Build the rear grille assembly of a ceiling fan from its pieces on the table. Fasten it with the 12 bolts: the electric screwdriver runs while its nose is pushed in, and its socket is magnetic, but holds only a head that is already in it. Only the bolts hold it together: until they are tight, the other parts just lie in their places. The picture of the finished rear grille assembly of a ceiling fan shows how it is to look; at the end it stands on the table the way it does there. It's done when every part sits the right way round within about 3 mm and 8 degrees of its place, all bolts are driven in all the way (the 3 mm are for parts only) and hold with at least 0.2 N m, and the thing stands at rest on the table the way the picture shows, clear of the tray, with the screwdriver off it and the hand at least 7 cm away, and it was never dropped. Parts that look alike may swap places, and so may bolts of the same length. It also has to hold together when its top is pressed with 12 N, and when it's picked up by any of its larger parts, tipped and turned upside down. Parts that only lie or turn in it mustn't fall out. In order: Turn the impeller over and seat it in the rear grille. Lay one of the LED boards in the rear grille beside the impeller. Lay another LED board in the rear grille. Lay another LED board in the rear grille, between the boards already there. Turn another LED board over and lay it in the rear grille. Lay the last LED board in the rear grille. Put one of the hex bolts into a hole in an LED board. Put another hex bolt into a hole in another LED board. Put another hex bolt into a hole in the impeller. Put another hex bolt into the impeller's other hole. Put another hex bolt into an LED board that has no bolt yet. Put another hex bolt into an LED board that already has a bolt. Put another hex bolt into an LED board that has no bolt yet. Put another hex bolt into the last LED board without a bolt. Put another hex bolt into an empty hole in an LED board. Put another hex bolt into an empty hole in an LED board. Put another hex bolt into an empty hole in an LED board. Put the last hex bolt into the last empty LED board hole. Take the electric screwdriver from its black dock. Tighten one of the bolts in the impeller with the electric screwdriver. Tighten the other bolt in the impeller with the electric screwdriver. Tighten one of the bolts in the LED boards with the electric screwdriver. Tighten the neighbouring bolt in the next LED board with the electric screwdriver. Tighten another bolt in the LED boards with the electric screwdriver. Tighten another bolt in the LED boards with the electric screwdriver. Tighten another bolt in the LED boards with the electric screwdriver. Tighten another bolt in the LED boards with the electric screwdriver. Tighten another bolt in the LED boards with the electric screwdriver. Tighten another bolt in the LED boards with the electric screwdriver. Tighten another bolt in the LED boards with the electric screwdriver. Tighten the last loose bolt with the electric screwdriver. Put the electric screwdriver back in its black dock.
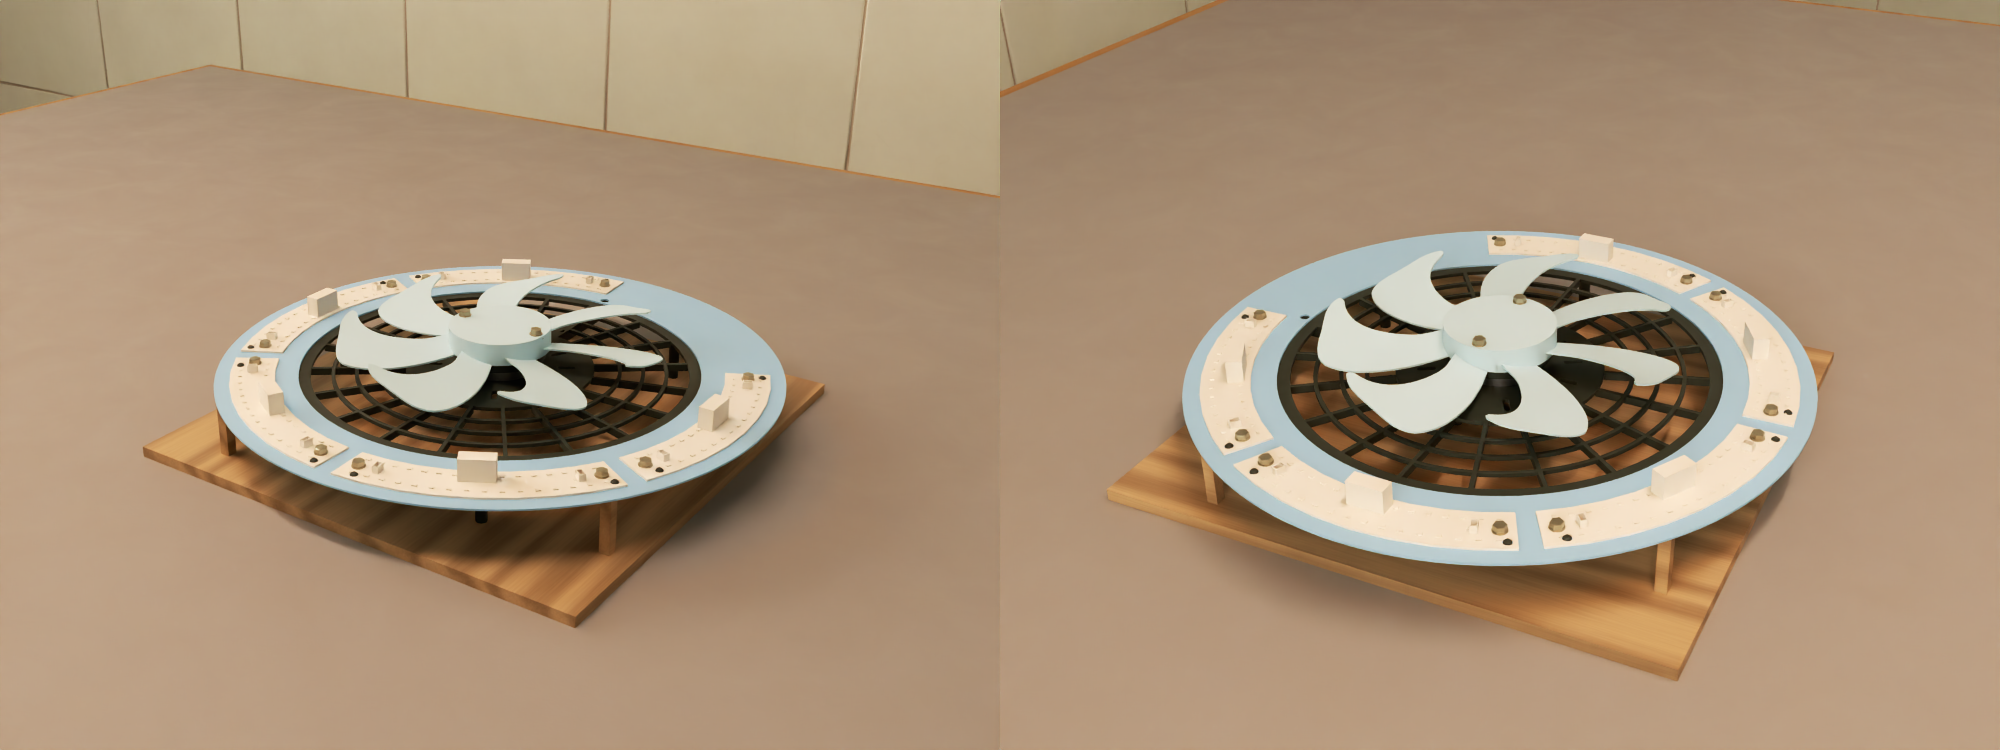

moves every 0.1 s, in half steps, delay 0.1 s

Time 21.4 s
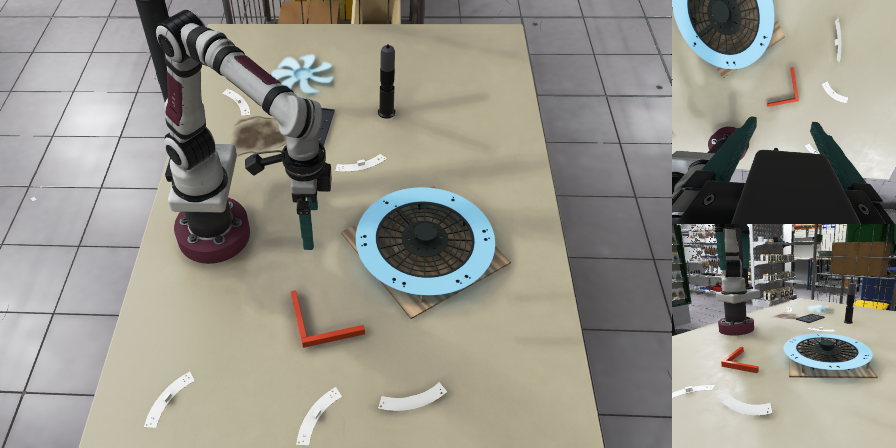C550 R481742447501600500492500400080

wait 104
R505502505
R517506517500496500500
R535512532498494500500
R554518552498490500500
R565524568498488498500
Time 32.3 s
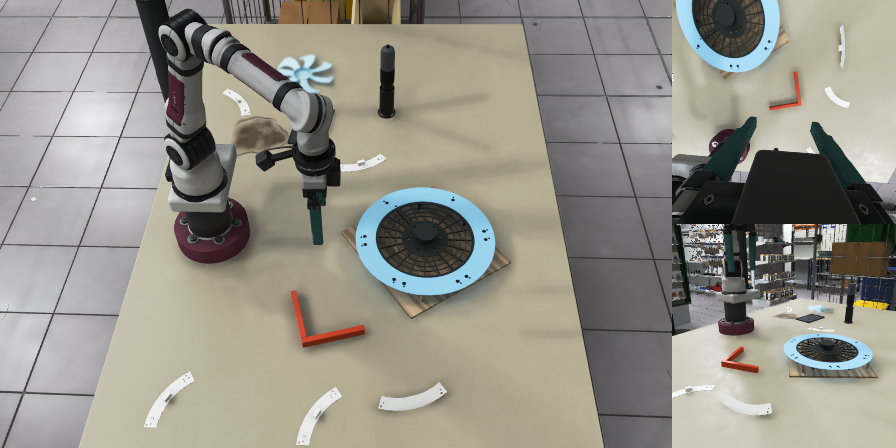C550 R486744452501600499495499400080

R568528577498488498500
R566528578499488496460
R565530582499486496460
R560530587499486496460
R557528591499486496460
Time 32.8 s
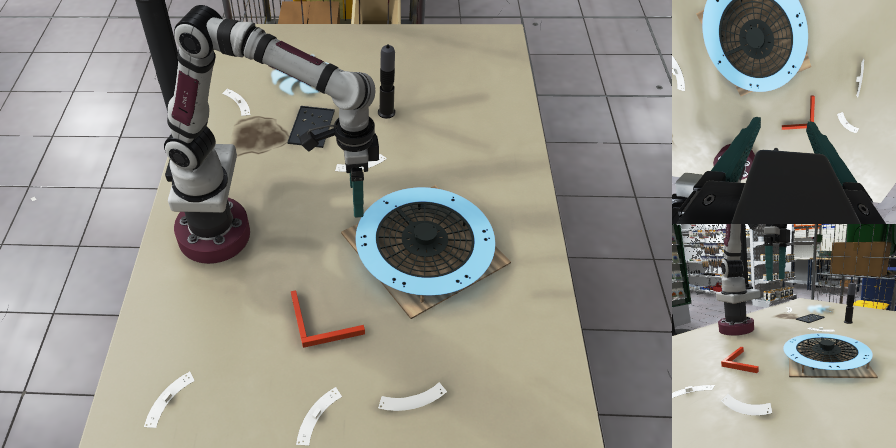C550 R505752475502600496508496400053

R553528592501486496460
R547528595501486494472
R542530599501486494500
R537530602501486494500
R533530601501486496500
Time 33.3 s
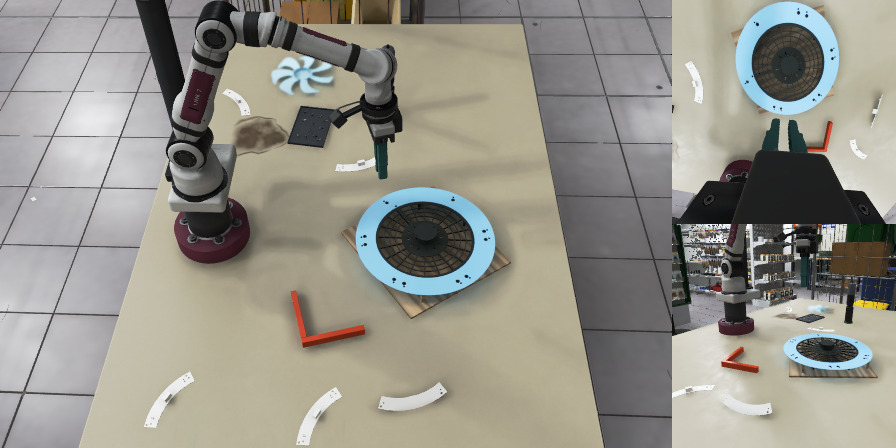C550 R516759498505600495520494402012

R529530600503486496500
R526530600503486494500
R521528601503486494500
R517526602503486494500
R510528605503486494500
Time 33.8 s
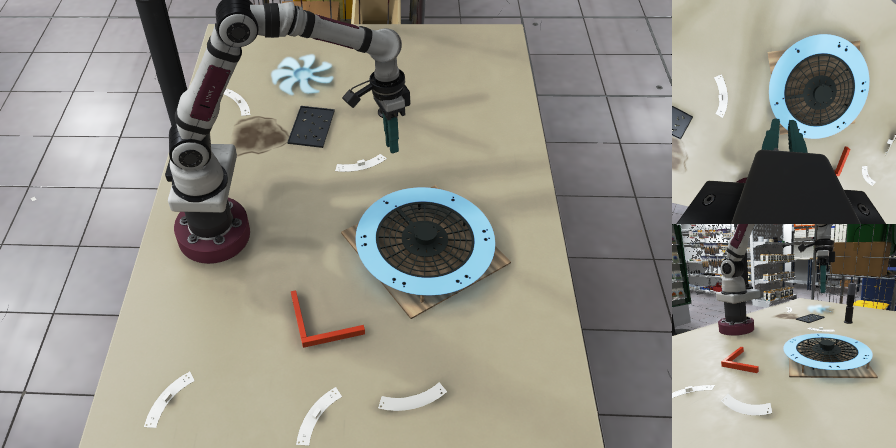C550 R523767524509599495531493405012

R504530608503486494500
R498528607503486496500
R496526607505486497500
R492524608505486495500
R489522610505486495500
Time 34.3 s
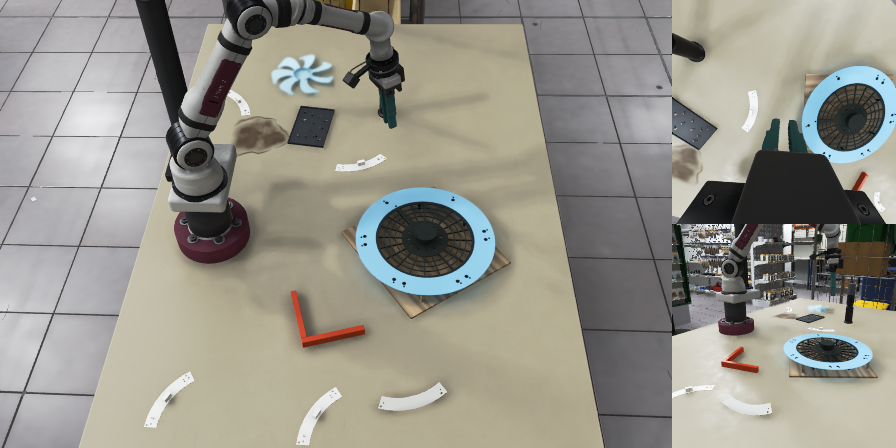C550 R523774552513599497543492410012

R485526611505486497500
R483526609505486497500
R479524608505486495500
R475522609507486495500
R470522606507486497500
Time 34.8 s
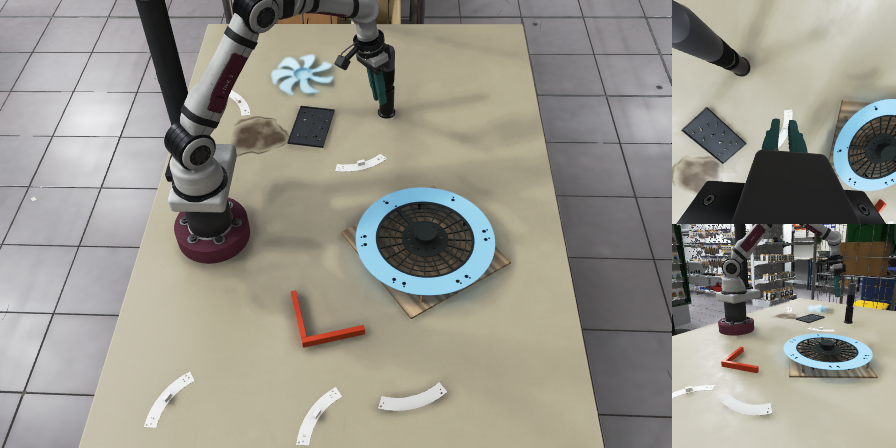C550 R519781581517599501553492416012

R462522603507486497500
R456522600507486497500
R453524595506486499500
R451524597506486499500
R447522596507486497500
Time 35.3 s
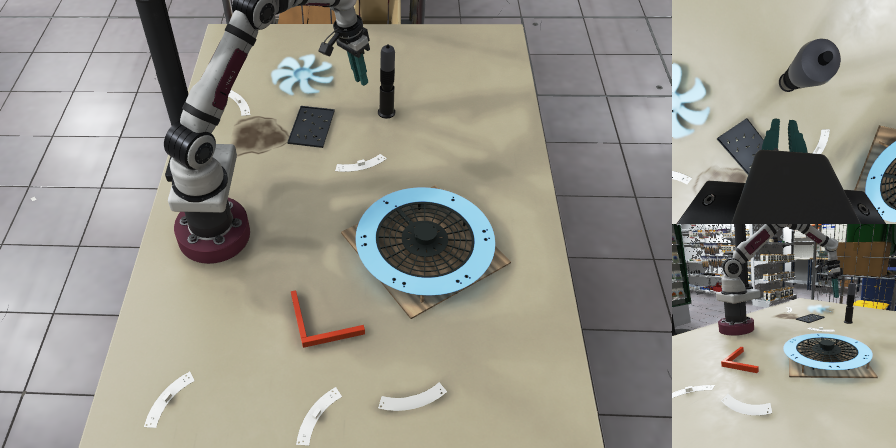C550 R508787607518598507563493423012

R443522594507486497500
R442524591506486499500
R440528591508484499500
R436528588508484499500
R434524586508486501500
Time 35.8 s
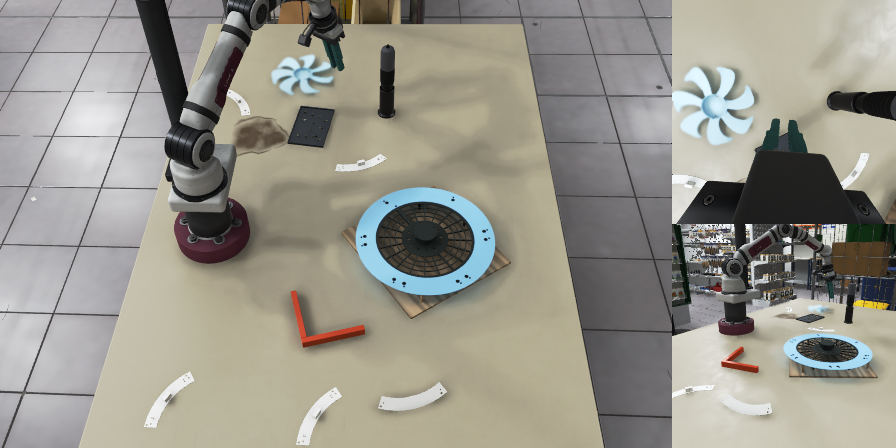C550 R493794632519597513572495431012

R433524582508486501500
R432526578508486501500
R433528570506488501500
R440526557506488501500
R448524542506490501500
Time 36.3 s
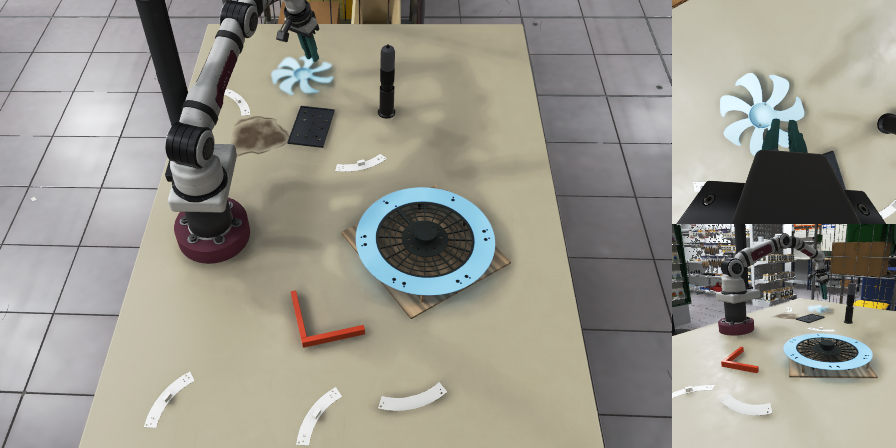C550 R475801652516597519580498440012

R465524526506494501500
R481524515504496501500
R493514507
hold
R500500500
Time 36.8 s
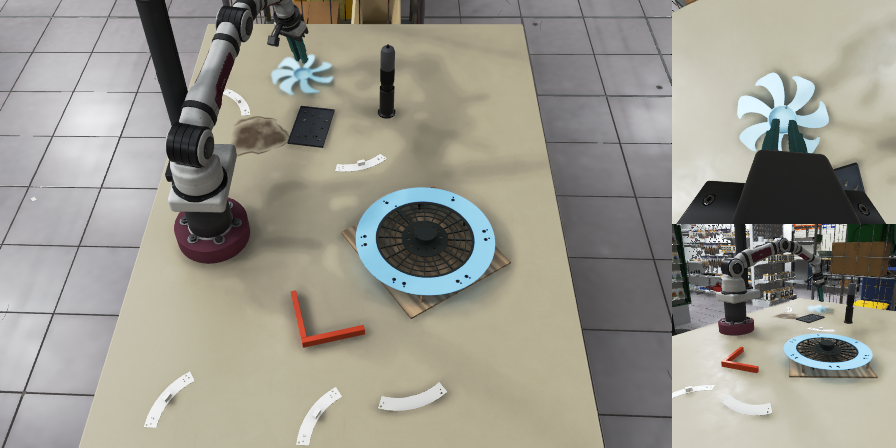C550 R469806657515596522582500443012

hold
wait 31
R500508500500496500500
R498524502500486500500
R497540504500478500500
R498546502500476500500
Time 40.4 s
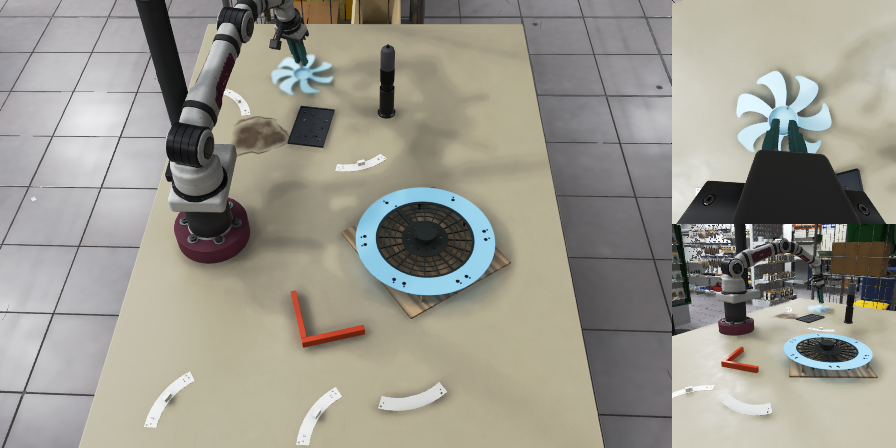C550 R469809657513596523586500449012

R500540502502482500500
R502532500
R502522498500498500528
R500514498
R500508500
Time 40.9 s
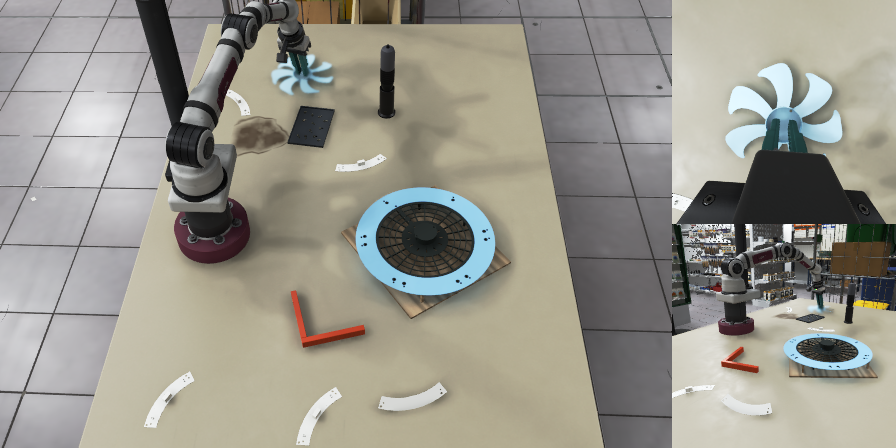C550 R469818657511596525591501459012

hold
R500500500
hold
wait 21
R501490496500502500500
R502472490500504500500
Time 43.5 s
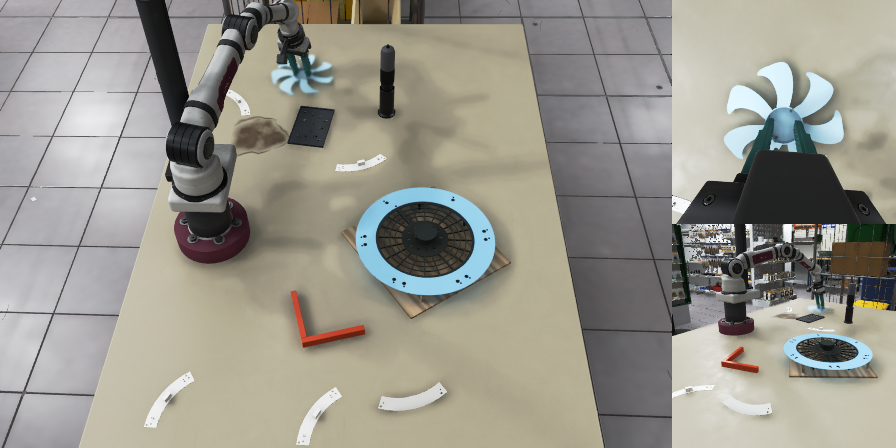C550 R469818657511596525591501458029

R509464471500514502500
R521470447497528504500
R528476430497536504500
R529478424497538504500
R530480422495540503500
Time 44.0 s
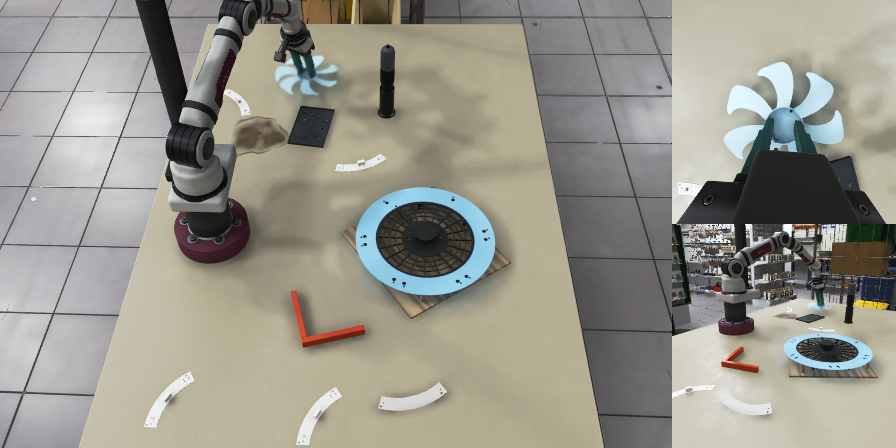C550 R473811645514597522580502440029

R528482422495540503500
R528482418495540503500
R528482418495540503500
R528484418495540503500
R530488420495540503500
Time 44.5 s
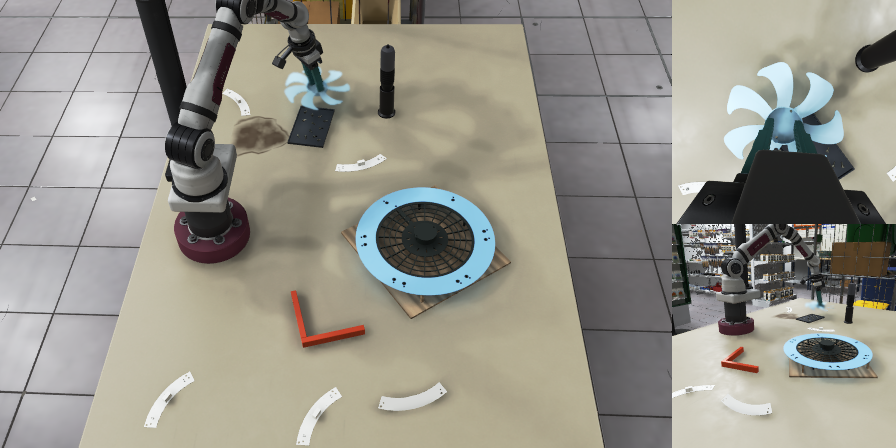C550 R480806623517597515554503416029

R530492422495540503500
R528492420497540504500
R526490419498538502500
R524488419496538501500
R522490417496540501500
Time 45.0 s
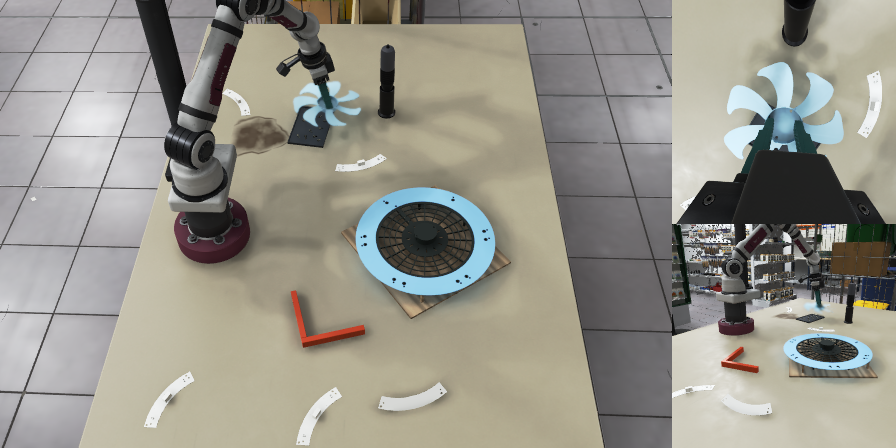C550 R487803602519598507521503402029

R522492419496540501500
R522494419496540501500
R524494419496540501500
R526494419496540501500
R524494419496540501500
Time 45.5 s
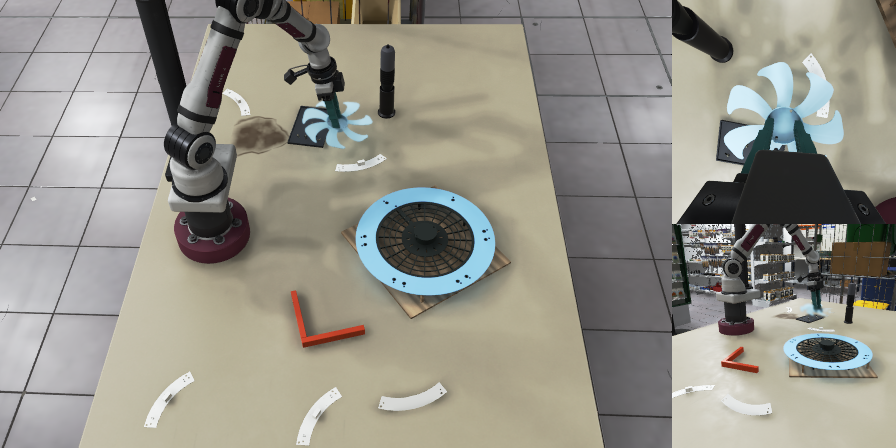C550 R492801580518598499485502401029

R526494417498540500500
R531496416498540500500
R533496416496540499500
R532492418496540499500
R534490421496540499500
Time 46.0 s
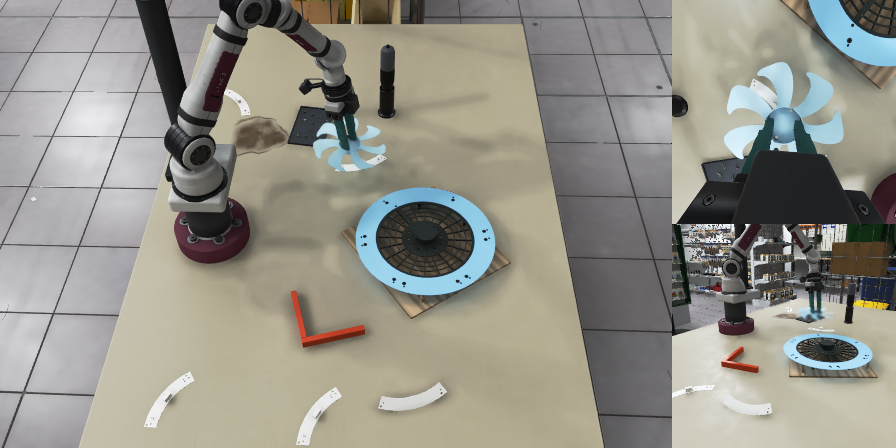C550 R499799559516598492451501413029

R540490422496538499500
R544492422494538499500
R546492421494540499500
R546492423496540499500
R545496427496540497500
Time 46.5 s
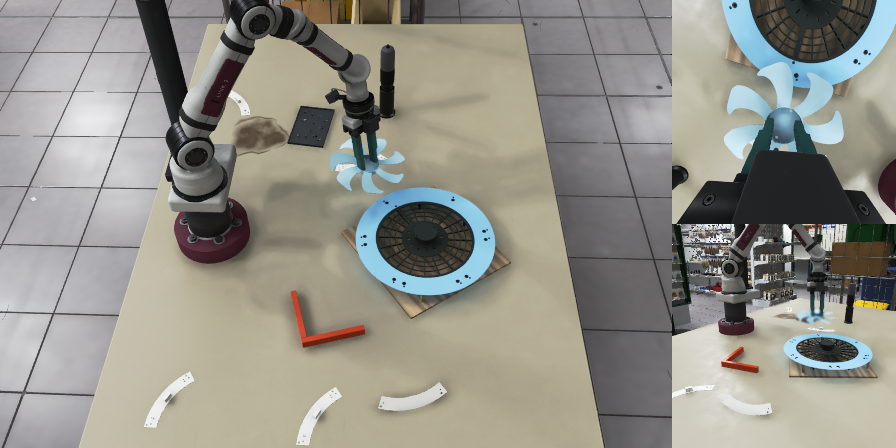C550 R509797539511598485423499436029

R544498431494540497500
R544498431494540497500
R544498431494538497500
R545500429494538497500
R547504429496540497500
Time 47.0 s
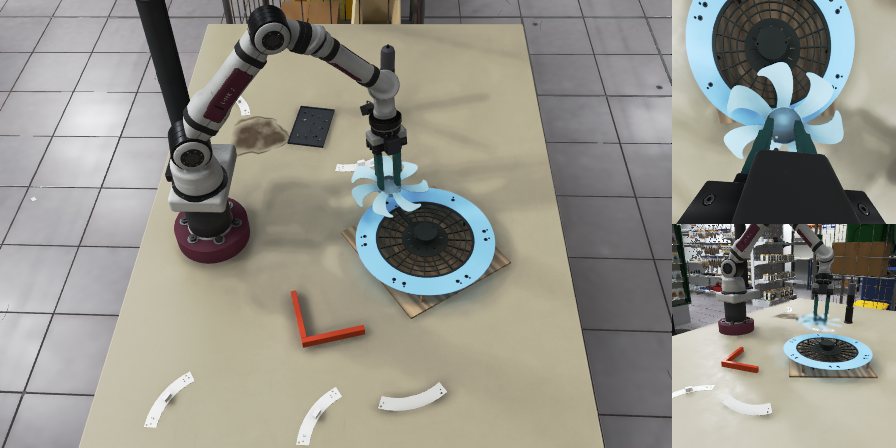C550 R520796521506598479406498467029

R552506432496540497500
R555506430494538497500
R551508428494538497500
R544514432494536497500
R538522442494532497500
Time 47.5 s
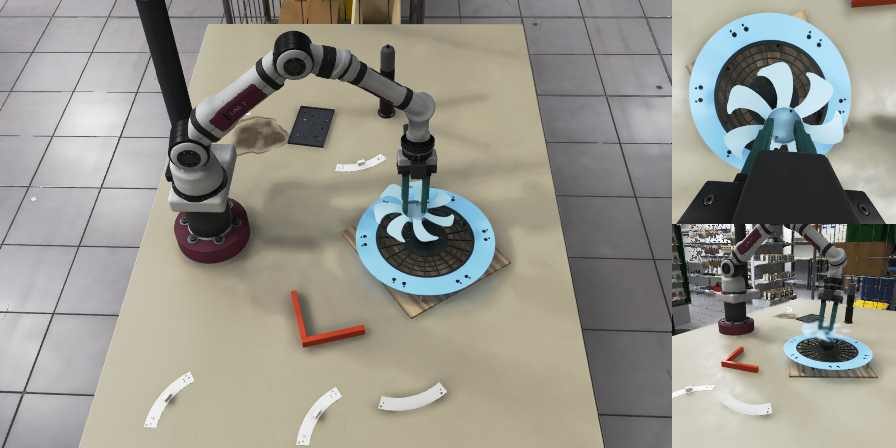C550 R532798503498597475400499502029

R527526460494524497500
R512526480
R503520494
R500510498
hold
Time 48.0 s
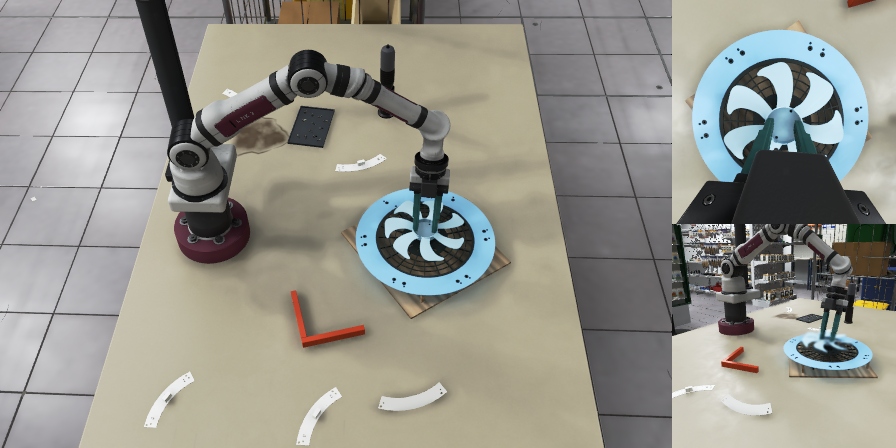C550 R536804497496596473401500516029

R502500500
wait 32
R500502500
R502502502
hold
hold
R500502500500500500486
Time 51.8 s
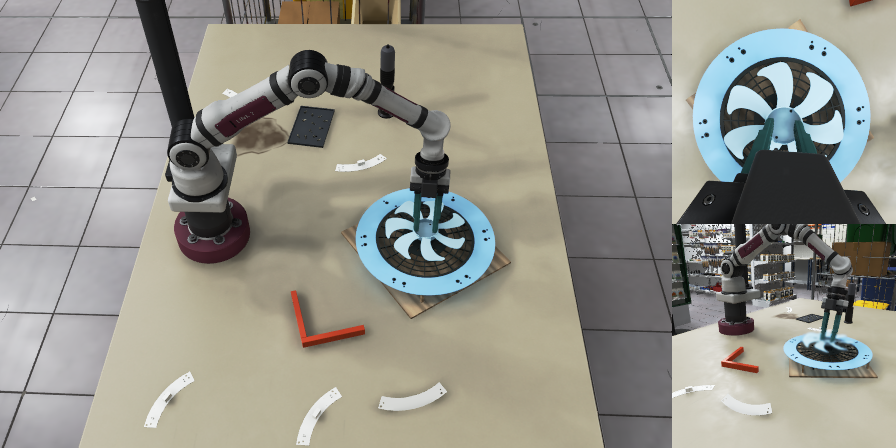C550 R537804497496596473401500516029

hold
hold
hold
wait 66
R500496500
R500480500500498502500
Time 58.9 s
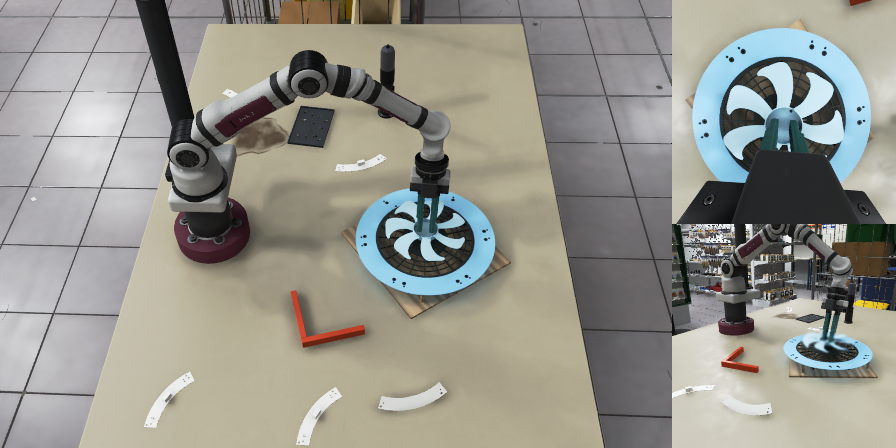C550 R537804497496596473401500516015

R500466500497496506500
R500468500490488512500
R500476502482480519504
R497482506480478523500
R495484507478476525500
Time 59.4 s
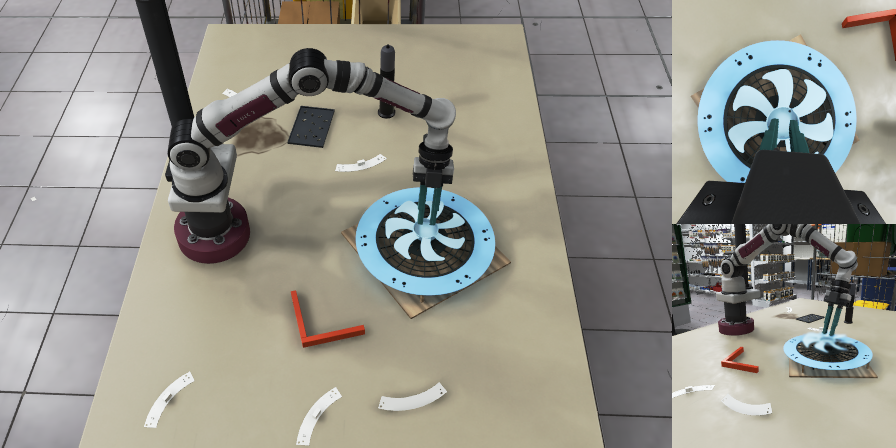C550 R537797497491594466401493508015

R492486511478476525500
R490486512478476523500
R490488512478476523500
R489492514478476521500
R489496516478476521500
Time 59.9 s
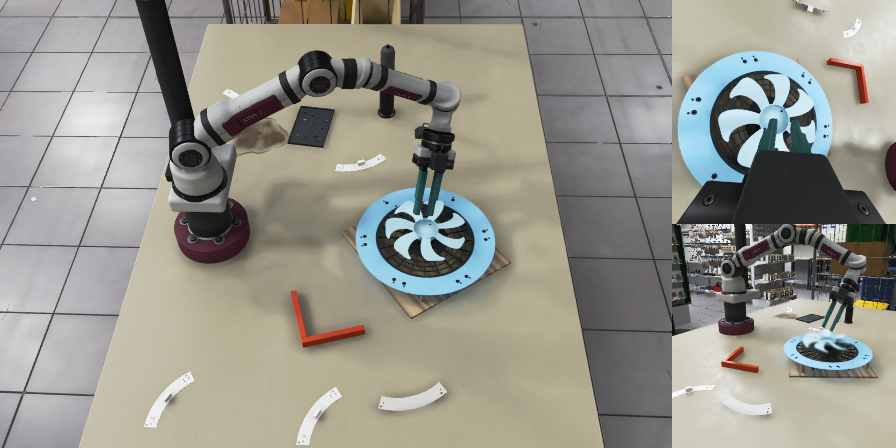C550 R535792499482582445405472489019

R487496516476474520500
R487498516476474520500
R487500518477474518500
R487500518477474518500
R487500518477474518500
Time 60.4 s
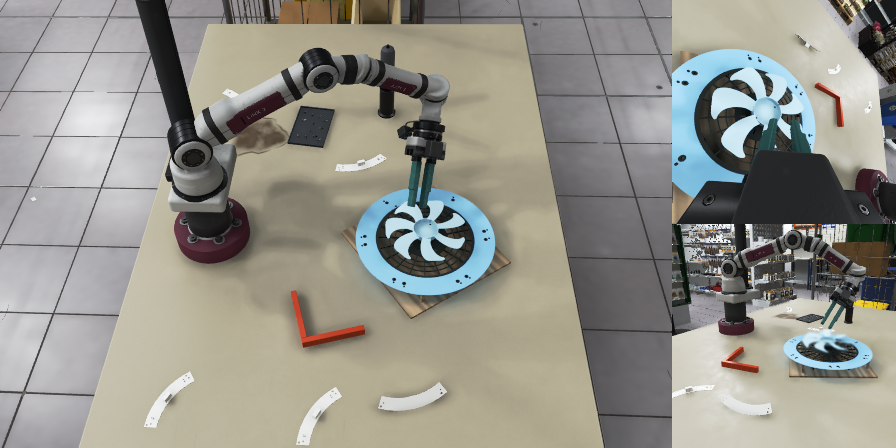C550 R532791503484565425416452476019

R489502518479474519500
R487504516479474517500
R485504516477474516500
R485502516475472514500
R485504516477472514500
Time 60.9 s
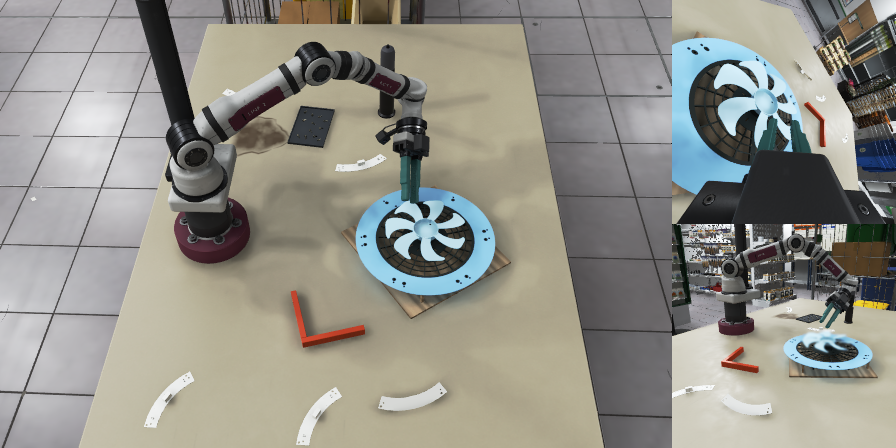C550 R529791507498544410434432469019

R485504516477472514500
R487506516478472512500
R487508516478472512500
R489508516478472512500
R489510516478472512500
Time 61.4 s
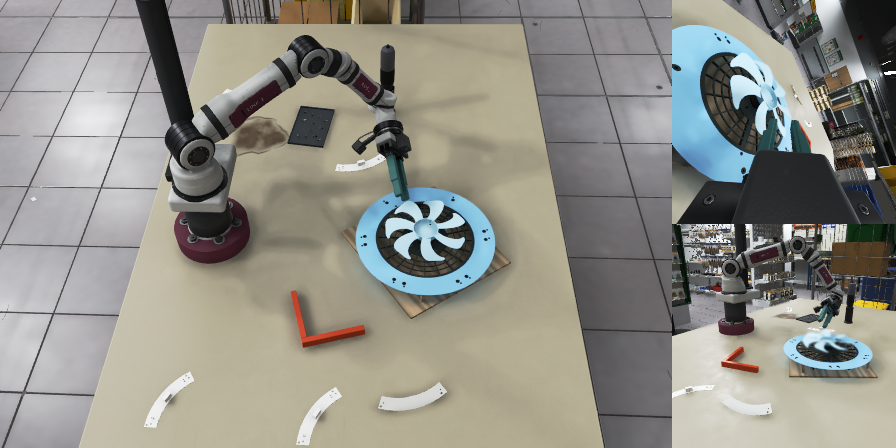C550 R526791511517526405449420469019

R487510516480470511500
R487512514480470511500
R488514512480470511500
R488516512480468511500
R490516510480468509500
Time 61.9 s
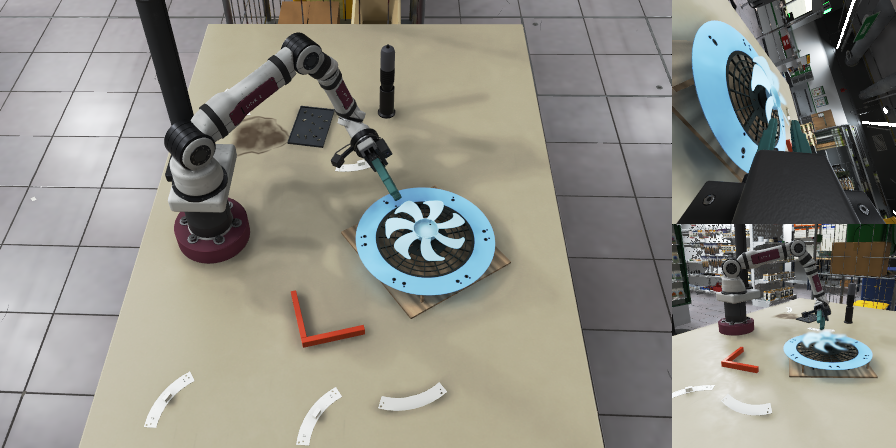C550 R524794515541511410466410474019

R493516507480468509500
R498518500480468509500
R503518496483468507500
R508514489487476506500
R513508482493486503500
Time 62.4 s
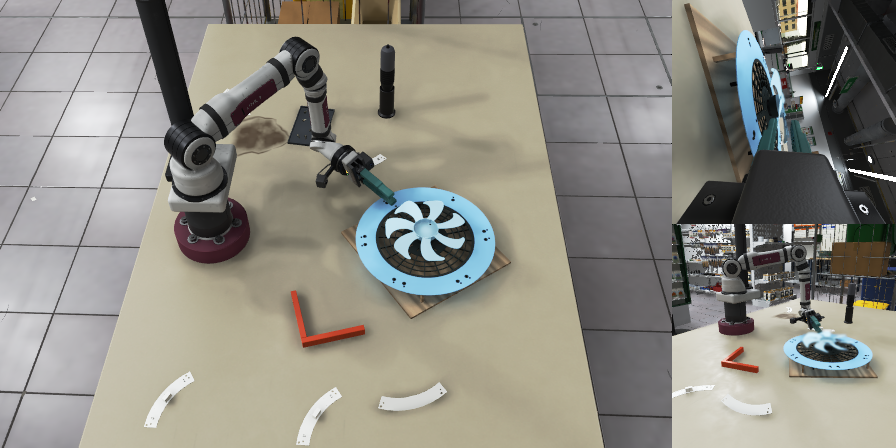C550 R523798517566500425480404483019

R511504486
hold
hold
hold
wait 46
R507500493
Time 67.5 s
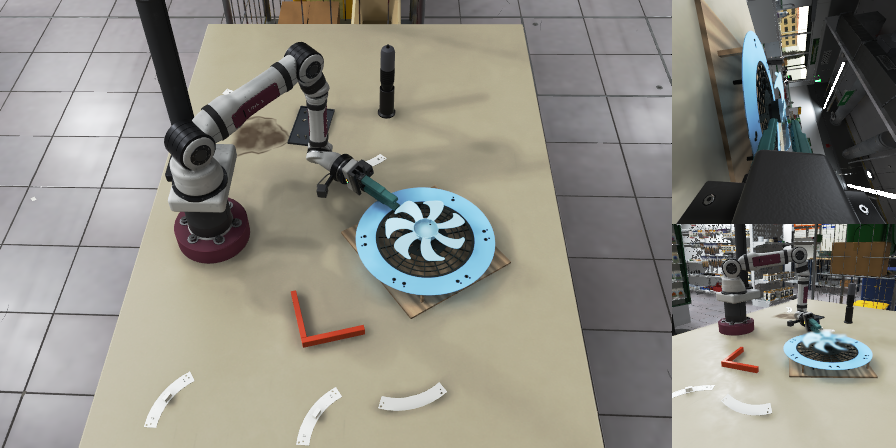C550 R525799515571499430482403484019

R519498485
R521498481
R518500481
R513500484
R510498490
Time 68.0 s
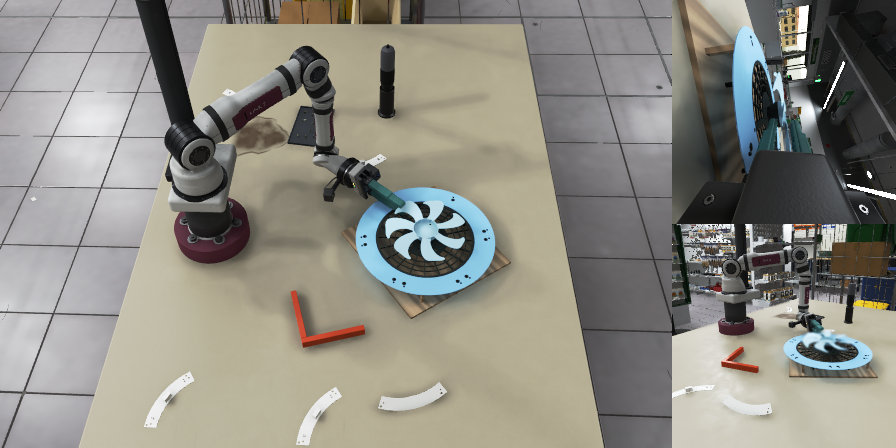C550 R530799510571499429482403484019

R505498495498500500500
hold
hold
R500500500500500500481
hold
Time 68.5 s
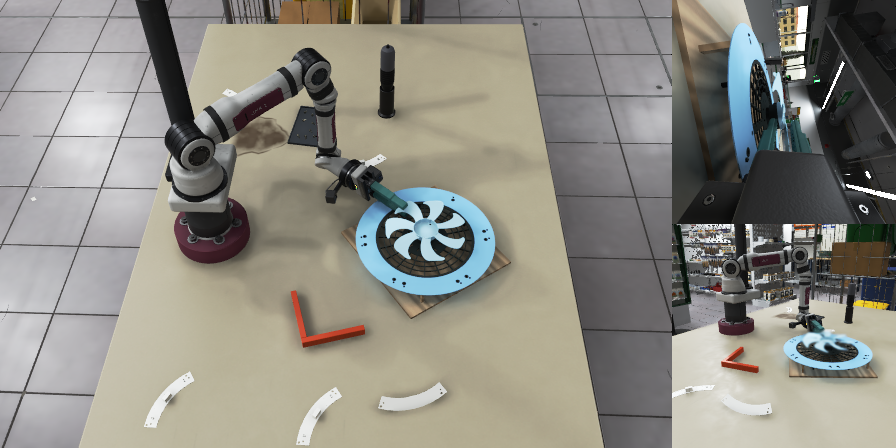C550 R531799509571498429482403485019

hold
hold
hold
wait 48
R500500500
R500488498497500508500
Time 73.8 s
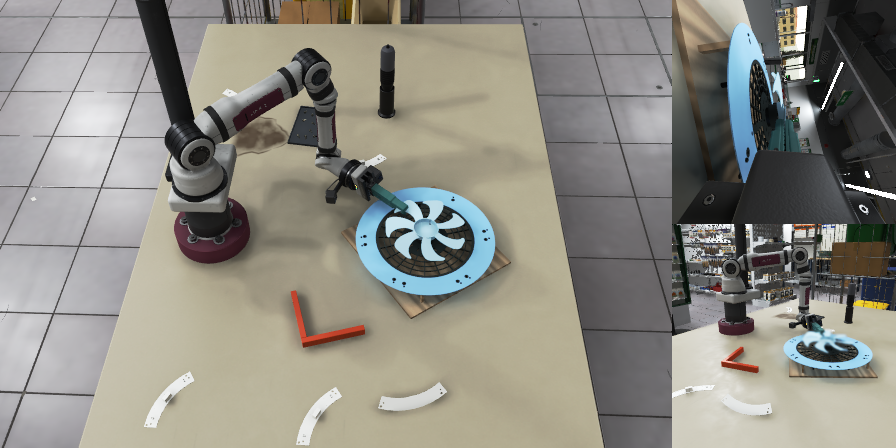C550 R531798509571497429482403485000

R502474498492500513500
R502470500484500520500
R500472500478500525500
R500474502473500526500
R500474502473500526500
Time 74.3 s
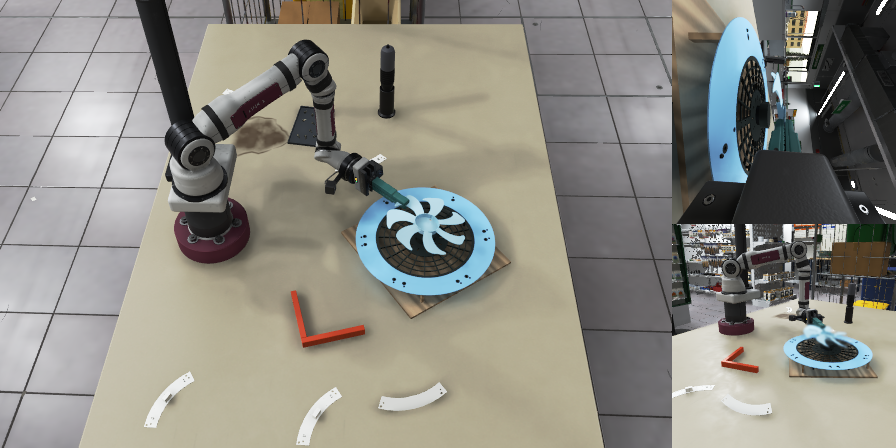C550 R531793510571500430496400496000

R500474502473500528500
R500476500473500528500
R498476500473500528500
R498474500475500526500
R498476500475500526500
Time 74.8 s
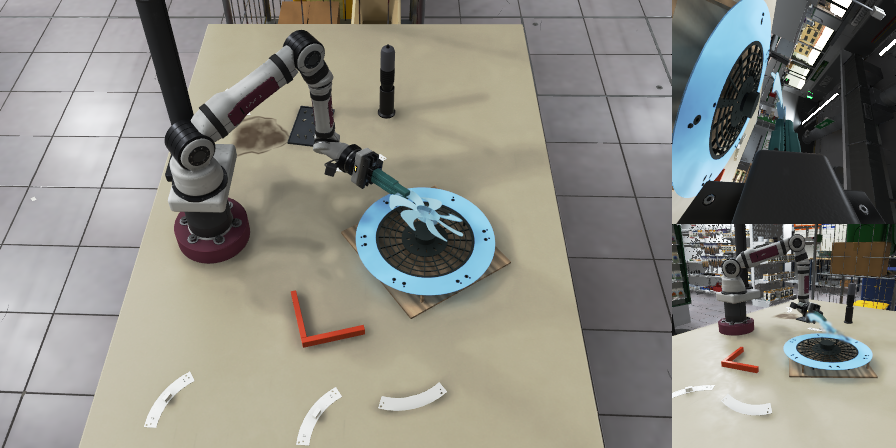C550 R531786510571500430521404521000

R498478498473500528500
R498480498473500528500
R500482500473500528500
R500484502473500526500
R500486500473500526500
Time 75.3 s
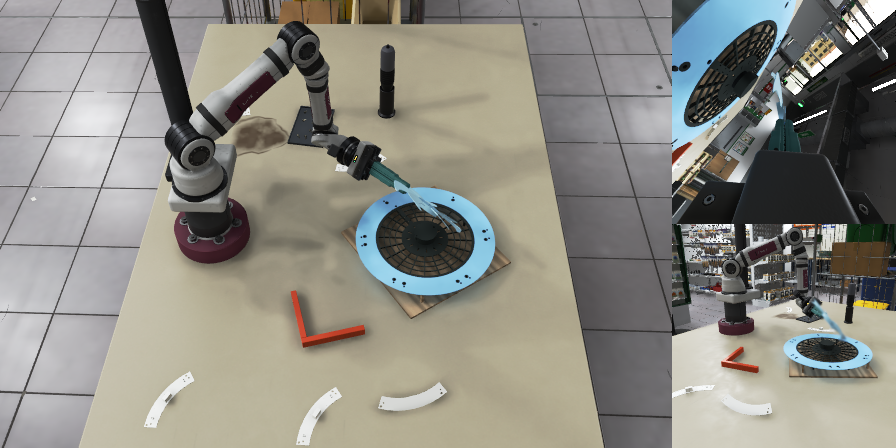C550 R532781511571502430544421542000

R500486498475500526500
R501488496475500528500
R498492498473498528500
R496494497473498528500
R496494497473500526500
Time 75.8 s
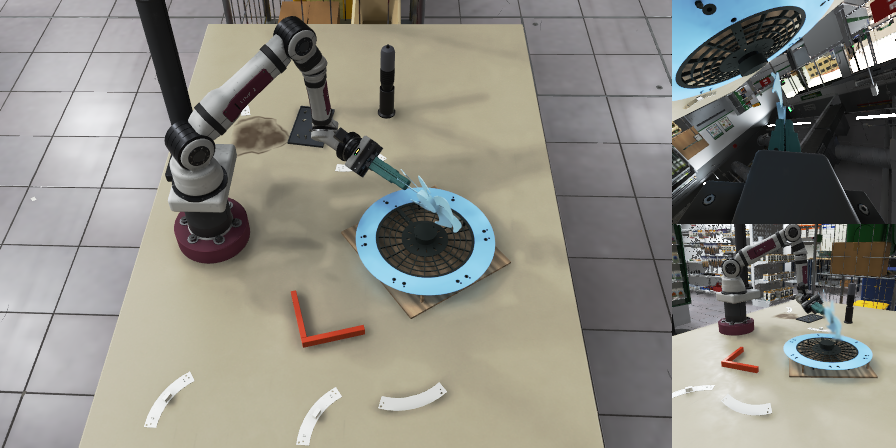C550 R532778511571503430560446559000

R498496498475500526500
R498498500475498528500
R496498497475498528500
R496500497473500528500
R499502496473500526500
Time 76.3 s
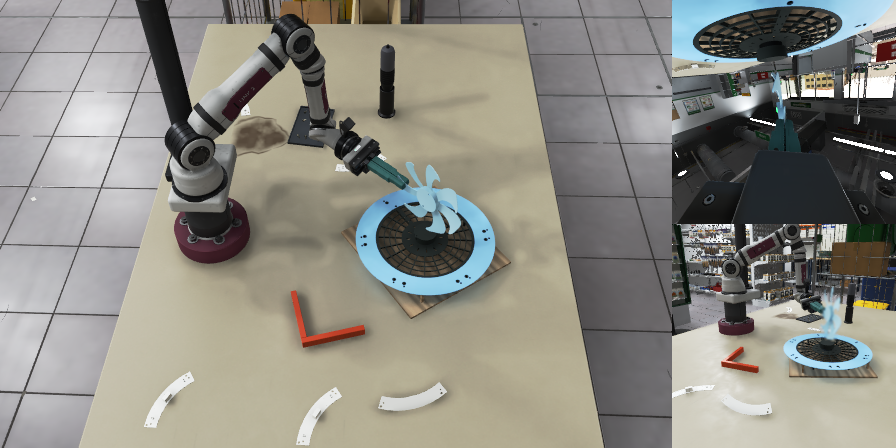C550 R531778510571504430569479569000

R499506496475498526500
R497508495475498528500
R496510497473498528500
R496512497473498528500
R496514497475500528500
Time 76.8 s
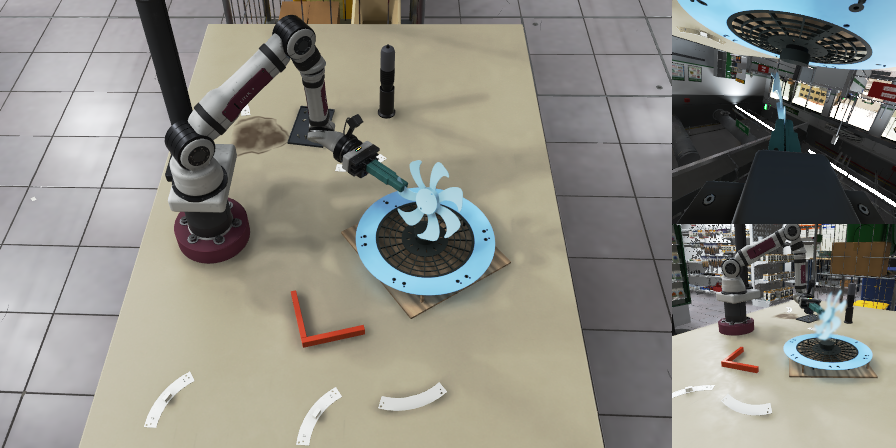C550 R531781510571505430569514571000

R496516497475500528500
R496518497475498526500
R497518495475498528500
R498520498475498528500
R498524498475498528500
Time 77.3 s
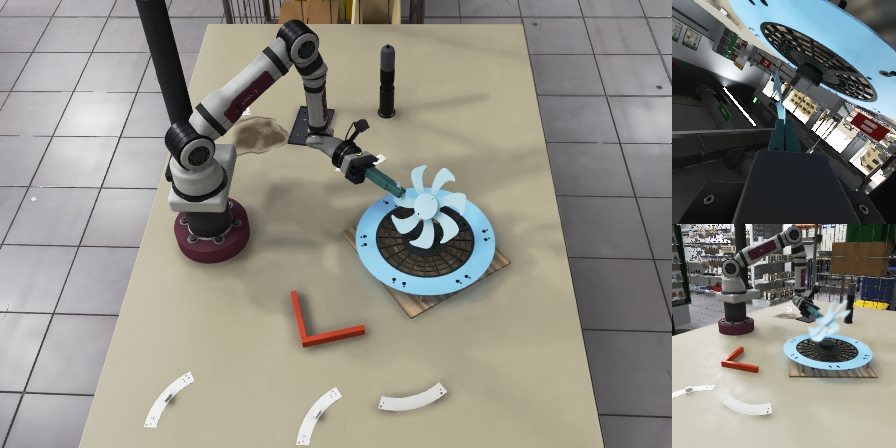C550 R530786508570505429561547564000

R498524498473498528500
R498522498473498528500
R498524500475496528500
R496524499475496528500
R496526497475498528500
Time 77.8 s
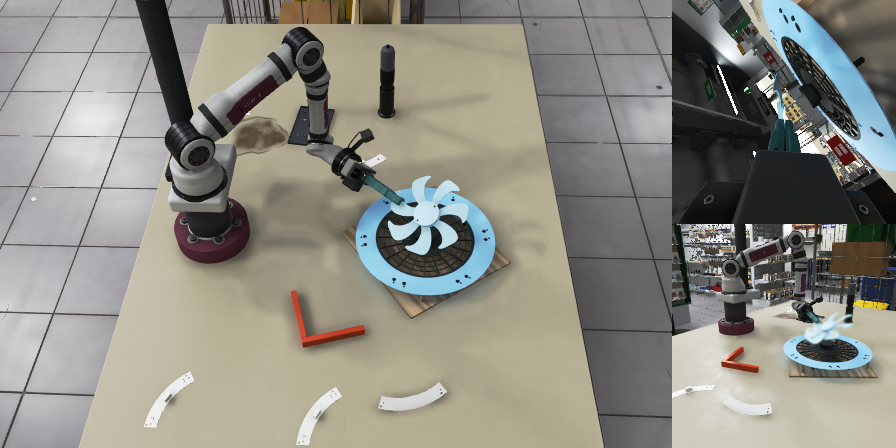C550 R529793508570506429544575550000

R499528496475498526500
R499528496475498528500
R498526498475498526500
R500524500480498523500
R500524500485498516500
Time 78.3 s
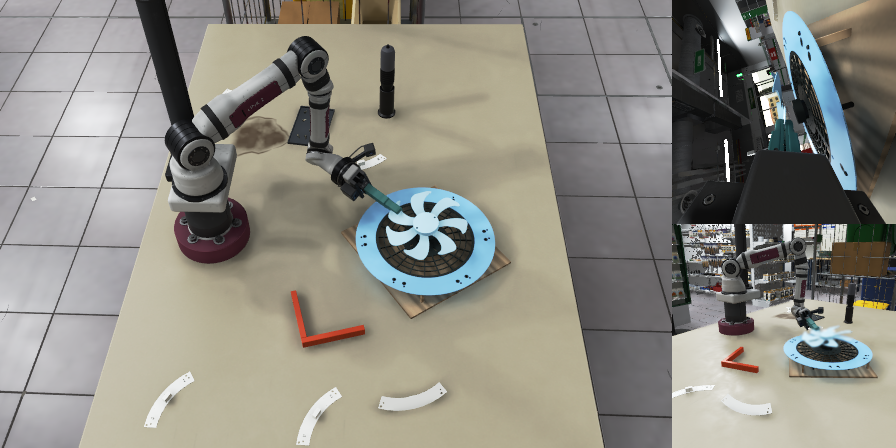C550 R528801506570506429522593530000

R500514500492498509500
hold
R500500500
hold
hold
hold
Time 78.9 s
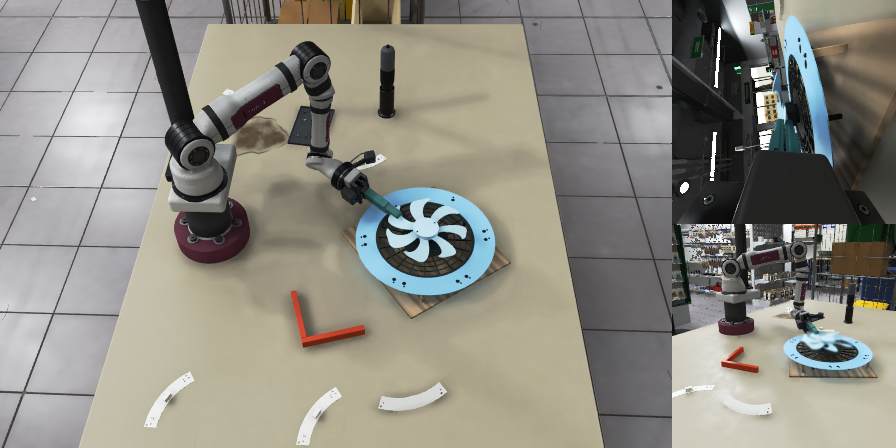C550 R527804506570507429514596523000

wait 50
R500502500
R500504502
R500506502
R500506500
R500506500
R500504500
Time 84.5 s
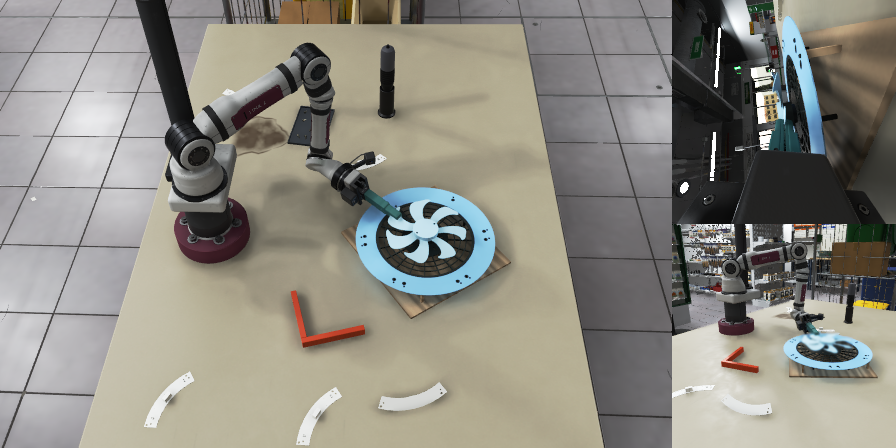C550 R527805506570507429514596523000

hold
R500502502
hold
R498502500
R498502498
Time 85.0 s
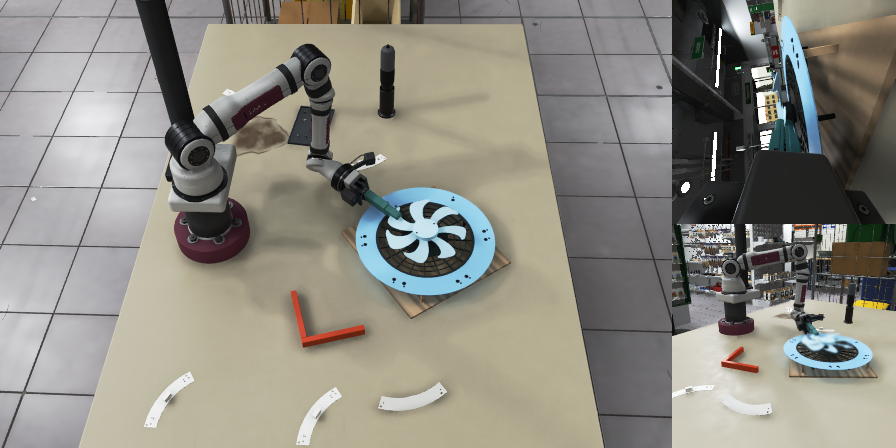C550 R527805507570506429514596523000

R499500496
R500500498
R502500498
R502500500
R500500502
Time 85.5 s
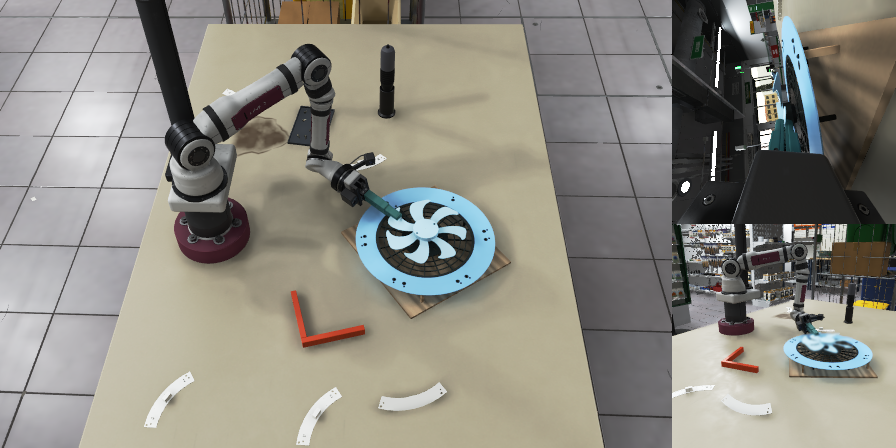C550 R527805506571506429514596523000

hold
R498502500
hold
hold
hold
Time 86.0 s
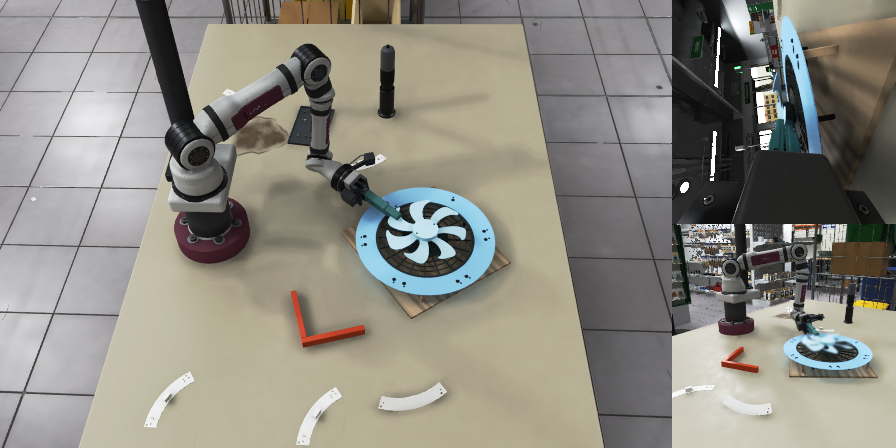C550 R527806507571507430514596523000

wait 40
R500502500
R500504500
R500506500
R500506500
R500506500
R500506500
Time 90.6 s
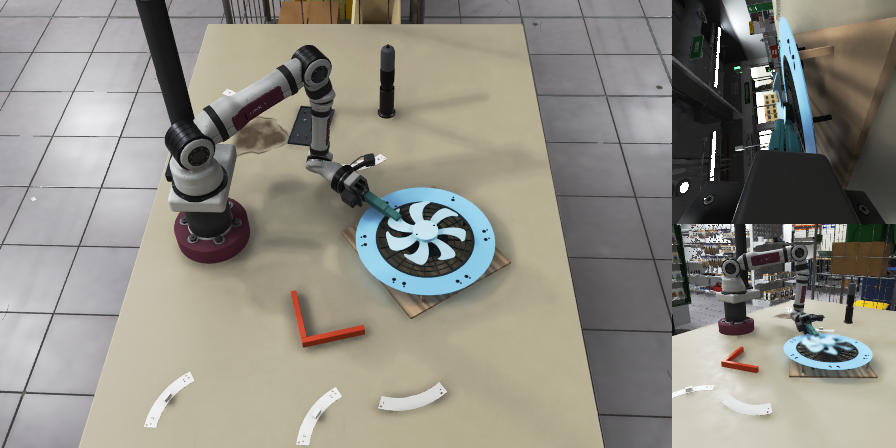C550 R527807507571507429514596523000

hold
R498502500
hold
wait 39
R500500500500502500514
R500500500500502500508
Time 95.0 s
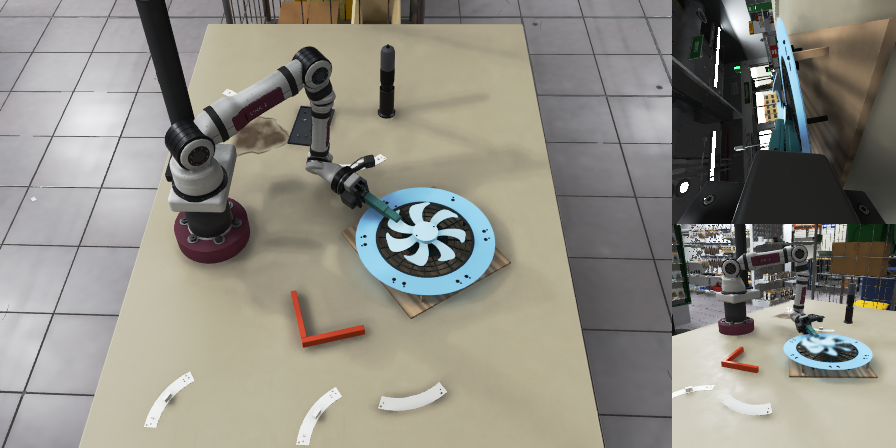C550 R527808506571507430514596523000

hold
hold
hold
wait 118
R490498510
R473496526
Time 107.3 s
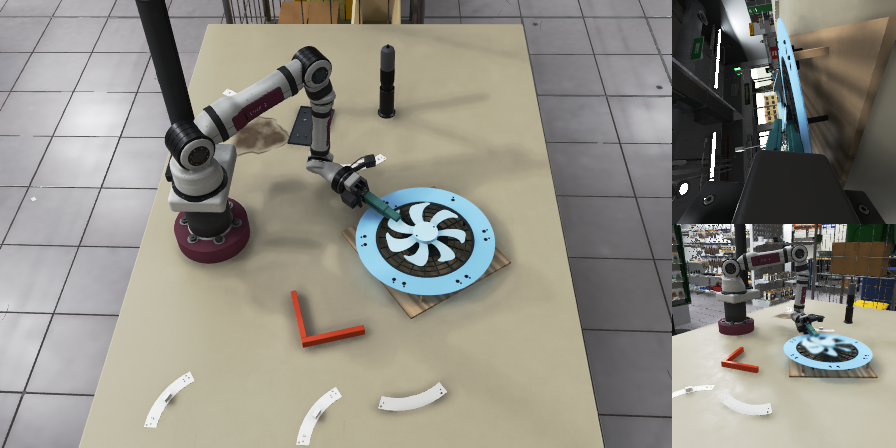C550 R527807506570507429514596523006

R456484533498504502500
R440468528497510506500
R429460512496520510500
R422464495498530512515
R418474484498536514500
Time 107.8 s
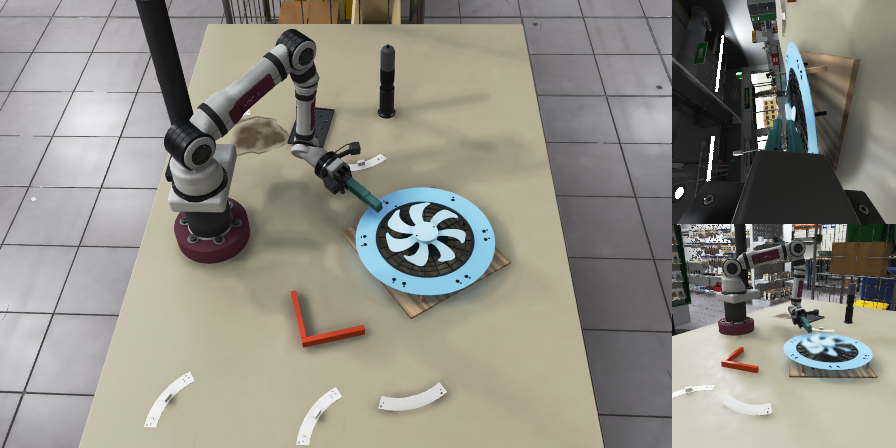C550 R514802512565508424512597521007

R416482482499538516500
R415488485501538516500
R416492492503538517500
R415494498507538517500
R414496504509538518500
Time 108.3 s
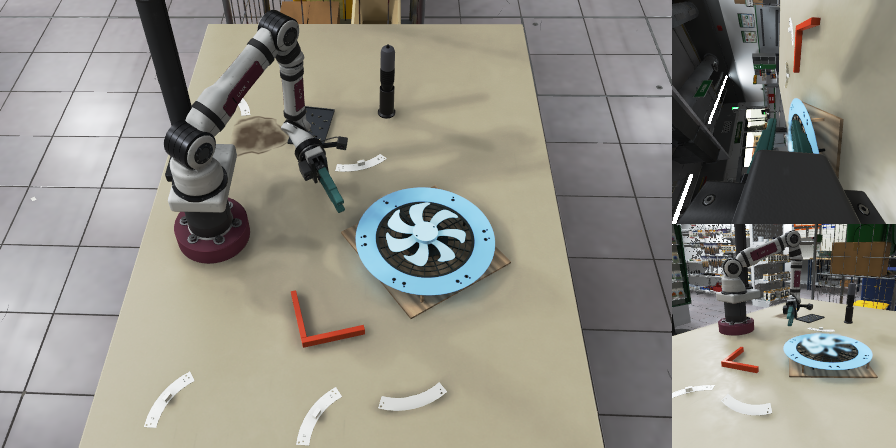C550 R492797508537516408504598518022

R415498508509536518500
R414502514511536516500
R413506520513536517500
R410512529515534517500
R409514535518534515500
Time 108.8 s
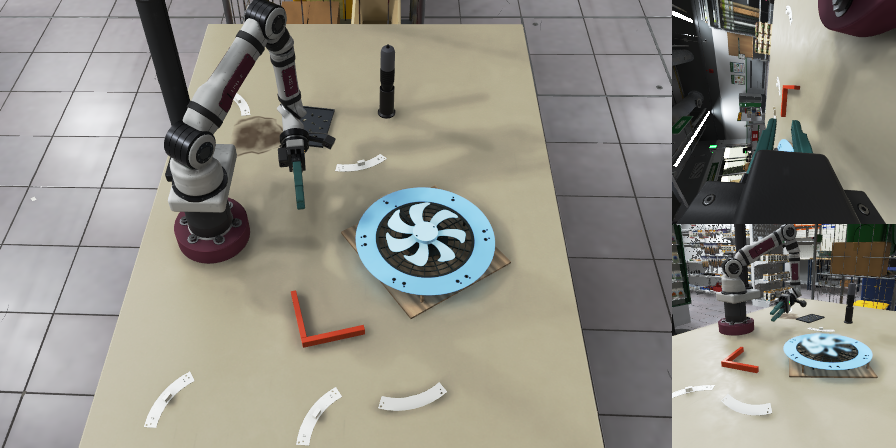C550 R466798512501529404496596529022

R412516540520534514500
R417516545522534514500
R421516549524534514500
R423516556524534512500
R430516563525532510500
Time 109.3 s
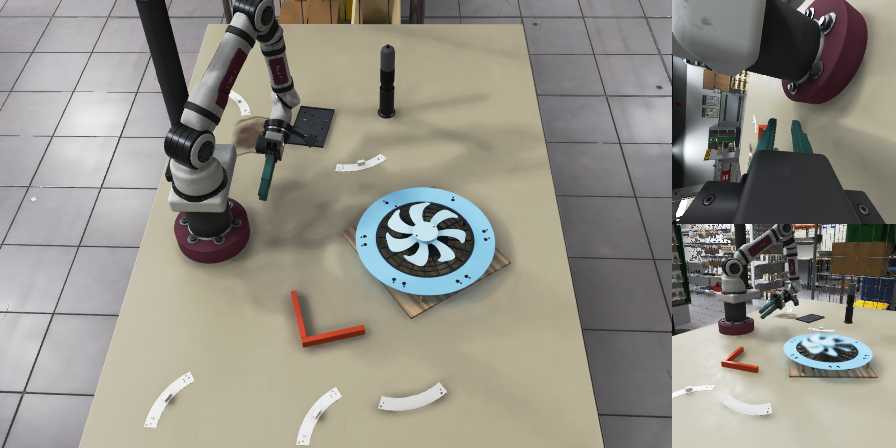C550 R445801522474542413495589545022

R433518570527532509500
R432518576527532509500
R437516581527532509500
R445514584529530507500
R451512587530530505500
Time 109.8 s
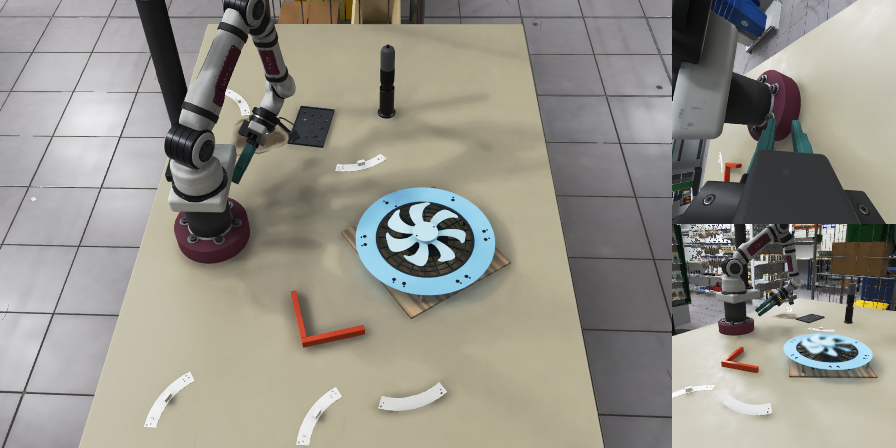C550 R427806541450556434503577564022

R456510590530530503500
R461508595530530501500
R465508597530530501500
R471506600531530499500
R477504601531530499500
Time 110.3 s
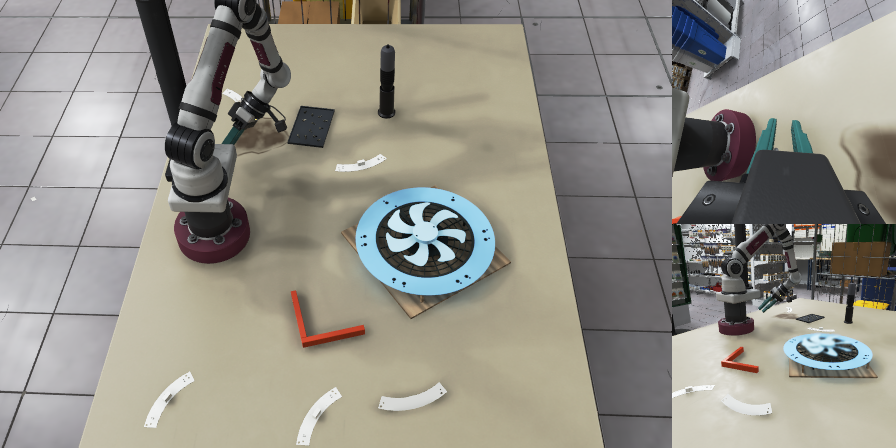C550 R415808566436568464519559578022

R485500599529530497500
R491496598529532497500
R499494599529532495500
R503494602528530493500
R505492602528530493500
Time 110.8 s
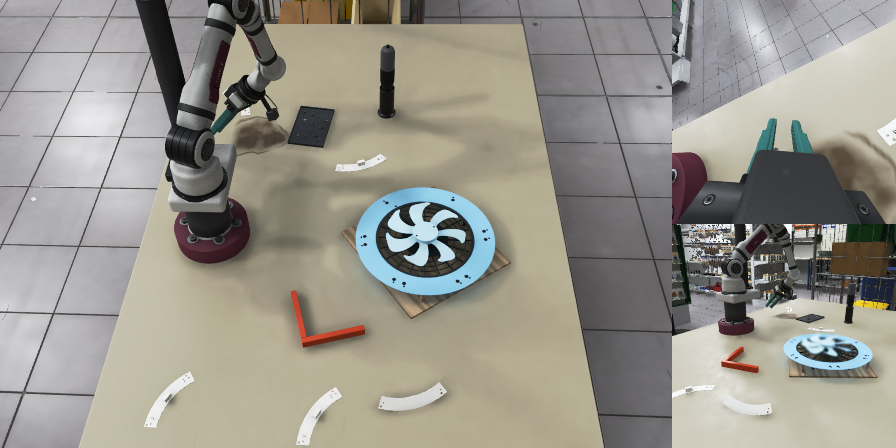C550 R411808592434575500542538582022

R509492599526532492500
R517492592524532490500
R522492585524534490500
R527494582524534490500
R529498578522534490500
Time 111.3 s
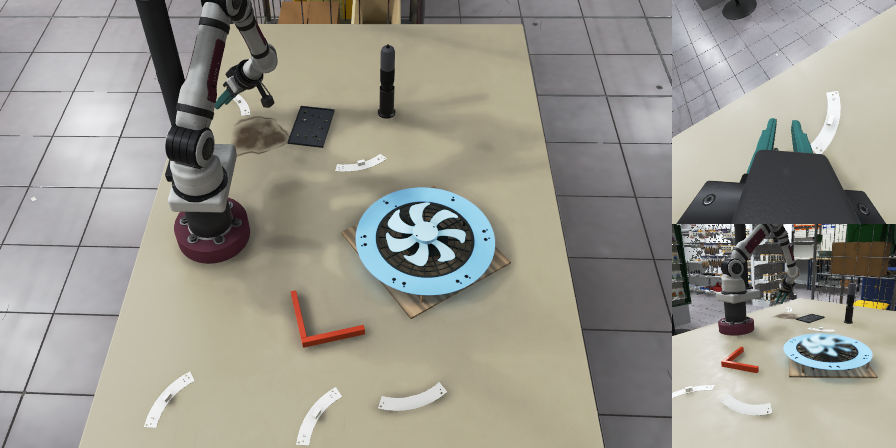C550 R415806617444576533566517573022

R529508570518532491500
R529522558514530492500
R522530540509522493500
R513532520505512495500
R507524507
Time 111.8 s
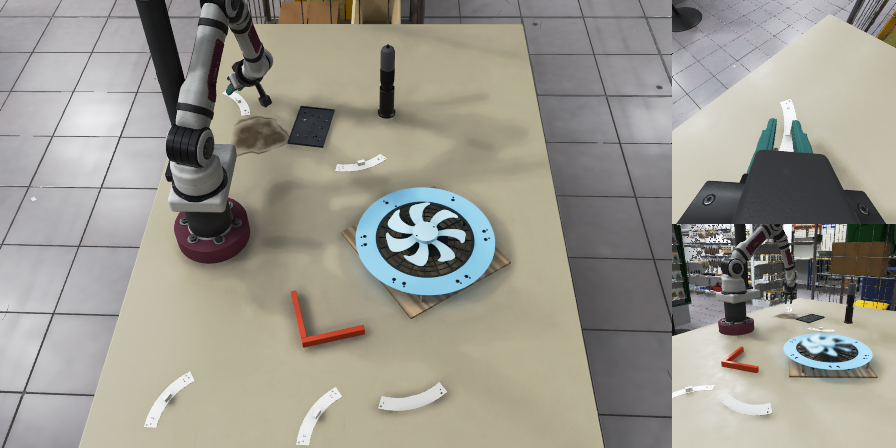C550 R422809634460573555583503556022

R504512503
hold
hold
hold
hold
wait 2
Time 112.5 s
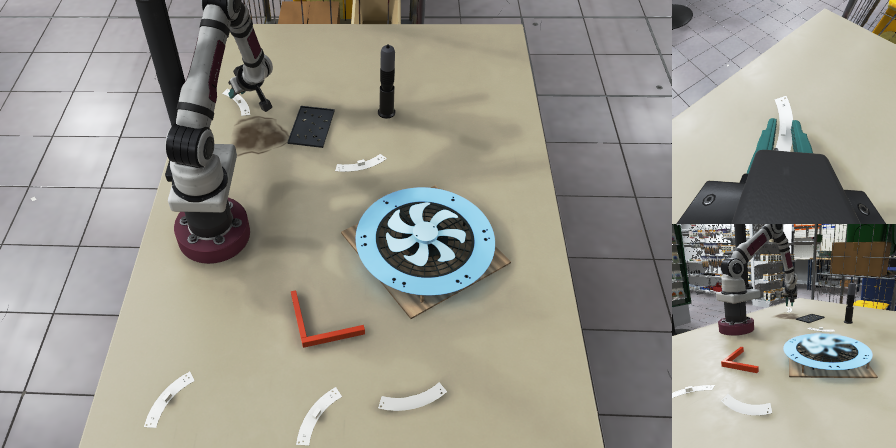C550 R423812635463573557584501554022

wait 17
R500502500
R502508500
R502516500
R502518500500502500500
R500516500
R500512500
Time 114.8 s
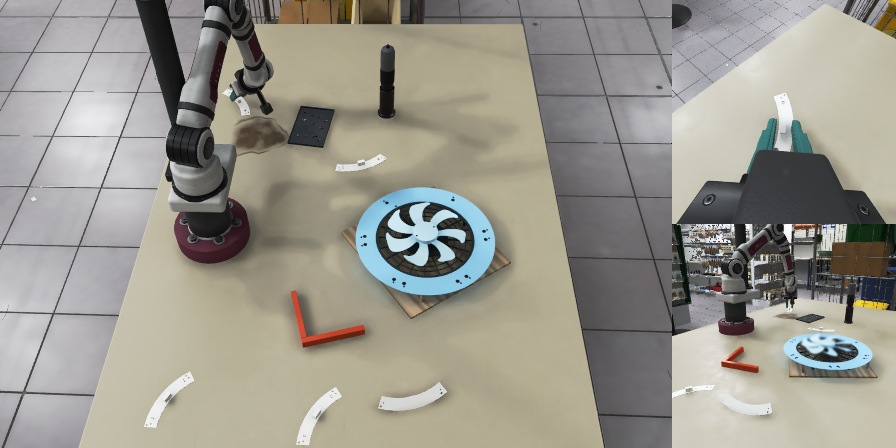C550 R423816635463573557585501553022

R500508500
R500504500
hold
R500500500500500500478
hold
hold
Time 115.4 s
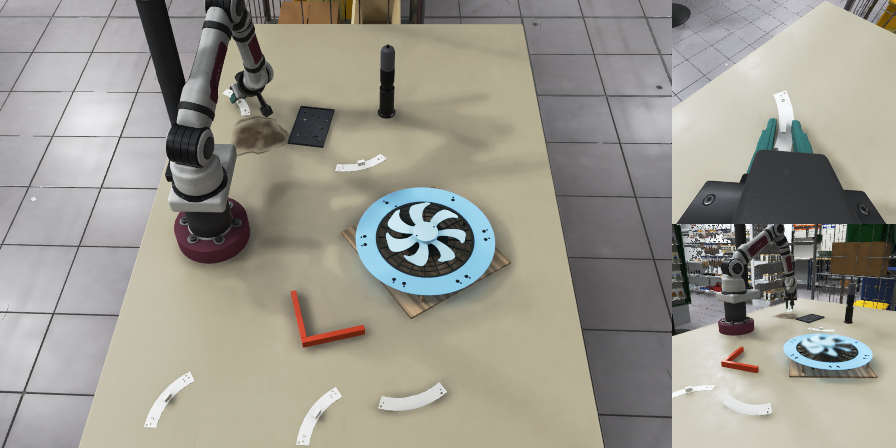C550 R423817635463573557585501553021

hold
hold
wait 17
R500488498
R504468499500504500500
R525454498500510500500
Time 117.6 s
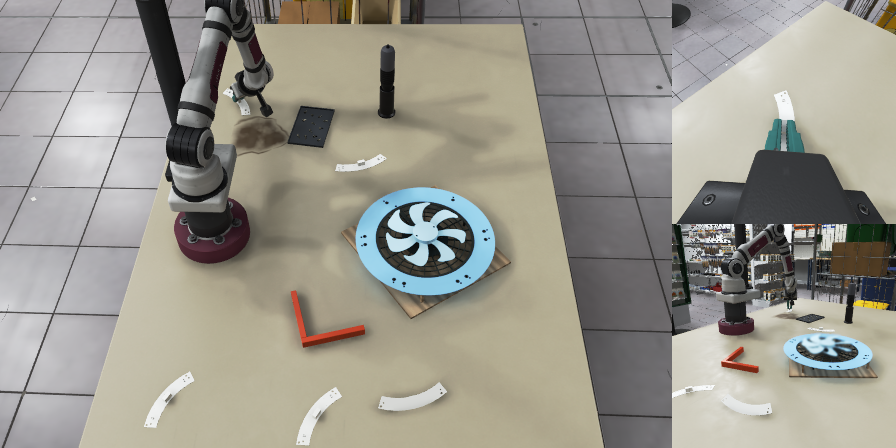C550 R423816635463573557585501553007

R553444499500518500500
R578446495500524500500
R595454490500526500500
R602466485500526500500
R604474483498528498500
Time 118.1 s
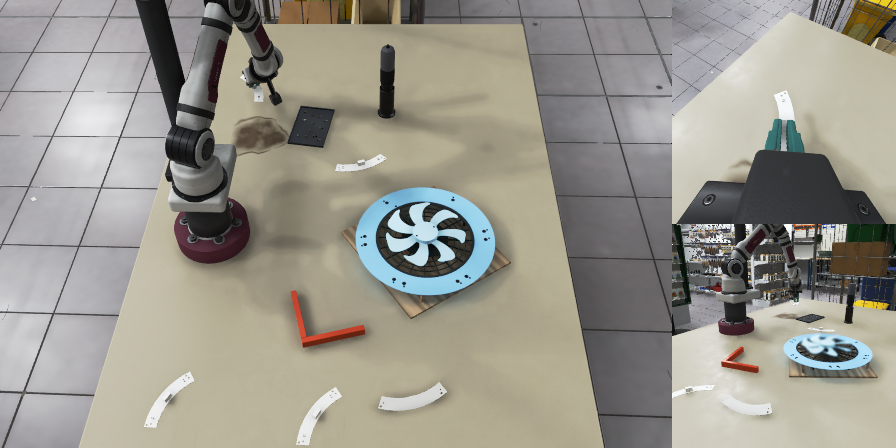C550 R439803633473573563592501538007

R605478481498528498500
R602480475500528498500
R601480469500528498500
R603480465498528498500
R600482460498528500500
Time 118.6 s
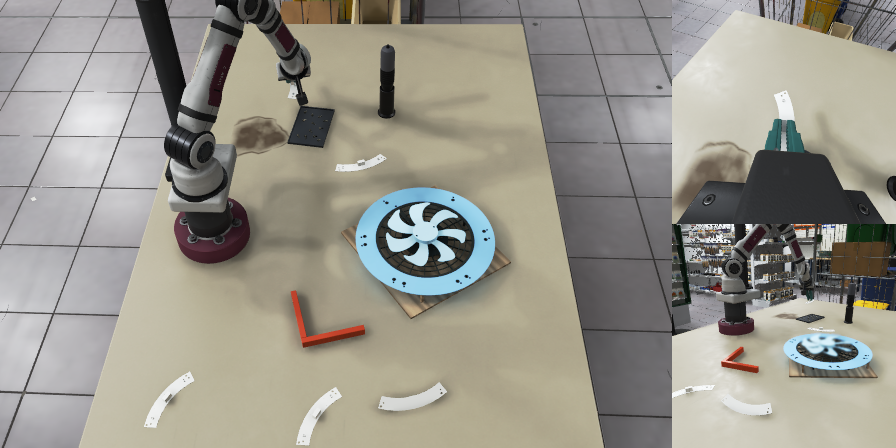C550 R466797627489573567599501515007

R595486453500526500500
R594488447500526498500
R595488443498528498500
R591490441498528498500
R588492438498528500500
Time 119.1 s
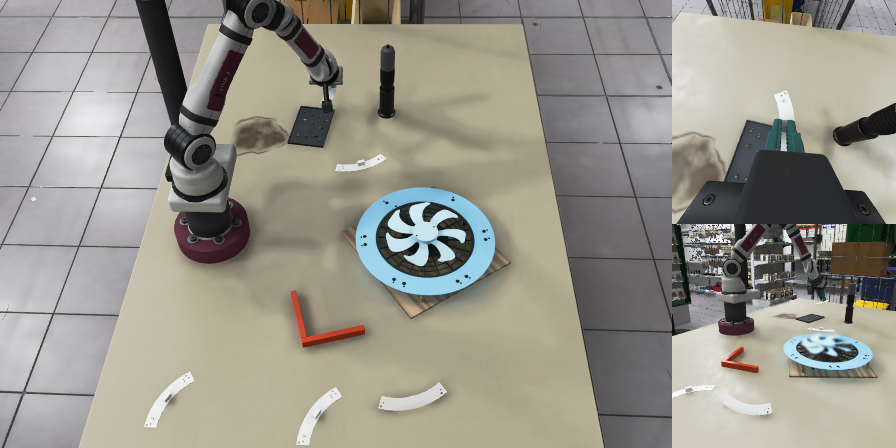C550 R492793613505574568600501491007

R585494431500528500500
R582494425500528498500
R581492420498528498500
R579492420498528500500
R575492419498528500500
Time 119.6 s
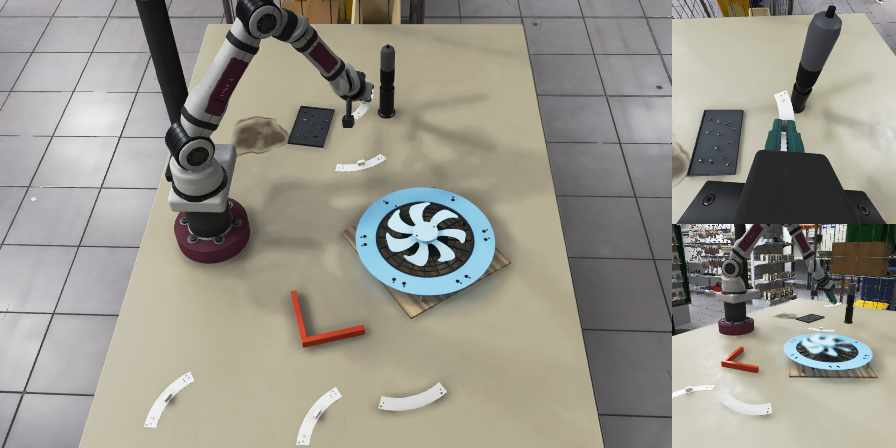C550 R514790594522573564594501467007

R571492415498528500500
R566494412498528498500
R560496409498528498500
R553498406500528500500
R549498403500528500500
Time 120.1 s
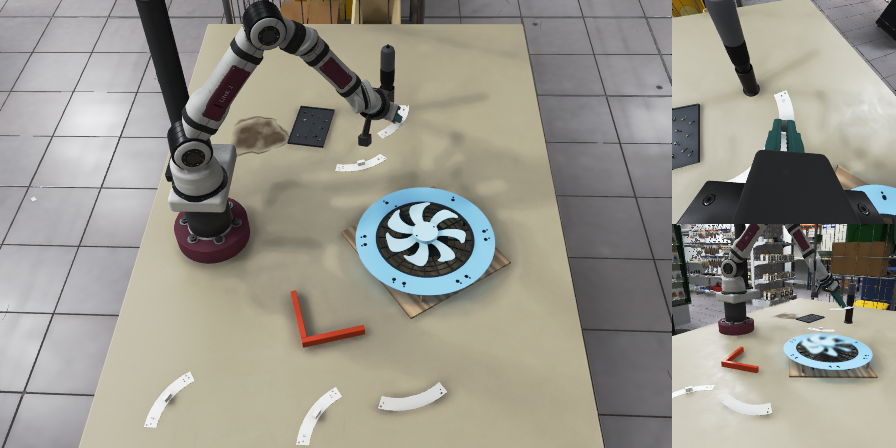C550 R532789571537574557584501445007

R546500400498530500500
R544502400498528500500
R538502397498528500500
R530502396498528500500
R526504395498528500500
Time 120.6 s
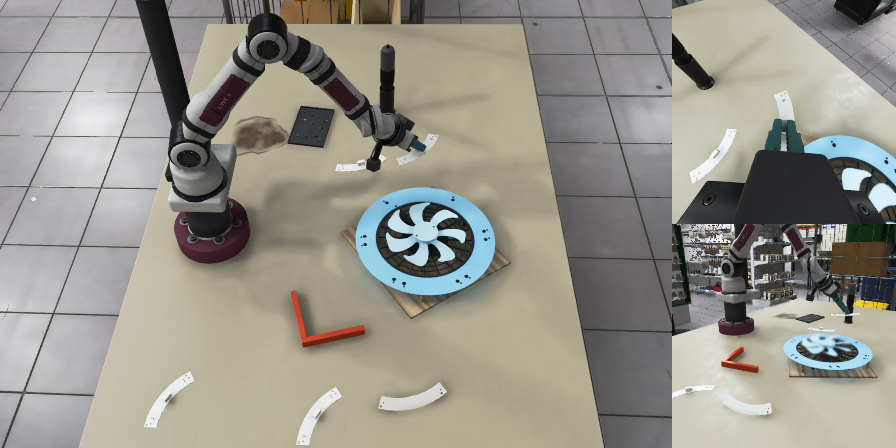C550 R543789545549574547568501427007

R524508395498528500500
R520510394498528500500
R516510393500528500500
R510510392500528500500
R503510389498528500500
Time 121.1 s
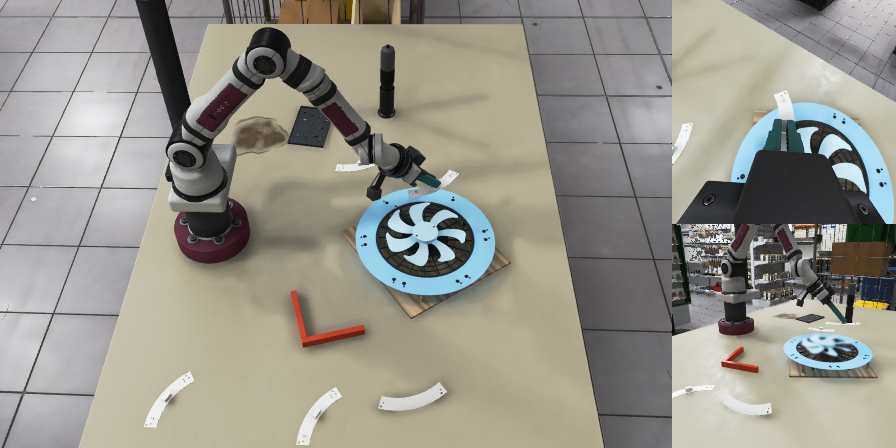C550 R549790516559574534548502412007

R499508388498528500500
R497506388498528500500
R492512391498528500500
R486522394498528500500
R483528400500528500500
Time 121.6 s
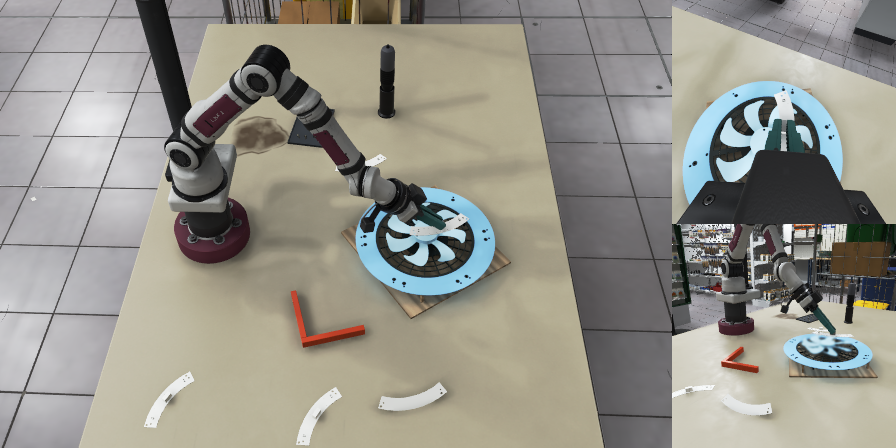C550 R548792487566573518525501403007

R479530407500526502500
R481534424498524502500
R483538442498520500500
R488540461498514500500
R495534481
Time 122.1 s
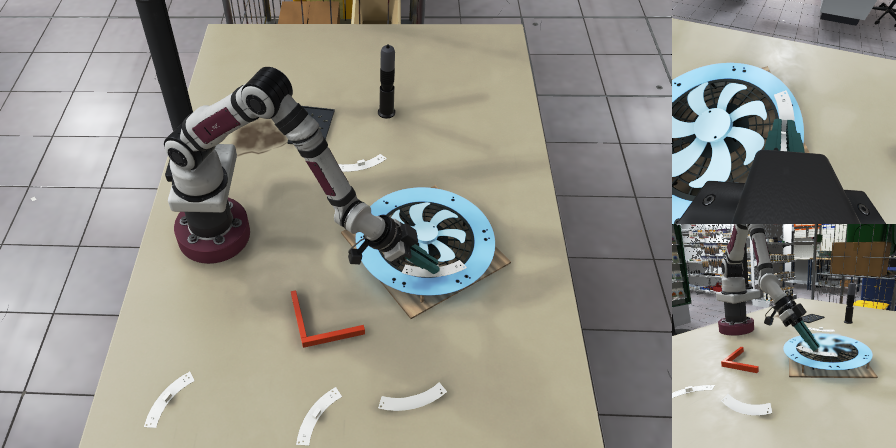C550 R543801465568573504504502400007

R499522492500504500500
R500510498500502500500
hold
R500500500
hold
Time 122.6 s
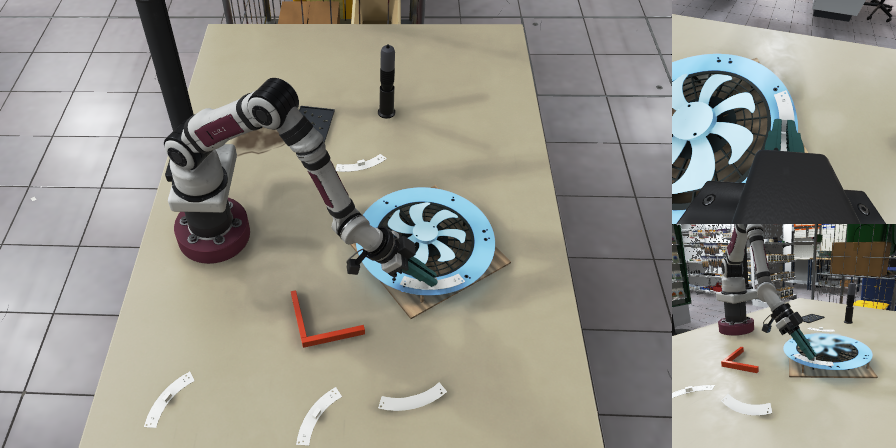C550 R542806462568573501501501400007

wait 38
R498504502
R497508504498500502500
R497510504
R498510502
R498508500
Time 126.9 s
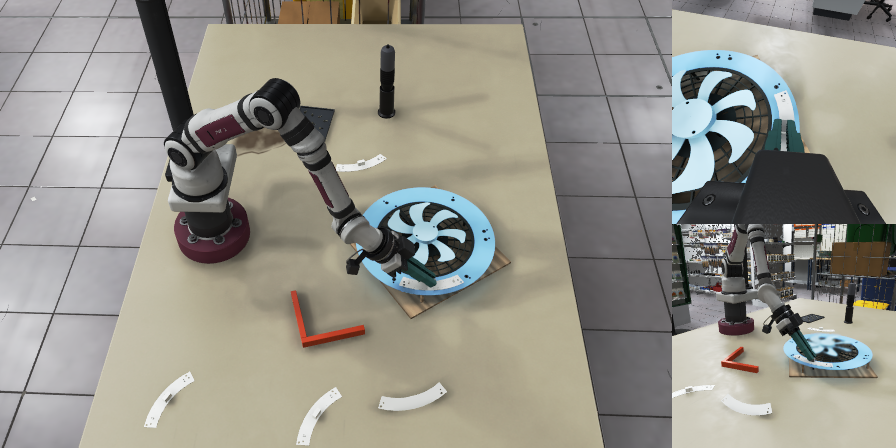C550 R542807463568574501501500400007

hold
hold
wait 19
R500500500500500500514
R500500500500500500511
hold
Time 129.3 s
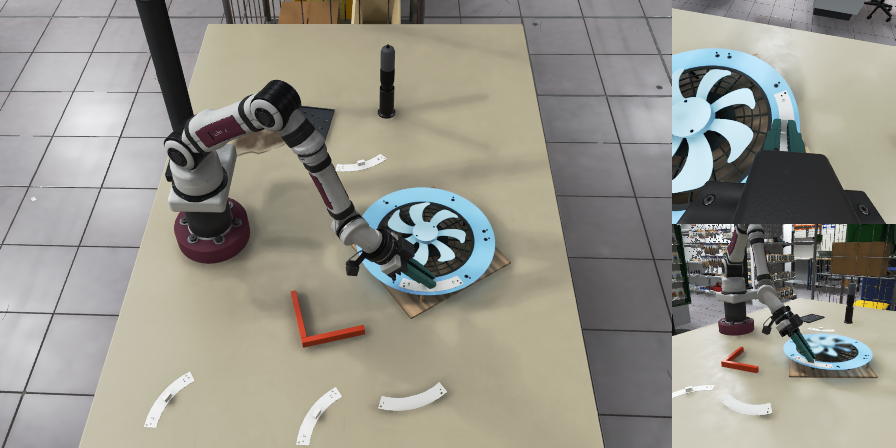C550 R542808463568574501501500400020

R500500500
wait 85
R498486498500498500500
R497468493498496498504
R486464475495488491500
R471468454490476486500
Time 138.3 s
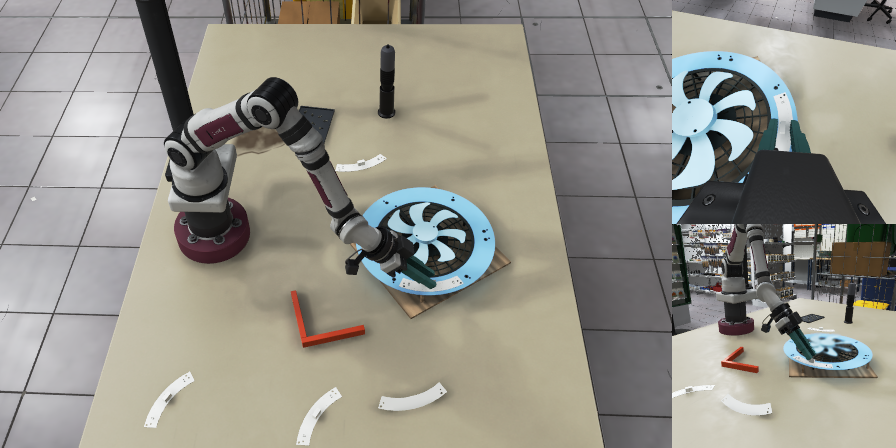C550 R541805462568573501502500400018

R462480439489470484500
R457490432486470485500
R452498435486468489500
R450500437485468491500
R448500434487468496500
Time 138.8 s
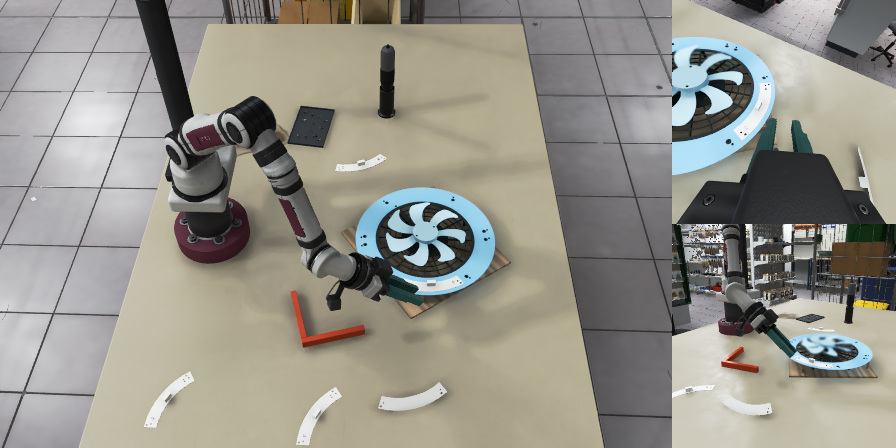C550 R531799446575564514530486406022

R445500430486468500500
R441502427485468504500
R438506424485468507500
R435510428483470513500
R435510430483472517500
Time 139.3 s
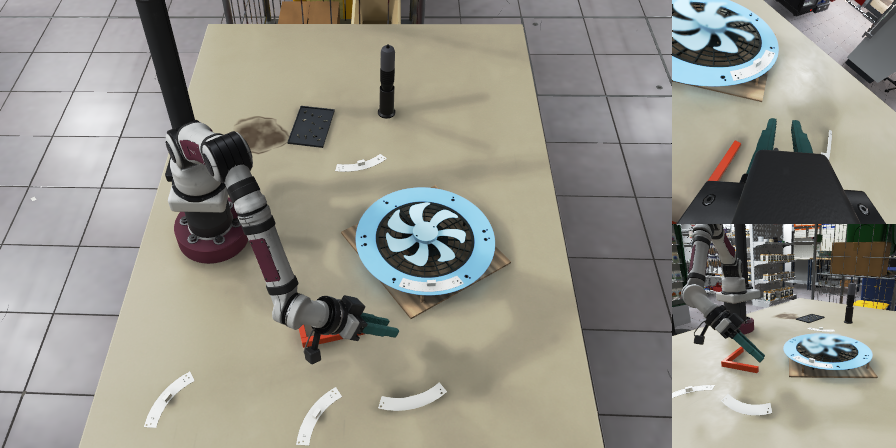C550 R518799429569567527554476419022

R435510432484474522500
R433514432486478524500
R434516436485482528500
R437514439485484530500
R439518443486488532500
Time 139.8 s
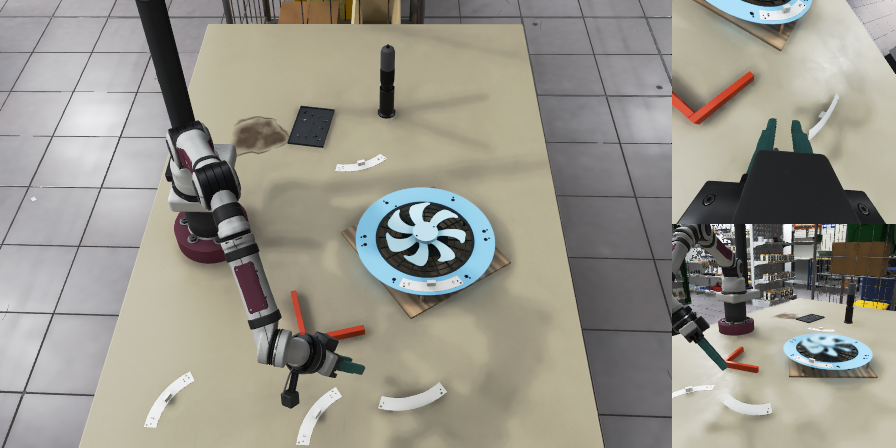C550 R500803411548582530575479437022

R440526449488492534500
R447530454488494532500
R456530462489496531500
R472530475492498523500
R488530490493500515500
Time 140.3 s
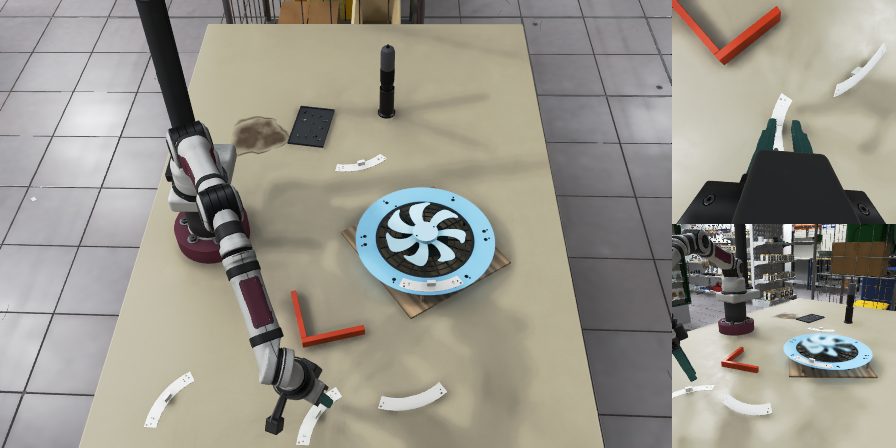C550 R484810398521595524583496445022

R496520497496500510500
R502508500
hold
R502500500
hold
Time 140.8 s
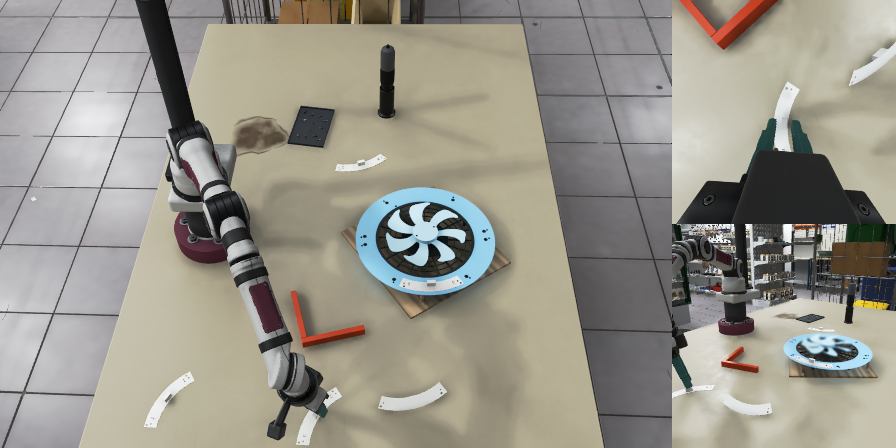C550 R482814397513597522583501445022

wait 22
R500506500
R500514500
R500518498
R502516498
R500514498
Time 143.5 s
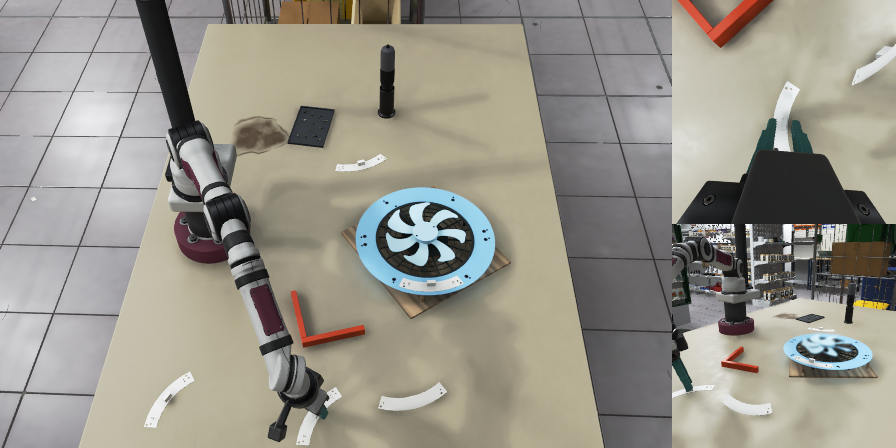C550 R482817397513597522583501445022

R500508498
hold
R500502500
R500502500500500500478
hold
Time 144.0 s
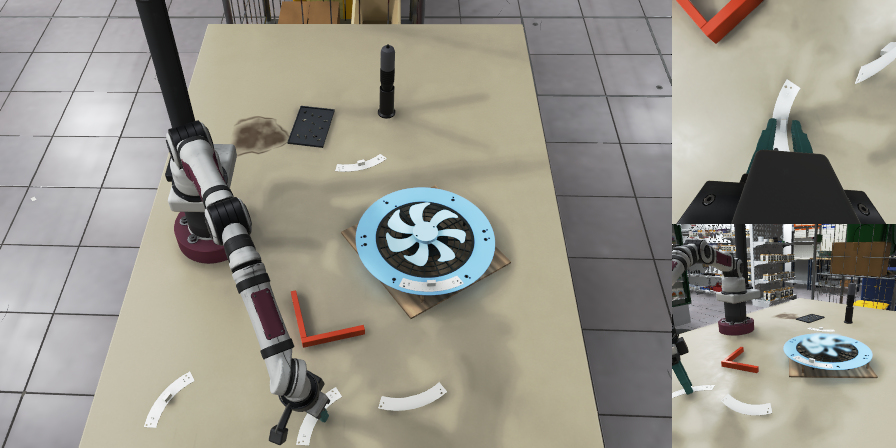C550 R482819396513597522583501445022

hold
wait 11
R500498500
R502480502500504500500
R505460507499508504500
R525450521501516508500
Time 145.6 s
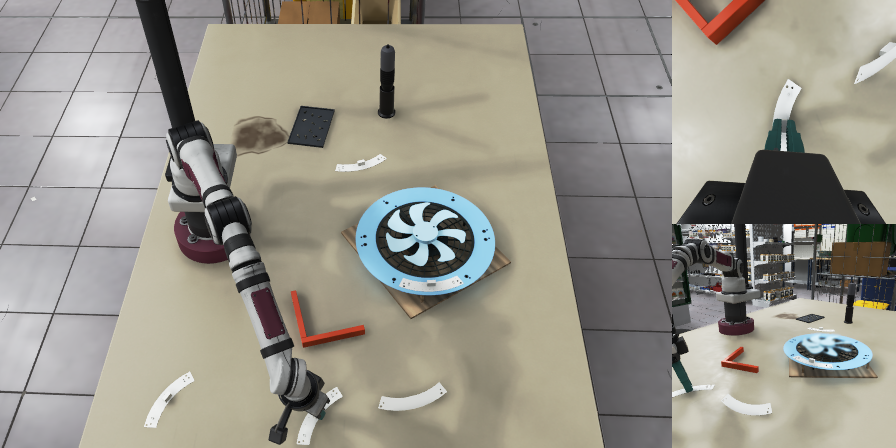C550 R482817397513597522583501444007

R548450539500526512500
R565458550499532516500
R572466555499536516500
R573474559498536514500
R570480563496536511500
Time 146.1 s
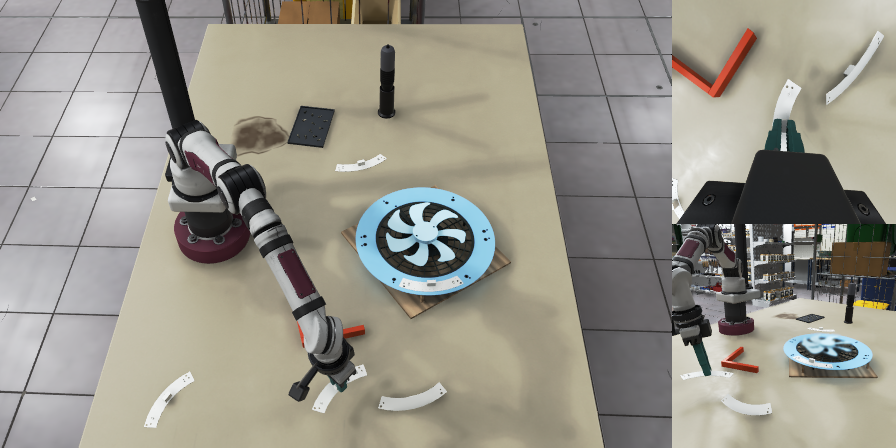C550 R494806406507598517566509426007

R572482565496536511500
R574482565496536510500
R574482567495536507500
R569484571493536507500
R568486575493536507500
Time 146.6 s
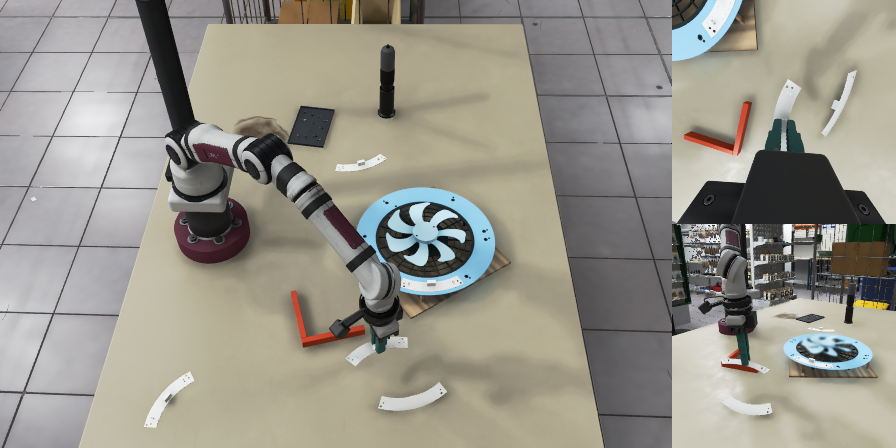C550 R515800425501600510534509406007

R567490572493538505500
R567492572491538503500
R563494570489538502500
R562494574490536500500
R561492580492536499500
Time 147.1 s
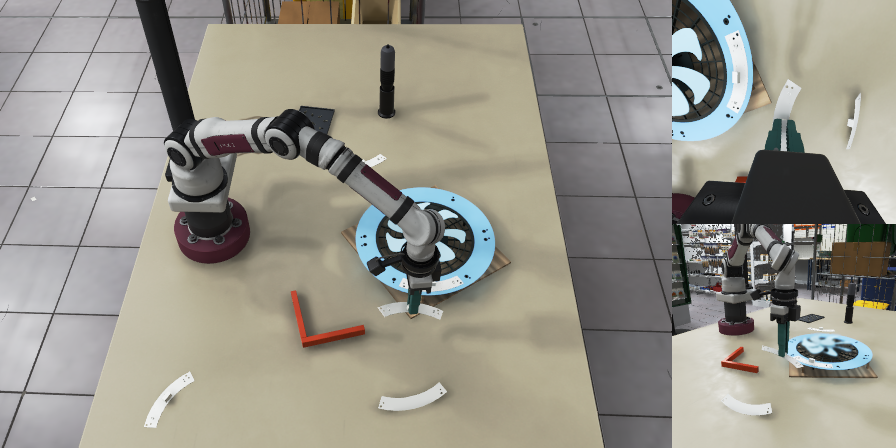C550 R529798442498600501504501400007

R557494583492536497500
R553496582490538496500
R551500584491538494500
R553502584493536493500
R550502586493536491500
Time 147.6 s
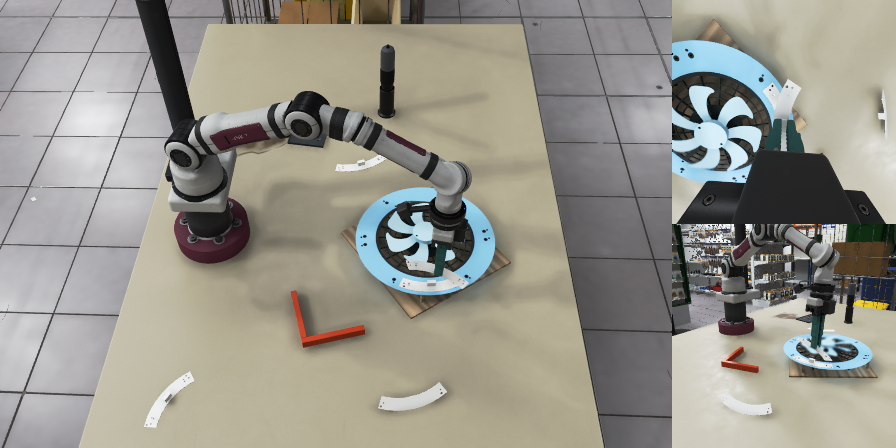C550 R543796464499600492470492405007

R546502585494536489500
R544502587494536489500
R542504584494536489500
R543506582496536487500
R543510580496534485500
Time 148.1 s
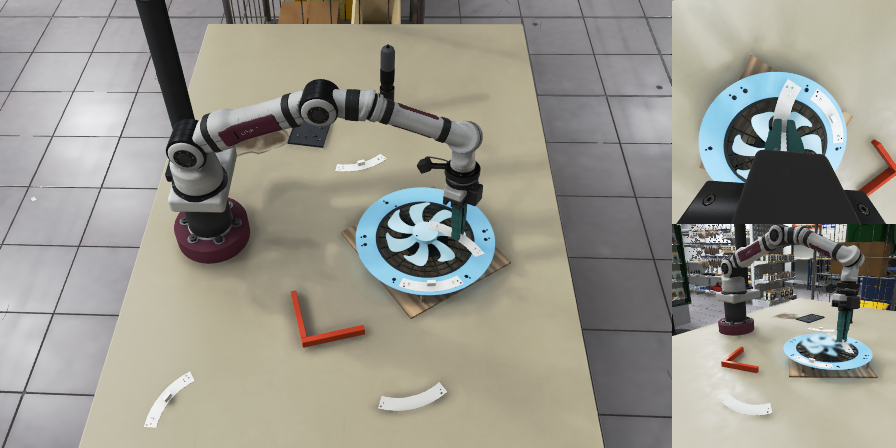C550 R555797487504599484440490421007

R541512582497534483500
R539516580499534484500
R531526566500528486500
R522534548500522486500
R514536527500514490500
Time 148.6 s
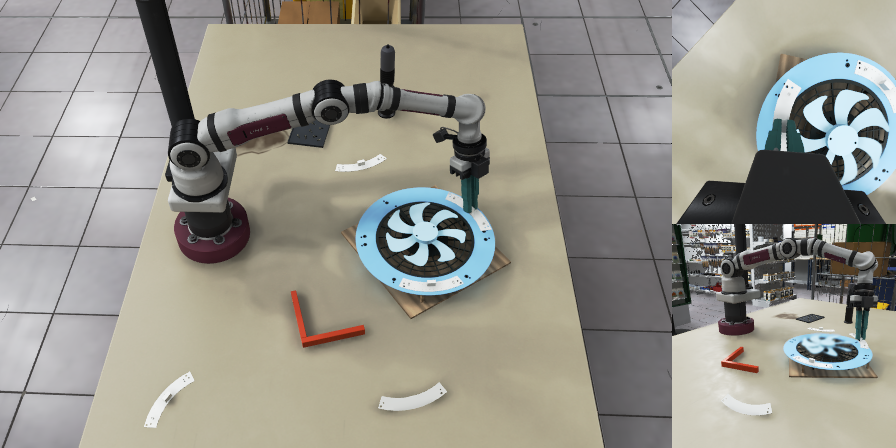C550 R564801508511597479418497443007

R506532511501508494500
R502520502
R500508500
hold
hold
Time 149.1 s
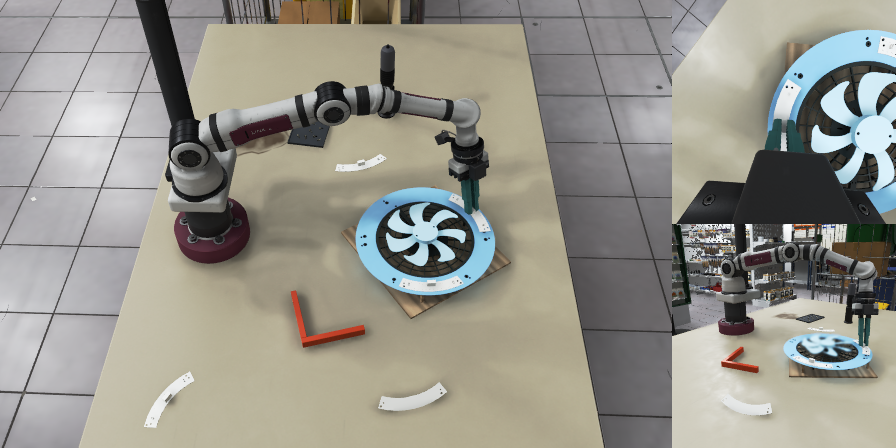C550 R566808512514597478414501449007

R500500500
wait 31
R500502500
R500506502
R500508500
R500510500
hold
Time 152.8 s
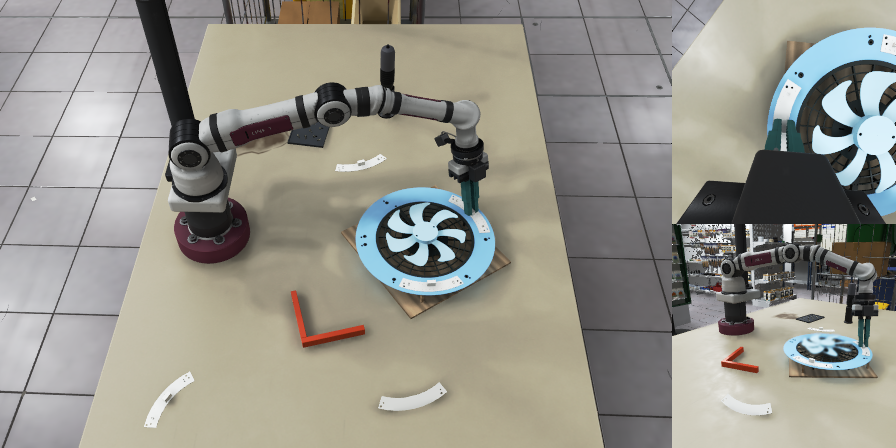C550 R566809512514597478414501449007

R500502500
hold
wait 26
R500502498500500500514
R500502498500500500511
hold
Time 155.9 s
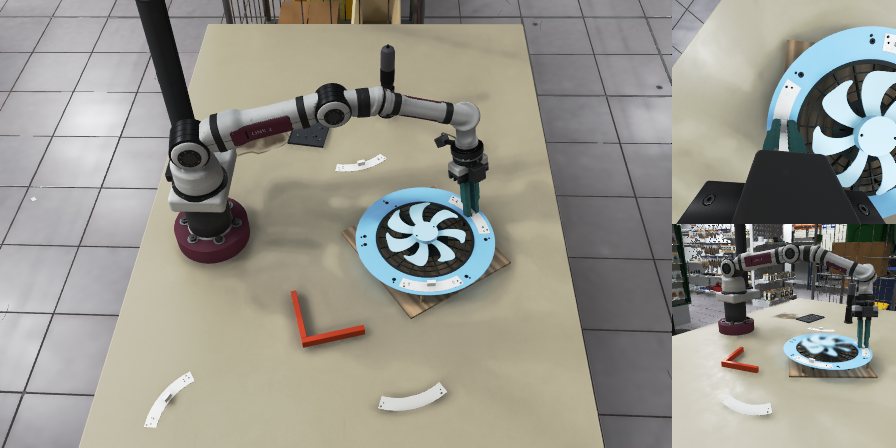C550 R565810512514597479414501449018

hold
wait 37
R500498502
R497482504
R493464507500502500514
R475462528500504500500
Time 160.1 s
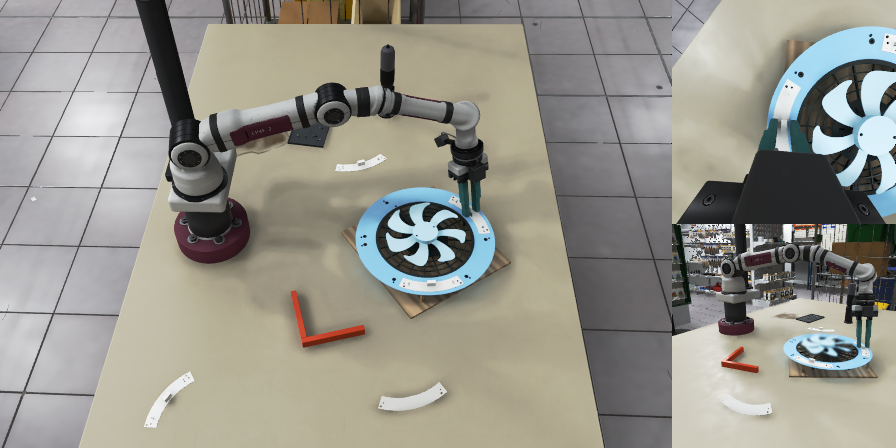C550 R565808512514597479414501449018

R456468555502506502500
R443476571502508502500
R437482574502510502500
R428488575500510502500
R420494574500510502500
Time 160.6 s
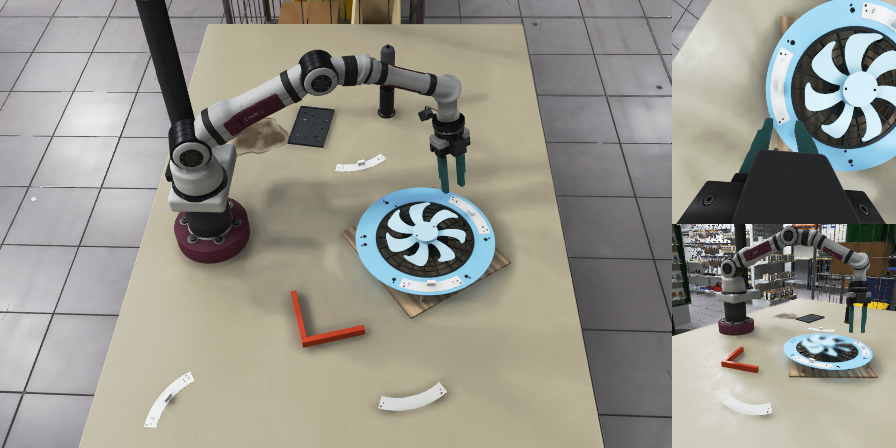C550 R554801526513597478411502454032

R416500573502510502500
R416506573501508504500
R417510571501508504500
R417514567502510502500
R418516563500510502500
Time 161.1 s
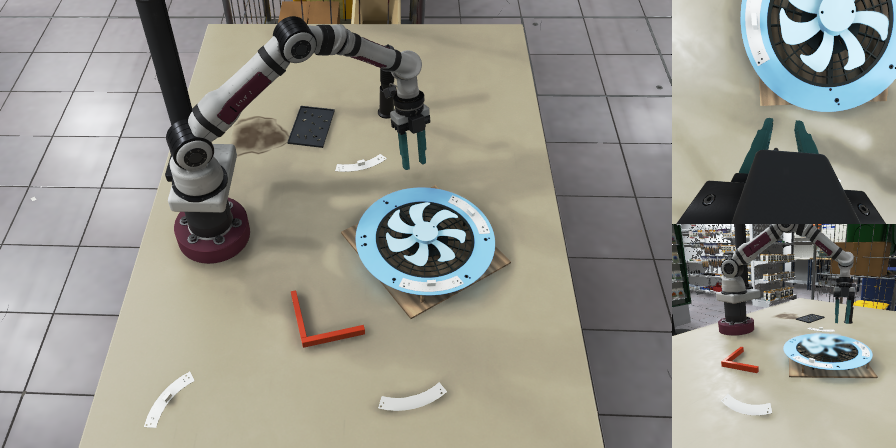C550 R533801545511597477408501461032

R416518563500510502500
R415522558500510502500
R418524551502510502500
R432530539502508502500
R448534530500506502500
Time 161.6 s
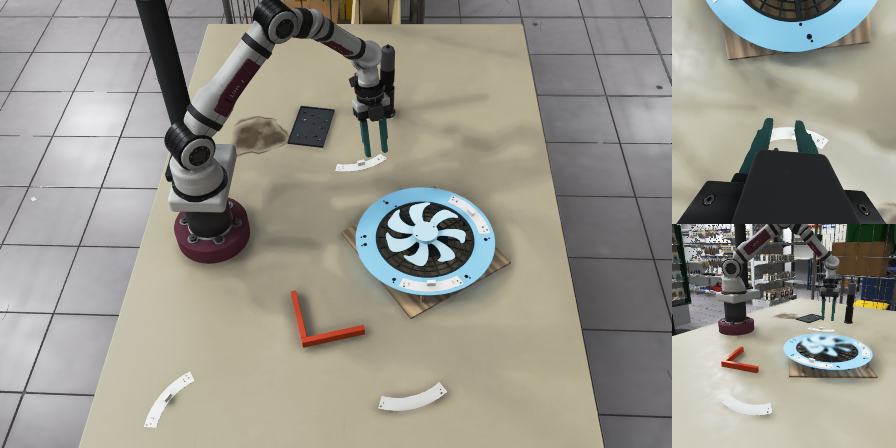C550 R511806560509597476405501470032

R468538521500504502500
R484536509
R493522503502502502500
R498508502
hold
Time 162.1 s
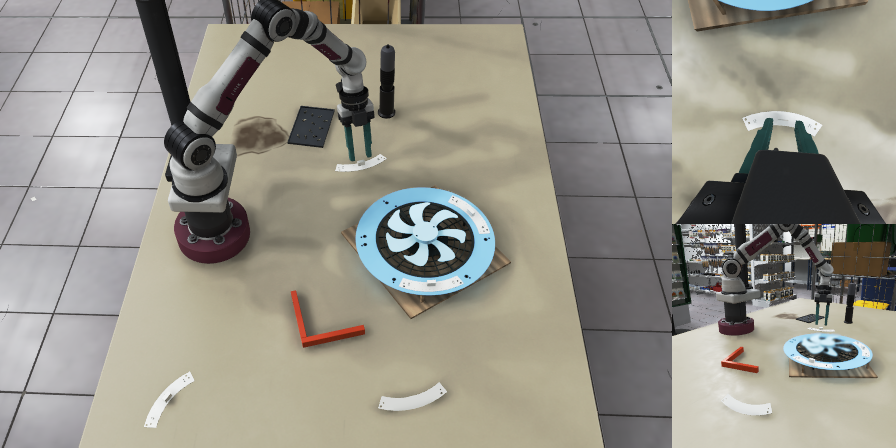C550 R503814565508597475404500473032

R500500500
hold
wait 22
R500506498
R500514498
R500518498
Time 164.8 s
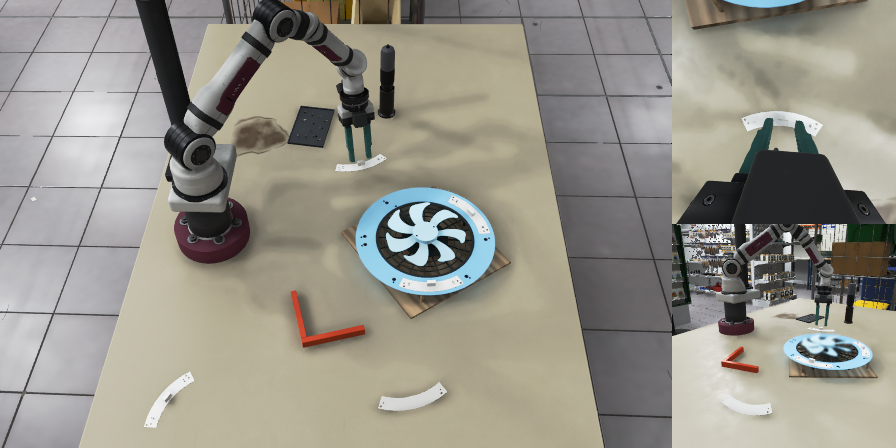C550 R503815565507597476404500473032

R502516498
R502514500
R502508502
R500504502
R500502500
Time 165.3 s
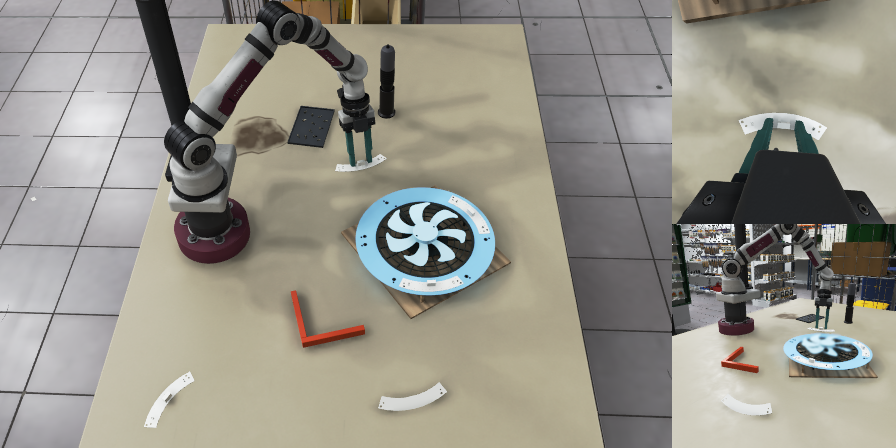C550 R503818565507597475404500473032

R500500500500500500468
hold
R500500500
hold
hold
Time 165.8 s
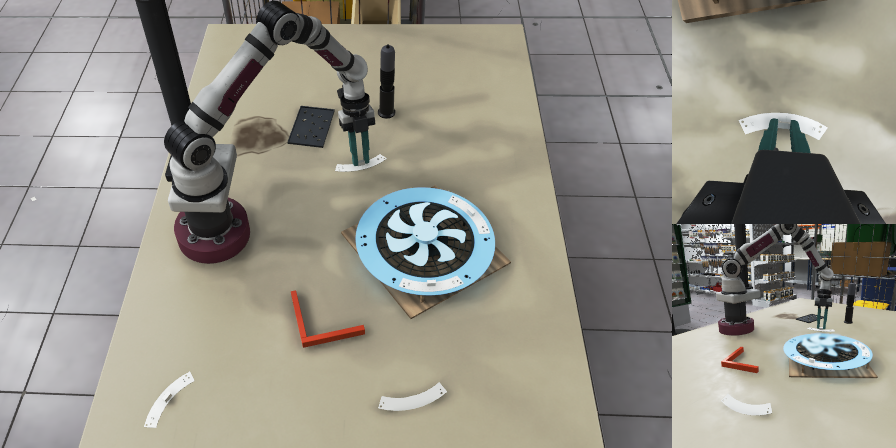C550 R503818565507597476404500473017

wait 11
R500496500
R502480498500498500500
R507460493502496500500
R526446476502490502500
R546444459501486504500
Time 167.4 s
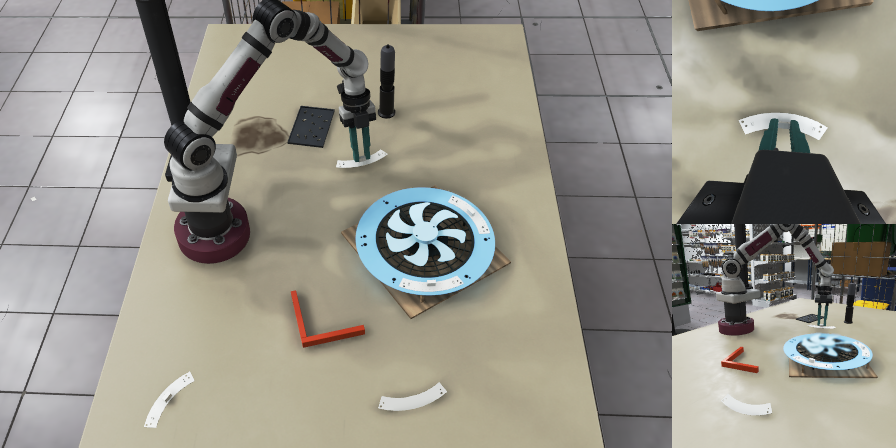C550 R505813564508597477404501471017

R560452447501484504500
R565460440502482502500
R566464434502480500500
R566470434502480500500
R567476430502480500500
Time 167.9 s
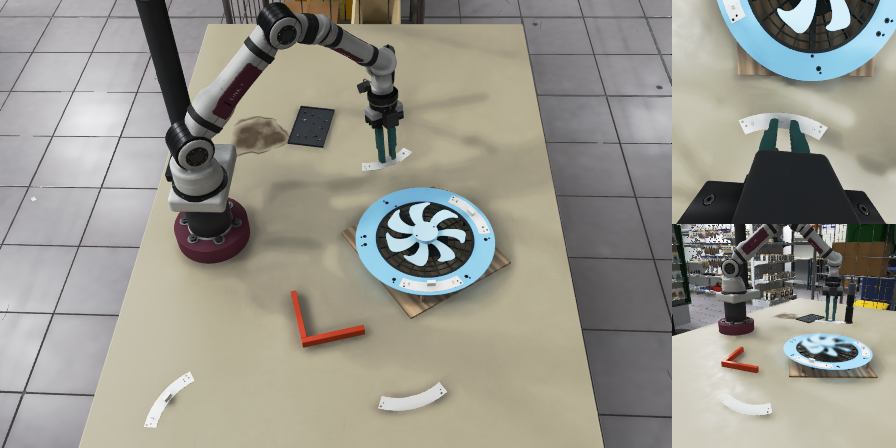C550 R521801548508598481411499455017

R565482426502480498500
R566488422502480498500
R567494418500480498500
R565494416498480498500
R561494415499480496500
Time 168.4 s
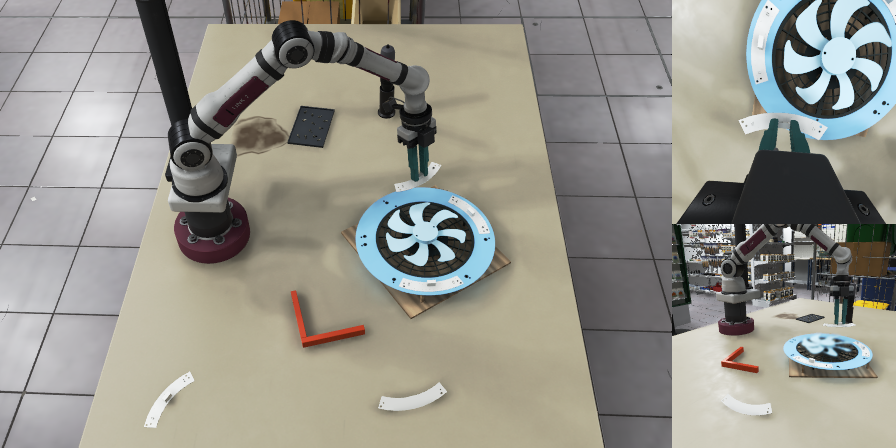C550 R539797528510598486420499440017

R557498414499480496500
R554500410499480496500
R550502407497480495500
R548504407497480495500
R548506409497480495500
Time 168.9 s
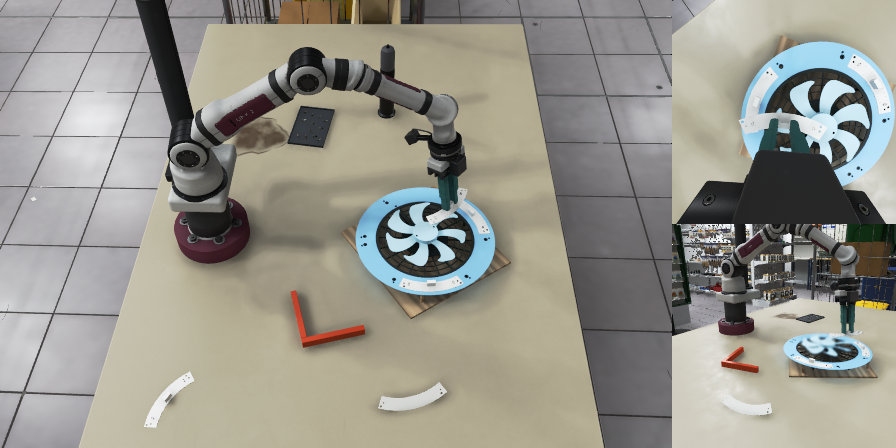C550 R553797504515598488433501426017

R547508413495480495500
R542518420495480493500
R532528430495482493500
R524534445495486495500
R517536460494490497500
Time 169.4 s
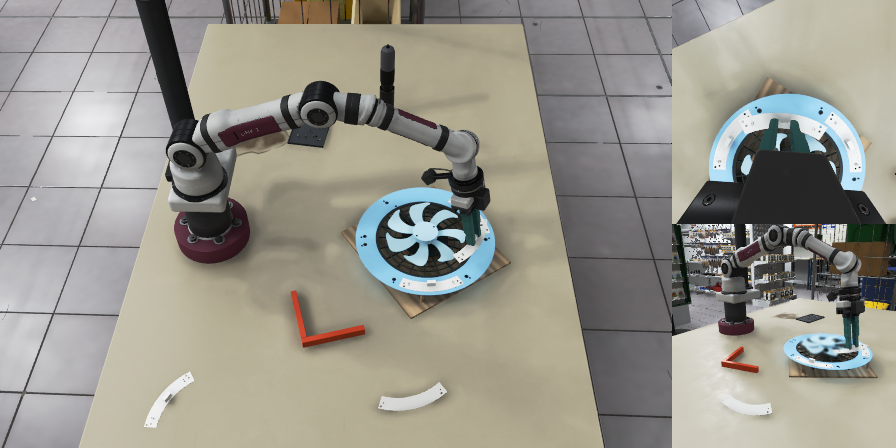C550 R564801483520597488447501416017

R512534480496494497500
R507528493498496498500
R504516501
hold
hold
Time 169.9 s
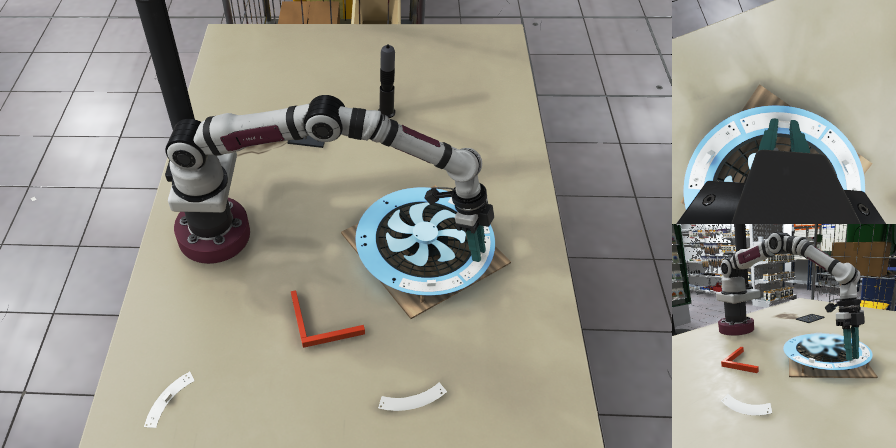C550 R566808479522597487450500413017

R500502500
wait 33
R502502500
R502504498
R502506500
R502506500
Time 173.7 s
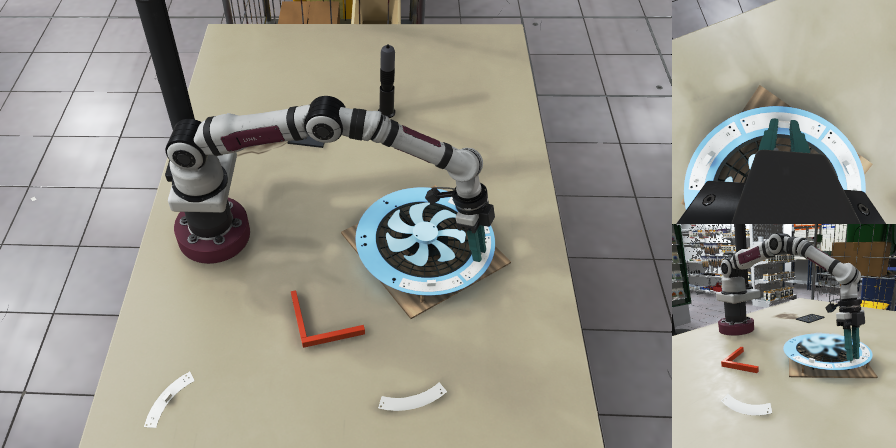C550 R567808479522597487450500413017

R500506500
hold
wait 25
R500504500500500500515
R500504500500500500511
hold
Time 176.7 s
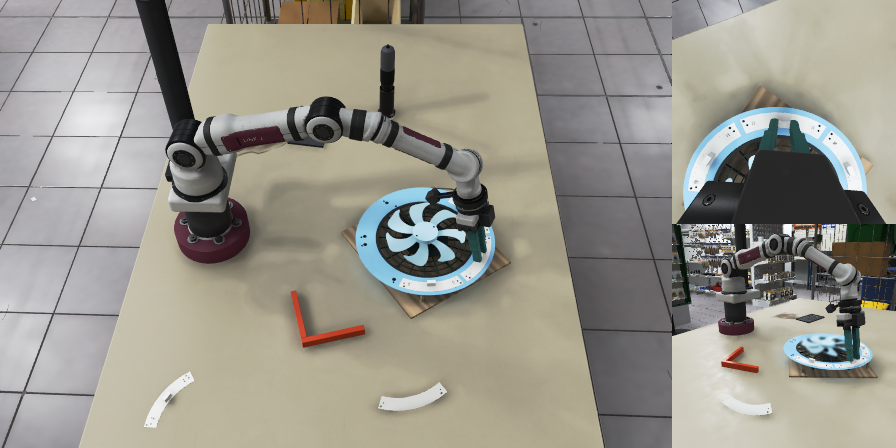C550 R567808479523597487450500413018

hold
hold
hold
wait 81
R498496500
R498480498498500502500
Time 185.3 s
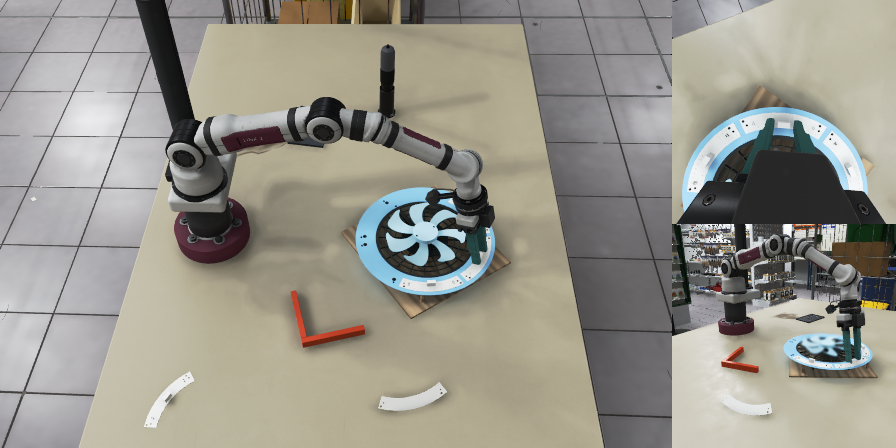C550 R567809479522597487450500413028

R498464489491500503482
R488462463481498507500
R474470437470496511500
R465480423465496514500
R461490418463494514500
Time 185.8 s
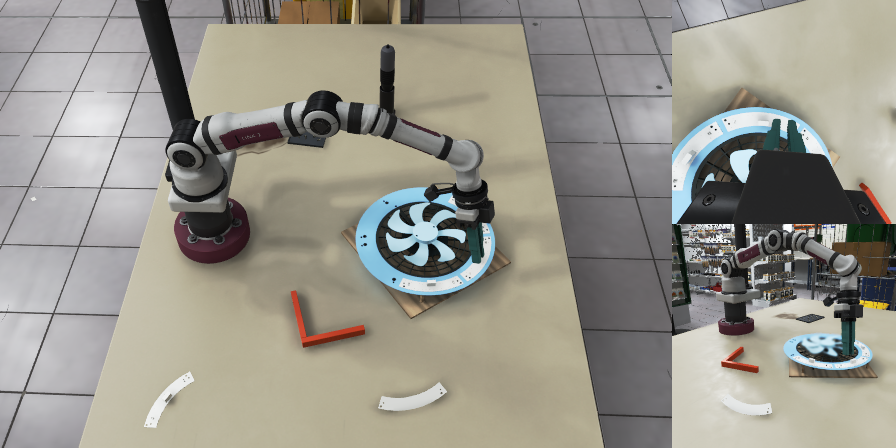C550 R563800470518594472453484413010

R459496418463490514500
R455500417463488514500
R451502417465486516500
R450506414467484517500
R448510412469480517500
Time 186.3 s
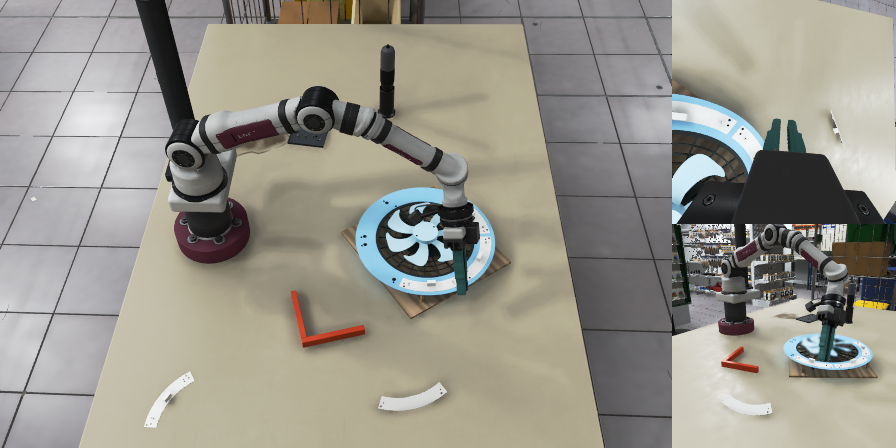C550 R552799447511583446466452419010

R448512410471478517500
R446518412475476518500
R446522412476474520500
R446524414480474521500
R449528418483474517500
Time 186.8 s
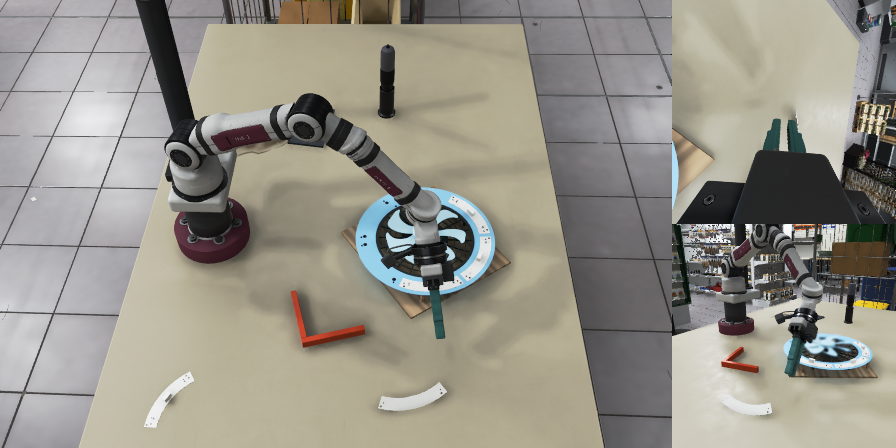C550 R540802424513570430492431428010

R458530428487476516500
R469530442491478515500
R481530456494486509500
R495528471497492504500
R500518486
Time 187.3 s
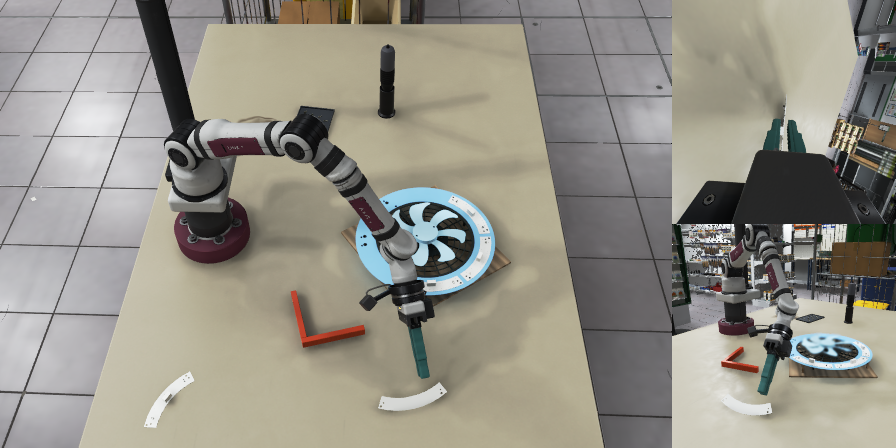C550 R532809408518566427513425435010

hold
hold
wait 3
R500500498
hold
hold
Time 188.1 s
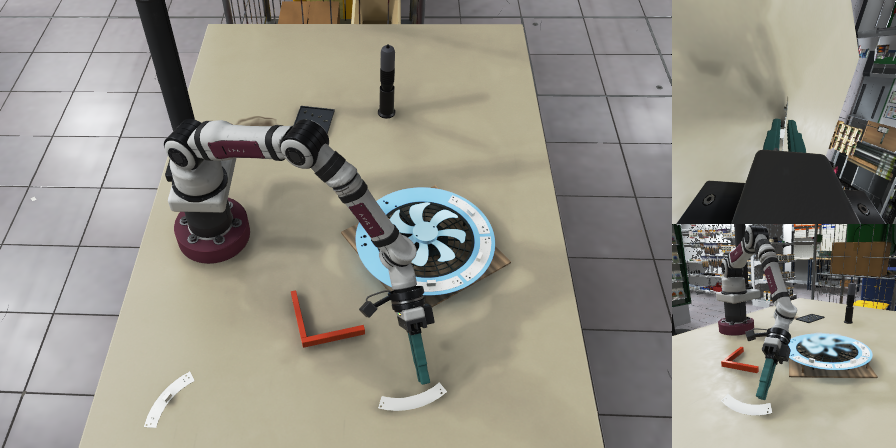C550 R532811407519566427513425435010

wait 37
R500504498
R502510490
R505514485
R505514483
R505510485
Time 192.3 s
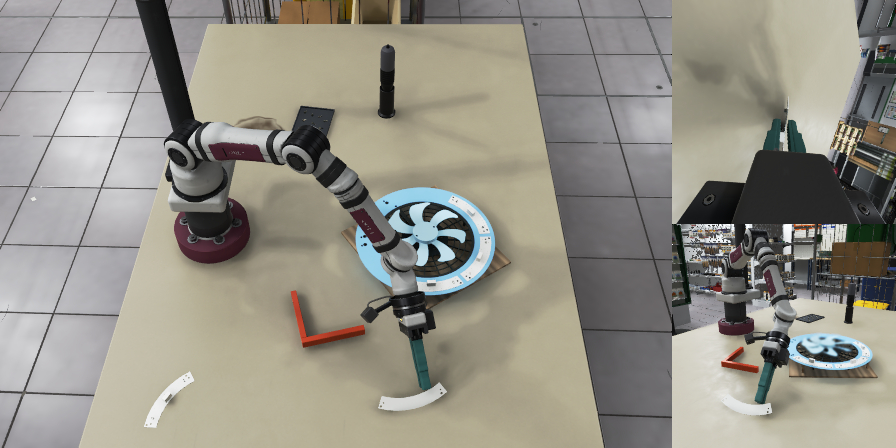C550 R533813405519566427513425435010

R504506489
R503504494500500502500
hold
hold
hold
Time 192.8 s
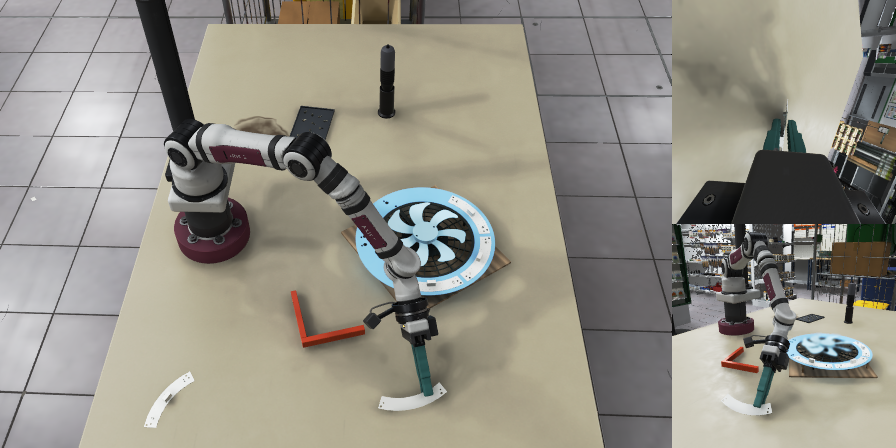C550 R534815402518566427514425435010

R500500500500500500490
hold
hold
hold
R500500500
hold
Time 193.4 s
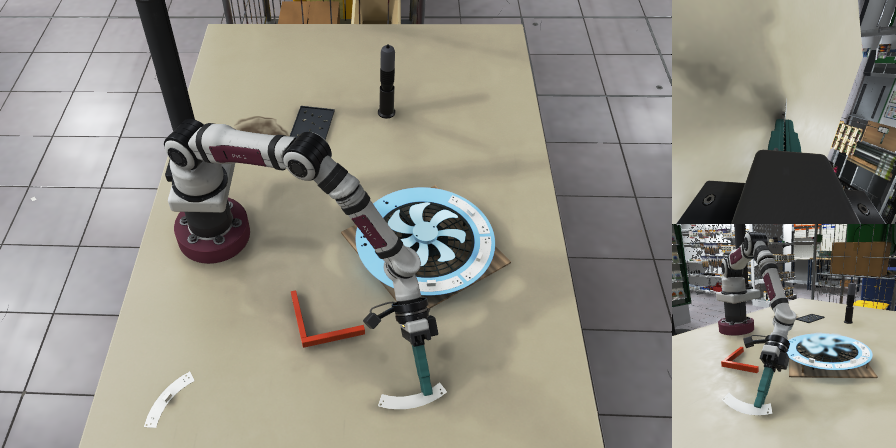C550 R534814402518566427514425435001

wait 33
R500498500
R500484500500500502500
R498466500499500508500
R484460501499498520500
R469464503499496530500
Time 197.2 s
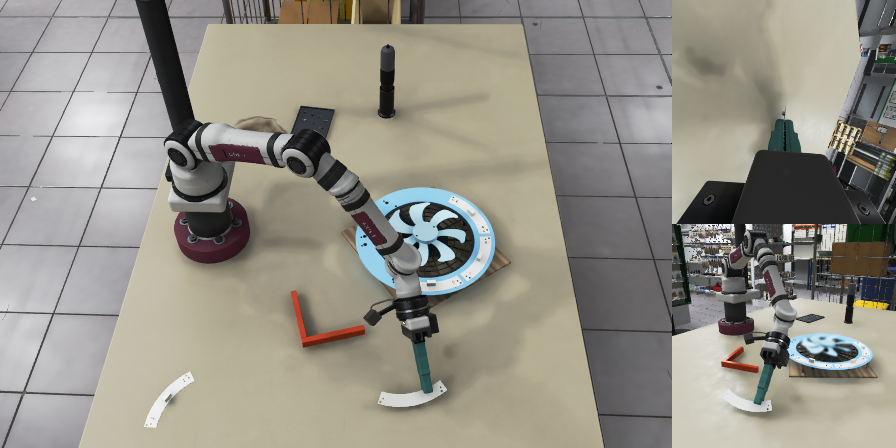C550 R533811402516566427516425436001

R457472505500496536500
R450480508499496538500
R446486509503496539500
R444492509505496539500
R442494508508496538500
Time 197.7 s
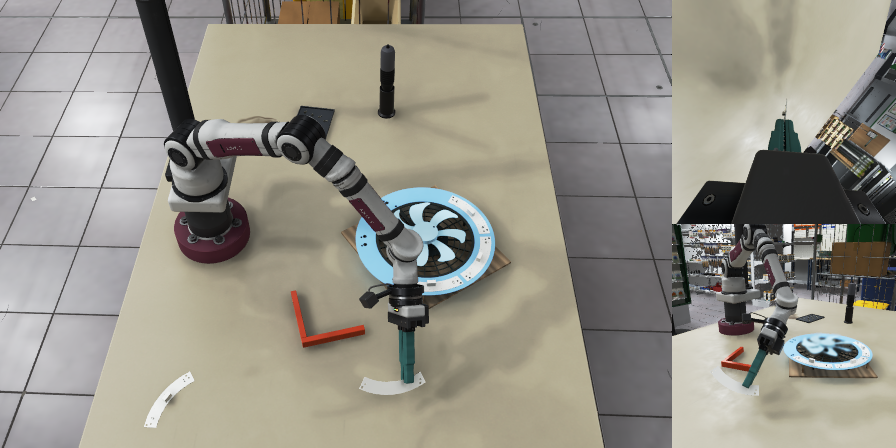C550 R523804404498569427541434437001

R439496510510496538500
R439496512512496539500
R439498514514496537500
R438500516514496535500
R436500515516496535500
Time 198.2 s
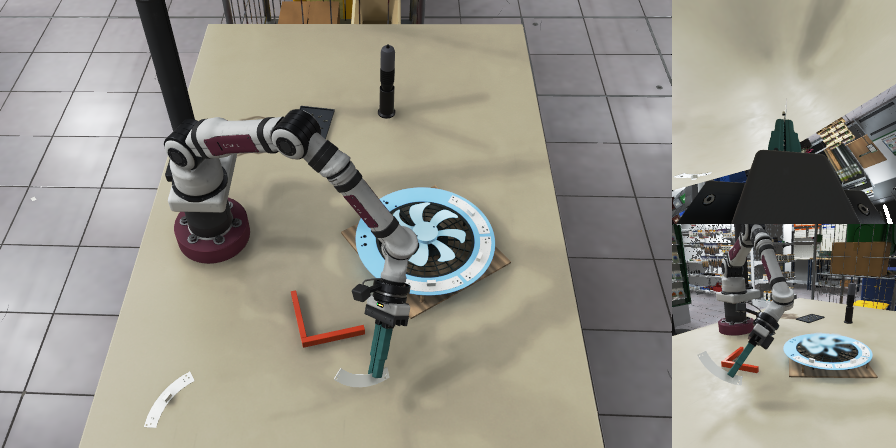C550 R507803407478571433563458435001

R436500517519496534500
R436502519521496532500
R440500520523496532500
R442500520525496533500
R441500522526496529500
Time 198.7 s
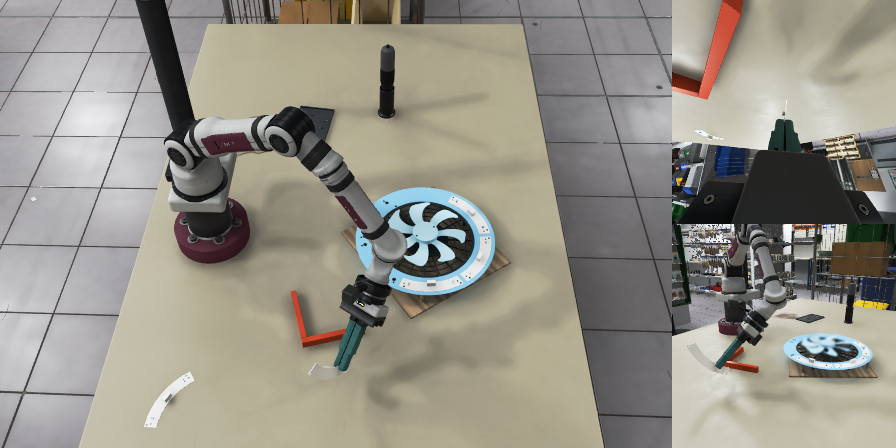C550 R491804412460572444574490434001

R439500522528494527500
R441500522528494527500
R441502522530496525500
R441502524530496523500
R445502525531494522500
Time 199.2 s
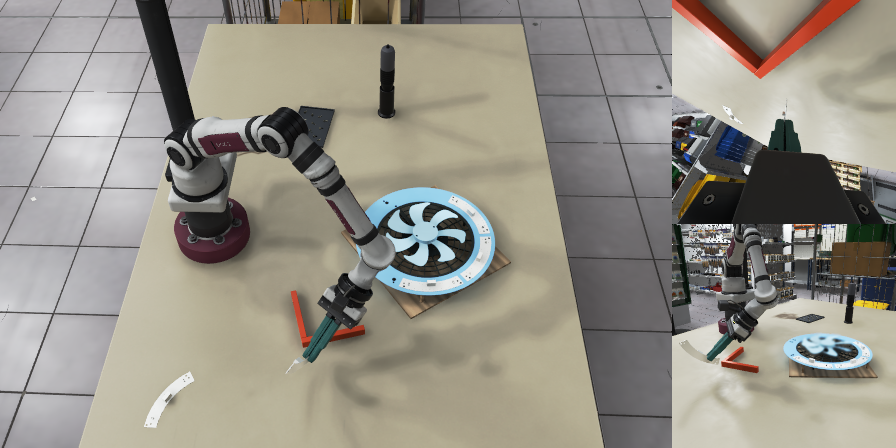C550 R475805418444573460576524440001

R447502525533494520500
R449502526533496518500
R449502526534496516500
R451502528534496516500
R453506528536494514500
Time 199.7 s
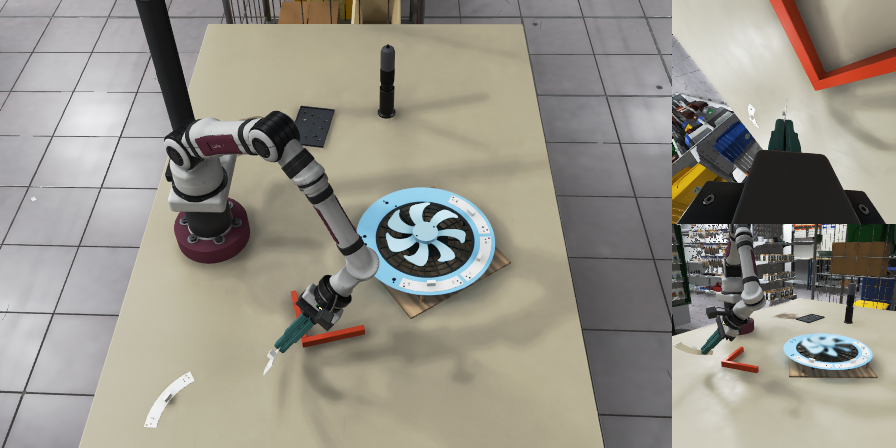C550 R461806425434572478572553455001

R455510527537494510500
R457514525537496508500
R461516524537496508500
R470524519537496506500
R475530514536496504500
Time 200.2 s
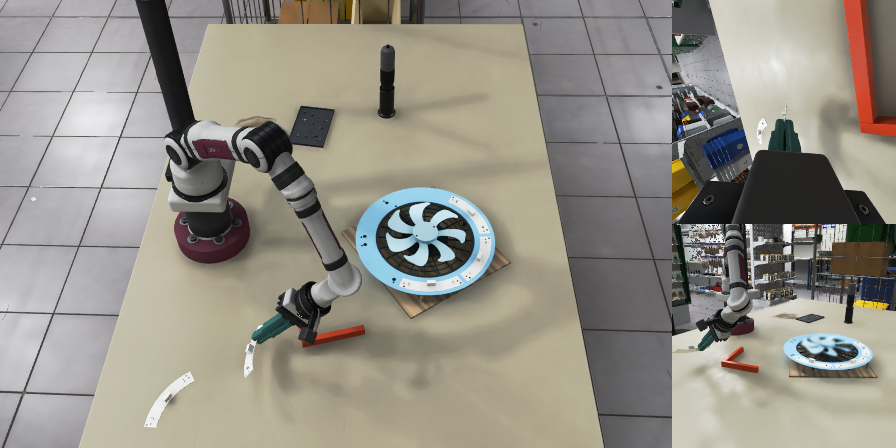C550 R449810433427569498568571480001

R486530510524498502500
R495526505510500502500
R500518502
hold
R500500500500498498500
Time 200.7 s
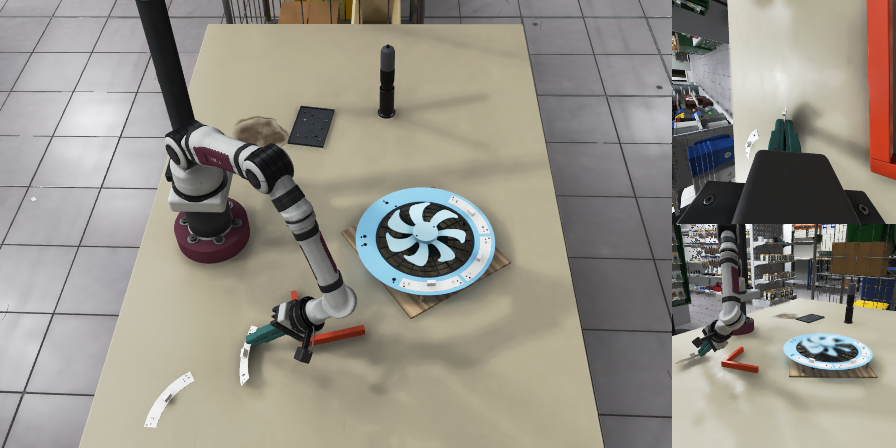C550 R445817436425566510566575495001

hold
R500500500500500500500
hold
hold
hold
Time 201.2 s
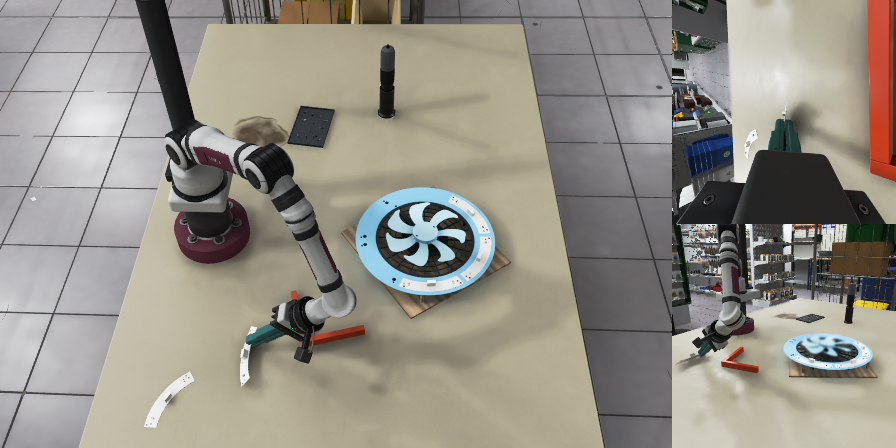C550 R445817436426566509566575495001

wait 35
R500502500
R500504500
R500504500
R500502500500500500514
R500500500500500500509
hold
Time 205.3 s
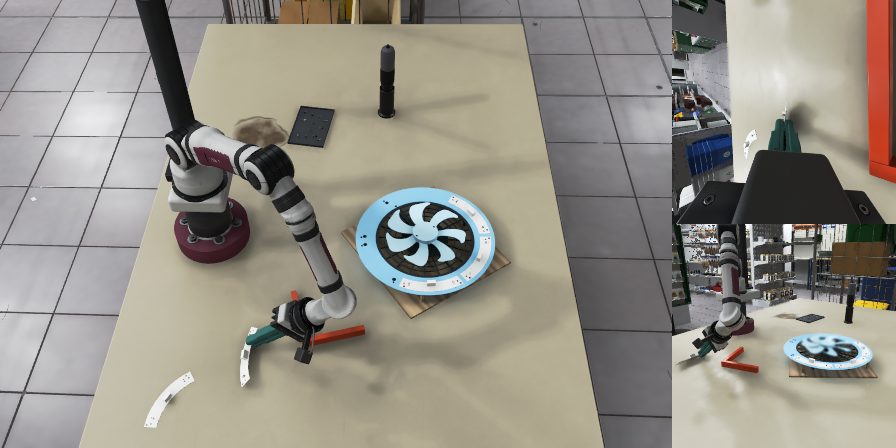C550 R445818436426566509566575495001

hold
hold
R502502500
R506502501
R510502502
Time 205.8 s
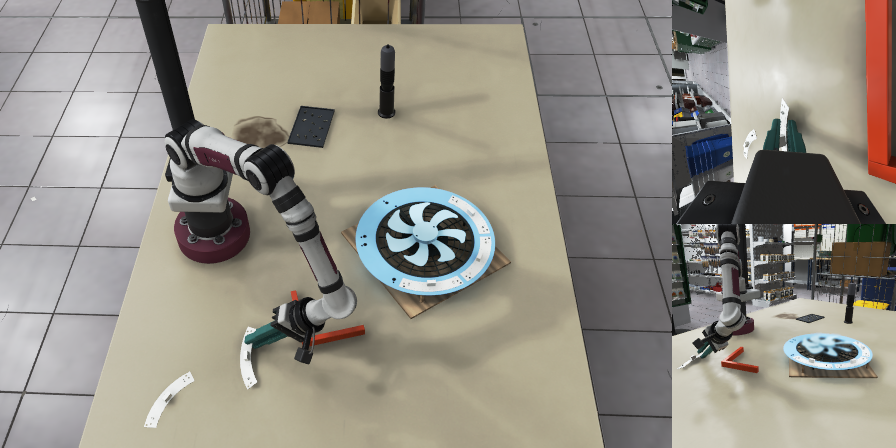C550 R446818436426566509566575495010

R512502500
R514502498
R517500497
R513500498
R506500499
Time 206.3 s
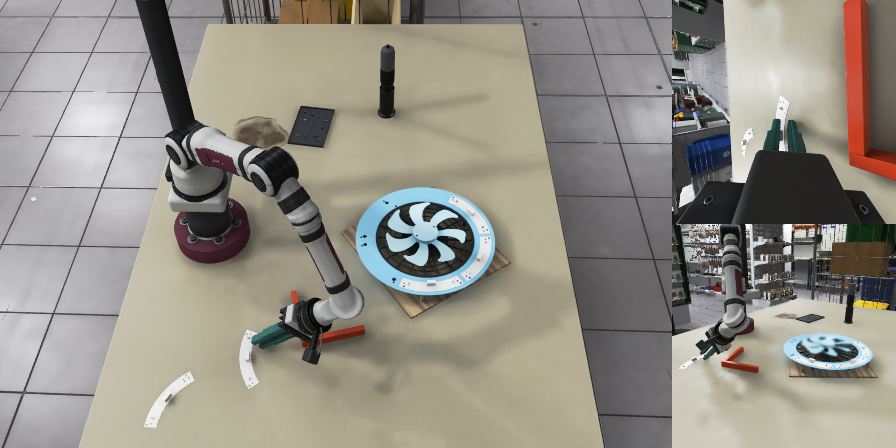C550 R449818436426566509566575495010

hold
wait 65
R500492500498502498500
R504478499499506496522
R503476496495512491500
R499486494491520484500
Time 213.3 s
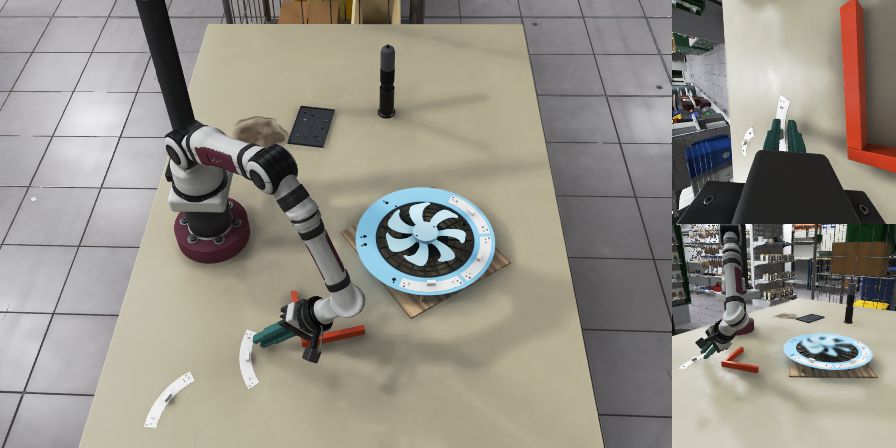C550 R450816436427567510567574493010

R497494493487526482500
R495496493487528482500
R495496493487530482500
R495496493489530482500
R495496493487530482500
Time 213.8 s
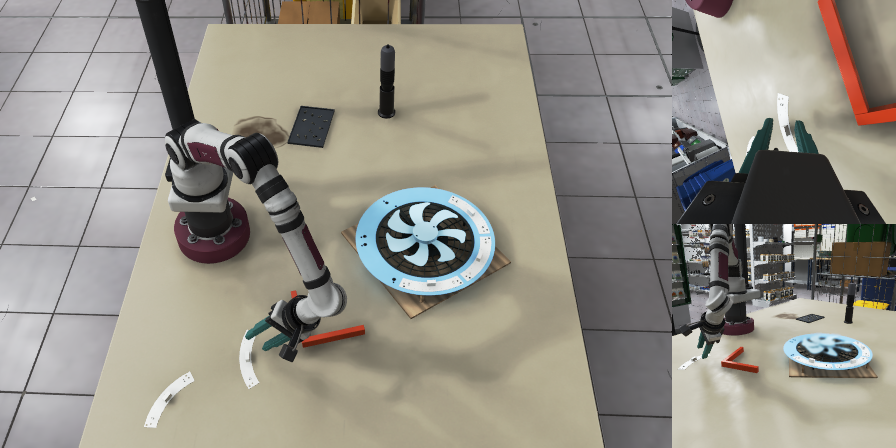C550 R450814434442580517574560470032

R495496495487530483500
R495498495486530485500
R493498493486530485500
R493498493486530485500
R495500495486530485500
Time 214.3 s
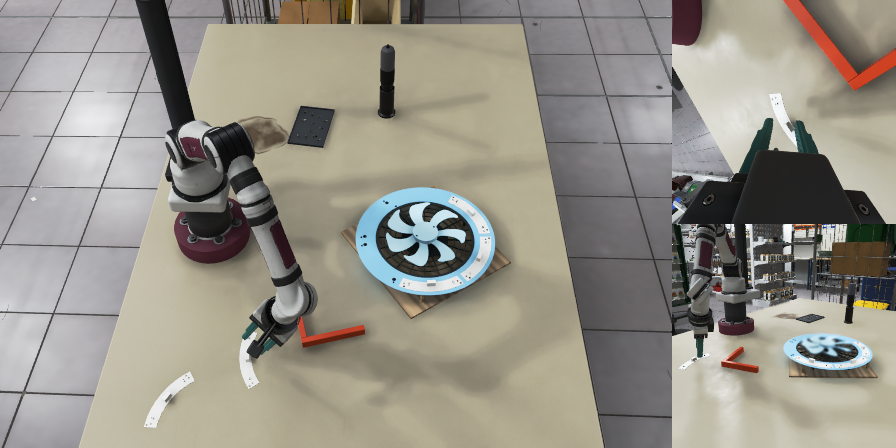C550 R448813431460590520570544443032

R495500495486530485500
R495500495488530486500
R495500493488530488500
R495500493486532487500
R493500495486532487500
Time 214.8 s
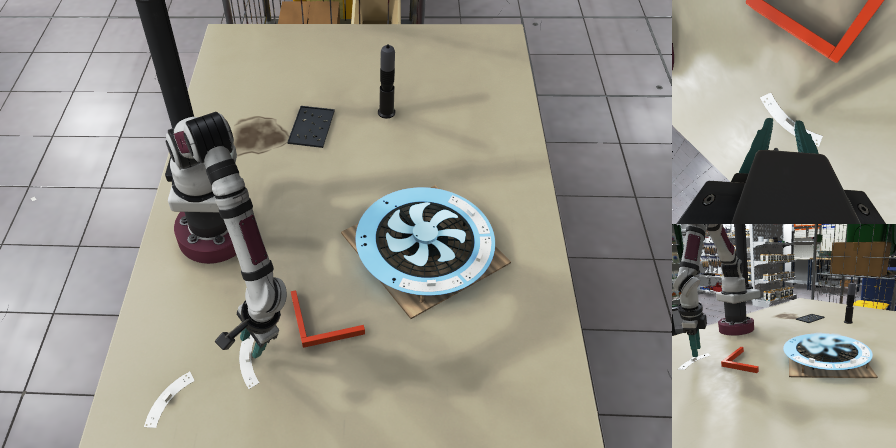C550 R447812429478596518555527421032

R493500495486532489500
R493502495488532490500
R493502495488532490500
R494504497488532490500
R496504497486532489500
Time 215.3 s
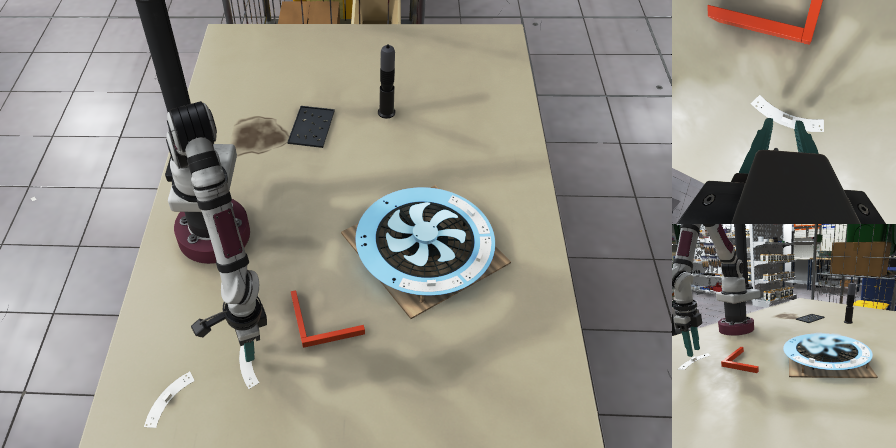C550 R445812427493599510531511406032

R498508498487528492500
R498510498491522494500
R500510498495514495500
hold
R500500500500500500500
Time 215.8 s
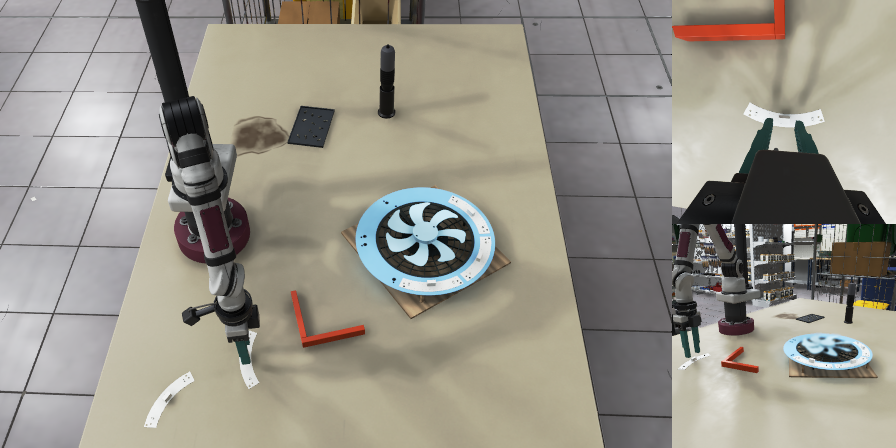C550 R444814426501600501509500400032

hold
hold
hold
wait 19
R500504500
R498512500
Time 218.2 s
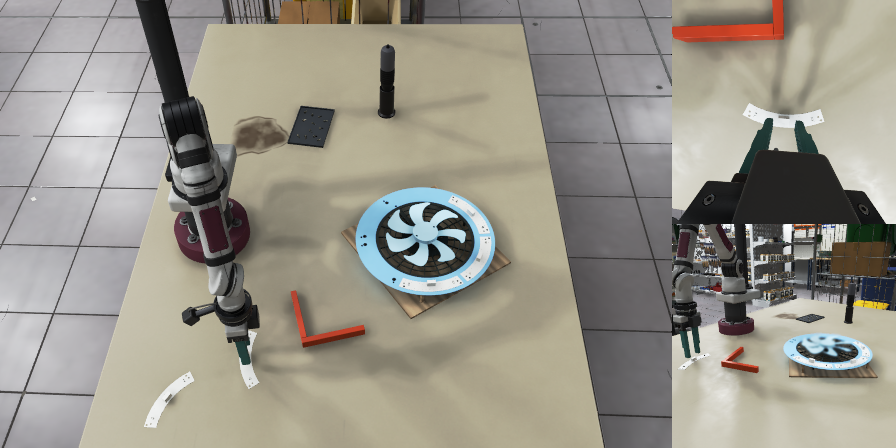C550 R444814426501600501509500400032

R498516500
R500518498
R500516498
R500510498
R500506500
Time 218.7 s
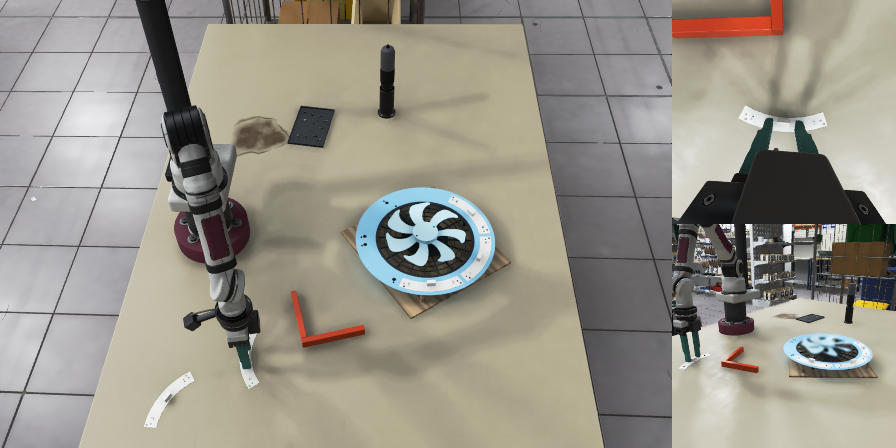C550 R444819426501600501509501400032

hold
hold
R500500500500500500468
hold
hold
hold
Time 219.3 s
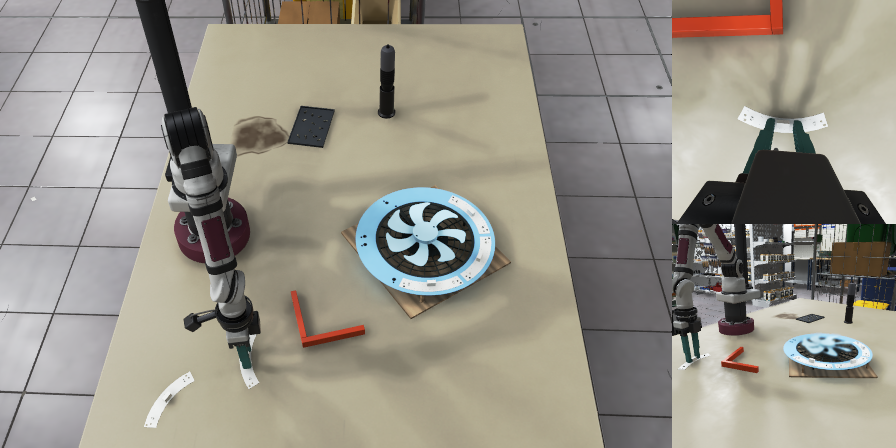C550 R444819426501600501509501400020

hold
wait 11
R502496500
R505478505500498500500
R512460510500496500500
R541452519500492500500
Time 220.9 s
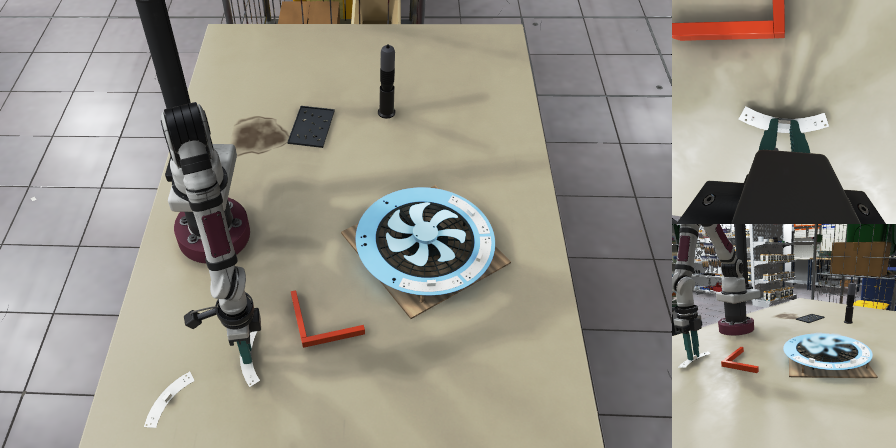C550 R445816427501600500510500400017

R572456533500488500500
R590462546502484500500
R596468553502484498500
R594474555503486496500
R592480556503484496500
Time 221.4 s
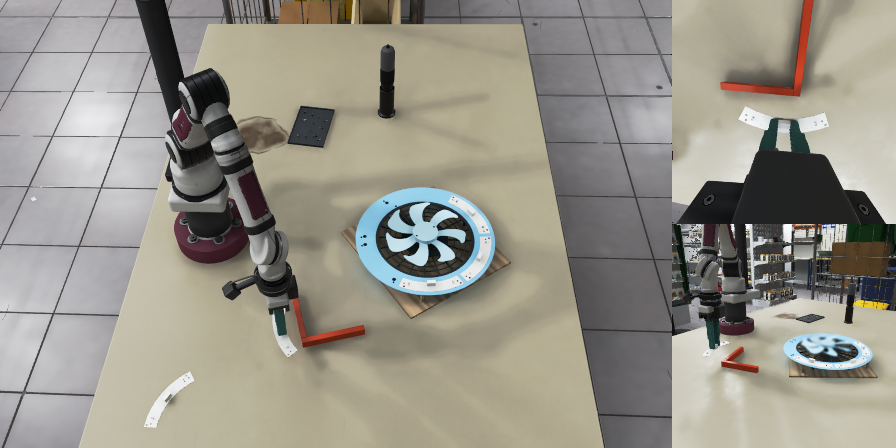C550 R465805437500600499521499402017

R591484558503484496500
R595488561502484498500
R594488565502484498500
R590488568502486498500
R587494574503486496500
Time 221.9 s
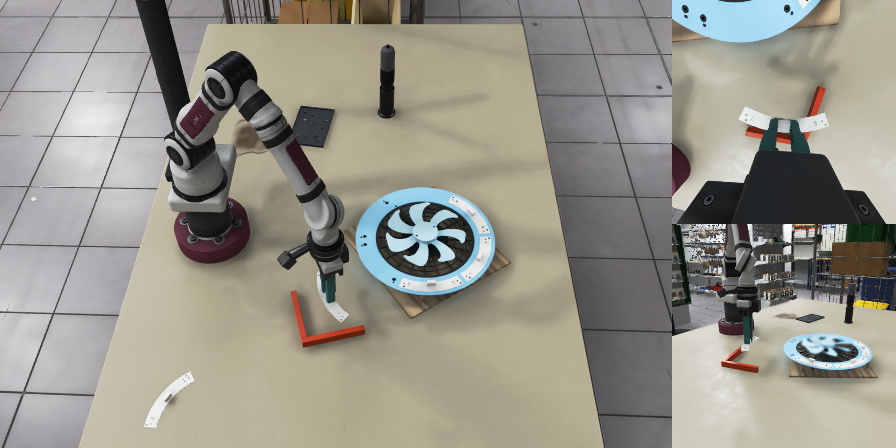C550 R489801454500600500535500406017

R582504579503484496500
R576508580503484496500
R566510574502486498500
R554518562502488498500
R541524548502492498500
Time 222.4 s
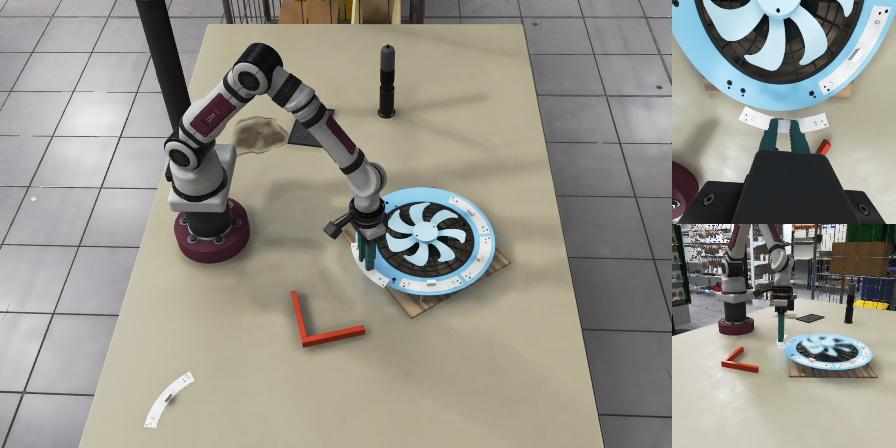C550 R509802473500600500547500412017

R522528528502494498500
R508528514
R501518504
hold
hold
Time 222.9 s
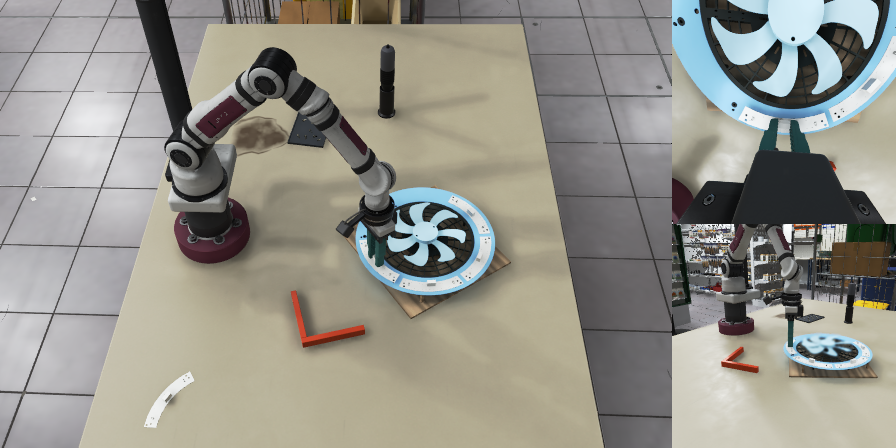C550 R512808479500600501550501414017

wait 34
R500502500
R500504500
R502506502
R500508502
R500506500
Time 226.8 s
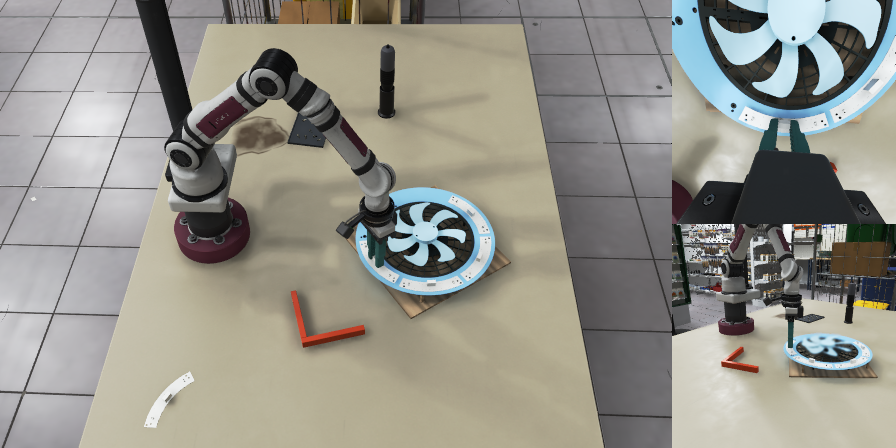C550 R513810479500600501550500414017

hold
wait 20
R500500502500500500515
R500500502500500500511
hold
hold
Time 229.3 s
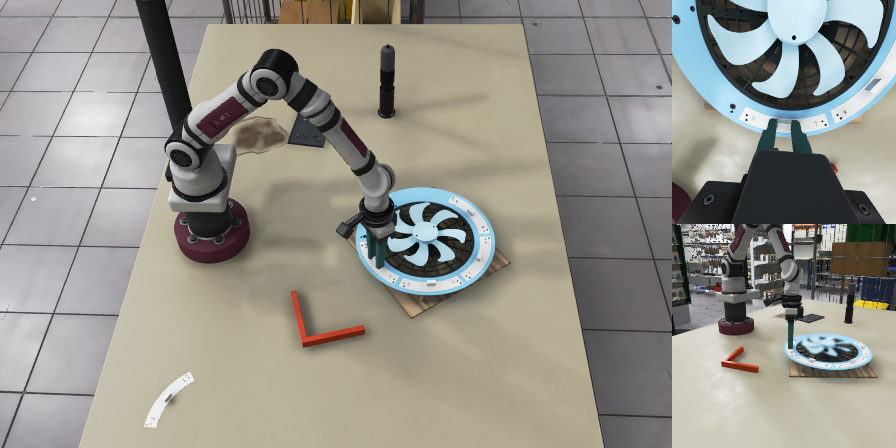C550 R512810479501600500550500413028

hold
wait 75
R498494498
R497474495500498500500
R489460482500496500500
R470464452500494500500
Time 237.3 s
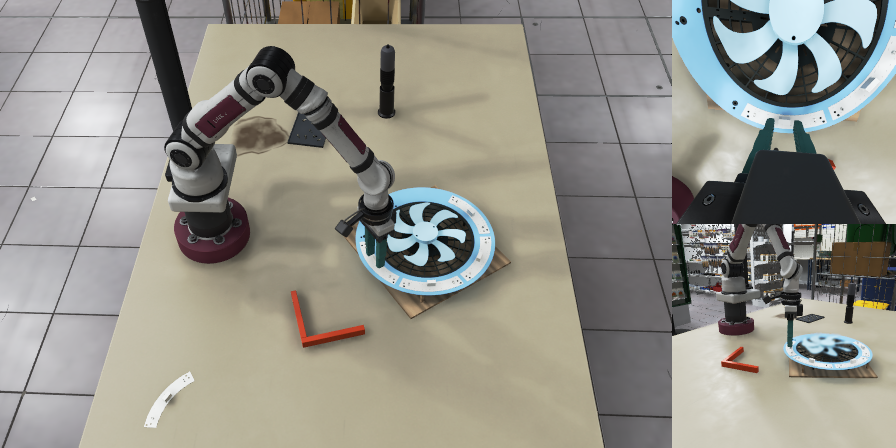C550 R511805477501600501551500414028

R452474427500492500494
R439482419500490500500
R433486419500488502500
R428490421500488502500
R426494422498490502500
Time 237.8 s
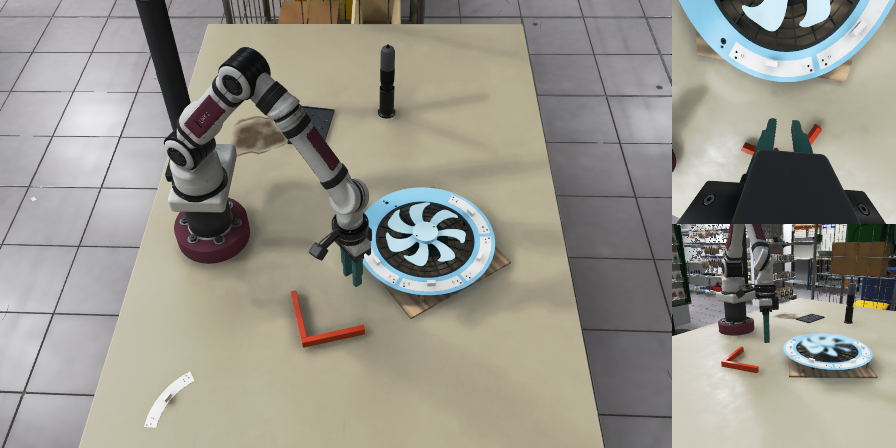C550 R498800459501600502558501419022

R422500422498490502500
R418504423498488502500
R415504427498488502500
R413504430497490504500
R412506432497490504500
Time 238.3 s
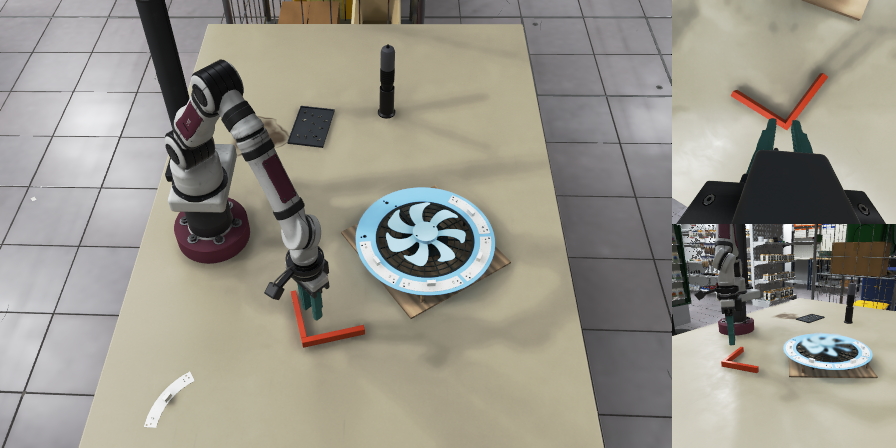C550 R477800439502600502566500425022

R412508436498488502500
R409508440498488502500
R406508443497490504500
R406510447497490504500
R405512449497488504500
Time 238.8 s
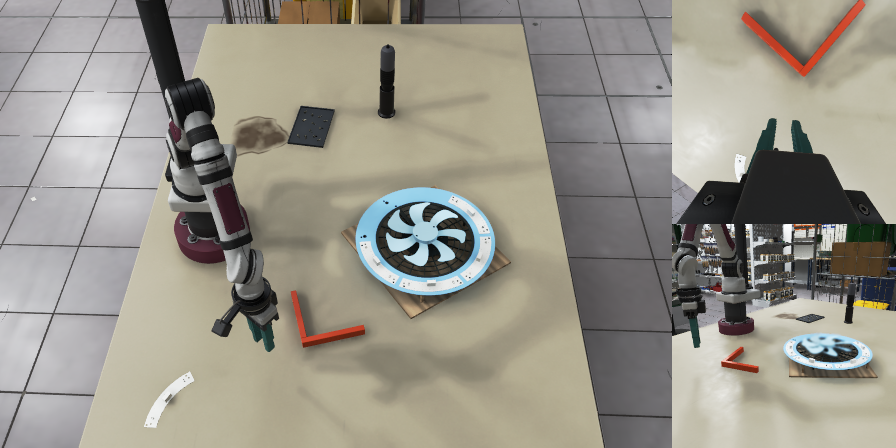C550 R454802424502600502573500432022

R403514453498488502500
R400516456500488502500
R397518460499490504500
R399518464497490504500
R404516469498490502500
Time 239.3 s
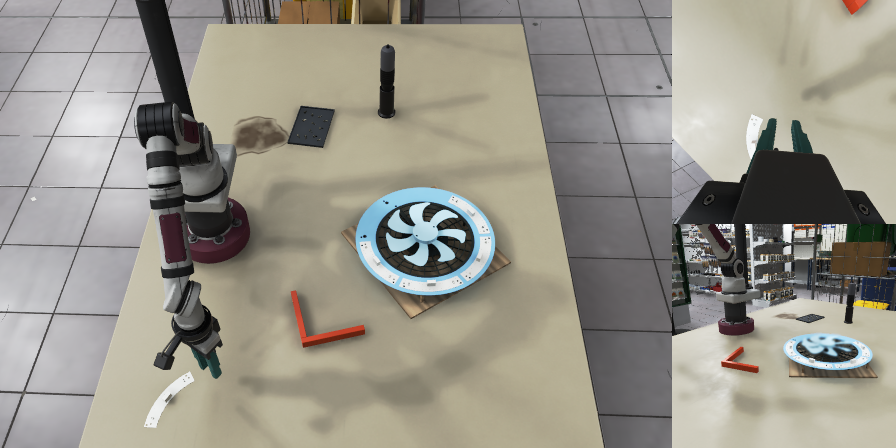C550 R428806412502600502580500439022

R411516475498490502500
R426518479499492504500
R444524484499492504500
R465528490
R482526497
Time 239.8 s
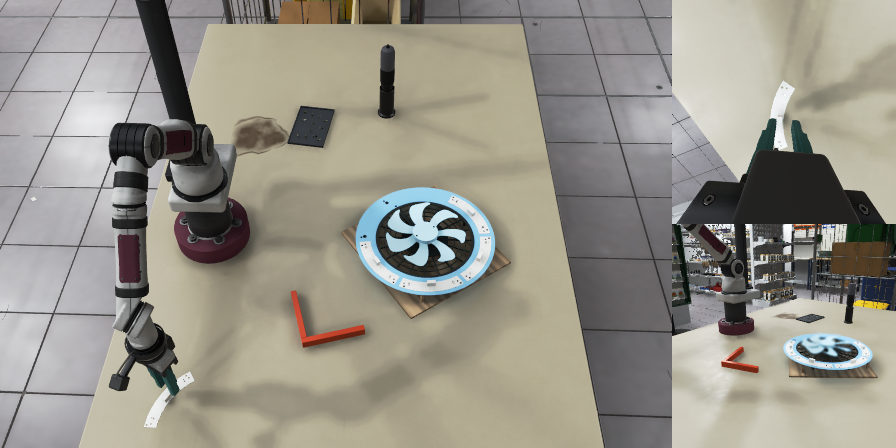C550 R409811407501600502584500446022

R492514499
hold
hold
hold
hold
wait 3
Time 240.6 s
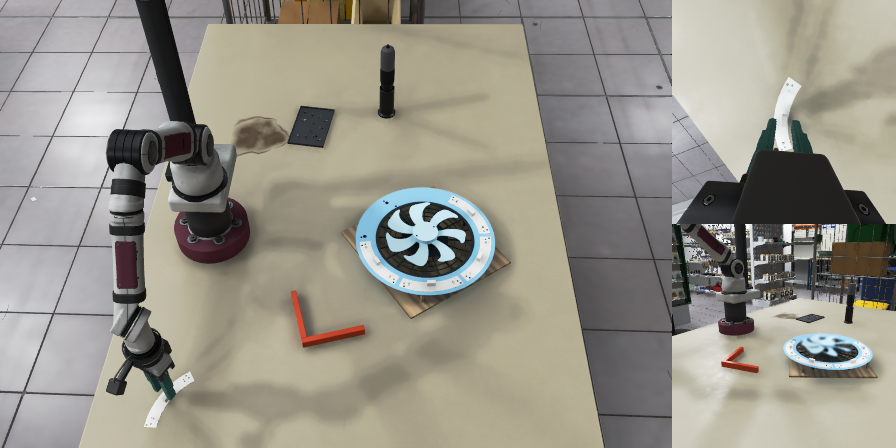C550 R408814407500600502584501446022

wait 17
R500504500
R500514498
R498520498
R498520498
R500514500500502500500
R500510500
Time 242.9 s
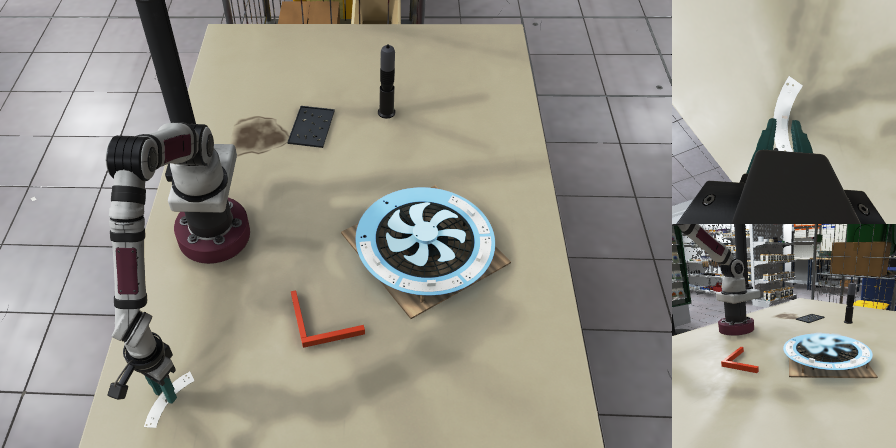C550 R408817406500600502584501446022

R500508502
hold
hold
hold
R500500500500500500478
hold
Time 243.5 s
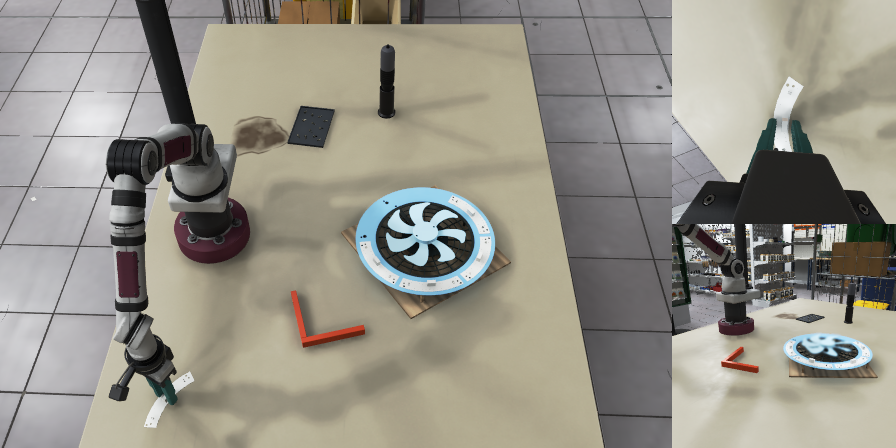C550 R408819406500600502584501445022

hold
hold
hold
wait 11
R504486499
R508468499
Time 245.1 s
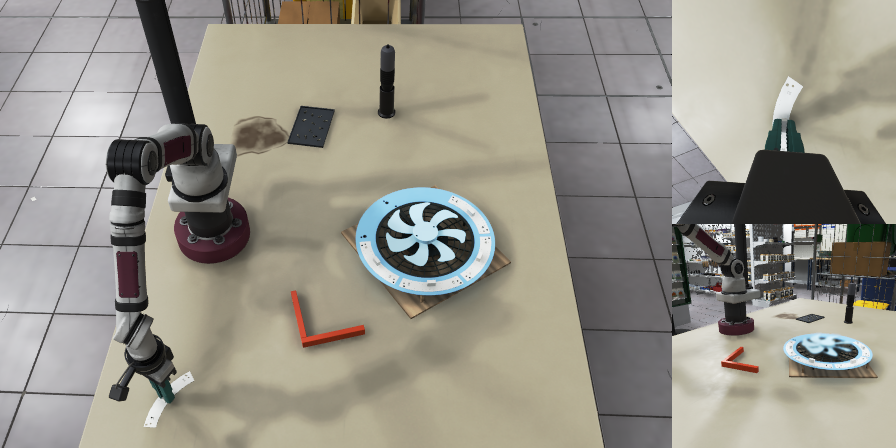C550 R408819406500600502584501445007

R535462510
R569464522
R590470532
R597476539500498498500
R598482545
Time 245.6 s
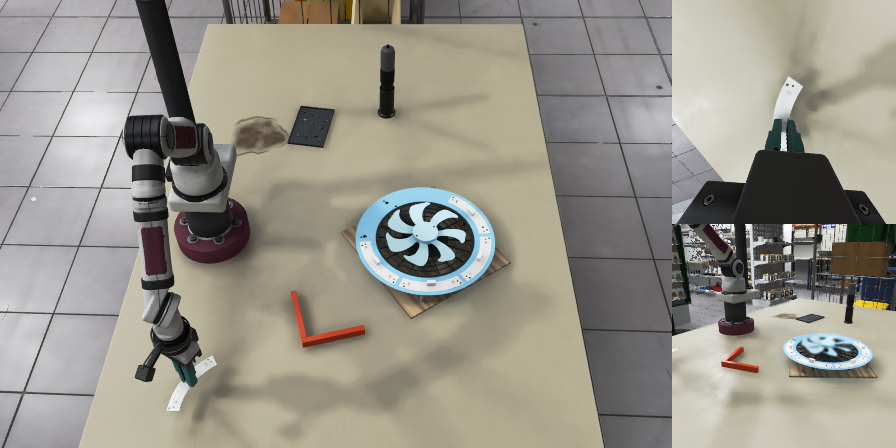C550 R423810411499600501584501445007

R597486549
R594486553
R592486554503498496500
R591486558
R593486563502498498500
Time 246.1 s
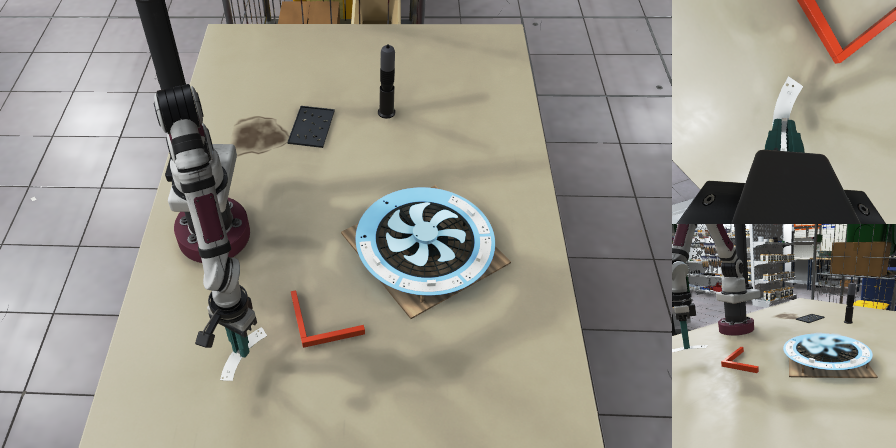C550 R447805425500600500585500447007

R594488567
R591492570
R585494571503498496500
R581492575
R576492578
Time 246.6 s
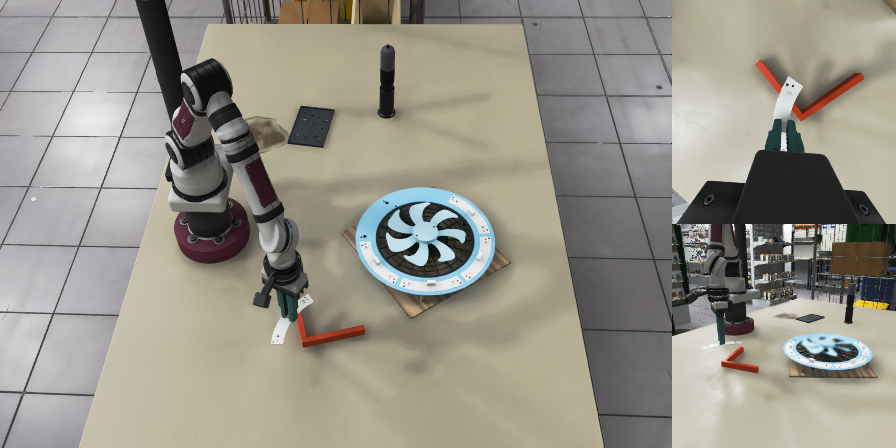C550 R473802445499600500585500448007

R573494582
R571496583
R571496585504498499500
R568496589
R563494592
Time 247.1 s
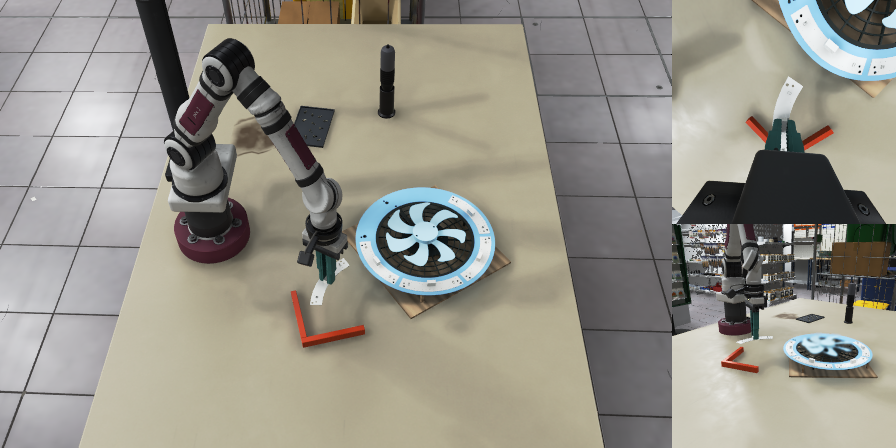C550 R489801464499600500586501449007

R559494595503498496500
R554498597
R552504598
R553508604
R550512600504498499500
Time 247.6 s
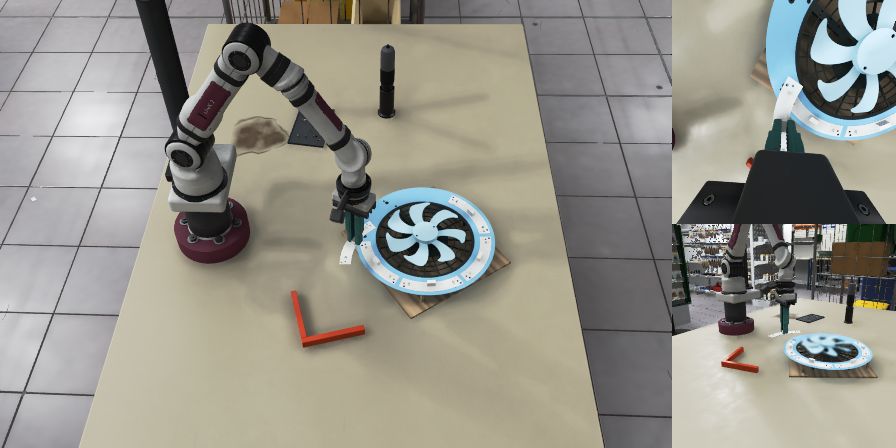C550 R504801490500600500586500449007

R545514593
R535516579
R525520565
R513524541
R505528521
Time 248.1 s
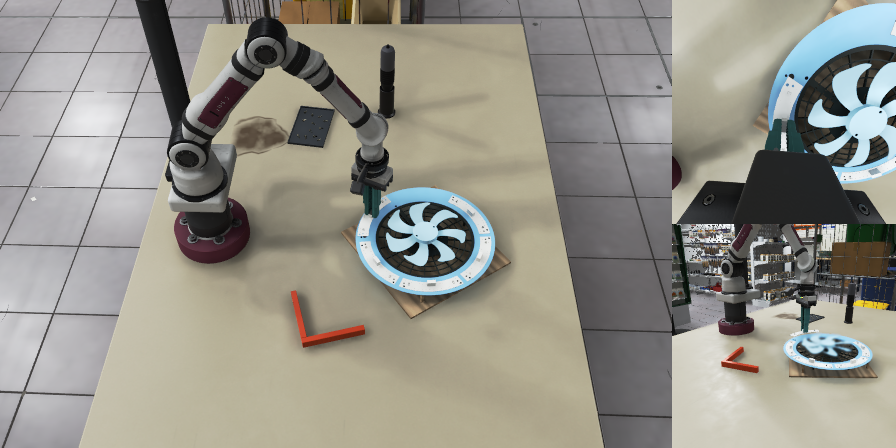C550 R513805510500600501587500450007

R501520508
R500510502
hold
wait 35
R502502500
R502506500
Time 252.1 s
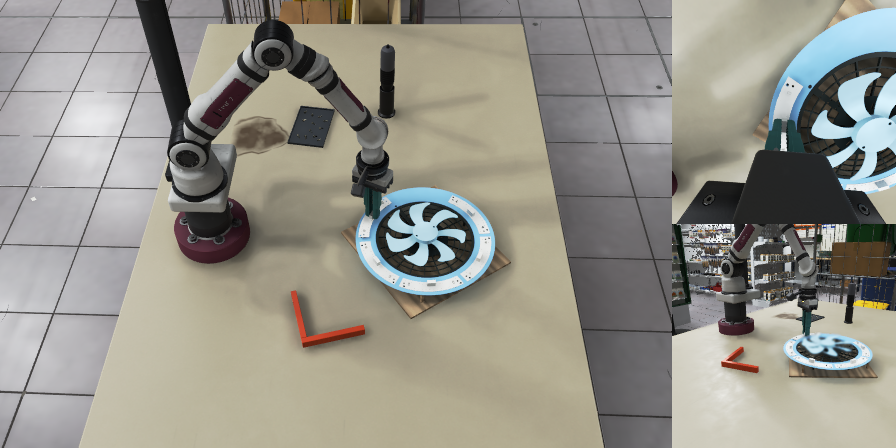C550 R513809512501600502587500450007

R500510500
R500506500502500500500
R500502500
R500502500
R500502500500500500500
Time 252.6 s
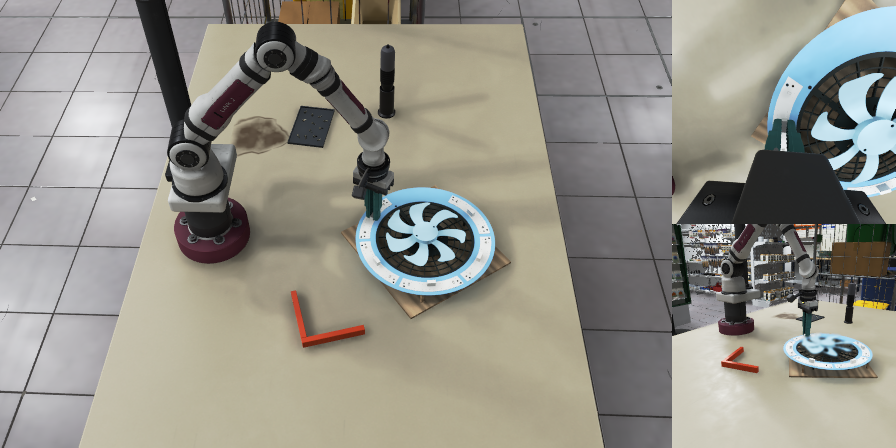C550 R513810512500600502587501450007

hold
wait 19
R500502500500500500514
R500502500500500500511
hold
hold
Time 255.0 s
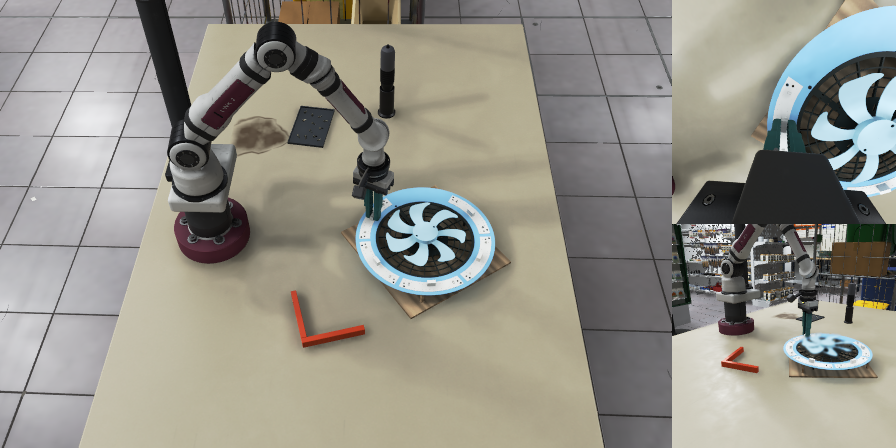C550 R513810512500600502587501450016

hold
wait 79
R500496500
R499480504
R500462512500498500540
R498458544500496500540
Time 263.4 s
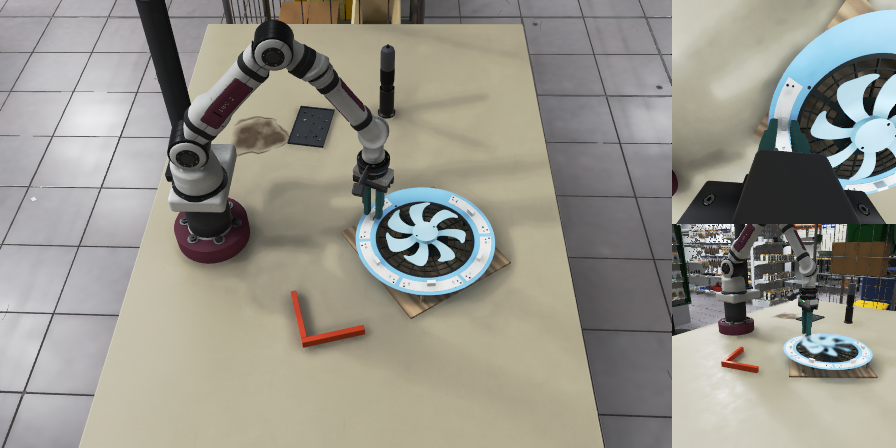C550 R513807513500600502587501450018

R495462578500496500540
R485472599500496500540
R479480610502494502532
R476486614502494502500
R476490614502494500500
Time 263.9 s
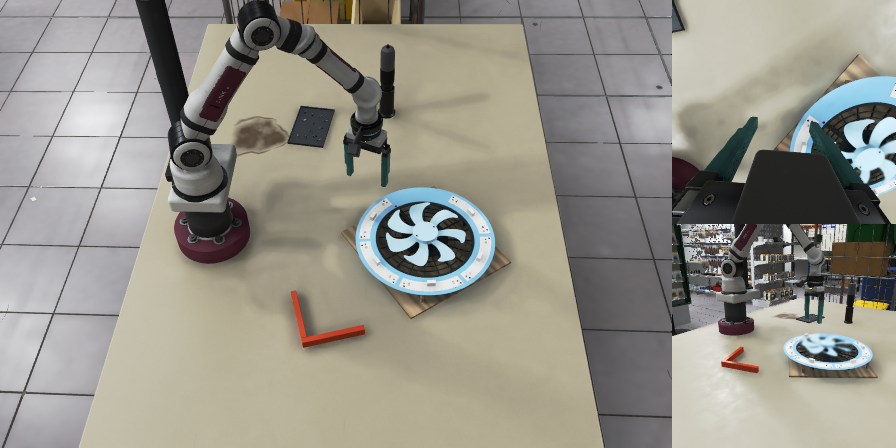C550 R510799535500600501589500454080

R471494609504494501500
R466498604504494503500
R464502601
R462504601502496500500
R458506600502494500500
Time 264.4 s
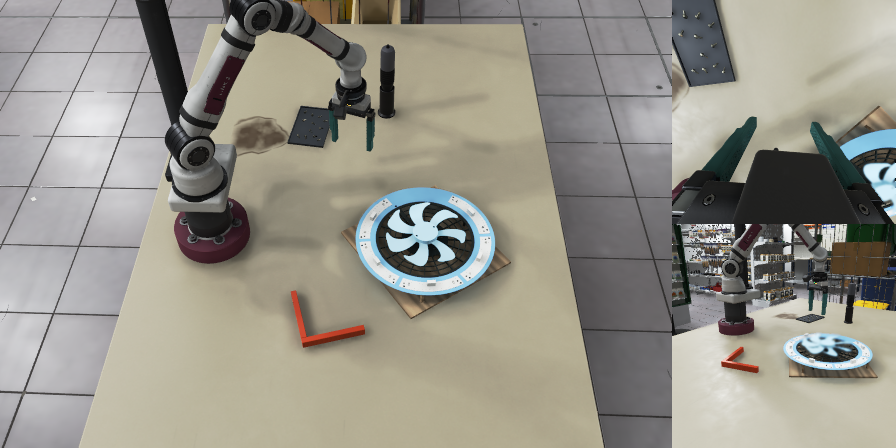C550 R502798563500600500591500458080

R453510597502494500500
R447508596504494501500
R443508596504494501500
R442510591504494501500
R445514586
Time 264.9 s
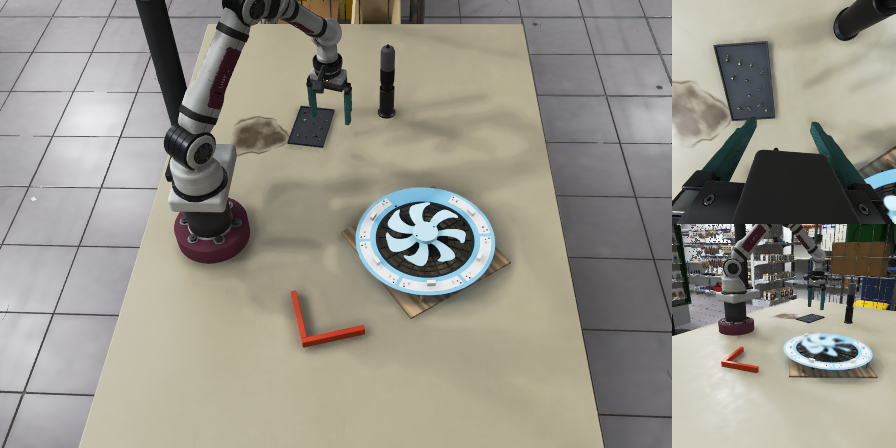C550 R488800588501600500593499463080

R449520574502496502500
R455526561502496502500
R468530543
R483530526502498500500
R494520511
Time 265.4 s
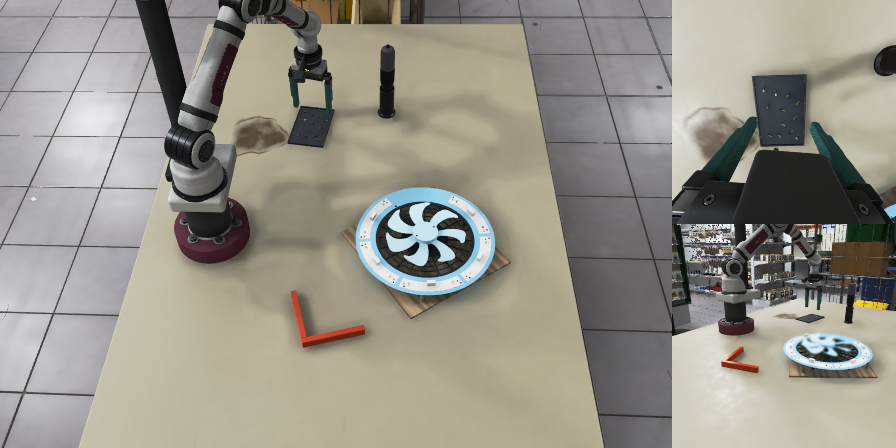C550 R477806604500600500594500466080

R497508504
hold
hold
hold
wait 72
R499502504500498500460
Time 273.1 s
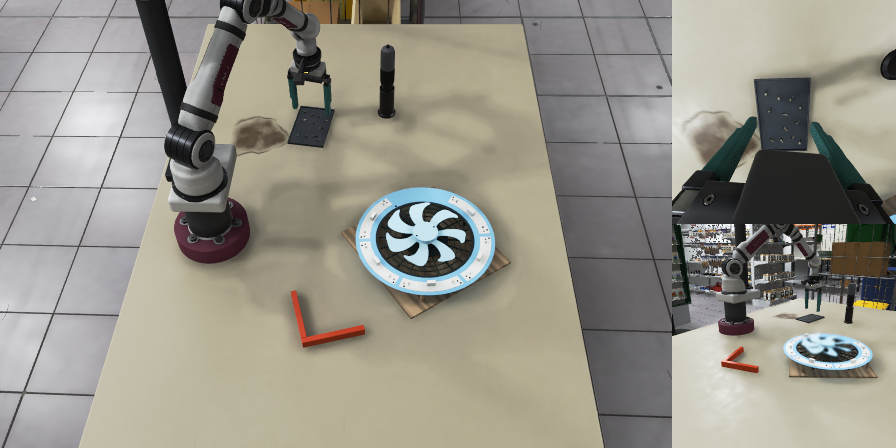C550 R477808605500600501594500466080

R500510514500492500460
R498520524500488500460
R497528528502486500460
R498528524502486500460
R498524514500490500467
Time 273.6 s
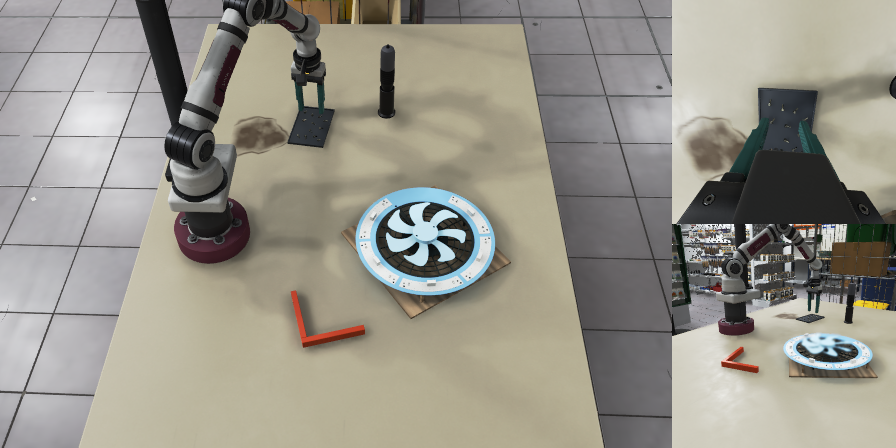C550 R476812610500600501597501475037

R497518506500494498500
hold
R500502502
hold
hold
hold
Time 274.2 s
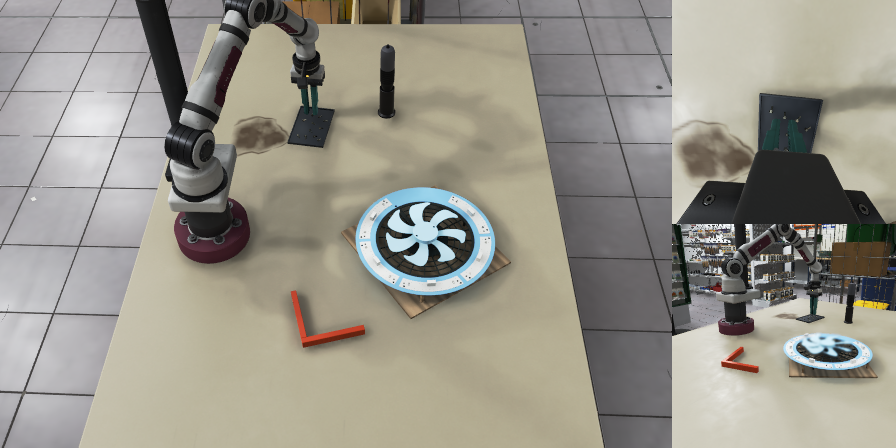C550 R476815611500600501598500479011

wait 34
R500502500
R500508498
R500514498
R500516498
R500514498
R500512498
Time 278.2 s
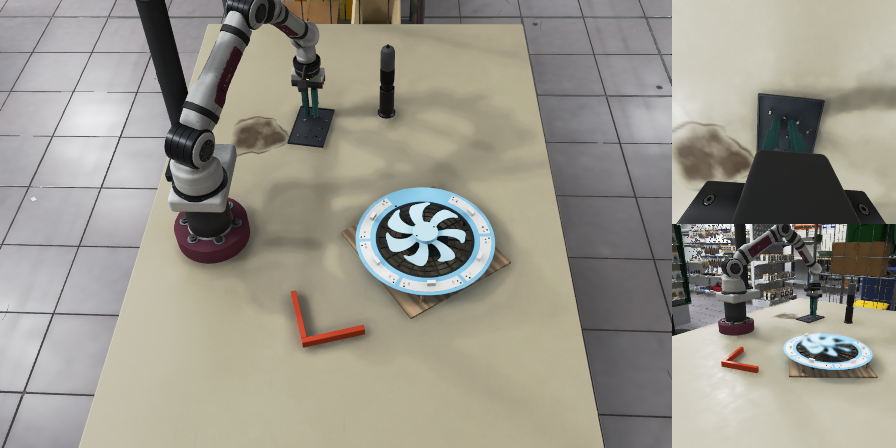C550 R476818611500600501598500479011

R500508500
hold
R500502500500500500489
hold
hold
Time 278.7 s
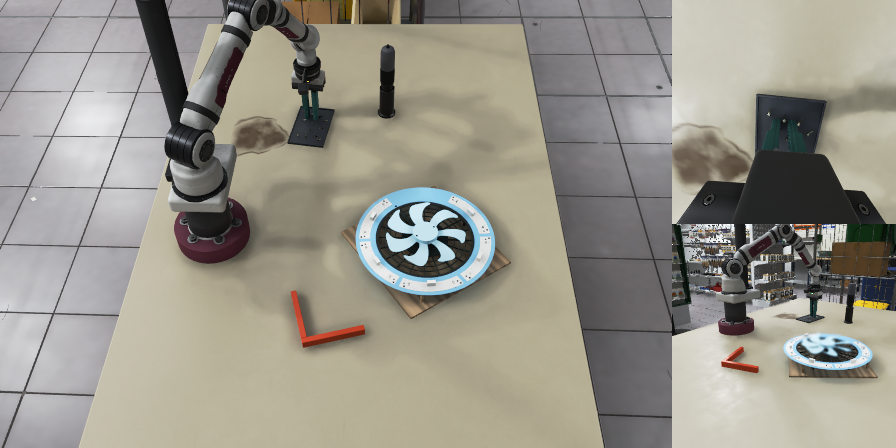C550 R476819611500600501598500479011

hold
hold
hold
hold
hold
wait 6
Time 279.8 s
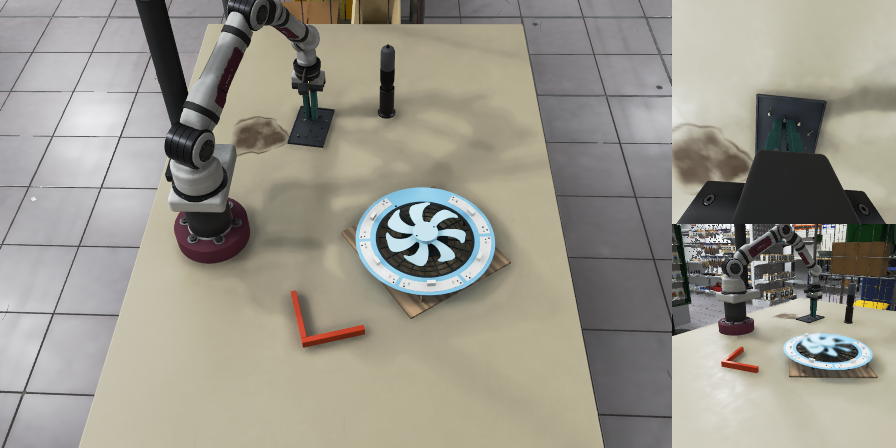C550 R476819611500600501598500479006

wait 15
R500498500
R504482499498498500500
R511466494496494499500
R534460479489488496500
R559460463479482490500
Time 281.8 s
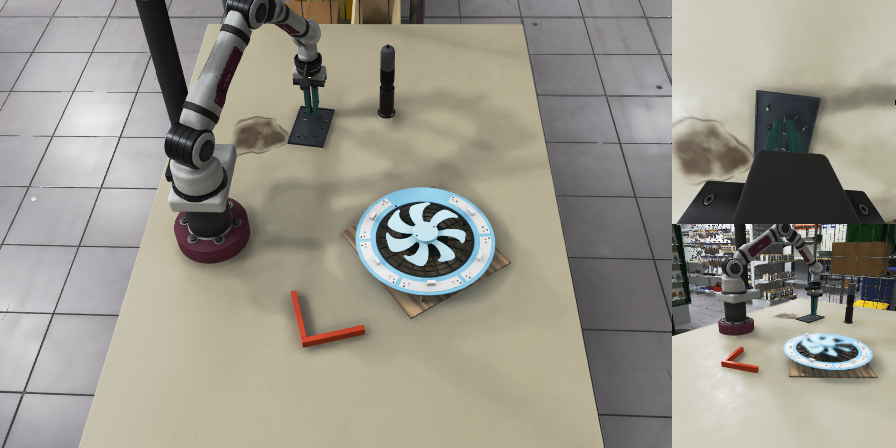C550 R478815610501600499598499482006

R576468450473480489500
R582476445473480489500
R583482439471480489500
R580482437470480487500
R580482435470482487500
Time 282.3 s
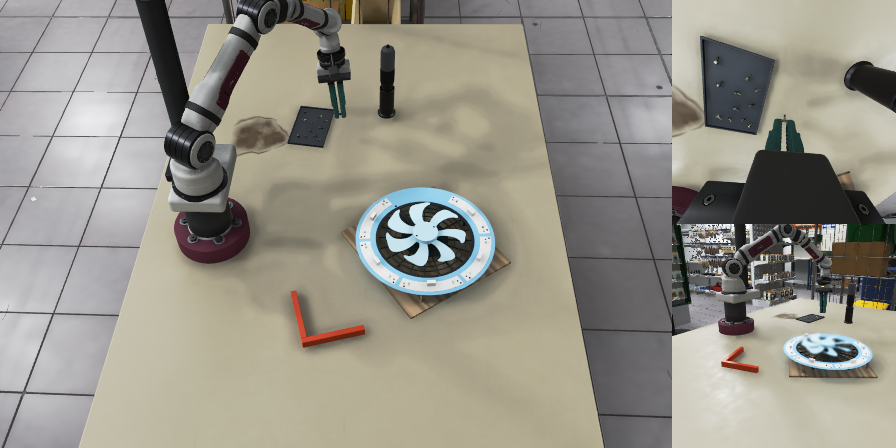C550 R500806595512596476599488503006

R583482433469484489500
R581484433469484491500
R579488432467484490500
R577490428467486490500
R576490426467486490500
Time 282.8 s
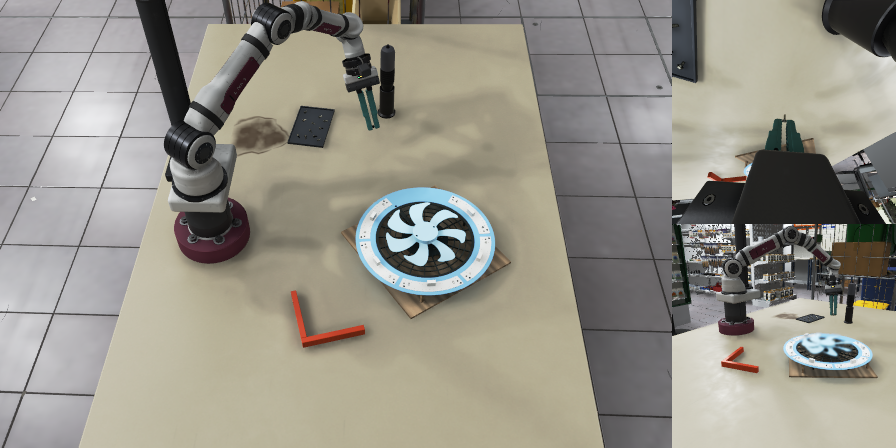C550 R521802577524585454596484521006

R576490424465488490500
R576490424466488488500
R572492421467490490500
R571492417467490490500
R566494414465492490500
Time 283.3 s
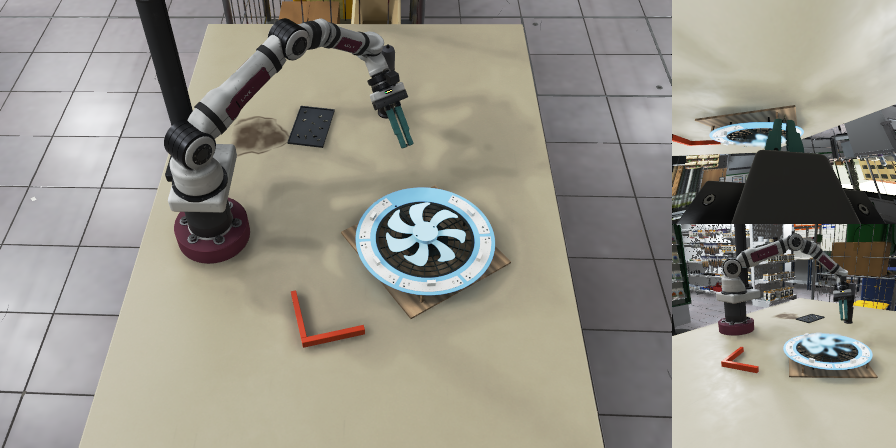C550 R539800559534569436593485533006

R558494412465494492500
R555496414467494492500
R555500414467496492500
R553506418467496492500
R546510423471498493500
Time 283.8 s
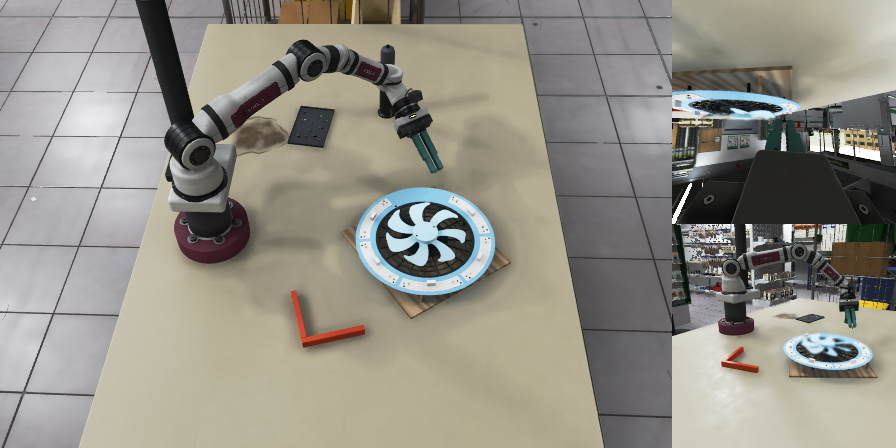C550 R554799536541545420591490541006

R535514435475498494500
R527518452481498495500
R515522472487498496500
R504524489
R501516496
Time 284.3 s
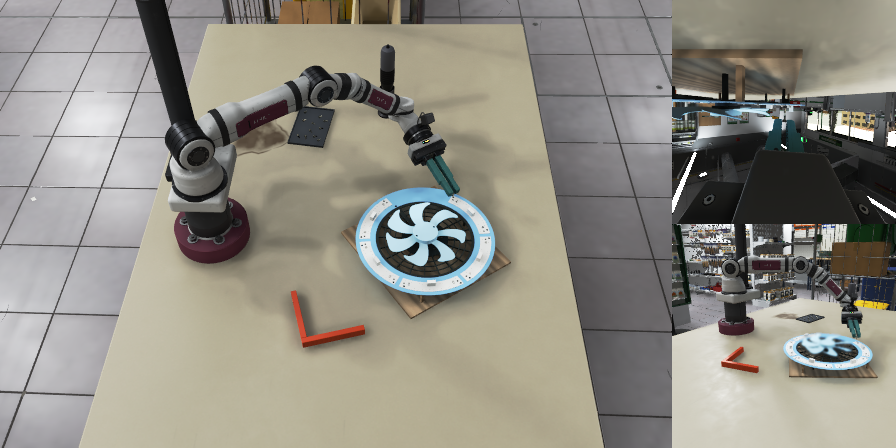C550 R561803523543528414590493543006

hold
hold
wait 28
R500504500
R502506502504500503500
R501506504
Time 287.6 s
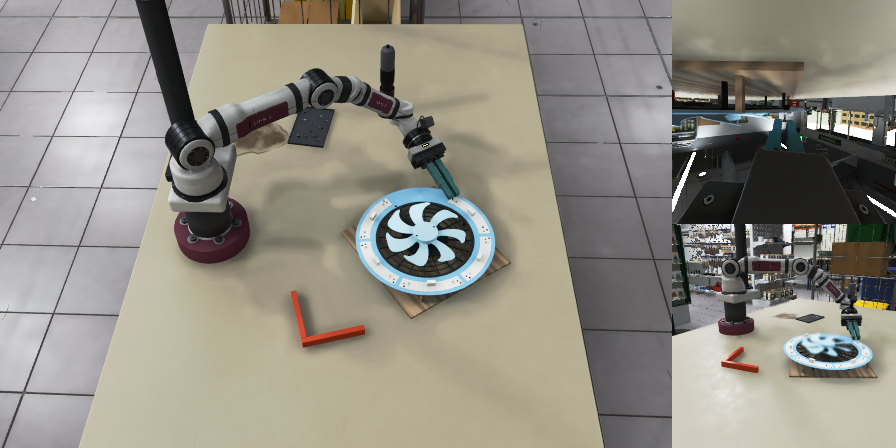C550 R561804523543528414590493543006

R502506502
R500504502502500500500
R500502500
R500502500
hold
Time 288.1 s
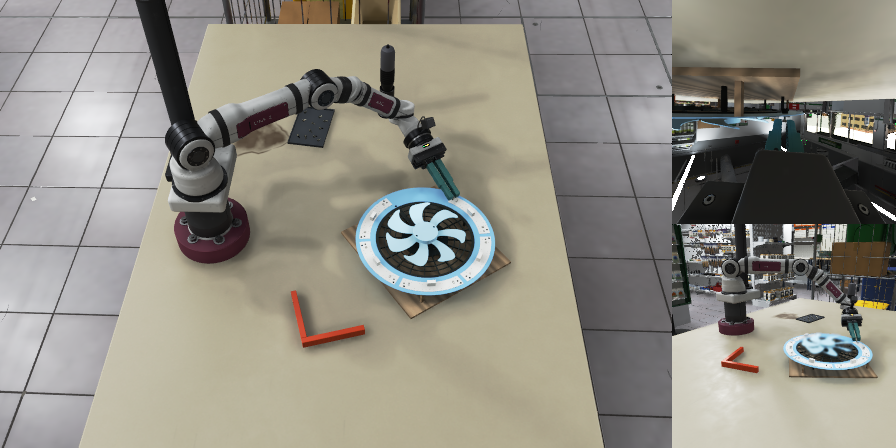C550 R562806524543531415590493543006

hold
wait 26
R500500500500500498500
R498502500501500496500
R498504500503500496500
hold
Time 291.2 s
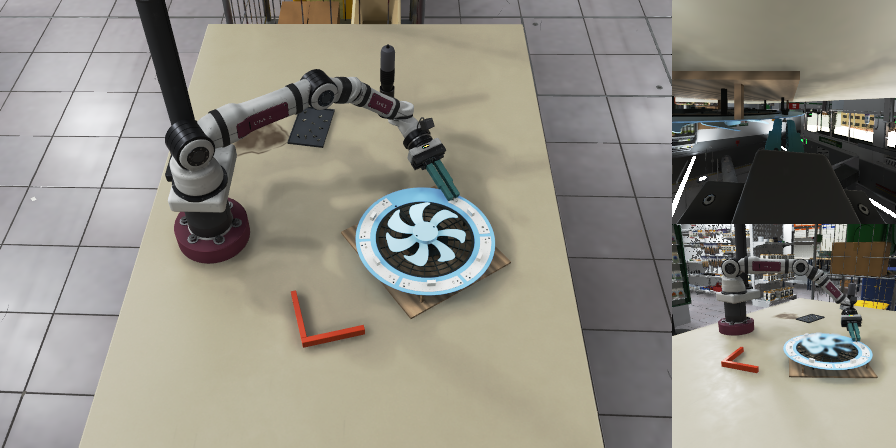C550 R562806524544530415590491543006

R498502500
R500504500
hold
hold
hold
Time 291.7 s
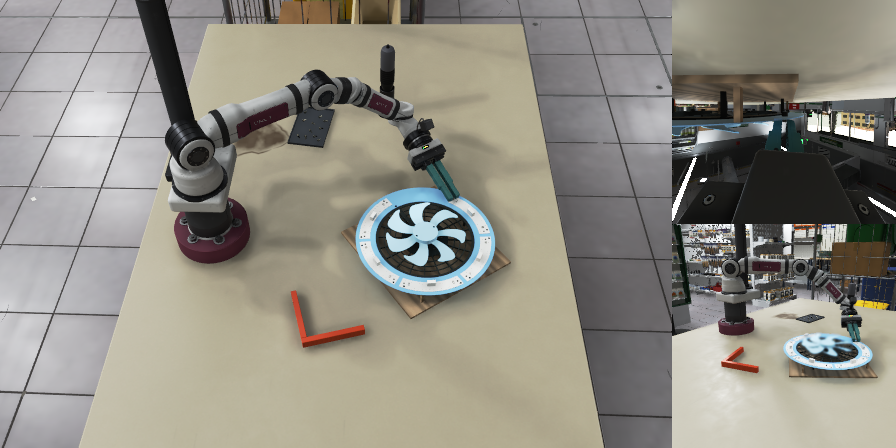C550 R562807524544531415590491543006

R498502500500500500500
hold
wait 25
R498502500500500502514
R498502500500500502505
hold
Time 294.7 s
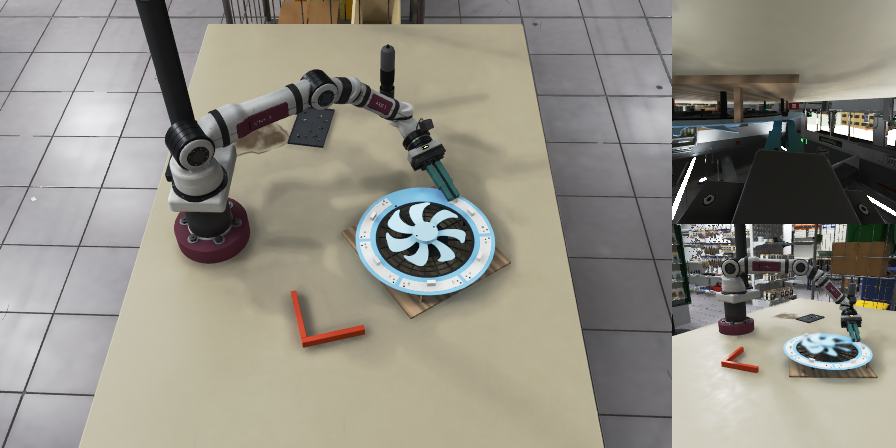C550 R561807523544530415590491543020

hold
hold
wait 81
R500492502502500498500
R497474508504500499500
R488462524510502500500
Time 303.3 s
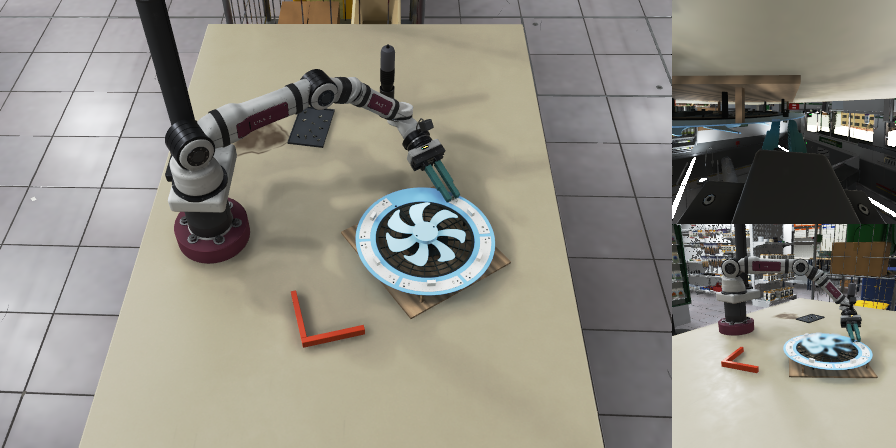C550 R561806524544531416590491543011

R473466552523506498500
R461474574533508498500
R453482585537510498500
R449488587537512496500
R444496588539512499500
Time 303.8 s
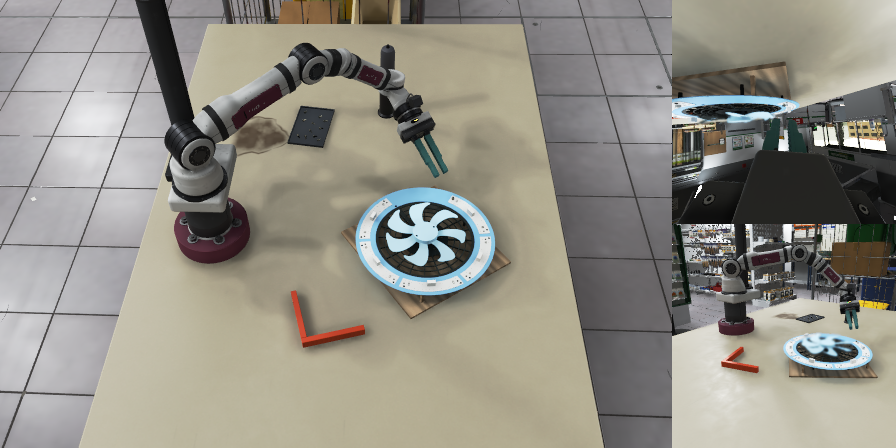C550 R554799538541548422591480536011

R443502586539514499500
R441504581536516500500
R440506579536516500500
R436506578536518500500
R434506576534520502500
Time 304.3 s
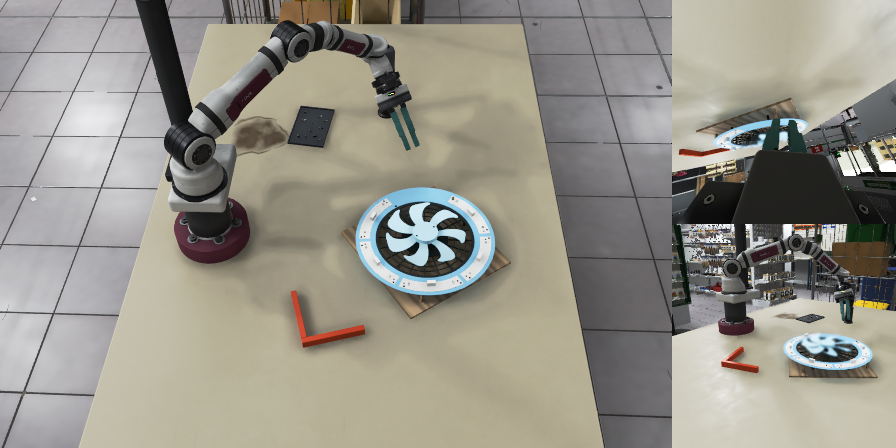C550 R538799560534570438594469517011

R435508574534520502500
R433510574534522502500
R433510572534524504500
R432510567534524506500
R432510565532524505500
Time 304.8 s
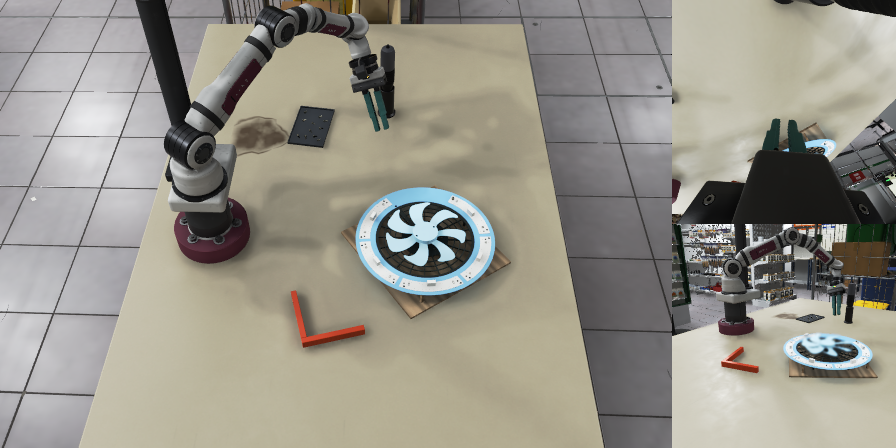C550 R520801579524587456594468489011

R431512561532526505500
R431514557532528505500
R429516557529528507500
R428516555527528509500
R428516553527528509500
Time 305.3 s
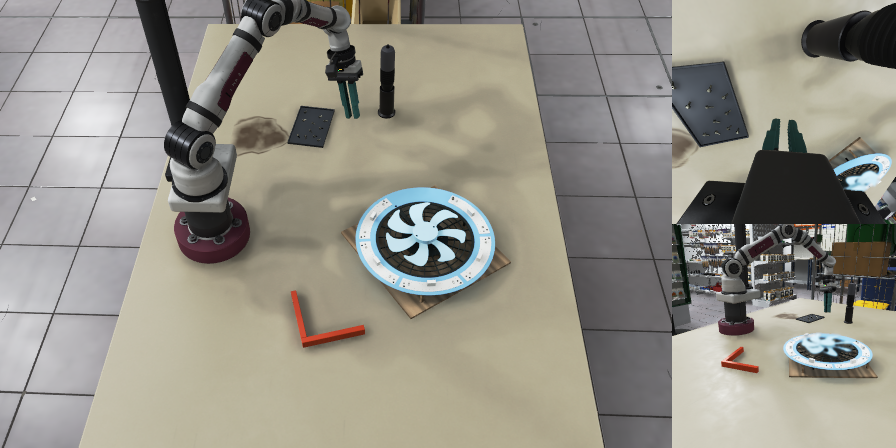C550 R502805594513596477589479460011

R428520551527528509500
R433524547525528508500
R443526539521524510500
R456526529515520509500
R475524516511514506500
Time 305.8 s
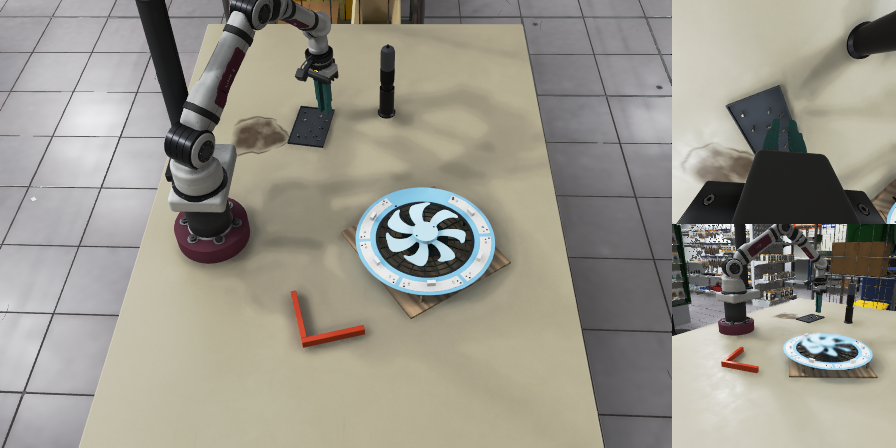C550 R484811606503600496578495437011

R489520506508508503500
hold
R500504500
hold
hold
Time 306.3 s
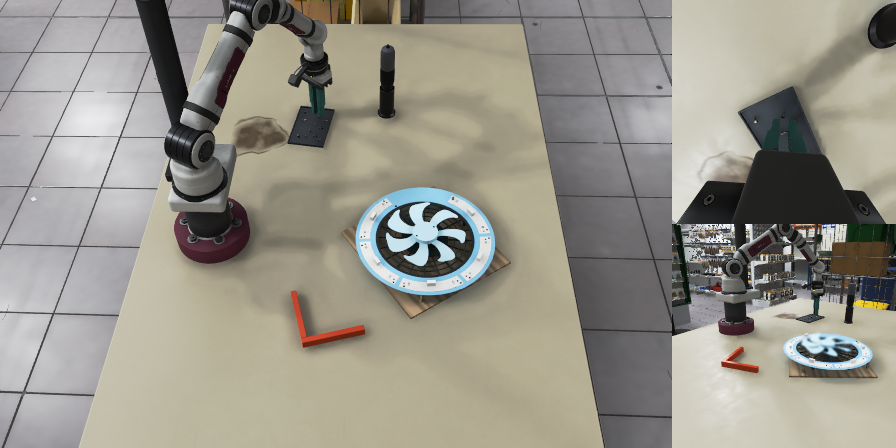C550 R480815608501600501573500432011

hold
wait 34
R500504502
R498512502500502500500
R496518501500504500500
R496518501
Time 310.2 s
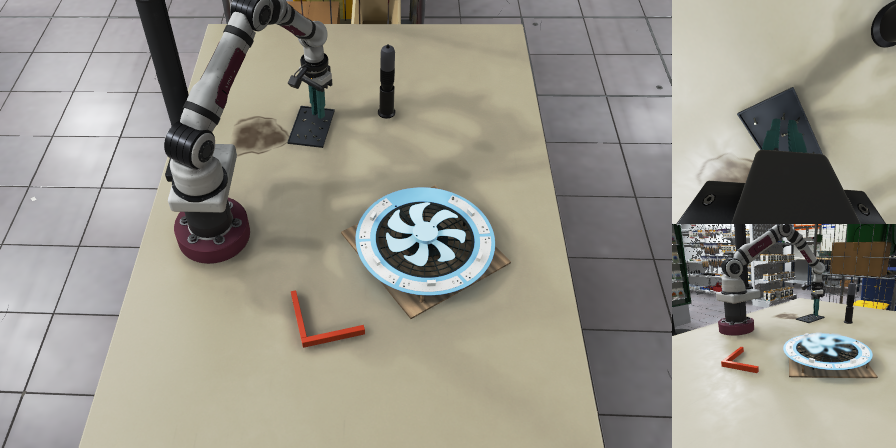C550 R480816608501600501572500431011

R496514499500502500500
R496510499
R498508500
hold
hold
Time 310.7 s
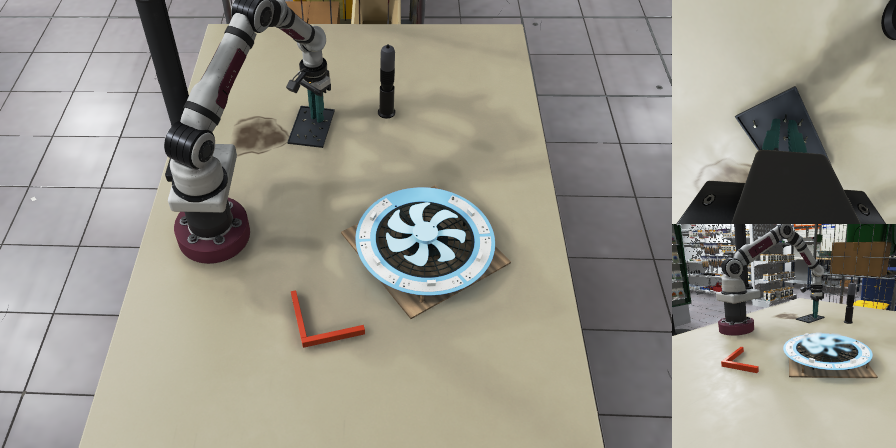C550 R479819608501600501571500430011

R500502500500500500489
hold
hold
hold
hold
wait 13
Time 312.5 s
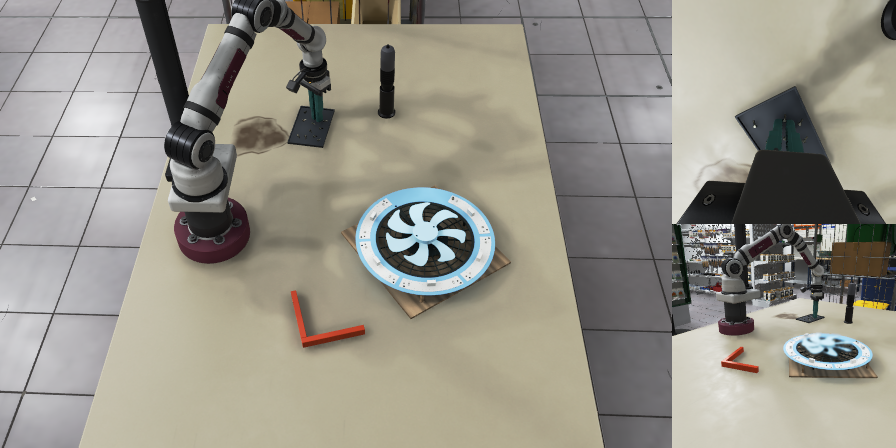C550 R479819608501600501571500430005

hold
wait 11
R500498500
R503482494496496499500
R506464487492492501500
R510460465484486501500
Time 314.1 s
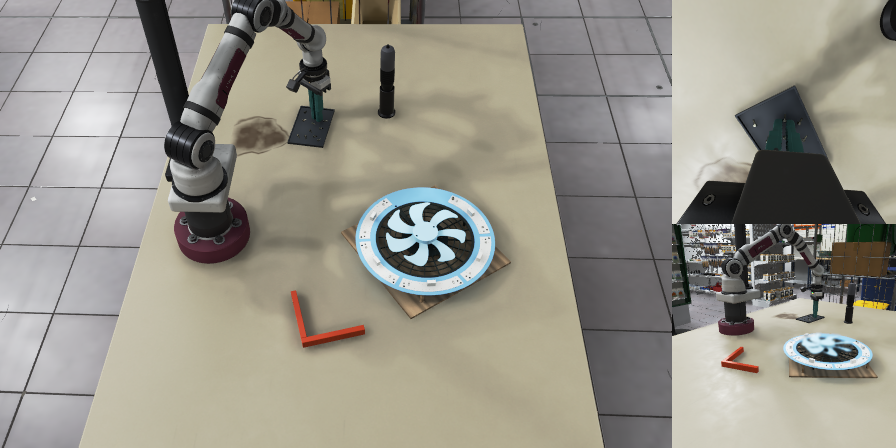C550 R479817608501600500573499431005

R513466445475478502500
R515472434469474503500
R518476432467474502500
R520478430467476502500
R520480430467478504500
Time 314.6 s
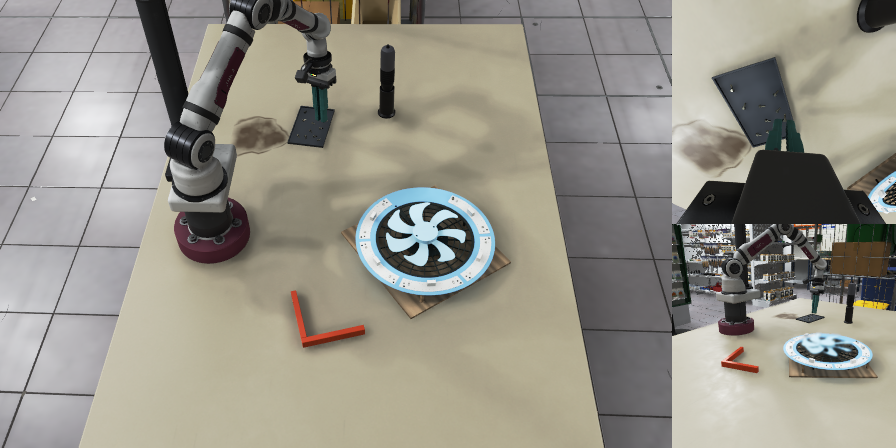C550 R483809595501598480584489447006

R523482427466478506500
R525484423464478506500
R528486422464480506500
R528488420464482508500
R530488418464482510500
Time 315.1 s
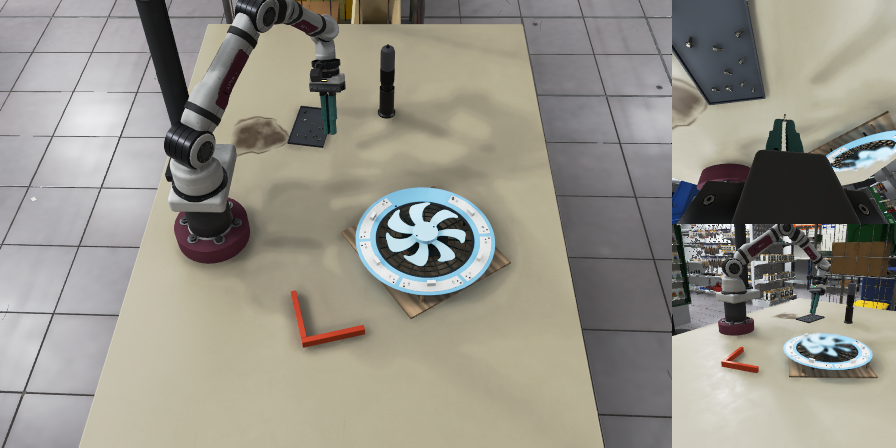C550 R490804575503588453593481469005

R532486418464484510500
R538486419462486510500
R544486420461488512500
R546490419461490514500
R547494417461492512500
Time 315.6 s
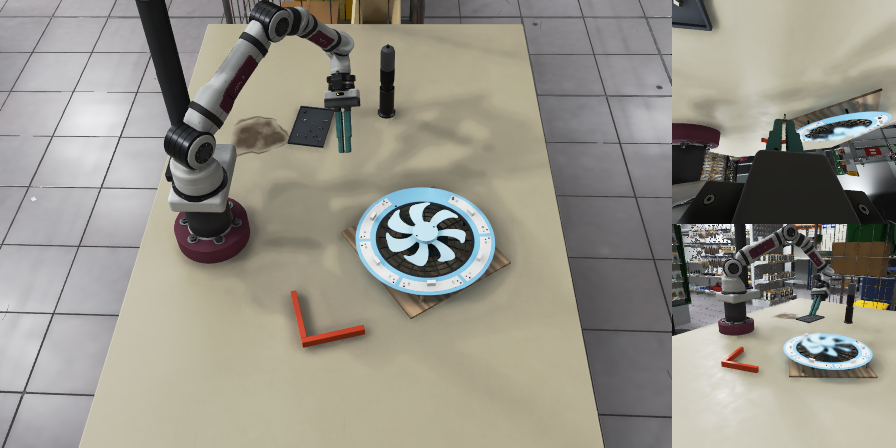C550 R500800554502570428598484488005

R553498414461494512500
R560500413463496514500
R559502419465500514500
R557506429467500513500
R549514441474500510500
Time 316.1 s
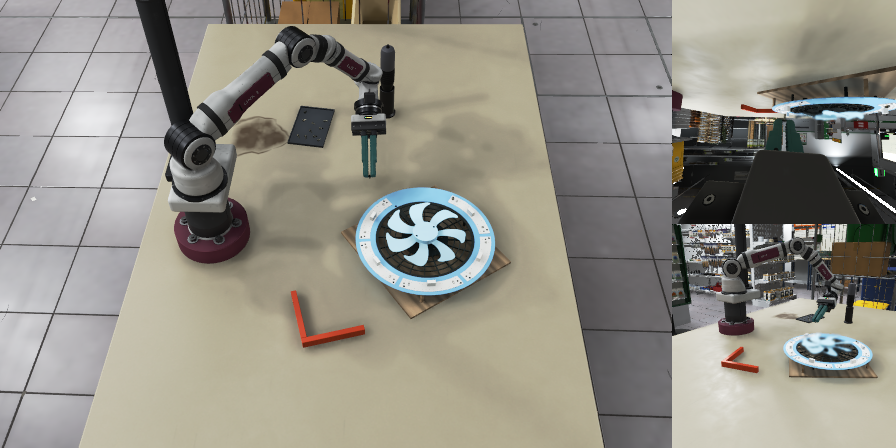C550 R514799532497543410600495494005

R539522452479502506500
R523526470487502504500
R510526488494500501500
R503518496
hold
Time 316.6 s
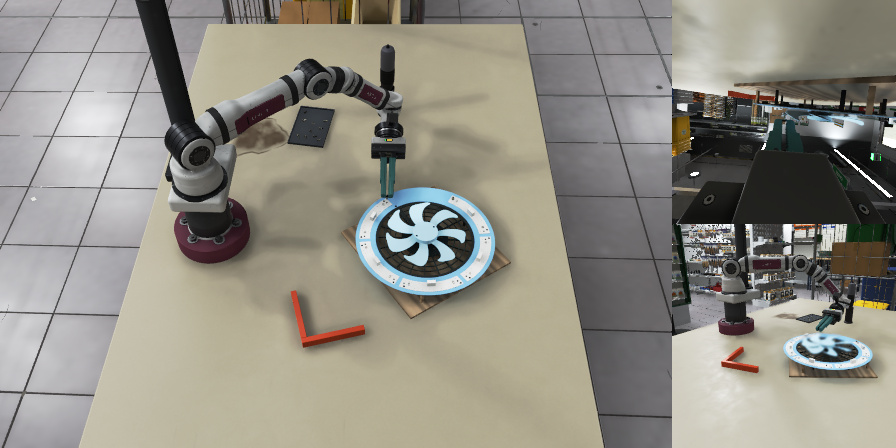C550 R522804522493528404600499492005

hold
hold
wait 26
R500502498500500498500
R499504496
hold
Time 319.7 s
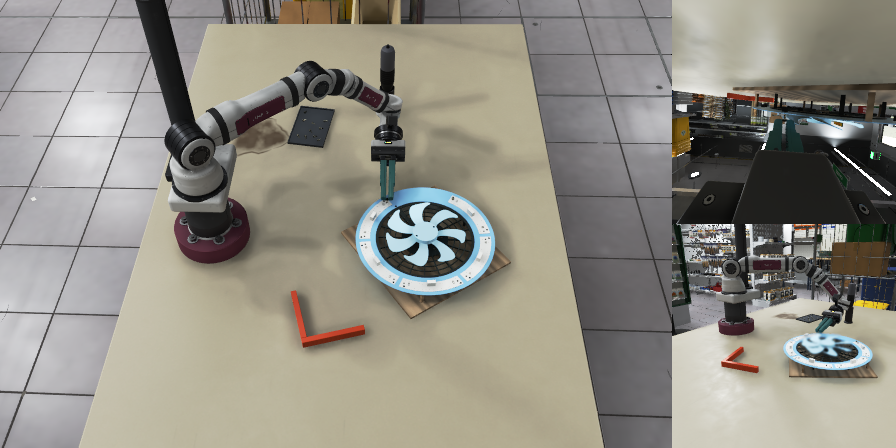C550 R522805522493528404600498492005

R500502498
R500504500
hold
R498502500
hold
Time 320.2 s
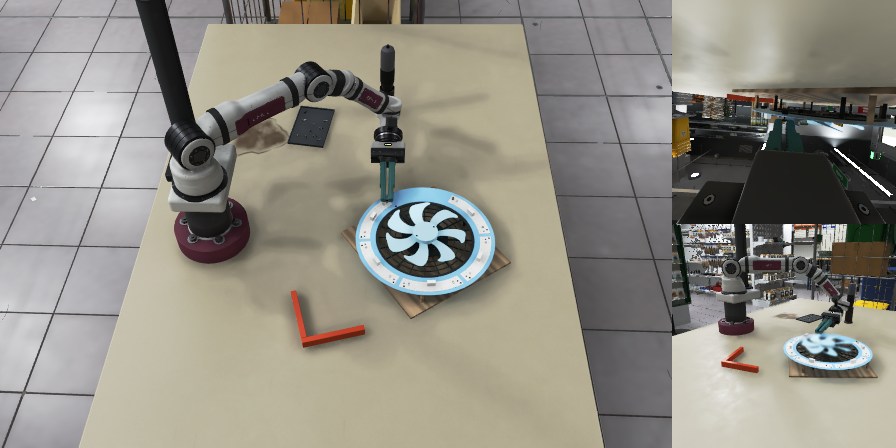C550 R522806521493528404600498492005

hold
R500500498
hold
hold
hold
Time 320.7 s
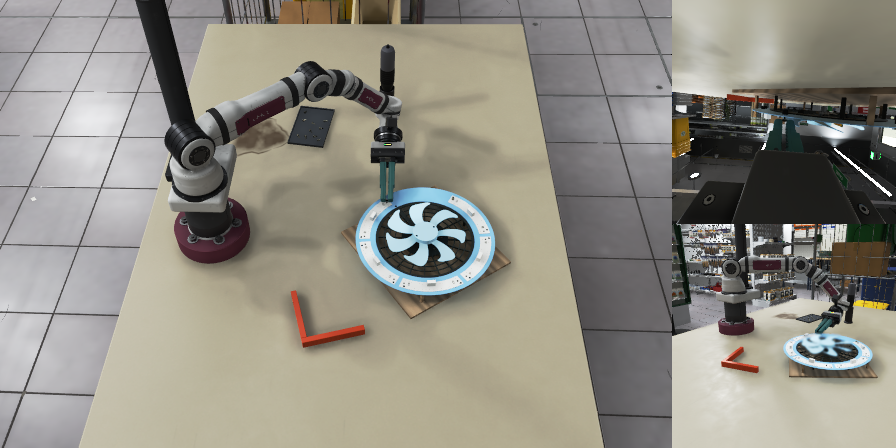C550 R522806521493528404600498493005

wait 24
R500502500502500498500
hold
R500504500
R500504500502500500500
hold
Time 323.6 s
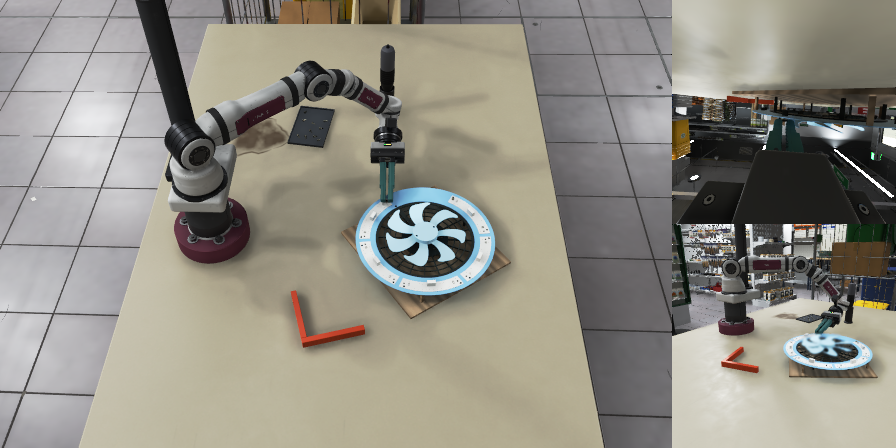C550 R522806521494529405600497492005

R500504498
hold
hold
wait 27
R498504500498500500500
R498502500496500499500
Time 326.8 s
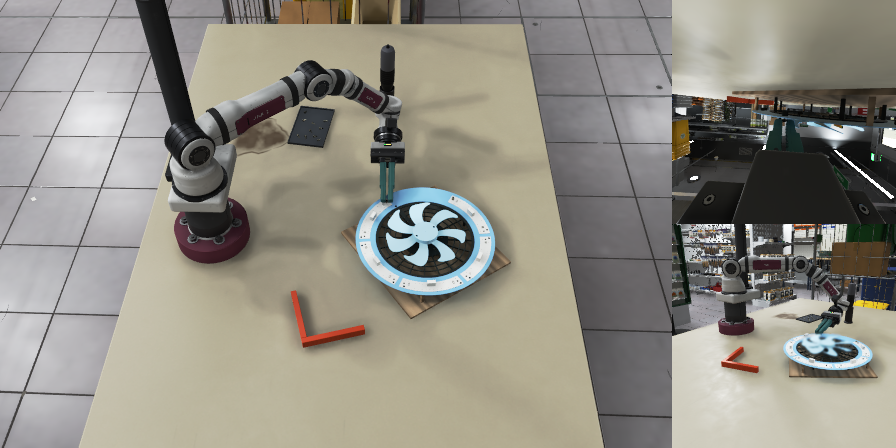C550 R522807521494530405600498492005

hold
hold
R498504498
hold
R498504500
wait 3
R498504498
hold
hold
R500504500
R498502500
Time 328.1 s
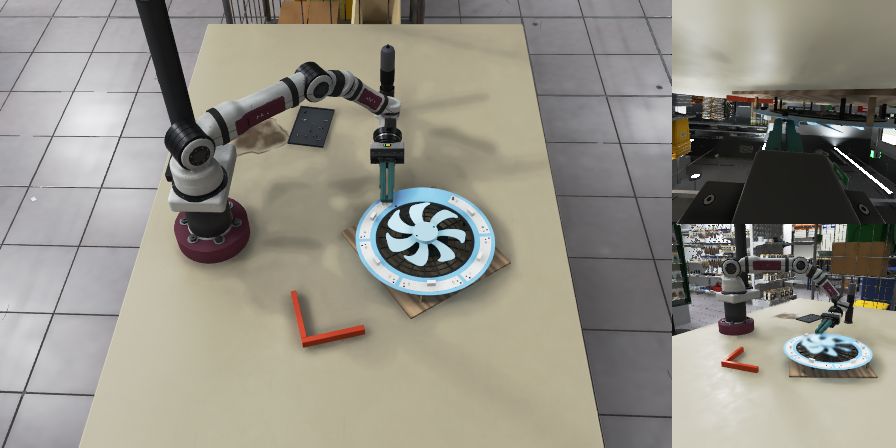C550 R522806521494528404600497493005

hold
hold
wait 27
R498502500500500500515
R498502500500500500506
hold
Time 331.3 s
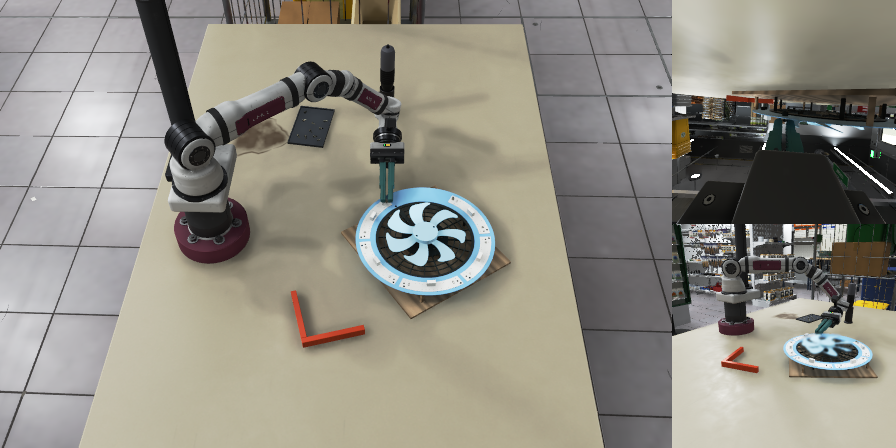C550 R522806521494528404600497493005

R500500500
hold
hold
hold
hold
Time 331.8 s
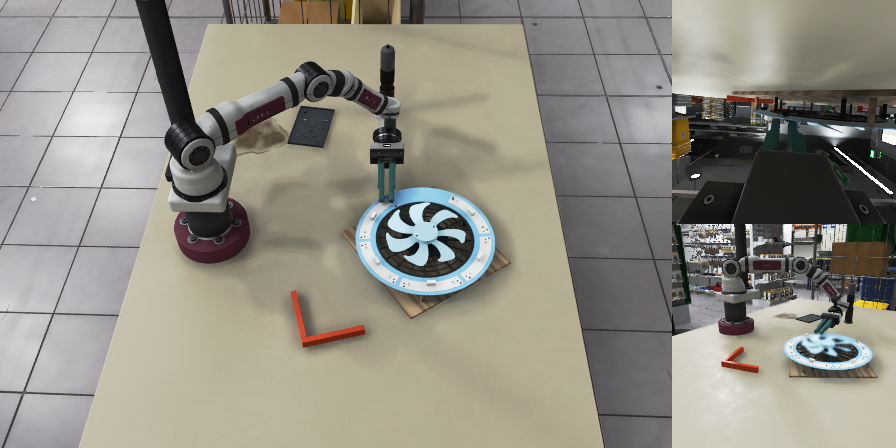C550 R521807521494528404600497493011

hold
hold
hold
hold
hold
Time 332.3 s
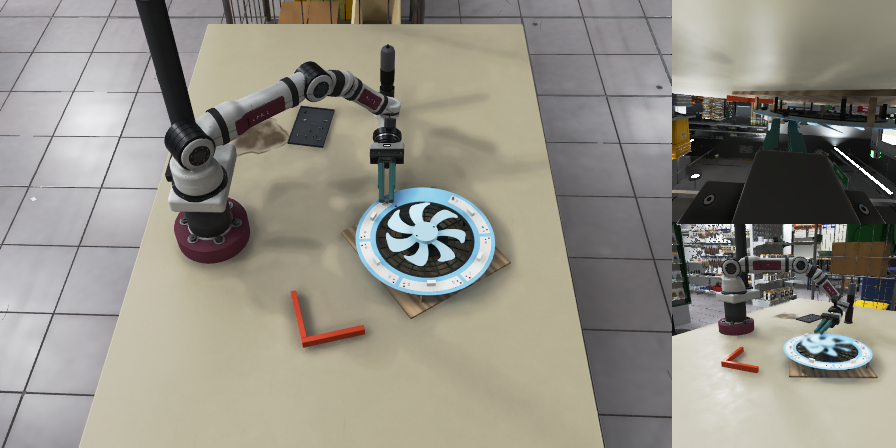C550 R521807521494528404600497493011

hold
hold
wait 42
R500496500
R500478502502500498500
R496462511507500495500
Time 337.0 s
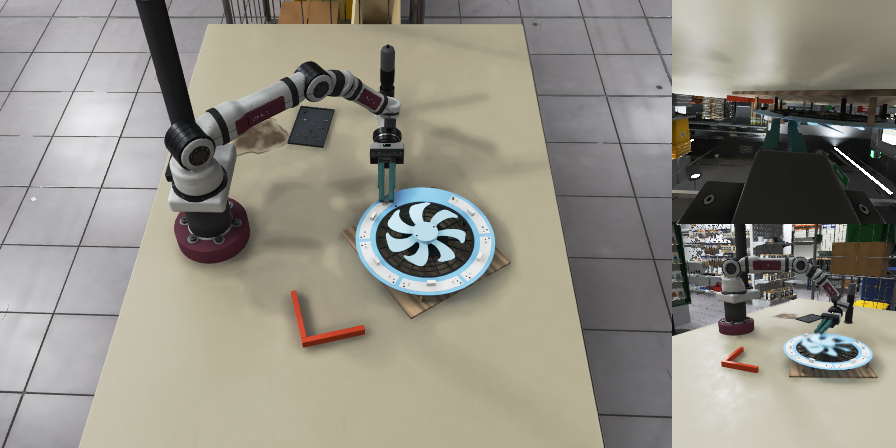C550 R521806521494528404600497493011

R492452537516500489500
R488454561523500482500
R483466578528502478500
R477478585530504479500
R475486587532508479500
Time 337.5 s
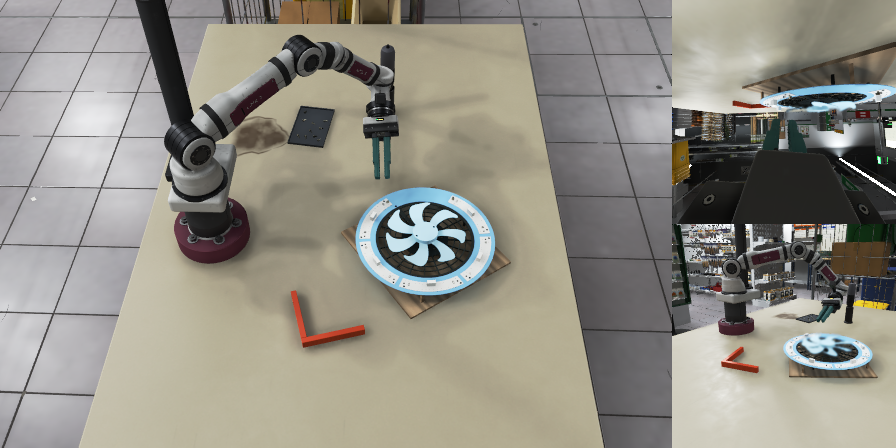C550 R519796533499544410599486492011

R473492585532510479500
R472498580532512481500
R470502578531514483500
R469504576533516483500
R467504575533518483500
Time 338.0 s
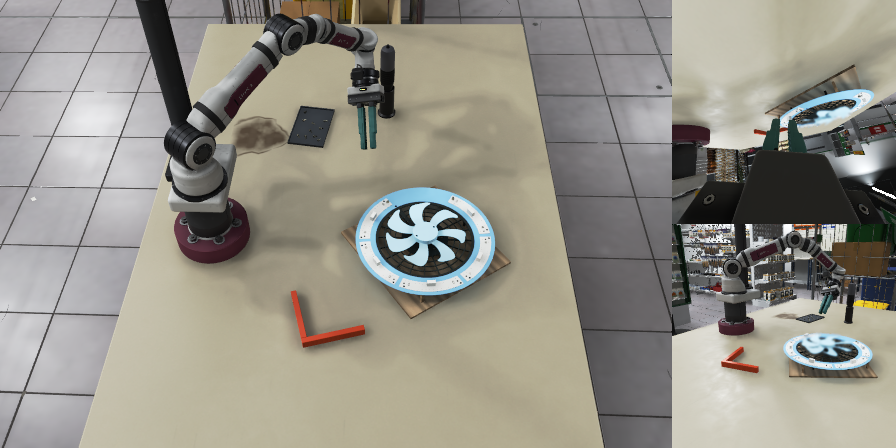C550 R512794555502567426593472478011

R467506575531518485500
R467510573531520485500
R465510571531522487500
R464510569530524489500
R465512565530524489500
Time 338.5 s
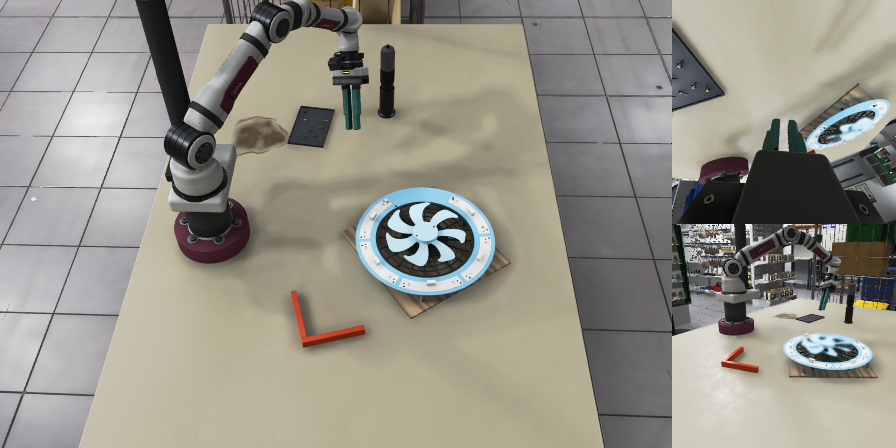C550 R502796573503584446583469455011

R466516559530524489500
R466516559530526491500
R466516557530528493500
R465520553529528495500
R465526551527528495500
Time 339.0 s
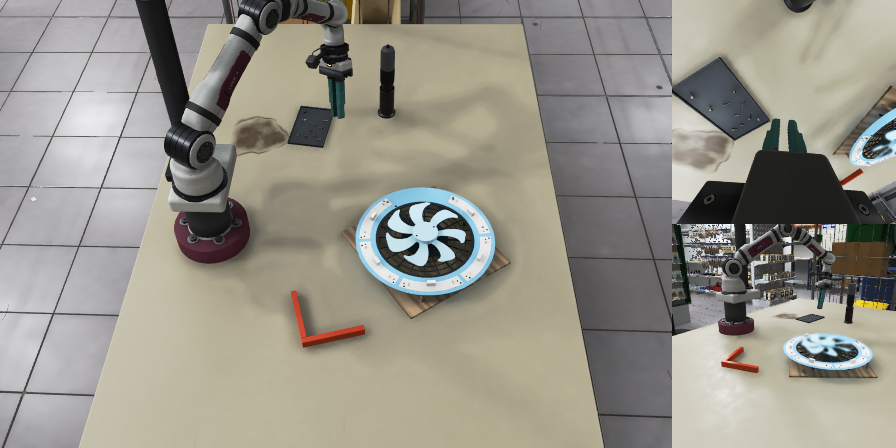C550 R492800589502595469567476430011

R467530549527528495500
R470534548527528497500
R473536542527528498500
R478538533523528498500
R486536520516520499500
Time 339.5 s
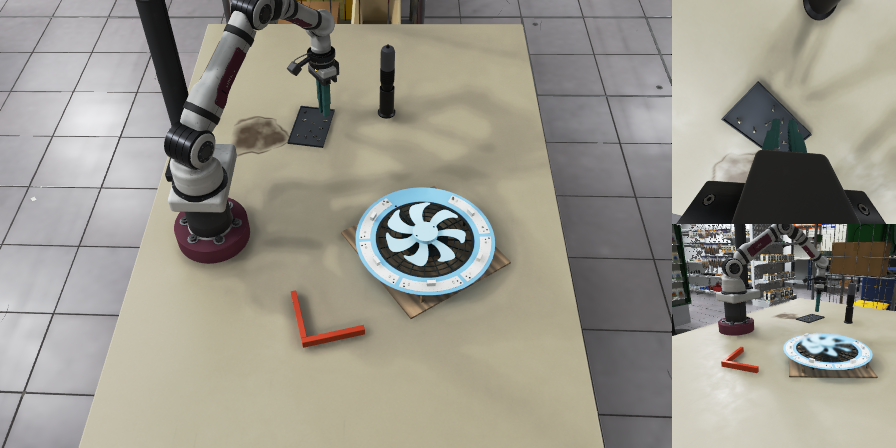C550 R483809601501600492546492412011

R494528509512512500500
R499516504
hold
hold
hold
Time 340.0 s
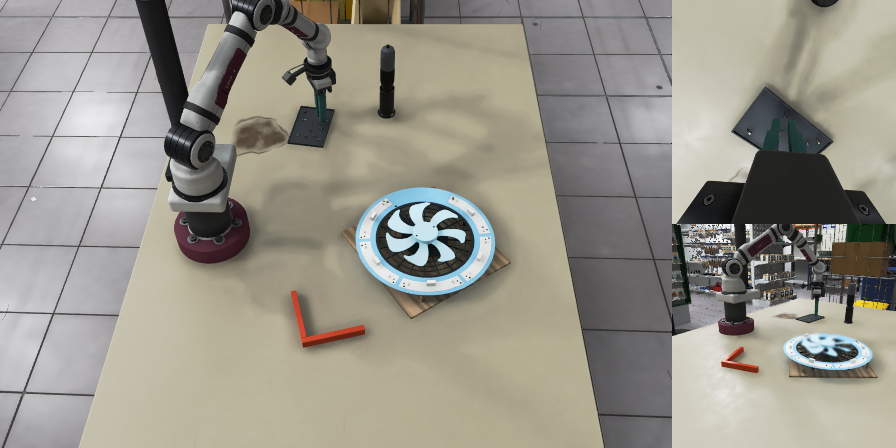C550 R481815604501600501537500407011

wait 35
R500504498
R500512498
R502518500
R502518500
R502514500
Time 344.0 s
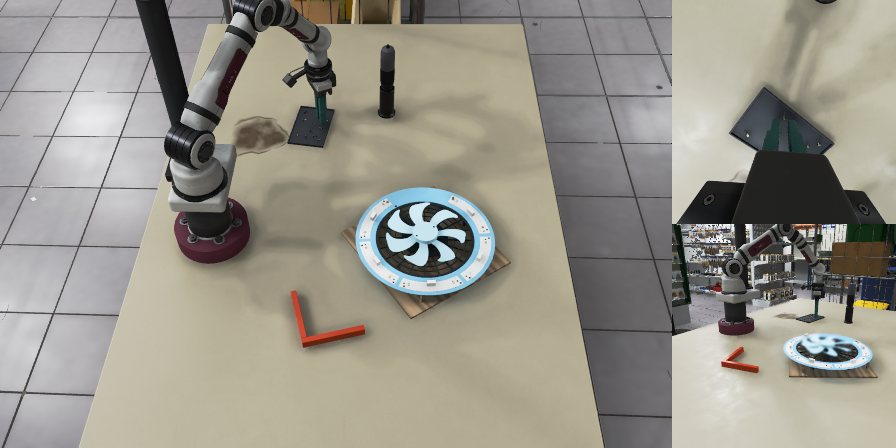C550 R481817604501600501537500407011

R500510498
hold
hold
R500502500500500500489
hold
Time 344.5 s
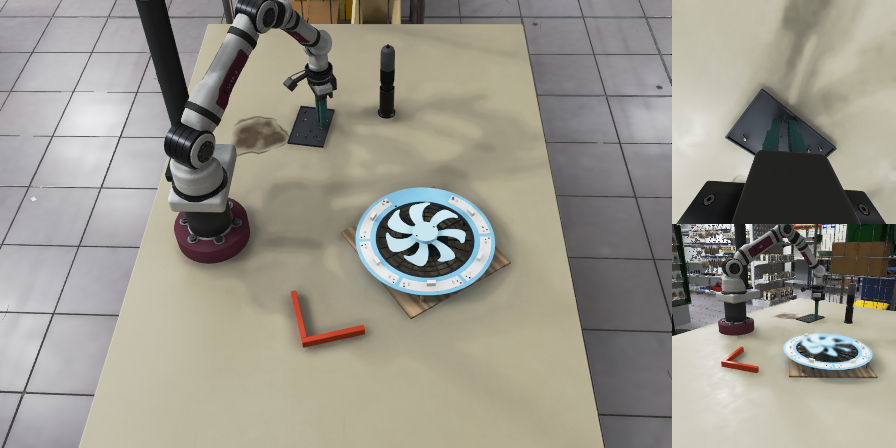C550 R482819604501600501537500407011

hold
hold
hold
hold
hold
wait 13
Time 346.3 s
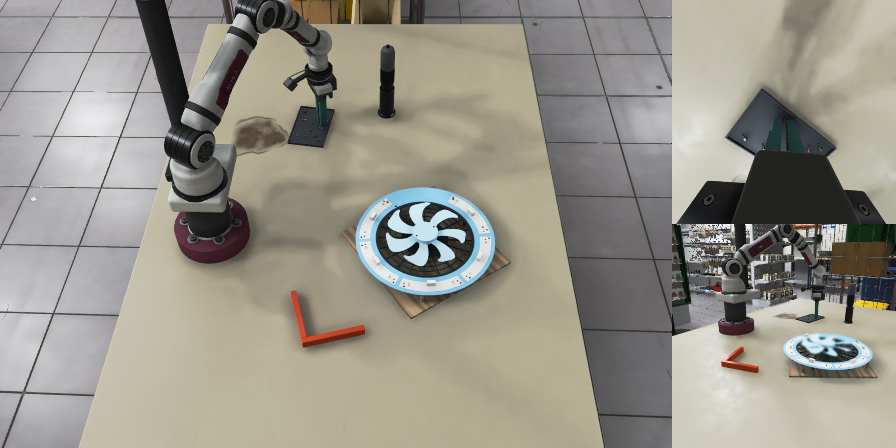C550 R482819604501600501537500407006

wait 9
R500496500
R503482496498496500500
R510466490494492499500
R526462476488482498500
R541464462482474499500
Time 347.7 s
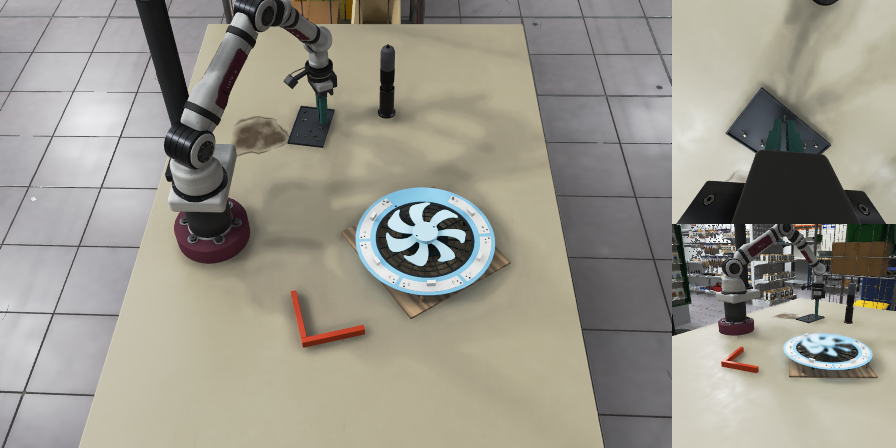C550 R483816603501600499539499408006

R549468452478470498500
R554470448476470498500
R554474448476470500500
R552478446474470500500
R551482442474472500500
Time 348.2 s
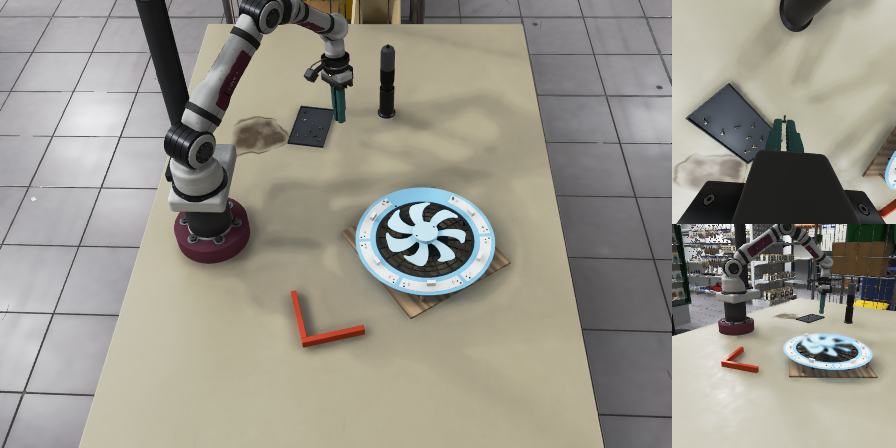C550 R496807591504598482561484423006

R549482437473472502500
R548484435473472503500
R548486435473474503500
R546486433471476505500
R549484429470476507500
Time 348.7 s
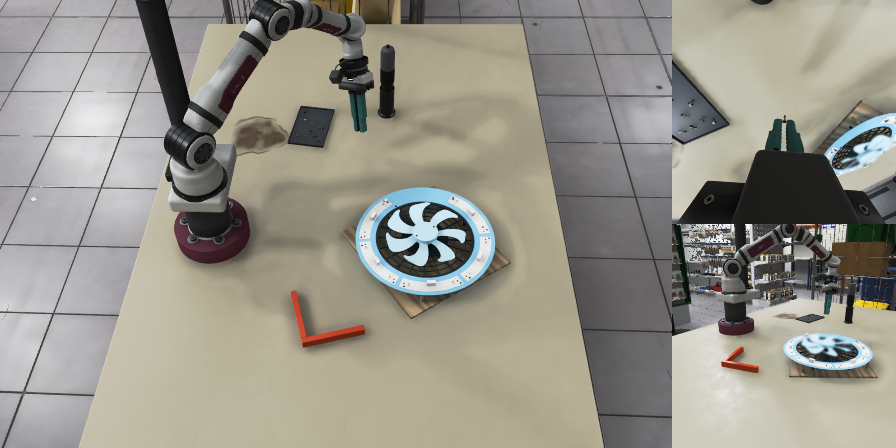C550 R509802575508592462579471446006

R549482425470476507500
R548484421468478509500
R547488417468478509500
R545492416468480511500
R547490415467482513500
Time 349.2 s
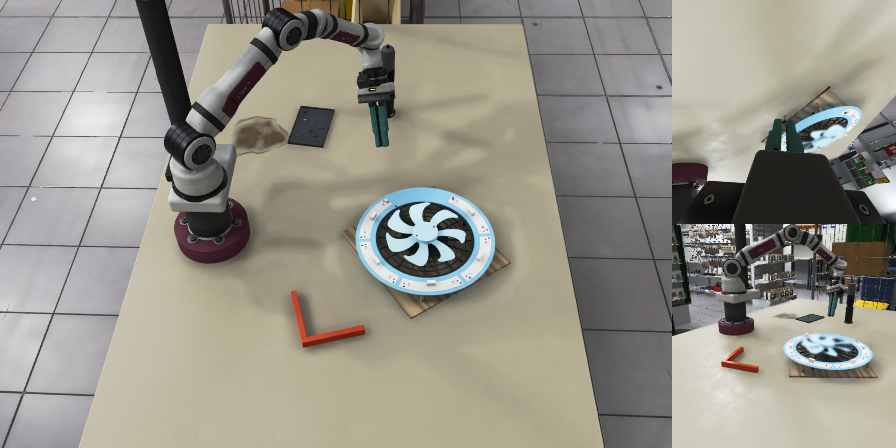C550 R522797555511580441590467472006

R547488415467484513500
R543490416467486513500
R539492413467486515500
R538494409467488517500
R537496405467492517500
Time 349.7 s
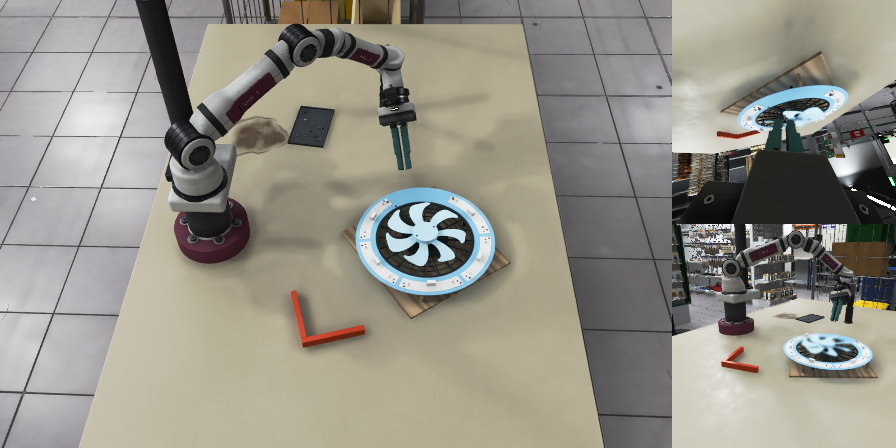C550 R534794533511563423596474493006

R537498405466494519500
R534498406466494519500
R529502412469496517500
R526506417473498516500
R520514432477500514500
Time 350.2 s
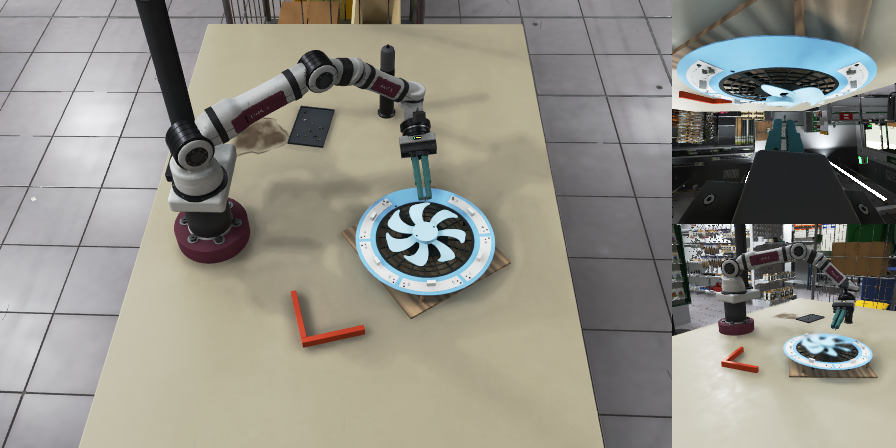C550 R543794509507540408599490503006

R514520452484500511500
R509524473489500506500
R502524490
R500514500498498502500
hold
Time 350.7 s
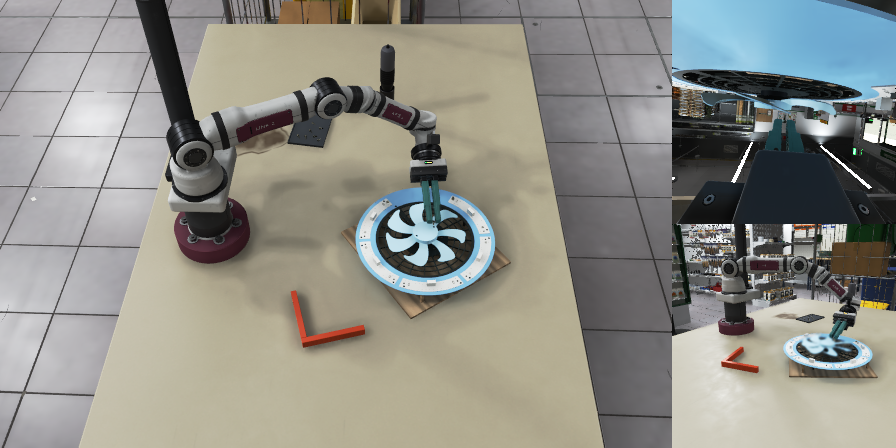C550 R546799497503528404600499503006

hold
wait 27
R500502500
R502504500497500504500
R502506500
R502504498498500502500
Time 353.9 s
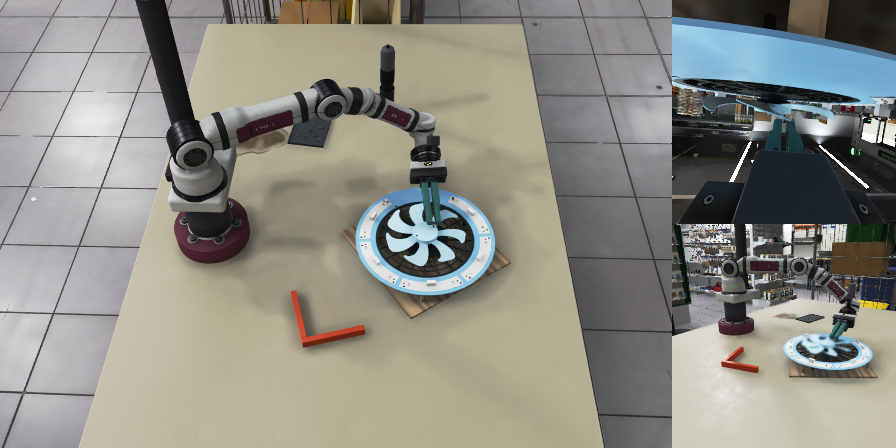C550 R547800498503527404600501503006

R502502498
hold
R500502500
hold
hold
hold
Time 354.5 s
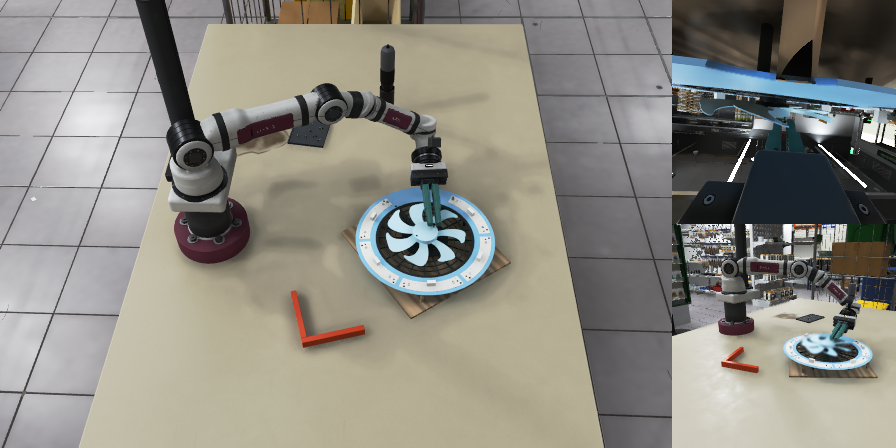C550 R547800498503526403600502503006

hold
hold
hold
hold
hold
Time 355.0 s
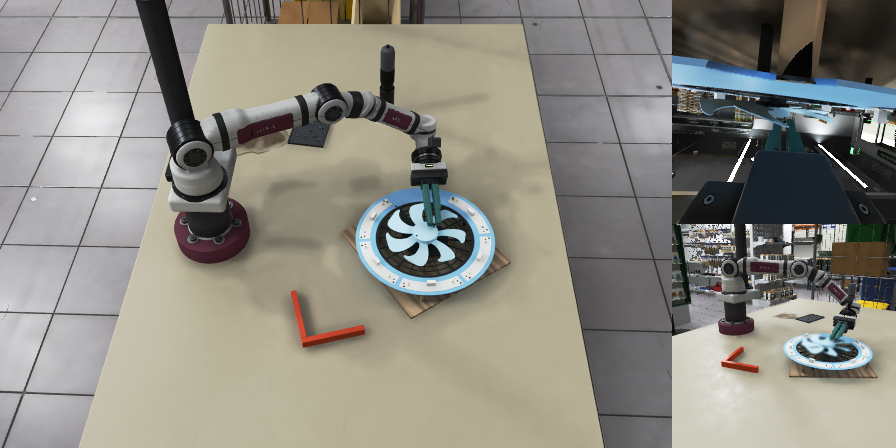C550 R547800498503526403600502503006

hold
hold
hold
hold
hold
hold
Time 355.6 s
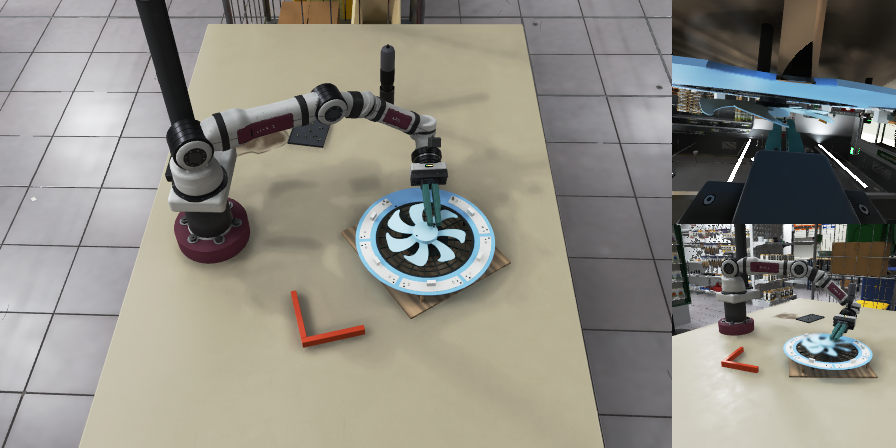C550 R547800498503526403600502503006

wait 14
R500502500
R500502500501500496500
R500504500
R500504500501500496500
hold
R500502500500500500500
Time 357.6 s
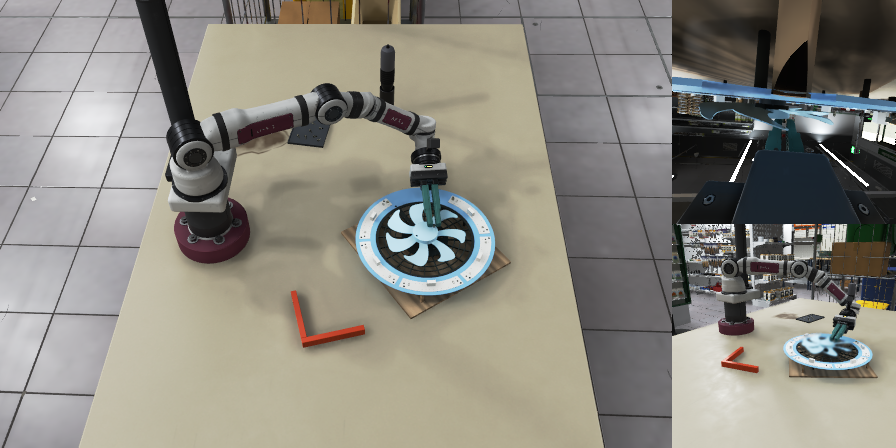C550 R547801498503526404600499503006

hold
hold
hold
hold
hold
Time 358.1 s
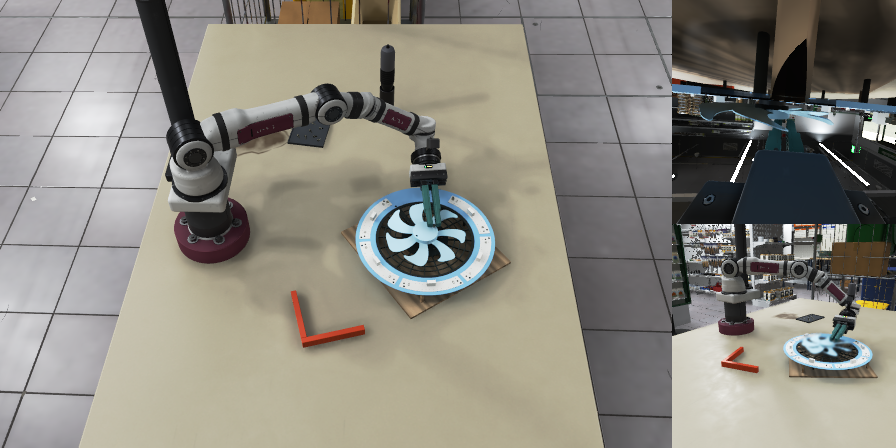C550 R547801498503526403600499503006

hold
hold
hold
hold
hold
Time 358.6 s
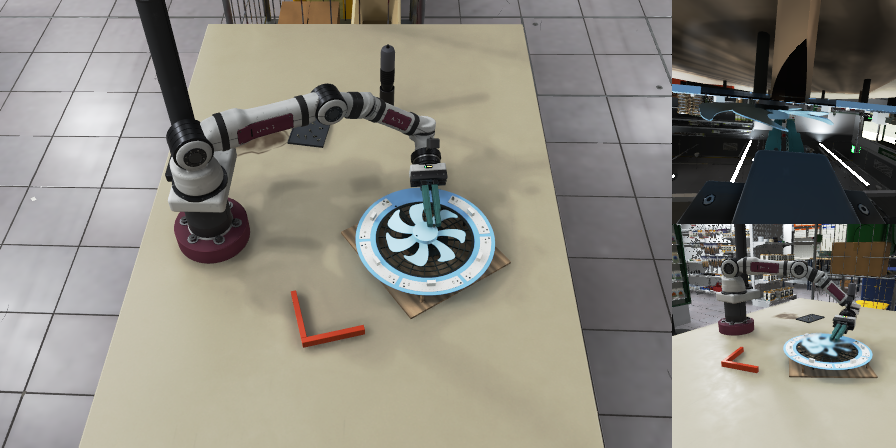C550 R547801498503526403600499503006

hold
hold
hold
hold
hold
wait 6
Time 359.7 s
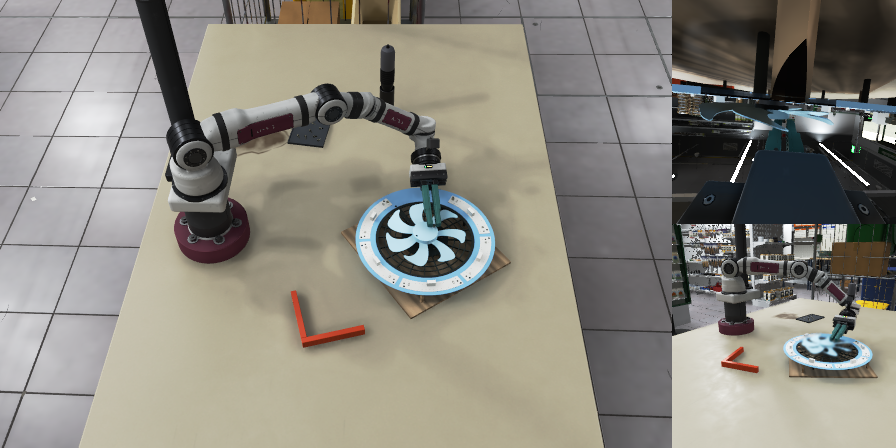C550 R547801498503526403600499503006

hold
hold
hold
hold
hold
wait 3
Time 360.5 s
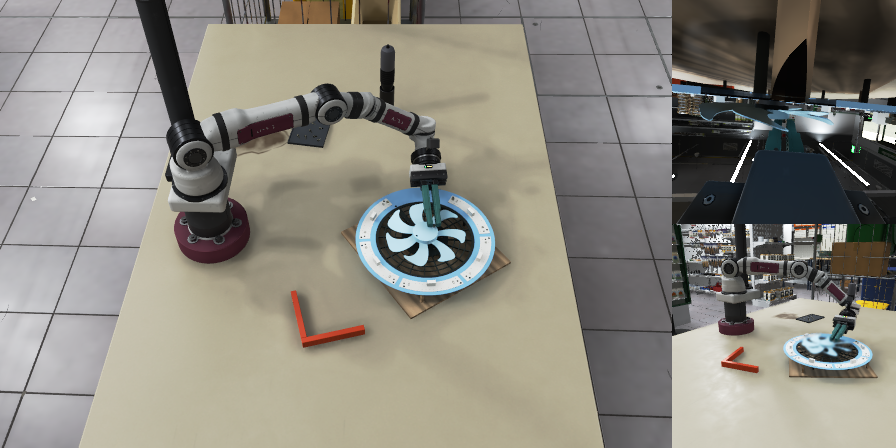C550 R547801498503526403600499503006

R500502500500500500515
R500502500500500500505
hold
hold
hold
hold
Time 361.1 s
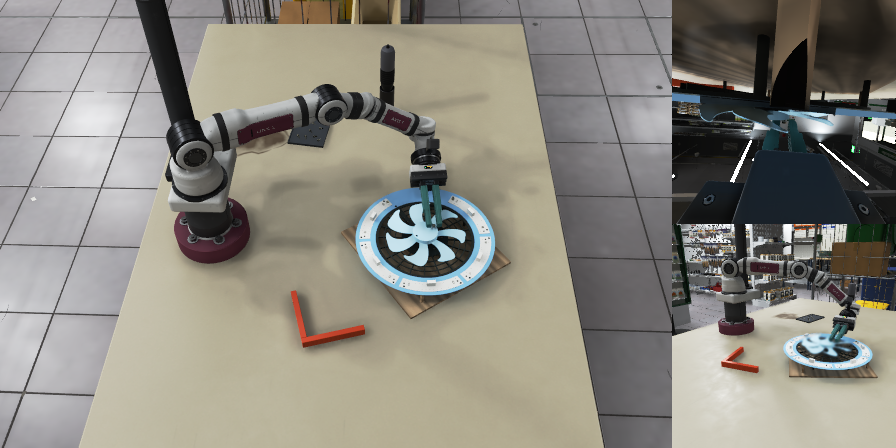C550 R547802498503526403600499503011

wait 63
R500488500502500500500
R501470504504500499500
R496462524509498493500
R486470556519498485500
R474482579526500480500
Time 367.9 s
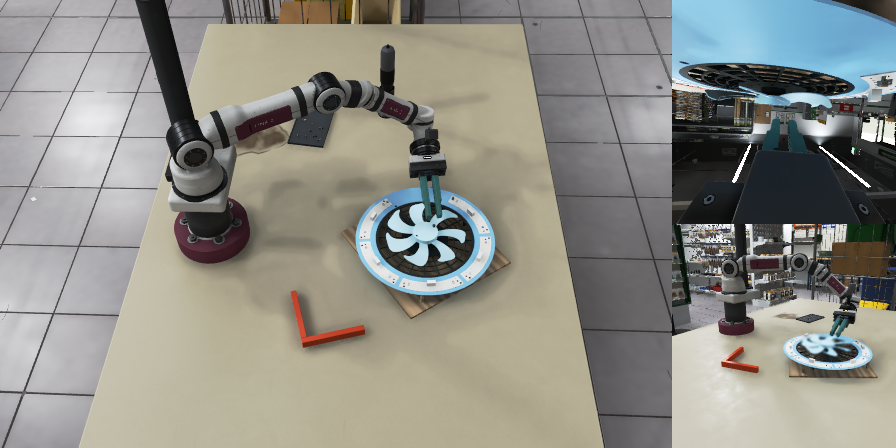C550 R546796501506531405600496504011

R465492587530502481500
R460498591532502481500
R458502590534506481500
R457504588534508481500
R457506586533510483500
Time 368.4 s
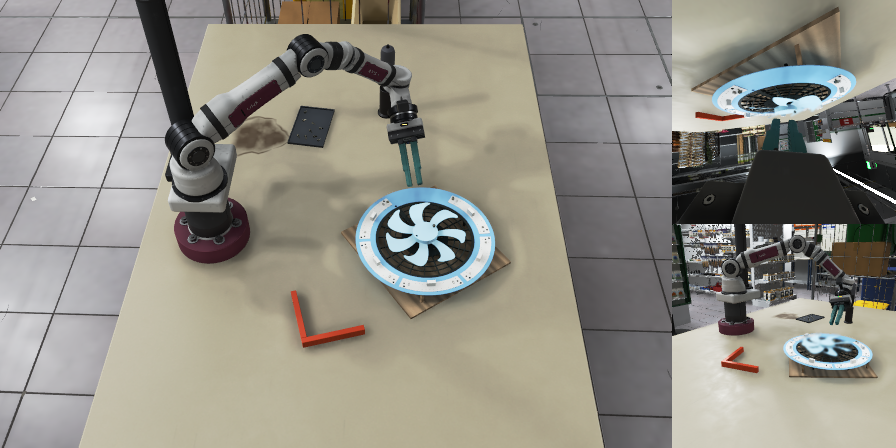C550 R537794524512554417597477499011

R455506586533512483500
R455506584533516485500
R456508580533518485500
R456510578533518487500
R455510575530520489500
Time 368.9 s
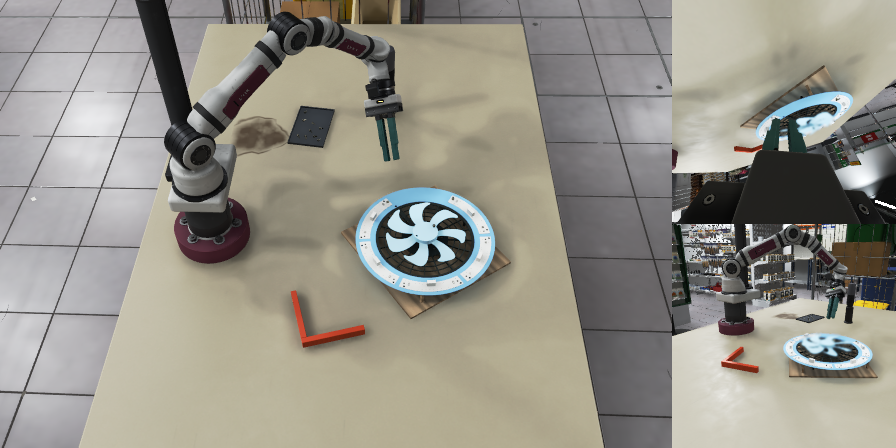C550 R525796546513574434591465479011

R455510573530522489500
R455510571530522489500
R452514569530524491500
R450512567530524493500
R453508563530526493500
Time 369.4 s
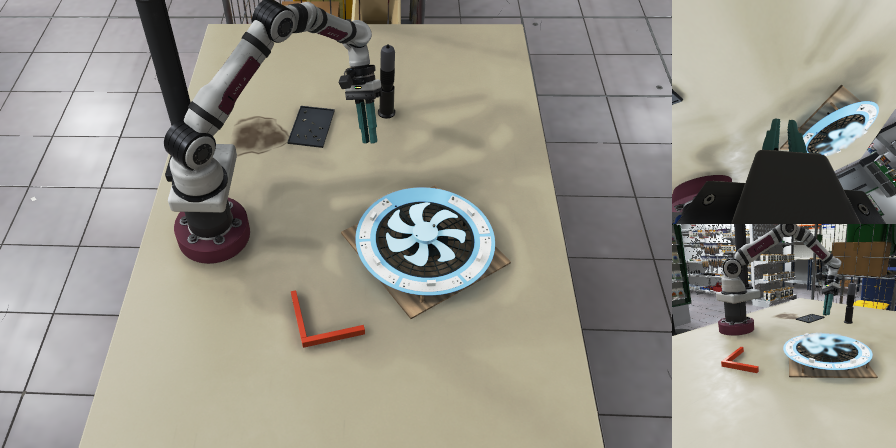C550 R512799564511587453581465453011

R453508561529528495500
R451512561527528497500
R451516559525528496500
R450518556525530496500
R448520552525530498500
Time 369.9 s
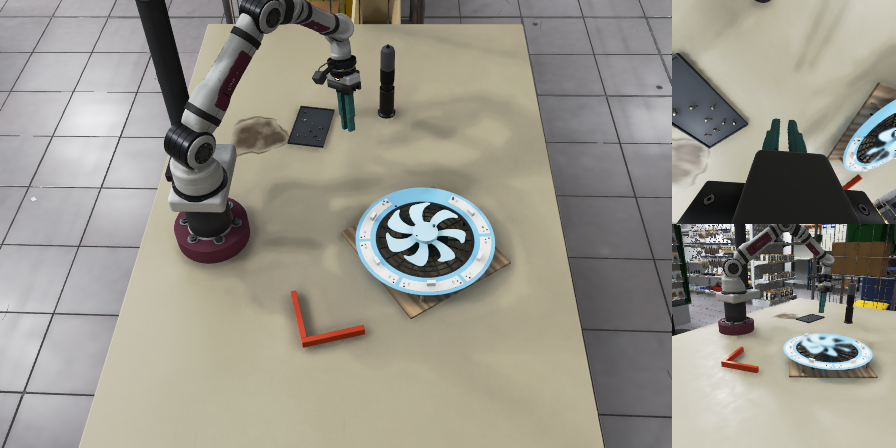C550 R499802579507596472564474428011

R446520552524530500500
R449520550524530500500
R451520548524532502500
R456522543522532502500
R459526538520530501500
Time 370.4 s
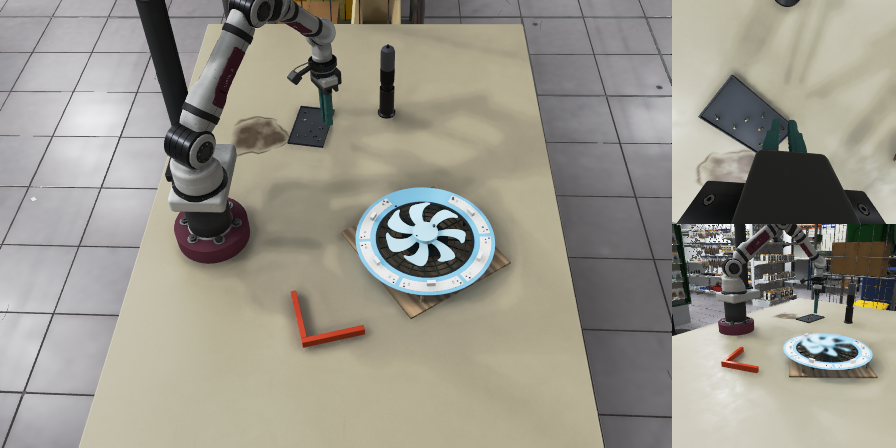C550 R485808592503600491541491409011

R467530527516522503500
R481528515510514502500
R491520507506508501500
R498510502
hold
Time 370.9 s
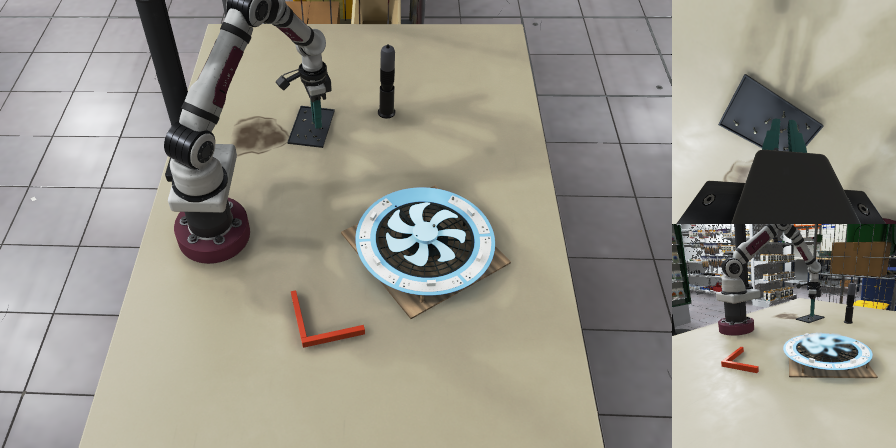C550 R478815597502600500527500404011

hold
hold
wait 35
R498504500
R498512502
R498516502
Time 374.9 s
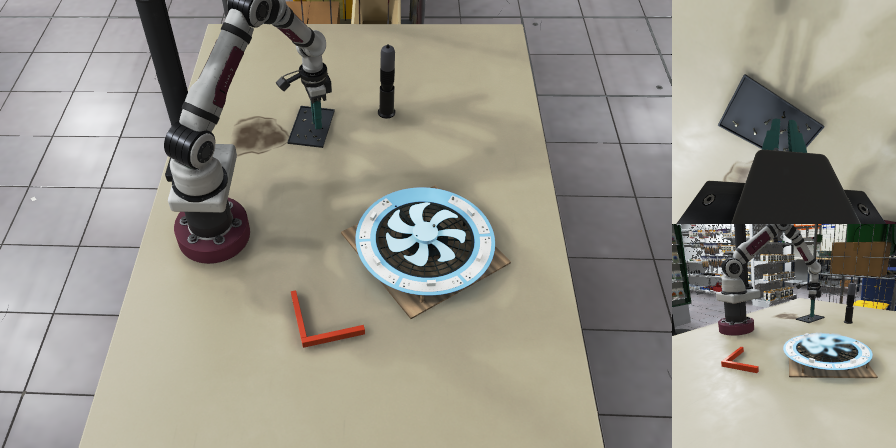C550 R478815597501600501527500404011

R498516502
R498516502
R500512500
R502508500
hold
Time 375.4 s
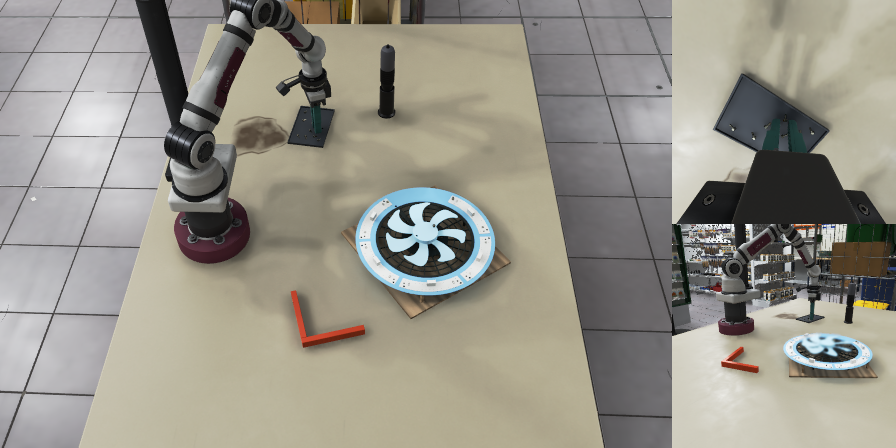C550 R478819597501600501527500404011

R500502500
R500502500500500500489
hold
hold
hold
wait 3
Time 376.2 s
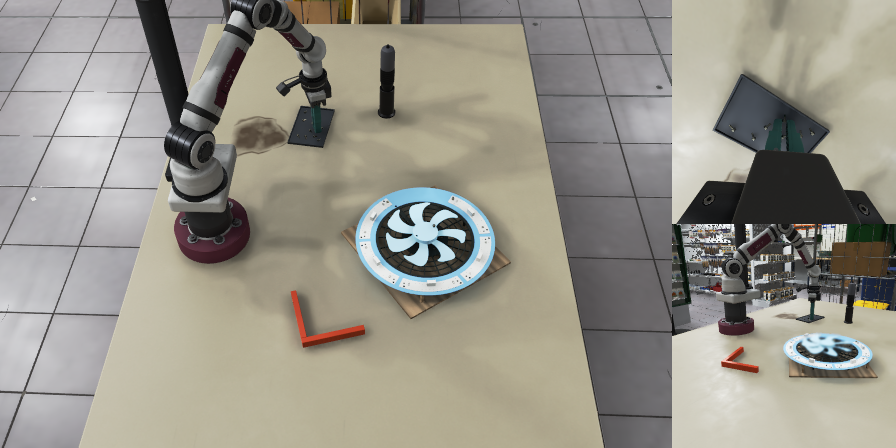C550 R478819597501600501527500404006

hold
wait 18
R500496498
R503478494496496499500
R512462488492488501500
R527460472486478502500
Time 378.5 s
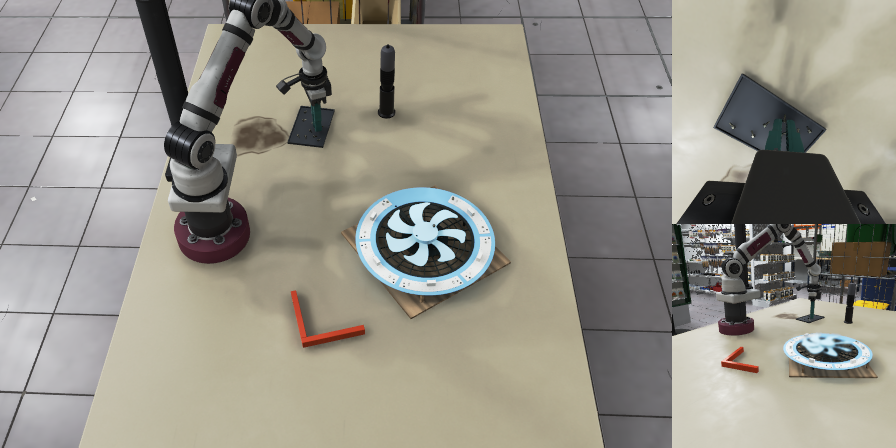C550 R479816597502600499529499404006

R542466456480472501500
R549470450477470502500
R548474445475468502500
R548478443473468502500
R549480441473470503500
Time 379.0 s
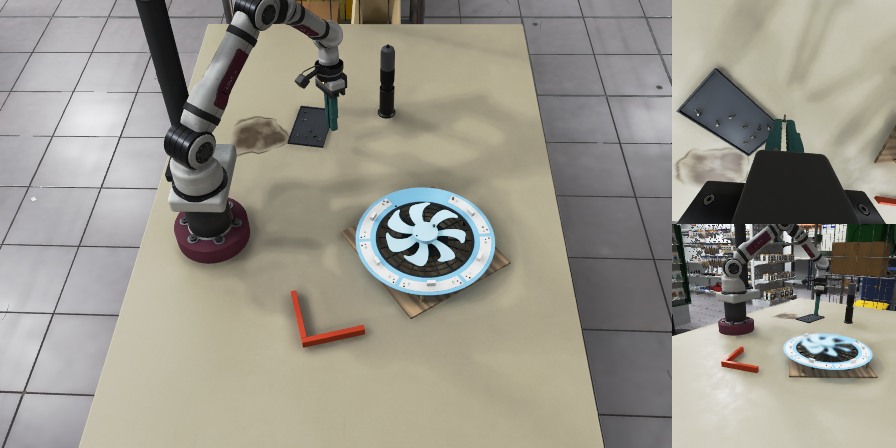C550 R490807585502598482553484417006

R551482438473470505500
R552484434472470507500
R550482432470472507500
R549482429470474509500
R547482427470474509500
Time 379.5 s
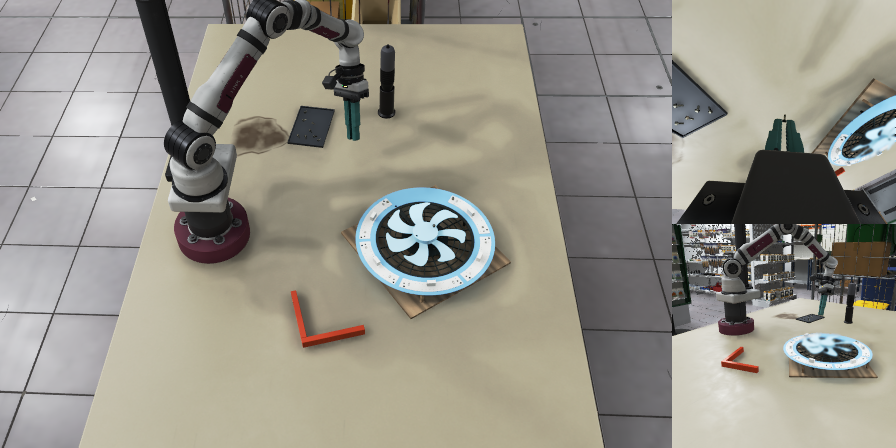C550 R504802568503591460574471440006

R548484421470476511500
R546486419467478513500
R544490418467480515500
R545490416467480515500
R543490412467482517500
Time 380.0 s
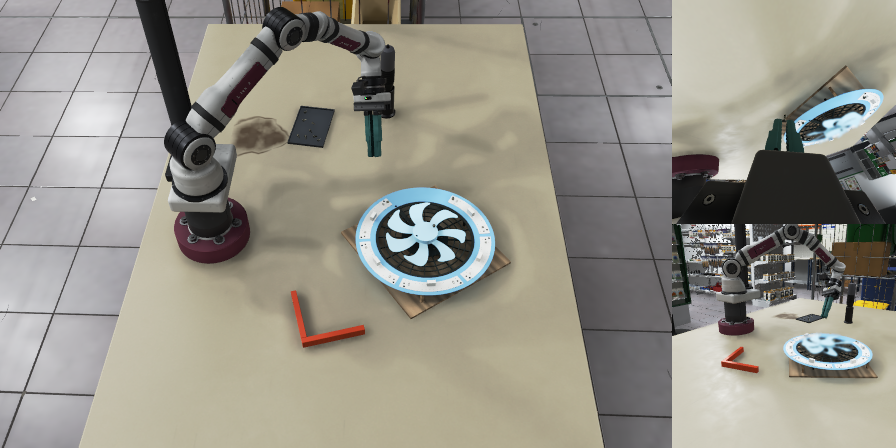C550 R517798548502578437588468464006

R540488407466484519500
R539486405466488521500
R537484405468490523500
R533486402468494523500
R534492398468496523500
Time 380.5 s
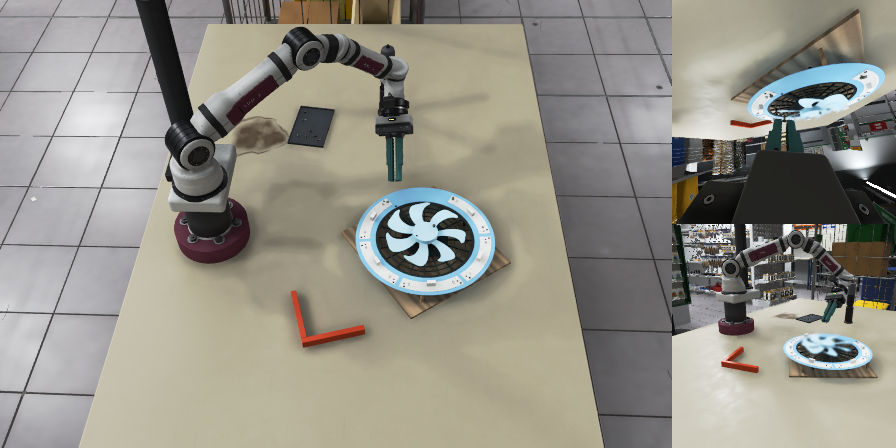C550 R527794523497557418596479482006

R532498396468498523500
R529504400472500524500
R528510407476502522500
R521516423479504517500
R514520442483504513500
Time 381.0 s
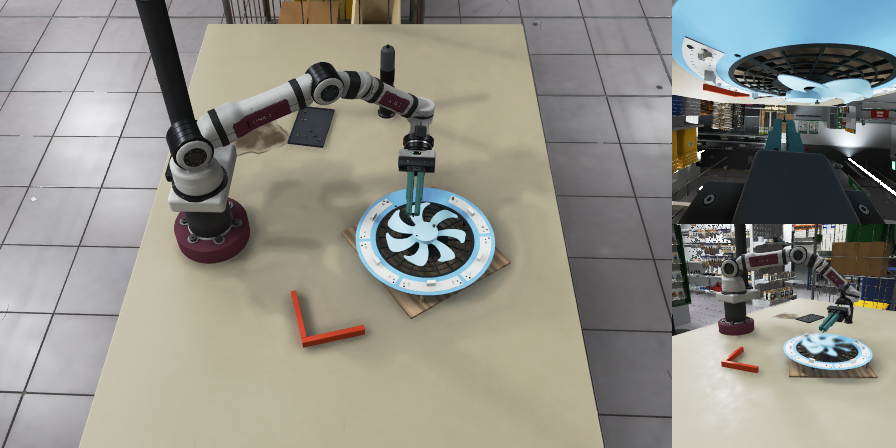C550 R535795497486534407598495483006

R506524466490502509500
R502524486
R501516496
hold
hold
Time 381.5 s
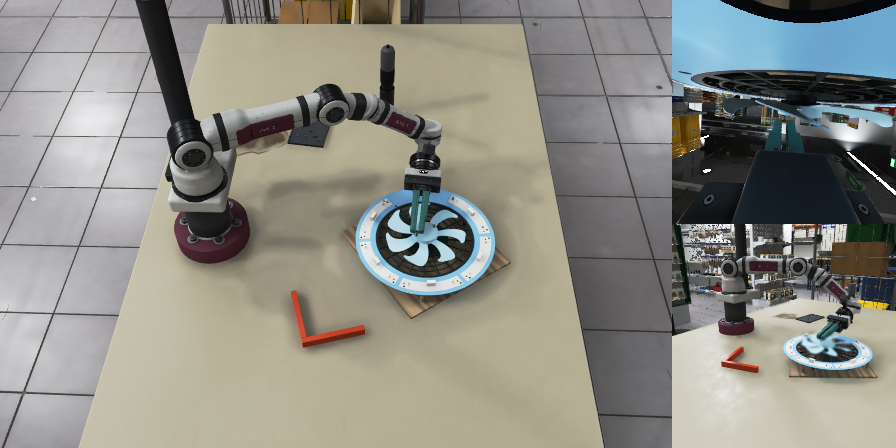C550 R536799491483528405598499482006

hold
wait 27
R500502498498500502500
R500504498
R498504498
hold
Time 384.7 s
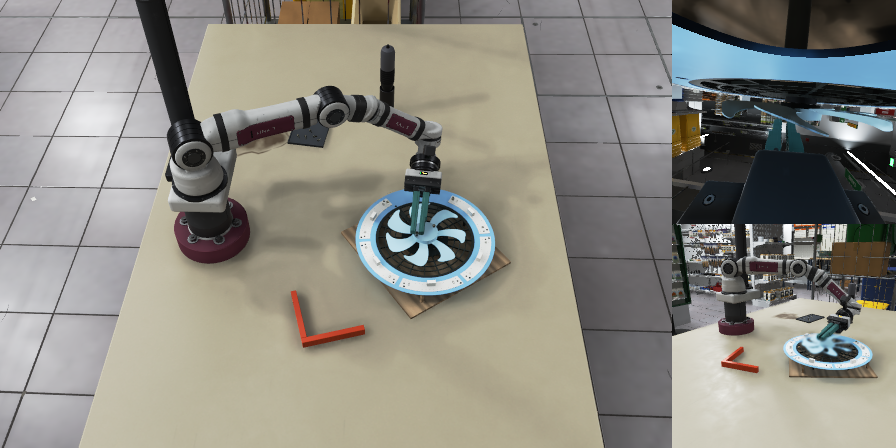C550 R536800491483527405598500482006

R500502500
hold
R500502500
hold
hold
hold
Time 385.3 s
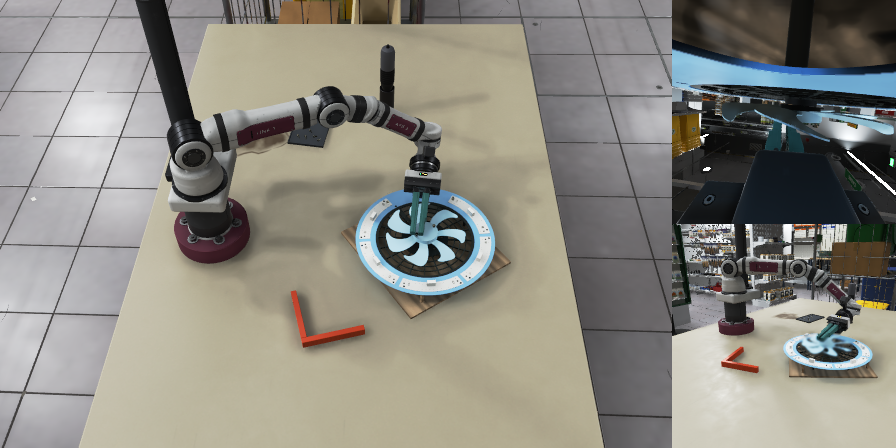C550 R536800491483527405598500482006

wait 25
R500502502503500496500
R500502502505500497500
hold
R500502500
R502504498
hold
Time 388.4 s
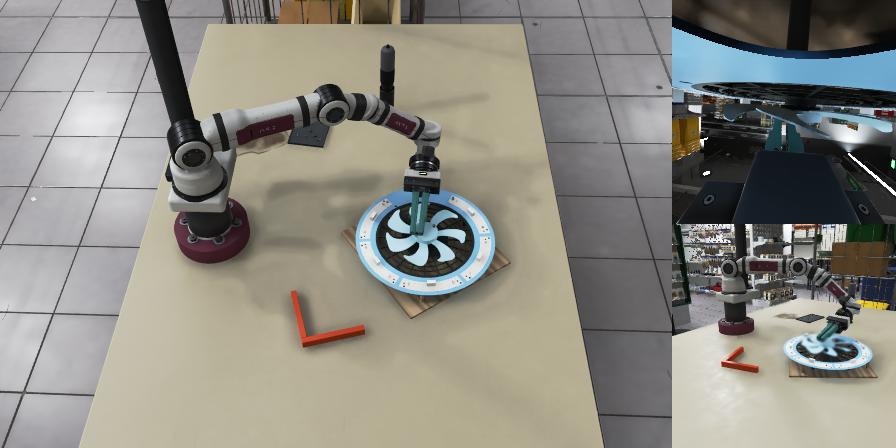C550 R536801491483529406598499482006

hold
hold
hold
hold
hold
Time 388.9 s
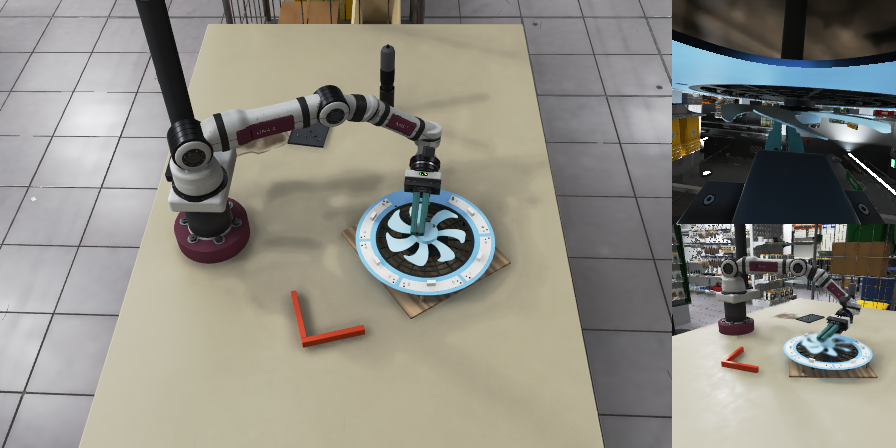C550 R536801491483529406598498482006

hold
hold
hold
hold
hold
hold
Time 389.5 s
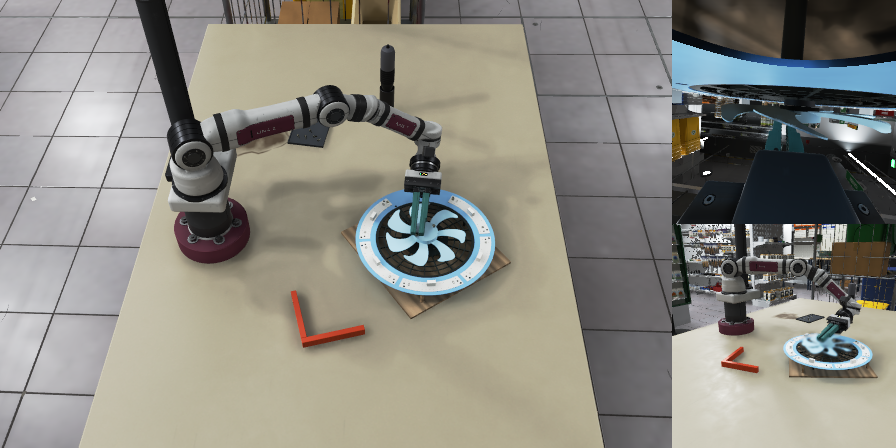C550 R536801491483529406598498482006

hold
hold
hold
hold
hold
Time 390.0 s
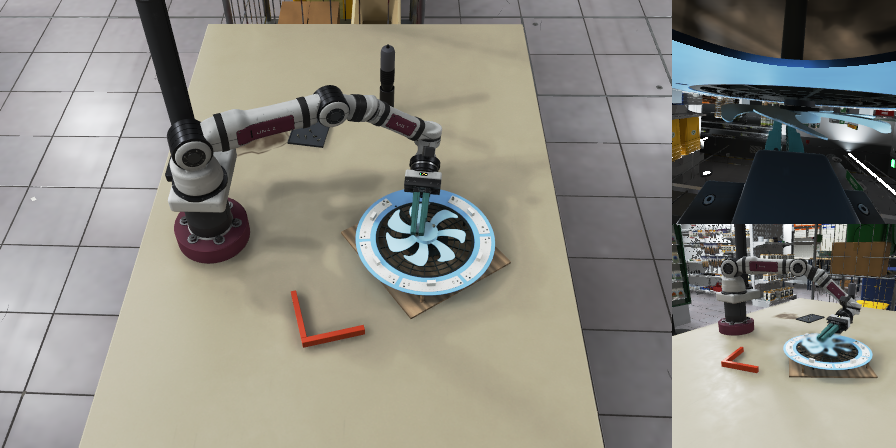C550 R536801491483529406598498482006

hold
hold
hold
hold
hold
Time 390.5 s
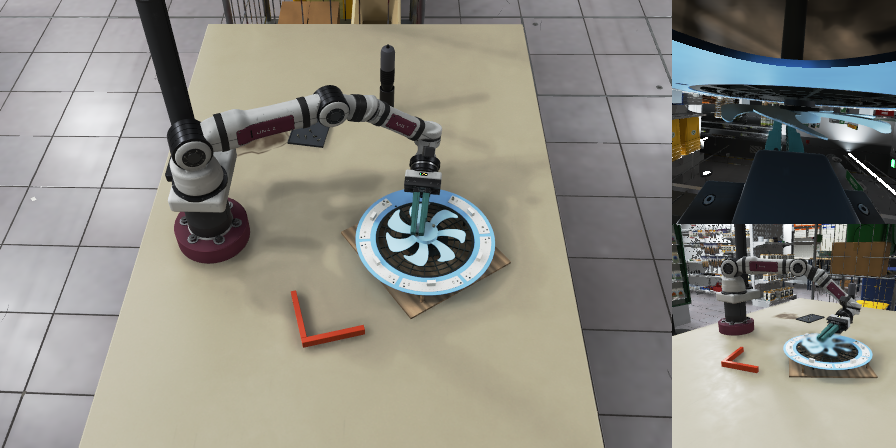C550 R536801491483529406598498482006

hold
hold
hold
hold
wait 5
R498502500500500498500
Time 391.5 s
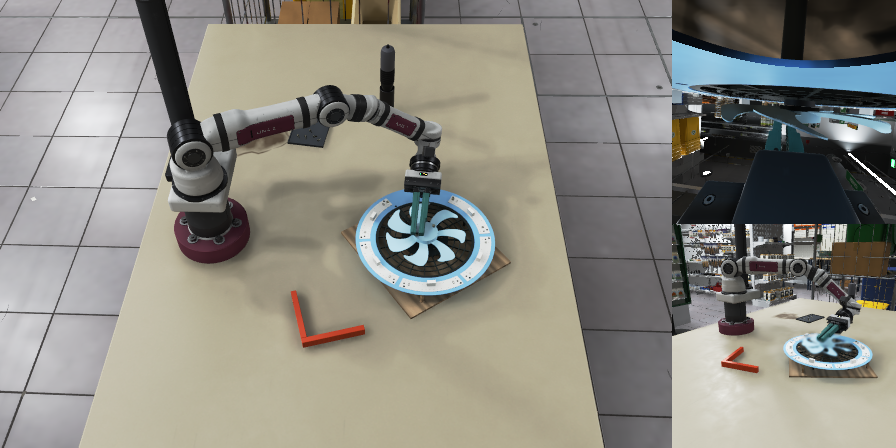C550 R536801491483529406598498482006

hold
hold
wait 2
R500502500
hold
hold
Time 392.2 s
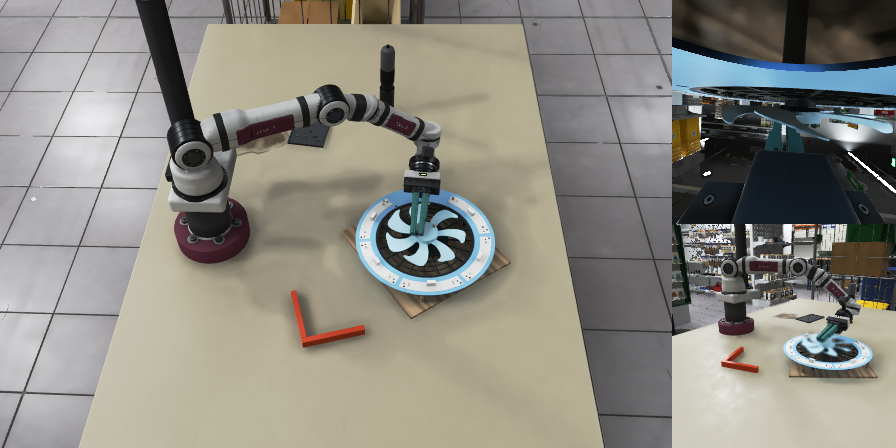C550 R536801491484529406598498482006

hold
hold
hold
hold
hold
hold
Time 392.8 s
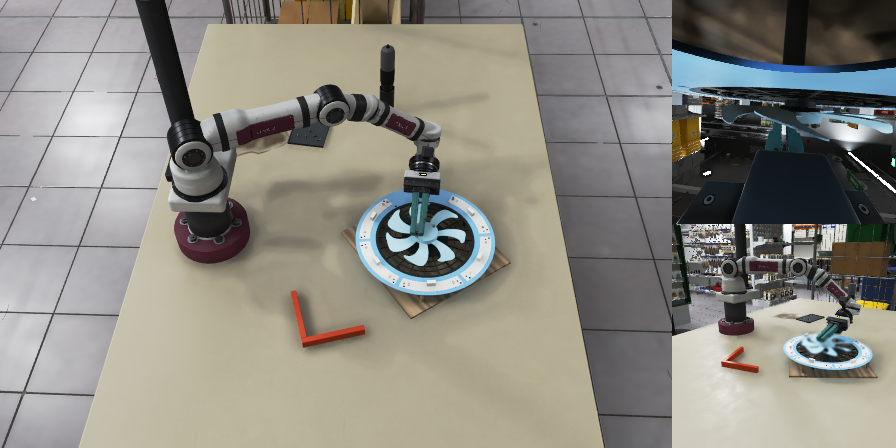C550 R536801491484529406598498482006

hold
hold
hold
hold
hold
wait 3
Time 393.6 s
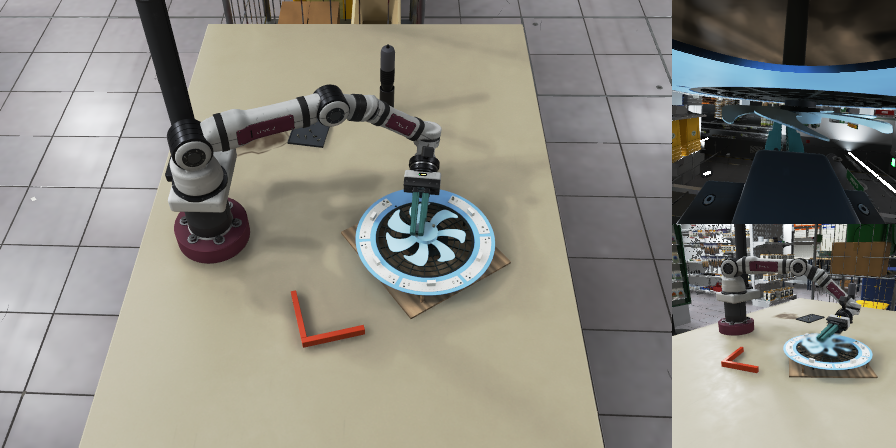C550 R536801491484529406598498482006

hold
hold
hold
hold
hold
hold
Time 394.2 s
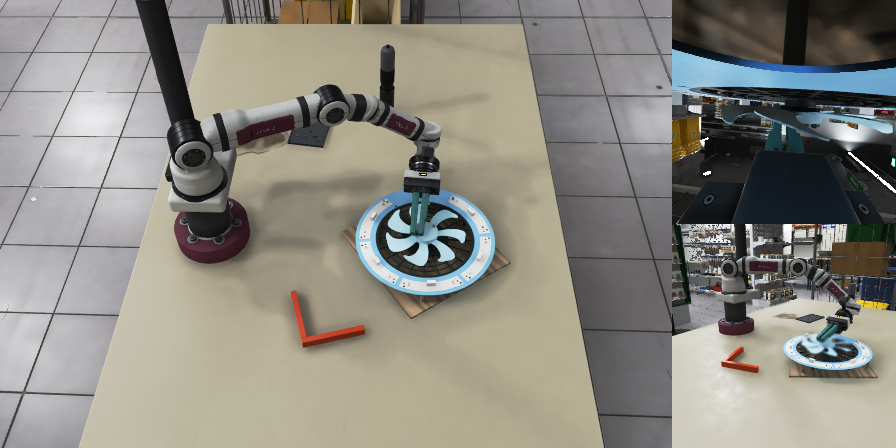C550 R536801491484529406598498482006

hold
hold
hold
hold
hold
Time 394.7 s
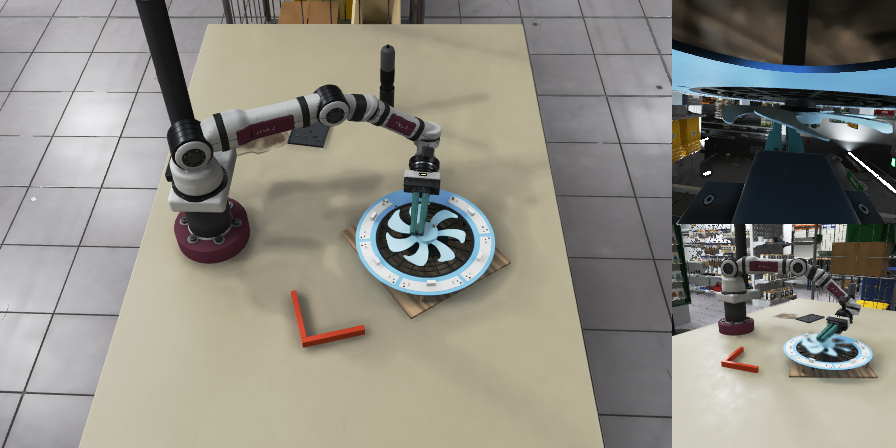C550 R536801491484529406598498482006

hold
hold
R500502500502500498515
R500502500502500498505
hold
hold
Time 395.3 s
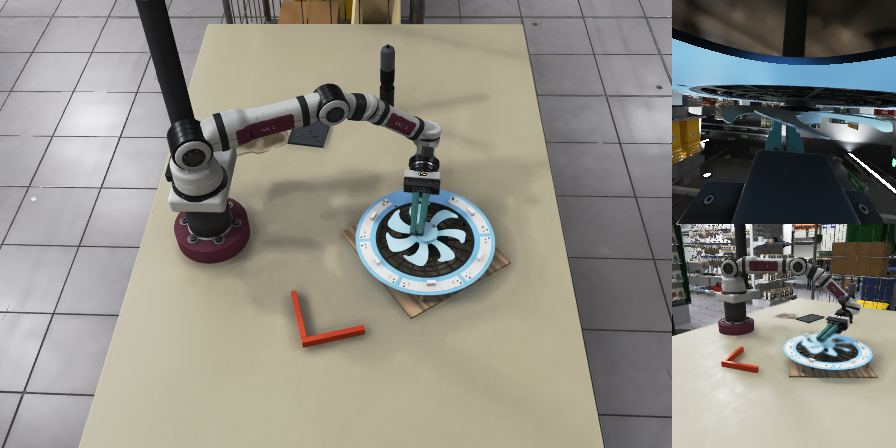C550 R536801491484530406598497482006

hold
hold
hold
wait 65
R498486502500500498500
R497468508501500494500
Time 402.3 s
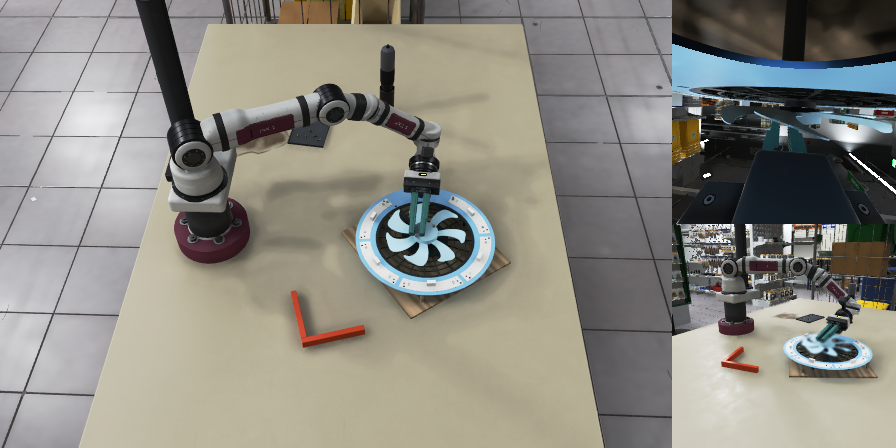C550 R536801491484530406598497482011

R494464534507500485500
R487470563512500476500
R482480580516500468500
R482490582518502467500
R482498582520506467500
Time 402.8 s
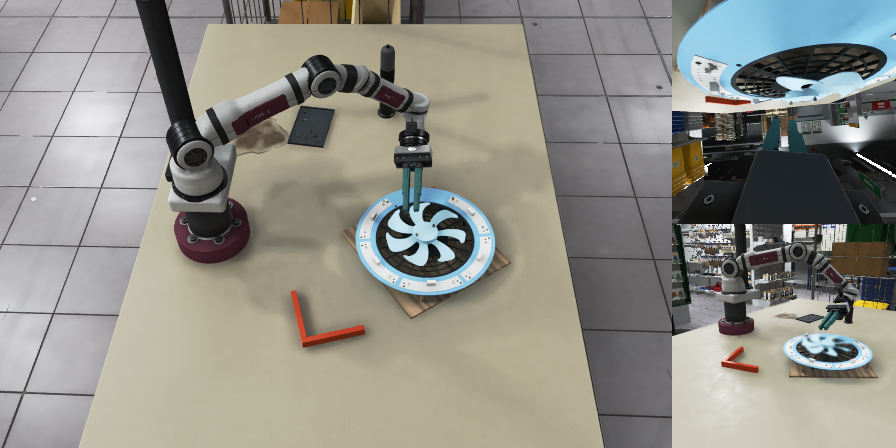C550 R533794504492541409596479482011

R480502582520508469500
R478504579522508469500
R477506577522510469500
R473506576523512472500
R471506576523514473500
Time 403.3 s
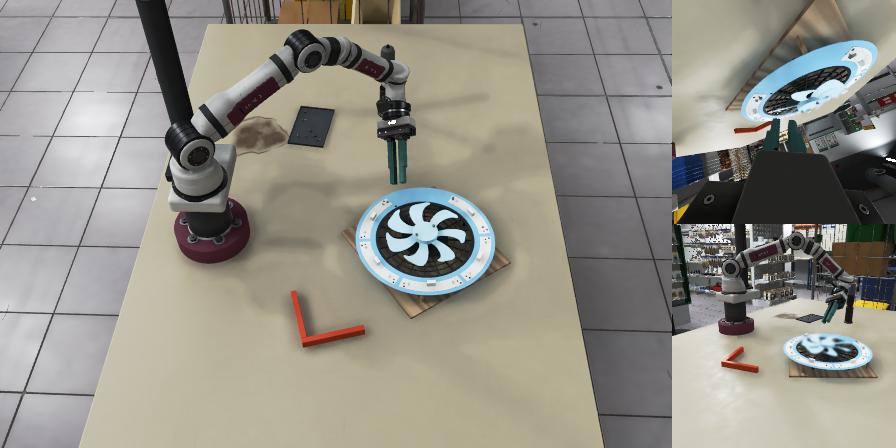C550 R527794525501558418585457470011

R471504574523516473500
R469504574525518474500
R470506570524520476500
R468508566524520478500
R466508565526522480500
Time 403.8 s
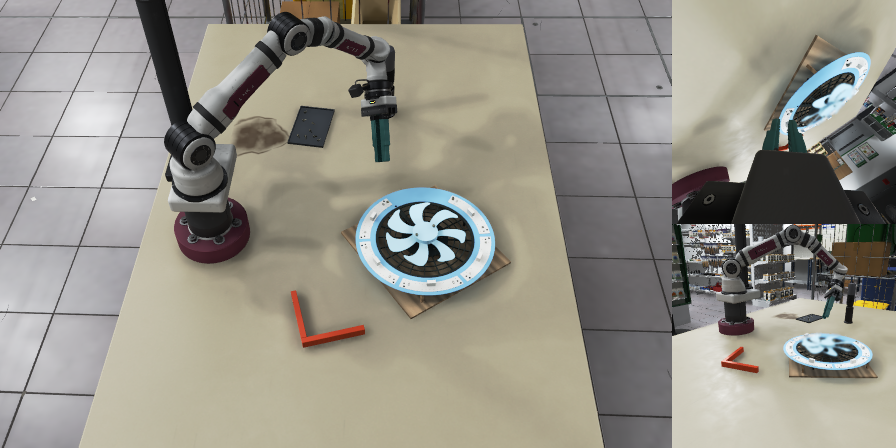C550 R519795544505573431567447449011

R465506565526522480500
R463508565524524480500
R461508564523526482500
R461510564525526484500
R463512565525526486500
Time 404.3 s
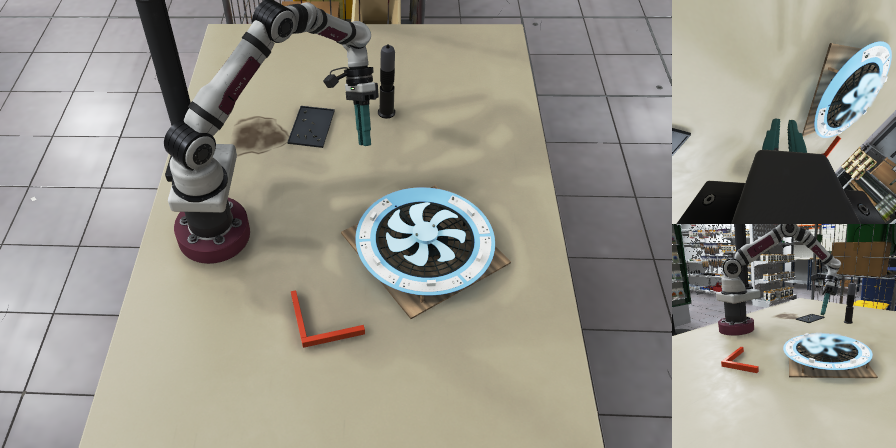C550 R507798562507585449542451424011

R463510565524528488500
R461508564522530488500
R460510558522530490500
R458510554524530490500
R461512552524530492500
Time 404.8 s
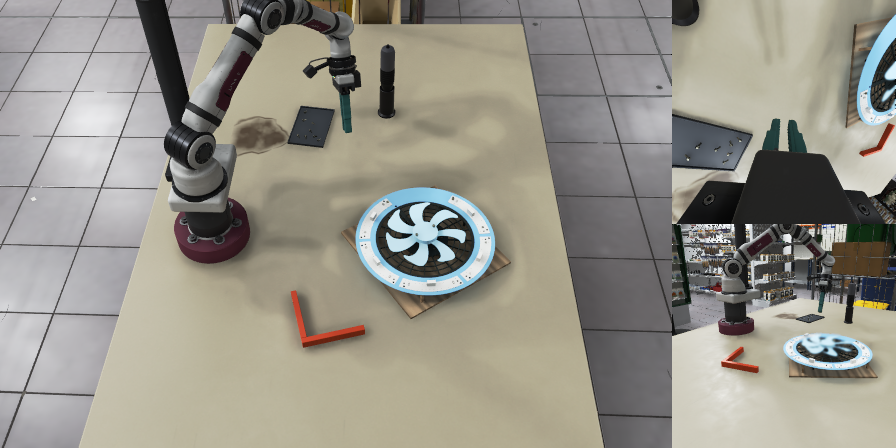C550 R497801576506593463517462409011

R463514550521532494500
R459514550521532494500
R457514549521532495500
R457516549521532497500
R457516547521534497500
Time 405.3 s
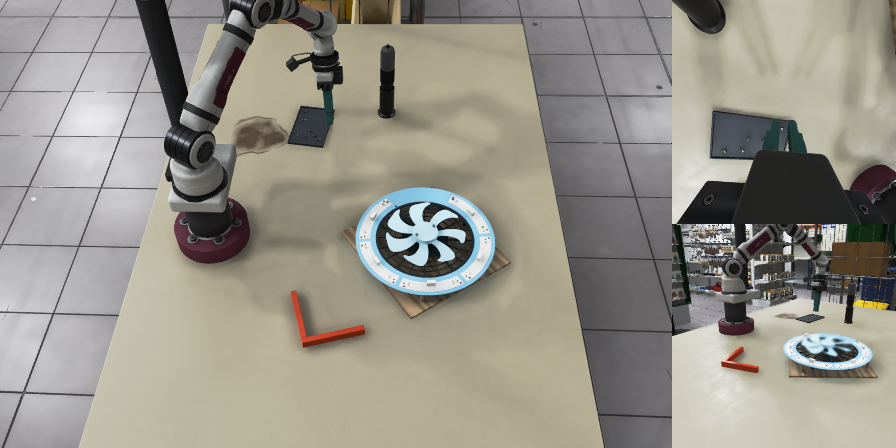C550 R485805589504598479488480403011

R457518547519534497500
R460522546518534499500
R462524542518534501500
R467524537518532501500
R477526527514524502500
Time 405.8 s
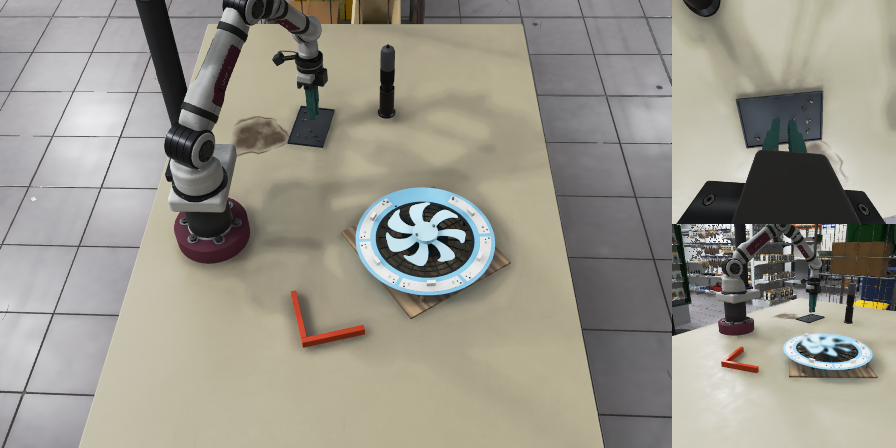C550 R474811601502600494458495409011

R489524516510514502500
R495516507504508501500
hold
R500502502
hold
hold
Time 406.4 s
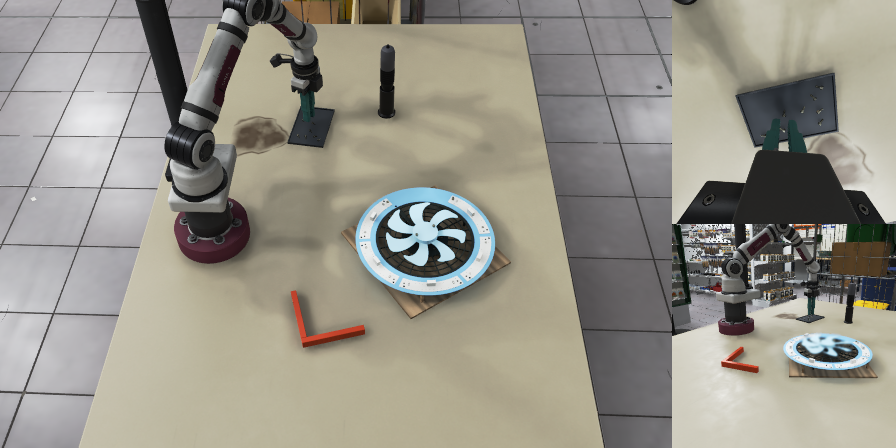C550 R471815604501600499449500414011

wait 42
R502504500
R502512498
R504518499
R504518499
R502514498
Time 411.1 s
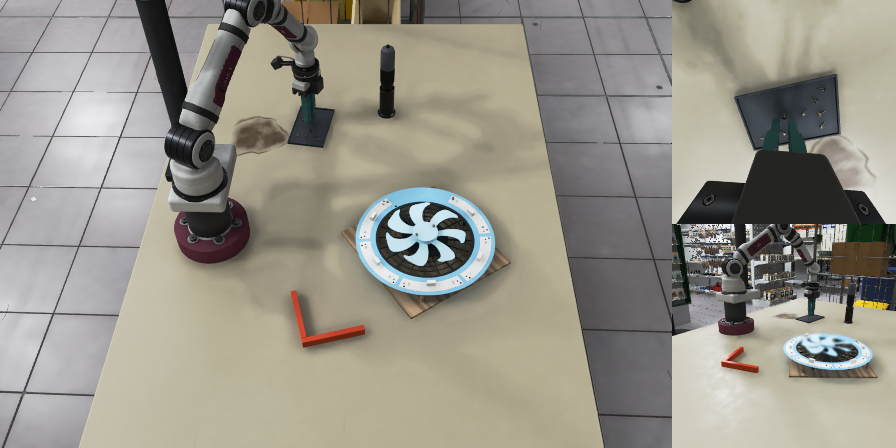C550 R471817604501600499449500414011

R500510500
R500508500
hold
R500502500500500500489
hold
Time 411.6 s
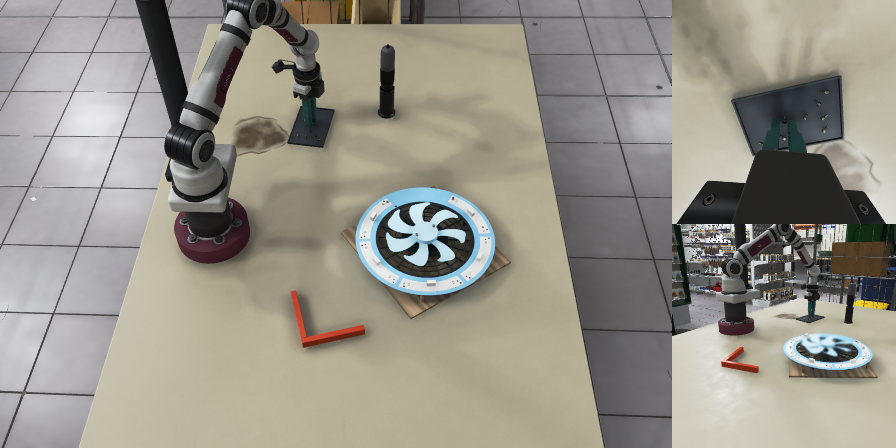C550 R472819604501600499449500414011

hold
hold
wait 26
R503492496
R505474493497502504500
R516460478494508511500
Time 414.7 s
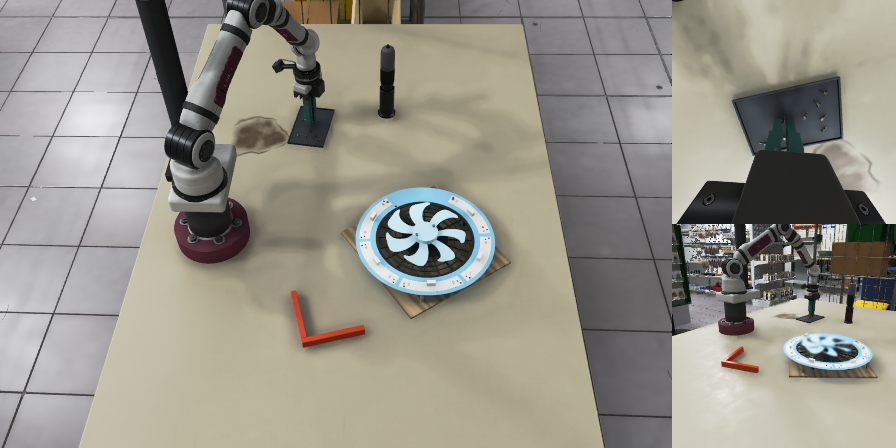C550 R472818604501600499449500414006

R528456454489516518500
R539462436488522524500
R545472425489522529500
R547480417493522531500
R549484415497522530500
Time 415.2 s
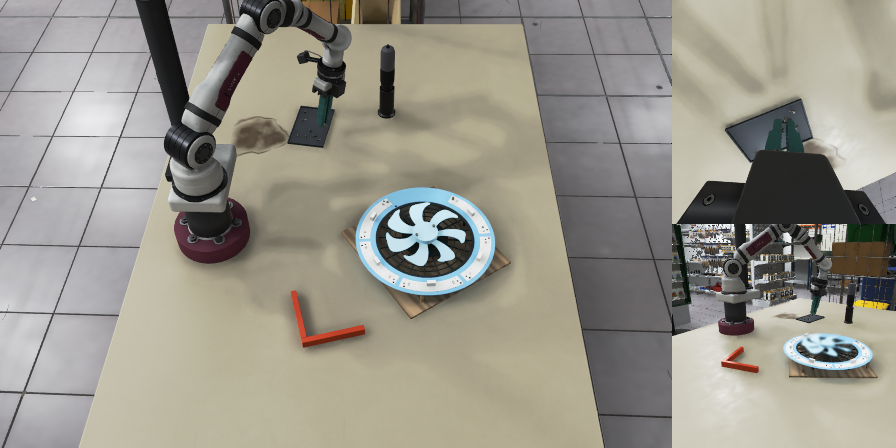C550 R481808589480598493438482424006

R547486415501522529500
R541488414505522529500
R537488413509522528500
R533490414514522527500
R531490416516524525500
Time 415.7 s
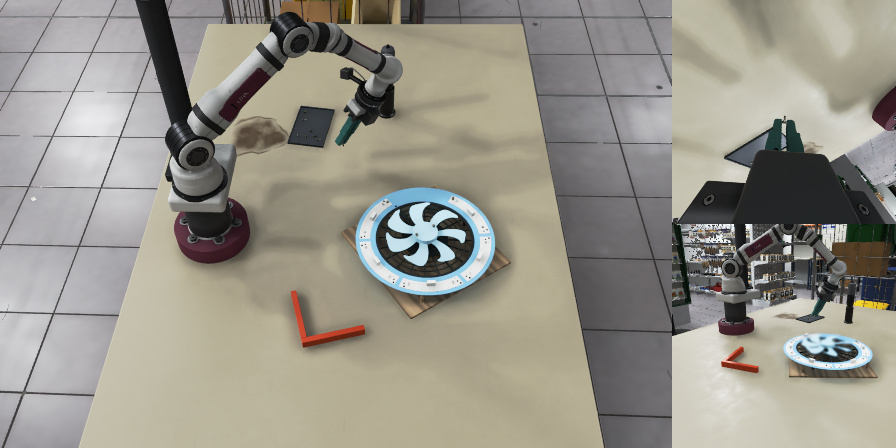C550 R491804568455589505430468436006

R528490418518524523500
R526490417521524520500
R524488419524524516500
R520488420526524515500
R520490420527522511500
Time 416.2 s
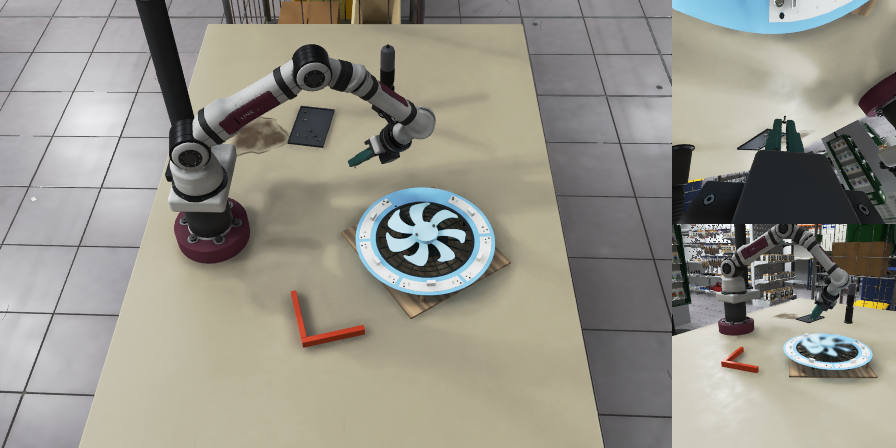C550 R498800547444575534423467446006

R515494421525524508500
R513496427525524506500
R508498430526524504500
R508500428526524500500
R504500430527526498500
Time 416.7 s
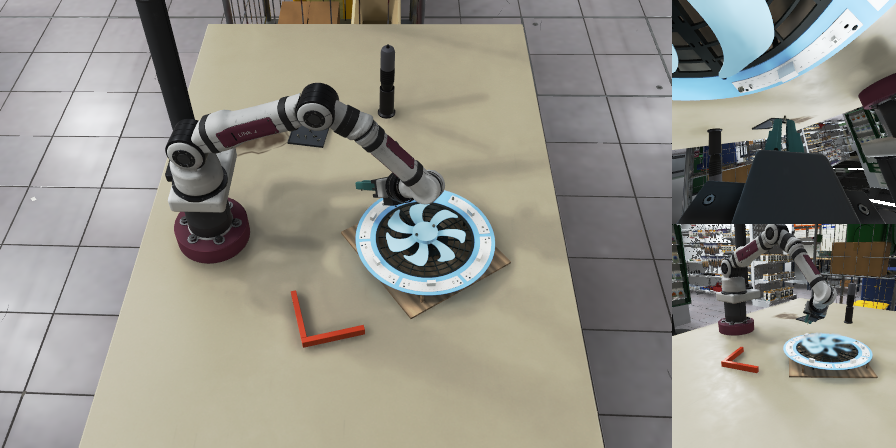C550 R502798528451560563414474457006

R502500429527526498500
R502500431525526496500
R501502433524526492500
R501504435524528490500
R499506435524528490500
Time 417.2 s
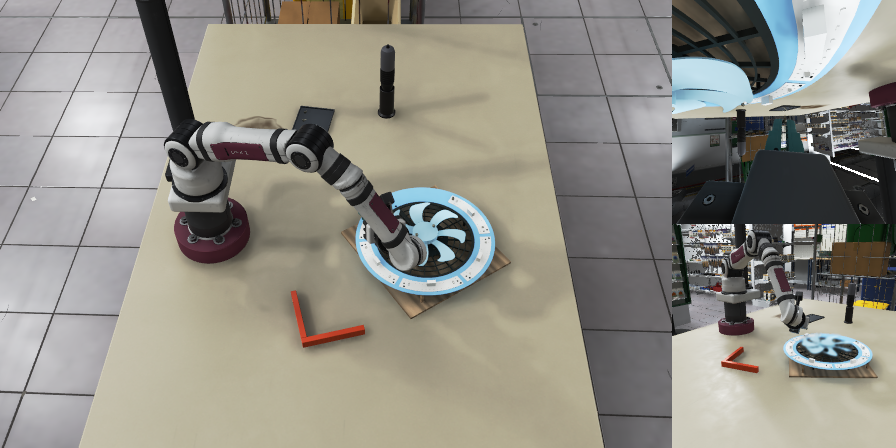C550 R503798510472543586404487475006

R499512437520526489500
R497518445518526489500
R499524461514520490500
R501526480507512493500
R503520494502506498500
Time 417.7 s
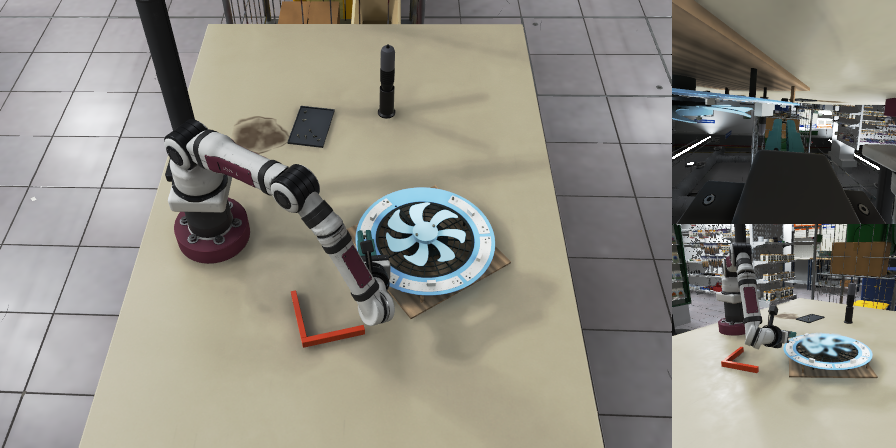C550 R503804497496528596400499496006

R502508500500502500500
hold
R500500500
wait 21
R500502500
R500504500499500496500
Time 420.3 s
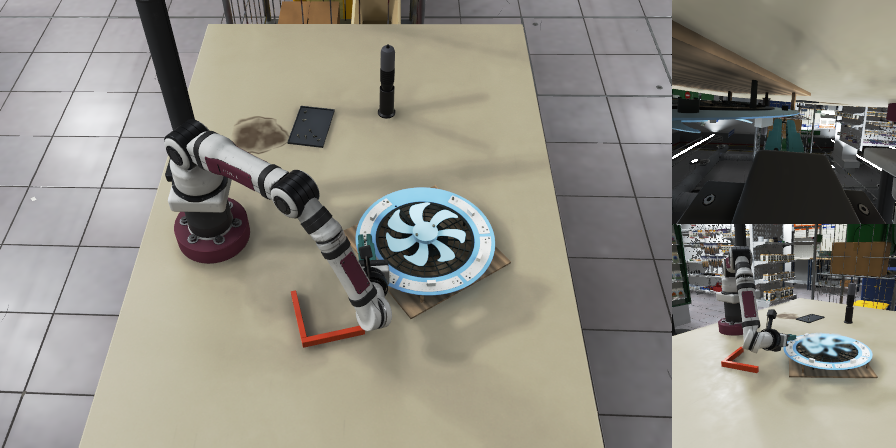C550 R503805497497528596400499497006

R500506500497500493500
R500506500
R500504500
R500504500
hold
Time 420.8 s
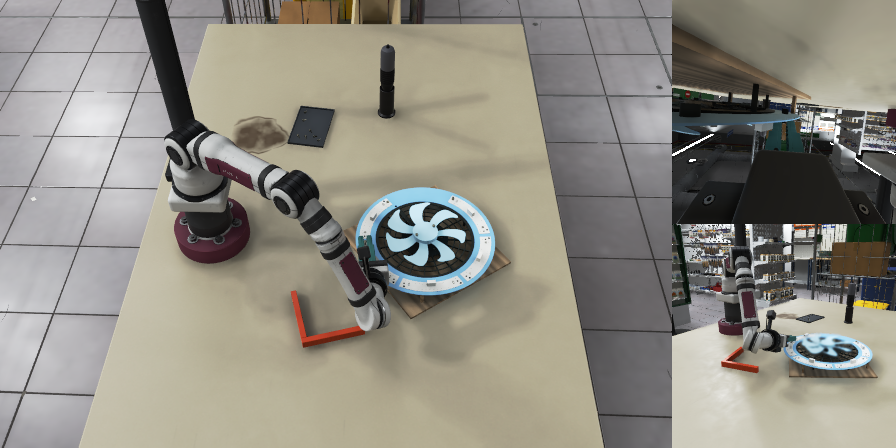C550 R503806497497529596400502497006

R500502500
hold
hold
hold
hold
hold
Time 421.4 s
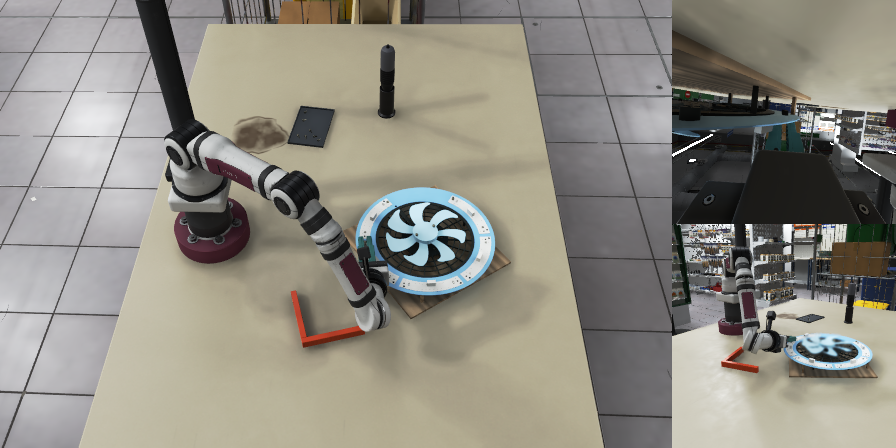C550 R503806497497529596400502497006

hold
hold
hold
hold
hold
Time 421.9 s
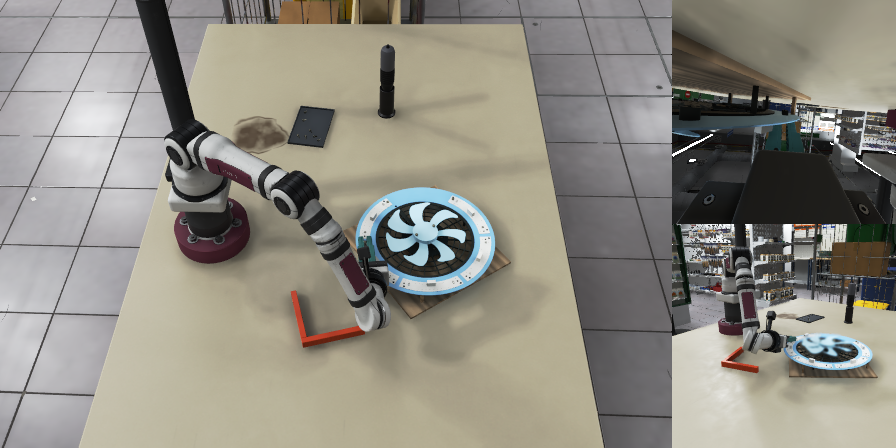C550 R503806497497529596400502497006

hold
hold
hold
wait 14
R500500498500500502500
hold
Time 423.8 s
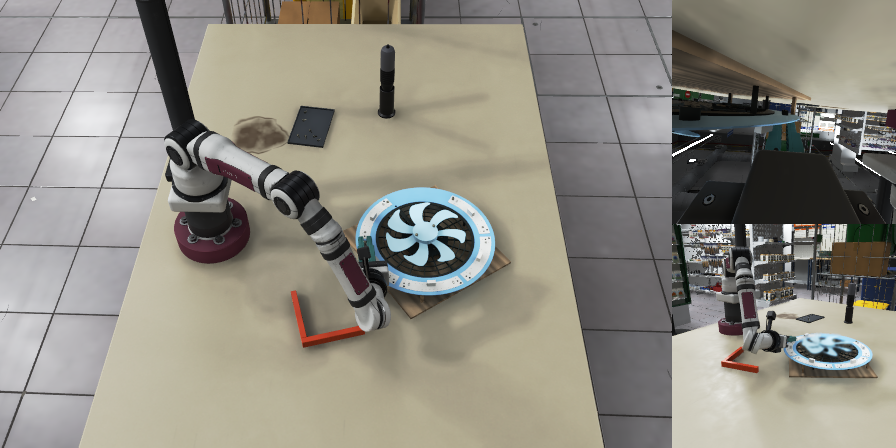C550 R503806497497529596400502497006

R498502500500500502500
hold
R500504500
hold
R500502500
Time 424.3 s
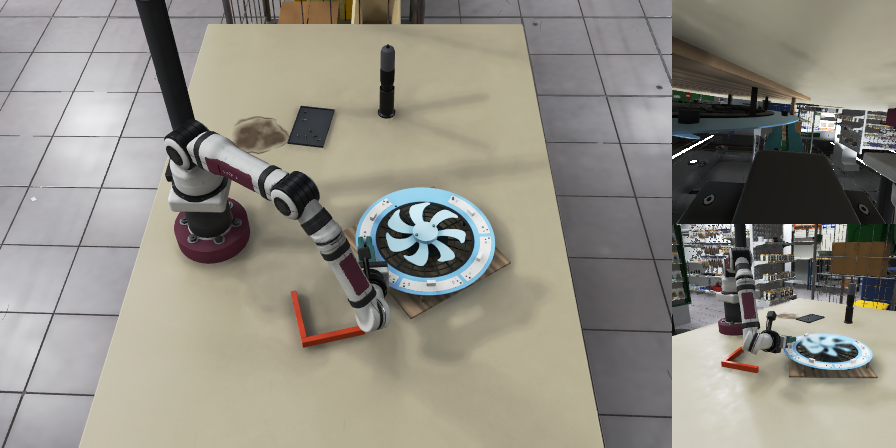C550 R503807497497529596400500497006

hold
hold
hold
hold
hold
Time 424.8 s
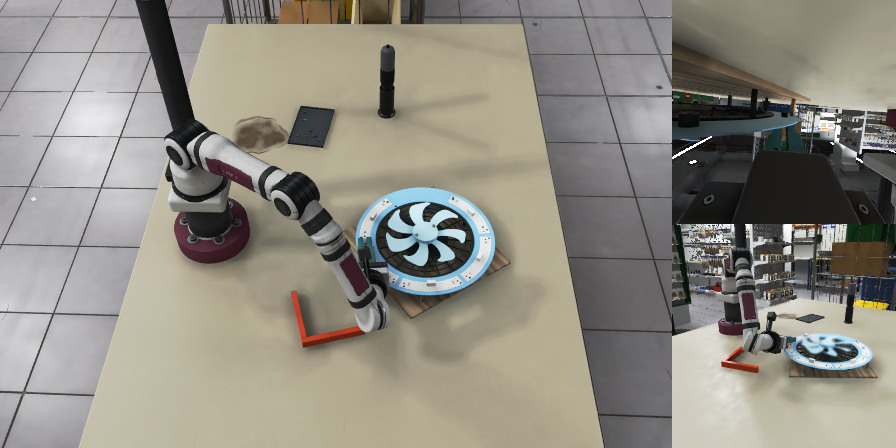C550 R503807497497530595400500497006

hold
hold
hold
hold
hold
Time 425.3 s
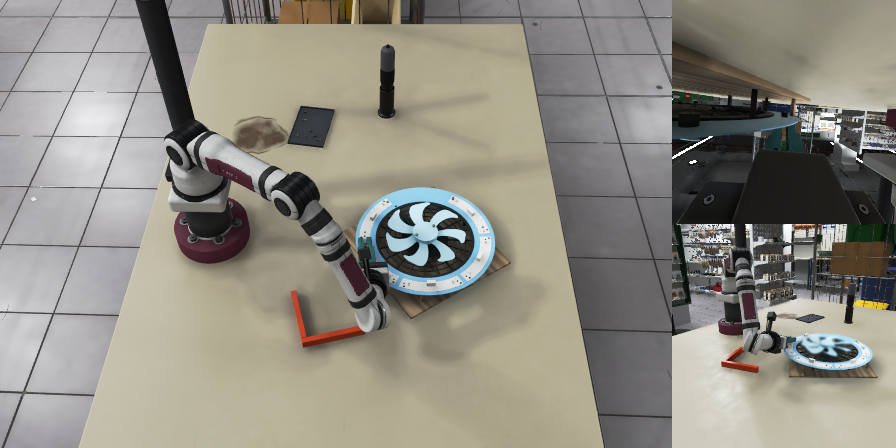C550 R503807497497530595400500497006

hold
hold
hold
hold
hold
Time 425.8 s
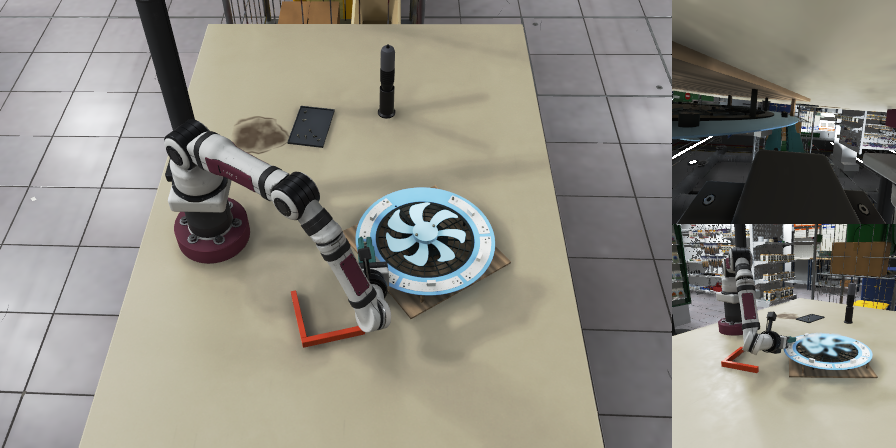C550 R503807497497530595400500497006

hold
hold
hold
hold
hold
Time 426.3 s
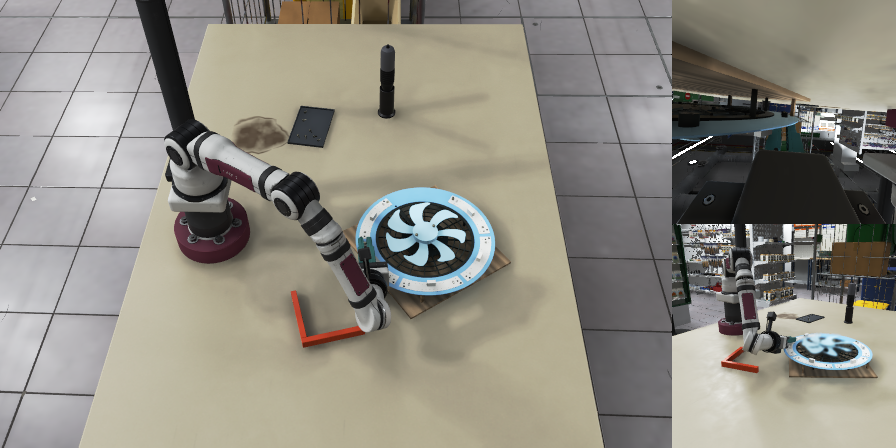C550 R503807497497530595400500497006

hold
hold
hold
hold
hold
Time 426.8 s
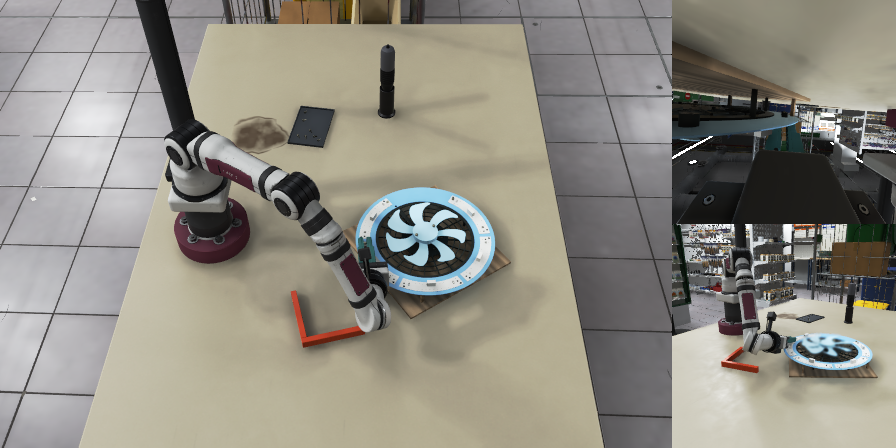C550 R503807497497530595400500497006

hold
hold
hold
hold
hold
hold
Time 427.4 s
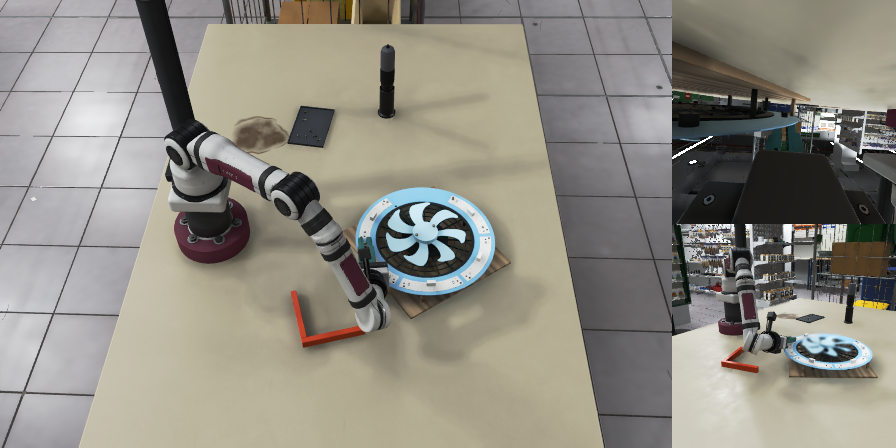C550 R503807497497530595400500497006

hold
hold
hold
R500500500502500500500
R500498500504500499500
R500498500505500497500
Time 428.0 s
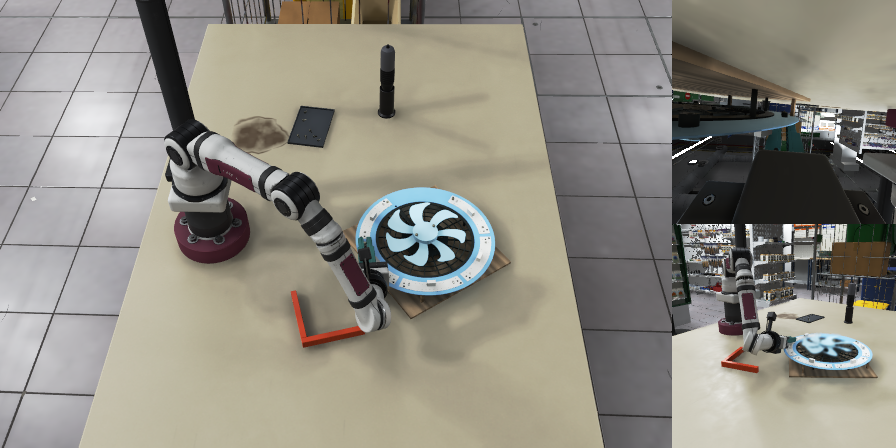C550 R503807497497529596400500497006

R500498500504500499500
R500500500
R500502500
hold
hold
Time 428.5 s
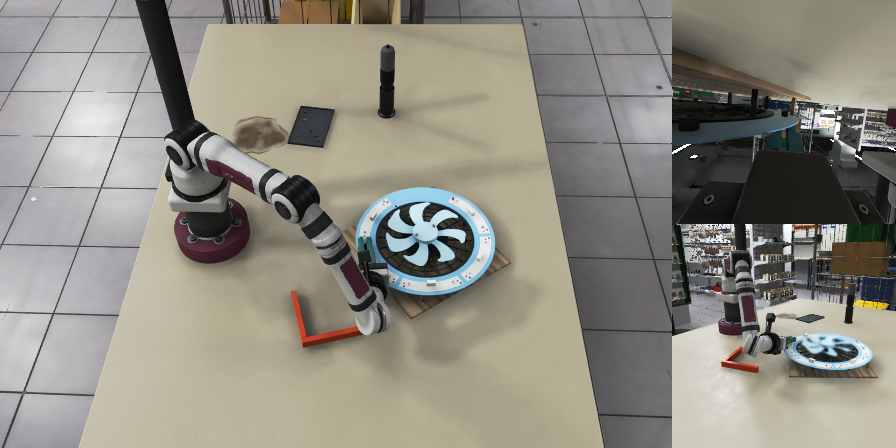C550 R503807497497526596400501497006

R498500500
hold
R498500498
hold
R500500498
hold
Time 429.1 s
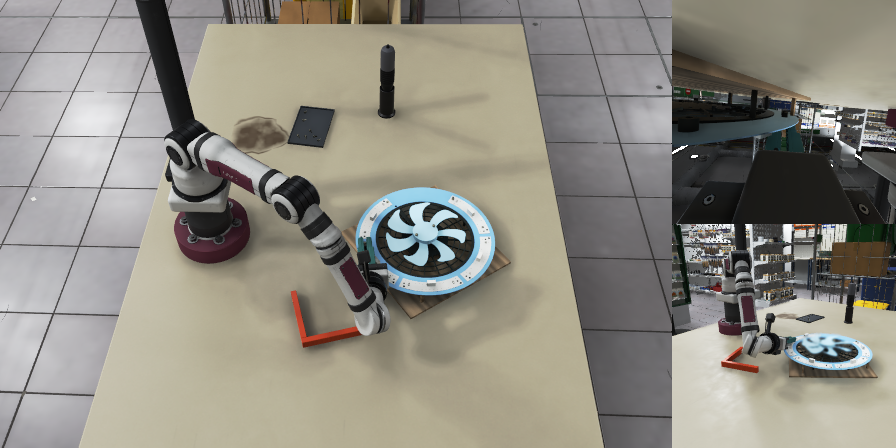C550 R503807497497526596400501497006

R502500500
R500500500
hold
hold
hold
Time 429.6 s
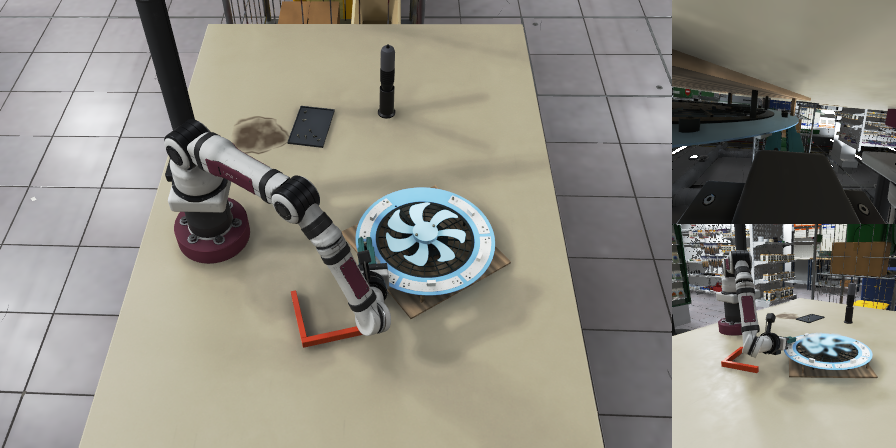C550 R503807497497526596400501497006

hold
hold
hold
hold
hold
hold
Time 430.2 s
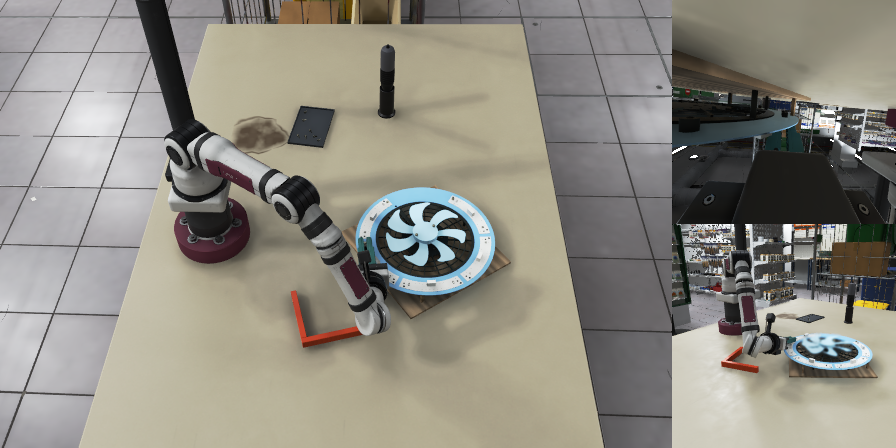C550 R503807497497526596400501497006

hold
hold
hold
hold
hold
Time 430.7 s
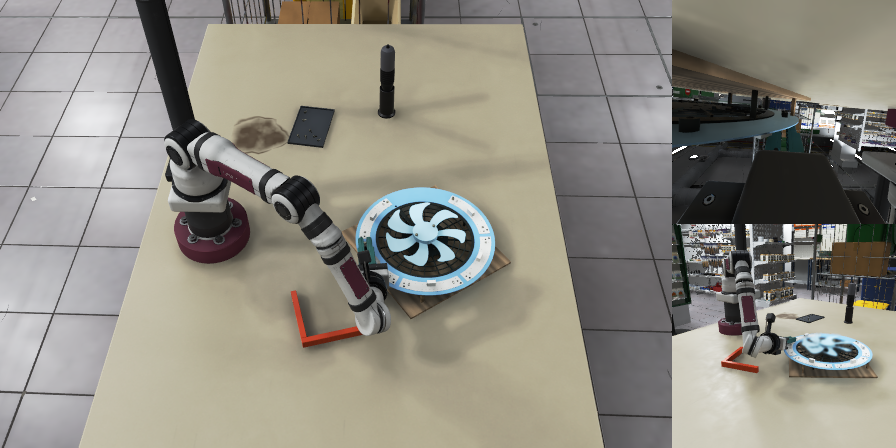C550 R503807497497526596400501497006

hold
hold
hold
hold
hold
hold
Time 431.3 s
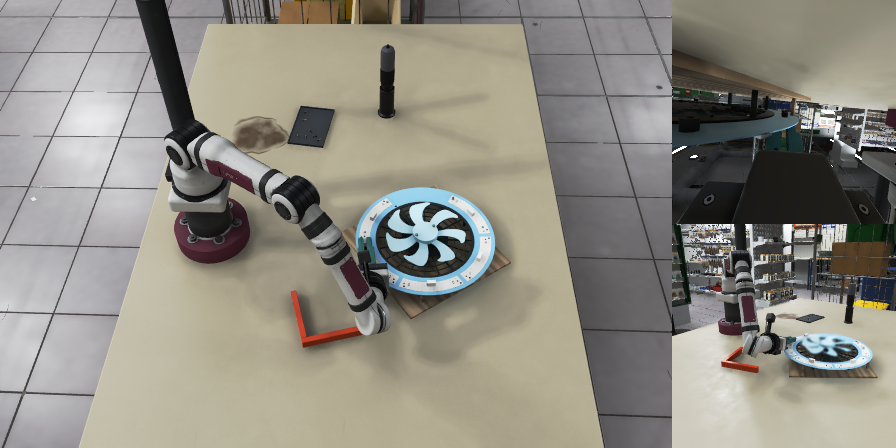C550 R503807497497526596400501497006

hold
hold
hold
hold
hold
hold
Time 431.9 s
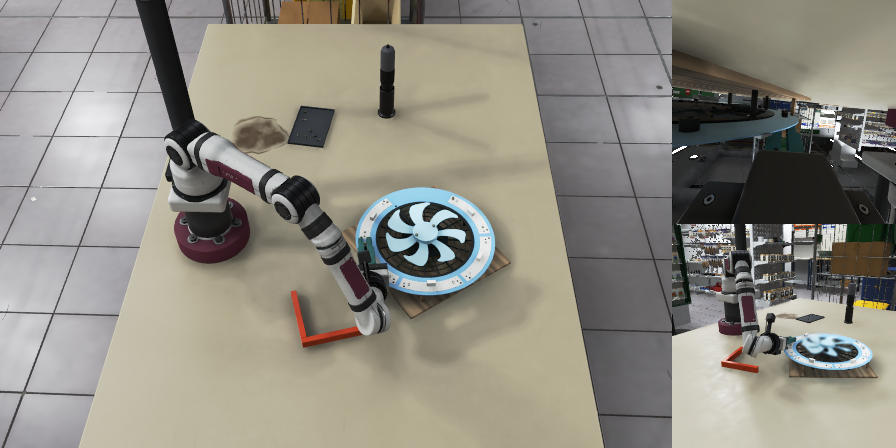C550 R503807497497526596400501497006

hold
hold
hold
hold
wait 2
R500498500502500500500
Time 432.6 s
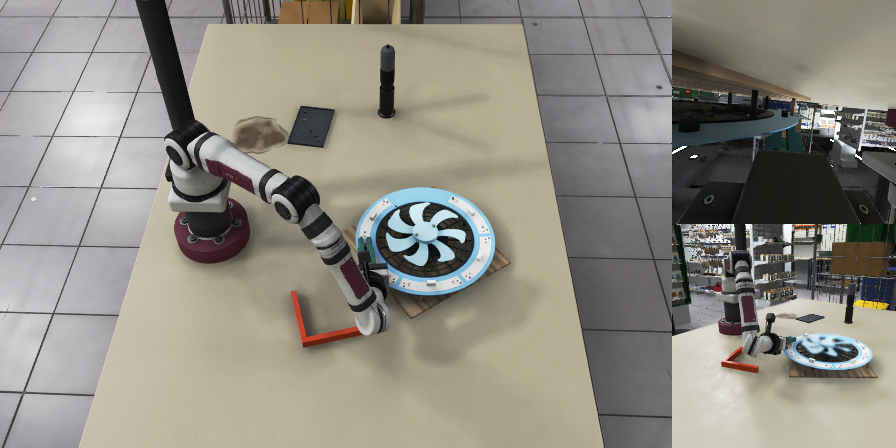C550 R503807497497526596400501497006

R500498500504500501500
hold
hold
R500502500
hold
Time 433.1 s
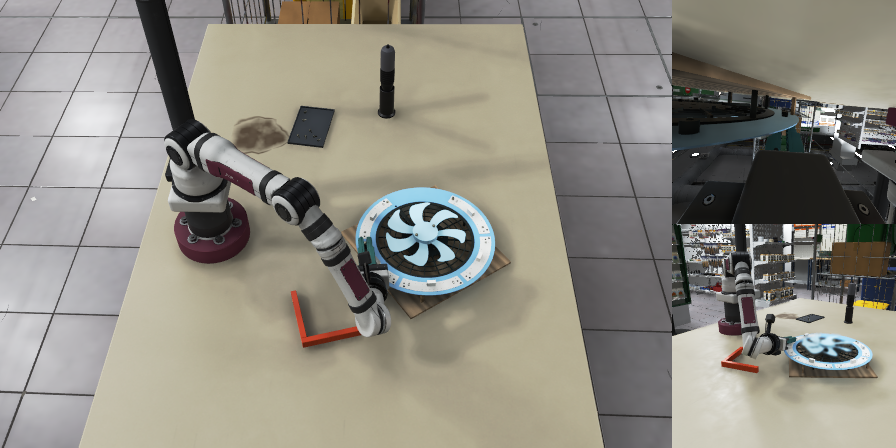C550 R503807497497525597400501497006

R500502502
R498500502
R498500500
R498500498
hold
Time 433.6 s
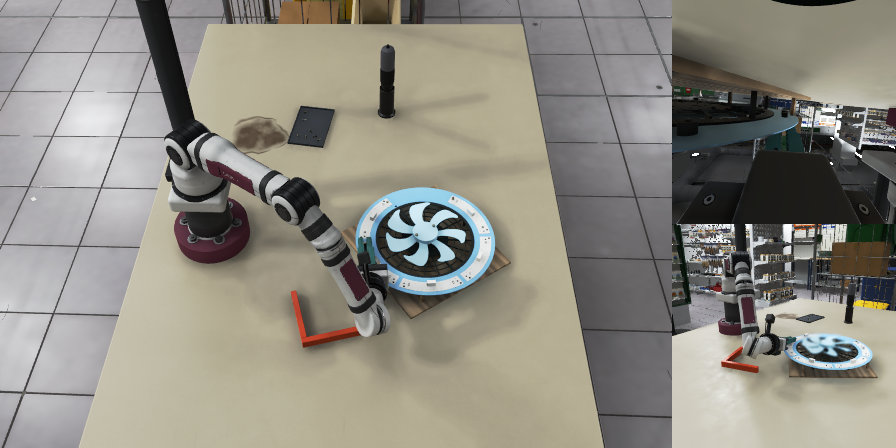C550 R503807497497525597400501497006

R500500500
R502502500
hold
R498500500
hold
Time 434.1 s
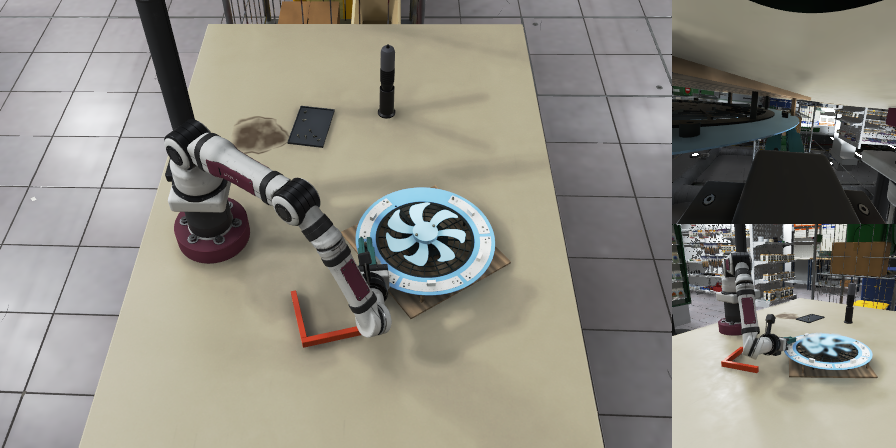C550 R503807497497525597400501497006

hold
hold
hold
hold
hold
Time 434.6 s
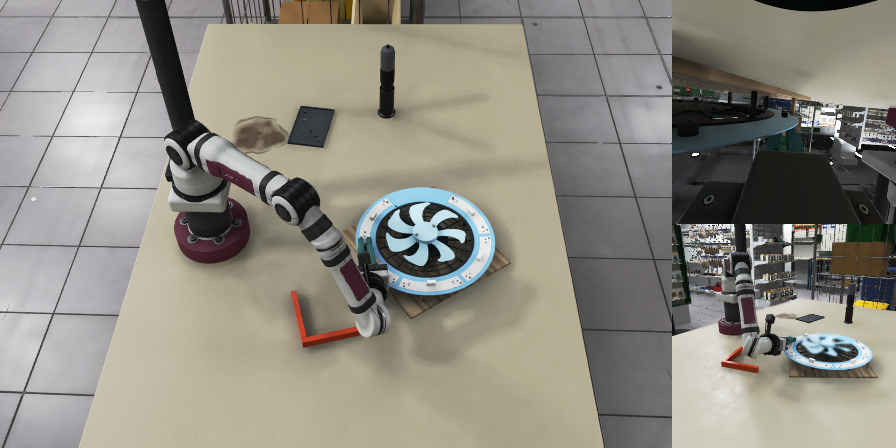C550 R503807497497525597400501497006

hold
hold
hold
hold
hold
hold
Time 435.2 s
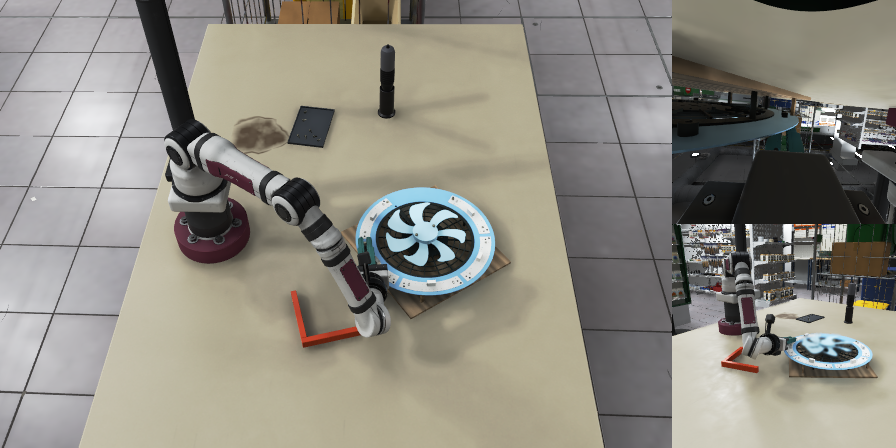C550 R503807497497525597400501497006

hold
hold
hold
hold
hold
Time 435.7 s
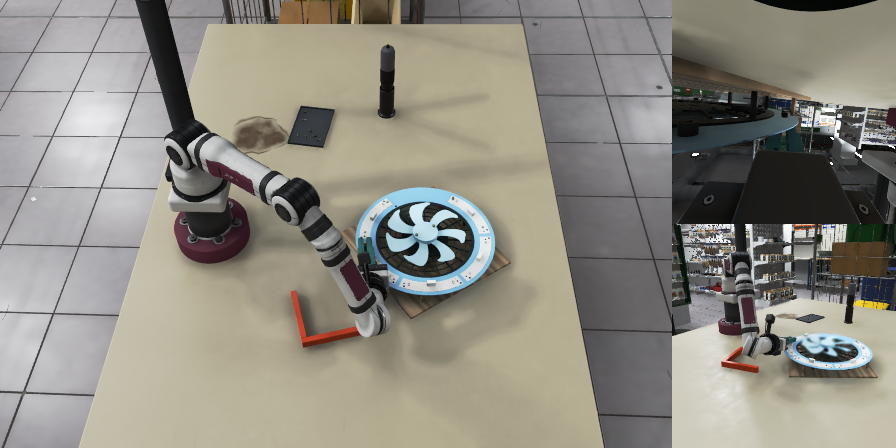C550 R503807497497525597400501497006

hold
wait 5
R500500500500500500514
R500500500500500500505
hold
hold
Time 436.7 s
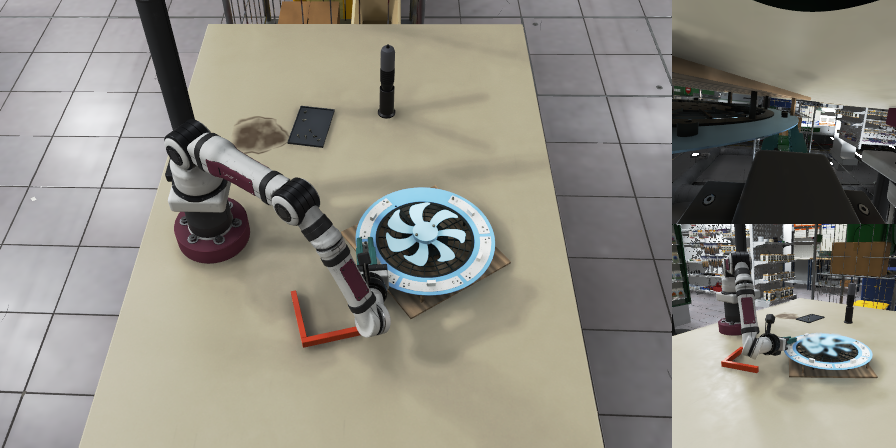C550 R503807497497525597400501497011

hold
hold
hold
hold
hold
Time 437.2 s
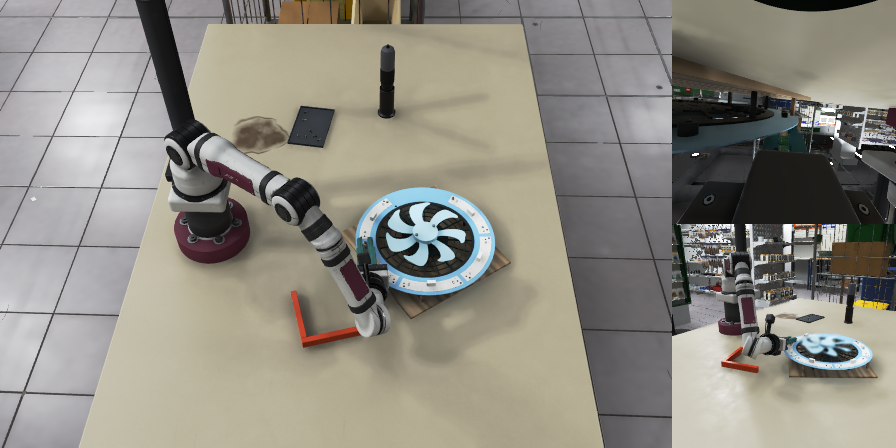C550 R503807497497525597400501497011

hold
hold
hold
hold
hold
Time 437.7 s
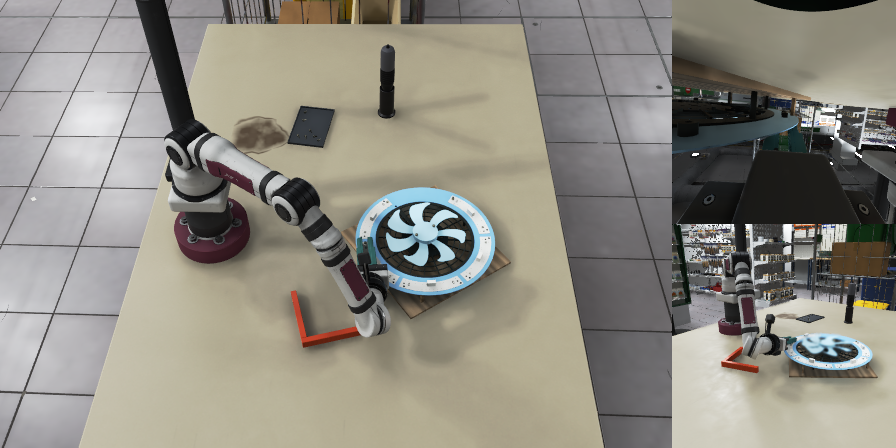C550 R503807497497525597400501497011

hold
hold
hold
hold
hold
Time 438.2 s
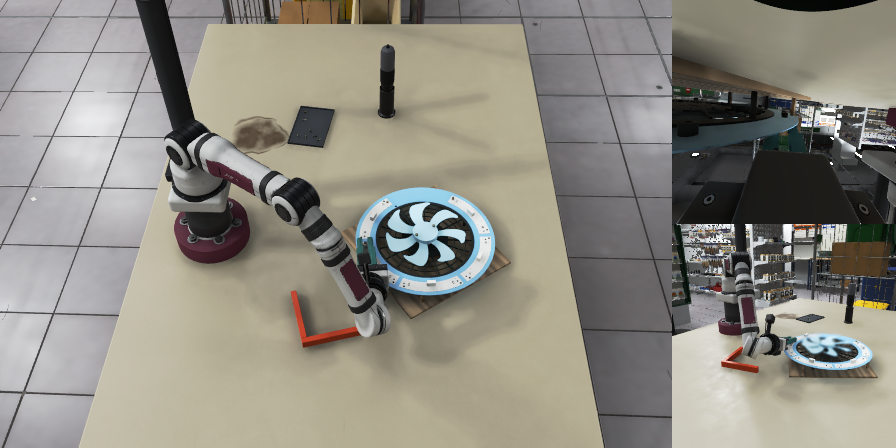C550 R503807497497525597400501497011

hold
hold
hold
hold
hold
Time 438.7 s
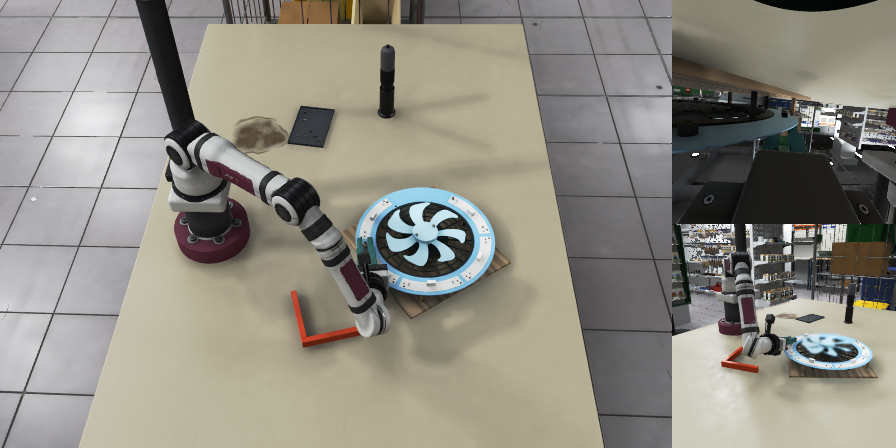C550 R503807497497525597400501497011

hold
hold
hold
hold
hold
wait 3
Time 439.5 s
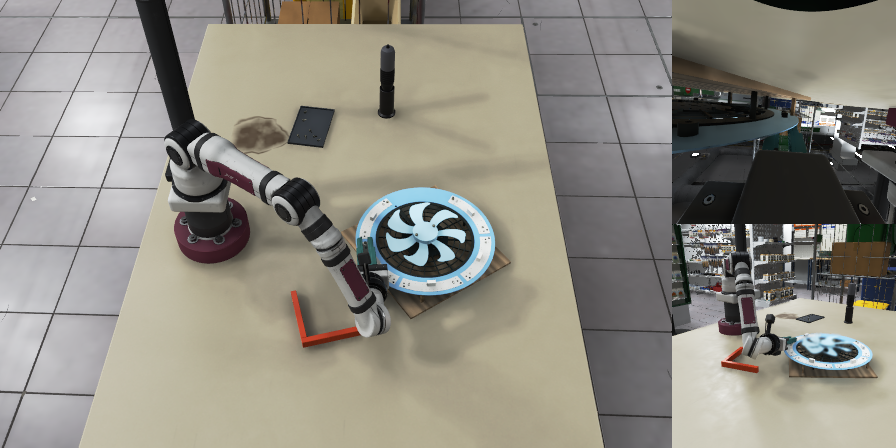C550 R503807497497525597400501497011

hold
hold
hold
hold
hold
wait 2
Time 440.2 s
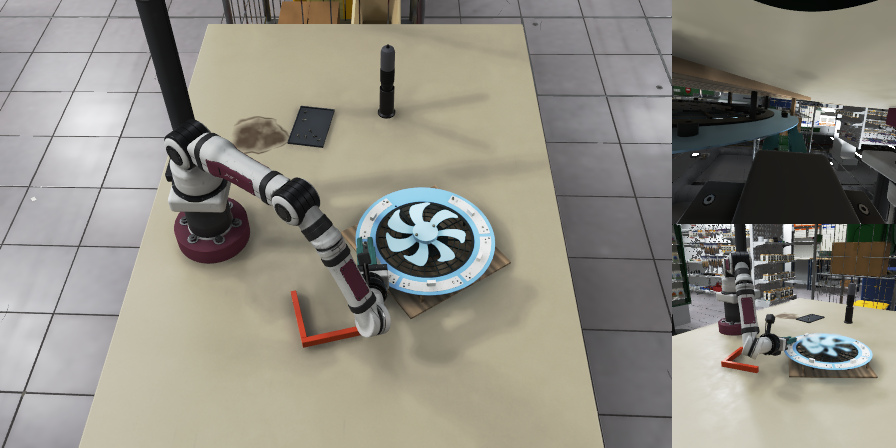C550 R503807497497525597400501497011

hold
hold
hold
hold
hold
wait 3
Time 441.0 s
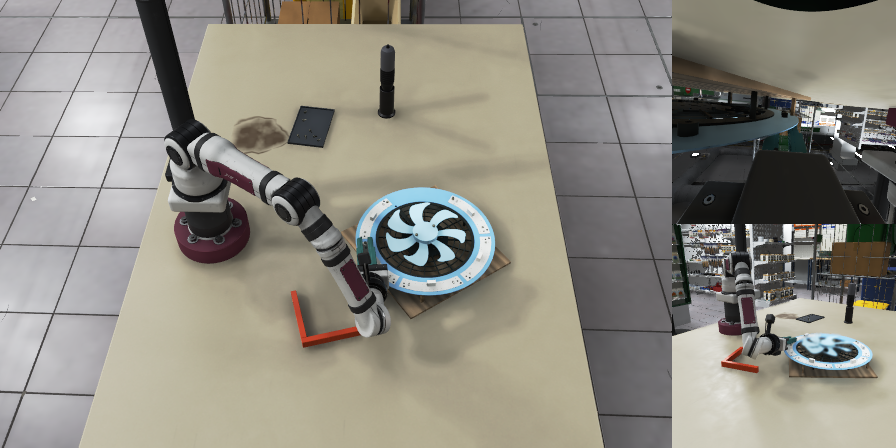C550 R503807497497525597400501497011

hold
hold
hold
hold
hold
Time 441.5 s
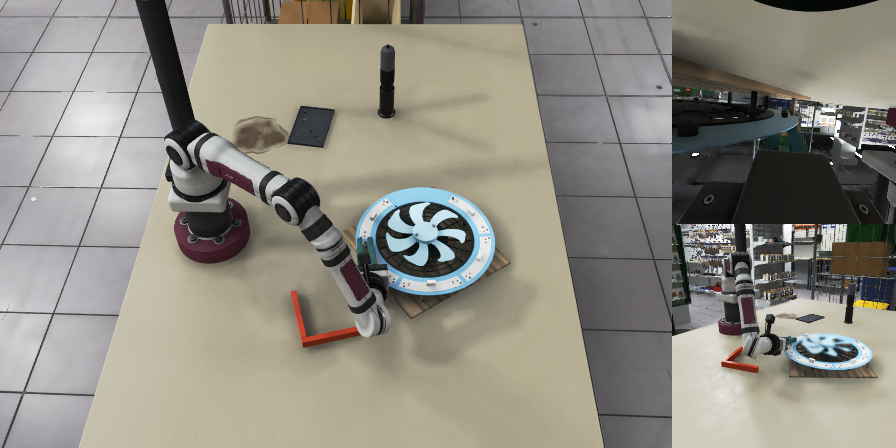C550 R503807497497525597400501497011

hold
hold
hold
hold
hold
hold
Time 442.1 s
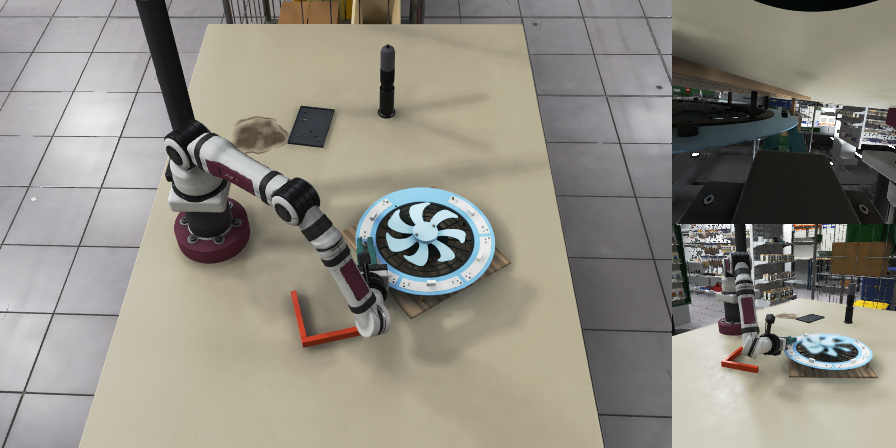C550 R503807497497525597400501497011

hold
hold
hold
hold
hold
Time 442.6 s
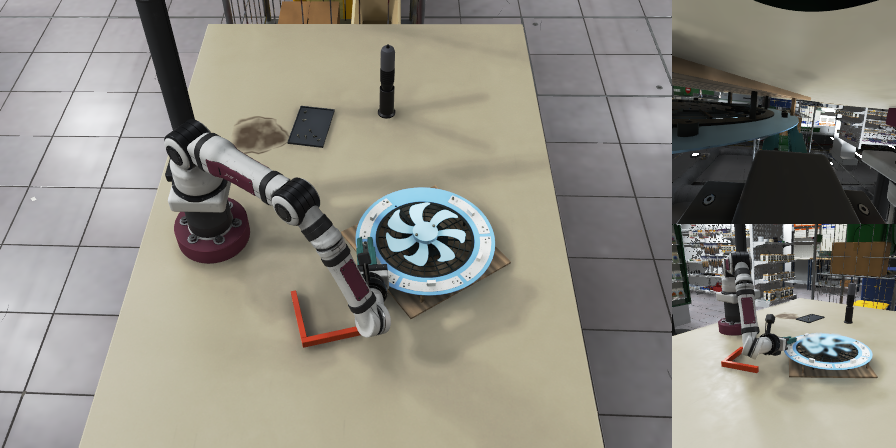C550 R503807497497525597400501497011

hold
hold
hold
hold
hold
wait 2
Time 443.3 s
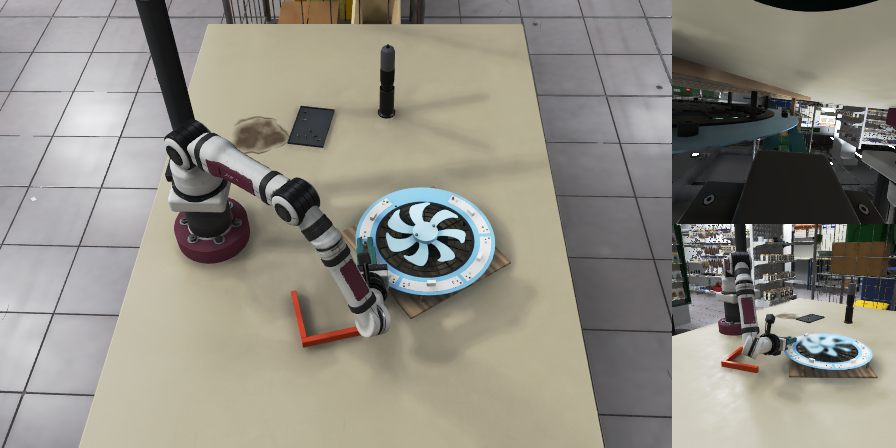C550 R503807497497525597400501497011

hold
hold
hold
hold
hold
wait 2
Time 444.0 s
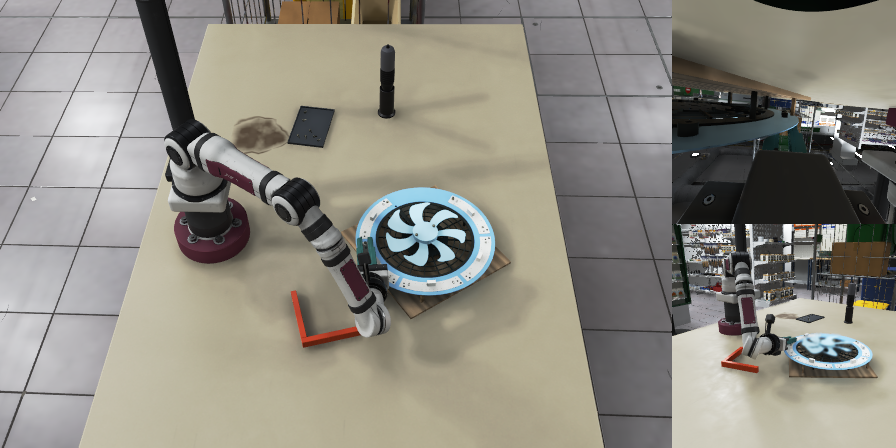C550 R503807497497525597400501497011

hold
hold
hold
hold
R500494500
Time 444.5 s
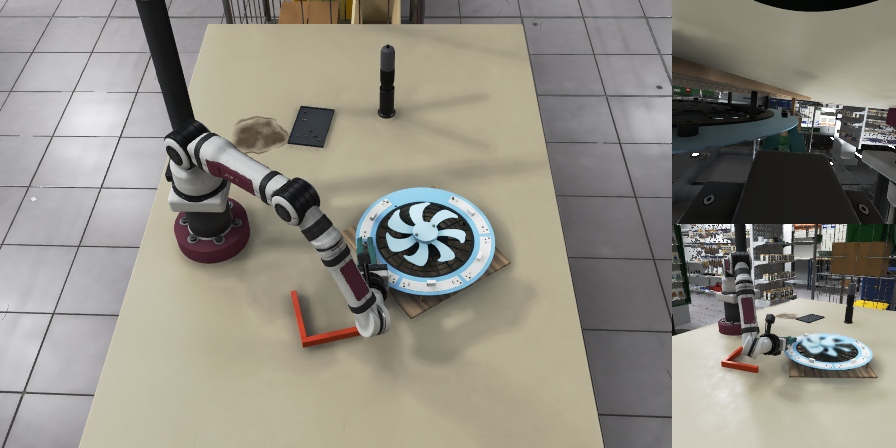C550 R503807497497525597400501497011

R500478502498496502500
R502464511493492507500
R503468529488484512500
R502478545483476517500
R501486555479472517500
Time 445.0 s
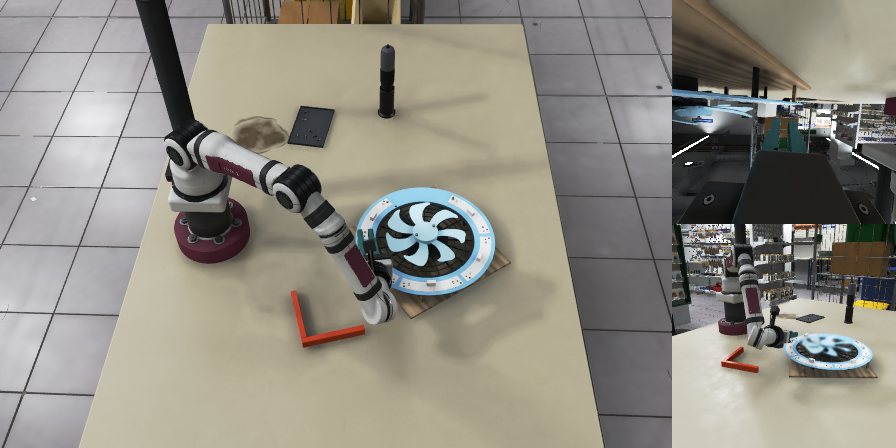C550 R503801499490530595400496491011

R500492559477474516500
R500496561475474514500
R500496561473476514500
R498496560472476511500
R493496562472476509500
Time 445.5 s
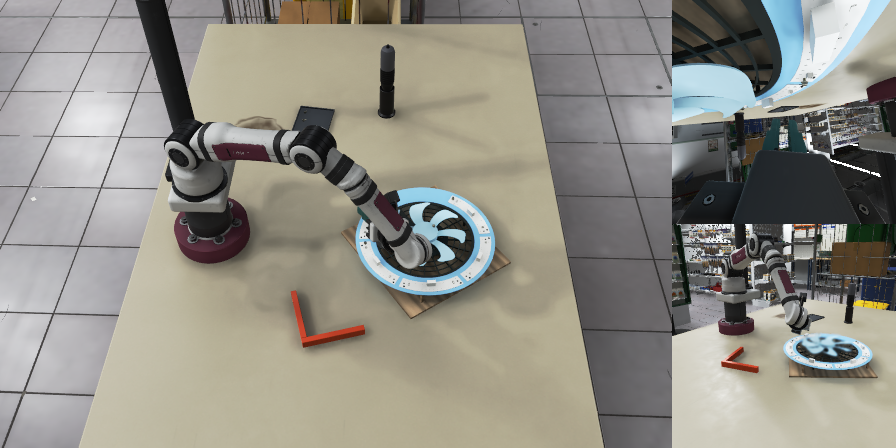C550 R503799514463546581407477470011

R491498563472478507500
R489498565471478505500
R489500567469478501500
R486500569468480499500
R482502572468480497500
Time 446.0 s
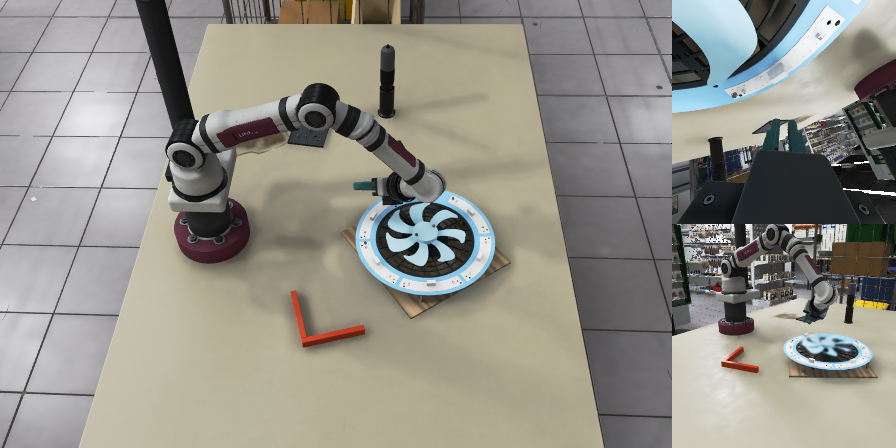C550 R500798531445563555417462460011

R479504574469480493500
R477504575469482491500
R477504577472482487500
R474508579472482483500
R472510580473484479500
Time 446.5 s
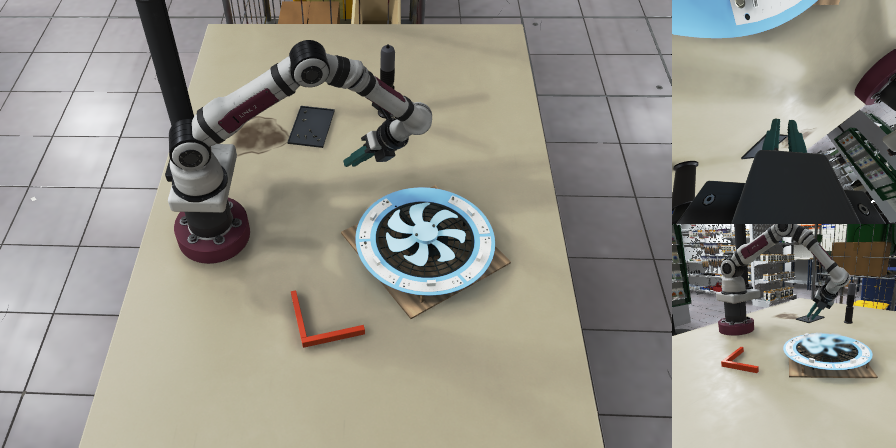C550 R495800550443579523421456457011

R470510582476484476500
R468510582480484474500
R463510585485484471500
R457512586489484468500
R453514585494486466500
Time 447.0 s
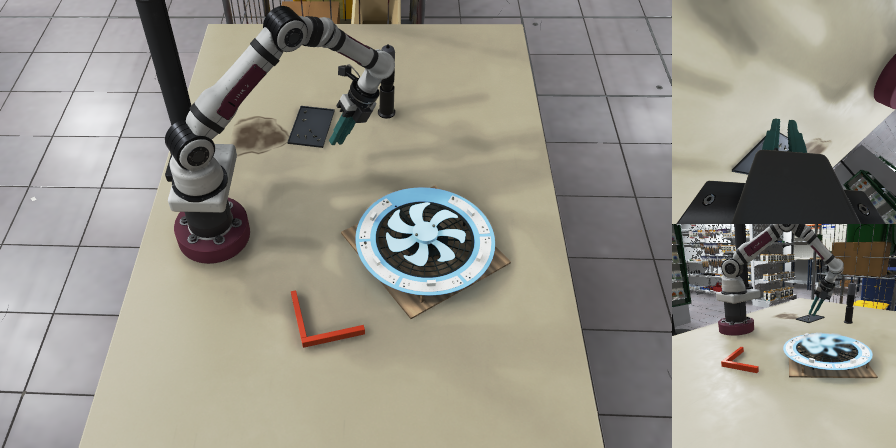C550 R486803571462592496419464453011

R451518585499486467500
R452518579505486468500
R456520569509488471500
R459524560512490476500
R468528545511492484500
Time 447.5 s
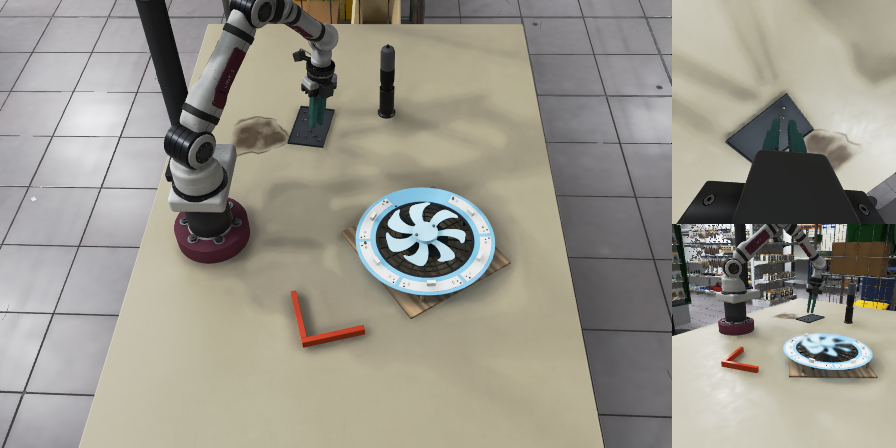C550 R474808592492599492419489443011

R479528527510494490500
R490524510507498495500
R498514502
R500506500502500500500
hold
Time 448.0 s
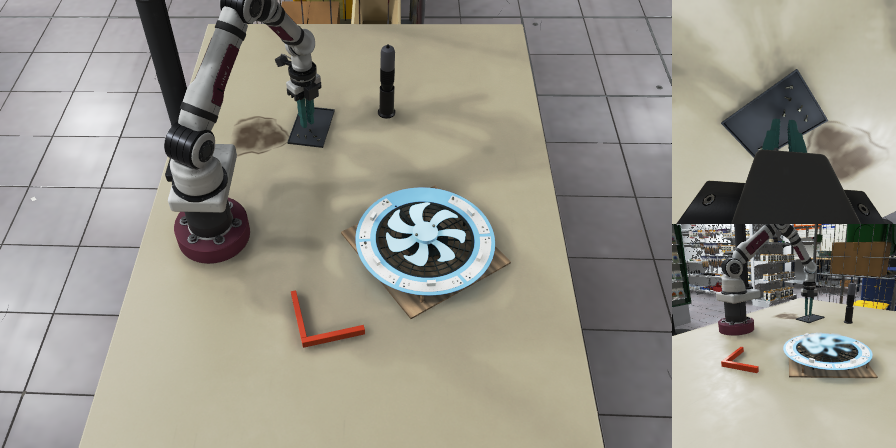C550 R469815598501600499421500439011

R500500500
hold
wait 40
R500504500
R502510500
R504516499
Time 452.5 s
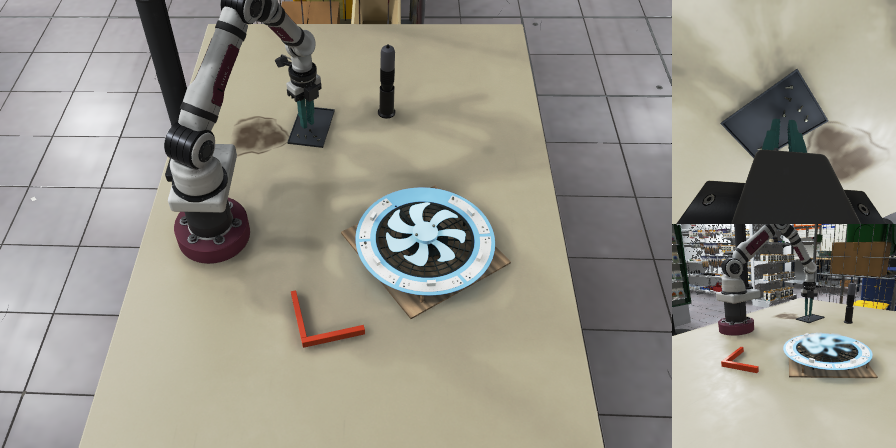C550 R469815598501600499421500439011

R503518496
R501514496
R500510500
R500506500
hold
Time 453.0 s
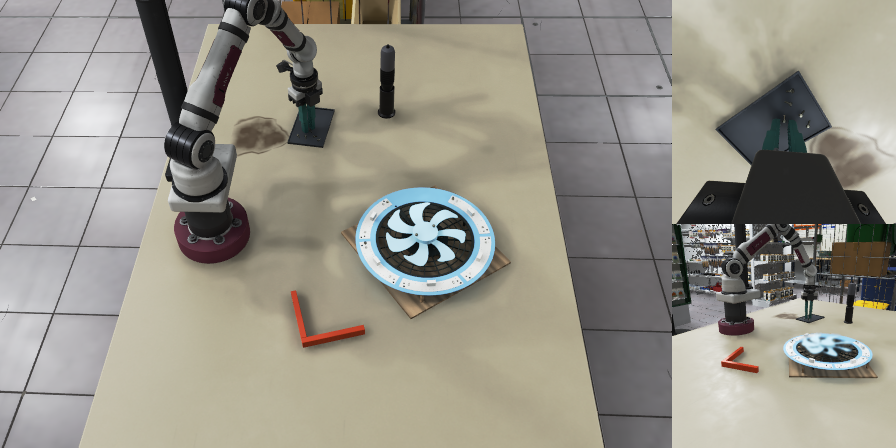C550 R470819598501600499421500439011

hold
hold
R500500500500500500489
hold
hold
hold
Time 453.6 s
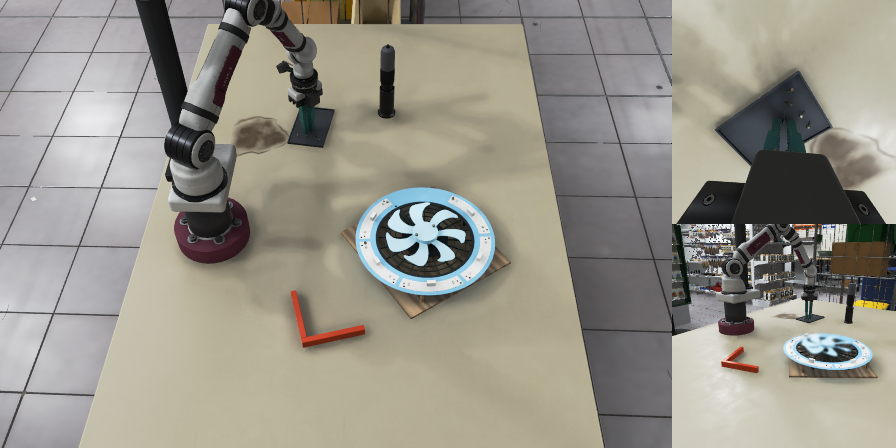C550 R470819598501600499421500439007

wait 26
R502490498
R507472495497502504500
R518460479492506511500
R535458451488512520500
R548464431489514527500
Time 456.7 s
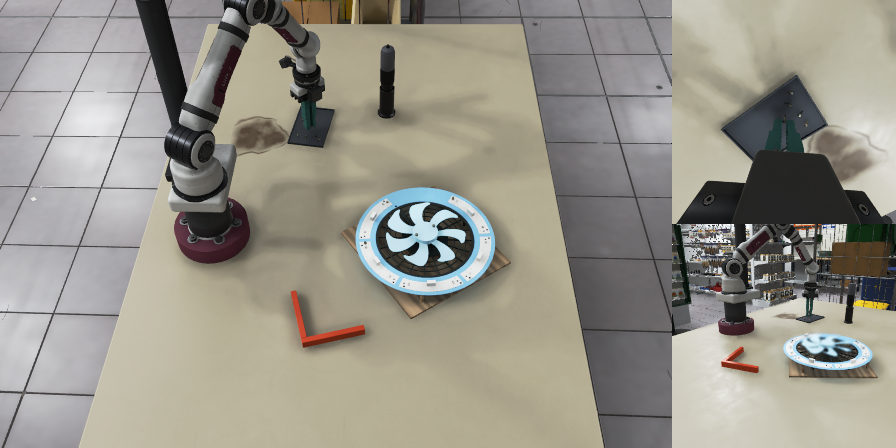C550 R471814596497600497420496440006

R554468420493516531500
R553476416498516534500
R547482417504516535500
R543486416509516532500
R541488416513516529500
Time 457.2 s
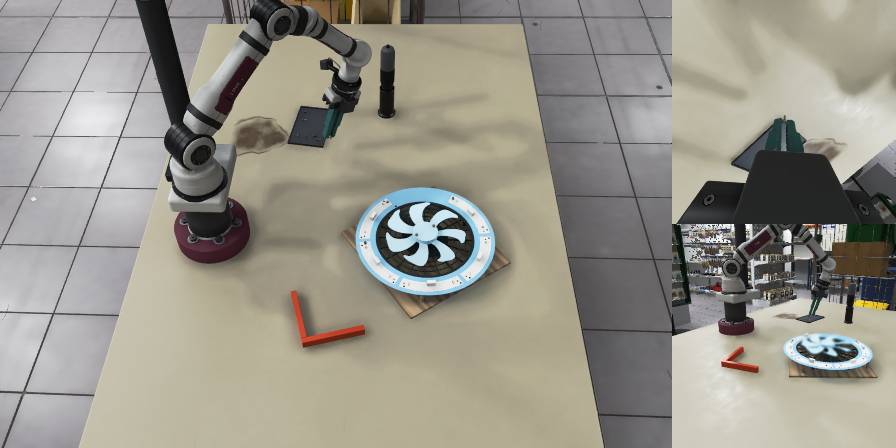C550 R484806576468595497417471452006

R537488413518516527500
R535486413520518524500
R531488416525518521500
R526490419528518517500
R521494423528518515500
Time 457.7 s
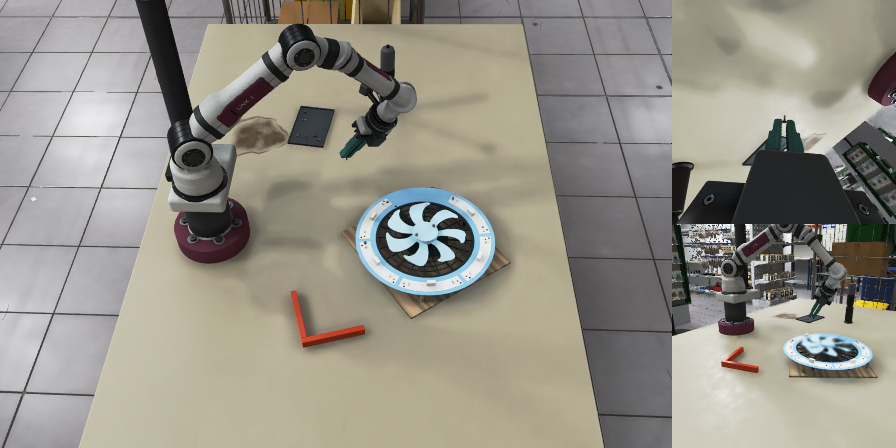C550 R494801553448582524418460459006

R519494424529518511500
R517494426529520507500
R514496427530520503500
R512496429530520501500
R510494431531520497500
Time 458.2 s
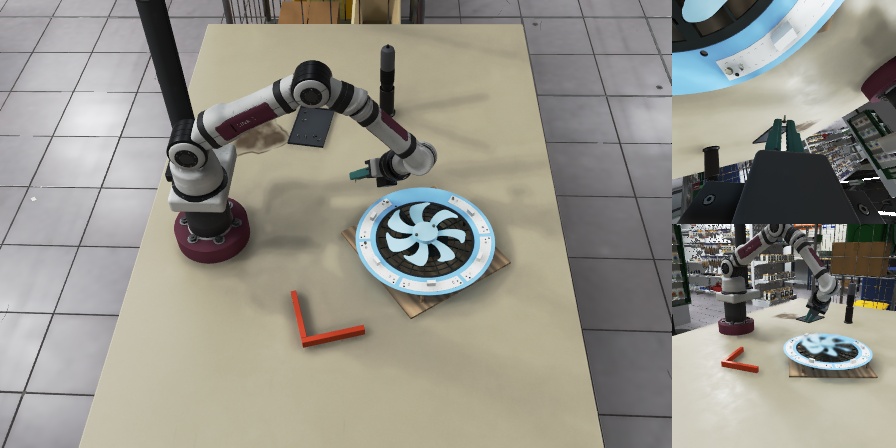C550 R499799536449568552414463464006

R509496435529520495500
R510500439528522493500
R510502441528522491500
R508504442526524488500
R506504444524524488500
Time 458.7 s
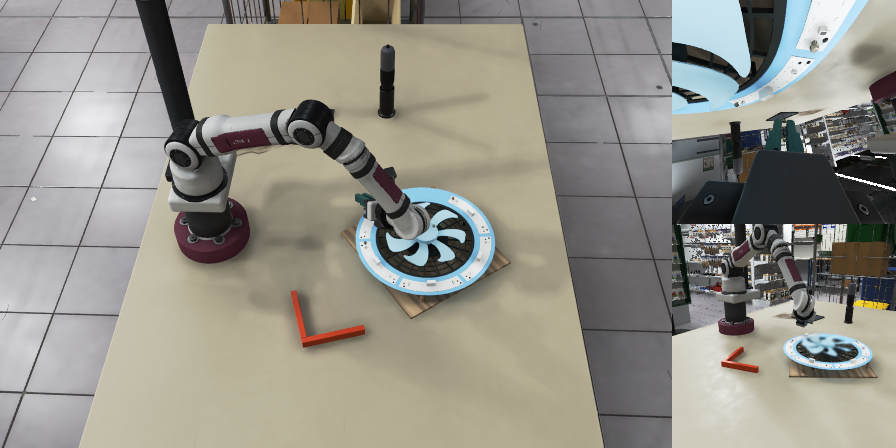C550 R502798519465552578406477473006

R504506444525524486500
R502510443523524484500
R501516447519524483500
R501522462515518486500
R501526484508512491500
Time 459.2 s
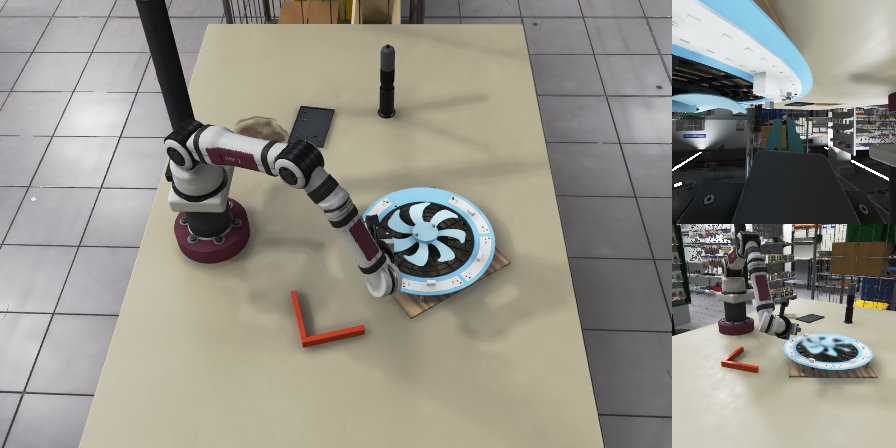C550 R503801505490536593400494492006

R500522498
R500510500500502498500
R500502500
hold
hold
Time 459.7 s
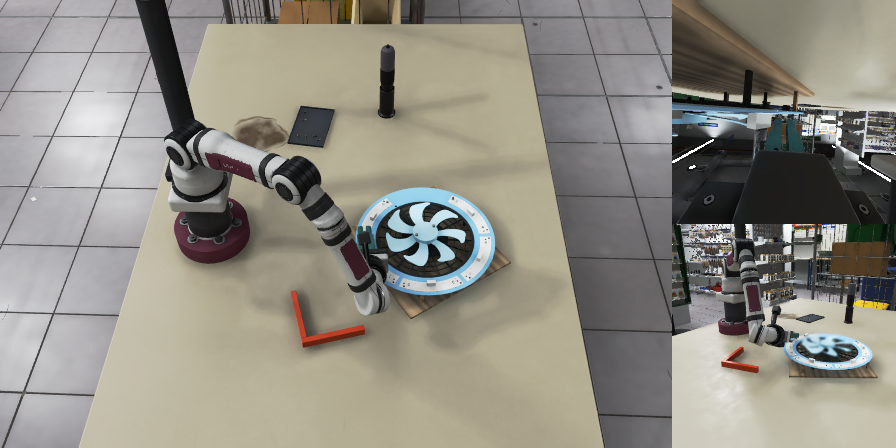C550 R503805503497533594400499497006

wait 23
R500502500498500500500
R500506500496500499500
R500506500496500497500
R500506500
hold
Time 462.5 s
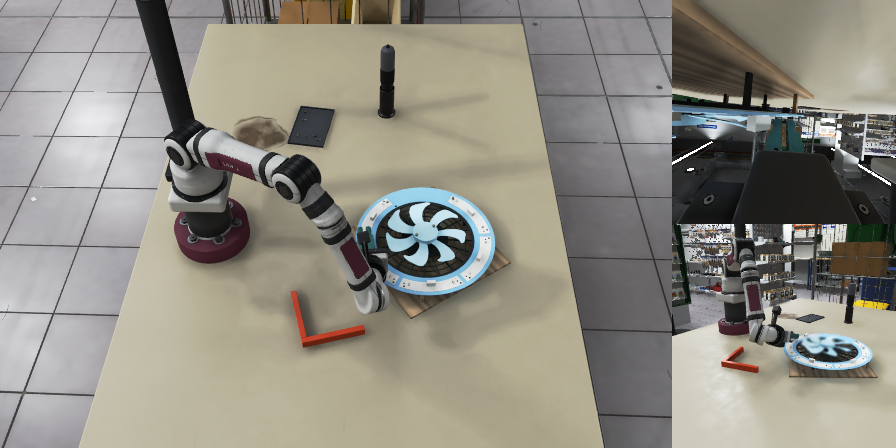C550 R503806503497535594400500497006

R500502502
R500502502
hold
hold
hold
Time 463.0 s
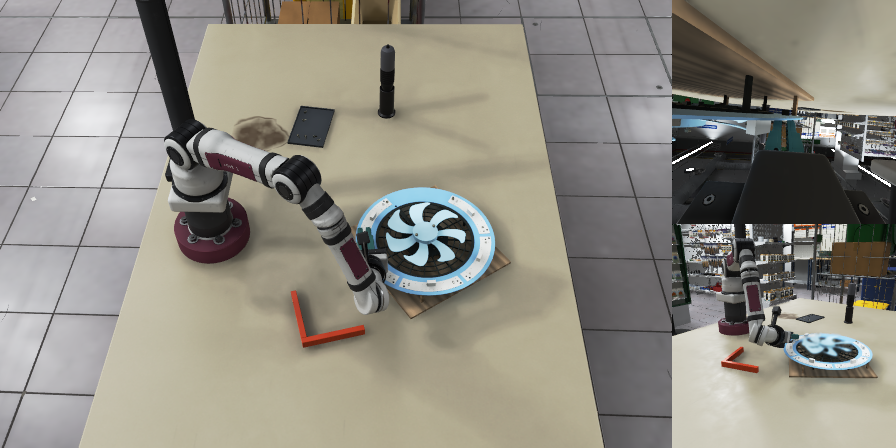C550 R503806503498535594400500497006

hold
hold
hold
hold
hold
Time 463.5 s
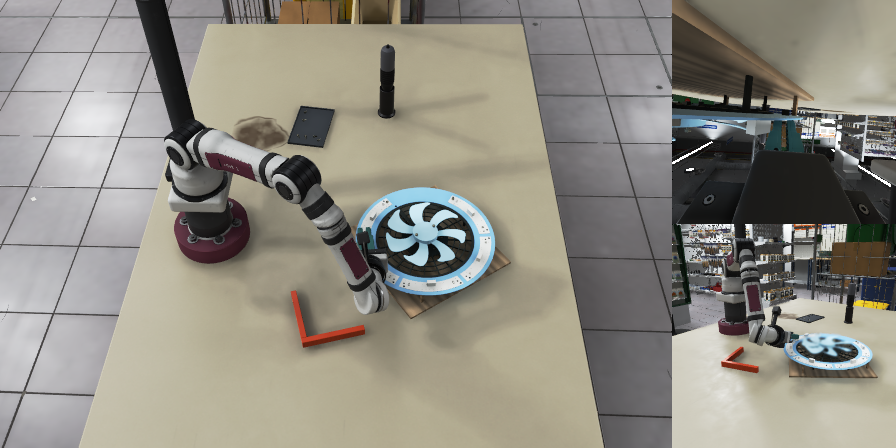C550 R503806503498535594400500497006

hold
hold
hold
hold
hold
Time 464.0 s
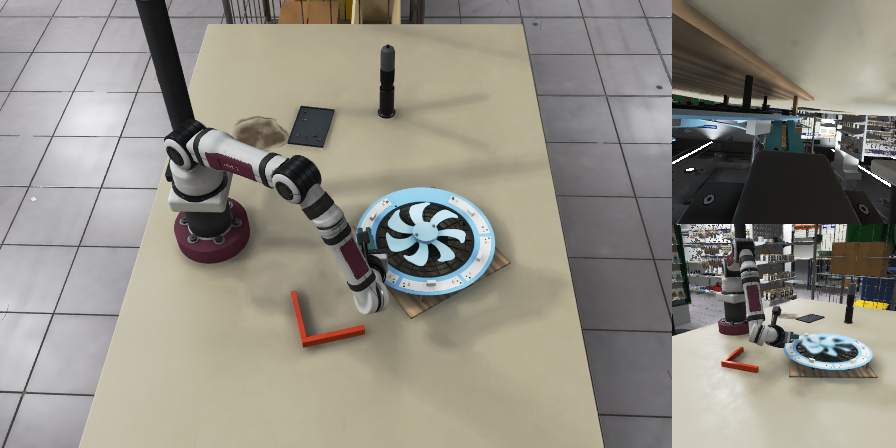C550 R503806503498535594400500497006

hold
hold
hold
hold
hold
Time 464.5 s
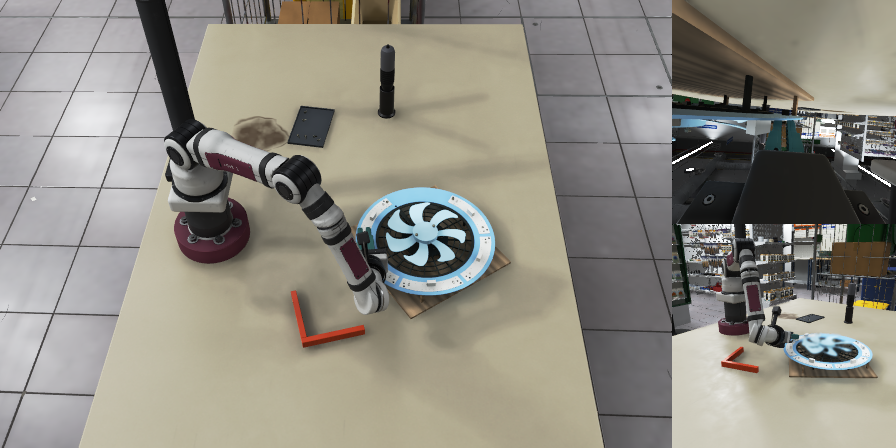C550 R503806503498535594400500497006

hold
hold
hold
hold
R500502500498500502500
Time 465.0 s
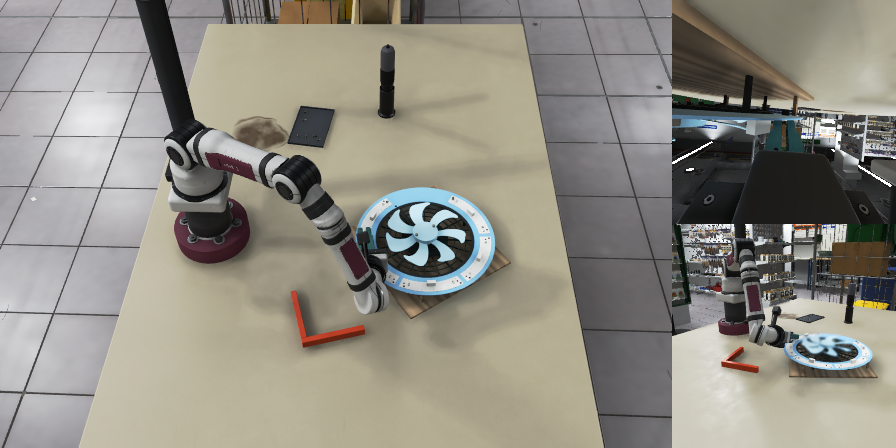C550 R503806503498535594400500497006

R500504500
R500504500
hold
R500502498
R500502498
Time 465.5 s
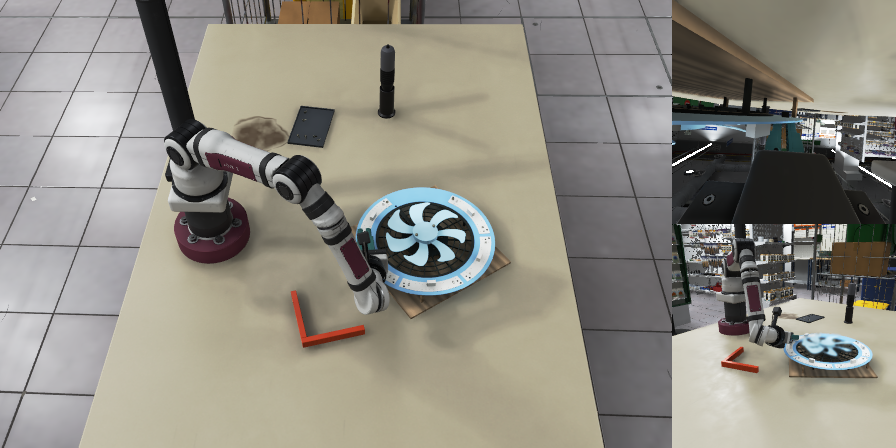C550 R503807503497536593400500497006

hold
hold
hold
hold
hold
hold
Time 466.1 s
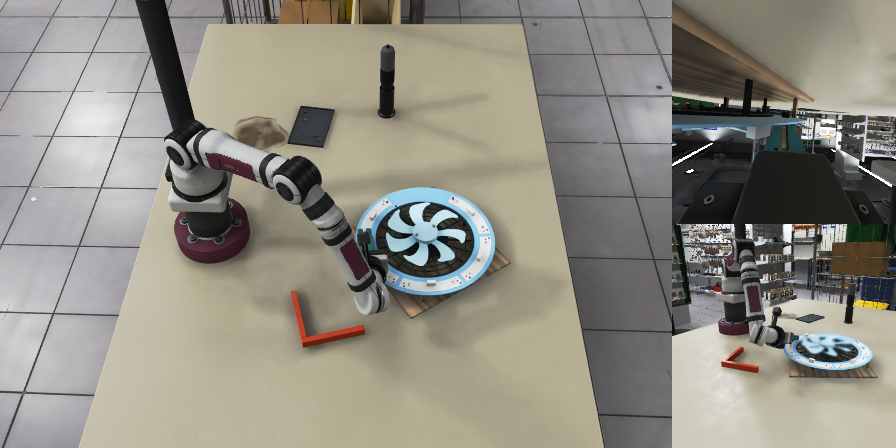C550 R503807503497535593400500497006

hold
hold
hold
hold
hold
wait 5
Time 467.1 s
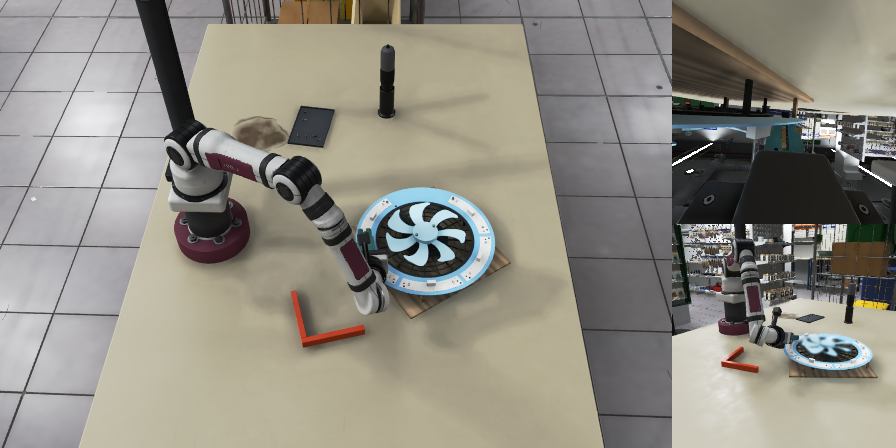C550 R503807503497535593400500497006

hold
hold
hold
hold
hold
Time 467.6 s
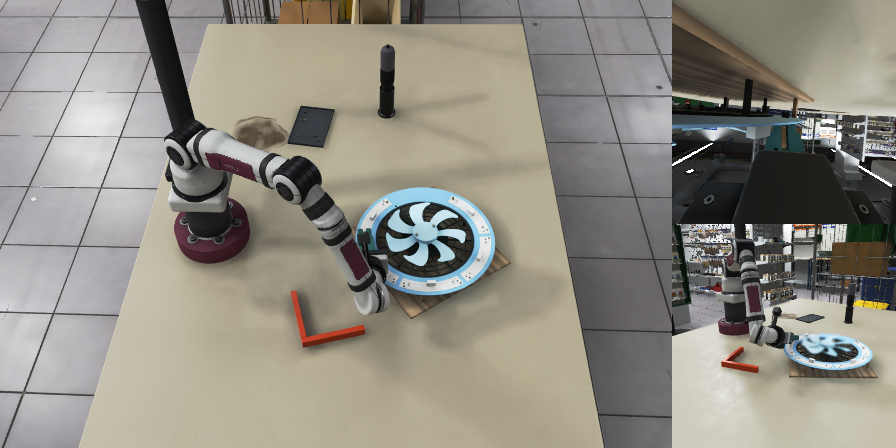C550 R503807503497535593400500497006

R498502498500498500515
R498502498500498500505
R498502500498500500500
R500500500
hold
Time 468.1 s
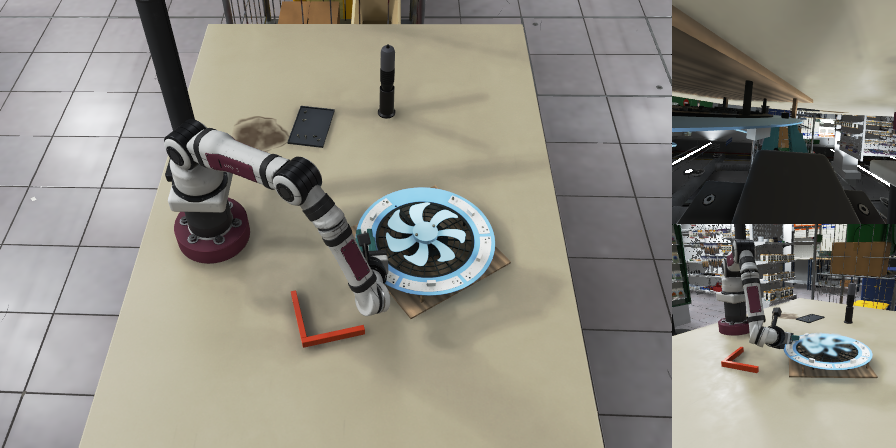C550 R503807503497535593400500497011

hold
hold
hold
hold
hold
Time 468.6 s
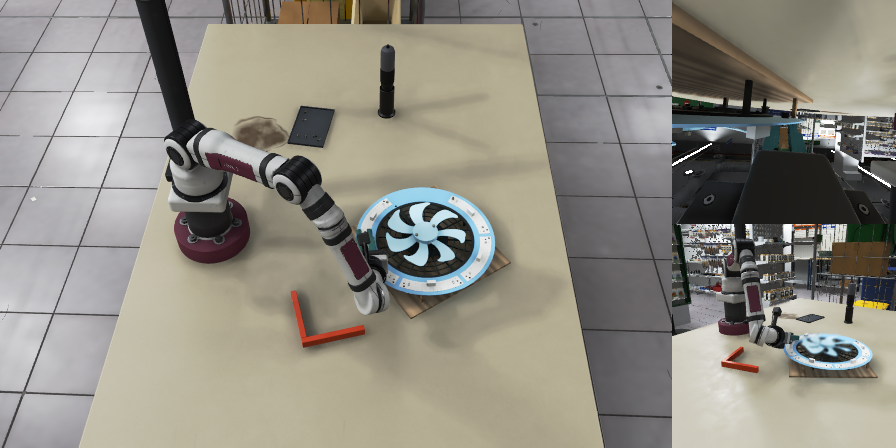C550 R503807503497536593400500497011

hold
hold
hold
hold
hold
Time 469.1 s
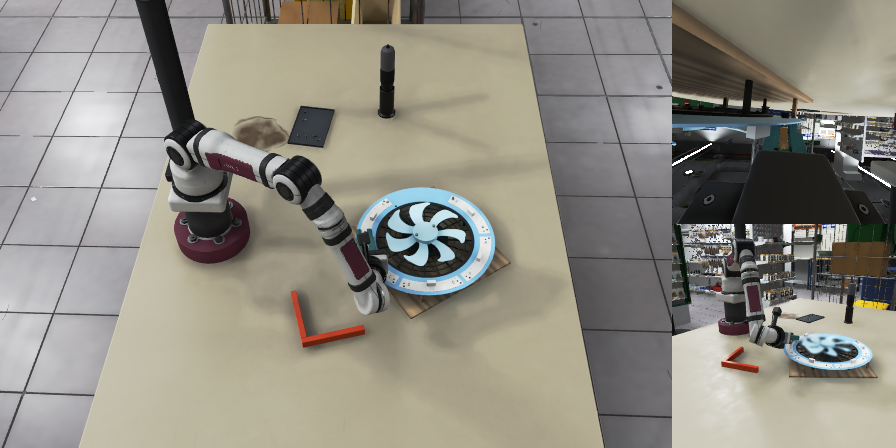C550 R503807503497536593400500497011

hold
hold
hold
hold
hold
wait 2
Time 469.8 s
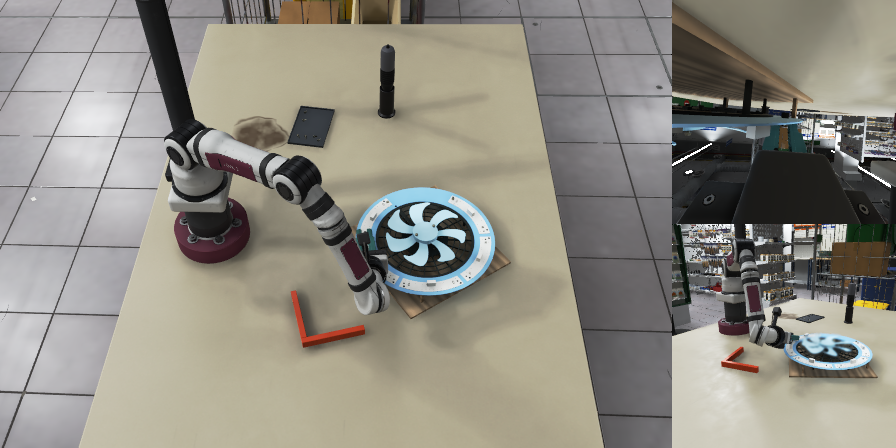C550 R503807503497536593400500497011

hold
hold
hold
hold
hold
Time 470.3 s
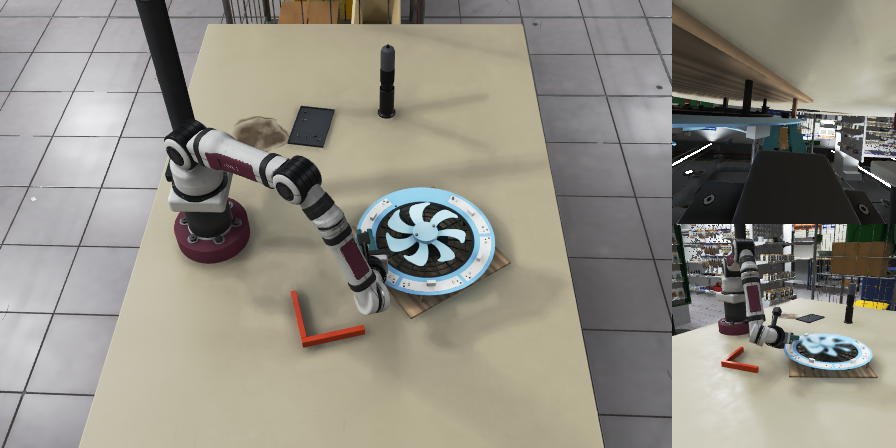C550 R503807503497536593400500497011

hold
hold
hold
hold
hold
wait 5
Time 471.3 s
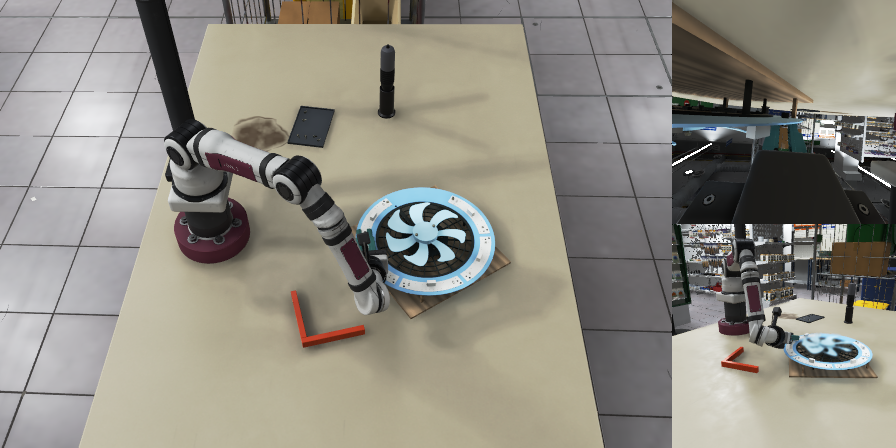C550 R503807503497536593400500497011

hold
hold
hold
hold
hold
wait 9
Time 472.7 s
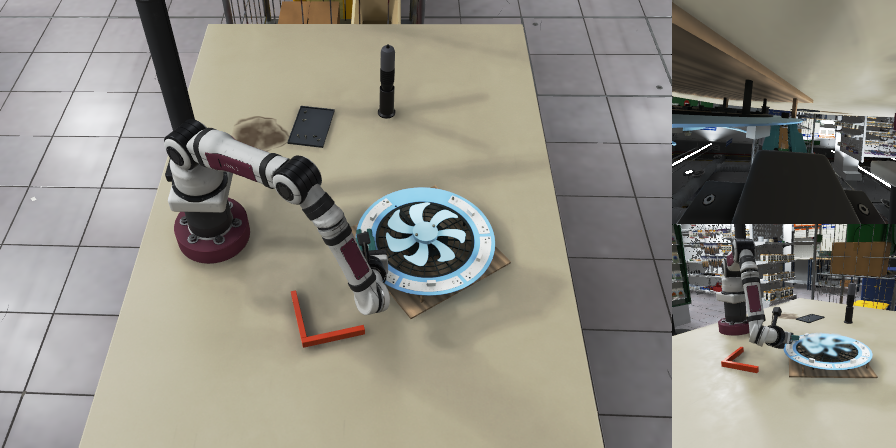C550 R503807503497536593400500497011

R500498500
R499482504498498502500
R499466508495494505500
R498464526490486512500
R495472544483480517500
R494484558479476519500
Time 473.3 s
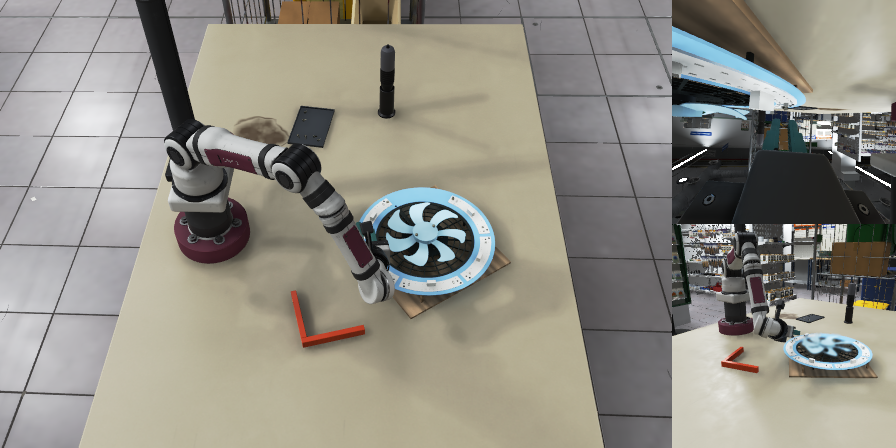C550 R503802505491540591400495492011

R495492562476476520500
R493496566475476518500
R487496567473478516500
R484498568471480513500
R482498570470480511500
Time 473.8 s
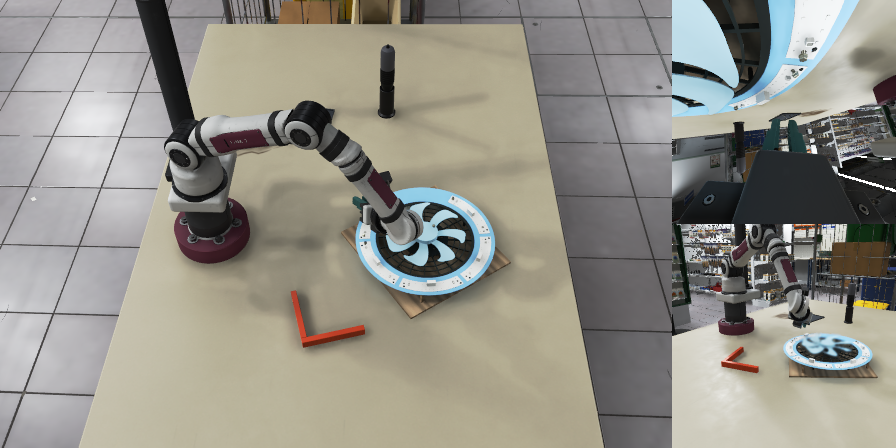C550 R500799523463557573407473474011

R480500572468480507500
R477502573469480505500
R477504573467482502500
R477504573466482498500
R473506576466482494500
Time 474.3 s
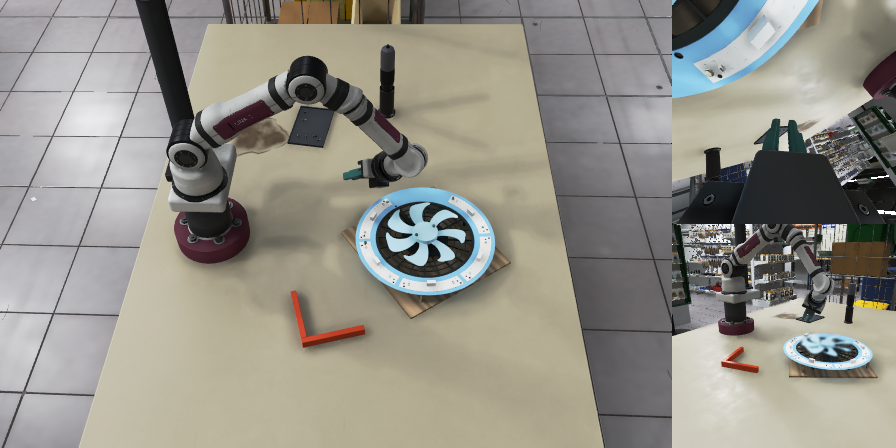C550 R494800539449572547414461468011

R468508578469484491500
R464510581470486485500
R461510587471486481500
R456510590475486478500
R452510591478488476500
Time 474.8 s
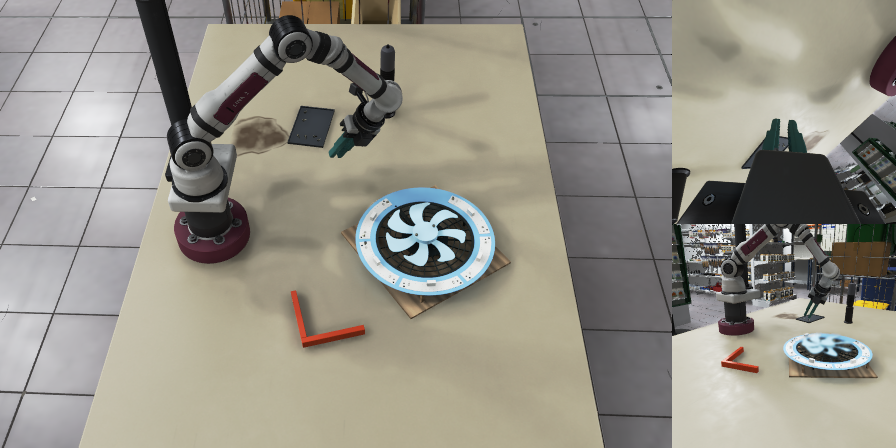C550 R484802562455589512414461467011

R446512588482488473500
R443516586489488470500
R441520581497490471500
R444524576500492474500
R453524561504494478500
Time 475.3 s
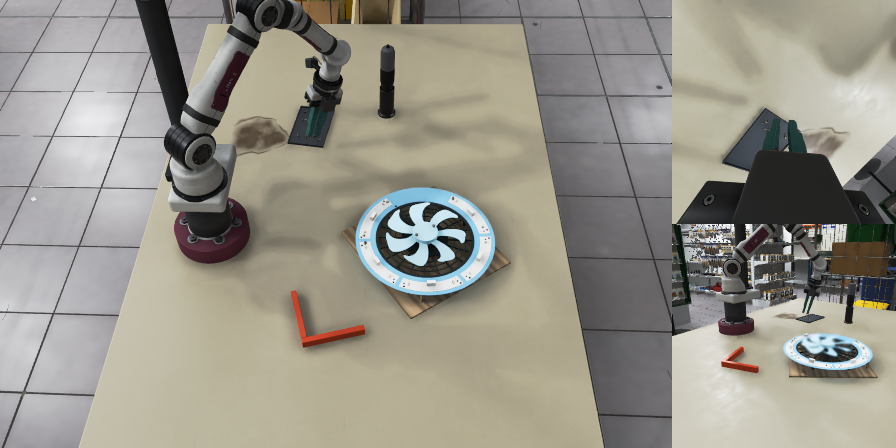C550 R472807582477597497410478462011

R461526548507494481500
R473526530508496487500
R486524512505498493500
R495516503
hold
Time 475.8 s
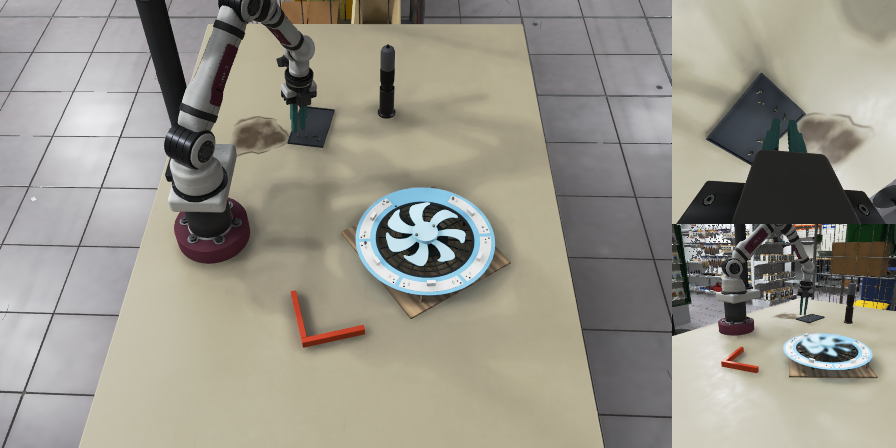C550 R463814593492600500410493457011

hold
hold
hold
hold
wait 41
R498508500
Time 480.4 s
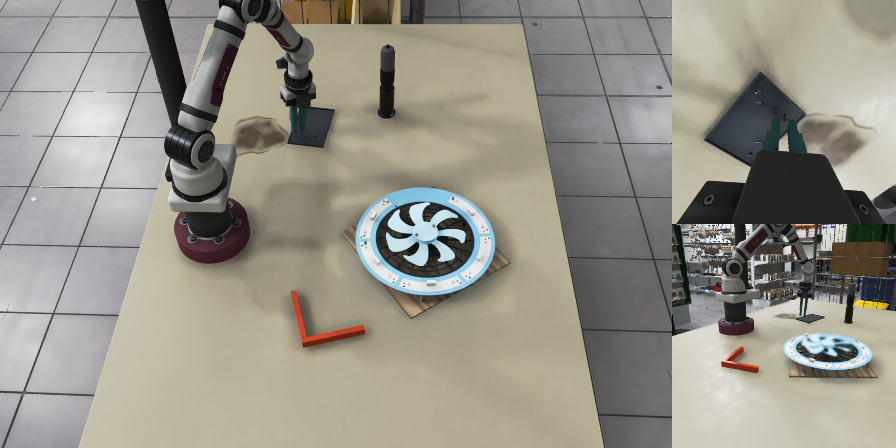C550 R463815593492600500410493457011

R496514499
R496516501
R498512502
R500510500
R500508500
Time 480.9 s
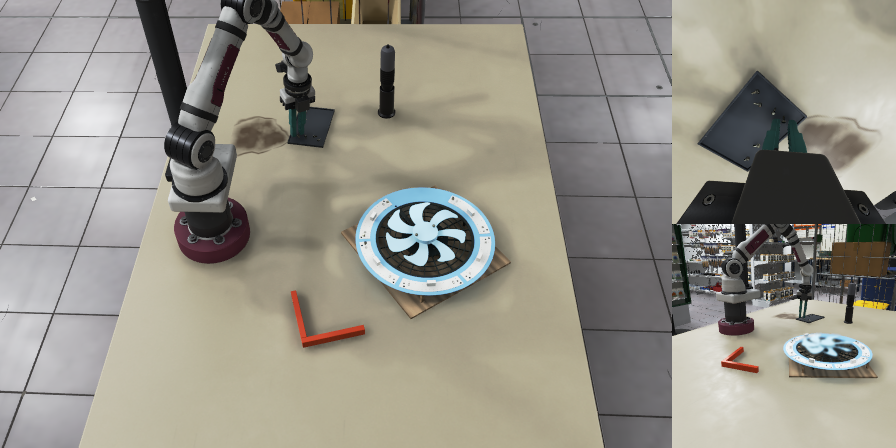C550 R462818593492600500410493457011

hold
hold
R500500500502500500489
hold
R500500500500500500500
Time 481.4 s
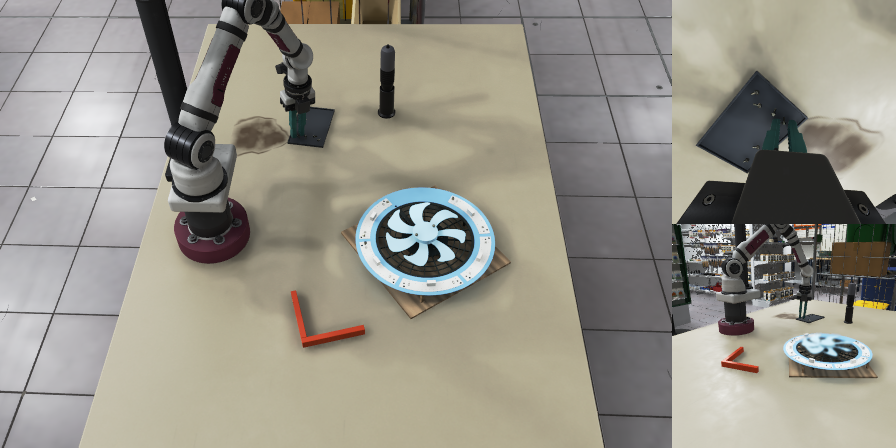C550 R462819593492600501410493457007

hold
hold
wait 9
R502498502
R503496507
R507498509
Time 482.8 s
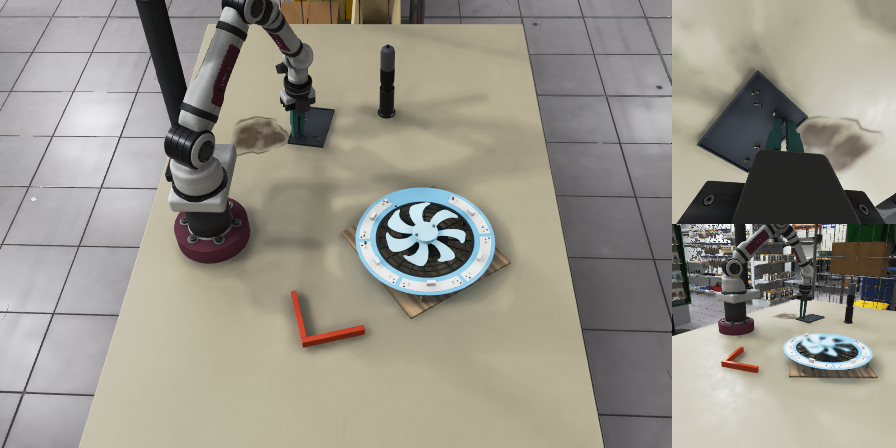C550 R462818594492600501410493457006

R508500512
R510502512
R508502514
R506500511
R503500505500500500515
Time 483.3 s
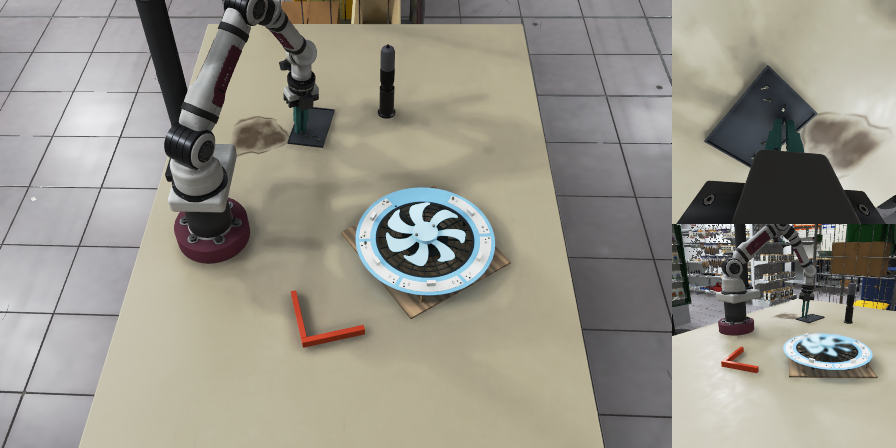C550 R464818597492600500410493457006

R502500500500500500505
hold
hold
hold
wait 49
R500500502501500496500
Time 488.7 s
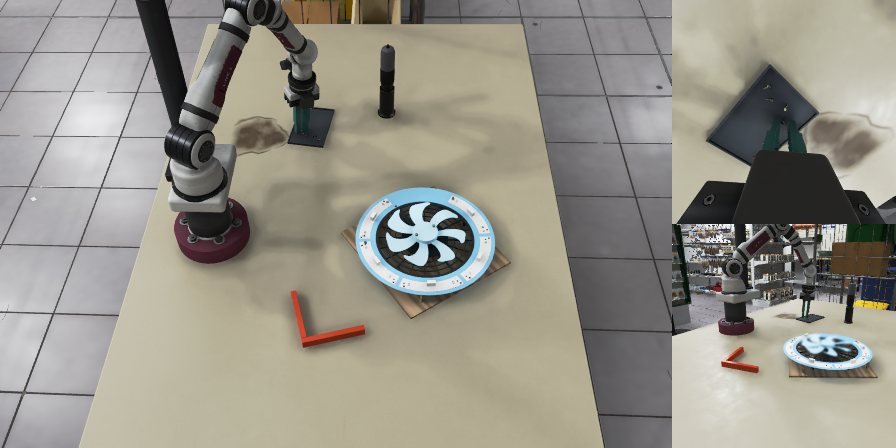C550 R464818597492600501410493457011

R497504506498504489500
R497506508497506483500
hold
R502502502499502496500
hold
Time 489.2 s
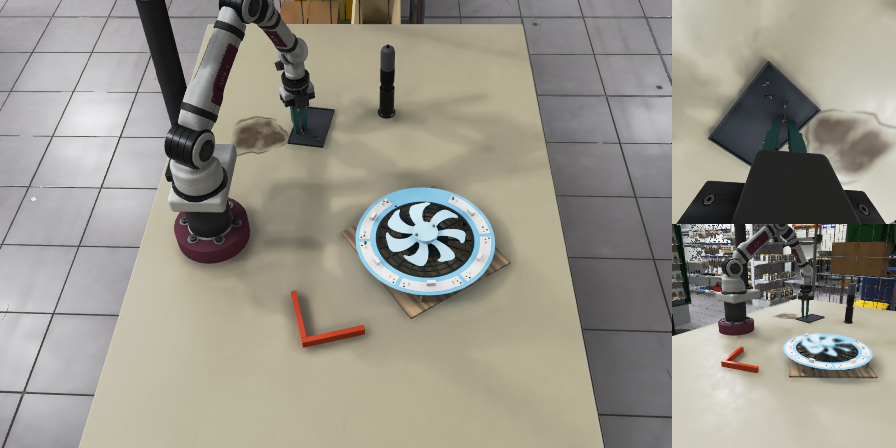C550 R464819598501600499409500460011

hold
R500502500500500500489
hold
R500502500
hold
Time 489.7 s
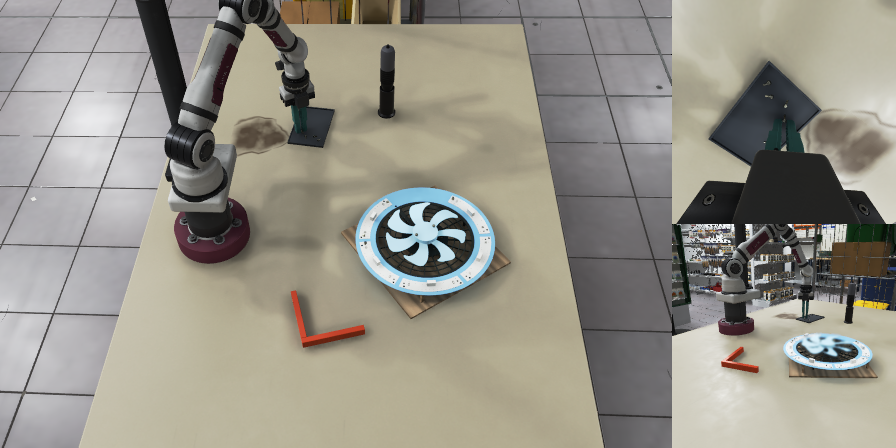C550 R464819598501600499408500460006

hold
hold
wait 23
R500500500
R502484500500502502500
R506464499499504504500
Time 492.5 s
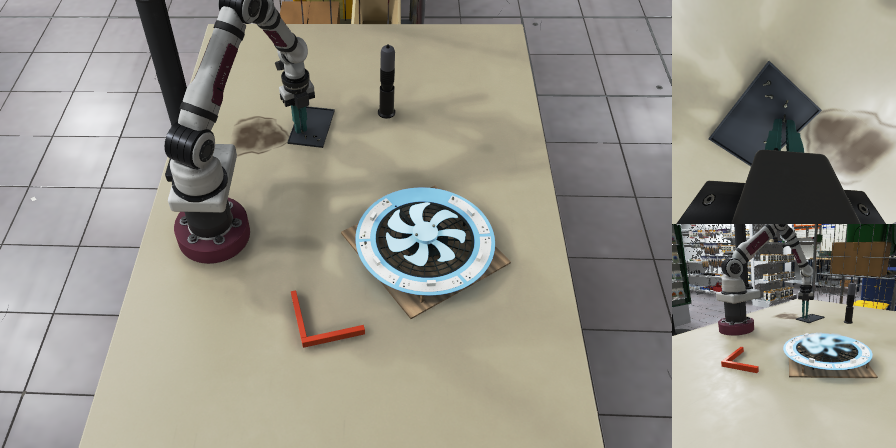C550 R464819598501600499408501460006

R520446487499510508500
R539434474500518512500
R557436461502522514500
R569446453501524516500
R575458444501524516500
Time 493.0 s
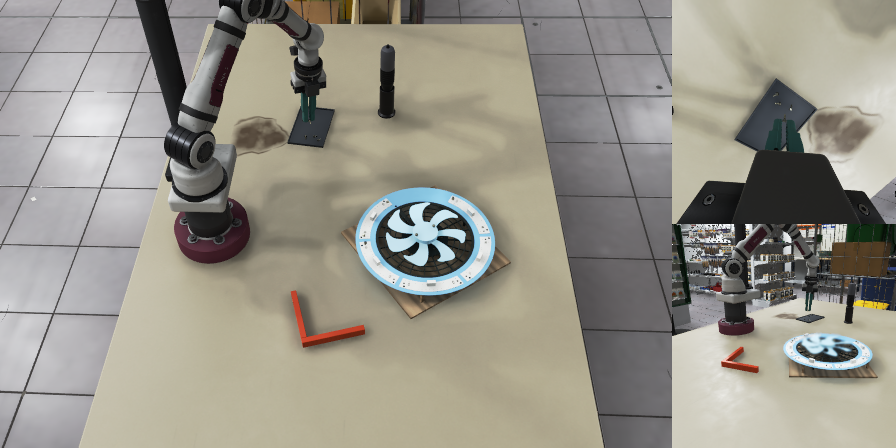C550 R472805594493600500405493471006

R578468438503524517500
R574472434507522515500
R573474431510522514500
R575478428512522512500
R576484426512522512500
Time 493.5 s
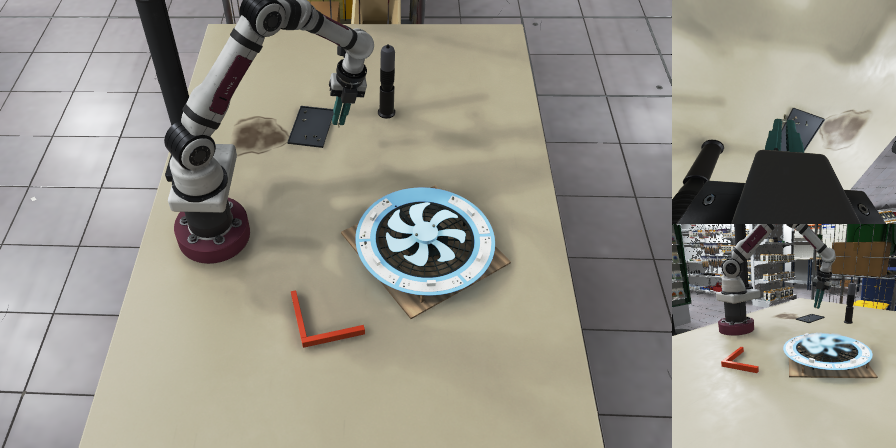C550 R491795579478597510403479491006

R574486425514522511500
R567488426517520509500
R566488424519520507500
R564488422521522506500
R563490419522522504500
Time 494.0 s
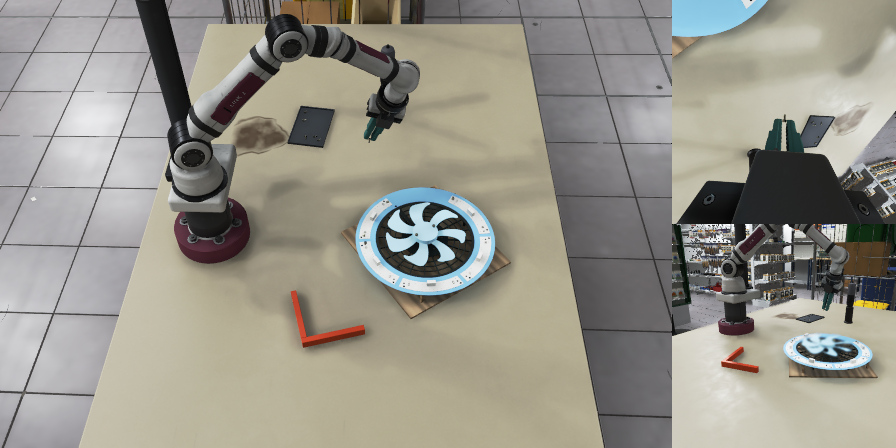C550 R510791560472591529405469505006

R561492419522522502500
R557496418522522500500
R555500416525522496500
R554500410525522494500
R553500404524524492500
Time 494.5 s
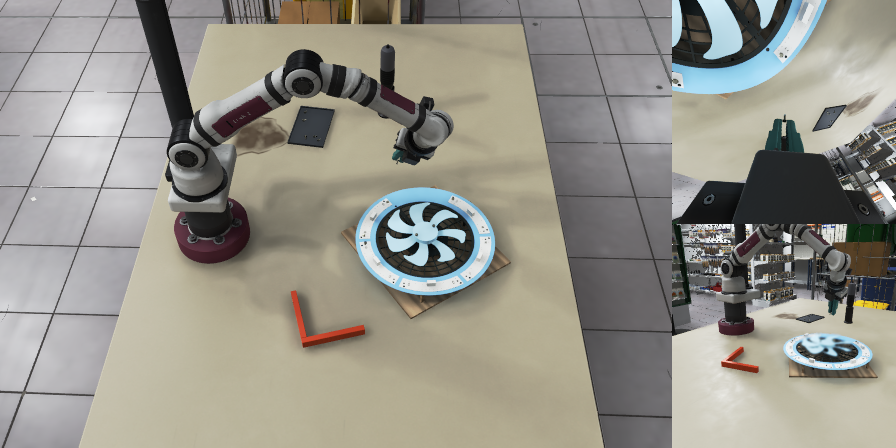C550 R526788539479582554408465517006

R549502403524524488500
R544502406525524486500
R542500410525524484500
R539502415523526482500
R535508415520526479500
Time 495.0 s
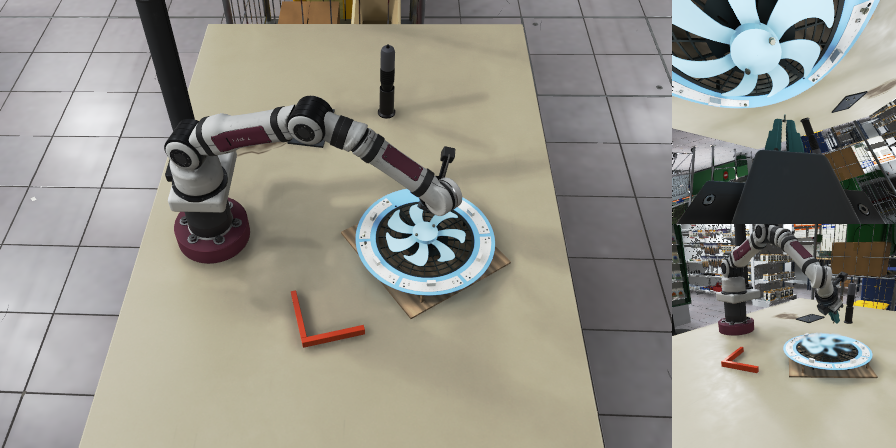C550 R539788515499568574409468528006

R532514410518524477500
R530516408518524477500
R530516410516526476500
R527516413515526474500
R522518419513526474500
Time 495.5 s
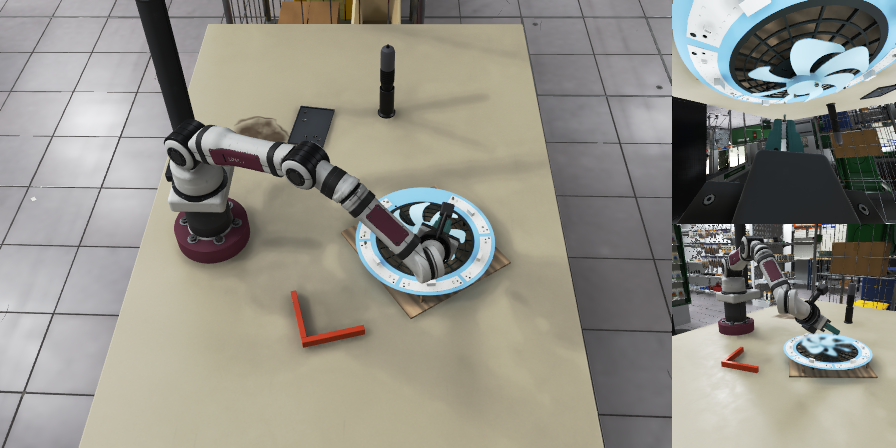C550 R548791490531549582413481545006

R521526424511526473500
R520534428509526473500
R516538442506522475500
R511540459503520480500
R506538477502514488500
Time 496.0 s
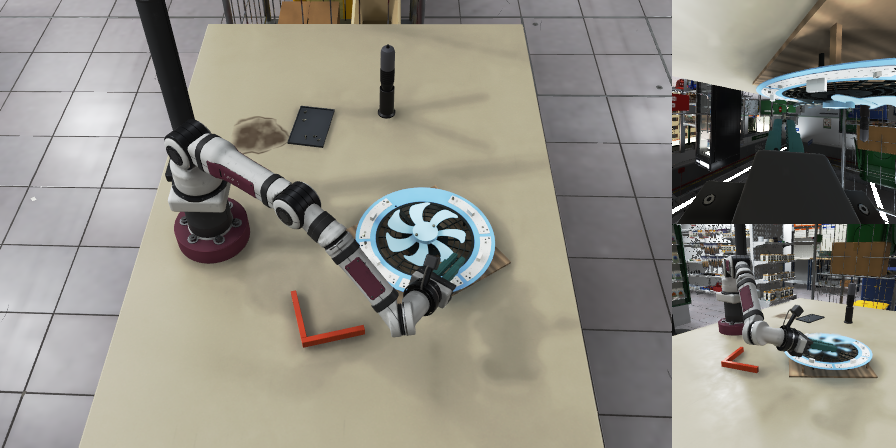C550 R553797474555533577420494559006

R502534490501508494500
R501520496
R500508500
hold
hold
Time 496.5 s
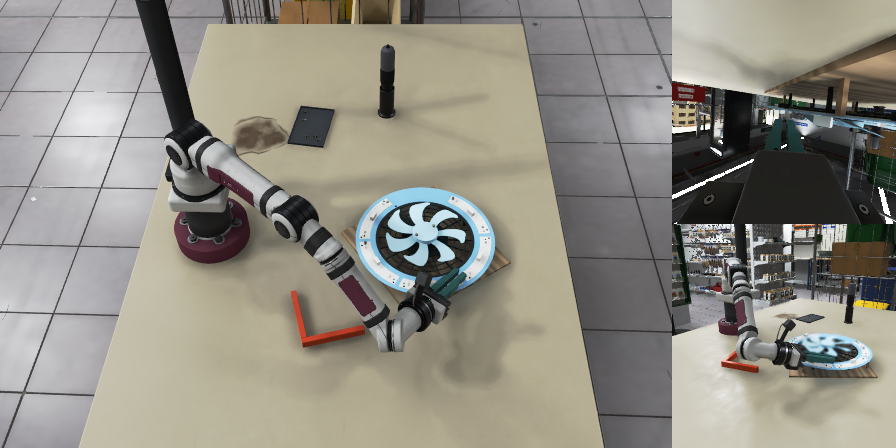C550 R554804471562528573424499565006

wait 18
R500502500
R500506498500500502500
R500508498
R500506500500500502500
R500504500
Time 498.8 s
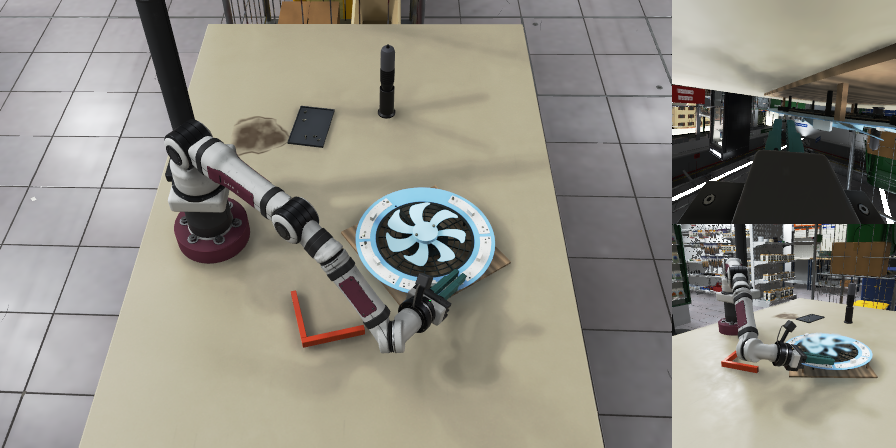C550 R554805471561529574424498565006

R500504500
hold
hold
R500500500
hold
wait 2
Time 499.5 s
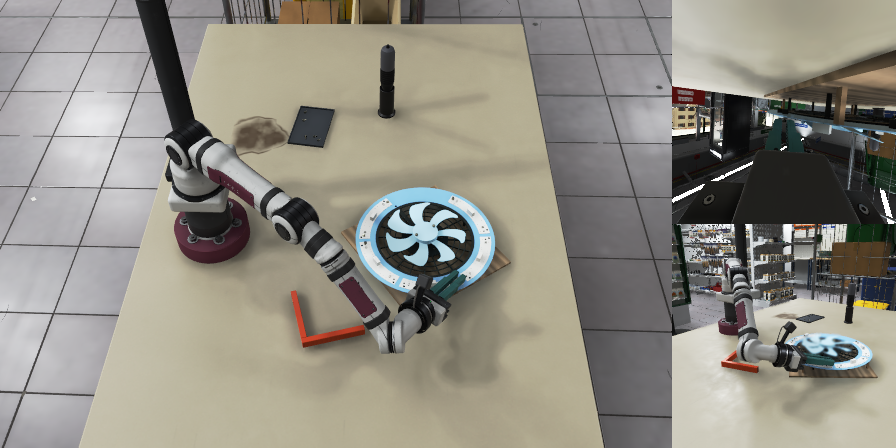C550 R554806471561529573424498565006

hold
hold
hold
hold
hold
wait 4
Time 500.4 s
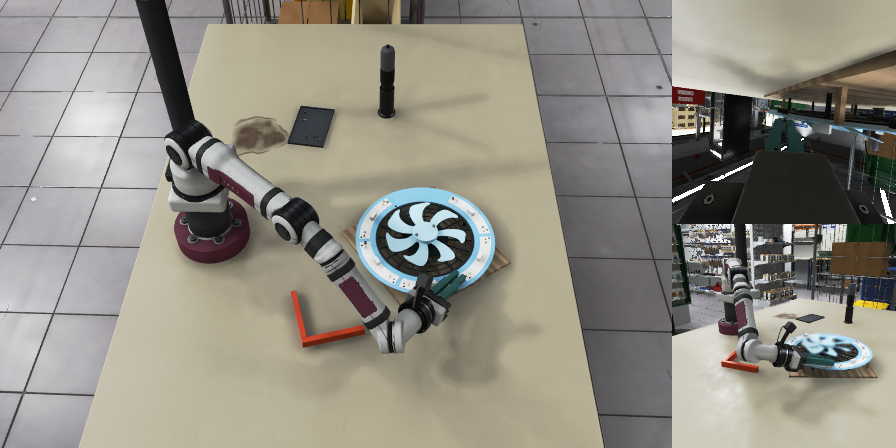C550 R554806471561529573424498565006

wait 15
R500498500
R500496500
R500498500502500500500
R500500500506500499500
R498502500506500499500
R500504500504500499500
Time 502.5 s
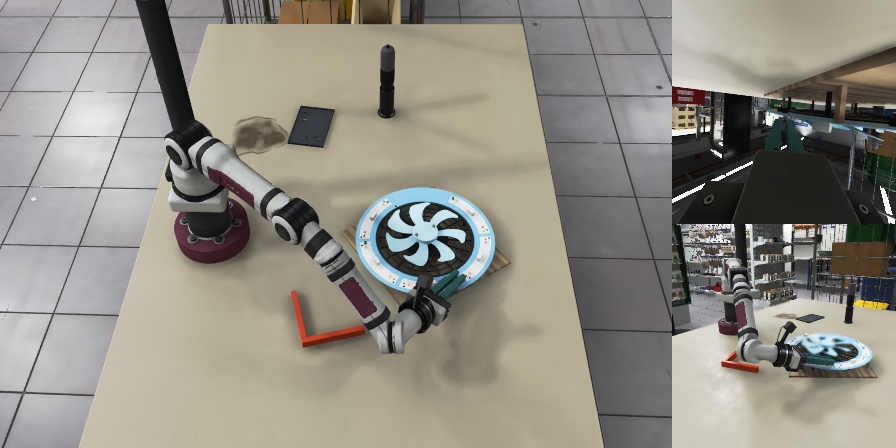C550 R554805471561527574424496564006

hold
R500502502
R500502502
hold
R500500500
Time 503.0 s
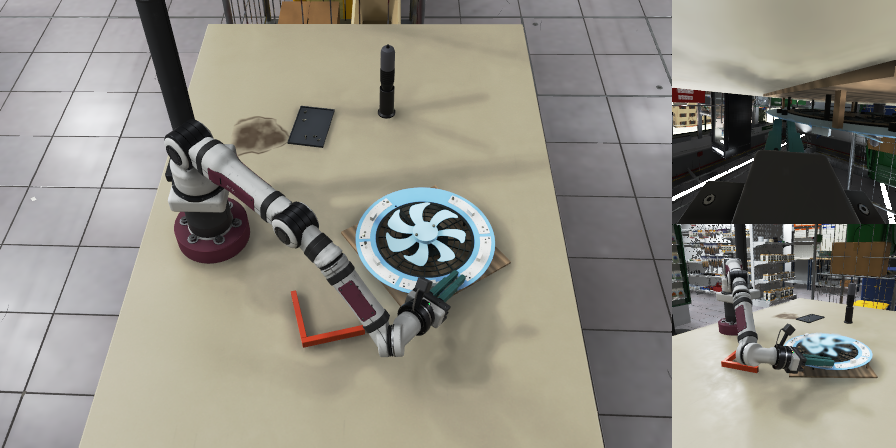C550 R554806471561526574424496565006

R498500498
hold
R500498498
R502498500
hold
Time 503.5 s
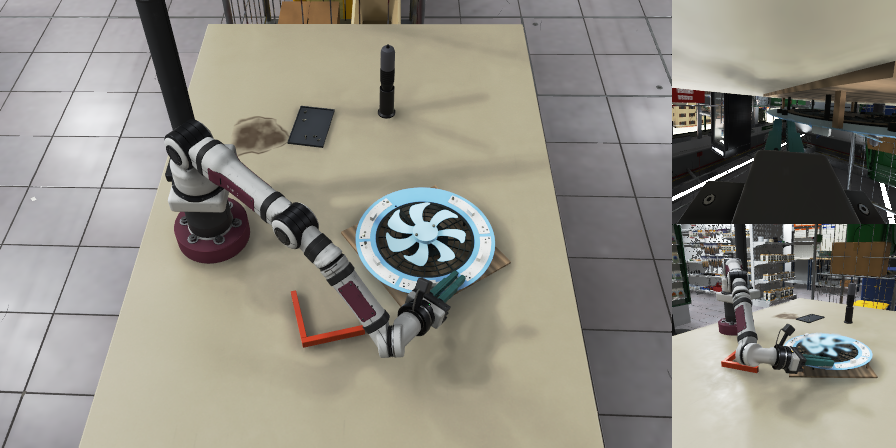C550 R554806471561526575424496564006

R500500502
hold
hold
hold
hold
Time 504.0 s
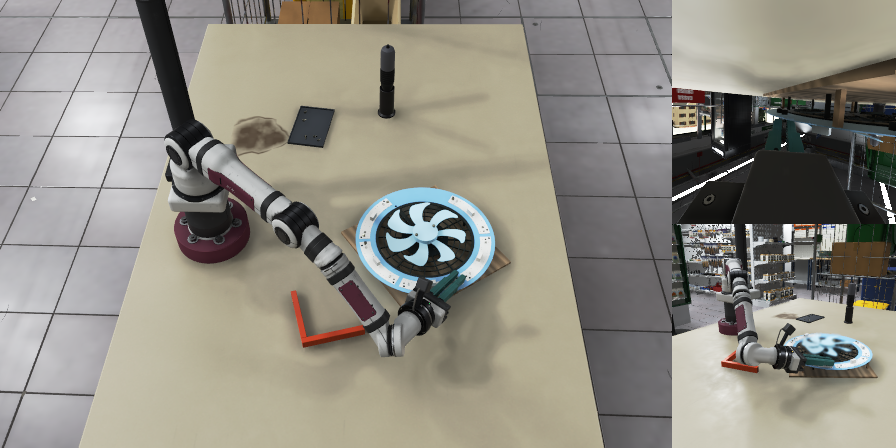C550 R554806471561526575424496564006

hold
hold
hold
hold
hold
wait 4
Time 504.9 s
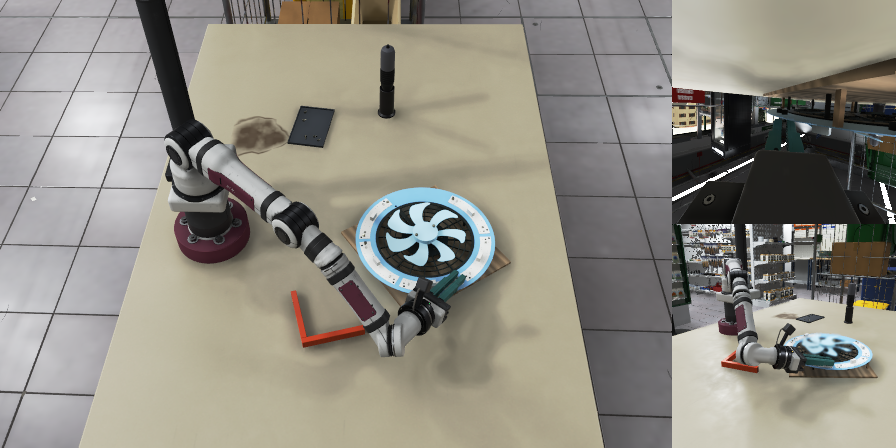C550 R554806471561526575424496564006

hold
hold
hold
hold
hold
hold
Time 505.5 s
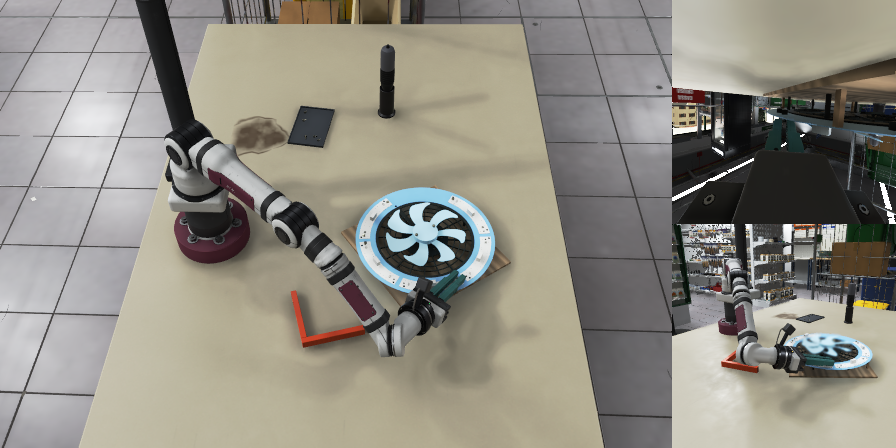C550 R554806471561526575424496564006

hold
hold
hold
hold
hold
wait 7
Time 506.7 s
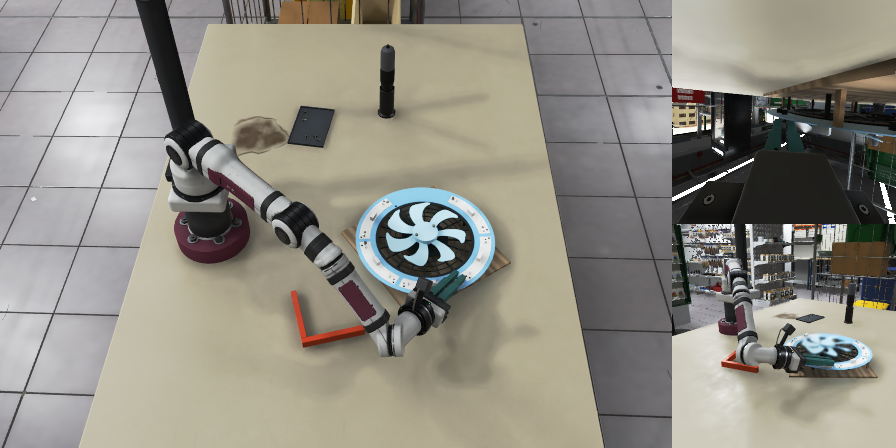C550 R554806471561526575424496564006

R500502500498500500500
R500504500494500499500
hold
R500504500
hold
R500504500
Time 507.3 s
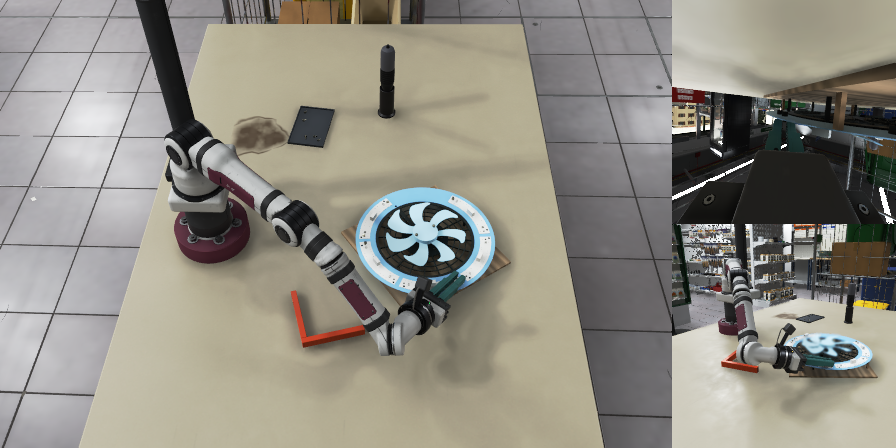C550 R554807471561528574424498564006

hold
hold
hold
hold
hold
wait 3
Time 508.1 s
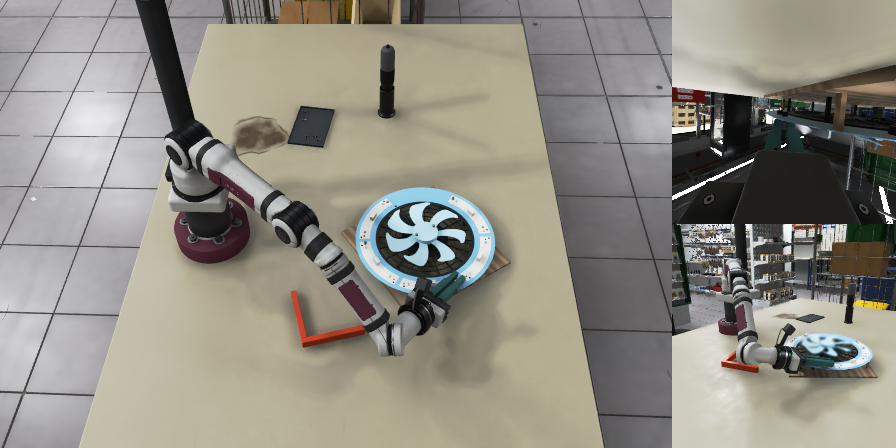C550 R554807471561527574424498564006

hold
hold
hold
hold
hold
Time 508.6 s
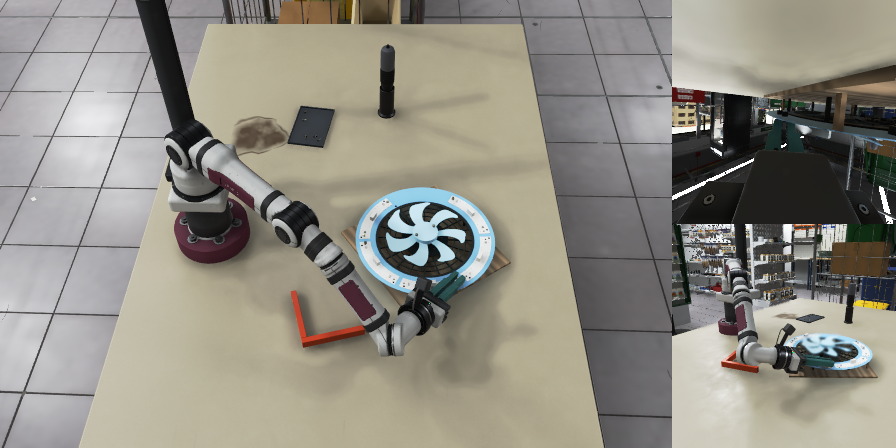C550 R554807471561527574424498564006

hold
hold
hold
hold
hold
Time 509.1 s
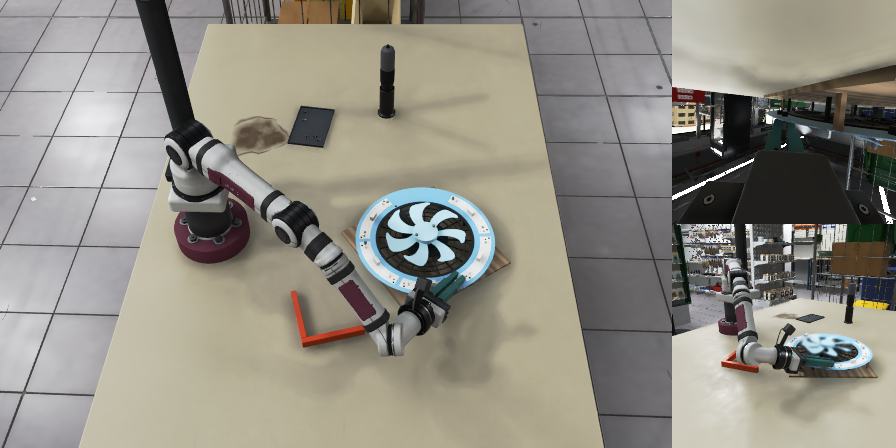C550 R554807471561527574424498564006

hold
hold
hold
hold
hold
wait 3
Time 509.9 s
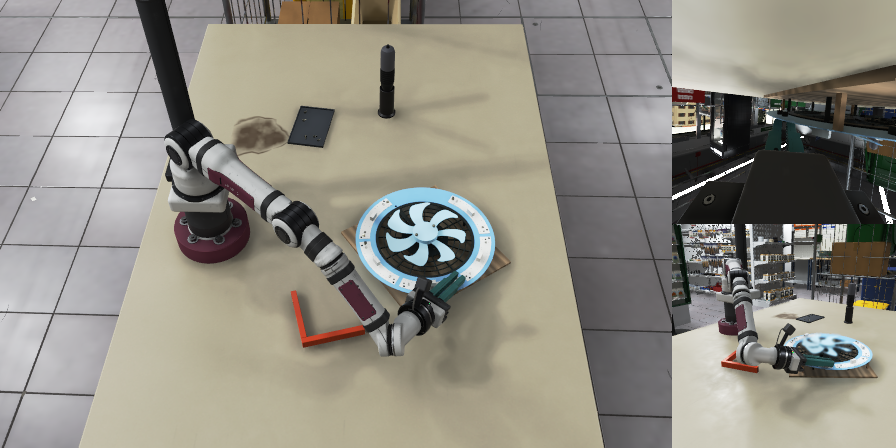C550 R554807471561527574424498564006

hold
hold
hold
R500502500500500502500
R500502500501500504500
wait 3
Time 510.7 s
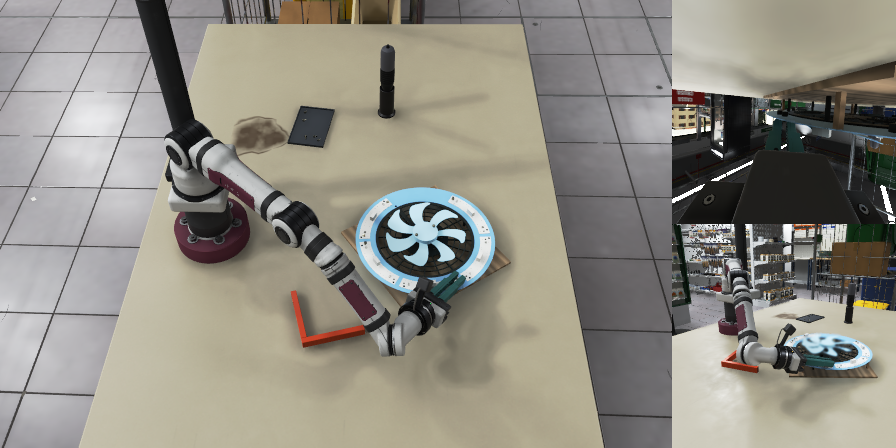C550 R554807471561528574424496564006

R500504500500500500500
hold
R500504502
hold
R498504502
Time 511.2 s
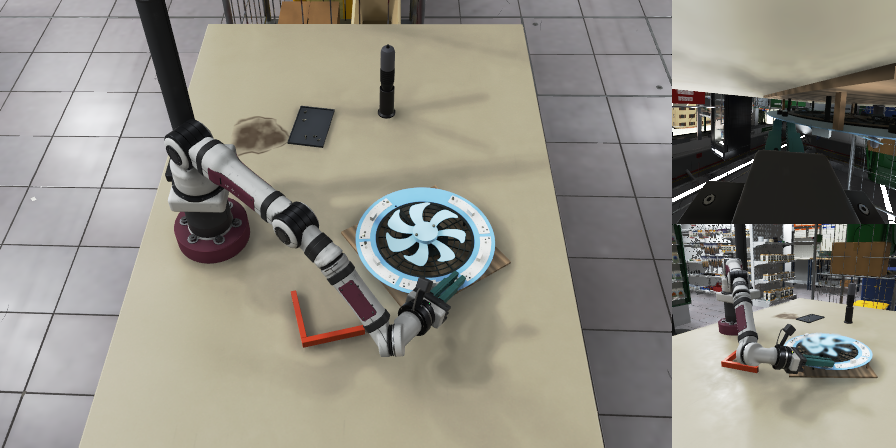C550 R554807471561527574424496565006

R498504500
hold
R500502500
R502502500
hold
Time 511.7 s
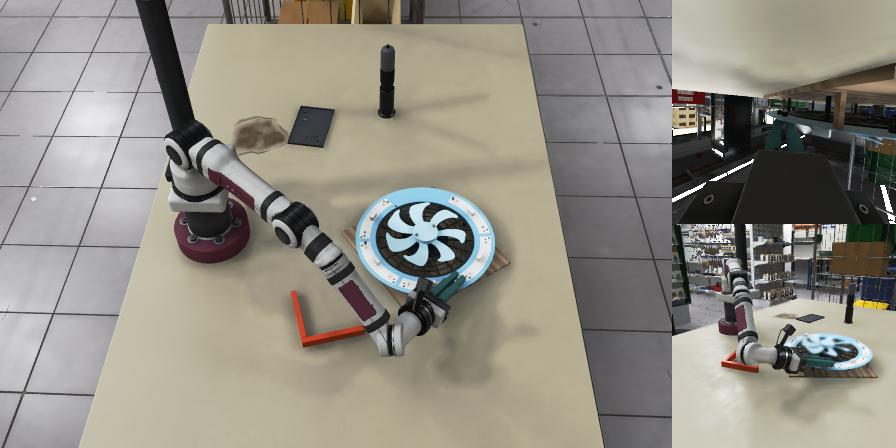C550 R554807471561527574424496564006

R500502500
hold
hold
hold
hold
hold
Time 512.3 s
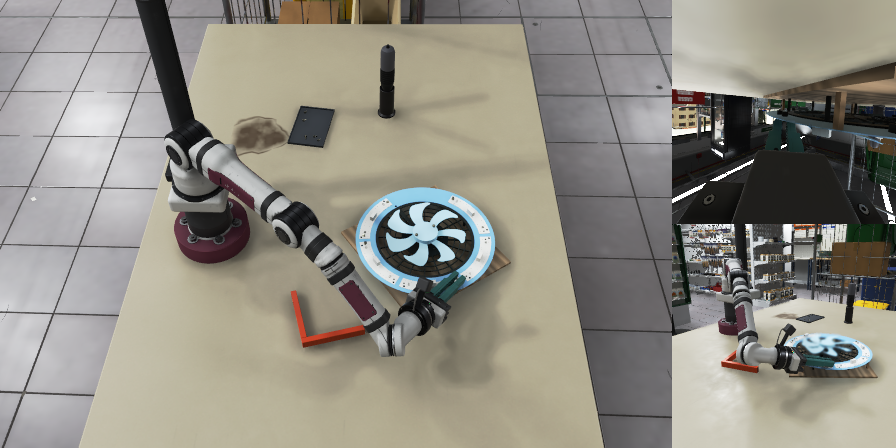C550 R554807471561527574424496564006

hold
hold
hold
hold
hold
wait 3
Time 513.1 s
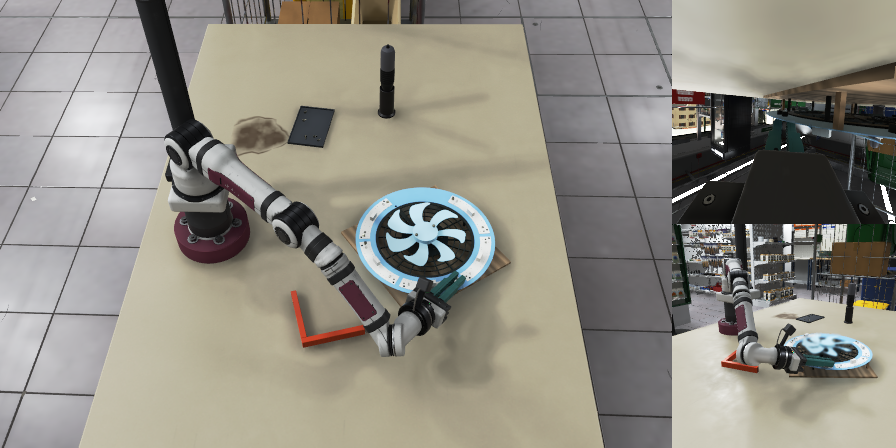C550 R554807471561527574424496564006

hold
hold
hold
hold
hold
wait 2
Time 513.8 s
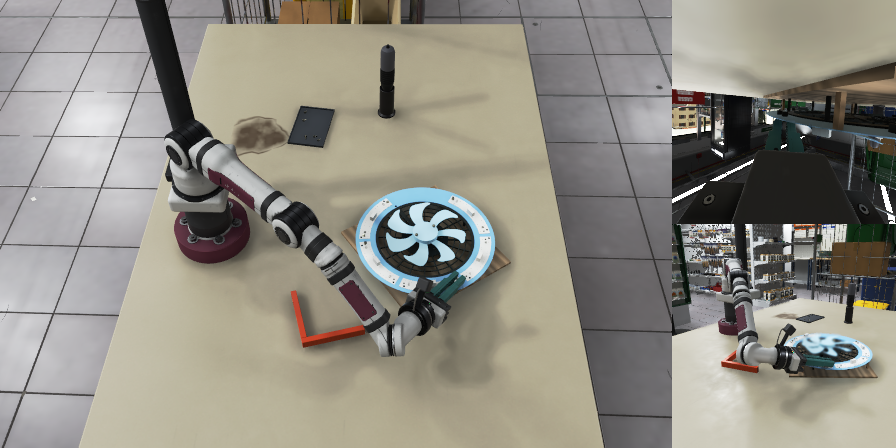C550 R554807471561527574424496564006

hold
hold
hold
hold
hold
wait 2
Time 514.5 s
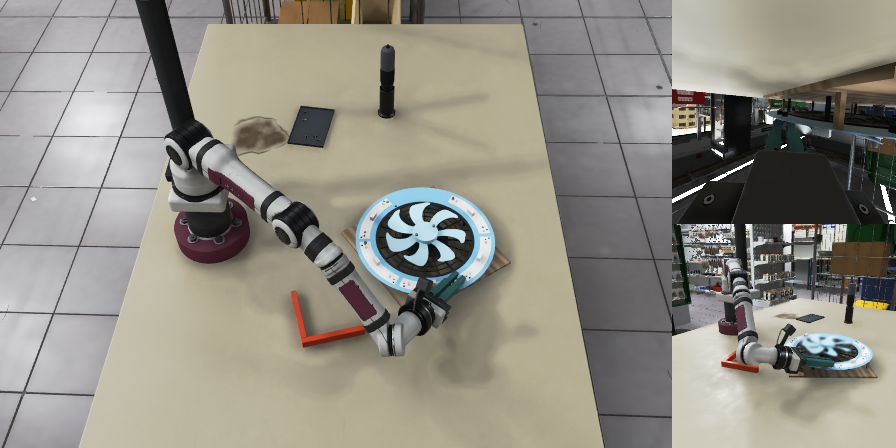C550 R554807471561527574424496564006

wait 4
R500502502500500500514
R500502502500500500505
hold
hold
hold
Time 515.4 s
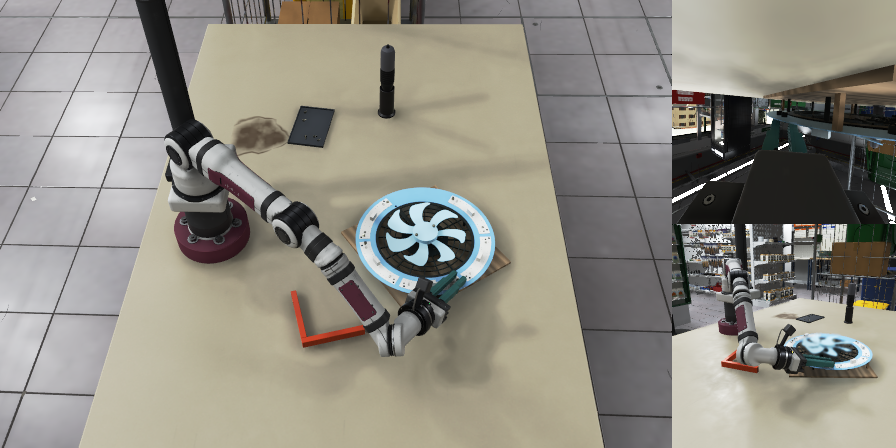C550 R554807471561527574424496564011

hold
hold
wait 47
R500488500500498502500
R499468504499496504500
R497458518498492512500
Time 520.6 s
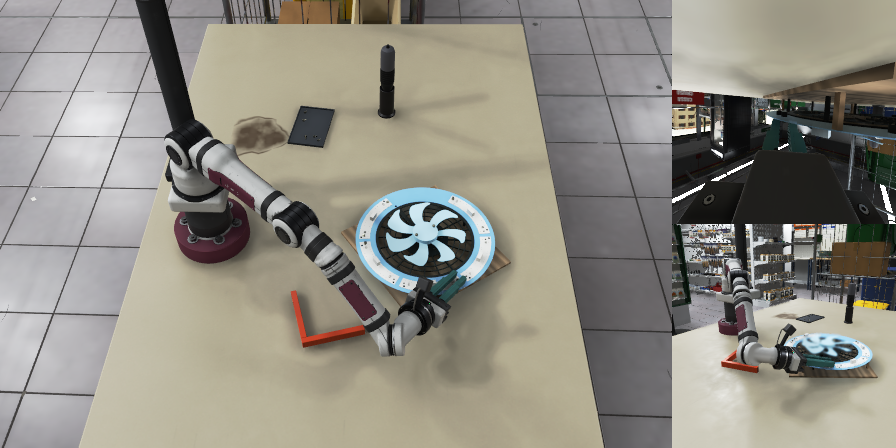C550 R554806471561528575423495564011

R489462541496484522500
R484470560495480528500
R479478574493478531500
R476482581491476531500
R475484585489476531500
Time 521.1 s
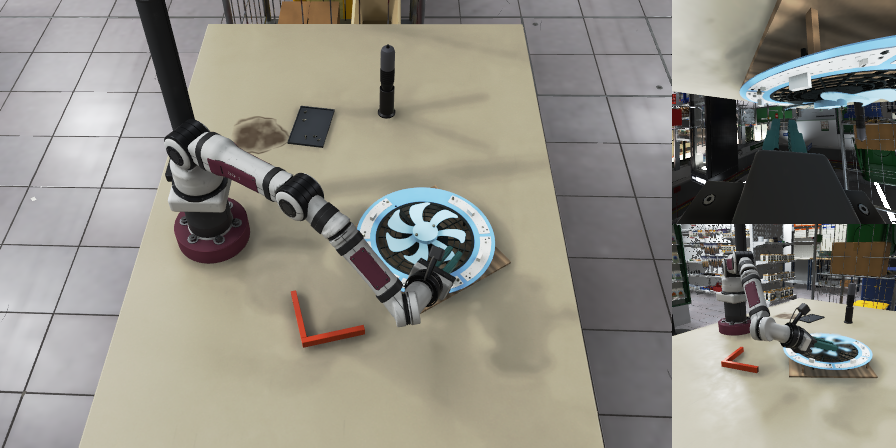C550 R551797482544541580418483554011

R473488587487476530500
R473490589485476530500
R470492590483478528500
R466496592479478525500
R462500591478478525500
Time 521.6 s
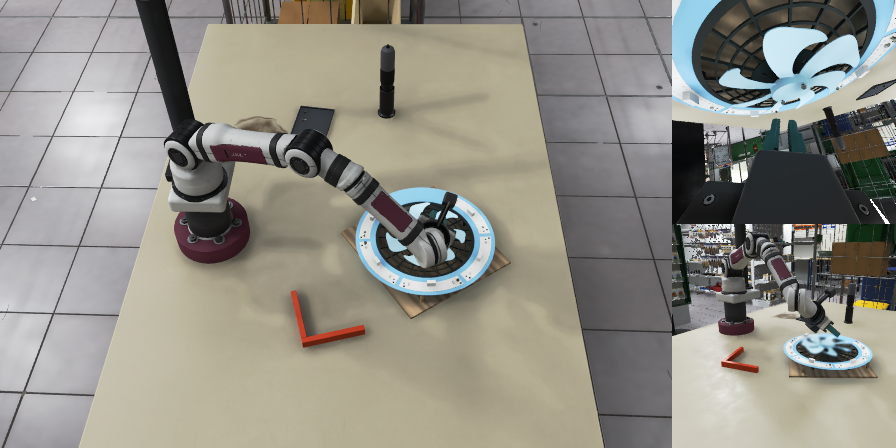C550 R543794505515560579415467541011

R458500588476478524500
R457500588476478520500
R450504589475478518500
R446506590471478515500
R444506590470478511500
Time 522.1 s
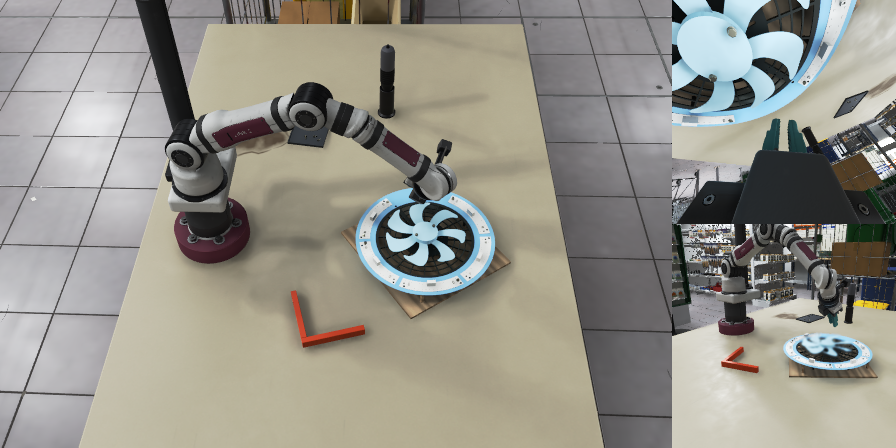C550 R531794528489576564415459534011

R444506588472478509500
R445506586473480505500
R443504586473480502500
R439504583474480500500
R436502580474480498500
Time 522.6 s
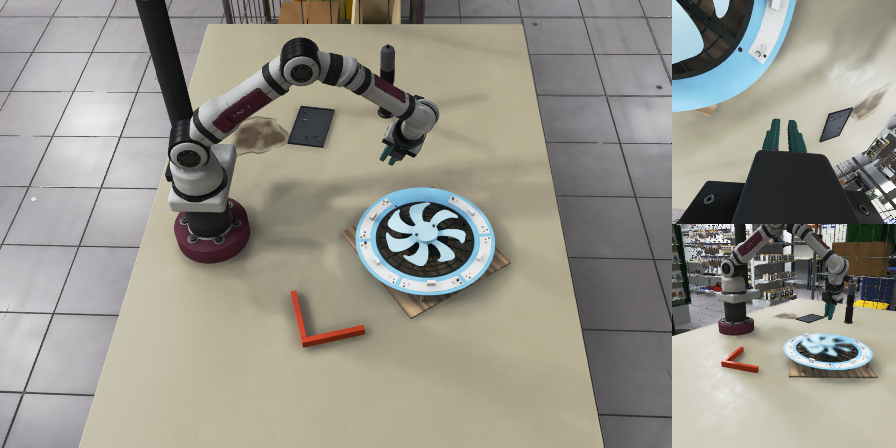C550 R516796550475589538411463528011

R436500578477482494500
R434504576479482490500
R429510571482480489500
R427516571484480489500
R429518573486482487500
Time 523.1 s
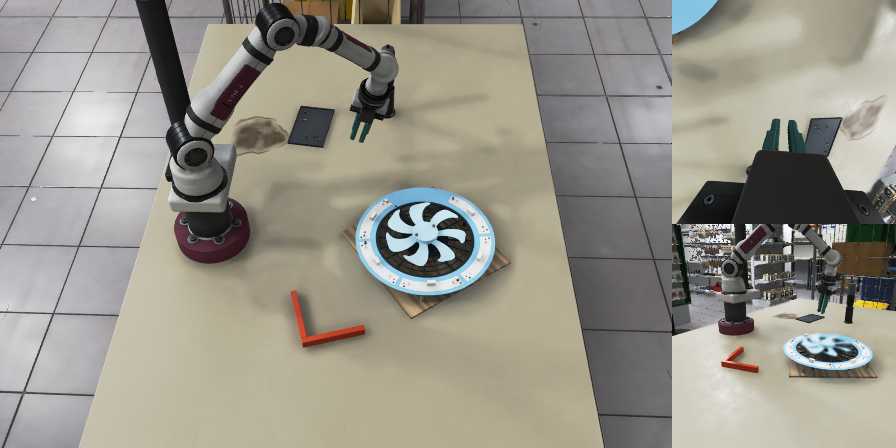C550 R497798571478597511404477517011

R427522571488482486500
R423526568493480485500
R424530562494480485500
R430532553496482485500
R440534544500484486500
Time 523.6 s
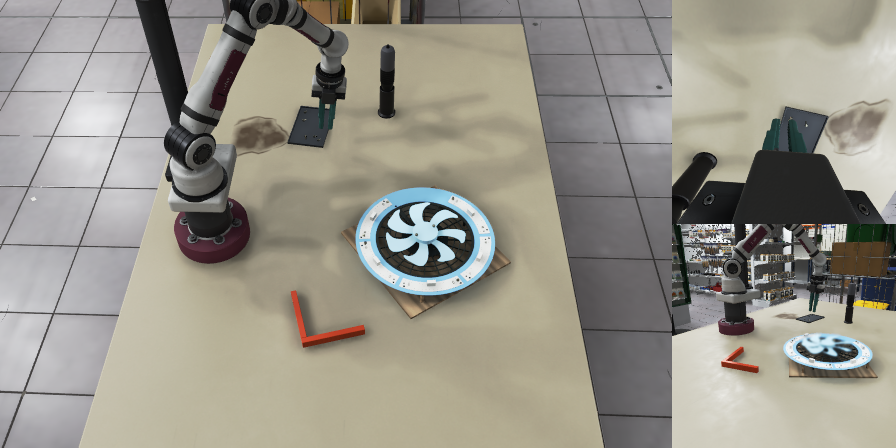C550 R479805586490600499401491503011

R452534534502486488500
R465532524501488492500
R482530513
R491522505502496498500
hold
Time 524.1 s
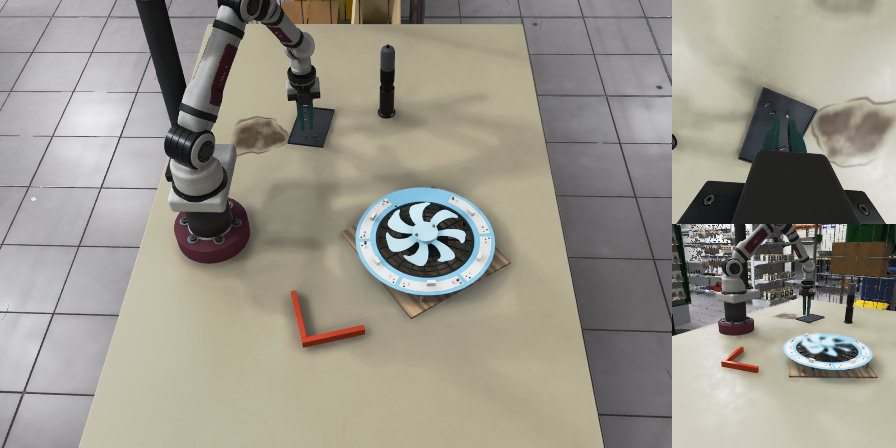C550 R468813594500600498400500492011

hold
hold
hold
hold
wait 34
R500506500
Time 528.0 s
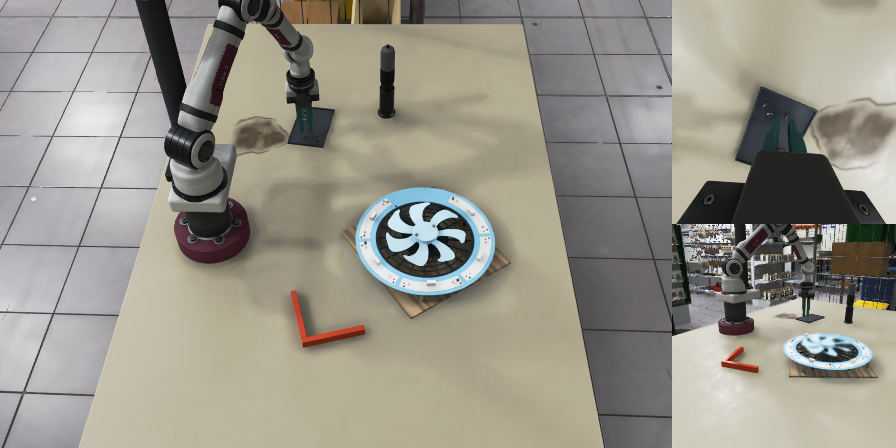C550 R468815594501600499400501491011

R498516500500498500500
R498518502
R498516502
R500512502
R498510502
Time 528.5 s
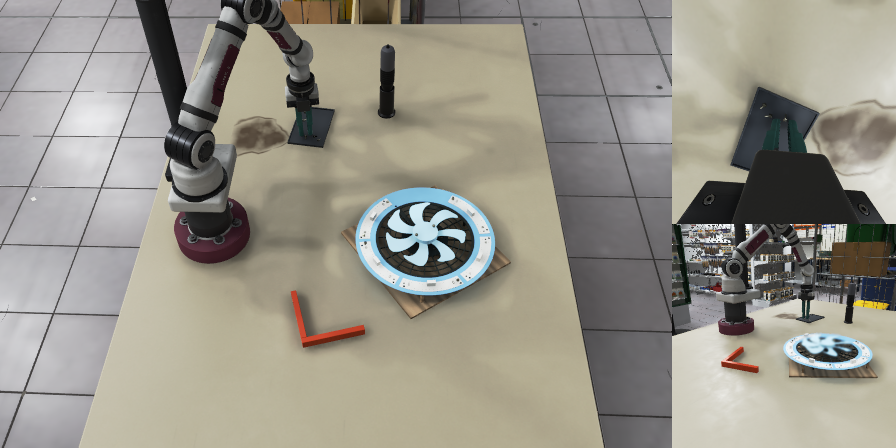C550 R467818594501600499400501490011

R498506502
R500502502500498500500
R500500500500498500489
hold
hold
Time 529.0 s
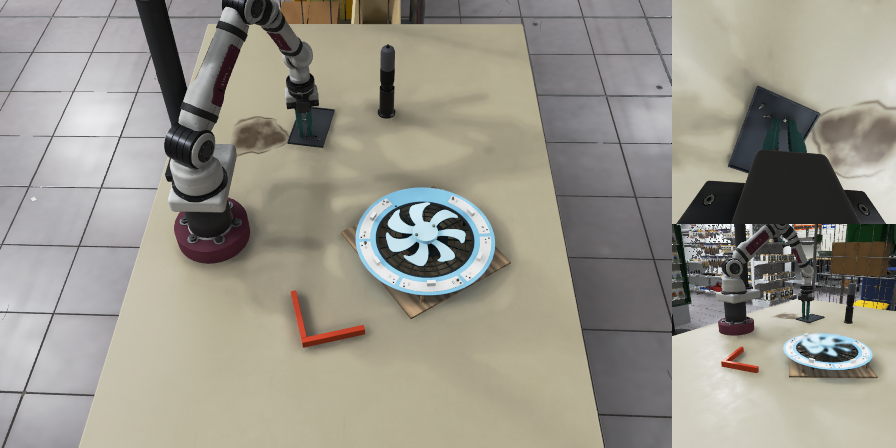C550 R467819594501600499401501489006

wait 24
R500498500
R502480500500502502500
R509462495499506504500
R530450479500512510500
R553448462502516514500
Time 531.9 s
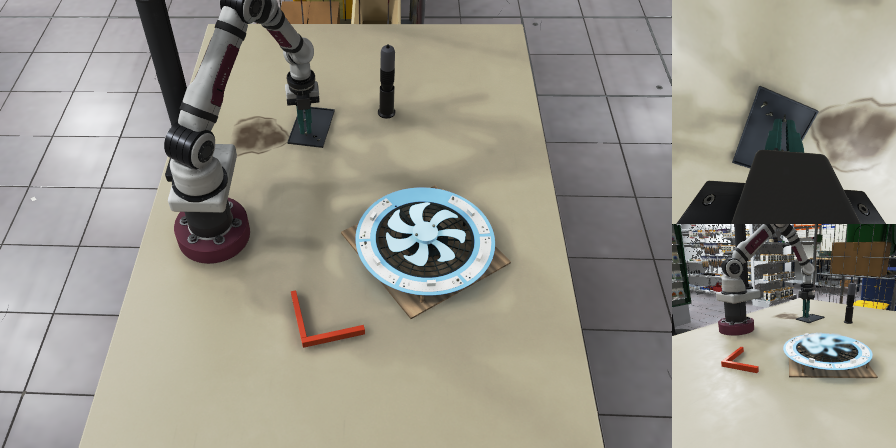C550 R468815594499600499400499491006

R571456453503520517500
R578466448503520517500
R581474441506520515500
R580480437509520516500
R576482434512518514500
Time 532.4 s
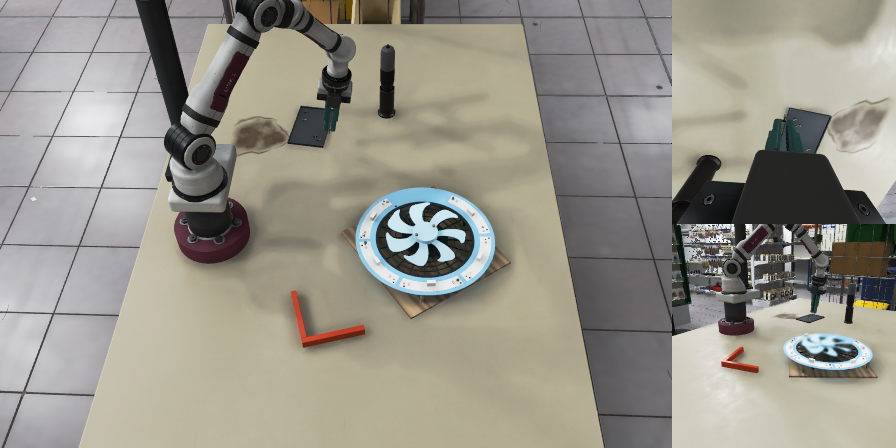C550 R486804582485599505402484508006

R574480434514518513500
R575480432516520511500
R573484429519520509500
R572486425521518508500
R570486423521518506500
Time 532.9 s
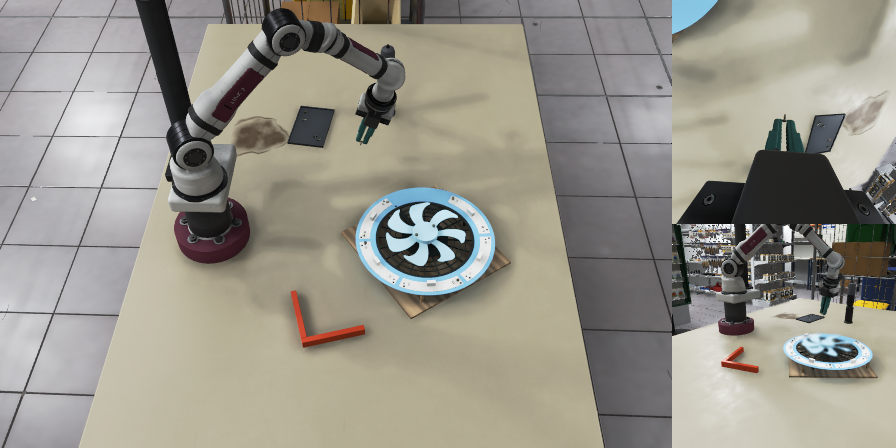C550 R506798565475594523407470522006

R567486418524520502500
R563488415524520500500
R561494415527520497500
R560498413528522493500
R560500413526522490500
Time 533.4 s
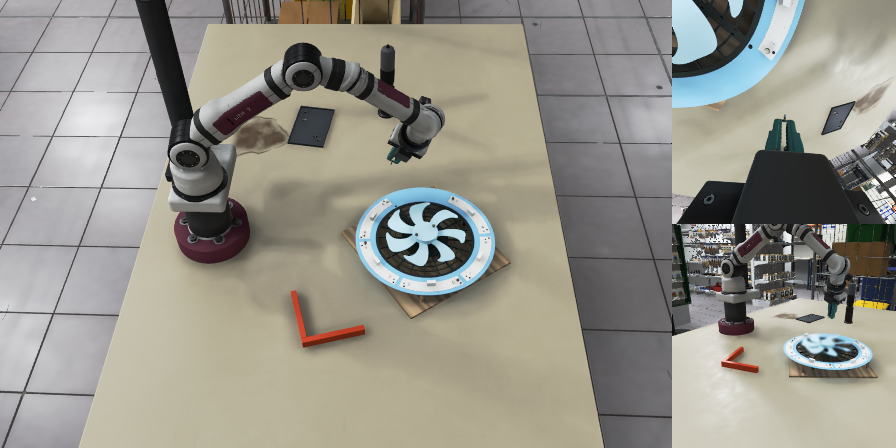C550 R523794545479585548413461529006

R559500415526522488500
R557502414525522484500
R554502412524522480500
R548500411524524478500
R543500414522524477500
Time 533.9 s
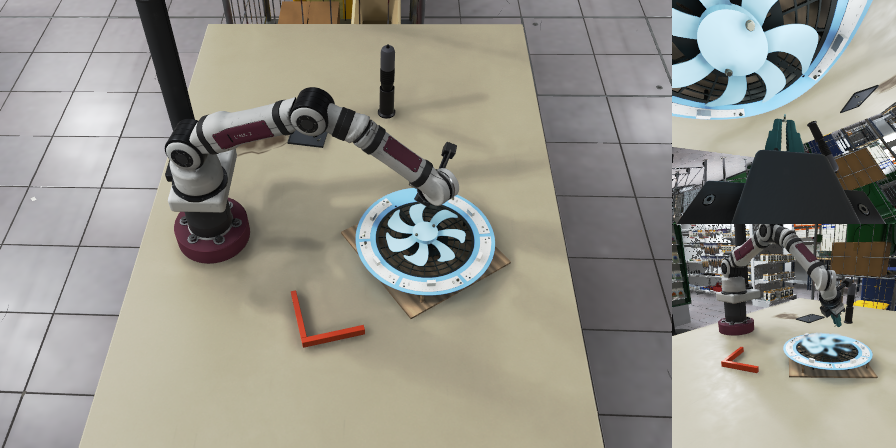C550 R540793520502570572415464538006

R539504415519524475500
R536506419517524474500
R532506418515524472500
R528508420513524472500
R526510421511524471500
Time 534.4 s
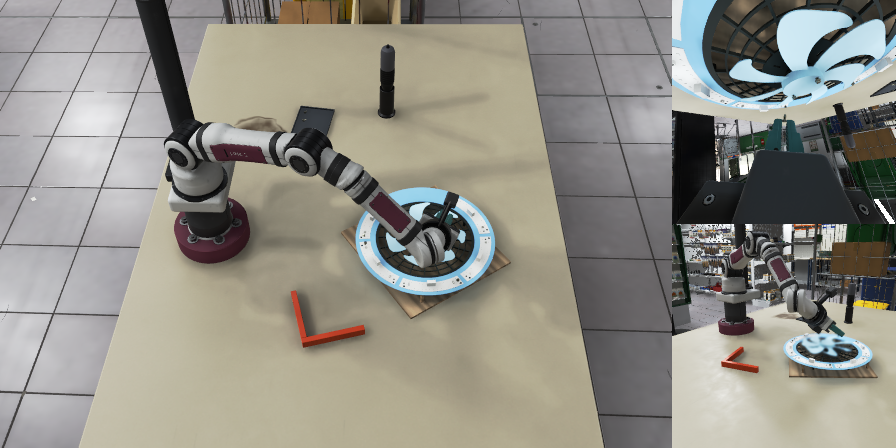C550 R550794501529554579416474549006

R527512424509524471500
R525516425507526471500
R523520427505526472500
R519528438502524474500
R514534452500520476500
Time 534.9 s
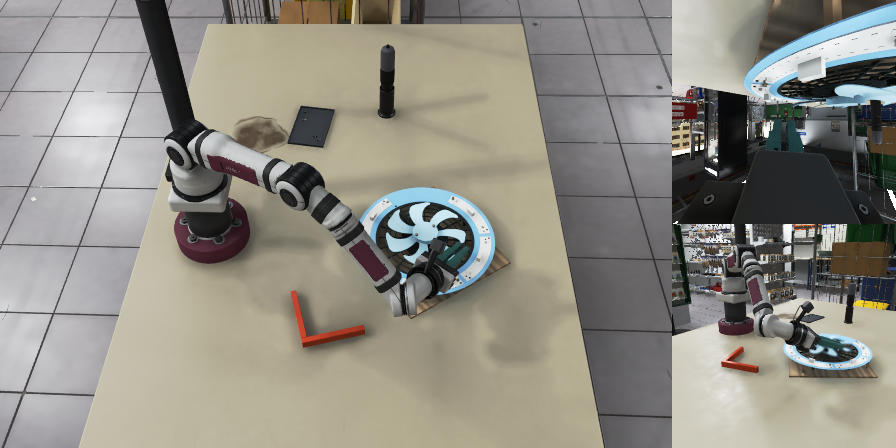C550 R557797480557536573424491564006

R509536471499514484500
R506532491499508492500
R502518500500504498500
hold
hold
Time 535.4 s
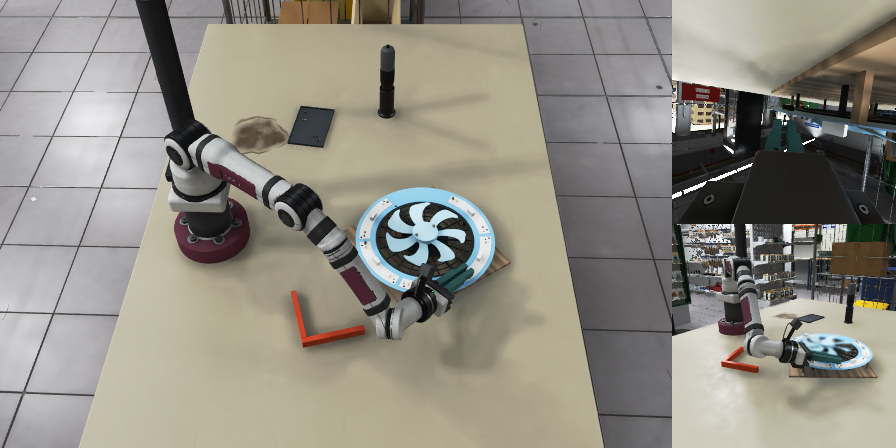C550 R559804474569528567431499572006

R500502502
hold
hold
R500500500
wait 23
R500502500
R500504500500500498500
R502506500
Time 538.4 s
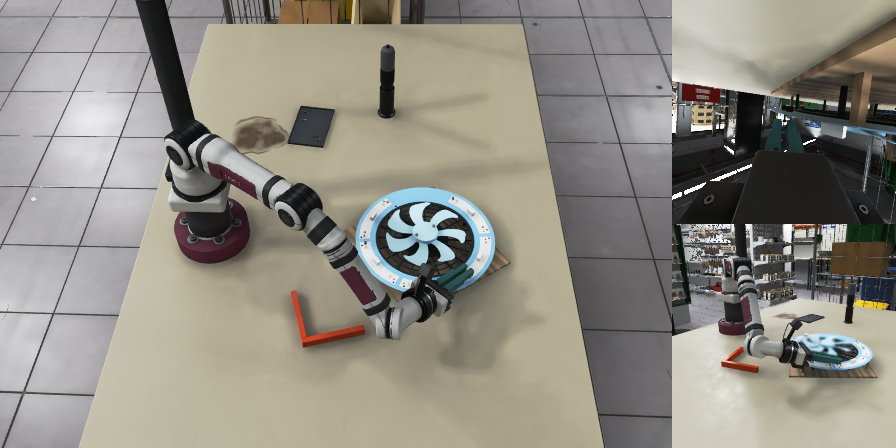C550 R559805474569528567431499572006

R502504498
R500504498
R500504500
hold
hold
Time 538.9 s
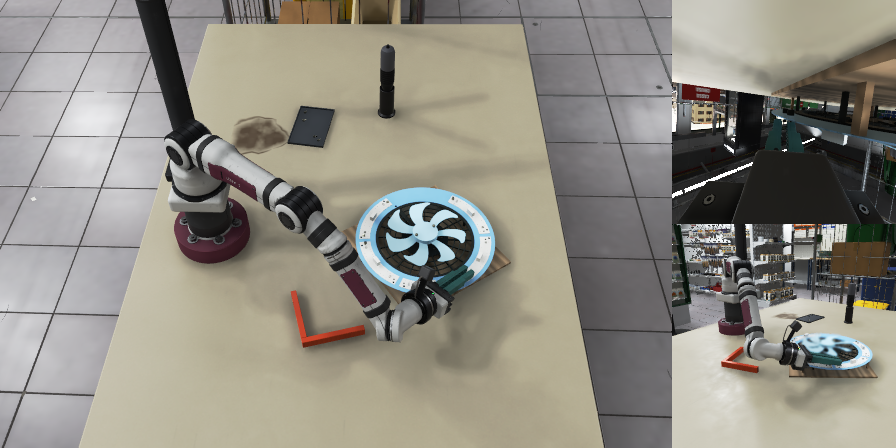C550 R560806474569527567431500572006

hold
hold
hold
hold
hold
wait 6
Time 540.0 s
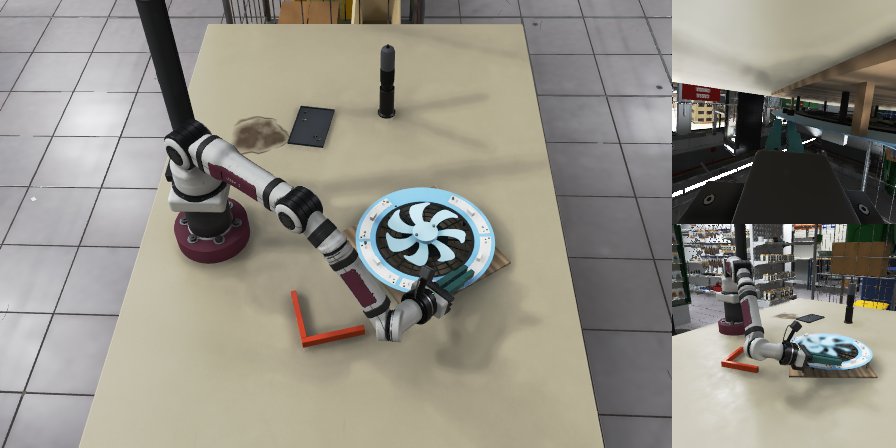C550 R560806474569527567431500572006

hold
hold
hold
hold
hold
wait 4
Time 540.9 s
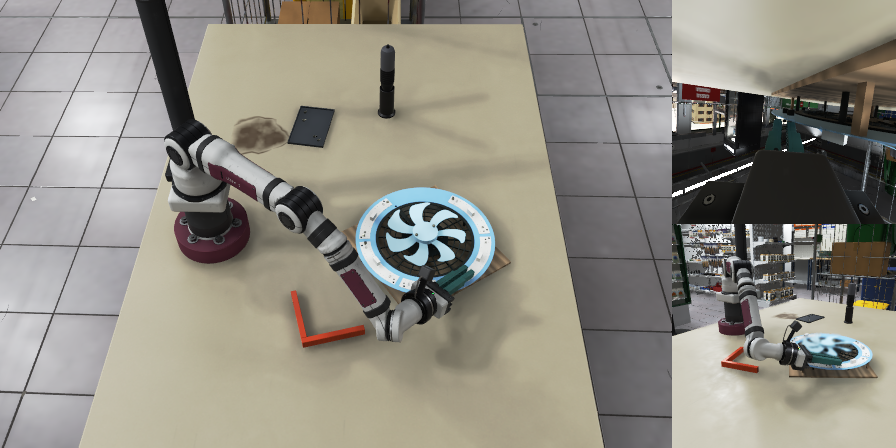C550 R560806474569527567431500572006

hold
hold
hold
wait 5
R502500502
hold
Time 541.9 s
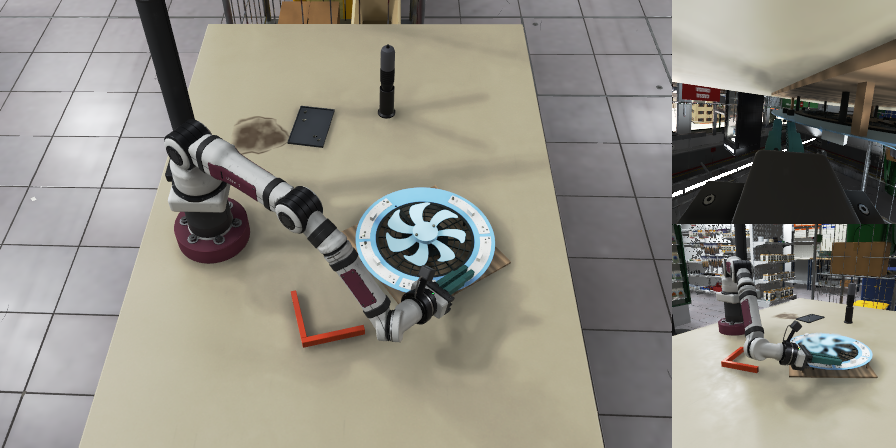C550 R560806474569527567431500572006

R500500502500500502500
R498502500
hold
R500502500
R500502500
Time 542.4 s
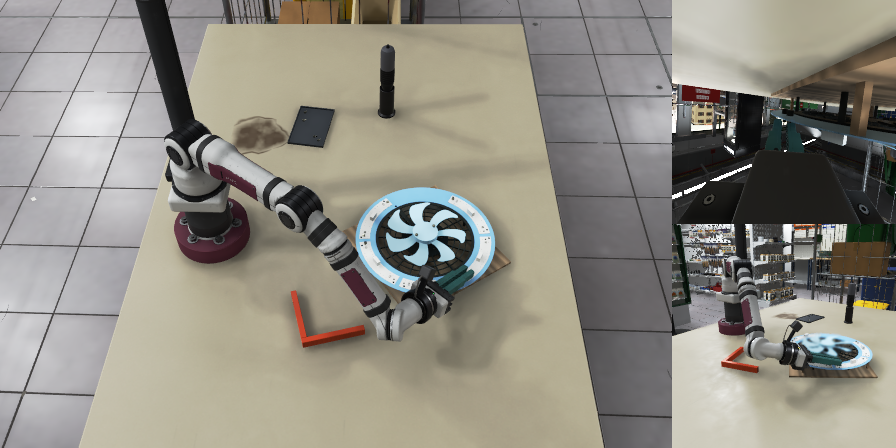C550 R560806474569528567431499572006

R500502500
hold
hold
hold
hold
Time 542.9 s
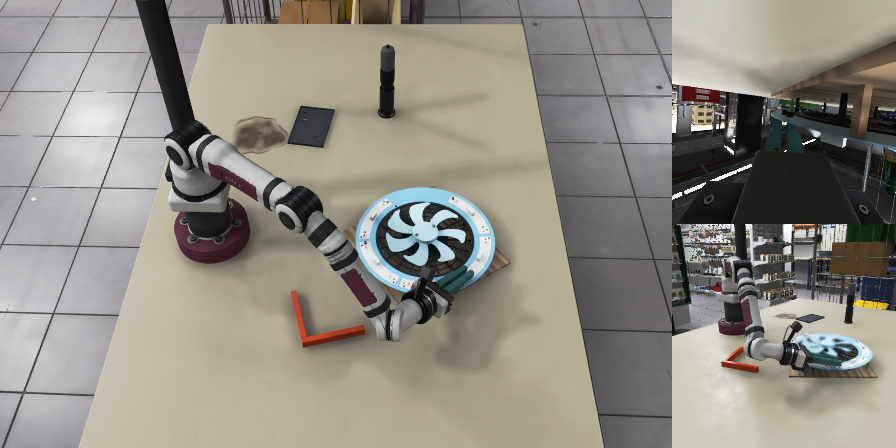C550 R560806474569528567431499572006

hold
hold
hold
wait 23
R500502500500500498500
R500504500
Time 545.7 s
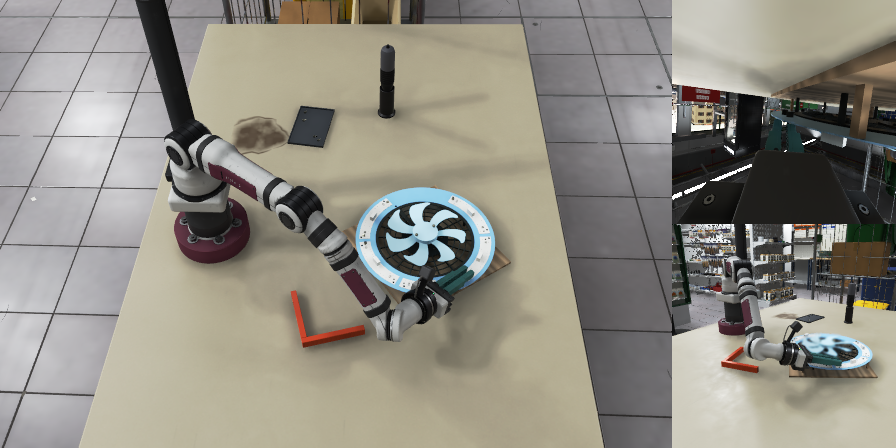C550 R560806474569527567431500572006

R500504500
R500504500
hold
hold
hold
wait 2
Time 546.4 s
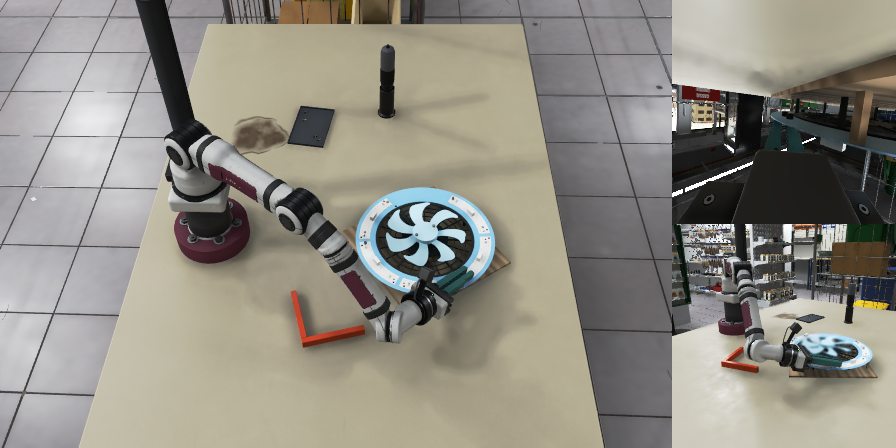C550 R560807474569527567431500572006

hold
hold
hold
hold
hold
hold
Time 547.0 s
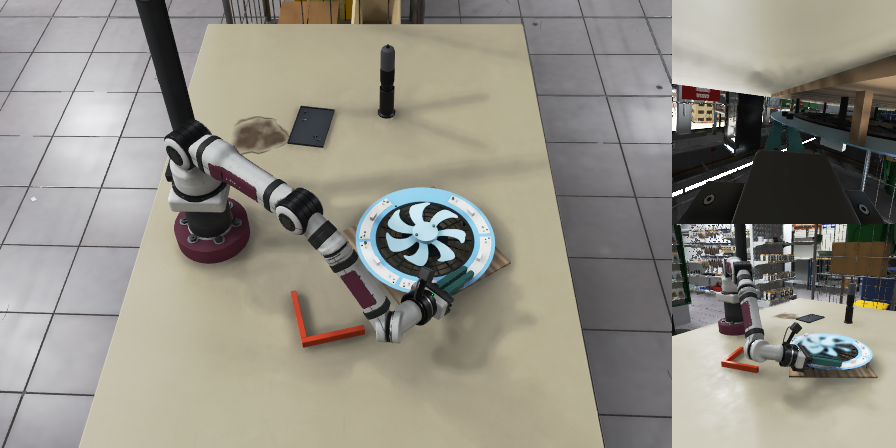C550 R560807474569527567431500572006

hold
hold
hold
hold
hold
hold
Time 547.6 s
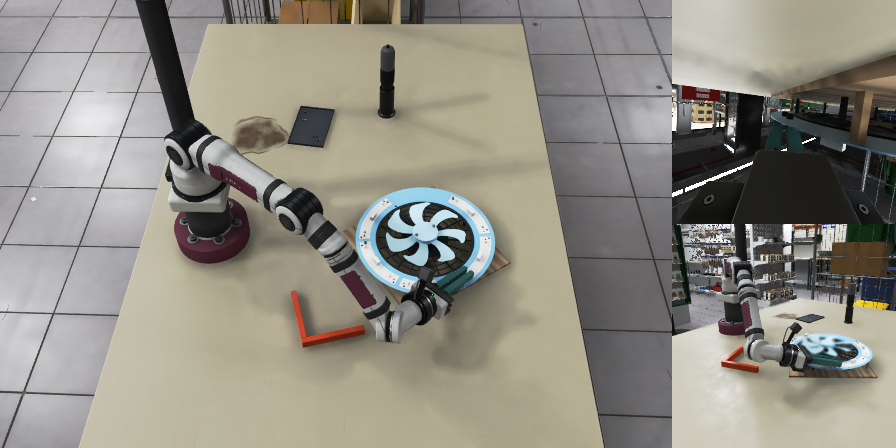C550 R560807474569527567431500572006

hold
hold
hold
hold
hold
hold
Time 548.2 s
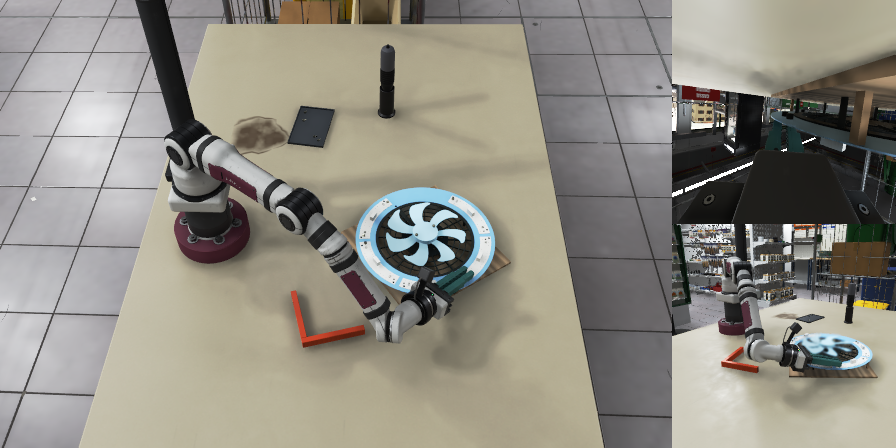C550 R560807474569527567431500572006

hold
hold
hold
hold
hold
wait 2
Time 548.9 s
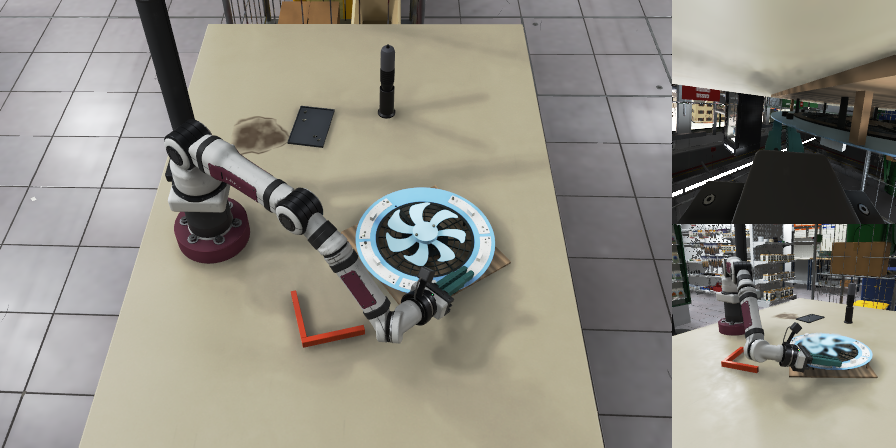C550 R560807474569527567431500572006

hold
hold
hold
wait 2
R500504500500500502514
R500504500500500502505
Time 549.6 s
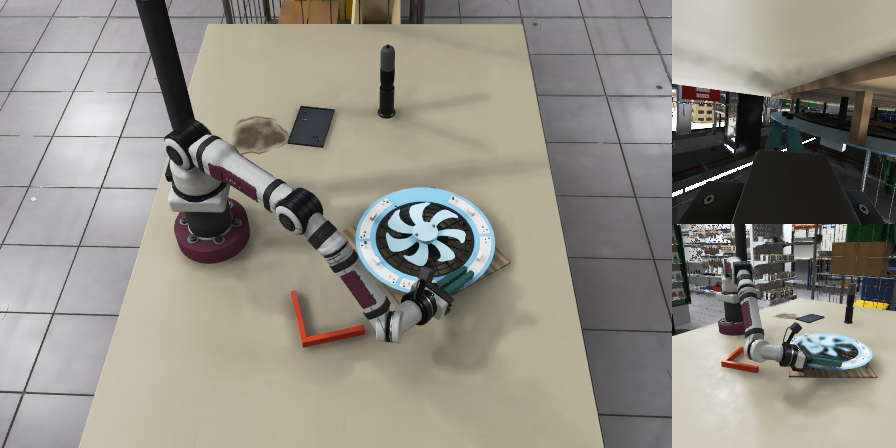C550 R560807474569527567431500572006

hold
hold
hold
hold
hold
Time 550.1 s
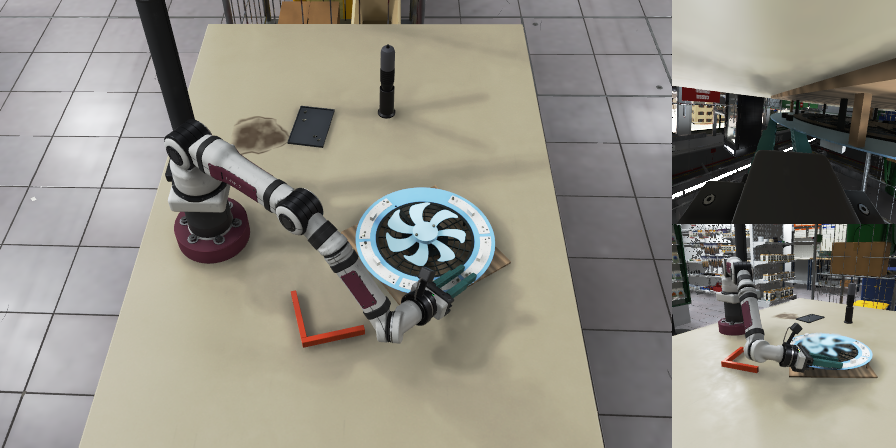C550 R560807474569527567431499572020

hold
hold
hold
hold
hold
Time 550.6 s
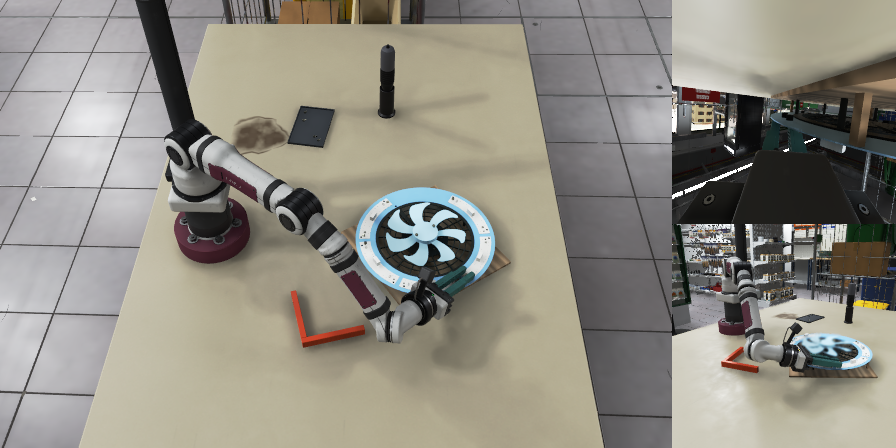C550 R560807474569527567431499572011

hold
hold
hold
hold
hold
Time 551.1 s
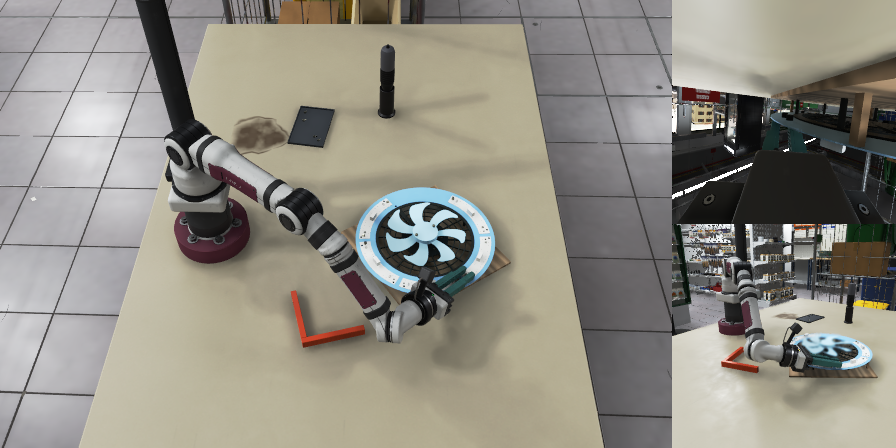C550 R560807474569527567431499572011

hold
hold
hold
hold
hold
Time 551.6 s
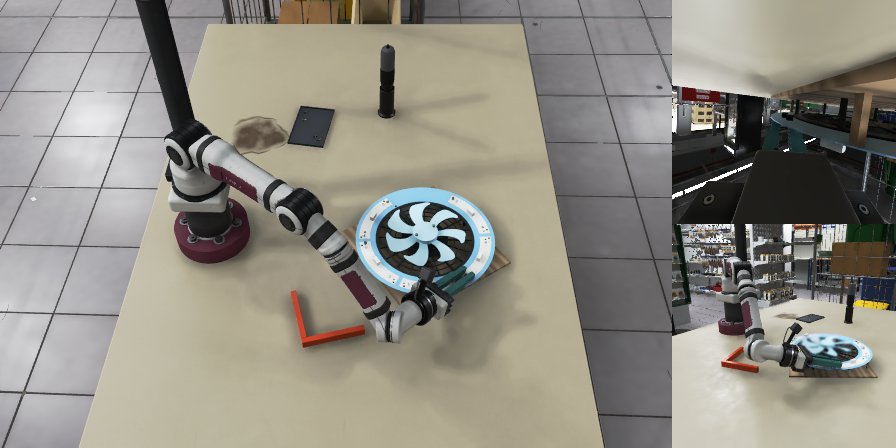C550 R560807474569527567431499572011

hold
hold
hold
hold
hold
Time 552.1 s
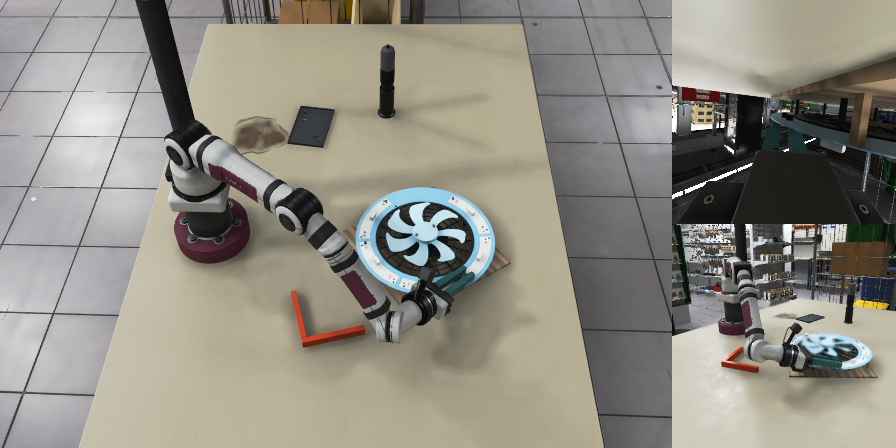C550 R560807474569527567431499572011

hold
hold
hold
hold
hold
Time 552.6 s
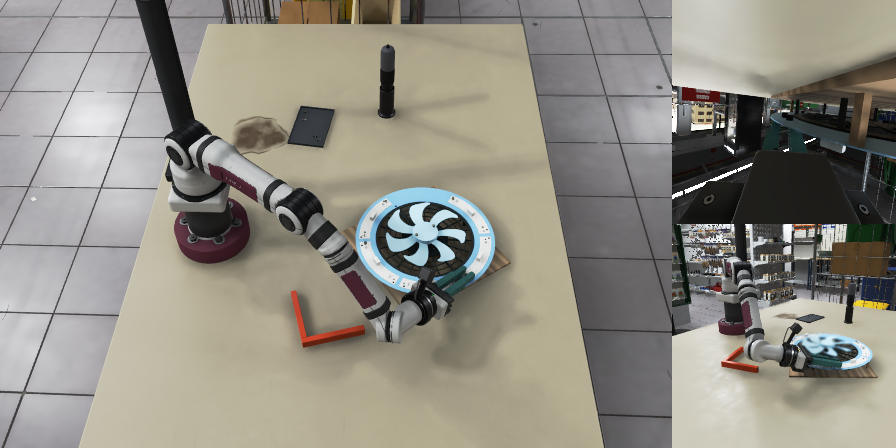C550 R560807474569527567431499572011

hold
hold
hold
hold
hold
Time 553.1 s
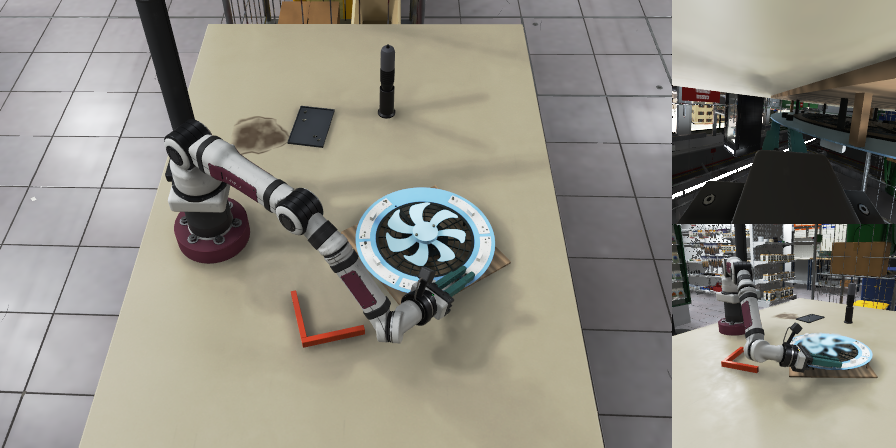C550 R560807474569527567431499572011

hold
hold
hold
hold
hold
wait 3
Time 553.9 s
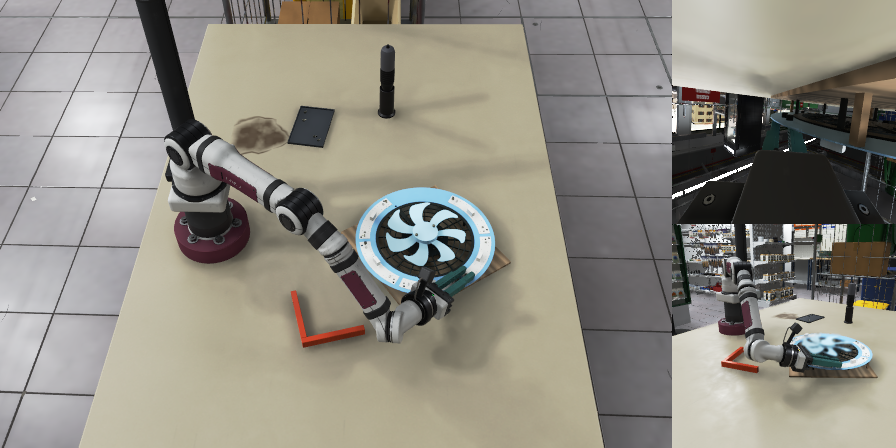C550 R560807474569527567431499572011

hold
hold
hold
hold
hold
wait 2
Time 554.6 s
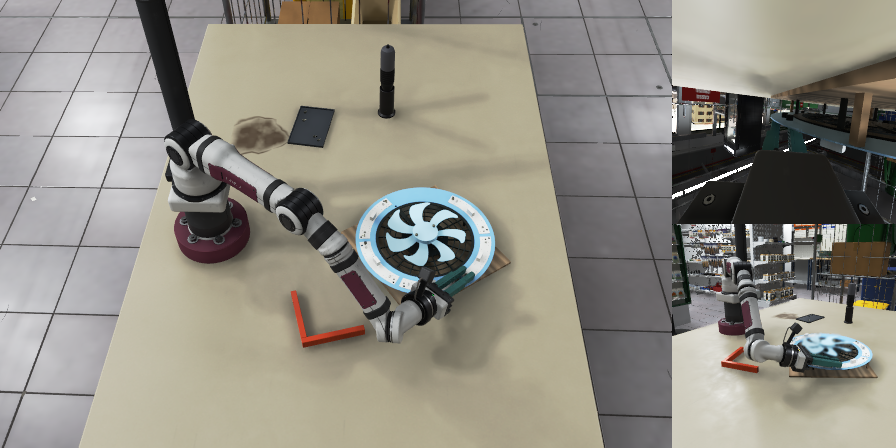C550 R560807474569527567431499572011

hold
hold
hold
hold
hold
R500494502498500500500
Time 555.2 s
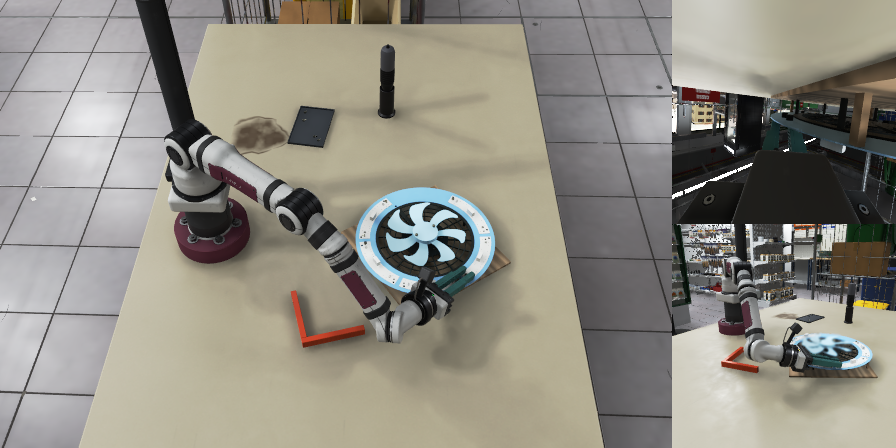C550 R560807474569527567431499572011

R500476502498496502500
R498460510495490503500
R490456533488480508500
R485460554484470509500
R483472566482466511500
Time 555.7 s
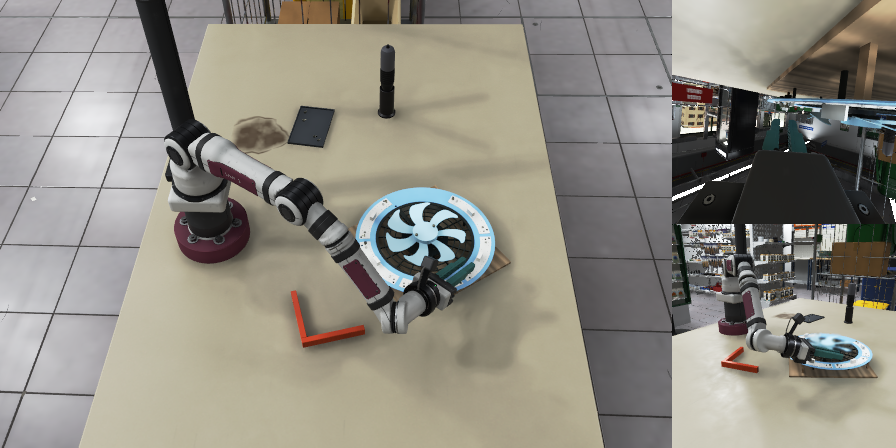C550 R559800477563532570426501567011

R482484570480466511500
R478490571480466509500
R473492573481466507500
R472492570481466507500
R472492570481464507500
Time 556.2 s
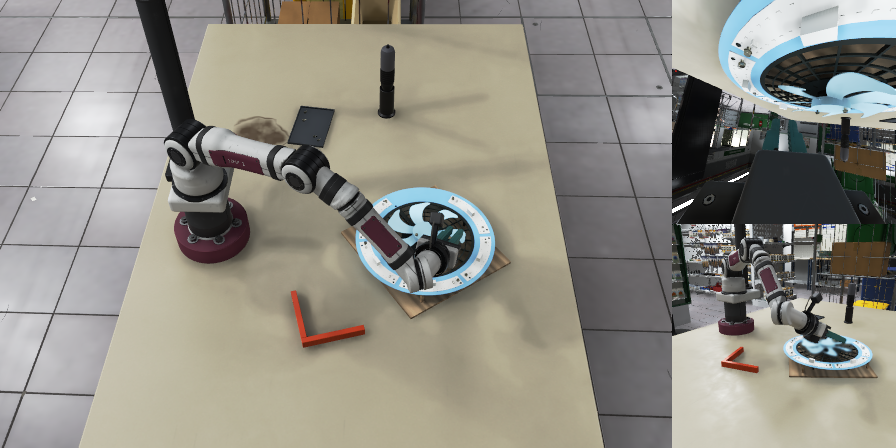C550 R552796495538550578409504542011

R470492570481464505500
R468494570481464503500
R470496570480464501500
R468500570480464501500
R464500569480464501500
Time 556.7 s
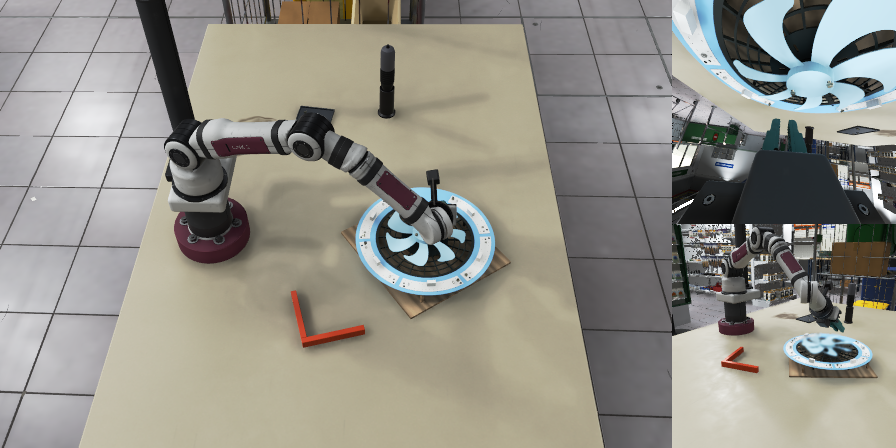C550 R544794512513565575401506511011

R462500567482464499500
R458500566482464499500
R456500568482464497500
R456502568483464495500
R458504568483464495500
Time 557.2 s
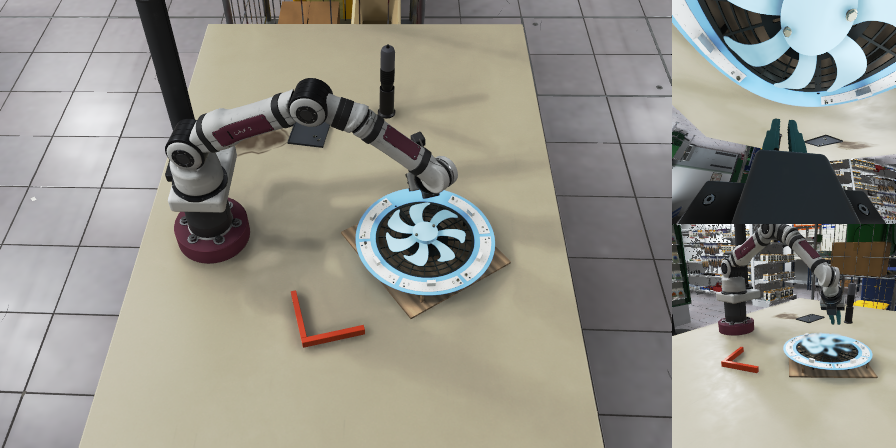C550 R533795529492577563403507478011

R458506566483464495500
R457506562483466493500
R457504560485466493500
R456504557487464494500
R456502557487464492500
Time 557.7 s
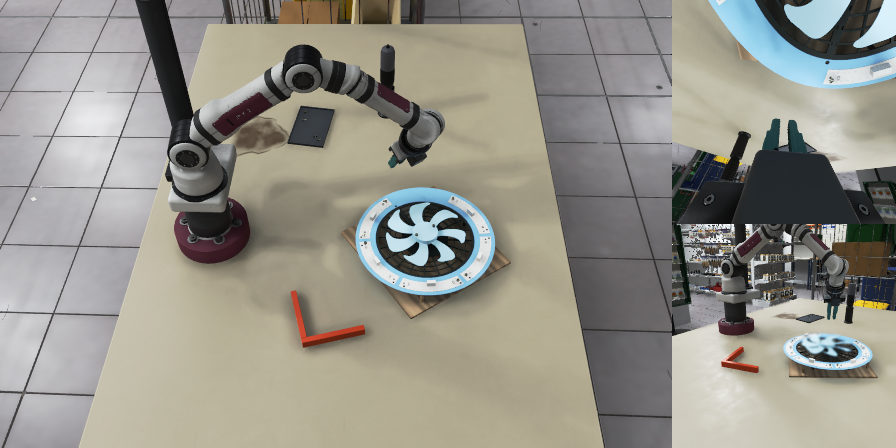C550 R522796544480587545415507448011

R454504557488464490500
R454506555488464490500
R455508551488464490500
R453508551490464490500
R453508549492466488500
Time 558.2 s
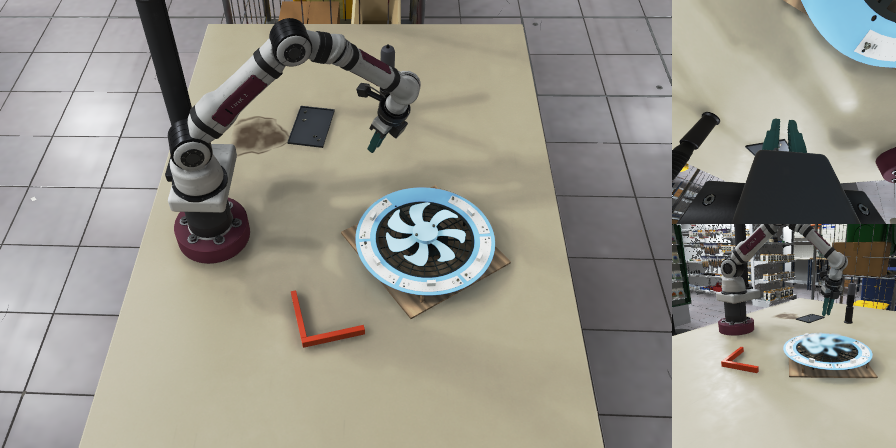C550 R510798558477594526438506422011

R451510550492466488500
R449510550492464488500
R449510550494464489500
R447512550494464487500
R445516549496464487500
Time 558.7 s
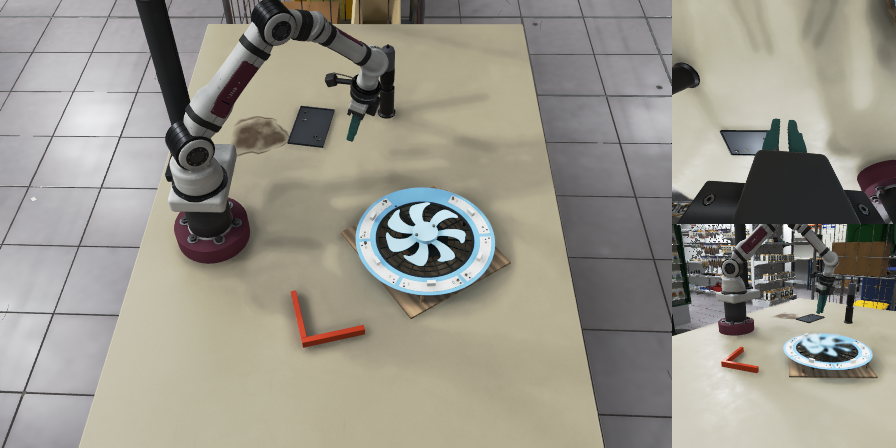C550 R497801571482598511467505406011

R446518545496464489500
R446516543496464489500
R446516542498464487500
R447520540500464488500
R451526536500464490500
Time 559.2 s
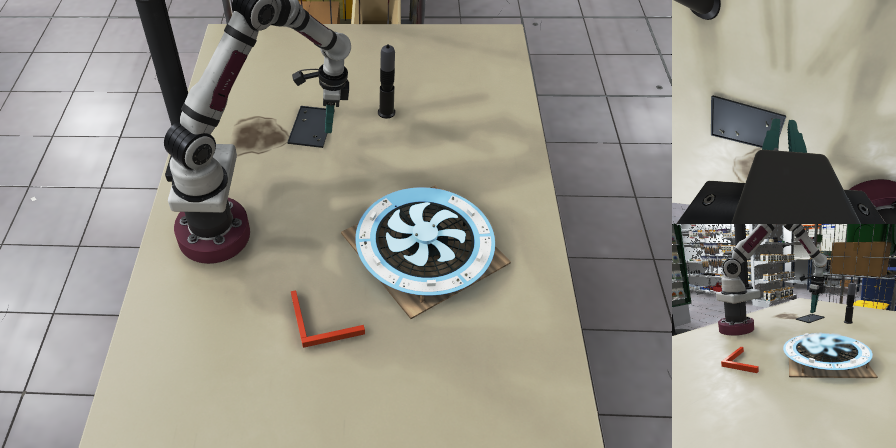C550 R484805582492600502501502400011

R460532532500466490500
R470536523500470490500
R480534513501480494500
R489526504500488498500
R496514499
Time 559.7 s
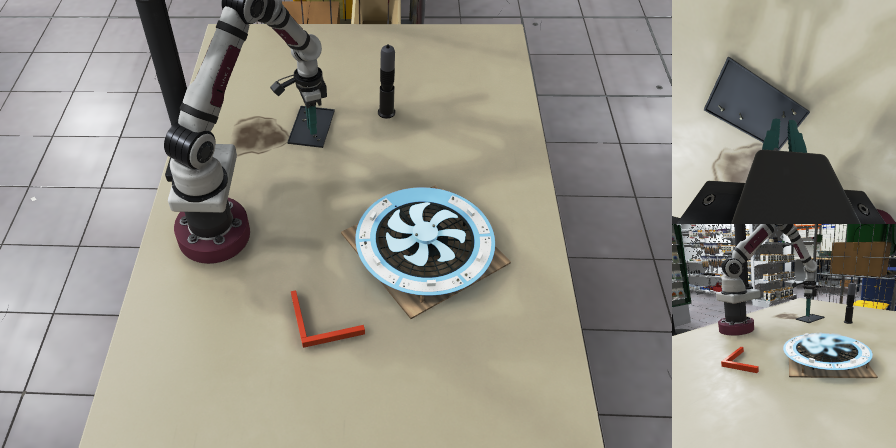C550 R475813589501600500529500404011

hold
R500500500502500500500
hold
hold
hold
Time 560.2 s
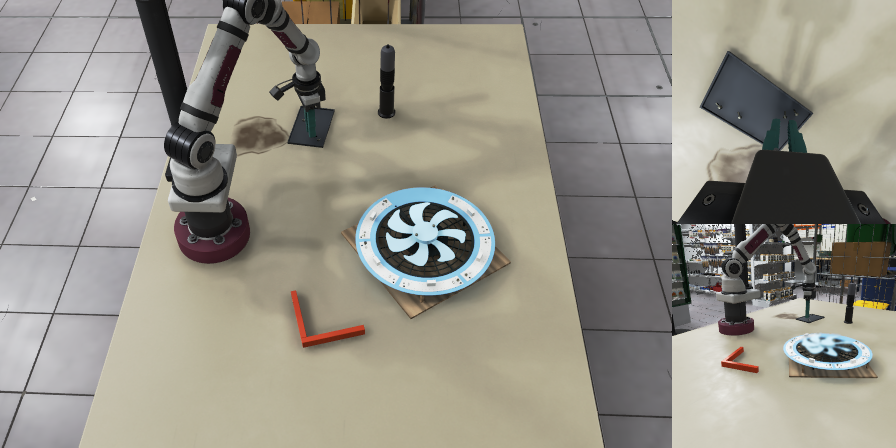C550 R474815589501600501531500405011

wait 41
R500504500
R500510498500504500500
R500514498500506500500
R498516500500506500500
R498514500500506500500
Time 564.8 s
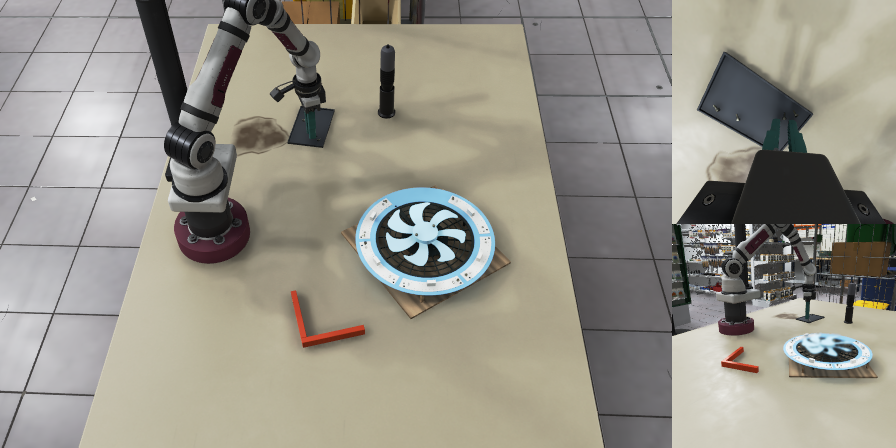C550 R474817589501600501529501404011

R500510500
R500506500500502500500
hold
R500502500
hold
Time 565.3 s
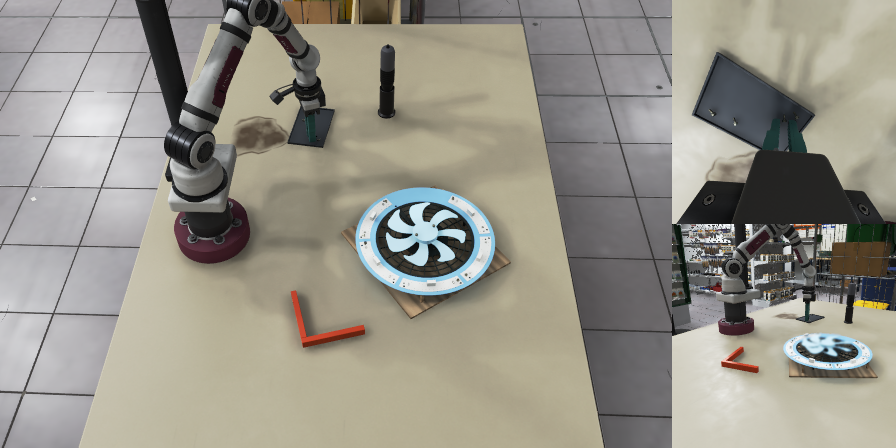C550 R474819589501600501526500403011

R500502500500500500489
hold
hold
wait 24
R500498500
R501480496496498499500
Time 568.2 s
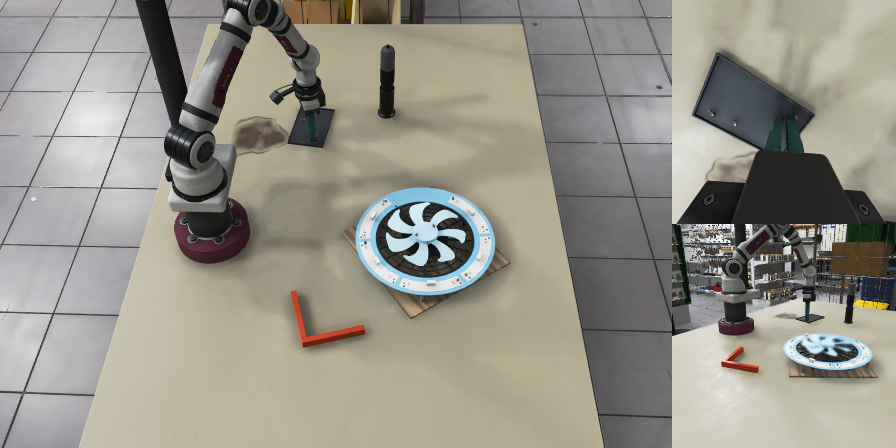C550 R474819589501600501526500403006

R506458491492492499500
R522450475484484499500
R540452456478478500500
R551460442473474502500
R556468435471472501500
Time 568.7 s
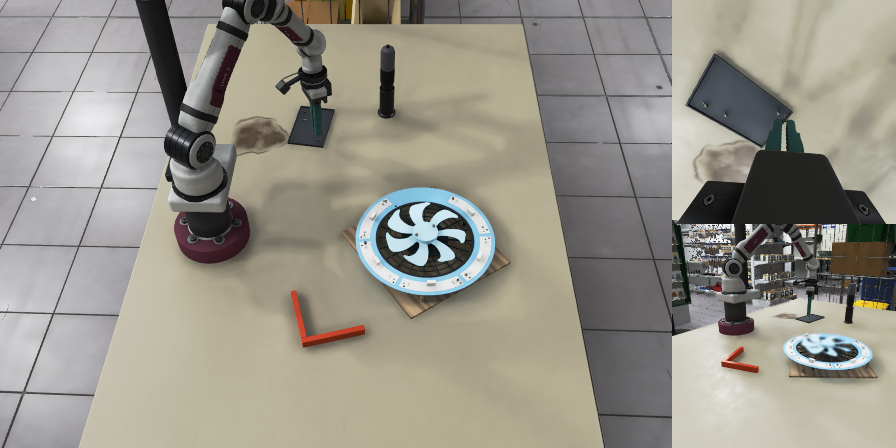C550 R480808582502599489538489408006

R557474429469472501500
R554476424469474501500
R552476420469474503500
R551478417471474505500
R549482417471474505500
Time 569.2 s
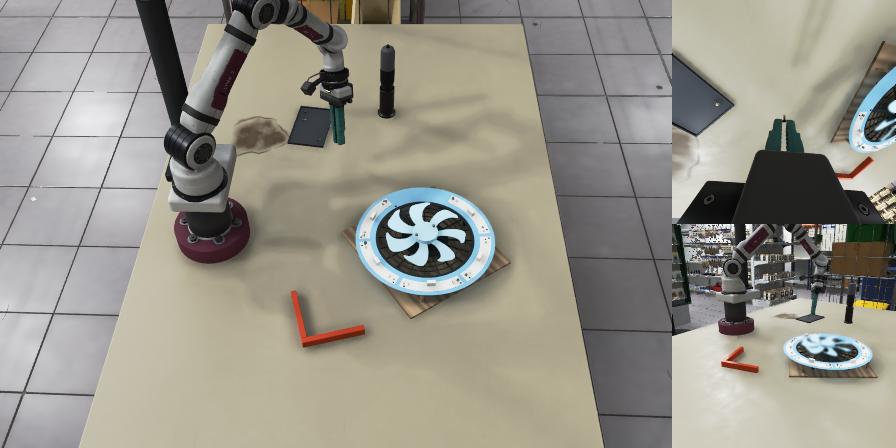C550 R495801563504594466559470425006

R547486417468474507500
R545488416468474507500
R543488416470474509500
R540488411472474509500
R536490409470474511500
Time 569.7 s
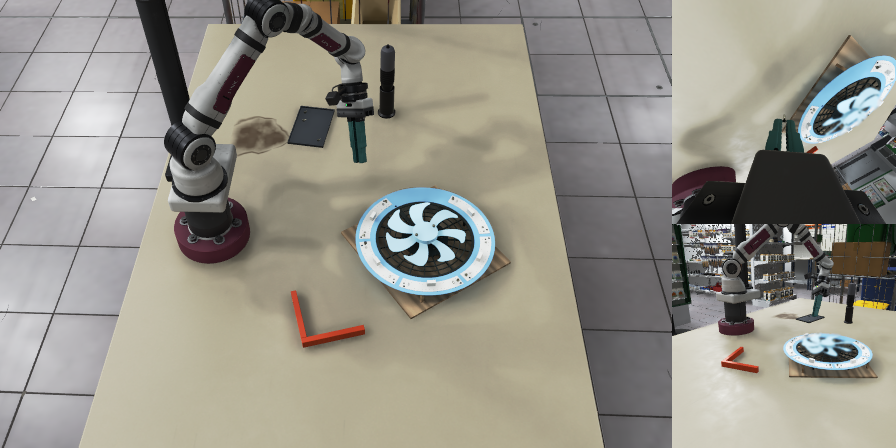C550 R508796542508583445577460450006

R534492408470474511500
R530494406472474511500
R528494405472474511500
R526496405471476513500
R523494402471476515500
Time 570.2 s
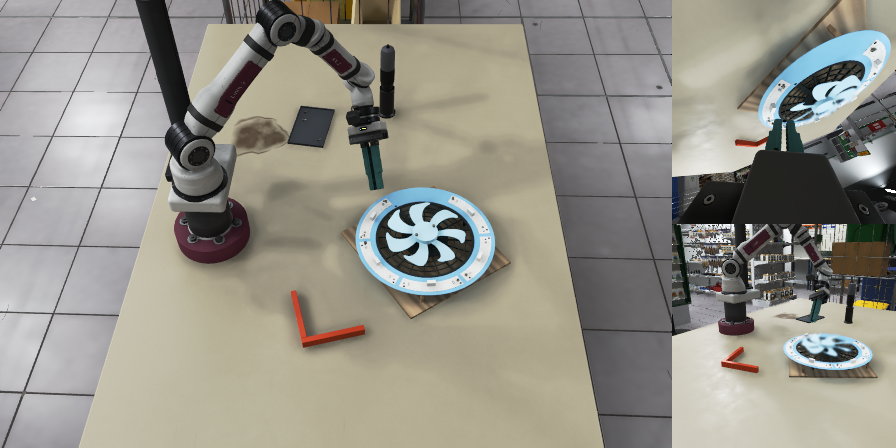C550 R517794517514568429589460480006

R520494398471476515500
R516496393471474515500
R514498393473474516500
R514504395473476516500
R512510396473476516500
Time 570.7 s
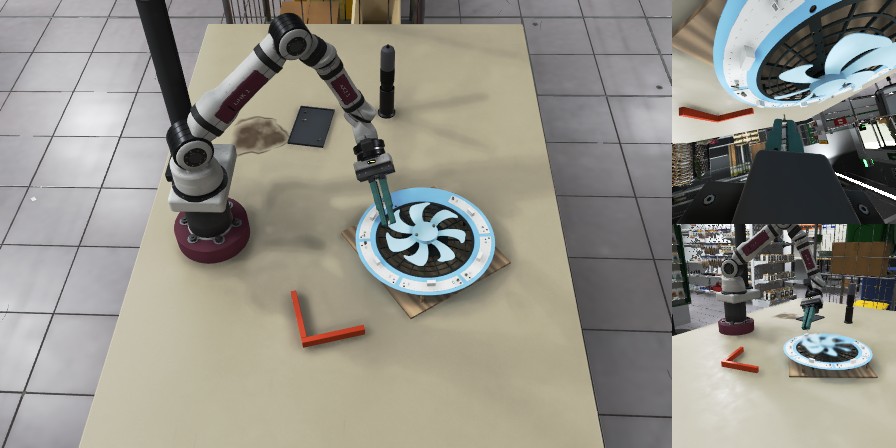C550 R522793490523553418596472509006

R508518404475478516500
R502526415479480515500
R499534433482482513500
R498538455486484510500
R498534475491490507500
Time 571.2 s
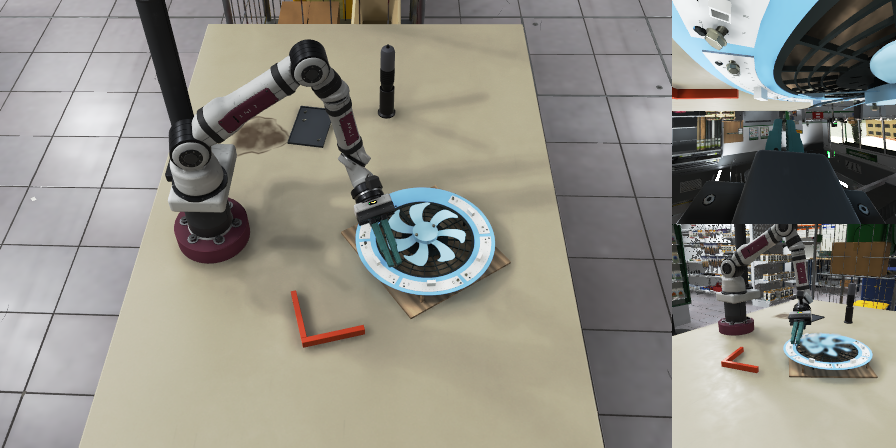C550 R524800469532539414595488530006

R498528489
R498516498
hold
R500502500
hold
hold
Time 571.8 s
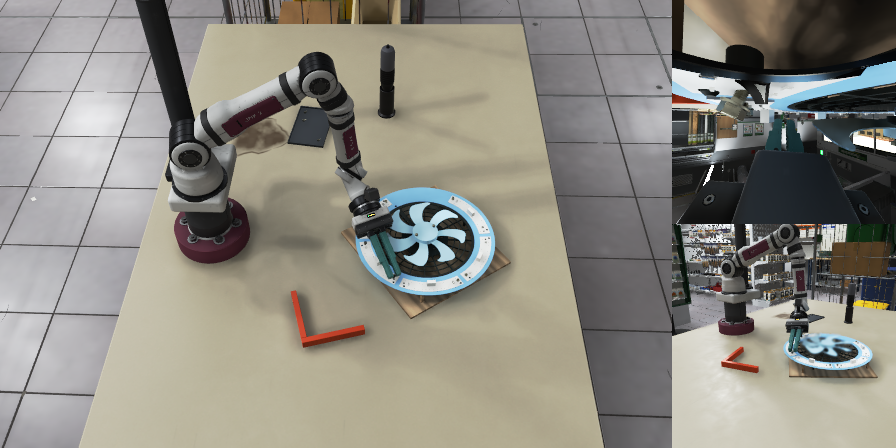C550 R524805467534538414594491533006

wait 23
R500502500500500502500
R500504500499500506500
R500504500
hold
R500502500
R500504500
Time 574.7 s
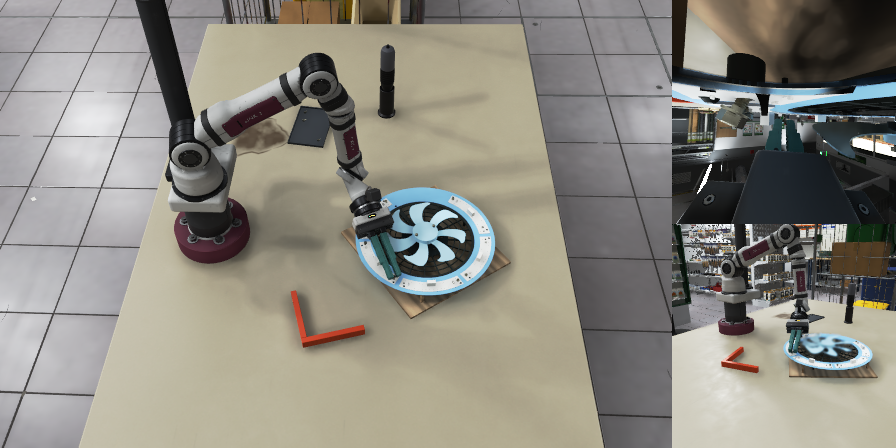C550 R524806467533538414594494533006

hold
hold
hold
hold
hold
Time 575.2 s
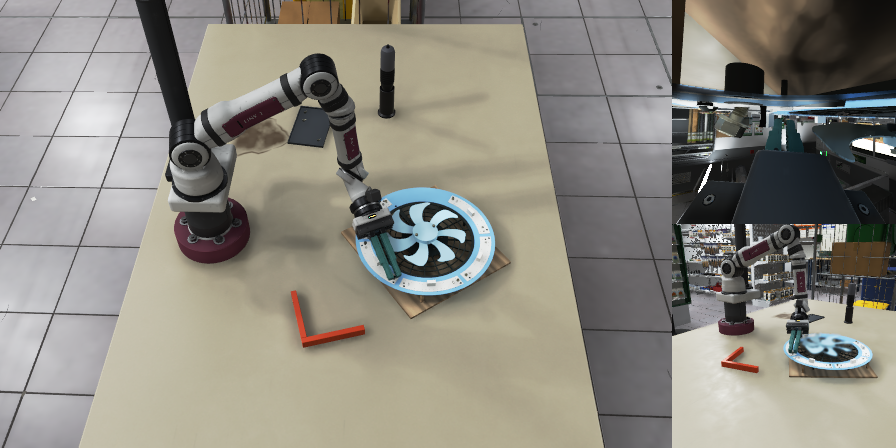C550 R524806467533538414594493533006

hold
hold
hold
hold
hold
hold
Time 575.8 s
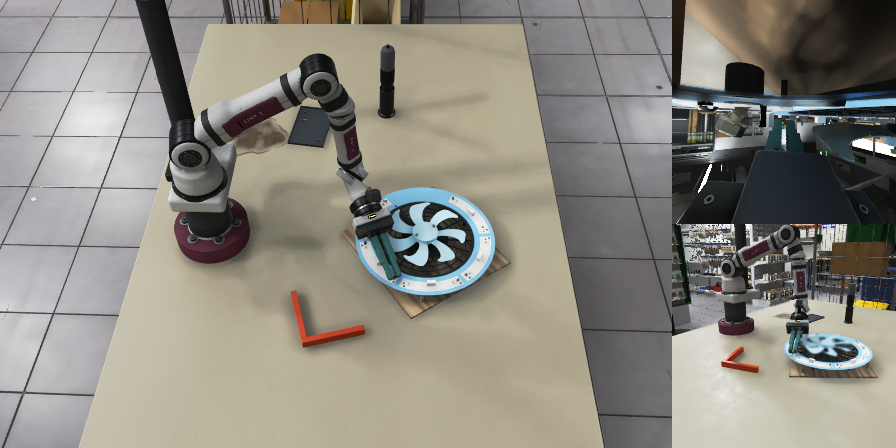C550 R524806467533538414594493533006

hold
hold
hold
hold
hold
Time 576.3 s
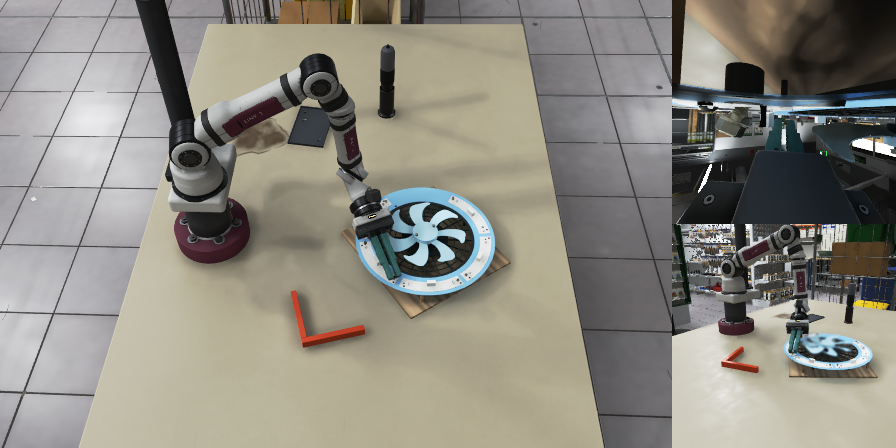C550 R524806467533538414594493533006

hold
hold
hold
hold
hold
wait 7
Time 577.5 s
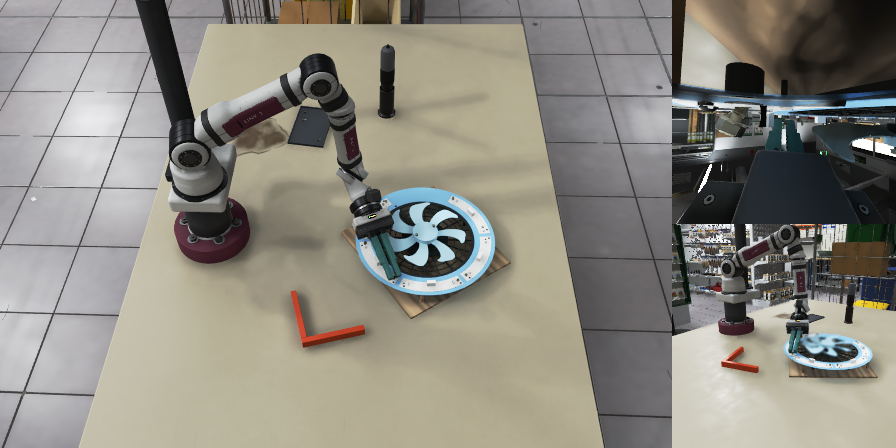C550 R524806467533538414594493533006

hold
R498502500500500498500
R498504500501500496500
hold
R500502500
R500504500
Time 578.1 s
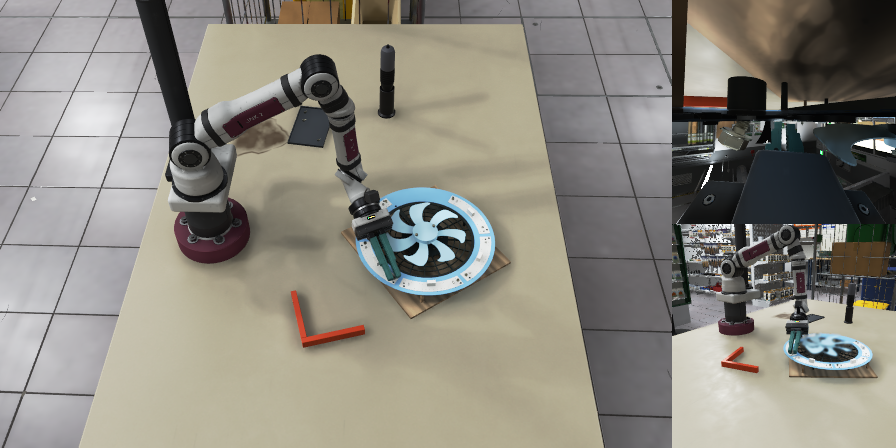C550 R524806467534538414594492533006

hold
hold
hold
hold
hold
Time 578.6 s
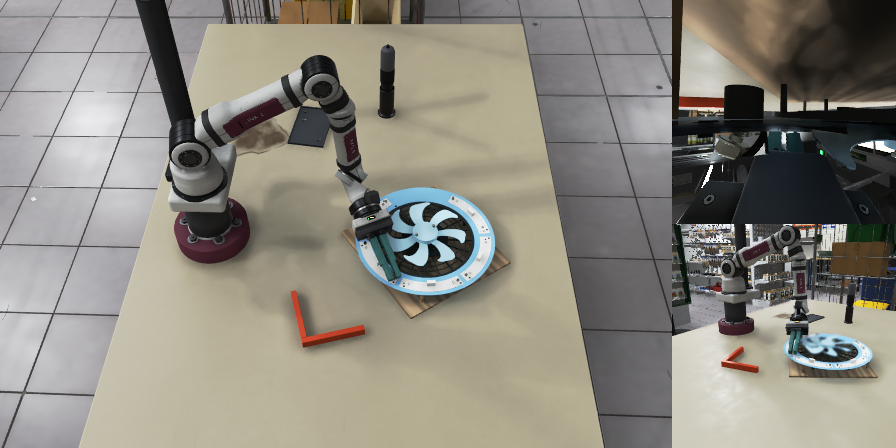C550 R524807467534538414594491533006

hold
hold
hold
hold
hold
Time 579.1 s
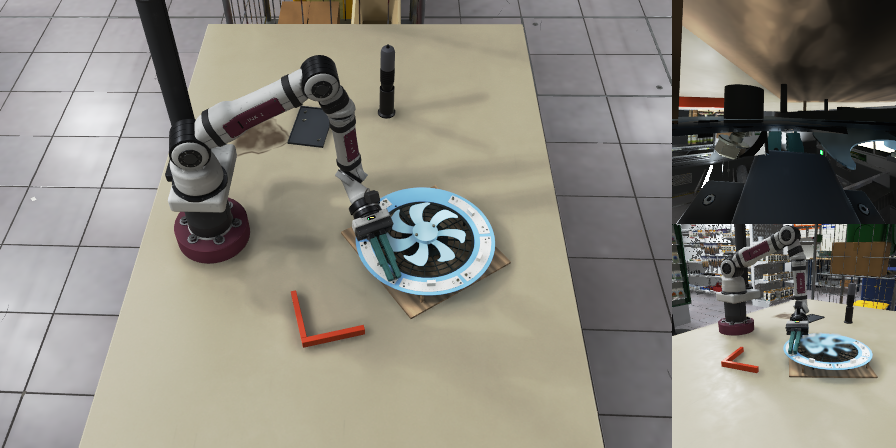C550 R524807467534538414594491533006

hold
hold
hold
hold
hold
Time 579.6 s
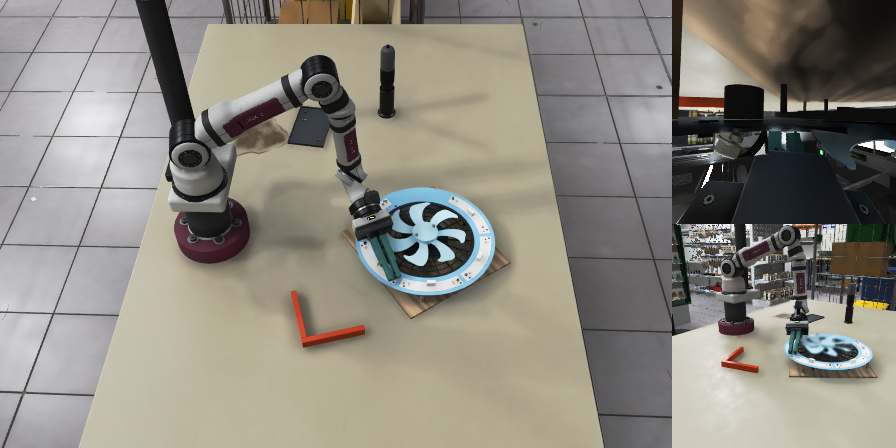C550 R524807467534538414594491533006

hold
hold
hold
hold
hold
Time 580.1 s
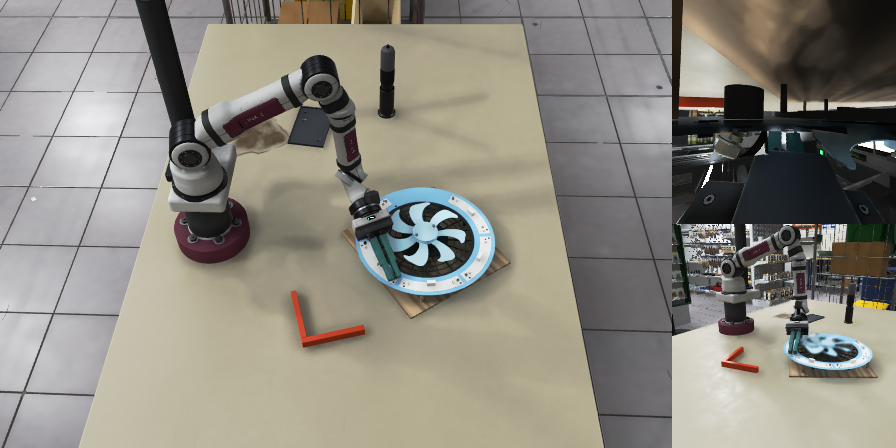C550 R524807467534538414594492533006

hold
hold
hold
hold
hold
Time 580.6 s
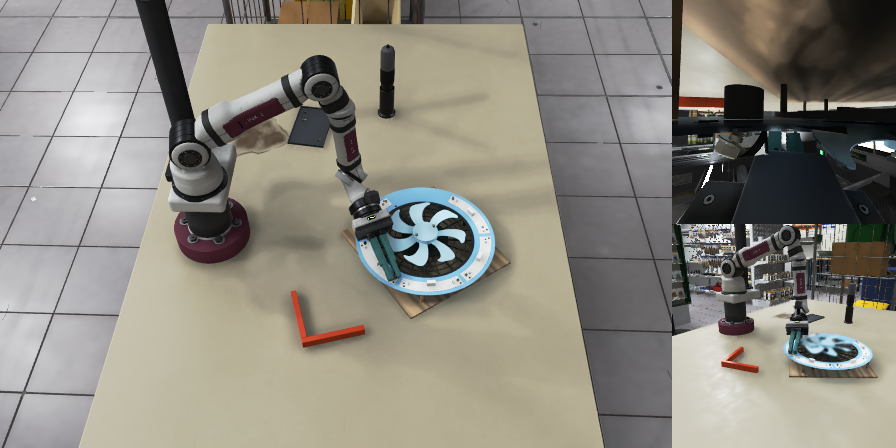C550 R524807467534538414594492533006

hold
hold
hold
R500502500500500500514
R500502500500500500505
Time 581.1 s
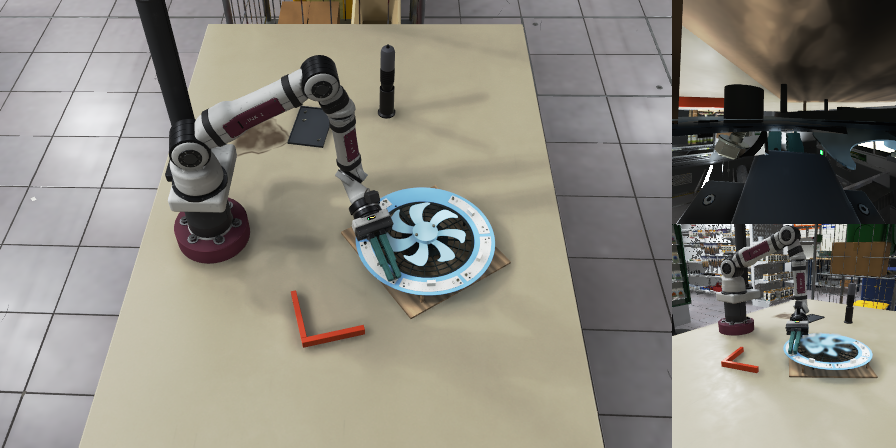C550 R524807467534538414594491533006

hold
hold
hold
hold
hold
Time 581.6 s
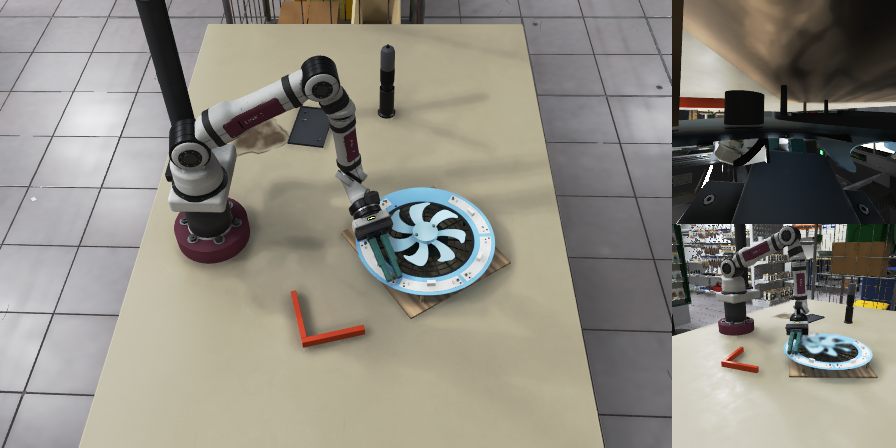C550 R524807467534538414594492533011

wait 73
R500494500
R500476500500502500500
R500460510504504499500
R501454541509508493500
R502454571514512490500
R501466591518514489500
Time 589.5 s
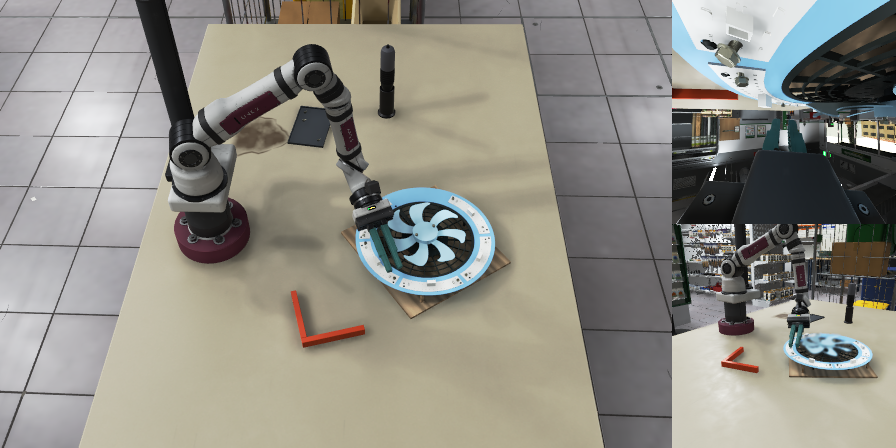C550 R524800471532540414595489530011

R499478599520514489500
R494488605520516489500
R490492606522516490500
R486496603524514488500
R482496603524514488500
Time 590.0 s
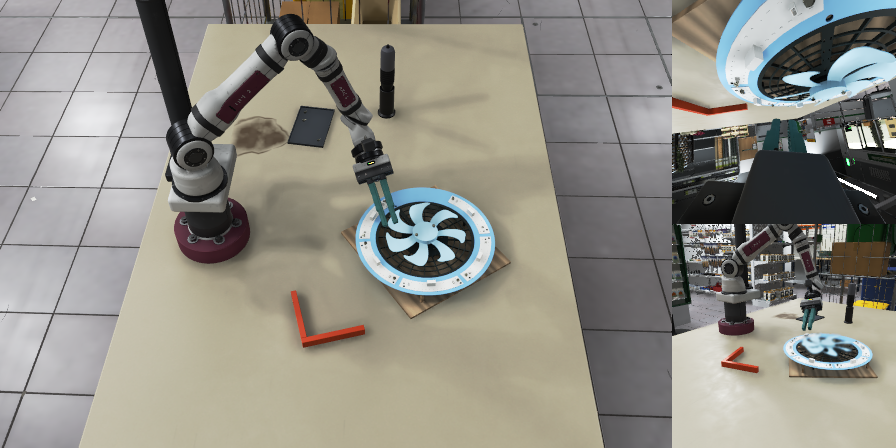C550 R522794496526552418596475514011

R480498602524514490500
R478500602526514492500
R472502603528516493500
R468506602528516493500
R463508599528516493500
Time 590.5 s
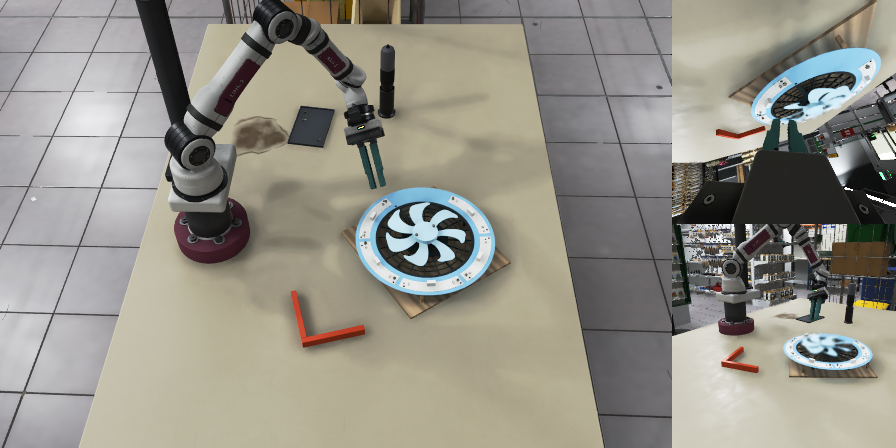C550 R516793523522567429593465495011

R459510598530516493500
R459510596529514495500
R459510595529514495500
R458512592531516497500
R454518592531516497500
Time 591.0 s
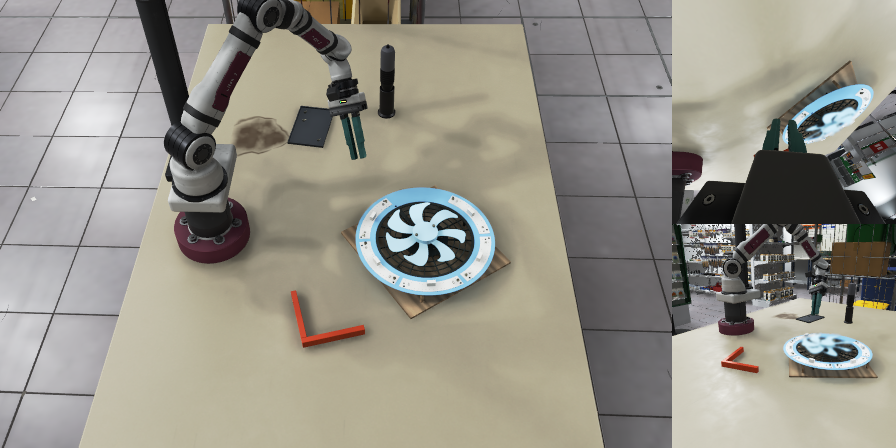C550 R506795548518581444589462475011

R450520591531516497500
R448522591533514499500
R446528590532514501500
R445532584532516501500
R445534574530514503500
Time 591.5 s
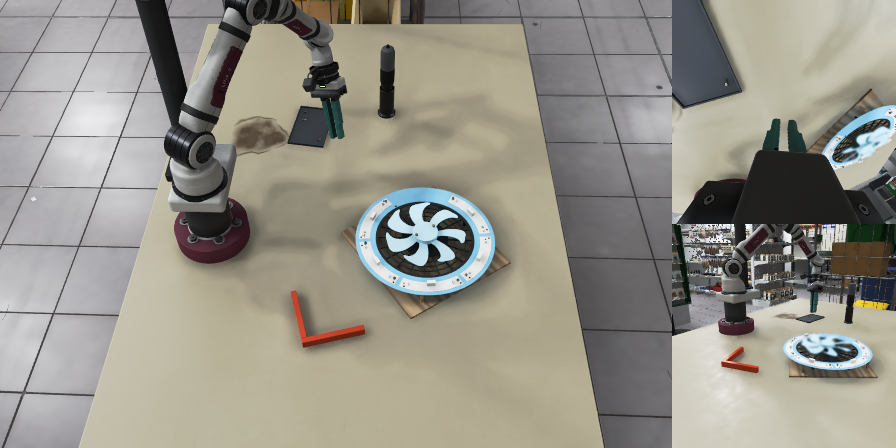C550 R491802574514594468583471452011

R447534558528512503500
R458536542524512504500
R471536529518510503500
R485534518512506502500
R493526507508502501500
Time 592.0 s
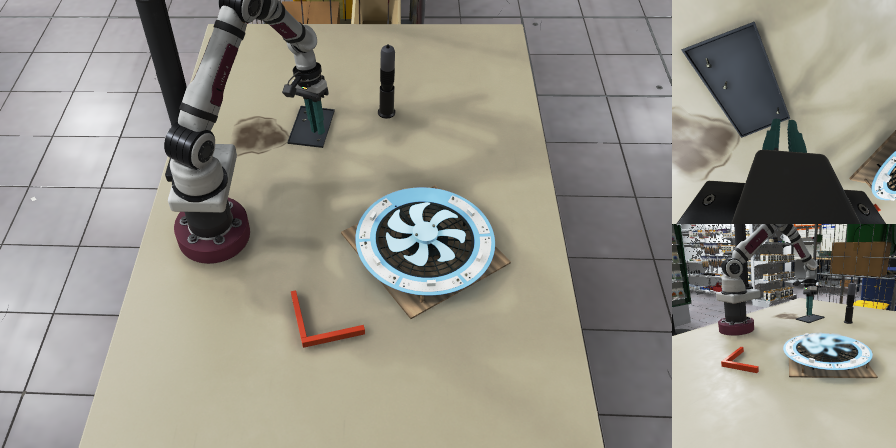C550 R480811586510598484578482440011

R498512502
hold
hold
hold
hold
hold
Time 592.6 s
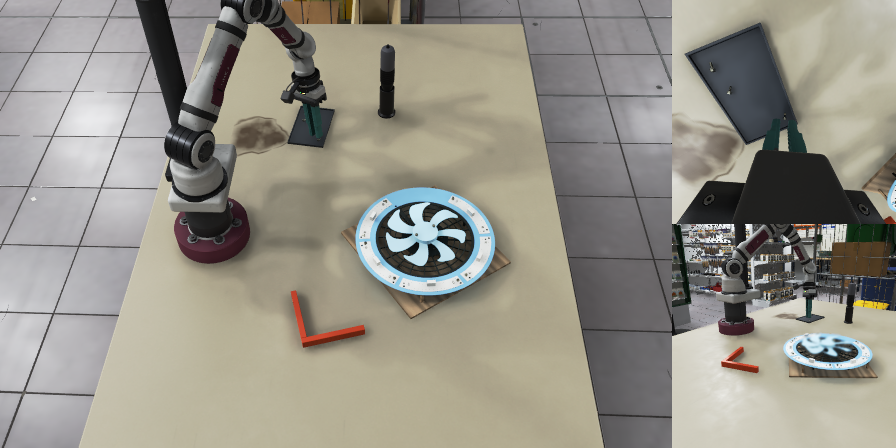C550 R479814587510599488577485438011

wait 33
R500506500
R502512500
R502516500
R502514498
R503512496
R503510496
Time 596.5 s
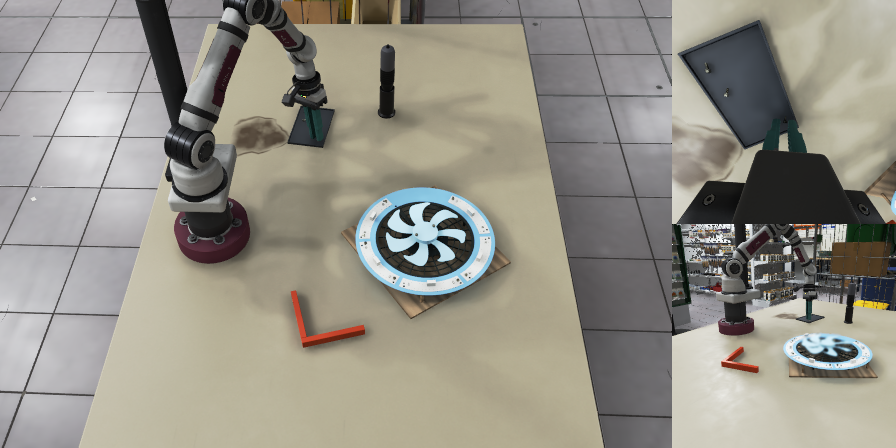C550 R480817587509599488577485439011

R502506498
hold
hold
R500500500500500500489
hold
hold
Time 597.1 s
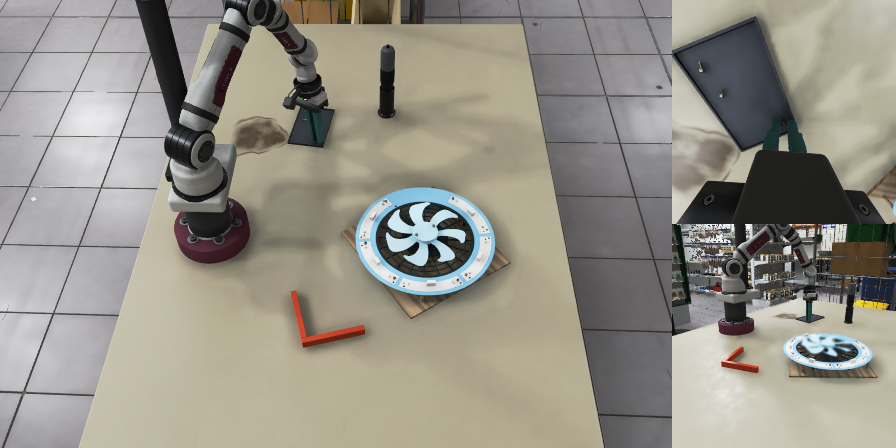C550 R480818586509599488577485439011

hold
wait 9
R500500502
R497498506
R494496509
R494498511
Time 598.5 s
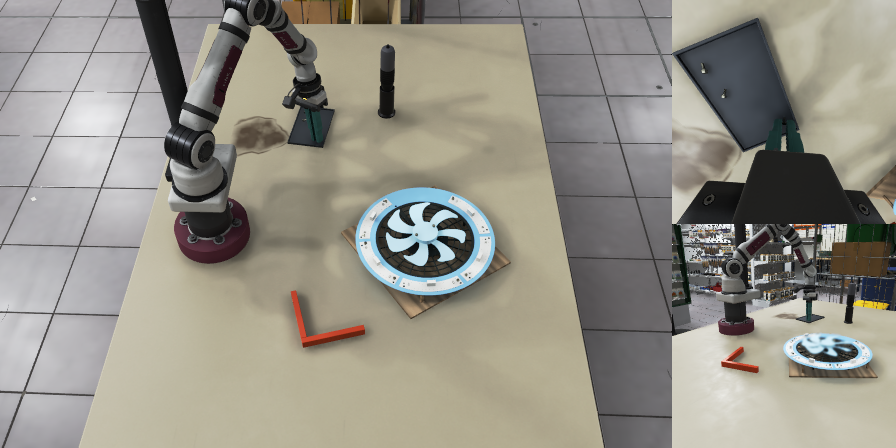C550 R480818587509599488577485439006

R496500510
hold
R500500502502500500514
R500500500500500500505
hold
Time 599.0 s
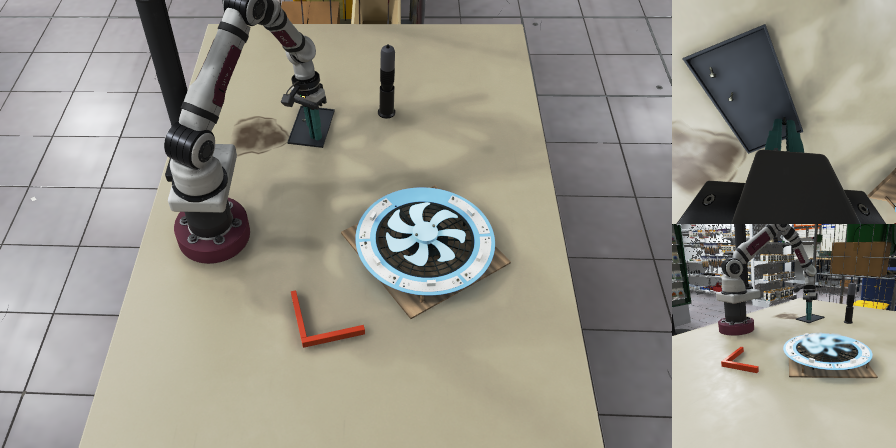C550 R479818589509599488577485438013

hold
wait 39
R500498500502502502500
R498490500506502503500
R496484497509502506500
R495492495516504511500
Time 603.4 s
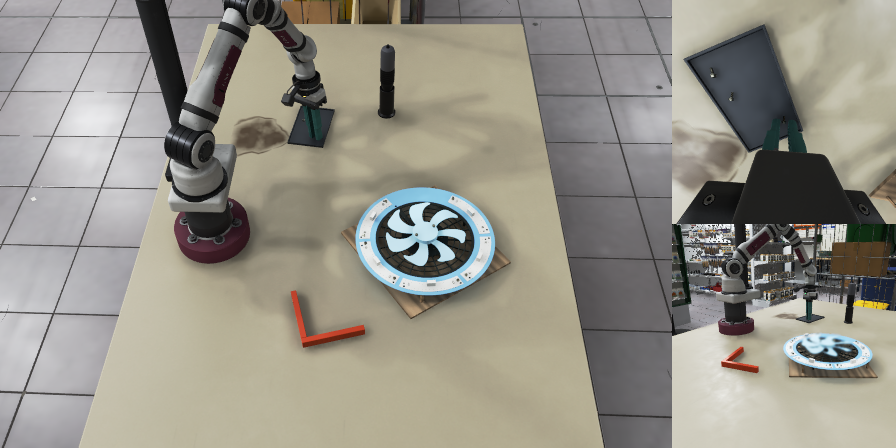C550 R479817589508599489577487438011

R495506495520506514500
R498516498515504509500
R500518500
R500512502
hold
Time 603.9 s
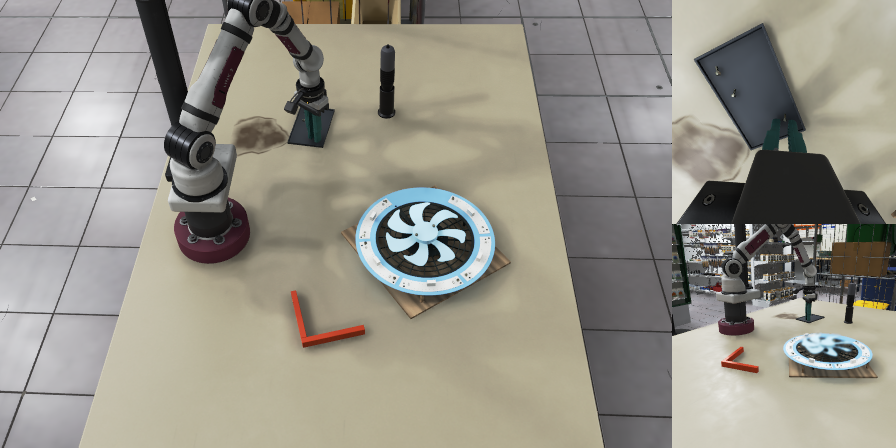C550 R478819588500600501576500434011

hold
R500500500500500500489
hold
hold
hold
hold
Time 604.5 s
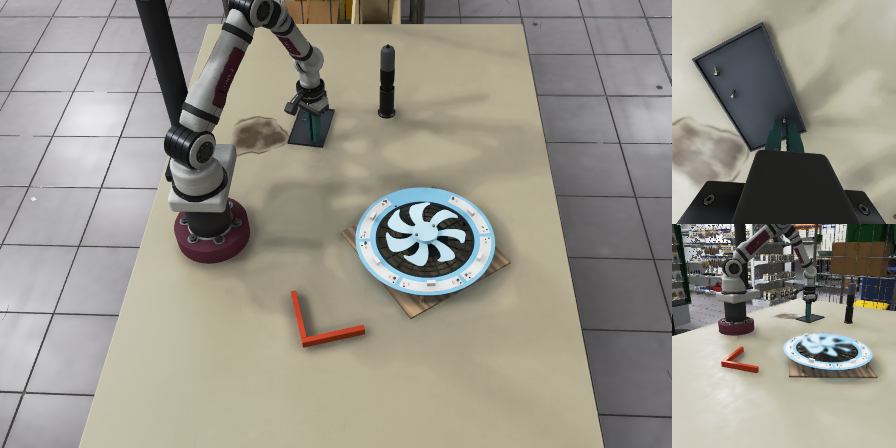C550 R478819588500600501576500434006

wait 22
R503488496498500500500
R505470493496498499500
R516454478488492500500
R535446459476484498500
R551450442468480499500
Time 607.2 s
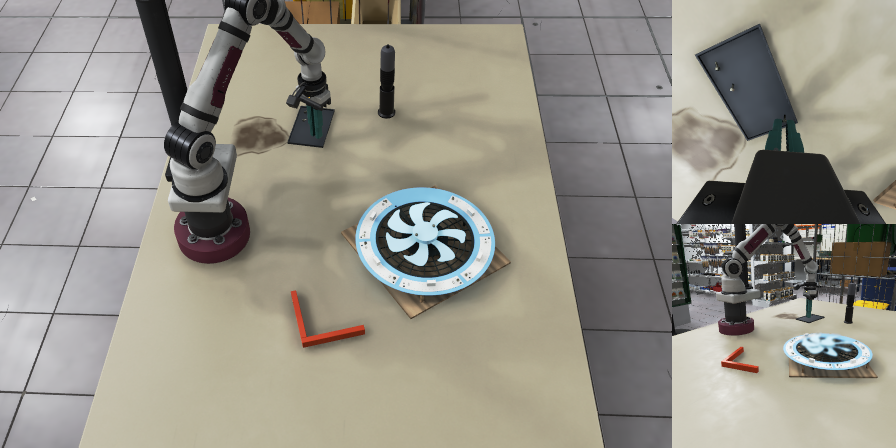C550 R482810583501600493579495440006

R559458431466478498500
R562466423466478498500
R563470417465478500500
R561476415465478500500
R562480411464478500500
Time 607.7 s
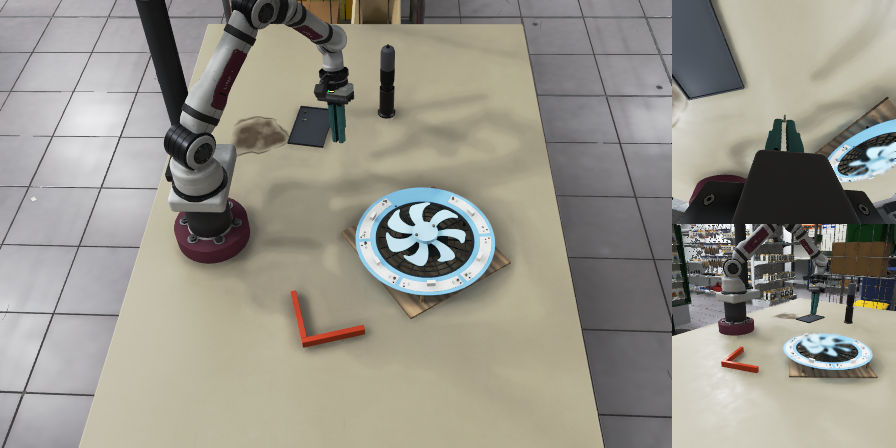C550 R496801566504595468589482458006

R558482409463478502500
R555482406465478502500
R551484403465478502500
R549488401465476504500
R546490398467476504500
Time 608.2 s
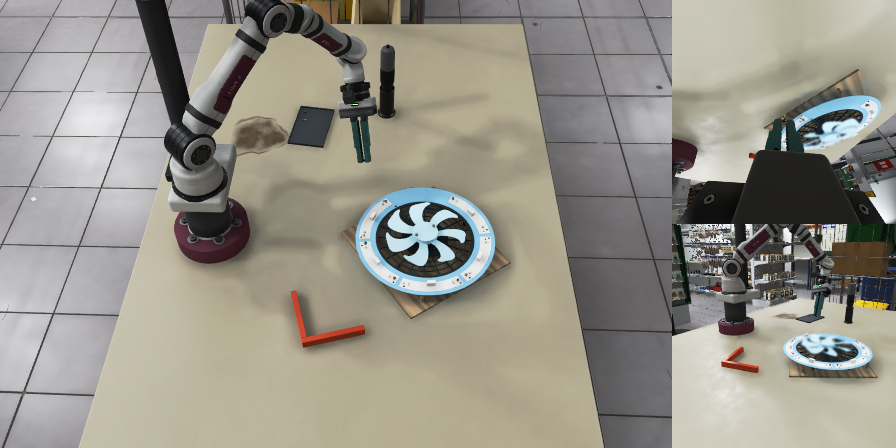C550 R511796542511582443595475483006

R540492397467476504500
R538494399469476505500
R538496397469478505500
R534498398471476505500
R527500399471476505500
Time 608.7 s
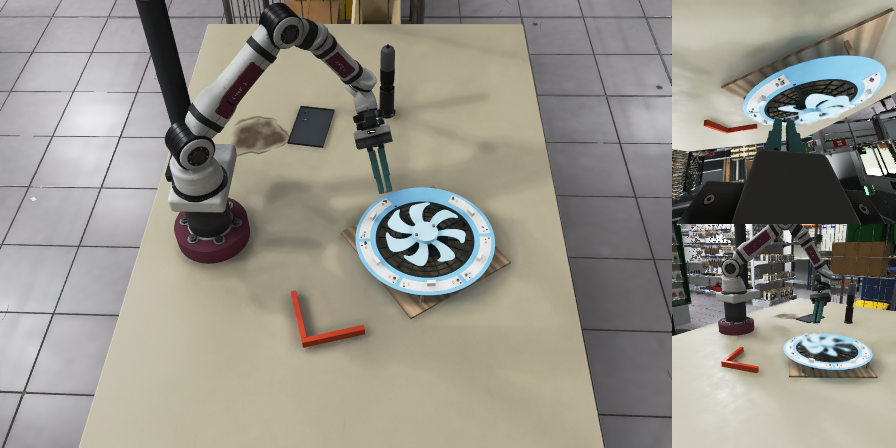C550 R523794512522563425597480512006

R522502396473476505500
R519504392473476505500
R515508391475474506500
R512510393477474506500
R510514396479476505500
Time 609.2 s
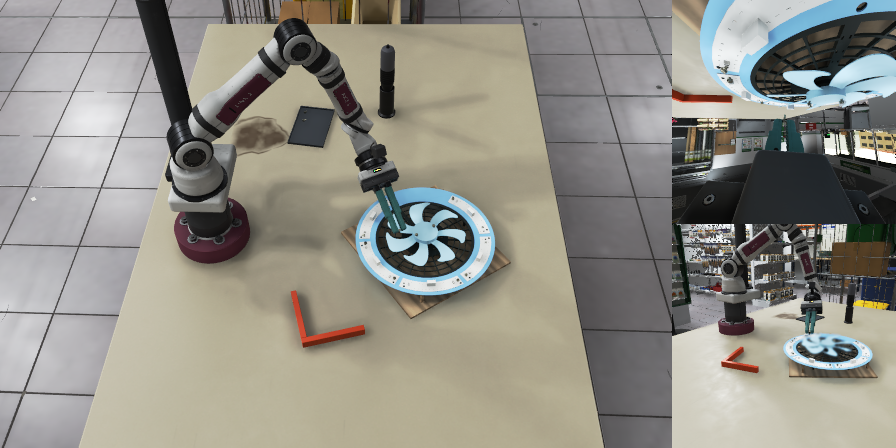C550 R528795487535548420593490534006

R505520399481478505500
R502526415485480504500
R501532435489484502500
R499534461493488503500
R497532483496492501500
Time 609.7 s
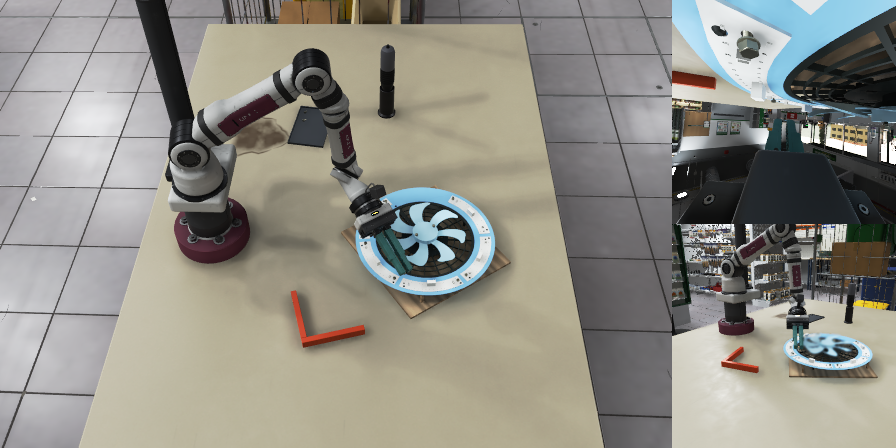C550 R530802466547539421586498551006

R499524496
hold
hold
hold
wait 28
R500500500498500500500
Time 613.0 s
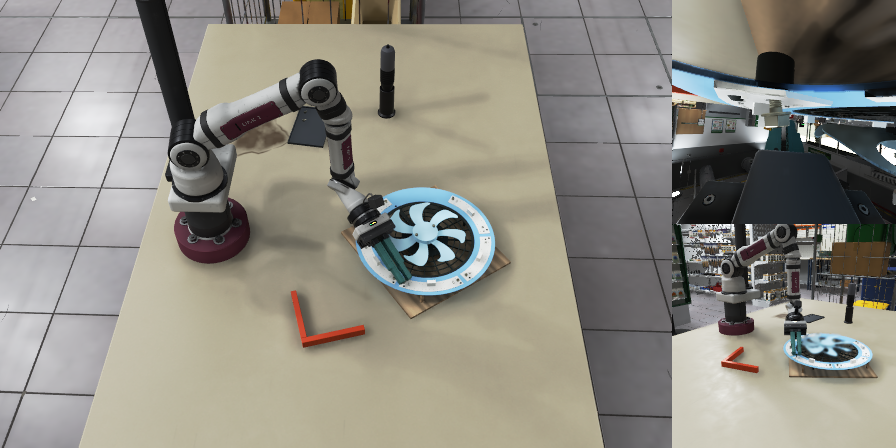C550 R529806465549538422585499553006

R500502500496500499500
hold
R500502502
R500502502
R500504502
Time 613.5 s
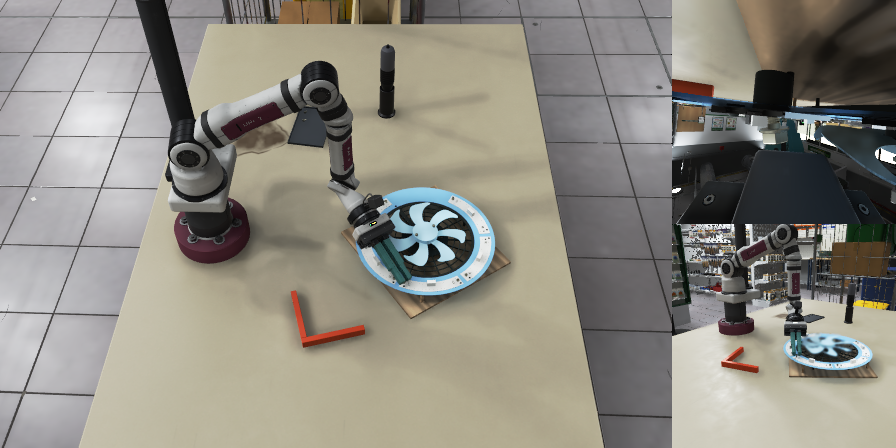C550 R529806465549536421585500553006

hold
hold
hold
hold
hold
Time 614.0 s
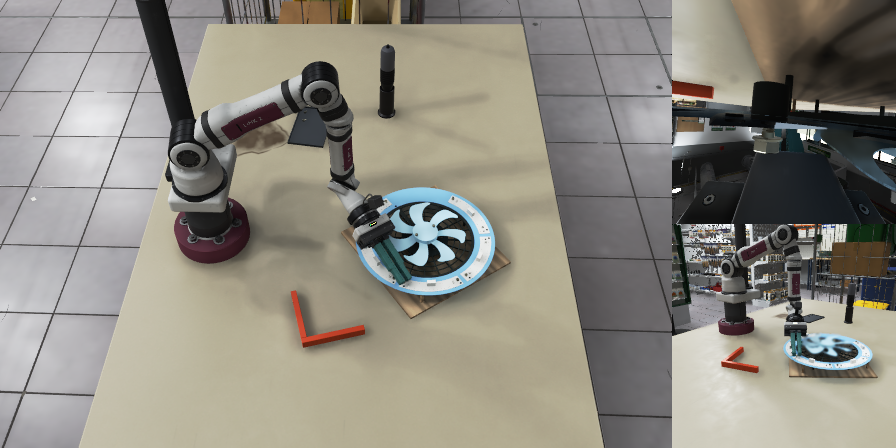C550 R529806465549536421585500553006

hold
hold
hold
hold
hold
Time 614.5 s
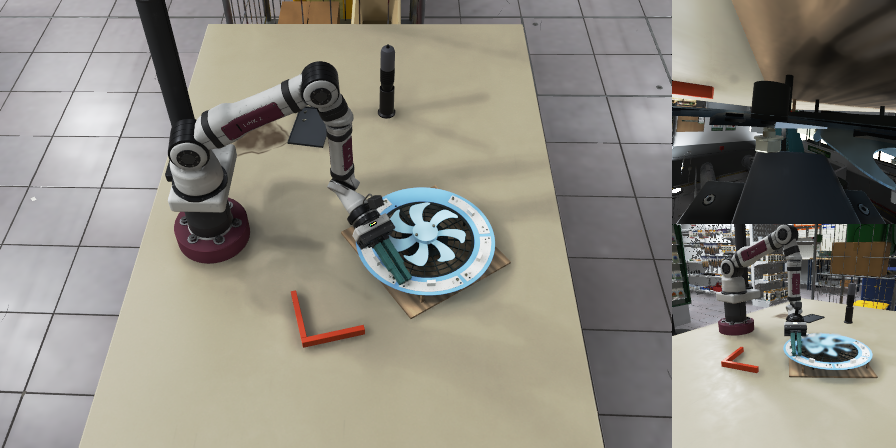C550 R529806465549536421585500553006

hold
hold
hold
hold
hold
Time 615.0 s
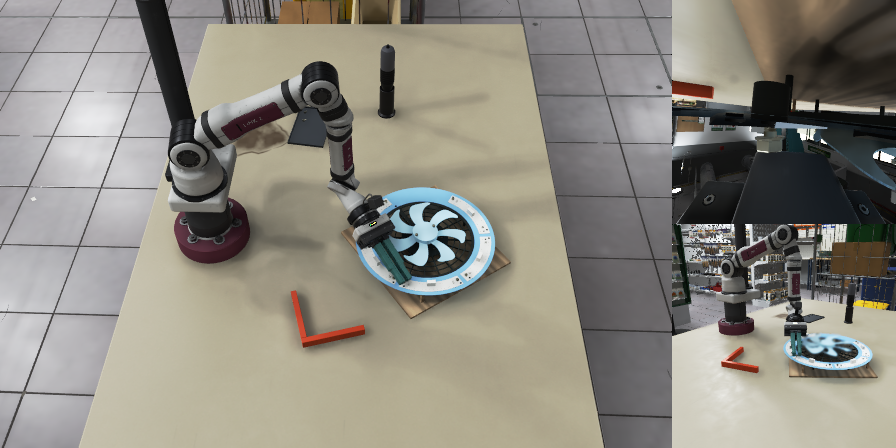C550 R529806465549536421585500553006

hold
hold
hold
hold
hold
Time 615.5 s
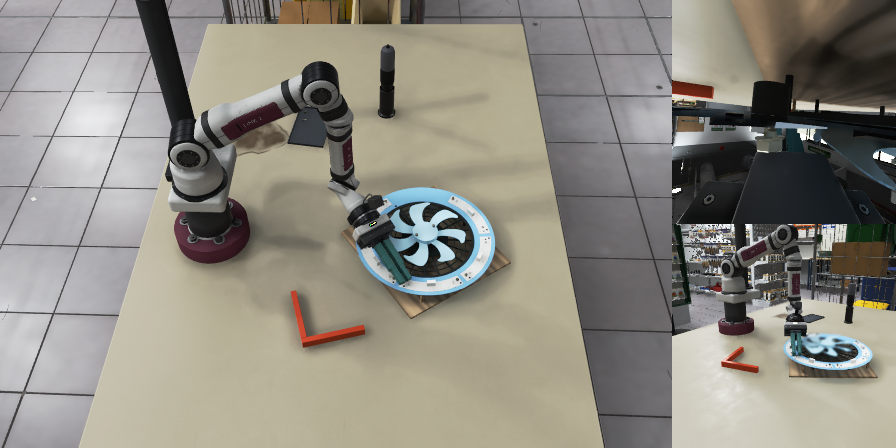C550 R529806465549536421585500553006

hold
hold
hold
hold
hold
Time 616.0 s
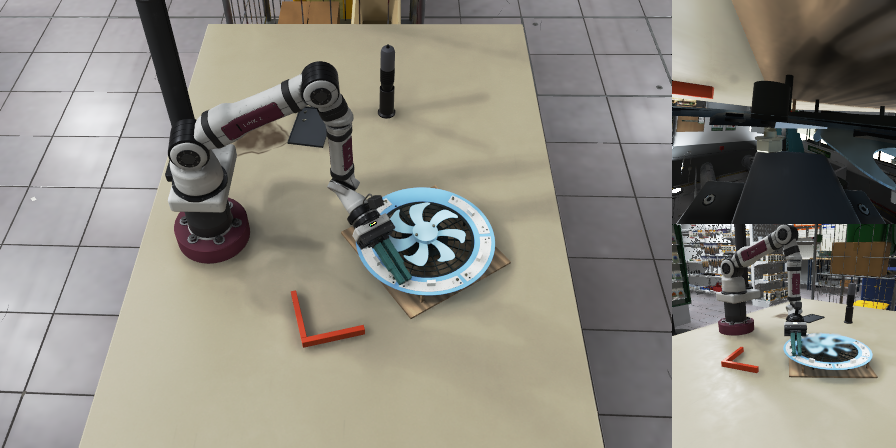C550 R529806465549536421585500553006

hold
hold
hold
hold
R500502500498500500500
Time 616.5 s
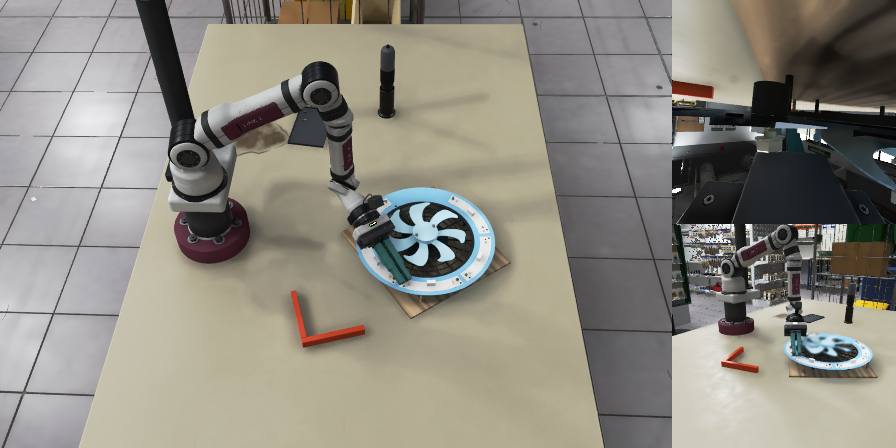C550 R529806465549536421585500553006

R500504500496500499500
hold
R500502498
R498504498
R498504500
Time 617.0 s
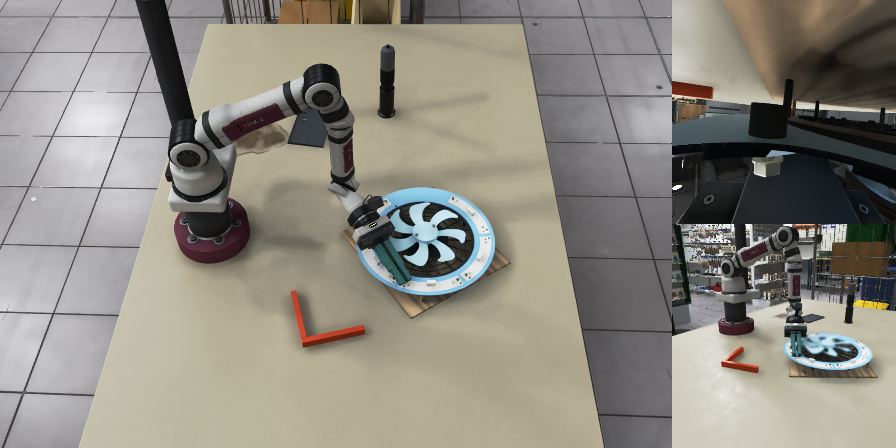C550 R530807465549535420585500553006

hold
hold
hold
hold
hold
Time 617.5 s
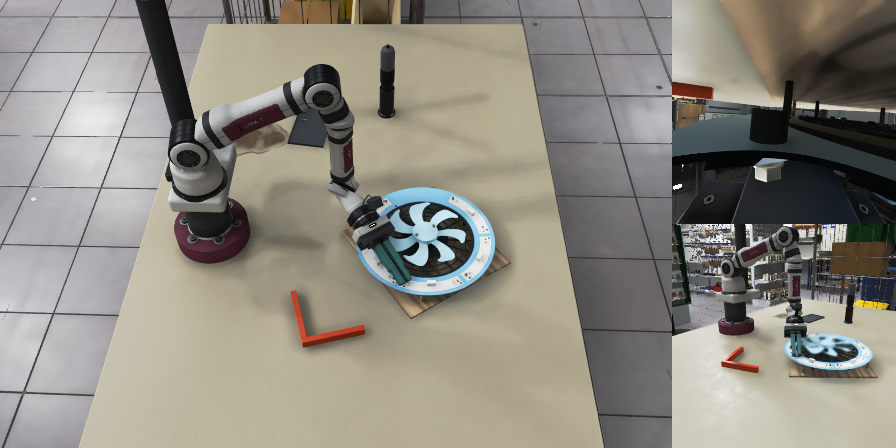C550 R529807465550534420585500553006

hold
hold
hold
hold
hold
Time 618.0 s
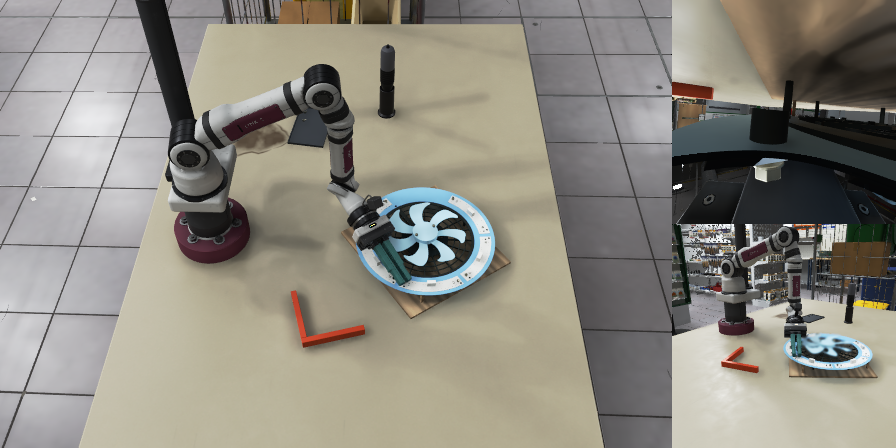C550 R529807465550534420585500553006

hold
hold
hold
hold
hold
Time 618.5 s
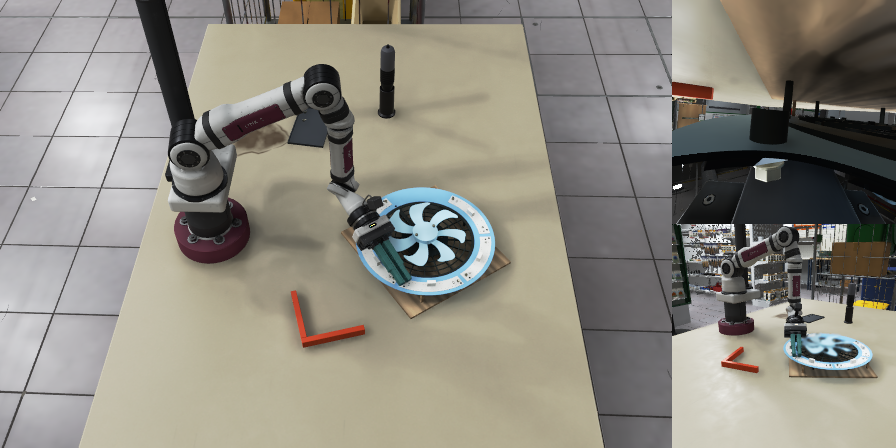C550 R529807465550534420585500553006

hold
hold
hold
hold
hold
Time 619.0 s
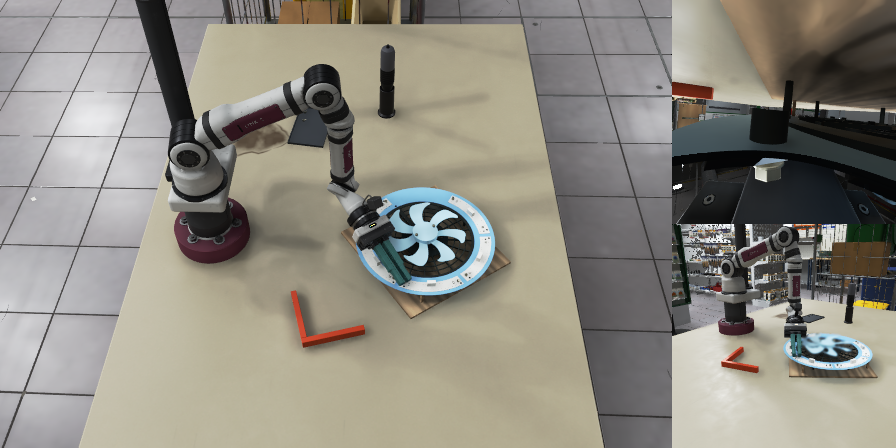C550 R529807465550534420585500553006

hold
hold
hold
hold
hold
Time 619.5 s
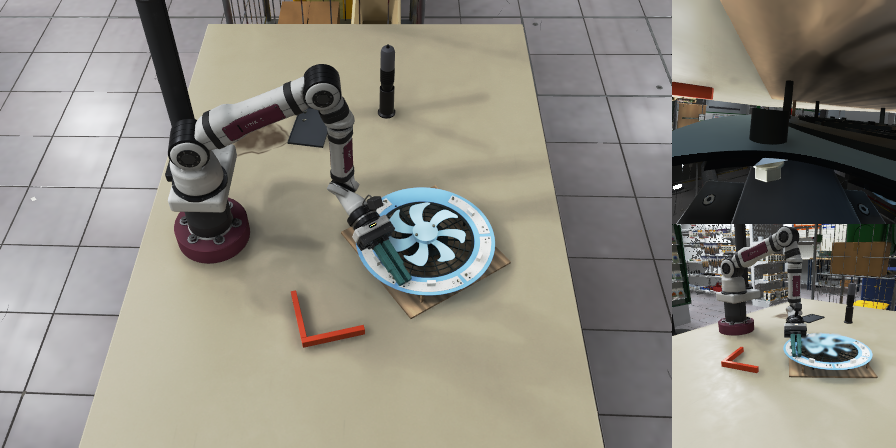C550 R529807465550534420585500553006

hold
hold
hold
hold
hold
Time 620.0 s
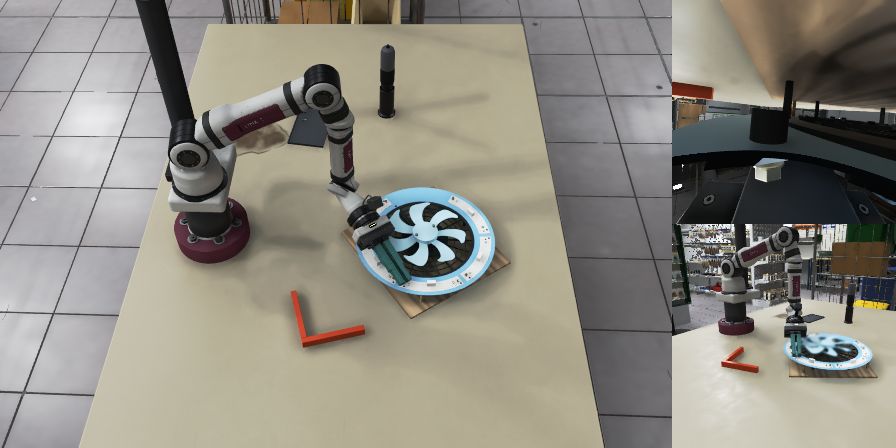C550 R529807465550534420585500553006

R500502500502500502500
hold
hold
hold
hold
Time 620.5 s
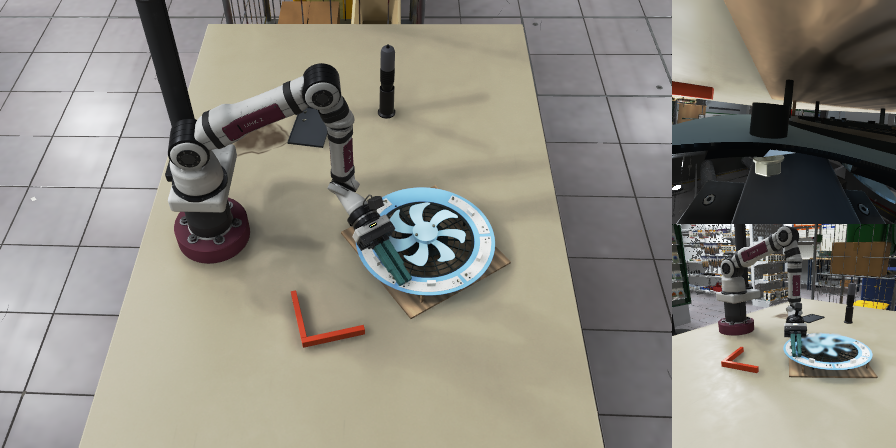C550 R529807465549535420585500553006

hold
R500502502
hold
R500502500
hold
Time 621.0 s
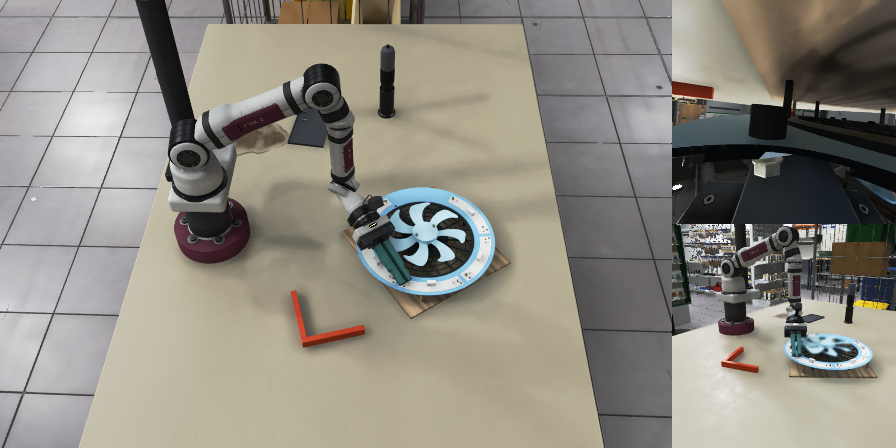C550 R529807465549535420585501553006

hold
hold
hold
R500502502
hold
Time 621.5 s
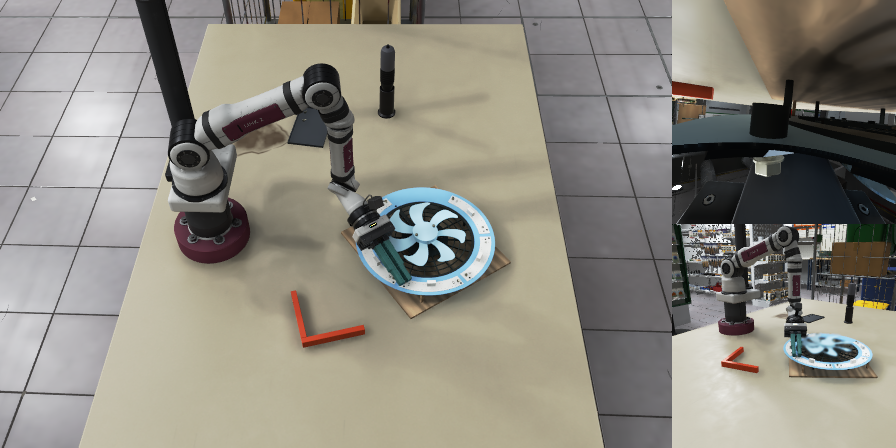C550 R529807465549535420585500553006

hold
hold
hold
hold
hold
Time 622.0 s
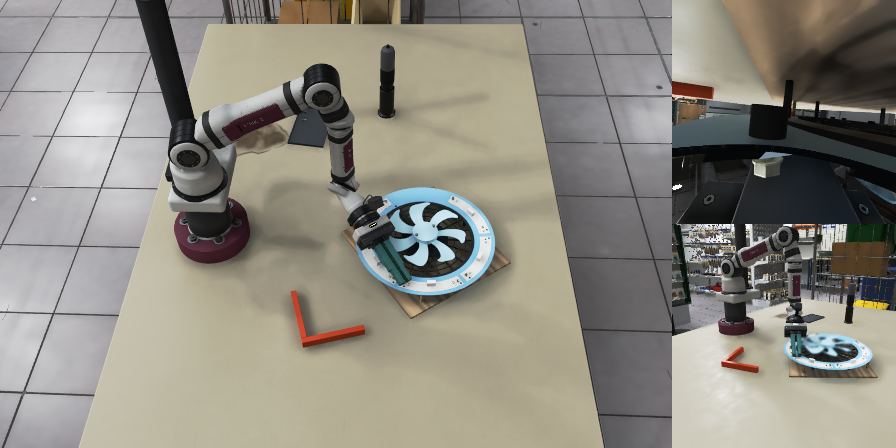C550 R529807465549535420585501553006

hold
hold
hold
hold
hold
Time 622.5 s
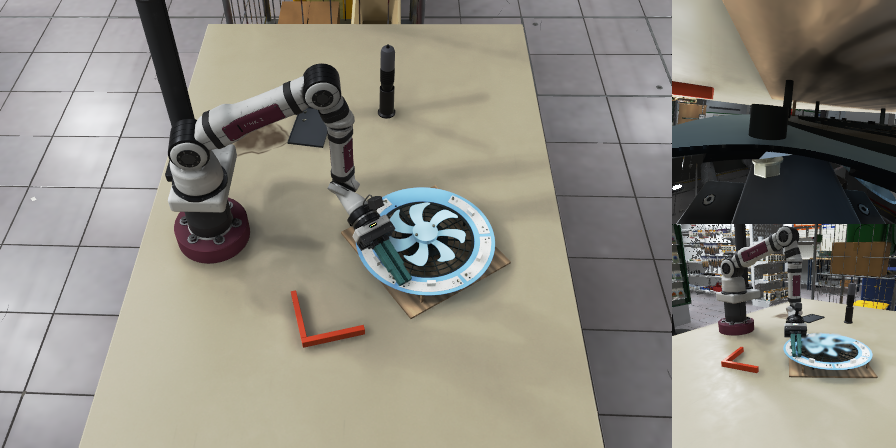C550 R529807465549535420585501553006

hold
hold
hold
hold
hold
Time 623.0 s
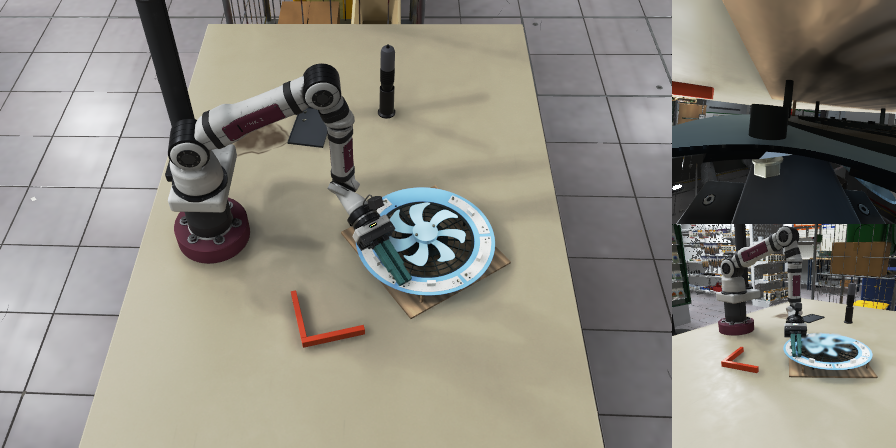C550 R529807465549535420585501553006

hold
hold
hold
hold
hold
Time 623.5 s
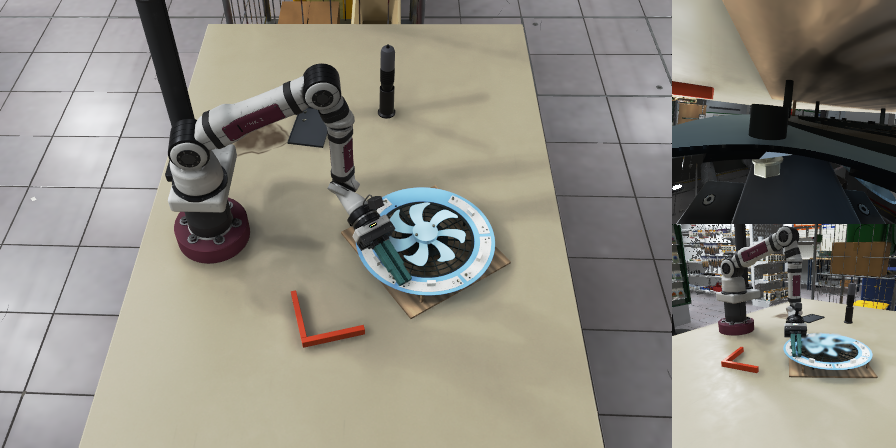C550 R529807465549535420585501553006

hold
hold
hold
hold
hold
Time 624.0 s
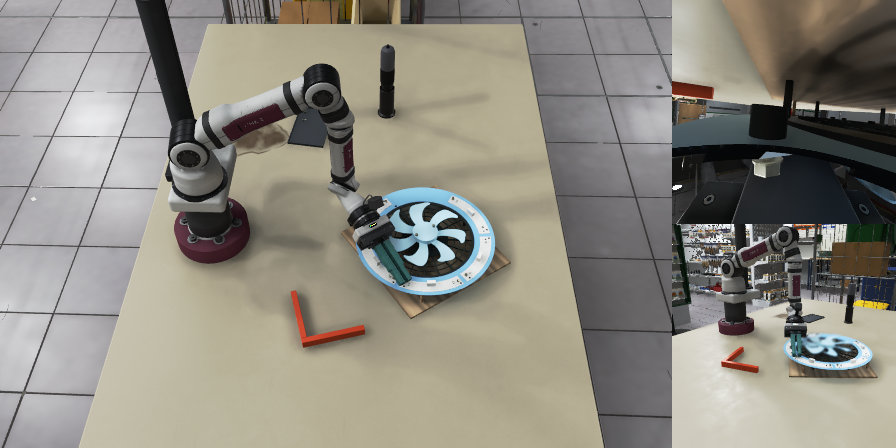C550 R529807465549535420585501553006

hold
hold
hold
hold
R500504502502500500515
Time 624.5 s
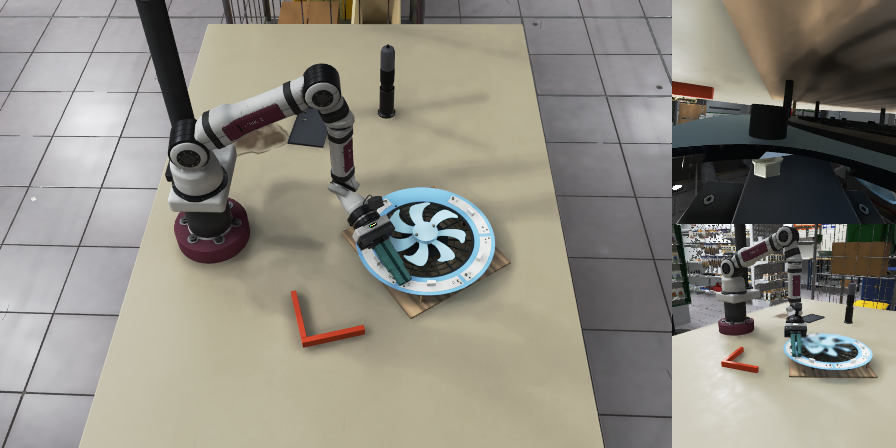C550 R529807465549535420585501553006

R500504502502500500505
hold
R500500500
hold
hold
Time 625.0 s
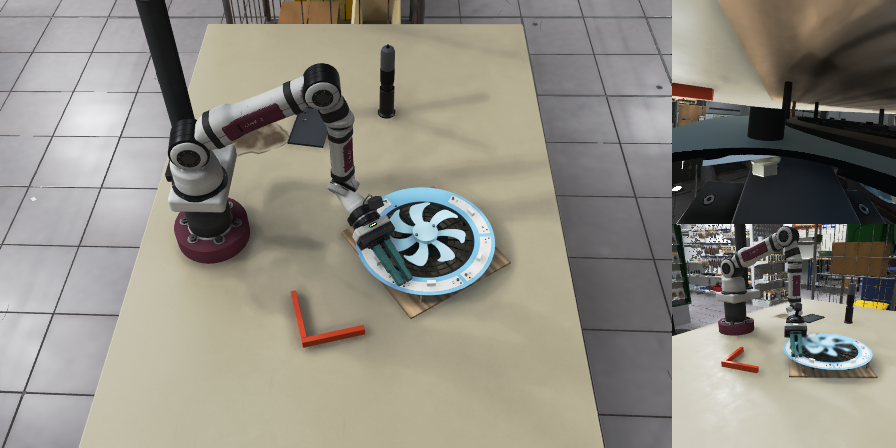C550 R529807465549535420585500553011

hold
hold
hold
hold
hold
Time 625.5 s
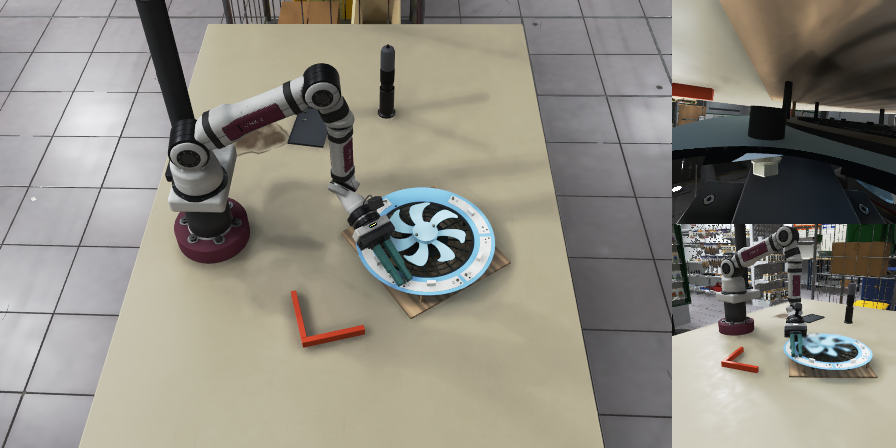C550 R529807465549536420585500553011

hold
hold
hold
hold
hold
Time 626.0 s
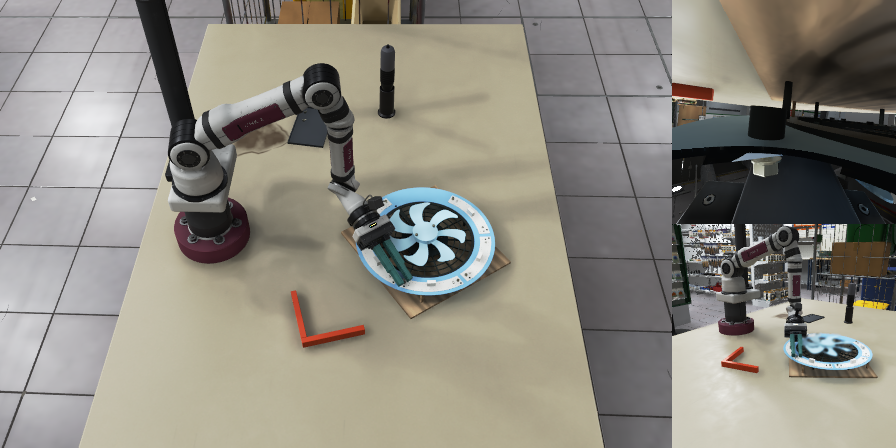C550 R529807465549536420585500553011

hold
hold
hold
hold
hold
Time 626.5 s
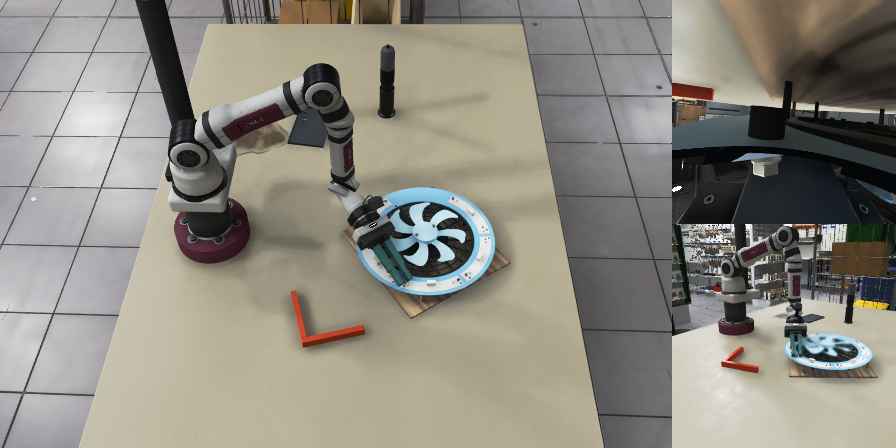C550 R529807465549536420585500553011

hold
hold
hold
hold
hold
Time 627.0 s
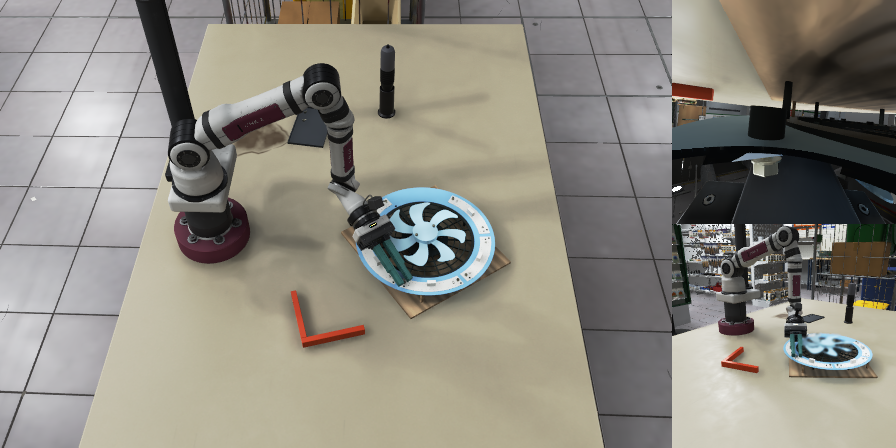C550 R529807465549536420585500553011

hold
hold
hold
hold
hold
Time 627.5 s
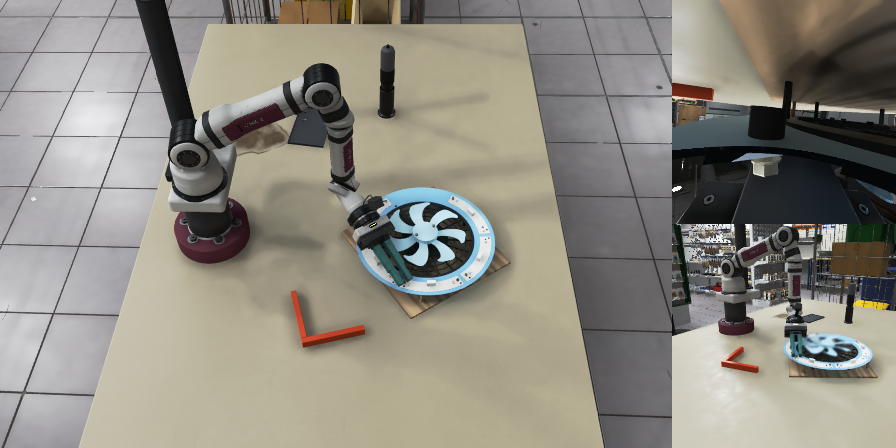C550 R529807465549536420585500553011

hold
hold
hold
hold
hold
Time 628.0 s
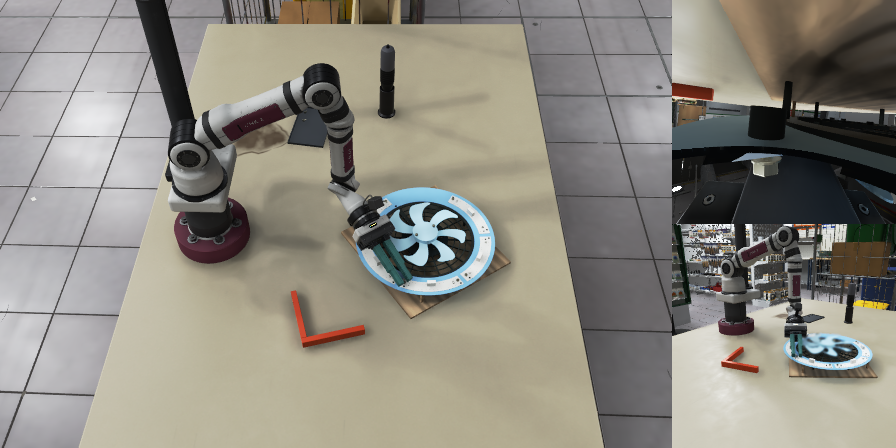C550 R529807465549536420585500553011

hold
hold
hold
hold
hold
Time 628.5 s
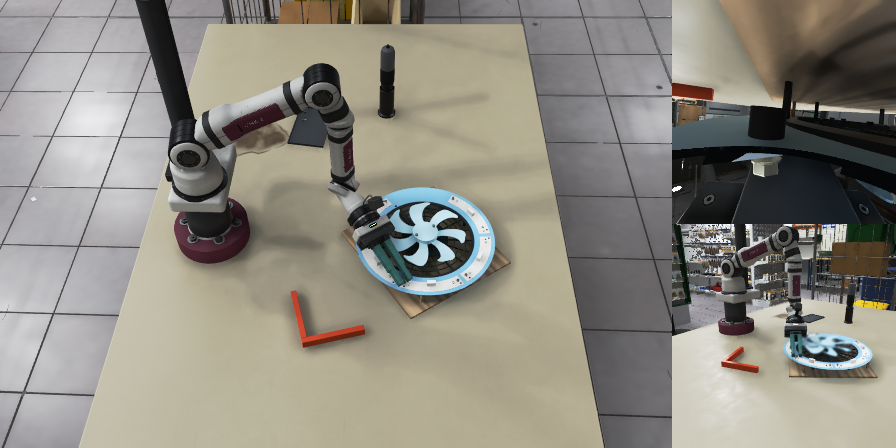C550 R529807465549536420585500553011

hold
hold
hold
hold
hold
hold
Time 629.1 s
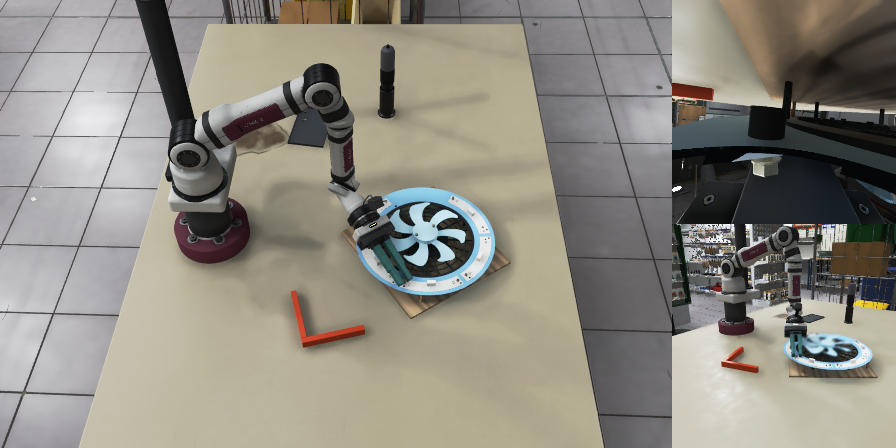C550 R529807465549536420585500553011

hold
hold
hold
hold
hold
hold
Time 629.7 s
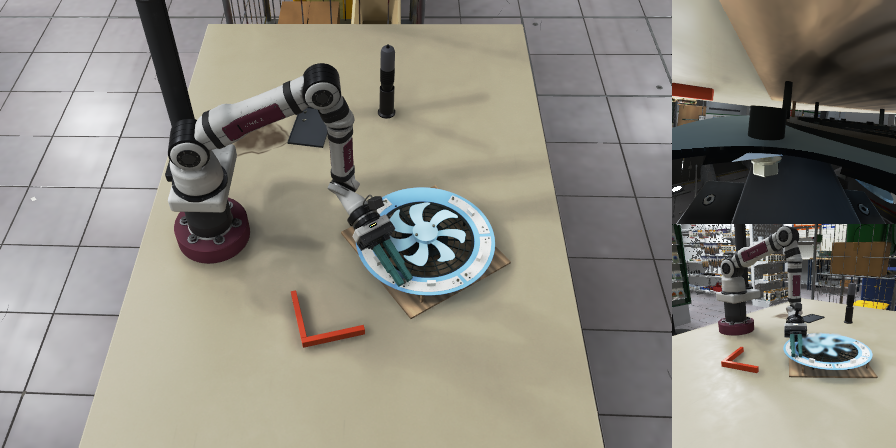C550 R529807465549536420585500553011

hold
R500498500
R500482502
R501464506502504498500
R504454535507510495500
R504454570510516490500
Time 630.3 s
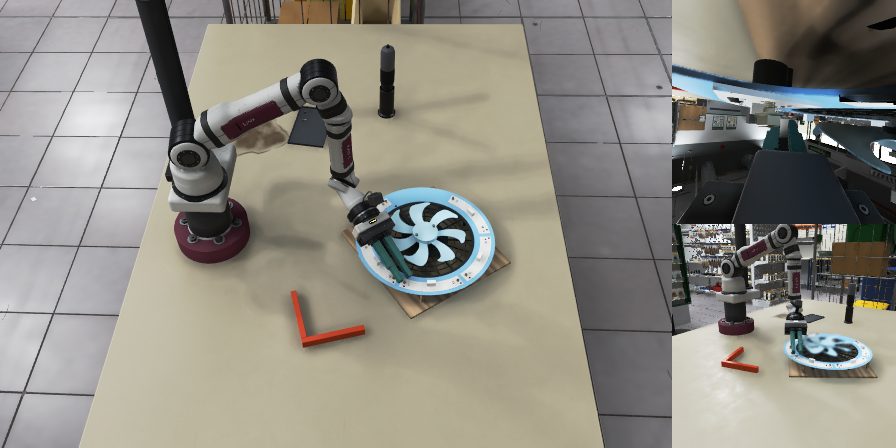C550 R529804466549536420585500552011

R501464591514518488500
R495476599517520487500
R492486604518520487500
R490490606518520487500
R488492604520520487500
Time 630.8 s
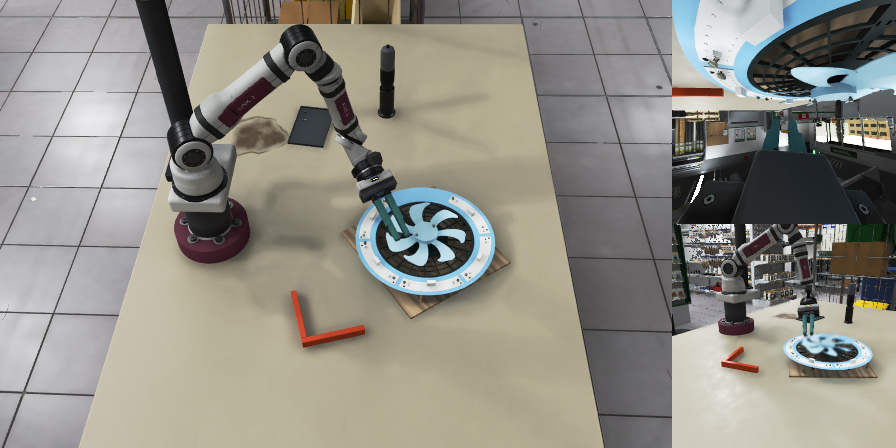C550 R529795488540542418592484537011

R485496601522520488500
R482500603524520488500
R480502604524520488500
R476500605526520490500
R472500607528520491500
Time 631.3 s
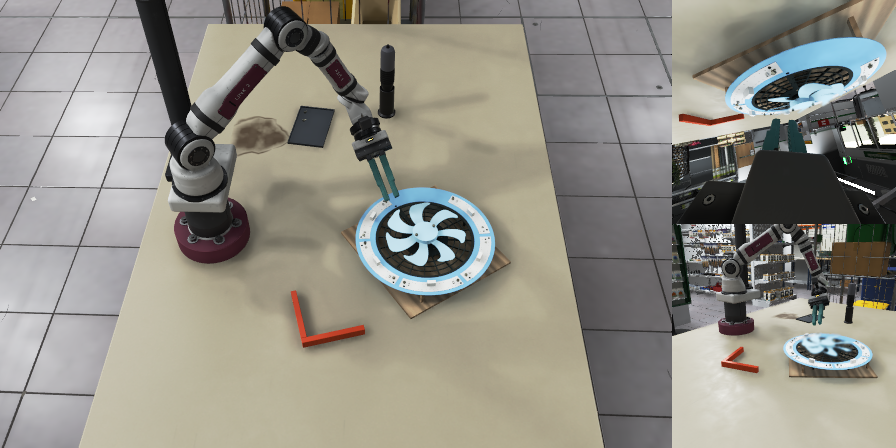C550 R524793515531553421594468515011

R470500606528520491500
R470504604528520491500
R466508602530520493500
R462510601532520493500
R459510598532520493500
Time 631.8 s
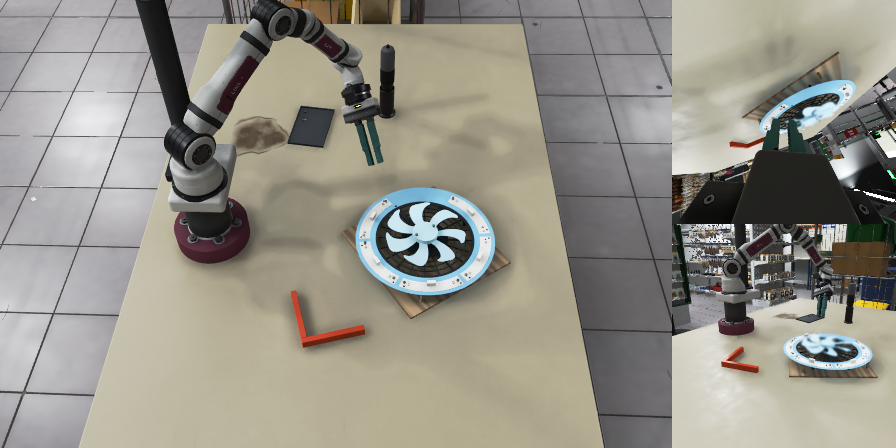C550 R515794542523569432591460490011

R453510597531520495500
R450512593533520496500
R448512591533520498500
R446512590533520498500
R446514588535518500500
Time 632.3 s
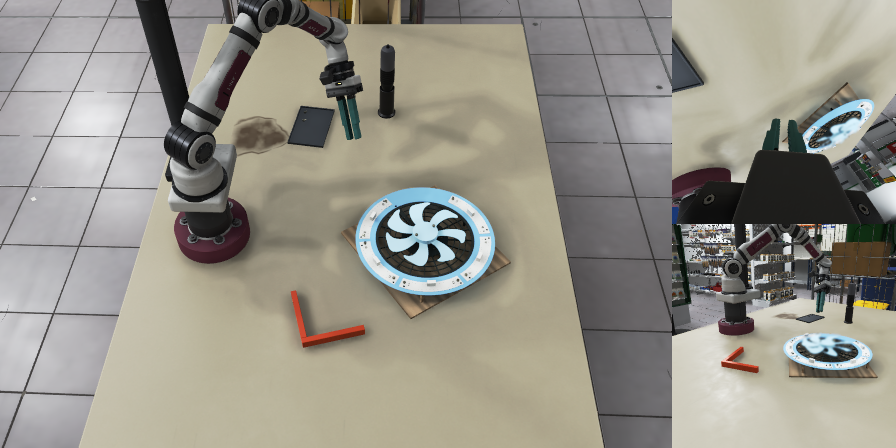C550 R503797567517585449585461463011

R445516586534518502500
R441516585534520504500
R437518583534520504500
R434524580536520504500
R432528576534518506500
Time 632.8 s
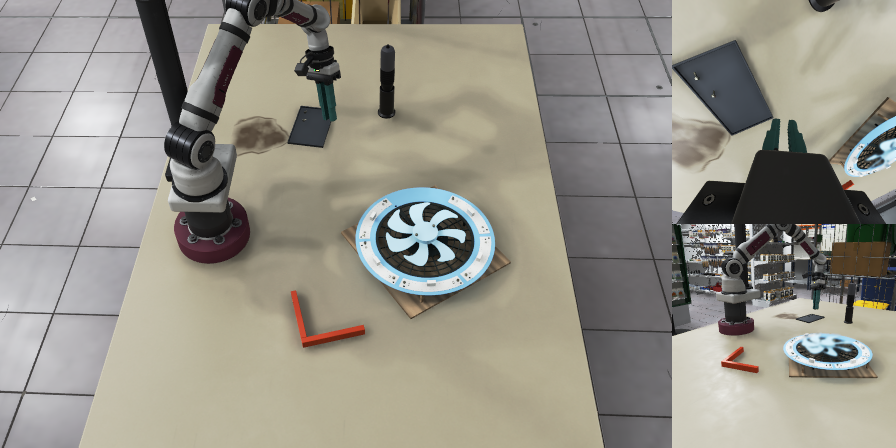C550 R487801589510596473576476440011

R436532568531516509500
R448536556527514509500
R462538542521512508500
R478534525515510507500
R488528512510506504500
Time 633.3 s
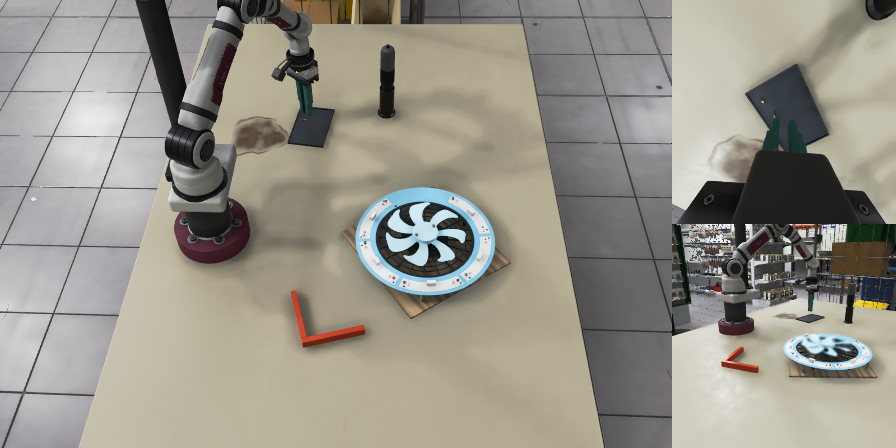C550 R471812606502600497567497426011

R495518503
R498508500504500501500
R500500500
hold
hold
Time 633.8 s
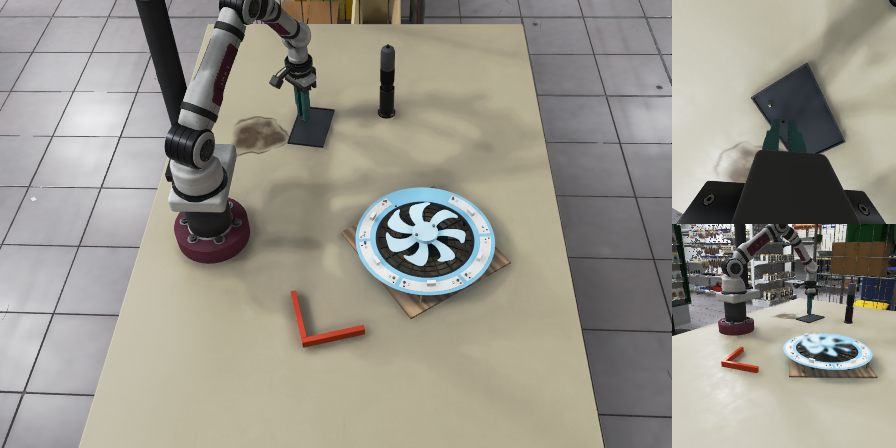C550 R470815607501600501566500425011

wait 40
R500502500
R500510500
R500516500
R500518502
R499516504
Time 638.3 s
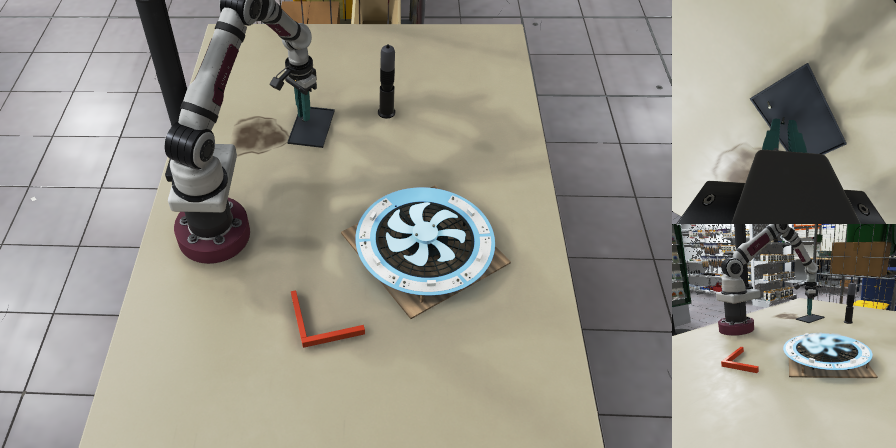C550 R470816607501600501566500425011

R499512504
R500506502
hold
hold
R500500500500500500489
hold
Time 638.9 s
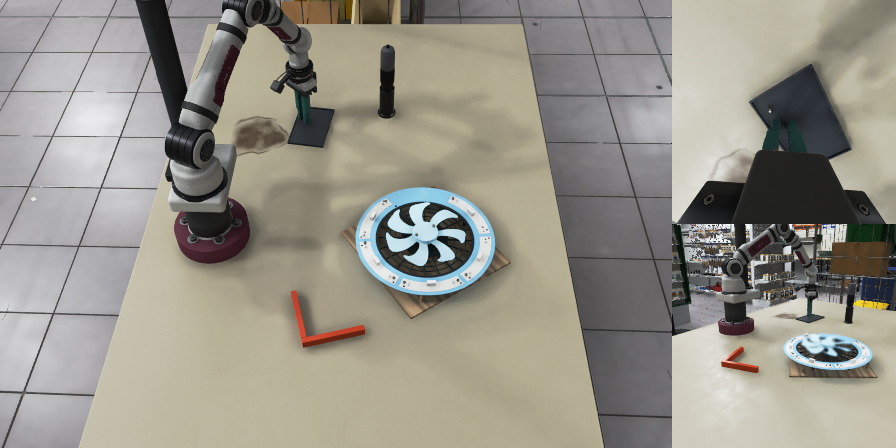C550 R470819607501600501566500425011

hold
hold
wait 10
R502500500
R506498499
R508498499
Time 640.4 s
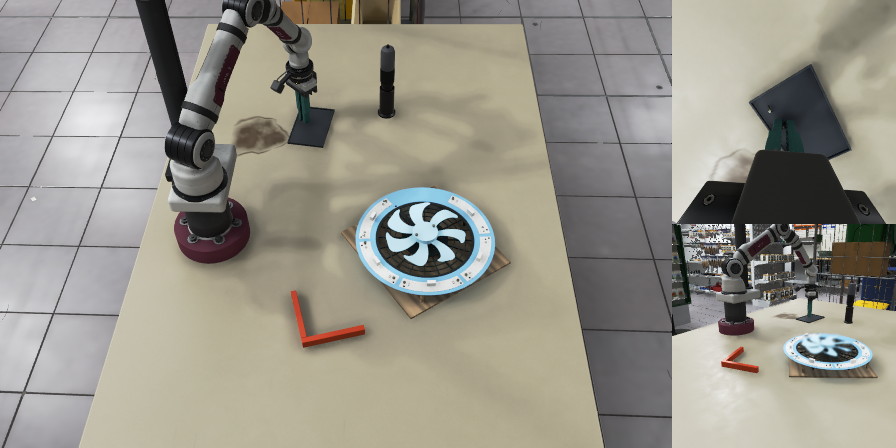C550 R471819607501600501566500425006

R508500499
hold
R504500501500500500515
R502500500500500500505
hold
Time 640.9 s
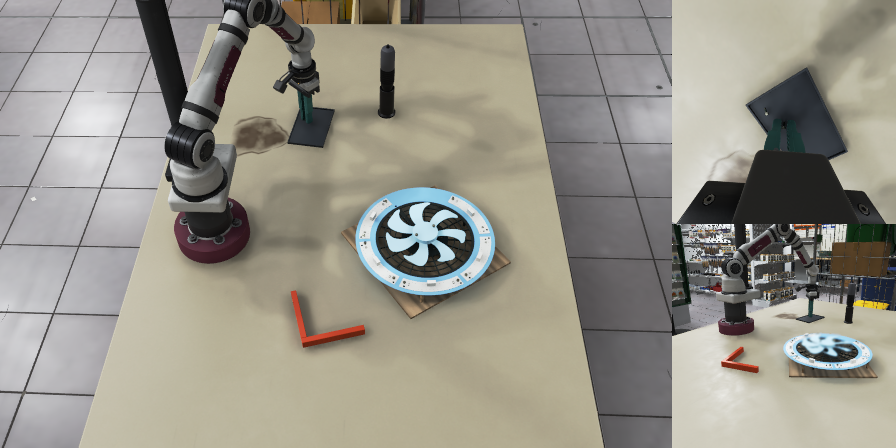C550 R472819607501600501566500425016

hold
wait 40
R498500500
R494500497500504500500
R491500492500506500500
R490502490500506500500
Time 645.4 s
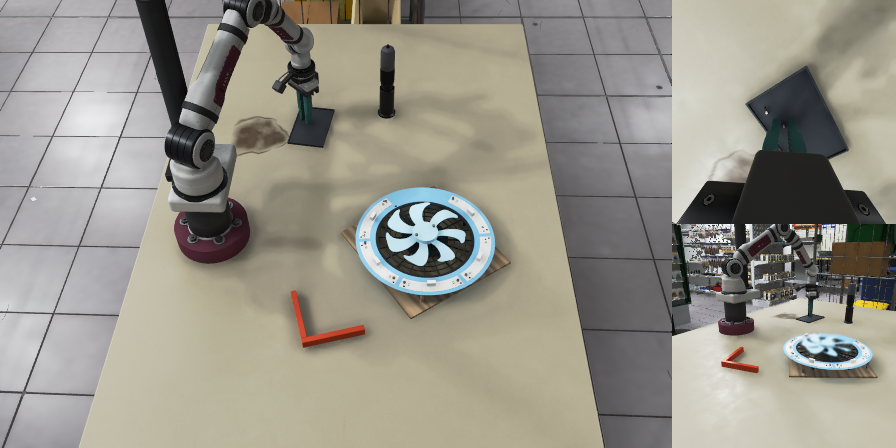C550 R471819607501600501565500424011

R489502492500506500500
hold
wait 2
R500500500500500500489
hold
hold
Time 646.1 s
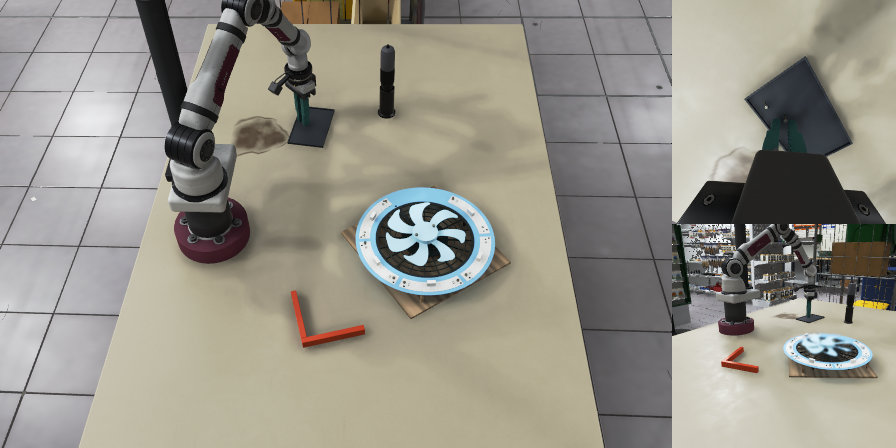C550 R470819605501600501562500422011

hold
hold
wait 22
R502492500
R507474497498496500500
R522460488494490497500
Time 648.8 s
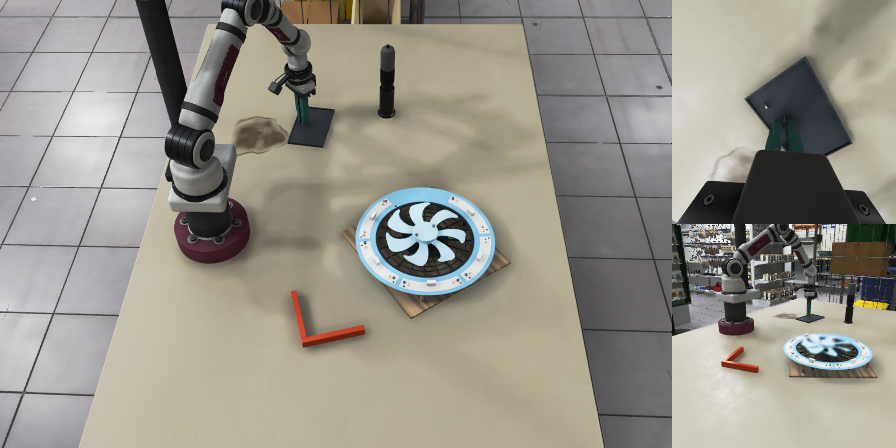C550 R470819605501600501562500422006

R551460474489480492500
R574466462485474491500
R585470456484472489500
R586474450482470489500
R587478444480470488500
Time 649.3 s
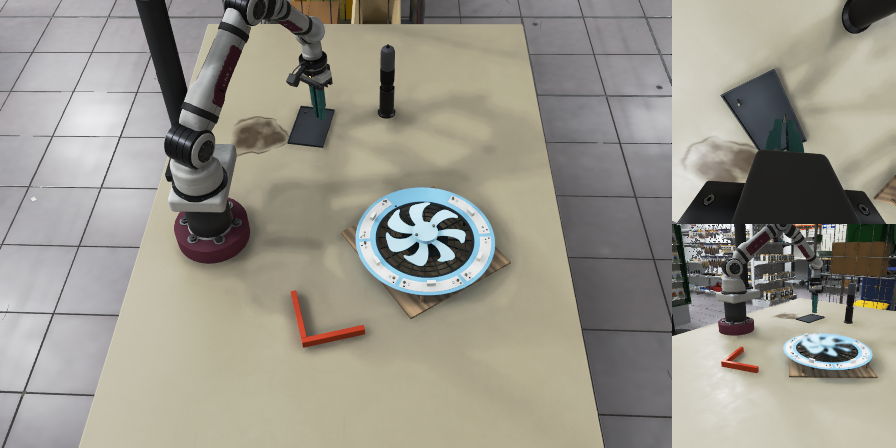C550 R486808597508599492577489437006

R585484440479472490500
R585486440477472490500
R586488438475472490500
R585492431475474492500
R581494429475474494500
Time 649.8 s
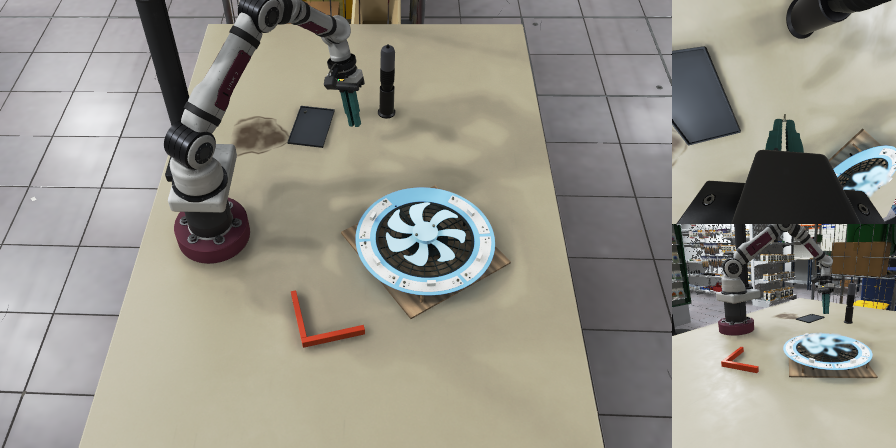C550 R507804583518596479588475460005

R579492428475474494500
R577490428473476493500
R577488428470478495500
R575488428470478495500
R574490425470478497500
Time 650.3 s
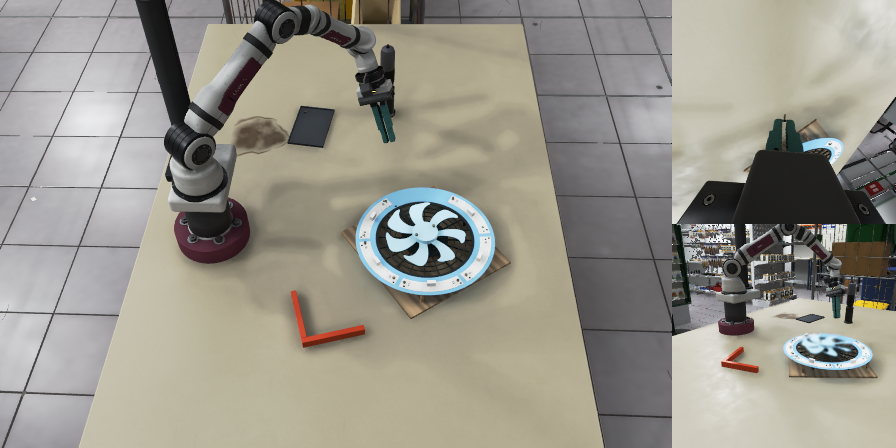C550 R528801565527589462593466487005

R570494421470480499500
R566492420470480499500
R563494419468482499500
R563496417465484500500
R561496417465484502500
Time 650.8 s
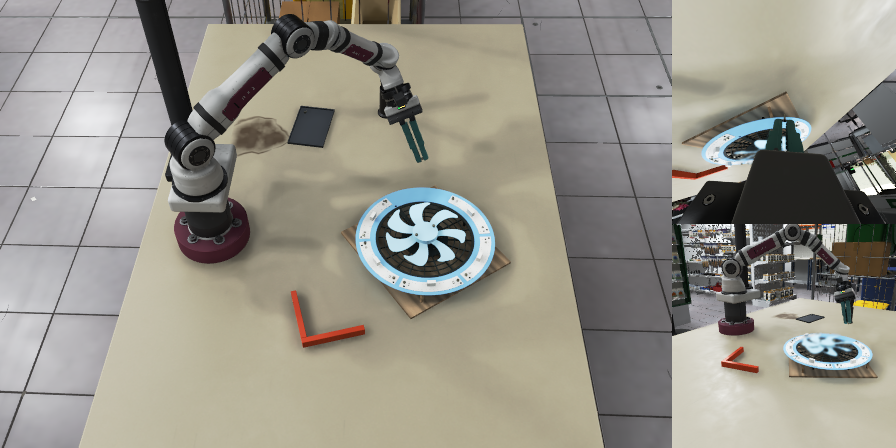C550 R547799545536576446593466512005

R559494415467484502500
R558494411467486502500
R556496408465488504500
R554500408464490506500
R552504409464490506500
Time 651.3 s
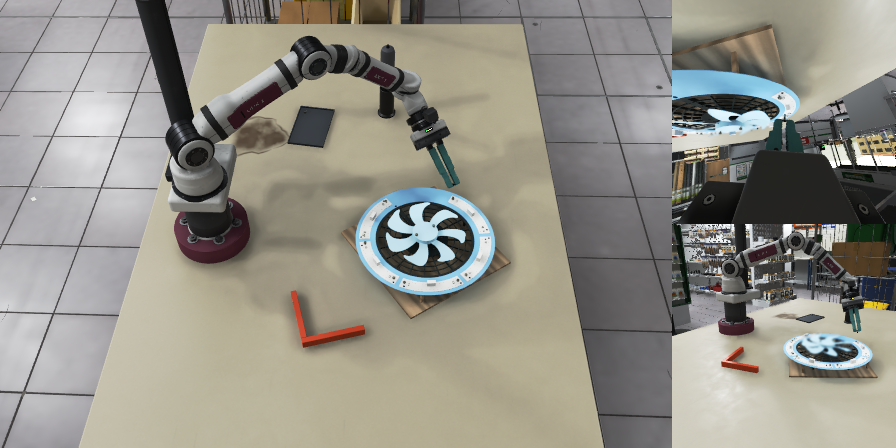C550 R562797522540559430592476533005

R548506411464492506500
R541508416466494506500
R533512425471494505500
R527520436477496506500
R520524453483498505500
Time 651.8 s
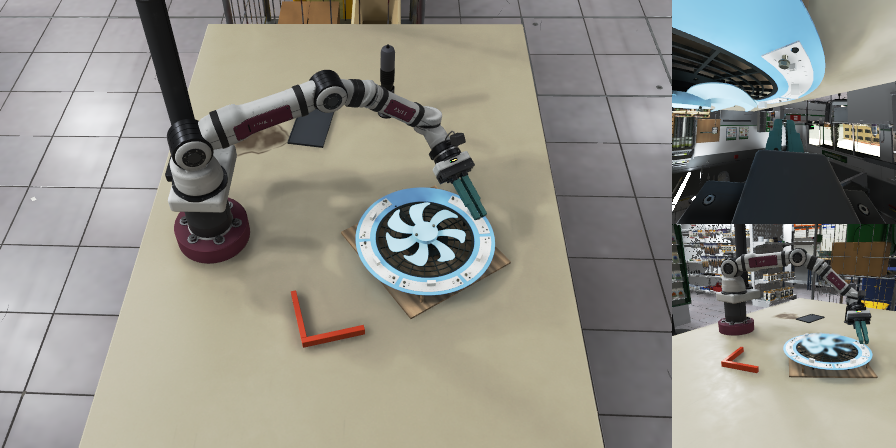C550 R574799500541540418590493542005

R512526476489498502500
R505522493
R502512498498498500500
R500504500
hold
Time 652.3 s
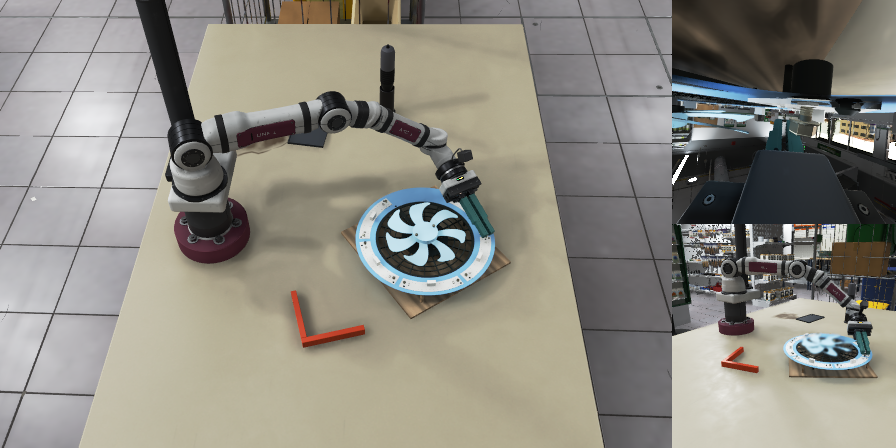C550 R577804493541533415590499544005

hold
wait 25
R500502500502500500500
R500506500504500499500
R500508500505500497500
R498506500
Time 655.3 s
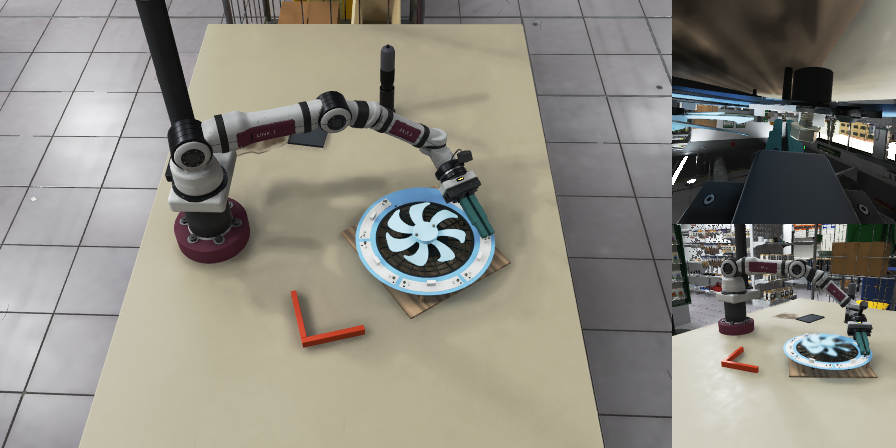C550 R577805493542534416590498544005

R500504498502500500500
hold
R500502500
hold
hold
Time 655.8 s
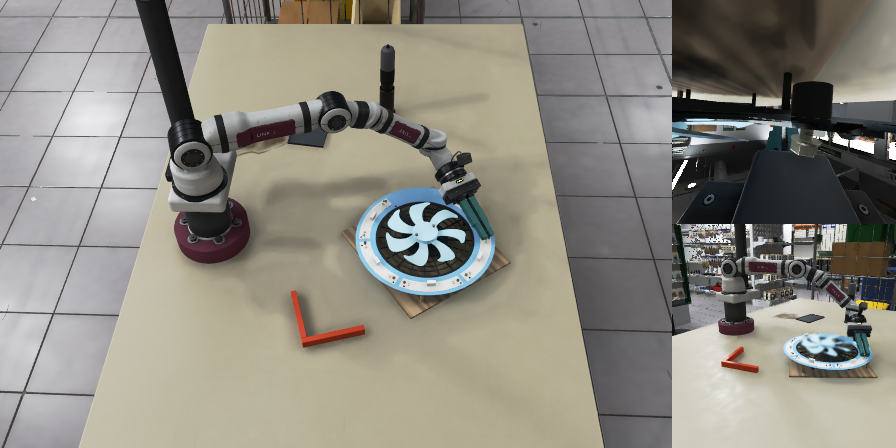C550 R577806493542535416590497544005

hold
hold
hold
hold
hold
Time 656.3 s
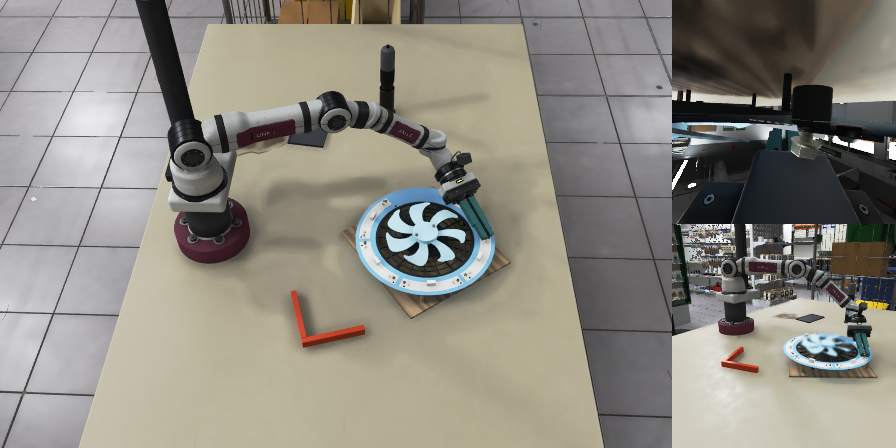C550 R577806493542535416590497544005

hold
hold
hold
hold
hold
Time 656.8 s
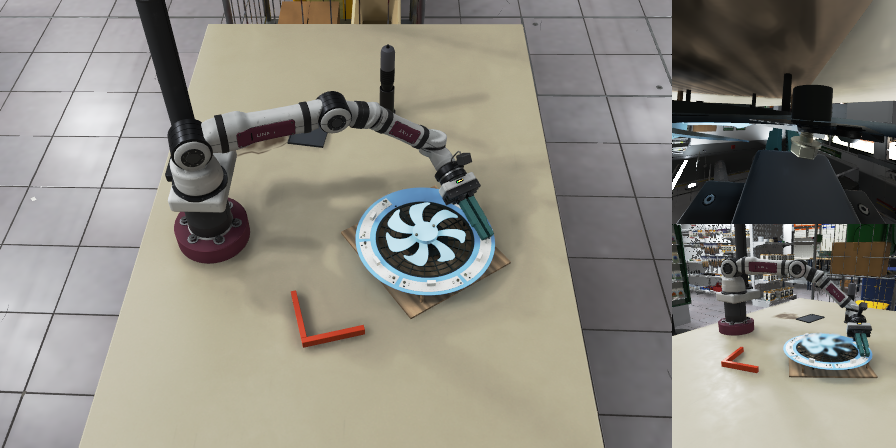C550 R577806493542535416590497544005

hold
hold
hold
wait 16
R500502500
hold
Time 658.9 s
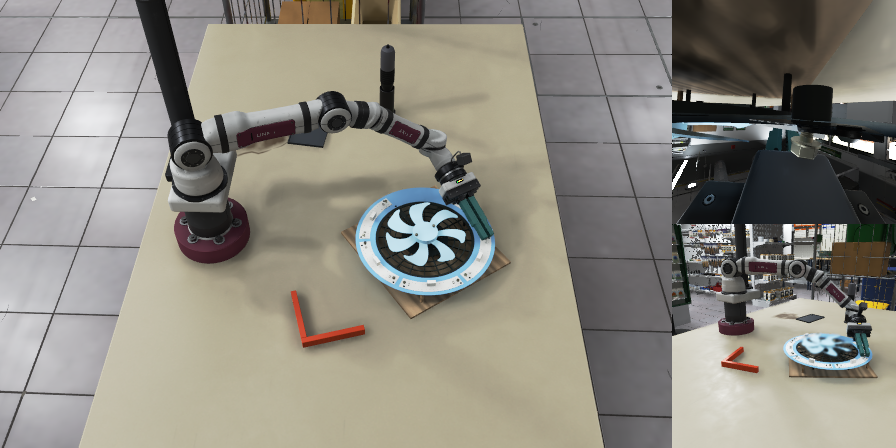C550 R577806493542535416590497544005

R500502500502500502500
R500504500
R500504500
R500504500
hold
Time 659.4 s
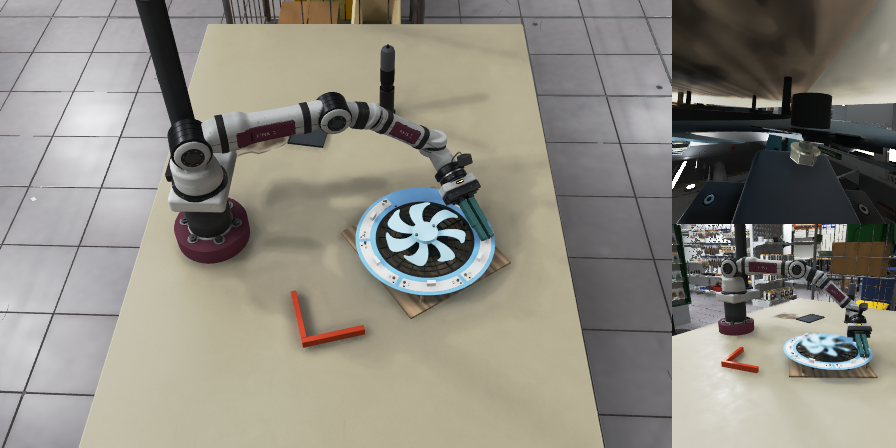C550 R577807493541536416590498543005

hold
hold
hold
hold
hold
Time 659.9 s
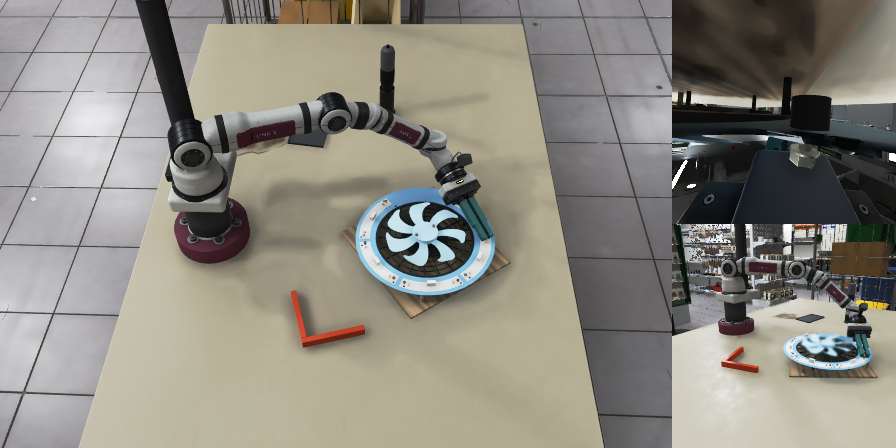C550 R577807493541536416590498543005

hold
hold
hold
hold
hold
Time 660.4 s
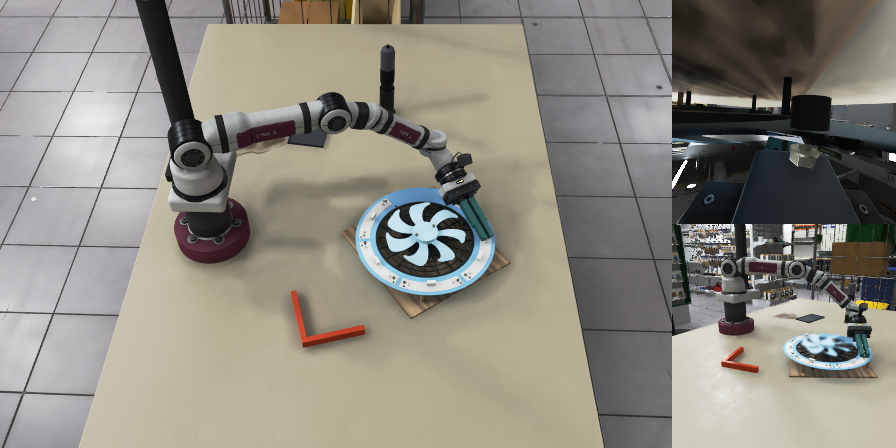C550 R577807493541536416590498543005

hold
hold
hold
hold
hold
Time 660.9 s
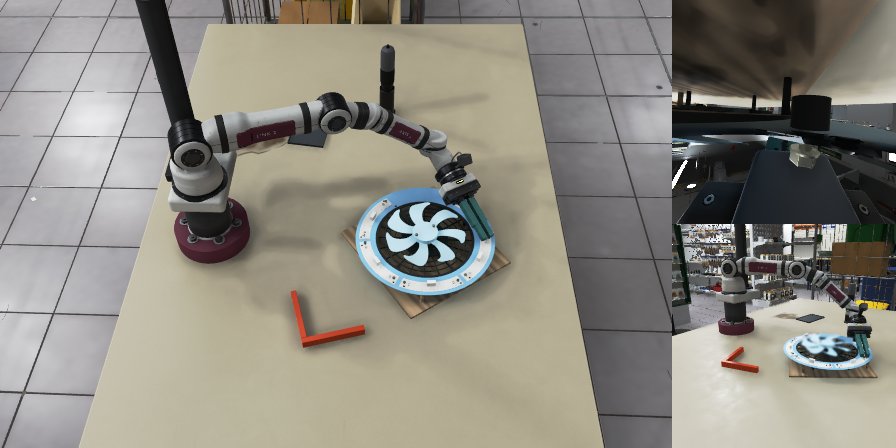C550 R577807493541536416590498543005

hold
hold
hold
hold
hold
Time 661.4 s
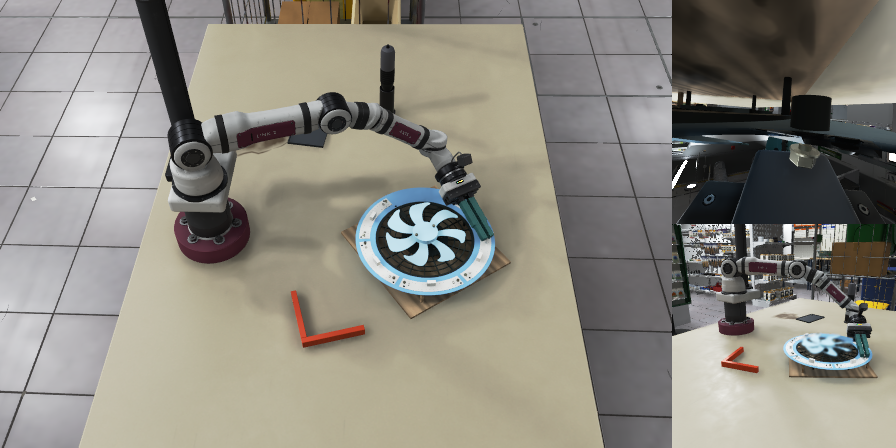C550 R577807493541536416590498543005

hold
hold
hold
hold
hold
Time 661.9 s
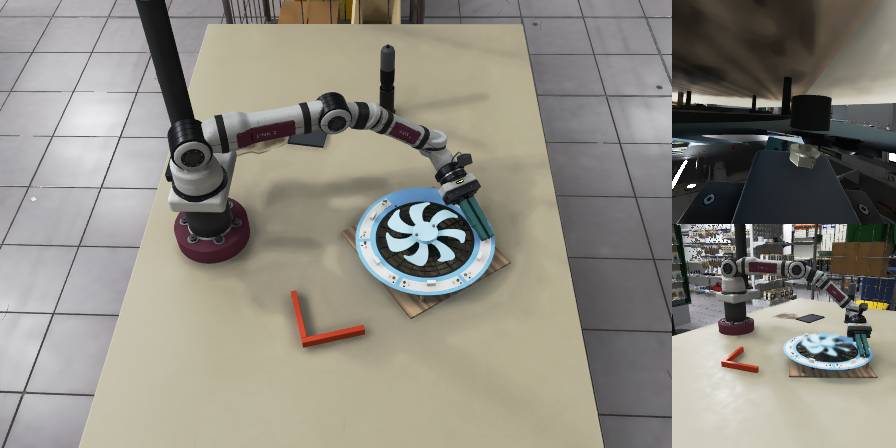C550 R577807493541536416590498543005

hold
hold
R500502500500500500515
R500502500500500500506
hold
R500502500
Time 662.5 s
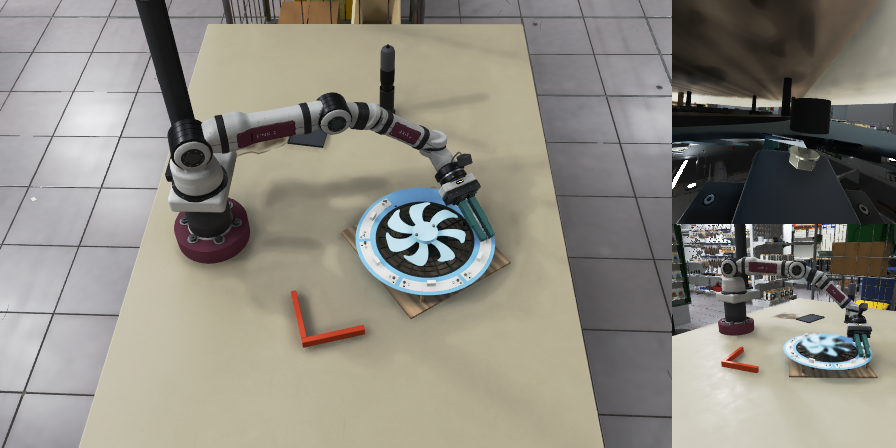C550 R577807493541536416590498543013

hold
hold
hold
hold
hold
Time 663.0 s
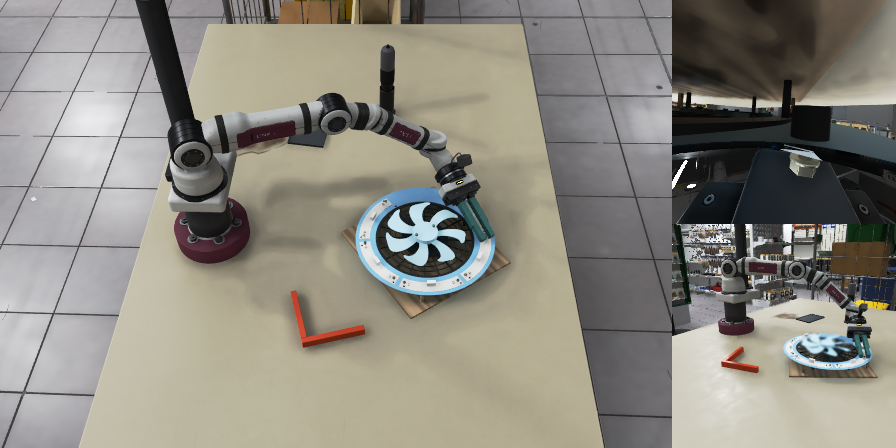C550 R577807493541536416590498543011

hold
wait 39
R500498500
R497482504502500500500
R494466511504500499500
R485464538514502498500
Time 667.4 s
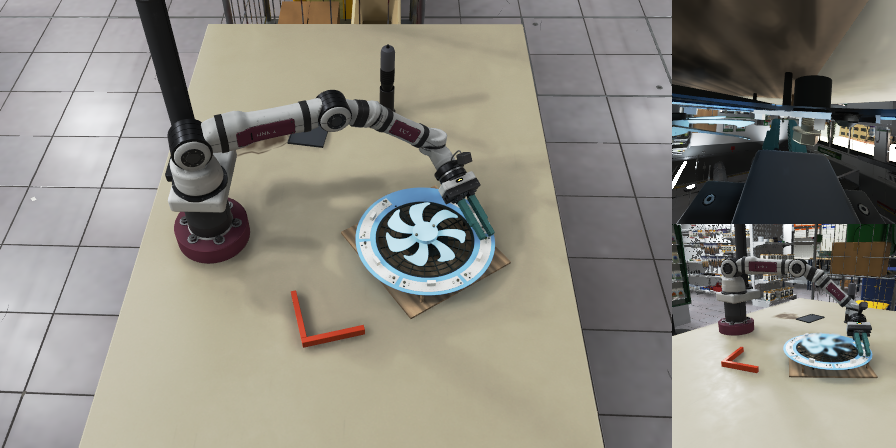C550 R576805494541537417590497544011

R474474569523502498500
R464484591527504498500
R458490600528506501500
R454492602530506501500
R453494599530506501500
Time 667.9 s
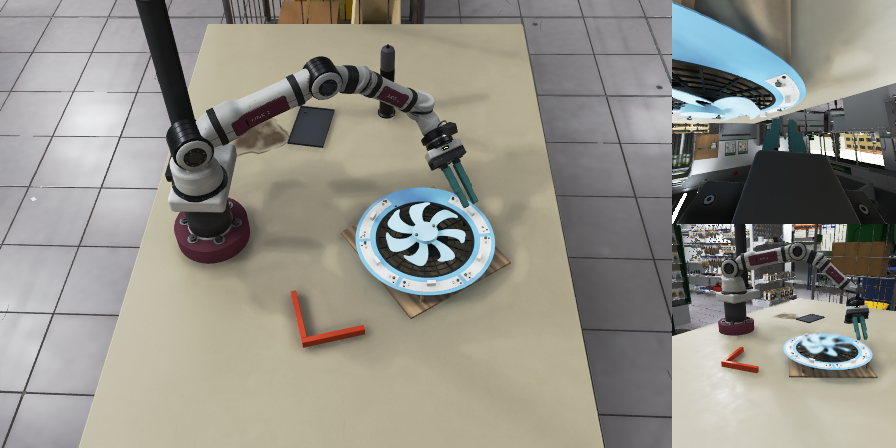C550 R568799514540553425591487540011

R449498595530508501500
R448502592530508501500
R446504592530508503500
R442502591528510505500
R440504589528510505500
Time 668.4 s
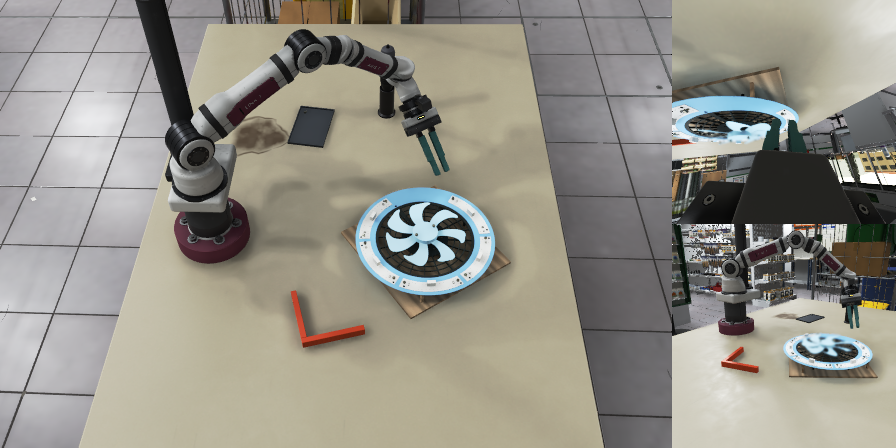C550 R554799539536571439593478530011

R438508589528510505500
R438510589527510507500
R436510590527512507500
R434506588527512507500
R431506584527512509500
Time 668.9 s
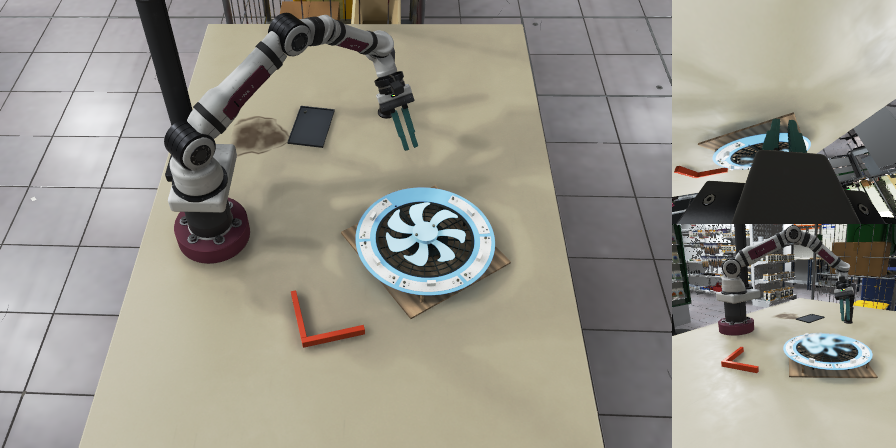C550 R537801562528585455596476515011

R428504579525514508500
R424504578525514508500
R424504576525514510500
R422506578524514512500
R418508577522516512500
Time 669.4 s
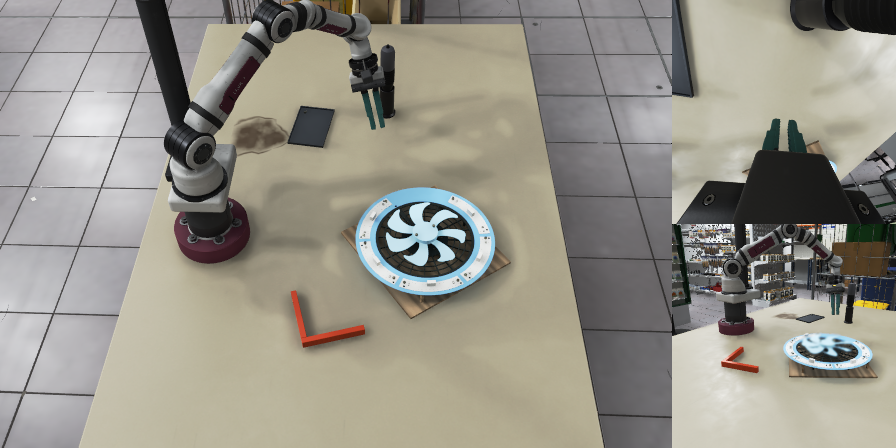C550 R518802582518594471598481499011

R415508573522516512500
R413508568522516512500
R412510566520516514500
R412514566520518514500
R414516564520518514500
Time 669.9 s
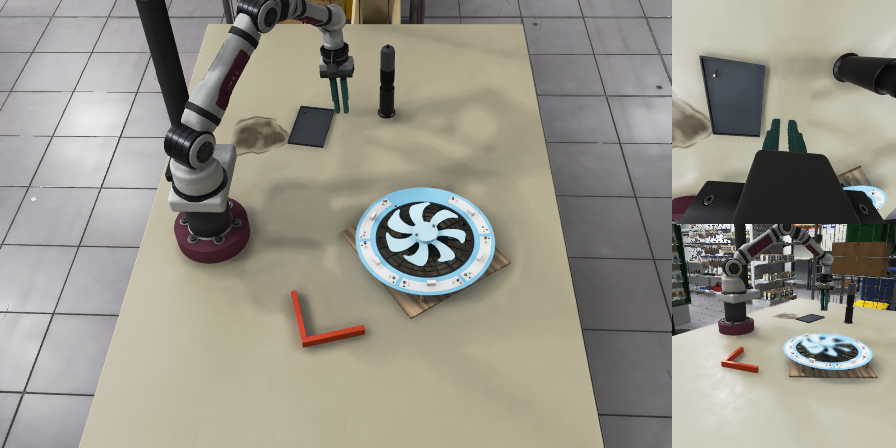C550 R495805600506599487598492482011

R419518557518516515500
R424518550516516515500
R436522540512514512500
R450524530510510510500
R466526519509508508500
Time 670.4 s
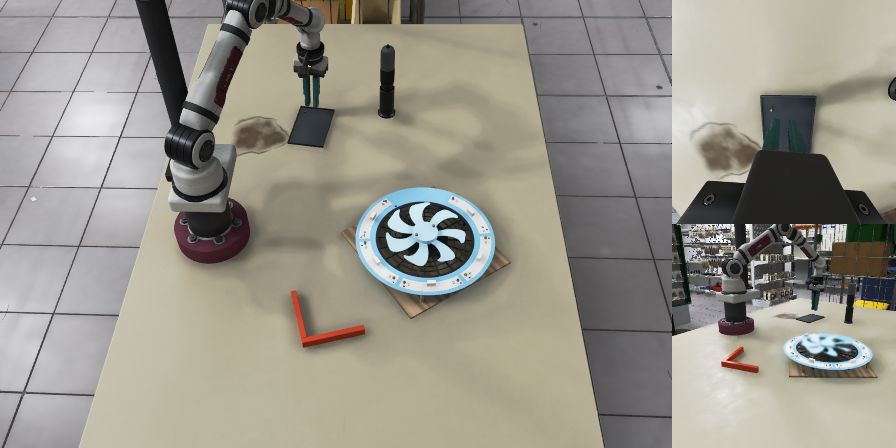C550 R475810613495600500595505469011

R480526509505506505500
R491516505
R498506502502500502500
hold
R500500500
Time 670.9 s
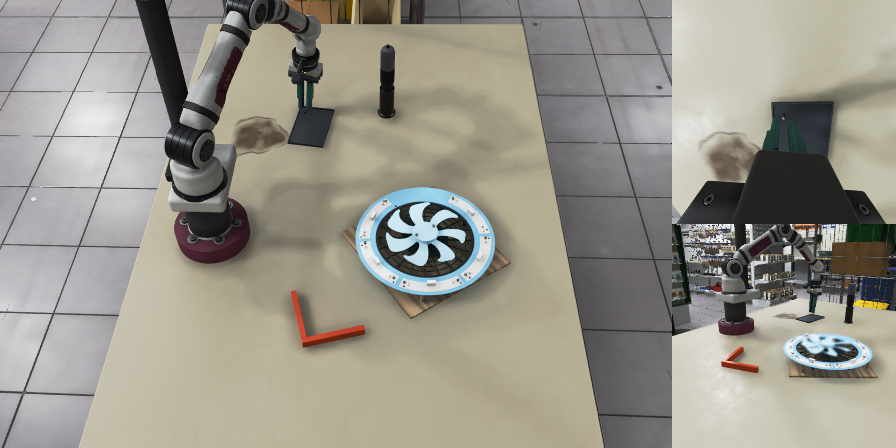C550 R471814615492600503594509466011

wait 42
R500506500
R498514500
R498518500
R498516500
R500512502
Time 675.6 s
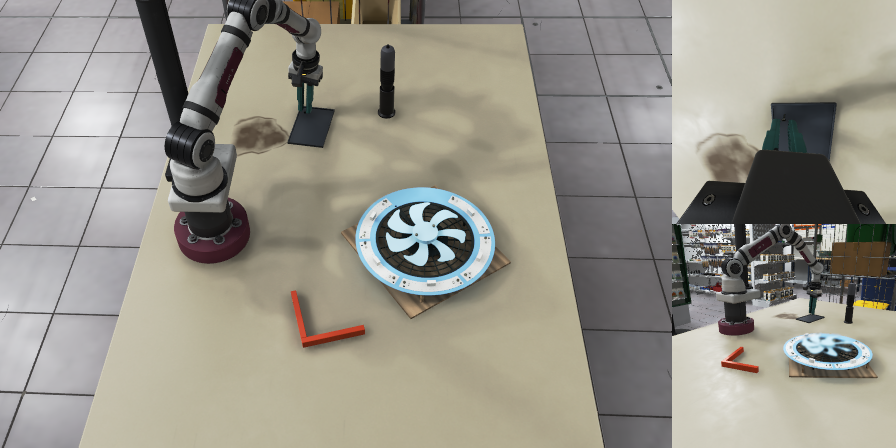C550 R471817615492600503594509466011

R500508502
hold
R500502500
R500502500500500500489
hold
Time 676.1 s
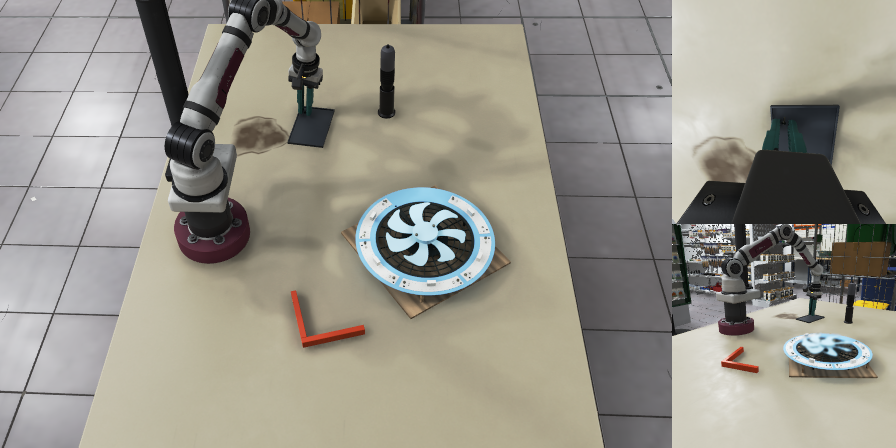C550 R471819615492600503594509466011

hold
hold
hold
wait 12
R504498501
R506496499
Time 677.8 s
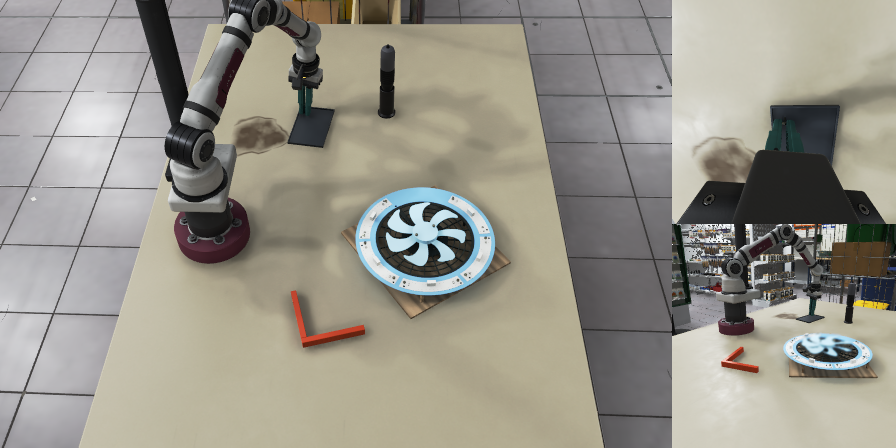C550 R471819615492600503594509466006

R508496499
R508500499
hold
R502500500500500500514
R500500500500500500505
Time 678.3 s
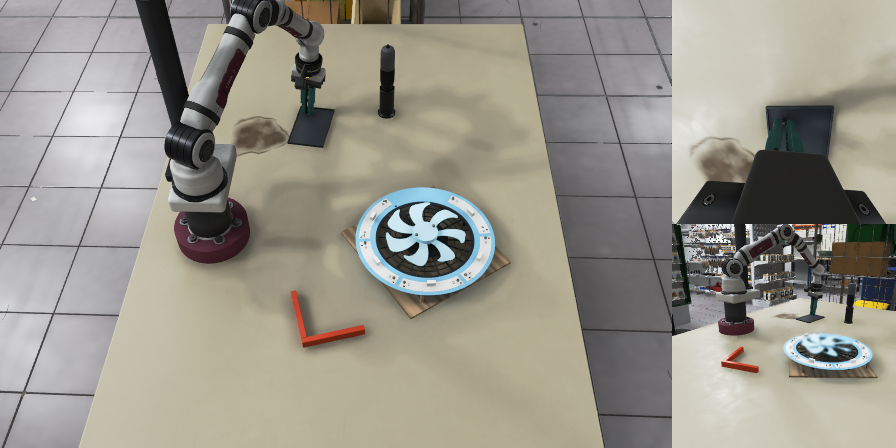C550 R473818615491600503594509466006

R500500500
hold
hold
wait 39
R498502498499502496500
R497504493496504487500
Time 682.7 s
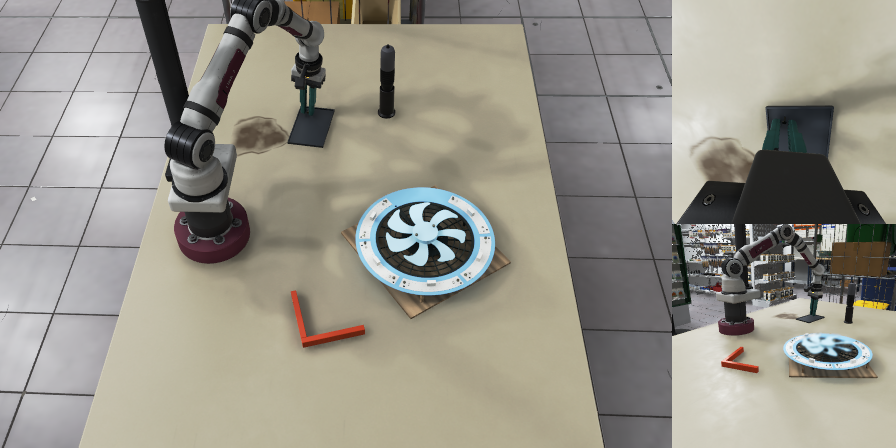C550 R473818615492600503594509466011

R497504493497504483500
R499504496
hold
hold
R500500500498500500489
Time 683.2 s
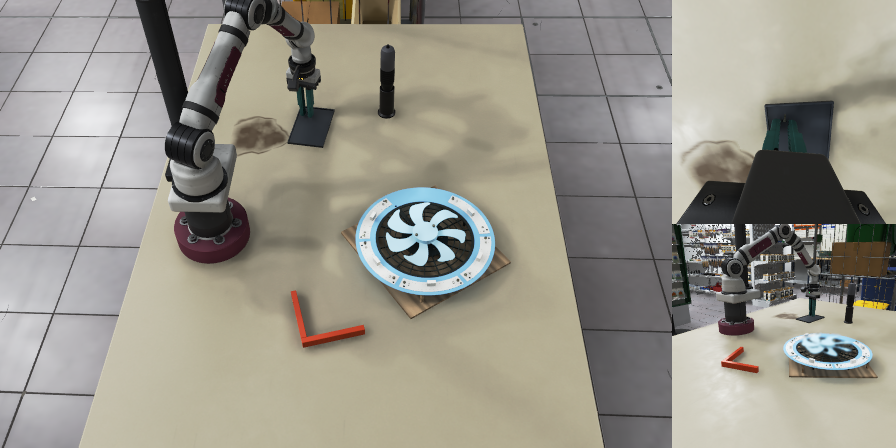C550 R472819614500600502593501464011

hold
R500500500500500500500
hold
hold
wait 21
R500494498
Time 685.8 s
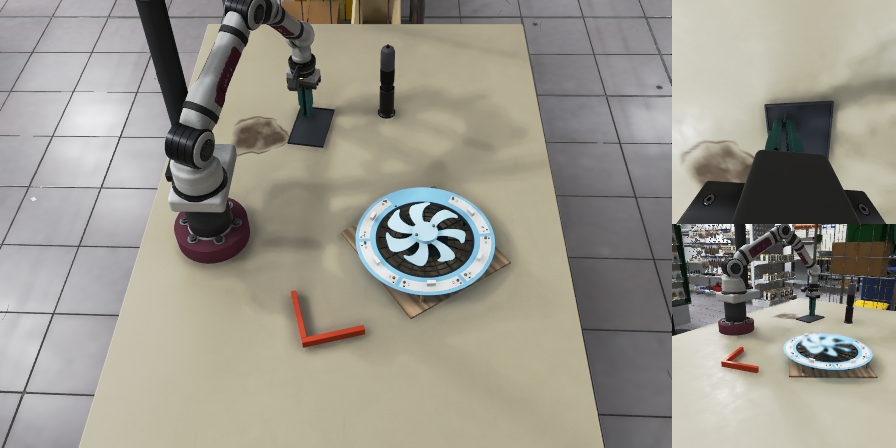C550 R472819614500600501593500464006

R505476497498498500500
R516460489496494497500
R545458473491486492500
R572466458486482489500
R588474448482480487500
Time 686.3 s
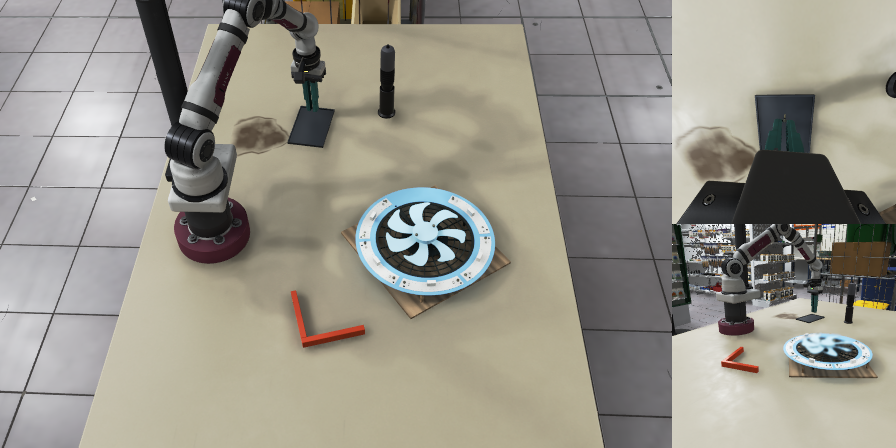C550 R479811610504600498595496471006

R593480445482480487500
R594482439480480486500
R590484436480482486500
R589484432478482488500
R585486429476482488500
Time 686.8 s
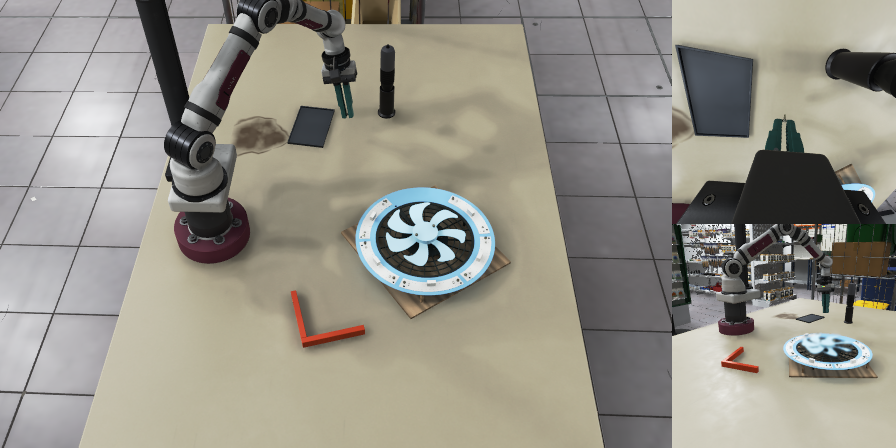C550 R503806595515597484598483489006

R583488429476482488500
R585490427475482490500
R584488425475484492500
R583488421473484491500
R581486419473486491500
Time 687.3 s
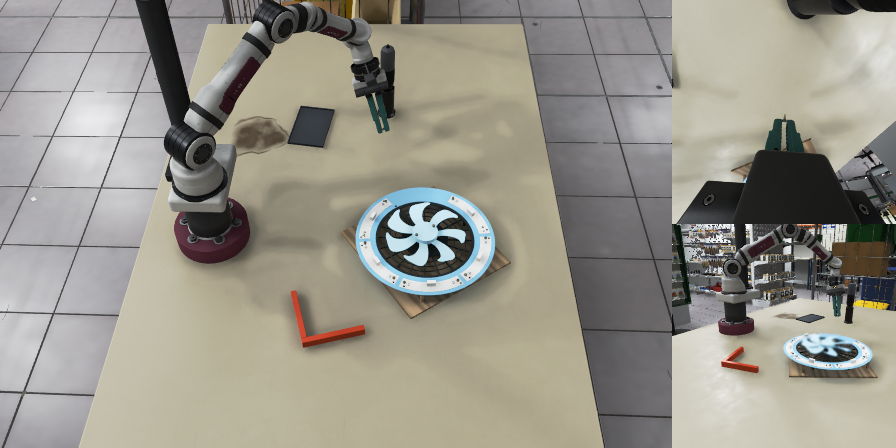C550 R525802576526591467597476509006

R579488418473486491500
R577490418473486493500
R575492416471488493500
R568494410470490495500
R563496407470490495500
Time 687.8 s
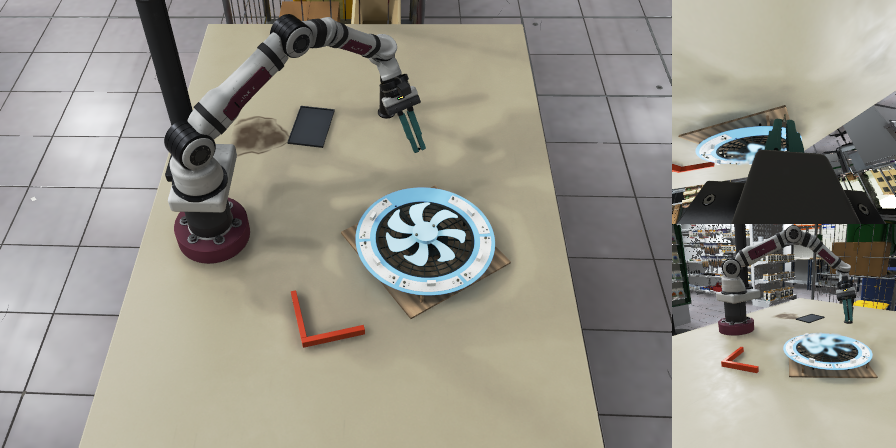C550 R546799554535579450593475526006

R563496407468490497500
R562496409468492499500
R558498409468494499500
R555502404468494499500
R553502402468494499500
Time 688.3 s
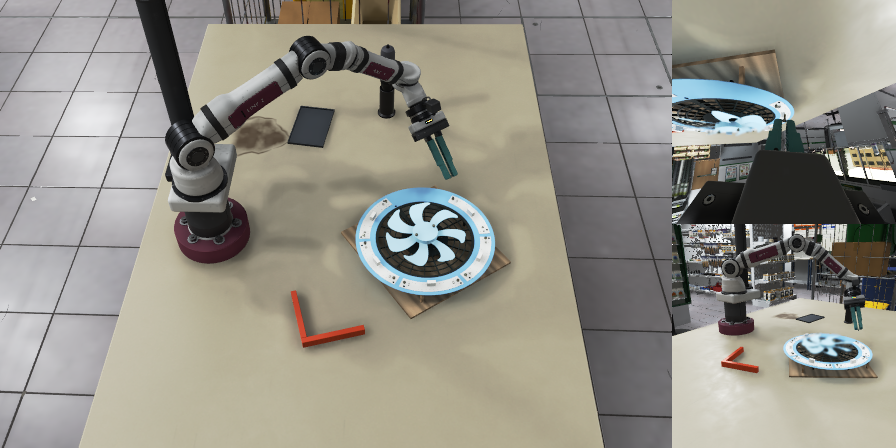C550 R562798529539563433591484538006

R551500401469496501500
R547502405469496501500
R540508411471498501500
R529516428476498500500
R520522445482498501500
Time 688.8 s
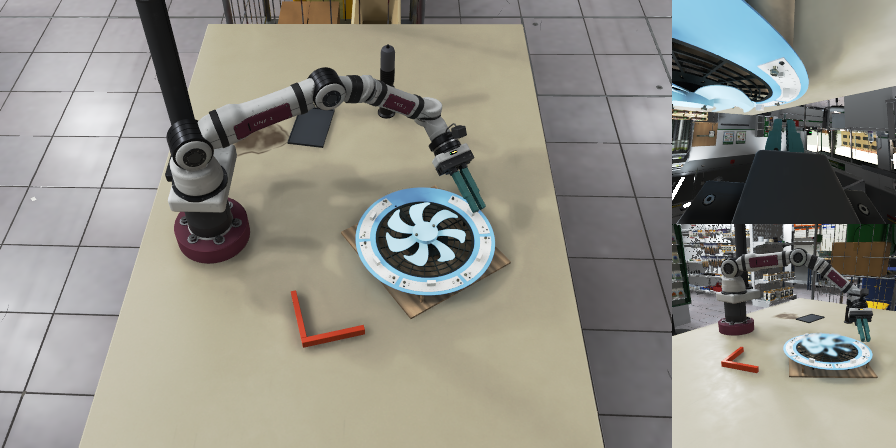C550 R574799505540544420590496542006

R511526469488498500500
R506526487
R503518496498500500500
hold
hold
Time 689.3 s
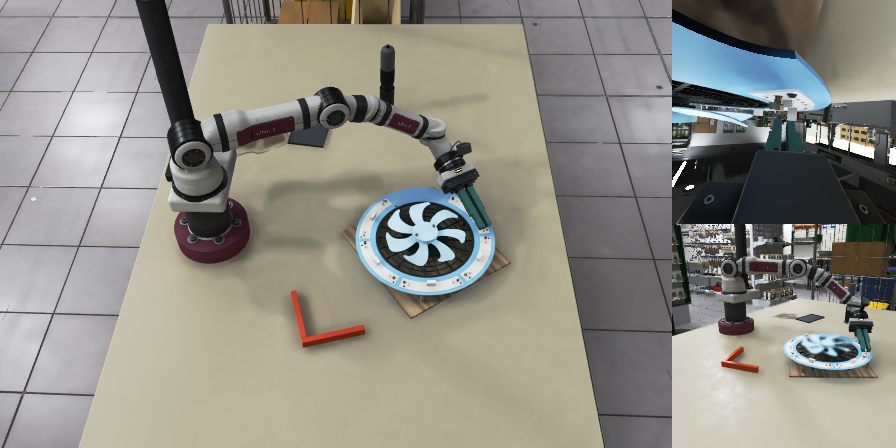C550 R576804499540538417590499543006

hold
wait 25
R502502500502500500500
R502506500504500501500
R502508500504500501500
R502506500
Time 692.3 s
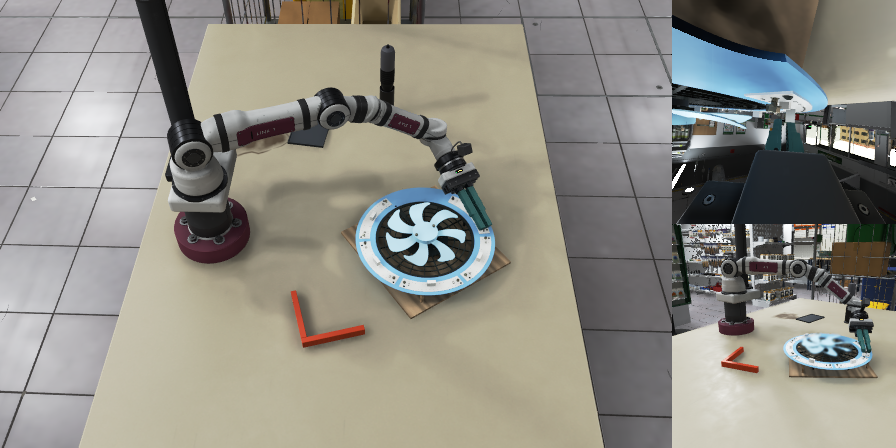C550 R576805499540539417590498543006

R502504498
R500504498
hold
hold
hold
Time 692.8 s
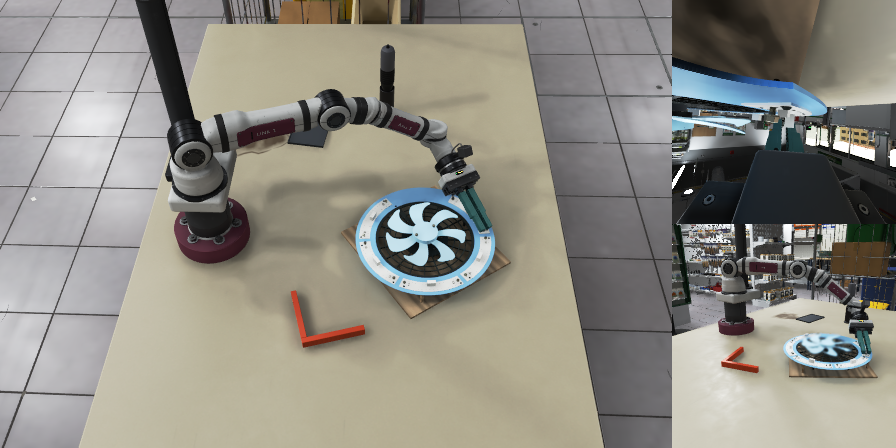C550 R576806499540540418590498543006

hold
hold
hold
hold
hold
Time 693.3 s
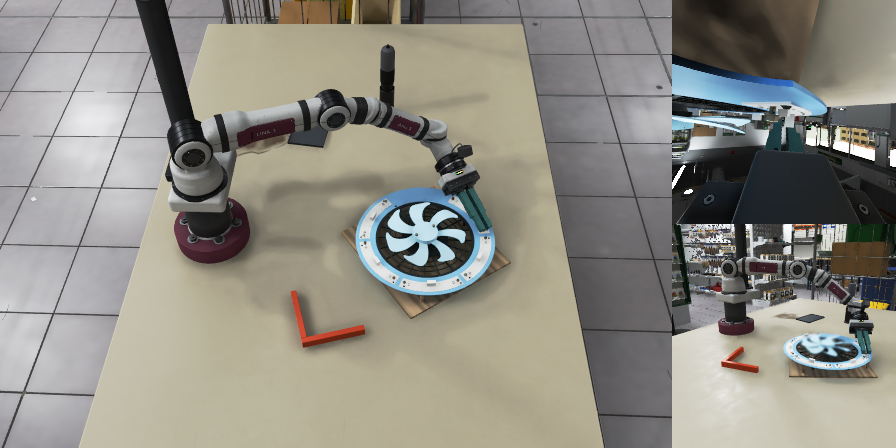C550 R576806499540540418590498543006

hold
hold
hold
hold
hold
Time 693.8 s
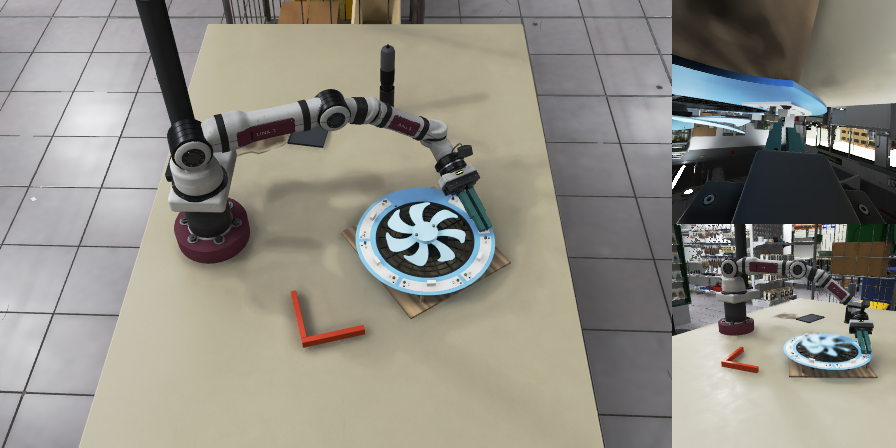C550 R576806499540540418590498543006

hold
hold
hold
hold
hold
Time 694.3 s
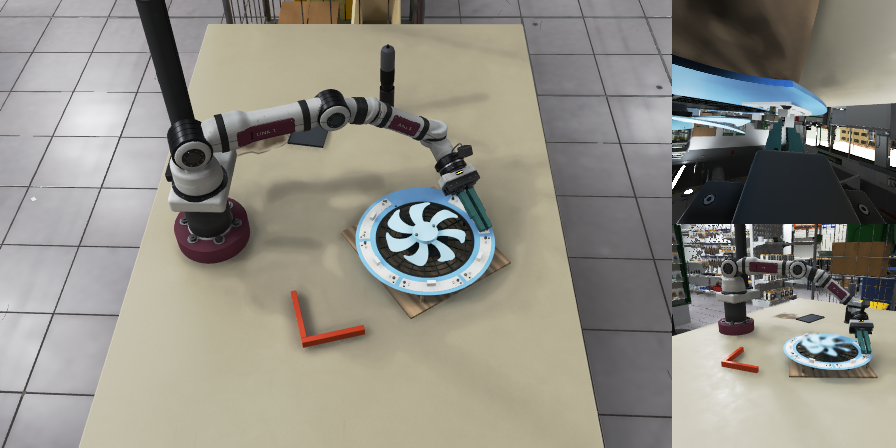C550 R576806499540540418590498543006

hold
hold
hold
hold
hold
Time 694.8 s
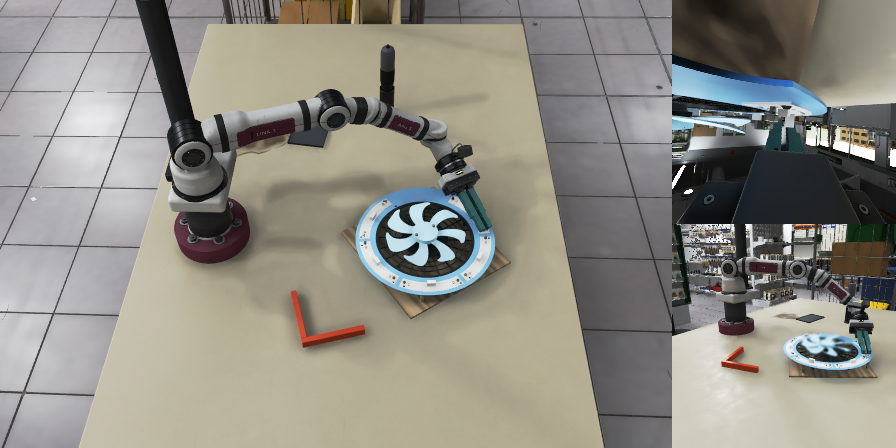C550 R576806499540540418590498543006

hold
hold
hold
hold
hold
hold
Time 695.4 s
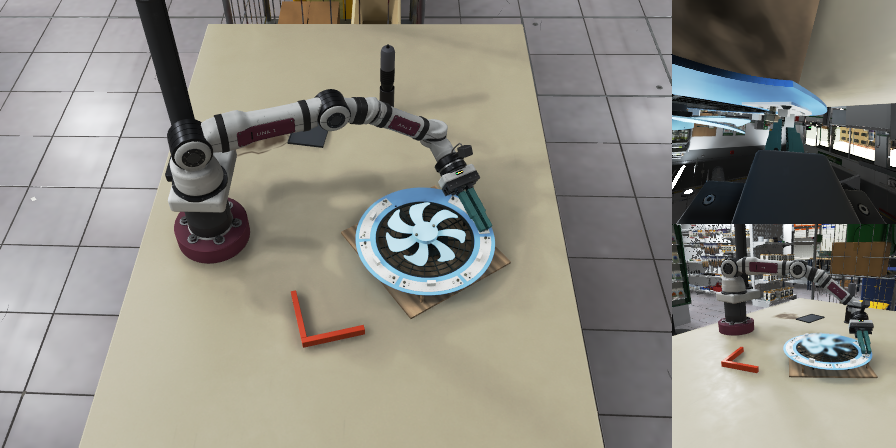C550 R576806499540540418590498543006

hold
R500502500502500498500
R500504500
R498504500502500498500
R498504500
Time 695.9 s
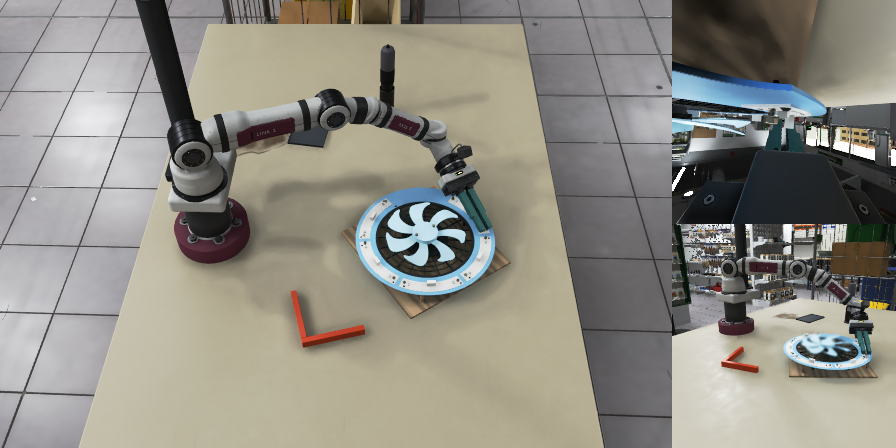C550 R576807499540540418590497543006

R500504500
R500504498
hold
hold
hold
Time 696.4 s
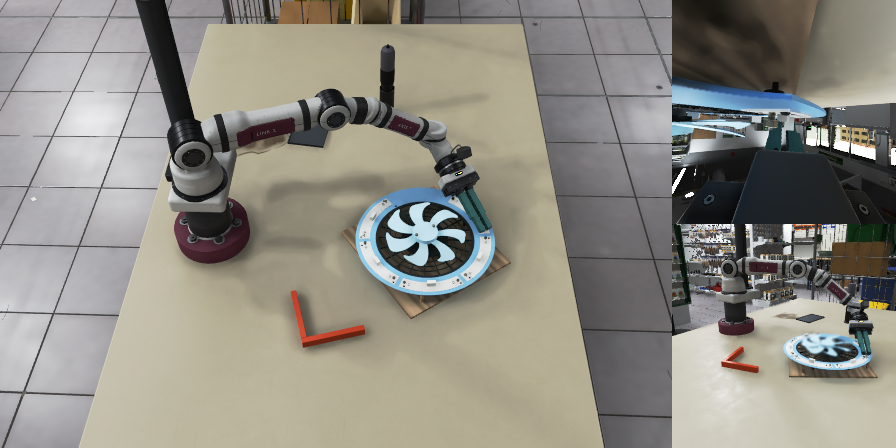C550 R576807499541541418590496543006

hold
hold
hold
hold
hold
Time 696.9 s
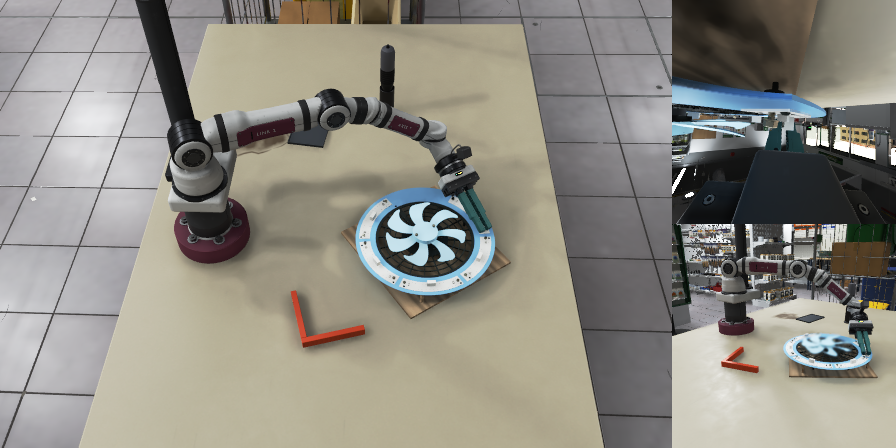C550 R576807499541541418590496543006

hold
hold
hold
hold
hold
hold
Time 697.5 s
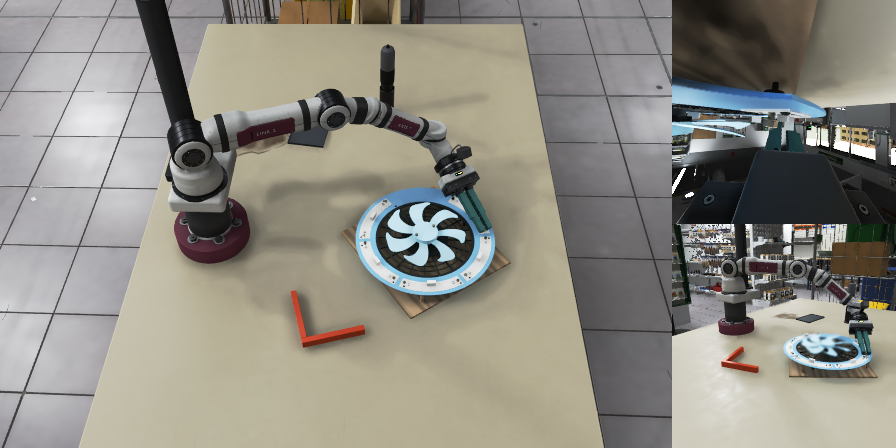C550 R576807499541541418590496543006

hold
hold
hold
hold
hold
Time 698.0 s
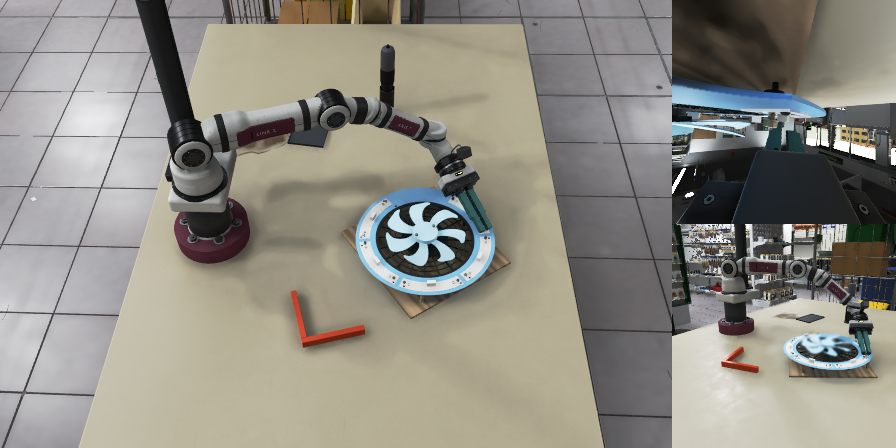C550 R576807499541541418590496543006

hold
hold
hold
hold
hold
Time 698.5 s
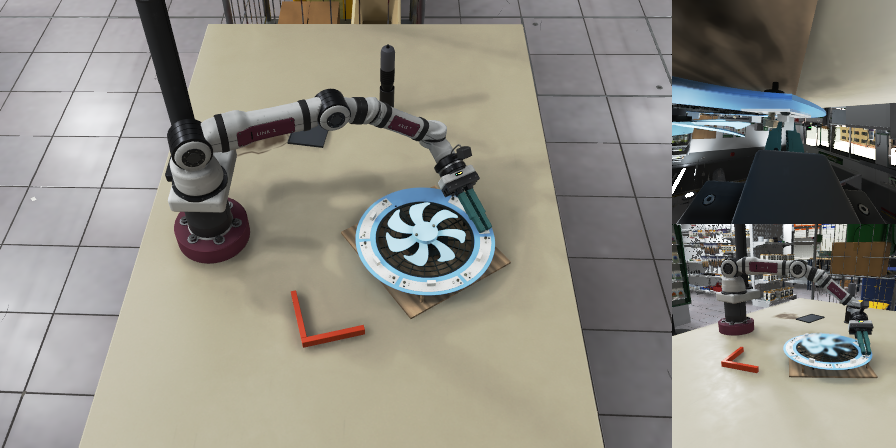C550 R576807499541541418590496543006

hold
hold
hold
hold
hold
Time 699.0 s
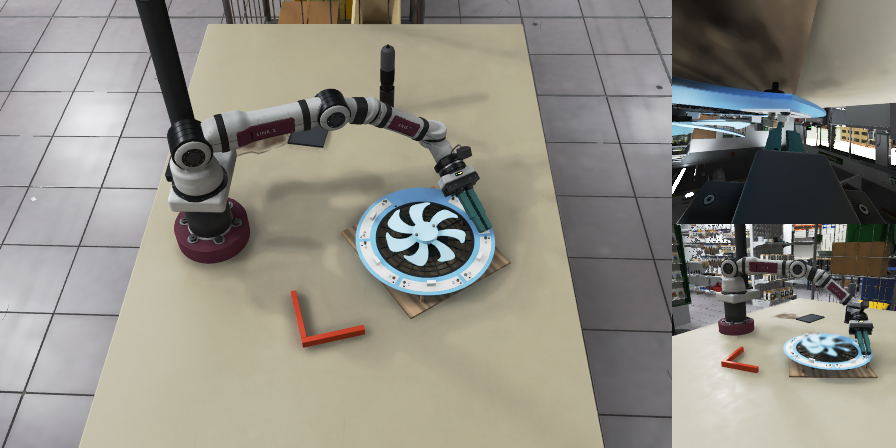C550 R576807499541541418590496543006

R498502500
R498500500
hold
hold
R498502500
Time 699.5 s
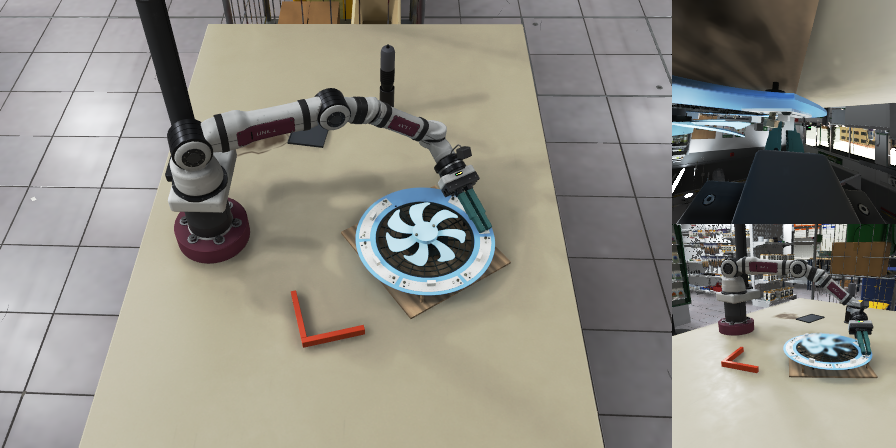C550 R576807499541541418590496543006

hold
hold
hold
R496504499
R498504498
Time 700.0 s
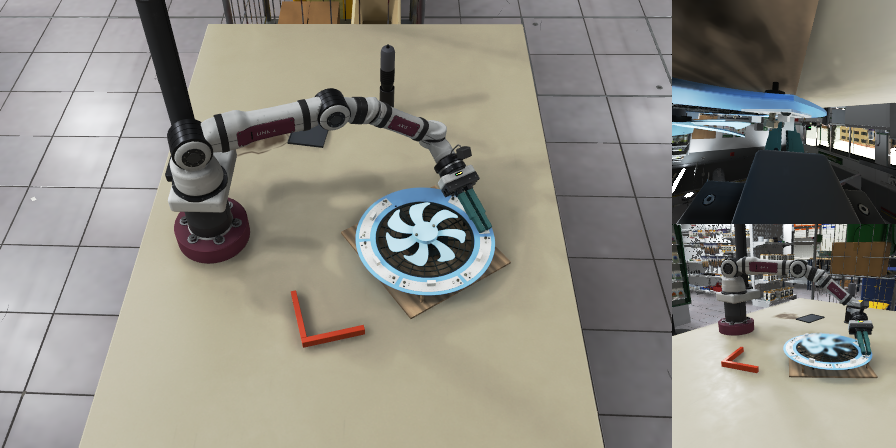C550 R576807499541540418590496543006

hold
R500504498
hold
hold
hold
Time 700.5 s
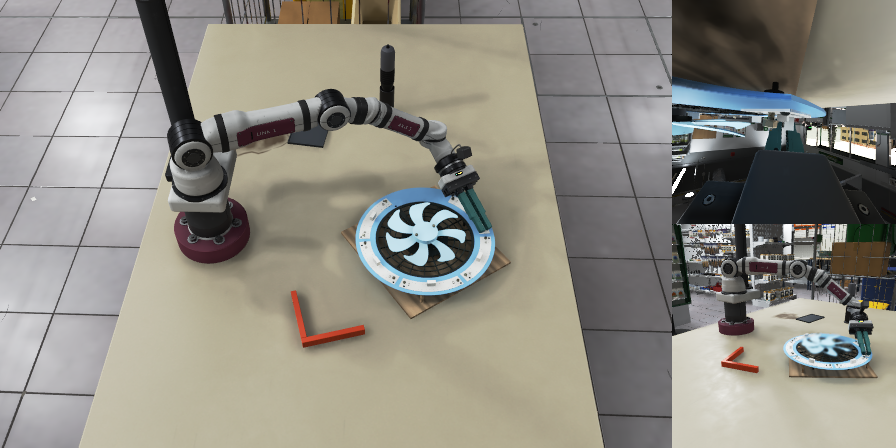C550 R576807499541540418590496543006

hold
hold
hold
hold
hold
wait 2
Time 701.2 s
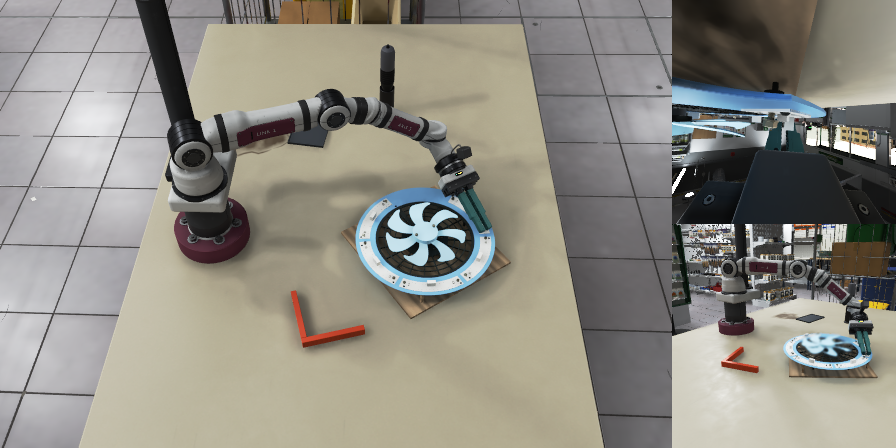C550 R576807499541540418590496543006

hold
hold
hold
hold
hold
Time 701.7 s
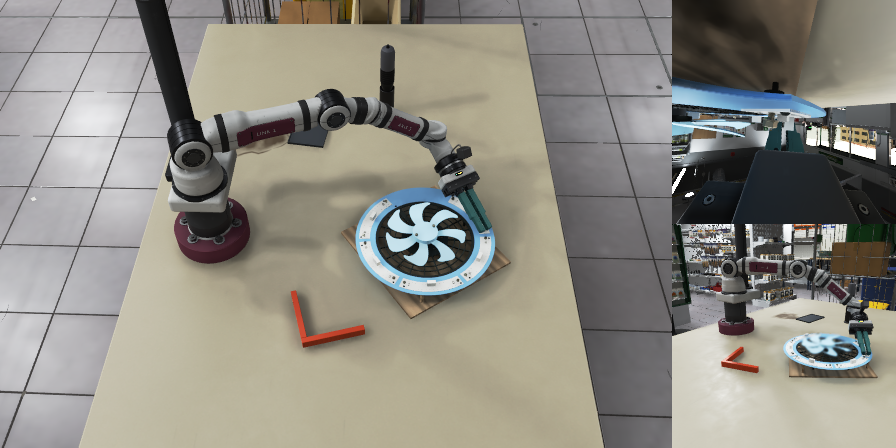C550 R576807499541540418590496543006

hold
hold
hold
hold
hold
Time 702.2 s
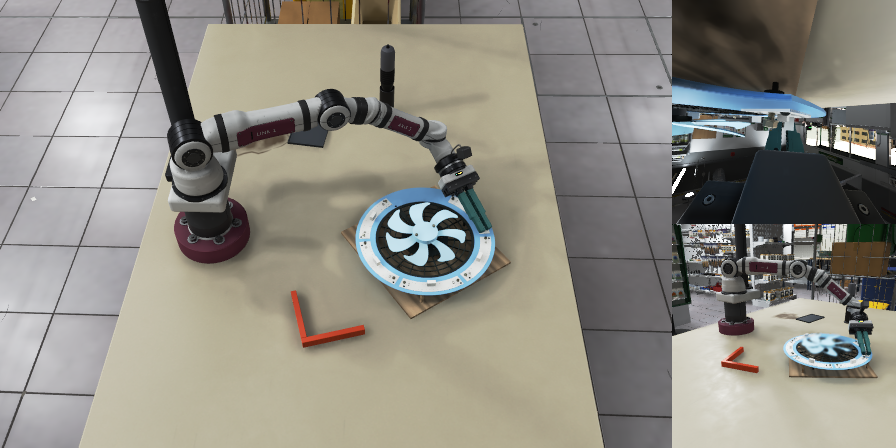C550 R576807499541540418590496543006

hold
hold
hold
hold
hold
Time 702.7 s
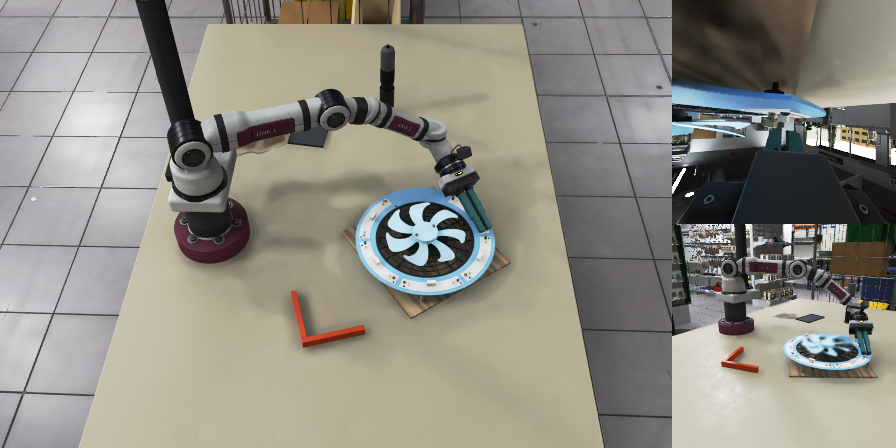C550 R576807499541540418590496543006

hold
R500504498500500500515
R500504498500500500505
hold
hold
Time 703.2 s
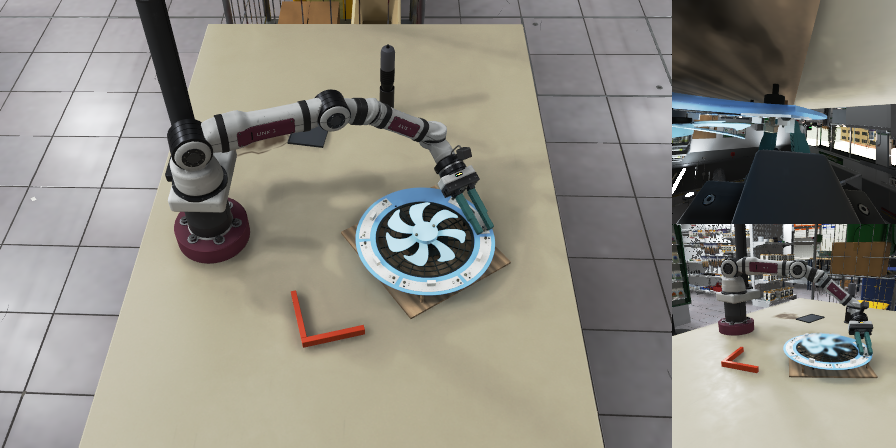C550 R576808499541540418590496543021

hold
hold
hold
hold
hold
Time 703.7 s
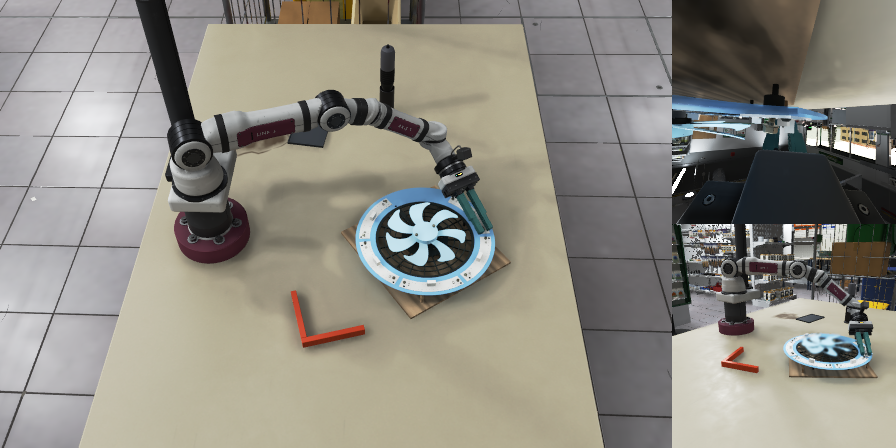C550 R576808499541540418590496543011

hold
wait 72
R500496502
R499480504502500500500
R498464512508500499500
R490454537521504497500
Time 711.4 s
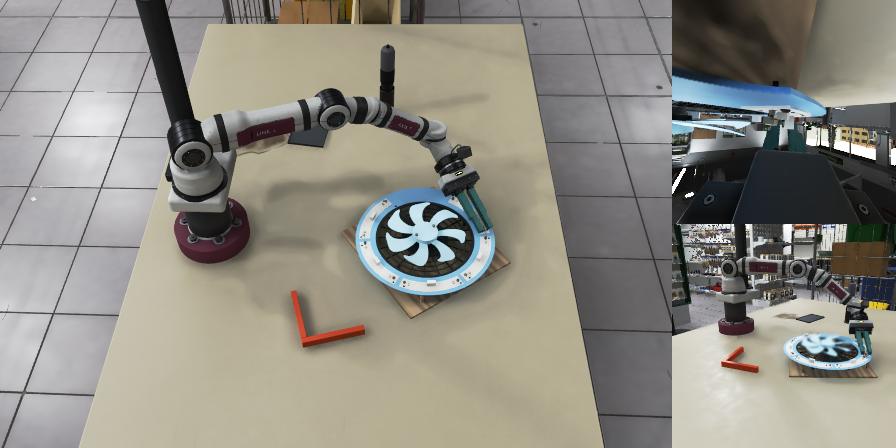C550 R576806499541541418590496543011

R479452563531508495540
R472460580535510496540
R467466588537512496540
R464472589539512497534
R462474591539512497500
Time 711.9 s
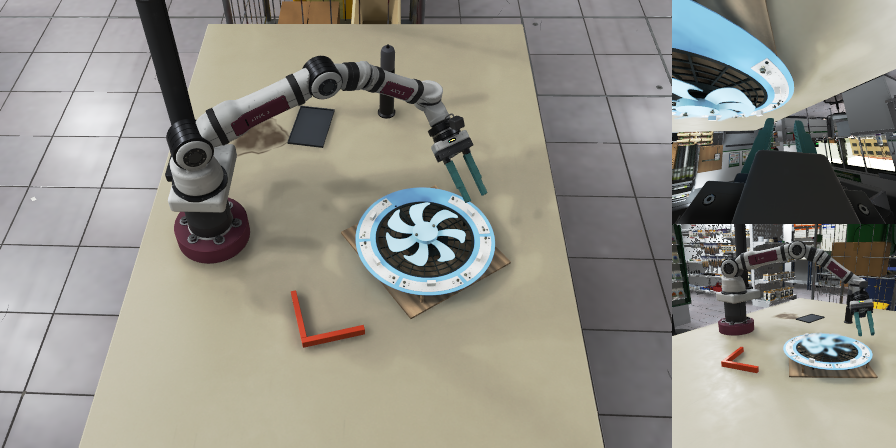C550 R570794518538561431592481533044

R460472591539514499500
R458472588539514499500
R458476588539514499500
R458480588539514499500
R457482588538514501500
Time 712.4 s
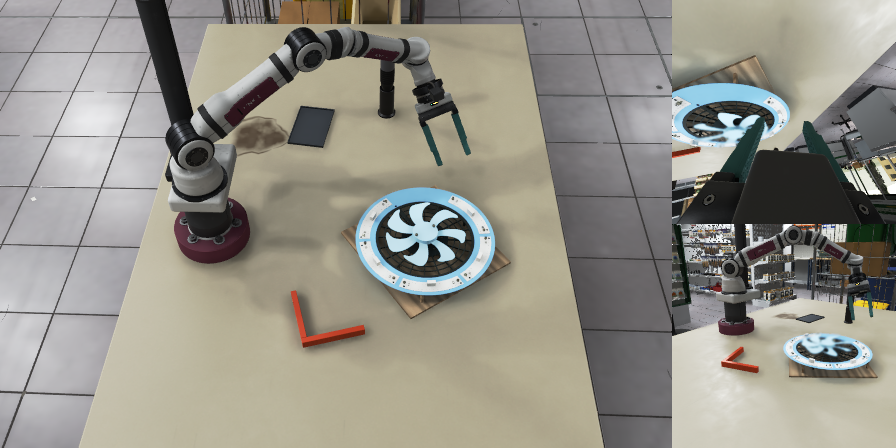C550 R560788539534579449594470516056

R455480586538514501500
R454480581538516502500
R452482579538516502500
R452484581538516502500
R450486581538518504500
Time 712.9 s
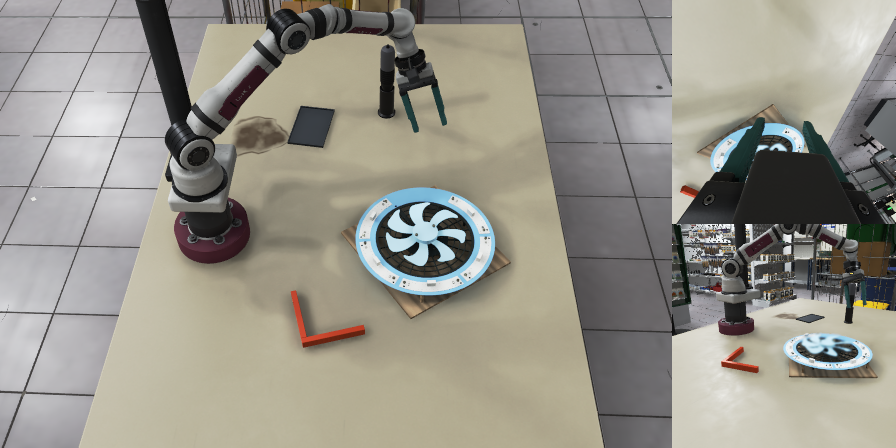C550 R548783560529592474595468493056

R447488582537518506500
R445490582537518506500
R443490582537518506500
R443488582537518508500
R445488582535518508500
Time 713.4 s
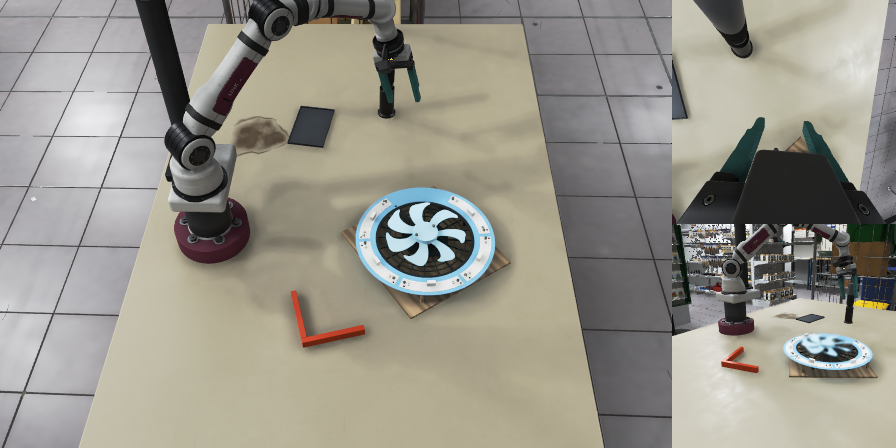C550 R534780581524597501592478469056

R448490580535518508500
R455494573533518510500
R467498563529516509500
R483506550521510508500
R498514536513506506500
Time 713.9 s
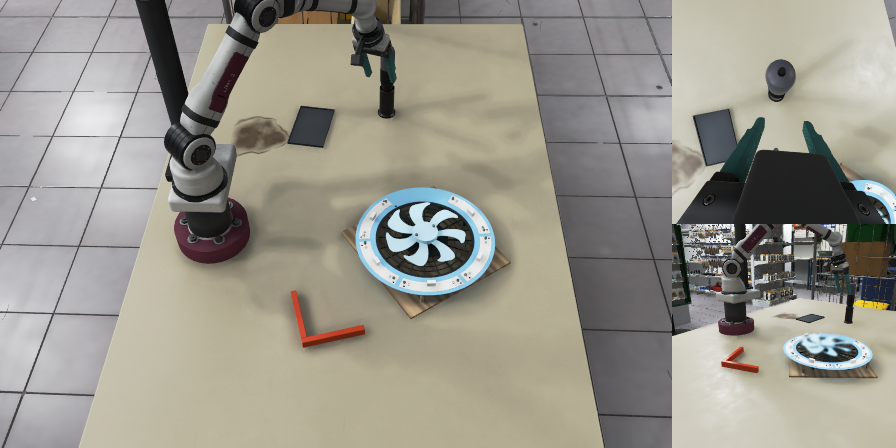C550 R521778601520595525587495450056

R503512519
hold
hold
hold
R500500502
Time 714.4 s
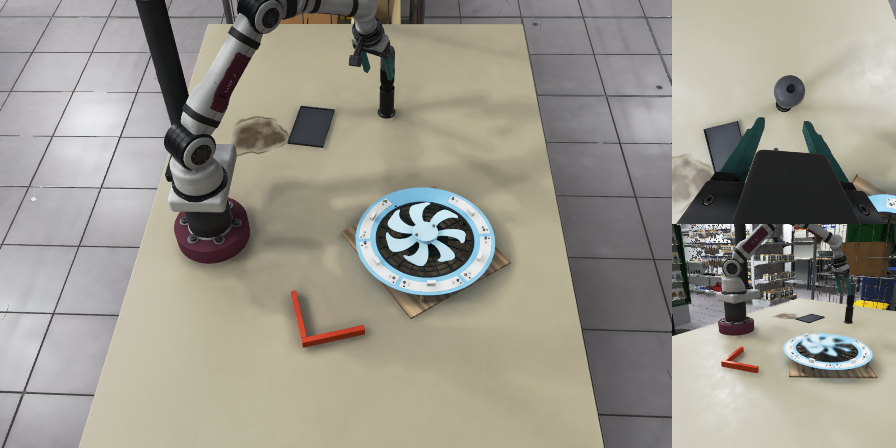C550 R521780606518594530585501448056

hold
R500500500
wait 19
R502502502
R509514516
R519528532
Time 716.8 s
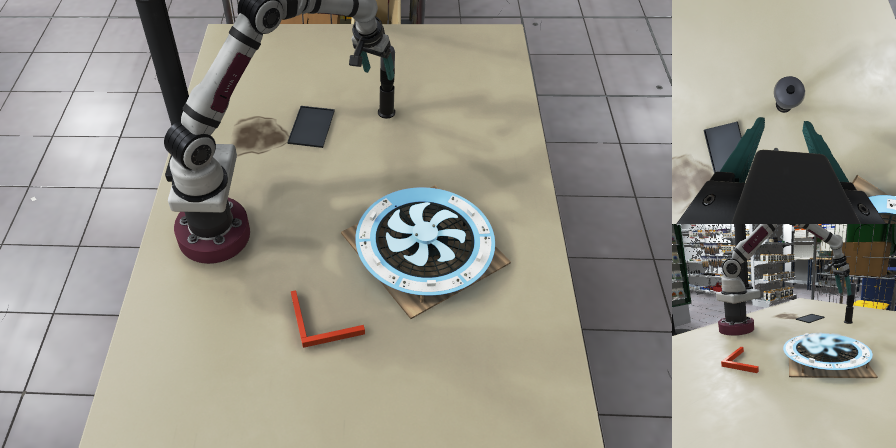C550 R521781606518594530585501448056

R522532538
R518528536
R517522529502500498500
R516520523
R513516517
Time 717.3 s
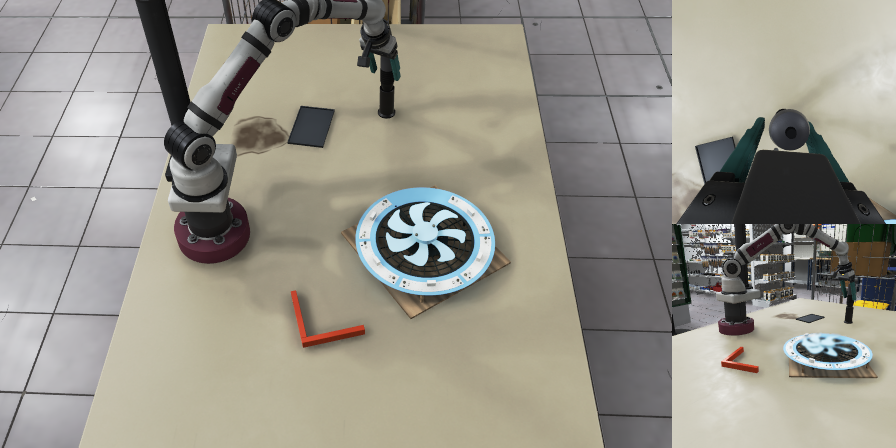C550 R526788615517594530585501448056

R510512512
R507506507
hold
hold
hold
hold
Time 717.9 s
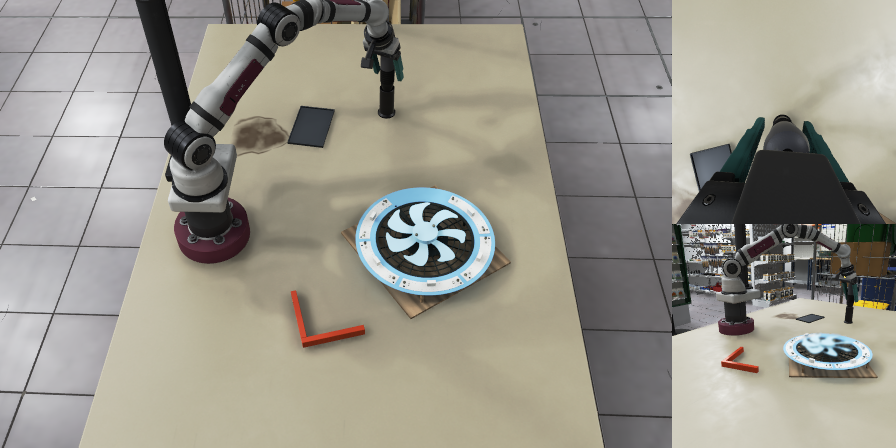C550 R528790617518593531585501448056

R500500500500500500460
R500500500500500500460
R500500500500500500460
R500500500500500500460
R500500500500500500462
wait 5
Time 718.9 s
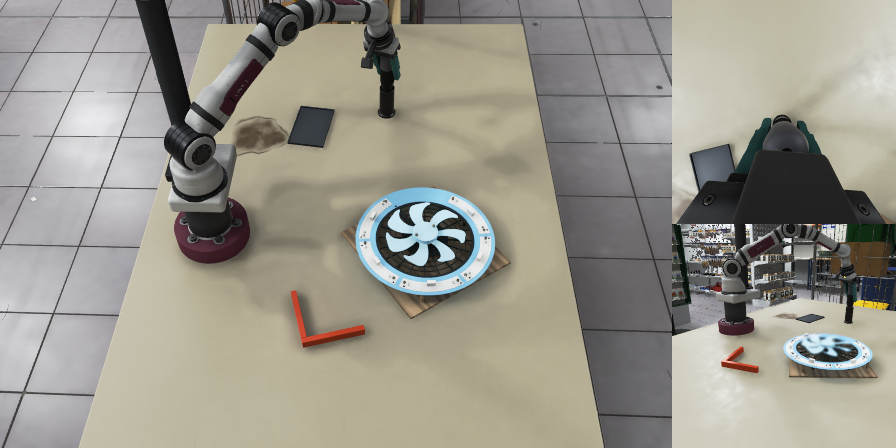C550 R528790617518593531585500448037

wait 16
R498488502
R498464502
R498436500
R500412498
R504402490500502500500
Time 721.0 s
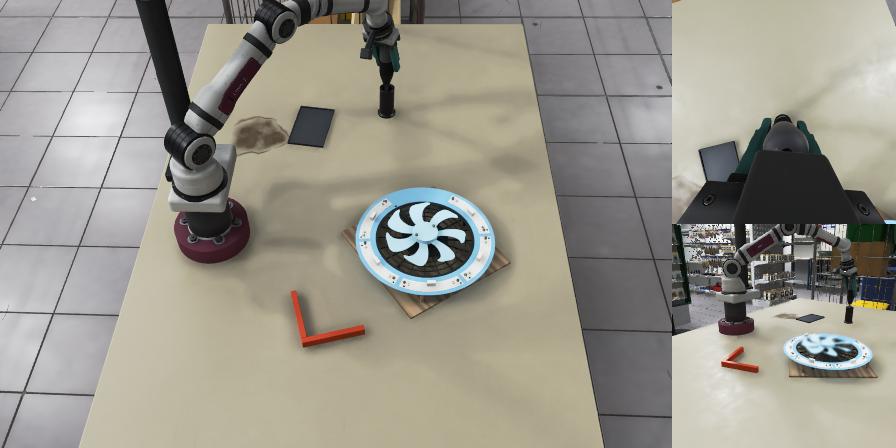C550 R528781617518594531585501448037

R506404479500504500500
R507422457500508500500
R513452427500514500500
R514474405500516500500
R514482395500518500500
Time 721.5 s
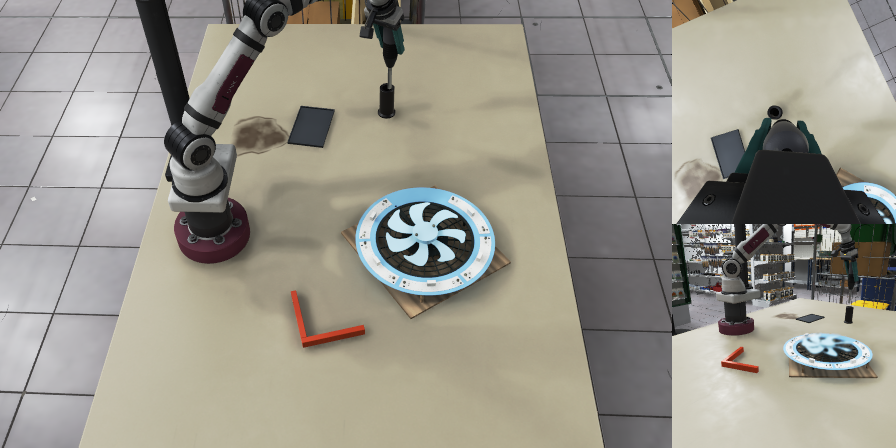C550 R530763605520593530581501442037

R510486394498518502500
R507494398498518502500
R505500399498518500500
R503504397498520500500
R500506394498520500500
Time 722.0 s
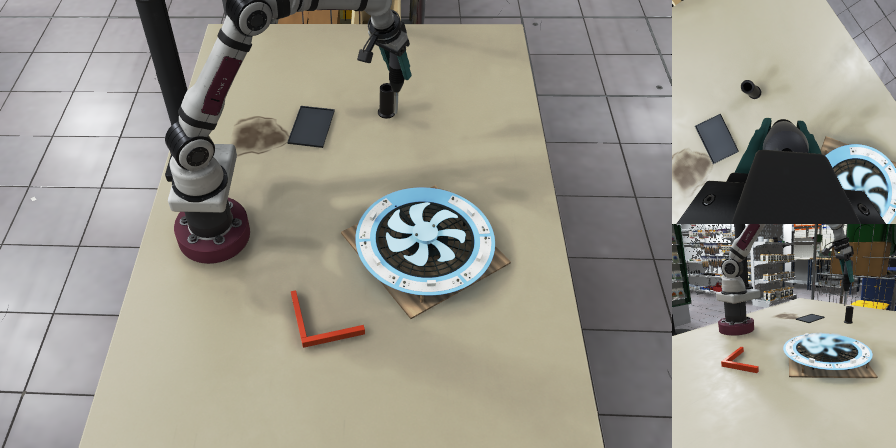C550 R532761578525593527571501430037

R496506394498520502500
R492506395498520502500
R490508395498520500500
R488512394498520500500
R483516398498520502500
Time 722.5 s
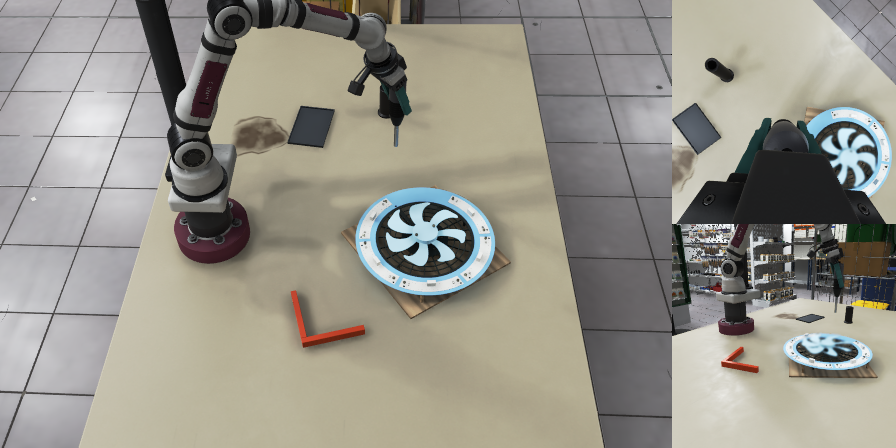C550 R530764550529593522557501418037

R480520403498520502500
R483520410498518500500
R487522425498516500500
R487524443498514502500
R488528461498512502500
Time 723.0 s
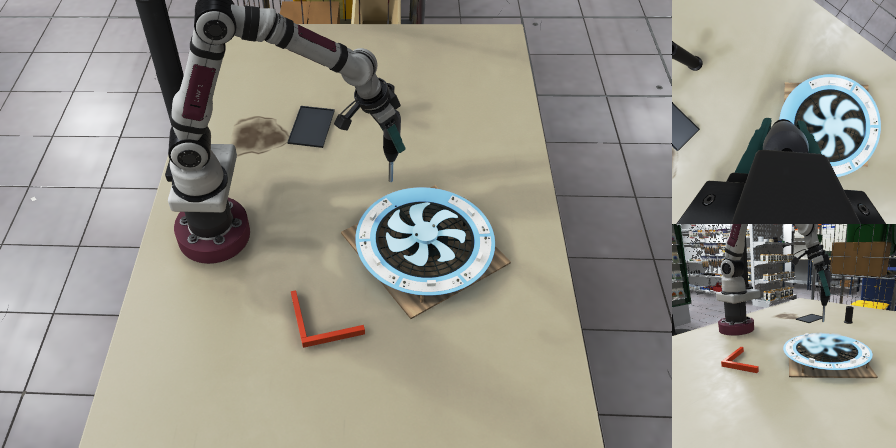C550 R525770527532593517544501410037

R493526481
R497518493498502500500
hold
R498500500
hold
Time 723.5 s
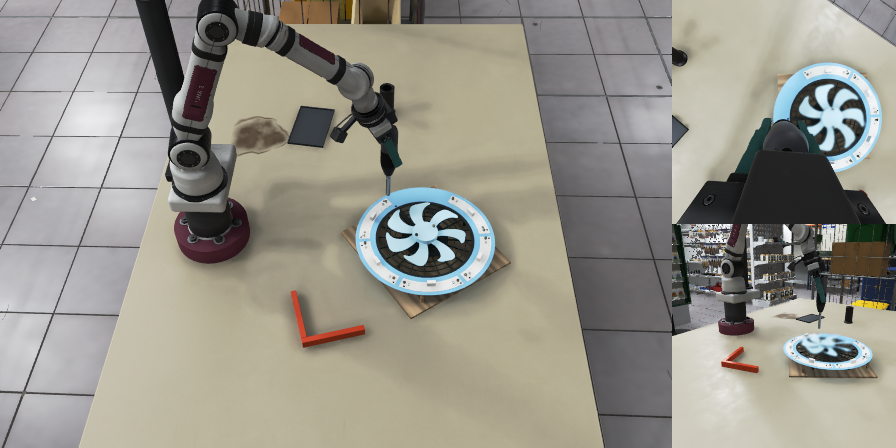C550 R524775523532594514540500408037

hold
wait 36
R503484496
R508468491
R515456470
R525452448
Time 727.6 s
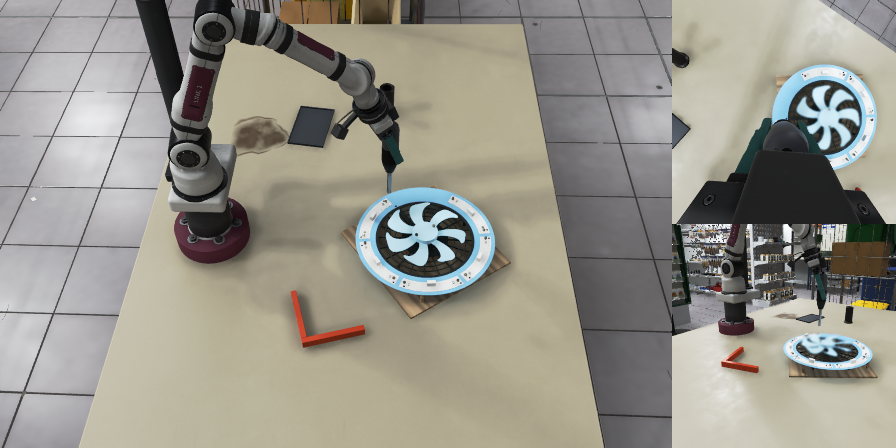C550 R525771522532594515540500408037

R533456428
R536466419
R535482417
R532498418
R528512432
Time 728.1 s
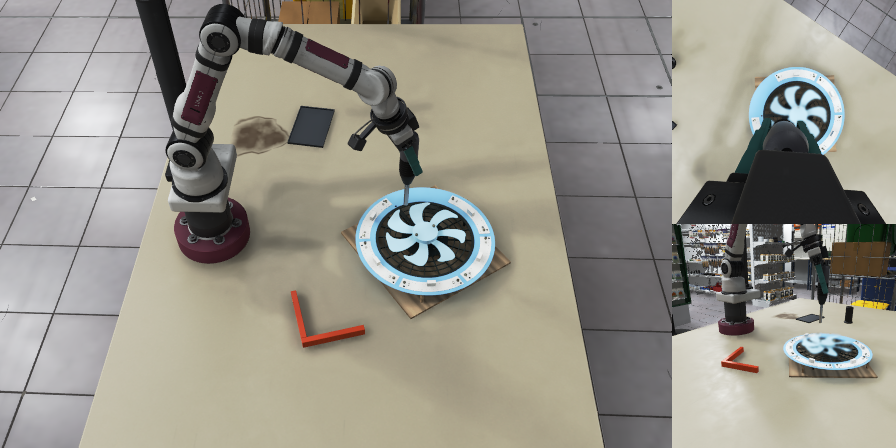C550 R534762503532594515540501409037

R521524449
R511528471
R504526490
R500518500
hold
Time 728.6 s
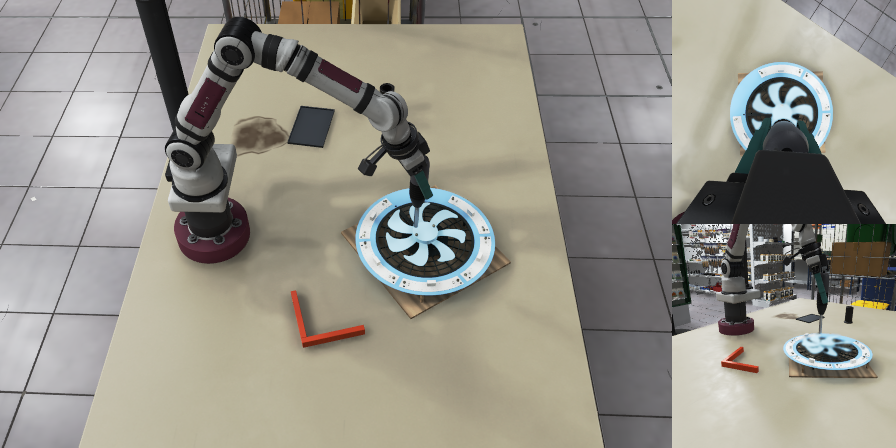C550 R537769494532594515540501408037

hold
R500498500
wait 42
R502500500
R504508499
R506514499
R504516499
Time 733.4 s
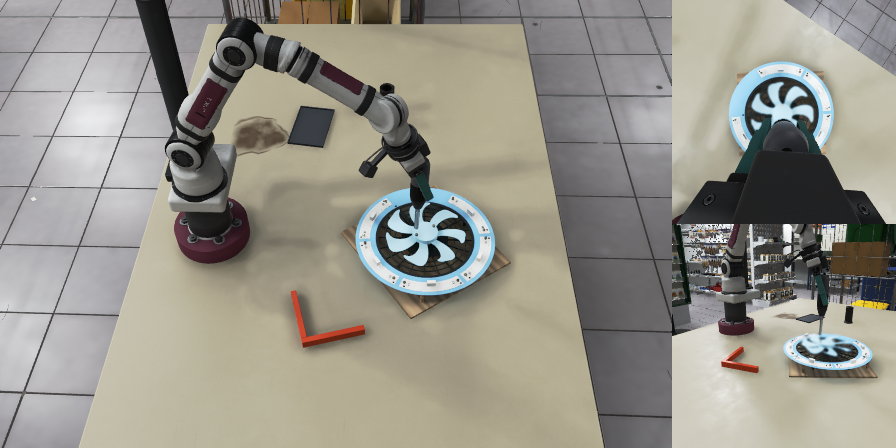C550 R538770494532594515540500408037

R500514500
R498510500
R500506500
R500502500
R500502500
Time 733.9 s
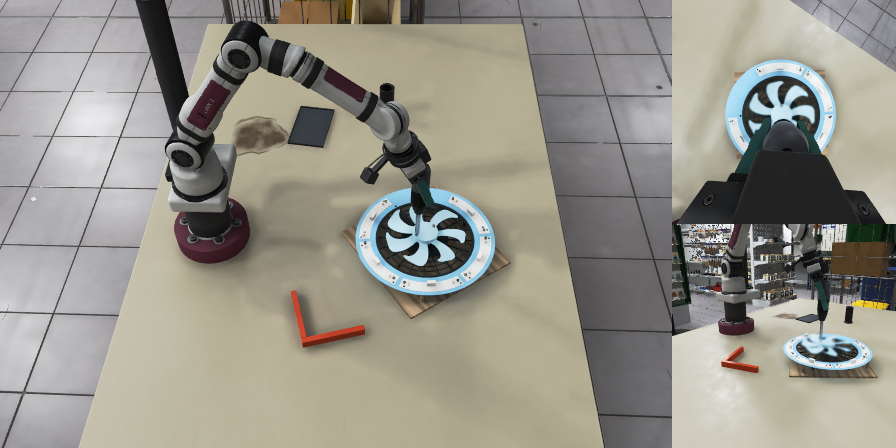C550 R538774494532594515540500408037

R500504500
R500504500
R500502500
R500502500
R500504500
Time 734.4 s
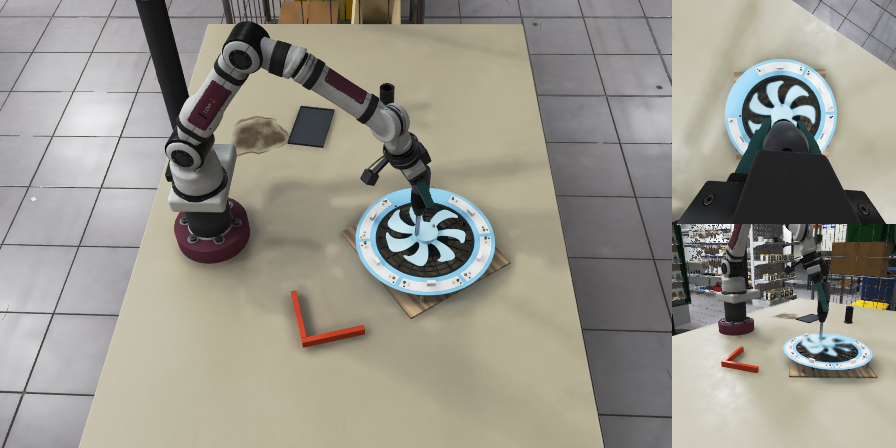C550 R538775494532594515540501408037

hold
R500506500
hold
hold
R502504500
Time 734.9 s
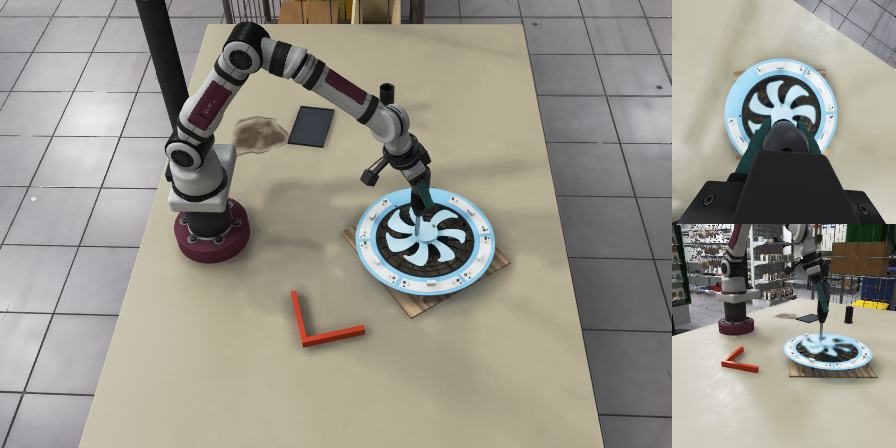C550 R538775494532594515540501408037

hold
hold
R502500500
hold
R502500502
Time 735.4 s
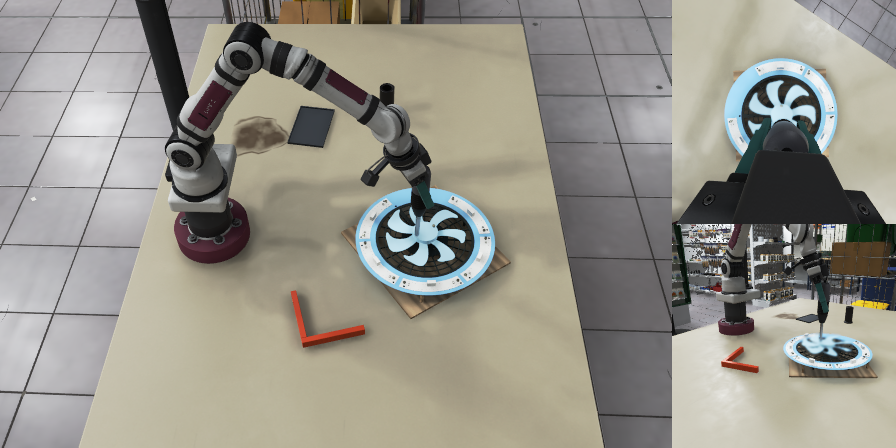C550 R539776494532594515540501408037

R500498502
hold
hold
hold
hold
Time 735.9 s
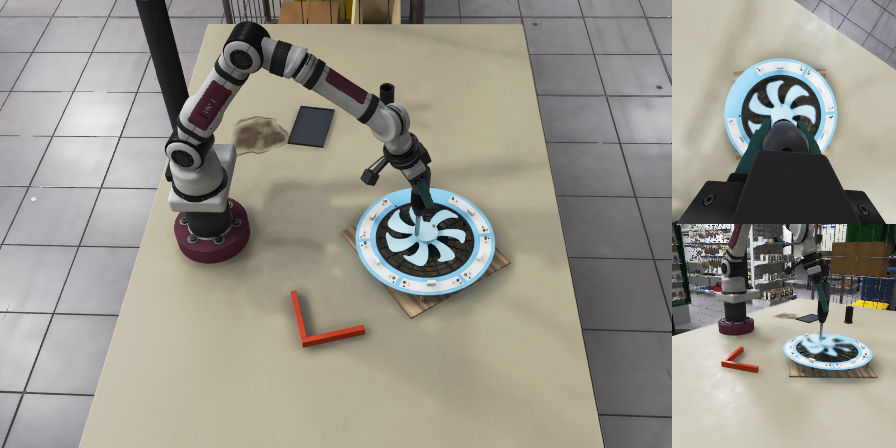C550 R539776494532594514540500408037

hold
hold
hold
hold
hold
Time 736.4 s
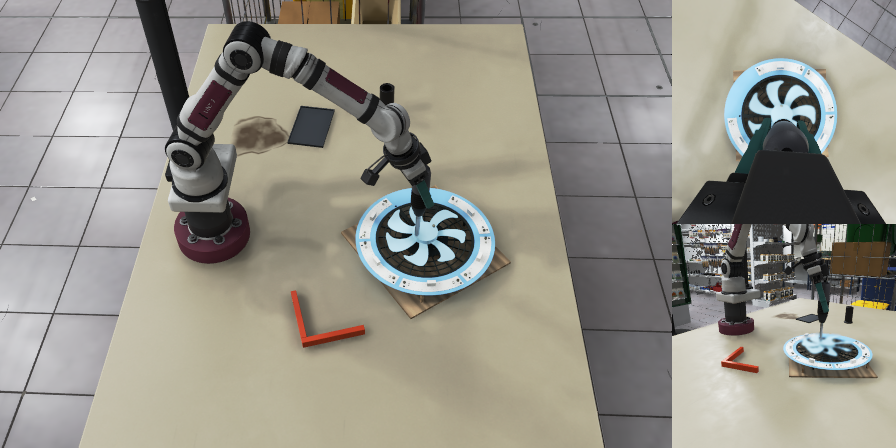C550 R539776494532594514540500408037

hold
hold
hold
hold
hold
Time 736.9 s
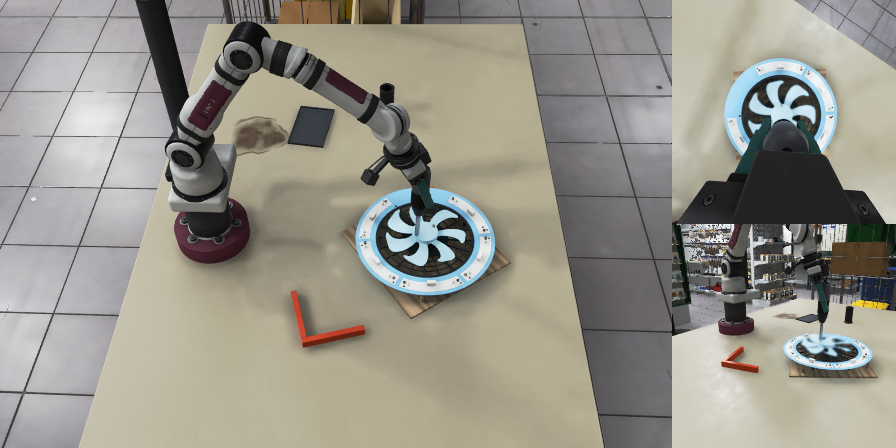C550 R539776494532594514540500408037

hold
hold
hold
hold
hold
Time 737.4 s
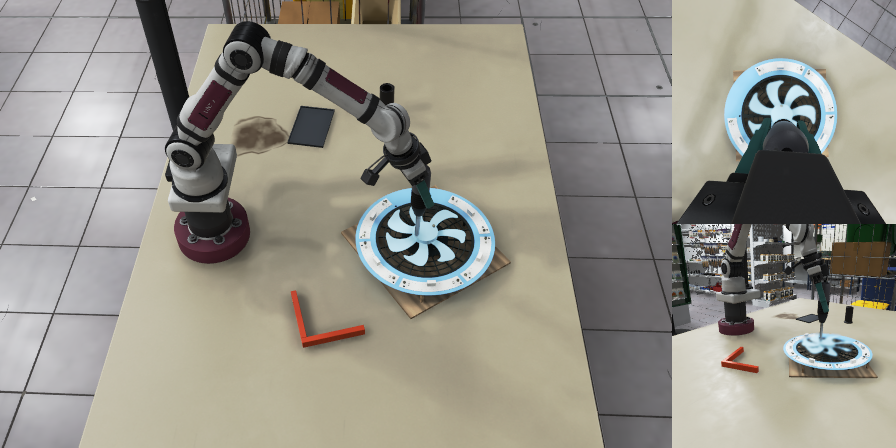C550 R539776494532594514540500408037

hold
hold
hold
hold
hold
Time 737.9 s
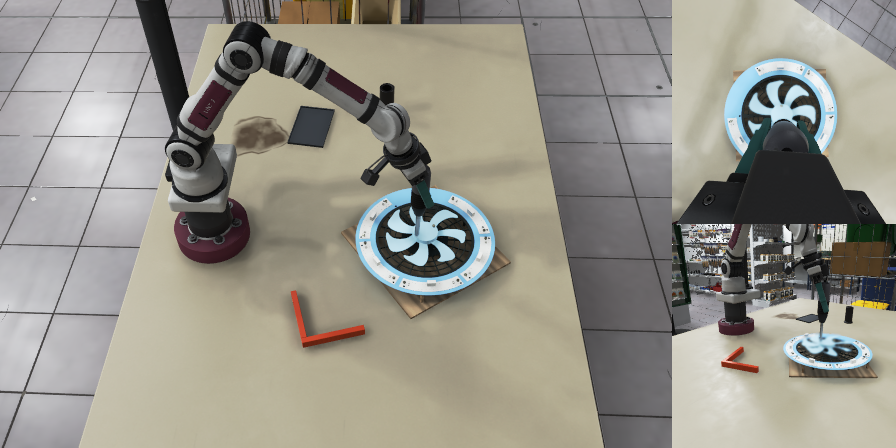C550 R539776494532594514540500408037

hold
hold
hold
hold
hold
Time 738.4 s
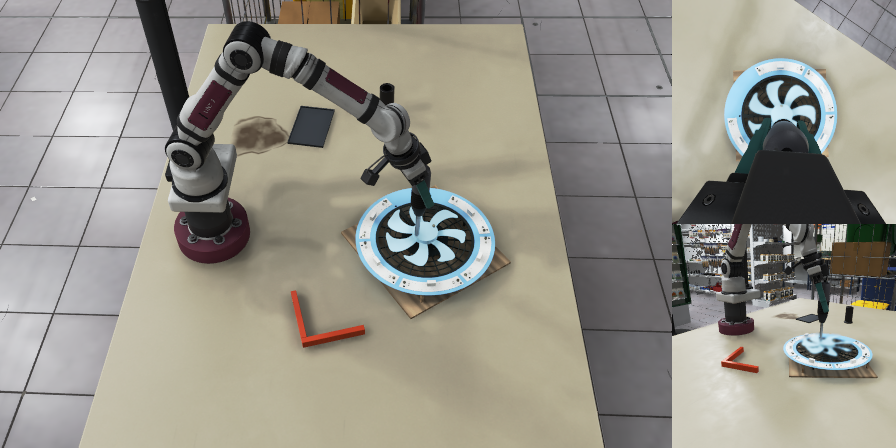C550 R539776494532594514540500408037

hold
hold
hold
R502500500
R500502500
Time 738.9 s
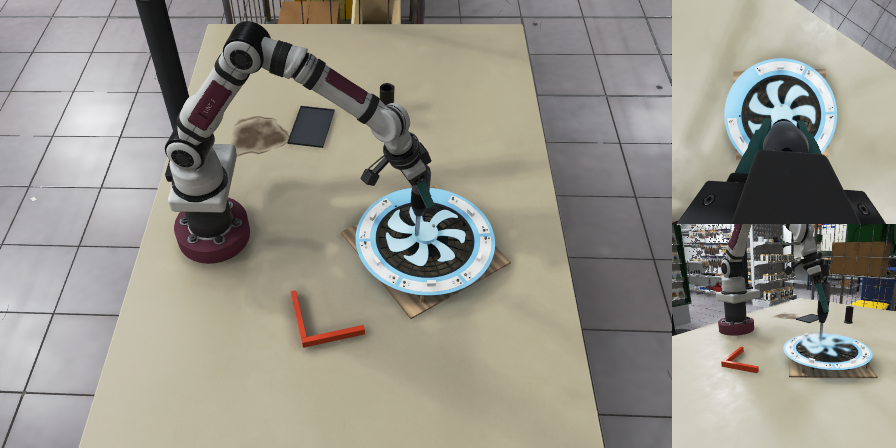C550 R539776494532594514540500408037

R500504500
R502506500
R502508500
R502510500
hold
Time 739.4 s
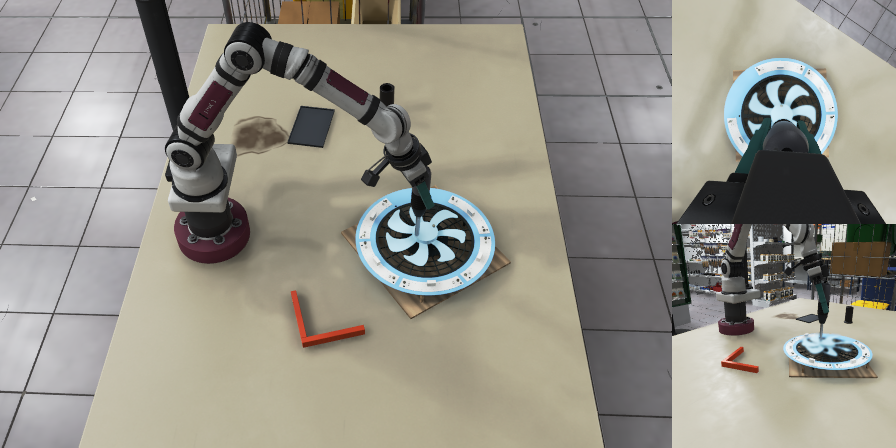C550 R539776494532594514540500408037

R500508500
hold
hold
R500508500
hold
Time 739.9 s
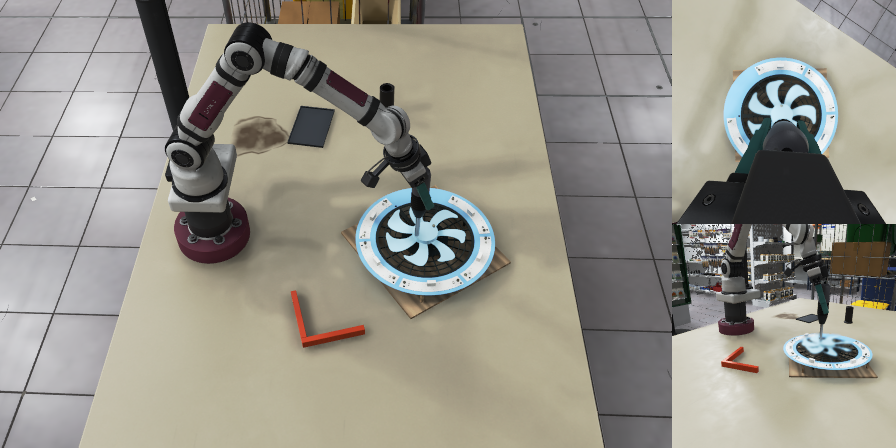C550 R539777494532594515540501408037

R500508500
hold
hold
hold
R502508500
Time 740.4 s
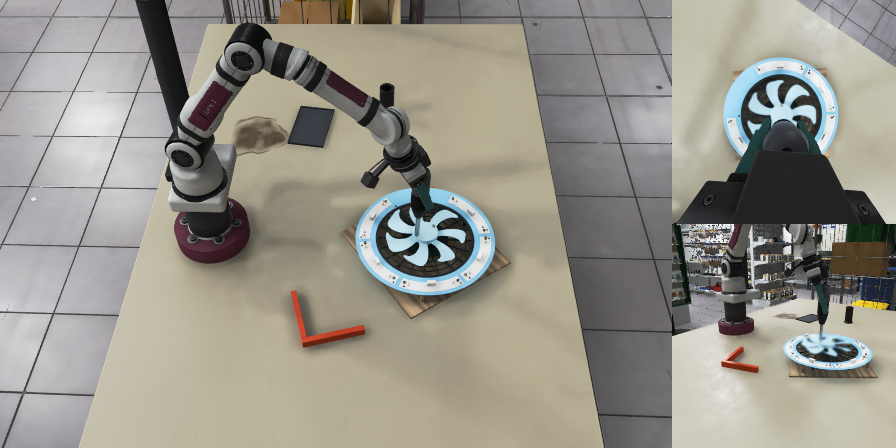C550 R539777494532594515540501408037

hold
hold
R500508500
hold
R500508500
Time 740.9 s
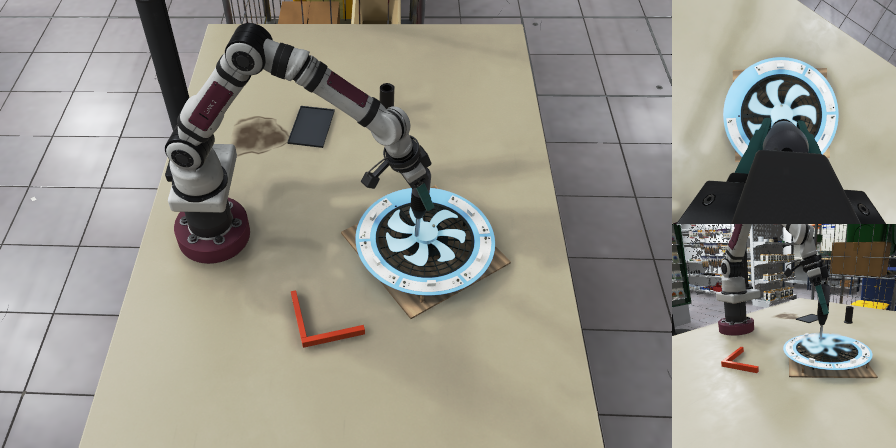C550 R539777494532594515540501408037

hold
hold
R502510500
hold
hold
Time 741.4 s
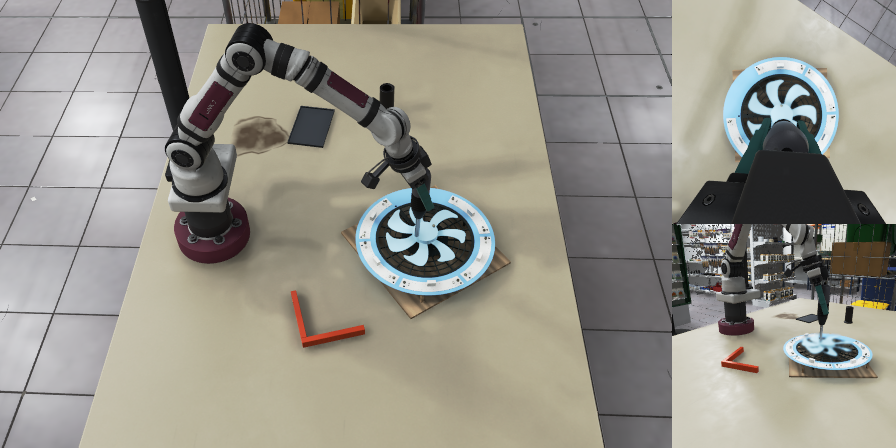C550 R539777494532594515540501408037

hold
hold
hold
hold
hold
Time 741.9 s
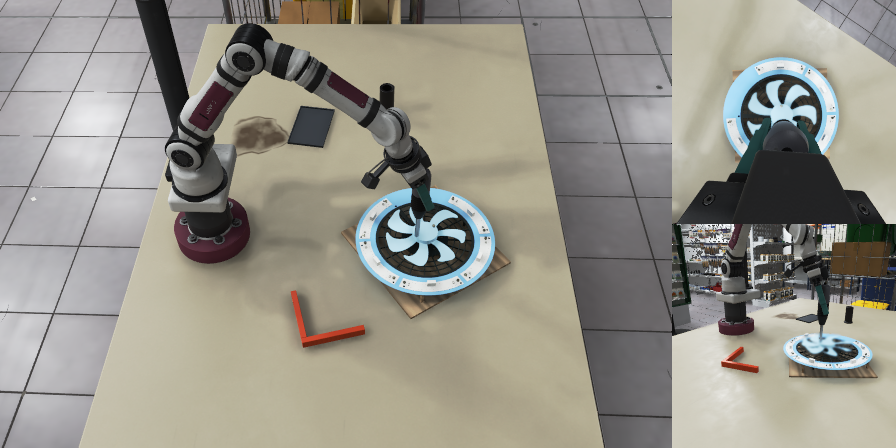C550 R539777494532594515540501408037

hold
hold
hold
hold
hold
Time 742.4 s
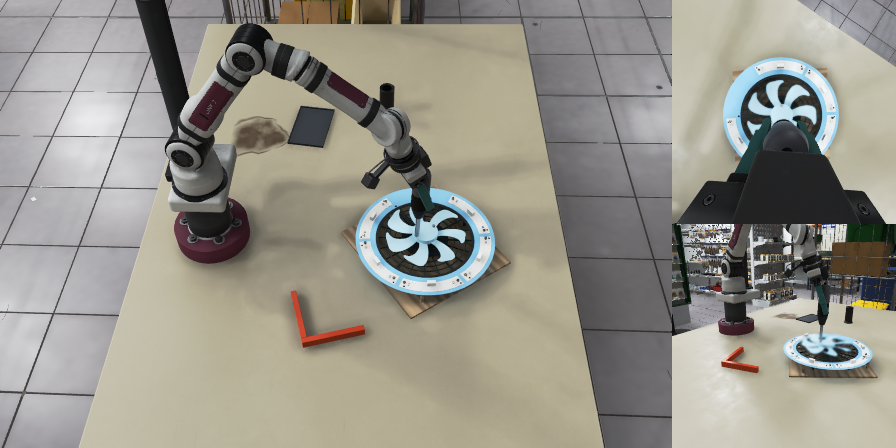C550 R539777494532594515540501408037

hold
hold
hold
hold
hold
hold
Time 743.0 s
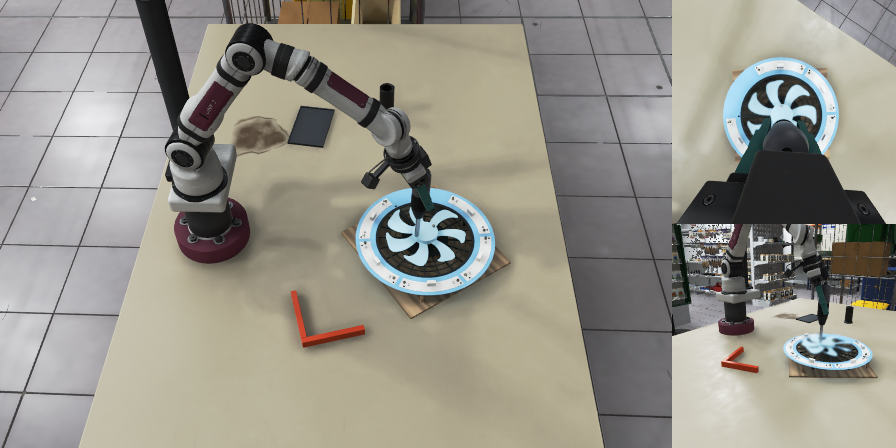C550 R539777494532594515540501408037

hold
hold
R500504500
R500500500
R500496500500496500500
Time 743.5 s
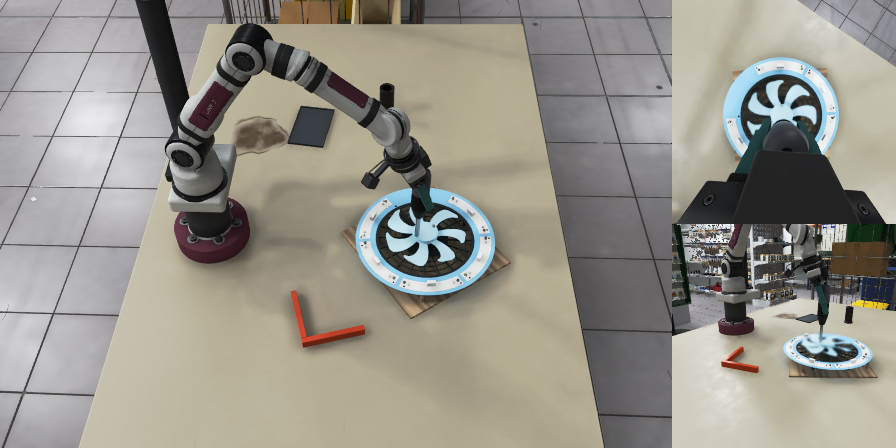C550 R539777494532594515540501408037

R500496500500492500500
R498498500
R498496500500496500500
hold
R500492500
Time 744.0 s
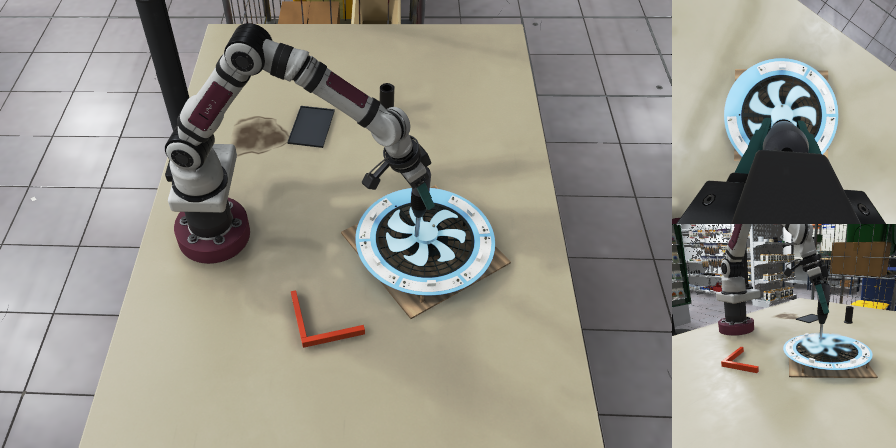C550 R539776494532593516544501410037

R500490500498504500500
R500490498498508500500
R500494498500508500500
hold
hold
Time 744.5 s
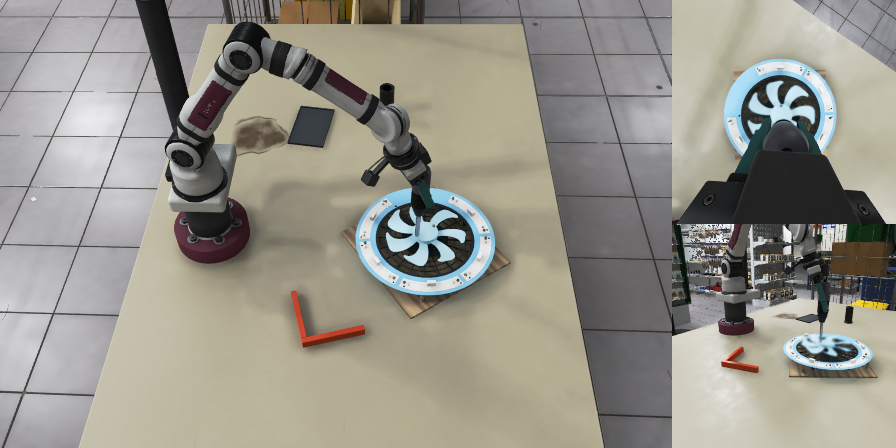C550 R539775493532594515541500409037

hold
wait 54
R502486502
R507472505
R518462515
R532460526
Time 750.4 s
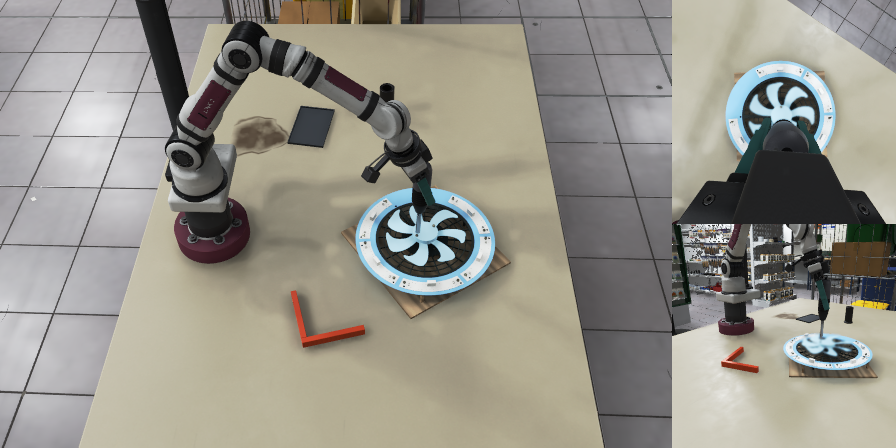C550 R540772494532594514540500408037

R539470531
R538484529
R527500519
R513512508
R502512500
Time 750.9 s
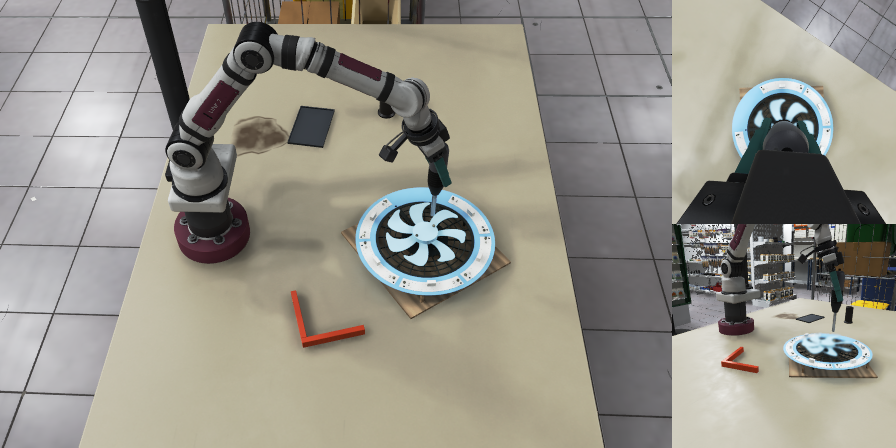C550 R548767500532594514540500408037

hold
hold
R500498500
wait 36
R500500500
R500510498
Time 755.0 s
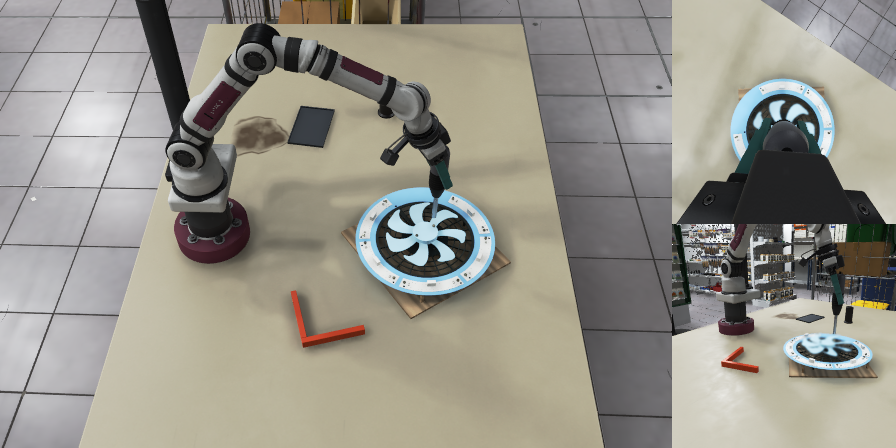C550 R548769501532593515540500408037

R501518496
R501518496
R500514498
R500510500
R498508500
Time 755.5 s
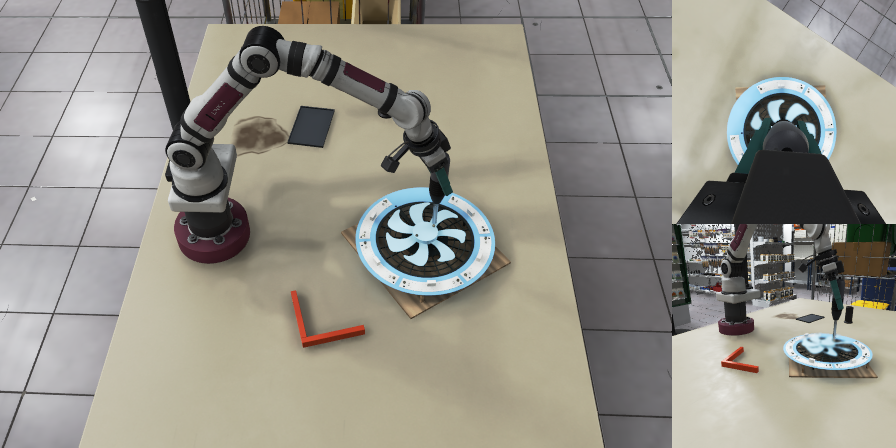C550 R549774500532593515540500408037

R498506500
R500504498
R500502498
R500502498
R500504498
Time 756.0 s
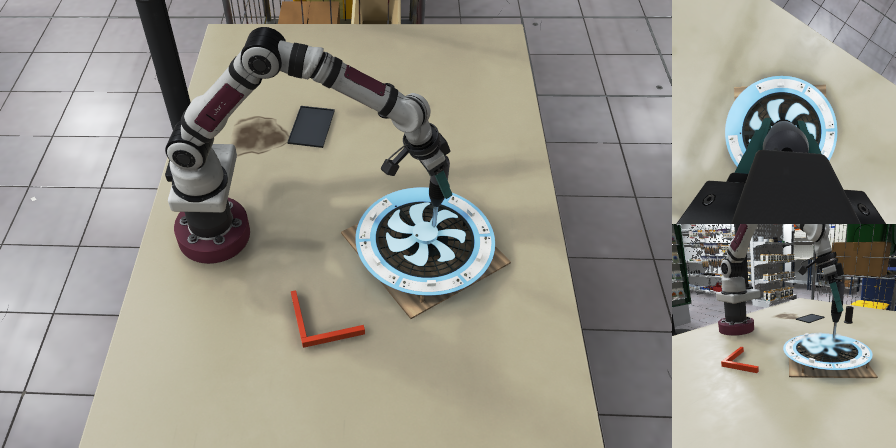C550 R549775500533593514540500408037

R502506498
R502506500
hold
R500504500
hold
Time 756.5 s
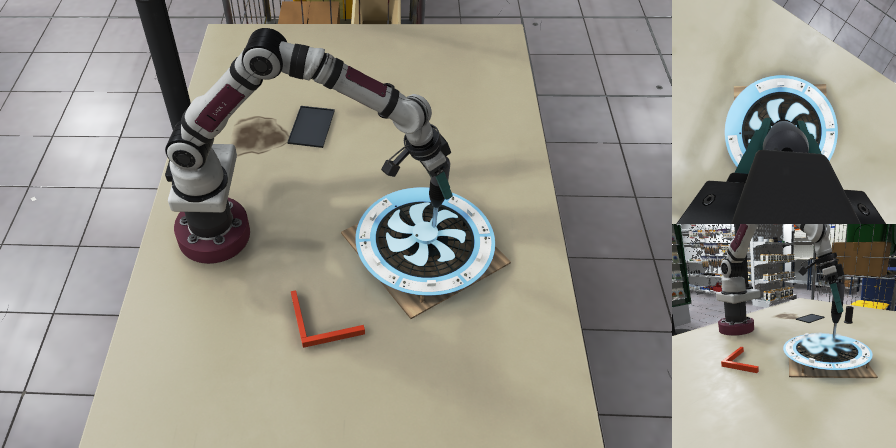C550 R549776500532594515540501408037

hold
hold
hold
R500500500
hold
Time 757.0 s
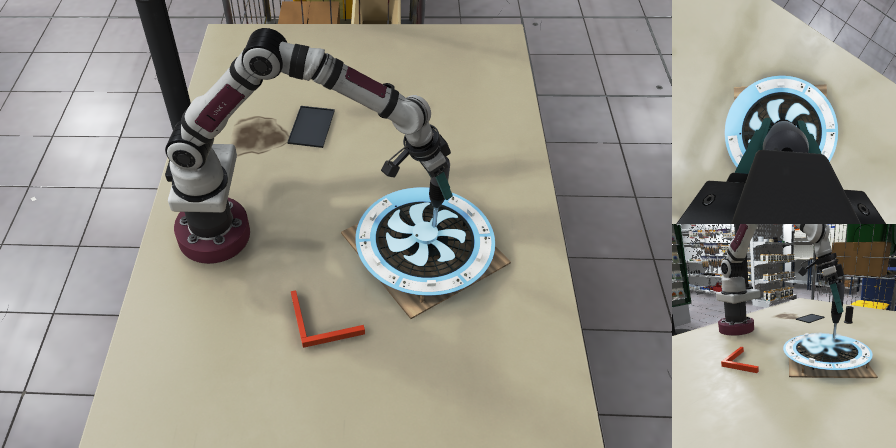C550 R549776500532593515540501408037

R500500498
hold
hold
R500500500
hold
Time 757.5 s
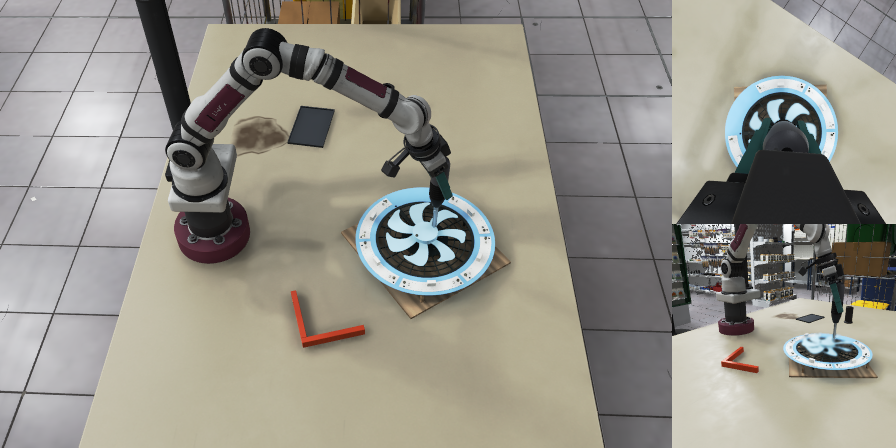C550 R549776500532593515540501408037

hold
hold
hold
hold
hold
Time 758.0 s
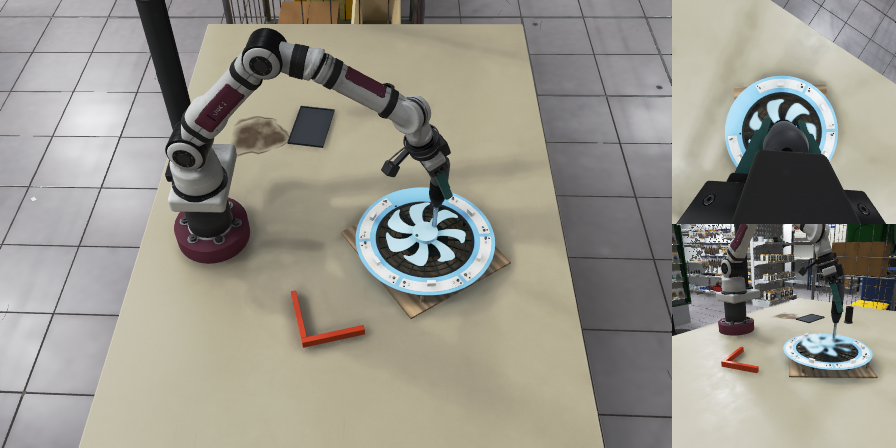C550 R549776500532593515540501408037

hold
hold
hold
hold
hold
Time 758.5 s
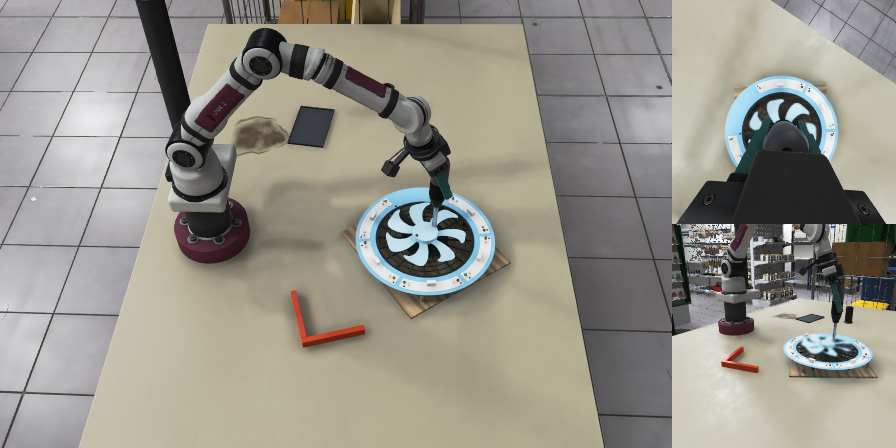C550 R549776500532593515540501408037

hold
hold
hold
hold
hold
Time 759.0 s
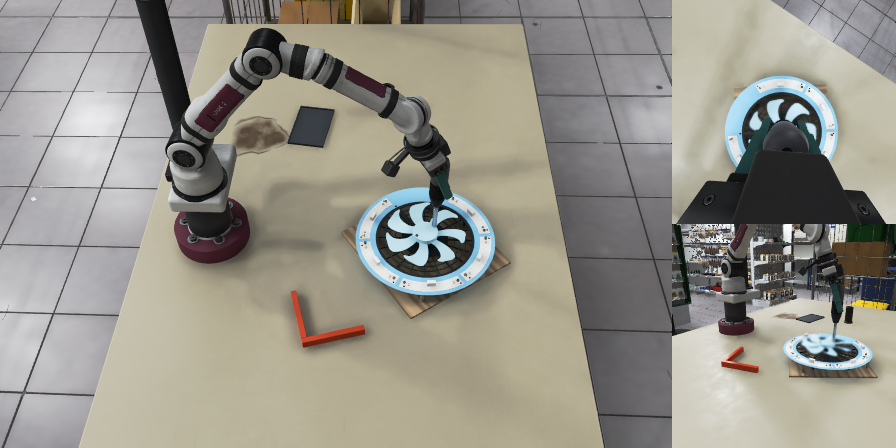C550 R549776500532593515540501408037

hold
hold
hold
hold
hold
hold
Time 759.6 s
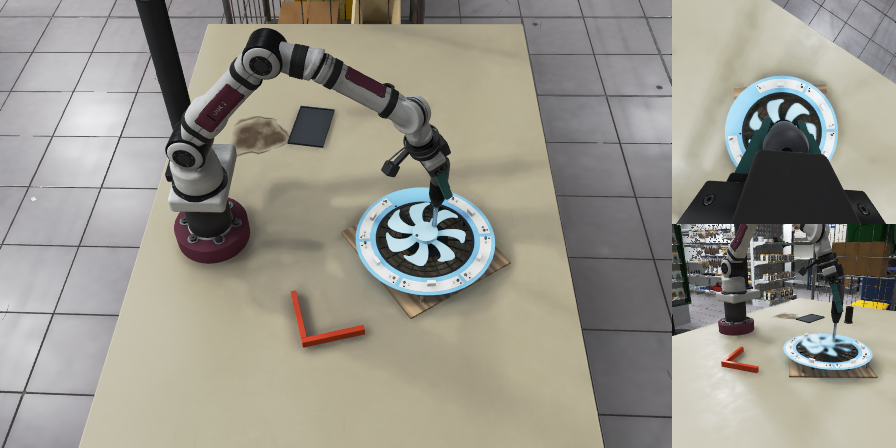C550 R549776500532593515540501408037

hold
hold
hold
hold
hold
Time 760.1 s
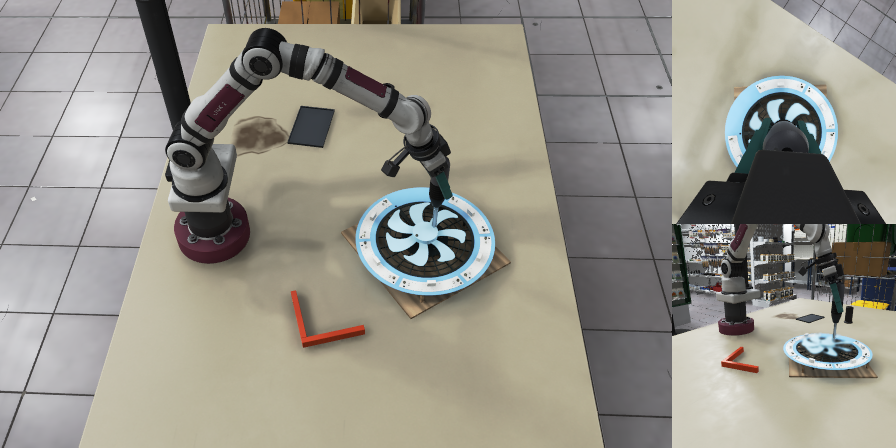C550 R549776500532593515540501408037

hold
hold
hold
hold
R500504500
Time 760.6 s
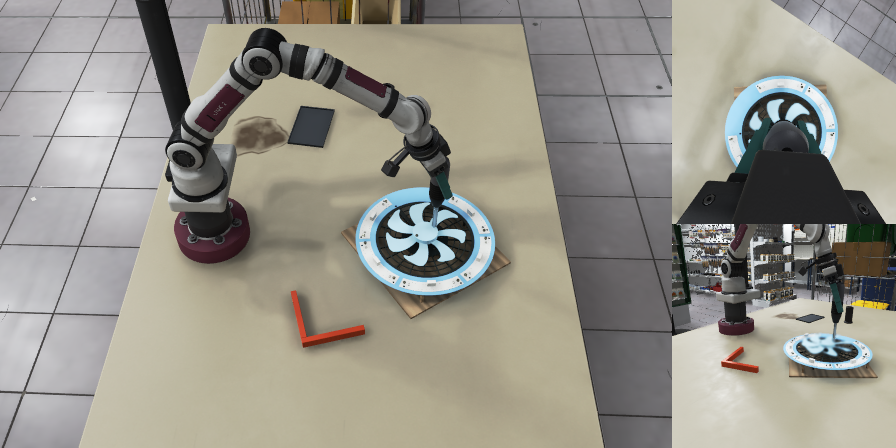C550 R549776500532593515540501408037

R500506500
R500508500
R500508500
R500510500
R500510500
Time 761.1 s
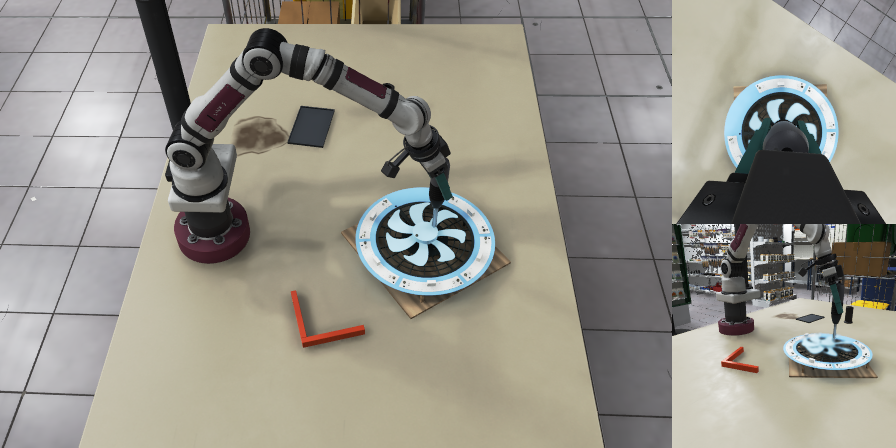C550 R549776500532593515540501408037

hold
hold
hold
hold
hold
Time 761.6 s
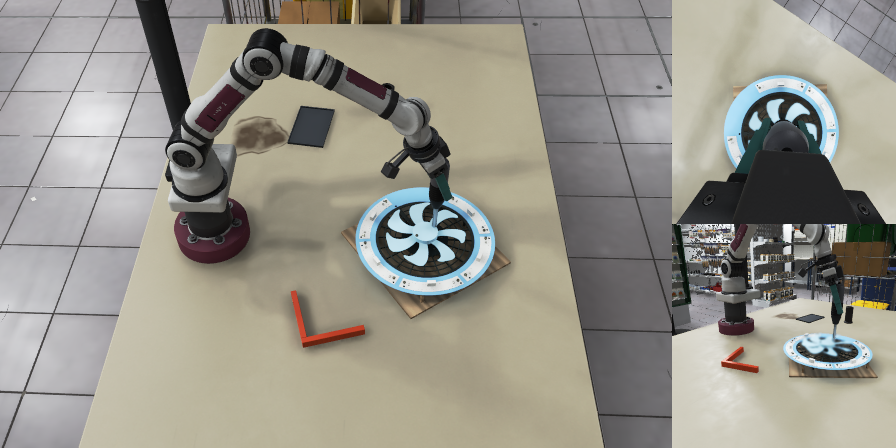C550 R549777500532593515540501408037

hold
R500508498
hold
hold
hold
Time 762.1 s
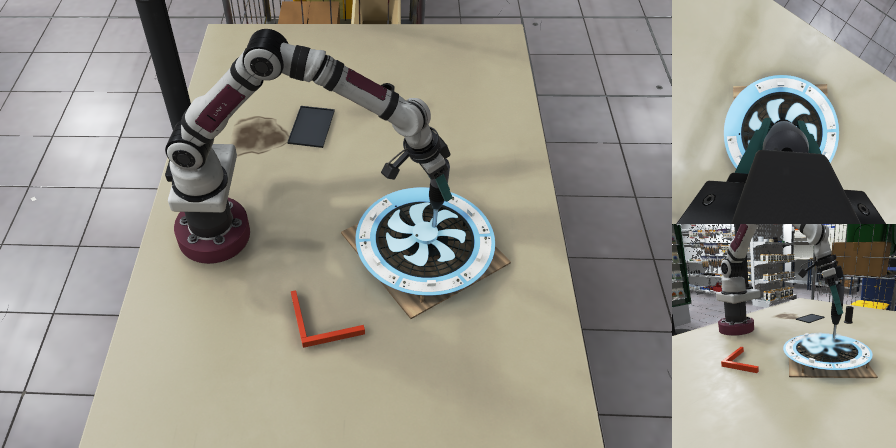C550 R549777500532593515540501408037

R500508500
hold
R500508500
hold
hold
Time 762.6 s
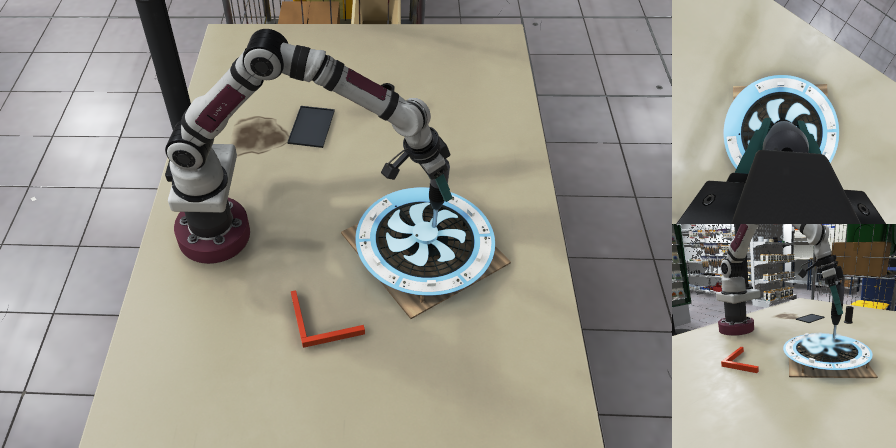C550 R549777500532593515540501408037

hold
hold
R500508500
hold
R500508500
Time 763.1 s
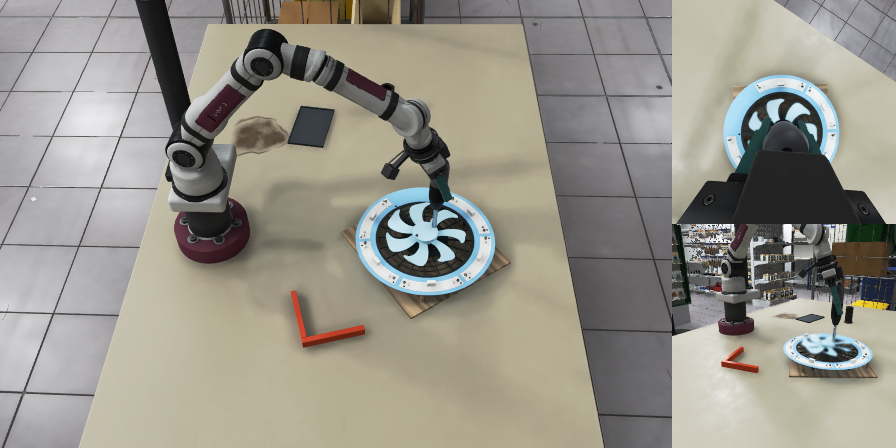C550 R549778500532593515540501408037

hold
hold
hold
hold
hold
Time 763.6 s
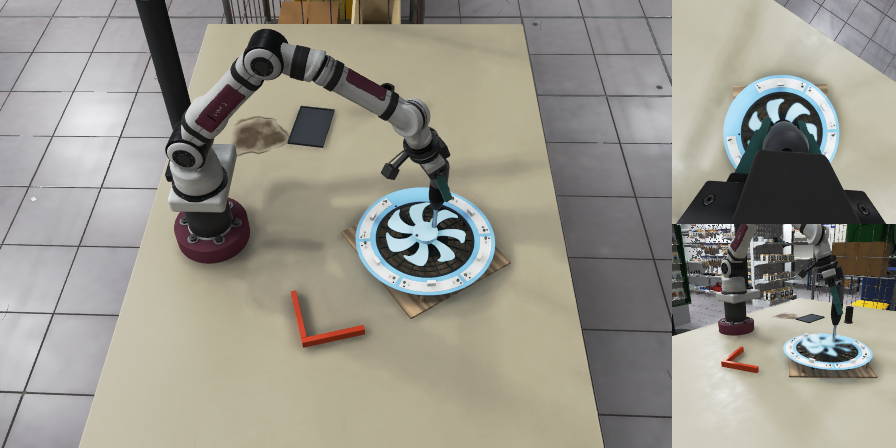C550 R549778500533593515540501408037

hold
hold
hold
hold
hold
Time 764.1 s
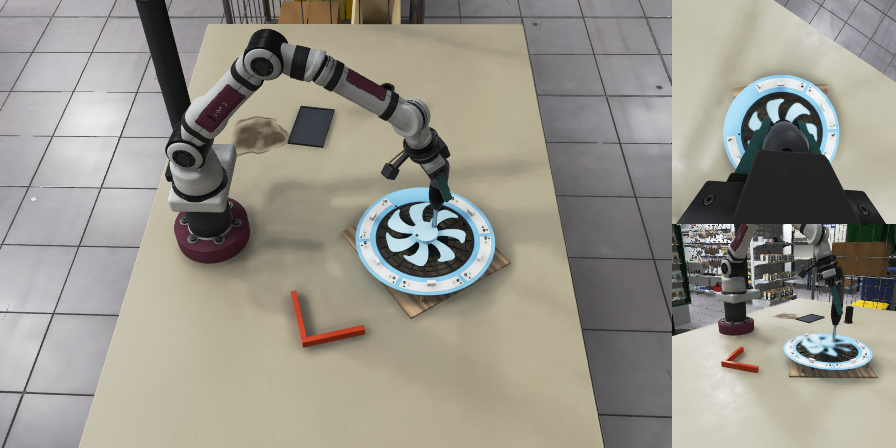C550 R549778500533593515540501408037

hold
hold
hold
hold
hold
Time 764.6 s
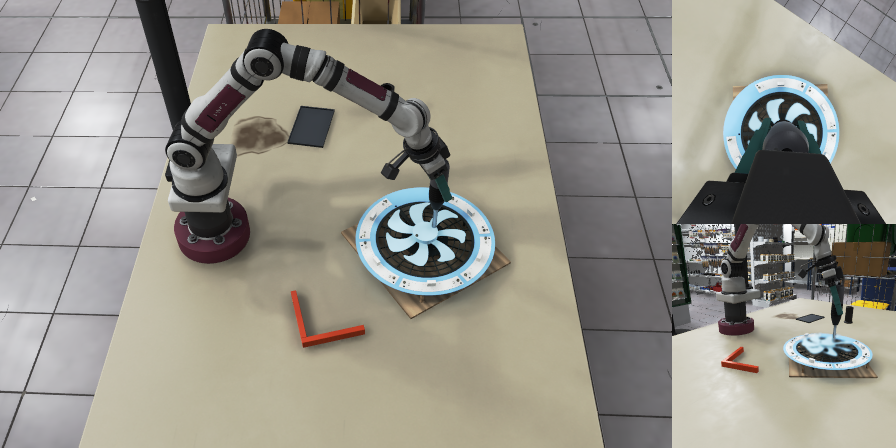C550 R549778500532593515540501408037

hold
hold
hold
hold
R500504498
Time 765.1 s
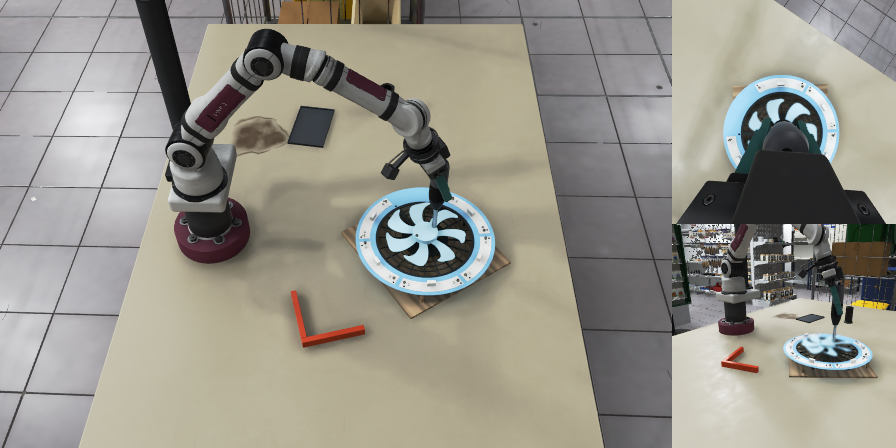C550 R549778500533593515540501408037

R500498498
R498496498500496500500
R498496500498492500500
R498496500
hold
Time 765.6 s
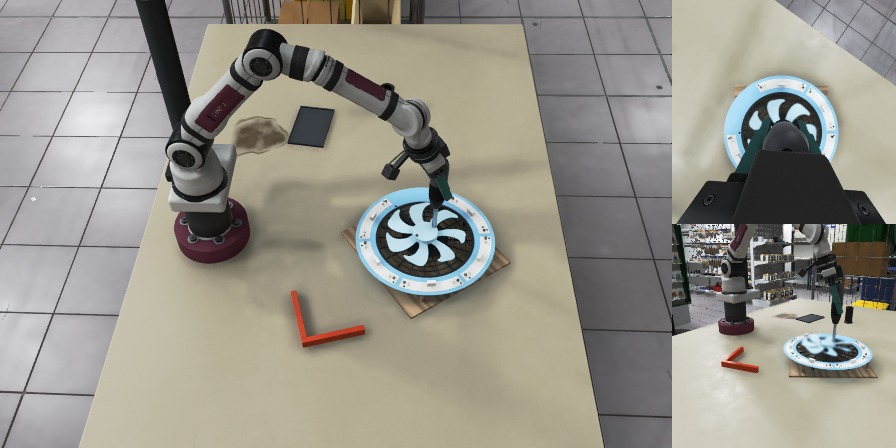C550 R549777500532593516543501410037

R500494500500498502500
hold
R500492500500504500500
R500492500500510500500
hold
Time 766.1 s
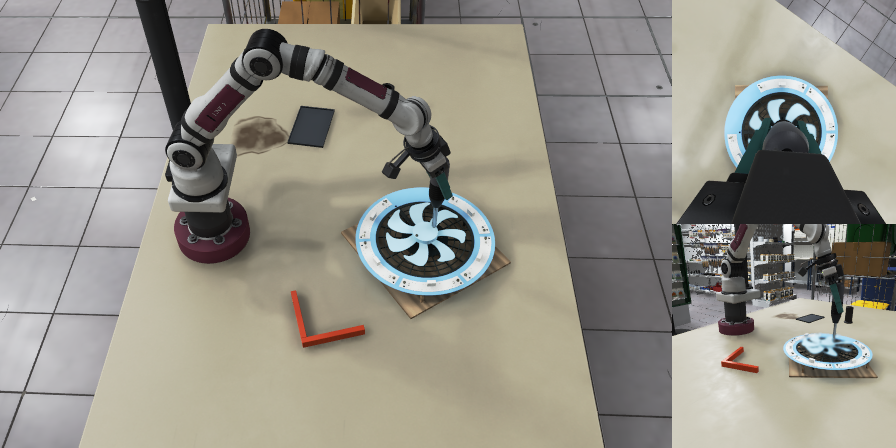C550 R549776500532593516542501409037

hold
R500496500
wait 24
R500496500
R496482499
R492468501
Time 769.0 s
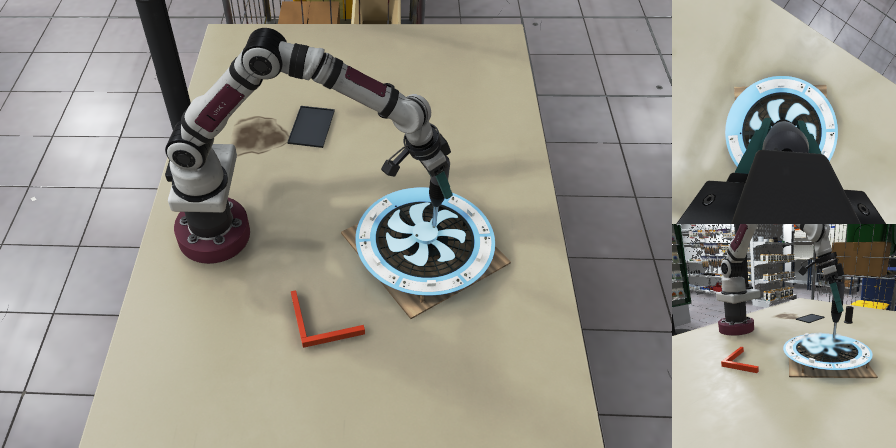C550 R549775500532594515540501408037

R510464502
R536468502500498500500
R567482501
R587496499
R594506498
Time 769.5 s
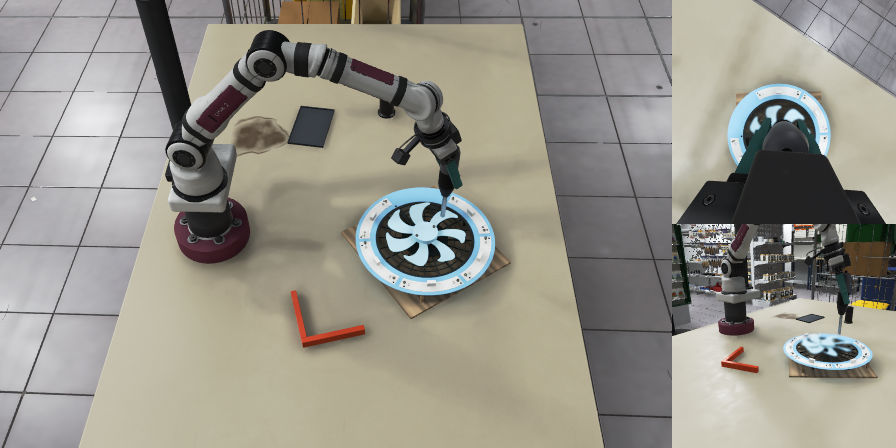C550 R555768500531594515541501409037

R590510497
R572516496499502496500
R553520497
R533522498
R516522499
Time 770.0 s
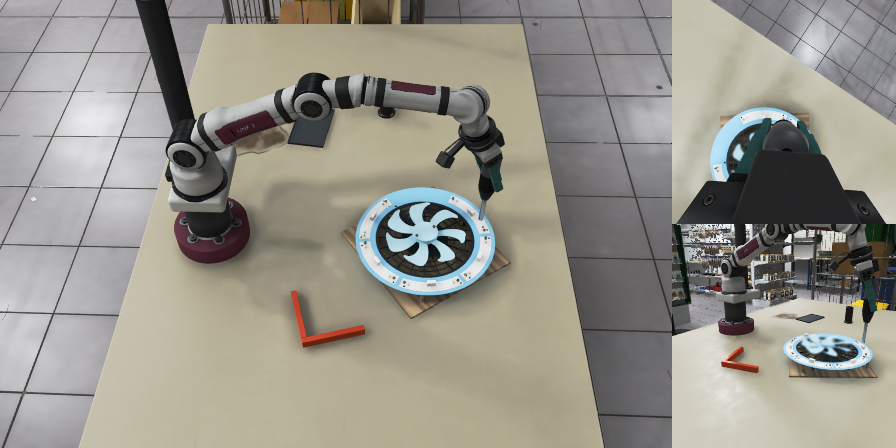C550 R575772499532594514540500409037

R506512501
hold
hold
R498498500
hold
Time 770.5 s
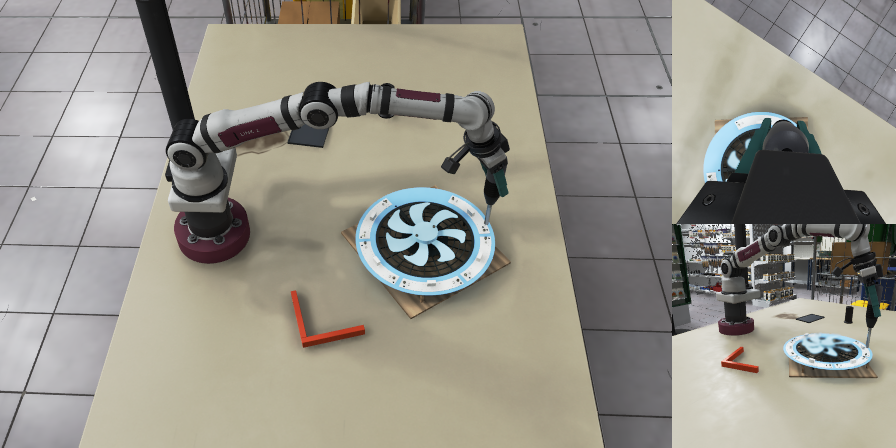C550 R577775500532593514540500409037

hold
hold
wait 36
R500502500
R500512502
R500518502
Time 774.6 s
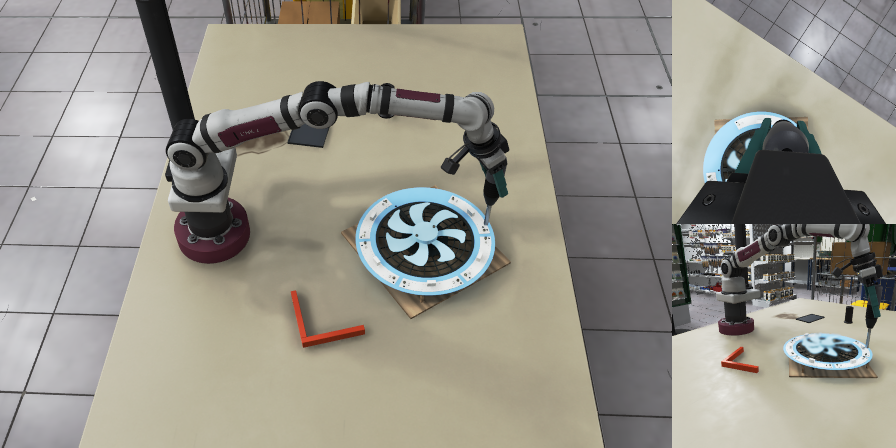C550 R577776500532593514540500409037

R500516502
R500512502
R500508502
R500506502
R500504502
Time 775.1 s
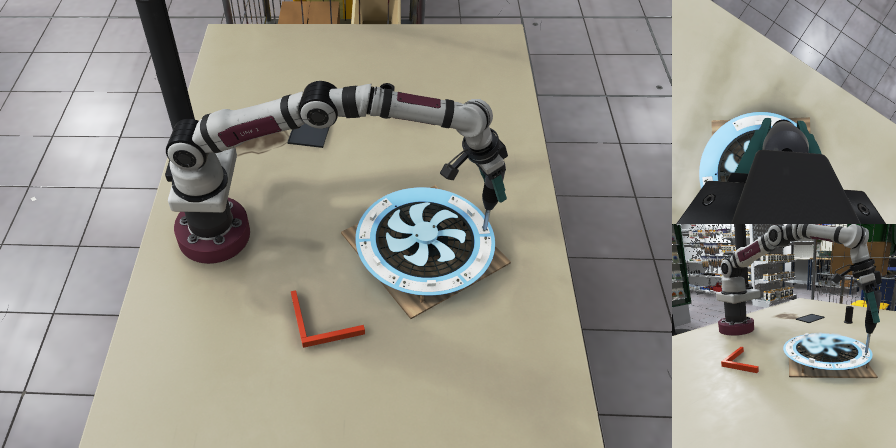C550 R577780500532593514540500409037

R500504500
R498502500
R498502500
R500502500
hold
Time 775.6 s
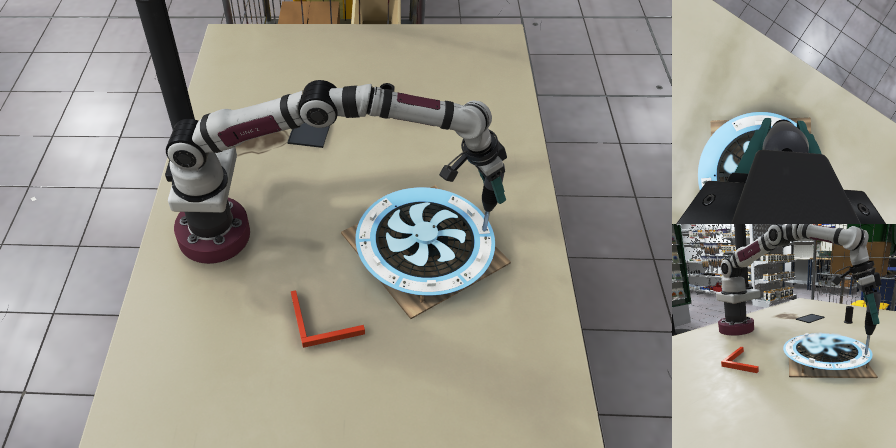C550 R577781500533593514540500409037

R502504500
R502506500
hold
R500506500
hold
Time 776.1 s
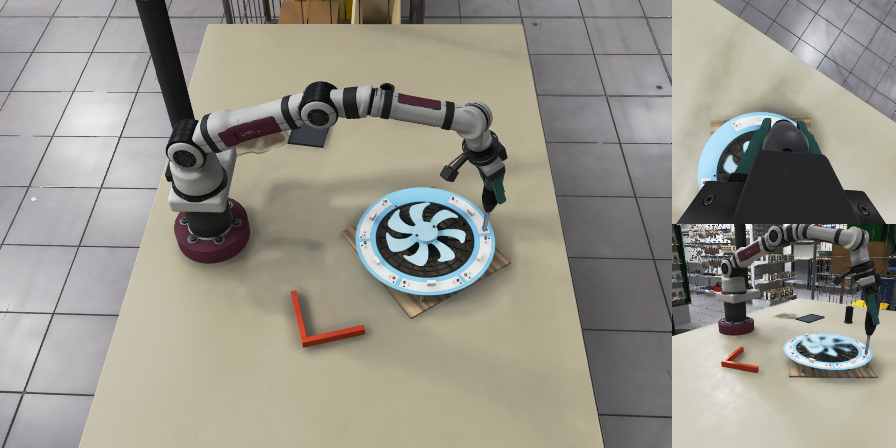C550 R577781500532594514540500409037

hold
R500504500
hold
R500502502
R500500500
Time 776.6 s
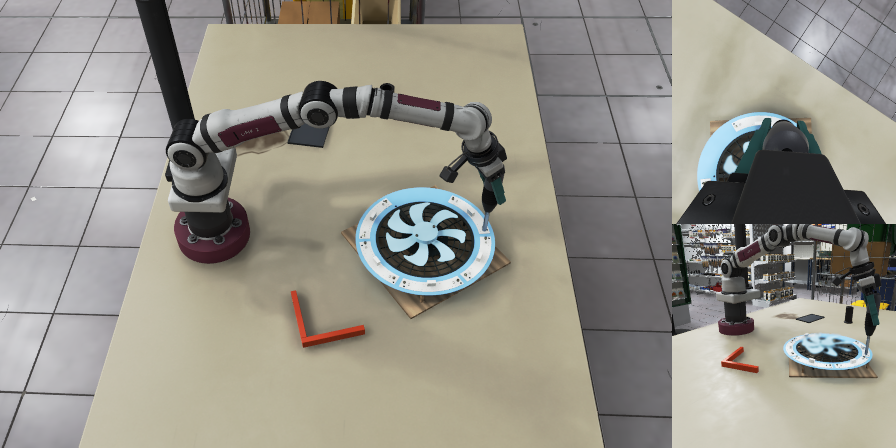C550 R577782500532593515540500409037

R500498500
hold
hold
hold
hold
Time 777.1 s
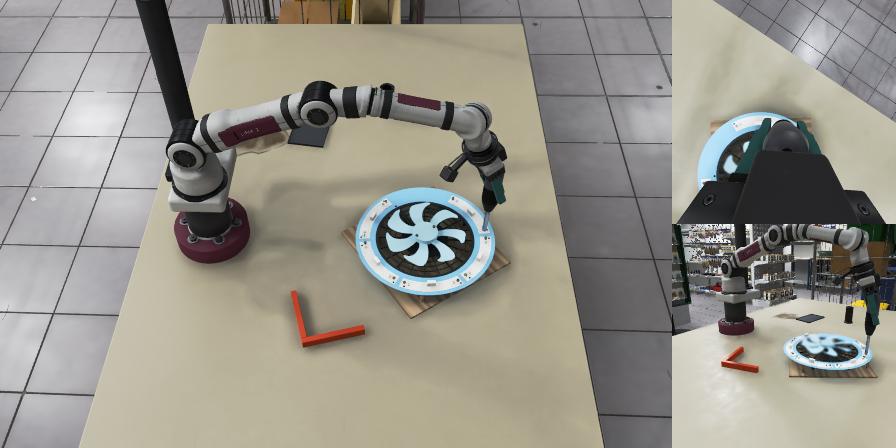C550 R577781500532593514540500409037

hold
hold
hold
hold
hold
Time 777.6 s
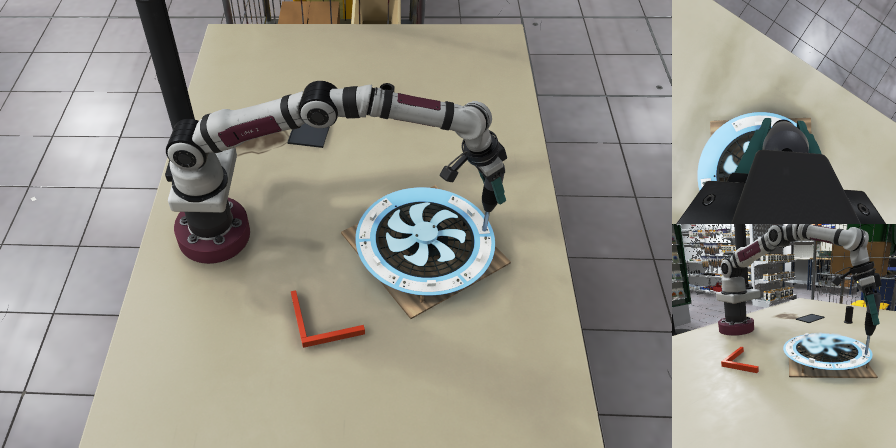C550 R577781500532593514540500409037

hold
hold
hold
hold
hold
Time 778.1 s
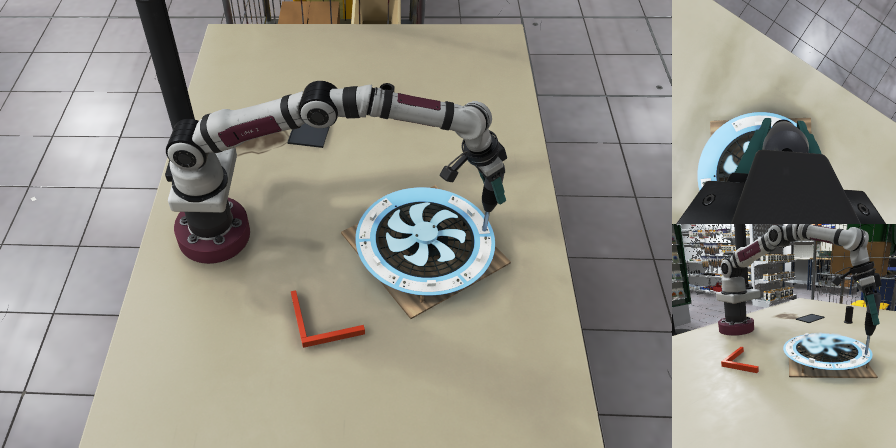C550 R577781500532593514540500409037

hold
hold
hold
hold
hold
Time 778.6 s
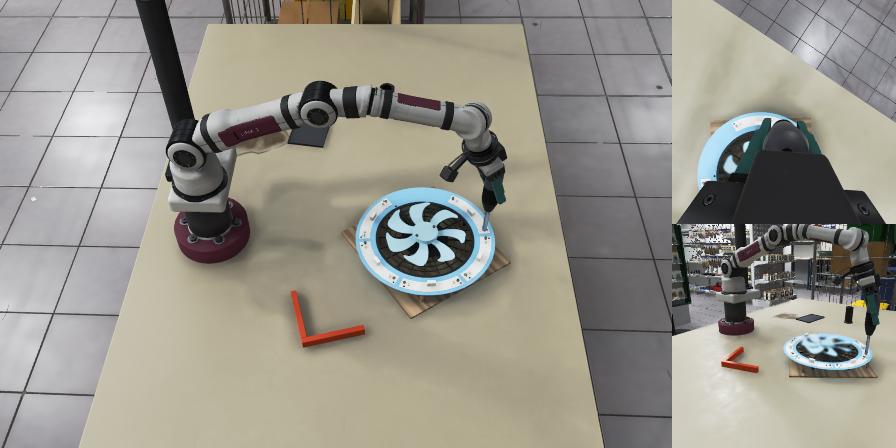C550 R577781500532593514540500409037

hold
hold
hold
hold
hold
hold
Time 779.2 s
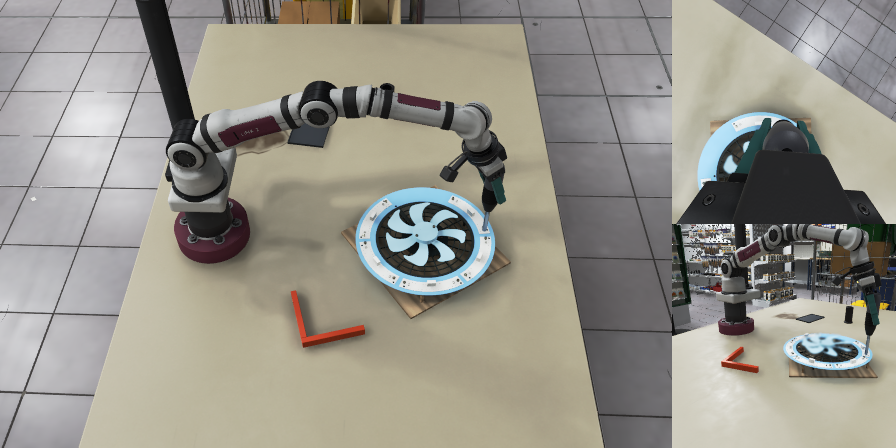C550 R577781500532593514540500409037

hold
hold
hold
hold
hold
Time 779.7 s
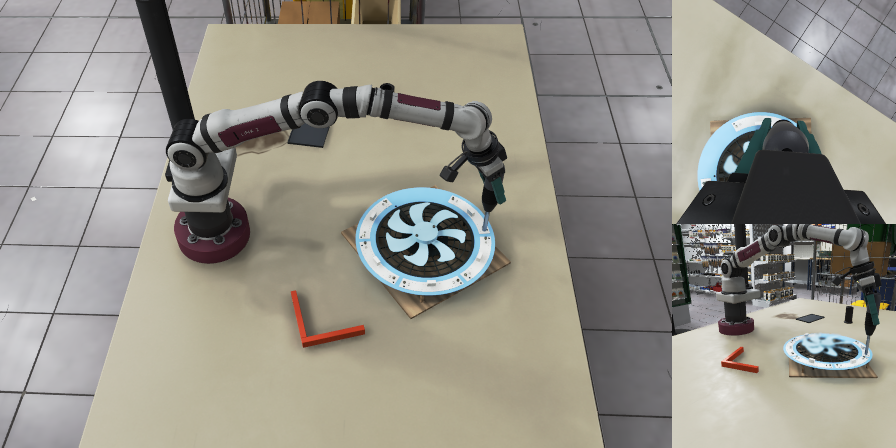C550 R577781500532593514540500409037

hold
hold
hold
R500502500
R500504502
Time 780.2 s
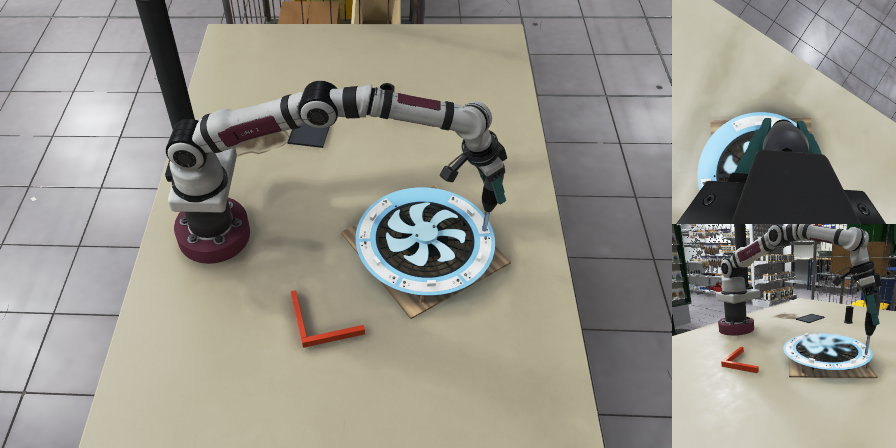C550 R577781500532593514540500409037

R500506502
R502508502
R502510500
R500512500
hold
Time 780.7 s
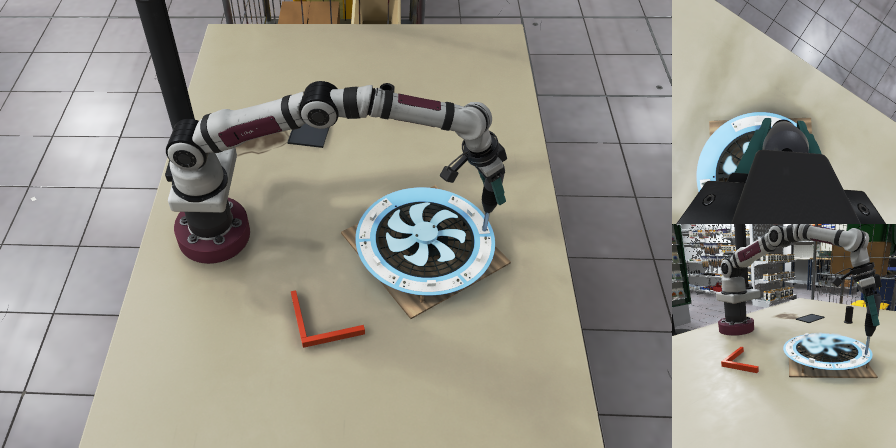C550 R577782500532594514540500409037

hold
hold
hold
R500508500
hold
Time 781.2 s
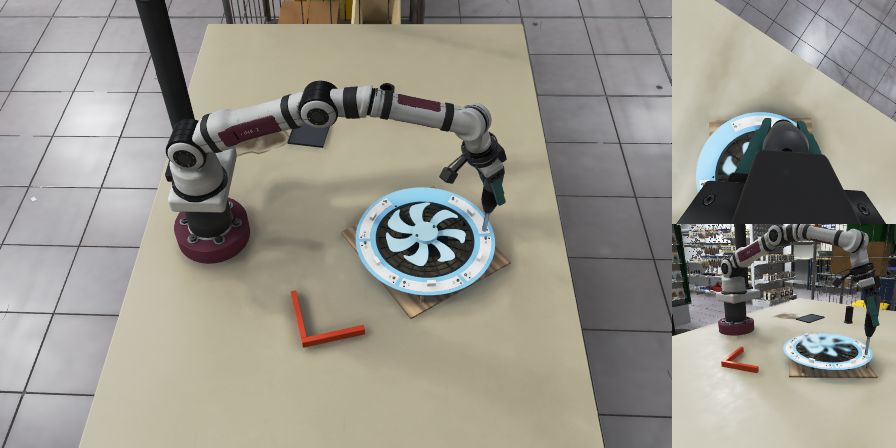C550 R577783500533593514540500409037

R500508500
R500508502
hold
hold
R500508500
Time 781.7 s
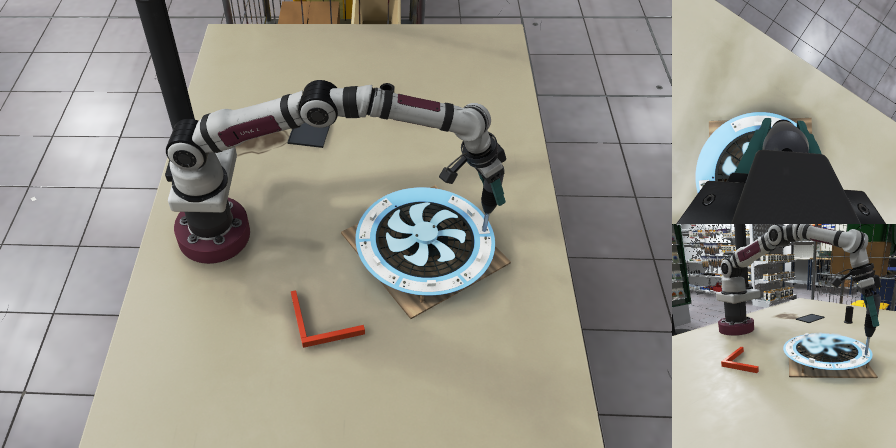C550 R577783500533593514540500409037

hold
R500508500
R500508500
hold
R500508500
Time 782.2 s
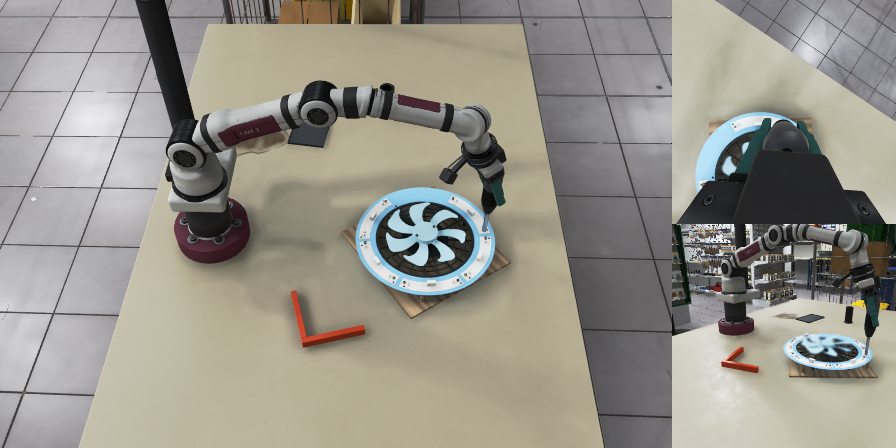C550 R577783500533593514540500409037

hold
R500510500
hold
hold
hold
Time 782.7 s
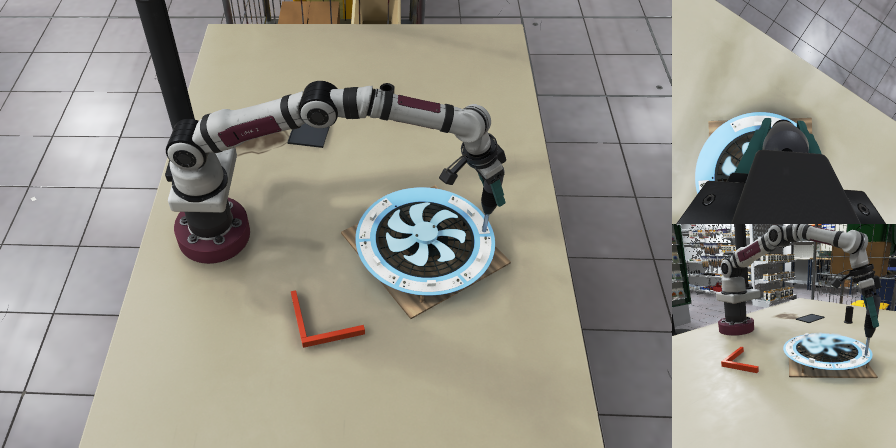C550 R577783500533593514540500409037

hold
hold
hold
hold
hold
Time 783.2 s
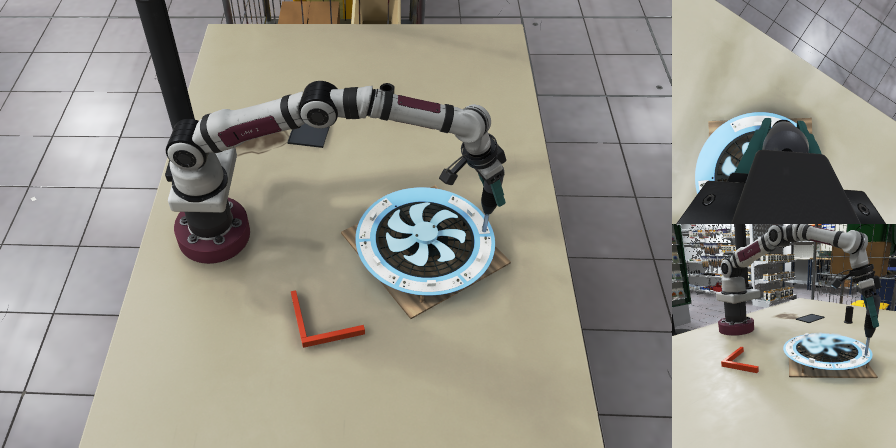C550 R577783500533593514540500409037

hold
hold
hold
hold
hold
hold
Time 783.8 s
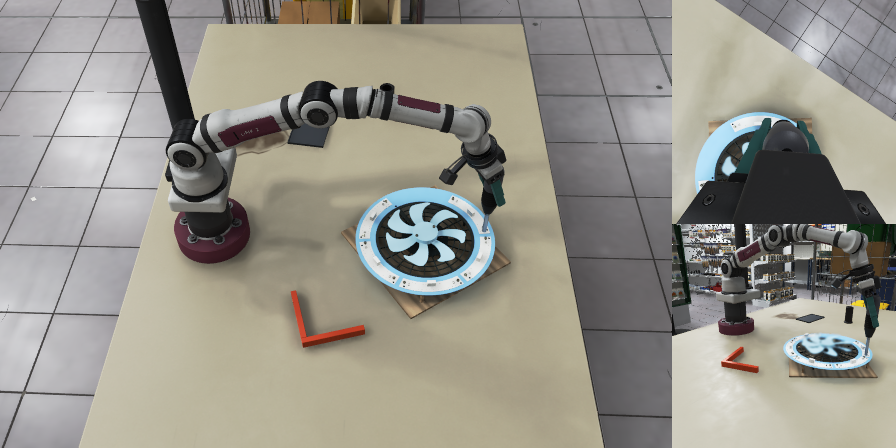C550 R577783500533593514540500409037

hold
hold
hold
hold
hold
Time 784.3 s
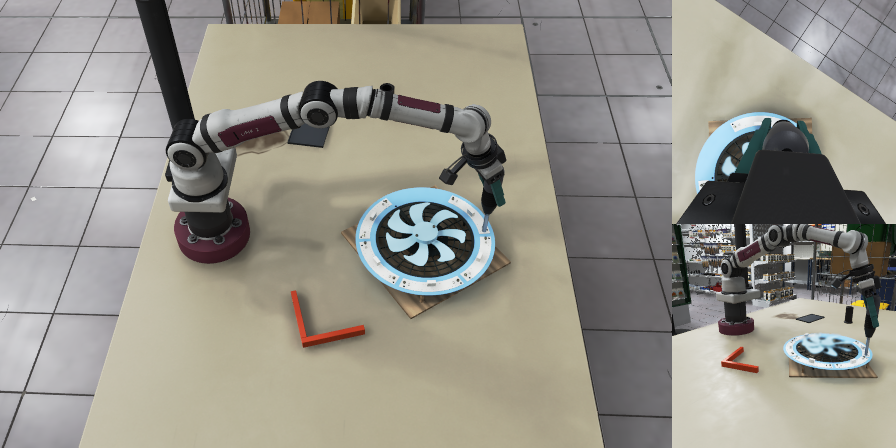C550 R577783500533593514540500409037

hold
hold
hold
hold
hold
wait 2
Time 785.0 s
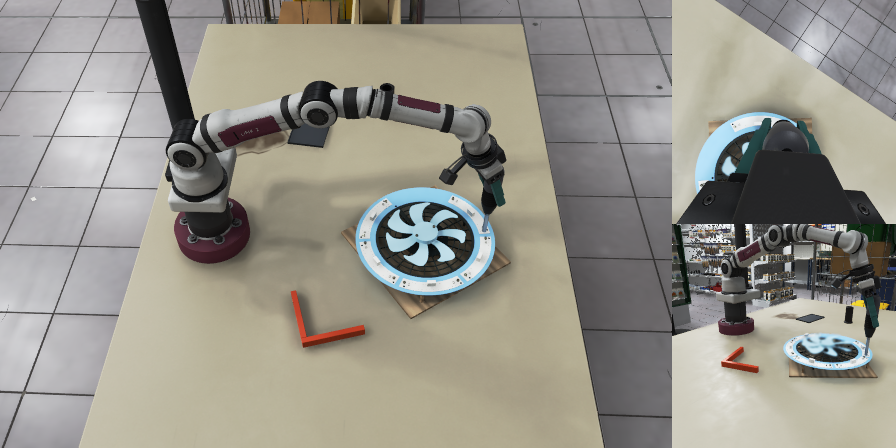C550 R577783500533593514540500409037

hold
hold
hold
hold
hold
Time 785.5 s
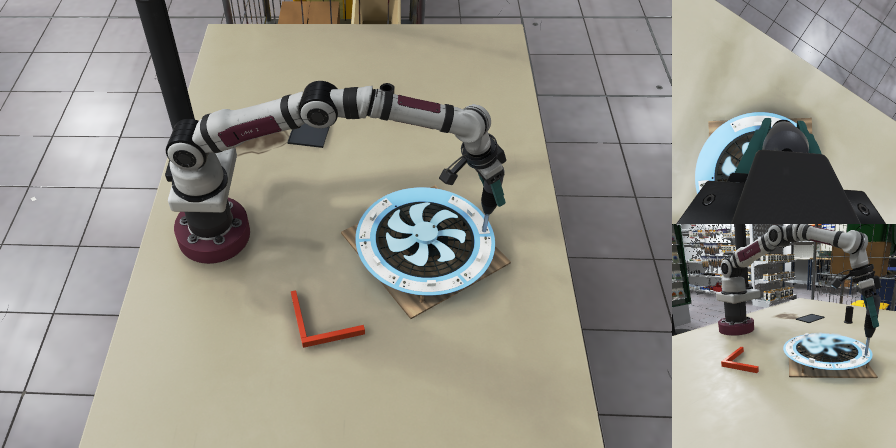C550 R577783500533593514540500409037

hold
hold
hold
hold
hold
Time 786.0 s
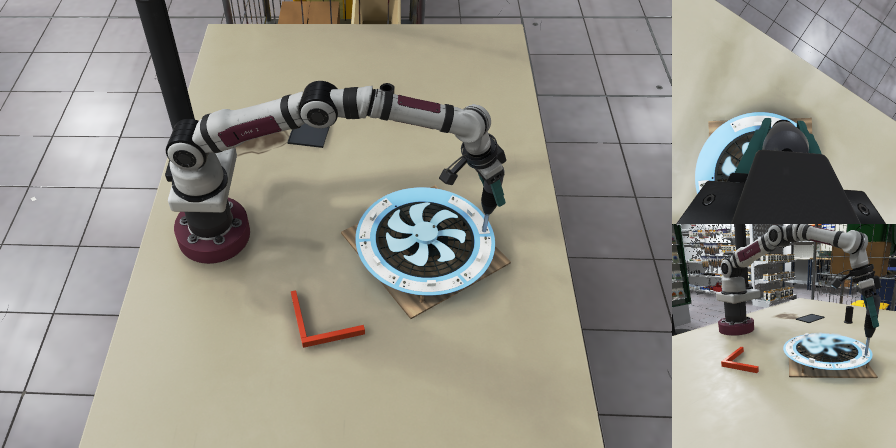C550 R577783500533593514540500409037

R500504502
R500498502
R500496502502496500500
R500498502502492500500
R500498502
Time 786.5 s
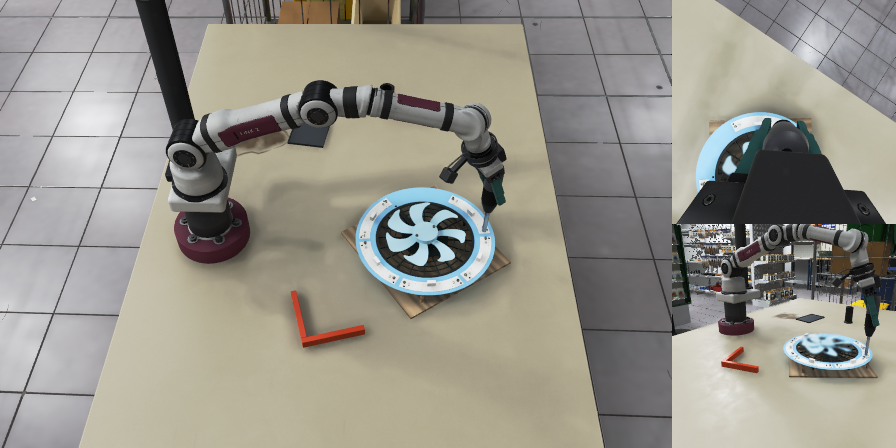C550 R577782500533593515541500409037

R500496502
R500494500
hold
R498490500502502500500
R498488500500508500500
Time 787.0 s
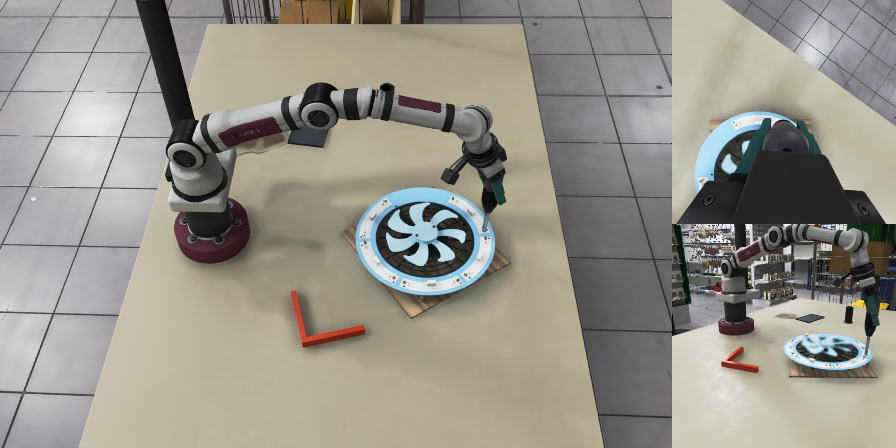C550 R577782501532593516544500410037

hold
R500496500
hold
hold
hold
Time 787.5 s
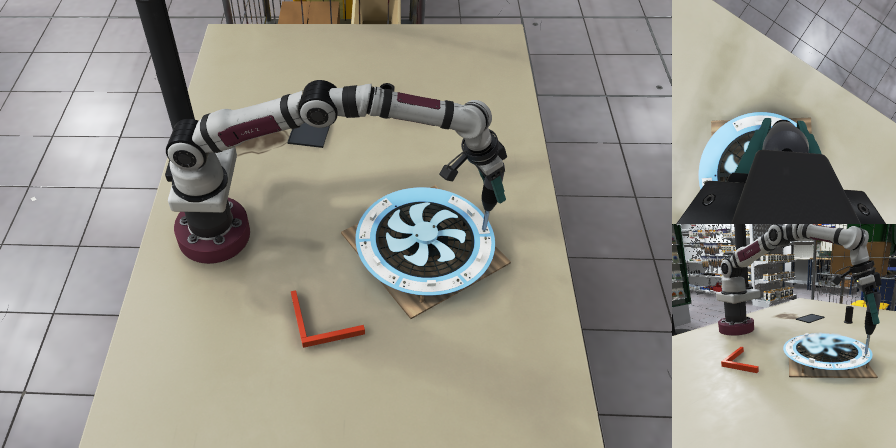C550 R577781500532593515540500409037

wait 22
R498492498
R499476492
R499460482
R499458471
R499470469
R499494480
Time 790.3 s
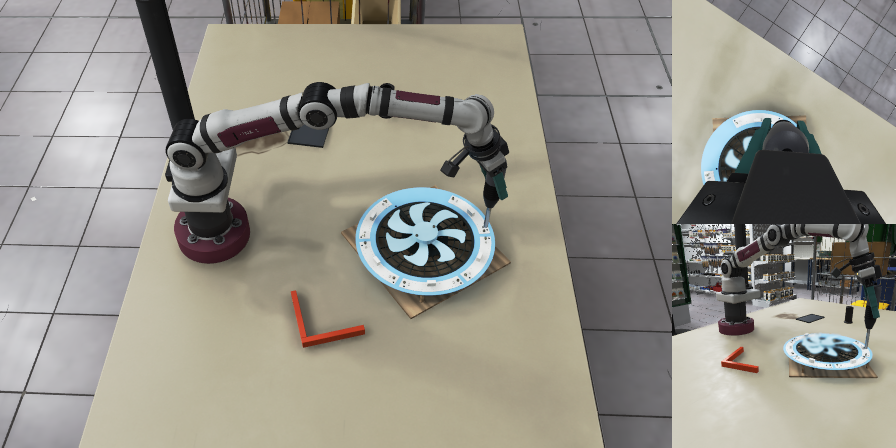C550 R577774497532593515540500409037

R501508492
R500508498
hold
hold
hold
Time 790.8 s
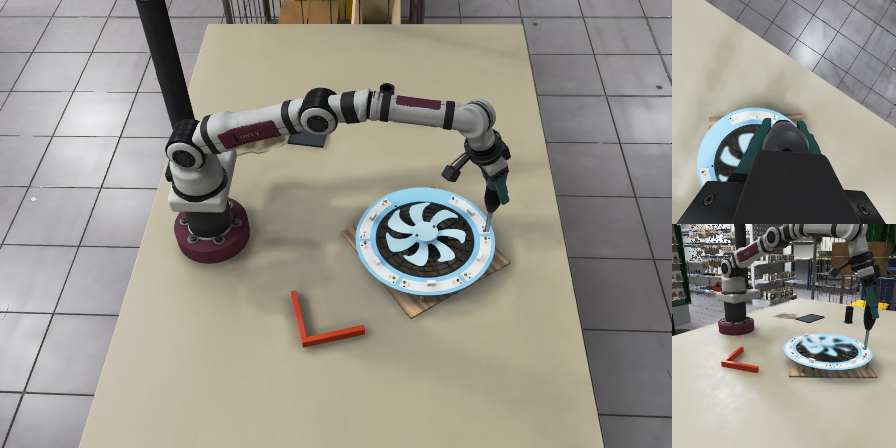C550 R577775494532593515540500409037

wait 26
R500508500
R500520500
R498522500
R498518500
R500512502
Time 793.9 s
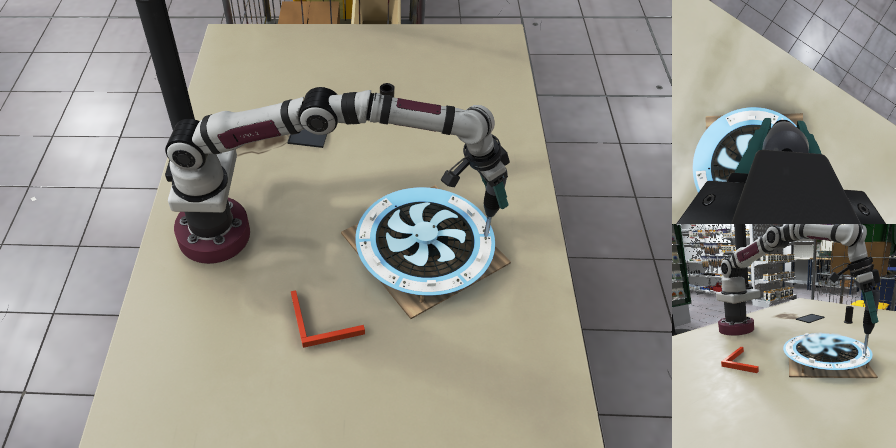C550 R577779494532593515540500409037

R500506502
R498504500
R498502500
R500502500
R500502500
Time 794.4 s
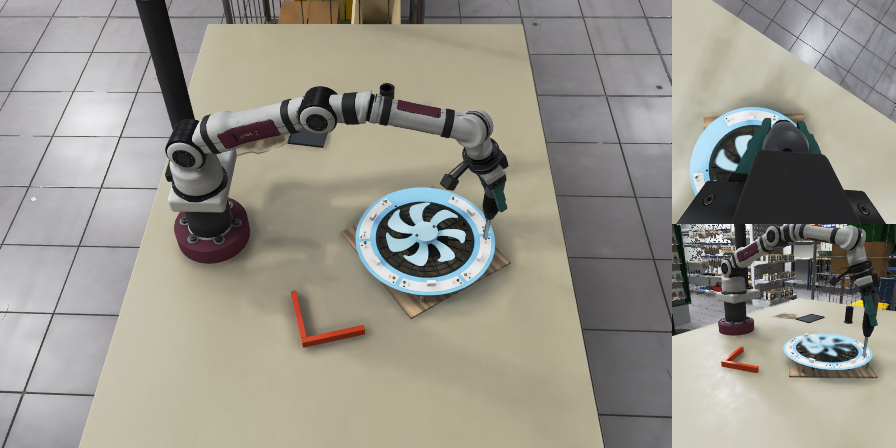C550 R577781494533593514540500409037

hold
R502502498
hold
hold
hold
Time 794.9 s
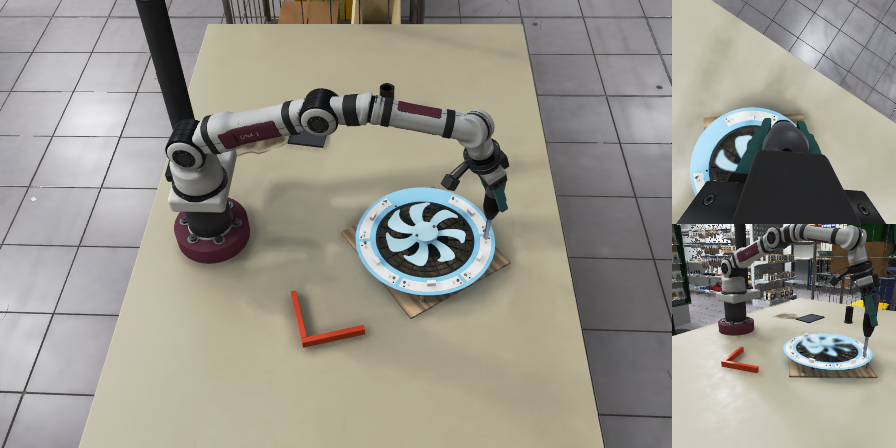C550 R577781494532593515540500409037

hold
hold
hold
R500504500
R500506500
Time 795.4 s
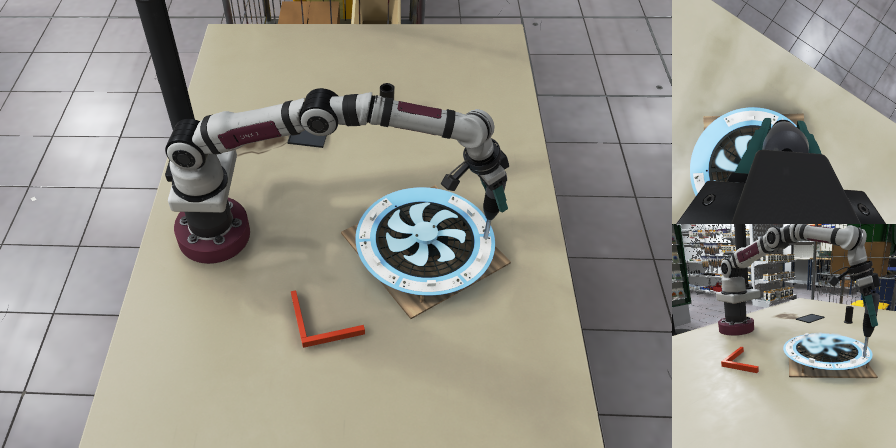C550 R577781494532593515540500409037

R500506500
R500506500
hold
R500506500
hold
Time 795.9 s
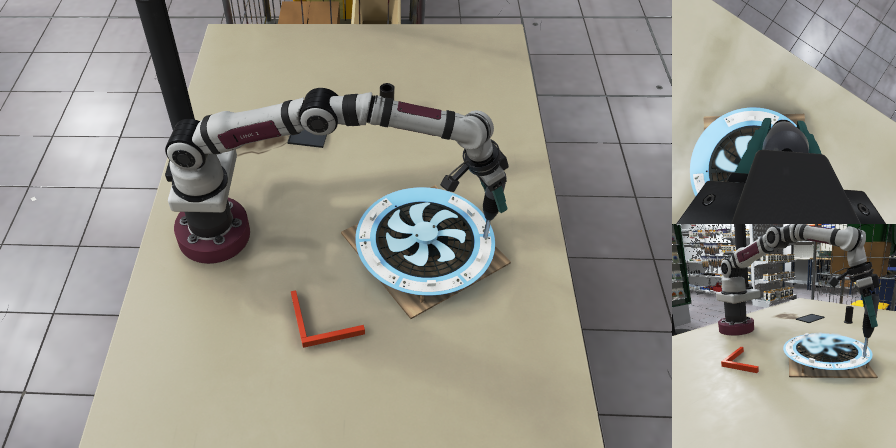C550 R577782495533593515540501409037

hold
R498504500
R500502502
R502502500
R500502498
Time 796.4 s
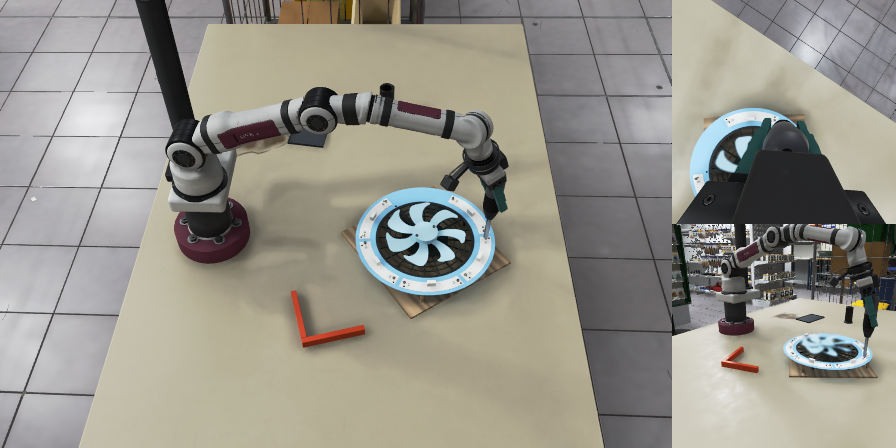C550 R577781495533593515540500409037

hold
hold
hold
hold
hold
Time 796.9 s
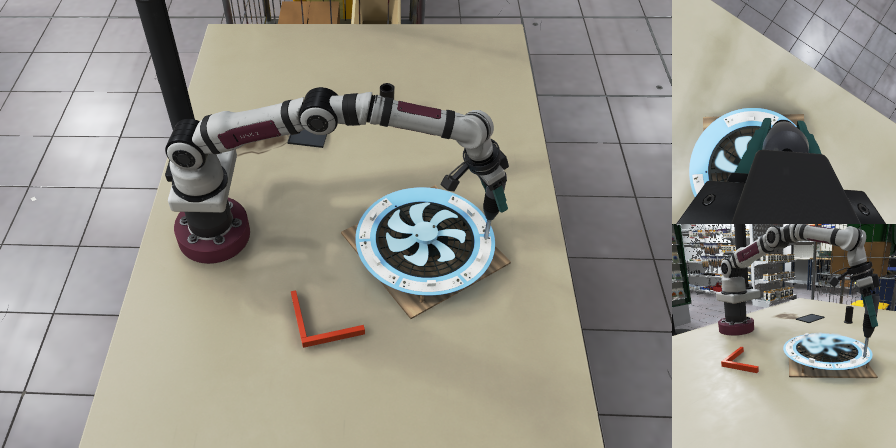C550 R577781495533593515540500409037

hold
hold
hold
hold
hold
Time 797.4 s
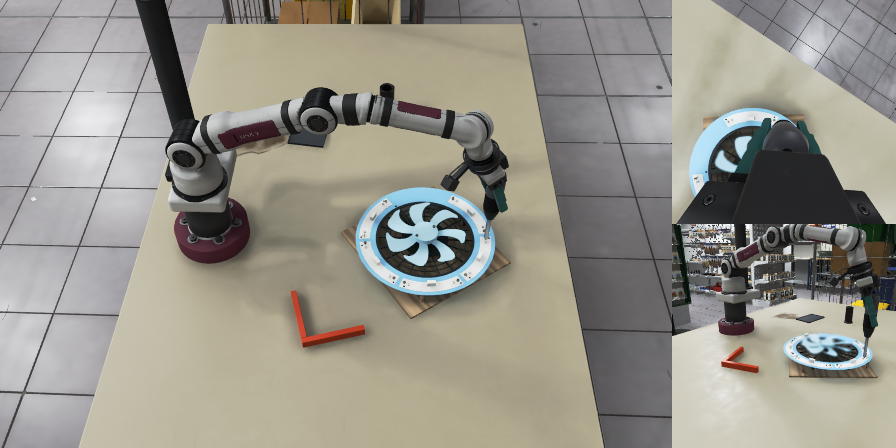C550 R577781495533593515540500409037

hold
hold
hold
hold
hold
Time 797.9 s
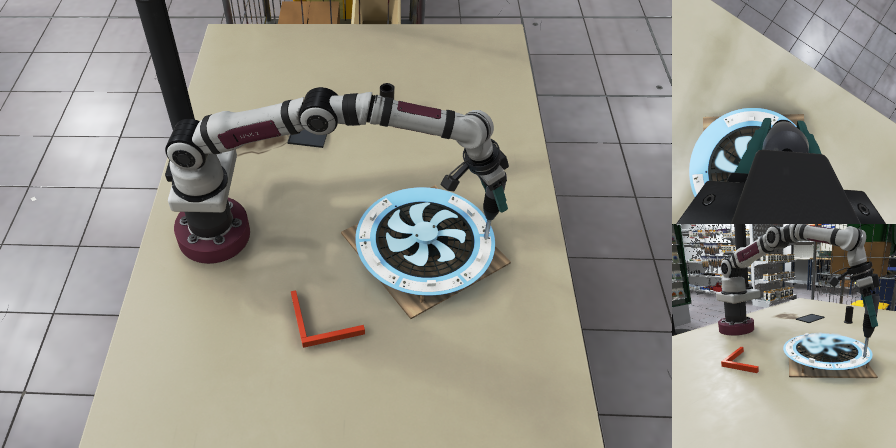C550 R577781495533593515540500409037

hold
hold
hold
hold
hold
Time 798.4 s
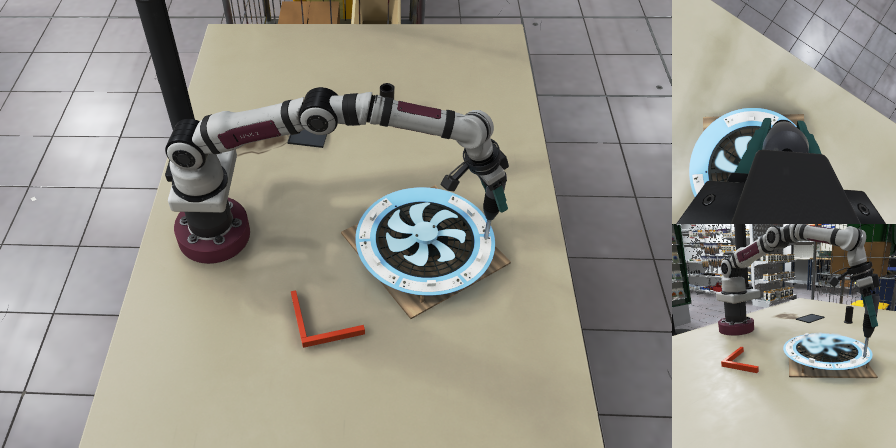C550 R577781495533593515540500409037

hold
hold
hold
hold
hold
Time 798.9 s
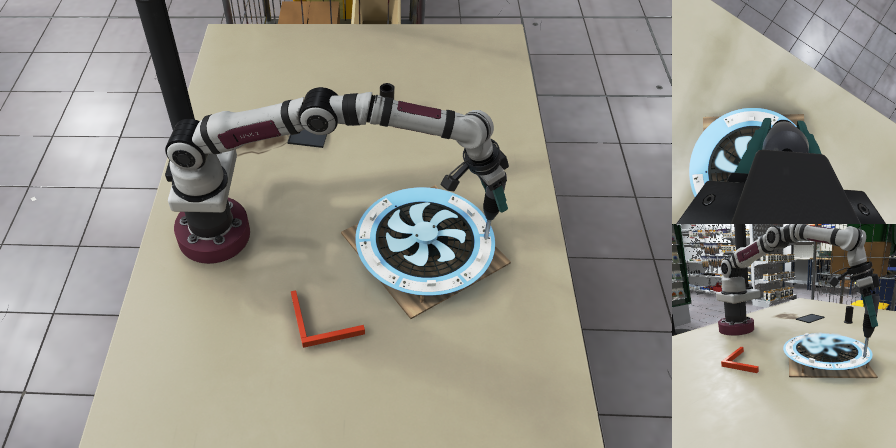C550 R577781495533593515540500409037

hold
hold
hold
hold
hold
hold
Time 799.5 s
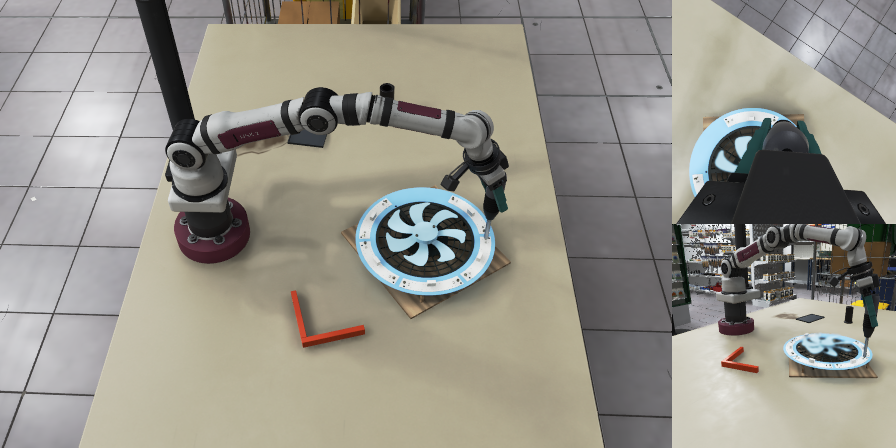C550 R577781495533593515540500409037

hold
R498502500
R498500500
R500498502
hold
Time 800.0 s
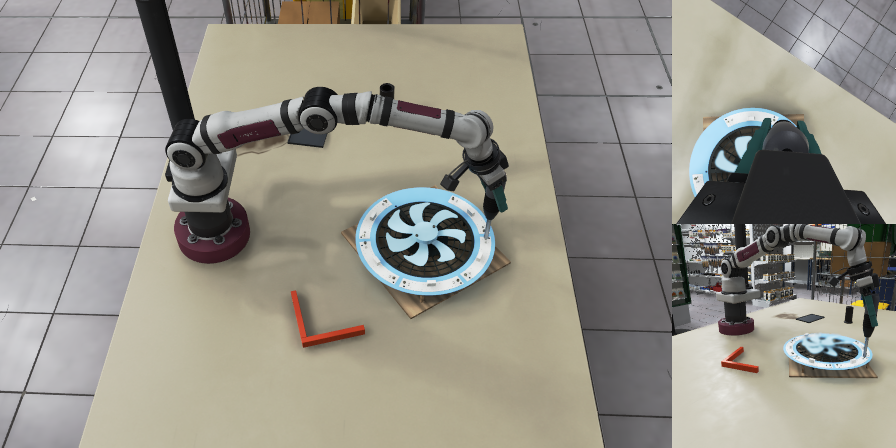C550 R577781494533593515540500409037

hold
R498500500
hold
hold
hold
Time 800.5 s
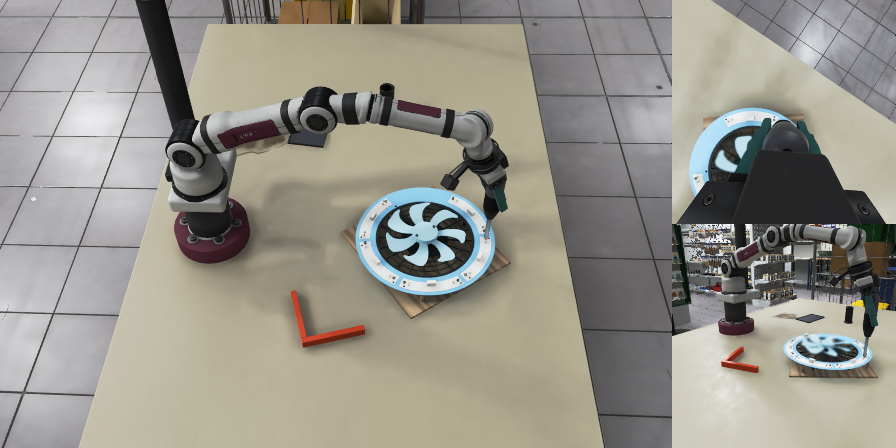C550 R577781495533593515540500409037

hold
hold
hold
R500500502
hold
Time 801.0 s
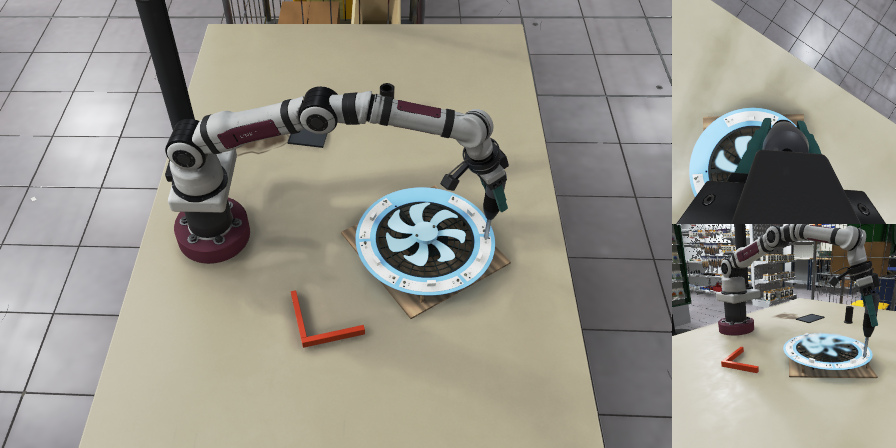C550 R577781495533593514540500409037

R500502502
R500504500
R500506500
R500506500
R500506500
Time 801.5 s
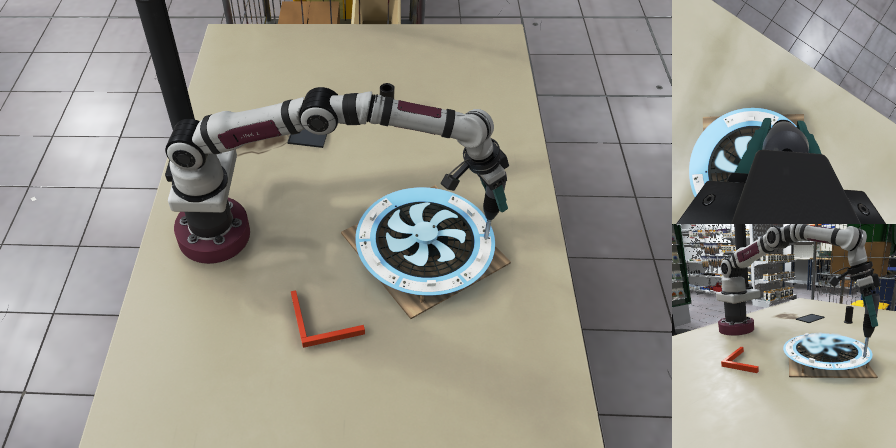C550 R577781495533593514540500409037

R500506500
hold
hold
hold
R498502500
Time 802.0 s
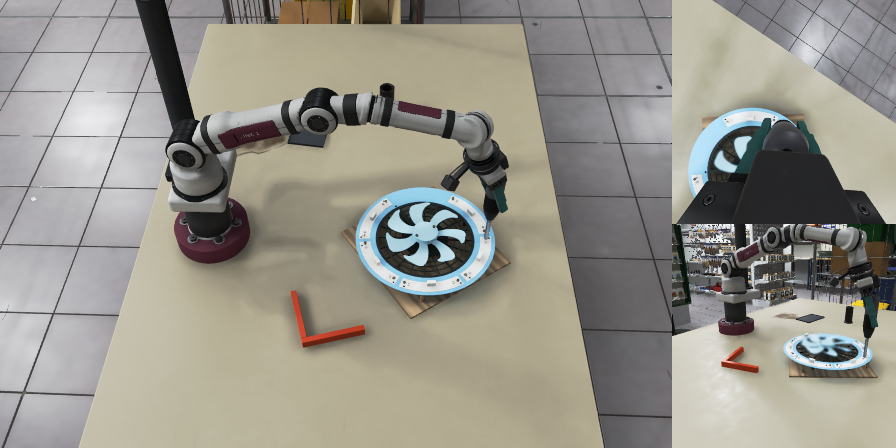C550 R577782495533593514540500409037

R498500500
hold
R500500500
hold
hold
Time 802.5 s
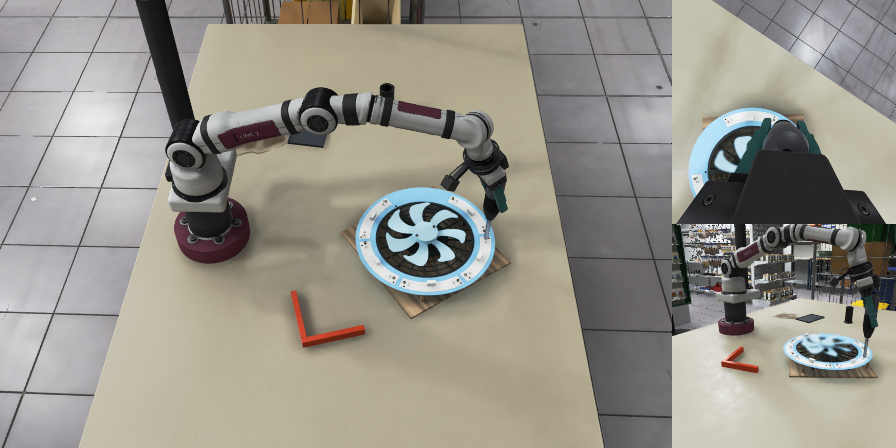C550 R577782495533593514540500409037

hold
hold
hold
hold
hold
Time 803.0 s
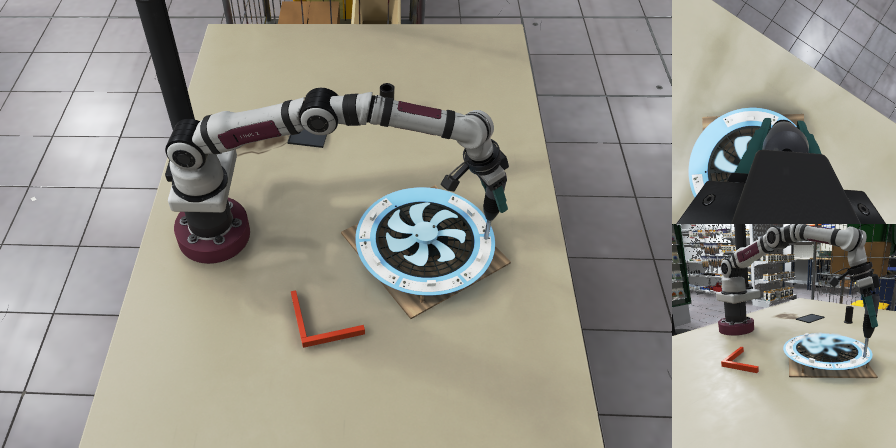C550 R577782495533593514540500409037

hold
hold
hold
hold
hold
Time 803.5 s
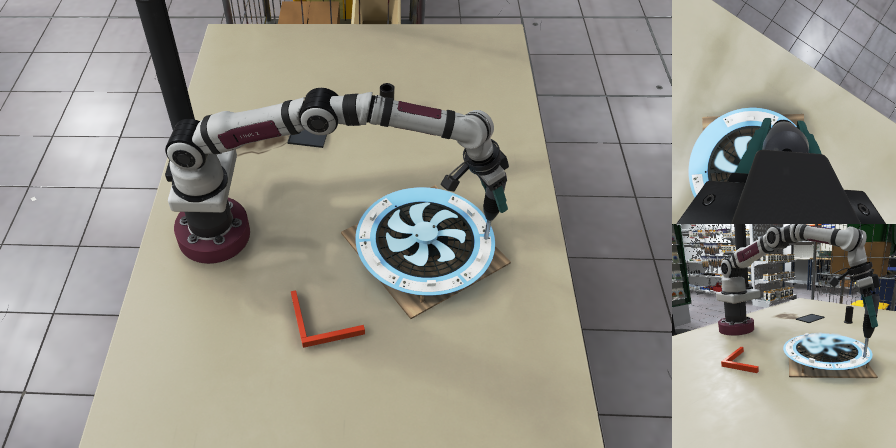C550 R577782495533593514540500409037

hold
hold
hold
hold
hold
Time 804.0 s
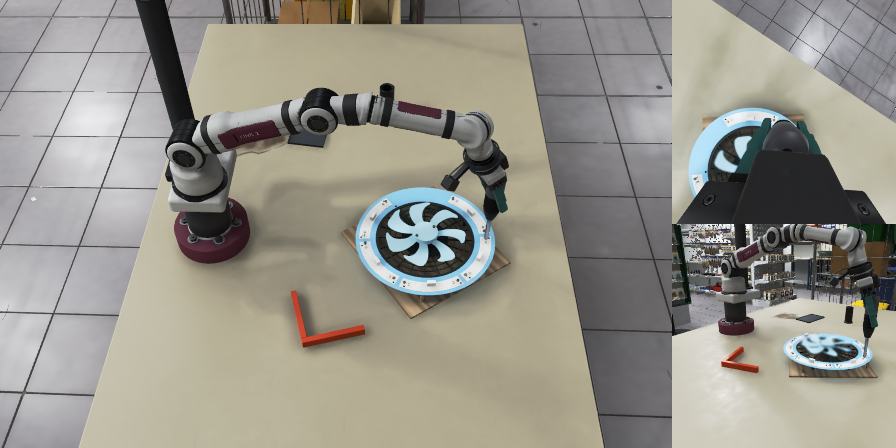C550 R577782495533593514540500409037

hold
hold
hold
hold
R498504500
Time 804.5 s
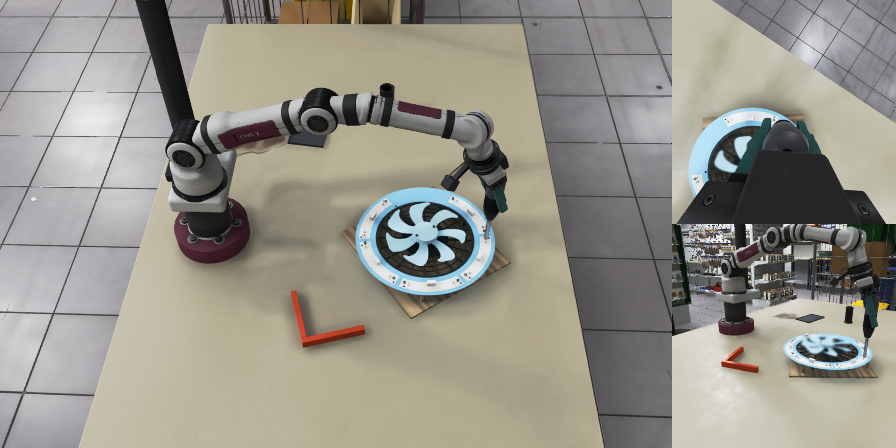C550 R577782495533593514540500409037

R498506500
R498508500
R500508500
R500510500
R500510502
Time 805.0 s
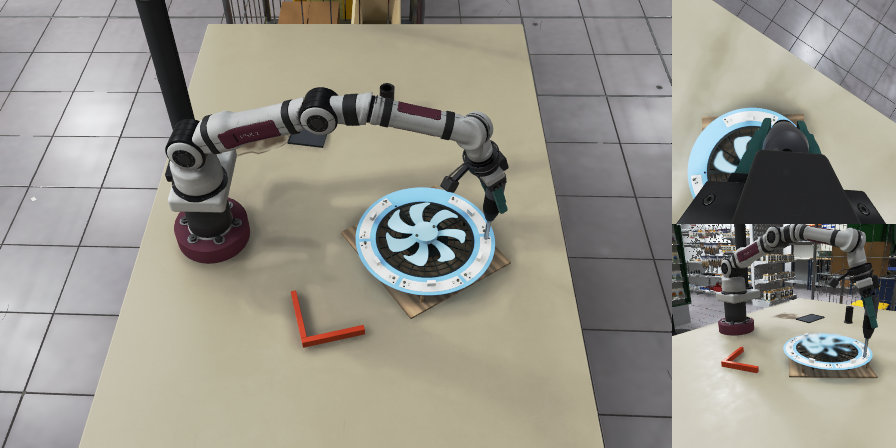C550 R577782494533593515540500409037

R498510502
hold
R500508500
hold
hold
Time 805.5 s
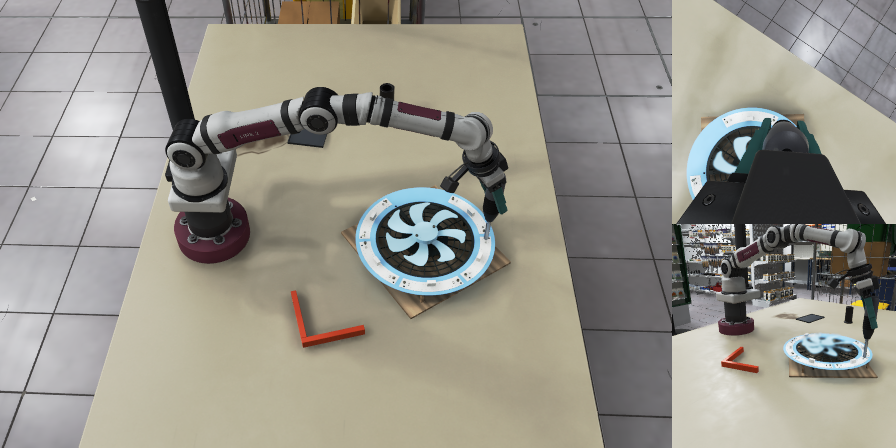C550 R577783494533593514540500409037

hold
hold
R498508502
hold
hold
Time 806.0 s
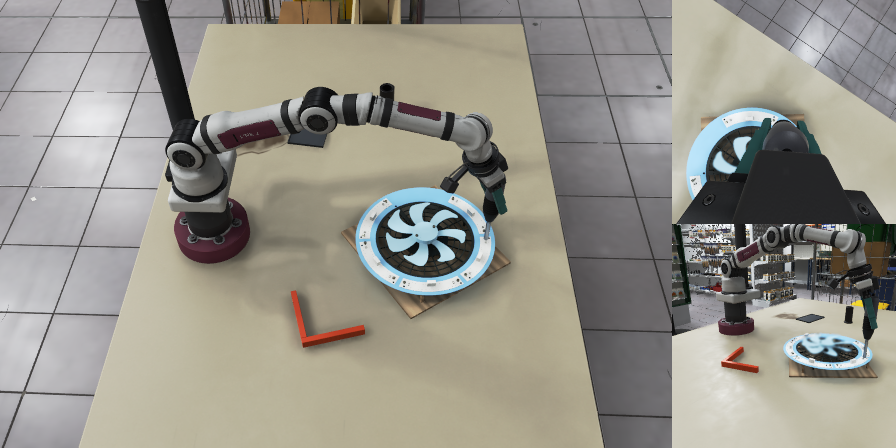C550 R577783495533593514540500409037

R500508500
hold
R500508500
R500508500
hold
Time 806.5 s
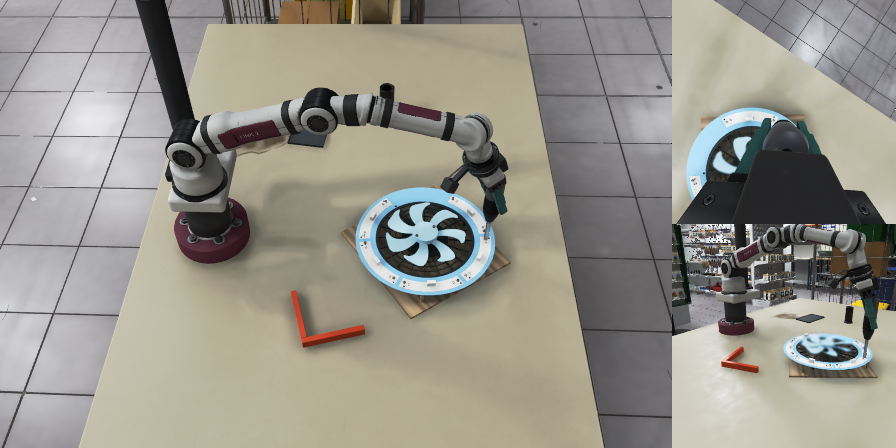C550 R577783494533593514540500409037

R500508500
R500510500
hold
hold
hold
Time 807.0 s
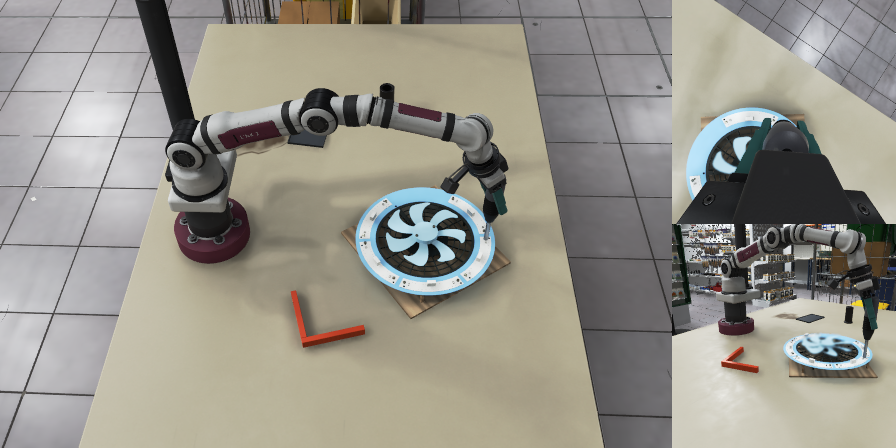C550 R577783494533593515541500409037

hold
hold
hold
hold
hold
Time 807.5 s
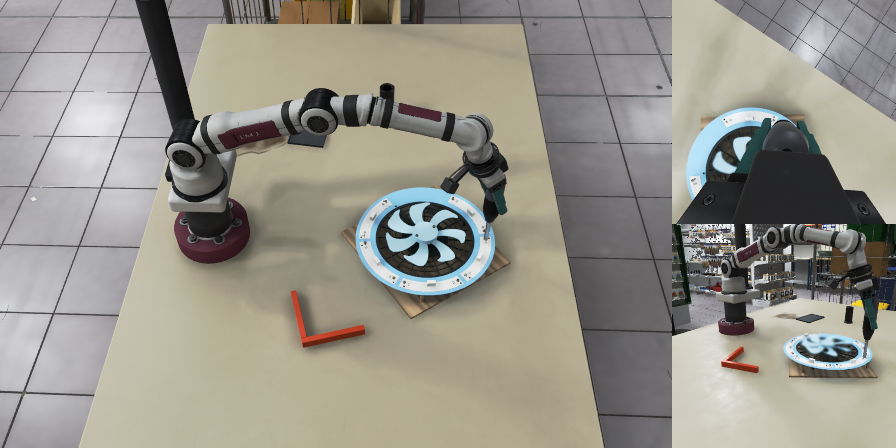C550 R577783494533593515540500409037

hold
hold
hold
hold
hold
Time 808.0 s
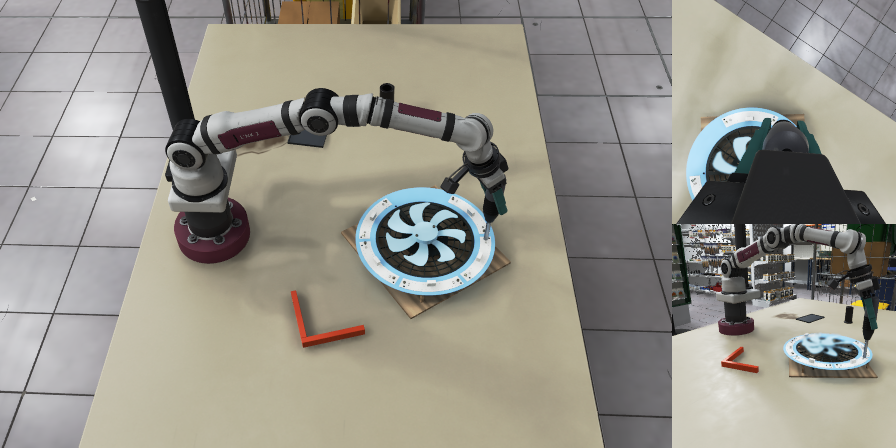C550 R577783494533593515540500409037

hold
hold
hold
hold
hold
hold
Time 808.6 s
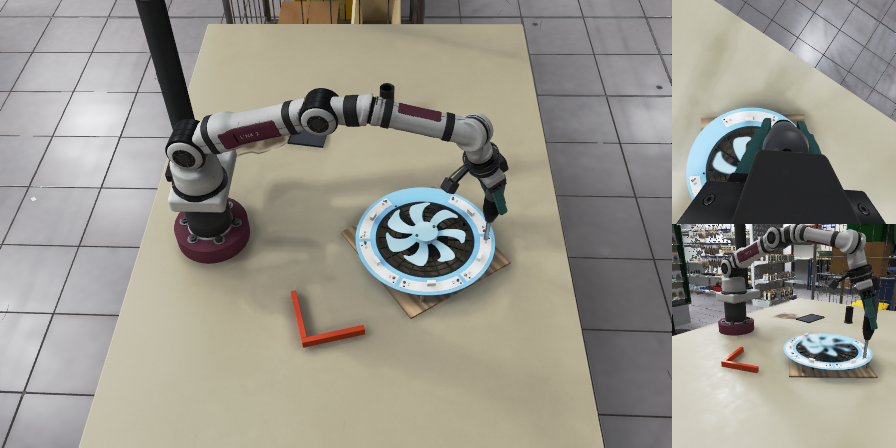C550 R577783494533593515540500409037

hold
R500508500
R500502500
R500498500
R498496502500494500500
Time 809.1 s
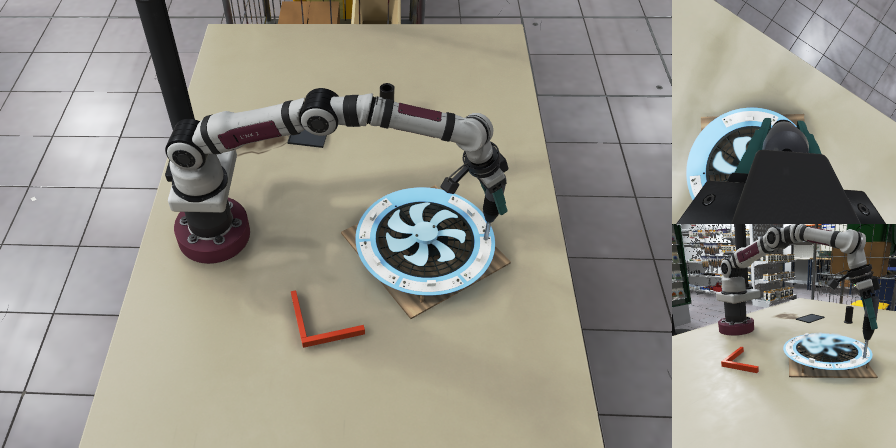C550 R577783494533593515540500409037

R498496502500492500500
R500496500
R500496500
R500494500
R498492500
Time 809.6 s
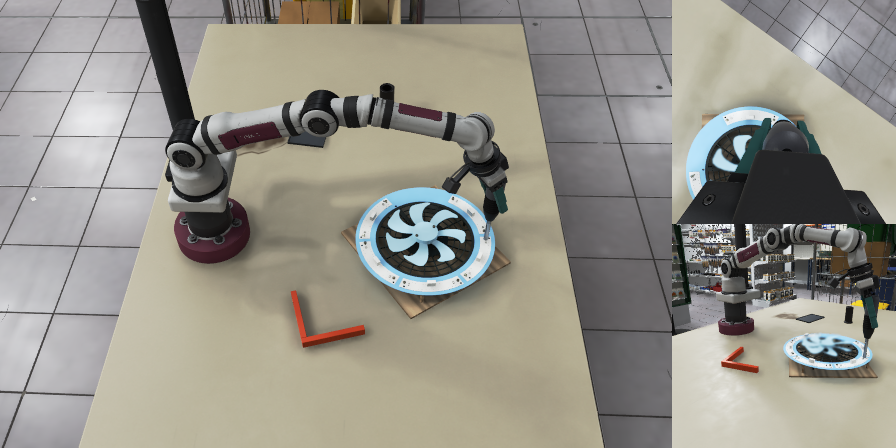C550 R577782495532593516544500410037

R498490500500506500500
R498490500500508500500
hold
hold
hold
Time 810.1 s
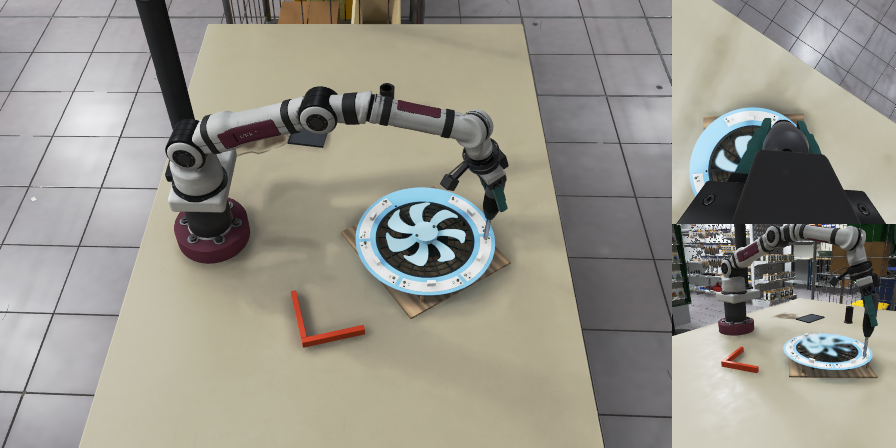C550 R577781495533593515541500409037

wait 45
R498484498
R495470493
R486460475
R476460453500500502500
R464462435
R456470424
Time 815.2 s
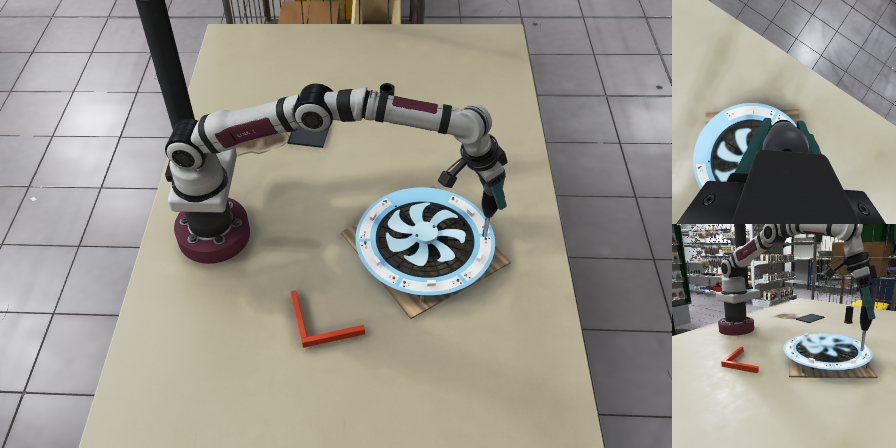C550 R574774489533593515541500409037

R454482427
R456494436
R466508450
R476520465
R487524482500500500500
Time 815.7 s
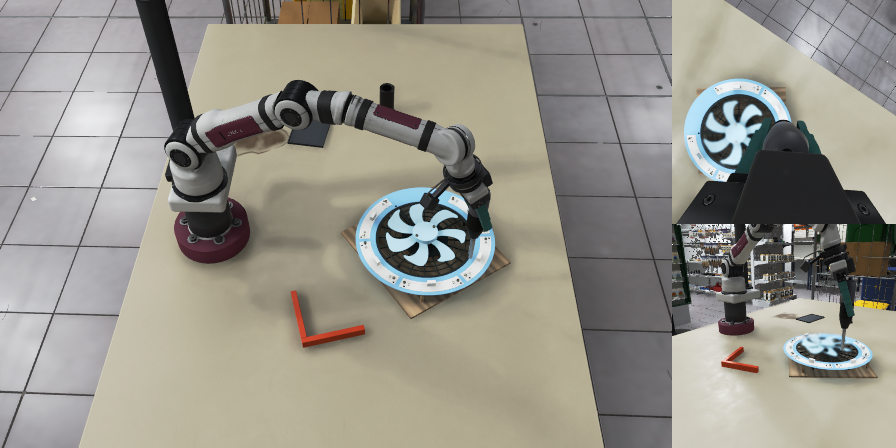C550 R564771472532593515541500409037

R497520493
R500512498
R500504500
hold
hold
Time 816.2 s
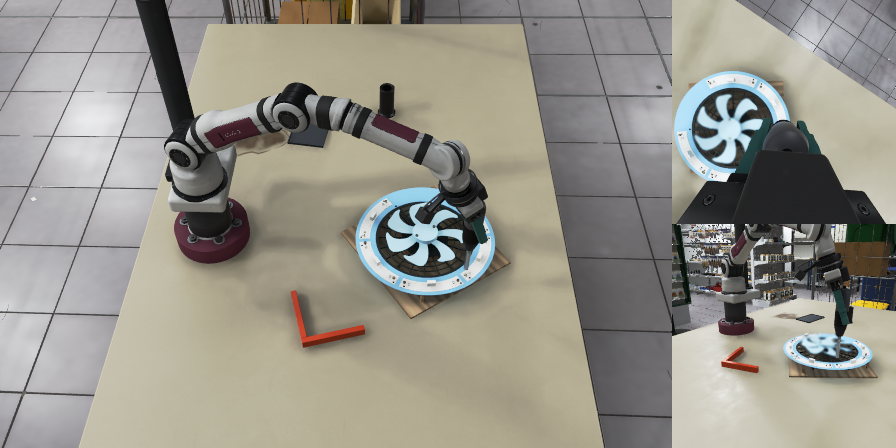C550 R562776469532593515541500409037

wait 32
R502504500
R504512503
R504516503
R500516502
R500512500
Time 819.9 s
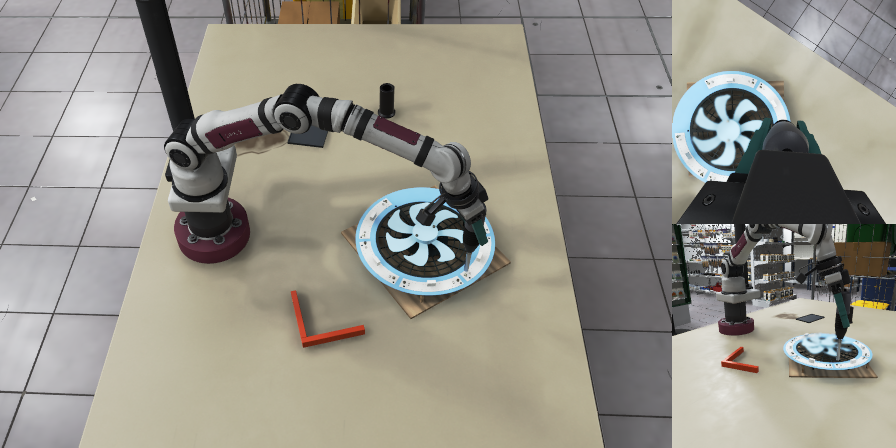C550 R563778470532593515541500409037

R500508500
R500504500
R498502500
R498502500
hold
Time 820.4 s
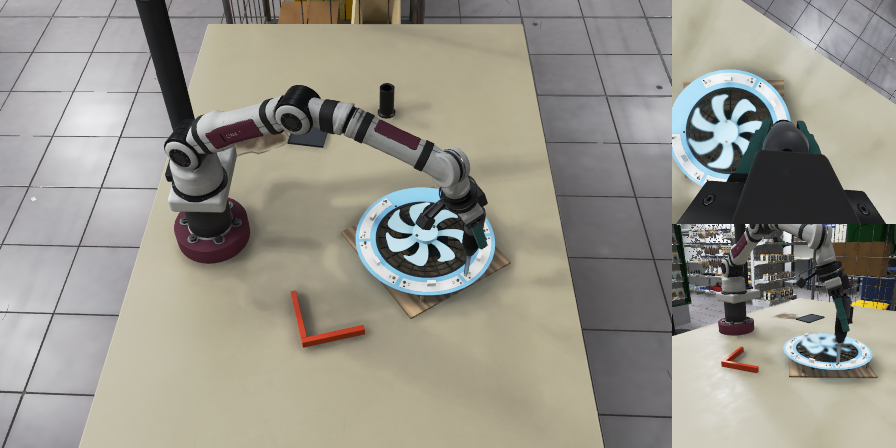C550 R563781470532593515541500409037

R500500500
R502498498
R504498499
R502498498
R502498498
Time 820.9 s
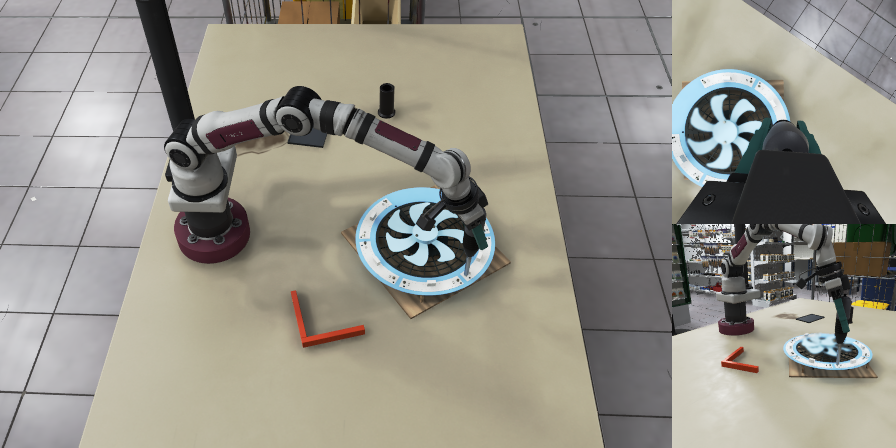C550 R563781470532594515541501409037

R503498496
R503498496
hold
R500500500
R497500504
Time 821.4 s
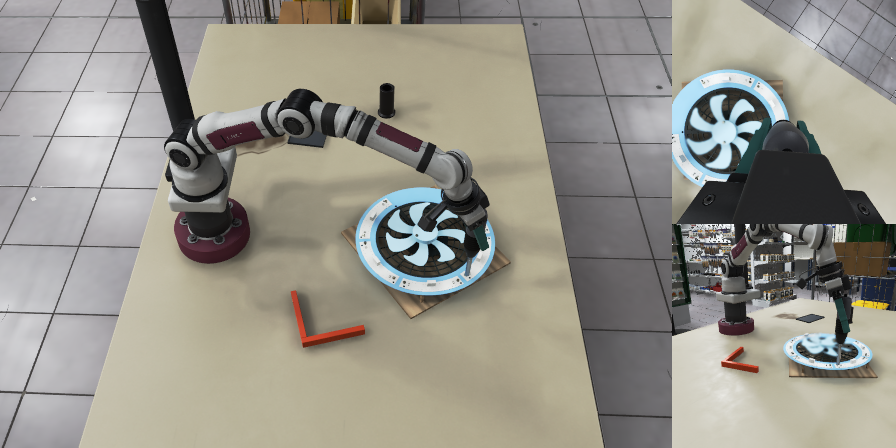C550 R564781469532593515541501409037

R497502504
R500504500
R500506500
R500506500
R500506500
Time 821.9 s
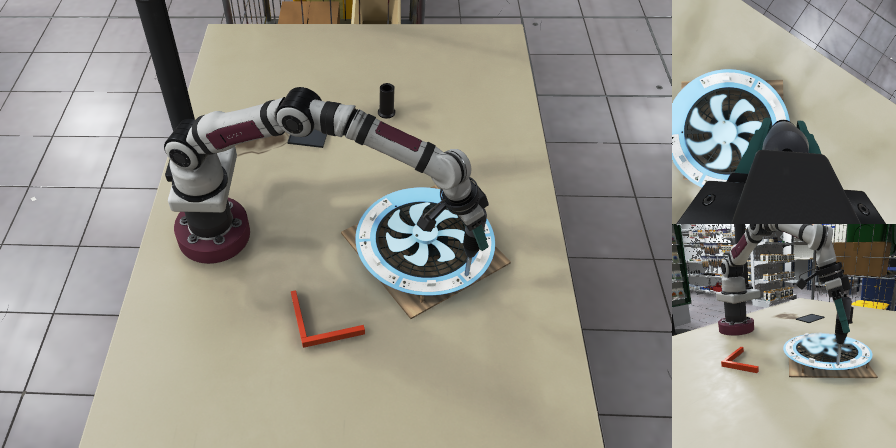C550 R563781470532593515541500409037

hold
hold
hold
hold
R502500502
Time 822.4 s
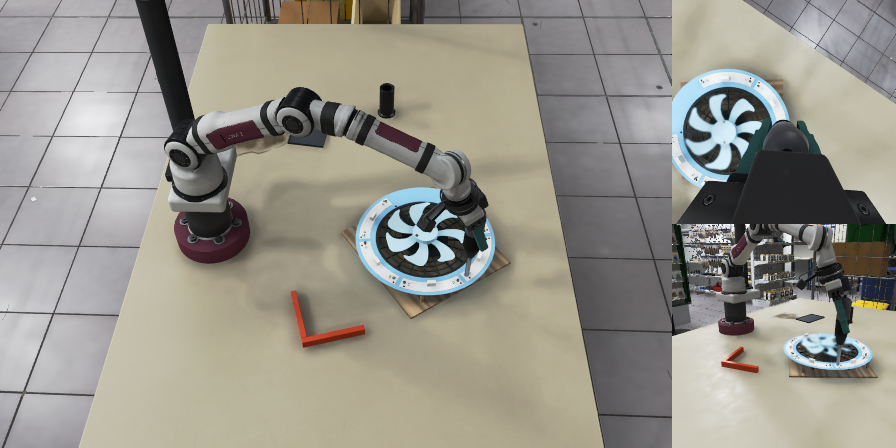C550 R563782470532593515541500409037

R502498502
hold
R500498500
hold
hold
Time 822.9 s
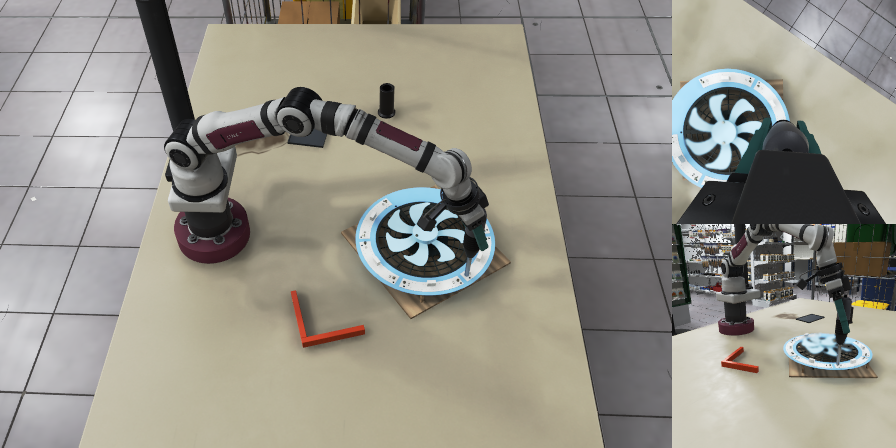C550 R564781470532594514541500409037

hold
hold
hold
hold
hold
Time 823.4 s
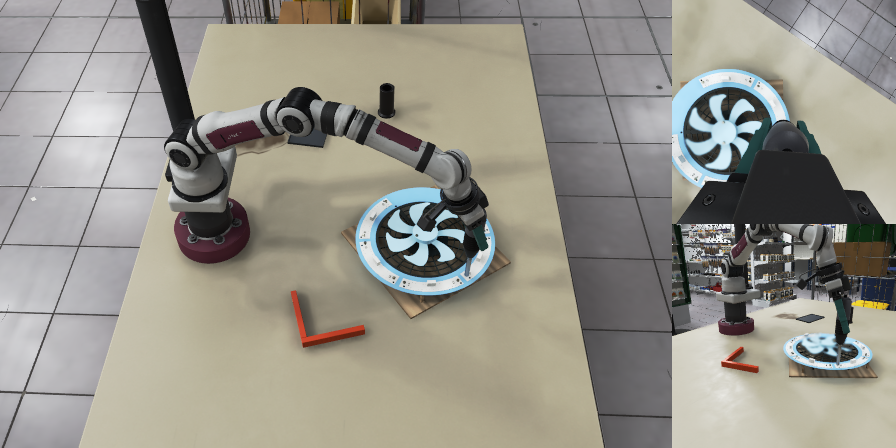C550 R564781470532594514541500409037

hold
hold
hold
hold
hold
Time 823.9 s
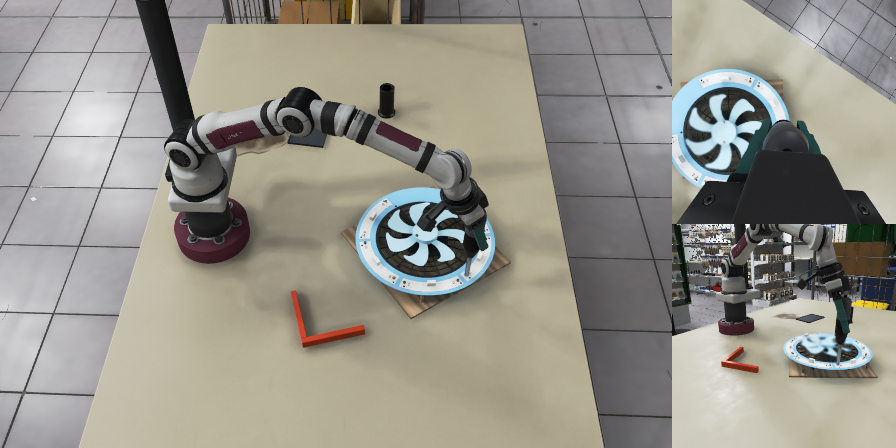C550 R564781470532594514541500409037

hold
hold
hold
hold
hold
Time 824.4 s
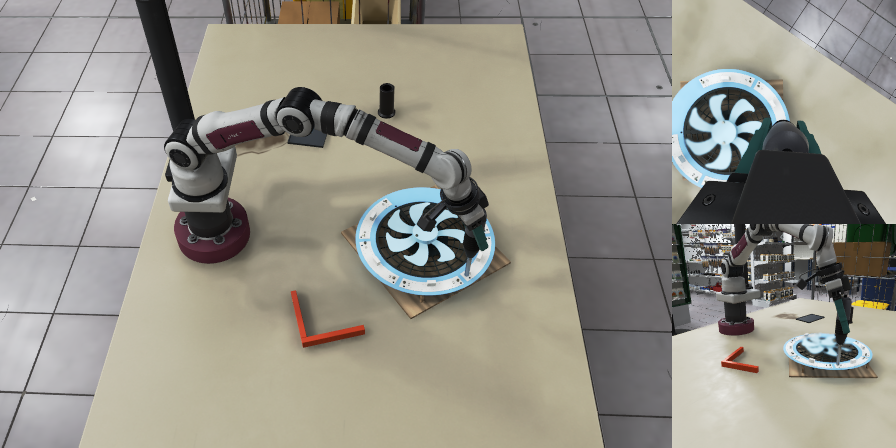C550 R564781470532594514541500409037

hold
hold
hold
hold
hold
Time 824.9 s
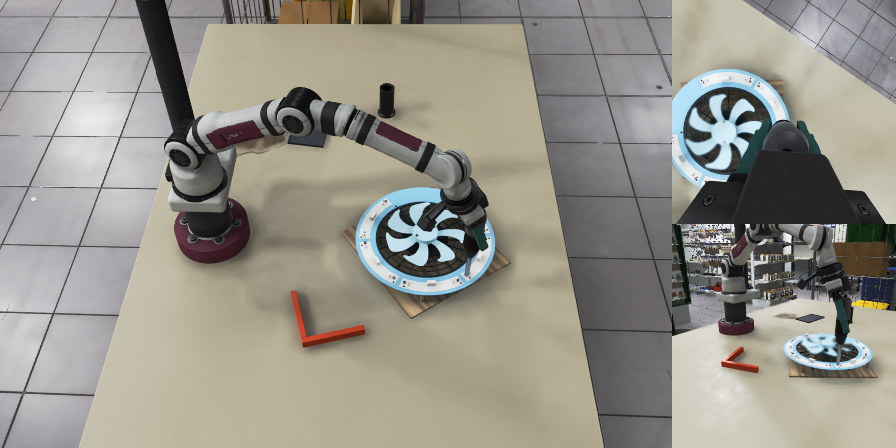C550 R564781470532594514541500409037

hold
hold
hold
hold
hold
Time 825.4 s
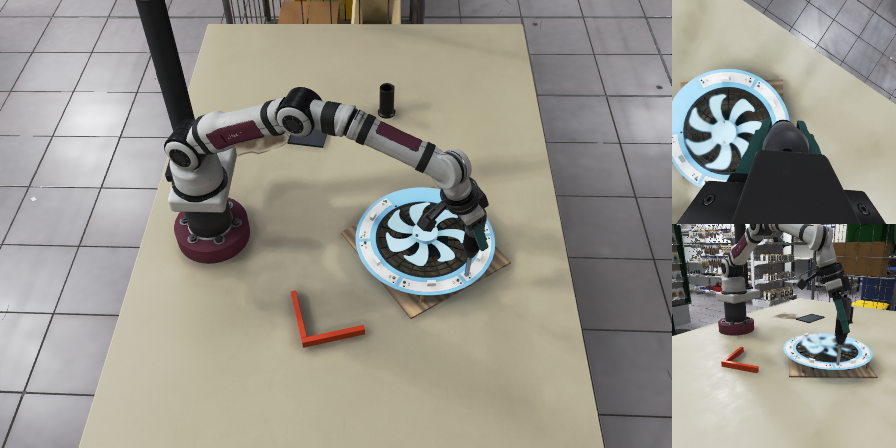C550 R564781470532594514541500409037

hold
hold
hold
hold
hold
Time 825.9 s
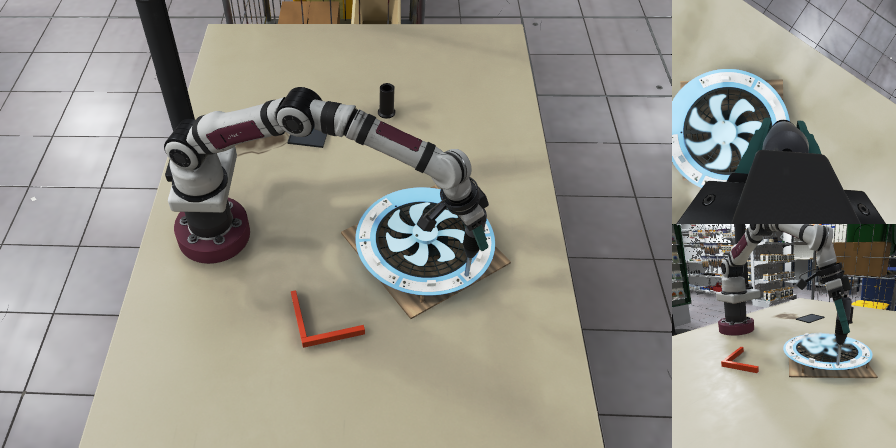C550 R564781470532594514541500409037

hold
R500502500
R500504498
R500506500
R500508500
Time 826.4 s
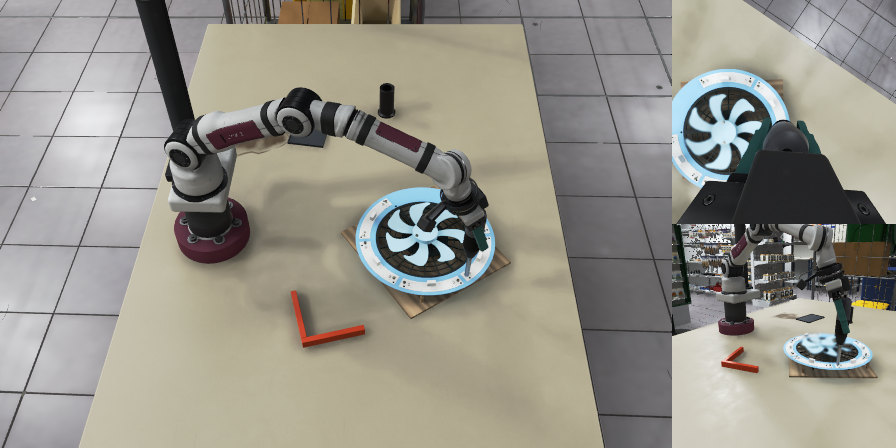C550 R564782469532593515541501409037

R500510502
R502510500
R500510500
hold
R500508500
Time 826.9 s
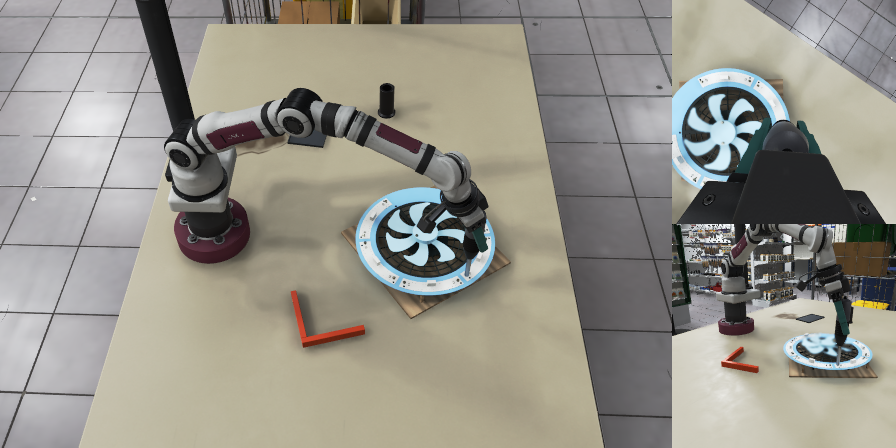C550 R563782470532593515541500409036

hold
hold
R500510500
hold
hold
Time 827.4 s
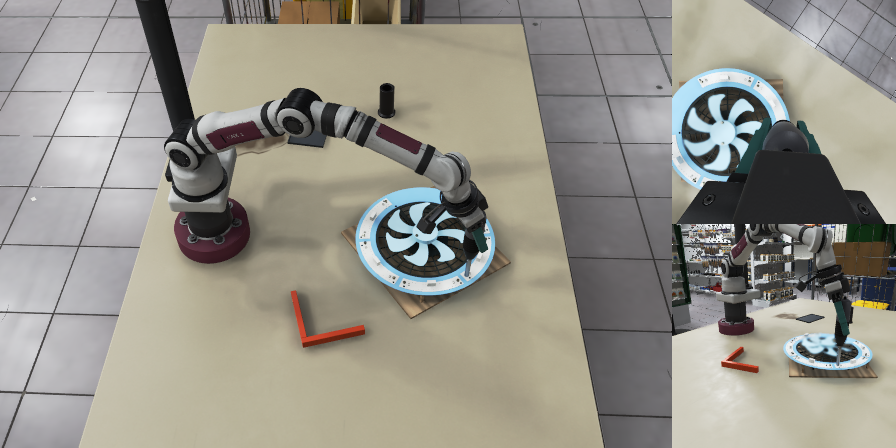C550 R564783470532593515541500409037

hold
R500510502
hold
hold
hold
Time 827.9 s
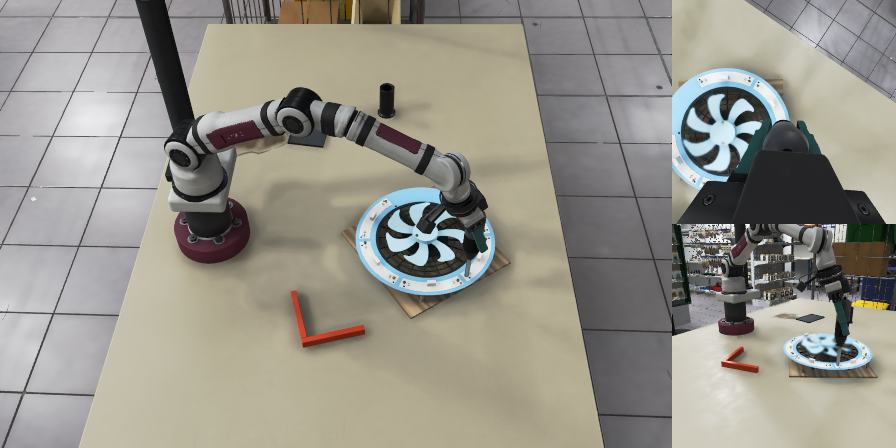C550 R563783470533593514541500409037

hold
R500508500
hold
hold
hold
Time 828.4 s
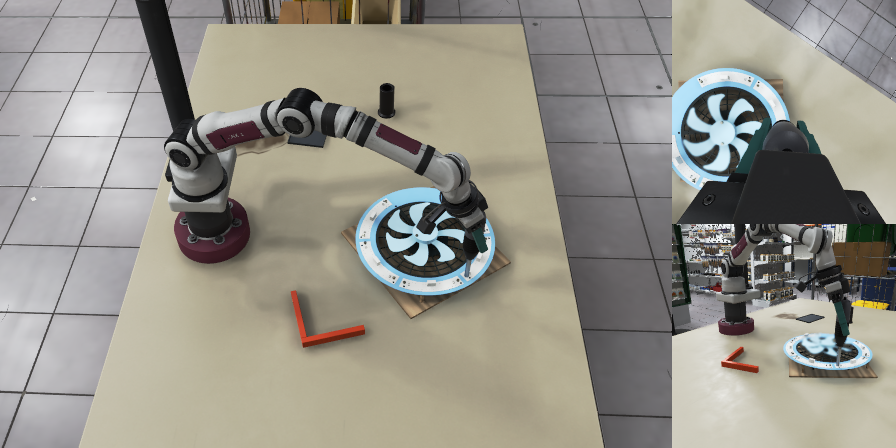C550 R564783470532593515541500409037

R502510500
hold
hold
hold
hold
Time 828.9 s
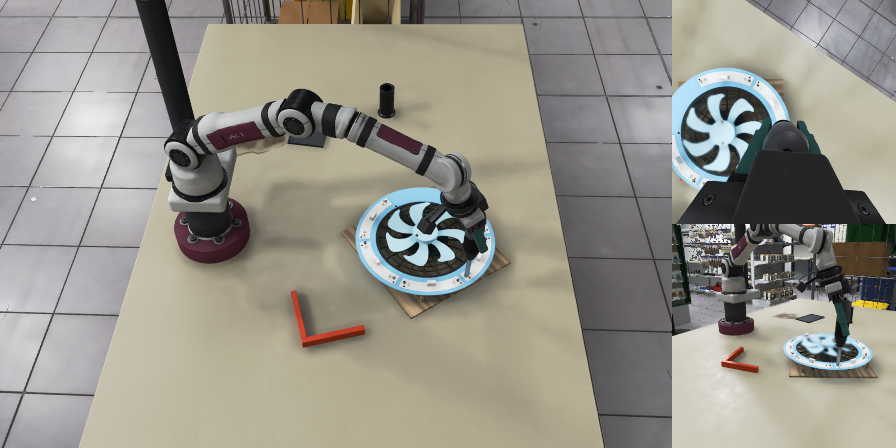C550 R564783470532593515542500409037

hold
hold
hold
hold
hold
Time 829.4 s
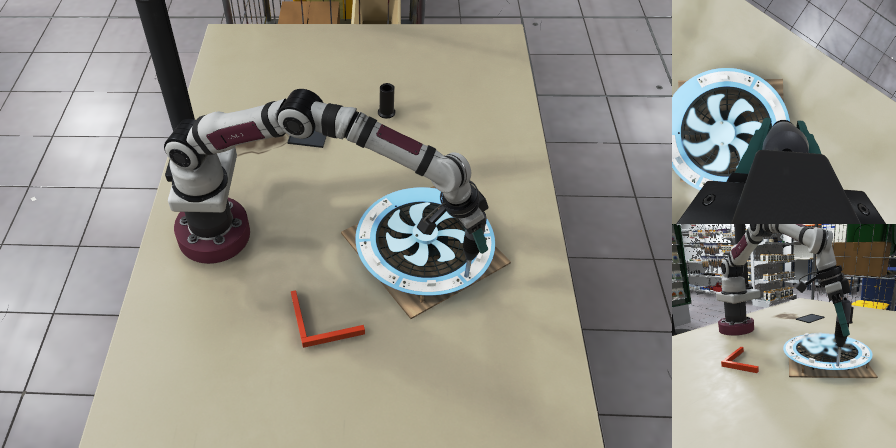C550 R564783470532594515541500409037

hold
hold
hold
hold
hold
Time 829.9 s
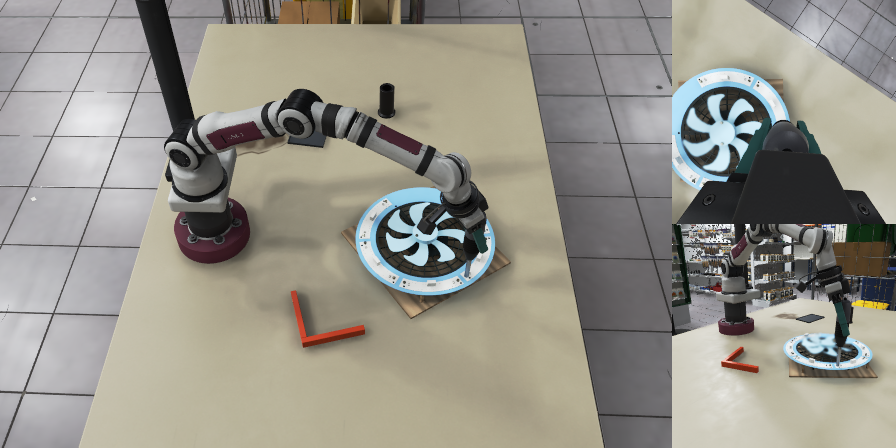C550 R564783470532594515541500409037

hold
hold
hold
hold
hold
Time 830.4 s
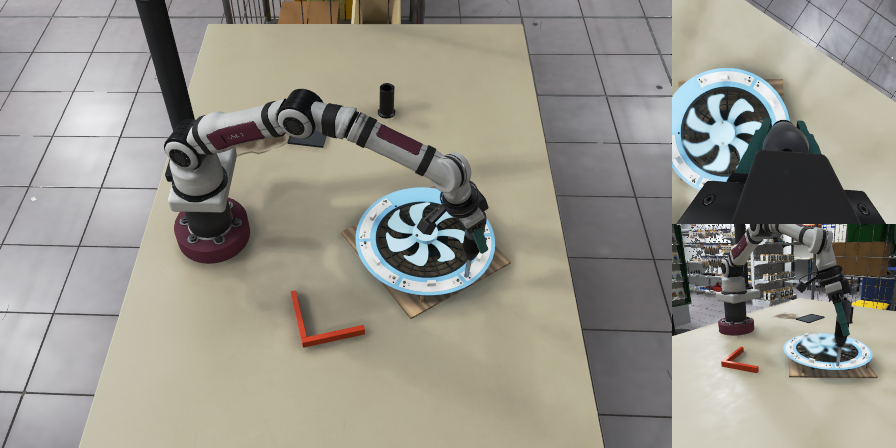C550 R564783470532594515541500409037

hold
hold
hold
hold
hold
hold
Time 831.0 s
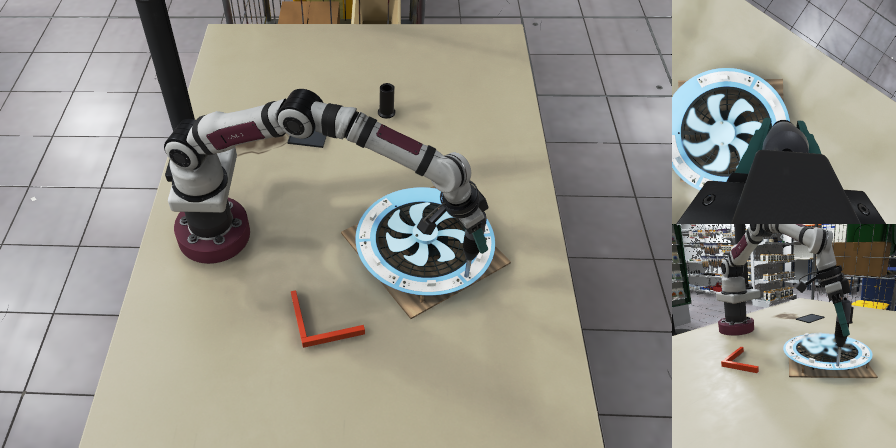C550 R564783470532594515541500409037

hold
hold
R500506500
R500500502
R498496502500498500500
R498498502500494500500
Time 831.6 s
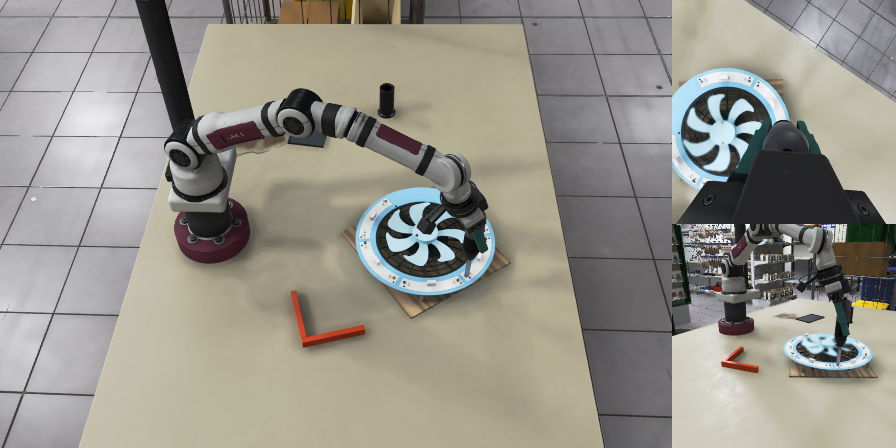C550 R564783470532593515541500409037

R498498500502492500500
R498498500
R498496500
R498494500
R498492500500502502500
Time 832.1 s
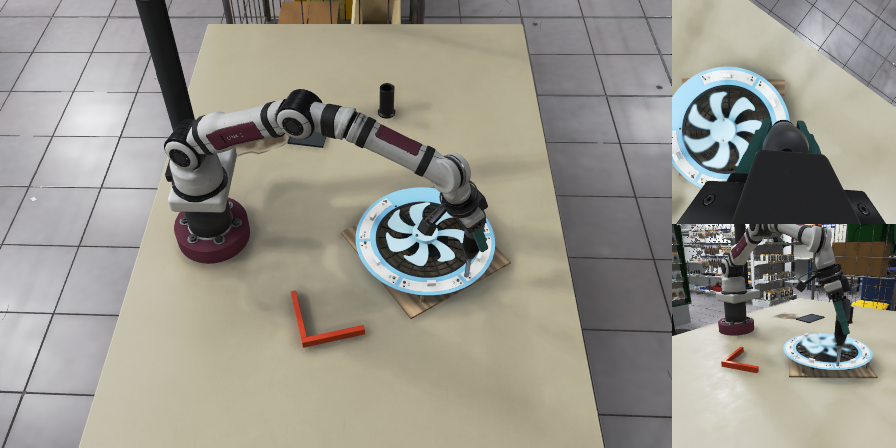C550 R563782470532593517544501410037

R498490500500508502500
R498490500500508502500
hold
hold
hold
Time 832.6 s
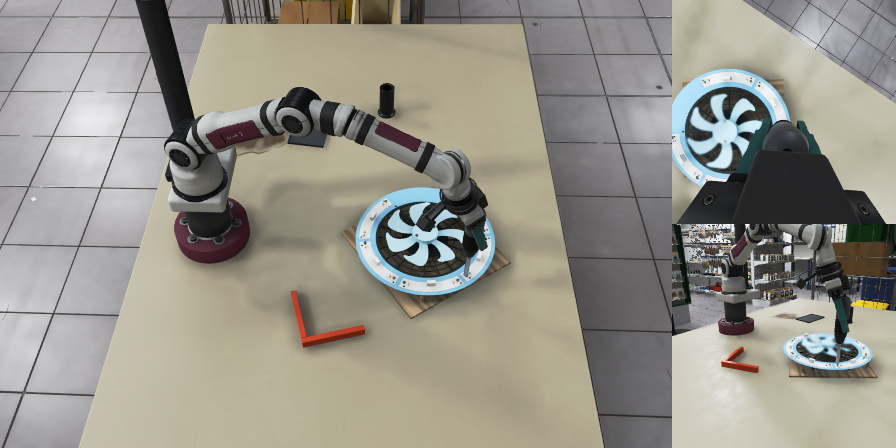C550 R563781470532593515541501409037

hold
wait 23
R498486498
R495466495
R487458492
R476462486
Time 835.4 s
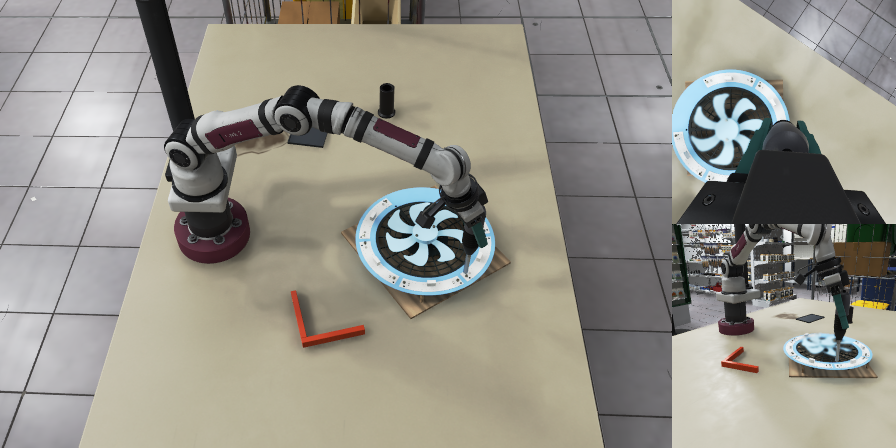C550 R562777469532593515541501409037

R474482485
R484502489
R495510495
hold
hold
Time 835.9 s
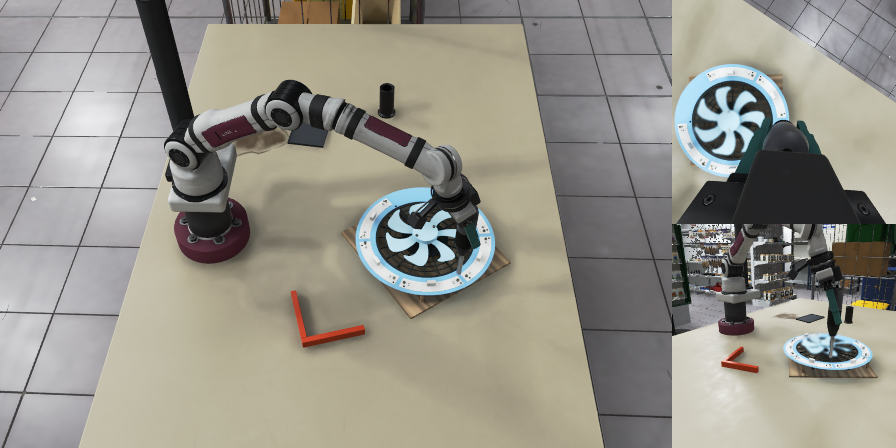C550 R558775466532593515541501409037

hold
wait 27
R500502500
R500512500
R500518500
R500518500
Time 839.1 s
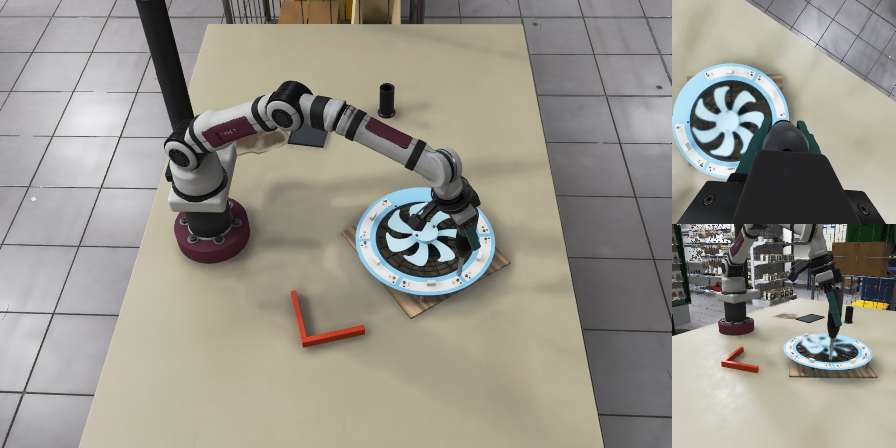C550 R559777466532593515541501409037

R498514500
R498510500
R500506500
R500504500
R500502500
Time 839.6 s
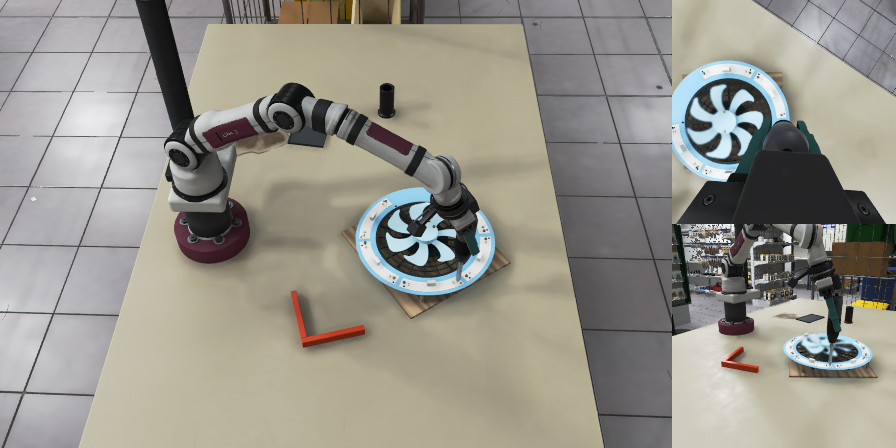C550 R559780466532593515541501409037

R500502502
R500504502
R500506502
R500506500
R500506500
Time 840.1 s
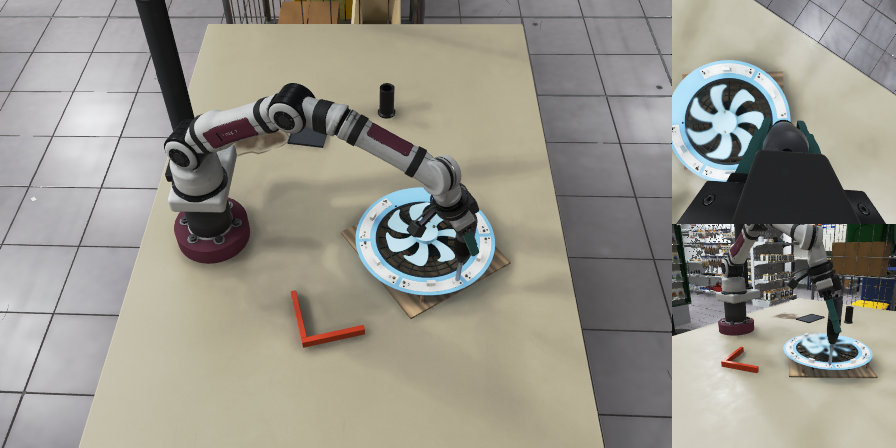C550 R559781467532594515541501409037

R500506498
hold
R500506498
hold
hold
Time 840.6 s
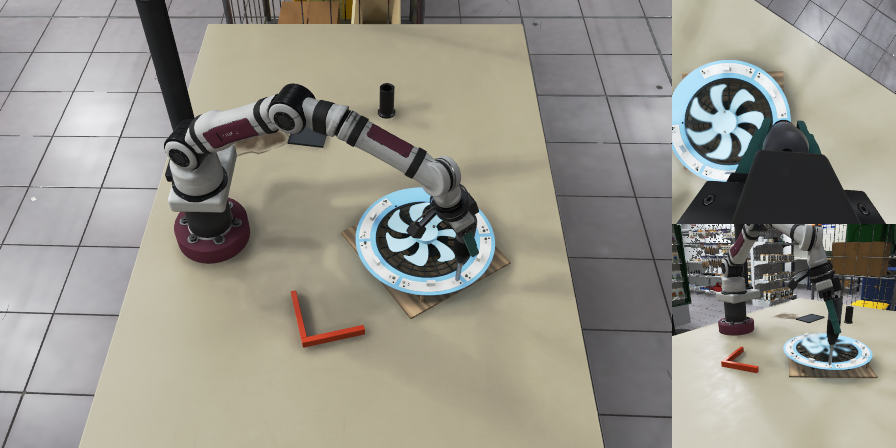C550 R558782466532593516541502409037

R502502498
R502500498
hold
R500500498
hold
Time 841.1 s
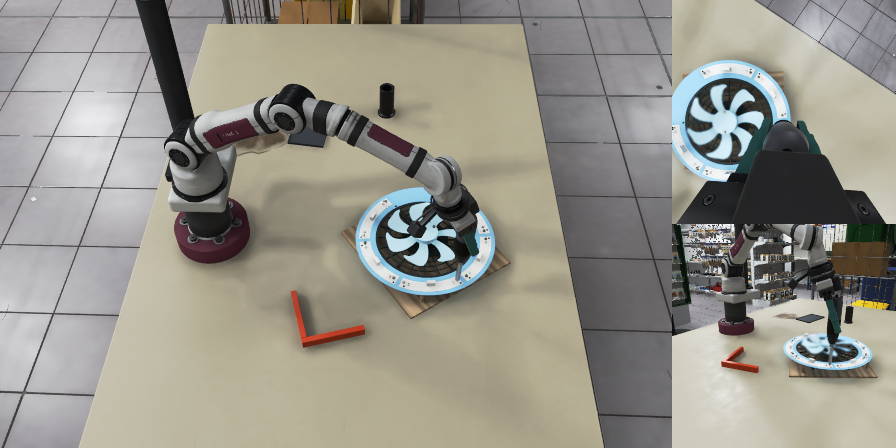C550 R559781466532594516541502409037

hold
hold
hold
hold
hold
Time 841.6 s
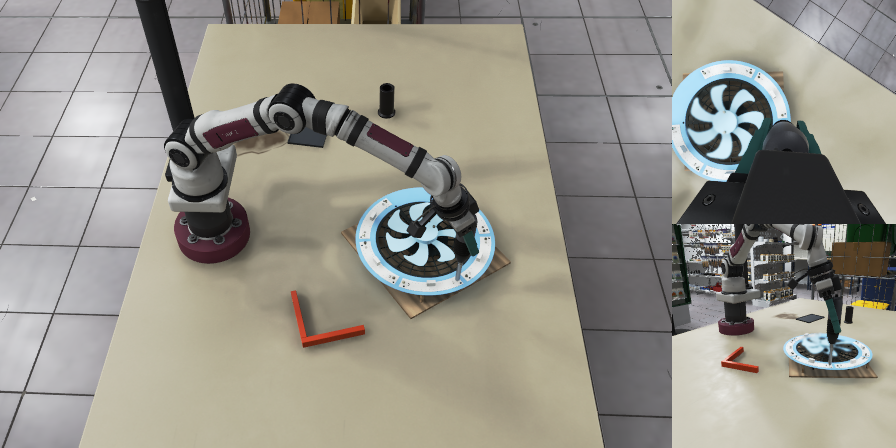C550 R558781466532593516541502409037

hold
hold
hold
hold
hold
hold
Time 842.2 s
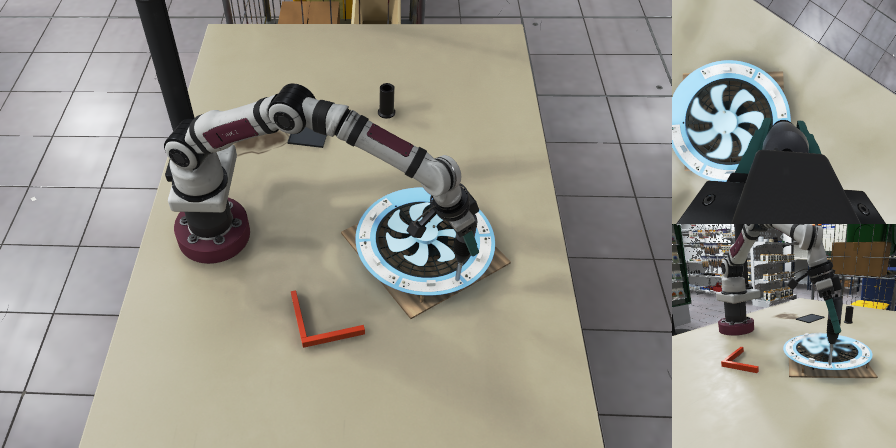C550 R558781466532593516541502409037

hold
hold
hold
hold
hold
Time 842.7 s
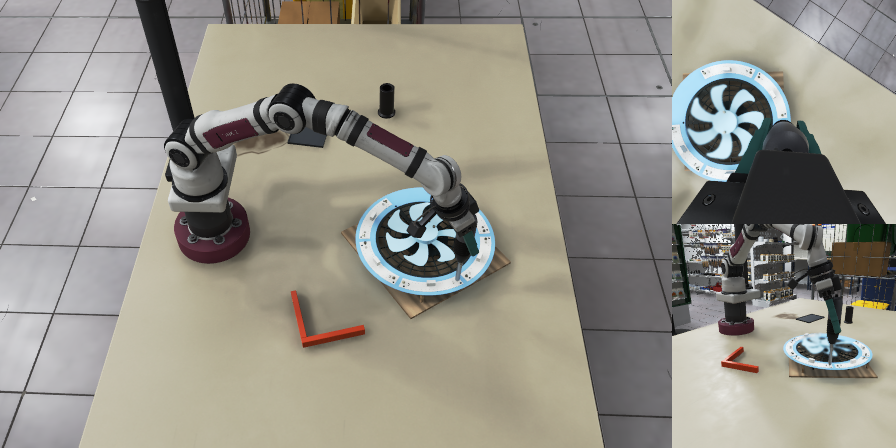C550 R558781466532593516541502409037

hold
hold
hold
hold
hold
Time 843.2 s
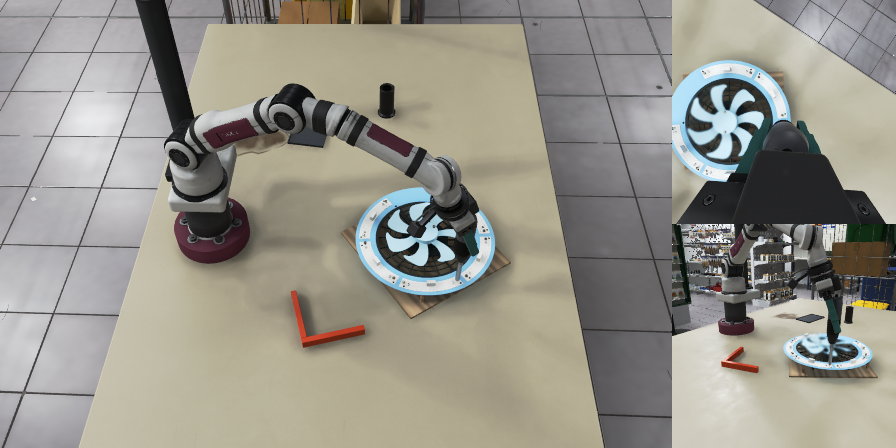C550 R558781466532593516541502409037

hold
hold
hold
hold
hold
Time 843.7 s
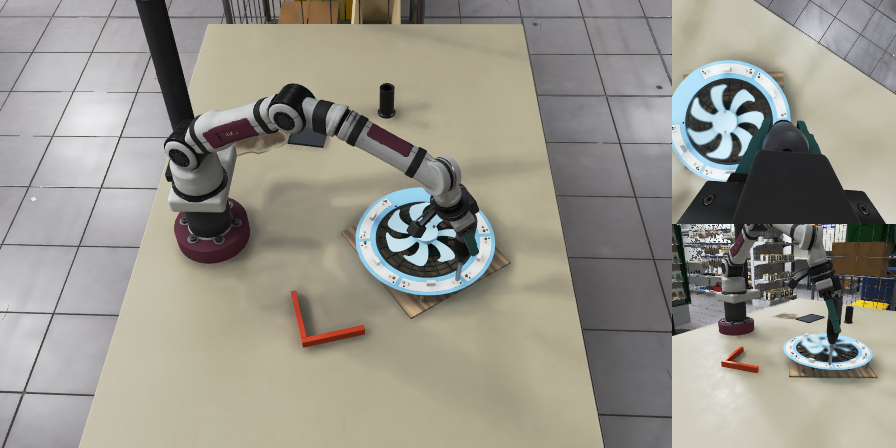C550 R558781466532593516541502409037

hold
hold
hold
hold
hold
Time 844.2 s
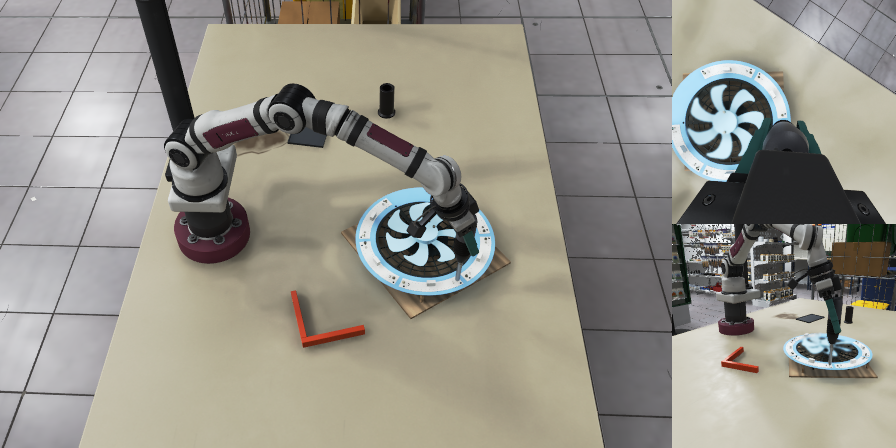C550 R558781466532593516541502409037

hold
R500498498
hold
hold
hold
hold
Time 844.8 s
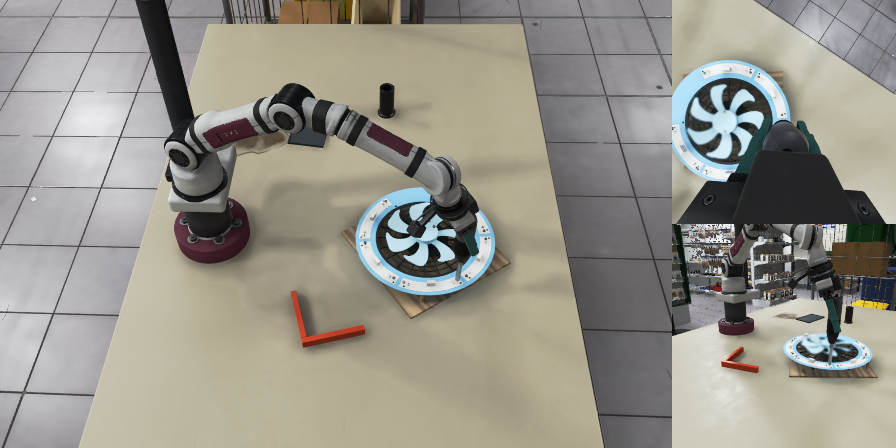C550 R558781466532593516541501409037

hold
hold
R502498498
hold
hold
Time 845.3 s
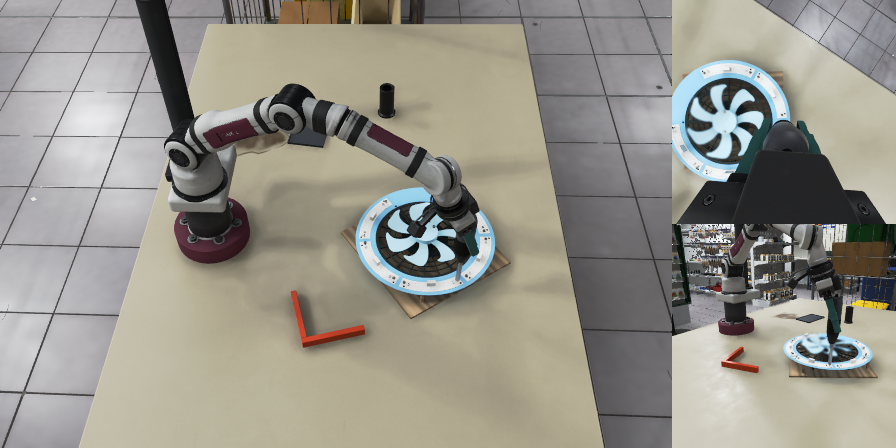C550 R559781466532594516541502409037

R500500500
R500500502
R500502502
hold
R500506500
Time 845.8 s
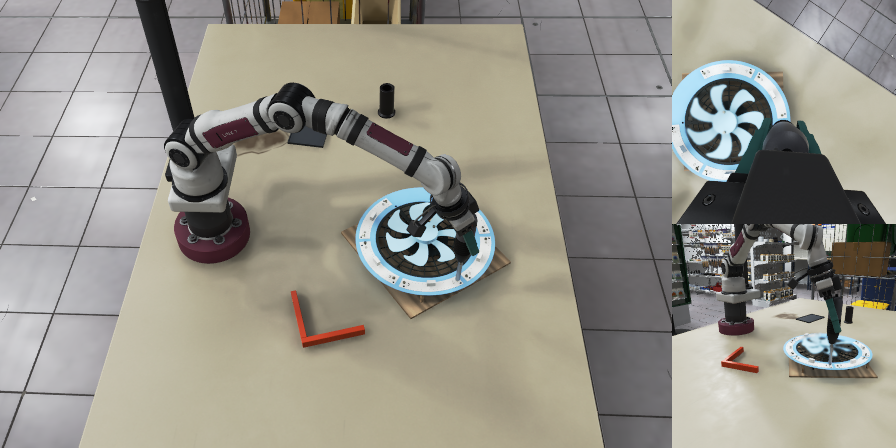C550 R558781467532594515541501409037

hold
R502506500
R502506500
hold
hold
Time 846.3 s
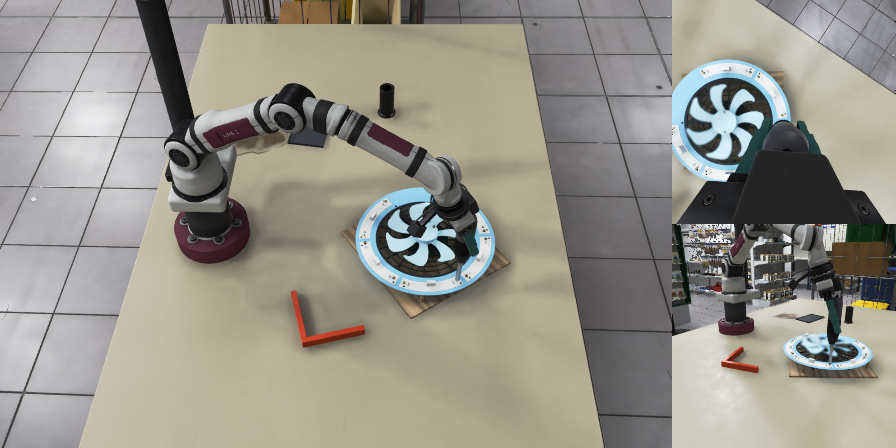C550 R559782467532594515541501409037

hold
R500502498
R500500498
hold
R500500498
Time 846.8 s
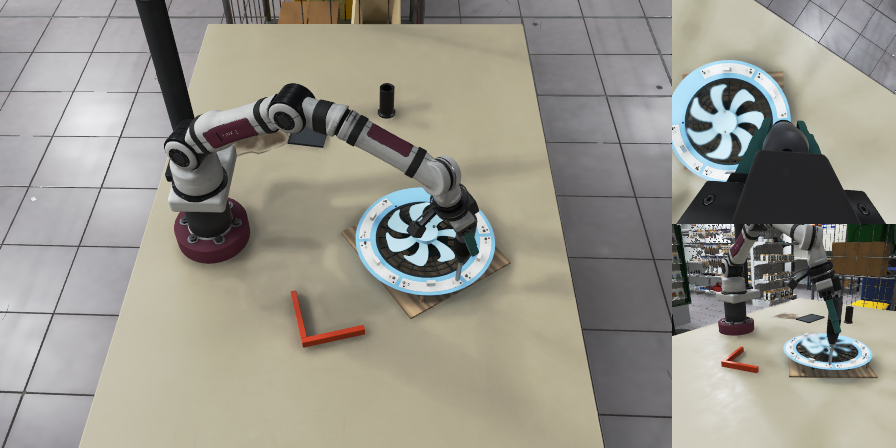C550 R558781466532593516541501409037

hold
hold
hold
hold
hold
hold
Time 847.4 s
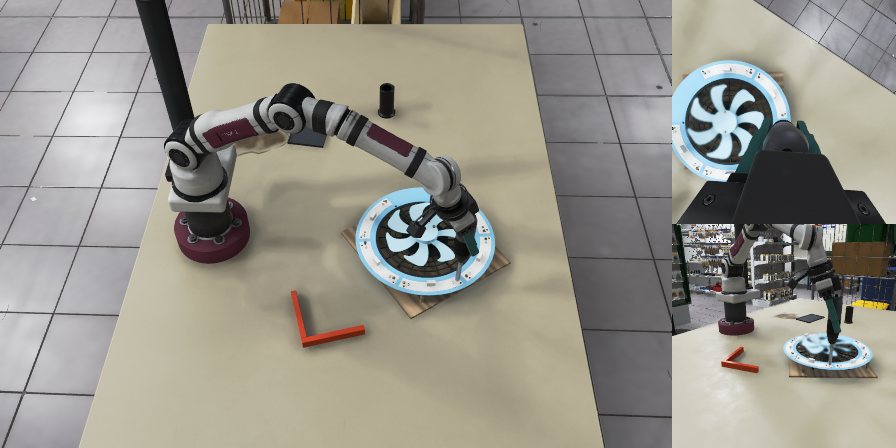C550 R558781466532593516541502409037

hold
hold
hold
hold
hold
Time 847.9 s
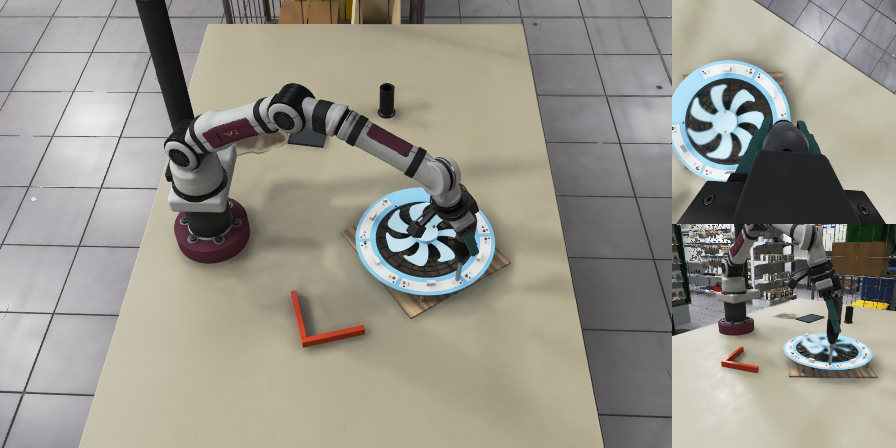C550 R558781466532593516541502409037

hold
hold
hold
hold
hold
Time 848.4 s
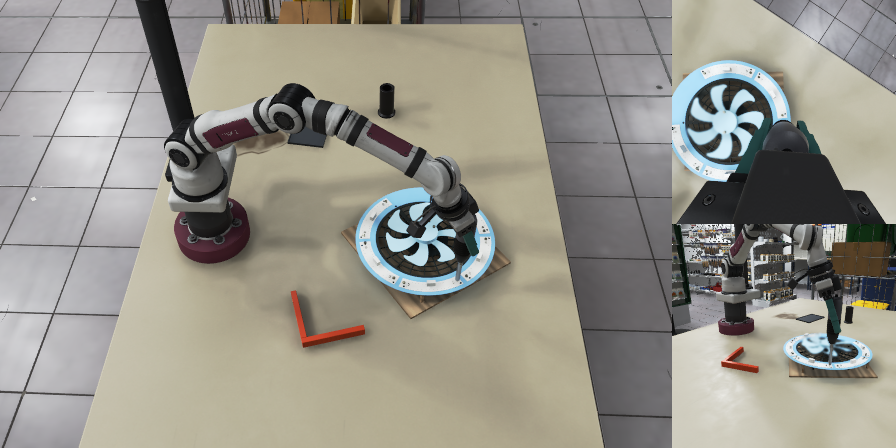C550 R558781466532593516541502409037

hold
hold
hold
hold
R500500498
R501498496
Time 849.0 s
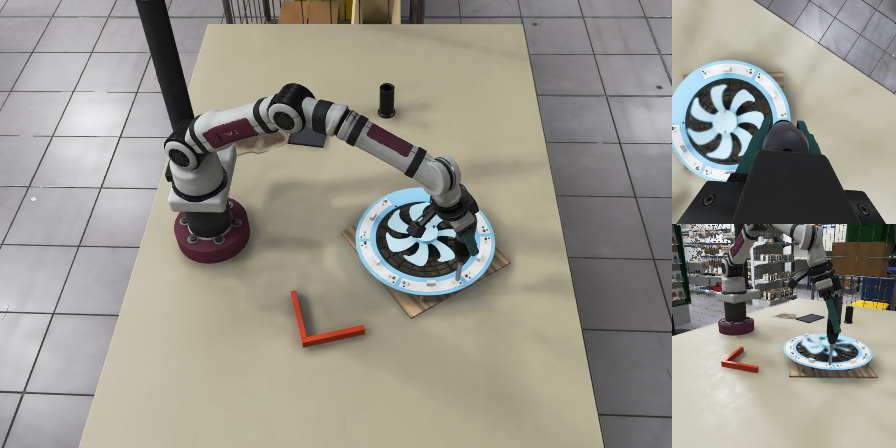C550 R558781466532593516541502409037

hold
R500498498
hold
R502498498
hold
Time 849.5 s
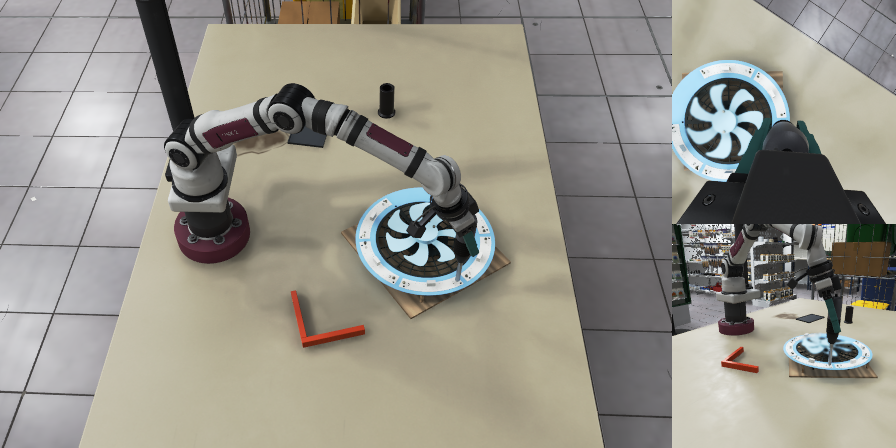C550 R558781466532593515541501409037

hold
hold
hold
R500498502
hold
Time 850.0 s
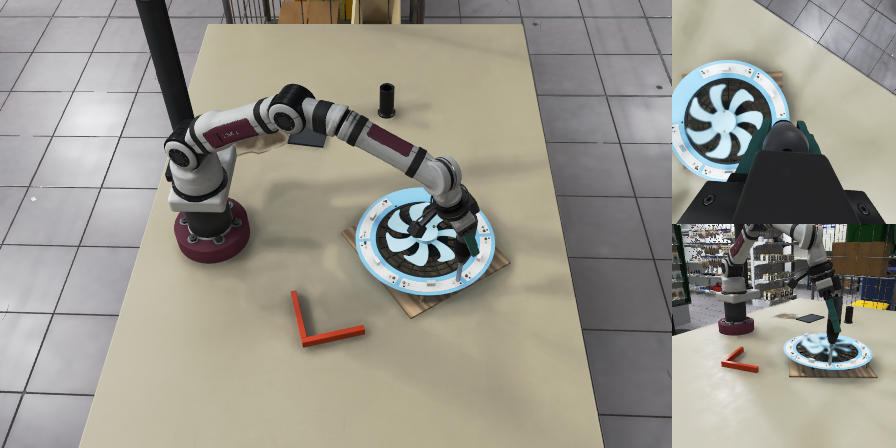C550 R559781466532594515541501409037

R500500502
R500502500
R500504500
R500506500
hold
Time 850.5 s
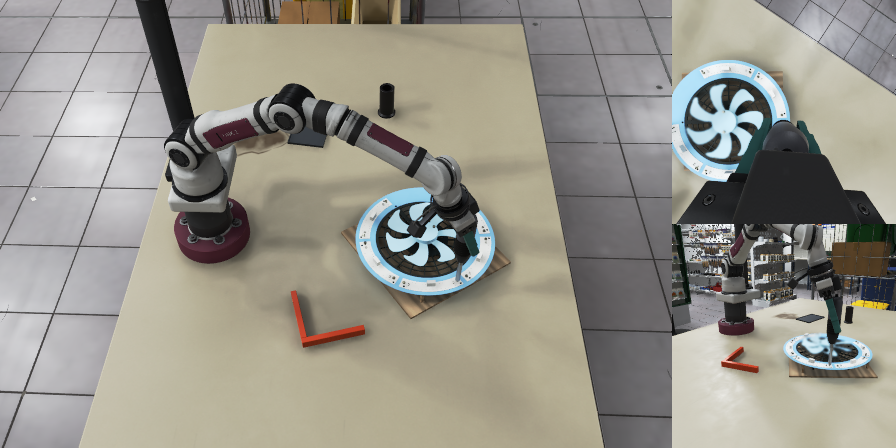C550 R559781466532594515541501409037

R502506500
hold
hold
hold
hold
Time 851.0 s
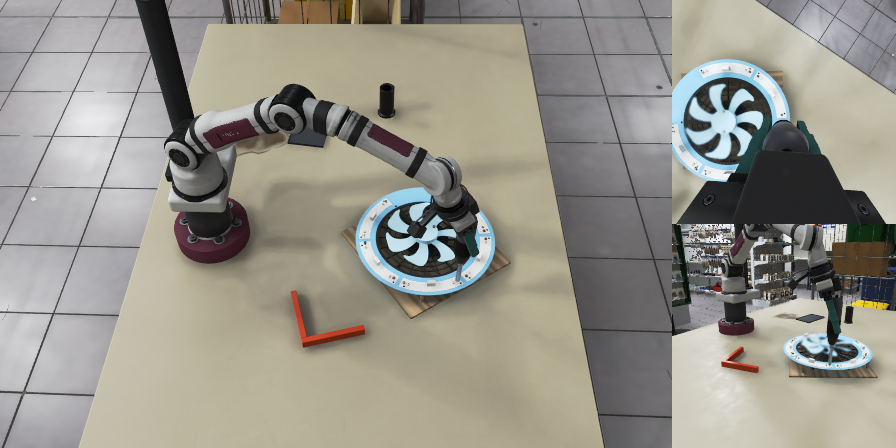C550 R559782466532594515541501409037

R500500500
R498498500
hold
hold
R500500498
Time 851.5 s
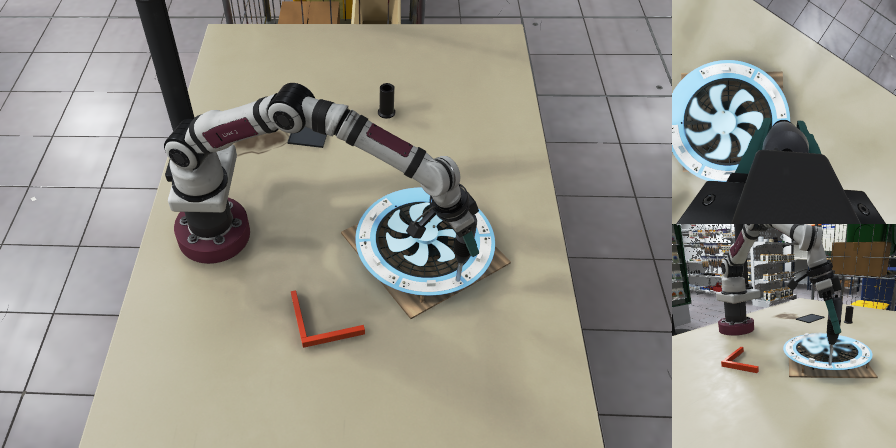C550 R559781466532593515541501409037

hold
hold
hold
hold
hold
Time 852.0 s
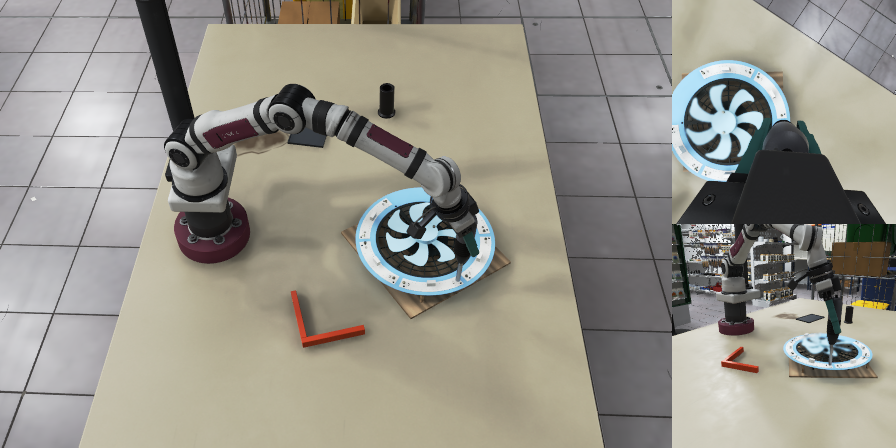C550 R559781466532593516541501409037

hold
hold
hold
hold
hold
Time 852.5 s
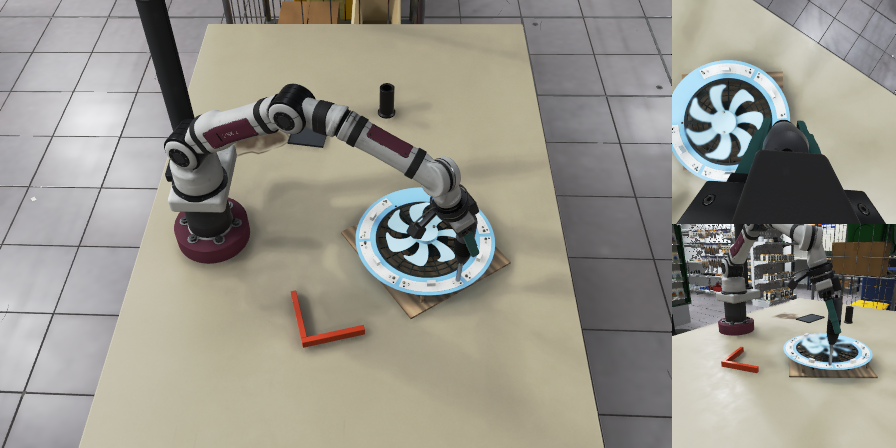C550 R559781466532593516541501409037

hold
hold
hold
hold
hold
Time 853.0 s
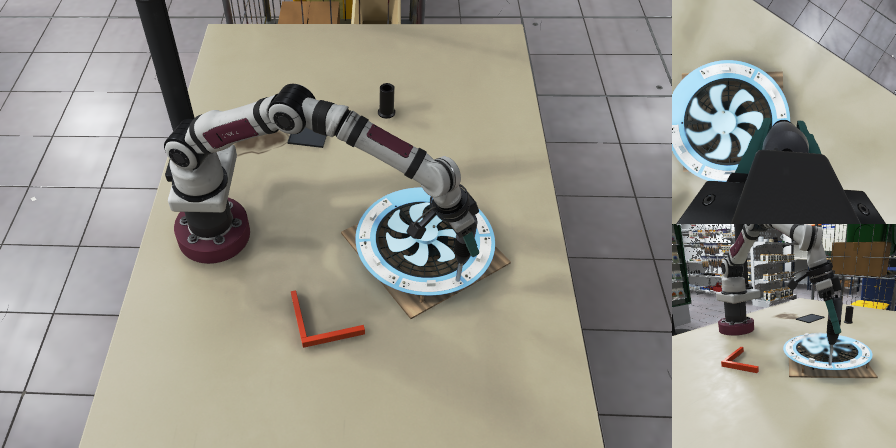C550 R559781466532593516541501409037

hold
hold
hold
hold
hold
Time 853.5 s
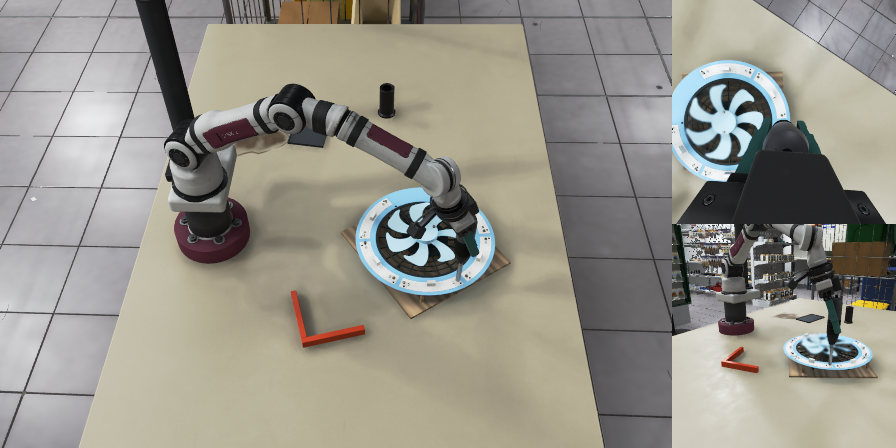C550 R559781466532593516541501409037

R498502500
R498504500
R498506500
R500508500
R500510500
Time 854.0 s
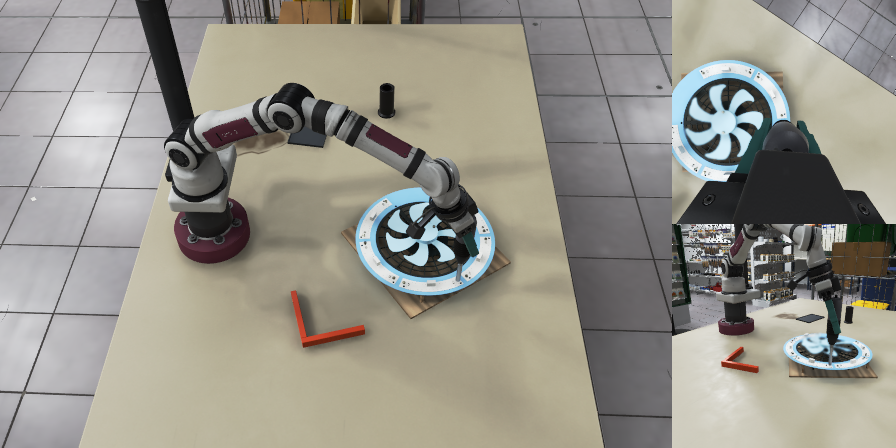C550 R558782466533593516541501409037

R502510500
hold
R500508500
hold
hold
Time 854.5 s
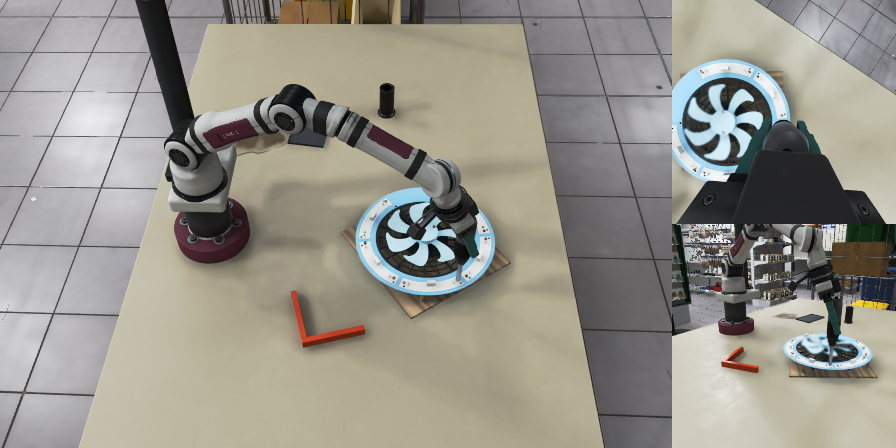C550 R559783466532593515541501409037

R500508500
hold
R500508500
hold
R502510500
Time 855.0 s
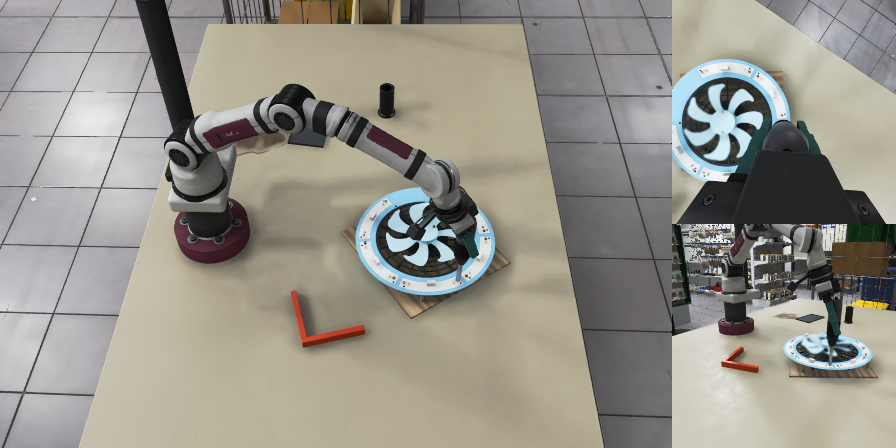C550 R559783466532593515541501409037

hold
hold
hold
hold
hold
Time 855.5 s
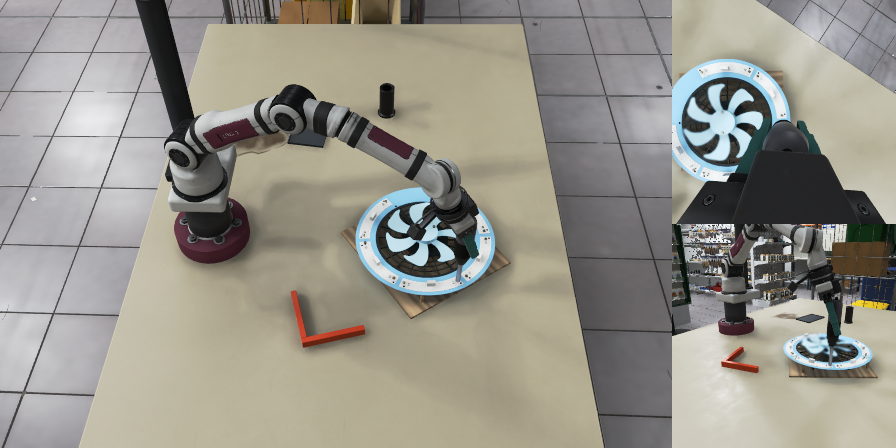C550 R559783466532593515541501409037

R502510500
hold
hold
R502510498
R502512498
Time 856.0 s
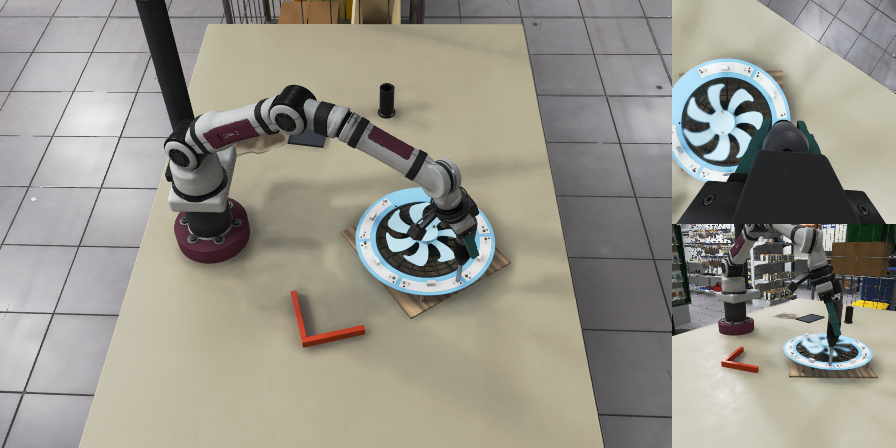C550 R559783466532594515541501409037

hold
hold
hold
hold
hold
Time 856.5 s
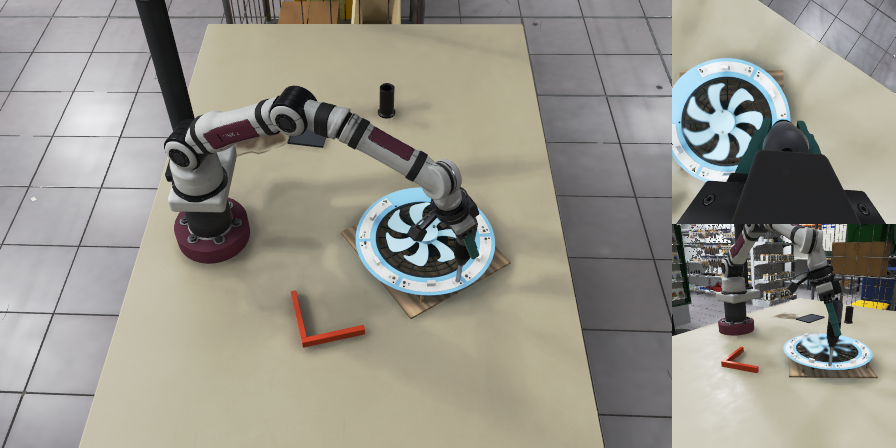C550 R559783466532594516541502409037

hold
hold
hold
hold
hold
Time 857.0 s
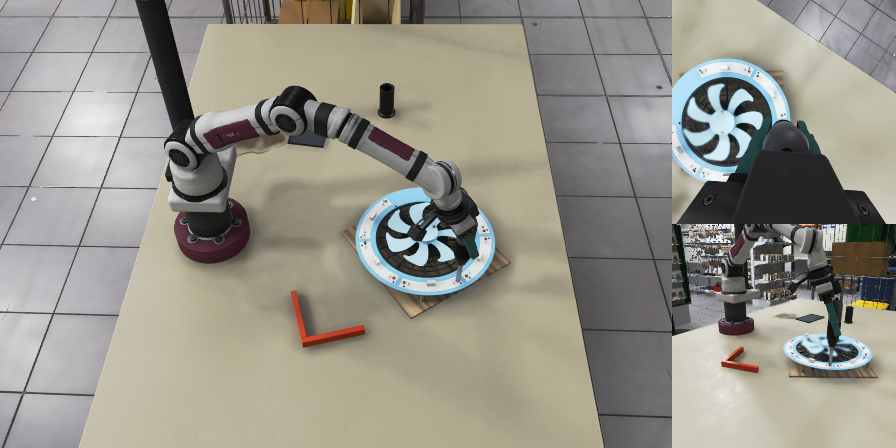C550 R559783466532594516541502409037

hold
hold
hold
hold
hold
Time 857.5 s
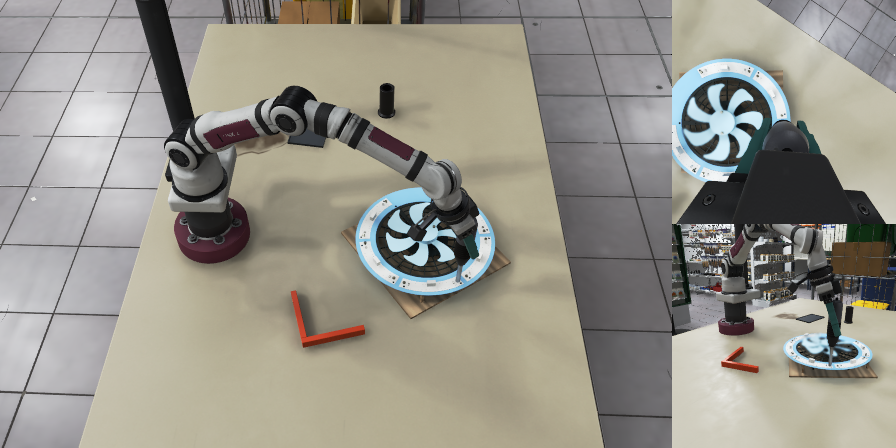C550 R559783466532594516541502409037

hold
hold
hold
hold
hold
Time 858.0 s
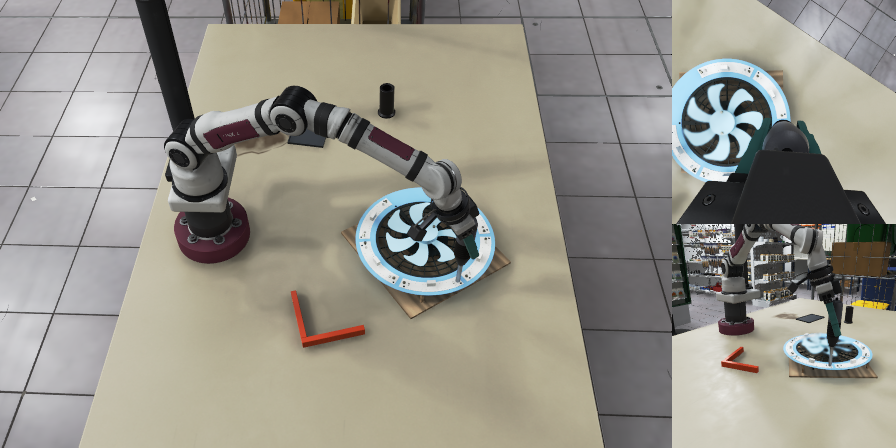C550 R559783466532594516541502409037

R500508500
R500502498
R500498498498498500500
R500496498498494500500
R500498500498492500500
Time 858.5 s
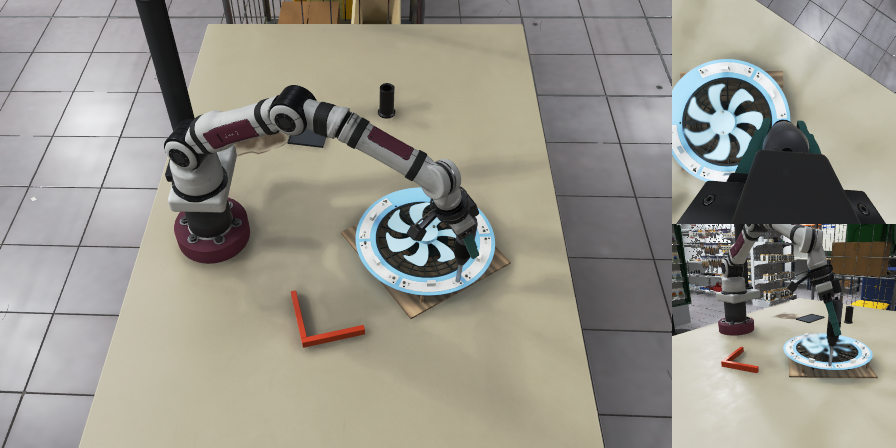C550 R559783466532593516541502409037

R500498500
R498496500
hold
R498492498498504500500
R500490498498508500500
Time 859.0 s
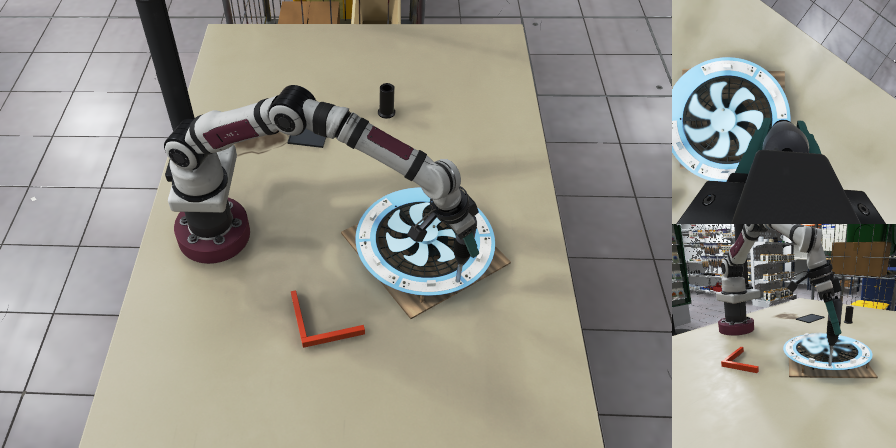C550 R559782466532593517544501410037

R500490498498508502500
hold
hold
hold
hold
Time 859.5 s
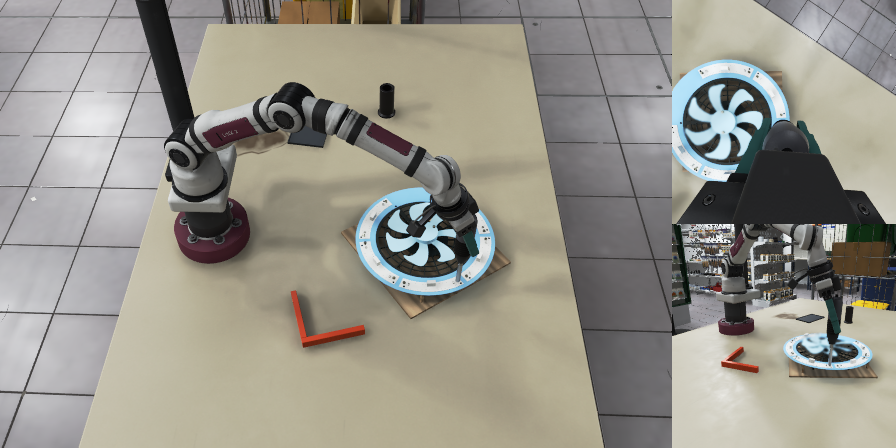C550 R558781466532594514540500408037

hold
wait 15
R498490502
R496474501
R484460501
R460454499
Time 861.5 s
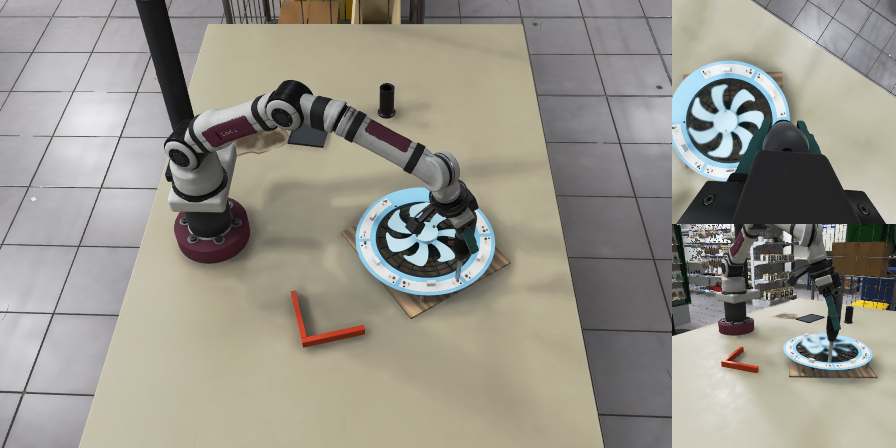C550 R557777466532594514540500408037

R437458499
R421468501502498500500
R415478500
R419492500
R433504501499500504500
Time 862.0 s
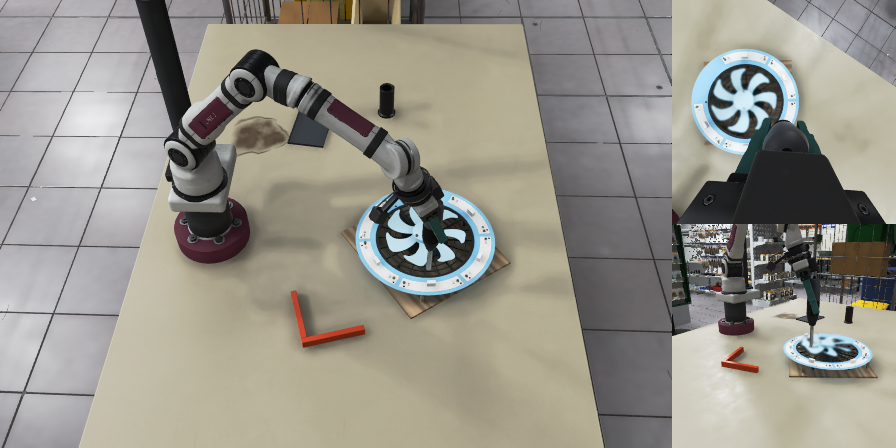C550 R540770466534593515541500409037

R449518499
R465524500
R482524501
R494516499
R498508500
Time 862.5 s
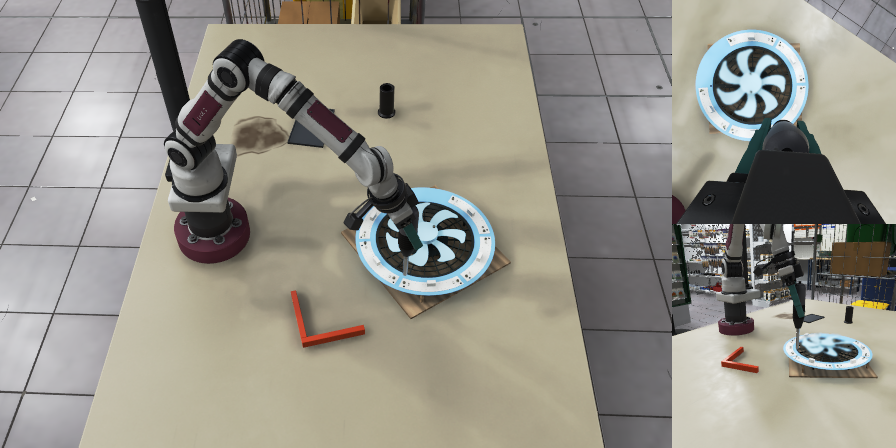C550 R530775466532593515541500409037

hold
hold
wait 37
R500504498
R501512496
R500516498
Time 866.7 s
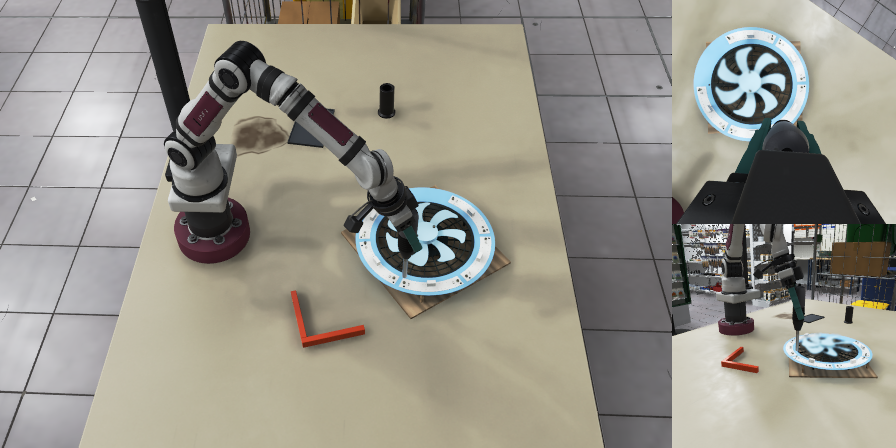C550 R530777466532594515541501409037

R500512500
R500510500
R500508500
R500504500
R498502500
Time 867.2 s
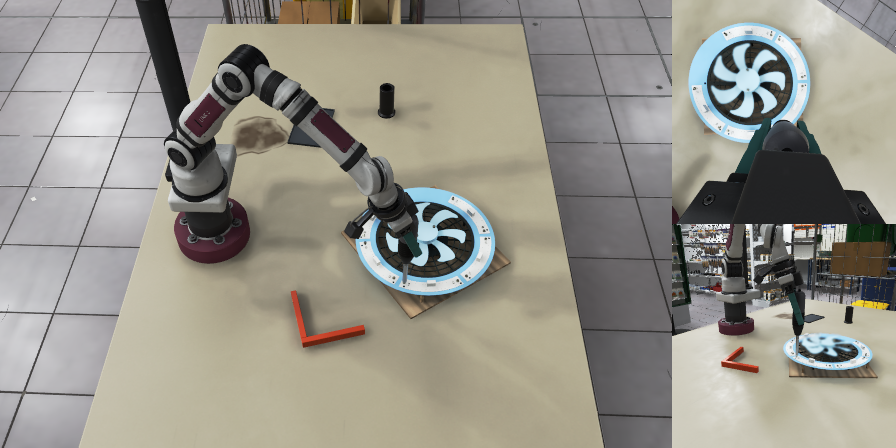C550 R530780466532594515541501409037

R498502500
R500504500
R500502500
R500500500
hold
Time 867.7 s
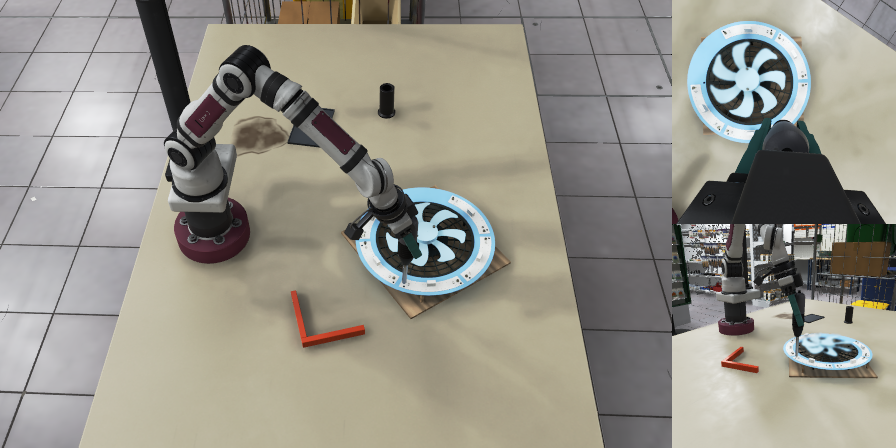C550 R530781466532594515541501409037

R500502500
hold
R498500500
R500502500
hold
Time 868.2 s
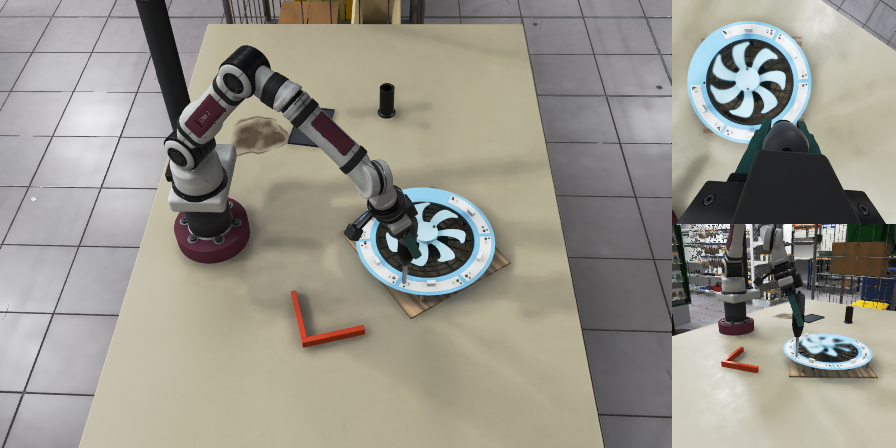C550 R530782466532593515540501409037

hold
hold
hold
R500500500
hold
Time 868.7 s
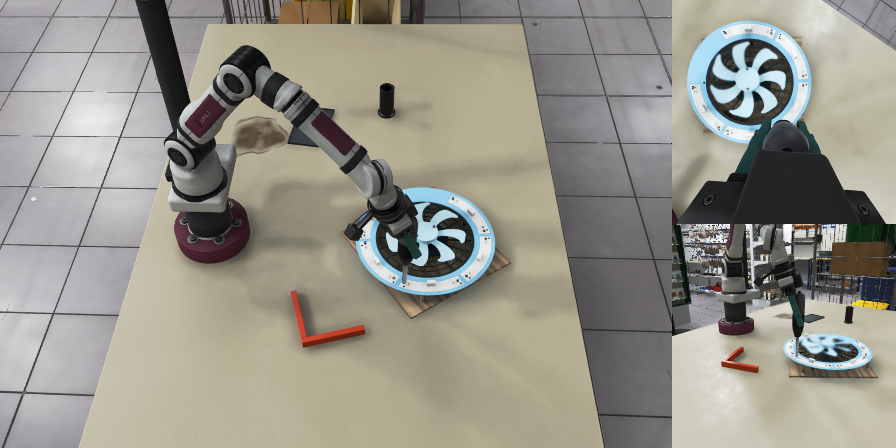C550 R530782466532594515541501409037

R500498500
hold
hold
hold
hold
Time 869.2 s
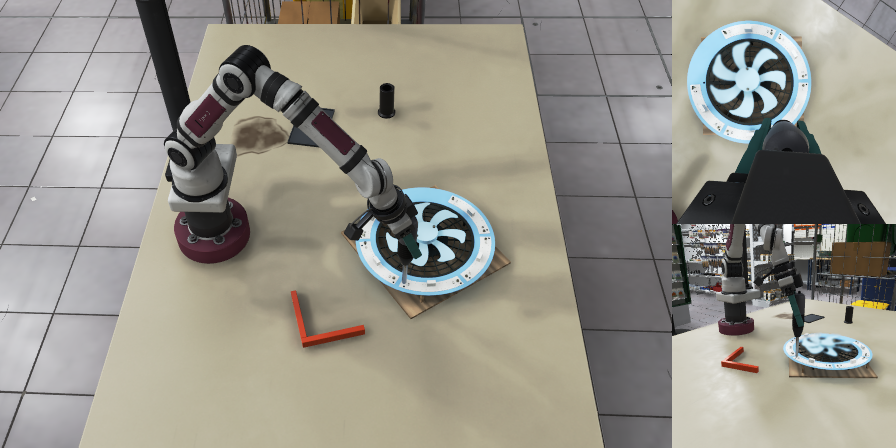C550 R530782466532594515541501409037

hold
hold
hold
hold
hold
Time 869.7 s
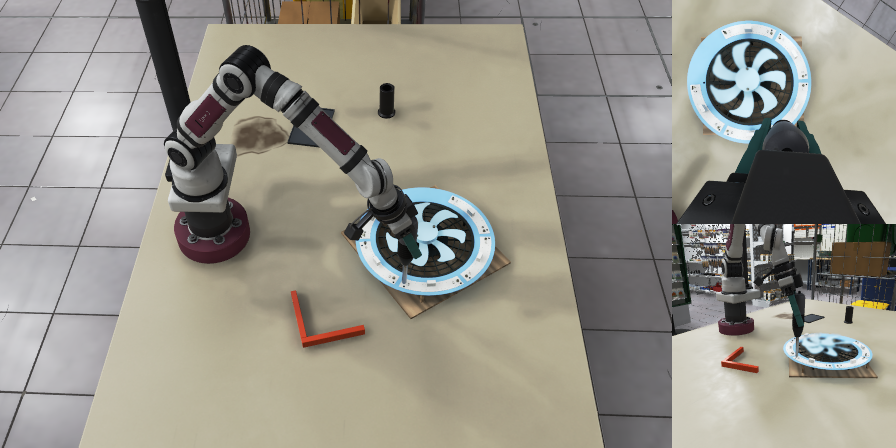C550 R530782466532594515541501409037

hold
hold
hold
hold
hold
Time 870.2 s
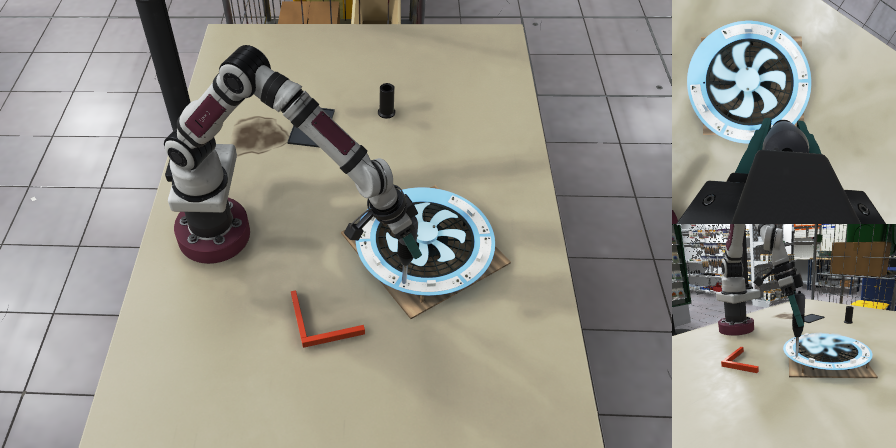C550 R530782466532594515541501409037

hold
hold
hold
hold
hold
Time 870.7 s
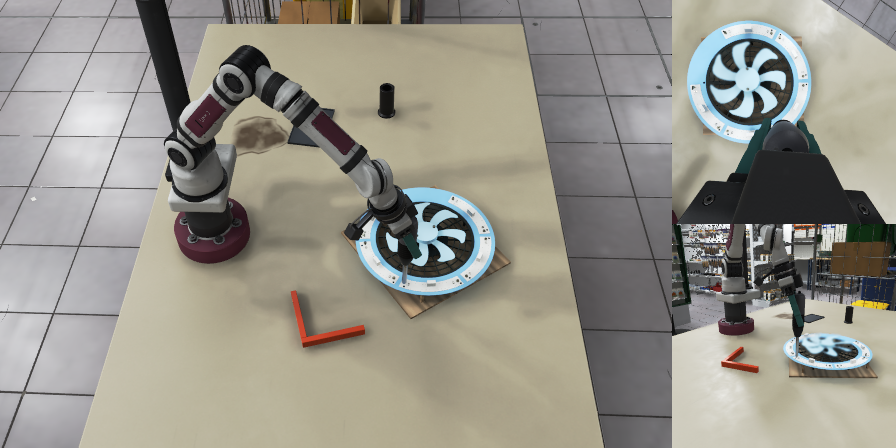C550 R530782466532594515541501409037

hold
hold
hold
hold
hold
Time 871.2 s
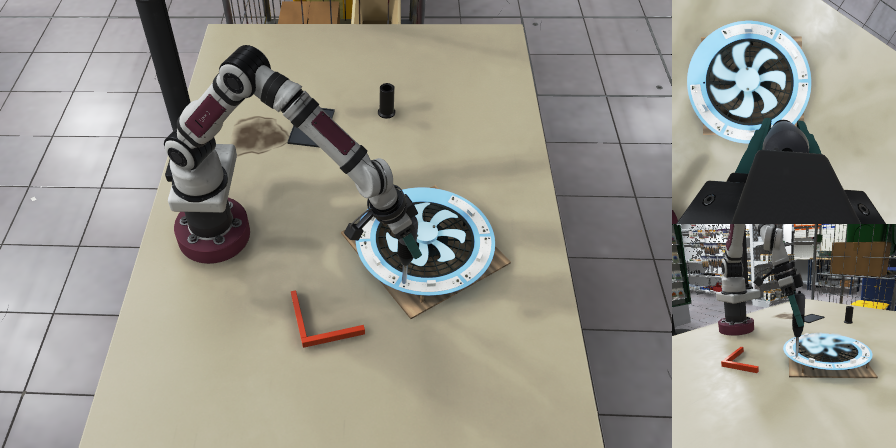C550 R530782466532594515541501409037

hold
hold
hold
hold
hold
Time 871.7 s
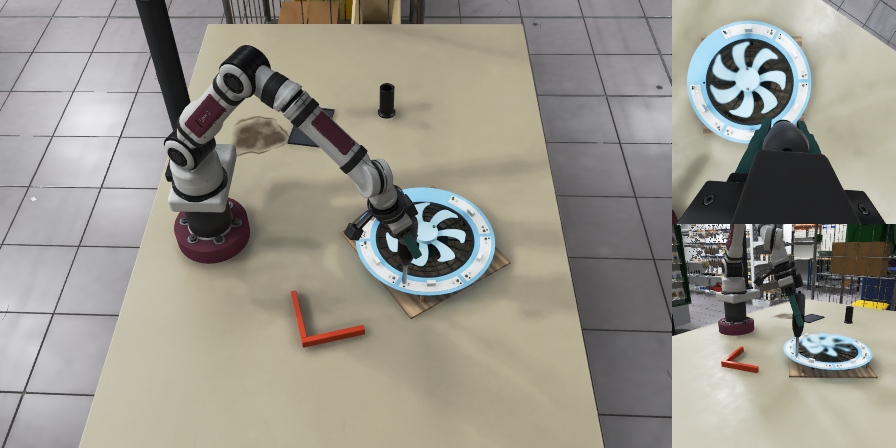C550 R530782466532594515541501409037

hold
hold
hold
hold
R500500500
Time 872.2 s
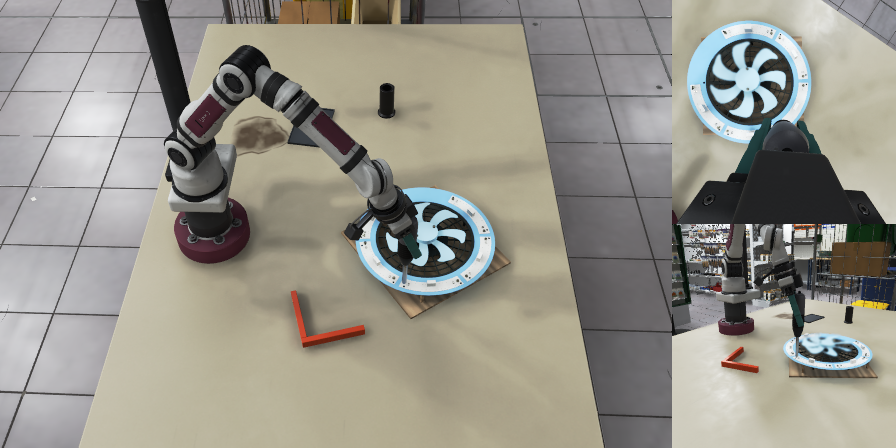C550 R530782466532594515541501409037

R500502500
R500506500
R500508500
R500508500
R500508500
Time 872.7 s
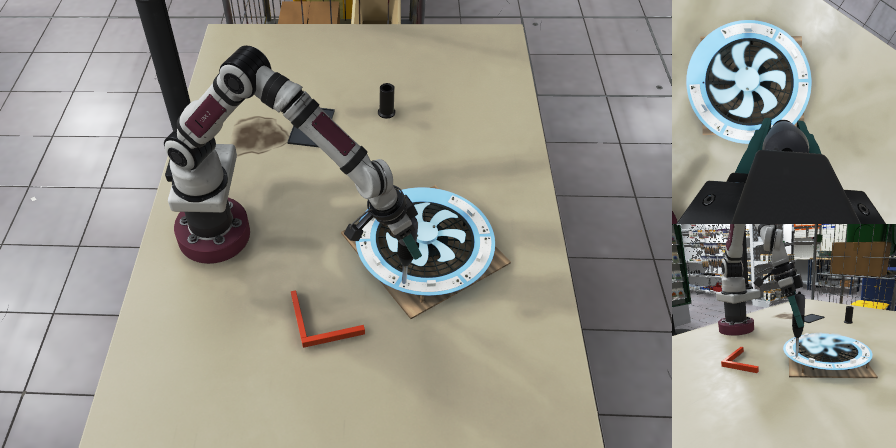C550 R530782466532594515541501409037

R500508500
hold
hold
R498506500
hold
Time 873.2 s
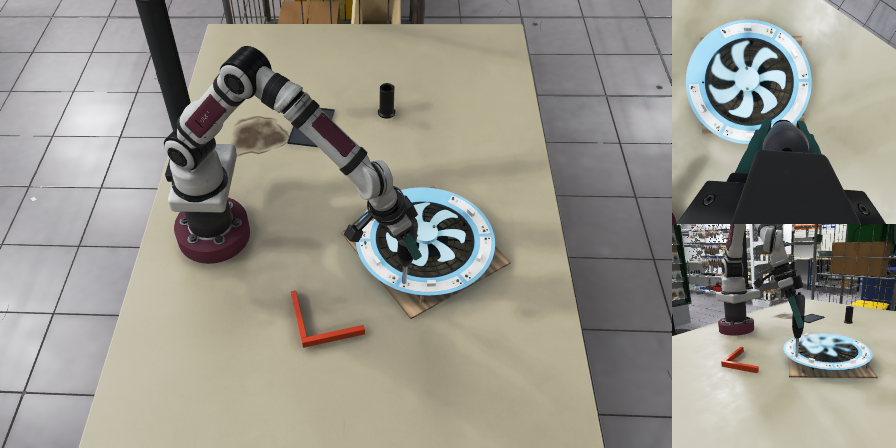C550 R530783466532593515541501409037

hold
R500506502
hold
hold
R500506500
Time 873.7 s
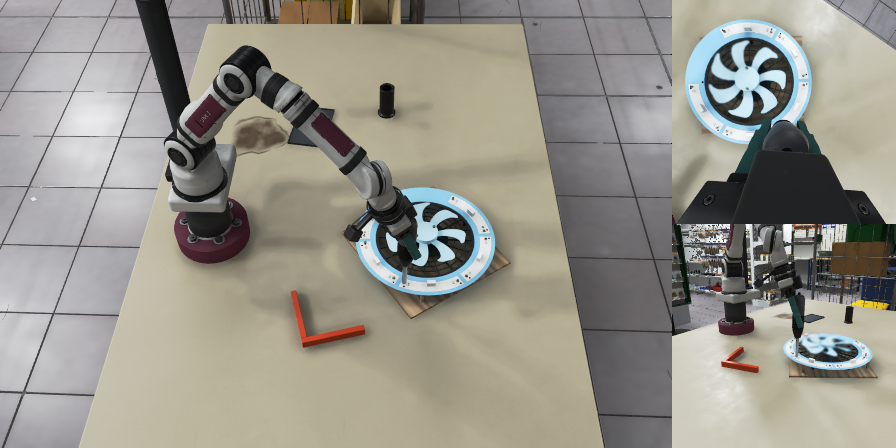C550 R530783466533593515541500409037

hold
R502506500
R500508500
hold
hold
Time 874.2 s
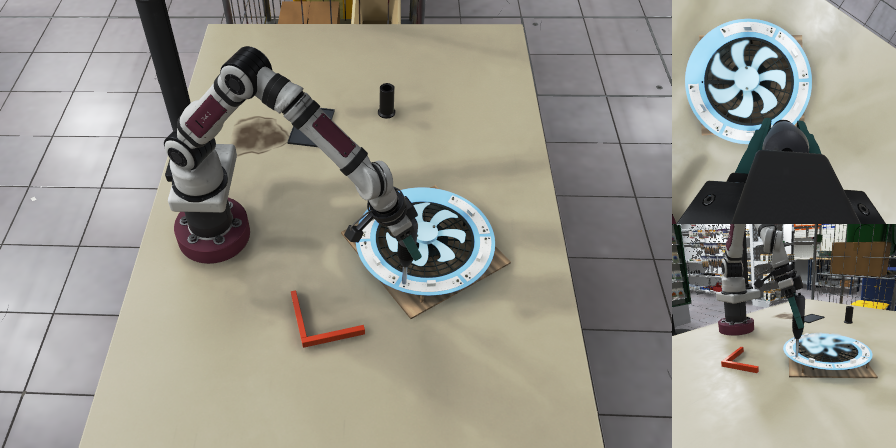C550 R530783466532593515541501409037

hold
hold
R500508500
hold
R502506500
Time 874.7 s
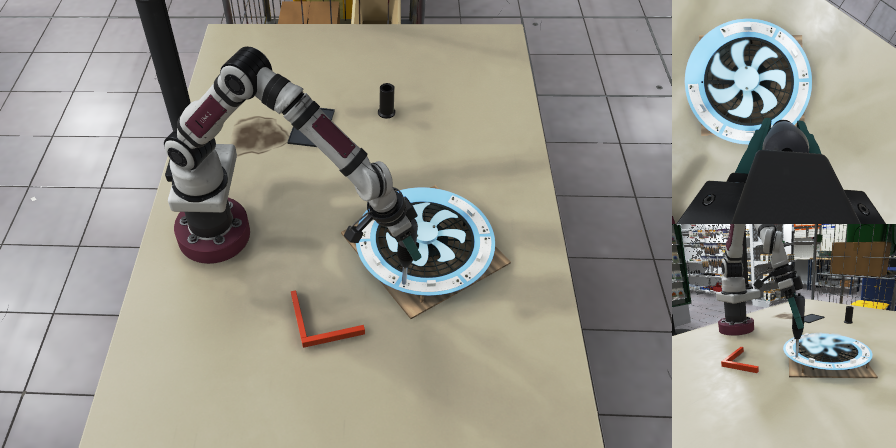C550 R530783466532593515541501409037

hold
hold
hold
hold
hold
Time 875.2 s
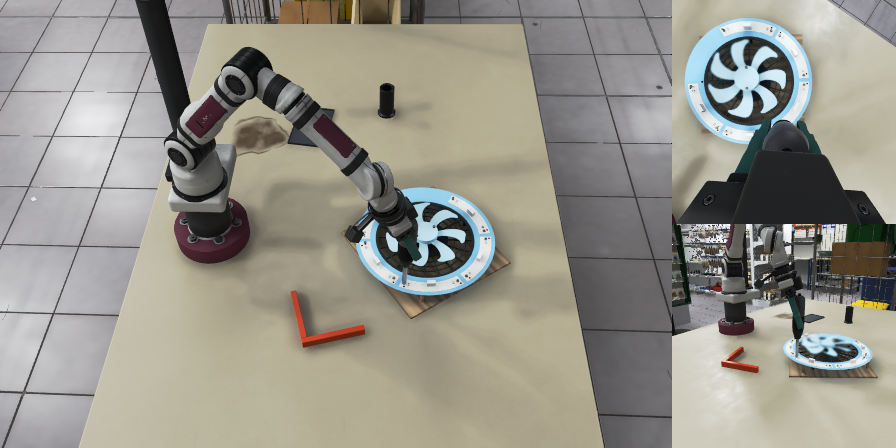C550 R530783466532594515541501409037

hold
hold
hold
hold
hold
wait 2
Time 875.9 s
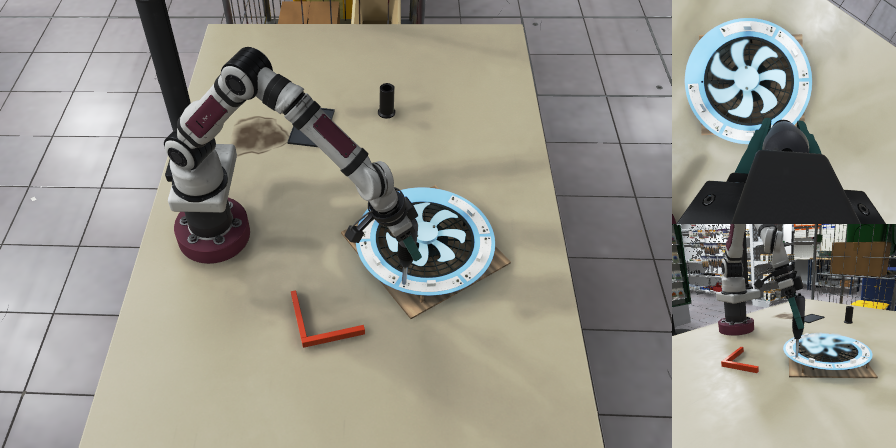C550 R530783466532594515541501409037

hold
hold
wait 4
R500504500
R500498500
R498496498
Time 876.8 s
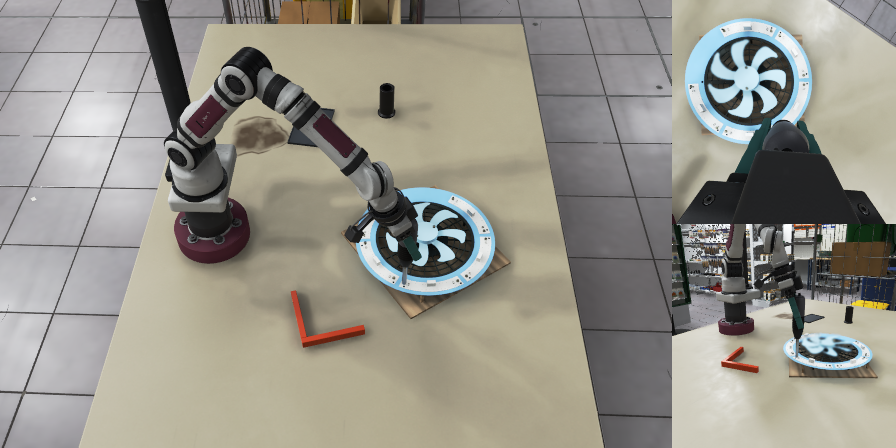C550 R530783466532594515541501409037

R498496500500494500500
R498496500500492500500
R498496500
R498494500
R498492500
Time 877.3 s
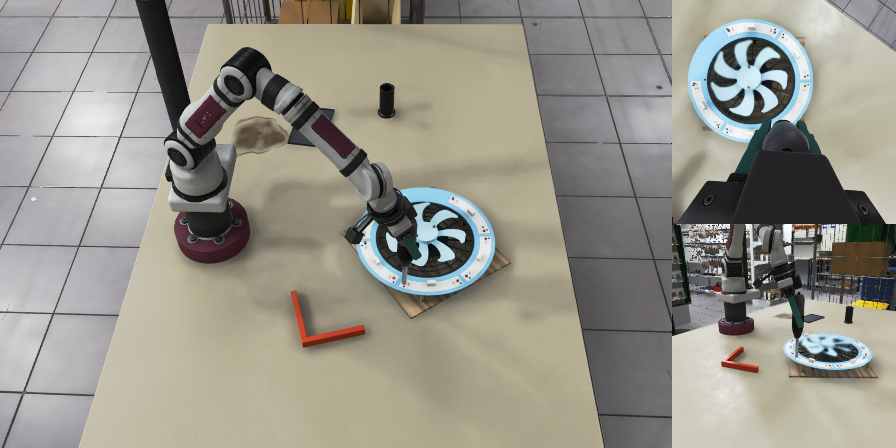C550 R530782466532593517544501410037

R498488498
R498490498500506502500
R500492498500508500500
R502496500
hold
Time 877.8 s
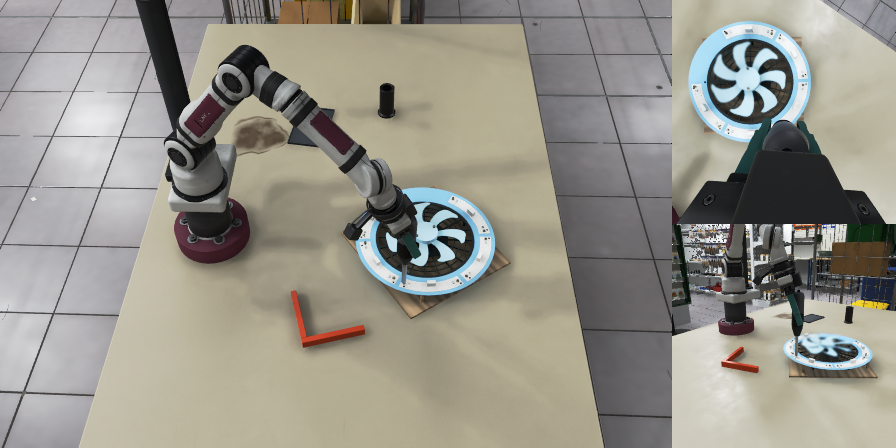C550 R530781466532593515540501409037

hold
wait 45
R496484501
R489468502
R480460509
R473462518
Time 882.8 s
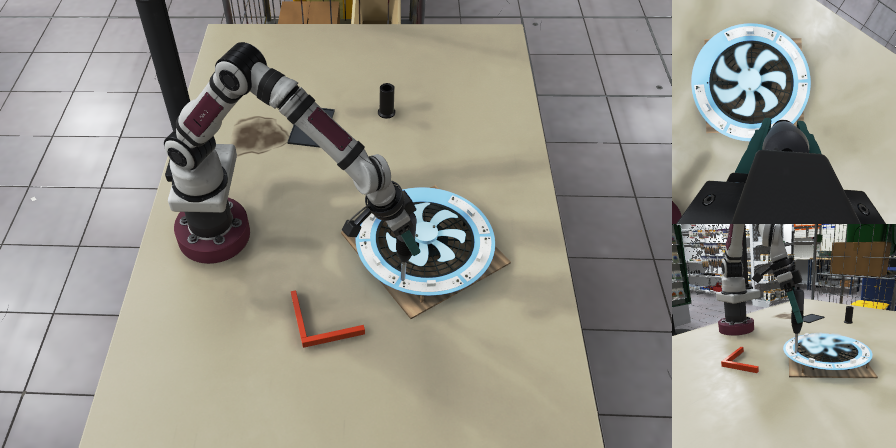C550 R529778466532593515541501409037

R479480515
R488502508
R495510503
hold
R500500500
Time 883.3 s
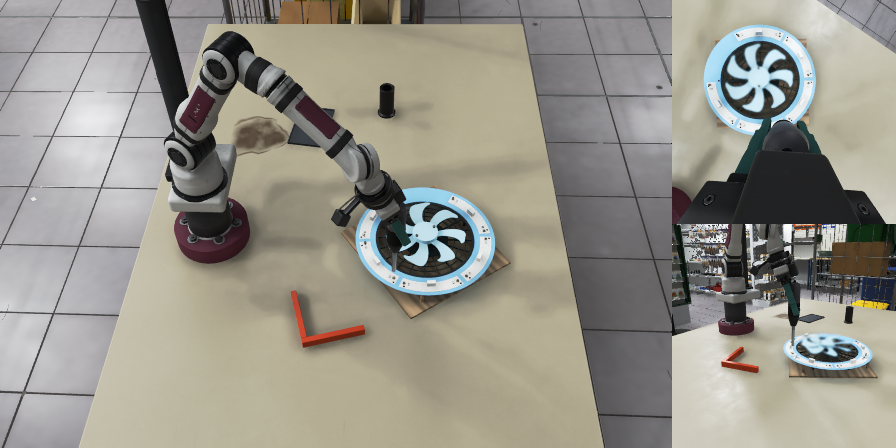C550 R525775469532593515541501409037

hold
hold
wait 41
R500504500
R500514502
R500520502
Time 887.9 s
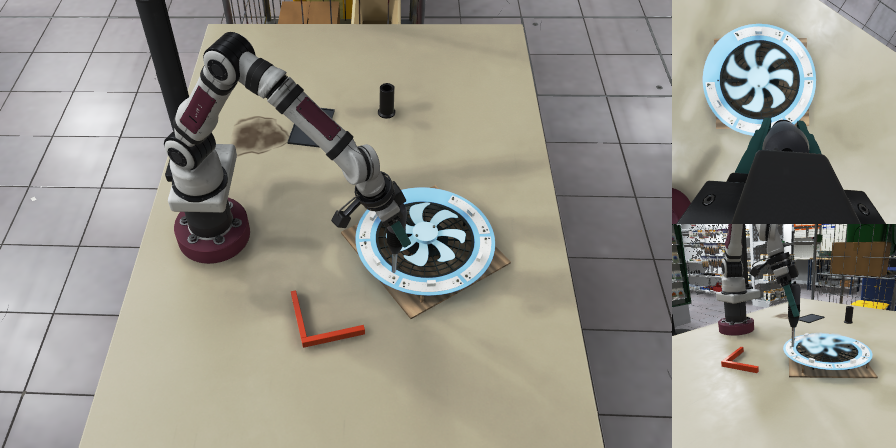C550 R525776469532593515540501409037

R500520500
R500514500
R500508498
R500504500
R500504500
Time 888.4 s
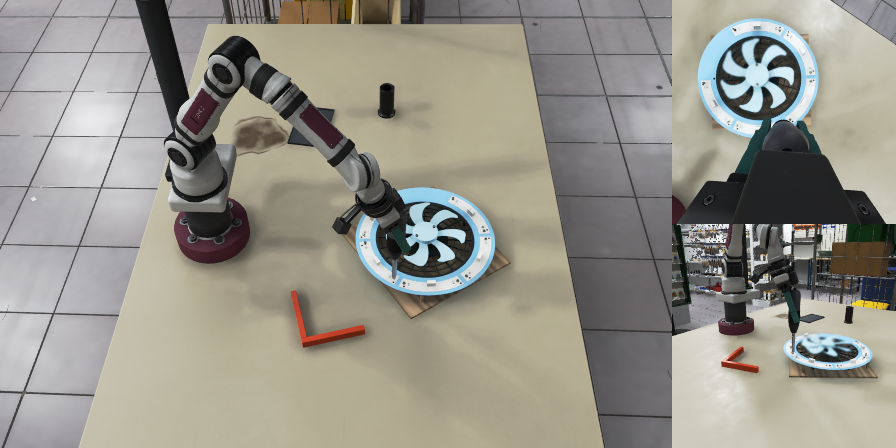C550 R525780469532593515541501409037

R500504500
R498502500
R498500500
R500500500
hold
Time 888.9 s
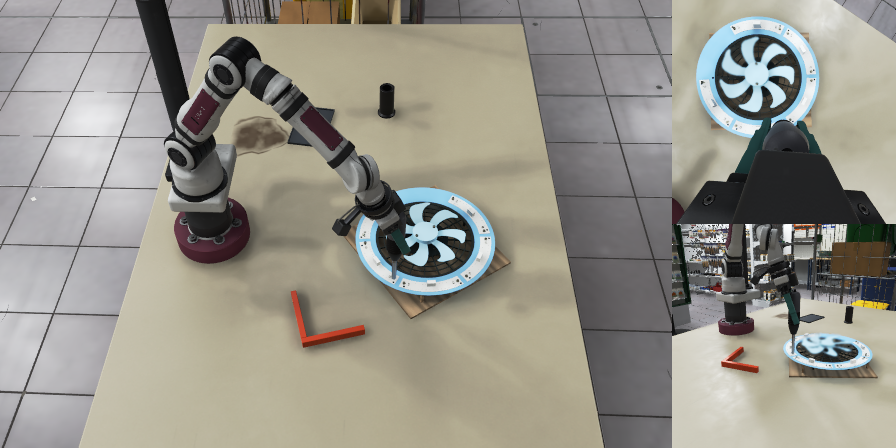C550 R525781469532593515541501409037

R500500500
R500502500
R500504500
hold
R500504502
hold
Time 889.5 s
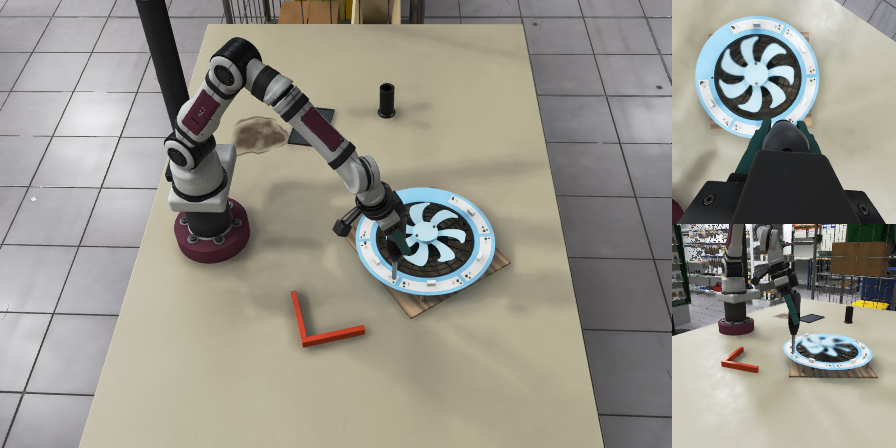C550 R525782469532593515541501409037

hold
hold
R500502500
R500500500
hold
R500498500
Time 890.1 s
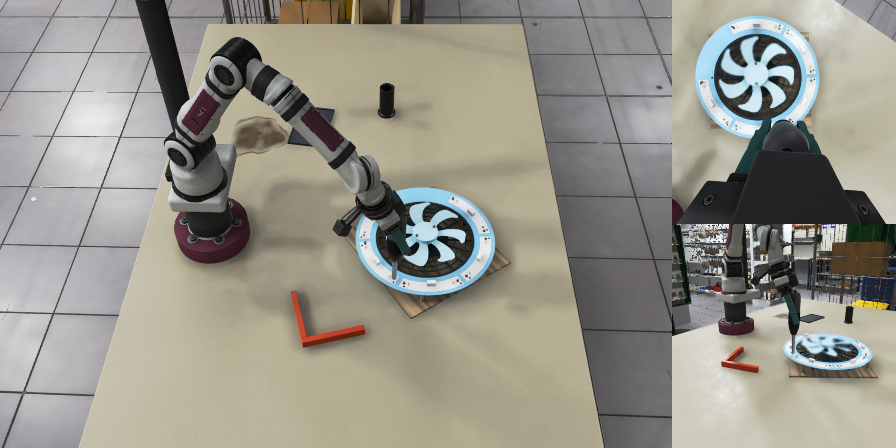C550 R525782469532593515541501409037

hold
hold
hold
hold
hold
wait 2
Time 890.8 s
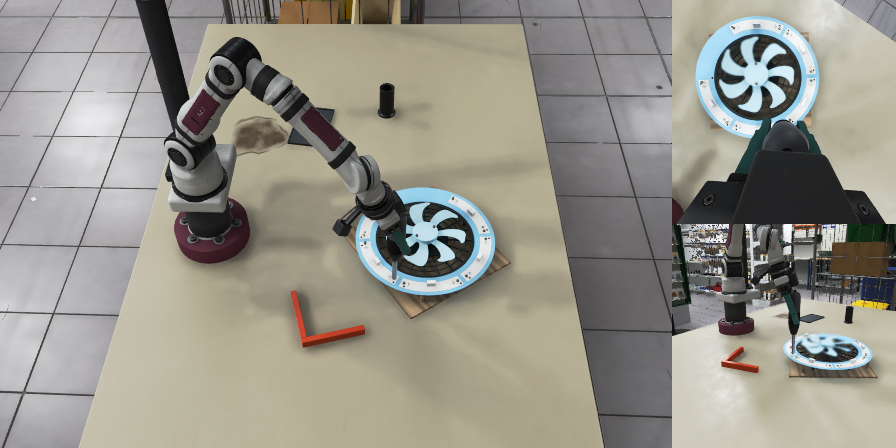C550 R525782469532593515541501409037

hold
hold
hold
hold
hold
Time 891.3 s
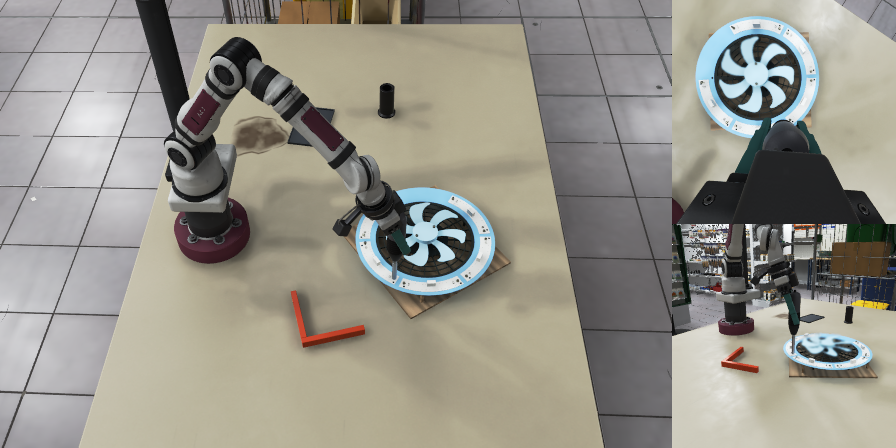C550 R525782469532593515541501409037

hold
hold
hold
hold
hold
hold
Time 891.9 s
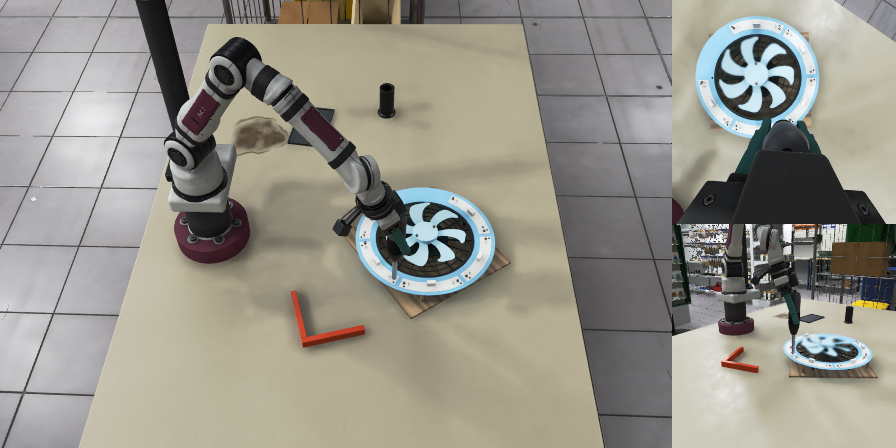C550 R525782469532593515541501409037

hold
hold
hold
hold
hold
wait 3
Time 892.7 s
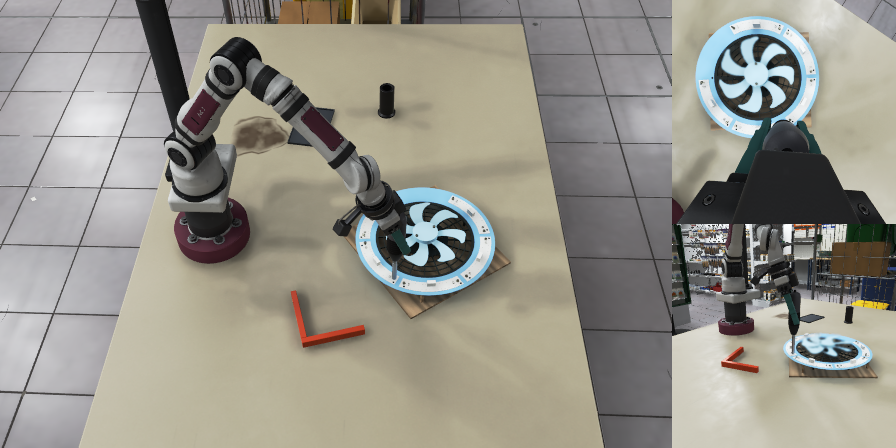C550 R525782469532593515541501409037

hold
hold
hold
hold
hold
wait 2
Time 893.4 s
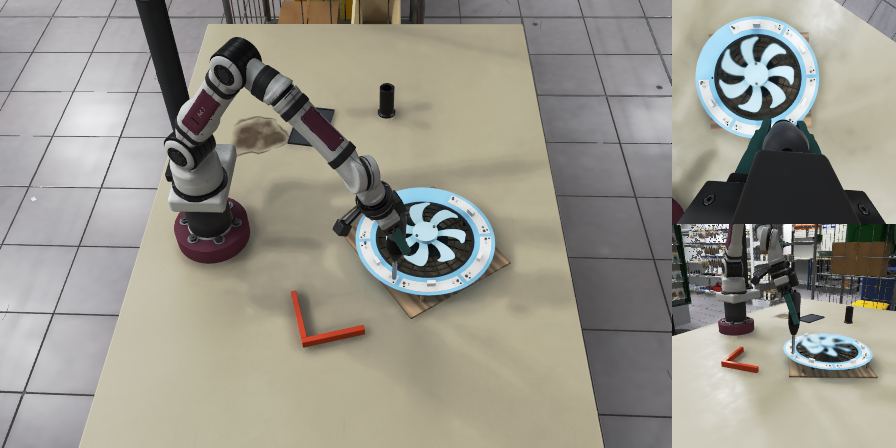C550 R525782469532593515541501409037

hold
hold
hold
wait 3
R500502502
R500504500
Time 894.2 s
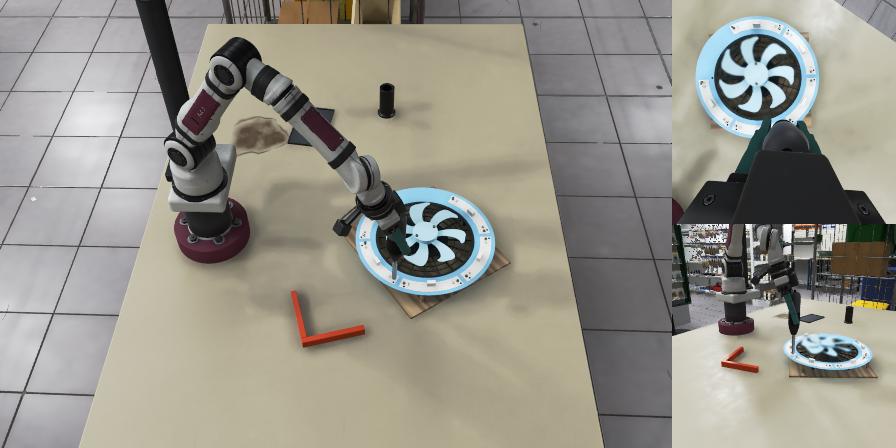C550 R525782469532593515541501409037

R500506500
R500510500
R500510500
R502510500
hold
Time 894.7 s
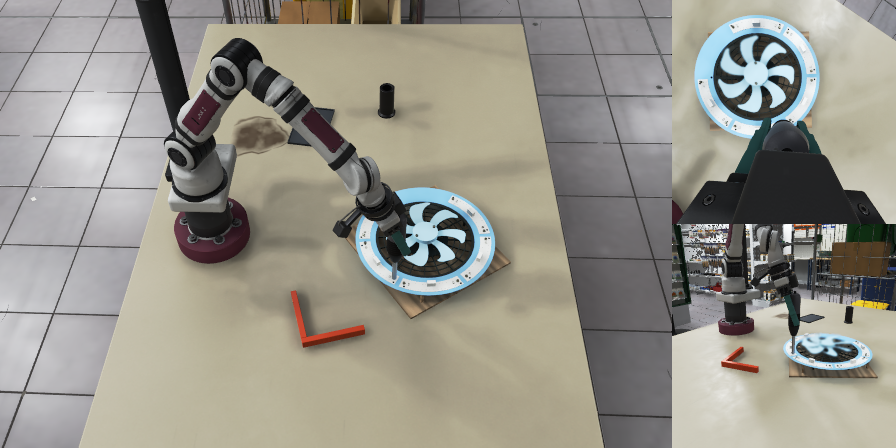C550 R525783469532593515541501409037

hold
hold
hold
R502508500
hold
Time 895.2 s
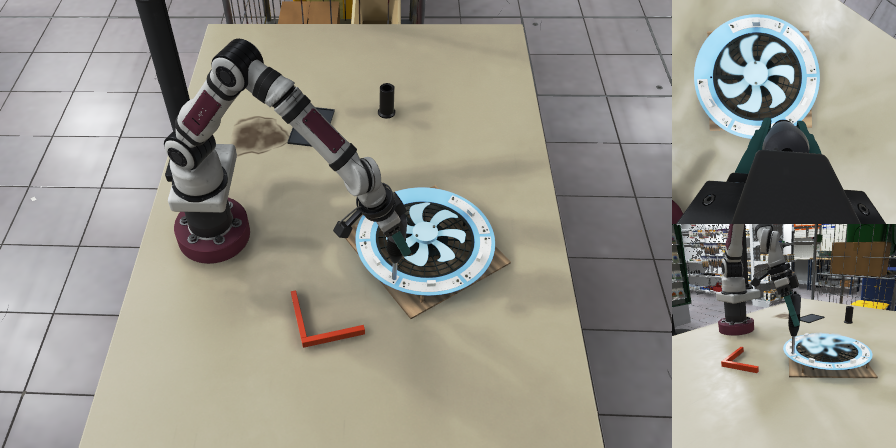C550 R525783469532594515541501409037

R502508500
hold
R500508500
hold
hold
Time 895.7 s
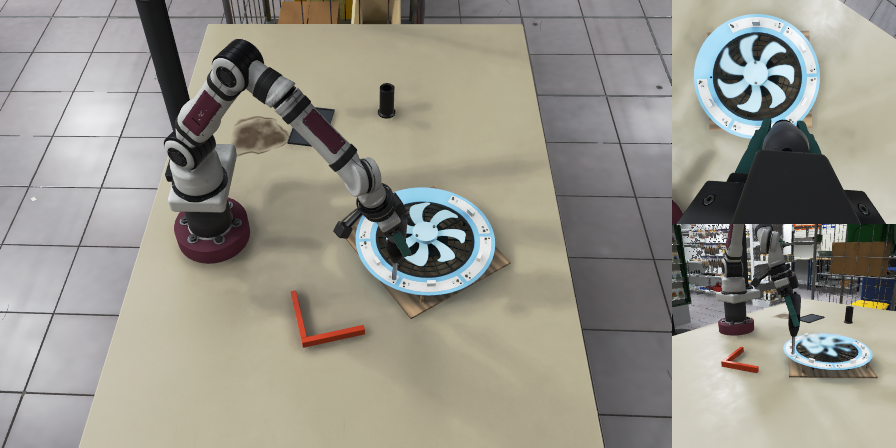C550 R525783469532593515541501409037

R502508500
hold
R502510500
hold
hold
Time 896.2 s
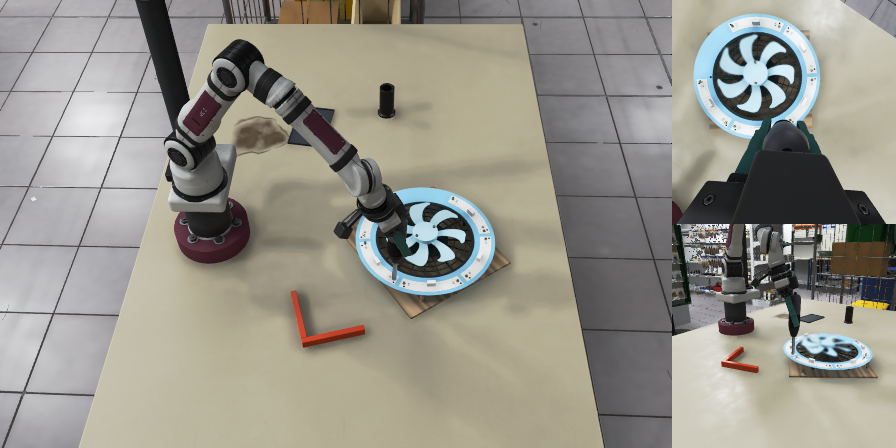C550 R525783469532594515541501409037

hold
R500510500
hold
hold
hold
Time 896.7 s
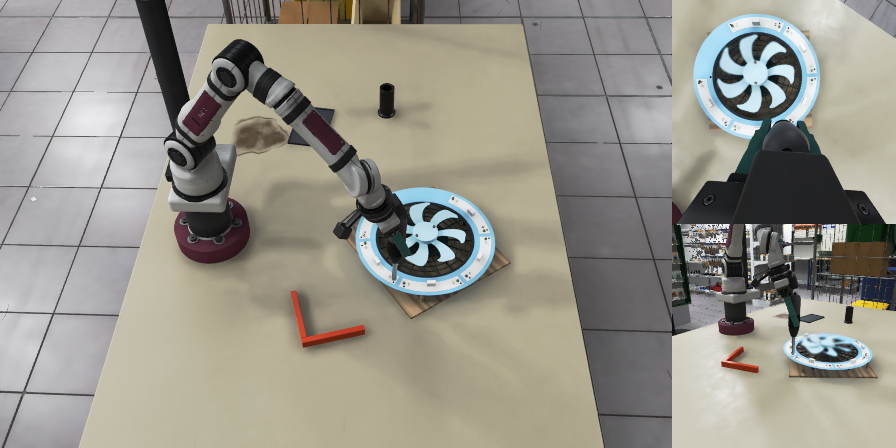C550 R525784469532593516541501409037

hold
hold
hold
hold
hold
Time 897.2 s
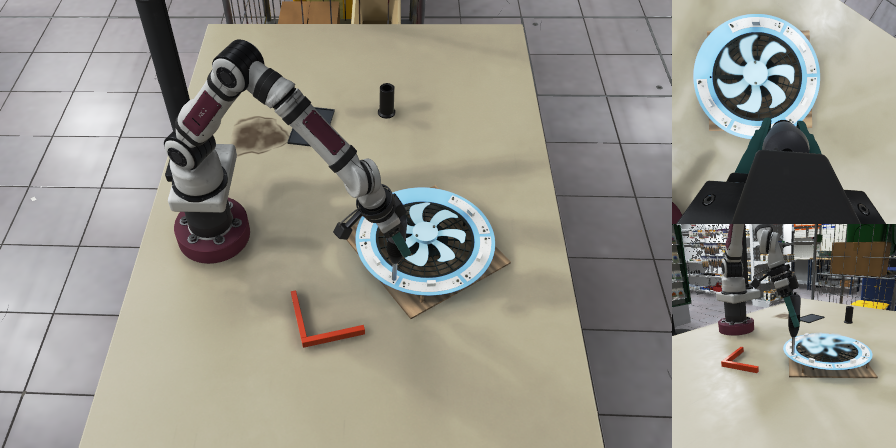C550 R525784469532593516541501409037

hold
hold
hold
hold
hold
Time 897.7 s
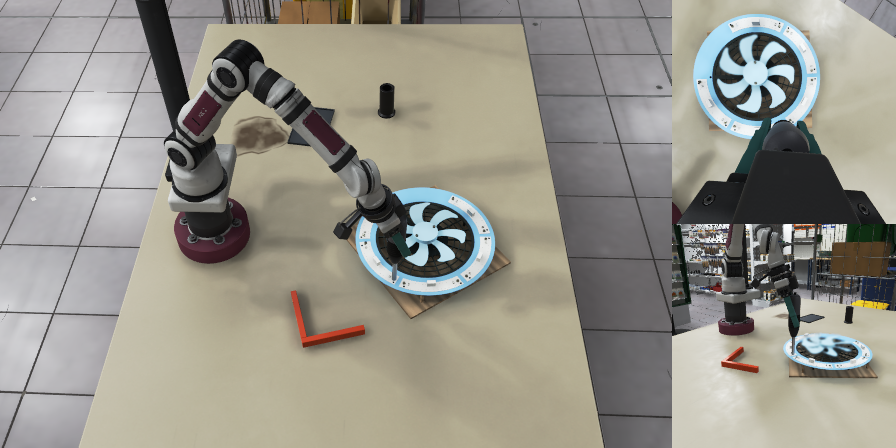C550 R525784469532593515541501409037

hold
hold
hold
hold
hold
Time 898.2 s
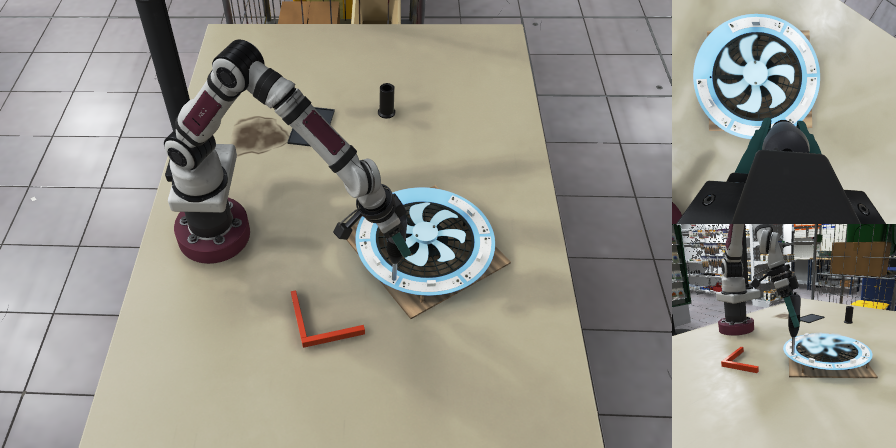C550 R525784469532593515541501409037

hold
hold
hold
hold
hold
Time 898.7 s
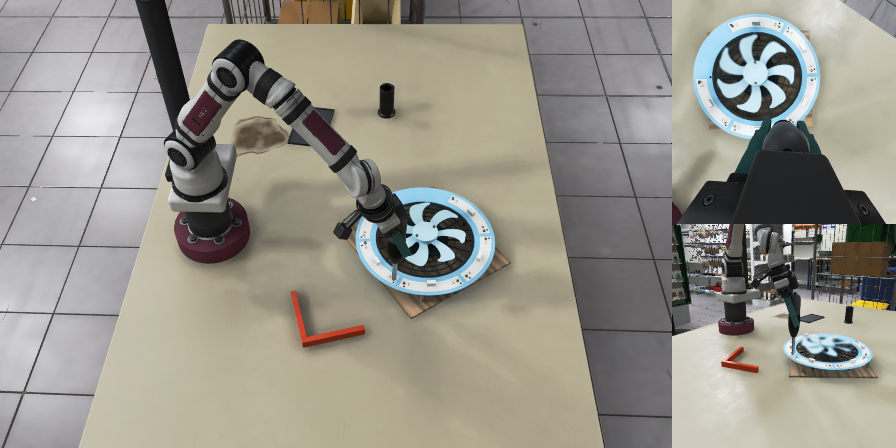C550 R525784469532593515541501409037

hold
hold
R500504500
R500498500
R500496500498496500500
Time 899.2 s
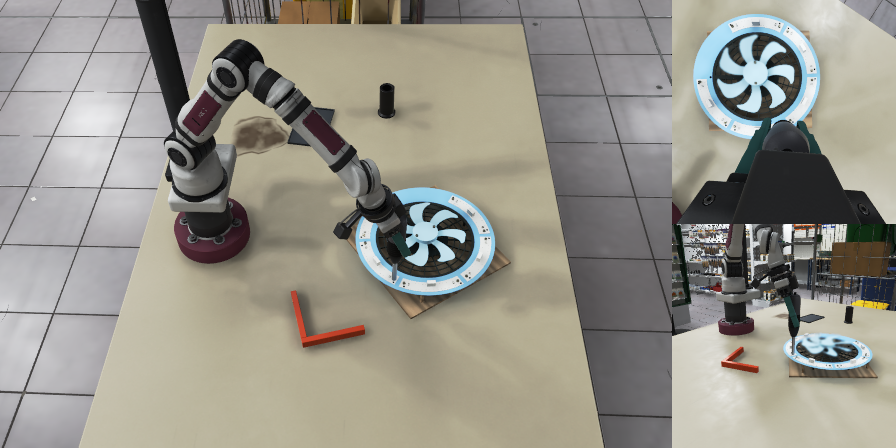C550 R525783469532593515541501409037

R500498500498492500500
R500498500
R498498500500498500500
R498496500
R500494500
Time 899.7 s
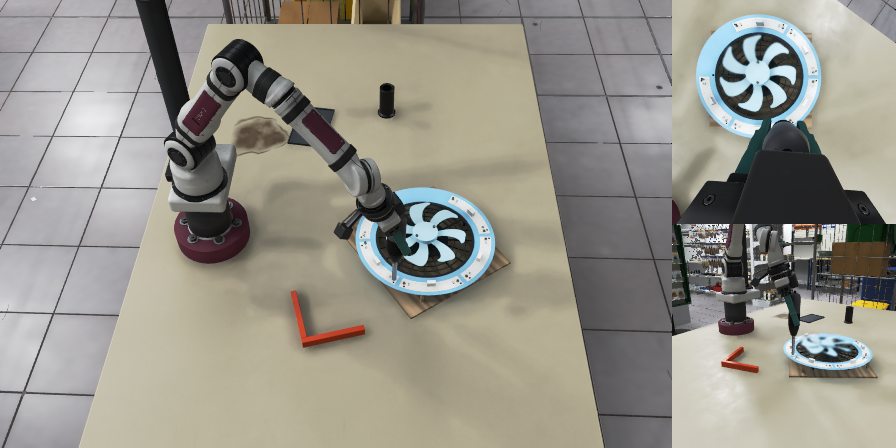C550 R525783469532593517544501410037

R500492500500504502500
R500490498500508500500
R498492498
hold
hold
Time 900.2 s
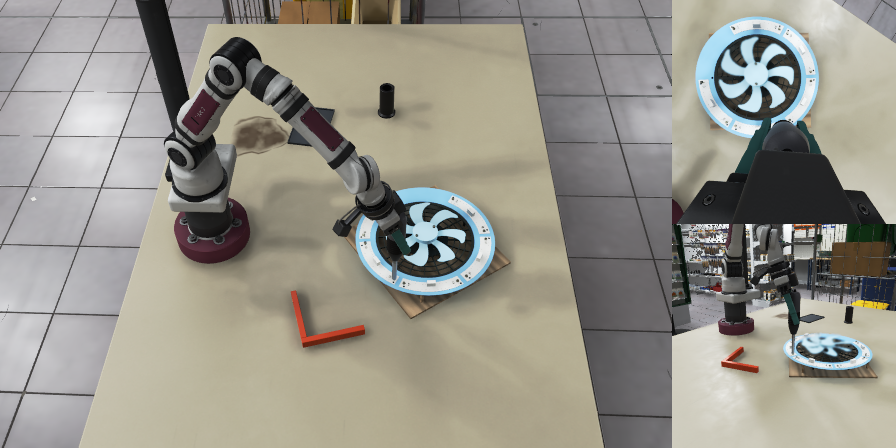C550 R525781469532593515541501409037

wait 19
R500490502
R499474504
R493460515
R481454537
R469456560
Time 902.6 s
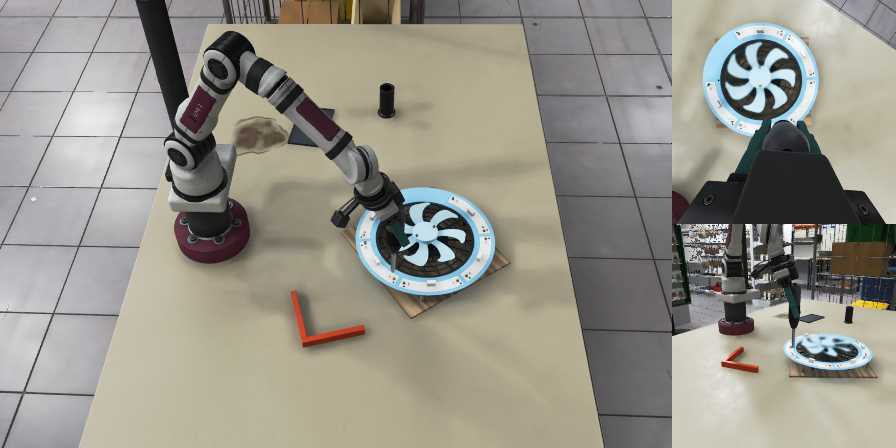C550 R524776471533593515540500409037

R457464574
R453476575502500502500
R454488565
R463500552
R473516538
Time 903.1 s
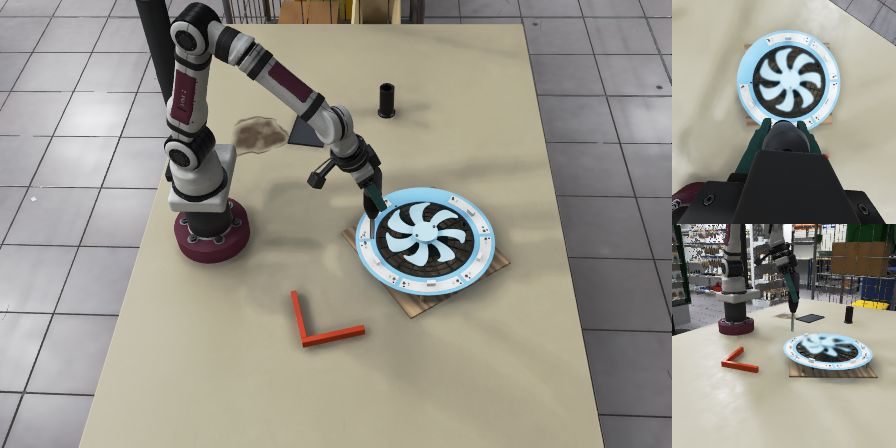C550 R513769488533593514540500408037

R483526526
R492524513500500500500
R497516506
hold
hold
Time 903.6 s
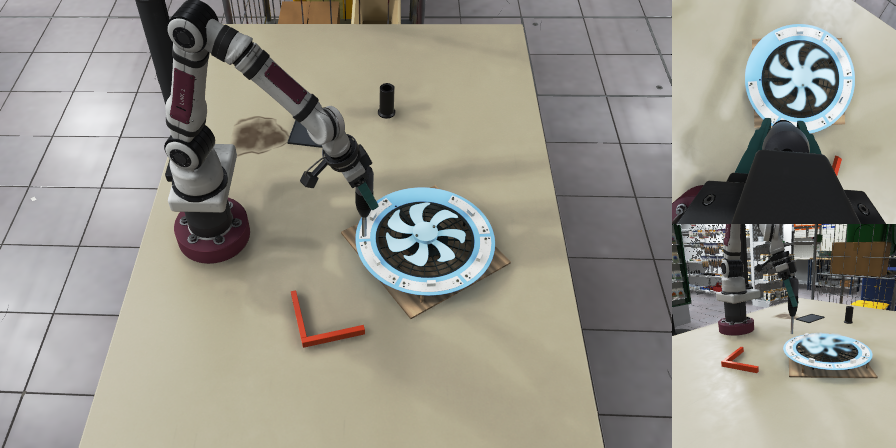C550 R510775493532593515540501408037

hold
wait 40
R500504500
R500516502
R499522504
R499520504
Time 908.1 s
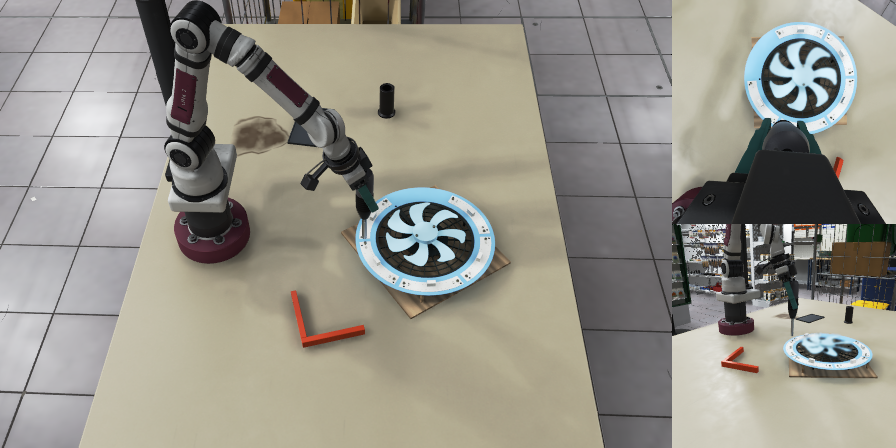C550 R510777493532593515540501408037

R500514502
R502510500
R502506498
R502504500
R500502500
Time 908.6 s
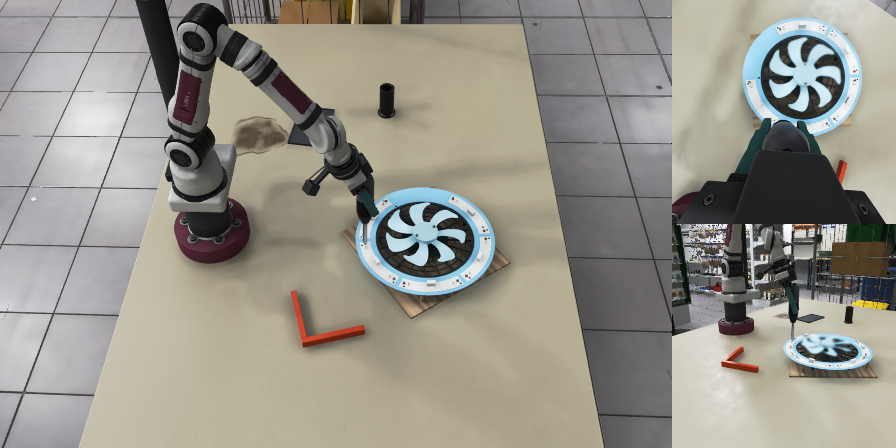C550 R510781494532593515540500408037

R500502500
R500502500
hold
R500498498
hold
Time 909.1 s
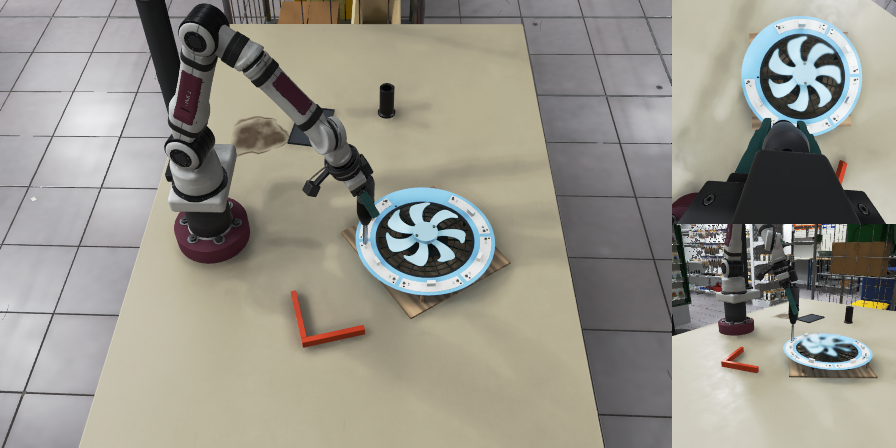C550 R510782494532594514540500408037

hold
hold
hold
hold
hold
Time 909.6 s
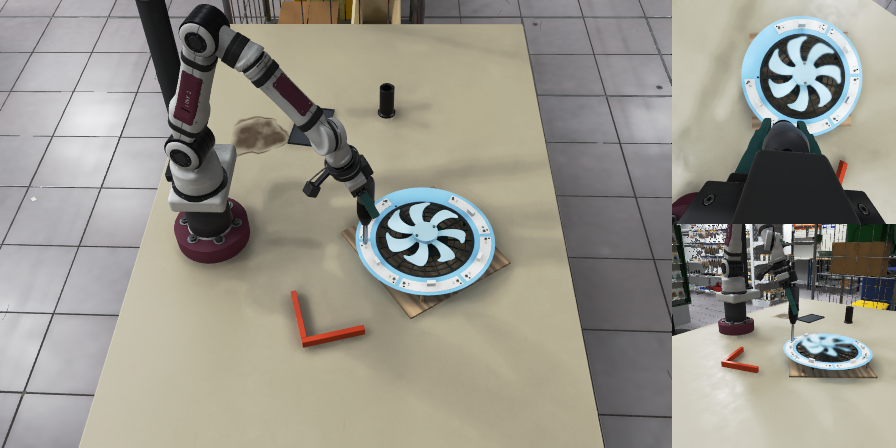C550 R510782493532594515540501408037

R500502502
R500504500
R502506500
R502506500
hold
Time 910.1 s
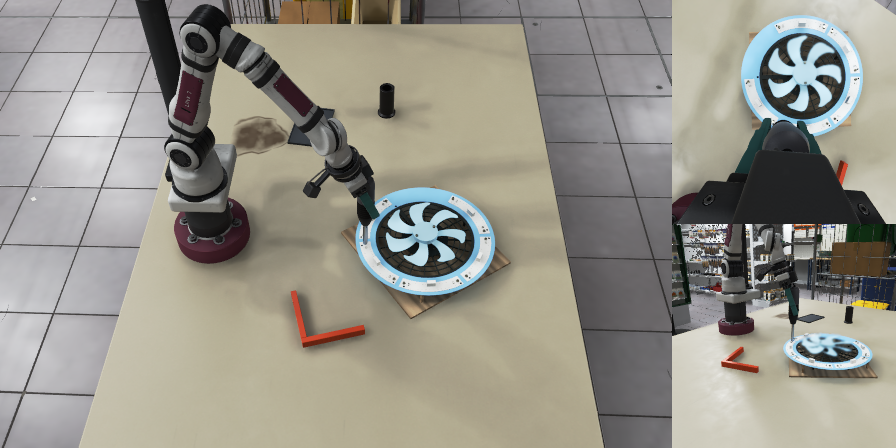C550 R511782493532594515540501408037

R500504500
hold
hold
R500502500
R500500500
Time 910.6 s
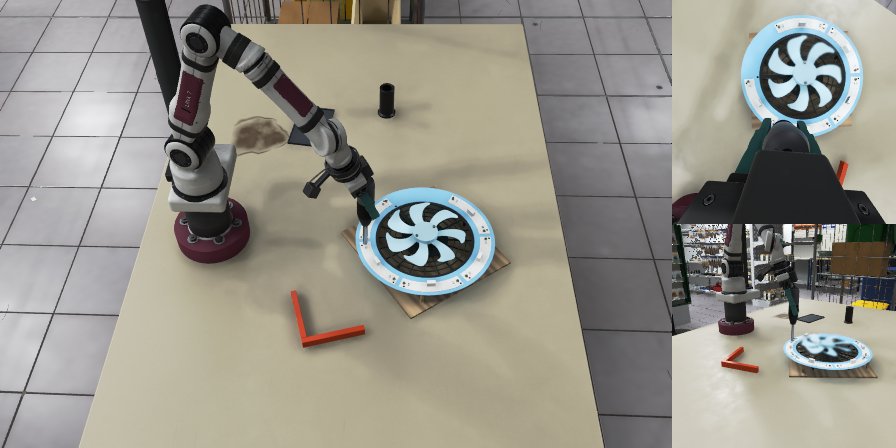C550 R511782493532594515540501408037

hold
R500500502
hold
hold
hold
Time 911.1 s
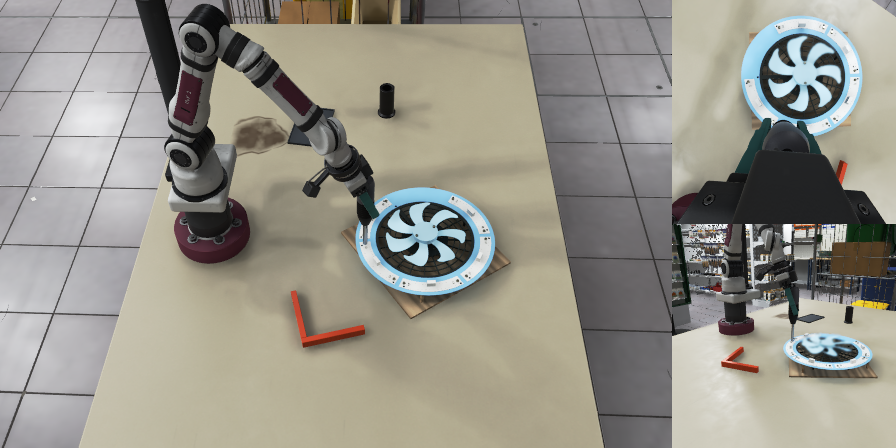C550 R510782493532594514540500408037

hold
hold
hold
hold
hold
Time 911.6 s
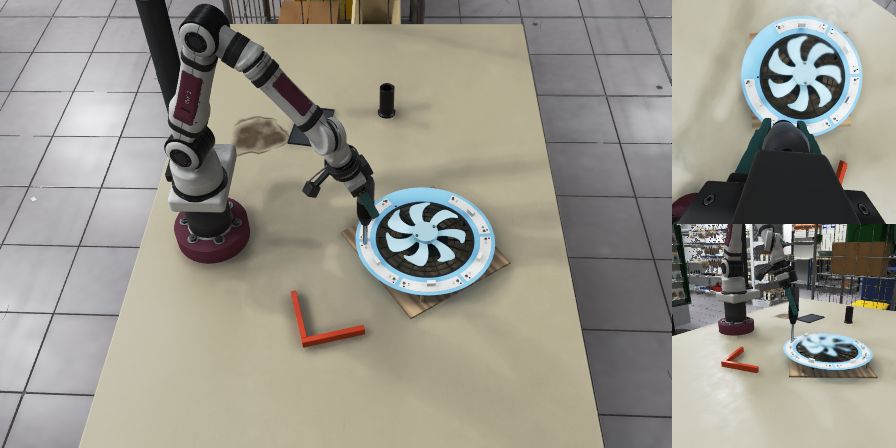C550 R510782493532594514540500408037

hold
hold
hold
hold
hold
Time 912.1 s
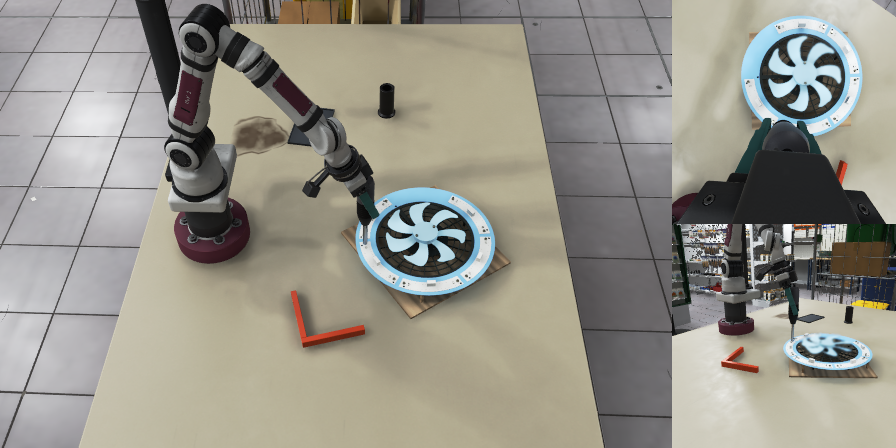C550 R510782493532594514540500408037

hold
hold
hold
hold
hold
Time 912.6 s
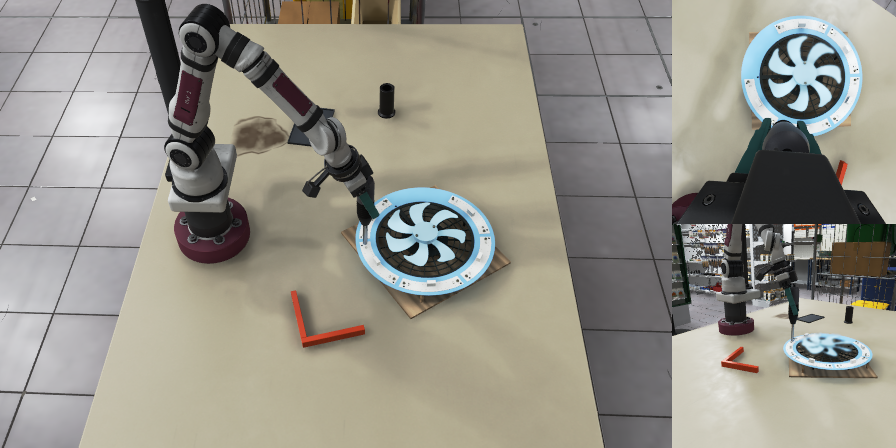C550 R510782493532594514540500408037

hold
hold
hold
hold
hold
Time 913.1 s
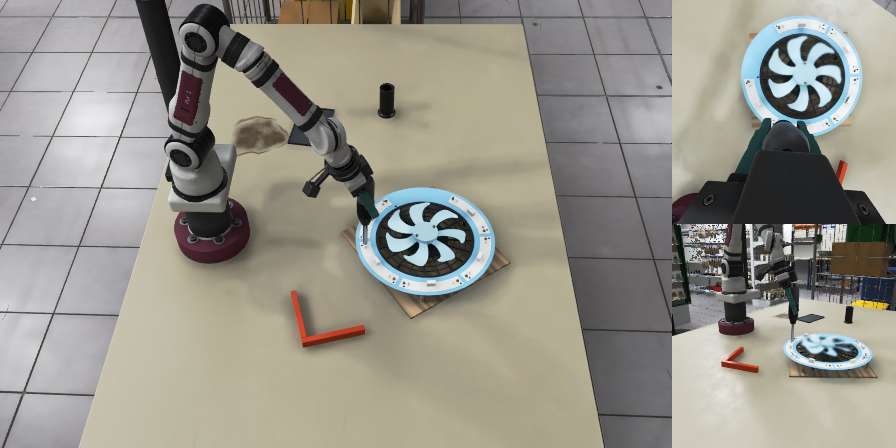C550 R510782493532594514540500408037

hold
hold
hold
hold
hold
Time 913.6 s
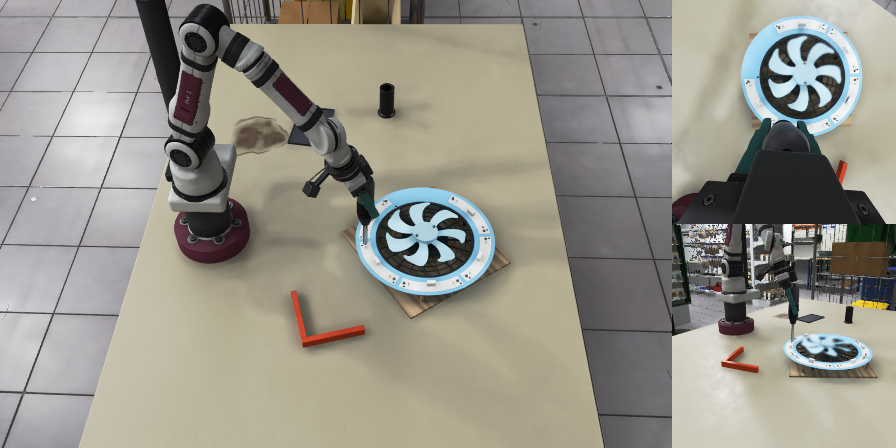C550 R510782493532594514540500408037

hold
hold
hold
hold
hold
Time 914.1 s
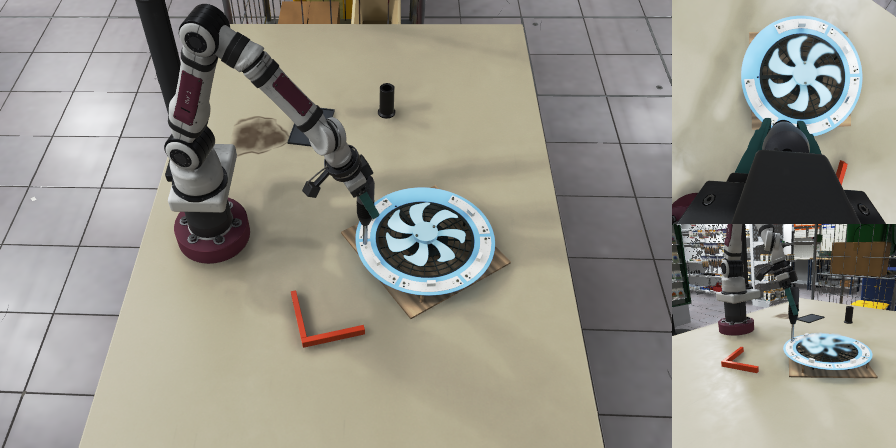C550 R510782493532594514540500408037

R502504500
R502506500
R500508500
R500508498
R500510500
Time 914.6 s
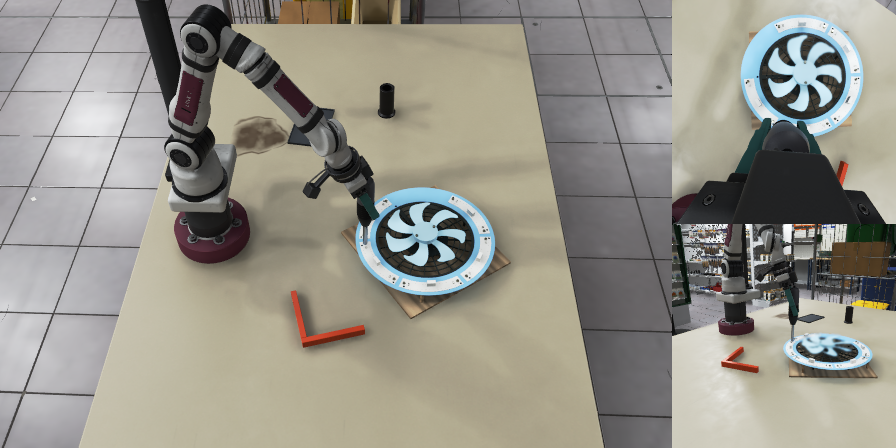C550 R510783493532594515540500408037

R500510500
hold
hold
hold
R500508502
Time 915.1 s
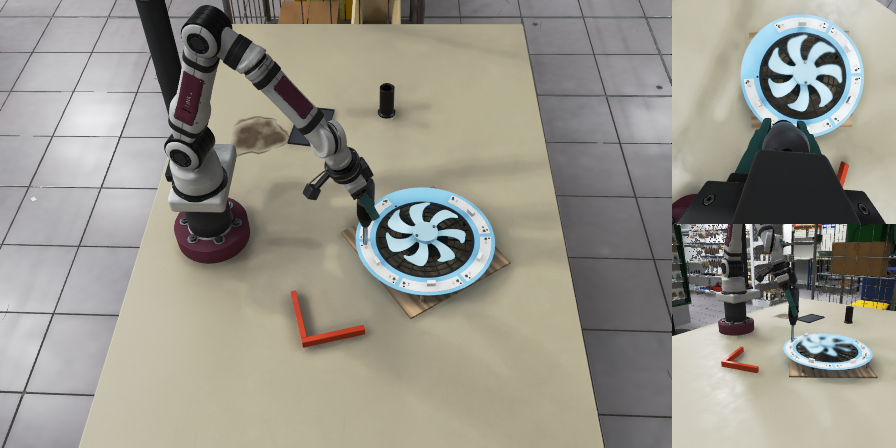C550 R510783493532593515540501408037

hold
R500508500
R500510500
hold
R502510502
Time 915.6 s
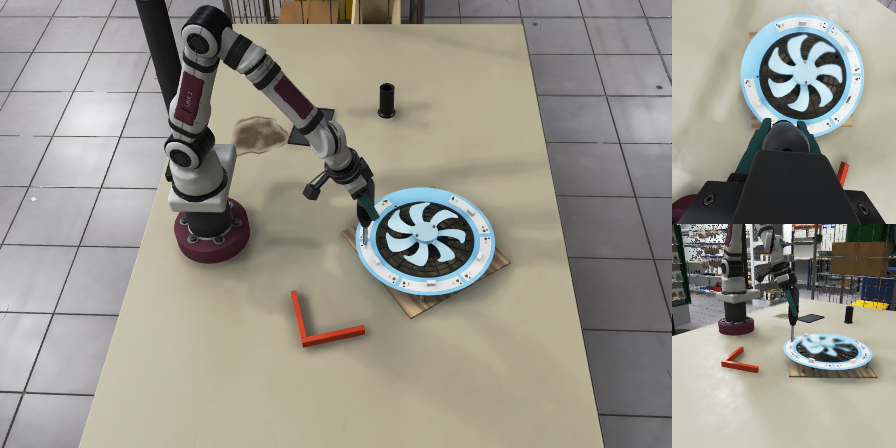C550 R511783493532593515540501408037

hold
hold
R500510500
hold
R500510502
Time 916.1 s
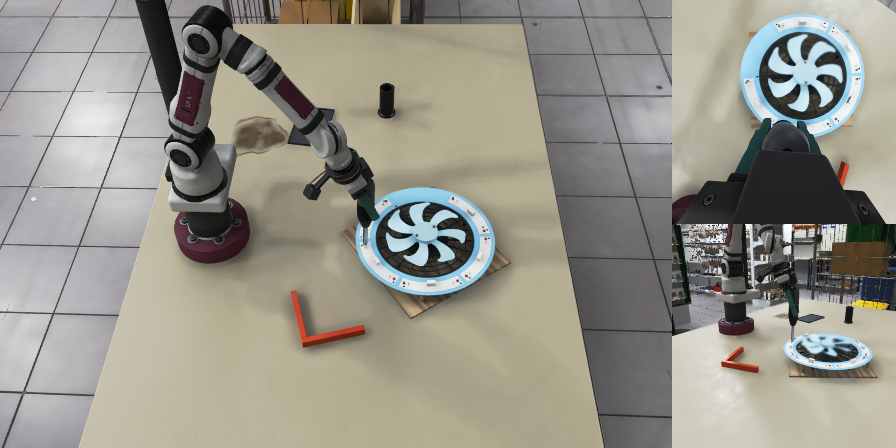C550 R511784493532593515540501409037

hold
R502512502
hold
R500512500
hold
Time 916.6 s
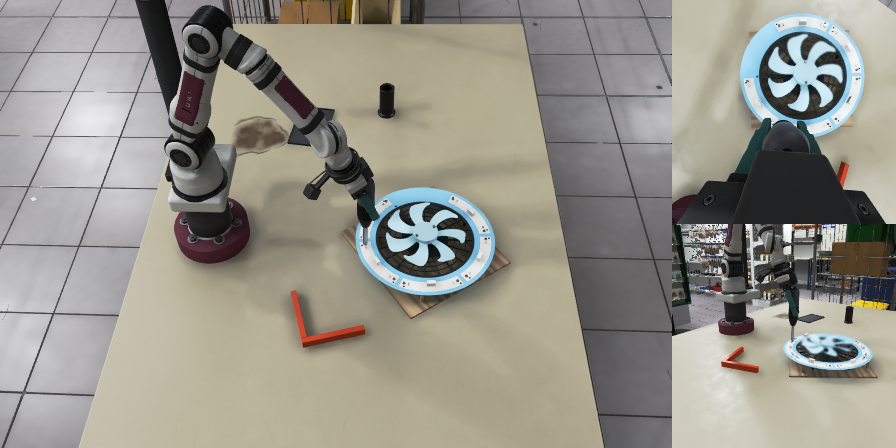C550 R511784493532594515540500408037

hold
hold
hold
hold
hold
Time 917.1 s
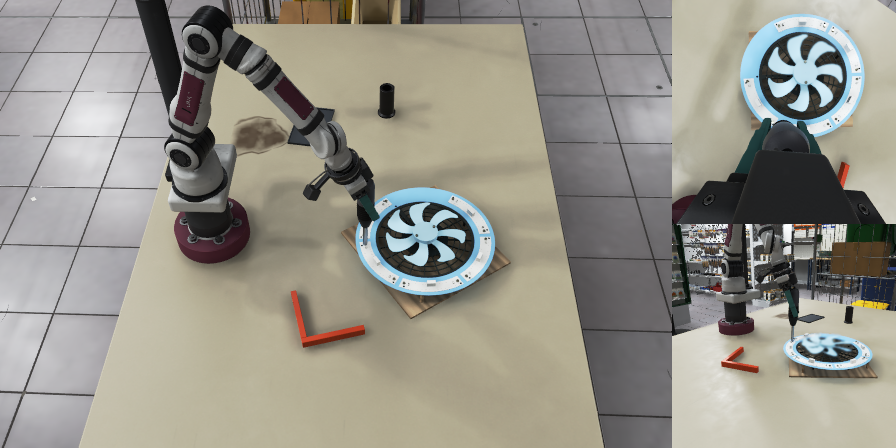C550 R511784493532593515540501408037

hold
hold
hold
hold
hold
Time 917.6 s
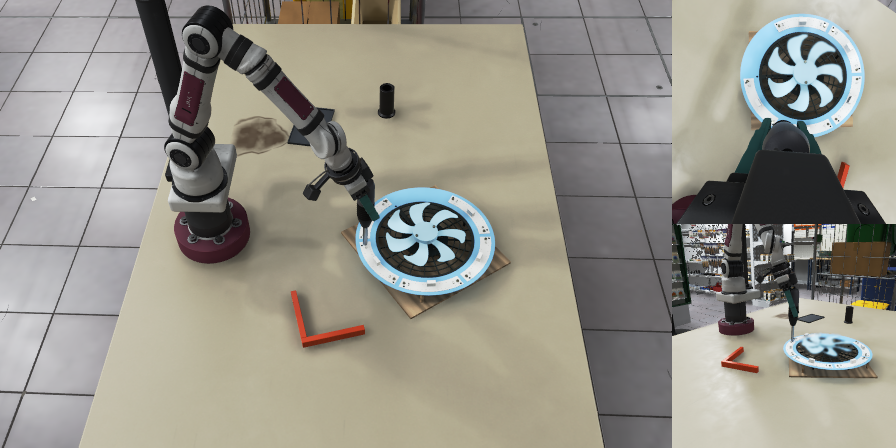C550 R511784493532593515540501408037

hold
hold
hold
hold
hold
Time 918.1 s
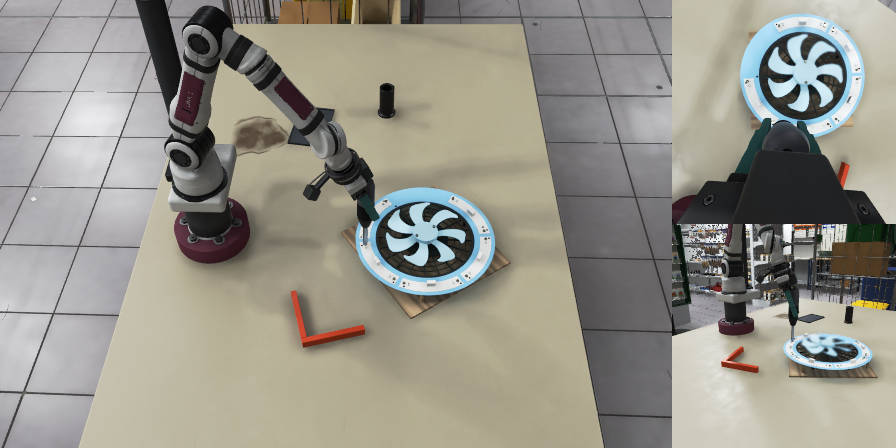C550 R511784493532593515540501408037

hold
hold
hold
hold
hold
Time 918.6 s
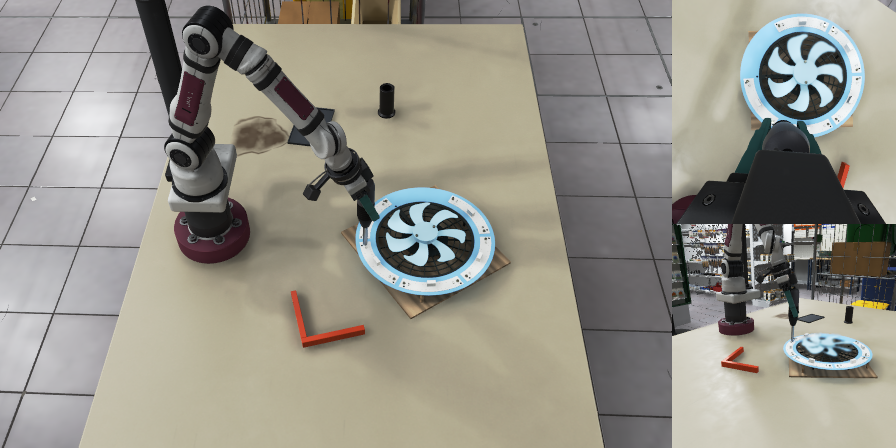C550 R511784493532593515540501408037

hold
hold
hold
hold
hold
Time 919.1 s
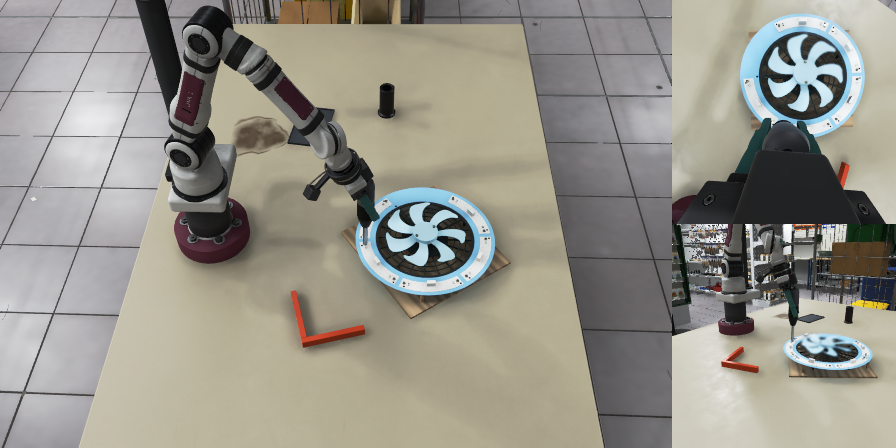C550 R511784493532593515540501408037

hold
hold
hold
hold
hold
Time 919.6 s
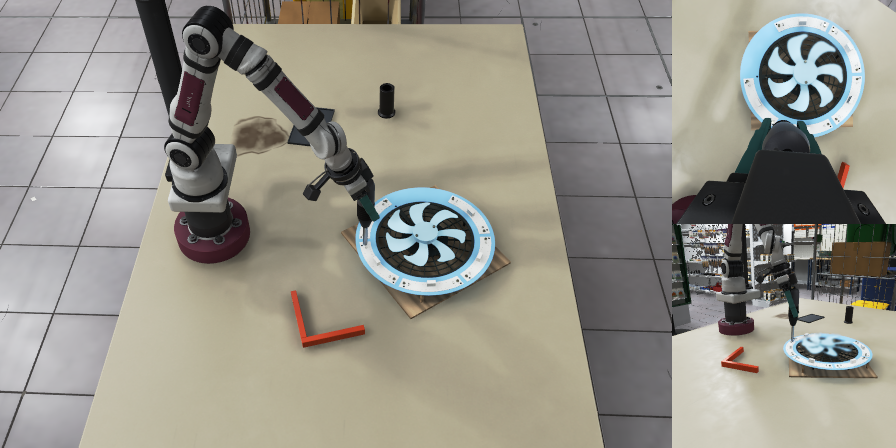C550 R511784493532593515540501408037

hold
hold
R500504500
R500500500
R500498500500494500500
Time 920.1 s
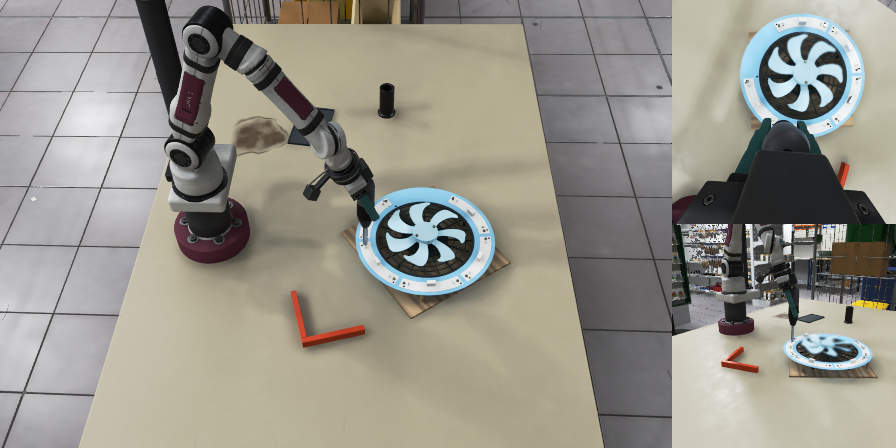C550 R511784493532593515540501408037

R500498500500490500500
R500498500
R500496500
R500496502
R500494502
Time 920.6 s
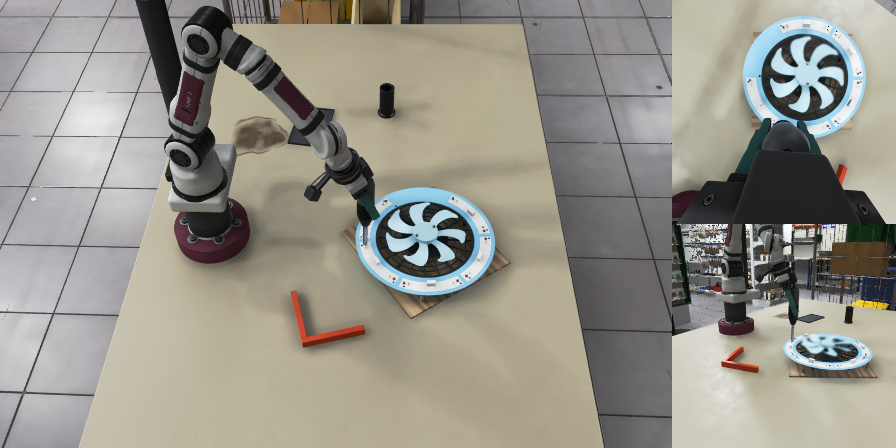C550 R511783494532593516544501410037

R500490500500504500500
R500488500500508500500
R500492500500508500500
hold
hold
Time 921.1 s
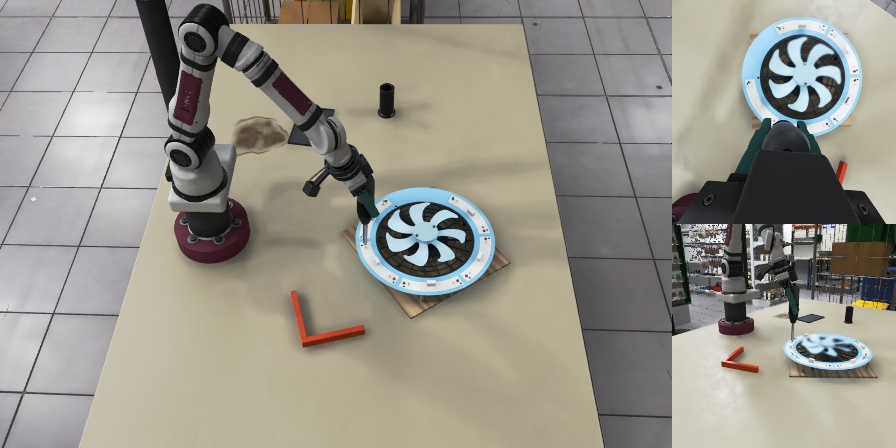C550 R511782494533593515540500408037

hold
hold
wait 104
R499484504
R498468510
R497460520
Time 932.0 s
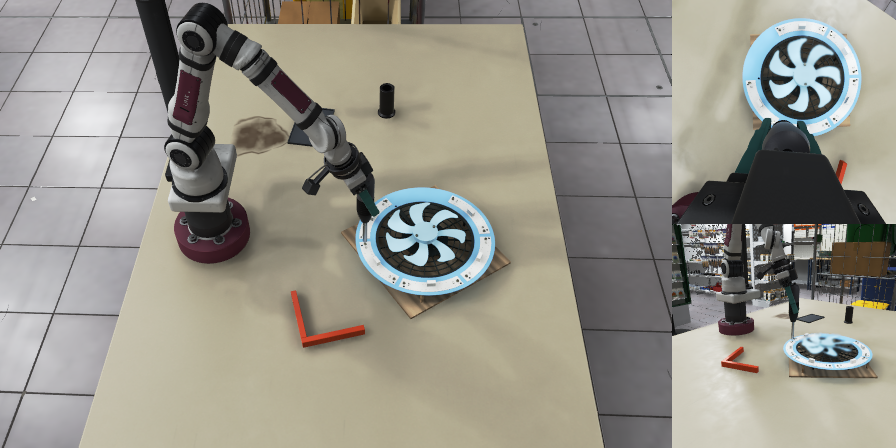C550 R510780494533593515540500408037

R497464530
R497484528
R497504516
R497510506
hold
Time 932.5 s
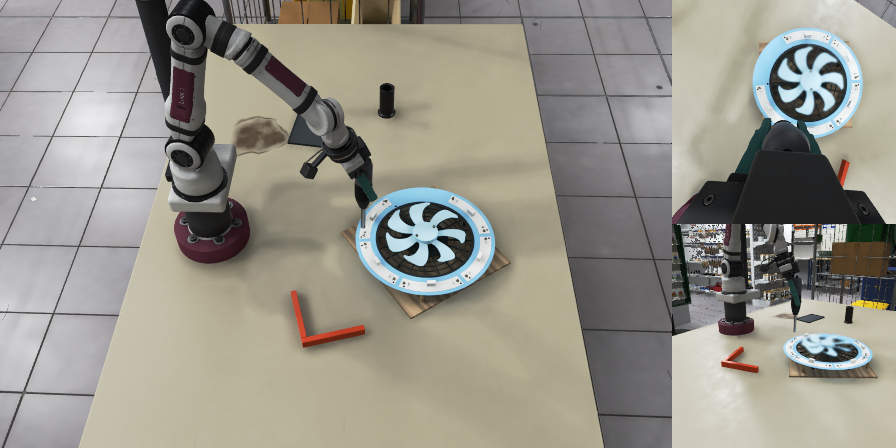C550 R510776499533593514540500408037

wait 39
R500500500
R502508500
R504516501
R504518501
R502516500
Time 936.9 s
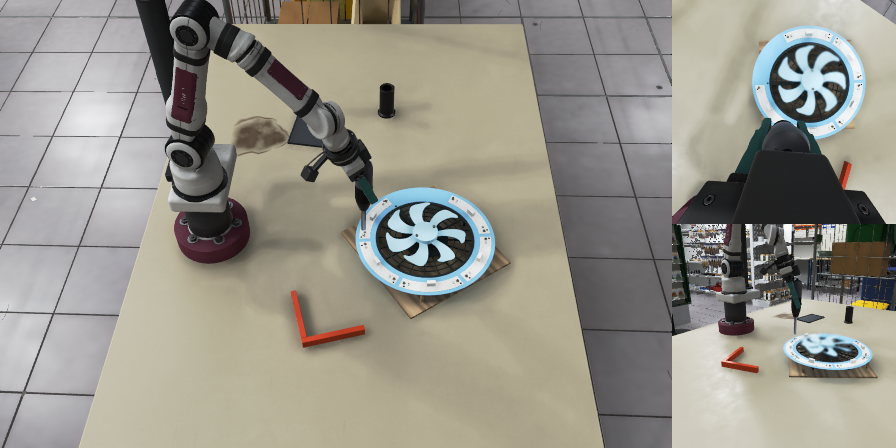C550 R510778500533593515540500408037

R500510500
R500506500
R498504500
R498502500
R500502500
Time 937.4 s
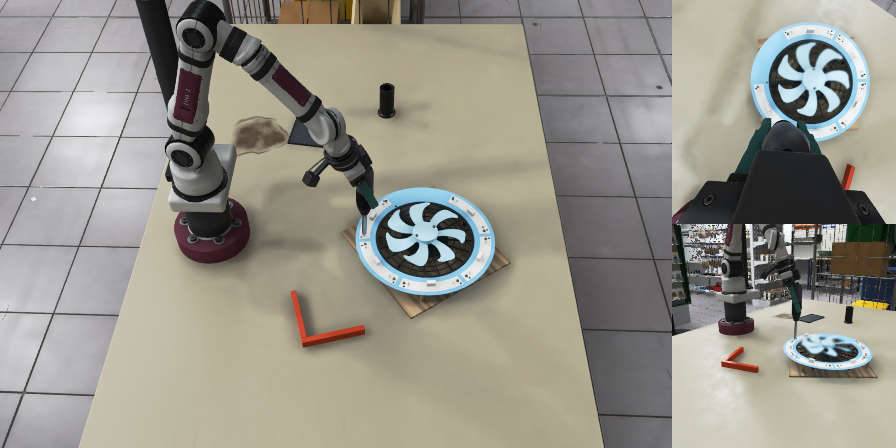C550 R510781500533593515540500408037

hold
R502500498
hold
R503498496
R503498496
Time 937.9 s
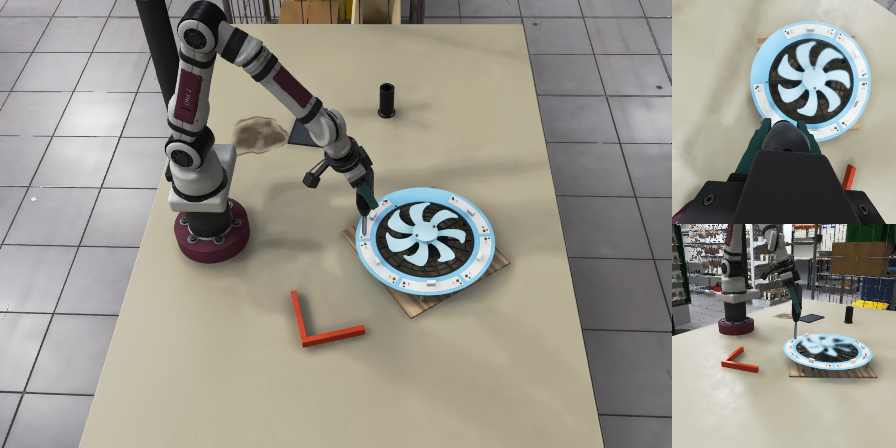C550 R510782500532593515540501408037

R503500496
hold
R500500500
hold
R500502502
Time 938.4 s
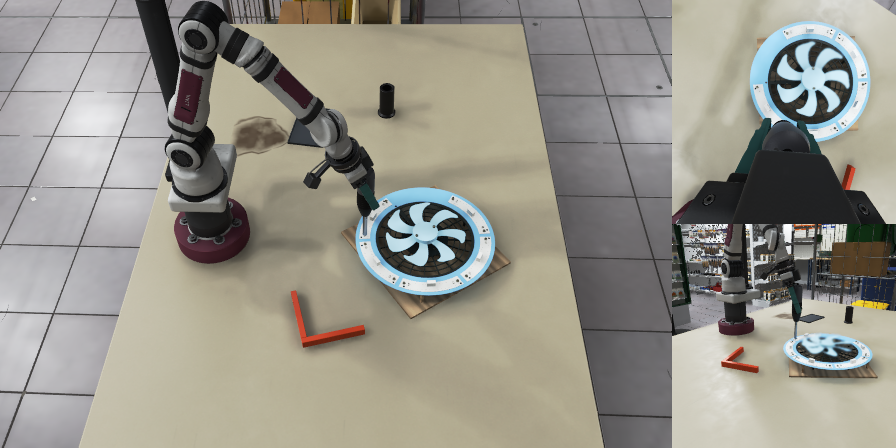C550 R511782499532593515540501408037

R500506502
R500506500
R500506498
hold
hold
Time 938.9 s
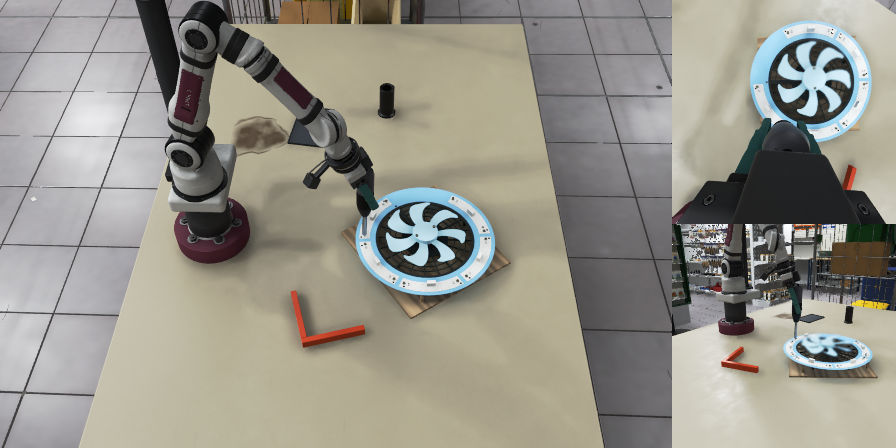C550 R510782500532593515540501408037

hold
hold
R500502498
hold
R500502498
R502502498
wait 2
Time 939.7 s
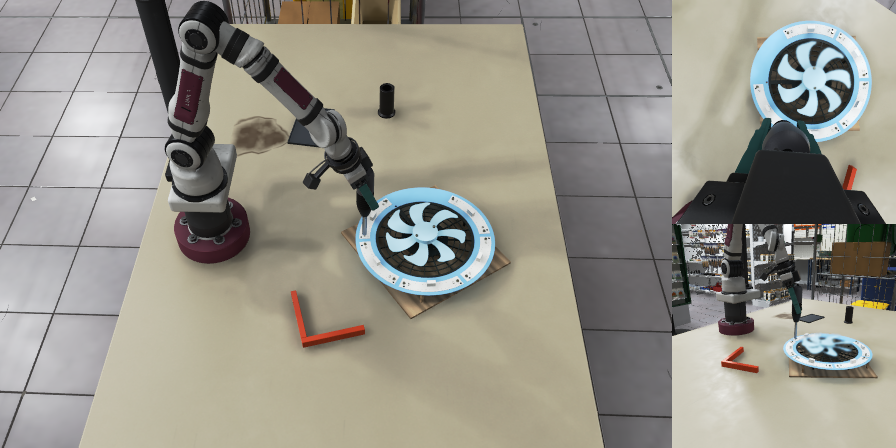C550 R511782500532593515540501408037

R500502498
hold
hold
hold
hold
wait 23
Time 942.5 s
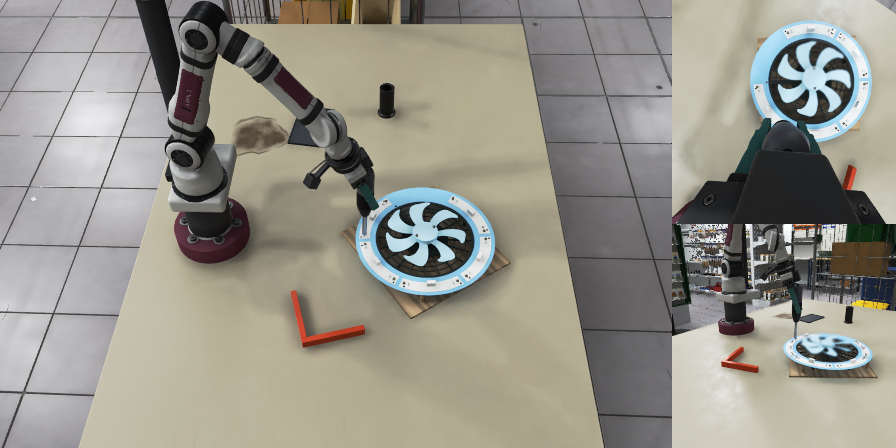C550 R511782499532593515540501408037

hold
hold
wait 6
R500500498
hold
R500500498
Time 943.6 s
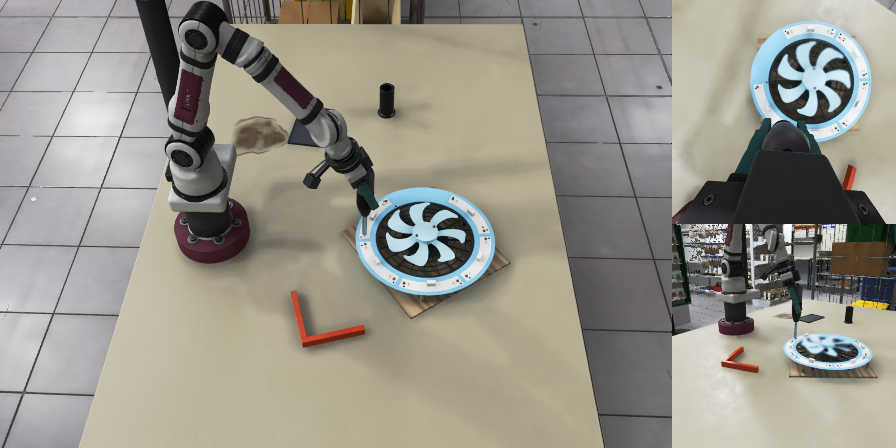C550 R511782499532593515540501408037

R500498498
R501498496
R501500496
hold
hold
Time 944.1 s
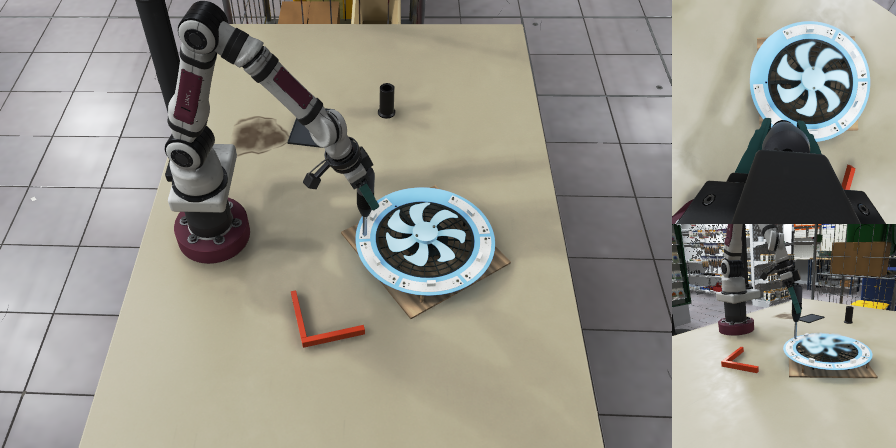C550 R511782499532593515540501408037

hold
hold
hold
R500500500
R500500502
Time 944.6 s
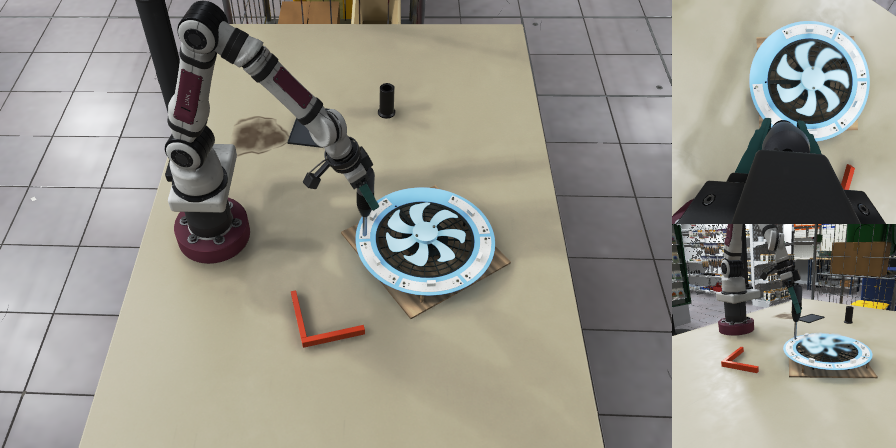C550 R511782499532593515540501408037

hold
R502504500
R502506500
R500506500
hold
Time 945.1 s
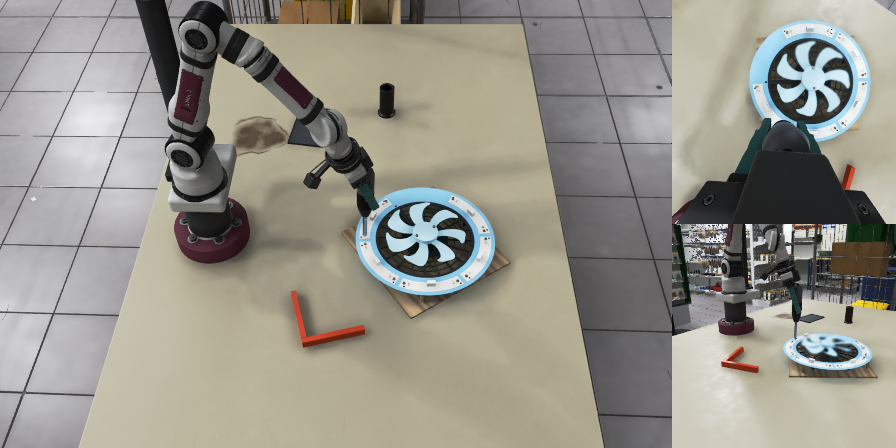C550 R511782499532594515540501408037

hold
R500504498
hold
hold
R502500500
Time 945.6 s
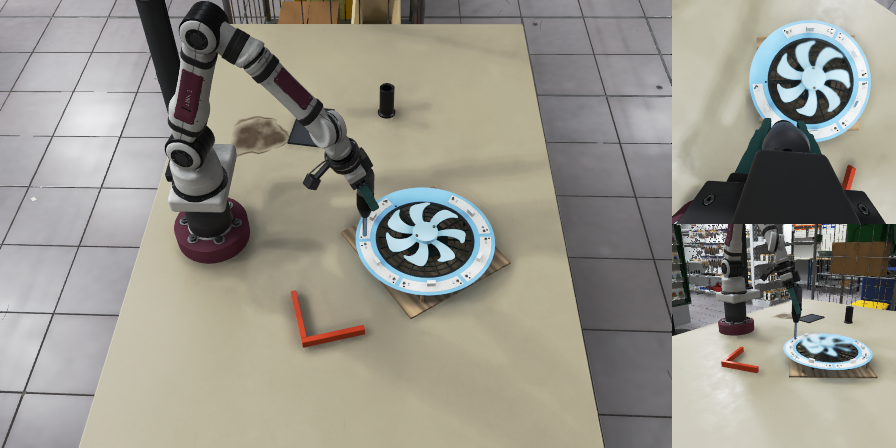C550 R511783499532593515540501408037

hold
R500500500
R500498500
hold
hold
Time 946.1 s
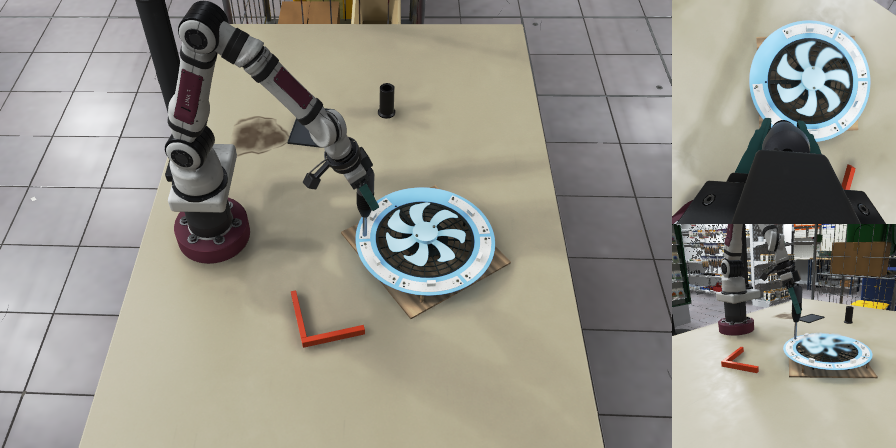C550 R511782499532593515540500408037

hold
hold
hold
hold
hold
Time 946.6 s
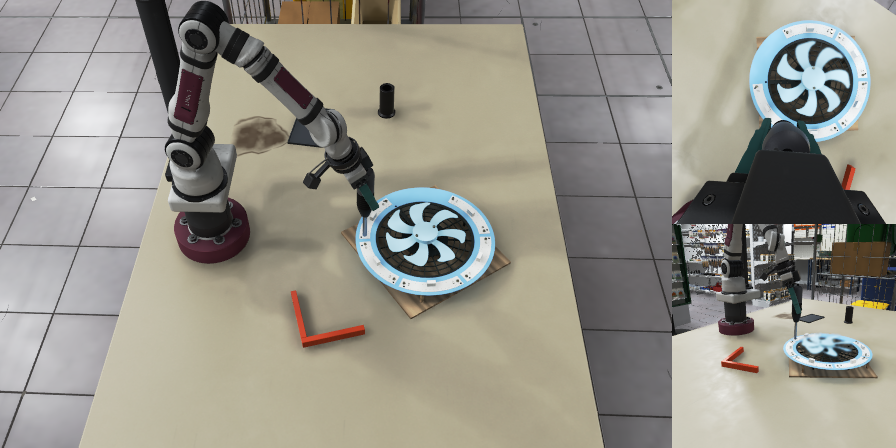C550 R511782499532594515540501408037

hold
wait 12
R500500498
R500504500
R502506500
R502508500
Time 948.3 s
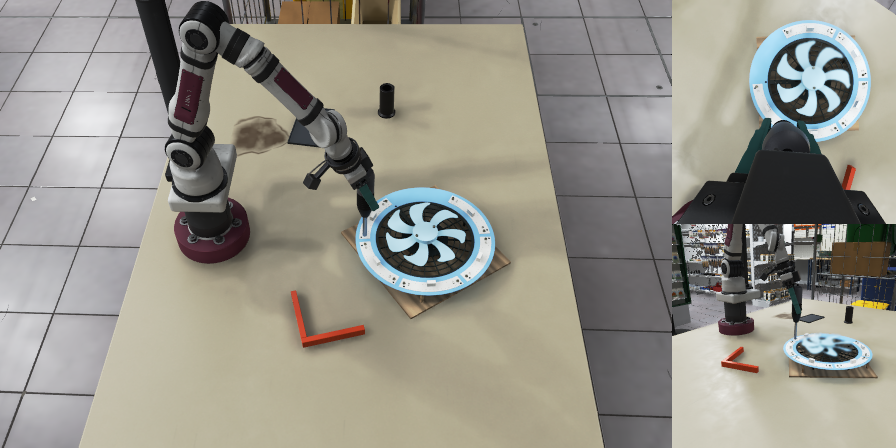C550 R511783499532593515540501408037

R502508498
R502508500
R500508500
hold
hold
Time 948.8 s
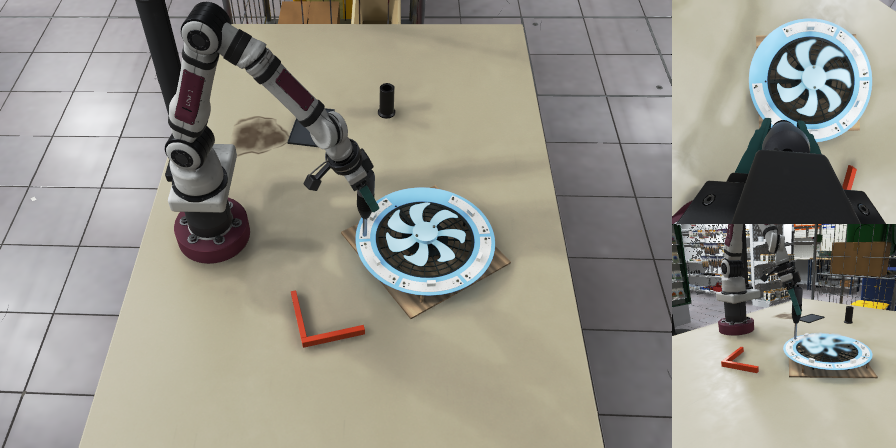C550 R511783499532594515540501408037

R502506502
hold
R500506500
R500508500
hold
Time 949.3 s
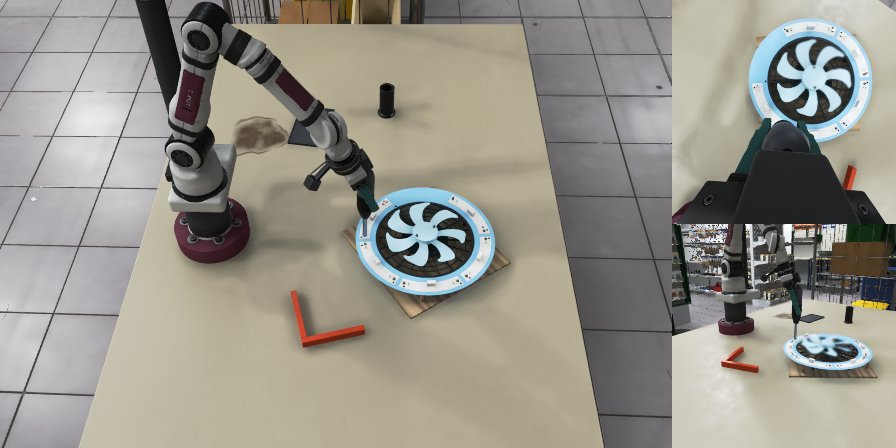C550 R511784499532593515540501408037

hold
hold
hold
hold
R500508500
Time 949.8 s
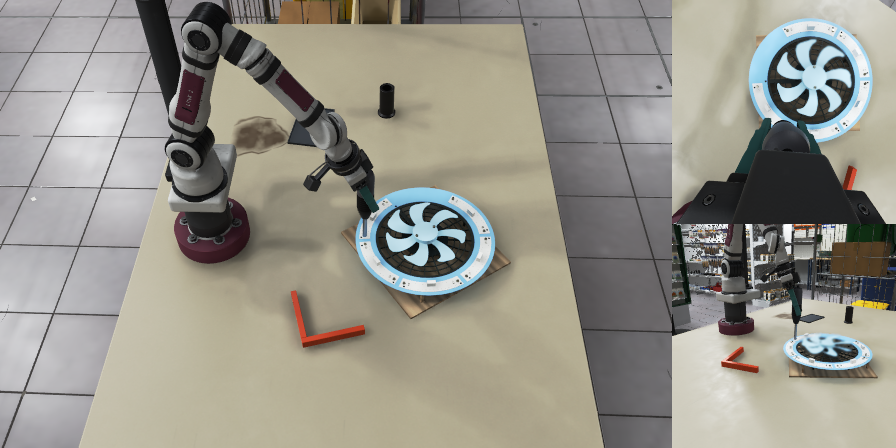C550 R511784499532594515540501408037

hold
hold
hold
R502508500
hold
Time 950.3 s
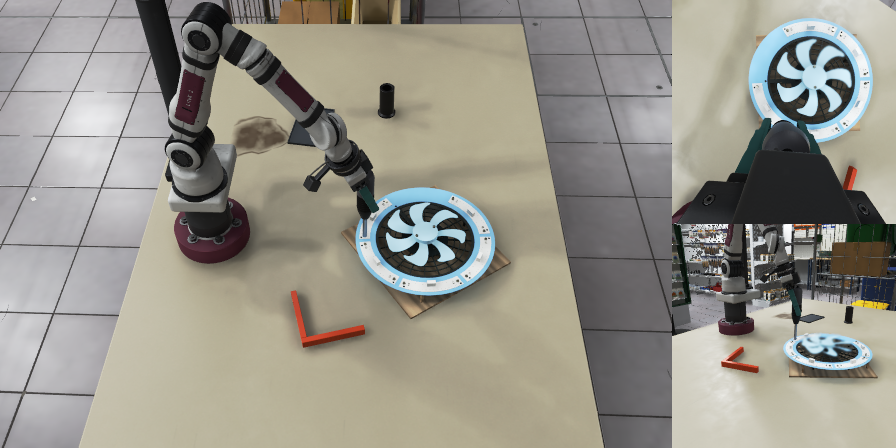C550 R511784499532593515540501408037

hold
R502508500
hold
hold
hold
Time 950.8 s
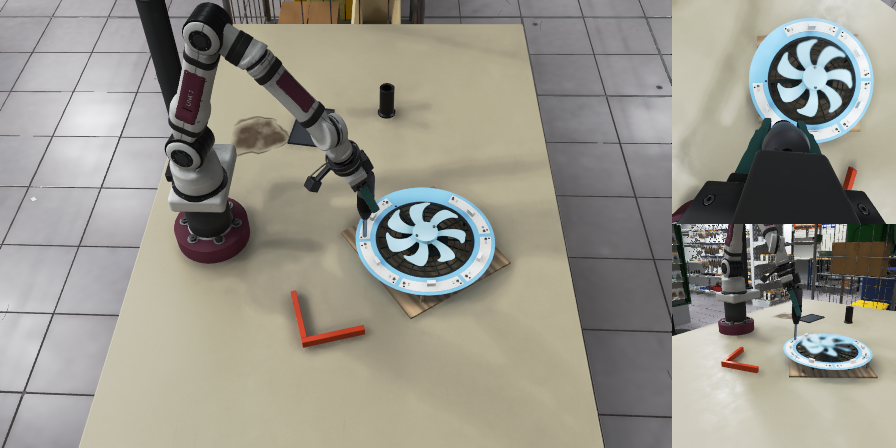C550 R511784499532594515540501409037

R500508500
hold
hold
hold
hold
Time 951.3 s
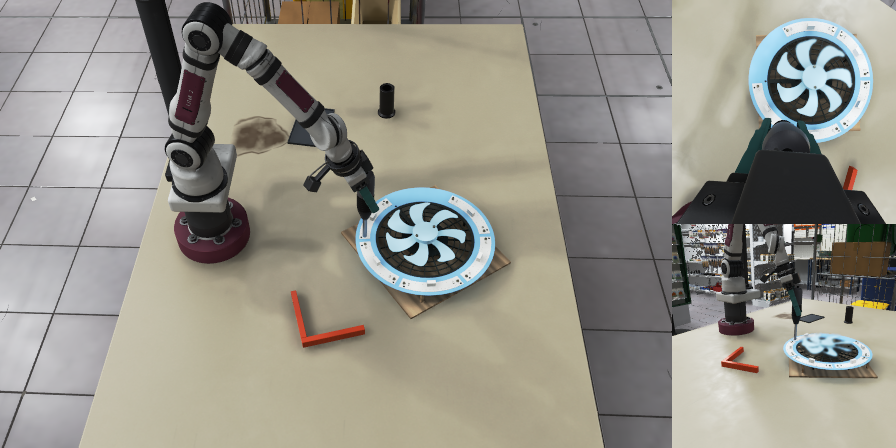C550 R511784499532593515540501408037

hold
hold
hold
hold
hold
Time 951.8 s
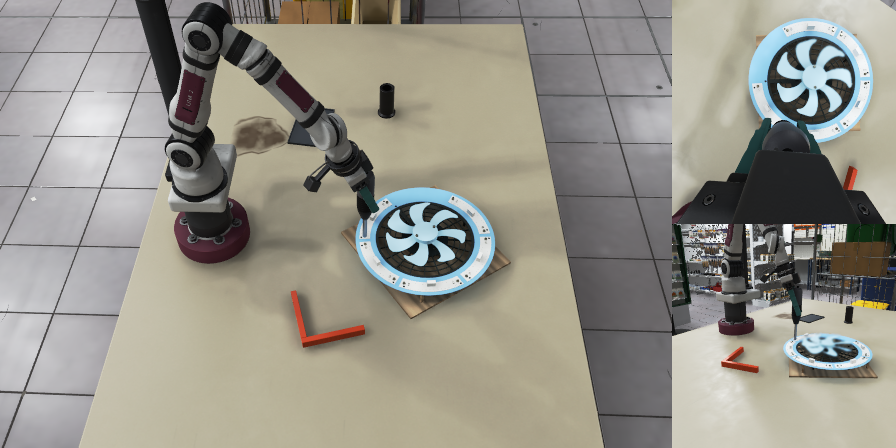C550 R511784499532593515540501408037

hold
hold
hold
hold
hold
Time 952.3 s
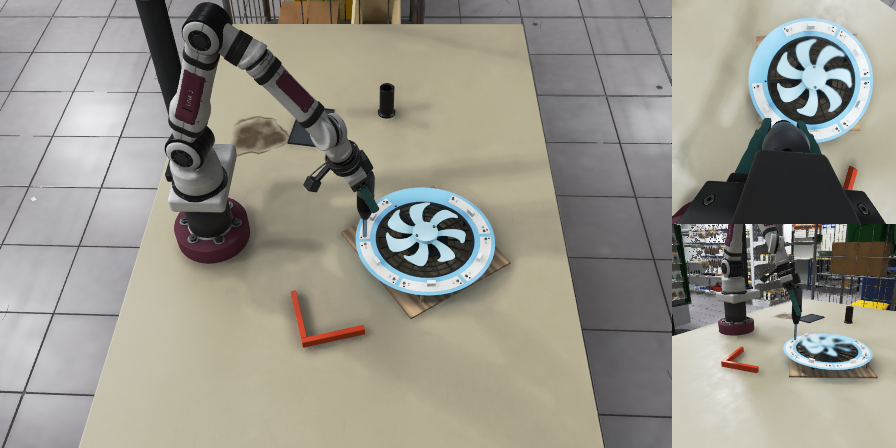C550 R511784499532593515540501408037

hold
hold
hold
hold
hold
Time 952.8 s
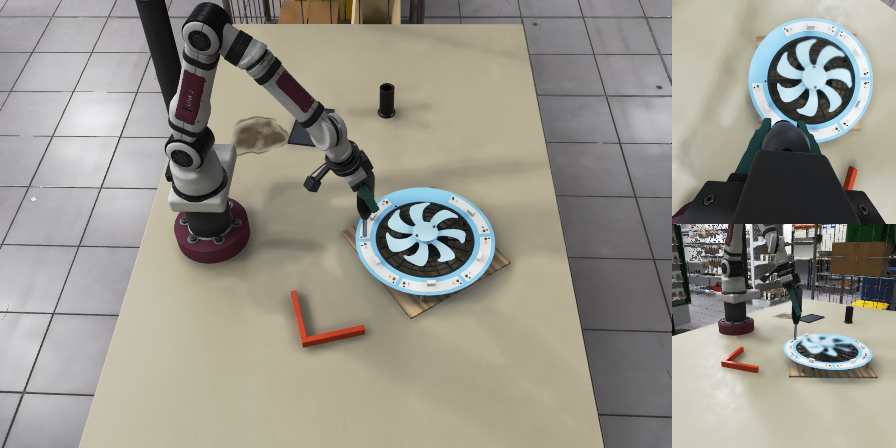C550 R511784499532593515540501408037

hold
hold
hold
hold
R500502500
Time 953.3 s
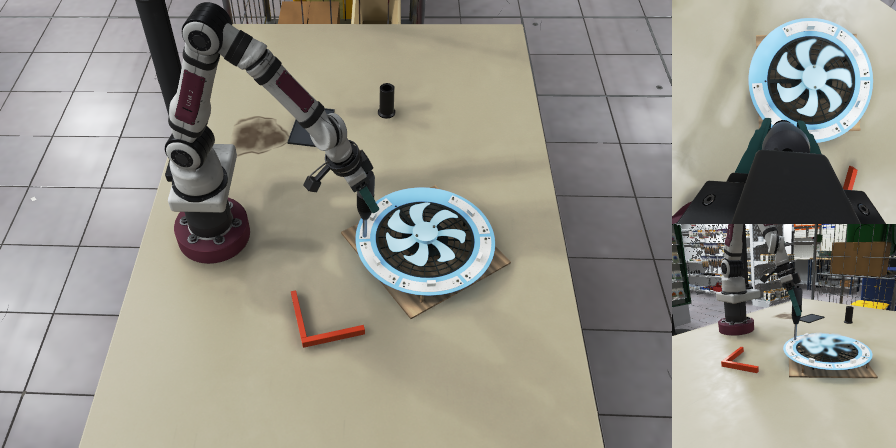C550 R511784499532593515540501408037

R500498500500498500500
R500498500500492500500
R500498500498492500500
R500498500498496500500
R500498500
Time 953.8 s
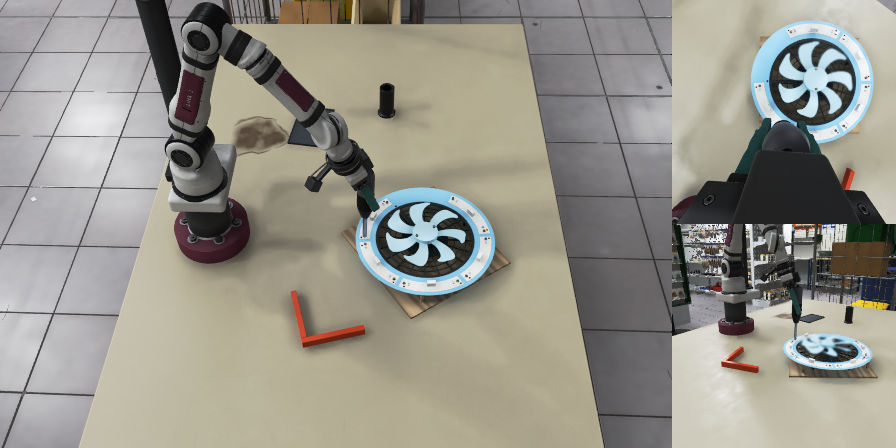C550 R511783499531594516544501410037

R498496500
R498494498
R500492498500506500500
R500490498500508500500
hold
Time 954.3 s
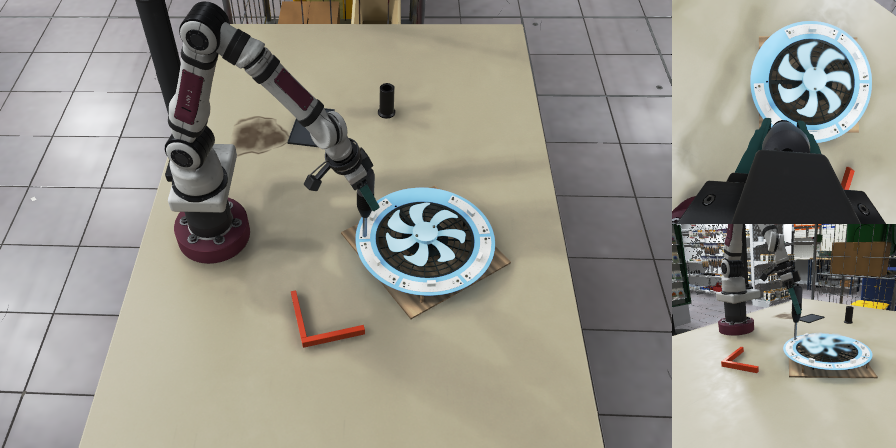C550 R511782499532593515541501409037

R500498500500502500500
hold
hold
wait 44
R500488500
R502474500
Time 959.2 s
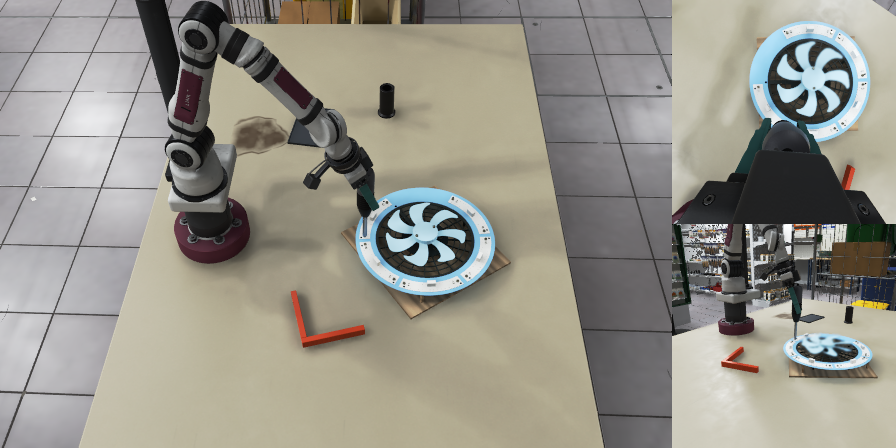C550 R511782499532593515540501408037

R512460514
R524452539
R535454559
R540466572
R540482576503498496500
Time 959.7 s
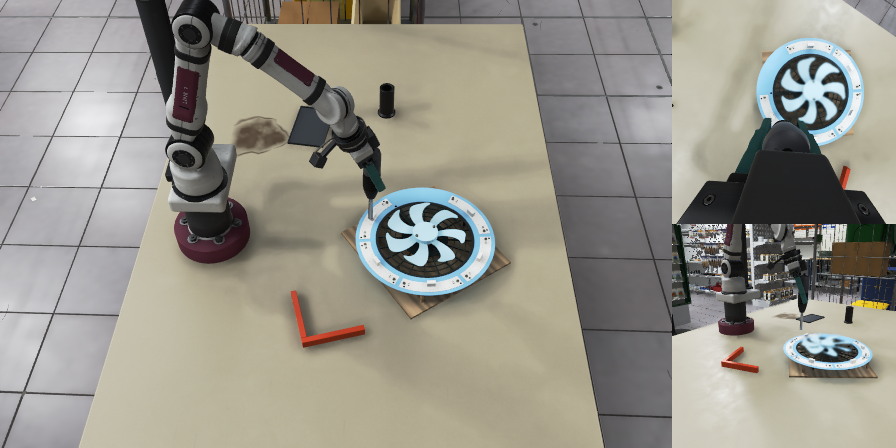C550 R515772506532594514540500408037

R535496571
R526508559505500497500
R519520546
R511524528
R502522513
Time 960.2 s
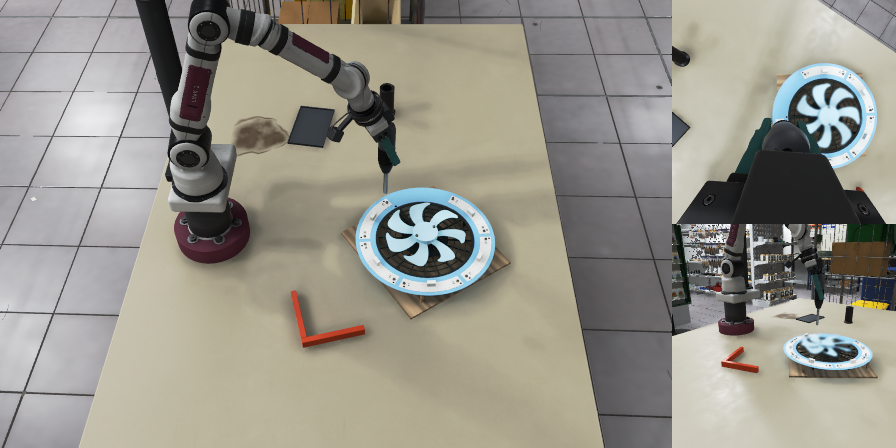C550 R523773523534593515540500408037

R498516502
R498506500
hold
hold
hold
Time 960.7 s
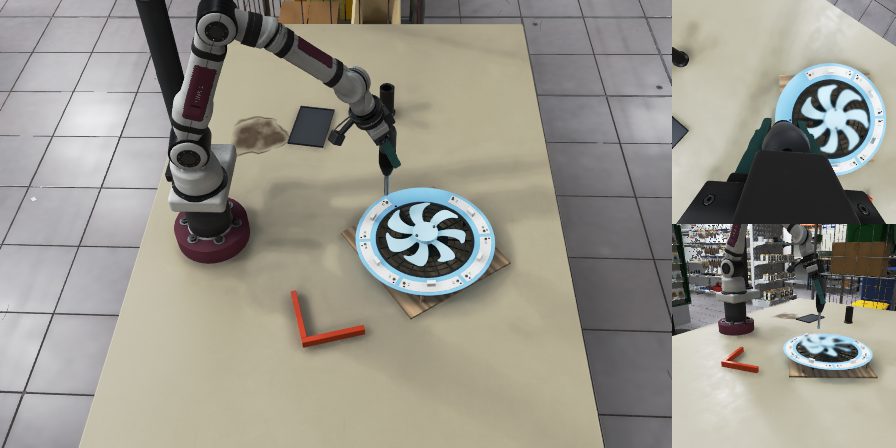C550 R524776524534593516540501408037

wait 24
R500502498
R501508492
R500514490
R499514494
R498512498
R498508500
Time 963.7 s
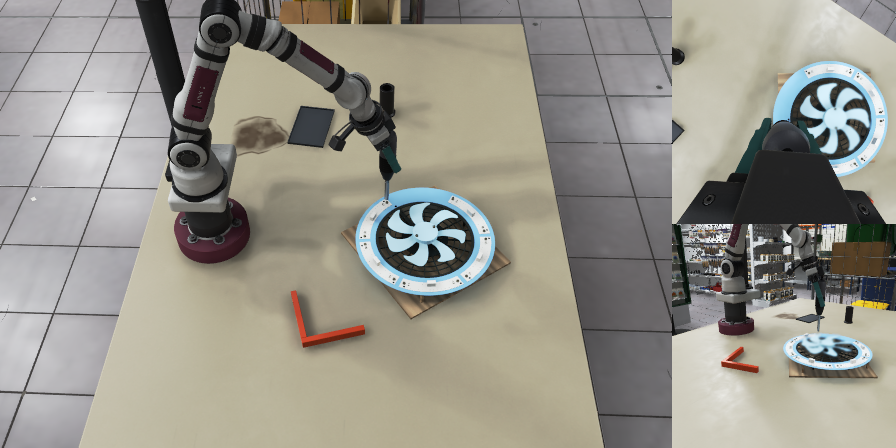C550 R524779523534593516540501409037

R500506500
R500504500
R500504500
hold
R500502500
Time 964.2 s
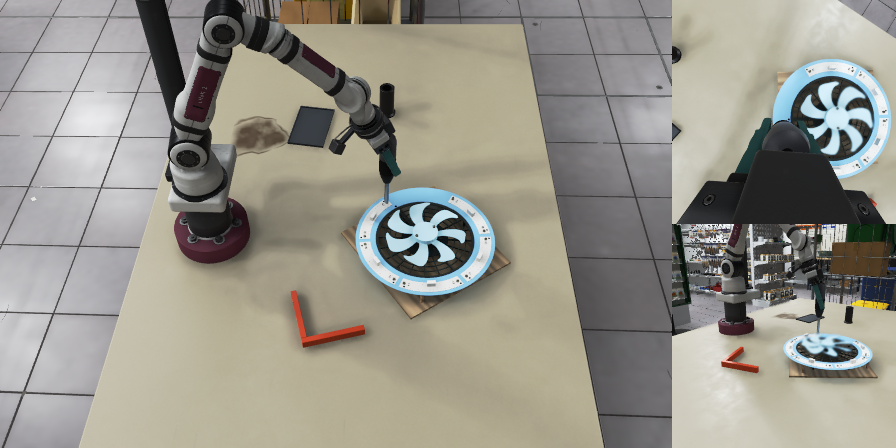C550 R524781523534593516540501408037

hold
R500500502
hold
R501498504
R501498504
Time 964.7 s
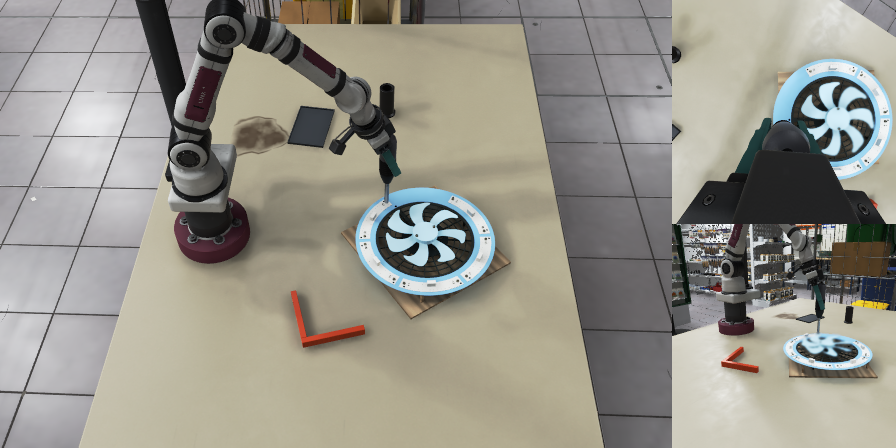C550 R524782523534593516540501408037

R501498504
hold
R502498502
hold
hold
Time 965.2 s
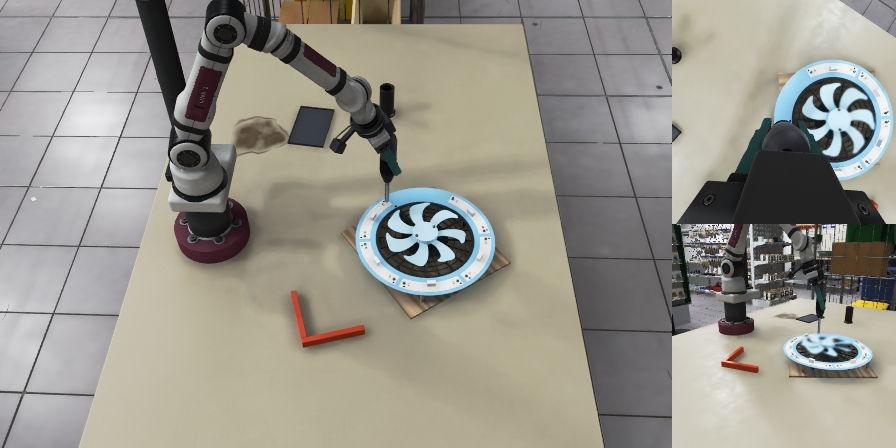C550 R524782524534593515540501409037

R498496500502500498500
R498498498
R500502498
R502504500
R500504500
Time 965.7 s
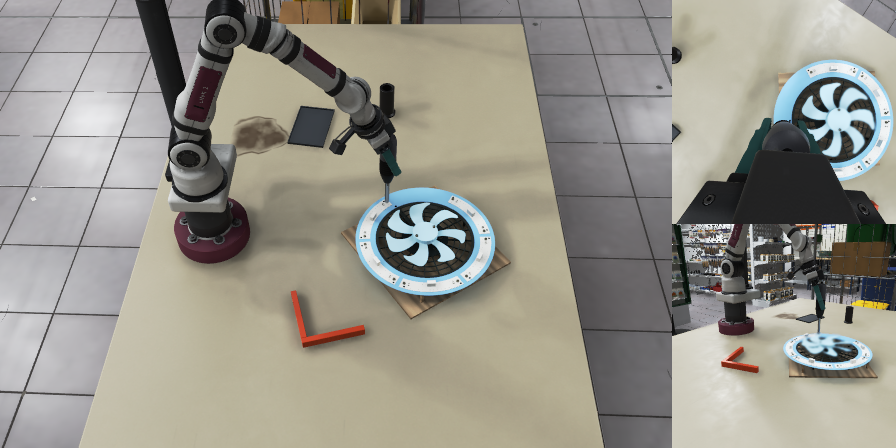C550 R524782524534593516540501409037

hold
hold
hold
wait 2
R498502502
R500500502
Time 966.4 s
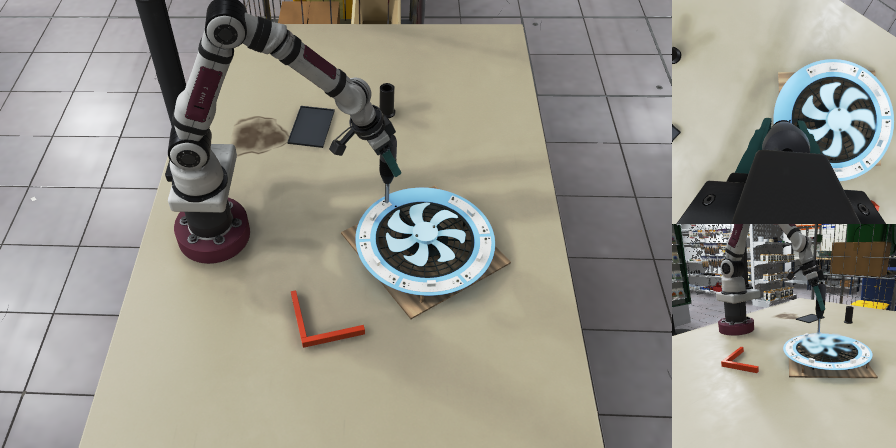C550 R524782524534593516540501409037

hold
R500500500
hold
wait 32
R500502502
R500504502
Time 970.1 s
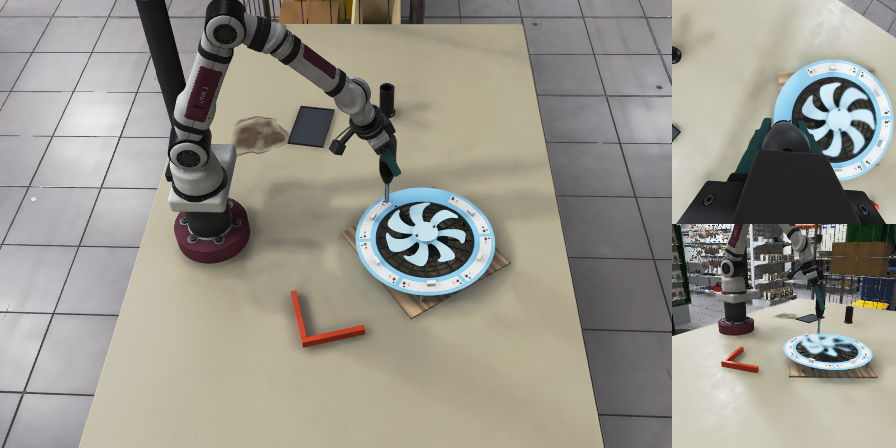C550 R524782524534593516540501409037

R500506502
R500508502
R502508502
R502508502
R500508502
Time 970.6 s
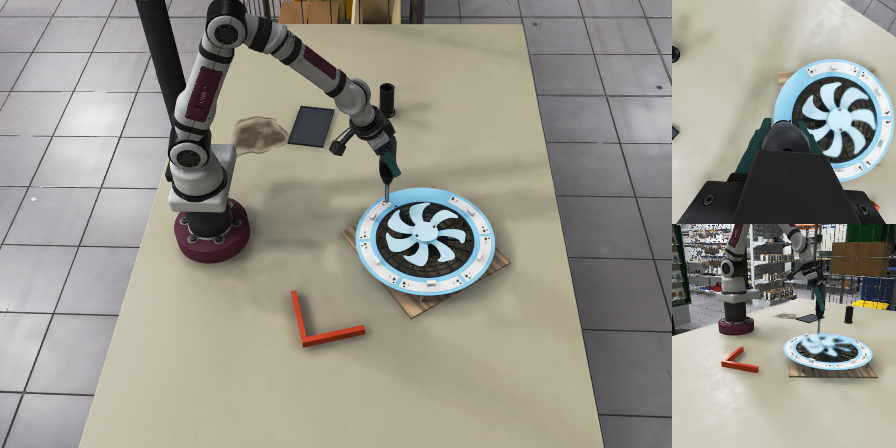C550 R524783524534593516540501409037

hold
hold
hold
R500506502
hold
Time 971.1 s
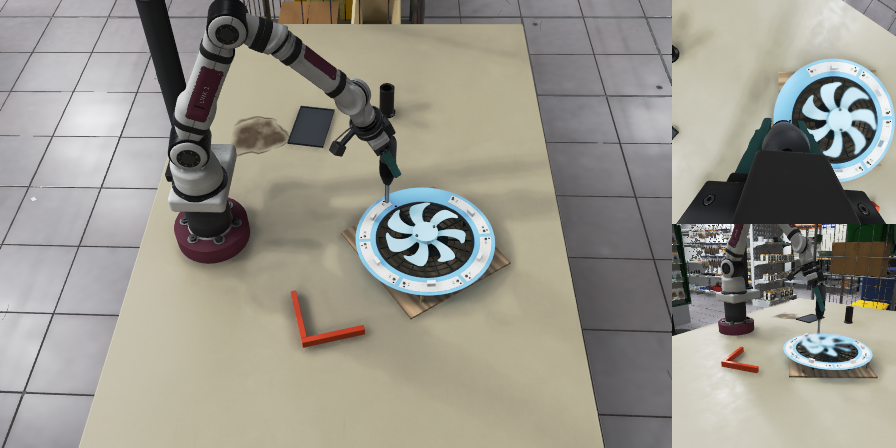C550 R524783524534593516541500409037

R500508502
hold
R500508500
hold
hold
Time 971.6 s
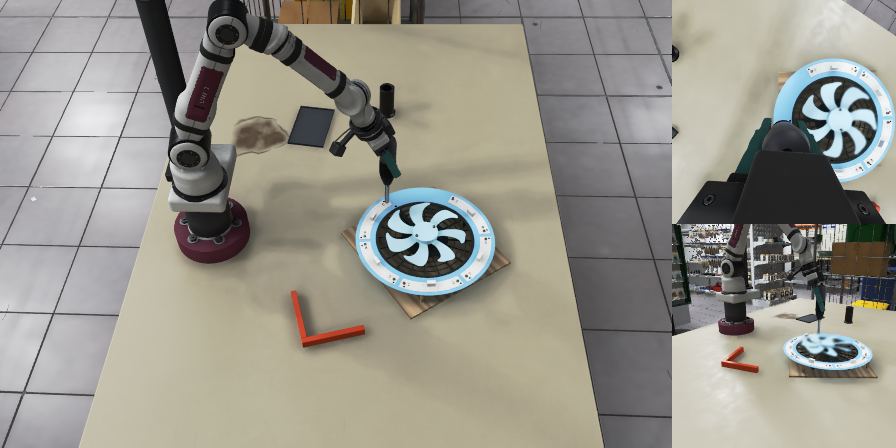C550 R524784524534593516540501409037

R500508500
hold
hold
R500508502
hold
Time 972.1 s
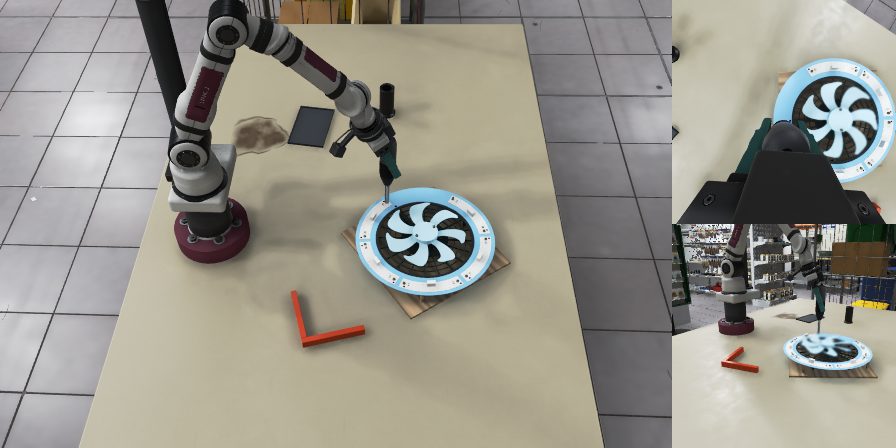C550 R524784524534593516540501409037

hold
hold
hold
R500506502
hold
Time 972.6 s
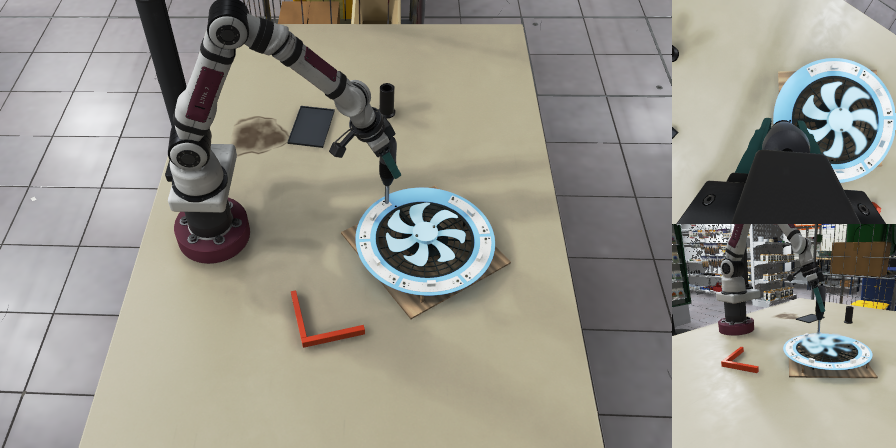C550 R524784524534593516540501409037

hold
hold
hold
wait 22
R500502502
R500498502
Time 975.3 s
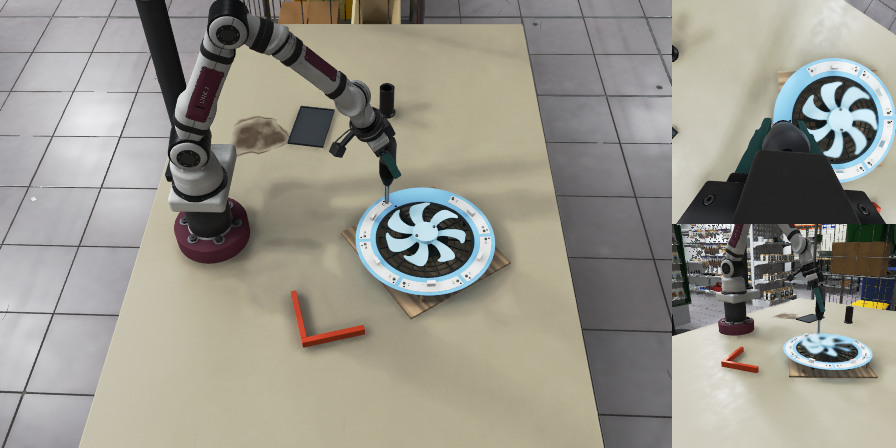C550 R524784524534593516540501409037

R500496502500496500500
R499496504500492500500
R500496502502492500500
hold
R500494500502500500500
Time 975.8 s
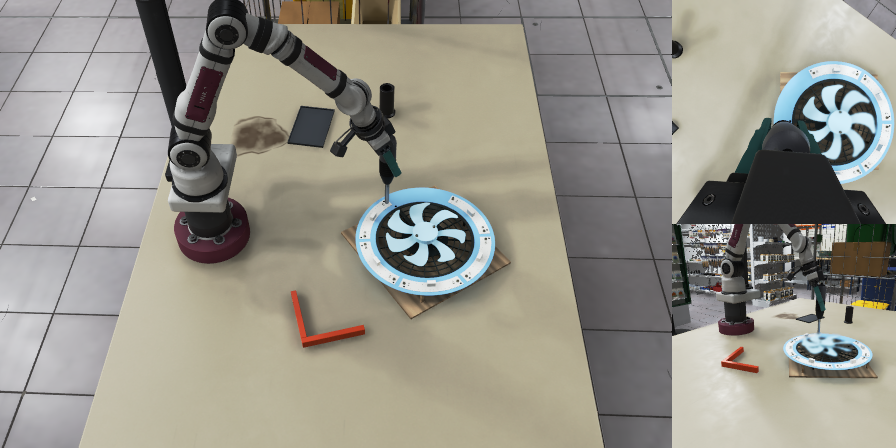C550 R524783524534593517545501410037

R500492502
R500490500502504500500
R502490500502508500500
R502494498500508500500
hold
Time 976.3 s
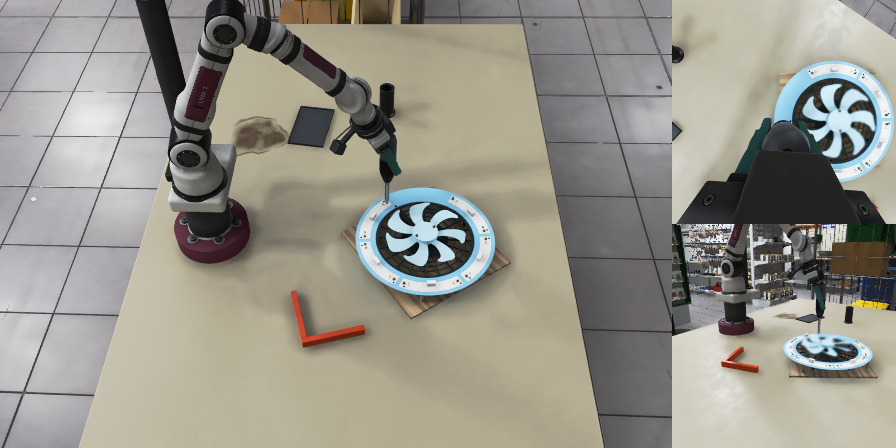C550 R524782524534593517541501409037

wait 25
R500496500
R502482500
R508464499
R531454497
R555452497502498500500
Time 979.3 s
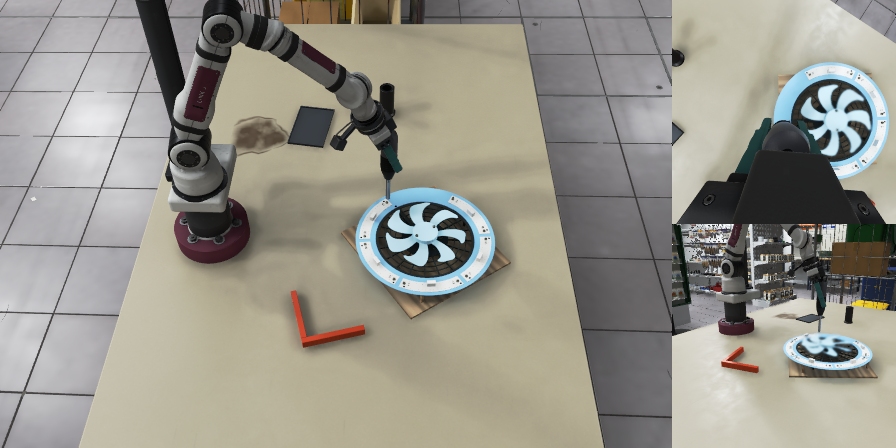C550 R525778524534593516540501408037

R574458496
R586468496
R594480498
R593488500
R587500503499500496500
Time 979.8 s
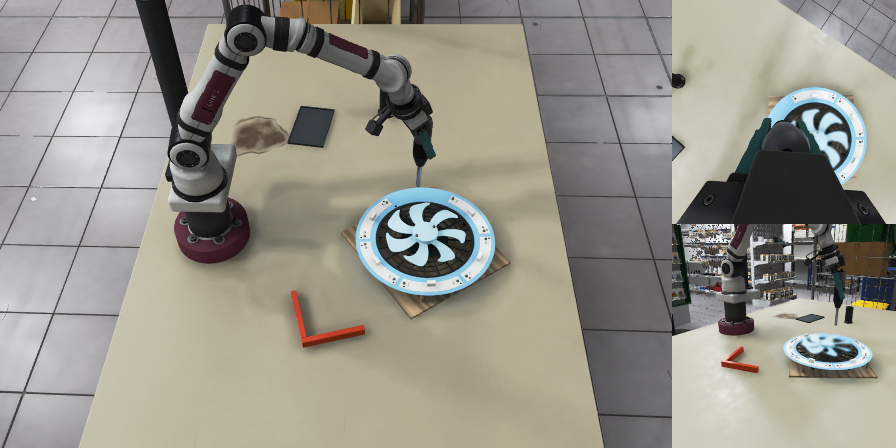C550 R544769523532593517541502409037

R574510505
R556520506
R536526502500502498500
R518526499
R506522499
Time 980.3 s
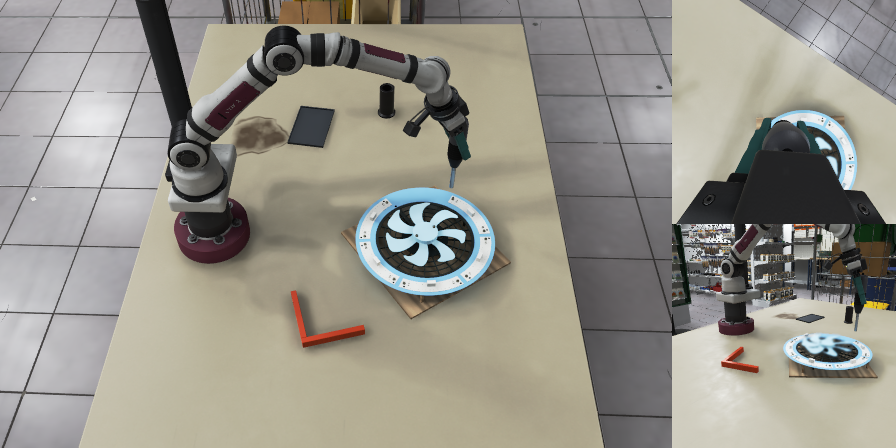C550 R562774524533593516541501409037

R500512500
hold
hold
hold
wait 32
R500506498
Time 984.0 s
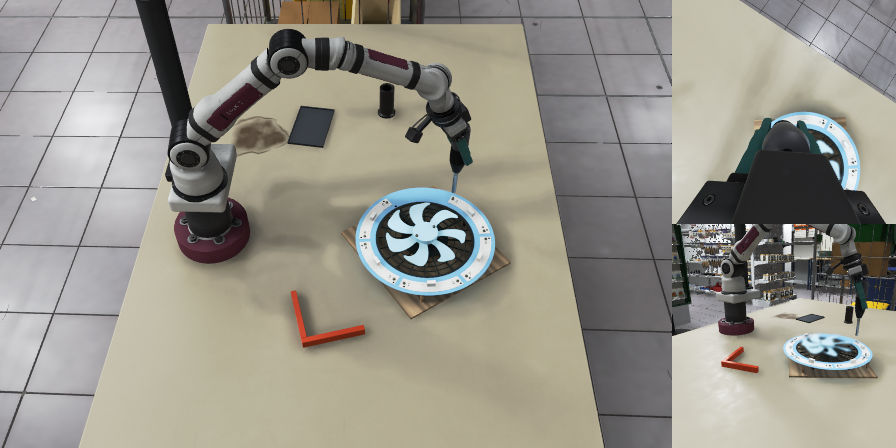C550 R562776524534593516541501409037

R498514498
R498516498
R498514498
R500512500
R500508500
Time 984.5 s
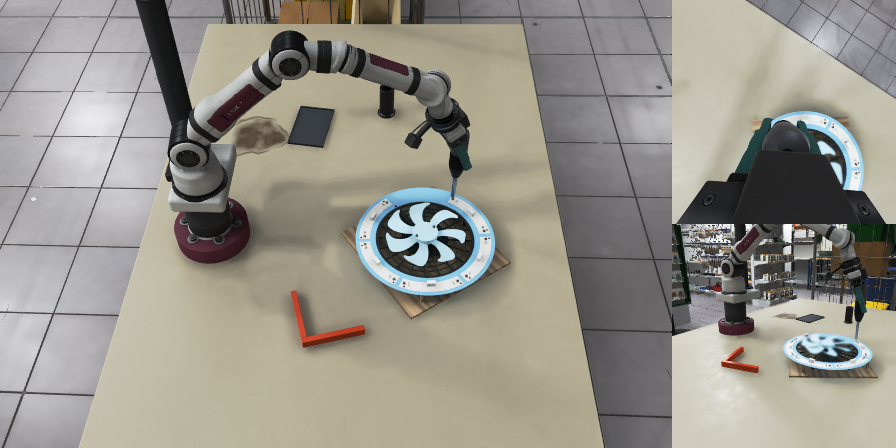C550 R562780524534593516541501409037

R498506500
R498504500
R500502500
R500502502
hold
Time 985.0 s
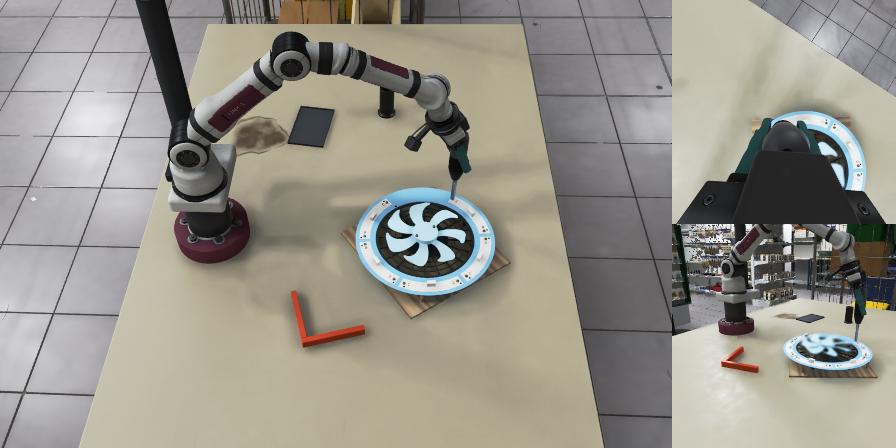C550 R562782524534593516541501409037

R502500500
hold
R502500500
hold
R502498502
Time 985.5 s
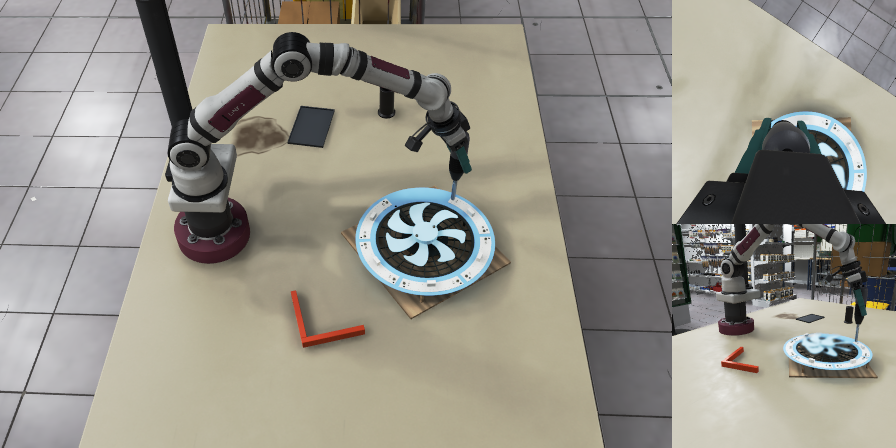C550 R562782524534593516541501409037

hold
hold
R498496500
hold
hold
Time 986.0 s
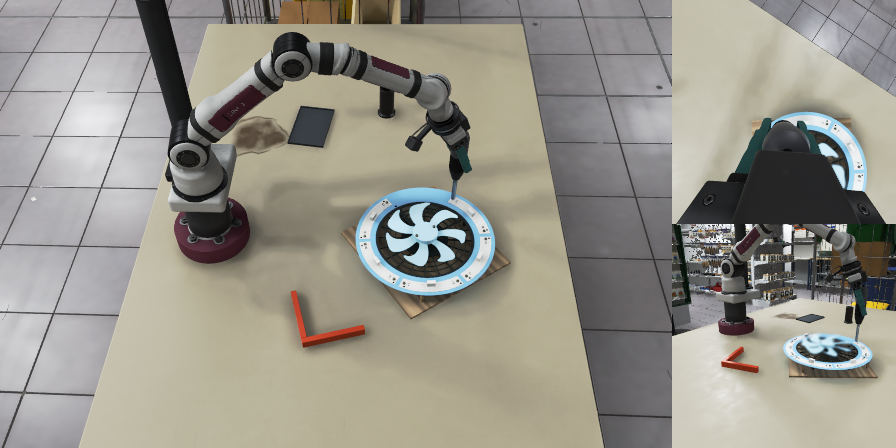C550 R563782524534593516541501409037

R500502500
R500504500
R500504500
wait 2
R500504498
hold
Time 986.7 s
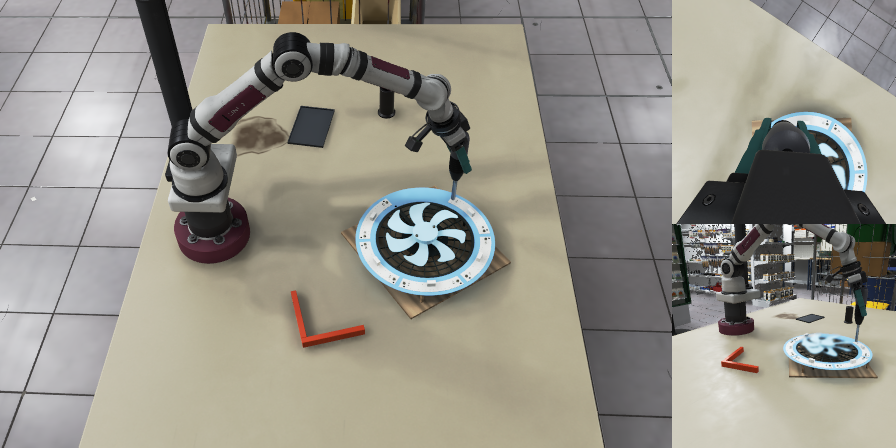C550 R563782524534593516541501409037

hold
R500500500
hold
R500500500
hold
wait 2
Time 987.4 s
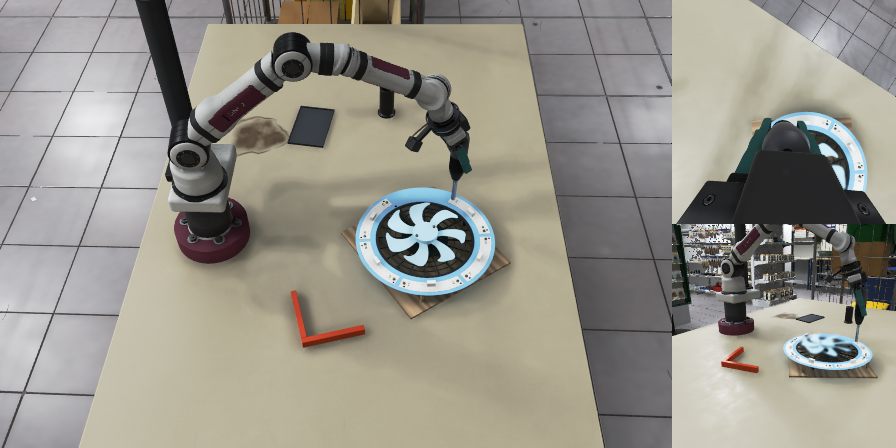C550 R563782524534593516541501409037

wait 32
R500502500
R502504500
R502508500
R502510500
R500510500
R500510500
hold
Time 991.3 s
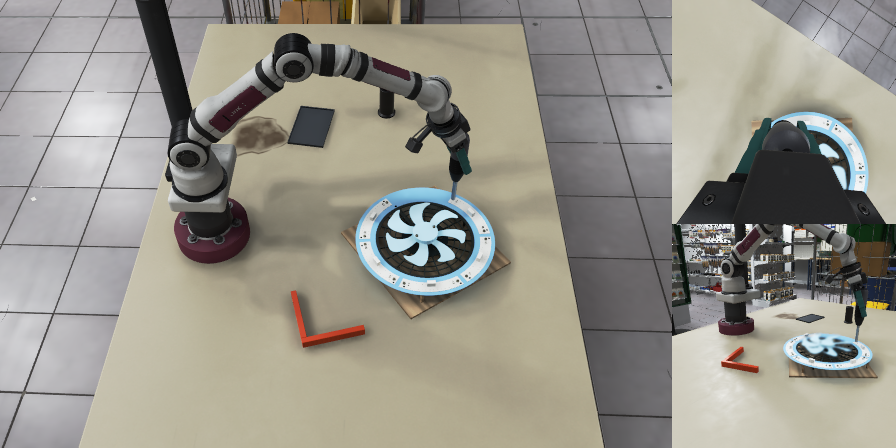C550 R563783524534593516541501409037

hold
hold
R500510500
hold
R500510498
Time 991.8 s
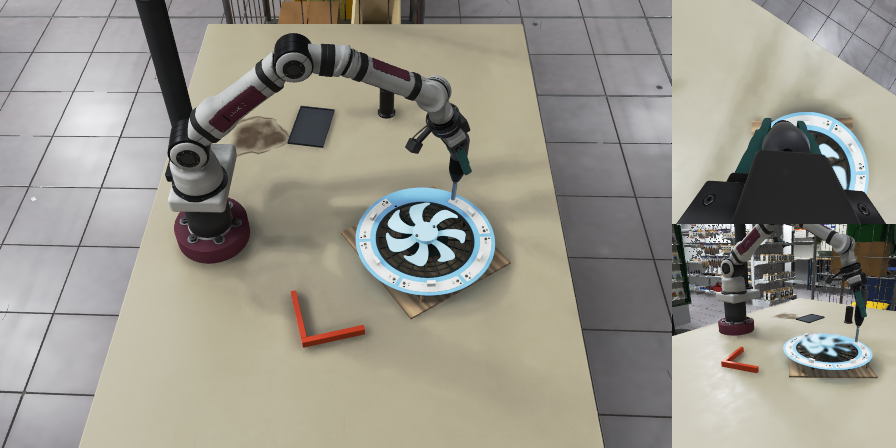C550 R563783524534593516541501409037

hold
hold
hold
hold
R500508500
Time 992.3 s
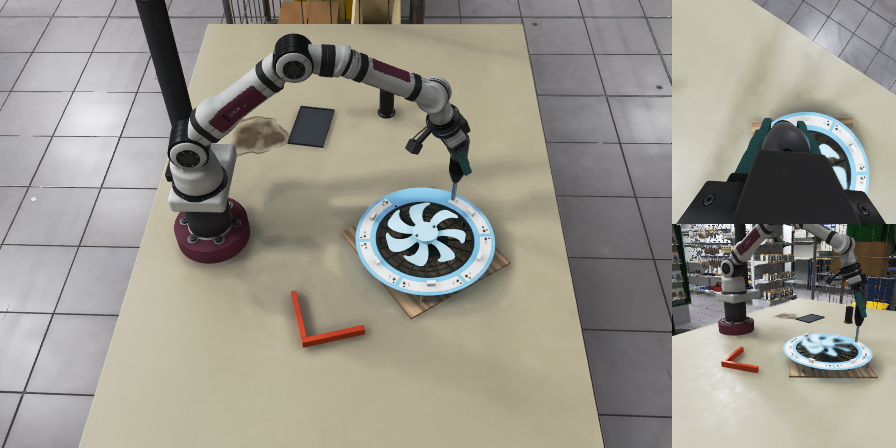C550 R563784524534593517541502409037

hold
R500508500
hold
R502508500
R502510500
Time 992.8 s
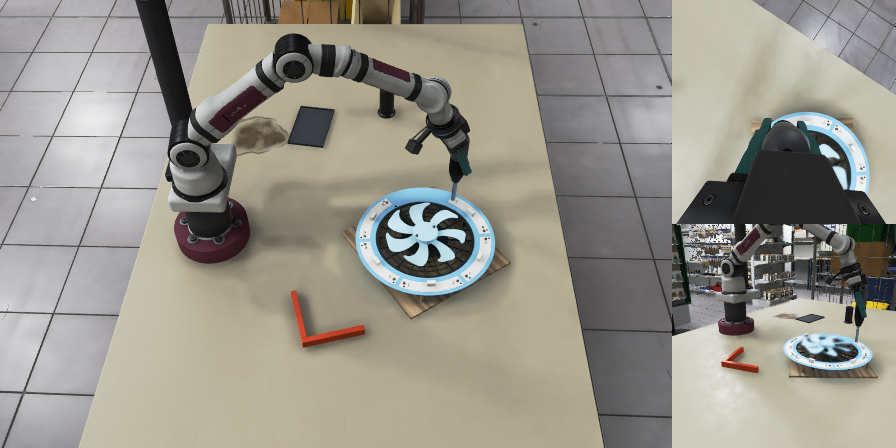C550 R563784524534593517541501409037

hold
R500510500
hold
R500510500
hold
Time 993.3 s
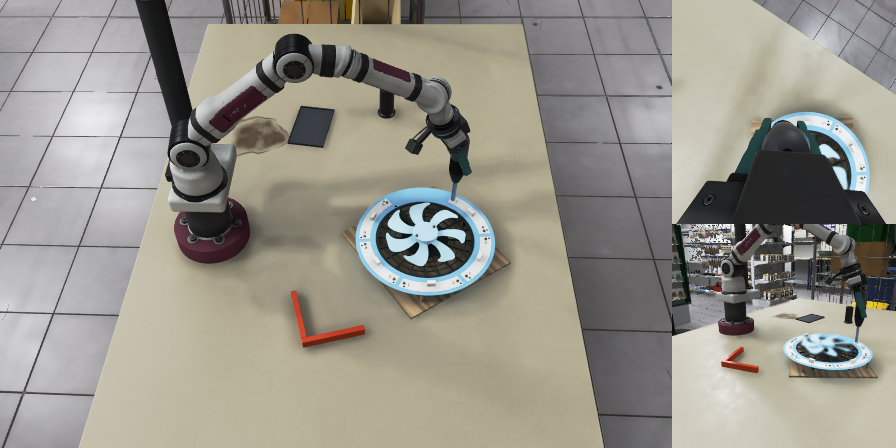C550 R563784524534593516541501409037

hold
hold
hold
hold
hold
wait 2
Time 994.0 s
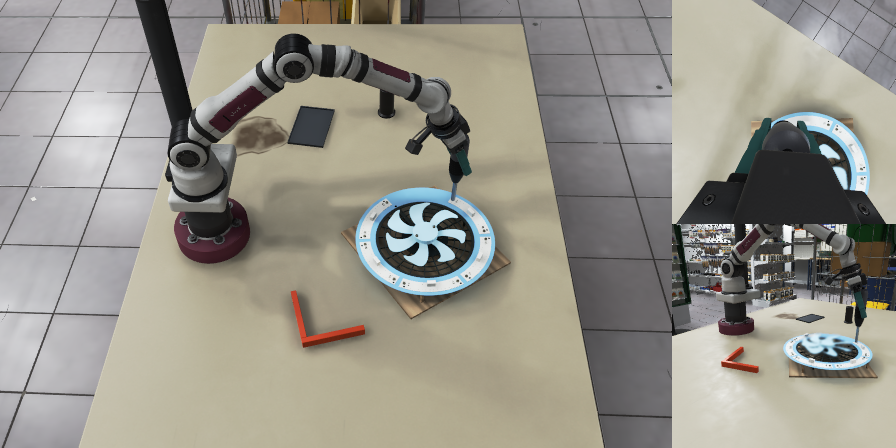C550 R563784524534593516541501409037

hold
hold
hold
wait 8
R500504500
R500500500
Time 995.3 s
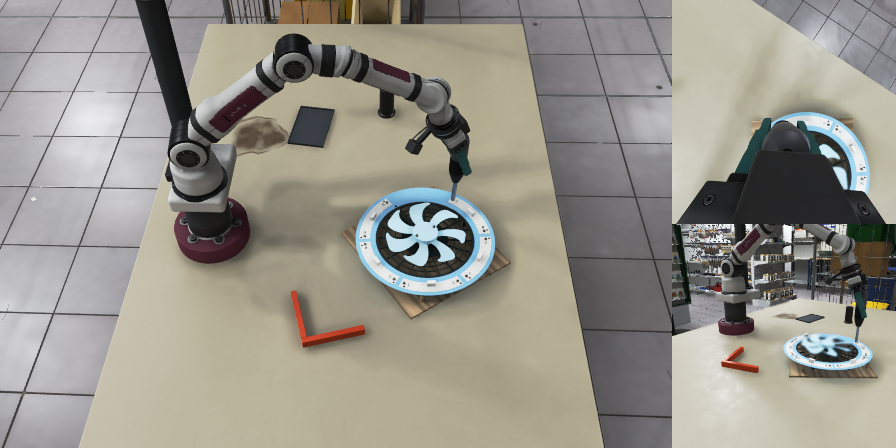C550 R563784524534593516541501409037

R500498500498496500500
R498498500498492500500
R498496500500494500500
R498496498
R498496500
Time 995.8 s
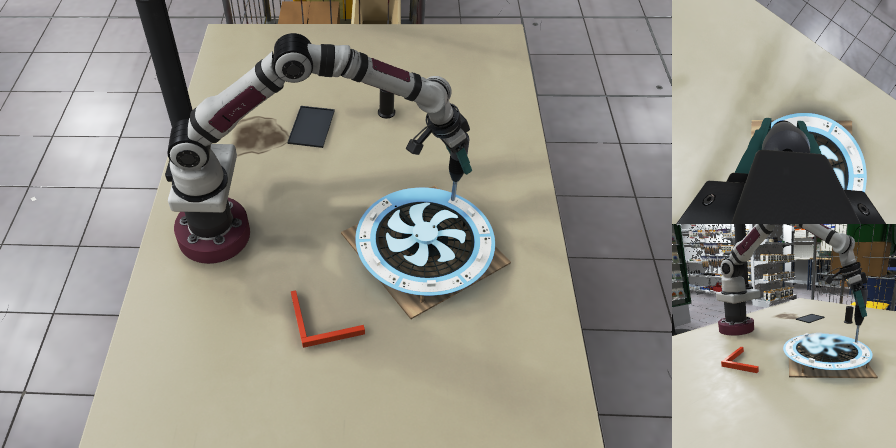C550 R563783525534592518544501410037

R498494500
R498492498498504502500
R498490498500508502500
hold
R498496500498502500500
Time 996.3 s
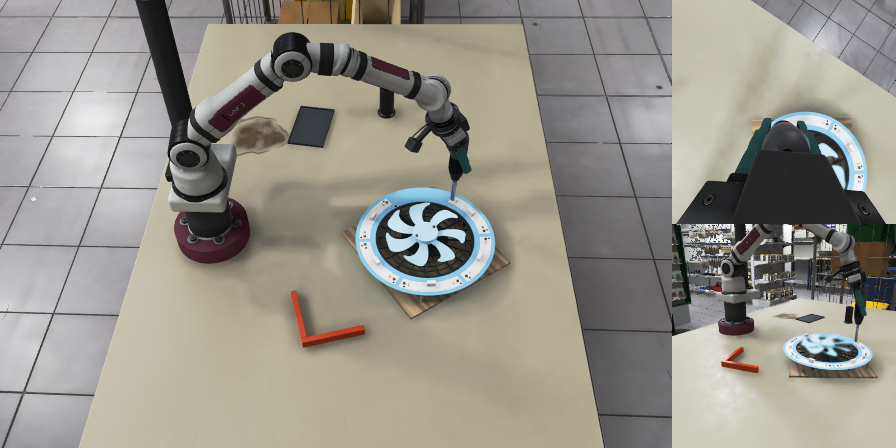C550 R562782524534593516541501409037

hold
hold
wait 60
R500494500
R499478506
R497462520500498500500
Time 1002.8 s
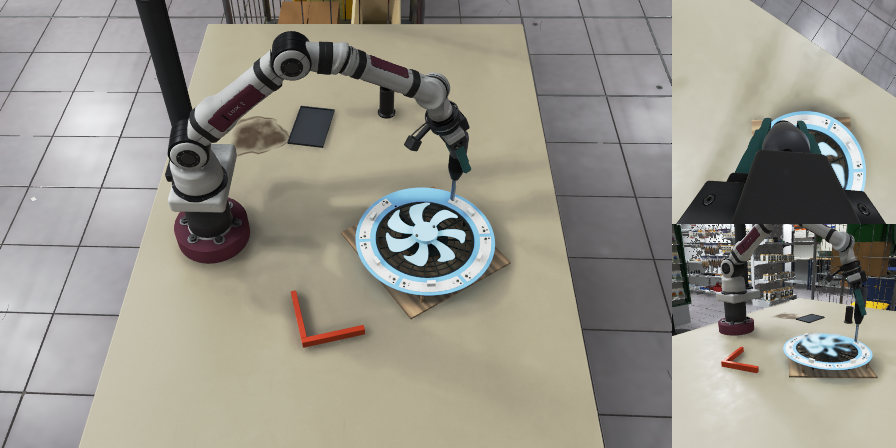C550 R562781524534593516541501409037

R494456548500496500500
R489456573502494502500
R484462591502492502500
R479466598500492502500
R475470599500492500500
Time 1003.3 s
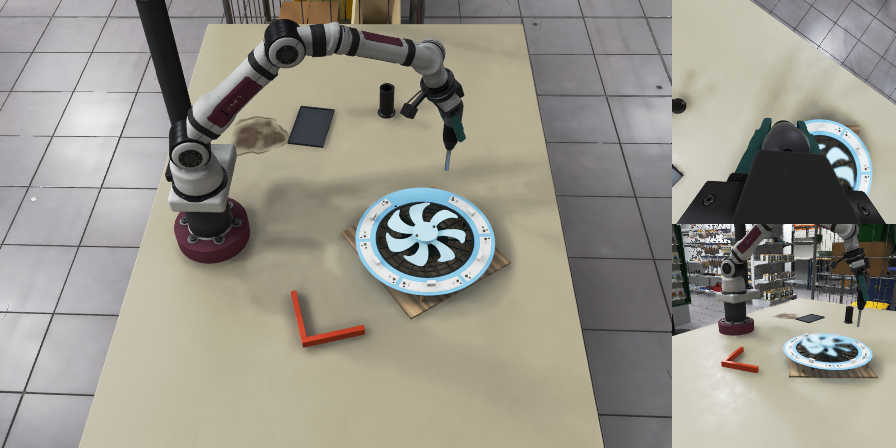C550 R559771541532593517545501411037

R471474599502492500500
R471476599502492500500
R471478599502494502500
R467482598500494500500
R463486597500494500500
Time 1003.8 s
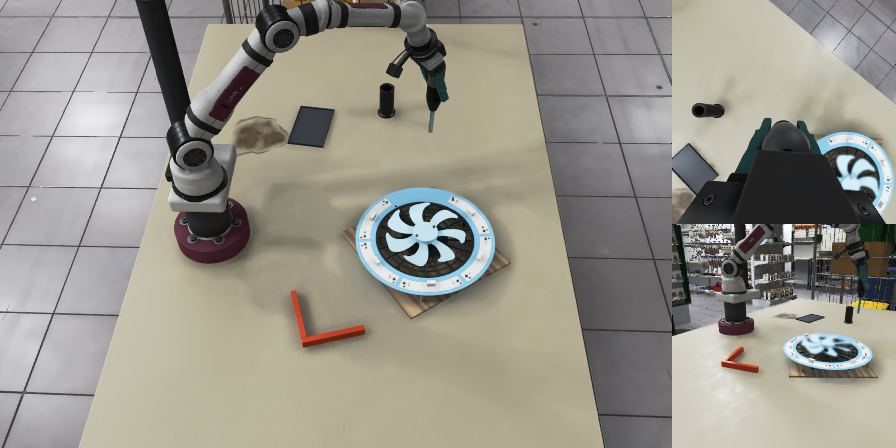C550 R552765567531593519550501413037

R461488597502494500500
R457492596502494500500
R455490596502494498500
R454492593500494500500
R454498592500494500500
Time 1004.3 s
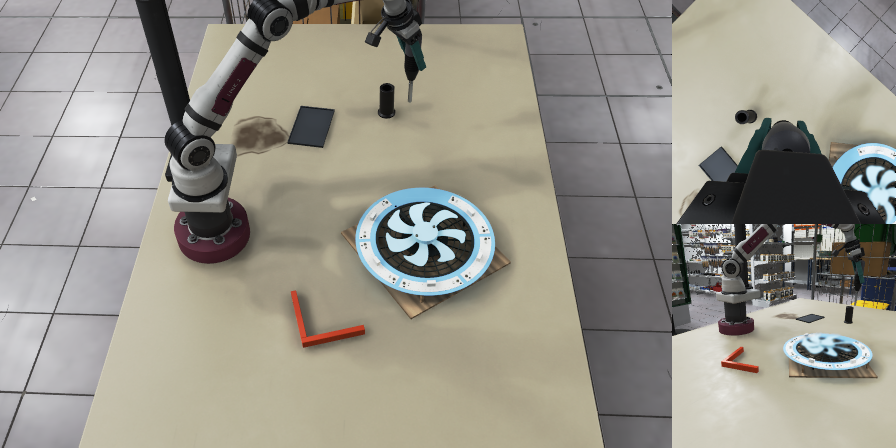C550 R540762593530593520554500416037

R456506592502494498500
R453518585502494498500
R453536571
R473562540502496500500
R494580511
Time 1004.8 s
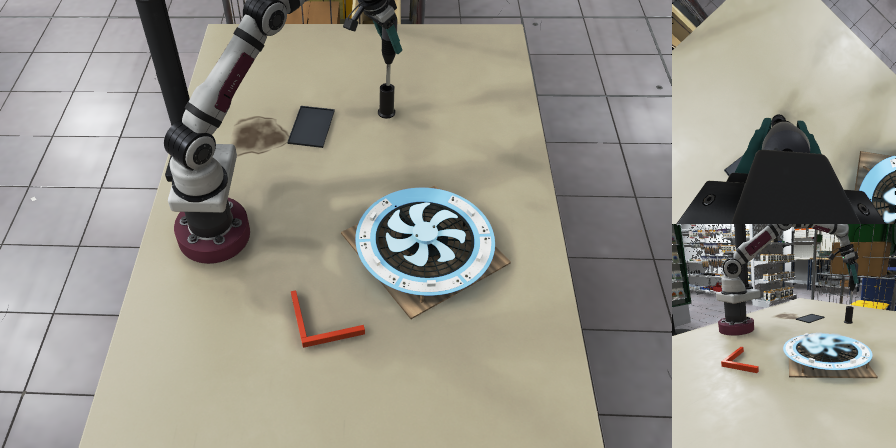C550 R528768615530593521557500418037

R500578498502500500500
R500564498
R502550498
R504536499
R502518498
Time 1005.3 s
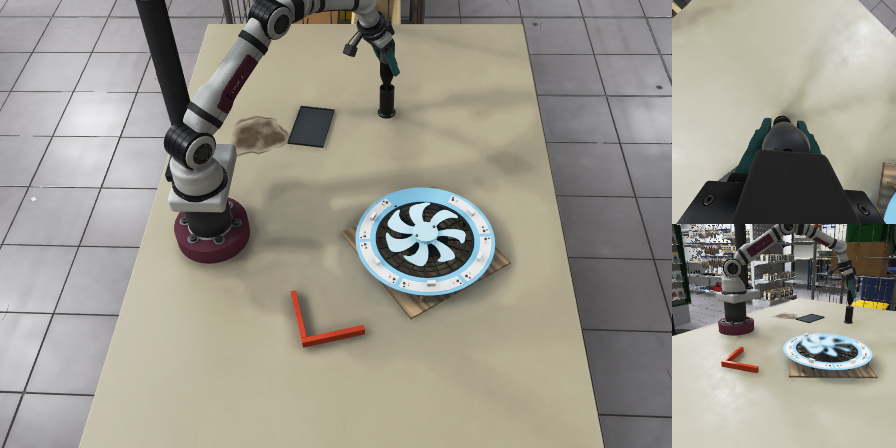C550 R529786615530593522558501419037

hold
hold
R500498500
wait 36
R500496502
R500498502
R500504500
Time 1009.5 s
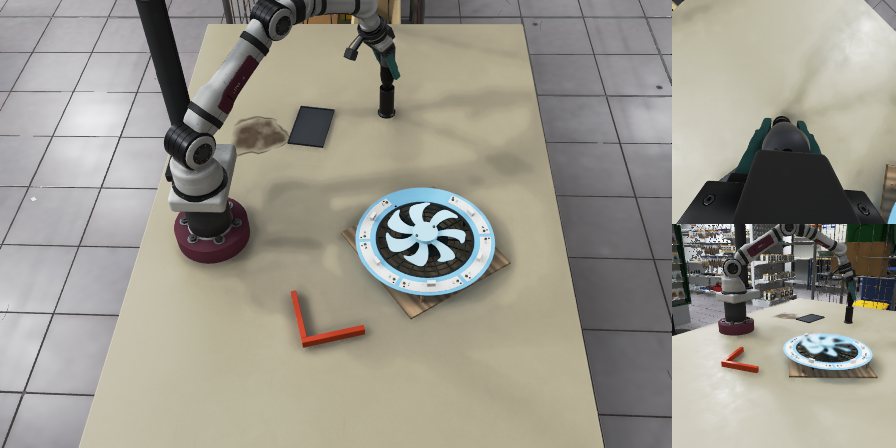C550 R529788615530593522558501418037

R500508500
R498508500
R498508500
R500508500
R502506500
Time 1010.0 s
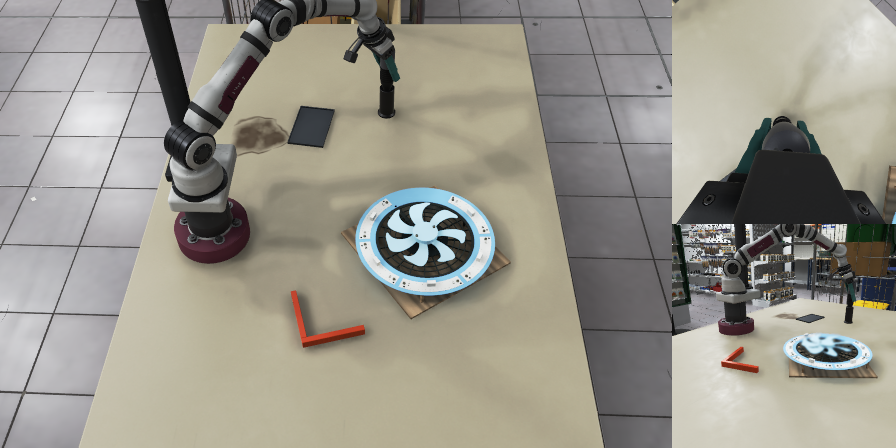C550 R529790616530593522558501418037

hold
hold
R500498500
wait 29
R500500500500500500521
hold
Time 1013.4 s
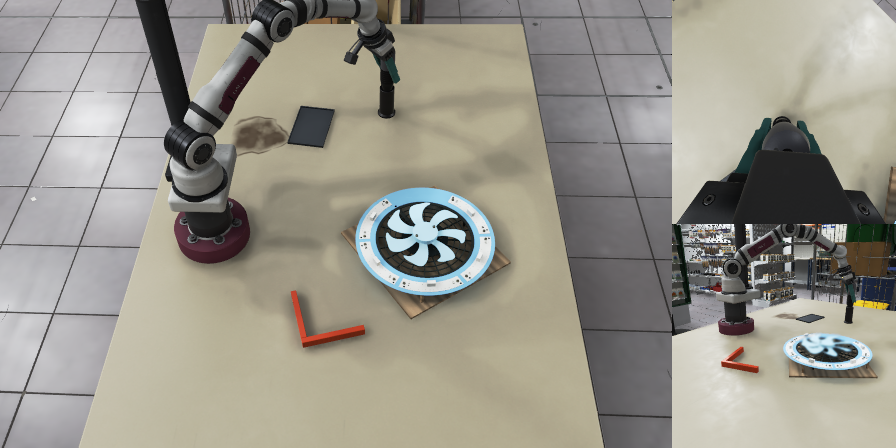C550 R529791616530593522558501418037

hold
hold
R498498498
R489488494
R480474488
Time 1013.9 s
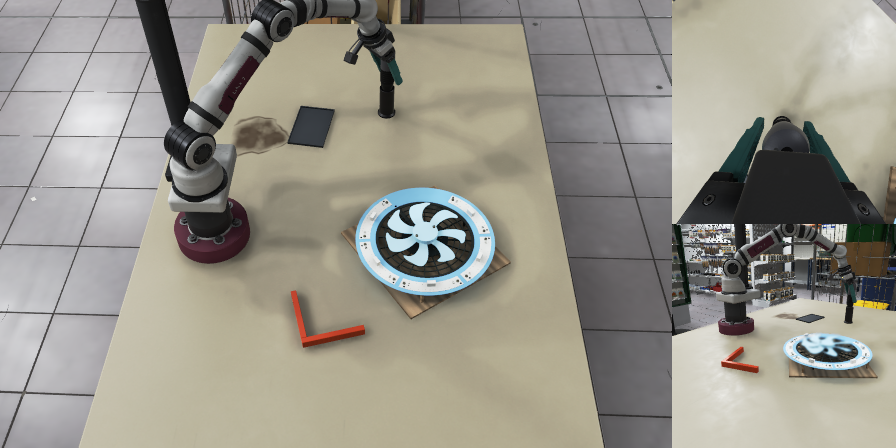C550 R528791615530593522558501418058

R469460480
R464452474
R466454474
R472462477
R479474482
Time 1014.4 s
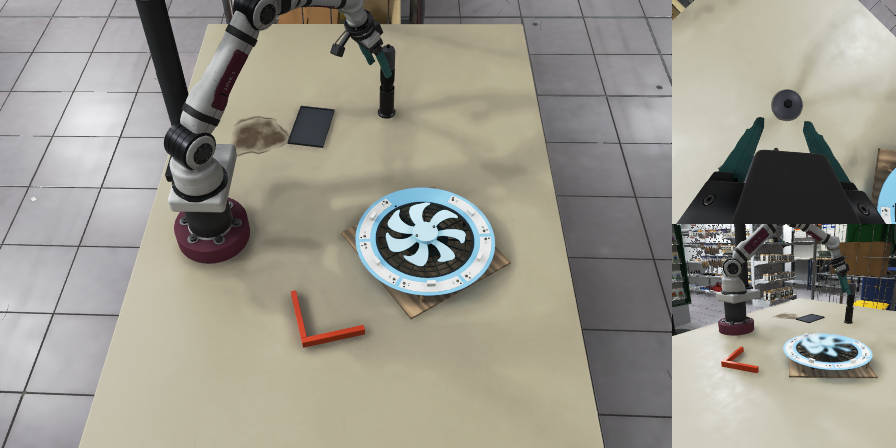C550 R521780610531592523558501419058

R486482487
R493490495
hold
hold
hold
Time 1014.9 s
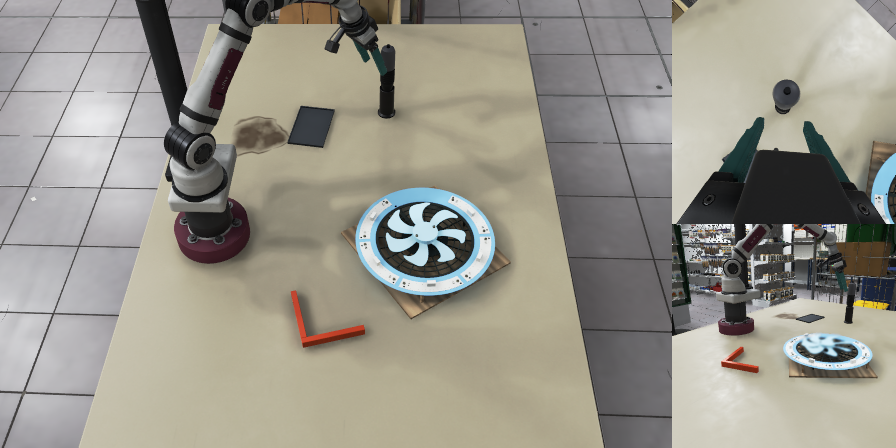C550 R518776607530593522558501419058

hold
hold
hold
hold
hold
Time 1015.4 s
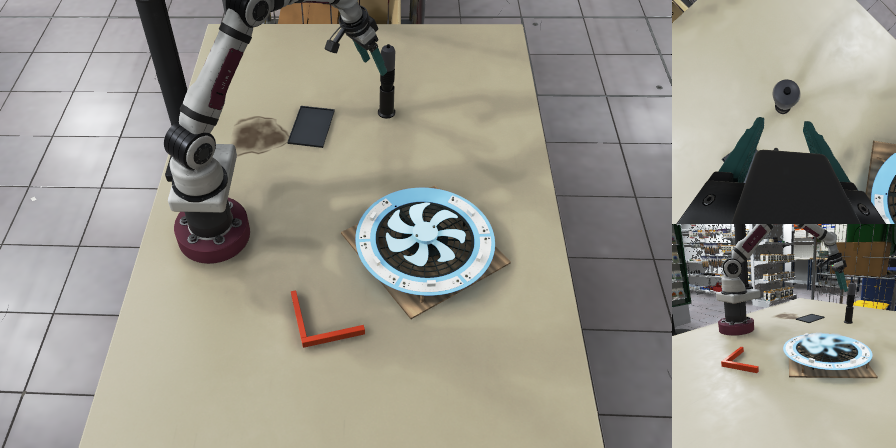C550 R518776607530593522558501419058

hold
hold
hold
hold
hold
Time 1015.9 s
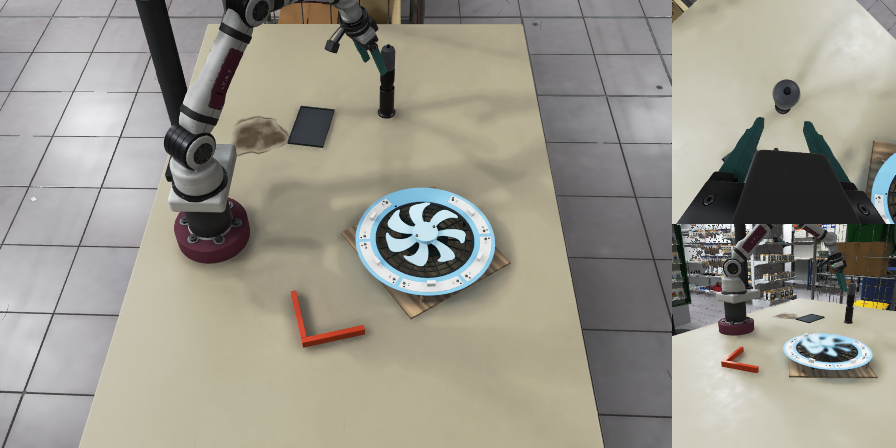C550 R518776607530593522558501419058

done
